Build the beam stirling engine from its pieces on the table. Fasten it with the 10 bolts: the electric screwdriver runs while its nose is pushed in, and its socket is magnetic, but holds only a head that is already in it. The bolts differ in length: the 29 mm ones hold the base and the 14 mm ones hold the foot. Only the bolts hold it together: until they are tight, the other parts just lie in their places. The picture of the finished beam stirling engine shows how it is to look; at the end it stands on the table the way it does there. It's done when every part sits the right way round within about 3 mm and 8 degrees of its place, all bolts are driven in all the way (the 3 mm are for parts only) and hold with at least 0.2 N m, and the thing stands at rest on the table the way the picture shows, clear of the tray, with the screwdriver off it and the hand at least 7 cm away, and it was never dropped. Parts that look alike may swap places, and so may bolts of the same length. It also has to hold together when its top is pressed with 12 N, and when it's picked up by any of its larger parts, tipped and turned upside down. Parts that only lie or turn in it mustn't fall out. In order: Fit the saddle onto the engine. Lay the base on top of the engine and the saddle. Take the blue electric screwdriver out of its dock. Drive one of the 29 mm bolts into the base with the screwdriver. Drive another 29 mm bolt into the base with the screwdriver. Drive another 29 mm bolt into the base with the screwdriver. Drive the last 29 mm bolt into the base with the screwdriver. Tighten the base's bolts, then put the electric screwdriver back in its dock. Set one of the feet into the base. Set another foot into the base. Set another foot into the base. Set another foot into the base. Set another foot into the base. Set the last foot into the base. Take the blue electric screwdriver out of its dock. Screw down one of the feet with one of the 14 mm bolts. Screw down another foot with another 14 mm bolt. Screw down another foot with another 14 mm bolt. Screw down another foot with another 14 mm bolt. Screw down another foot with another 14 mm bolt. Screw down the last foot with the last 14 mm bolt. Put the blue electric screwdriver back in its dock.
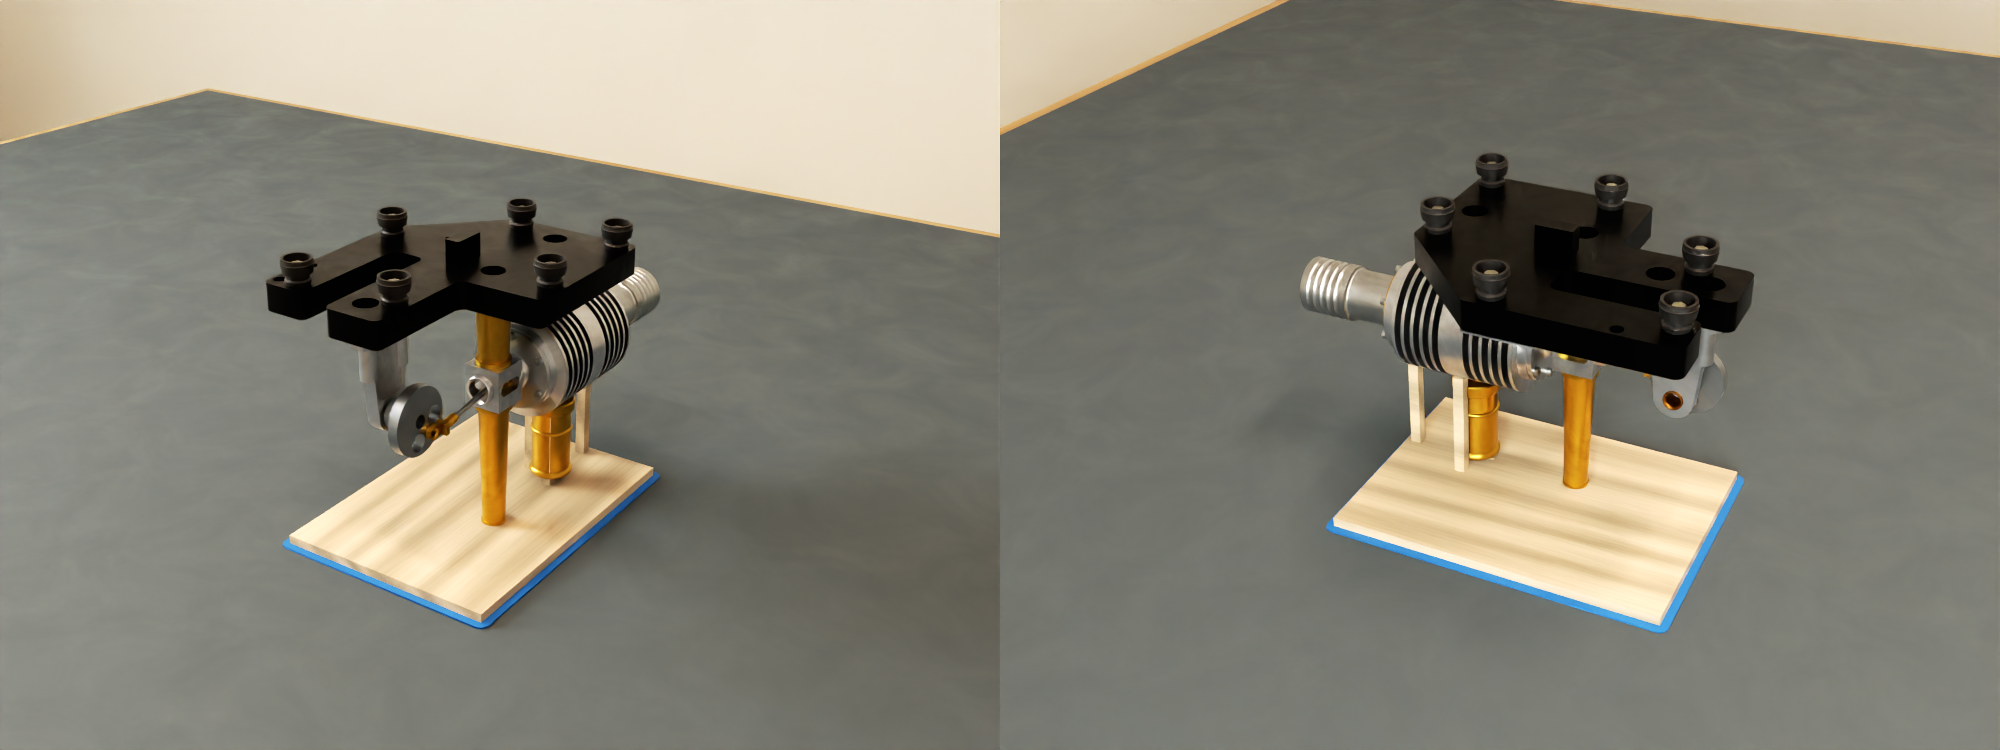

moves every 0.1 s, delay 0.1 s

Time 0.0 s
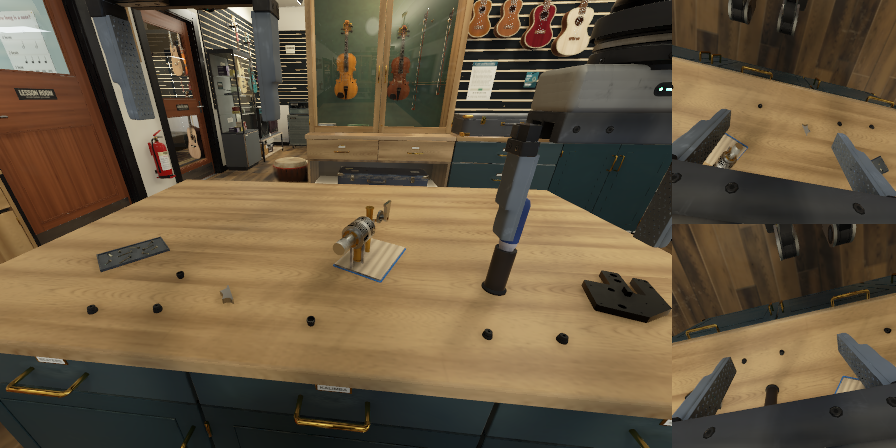C525 R552529303500600499400500510110e606507269 L470505315500600500400500510110e418484279 E506525

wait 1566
R500499500 L500499500
R500494500 L500494500e500494500
R500487500e500486500 L500487500e500486500
R500480500e500480500 L500480500e499480500
R500476500e500475500 L500475500e499475500
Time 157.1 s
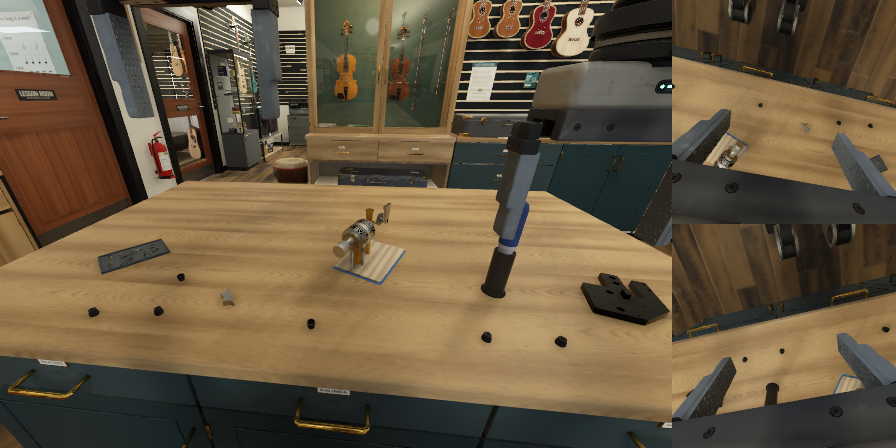C525 R552528303500600499400500510110e606506269 L470504315500600500400500510110e418483278 E506525

R500472500e500471500 L500472500e499471500
R500469500e501468501 L500470500e498468501
R500469500e502468502 L500469500e497466502
R500471500e503469503 L501471500e495465503
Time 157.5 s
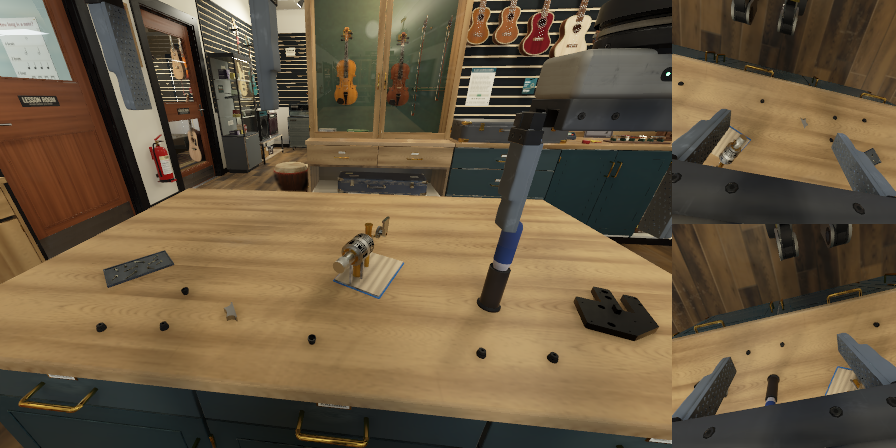C526 R551527302500600499400500510110e604505267 L469503314500600500400500510110e418483277 E506525

R500475500e504472503 L501475500e493468506
R500481500e505477504 L500480500e492473507
R500488500e505484504 L500487501e491480507
L500495501e492488506
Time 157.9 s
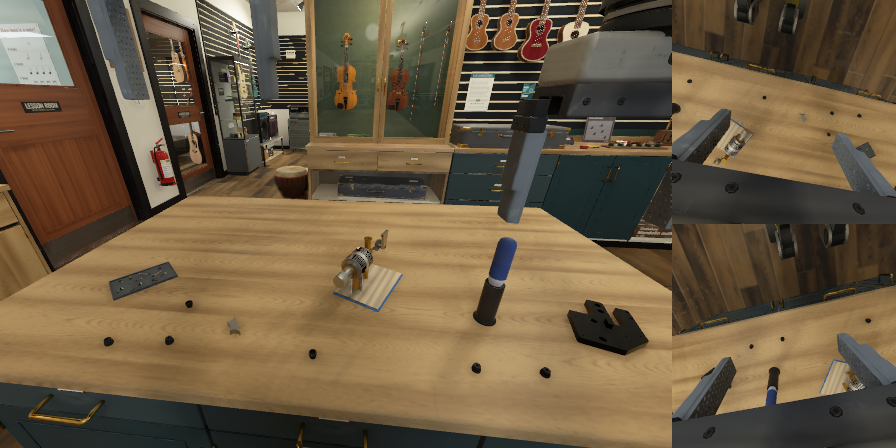C525 R557521303500600499400500509110e610500268 L475497314500600500400500509110e424478276 E506525

hold
hold
hold
hold
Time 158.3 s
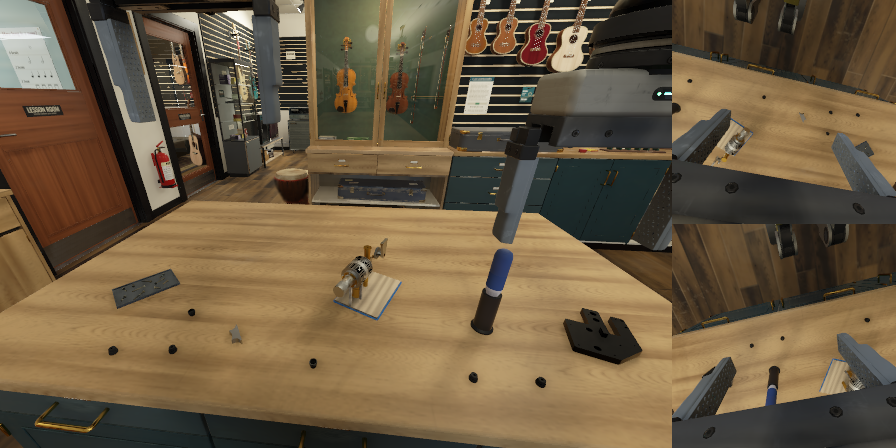C525 R553529303500600499400500510110e607506268 L471505314500600500400500510110e419484278 E506525

hold
hold
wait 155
R499500500 L499500500 B500500503
R497500502500499500500 L497500499500499500500 B500500512
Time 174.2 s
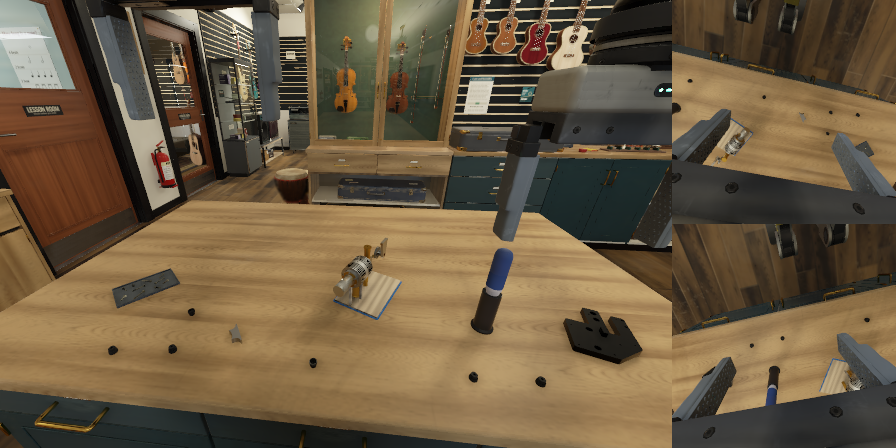C525 R553528303500600499400500510110e607506268 L471504314500600500400500510110e419483278 E506525

R492500505500497500500 L492500497500497500500 B500500523
R488500507500496500500 L487500496500496500500 B500500533
R486500507500496500500 L485500495500496500500e488499491 B500500542
R487500507500496500500 L485500495500496500500 B500500551
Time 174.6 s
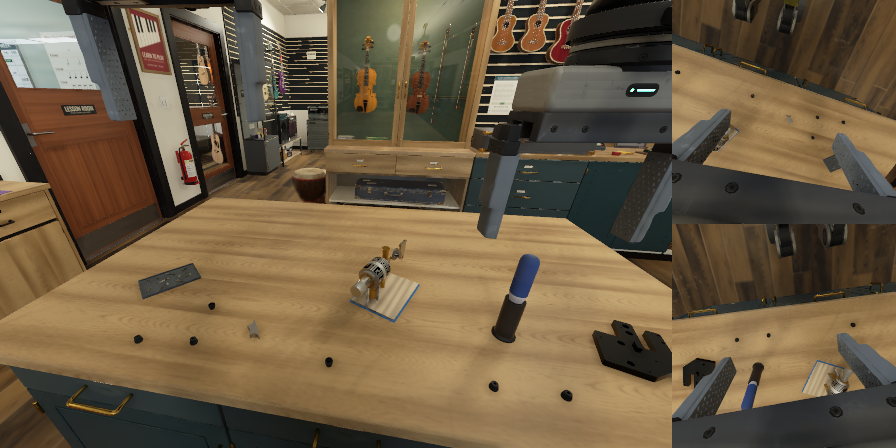C525 R548528306500600499400500504110e605505270 L466505313500600500400500504110e416484277 E506525

R487500506500496500500 L486500495500496500500e490500490 B500500559
R488500506500496500500 L487500496500496500500 B500500565
R489499505500497500500 L489499496500497500500 B500500571
R491499504500498500500 L491499496500497500500e493499493 B500500575
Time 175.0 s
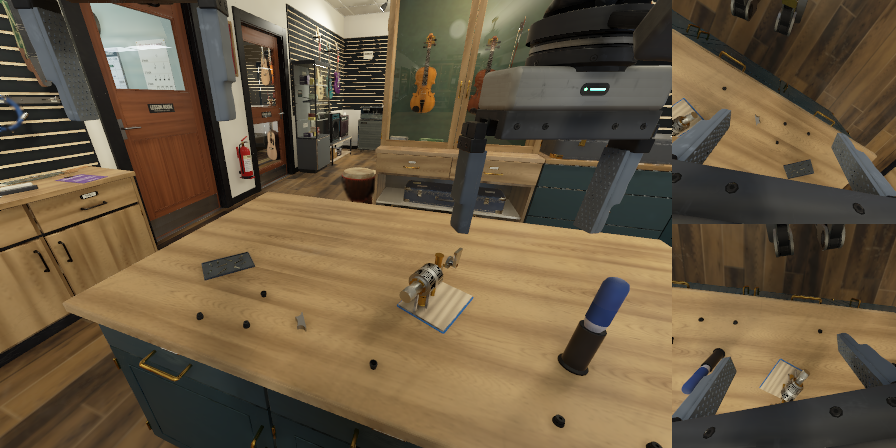C526 R538524308500600499400500498110e596499272 L456500309500600500400500498110e408479273 E506525

R493500503501498500500 L493500497 B500500577
R496500502501498500500 L496500497500499500500 B500500577
R498500501 L498500498 B500500577
B500500575
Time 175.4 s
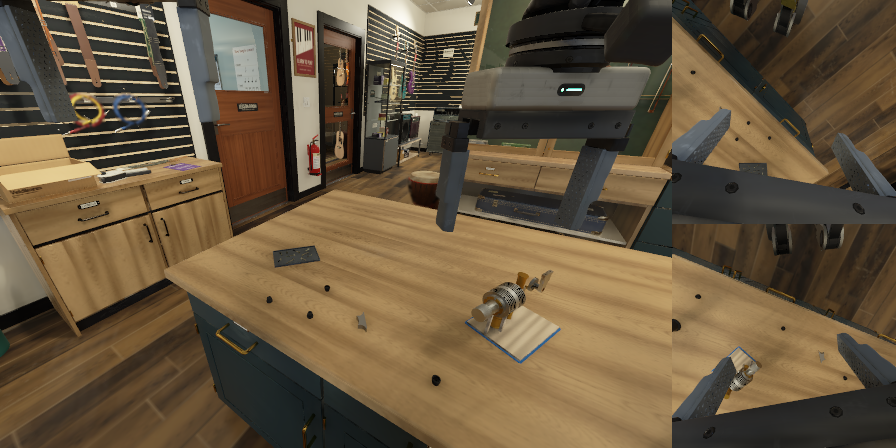C525 R538532312500600499400500494110e597507277 L455508310500600500400500494110e408487273 E506525

R501500500 L501500501 B500500572
R504500498500501500500 L504500502 B500500567
R506500497500502500500 L506500502500502500500 B500500560
R508500496500503500500 L508500503500503500500 B500500553
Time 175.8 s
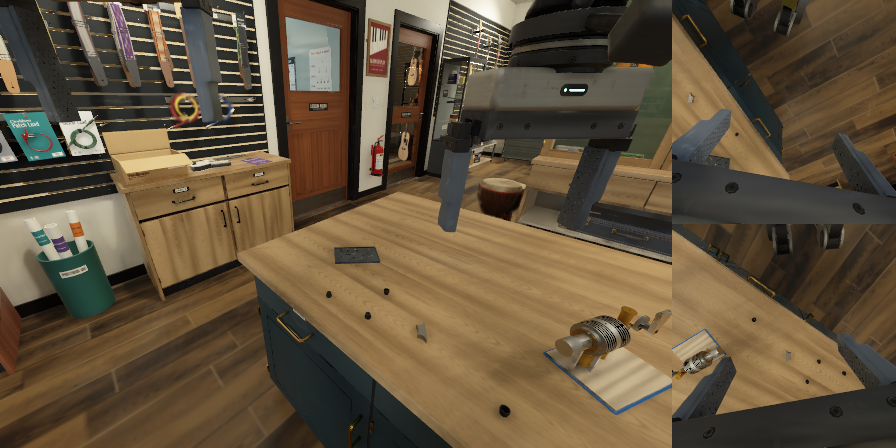C525 R540528310500600499400500495110e598503276 L457504310500600500400500495110e409483272 E506525

R510500495500503500500 L510500504500503500500 B500500545
R511500495500503500500 L512500504500503500500 B500500535
R512500494500504500500 L513500505500504500500 B500500525
R513500493500504500500 L514500505500504500500e511501510 B500500515
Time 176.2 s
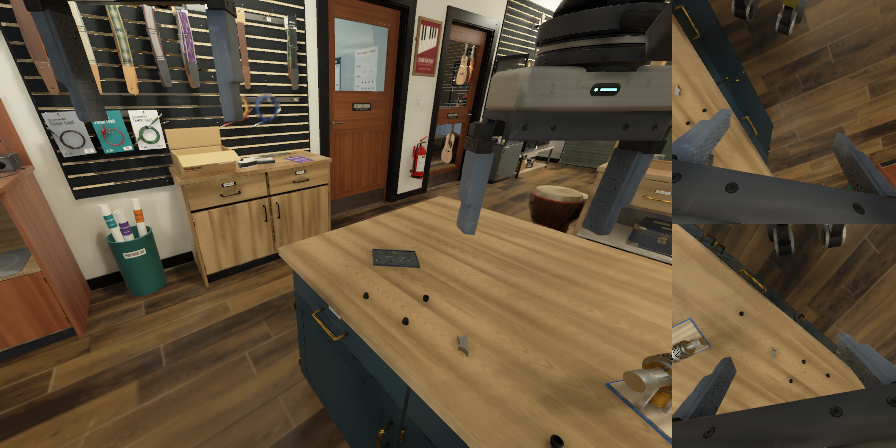C525 R545527307501600499400501502110e600503273 L463503312500600500400500502110e411482274 E506525

R514500492500504500500 L515500505500504500500
R513500493500504500500 L514500505500504500500
R510500494500503500500 L511500503500504500500
R505500497500502500500 L506500502
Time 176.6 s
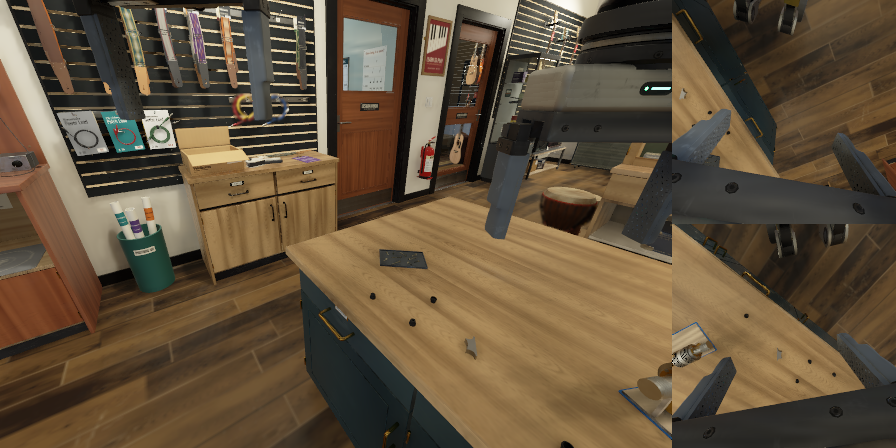C525 R552527303500600500400500509110e605504269 L470503314500600500400500510110e416482278 E506525

R502500499
hold
hold
hold
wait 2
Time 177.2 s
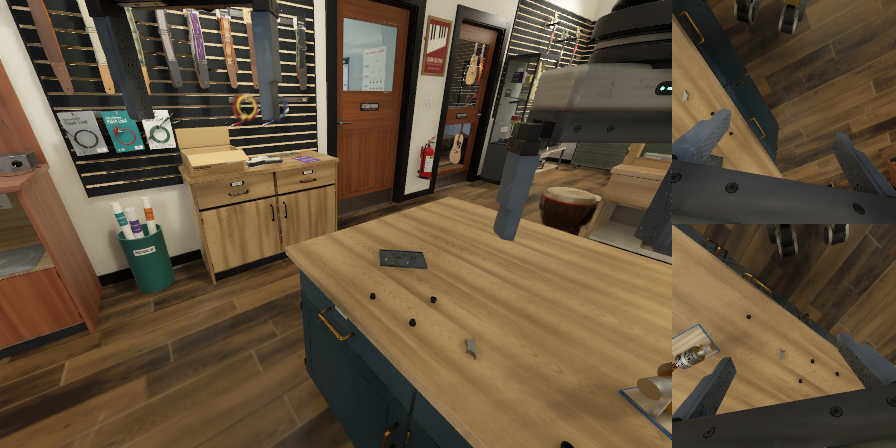C525 R553527303500600500401501510110e606505268 L471503315500600500401500511110e418481279 E506525

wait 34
R501501501500501501493
R502505503499503503500
R503512506497505505482e507503494
R505521509495508509500e511504490
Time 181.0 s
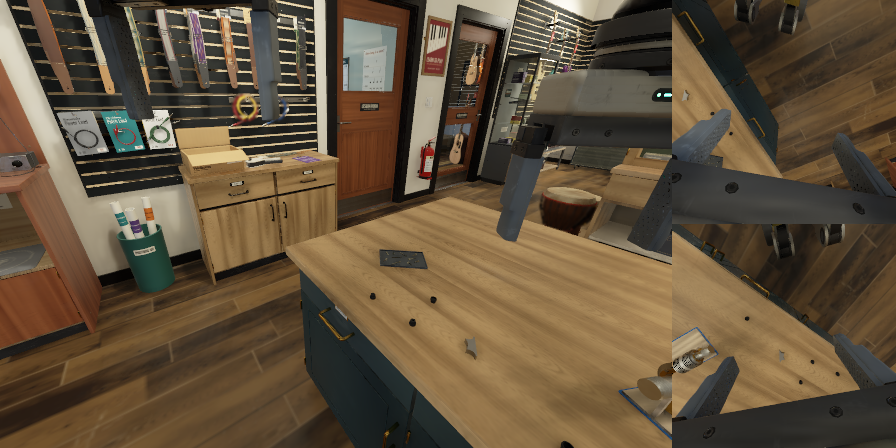C525 R553529304497600498401498513089e607506268 L471503315500600500401500511110e418481279 E506525

R507528512493512512486
R509534515492515514500
R511537518491517515496
R511537520491518515500
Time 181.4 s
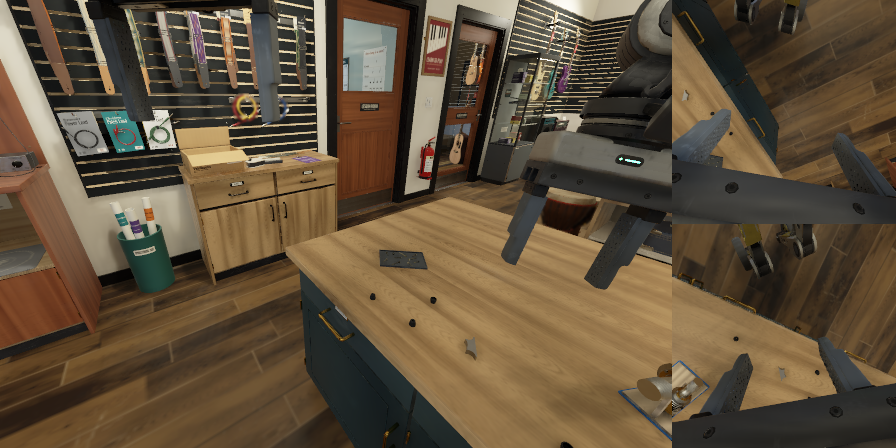C525 R556542309477597490408482534067e612512264 L471503315500600500401500511110e417482279 E506525

R510537520491519515500e511522493
R510535519491520514500
R511534519491521512500
R512536521491521511500
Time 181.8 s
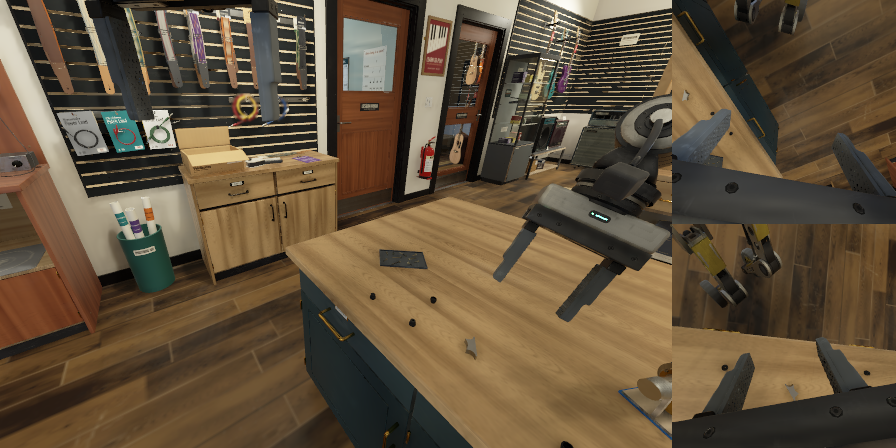C525 R561558318453587487428470562068e617523262 L471503315500600500401500511110e418482279 E506525

R512537522491521510500
R513538522491522509500
R513537522491523509500
R512536522491523508500
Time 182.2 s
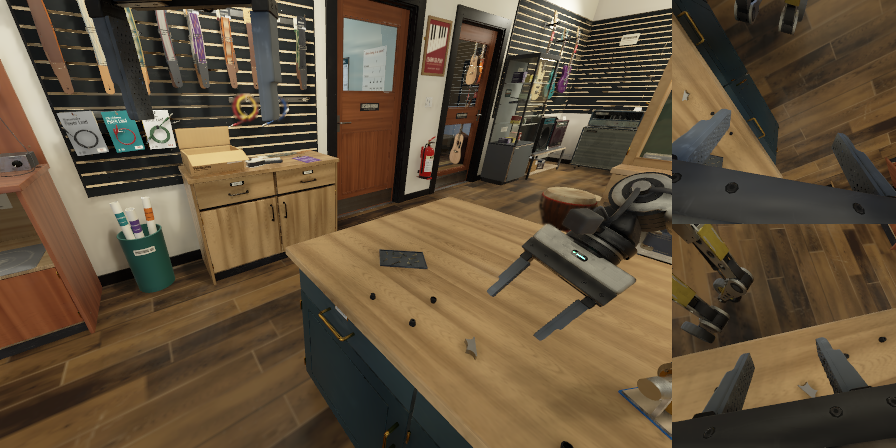C525 R567574328437577493457472586068e619532261 L471503315500600500401500511110e418481279 E506525

R512535523490523506500
R513536523490523505500e496512506
R514537523491523504500
R514537522491524503500
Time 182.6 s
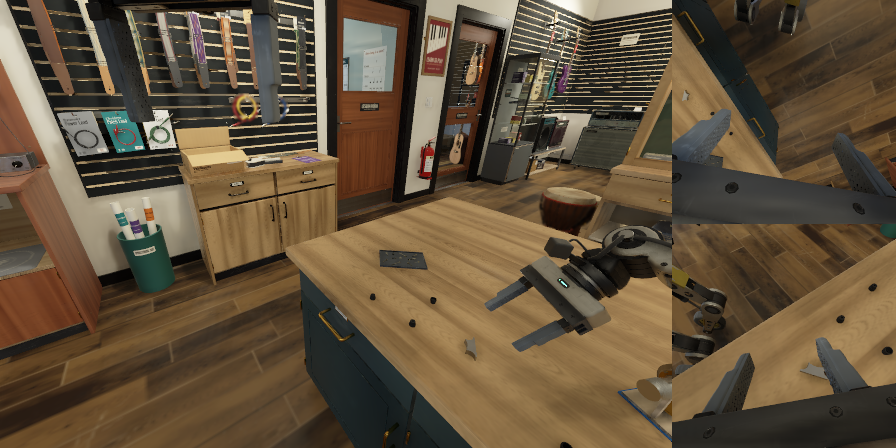C525 R572591338430571506493484598068e618539263 L471504315500600500401500511110e417482279 E506525

R514535520491523502500
R513531518493520501500
R511525515495516501500
R508518510496512501500
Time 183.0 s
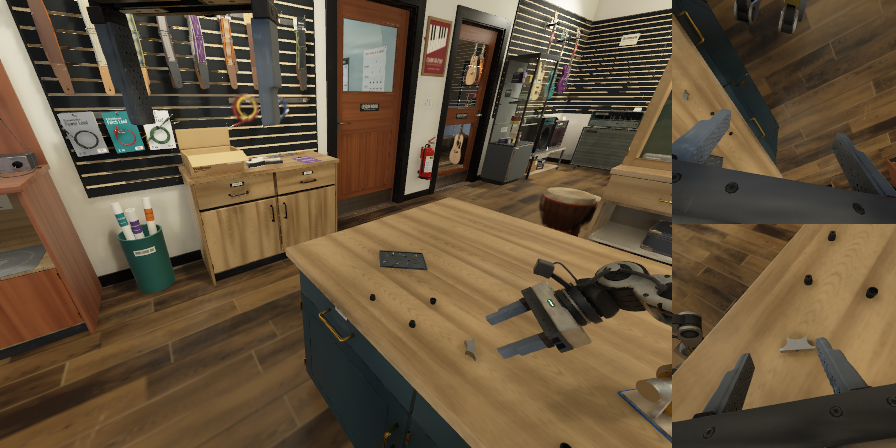C525 R578606346432570520525497597068e616546266 L471504315500600500401500511110e417482279 E506525

R505510505497507500500
R502504502
hold
hold
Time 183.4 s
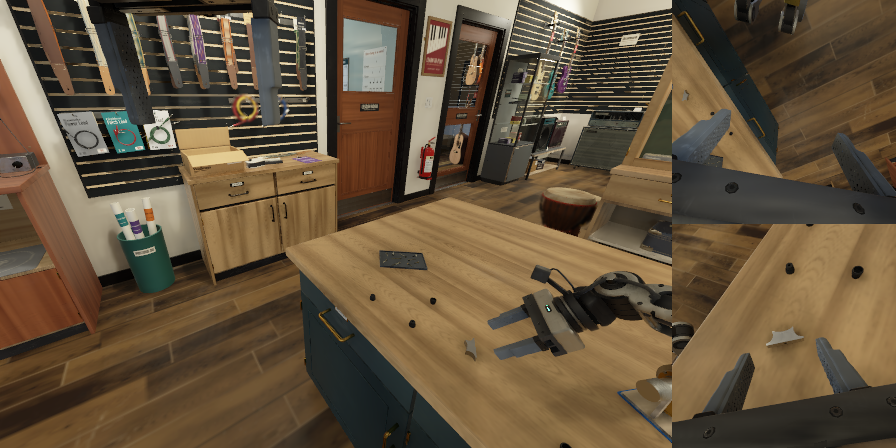C525 R580610348433571523533501594068e614548267 L471504315500600500401500511110e417482279 E506525

hold
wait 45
R498503501500501500500
R495507502
R491511503
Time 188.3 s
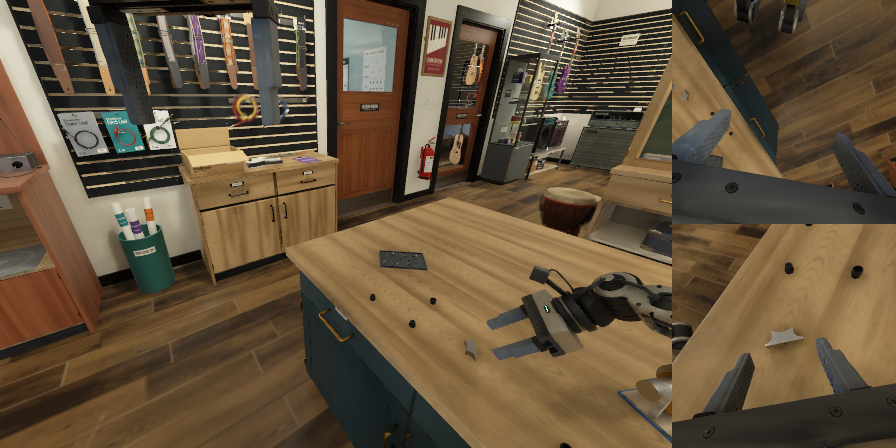C525 R579611349433571524534501594068e614548267 L471504315500600500401500511110e417482279 E506525

R488514504
R487515504
R488514504500501500500
R490509504
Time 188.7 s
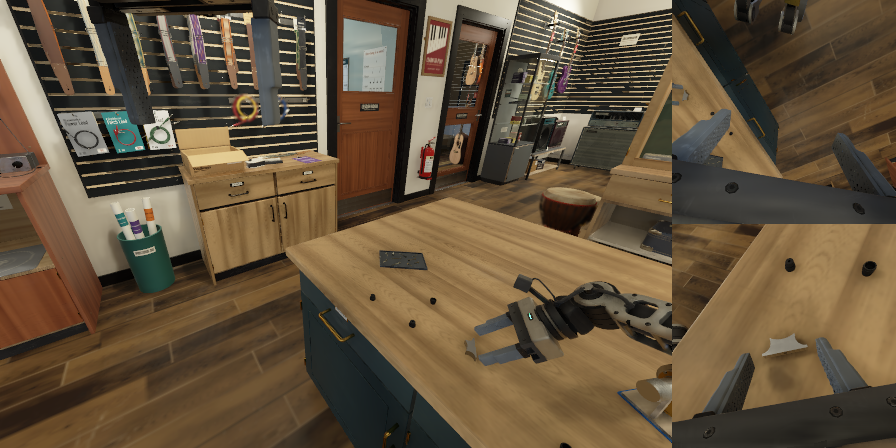C525 R574617350433571524534501594068e612551270 L471504315500600500401500511110e417482279 E506525

R494506502
R497503501
R499501500500500500460
R500500500500500500460
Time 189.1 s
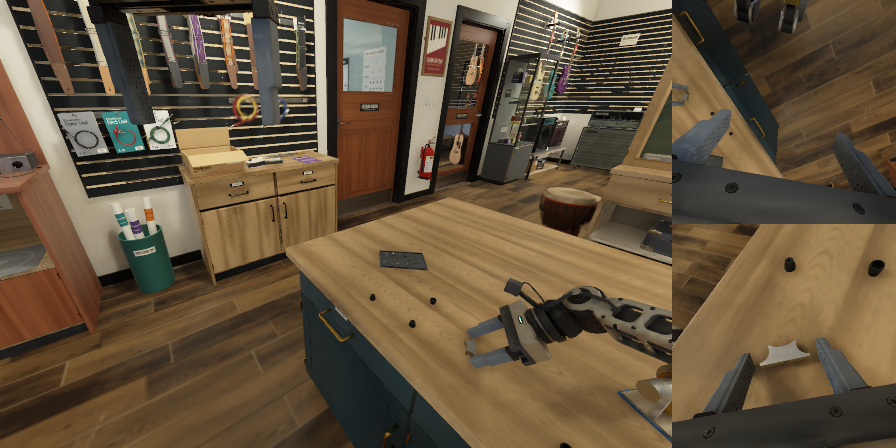C525 R572619351434571524535501594068e610553271 L471504315500600500401500511110e417482279 E506525

R501500500500500500460
R501500500500500500490
R500500500500500500490
R500500500500500500490
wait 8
Re500517493
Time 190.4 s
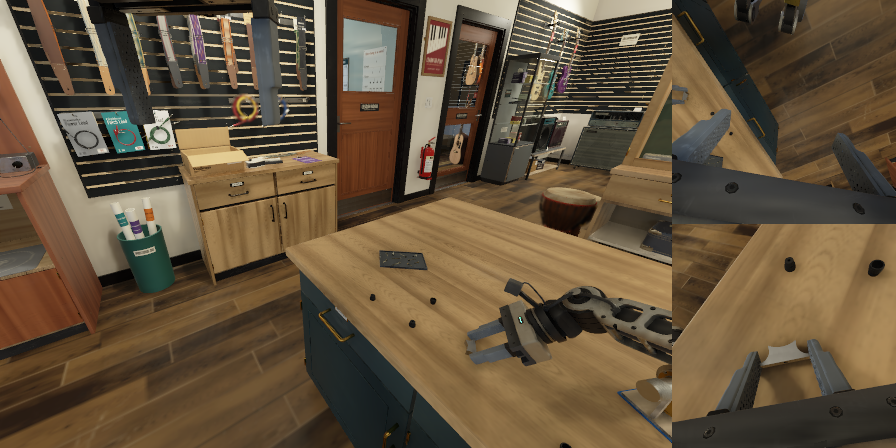C525 R572619351434571524535501594051e610553271 L471504315500600500401500511110e417482279 E506525

hold
hold
hold
hold
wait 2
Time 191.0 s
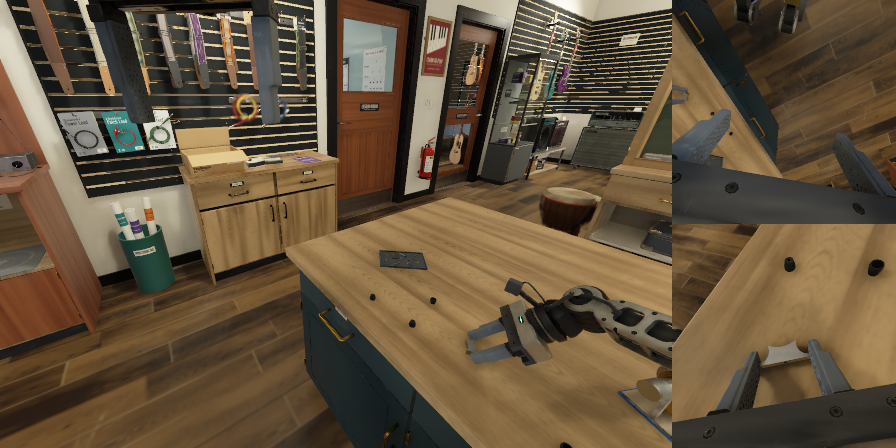C525 R572619351434571524535501594051e610557269 L471504315500600500401500511110e417482279 E506525

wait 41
R500499500
R500497500
R501493500
R501488500
R500482498
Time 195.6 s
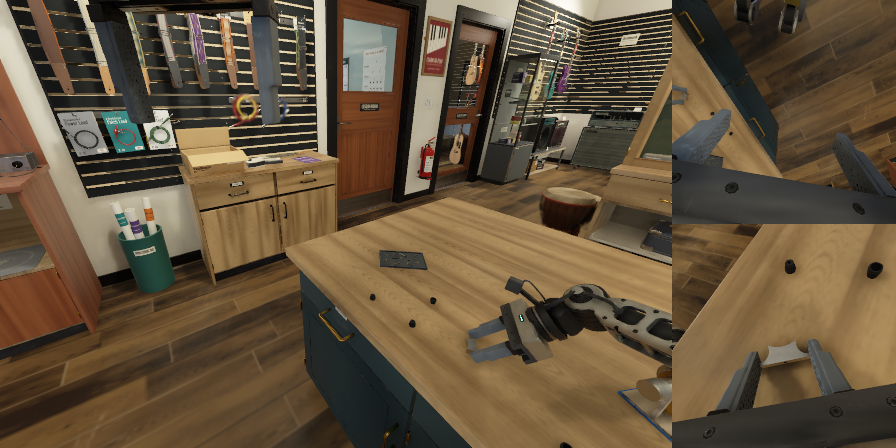C525 R572618351434571524535501594051e611557269 L471504315500600500401500511110e417482279 E506525

R499477494
R498474489
R498474482
R498473476
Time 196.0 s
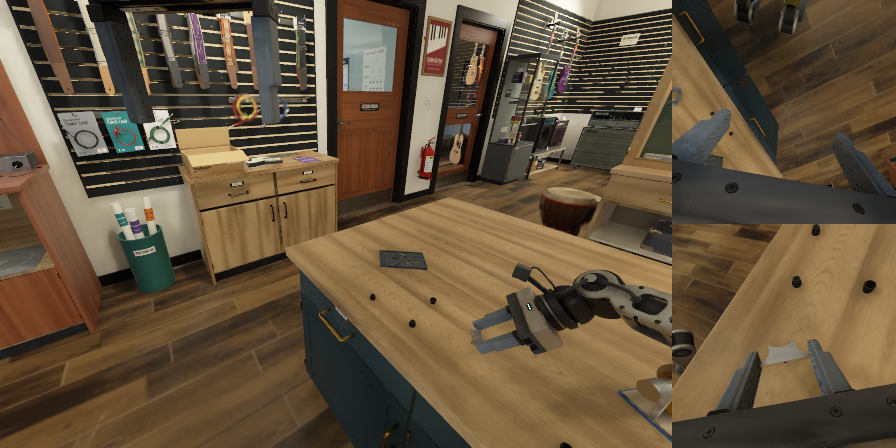C525 R572608348434571524535501594051e615552265 L471504315500600500401500511110e417482279 E506525

R497471471
R496472470
R496476473
R497481478
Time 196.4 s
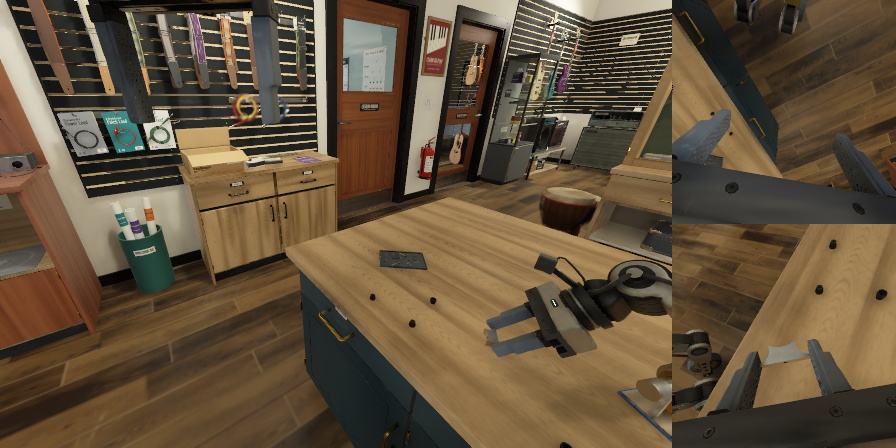C525 R570596337434571524535500594051e622546254 L471504315500600500401500511110e417482279 E506525

R498486485
R499491492
R499496497
hold
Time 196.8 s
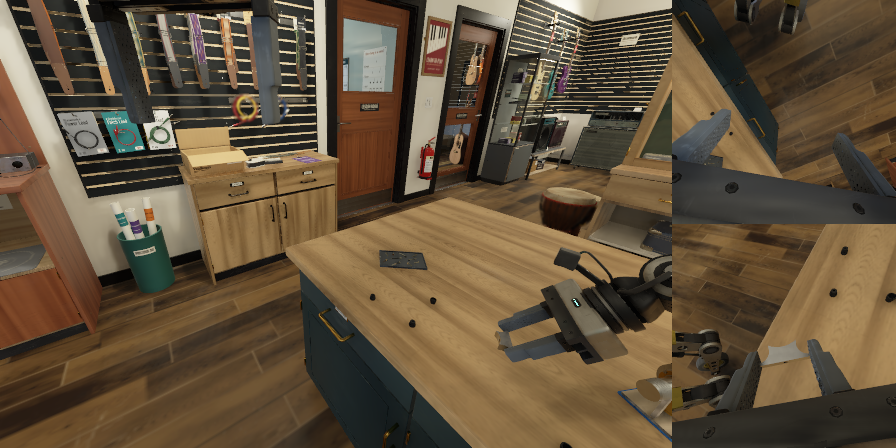C525 R569589330434571524535501594051e625543247 L471504315500600500401500511110e417482279 E506525

hold
hold
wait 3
R501500499 L501500500 B500500496
R505500496500501500500 L504500501500501500500 B500500486
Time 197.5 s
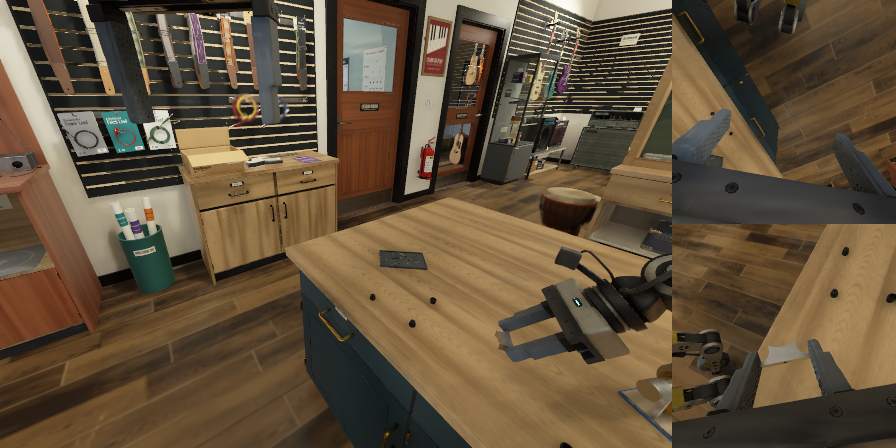C525 R569589329434571524535501594051e625543247 L471504315500600500401500511110e417482279 E506525

R511500492500503500500 L510500503500503500500 B500500473
R517500489500504500500 L516500504500505500500 B500500461
R519500488500505500500 L518500504500505500500 B500500451
R518500487500505500500 L516500503500504500500 B500500442
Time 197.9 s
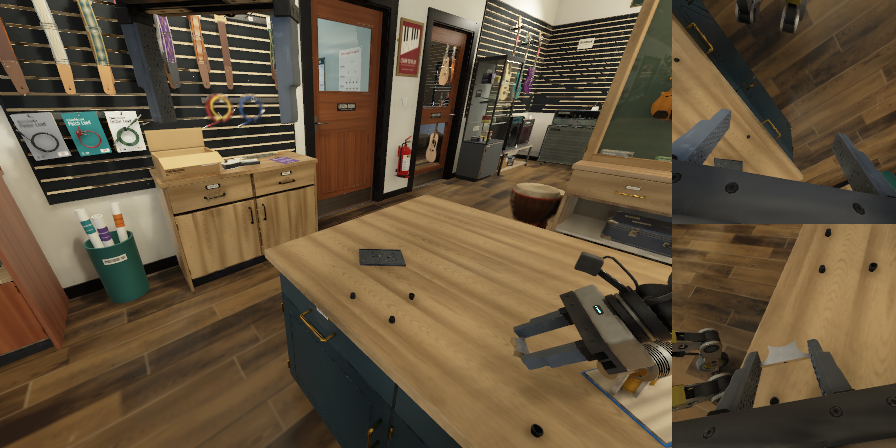C526 R578587324435571528541501591051e629540243 L479502316500600500401500517110e422479280 E506525

R516500488500504500500 L515500503500504500500 B500500435
R514500489500503500500 L513500502500504500500 B500500430
R511500491500503500500 L510500502500503500500 B500500426
R507500494 L507500501501502500500 B500500425
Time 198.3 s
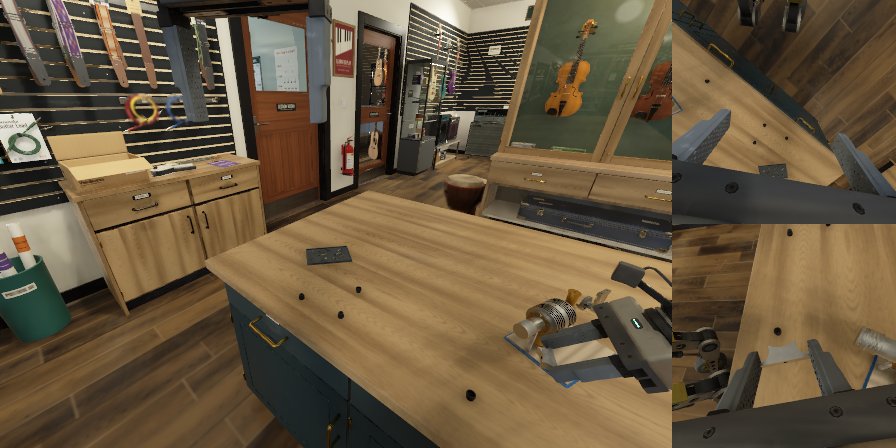C525 R584591317438571533547501588051e628543232 L484506316500600499403500524110e426483280 E506525

R504500496500501500500 L504500500 B500500426
R501500499 B500500429
R497500502 L498500500 B500500434
R494500505500498500500 L494500499500499500500 B500500442
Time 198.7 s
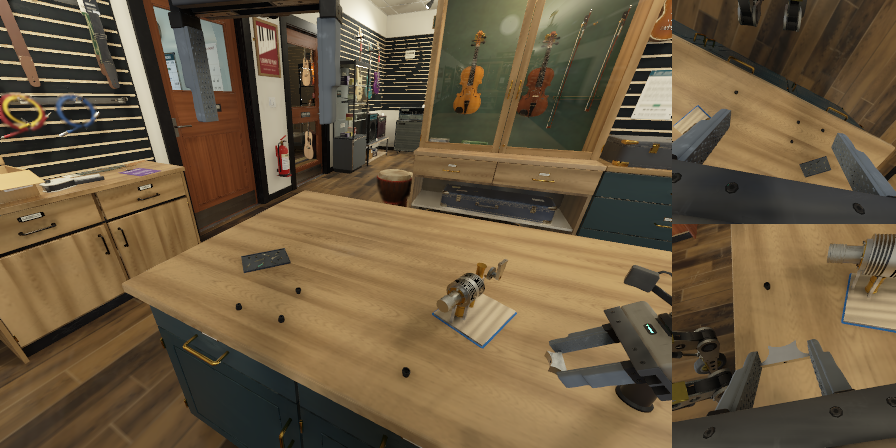C525 R587590314438571534549501587051e631541228 L488504315500600500403500525110e430482280 E506525

R490500508500497500500 L490500499500497500500 B500500451
R487499510500497500500 L487500498500496500500e489498494 B500500461
R485500512500496500500 L485500497500496500500 B500500473
R482500513500495500500 L483500496500495500500 B500500485
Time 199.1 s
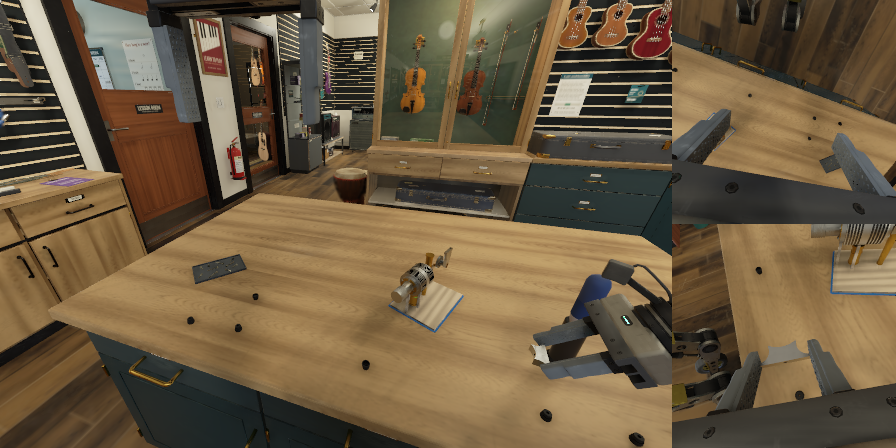C525 R578588324436571530543501590051e627540237 L479503318500600500402500519110e424480283 E506525

R480500514500495500500 L482500496499495500500
R482500512500496500500e495500520 L484500496499496500500
R487500508500497500500 L489500497500497500500
R494499505 L494500499500498500500
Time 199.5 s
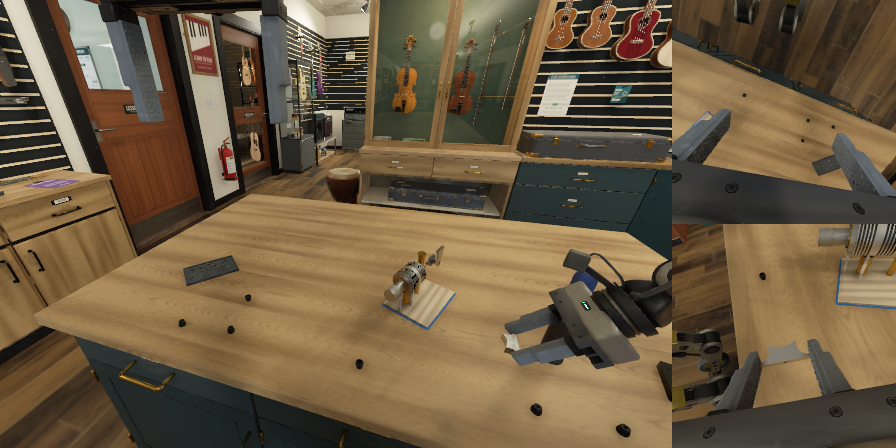C525 R569588330434571525536501593051e625541246 L471503316500600500401500512110e418481281 E506525

R498500502500499500500 L498500499500499500500
hold
L500500500
hold
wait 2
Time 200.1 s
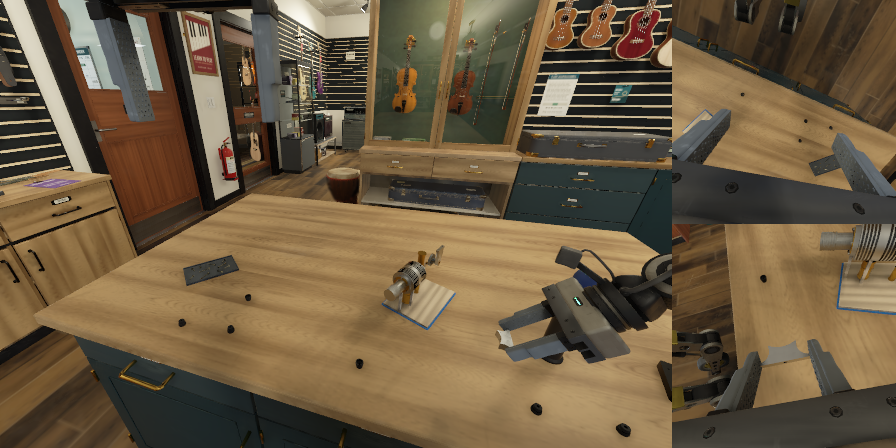C525 R568588331433571524535501594051e624541249 L469502316500600500401500510110e416481280 E506525

R500500500
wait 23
R499499504501498497500
R497498508503495493500
R492498515505490487500
R488498522507486481500
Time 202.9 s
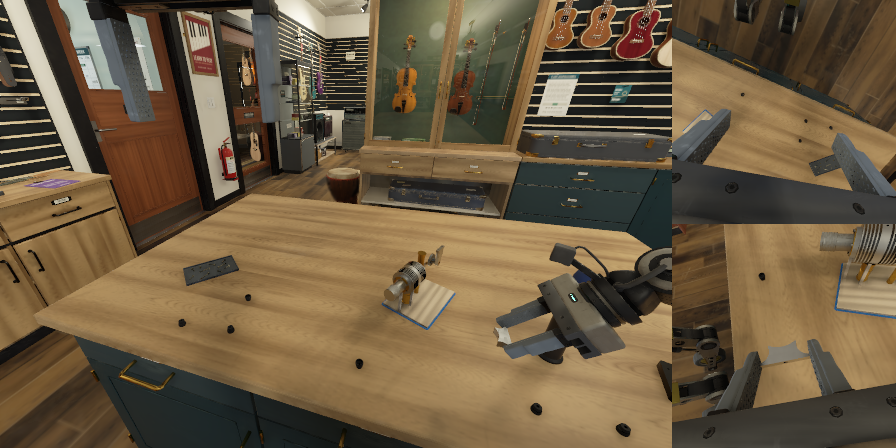C525 R568587332436574523531497595051e623540251 L469502316500600500401500510110e416481280 E506525

R485497529510482475500
R483495534511479471500
R482495537511479469500
R482496539511480468500
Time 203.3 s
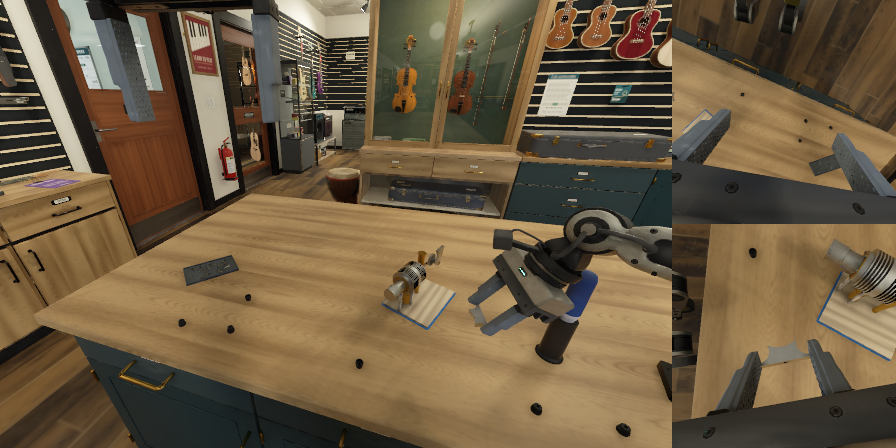C525 R562586345460590520500478598051e614536269 L470502316500600500401500510110e416481280 E506525

R483495541511480467500e454479542
R484493541511481466500
R483491542511482465500
R481490544510484465500
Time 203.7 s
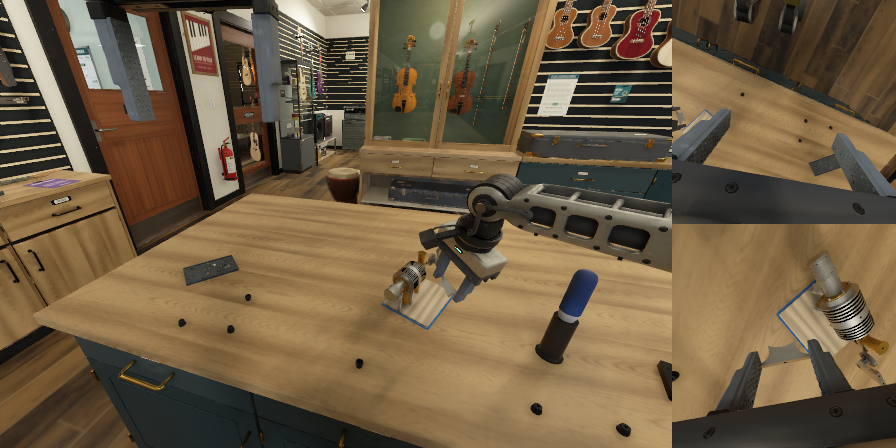C525 R554584362500596528458474587051e595528287 L469502316500600500401500510110e417481280 E506525

R482491543509486467500
R483492541509488470500
R486498531508491476500
R490505521506494482500
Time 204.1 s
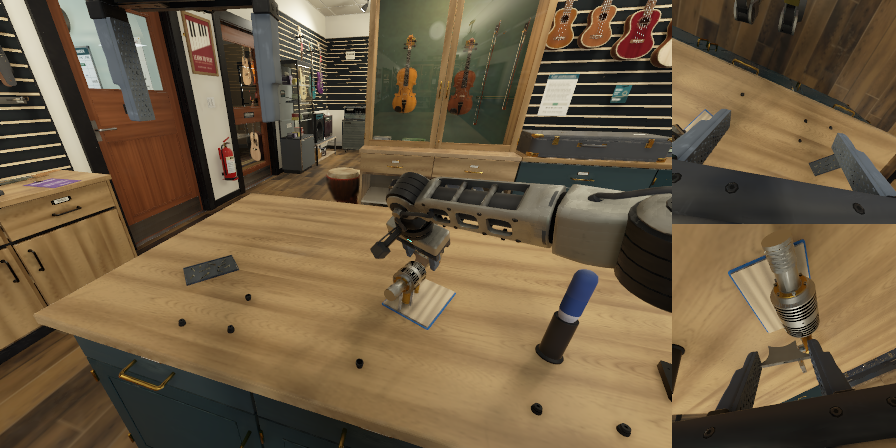C525 R547580381537581545431492572051e567526298 L470502316500600500401500510110e417481280 E506525

R495510511503497490500
R499513504501498496500
R501511501
R500508500
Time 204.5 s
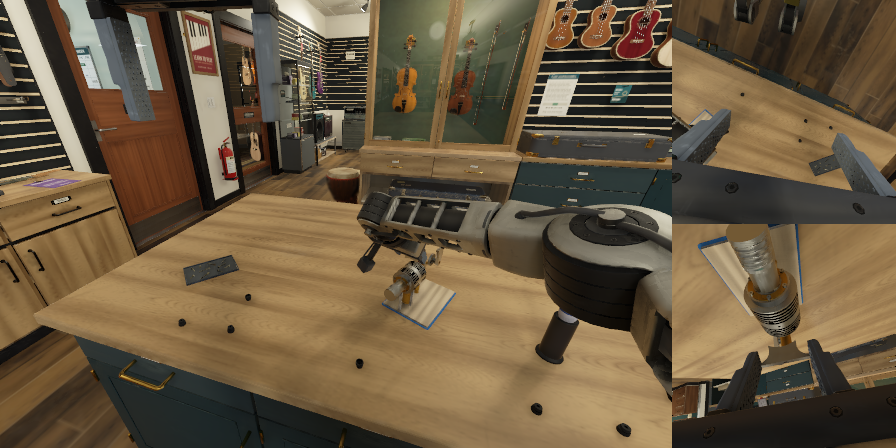C525 R544583387548571552426501568051e556530300 L470502316500600500401500510110e417481280 E506525

R500505500
hold
hold
hold
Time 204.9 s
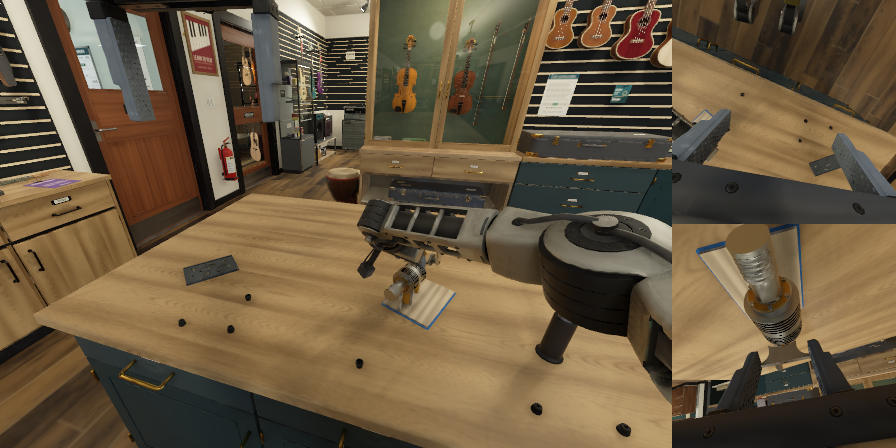C525 R544585387548571552426501567051e556531300 L470502316500600500401500510110e417481280 E506525

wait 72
R500502500
R500504500501501500500
R500506500
R500506500
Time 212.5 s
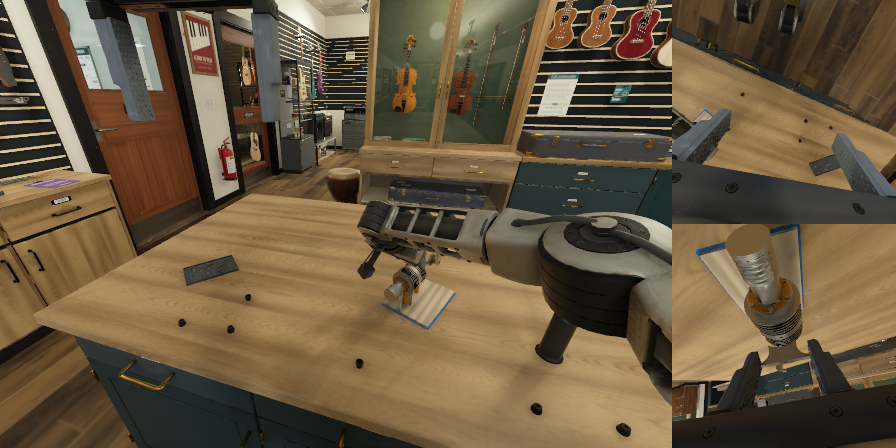C525 R544586387548571552427500568051e556532300 L470502316500600500401500510110e417481280 E506525

R501506500501500500500
R501506500
R500505500
hold
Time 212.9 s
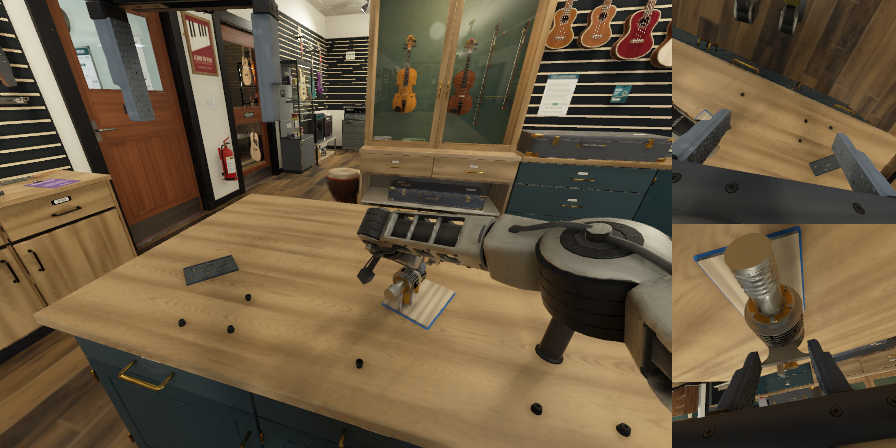C525 R544589387548570552427500568051e556533300 L470502316500600500401500510110e417481280 E506525

hold
R500501500
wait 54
R500501500500500500516
hold
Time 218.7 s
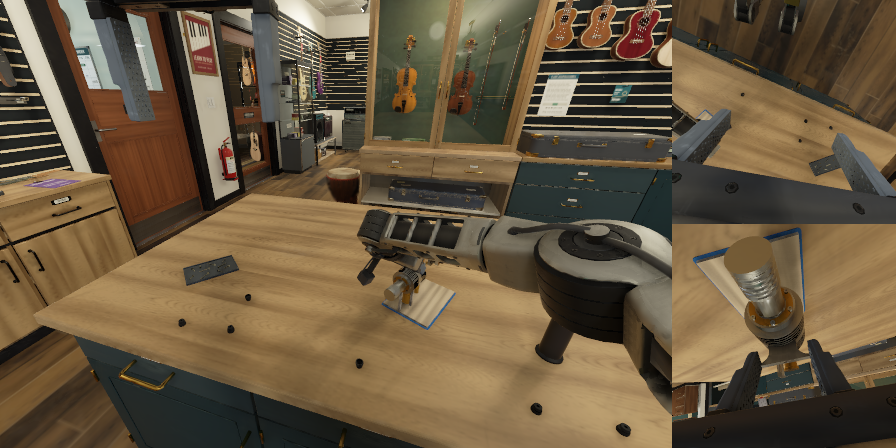C525 R544589387549570553427500568051e556533300 L470502316500600500401500510110e417481280 E506525

hold
hold
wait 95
E497500
E481503
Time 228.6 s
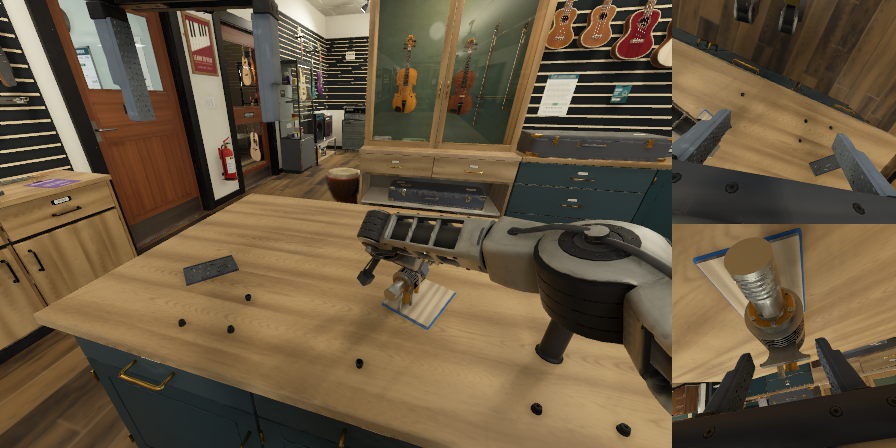C525 R544589387549570553427500568067e556534300 L470502316500600500401500510110e417481280 E506525

E453507
E419512
E390516
E370519
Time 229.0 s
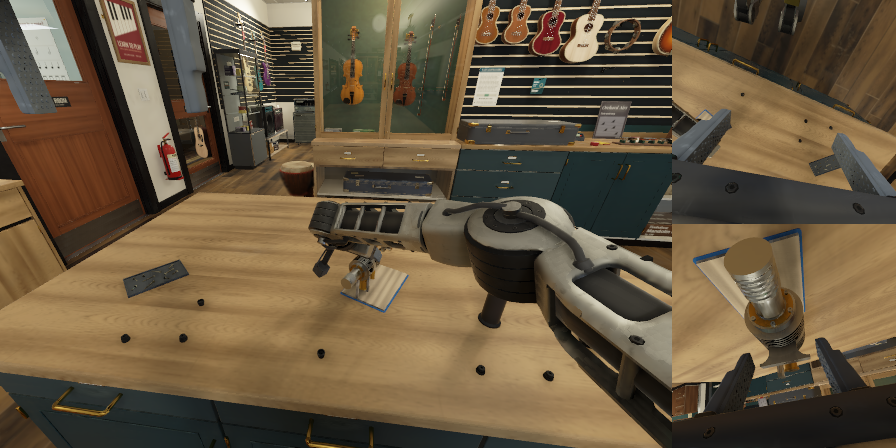C526 R518590391539570560416500555067e545534307 L457503308500600500400500494110e411481264 E493527

E363520
E370519
E391516
E422511
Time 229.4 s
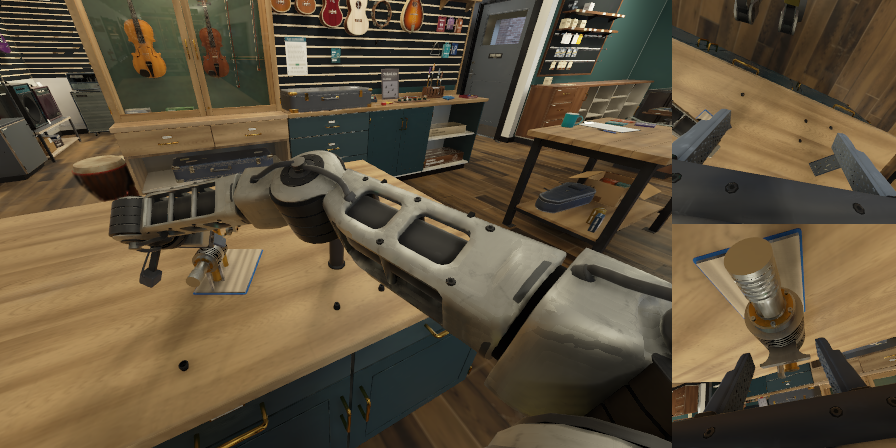C531 R426589375499570572400500499067e494533320 L420502272500600500421500439110e406481210 E460532

hold
hold
hold
hold
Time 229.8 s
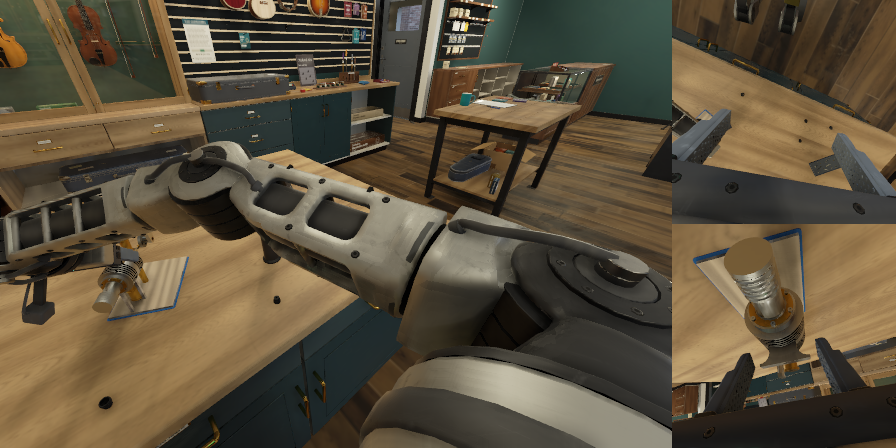C534 R389587351481570569404500473067e469531315 L410500250500600500439500421110e413479186 E448534

hold
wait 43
R500498499
R500495497500500500503
R502491495500501500500
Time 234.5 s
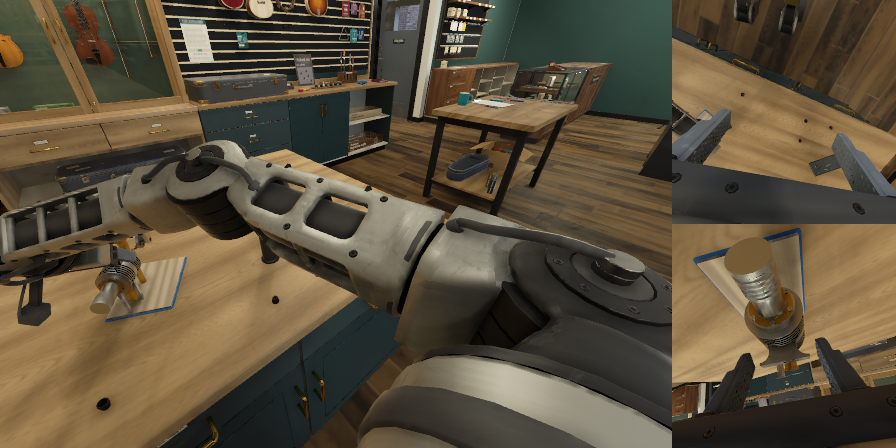C534 R388587350480570569404500473067e469531315 L410500249500600500440500420110e414479185 E448534

R504486493499501500491
R510483492496503502500
R518482491492507505482
R528485491486511508500
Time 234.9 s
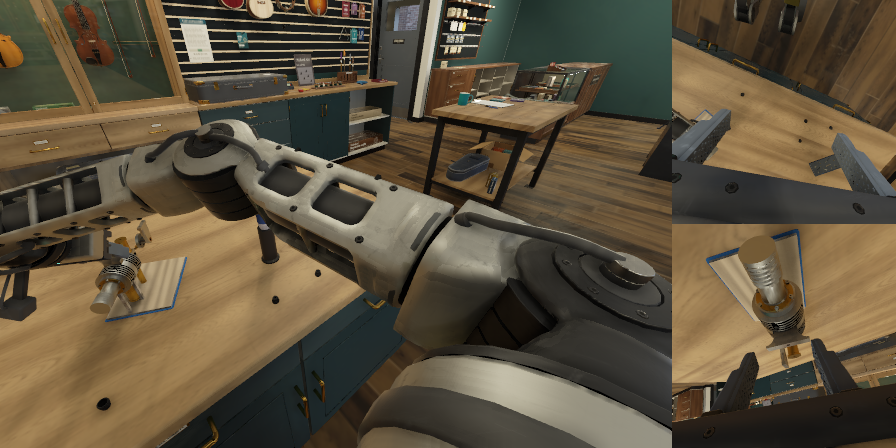C534 R392580346481572567403496477044e471527317 L410500249500600500440500420110e414479185 E448534

R537489491481515511488
R544492492478519513500
R548494493477522514495
R549497496477525514500e551497532
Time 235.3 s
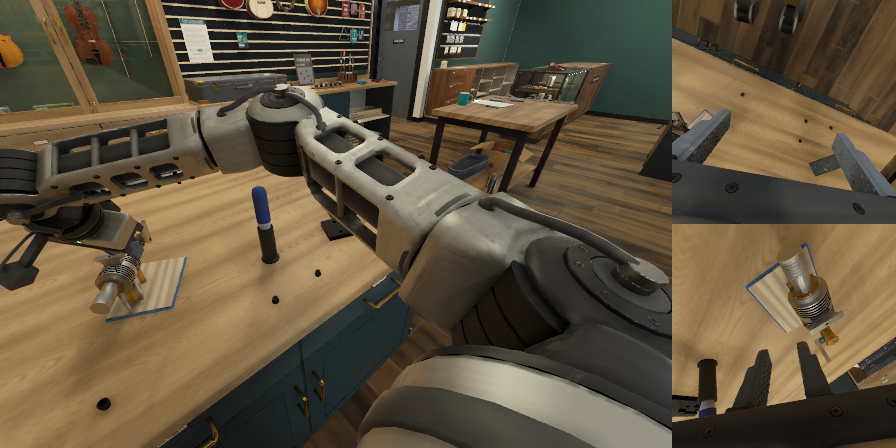C534 R408575342481585548403476505024e485520331 L410500249500600500440500420110e414479185 E448534

R548499500477527514500
R547500503478529513500
R546502506479531513500
R546503510481533512500
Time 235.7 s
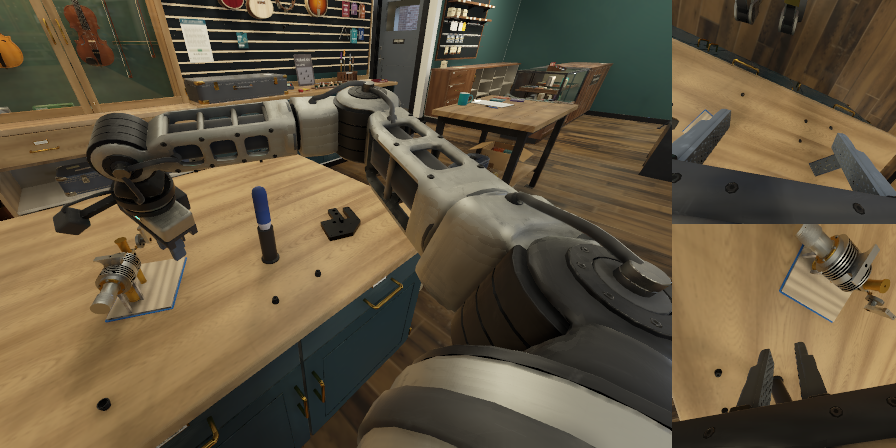C533 R430576343477594527422466552024e509522344 L411501250500600500439500420110e414480186 E448534

R547503516483533511500
R546504519485534511500
R545506521487534511500
R543508524489533510500
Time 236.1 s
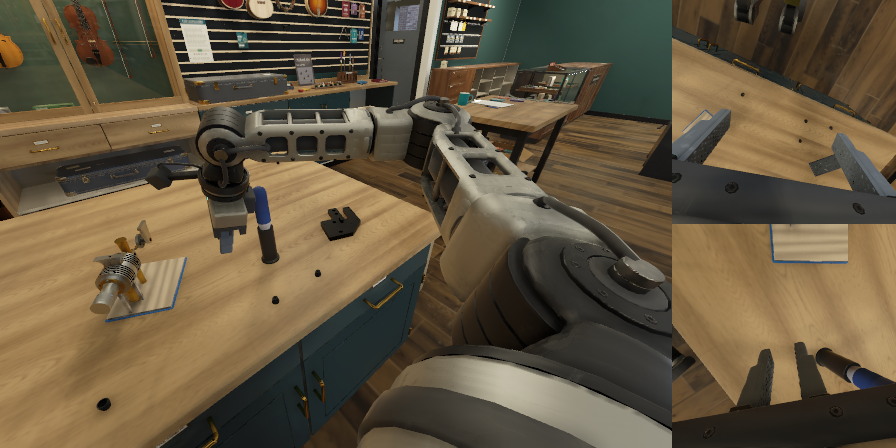C533 R450577350471594517465473590024e534527349 L411501250500600500439500420110e414480186 E448534

R541508527491533509500
R539510529493532508500
R536511529496531508500
R534513531498529508500
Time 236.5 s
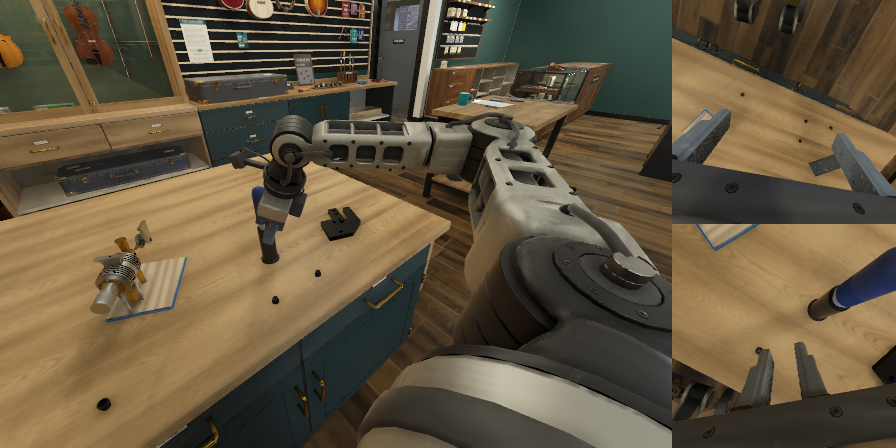C533 R468581363467592521517484597024e555532345 L411501250500600500439500420110e414480186 E448534

R533514535499527508500
R532515537500526507500
R531515536501525507500
R529515536503523507500
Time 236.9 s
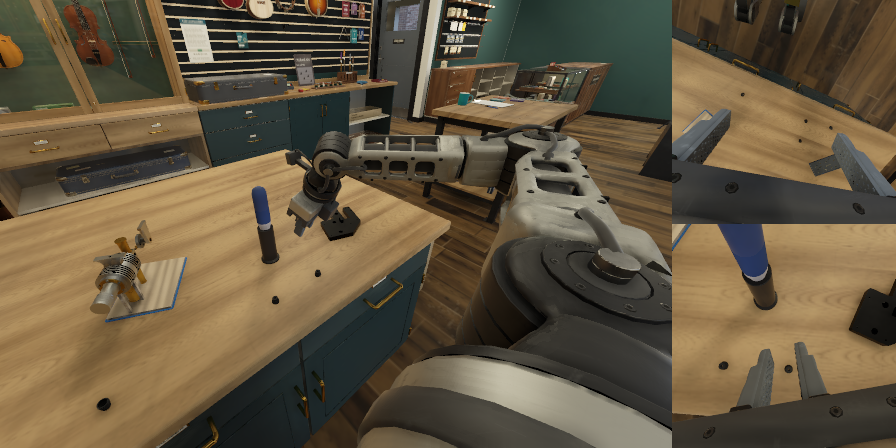C533 R482587378468588534556489582024e568535340 L411501250500600500439500420110e414480186 E448534

R526515539504521508500
R524515541505518508500
R523515542505516507500
R522515543506515507500
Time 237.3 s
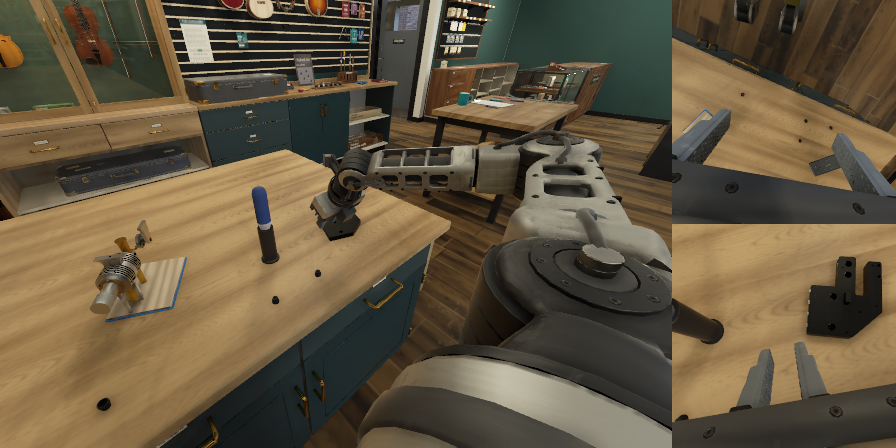C533 R493594396470582548580493560024e573535337 L411501250500600500439500420110e414480186 E448534

R521515543507513507500
R519515540506511507500
R517515535505510506500
R513512526504508504500
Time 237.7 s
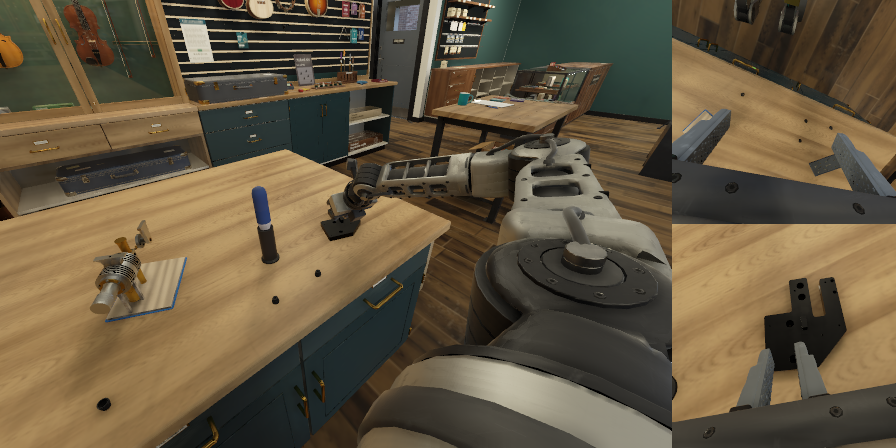C533 R503601414473575561590498543024e571536338 L411501250500600500439500420110e414480186 E448534

R508508517503505503500
R504504509
R501502503501501500500
hold
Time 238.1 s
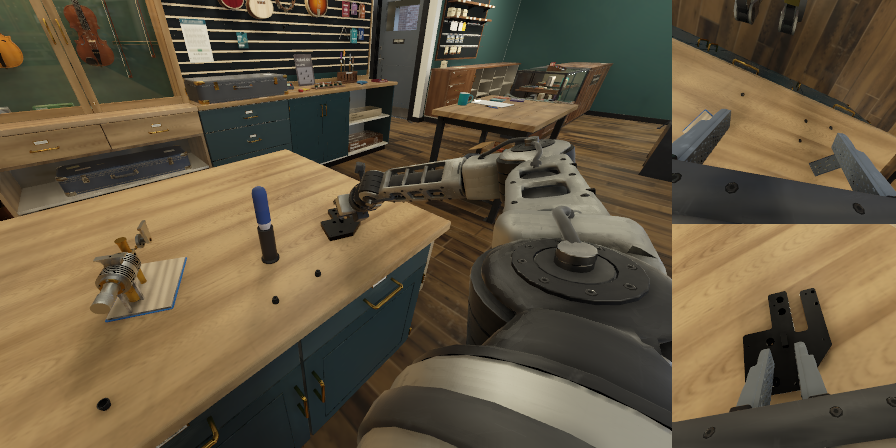C533 R506604421474571565593500537024e569538339 L411501250500600500439500420110e414480186 E448534

hold
hold
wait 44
R499501502
R498503504
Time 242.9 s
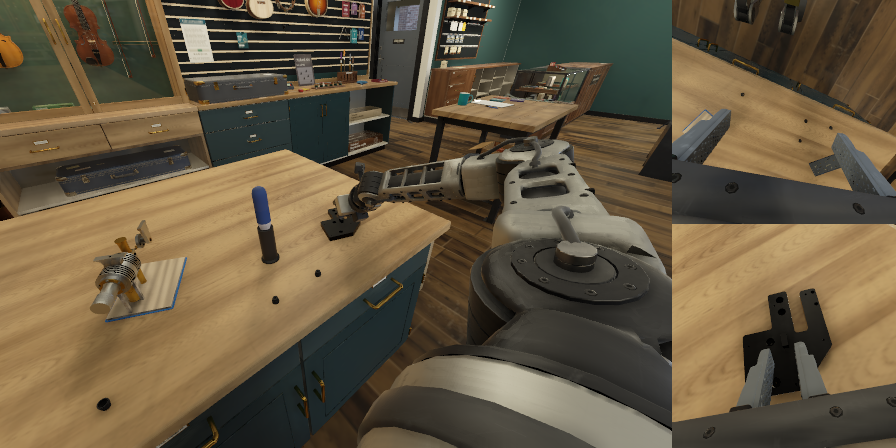C533 R506604421474571565593500536024e569538339 L411501250500600500439500420110e414480186 E448534

R497507508
R496511512
R495514513
R495513512
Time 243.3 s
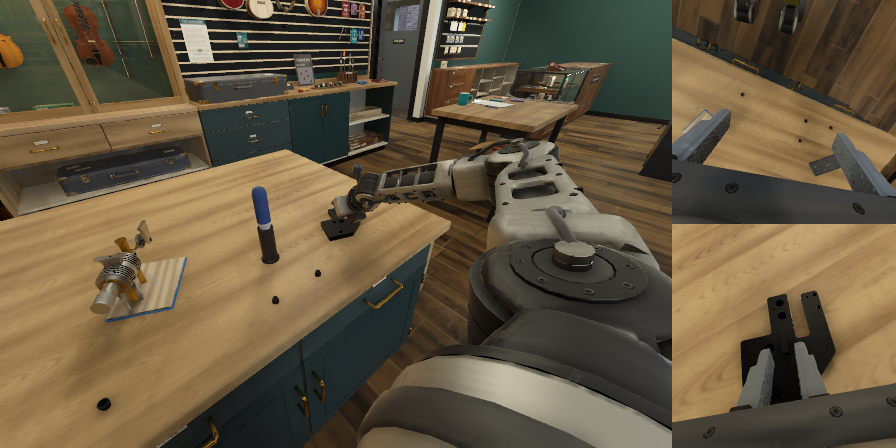C533 R504607424474571565593500536024e565539341 L411501250500600500439500420110e414480186 E448534

R496510510
R498507507
R499504504
hold
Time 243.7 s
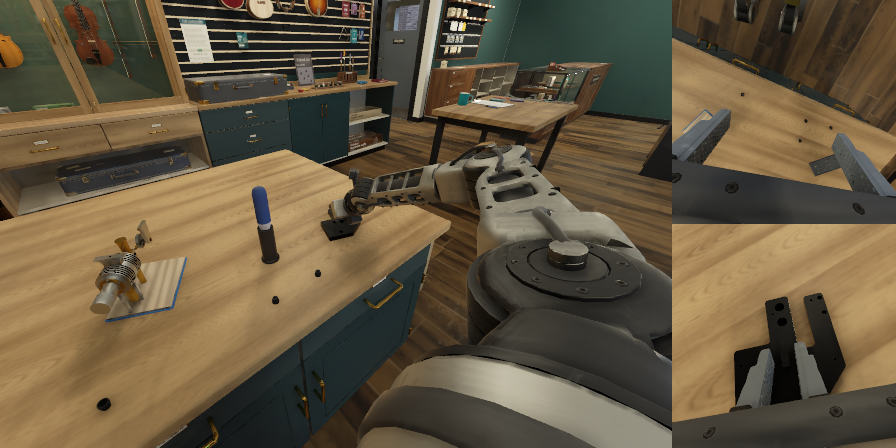C533 R503612428474571565593500536024e559541343 L411501250500600500439500420110e414480186 E448534

R500500500500500500476
hold
hold
hold
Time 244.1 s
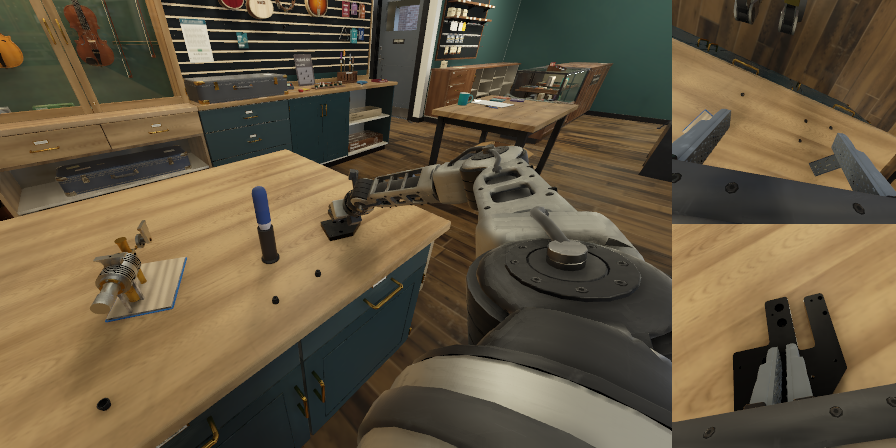C533 R502612429474571565593500536008e559541344 L411501250500600500439500420110e414480186 E448534

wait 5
Re505513496
hold
hold
hold
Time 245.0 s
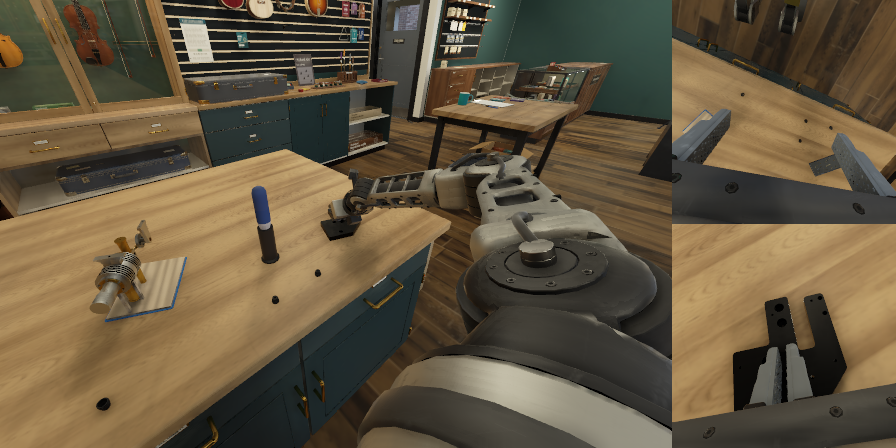C534 R502611428474571565593500537008e560543342 L410500249500600500440500420110e414479185 E448534

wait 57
R500499500
R500496500
R500490500
R499482498
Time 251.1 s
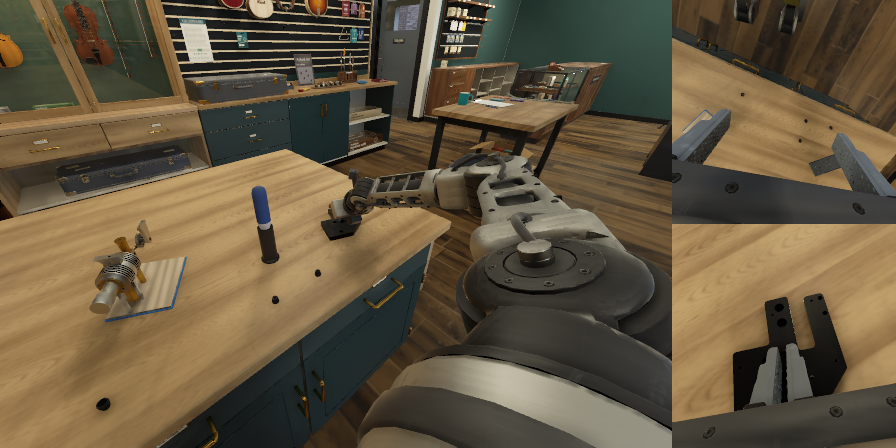C534 R504612429475572565593500536008e561545342 L411501250500600500439500421110e414480186 E448534

R497475494501500501500
R494471489
R490469484
R485467478
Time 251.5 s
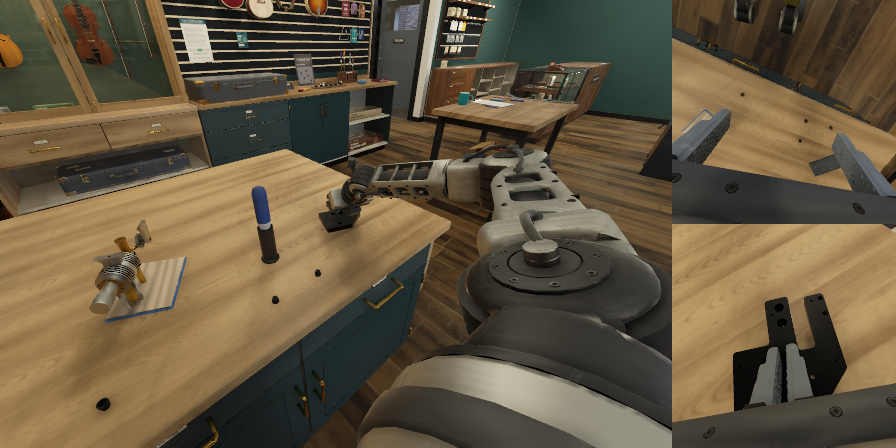C534 R502602425475571566593500536008e565542341 L411501250500600500439500421110e414480186 E448534

R481467472
R480467467
R480468465
R479468465
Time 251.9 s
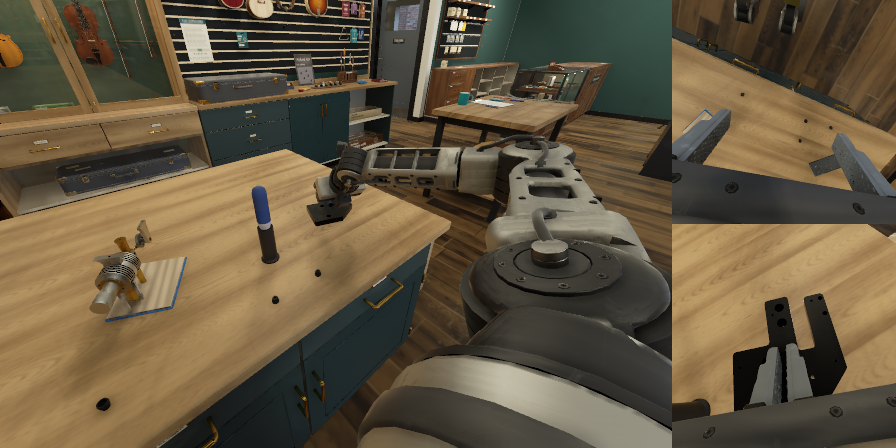C534 R494588412475571566593500536008e569538339 L411501250500600500439500421110e414480186 E448534

R479469466
R479468468
R480468468
R481469468
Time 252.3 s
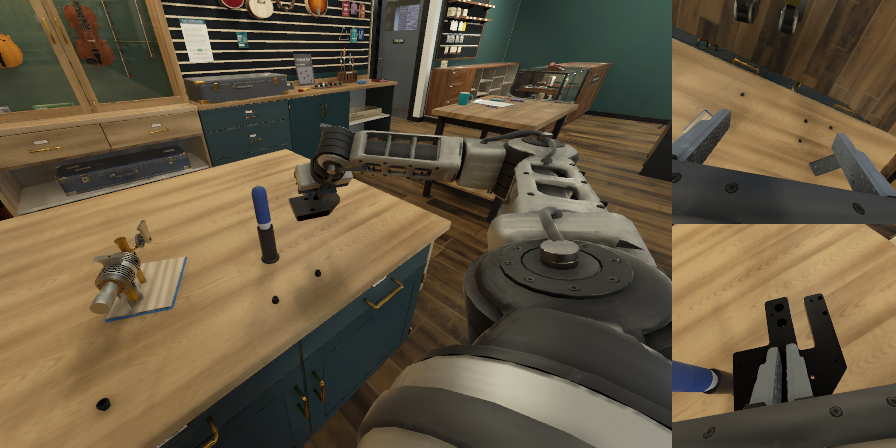C534 R486574398475571566593500536008e569537339 L411501250500600500439500421110e414480186 E448534

R480469468
R479467467
R480468468
R482472472e479495509
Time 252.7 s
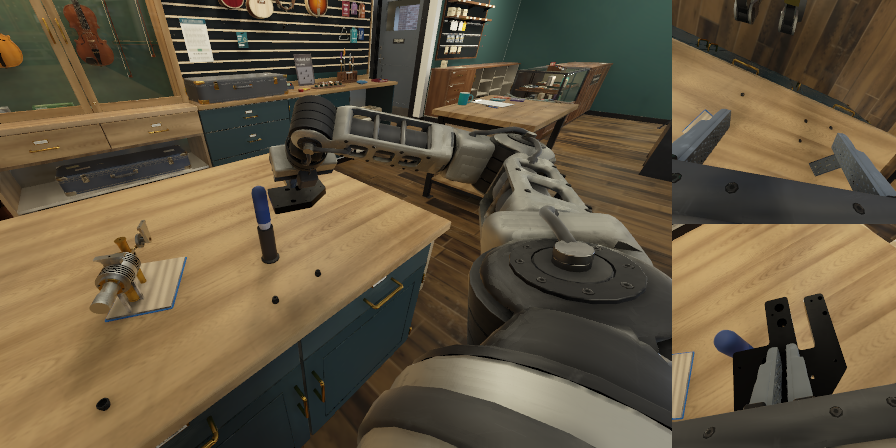C534 R477561384475571566593500536008e563537342 L411501250500600500439500421110e414480186 E448534

R486478478
R489485484
R493491490
R497494496
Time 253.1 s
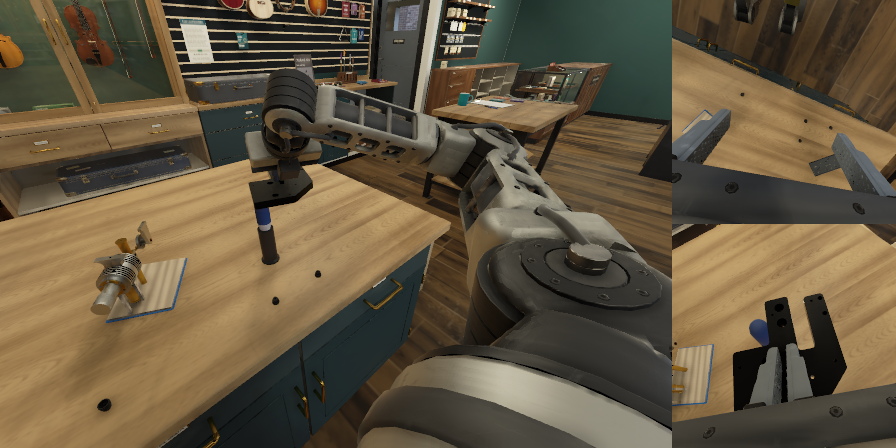C533 R471554375475571566593500537008e554536346 L411502250500600500439500420110e413480185 E448534

hold
hold
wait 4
R499499499 L500500498 B500500504
R494499498500499500500 L499500496500499500500 B500500512
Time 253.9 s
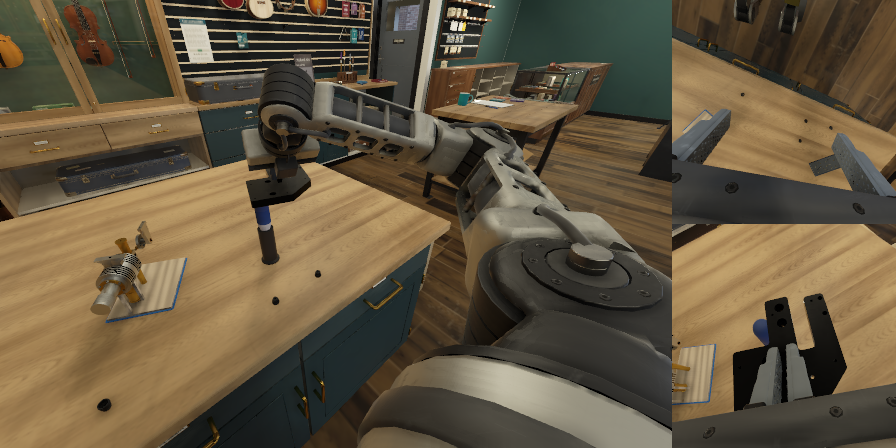C534 R470553374474571566593500537008e553536346 L411502250500600500439500420110e413480185 E448534

R487498496500497500500 L497500491500497500500 B500500521
R482498494501496500500 L496500488500496500500 B500500530
R480498493501497500500 L497500486500496500500 B500500539
R480498493500497500500 L498500486500497500500 B500500547
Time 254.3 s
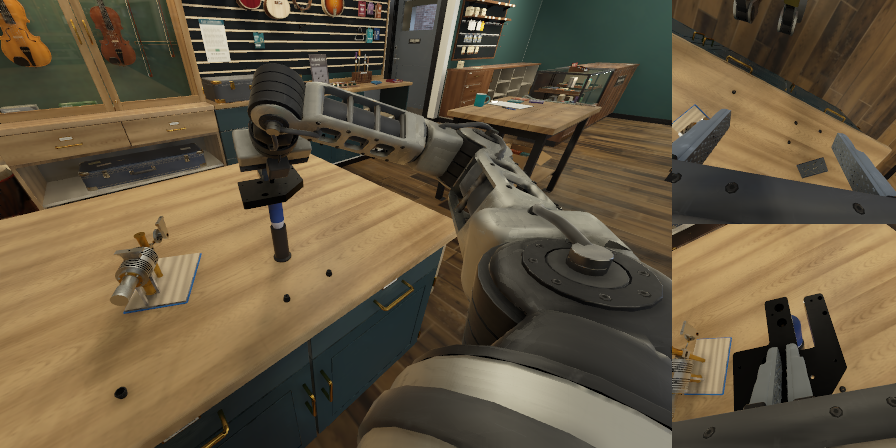C534 R464553372471571564591500541008e547536347 L409502245500600500444500417110e414480181 E448534

R481498493500496501500 L497500486500497500500e503501488 B500500554
R483498493501496501500e487499502 L497499488500497500500 B500500560
R485498494501497500500 L499499489500497500500 B500500566
R486498494500497500500 L499500490500497500500e502499490 B500500571
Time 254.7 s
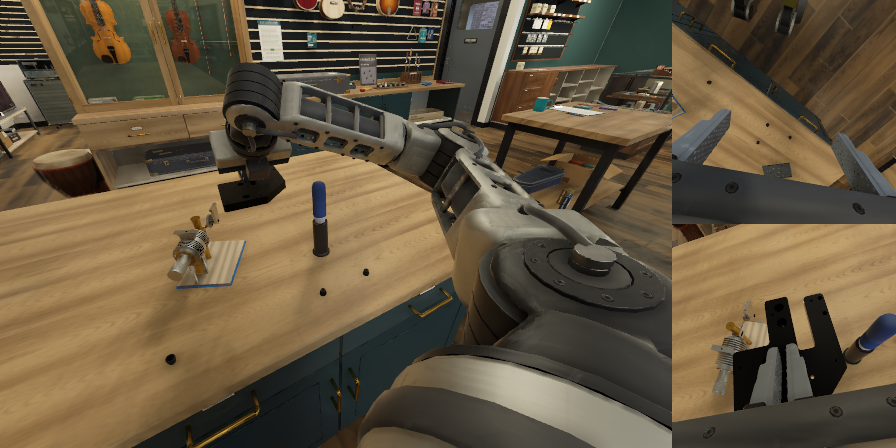C533 R455551368467571562588500547008e540534348 L409499238500600500448500414110e416479175 E448534

R487499494500497500500 L499500491500497500500 B500500574
R491498495 L499499492 B500500577
R493498496500499500500 L499500494500499500500 B500500579
R494498497500499500500 L500500495500499500500 B500500580
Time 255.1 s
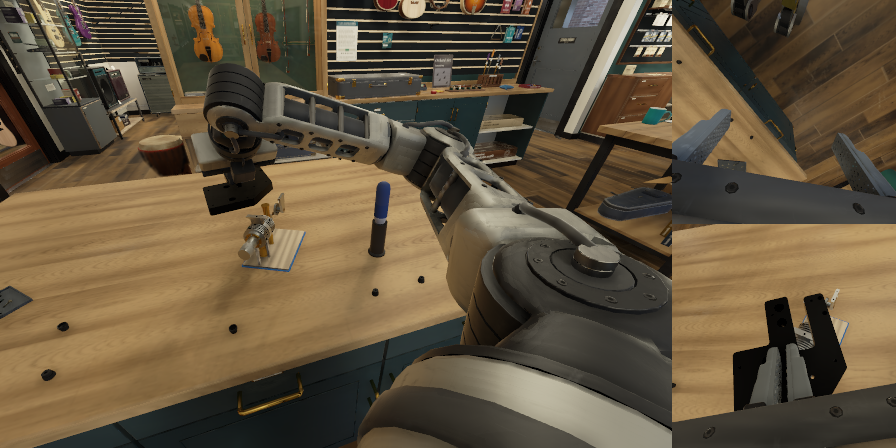C534 R448553366465571561586500551008e534537349 L408502234500600500453500412110e416482170 E448534

L500500497500499500500e503498497 B500500580
R500498499501499501500 B500500578
R502498500 L501499501 B500500575
R504499501500501500500 L501499503500501500500 B500500572
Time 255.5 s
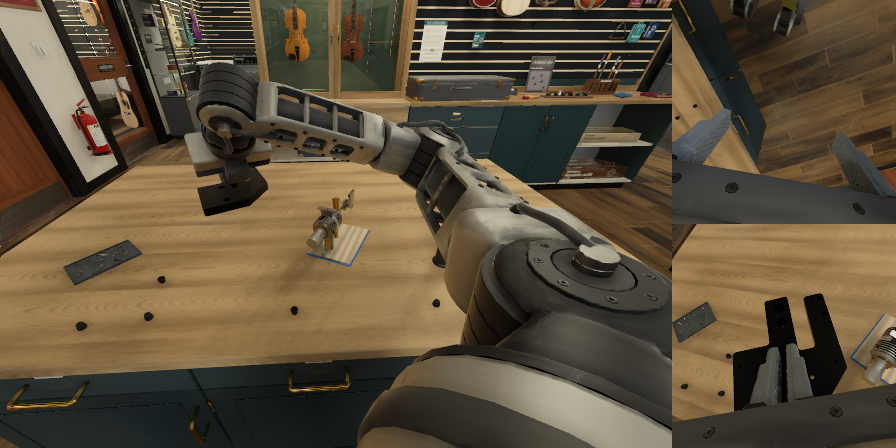C532 R446552365464571560585500552008e532536349 L408501232500600500454500411110e417480169 E448534

R506499502 L501500504 B500500568
R509498503500502500500 L501500505500502500500 B500500562
R512498503 L502500507 B500500556
R514499504500502501500 L502500509500502500500e497501509 B500500549
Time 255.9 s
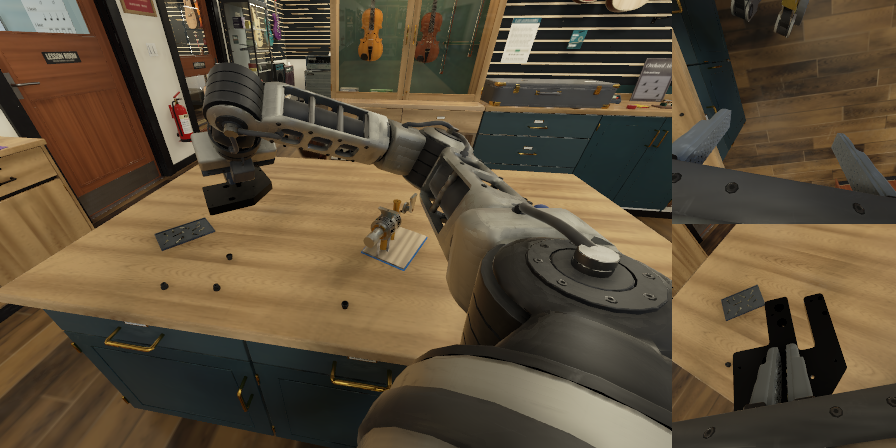C535 R451554367466571561587499549008e536538349 L408504236501600500451500413110e416482172 E448534

R515499505500503501500 L502500510500503500500 B500500541
R517498505500504500500 L502500511500504500500 B500500533
R518498505501504500500 L503500511500504501500 B500500525
R519499506501504500500 L503500512500503501500 B500500516
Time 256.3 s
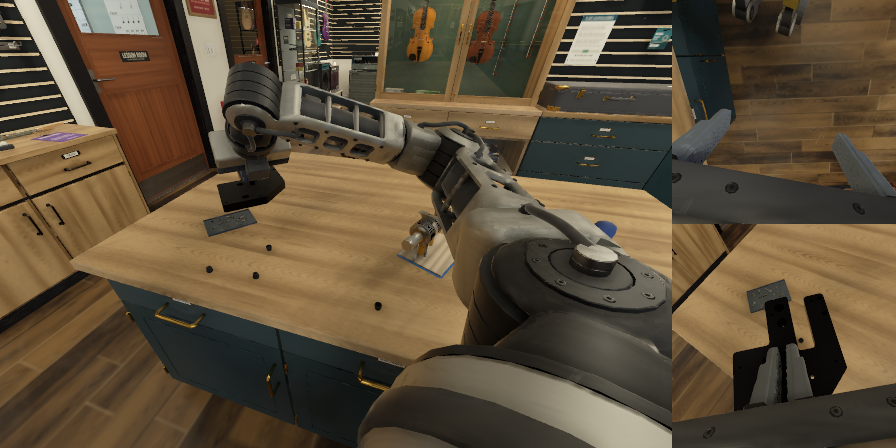C534 R459555369469571563590500544008e543539347 L410504240501600500446500416110e415482177 E448534

R521499506500504500500 L503500513500504500500
R521499505500503500500 L503500513500504500500 B507500501
R517498504500503500500 L503499511500503500500 B519500499
R508499503 L500501507 B533500500
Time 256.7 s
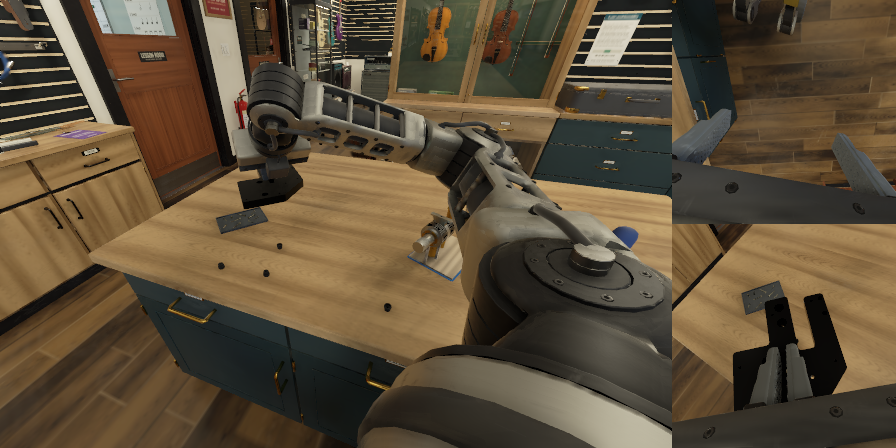C534 R467552372473571565592500538008e550535345 L409501246500600500441500419110e413479182 E448534

R501500502500501500500 L498502504 B546500500
R499500500 B554500501
R500500500 B558500500
B558500500
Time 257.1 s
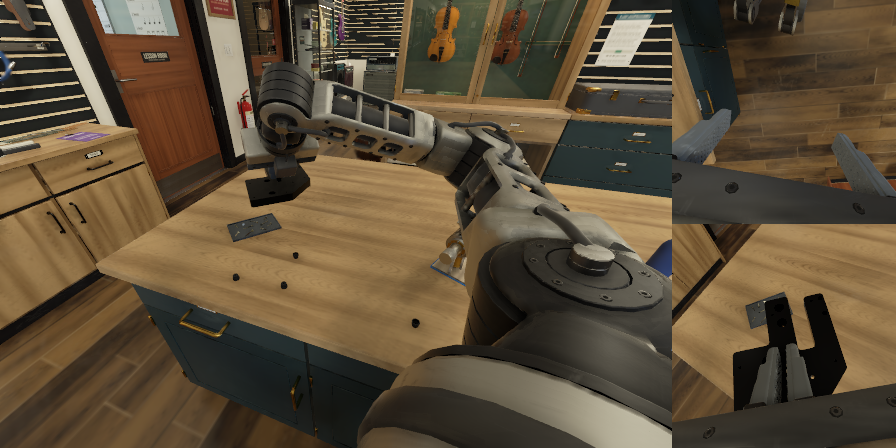C534 R469552377474571566593500537008e551536349 L410501252500600500440500420110e413479188 E448534

B555500500
B547500500
B536500500
B523500500
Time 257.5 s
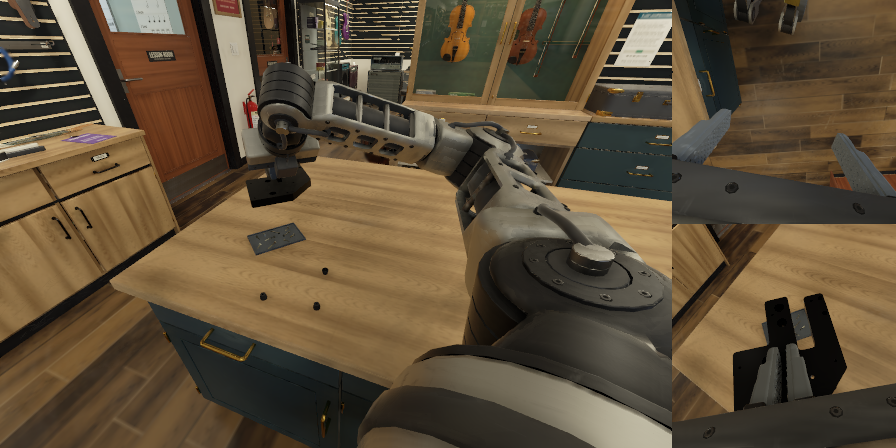C534 R469548371475571566593500536008e551531342 L408497247500600500439500421110e412475182 E448534

hold
B501500500
hold
B502500500
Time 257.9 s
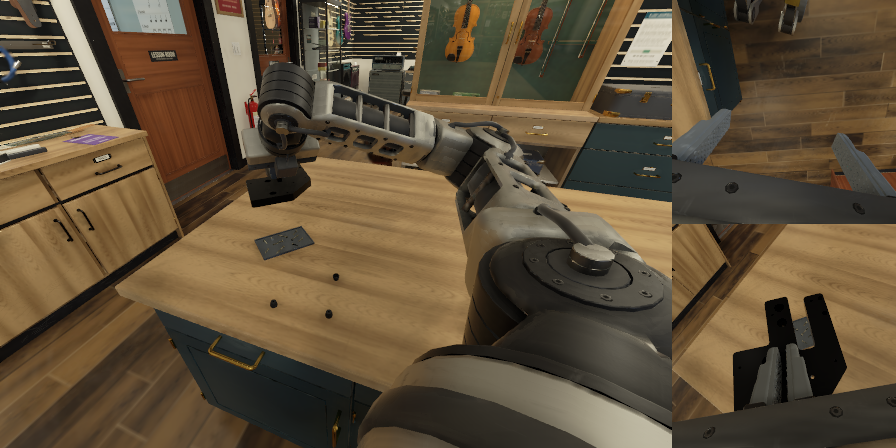C533 R470555374474571565593500537008e552538346 L410504249500600500440500420110e414481185 E448534

B504500500
L500500500 B505500500
B505500500
B506500500
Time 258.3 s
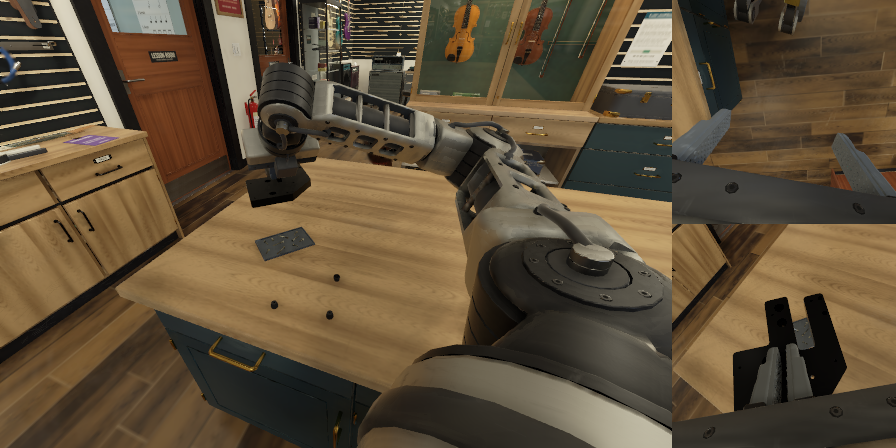C533 R469555375474571565593500537008e551538347 L410504250500600500440500420110e414481185 E448534

B507500500
B507500500
B508500500
B509500500
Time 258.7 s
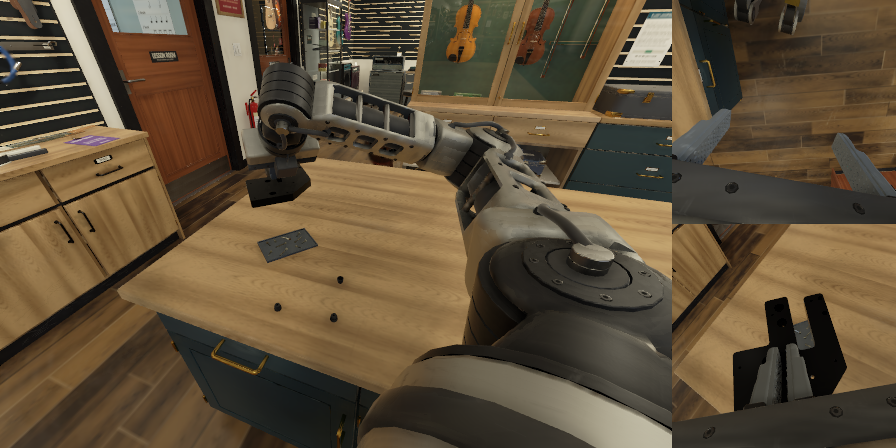C534 R470553374474571566593500537008e553536346 L411502249500600500440500420110e415480185 E448534

B509500500
B509500500
B510500500
B510500500
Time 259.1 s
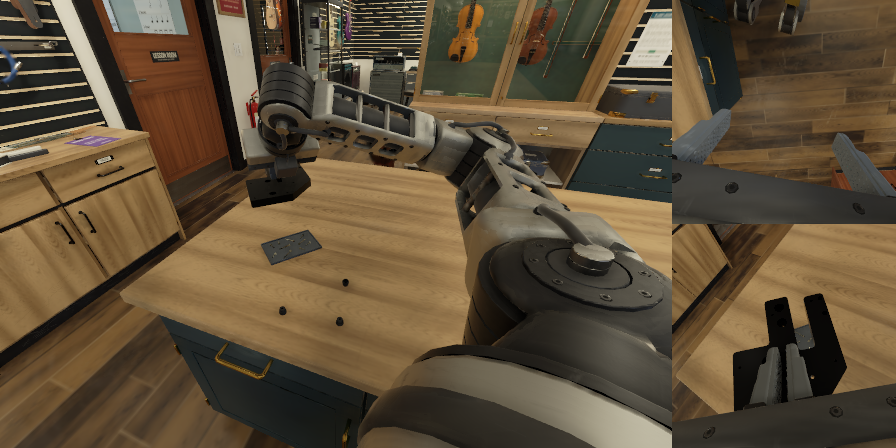C535 R472553373475571566593500536008e554536344 L411502249500600500439500421110e414479185 E448534

B510500500
B510500500
B511500500
B511500500
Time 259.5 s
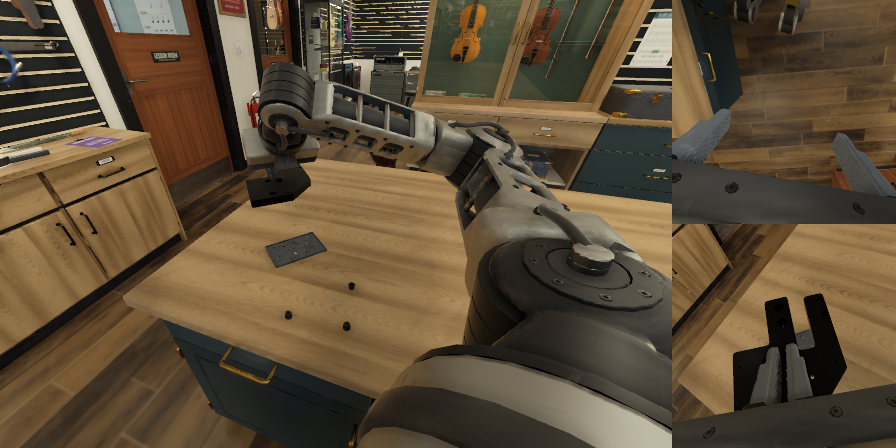C533 R469554373474571565593500537008e551537345 L410503248500600500440500420110e414480184 E448534

B510500500
B510500500
B510500500
B510500500
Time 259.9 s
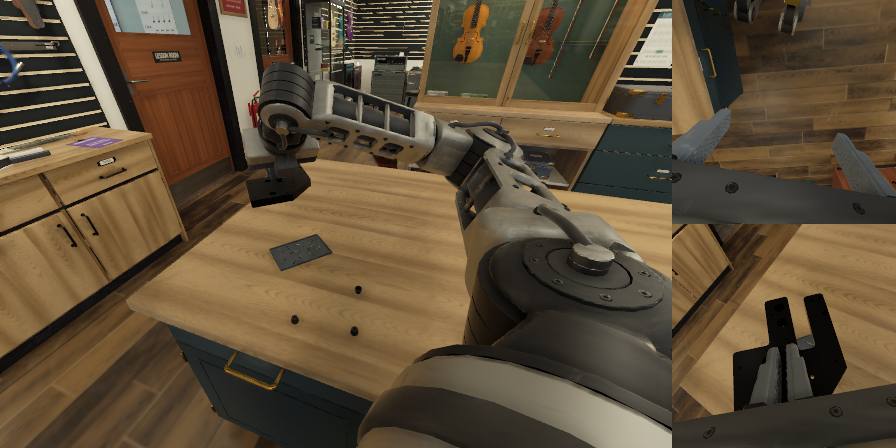C534 R470554372474571565593500537008e552537344 L411503247500600500440500420110e415480183 E448534

B509500500
B509500500
B508500500
B508500500
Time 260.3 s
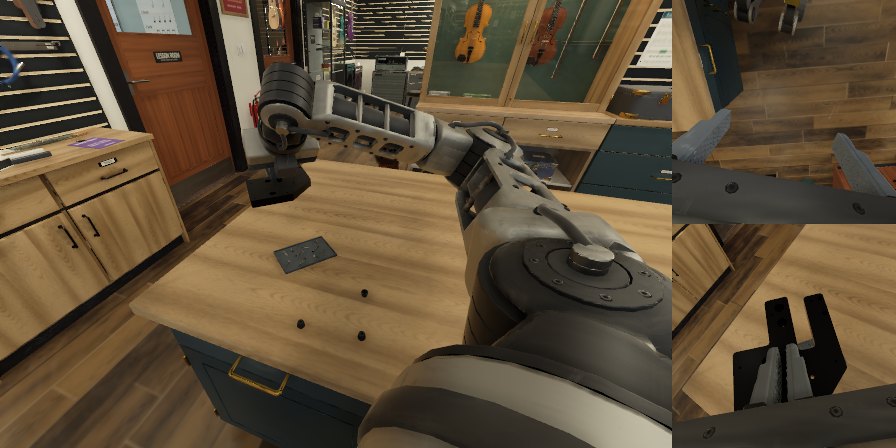C534 R474553374474571566593500537008e556536346 L414502249500600500440500420110e417480185 E448534

B507500500
B506500500
B505500500
B505500500
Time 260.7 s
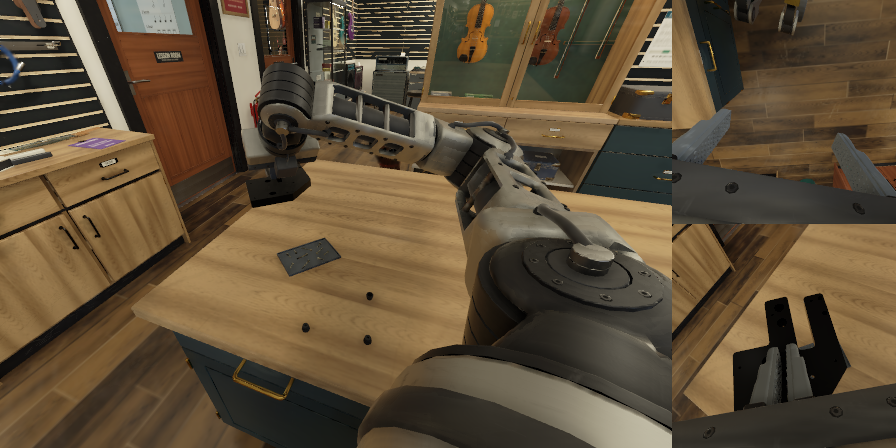C534 R471552374474571566593500537008e553535346 L411501249500600500440500420110e415478185 E448534

B504500500
B503500500
hold
B501500500
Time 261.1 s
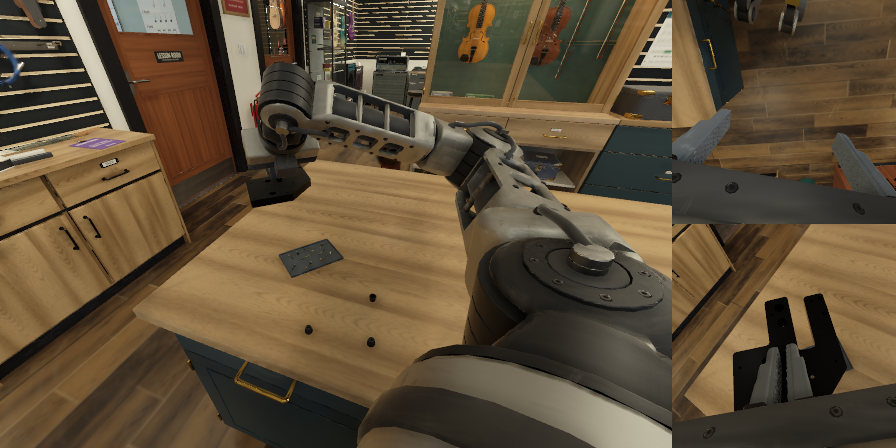C534 R471552374474571566593500537008e553535346 L412501249500600500440500420110e415478185 E448534

hold
hold
hold
hold
hold
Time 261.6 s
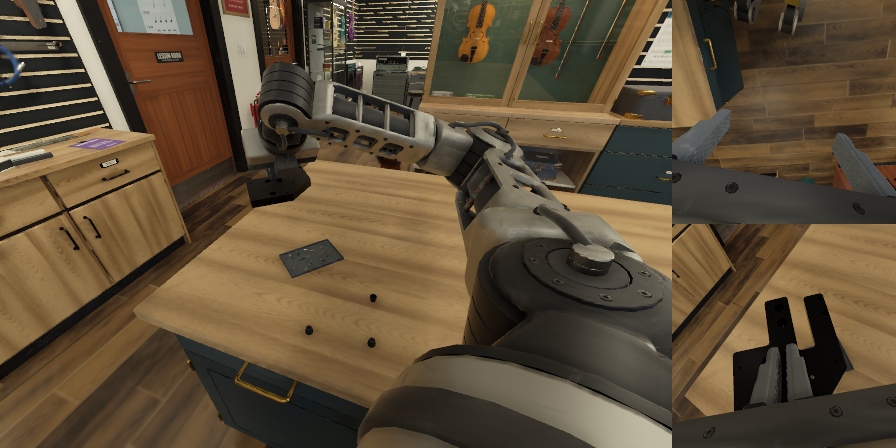C533 R468551373475571566593500536008e550535344 L408500248500600500440500420110e411478184 E448534

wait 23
B492500500
B477500500
B466500500
B464500500
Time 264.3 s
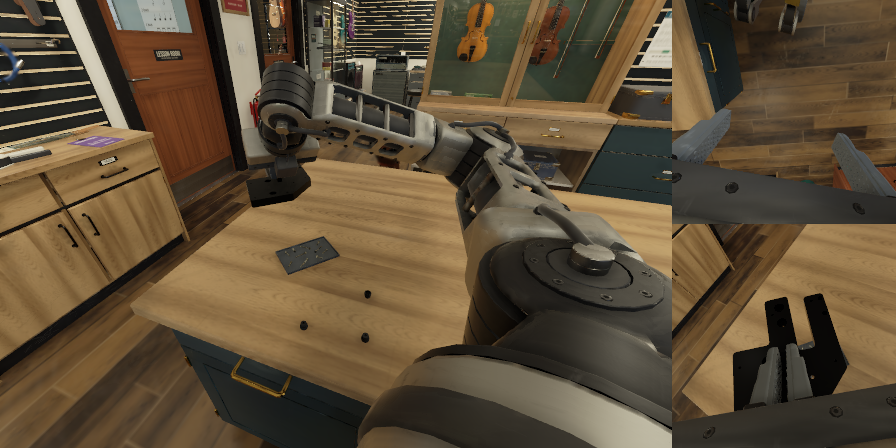C533 R474548370475571566593500536008e555531342 L414497246501600500440500420110e416474182 E448534

B474500500
hold
hold
hold
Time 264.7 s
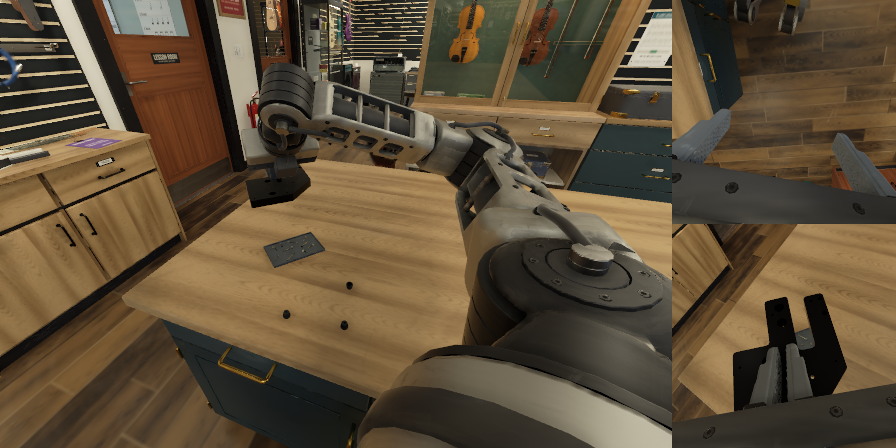C533 R471552375474571566593500537008e553535347 L411501250500600500440500420110e415479186 E448534

hold
hold
hold
hold
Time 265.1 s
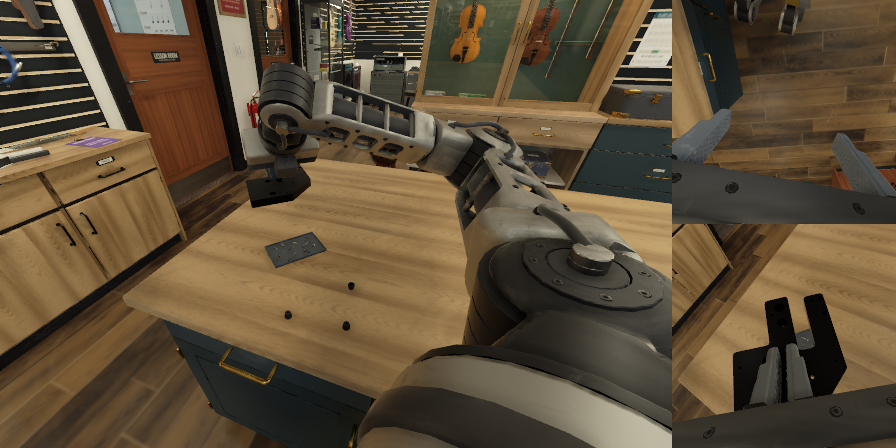C533 R469554373474571565593500537008e552537345 L410503248500600500440500420110e414480183 E448534

hold
hold
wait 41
R497499499 L500500498 B500500509
R488499496500498500500 L498500492500498500500 B500500525
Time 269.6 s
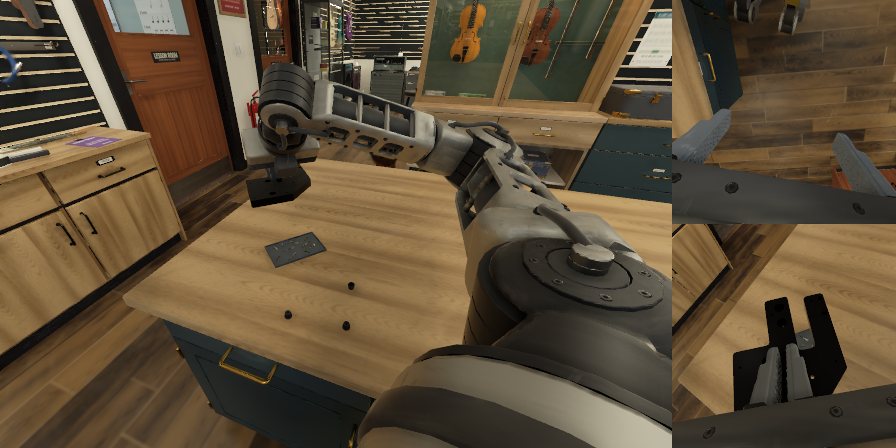C533 R469554372474571565593500537008e552537345 L410503247500600500440500420110e414480183 E448534

R474498492500495500500 L495500482500495500500 B500500542
R467497489501493500500 L494500477500493500500 B500500554
R470498489501494500500 L495500479500494500500 B500500560
R480498492500496500500 L498499486500496500500e502500487 B500500558
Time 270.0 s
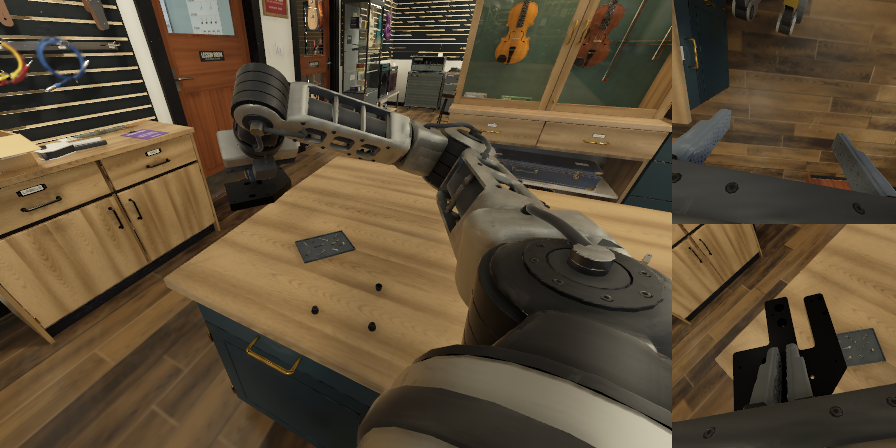C533 R453553370469571563589499545008e541537348 L404502241500600500447500415110e409481181 E448534

R494498497 L500499495 B500500550
R509498502501501501500 L502500505500502500500 B500500536
R523499507501504501500 L504500515500505500500 B500500518
R533499510500506500500 L505500521500506500500 B495500504
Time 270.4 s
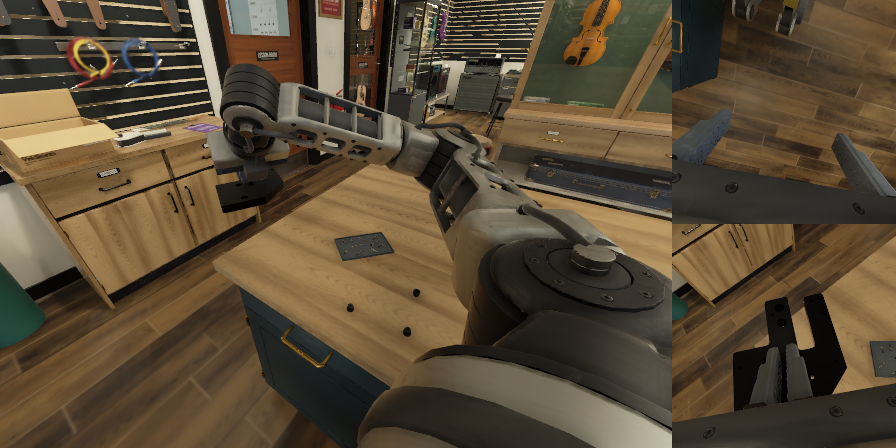C533 R459553368469571563589499545008e543538347 L410502239500600500447500415110e415481176 E448534

R533499510500506500500 L506500521500506500500 B484500498
R524498505500505501500 L505499513500504501500 B470500498
R512496500 L504499505500502501500 B457500500
R505497499 B447500500
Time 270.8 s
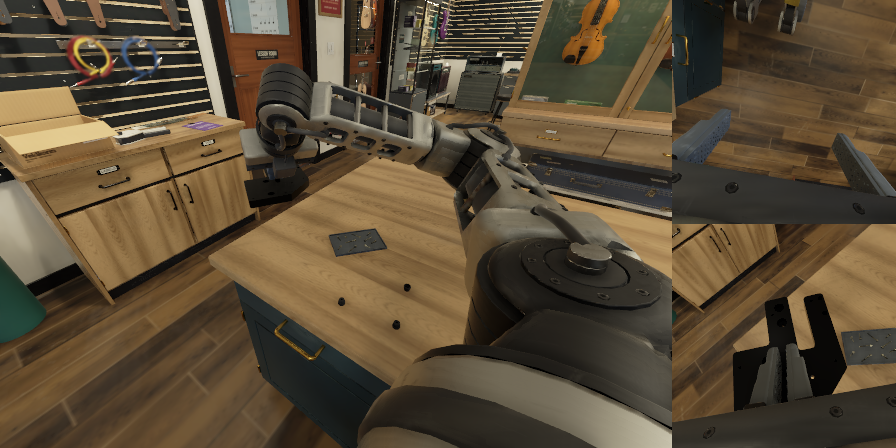C534 R473553372474571565593500537008e553537345 L413502247500600500440500420110e415480184 E448534

L501499499 B442500500
R501498499 B441500500
B445500500
B452500500
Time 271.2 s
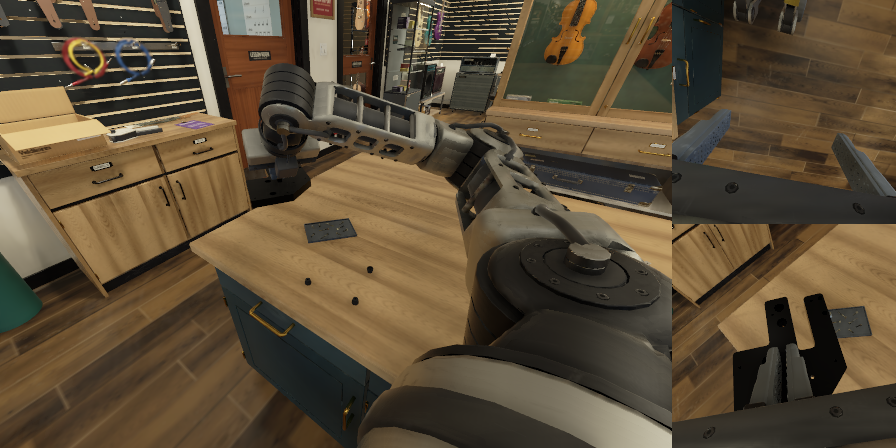C534 R471553373474571566593500536008e550536346 L410501248500600500439500421110e411479186 E448534

B462500500
B474500500
B489500500
R500500501 L498501502 B499500497
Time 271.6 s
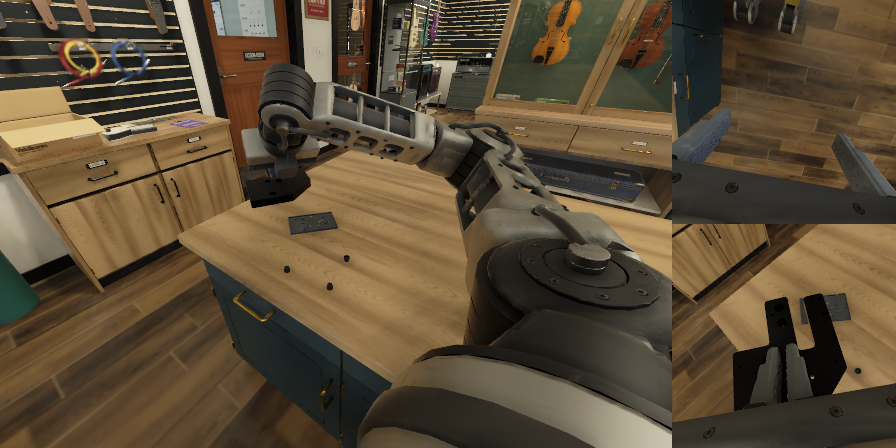C534 R469558373474571566593500537008e551542346 L410507249500600500440500420110e412485185 E448534

R503500502500501499500 L499501504500501499500 B502500491
R509499502500502500500 L502500506500502500500 B500500484
R514497502500503501500 L504499507500502500500 B499500478
R516498502500503500500 L504500509500503500500 B499500471
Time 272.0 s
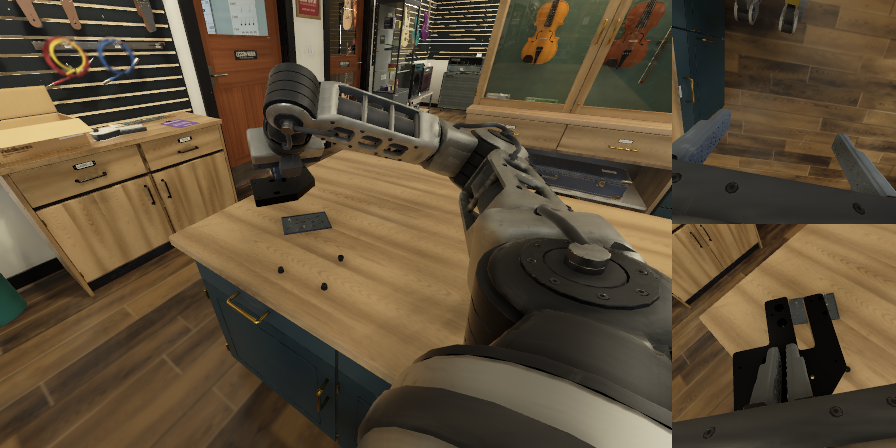C534 R475553374476571566594500534008e555537345 L412502251500600500438500422110e415480186 E448534

R516499503500503500500 L503501510500503500500 B500500464
R516499503501503500500 L503500510500503500500 B500500457
R516499502501503500500 L504500509500503500500 B500500452
R515499502500503500500 L504500509500503500500 B500500446
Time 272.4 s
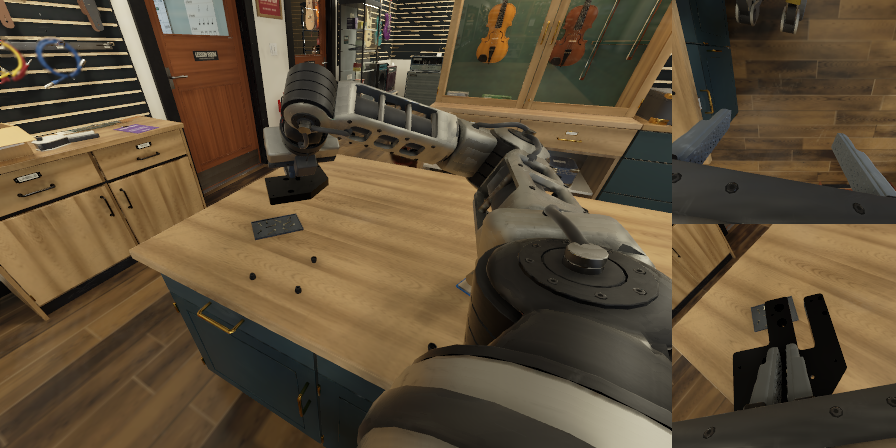C533 R482552375480571568596500529008e559535342 L412501255500600500434500425110e414479189 E448534

R514498502500502500500 L504500508 B500500441
R514498502500502500500 L503500508500502500500 B499500436
R513498501500502500500 L503499507501503500500 B499500432
R511498500500502500500 L503500506 B500500428
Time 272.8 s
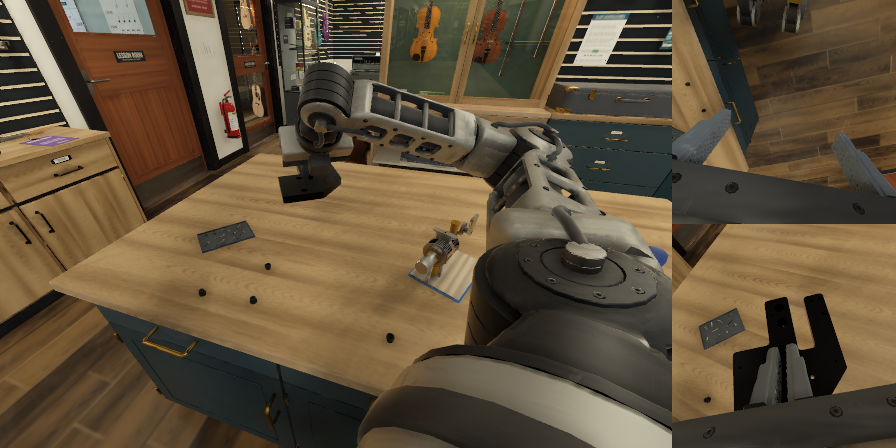C533 R495553376484571568597500523008e569534339 L418501261501600500429500429110e418479194 E448534

R509499500501502500500 L502500505500501500500 B501500425
R508499500501502500500 L502500505500502500500 B500500423
R508498500 L502500504 B500500420
R507498500500501500500 L503500502500501501500 B500500418
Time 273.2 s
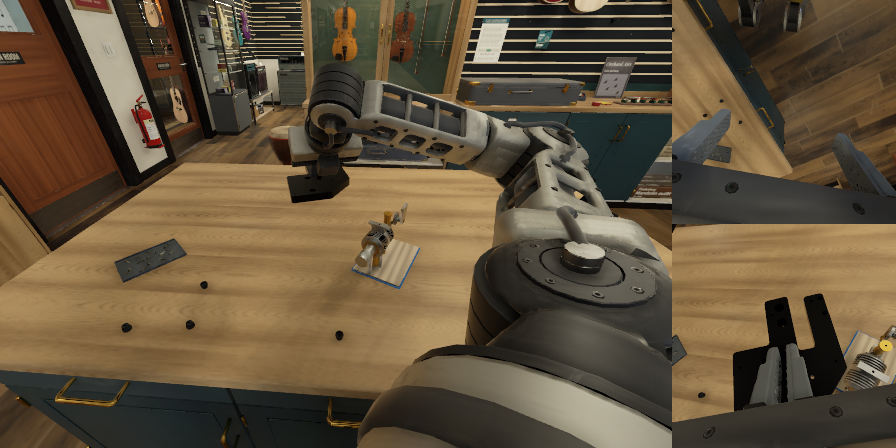C534 R496553376486571569598499521008e569534337 L416502263501600500427500431110e416479196 E448534

R505499500500501500500 L502500502 B500500418
R503499500 L501500502500501500500 B500500418
B500500418
B500500419
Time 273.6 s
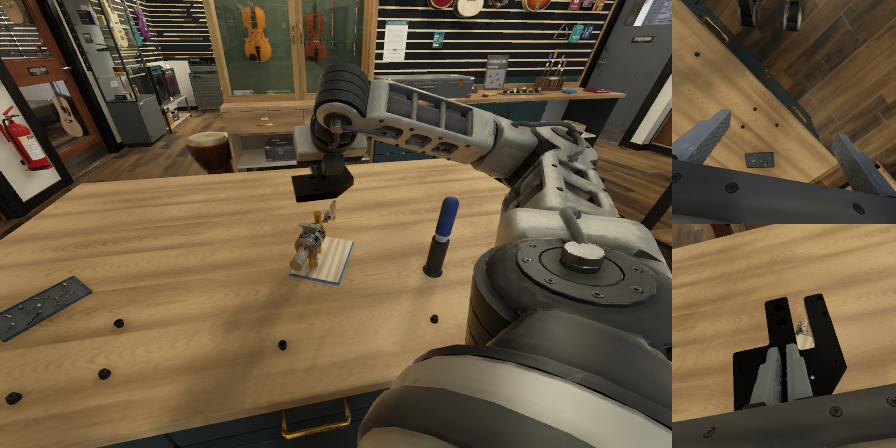C534 R500553378487571569598499519008e572534337 L418502267500600500426500433110e416479199 E448534

L499500499 B500500420
R498498499 L499500498 B500500422
R496498499 L499500497500499500500 B500500425
R494498499500499501500 L499499495500498500500e502497495 B500500429
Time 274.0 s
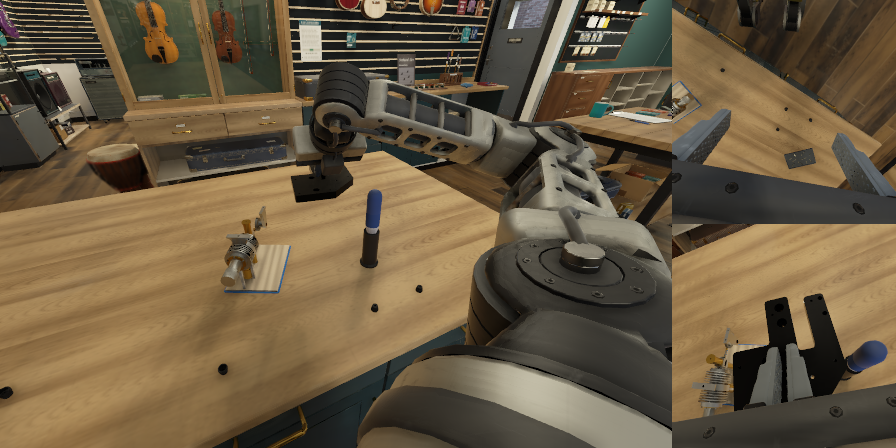C534 R499554378487571569598499519008e572535336 L417503266500600500426500433110e415480199 E448534

R493498498 L498499494 B500500432
R492498498501498500500 L498500494501499500500 B500500436
R490499498 L497501494500498500500 B500500441
R489499498500498500500 L497500493500498500500 B500500447
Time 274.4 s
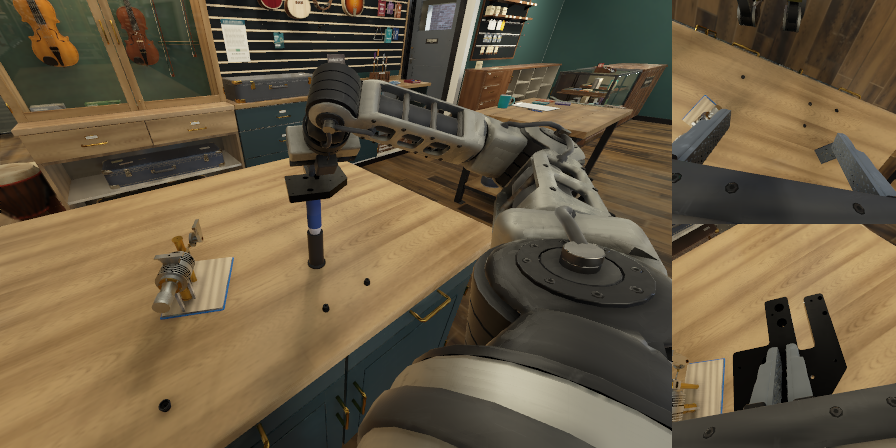C533 R493552379484571569597500523008e569533340 L416501264500600500429500430110e416478197 E448534

R488499498500498500500 L497500492500498500500 B500500452
R487498497500498500500 L497500491500497500500 B500500458
R486498497500497500500 L497500491500497500500 B500500464
R486498497500497500500 L497499491500498500500 B500500471
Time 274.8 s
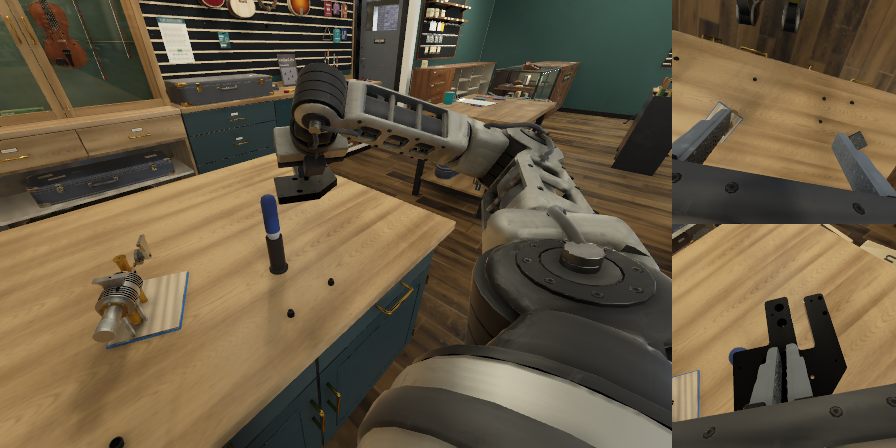C533 R486551376482571568596500526008e564533340 L413500259500600500432500427110e414476193 E448534

R485498497501497500500 L497499490500497500500 B500500478
R484498496501497500500 L496500489500497500500 B500500485
R484499496500497500500 L496500489500497500500 B500500492
R484499496500497501500e488498504 L497500490500497500500
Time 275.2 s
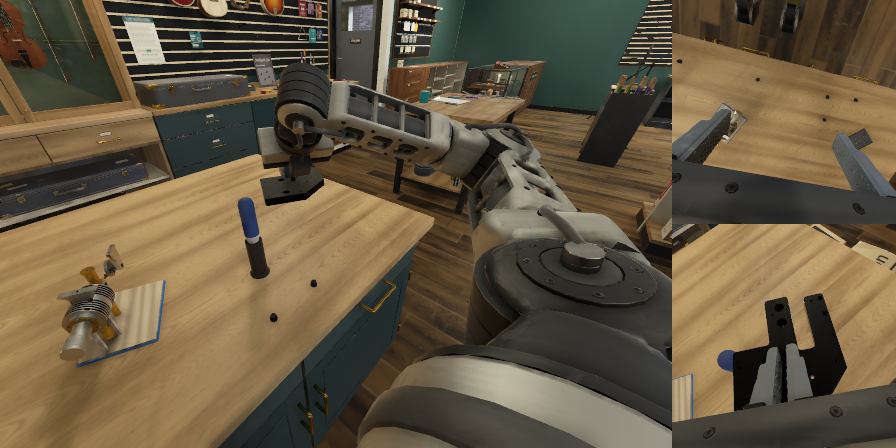C533 R477550375478571567595499532008e558534342 L411499253500600500436500423110e413477189 E448534

R486498496500497501500 L498500491500497500500
R490498497 L498500493
R495499498
L500500499
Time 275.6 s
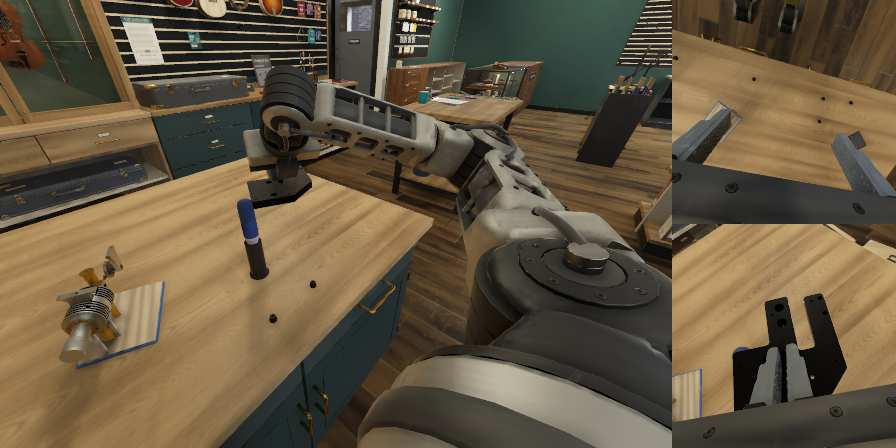C533 R472551374475571566594500535008e554534344 L410500250500600500439500421110e412478186 E448534

hold
R500498499501499500500 L500500499
hold
R500499499500500500500
hold
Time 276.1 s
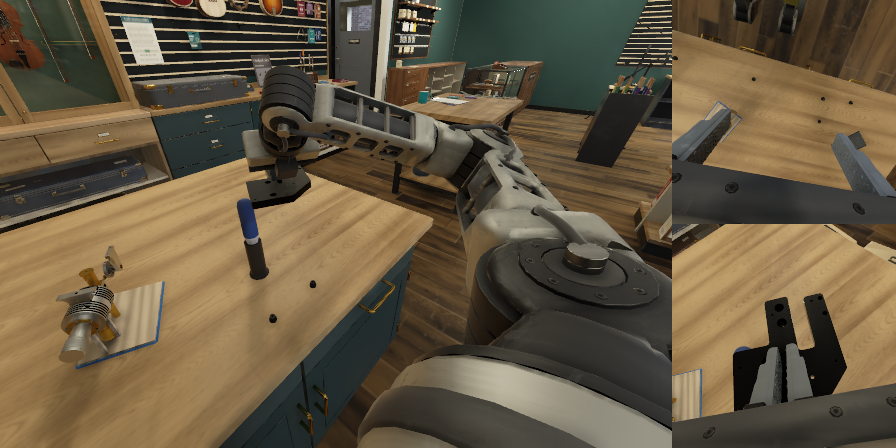C533 R471551373475571566593500536008e553534344 L410500250500600500438500421110e412478185 E448534

hold
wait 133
R497497498
R493494496
R485492494501499500500
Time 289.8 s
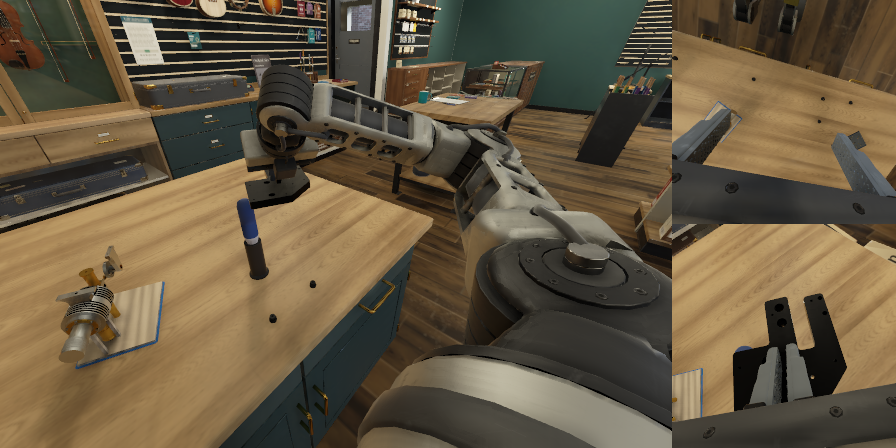C533 R470551373475571566593500536008e553534344 L410500250500600500438500421110e412478185 E448534

R477490491
R469489488
R462488486
R458489484500499501500
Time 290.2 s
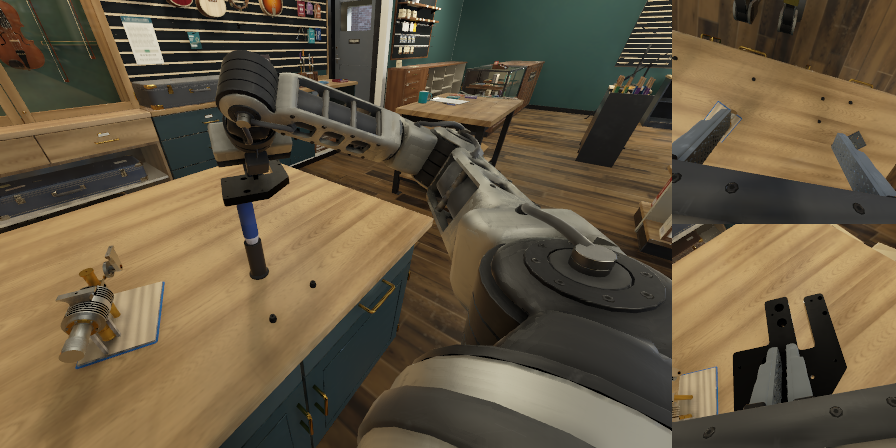C533 R459547369475571566593499536008e541534347 L410500250500600499438500421110e412478185 E448534

R456491482
R456495482501499500500e455493496
R455499482e459487493
R456501483500499501500 Le500502500
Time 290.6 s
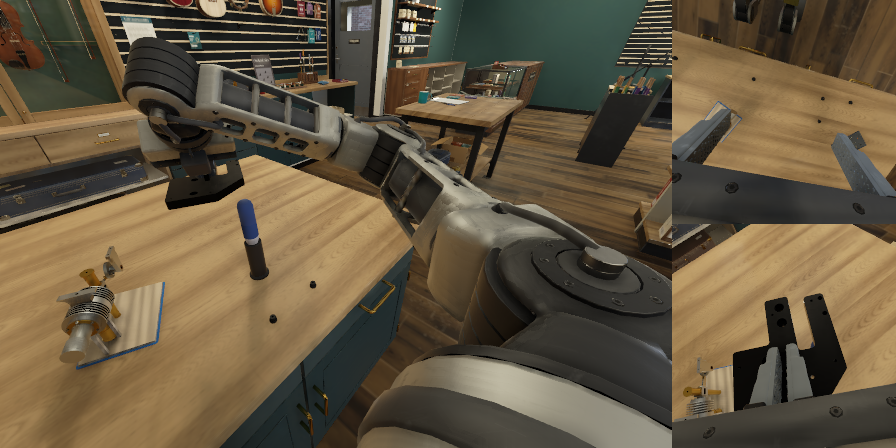C533 R439545362474571566593499537008e520533347 L410500250500600500438500421110e412478185 E448534

R456504483500498501500e461495488
R457508483
R458509482
R459515482
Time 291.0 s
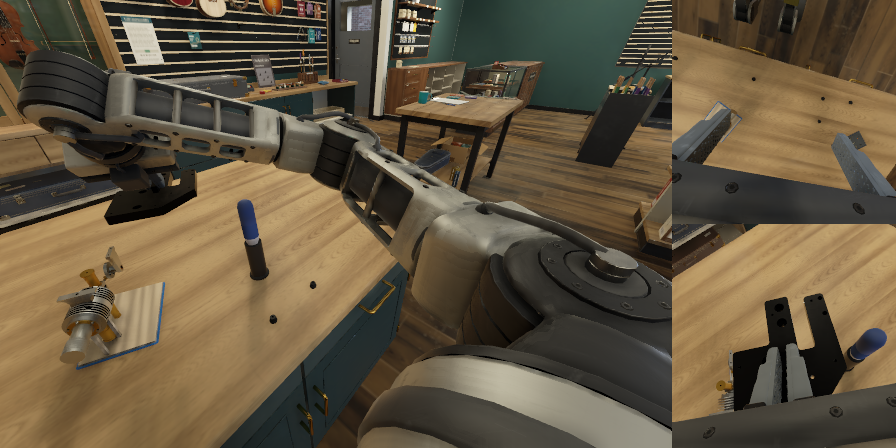C533 R420548354473571565592500539008e502530341 L410501250500600500438500421110e412478185 E448534

R460518485500499500500
R462521486
R463524486500499501500
R465526487
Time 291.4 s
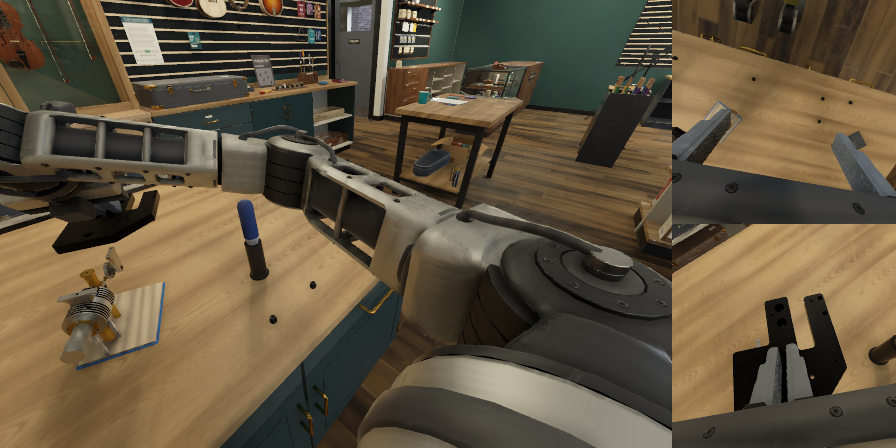C533 R402557348473571565592499539008e487532333 L410501250500600499438500421110e412478185 E448534

R469527488501499500500
R476525490
R484524493500499501500
R491521496
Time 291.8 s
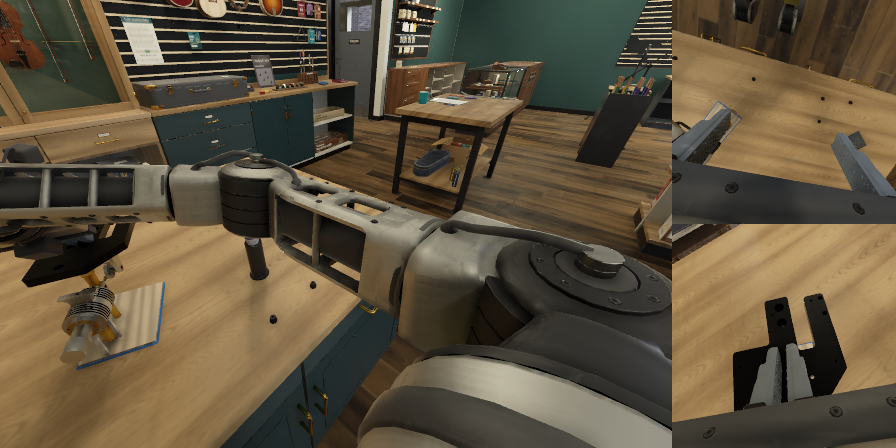C533 R390568343472570565592499540008e476536323 L410501250500600500438500421110e412478185 E448534

R497516498
R500511499
R500506499
R500503500
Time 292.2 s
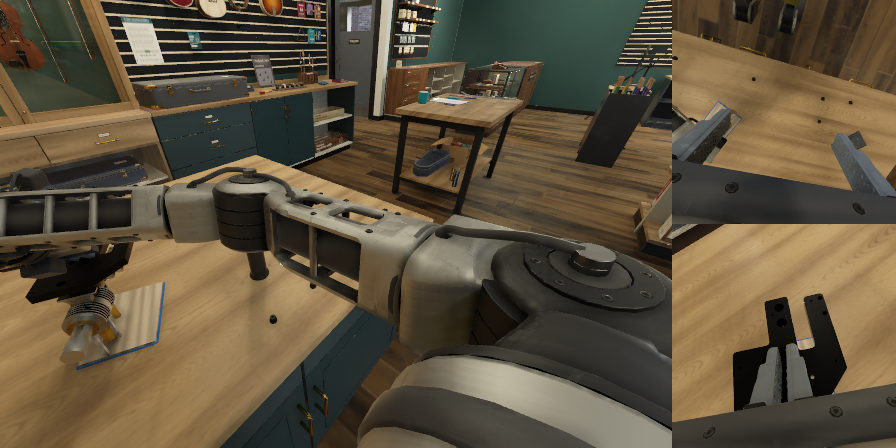C533 R388575343471570565591500540008e474540321 L410501250500600500438500421110e412478185 E448534

hold
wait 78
R500500500
R500502500499500500500
R500504501
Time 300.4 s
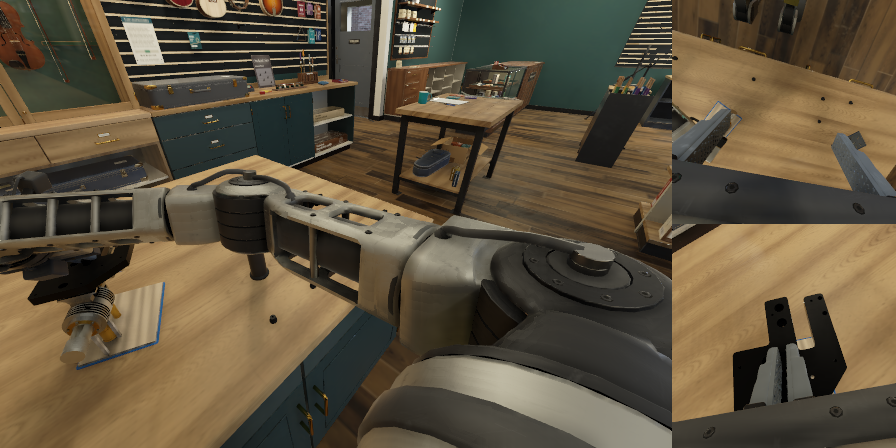C533 R388576343471570565591500540008e474541320 L410501250500600500438500421110e412478185 E448534

R500505501
R500504500
R500502500
hold
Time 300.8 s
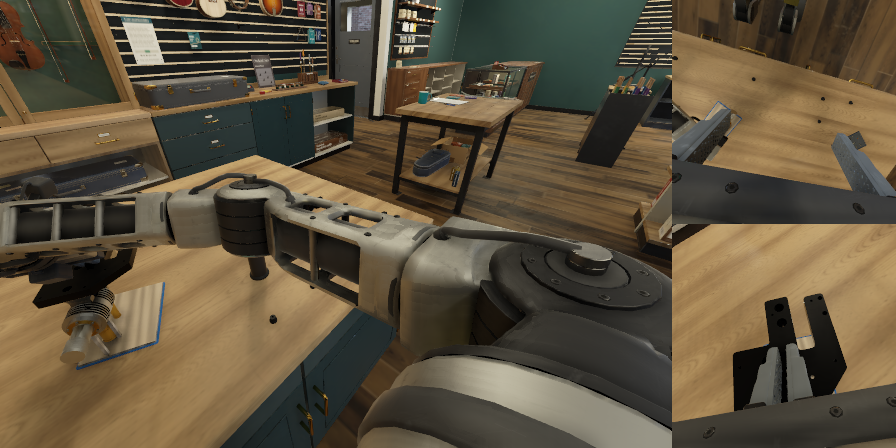C533 R388579343472571564591500540008e475542320 L410501250500600500438500421110e412478185 E448534

hold
hold
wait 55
R500500500500500500516
hold
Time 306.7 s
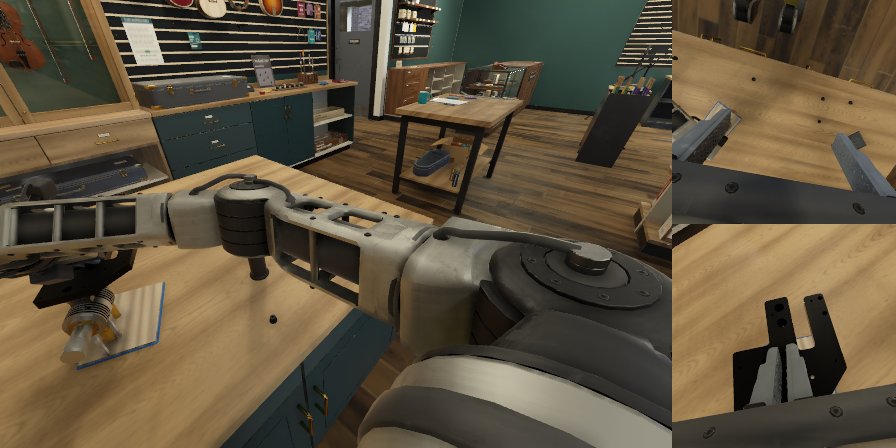C533 R388579343471571564591500540008e475542320 L410501250500600500438500421110e412478185 E448534

hold
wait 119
R500499499
R501496498500500500504
R503490496
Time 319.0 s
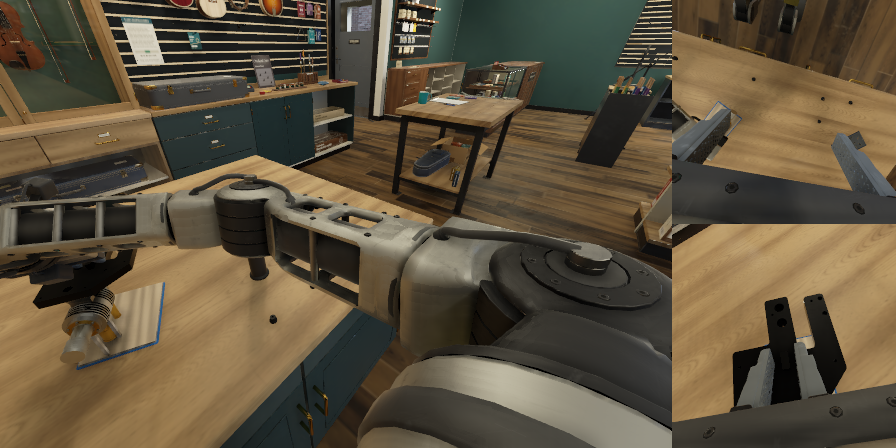C533 R388579343471571564591500540024e474542320 L410501250500600500438500421110e412478185 E448534

R506485496499499499509
R509481497499497499500
R513478499499494499518
R518477503498490499500
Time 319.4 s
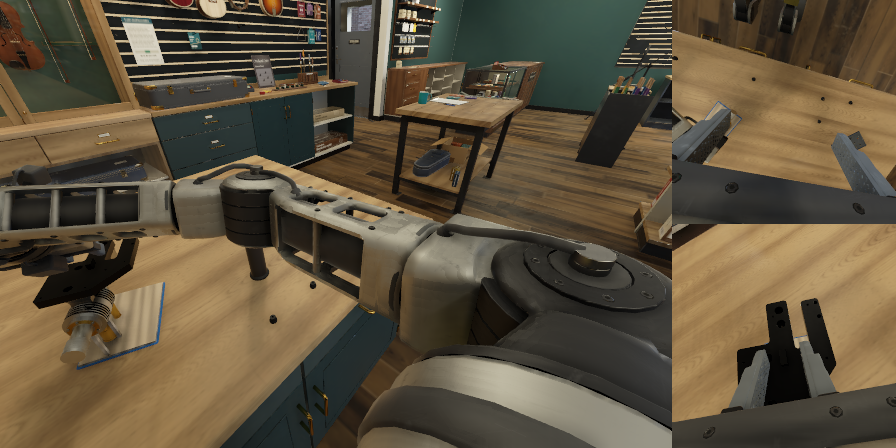C533 R390573342470572563591500543034e476539323 L410501250500600500438500421110e412478185 E448534

R523478509496486498512
R528480514496482497500
R532482518496480497500
R534485520496479498500
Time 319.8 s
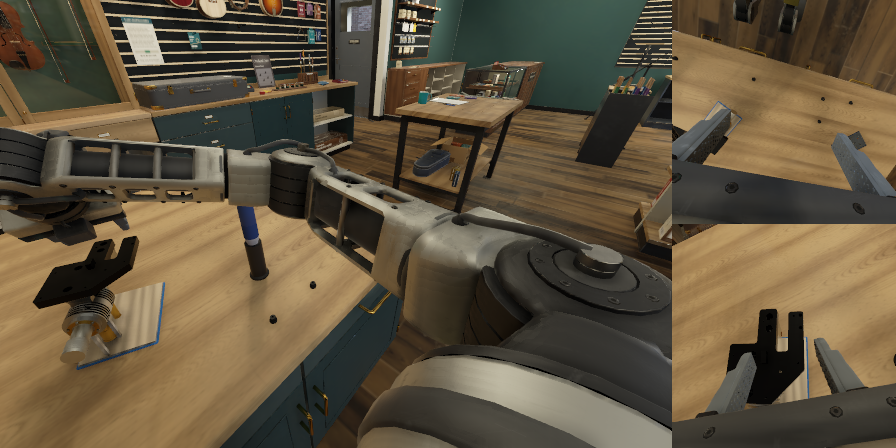C533 R400563345460575553580500560064e490536335 L410501250500600500438500421110e412478185 E448534

R535487522496478499500
R535490522497477500500
R534493522497477501505
R534496522498477501500
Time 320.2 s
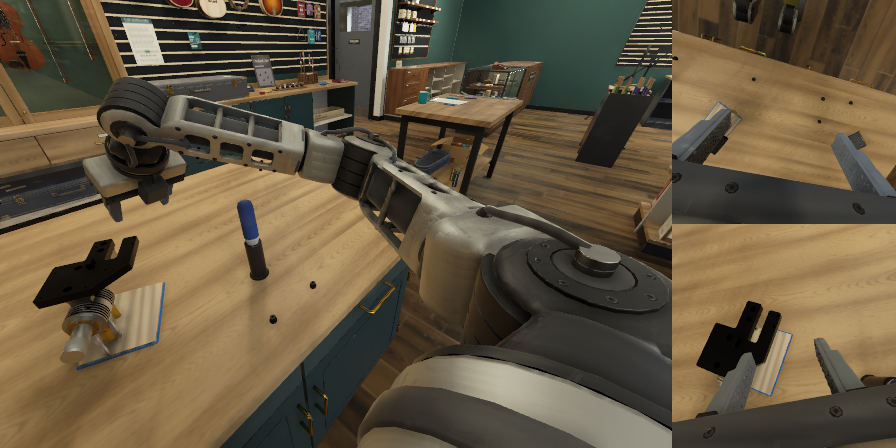C533 R416557354447578533555503583064e513536345 L410501250500600500438500421110e412478185 E448534

R536497522499477502497
R538500522499477503500
R540504522499477504500
R540508521499477506500
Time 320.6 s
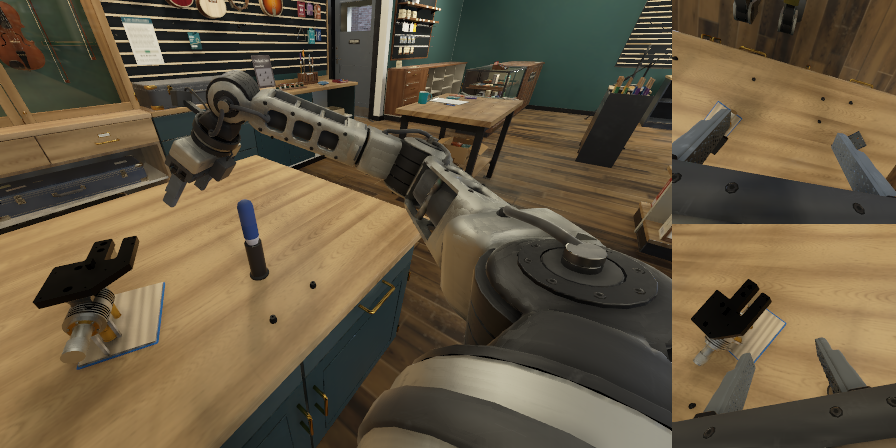C533 R432556363437577510523506597066e534538347 L410501250500600500438500421110e412478185 E448534

R537509520500477507500
R535510519501478507500
R535513518501479507500
R534516518501480508500
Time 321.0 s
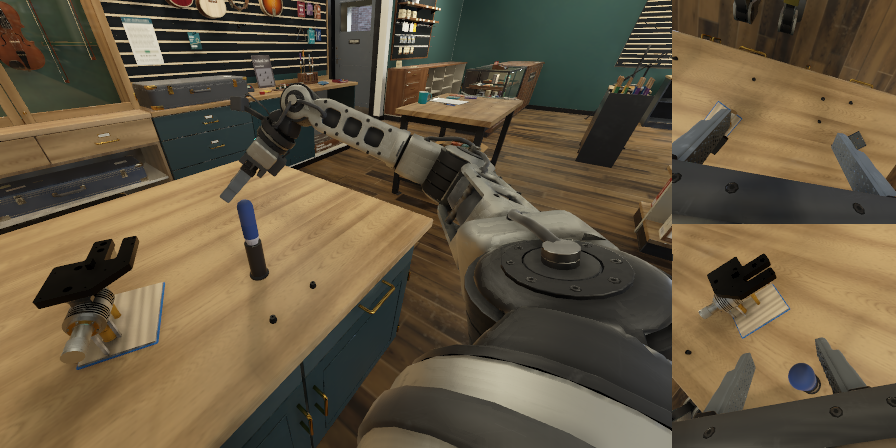C533 R449559372430570487488507599066e548541345 L410501250500600500438500421110e412478185 E448534

R532518518501480509500
R526519514501483509500
R518520508500487507500
R507519503500491504500
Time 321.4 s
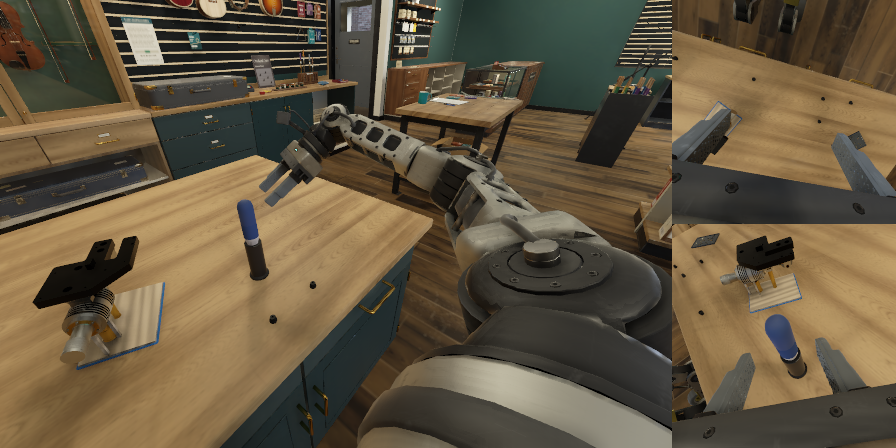C533 R463567380427560467460503592066e550544344 L410501250500600500438500421110e412478185 E448534

R497517499501495502500
R492512495501497501500
R492508495
R494504496
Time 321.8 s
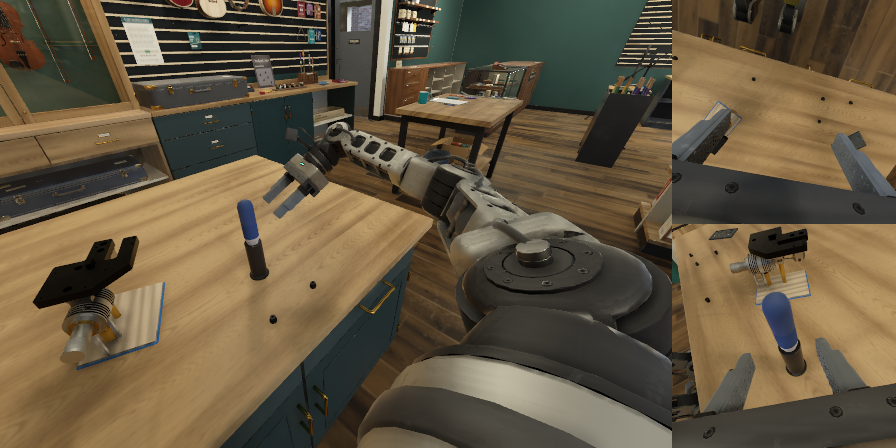C533 R463574380428557460452500588066e547547344 L410501250500600500438500421110e412478185 E448534

hold
hold
hold
hold
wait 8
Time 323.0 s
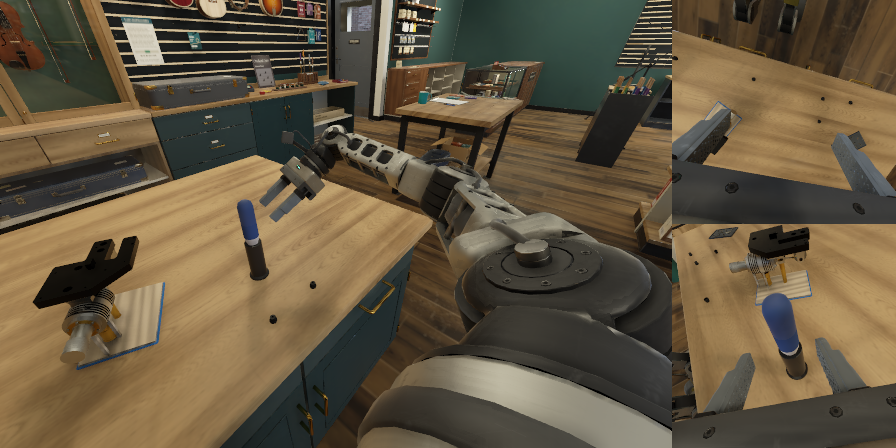C533 R462575379428557460451500587066e546548344 L410501250500600500438500421110e412478185 E448534

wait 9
R497502499
R493506497
R488511494
R483515491500501500500
R480517490
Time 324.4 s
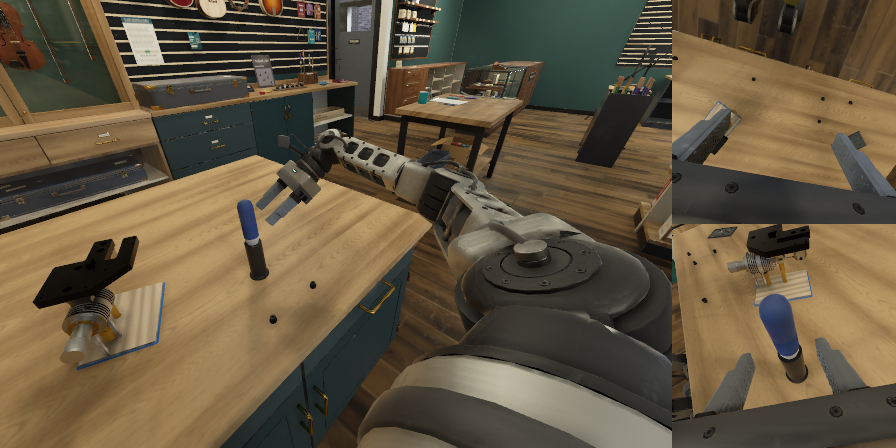C533 R459577377428557460451500587066e545549344 L410501250500600500438500421110e412478185 E448534

R480517490
R484513492
R490508494
R495504497
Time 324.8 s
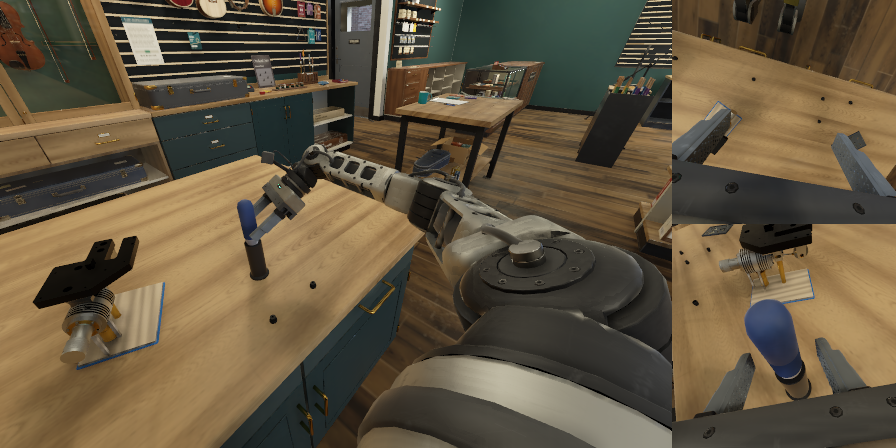C533 R450584373428557461452500588066e542553344 L410501250500600500438500421110e412478185 E448534

R498502499500500500460
R500500500500500500460
R500500501500500500460
R500500501500500500490
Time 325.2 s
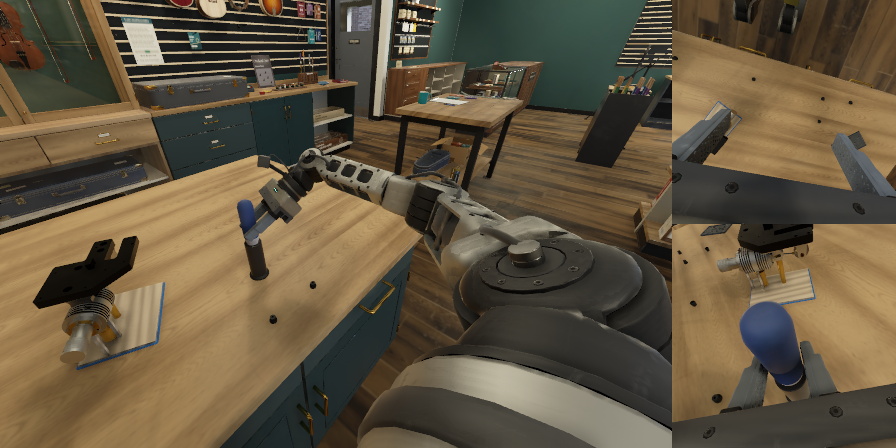C533 R449585372428557461452500588034e541553344 L410501250500600500438500421110e412478185 E448534

R500500501500500500490
R500500501500500500490
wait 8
Re501505499
hold
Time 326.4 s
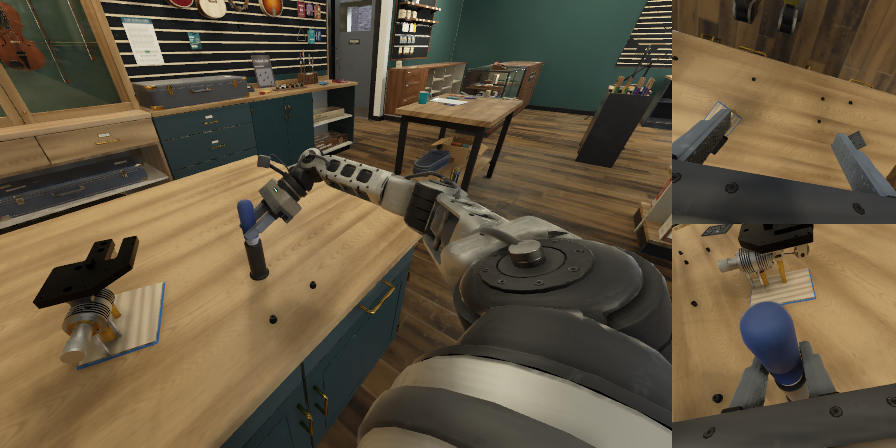C533 R449585372428557460452501588034e540553344 L410501250500600500438500421110e412478185 E448534

hold
hold
hold
hold
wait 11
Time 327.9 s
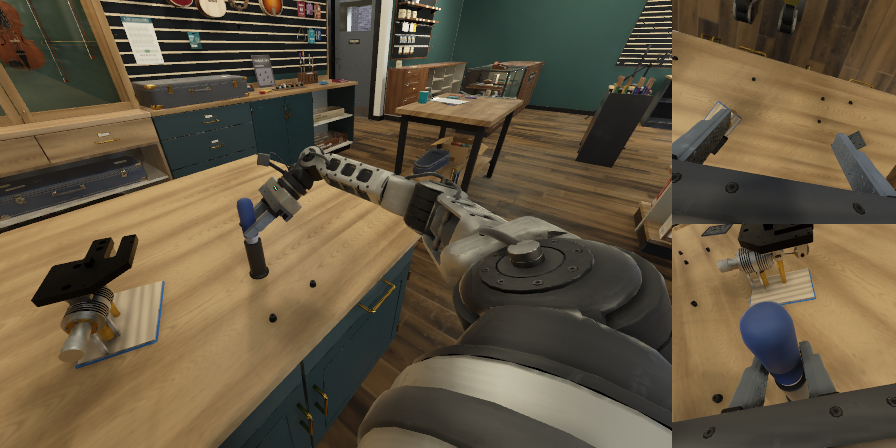C533 R449584372428557460452500588034e540554344 L410500250500600500438500421110e412478186 E448534

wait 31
R500499501
R500497501
R500493500
R500486500
R500480500
R500474500
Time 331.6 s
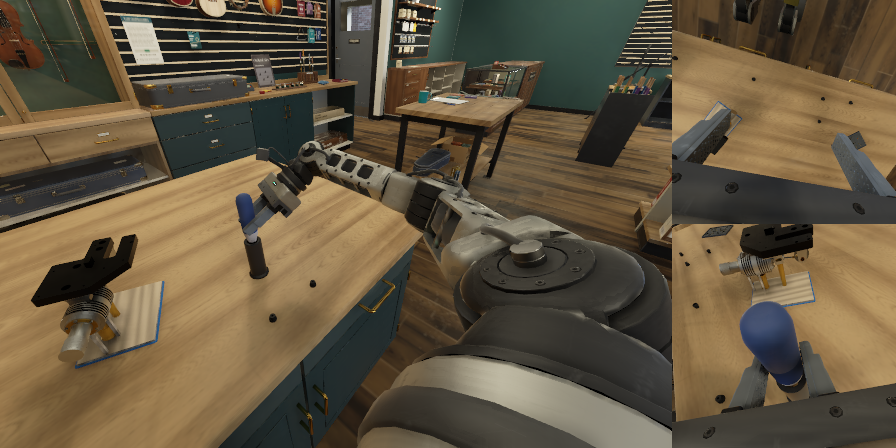C533 R449581372428557461452500588034e541552344 L410500250500600500438500421110e412478186 E448534

R499469499
R500463499
R501460499
R504461497
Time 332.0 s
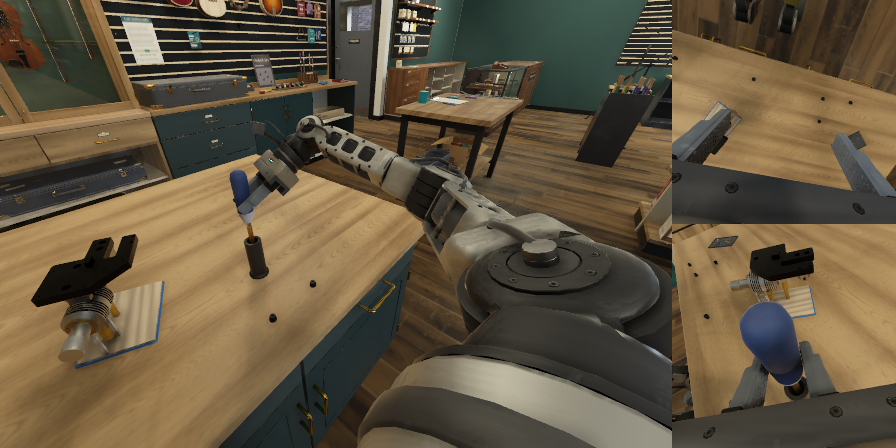C533 R449566372428557461452500588034e541548345 L410500250500600500438500421110e412478186 E448534

R508463493
R515466488
R521469484
R524475482
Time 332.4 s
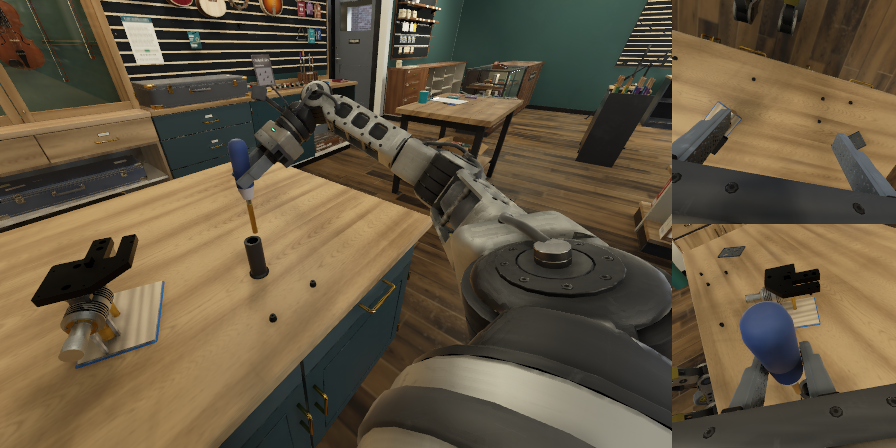C533 R454551368428557461452500588034e544543346 L410500250500600499438500421110e412478186 E448534

R523482482
R518488486
R512493490
R506496495
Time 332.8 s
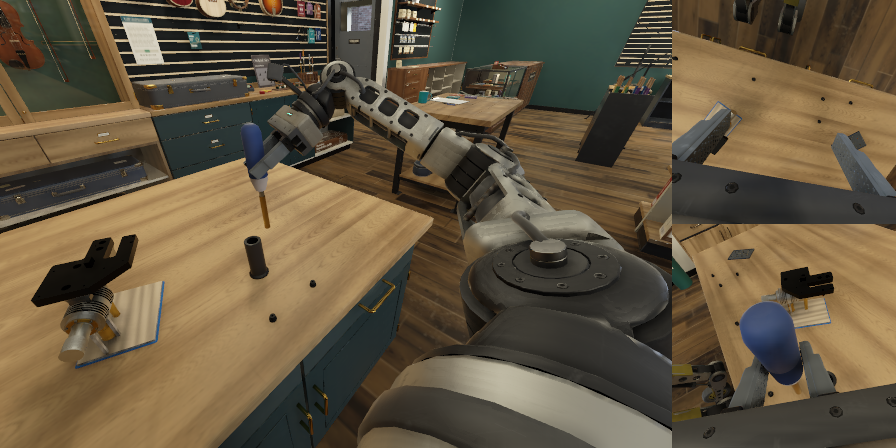C533 R463544361428557461452500588034e555539343 L410500250500600500438500421110e412478186 E448534

hold
hold
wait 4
R499499500 L500500499 B500500502
R497499499 L499500497500499500500 B500500508
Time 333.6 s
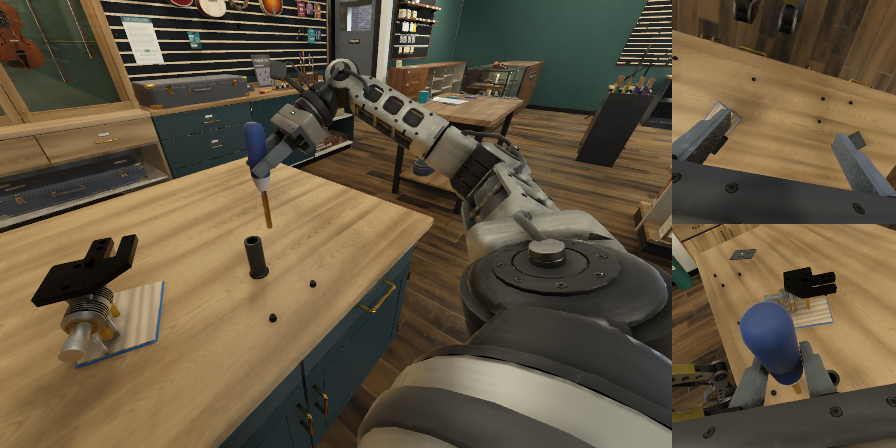C533 R463543361428557460452500588034e557539343 L410500250500600500438500421110e412478186 E448534

R492500497500499500500 L498500494500498500500 B500500515
R488500495500497500500 L498500491500498500500 B500500522
R486499495500497500500 L498500490500497500500 B500500529
R486499495500497500500 L497500489500497500500 B500500535
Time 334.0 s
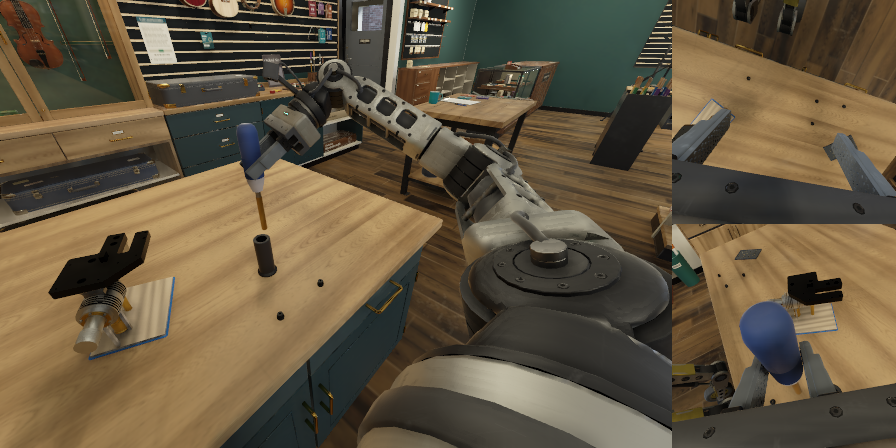C533 R459543359429557458449500586034e552540344 L409500246500600499441500419110e412478183 E448534

R486499494500497500500 L497500489500497500500 B500500542
R486499494500497500500 L498500490500497500500 B500500548
R487499494500498500500 L498500490500497500500e502498490 B500500553
R488499495500498501500 L498500491500498500500 B500500558
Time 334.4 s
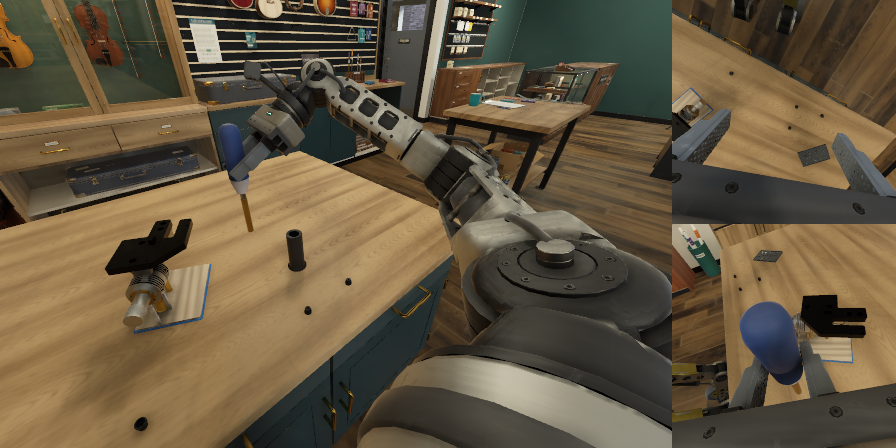C534 R454548359433557453443501582034e547546350 L412505243500600500447500415110e417484180 E448534

R489499495500498501500 L499499491500498500500 B500500563
R489499495500498500500 L499500492500498500500 B500500568
R490499495500498500500 L499500492500498500500e503499492 B500500572
R492499496500498500500 L499500493500498500500 B500500575
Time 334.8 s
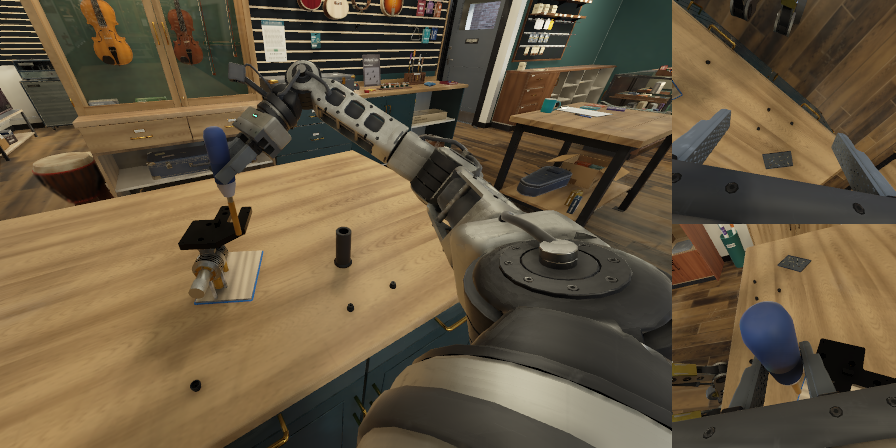C534 R445543352434557451440500580034e539541347 L408499235500600500450500413110e415478171 E448534

R493499496 L500499494500498500500 B500500577
R494499497500499500500 L499500495 B500500579
R495499497 L499500495500499500500 B500500581
R496499498500499501500 L500500496500499500500 B500500582
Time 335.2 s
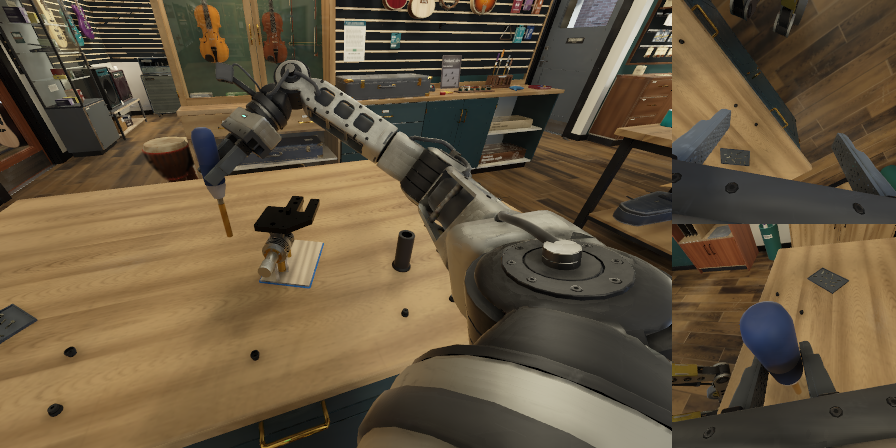C533 R443545351436557449438501578034e536543348 L410501233500600500453500412110e418480169 E448534

R497499498 L500499497 B500500583
B500500583
B500500581
R502499500 L501500501 B500500580
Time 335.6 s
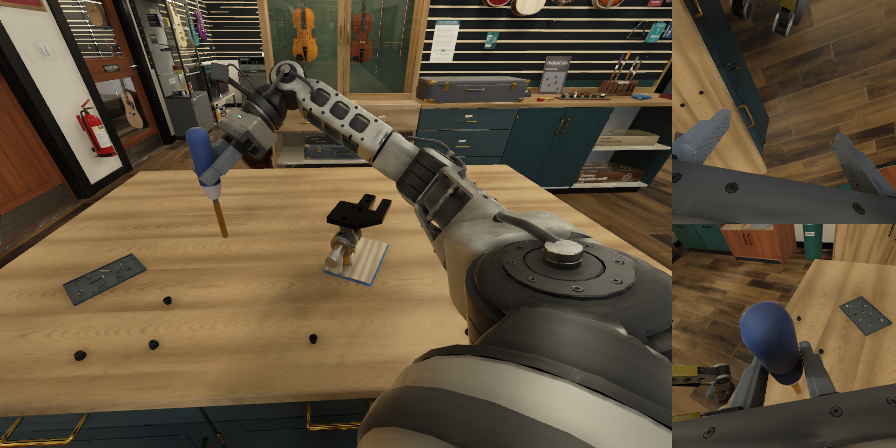C534 R438545350436557448437500577034e532544348 L407502231500600500454500411110e415481168 E448534

R503499501 L501500502 B500500578
R504499502 L501500502 B500500575
R505499503500501500500 L501500503500501500500 B500500572
R507499503500502500500 L501500505 B500500568
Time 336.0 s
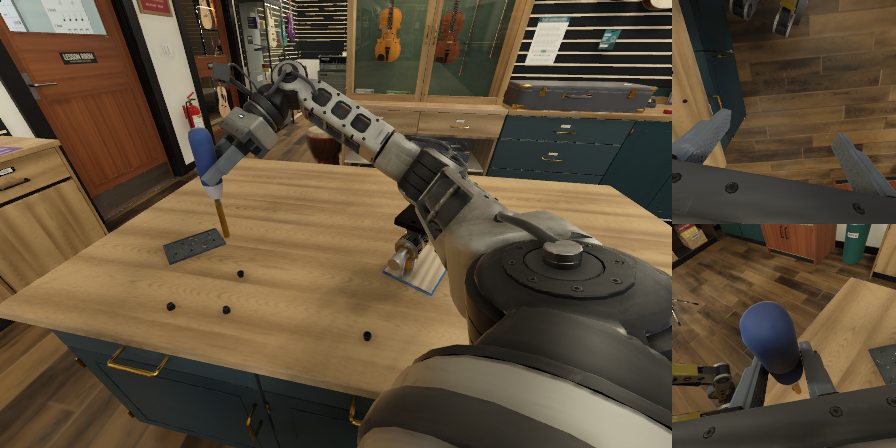C534 R442545351435557449438500579034e535544347 L408502232500600500453500412110e415481169 E448534

R507499503 L501500505500502500500 B500500564
R508499504500502500500 L501500506 B500500559
R509499504500502500500 L501500507500502500500 B500500554
R511499504500502500500 L502500507500502500500 B500500548
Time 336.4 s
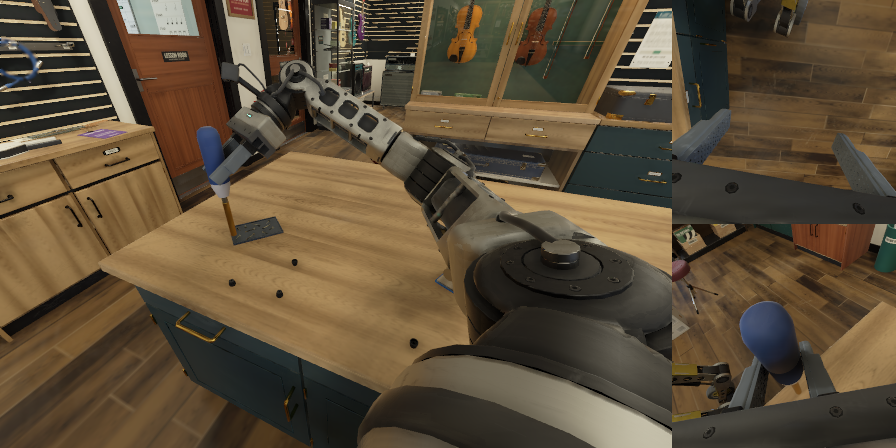C534 R446547353435557450440500580034e540545348 L410503235500600500451500413110e417482172 E448534

R512500505500502500500 L502500508500502500500 B500500543
R512499505500503500500 L502500509500503500500 B500500537
R513499505500503500500 L502500509500503501500 B500500530
R514499505500503500500 L502500509500503500500 B500500523
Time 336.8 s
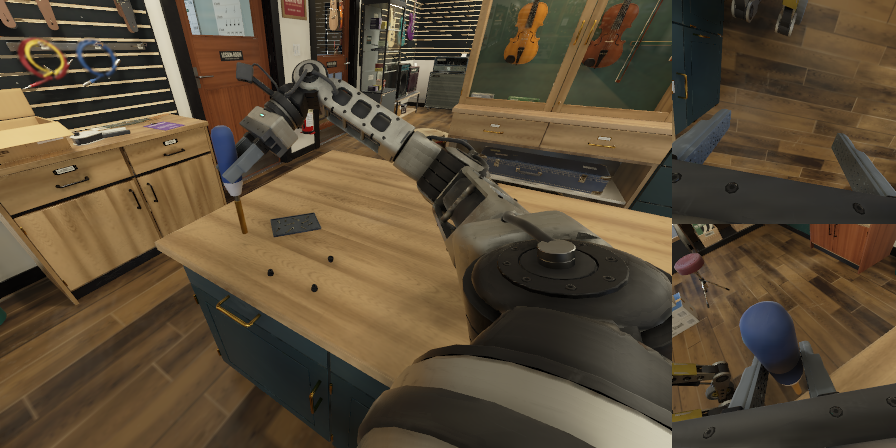C534 R450547356433557453444500583034e544544347 L409503240500600500447500415110e414481176 E448534

R515499506500503500500 L502499510500503500500 B500500516
R515499506500503500500 L503500511500503500500 B500500509
R515499505500503501500 L503500511500503500500
R514499504 L503500509500503500500
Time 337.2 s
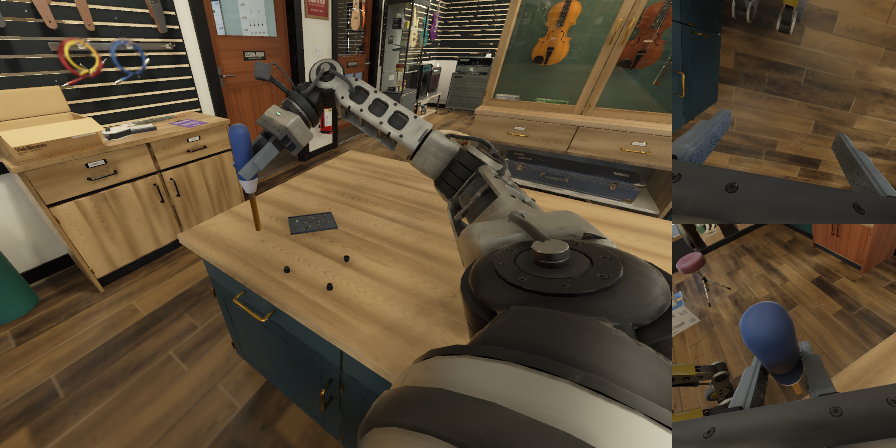C534 R457551359430557458449500586034e550548345 L408508246500600500442500418110e412485182 E448534

R510499503500502500500 L502500506
R505500501 L501500503500501500500
L500500501
hold
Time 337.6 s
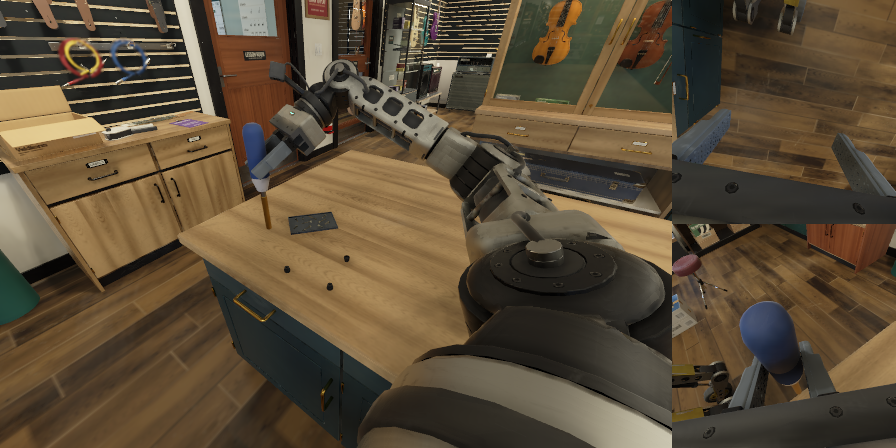C534 R461551360428557460451500587034e555547344 L409508249500600499440500420110e412485185 E448534

hold
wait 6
B506500498
R502499501 L500500501 B517500495
R504500502500501500500 L499501505500501500500 B531500492
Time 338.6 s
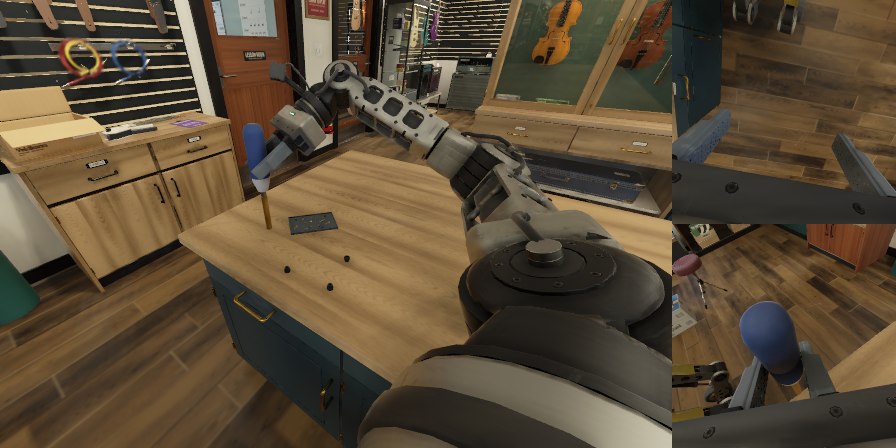C534 R461551361428557460451500587034e555547344 L409507249500600500439500421110e412485185 E448534

R505501503 L499501506 B544500489
R506501503500501500500 L500501505500502500500 B553499486
R505500503499501500500 L501501505 B558499484
R505499502499501500500 L501500504 B559499484
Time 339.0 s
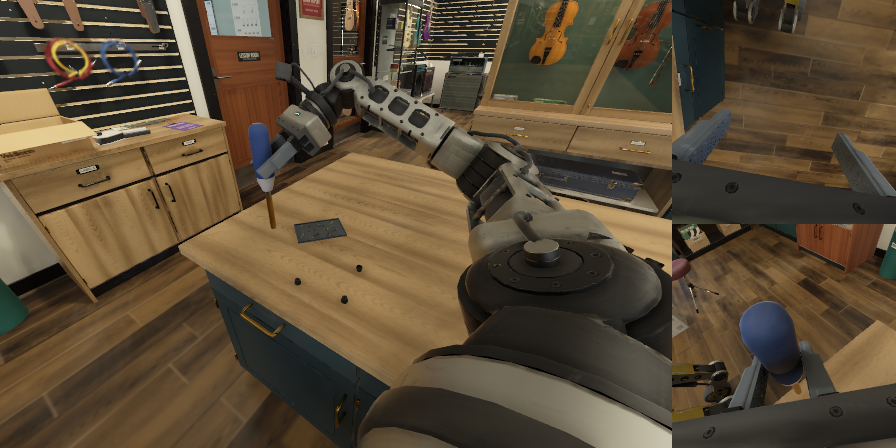C533 R462544362428557461453500588034e556539343 L408500251500600500438500422110e411478187 E448534

R503499500500501500500 B556499485
R500499499 B550499486
R499499499 L501500498 B541500488
R497499499500499500500 L501500497 B529500492
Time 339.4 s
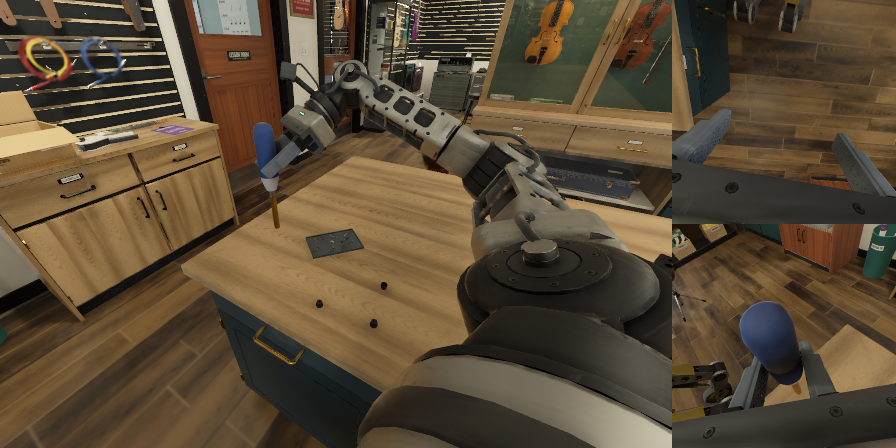C534 R466545363427557463455500589034e560540342 L409502254500600500436500423110e411479189 E448534

R495498497 L500499495500499500500 B515500496
R495498497500499500500 L500499494500498500500 B503500497
R498498498 L501499495 B499500494
R503498500 L502499500500501500500 B499500488
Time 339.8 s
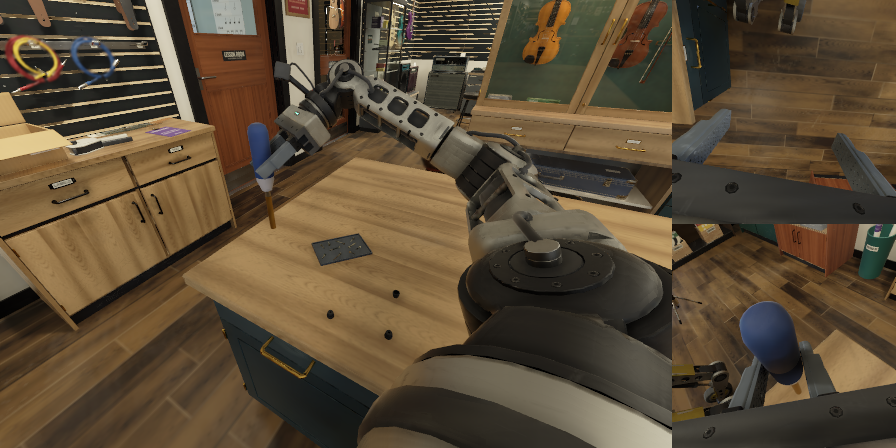C533 R465549361428557460452501588034e559544344 L413505250500600499439500421110e416482186 E448534

R508500503500501501500 L501500506500502500500 B500500482
R512500504500502501500 L503501508500502500500 B500500475
R514499503500503500500 L504500509500502500500 B501500469
R514499503500503500500 L503500509500503500500 B501500463
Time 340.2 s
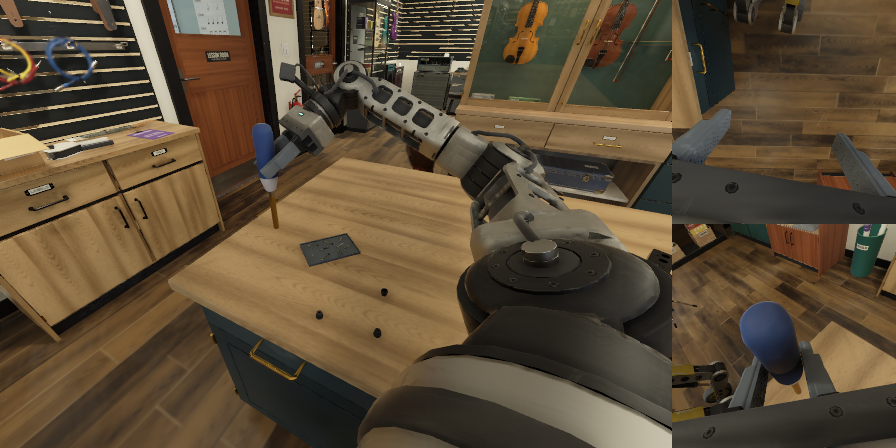C534 R466546361427557463455500589034e560540340 L409502251500600499436500423110e411480187 E448534

R513500504500503500500 L502500509500503500500 B500500457
R513499503500502500500 L504500509500503500500 B500500452
R513498502500502500500 L504499508500502500500 B500500447
R511499503500502500500 L502500507500502500500 B500500442
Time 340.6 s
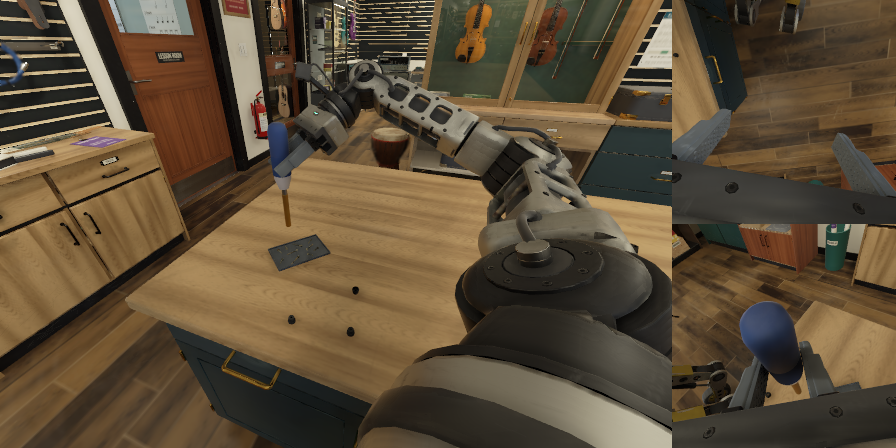C534 R477545364424557468461500592034e570537337 L413501259500600499431500427110e412478195 E448534

R511500503500502500500 L503500507500502500500 B500500438
R511500502500502500500 L503500507501502500500 B500500434
R510499501500502500500 L503500506500502501500 B500500430
R510498501500502500500 L502500505500502501500 B500500427
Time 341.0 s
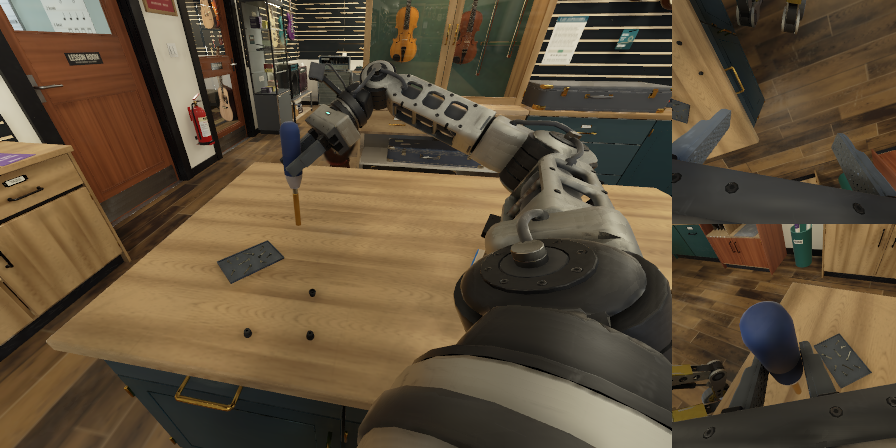C534 R482543363424557470464500593034e575531332 L415499260501600499429500430110e414476196 E448534

R509499502500502500500 L503500505500502500500 B500500424
R507500501 L502500504 B500500421
R506500501500501500500 L502500504500501500500 B500500419
R505499500 L502500503 B500500418
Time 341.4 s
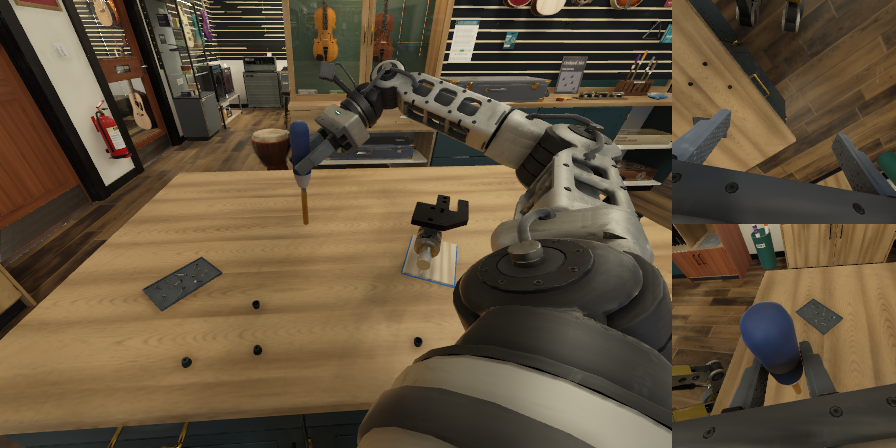C534 R486547368423557472467500594034e578533333 L416503266500600499427499432110e414480202 E448534

R504499500500501500500 L501500502501501500500e503497500 B500500418
R503499500 B500500417
R502499500 B500500417
L501500500 B500500417
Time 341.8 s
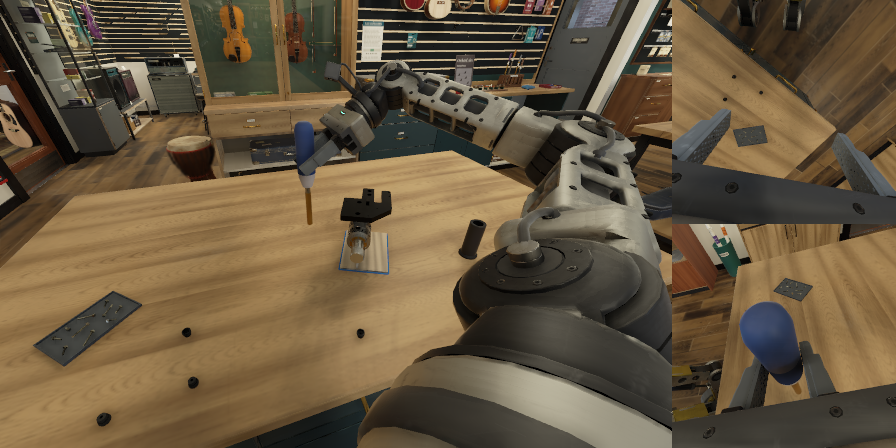C534 R489545365422557474469500595034e581530329 L417502265500600500426500433110e416478200 E448534

B500500418
R499499500 L500500499 B500500420
R497499499 L499500498 B500500422
R496499499500499500500 L498500497500499500500 B500500425
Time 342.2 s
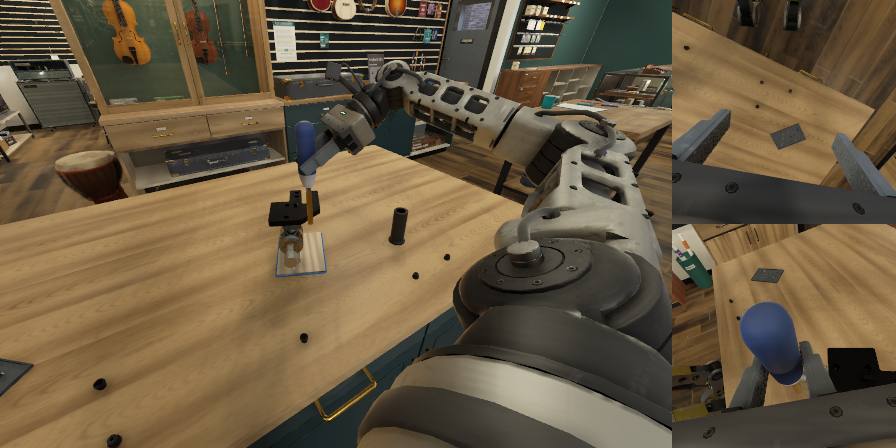C534 R488547366422557474468500595034e580532330 L417504266500600500426500433110e415480201 E448534

R495499499 L498500496 B500500428
R494499499500499500500 L498500495500499500500 B500500431
R493499498500498500500 L499499495500499500500 B500500434
R493499498 L498499495500498500500 B500500439
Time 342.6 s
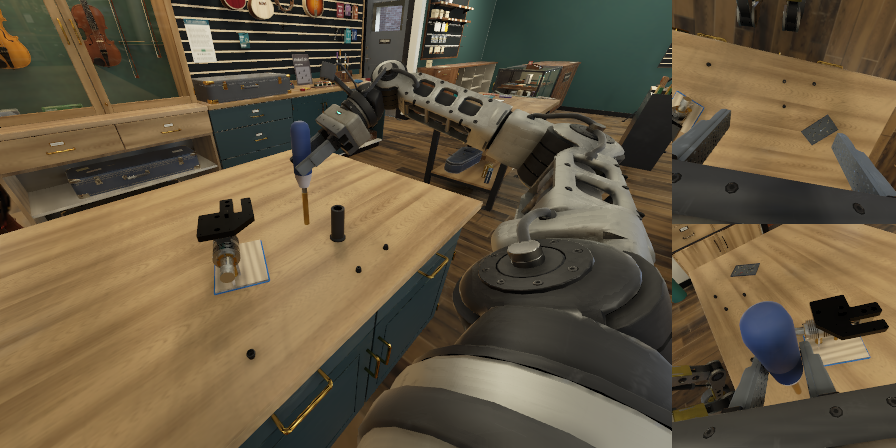C534 R487548361423557472466500594034e579534328 L418504259500600499428500431110e417481194 E448534

R492499498500498500500 L498500494 B500500443
R490499497500498500500 L497501493500498500500 B500500448
R489499498500498500500 L497500493500498500500 B500500453
R489499497500498500500 L497500492500498500500 B500500459
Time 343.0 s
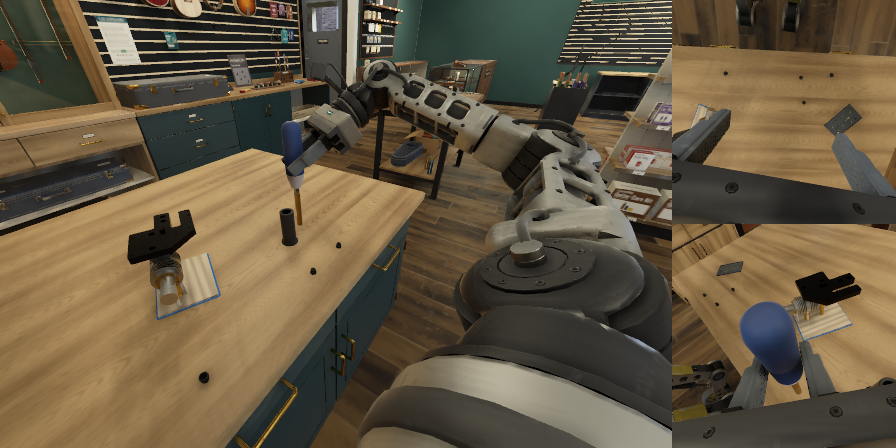C533 R482546365424557470464500593034e575535334 L415502261500600499429500430110e414478197 E448534

R488499497500498500500 L497500492500498500500 B500500465
R487499496500497500500 L497500491500497500500 B500500471
R487500497500497500500 L497500491500497500500 B500500477
R487499496500497501500 L497500491500497500500 B500500483
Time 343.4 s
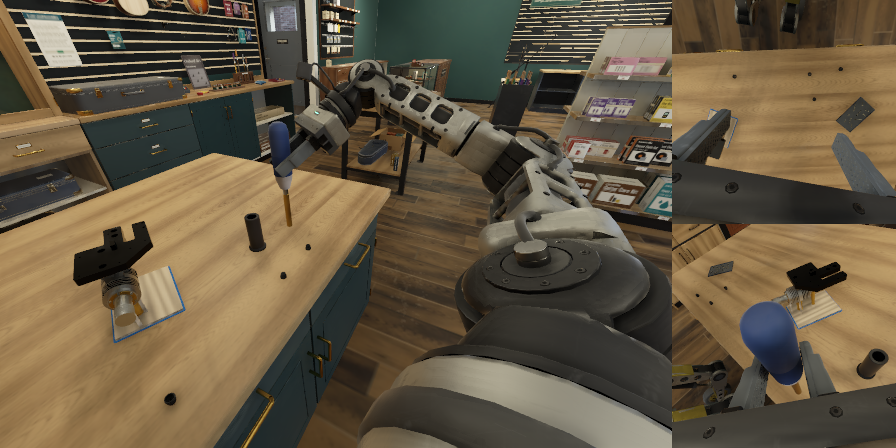C534 R472544363426557465457501590034e566537340 L413501256500600499434499425110e415478191 E448534

R487499496500498501500 L497500490500497500500 B500500489
R487499496500498500500 L497500490500498500500
R487499496500497500500 L497500491500498500500
R490499496 L498500493500498500500
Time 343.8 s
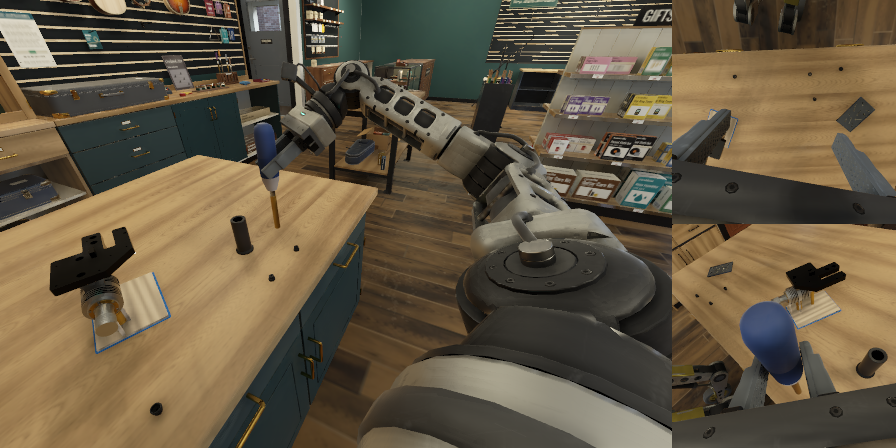C534 R472544361427557462454500589034e566539341 L417501251500600499437499422110e419478187 E448534

R495500498500499500500 L499500496
R498499500 L500499498500499500500
hold
hold
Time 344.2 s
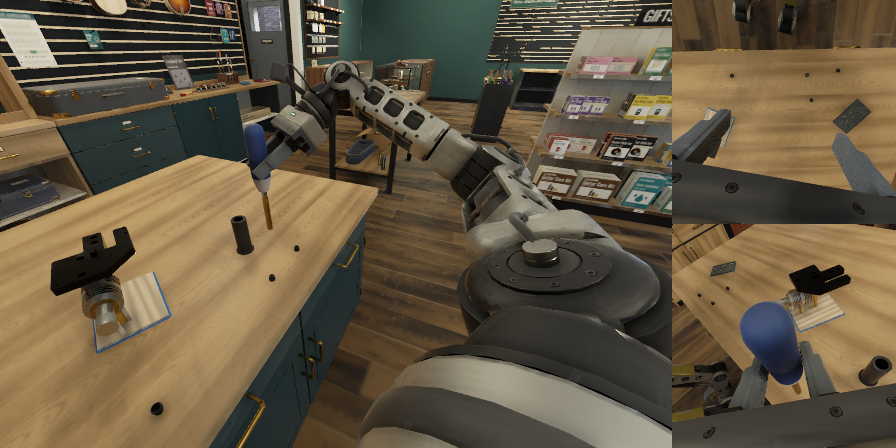C534 R469545360428557460452500588034e563541342 L416501249500600499439499421110e419479185 E448534

hold
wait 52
E506500
E526498
E557496
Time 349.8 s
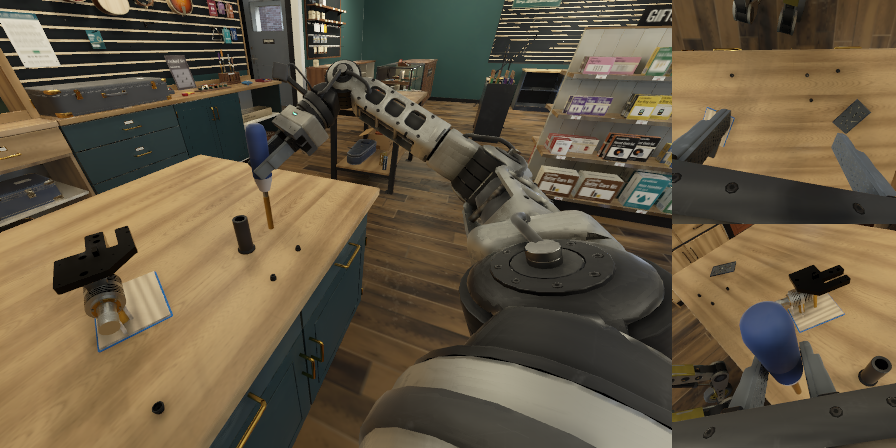C534 R470544360428557461453500588034e563541342 L416501249500600499438499421110e418479185 E448534

E590493
E618491
E634489
E636489
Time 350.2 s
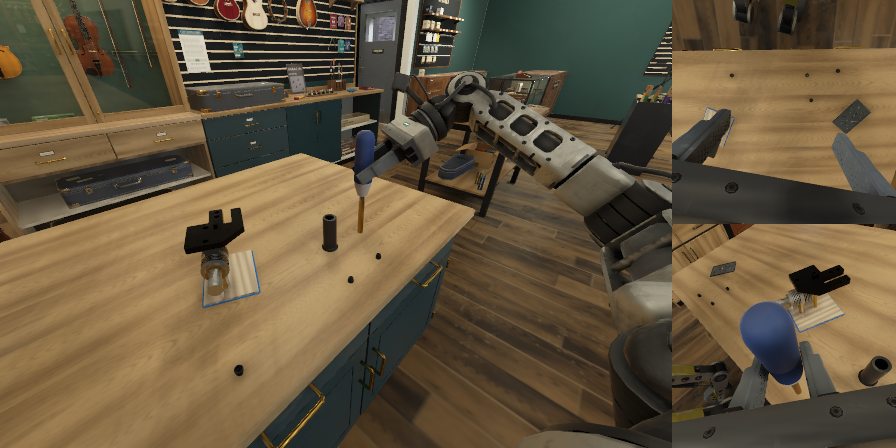C532 R508549362419557486483500599034e591545314 L421505274500600499416499445110e403483213 E471532

E625490
E601492
E567495
hold
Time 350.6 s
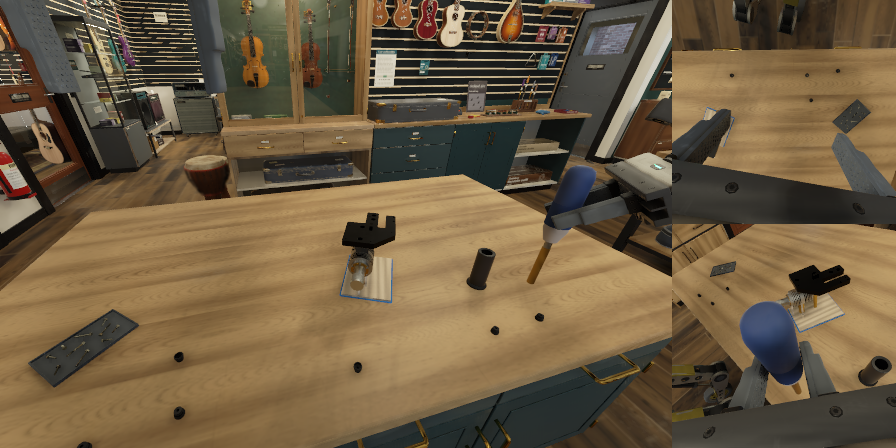C530 R578551340424557532539500592034e622547256 L458507312499600500400499499110e409485270 E501530

hold
hold
hold
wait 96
L500500500500500500487
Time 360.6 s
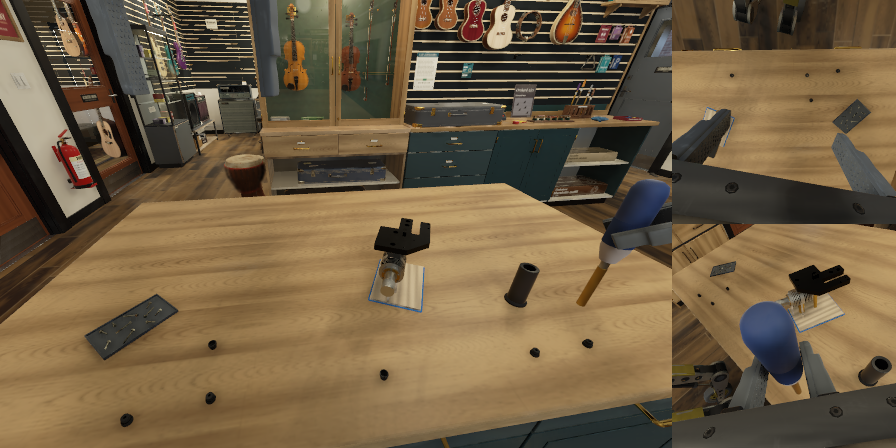C529 R592548326429557541550500587034e626544237 L470504313499600500401499511110e417482278 E506529

L497503501500498500500
L494507502500495500466e494500496
L488514504500489500500
L482521505500484500460
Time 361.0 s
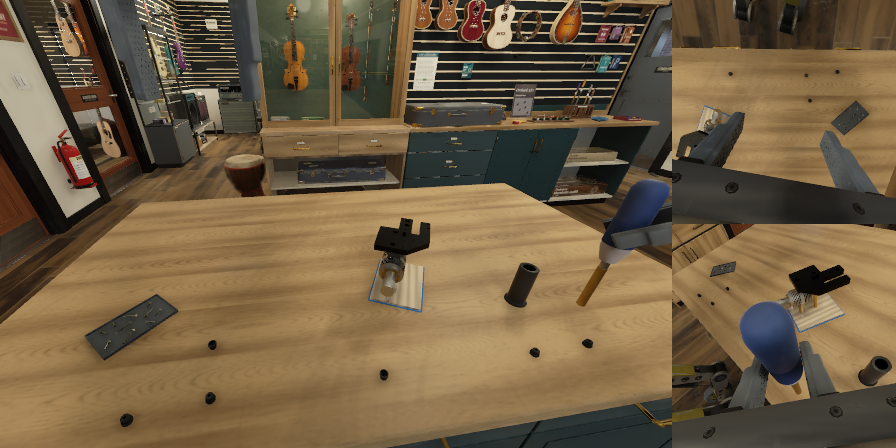C529 R592548326429557541550500587034e626544237 L469506314499600500400499507068e415482277 E506529

L476529508500479500463
L472533510500475500476e475512494
L470535511500474500500
L469535511500473500500
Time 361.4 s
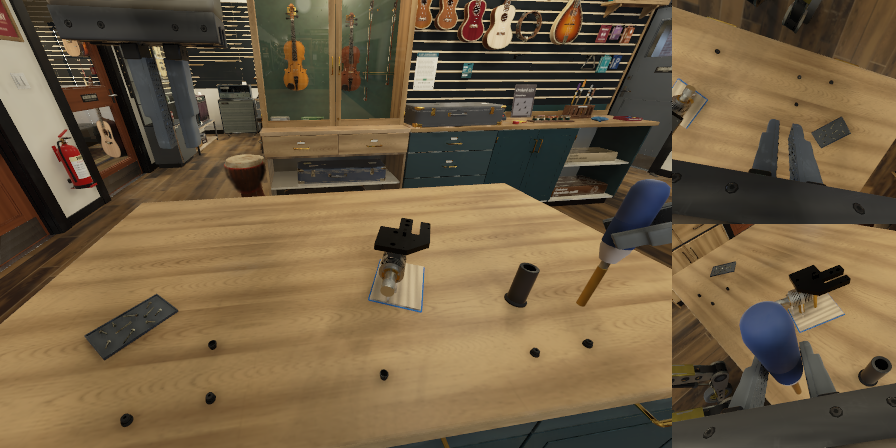C529 R592548326429557541550500587034e626544237 L459518317499600499403499476009e406487275 E506529

L468535512500473500500
L468535513500473500500e480516494
L469535513500473500500
L469534512500473500500
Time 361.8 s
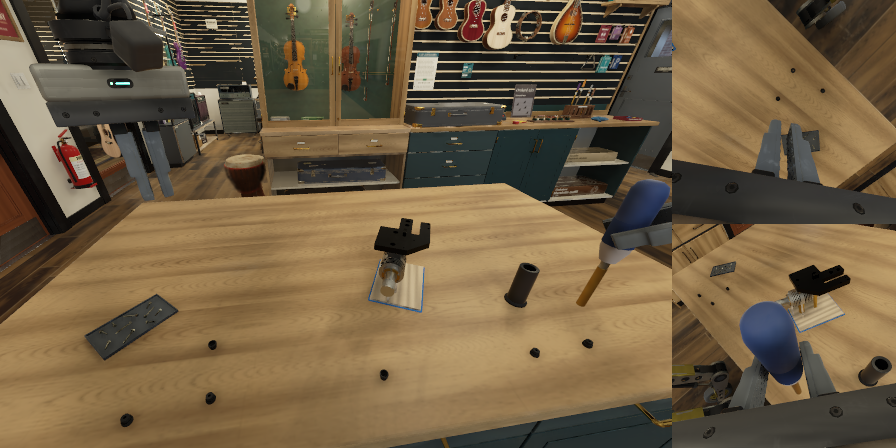C529 R592548326429557541550500587034e626544237 L445534323500600499421499439009e395494273 E506529

L469534512500473500500
L469533511501473500500e483522497
L470534511501473500500
L471535513500473500500e487525500
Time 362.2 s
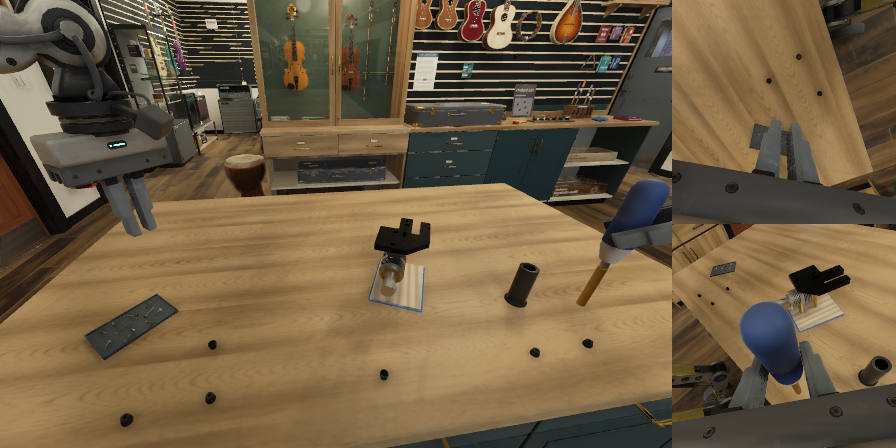C529 R592548326429557541550500587034e626544237 L431549328500600499453500412009e388503271 E506529

L471536513500473501500
L471536512500472501500e490525500
L471535512500473500500
L471535513501473500500e493522501
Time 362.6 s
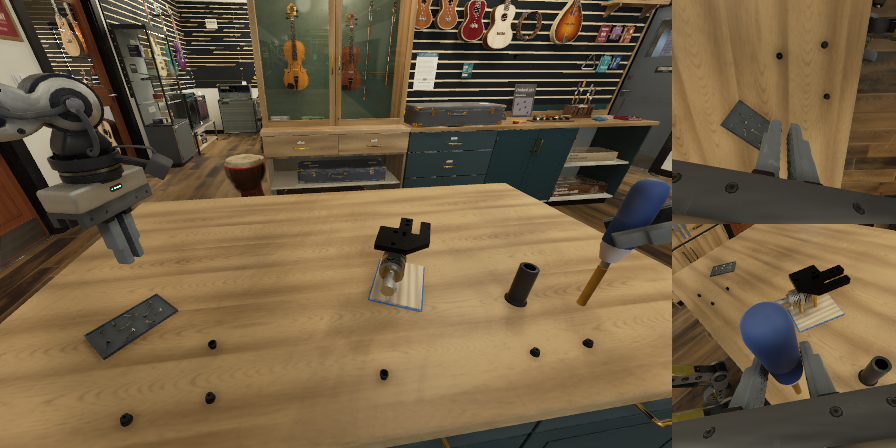C529 R593548329428557539548500588034e629544241 L419565333500600499496499400009e384514270 E506529

L471534514501473500500
L471534514500473500500
L472534514500473500500
L471536514501473500500e500515506
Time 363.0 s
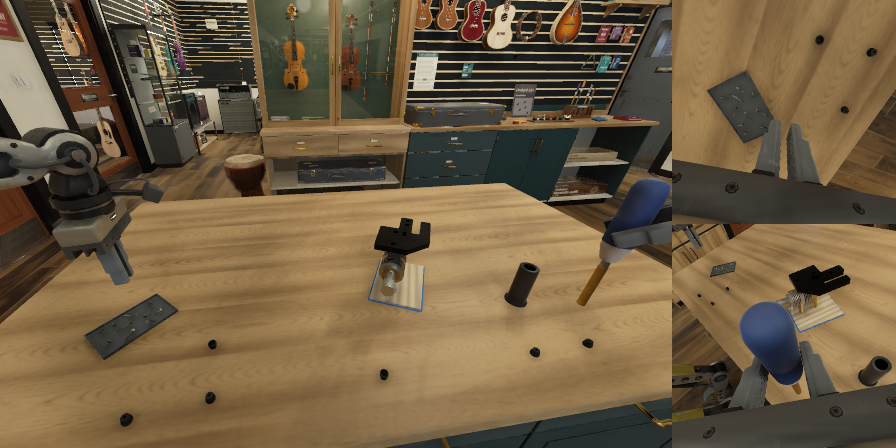C529 R593548329428557539548500588034e629544241 L406580340501600499537499407009e383521271 E506529

L470537512501473501500
L470536512500473500500
L473532511500475500500
L476528509501478500500
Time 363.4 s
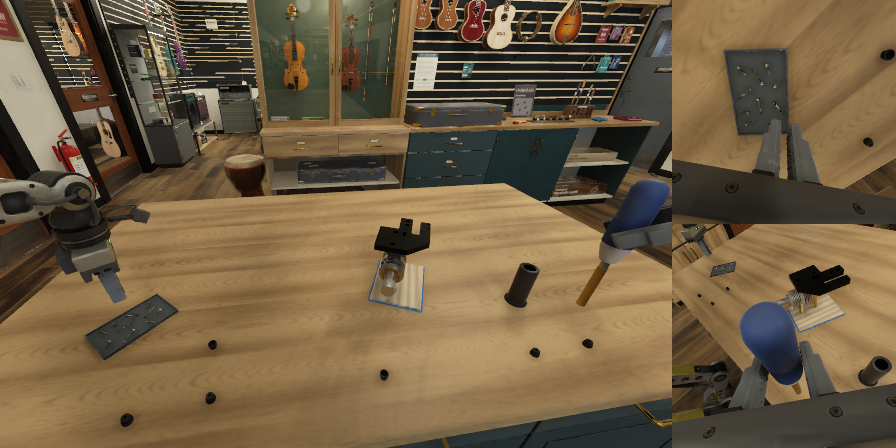C529 R592548326429557541550500587034e626544237 L392596346501600500570499429009e382527276 E506529

L480521506501483501500
L486513505500489501500
L493507503500494500500
hold
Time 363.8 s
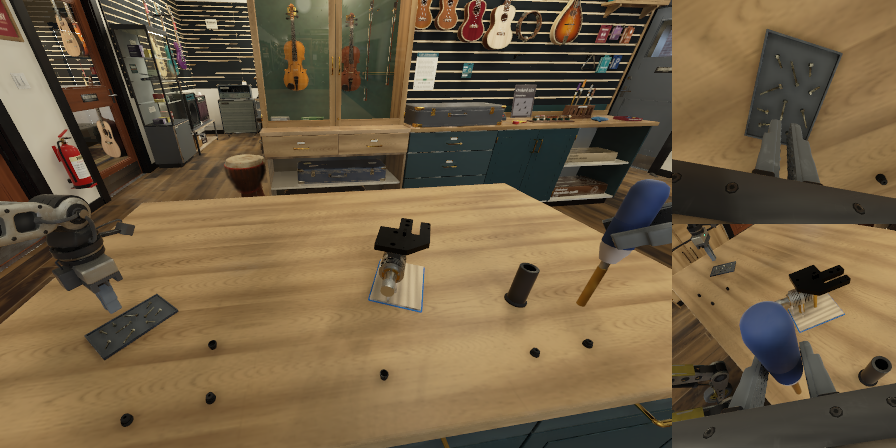C529 R592548326429557541550500587034e626544237 L384606349500600500587500450009e384531280 E506529

L500500500
hold
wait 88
L500503500
L500506500
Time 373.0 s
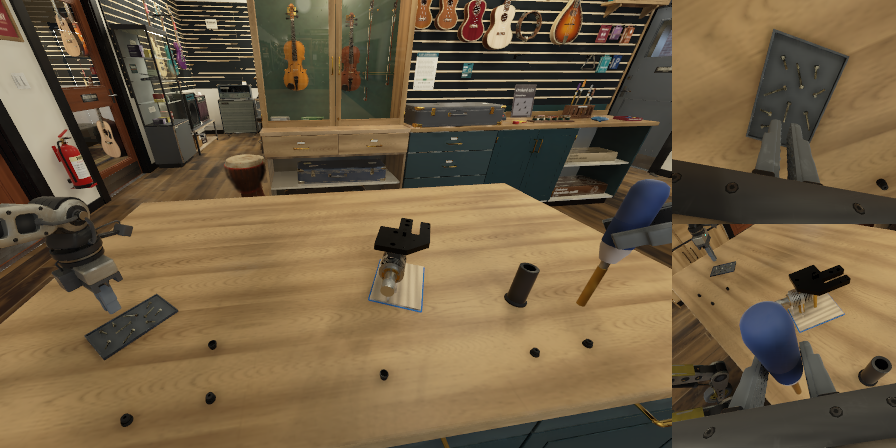C529 R592548326429557541550500587034e626544237 L383607349501600500588499452009e384532280 E506529

L501511499500501500500
L502515499
L502518499500501501500
L501518499500501501500
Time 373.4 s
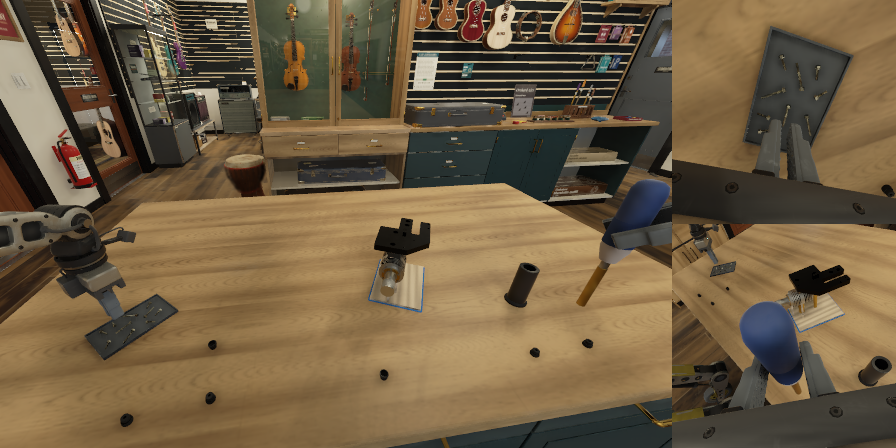C529 R592548326429557541550500587034e626544237 L383611349501600500587499451009e385533281 E506529

L501516499
L500514500
L500511500
L500507500
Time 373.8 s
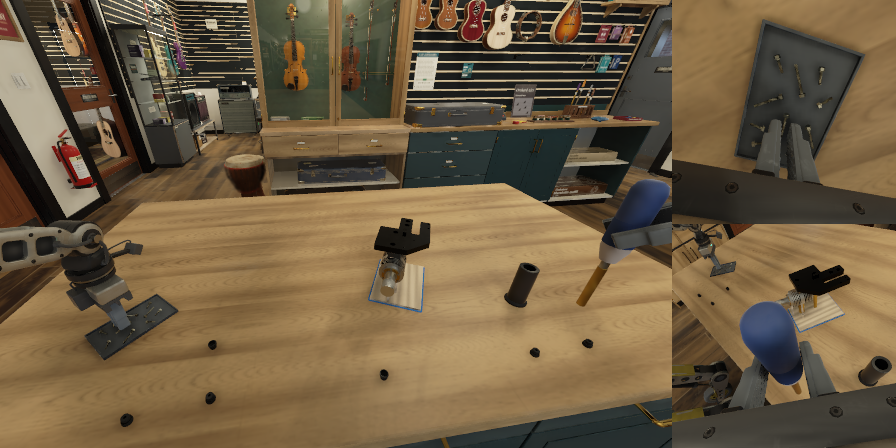C529 R592548326429557541550500587034e626544237 L384619349500600500587500450009e386536282 E506529

L500503500
L500501500500500500503
L500500500500500500503
L500500500500500500496
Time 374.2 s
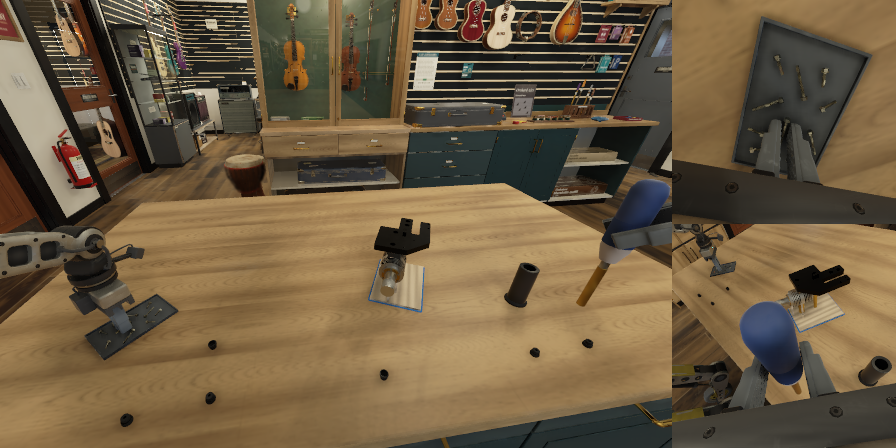C529 R592548326429557541550500587034e626544237 L384621349500600500587500450012e386537282 E506529

hold
hold
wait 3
L500500501
hold
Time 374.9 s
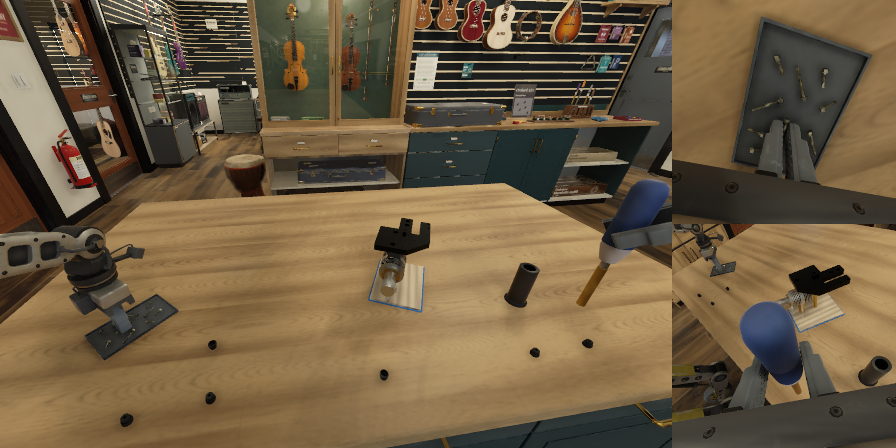C529 R592548326429557541550500587034e626544237 L384621349500600500587500450006e386537283 E506529

L501500501500500500495
hold
hold
hold
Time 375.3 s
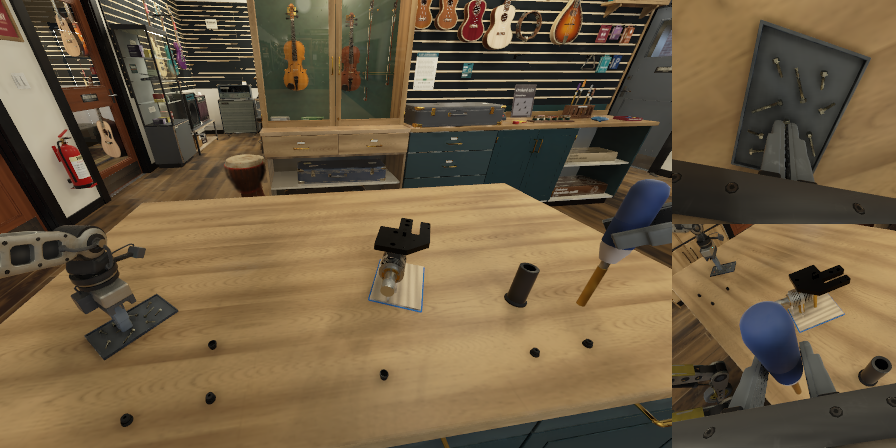C529 R592548326429557541550500587034e626544237 L384621349500600500587500450002e387537283 E506529

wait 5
Le493529489
Re500500500
Le496514493
hold
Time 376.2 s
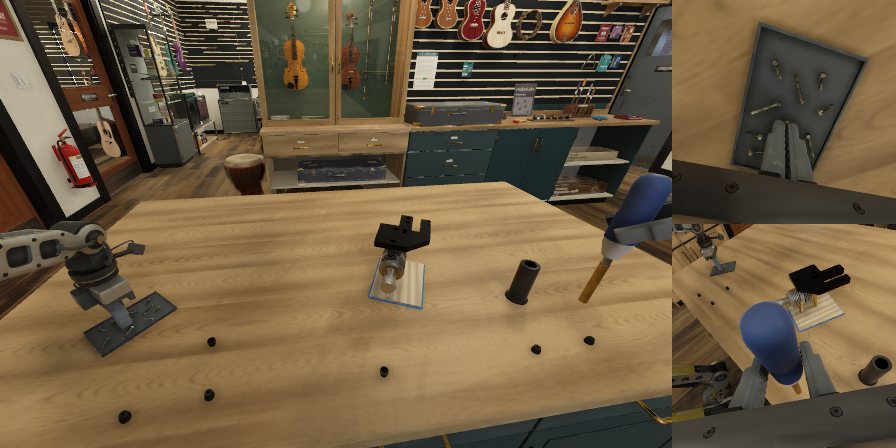C529 R594544328428557540549501587034e628541240 L386616350500600500587500451002e387539281 E506529

hold
hold
hold
hold
hold
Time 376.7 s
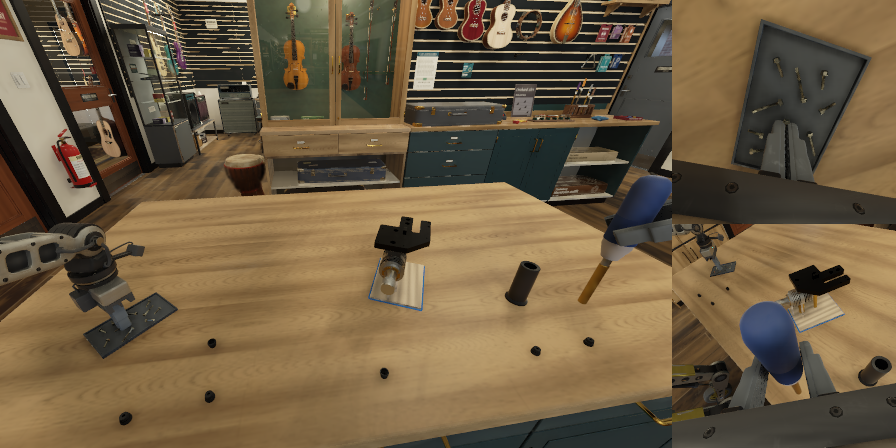C529 R593547329428557539548500588034e629544241 L384620348500600500588500452002e386544279 E506529

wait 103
R498499501 L500499500
R494499503500502500500 L500496500
R488498507500504500500 L501492500
R481496513500505499500 L504487500501500499500
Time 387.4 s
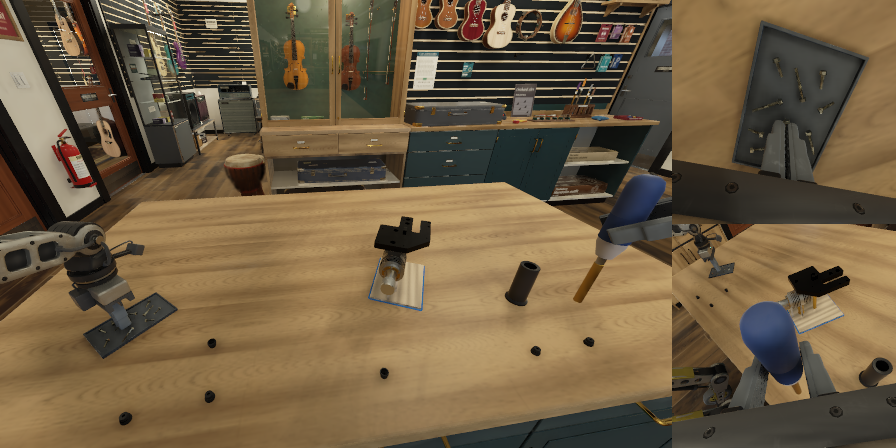C529 R591547330429557541550500587034e628544241 L385619348500600500588500452002e386543279 E506529

R472495518499507499500 L510483502502501498500
R465494521499509499500 L518480504504502496500
R462493523500510499500 L527480508507503493500
R461494525500511500500 L536485510509503491500
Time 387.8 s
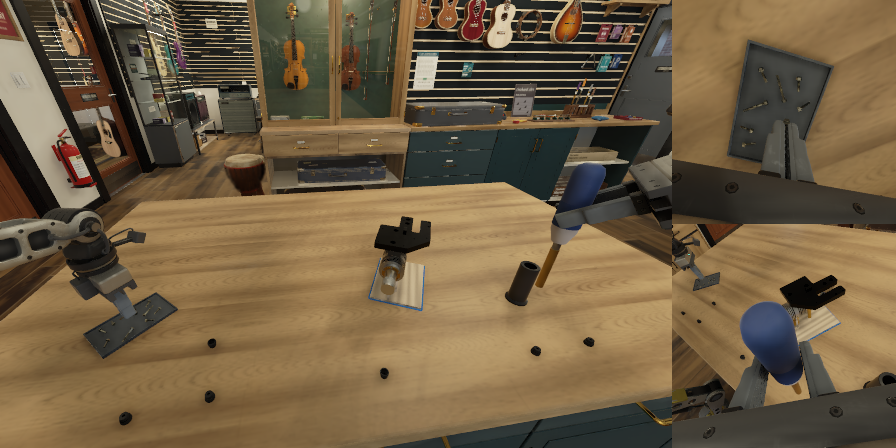C529 R578545338435559548560501580034e627545247 L391611350504600505587499450002e384541277 E506529

R461494526500511500500 L544488511511504489500
R462494526500511500500 L548489510512504488500
R462494525500511500500 L548488509512504488500
R460494525500511500500 L549490510512504488500
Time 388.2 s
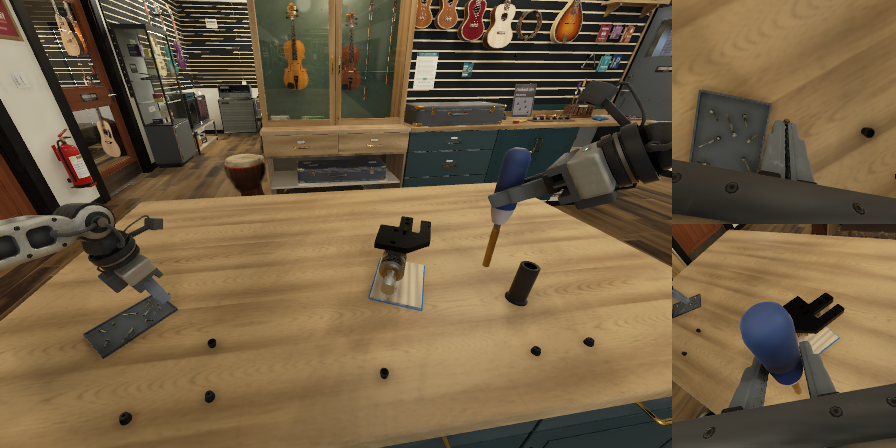C529 R560543349444560557572501569034e621545260 L410605355521596521583494444002e382540274 E506529

R460493525501511500500 L549491512512504488500
R461491525501511500500 L549490511512505488500
R463491525501511500500 L550489510512505488500e503501505
R462492524501510500500 L550487511512505488500
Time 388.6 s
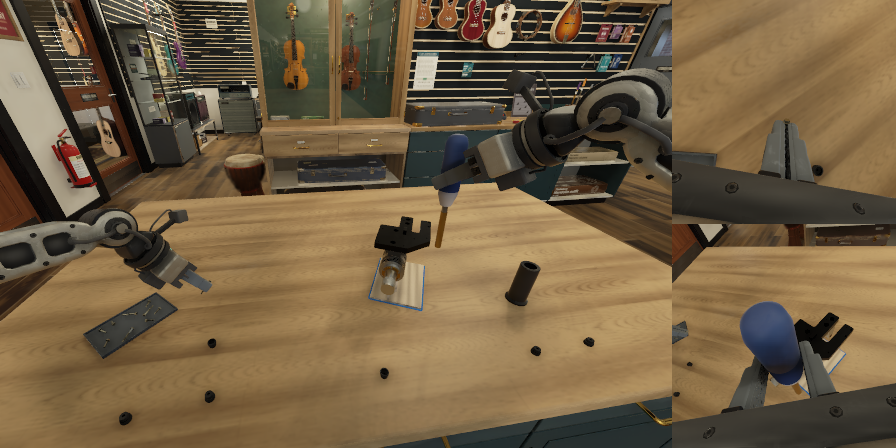C529 R543540360454560566582500557034e611542275 L432601360539585536577491437002e383542274 E506529

R462493523501510501500 L548486512512504488500
R462492523501511501500 L546487511512504488500
R464493523501511501500 L546487510512505487500
R468495522501510500500 L548486508512505488500
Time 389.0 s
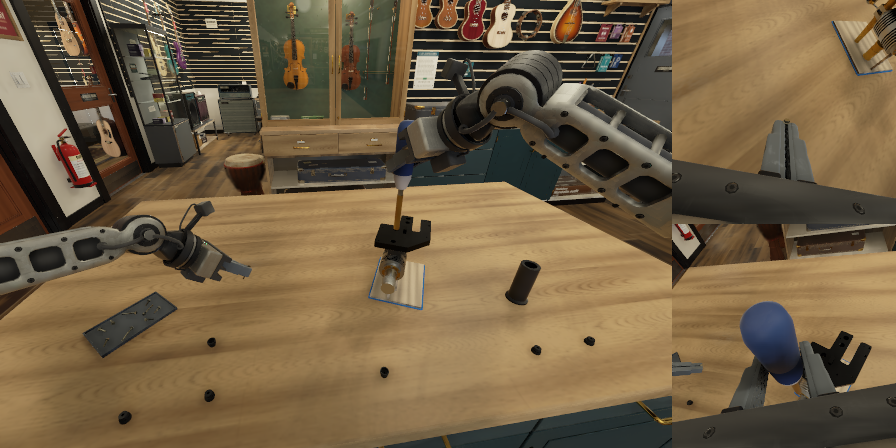C529 R526536370465559573590501543034e596538288 L453594365556569547571490431002e385543278 E506529

R475496519501508500500 L549485507512504488500
R484496513501505500500 L548484507512504488500
R492497508501503500500 L548485508512504488500
L549485508512504488500
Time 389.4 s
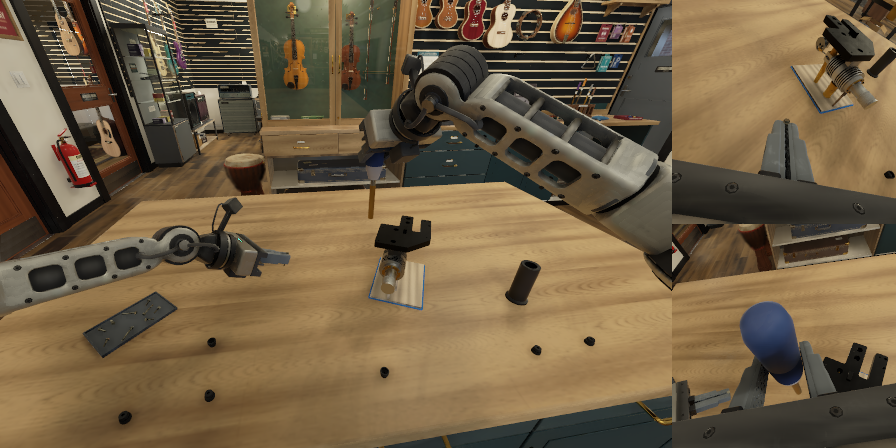C529 R516535377472558577594500534034e582534294 L475588369570548553564490424002e391548283 E506529

L549485508512504488500
L547485509512504488500
L545486509512504489500
L544488508512504489500
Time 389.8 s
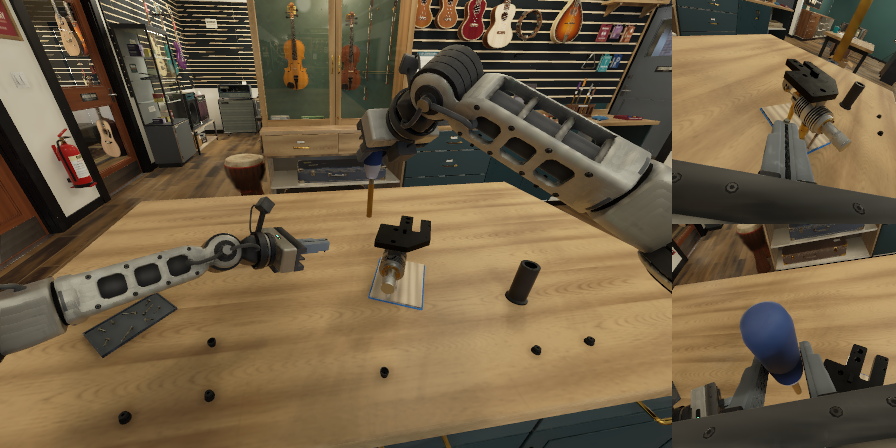C529 R515535378473557577594500533034e581533295 L496581373580524555558494419002e401559290 E506529

L541488507511504489500
L534488506509503491500
L525488503507502493500
L516488501505501496500
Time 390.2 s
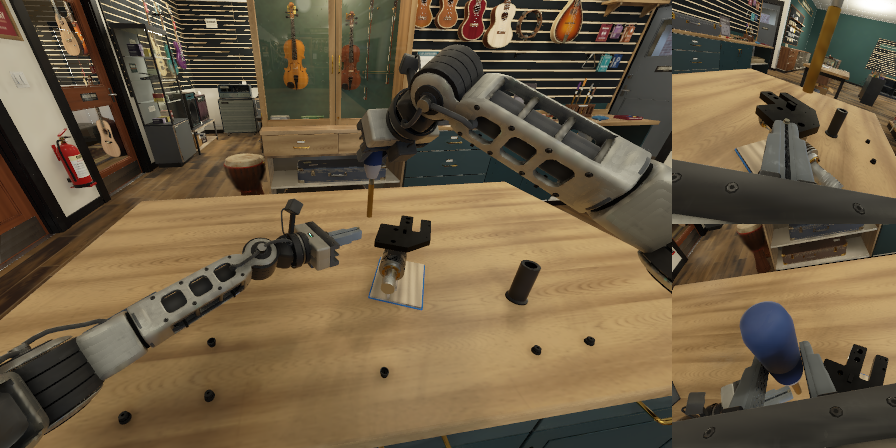C529 R515535378473558577594500533034e581533295 L513576376585504552552498415002e418576292 E506529

L509490500503501498500
L505493500
L502496500
hold
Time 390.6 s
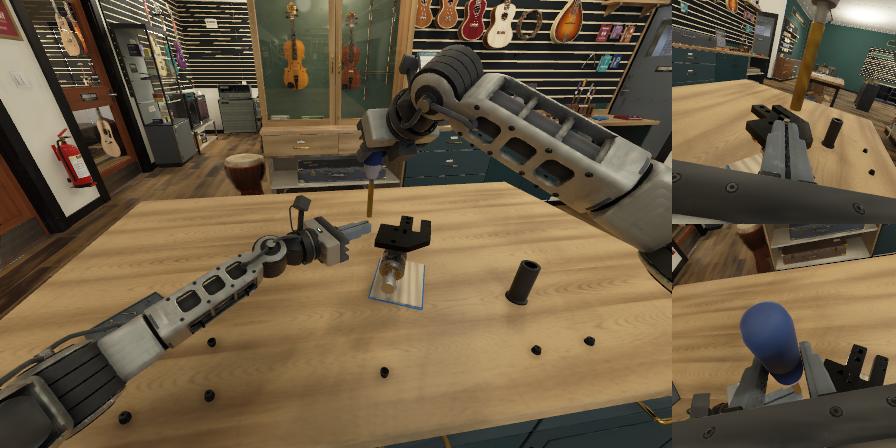C529 R515535378473557577594500533034e581533295 L517572376586500552552500414002e424579292 E506529

hold
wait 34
L500500499
L501499497
L502498496
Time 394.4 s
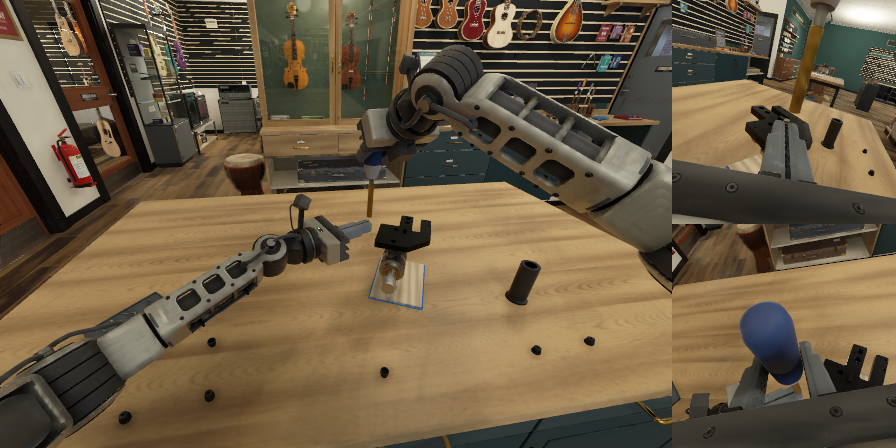C529 R515535378473557577594500533034e581533295 L517572376586500551551500414002e424578293 E506529

hold
L500497500
L500494500
L500492500
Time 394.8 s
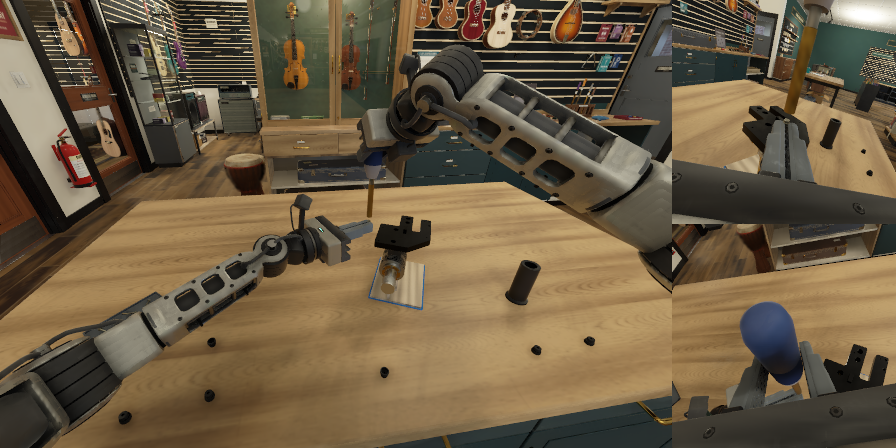C529 R515535378473557577594500533034e581533295 L517571375586500552552500414002e423578293 E506529

L500494500
L500496500
L500495500
L500494500
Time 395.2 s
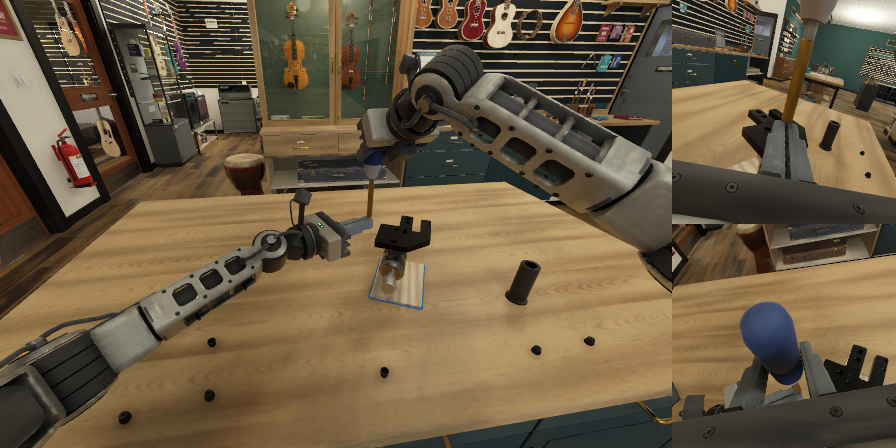C529 R515534378473557577594500533034e581533295 L517569375586500551551500414002e422576294 E506529

L500493500
L500492500
hold
hold
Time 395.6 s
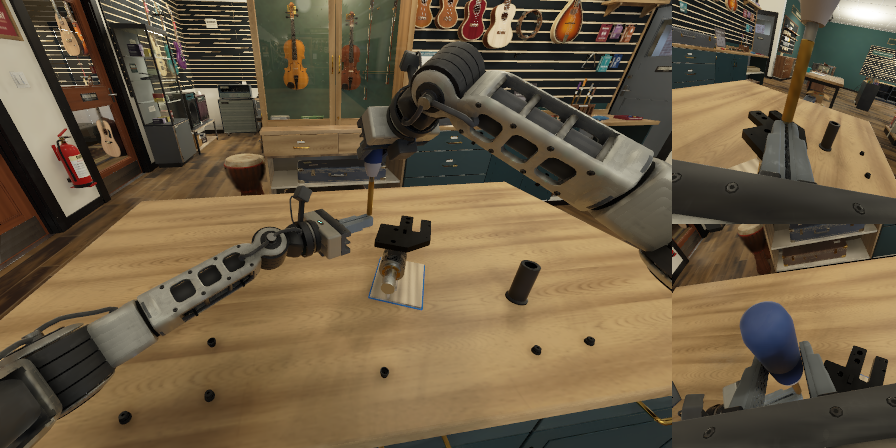C529 R515533378473557578594500533034e581533295 L517567375586501551551500414002e421574295 E506529

L501496499
R500505500 L501497499
L501500499
L500502500
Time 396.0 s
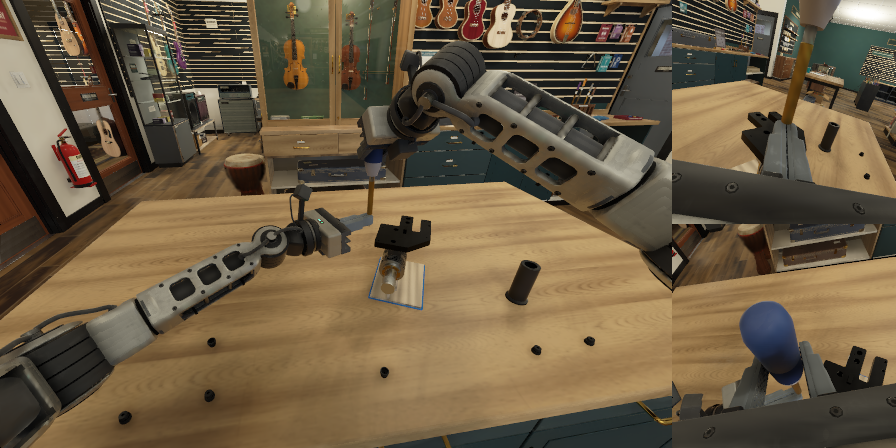C529 R515533378472557578594500533034e581533295 L517567375586500551551500414000e421573295 E506529

L500501500
L500500500
hold
hold
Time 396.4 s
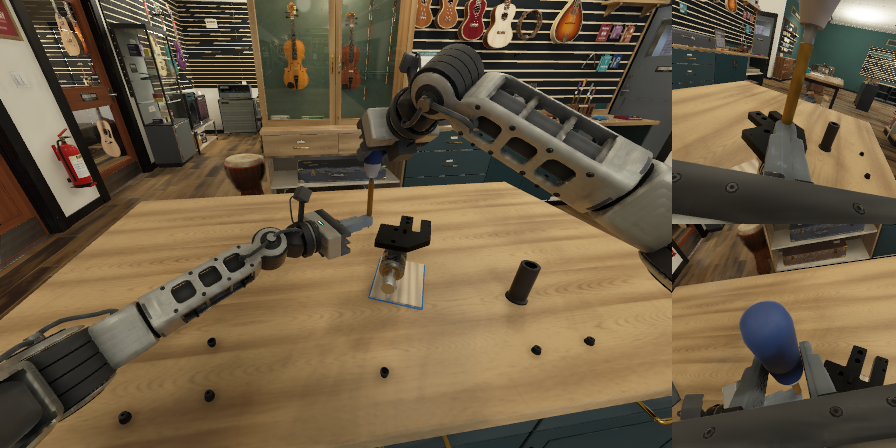C529 R515534378473557578594500533034e581533295 L517568375586500551551500414000e421575294 E506529

hold
hold
hold
hold
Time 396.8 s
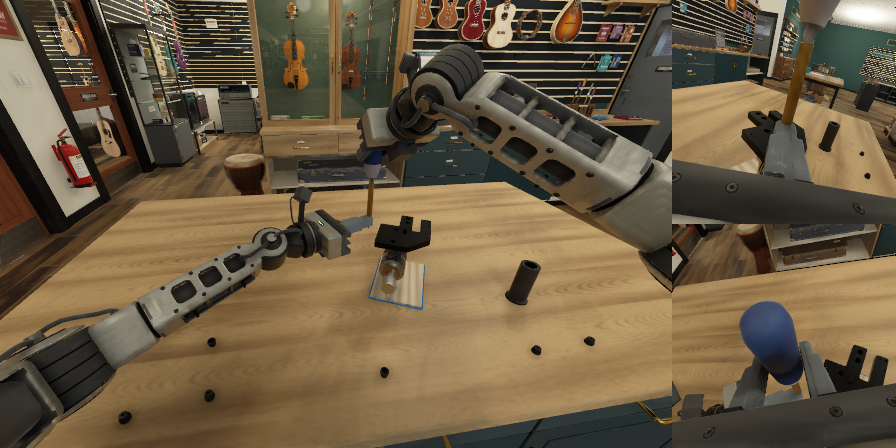C529 R515534378473557577594500533034e581533295 L517568375586500551551500414000e421574294 E506529

hold
R500501500
hold
hold
hold
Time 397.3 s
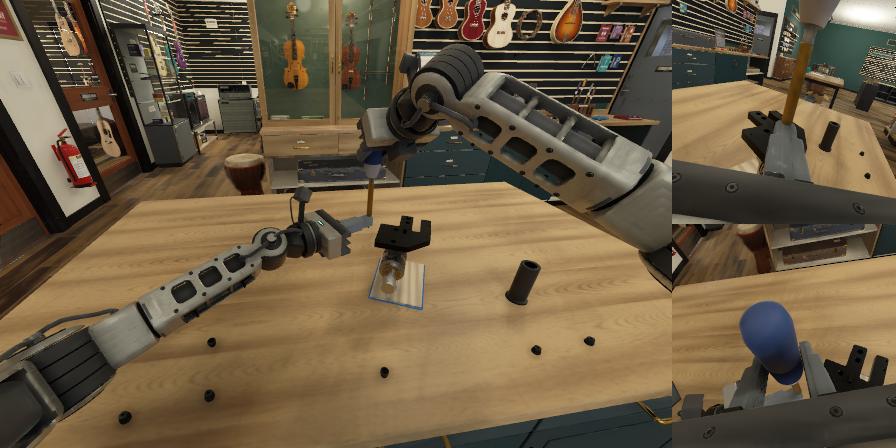C529 R515534378473557577594500533034e581533295 L517568375586500551551500414000e421575294 E506529

hold
hold
hold
hold
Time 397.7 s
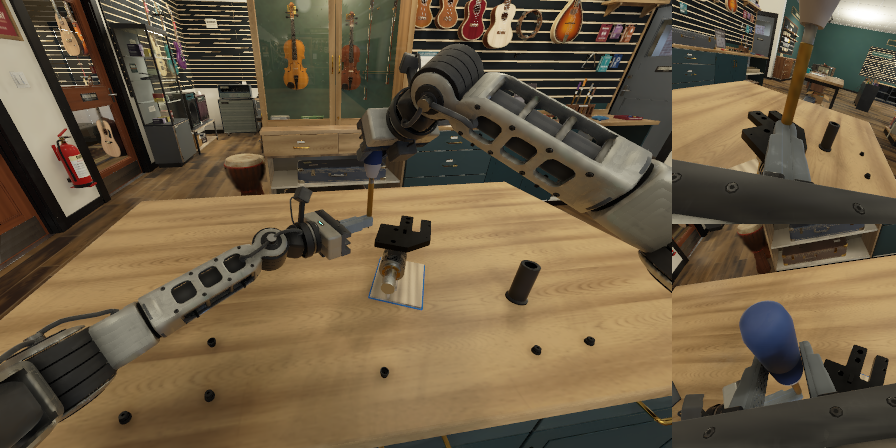C529 R515534378473557577594500533034e581533295 L517568375586500551551500414000e421575294 E506529

hold
hold
hold
hold
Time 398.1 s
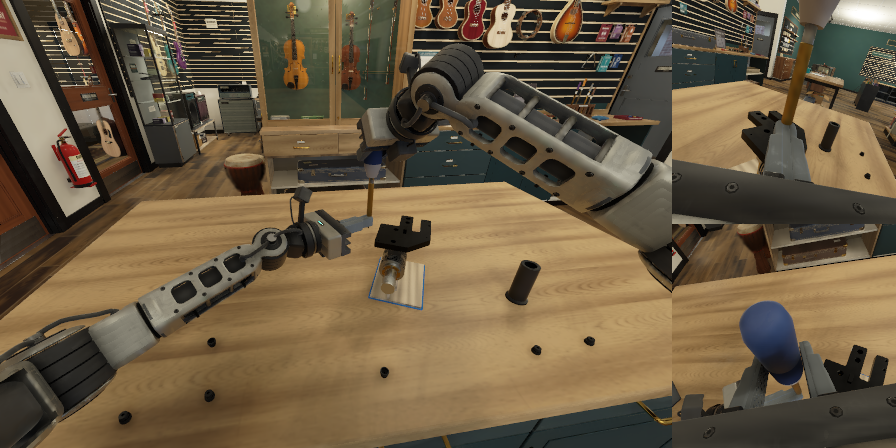C529 R515534378473557577594500533034e581533295 L517568375586500551551500414000e421575294 E506529

hold
hold
hold
hold
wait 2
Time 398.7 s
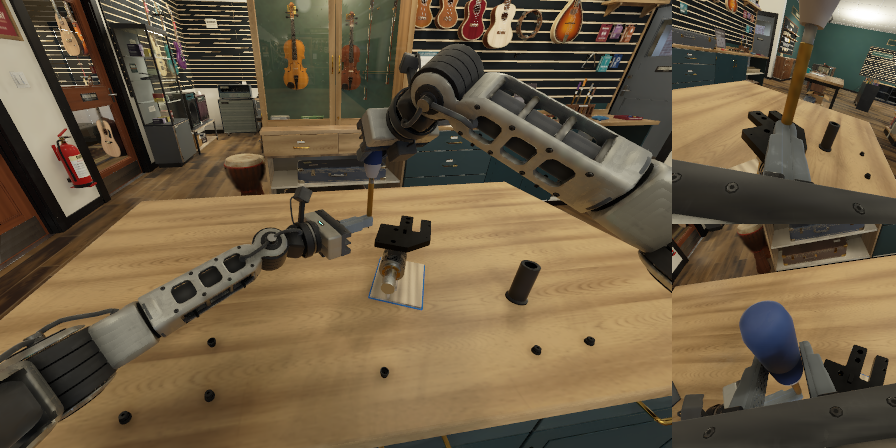C529 R515534378473557577594500533034e581533295 L517568375586500552552500414000e421575294 E506529

hold
hold
hold
hold
hold
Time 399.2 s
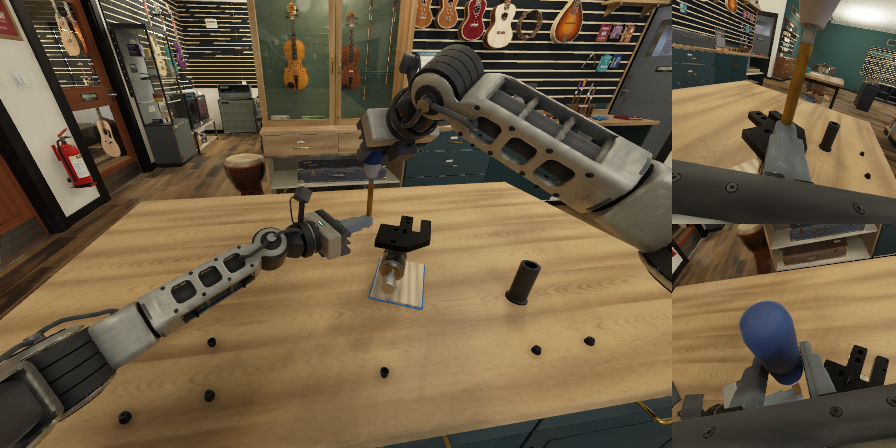C529 R515534378473557577594500533034e581533295 L517568375586500551551500414000e421575294 E506529

hold
hold
hold
hold
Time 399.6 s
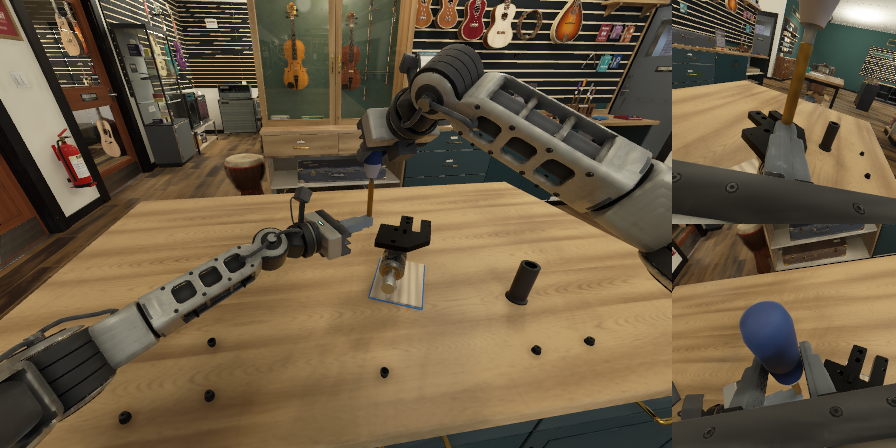C529 R515534378473557577594500533034e581533295 L517568375586500552552500414000e421575294 E506529

hold
hold
hold
hold
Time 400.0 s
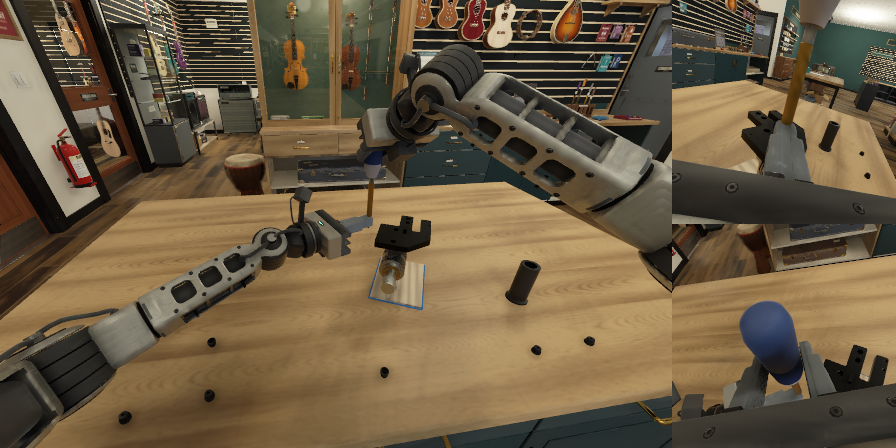C529 R515534378473557577594500533034e581533295 L517568375586500551551500414000e421574294 E506529

hold
hold
hold
hold
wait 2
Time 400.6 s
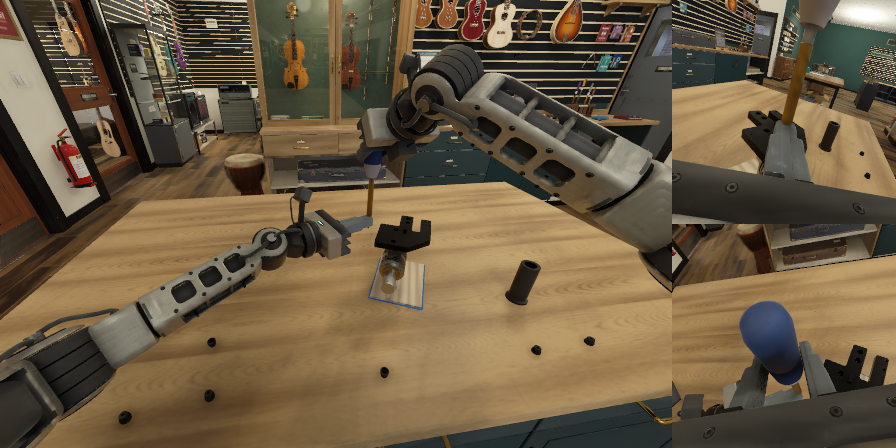C529 R515534378473557577594500533034e581533295 L517568375586500551551500414000e421574294 E506529

hold
hold
hold
hold
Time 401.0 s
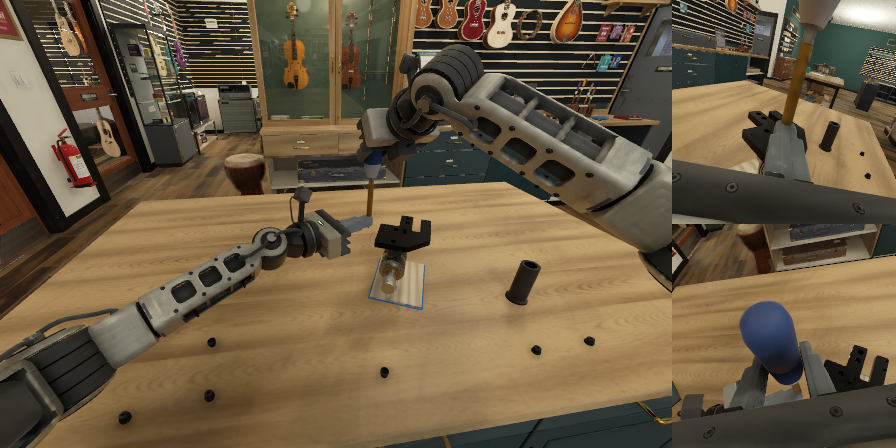C529 R515534378473557578594500533034e581533295 L517568375586500551551500414000e421574294 E506529

hold
hold
hold
hold
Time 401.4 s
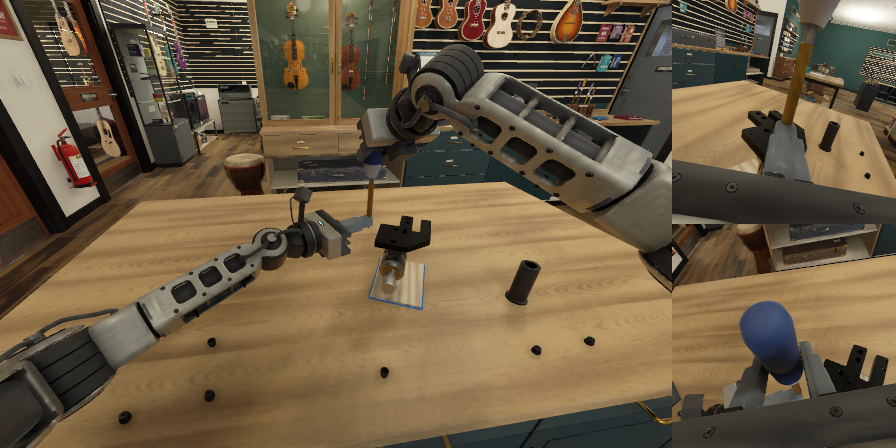C529 R515534378473557577594500533034e581533295 L517568375586500551551500414000e421575294 E506529

hold
hold
hold
hold
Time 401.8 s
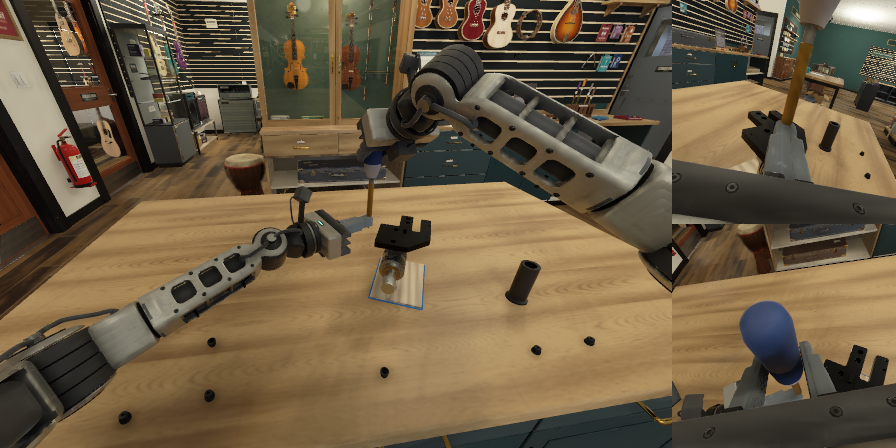C529 R515534378473557577594500533034e581533295 L517568375586500551551500414000e421575294 E506529

hold
hold
hold
hold
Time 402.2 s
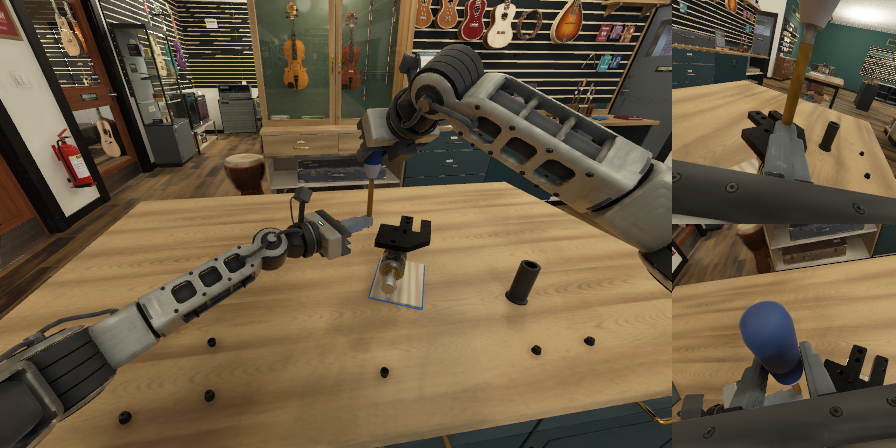C529 R515534378473557577594500533034e581533295 L517568375586500551551500414000e421575294 E506529

hold
hold
hold
hold
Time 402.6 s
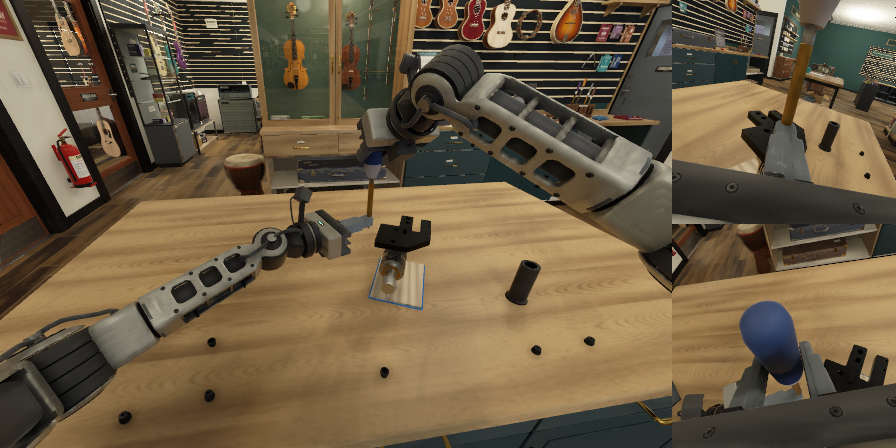C529 R515534378473557577594500533034e581533295 L517568375586500551551500414000e421575294 E506529

hold
hold
hold
hold
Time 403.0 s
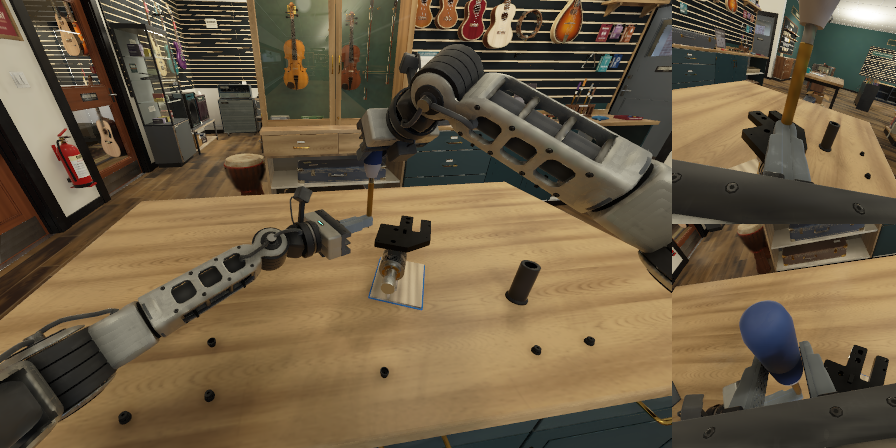C529 R515534378473557577594500533034e581533295 L517568375586500551551500414000e421575294 E506529

hold
L500499500500500499530
hold
hold
hold
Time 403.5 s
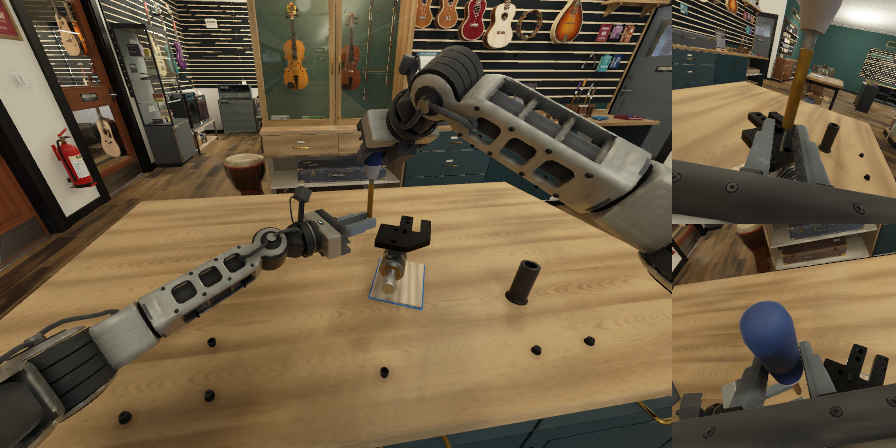C529 R515535378473558577594500533034e581534295 L517567376586499551551500414030e422575294 E506529

L500502499500500500507
L498502498
R501498500 L497503498500499500512
R503499503500501500500 L496504498501499500500
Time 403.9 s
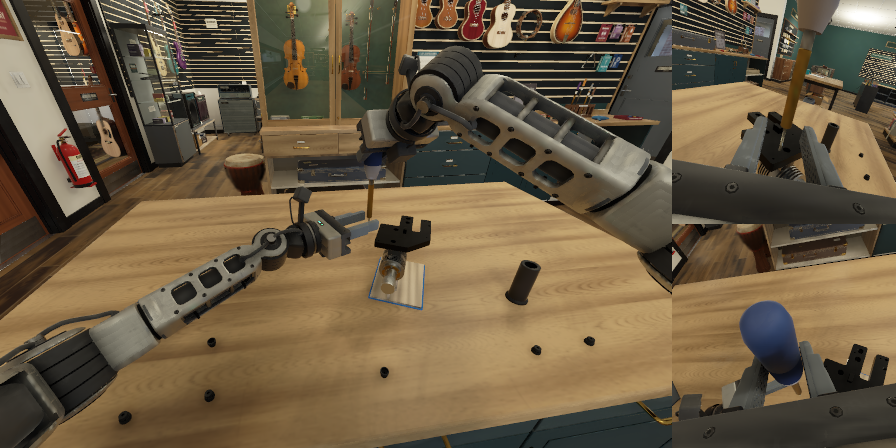C529 R515535378473558577594500533034e581534295 L517568375586499551551500414037e421575294 E506529

R507499506500502500500 L498505497502498499493
R513501511501504500500 L503506499503493495500
R518501515501505500500 L510505501504487493484
R520502518500506500500 L518504502503483493500e512496505
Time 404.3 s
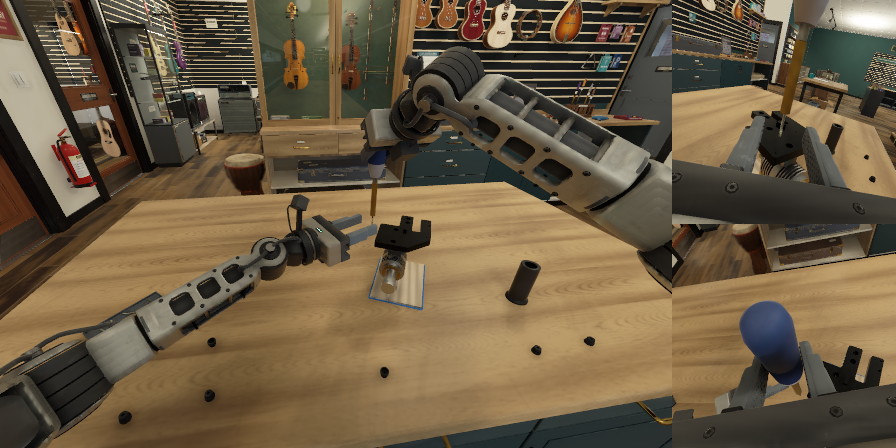C529 R518535381475557578595500530034e581533295 L517570375583495556556500417042e422579291 E506529

R521501520500507500500 L521502504503480493500
R522501520500507500500 L522504507500477496500
R523501520501507500500 L524507508495475501500
R523500520501507500500 L524508507491475506500
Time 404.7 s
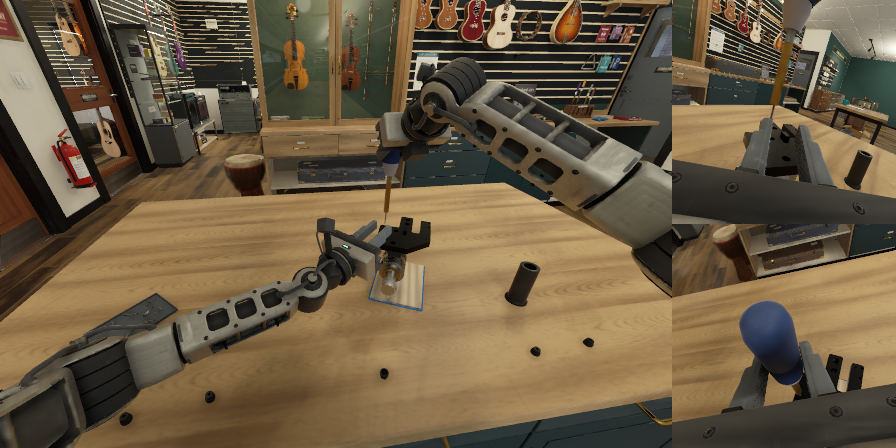C529 R528537390483558580598500520034e580533295 L525572376562486577578496437026e431578295 E506529

R524500522500507500500 L522510505488478509503
R526501523500508500500 L518509503487483509500
R527502522501508500500 L513507501489489508495
R524503519501507500500 L508503500493494505500
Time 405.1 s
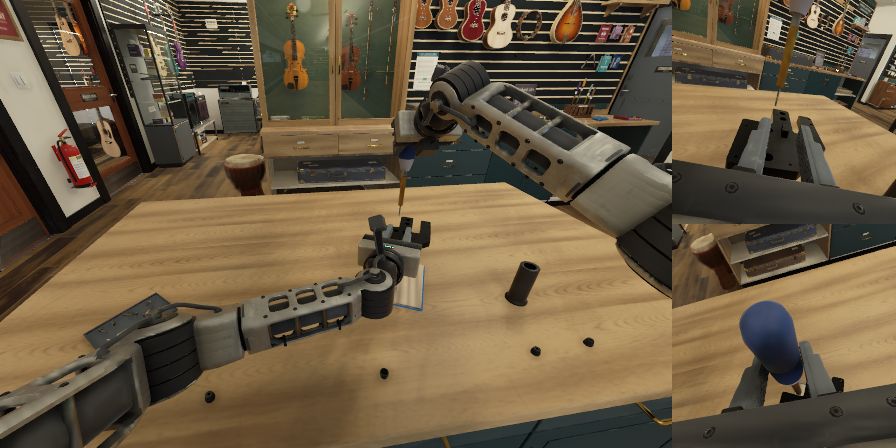C529 R538538400492557581600500509034e576531296 L535576379534505594594499466029e450573300 E506529

R518505515501506500500 L503500499497498502500
R513506511501505500500
R507507507 L500500500
R503507503
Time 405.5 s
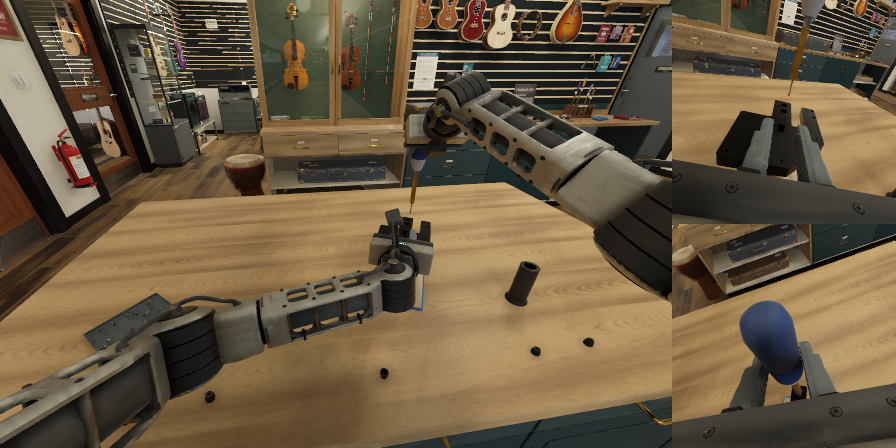C529 R547540407500557582600500500034e571530297 L537577379529513595596501471024e454571300 E506529

R501506500
R500502500
hold
hold
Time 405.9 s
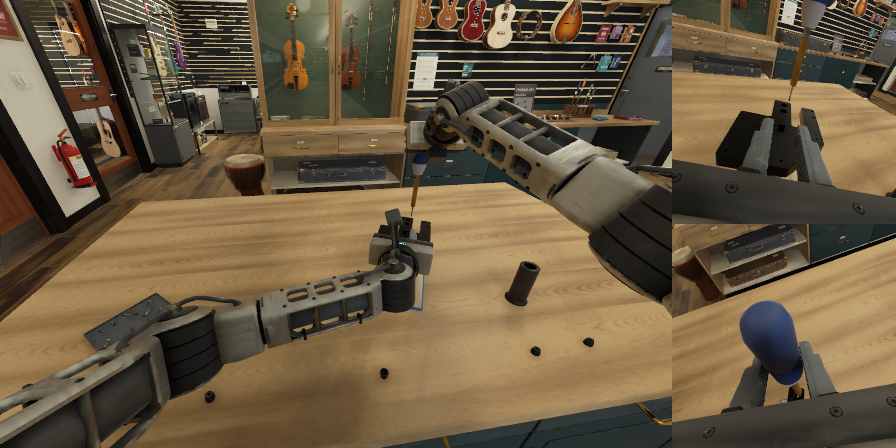C529 R548543408500556583600500499034e571532297 L537577379529513595596501471024e454571300 E506529

R500499499
hold
hold
hold
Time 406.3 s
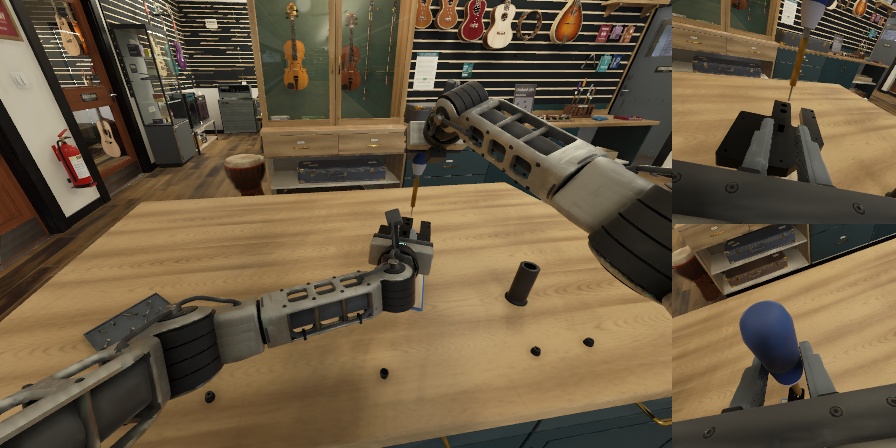C529 R548543408500556583600500500034e571532297 L537577379529513595596501471024e454571300 E506529

hold
hold
hold
hold
hold
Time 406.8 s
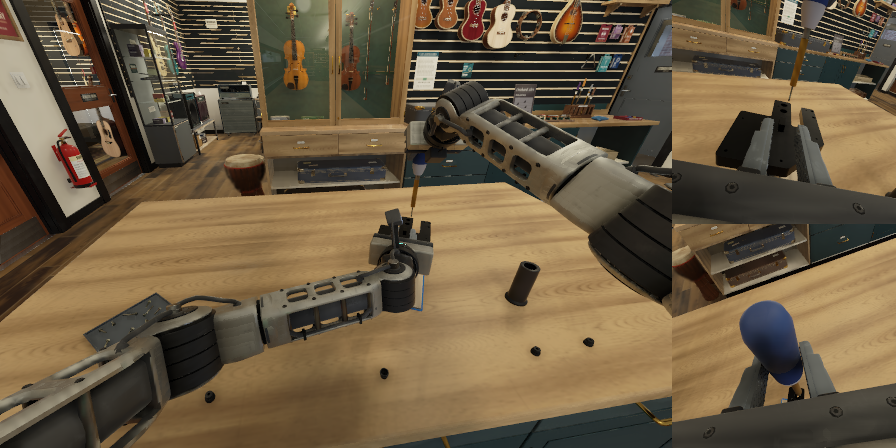C529 R548543408500556583600500500034e571532297 L537577379529513595596501471024e454571300 E506529

hold
hold
hold
hold
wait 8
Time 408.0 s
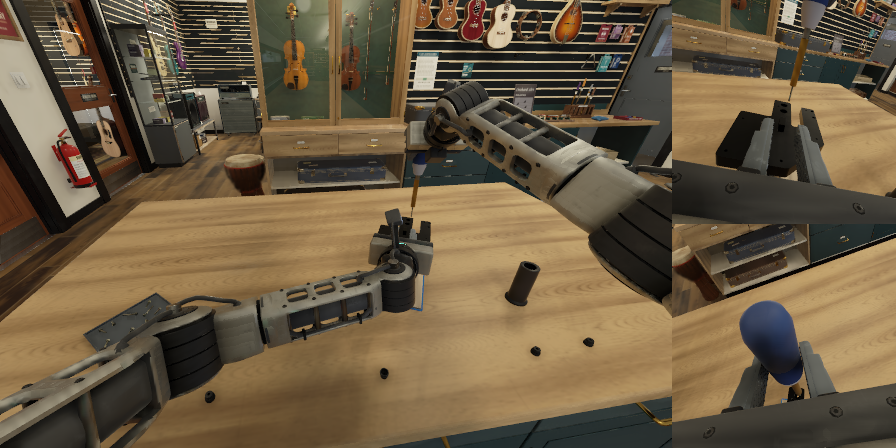C529 R548543408500556583600500500034e571532297 L537577379529513595596501471024e454571300 E506529

hold
hold
hold
hold
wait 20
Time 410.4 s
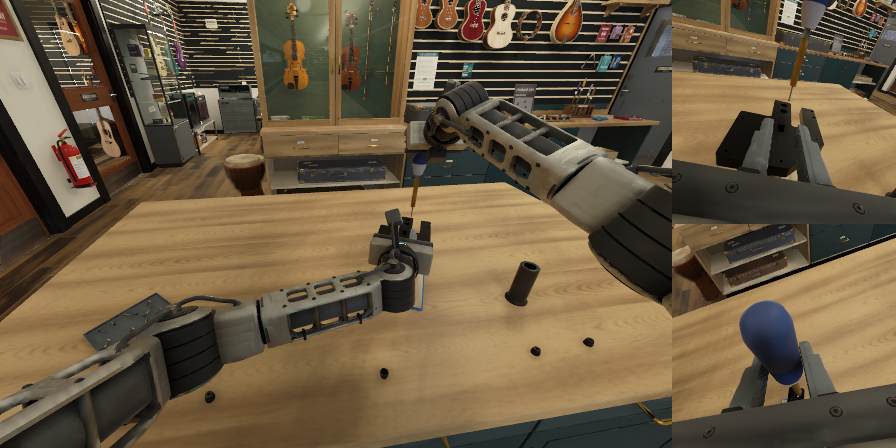C529 R548543408500556583600500500034e571532297 L537577379529513595596501471024e454571300 E506529

hold
hold
hold
hold
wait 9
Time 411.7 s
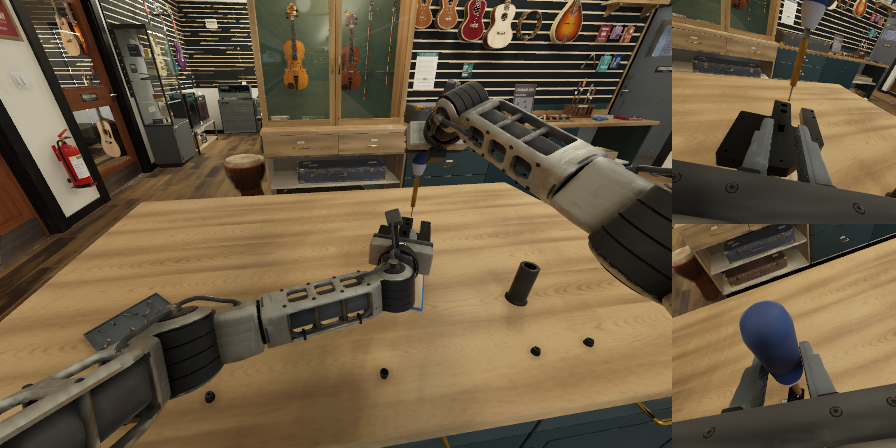C529 R548543408500556583600500500034e571532297 L537577379529513595596501471024e454571300 E506529

hold
hold
hold
hold
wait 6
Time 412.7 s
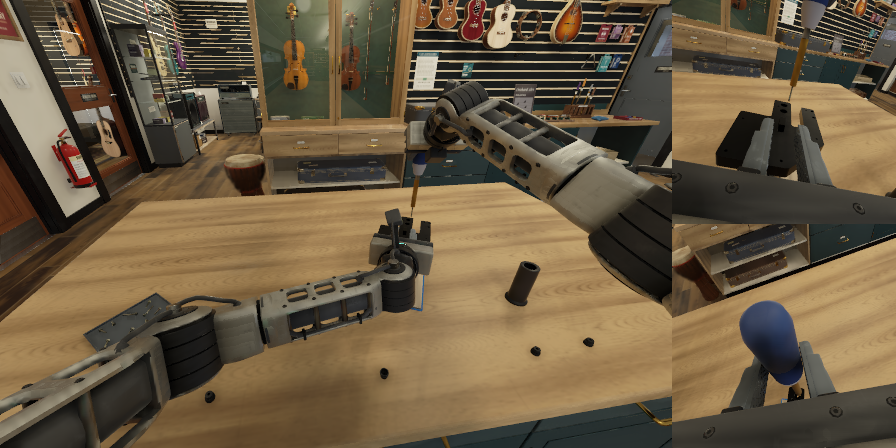C529 R548543408500556583600500500034e571532297 L537577379529513595596501471024e454571300 E506529

hold
hold
L501501502
L502503506499500500500
L503505511
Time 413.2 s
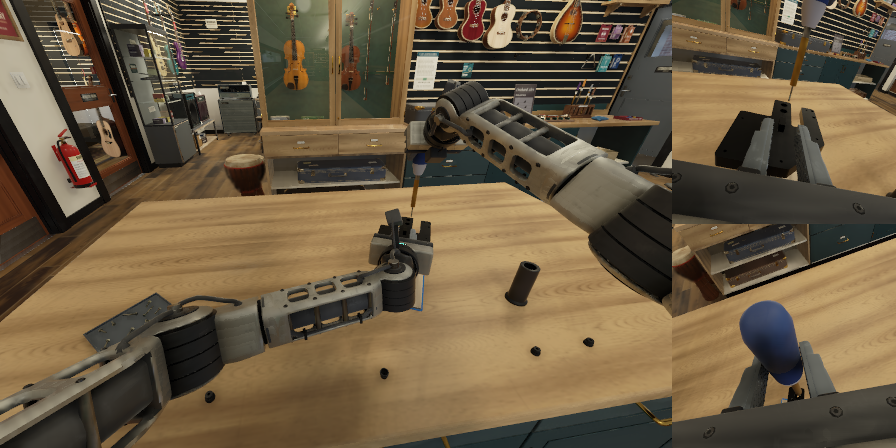C529 R548543408500556583600500500034e571532297 L538578380529513595596501471024e455571300 E506529

L504507516
L506506517
L506504516
L504503513
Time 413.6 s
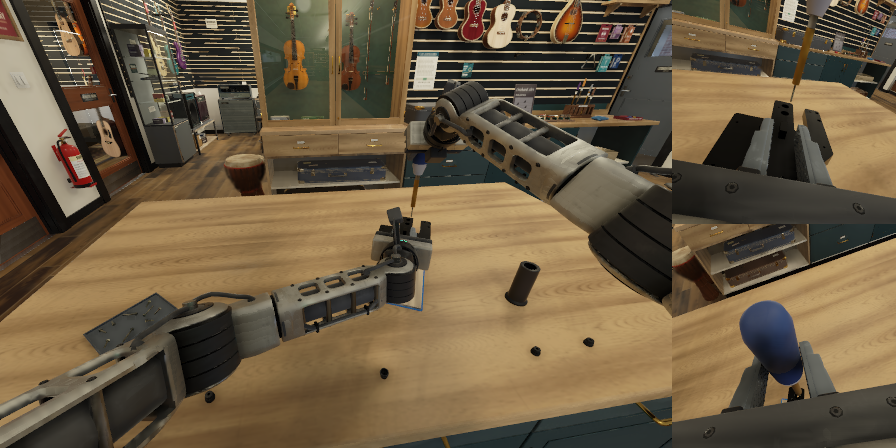C529 R548543408500556583600500499034e571532297 L540580387529513595596501471024e460569300 E506529

L502502509
L501501504
L501500501500500500476
hold
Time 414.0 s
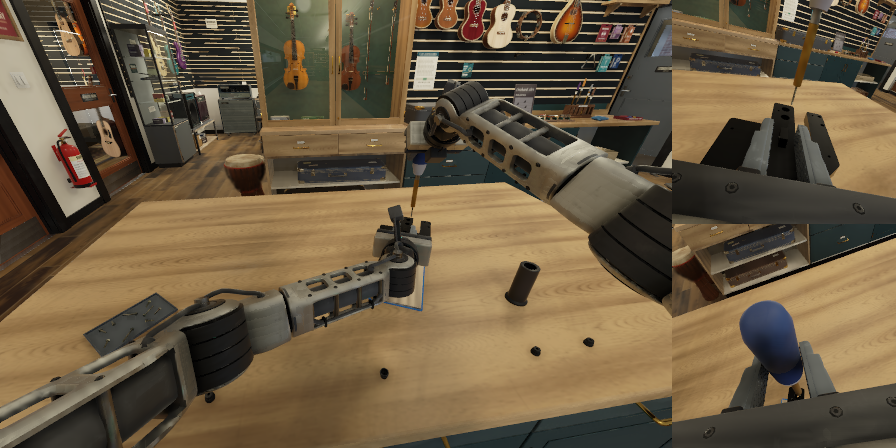C529 R548543408500556583600500500034e571532297 L541581390529514595596501471023e464568300 E506529

hold
hold
hold
hold
hold
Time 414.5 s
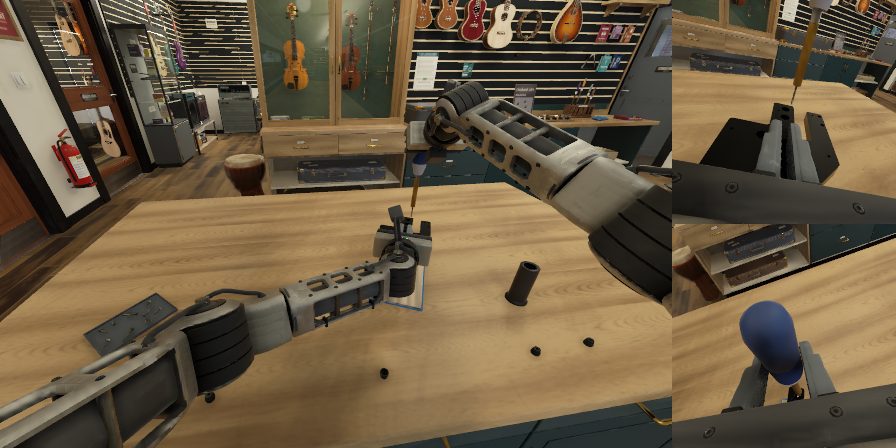C529 R548543408500556583600500500034e571532297 L541581390529514595596501471008e464568300 E506529

hold
hold
Le501504498
hold
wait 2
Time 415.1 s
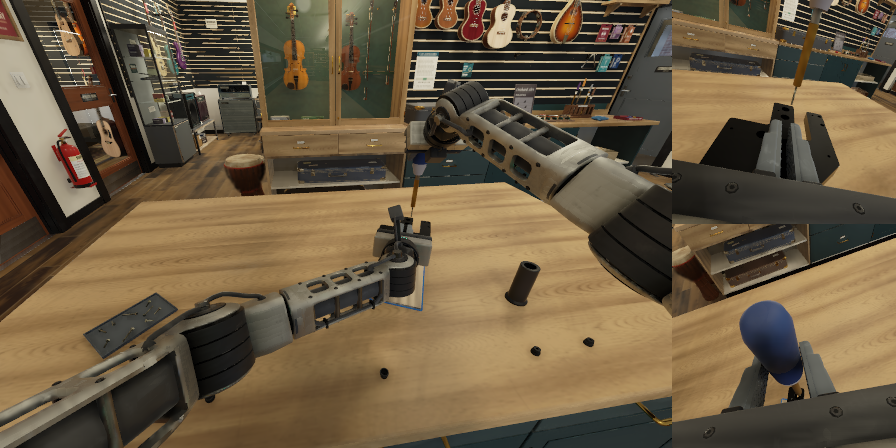C529 R548543408500557583600500500034e571532297 L541581390529514595596501471008e464569299 E506529

hold
hold
hold
hold
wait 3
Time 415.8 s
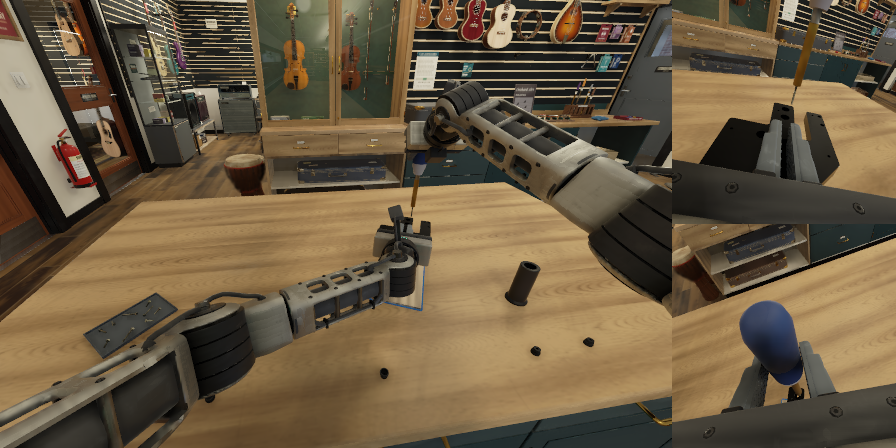C529 R548543408500556583600500500034e571532297 L541581390529514595596501471008e464569299 E506529

hold
hold
hold
hold
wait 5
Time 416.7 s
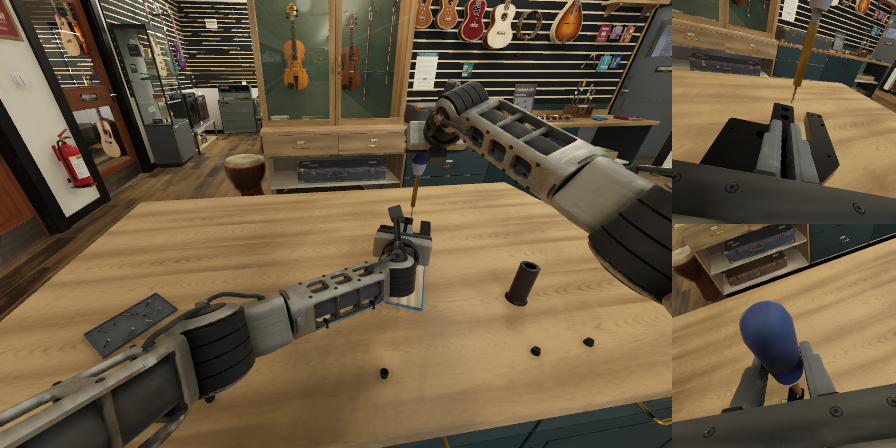C529 R548543408500556583600500500034e571532297 L541581390529514595596501471008e464569299 E506529

hold
hold
hold
hold
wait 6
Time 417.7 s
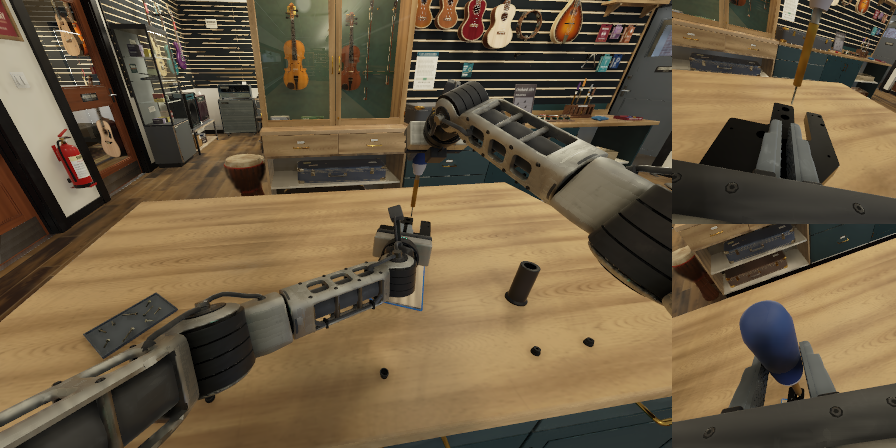C529 R548543408500556583600500500034e571532297 L541581390529514595596501471008e464569299 E506529

hold
hold
hold
hold
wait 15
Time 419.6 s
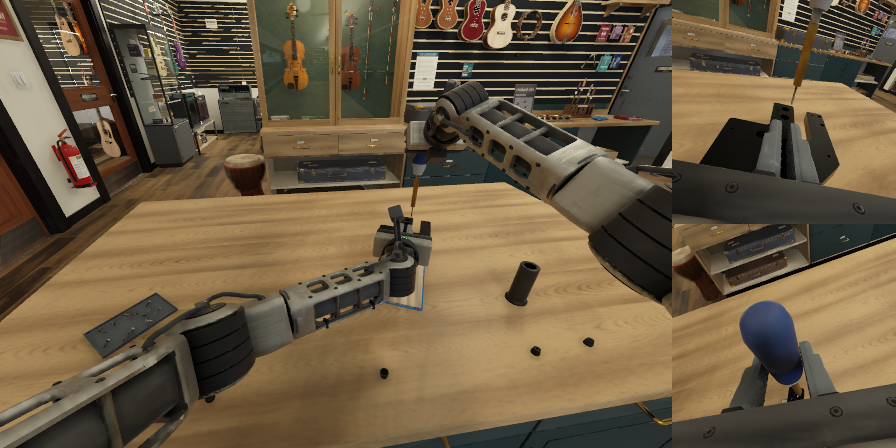C529 R548543408500556583600500500034e571532297 L541581390529514595596501471008e464569299 E506529

L500498499
L500497499
L501497499
L502496499
L504497498
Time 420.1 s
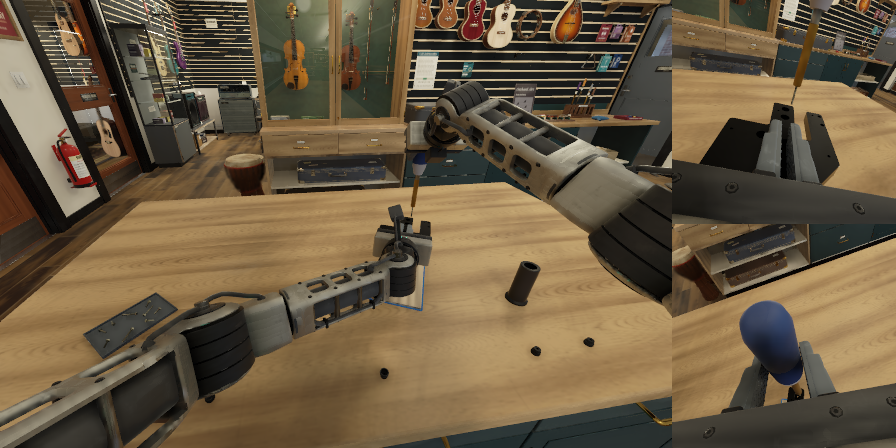C529 R548543408500557582600500500034e571532297 L541581390529514595596501471008e464569299 E506529

L504497498
L503499499
L502500499
L501501499
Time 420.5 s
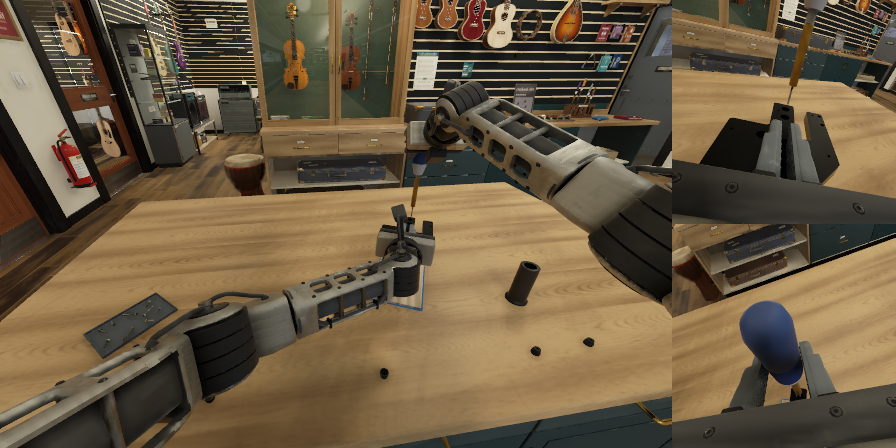C529 R548543408500557582600500499034e571532297 L542581390529514595596501471008e465568299 E506529

L500500499
hold
hold
hold
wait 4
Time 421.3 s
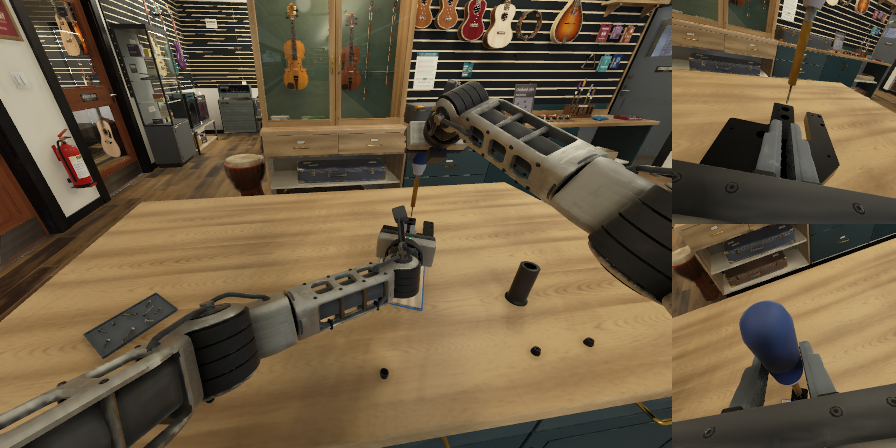C529 R548543408500556583600500500034e571532297 L542581389529514595596501471008e466569299 E506529

hold
hold
hold
hold
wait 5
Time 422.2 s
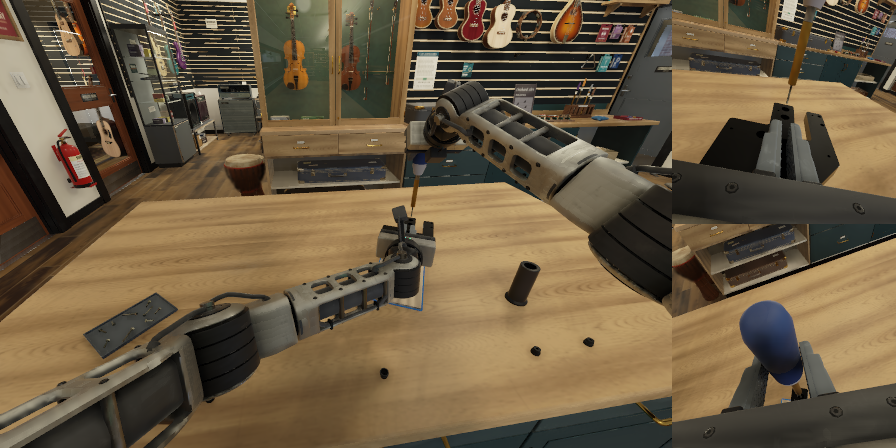C529 R548543408500556583600500499034e571532297 L542581390529514595596501471008e466569299 E506529

hold
hold
hold
hold
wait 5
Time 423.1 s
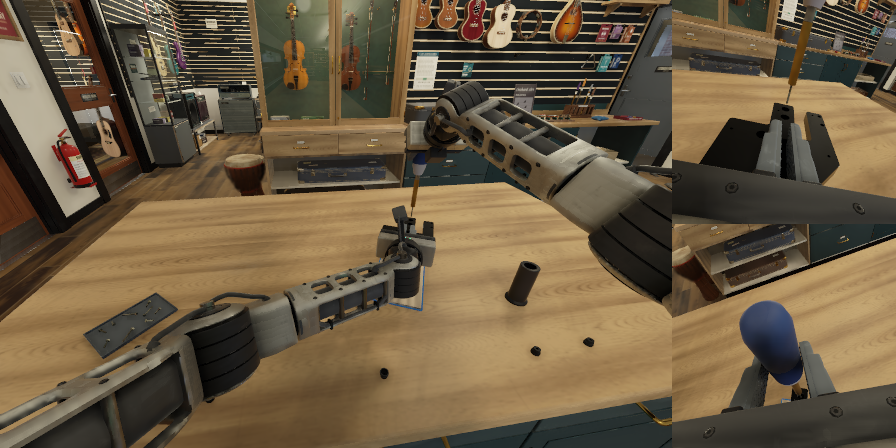C529 R548543408500556583600500500034e571532297 L542581390529514595596501471008e466569299 E506529

hold
hold
hold
hold
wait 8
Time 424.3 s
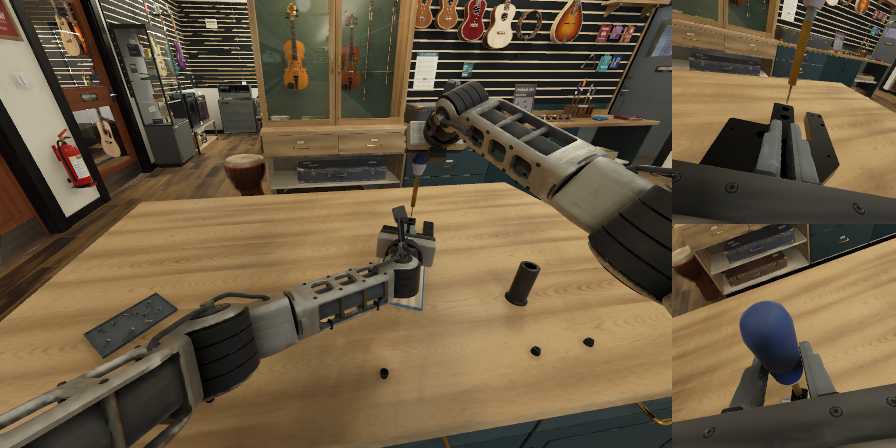C529 R548543408500556583600500500034e571532297 L542581390529514595596501471008e466569299 E506529

hold
hold
hold
hold
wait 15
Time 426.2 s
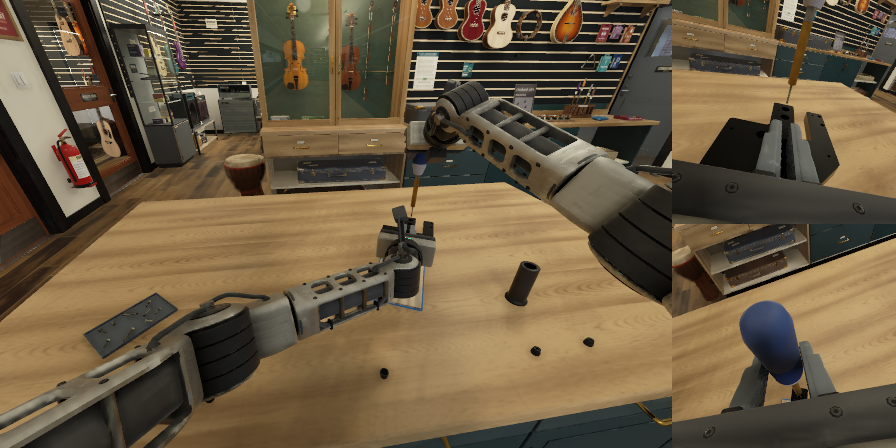C529 R548543408500556583600500500034e571532297 L542581390529514595596501471008e466569299 E506529

hold
hold
hold
hold
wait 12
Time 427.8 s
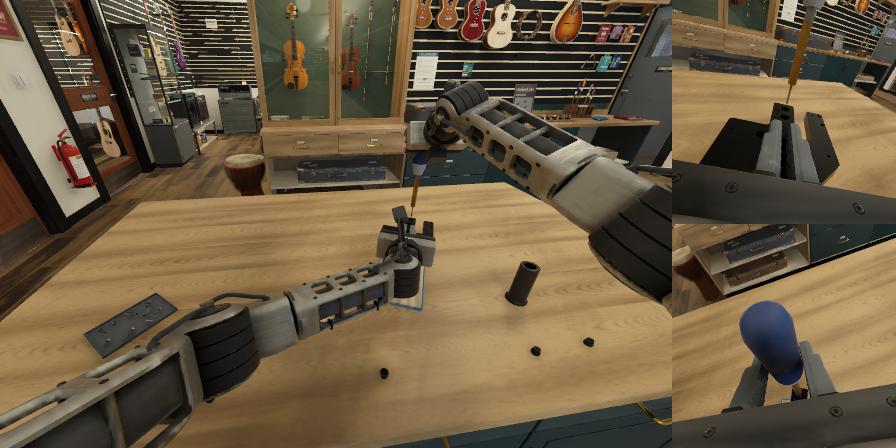C529 R548543408500556583600500500034e571532297 L542581389529514595596501471008e466569299 E506529

hold
hold
hold
hold
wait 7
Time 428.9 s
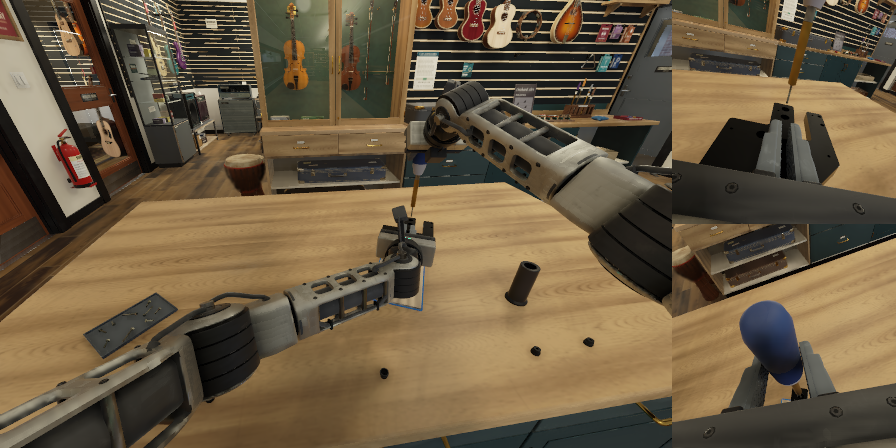C529 R548543408500556583600500500034e571532297 L542581389529514595596501471008e466569299 E506529

hold
hold
hold
hold
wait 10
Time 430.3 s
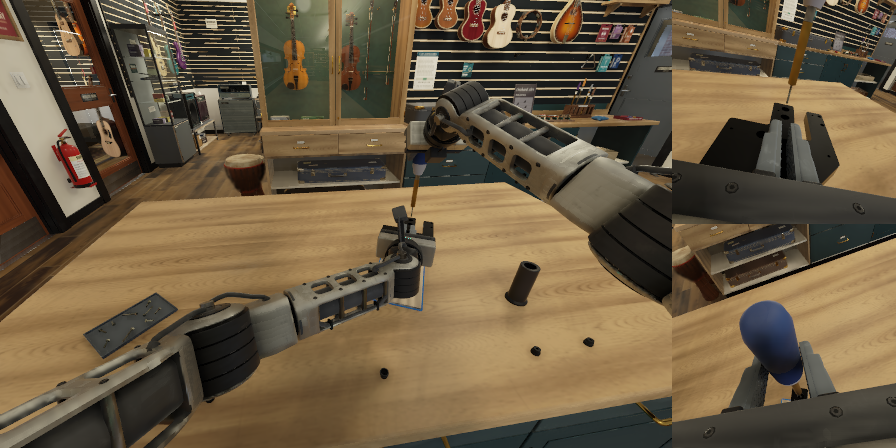C529 R548543408500556583600500500034e571532297 L542581389529514595596501471008e466569299 E506529

hold
hold
hold
hold
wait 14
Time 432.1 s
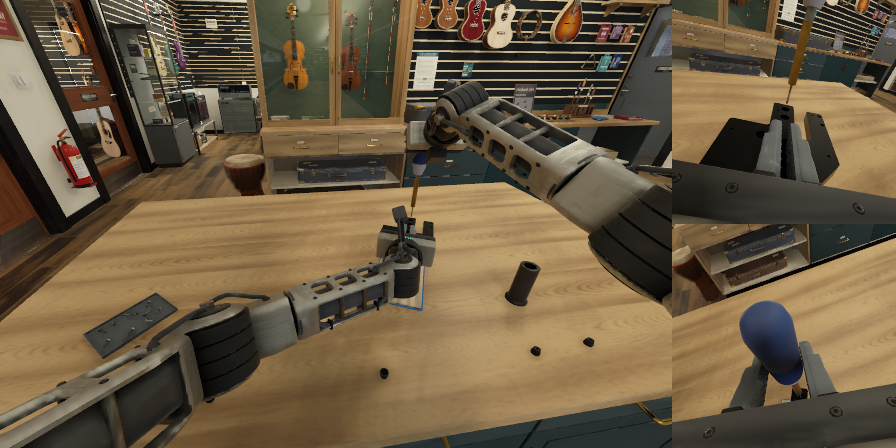C529 R548543408500556583600500500034e571532297 L542581389529514595596501471008e466569299 E506529

hold
hold
hold
hold
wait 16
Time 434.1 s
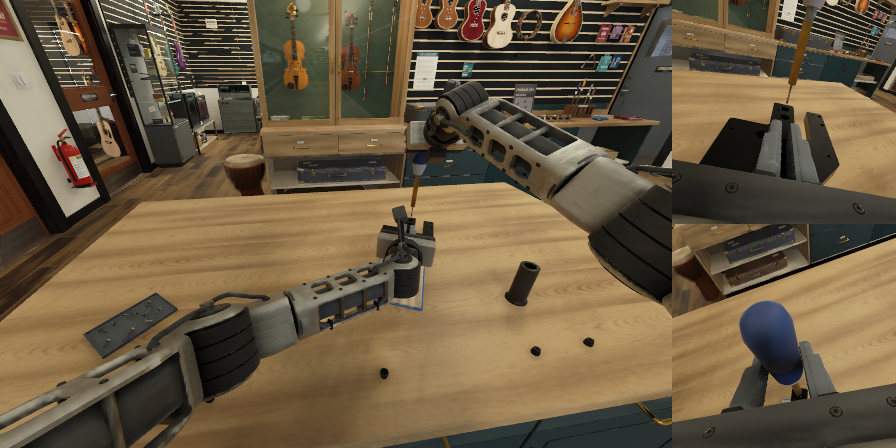C529 R548543408500556583600500500034e571532297 L542581389529514595596501471008e466569299 E506529

hold
hold
hold
hold
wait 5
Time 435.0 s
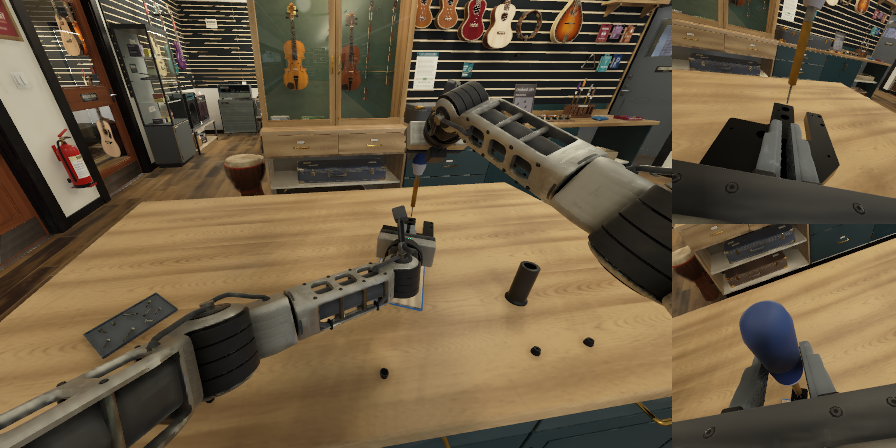C529 R548543408500556583600500500034e571532297 L542581389529514595596501471008e466569299 E506529

hold
hold
hold
hold
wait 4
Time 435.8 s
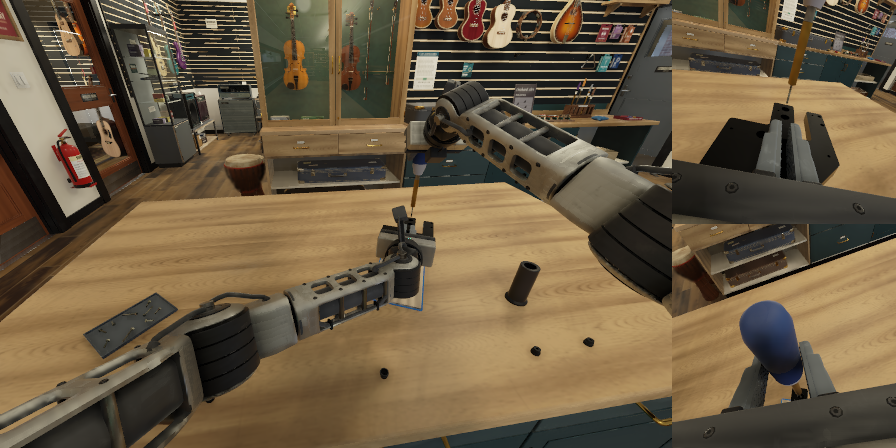C529 R548543408500556583600500500034e571532297 L542581389529514595596501471008e466569299 E506529

hold
hold
hold
hold
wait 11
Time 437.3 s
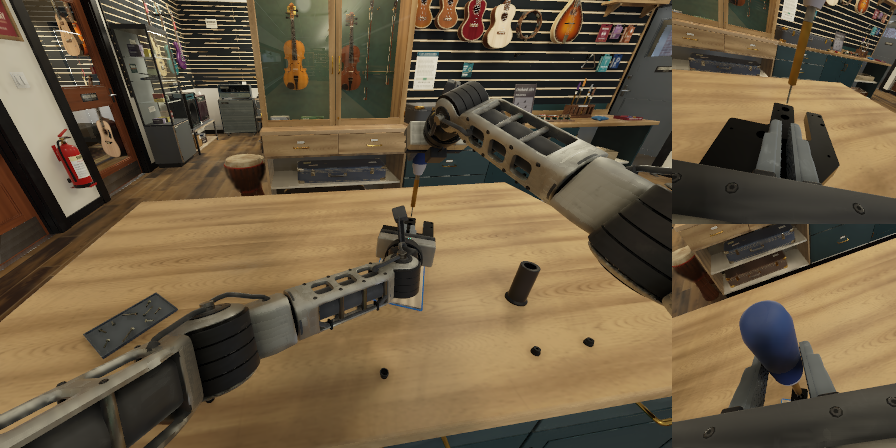C529 R548543408500556583600500500034e571532297 L542581389529514595596501471008e466569299 E506529

hold
hold
hold
hold
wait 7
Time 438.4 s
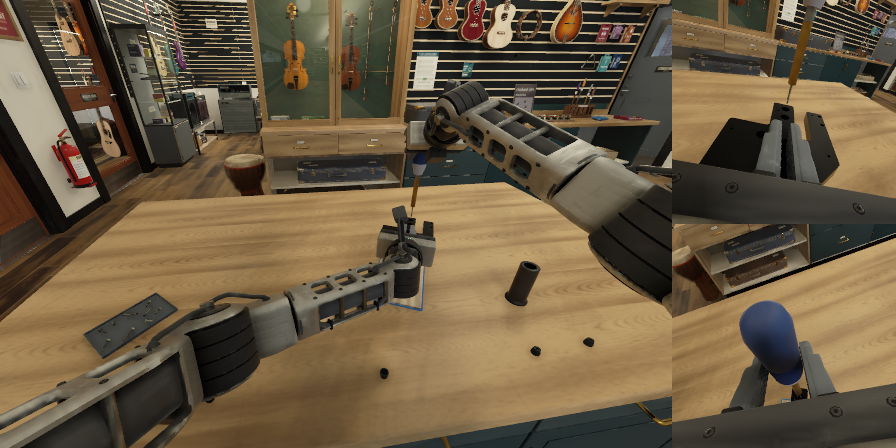C529 R548543408500556583600500500034e571532297 L542581389529514595596501471008e466569299 E506529

hold
hold
hold
hold
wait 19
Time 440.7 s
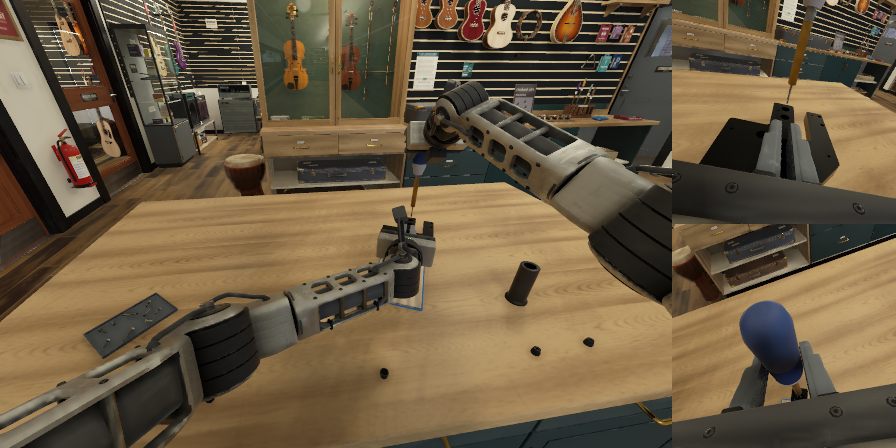C529 R548543408500556583600500500034e571532297 L542581389529514595596501471008e466569299 E506529

hold
hold
hold
hold
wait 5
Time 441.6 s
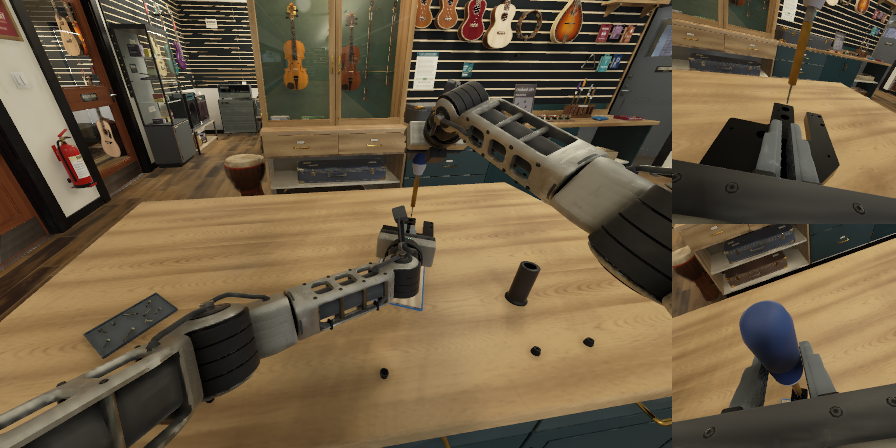C529 R548543408500556583600500500034e571532297 L542581389529514595596501471008e466569299 E506529

hold
hold
hold
hold
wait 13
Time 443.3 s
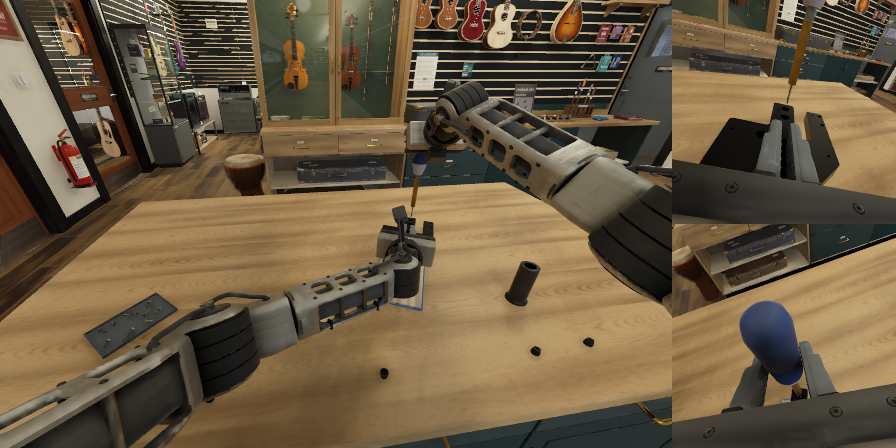C529 R548543408500556583600500500034e571532297 L542581389529514595596501471008e466569299 E506529

hold
hold
hold
hold
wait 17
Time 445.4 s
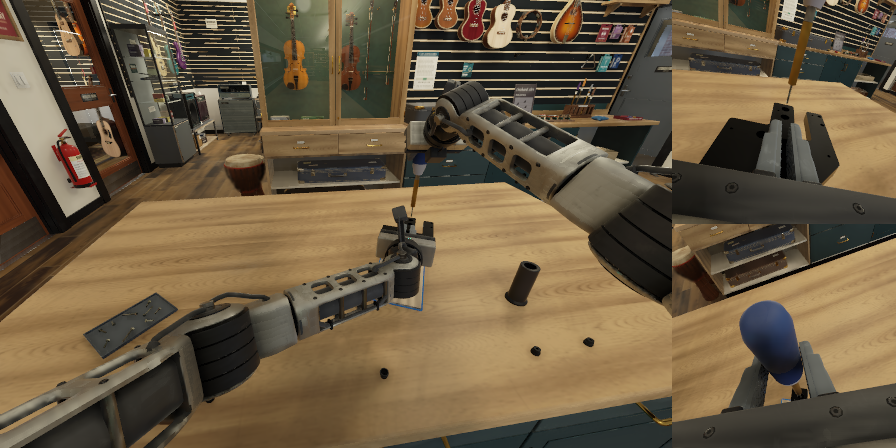C529 R548543408500556583600500500034e571532297 L542581389529514595596501471008e466569299 E506529

hold
hold
hold
hold
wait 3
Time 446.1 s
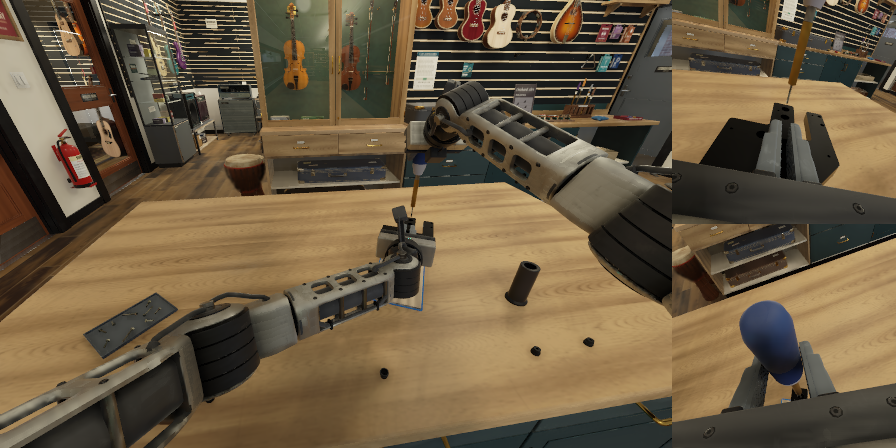C529 R548543408500556583600500500034e571532297 L542581389529514595596501471008e466569299 E506529

hold
hold
hold
hold
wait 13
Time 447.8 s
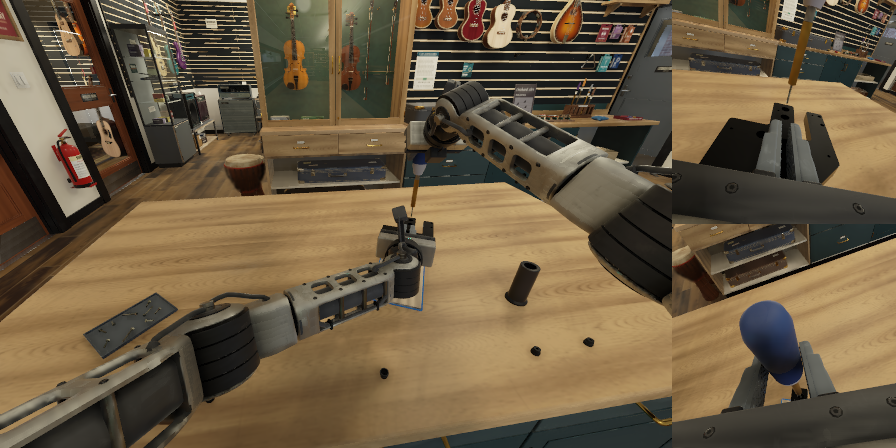C529 R548543408500556583600500500034e571532297 L542581389529514595596501471008e466569299 E506529

hold
hold
hold
hold
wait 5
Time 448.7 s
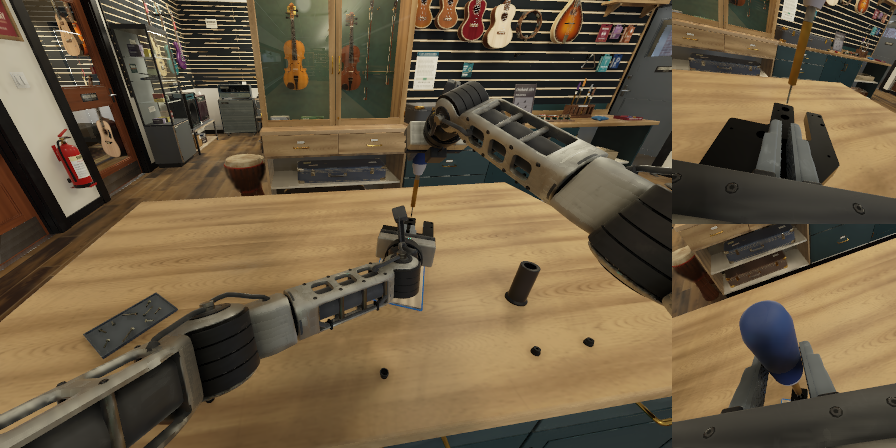C529 R548543408500556583600500500034e571532297 L542581389529514595596501471008e466569299 E506529

hold
hold
hold
hold
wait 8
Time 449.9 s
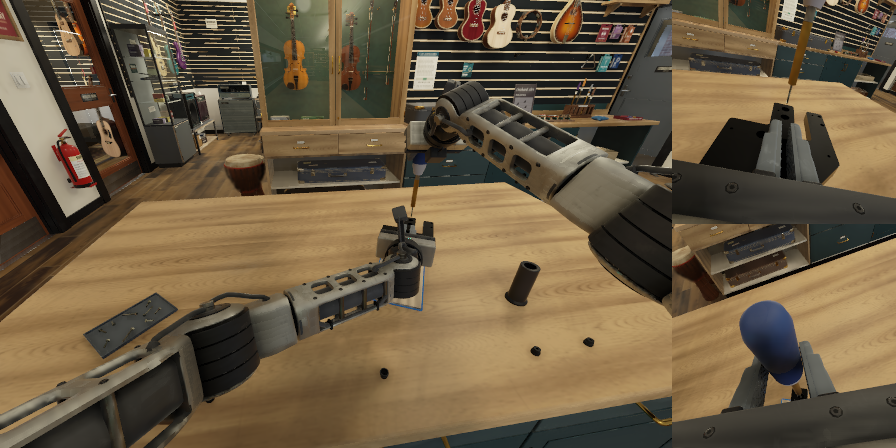C529 R548543408500556583600500500034e571532297 L542581389529514595596501471008e466569299 E506529

hold
hold
hold
hold
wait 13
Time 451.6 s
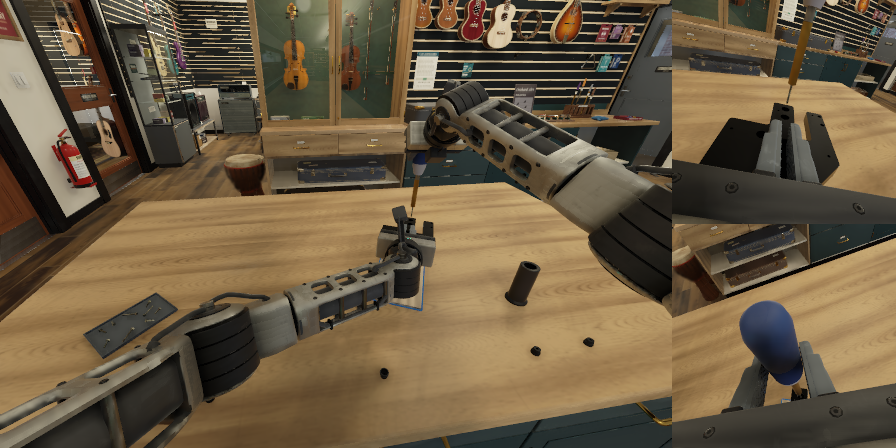C529 R548543408500556583600500500034e571532297 L542581389529514595596501471008e466569299 E506529

hold
hold
hold
hold
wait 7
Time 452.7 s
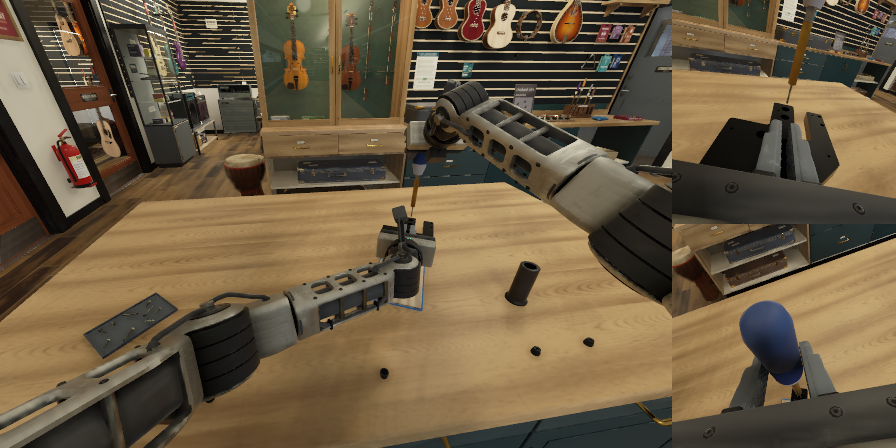C529 R548543408500556583600500500034e571532297 L542581389529514595596501471008e466569299 E506529

hold
hold
hold
hold
hold
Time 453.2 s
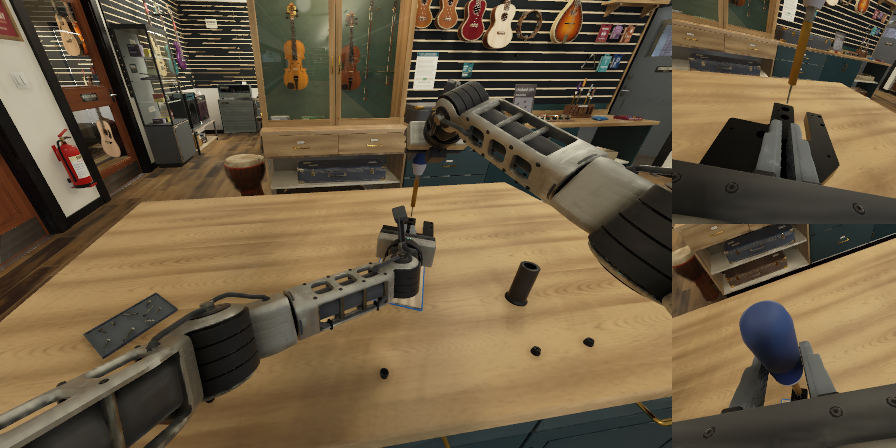C529 R548543408500556583600500500034e571532297 L542581389529514595596501471008e466569299 E506529

hold
hold
hold
hold
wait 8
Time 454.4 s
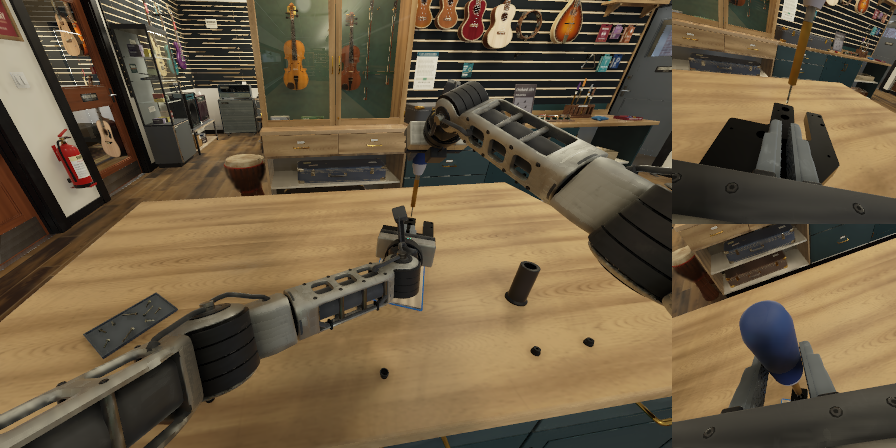C529 R548543408500556583600500500034e571532297 L542581389529514595596501471008e466569299 E506529

hold
hold
hold
hold
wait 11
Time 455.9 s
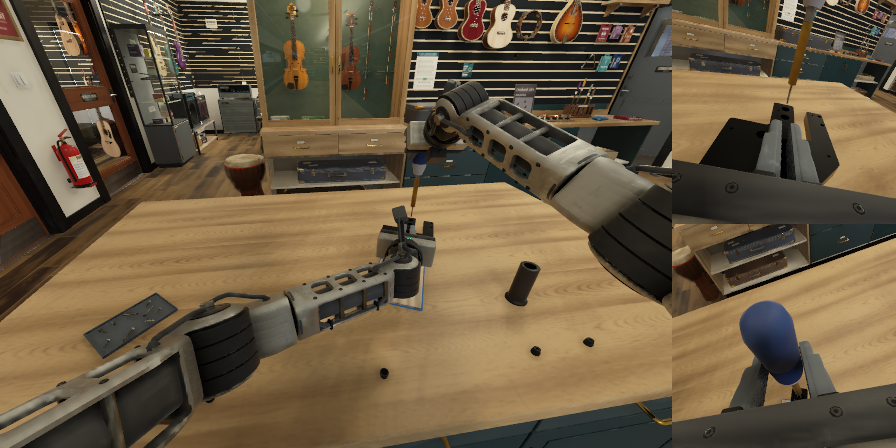C529 R548543408500556583600500500034e571532297 L542581389529514595596501471008e466569299 E506529

hold
hold
hold
hold
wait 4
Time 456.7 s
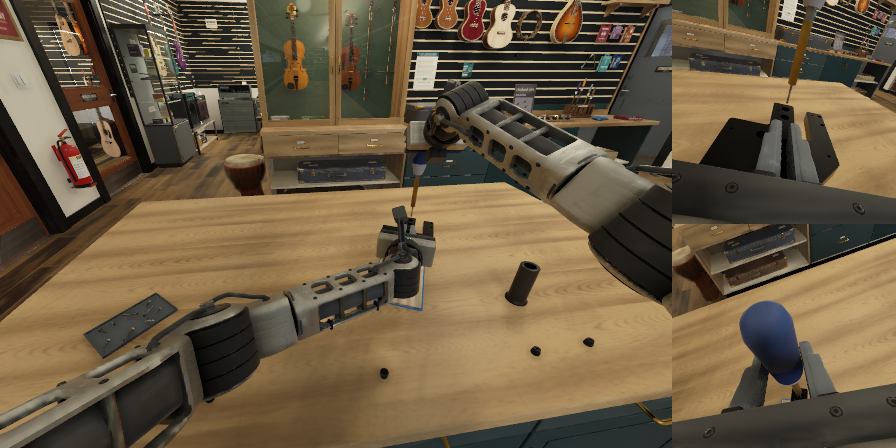C529 R548543408500556583600500500034e571532297 L542581389529514595596501471008e466569299 E506529

hold
hold
hold
hold
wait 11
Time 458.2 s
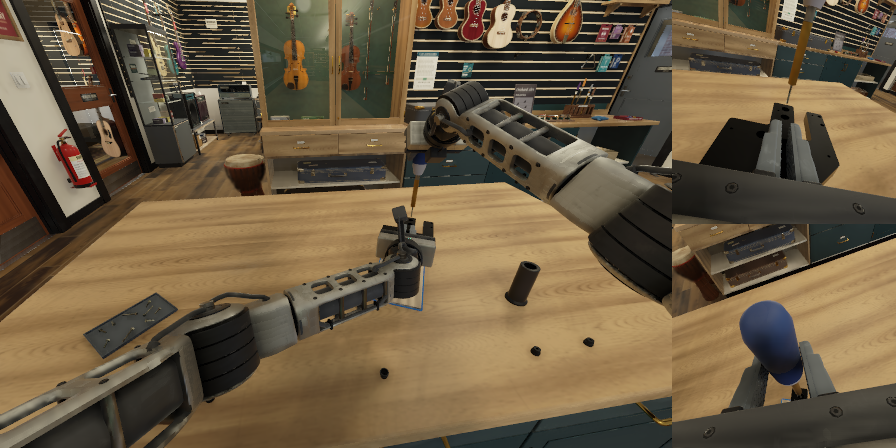C529 R548543408500556583600500500034e571532297 L542581389529514595596501471008e466569299 E506529

hold
hold
hold
hold
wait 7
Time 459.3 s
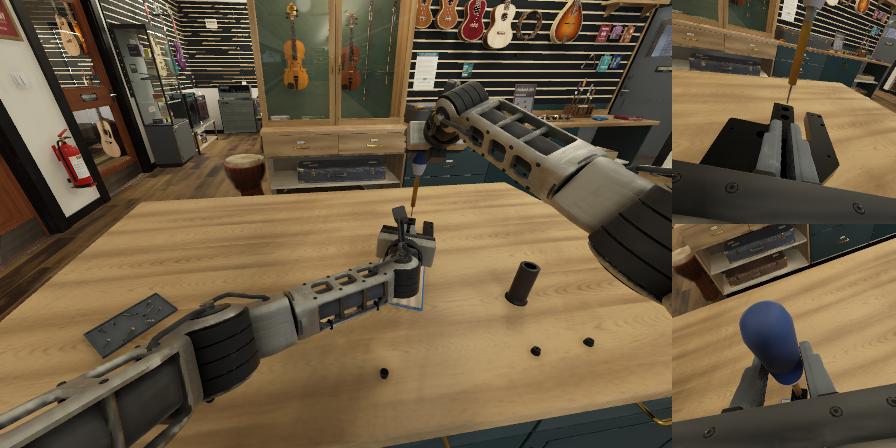C529 R548543408500556583600500500034e571532297 L542581389529514595596501471008e466569299 E506529

hold
hold
hold
hold
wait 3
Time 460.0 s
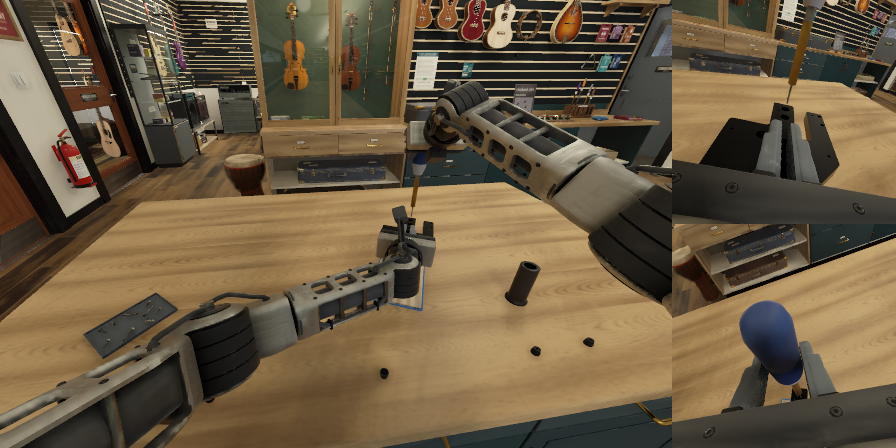C529 R548543408500556583600500500034e571532297 L542581389529514595596501471008e466569299 E506529

hold
hold
hold
hold
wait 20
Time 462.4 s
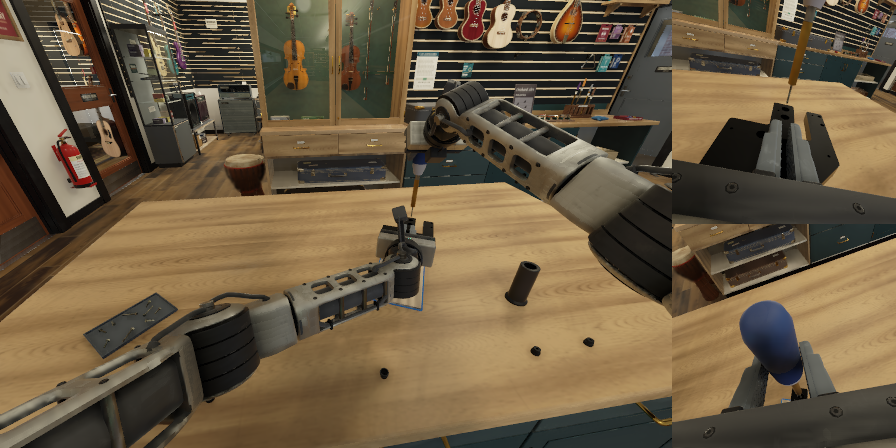C529 R548543408500556583600500500034e571532297 L542581389529514595596501471008e466569299 E506529

hold
hold
hold
hold
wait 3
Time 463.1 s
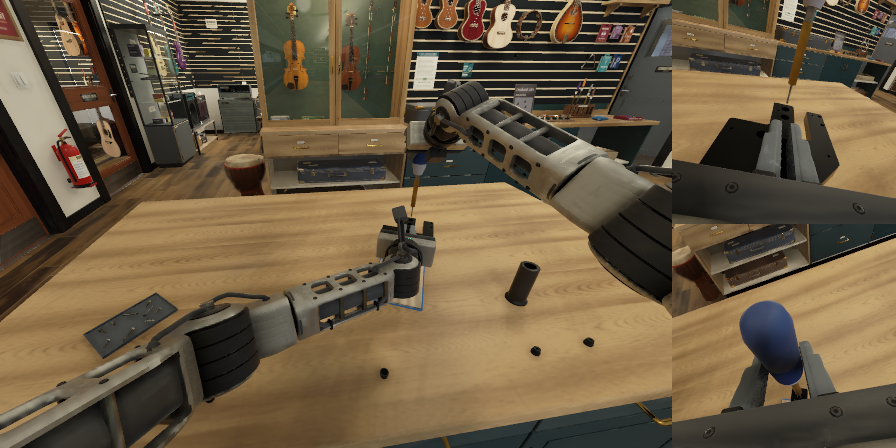C529 R548543408500556583600500500034e571532297 L542581389529514595596501471008e466569299 E506529

hold
hold
hold
hold
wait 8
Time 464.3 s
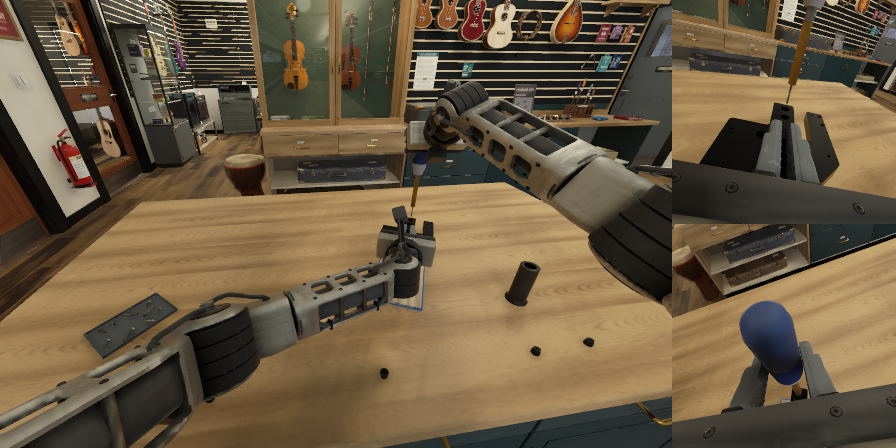C529 R548543408500556583600500500034e571532297 L542581389529514595596501471008e466569299 E506529

hold
hold
hold
hold
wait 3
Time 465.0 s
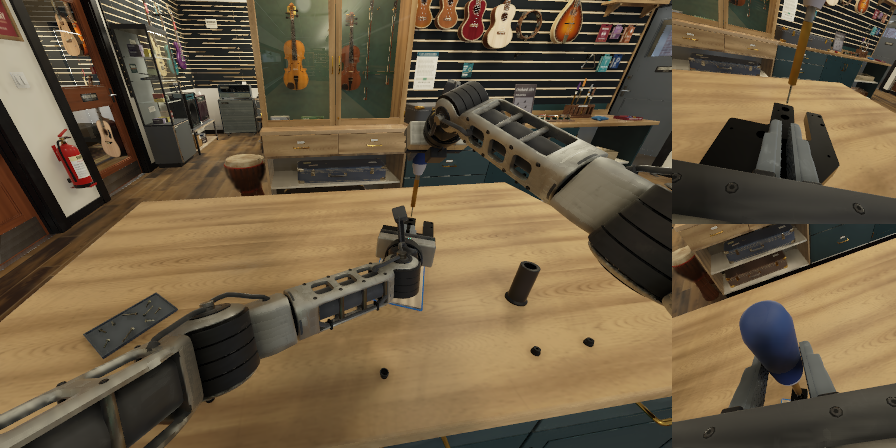C529 R548543408500556583600500500034e571532297 L542581389529514595596501471008e466569299 E506529

hold
hold
hold
hold
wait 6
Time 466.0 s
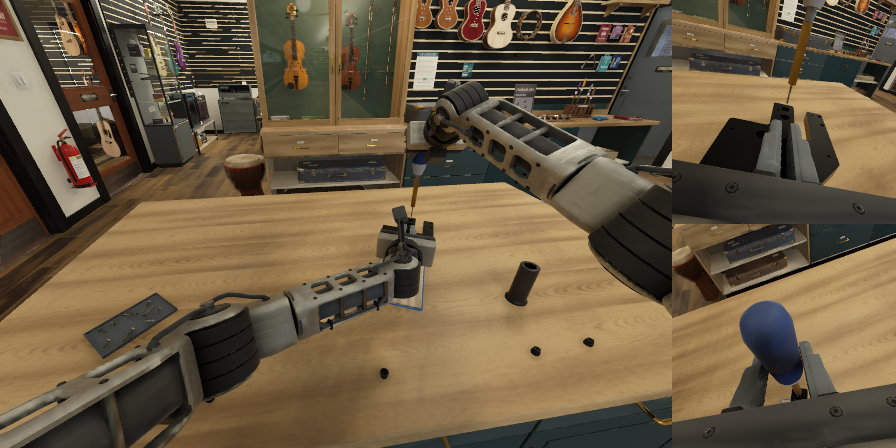C529 R548543408500556583600500500034e571532297 L542581389529514595596501471008e466569299 E506529

hold
hold
hold
hold
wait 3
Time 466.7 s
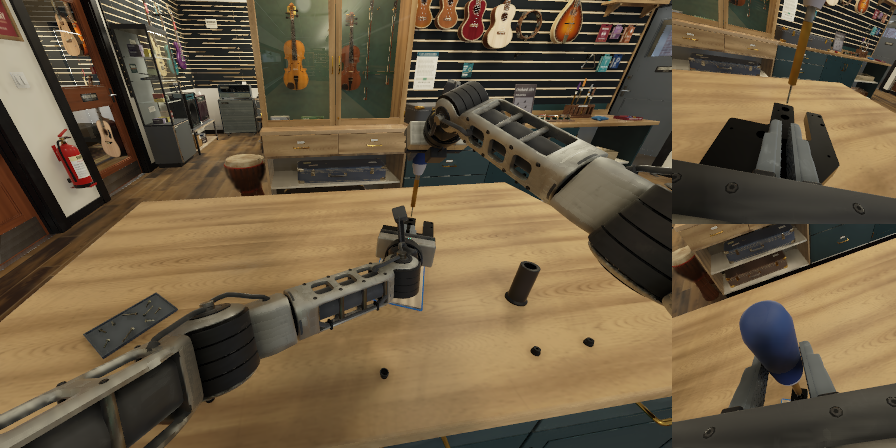C529 R548543408500556583600500500034e571532297 L542581389529514595596501471008e466569299 E506529

hold
R500501500
R500504500
R500505499
R500505499
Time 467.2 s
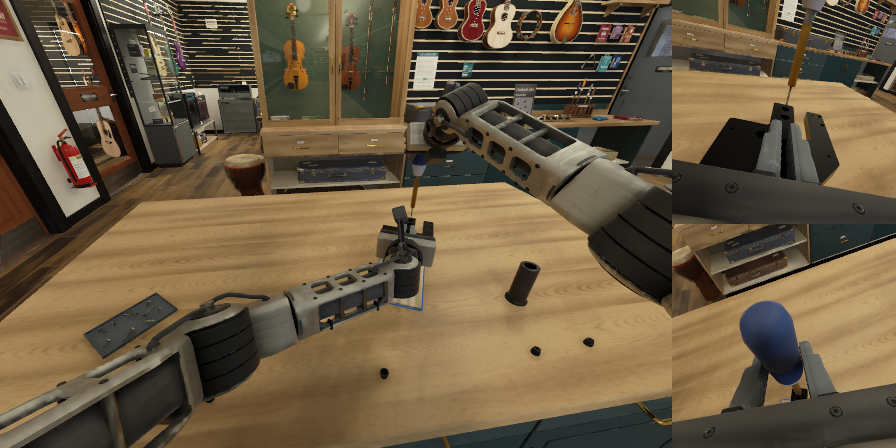C529 R548544408500556583600500500034e571532297 L542581389529514595596501471008e466569299 E506529

R500505500
R499505500
R499504499
R500502500
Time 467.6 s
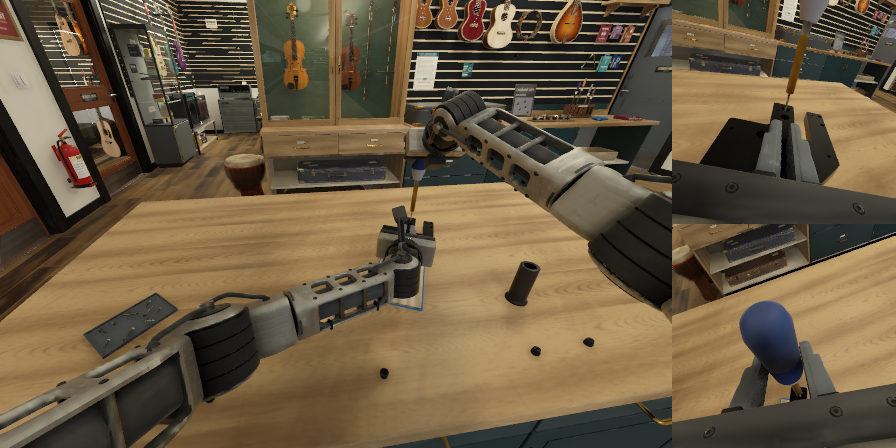C529 R548547408500556583600500499034e572534297 L542581389529514595596501471008e466569299 E506529

R500501501
R499501500
R498500498
R500500497
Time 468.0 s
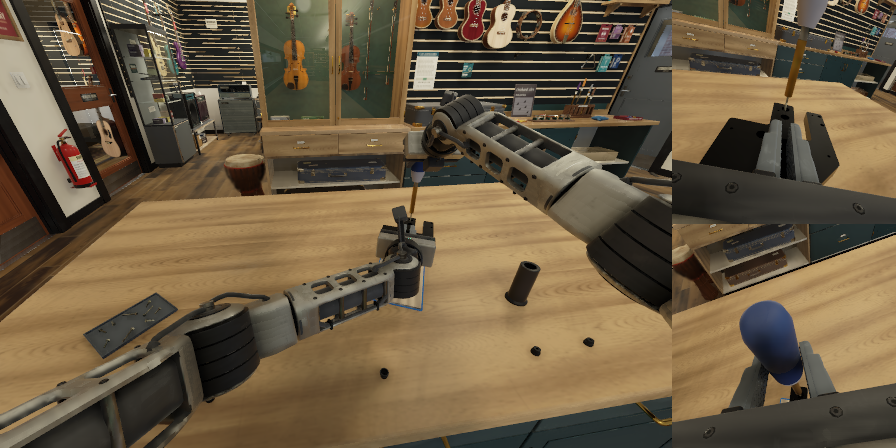C529 R548548408500556583600500500034e572534297 L542581389529514595596501471008e466569299 E506529

R502500498
R502500500
R501501501
R500502501
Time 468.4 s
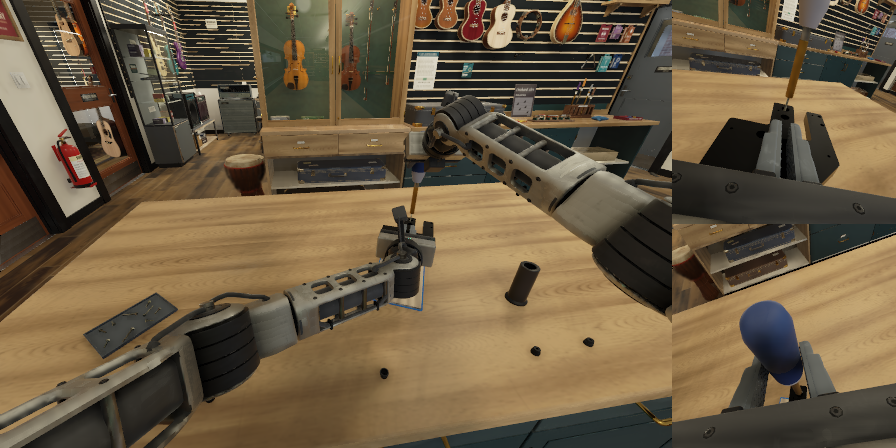C529 R548548408500556583600500500034e573535297 L542581390529514595596501471008e466569299 E506529

R499504500
R499505500
R500507500
R501508500
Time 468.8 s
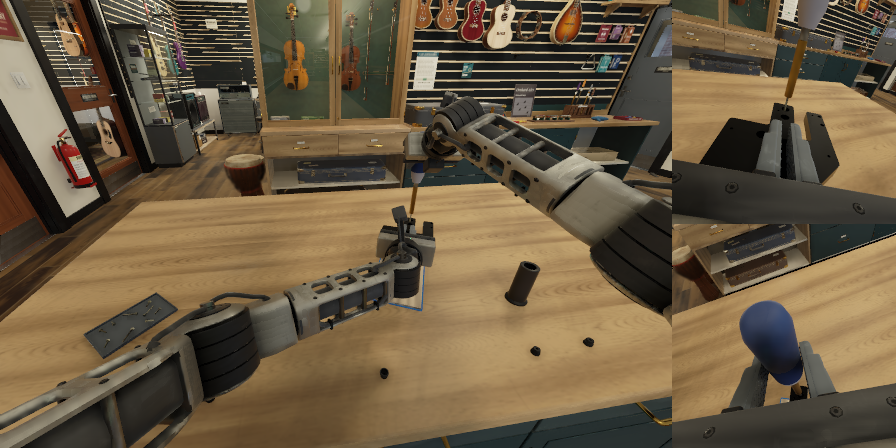C529 R548548408500556583600500500034e573535297 L542581390529514595596501471008e466569299 E506529

R501510501
R501511501
R501513500
R500500501500500500500 L500501501500500500500
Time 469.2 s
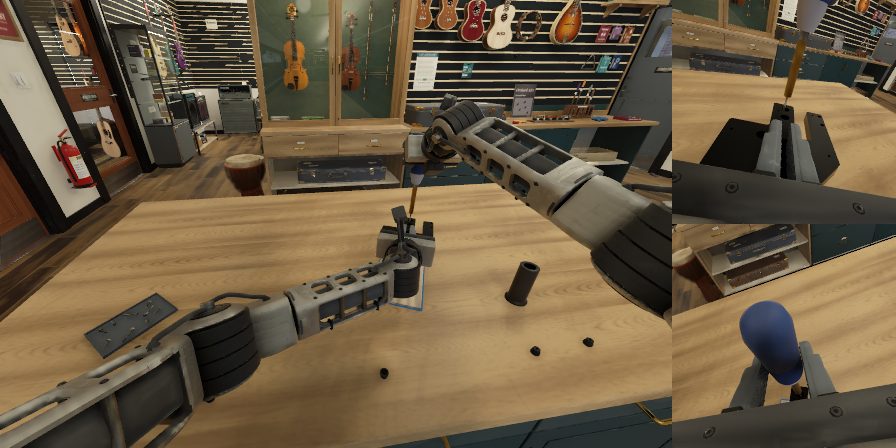C529 R549546408501555584600500499034e574533296 L544579389530514594595500470008e466566299 E506529

R501500501
hold
hold
hold
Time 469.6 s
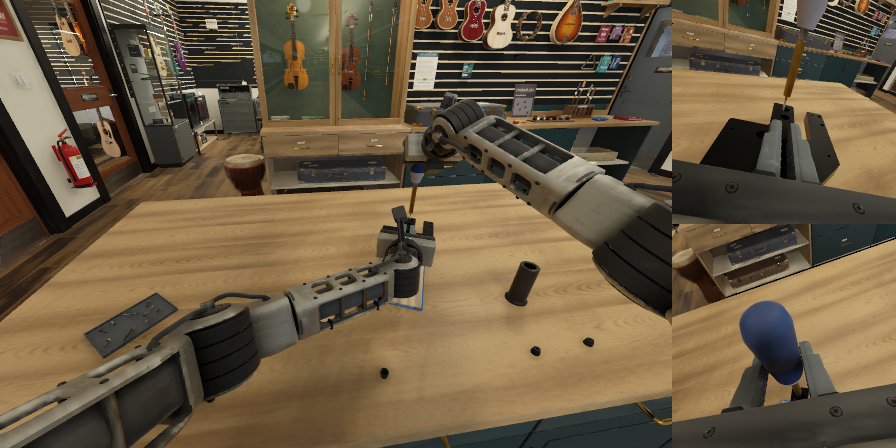C529 R547548408500554584600500500034e573535297 L542581390529514595596500471008e466569299 E506529

hold
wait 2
R501502501
R501500500
R501498500
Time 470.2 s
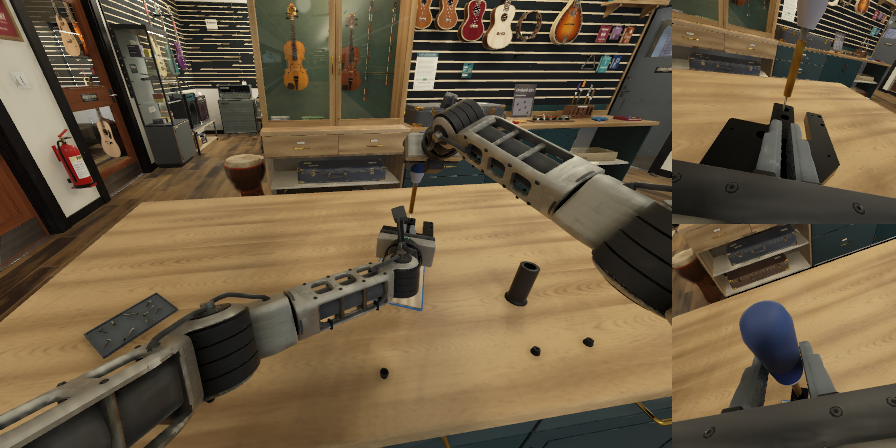C529 R549545408501555584600500499034e574533296 L544579389530514594595500470008e466566299 E506529

R500495500
R500492499
R500491499
R501494500
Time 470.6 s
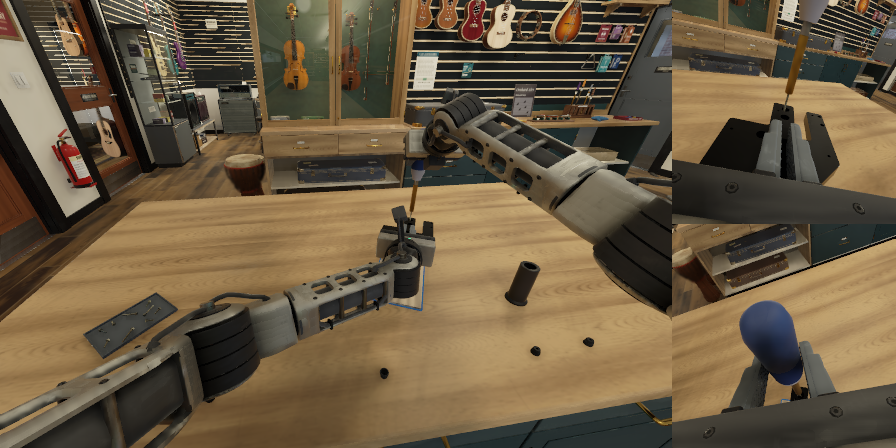C529 R548546408500555583600500500034e573534297 L542581390529513595596501471008e466569299 E506529

hold
hold
hold
hold
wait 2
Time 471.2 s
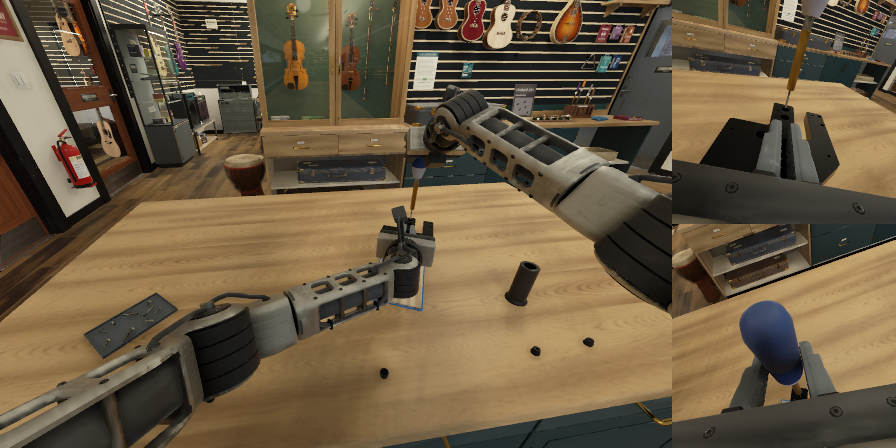C529 R548545408500555584600500500034e573534297 L542581390529513595596501471008e466569299 E506529

hold
hold
hold
hold
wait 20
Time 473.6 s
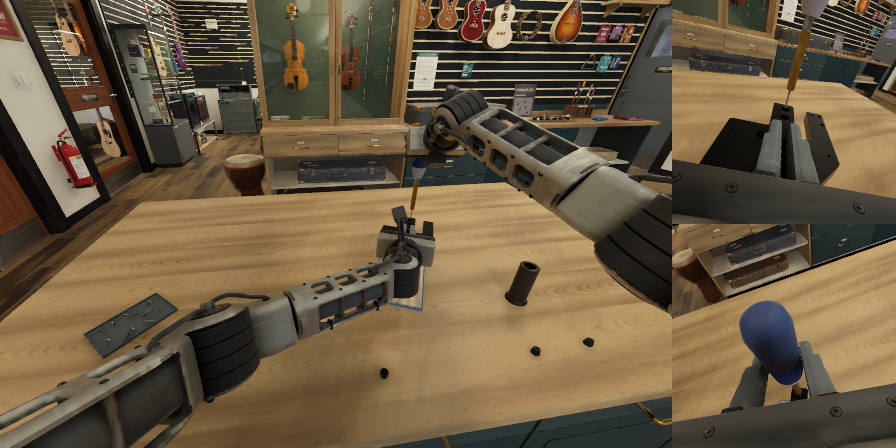C529 R548545408500555584600500500034e573534297 L542581390529513595596501471008e466569299 E506529

hold
hold
hold
hold
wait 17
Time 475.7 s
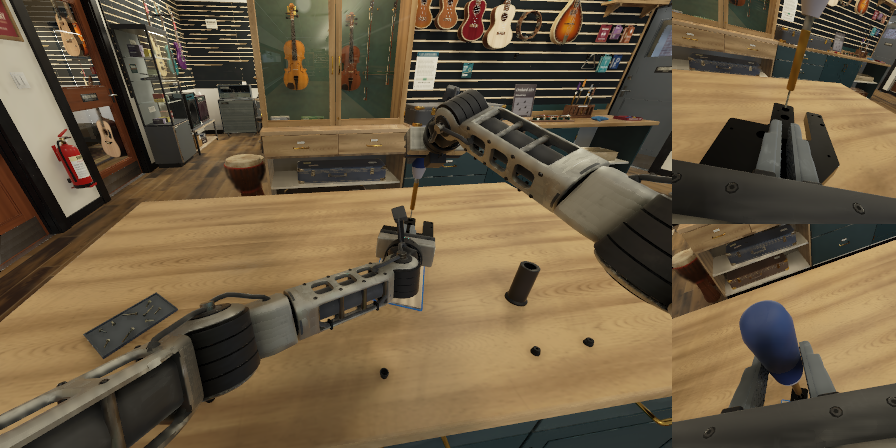C529 R548545408500555584600500500034e573534297 L542581390529513595596501471008e466569299 E506529

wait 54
R500499499
R500501499
R501504499
R501505500
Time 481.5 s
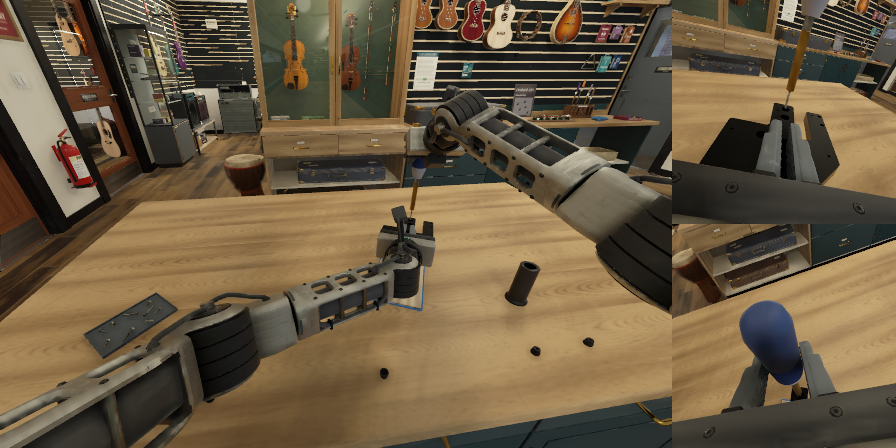C529 R548545408500555584600500500034e573534297 L542581390529513595596501471008e466569299 E506529

R500505500
R499504501
R500502501
R499501500
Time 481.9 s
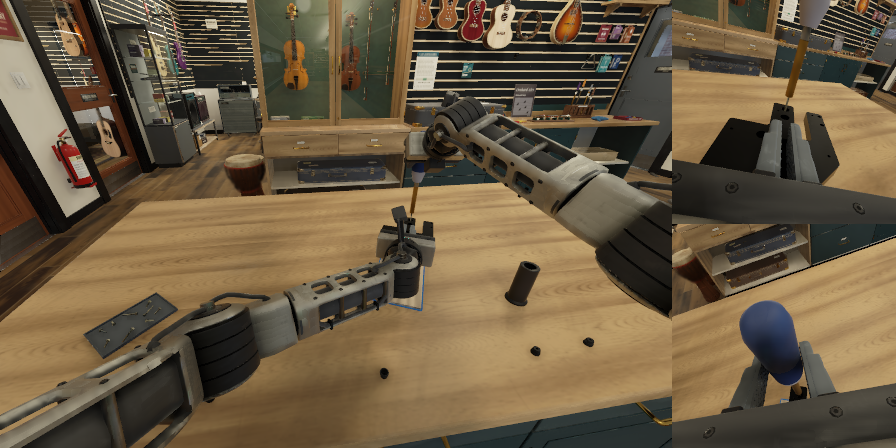C529 R548548408500555584600500500034e574535297 L542581390529513595596501471008e466569299 E506529

R499500499
R500500498
R501500498
R502500500
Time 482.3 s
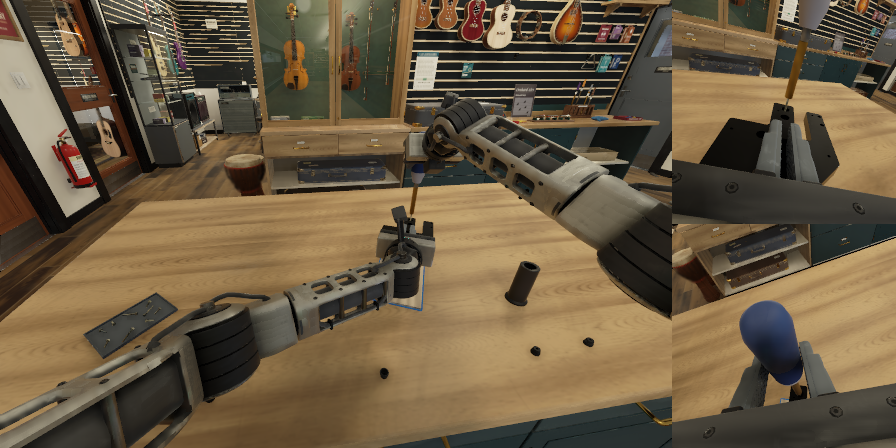C529 R548548407500555584600500500034e574535297 L542581390529513595596501471008e466569299 E506529

hold
R500500501
R499502501
R499503500
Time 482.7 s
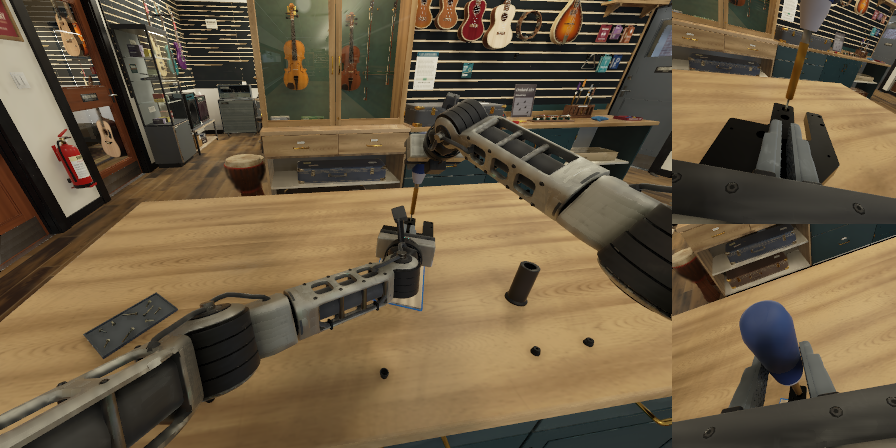C529 R548548408500555584600501500034e574536297 L542581390529513595596501471008e466569299 E506529

R499504500
R500504500
R500505500
R500505500
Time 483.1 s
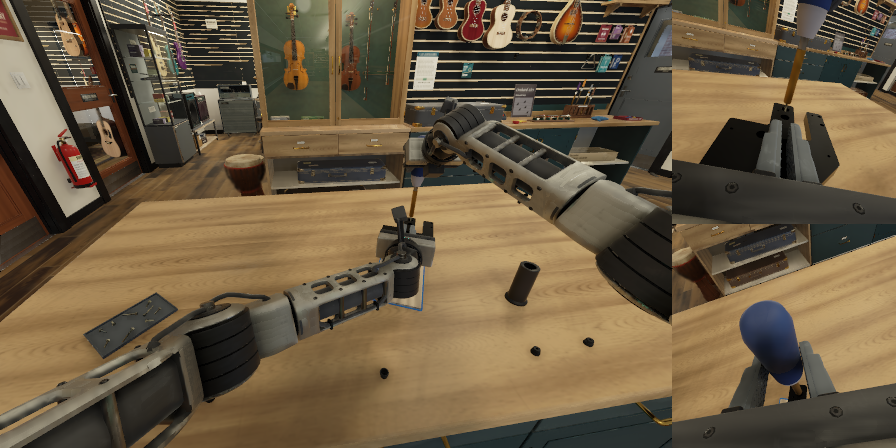C529 R548550408500555584600500500034e574537297 L542581390529513595596501471008e466569299 E506529

R500505500
R500505500
R500505500
R500504499
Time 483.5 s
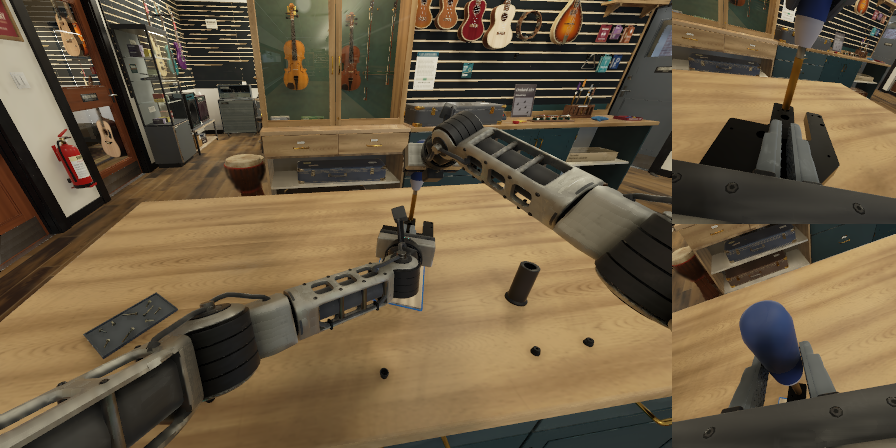C529 R548553408500555584600500500034e575538297 L542581390529513595596501471008e466569299 E506529

R500502499
R500503500
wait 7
R500504500
hold
R500505500
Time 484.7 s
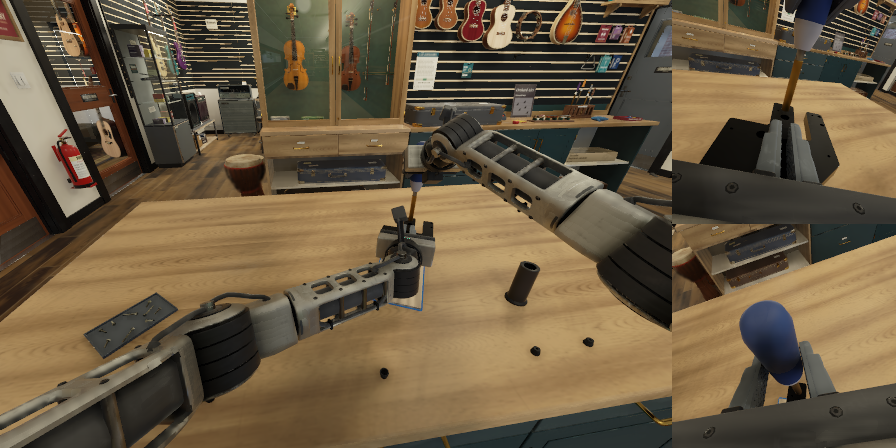C529 R548553408500554584600500500034e575539297 L542581390529513595596501471008e466569299 E506529

hold
hold
R501505501
hold
R500505500
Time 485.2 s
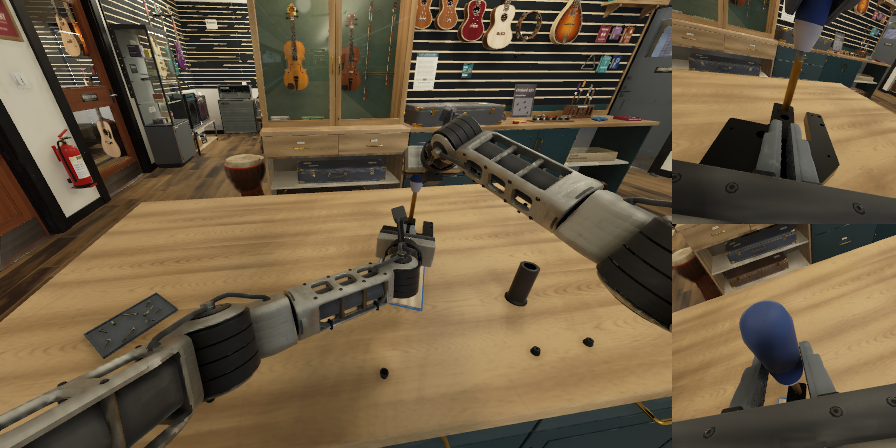C529 R550551407501554584600500499034e576536296 L544579389530513594595501470008e466566299 E506529

R500506500
hold
hold
hold
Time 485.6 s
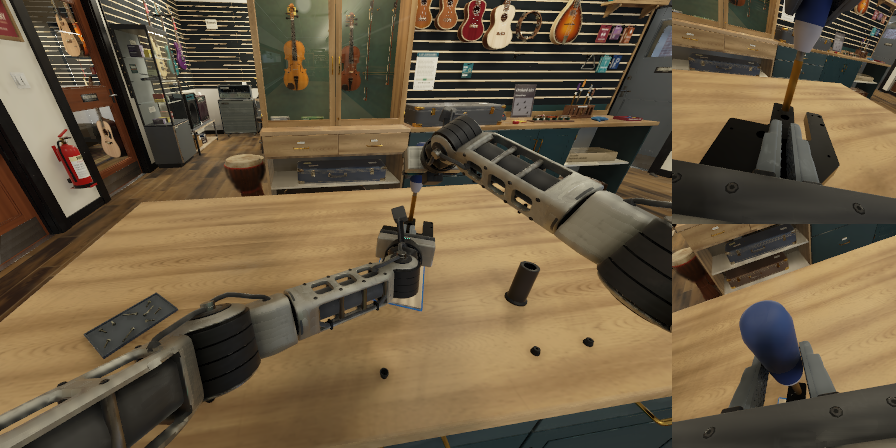C529 R549551407501554584600500499034e576537296 L544579389530513594595501470008e466566299 E506529

hold
R500506501
hold
R500506501
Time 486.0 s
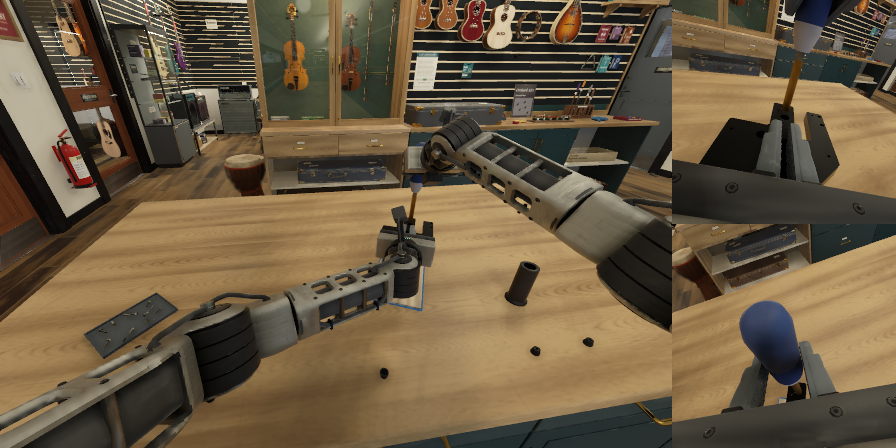C529 R549551407501554584600500499034e576537296 L544579389530513594595501470008e466566299 E506529

hold
hold
R501506500
hold
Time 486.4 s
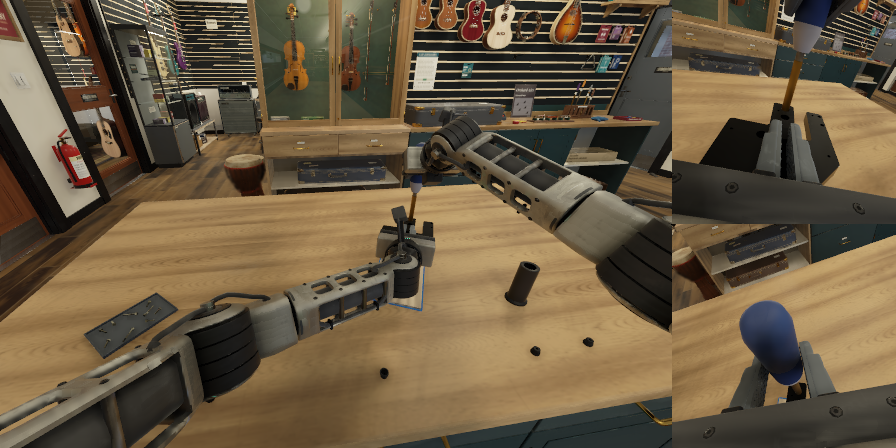C529 R549551407501554584600500499034e576537296 L544579389530513594595501470008e466566299 E506529

hold
R500507501
hold
hold
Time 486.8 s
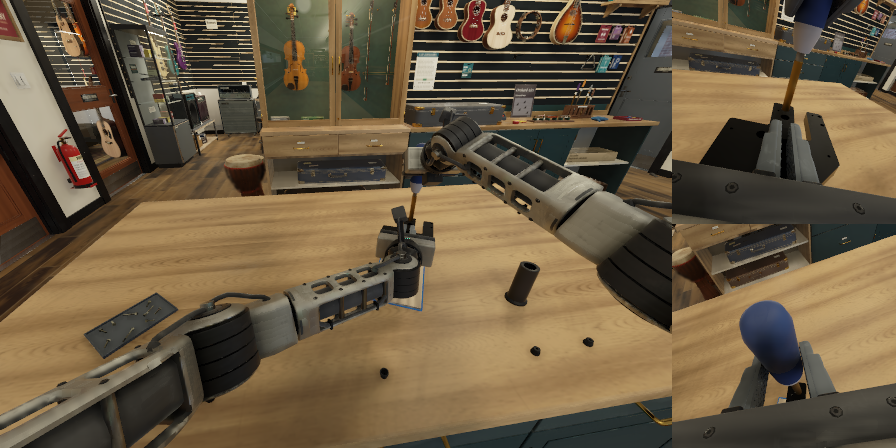C529 R550552407501554584600500499034e576537296 L544579389530513594595501469008e466566299 E506529

hold
hold
hold
hold
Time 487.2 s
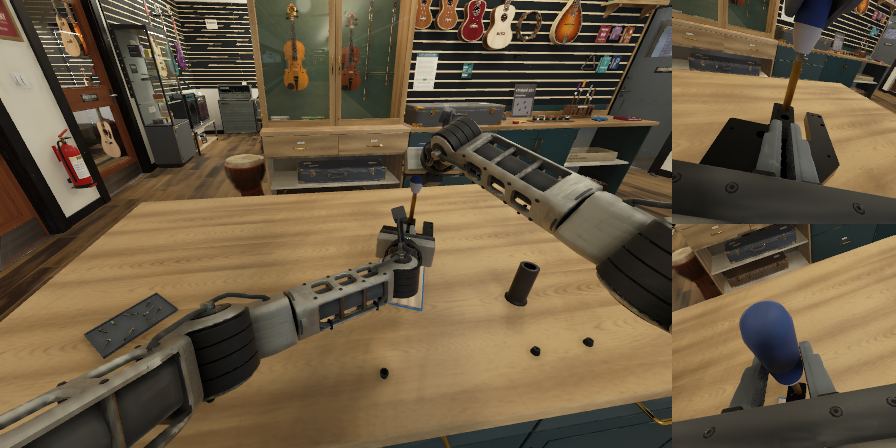C529 R550552407501554584600500499034e576537296 L544579389530513594595501469008e466566299 E506529

R500507501
hold
hold
hold
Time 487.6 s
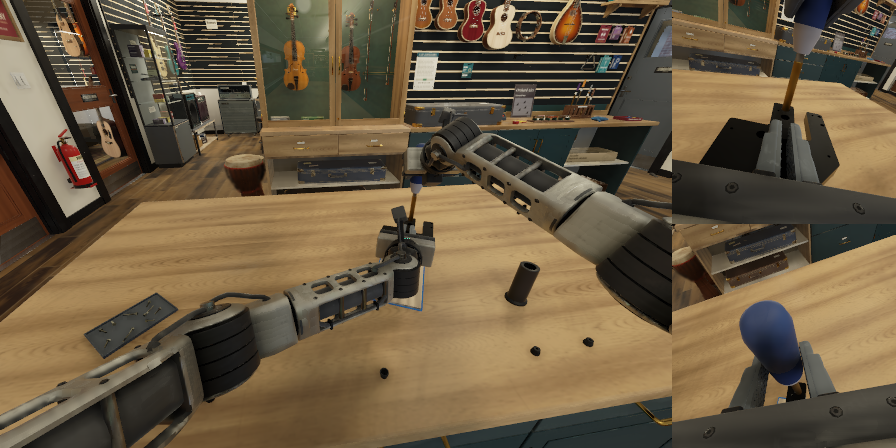C529 R549552407501554584600500499034e576537296 L544579389530513594595501470008e466566299 E506529

hold
hold
hold
R500507500
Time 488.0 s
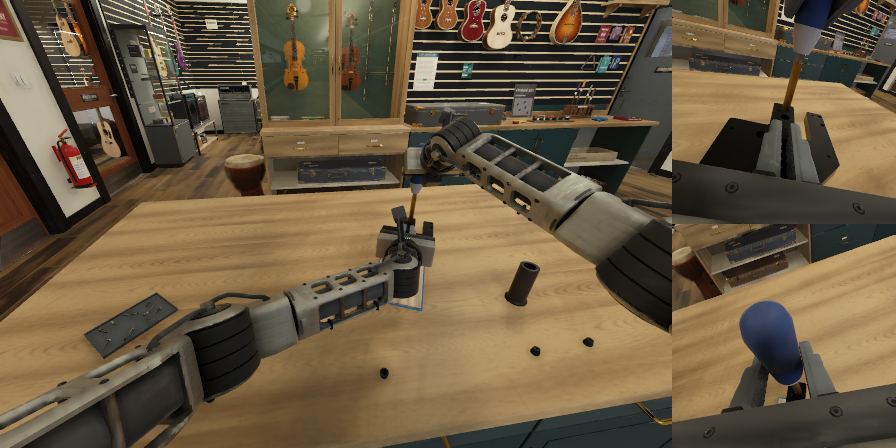C529 R550552407501554584600500499034e576537296 L544579389530513594595501470008e466566299 E506529

hold
R501507501
hold
hold
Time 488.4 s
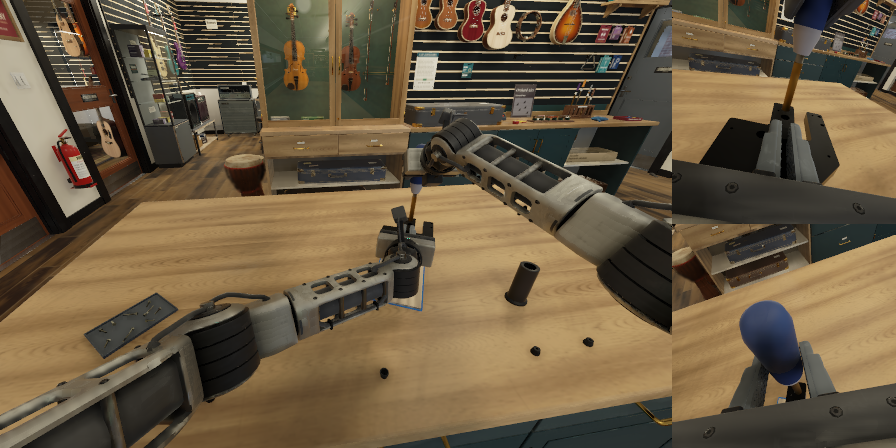C529 R550552407501554584600500499034e576537296 L544579389530513594595501469008e466566299 E506529

hold
R500507501
hold
hold
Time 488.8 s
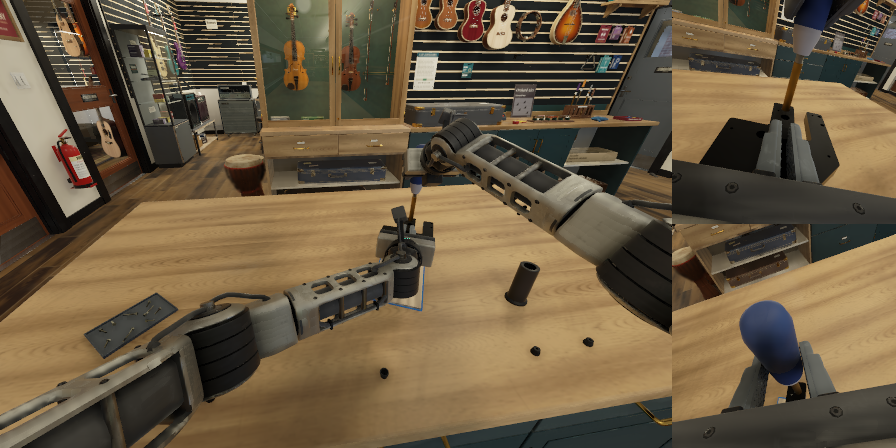C529 R550552407501554584600500499034e576537296 L544579389530513594595501470008e466566299 E506529

hold
hold
hold
hold
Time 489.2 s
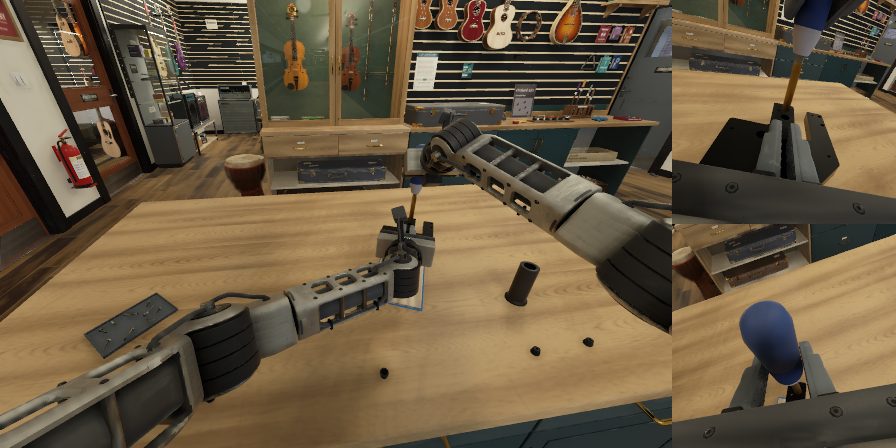C529 R550552407501554584600500499034e576537296 L544579389530513594595501470008e466566299 E506529

R500507501
hold
hold
hold
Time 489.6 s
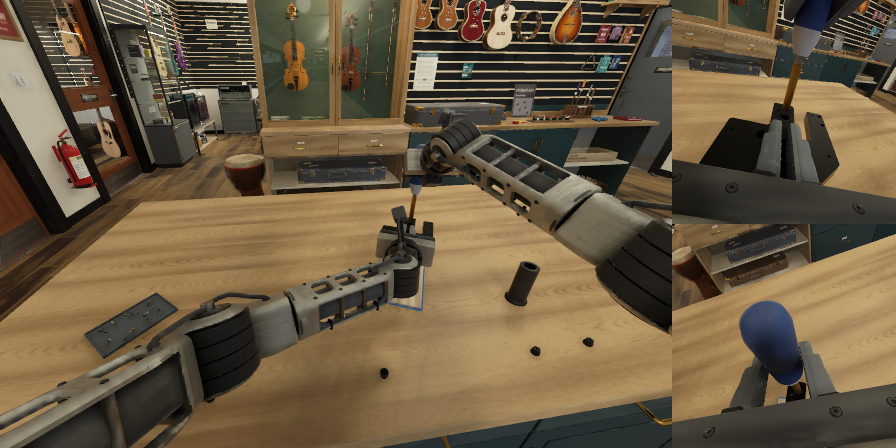C529 R550552407501554584600500499034e576537296 L544579389530513594595501470008e466566299 E506529

hold
hold
hold
R500507500
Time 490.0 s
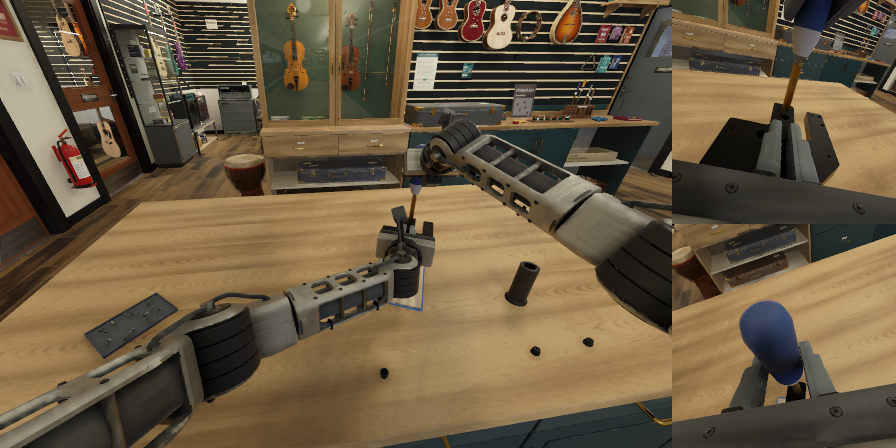C529 R550553407501554584600500499034e576537296 L544579389530513594595501470008e466566299 E506529

hold
hold
hold
hold
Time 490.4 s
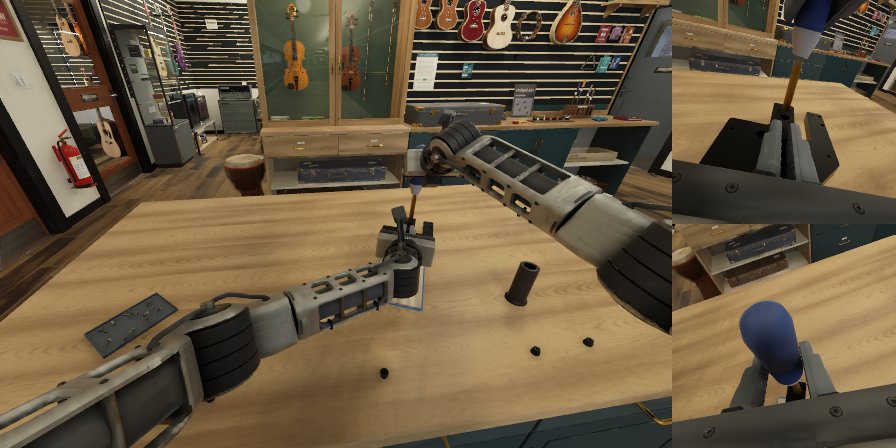C529 R549553407501554584600500499034e576537296 L544579389530513594595501470008e466566299 E506529

hold
hold
R500507501
hold
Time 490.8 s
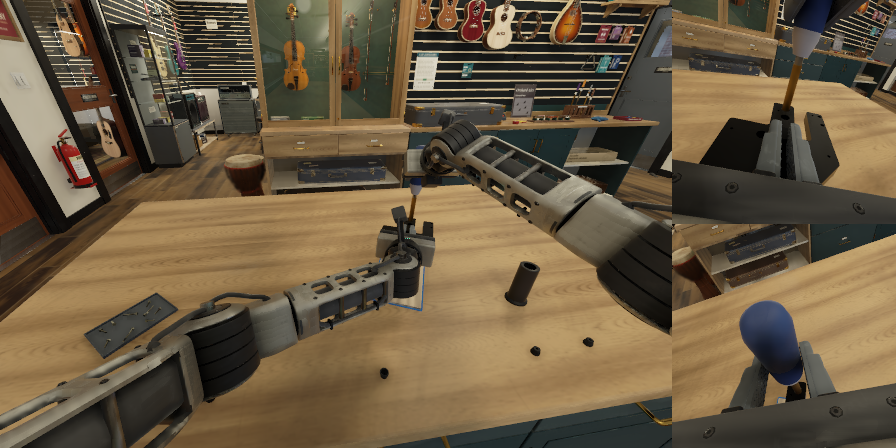C529 R550553407501554584600500499034e576537296 L544579389530513594595501470008e466566299 E506529

hold
hold
hold
hold
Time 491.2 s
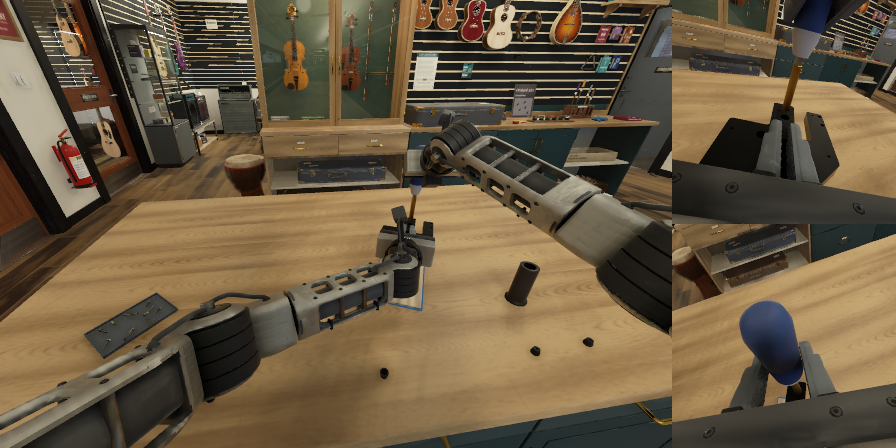C529 R550553407501554584600500499034e576537296 L544579389530513594595501470008e466566299 E506529

hold
R500507501
hold
hold
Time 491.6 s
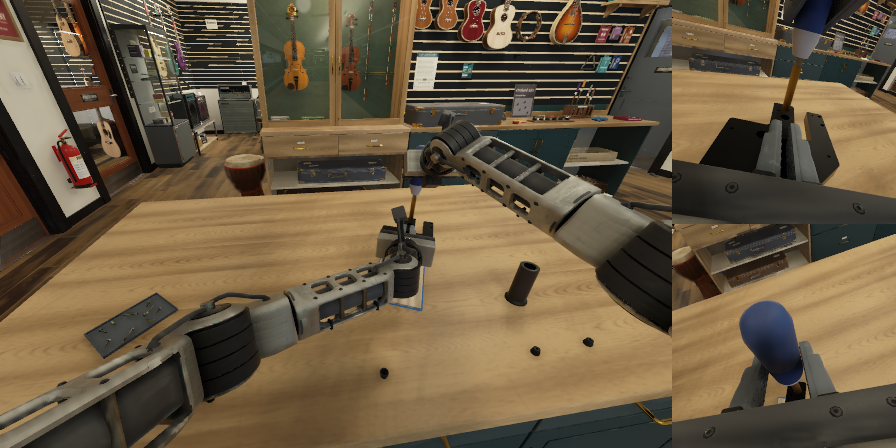C529 R550553407501554584600500499034e576537296 L544579389530513594595501470008e466566299 E506529

hold
R500507500
hold
hold
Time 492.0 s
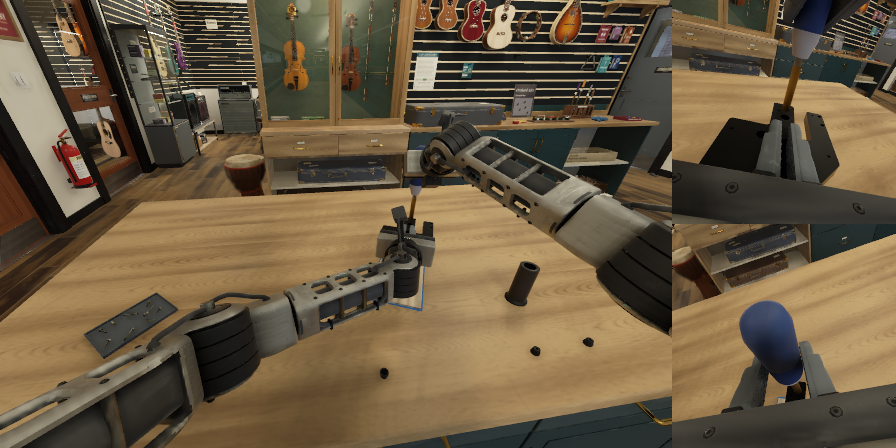C529 R550553407501554584600500499034e576538296 L544579389530514594595501470008e466566299 E506529

hold
hold
R501507501
hold
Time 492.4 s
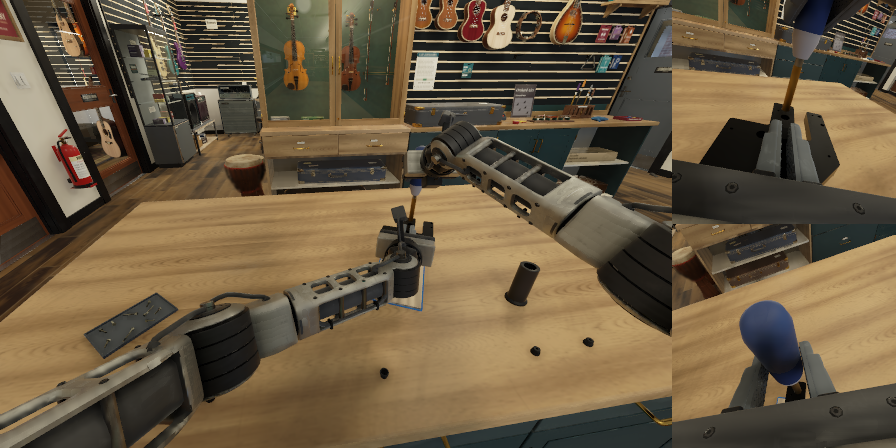C529 R550553407501554584600500499034e576538295 L544579389530514594595500470008e466566299 E506529

hold
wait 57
L500501500500500500516
hold
hold
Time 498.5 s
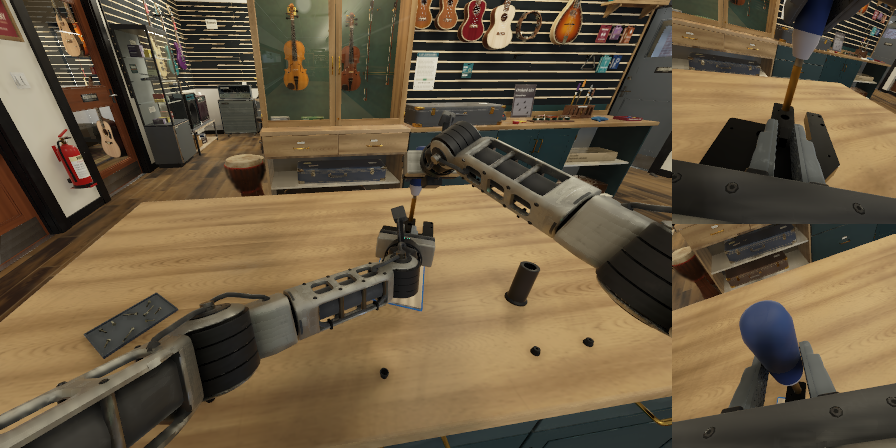C529 R550553407501554584600500499034e576538296 L544579389530514594595500470024e466566299 E506529

hold
L500499499
R501505500 L499498496
R501503500 L496497491
R501500500 L493494486499499499500
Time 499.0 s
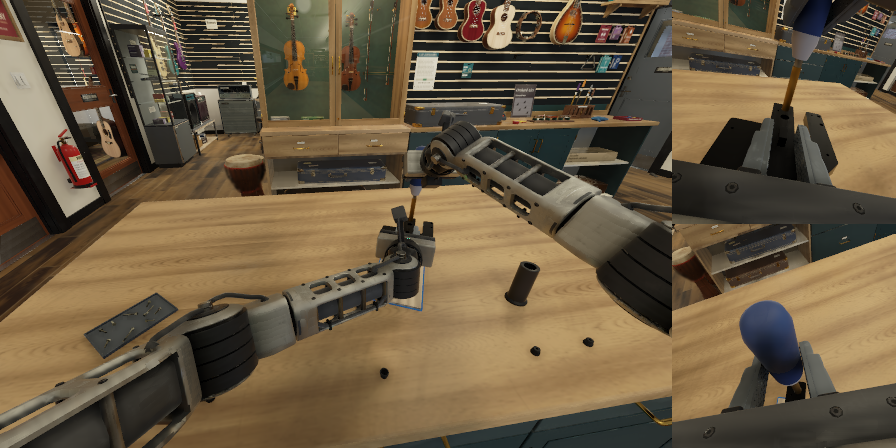C529 R550553407501554584600500499034e576538295 L544578388530514594595500470024e465567300 E506529

R500497501 L487493484496498496496
R500494501 L479496485492497491500
R500491500 L470501487488496486494
R500489498 L461504490484494480500
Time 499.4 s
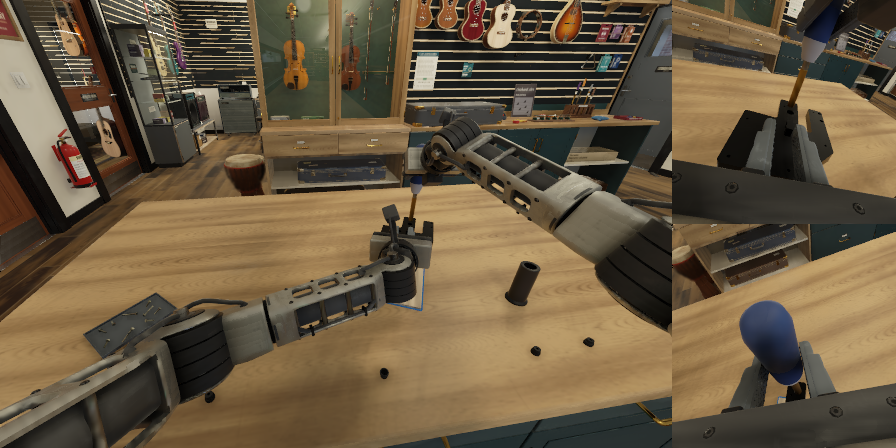C529 R548555408500555583600501500034e575539297 L536579382528518594596492473020e456572299 E506529

R500493498 L454508493481491476496
L451511495479489475500
L450512496478488475500
L449512496478487475500
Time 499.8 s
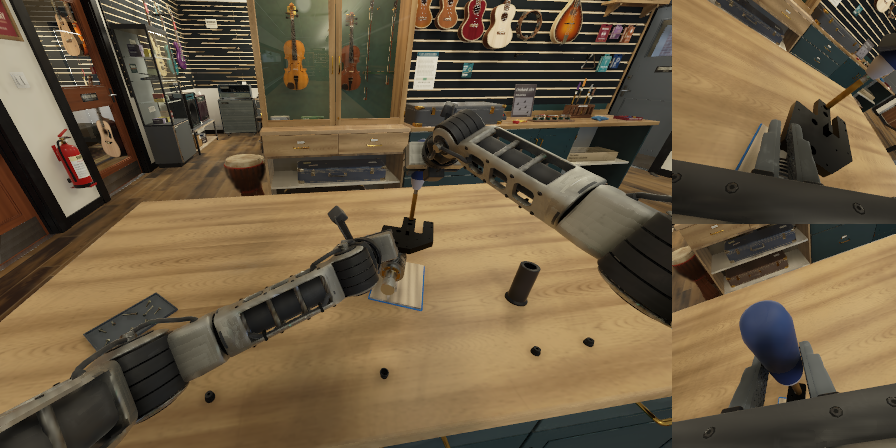C529 R548552407500555583600500500034e575538297 L517582378525534591589455492009e441579296 E506529

L449512495479485476500
L449511493479483477500
L449511492479482478500
L449511493479481478500
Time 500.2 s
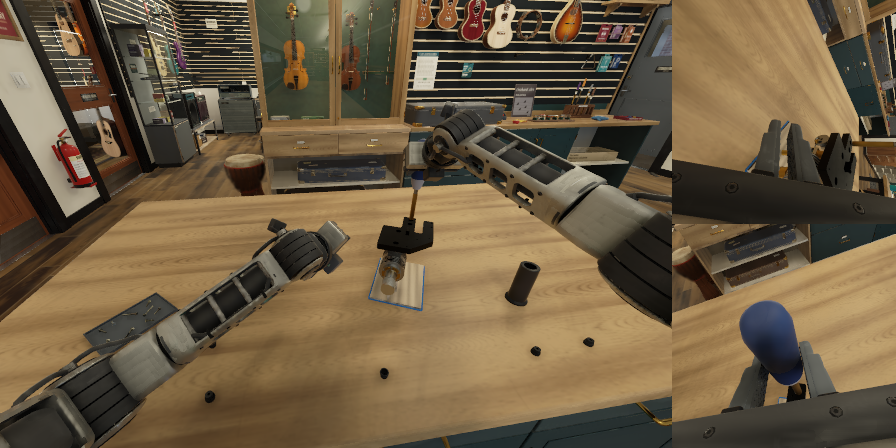C529 R548552407500555584600500500034e575538296 L495587375522553582564429529009e428584290 E506529

L449511494480479479500
L450511494480478481500
L451511493480477483500
L451510493481476484500
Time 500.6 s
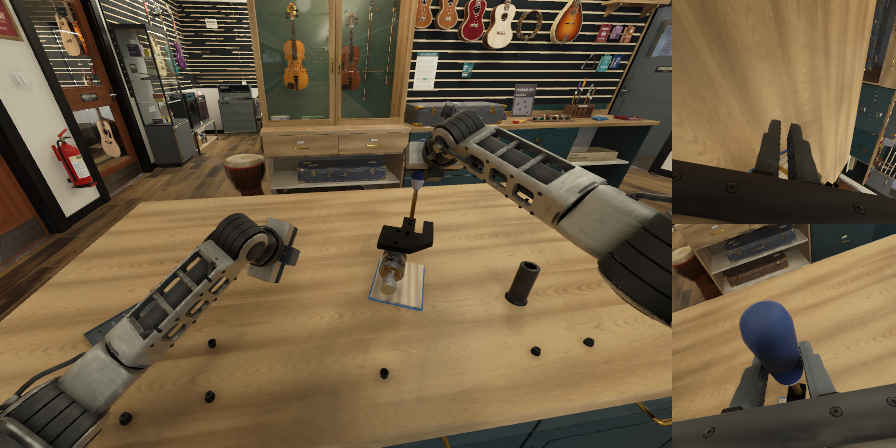C529 R548552407500555584600500500034e575538297 L472592372519570569525429565009e420586285 E506529

L451510492482474485500
L450510493482473486500e495500496
L449510494482473487500
L451510493482472489500
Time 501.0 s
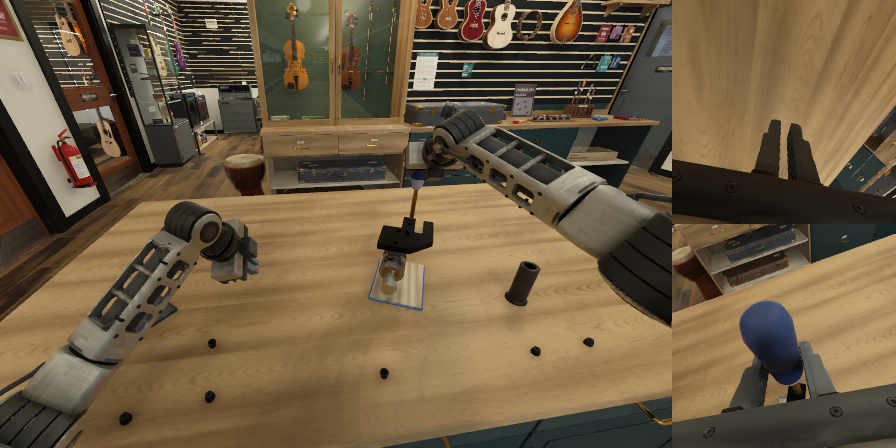C529 R548552407500555584600500500034e575538297 L450596368514583554480449584009e416586282 E506529

L451509493483471491500
L450508494484470492500
L449507494484470493500
L449507492485469495500
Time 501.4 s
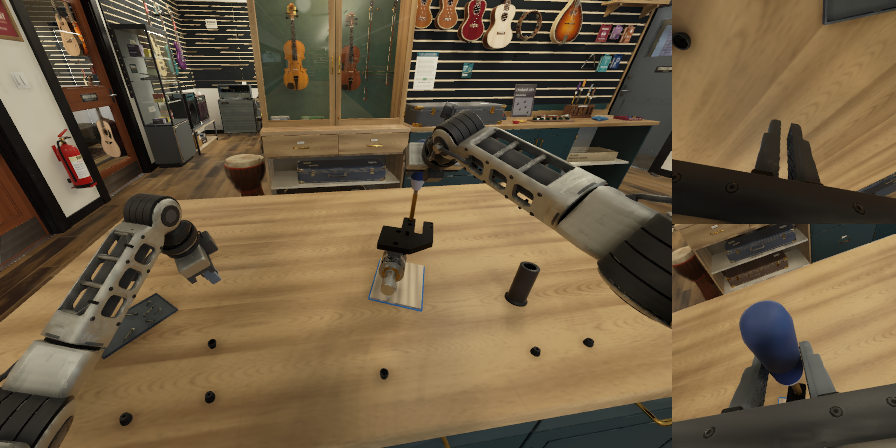C529 R548552407500555584600500500034e575538296 L428601365509593535437478575009e413584283 E506529

L449507491485469497500
L450507490486468498500
L453507492487469499500
L459506494488473500500
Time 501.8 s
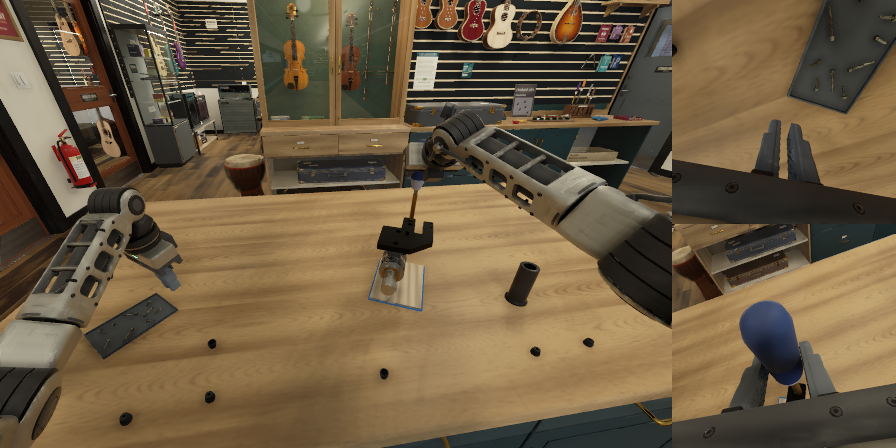C529 R548552407500555584600500500034e575538297 L406604361503599516408497539009e410577286 E506529

L468505497490478501500
L479504498494485501500
L488502499497491501500
L494500499
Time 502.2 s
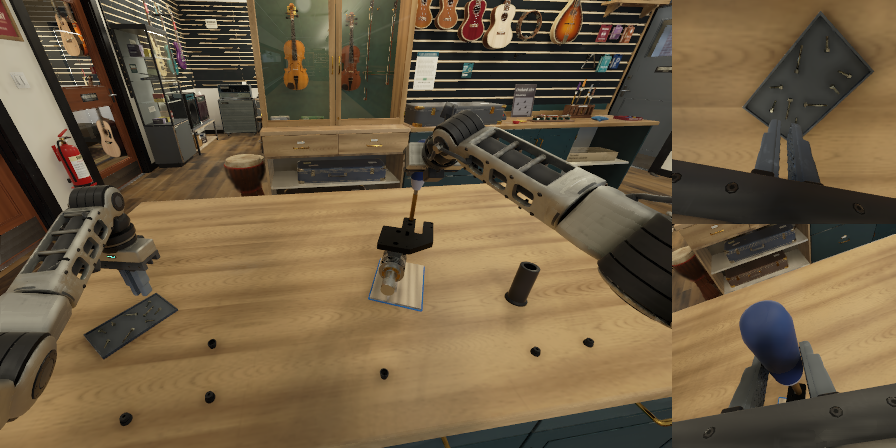C529 R548552407500555584600500500034e575538296 L392606359501600501400501506009e409569291 E506529

hold
hold
hold
hold
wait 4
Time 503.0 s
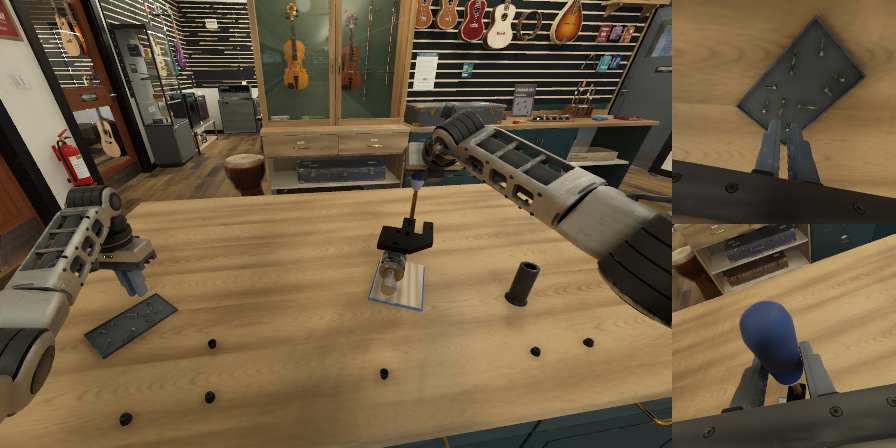C529 R548552407500555584600500500034e575538297 L390606359500600500400500503009e409569291 E506529

hold
hold
hold
L500500500
hold
hold
L500500500
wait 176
L500503500500498500500
L501506500499497500500
L502511499499494500500
L502515499500492500505
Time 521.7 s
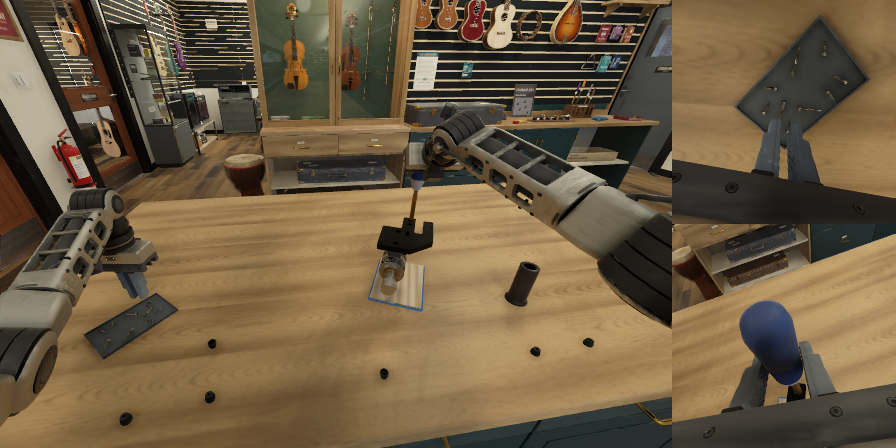C529 R548552407500555584600500500034e575538297 L391608359500600499400500500009e409569291 E506529

L501518499500492500500
L501517499500494500500
L501516500500496500497
L501514500
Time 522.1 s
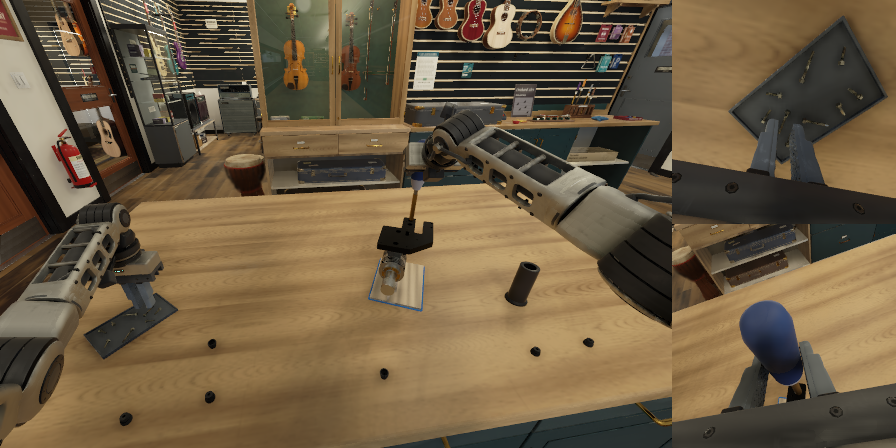C529 R548552407500555584600500500034e575538297 L391616358500600499401500489014e410572290 E506529

L500510500
L500506500
L500503500
L500501500500500500496
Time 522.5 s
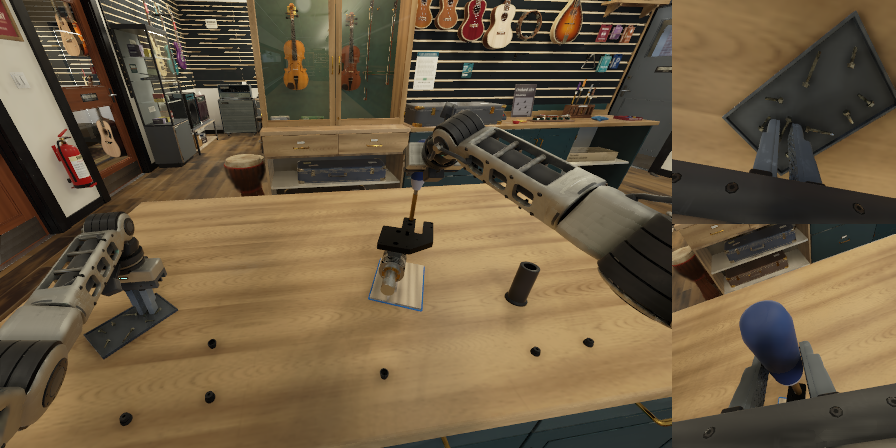C529 R548552407500555584600500500034e575538297 L391620359500600499401500488011e411573290 E506529

hold
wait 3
L500500499
L500500498
L500500498
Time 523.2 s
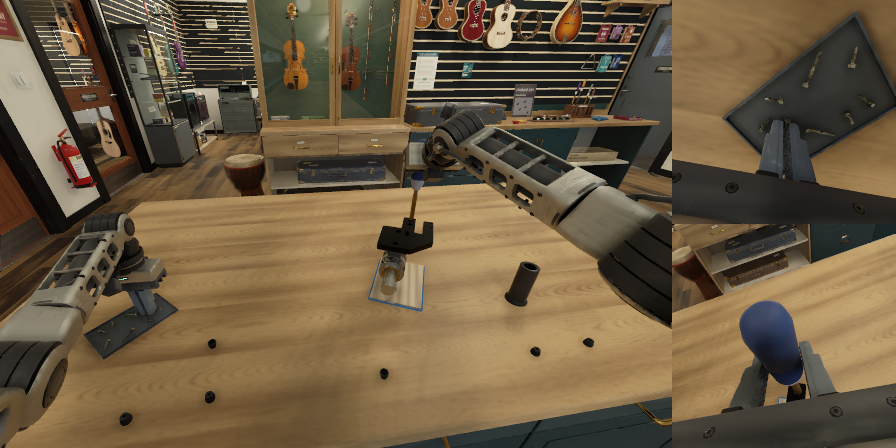C529 R548552407500555584600500500034e575538297 L391620358500600499401500488005e411573290 E506529

L500500498500500500495
hold
hold
hold
hold
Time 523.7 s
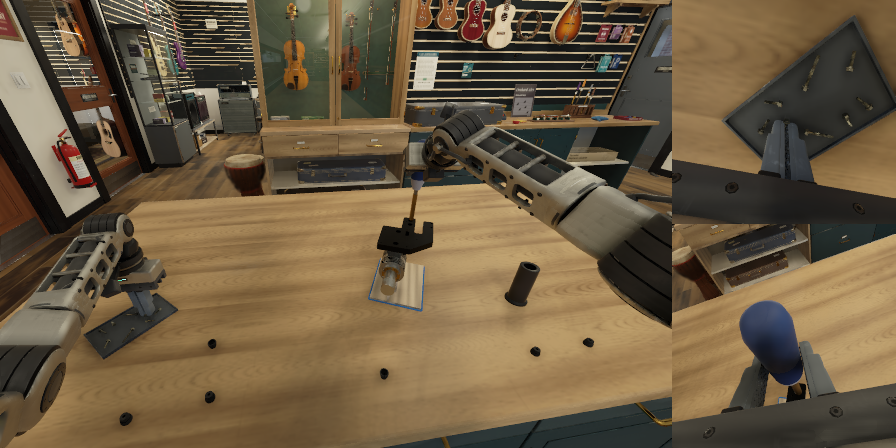C529 R548552407500555584600500500034e575538297 L391620358500600499401500488002e411574289 E506529

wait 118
R500498500 L500499500
R500495500 L500497500
R499490499 L501492499
R497485497500499500500 L503486498501502500500
R493482495500498500500 L506482496501505499500
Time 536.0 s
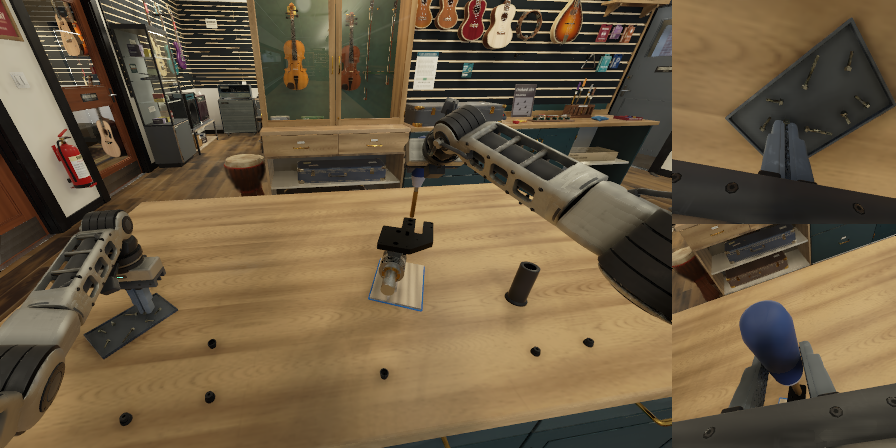C529 R548550407500555583600500500034e575537297 L392618357500600499401500488002e411573289 E506529

R488482489500497500500 L513478493503511497500e499509494
R482484483500495500500 L522477490505517495500
R477486478499493500500 L531477485507524494500
R472488474499491500500 L537477482508529493500e487512480
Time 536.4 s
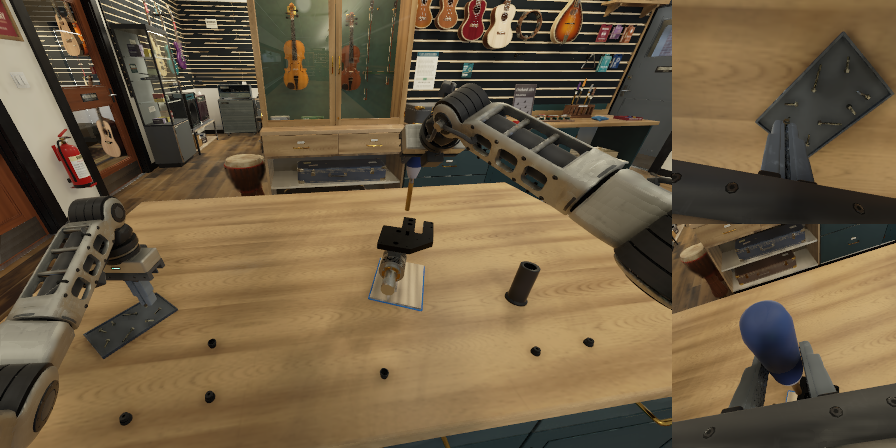C529 R542542402494555583600500506034e577534296 L399608354505600505401505509002e410577286 E506529

R469490472499491500500 L540478482509531493500e479505479
R467492472499491500500 L542479483510533493500e476499480
R466492473499490500500 L543480484512534493500e474493481
R468491474500491500500 L543480485514534493500e472487481
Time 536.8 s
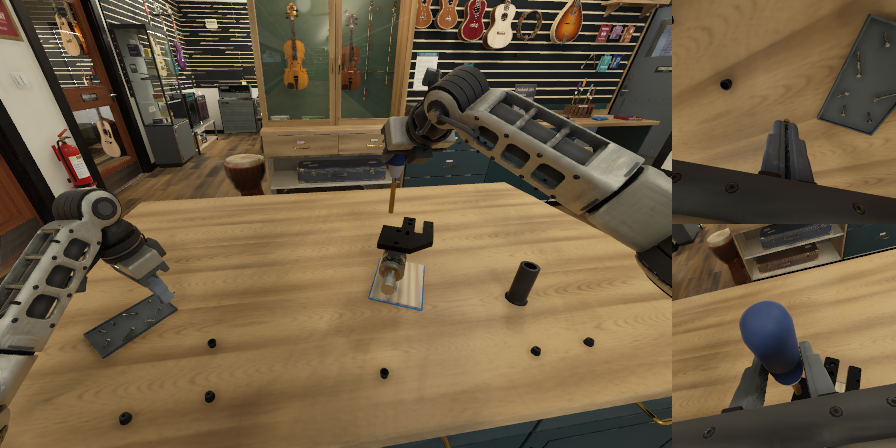C529 R528538389483557581598500520034e581534295 L417598347519597515417508555002e402580277 E506529

R472492477500492500500 L543481487516535494500e474484483
R477495481499493500500 L543483490518535495500
R484496487499495500500 L543483493520534496500
R490497492500497500500 L543484495522533497500
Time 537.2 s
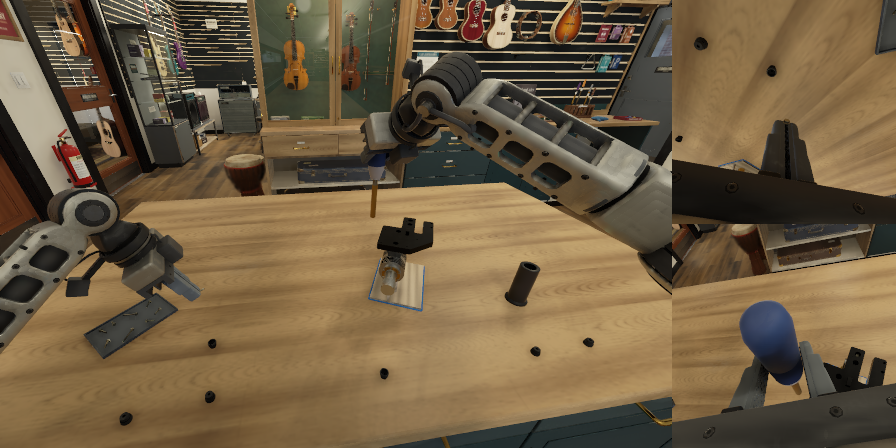C529 R517536380474558578595500531034e581534295 L436590342536590525457493590002e393576270 E506529

L543485498523532498500
L543486500524531499500
L542487501526529500500
L540488502528528500500
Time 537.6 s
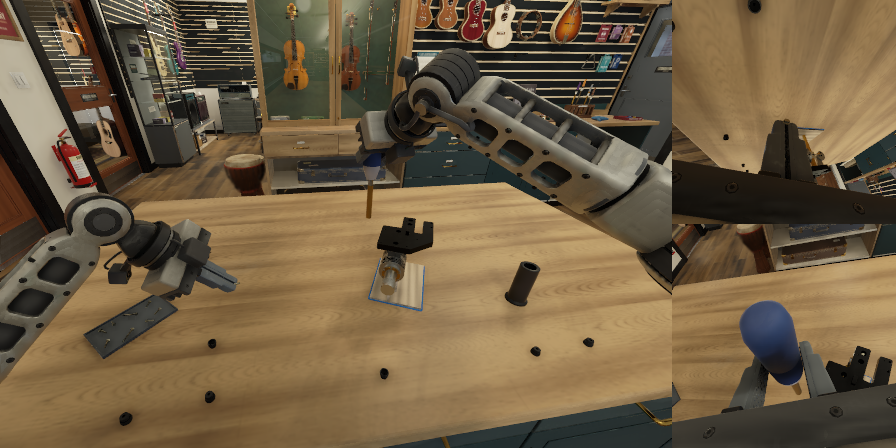C529 R515535378473557577594500533034e581533295 L455584341552579534502459591002e396579270 E506529

R500499499 L538489505529527501500
L536490507530526503500
L536490510531524503500
L536492512532522504500
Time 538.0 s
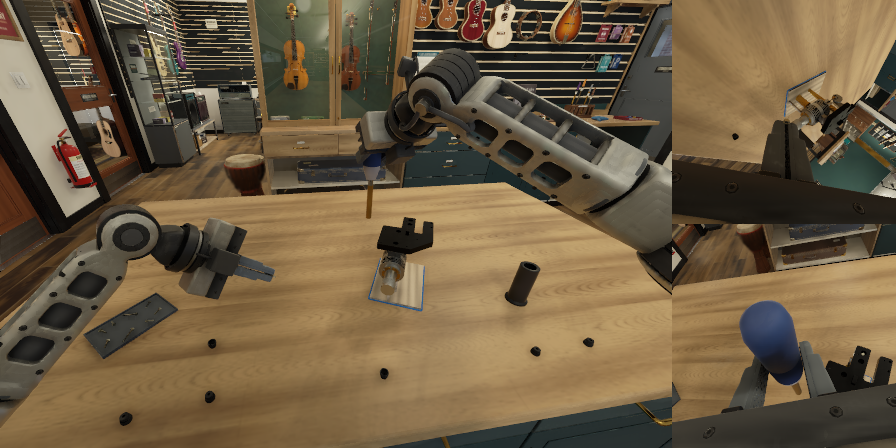C529 R515535378473557577594500533034e581533295 L472579344565564542536426557002e400583272 E506529

L535494513533521505500
L533495514534519505500
L533495515535517505500
L533495517536516506500
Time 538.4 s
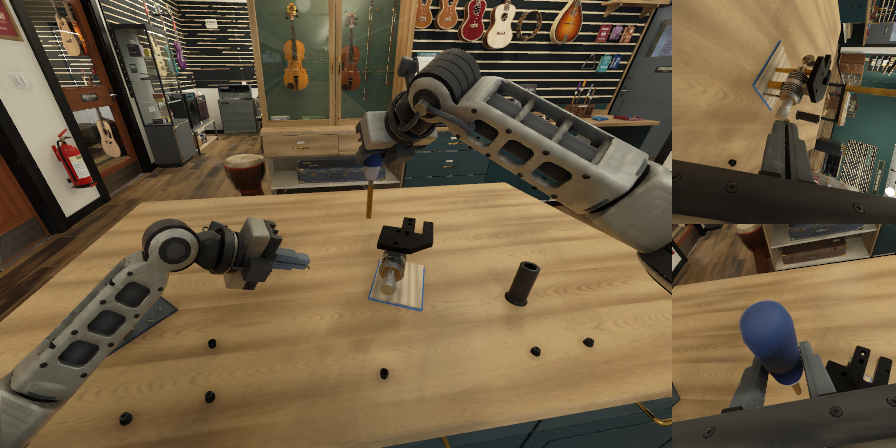C529 R515535378473557577594500533034e581533295 L487576350575546548552415501002e406586274 E506529

L533496519537514507500e520507508
L529499519534511506500
L520501515524507504500
L512501511515504503500
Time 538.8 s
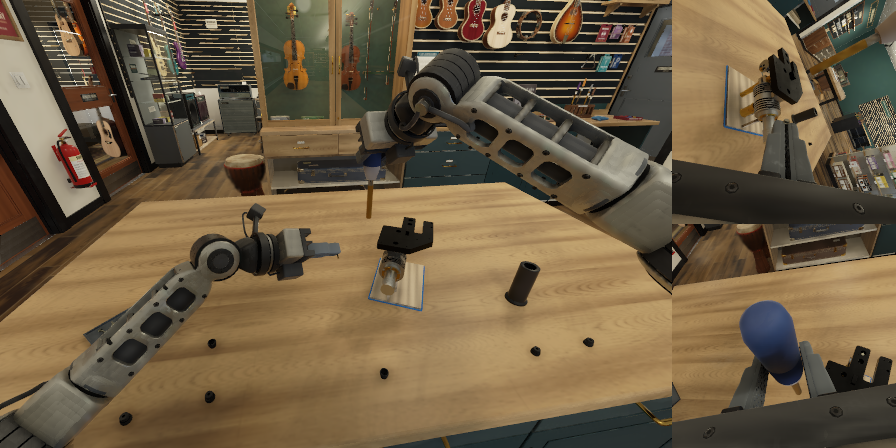C529 R515535378473557577594500533034e581533295 L501575358581527552555433450002e414589278 E506529

L509501509512502503500
L509501508512502502500
L510500508512503502500e498491508
L511499507512503502500e481470518
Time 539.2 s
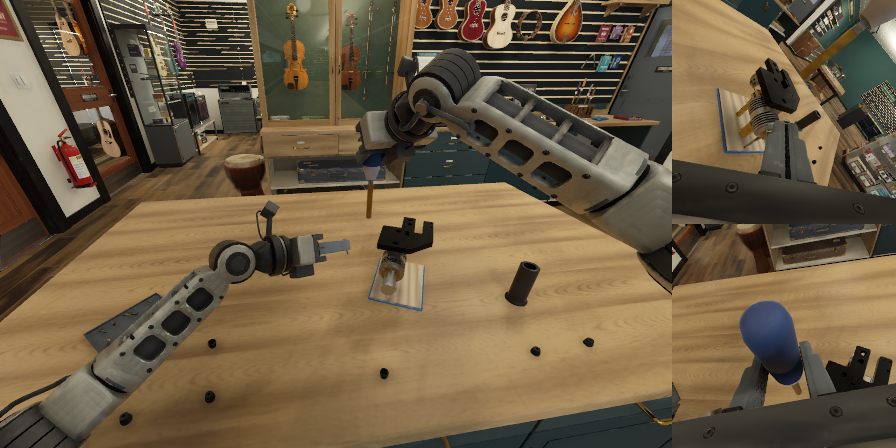C529 R515535378473557577594500533034e581533295 L505575362582520553555447436002e418589280 E506529

L509500506510502502500e474459522
L504502506507501502500e479460519
L505501504506502501500e486458519
L507500503506502501500e491451521
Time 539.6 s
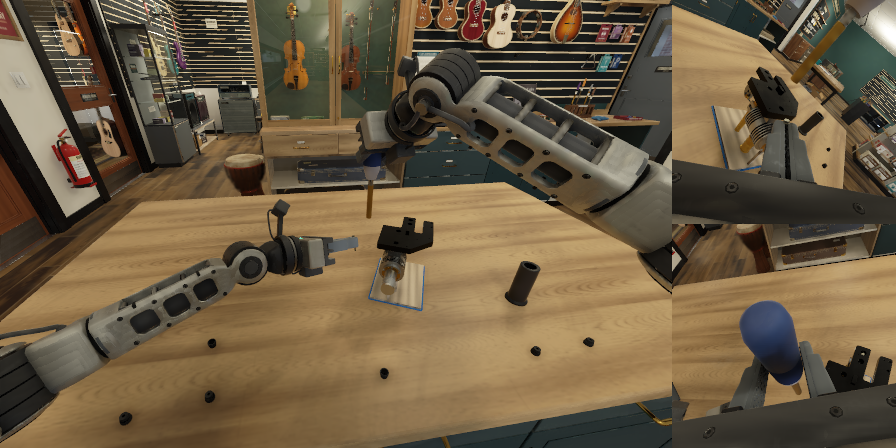C529 R515535378473557577594500533034e581533295 L509575365583515553554458427002e409574288 E506529

L501501507506500502500e495451518
L497502509506499502500e500465513
L501502506506500502500
L505501504506501501500
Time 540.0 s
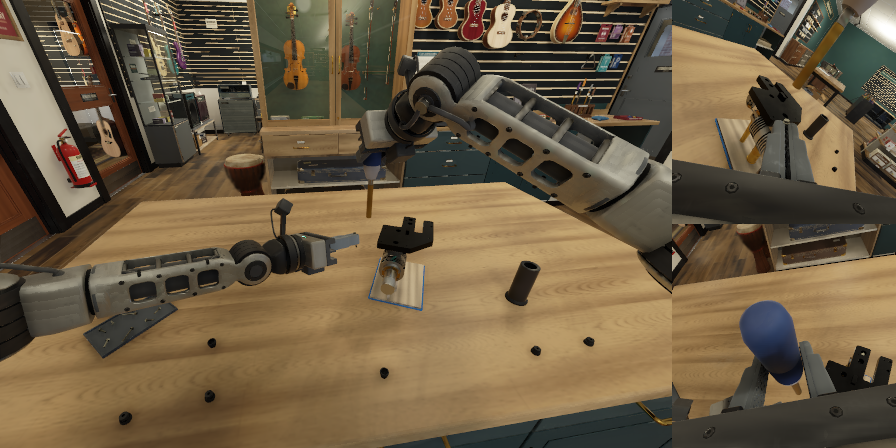C529 R515535378473557577594500533034e581533295 L510575368583512554555467423002e407555296 E506529

L505501504506501501500
L504501505506501502500
L505501505506501502500
L507500507509501502500
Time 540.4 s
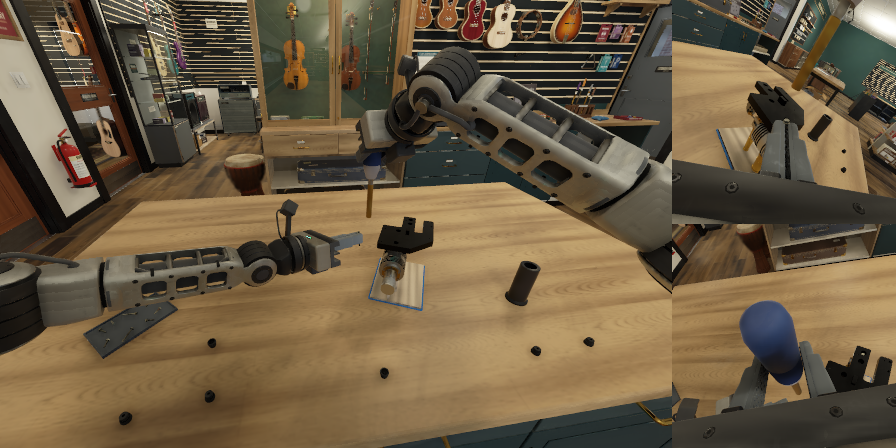C529 R515535378473557577594500533034e581533295 L512575370584509554554475420002e410553298 E506529

L512499512516502503500e517506506
L514498514518502503500
L510496510513502502500e514506505
L504495505507501502500
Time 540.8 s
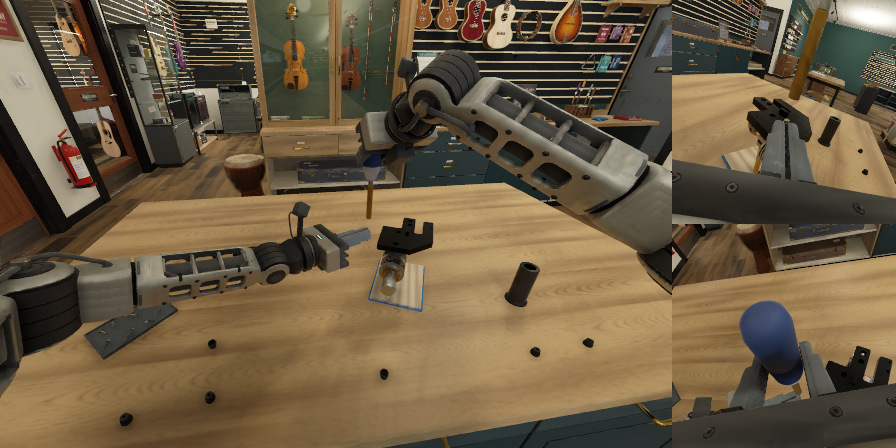C529 R515536378473557577594500533034e581534295 L517575375585501552552496415002e417555301 E506529

L501494502
L500495500
L500498500
hold
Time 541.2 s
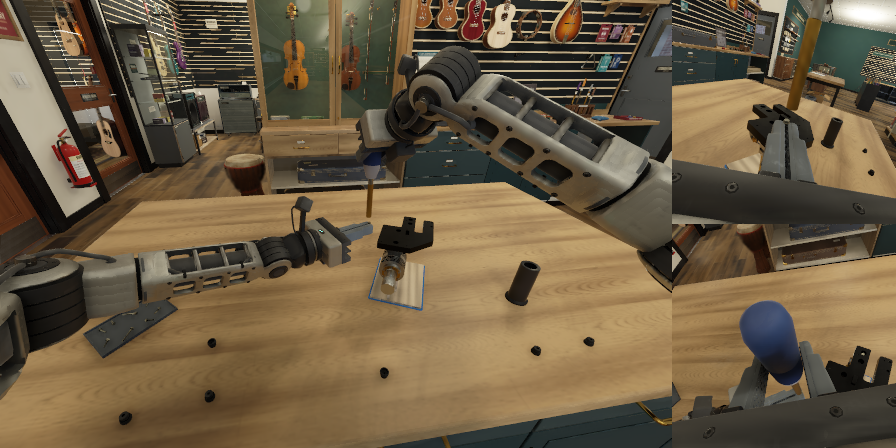C529 R515535378473557577594500533034e581533295 L517573376586500552552500414002e418554302 E506529

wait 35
L500499499
L499498497
L498498497
hold
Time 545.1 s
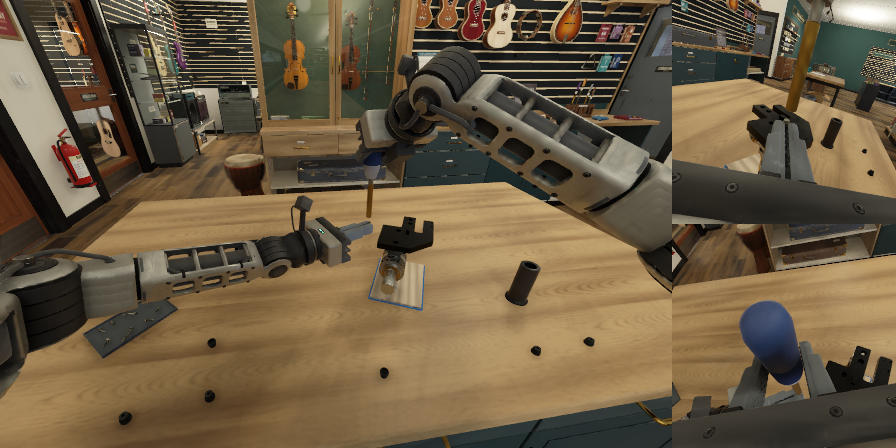C529 R515535378473557577594500533034e581533295 L517572376586500552552500414002e417554301 E506529

L500497500
L500492500
L500489500
L500492500
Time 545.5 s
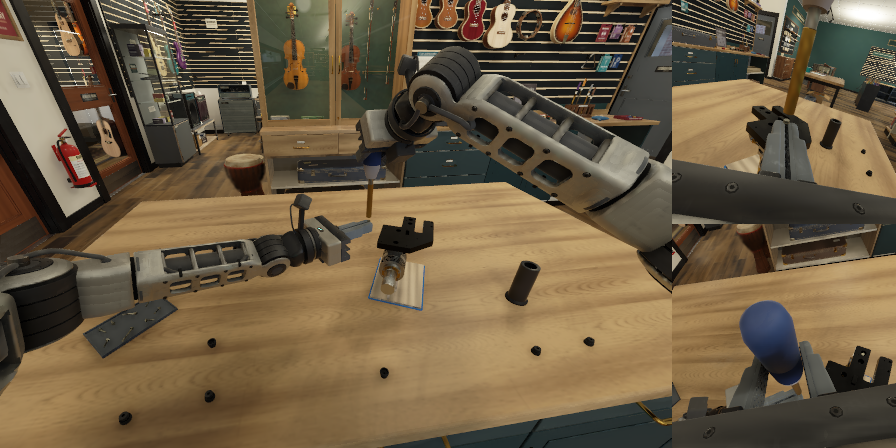C529 R515535378473557577594500533034e581533295 L517571375586500552552500414002e417554301 E506529

L500496500
L500495500
L500493499501500499500
L500492499
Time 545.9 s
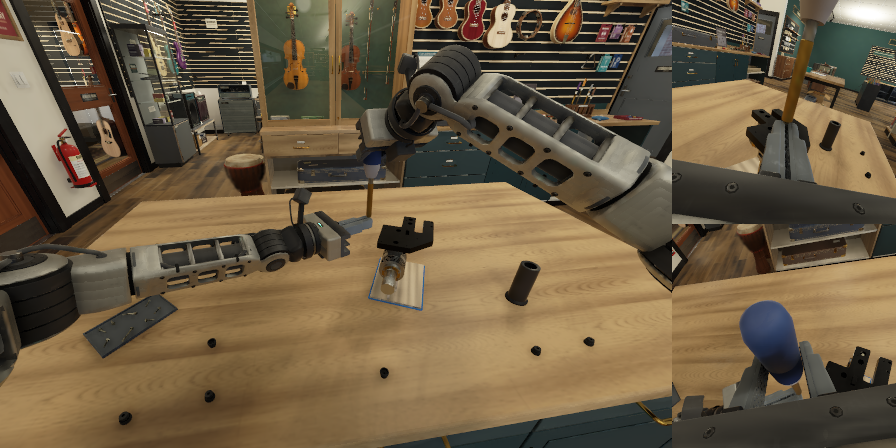C529 R515534378473557578594500533034e581533295 L517569375585501552552500415002e416552301 E506529

L501492500
L501494500
hold
hold
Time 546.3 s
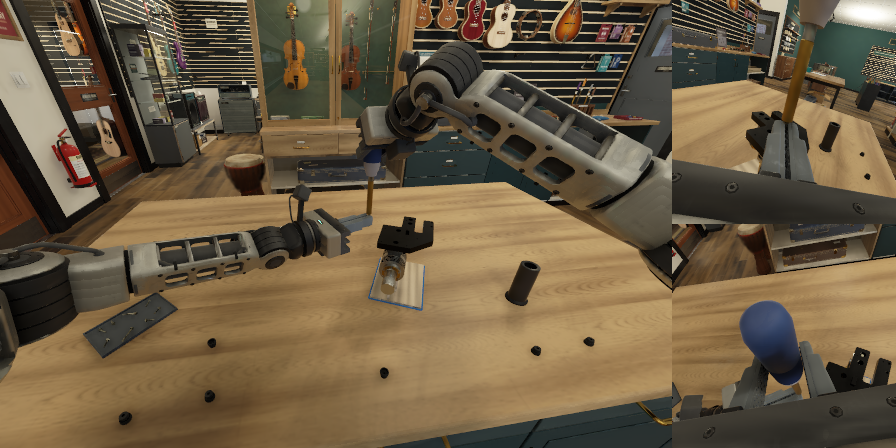C529 R515534378473557577594500533034e581533295 L517567375585501552552500415002e416552301 E506529

L500499500
L500501500
L500502500
hold
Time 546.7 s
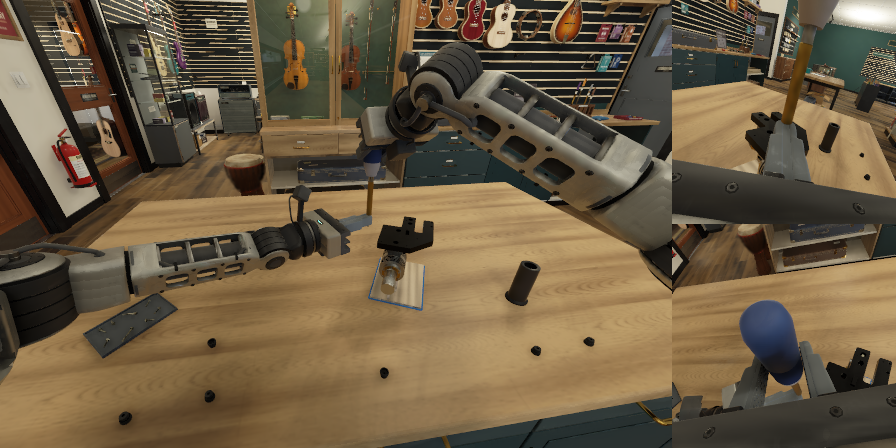C529 R515534378473557578594500533034e581533295 L517567375586500552552500414000e416553301 E506529

hold
hold
hold
Le501530491
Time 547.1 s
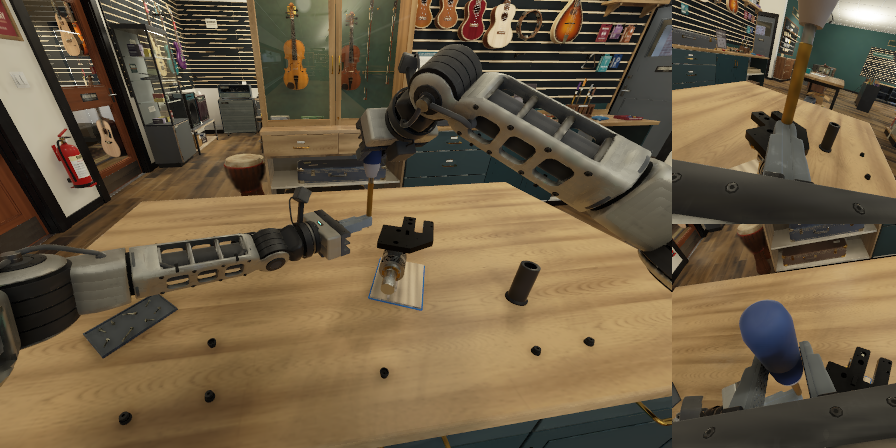C529 R515534378473557578594500533034e581533295 L517568375585500552552500415000e416553301 E506529

hold
hold
hold
hold
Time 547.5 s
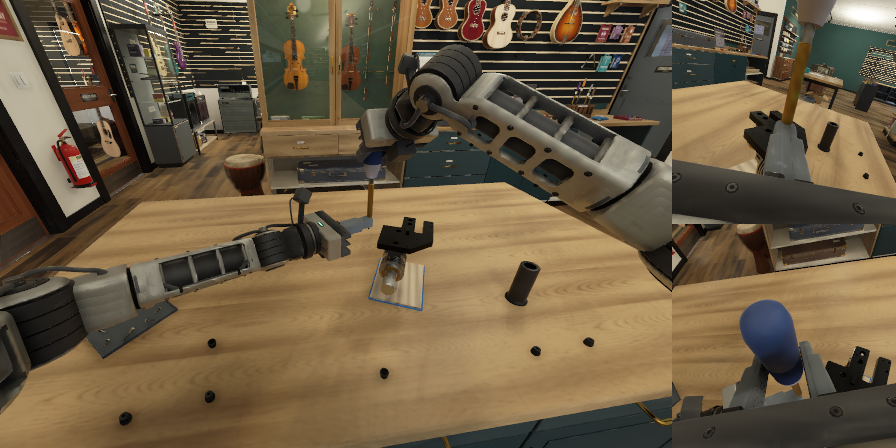C529 R515535378473557578594500533034e581533295 L517568375586500552552500414000e416560299 E506529

hold
hold
hold
hold
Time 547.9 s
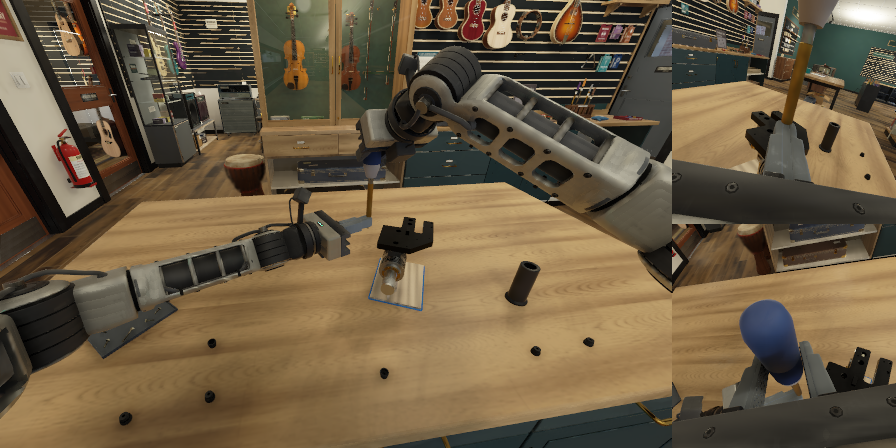C529 R515535378473557578594500533034e581533295 L517568375585500552552500415000e416560299 E506529

hold
L500498500
hold
hold
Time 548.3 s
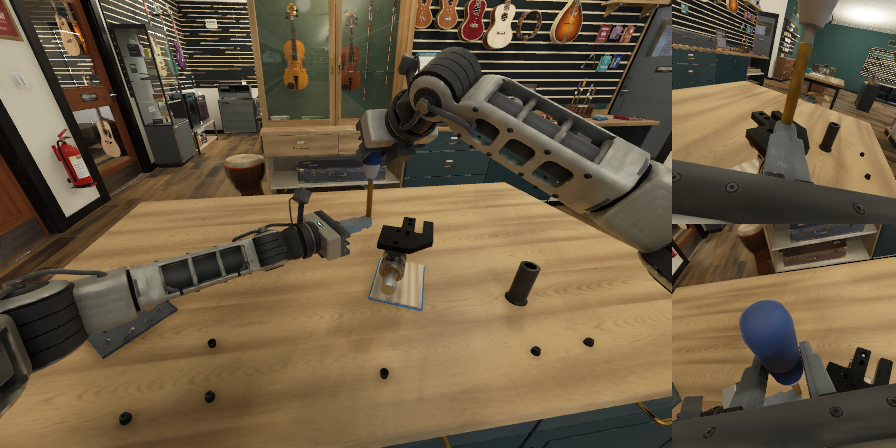C529 R515535378473557578594500533034e581533295 L517568375586500552552500414000e416560299 E506529

hold
hold
hold
hold
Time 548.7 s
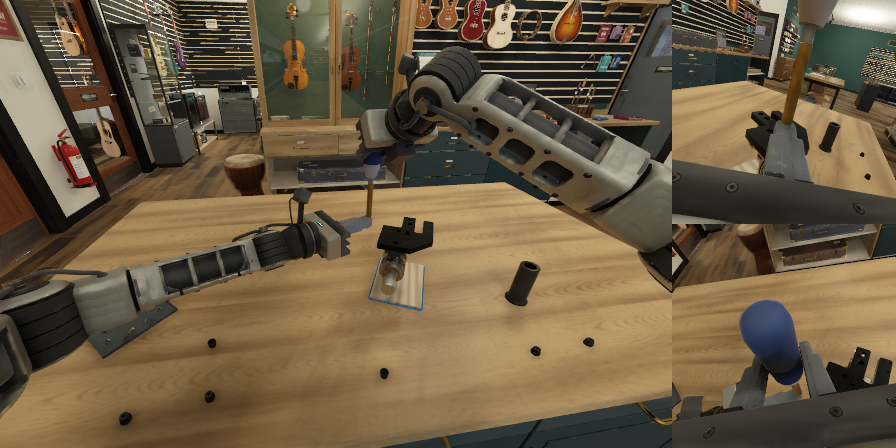C529 R515535378473557578594500533034e581533295 L517568375585500552552500415000e416560299 E506529

hold
hold
hold
hold
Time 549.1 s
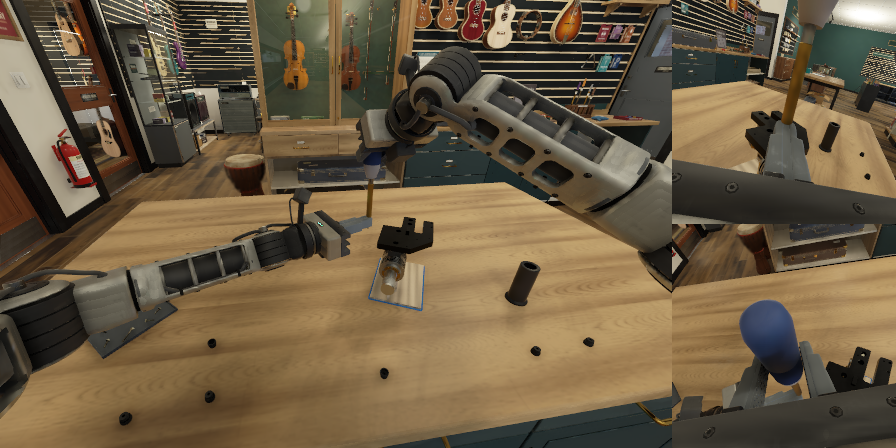C529 R515535378473557578594500533034e581533295 L517568375585500552552500415000e416560299 E506529

hold
hold
hold
hold
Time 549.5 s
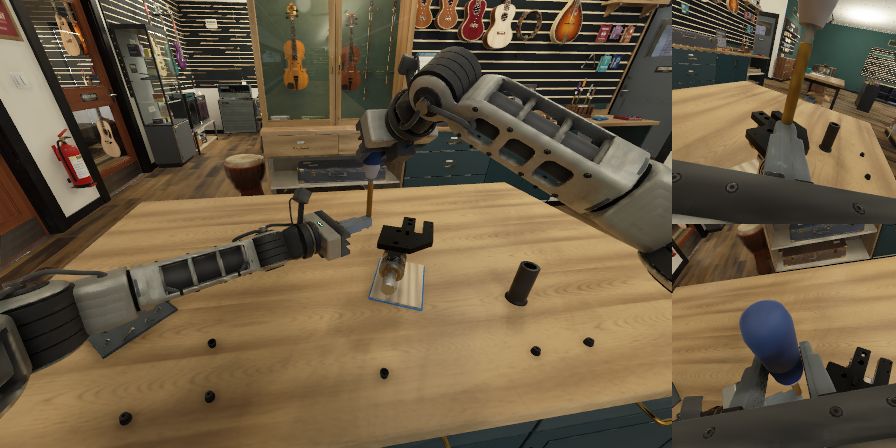C529 R515535378473557578594500533034e581533295 L517568375585500552552500415000e416560299 E506529

hold
hold
hold
hold
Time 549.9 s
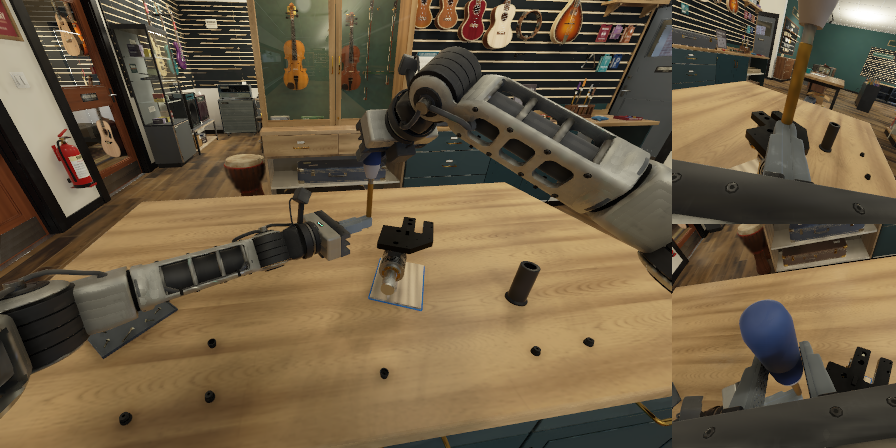C529 R515535378473557578594500533034e581533295 L517568375585500552552500415000e416560299 E506529

hold
hold
hold
hold
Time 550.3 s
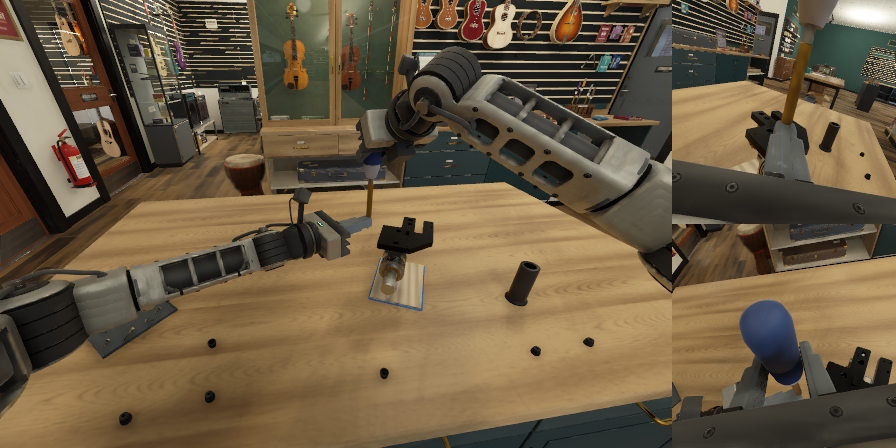C529 R515535378473557578594500533034e581533295 L517568375585500552552500415000e416560299 E506529

hold
hold
hold
hold
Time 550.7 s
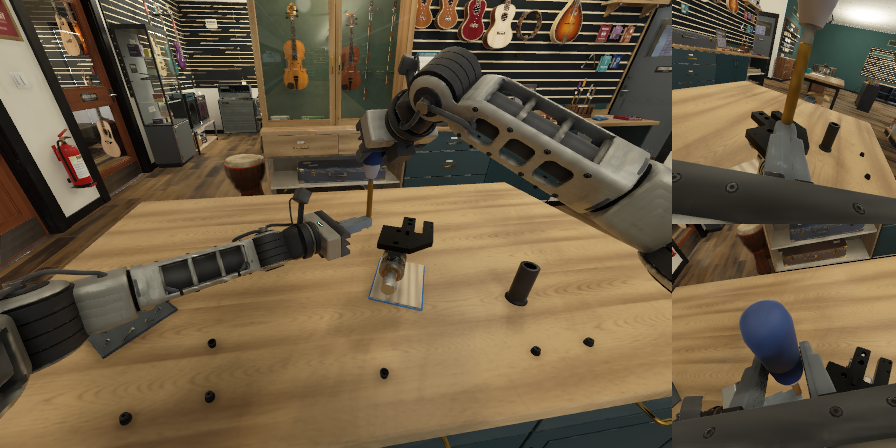C529 R515535378473557578594500533034e581533295 L517568375585500552552500415000e416560299 E506529

hold
hold
hold
hold
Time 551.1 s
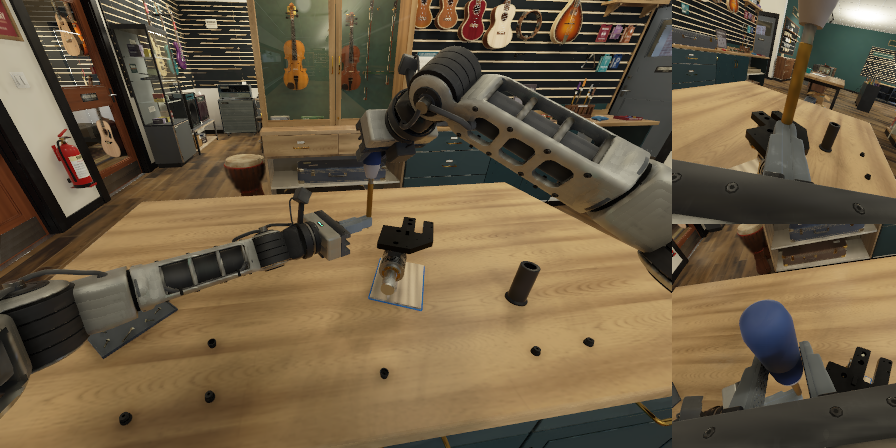C529 R515535378473557578594500533034e581533295 L517568375585500552552500415000e416560299 E506529

hold
hold
hold
hold
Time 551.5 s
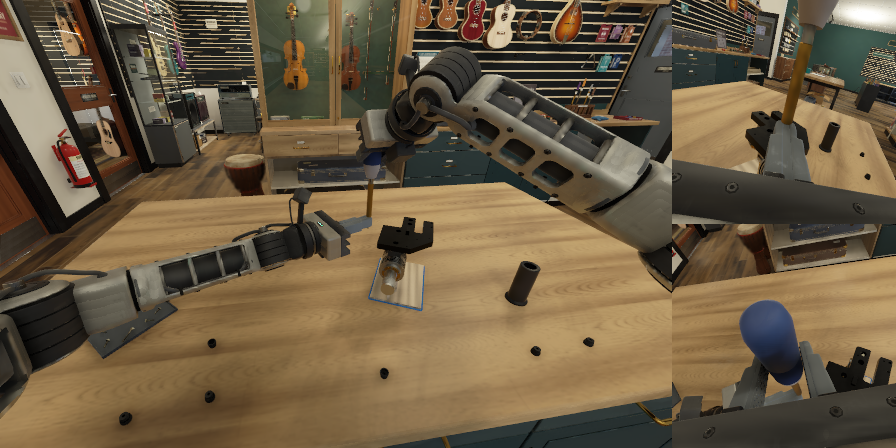C529 R515535378473557578594500533034e581533295 L517568375586500552552500414000e416560299 E506529

hold
hold
hold
hold
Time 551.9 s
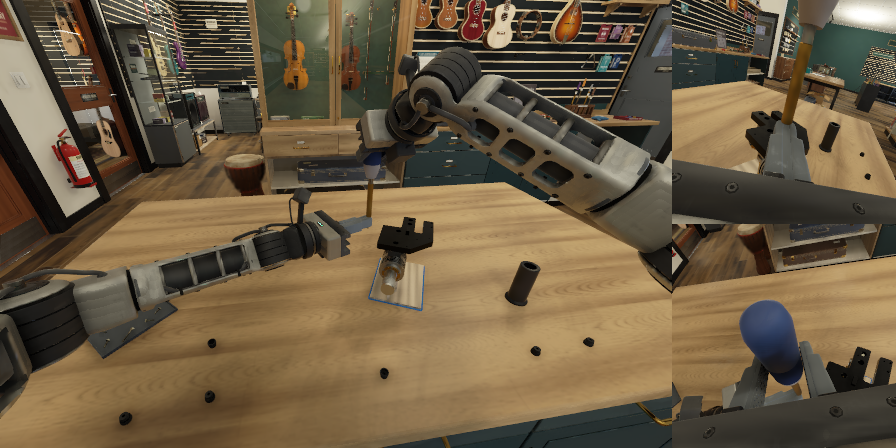C529 R515535378473557578594500533034e581533295 L517568375586500552552500414000e416560299 E506529

hold
hold
hold
hold
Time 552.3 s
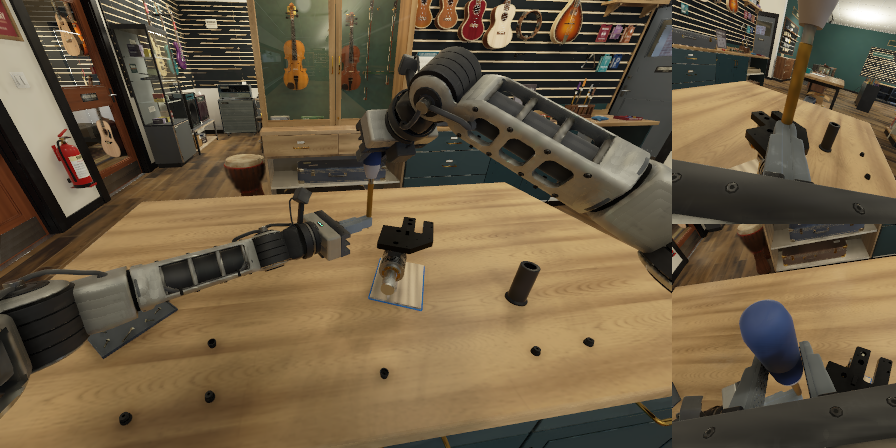C529 R515535378473557578594500533034e581533295 L517568375585500552552500415000e416560299 E506529

hold
hold
hold
hold
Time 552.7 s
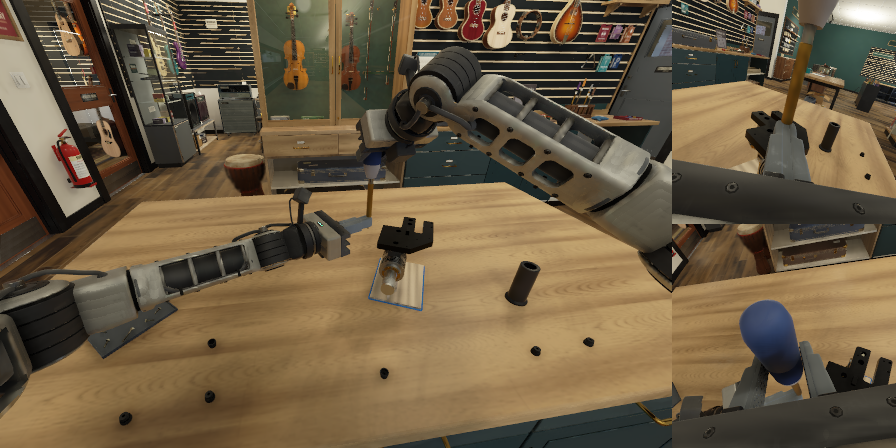C529 R515535378473557578594500533034e581533295 L517568375585500552552500415000e416560299 E506529

hold
hold
hold
hold
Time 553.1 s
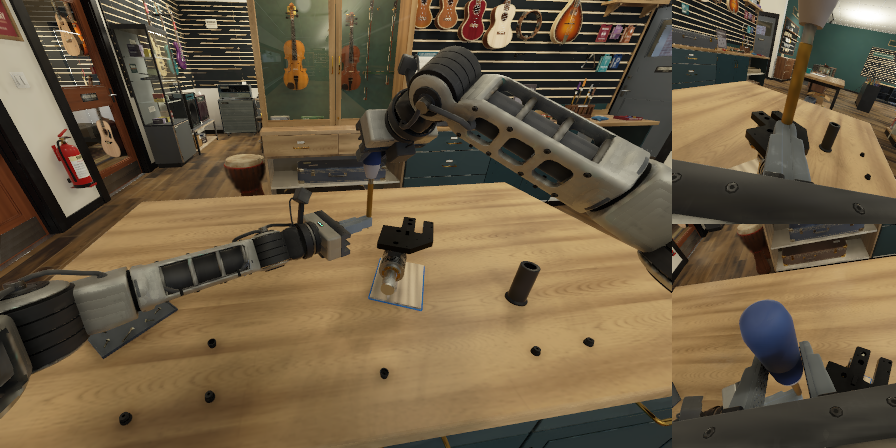C529 R515535378473557578594500533034e581533295 L517568375585500552552500415000e416561299 E506529

hold
hold
hold
hold
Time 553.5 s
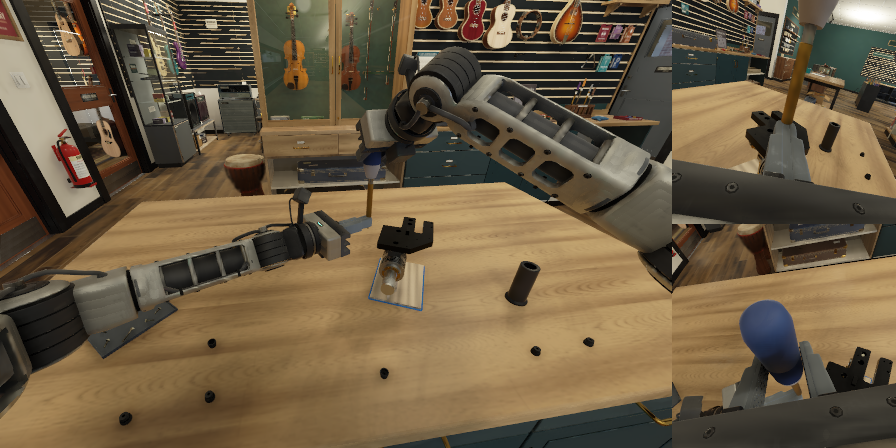C529 R515535378473557578594500533034e581533295 L517568375585500552552500415000e416560299 E506529

hold
hold
hold
hold
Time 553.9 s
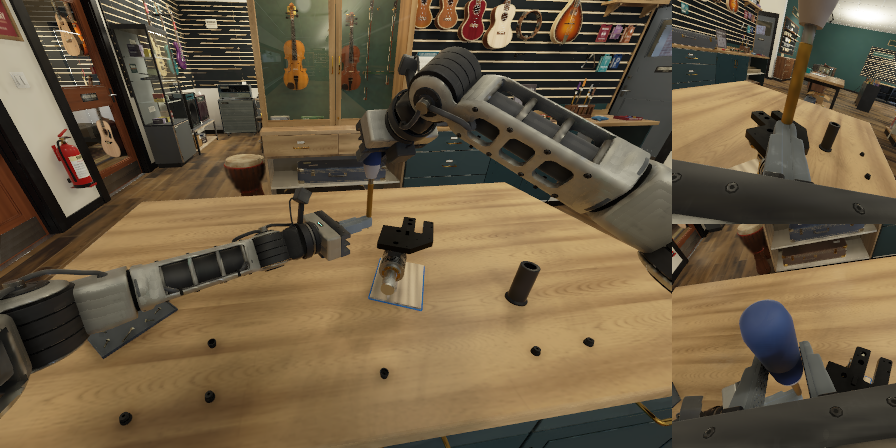C529 R515535378473557578594500533034e581533295 L517568375586500552552500414000e416560299 E506529

hold
hold
hold
hold
hold
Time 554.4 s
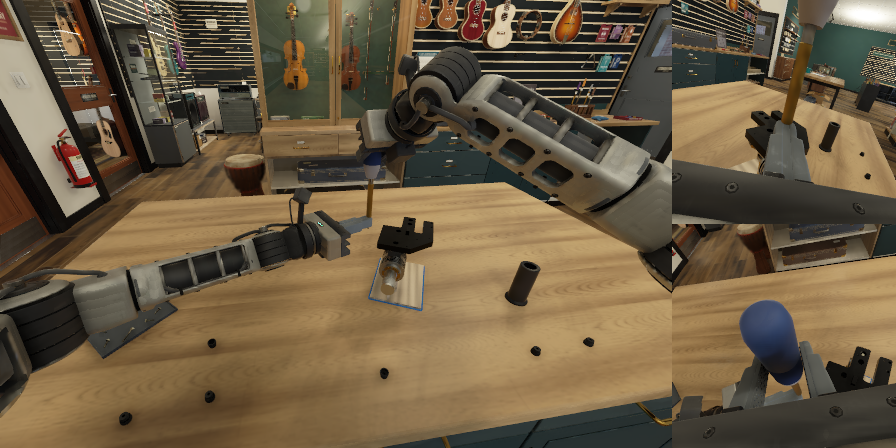C529 R515535378473557578594500533034e581533295 L517568375585500552552500415000e416560299 E506529

hold
hold
hold
hold
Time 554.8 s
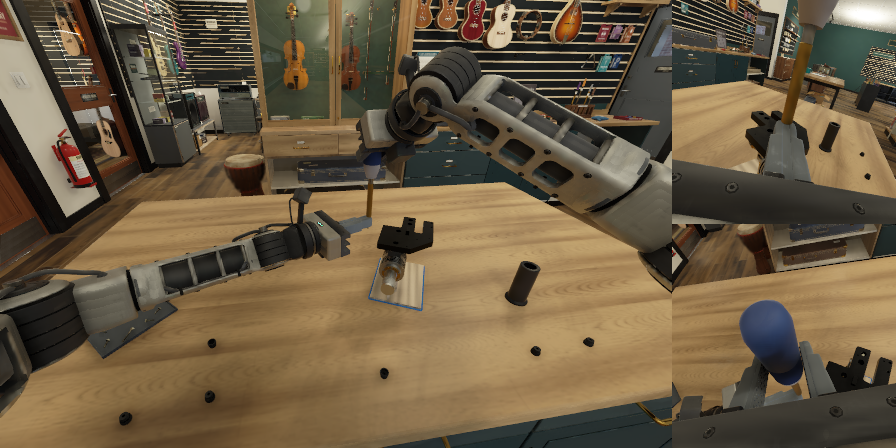C529 R515535378473557578594500533034e581533295 L517568375585500552552500415000e416560299 E506529

hold
hold
hold
hold
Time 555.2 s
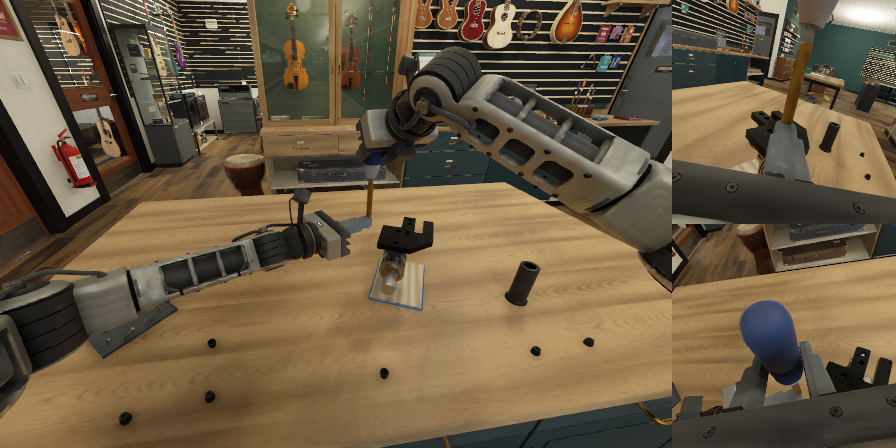C529 R515535378473557578594500533034e581533295 L517568375585500552552500415000e416561299 E506529

hold
hold
hold
hold
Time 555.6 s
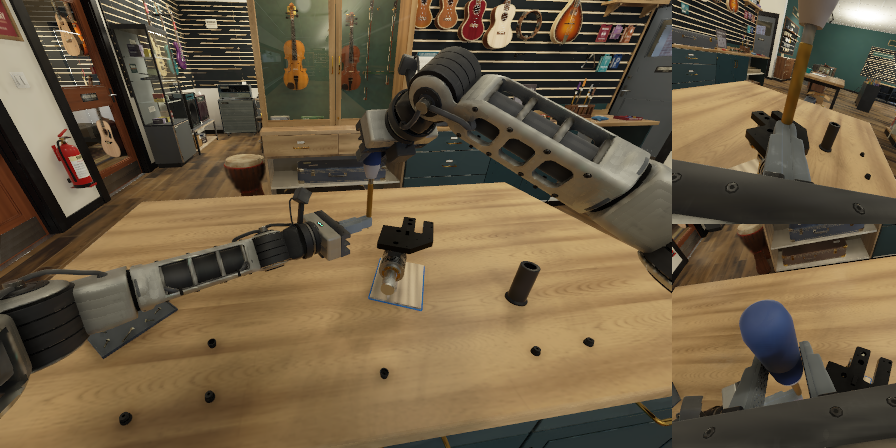C529 R515535378473557578594500533034e581533295 L517568375585500552552500415000e416560299 E506529

hold
hold
hold
hold
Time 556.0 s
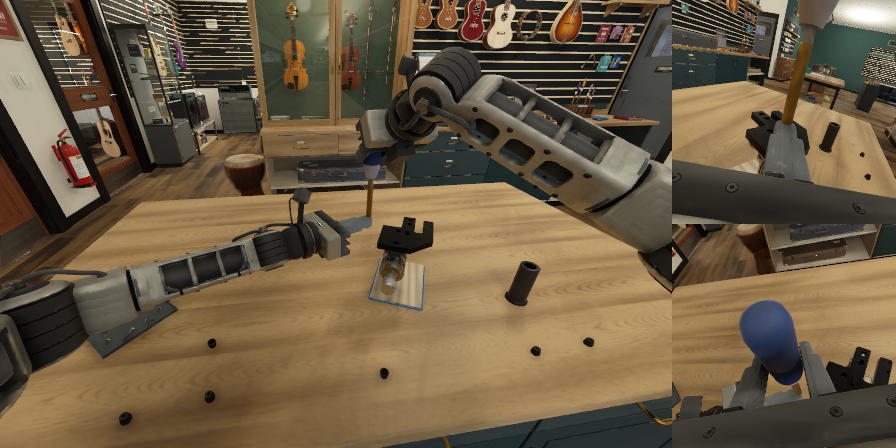C529 R515535378473557578594500533034e581533295 L517568375585500552552500415000e416560299 E506529

hold
hold
hold
hold
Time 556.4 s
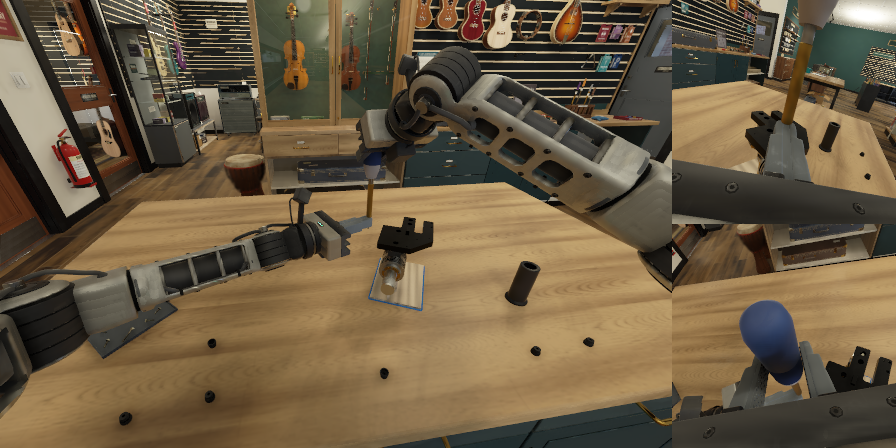C529 R515535378473557578594500533034e581533295 L517568375585500552552500415000e416560299 E506529

hold
hold
hold
L500499500500500499530
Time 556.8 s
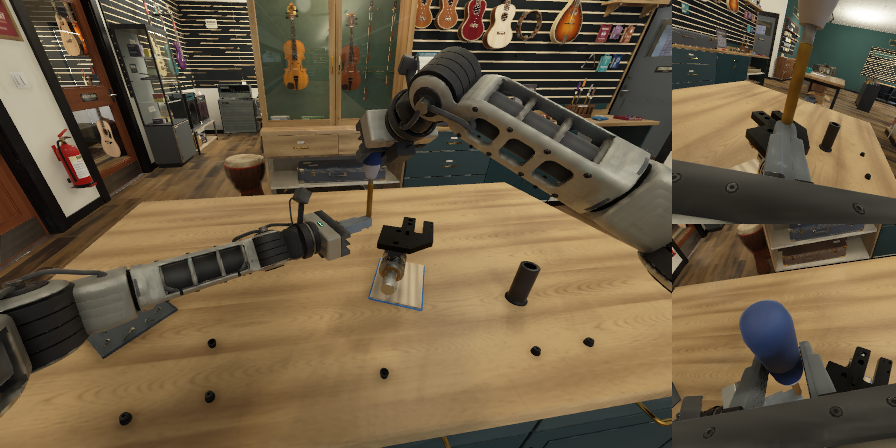C529 R515535378473557578594500533034e581533295 L517568375585500552552500415000e416560299 E506529

hold
hold
hold
L500502499500500501506
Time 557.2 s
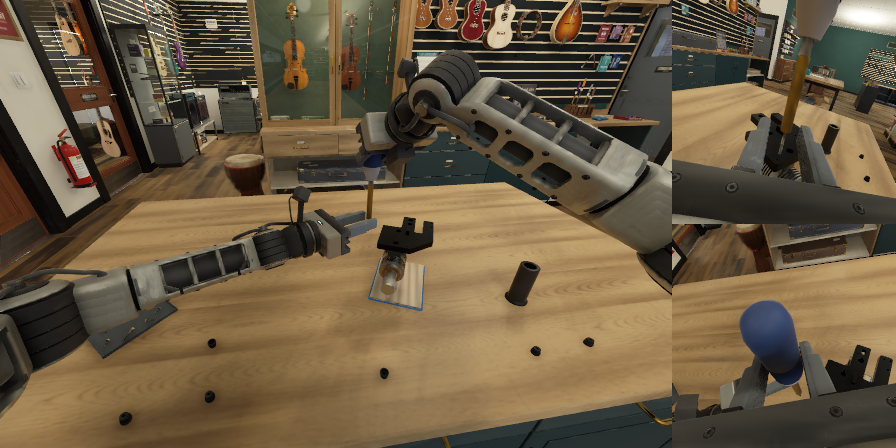C529 R515536378473558577594500533034e581534295 L517567375585499552552500415030e416560299 E506529

L499502499
R501498500 L497503499500500500514
R503499503 L495504498
R508500506 L495504498500500500514
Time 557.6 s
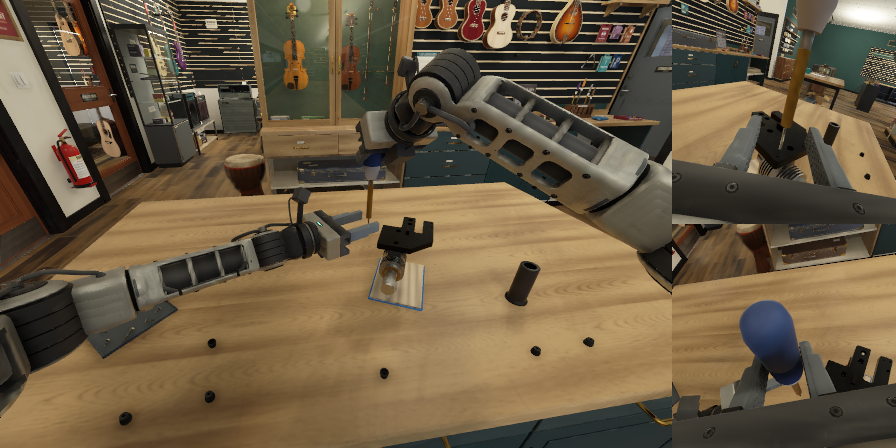C529 R515535378473557577594500533034e581533295 L516568375586500552552500414050e416561299 E506529

R514501511 L495504497
R520502516 L495505497500500500506
R524503520 L496504497
R528503522501500500500 L497502498
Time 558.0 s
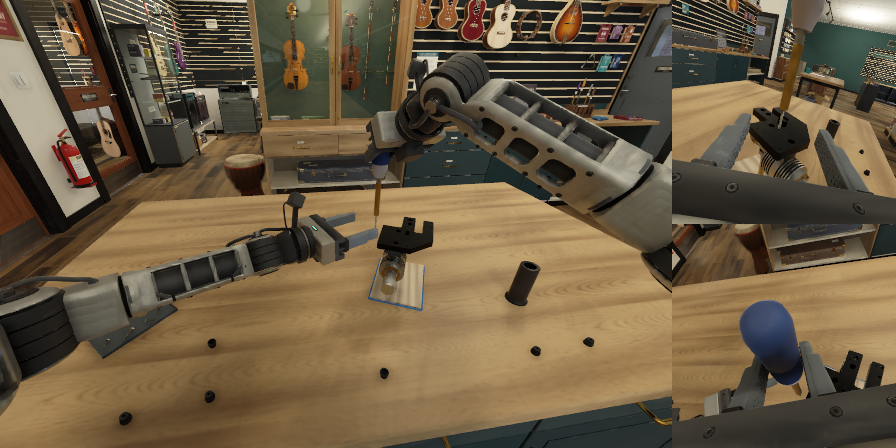C529 R521536383473557577594500533034e582534294 L514570374585500552552500415070e414562297 E506529

R529503524
R529503525
R527503523
R526504520501500500500
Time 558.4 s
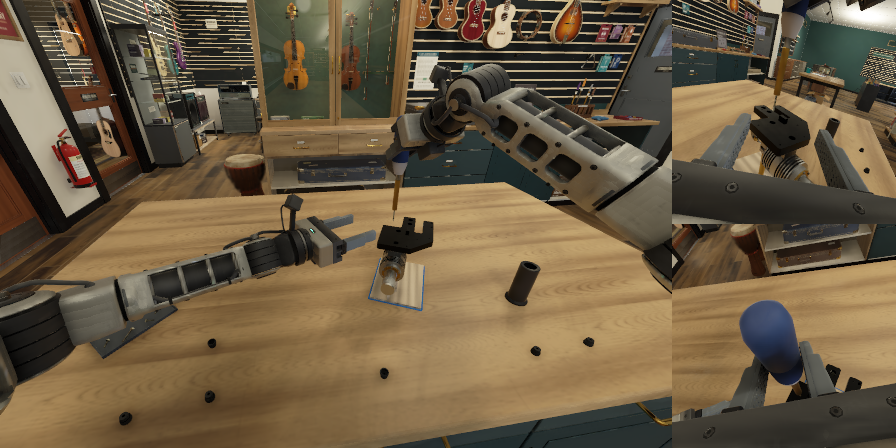C529 R533538394473557577594500533034e582534294 L513571374585500552552500415070e413562297 E506529

R522506517
R517508513
R511508508
R506507503
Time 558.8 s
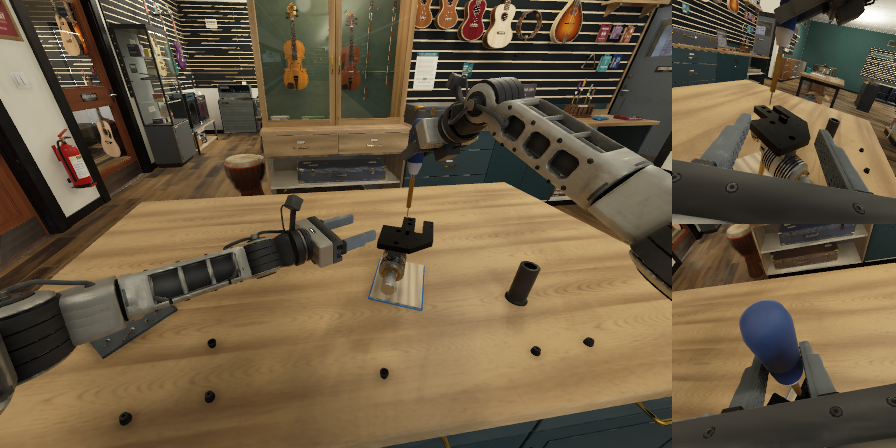C529 R543541402472557578594500533034e580534295 L513571374585500552552500415070e413562297 E506529

R502505500
R501503500
R500501500
hold
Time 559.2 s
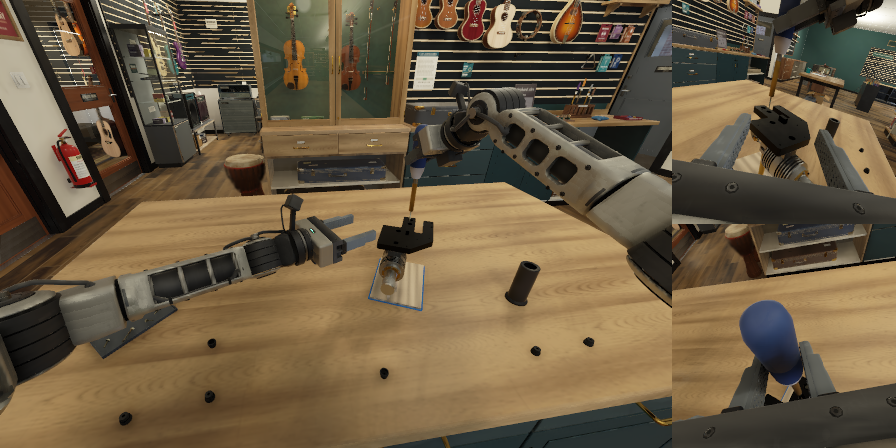C529 R544544403473556578594500533034e580536295 L513571374585500552552500415070e413562297 E506529

hold
hold
hold
hold
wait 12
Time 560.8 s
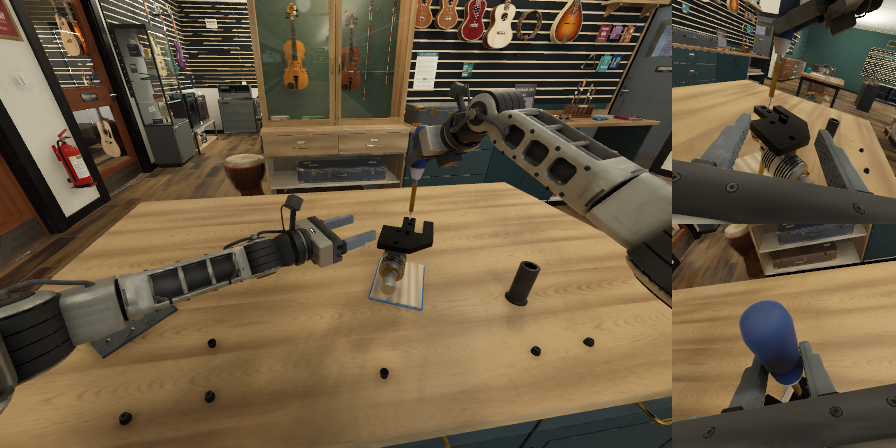C529 R544544403473556578594500533034e580536295 L513571374585500552552500415070e413562297 E506529

hold
hold
hold
hold
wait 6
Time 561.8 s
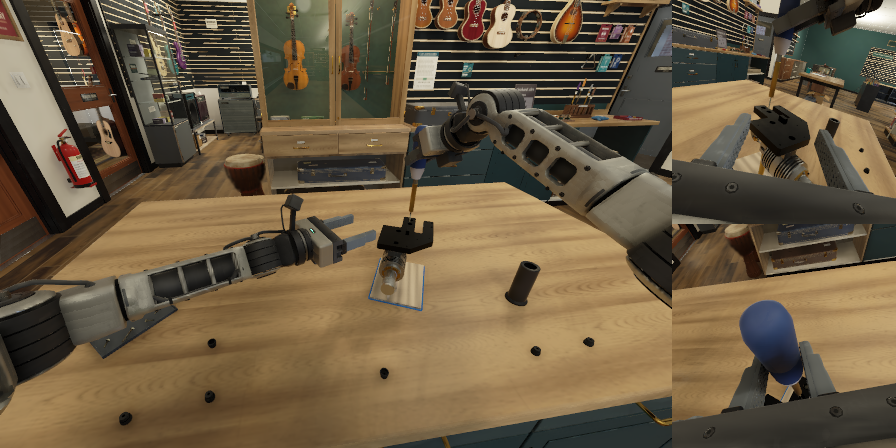C529 R544544403473556578594500533034e580536295 L513571374585500552552500415070e413562297 E506529

hold
hold
hold
hold
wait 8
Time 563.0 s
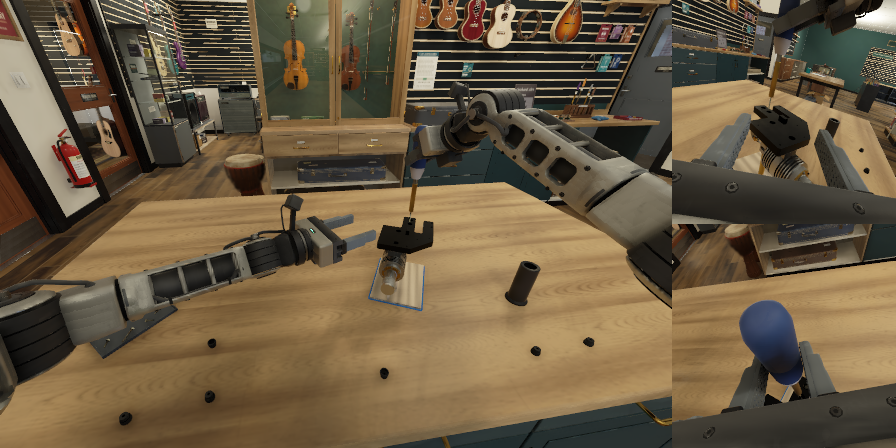C529 R544544403473556578594500533034e580536295 L513571374585500552552500415070e413562297 E506529

hold
hold
hold
hold
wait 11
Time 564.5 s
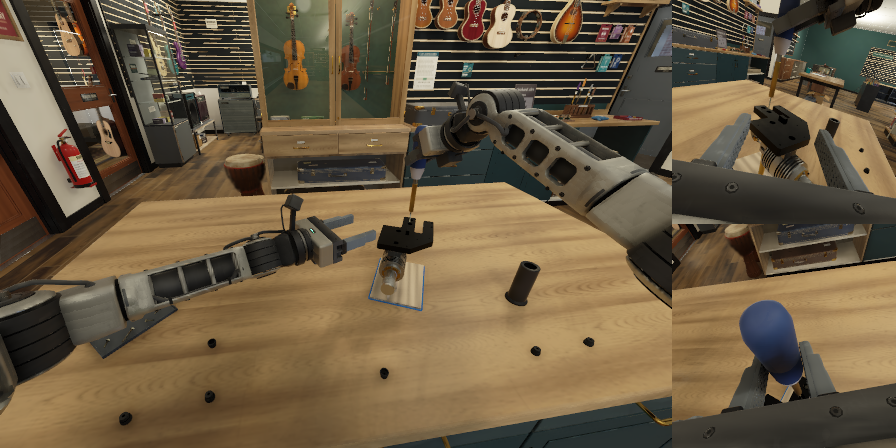C529 R544544403473556578594500533034e580536295 L513571374585500552552500415070e413562297 E506529

hold
hold
hold
hold
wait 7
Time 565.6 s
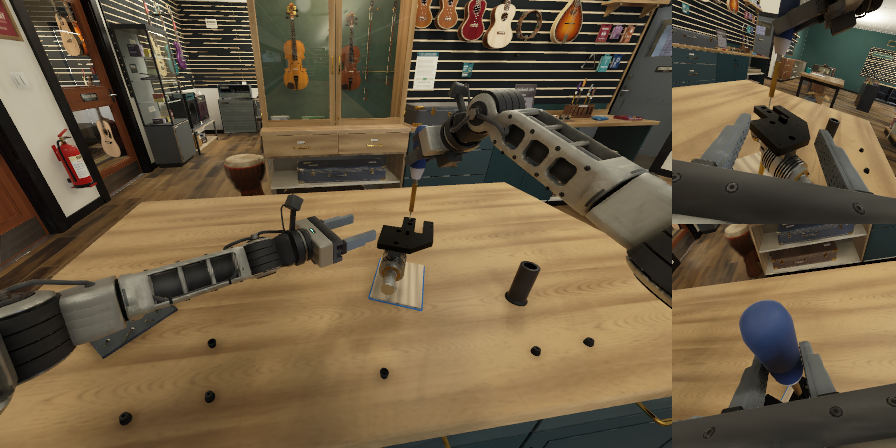C529 R544544403473556578594500533034e580536295 L513571374585500552552500415070e413562297 E506529

hold
hold
hold
hold
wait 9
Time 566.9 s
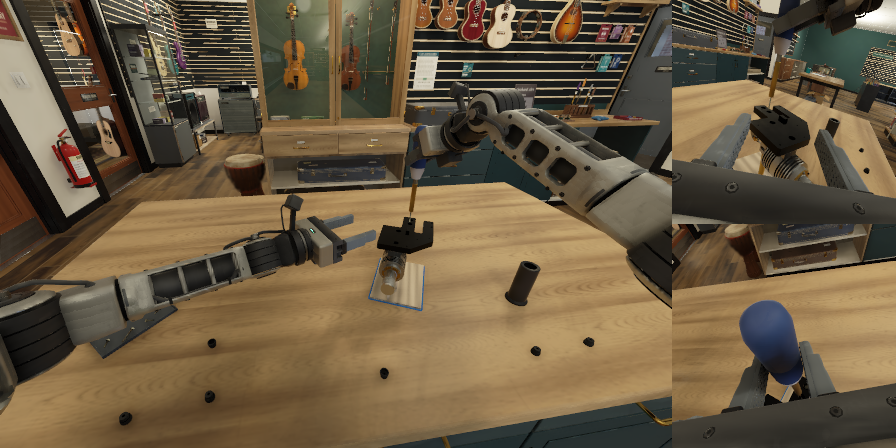C529 R544544403473556578594500533034e580536295 L513571374585500552552500415070e413562297 E506529

hold
hold
hold
hold
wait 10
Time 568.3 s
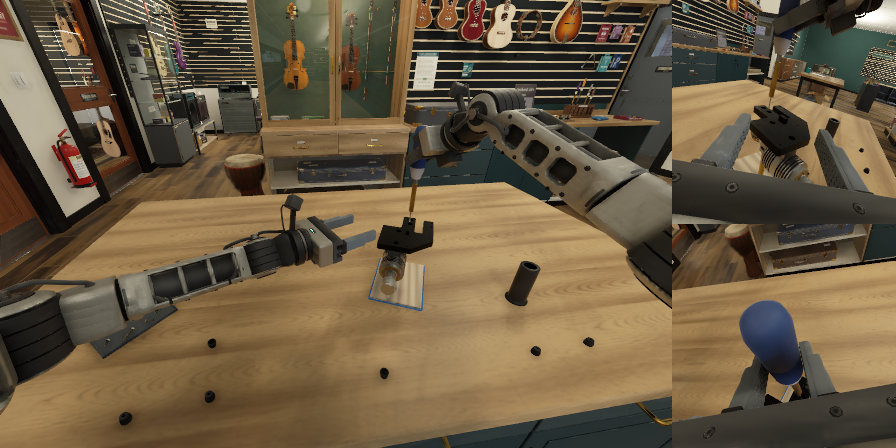C529 R544544403473556578594500533034e580536295 L513571374585500552552500415070e413562297 E506529

hold
hold
hold
hold
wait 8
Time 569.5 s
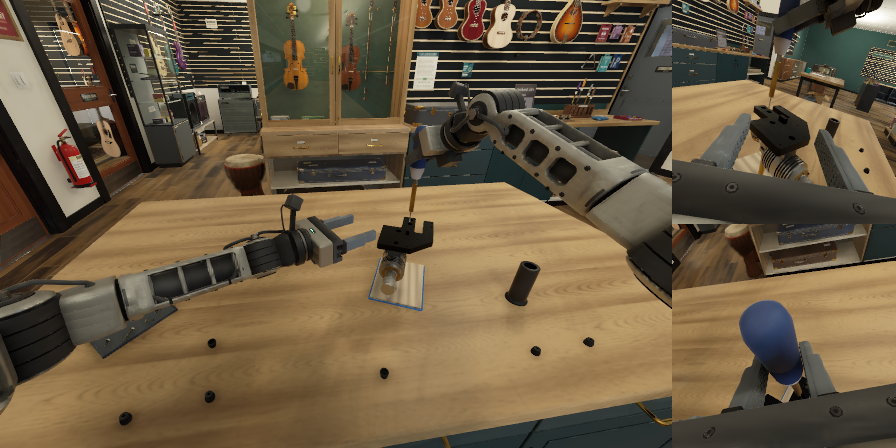C529 R544544403473556578594500533034e580536295 L513571374585500552552500415070e413562297 E506529

hold
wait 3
R500500499
R501501498
R502503498
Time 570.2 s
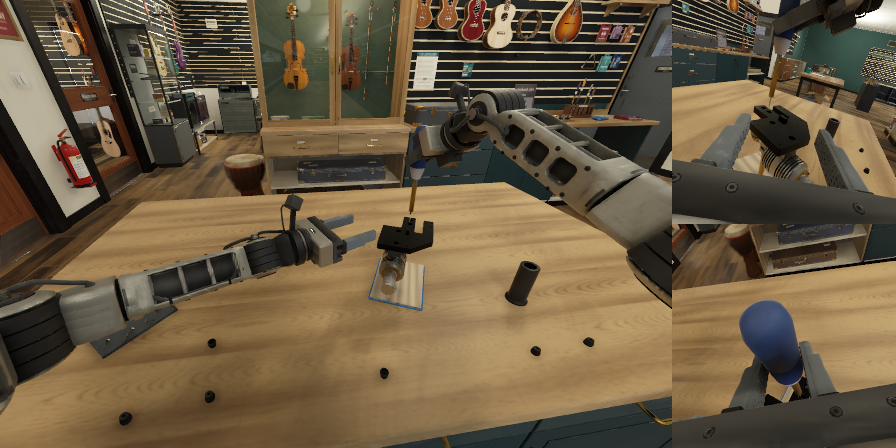C529 R544544403473556578594500533034e580536295 L513571374585500552552500415070e413562297 E506529

R502505499
R500505500
R499504500
R499503499
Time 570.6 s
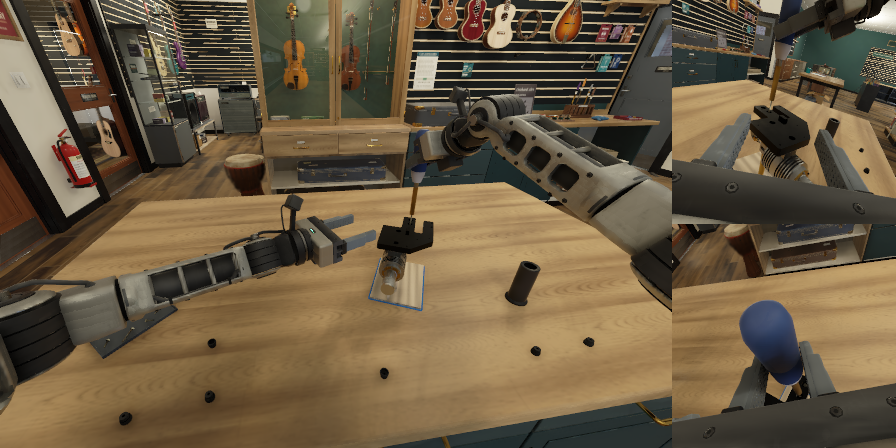C529 R545546403473556578594500533034e581537295 L513571374585500552552500415070e413562297 E506529

R499503500
hold
R499500499
R500499497
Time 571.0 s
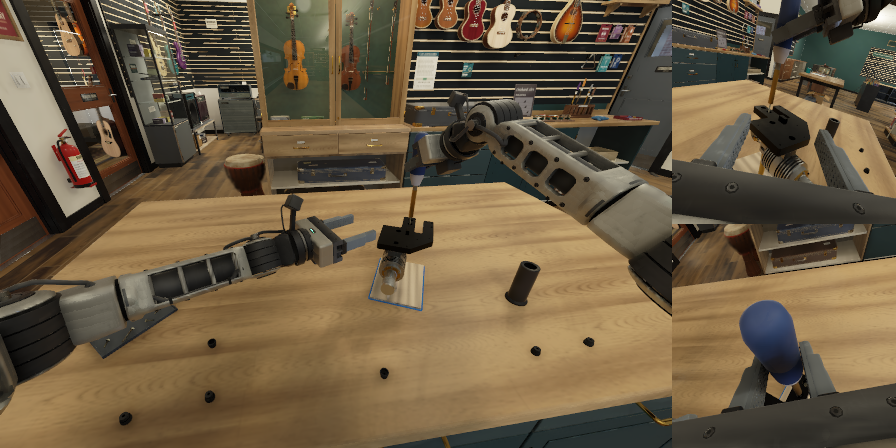C529 R545548403473557578594500533034e581538295 L513571374585500552552500415070e413562297 E506529

R502499498
R502500500
R501500501
R500500501
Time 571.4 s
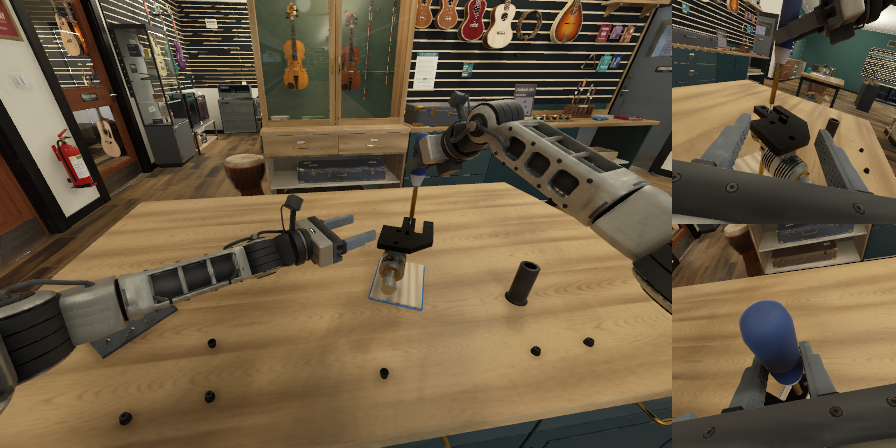C529 R545548403473556578594500533034e582538294 L513571374585500552552500415070e413562297 E506529

R500501500
R499502499
R499503499
R500504500
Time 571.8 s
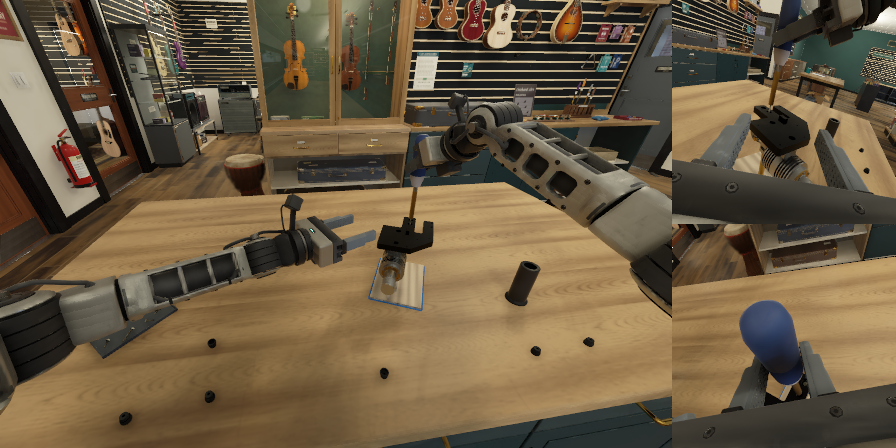C529 R545549403473556578594500533034e582539294 L513571374585500552552500415070e413562297 E506529

R500504500
R500504499
R500504499
R500505500
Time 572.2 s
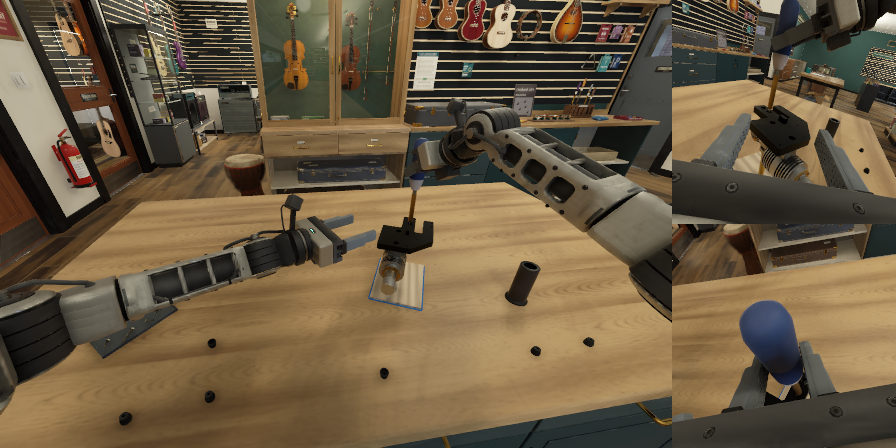C529 R545551403473556578594500533034e582540294 L513571374585500552552500415070e413562297 E506529

R500504500
R500503499
R500503499
hold
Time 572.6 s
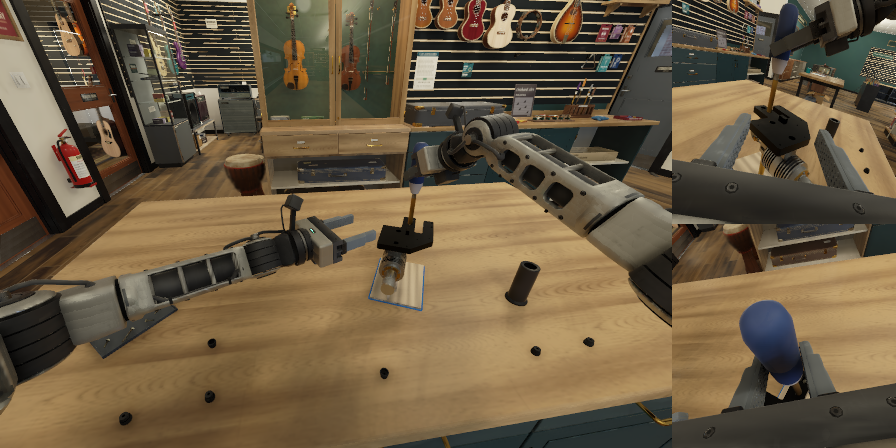C529 R545553403473556578594500533034e583541294 L513571374585500552552500415070e413562297 E506529

R500502500
hold
hold
hold
Re502496499
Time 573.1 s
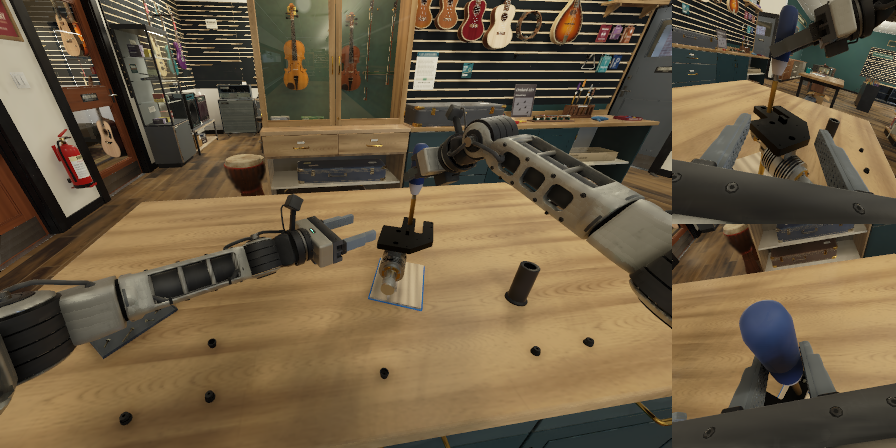C529 R545553403473556578594499533034e583541294 L513571374585500552552500415070e413562297 E506529

hold
hold
R500503500
hold
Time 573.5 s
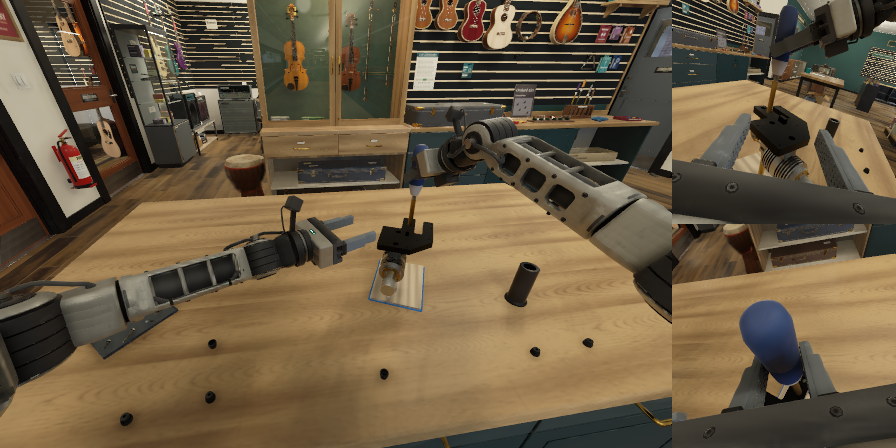C529 R545554403473556578594500533034e583541294 L513571374585500552552500415070e413563297 E506529

R500504500
hold
R500504500
R500505500
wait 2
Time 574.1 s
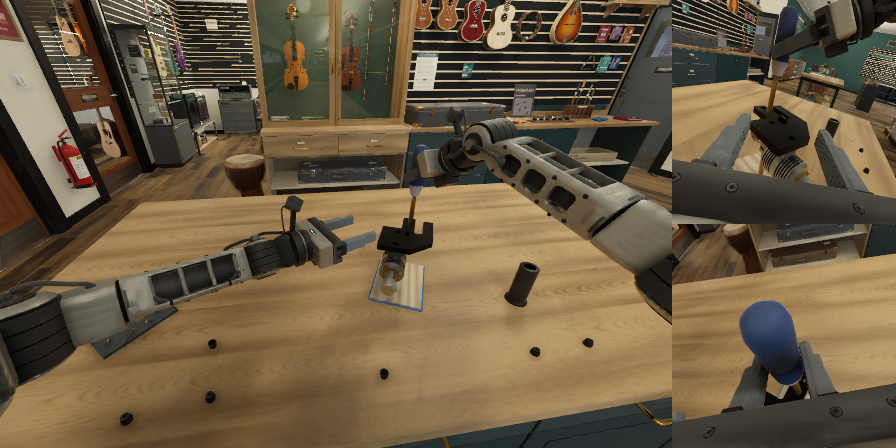C529 R545554403473556578594500533034e584541294 L513571374585500552552500415070e413563297 E506529

hold
R500505501
hold
hold
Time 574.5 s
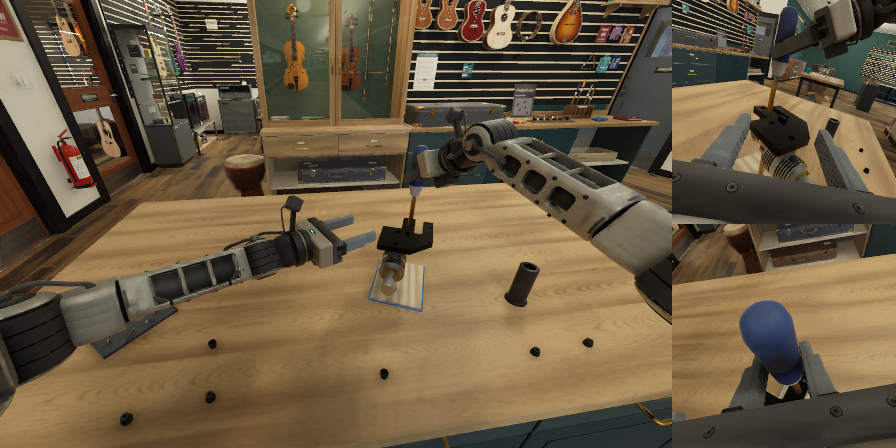C529 R545554403472556578594500533034e584541294 L513571374585500552552500415070e413563297 E506529

R500505500
hold
hold
hold
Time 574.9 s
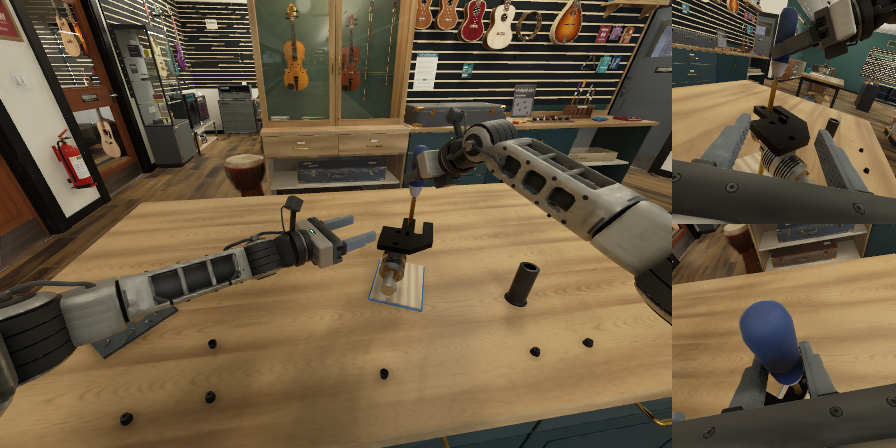C529 R545554403472556578594500533034e584541294 L513571374585500552552500415070e413563297 E506529

hold
hold
hold
R500505500
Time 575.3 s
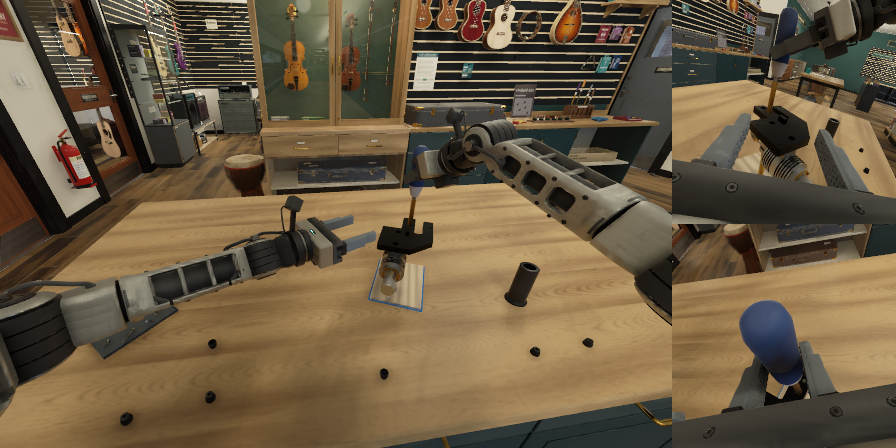C529 R545555403472556578594500533034e584541294 L513571374585500552552500415070e413563297 E506529

hold
hold
R500505501
hold
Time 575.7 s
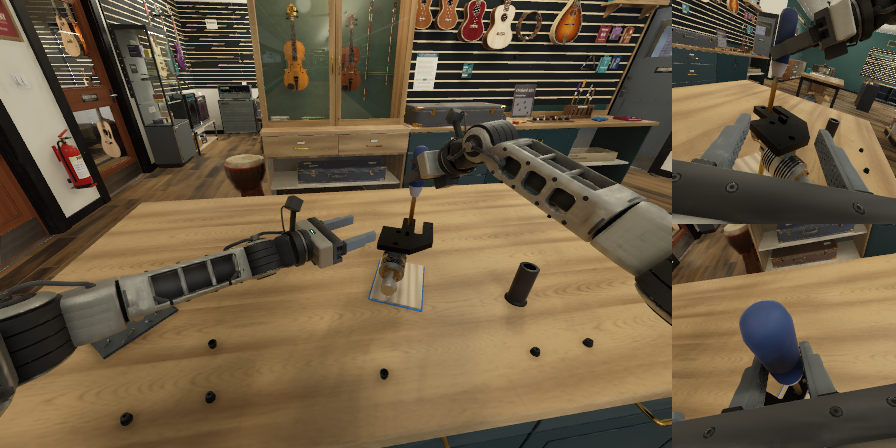C529 R545555403472556578594500533034e584541294 L513571374585500552552500415070e413563297 E506529

hold
R500505500
hold
hold
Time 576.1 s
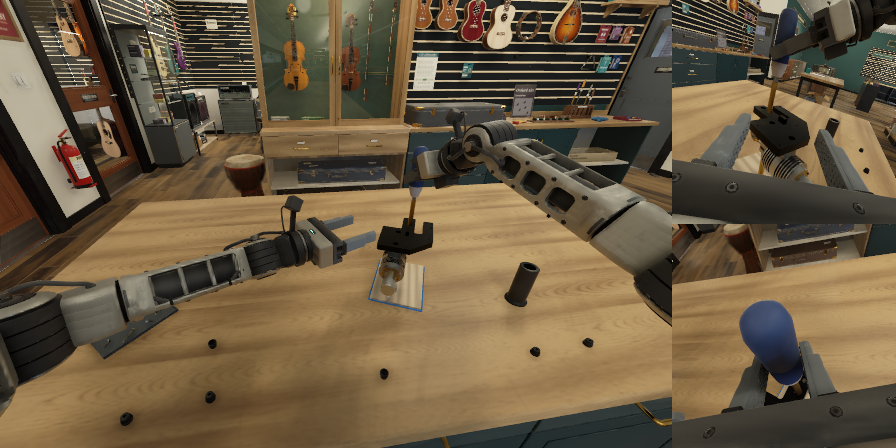C529 R545555403472556578594500533034e584541294 L513571374585500552552500415070e413563297 E506529

hold
hold
hold
hold
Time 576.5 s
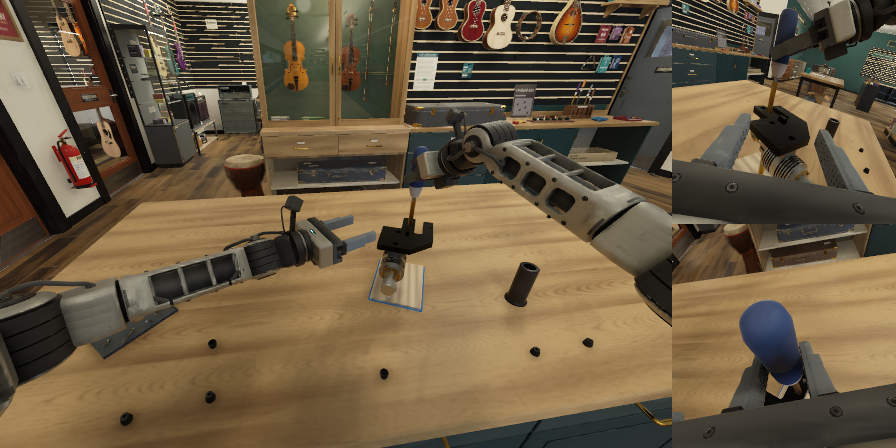C529 R545555403472556578594500533034e584542294 L513571374585500552552500415070e413563297 E506529

hold
R500505500
hold
R500506501
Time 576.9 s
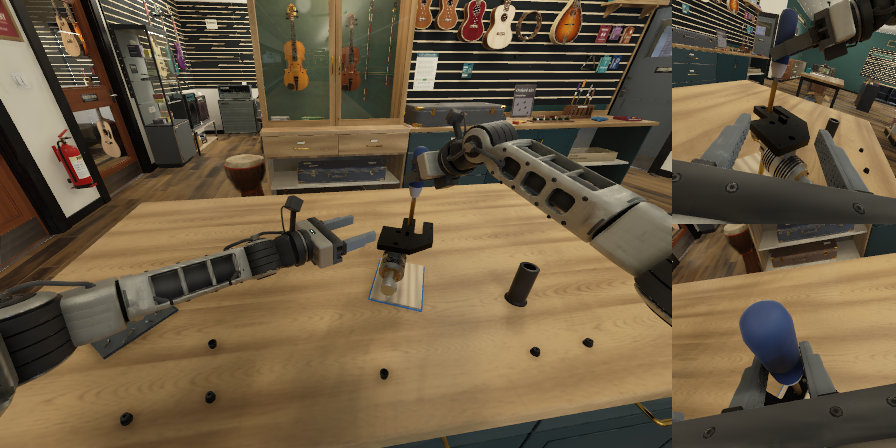C529 R545555403472556578594500533034e584542294 L513571374585500552552500415070e413563297 E506529

hold
hold
hold
hold
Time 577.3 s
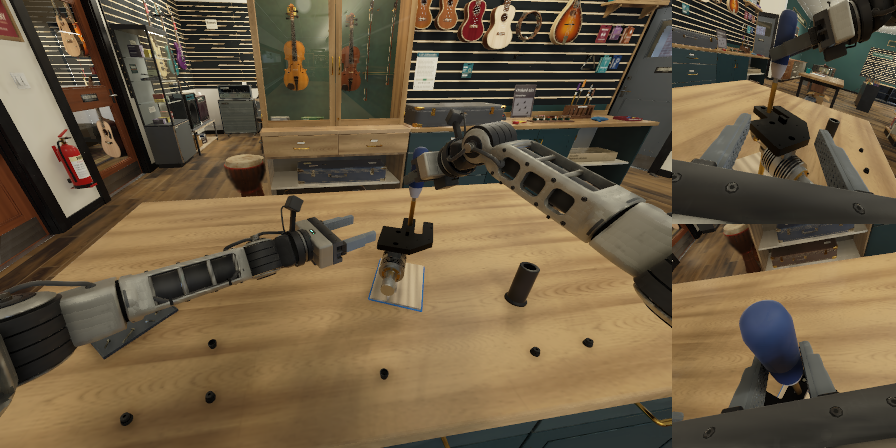C529 R547553402473556579595500532034e584539293 L515569373586500551551500414070e414560298 E506529

hold
R499505500
hold
hold
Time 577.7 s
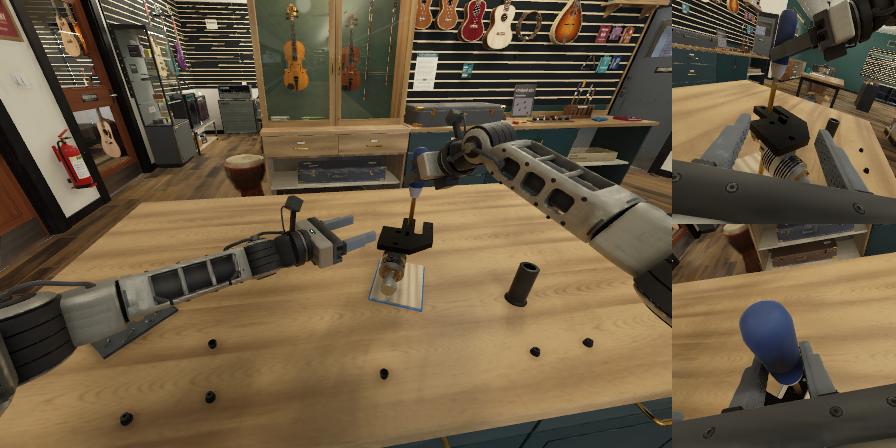C529 R545555403473556578594500533034e584542294 L513571374585500552552500415070e413563297 E506529

R500506500
hold
hold
hold
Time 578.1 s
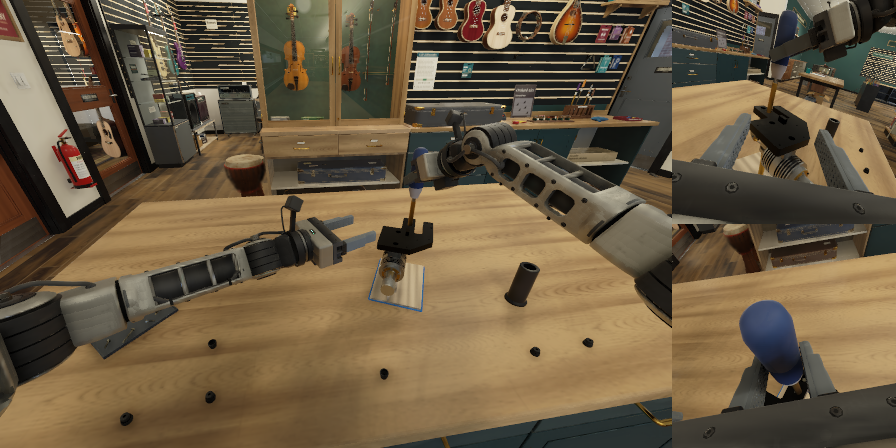C529 R545556403473556578594499533034e584542294 L513571374585500552552500415070e413563297 E506529

hold
hold
R500506501
hold
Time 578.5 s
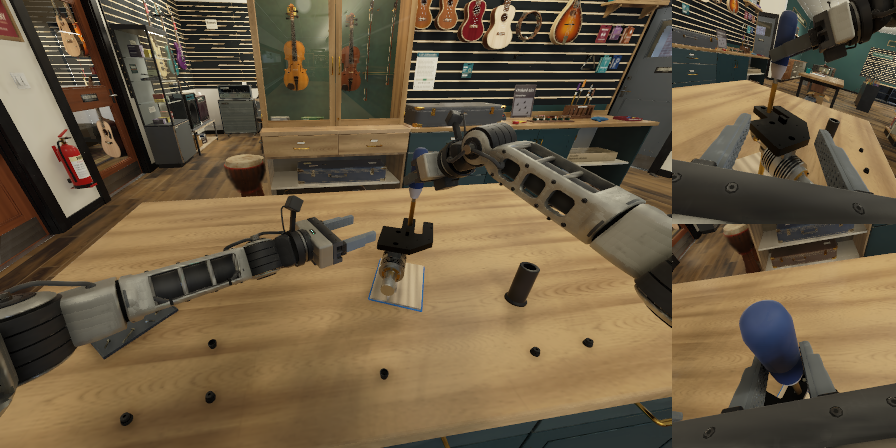C529 R545556403473556578594499533034e584542294 L513571374585500552552500415070e413563297 E506529

hold
hold
hold
hold
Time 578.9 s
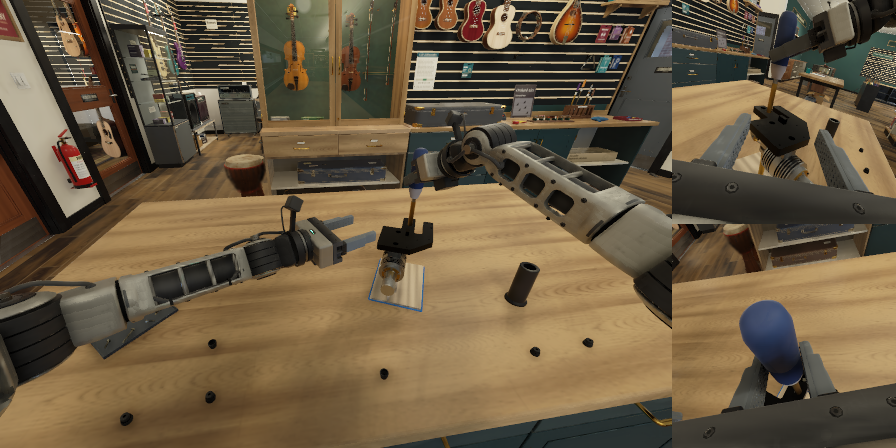C529 R547553402473556579595500532034e584540293 L515569373586500551551500414070e414560298 E506529

hold
hold
hold
hold
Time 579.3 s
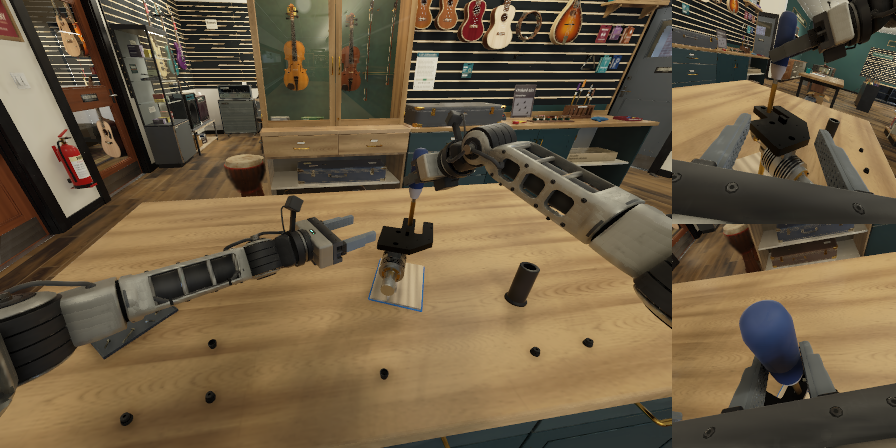C529 R547553402473556579595500532034e584540293 L515569373586500551551500414070e414560298 E506529

hold
hold
hold
R500506500
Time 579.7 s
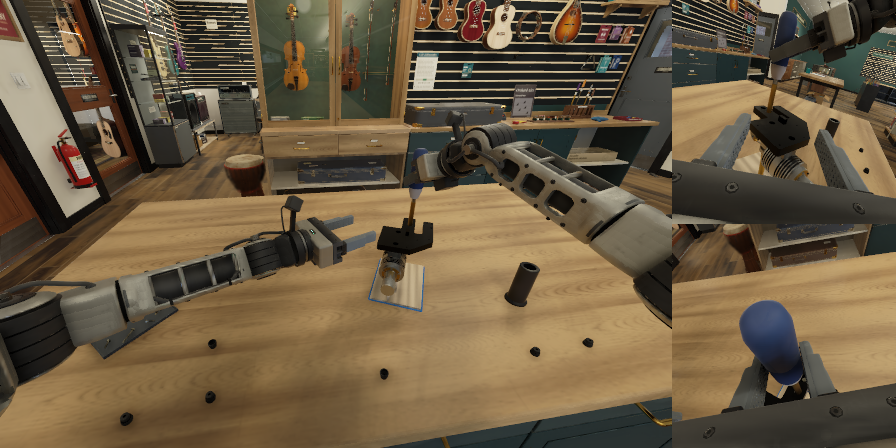C529 R545556403472556578594500533034e584542294 L513571374585500552552500415070e413563297 E506529

hold
hold
hold
hold
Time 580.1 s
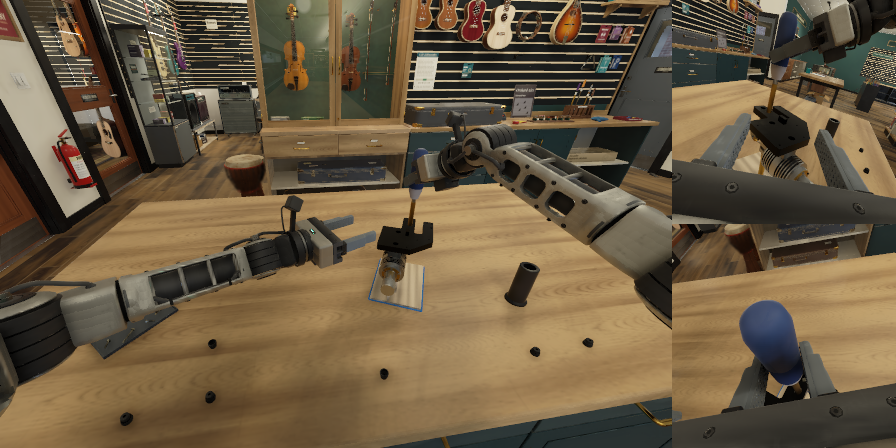C529 R545556403472556578594500534034e584542294 L513571374585500552552500415070e413563297 E506529

hold
hold
hold
hold
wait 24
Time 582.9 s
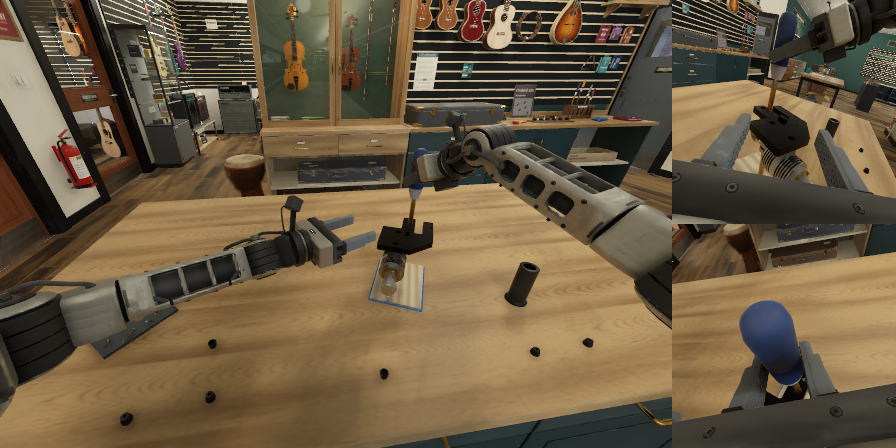C529 R547554402473556579595500532034e584540293 L515569373586500551551500414070e414560298 E506529

hold
hold
hold
hold
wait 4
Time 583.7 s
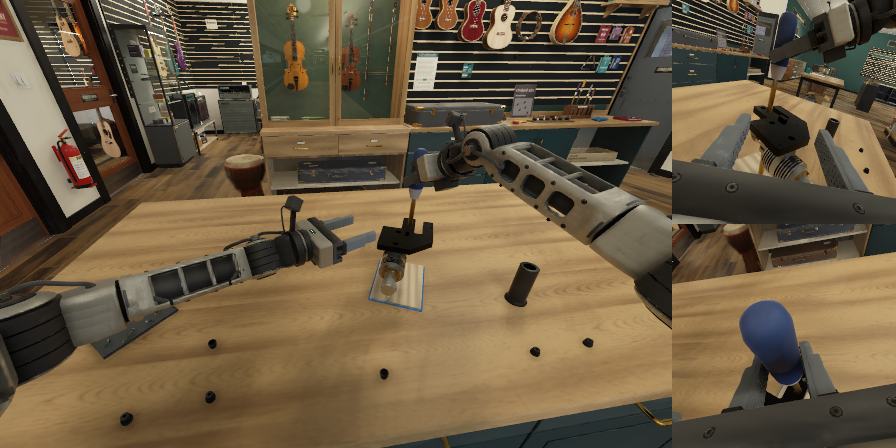C529 R547554402473556579595500532034e584540293 L515569373586500551551500414070e414560298 E506529

hold
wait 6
L499501500
R500504500 L496501498
R500502500 L491501495501500501488
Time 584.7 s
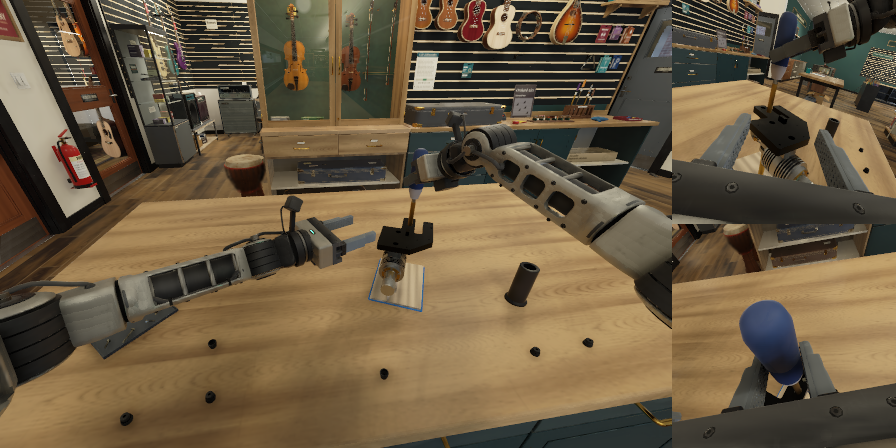C529 R547554402473556579595500532034e584540293 L514569373586500551551500414070e414560298 E506529

R500499500 L482503493503501502500
R500496500 L473505493506503503475
R500494500 L464507493509504505500
R500490499 L458508492512505507481
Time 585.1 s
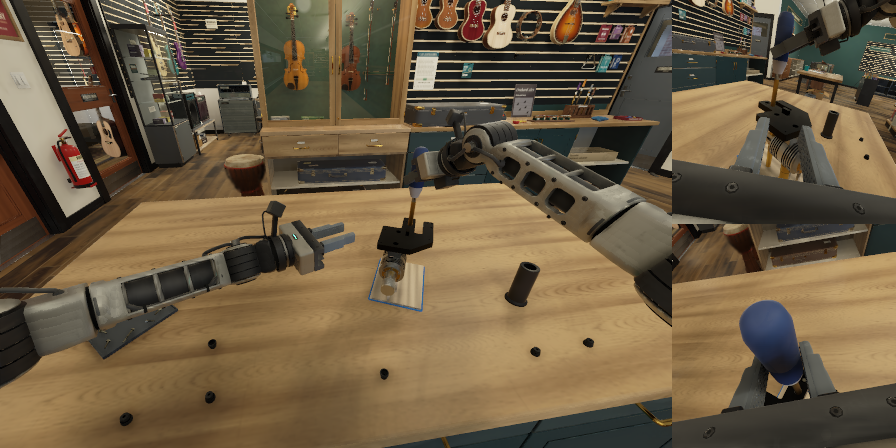C529 R545555403472556578594500533034e584542294 L504573370587500550549507413033e407562293 E506529

R500488498 L454510493513506509500
R500492498 L452512495512507511496
L453514496511507513500
L453516496510507515500e484481491
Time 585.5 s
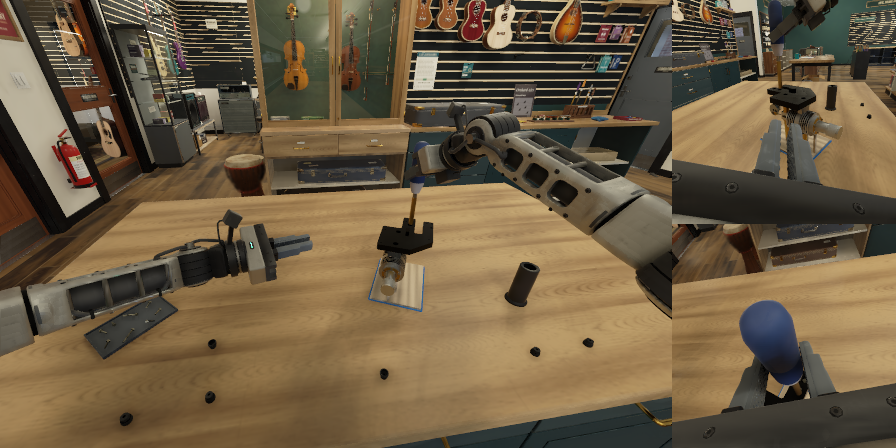C529 R545552402473557578594500533034e583540294 L483578367591505542538530413009e396558286 E506529

L452516496508507517500
L451515496505506518500
R500499500 L450514495502506519500
L450513495501505520500
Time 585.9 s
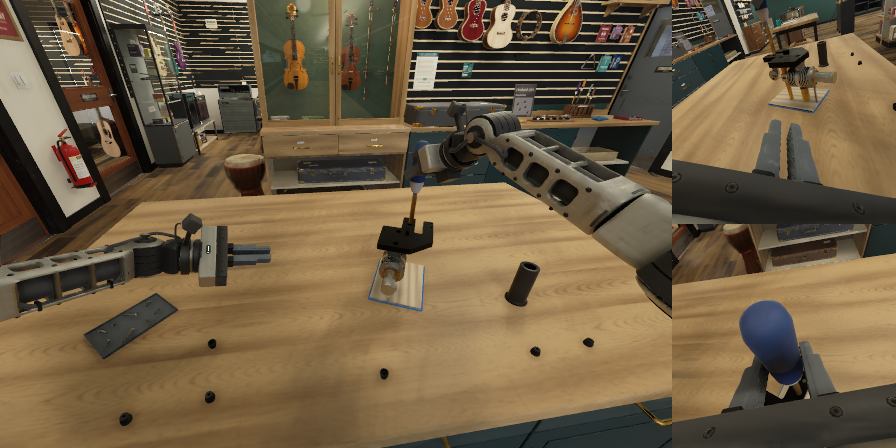C529 R545552402473557578594500533034e583540294 L462584365591525534519547414009e389549282 E506529

L450514496499503522500
L450515496497502523500
L449515495495501523500e496481496
L448516495493499523500
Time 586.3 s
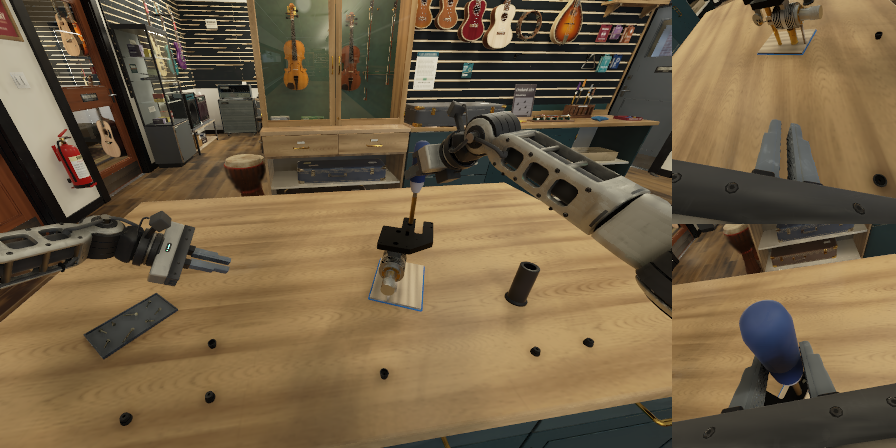C529 R545552402473556578594500533034e583540294 L439591363579555529499547412009e385542278 E506529

L447516495492497524500
L445516496490495525500
L444514496489493525500
L444513495488492524500e507487508
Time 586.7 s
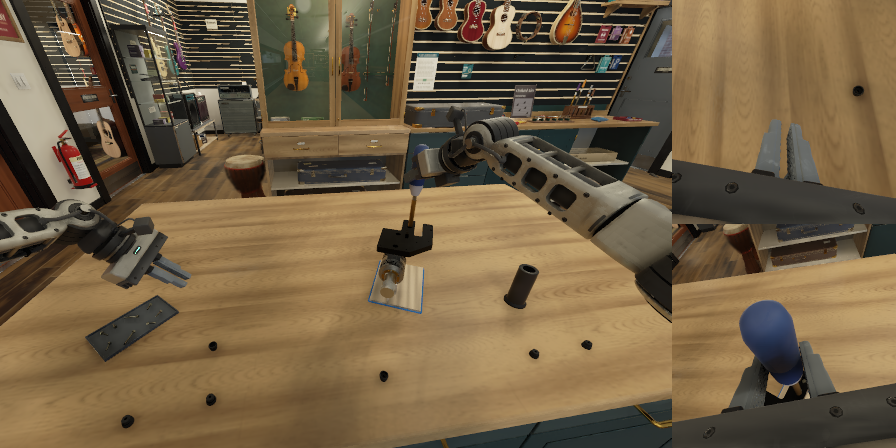C530 R546554400474556578595500532034e582540291 L415599361552583522488532406009e383537278 E506529

L446512495487490524500
L449509496487488524500
L456509495488489521500
L464509495489490517500e513504515
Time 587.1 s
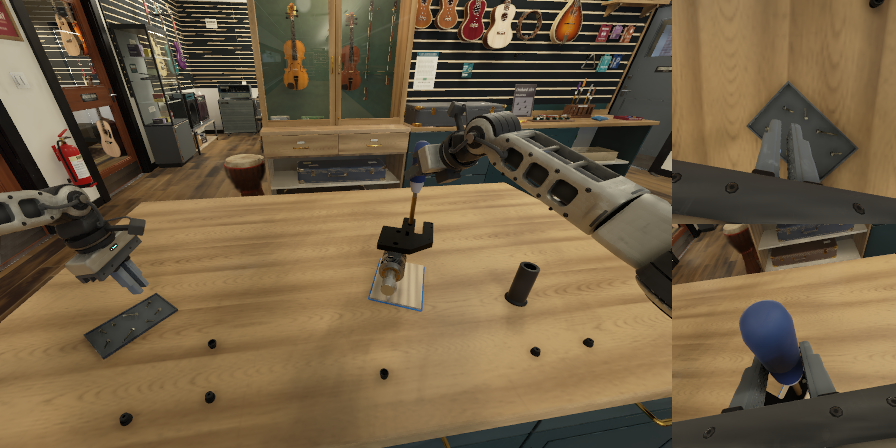C529 R545552402473556578594500533034e583540294 L391603358517598510498510401009e388531282 E506529

L475508497492493512500
L485506498495496508500
L493502499
L499500500
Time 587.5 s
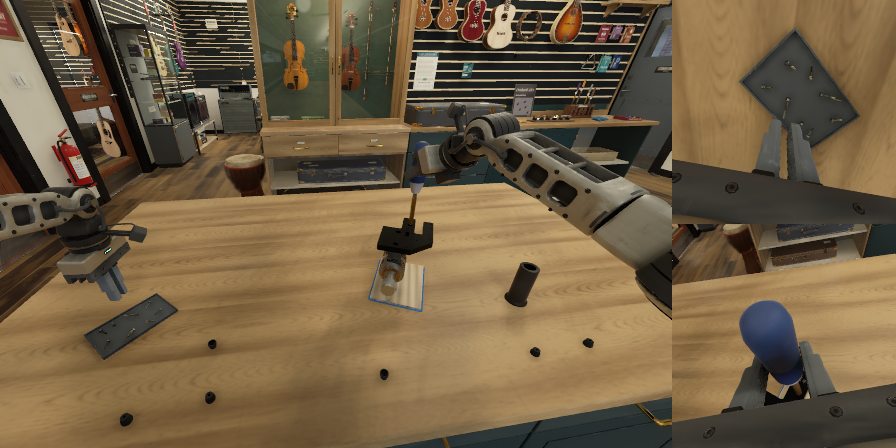C529 R545553402473556578594500533034e583540294 L381606356500600500506500400009e393533287 E506529

hold
hold
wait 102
L500502499
L501505499500499500500
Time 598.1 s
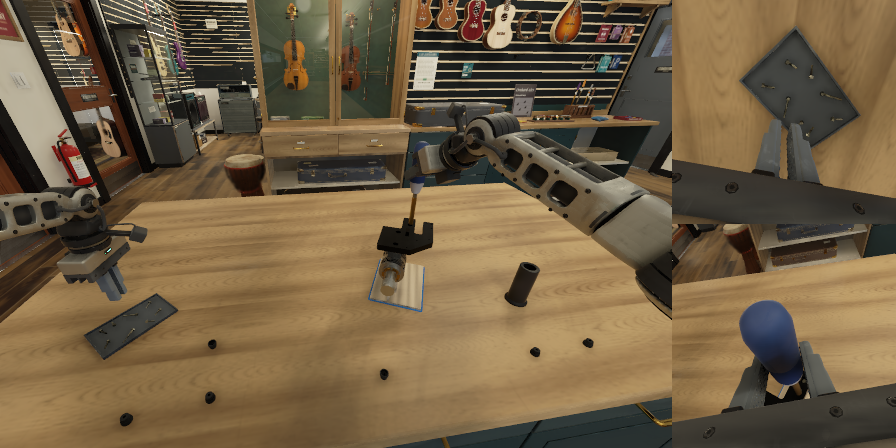C529 R545553402473556578594500533034e583540294 L381606356500600500506500400009e393533287 E506529

L501509499500498500500
L502514499500498500500
L502518499500498500500
L503519500500498500500
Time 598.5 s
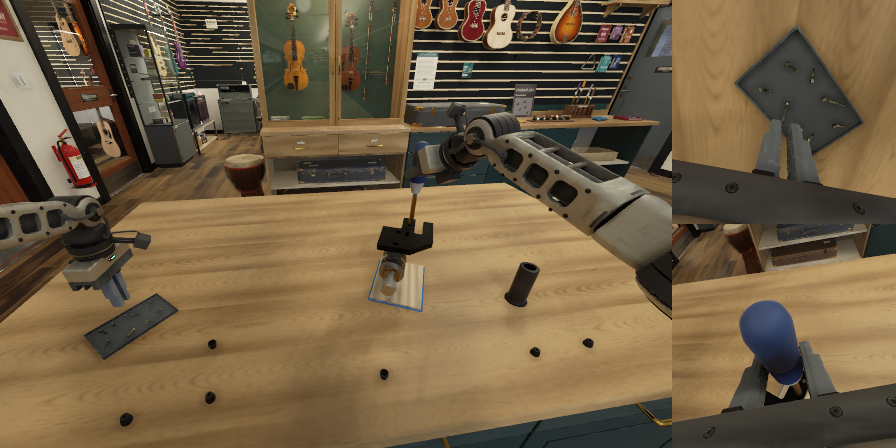C529 R545552402473556578594500533034e583540294 L382611356500600500509500400009e393535288 E506529

L502518500
L501516500
L500513499
L500509500
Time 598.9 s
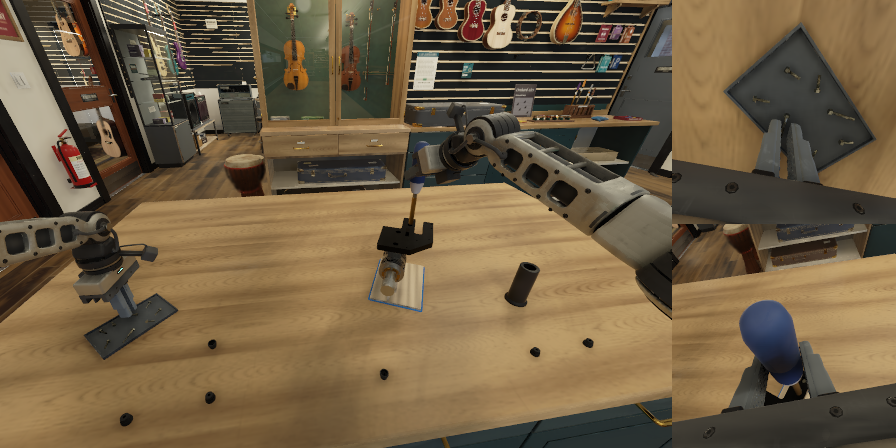C529 R545552402473556578594500533034e583540294 L383619356500600499510499401009e395539289 E506529

L500505500500499500500
hold
L500500500500500500503
L500500500500500500503
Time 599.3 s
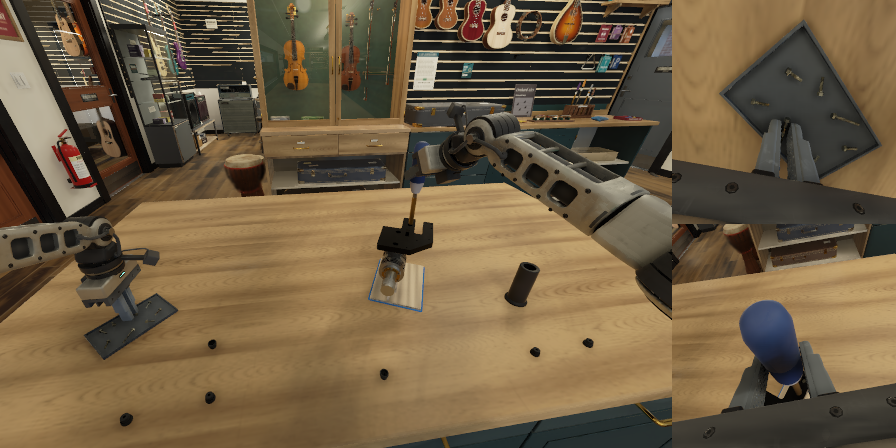C529 R545552402473556578594500533034e583540294 L383621356500600500511500401009e395540289 E506529

L500500500501500500503
L501500500500500500496
L501500500500500500500
L501500500
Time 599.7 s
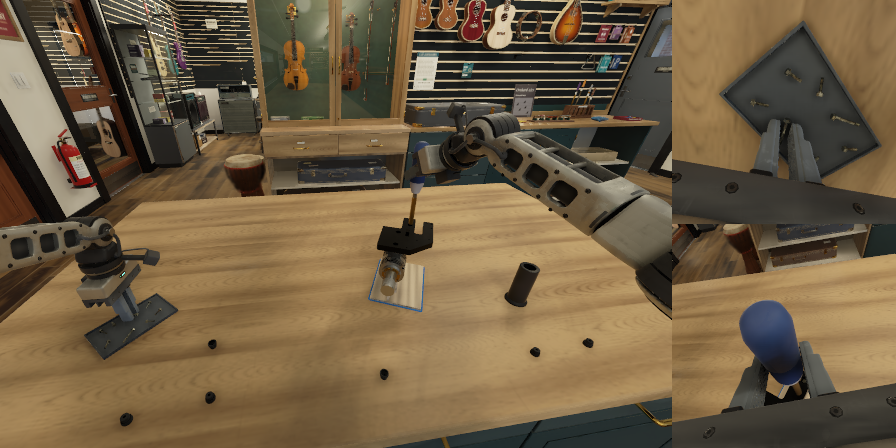C529 R545552402473556578594500533034e583540294 L383621356500600500511500401005e395540289 E506529

L501500499500500500495
hold
L500500500
hold
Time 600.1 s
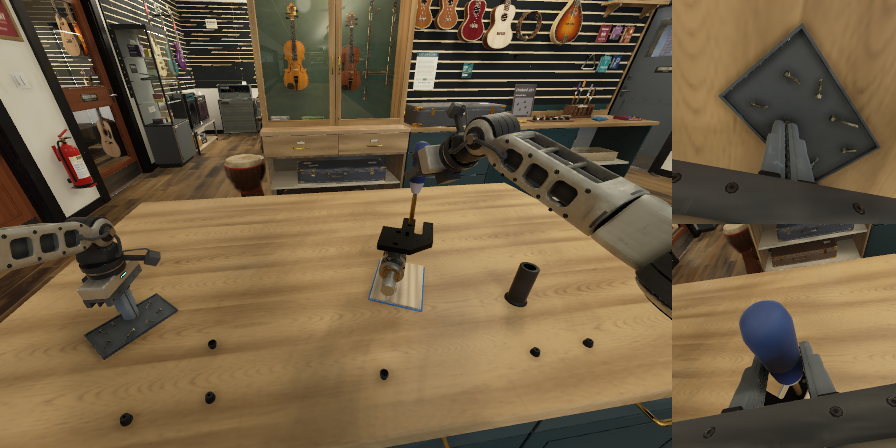C529 R545553402473556578594500533034e583540294 L383621356500600500511500401002e395540289 E506529

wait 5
Le493521491
hold
hold
hold
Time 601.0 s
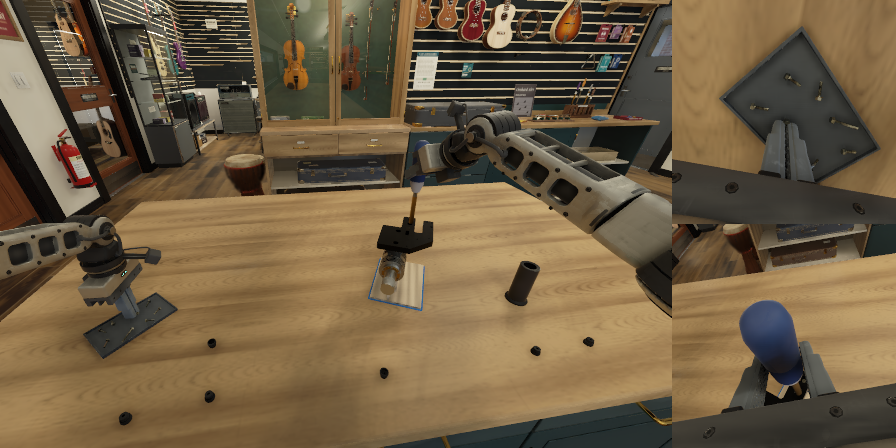C529 R545552403473557578594500533034e583540294 L383620356500600500511500401002e393544288 E506529

hold
hold
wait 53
R500496500 L500497499
R499493500 L500493499
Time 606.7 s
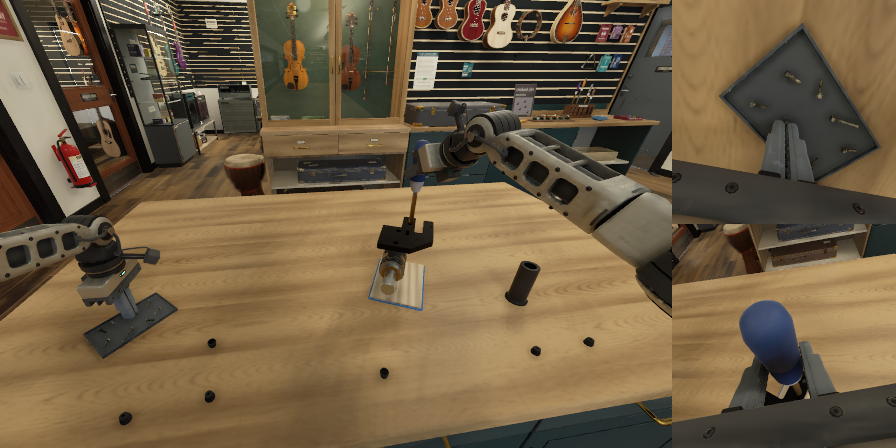C529 R545552402473556578594500533034e583539294 L383620356500600500511500401002e393544287 E506529

R498488499 L502488500500500499500
R496484497 L505484502501500498500
R492482493 L513481503502499496500
R486482489 L523480503502498493500
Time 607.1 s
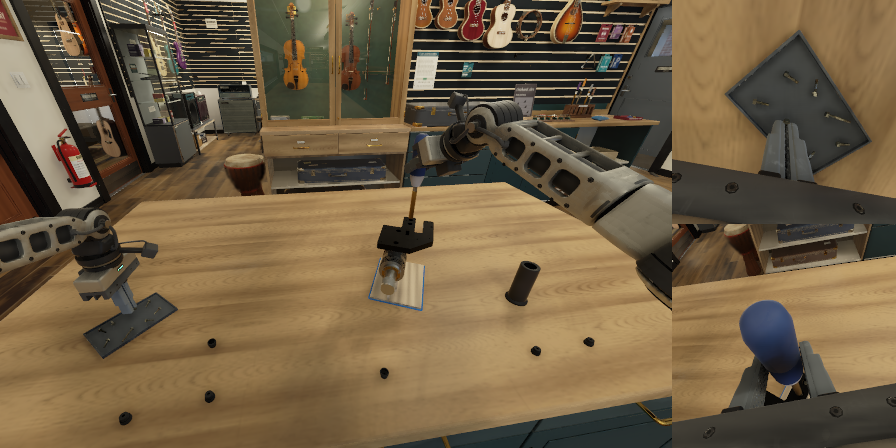C529 R544547402473557578594500533034e583537294 L384615356501600500511500401002e392542286 E506529

R481485484 L534484505503498489500
R474488479 L544490507504497486500
R471491477 L548492507505497485500
R471492477 L548490507505497484500
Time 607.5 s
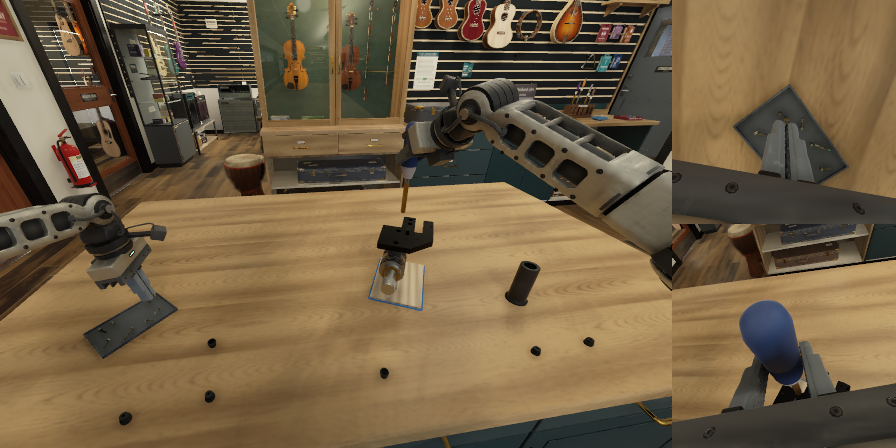C529 R536541395473556578594500533034e584535294 L399608359516598506515503401002e390540284 E506529

R472492476e502494499 L549488507505496484500
R473492476 L550486507505496484500
R475492478 L551485506506496484500
R477493482 L551486506506497483500
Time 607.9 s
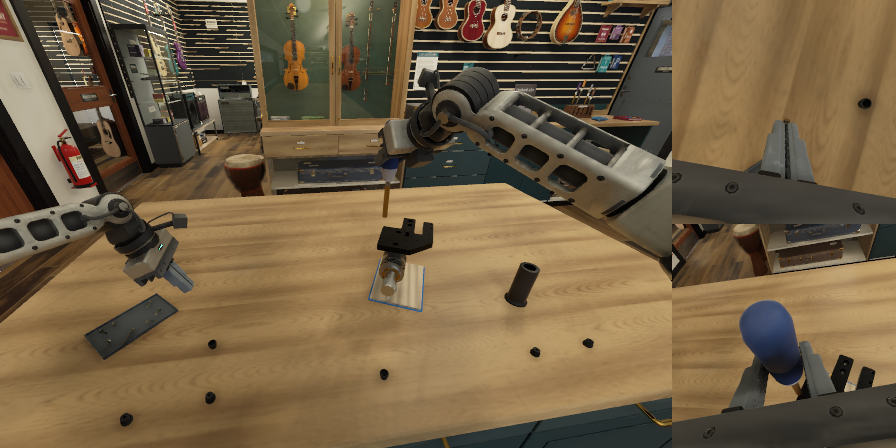C529 R524538384473556578594500533034e585534293 L420604362538591515522507403002e389542283 E506529

R483493488 L550488506505497483500
R489495492 L550489507505496484500
R494497496 L551489507505496484500
R498499498 L551488507506497484500e505506505
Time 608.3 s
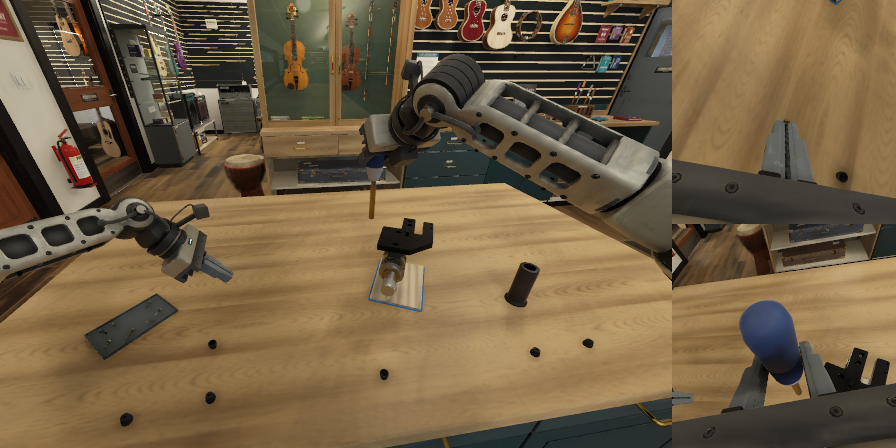C529 R516536379473557578594500533034e583532294 L443598365558577525529508405002e390545283 E506529

L550487507506497484500
R500499500 L551485506505496484500
L551485505505496484500
L550486505506496484500
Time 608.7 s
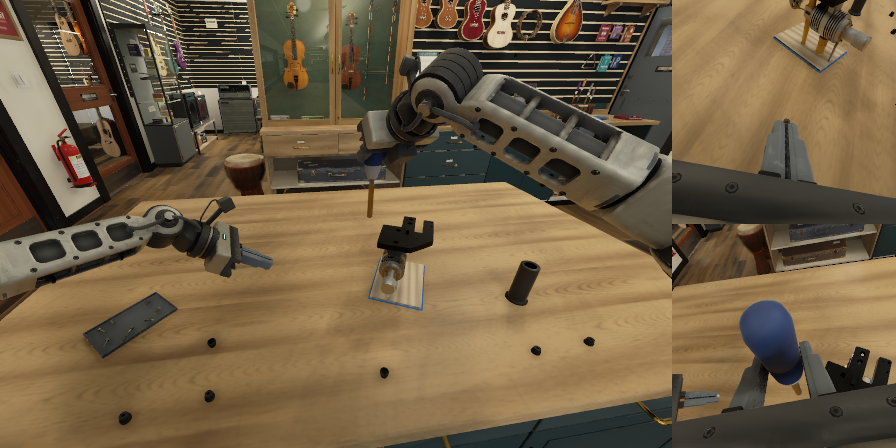C529 R515535378473557578594500533034e582531294 L466591368573559534536508407002e393547286 E506529

L548487506506496484500
L547487506505497484500
L547486507505497484500
L547486509506496484500
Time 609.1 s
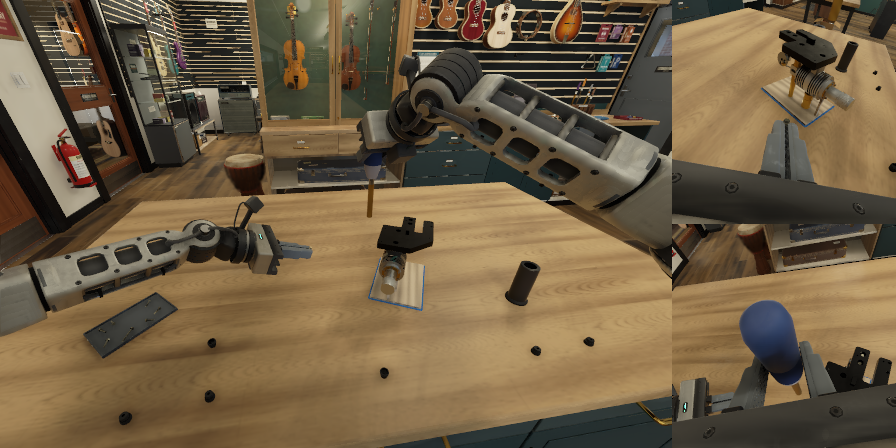C529 R515535378473557578594500533034e582531294 L487585371583536542543506410002e399555290 E506529

L546486509506496485500
L544487507505496485500
L538487504504496487500
L531488503504497489500
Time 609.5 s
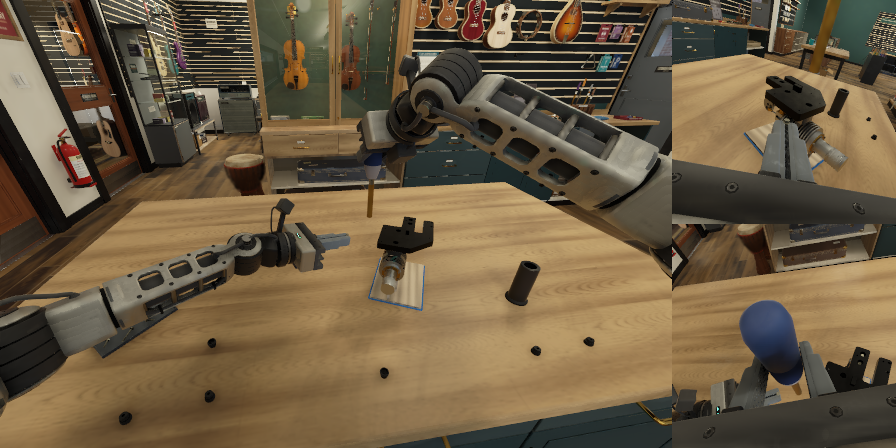C529 R515535378473557578594500533034e582532294 L508579375586513549549502413002e413568294 E506529

L521488501503498493500
L511490500501499496500
L505491500501500498500
L501495499
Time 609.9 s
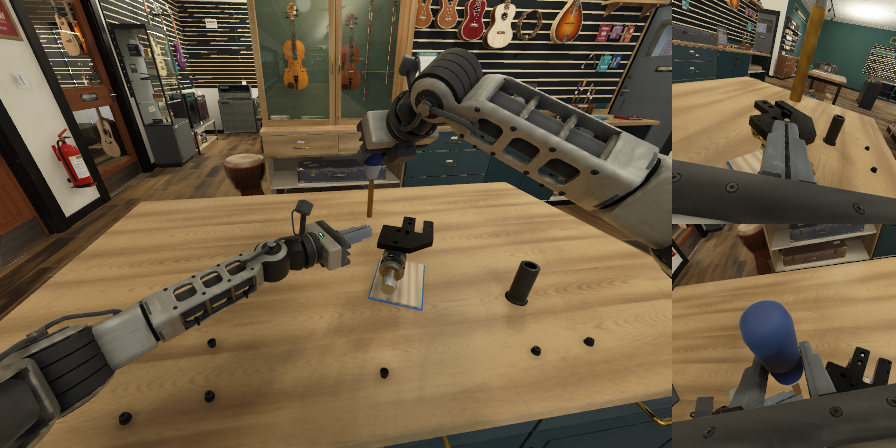C529 R515535378473557578594500533034e582532294 L518574376585501552552500415002e421574294 E506529

L499497499
hold
hold
hold
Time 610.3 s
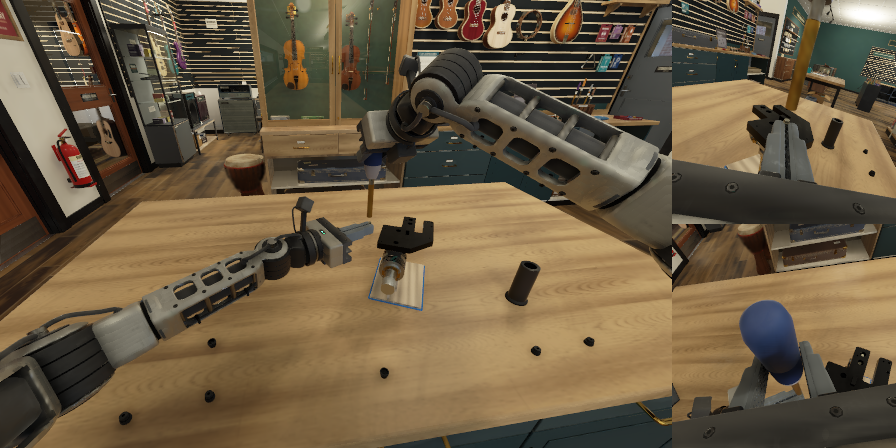C529 R515535378473557578594500533034e582532294 L518573376585500552552500415002e421574295 E506529

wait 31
L500497500
L500492499
L500491499
L500494499
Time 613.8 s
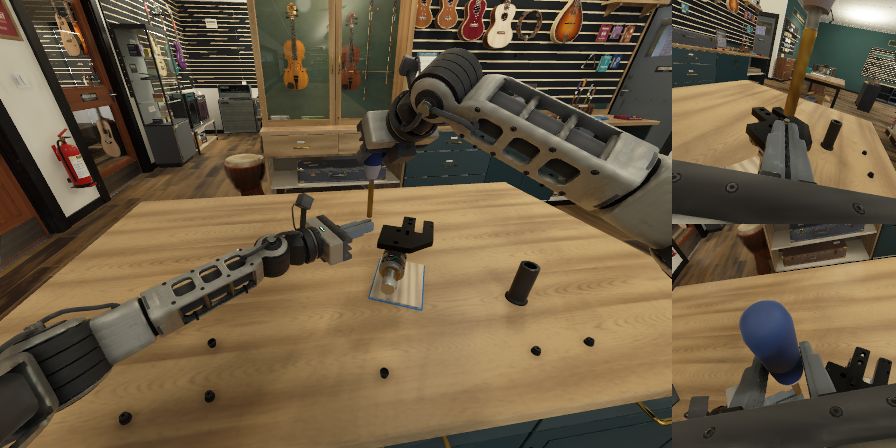C529 R515535378473557578594500533034e582532294 L518571376585500552552500415002e421572295 E506529

L500495500
L499496500
L499496500
L500494500
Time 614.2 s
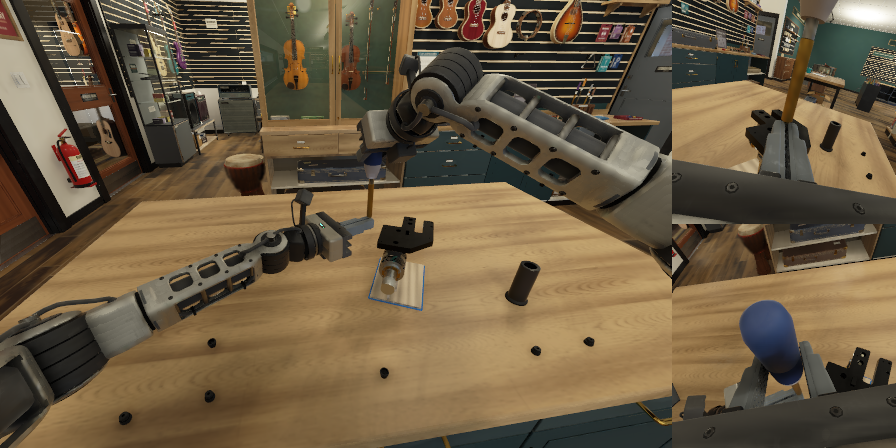C529 R515535378473556578594500533034e582531294 L518569376585500552552500415002e420570296 E506529

R500500500500500500500 L500493500
L500492500
R500503500 L501493499
hold
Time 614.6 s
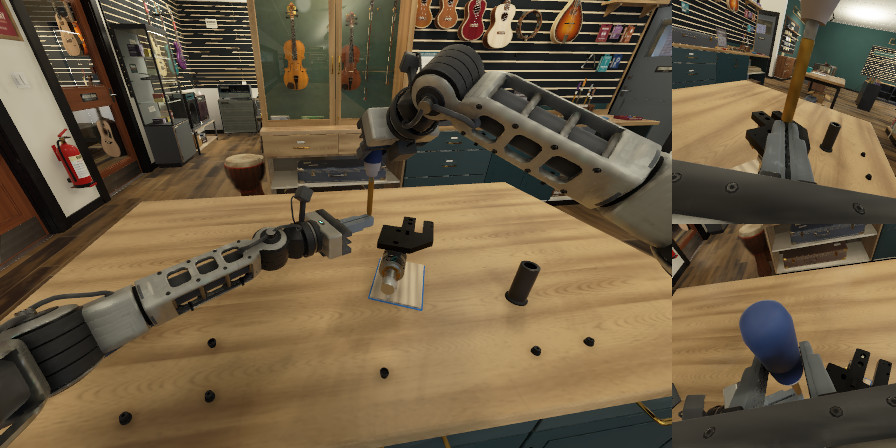C529 R515534378472556578594500533034e582531294 L518568376585501552552500415002e419568297 E506529

hold
L500496500
L500498500
L500501500
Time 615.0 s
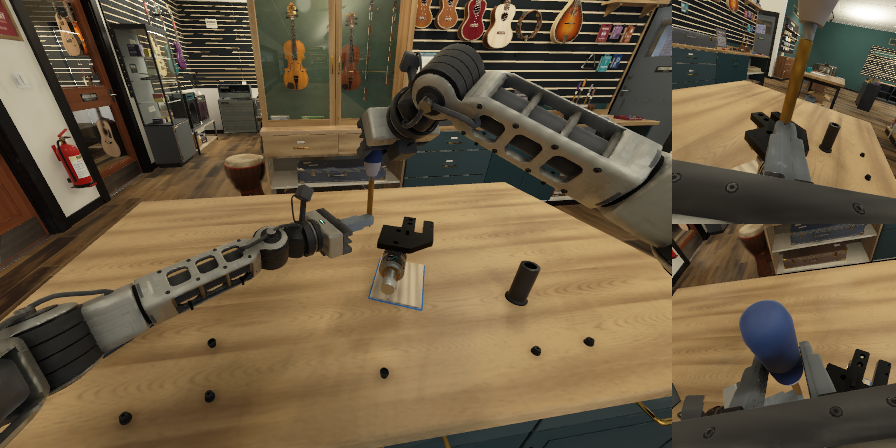C529 R515533378472555579594499533034e582531294 L518567376585501552552500415000e419568297 E506529

hold
L500500500
hold
hold
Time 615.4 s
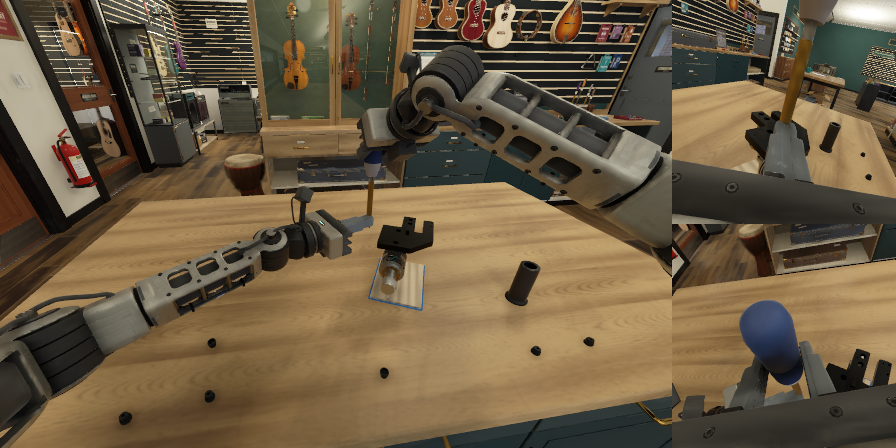C529 R515534378472556578594500533034e583531294 L518568376585500552552500415000e419569297 E506529

Le503506497
hold
hold
hold
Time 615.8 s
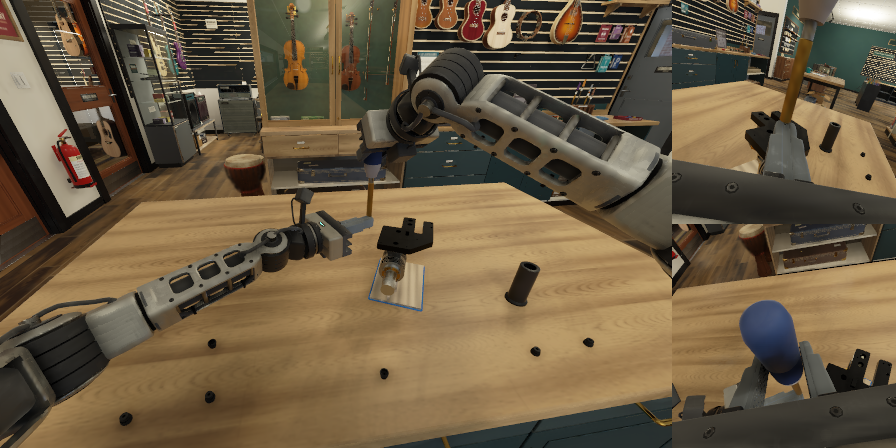C529 R515534378472556578594500533034e583532294 L518568376585500552552500415000e420571296 E506529

hold
hold
hold
hold
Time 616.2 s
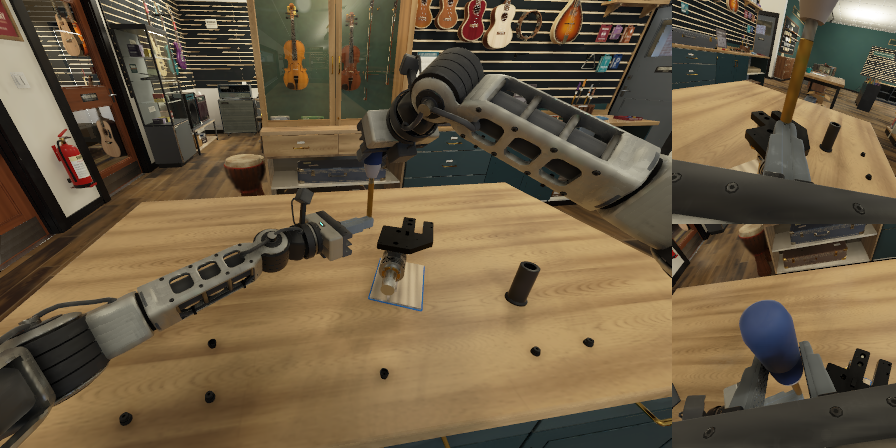C529 R515534378472556578594500533034e583532294 L518569376585500552552500415000e420571296 E506529

hold
hold
hold
hold
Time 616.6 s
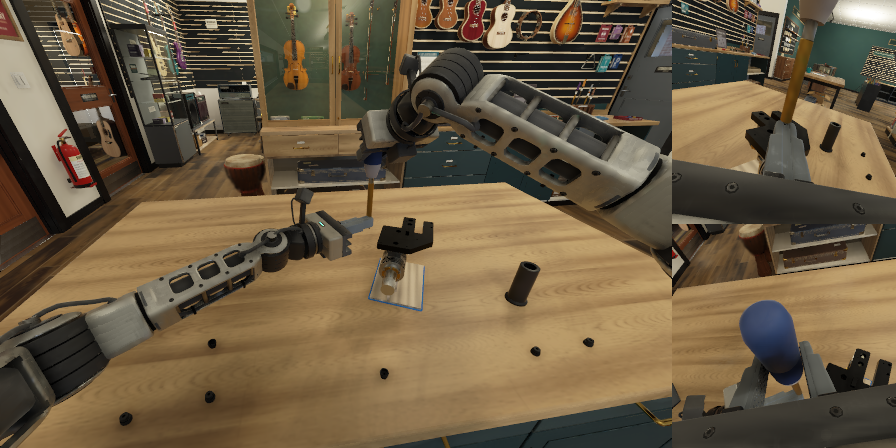C529 R515534378472556578594500533034e583532294 L518569376585500552552500415000e420571296 E506529

hold
hold
hold
hold
hold
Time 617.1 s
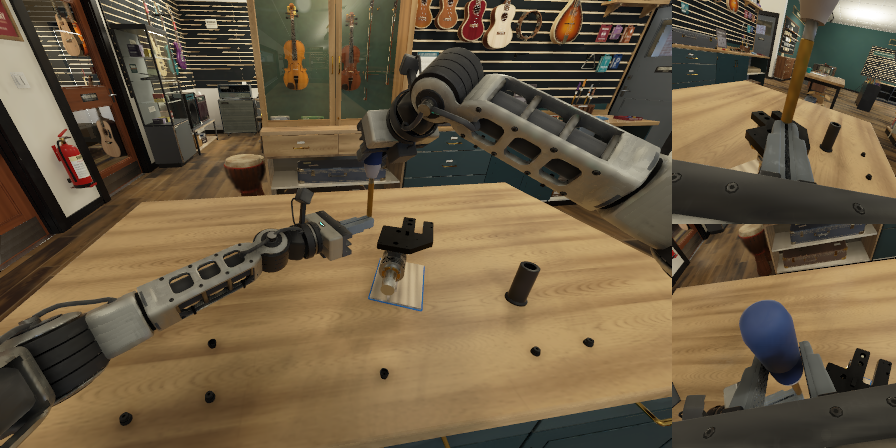C529 R515534378472556578594500533034e583532294 L518569376585500552552500415002e420571296 E506529

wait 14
L500499500
L500501500
L500503499
L500505499
L500506500
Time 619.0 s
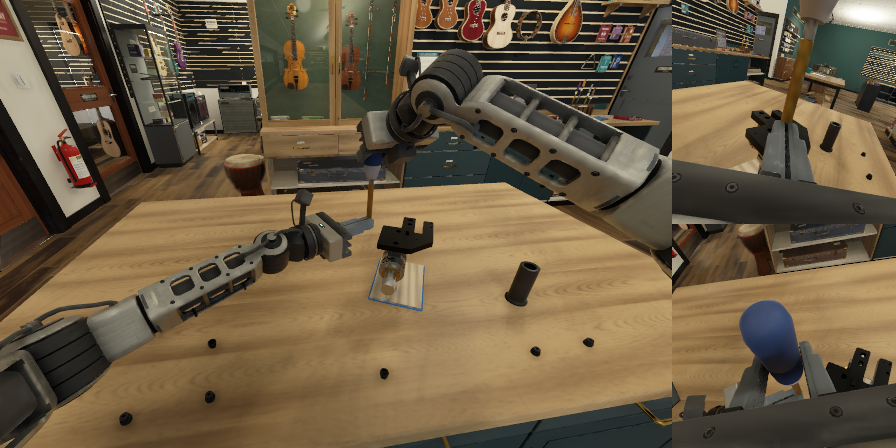C529 R515535378472556578594500533034e583532294 L518569376585500552552500415002e420572296 E506529

L500507500
L500507499
hold
L500501500
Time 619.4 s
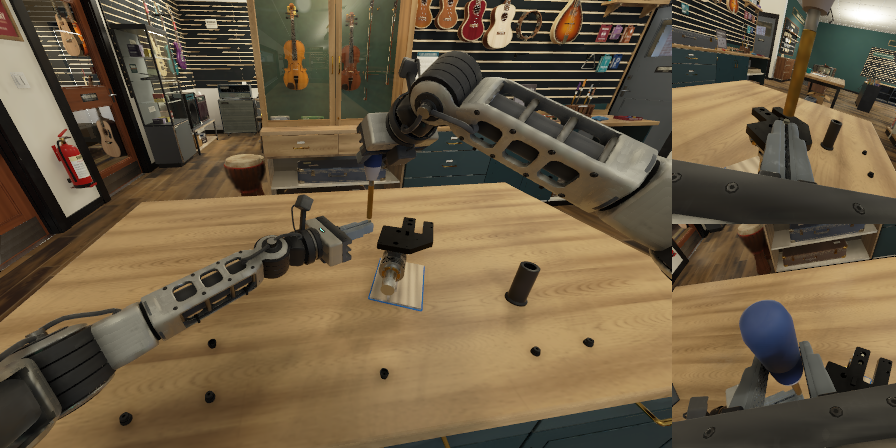C529 R515536378473557578594500533034e583532294 L518572376585500552552500415002e421574294 E506529

hold
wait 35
L499497499
L499495499
L499494499
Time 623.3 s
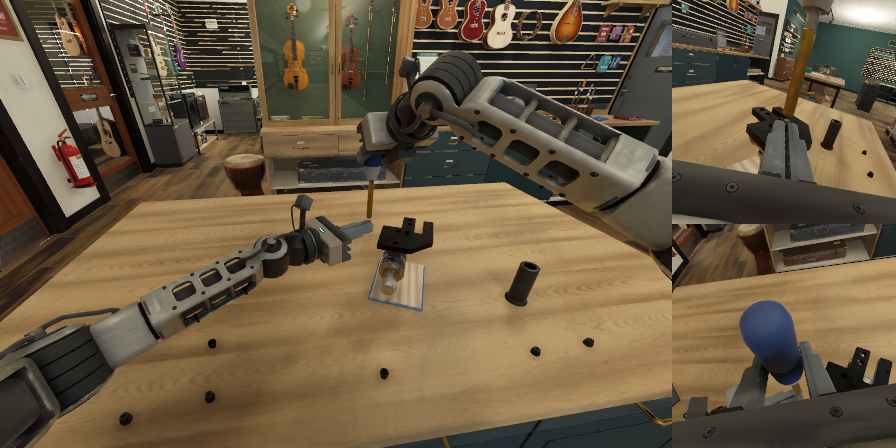C529 R515535378473556578594500533034e582532294 L517571376585500552552500415002e421574294 E506529

L500496500
L500497500
L500497500
L499495500
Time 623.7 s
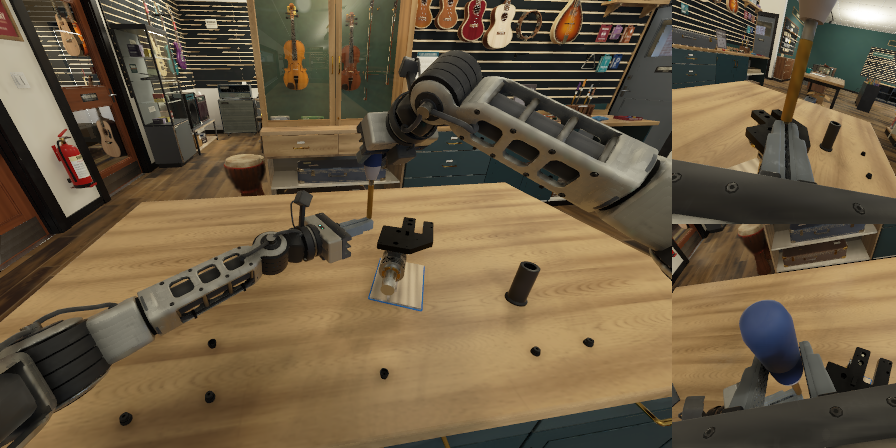C529 R515535378473556578594500533034e582532294 L517570375585500552552500415002e420572295 E506529

L499494500
L500493500
L500492500
hold
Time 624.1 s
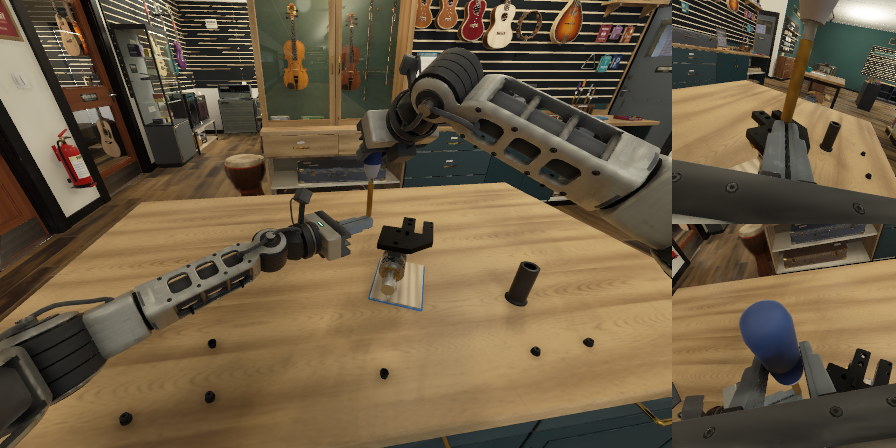C529 R515534378472556578594500533034e583532294 L517568376585501552552500415002e419570296 E506529

hold
hold
L501497499
L501499499
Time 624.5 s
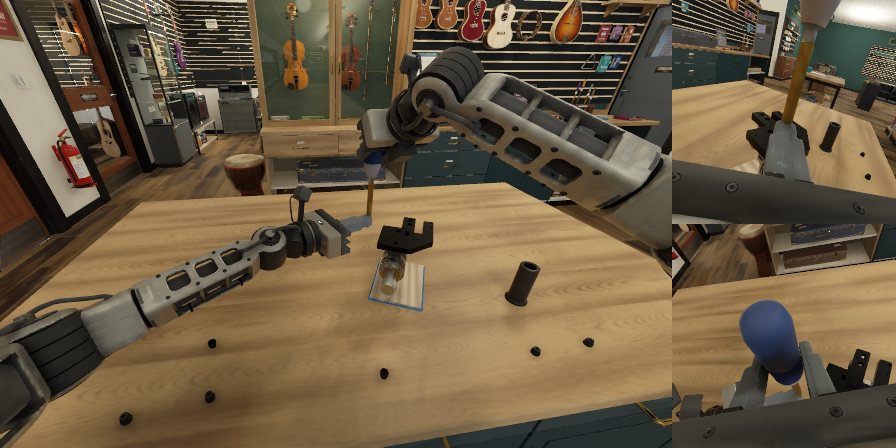C529 R515534378472556578594500533034e583532294 L517568376585501552552500415000e419569296 E506529

L501502500
hold
hold
hold
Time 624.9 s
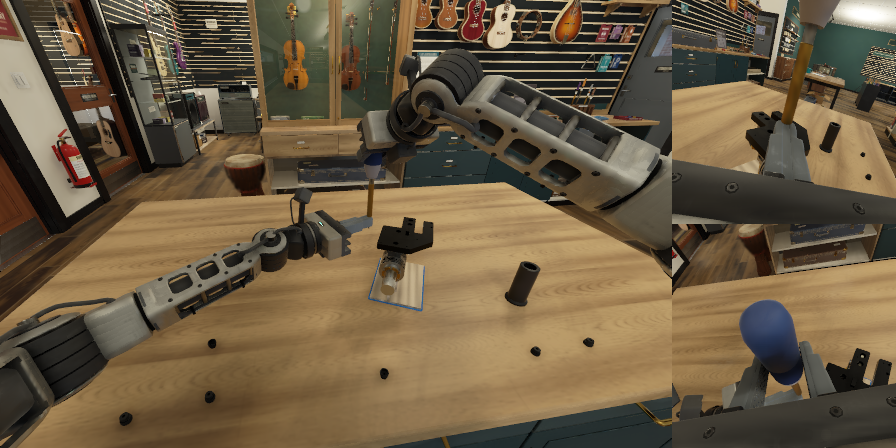C529 R515535378473556578594500533034e583532294 L517568376585500552552500415000e420571296 E506529

hold
Le503508497
hold
L500499499
hold
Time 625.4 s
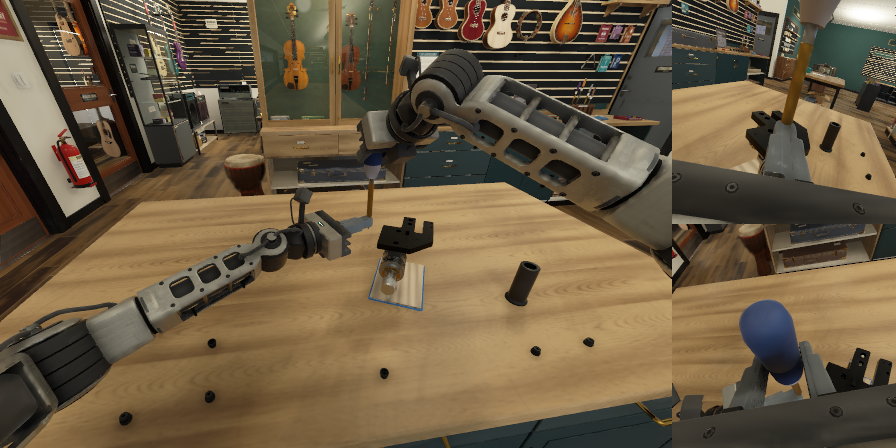C529 R515535378472556578594500533034e583532294 L517568376585500552552500415000e420572295 E506529

hold
hold
hold
hold
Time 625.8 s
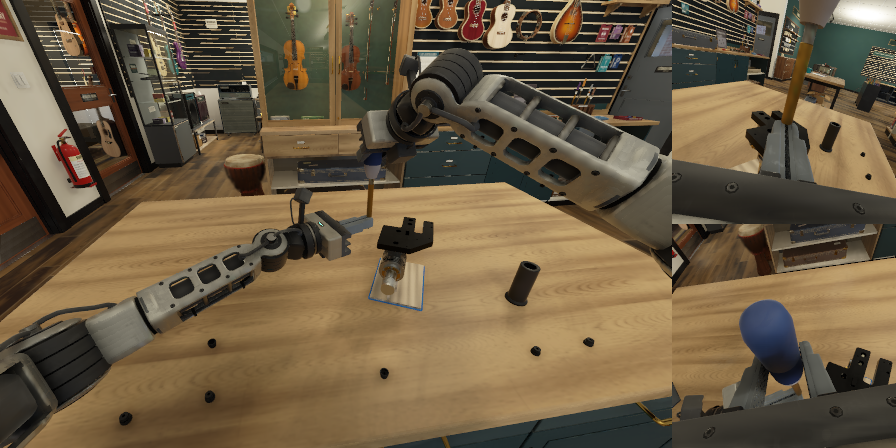C529 R515535378472556578594500533034e583532294 L517568376585500552552500415002e420572295 E506529

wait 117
L500498500500500499528
L500499500
hold
hold
L500502499500500501506
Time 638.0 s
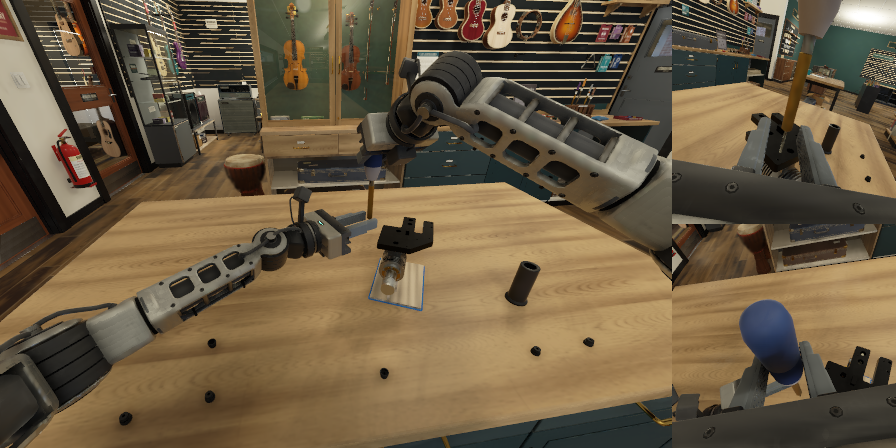C529 R515536378473557578594500533034e582532294 L517568376585499552552500415030e420573295 E506529

L499502499
L498502499500500500514
R501499501 L497503498
R504499503 L496504497500500500515
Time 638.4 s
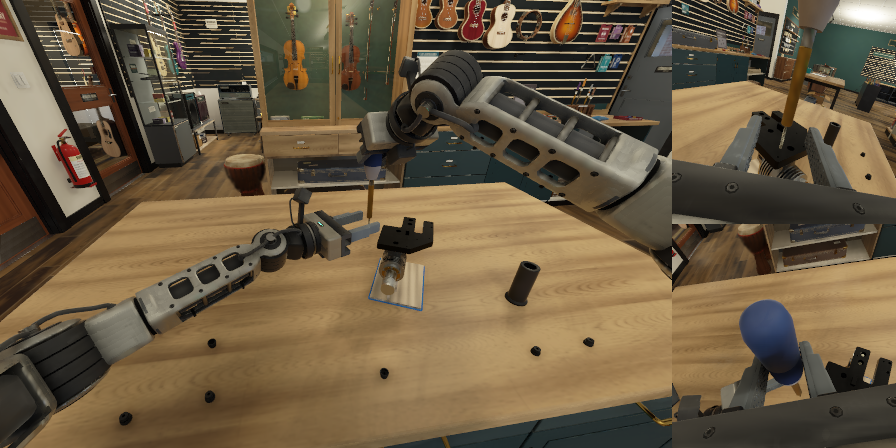C529 R515535378473557578594500533034e582532294 L517568375585500552552500415050e420573295 E506529

R509501507 L495505496
R515502511 L494505496500500500505
R521504516 L495504497
R524505518 L497502498
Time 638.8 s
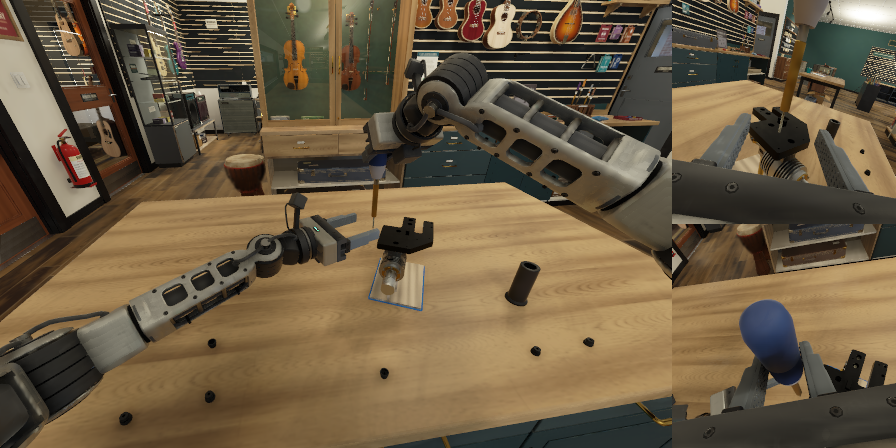C529 R519536382473557578594500533034e583532294 L515570374585500552552500415070e418574293 E506529

R526506519
R527505518
R524506516501500501500
R518508512 L500500500
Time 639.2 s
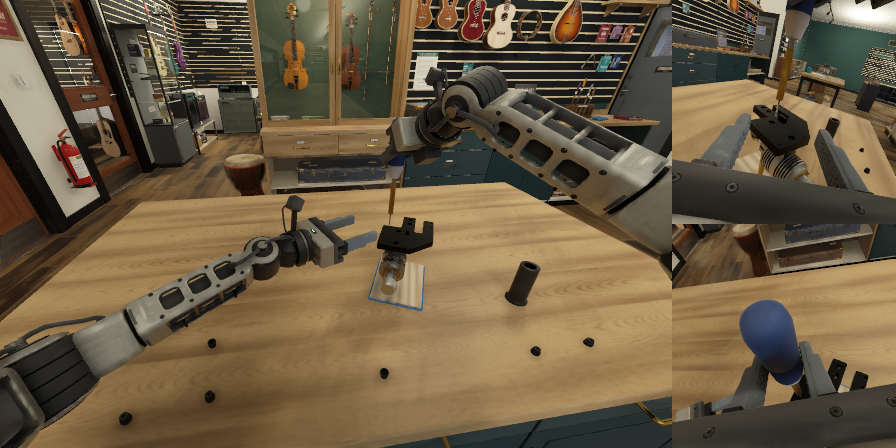C529 R530539390472557578594500534034e585534293 L514571373585500552552500415070e418575292 E506529

R511509508
R505508504
R502506501
R502505500
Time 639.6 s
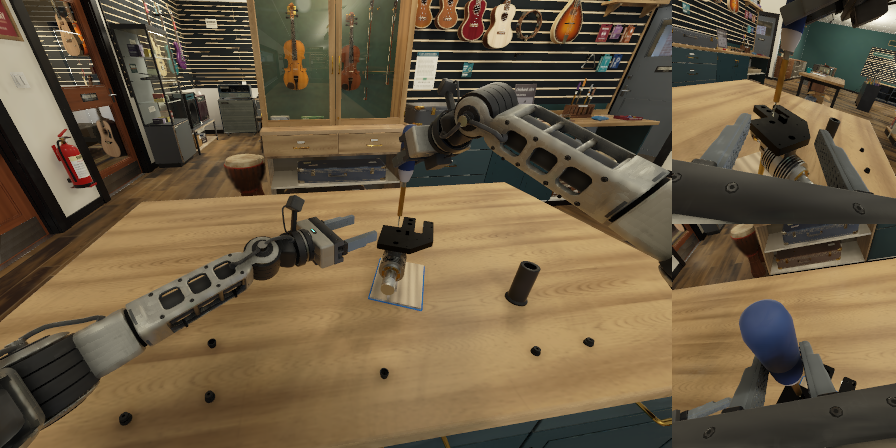C529 R536543394472556578594501534034e586536293 L514571373585500552552500415070e418575292 E506529

hold
hold
hold
L500500500
hold
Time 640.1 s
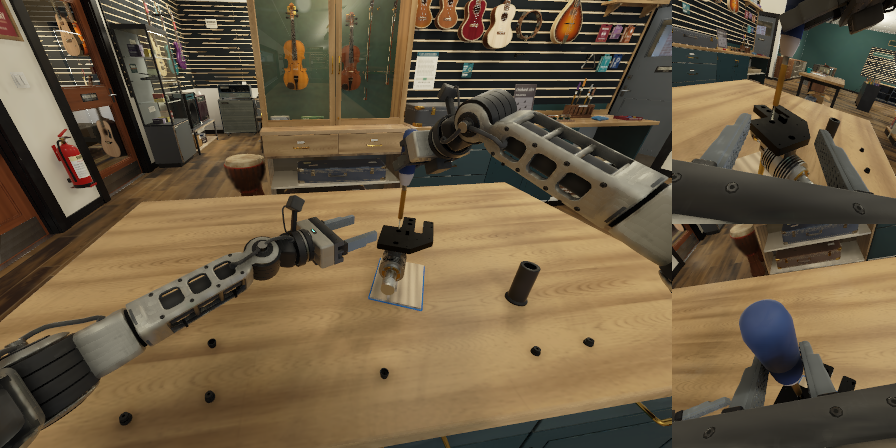C529 R536544394472556578594501534034e586537293 L514571374585500552552500415070e418575292 E506529

hold
hold
hold
hold
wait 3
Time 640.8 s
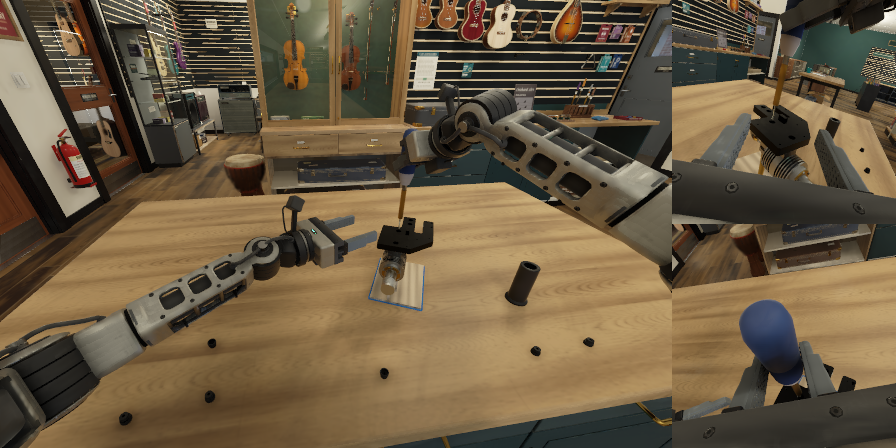C529 R536544394472556578594501534034e586537293 L514571374585500552552500415070e418575292 E506529

hold
hold
hold
hold
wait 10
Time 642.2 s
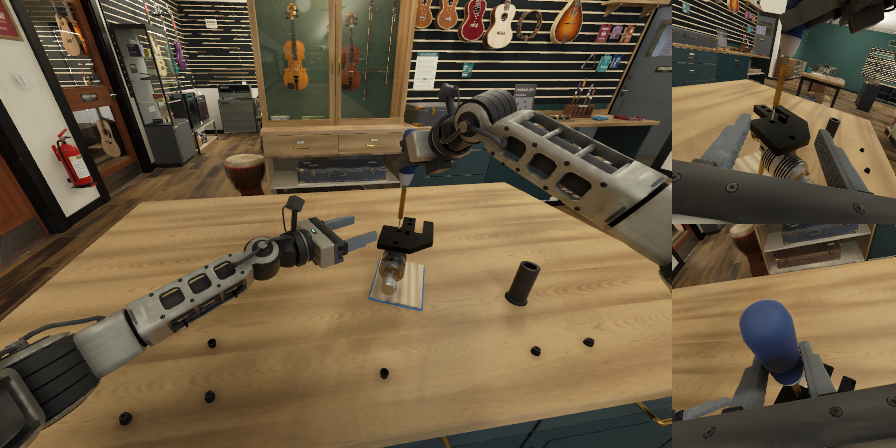C529 R536544394472556578594501534034e586537293 L514571374585500552552500415070e418575292 E506529

hold
hold
hold
hold
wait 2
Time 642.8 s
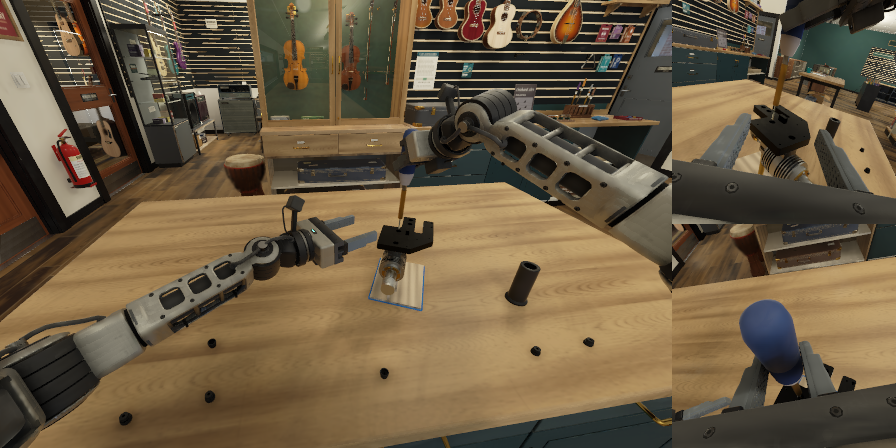C529 R536544394472556578594501534034e586537293 L514571374585500552552500415070e418575292 E506529

hold
hold
hold
hold
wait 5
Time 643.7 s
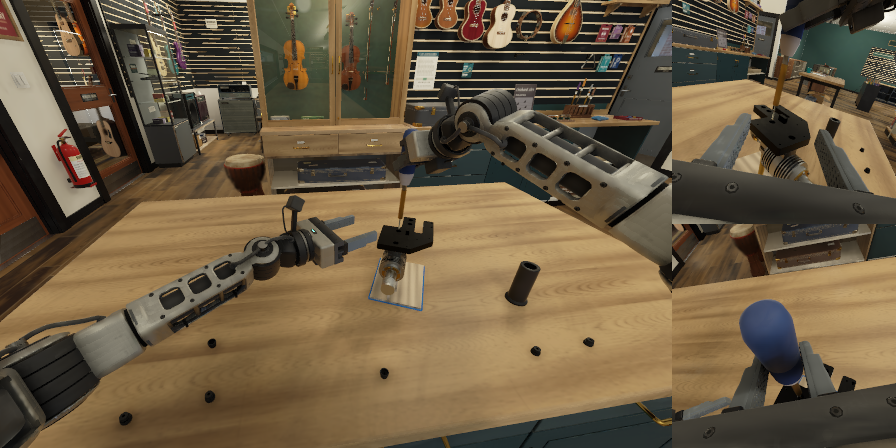C529 R536544394472556578594501534034e586537293 L514571374585500552552500415070e418575292 E506529

hold
hold
hold
hold
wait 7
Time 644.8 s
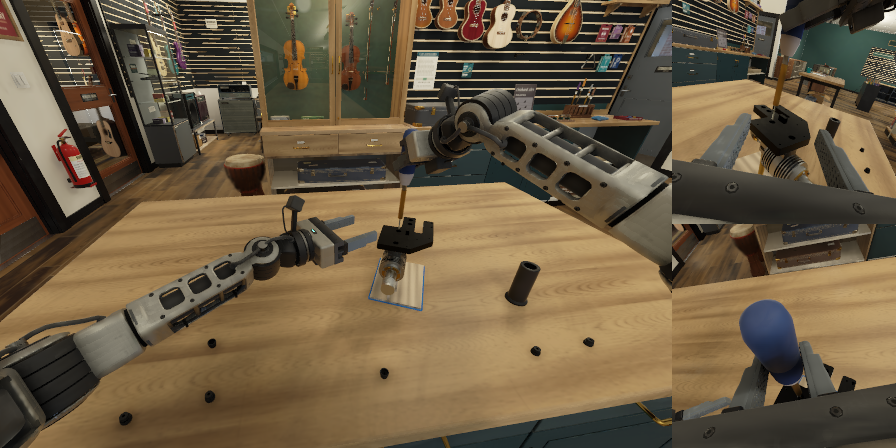C529 R536544394472556578594501534034e586537293 L514571374585500552552500415070e418575292 E506529

hold
hold
hold
hold
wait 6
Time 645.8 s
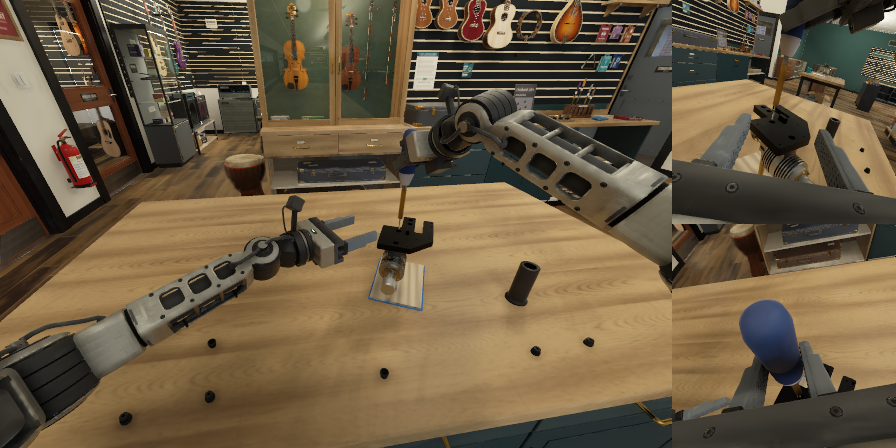C529 R536544394472556578594501534034e586537293 L514571374585500552552500415070e418575292 E506529

hold
hold
hold
hold
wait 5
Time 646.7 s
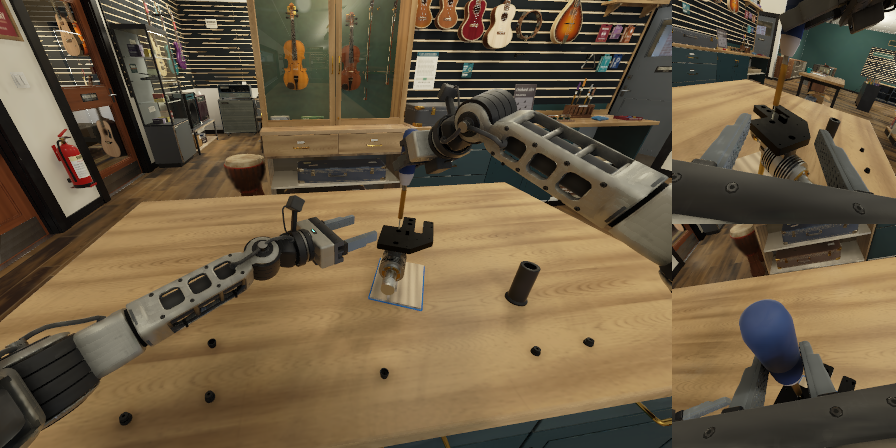C529 R536544394472556578594501534034e586537293 L514571374585500552552500415070e418575292 E506529

hold
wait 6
R500500499
R500501499
R500503499
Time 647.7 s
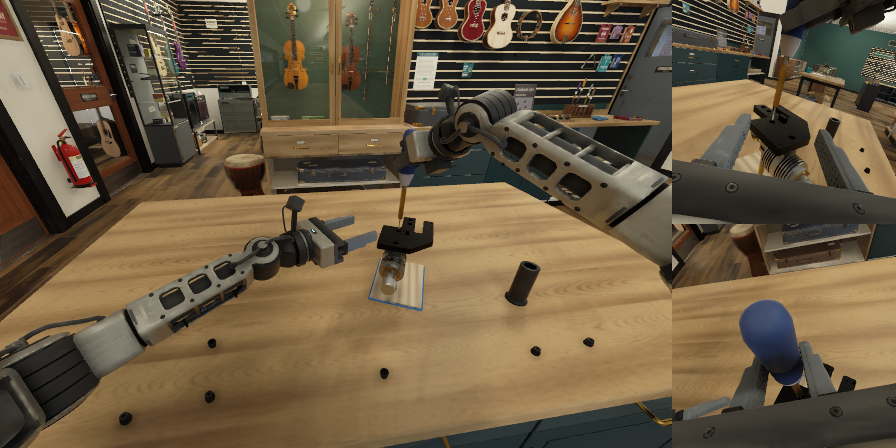C529 R536544394472556578594501534034e586537293 L514571374585500552552500415070e418575292 E506529

R500504499
R500504500
R500504500
R500504500
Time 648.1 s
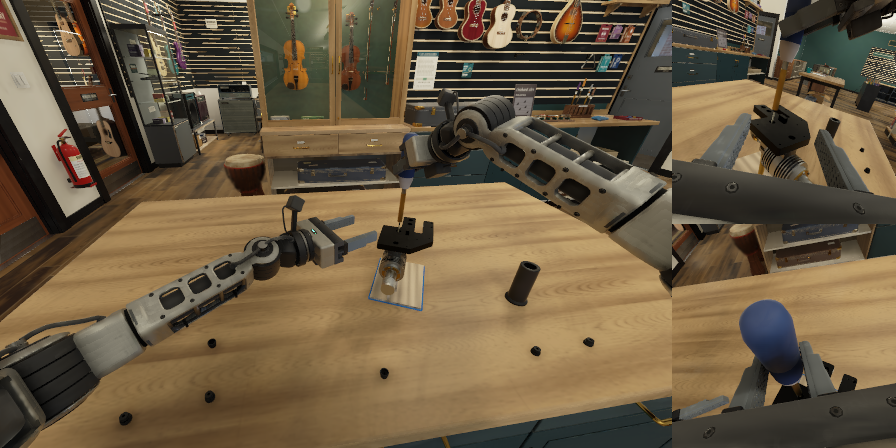C529 R536547394472556578594501534034e587538292 L514571374585500552552500415070e418575292 E506529

R500503500
R499501500
R499500499
R500500498
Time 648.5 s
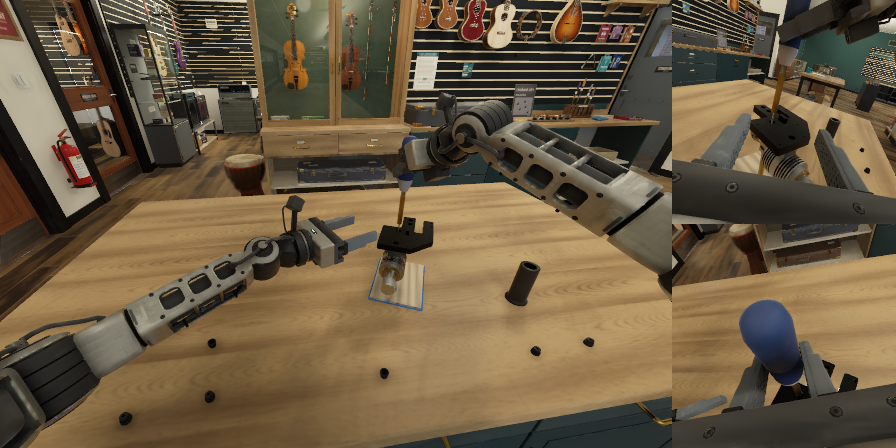C529 R536548394472556578594501534034e587539292 L514571374585500552552500415070e418575292 E506529

R501500498
R502500499
R501499500
R500499501
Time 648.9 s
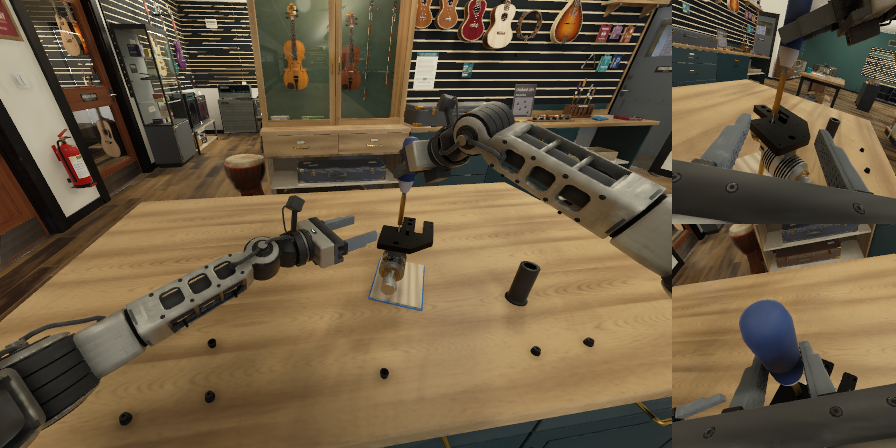C529 R536548394472556578594501534034e588539292 L514571374585500552552500415070e418575292 E506529

R499501501
R499502500
R499503499
R500503499
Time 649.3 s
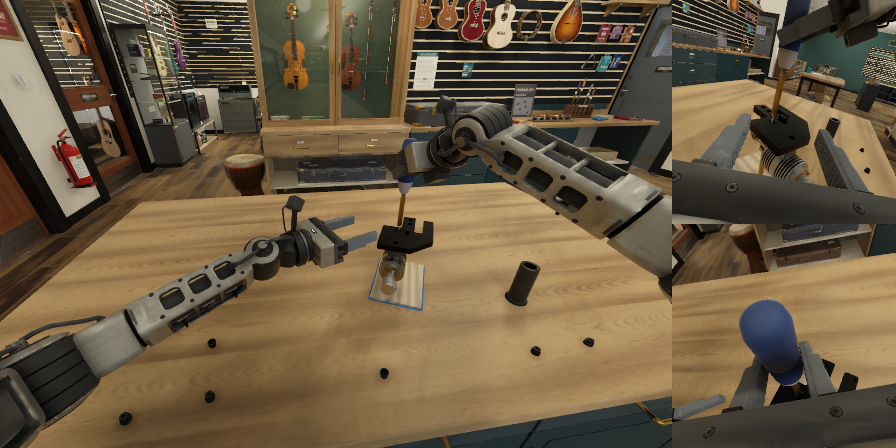C529 R536549394472556578594501534034e587540292 L514571374585500552552500415070e418575292 E506529

R500504500
R500505500
R500505499
R500504499
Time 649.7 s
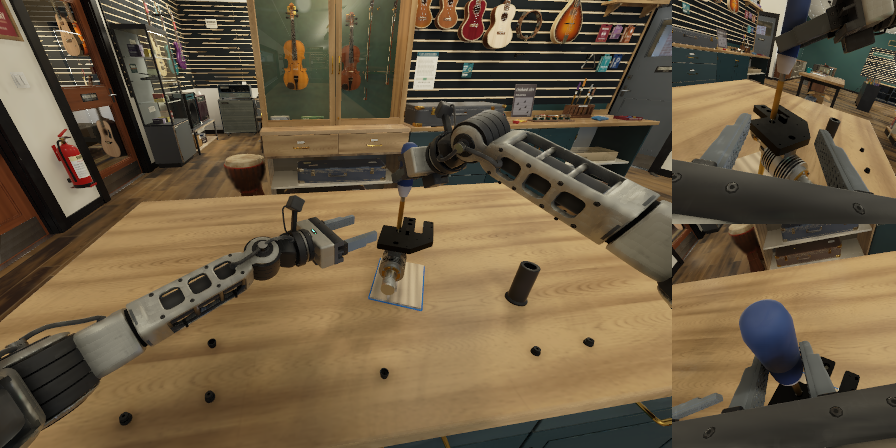C529 R536551394472556578594501534034e587541292 L514571374585500552552500415070e418575292 E506529

R500504500
R500504500
R500503500
R500502499
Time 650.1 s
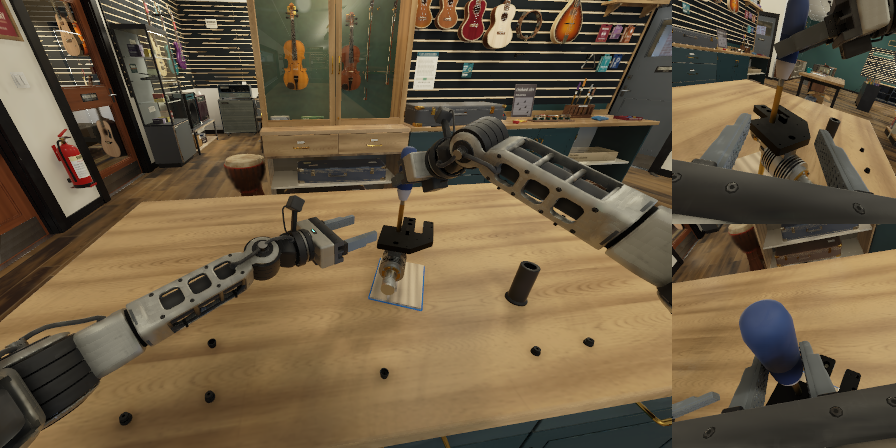C529 R536553394472556578594501534034e588542292 L514571374585500552552500415070e418575292 E506529

hold
hold
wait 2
Re497506501
hold
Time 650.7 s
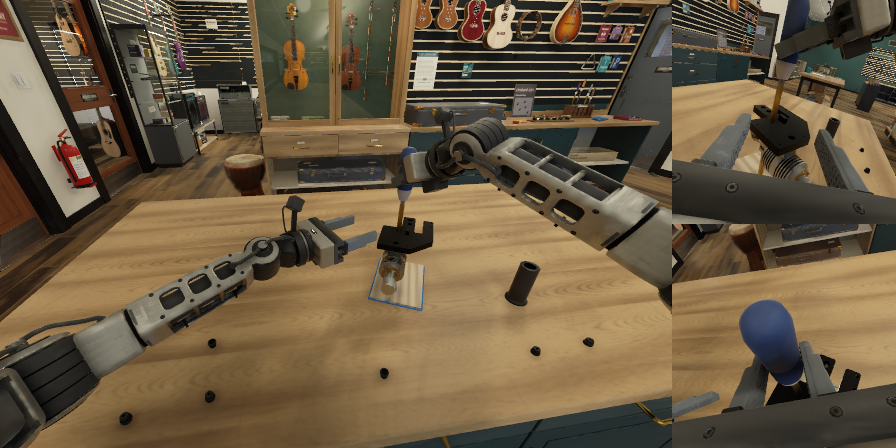C529 R536553394472555578594500534034e588542292 L514571374585500552552500415070e418575292 E506529

hold
R500503500
R500504501
R500505501
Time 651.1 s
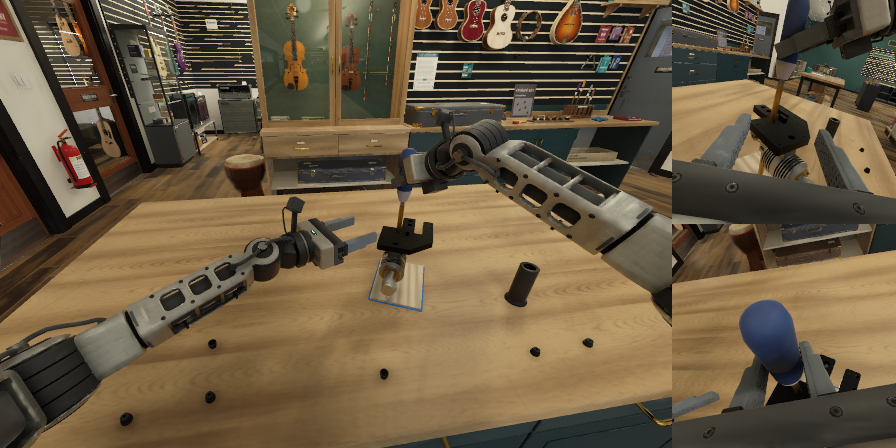C529 R536554394472555578594500534034e588544292 L514572374585500552552500415070e418576292 E506529

hold
R500505500
hold
R500506501
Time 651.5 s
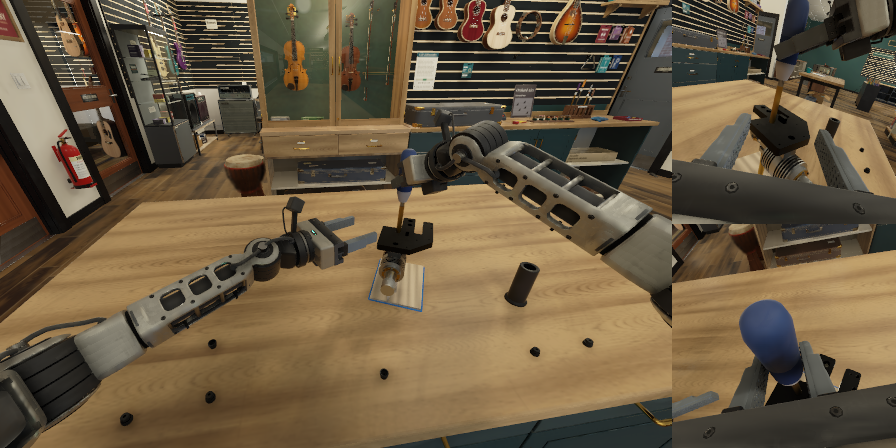C529 R536554394472555579594500534034e588544292 L514572374585500552552500415070e418576292 E506529

hold
hold
R500506501
hold
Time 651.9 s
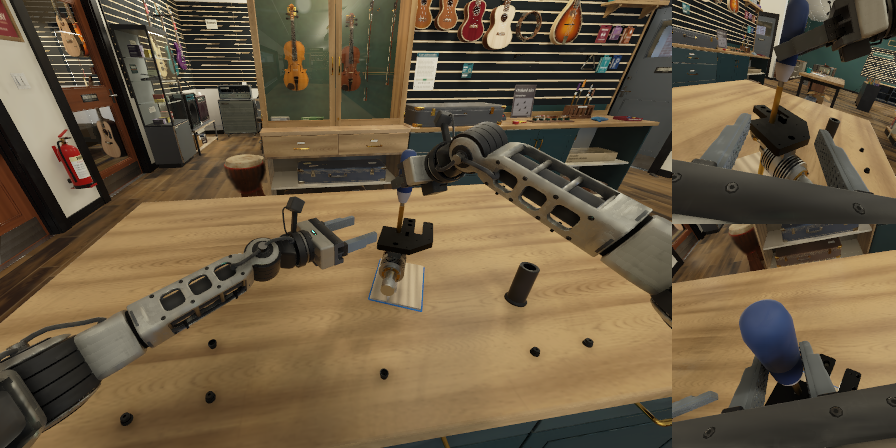C529 R538552393473555579595500533034e588542291 L515569373586500551551500414070e418573293 E506529

R500506501
hold
R500506501
R500507501
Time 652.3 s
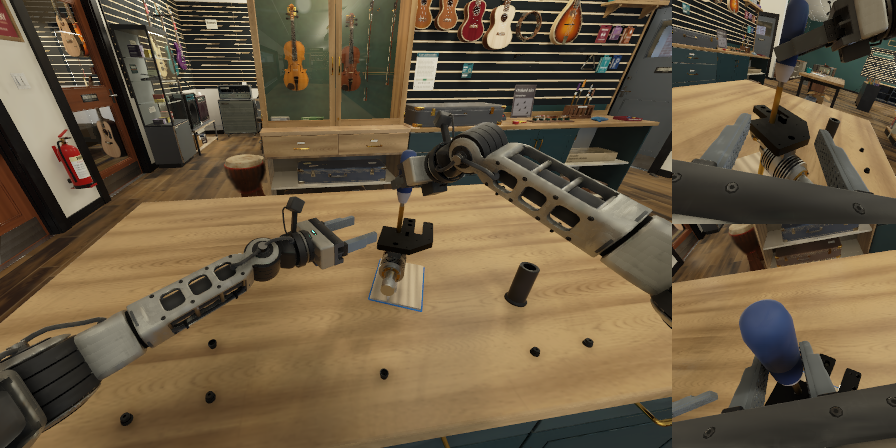C529 R538552393473555579595500533034e588542291 L515569373586500551551500414070e418573293 E506529

hold
hold
hold
hold
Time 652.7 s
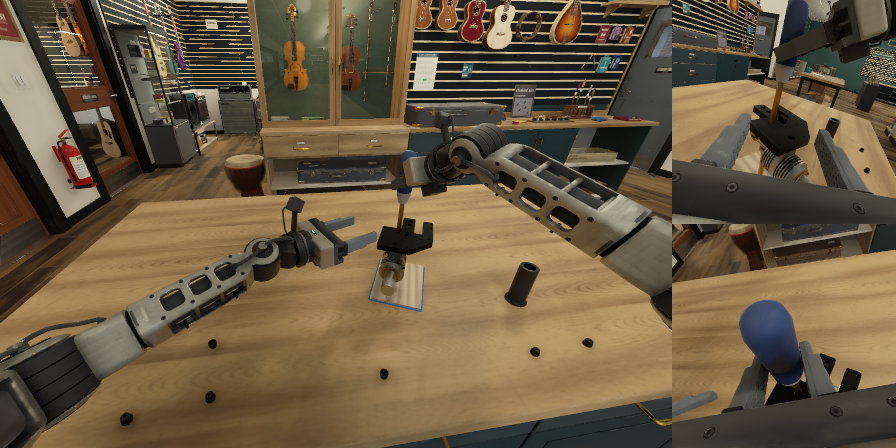C529 R538553393473555579595500533034e588543291 L515569373586500551551500414070e418573293 E506529

hold
hold
hold
R500507501
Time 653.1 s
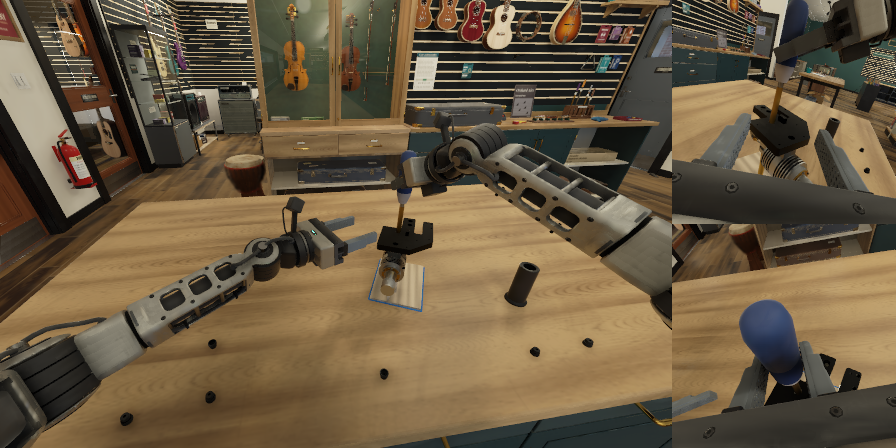C529 R538553393473555579595500533034e588543291 L515569373586500551551500414070e418573293 E506529

hold
hold
hold
hold
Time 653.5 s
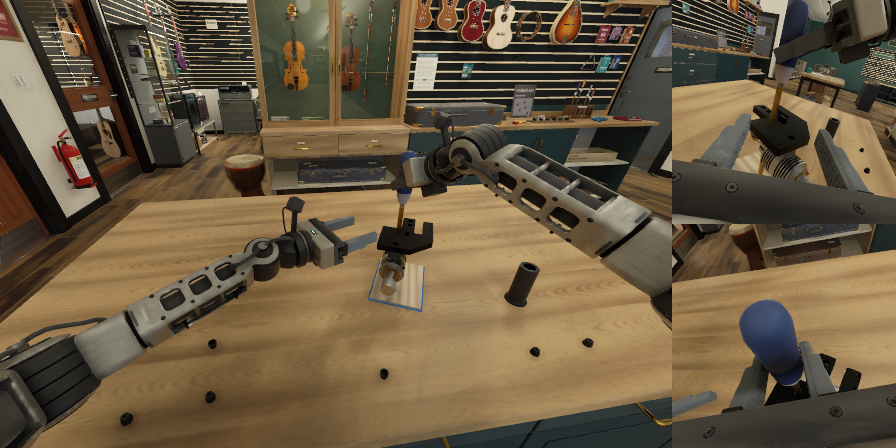C529 R538553393473555579595500533034e588543291 L515569373586500551551500414070e418573293 E506529

hold
hold
hold
R500507501
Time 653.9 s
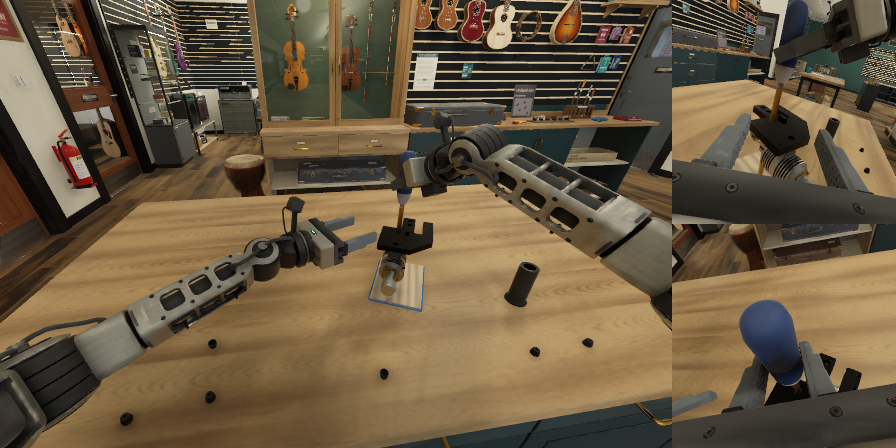C529 R538553393473555579595500533034e588543291 L515569373586500551551500414070e418573293 E506529

hold
hold
hold
hold
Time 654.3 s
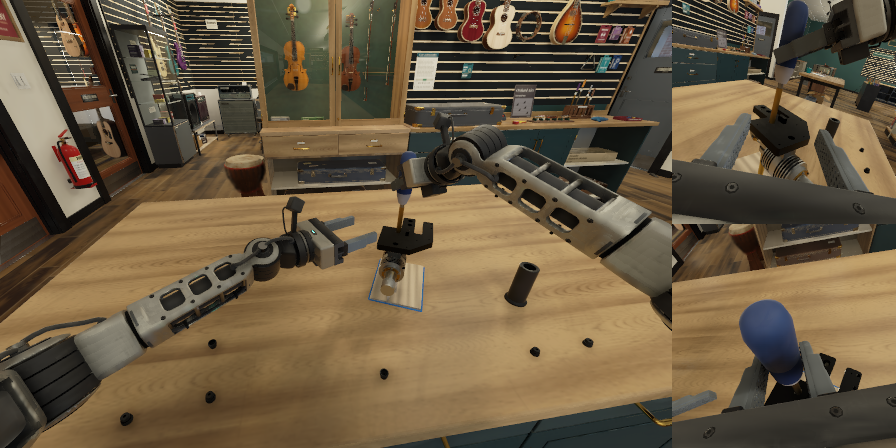C529 R538553393473555579595500533034e588543291 L515569373586500551551500414070e418573293 E506529

hold
hold
hold
hold
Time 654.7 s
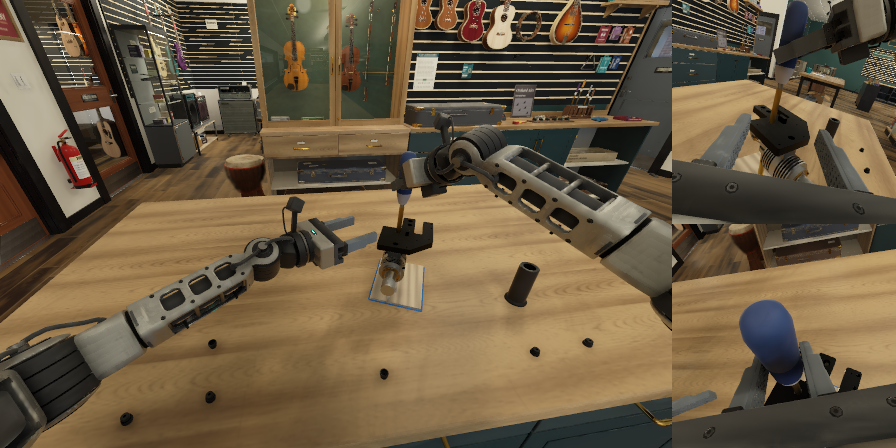C529 R538553393473555579595500533034e588543291 L515569373586500551551500414070e418573293 E506529

hold
hold
hold
R500507501
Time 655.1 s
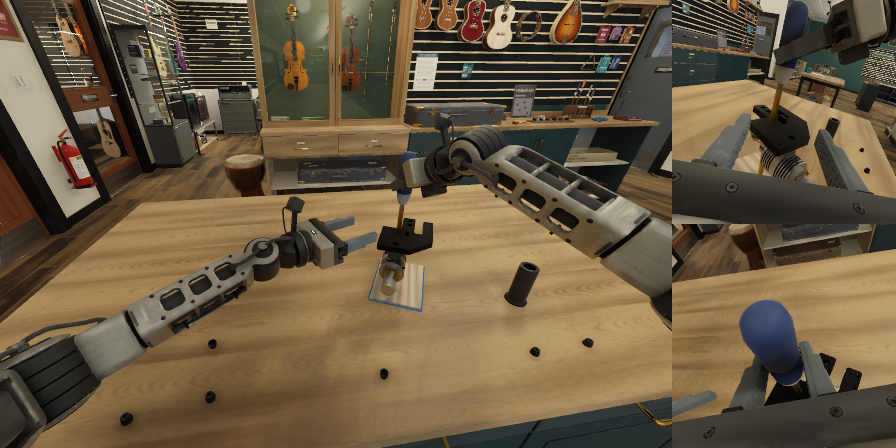C529 R538553393473555579595500533034e588543291 L515569373586500551551500414070e418573293 E506529

hold
R500506501
hold
hold
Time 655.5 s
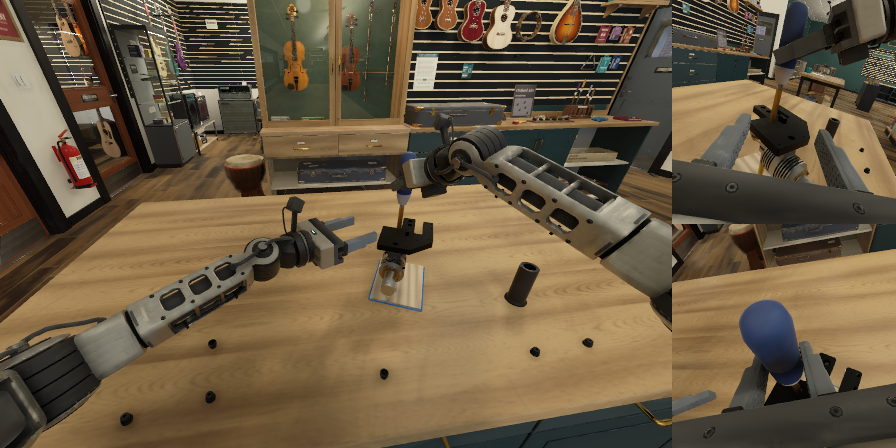C529 R538553393473555579595500533034e588543291 L515569373586500551551500414070e418573293 E506529

hold
hold
hold
R500506501
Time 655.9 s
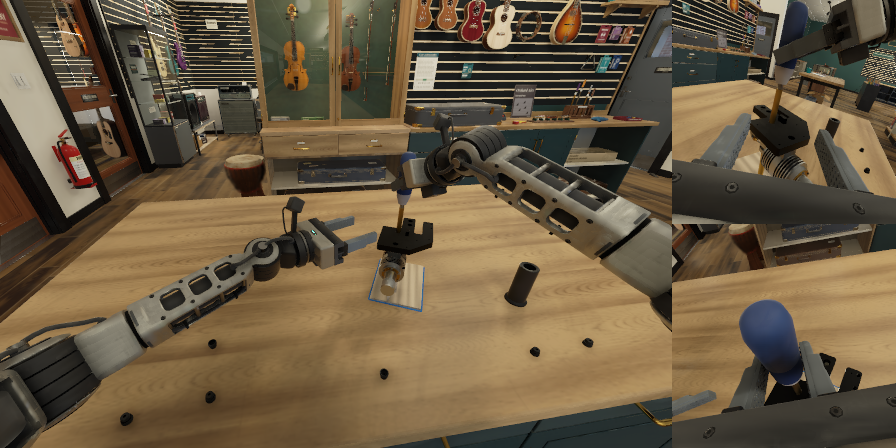C529 R538553393473555579595500533034e588543291 L515569373586500551551500414070e418573293 E506529

hold
hold
hold
R500506501
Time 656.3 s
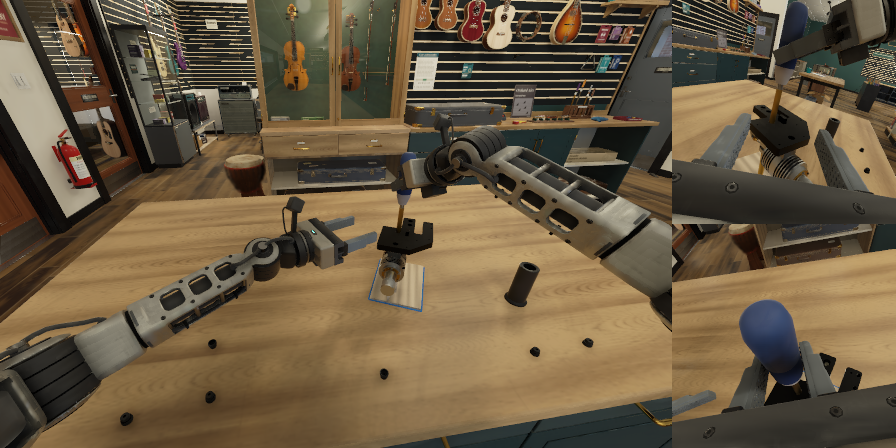C529 R538554393473555579595500533034e588543291 L515569373586500551551500414070e418573293 E506529

hold
hold
hold
R500506501
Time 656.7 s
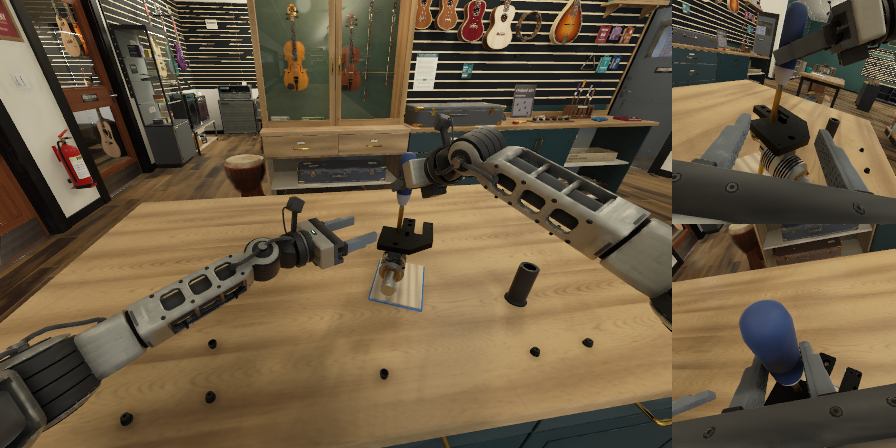C529 R538554393473555579595500533034e588543291 L515569373586500551551500414070e418573293 E506529

hold
Re494513501
hold
hold
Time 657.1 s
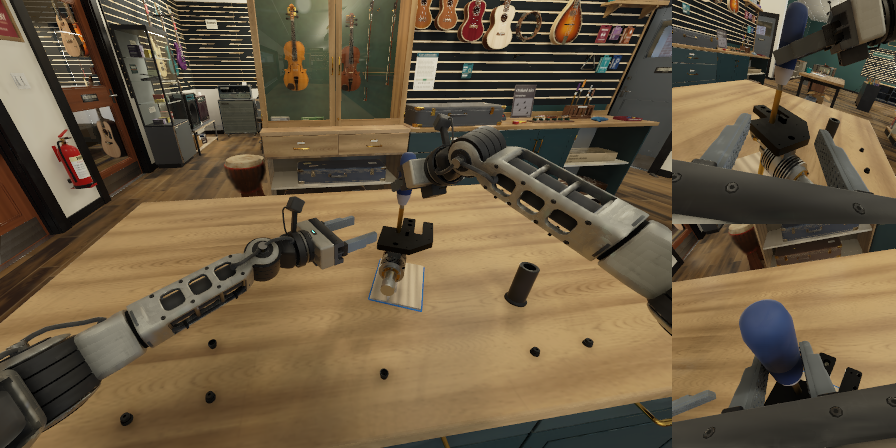C529 R538554393473555579595500533034e587545291 L515569373586500551551500414070e418573293 E506529

R500506501
hold
hold
hold
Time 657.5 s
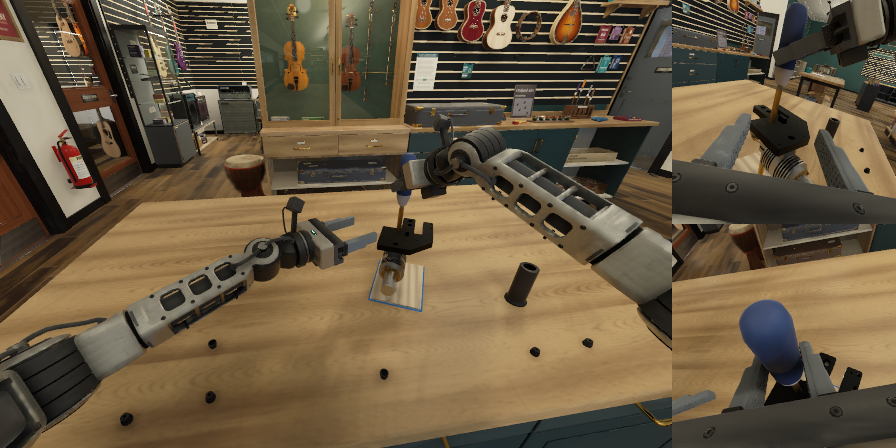C529 R538554393473555579595500533034e587546291 L515569373586500551551500414070e418573293 E506529

hold
R500507501
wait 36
R500506501 L498501499
R500504501 L495501497500500500489
R500501500 L487502495499501501500
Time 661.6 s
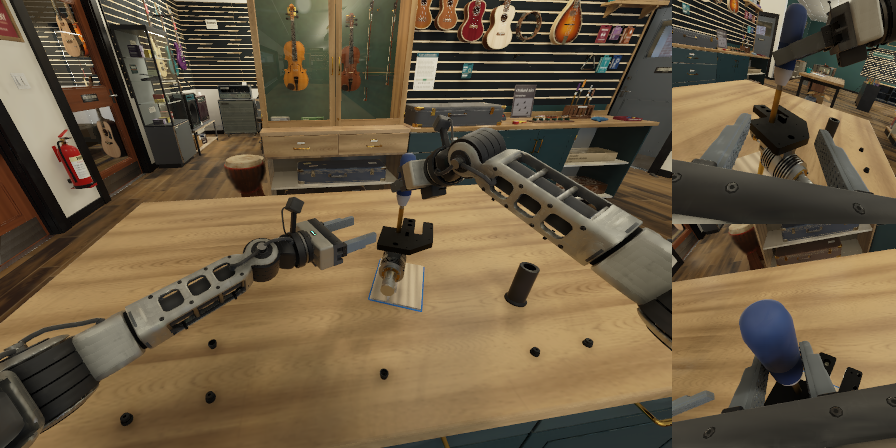C529 R538554393473555579595500533034e587546291 L515569373586500551551500414070e418573293 E506529

R500498500 L479503493497501502467
R500496500 L470506490496502504500
R500494500 L463509488494503507482
R499492499 L458512487491503509500
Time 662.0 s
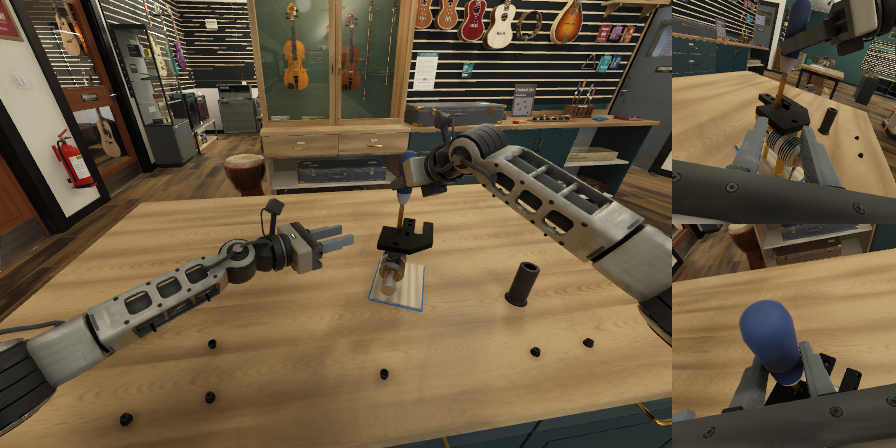C529 R536555394472556578594500534034e586548292 L502574369586507550550498414022e409573288 E506529

R499490499 L455514487489503510495
R499491498 L455515488488503511500
R500498500 L456515490487501511500
L456515491486499512500
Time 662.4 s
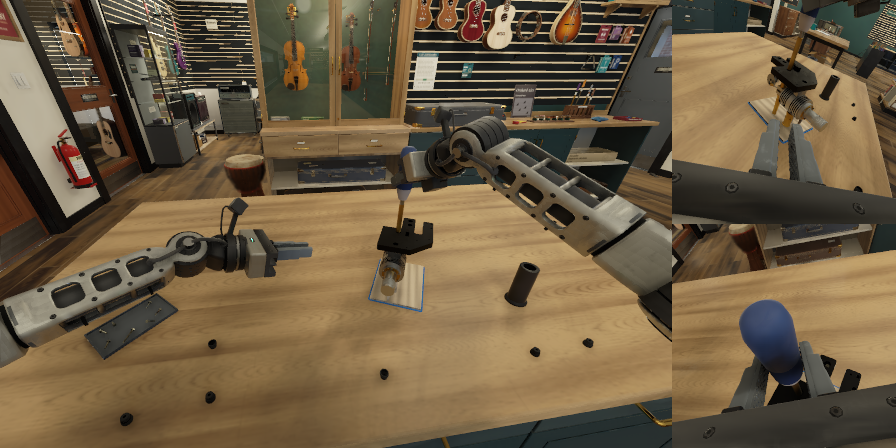C529 R536553394472556578594501534034e586546292 L483580364585528544548491413012e394563282 E506529

L453516491486498513500
L452516491485497513500
R500499499 L452515491485495513500
L452515492485494513500
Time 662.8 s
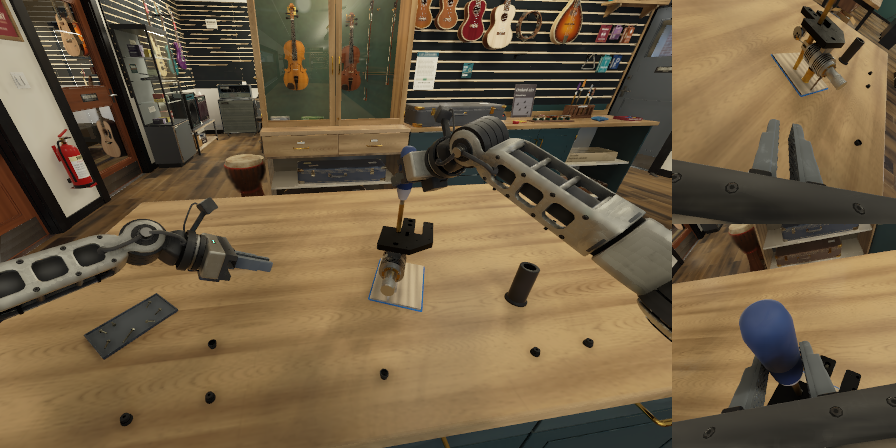C529 R536553394472556578594501534034e586546292 L462587359576553538554481418012e386553276 E506529

L452515492484492514500
L451515490484490514500
L451514487484489514500
L451514487484487514500
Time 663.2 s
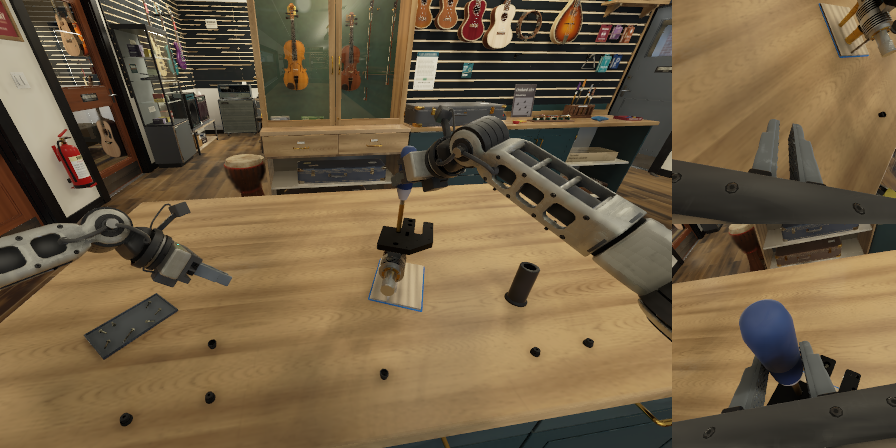C529 R536553394472556578594501534034e586546292 L440594355558575531569475432012e381547271 E506529

L452513488484486514500
L452513489484485515500
L452513490485483515500
L451513490486481515500
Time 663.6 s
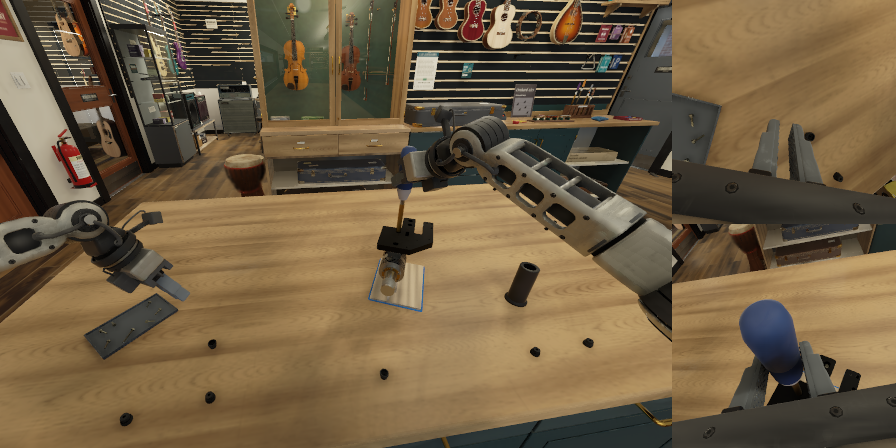C529 R536553394472556578594501534034e586546292 L419600349534592521587478456012e380544269 E506529

L450513488486481515500
L453512489487482514500
L459511491489483513500
L470508493491487510500e503497507
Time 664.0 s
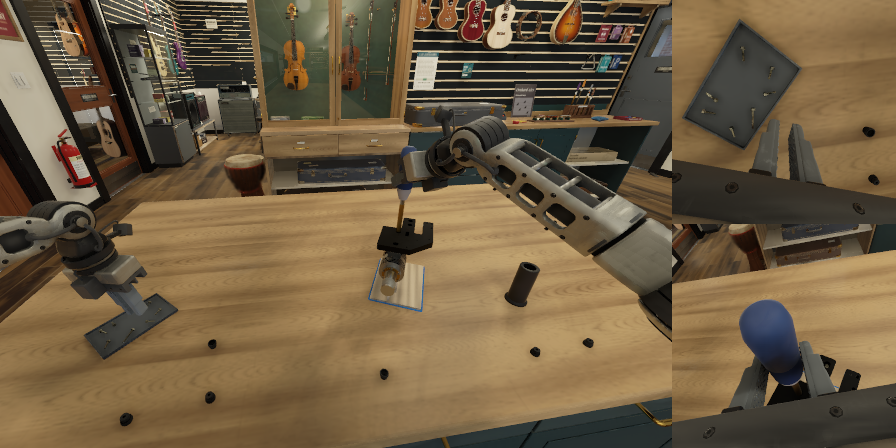C529 R536553394472556578594501534034e586546292 L398605344509599507599492486012e380543269 E506529

L480505495494491506500
L489501498497495504500
L496500499
hold
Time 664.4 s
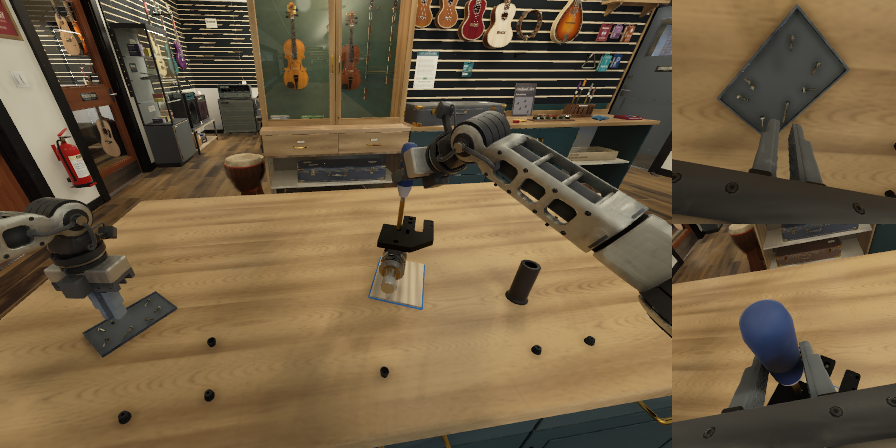C529 R536551394472556578594501534034e586545292 L390605342500600500600500499012e381541271 E506529

hold
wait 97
L500501500
L500504501
L501507504
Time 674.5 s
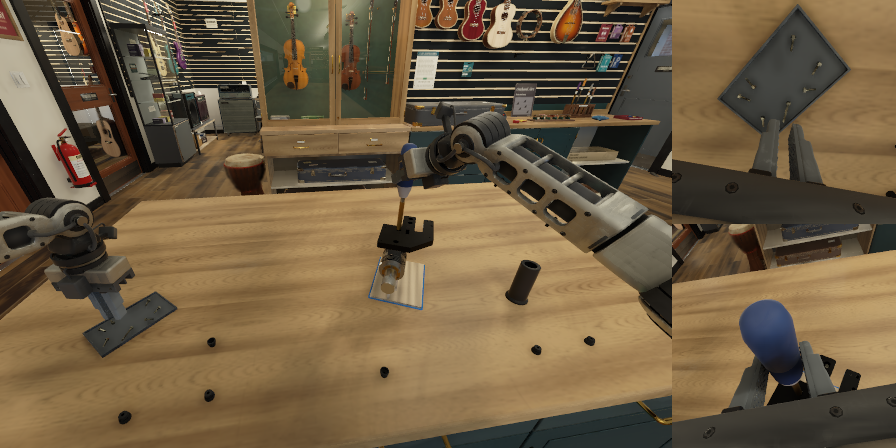C529 R536551394472556578594501534034e586546292 L390605342500600500600500498012e381541271 E506529

L501512507
L502516508500499500500
L501517507
L501516506
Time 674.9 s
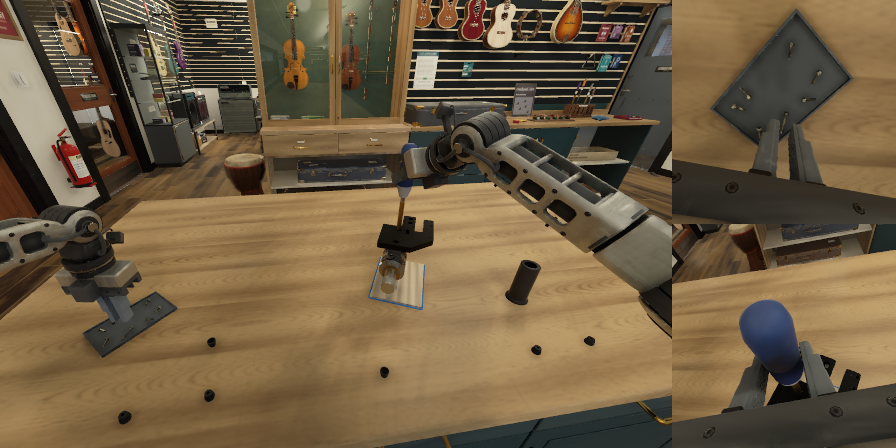C529 R536551394472556578594501534034e586546292 L390611345500600500600500499012e383543274 E506529

L501515503
L501513502
L500510501
L500506500
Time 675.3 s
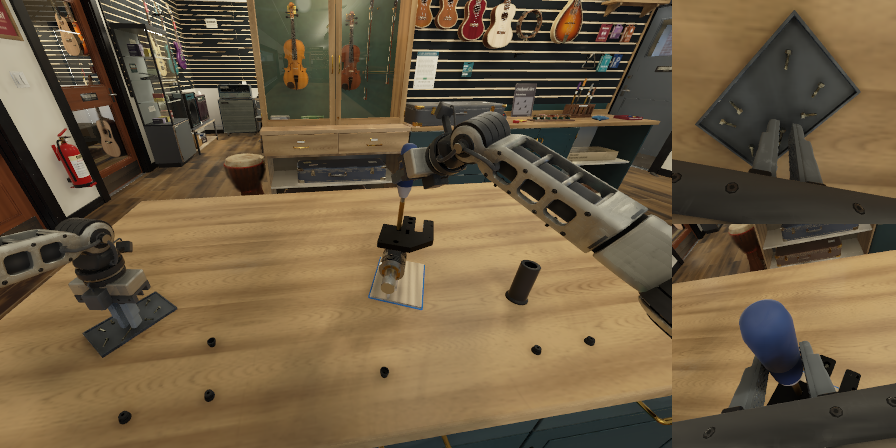C529 R536551394472556578594501534034e586546292 L391617347500600500600500499012e385545277 E506529

hold
L500500499500500500497
hold
L500500500
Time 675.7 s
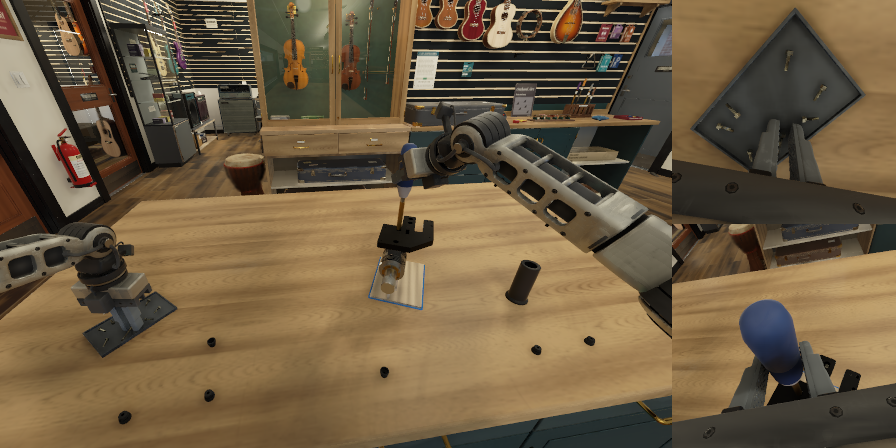C529 R536551394472556578594501534034e586546292 L391619347500600500600500499011e385546277 E506529

L500500500500500500497
hold
hold
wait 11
Le501518495
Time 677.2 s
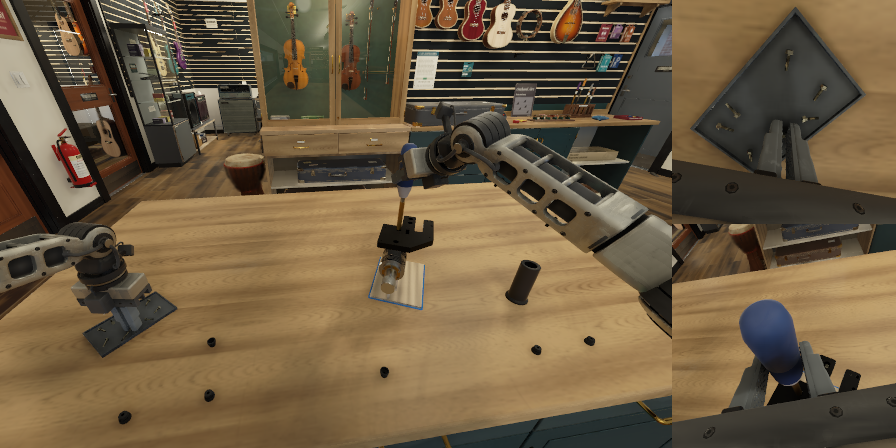C529 R536551394472556578594501534034e586546292 L391619347500600500600500499006e385546277 E506529

hold
hold
hold
hold
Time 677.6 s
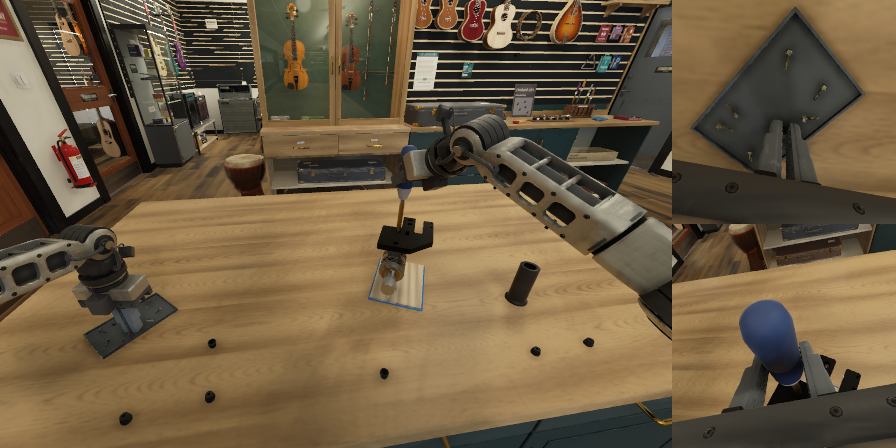C529 R536553394472556578594501534034e586546292 L391620347500600500600500499006e385551276 E506529

hold
L499499501
R500499500 L499497501
L498497501
L496497501
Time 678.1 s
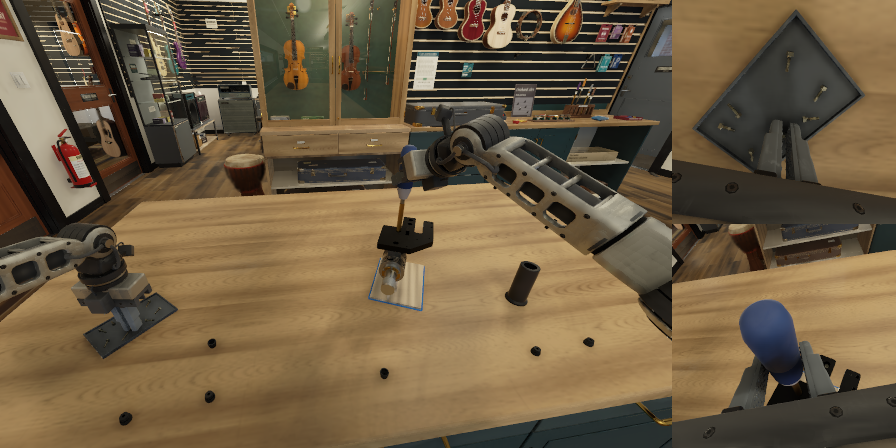C529 R536552394472556578594501534034e586546292 L390619347500600500600500499006e385551276 E506529

L495499501
L495501500
L497503500
L499504500
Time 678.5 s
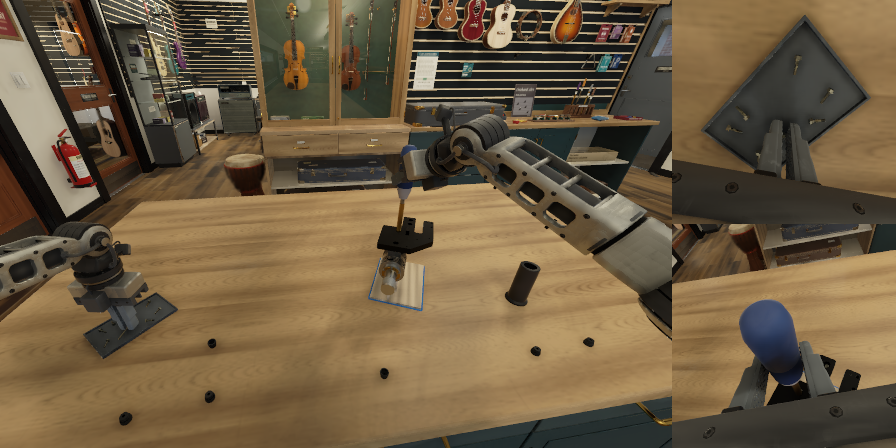C529 R536552394472556578594501534034e586546292 L388619347500600500600500499006e385551276 E506529

L500503500
L500502501
hold
hold
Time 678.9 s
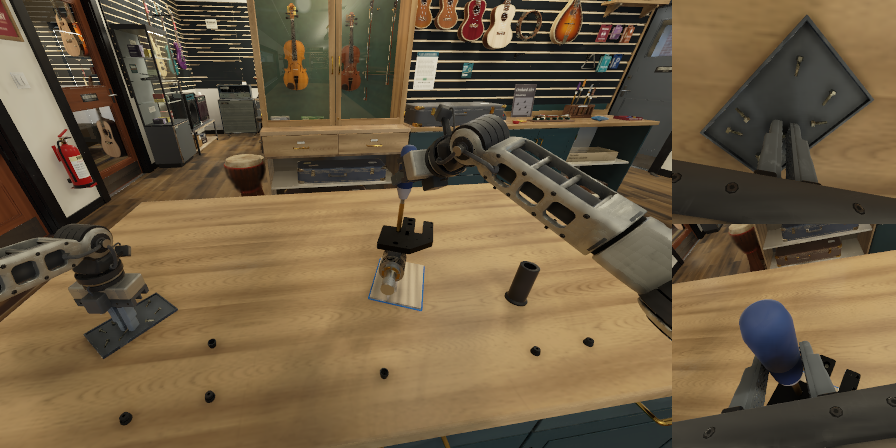C529 R536552394472556578594501534034e586546292 L388620348500600500600500499006e386551277 E506529

hold
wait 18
L500501500500500500507
hold
hold
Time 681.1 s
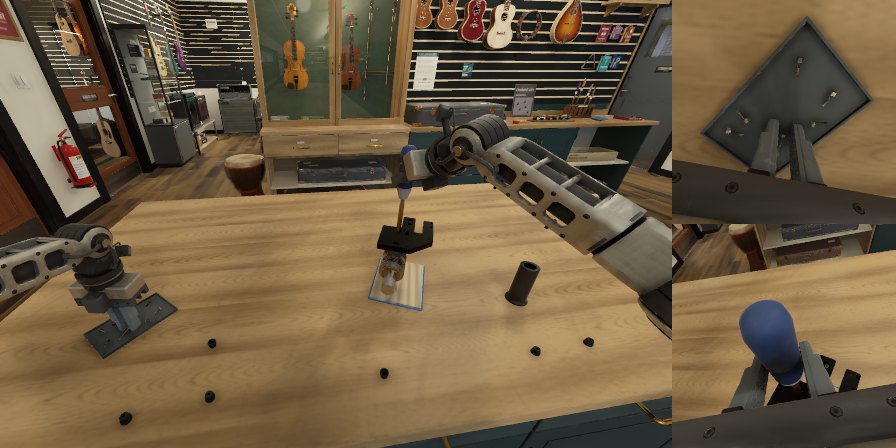C529 R536552394472556578594501534034e586546292 L388620348500600500600500499013e386551277 E506529

L500499500
L500496500
L499489498
L499482495500500500496
L499478493
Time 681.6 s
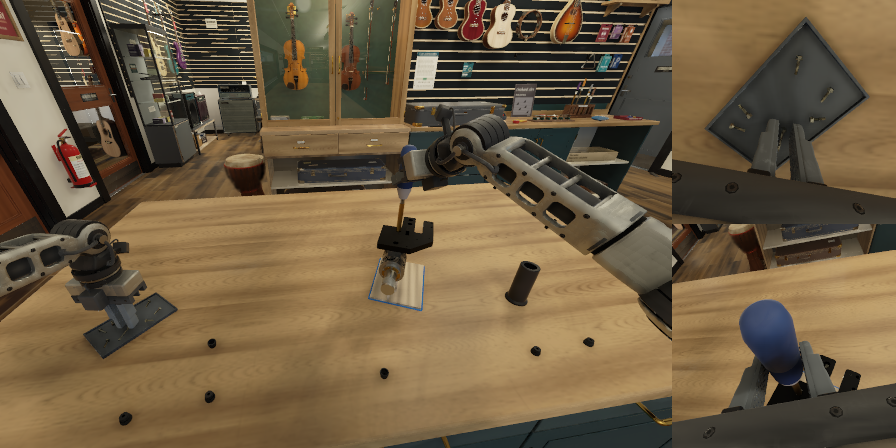C529 R536552394472556578594501534034e586546292 L388617347500600500600500499010e385551276 E506529

L499476493
L499479493
L500485494
L501492497
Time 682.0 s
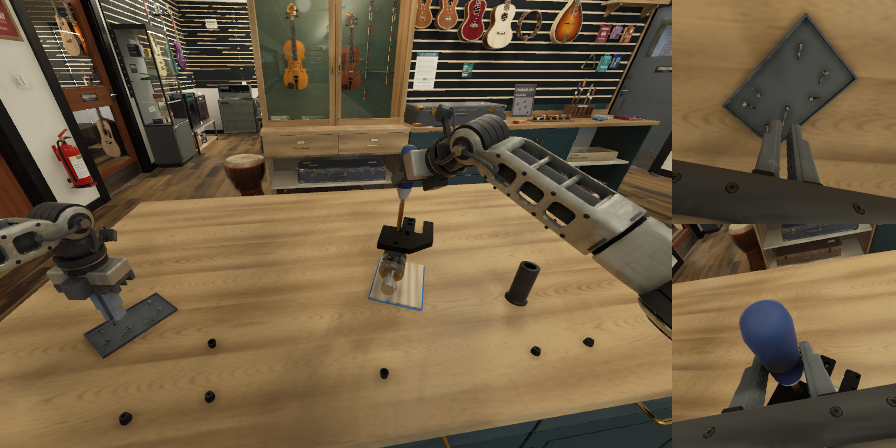C529 R536552394472556578594501534034e586546292 L388607344500600500600500499009e382547273 E506529

hold
hold
hold
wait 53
L500502499
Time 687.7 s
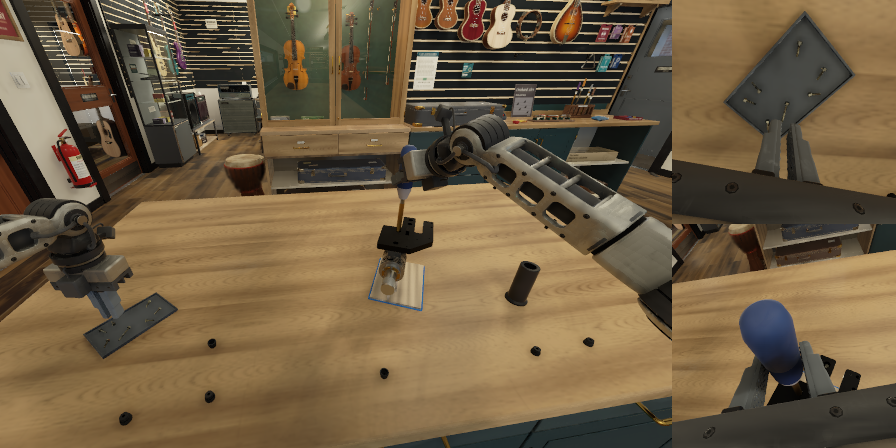C529 R536552394472556578594501534034e586546292 L388606344500600500600500499009e382546272 E506529

L500505499
L500509499
L500514499500501500500
L500517500
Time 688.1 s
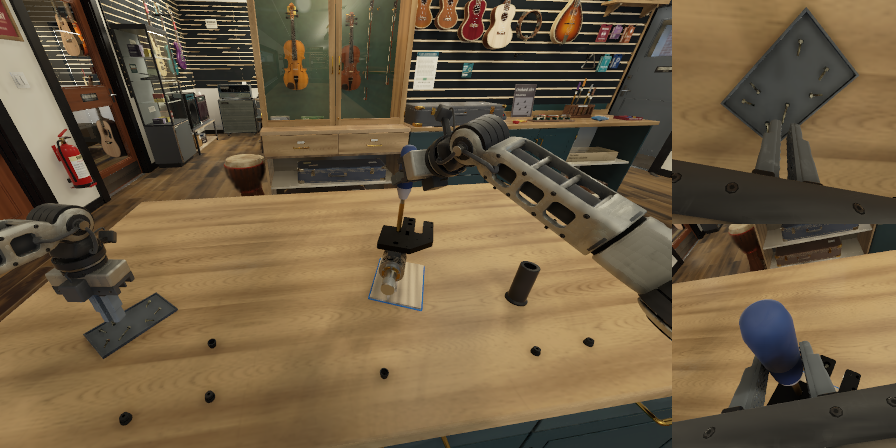C529 R536552394472556578594501534034e586546292 L388609343500600500600500499009e382547272 E506529

L500518500501501500500
L501517499
L501515499
L500511500
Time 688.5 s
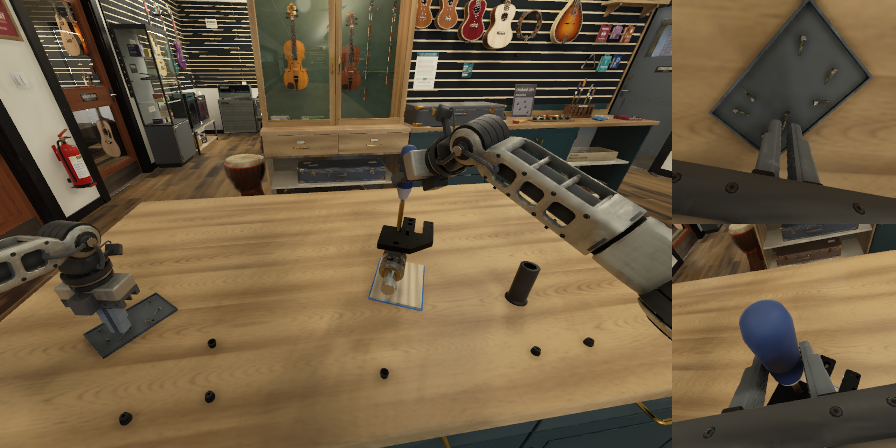C529 R536552394472556578594501534034e586546292 L388617343500600500600500498009e382549272 E506529

L500507500
L500504500
L500502500
L500500500500500500503
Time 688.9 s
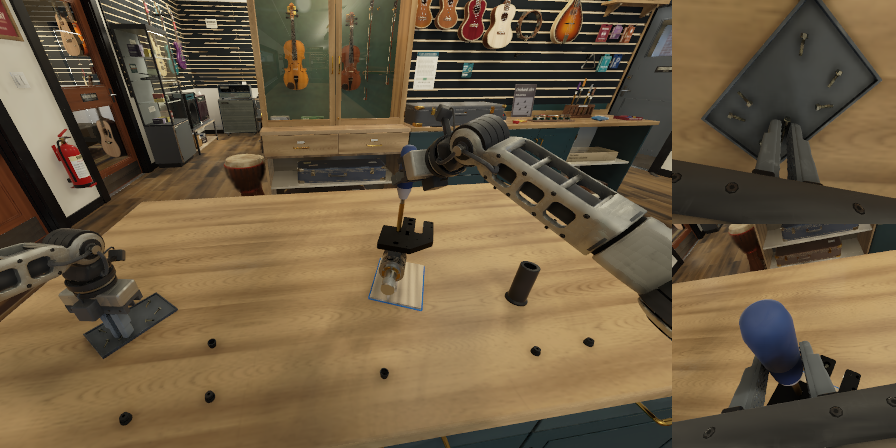C529 R536552394472556578594501534034e586546292 L388620343500600500600500498009e383550272 E506529

L500500500500500500503
hold
L500500501500500500496
hold
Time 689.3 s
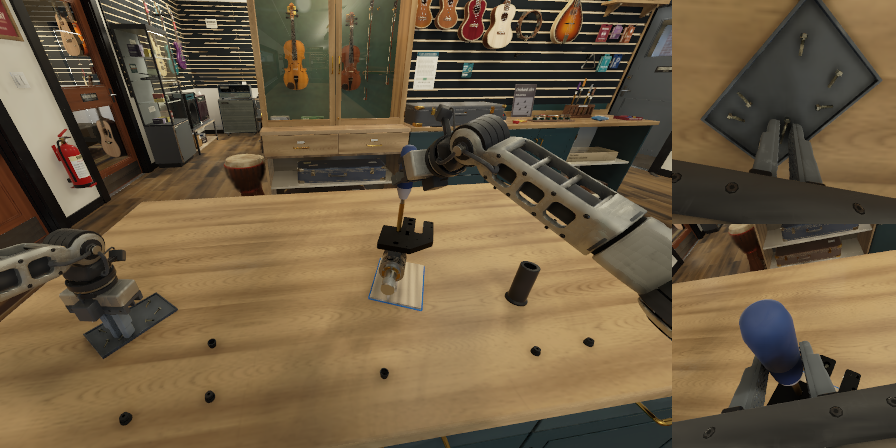C529 R536552394472556578594501534034e586546292 L388620343500600500600500498012e383551272 E506529

L500500501
L500500501500500500495
hold
hold
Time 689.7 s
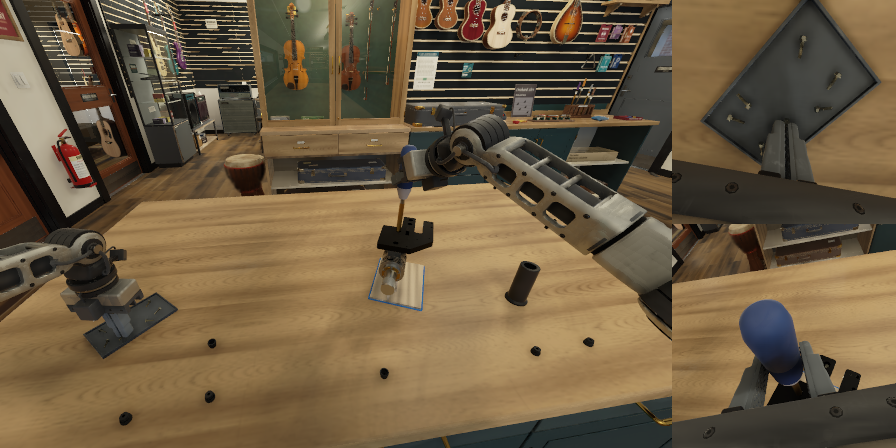C529 R536552394472556578594501534034e586546292 L388620344500600500600500498002e383551273 E506529

hold
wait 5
Le502511498
hold
hold
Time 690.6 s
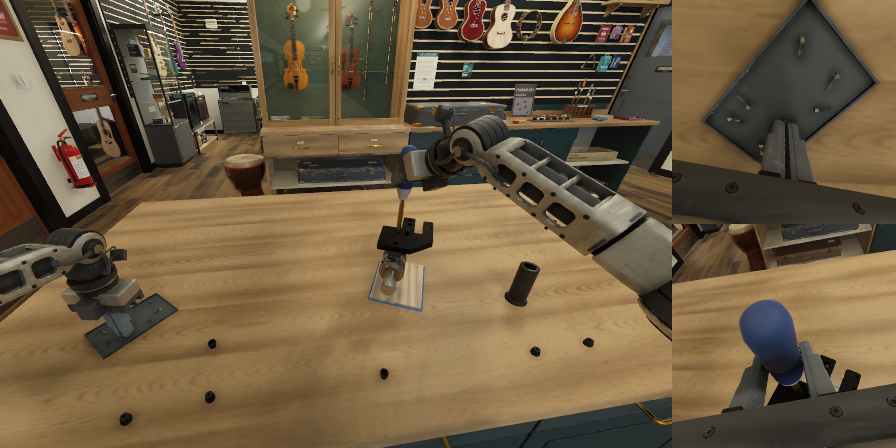C529 R536553394472556578594501534034e586546292 L388620344500600500600500498002e383553272 E506529

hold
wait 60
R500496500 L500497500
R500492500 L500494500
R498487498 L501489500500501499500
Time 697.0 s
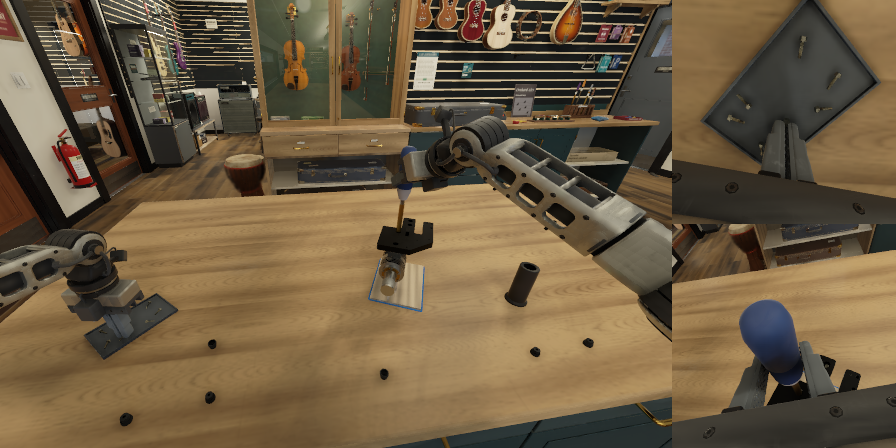C529 R536553394472556578594501534034e586546292 L388620344500600500600500498002e384554272 E506529

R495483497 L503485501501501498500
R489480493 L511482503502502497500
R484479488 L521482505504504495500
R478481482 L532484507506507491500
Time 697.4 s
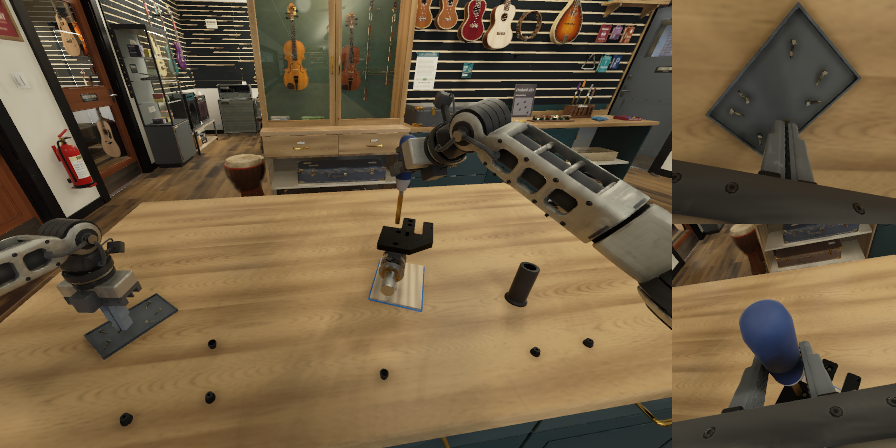C529 R533546392472556578594501534034e585543293 L390614344503600502600498496002e383552272 E506529

R471483478500500499500 L540487509508509488500
R470486478 L545489511510510487500
R473489481 L548489511510510487500
R480492486 L549488511511510487500
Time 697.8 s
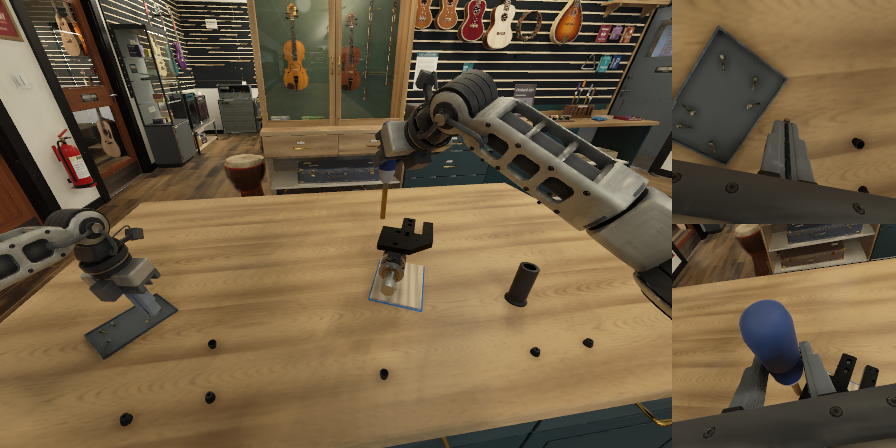C529 R522539384472556578594500533034e582539294 L407608349519597512597483482002e382552271 E506529

R486495490 L548488511512510487500
R492497495 L548487512512509488500
R497498498 L550487513513509488500
L549487513514509488500
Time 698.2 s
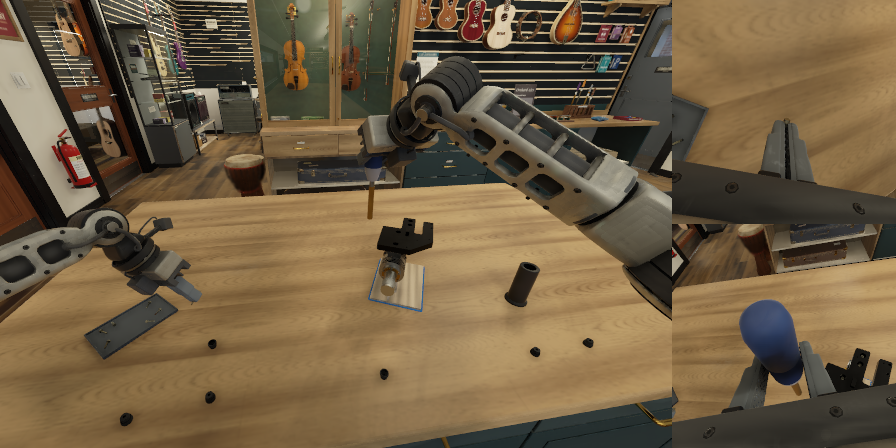C529 R515536379472556578594500533034e580538295 L429602354539589525589471464002e384555272 E506529

L547488513514509489500
L547488513514508489500
L548488513514508489500
L549486512515507490500
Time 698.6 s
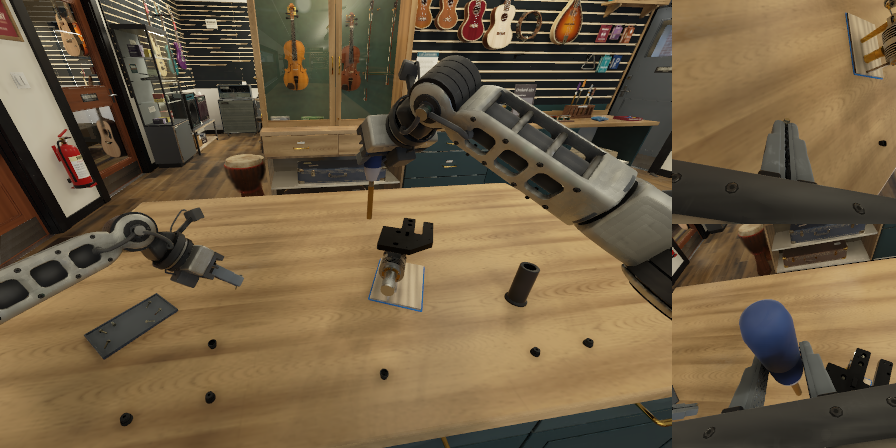C529 R515536379472556578594500534034e580538295 L450597360557574535577466446002e388560275 E506529

L549485511516506490500
L548484510516506490500e514513510
L546485509516506490500
L546486511517505490500
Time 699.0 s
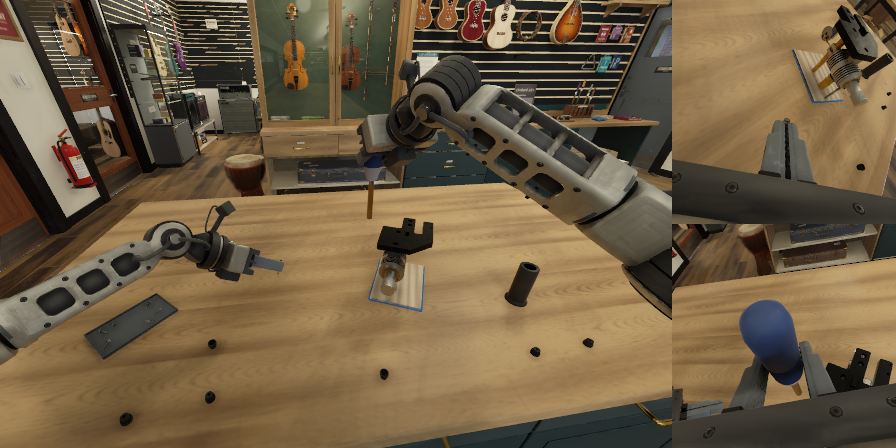C529 R515536379472556578594500533034e580538295 L472590365571555544566470431002e394566280 E506529

L547486513517504490500
L547486512517503491500
L546485510517503491500
L544485509517503491500
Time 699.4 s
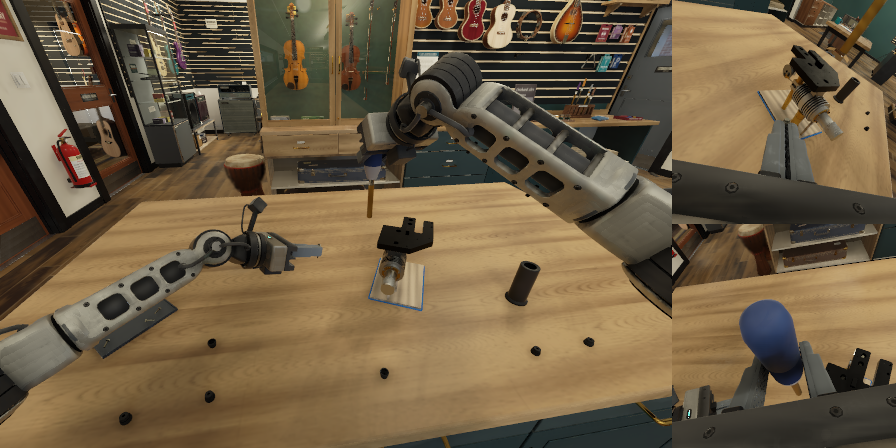C529 R515536379472556578594500533034e580538295 L493583371581531550557481420002e405573286 E506529

L543485509517502491500
L538485508515501492500
L530487505512500494500
L519488503508500496500
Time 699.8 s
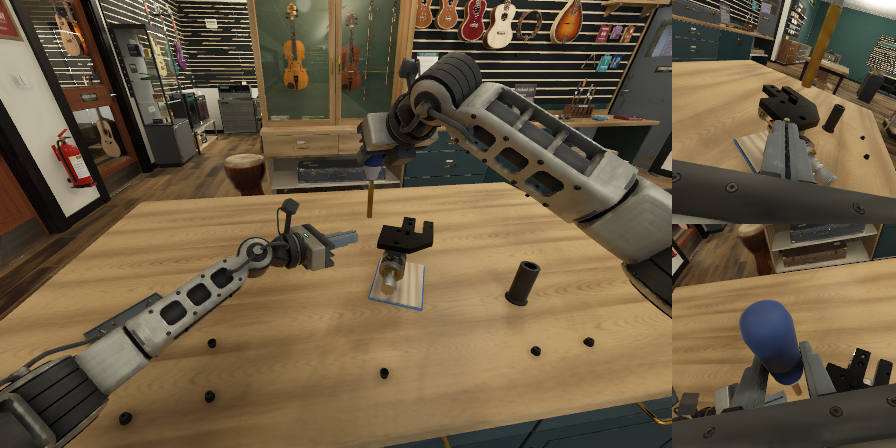C529 R515536379472556578594500533034e580538295 L512577375585508552552495415002e422582289 E506529

L511490502505500498500
L505493501
L501495500
hold
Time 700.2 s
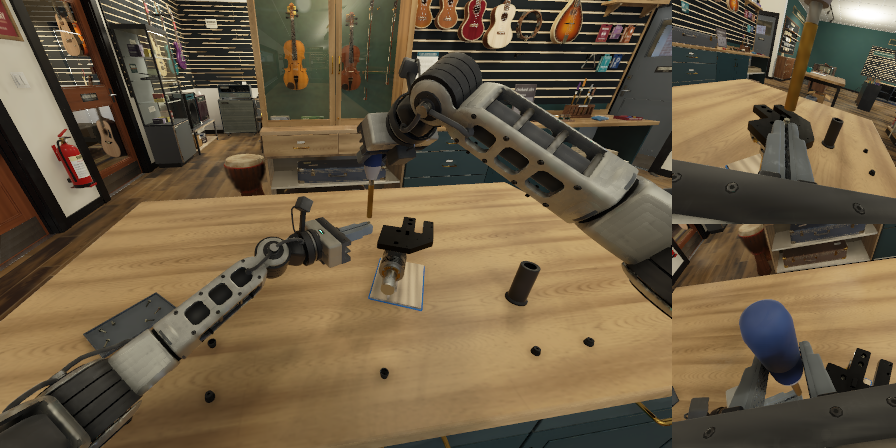C529 R515536379472556578594500534034e580538295 L517572376585500552552500415002e428584290 E506529

L499499500
hold
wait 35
L501499500
L501497500
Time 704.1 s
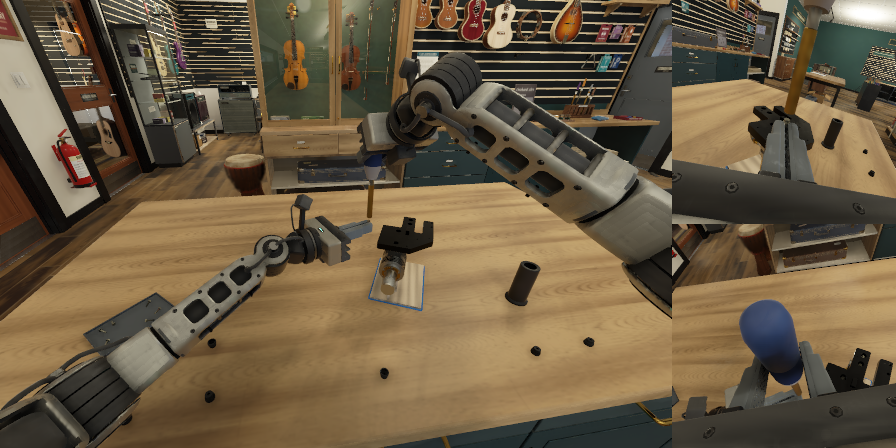C529 R515536379472556578594500534034e580538295 L517572376585500552552500415002e428584290 E506529

L501496500
L500496500
L500496499
L500496499
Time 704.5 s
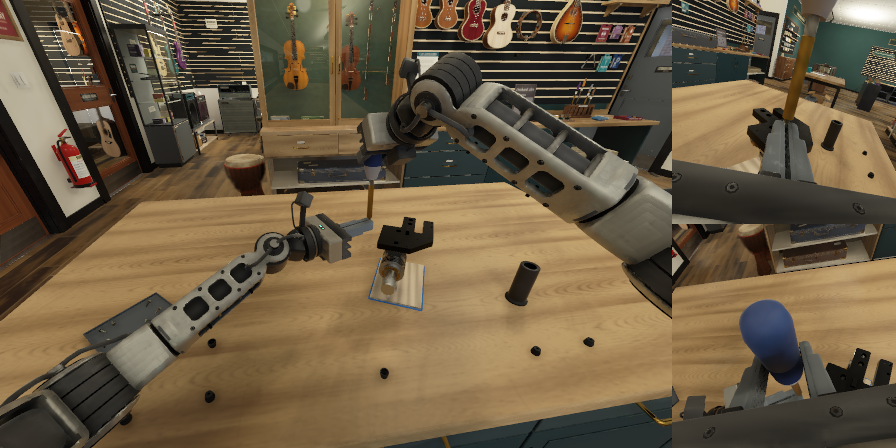C529 R515536379472556578594500534034e580538295 L518570376585500552552500415002e428583291 E506529

L500495500
L500494500
L500493500
L500492500
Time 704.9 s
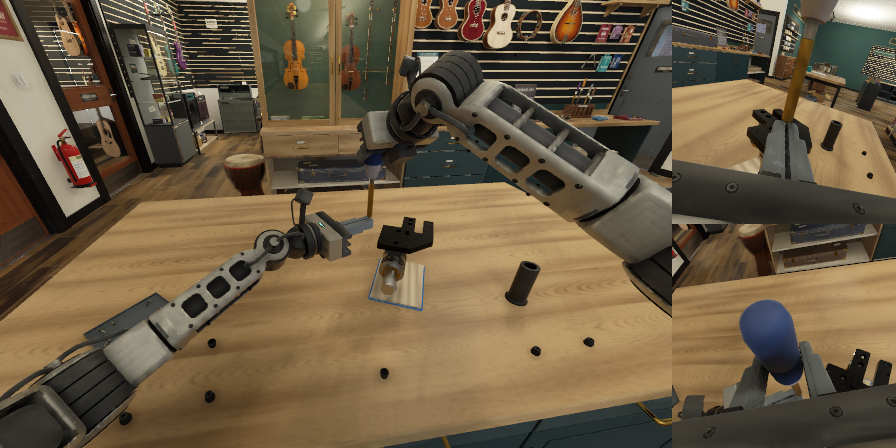C529 R515535379472556578594500534034e580537295 L517569376585501552552500415002e427581291 E506529

L500492500
hold
hold
hold
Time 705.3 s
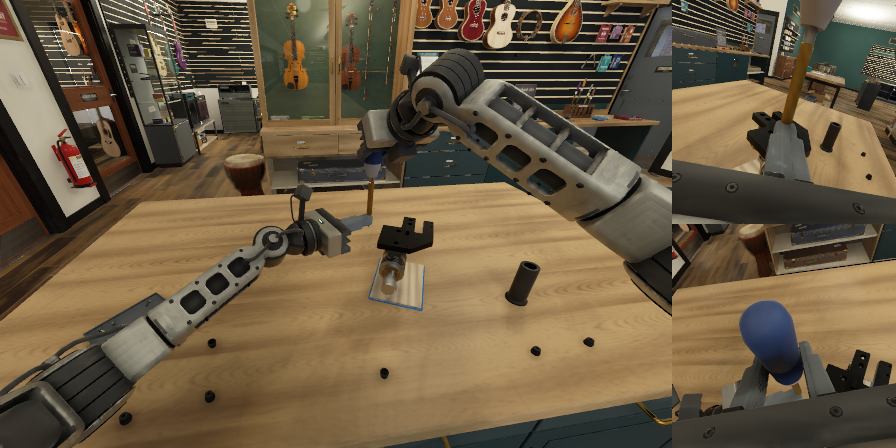C529 R516534379472556578594500533033e580537295 L517568376586501552552500414000e426580292 E506529

L501499499
L500501499501500499500
L501502499
hold
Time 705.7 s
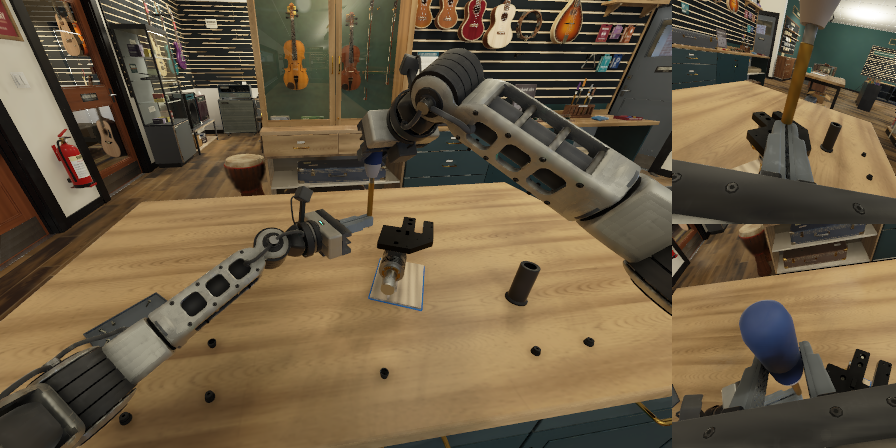C529 R515535379472556578594500534033e580537295 L517568376585500552552500415002e427581292 E506529

hold
hold
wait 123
L500499500500500499528
hold
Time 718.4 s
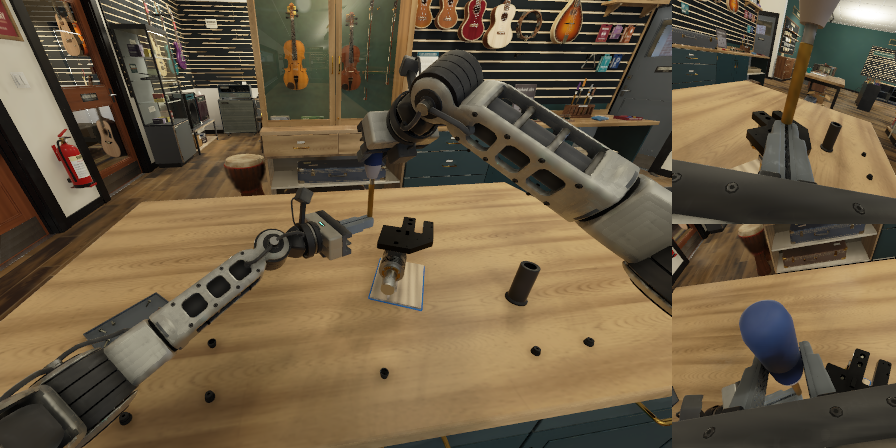C529 R516535379473556578594499534033e580537295 L518569376585500552552500415004e427581291 E506529

hold
hold
L499502499500500500506
L498502499
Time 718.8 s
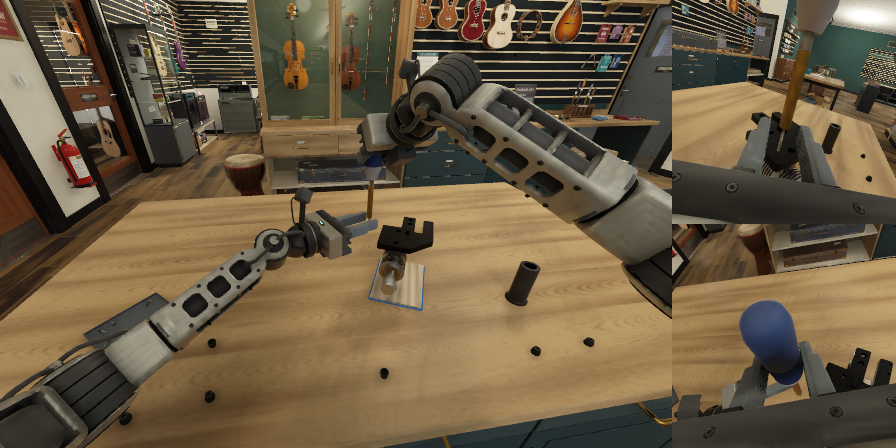C529 R515536379472556578594500534033e580538295 L518568376585499552552500415036e427582291 E506529

L497502499500500501514
R503500500 L496503498
R506501500 L495504497500500500515
R514502500 L495505497
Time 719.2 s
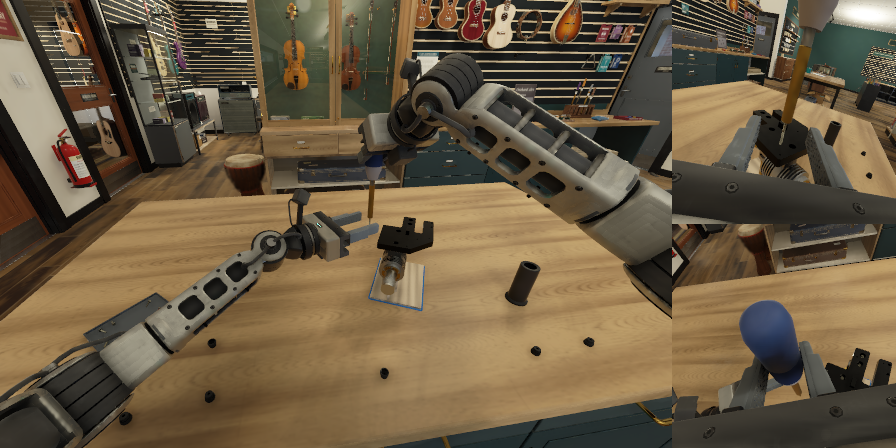C529 R516536379472556578594500534033e580538295 L516569376585500552552500415063e426582291 E506529

R520504500 L495504497500500500505
R524507501 L497503497
R525509502 L498503498
R522508503
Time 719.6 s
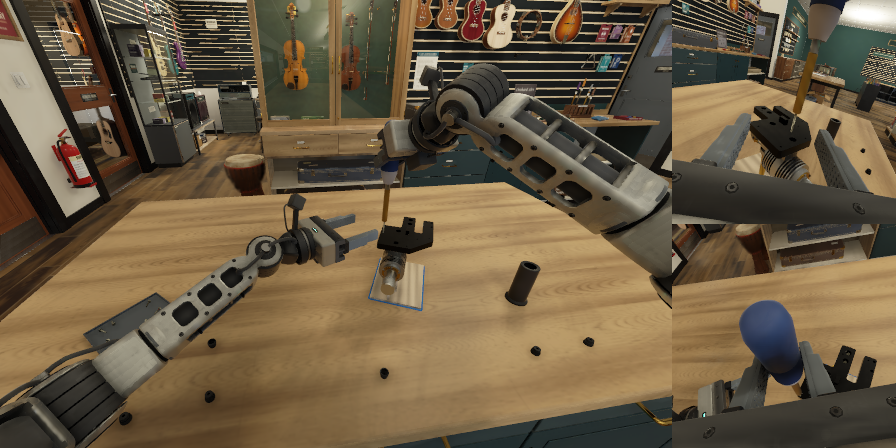C529 R525539380472556578594500534033e586540293 L514571374585500552552500415070e425583289 E506529

R517508502
R510508501
R504508500
R501506500
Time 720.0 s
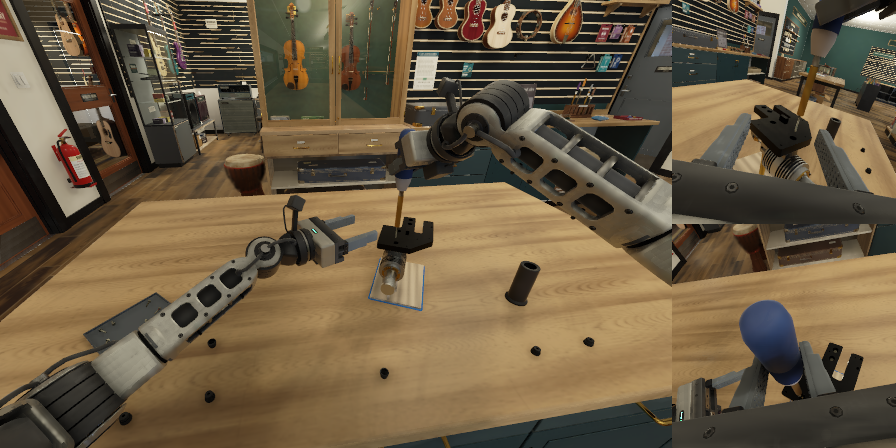C529 R531542380472556578594500534033e591543290 L514571374585500552552500415070e424584289 E506529

R501503500
hold
hold
R500499500
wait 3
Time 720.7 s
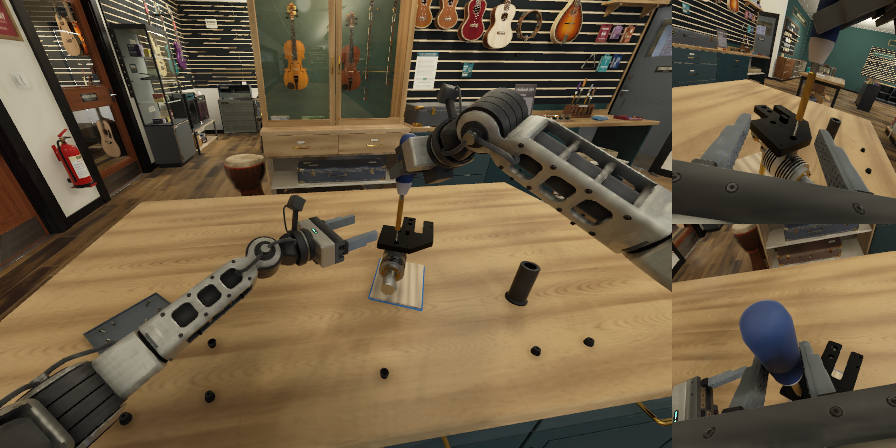C529 R532544381472556578594500534033e591544290 L514571374585500552552500415070e425584289 E506529

hold
hold
hold
hold
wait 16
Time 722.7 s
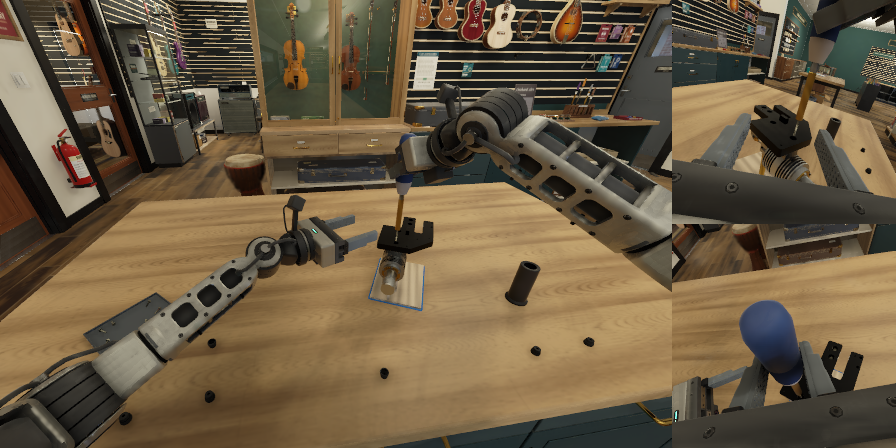C529 R532544381472556578594500534033e591544290 L514571374585500552552500415070e425584289 E506529

hold
hold
hold
hold
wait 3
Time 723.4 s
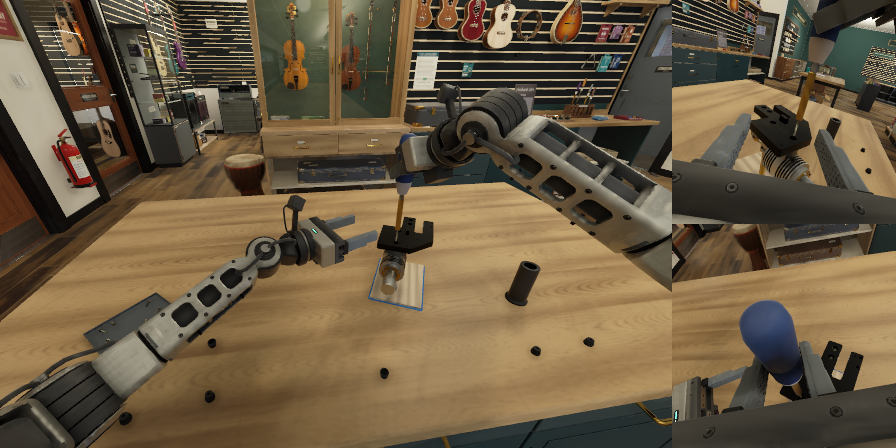C529 R532544381472556578594500534033e591544290 L514571374585500552552500415070e425584289 E506529

hold
hold
hold
hold
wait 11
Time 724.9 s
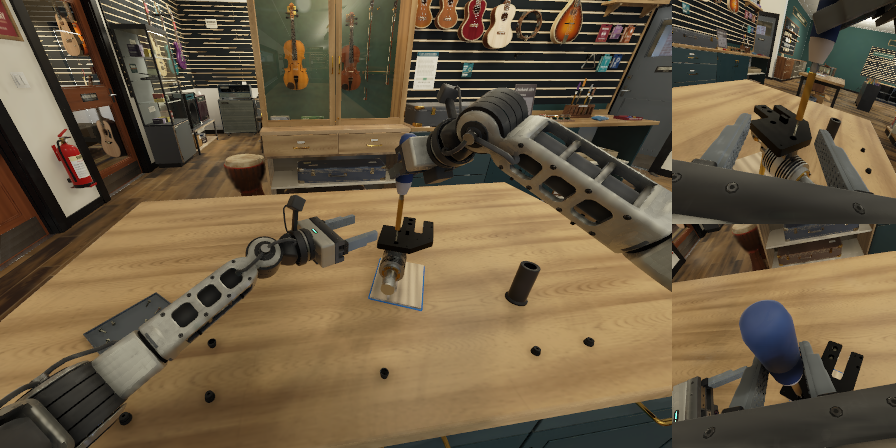C529 R532544381472556578594500534033e591544290 L514571374585500552552500415070e425584289 E506529

hold
hold
hold
hold
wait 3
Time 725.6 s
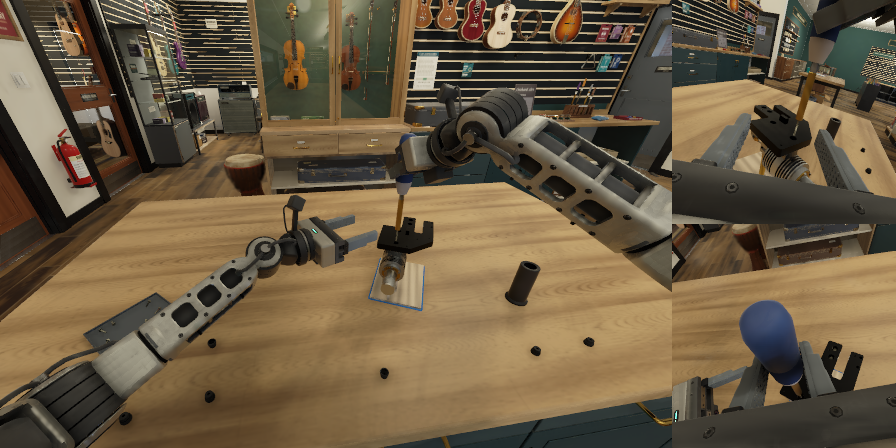C529 R532544381472556578594500534033e591544290 L514571374585500552552500415070e425584289 E506529

hold
hold
hold
hold
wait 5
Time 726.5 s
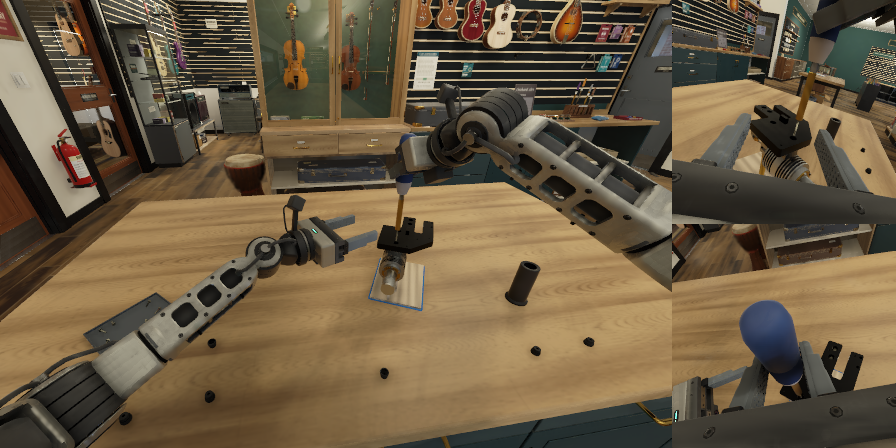C529 R532544381472556578594500534033e591544290 L514571374585500552552500415070e425584289 E506529

hold
hold
hold
hold
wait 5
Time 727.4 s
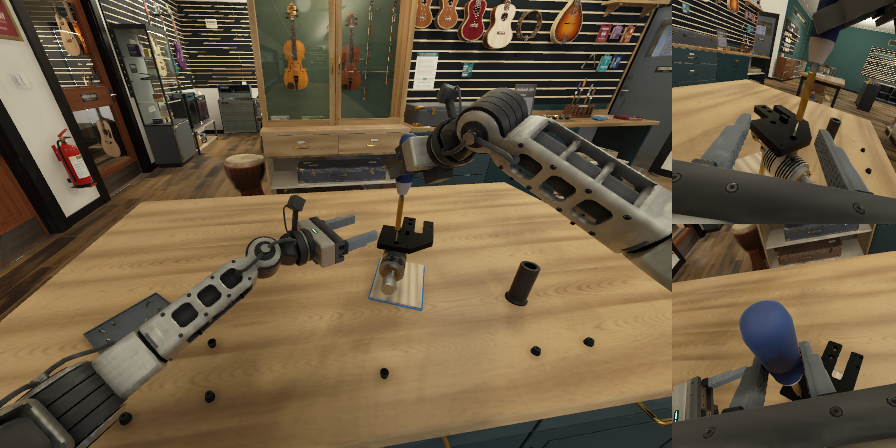C529 R532544381472556578594500534033e591544290 L514571374585500552552500415070e425584289 E506529

hold
hold
hold
hold
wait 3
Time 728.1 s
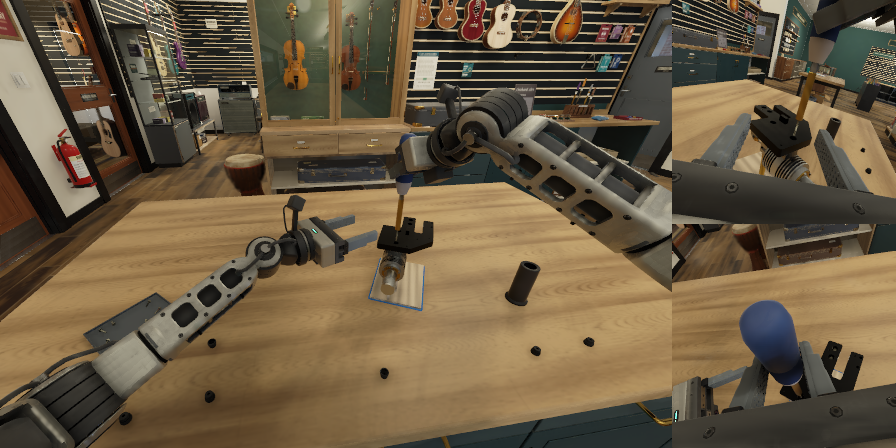C529 R532544381472556578594500534033e591544290 L514571374585500552552500415070e425584289 E506529

hold
hold
hold
hold
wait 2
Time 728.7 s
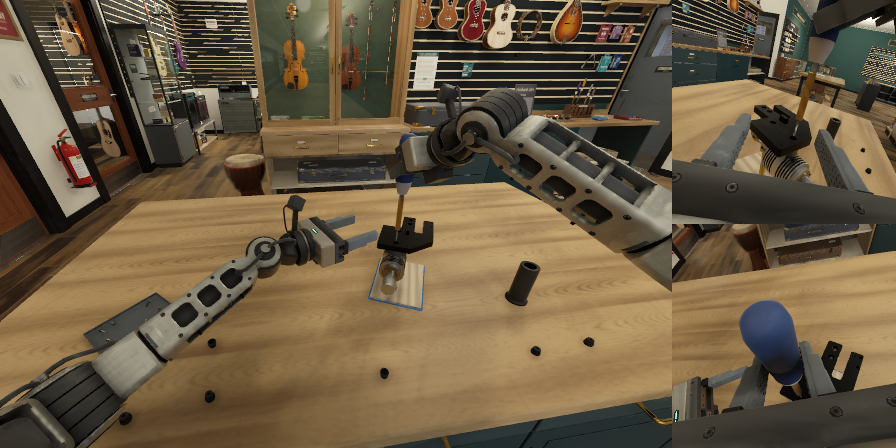C529 R532544381472556578594500534033e591544290 L514571374585500552552500415070e425584289 E506529

hold
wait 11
R500501499
R500502500
R500504500
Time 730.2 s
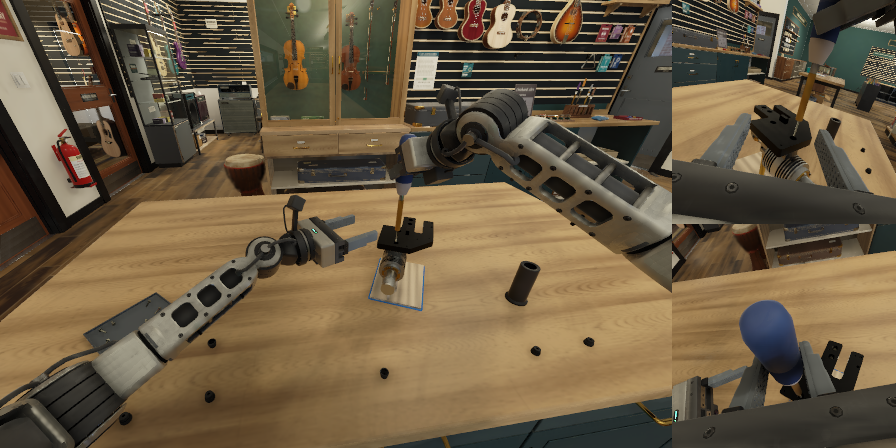C529 R532545381472556578594500534033e591544290 L514571374585500552552500415070e425584289 E506529

R500504500
R500504499
R500504499
R500504500
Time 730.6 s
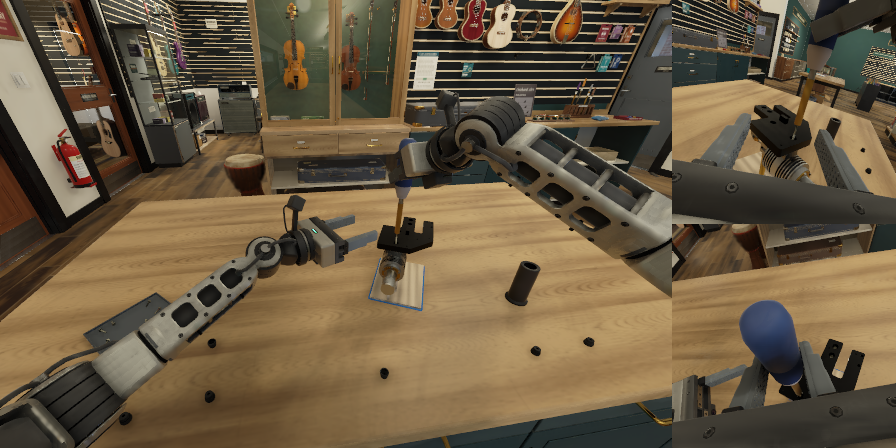C529 R532547381472556578594500534033e592545290 L514571374585500552552500415070e425584289 E506529

R499502501
R499501500
R499500498
R501500498
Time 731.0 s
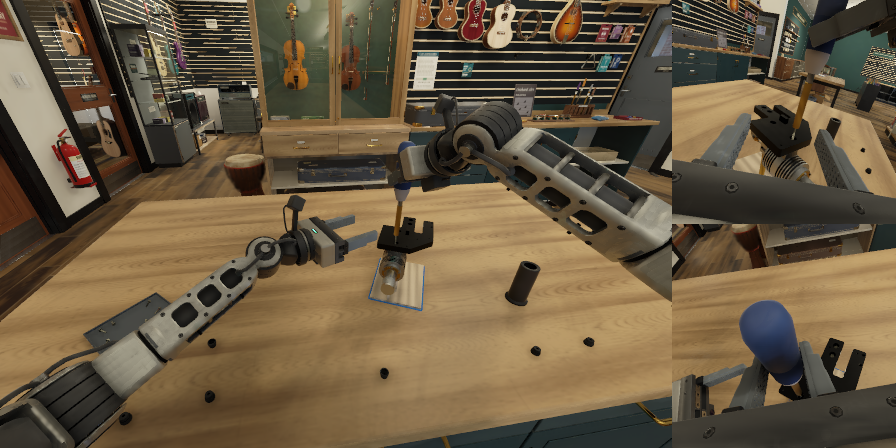C529 R531548381472556578594500534033e591546290 L514571374585500552552500415070e425584289 E506529

R502499499
R502499500
hold
R500501501
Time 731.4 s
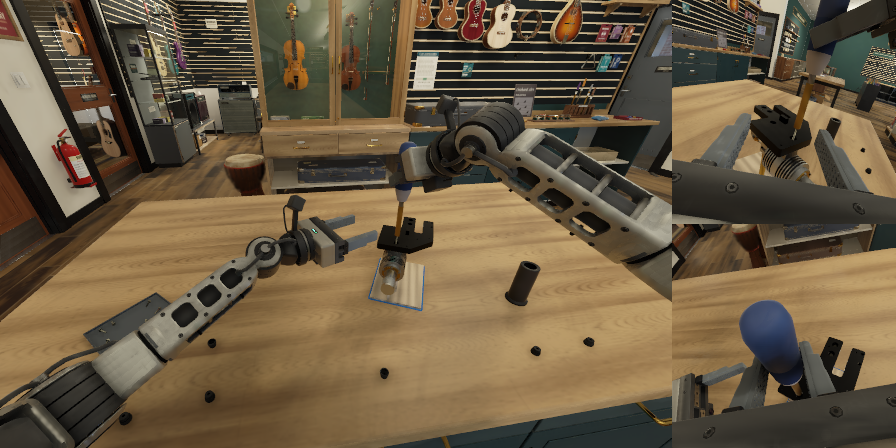C529 R532548381472556578594500534033e592546289 L514571374585500552552500415070e425584289 E506529

R499502500
R498503499
R499503499
R500504500
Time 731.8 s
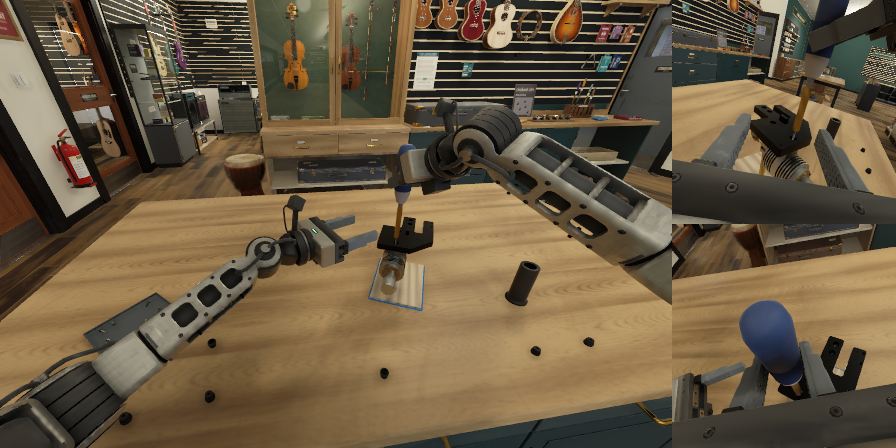C529 R532549381472556578594500534033e592547289 L514571374585500552552500415070e425584289 E506529

R500505500
R500505500
R500504499
R500504499
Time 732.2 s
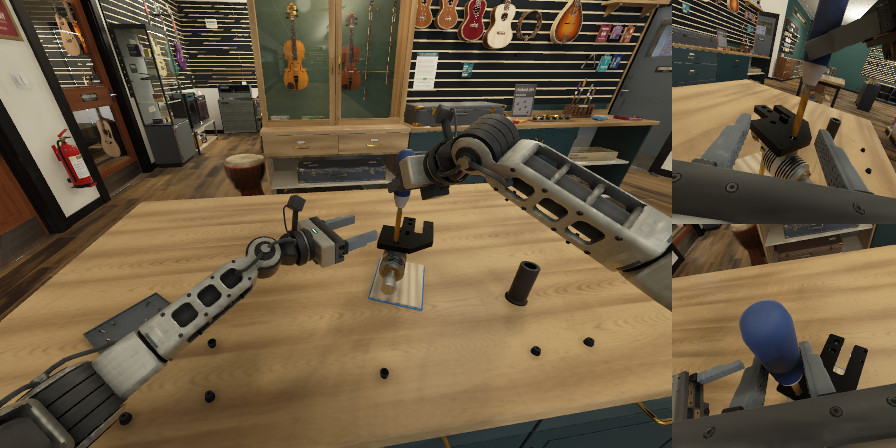C529 R532552381472556578594500534033e592548289 L514571374585500552552500415070e425584289 E506529

R500504500
R500503500
R500503499
hold
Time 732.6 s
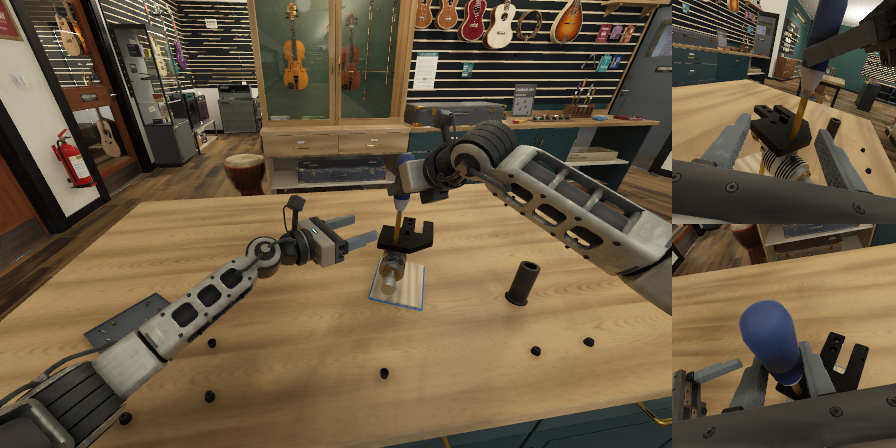C529 R532553381472556578594500534033e592549289 L514571374585500552552500415070e425584289 E506529

R500502500500500501500
hold
hold
Re495510501
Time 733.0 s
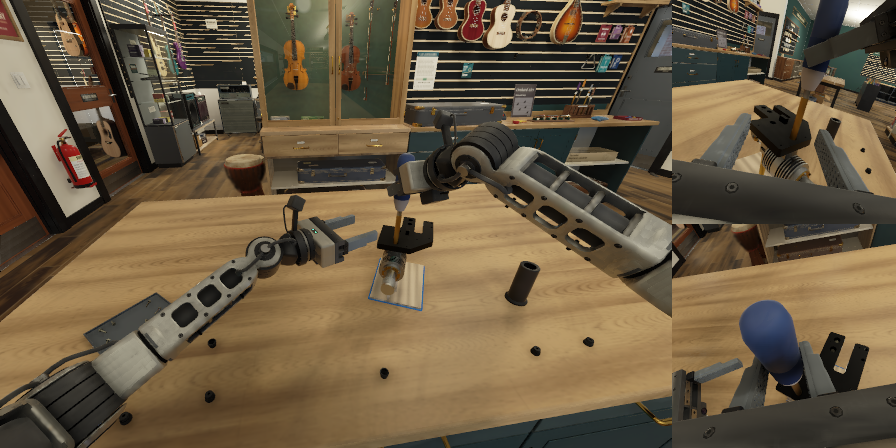C529 R532553381472555578594500534033e593549288 L514571374585500552552500415070e425584289 E506529

hold
L499500500
hold
R500504500
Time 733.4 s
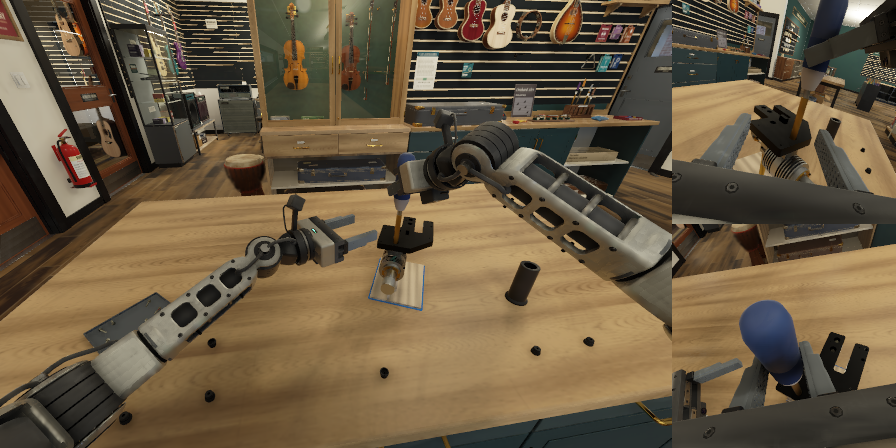C529 R532553381472555578594500534033e591551289 L514571374585500552552500415070e424584289 E506529

R500505500
R500505501
R499505501
R499505501
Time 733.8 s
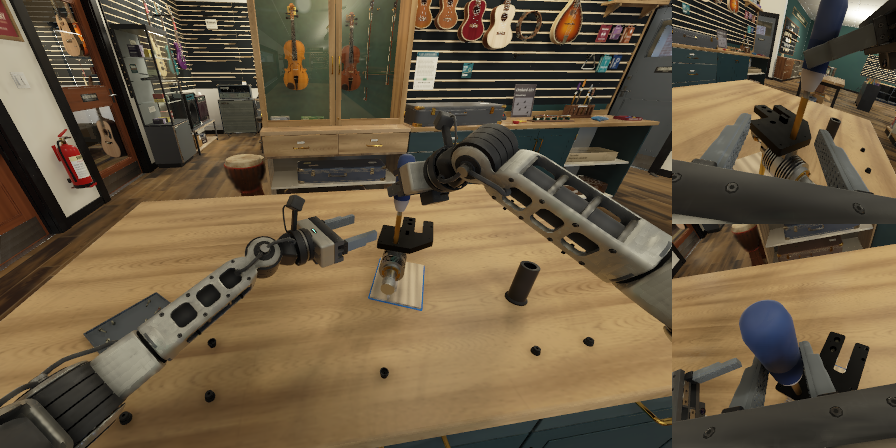C529 R532553381472555579594500534033e592552289 L514571374585500552552500415070e424584289 E506529

hold
R500505501
R500506501
hold
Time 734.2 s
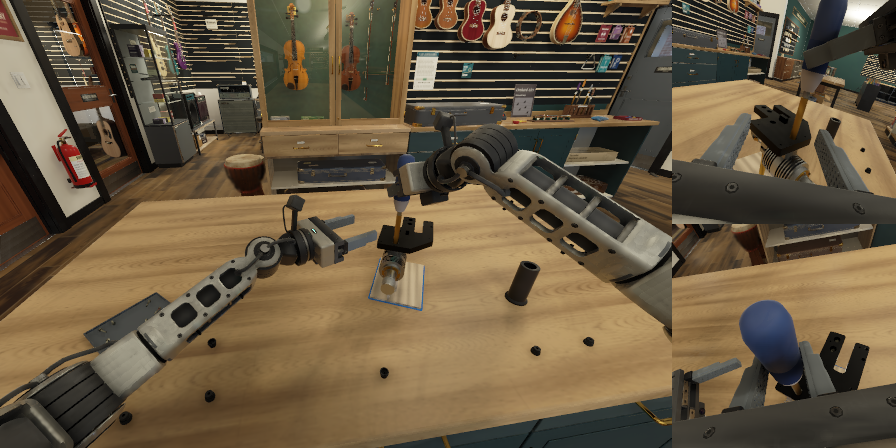C529 R532554381472555579594500534033e592552289 L514571374585500552552500415070e424584289 E506529

hold
hold
R499506501
hold
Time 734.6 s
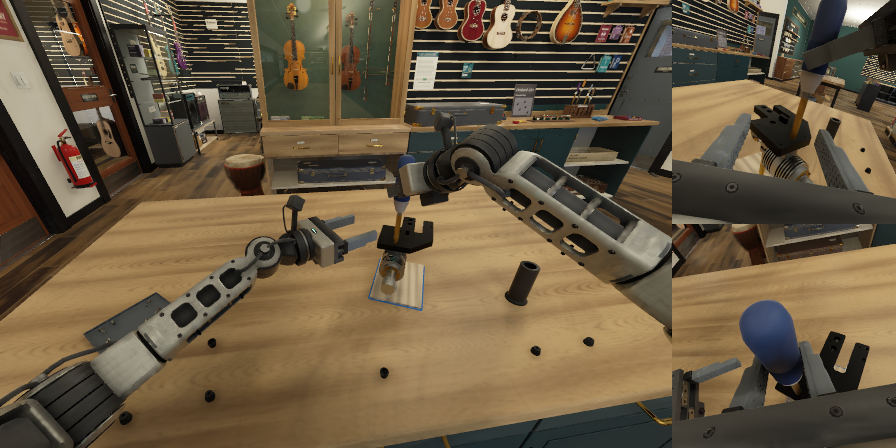C529 R533552380473555579595500533033e592550287 L515569374586500551551500414070e425581290 E506529

hold
R500506501
hold
hold
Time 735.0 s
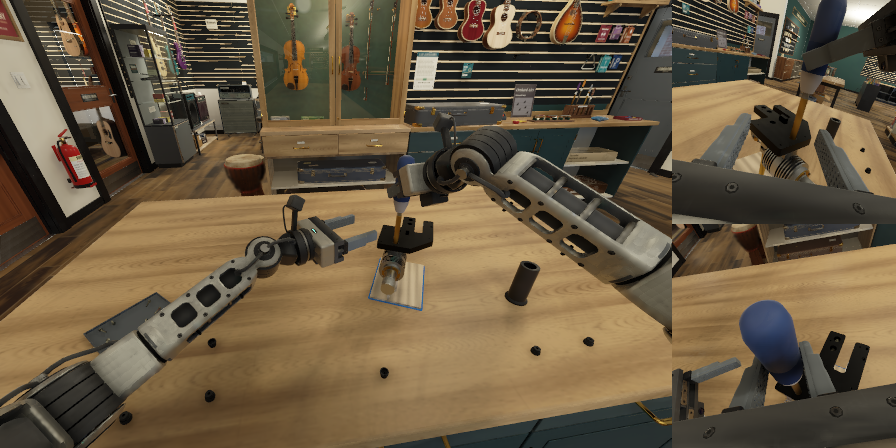C529 R533552380473555579595500533033e592550287 L515569374586500551551500414070e425581290 E506529

R499506501
hold
hold
hold
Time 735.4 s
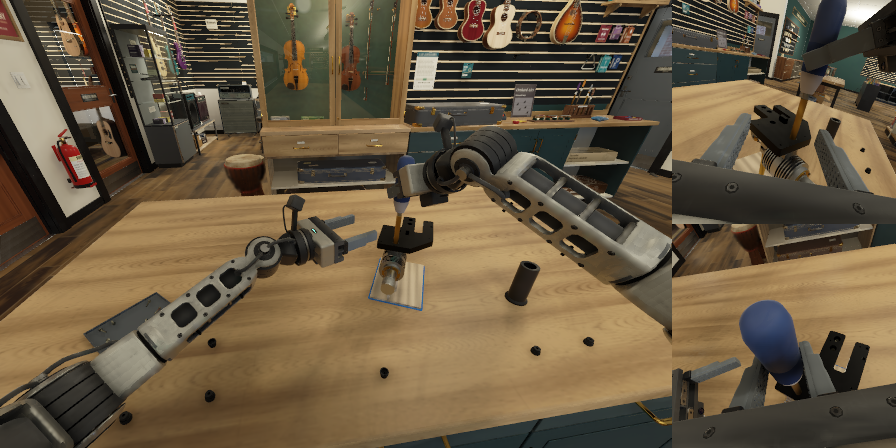C529 R533552380473555579595500532033e592550287 L515569374586500551551500414070e425581290 E506529

R500506501
hold
hold
R499506501
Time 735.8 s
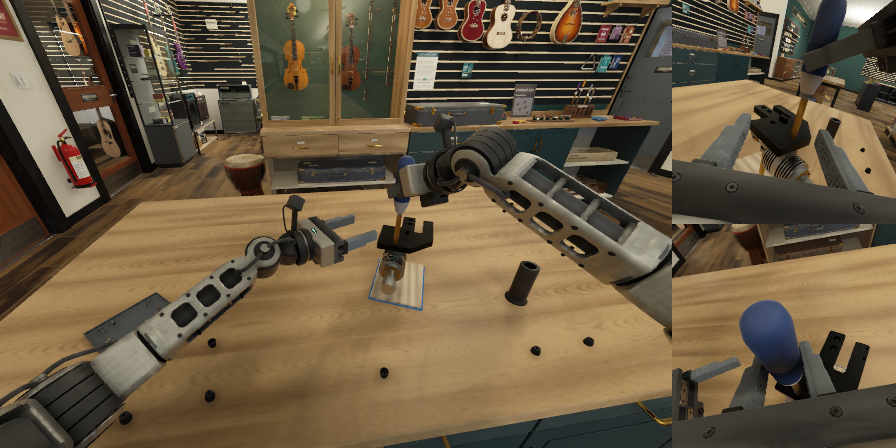C529 R533552380473555579595500533033e592550287 L515569374586500551551500414070e425581290 E506529

hold
hold
R499506501
hold
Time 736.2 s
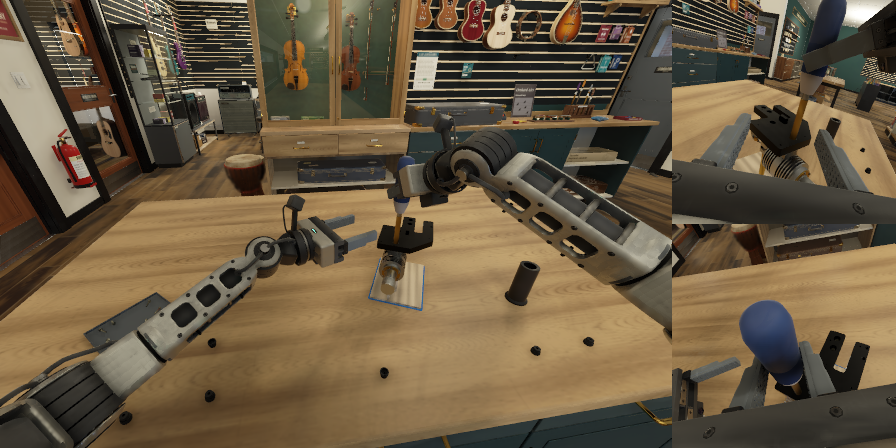C529 R533552380473555579595500532033e592550287 L515569374586500551551500414070e425581290 E506529

hold
R500506501
hold
hold
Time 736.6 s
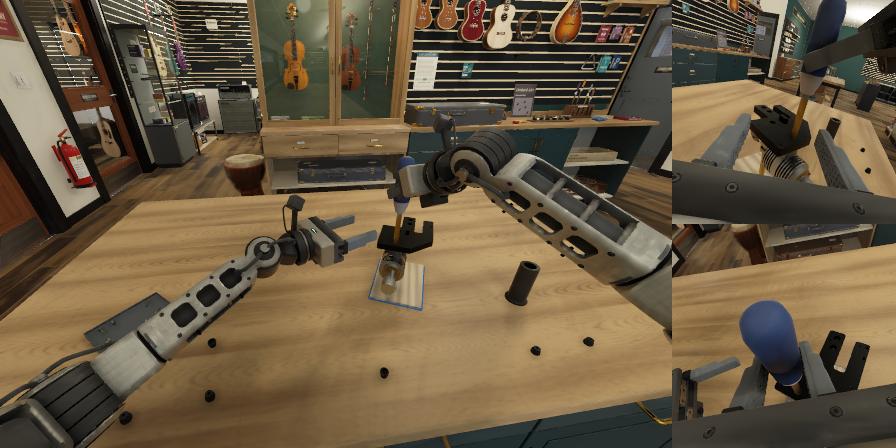C529 R533552380473555579595500533033e592550287 L515569374586500551551500414070e425581290 E506529

R499506501
hold
hold
hold
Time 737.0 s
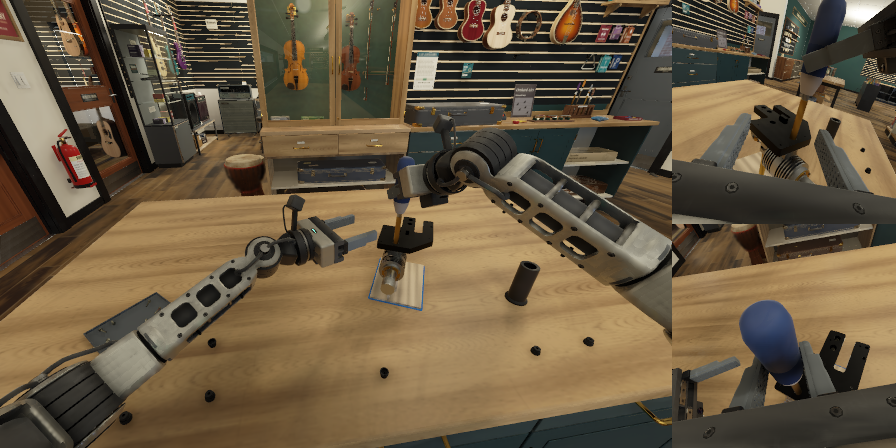C529 R533552380473555579595500532033e592550287 L515569374586500551551500414070e425581290 E506529

hold
hold
R499506501
hold
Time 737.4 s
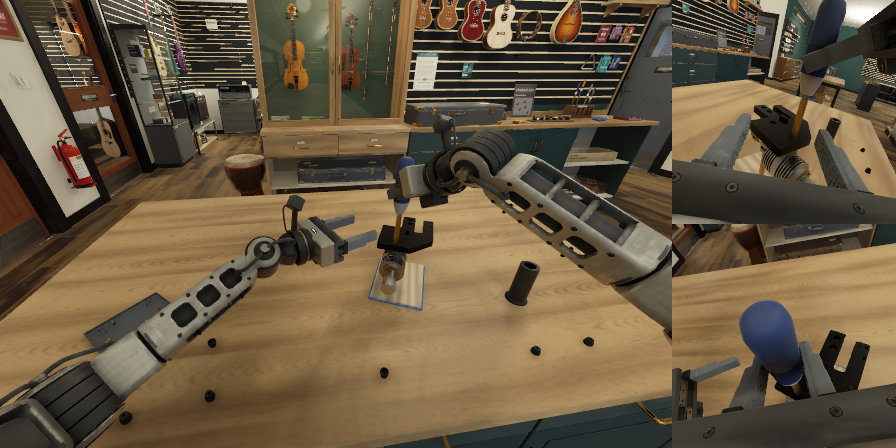C529 R533552380473555579595500532033e592550287 L515569374586500551551500414070e425581290 E506529

hold
hold
hold
hold
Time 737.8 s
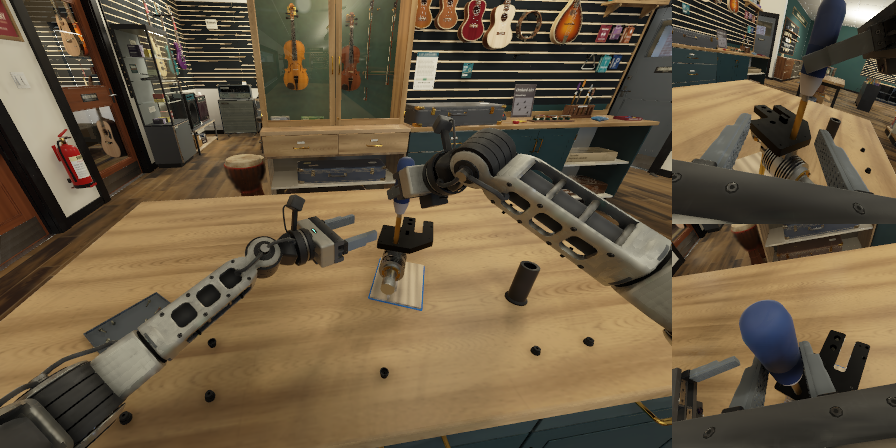C529 R533553380473555579595500532033e592550287 L515569374586500551551500414070e425581290 E506529

hold
hold
R500506501
hold
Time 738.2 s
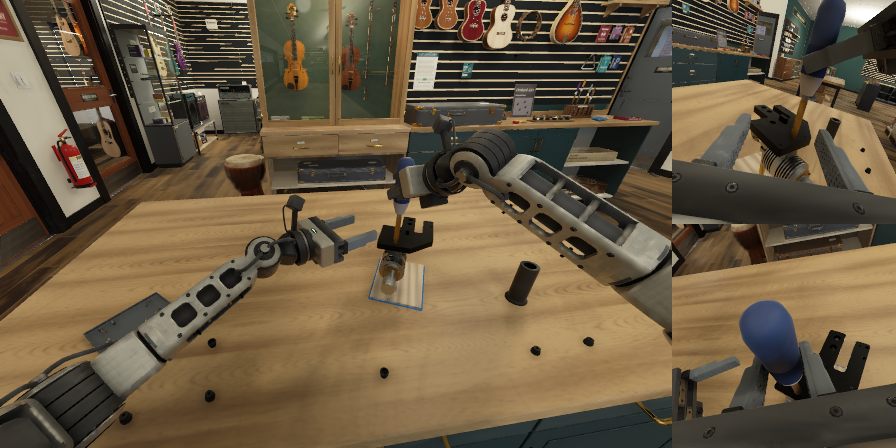C529 R533553380473555579595500532033e592550287 L515569374586500551551500414070e425581290 E506529

hold
hold
hold
R499506501
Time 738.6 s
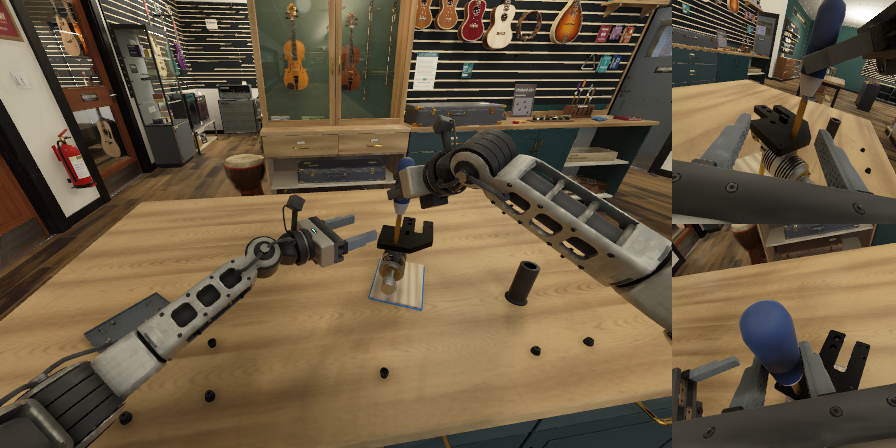C529 R533553380473555579595500533033e592550287 L515569374586500551551500414070e425581290 E506529

hold
hold
hold
hold
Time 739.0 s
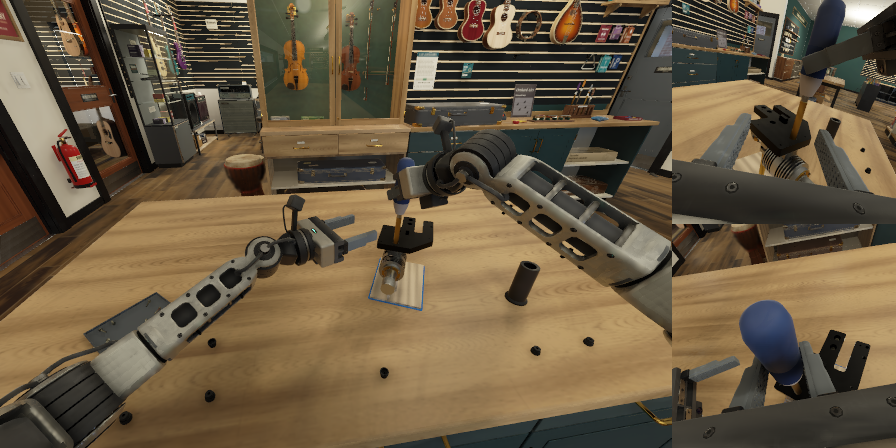C529 R533553380473555579595500532033e592550287 L515569374586500551551500414070e425581290 E506529

hold
hold
Re492514500
hold
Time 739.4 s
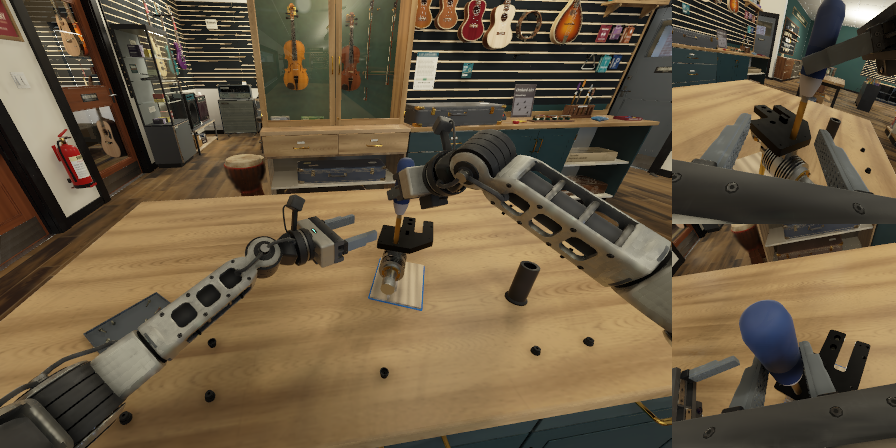C529 R533553380473555579595500532033e592550287 L515569374586500551551500414070e425581290 E506529

hold
hold
hold
R499506501
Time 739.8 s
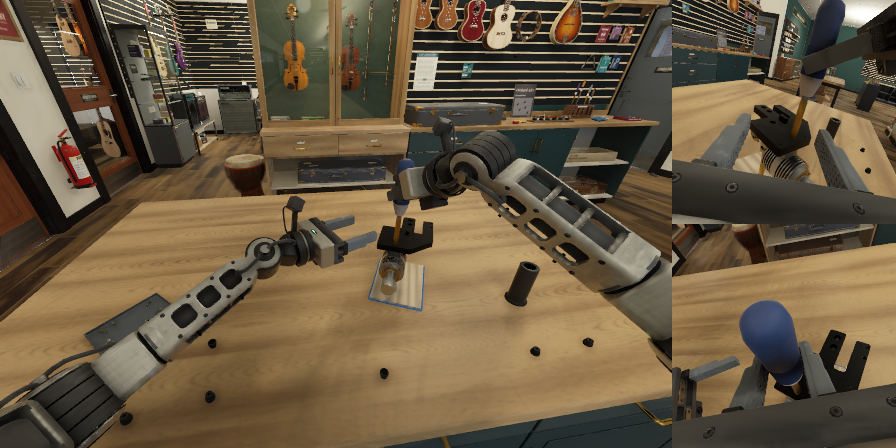C529 R533553380473555579595500533033e590554287 L515569374586500551551500414070e425582289 E506529

hold
hold
hold
R499506501
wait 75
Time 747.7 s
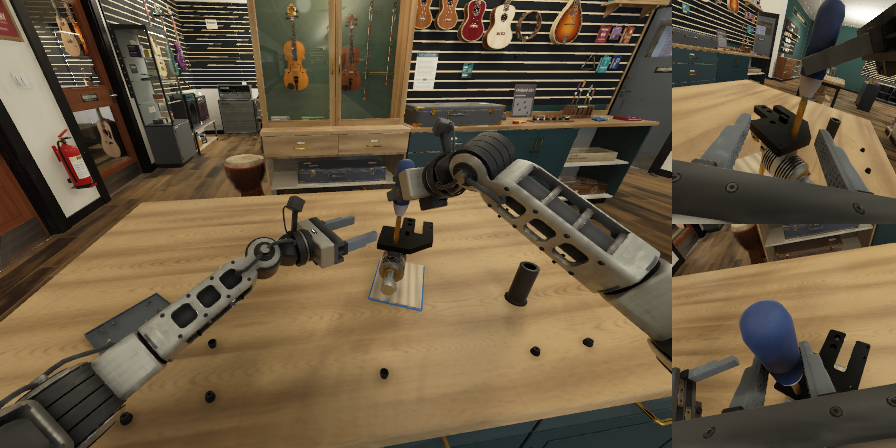C529 R533554380473555579595500532033e590554287 L515569374586500551551500414070e425582289 E506529

hold
hold
hold
hold
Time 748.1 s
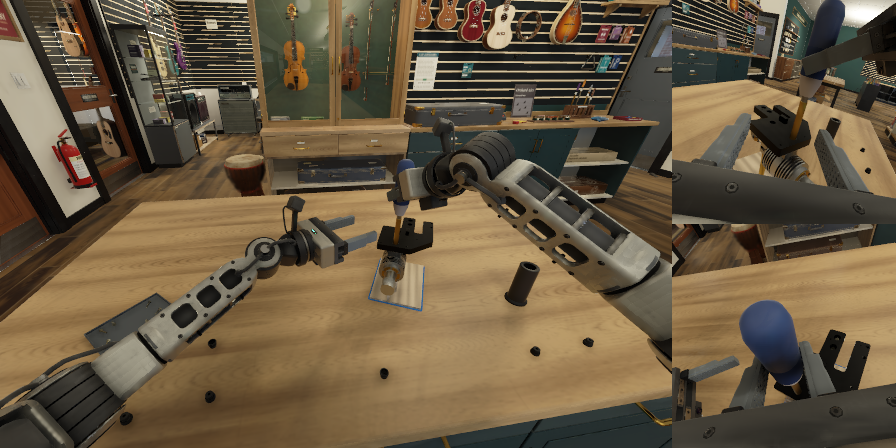C529 R533554380473555579595500532033e590554287 L515569374586500551551500414070e425582289 E506529

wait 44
R500504501
R500501501
R500496501
R500489501
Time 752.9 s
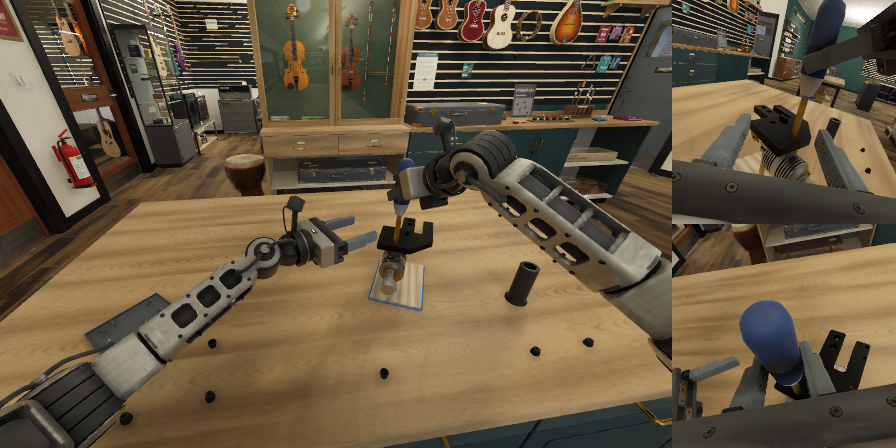C529 R532555381472555579594500534033e590556288 L514571374585500552552500415070e424584289 E506529

R500482501
R502475503
R505478509
R510484516
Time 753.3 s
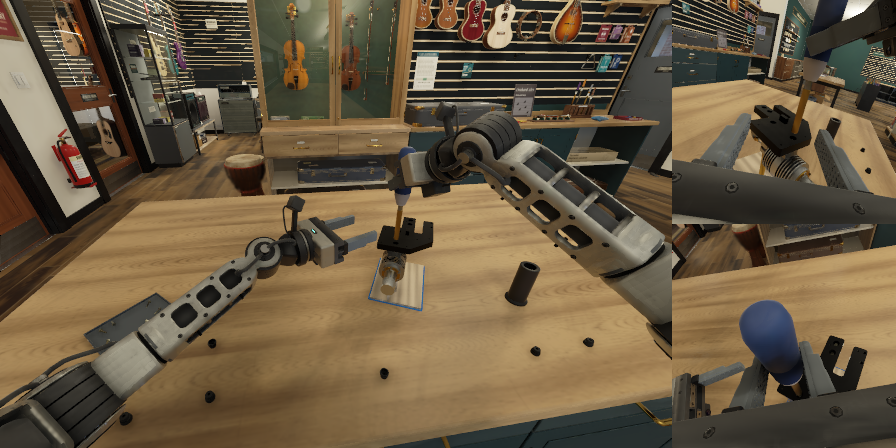C529 R532549381472556578594500534033e589552290 L514571374585500552552500415070e424584289 E506529

R513489522501500500500
R516494527
R519498531
R519501532
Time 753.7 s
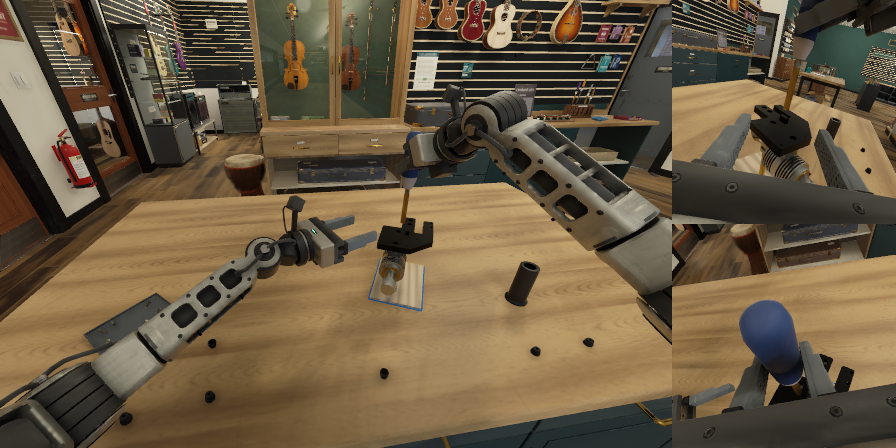C529 R538544391472556578594500534033e585547292 L514571374585500552552500415070e424584289 E506529

R518502530
R515505525
R511507518
R507509512
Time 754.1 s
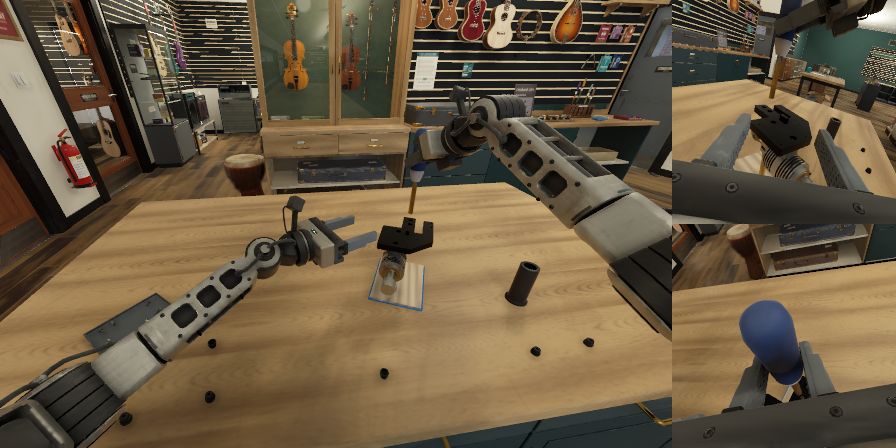C529 R545546404472555578594501534033e577541296 L514572374585500552552500415070e424584288 E506529

R504510506
R501509502
R500507500
R500503500
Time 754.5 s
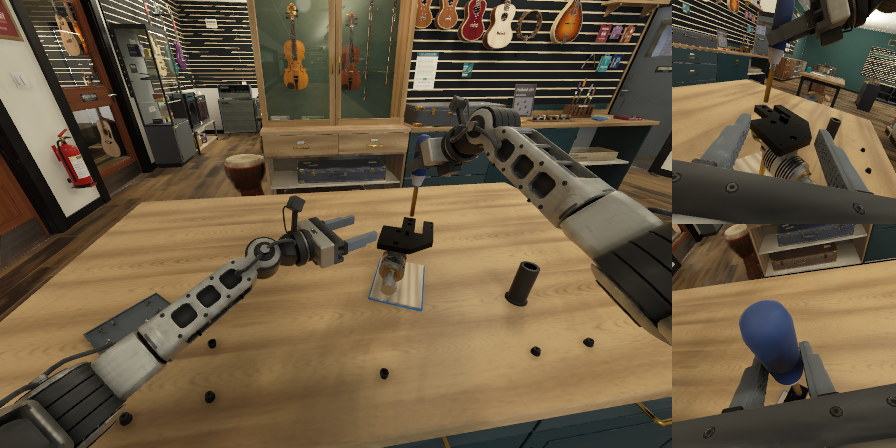C529 R547550408472555579594500534033e575541297 L514572374585500552552500415070e424584288 E506529

hold
hold
hold
hold
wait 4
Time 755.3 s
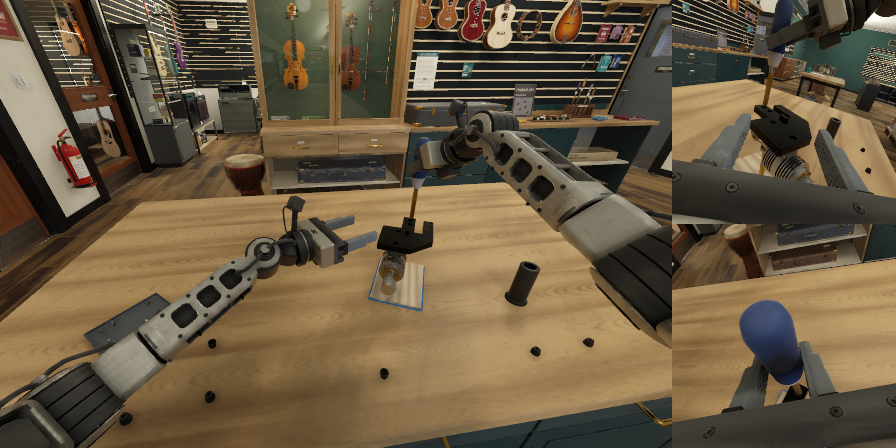C529 R547551408472555579594500534033e575542296 L514572374585500552552500415070e424584288 E506529

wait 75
R499501499
R499504499
R500505500
R500504500
R499505500
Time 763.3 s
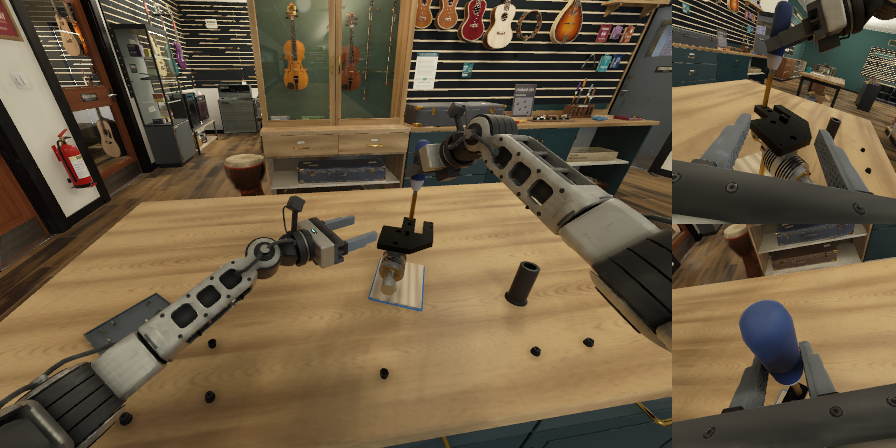C529 R547553408472555579594500533033e575543296 L514572374585500552552500415070e424584288 E506529

R500506499
R500503499
hold
hold
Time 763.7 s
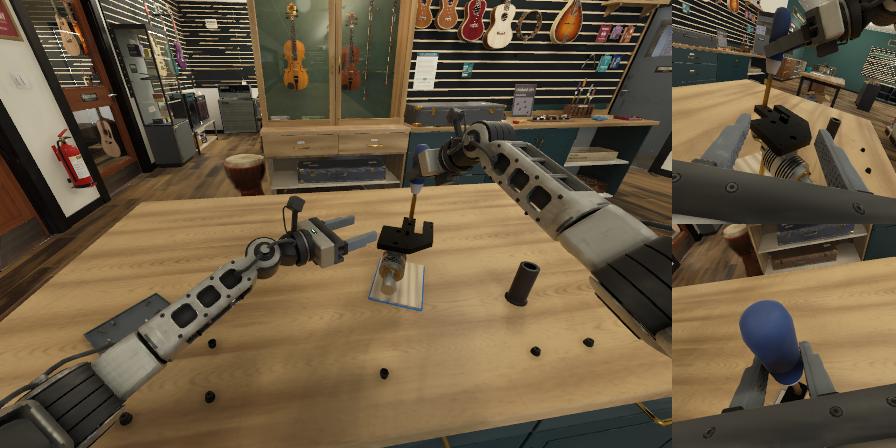C529 R547555408472555579594500534033e576544296 L514572374585500552552500415070e424584288 E506529

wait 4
R500500500
R500502500
R500505500
R500506500
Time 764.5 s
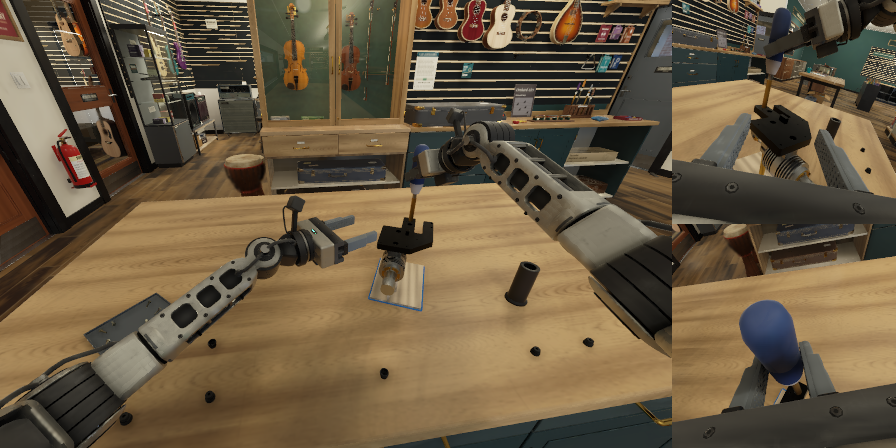C529 R547555408472555579594500534033e575544296 L514571374585500552552500415070e424584289 E506529

R500507500
hold
R500507500
hold
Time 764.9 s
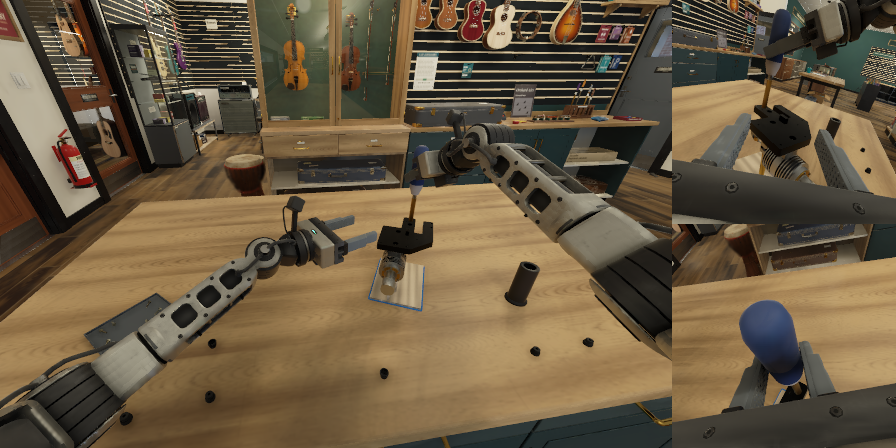C529 R547556408472555579594499534033e576545296 L514572374585500552552500415070e424584289 E506529

R500507501
R500508501
hold
hold
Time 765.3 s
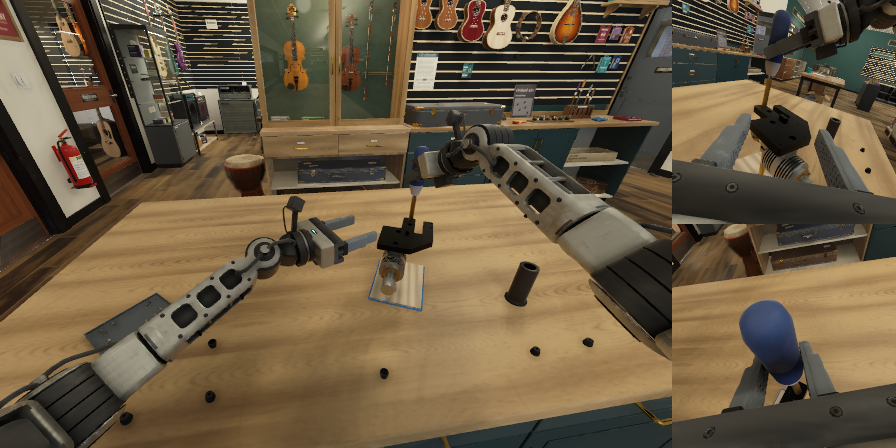C529 R548553407473555579595499533033e576542295 L515569374586500551551500414070e425582289 E506529

hold
R500508500
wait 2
R500508501
hold
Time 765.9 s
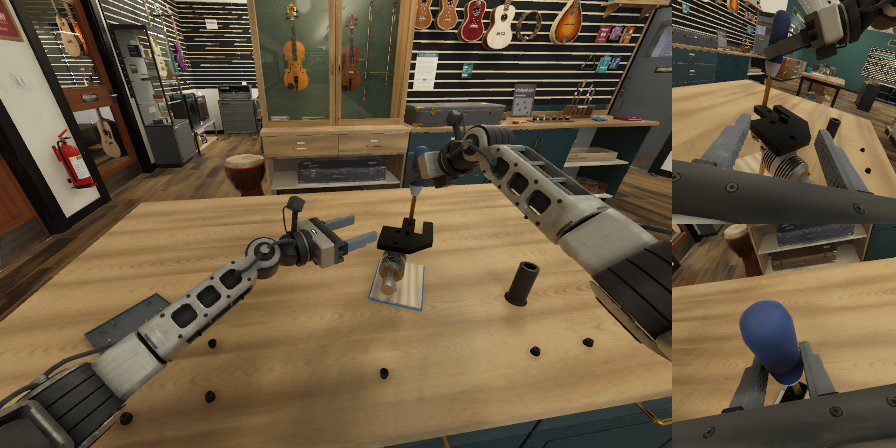C529 R548554407473554580595499533033e576543295 L515569374586500551551500414070e425582289 E506529

hold
hold
hold
Re506494499
R500509501
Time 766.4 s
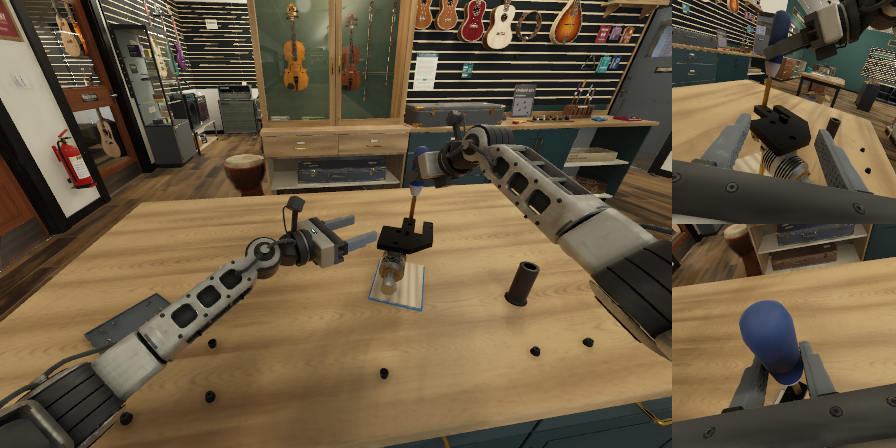C529 R548554407473554579595499533033e576543295 L515569374586500551551500414070e425582289 E506529

hold
R500507501
R500506501
R500503500
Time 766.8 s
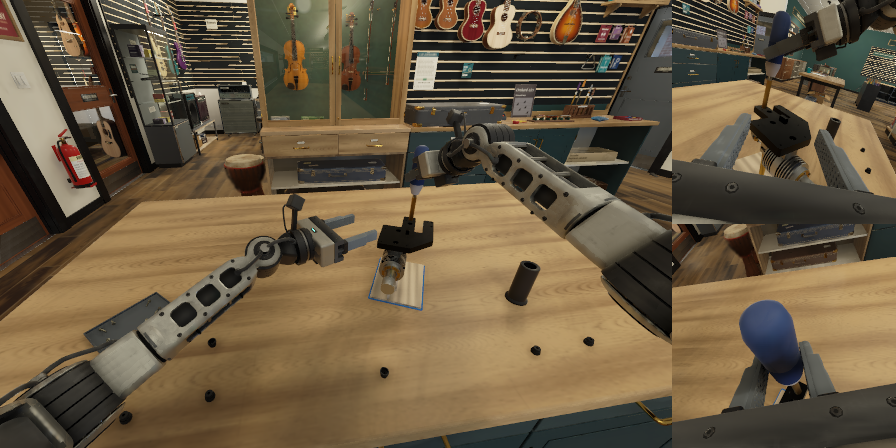C529 R549553407473554579595500533033e578540295 L515568374586500551551500414070e425581290 E506529

R500500500
R500495500
R499488500
R498480498
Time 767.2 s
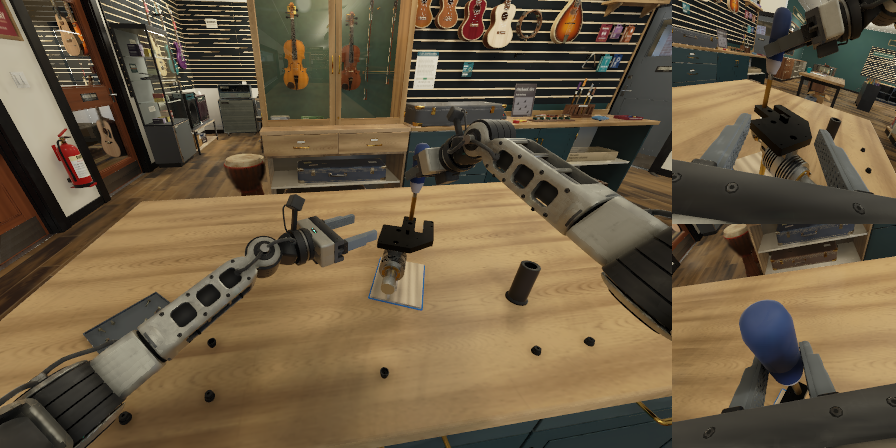C529 R547554408472555579594500534033e577541296 L514571374585500552552500415070e424584289 E506529

R497476496 L500499499
R498484495
R498492493
R497499491
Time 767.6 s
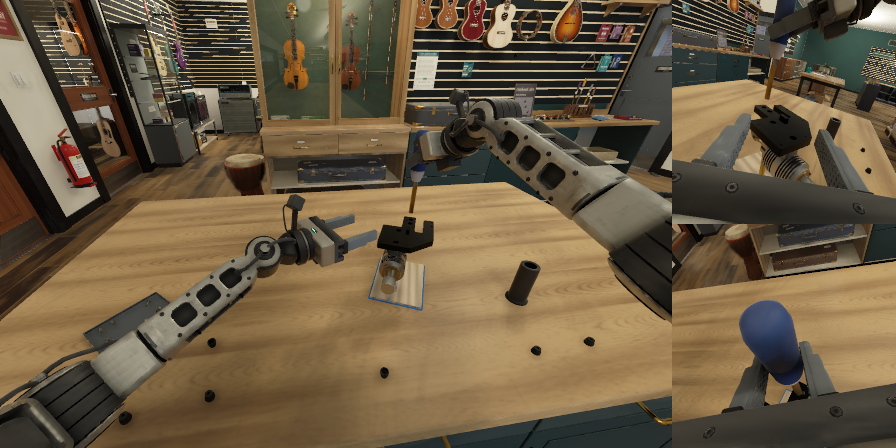C529 R546546406472555578594500533033e577537296 L514571374585500552552500415070e424584289 E506529

R497506491
R498510493
R499511497
R499508500
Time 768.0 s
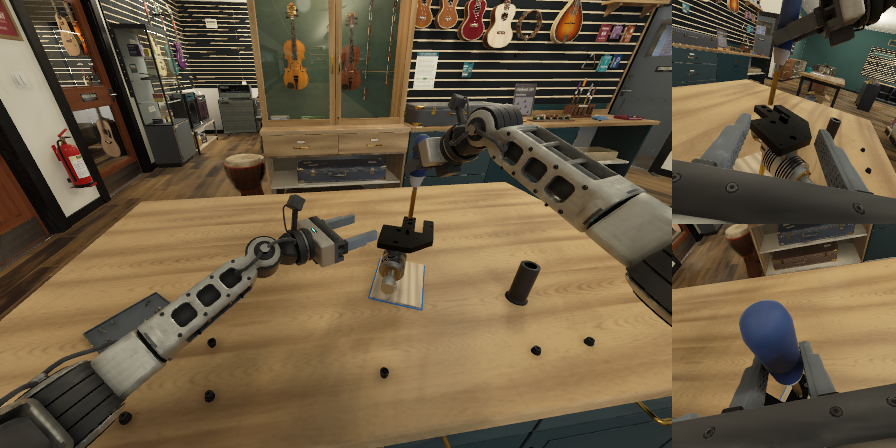C529 R545549403472555579594500533033e582540294 L514571374585500552552500415070e424584289 E506529

R499506500
hold
R500500499
hold
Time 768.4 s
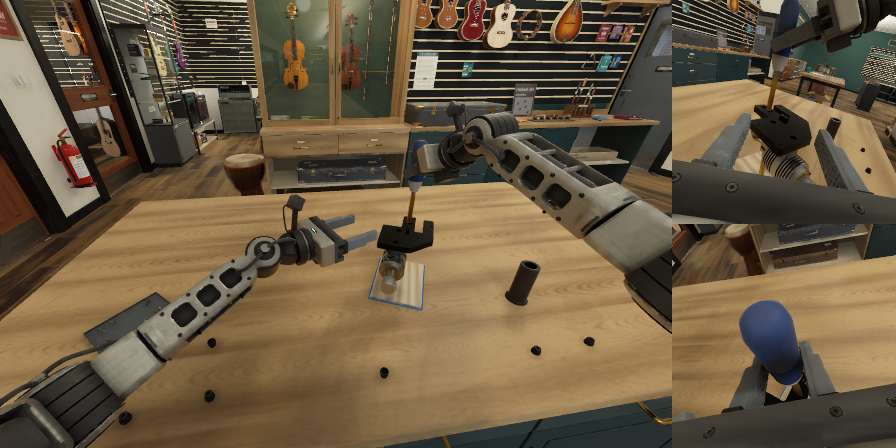C529 R544552403472555579594500534033e582542294 L514571374585500552552500415070e424584289 E506529

hold
hold
hold
hold
hold
hold
hold
R500499500
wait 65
R501499499
R502500499
R503501499
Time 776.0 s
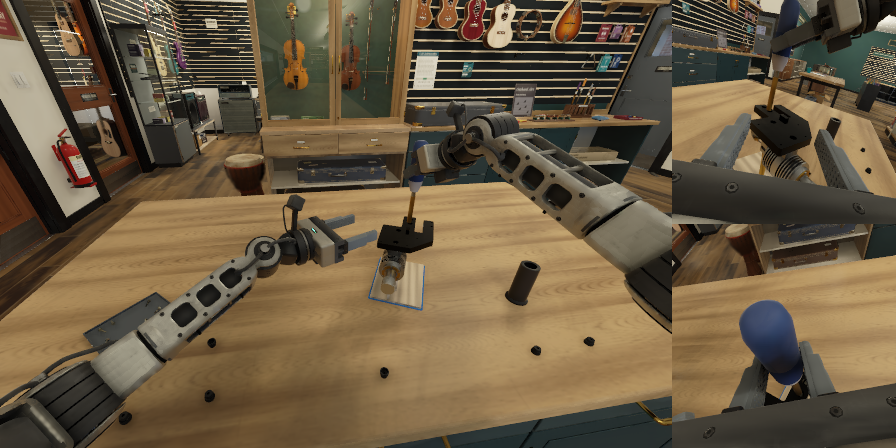C529 R544552403472555579594500534033e582542294 L514571374585500552552500415070e424584289 E506529

R502502499
R501503499
R500505499
R500505500
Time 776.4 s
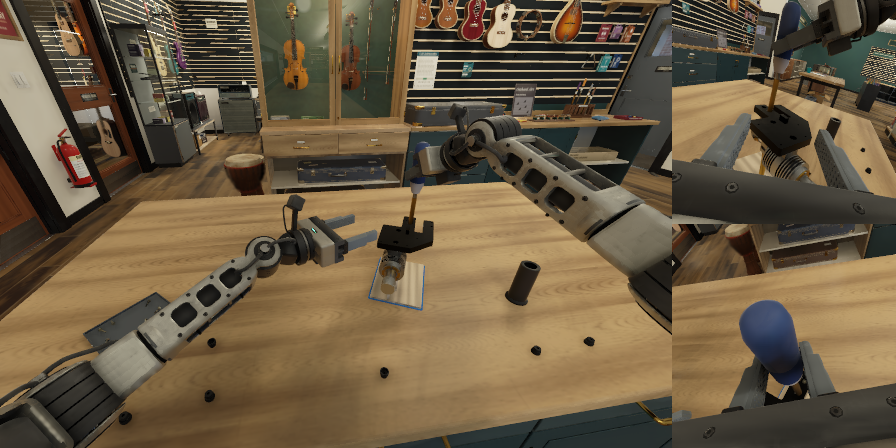C529 R545553402472555579594500534033e583543294 L514571374585500552552500415070e424584289 E506529

R500504500
hold
R500504500
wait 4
R500505500
R500506500
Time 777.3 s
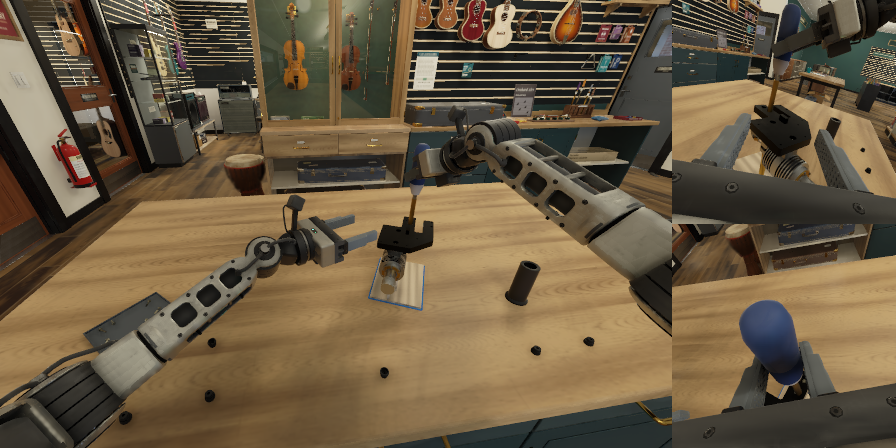C529 R545553402472555579594500534033e583544294 L514571374585500552552500415070e424584289 E506529

hold
R500506501
R500507501
hold
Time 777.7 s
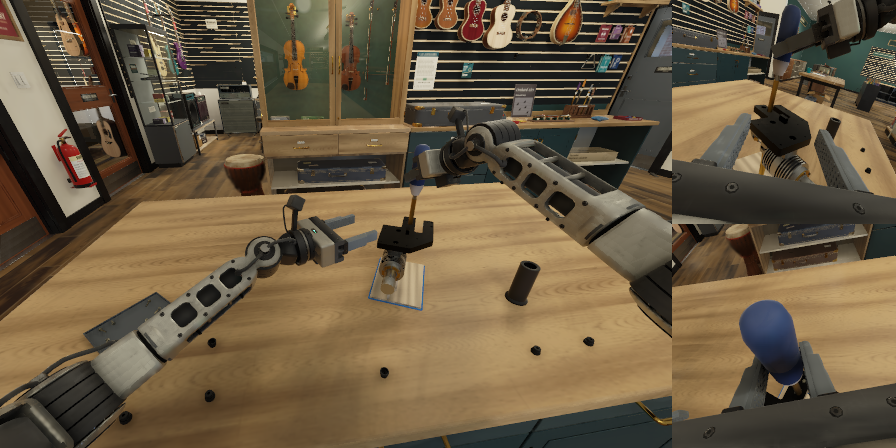C529 R545554402472555579594500534033e584544294 L514571374585500552552500415070e424584289 E506529

R500505500
hold
R500506500
hold
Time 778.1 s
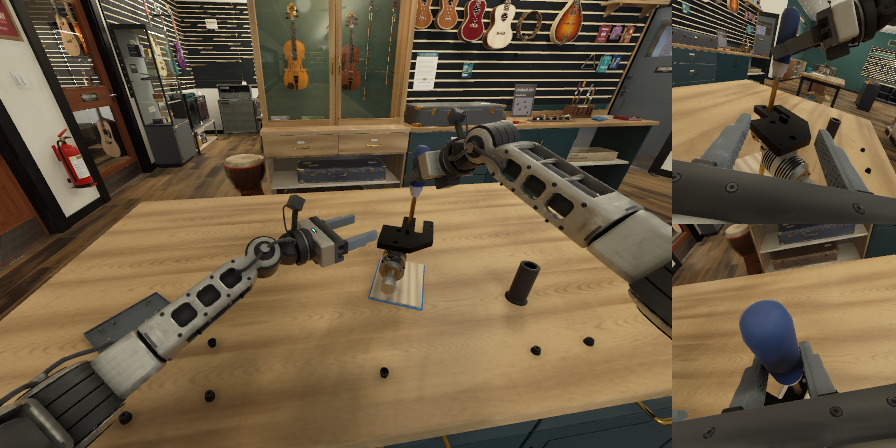C529 R545554402472554579594500534033e584544294 L514571374585500552552500415070e424584289 E506529

R500506501
R500505501
R500506500
R501506500499501500500
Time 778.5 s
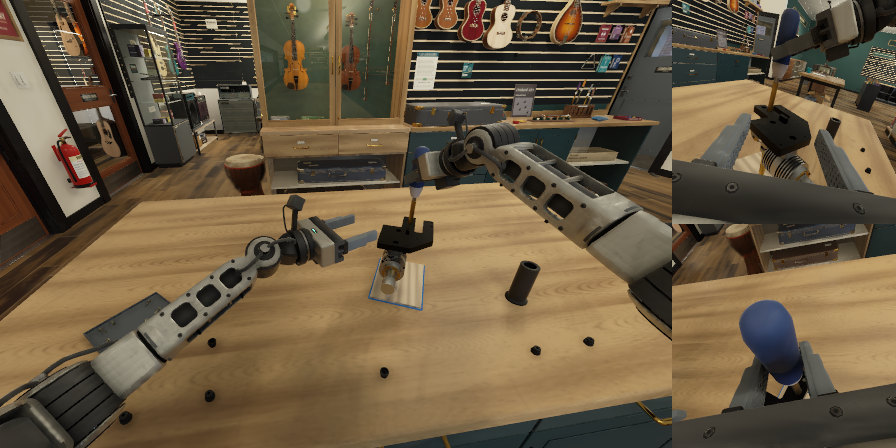C529 R545555403472555579594500534033e584544294 L514571374585500552552500415070e424584289 E506529

hold
R500506500
hold
hold
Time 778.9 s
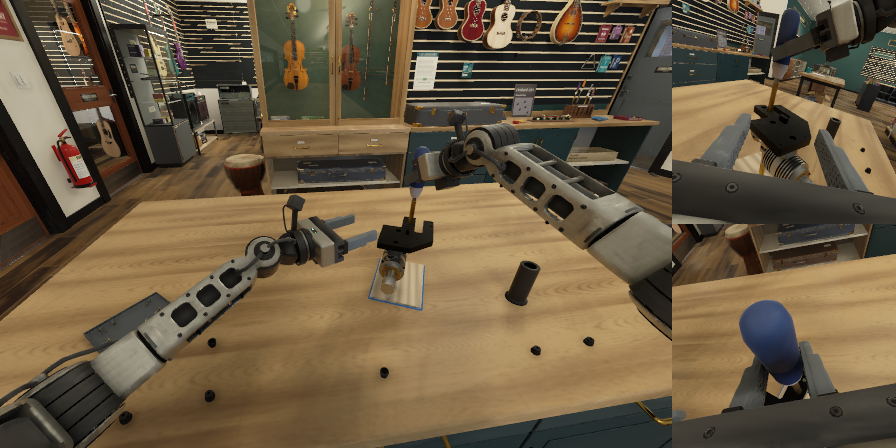C529 R545555402472554579594500533033e584545294 L514571374585500552552500415070e424584289 E506529

hold
hold
Re500498500
R500507501 Le499497500
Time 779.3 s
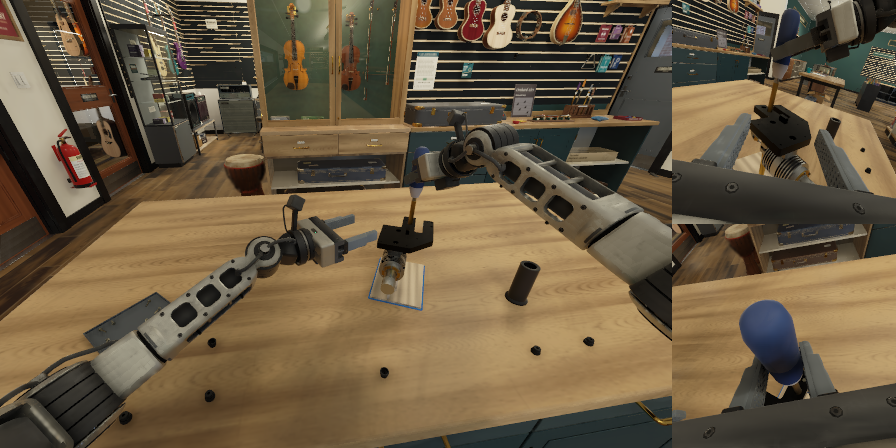C529 R545555402472554579594500533033e584545294 L514571374585500552552500415070e424584289 E506529

hold
hold
hold
hold
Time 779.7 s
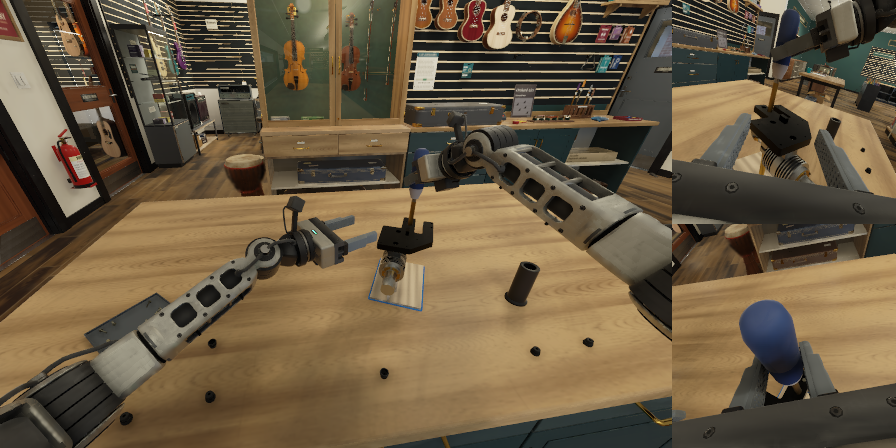C529 R545556403472554579594500533033e584545294 L514571374585500552552500415070e424584289 E506529

R500507500
hold
hold
hold
hold
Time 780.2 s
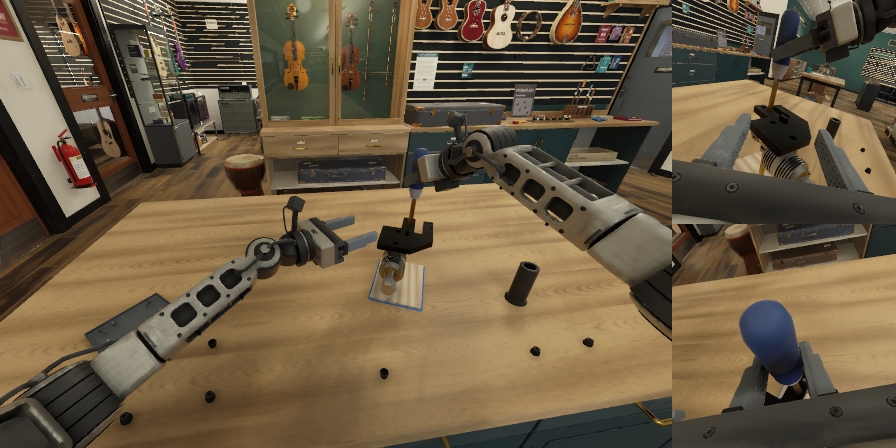C529 R547553402473554580595500532033e584543292 L515569374586500551551500414070e424581290 E506529

R500508501
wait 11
R500508500
hold
hold
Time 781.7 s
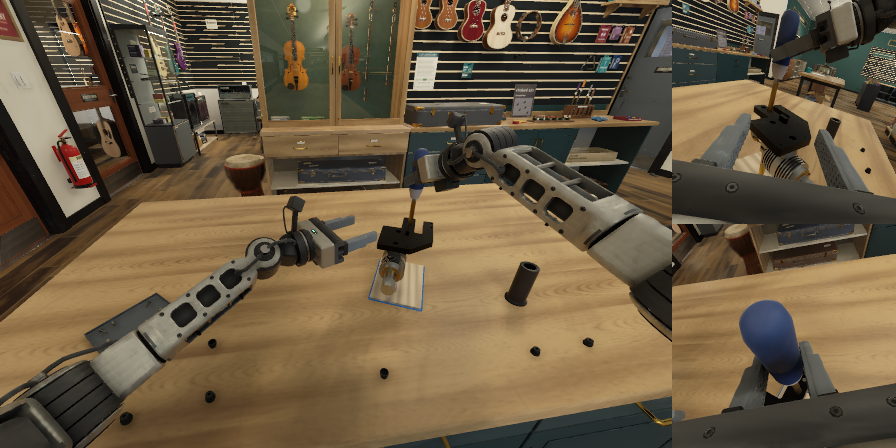C529 R547554402473554580595500532033e584543292 L515569374586500551551500414070e424581290 E506529

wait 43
R500507501
R501505501
R501501501
R501497501
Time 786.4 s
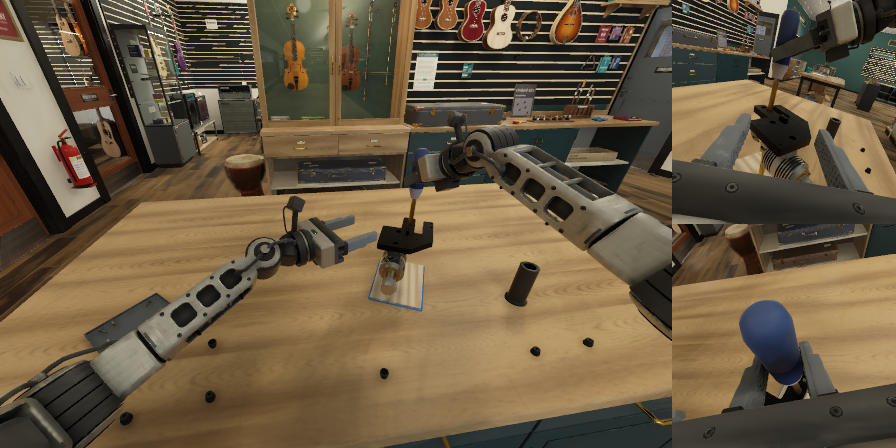C529 R547553402473554579595500532033e584542292 L515569374586500551551500414070e424581290 E506529

R501491501
R501482500
R498475496
R493480491
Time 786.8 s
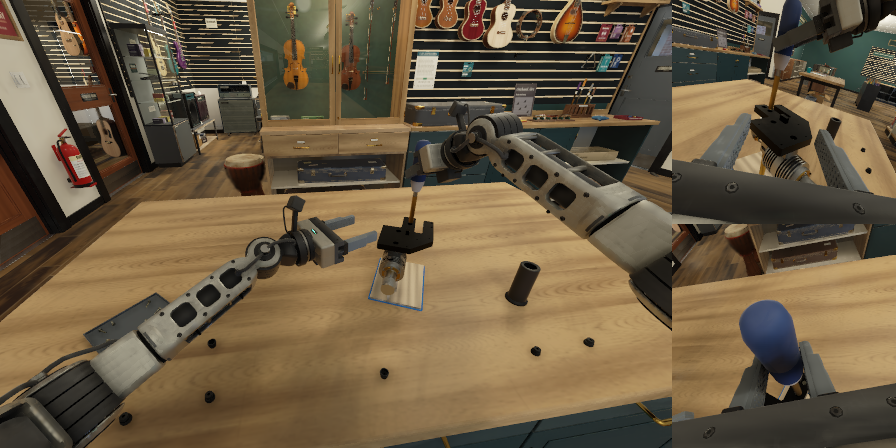C529 R546550402472555578594500533033e583542294 L514571374585500552552500415070e424583289 E506529

R488488488
R483495484
R483502484
R487508488
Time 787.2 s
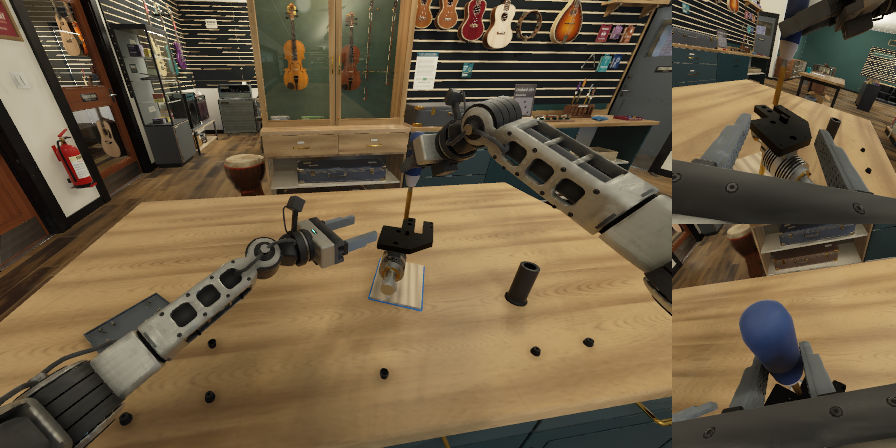C529 R540546396472555579594500533033e585541293 L514572374585500552552500415070e424583289 E506529

R491510493
R495510497
R498509499
R500506499
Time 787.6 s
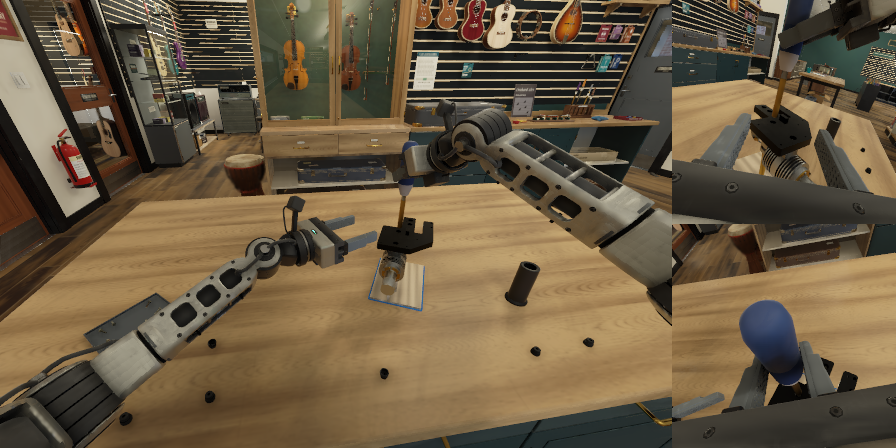C529 R536551394472555579594500533033e587544292 L514572374585500552552500415070e424583289 E506529

R500502499
R500500500
hold
hold
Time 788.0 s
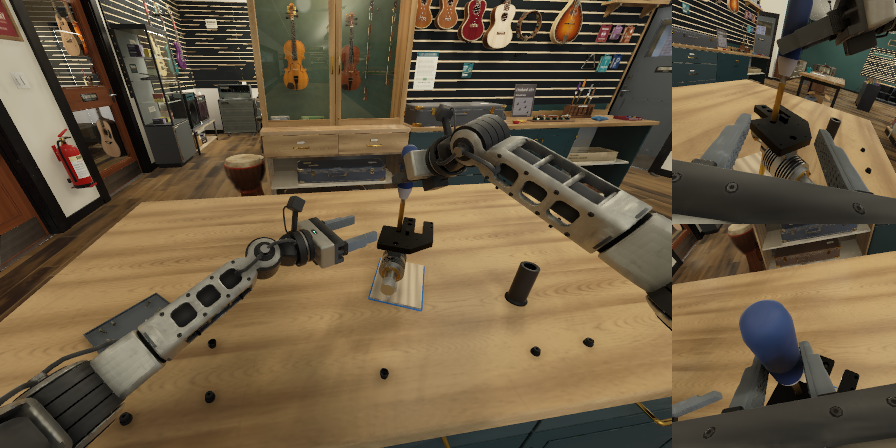C529 R536552394472555579594500533033e587545292 L514572374585500552552500415070e424583289 E506529

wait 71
R500500499
R500501499
R500502499
R500503499
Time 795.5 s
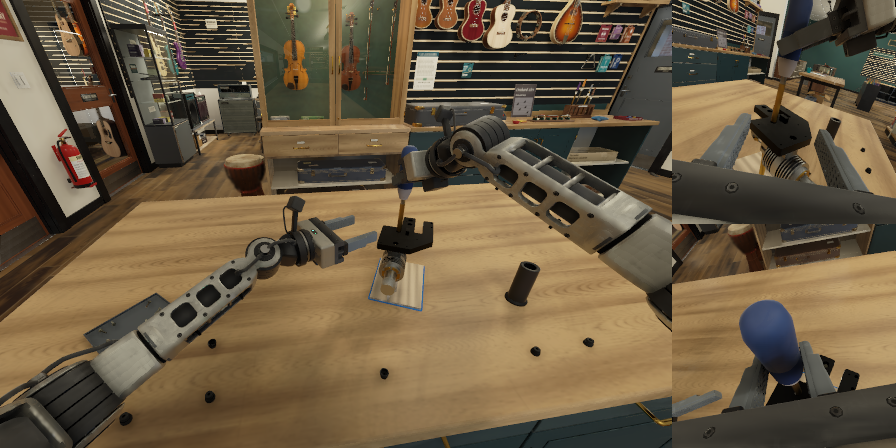C529 R536553394472555579594500533033e587545292 L514572374585500552552500415070e424583289 E506529

R500504500
R500506500
R500507500
hold
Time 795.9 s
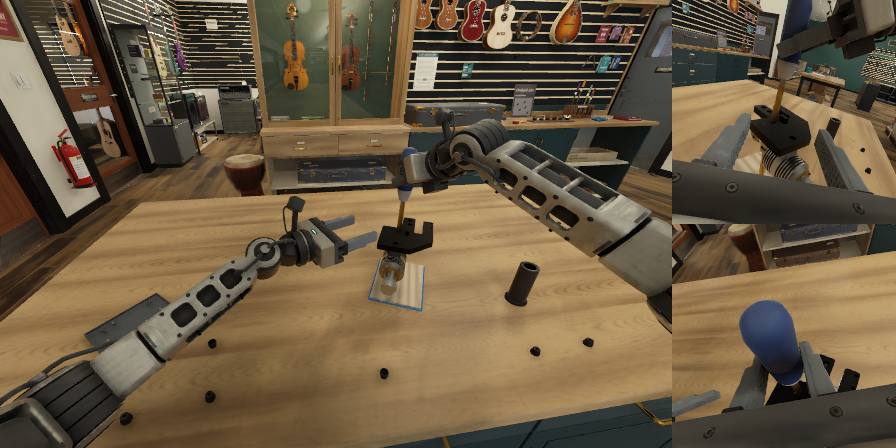C529 R536554394472555579594500533033e587546292 L514572374585500552552500415070e424584289 E506529

R500505501
hold
R500501500
hold
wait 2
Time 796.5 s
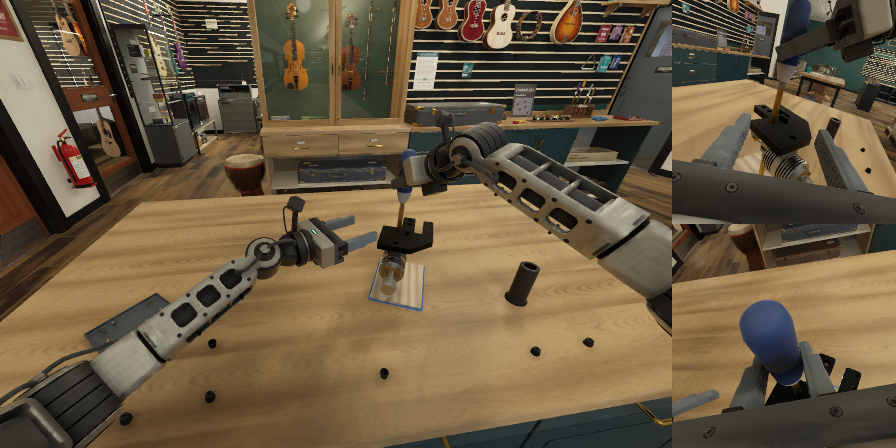C529 R536555394472555579594500533033e587546292 L514572374585500552552500415070e424584289 E506529

R500503500
R500504500
R500505500
hold
R500505500
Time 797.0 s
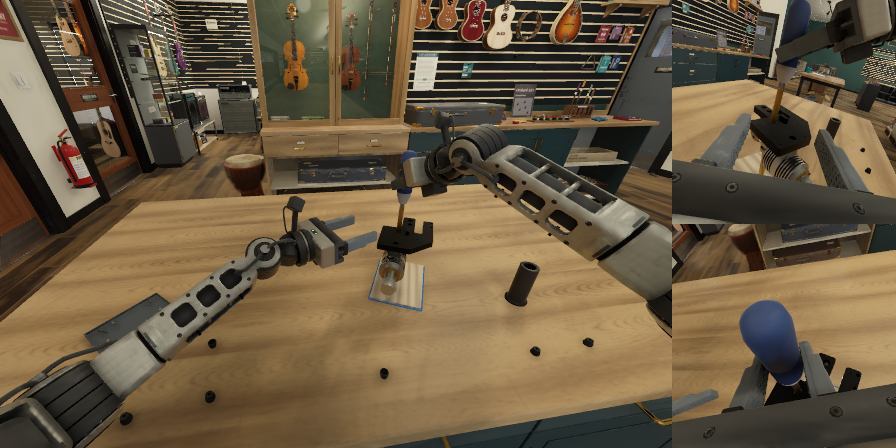C529 R536555394472555579594500533033e587547292 L514572374585500552552500415070e424584289 E506529

hold
R500506500
hold
hold
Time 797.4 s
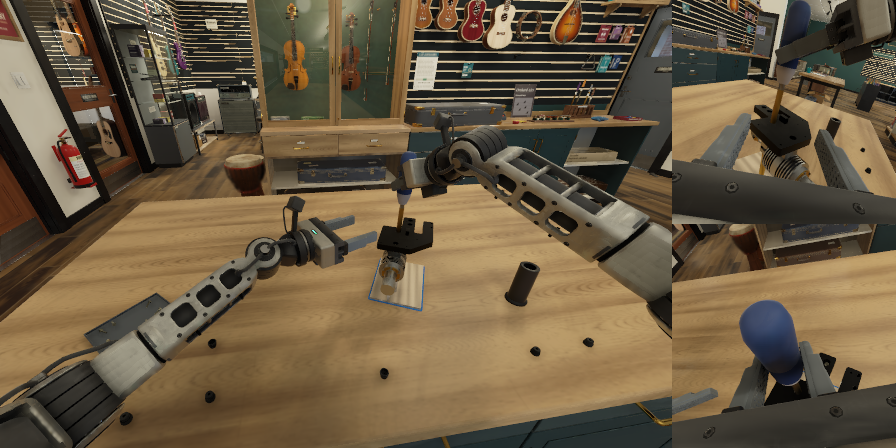C529 R536556394472555579594500534033e588547292 L514572374585500552552500415070e424584289 E506529

R500505500
hold
R500506500
hold
hold
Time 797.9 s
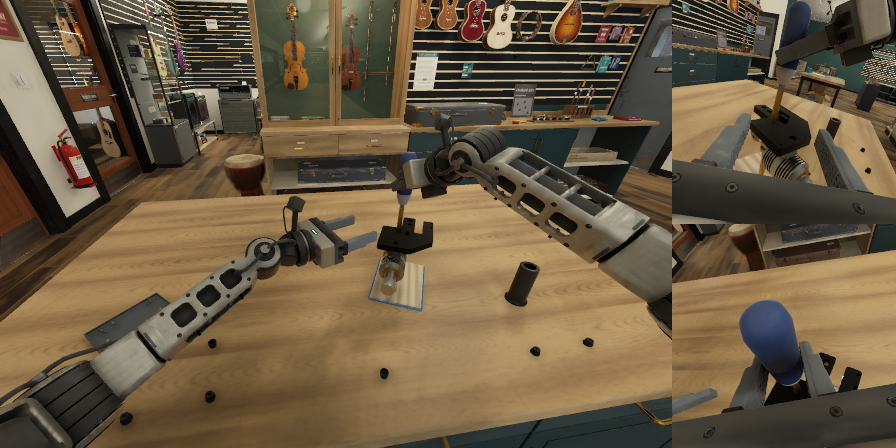C529 R536556394472554579594500533033e588547292 L514572374585500552552500415070e424584289 E506529

hold
hold
hold
hold
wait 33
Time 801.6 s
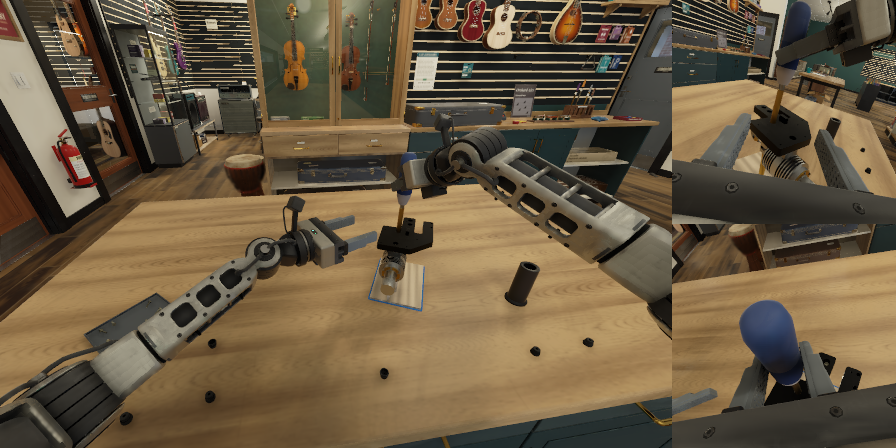C529 R536556394472554579594500533033e588547292 L514572374585500552552500415070e424584289 E506529

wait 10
R500504501
R500502501
R500498500
R499493500
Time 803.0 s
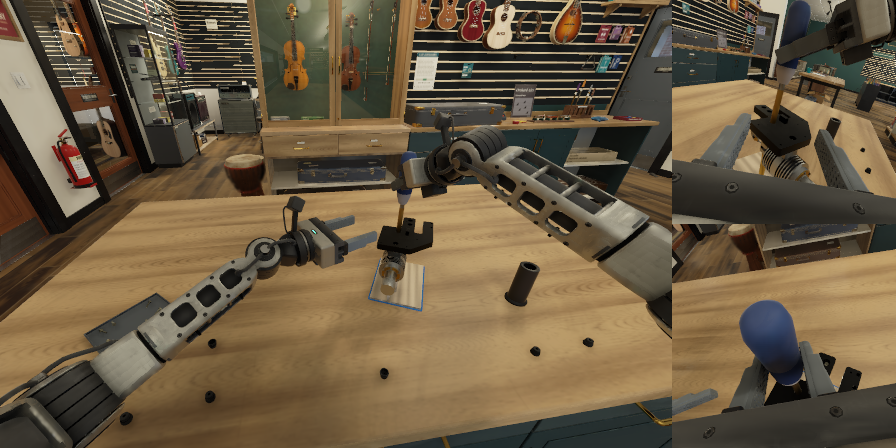C529 R536555394472555579594500533033e587547292 L514572374585500552552500415070e424584289 E506529

R499485499
R498476497
R496476492
R495483488
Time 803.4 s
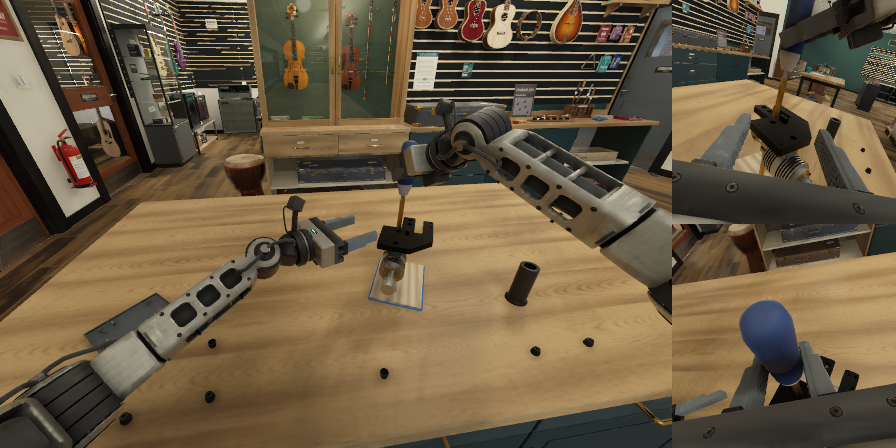C529 R536549393472556578594500533033e587543292 L514571374585500552552500415070e424583289 E506529

R494490482
R493496477
R494504477
R495509482
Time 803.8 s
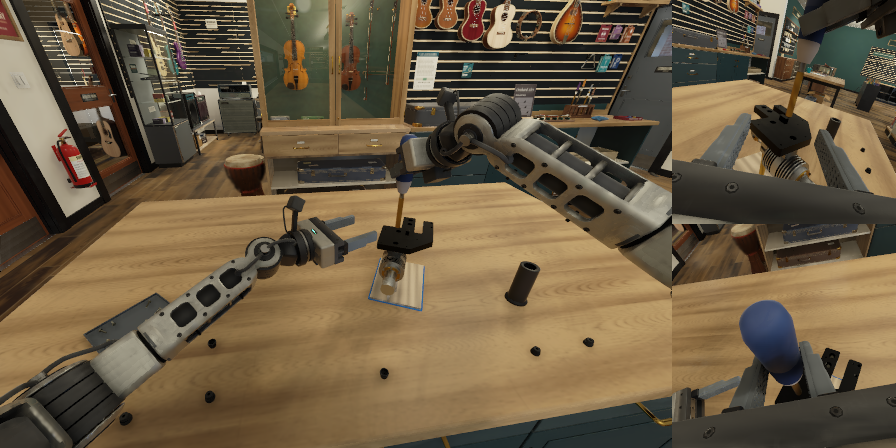C529 R533546384473555579594500533033e590543291 L514572374585500552552500415070e424583289 E506529

R497512489
R498511495
R500508499
R500504500
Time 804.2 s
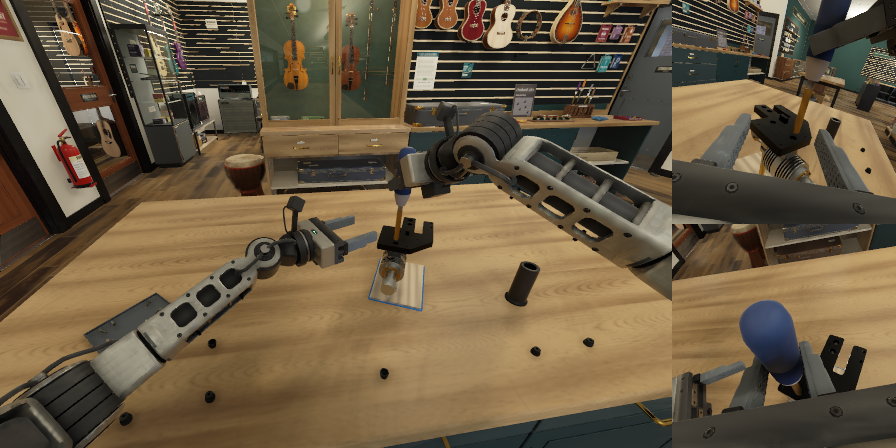C529 R532551380472556578594500533033e593546288 L514572374585500552552500415070e424583289 E506529

R500502500
hold
hold
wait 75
R501501500
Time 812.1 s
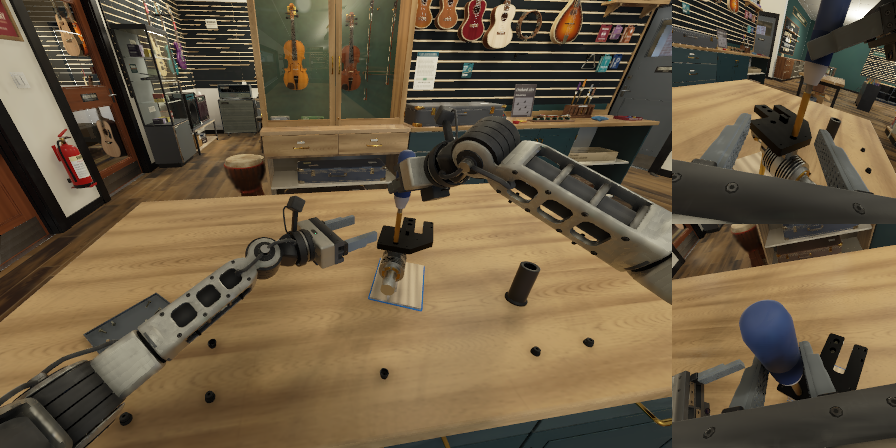C529 R532552380472555578594500533033e593547288 L514572374585500552552500415070e424583289 E506529

R501503501
R501504501
R500504500
R500505499
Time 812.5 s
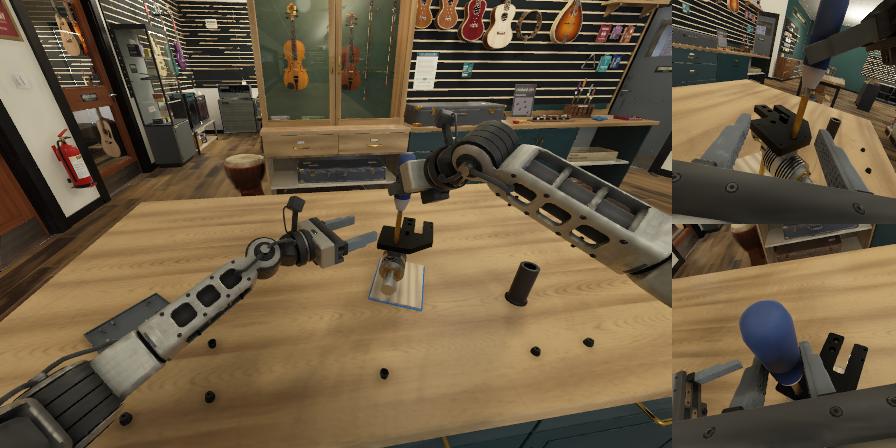C529 R532553381472555578594500533033e594547288 L514572374585500552552500415070e424583289 E506529

R500505499
hold
hold
hold
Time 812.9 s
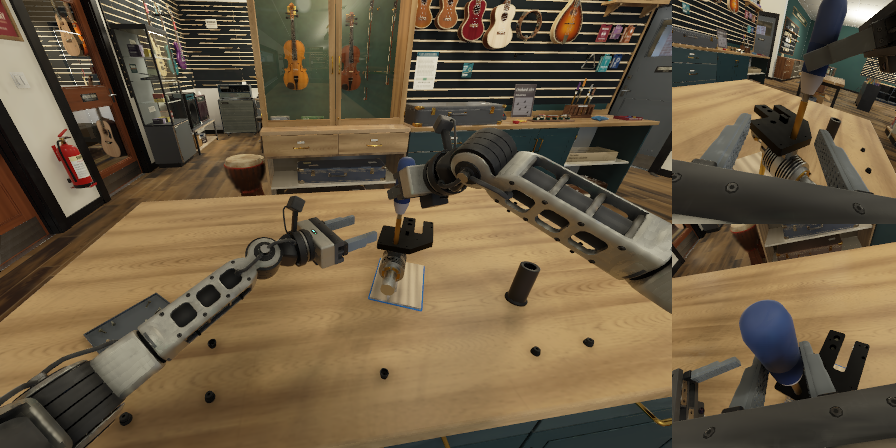C529 R532555380472555579594500533033e594549288 L514572374585500552552500415070e424583289 E506529

hold
Re496506501
hold
hold
R501500500
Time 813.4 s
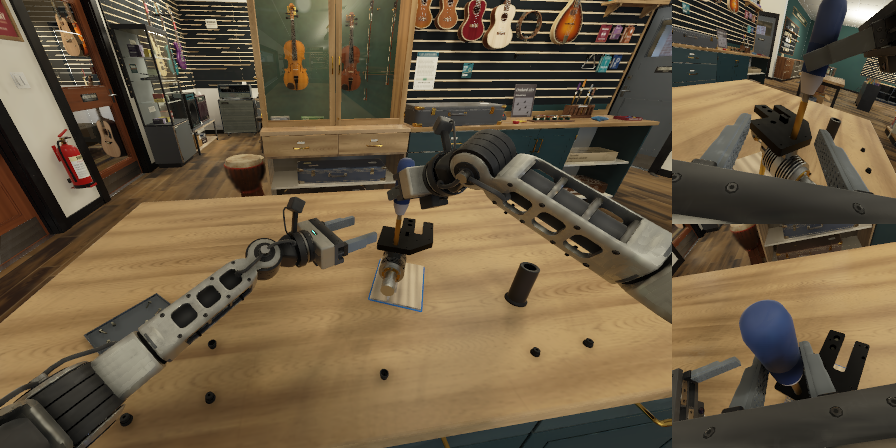C529 R532556380472555578594500533033e593551288 L514572374585500552552500415070e424584288 E506529

R501502500
R500505500
R500507500
R500508500
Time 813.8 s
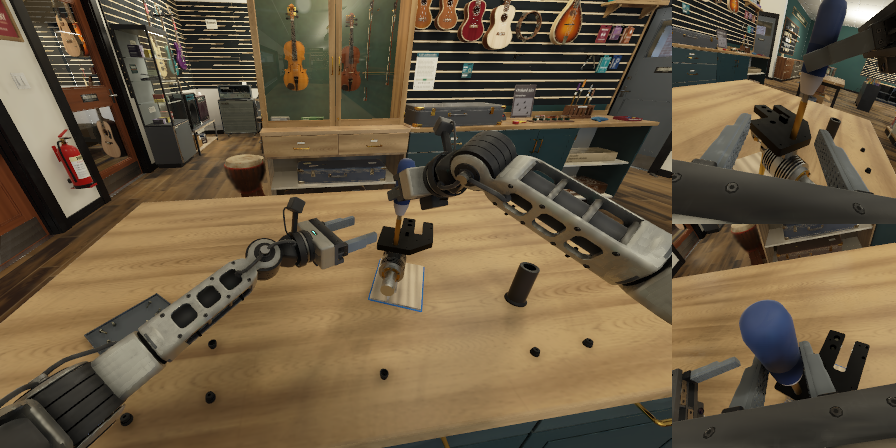C529 R532556381472555579594500533033e593551288 L514572374585500552552500415070e424584289 E506529

hold
hold
R501507501
hold
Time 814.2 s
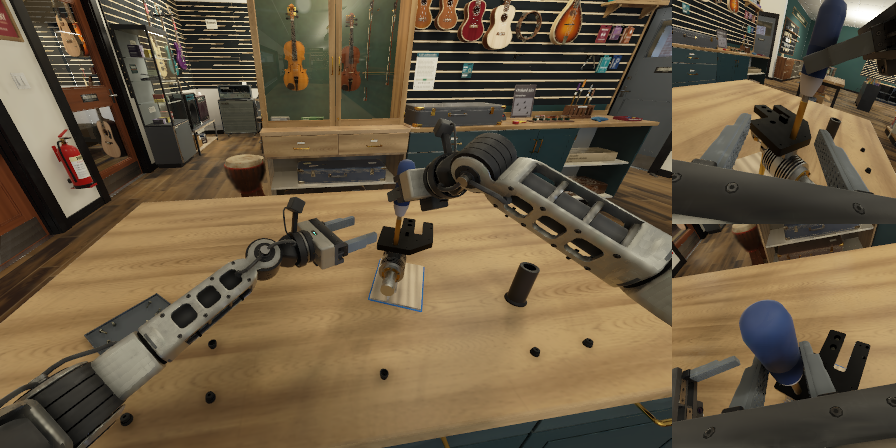C529 R532556380472555579594500534033e593551288 L514572374585500552552500415070e424584289 E506529

hold
hold
R500507501
hold
hold
R500508501
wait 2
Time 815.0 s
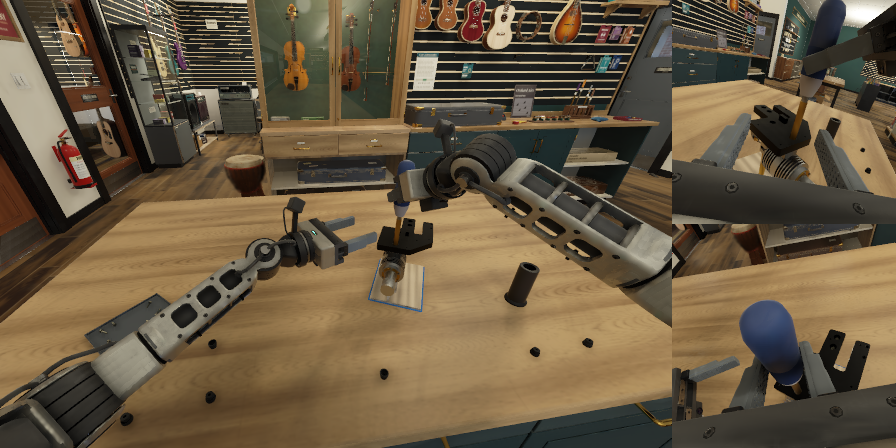C529 R534554380473555579595500532033e594549286 L515570374586500551551500414070e425581289 E506529

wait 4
Re495511501
hold
hold
hold
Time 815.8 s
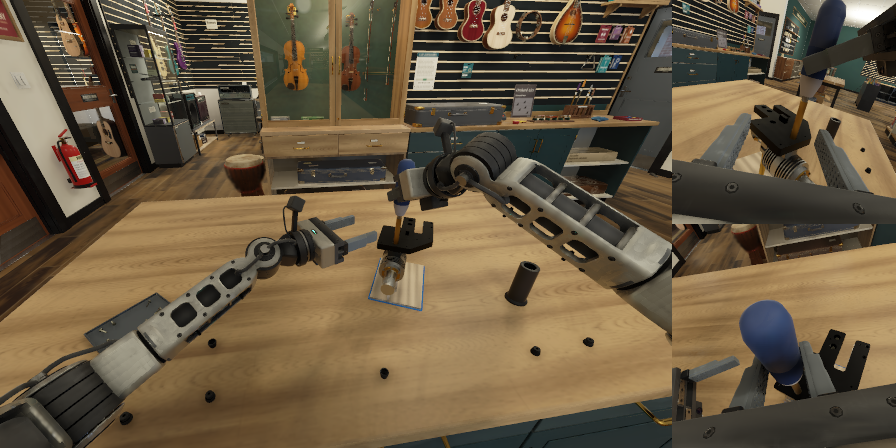C529 R534553380473555579595500532033e593551287 L515569374586500551551500414070e424581290 E506529

hold
hold
hold
hold
R500508501
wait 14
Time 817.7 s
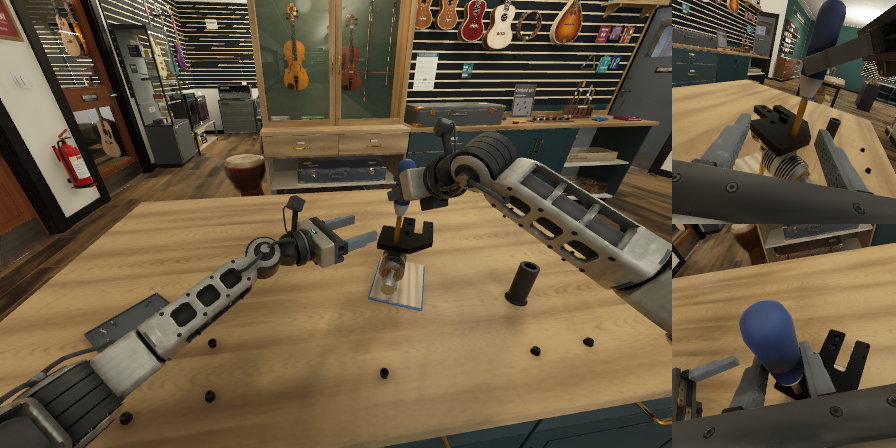C529 R534553380473555579595500532033e593551287 L515569374586500551551500414070e424581290 E506529

hold
hold
hold
hold
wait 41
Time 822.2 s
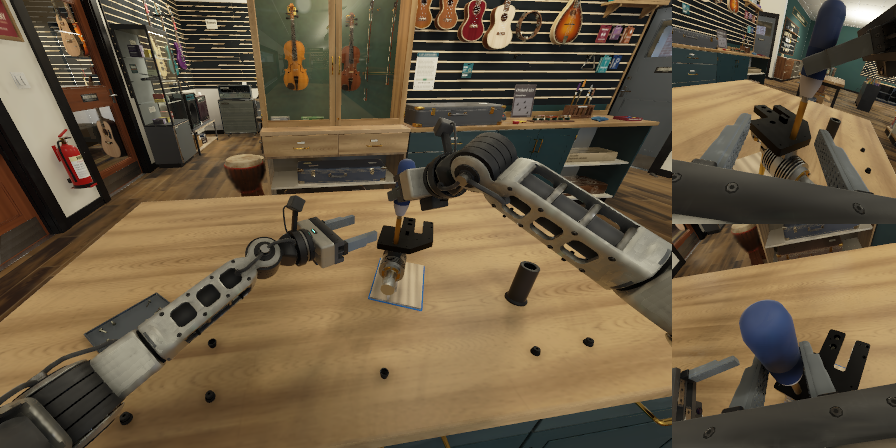C529 R534553380473555579595500532033e593551287 L515569374586500551551500414070e424581290 E506529

hold
hold
hold
hold
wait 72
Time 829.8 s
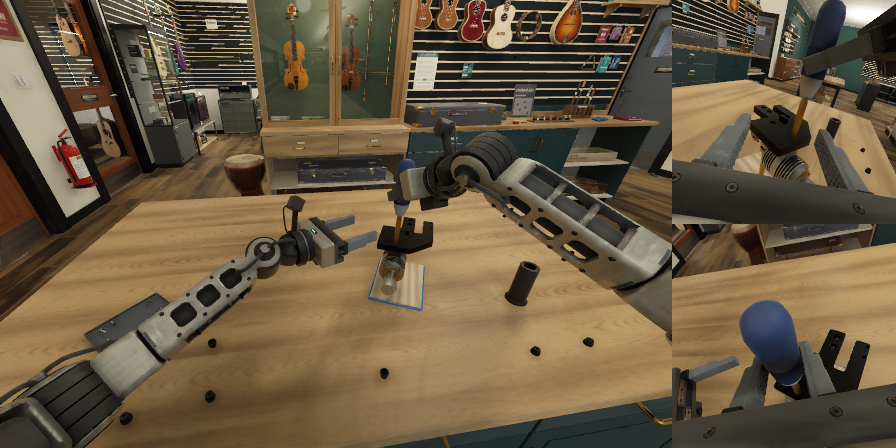C529 R534553380473555579595500532033e593551287 L515569374586500551551500414070e424581290 E506529

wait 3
R500506501 L498501499
R500505500 L494502496500501500490
R500501500 L486504491500502502500
R500496500 L479506486500504504482
R500489499 L473511480499507507500
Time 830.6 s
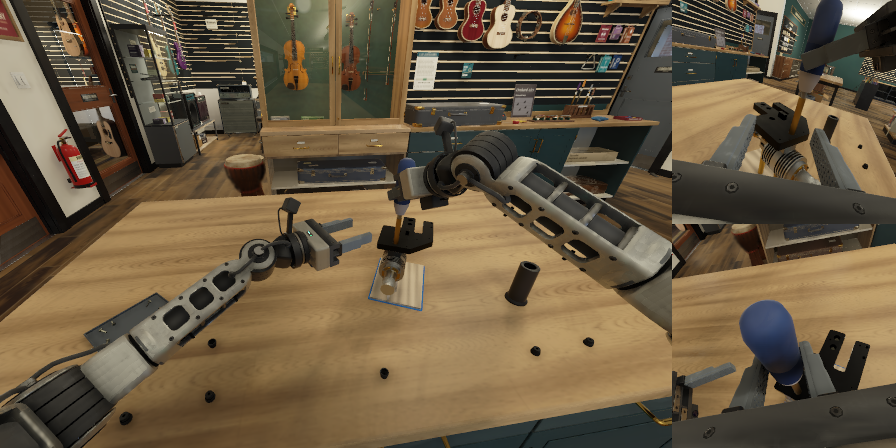C529 R532555380472555579594500533033e592553288 L511572372586501551551501414060e421584287 E506529

R502481499 L469515474499509510489
R507476498500501499500 L465516470500512512500
R514483499500502500500 L463517470499514513500
R525489499500503500500 L463519471498514514500
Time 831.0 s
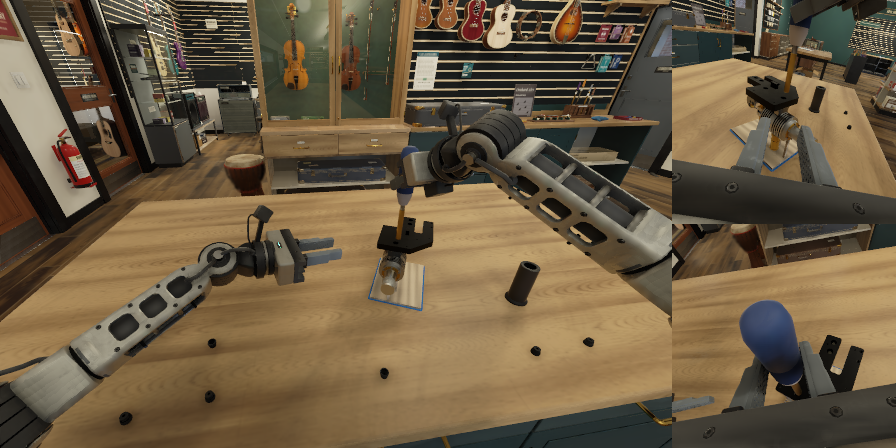C529 R533549380473556579595500533033e592549289 L497578361591514539539506408031e407582280 E506529

R535495497500504500500 L464520469499514515500
R543500497500505500500 L463520468499514514500
R547504497500506500500 L463520468499514514500
R548506497500506500500 L463520468499515515500
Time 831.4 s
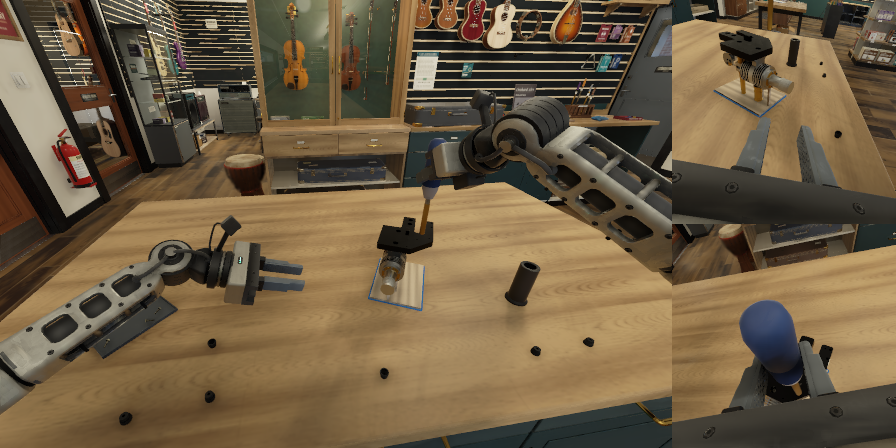C529 R548546379478556580596500527033e599548284 L481587347592535520517510402031e395576274 E506529

R548506496500506500500 L464519468498515515500
R548506496500506500500 L462519469498514514500
R548505495501506500500 L460518469499514514500
R548506494500506500500 L460519469499514515500
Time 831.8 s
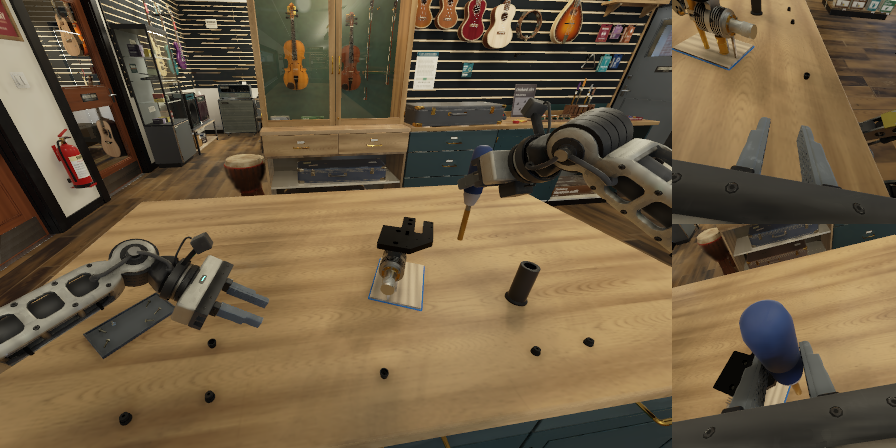C529 R569549378485556582598500518033e608550276 L465595333584554500494509401031e387569268 E506529

R549507495500507500500 L460520470499514515500
R549508495500507500500 L463519473499513513500
R547507494500506500500 L467516477498511511500
R542508495500505500500 L475512483499509509500
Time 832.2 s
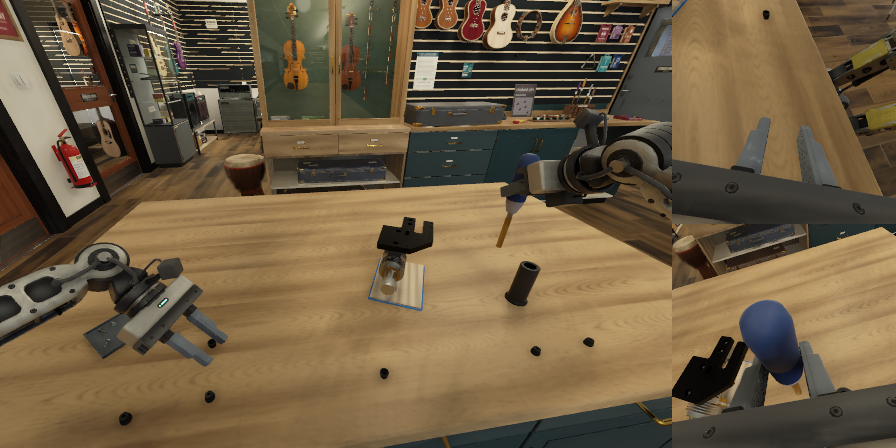C529 R591553376493556583600500508033e615551268 L448603320569570483473504404031e381562263 E506529

R535510497500504499500 L484508489499506506500
R524512499500503499500 L492504494499503503500
R514512500500502500500
R507510500 L499501500
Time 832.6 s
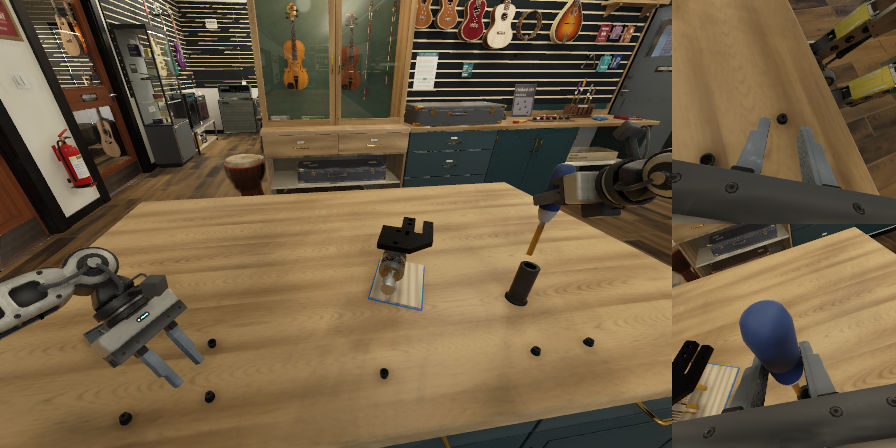C529 R606557375498556583600500502033e618551263 L440607315560576476464500407031e380560261 E506529

R502507499
R500504499
hold
hold
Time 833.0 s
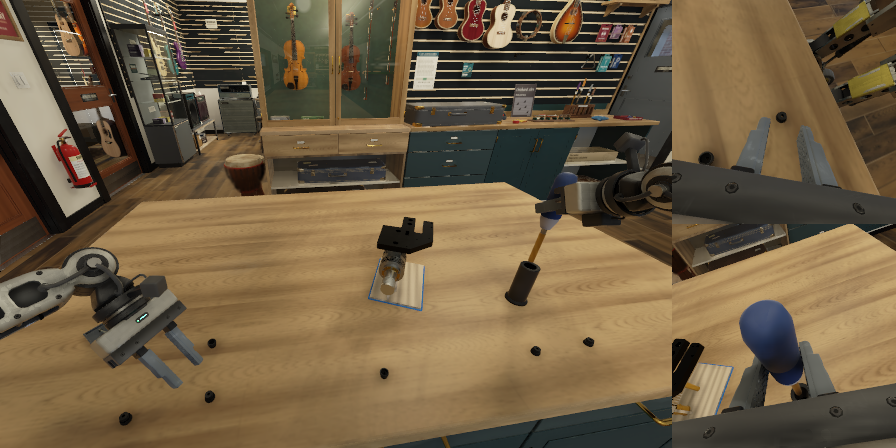C529 R608561375499556583600500501033e619553262 L440607314560576476463499407031e380560261 E506529

hold
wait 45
R500501499
R501505499
R501513499
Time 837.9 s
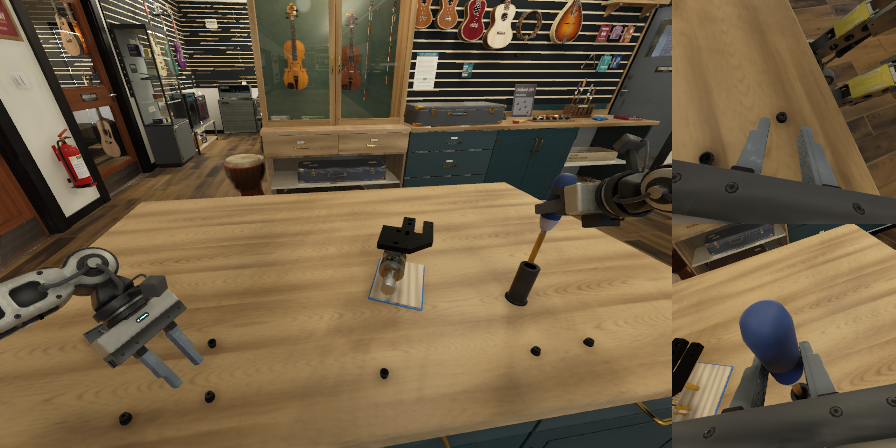C529 R608562375499556583600500501033e619553262 L440607315560576476463499407031e380560261 E506529

R501522499
R501529499
R501534499
R500534499
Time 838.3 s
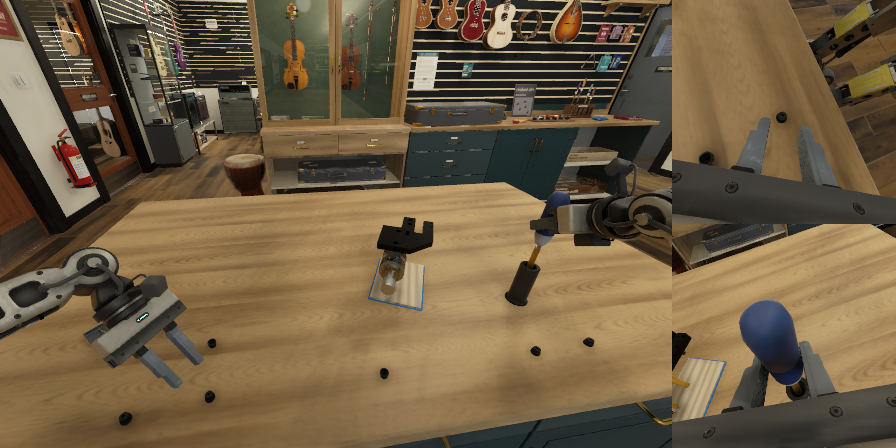C529 R609572375499556583600500501033e619556260 L440607315560576476463499407031e380560261 E506529

R499531499
R500525500
R500518500
R500511499
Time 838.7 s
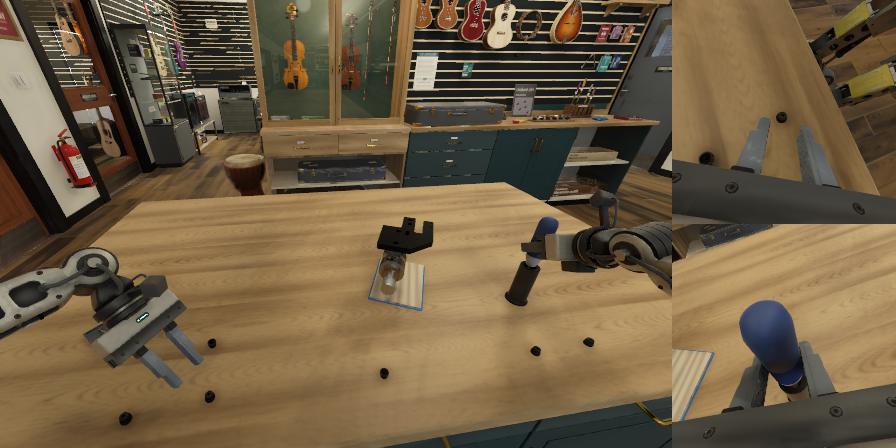C529 R609585375499556583600500501033e618561258 L440607315560576476463499407031e380560261 E506529

R500505499
R500502499
hold
hold
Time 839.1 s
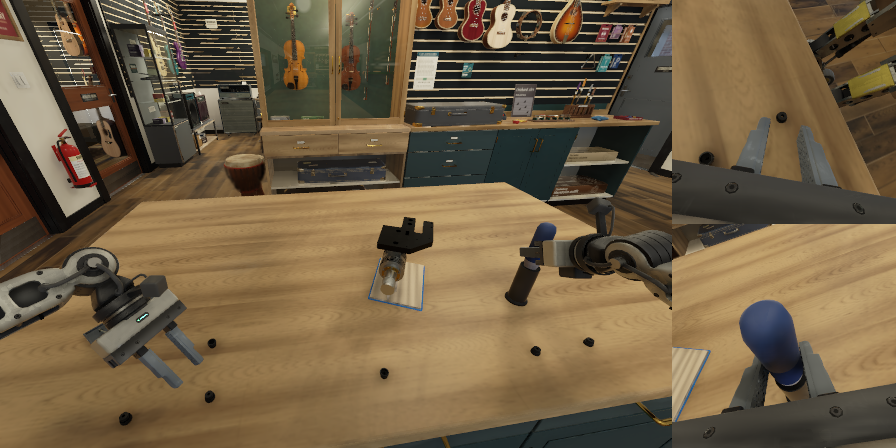C529 R609588375499556583600500501033e618562257 L440607315560576476463499407031e380560261 E506529

hold
hold
hold
Re497508500
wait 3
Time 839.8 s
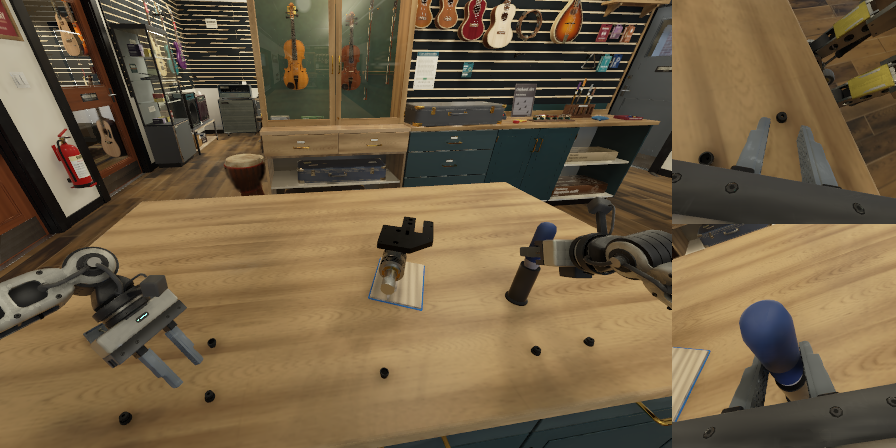C529 R609587375499556583600500501033e617564258 L440607315560576476463499407031e380560261 E506529

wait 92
R499501500500500500533
hold
hold
hold
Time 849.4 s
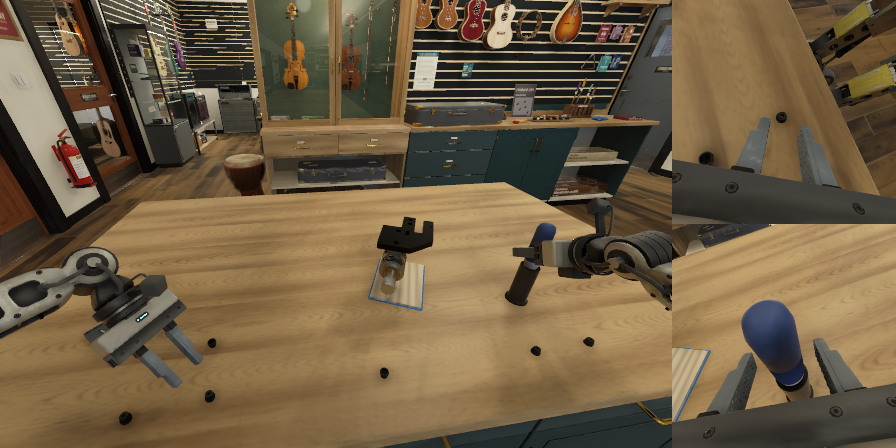C529 R609588375499556583600500501067e617564258 L440607315560576476463500407031e380560261 E506529

L501500500
L503503499
L506506498501500500500
L510511496
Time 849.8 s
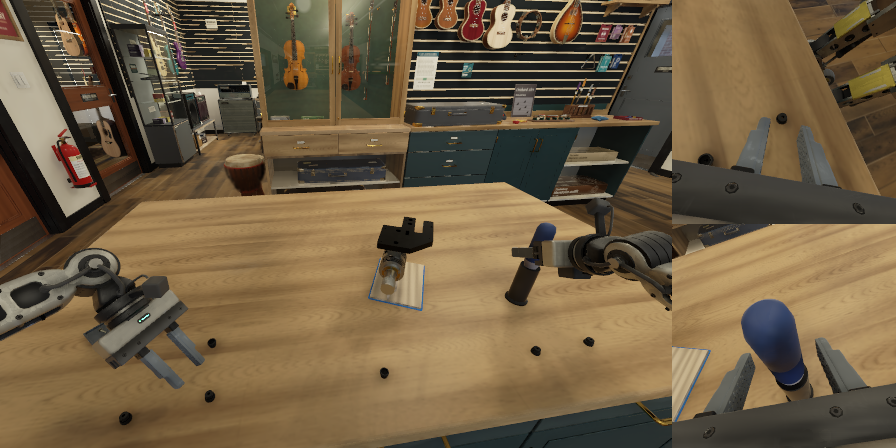C529 R609588375499556583600500501066e617564258 L441608314560576476464500407031e380560261 E506529

L513514495
L513515495
L511514495
L508511496
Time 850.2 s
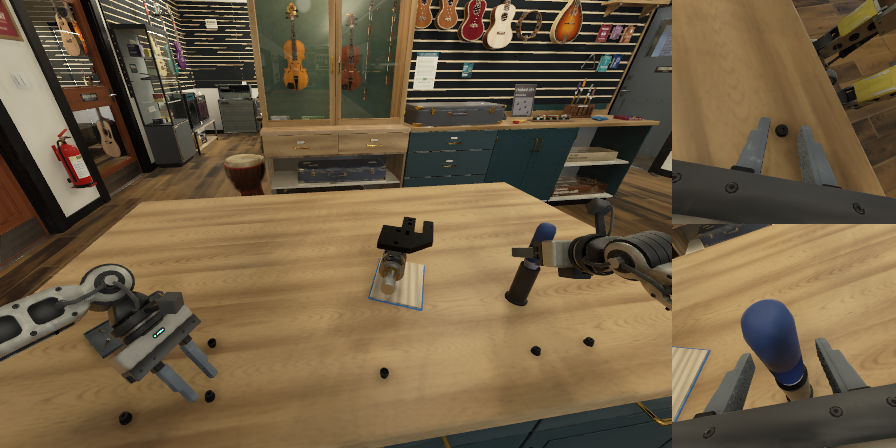C529 R609588375499556583600500501066e617564258 L446614312560576476463500407031e381563261 E506529

L505506498
L502503499
L501501500500500500469
hold
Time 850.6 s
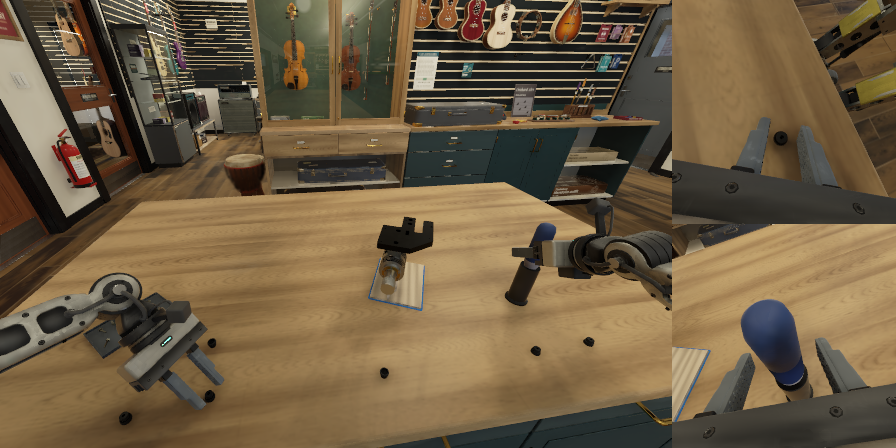C529 R609588375499556583600500501066e617564258 L448616311560576477463500407031e381564261 E506529

hold
hold
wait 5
Re495510500 Le501503498
hold
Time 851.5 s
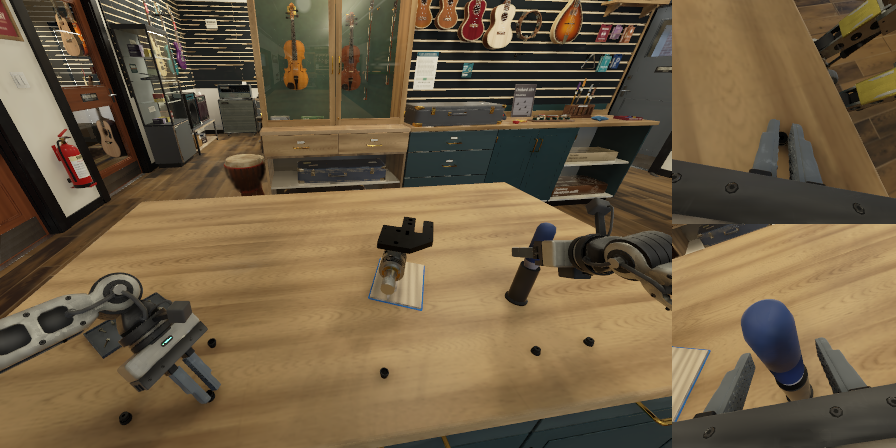C529 R609588375499556583600500501066e617564258 L448616312560576477463500407012e382564261 E506529

hold
hold
R500499500
hold
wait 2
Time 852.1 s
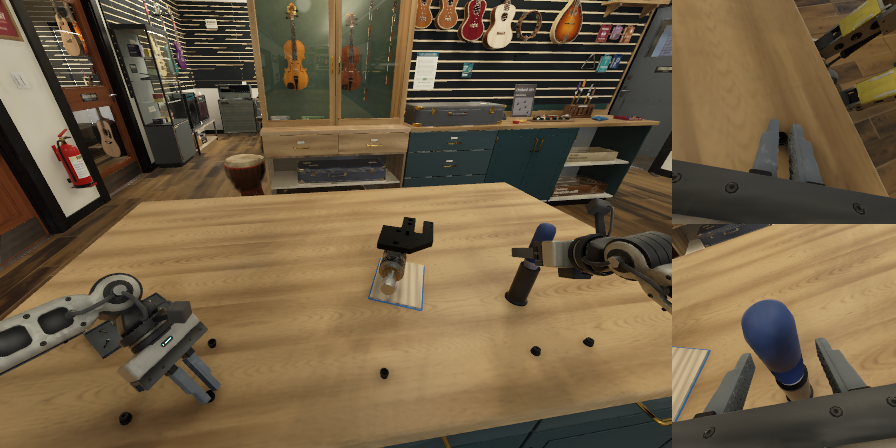C529 R609588375499556583600500501066e616567258 L448616312560576477463500407012e382565261 E506529

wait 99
R500499499 L500499500
R500497495 L499495500
R500493490 L499490500
R499488483 L501485500499499501500
R498484478500500501495 L504481501497495501500
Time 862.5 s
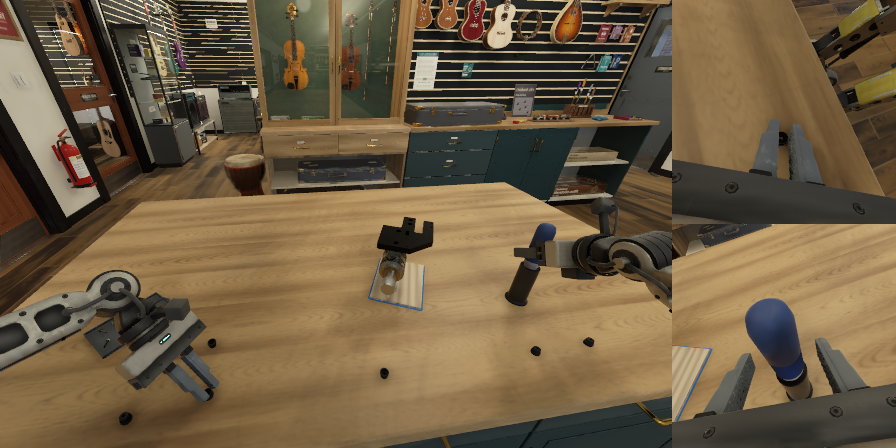C529 R609586372499556583600500501066e617566256 L448614311560576477463500407012e381564261 E506529

R495482475499500503500 L507478503493490500500
R489481475498501506481 L510477505488484500500
R481481477497501510500 L516479507482478500500
R472482481496502515486 L520481508478473500500
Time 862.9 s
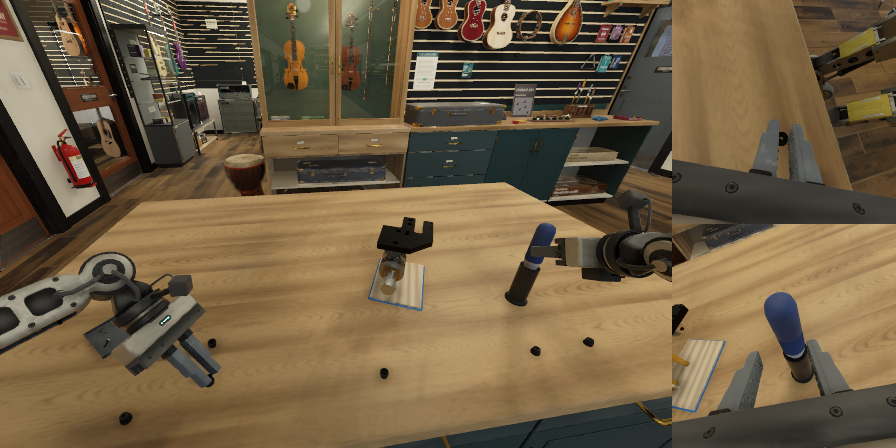C529 R606578362498557582600504500047e623562248 L451605313563575478478490403012e381562262 E506529

R462483488494502519500 L522484509476471500500
R456483493493502522497 L522485509475471500500
R454482493492502522500 L522484509474471500500
R454481492491501521500 L522483509473472500500
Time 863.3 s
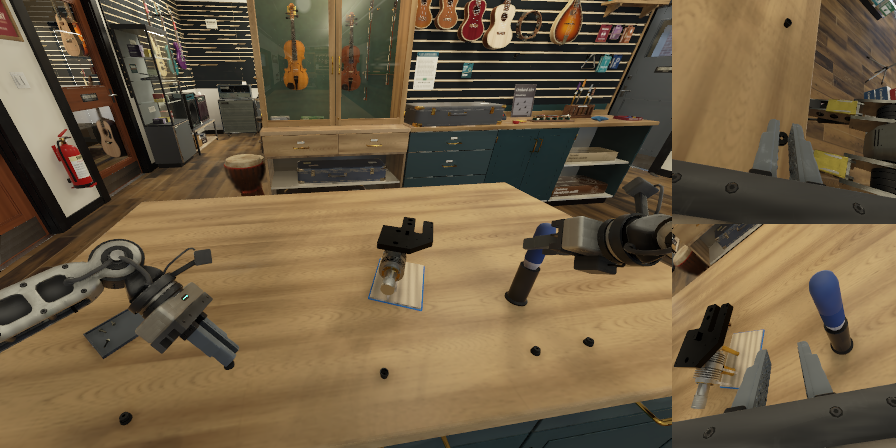C529 R591571355484561578595531495030e623561249 L460598317572567481518455412012e383563266 E506529

R453481491490500520500 L522484509472473499500
R453481490489499519500 L521484510471473498500
R454482490488498518500 L520484510470474498500
R454482490487497516500 L519483510470475498500
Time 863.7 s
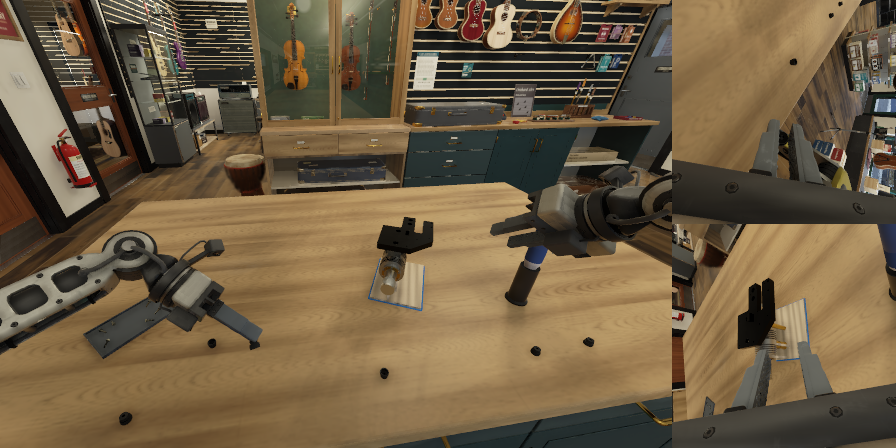C529 R570562351465565568581557487030e618562258 L470590321580558486547425453012e385564269 E506529

R452481491487497514500 L520483511469476497500
R452479491487497513500 L521483511469477497500
R455480491486496511500 L520483513468478496500
R457482490486495510500 L521484512467479495500
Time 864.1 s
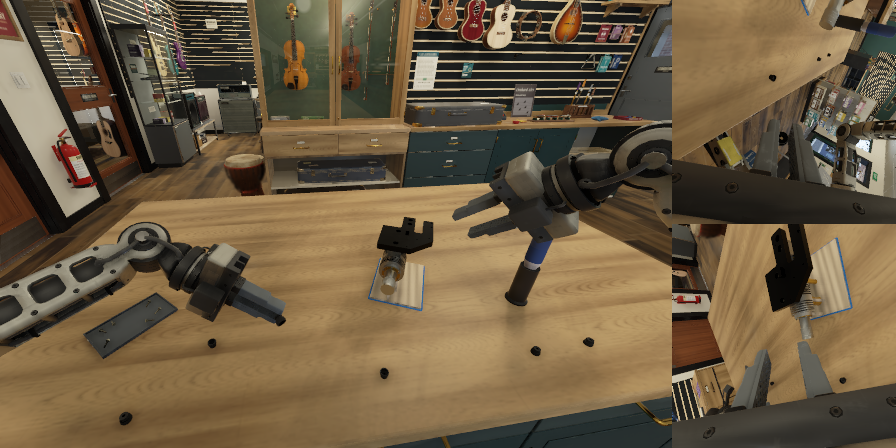C529 R549553347448567553568570477030e610561271 L479583326586550491550414510012e388564273 E506529

R456484491487495508500 L521484511467480495500
R458487492488495506500 L521483510466481495500
R463493494490496504500 L520483510466482495500
R470499498493497503500 L521484510466483494500
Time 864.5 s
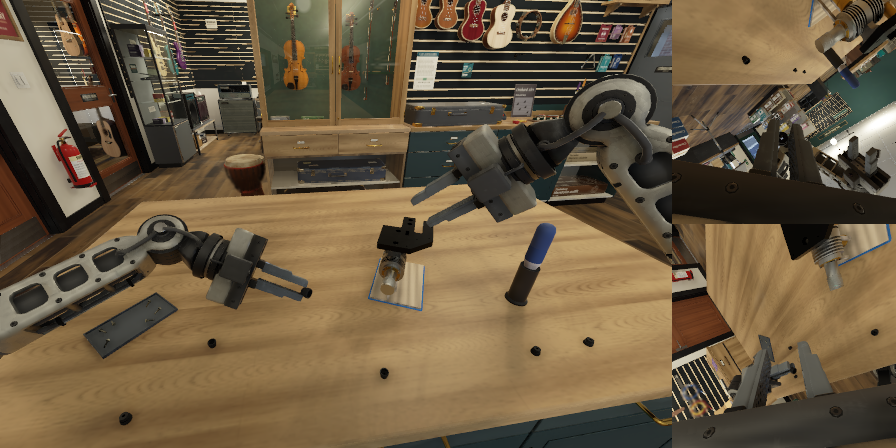C529 R530546342437569534561572467030e599556282 L488575331592539496532430564012e392564278 E506529

R477505502 L521484512465484493500
R484509504499499501500 L520484512464485493500
R491508504 L520484511464486493500
R495505503500500500500 L520484510464487492500
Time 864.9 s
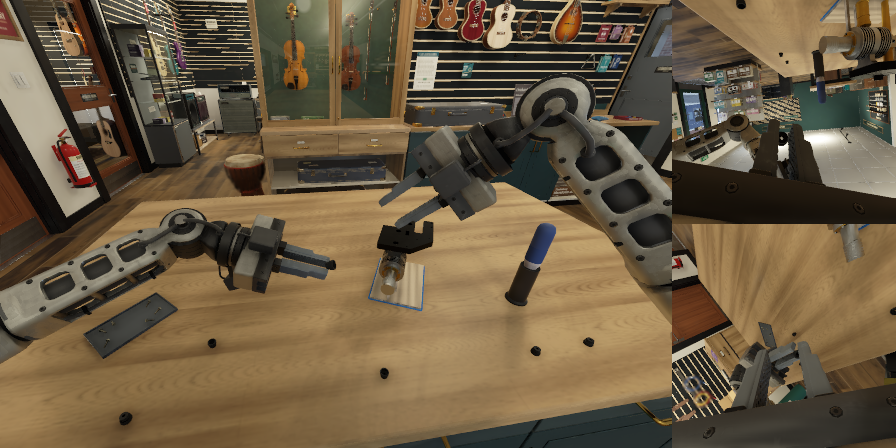C529 R520548342434570528560571464030e593556287 L497568336596529501507473596012e396563283 E506529

L519484510464488491500
L518485510465489491500
L517486509469491492500
L514488507475493494500
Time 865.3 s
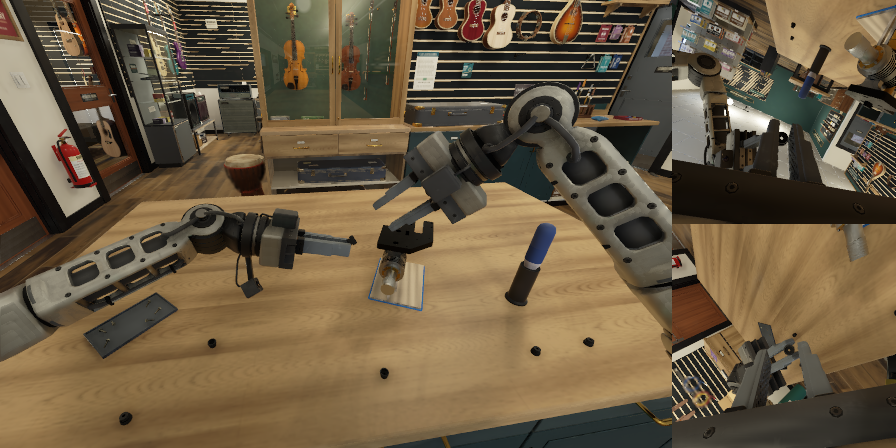C529 R518549343434570527561571464030e592557287 L506561340598517506489527596012e400562288 E506529

L510492503483495496500
L506495501490497497500
hold
hold
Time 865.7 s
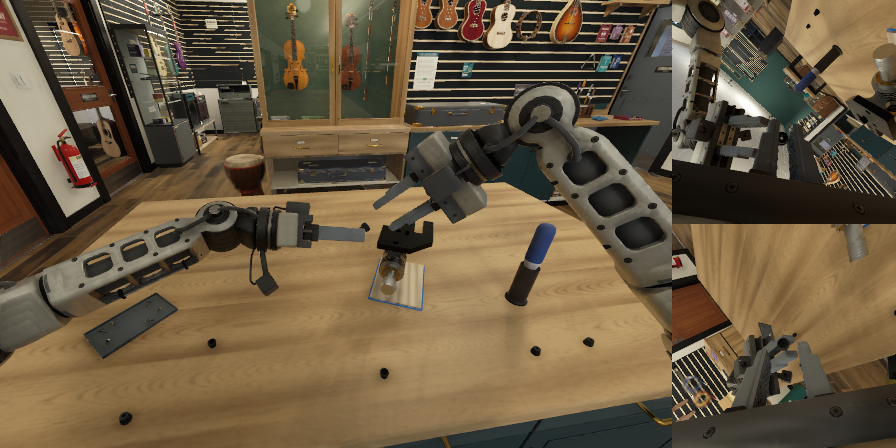C529 R518549343434570528561571464030e592557287 L511557342599512510485554583012e402560290 E506529

L500500500500500500500
hold
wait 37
R498502501
R496504502
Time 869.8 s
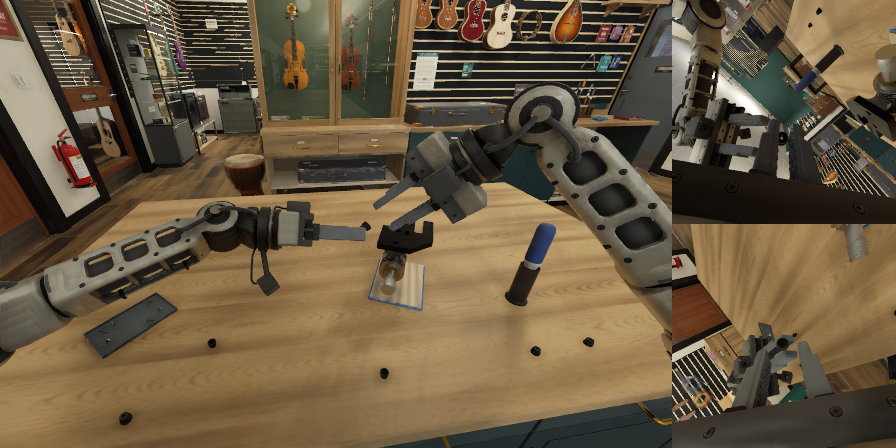C529 R518549343434570528560571464030e592557287 L511557342599512510485554583012e402560290 E506529

R493506504
R491508506
R490510505
R490510504
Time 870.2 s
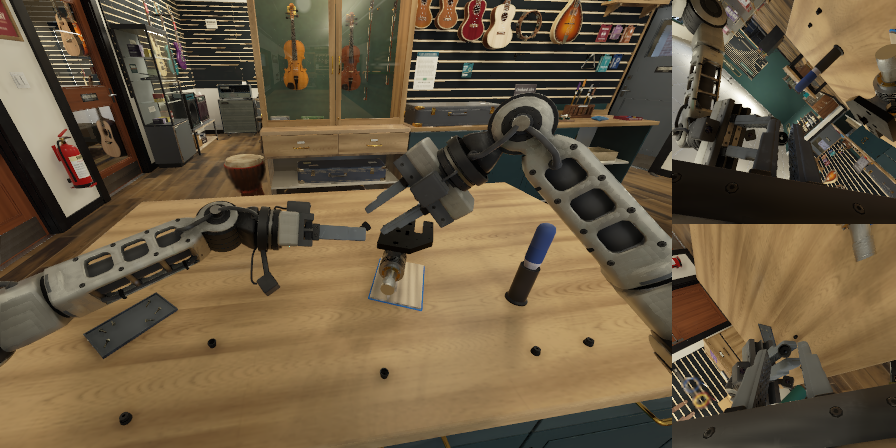C529 R515552345434570527561571464030e590557288 L511557342599512510485554583012e402560290 E506529

R493507504
R495505502
hold
R499501500500500500470
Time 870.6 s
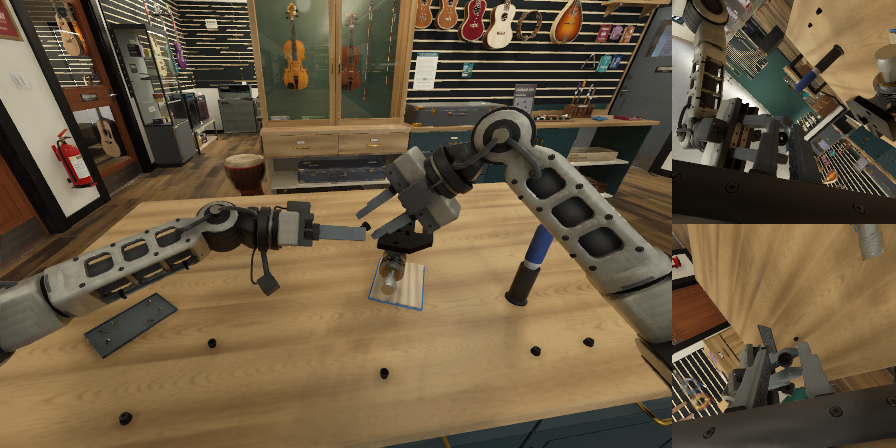C529 R512555346434570527561571464030e588559288 L511557342599512510485554583012e402560290 E506529

hold
hold
hold
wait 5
Re508490499
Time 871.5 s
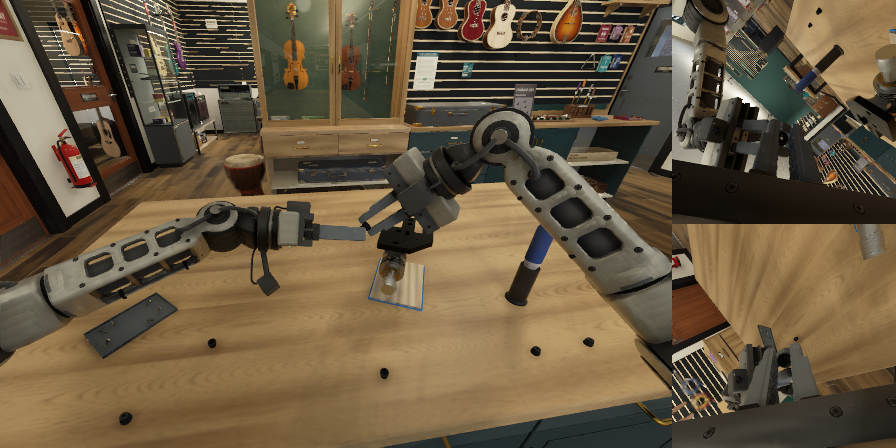C529 R512555346434570528560571464015e588559288 L511557342599512510485554583012e402560290 E506529

hold
hold
hold
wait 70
L500500500500500500516
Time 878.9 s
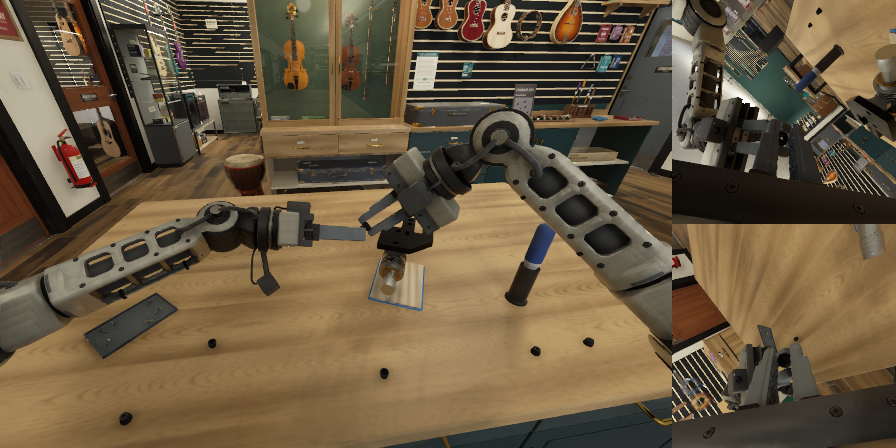C529 R512555346434570528561571464015e590557288 L511557342599512510485554583012e402560290 E506529

hold
hold
hold
L499500500
L495499499
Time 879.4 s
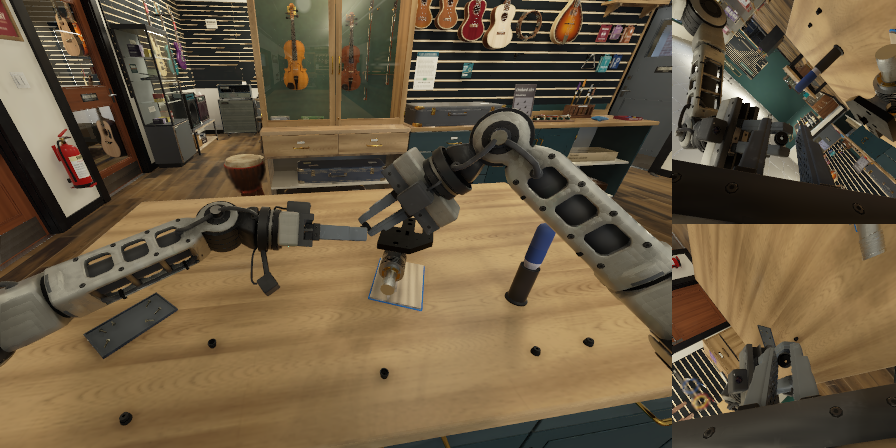C529 R512555346434570528560571464015e590557288 L511557342599512510485554583028e402560290 E506529

L491499497
R501500501 L485499497500500501500
R503501503501500498500 L479500497501501502500
R507503509503500495500 L473505496503504507500
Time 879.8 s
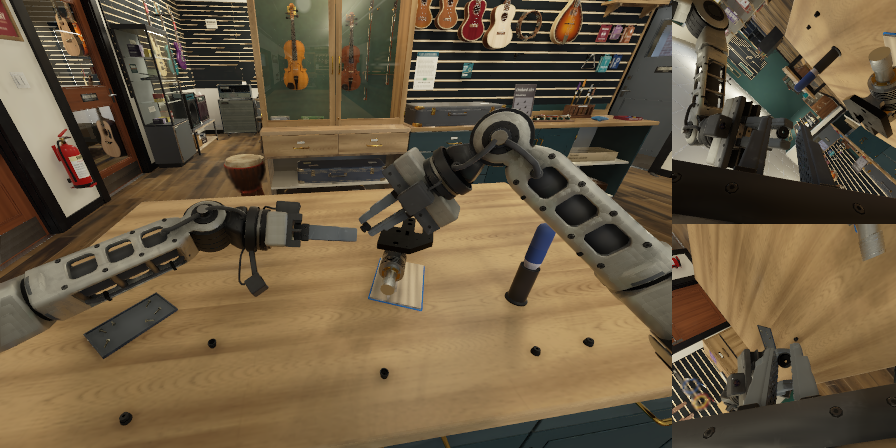C529 R512555347434570528561571464015e590557288 L505557341599513510484554583028e399559288 E506529

R513506516505499493500 L470512494506507513505
R520508524507499489500 L471520493510511520500
R525510531509499485500 L473527492512514527500
R527510535511498483500 L473530493513516531497
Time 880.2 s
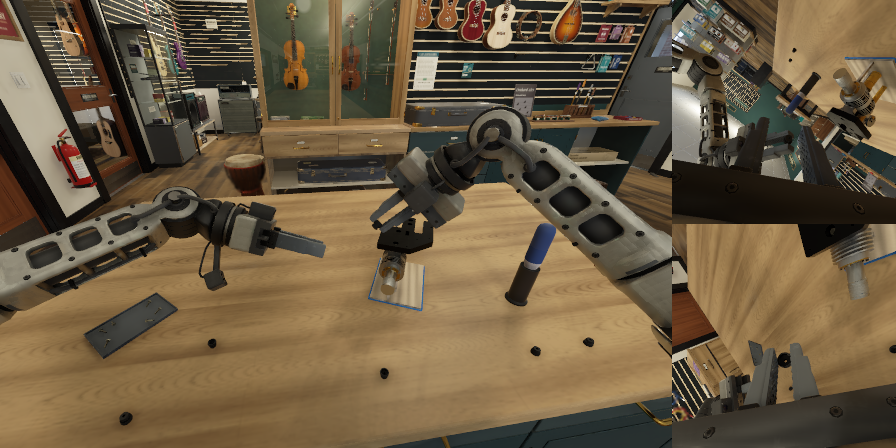C529 R519558355444576533571565471015e590554289 L493564338593536500484540590033e393554285 E506529

R529511536512498483500 L472532494514517533500
R531512537512498483500 L471532494515518534500
R532512537512498482500 L469531494515518534500
R530511537513498482500 L468531495515518533500
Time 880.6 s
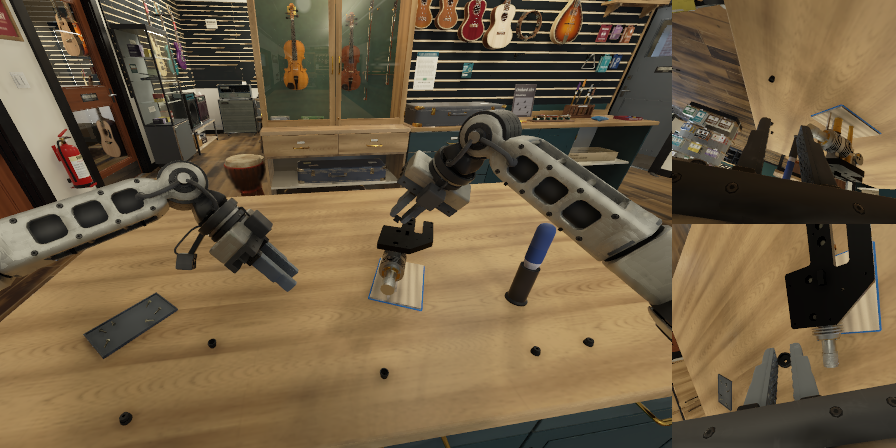C529 R532564371463581545586548484015e588549291 L480578335563577492496514599030e395545289 E506529

R529509538513498482500 L467531496515517533500
R531509539512499482500 L467530496515517533500
R532509539512499482500 L467528496515518534500
R529511537512498483500 L468527496515518534500
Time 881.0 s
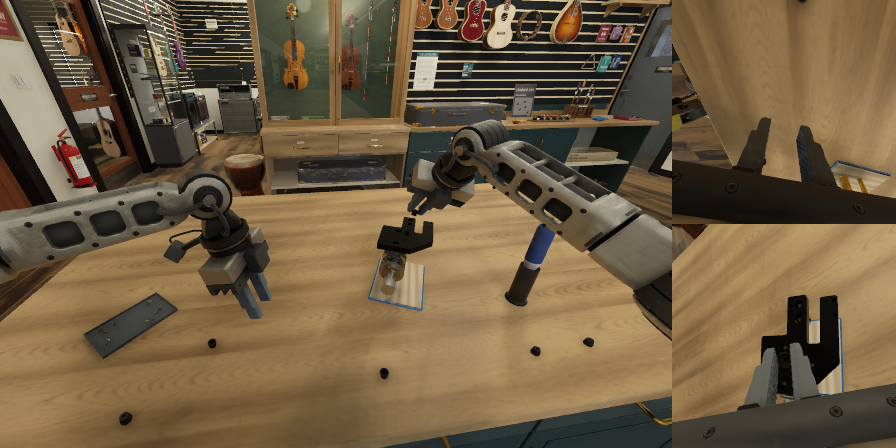C529 R545568388483579559597525494015e585545293 L465591333516599502521495598030e397540291 E506529

R525511533511498484500 L469525498515517533500
R520512526510499487500 L469524499515517533500
R514513519507499491500 L469522500515517532500
R508514511504499495500 L473519500514515529500
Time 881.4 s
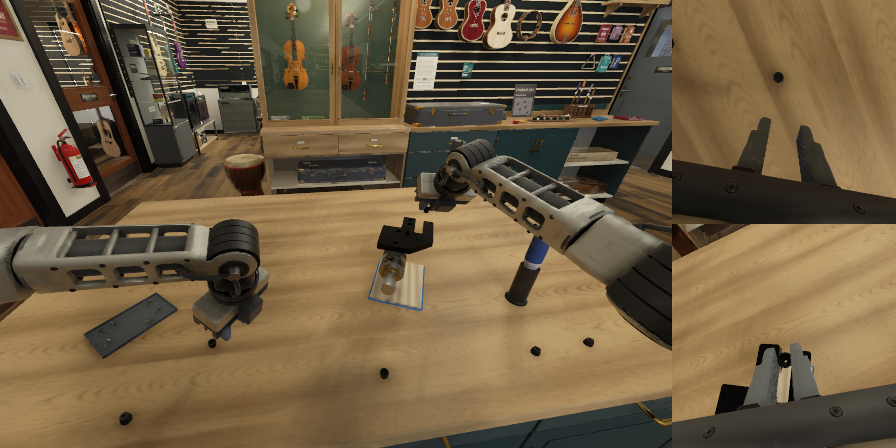C529 R556573402498571570600504499015e579545295 L451602332469591526550492586030e401540294 E506529

R503511505 L478516500511513524500
R502508502501500499500 L485511500508509517500e508504505
R500505500 L492507501505505511500
L497503501502502505500
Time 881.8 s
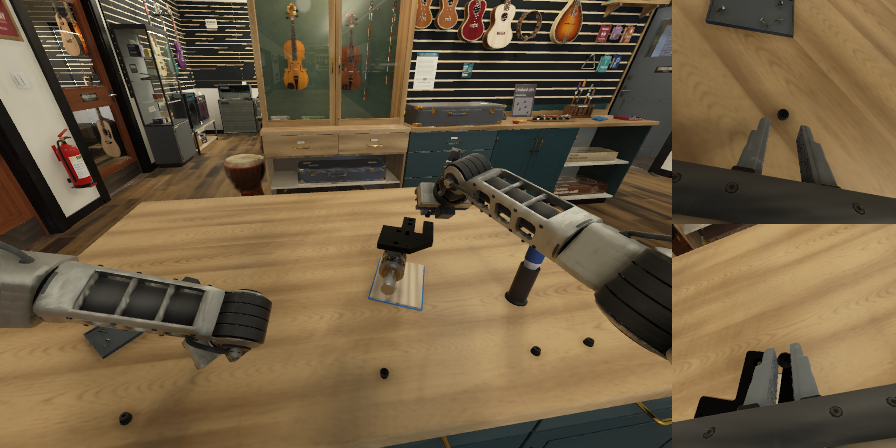C529 R557577404500569572600500500015e578547295 L442608332448572545565499576030e404543296 E506529

hold
L500500500500500500500
L500500500
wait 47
R501501500
R501502500
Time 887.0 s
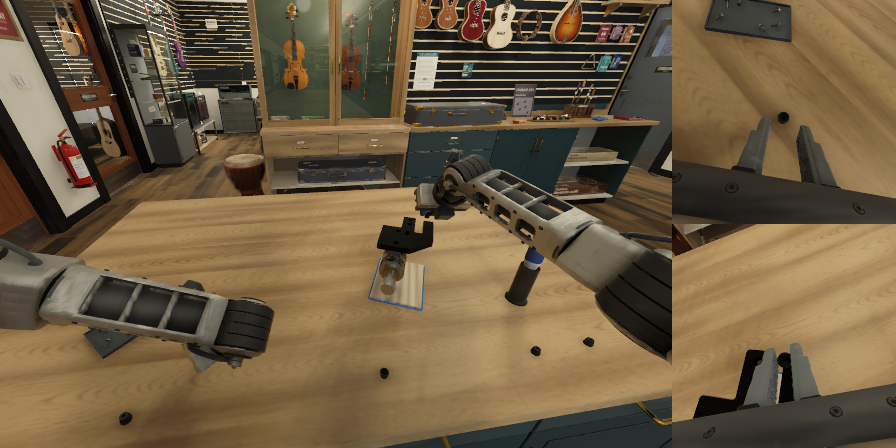C529 R557578404500569572600501500015e578547295 L442609332447571547566500575030e405543297 E506529

R501504500
R502506500
R502506499
R501506499
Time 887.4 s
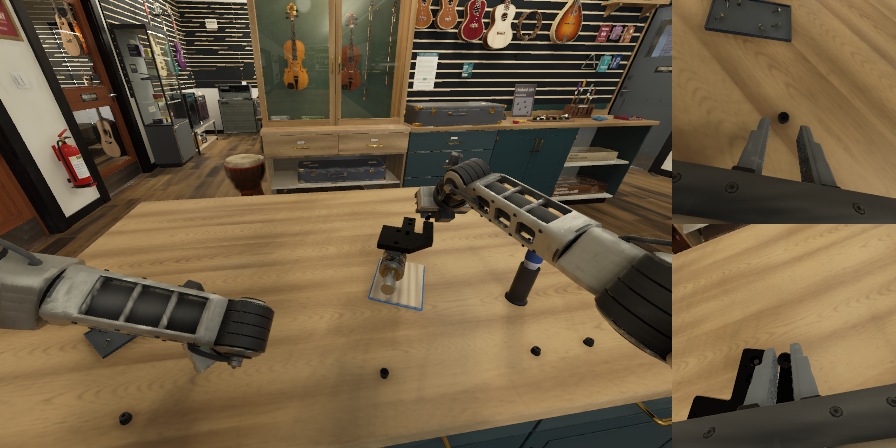C529 R558580404500569572600501499015e578548295 L442609332447571547566500575030e405543297 E506529

R500505500
hold
R499501500
R500501500500500500514
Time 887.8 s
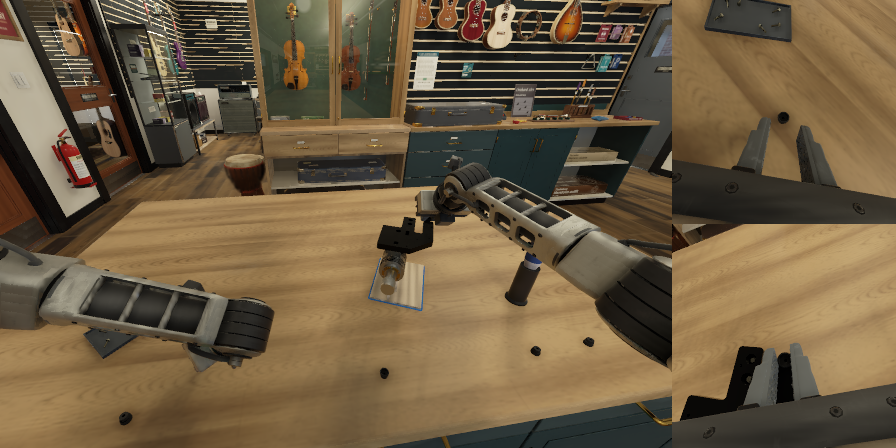C529 R558581404500569572600501499015e578549295 L442609332447571547566500575030e405543297 E506529

R500501500500500500513
R500500500
hold
hold
hold
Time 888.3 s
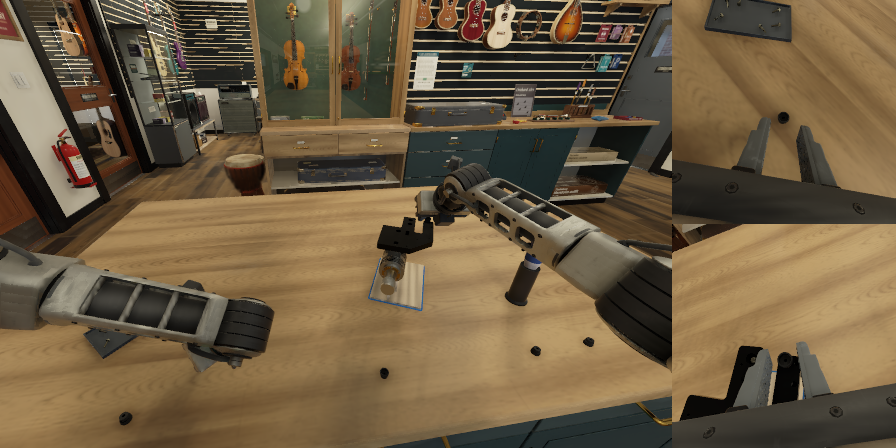C529 R558581404500569572600501499028e578549295 L442609332447571547566500575030e405543297 E506529

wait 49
L498502501
L496506503
L493511506
L491514509
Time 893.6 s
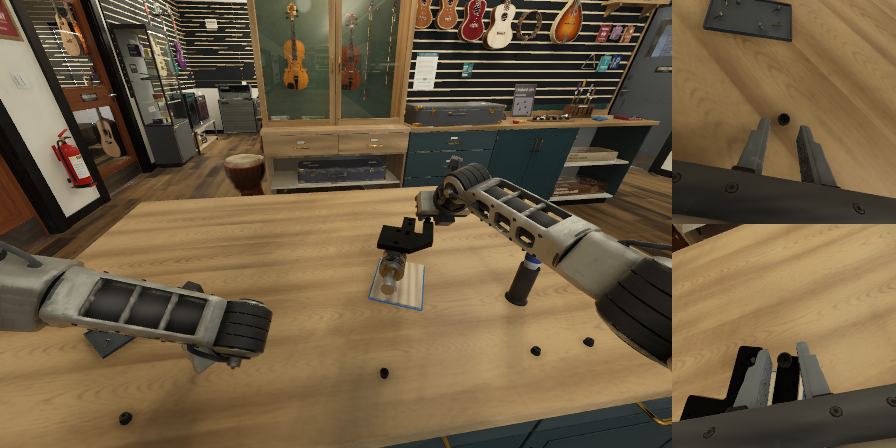C529 R558581404500569572600501499028e578549295 L441610333447571547566500575030e405543297 E506529

L490515510
L490513509
L492510507
L495507504
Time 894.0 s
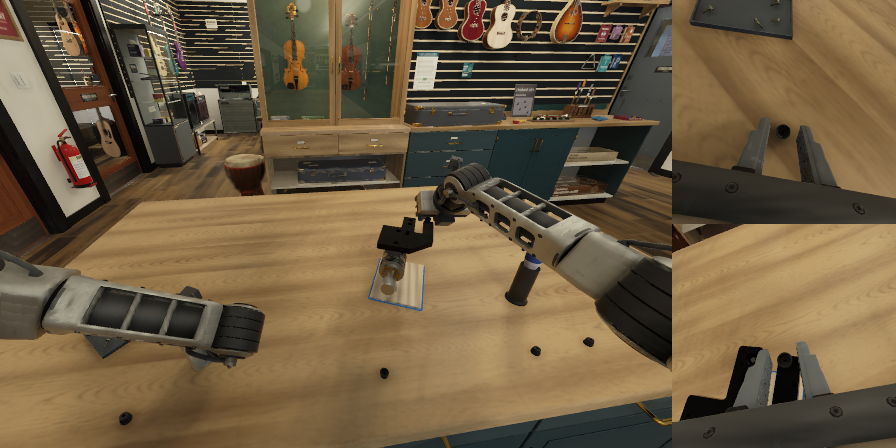C529 R558581404500569572600501499028e578549295 L436616337447571547566500575030e403546296 E506529

hold
L500501500500500500470
hold
L500500500
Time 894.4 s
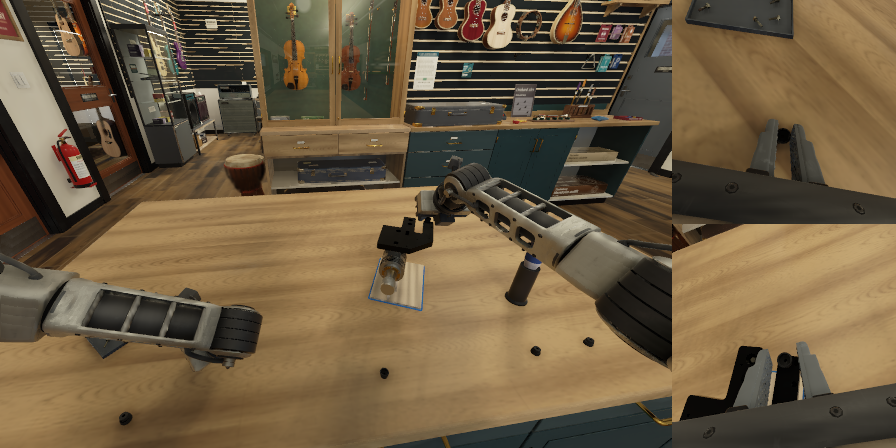C529 R558581404500569572600501499028e578549295 L436618338447571547566500575015e403546295 E506529

hold
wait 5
Le489533485
hold
hold
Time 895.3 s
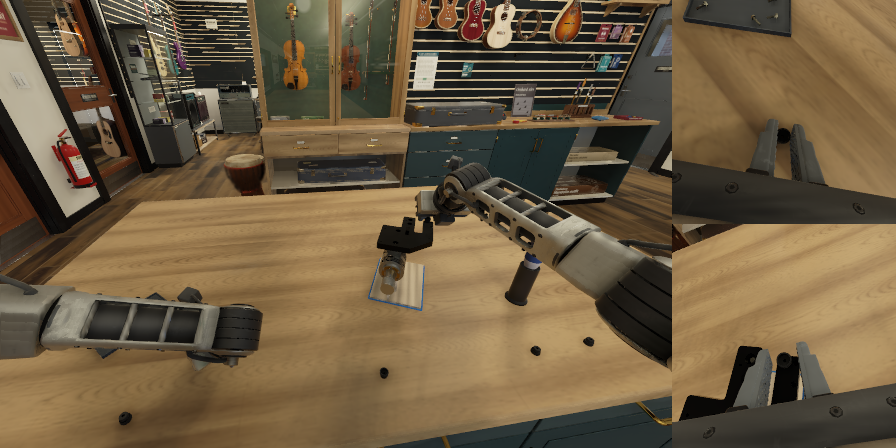C529 R558581404500569572600501499028e578549295 L436618338447571546566500575015e401552293 E506529

hold
hold
hold
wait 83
R500498499 L500498500
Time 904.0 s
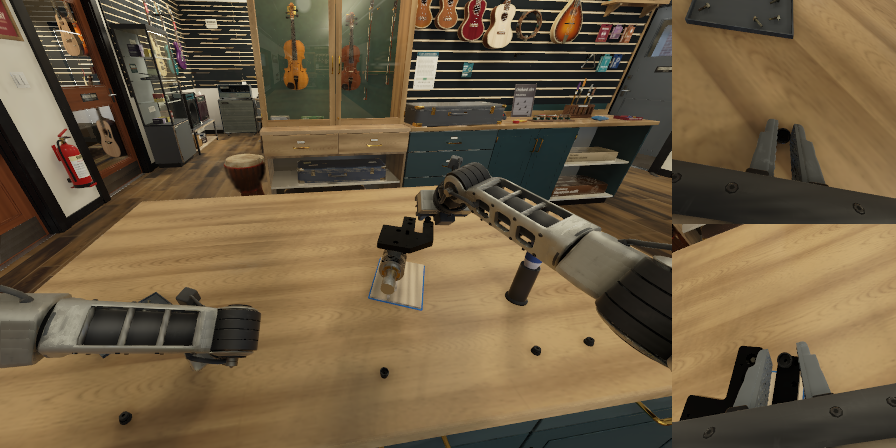C529 R558581404500569572600501499028e578549295 L436617338447571547566500575015e400554291 E506529

R500495498 L500494500
R500489496 L501488501500501500500
R500485493 L502482502
R504486488 L508479506500503500500
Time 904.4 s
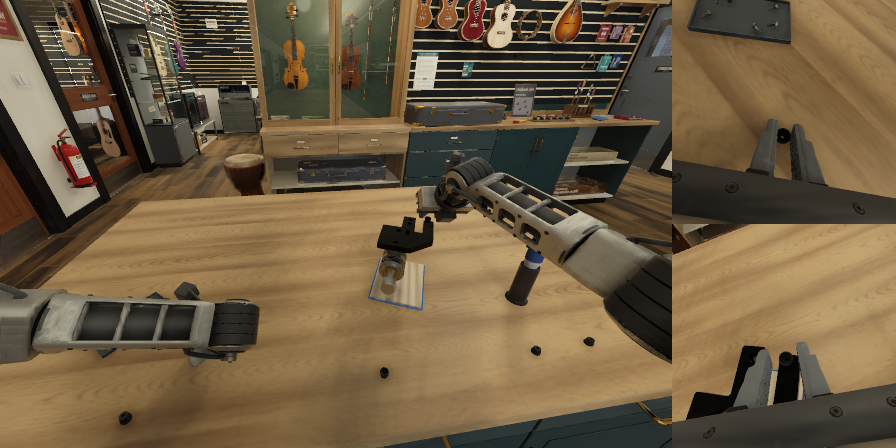C529 R558578402500569572600501499028e580548294 L436614338447571547567500575015e400553291 E506529

R508491482499501500505 L517478511500507500500
R512500475499502500500 L527480516500511500500
R515509468499502500497 L534482520500514500500
R518516464498503500500 L538483523500516500500
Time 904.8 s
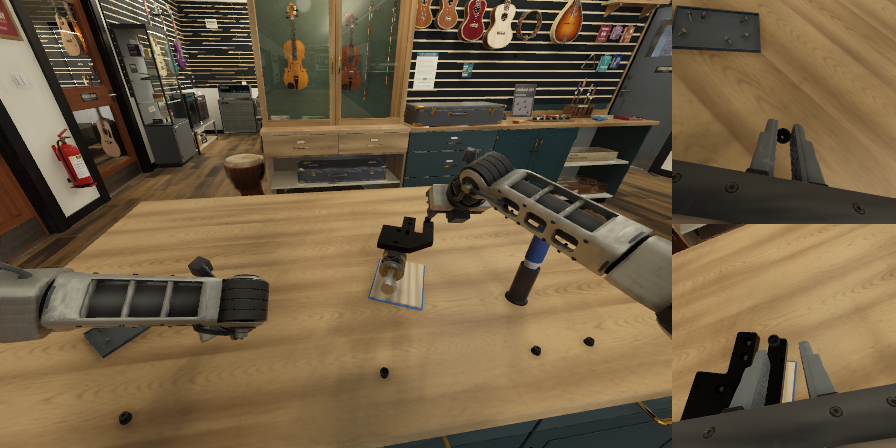C529 R562575393502569572600500497033e590548290 L445604344453571553575500566015e402549294 E506529

R519518463498503500500 L541482525501517500500e520488514
R519520462498503501500 L542482525501517500500
R519521462497503501500 L542483526500517500500
R519522462497503500500e527504470 L541484526500517499500
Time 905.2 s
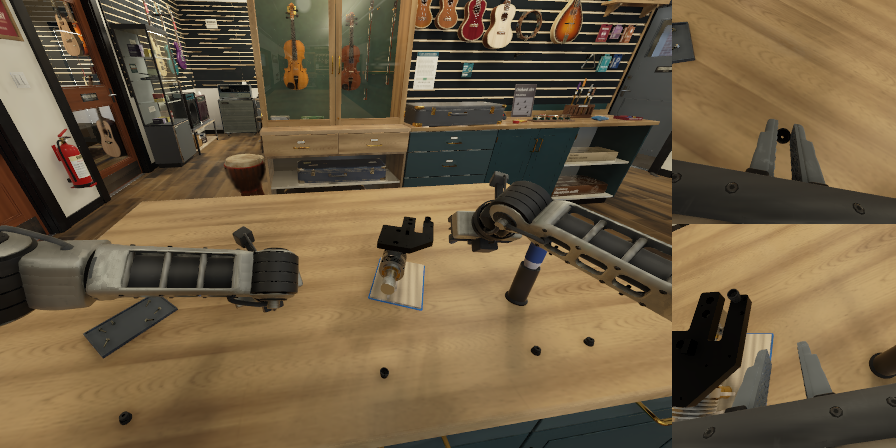C529 R570583376505571570600501493030e604554279 L463597355468570563589500545015e411545300 E506529

R520523462498503500500 L541483526500517499500
R521522463498503500500 L541482525500517500500
R521521464498502500500 L541483524500517500500
R521519463498502501500 L541483524501517499500
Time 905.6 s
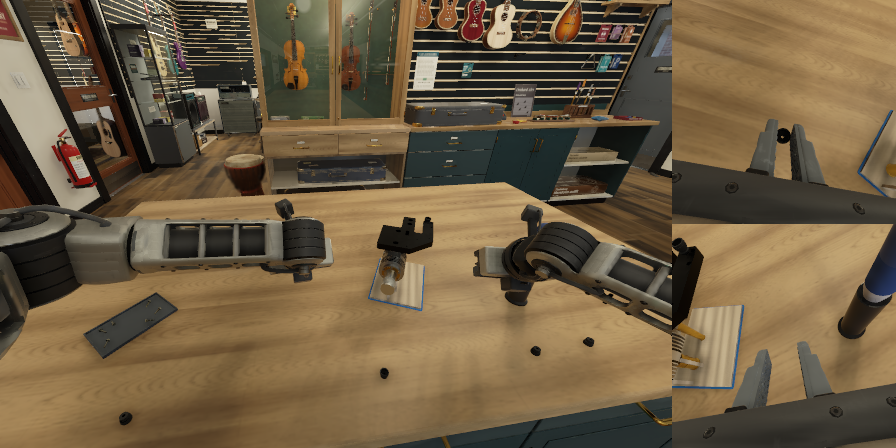C529 R579593360508573568599500488030e616556265 L481590367485571569598501520015e420542305 E506529

R521518462498503501500 L542483525501518499500
R520517463498503500500 L542483526500518500500
R519517462497503500500 L542484525500517500500e527491505
R518517465498503500500 L542484524500517499500
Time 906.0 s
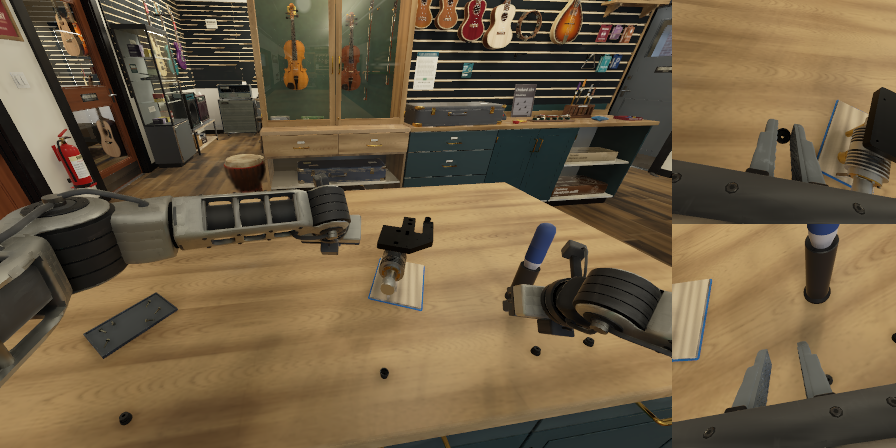C529 R589601343510575565599501484030e624555250 L499582378504571570600501494015e431539308 E506529

R516516470498503500500 L543483524501517499500
R512513477 L542484523501517500500
R509509485499501500500 L540484521500517500500
R505505492 L535488517500514499500
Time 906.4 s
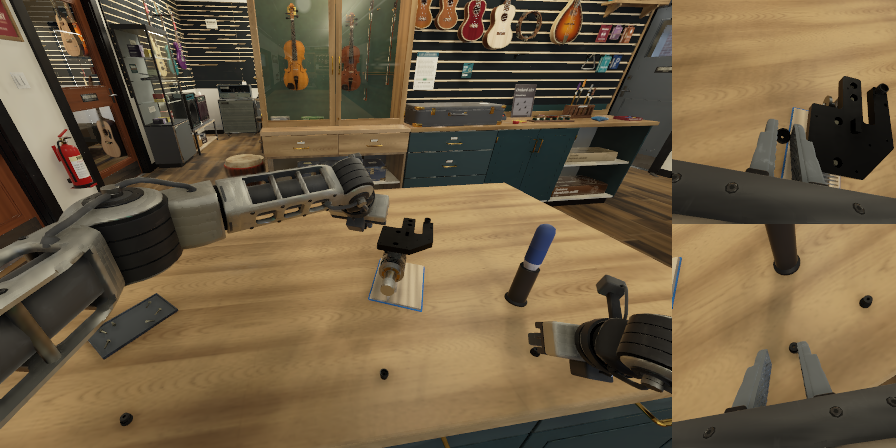C529 R595608331512576563598500481030e628551239 L518576389522571567595501468015e446537309 E506529

R502502497 L528495514500511499500
L519504510501508500500
L510509506501504500500
L504510503
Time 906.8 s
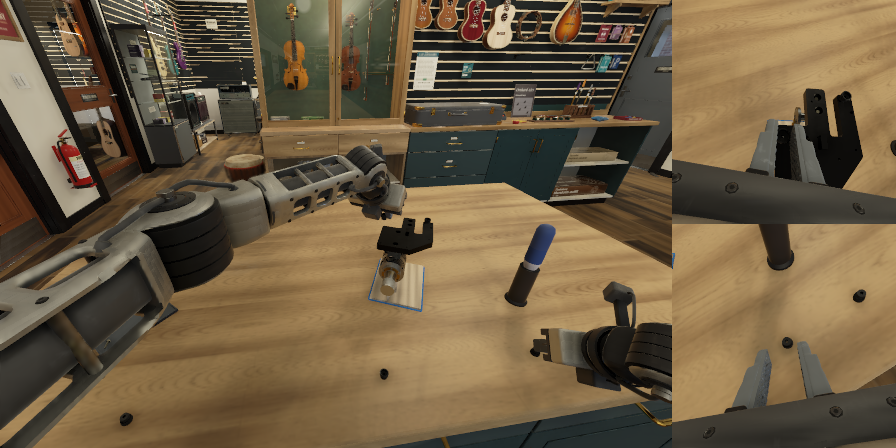C529 R596609329513577563598500480030e629550237 L529575394532570563589500454015e460537308 E506529

L501509501
L500506500
hold
hold
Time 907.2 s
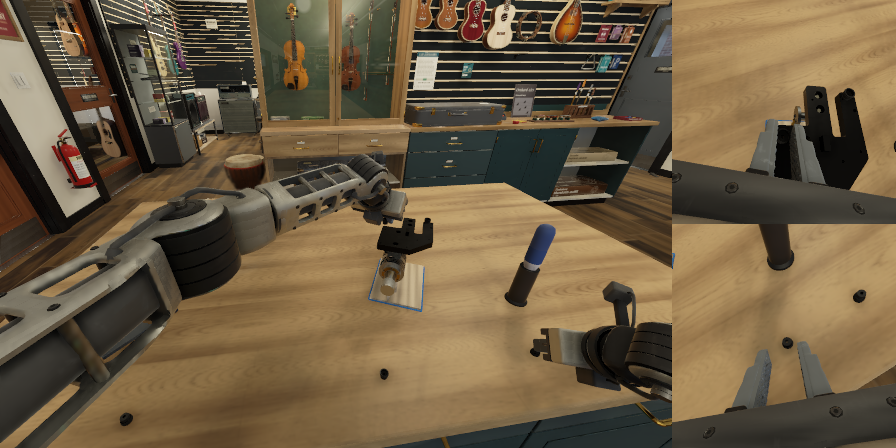C529 R596608330513577563598500480030e629550237 L530578395533570563589500454015e462539307 E506529

hold
hold
hold
hold
hold
L500500500500501500500
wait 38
L500502501
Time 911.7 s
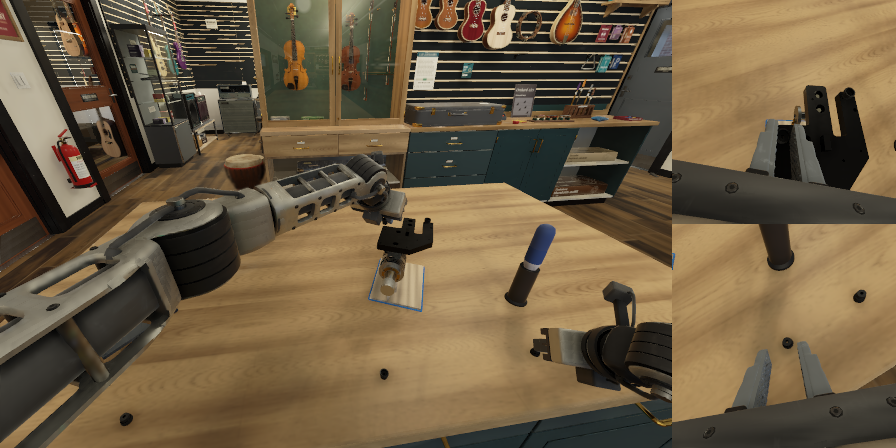C529 R596608330513577563598500480030e629550237 L530578395533570563588500453015e462539307 E506529

L501504501
L501506500
L501507500
L501508501
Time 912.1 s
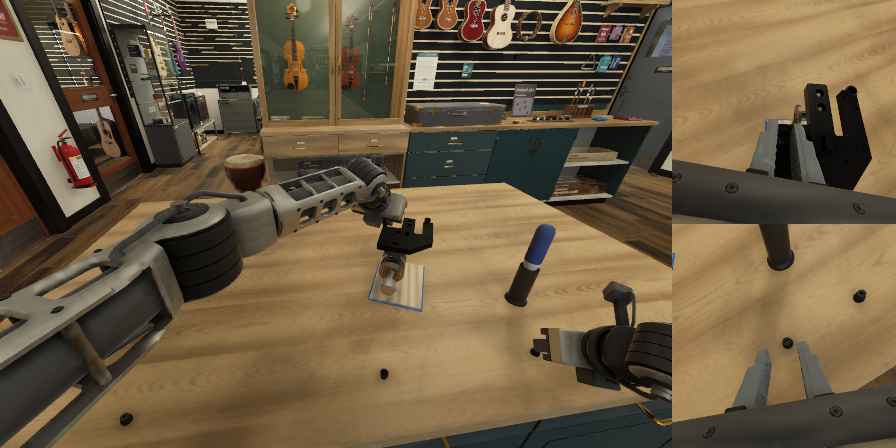C529 R596608330513577563598500480030e629550237 L530579395533570563588500453015e463540307 E506529

L501507501
L500505500
L500503499
L500502500
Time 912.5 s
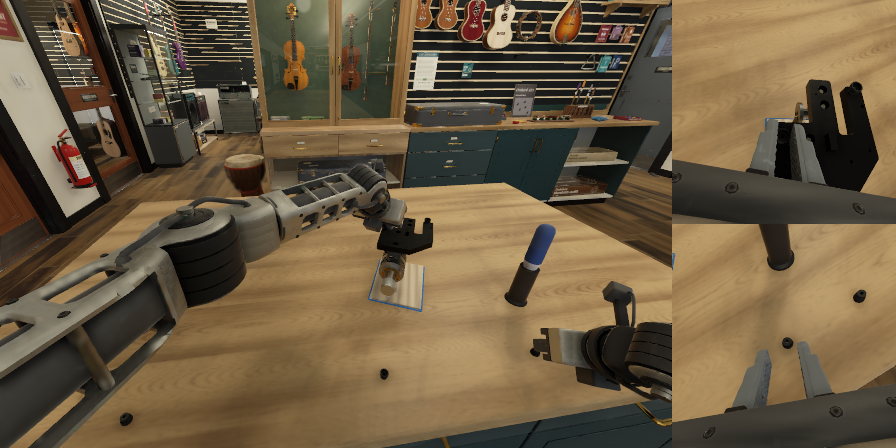C529 R596608330513577563598500480030e629550237 L530582395533570563588500453015e464542307 E506529

L500502500499500500514
L500502500499500500513
hold
hold
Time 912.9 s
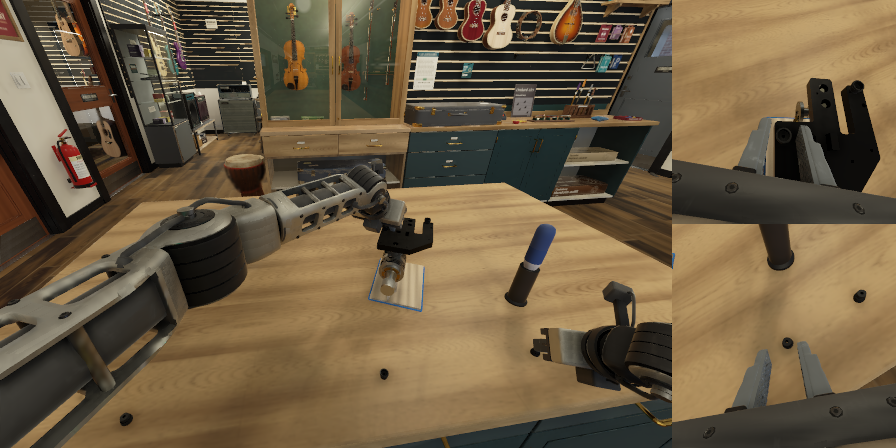C529 R596608330513577563598500480030e629550237 L530583395533571562588500453028e464542307 E506529

hold
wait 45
R500501502
R501504504
R503508507
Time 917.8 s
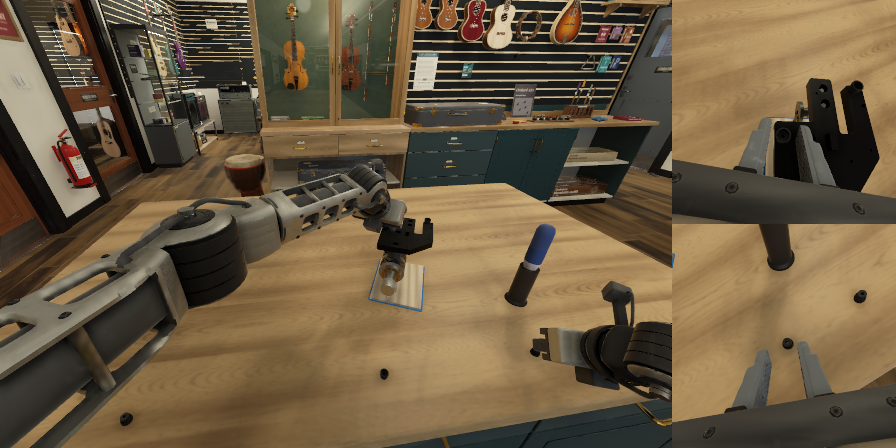C529 R596609330513577563598500480030e628551237 L530582395533571562588500453028e464542307 E506529

R504513510499500500500
R504515512
R503514511
R502511509
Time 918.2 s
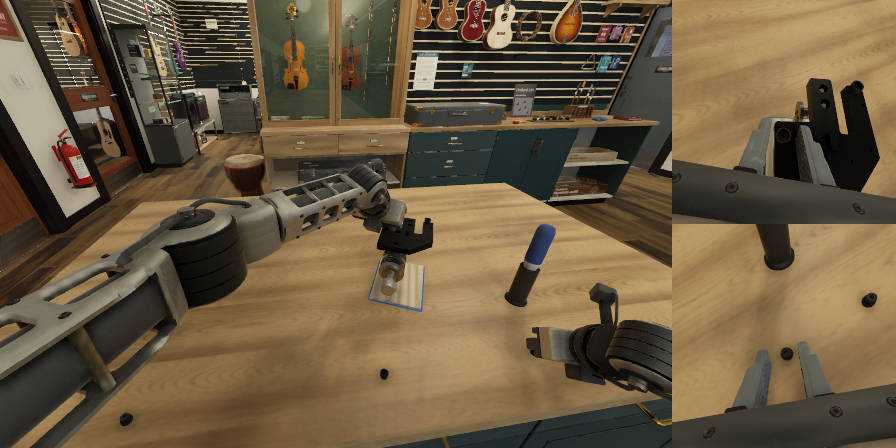C529 R598614335513577562598500480030e627554240 L530583395533571562588500453028e464542307 E506529

R502508506
R501504503
hold
R500500500500500500470
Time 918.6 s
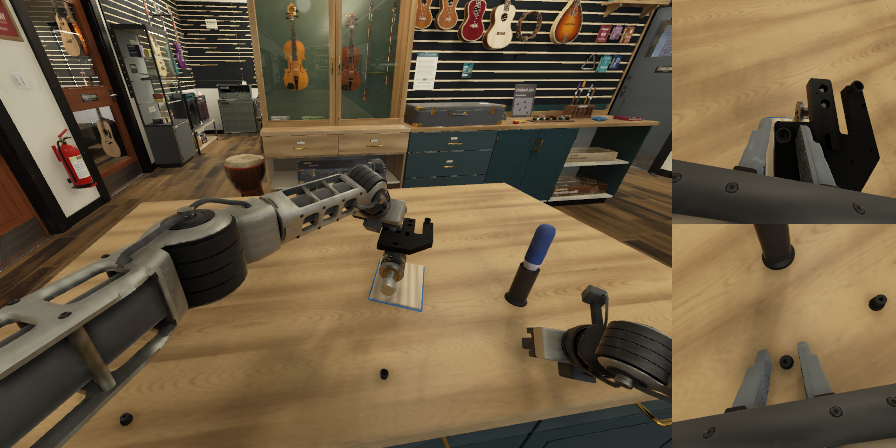C529 R598617337512577562598500480030e626556242 L530582395533571562588500453028e464542307 E506529

hold
hold
hold
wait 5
Re497518494
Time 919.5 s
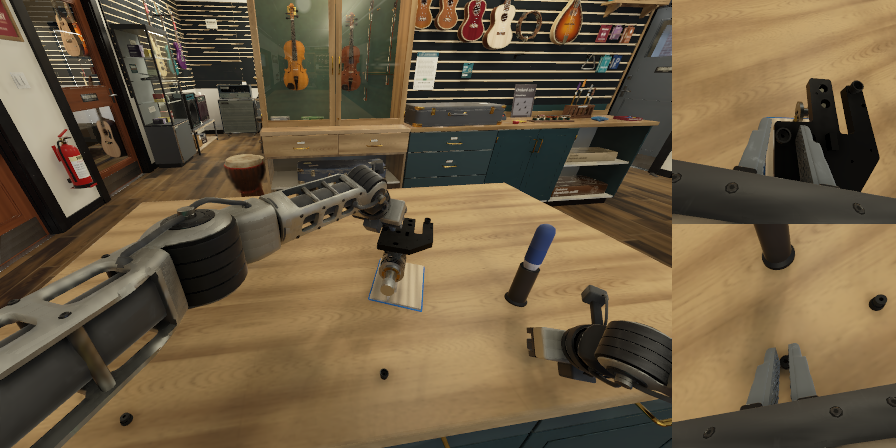C529 R598617337512577562598500480012e626556242 L530582395533571562588500453028e464542307 E506529

hold
hold
hold
hold
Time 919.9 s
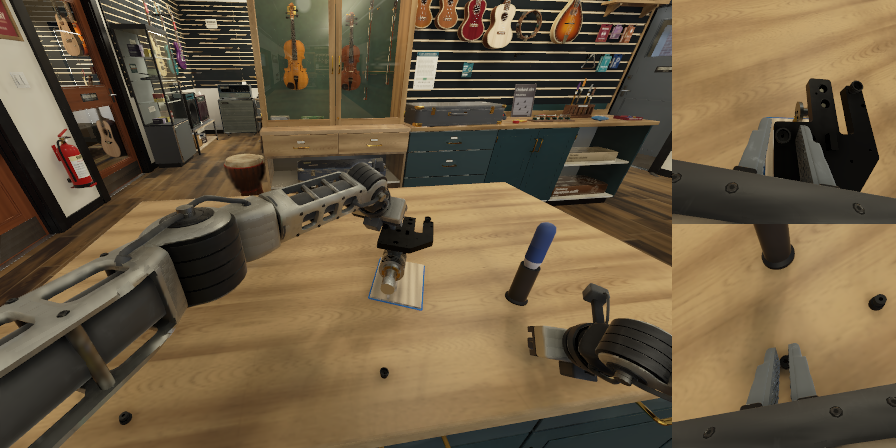C529 R598616337513577562598500480012e625560241 L530581395533571562588500453028e464541307 E506529

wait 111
R500499500 L500498499
R500495500 L499495498
R499489500 L498491497
R496482501500501502500 L497485494
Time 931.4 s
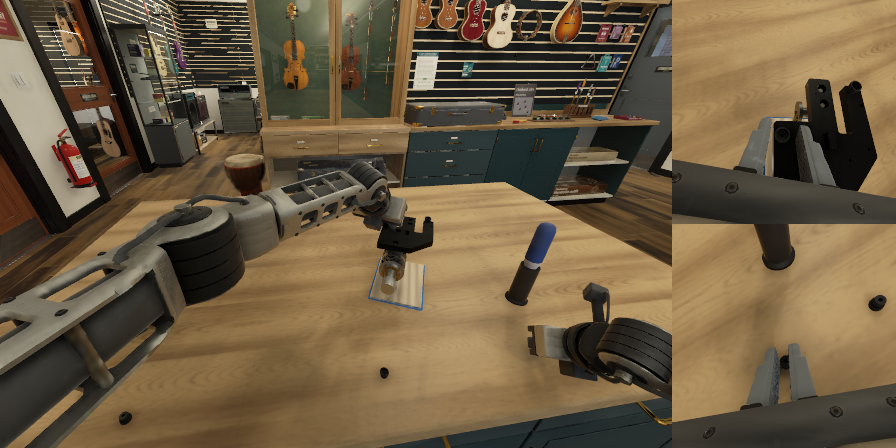C529 R598616337512577562598500480012e626559241 L530581395533571562588500453028e463541307 E506529

R492477502502503507500 L495478491500500498500
R484475502503505514500 L492471488500500496500
R475474503505507521500 L489467484499501494505
R464475506506510529500 L487465479499501491500
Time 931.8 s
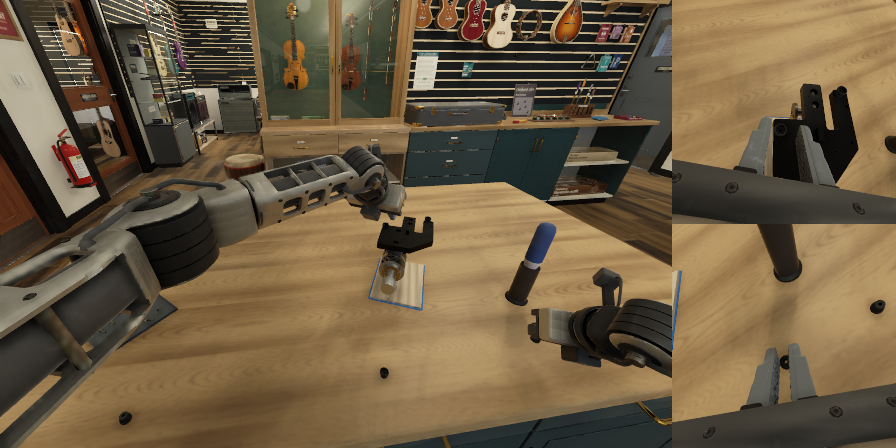C529 R594606338507577564596512476012e626557240 L528571391535569563588497453028e454537309 E506529

R457477506505511535500 L485466475498502489497
R454477506504511537500 L484467472498502488500
R453476505502511539500 L483469469497502486500
R454475505499510540500e496508505 L481471467496503485500e455498491
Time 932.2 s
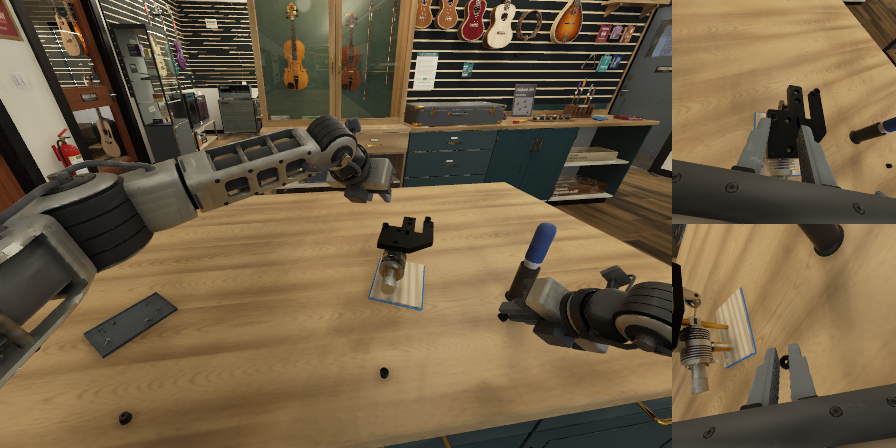C529 R577595340481569570574557464012e626559241 L521556380547564561586483452030e436533308 E506529

R456474505497508540500 L479475465495503485500
R455474505494507540500 L478480462494503484500
R453475505492505540500 L477487461493503483500
R452474504490503539500 L476492461492503483500
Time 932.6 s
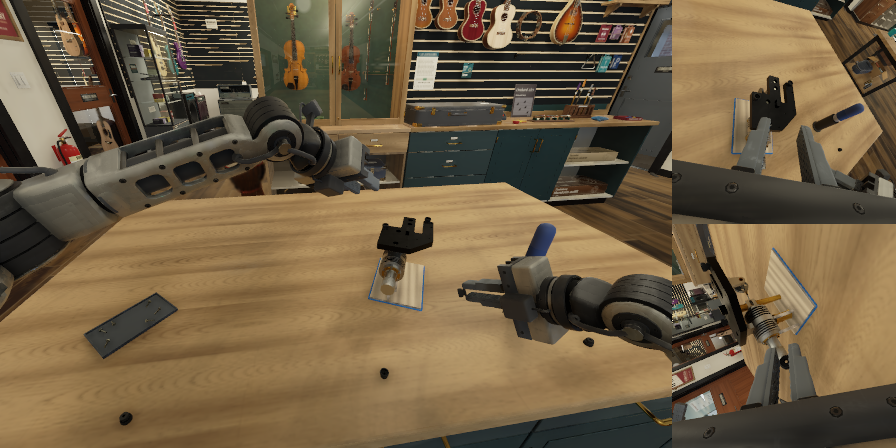C529 R556584342453552571522585452012e623564244 L512545364563555555578461450030e416534303 E506529

R454474503488501538500 L477498462491503484500
R456474503486499538500e481520518 L478503465491503485500
R457474503484497538500 L482508470491503486500
R457473502482495536500 L491510479493502488500
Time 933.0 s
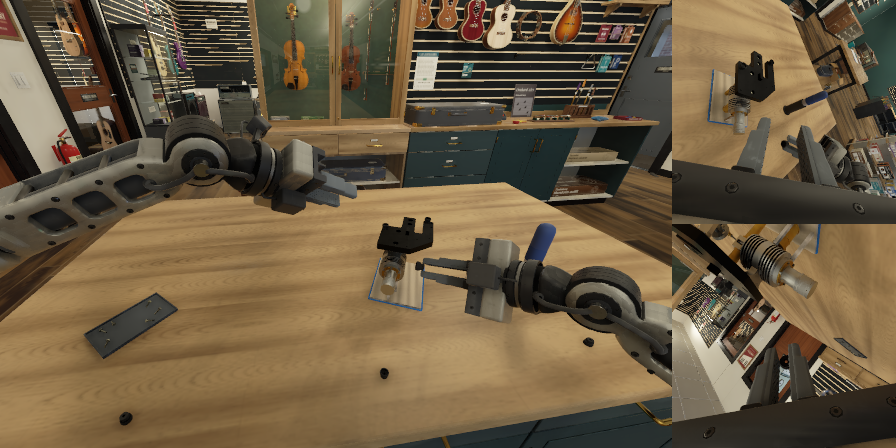C529 R536573343430530564472572436012e615574251 L502544348577544547563438454030e398541292 E506529

R460473501482494534500 L501511489495501492500
R465475501484493529500 L507510497497501496500
R472480500486494523500 L510508501499501498500
R480486500490495516500 L509505503
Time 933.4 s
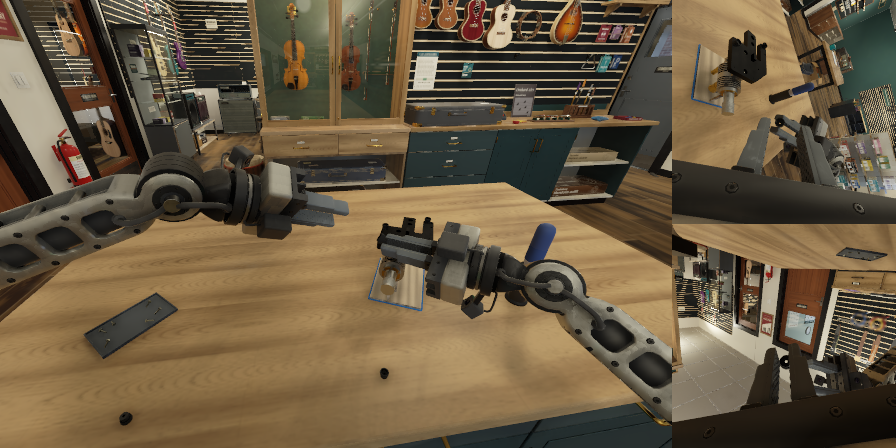C529 R518561344415506552452531418012e604583260 L501548342583537542554427458030e393546287 E506529

R488492499495497510500 L506503503
R495496499498499504500 Le502497502
R499499500
L500500500
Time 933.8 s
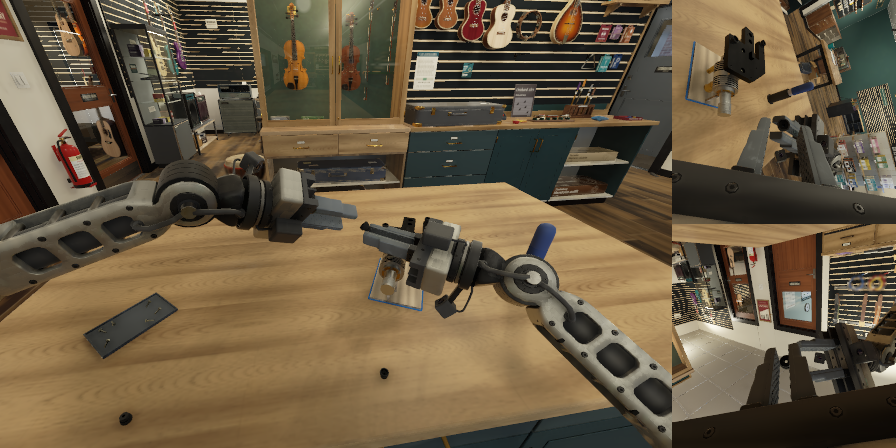C529 R512557343412497548452514413012e599585262 L504550343583536541553427458030e395547289 E506529

hold
hold
hold
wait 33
L502501500
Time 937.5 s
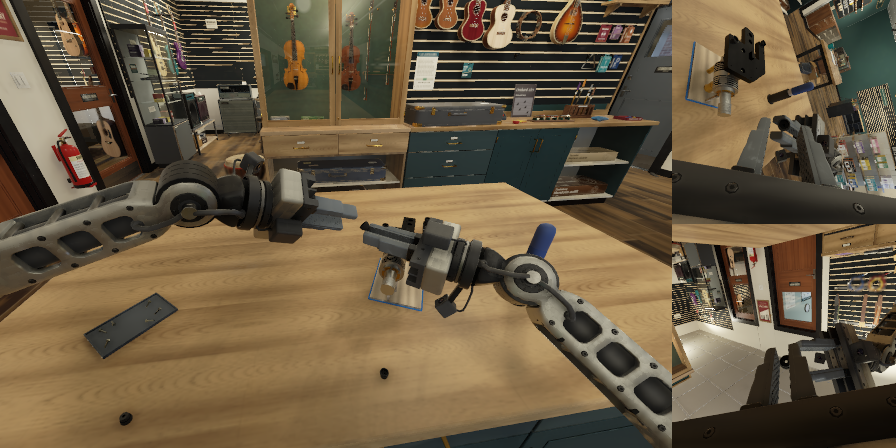C529 R512557344412497548452514413012e599585262 L504550343583536542553427458030e395546289 E506529

L506502501
L511504503
L515506505
L514506506
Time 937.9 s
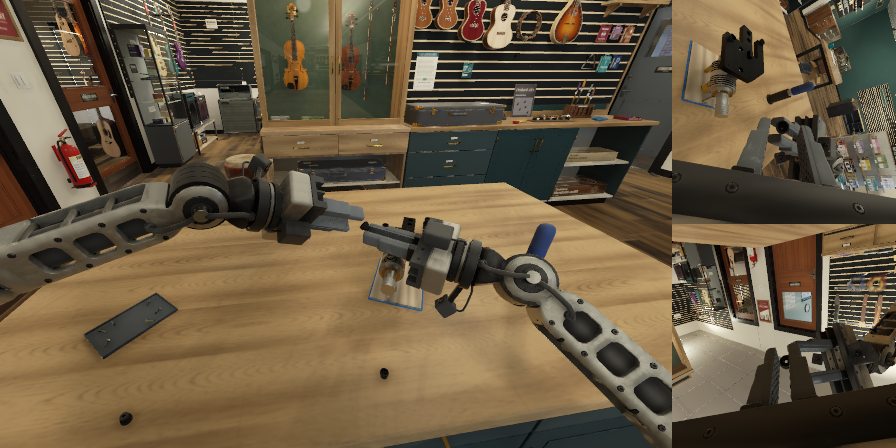C529 R512557344412497548452514413012e599585262 L508551344583536541553427457030e397547290 E506529

L510505504
L506503502
hold
L500500500500500500470
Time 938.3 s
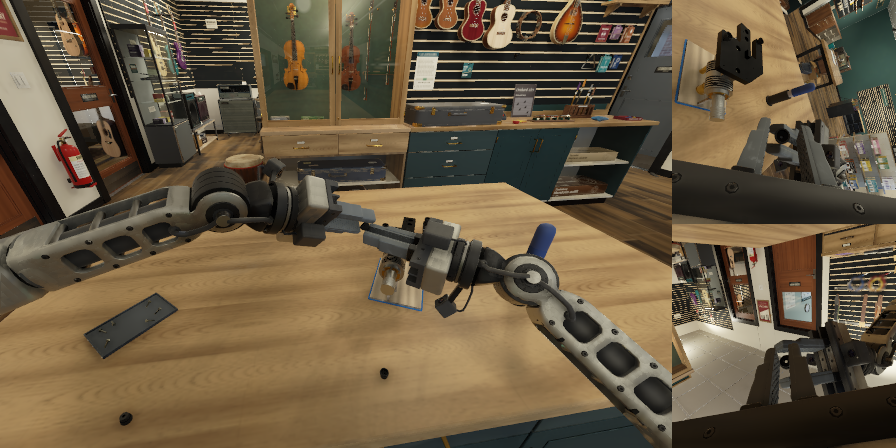C529 R512557344412497548452514413012e599585262 L511553345583536542553427458030e401548293 E506529

L500500500
hold
hold
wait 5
Le509528499
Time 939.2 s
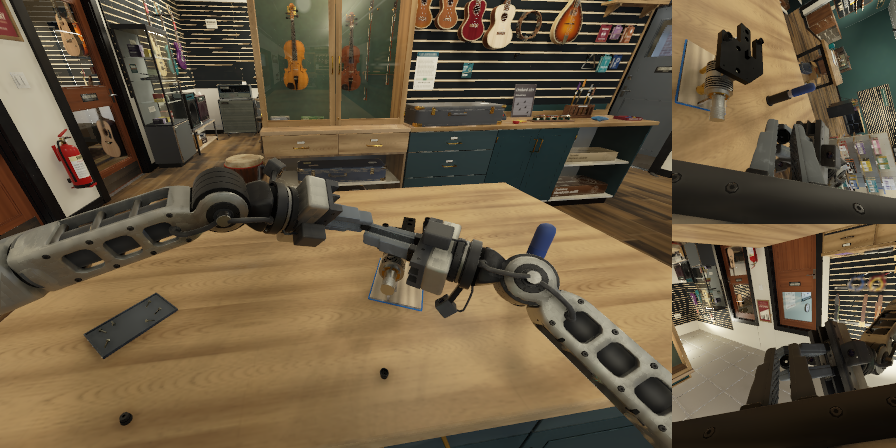C529 R512557344412497548452514413012e599585262 L511553345583536542553427458015e401549293 E506529

hold
hold
hold
L500500500
hold
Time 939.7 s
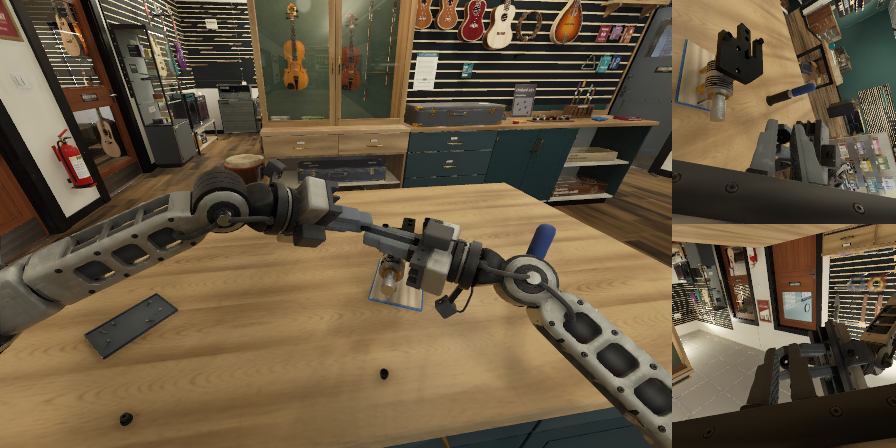C529 R512557344412497548452514413012e599585262 L511553345583536542553427458015e404556293 E506529

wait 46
R500500500500500500516
hold
hold
hold
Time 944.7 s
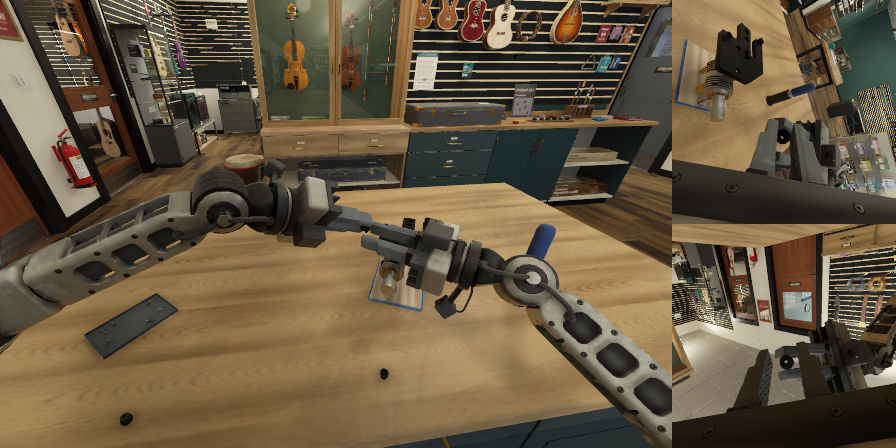C529 R512557344412497548452514413028e599585262 L511553345583536542553427458015e404556293 E506529

R501500499
R504500498
R508500496
R514502493 L500501501500500501500
R520504490499500498500 L502503504500500503500
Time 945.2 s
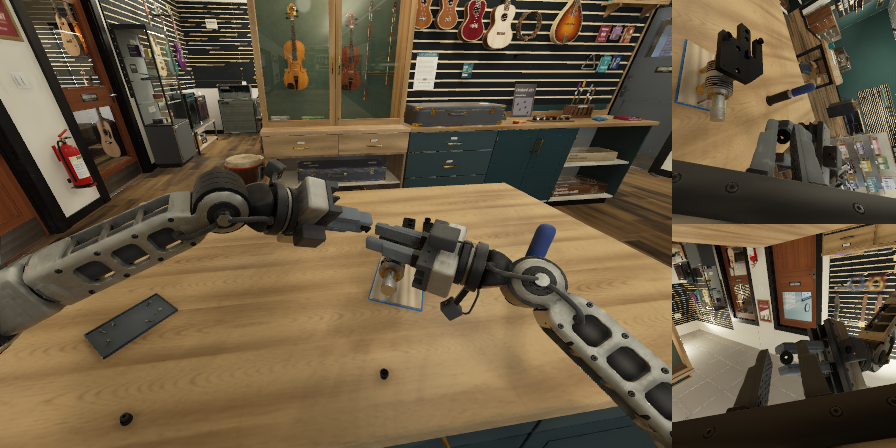C529 R515557342412497548452514413028e600585261 L511553345583536542553427458015e404556293 E506529

R526507489498499494500 L505506510502499507500
R532512490496499489505 L508510517504499512500
R537518494494499482500 L511516527507499517500
R540523498493499476497 L513520535509498522500
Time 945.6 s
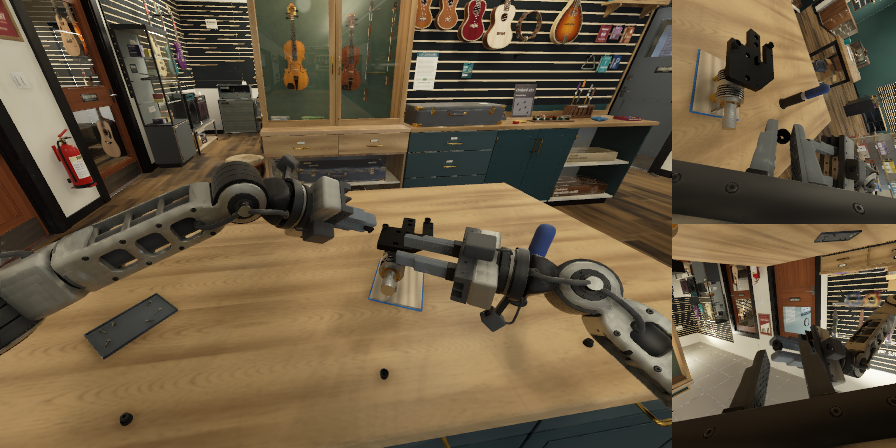C529 R527562338412510547455516412033e608581254 L514557351577546544563437455015e408554297 E506529

R542527502491499472500 L514521538509497525500
R544528504490499470500 L515519538509497526500
R546528504490499469500 L515518538510497526500
R547529503490499469500 L515518537510498524500
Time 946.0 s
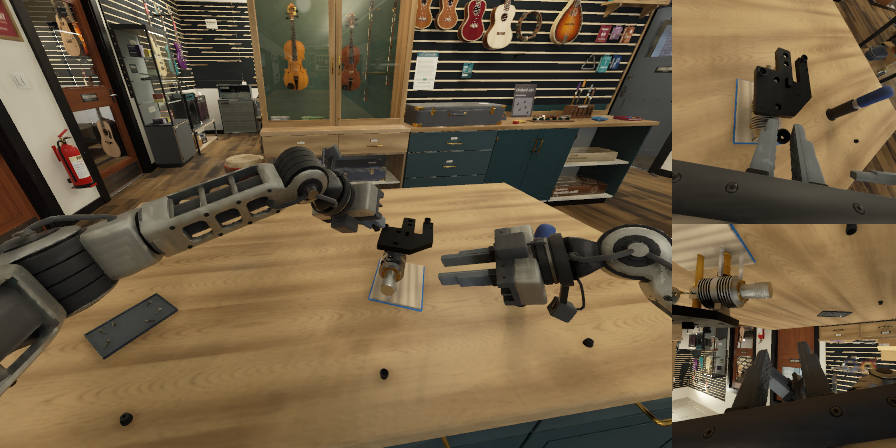C529 R546573339426552542465522409030e618568254 L520566368555565553582471451015e425547306 E506529

R548529502490499469500 L512518530508498520500
R549529502490498469500 L509517522506498515500
R549527502490498469500 L506515514504499509500
R549526503490499469500 L503513507
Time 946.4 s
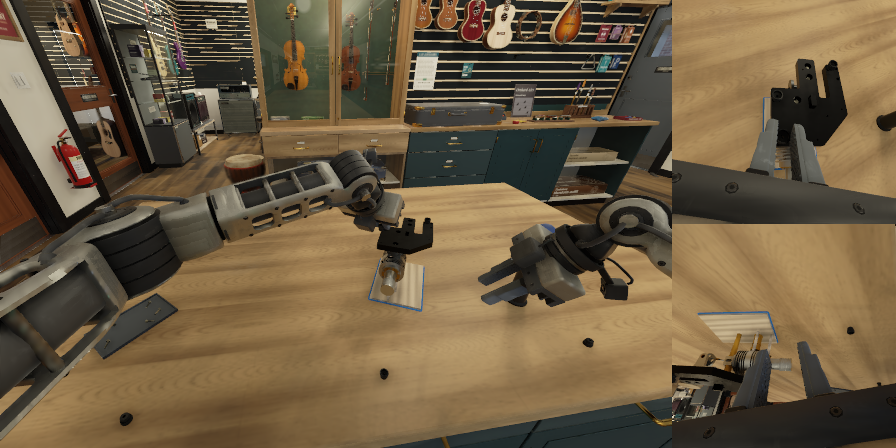C529 R568586340458586530478522405030e619559259 L525573380534571562588500452015e444542309 E506529

R550525502490499469500 L500510502500500501500
R550524502490499469500 L499506499
R549522502491499469500 L499503499
R548520502491498469500
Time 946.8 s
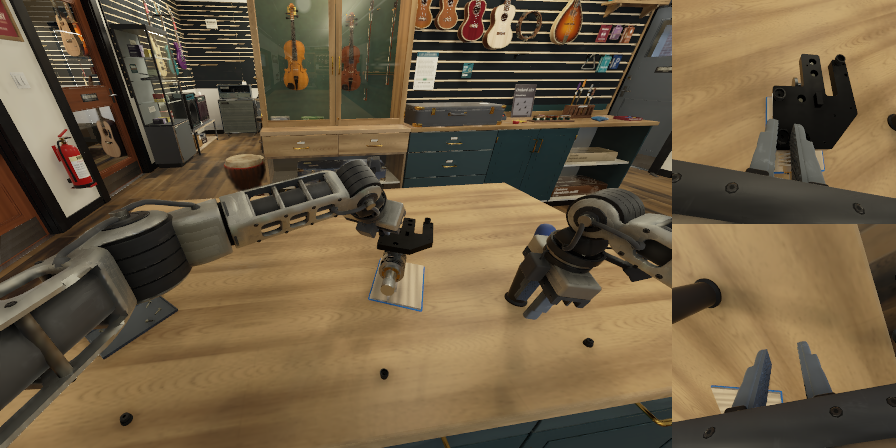C529 R591597341502599516489516402030e616555265 L526577381533571562588502452015e446544309 E506529

R548519501490498468500 L500500500
R546518499490498469500
R539516498492498473500
R532513499494499478500
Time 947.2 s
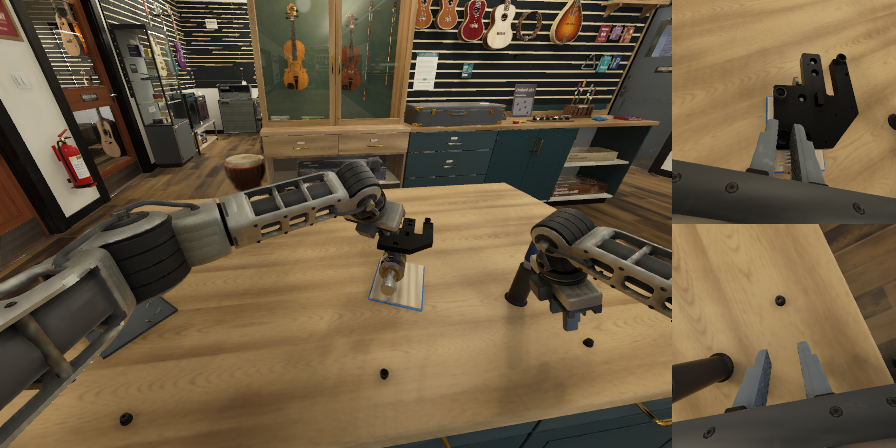C529 R612605341546589503496505400030e611554271 L525577381533571562588501452015e446544309 E506529

R523510500495499484500
R515506501497499490500
R508503501499499495500
hold
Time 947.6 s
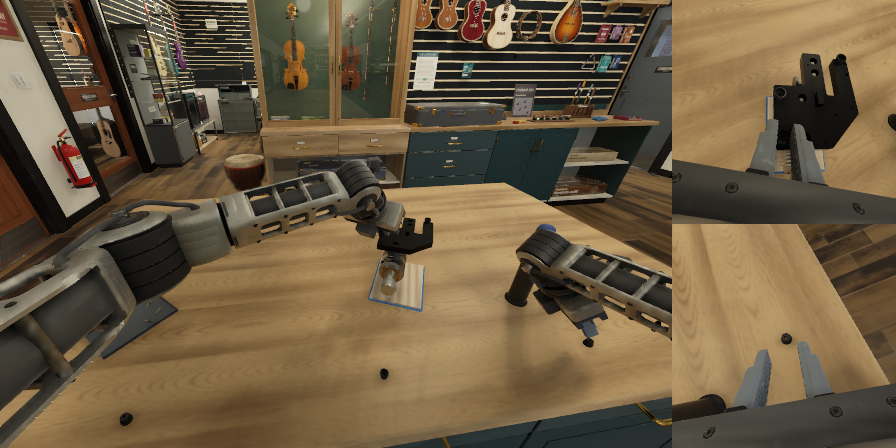C529 R621608341564577498497500400030e608556274 L525577381533571562588501452015e446544309 E506529

hold
hold
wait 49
L500501500
L500502500
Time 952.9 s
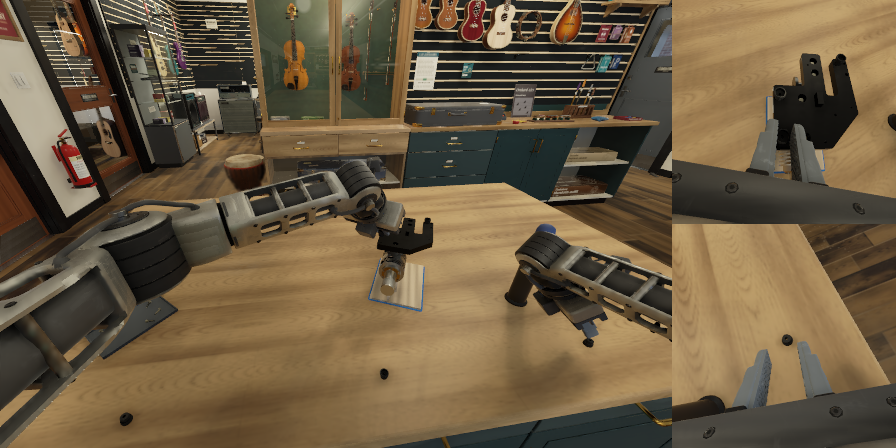C529 R621608341564577499498500400030e608556274 L525577381533571562588501452015e446544309 E506529

L500505499
L500507499
L501508499
L501508499
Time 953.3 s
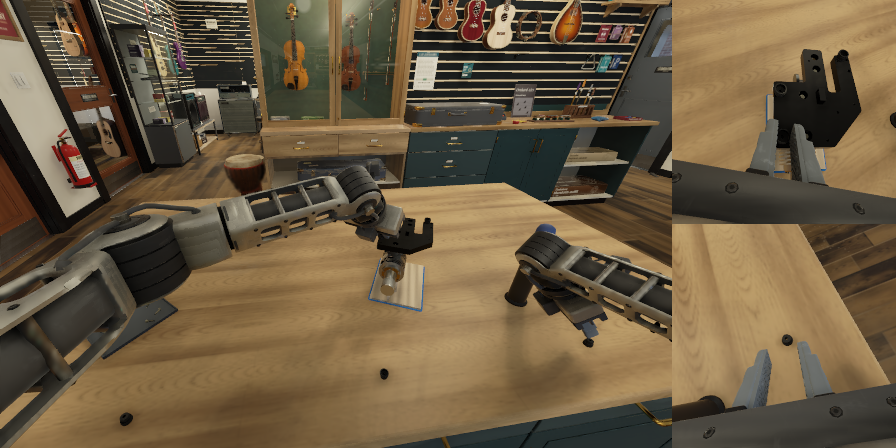C529 R621608341564577499498500400030e608556274 L525579380533571562588501452015e446545309 E506529

L500506500
L500504500
hold
hold
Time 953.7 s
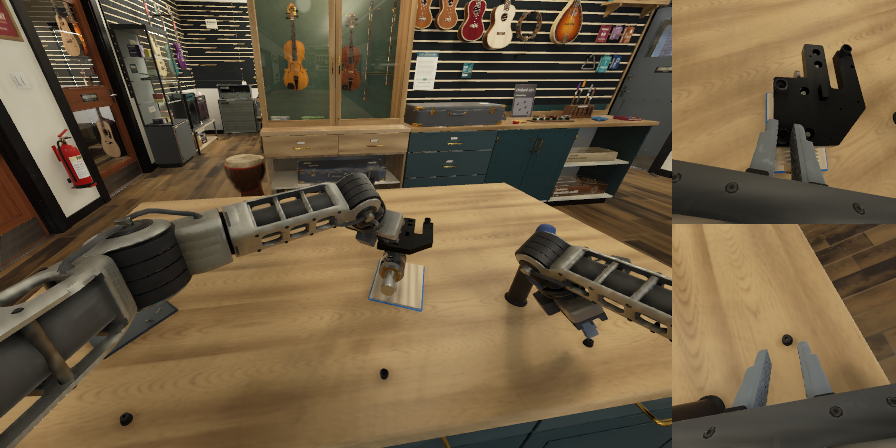C529 R621608341564577499498500400030e608556274 L526582380533571562588501452015e446546309 E506529

R500500500 L500502500500500500514
L500502500500500500513
L500500500
hold
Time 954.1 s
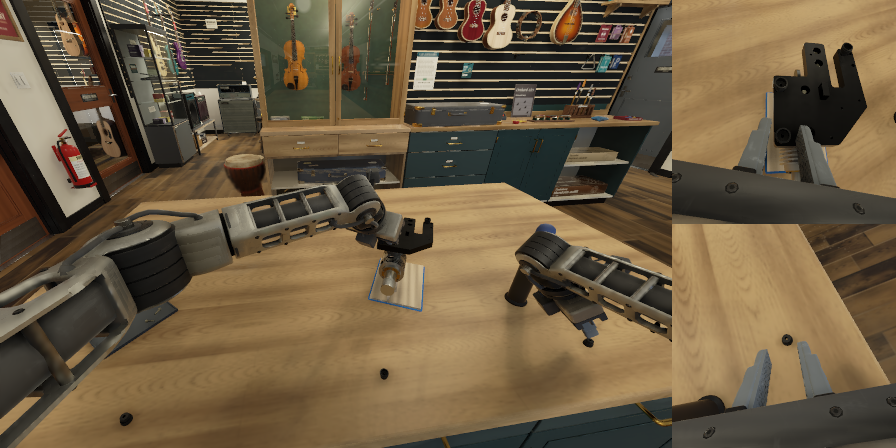C529 R621608341564577499498500400030e608556274 L526582380533571562588502452028e446546309 E506529

hold
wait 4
Le501506499
hold
hold
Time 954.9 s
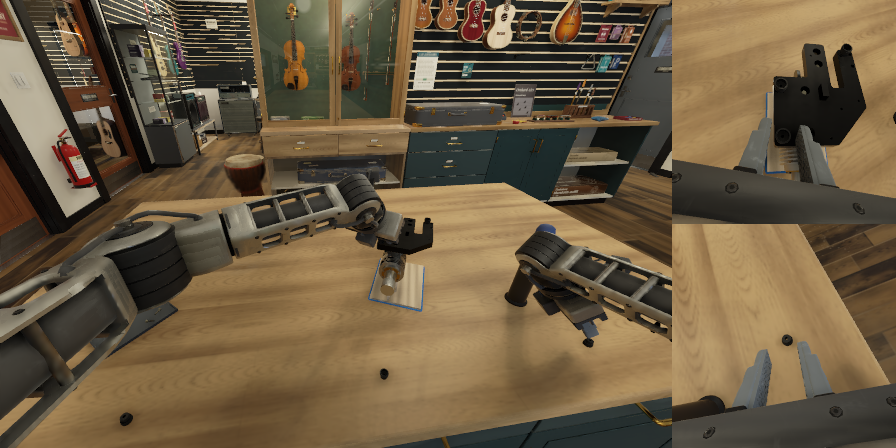C529 R621608341564577499498500400030e608556274 L526582380533571562588501452028e446547308 E506529

hold
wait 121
R503502500
R506505499
R510510498
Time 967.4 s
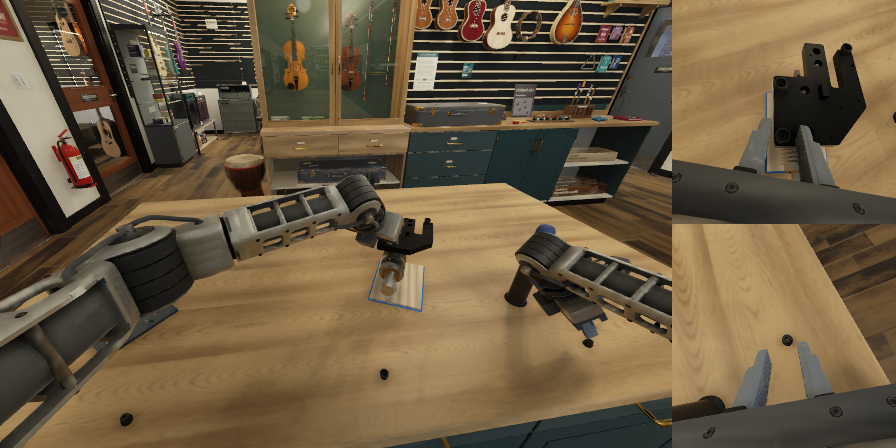C529 R622609341564577499498500400030e608556274 L526582380533571562588501452028e446548308 E506529

R513514498
R514515498
R513513499
R510510500
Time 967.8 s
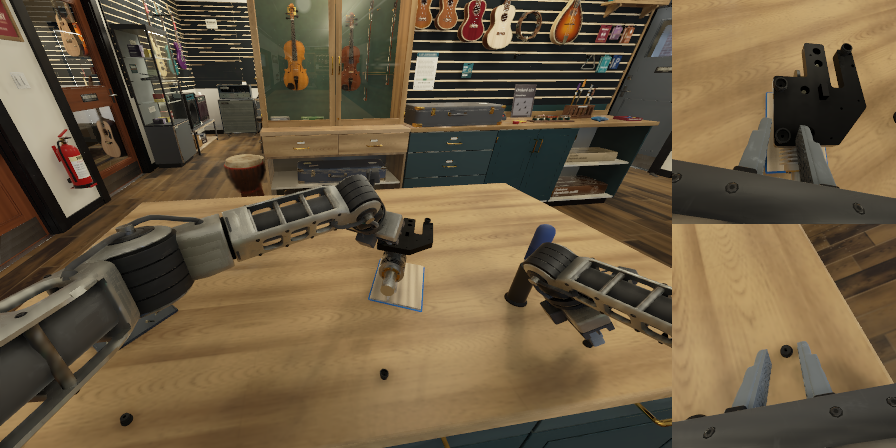C529 R627614341564577498498500400030e609558273 L526582380533571562588501452028e446548308 E506529

R506507500
hold
R500501500500500500470
R500500500
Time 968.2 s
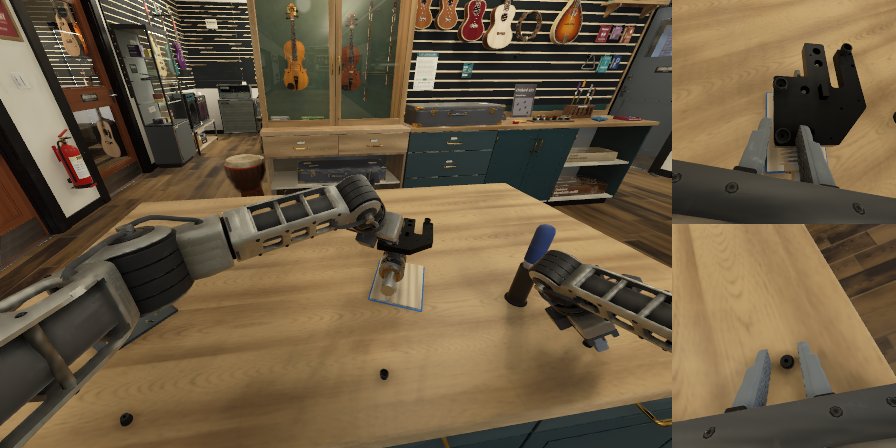C529 R630617341564577498498500400030e609559273 L526582380533571562588501452028e446548308 E506529

hold
hold
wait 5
Re499507499
hold
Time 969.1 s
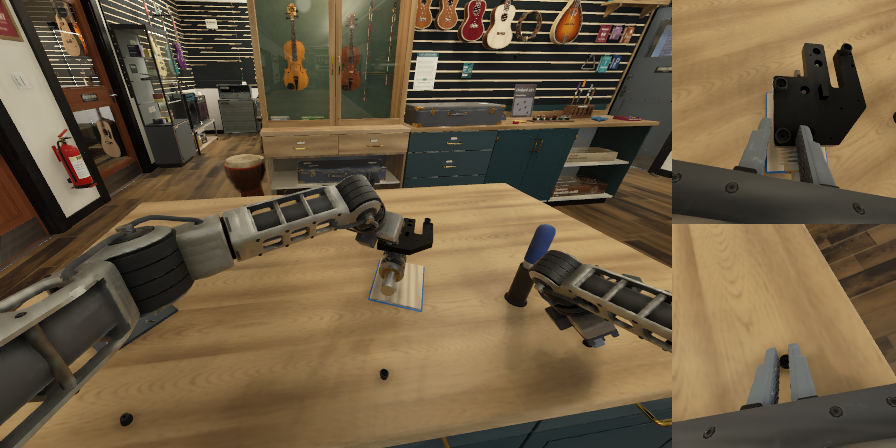C529 R630617341564577498498500400012e609559273 L526582380533571562588501452028e446548308 E506529

hold
hold
hold
hold
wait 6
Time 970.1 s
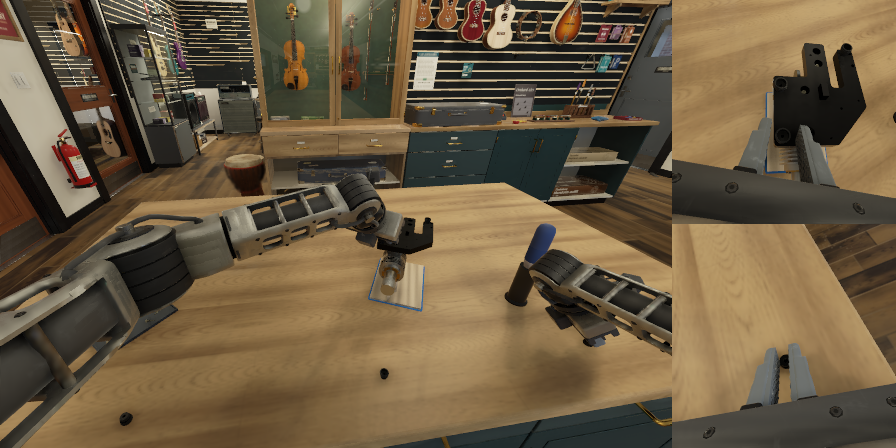C529 R630617341564577498498500400012e609560272 L526582380533571562588501452028e446548308 E506529

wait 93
R500499500 L500499500
R500495499 L499496499
R499490499 L499492497
R496484500501500501500 L498486494
R492480501501499503500 L496479492499500498500
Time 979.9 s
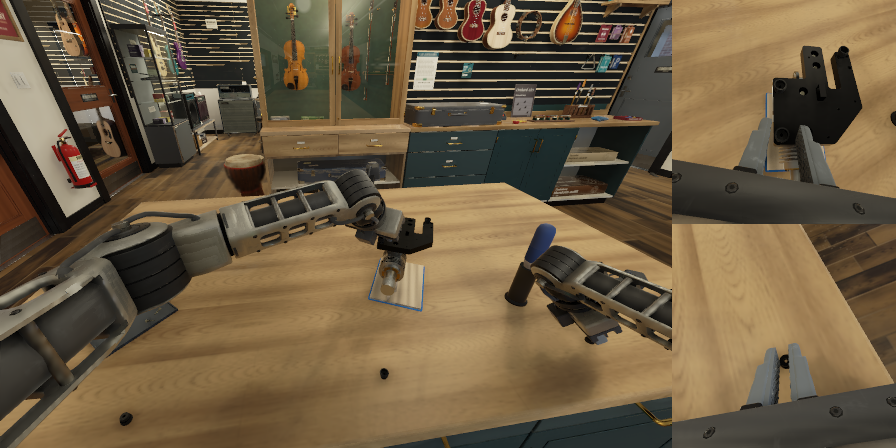C529 R629614340564577499498500400012e609559272 L525579379533571562588502452028e445547308 E506529

R484477502503497507500 L493472489499500494500
R474477502505495512500 L490468487498500491505
R464481503508493518500 L488465482497500487500
R457485504509492521500 L487464479496500483497
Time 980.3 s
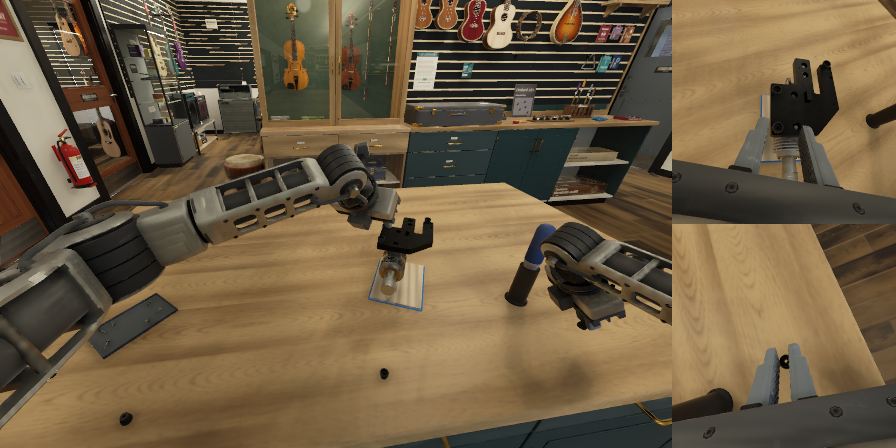C529 R620604341552585507504506400012e613556269 L522567374540568561587491452033e438544308 E506529

R450485503510492523500 L484466476496500479500
R447483503510493525500 L481469473495500477500
R448480503509493525500 L478472470494500475500
R450479503508494525500 L475477468493500474500e454516478
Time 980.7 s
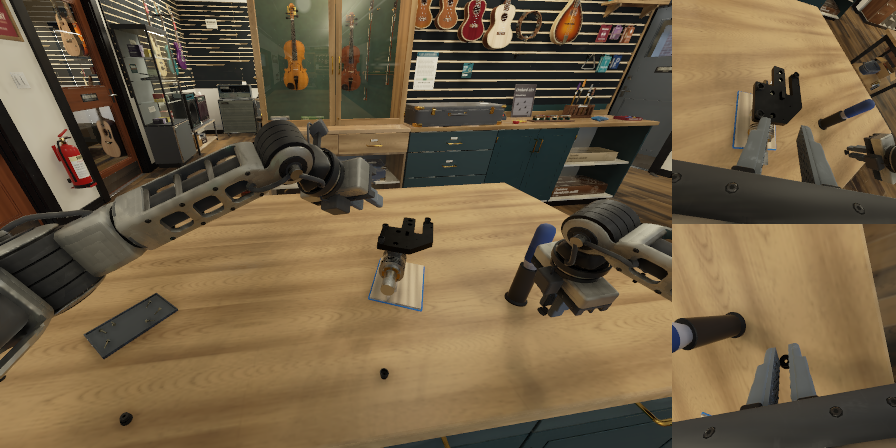C529 R598597342518595525510524403012e617555264 L514552362561555557579461454030e422546305 E506529

R449478502508495526500 L474485466492501473500
R447477501507495526500 L474493466491502473500
R447478502507496526500e500503498 L477501469491502475500
R448478504506497526500 L483507474492501478500
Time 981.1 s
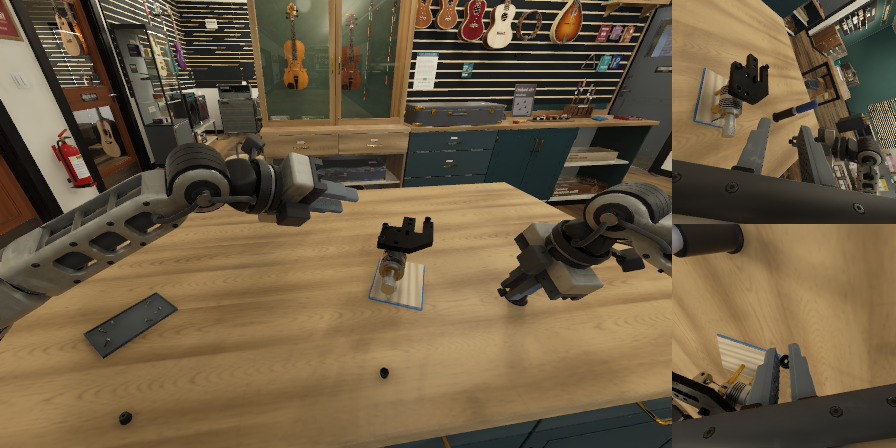C529 R576586343479591535505537407012e618556262 L503546348579533551556428459030e402555292 E506529

R451477502504498526500 L491510482493501483500
R451477500503498526500 L499510490495502488500
R450477501503499526500 L507508498498501494500
R449477502502500526500 L511506504499500498500
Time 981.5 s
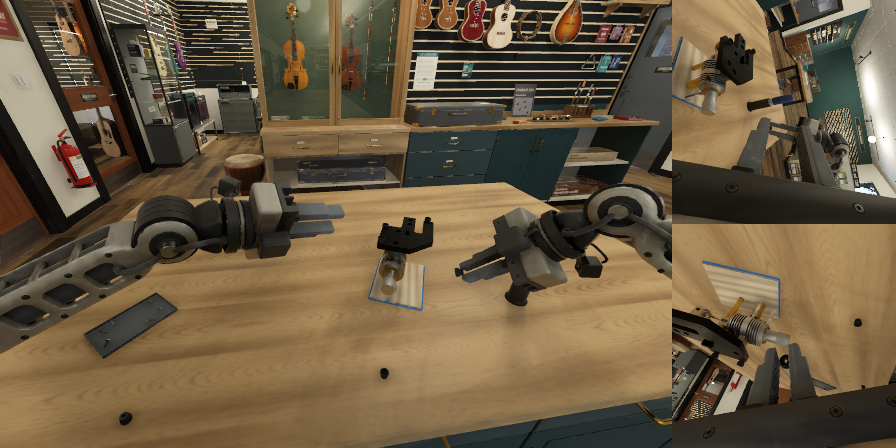C529 R554576343445574539492542410012e617560262 L500550341586518547537414465030e393562281 E506529

R450478502501500526500 L510504505499500499500
R452478503500501525500 L506502503
R452478502498501525500 L503501501
R454478501497501524500 L501501500
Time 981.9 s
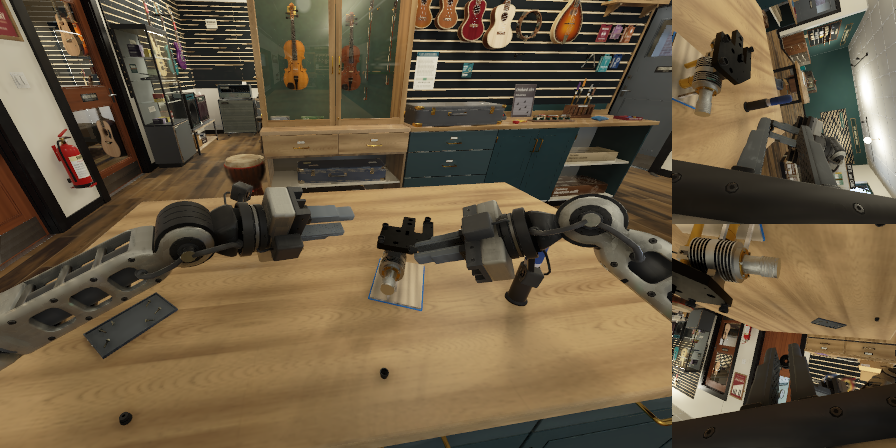C529 R531566344422548540475536410012e611567265 L504551342586518547536413466030e396565283 E506529

R460479501497502521500
R468482500498502517500
R478488500498501512500
R487493500499500507500
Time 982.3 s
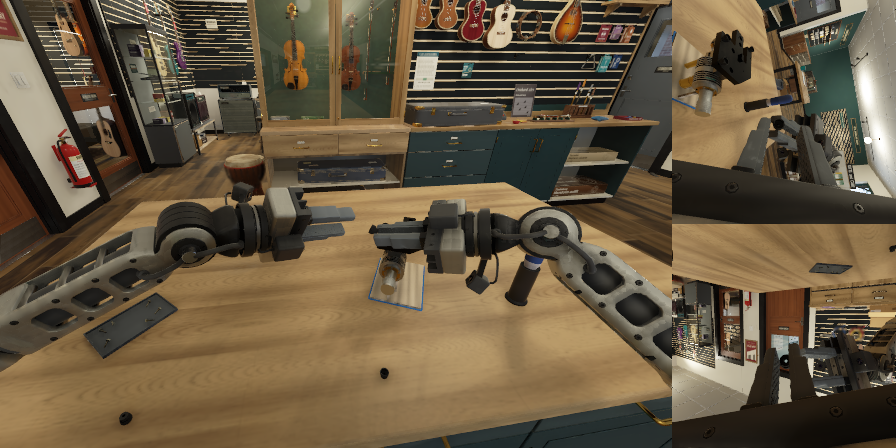C529 R515558344412525540465522409012e603574269 L504551342586518547536413466030e397565283 E506529

R494497500500500503500
hold
hold
hold
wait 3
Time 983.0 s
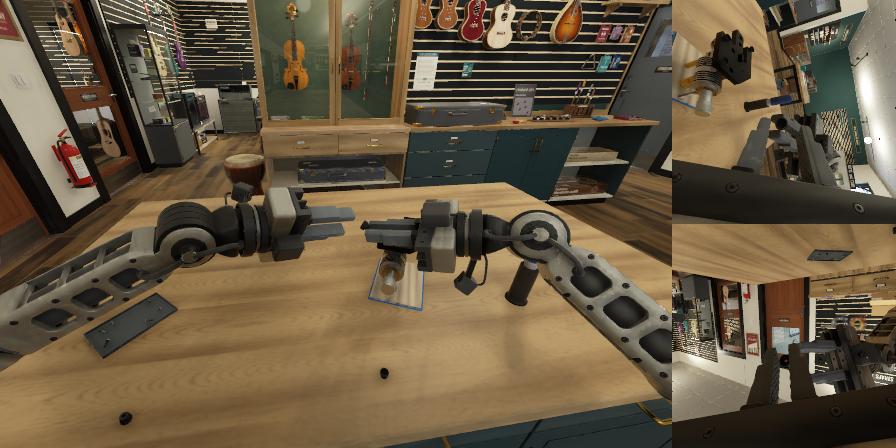C529 R513556344411521540464520409012e601576270 L504551342586518547536413466030e397565283 E506529

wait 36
L501500501
L505502502
L510503504
L514505507
L515504508
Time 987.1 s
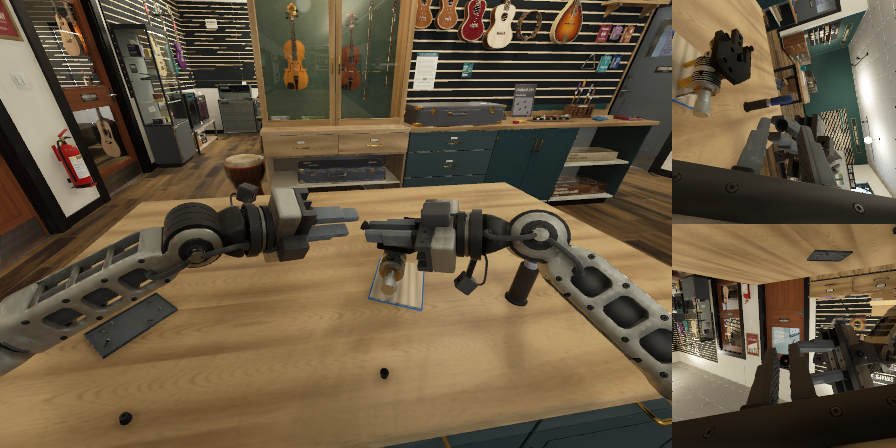C529 R513556344411521540464520409012e601576270 L506552343586518547536413466030e399566285 E506529

L511503505
L506501503
hold
L501500501500500500470
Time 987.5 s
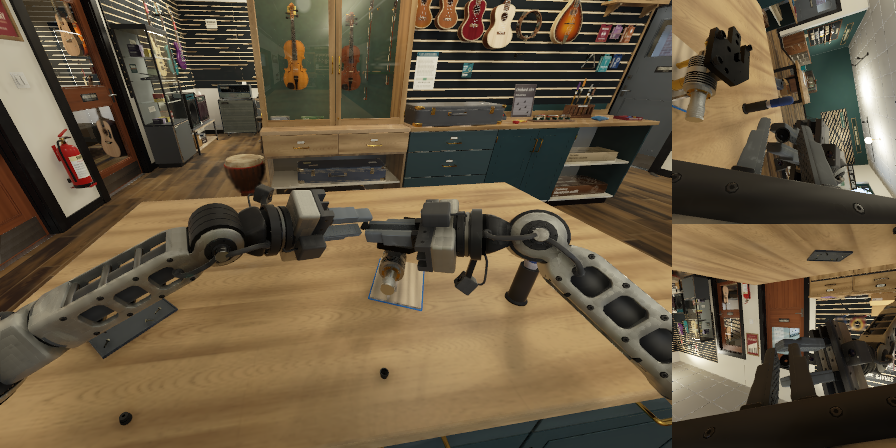C529 R513556344411521540464520409012e601576270 L511553346586518547536413466030e404568288 E506529

hold
hold
hold
hold
hold
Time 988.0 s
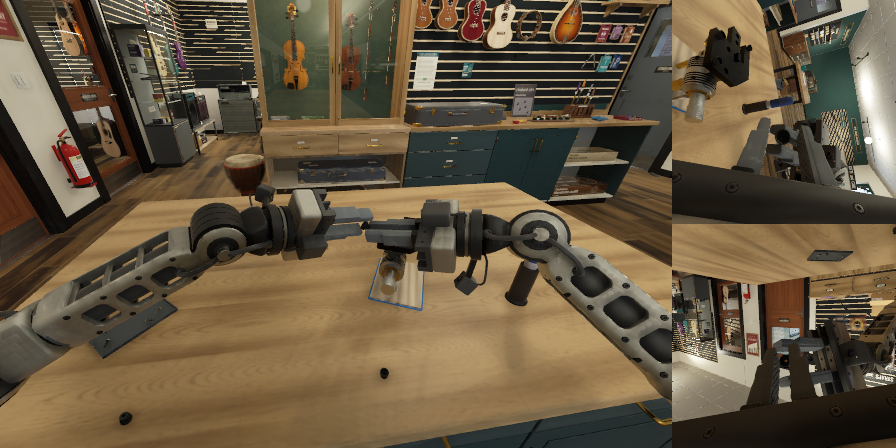C529 R513556344411521540464520409012e601576270 L511553346586518547536413466030e404568288 E506529

hold
hold
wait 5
Le523536492
hold
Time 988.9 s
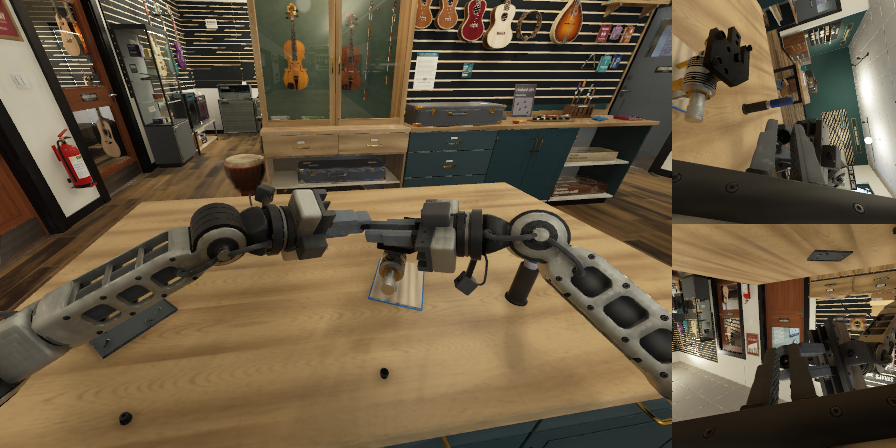C529 R513556344411521540464520409012e601576270 L511553346586518547537413466015e404568288 E506529

R500501500
hold
hold
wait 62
R500500500500500500516
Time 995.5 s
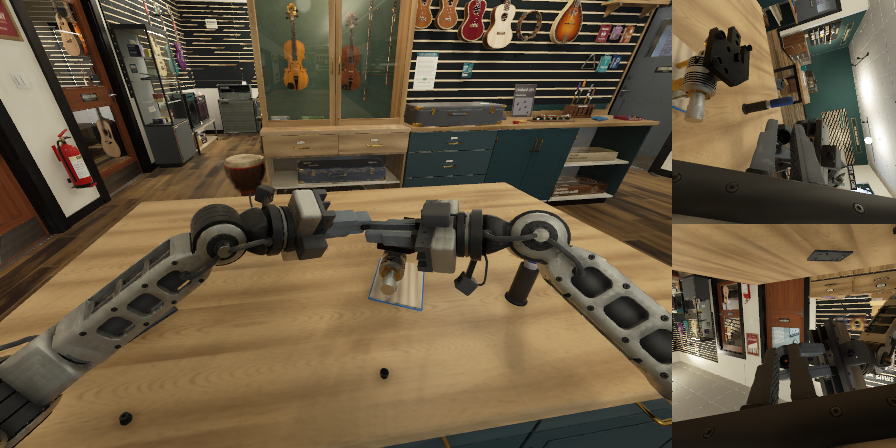C529 R513556344411521540464520409012e601576270 L511553346586518547536413466015e410577286 E506529

hold
hold
hold
R502500499
R505499498
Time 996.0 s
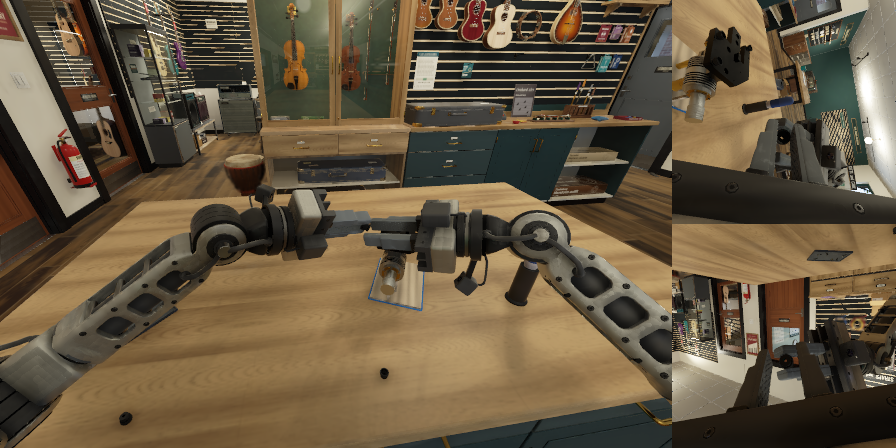C529 R513556344411521540464520409028e601576270 L511553346586518547536413466015e410577286 E506529

R509498496
R514497493 L502501501501500502500
R521497492 L506503504502501506500
R529497494 L511507509504501511500
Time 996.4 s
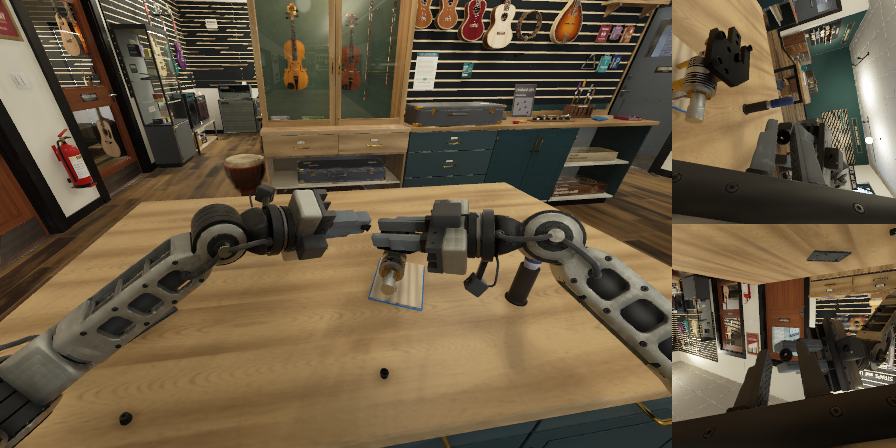C529 R517556342411521540464520409028e604575267 L511553346586518547537414466015e410577286 E506529

R536496496 L518512516506501518500
R541495499 L526517525508501525500
R544494502 L530519530510502529500
R544493505 L531520532511502532500
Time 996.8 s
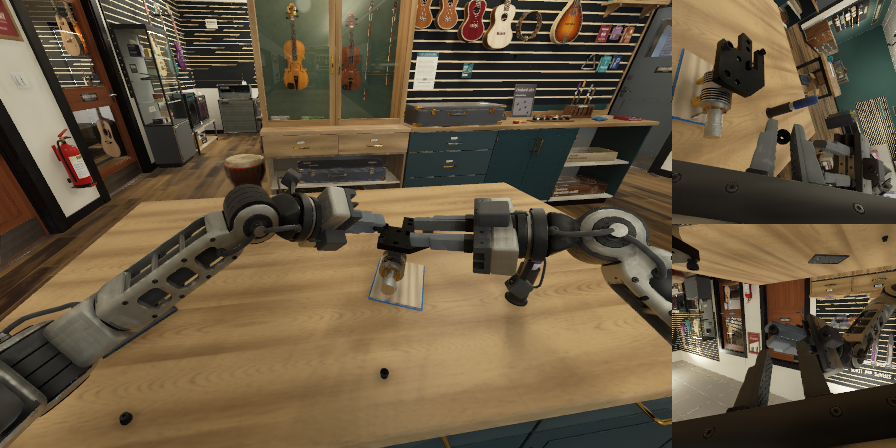C529 R532554340411521540464520409028e611573260 L519558353580536548557430458015e419570296 E506529

R544494507e506496495 L531519532511501533500
R544497507 L530518531511501532500
R545500506 L526517528510502529500
R546498506 L521516523509502524500
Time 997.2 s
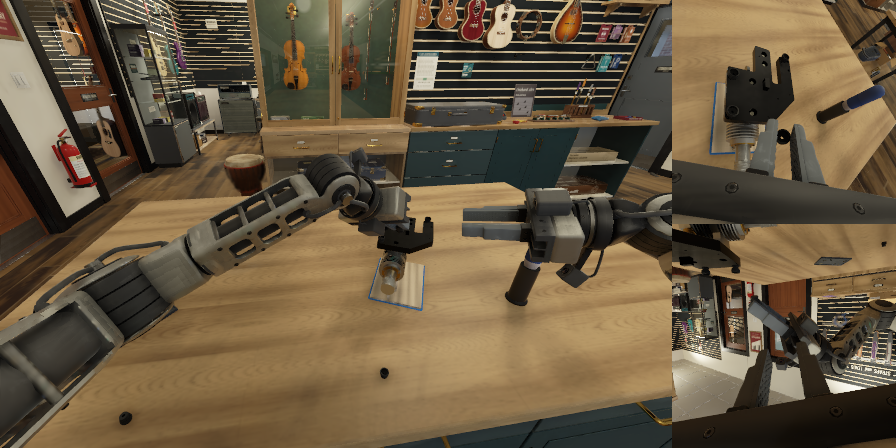C529 R552551343411521540464520409028e614571257 L533567368557562554580472448015e441556307 E506529

R544497506 L515516517506501517500
R539498505 L508516510504500510500
R530498504 L503513505502500504500
R521497502 L500510502
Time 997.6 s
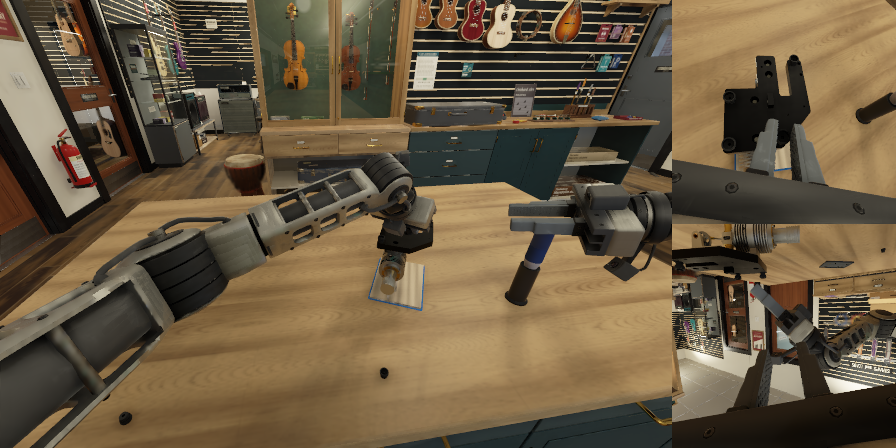C529 R571550346411521540464520409028e616567257 L540574376539571559583500445015e457549307 E506529

R512498501 L500506500
R505499501
hold
L500500500
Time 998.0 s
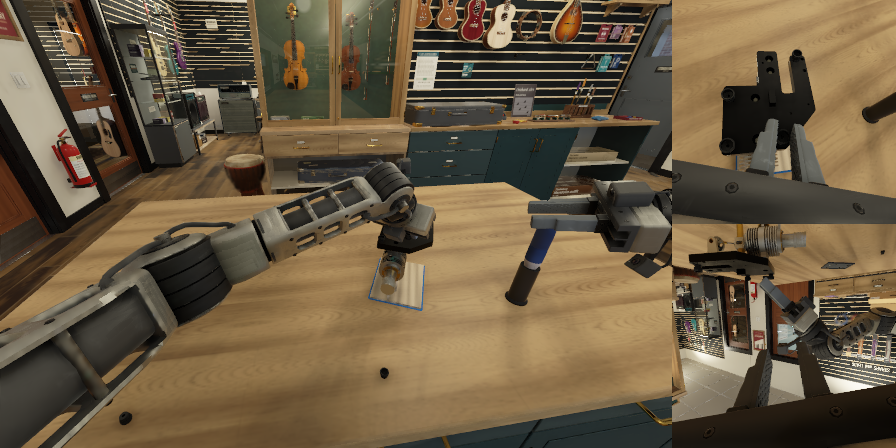C529 R577549346411521540464520409028e617565258 L540576376539571559583501445015e457550307 E506529

hold
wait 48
L500502500
L500504500
L499506500
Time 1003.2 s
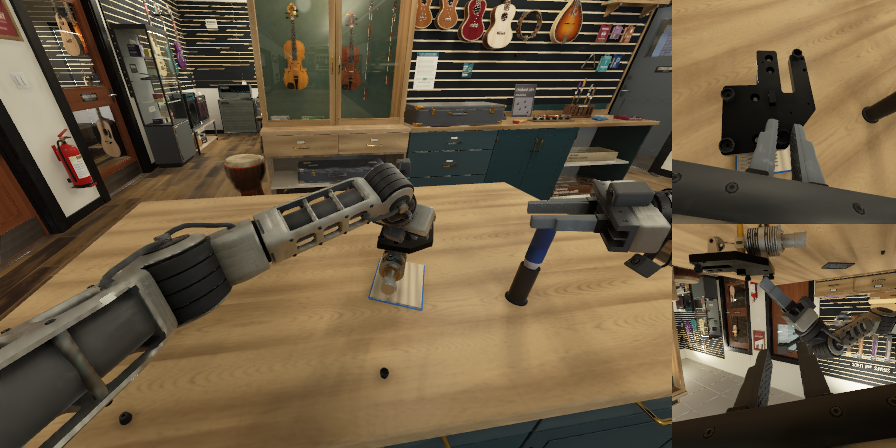C529 R577550347411521540464520409028e617565258 L540577376539571559583501445015e457550307 E506529

L499508500
L500508499
L500508499
L500506500
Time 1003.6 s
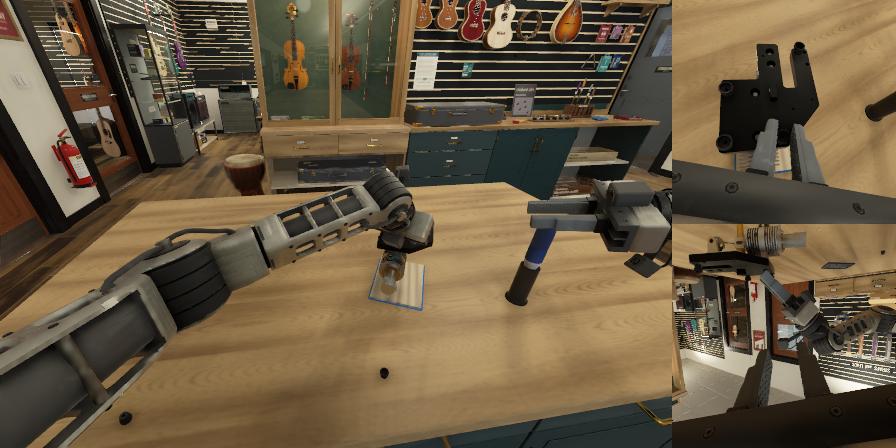C529 R577550347411521540464520409028e617565258 L540580376539571559583501445015e457552307 E506529

L500503500
L500502500
L500502500500500500515
L500502500500500501513
hold
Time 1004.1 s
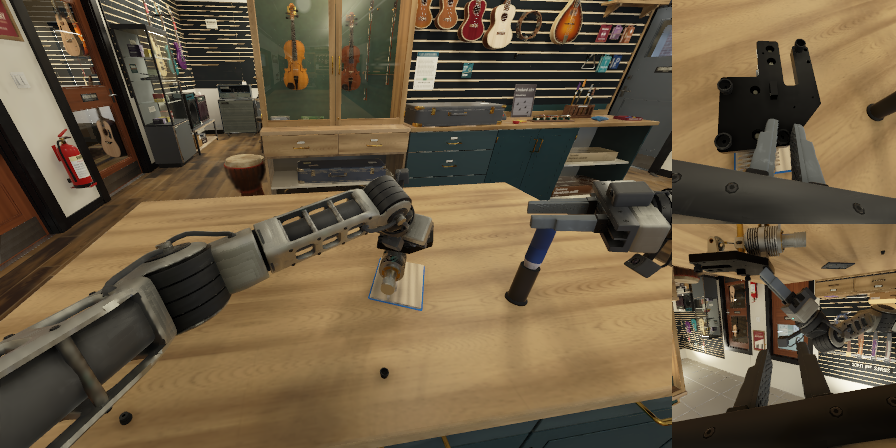C529 R577550347411521540464520409028e617565258 L540581376539570559583501445026e457553307 E506529

L500499500500500500500
hold
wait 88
L499498499
L498495498
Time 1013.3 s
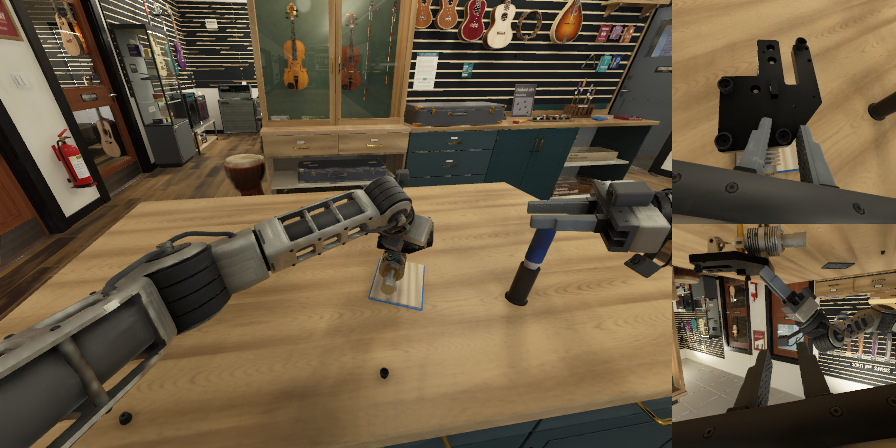C529 R577550347411521540464520409028e617565258 L539582376538571559583501445028e457552307 E506529

L497491497
L495487495499501501500
L489486491499502503500
L480489488499504506504
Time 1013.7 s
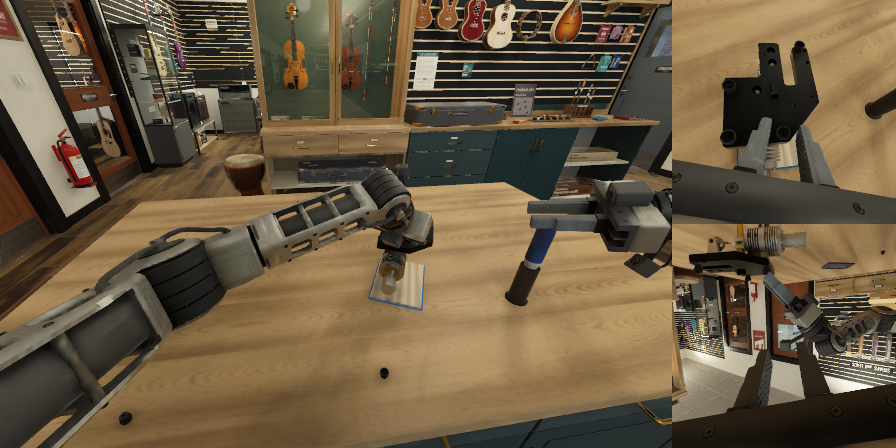C529 R577550347411521540464520409028e617565258 L538578374539571559583501444028e455551307 E506529

L472496486497507510500
L465504484496510514500
L460510482495512516500
L457512480494514517500
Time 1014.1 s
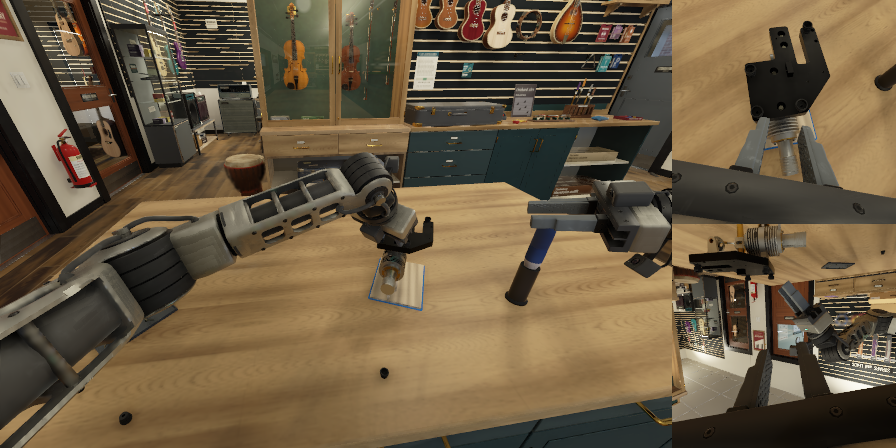C529 R577550347411521540464520409028e617565258 L527576368533578553576511436032e445548308 E506529

L455514478494515516500
L454516477493515514503
L454516478492515513500
L455514478491516512495
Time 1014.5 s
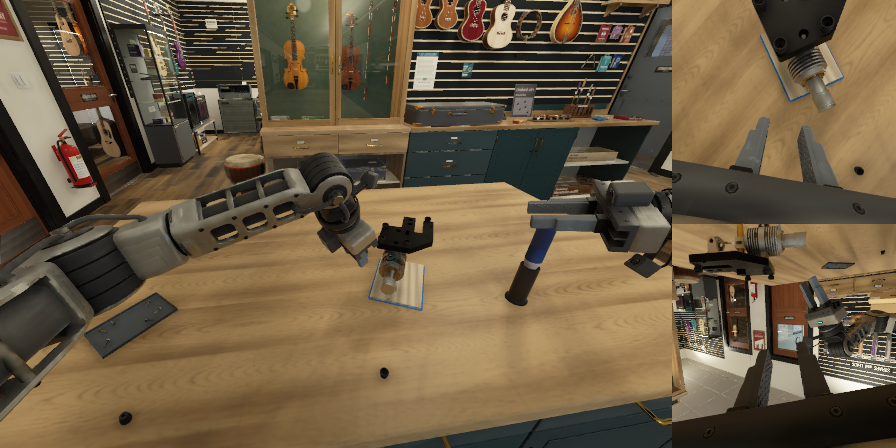C529 R577550347411521540464520409028e617565258 L507581358524589539557520420035e430548307 E506529

L455513478490517510500
L456513479490517508500
L457513478490517506500
L457512476490518505500
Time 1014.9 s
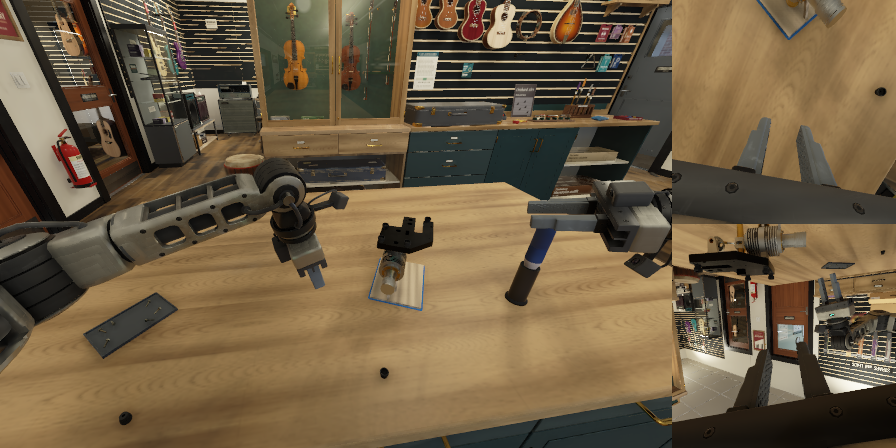C529 R577550347411521540464520409028e617565258 L488587349518596522532515407030e416548302 E506529

L456511476490518503500
L456511477490517501500
L456511477490517499500
L458511477490517498500
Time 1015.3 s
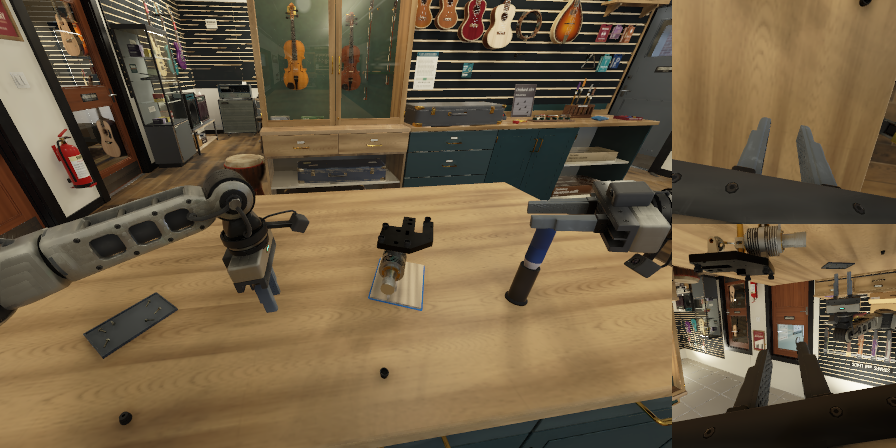C529 R577550347411521540464520409028e617565258 L469592338517599503506502400030e402549294 E506529

L459511479491517496500e475498477
L460511480491517494500
L460511480492516492500
L461511480493515491500
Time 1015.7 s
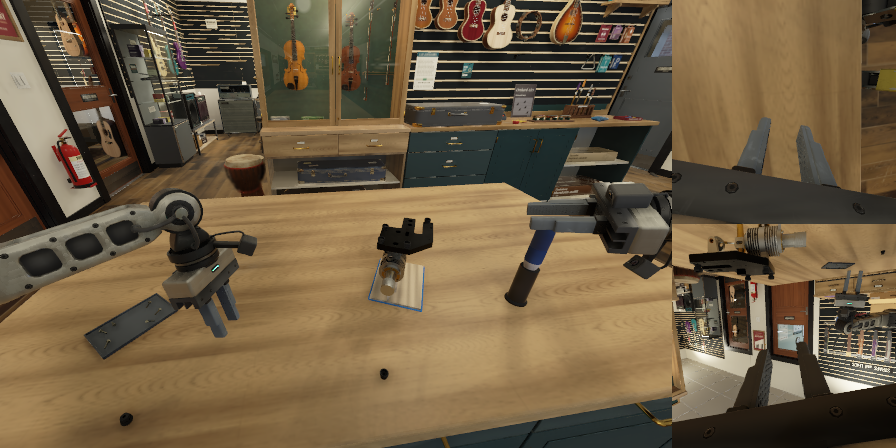C529 R577550347411521540464520409028e617565258 L450598328521596484479489403030e390550283 E506529

L461510480494515489500
L461509479495515487500
L460509480496514486500
L460509481497514485500
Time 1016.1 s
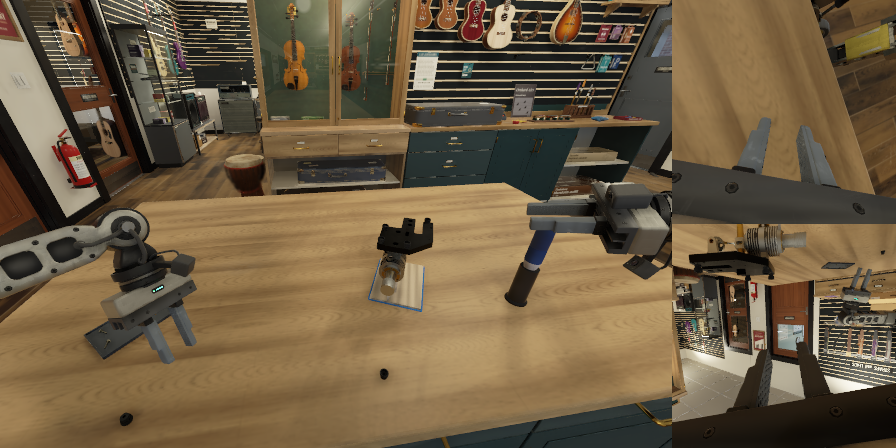C529 R577550347411521540464520409028e617565258 L433602319532590470455486412030e382550271 E506529

L463508482498512485500
L467507483499510487500
L474506486500508490500
L483505490500506493500
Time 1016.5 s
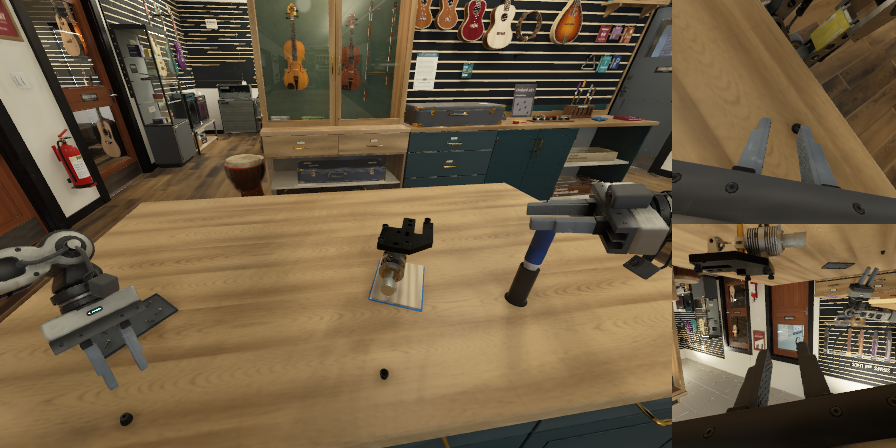C529 R577550347411521540464520409028e617565258 L417606311545580460438496421030e378549263 E506529

L490503495499503496500
hold
hold
hold
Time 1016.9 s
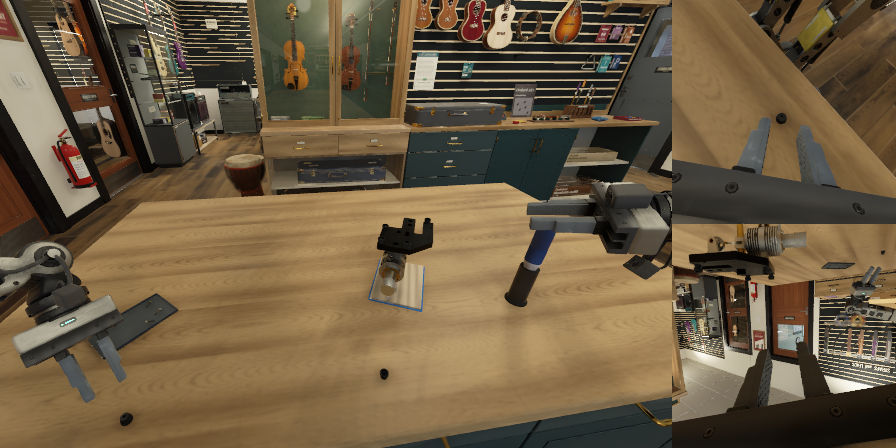C529 R577550347411521540464520409028e617565258 L412607308549576458434500425030e377549261 E506529

hold
hold
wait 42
L501502499
L503505497
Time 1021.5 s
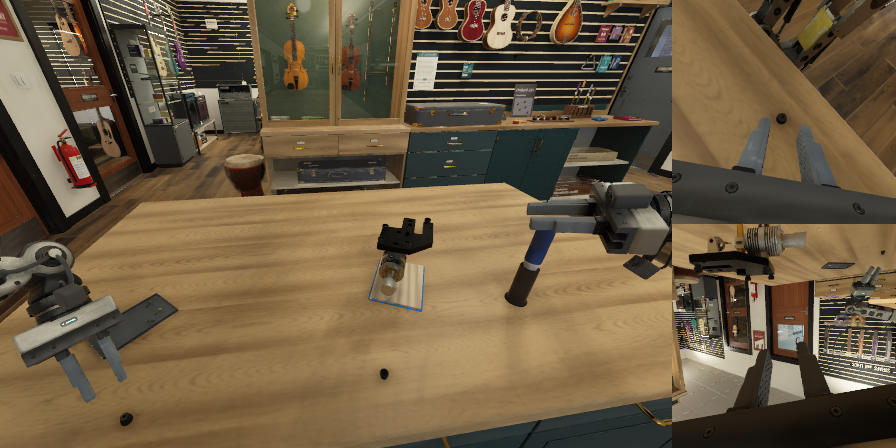C529 R577550347411521540464520409028e617565258 L412607308548576457434500425030e377549261 E506529

L505509495
L508514493
L510517491
L510516491
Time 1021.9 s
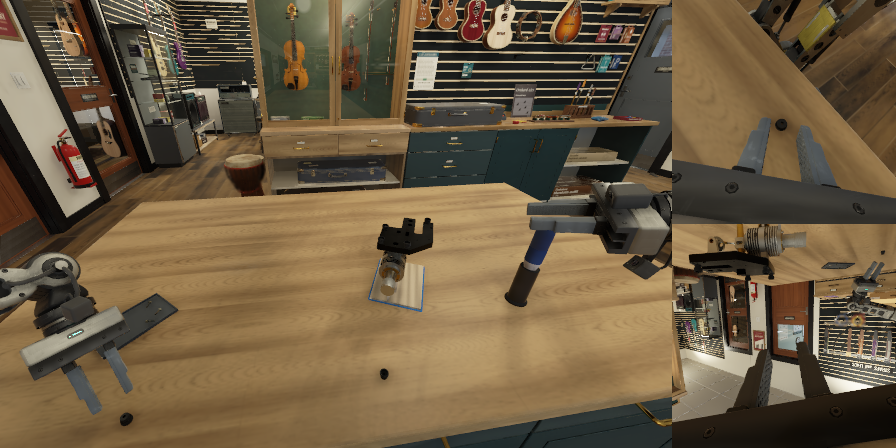C529 R577550347411521540464520409028e617565258 L415612305548576457434500425030e377549261 E506529

L508513493
L506509495
L503505497
hold
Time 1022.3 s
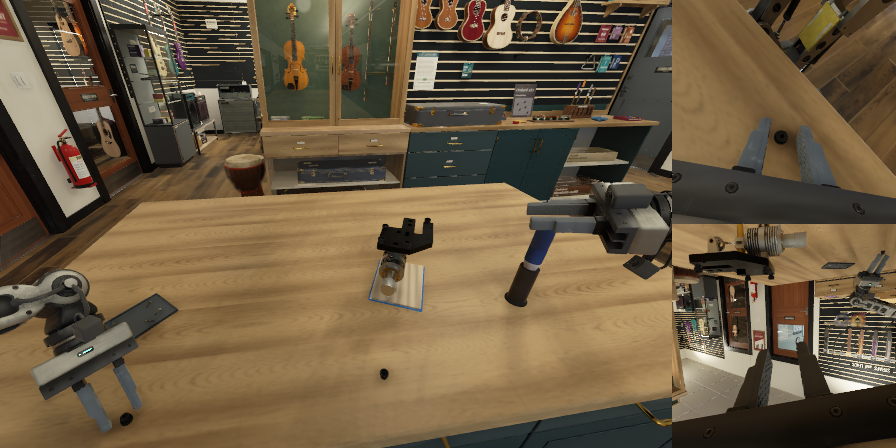C529 R577550347411521540464520409028e617565258 L418617302548576457434500425030e377550260 E506529

L500500500500500500471
hold
hold
hold
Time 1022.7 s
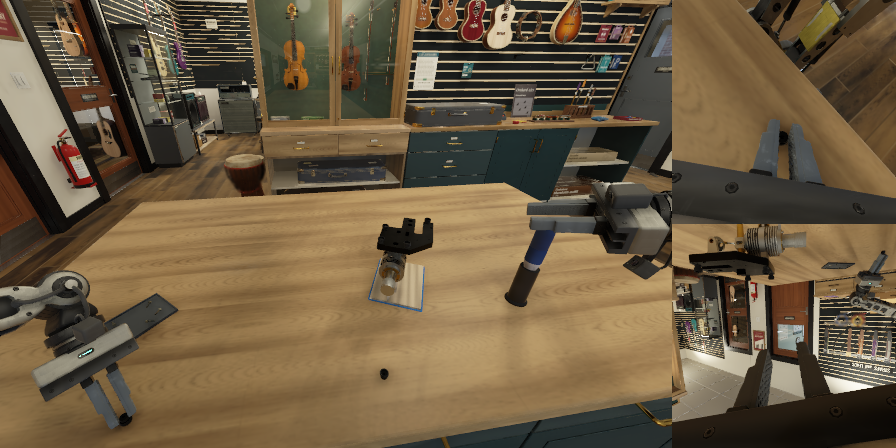C529 R577550347411521540464520409028e617565258 L418617302548576457434500425012e377550260 E506529

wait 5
Le500509497
hold
hold
hold
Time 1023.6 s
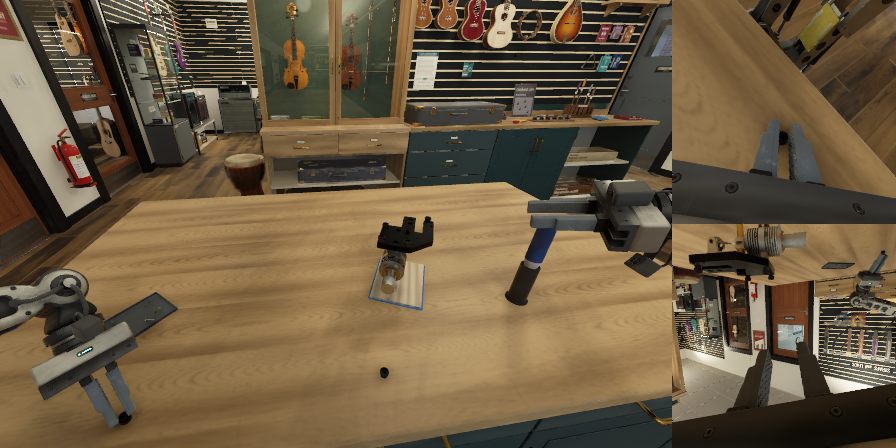C529 R577549347411521540464520409028e617565258 L418616302548576457434500425012e377552259 E506529

hold
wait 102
L500497500
L500493500
L501486501501501500500
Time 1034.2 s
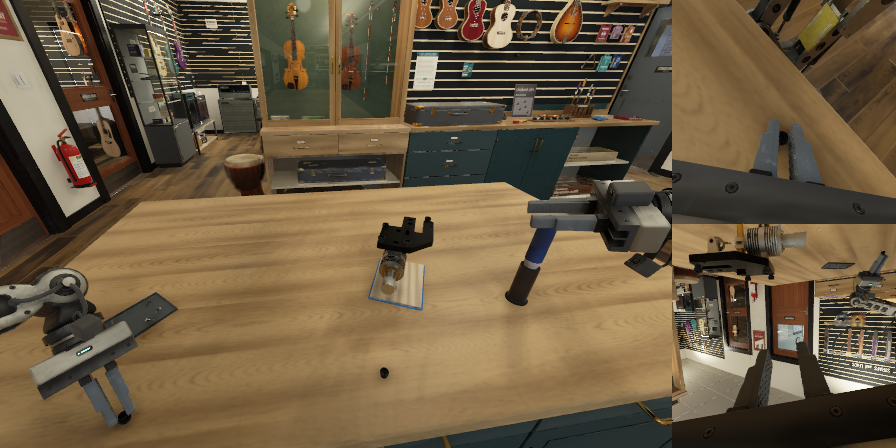C529 R577549347411521540464520409028e617565258 L418615302548576457434500425012e377552259 E506529

L505480501502501499500
L512476502504503497500
L519474504506506495500
L529474507509508492500
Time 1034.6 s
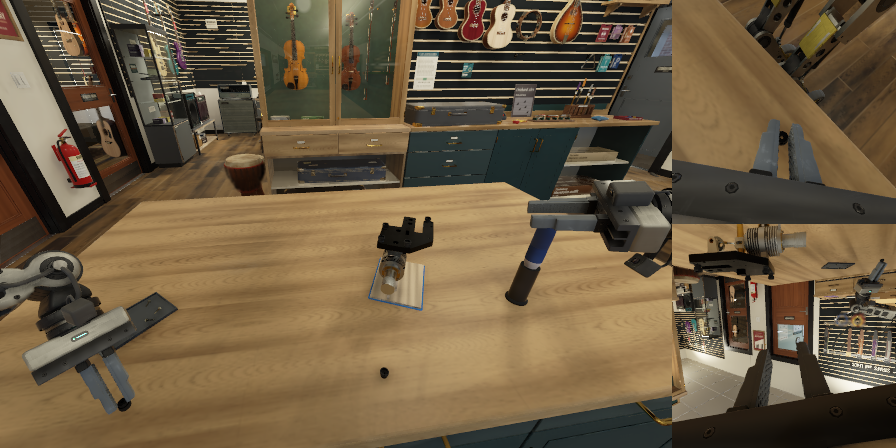C529 R577549347411521540464520409028e617565258 L422606303549577459431505428012e376549257 E506529

L538475510512510490500
R496500498501499500500 L542475511514512489500
R491501497503497499505 L542474510515513489500
R483500494505494497500 L541473510515512489500
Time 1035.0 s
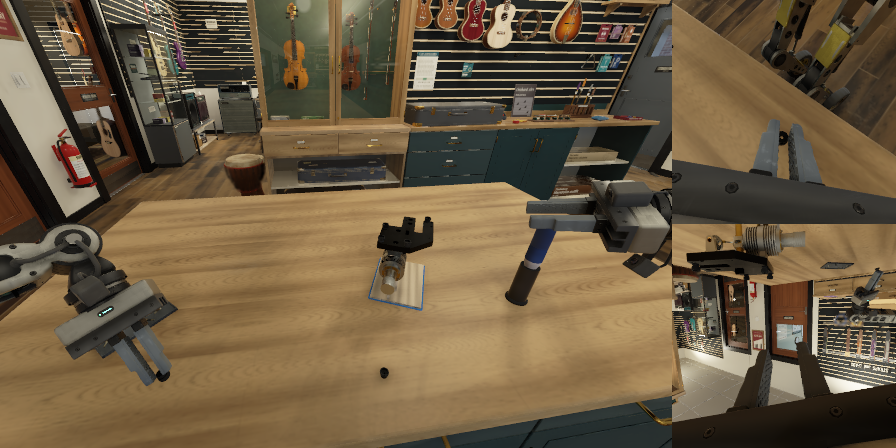C529 R576550346410521539465522409029e617565258 L438595308554577466423529443012e377550261 E506529

R474500492508492496497 L541474511515512490500
R464500491511489496500 L542475510516512490500
R458502490512487495500e487510511 L544474510517512490500
R456502489513487495500 L543474510517512491500
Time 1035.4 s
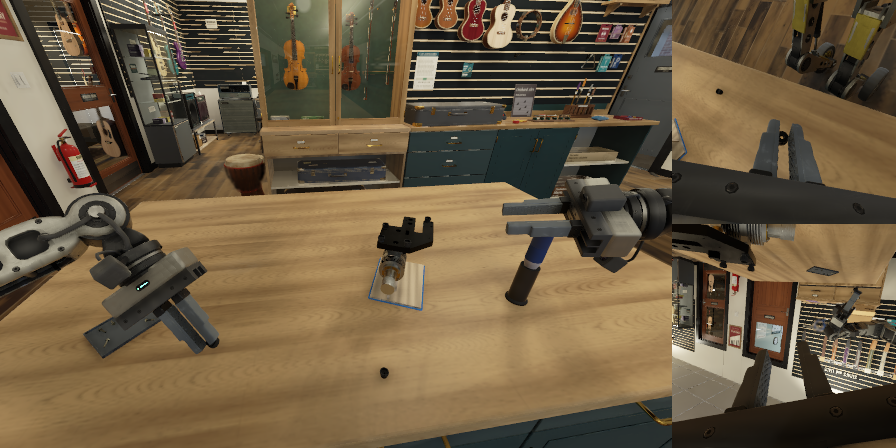C529 R563550342407521529480536409030e614567260 L457583312559576473420551468012e381553268 E506529

R457502488514487496500 L542474510517512492500
R459502488514486496500 L543475509517512492500
R460501488515486497500 L543477509517512492500
R459502488514487498500 L542478510518511493500e523500525
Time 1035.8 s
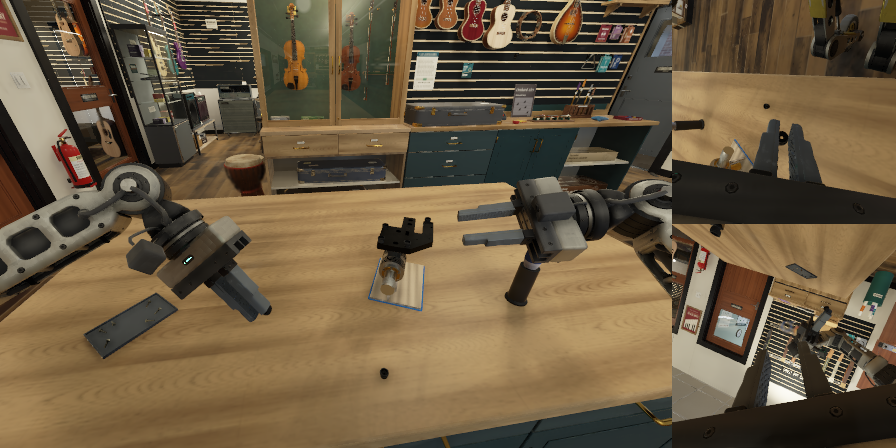C529 R544551337404523514501556417030e608572265 L476572317564574482424565499012e389556279 E506529

R459503488513489498500 L542478512518511493500
R463504490511491499500 L541477513518512493500
R469505492508493499500 L540476512518511494500
R475505495505496499500 L537478510517510495500
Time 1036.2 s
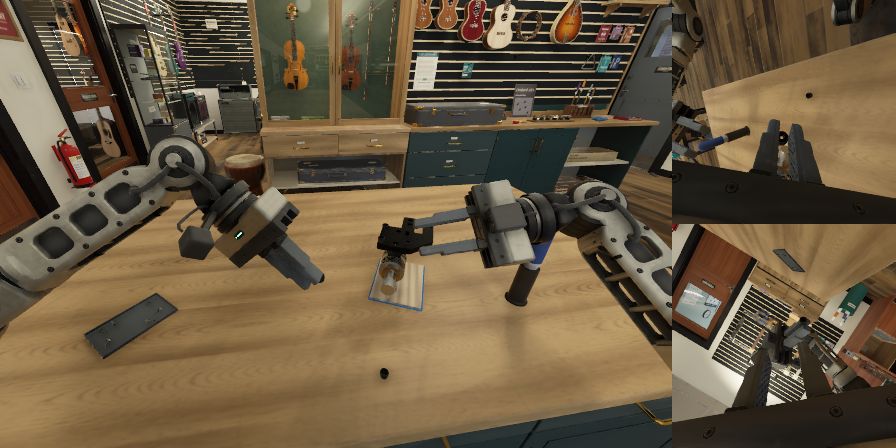C529 R527553332403523503515570430030e601575270 L494562322569572490434568531012e401556291 E506529

R480503498502498500500 L532482509515508496500
R486503500 L524487507511506497500
R491501500 L516491504507504498500
R496501499 L508495502504502499500
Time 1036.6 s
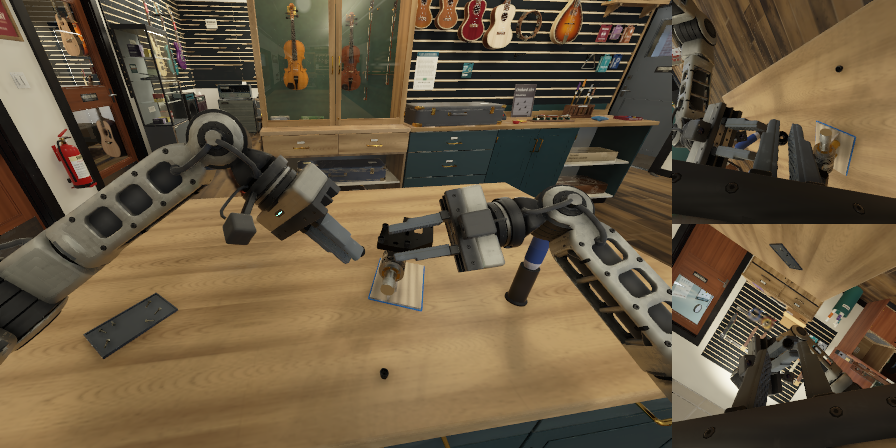C529 R519554331403523501517572432030e597576273 L507555325572570495442563551012e412553299 E506529

hold
hold
R500500500
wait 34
R497500500
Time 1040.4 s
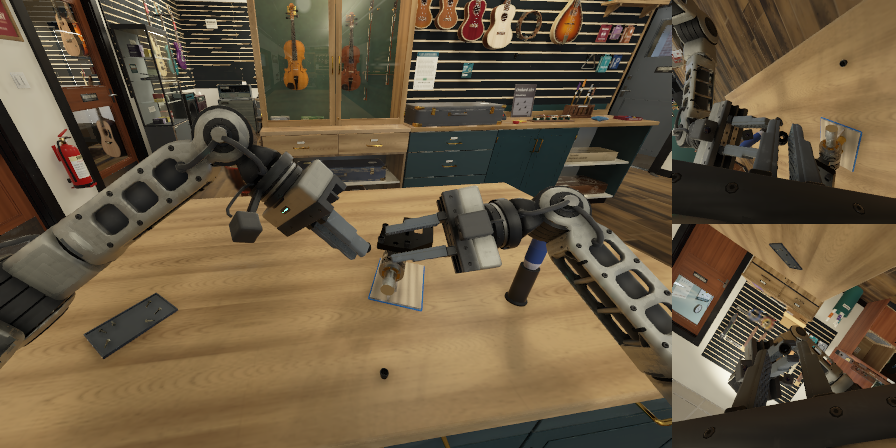C529 R518554331403523501517572432030e597577273 L508554326572569496443562553012e413553300 E506529

R494500499
R489500498
R486501499
R486502499
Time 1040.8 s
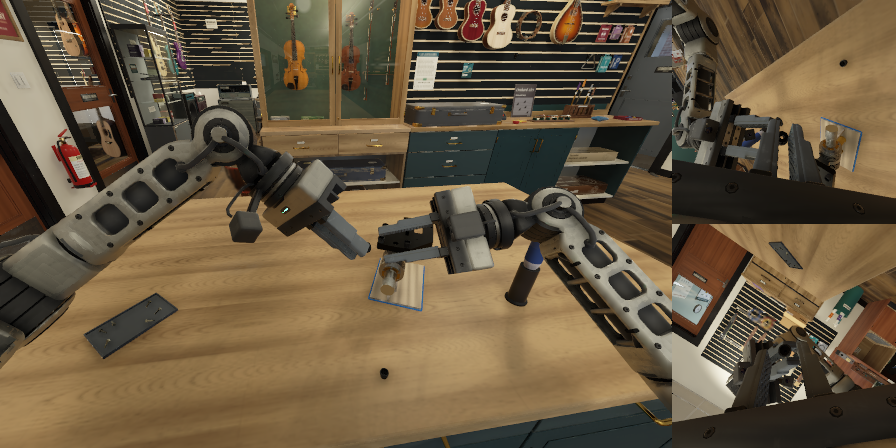C529 R515554330403523501517572432030e596577273 L508554326572569496442562553012e413553300 E506529

R487502499
R490502500 L501500500
R493501500
L500500500
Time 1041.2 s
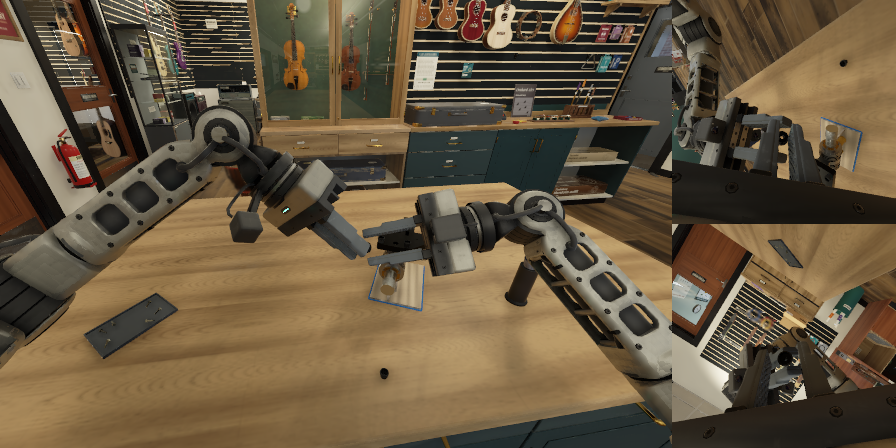C529 R510555330403523501517572432030e594578274 L508554326572569496443562553012e413553300 E506529

R499500500500500500470
hold
hold
hold
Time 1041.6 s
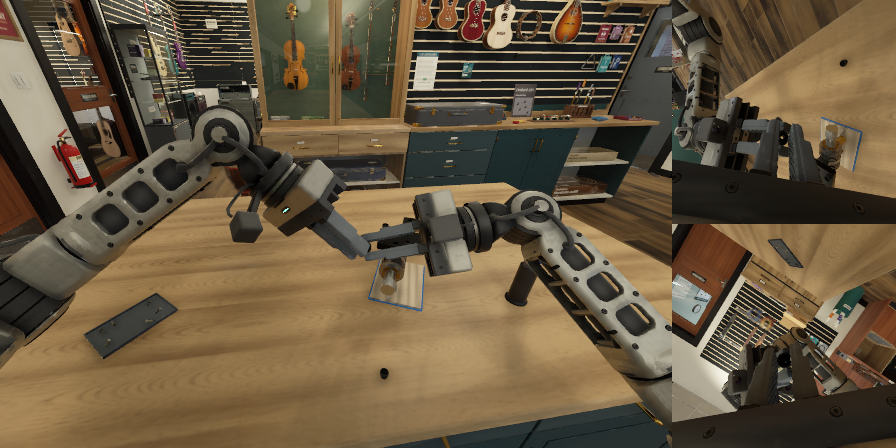C529 R509555330403523501517572432015e593578275 L508554326572569497442562553012e413553300 E506529

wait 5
Re513487499
hold
hold
hold
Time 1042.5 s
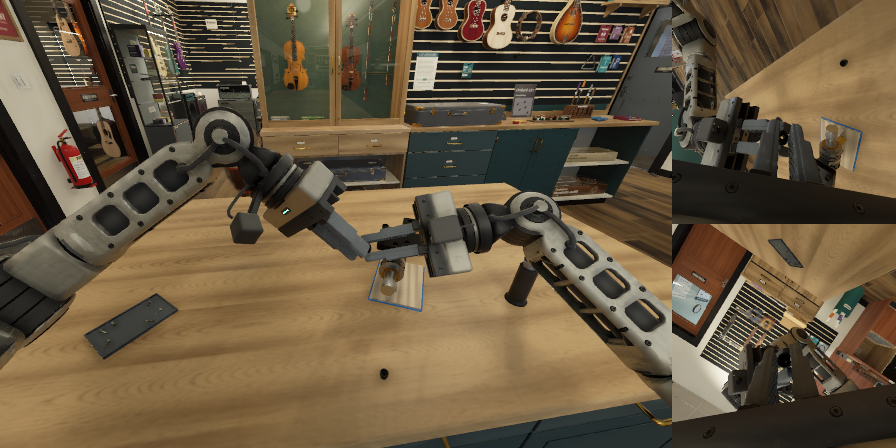C529 R509556330403523501517572432015e597575275 L508555326572569497442562553012e413553300 E506529

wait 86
L500500500500500500516
hold
hold
hold
hold
hold
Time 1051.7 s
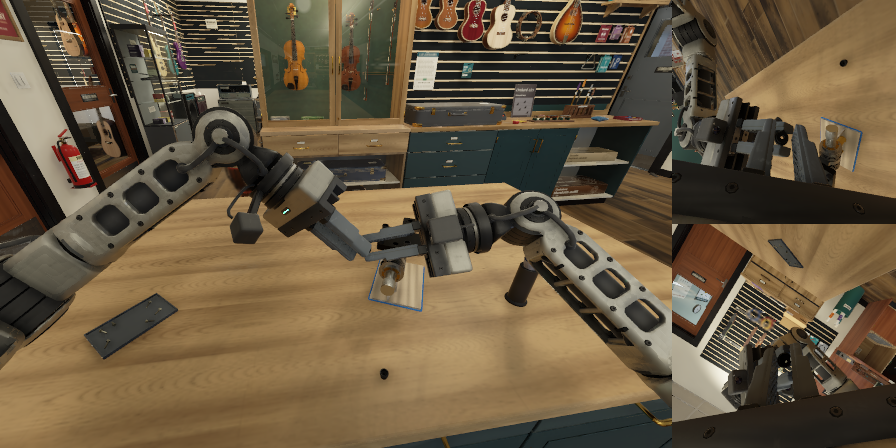C529 R509555330403523501517572432015e597575275 L508555326572569497443562553028e413553300 E506529

L499499500
L496497501
R501500501501500500500 L493493501
R501501502501500499500 L489489501
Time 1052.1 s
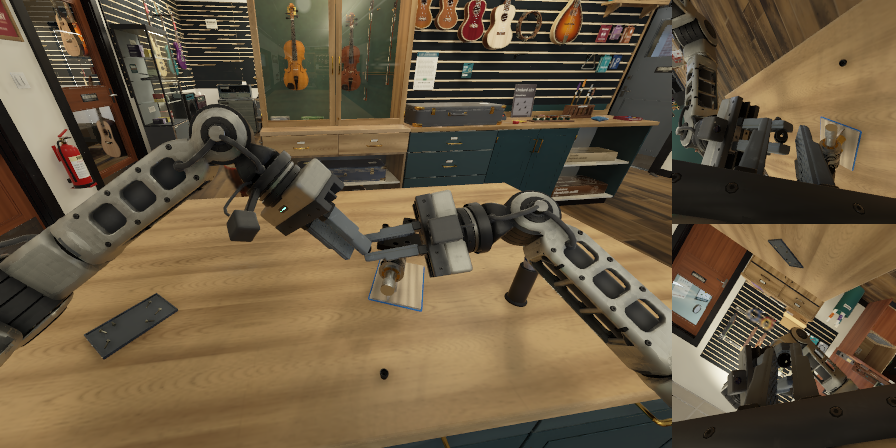C529 R509555330403523501517572432015e597575275 L507554326572569496443562553028e413553300 E506529

R503502507503500496500 L487487501
R505504515507499491500 L486486501
R509507524511498485500 L487488501
R515510534516498480500 L490491501
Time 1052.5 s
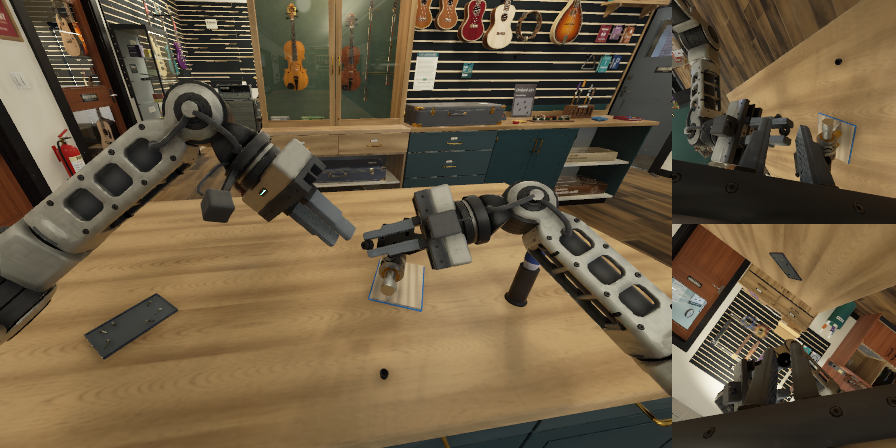C529 R511557335405532502525575439015e596572277 L501548326572569497442562553028e410550299 E506529

R520512541519499476500 L494495501
R522512545521499474500 L497498501
R523512546522498473500
R523513547522498473500 L500500500
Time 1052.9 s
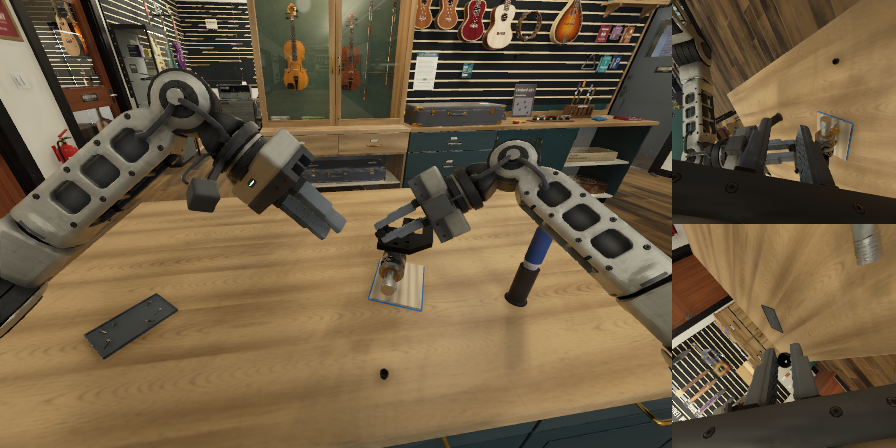C529 R520562353422562513554576463015e592559286 L499546327572569497442562553028e409549298 E506529

R523512549522499473500
R524510550522499473500
R524509550522498472500
R523509550522498472500
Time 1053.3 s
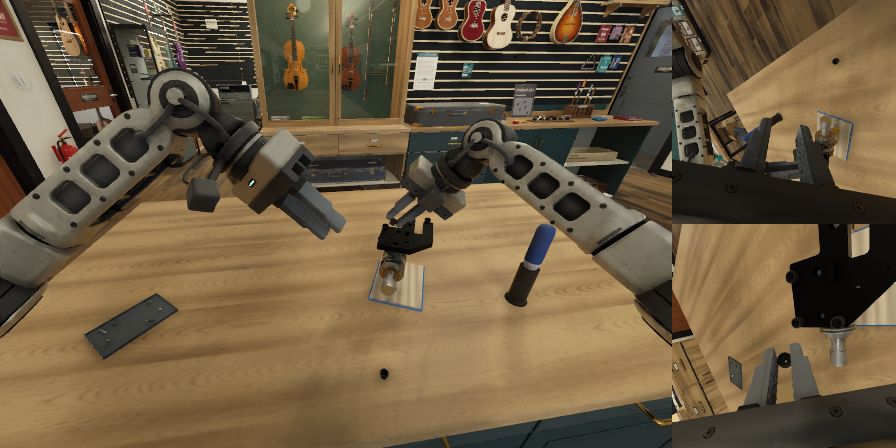C529 R530567375451580535582556488015e585547292 L499546327572570497442562553028e409549298 E506529

R522508549522498473500
R522509548522498474500
R520509544520498477500
R516510536516499481500
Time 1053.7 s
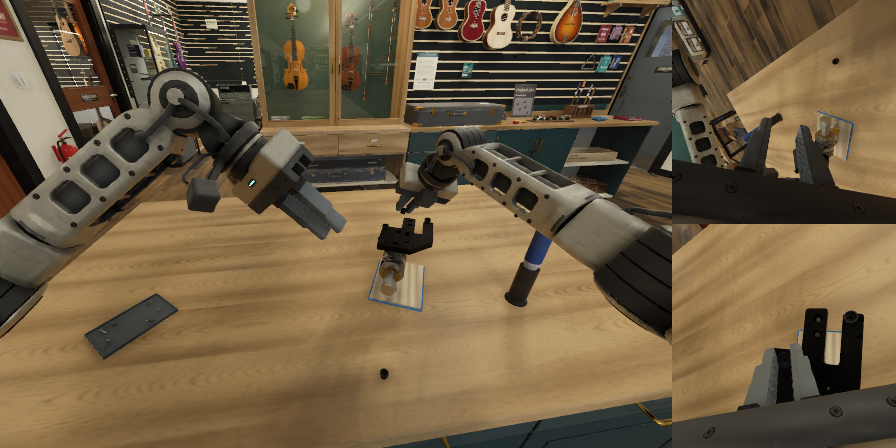C529 R540571396482578560598520504015e576541296 L499546327572570497442562553028e409549298 E506529

R510511526512499486500
R505512515507499492500
R502512507504500497500
R501510502
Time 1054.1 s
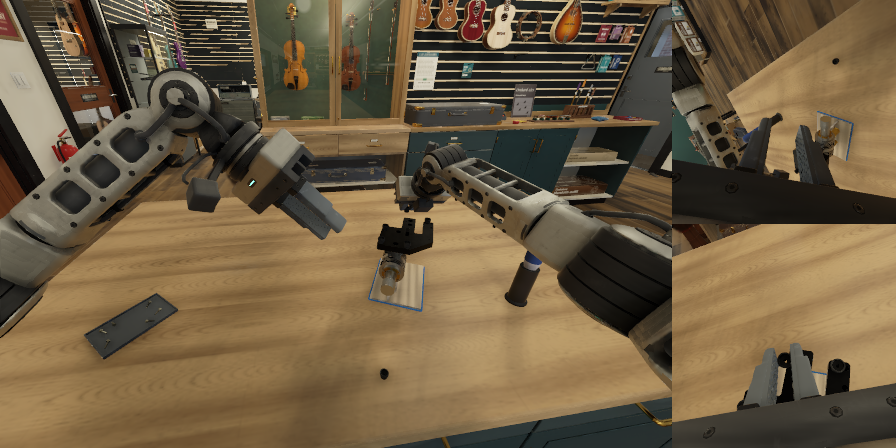C529 R544575406494570571600502507015e568542298 L499546327572570497442562553028e409549298 E506529

R500507500
hold
hold
hold
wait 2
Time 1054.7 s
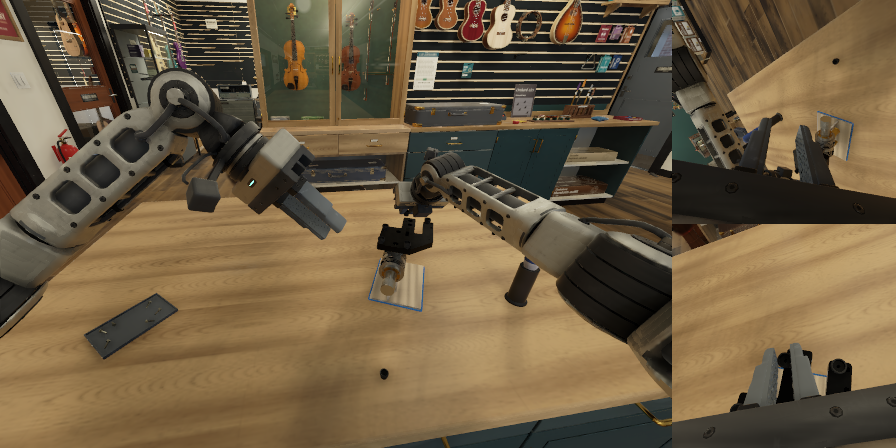C529 R544578406494570572600502507015e568544298 L499546327572569496442562553028e409549298 E506529

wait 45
R500501500
R501503500
R501506499
R501507499
R501507499
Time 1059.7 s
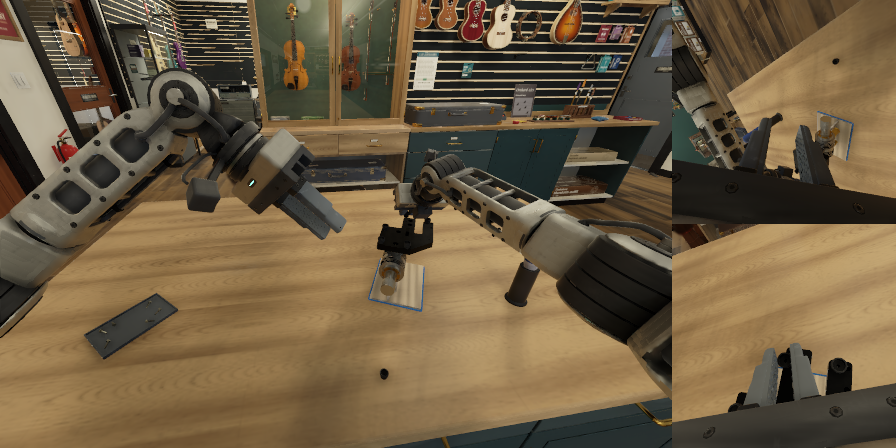C529 R544579406494570572600502507015e568544298 L499546327572569497442562553028e409549298 E506529

R502507499
R501506499
R500504500
hold
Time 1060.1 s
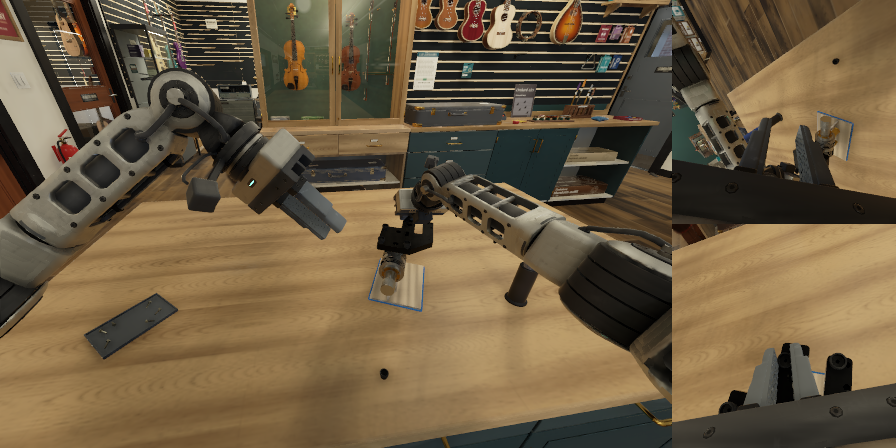C529 R545582406494570571600502507015e569546297 L499546327572569497442562553028e409549298 E506529

R500501500500500500514
R500501500500500500513
hold
hold
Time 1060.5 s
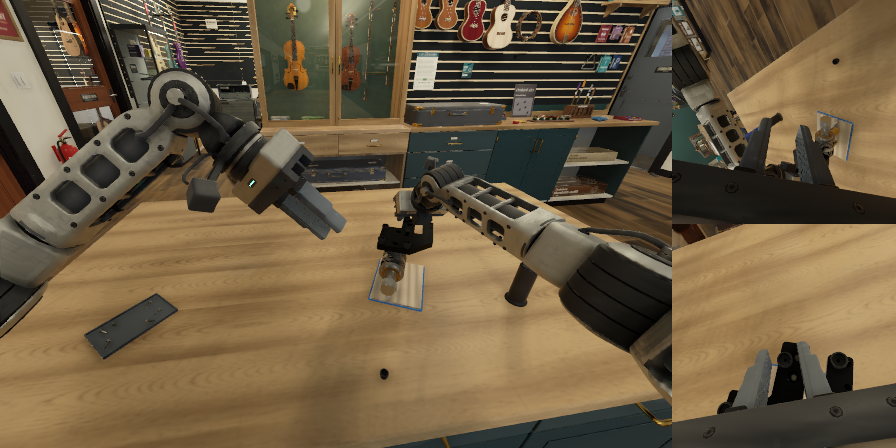C529 R545582406494570572600502507028e569546297 L499546327572569497442562553028e409549298 E506529

hold
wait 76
R500499500
R500496498
R500492496
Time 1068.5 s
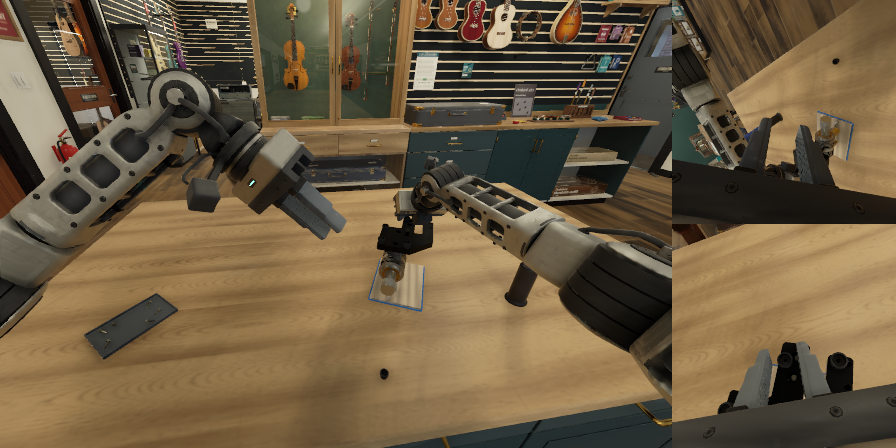C529 R545582406494570572600502507028e569546297 L499546327572569497442562553028e409549298 E506529

R501487493
R500483490499498500500
R498482483499496500500
R495485475500494500505
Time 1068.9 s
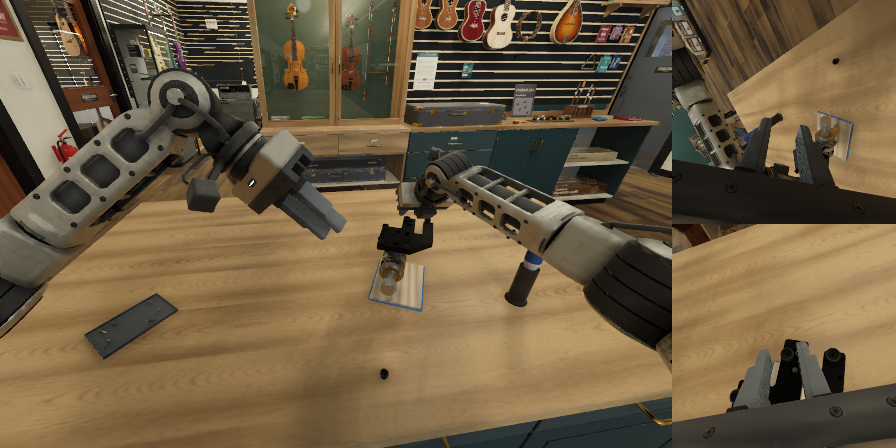C529 R545576402493570571600502509028e574544296 L499546327572569496443562553028e409549298 E506529

R493489467500492500500
R490494460500490500500
R489499457499488500497
R489504456499487500500
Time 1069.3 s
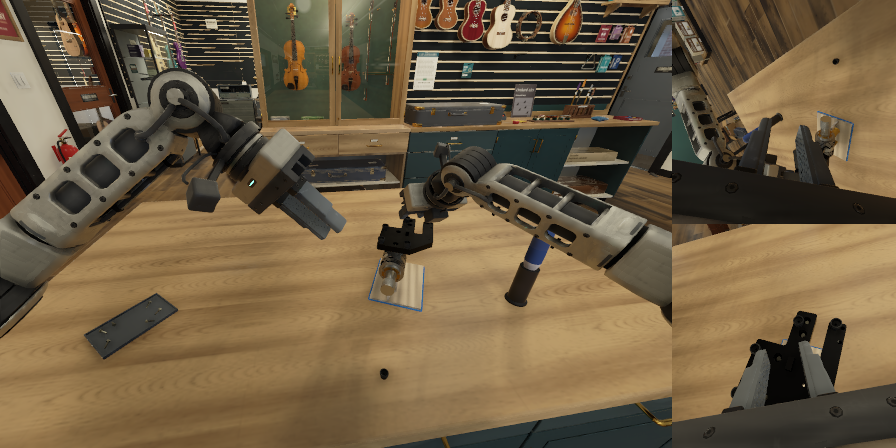C529 R541571386484570570598501521033e589545291 L499546327572569496443562553028e409549298 E506529

R489507455499487500500e529504480
R489510455499488499500
R490515456499488499500
R491519457499488500500
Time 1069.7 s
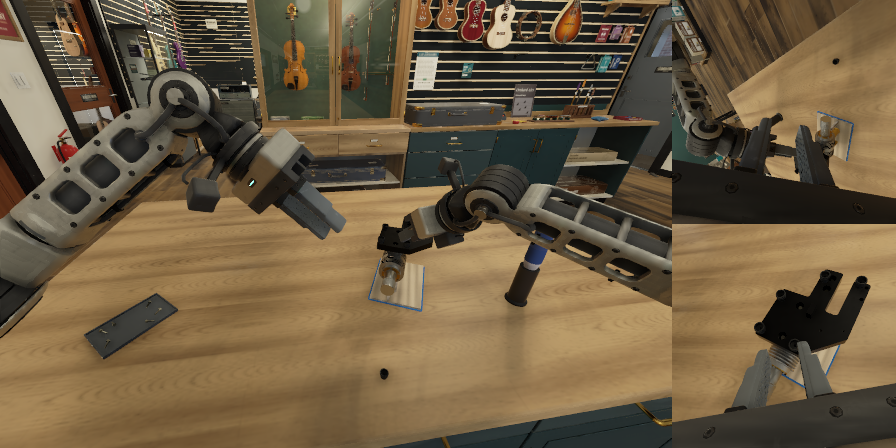C529 R537575366472570565592500539030e602548282 L499546327572569496443562553028e409549298 E506529

R492520458500488500500
R491521459500488500500
R490524460499489500500
R489527461499490500500
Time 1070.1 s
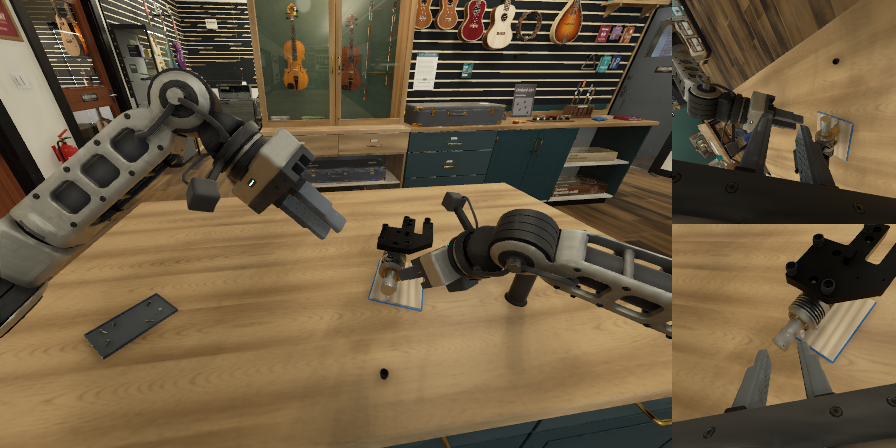C529 R533583348461570560584500555030e611552273 L499546327572569496443562553028e409549298 E506529

R490530462499490500500e511508482
R491531463499490500500
R492531465500490500500
R492532467500491500500
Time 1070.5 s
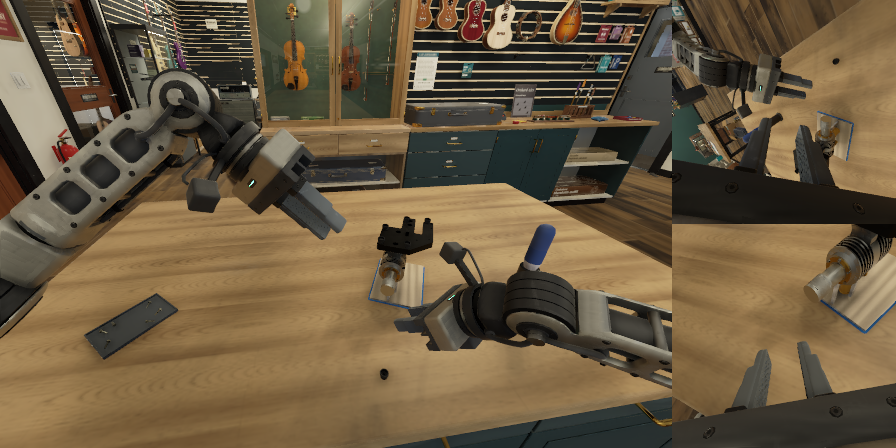C529 R529597331453571553575500566030e616556265 L499546327572569496443562553028e409549298 E506529

R493529471500492500500
R494523477500494500500
R496516484500496500500
R498510491499497500500
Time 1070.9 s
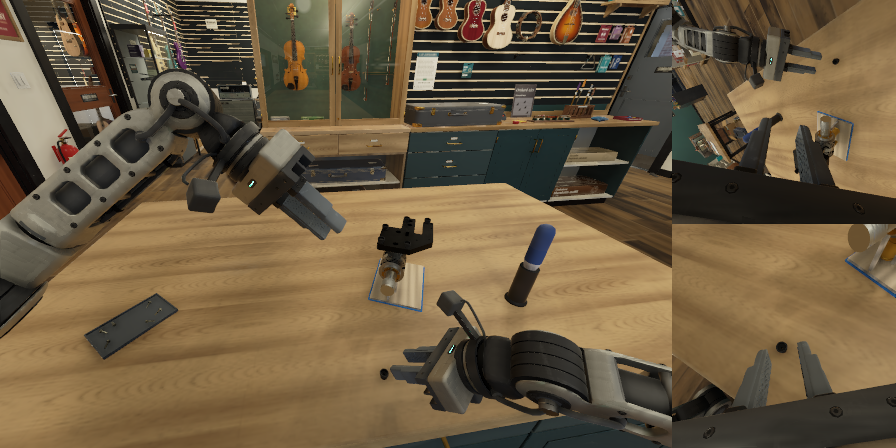C529 R527608319447571547567500574030e618561258 L499546327572569496443562553028e409549298 E506529

R500505496
R500502499500500500500
hold
hold
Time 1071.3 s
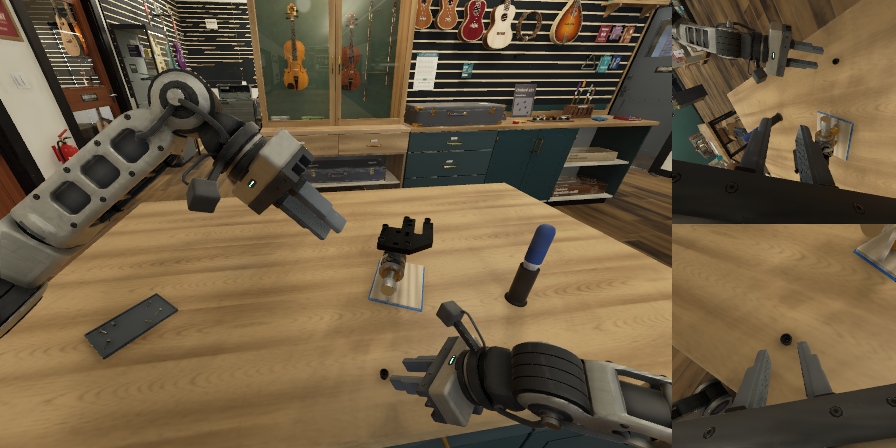C529 R526610317447571546566500575030e618562257 L499546327572569497442562553028e409549298 E506529

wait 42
R498502502
R496505505
R493510508
R491513510
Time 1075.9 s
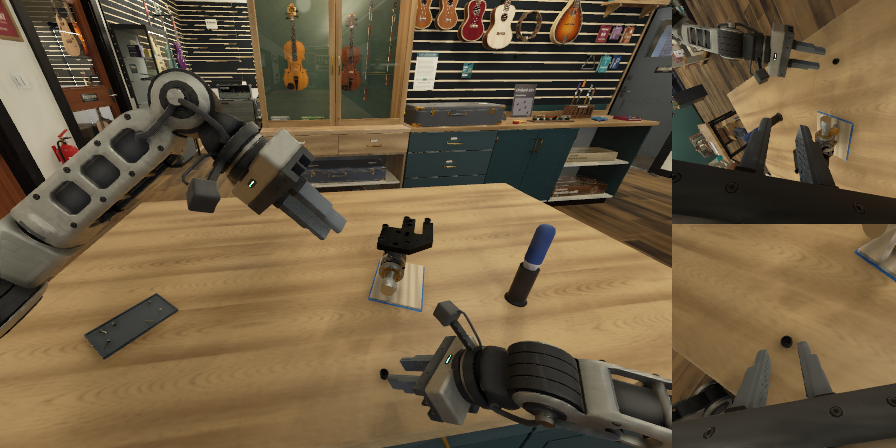C529 R525611319447571546566501575030e617563258 L499546327572569497442562553028e409549298 E506529

R490513510
R491512509
R494510507
R496506504
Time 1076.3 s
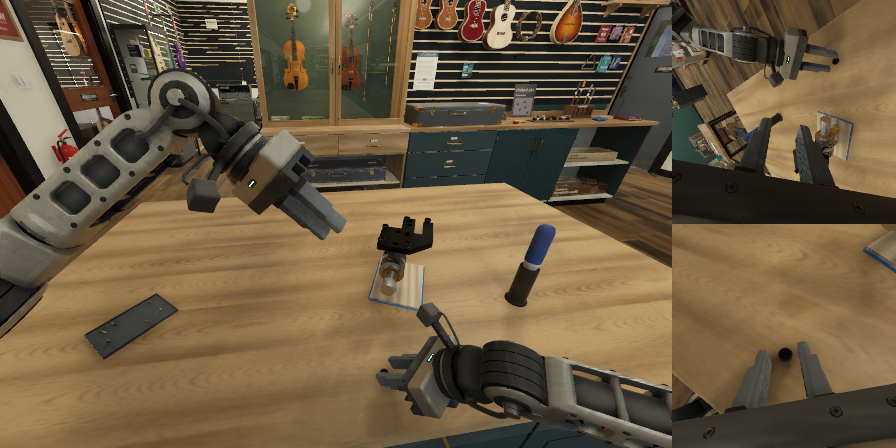C529 R521617323447571546566501575030e613568262 L499546327572570497442562553028e409549298 E506529

R497503502
R499501501500500500470
hold
hold
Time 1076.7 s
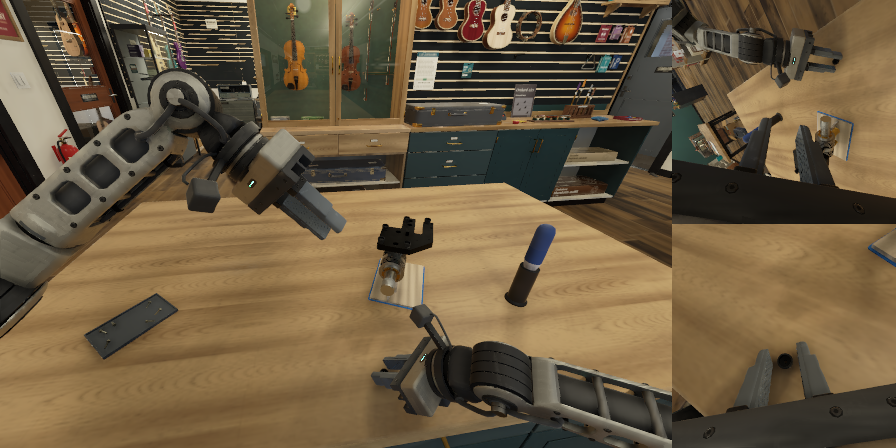C529 R520618324447571546566500575015e611569263 L499546327572569497442562553028e409549298 E506529

hold
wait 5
Re493529484
hold
R501501499
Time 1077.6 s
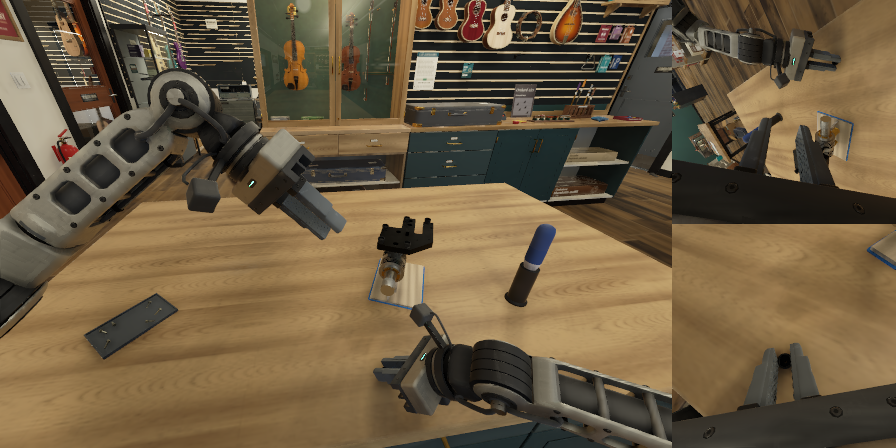C529 R520618324446571546566500576015e610574261 L499546327572569497442562553028e409549298 E506529

hold
hold
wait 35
R500497500
R500492500
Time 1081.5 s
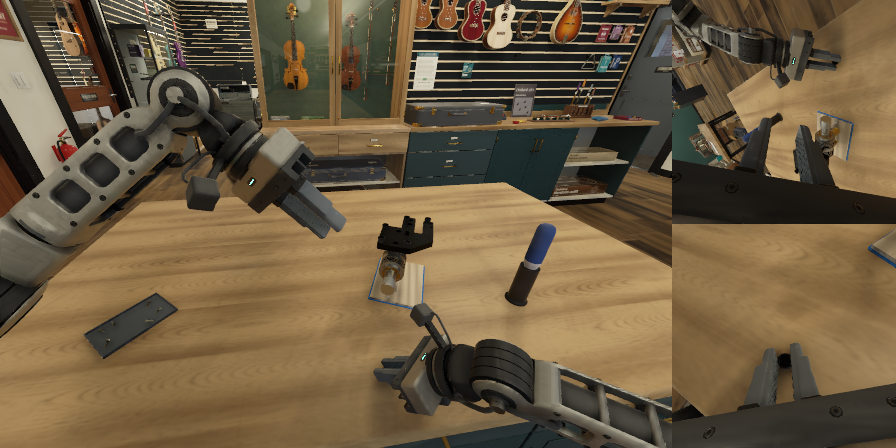C529 R520618324446571546566500575015e610576259 L499546327572569497442562553028e409549298 E506529

R500485501
R501479502500501500500
R504472508500503500500
R507467514500505500500
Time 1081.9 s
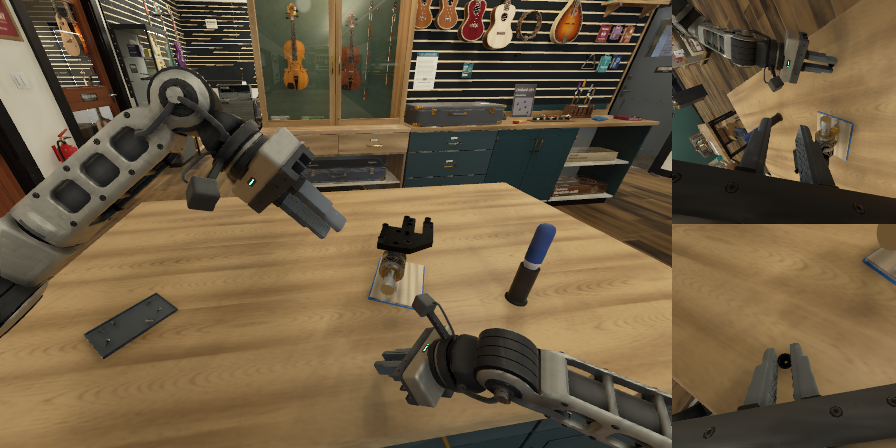C529 R520612324447571547566500575015e610574260 L499546327572569497442562553028e409549298 E506529

R511464522500508500500
R514462528500510500500
R517461531500512500500
R518461531500513500500
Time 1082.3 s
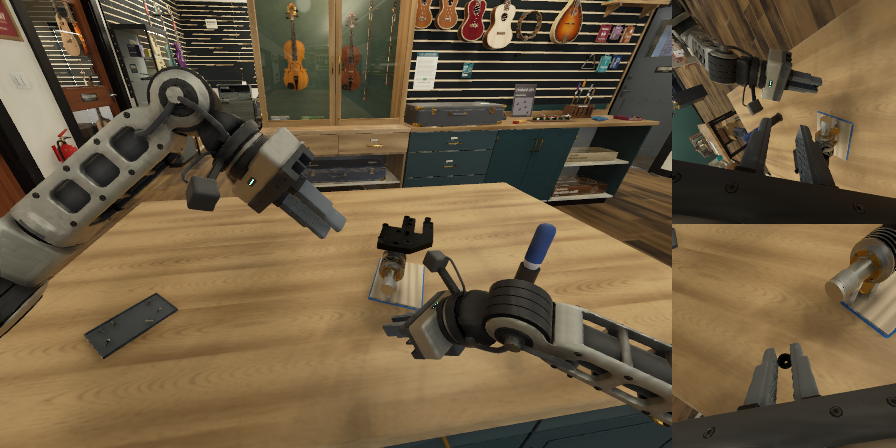C529 R525596334452571552574500567015e610568265 L499546327572569497442562553028e409549298 E506529

R520464533500513500500e495482517
R522467535500514499500
R522471537500515499500
R521475538500516500500
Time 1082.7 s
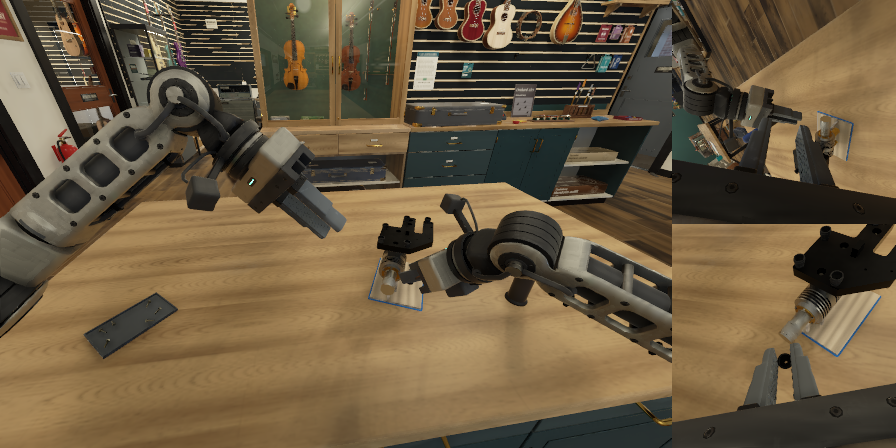C529 R534580348464571561586500551015e608561273 L499546327572570497442562553028e409549298 E506529

R522480540501517500500
R524484542501517500500
R525490543501517500500
R524497542501517500500
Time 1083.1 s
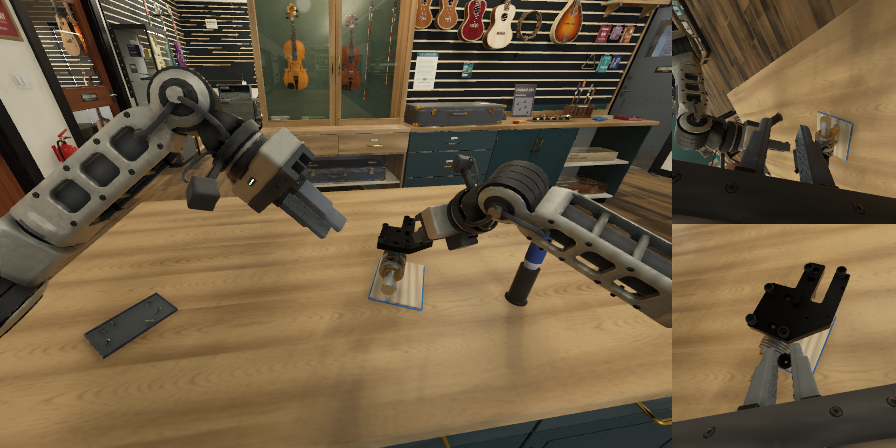C529 R543571366481571567596500528015e601556281 L499546327572570497442562553028e409549298 E506529

R519506535500514499500
R514512527500511499500
R509514517501508500500
R505514509501504500500
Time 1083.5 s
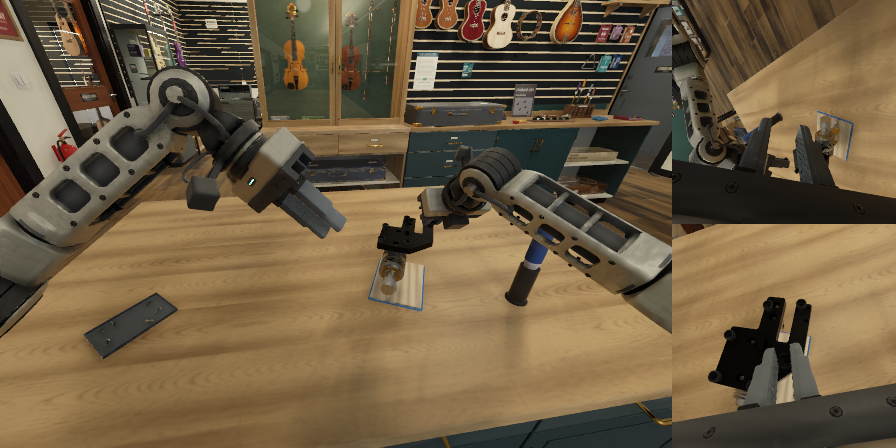C529 R552572382496572570600500506015e593554287 L499546327572570497442562553028e409549298 E506529

R502512504
R500508501
R500505500
hold
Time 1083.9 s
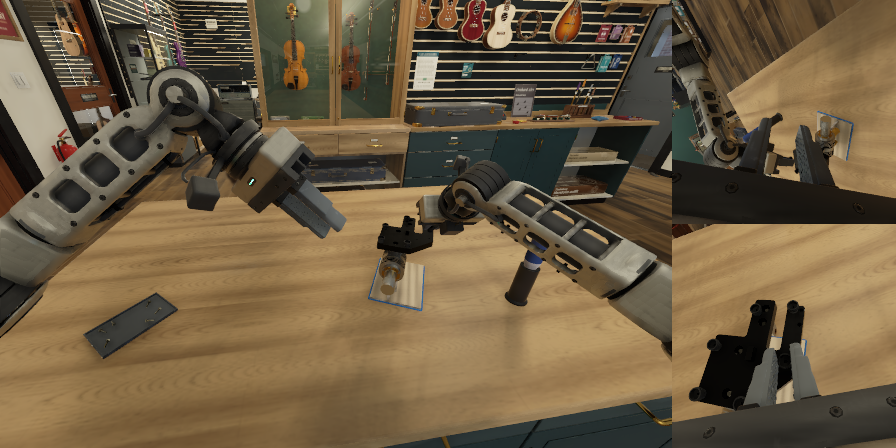C529 R553577385498571570600500502015e592556287 L499546327572569497442562553028e409549298 E506529

hold
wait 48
R500502500
R500504499
R500507499
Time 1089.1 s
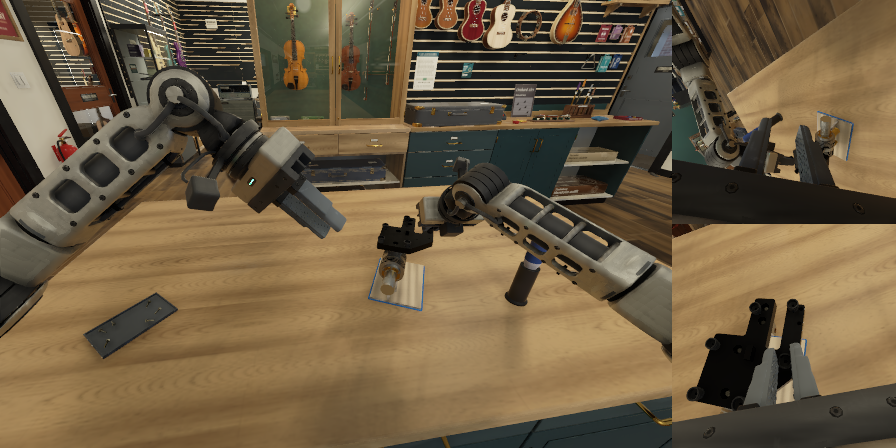C529 R553578385498571571600500503015e592556287 L499546327572569497442562553028e409549298 E506529

R501507500
R501507500
R500506500
R500504500
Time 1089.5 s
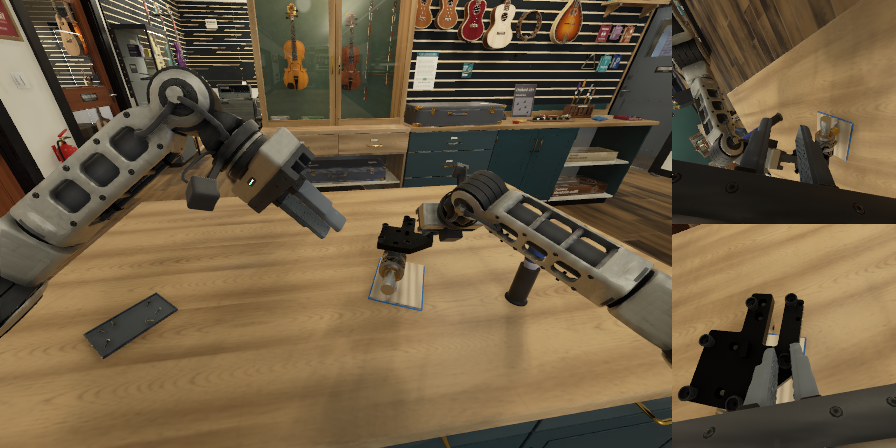C529 R553581384498571570600500503015e592557287 L499546327572569497442562553028e409549298 E506529

R500502500
R500501500500500500515
R500501500500500500513
hold
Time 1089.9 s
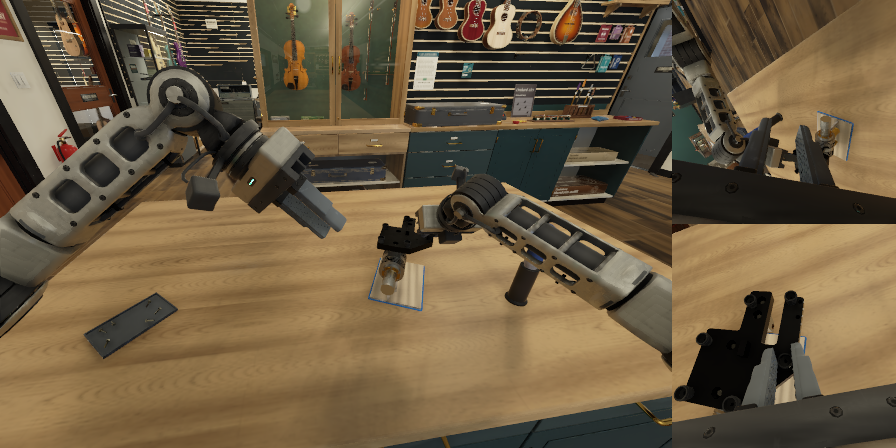C529 R553582384498571571600500503030e592558286 L499546327572569497442562553028e409549298 E506529

hold
hold
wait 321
R500499499 L499501500499499500497
R500496499 L496503502497495500507
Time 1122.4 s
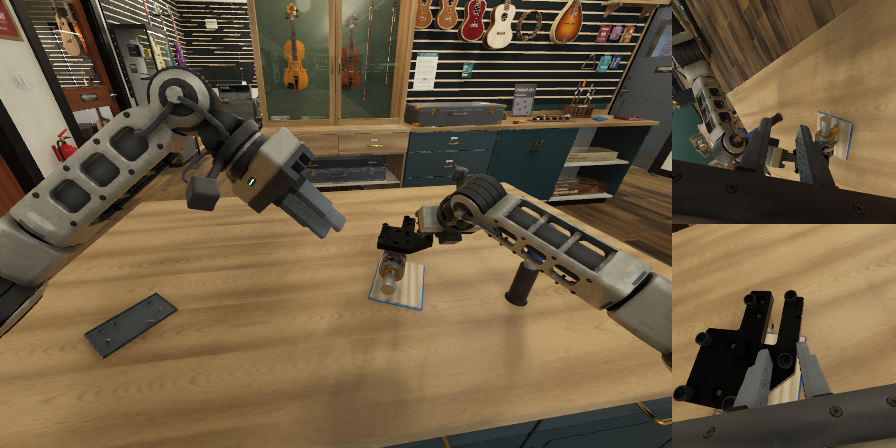C529 R553582384498571571600500503028e592558286 L499546327572569497442562553026e409549298 E506529

R500492498500500500505 L490507505494491501493
R501486495 L481512508490484502500
R504482492500501500516 L472516511485477503488
R510482489501501500500 L464520514482471503500
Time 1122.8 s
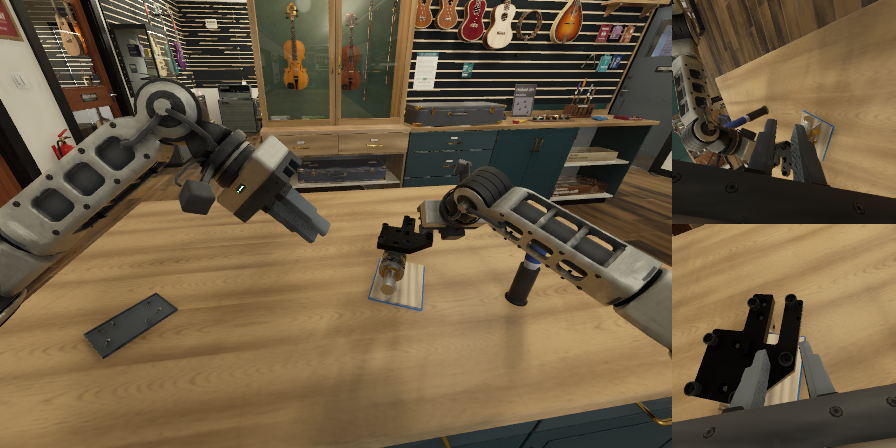C529 R554577383498571571600500503045e593557286 L493550329571571502433566533011e405550296 E506529

R517485486502500500516 L460523516480467503500
R528491482502500500500 L460524515479465503500e474497477
R536495480502500500504 L460522514479465503500
R539497479503500500500 L460522515479465502500
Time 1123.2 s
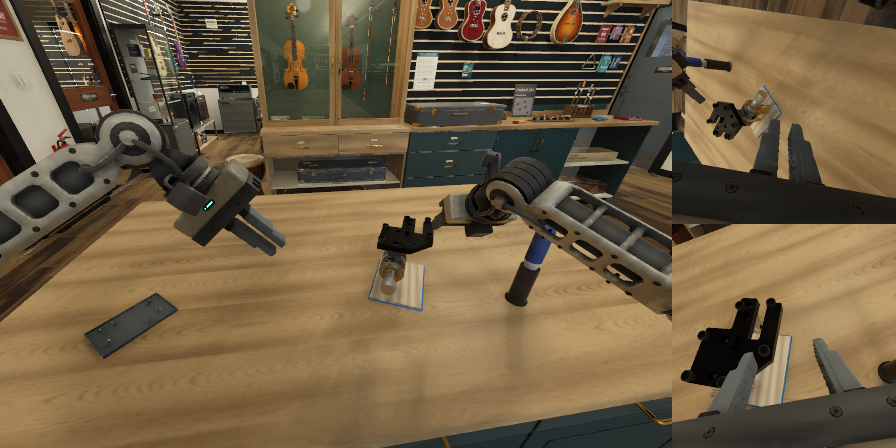C529 R563572376499569573600500502066e602555281 L475560336564576513428565475011e393550286 E506529

R540499479504500500500 L459523516480464502503
R540501479504500500500 L458523516481464502500
R541502479503500500500 L458522515481464501495
R541502479503501500500 L458523516481464501500
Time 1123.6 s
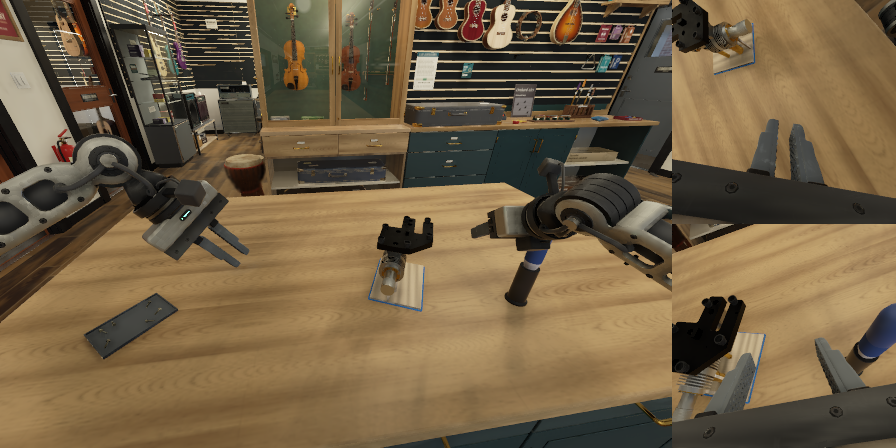C529 R581572367499564577600500502065e615556266 L457570343552583521455548424014e386549278 E506529

R542501479504501500500 L458524515482463502500
R541501481504500500500 L458524515483463502500
R539502483503500500500 L458523514484463501500
R533505491502500500500 L456523513484462502500
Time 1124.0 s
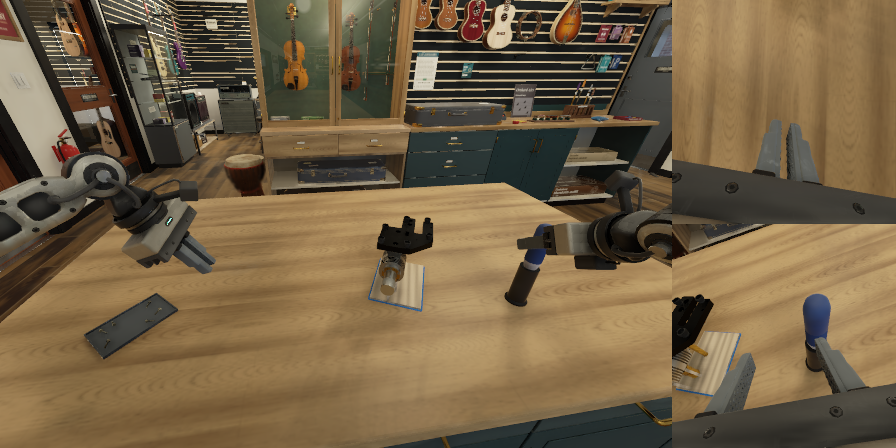C529 R599572358499560580600500501065e625553250 L438580349538589523506523403008e384549275 E506529

R525507499502500500500 L456521512485462502500
R515510506 L458521512486462502500
R506512510 L459522511486462503500
R501510511 L459522513487462504500
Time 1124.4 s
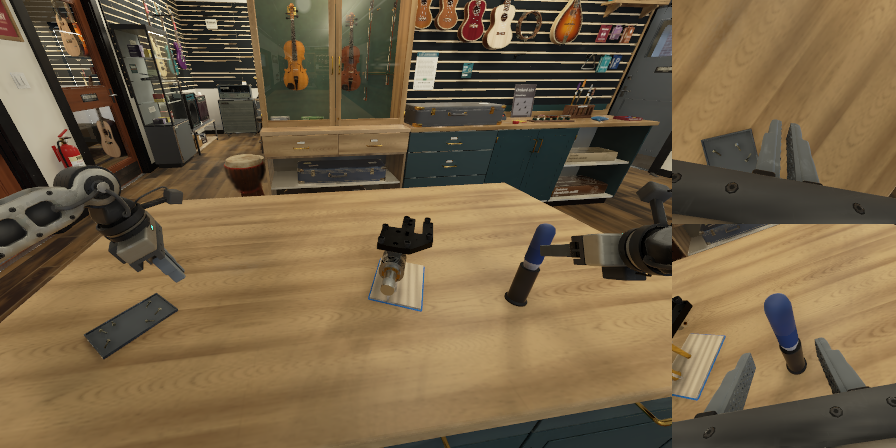C529 R609576358499558581600500501065e627552243 L419590354523595519559502420008e384549275 E506529

R501506508 L459522514488461504500
R501502504 L459521514488461505500
R500500501 L460520513489462505500
L465517511491466505500
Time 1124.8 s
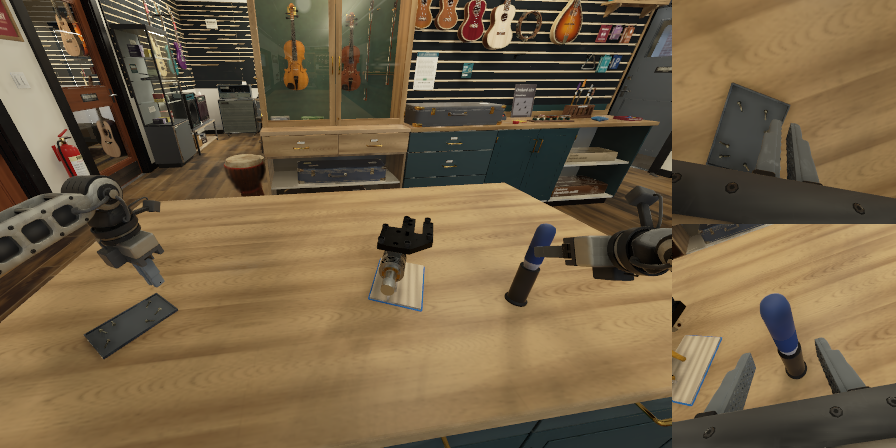C529 R609578361499558581600500501065e626554246 L400600360508599509594495467008e389550282 E506529

L471513508493472505500
L479510505495480504500
L487506504497488503500
L494503502498495502500
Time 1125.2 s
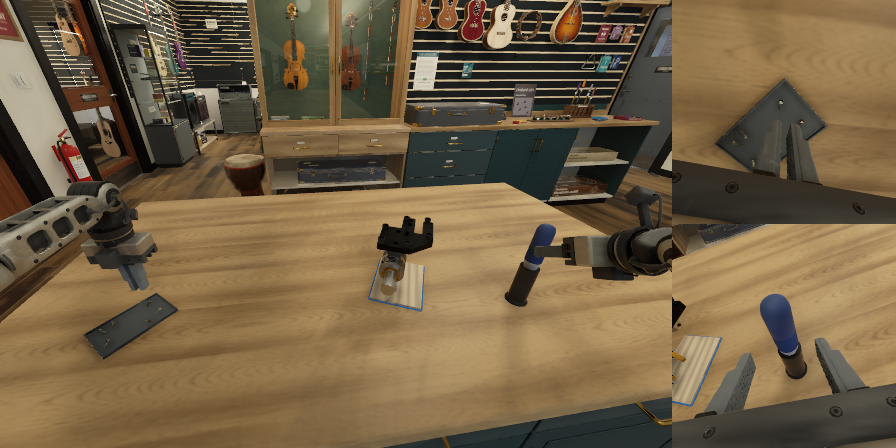C529 R609578361499558581600500501065e626554246 L389606363501600501600499505008e397550290 E506529

hold
L500500501
L500500501501500500500
hold
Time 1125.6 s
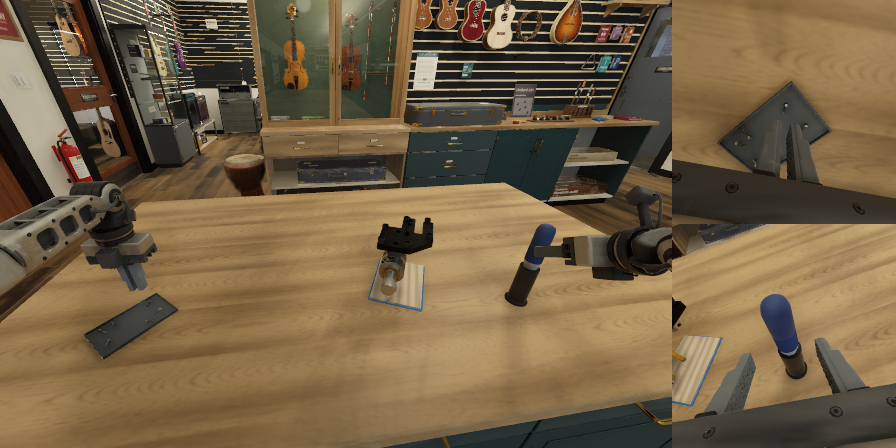C529 R609578361499558581600500501065e626554246 L388606363500600499600500508008e400550292 E506529

hold
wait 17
R500501501
R500504505501500500500
R500508510
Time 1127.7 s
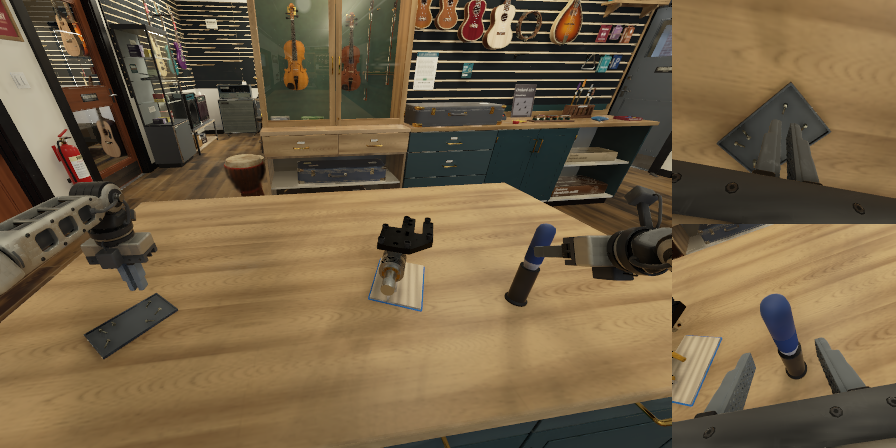C529 R609578361499558581600500501065e625554247 L388606363500600500600500508008e399550292 E506529

R500513517
R501516522
R501516522
R501515519
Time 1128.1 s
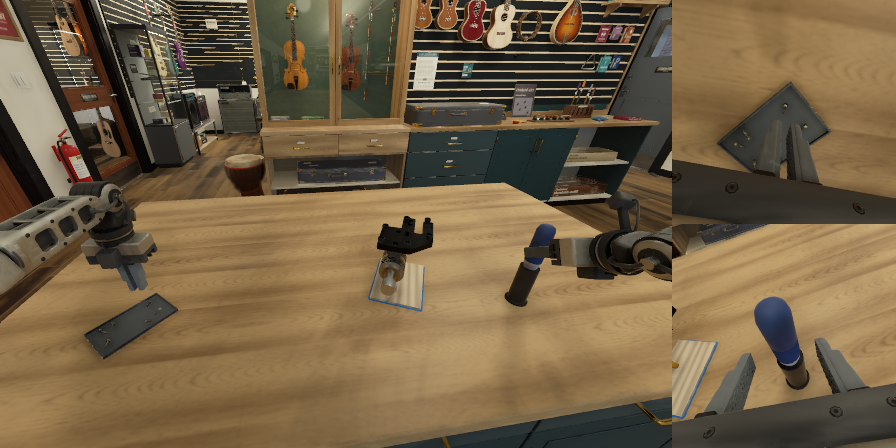C529 R609583368499557582600500501065e622557252 L388606363500600500600500508008e399550292 E506529

R500511514
R500506509
hold
R500500501501500500460
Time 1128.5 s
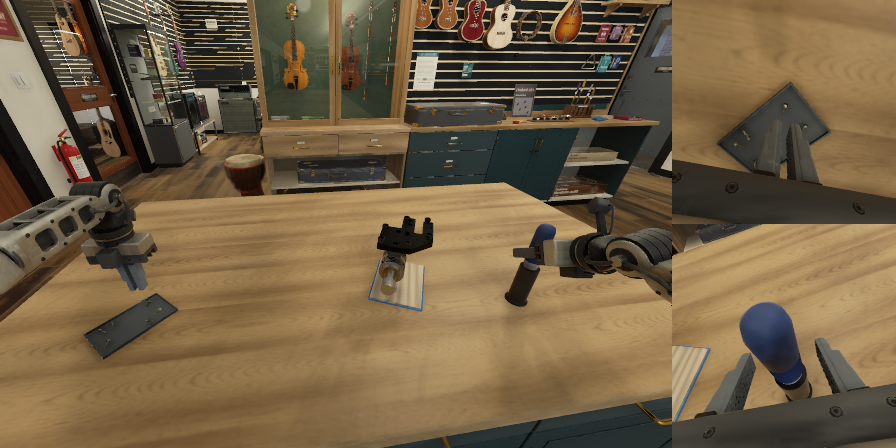C529 R609588375499557582600500501065e619560258 L388606363500600500600500508008e399550292 E506529

R500500500501500500460
R500500500500500500460
R500500500500501500490
R500500500500501500490
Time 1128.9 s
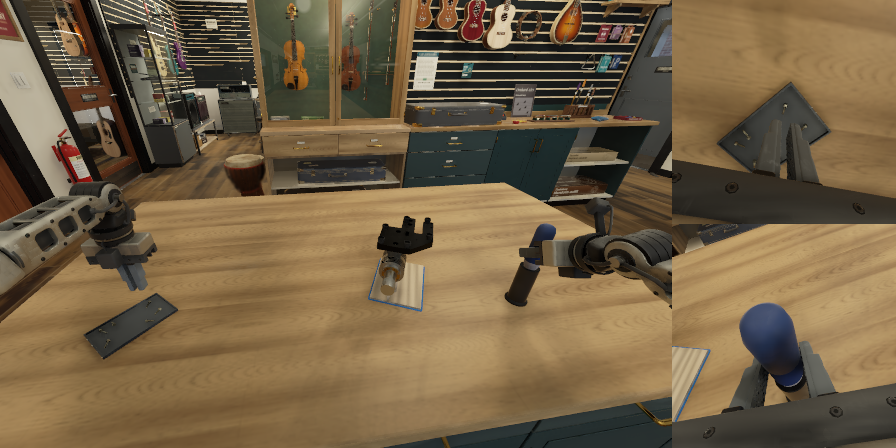C529 R609588375499557582600500501033e618560258 L388606363500600500600500508008e399550292 E506529

R500500500500500500490
hold
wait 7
Re496510500
hold
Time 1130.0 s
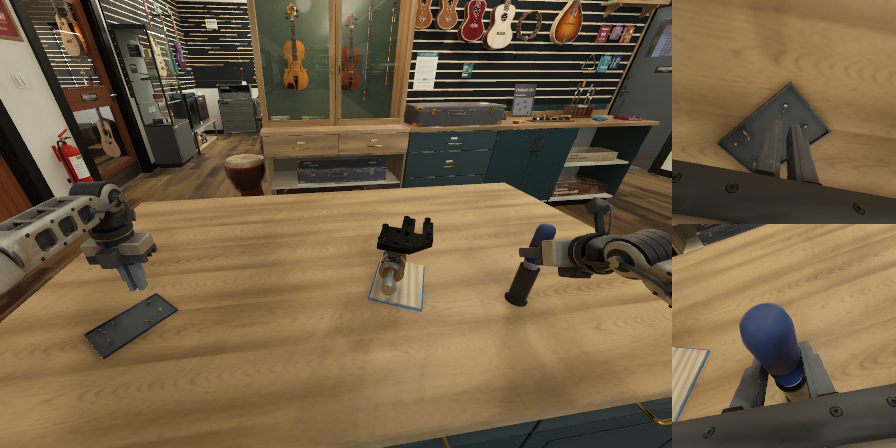C529 R609588375499557582600500501033e618561258 L388606363500600500600500508008e399550292 E506529

hold
hold
hold
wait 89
L500502499
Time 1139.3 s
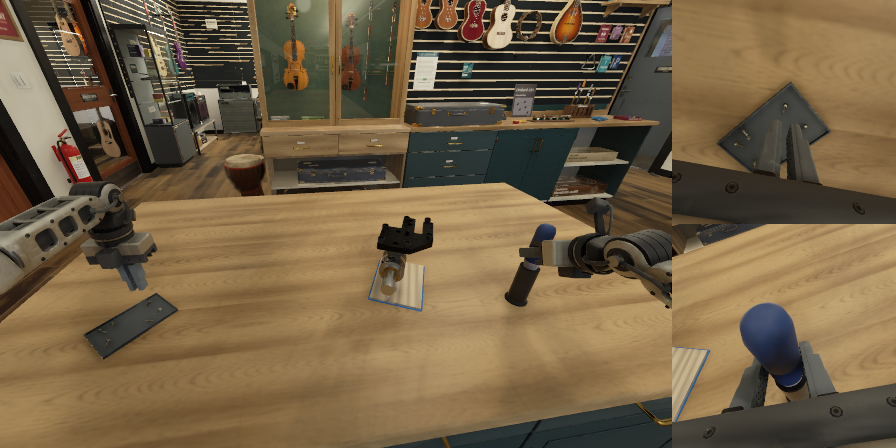C529 R609588375499557582600500501033e617563258 L388606363500600500600500508008e399550292 E506529

L500506499
L500511499500501500500
L500516498500502500500
L500518498
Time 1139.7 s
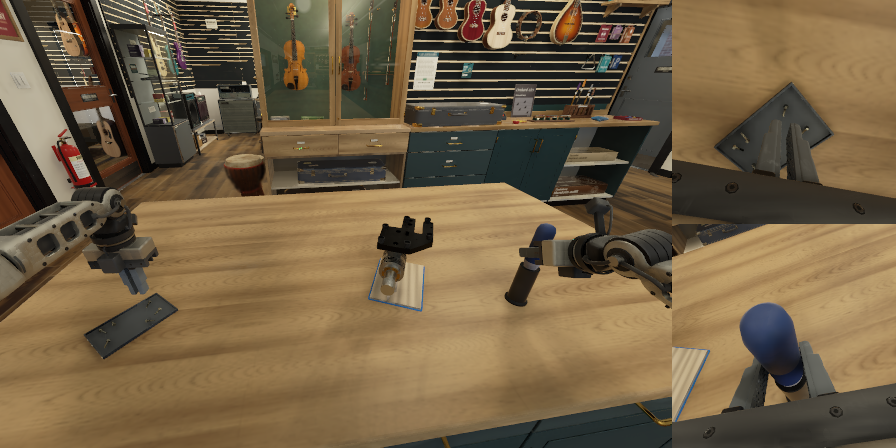C529 R609588375499557582600500501033e617563258 L388609363500600500600500507008e399551291 E506529

L500518498500501500500
L500517499
L500516500
L500511500
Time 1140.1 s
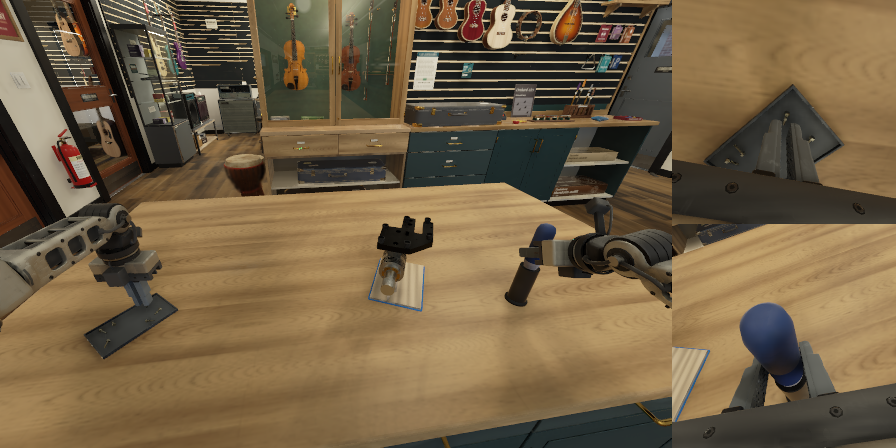C529 R609588375499557582600500501033e617563258 L388617362500600500600500506008e400554291 E506529

L500507500
L500504500
L500502500500500500503
L500500500500500500503
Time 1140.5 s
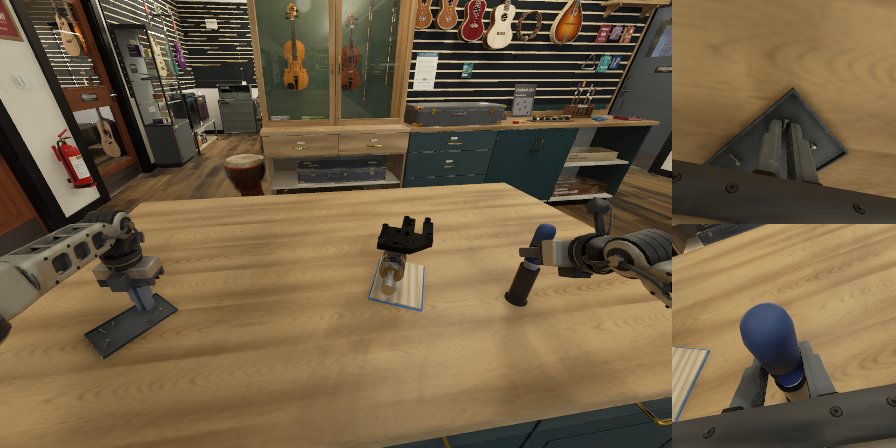C529 R609588375499557582600500501033e617563258 L388620362500600500600500506009e401556292 E506529

L500500500500500500496
hold
hold
hold
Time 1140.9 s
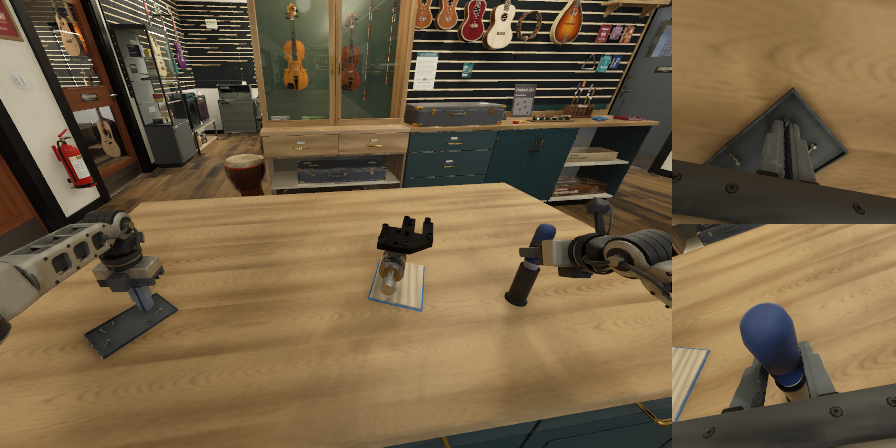C529 R609588375499557582600500501033e617563258 L388620362500600500600500506004e401556292 E506529

L500500501
L500500502
L500500502500500500495
hold
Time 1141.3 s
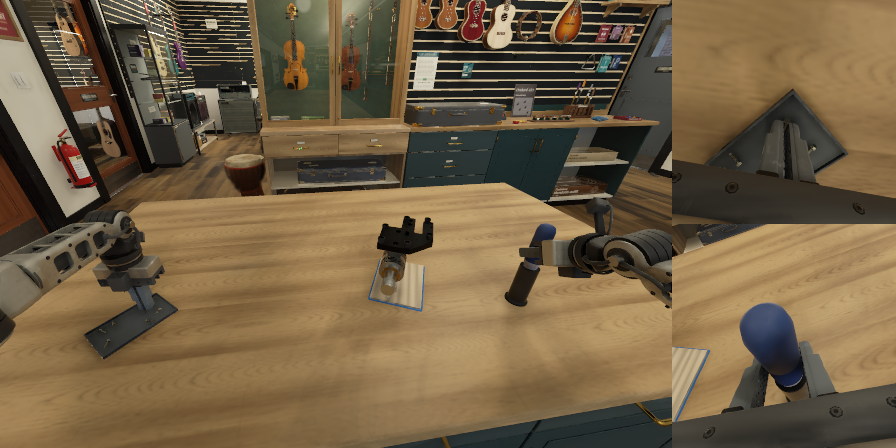C529 R609588375499557582600500501033e617563258 L388620363500600500600500506004e402555292 E506529

hold
hold
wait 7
Le500496501
hold
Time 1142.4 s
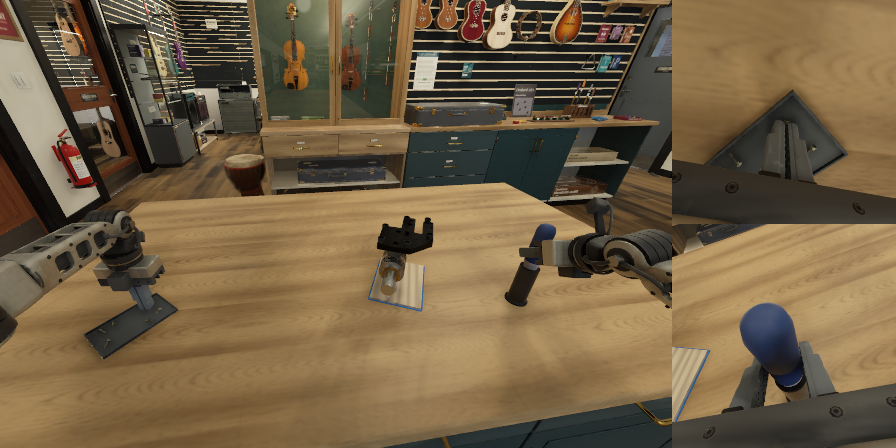C529 R609588375499557582600500501033e617563258 L388620363500600500600500506002e402555292 E506529

hold
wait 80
R500499500
R500497500 L500496500
R499493500 L501492501500501500500
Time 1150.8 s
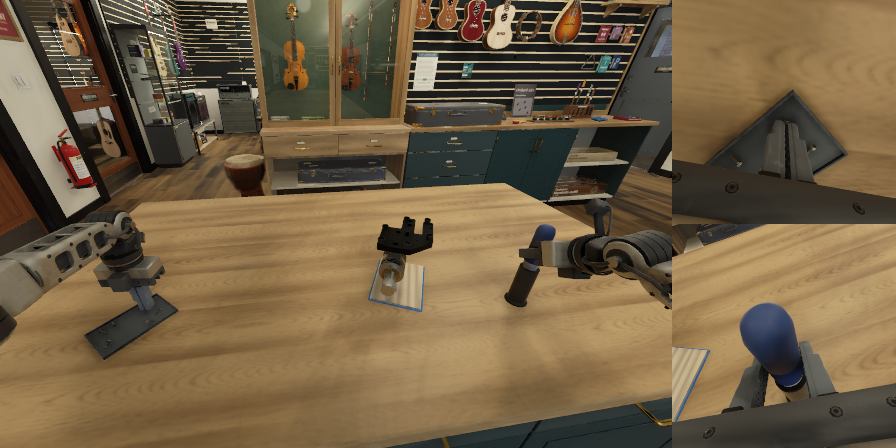C529 R609589375499557582600500501033e617563258 L388621363500600500600500506002e402555293 E506529

R499486500 L503487500501502499500
R500481500 L508484500502504497500
R501475500 L518482502505509494500
R501470500 L529481504509514492500
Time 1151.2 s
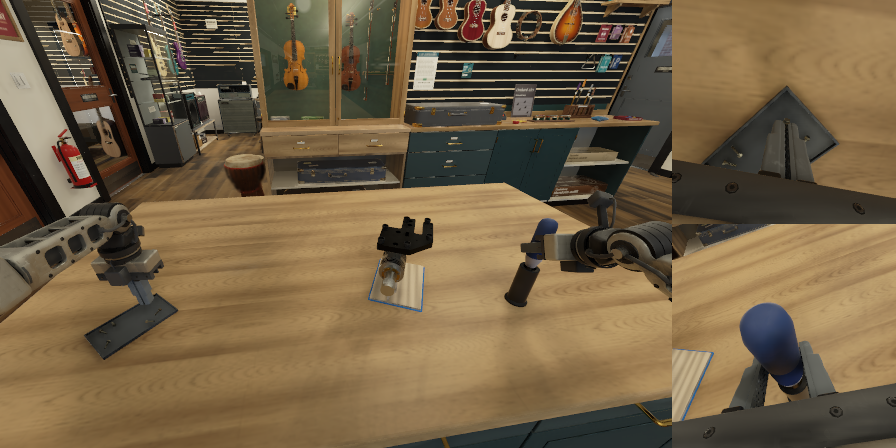C529 R609584375499557582600500501033e618562259 L389615363502600502600498502002e399553291 E506529

R501466500 L540483504512518489500
R500464500 L548486505515522486500
R497464500 L551489505516523485500
R491466500500499501500 L551489505517522485500
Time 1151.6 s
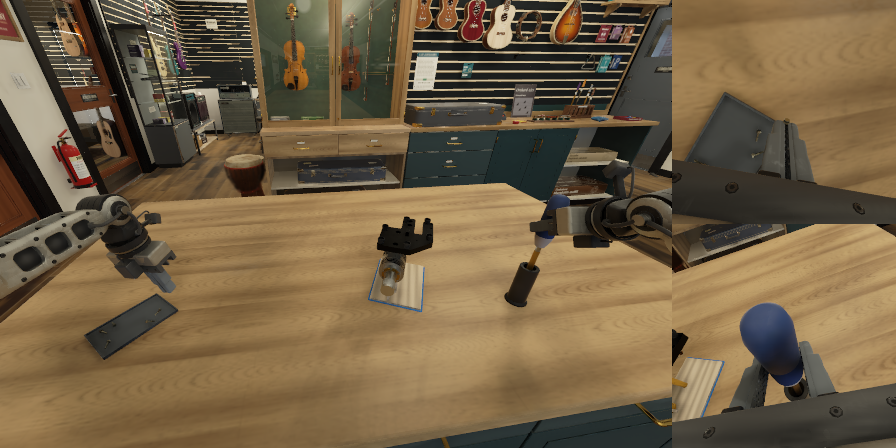C529 R609570375499557582600500501033e618557261 L406608365519597516595485474002e392554284 E506529

R481470500500498501500 L552488506518521485500
R471475501500496500500 L553487507518519485500
R462481503500495500500 L554487506517517485500
R455485503500495501500 L553486505517515486500
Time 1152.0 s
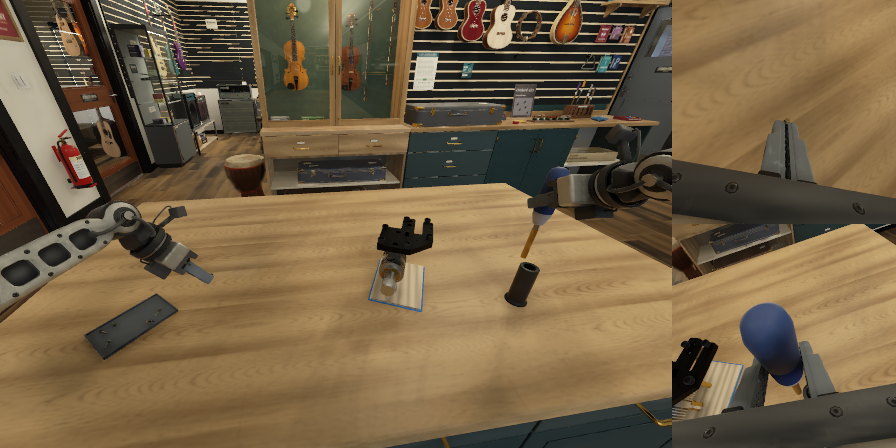C529 R601557375496557582600501504033e617553265 L429603368547583530577478441002e390558280 E506529

R452488502499495501500 L552485505518513486500
R451489502499495501500 L551484505517512485500e508514502
R452491503500495500500 L550485505516510486500
R452491503500494500500 L551486506516508486500
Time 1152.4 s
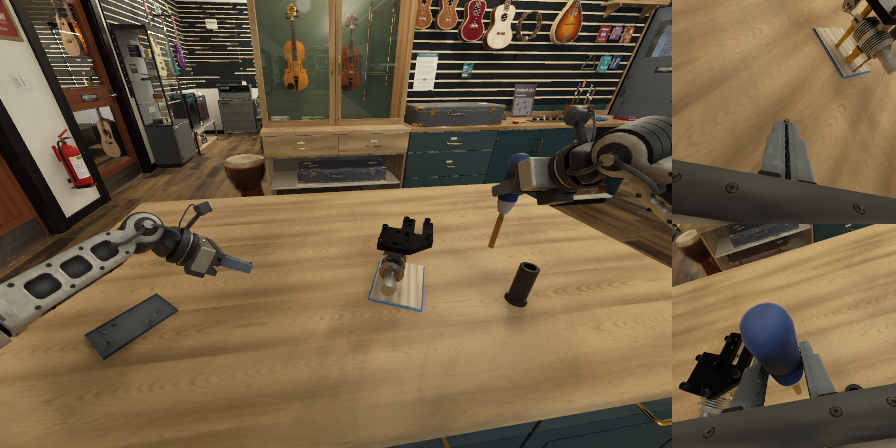C529 R581551376489558581599502512033e611552273 L453596370570561537558482421002e394564281 E506529

R453488503500495501500 L551487505515506486500
R453488502500495500500 L550487504514503487500
R452487502500495500500 L550486503513502488500
R453487502500495500500 L551486502512501488500
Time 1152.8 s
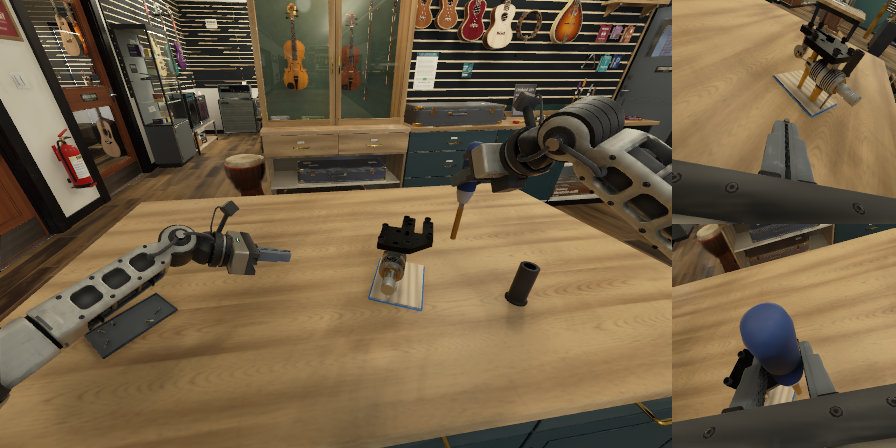C529 R560546377483558579598502520033e603550281 L475589373583536541548491412002e402573283 E506529

R453488502501495500500 L551486501510499489500
R452487501501495500500 L551486500509498490500
R452487501501496500500 L549486500508497491500
R453487503501496500500 L545486501507496492500
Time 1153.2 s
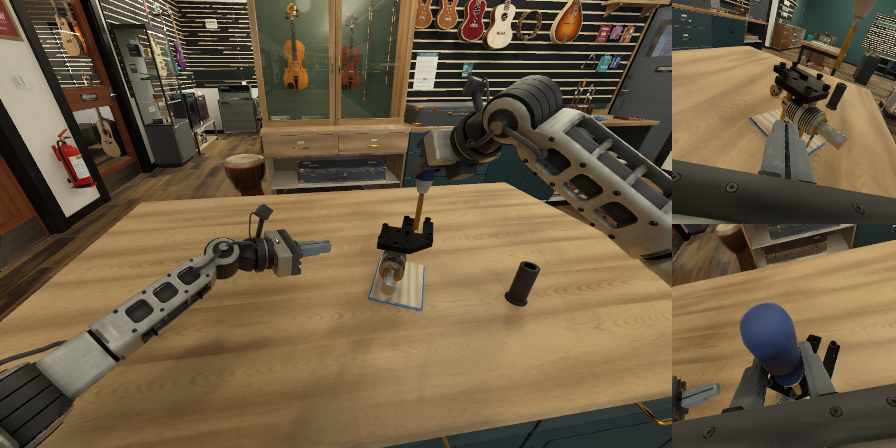C529 R538541378477558578596502527033e592546289 L498583374588515546547498412002e414581286 E506529

R458489503501496500500 L538486502505497493500
R466490502501497499500 L529487503503498495500
R476493500500498500500 L519487503502498497500
R485496499500498500500 L510489502
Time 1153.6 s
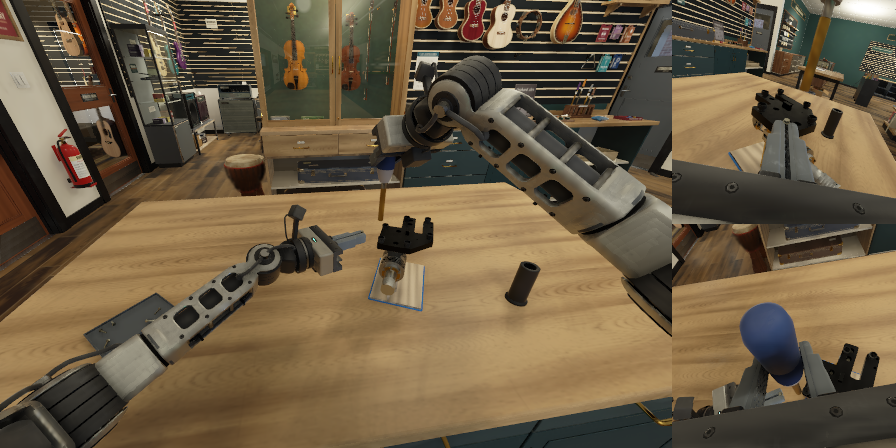C529 R520536379474558577595500532033e580542295 L515577375586502551551500414002e426584289 E506529

R493498499 L503492500
L499495500
hold
R500499500
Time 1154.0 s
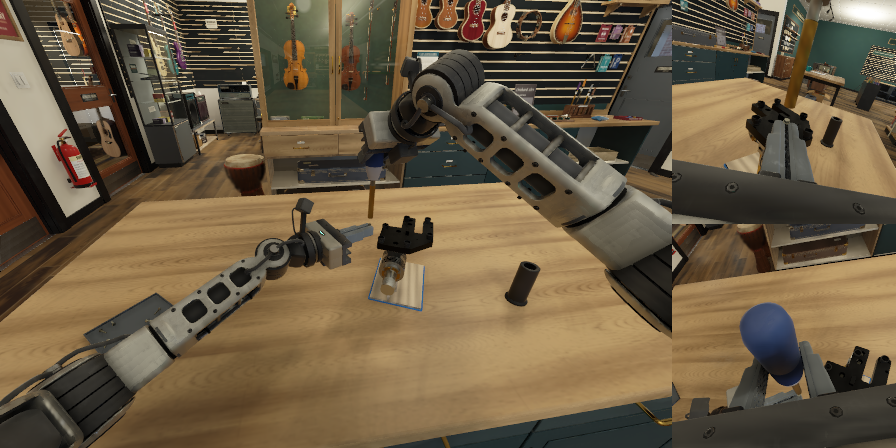C529 R516536379472558577594500534033e578541296 L518573376586501552552500414002e427582290 E506529

hold
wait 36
L501499501
L502498501
hold
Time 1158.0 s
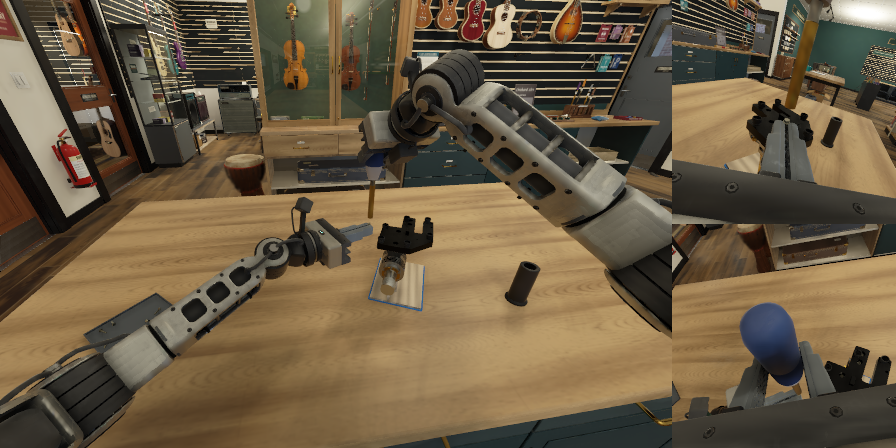C529 R516536379472558577594500534033e578541296 L518573376586501552552500414002e427582291 E506529

L500498500
L500494500
L500490500
L500491500
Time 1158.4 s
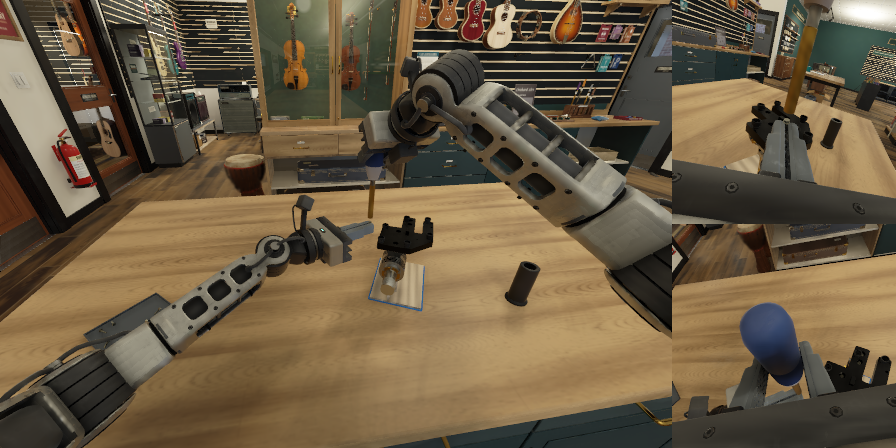C529 R516536379472558577594500534033e578541296 L518572376586501552552500414002e427581291 E506529

L500495500
L500496500
L500494500
L500493499501500499500
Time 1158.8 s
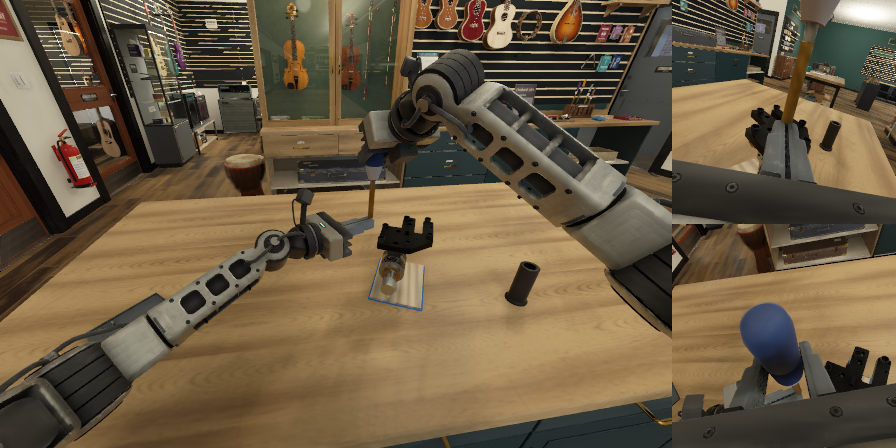C529 R516535379472558577594500534033e578541296 L518569376586501552552500414002e425579292 E506529

L500493499
L501494500
hold
hold
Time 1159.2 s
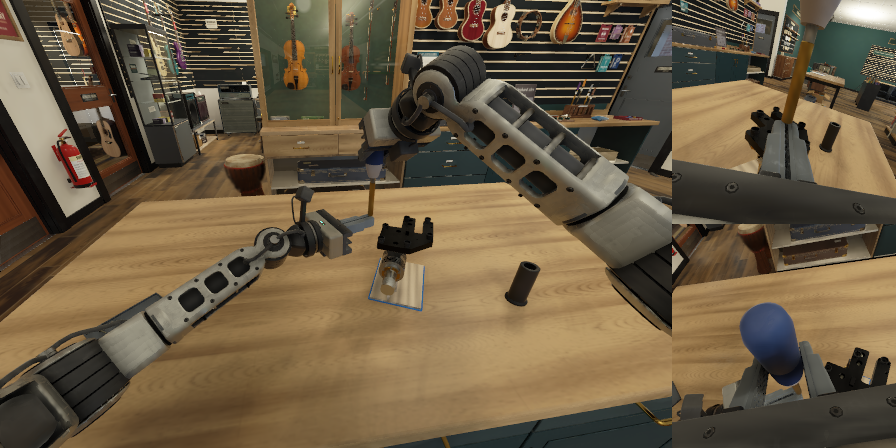C529 R516534379472557577594500534033e578540296 L518568376586501552552500414002e425579293 E506529

L500497499
L500500499
L500502500
hold
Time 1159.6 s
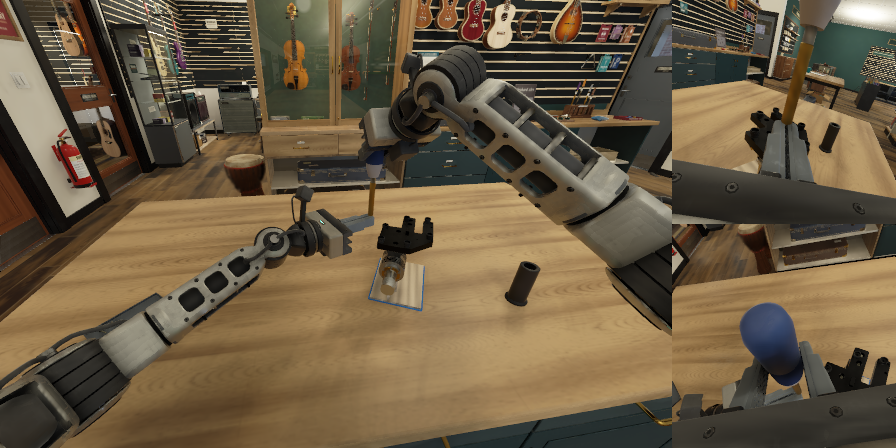C529 R516534379472557577594500534033e578540296 L518568376586500552552500414001e425579293 E506529

hold
hold
hold
hold
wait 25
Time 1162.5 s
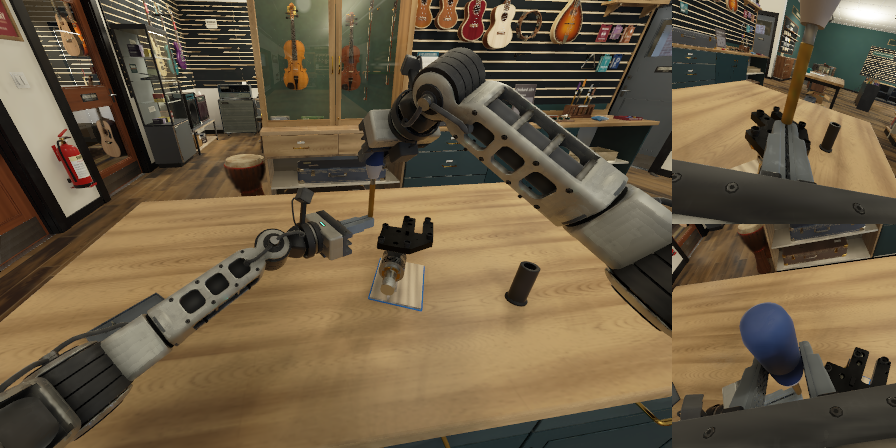C529 R516535379472557577594500534033e578541296 L518569376586500552552500414001e426580292 E506529

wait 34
L500499499500500500529
hold
hold
hold
L500503499500500500505
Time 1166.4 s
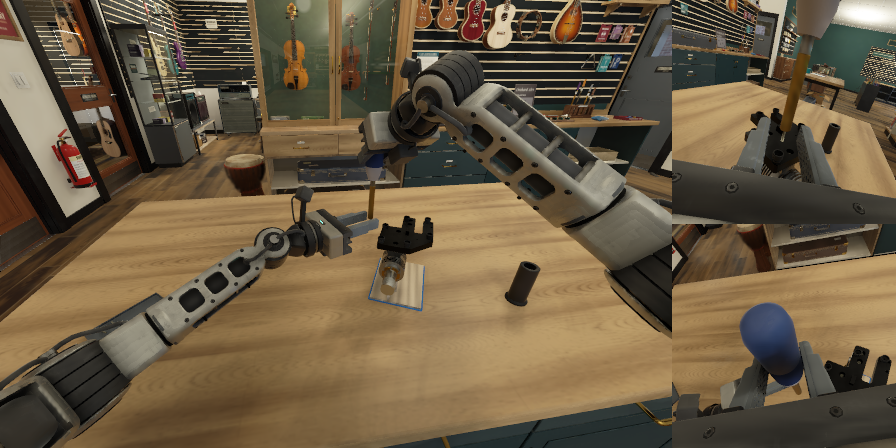C529 R516536379472558577594500534033e578541296 L518568376586500552552500414030e425579293 E506529

L499503499
R501499501 L497503498500500500515
R504500504 L495503497
R509502508 L494504497500500500514
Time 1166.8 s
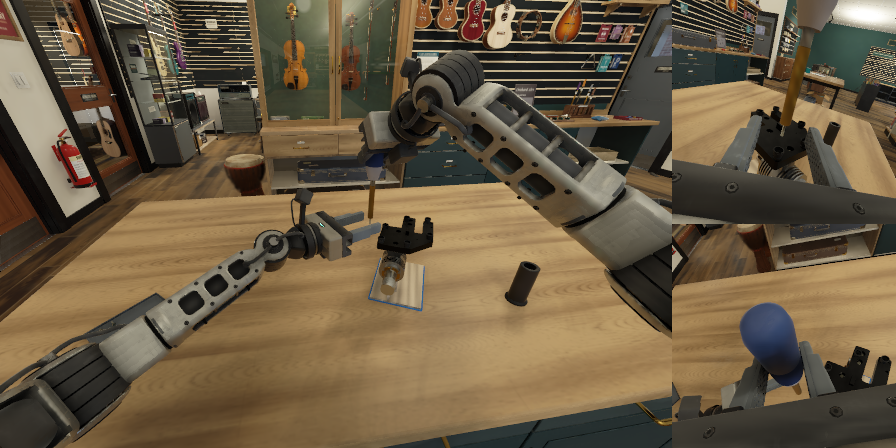C529 R516536379472558577594500534033e578541296 L517569375586500552552500414050e425580292 E506529

R515503513 L494505496
R520505520 L496504497500500500506
R524506525 L497503498
R525506528 L498502499
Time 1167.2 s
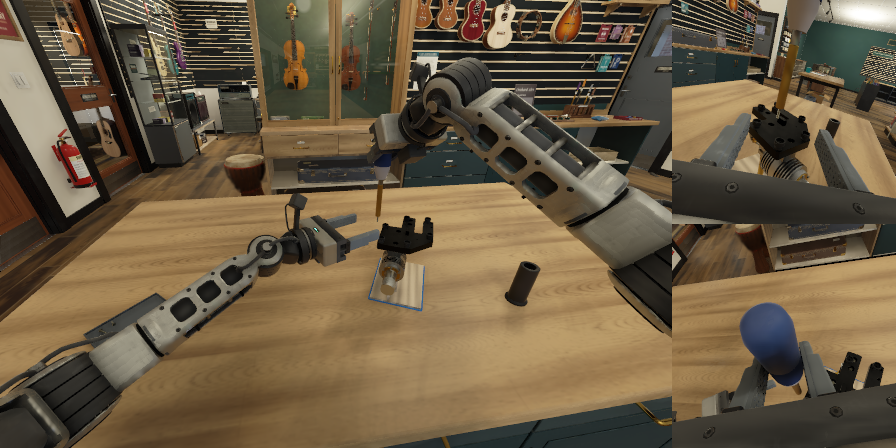C529 R522538385472558577594501534033e578541296 L515571374586500552552500414070e423581290 E506529

R526505528501501500500
R526505526
R526505524
R523505521
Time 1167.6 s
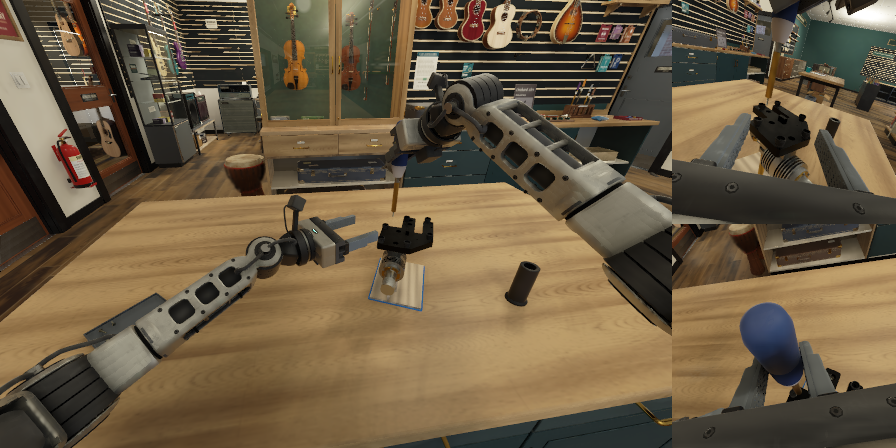C529 R533541398473558577594501533033e576539296 L515571374586500552552500414070e423582290 E506529

R518506517
R513506512
R508503507
R503501503
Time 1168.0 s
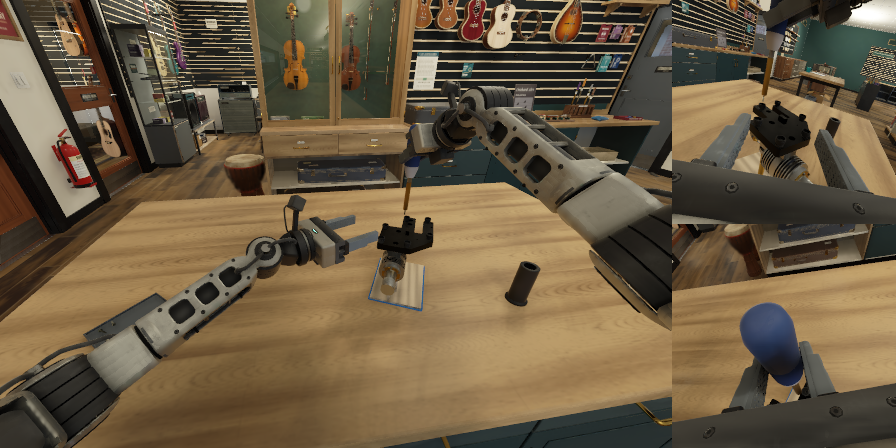C529 R542544406473557577594501533033e573537297 L515571374586500552552500414070e423582290 E506529

hold
hold
hold
hold
hold
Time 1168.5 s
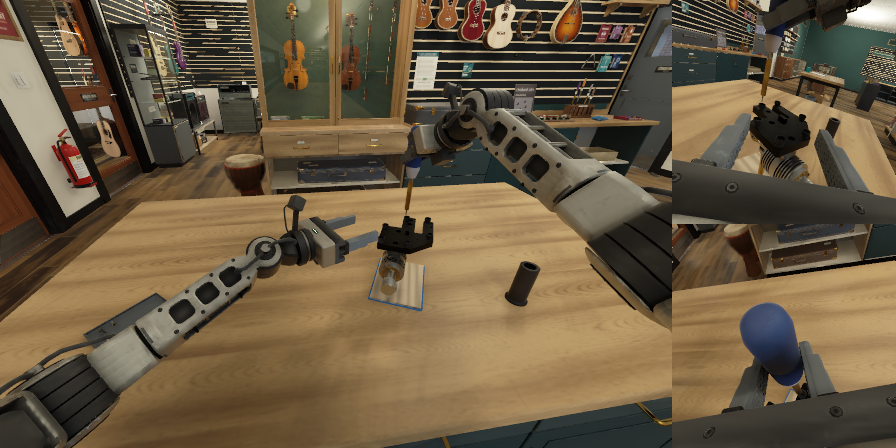C529 R543544407473557577594500533033e572536297 L515571374586500552552500414070e423582290 E506529

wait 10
R500499500
hold
hold
hold
hold
hold
hold
hold
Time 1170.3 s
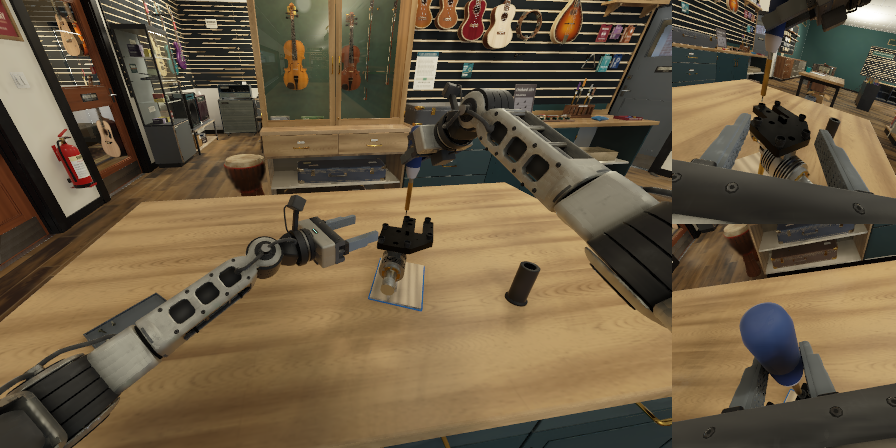C529 R543544407473557577594500533033e572536297 L515571374586500552552500414070e423582290 E506529

hold
hold
hold
hold
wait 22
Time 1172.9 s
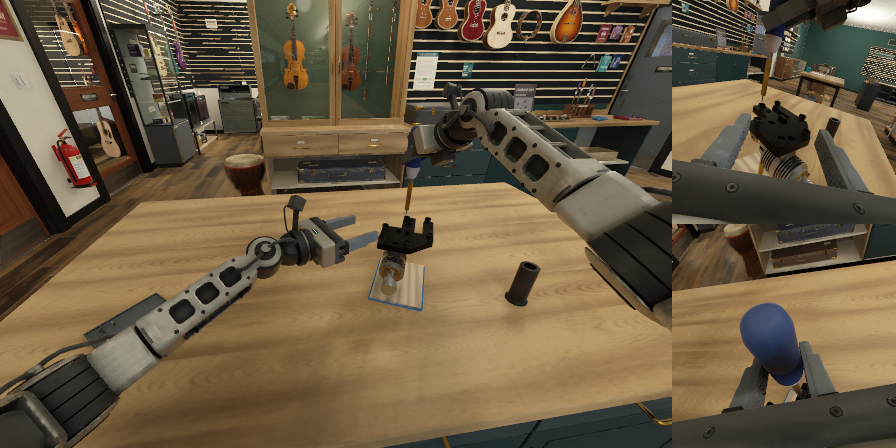C529 R543545407473557577594500533033e572536297 L515571374586500552552500414070e423582290 E506529

hold
hold
hold
hold
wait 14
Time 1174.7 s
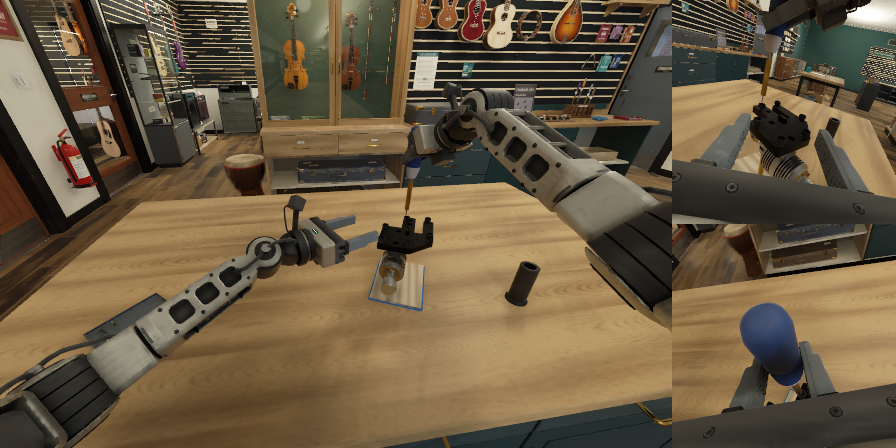C529 R543545407473557577594500533033e572536297 L515571374586500552552500414070e423582290 E506529

hold
hold
hold
hold
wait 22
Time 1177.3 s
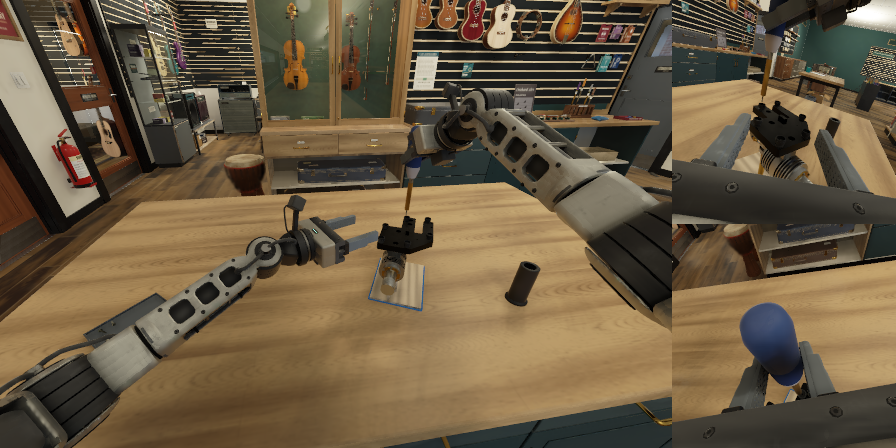C529 R543545407473557577594500533033e572536297 L515571374586500552552500414070e423582290 E506529

hold
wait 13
R501501500
R503503500
R504504500
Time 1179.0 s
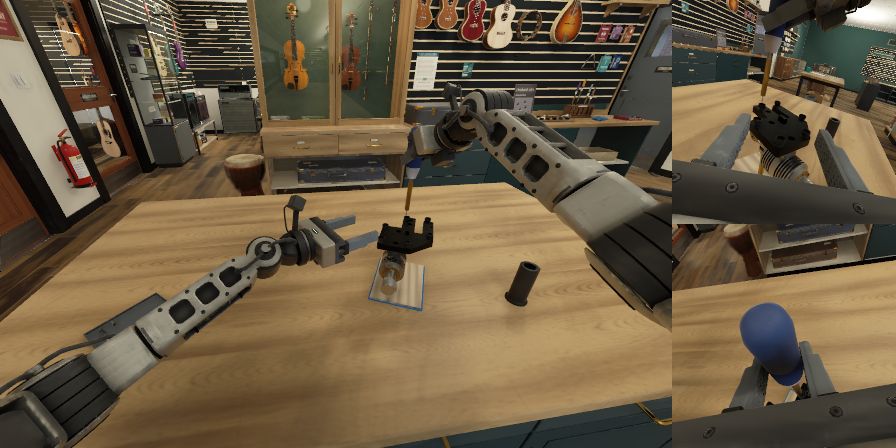C529 R543545407473557577594500533033e572536297 L515571374586500552552500414070e423582290 E506529

R502503500
R500503500
R499503500
R499502501
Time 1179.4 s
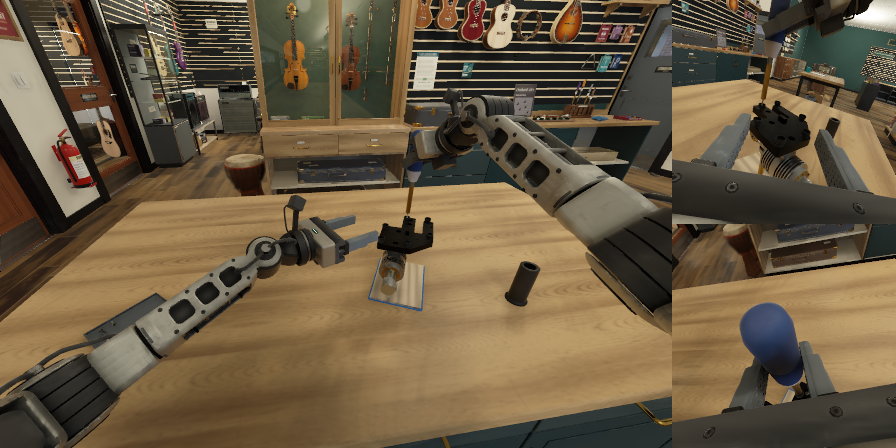C529 R544547407473557577594500533033e572537297 L515571374586500552552500414070e423582290 E506529

R499501500
R499500498
R501500498
R502500499
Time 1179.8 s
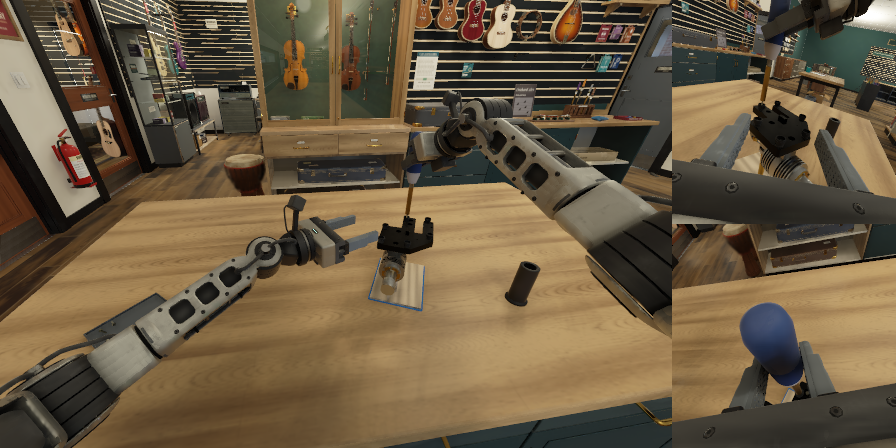C529 R544548407473557577594500533033e573538297 L515571374586500552552500414070e423582290 E506529

hold
R501499501
R500500501
R498500500
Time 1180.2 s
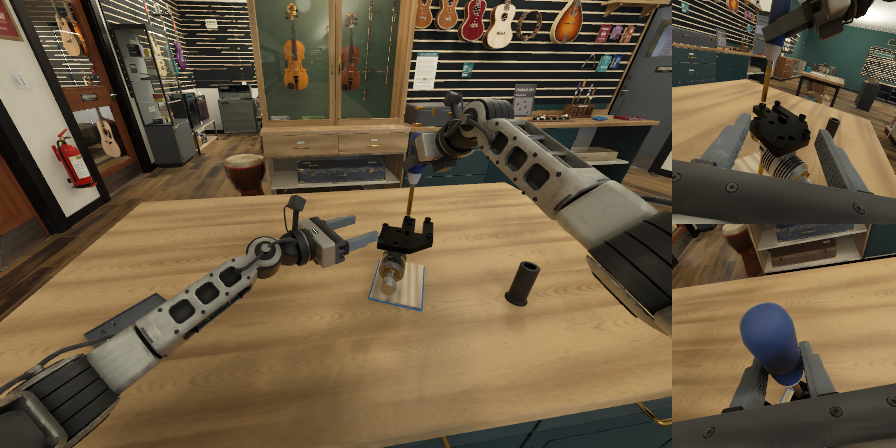C529 R544548407473557577594501533033e573538297 L515571374586500552552500414070e423582290 E506529

R498502499
R499502500
R500502500
R499501500
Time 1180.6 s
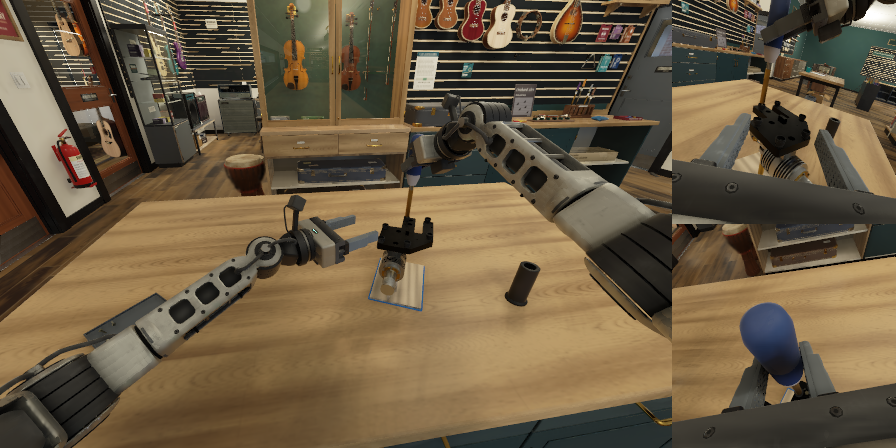C529 R544549407473557577594500533033e573539297 L515571374586500552552500414070e423582290 E506529

hold
R500500499
R500500498
R501500498
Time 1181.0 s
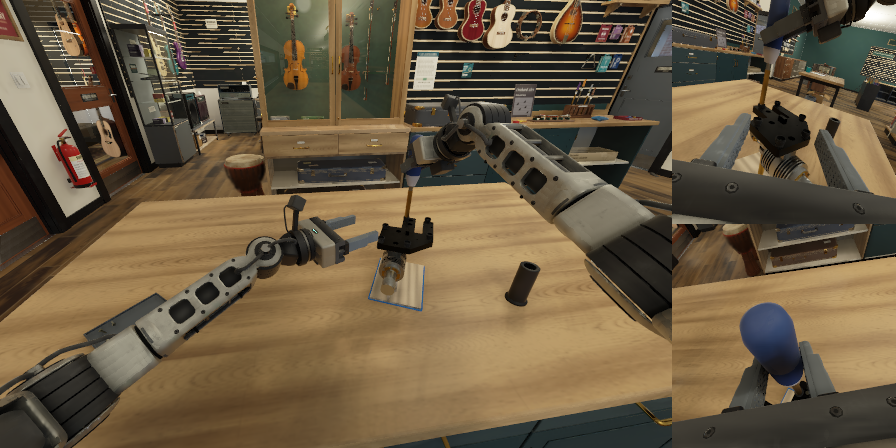C529 R543550407473557578594500533033e573539297 L515571374586500552552500414070e423582290 E506529

R502500499
R502500500
R502500501
R500500502
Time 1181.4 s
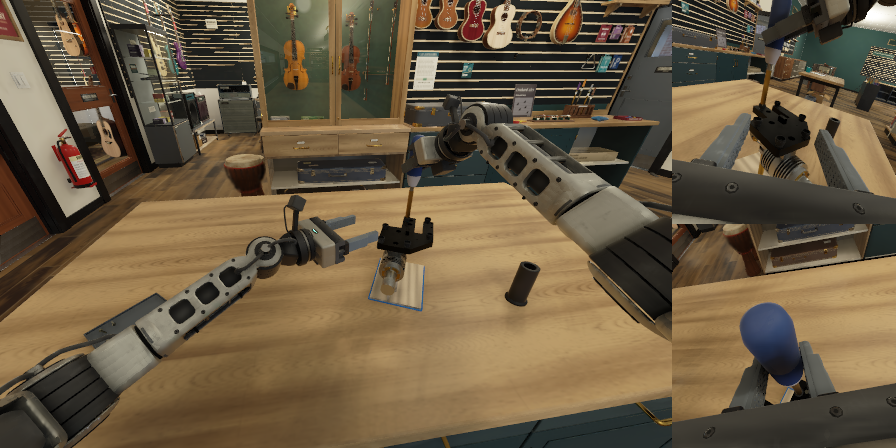C529 R544550407473557577594501533033e574540297 L515571374586500552552500414070e423582290 E506529

R499501502
R498501501
hold
R499501499
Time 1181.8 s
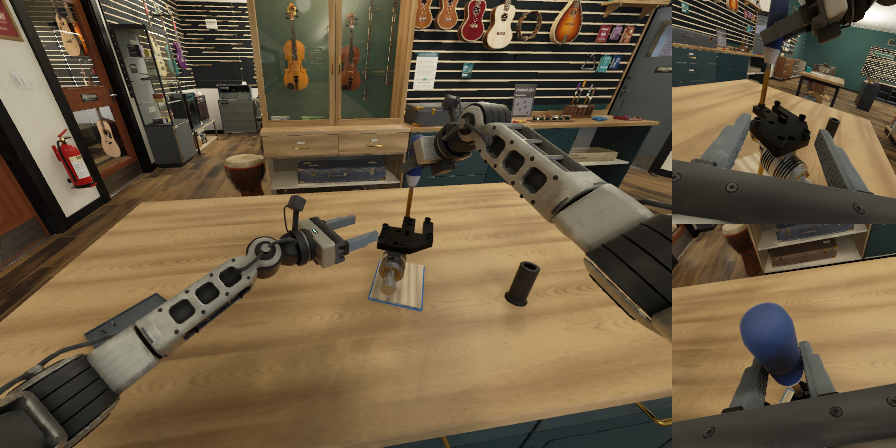C529 R544550407473557577594500533033e573539297 L515571374586500552552500414070e423582290 E506529

R499501498
R501501498
hold
R501502500
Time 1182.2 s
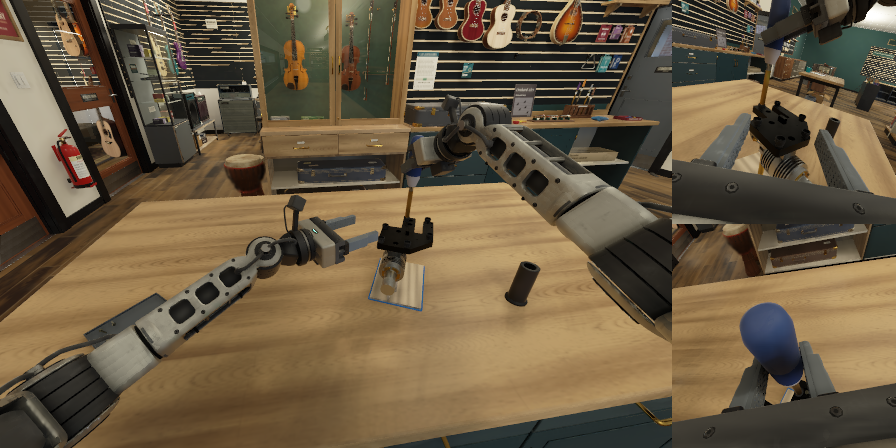C529 R544550407473557578594500533033e574540297 L515571374586500552552500414070e423582290 E506529

hold
hold
R500502501
hold
hold
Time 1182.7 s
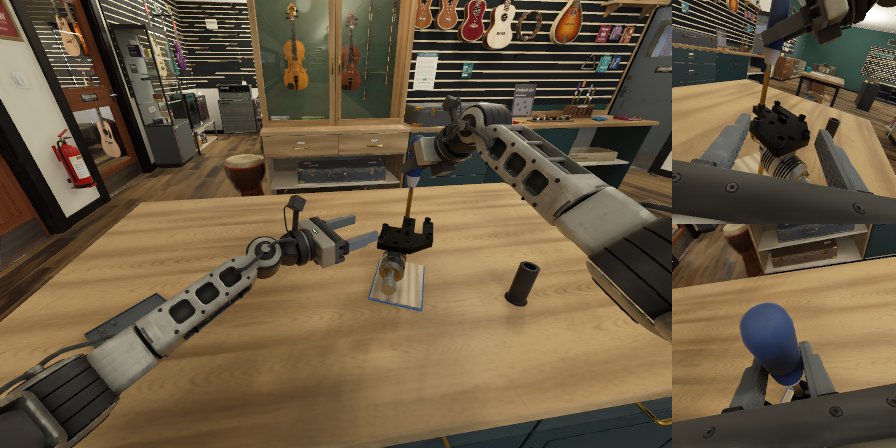C529 R544550407473557578594501533033e574540297 L515571374586500552552500414070e423582290 E506529

Re508488498
Le499499500
hold
hold
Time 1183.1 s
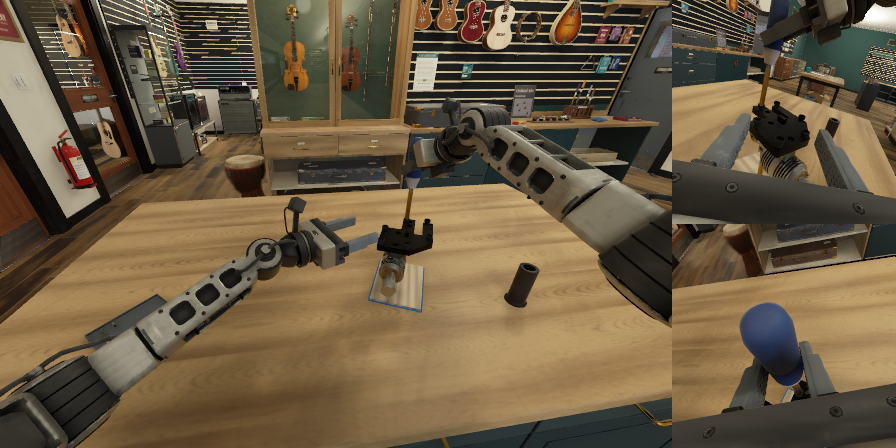C529 R546548406473557578595501532033e576535296 L516570373586500551551500414070e423580290 E506529

hold
hold
hold
hold
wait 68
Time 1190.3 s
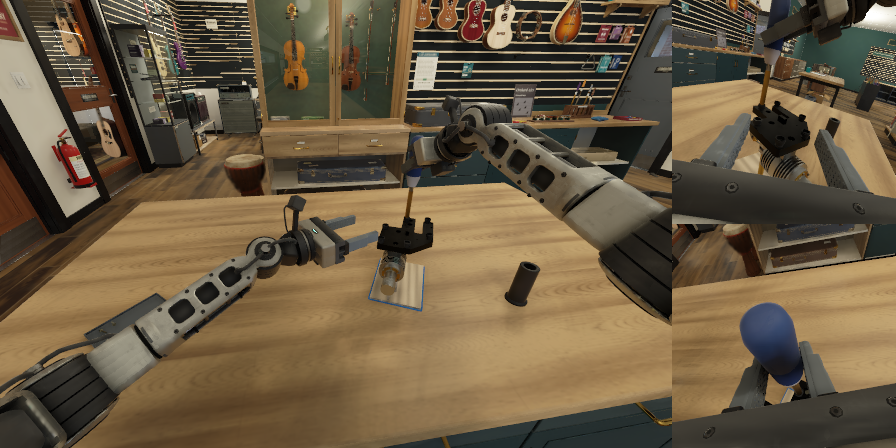C529 R544550407473557578594501533033e575537297 L515571374586500552552500414070e423582290 E506529

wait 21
R500503500
R500504500
R500505500
R500505500
R501505501
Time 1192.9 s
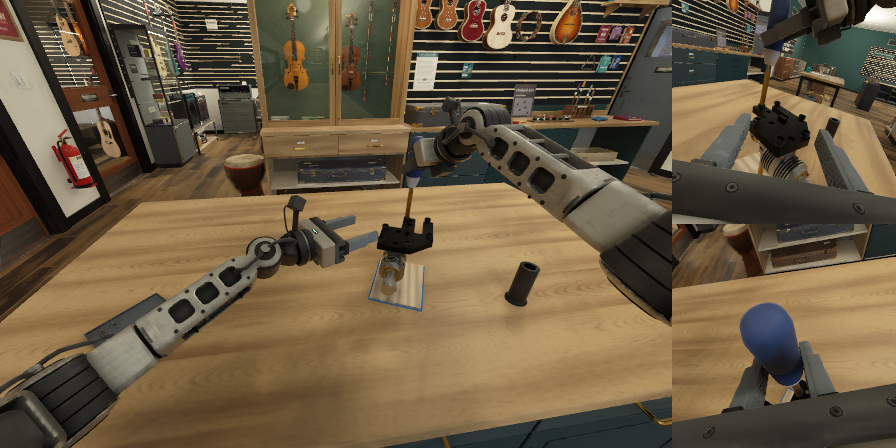C529 R544550407473557578594500533033e576537297 L515571374586500552552500414070e423582290 E506529

R501506501
hold
hold
hold
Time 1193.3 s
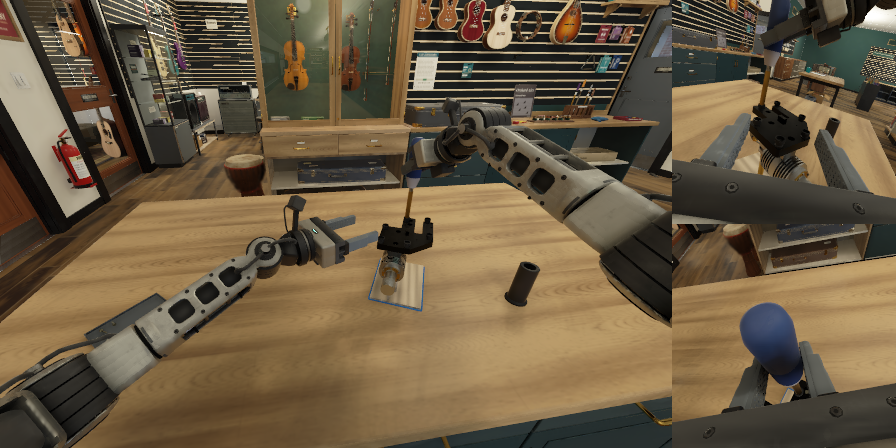C529 R546548406473557578595501532033e576535296 L516569374586500551551500414070e423579291 E506529

hold
hold
R500506500
hold
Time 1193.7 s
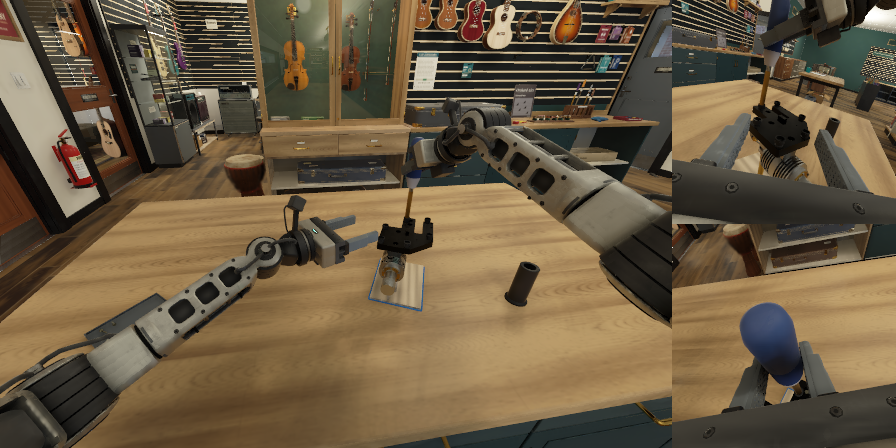C529 R546548406473557578595500532033e576535296 L516569373586500551551500414070e423579291 E506529

hold
R501505501
hold
hold
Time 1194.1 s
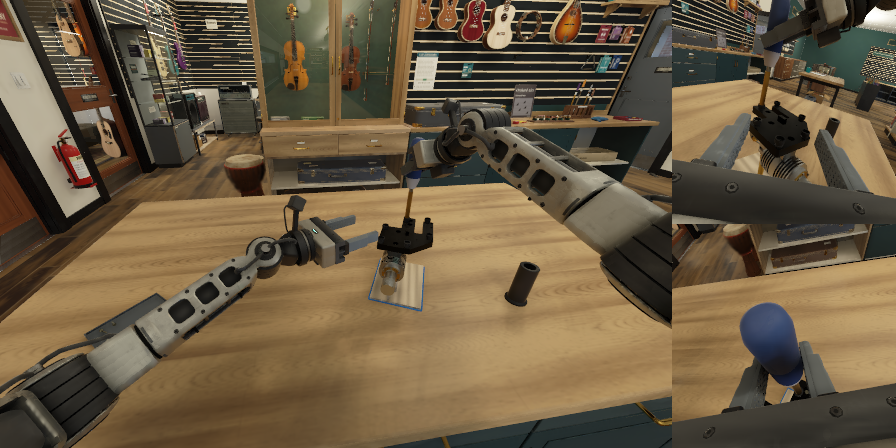C529 R546548406473556578595500532033e576536296 L516569374586500551551500414070e423579291 E506529

hold
hold
R500506501
hold
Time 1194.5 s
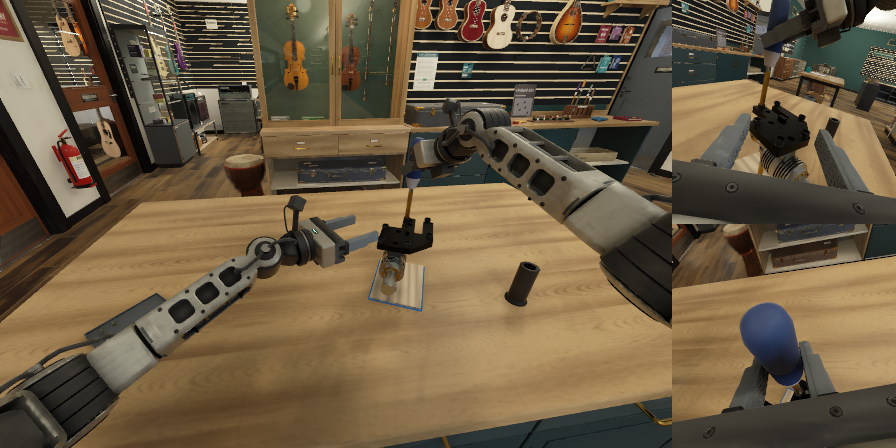C529 R546549406473556578595500532033e576536296 L516569373586500551551500414070e423579291 E506529

hold
hold
hold
hold
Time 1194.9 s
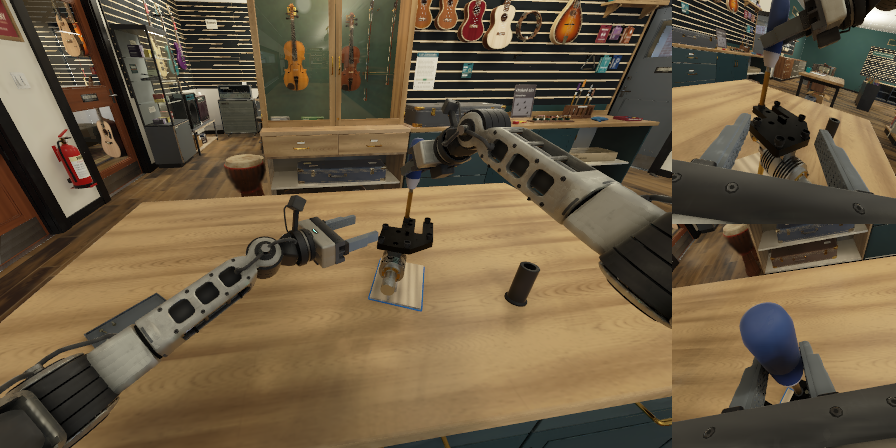C529 R546549406473557578595500532033e576536296 L516569374586500551551500414070e423579291 E506529

hold
hold
R501506500
hold
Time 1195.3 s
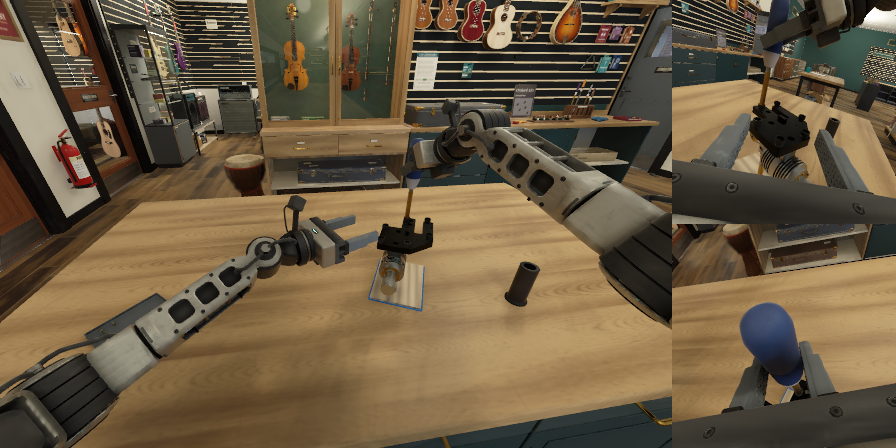C529 R546549406473557578595500532033e576536296 L516569374586500551551500414070e423579291 E506529

hold
hold
hold
R500506501
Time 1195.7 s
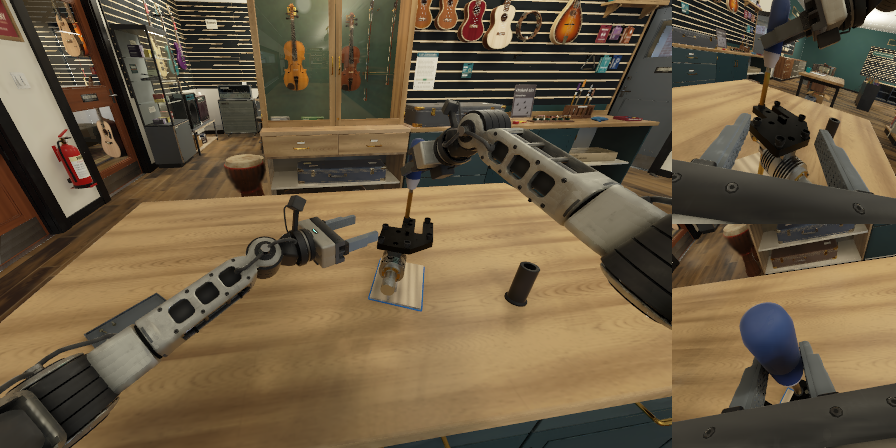C529 R546549406473556578595500532033e577536295 L516569374586500551551500414070e423579291 E506529

hold
hold
hold
R501506501
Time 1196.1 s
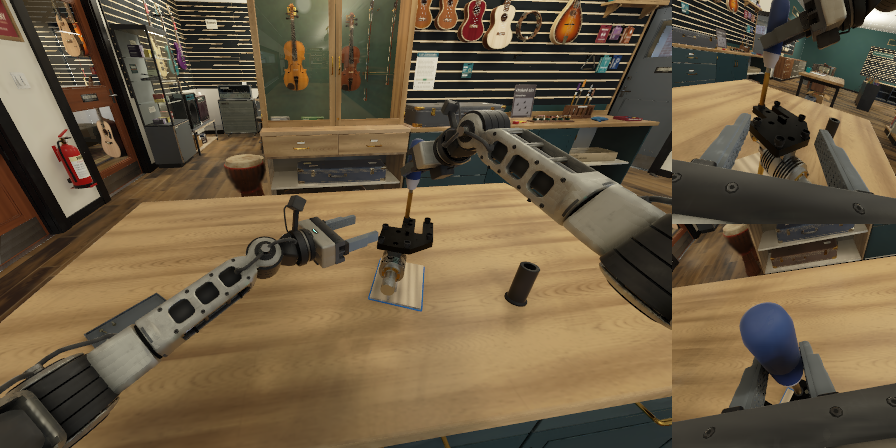C529 R545549406474557578595500532033e576536296 L516569374586500551551500414070e423579291 E506529

hold
hold
hold
hold
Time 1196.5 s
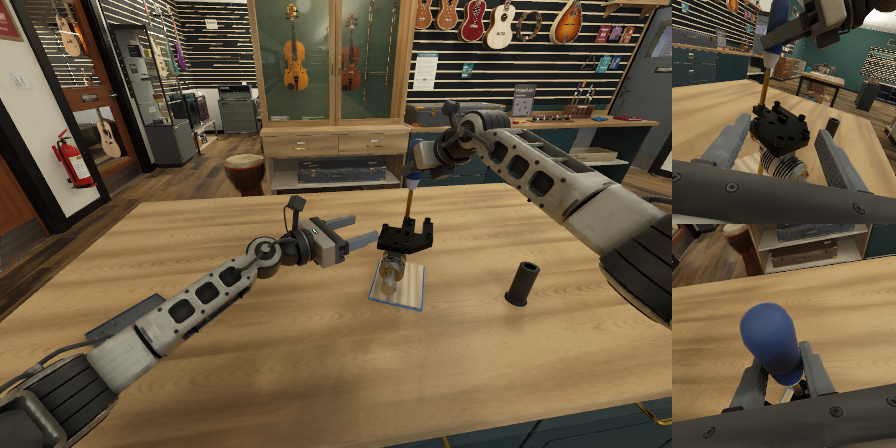C529 R546549406473557578595500532033e576536296 L516569374586500551551500414070e423579291 E506529

hold
R500506500
hold
hold
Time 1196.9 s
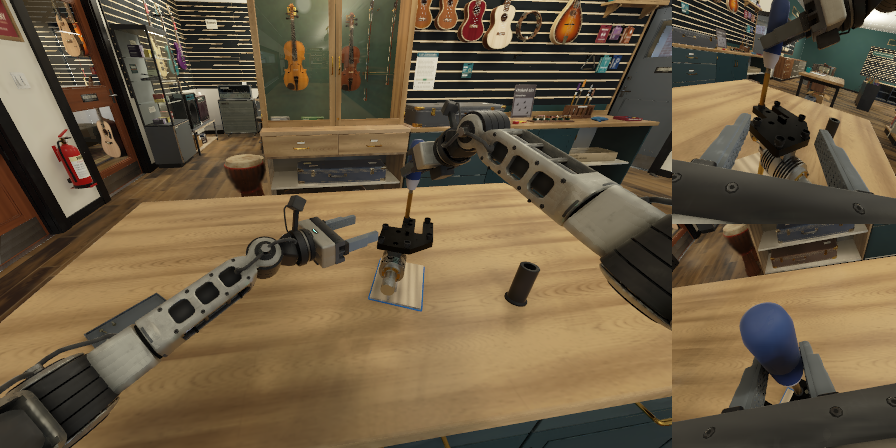C529 R545549406474556578595500532033e576536296 L516569374586500551551500414070e423579291 E506529

R501506501
hold
hold
R500506501
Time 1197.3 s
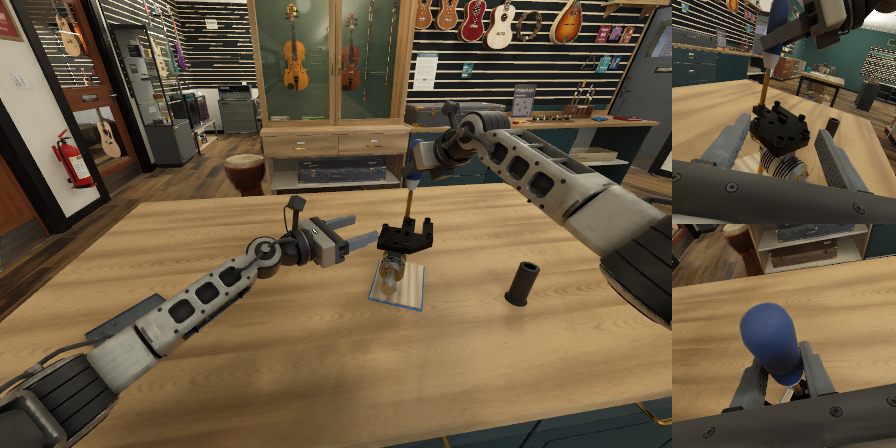C529 R546549406473556578595500532033e576536296 L516569374586500551551500414070e423579291 E506529

hold
hold
R501507501
hold
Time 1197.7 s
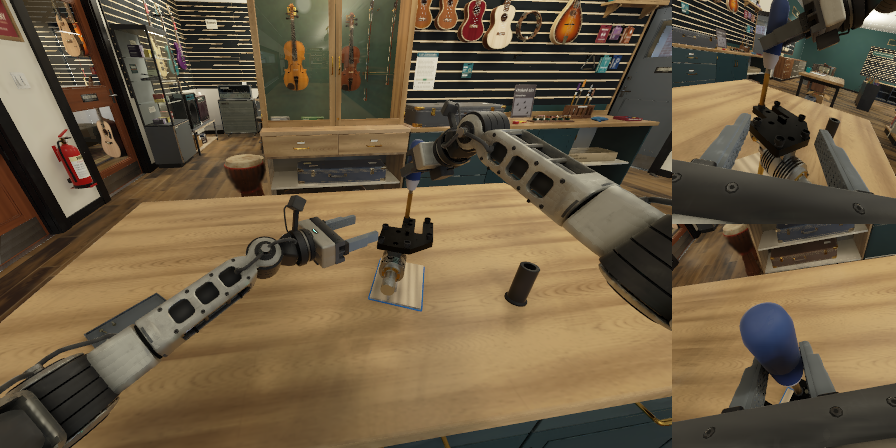C529 R545550406473557578595500532033e576536296 L516569374586500551551500414070e423579291 E506529

R501506501
hold
hold
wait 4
Re505491499
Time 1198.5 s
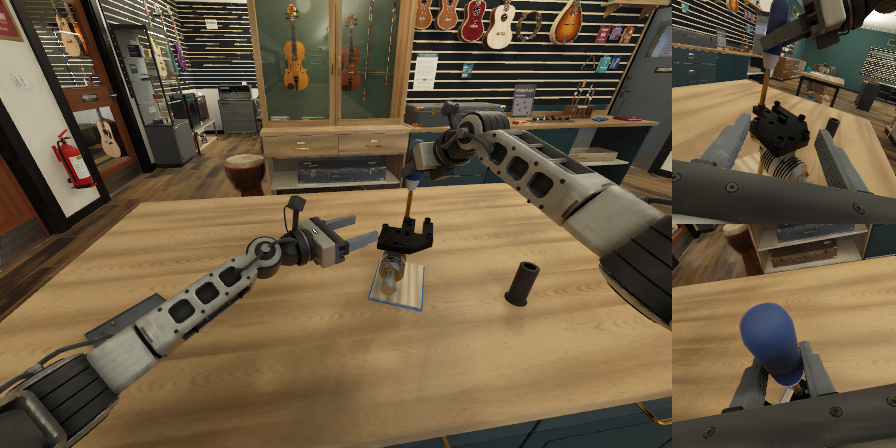C529 R545550406473557578595500532033e576536296 L516569374586500551551500414070e423579291 E506529

hold
hold
R500508501
hold
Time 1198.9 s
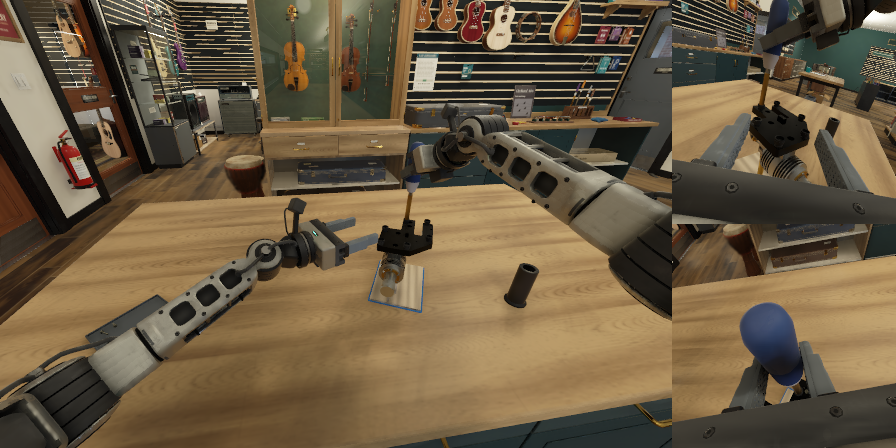C529 R546554406473556578594500533033e579538295 L516573373586500551551500414070e424583289 E506529

hold
R501506501
hold
hold
hold
hold
hold
hold
hold
L500501501
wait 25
L500501500500500500503
R501505500 L497501498
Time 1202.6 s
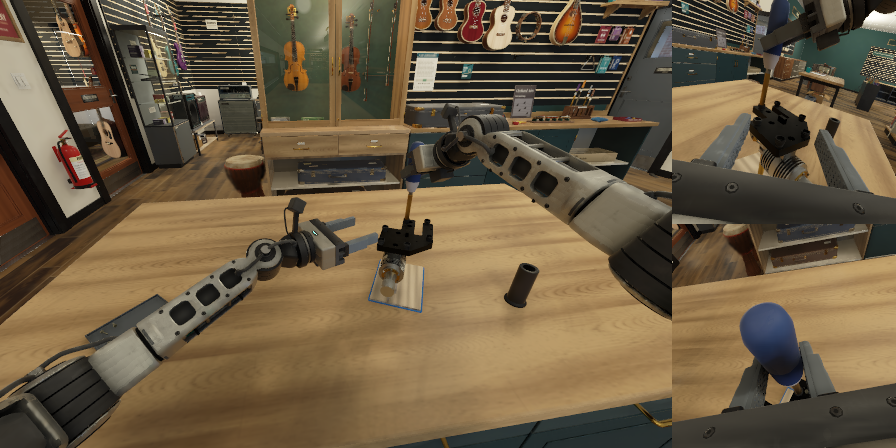C529 R546554406473556578594501533033e579538295 L516573373586500552552500414070e424583289 E506529

R501503500 L492501497499500501483
R501500500 L483503494498500503500
R500497501 L474505492498501505474
R500495501 L466510492496501508500
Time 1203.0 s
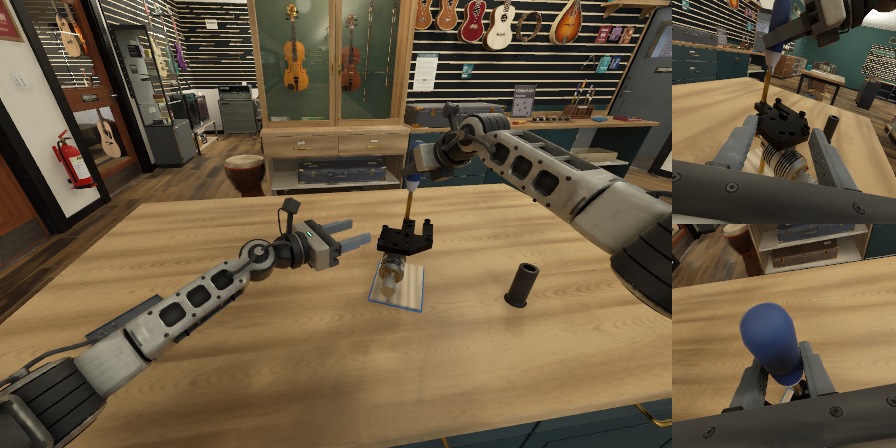C529 R545552405474556578595501531033e576536293 L511572371586503550550500414056e417581289 E506529

R500492500 L461513492493501511481
R500490500 L457515494492501513500
R501489499 L454517496491501515500
L452519497489499516500
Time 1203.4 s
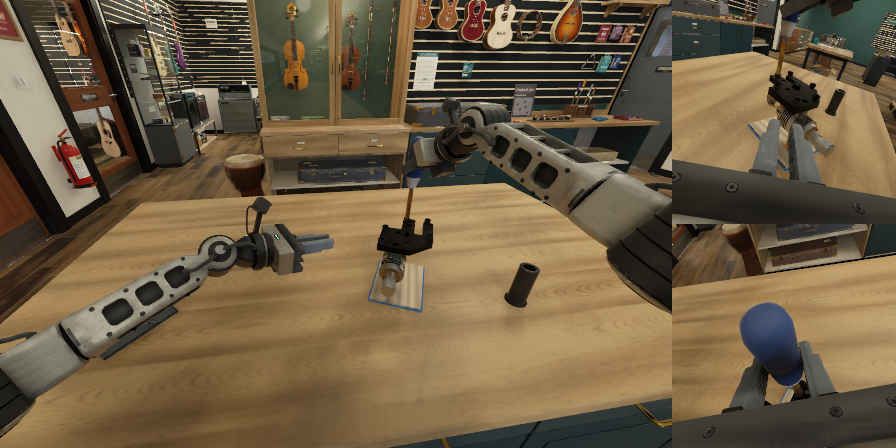C530 R545550405474557578595501531033e574534293 L494578367585520548549500413012e402573284 E506529

L451518497488498516500
L450516496487497516500
L449516496486495516503
L449517496486493515500
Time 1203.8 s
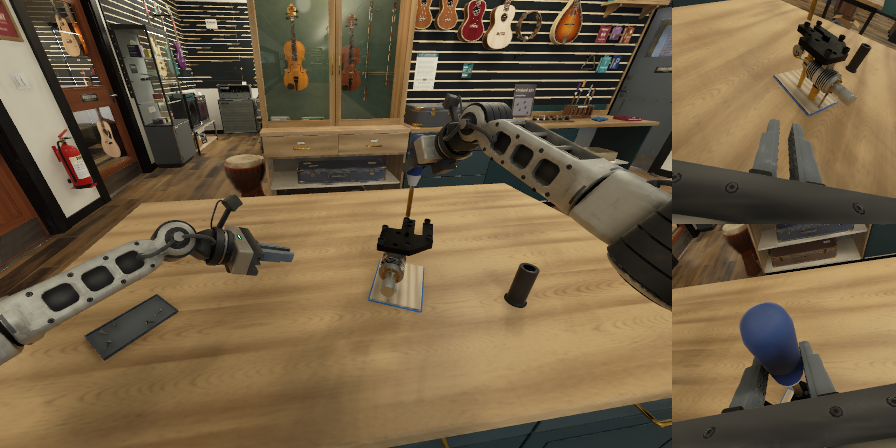C529 R545549405474557578595500531033e574534294 L472586366575549544552497415012e391563281 E506529

L450518496486492515494
L449517495485491515500
L448516494484489515500
L447515494484488515500
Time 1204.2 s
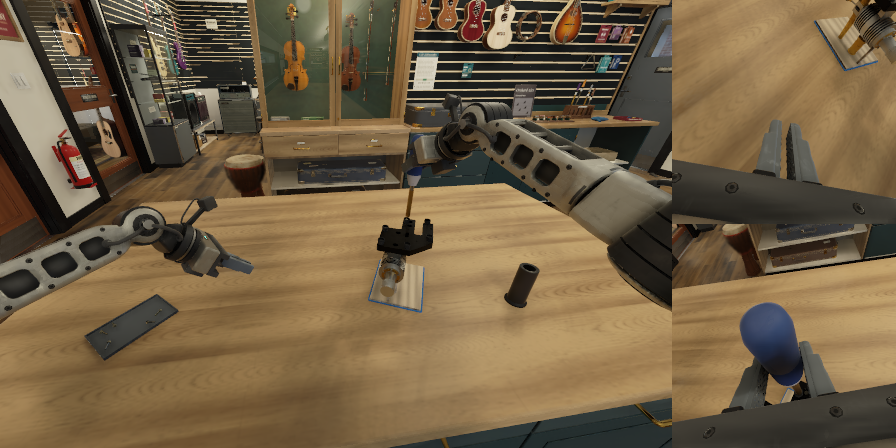C529 R545549405474557578595500531033e574534294 L449593364556573539563492423008e386556278 E506529

L448514494484487514500
L448514493484485514500
L448513493484484514500
L449512494483483513500
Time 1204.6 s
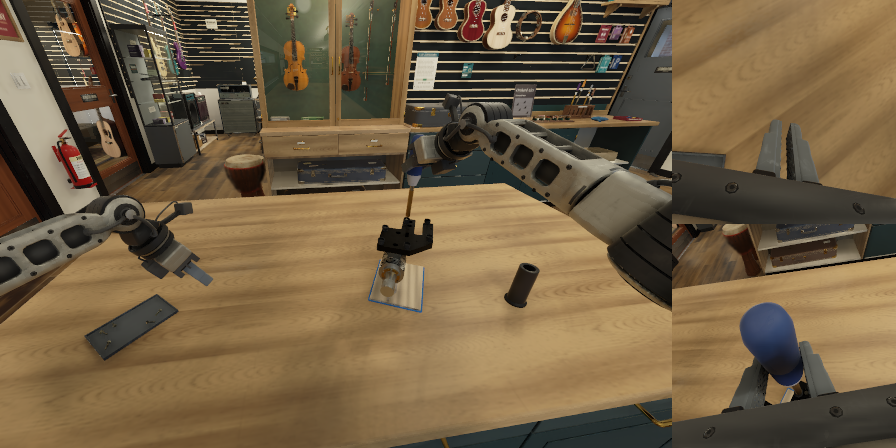C529 R545549405474557578595500531033e574534294 L426600362531591527579491440008e385551278 E506529

L452511494484483513500
L456510494486484512500
L462509494488486510500
L473506496491490507500
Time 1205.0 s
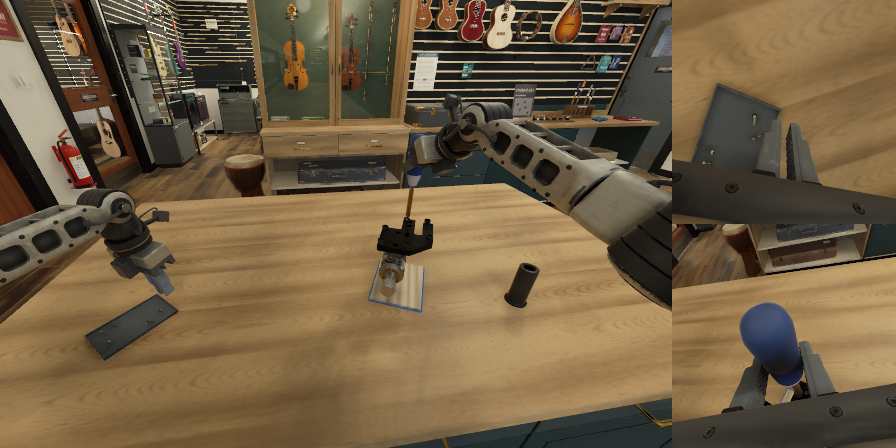C530 R545549405474557578595500531033e574534294 L404605359508599509593496464008e388550283 E506529

L483503497494494504500
L492501498498497502500
hold
L500500500
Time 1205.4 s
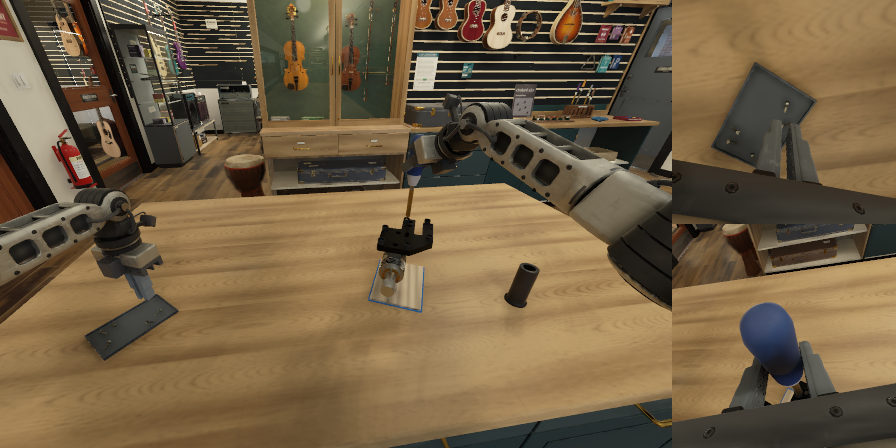C530 R545549405474557578595500531033e574534294 L395606358500600500597500475008e390549285 E506529

hold
hold
L500500500
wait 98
L500501500
L500504500
L501508499499501500500
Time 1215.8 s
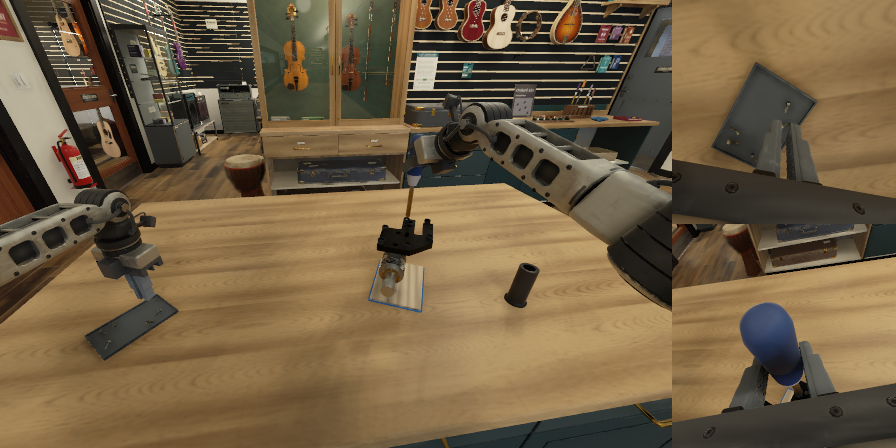C529 R545549405474557578595500531033e574534294 L395607358500600500597500475008e390549285 E506529

L501513499499502500500
L501517499
L501519499500502500500
L501518500
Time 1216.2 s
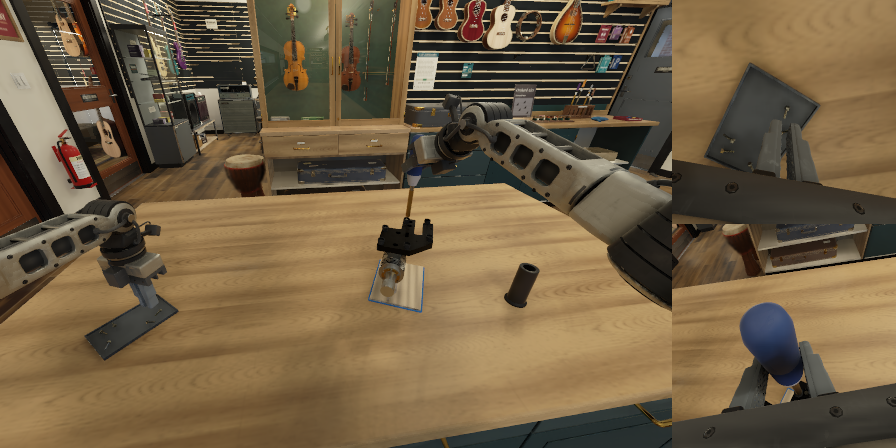C530 R545549405474557578595500531033e574534294 L396613357500600499596500473008e391551286 E506529

R500499500 L501515500
L500513499
L500509500
L500506500
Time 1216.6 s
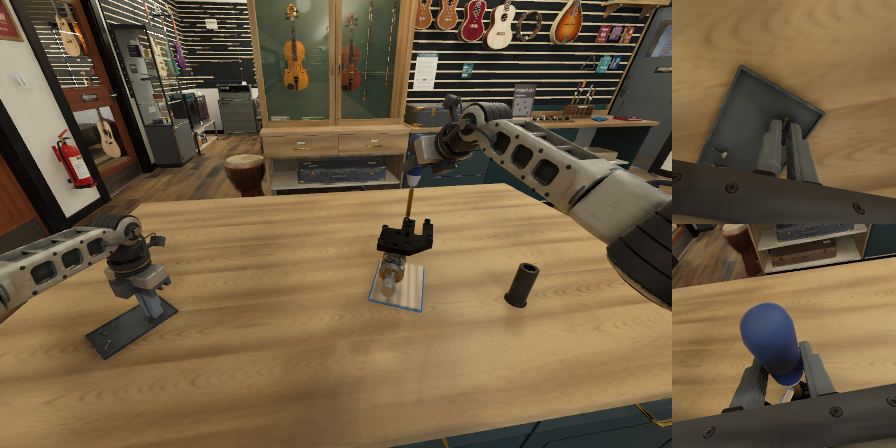C530 R545549405474557578595500531033e574534294 L396620357500600499596500472008e392554286 E506529

hold
L500500500500500500503
L500500500500500500503
L500500500500500500497
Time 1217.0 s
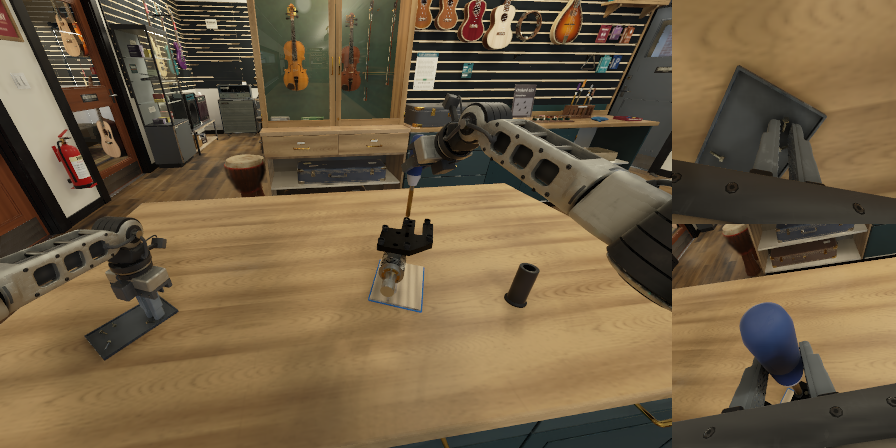C529 R545549405474557578595500531033e574534294 L396621357500600499596500472011e393555286 E506529

L500500501
hold
L500500501
L500500501500500500495
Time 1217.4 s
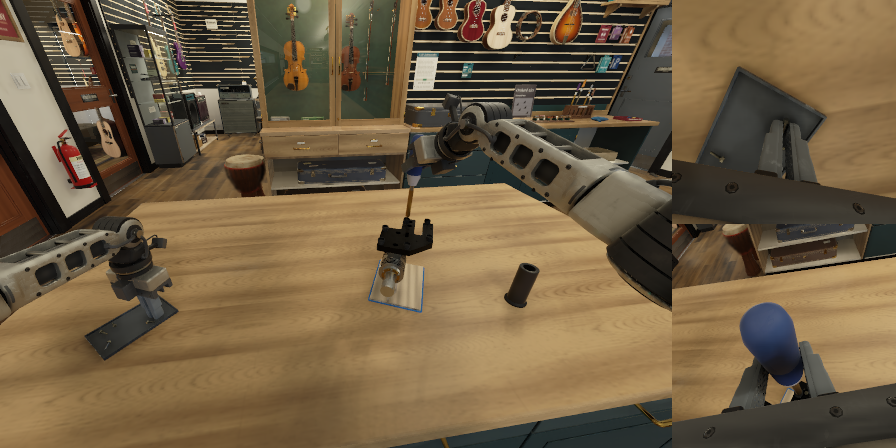C529 R545549405474557578595500531033e574534294 L396621358500600499596500472006e393555287 E506529

L500500501
hold
hold
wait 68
R499498499 L500499500
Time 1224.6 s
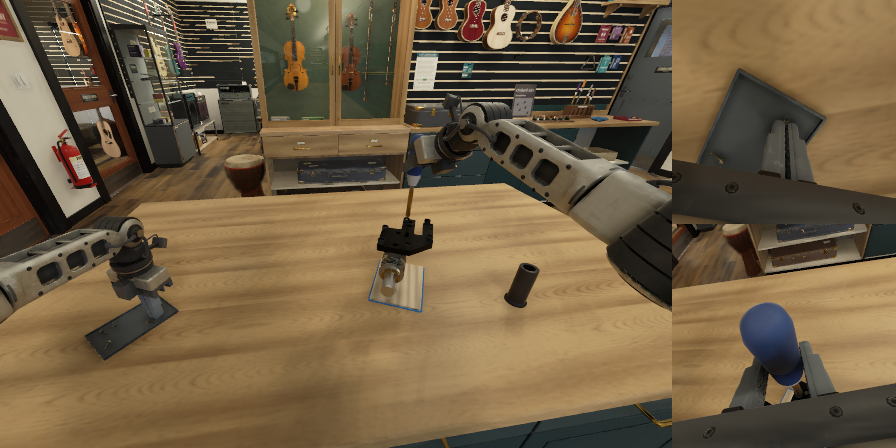C529 R545549405474557578595500531033e574534294 L396621358500600499596500472002e393555287 E506529

R499496498 L500496500
R497493497 L501492500
R493489492 L503486500501501499500
R486487487 L508482501502504497500
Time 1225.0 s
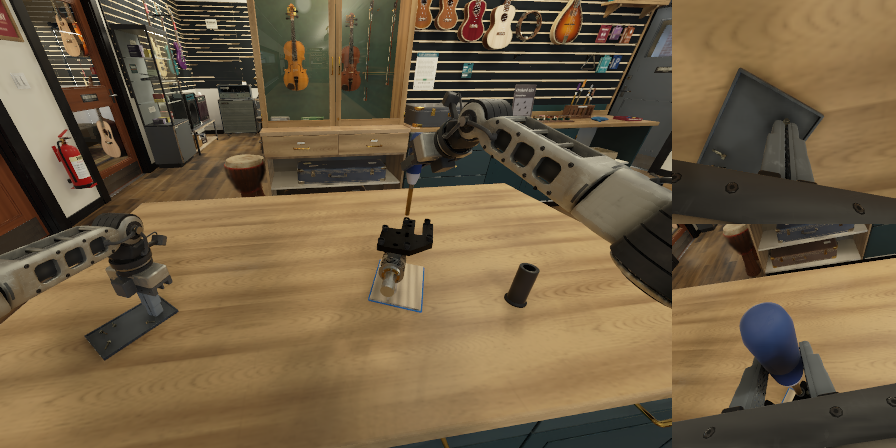C530 R544547404474557578595501531033e575533293 L397618358500600499596500471002e393554287 E506529

R480486480 L518481502504508493500
R476488475 L529483504507512490500
R473490472 L538486506510516486500
R471491471 L546488507512519483500
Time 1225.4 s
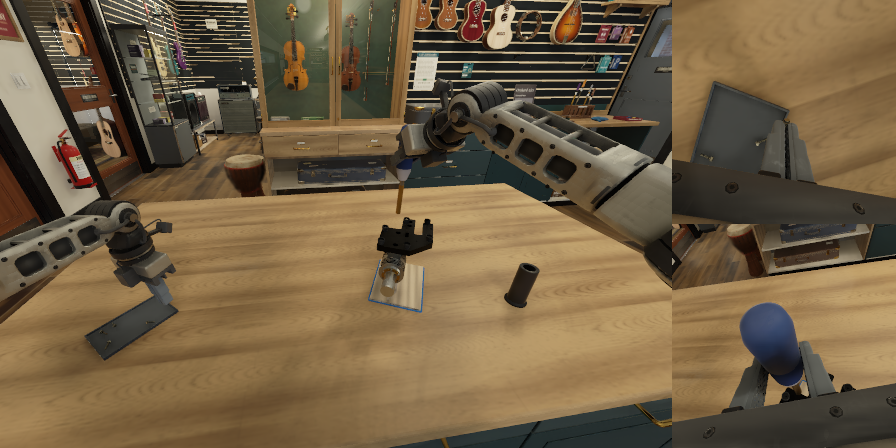C530 R534542395475557578595500531033e580532291 L406610360513599507590492457002e390552284 E506529

R470491472 L548488507513519482500
R470491474 L550487506514518482500
R474492475 L551487506514517481500
R479494478 L551487506515515481500
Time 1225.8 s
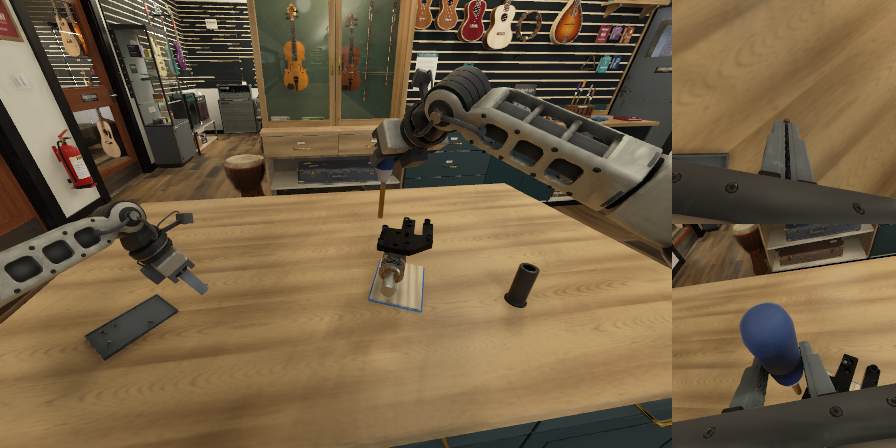C529 R521538383474557578595500531033e583530291 L428605362542589518570481431002e389555282 E506529

R486496484 L551487507515513482500
R491497490 L550486508515512483500
R496498496 L550485508515510483500
L549484507515507483500
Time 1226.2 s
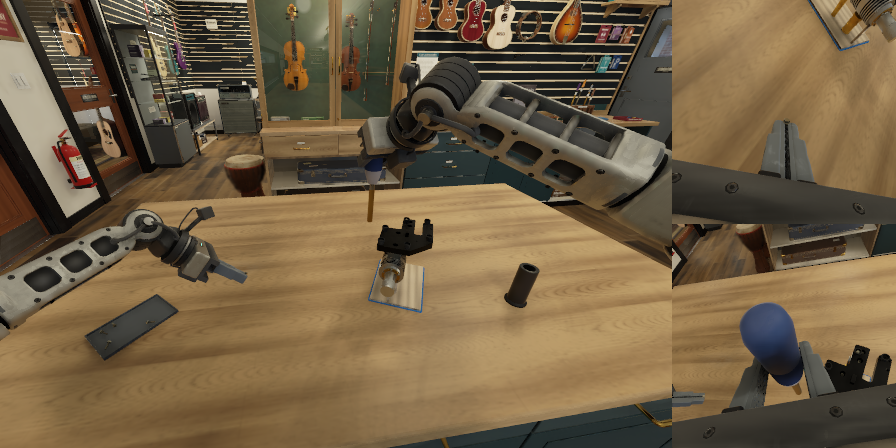C529 R516537377474557578595500531033e582529290 L451599365568569525549482415002e391561282 E506529

R500499500 L548484507514505484500
L547484506514504484500
L547484507513503485500
L547485507512501486500
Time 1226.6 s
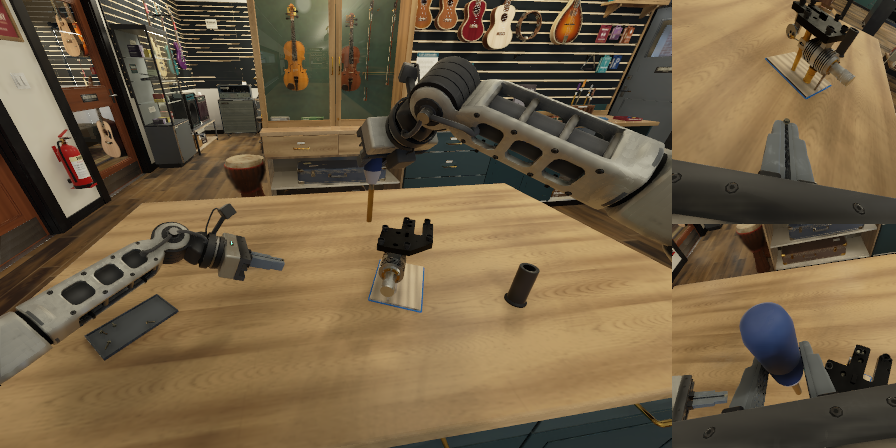C529 R516537377474557578595500531033e582529291 L472592368584544531539491408002e397569284 E506529

R500499500 L546485507511499486500
L545485506510497487500
L546485506509495489500
L547486506508495490500
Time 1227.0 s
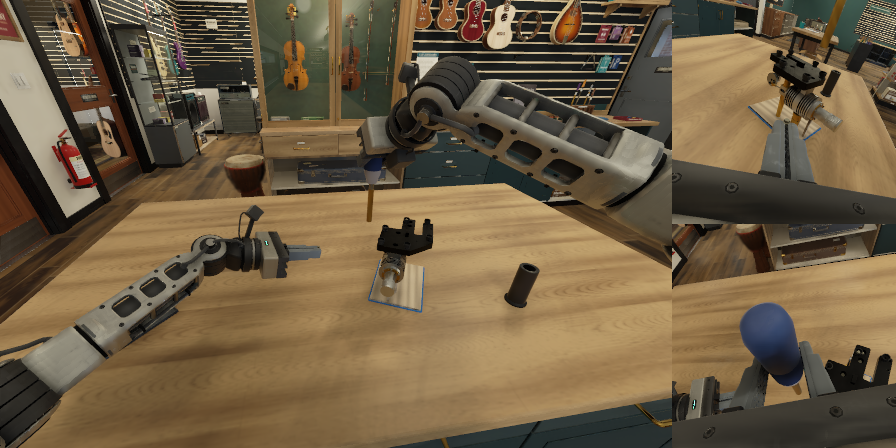C529 R516537377474557578595500531033e582529291 L493585371590520538540498408002e408578286 E506529

L544487505506494491500
L539486505505494492500
L533486504504495493500
L525487504503496495500
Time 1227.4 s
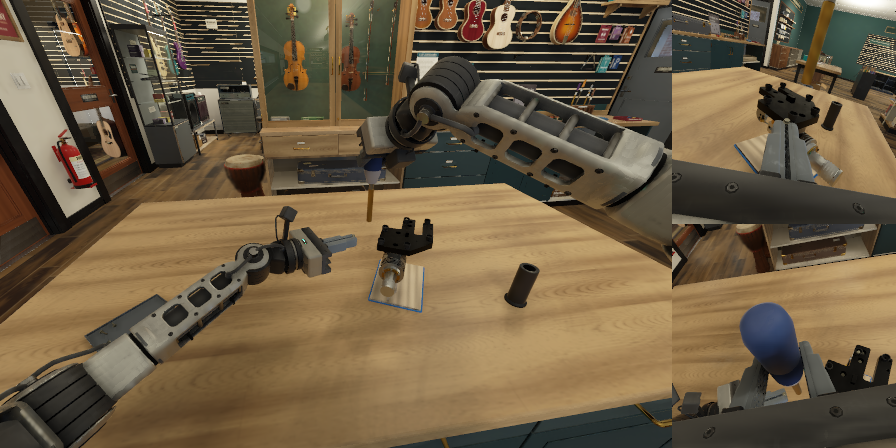C529 R516537377474557578595500531033e582529291 L511579373588504547547500412002e421583288 E506529

L515489502502497497500
L507491501
L502493500
L500495499
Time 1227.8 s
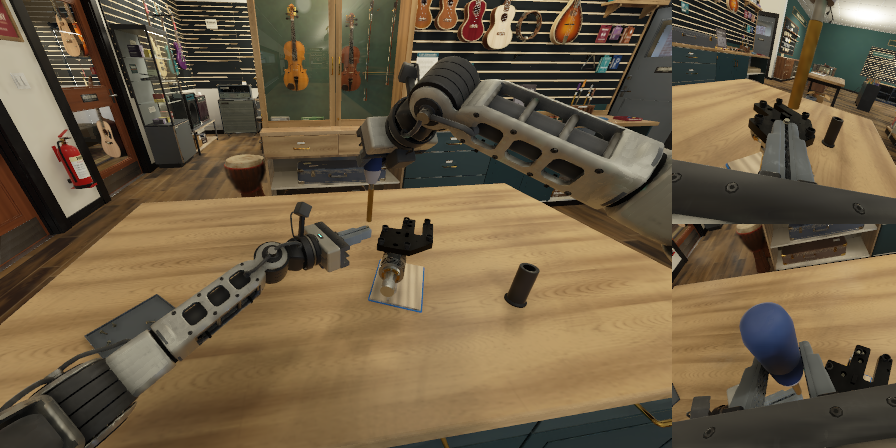C529 R516537377474557578595500531033e582529291 L517574374587500550550500413002e426583290 E506529

hold
hold
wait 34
L500499500
L501498499
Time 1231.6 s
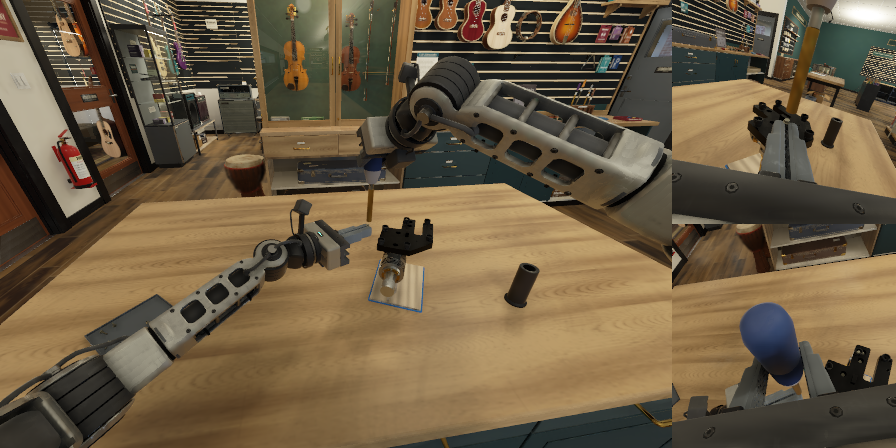C529 R516537377474557578595500531033e582529291 L517574374587500550550500413002e425582290 E506529

L502498499
hold
L500499500
L500496500
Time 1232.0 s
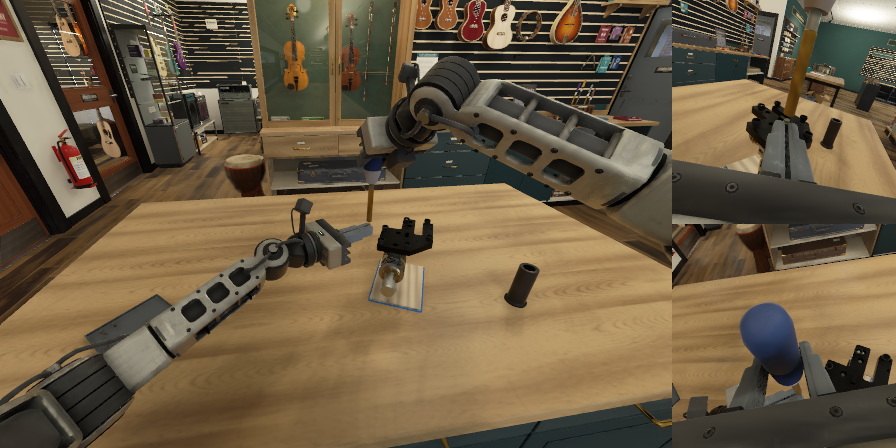C529 R516537377474557578595500531033e582529291 L518573374587500550550500413002e425582291 E506529

L500494500
L500495499
L500496499
L500495500
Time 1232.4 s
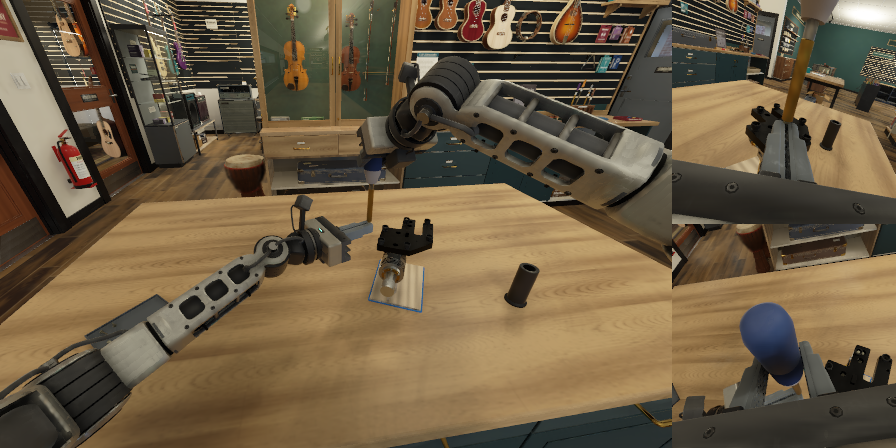C529 R516537377474557578595500531033e582529291 L518571374587500550550500413002e424581291 E506529

L500493500
L500492500
L500492500
hold
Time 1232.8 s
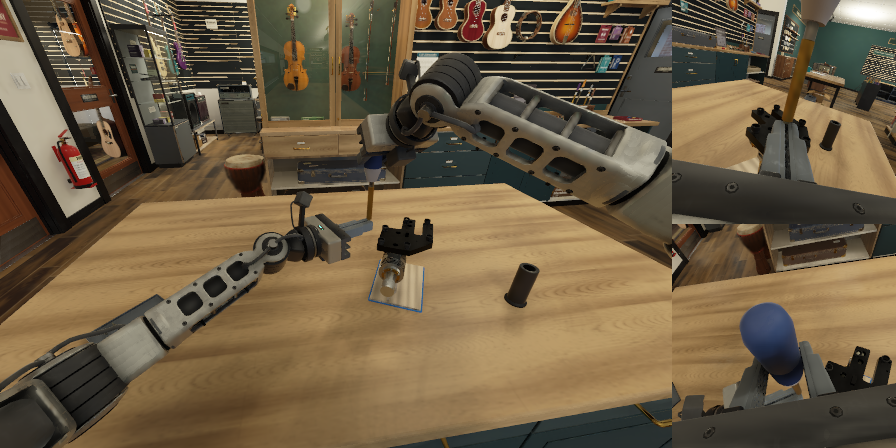C529 R516536377474557578595500531033e582529290 L517570374587501550550500413002e423579292 E506529

hold
hold
hold
L500500500
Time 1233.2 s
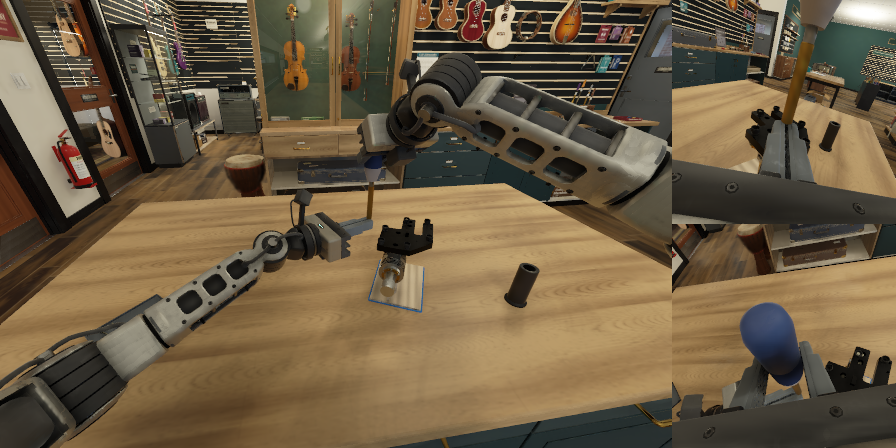C529 R516536377474557578595500531033e582529290 L517569374587501550550500413002e423579292 E506529

L500502500
hold
hold
L500499499
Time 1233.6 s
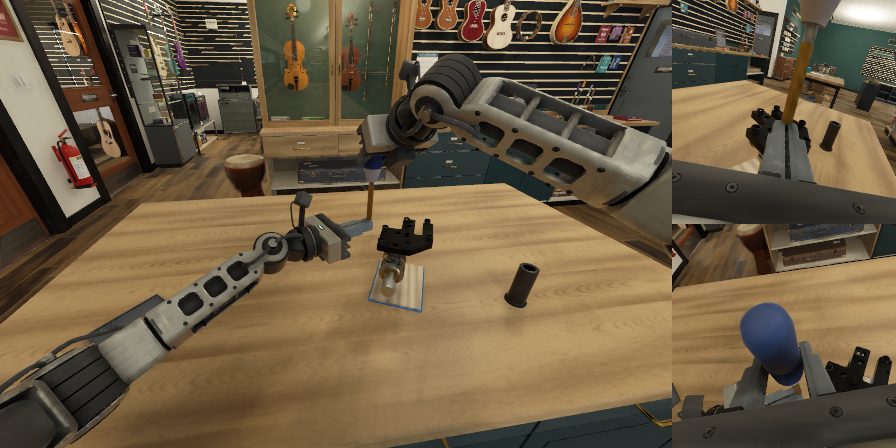C530 R516536377474557578595500531033e582529290 L517570374587500550550500413002e424580292 E506529

hold
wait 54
L500499500500500499528
hold
L500501499500500500500
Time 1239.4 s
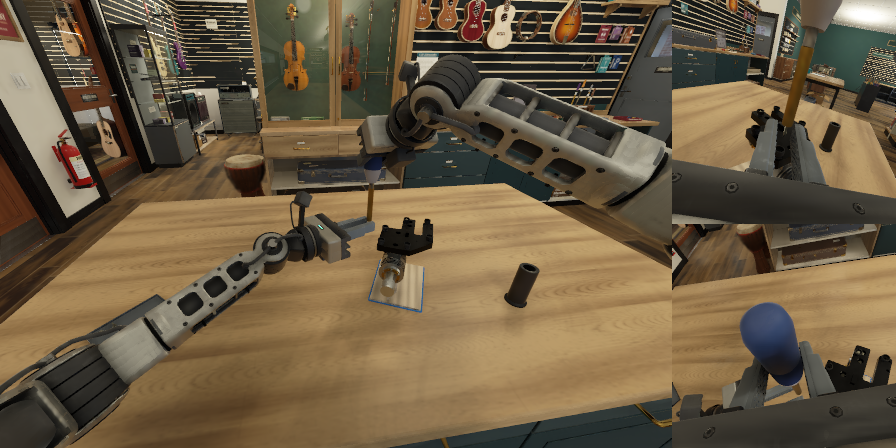C529 R516537377475558578595500531033e582529291 L517569374587500550550500413029e424580292 E506529

L500502499
L500501500500500500506
L499502500
L498503499500500500514
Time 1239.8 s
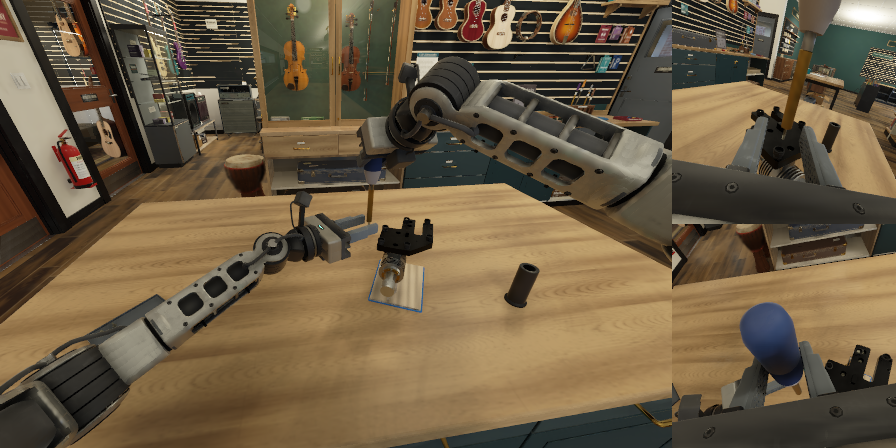C529 R516537377474558578595500531033e582529291 L518570374587500550550500413036e424580292 E506529

R502499501 L497503497
R505500503 L495503496500500500515
R511501506 L494504497
R516502510 L495504498500500500505
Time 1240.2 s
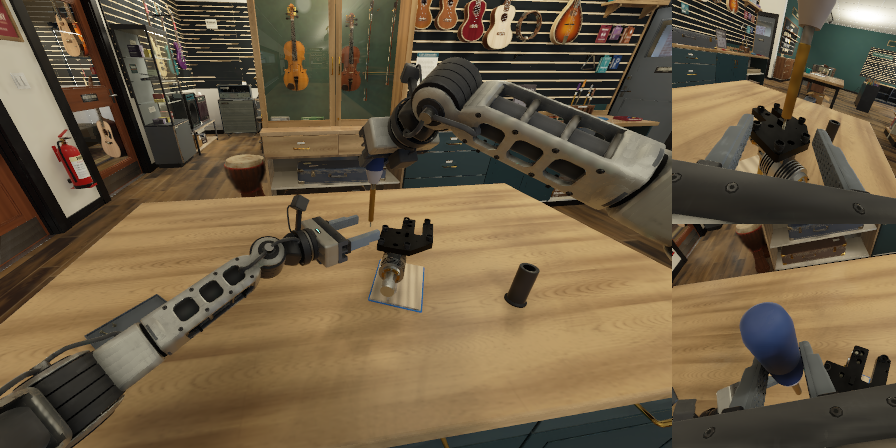C529 R517537378474557578595500531033e582529290 L516571373587500550550500413065e422581291 E506529

R522503514 L496504498
R525504517 L497503498
R527504518501500500500
R529504516
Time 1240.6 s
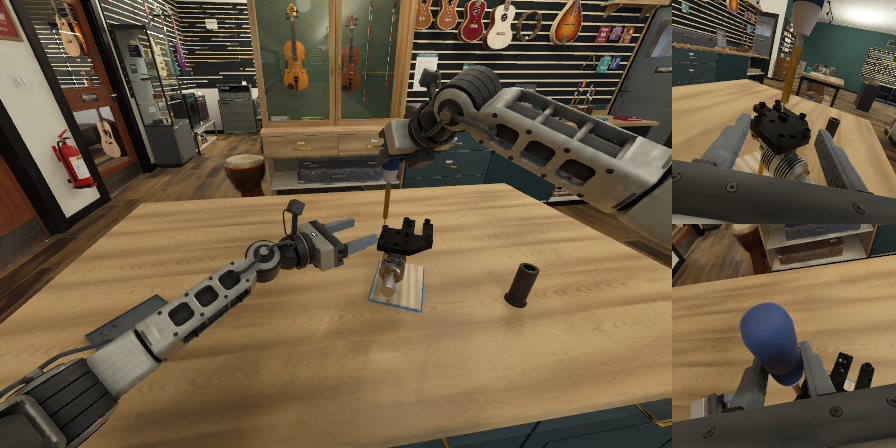C529 R527539384474557578595500531033e585531290 L514573372587500550550500413070e421582289 E506529

R530504516
R528504516
R527504517
R528504518
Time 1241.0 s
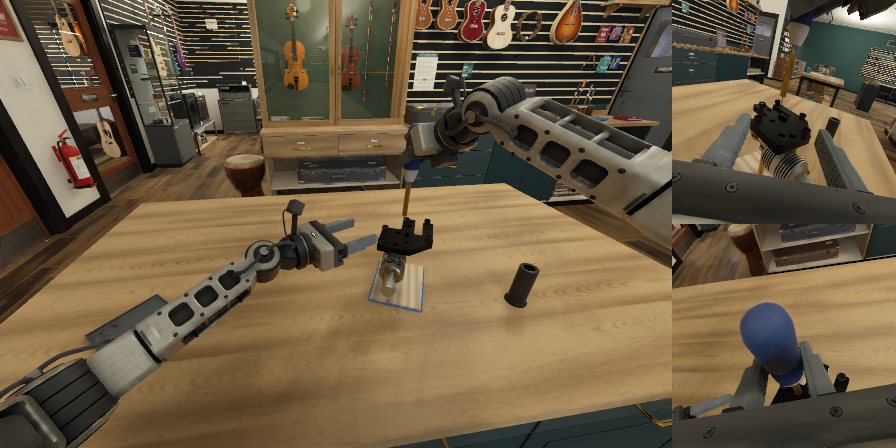C529 R540541392474557578595500531033e587533289 L514573372587500550550500413070e421582289 E506529

R528505518
R528506518
R524505515
R518503513501500499500
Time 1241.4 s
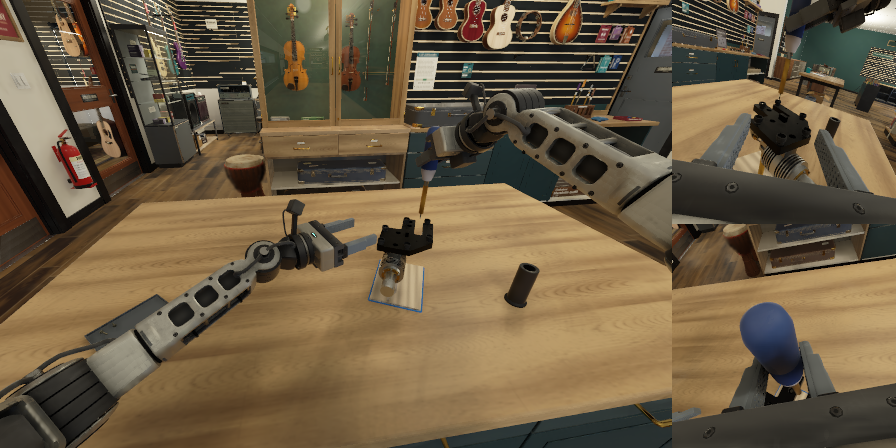C529 R553544400474557578595500531033e584533290 L514573372586500550550500414070e421582289 E506529

R511502509
R507501504500500500500
R504500501
hold
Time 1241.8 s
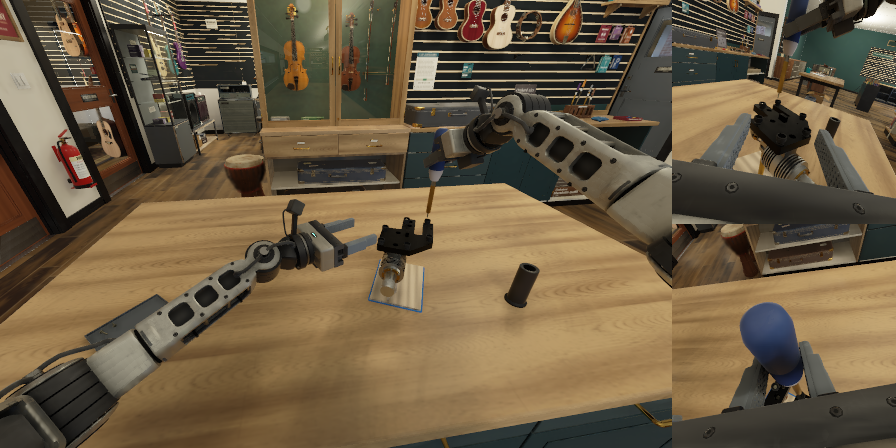C530 R557545403474557578595500532033e581533291 L514573372587500550550500413070e421582289 E506529

hold
hold
hold
hold
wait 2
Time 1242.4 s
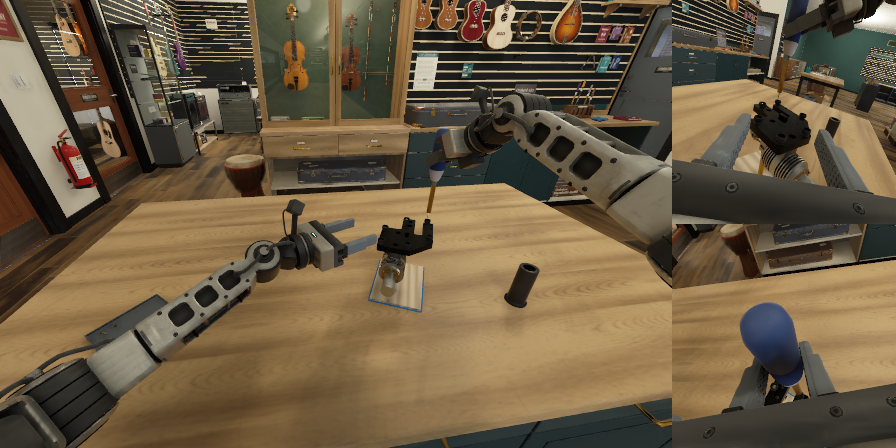C529 R557545403474557578595500532033e581533291 L514573372587500550550500413070e421582289 E506529

hold
hold
hold
hold
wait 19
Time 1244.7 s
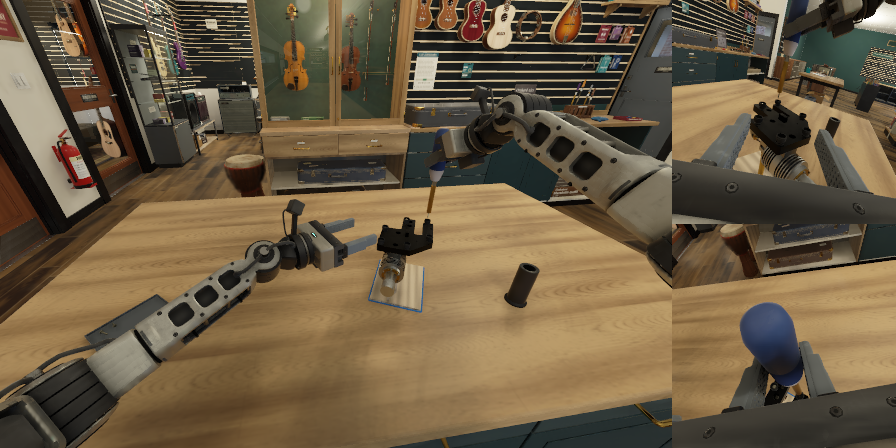C529 R557545403474557578595500532033e581533291 L514573372587500550550500413070e421582289 E506529

hold
hold
hold
hold
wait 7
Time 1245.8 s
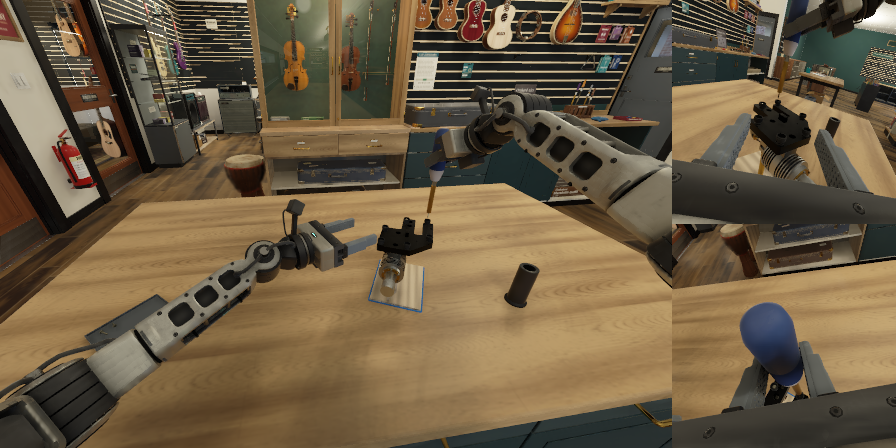C529 R557545403474557578595500532033e581533291 L514573372587500550550500413070e421582289 E506529

hold
hold
hold
hold
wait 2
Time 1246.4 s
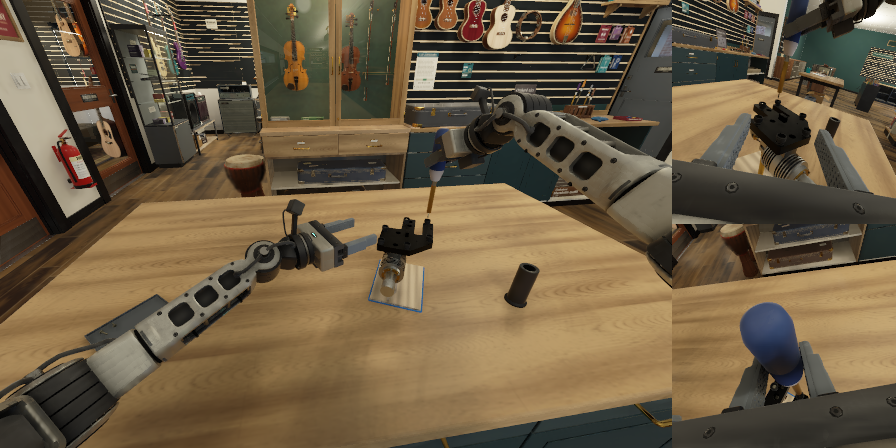C529 R557545403474557578595500532033e581533291 L514573372587500550550500413070e421582289 E506529

hold
hold
hold
hold
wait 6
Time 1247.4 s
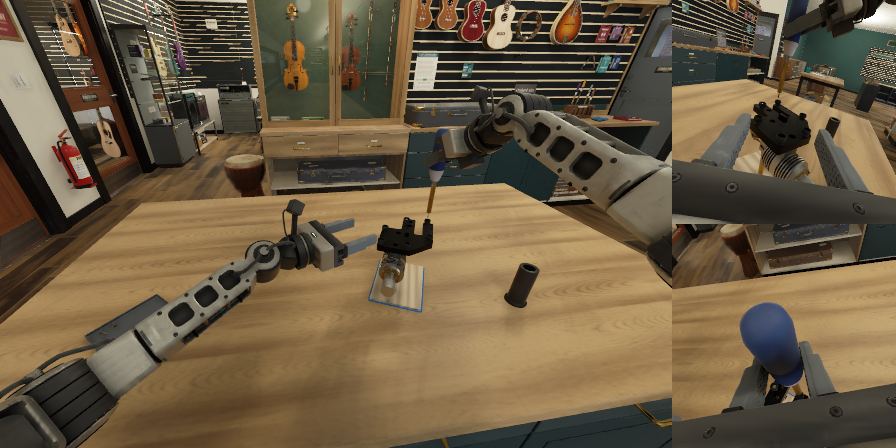C529 R557545403474557578595500532033e581533291 L514573372587500550550500413070e421582289 E506529

hold
hold
hold
hold
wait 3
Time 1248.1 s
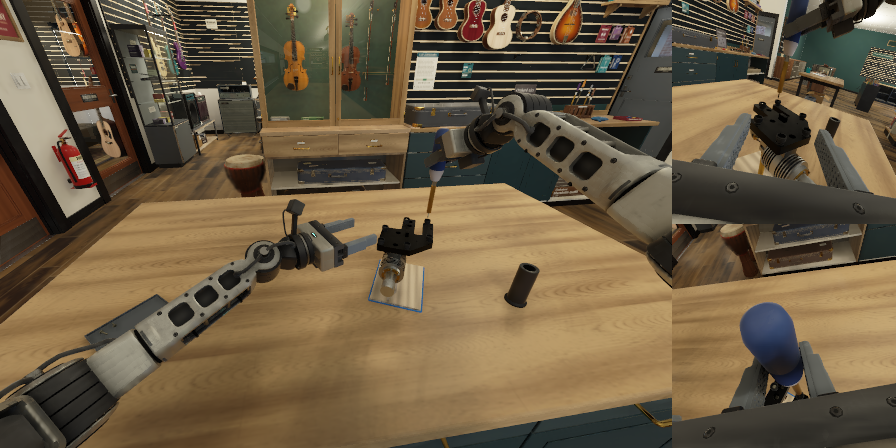C529 R557545403474557578595500532033e581533291 L514573372587500550550500413070e421582289 E506529

hold
hold
hold
hold
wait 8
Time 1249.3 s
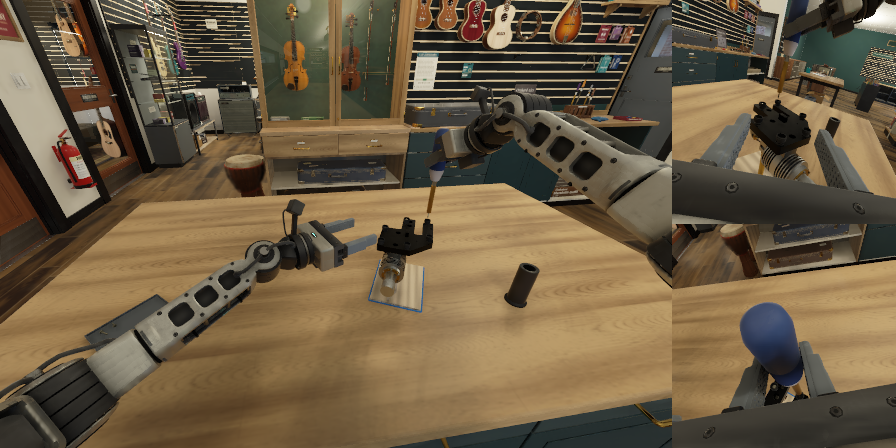C529 R557545403474557578595500532033e581533291 L514573372587500550550500413070e421582289 E506529

hold
hold
hold
hold
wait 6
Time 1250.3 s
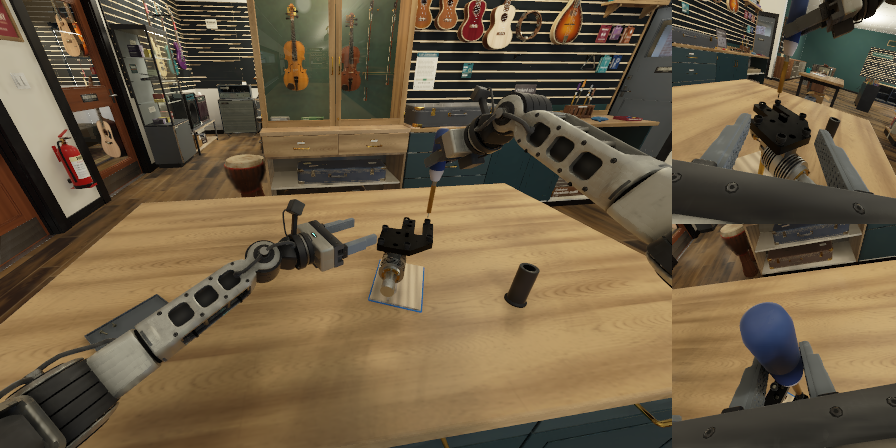C529 R557545403474557578595500532033e581533291 L514573372587500550550500413070e421582289 E506529

hold
hold
hold
hold
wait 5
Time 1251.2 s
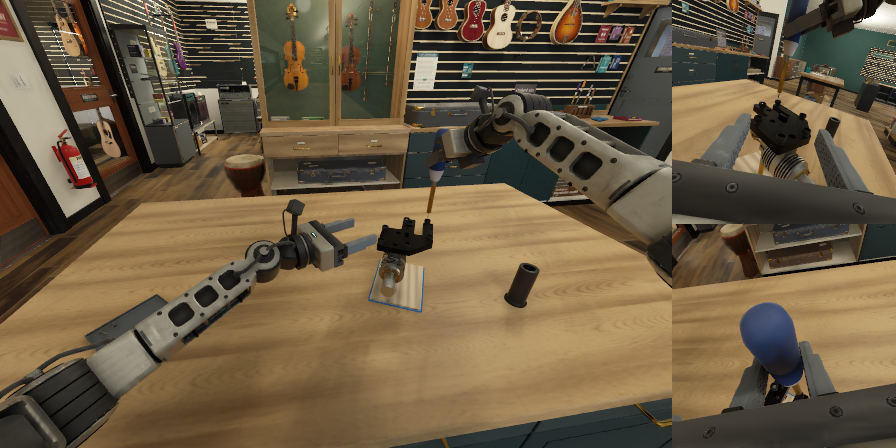C529 R557545403474557578595500532033e581533291 L514573372587500550550500413070e421582289 E506529

hold
hold
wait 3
R500501499
R500503498
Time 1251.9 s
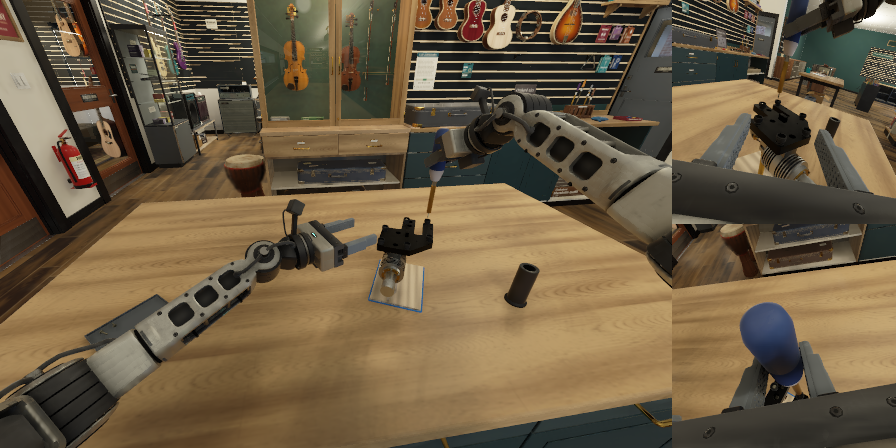C529 R557545403474557578595500532033e581533291 L514573372587500550550500413070e421582289 E506529

R500504498
R500504499
R499504500
R499503500
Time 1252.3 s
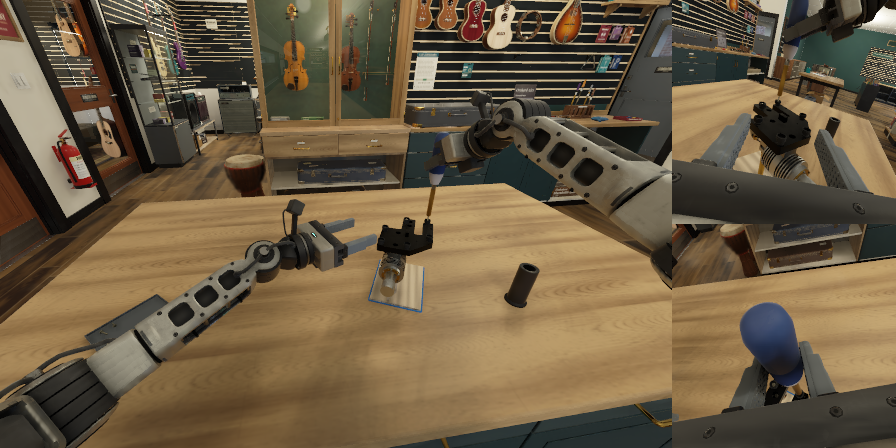C529 R557548403474557578595500532033e582534291 L514573372587500550550500413070e421582289 E506529

hold
R500500499
R501500498
R502500498
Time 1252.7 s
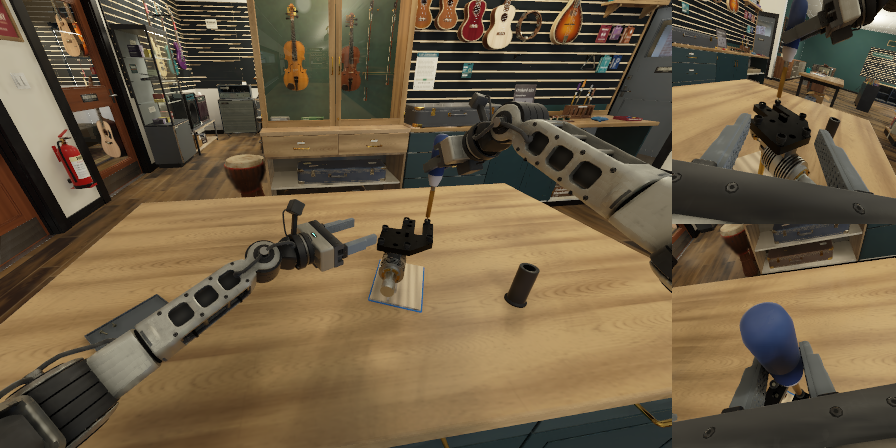C529 R557548403474557578595500532033e583535291 L514573372587500550550500413070e421582289 E506529

hold
R501500501
R500501502
R499502501
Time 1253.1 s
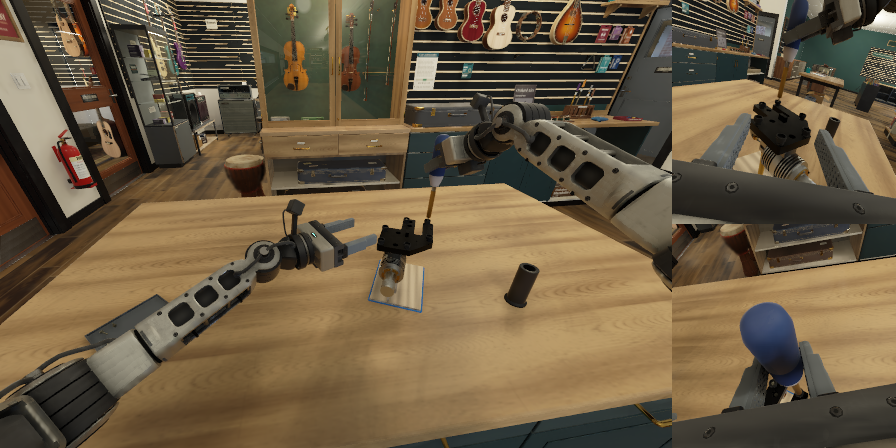C529 R557548403474557578595500532033e583535291 L514573372587500550550500413070e421582289 E506529

R499502499
R499501499
R500501500
R499501500
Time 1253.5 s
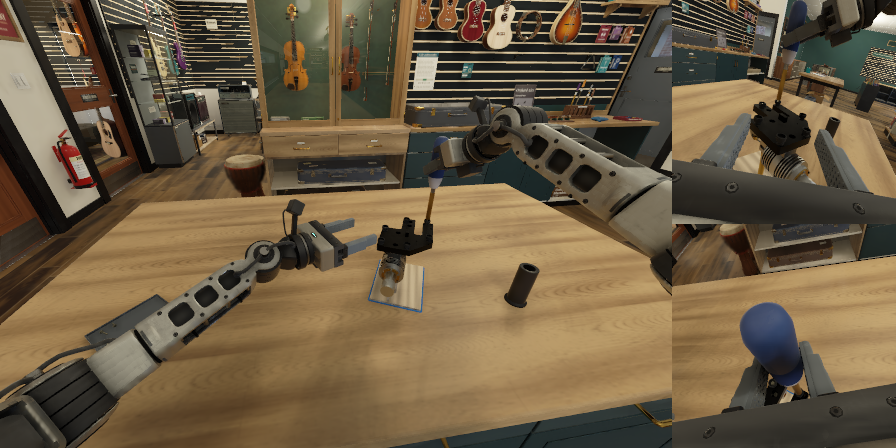C529 R557550403474557578595500532033e583536291 L514573372587500550550500413070e421582289 E506529

hold
R499500499
R500500498
R501500498
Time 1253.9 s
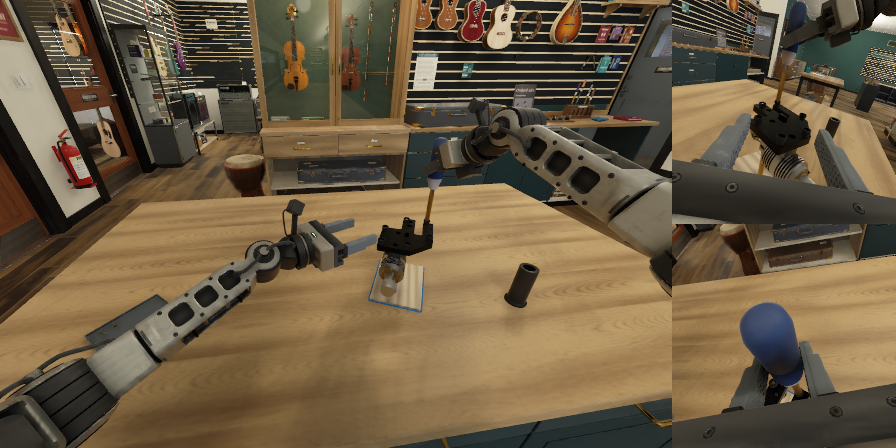C529 R557550402474557578595500532033e583536291 L514573372587500550550500413070e421582289 E506529

R502500499
R502500500
R502500501
R500500502
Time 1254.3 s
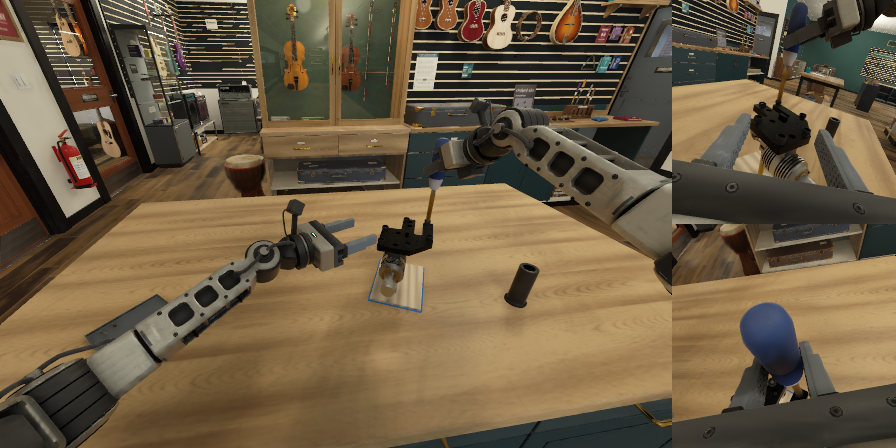C529 R557550402474557578595500532033e584536290 L514573372587500550550500413070e421582289 E506529

hold
R498500501
R498500500
R499500498
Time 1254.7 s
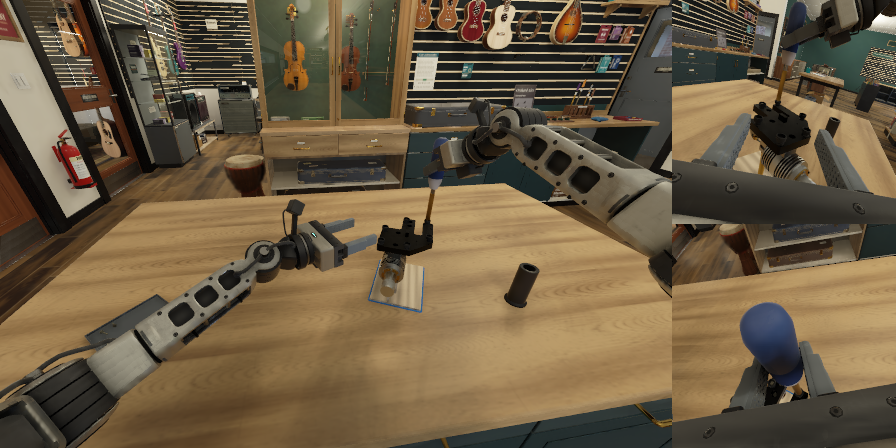C529 R557550403474557578595500532033e583536291 L514573372587500550550500413070e421582289 E506529

hold
R501501499
hold
R501502500
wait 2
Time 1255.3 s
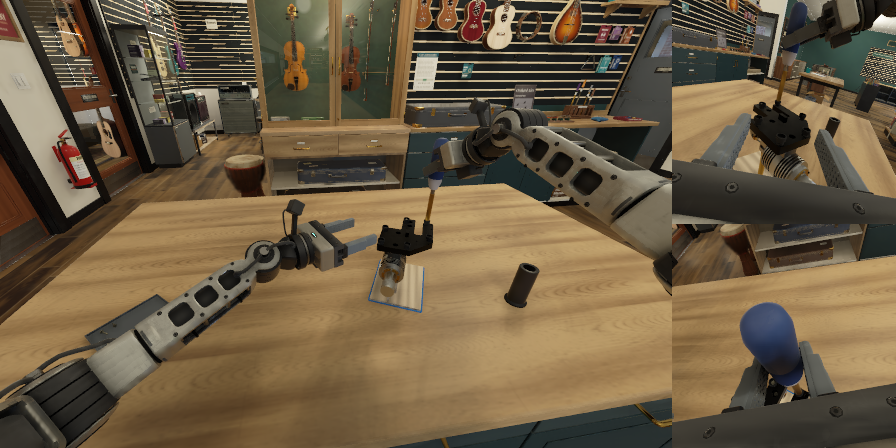C529 R557550402474556578595500532033e584536290 L514573372587500550550500413070e421582289 E506529

hold
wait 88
R501500501
R501498502
R500499502
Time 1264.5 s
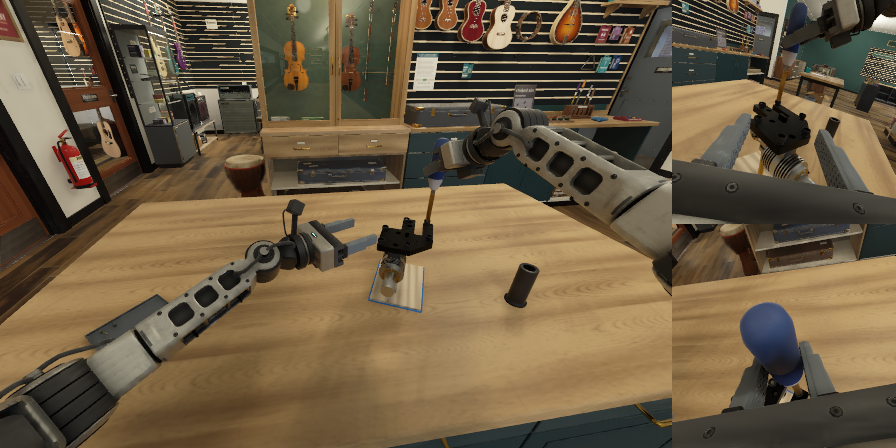C529 R557550403474557578595500532033e584536290 L514573372587500550550500413070e421582289 E506529

hold
R499499499
hold
R500499498
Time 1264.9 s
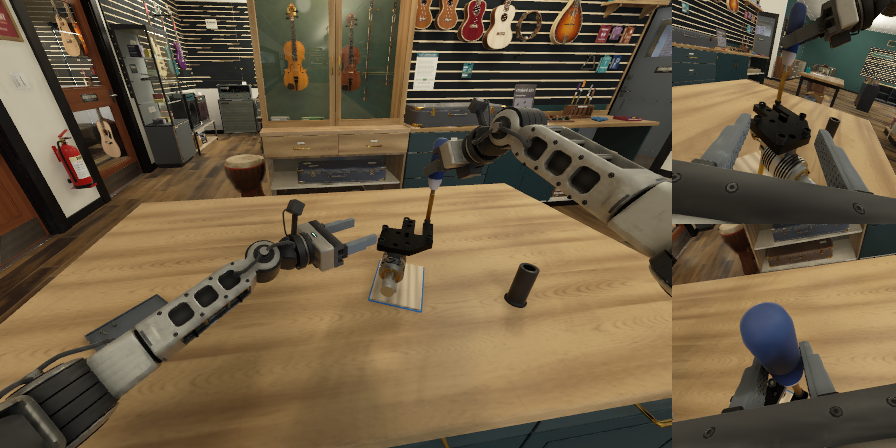C529 R557550403474557578595500532033e583536291 L514573372587500550550500413070e421582289 E506529

R501499498
R502499499
R502499501
hold
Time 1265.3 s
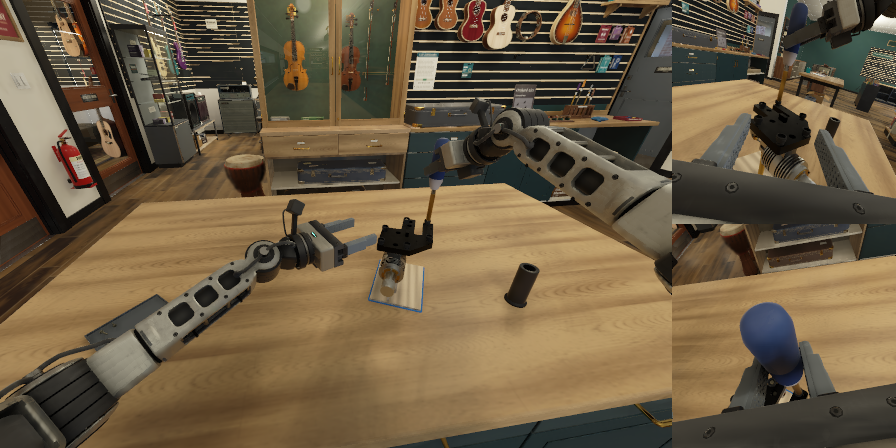C529 R558550402474557578595500532033e584536290 L514573372587500550550500413070e421582289 E506529

R500500501
R499500501
R498500501
R499500500
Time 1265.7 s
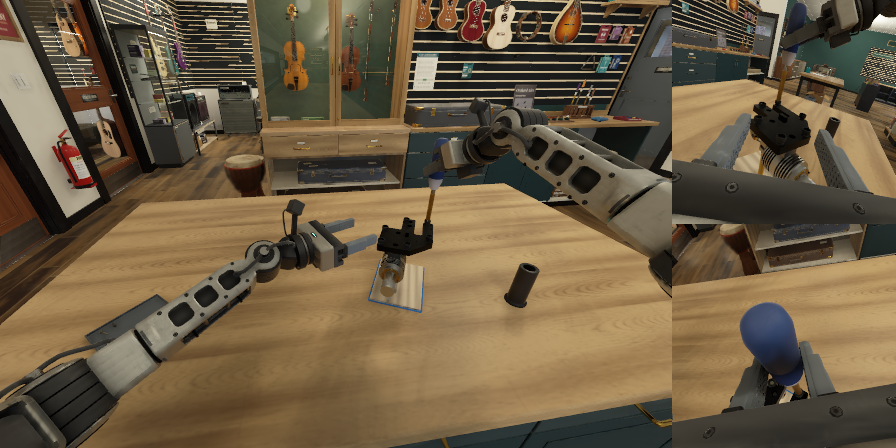C529 R557550403474557578595500532033e583536291 L514573372587500550550500413070e421582289 E506529

R499500499
R500500498
R501500499
R501501500
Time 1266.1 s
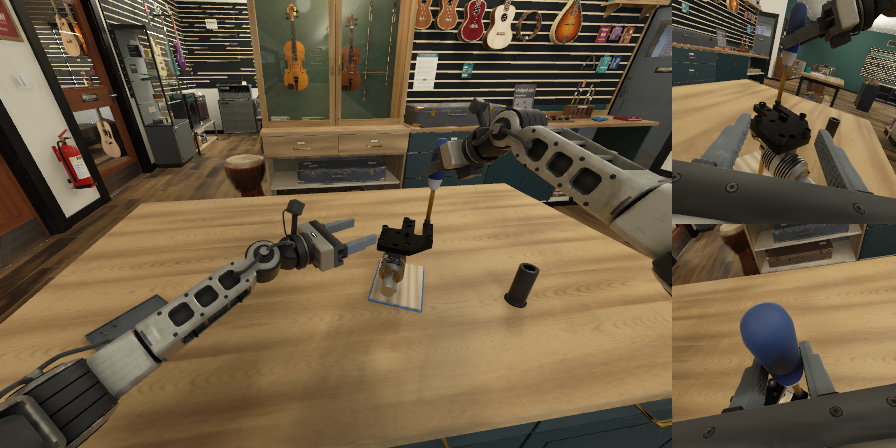C529 R557550402474557578595500532033e584536290 L514573372587500550550500413070e421582289 E506529

hold
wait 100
R500502500
R500503500
R501504500
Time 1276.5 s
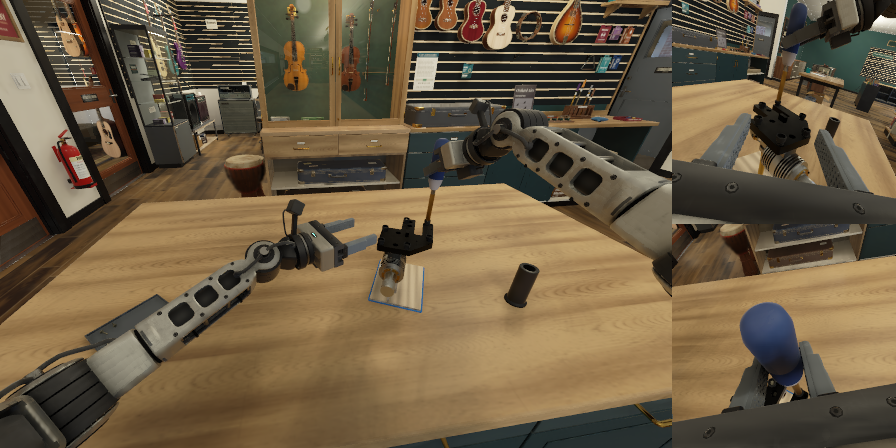C529 R557550402474556578595500532033e584536290 L514573372587500550550500413070e421582289 E506529

R501505501
hold
R500505501
hold
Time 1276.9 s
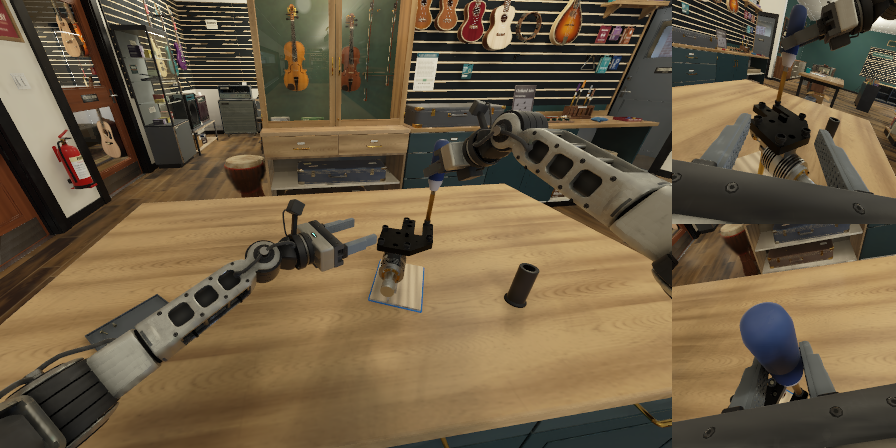C529 R558552404472556578594500533033e587538293 L516574373586500552552500414070e424583289 E506529

hold
R501505500
hold
R500506501
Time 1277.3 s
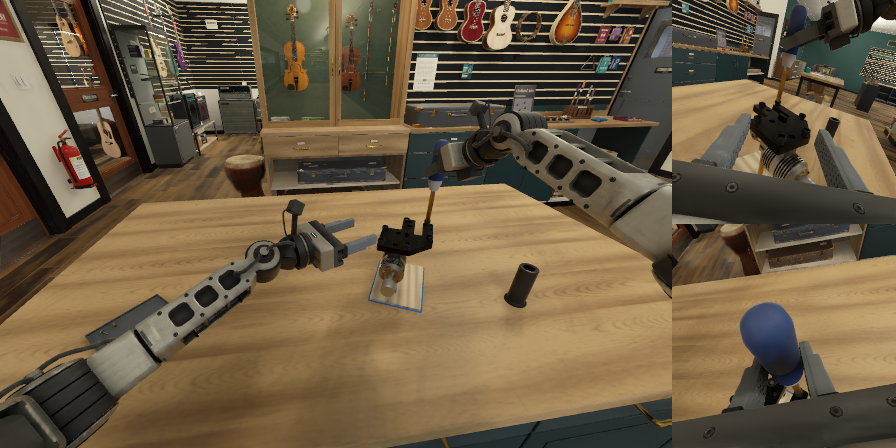C529 R557551403474556579595500532033e584537290 L514573372587500550550500413070e421582289 E506529

R500506501
hold
hold
R501506501
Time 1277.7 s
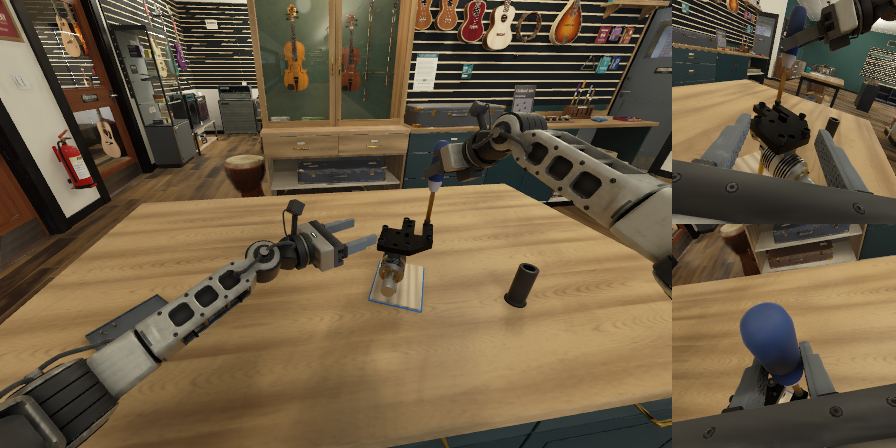C529 R558553404473556578594500533033e587538292 L516574373586500552552500414070e424583289 E506529

hold
hold
R500506501
hold
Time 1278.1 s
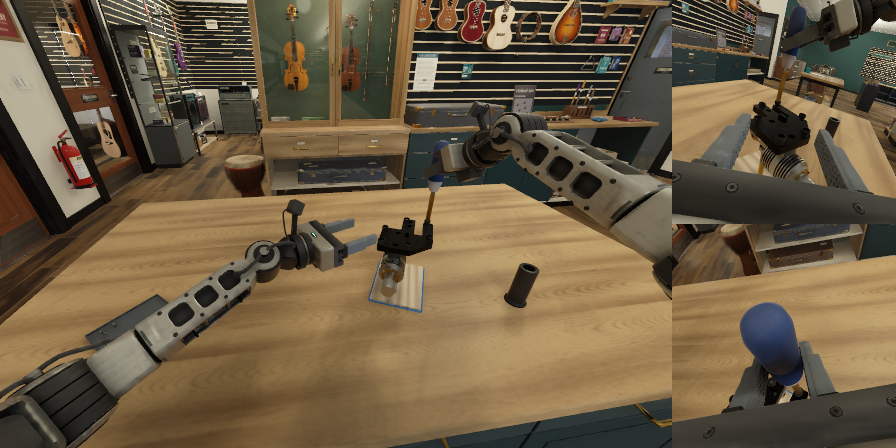C529 R558553404472556578594500533033e587538292 L516574373586500552552500414070e424583289 E506529

hold
R500506501
hold
hold
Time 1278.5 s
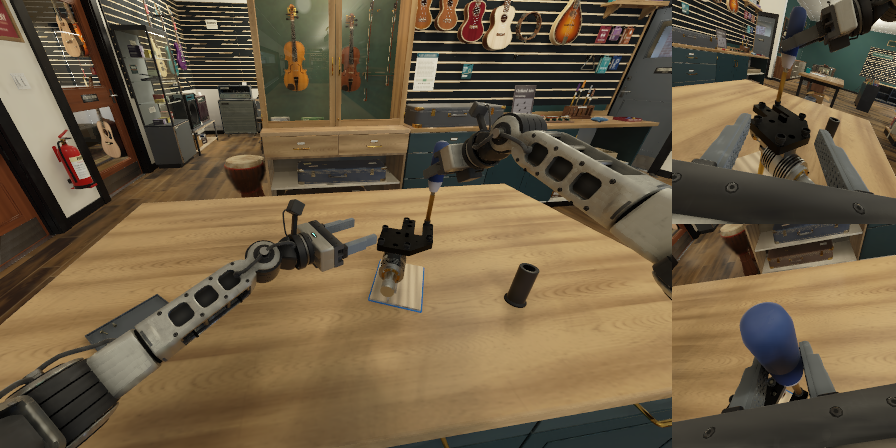C529 R558553404473556578594500533033e587538292 L516574373586500552552500414070e424583289 E506529

R500506501
hold
hold
hold
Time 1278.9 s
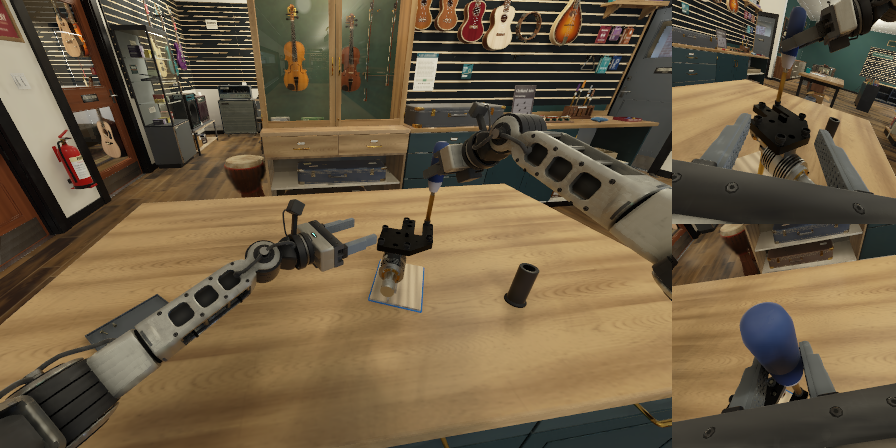C529 R558553404473556578594500533033e587538292 L516574373586500552552500414070e424583289 E506529

R501506501
hold
hold
hold
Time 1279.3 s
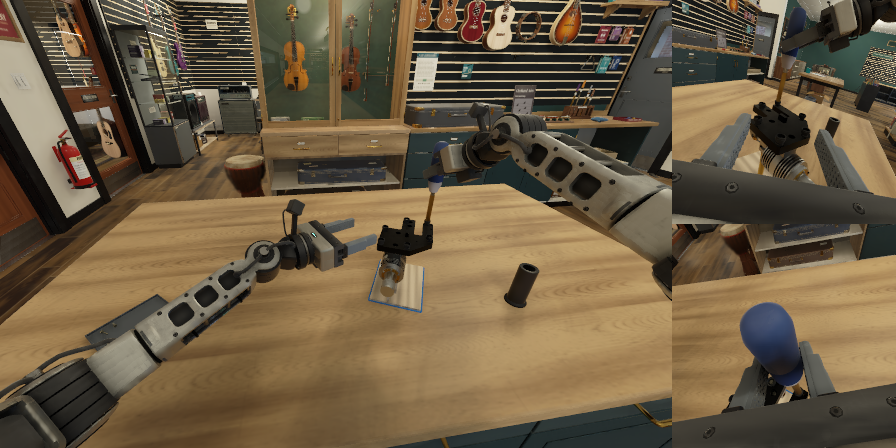C529 R558553404473556578594500533033e587539292 L516574373586500552552500414070e424583289 E506529

hold
hold
R500506501
hold
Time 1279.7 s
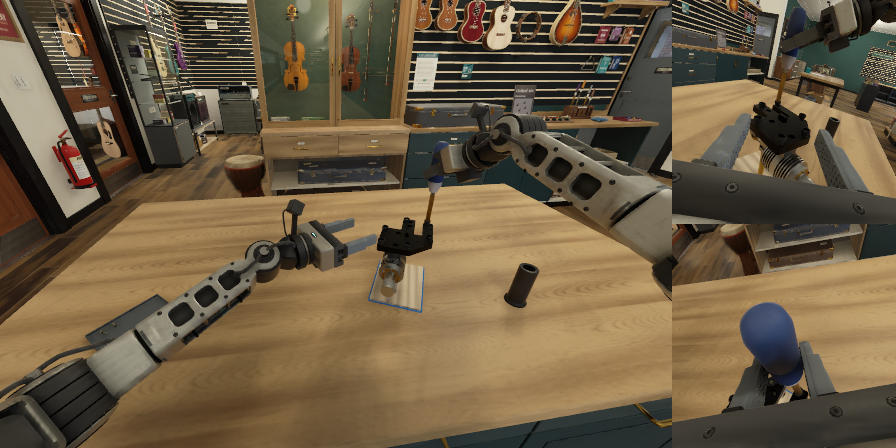C529 R558553404472556578594500533033e587539292 L516574373586500552552500414070e424583289 E506529

hold
hold
hold
hold
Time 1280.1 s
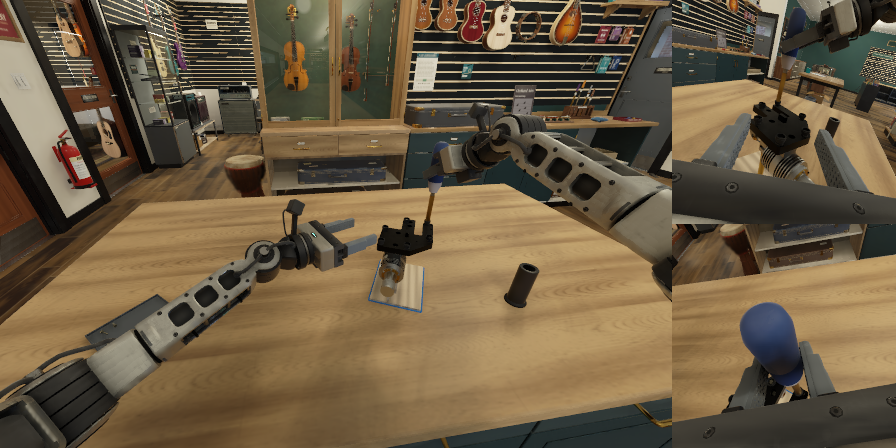C529 R558553404473556578594500533033e587539292 L516574373586500552552500414070e424583289 E506529

hold
hold
hold
hold
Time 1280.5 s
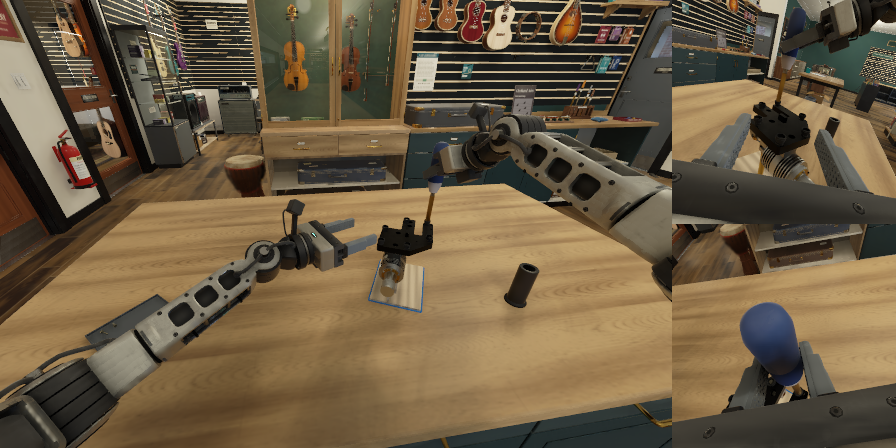C529 R558553404473556578594500533033e587539292 L516574373586500552552500414070e424583289 E506529

hold
hold
hold
hold
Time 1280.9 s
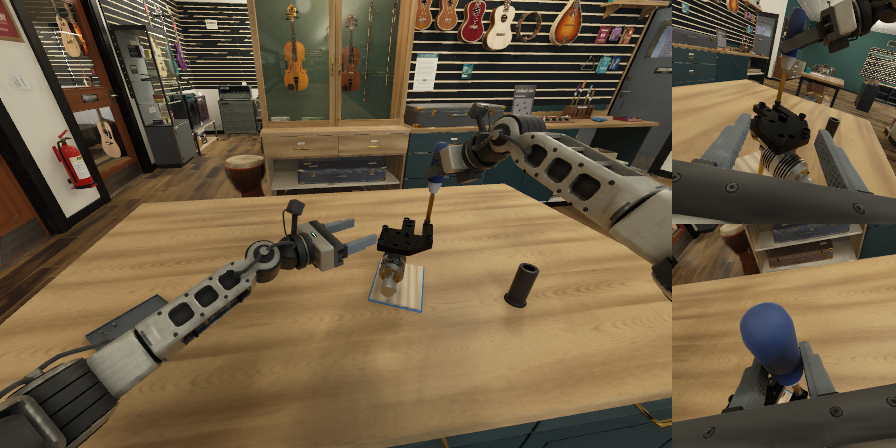C529 R558553404473556578594500533033e587539292 L516574373586500552552500414070e424583289 E506529

hold
hold
hold
R500505500
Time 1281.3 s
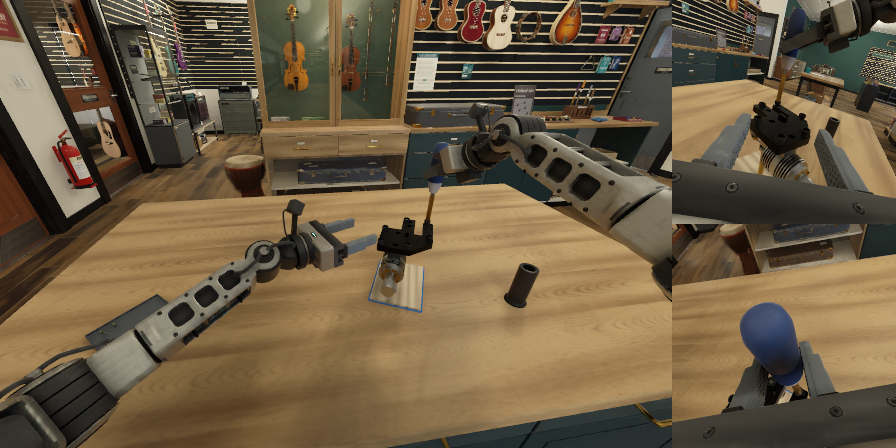C529 R558554404473556578594500533033e587539292 L516574373586500552552500414070e424583289 E506529

hold
hold
R500505501
R501506501
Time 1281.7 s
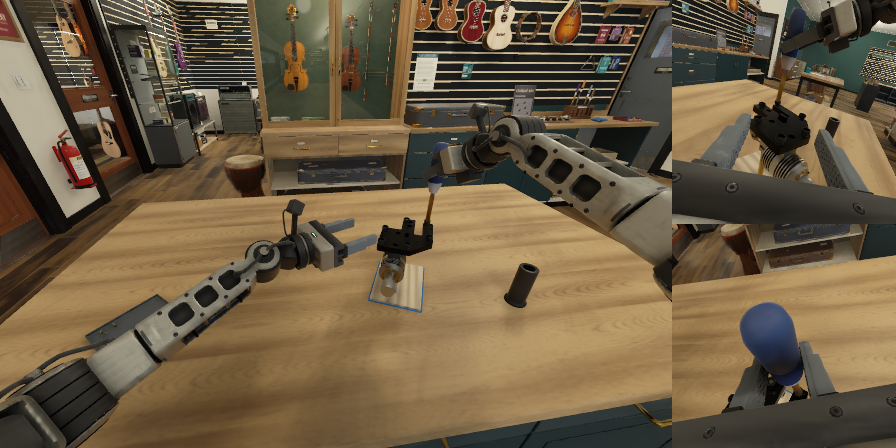C529 R558554404472556578594499534033e587539292 L516574373586500552552500414070e424583289 E506529

hold
hold
hold
hold
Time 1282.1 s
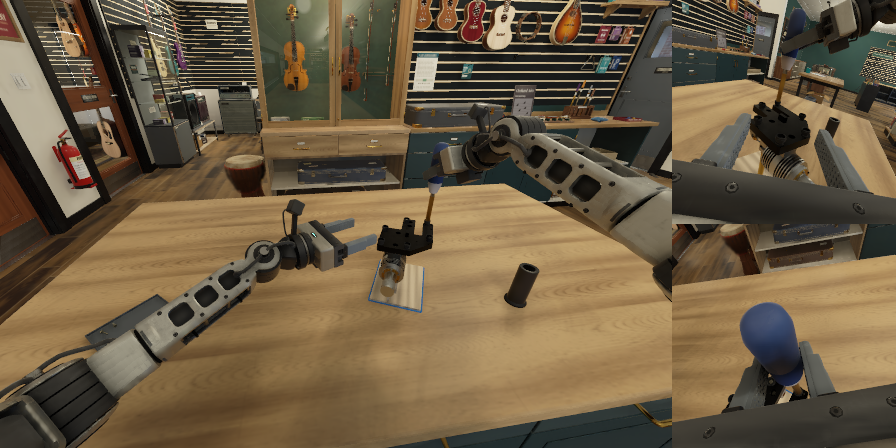C529 R558554404473556578594500533033e587539292 L516574373586500552552500414070e424583289 E506529

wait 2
Re500497500
Le499499500
Re500500500
hold
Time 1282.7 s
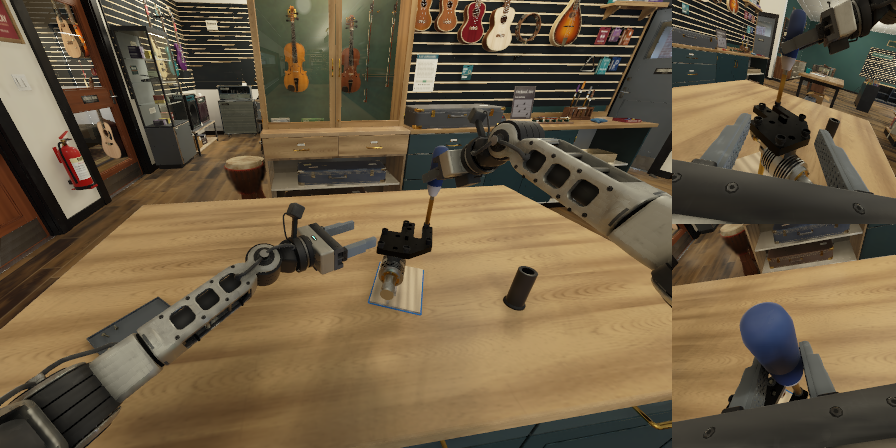C529 R558556404473556578594500533033e587540292 L516575373586500552552500414070e425585288 E506529

hold
hold
R500506501
hold
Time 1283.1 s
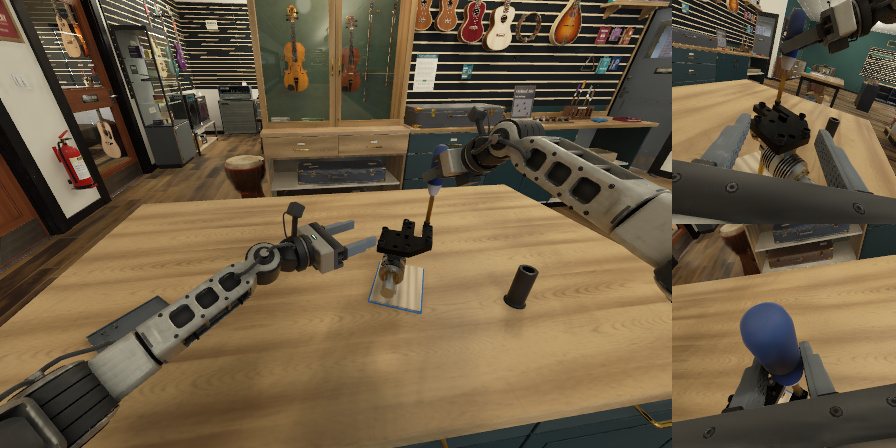C529 R558555404473556578594500533033e588539292 L516575373586500552552500414070e424584288 E506529

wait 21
L499501500
R500504500 L496501498
R500503500 L491502496499500501489
R500500500 L483503494495499501500
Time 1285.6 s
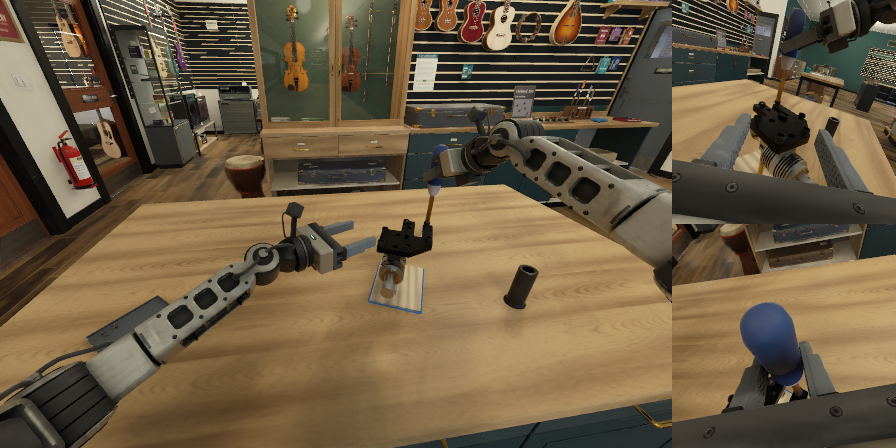C529 R558555404473556578594500533033e587539292 L515575372586500552552500414070e423584288 E506529

R501496500 L475504492490499500477
R501494500 L466507492484498501500
R501491500 L460511491478498501480
R501490499 L454512490474497501500
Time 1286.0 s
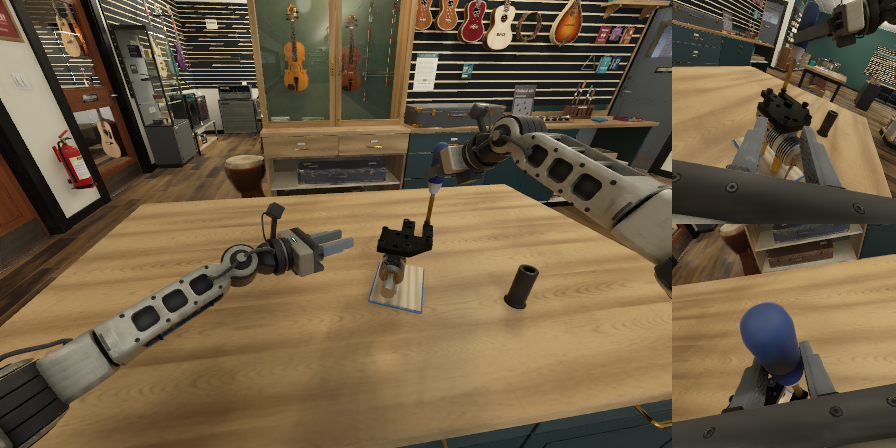C529 R557553402474557578595500532033e584537290 L502576368585509551552488416036e408577286 E506529

R501490499 L452513489472495502494
R500495500 L451512490471493502500
L452512490471492502500
L452511490472491502500
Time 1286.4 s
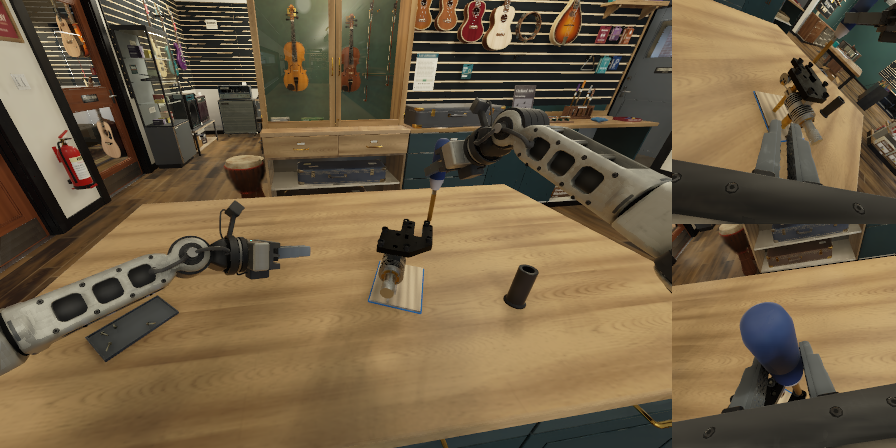C529 R558551402474557578595500532033e584536290 L481582364581532549559457432009e391563281 E506529

L452512491472489503500
L453514491473488504500
L454514491474487504500
L454514491475485504500
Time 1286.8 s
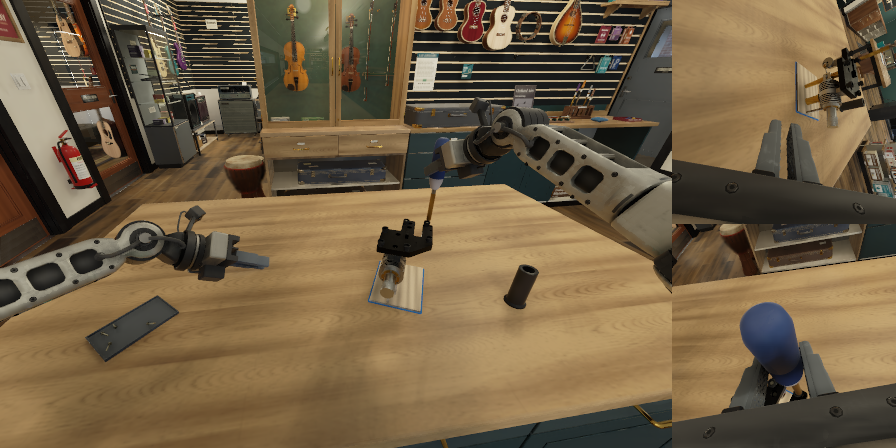C529 R558550403474557578595500532033e584536290 L460587360571555543570437465009e383553275 E506529

L453514491476483505500
L450515491476482505500
L449514491477482506500
L450514490479481507500
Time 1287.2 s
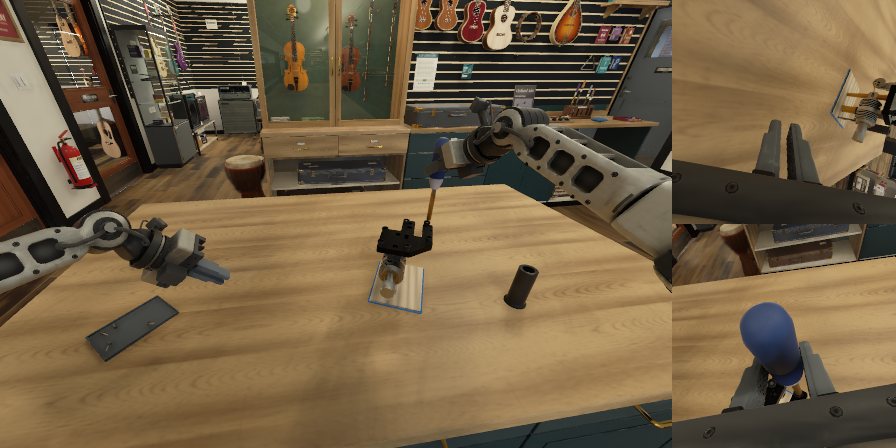C529 R558550402474557578595500532033e584536290 L439593356556575535578437509009e379548271 E506529

L452513490480479507500
L452512490481479508500
L452512489482478509500
L451511489484477509500
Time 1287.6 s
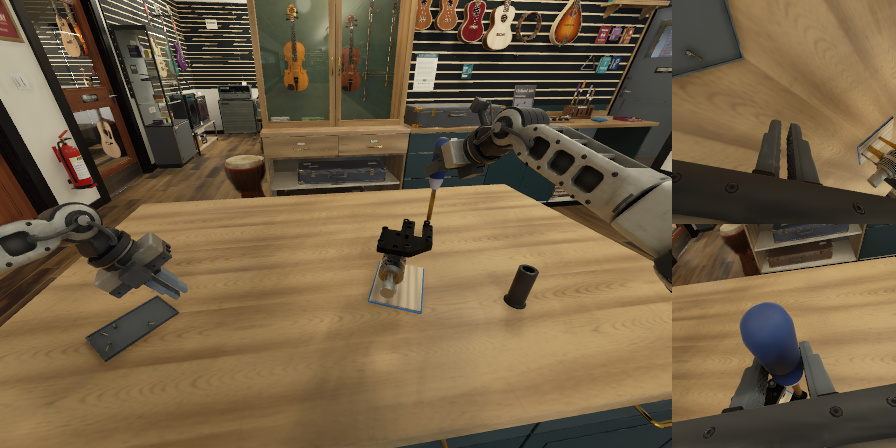C529 R558550403474557578595500532033e584536290 L417599352538589524574455550009e378546269 E506529

L449511490485477510500
L448511490486477511500
L451511490487477512500
L456508492489479511500
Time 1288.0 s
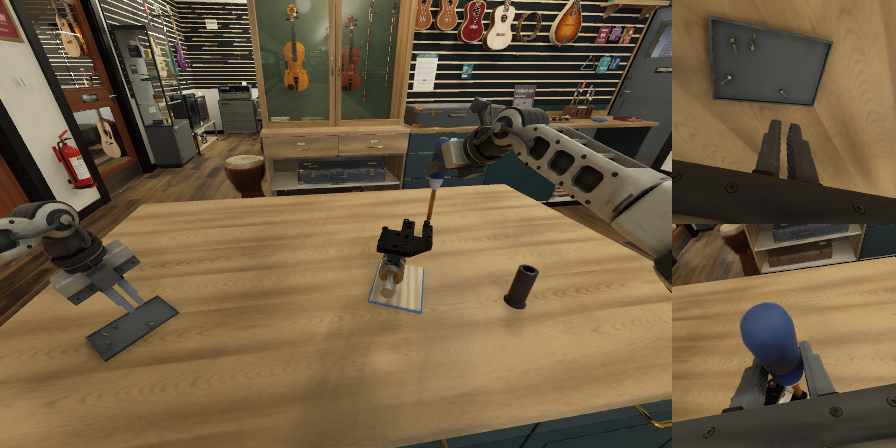C529 R558550403474557578595500532033e584536290 L394604347518598512555480581009e378545269 E506529

L464505495492482509500
L475504496495488507500
L485504496497493505500
L494503498498496503500
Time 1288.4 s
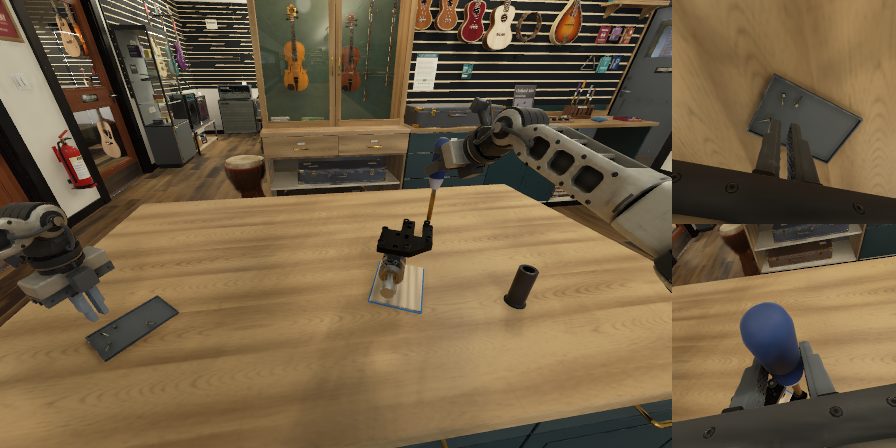C530 R558550402474557578595500532033e584536290 L378607345502600501532498595009e379545272 E506529

L499501500499499501500
hold
hold
hold
hold
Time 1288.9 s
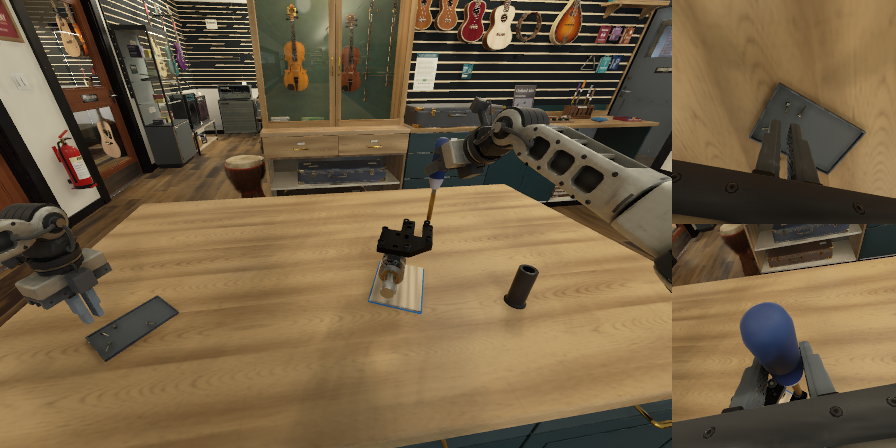C529 R558550402474557578595500532033e584536290 L376608344500600500529501596009e380545273 E506529

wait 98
L500502500
L500506500500499500500
L500512500
L501516501501499500500
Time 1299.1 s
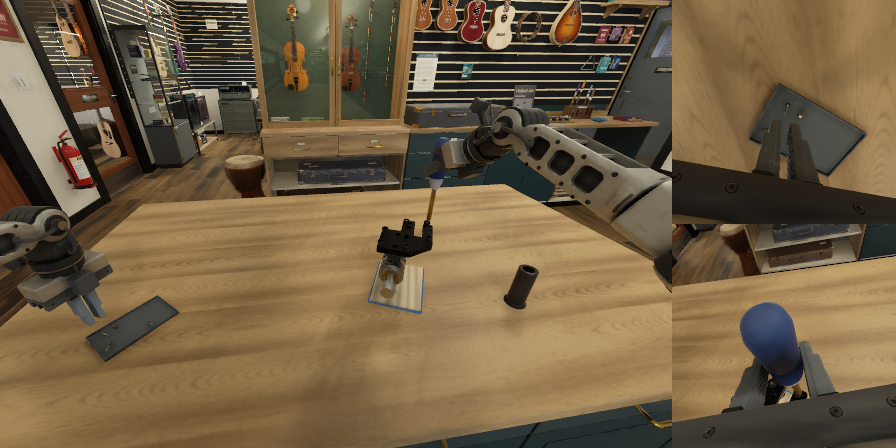C529 R558550403474557578595500532033e584536290 L376610344500600499529501596009e380546273 E506529

L501518501501499500500
L501518500501498500500
L501517500
L500515500
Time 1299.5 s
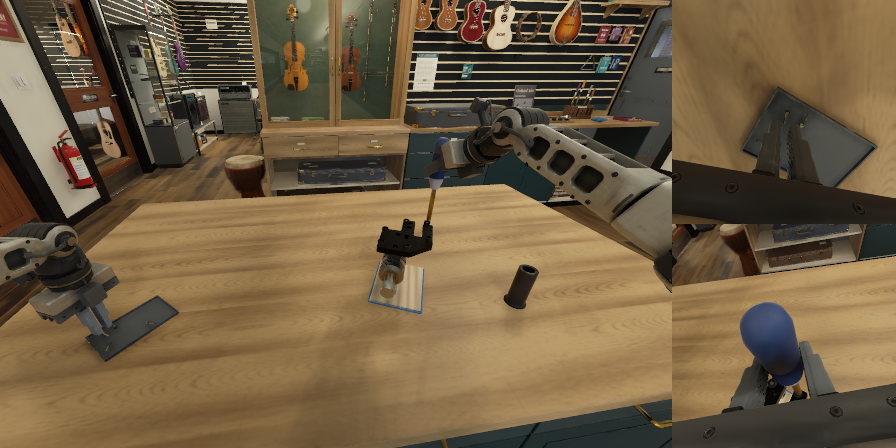C530 R558550402474557578595500532033e584536290 L377617345500600501526499596009e381548273 E506529

L500511500
L500507500
hold
L500501500500500500503
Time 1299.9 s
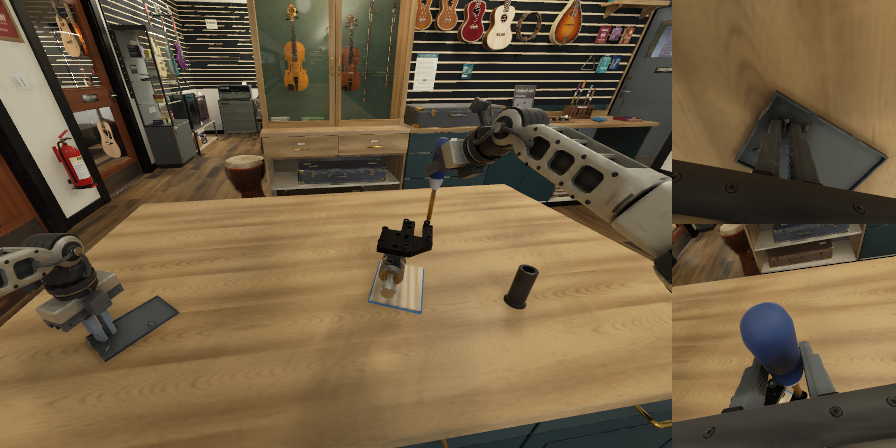C529 R558550402474557578595500532033e584536290 L377622345500600501526499596009e381550274 E506529

L500500500500500500503
L500500499500500500497
L499500500
hold
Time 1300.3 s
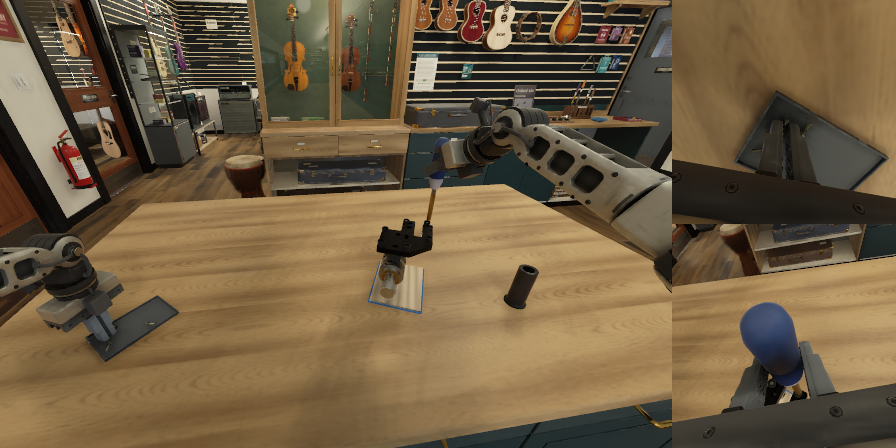C530 R558550402474557578595500532033e584536290 L377622345500600501527499596005e381550274 E506529

L498500500
L498500500500500500495
hold
hold
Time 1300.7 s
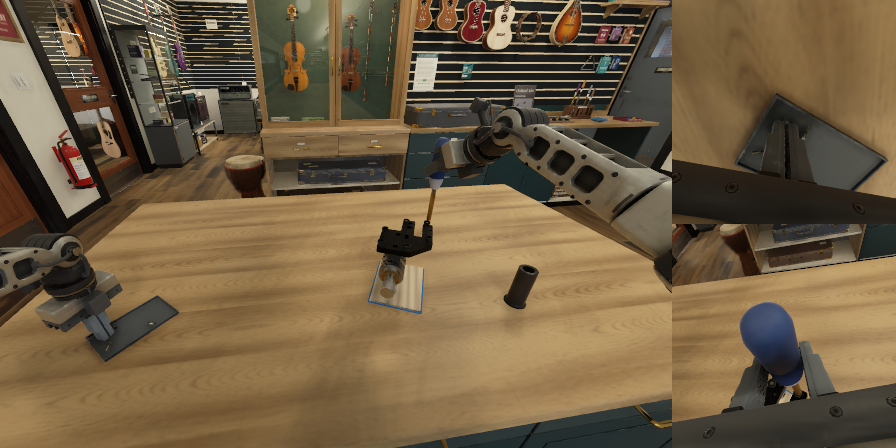C529 R558550402474557578595500532033e584536290 L376622345500600501526499596002e382550274 E506529

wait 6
Le501508499
hold
hold
hold
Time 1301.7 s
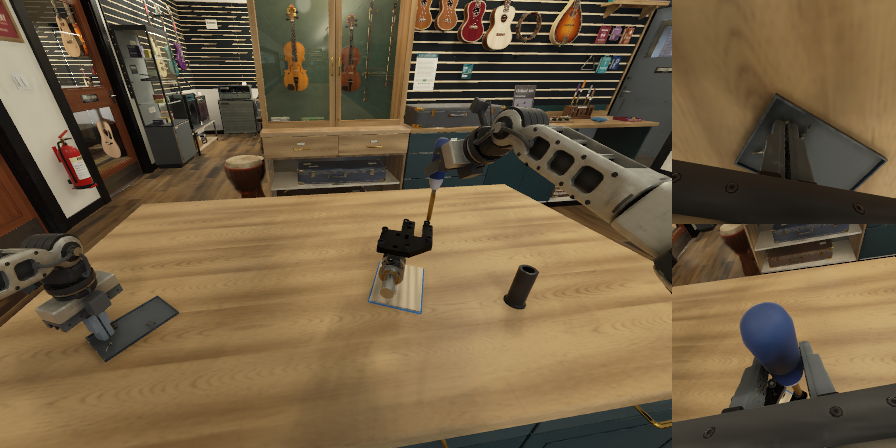C529 R558550402474557578595500532033e584536290 L376622345500600501526499596002e382552274 E506529

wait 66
R500498499 L500499500
R499496499 L500496500
R498493498 L500492500
R492489495 L503487501501502499500
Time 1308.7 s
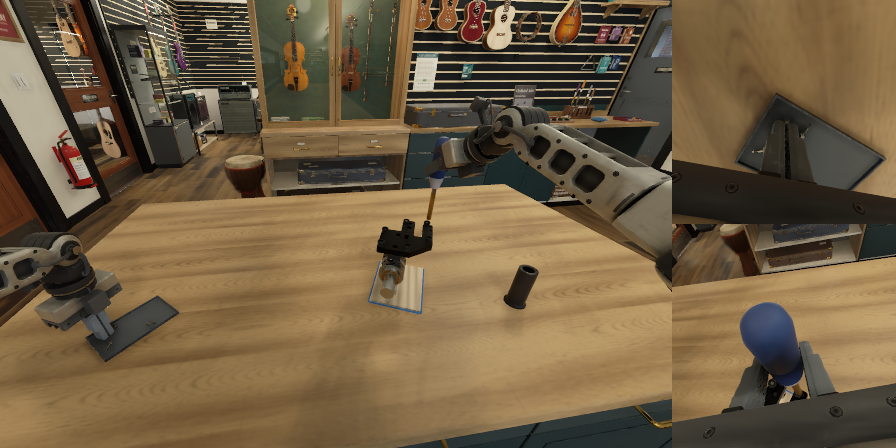C530 R557550402474557578595500532033e584535290 L376621345500600501526499596002e382552274 E506529

R486488491 L507483501501504498500
R478488486 L515481503503507497500
R472489483 L524483505505511494500
R467491480 L534487507507516492500
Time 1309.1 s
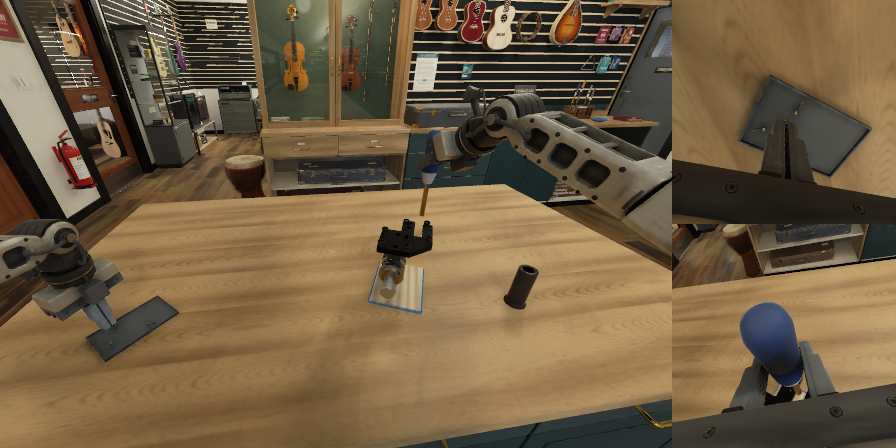C530 R550545398474557578595500531033e586534289 L381614346504600504534495594002e380550272 E506529

R465492478 L542490509509520490500
R464492477 L547490511511522489500
R465491477 L549489512513522490500
R465492477 L550488511514521490500
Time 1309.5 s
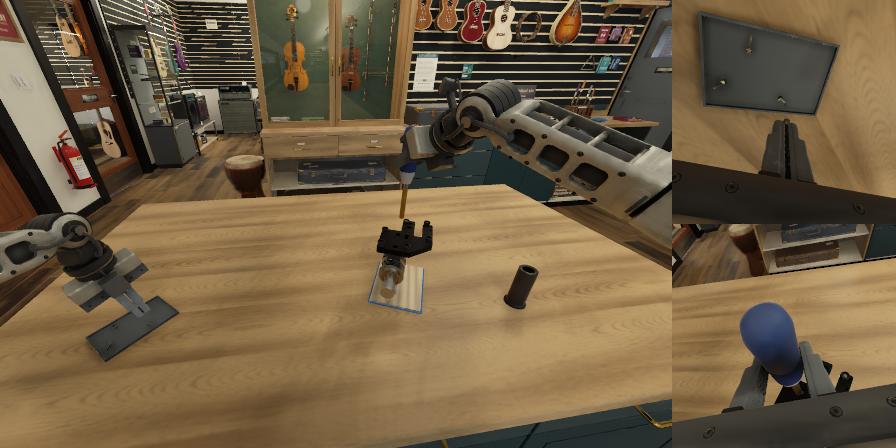C529 R534541388474557578595500531033e587532288 L400609350521597515559475577002e379550271 E506529

R467492479 L550488509514521491500
R469492482 L549488510515521492500
R473492485 L548489510517521492500
R481495490 L548488511518520493500
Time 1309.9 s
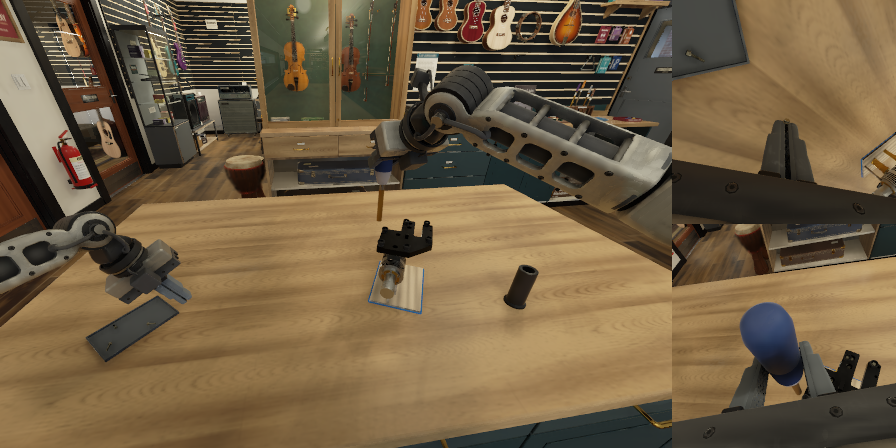C529 R520538380475557578595500531033e585530290 L422604355540588526575452546002e380551271 E506529

R488497493 L548487511519518493500
R495498497 L547488510519518494500
L547489508520517495500
R500499500 L547488510522516495500
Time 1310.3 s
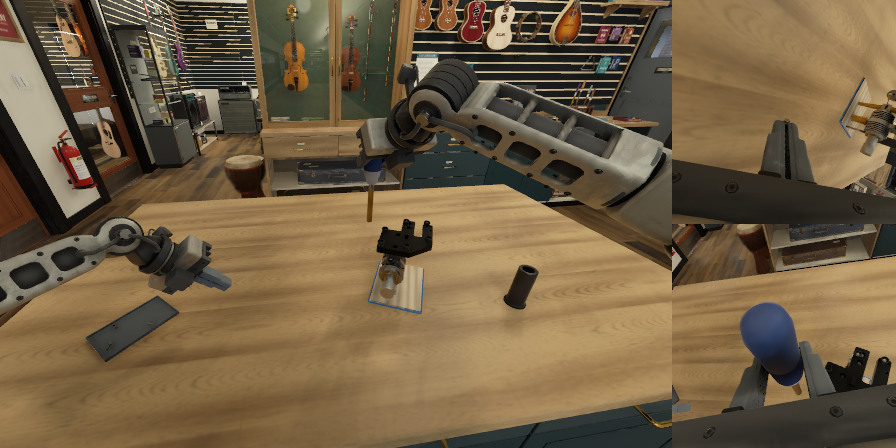C529 R516537377474557578595500531033e582529291 L444598359557574535577437508002e382555273 E506529

L548488511522515495500
L548488511523514496500
L547488511524513497500
L546487510524512497500e517514512
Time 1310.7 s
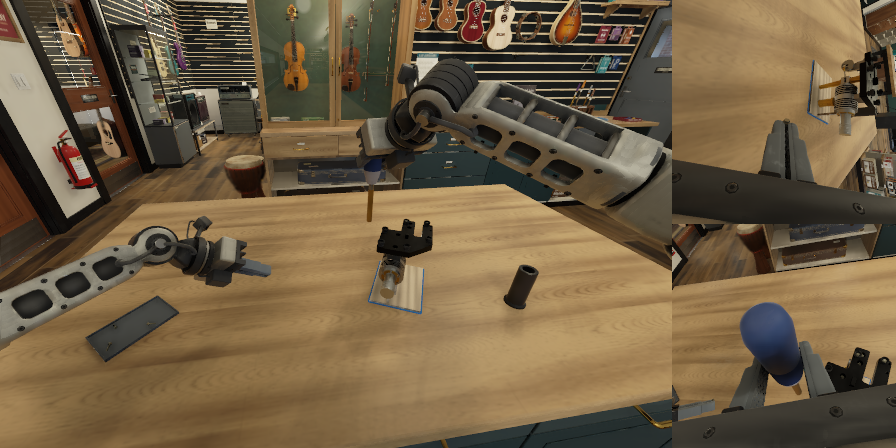C530 R516537377474557578595500531033e582529290 L465593364570556543570437468002e388562277 E506529

L547487510524511497500
L547487510525510498500
L547487511526508498500
L546486511527507498500
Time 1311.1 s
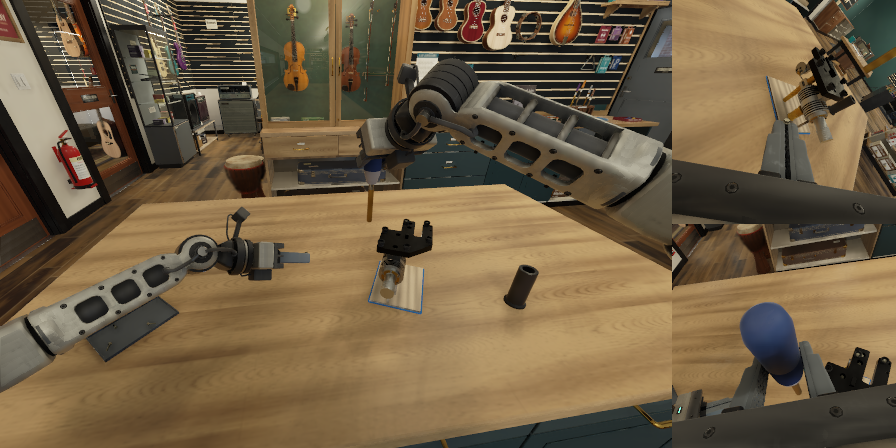C529 R516537377474557578595500531033e582529290 L486587368580536548560453436002e397569283 E506529

L546486509527506498500
L545487509526504498500
L542487508525503499500
L535487507522503499500
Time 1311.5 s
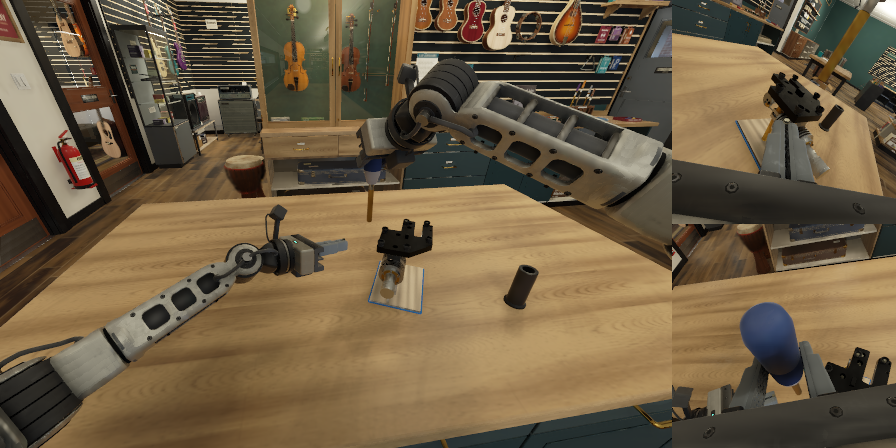C529 R516537377474557578595500531033e582529291 L507581372585513551553481417002e413579287 E506529

L526487505517502499500
L517489503511501500500
L509490502506500500500
L504493500
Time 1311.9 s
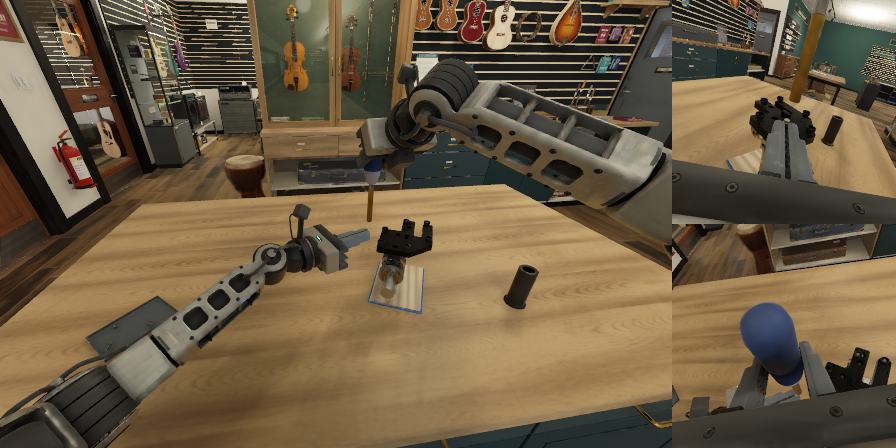C529 R516537377474557578595500531033e582529290 L517576374586501550550499414002e427585289 E506529

L501496499
hold
L500499500
hold
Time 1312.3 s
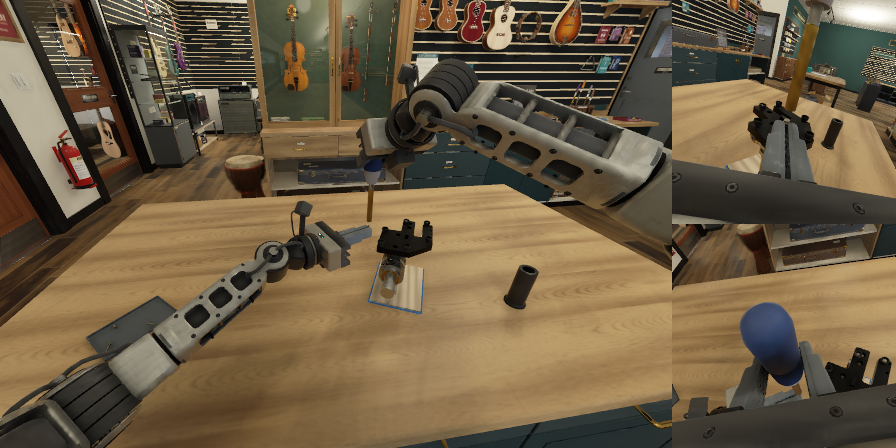C529 R516537377474557578595500532033e582529291 L517574374586500551551500414002e427585289 E506529

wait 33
L500498500
L501495500
L501493500
L500494500
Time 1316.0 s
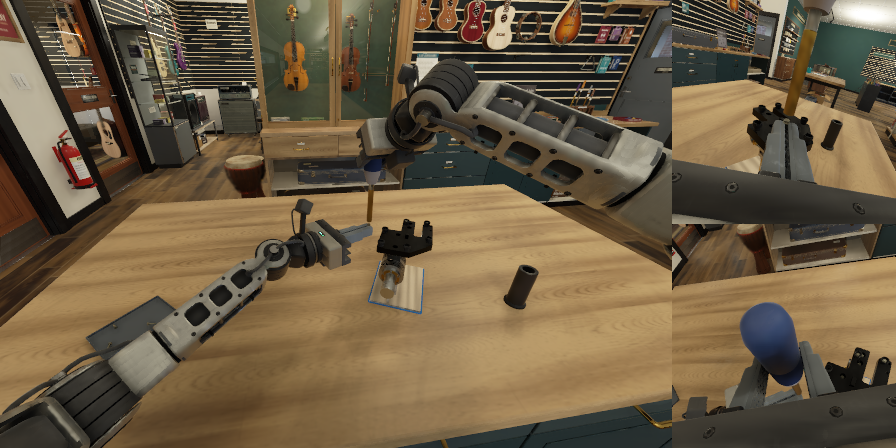C529 R516537377474557578595500531033e582529291 L518573374586500550550500414002e427584290 E506529

L500496500
L500496500
L500496500
L500494500
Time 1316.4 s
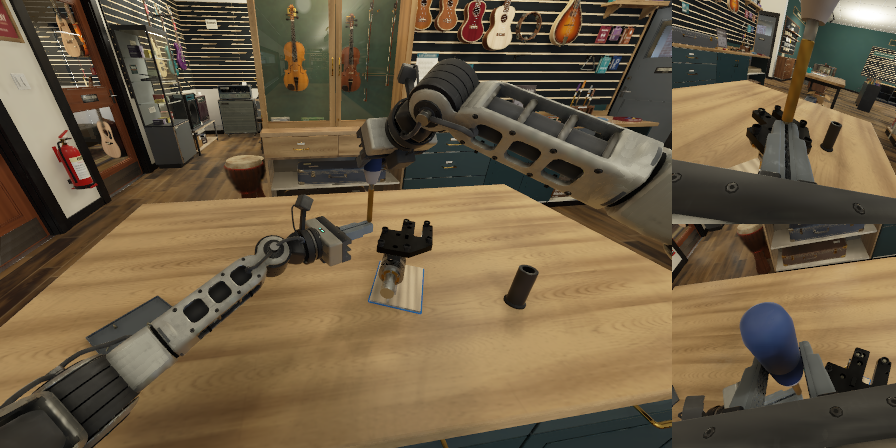C529 R516537377474557578595500532033e582529291 L518571374586500550551500414002e426583290 E506529

L500493500
L500492500
L500493499
L500494499
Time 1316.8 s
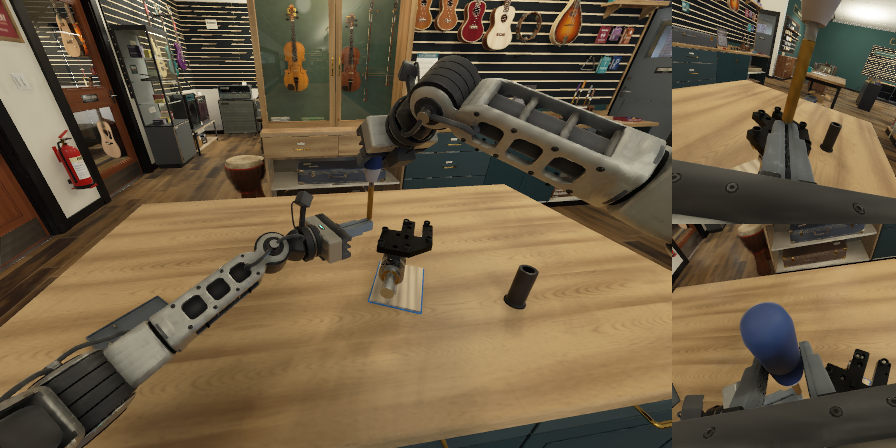C529 R516536377474556578595500532033e582529290 L518570375586501551551500414002e425581291 E506529

hold
L501496500
L501498500
L500500500
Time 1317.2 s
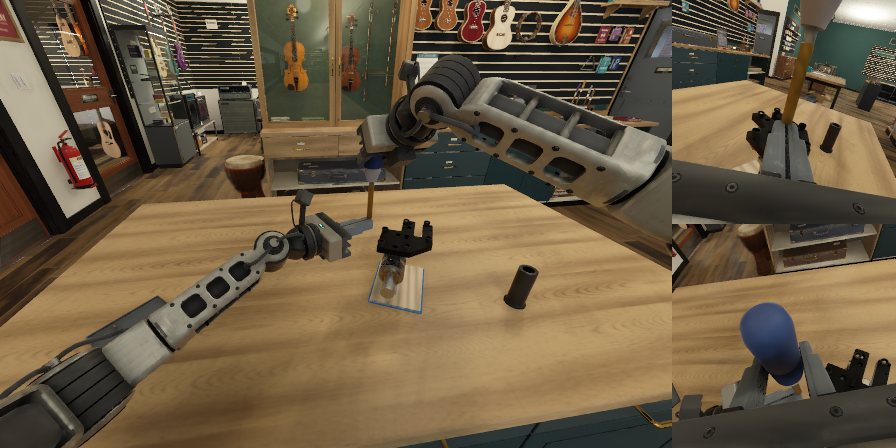C529 R516536377474556578595499532033e582528290 L518569375586501551551500414002e425581292 E506529

L500502499
hold
hold
L500499500
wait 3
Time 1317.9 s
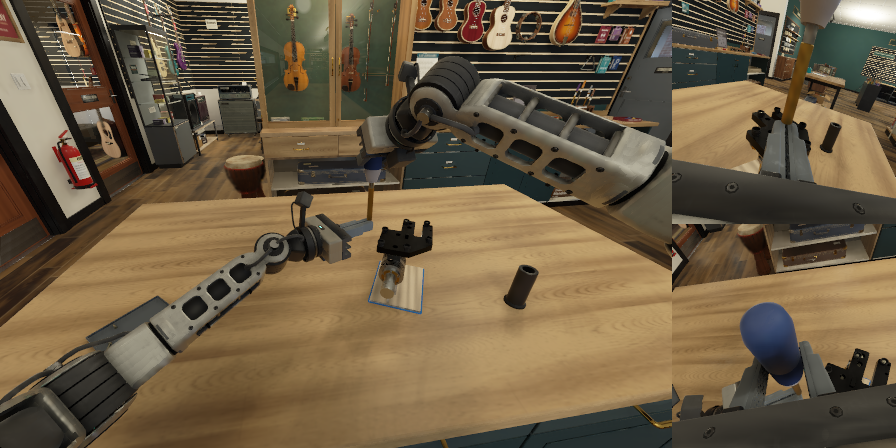C529 R516536377474557578595499532033e582529290 L518570374586501550550500414001e426582291 E506529

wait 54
L500499500501500500529
hold
hold
hold
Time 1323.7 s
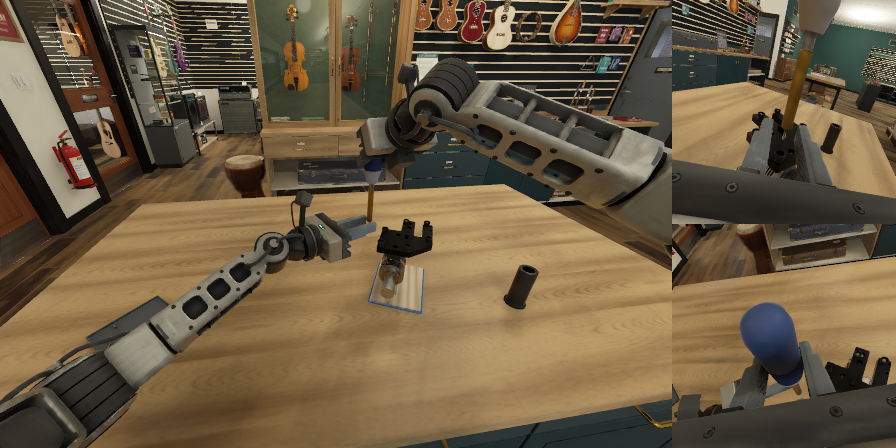C529 R516538377474557578595500531033e582529291 L518569375586500551551501414031e426582291 E506529

L500502499499500500505
L499502499
R501499500 L498503498500500500515
R505500500 L496504497
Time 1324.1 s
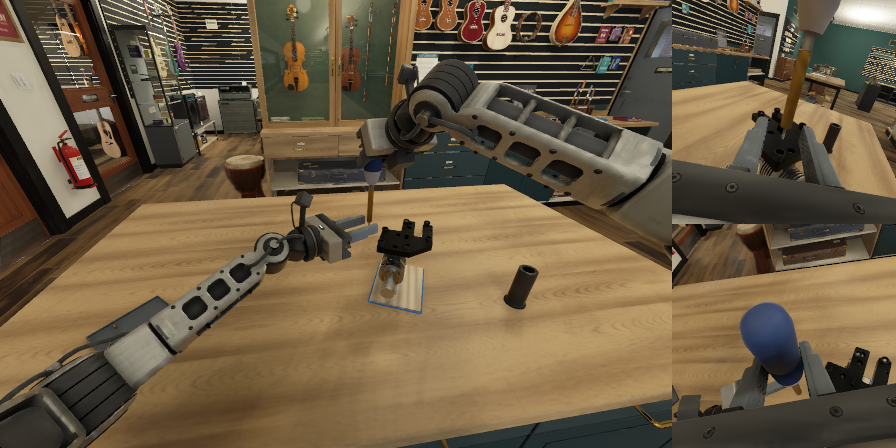C529 R516537377474557578595500531033e582529291 L518570374586500551551500414035e425582291 E506529

R511502500 L494504497500500500514
R519504502 L494504497
R526505505 L495504496500500500506
R531506506 L497504497
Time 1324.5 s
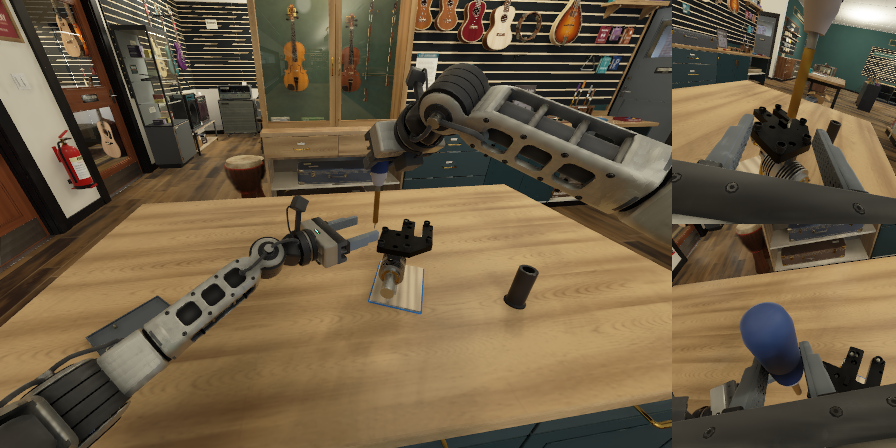C529 R520539378474557578595499532033e585530289 L515572373586500551551500414064e424583289 E506529

R533506506 L498503498
R535506505 L499501499
R535507504
R534508504
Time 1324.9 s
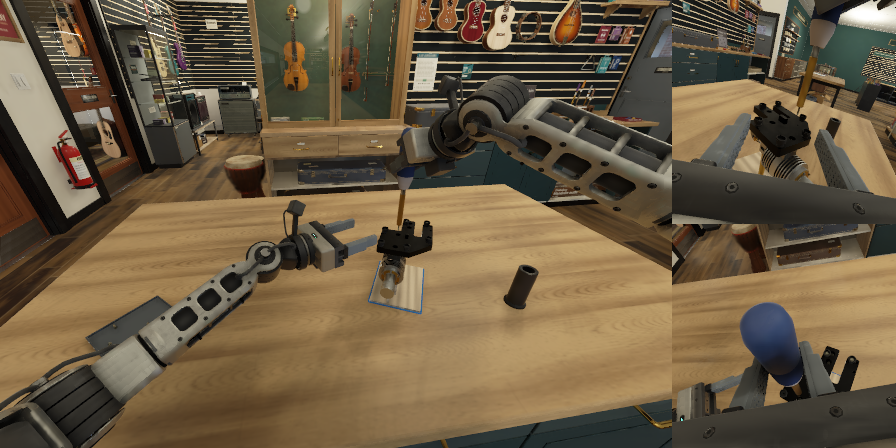C529 R535541380474557578595500532033e593533285 L514573372586500551551500414070e423584288 E506529

R531507505
R527507505
R521506504
R513505503
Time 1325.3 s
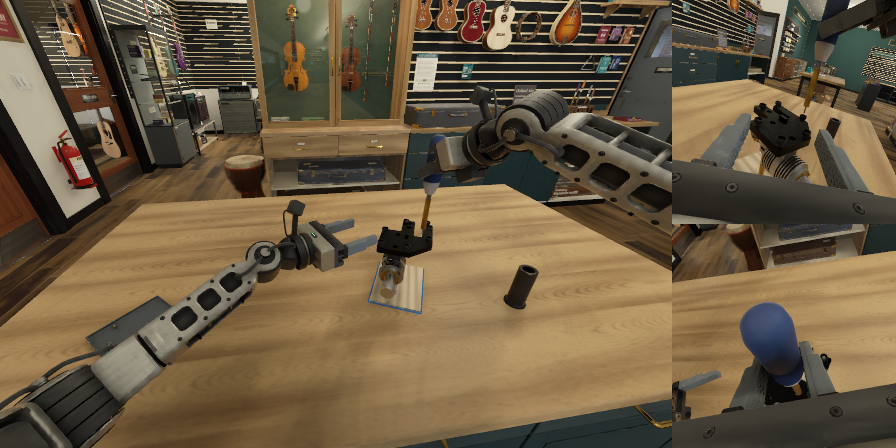C529 R549545382474557578595500532033e599536281 L514573372586500551551500414070e423584288 E506529

R506503502
hold
hold
R500499499
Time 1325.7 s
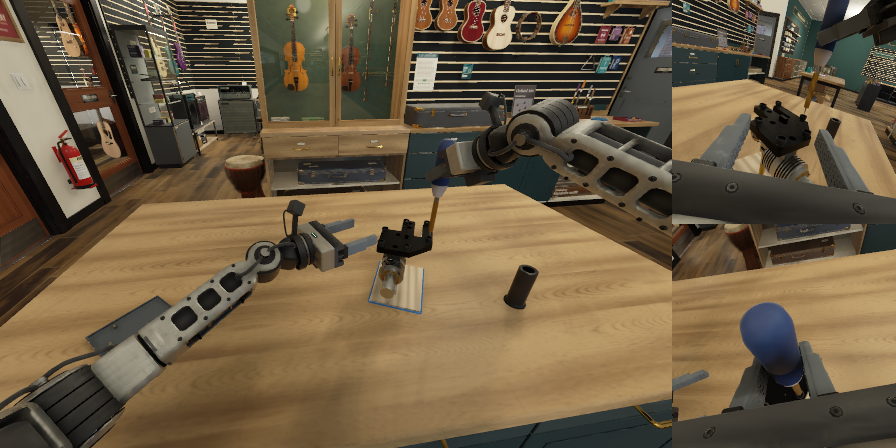C530 R552547383474557578595500532033e600537280 L514573372586500551551500414070e423584288 E506529

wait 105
R500500500
R500502500
R500504500
R500504500
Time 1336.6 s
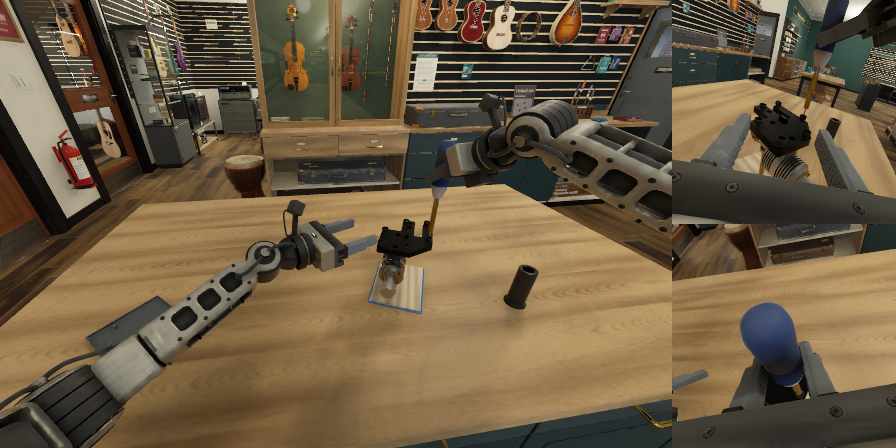C529 R552548383474557578595500532033e600537280 L514573372586500551551500414070e423584288 E506529

R500504500
R499503500
R499502500
R499500499
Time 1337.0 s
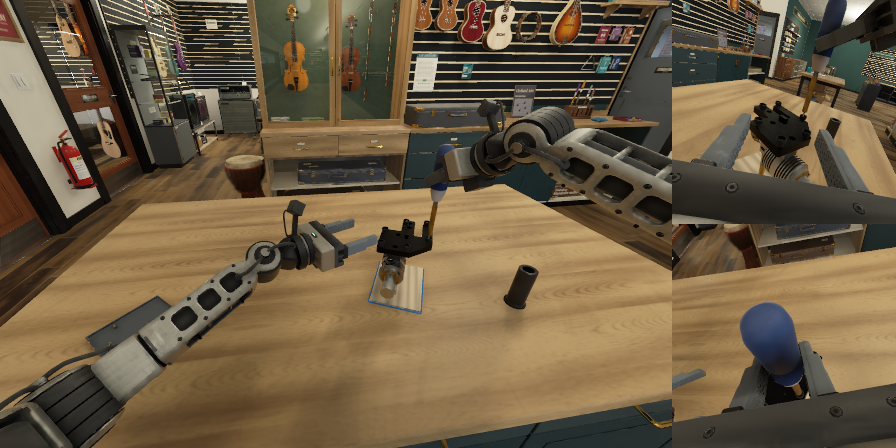C529 R552550384474557578595500532033e600538280 L514573372586500551551500414070e423584288 E506529

R500500498
R501500498
R502500499
R502501501
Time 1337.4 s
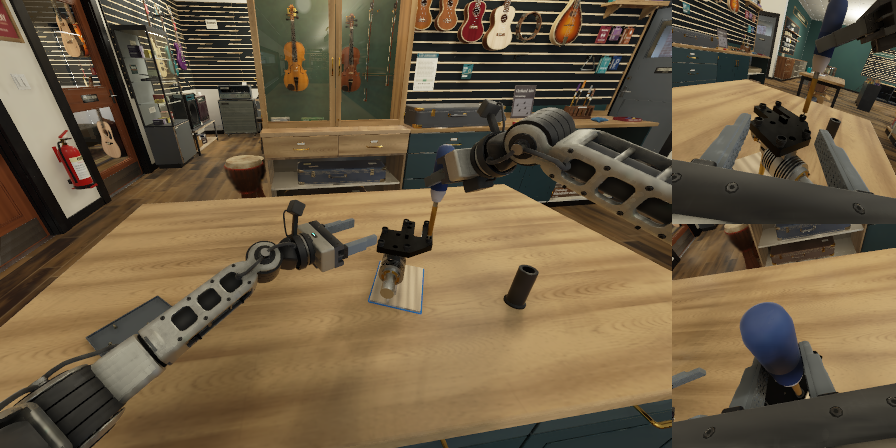C529 R552550383474557578595500532033e601538280 L514573372586500551551500414070e423584288 E506529

hold
R500502501500500500500
R499502500
R499501499
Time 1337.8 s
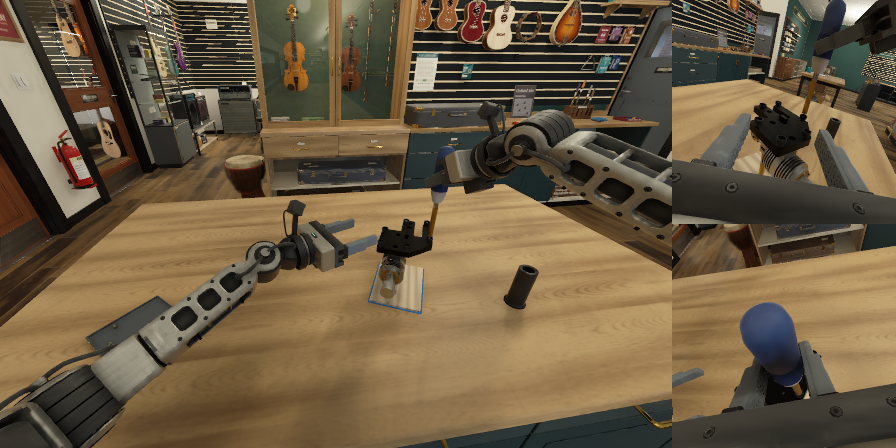C530 R553551384474557578595500532033e600539280 L514573372586500551551500414070e423584288 E506529

R499501500
R500501501
R499501500
hold
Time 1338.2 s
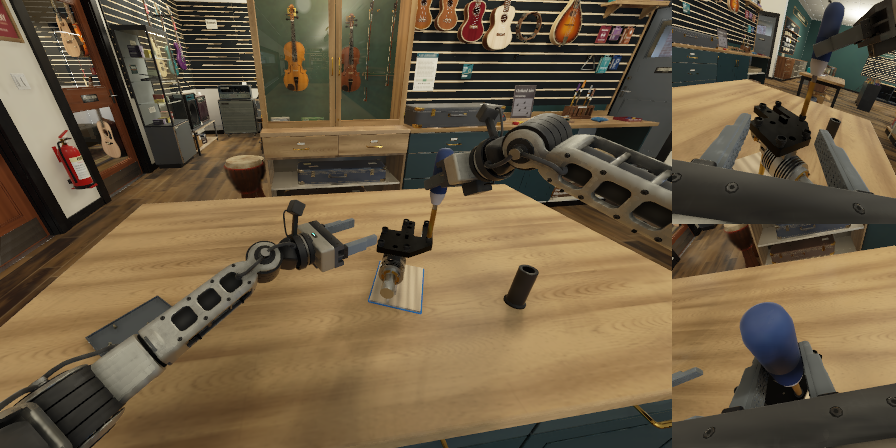C529 R552552384474557578595500532033e600539280 L514573372586500551551500414070e423584288 E506529

R499500498
R501500498
hold
R502500500
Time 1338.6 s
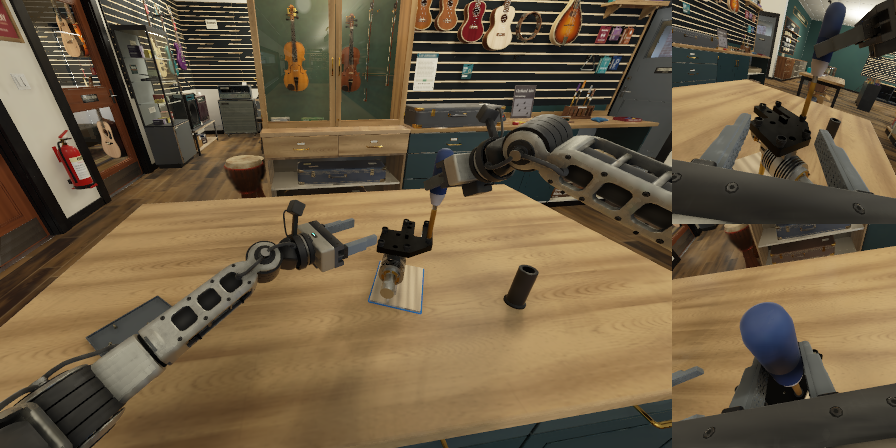C529 R552552383474557578595500532033e601539280 L514573372586500551551500414070e423584288 E506529

R502500501
hold
R500501501
R499500501
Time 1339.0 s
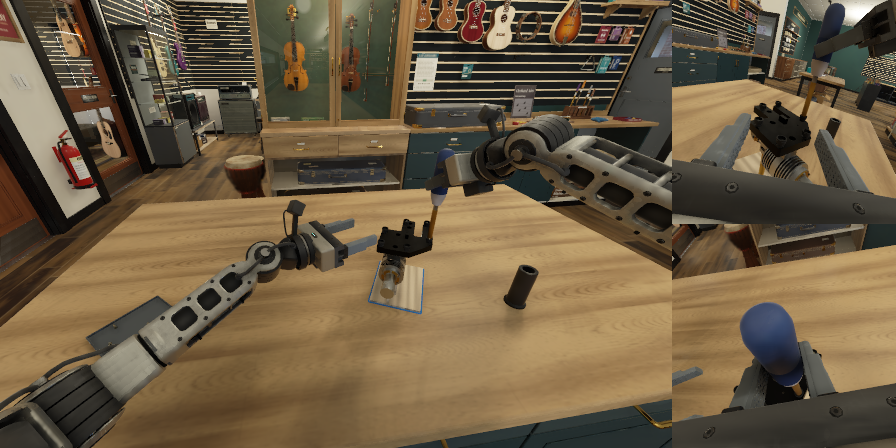C529 R553552383474557578595500532033e601540280 L514573372586500551551500414070e423584288 E506529

R498500501
R498500500
R499500499
R500500498
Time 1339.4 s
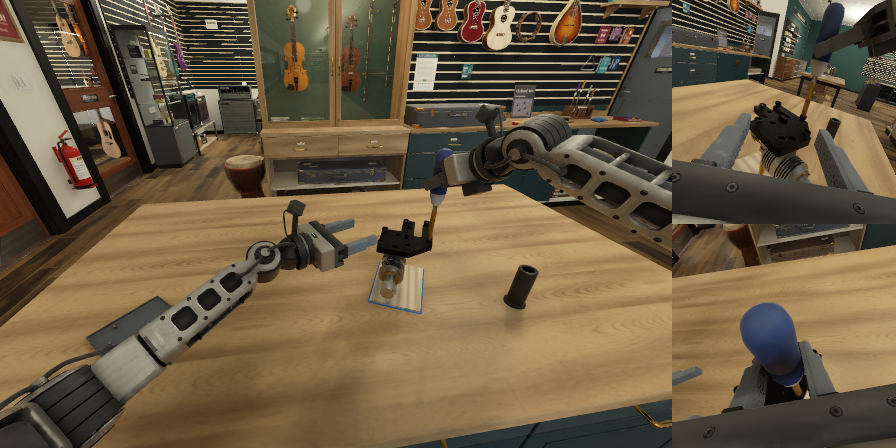C529 R552552384474557578595500531033e600539280 L514573372586500551551500414070e423584288 E506529

hold
R500501500
R500502500
R500502500
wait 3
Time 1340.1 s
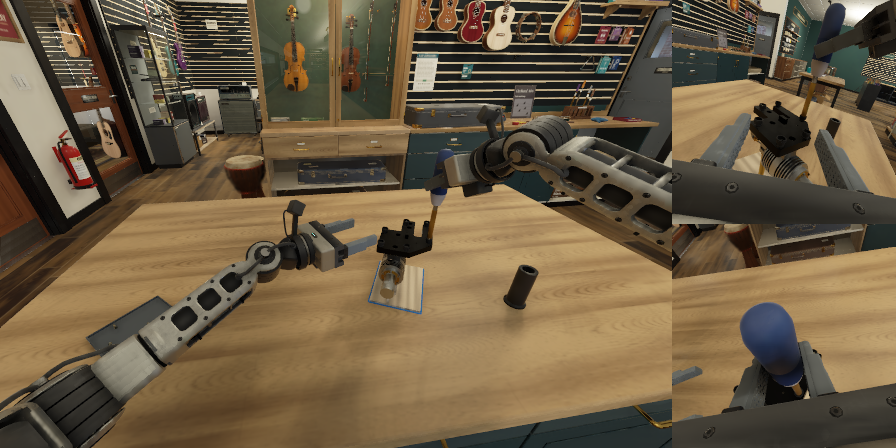C529 R552552383474556578595500532033e601540280 L514573372586500551551500414070e423584288 E506529

Re492523504
hold
hold
hold
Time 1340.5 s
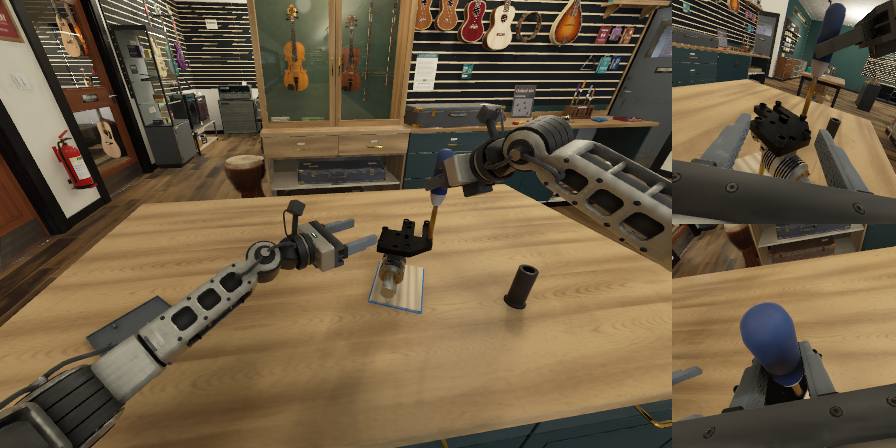C529 R552552383474557578595499532033e599545281 L514573372586500551551500414070e423584288 E506529

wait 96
R500503501
R500504501
R500505500
R500505500
hold
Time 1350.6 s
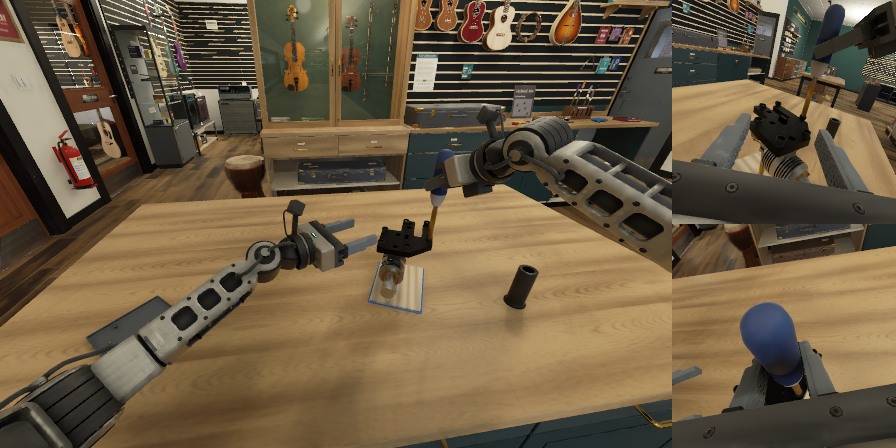C529 R553552383474556578595500532033e599545281 L514573372586500551551500414070e423584288 E506529

R500505501
R500506501
hold
hold
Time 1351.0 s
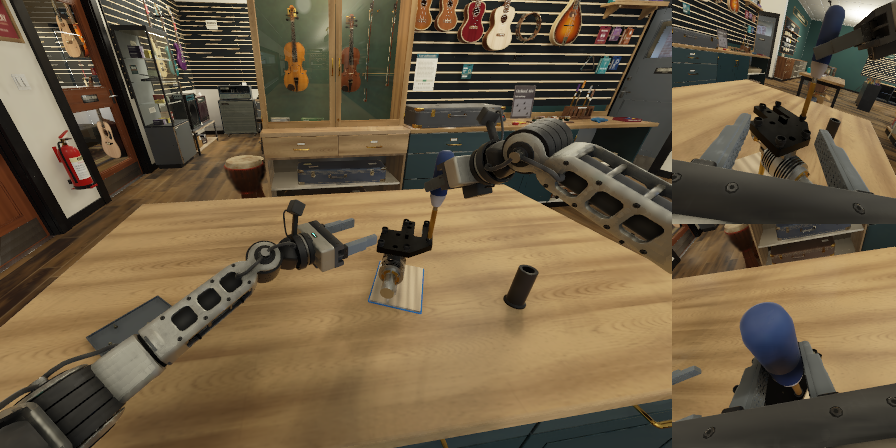C529 R553552383474556579595500532033e599546281 L514573372586500551551500414070e423584288 E506529

hold
R500506501
hold
hold
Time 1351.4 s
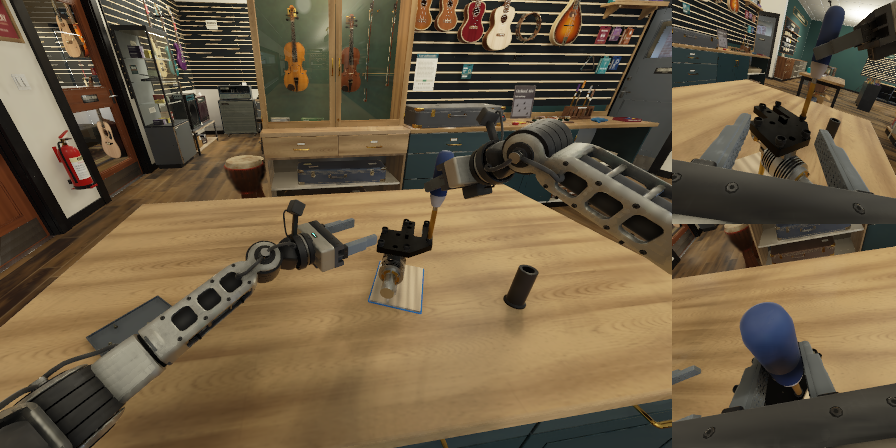C529 R553553383474556578595500532033e599546281 L514573372586500551551500414070e423584288 E506529

hold
hold
R500506501
hold
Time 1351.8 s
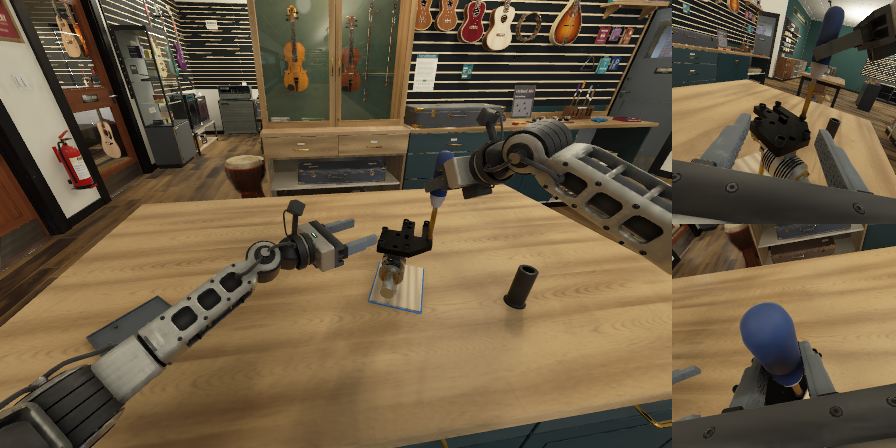C529 R554554385473556578594500533033e602547283 L516574373585500552552500415070e426585288 E506529

hold
R500506501
hold
hold
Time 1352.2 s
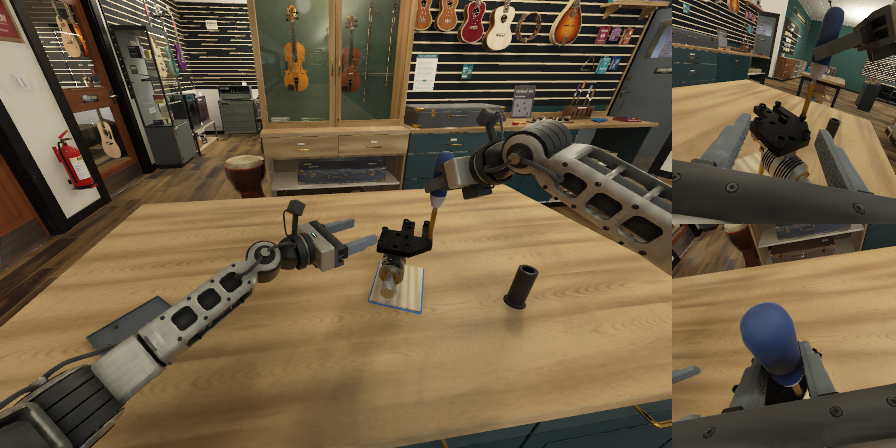C529 R554554385473556578594500533033e602547283 L516574373585500552552500415070e426585288 E506529

R500506501
hold
hold
hold
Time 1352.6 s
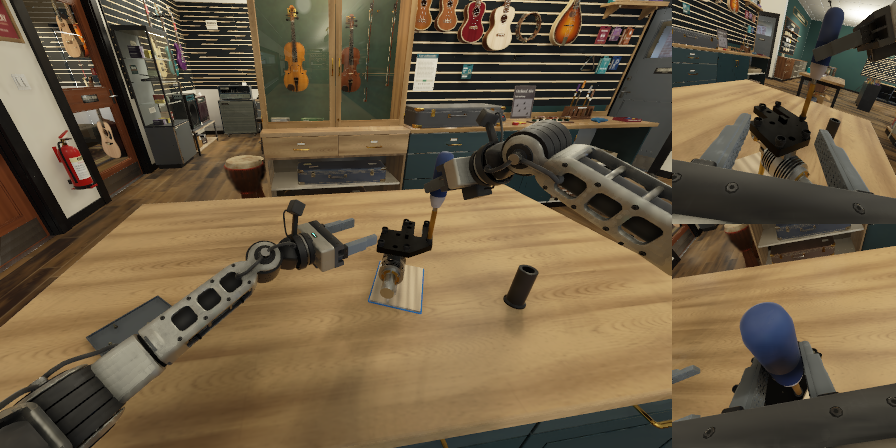C529 R554554385473556578594499533033e602547283 L516574373585500552552500415070e426585288 E506529

R500506501
hold
hold
hold
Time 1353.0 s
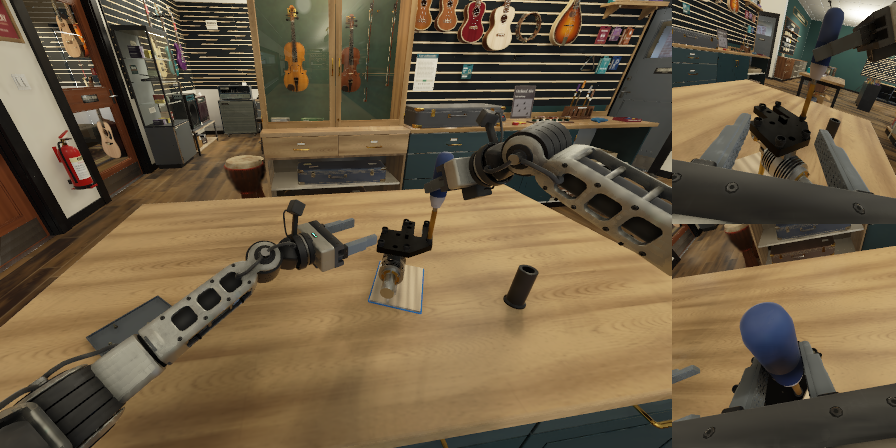C529 R554554385473556578594499533033e602547283 L516574373585500552552500415070e426585288 E506529

hold
hold
hold
R500506501
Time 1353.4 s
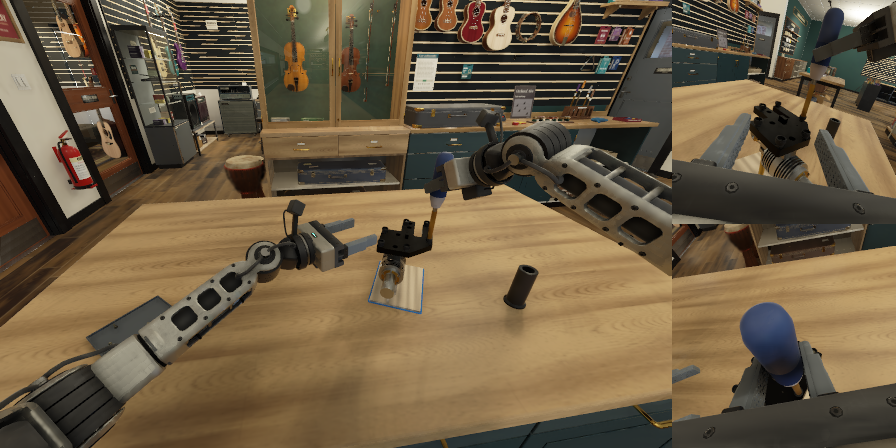C529 R554554385473556578594500533033e602547283 L516574373585500552552500415070e426585288 E506529

hold
hold
hold
hold
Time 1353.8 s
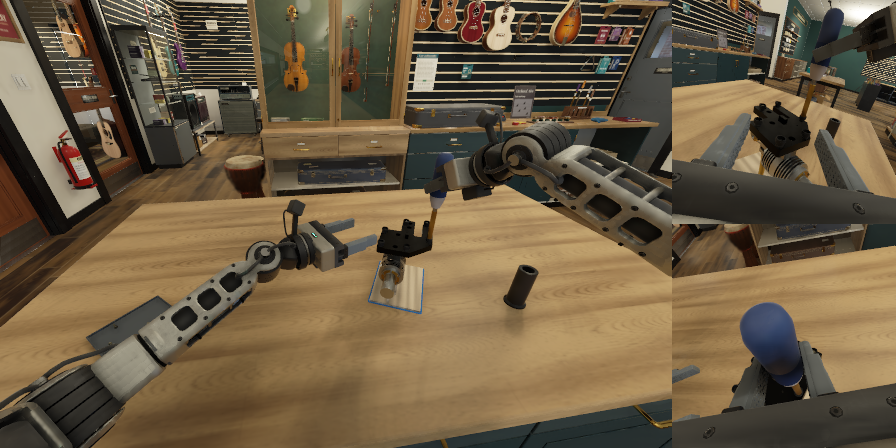C529 R554554385473556578594500533033e602547283 L516574373585500552552500415070e426585288 E506529

hold
hold
hold
hold
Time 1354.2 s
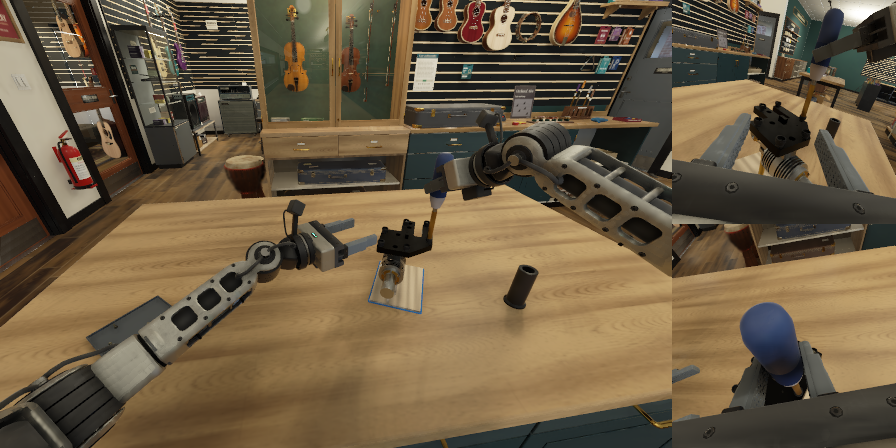C529 R554554385473556578594500533033e602547283 L516574373585500552552500415070e426585288 E506529

hold
R500506500
hold
hold
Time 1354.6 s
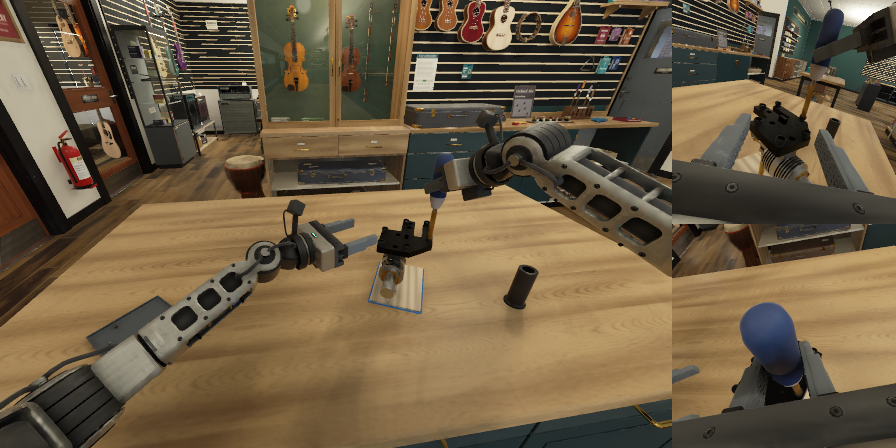C529 R553553383474556579595499532033e599546280 L514573372586500551551500414070e423584288 E506529

R500505501
hold
hold
hold
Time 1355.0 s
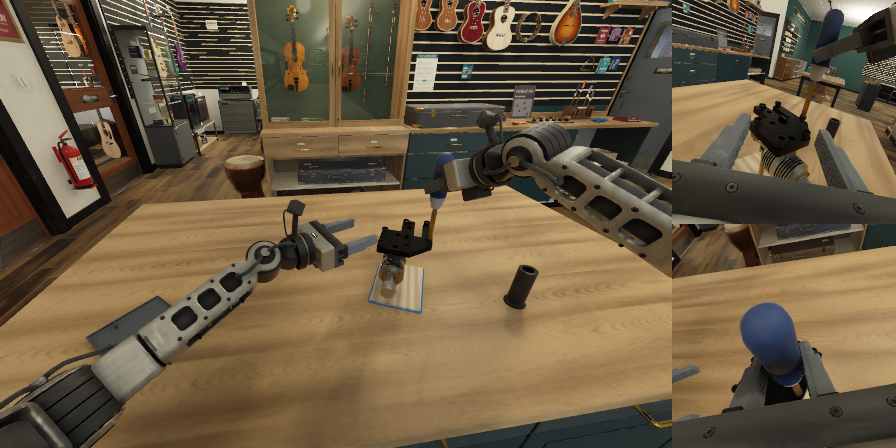C529 R553554383474556579595500532033e599546280 L514573372586500551551500414070e423584288 E506529

hold
R500506501
hold
hold
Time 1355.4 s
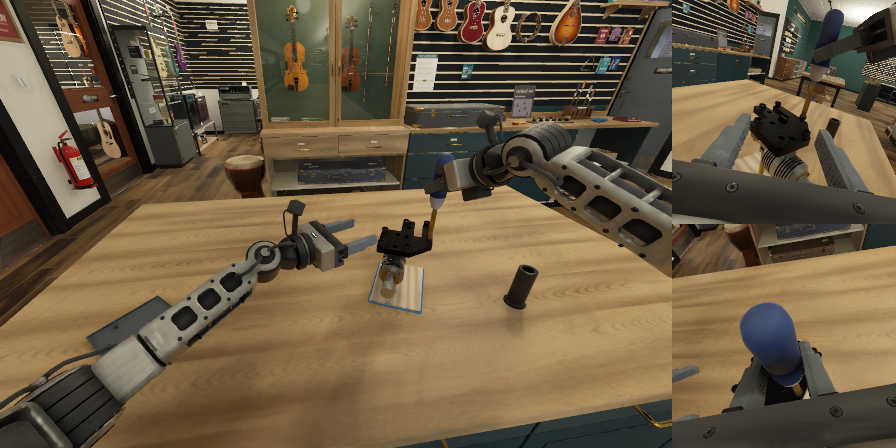C529 R553554383474556579595500532033e599546280 L514573372586500551551500414070e423584288 E506529

hold
hold
hold
hold
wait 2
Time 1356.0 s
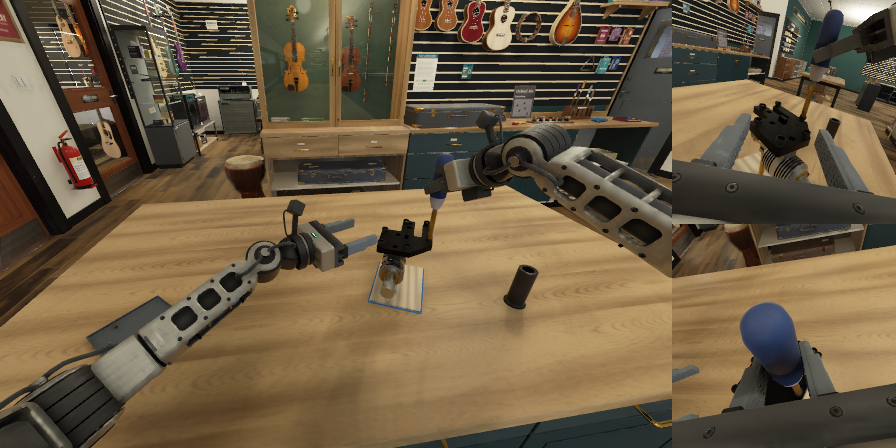C529 R554555385473556578594500533033e602548283 L516574373585500552552500415070e426585288 E506529

hold
Re491518503
hold
hold
hold
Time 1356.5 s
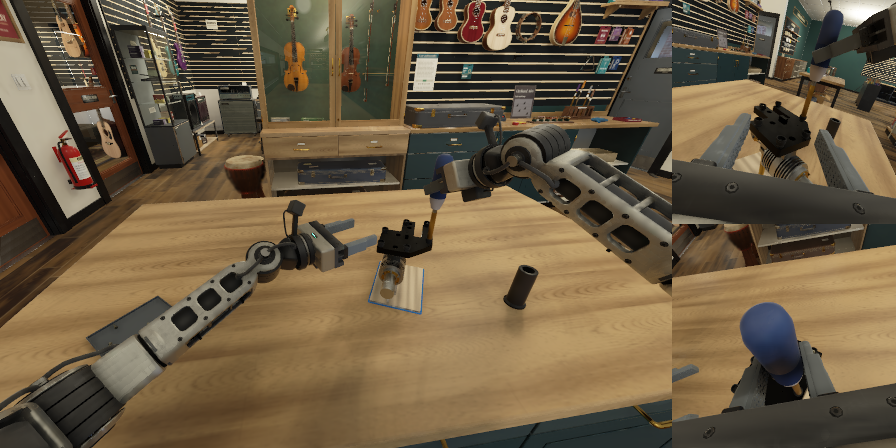C529 R553554383474556578595499532033e597551281 L514573372586500551551500414070e423584288 E506529

hold
hold
hold
hold
R499506501
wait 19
R500505501 L498501499
R500503501 L495501498500500500489
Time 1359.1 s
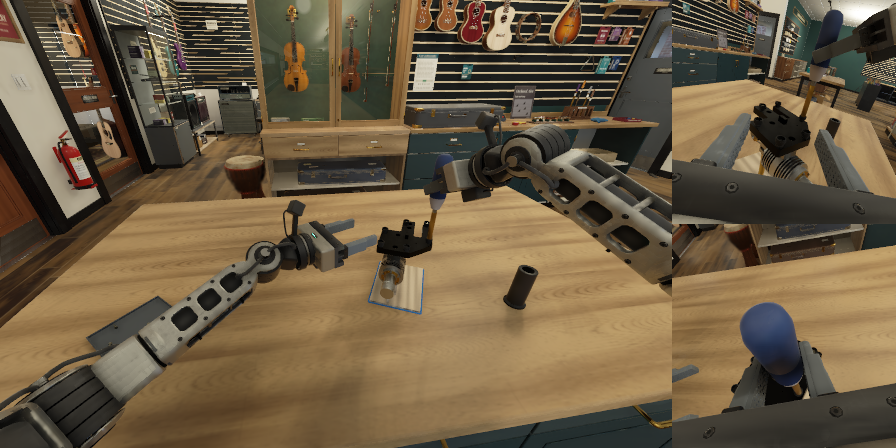C529 R554555385473556578594499533033e600552283 L516574373585500552552500415070e426585288 E506529

R500500501 L488502496501501502500
R500497501 L479503493503501506467
R500494500 L470505492505501511500
R500492500 L464508491506503515480
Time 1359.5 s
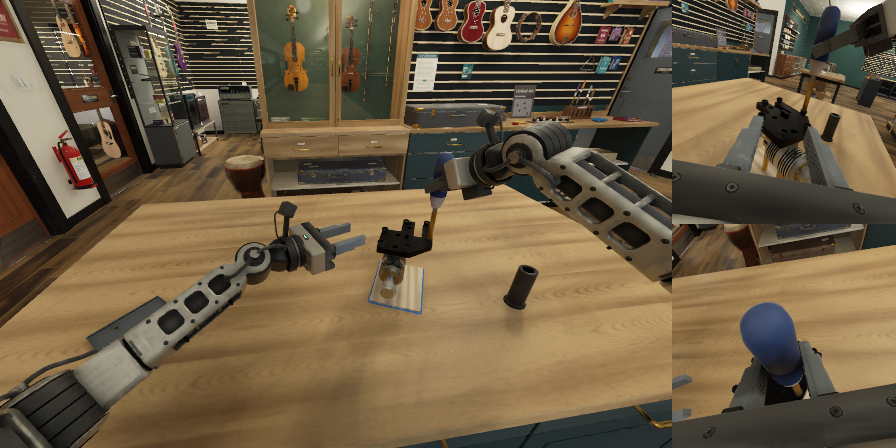C529 R553553383474557578595500532033e597550281 L509574370587503550550504413036e417584286 E506529

R500489500 L459511491508504519500
R500489499 L455513492509504522494
L454515493509504524500
R500498500 L454517493508504524500
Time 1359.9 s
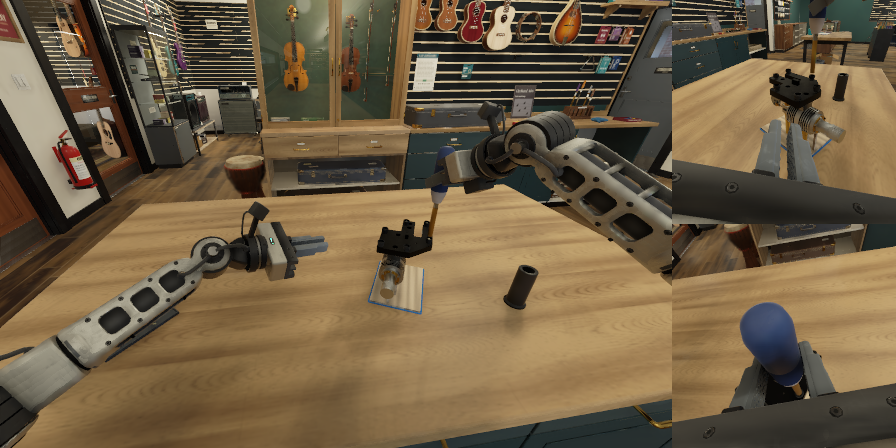C529 R553550383474557578595500532033e596549282 L491579367585521547541527413009e403577282 E506529

L452517492507505524500
L450515493507505524500
L451514494506505524500
L453514494504505524500
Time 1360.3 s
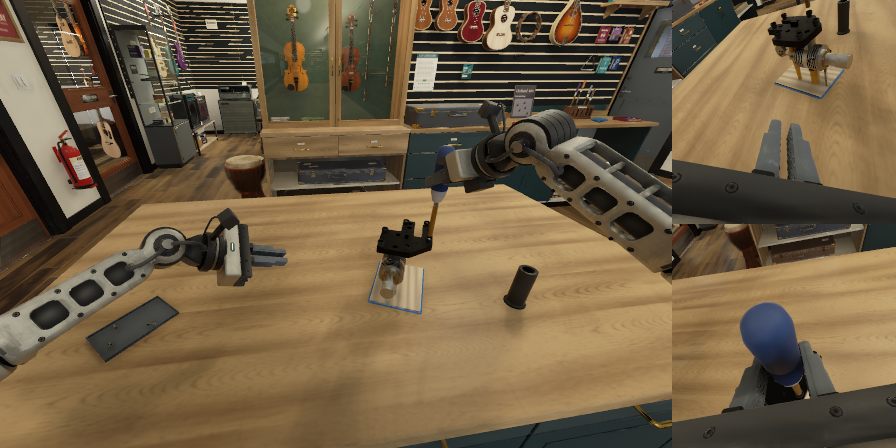C529 R553550383474557578595500532033e596548282 L469586364576546546521550416009e390568277 E506529

L453513495503505524500
L452514495502504524500
L451514494502504524500
L450513493501504523500
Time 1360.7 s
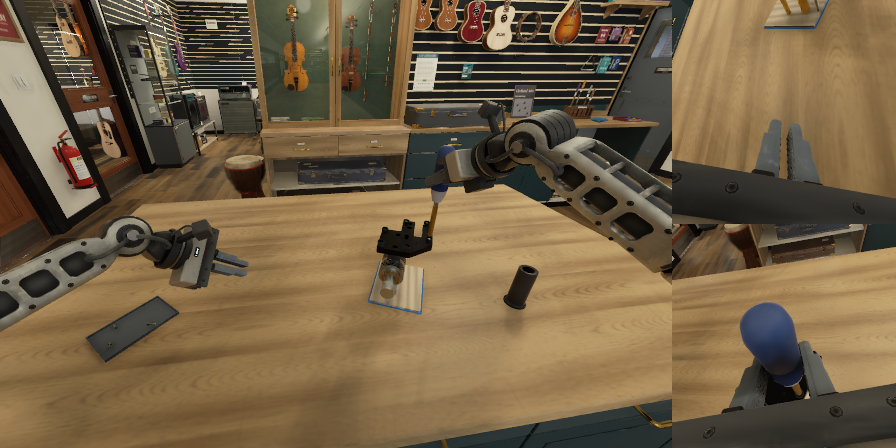C529 R553550383474557578595500532033e596548282 L448592361558568544495558418009e384560273 E506529

L450511493499504523500
L451510492498504524500
L452510492497504523500
L451509493496503522500
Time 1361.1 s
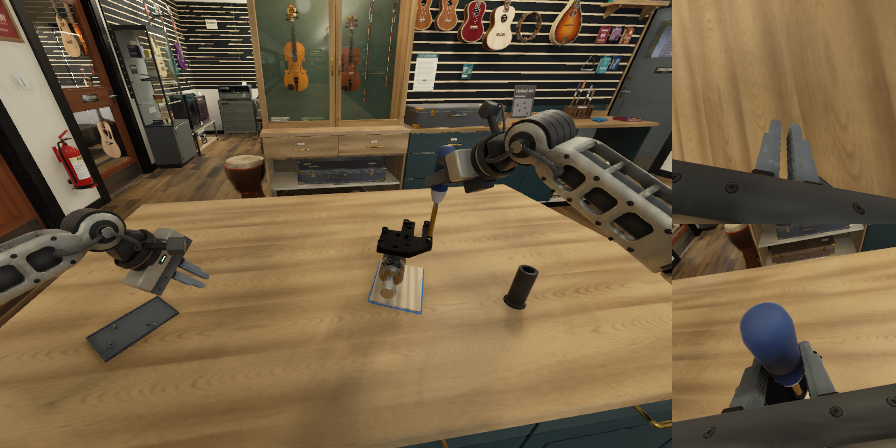C529 R553550383474557578595500532033e596548282 L426597358533585541469551420009e380555269 E506529

L449509493495503522500
L449510493495502522500
L448511493494502522500
L448511492492501522500
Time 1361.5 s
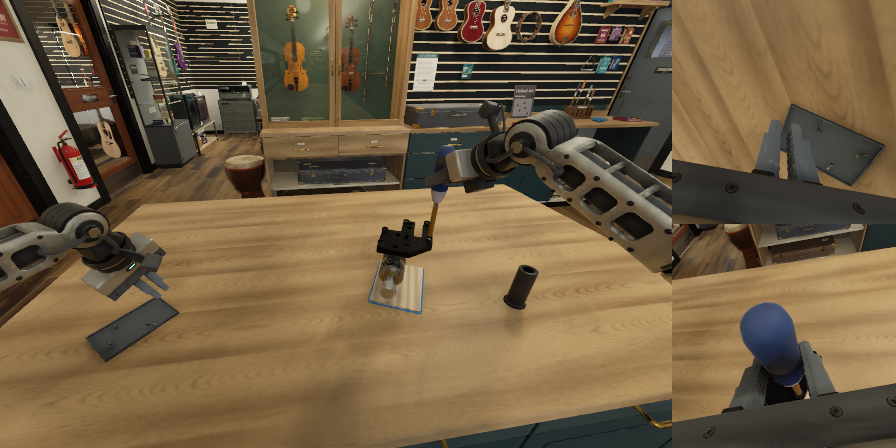C529 R553550383474557578595500532033e596548282 L404601355505594535451532419009e378552268 E506529

L452509491492501519500
L459506492493500516500
L468505493495500513500
L480504495497500509500
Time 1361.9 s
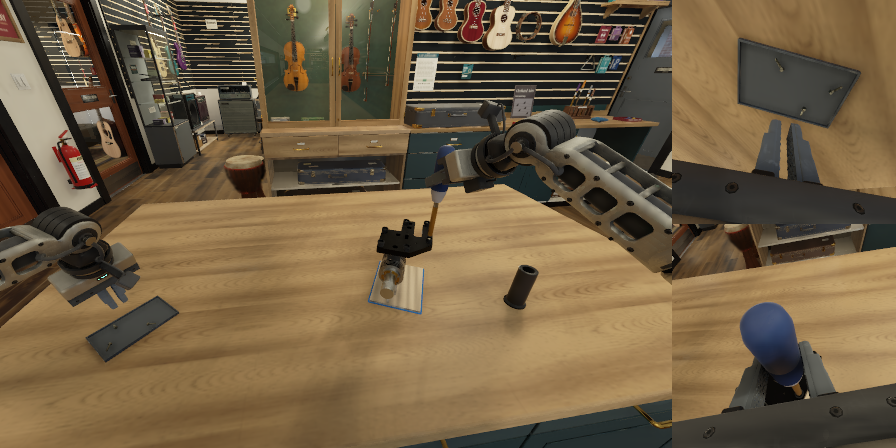C530 R553550383474557578595500532033e596548282 L382605352477594524444508417009e378551268 E506529

L489502497498500505500
L496500499
hold
hold
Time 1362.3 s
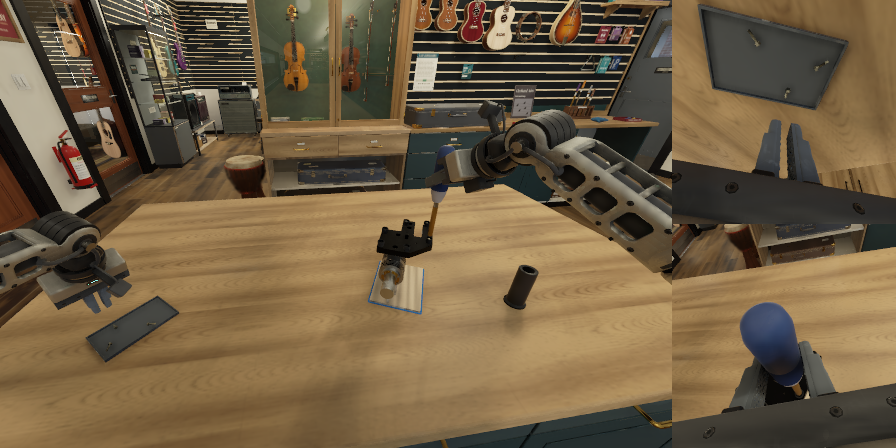C529 R553550383474557578595500532033e596548282 L376606351469593521444500417009e378551268 E506529

hold
L500500500
hold
hold
L500500500
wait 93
L500501500
L500504500
L499509501500501500500
L498515502500502500500
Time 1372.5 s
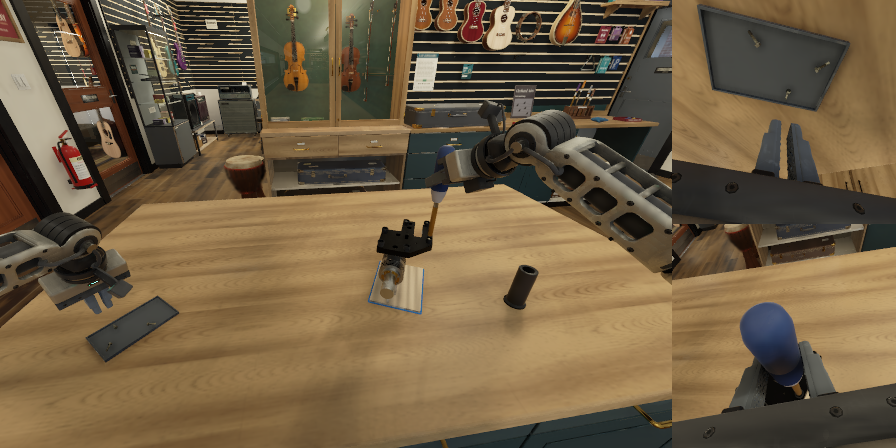C529 R553550383474557578595500532033e596549282 L376608351469593521443500418009e379551269 E506529

L498518502
L498519502500502499500
L498518501
L499517500
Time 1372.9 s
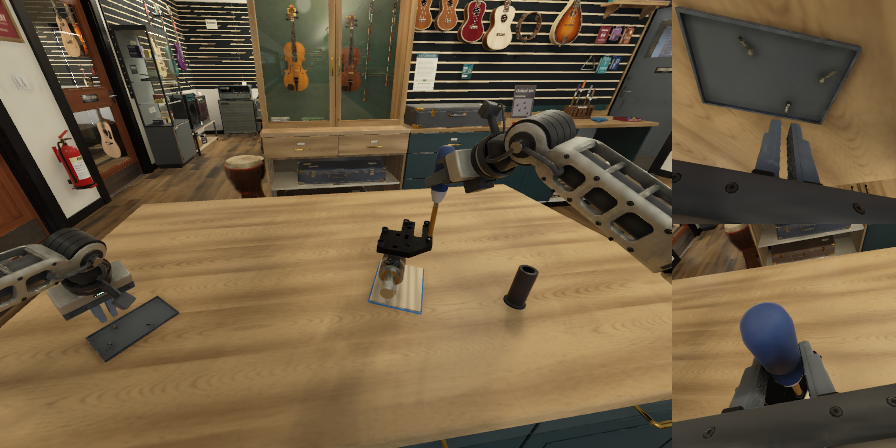C529 R553550383474557578595500532033e596548282 L375616352471593522441500419009e379554269 E506529

L500513500
L500509500
L500505500
L500502500
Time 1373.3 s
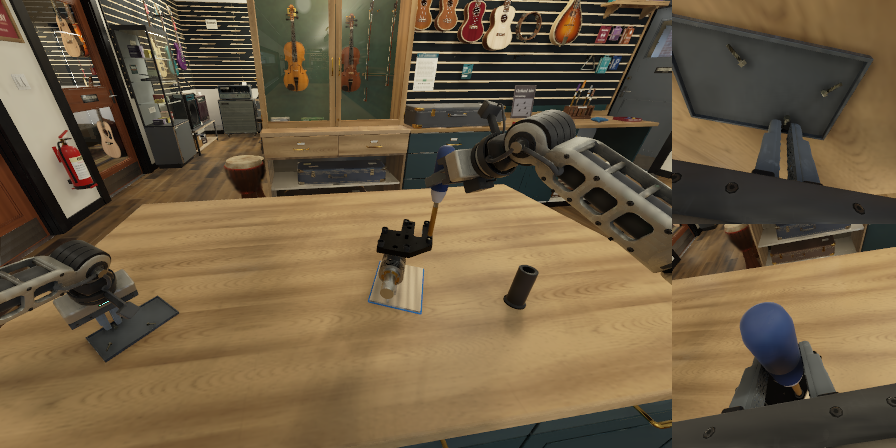C529 R553550383474557578595500532033e596548282 L375621352471593522441500419009e380556270 E506529

L500501500500500500497
L500500500
L500500499500500500497
hold
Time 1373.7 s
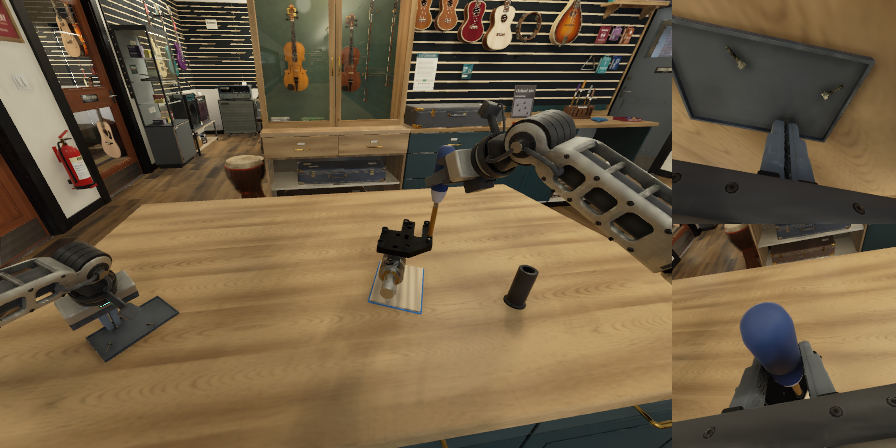C529 R553550383474557578595500532033e596548282 L376621352471593522441500419002e380556270 E506529

hold
L500499500500500500505
hold
hold
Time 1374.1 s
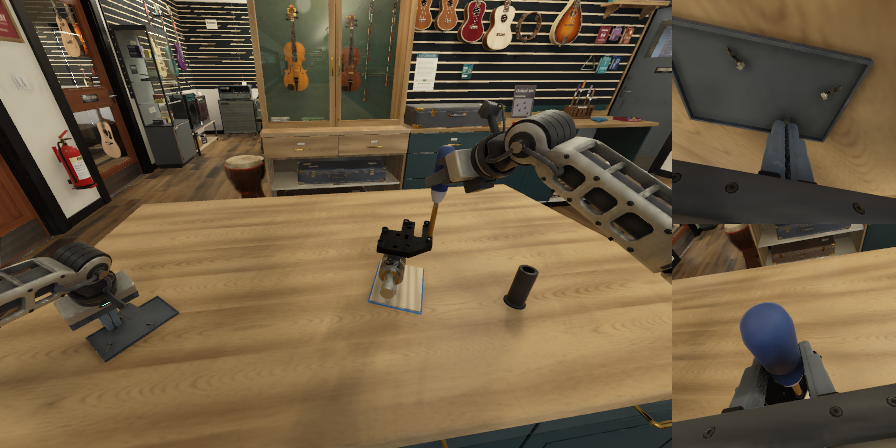C529 R553550383474557578595500532033e596548282 L376621352471593522441500419002e380556270 E506529

L499500500
hold
L500500500
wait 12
L500500500500500500490
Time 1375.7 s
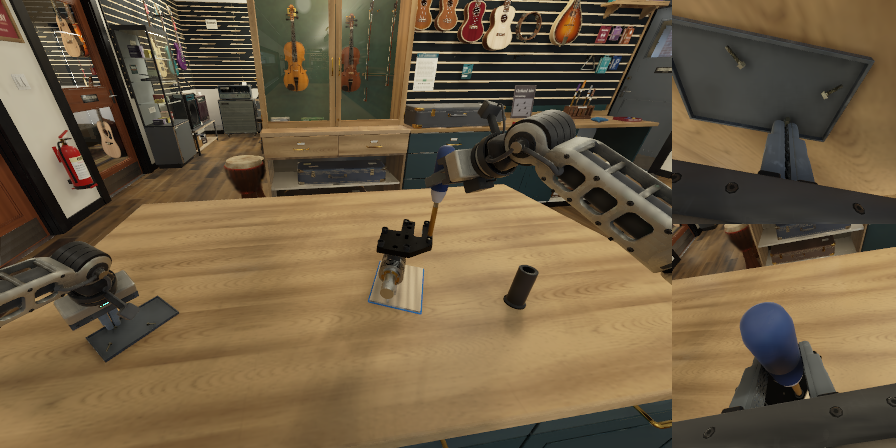C529 R553550383474557578595500532033e596548282 L375621352471593522441500419002e380556270 E506529

L500499500
L501497500499500499500
L502496500497500496500
L502497499495500493500
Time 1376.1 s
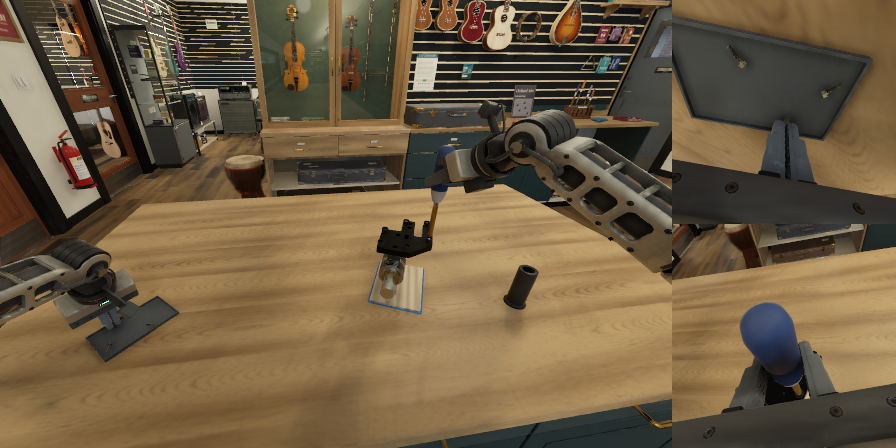C529 R553550383474557578595500532033e596548282 L376620352472594520441500419002e380556270 E506529

L502498498492500489500
L503499498489500485500
L504501498489500485500
L504503499492500488500
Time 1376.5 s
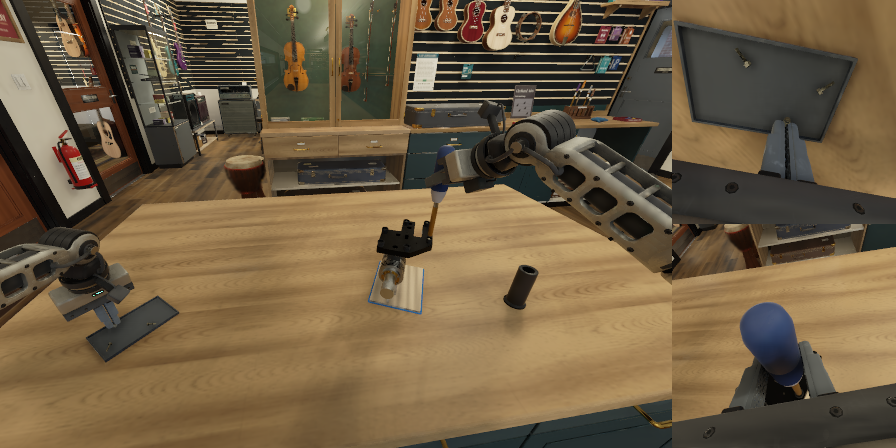C529 R553550383474557578595500532033e596548282 L377620351490599507441500419002e383556274 E506529

L503505499495500492500
L502505499497500496500
L501504499
L500503499500500500515
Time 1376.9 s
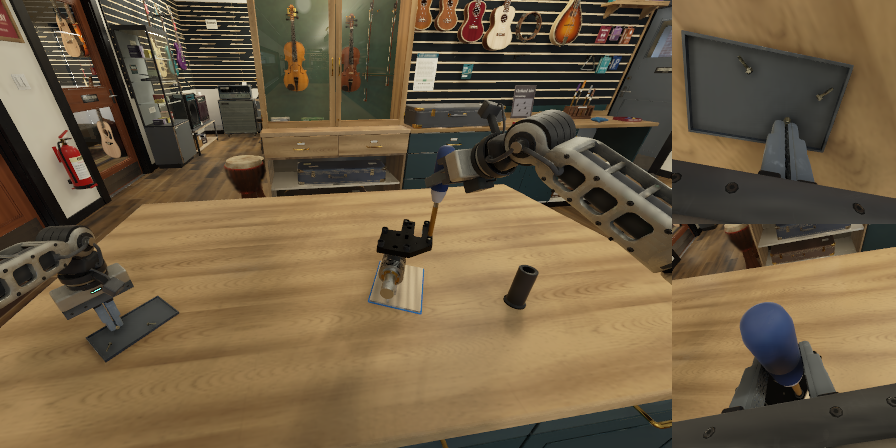C529 R553550383474557578595500532033e596548282 L378621351500600500441500419002e387557280 E506529

L500503499500500500506
hold
hold
hold
hold
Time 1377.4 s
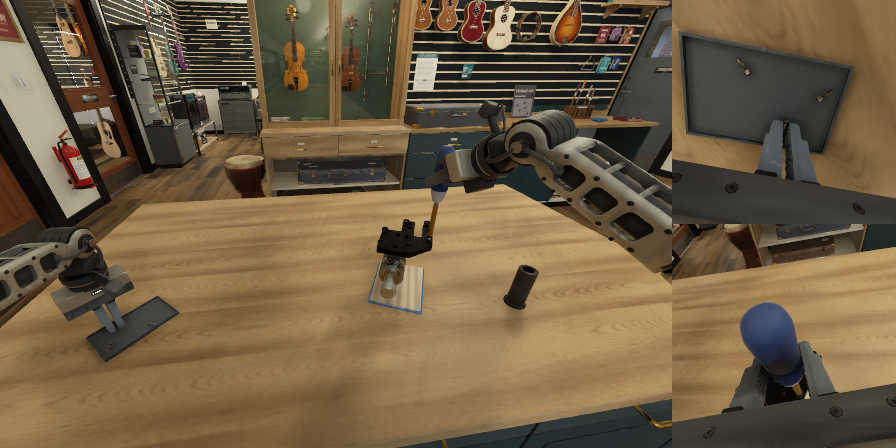C529 R553550383474557578595500532033e596548282 L378622350500600500441500419006e388557280 E506529

hold
L501500500
L502500499
L502500499
L502500499500500500494
hold
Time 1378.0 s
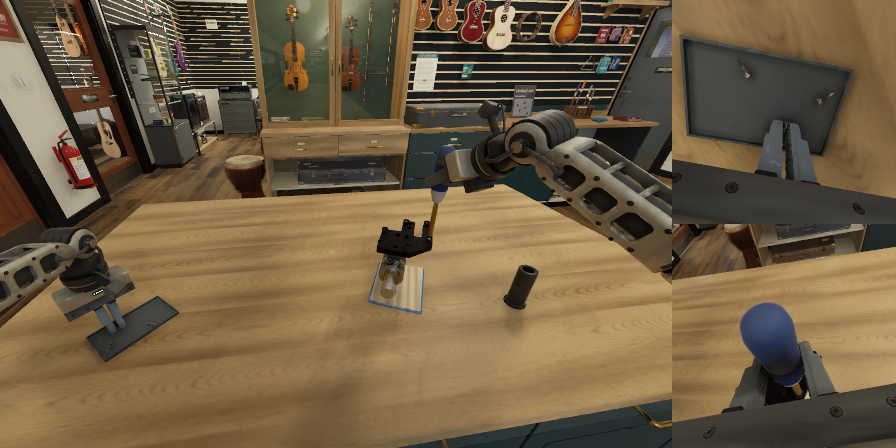C529 R553550383474557578595500532033e596548282 L379622350500600500441500419005e387557279 E506529

hold
hold
hold
hold
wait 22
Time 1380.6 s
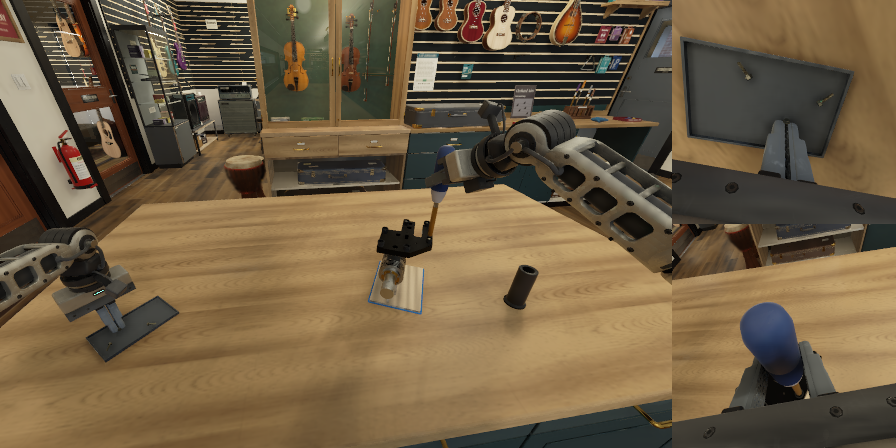C529 R553550383474557578595500532033e596548282 L379622350500600500441500419002e387557279 E506529

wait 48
L500499499
R499496499 L500496499
R496493499 L500492500
R490489498 L503487501500500499500
R483488496 L509483501501500497500
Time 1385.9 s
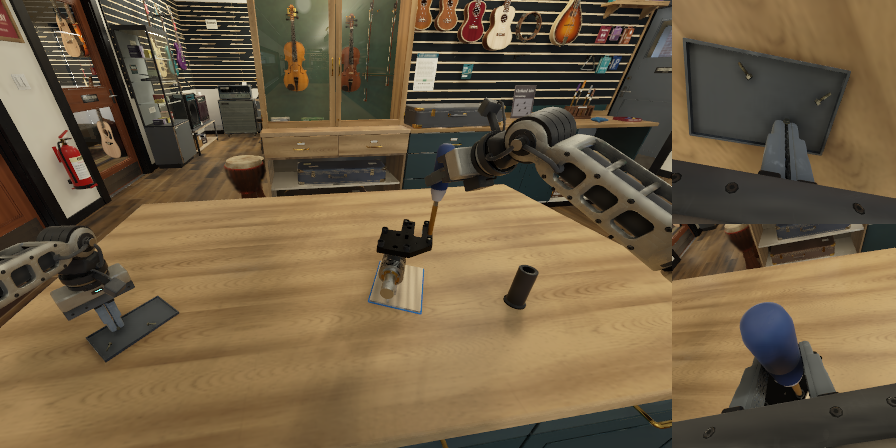C530 R552549383474557578595500532033e596548282 L379620350500600500441500419002e387557279 E506529

R476487495 L518481503504499495500
R470487495 L528481505506499492500
R465489493 L539484507507499488500
R462490492 L546487510509498486500
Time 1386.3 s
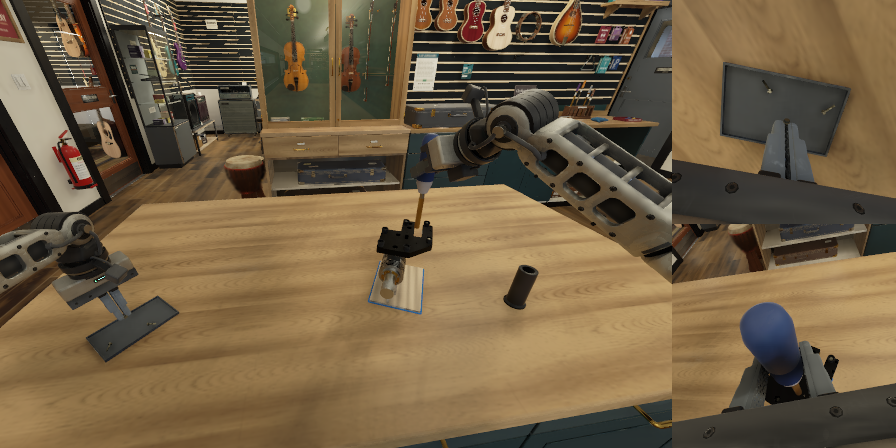C529 R542544382474557578595500532033e592545285 L387613351508600505442509419002e384555276 E506529

R461491492 L549489510509497485500
R462493492 L549489510508496484500
R465493493 L550488511507496482500
R472492494 L552488510507496481500
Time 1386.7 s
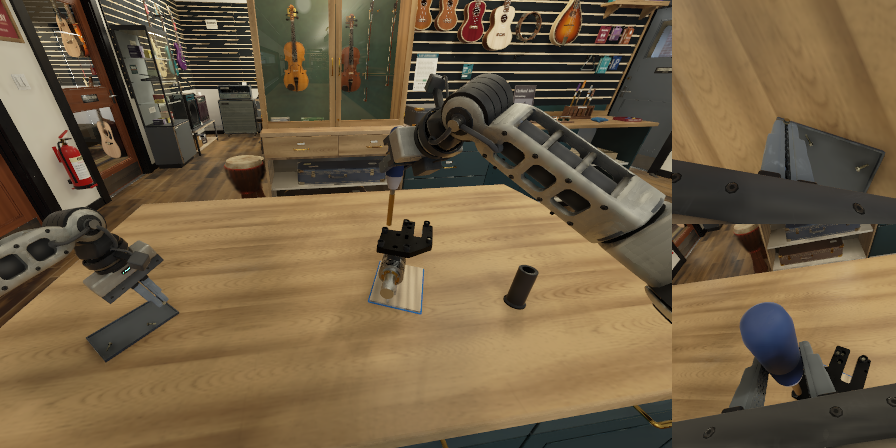C529 R525540378474557578595500532033e584543290 L408607356529594519450531419002e383556274 E506529

R481493495 L552487509506495482500
R488495497 L552486508504495481500
R495497499 L552487508503495480500
L551489509502494480500
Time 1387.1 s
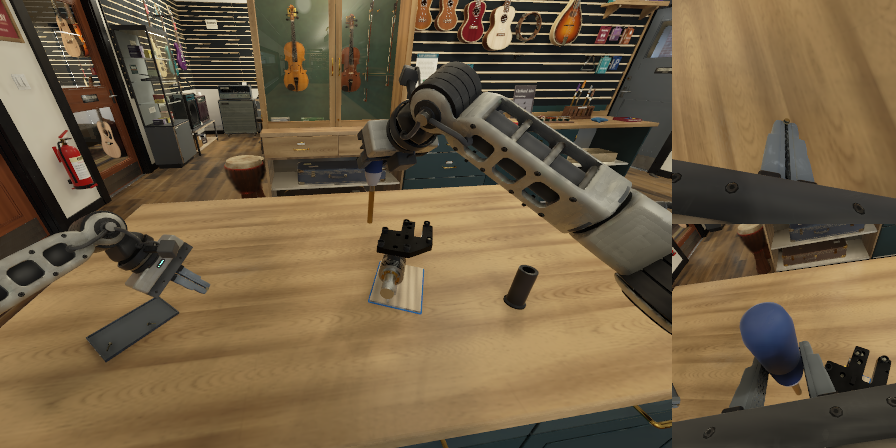C529 R516538376474557578595500531033e578540292 L431601360552580529468550419002e385561274 E506529

L551489510500494480500
L550489509499494480500
R500500499 L549488510499493480500
L549487510497493479500
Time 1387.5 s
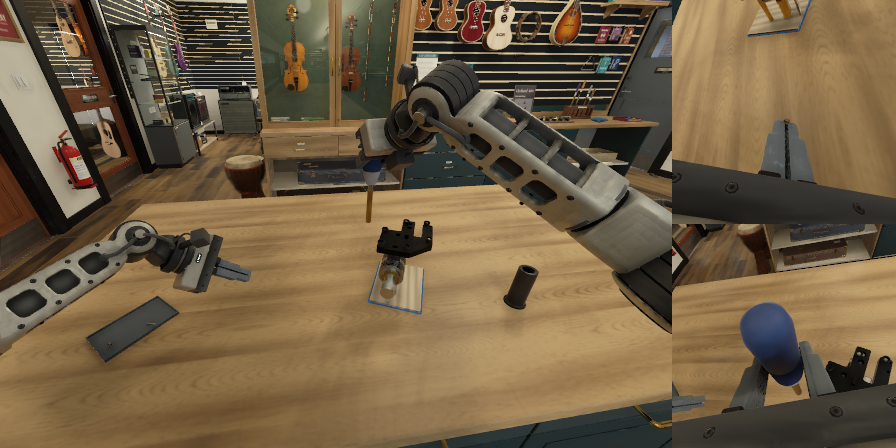C529 R515537377474557578595500532033e578540292 L454596364571561535492556418002e390567277 E506529

L550485509496493479500
R500499500 L550485508495493479500
L548486508494494479500
L547487508493494480500
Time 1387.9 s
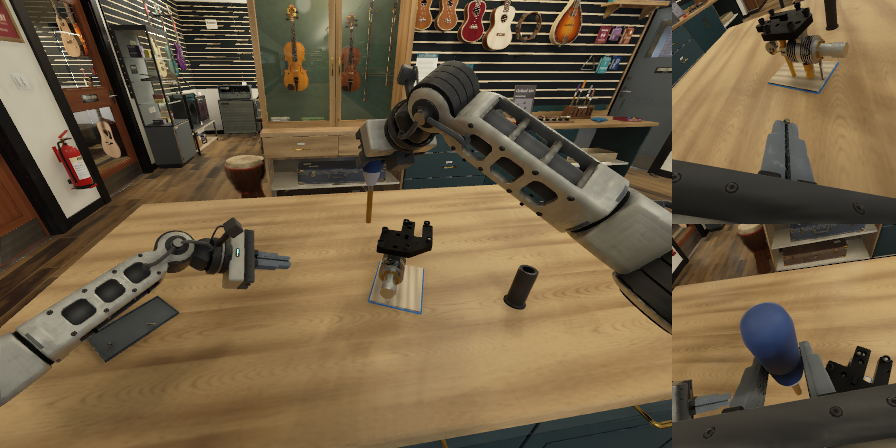C530 R515538376474557578595500532033e578540292 L476590367583539540518549415002e399575281 E506529

L547486508491493480500
L548485507490494480500
L547486508490494480500
L545487508490494481500
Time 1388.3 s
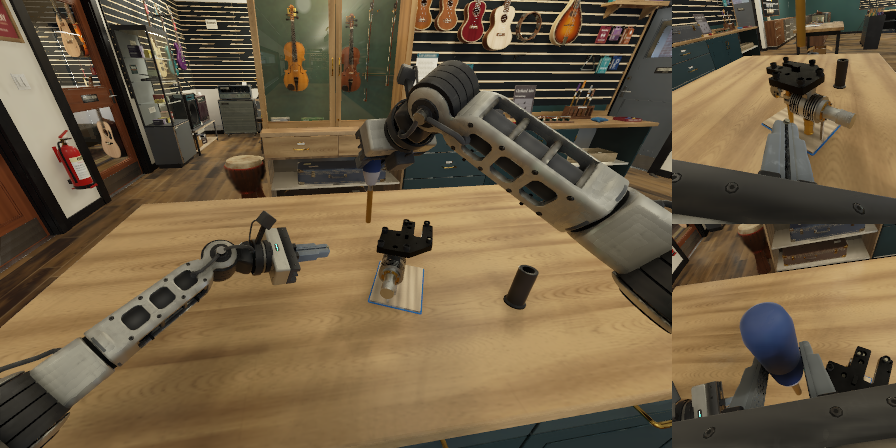C529 R515537376474557578595500532033e578540292 L497584371588518544538528412002e412582285 E506529

L538487506491495483500
L530487504493496487500
L519489503495497492500
L510491501497499496500
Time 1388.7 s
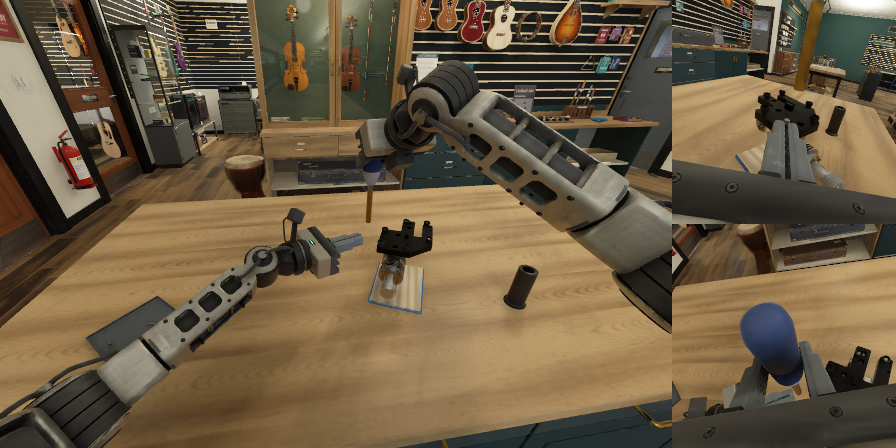C529 R515537376474557578595500532033e578540292 L514578374587502549549504413002e425586288 E506529

L503494500
L501496500
L500498500
hold
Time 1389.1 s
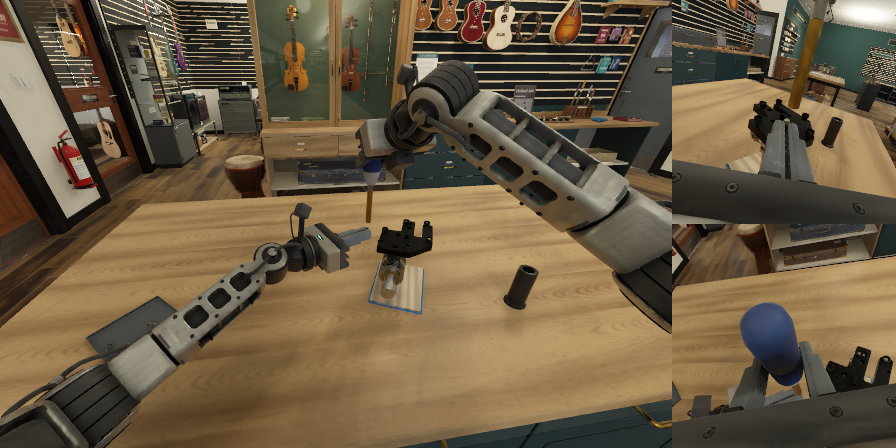C529 R515537376474557578595500532033e578540292 L517575374587500550550500413002e427585289 E506529

hold
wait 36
L500499498
L500498497
hold
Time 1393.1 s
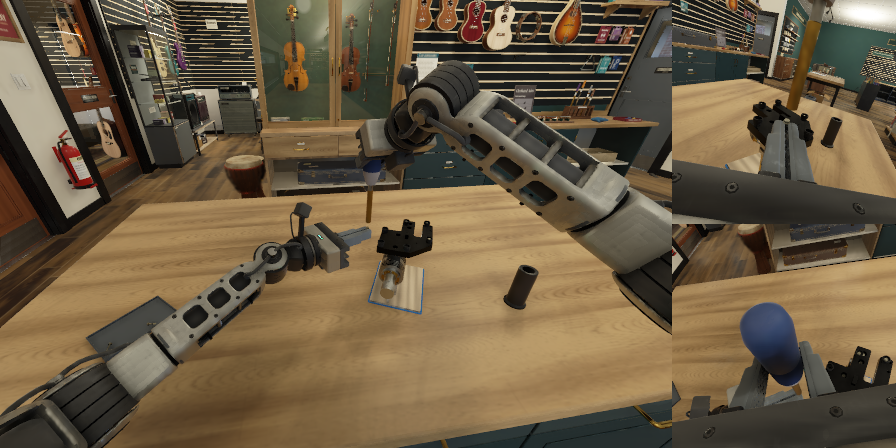C529 R515537376474557578595500532033e578540292 L517575374587500550550500413002e426584289 E506529

L500498500
L500494500
L500490500
L500491500
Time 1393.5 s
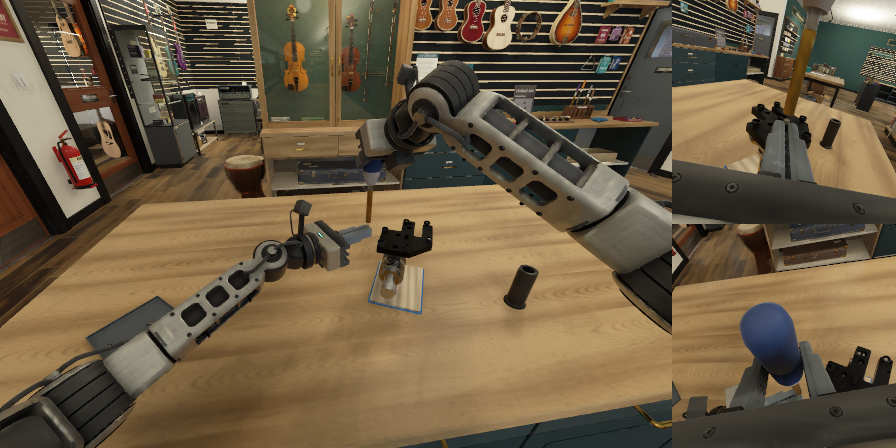C530 R515537376474557578595500532033e578540292 L517573373587500550550500413002e426584289 E506529

L500494500
L500495500
L500494500
L500493499
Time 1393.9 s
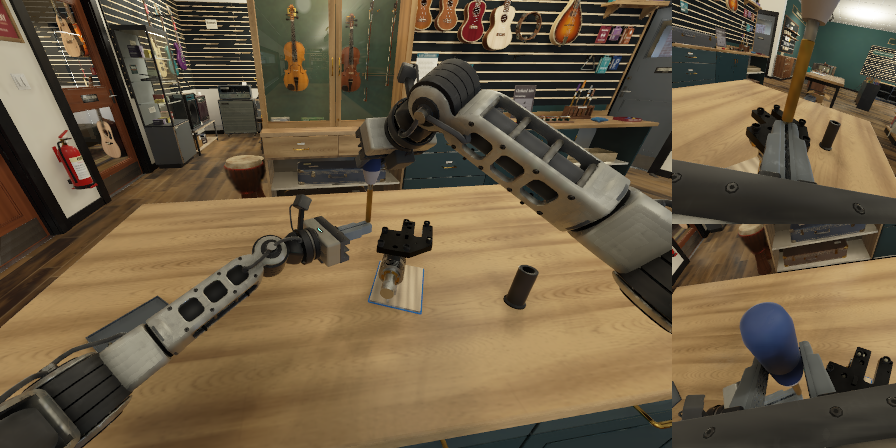C529 R515537376474557578595500532033e578540292 L517571374587501550550500413002e424582291 E506529

L500492500
L500493500
hold
hold
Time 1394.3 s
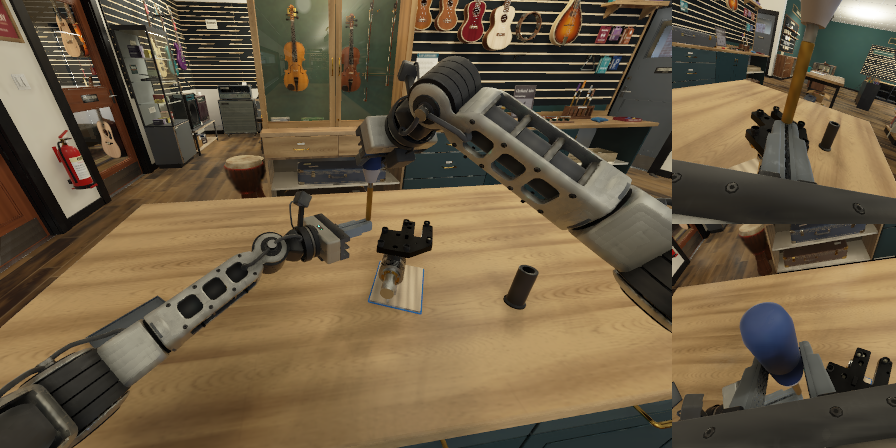C529 R515536376474556578595500532033e578540292 L517570374587501550550500413002e424580291 E506529

hold
L501499500
L501501500
L500502499
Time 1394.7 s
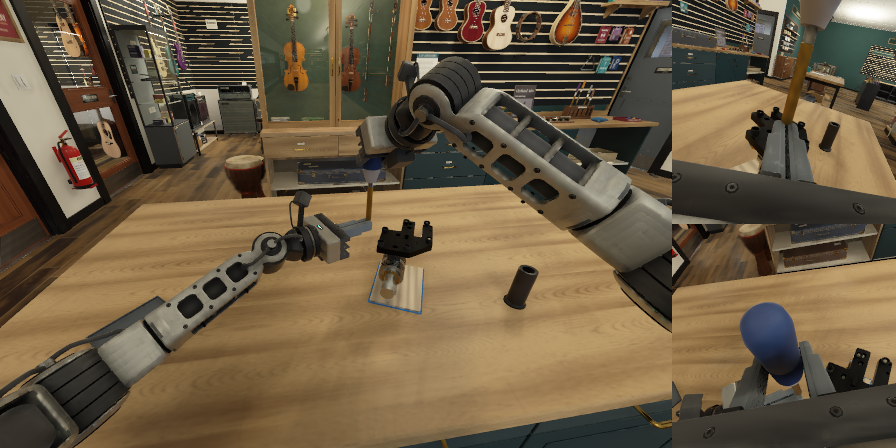C529 R515536376474556578595500532033e578540292 L517570374587501550550500413002e424581291 E506529

hold
L500499500
hold
hold
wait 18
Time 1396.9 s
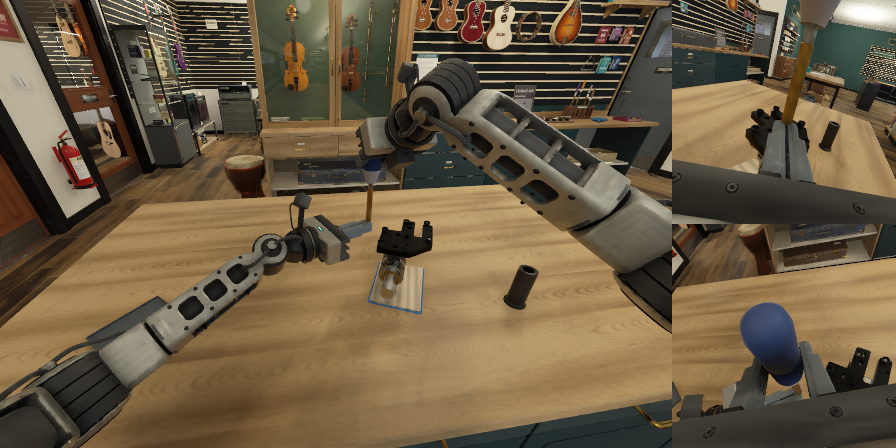C529 R515537376474556578595500532033e578540292 L517571374587501550550500413001e424581291 E506529

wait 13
L500499500501500499529
hold
hold
hold
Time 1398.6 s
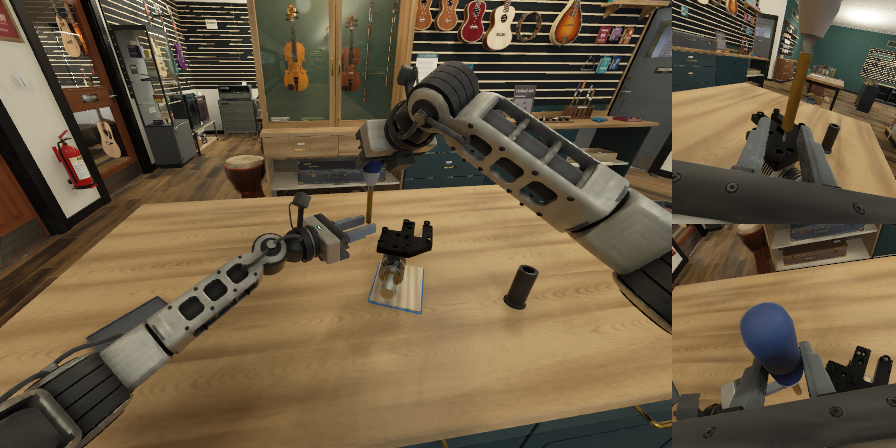C529 R515538376474557578595500532033e578540292 L517570374587499550550500413030e425582291 E506529

L500503498499500500505
hold
R501499500 L498503498500500500515
R503500500 L495504498
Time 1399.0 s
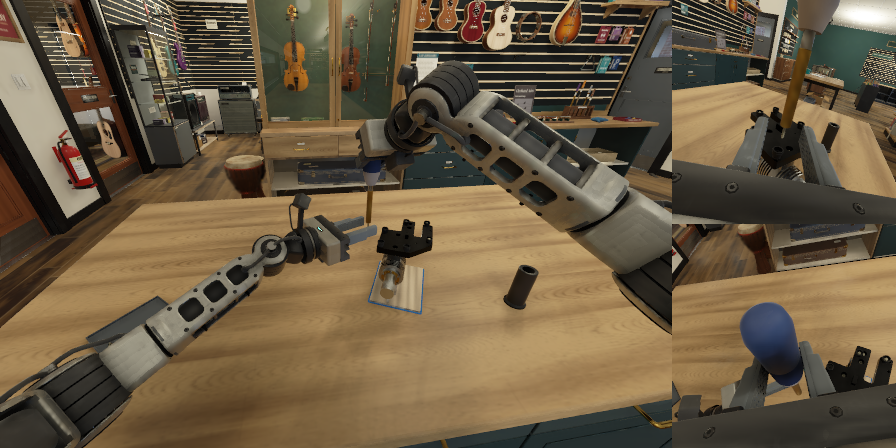C529 R515538376474557578595500532033e578540292 L517570373587500550550500413048e424582291 E506529

R508503500 L494505497500500500514
R515505500 L494505496
R521507500 L495504496500500500506
R525508500 L496502497
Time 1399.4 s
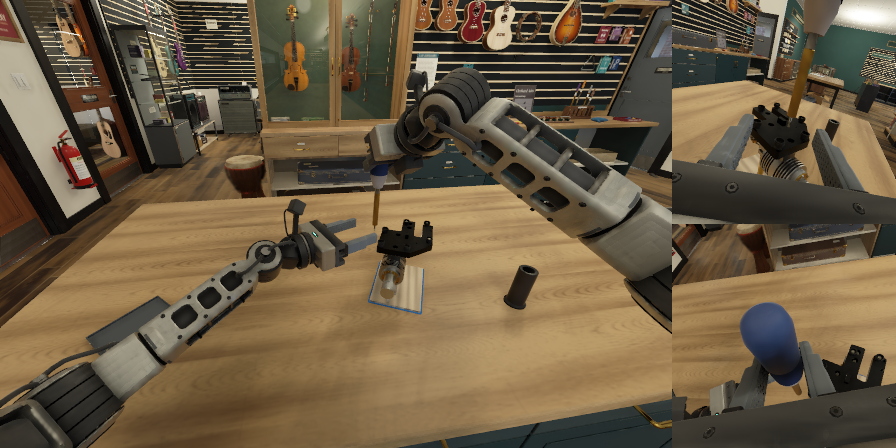C529 R520539377474557578595500532033e581542291 L514573372587500550550500413071e423583289 E506529

R527509499 L498501498
R527509499
R524510499
R520509499
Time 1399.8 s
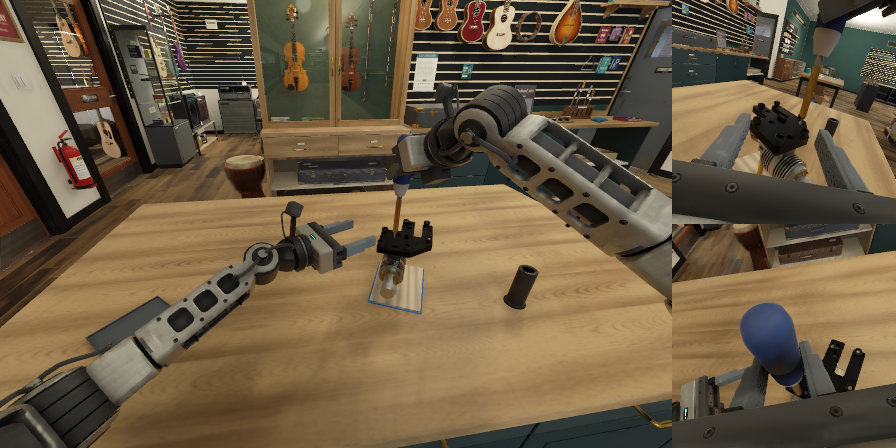C529 R532544376474557578595500532033e589545287 L514573371587499550550500413070e422584288 E506529

R515507499
R509504499
R504501499
R501500500
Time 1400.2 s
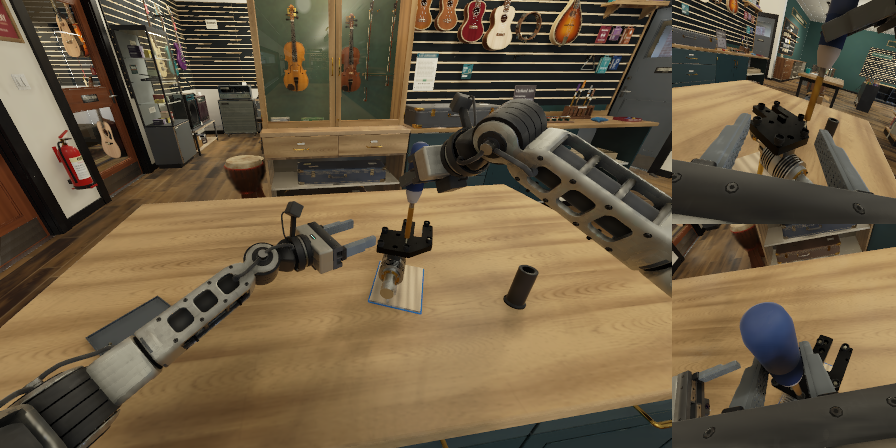C529 R537547376474557578595500532033e593548284 L514573371587500550550500413070e422584288 E506529

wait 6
R500499499
hold
hold
hold
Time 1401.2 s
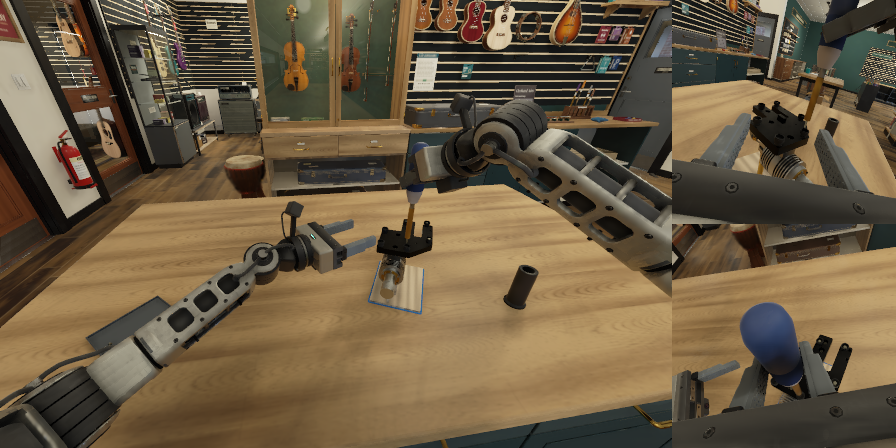C529 R537547376474557578595500532033e594548284 L514573371587499550550500413070e422584288 E506529

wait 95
R500501499
R501503498
R501505499
R500504500
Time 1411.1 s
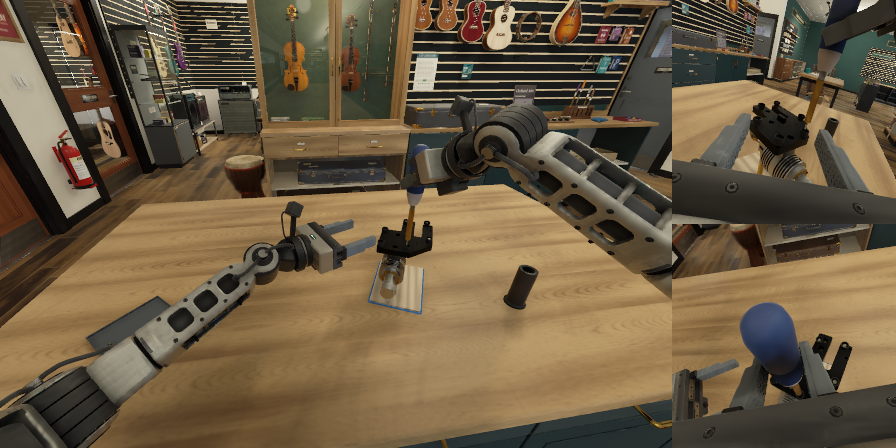C529 R538548376474557578595500532033e594548284 L514573371587499550550500413070e422584288 E506529

R499503500
R499502500
R499501499
R500500498
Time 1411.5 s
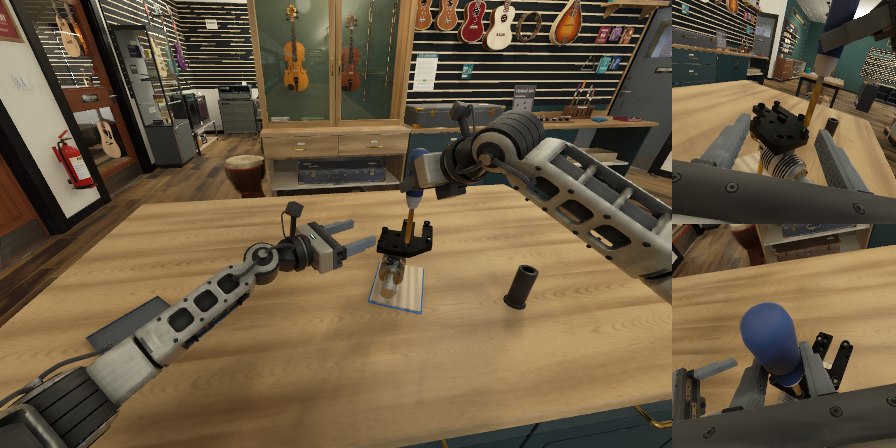C529 R537550376474557578595500532033e594549283 L514573371587499550550500413070e422584288 E506529

R501500498
R502500499
R502500500
R501500501
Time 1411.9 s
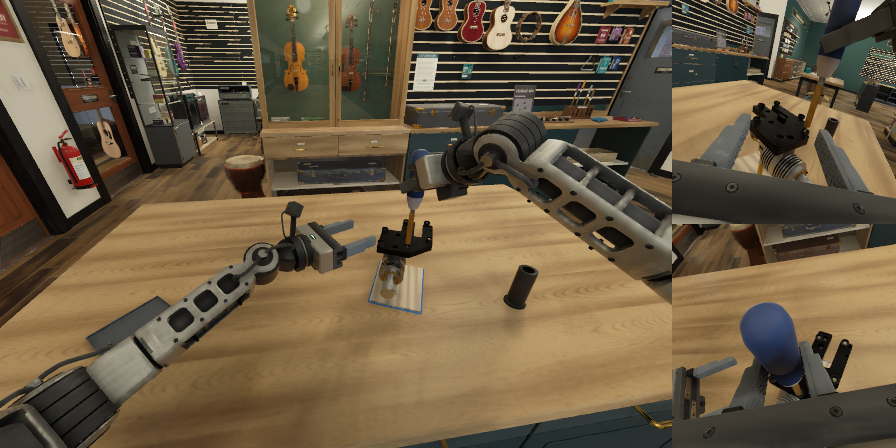C529 R538550375474557578595500532033e594550283 L514573371587500550550500413070e422584288 E506529

R499500501
R498501500
R499502499
R499502499
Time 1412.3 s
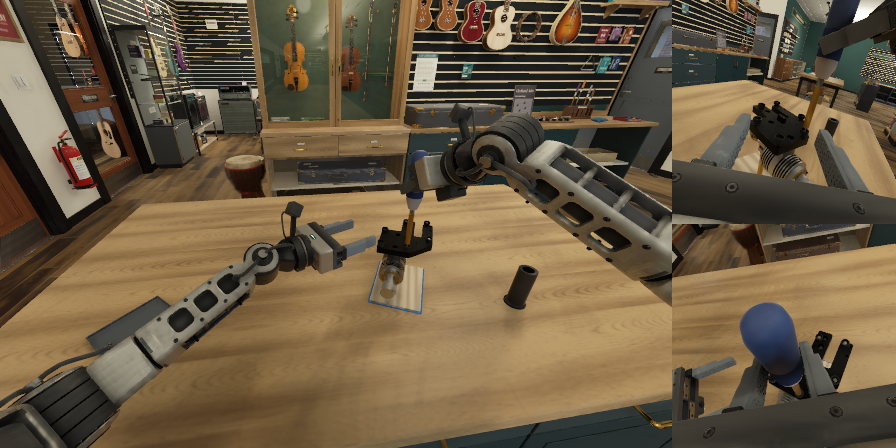C529 R537551376474557578595500532033e594550283 L514573371587499550550500413070e422584288 E506529

R500502500
R499501501
R499500500
R499499498
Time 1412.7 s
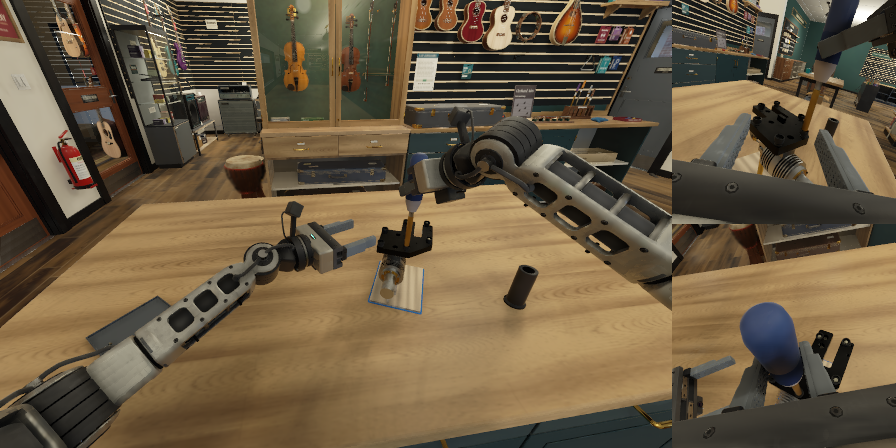C529 R537552376474557578595500532033e594550283 L514573371587500550550500413070e422584288 E506529

R500500498
R501500499
R502500500
R502500500
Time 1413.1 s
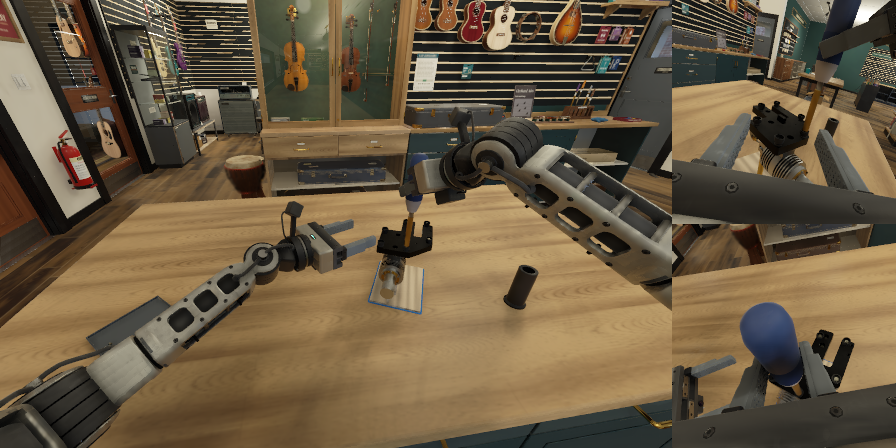C529 R537552375474557578595500532033e595551283 L514573371587499550550500413070e422584288 E506529

R502500501
R500500502
hold
R498501500
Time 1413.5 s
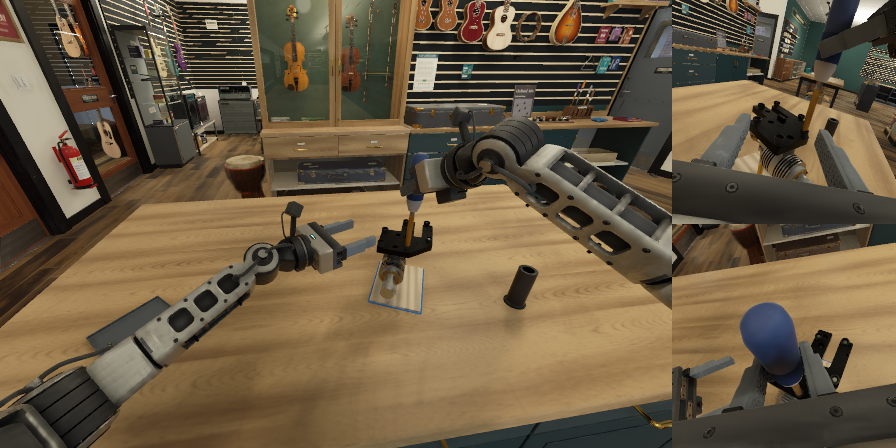C529 R538552376474557578595500532033e594550283 L514573371587499550550500413070e422584288 E506529

R498501499
hold
R500501499
hold
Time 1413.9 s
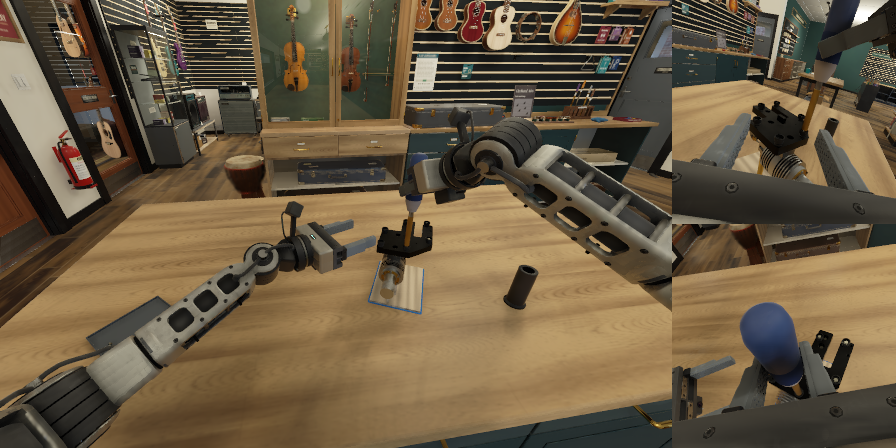C529 R537552376474557578595500532033e594551283 L514573371587499550550500413070e422584288 E506529

R501502499
R500502500
hold
hold
hold
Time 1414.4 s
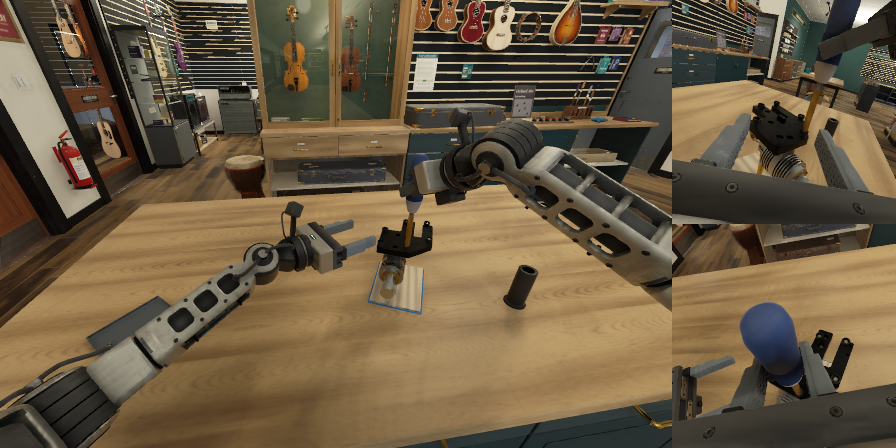C529 R537552375474556578595500532033e595551283 L514573371587499550550500413070e422584288 E506529

hold
Re495509501
hold
hold
hold
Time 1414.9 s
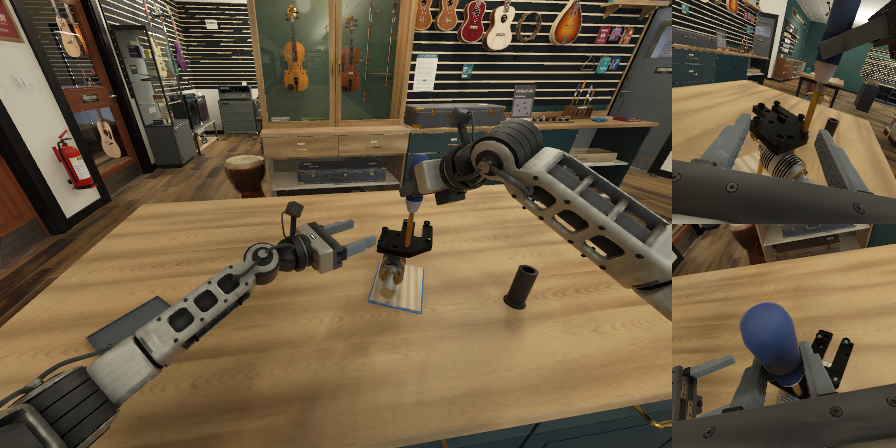C529 R537552375474556578595500532033e593553283 L514573371587499550550500413070e422584288 E506529

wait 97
R500503500
R500504500
hold
R500505501
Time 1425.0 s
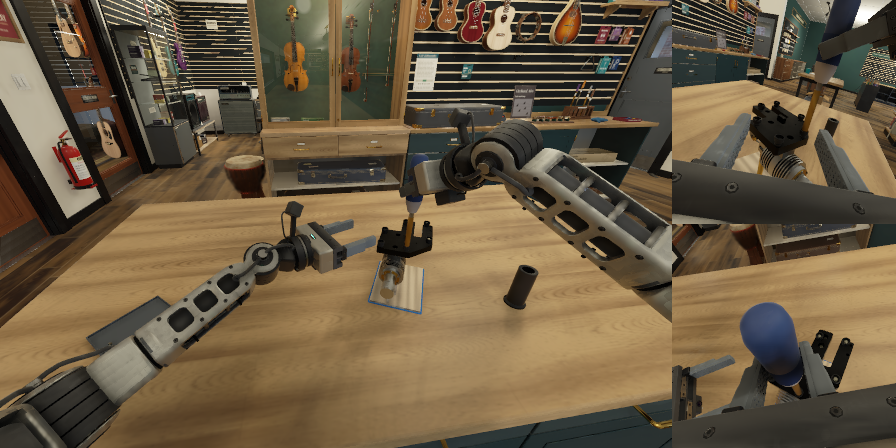C529 R537552375474556579595500532033e593553283 L514573371587499550550500413070e422584288 E506529

hold
hold
R500505500
hold
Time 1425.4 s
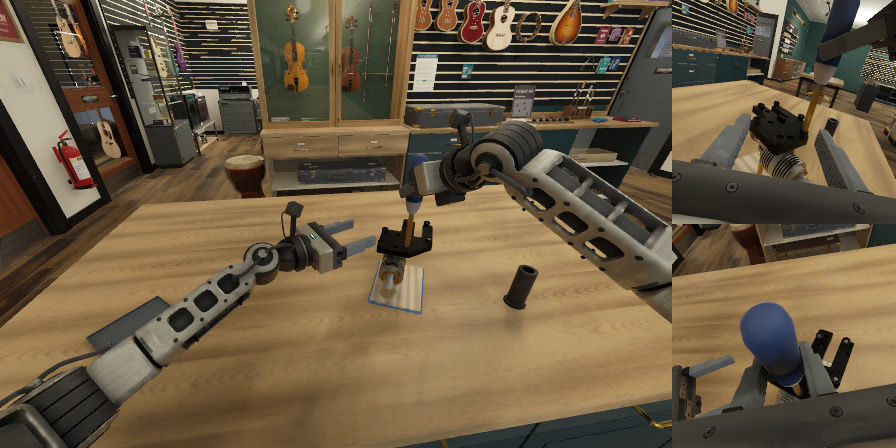C529 R537552375474556578595500532033e593553283 L514573371587499550550500413070e422584288 E506529

hold
R500505501
hold
R500505501
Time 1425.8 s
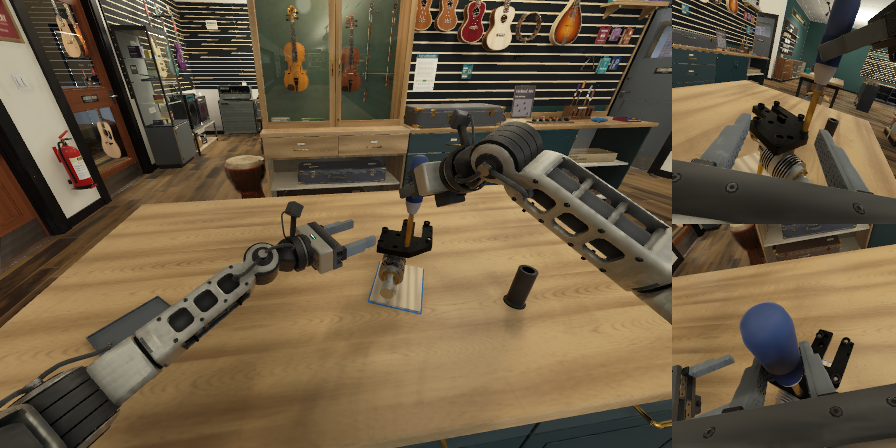C529 R537553375474556579595500532033e594553283 L514573371587499550550500413070e422584288 E506529

hold
R500506501
hold
hold
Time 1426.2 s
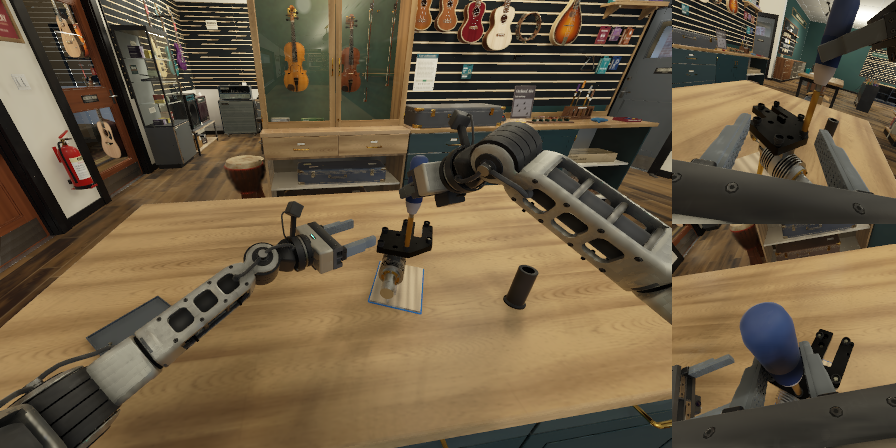C529 R537553375474556579595500532033e594553283 L514573371587499550550500413070e422584288 E506529

hold
hold
hold
R500506501
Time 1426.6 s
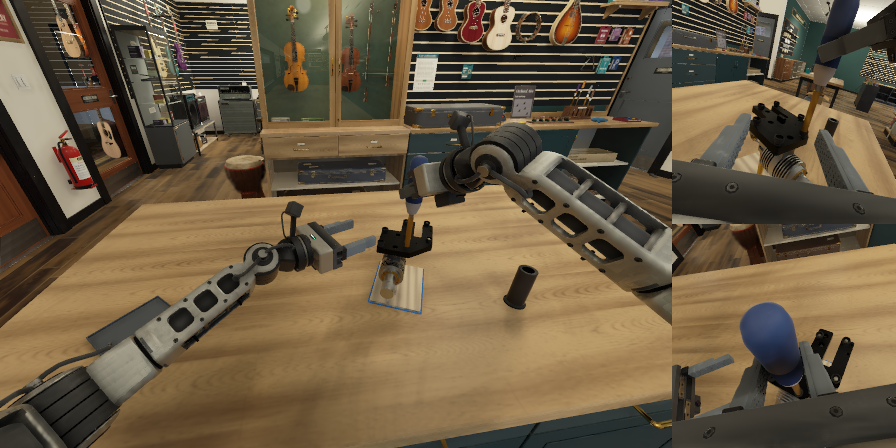C529 R537553375474556579595500532033e594554283 L514573371587499550550500413070e422584288 E506529

hold
hold
hold
hold
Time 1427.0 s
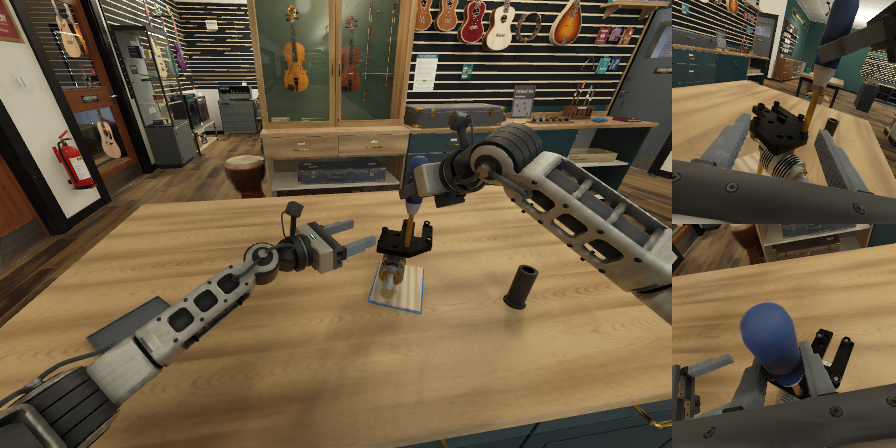C529 R539554377473556578594500533033e596555285 L515574372586499551551500414070e425585287 E506529

hold
hold
hold
hold
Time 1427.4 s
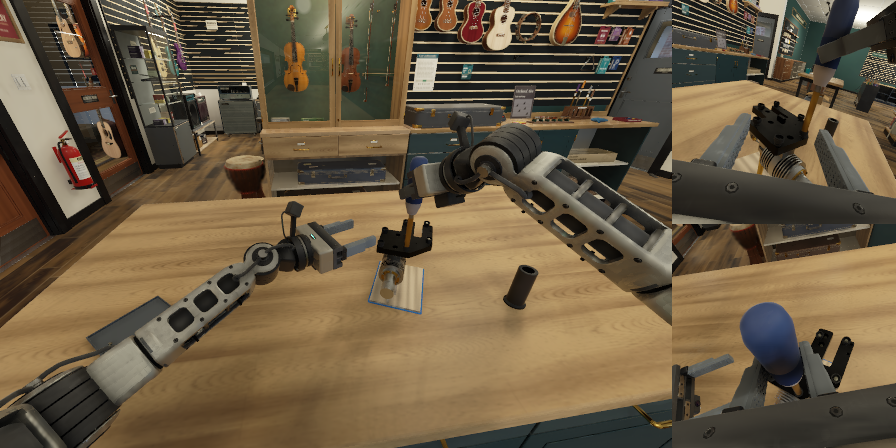C529 R539554377473556578594500533033e596555285 L515574372586499551551500414070e425585287 E506529

R500506500
hold
hold
hold
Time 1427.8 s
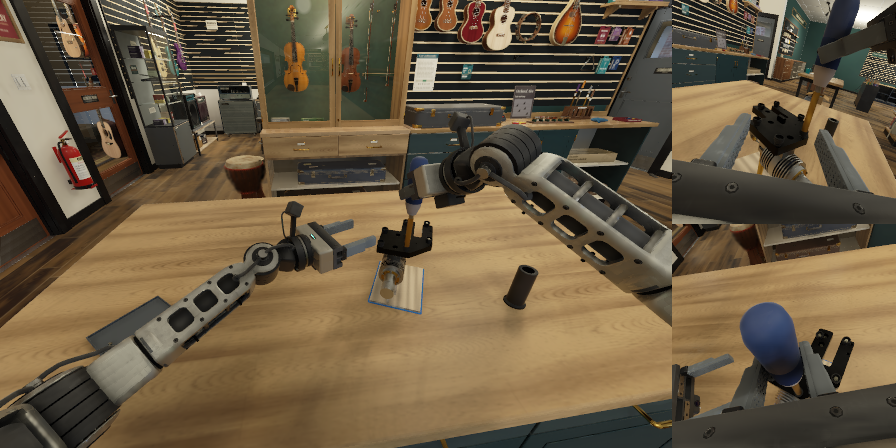C529 R537553375474556579595499532033e594554283 L514573371587499550550500413070e422584288 E506529

hold
hold
R500506501
hold
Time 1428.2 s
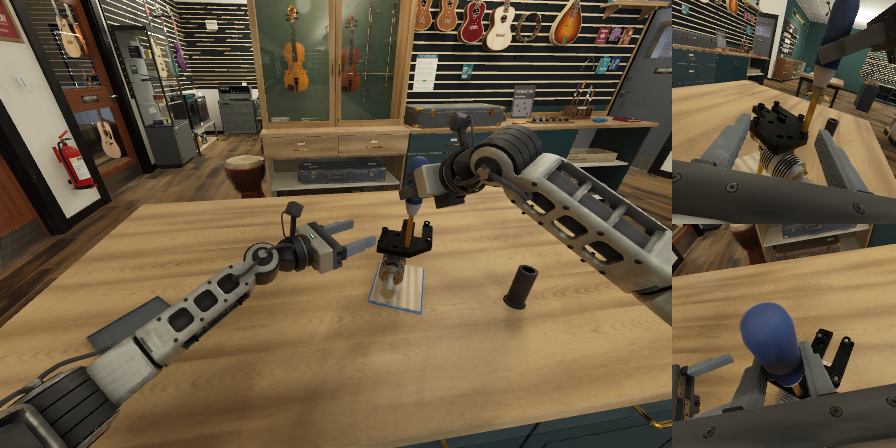C529 R537553375474556579595499532033e594554283 L514573371587499550550500413070e422584288 E506529

hold
hold
hold
R500506501
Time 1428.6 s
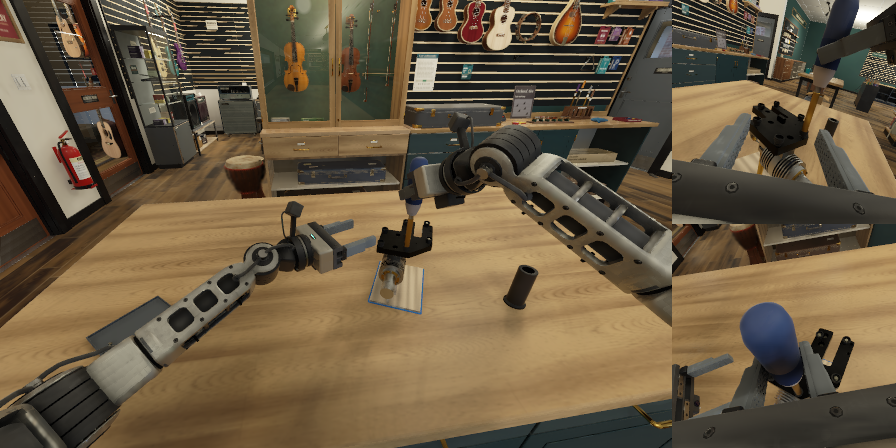C529 R537553375474556579595500532033e594554283 L514573371587499550550500413070e422584288 E506529

hold
hold
hold
hold
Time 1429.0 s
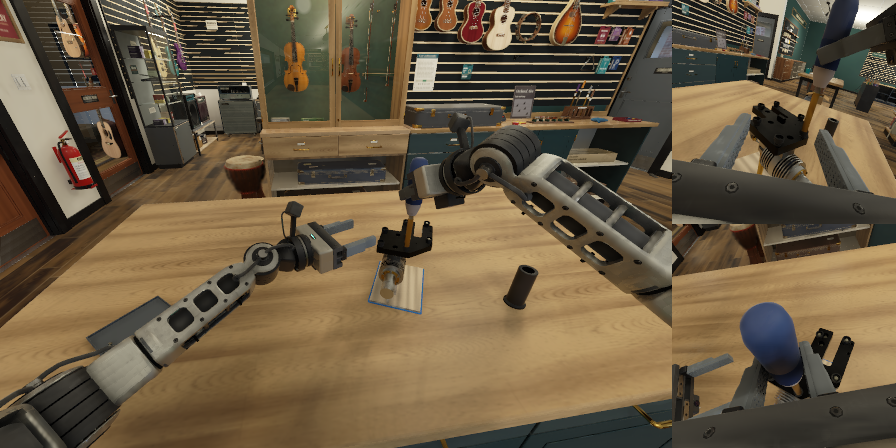C529 R539555377473556578594500533033e597555285 L515574372586499551551500414070e425585287 E506529

hold
hold
R500506501
hold
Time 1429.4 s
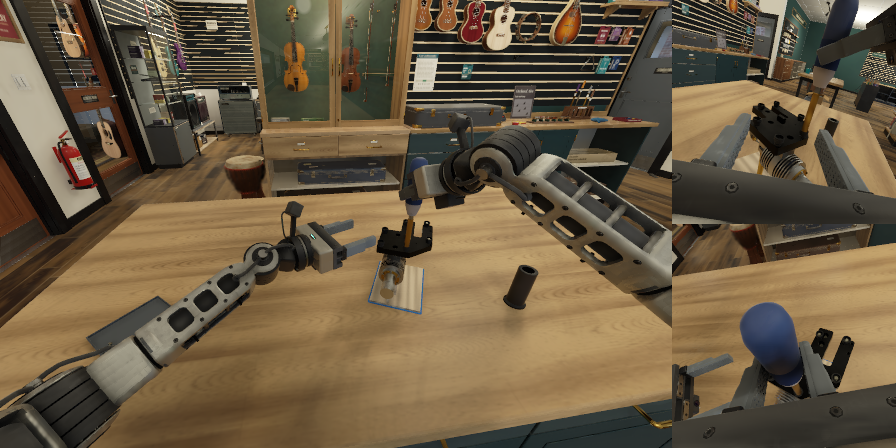C529 R537554375474556579595500532033e594554283 L514573371587499550550500413070e422584288 E506529

hold
hold
hold
hold
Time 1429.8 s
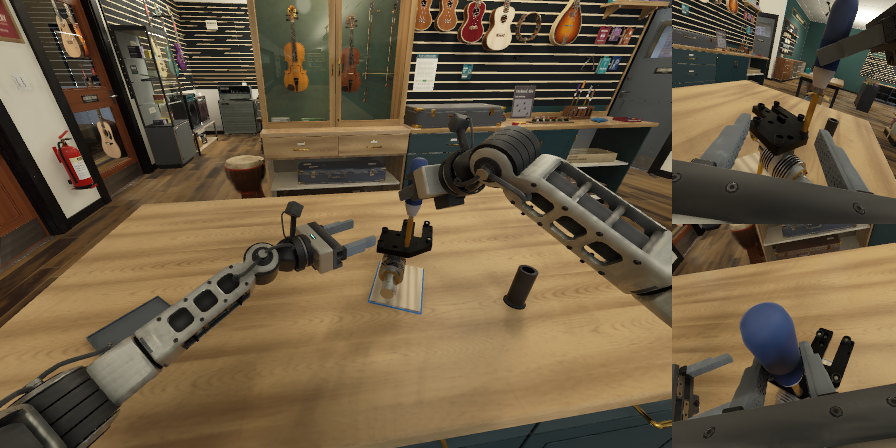C529 R539555377473556578594500533033e597555285 L515574372586499551551500414070e425585287 E506529

R500506501
hold
hold
hold
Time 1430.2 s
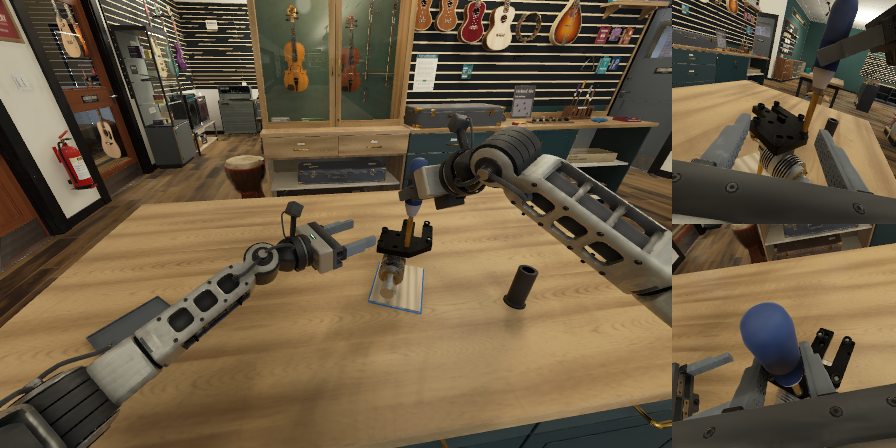C529 R537554376473556578595500532033e594554283 L514573371587499550550500413070e422584288 E506529

hold
hold
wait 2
Re496510500
hold
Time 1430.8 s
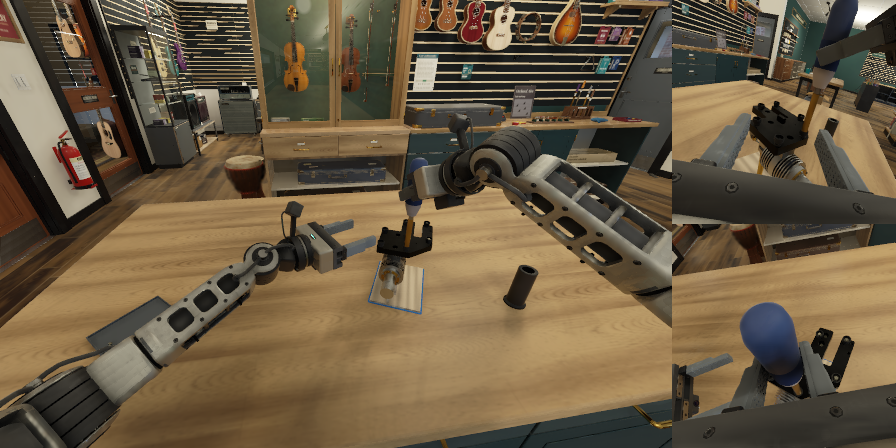C529 R539555377473556578594500533033e597555285 L515574372586499551551500414070e425585287 E506529

hold
hold
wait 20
L499501500500500500503
R500504501 L496502499
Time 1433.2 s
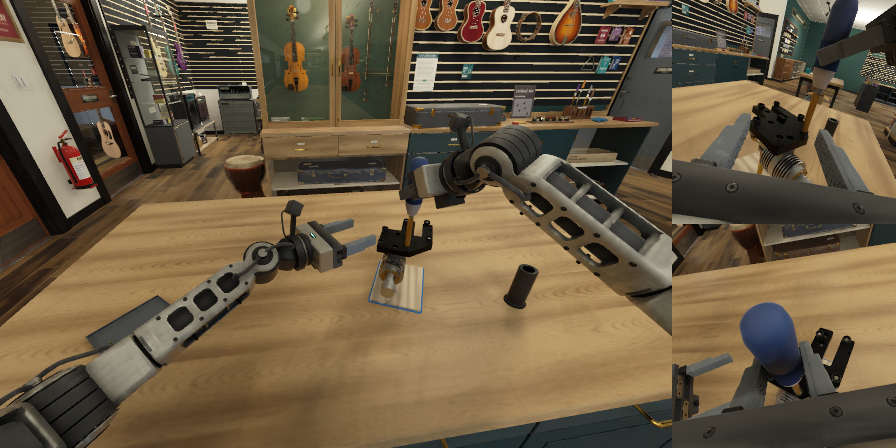C529 R539555377473556578594500533033e596557285 L515574372586499551551500414070e424585288 E506529

R500502501 L491502497498500500484
R500498500 L482504495492499500500
R500495500 L473506494486498500467e465480497
R500493500 L465508493478497500500
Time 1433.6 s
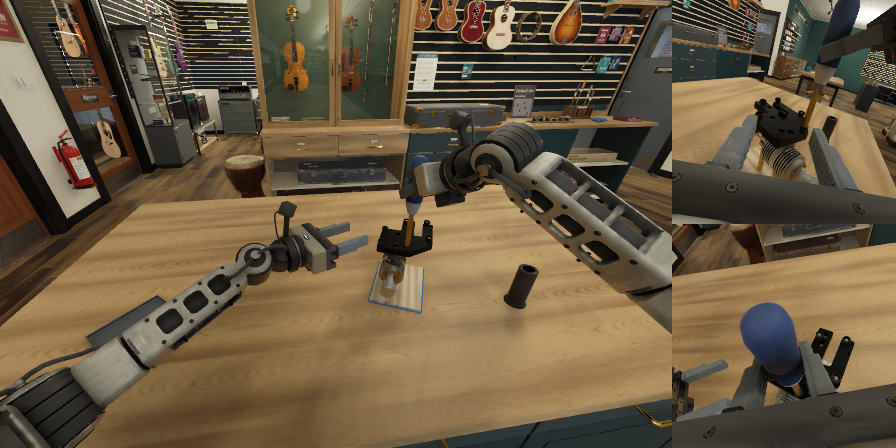C529 R538553375474556578595500532033e592555283 L509573370586502551551495414057e416582287 E506529

R500490500 L459511492470496499483
R500488499 L454515491464494498500
R500493499 L453518491461491498497
L454520492460488499500
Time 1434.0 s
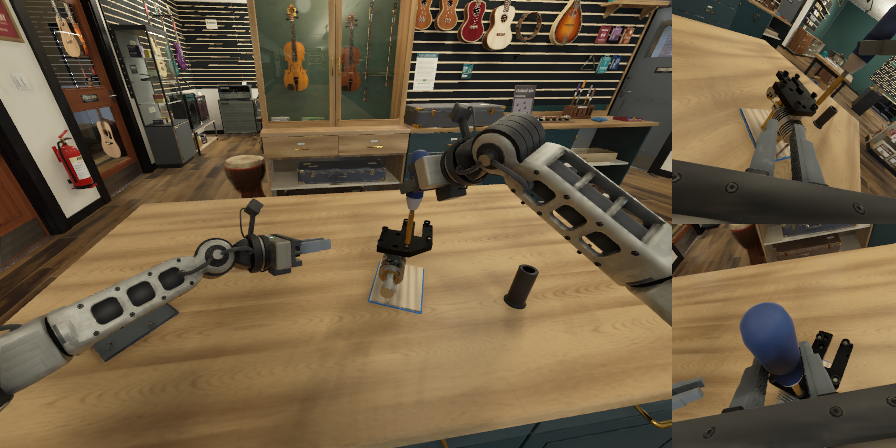C529 R537550375474557578595500532033e592553284 L491579367583523551556460427015e398568285 E506529

L454519493461486500500
L453517494463484500500
L452516494464481501500
L453516493465479502500
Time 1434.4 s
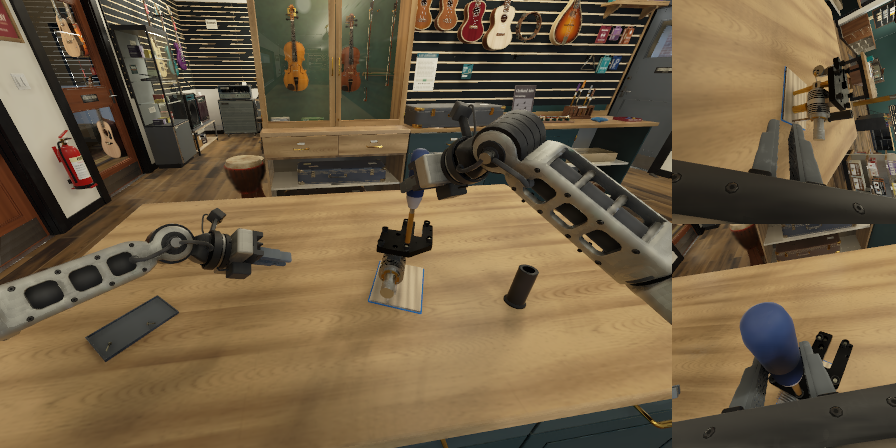C529 R537550376474557578595500532033e592553284 L470587364573552545566430474012e388557280 E506529

L452515494466477503500
L450515494468474503500
L449515494470472504500
L449515492472471506500
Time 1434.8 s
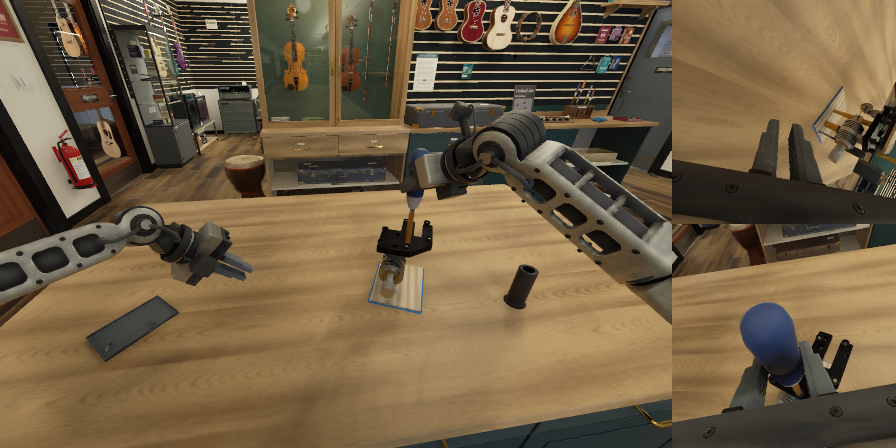C529 R537550376474557578595500532033e592553284 L449594361556575535567434535012e384550278 E506529

L448514491474470508500
L449515490476468509500
L451515491478467509500
L451514492481466511500
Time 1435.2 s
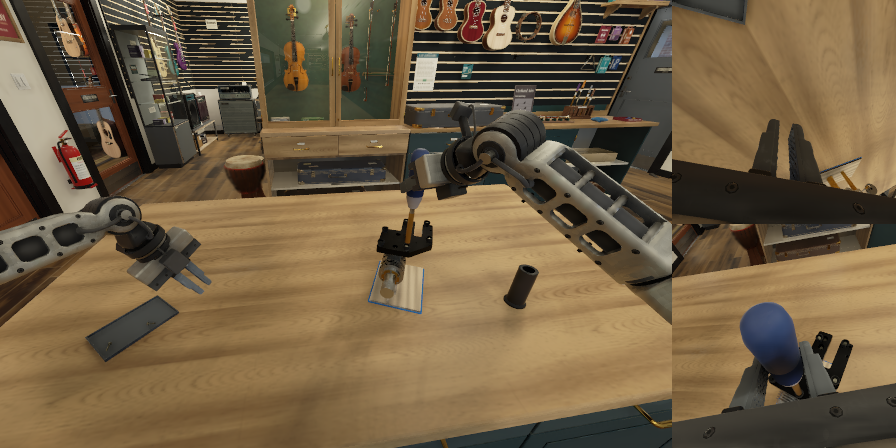C529 R537550376474557578595500532033e592553284 L426601357533592522544465583012e383547277 E506529

L452513493483466512500
L457511494486469512500
L463509493489474510500
L474506495493482508500
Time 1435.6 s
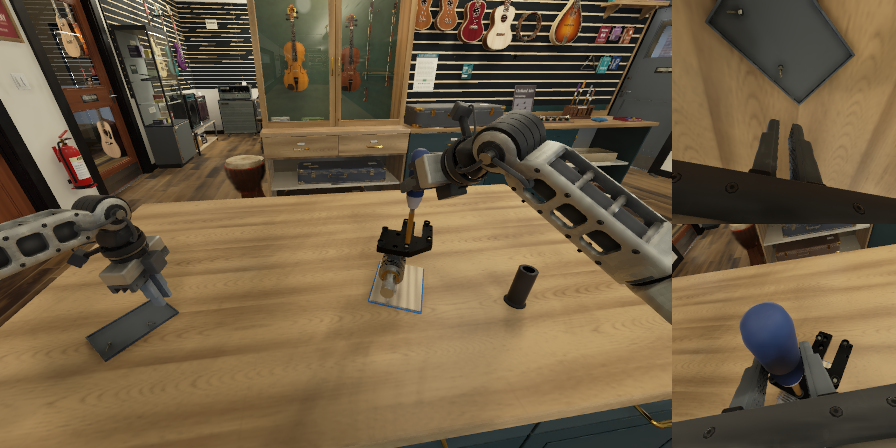C529 R538550376474557578595500532033e592553284 L405606354509599507499493600012e385546280 E506529

L484504497496489505500
L493501499498495503500
hold
L500500500500500500500
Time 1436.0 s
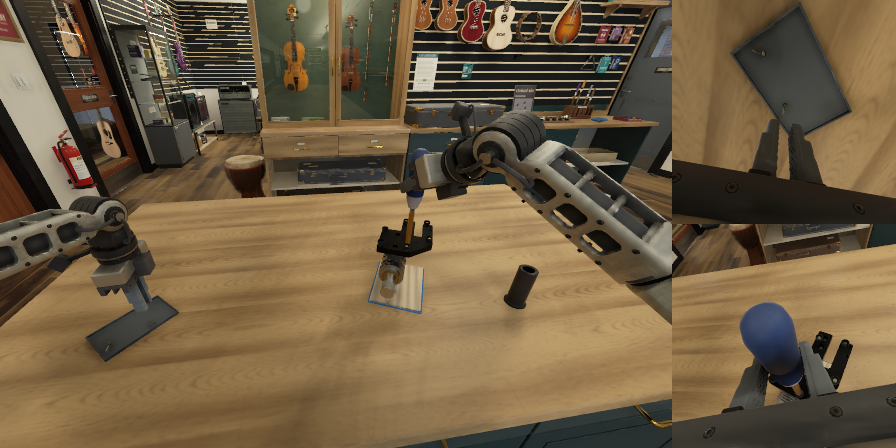C530 R537550376474557578595500532033e592553284 L397608352500600500480500598012e386546281 E506529

hold
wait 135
L500501500
L499503499
L497507499
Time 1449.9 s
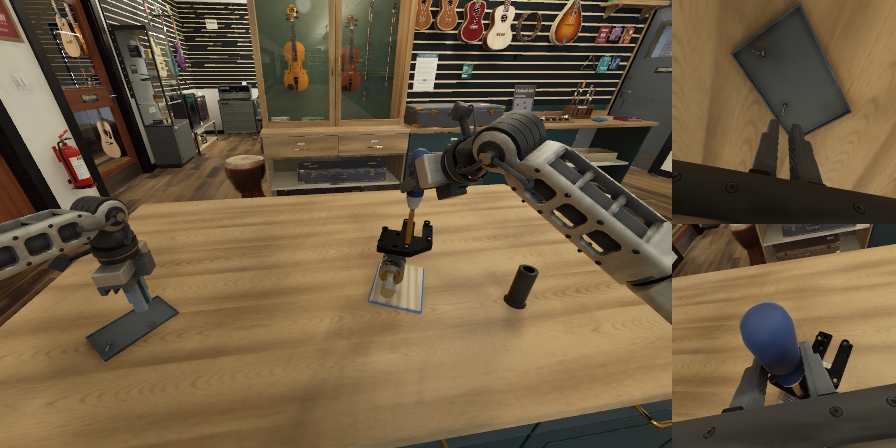C529 R538550376474557578595500532033e592553284 L397608352500600500480500598012e386546281 E506529

L494512498
L494516498
L494518498500499500500
L495517499
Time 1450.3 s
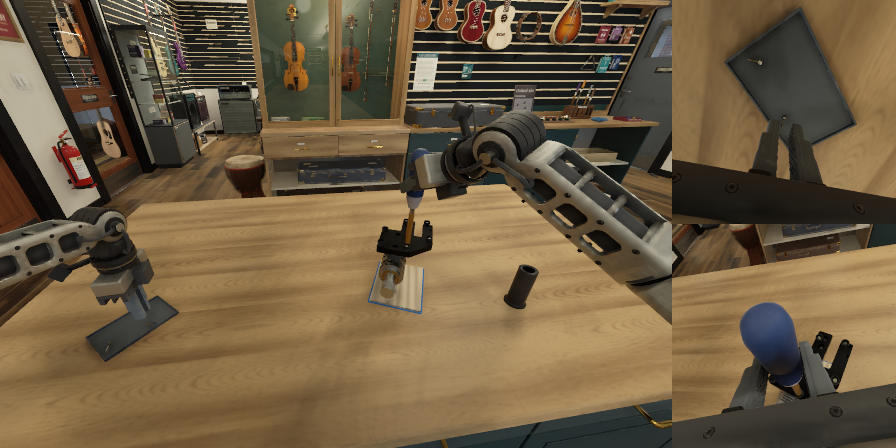C529 R537550376474557578595500532033e592553284 L394614352500600500480500598012e386548281 E506529

L497515500
L500513500
L500509500
L499506499
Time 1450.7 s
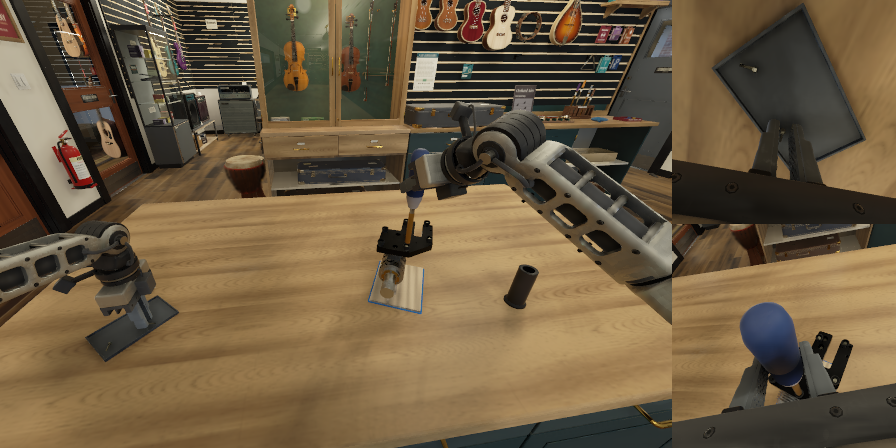C529 R538550376474557578595500532033e592553284 L393621352500600500479500598012e387550281 E506529

hold
L500500500500500500497
L500499500500500500507
hold
L500500500
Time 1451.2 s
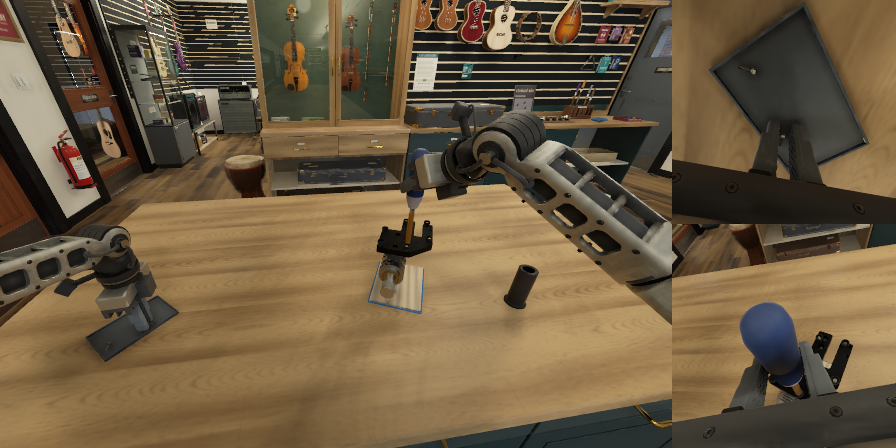C529 R538550376474557578595500532033e592553284 L393622351500600500479500598012e387551282 E506529

L500500500500500500507
hold
L500500500500500500497
hold
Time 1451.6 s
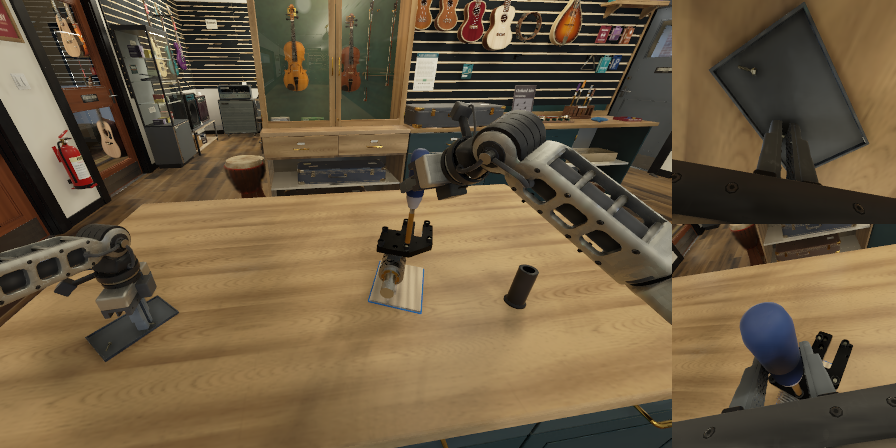C529 R538550376474557578595500532033e592553284 L393622351500600500479500598007e387551282 E506529

hold
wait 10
Le501513497
hold
hold
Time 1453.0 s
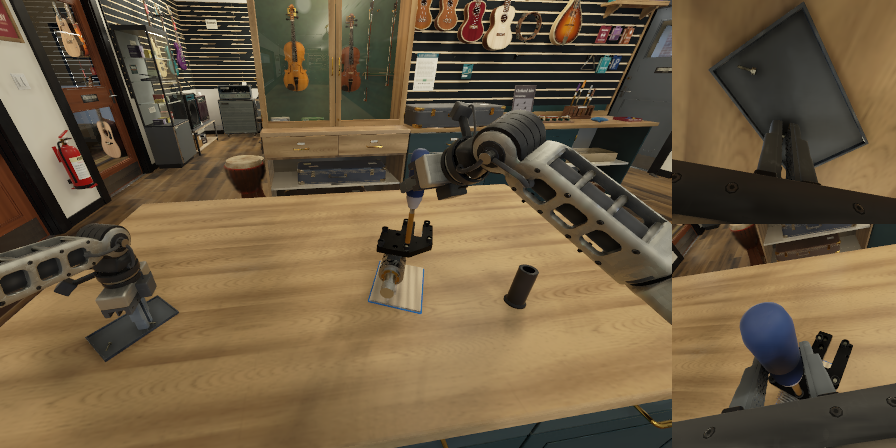C529 R538550376474557578595500532033e592553284 L393621352500600500479500598006e387553281 E506529

hold
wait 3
L500498500
L500496500
L497496501
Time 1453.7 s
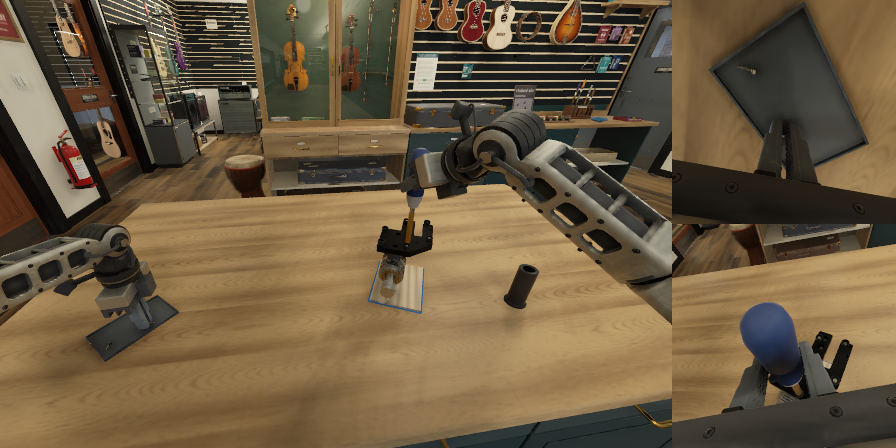C529 R537549376474557578595500532033e592553284 L393621352500600500479500598006e387554281 E506529

L495498502
L494500502
L494501502
L497502502
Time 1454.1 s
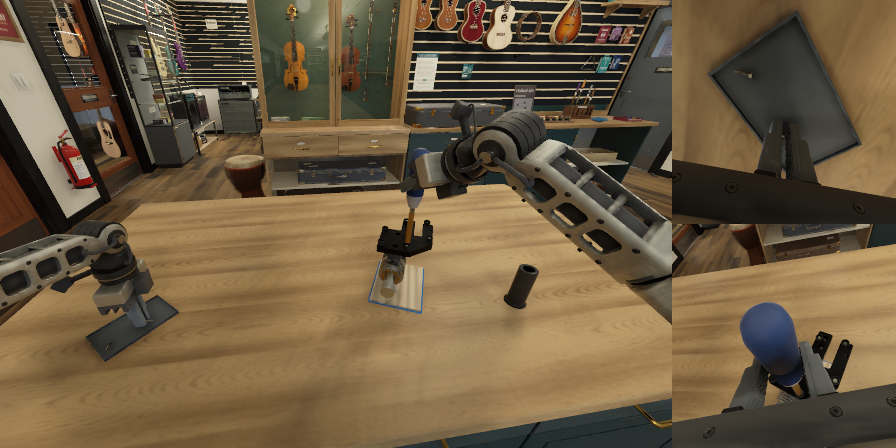C529 R538550376474557578595500532033e592553284 L391620352500600499479501598006e388553281 E506529

L499503501
L499503499
hold
hold
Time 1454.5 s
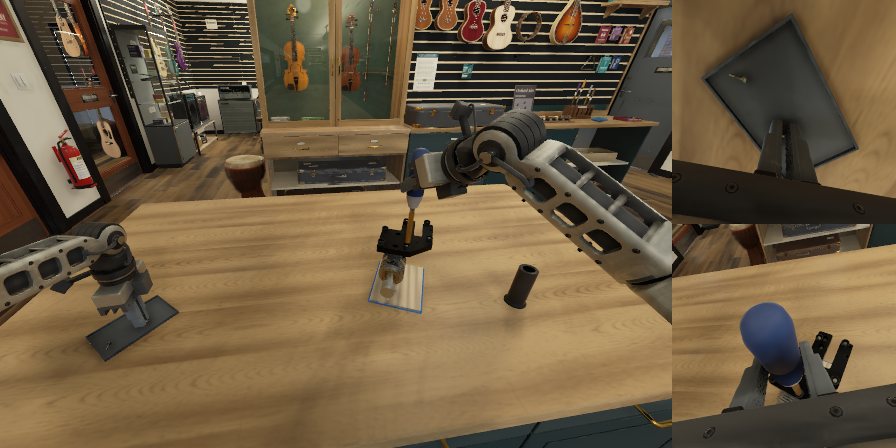C529 R537550376474557578595500532033e592553284 L391621353500600500479500598006e388554282 E506529

hold
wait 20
L500500500500500500507
hold
hold
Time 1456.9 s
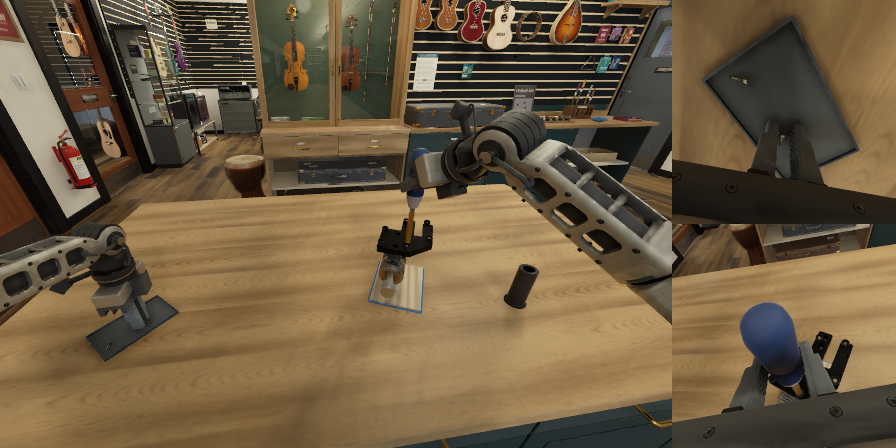C529 R538550376474557578595500532033e592553284 L390621353500600500479500598013e388554282 E506529

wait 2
L501497500
L502493500500500500503
L502486500
L504481502500500500496
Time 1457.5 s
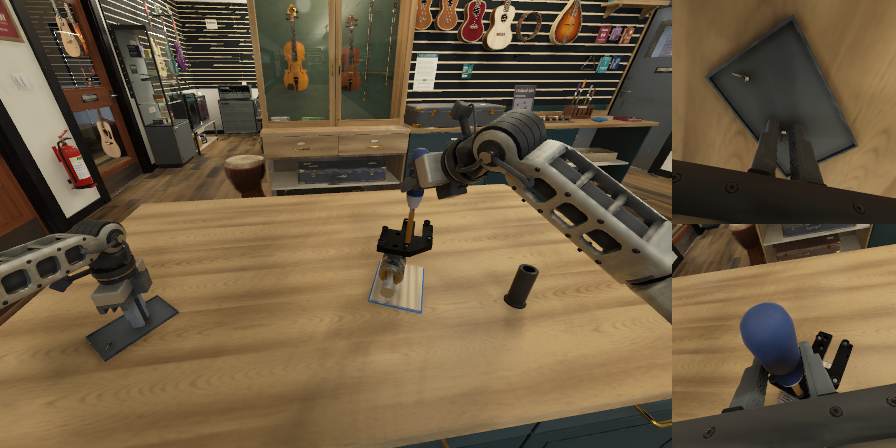C529 R538550376474557578595500532033e592553284 L391619352500600499479501598016e388553282 E506529

L506477503
L508477504
L506481503
L505488501
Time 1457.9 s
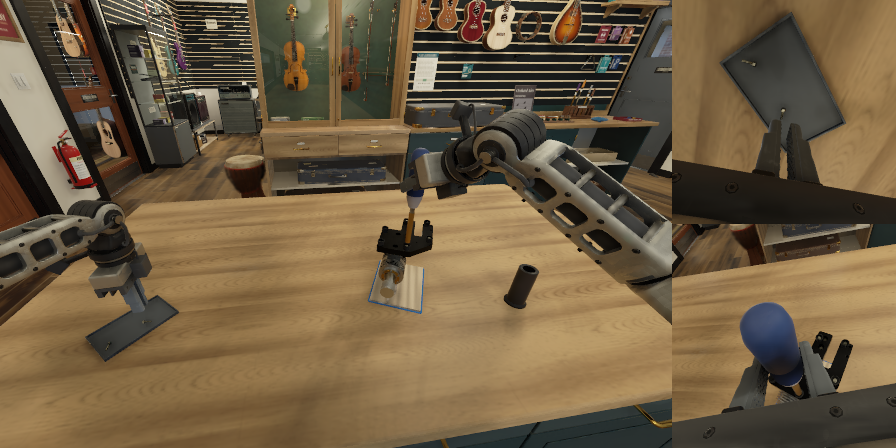C529 R538550376474557578595500532033e592553284 L393610354500600500479500598009e388550282 E506529

L502495500
L500499500
hold
hold
hold
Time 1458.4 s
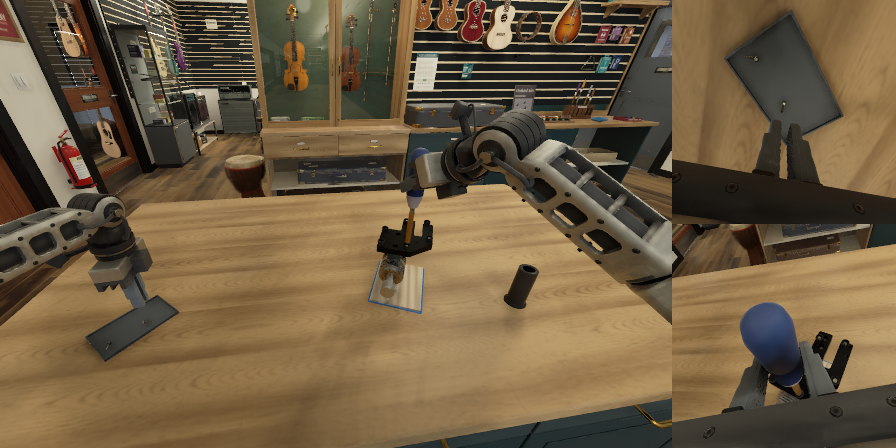C529 R538550376474557578595500532033e592553284 L394607354500600499479501598009e388549283 E506529

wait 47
L500501500
L500504499501499500500
L501510499
L501515499500499500500
L501518499
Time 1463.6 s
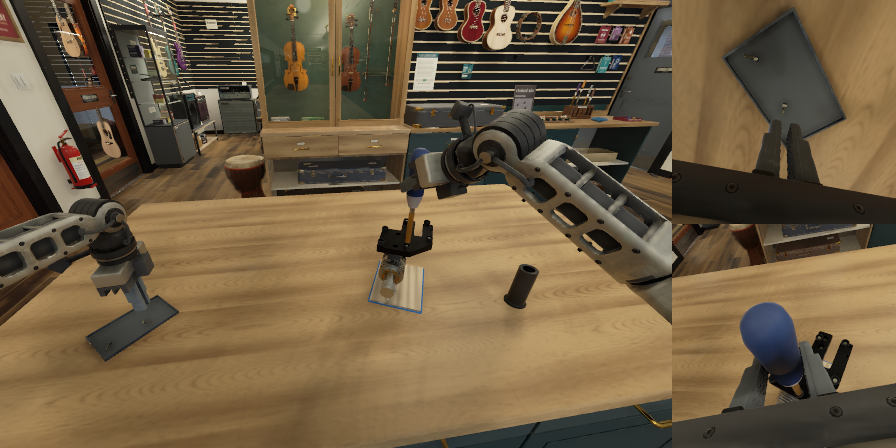C529 R537549376474557578595500532033e592553284 L395611354500600500478500598009e387550282 E506529

L501518499
L500517499
L500515499
L500512500500499500500
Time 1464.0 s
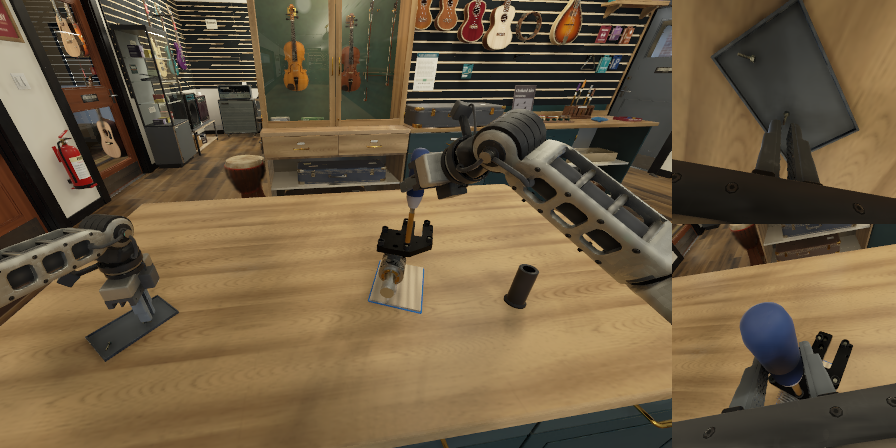C529 R538550376474557578595500532033e592553284 L395618353500600500478500597009e388553282 E506529

L500508500
L500504500
hold
L500500500500500500503
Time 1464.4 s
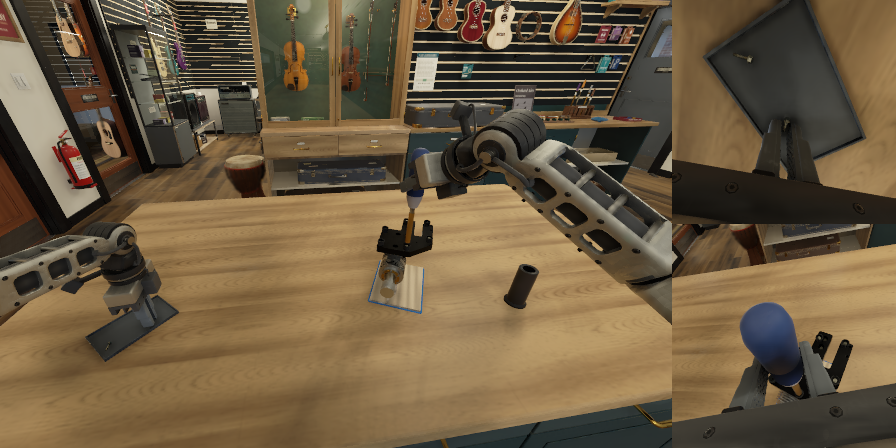C529 R538549376474557578595500532033e592553284 L395621353500600500477500597009e389554283 E506529

L500500500500500500503
L500500499500500500496
L499500499
hold
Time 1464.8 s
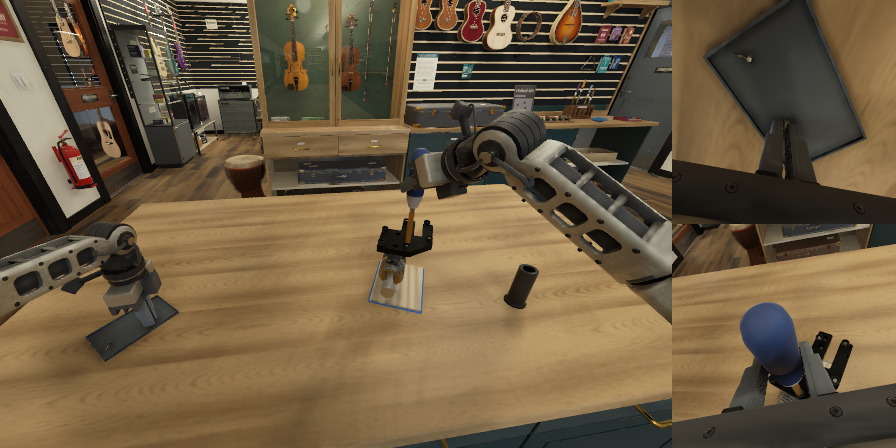C529 R538550376474557578595500532033e592553284 L395622353500600500477500597005e389554283 E506529

L499500500
L499500500500500500495
hold
hold
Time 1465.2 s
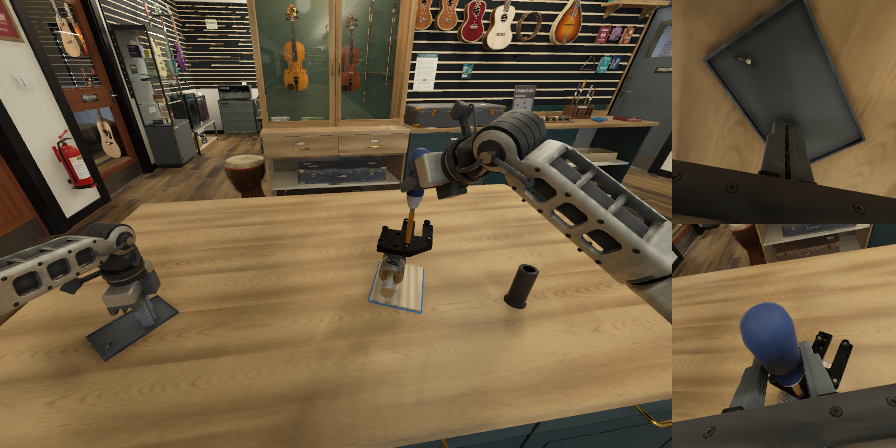C529 R537550376474557578595500532033e592553284 L394622353500600500477500597002e389554283 E506529

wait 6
Le501507498
hold
hold
hold
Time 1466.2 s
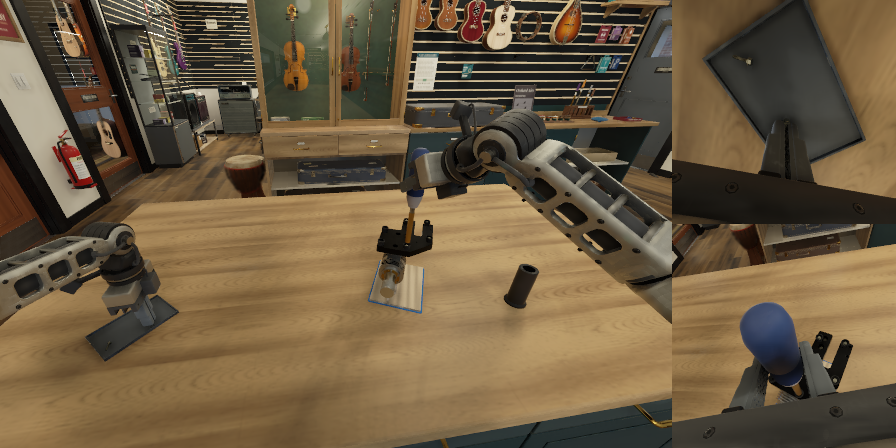C529 R538549376474557578595500532033e592553284 L394621353500600500477500597002e389556282 E506529

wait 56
R499497500 L500498500
R497494500 L500494500
R492490500 L501489500501501499500
R486486499 L503485500501503499500
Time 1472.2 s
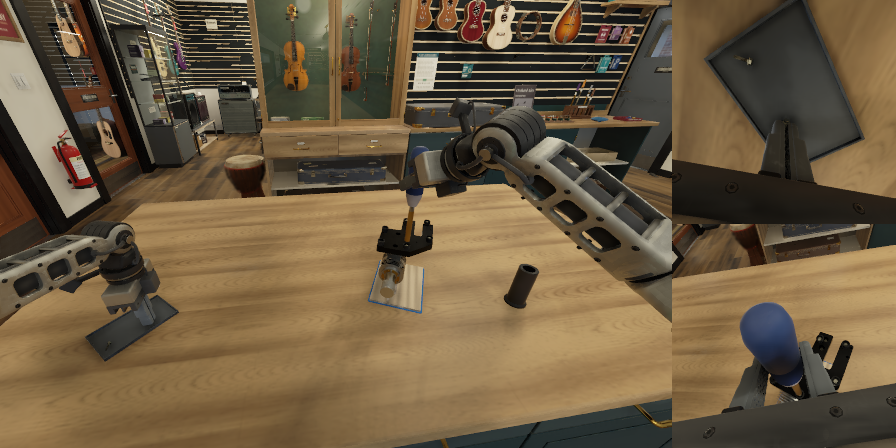C530 R537548376474557578595500532033e591552284 L394620353500600500477500597002e389556282 E506529

R477484500 L510482502503508497500
R469483501 L520481505505514494500
R465484501 L531483507508520492500
R467486501 L541486507511526490500
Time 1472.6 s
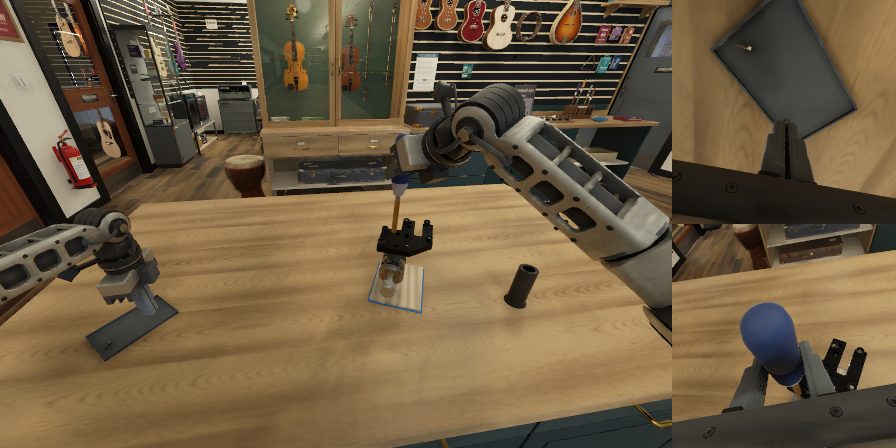C529 R527542376474557578595500532033e585548289 L399613354505600504489496599002e387553281 E506529

R475489500 L546487508514530489500
R483491501 L549488510515531489500
R491495501 L551488511517531490500
L553488509519530491500
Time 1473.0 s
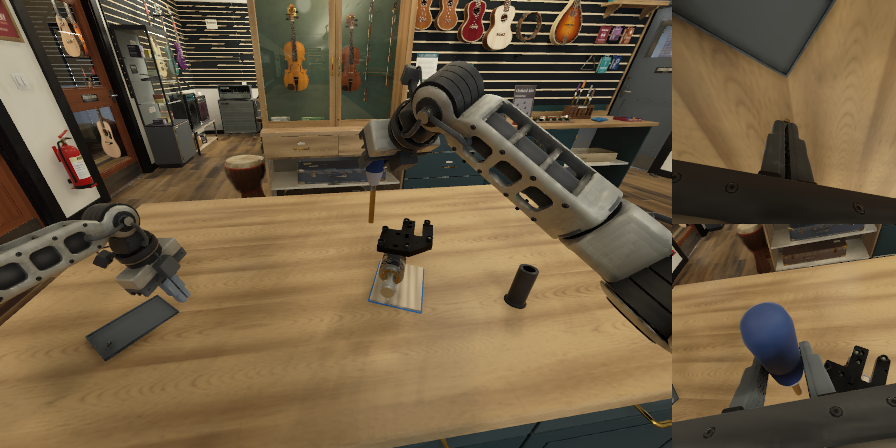C529 R516537377474557578595500532033e576543293 L419607358525595517530476592002e386554279 E506529

L551487507522529492500
L549487507523528493500
L549487507524527494500
L549486507526525495500
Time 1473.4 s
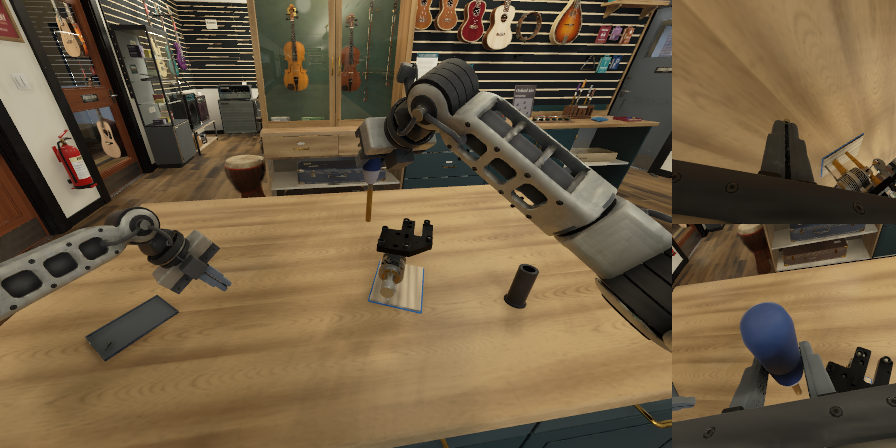C529 R515537377474557578595500532033e575543293 L441601362547583529560446559002e387558279 E506529

L548486508528524496500
L548486508529523497500
L549487509530521497500
L549485510532519498500
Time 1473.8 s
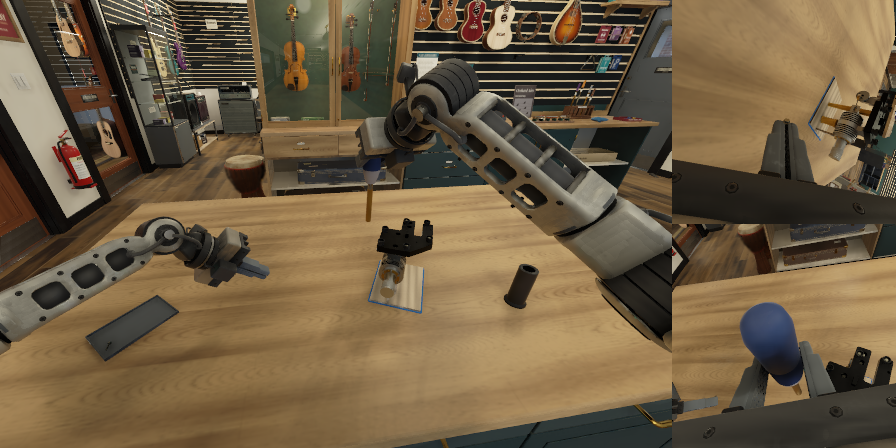C529 R515537377474557578595500532033e575543293 L463595365565565539569428506002e392564281 E506529

L548486511533517499500
L547486511534515500500
L547486509535513500500
L549485506535511501500
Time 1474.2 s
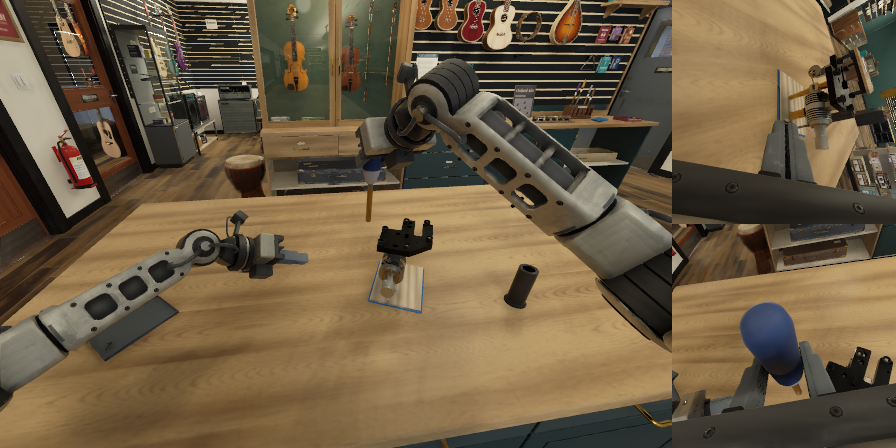C529 R515537377474557578595500532033e575543293 L485589370578542547562437453002e401572285 E506529

L548484506536508501500
L546484507536506501500
L540484507532505501500
L533484505526503501500
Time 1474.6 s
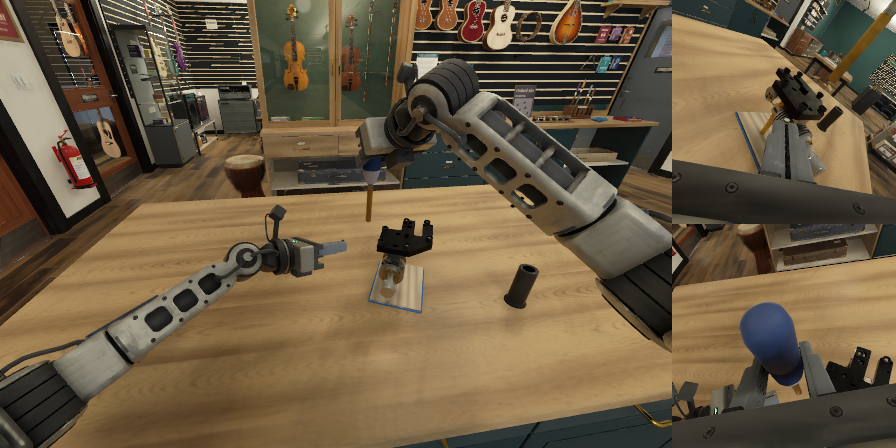C529 R515537377474557578595500532033e575543293 L506582373585515551553473420002e416582287 E506529

L523485503519502501500
L513489502512501501500
L506492501
L502494499502500500500
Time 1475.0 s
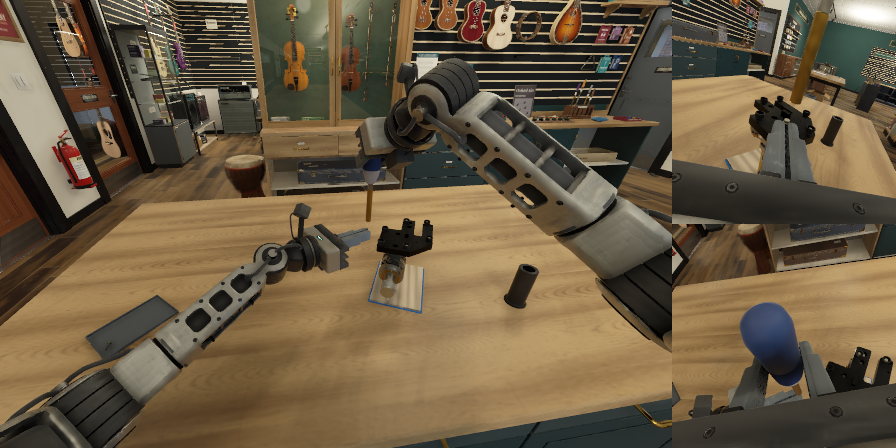C529 R515537377474557578595500532033e575543293 L517576374586501550550498414002e429586288 E506529

hold
L500499500
hold
hold
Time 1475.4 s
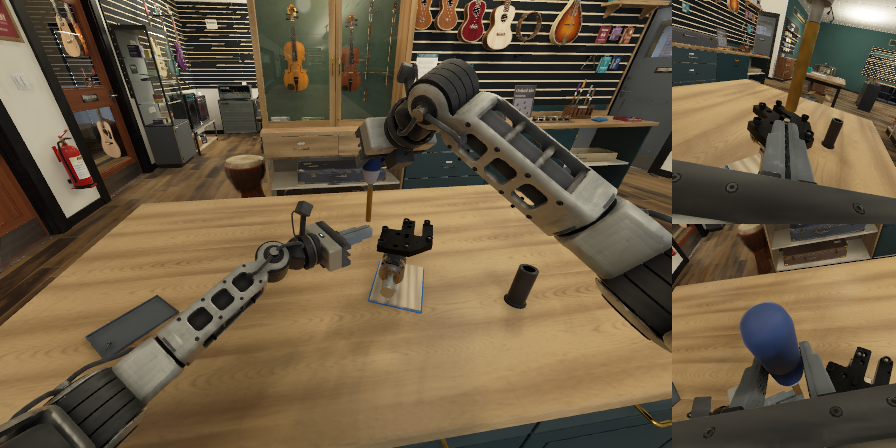C529 R515537377474557578595500532033e575543293 L518574374586500551551500414002e429586288 E506529

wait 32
L500500499
L499499498
L498498498
hold
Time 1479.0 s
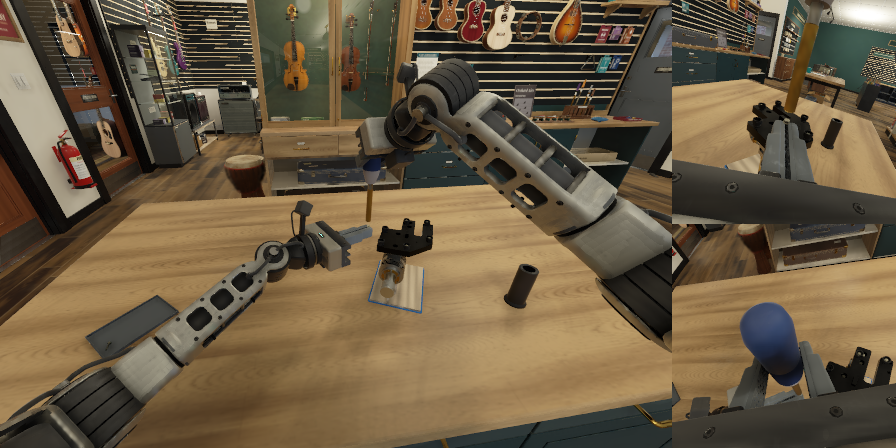C529 R515537377474557578595500532033e575543293 L517574374586500550550500414002e428586288 E506529

L500497500
L500494500
L500492500
L500493500
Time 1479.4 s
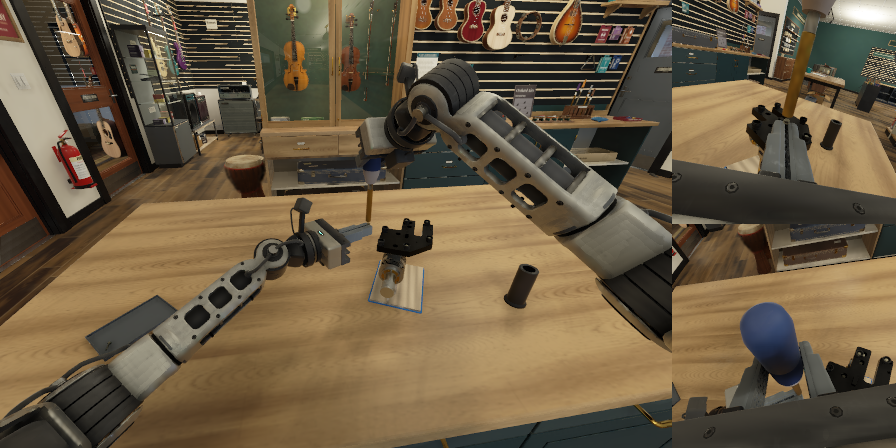C529 R515537377474557578595500532033e575543293 L517572374586500550550500414002e427585289 E506529

L500495500
L500495499
L500494499
L500492500
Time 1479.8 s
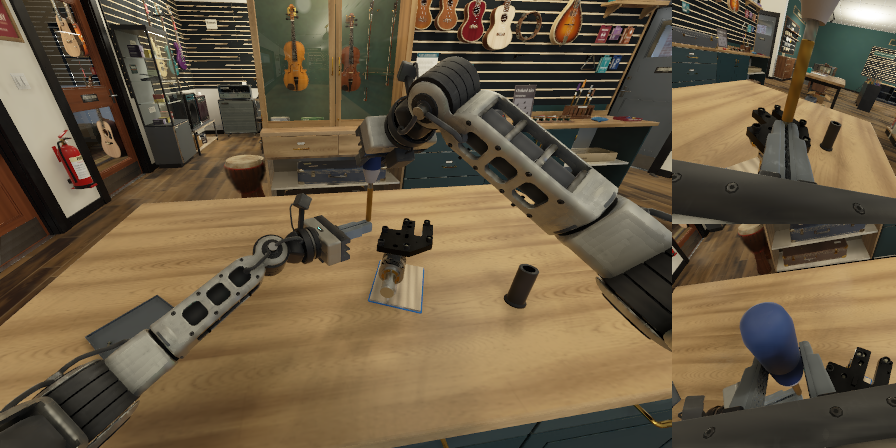C529 R515536377474557578595500532033e575543293 L517571374586501551551500414002e426584290 E506529

L500492500
hold
hold
hold
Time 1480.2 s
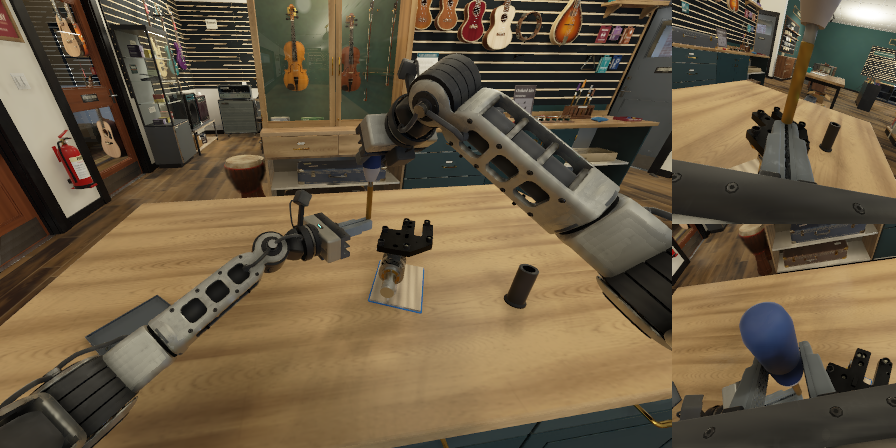C529 R515536377474556578595500532033e575543293 L517569374586501550550500414002e426583290 E506529

hold
L500500500
L500501500
L500501499
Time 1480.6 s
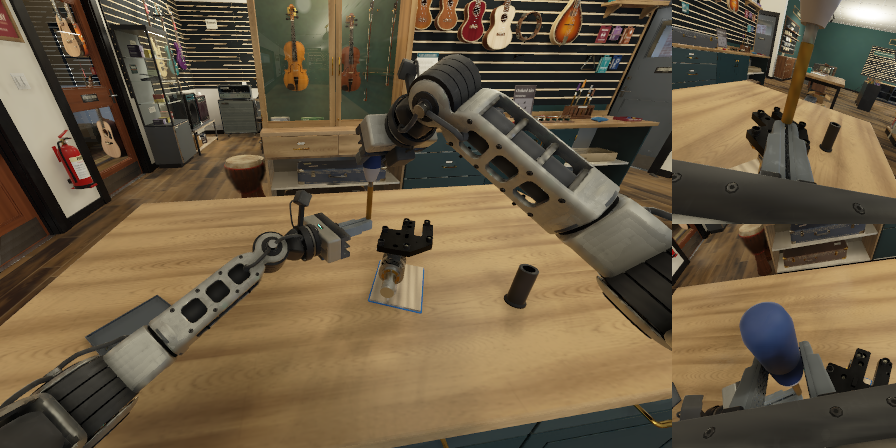C529 R515536377474556578595500532033e575543293 L517570374586501550550500414001e426583290 E506529

R500503500
hold
hold
Le498495502
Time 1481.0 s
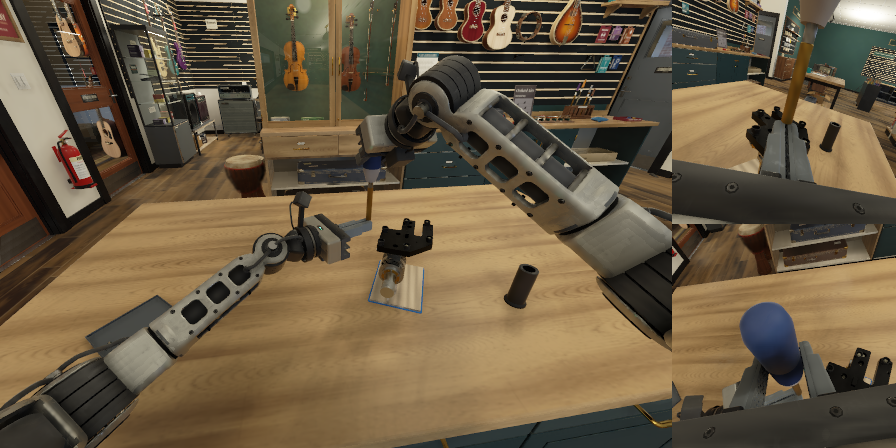C529 R515536377474557578595500532033e575543293 L517570374586500551551500414001e426583290 E506529

hold
L500499500
hold
hold
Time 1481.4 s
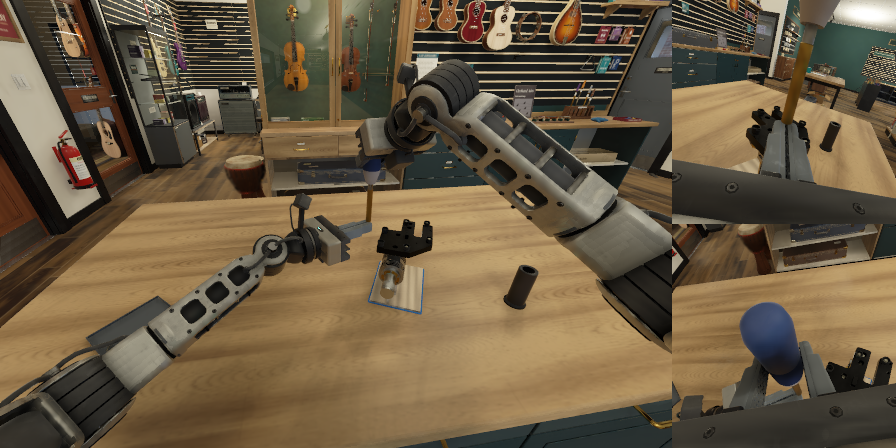C529 R515537377474557578595500532033e576543293 L517571374586500550550500414001e425583290 E506529

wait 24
L500499500500500500529
hold
hold
hold
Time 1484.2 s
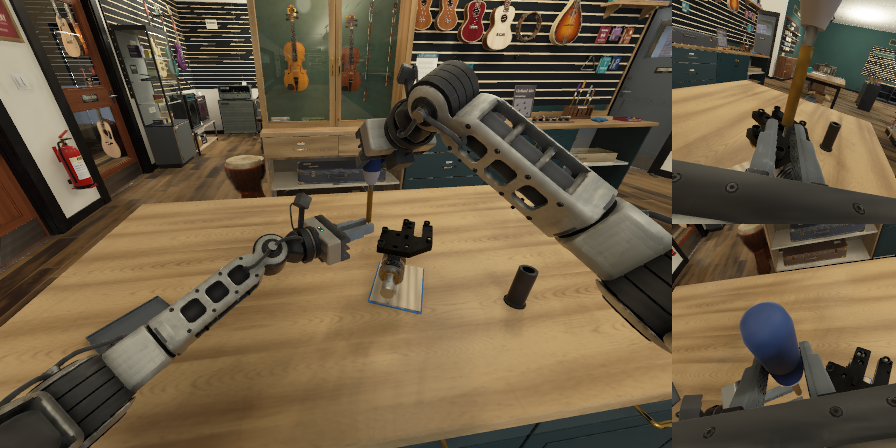C529 R515538377474557578595500532033e576544293 L517570374586500551551500414030e425582290 E506529

L500502499500500500505
L499502499
R501499500 L497503498500501500515
R504502501 L495505497
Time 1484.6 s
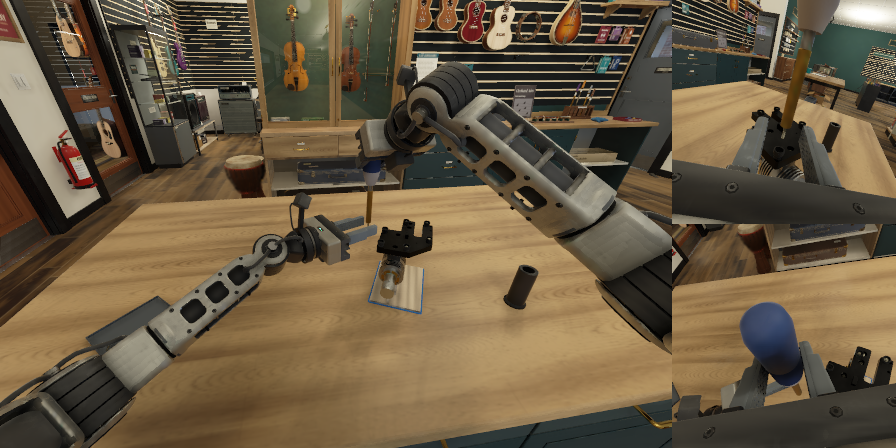C529 R515538377474557578595500532033e576544293 L517570374586500550550500414035e425583290 E506529

R508506503 L495506496500500500514
R513511505 L495506496
R516514506 L495504496500500500506
R516514506 L497502497
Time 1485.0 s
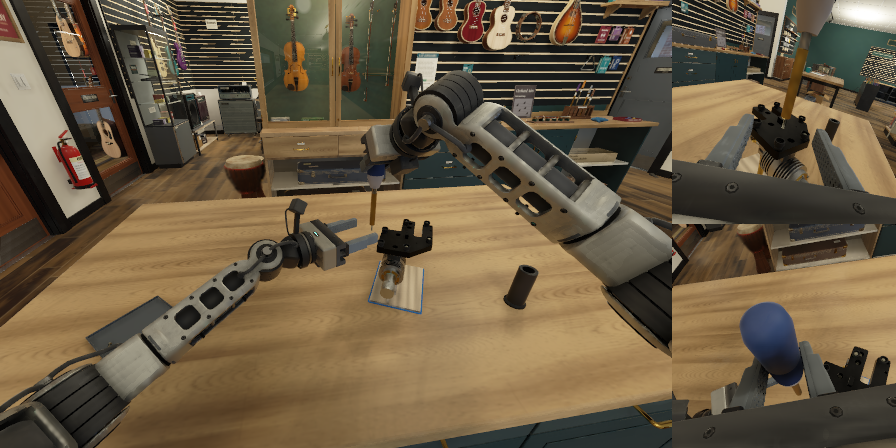C529 R518541378474557578595500532033e578546292 L515573372587500550550500413064e424584288 E506529

R512511505 L498502498
R507508503
R503504500
hold
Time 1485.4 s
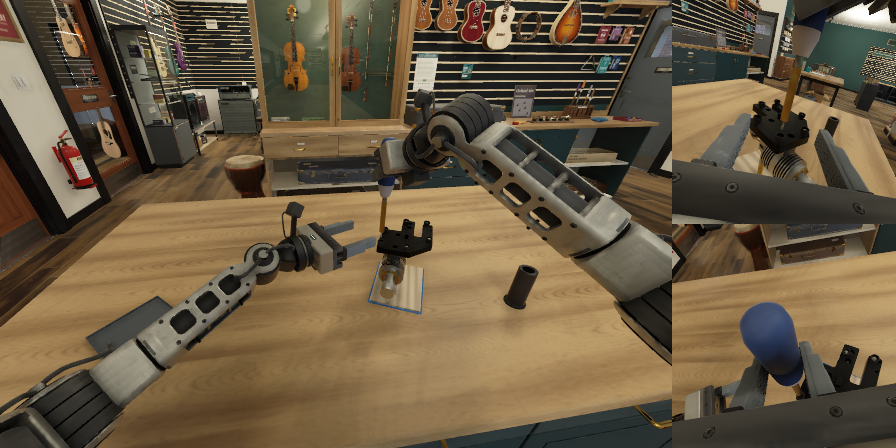C529 R524546380474557578595500532033e581549290 L514574371587500550550500413070e423585287 E506529

R501500500
hold
hold
hold
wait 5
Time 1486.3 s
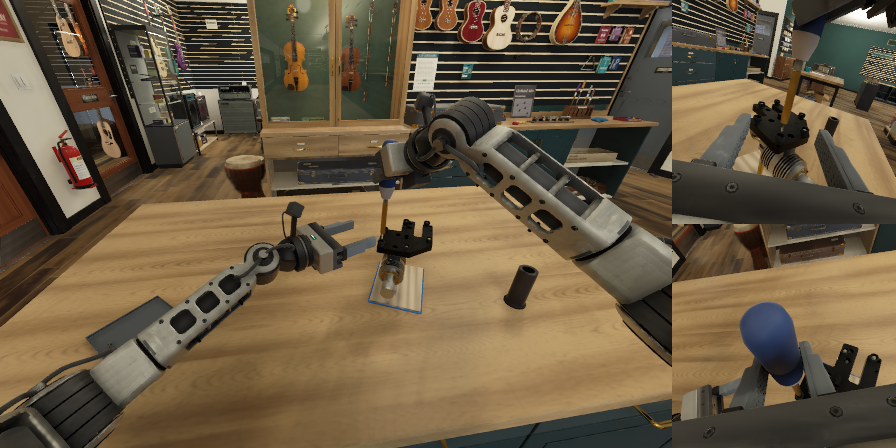C529 R524547380474557578595500532033e581549290 L514574371587500550550500413070e423585287 E506529

hold
hold
hold
hold
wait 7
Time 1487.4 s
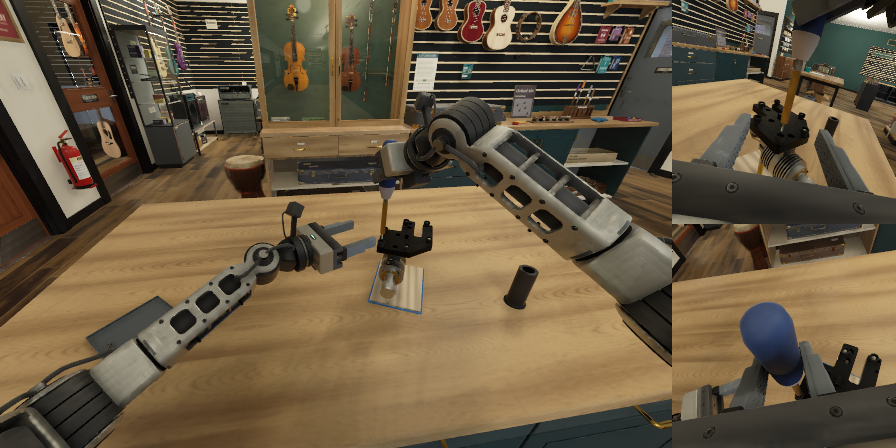C529 R524547380474557578595500532033e581549290 L514574371587500550550500413070e423585287 E506529

hold
hold
hold
hold
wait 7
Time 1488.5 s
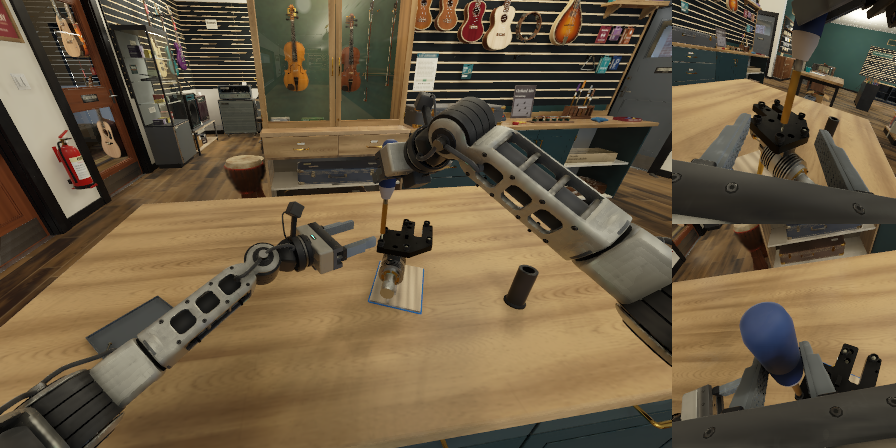C529 R524547380474557578595500532033e581549290 L514574371587500550550500413070e423585287 E506529

hold
hold
hold
hold
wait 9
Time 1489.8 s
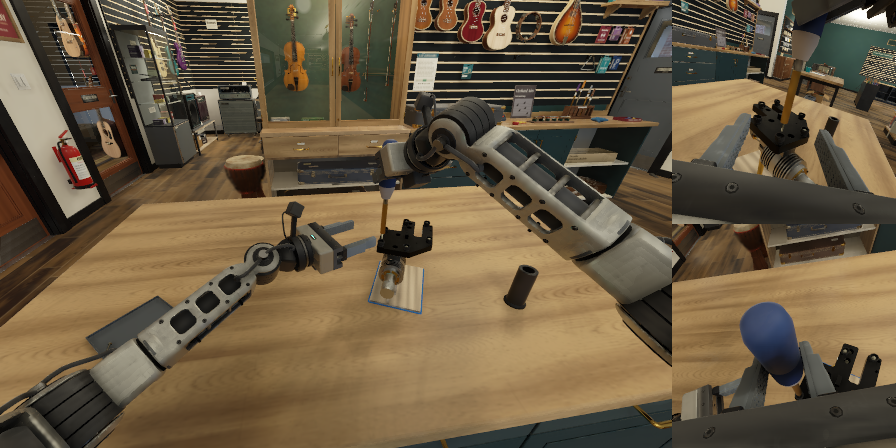C529 R524547380474557578595500532033e581549290 L514574371587500550550500413070e423585287 E506529

hold
hold
hold
hold
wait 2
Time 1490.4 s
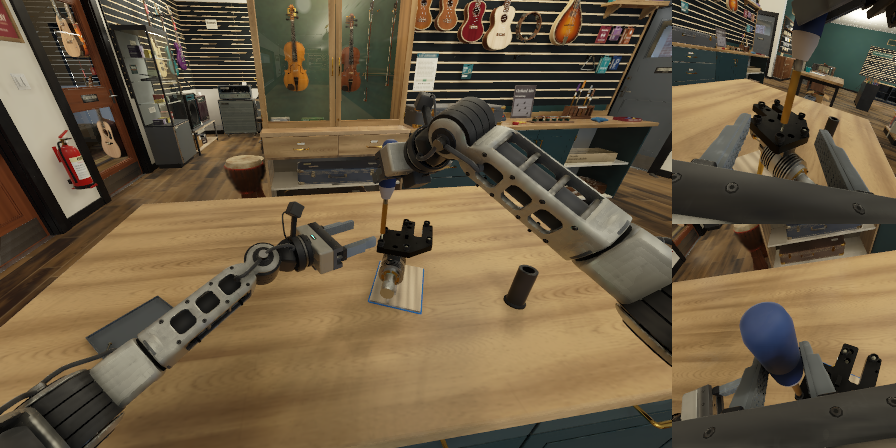C529 R524547380474557578595500532033e581549290 L514574371587500550550500413070e423585287 E506529

hold
hold
hold
hold
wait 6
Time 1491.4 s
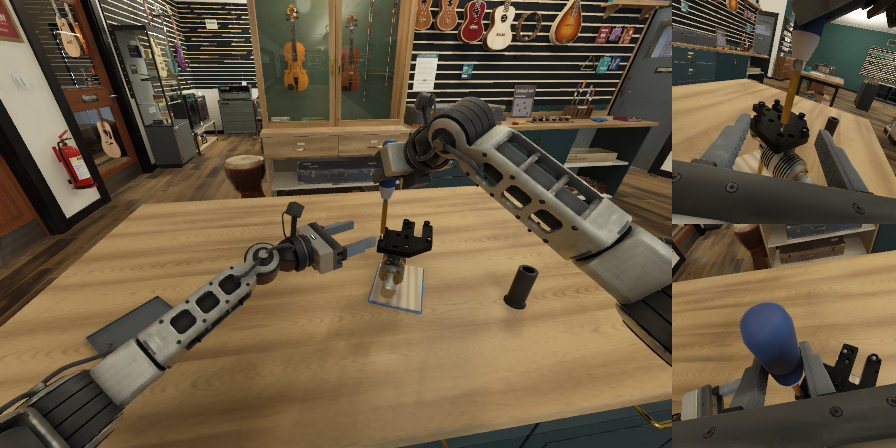C529 R524547380474557578595500532033e581549290 L514574371587500550550500413070e423585287 E506529

hold
hold
hold
hold
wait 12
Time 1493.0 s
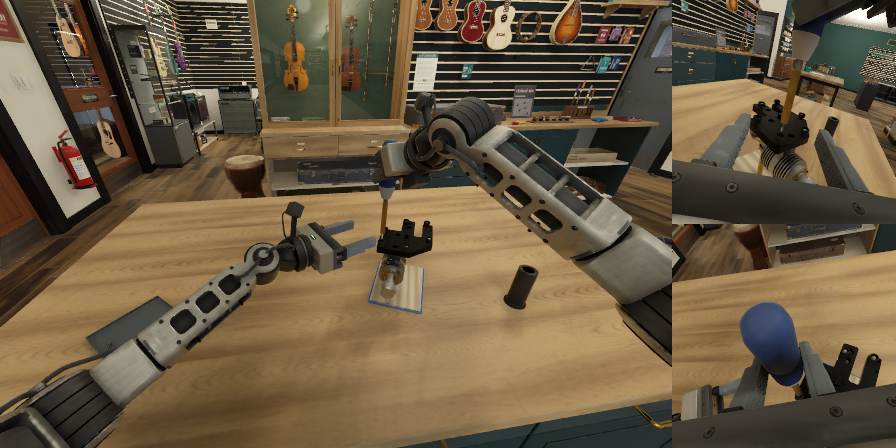C529 R524547380474557578595500532033e581549290 L514574371587500550550500413070e423585287 E506529

hold
hold
hold
hold
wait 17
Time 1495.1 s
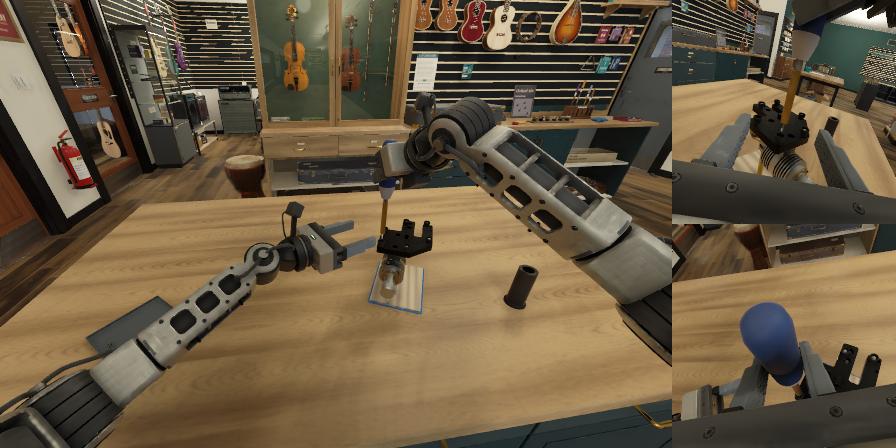C529 R524547380474557578595500532033e581549290 L514574371587500550550500413070e423585287 E506529

hold
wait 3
R499501499
R498504499
R499505500
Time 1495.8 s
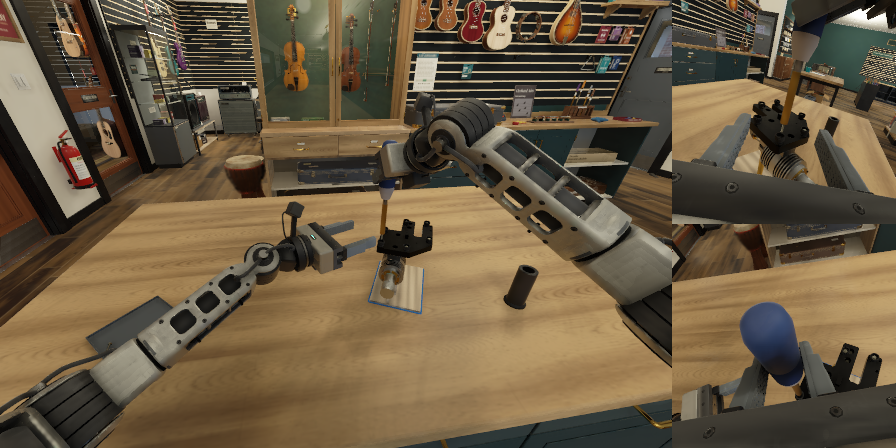C529 R524547380474557578595500532033e581549290 L514574371587500550550500413070e423585287 E506529

R500504500
R500503500
R499502500
R499501499
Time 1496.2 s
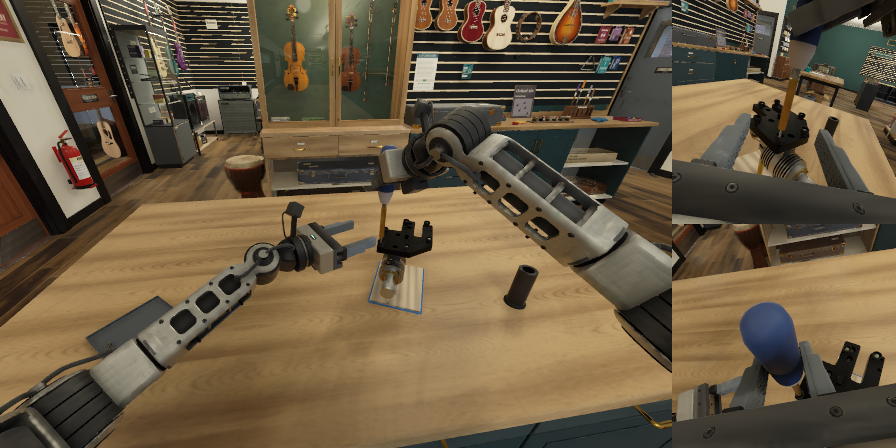C529 R524549380474557578595500532033e581550290 L514574371587500550550500413070e423585287 E506529

hold
R501500498
R502500498
hold
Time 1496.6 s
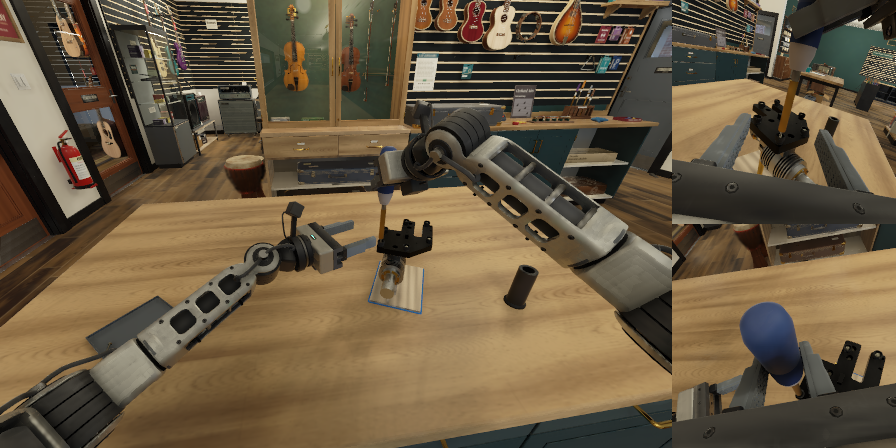C529 R524550380474557578595500532033e581551290 L514574371587500550550500413070e423585287 E506529

R501500501
R500501501
R499502500
R499503500
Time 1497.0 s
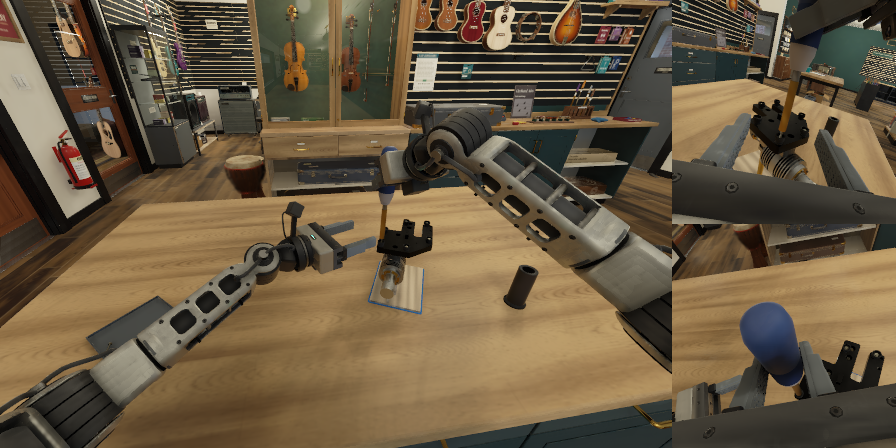C529 R524550380474557578595500532033e582551290 L514574371587500550550500413070e423585287 E506529

R499505500500500501500
R499506500
R499506501
hold
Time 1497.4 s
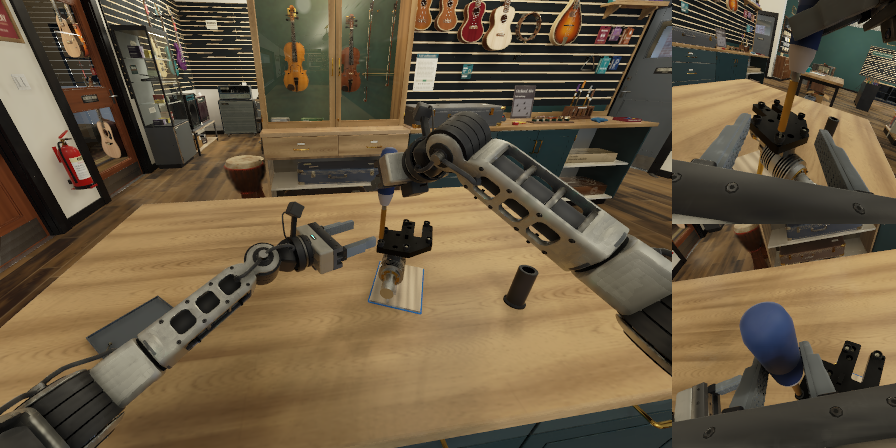C529 R524550380474556579595500532033e582552290 L514574371587500550550500413070e423585287 E506529

R498502500
R499500498 L500499500
R501500498
hold
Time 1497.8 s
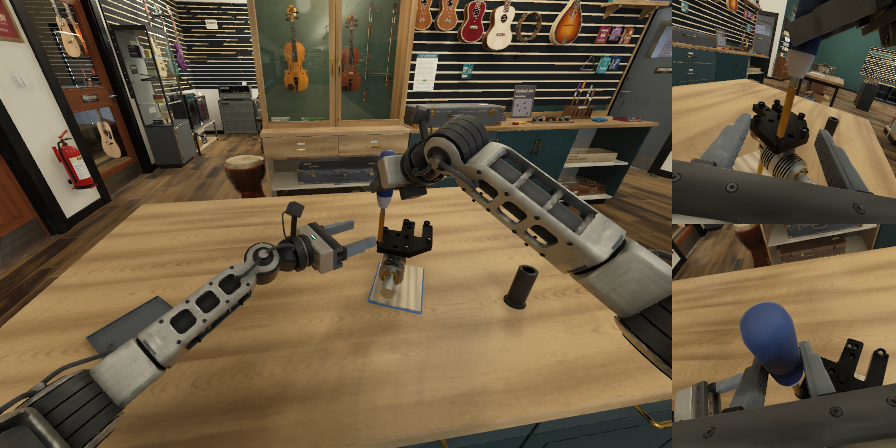C529 R523551380473556578595501532033e582552289 L514573371587500550550500413070e423585287 E506529

R503500500
R502501501
R501500502
R499500502
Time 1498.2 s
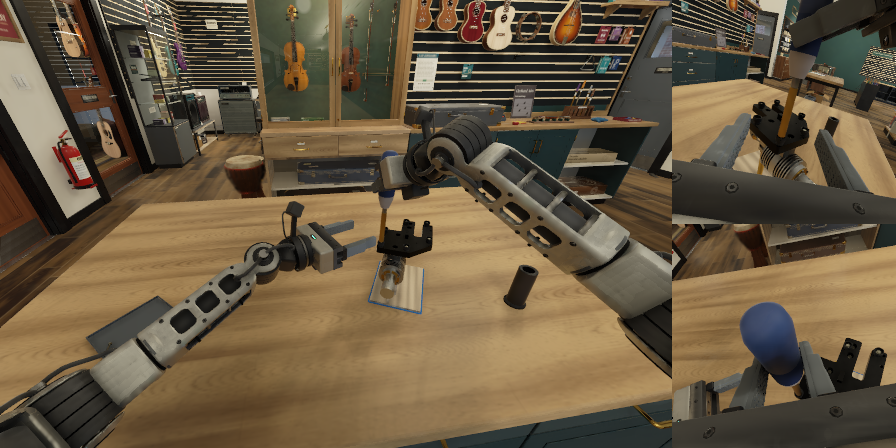C529 R524552380473556578595501532033e582552289 L514574372587500550550500413070e423585287 E506529

R498500501
R498500500
R498500499
R499500498
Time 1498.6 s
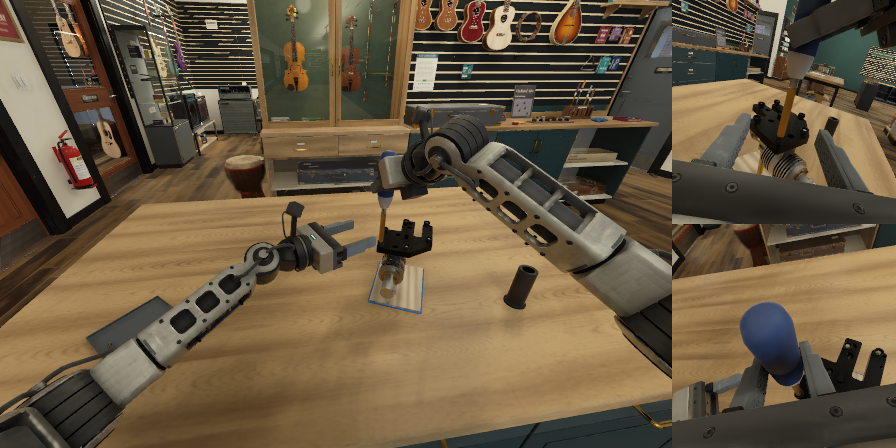C529 R524552380474557578595500532033e582552289 L514574372587500550550500413070e423585287 E506529

hold
hold
R500501500
R500502500
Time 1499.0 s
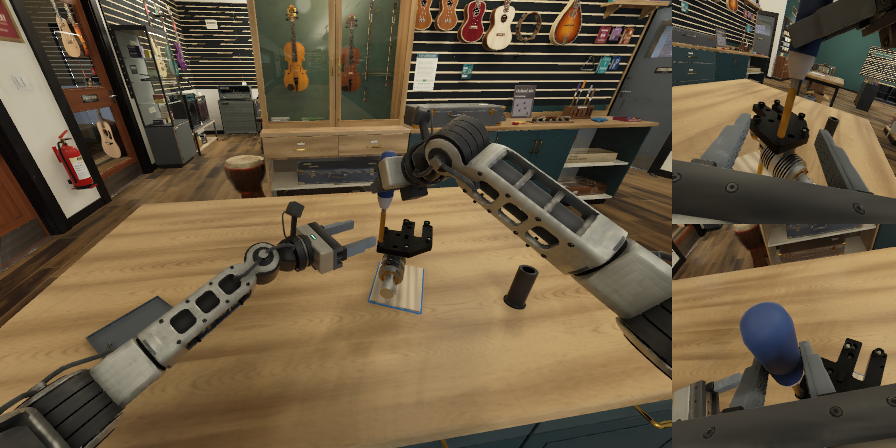C529 R524552380474556578595500532033e582552289 L514574372587500550550500413070e423585287 E506529

hold
hold
hold
hold
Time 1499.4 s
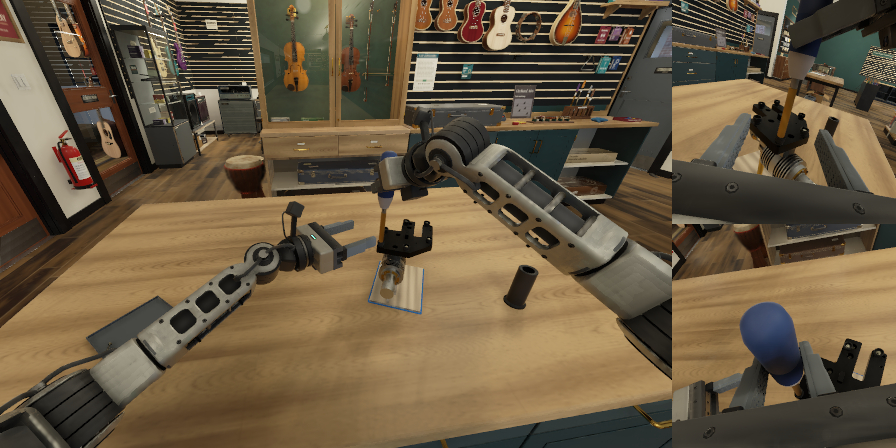C529 R524552380474556579595500532033e582553289 L514574372587500550550500413070e423585287 E506529

hold
hold
hold
hold
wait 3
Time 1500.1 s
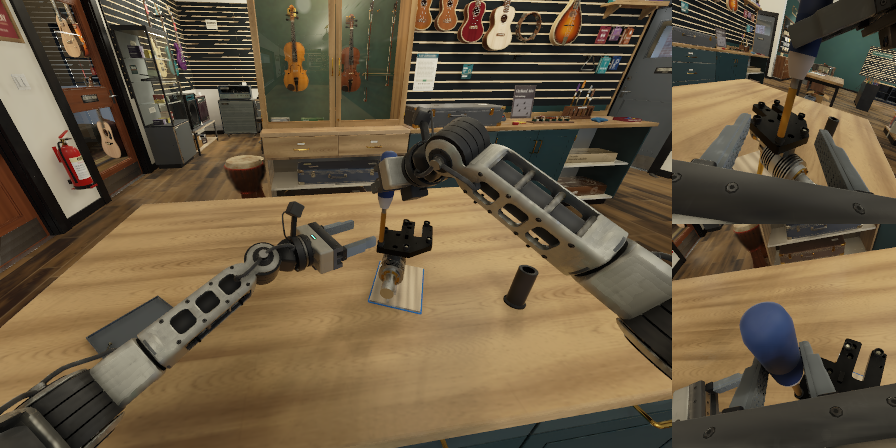C529 R524552380474556579595500532033e582553289 L514574372587500550550500413070e423585287 E506529

hold
hold
hold
hold
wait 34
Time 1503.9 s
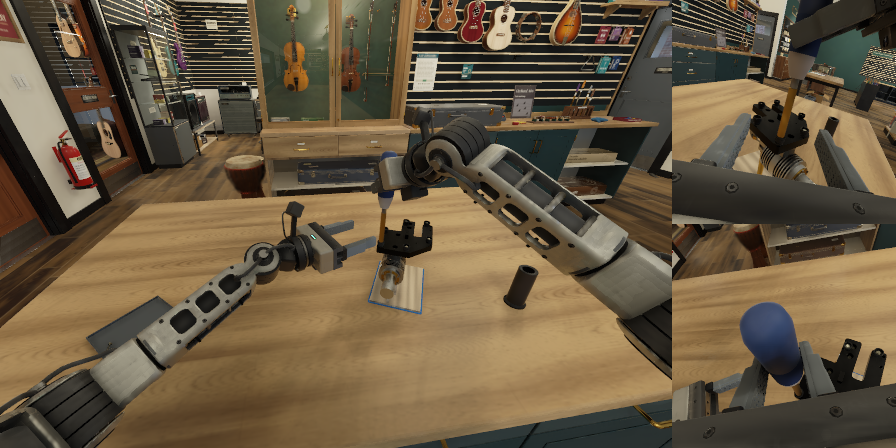C529 R524552380474556579595500532033e582553289 L514574372587500550550500413070e423585287 E506529

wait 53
R499503500
R499504500
R500505500
hold
R499505501
R499505501
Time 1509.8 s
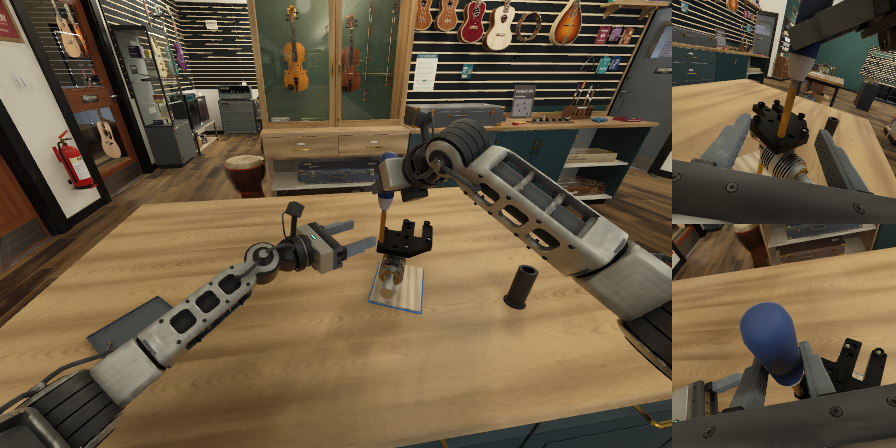C529 R524552380474556579595500532033e582553289 L514573372587500550550500413070e423585287 E506529

R499505500
hold
R500506500
hold
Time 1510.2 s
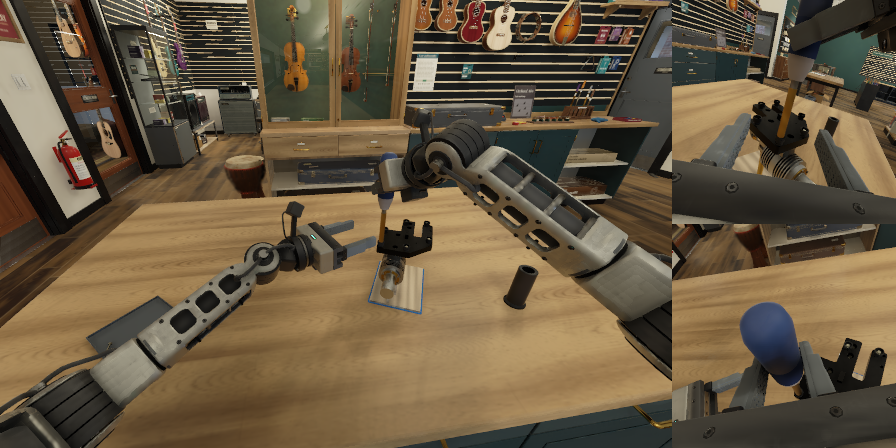C529 R524552380474556579595500532033e582553289 L514573372587500550550500413070e423585288 E506529

R499506501
R499506501
hold
hold
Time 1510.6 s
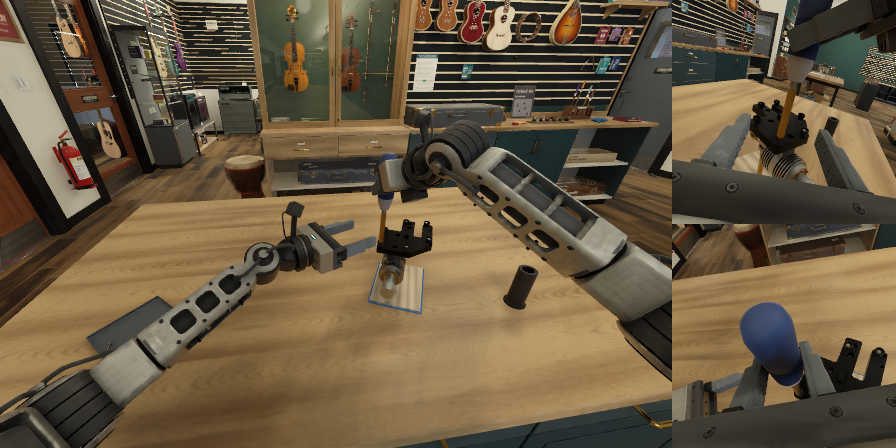C529 R525554381473556578594500533033e585554291 L515575372586500551551500414070e426586287 E506529

hold
R499506500
hold
hold
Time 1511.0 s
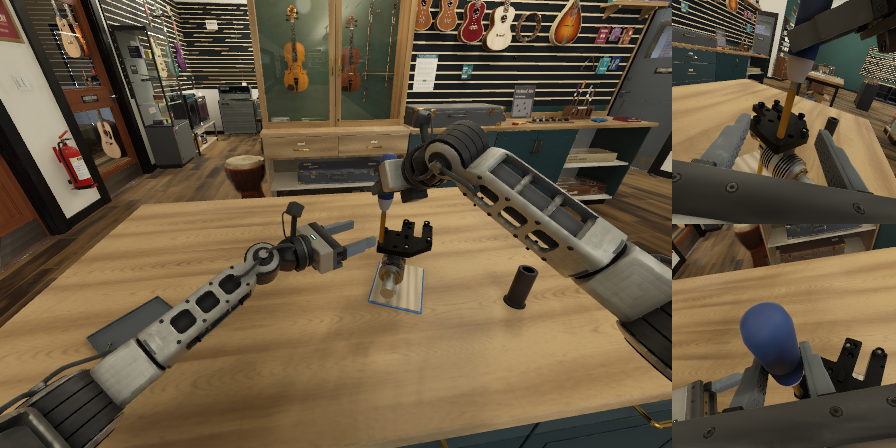C529 R524553380474556579595500532033e582553289 L514573372587500550550500413070e423585288 E506529

R500507501
hold
hold
hold
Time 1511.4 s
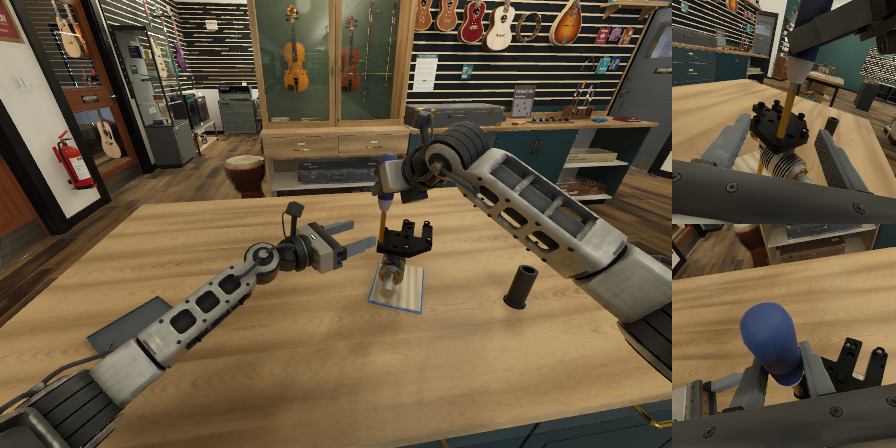C529 R525554381472556578594500533033e585554291 L515575372586500551551500414070e426586287 E506529

hold
hold
R499507501
hold
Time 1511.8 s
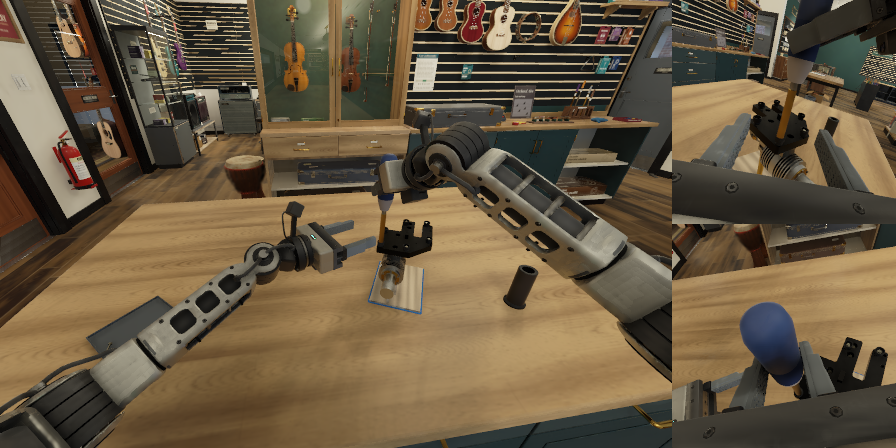C529 R525554381472556578594500533033e585554291 L515575372586500551551500414070e426586287 E506529

hold
hold
hold
R499507500
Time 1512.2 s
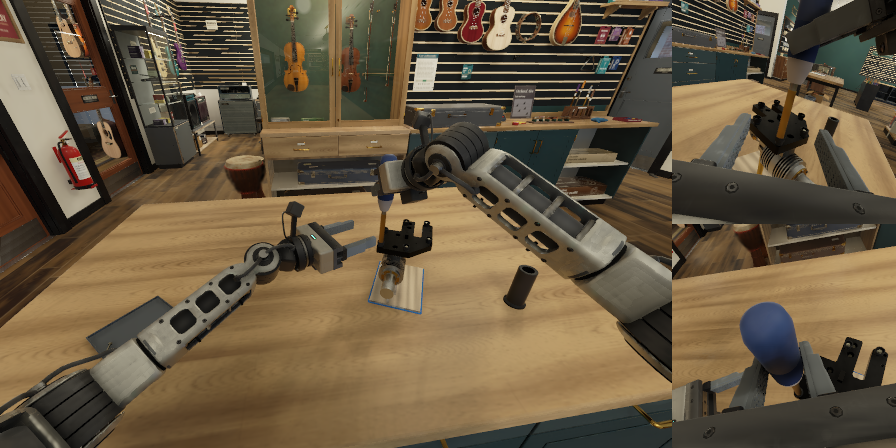C529 R525554381473556578594500533033e585555291 L515575372586500551551500414070e426586287 E506529

hold
hold
R499507501
hold
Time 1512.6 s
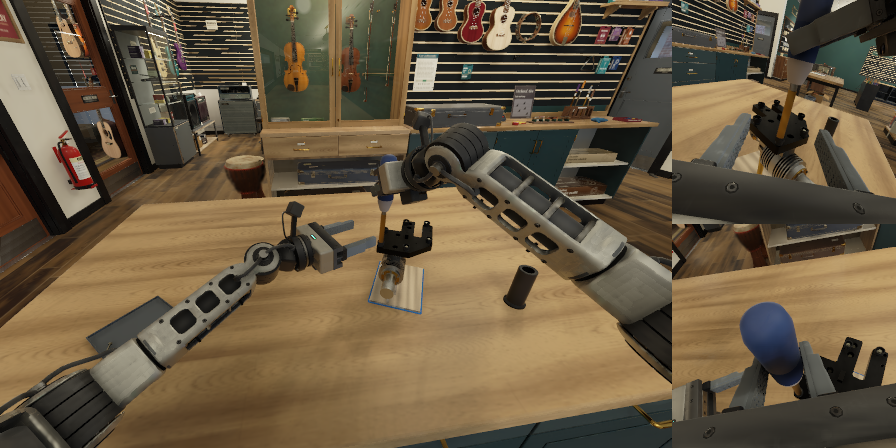C529 R525555381473556578594500533033e585555291 L515575372586500551551500414070e426586287 E506529

R499507501
hold
hold
hold
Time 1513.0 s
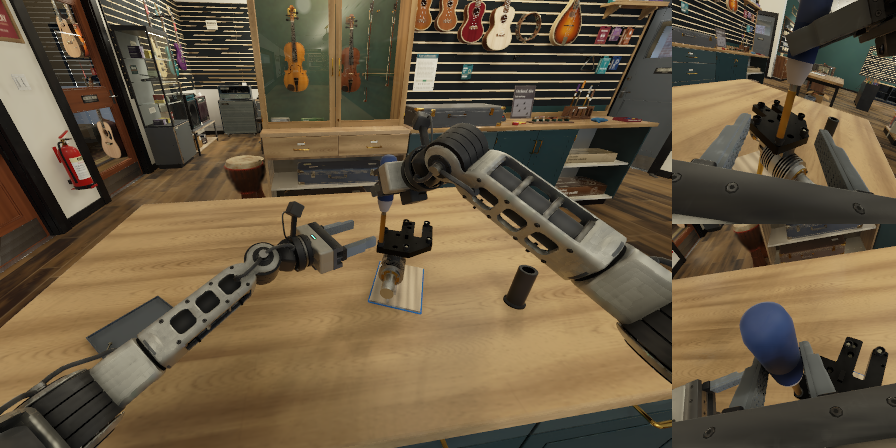C529 R525555381473556578594500533033e585555291 L515575372586500551551500414070e426586287 E506529

hold
R499507500
hold
hold
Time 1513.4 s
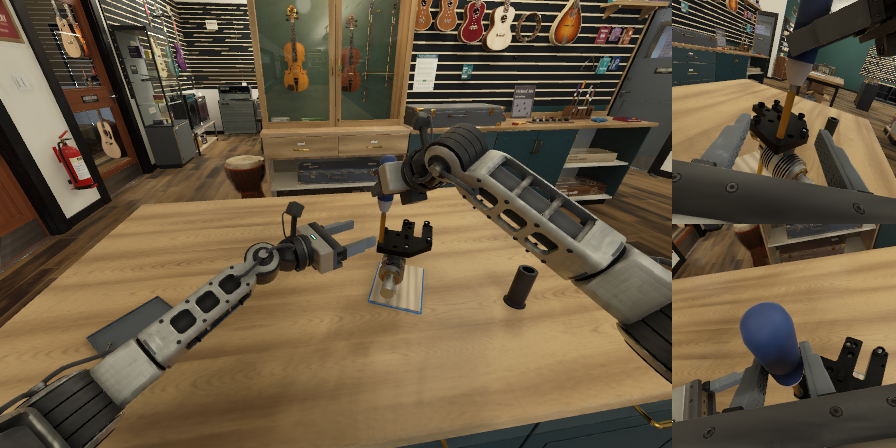C529 R525555381473556578594500533033e585555291 L515575372586500551551500414070e426586287 E506529

R500507501
hold
hold
hold
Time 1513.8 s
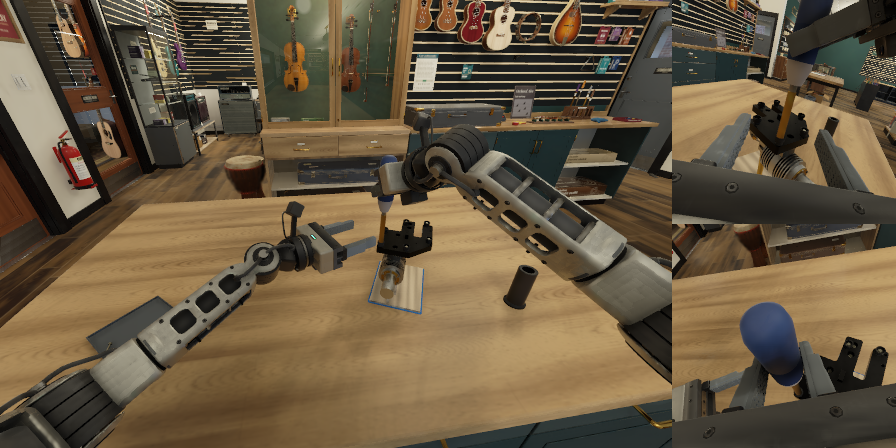C529 R525555381472556578594500533033e585555291 L515575372586500551551500414070e426586287 E506529

R499507501
hold
hold
hold
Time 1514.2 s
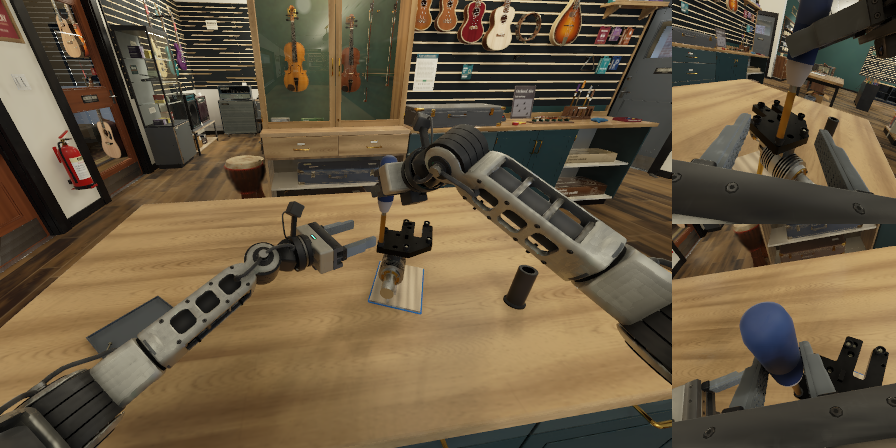C529 R525555381472556578594500533033e585555291 L515575372586500551551500414070e426586287 E506529

hold
R499507500
hold
hold
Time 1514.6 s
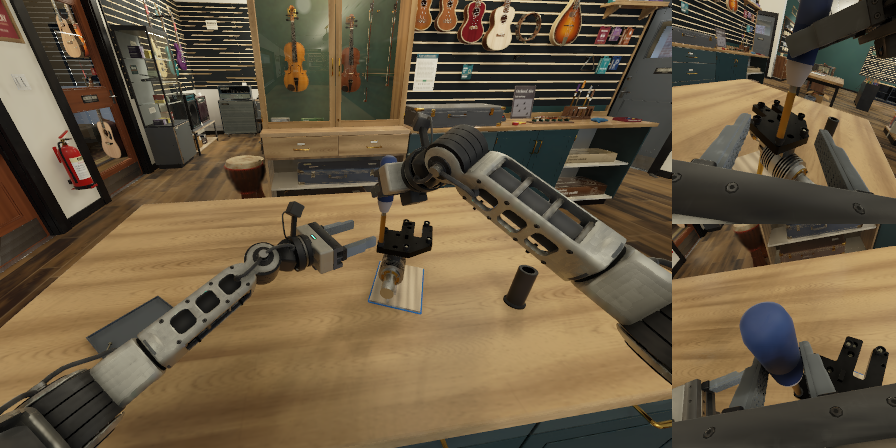C529 R525555381473556578594500533033e585555291 L515575372586500551551500414070e426586287 E506529

hold
R500507501
hold
hold
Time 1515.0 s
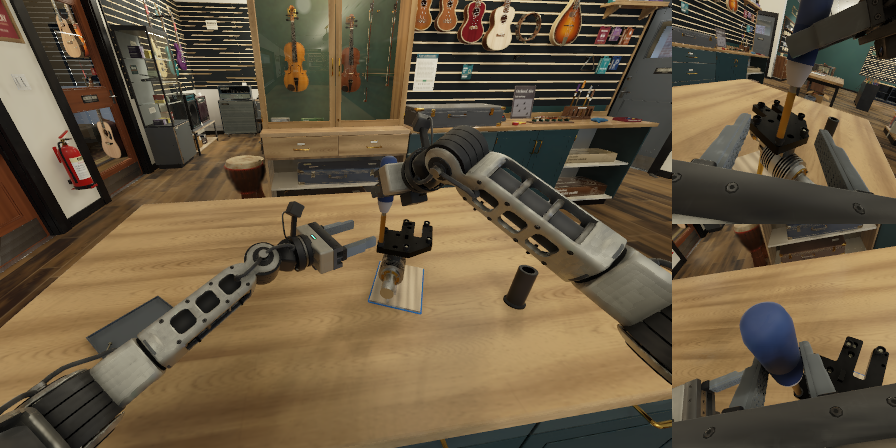C529 R525555381472556578594500533033e585555291 L515575372586500551551500414070e426586287 E506529

hold
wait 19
L498501500
R499505501 L495501498
R499503501 L489502496499500501490
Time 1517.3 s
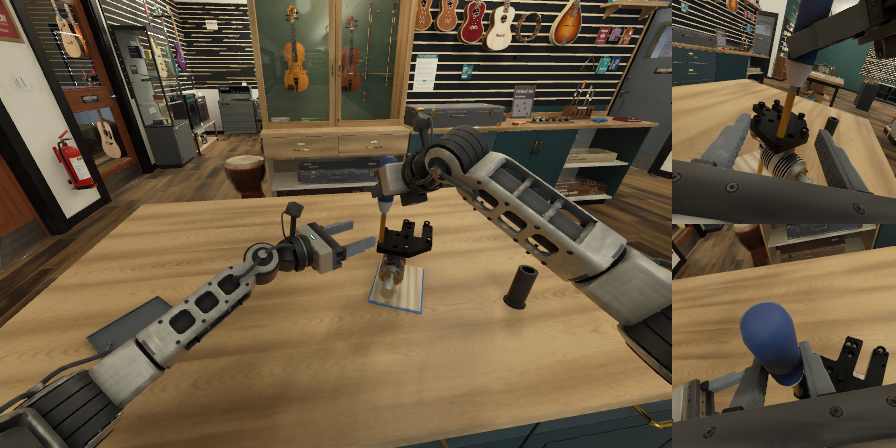C529 R525555381472556578594500533033e585555291 L515575372586500551551500414070e425586287 E506529

R499500500 L481503493497500502500
R499497500 L473506491495500503478
R499494500 L466508488492501505500
R499492500 L461510486490501508481
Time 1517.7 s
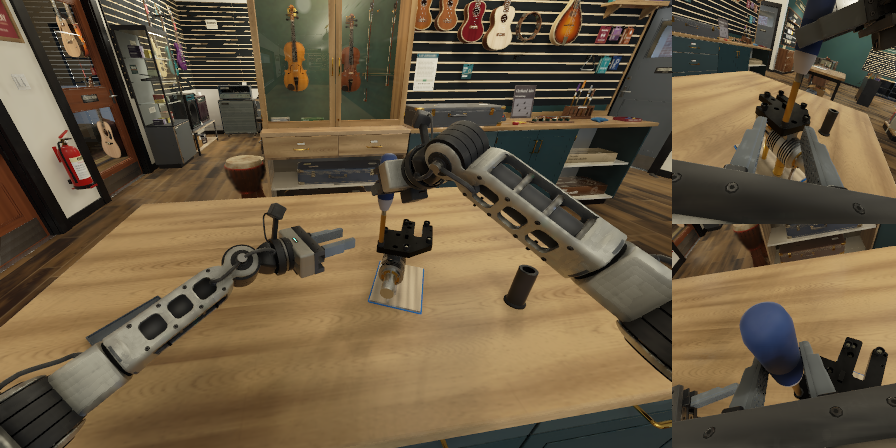C529 R524553380474556578595500532033e582553289 L504575368587506550550497413038e414583285 E506529

R500490499 L458511485488500509500
R500490498 L457512486486500509493
R501498499 L456513489486499510500
L456513490485498510500
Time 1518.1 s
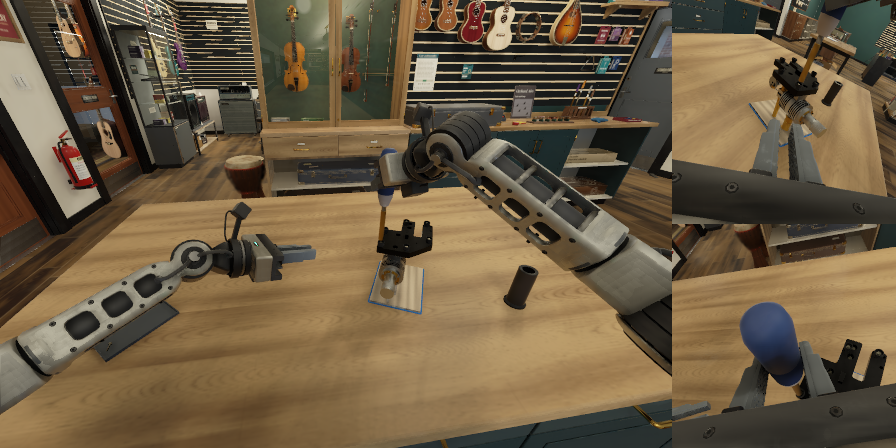C529 R524550380473556578595501532033e582552290 L485581362584528547551487415012e397574279 E506529

L455512489485497510500
L454513489485495510500
L453514489484494510500
L453514489484493510500
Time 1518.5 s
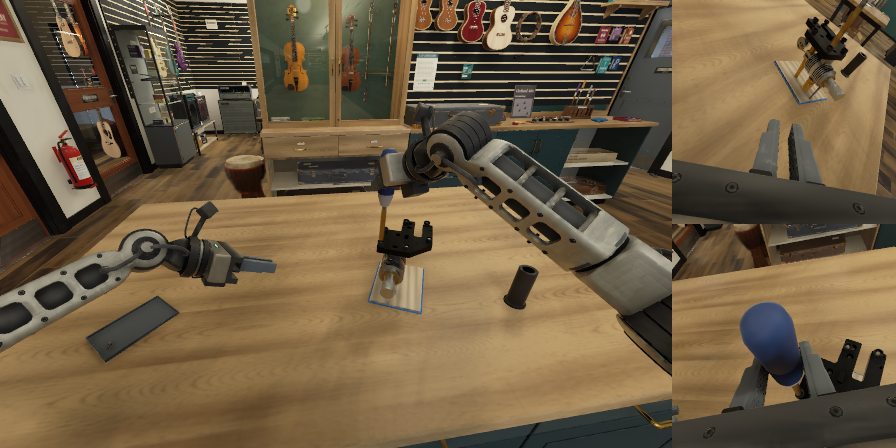C529 R524551380474557578595501532033e582552289 L464587357575550543560477423012e386564273 E506529

L452514490484492511500
L451514490484491511500
L451513490484490511500
L451513488484489511500
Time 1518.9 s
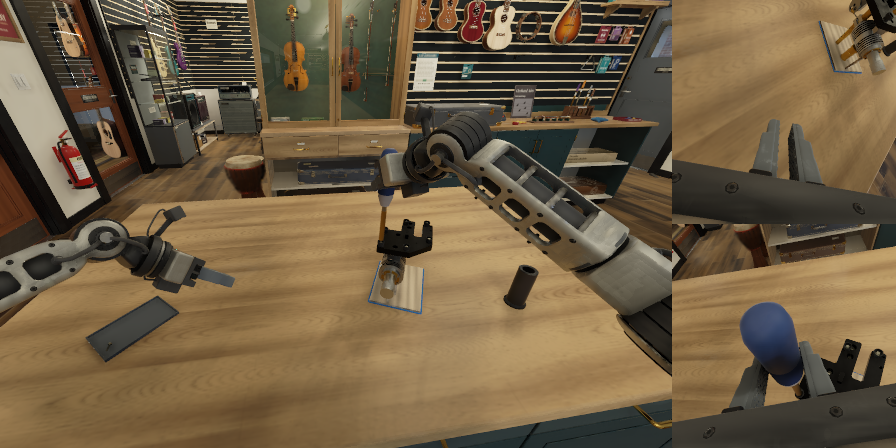C529 R524551380474557578595501532033e582552289 L443593353560571537573470438012e379556268 E506529

L452511487484488511500
L453512486484486511500
L453514486485485511500
L452514486486485511500
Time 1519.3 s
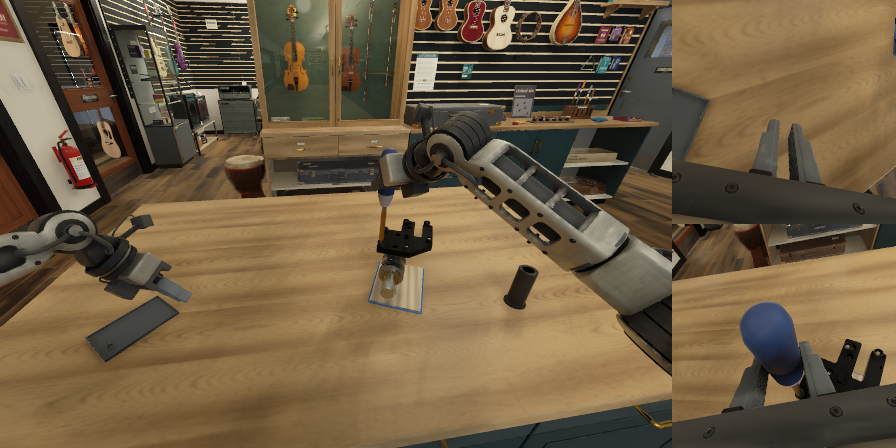C529 R524551380474557578595501532033e582552289 L421598347540588527588471462012e376551264 E506529

L452514487486484512500
L454514487486483512500
L455512486486482512500
L457510486487482512500
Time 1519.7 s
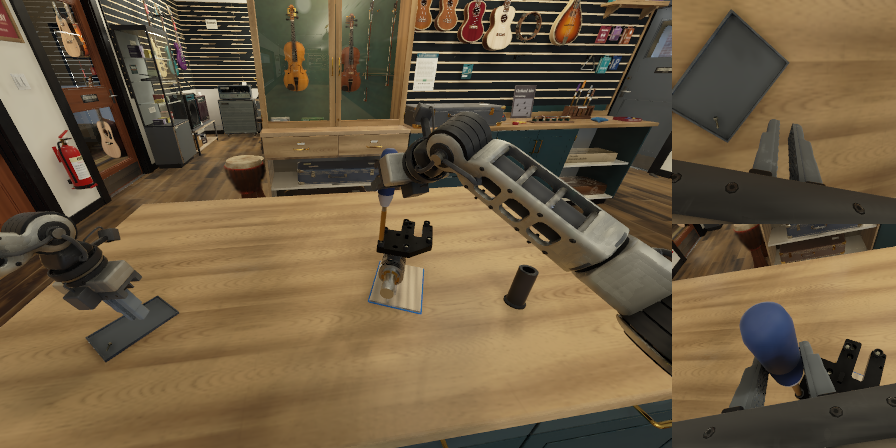C529 R524551380474557578595501532033e582552289 L400604341518597515598483491012e375549262 E506529

L462508488489484510500
L470506492492488508500
L478505495494492506500
L487503497497495504500
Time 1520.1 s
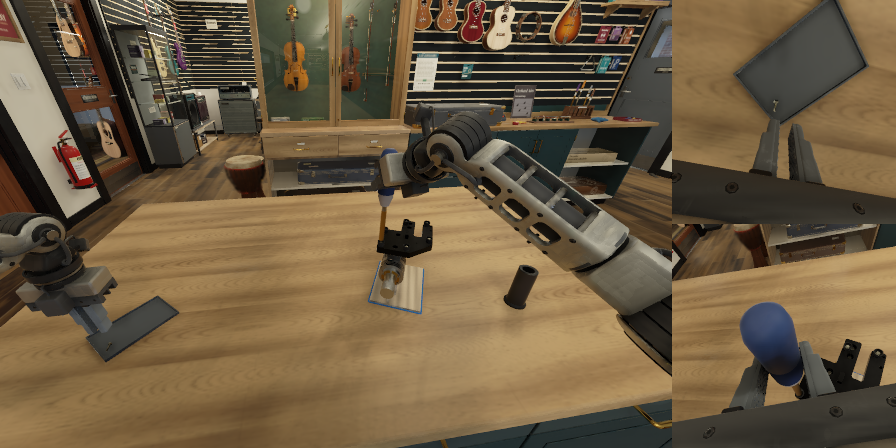C529 R524551380474557578595501532033e582552289 L385607337503600502599497514012e376549264 E506529

L495501498499498502500
L499500499
hold
hold
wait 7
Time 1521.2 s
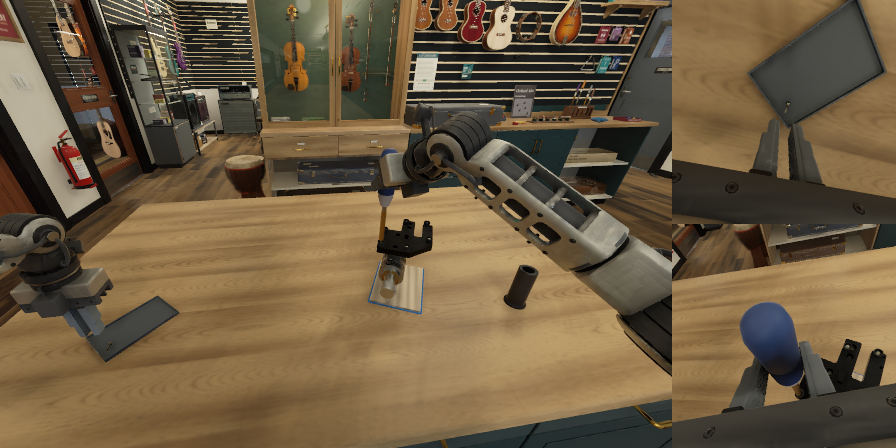C529 R524551380474557578595501532033e582552289 L382608336500600500598500517012e376549264 E506529

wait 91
L500501501
L500504502
L499509505
L499514507
L500517508
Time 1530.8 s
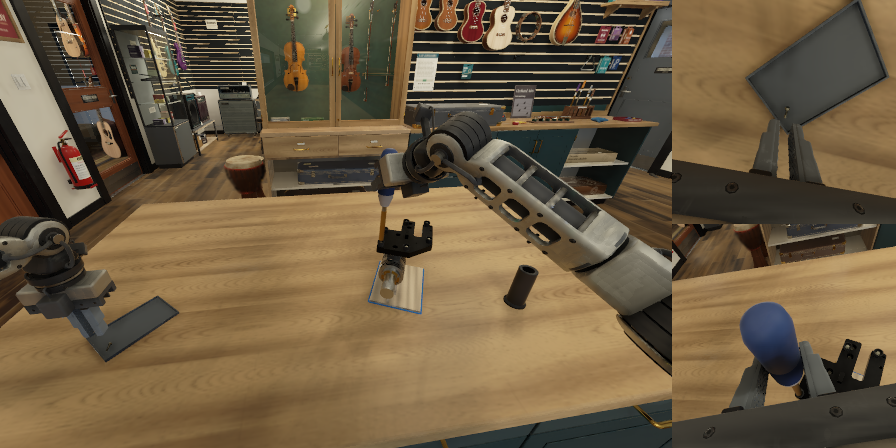C529 R524551380474557578595501532033e582552289 L382611338500600500598500517012e377550265 E506529

L500518507
L500517505500501500500
L500515503
L500512501
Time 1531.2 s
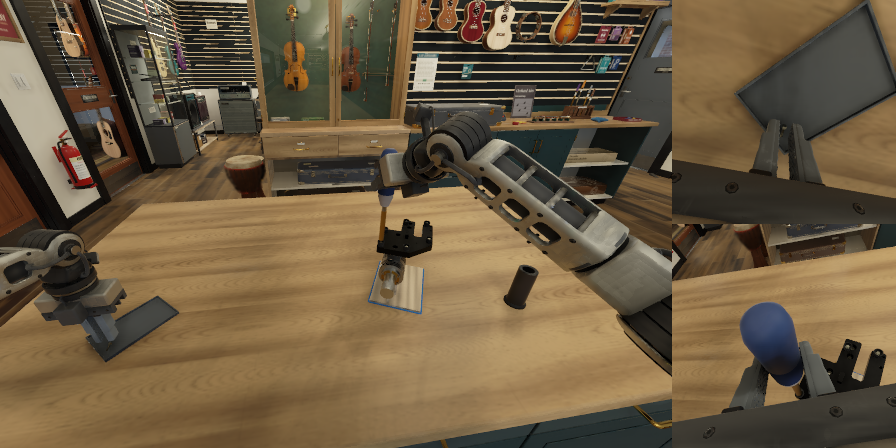C529 R524551380474557578595501532033e582552289 L382619341500600500599500517012e379554269 E506529

L500509500
L500505500
hold
L500500500500500500497
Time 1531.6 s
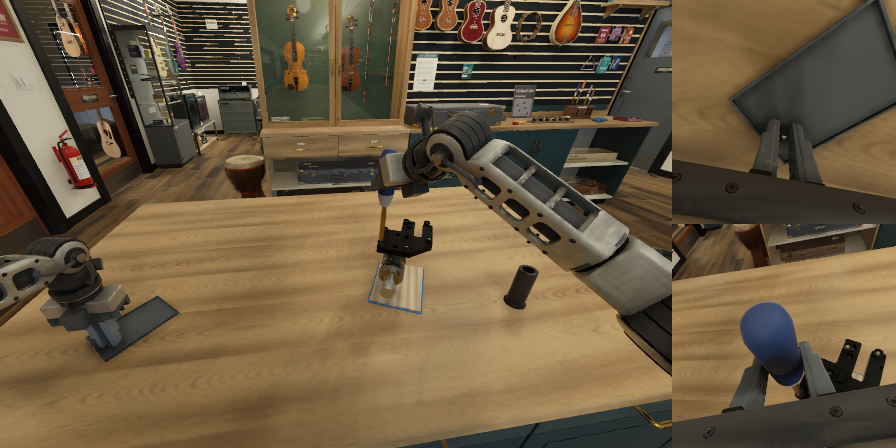C529 R524551380474557578595501532033e582552289 L382622341500600500599500517012e380555270 E506529

L500500500500500500507
L500500500500500500507
L500499500500500500497
L500499500500500500497
hold
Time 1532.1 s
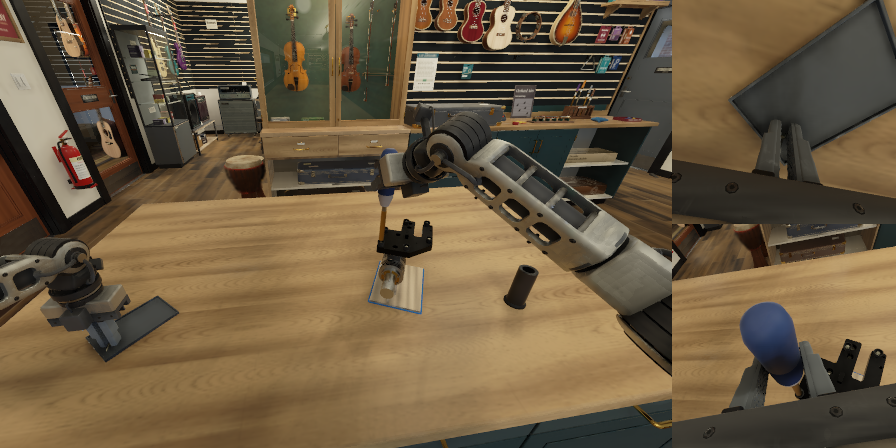C529 R524551380474557578595501532033e582552289 L382622341500600500599500517009e380555270 E506529

hold
hold
hold
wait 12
Le500505498
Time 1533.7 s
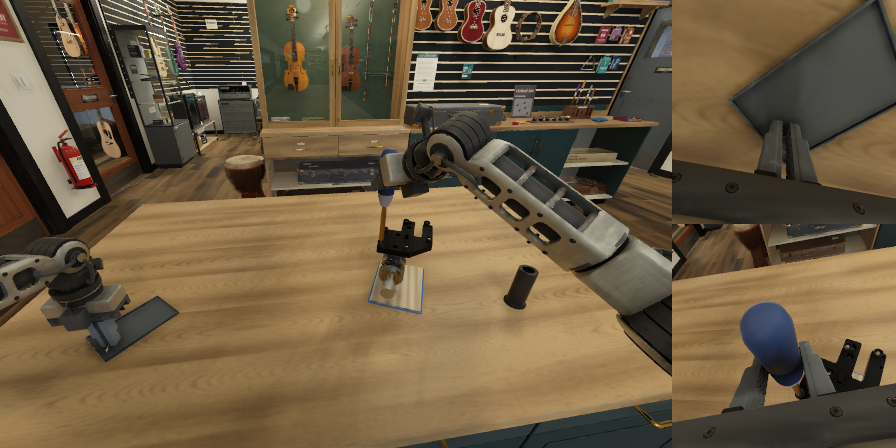C529 R524551380474557578595501532033e582552289 L382622341500600500599500517007e380555270 E506529

hold
hold
hold
hold
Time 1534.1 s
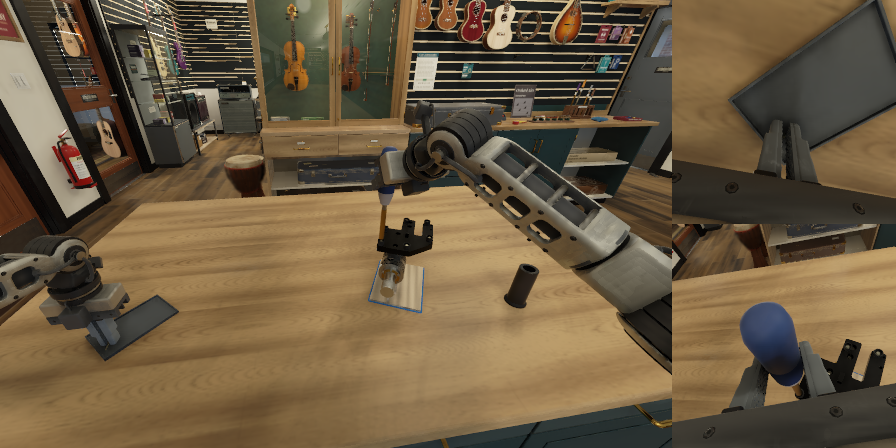C530 R524550380474557578595501532033e582551289 L382621341500600500599500517007e380556269 E506529

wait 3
L500499500
L501498500
L502496501
L502496503
L502498505
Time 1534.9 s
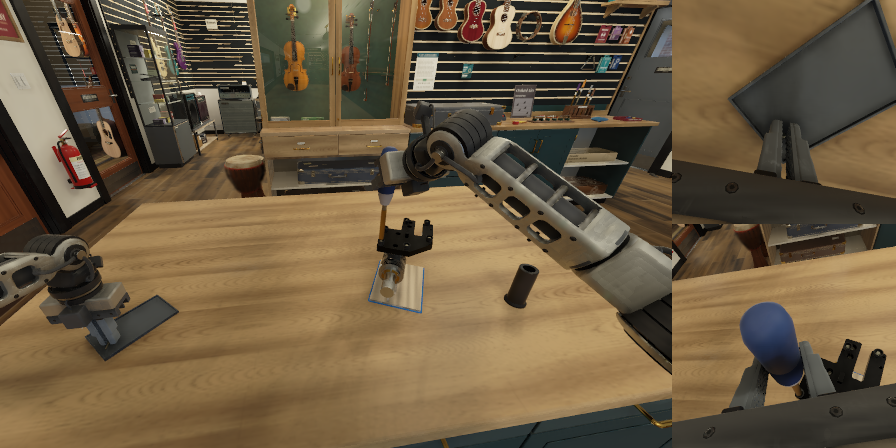C529 R524550380474557578595501532033e582551289 L382620341500600499599500517007e380555270 E506529

L503500506
L503502504
L502504502
L501504500
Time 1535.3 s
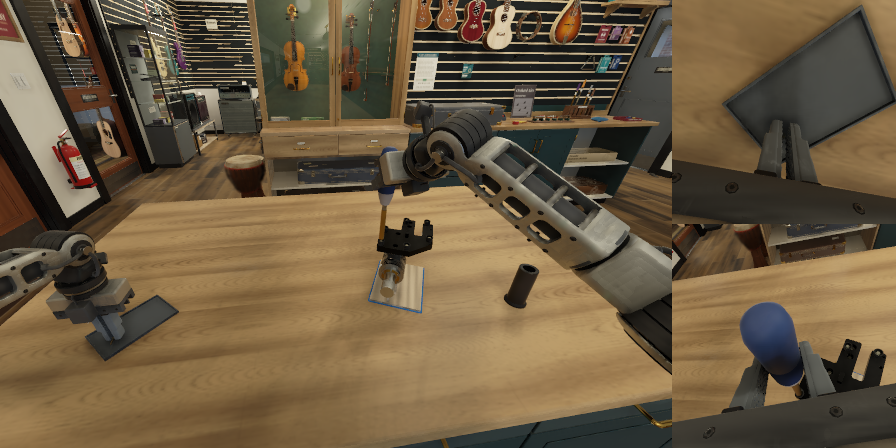C529 R524550380474557578595501532033e582551289 L384620343500600500599500517007e382556272 E506529

hold
hold
hold
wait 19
L500500500500500499507
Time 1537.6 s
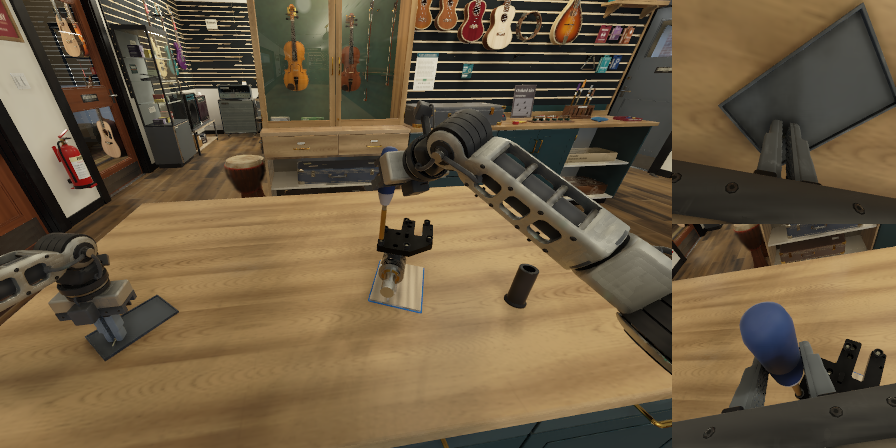C529 R524550380474557578595501532033e582551289 L384621343500600500599500517007e382557272 E506529

hold
L500500500500500500500
L499498499
L499494499
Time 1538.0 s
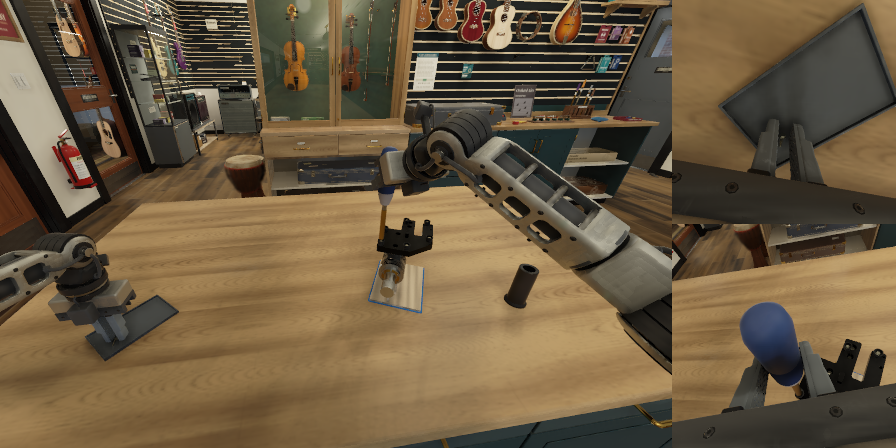C529 R524550380474557578595501532033e582551289 L384621343501600500599499517014e382557272 E506529

L501488498
L502483495500500500496
L501478493
L500476492
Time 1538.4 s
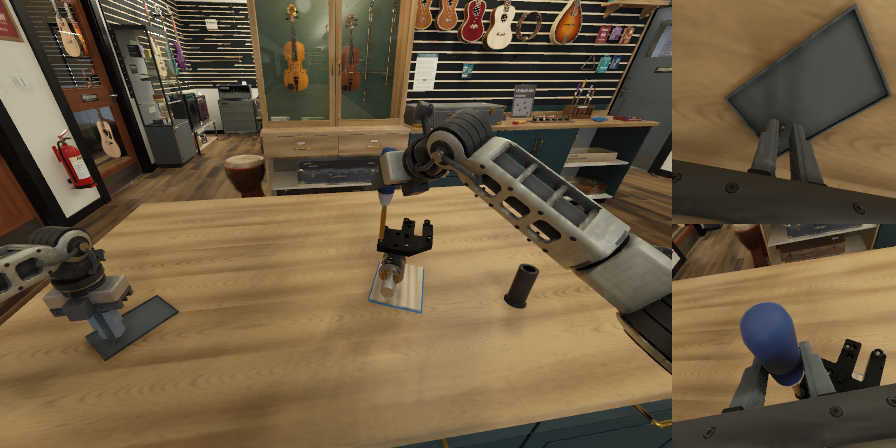C530 R524550380474557578595501532033e582551289 L384616342500600500599500516009e380555270 E506529

L501481493
L501487494500500500500
L500494497
L500498499
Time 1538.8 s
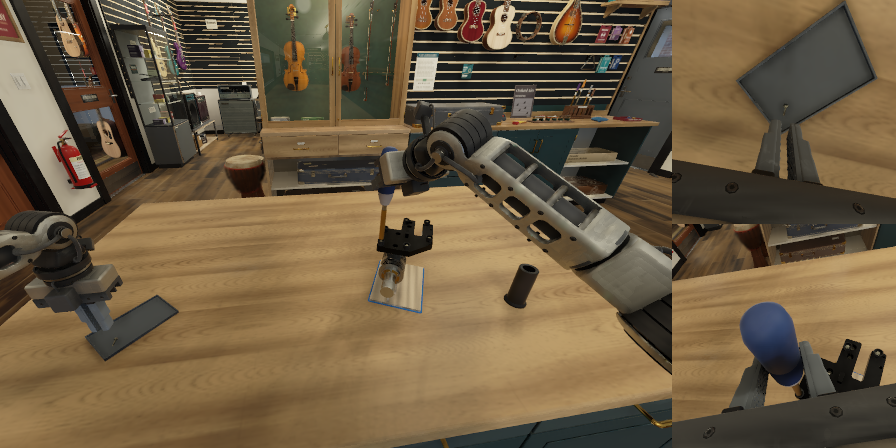C529 R524550380474557578595501532033e582551290 L384608339500600500599500517009e378551267 E506529

hold
hold
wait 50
L500502499
L500505499500499500500
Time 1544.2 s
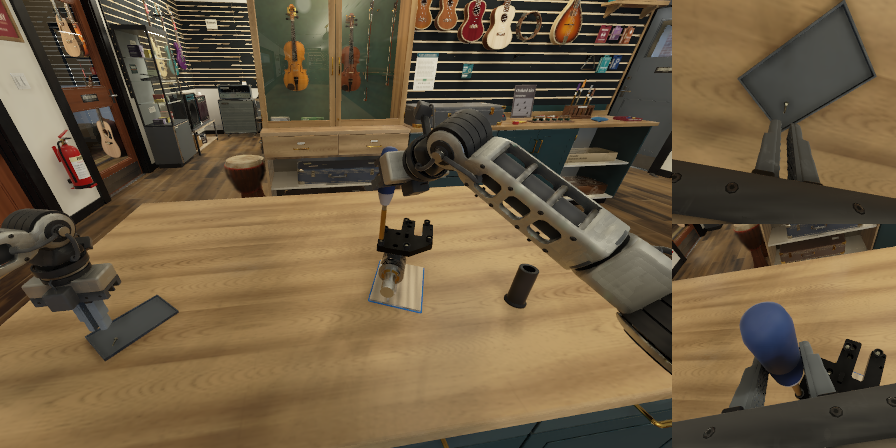C529 R524550380474557578595501532033e582551289 L384608339500600500599500517009e378551267 E506529

L500510500500498500500
L500515500500498500500
L501518500500498500500
L501518500
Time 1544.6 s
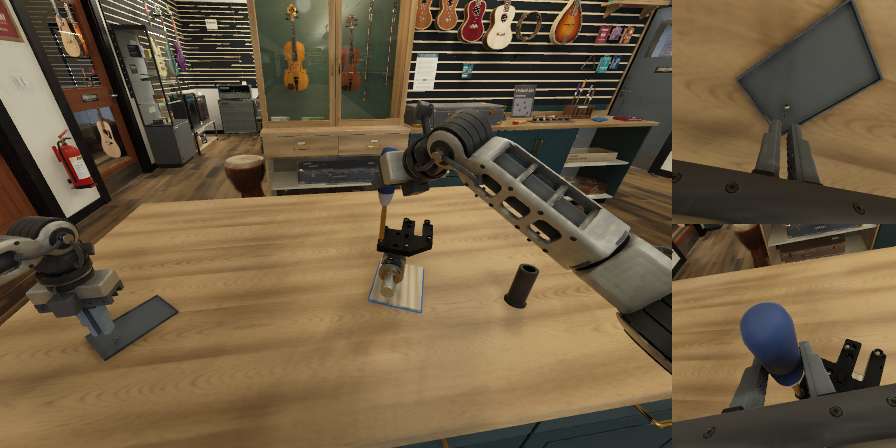C529 R524550380474557578595501532033e582551290 L384612339500600500598500519009e378552267 E506529

L500516499
L500514499
L500511500
L500507501
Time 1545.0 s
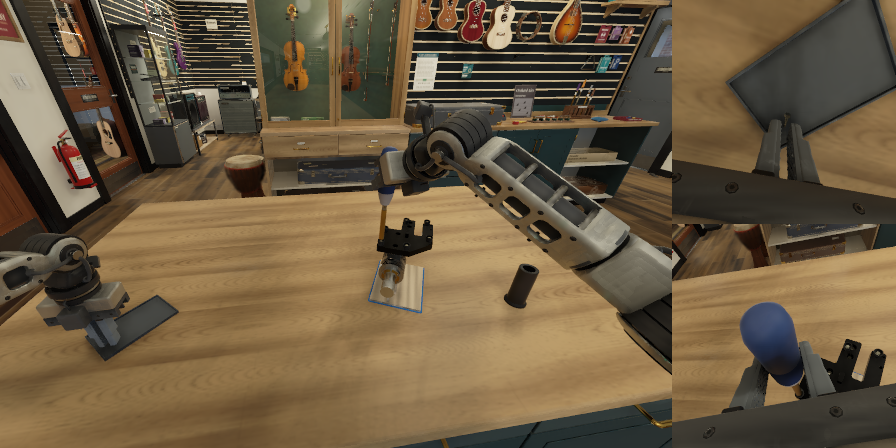C529 R524550380474557578595501532033e582551289 L385619338500600500598500520009e379554267 E506529

L500503500
L500501499500499500503
L500500499500499500503
L500500500500500500496
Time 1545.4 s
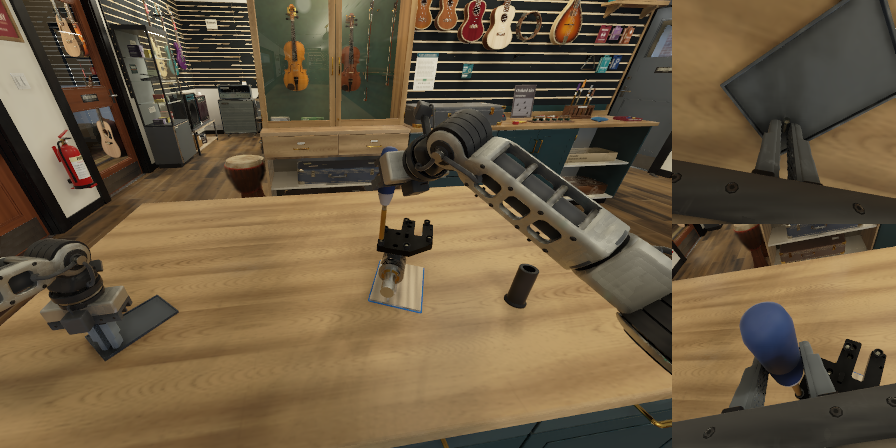C529 R524550380474557578595501532033e582551289 L385621339500600500598500520012e379555267 E506529

hold
hold
hold
L499500501
hold
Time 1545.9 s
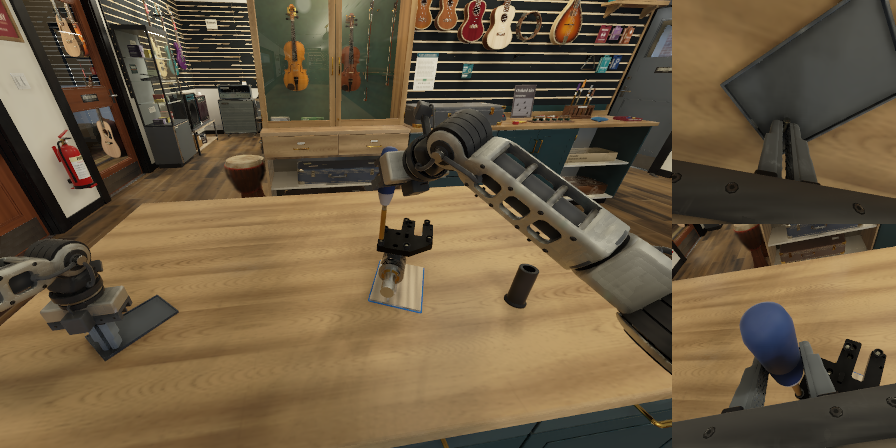C529 R524550380474557578595501532033e582551289 L385621339500600500598500520006e379555268 E506529

L500500501501500500494
L500500501
L500500501500500500500
hold
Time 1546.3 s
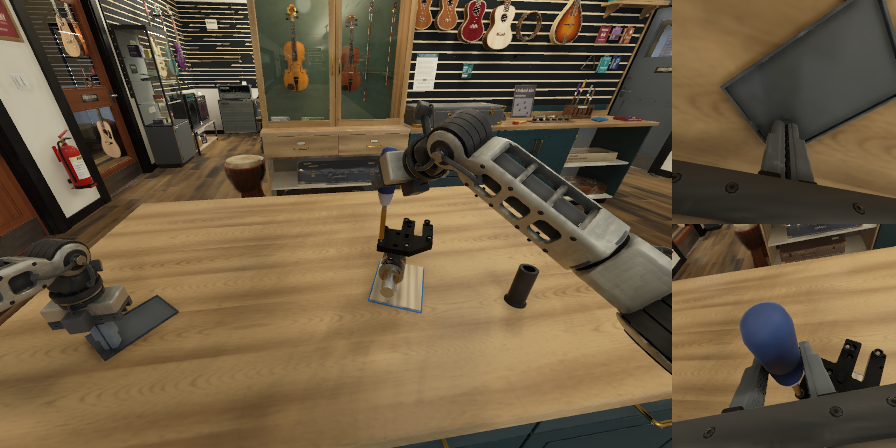C529 R524550380474557578595501532033e582551290 L385621339500600500598500520002e379555268 E506529

hold
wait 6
Le502504499
hold
L500500499
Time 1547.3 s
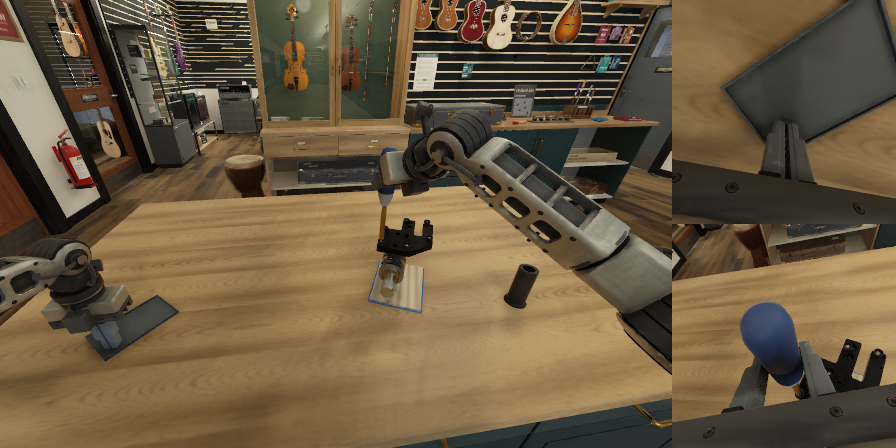C530 R524550380474557578595501532033e582551289 L385621339500600500598500520002e380556268 E506529

hold
hold
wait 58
R500498500 L500499500
R500495499 L500496500
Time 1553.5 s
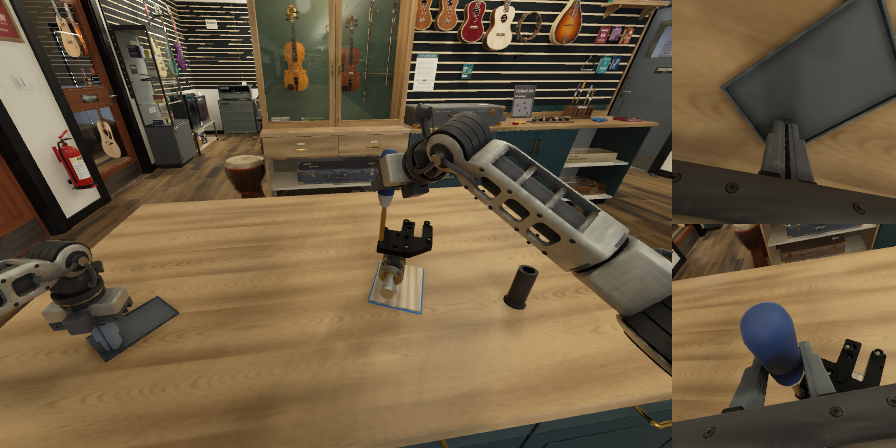C529 R524551380474557578595501532033e582552289 L385622339500600500598500520002e380557268 E506529

R498491499 L501492500
R494485498 L504487501501501499500
R491480496 L508484503502503498500
R487477494 L517483505504507495500
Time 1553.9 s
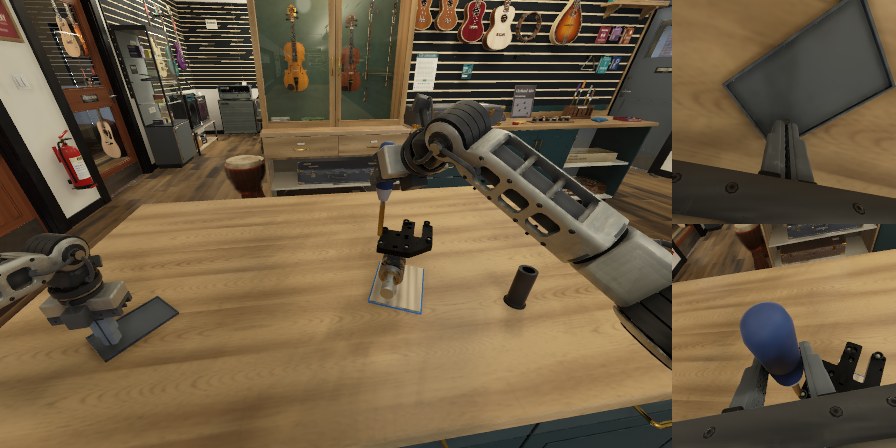C530 R522546379474557578595501532033e581550290 L386618340501600501598499519002e379556267 E506529

R485479493 L526483507506512492500
R488485495 L536485510508516489500
R491490497 L544486512511519487500
L549486512513520486500
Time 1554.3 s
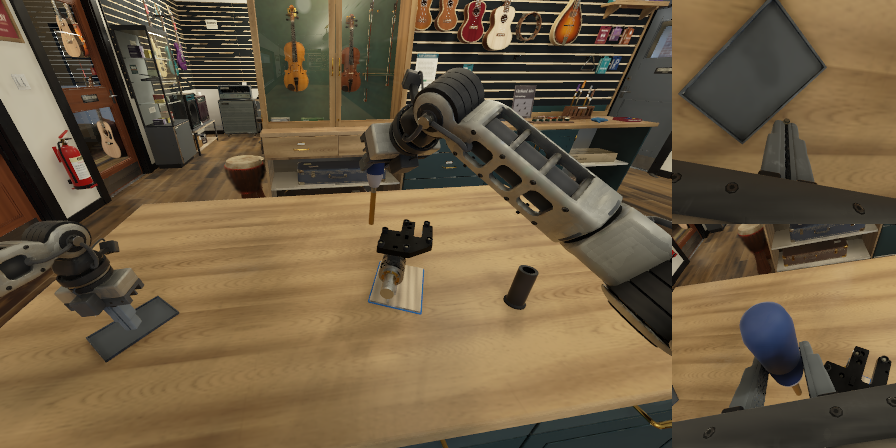C529 R517539377474557578595501532033e577545292 L399611343516598510599484498002e379555267 E506529

L550486511514520485500
R500499500 L550487512514519485500
L549488514514518486500
L548488515515516487500
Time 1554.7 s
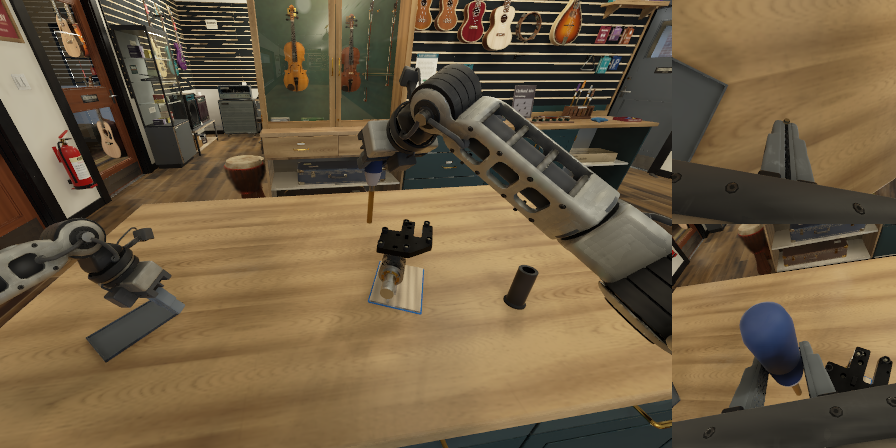C529 R516538377474557578595501532033e576544293 L421605349541589521588468464002e379557267 E506529

L548488515516515487500
L549488513516513487500
L550487513517512487500
L550487512517511488500
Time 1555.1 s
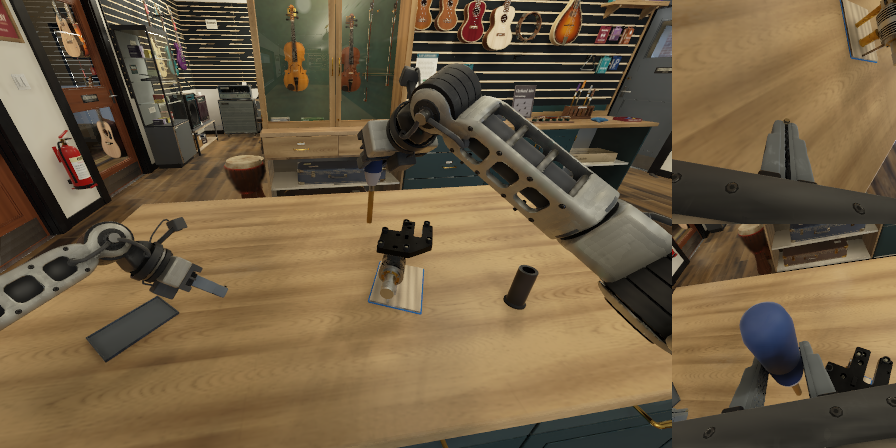C529 R516538377474557578595501532033e576544293 L443599355563572529570464438002e384563270 E506529

L549487513516509488500
L548487513516507488500
L547487513516506489500
L547486512516505490500
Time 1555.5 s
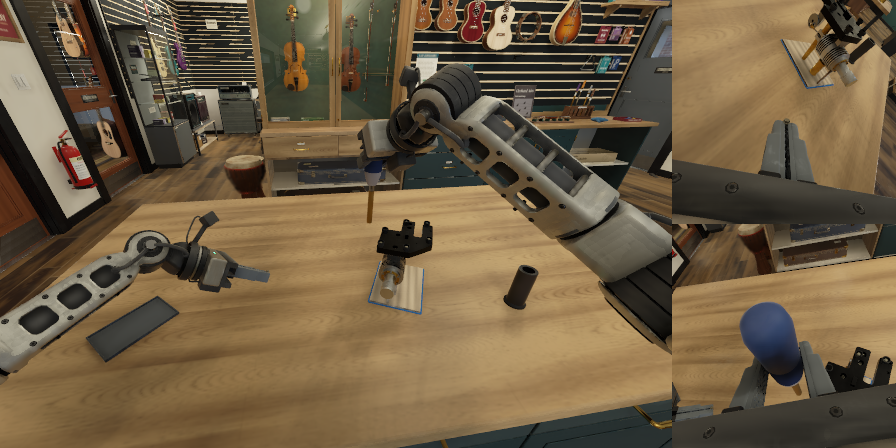C529 R516538377474557578595501532033e576544293 L465594360579551535554470421002e391572275 E506529

L548486512516503490500
L548486512516502490500
L548486512515501490500
L547487513514499491500
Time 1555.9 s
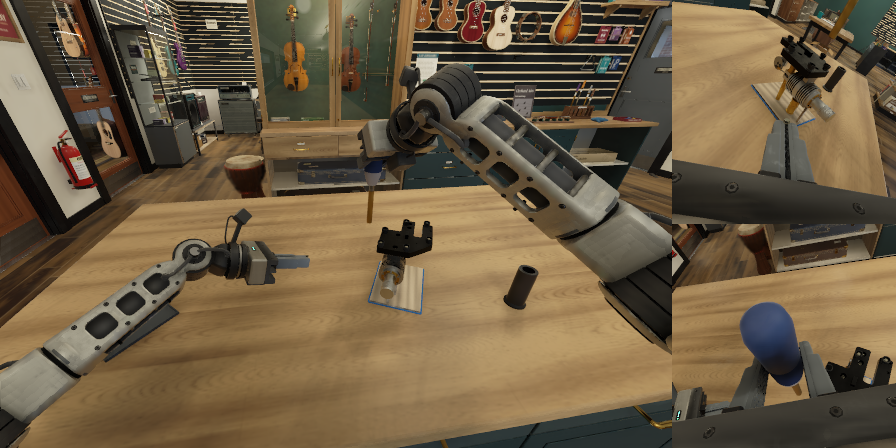C529 R516538377474557578595500532033e576544293 L486587366587529540546483413002e403581280 E506529

L545487512513498492500
L542487511512497493500
L539488511511497493500
L534487510509497494500
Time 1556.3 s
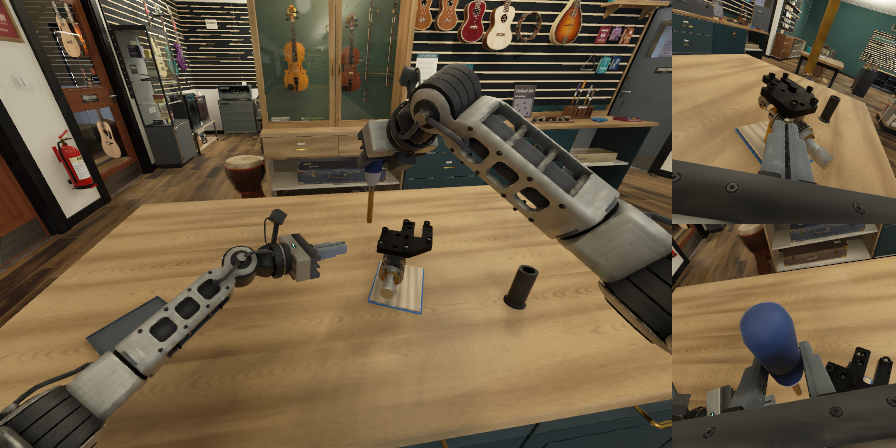C529 R516538377474557578595501532033e576544293 L506582371588510547547494412002e419587284 E506529

L527487508507497496500
L517489505505498498500
L509492503
L504493501501500499500
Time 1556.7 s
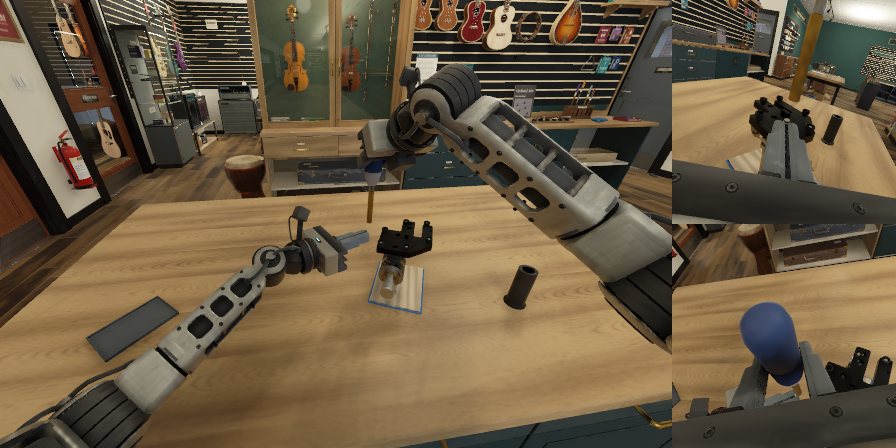C529 R516538377474557578595501532033e576544293 L516577374587501550550500413002e430589286 E506529

hold
L500498499
hold
hold
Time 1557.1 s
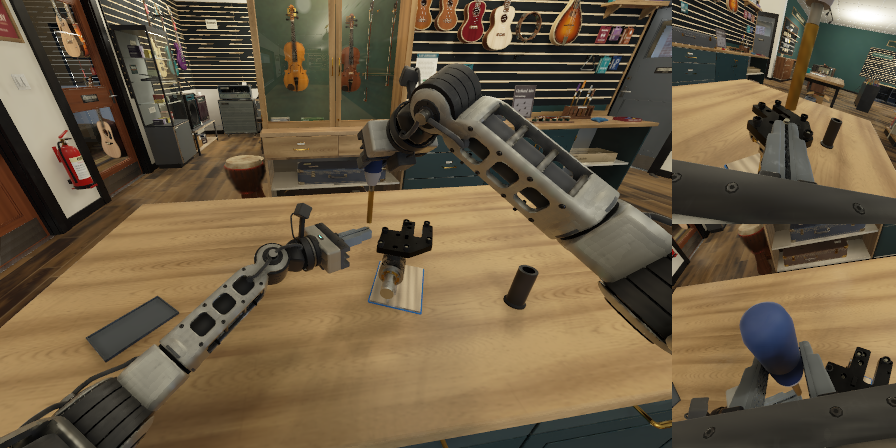C529 R516538377474557578595501532033e576544293 L517575374587500550550500413002e431588287 E506529

L500500500
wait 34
L501498500
L502498501
hold
L501498500
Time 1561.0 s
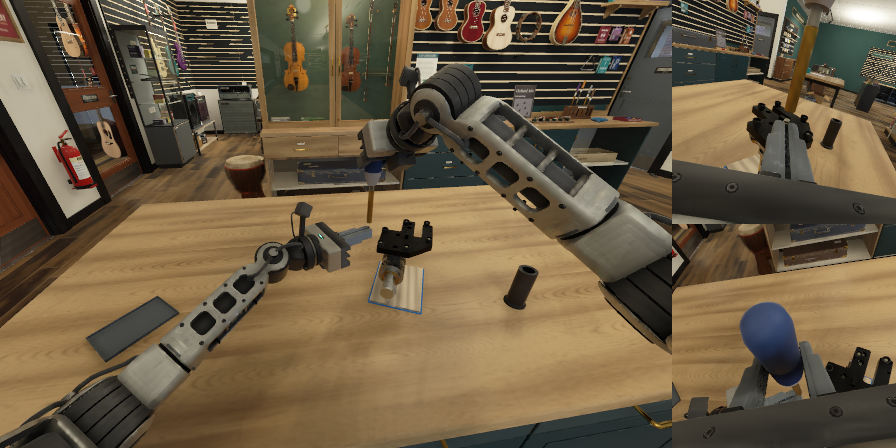C529 R516538377474557578595501532033e576544293 L518575374587500550550500413002e431588287 E506529

L500494500
L500492500
L500493499
L500495499
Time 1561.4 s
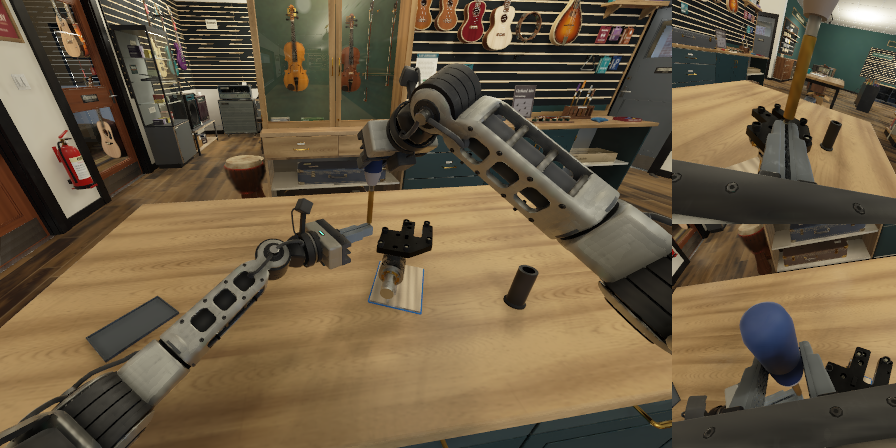C529 R516538377474557578595501532033e576544293 L518573374587500550550500413002e431587288 E506529

L500495500
L500493500
L500492500
L500492500
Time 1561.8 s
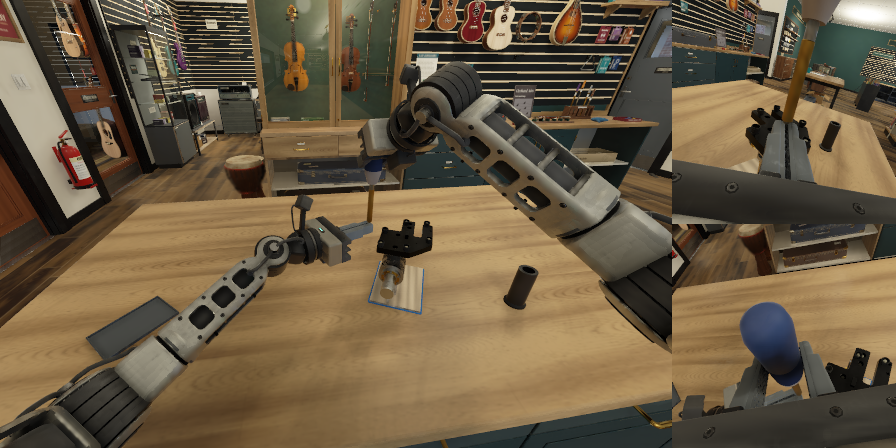C529 R516537377474556578595500532033e576544293 L518571374587500550550500413002e430586289 E506529

hold
hold
hold
hold
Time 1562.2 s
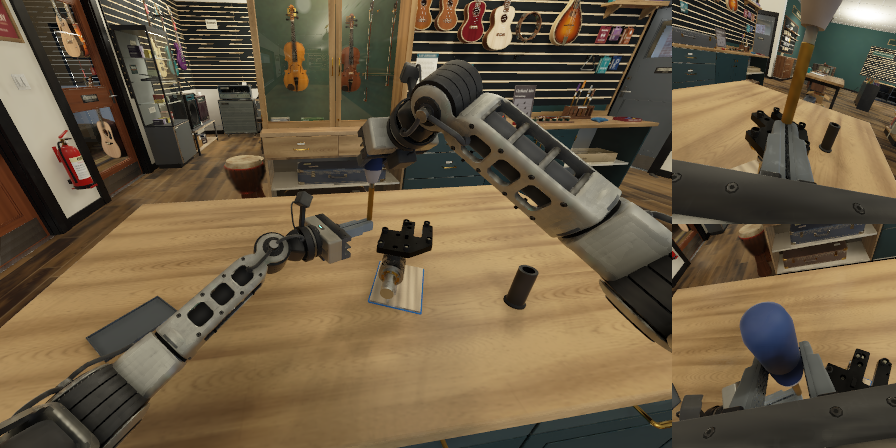C529 R516537377474556579595500532033e576543293 L518570374587501550550500413001e429585289 E506529

L500500499
L500502499
hold
hold
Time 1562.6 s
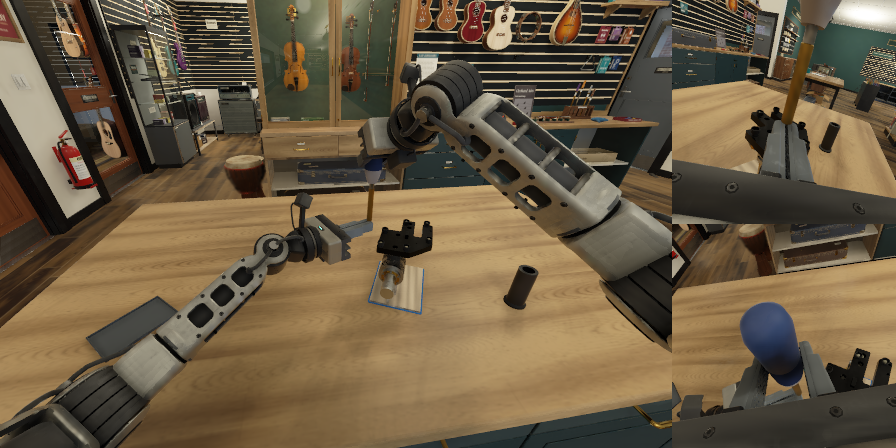C529 R516537377473556578595500532033e576544293 L518571374587500550550500413001e430586289 E506529

hold
hold
Le493495504
hold
hold
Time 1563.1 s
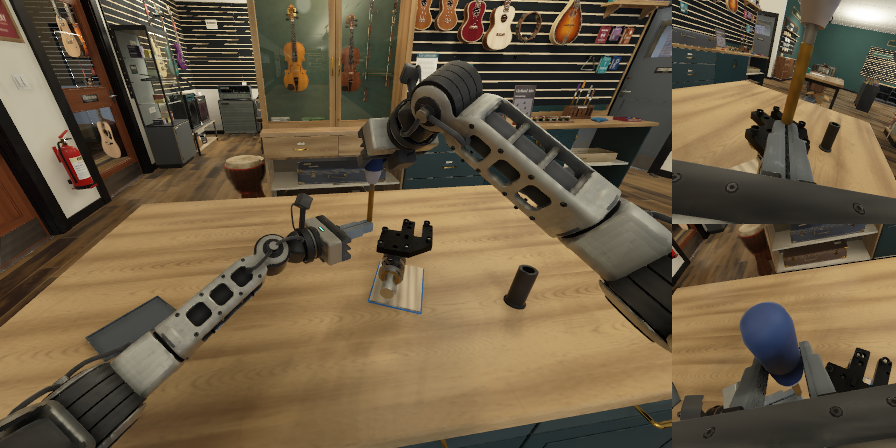C529 R516537377474556578595501532033e576544293 L518571374587500550550500413001e428585289 E506529

hold
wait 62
L500499500500500500529
hold
hold
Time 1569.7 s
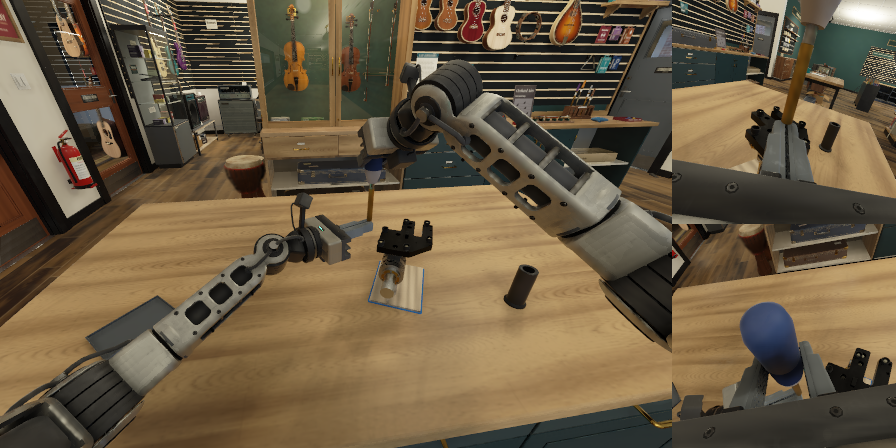C529 R516537377474556578595500532033e576543293 L518571374587500550550500413006e428584290 E506529

R500498500501500500500 L501502499500500500500
L500502499500500500505
L499502500
L498503500500500500515
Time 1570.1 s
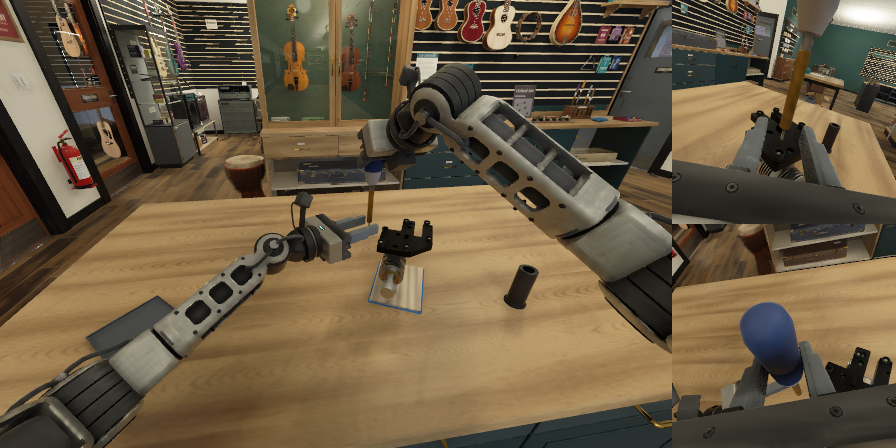C529 R516538377474556578595500532033e576544293 L518570374587500550550500413035e428584290 E506529

R502500502 L497504498
R504502506 L495505496500500500514
R508506512 L494505496
R512510518 L495505496500500500506
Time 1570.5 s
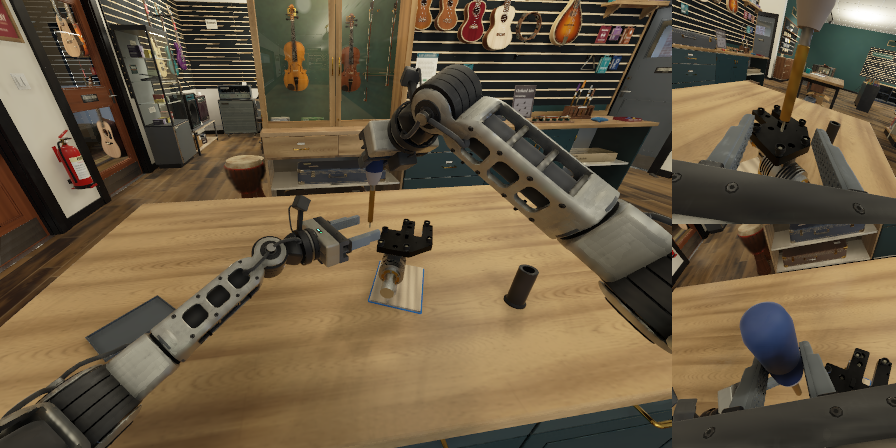C529 R517538378474556578595500531033e576544293 L516572373587500550550500413064e427585288 E506529

R517512523 L496504497
R519513525 L497502499
R517511522501500499500
R513509519
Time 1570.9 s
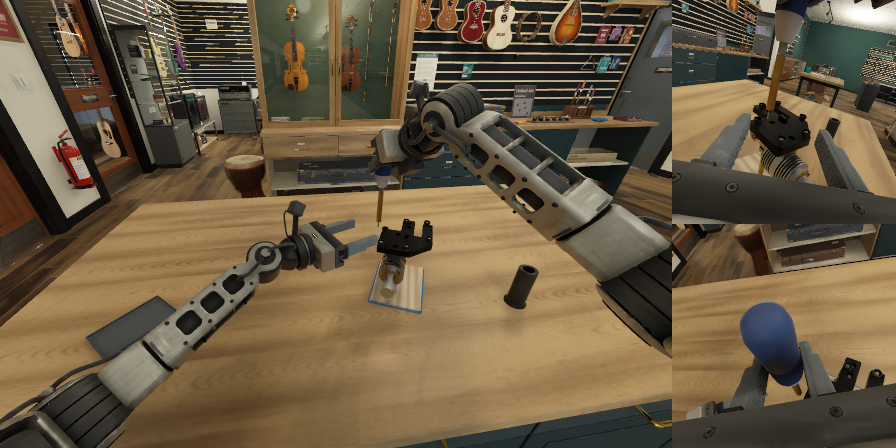C529 R524544388474556578595500532033e576545293 L514573372587500550550500413070e425586287 E506529

R508506513 L500500499
R505504507
hold
hold
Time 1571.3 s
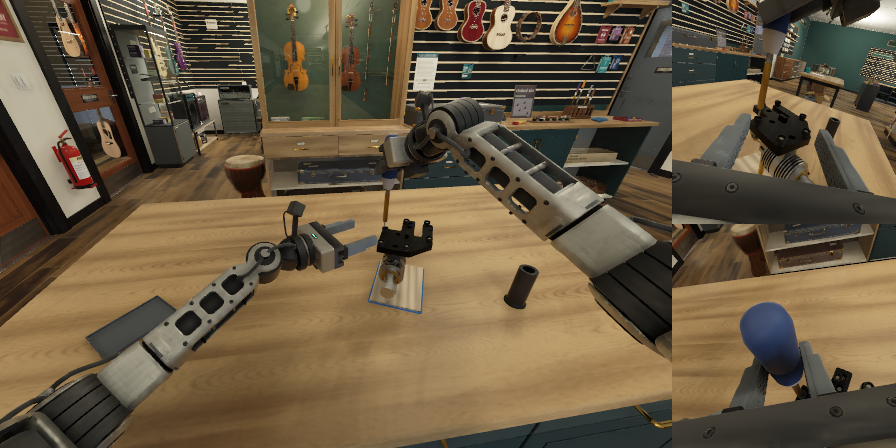C530 R528547394474556579595499532033e574545293 L514573372587500550550500413070e425586287 E506529

hold
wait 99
R501500500
R501501501
R502503501
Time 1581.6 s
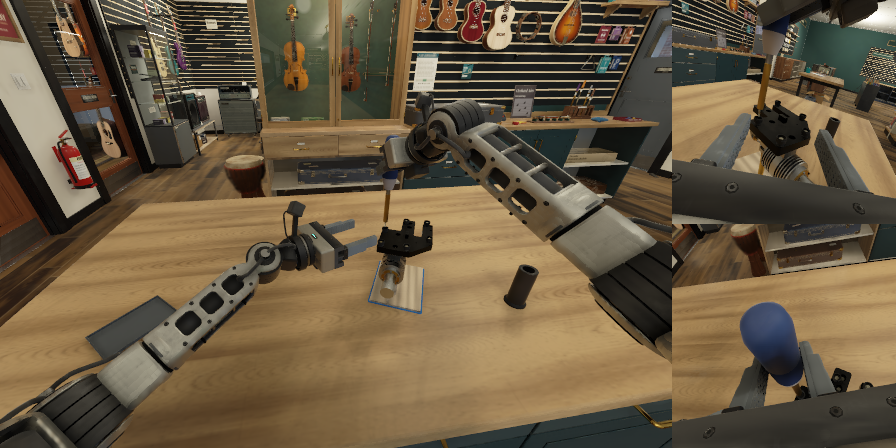C529 R528547395474556579595499532033e574545293 L514573372587500550550500413070e425586287 E506529

R501503500
R500503500
R499503500
R499502500
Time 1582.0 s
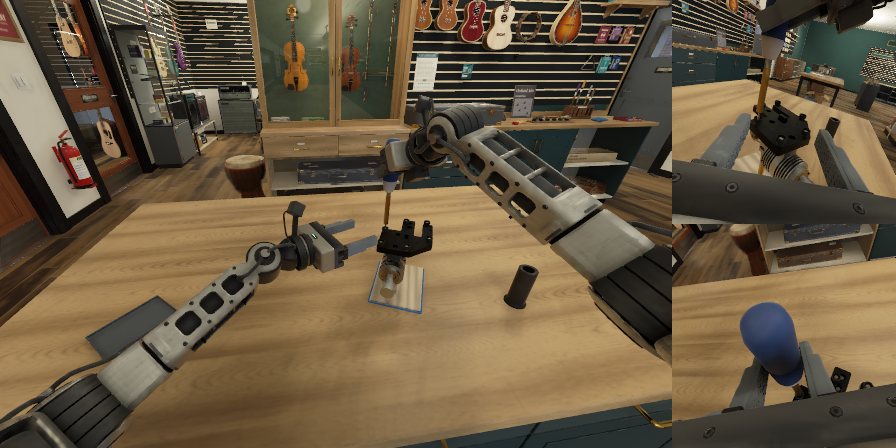C529 R529549395474556579595499532033e575546293 L514573372587500550550500413070e425586287 E506529

R499500499
R500499498
R501499498
R502499499
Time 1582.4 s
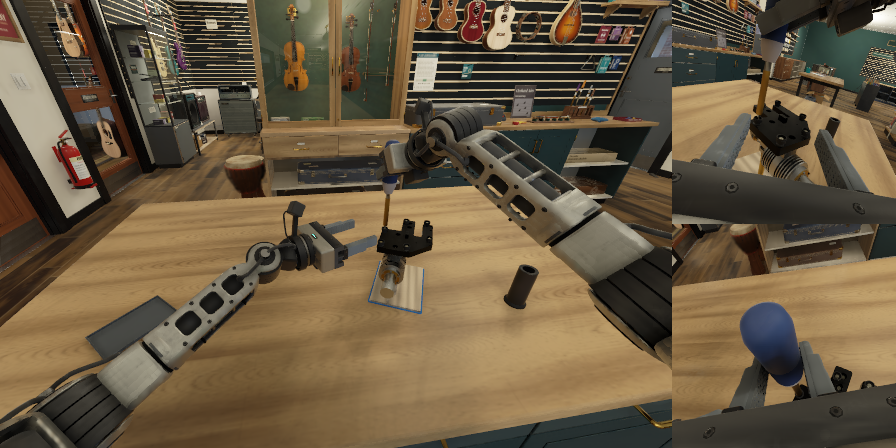C529 R528550395474556579595499532033e575546293 L514573372587500550550500413070e425586287 E506529

R502499500
R501500501
R499501501
R498501500
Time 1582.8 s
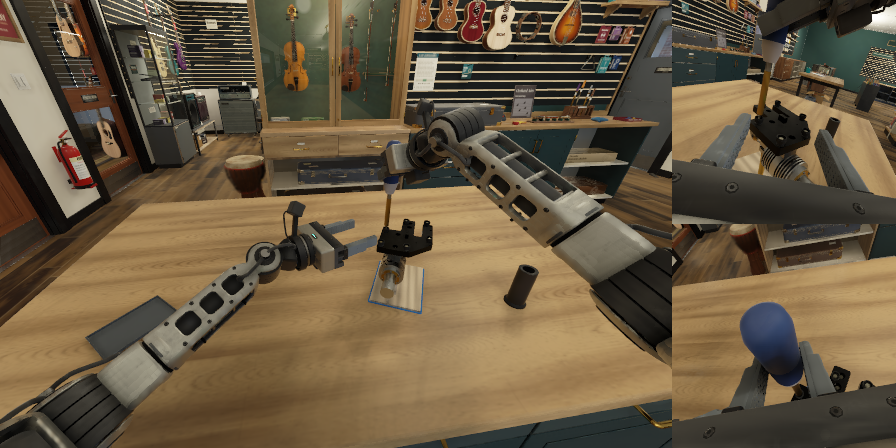C529 R529550395474556579595499532033e575546293 L514573372587500550550500413070e425586287 E506529

R499502499
R500502499
R500502500
R499501500
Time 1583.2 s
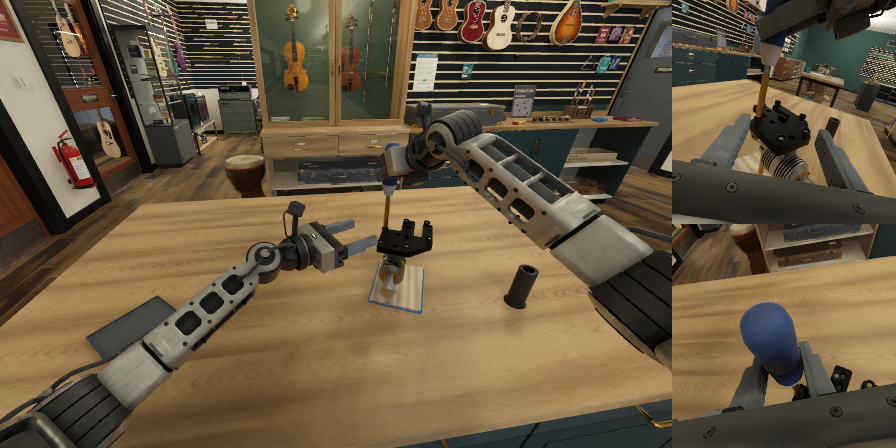C529 R529551395474556579595499532033e575547293 L514573372587500550550500413070e425586287 E506529

R499501499
R499500498
R501500498
hold
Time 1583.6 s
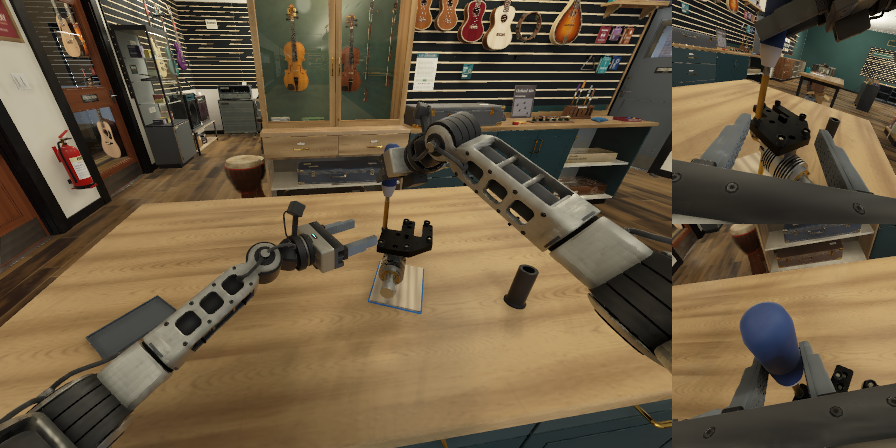C529 R528551394474556579595499532033e575547293 L514573372587500550550500413070e425586287 E506529

R502500500
R502500500
R502501501
R500501502
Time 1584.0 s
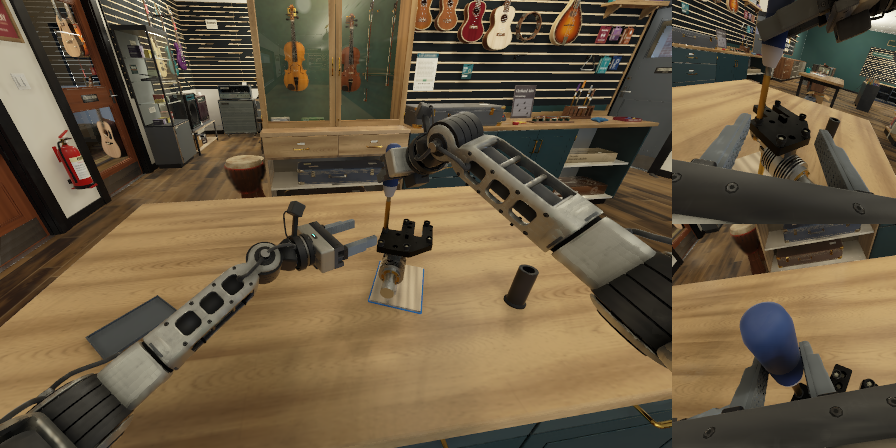C529 R529551394474556579595499532033e576547293 L514573372587500550550500413070e425586287 E506529

R498501502
R498501500
R498501499
R499501498
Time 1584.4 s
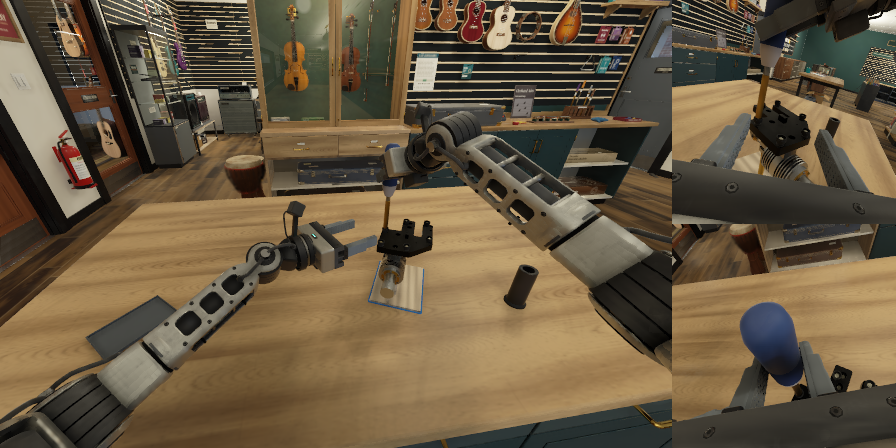C529 R529551395474556579595499532033e575547293 L514573372587500550550500413070e425586287 E506529

R500501499
R502501500
R502502500
R501503500
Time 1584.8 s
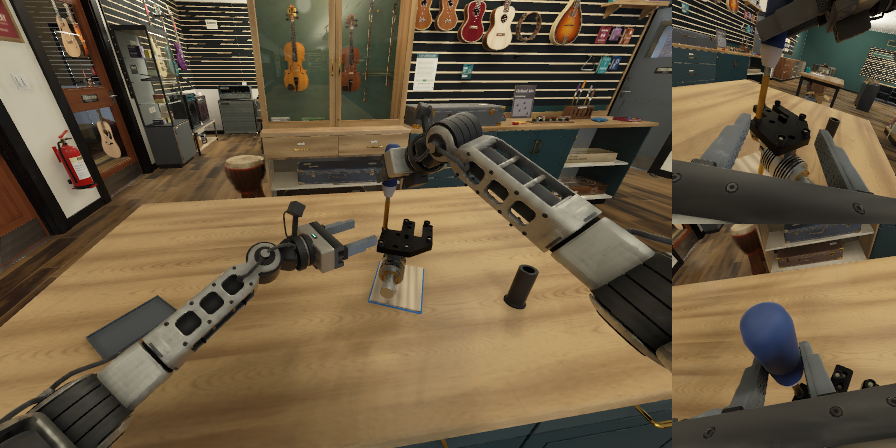C529 R529551394474556579595499532033e575548293 L514573372587500550550500413070e425586287 E506529

hold
hold
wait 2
Re506488500
hold
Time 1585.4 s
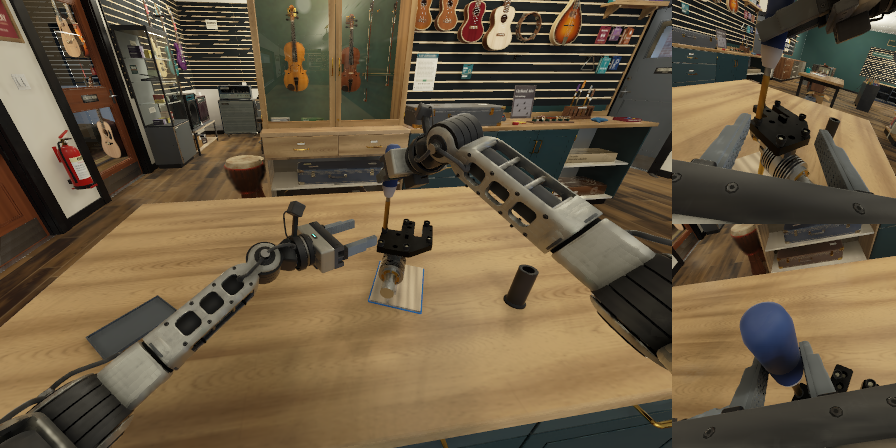C529 R529552394474555579595499532033e576548293 L514573372587500550550500413070e425586287 E506529

hold
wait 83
R500504501
R500505501
hold
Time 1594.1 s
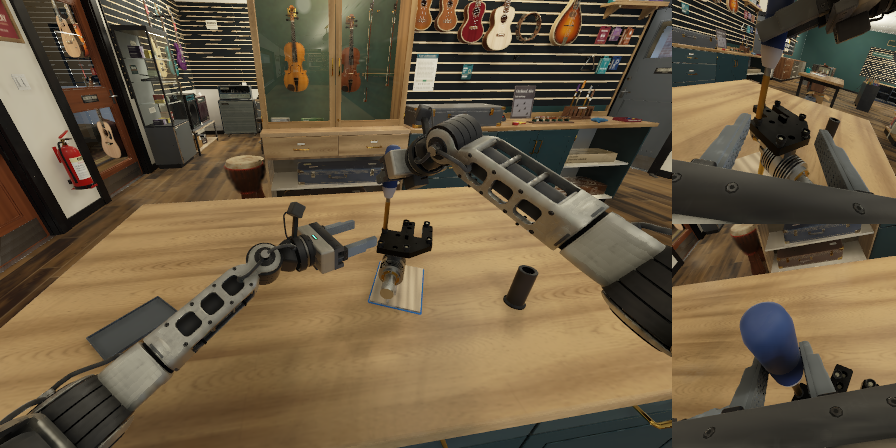C529 R529552394474555579595500532033e577545292 L514574372587500550550500413070e426587287 E506529

R501505501
hold
R500505500
hold
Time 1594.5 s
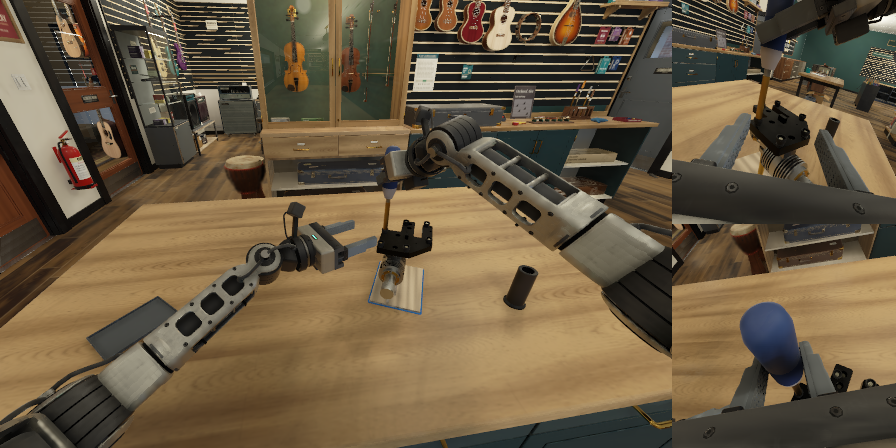C529 R529553395474555579595499532033e577546292 L514574372587500550550500413070e426587287 E506529

R500505501
R500505501
R500505501
hold
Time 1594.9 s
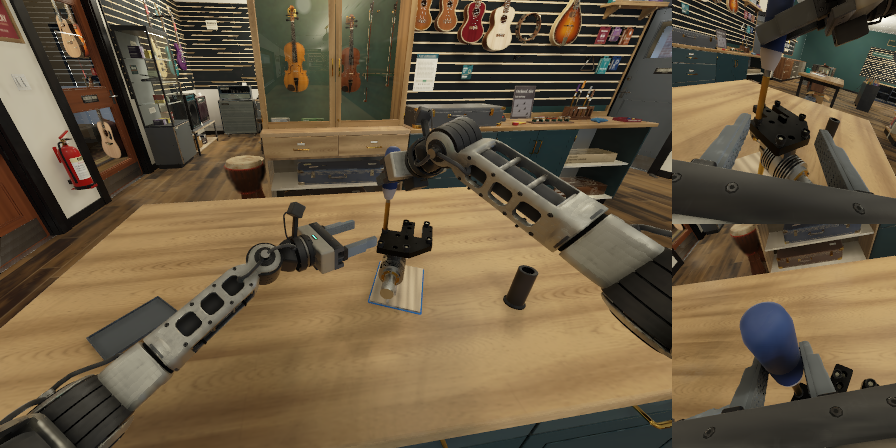C529 R530554396473555579594499533033e580547294 L516575373586500551551500414070e428588286 E506529

R500506500
hold
hold
R500505501
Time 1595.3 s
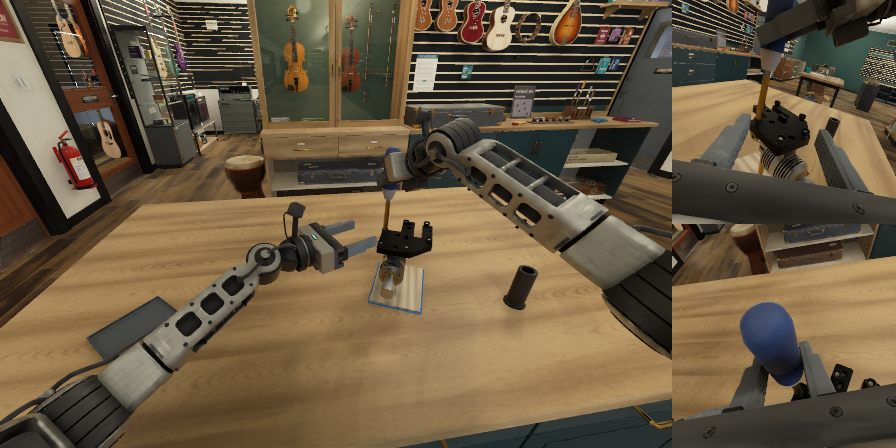C529 R530554395473555579594499533033e581547294 L516575373586500551551500414070e428588286 E506529

hold
R500505501
R500506501
hold
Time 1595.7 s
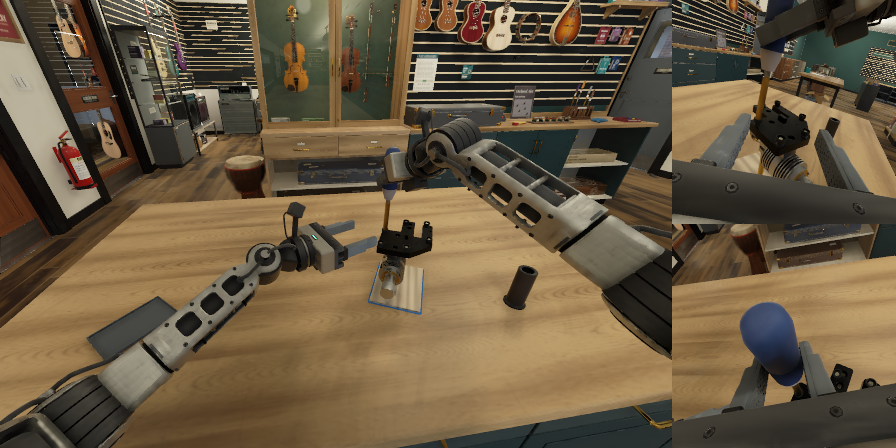C529 R530554396473555579594499533033e580547294 L516575373586500551551500414070e428588286 E506529

hold
hold
hold
hold
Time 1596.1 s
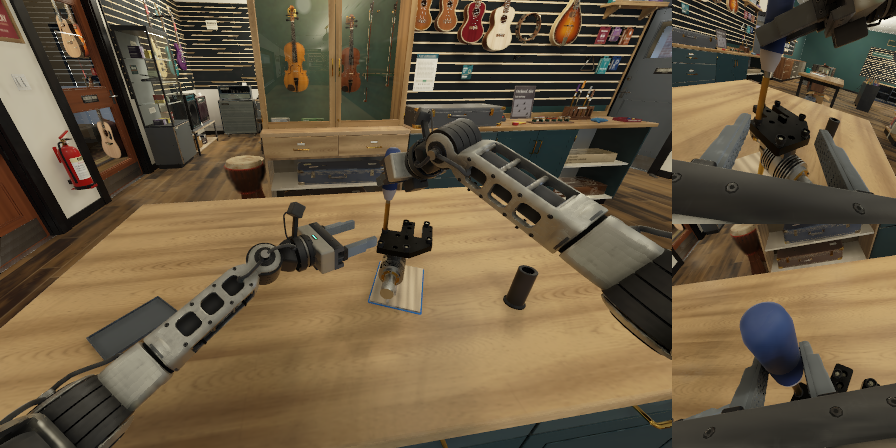C529 R530554396473555579594499533033e580547294 L516575373586500551551500414070e428588286 E506529

hold
hold
R500506501
hold
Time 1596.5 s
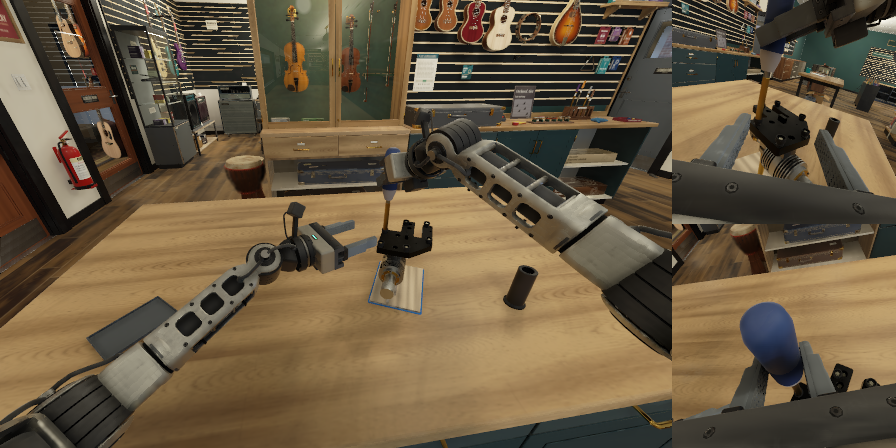C529 R530555396473555579594499533033e580547294 L516575373586500551551500414070e428588286 E506529

hold
hold
R500506500
hold
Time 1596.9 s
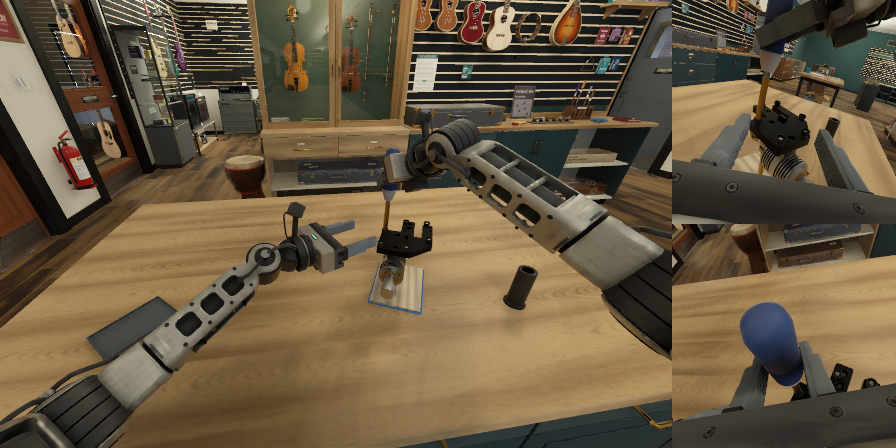C529 R530555396473555579594499533033e580547294 L516575373586500551551500414070e428588286 E506529

R500506501
hold
hold
hold
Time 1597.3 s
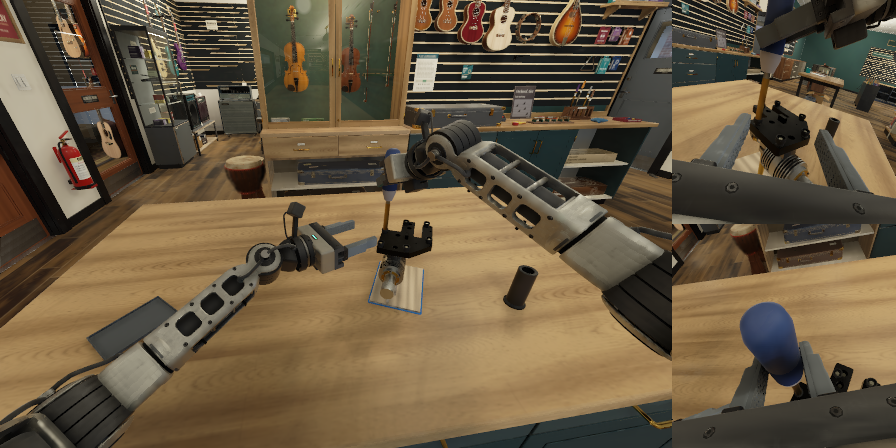C529 R530555396473555579594499533033e580548294 L516575373586500551551500414070e428588286 E506529

hold
hold
hold
R500506501
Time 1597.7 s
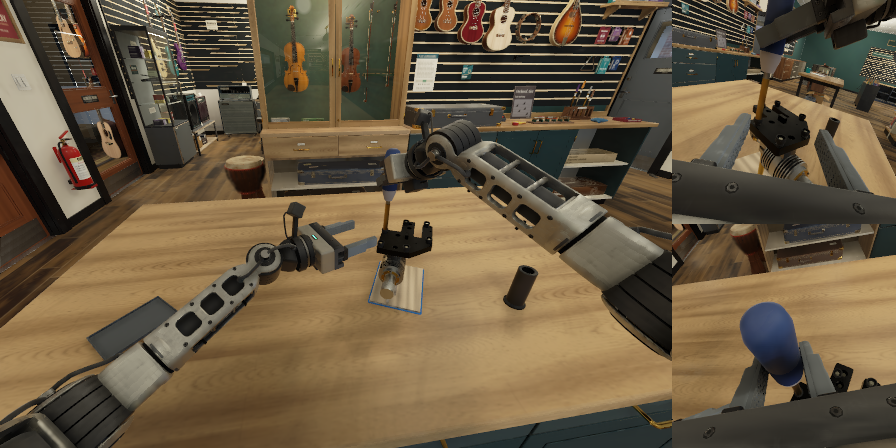C529 R530555396473555579594499533033e580548294 L516575373586500551551500414070e428588286 E506529

hold
hold
hold
hold
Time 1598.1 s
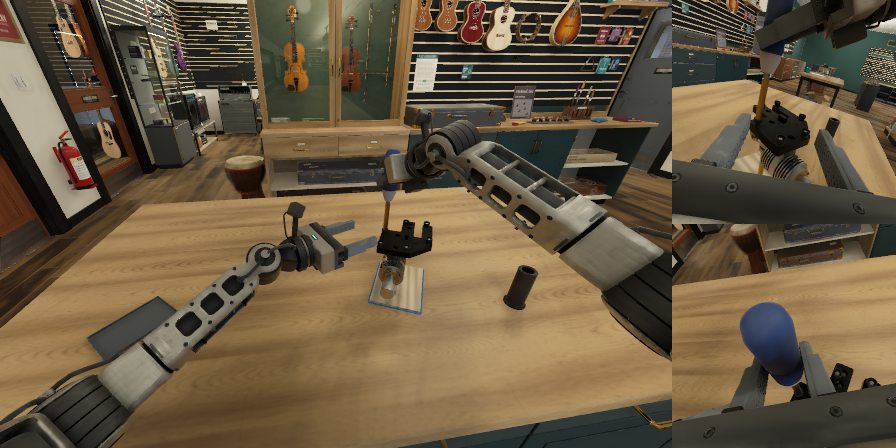C529 R530555396473555579594499533033e580548294 L516575373586500551551500414070e428588286 E506529

hold
hold
R500506500
hold
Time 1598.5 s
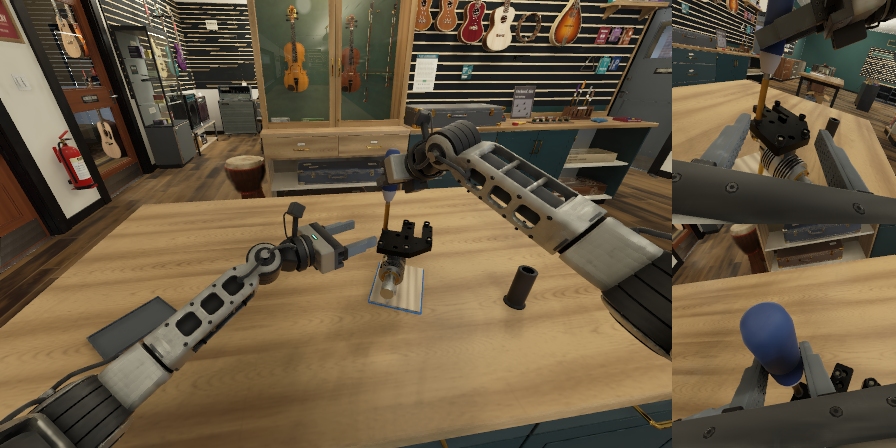C529 R530555396473555579594499533033e580548294 L516575373586500551551500414070e428588286 E506529

hold
hold
hold
hold
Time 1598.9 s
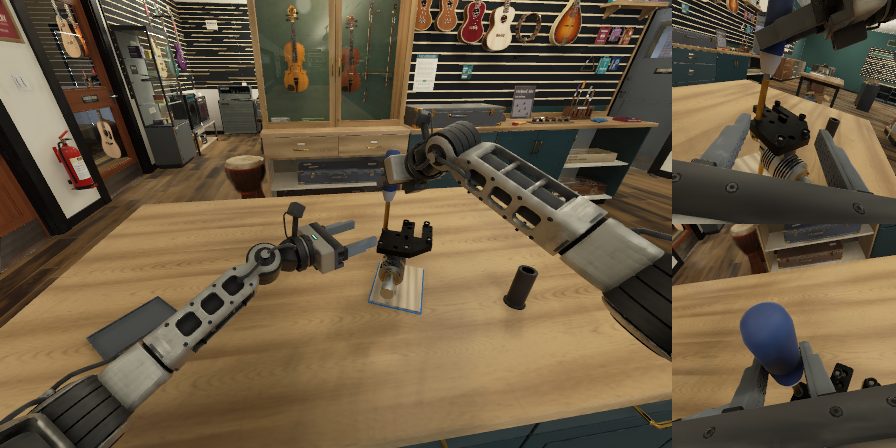C529 R530555396473555579594499533033e581548294 L516575373586500551551500414070e428588286 E506529

R500506501
hold
hold
hold
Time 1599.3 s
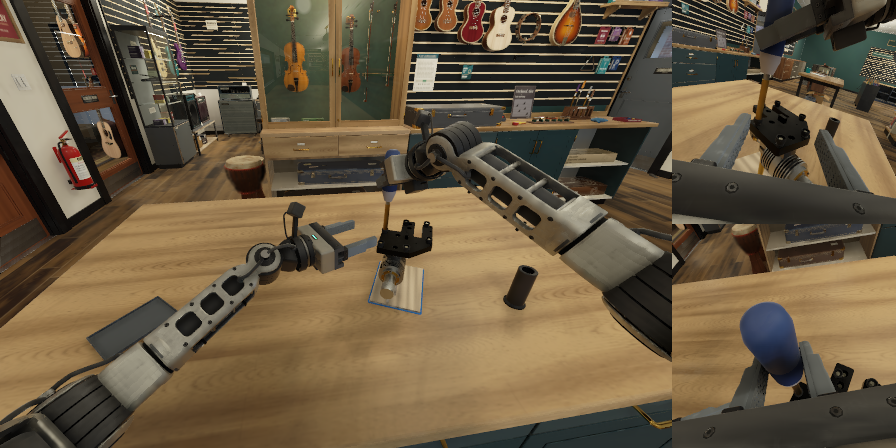C529 R530555396472555579594499534033e581548294 L516575373586500551551500414070e428588286 E506529

hold
hold
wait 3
Re501497500
hold
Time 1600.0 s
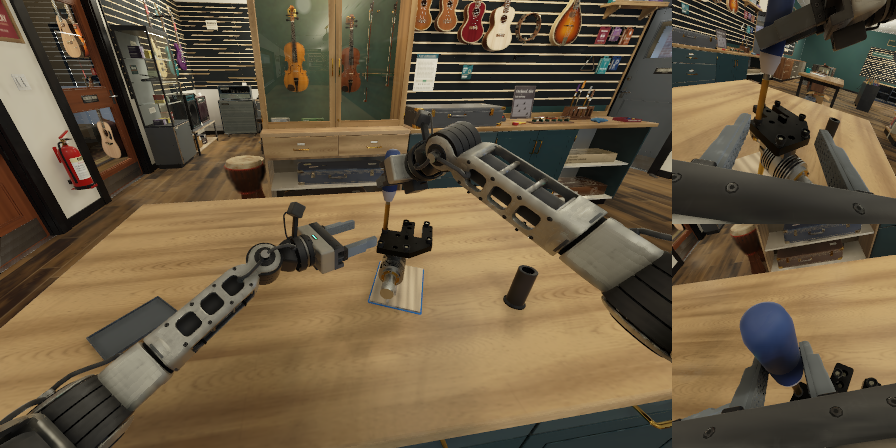C529 R530555396473555579594499533033e581548294 L516575373586500551551500414070e428588286 E506529

hold
hold
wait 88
R500504501
R500503501
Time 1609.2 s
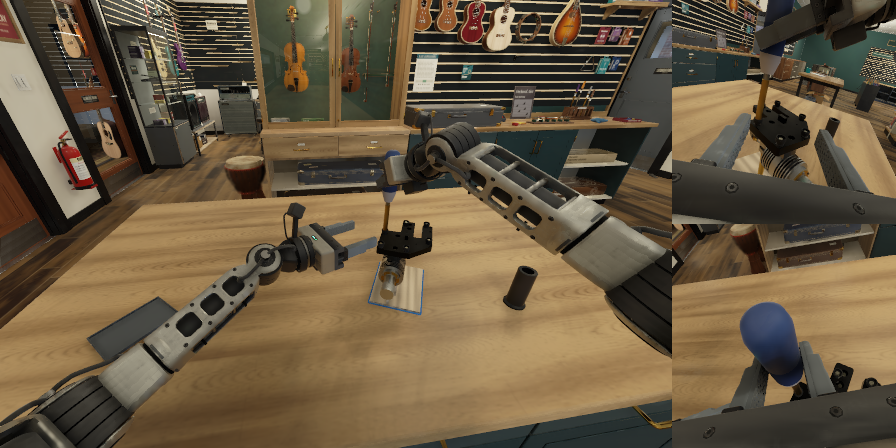C529 R530556396473555579594499533033e581547294 L516575373586500552552500414070e429588286 E506529

R500501501
R500499501
R500497500
R500496500
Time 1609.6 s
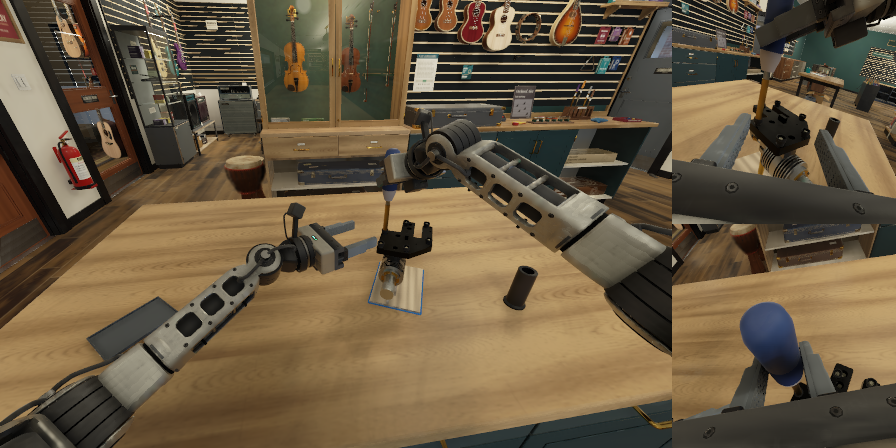C529 R529554395474556579595500532033e578545292 L514574372587500550550500413070e426587287 E506529

R500495500
R500494500
hold
hold
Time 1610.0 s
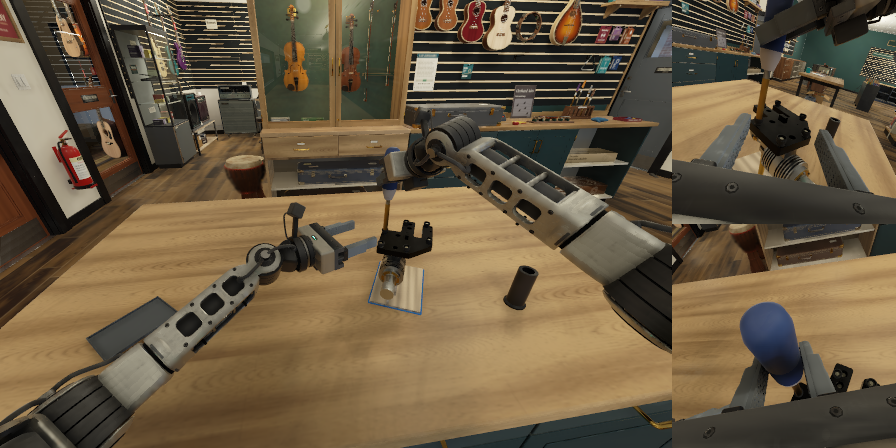C530 R529553395474556578595500532033e577545292 L514574372587500550550500413070e426587286 E506529

hold
hold
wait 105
R500497499
R500494500
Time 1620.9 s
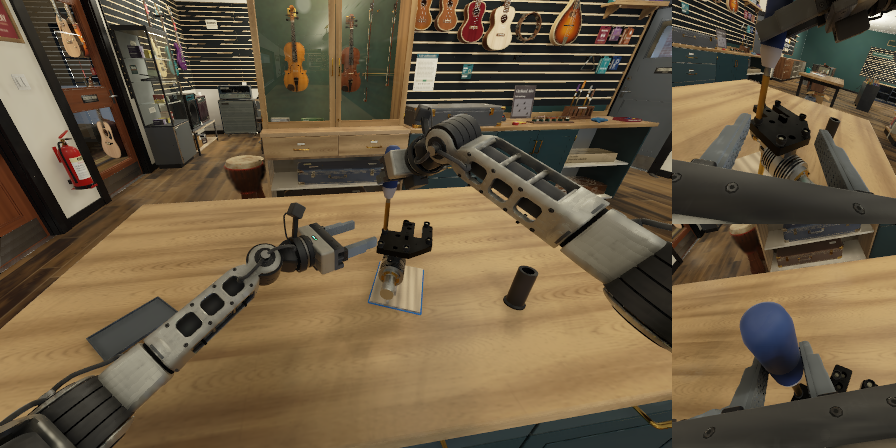C529 R529552395474556579595499532033e577544292 L514574372587500550550500413070e426587286 E506529

R500490500
R500489500
R500489499
R501490499
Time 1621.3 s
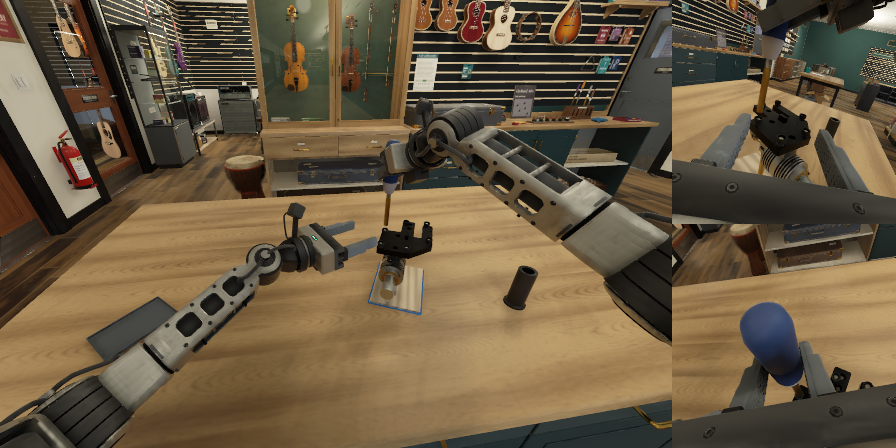C530 R529549395474556579595499532033e577542293 L514574372587500550550500413070e426587286 E506529

R501492500
R500496500
hold
hold
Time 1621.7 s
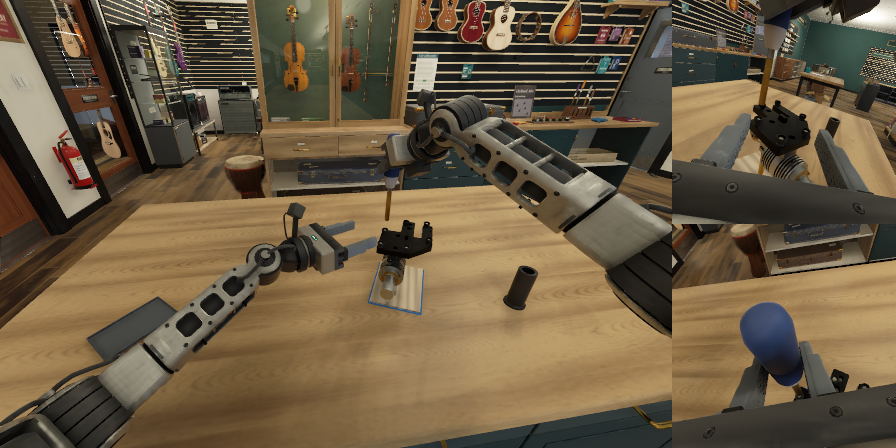C529 R529546395474556579595499532033e577541293 L514574372587500550550500413070e426587286 E506529

hold
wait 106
R500501499
R501502499
R501504499
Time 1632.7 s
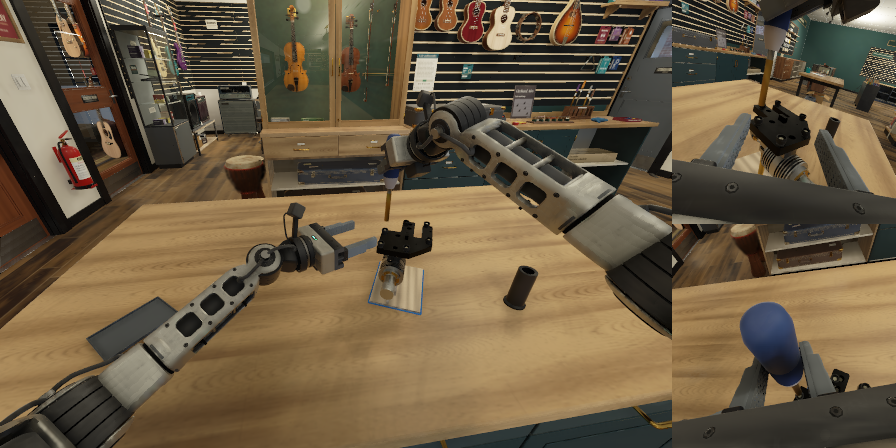C529 R529547395474556579595499532033e577541293 L514574372587500550550500413070e426587286 E506529

R500505499
R499506499
R499506499
R500505499
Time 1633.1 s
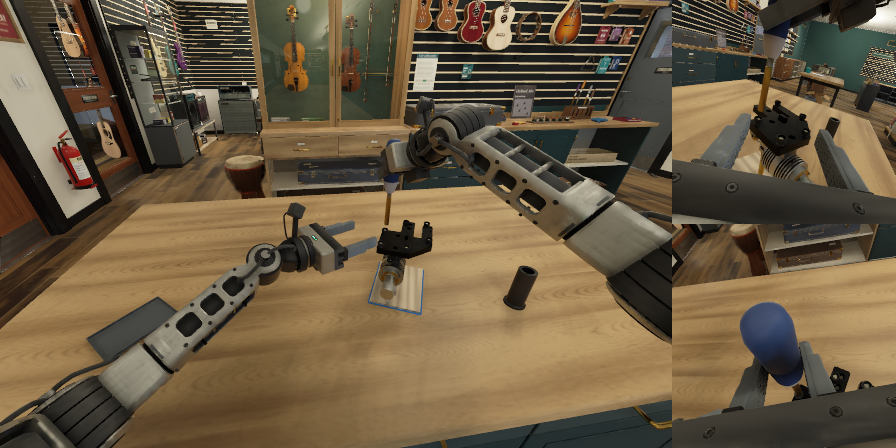C529 R529549394474556579595499532033e577542292 L514574372587500550550500413070e426587286 E506529

R500503499
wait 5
R500499500
hold
hold
hold
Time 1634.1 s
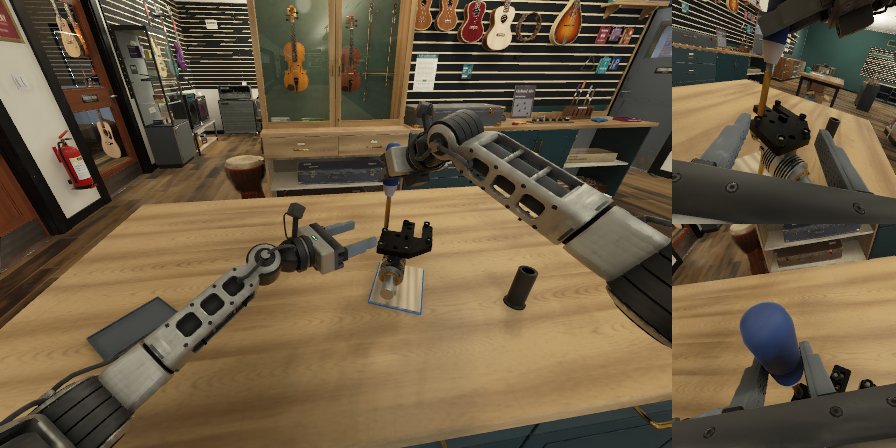C529 R529551394474556579595499532033e578544292 L514574372587500550550500413070e426587286 E506529

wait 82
R500501500
R499503500
R499504500
R499503500
R500503500
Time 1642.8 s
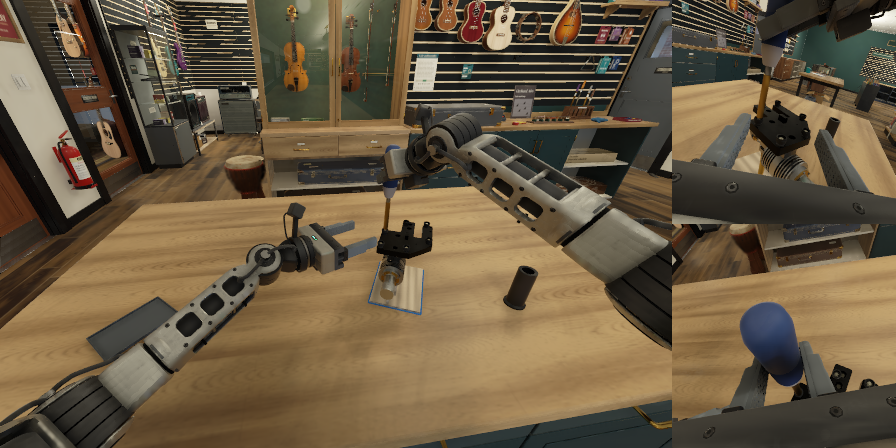C529 R529552394474556579595499532033e578544292 L514574372587500550550500413070e426587286 E506529

R500502500
hold
hold
R500500499
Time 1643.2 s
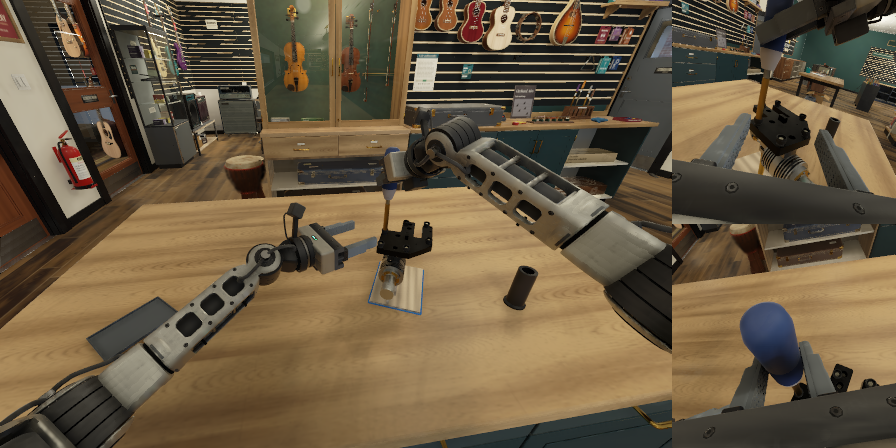C529 R529553395474556579595499532033e578545292 L514574372587500550550500413070e426587286 E506529

hold
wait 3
R500500500
R500502500
R500505499
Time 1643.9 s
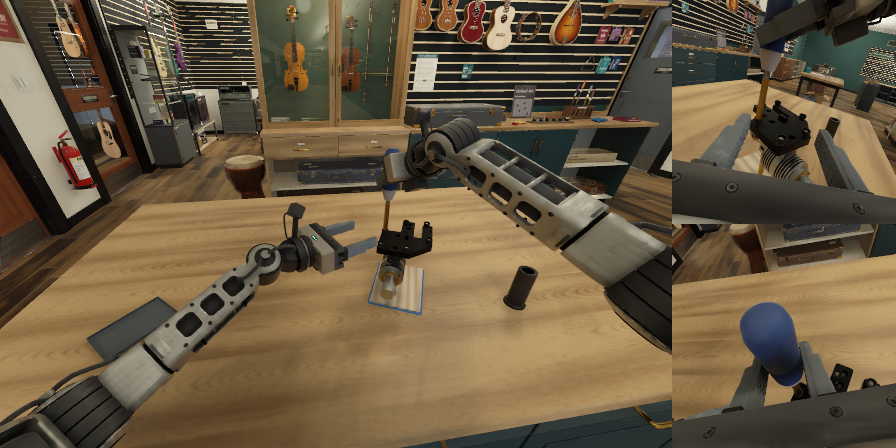C530 R529554394474556579595499532033e578545292 L514574372587500550550500413070e426587286 E506529

R500507499
R500508500
hold
R500507501
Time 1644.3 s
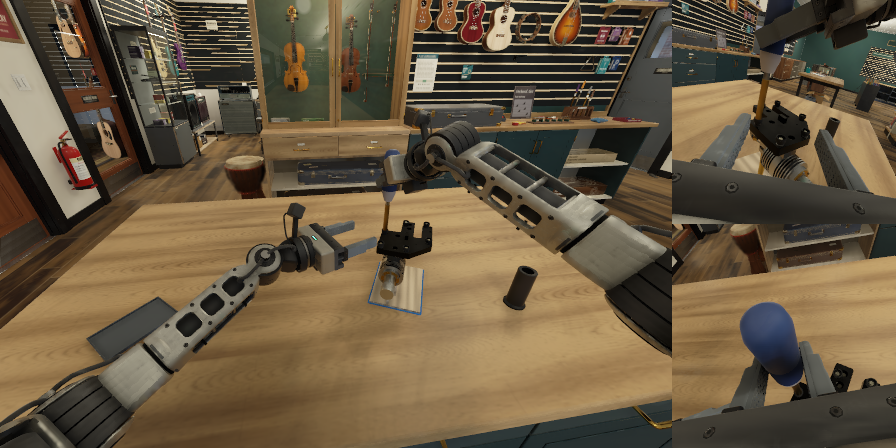C529 R529554394474555579595499532033e578546292 L514574372587500550550500413070e426587287 E506529

R501507501
R500508500499501500500
hold
hold
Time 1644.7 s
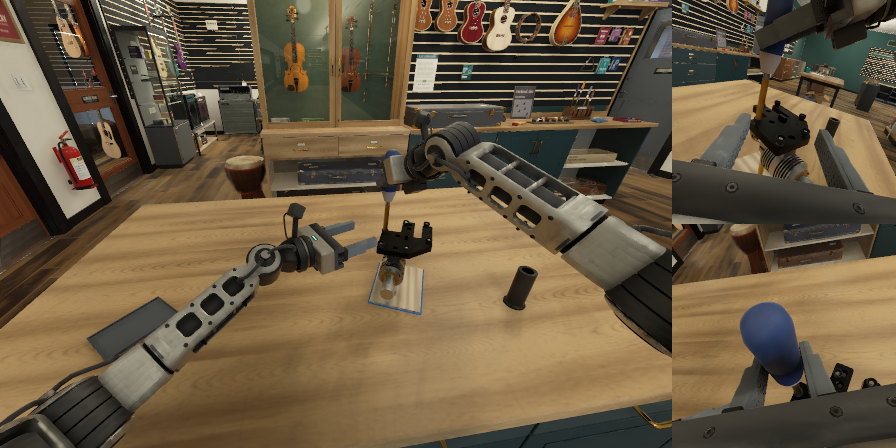C529 R530556396473555579594499533033e581547294 L516575373586500552552500414070e429588286 E506529

hold
R500508501
hold
hold
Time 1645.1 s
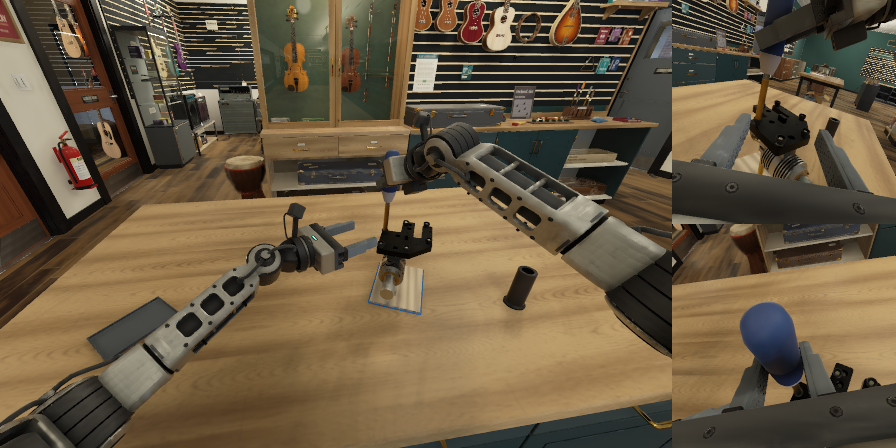C529 R530556396473555579594499533033e581547294 L516575373586500551551500414070e429588286 E506529

R500508501
hold
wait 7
R500507501
R501504500
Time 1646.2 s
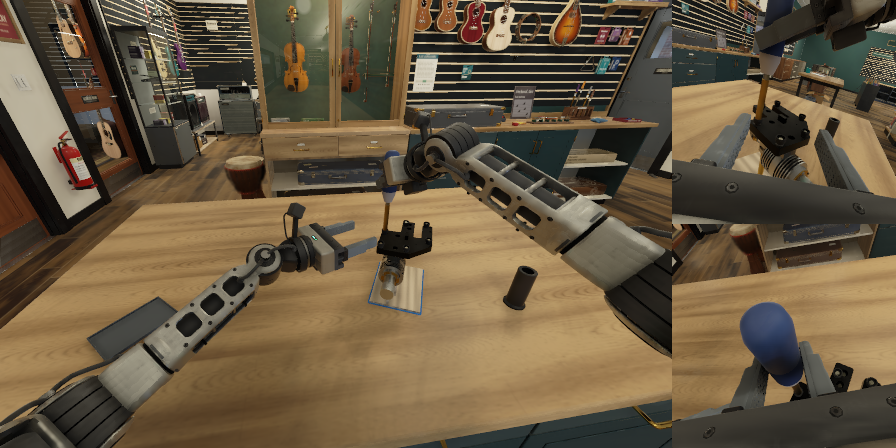C529 R530556396473555579594499533033e581547294 L516575373586500551551500414070e429588286 E506529

R501499500
R501495501
R500490500
R500482499
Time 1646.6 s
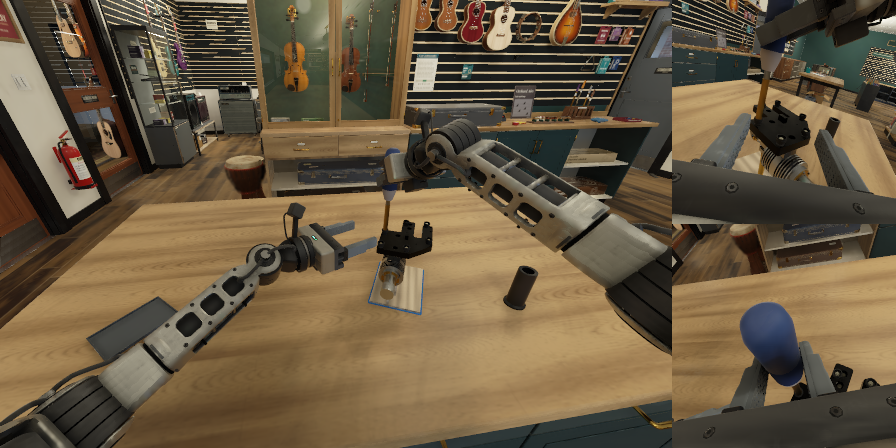C529 R529554395474556579595499531033e578545292 L514574372587500550550500413070e426587287 E506529

R500480499
R500488500
R501494500
R501497500
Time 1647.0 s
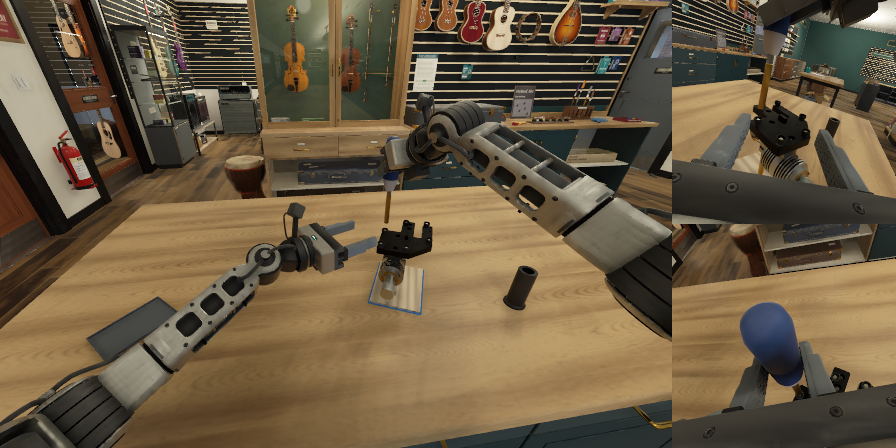C529 R529548395475556579595499531033e577541293 L514574372587500550550500413070e426587287 E506529

hold
hold
hold
hold
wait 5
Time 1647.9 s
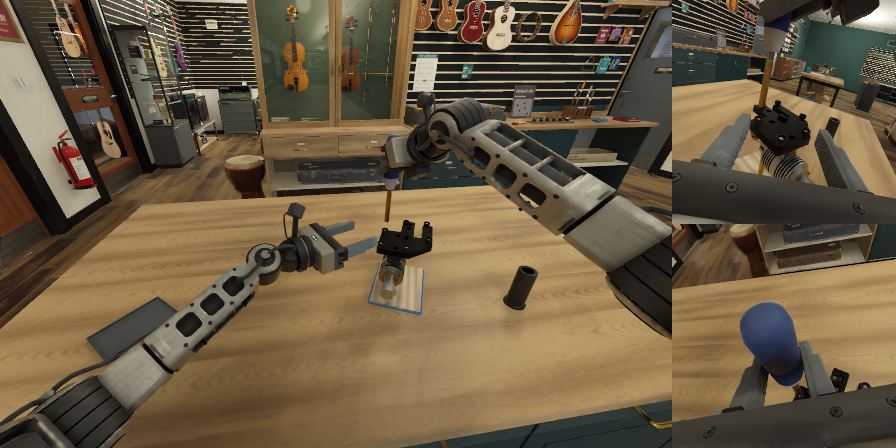C529 R529547395475556579595499531033e577541293 L514574372587500550550500413070e426587286 E506529

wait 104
R502499499 L498500499
R506500498 L495499497
R514501495 L490498495
R523503492 L481496493
R533503490 L473493492
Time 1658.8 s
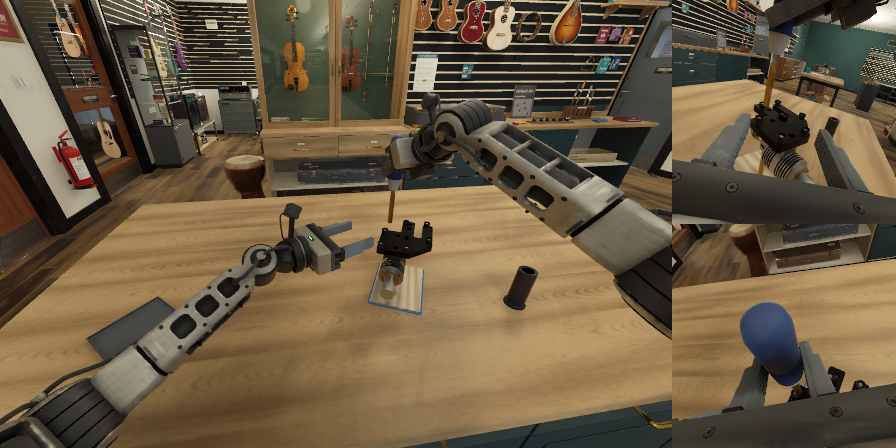C530 R532547393475556579595499531033e580542292 L512574371586500550550500414070e423587285 E506529

R540503489 L466491492
R544503489500499500500 L461488492
R545505489 L457487493
R545504488 L455485495
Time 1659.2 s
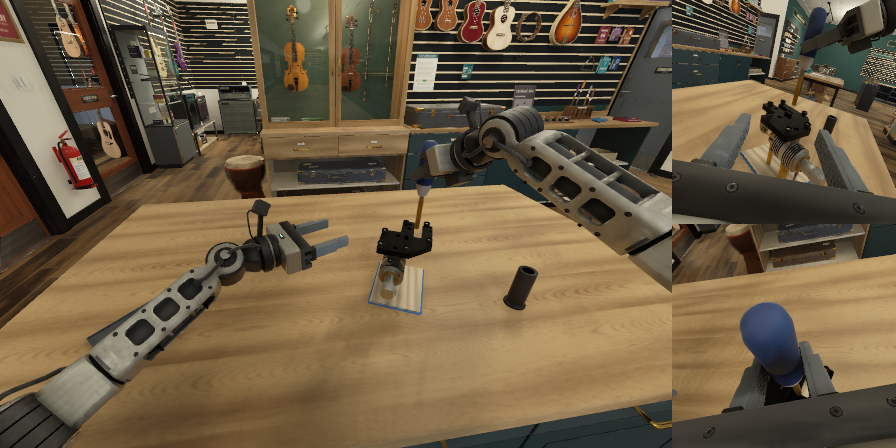C530 R549549389474556579595499532033e592545285 L497570368586500550550500414070e412586281 E506529

R546504487 L453482494
R547503486 L452480493
R546504485 L453482493
R546505485 L454484494
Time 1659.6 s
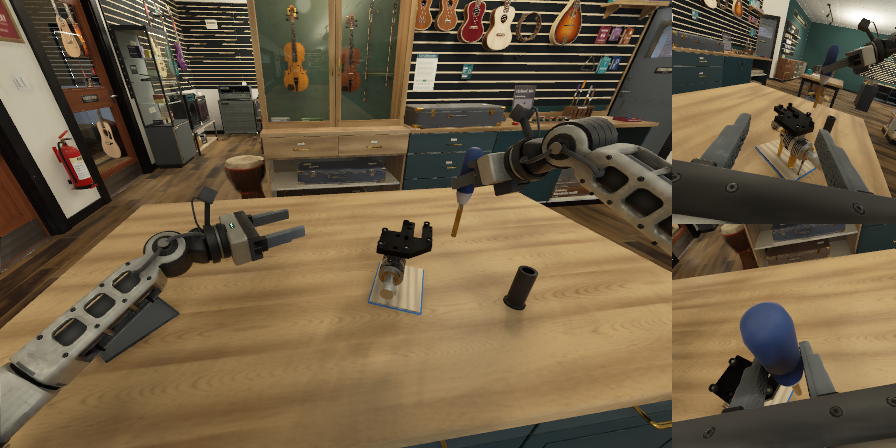C530 R569552383474556579595499532033e604548276 L476563365586500550550500414070e400582274 E506529

R546505486499499500500 L454485493
R545504488 L456486492
R543506488 L461485493
R540507488 L468487495
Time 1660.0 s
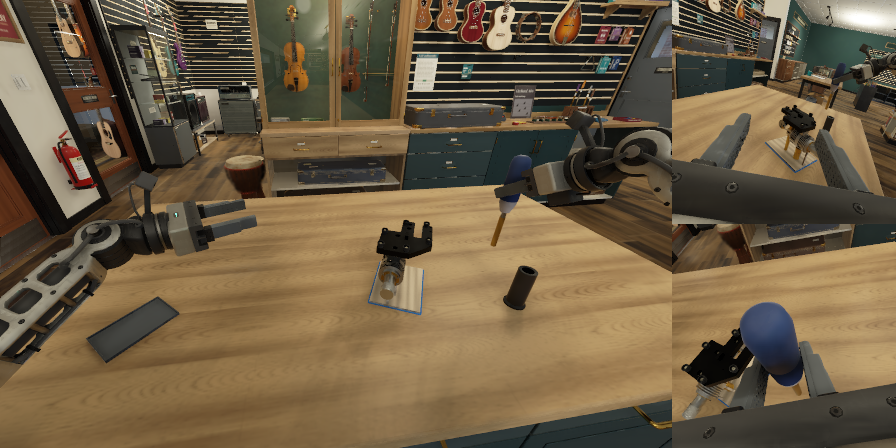C529 R589554377473556578594500533033e612549267 L456556362586500550550500414070e390578268 E506529

R535509489 L478491497
R528511492 L488494499
R518513495 L495497500
R510513498
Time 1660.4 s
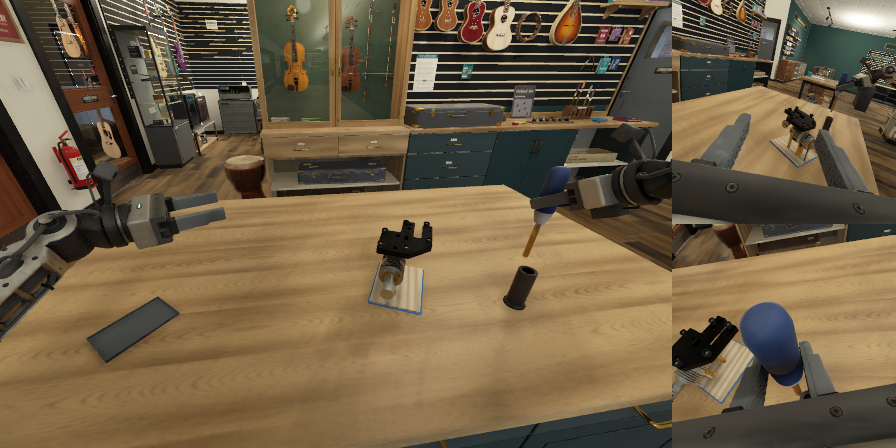C529 R605558372473556578594500533033e616550261 L446552361587500550550500413070e387575265 E506529

R503510499
R500506500
hold
hold
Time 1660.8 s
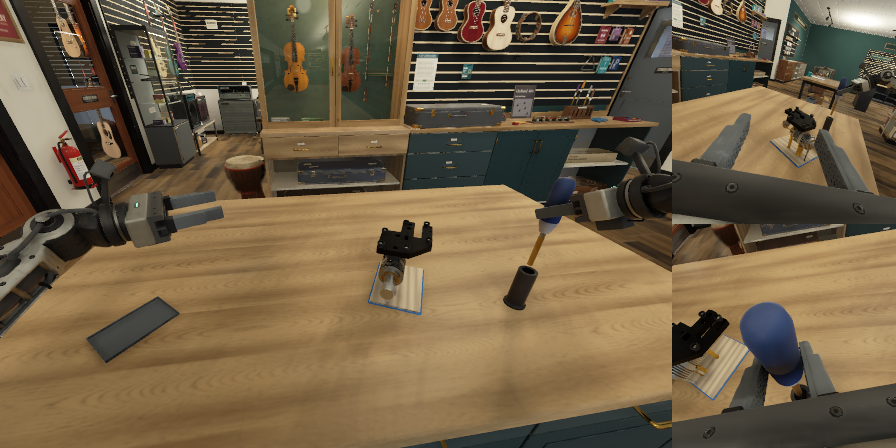C530 R607563372473556578594500533033e616552259 L445551361587500550550500413070e387574265 E506529

hold
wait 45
R500500499
R501504499
R501509499
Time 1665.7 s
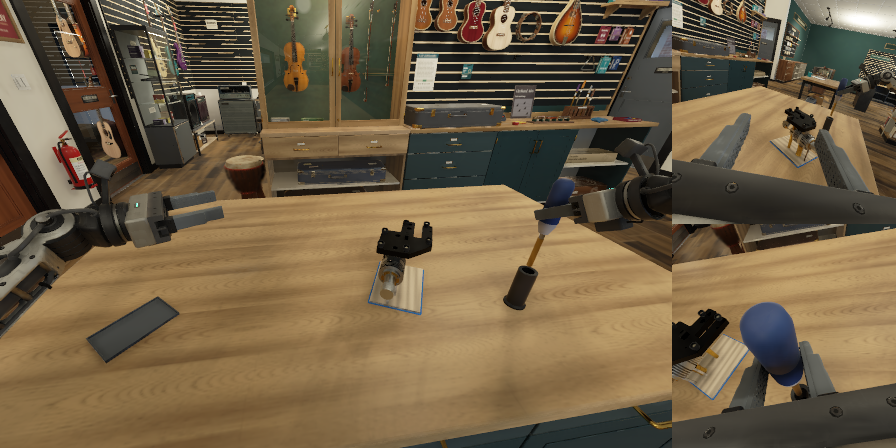C529 R607563372473557578594500533033e616552259 L445551361587500550550500413070e387574265 E506529

R501517499
R501525498
R500533498
R500535499
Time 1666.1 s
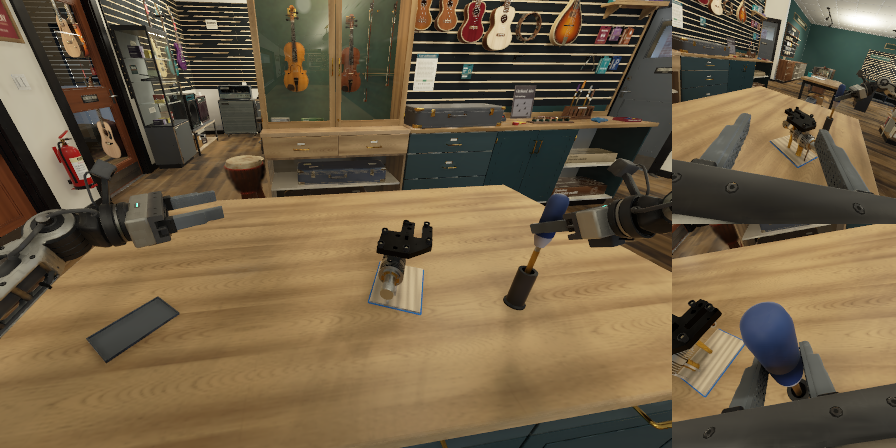C529 R608573371473557578594500533033e616555258 L445551361587500550550500413070e387574265 E506529

R500534500
R500529500
R500522499
R500514499
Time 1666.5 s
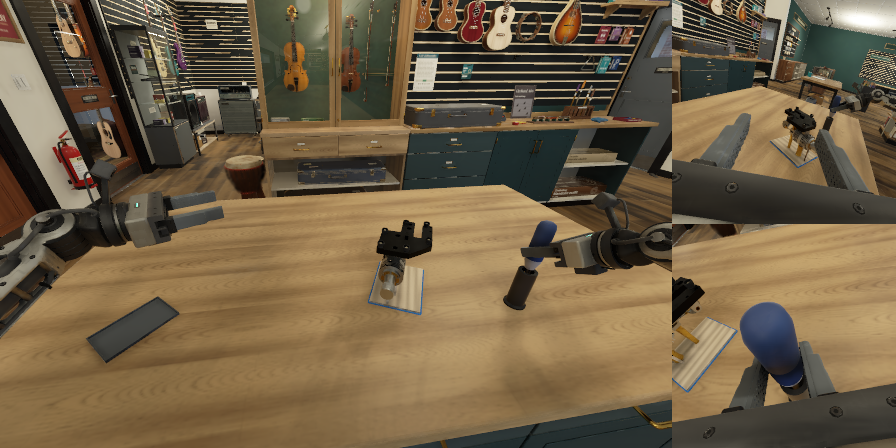C529 R608587371473556578594500533033e615560257 L445551361587500550550500413070e387574265 E506529

R500508500
R499505500500500501500
R499502499
hold
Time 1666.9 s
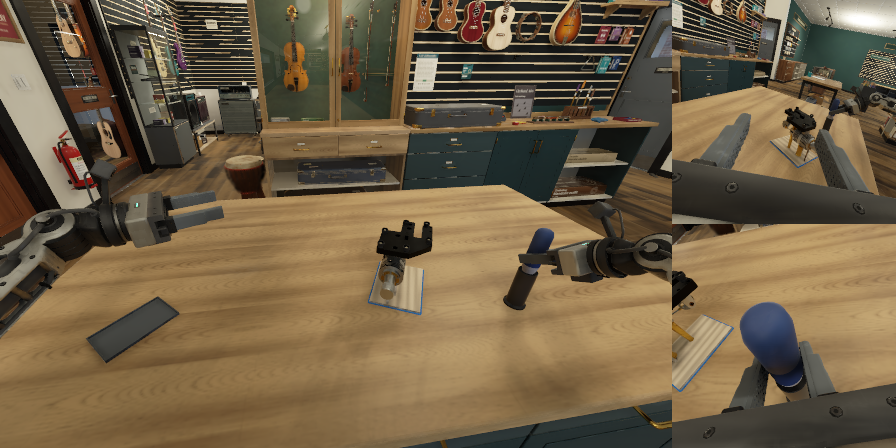C529 R608590371473556579595500532033e615562256 L445551361587500550550500413070e387574265 E506529

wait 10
R498501499499499500533
hold
hold
hold
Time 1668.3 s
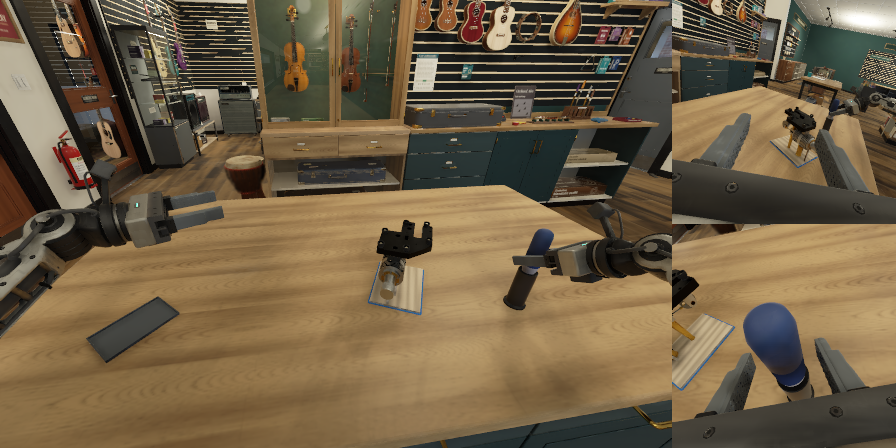C529 R608591371472556578594500533066e615562256 L445551361587500550550500413070e387574265 E506529

R501500499
R501498497
R502496494
R504492490
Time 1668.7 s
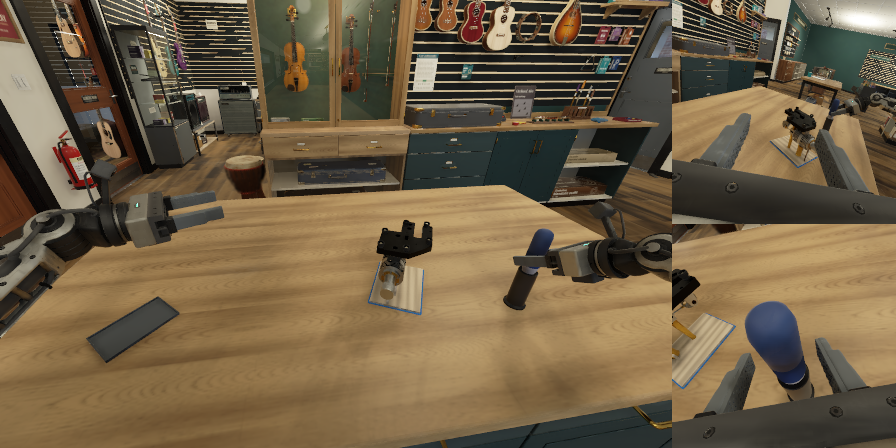C529 R608590370472556578594500533066e615562256 L445551361587500550550500413070e387574265 E506529

R505489485
R506487481
R507486480
R506487482
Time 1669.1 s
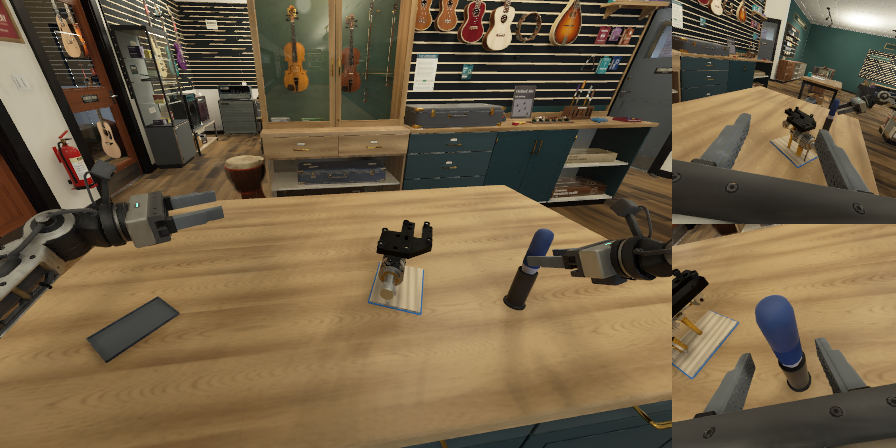C529 R610585363473556578594500533066e619560250 L445551361587500550550500413070e387574265 E506529

R505490485
R504492489
R503495493
hold
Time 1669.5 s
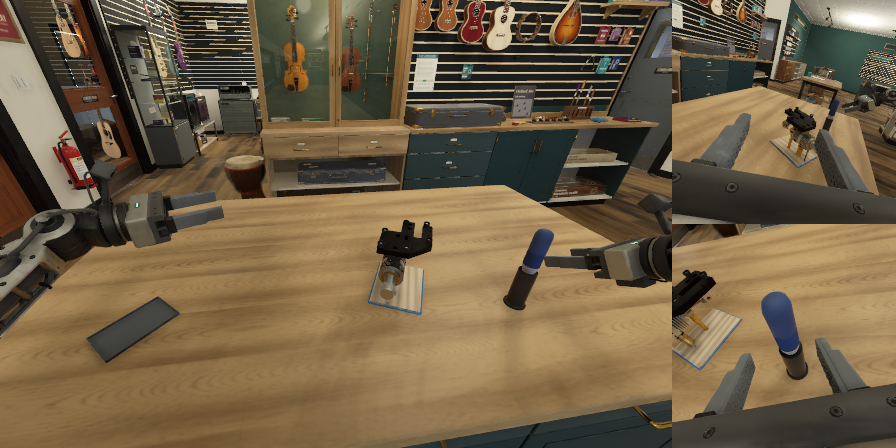C529 R612581357473556578594500533066e622556243 L445551361587500550550500413070e387575265 E506529

R500500499
hold
hold
hold
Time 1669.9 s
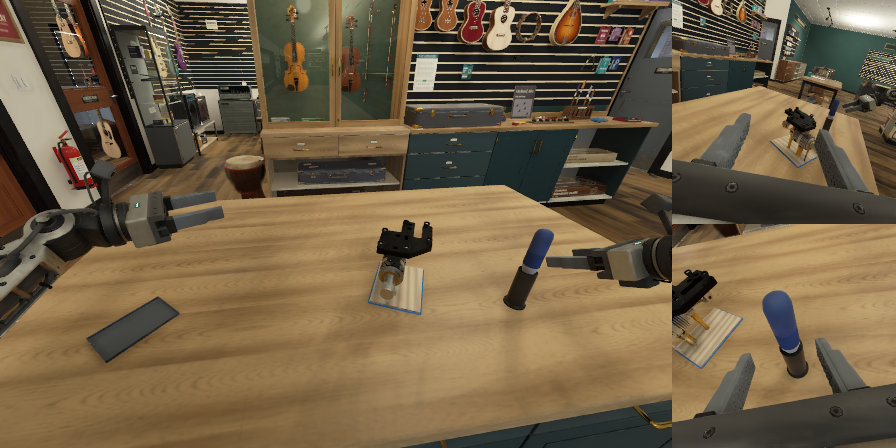C529 R612580357472556578594500533066e623556242 L445551361587500550550500413070e387575265 E506529

hold
hold
hold
hold
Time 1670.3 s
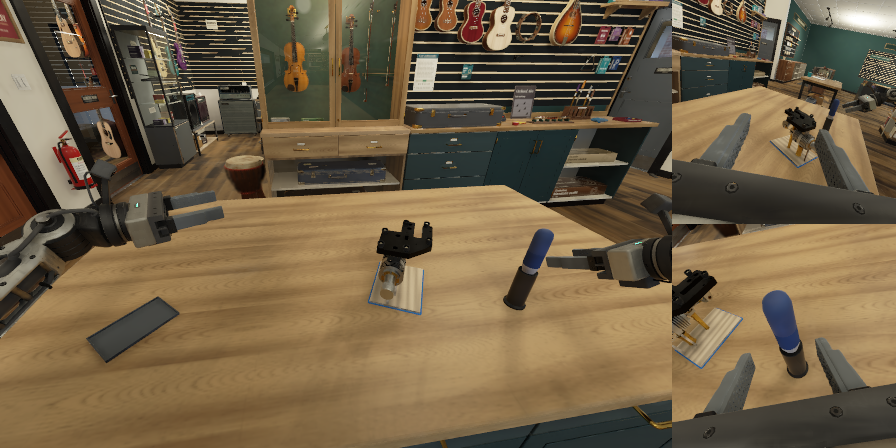C529 R612580357472556578594500533066e623556242 L445551361587500550550500413070e387574265 E506529

done
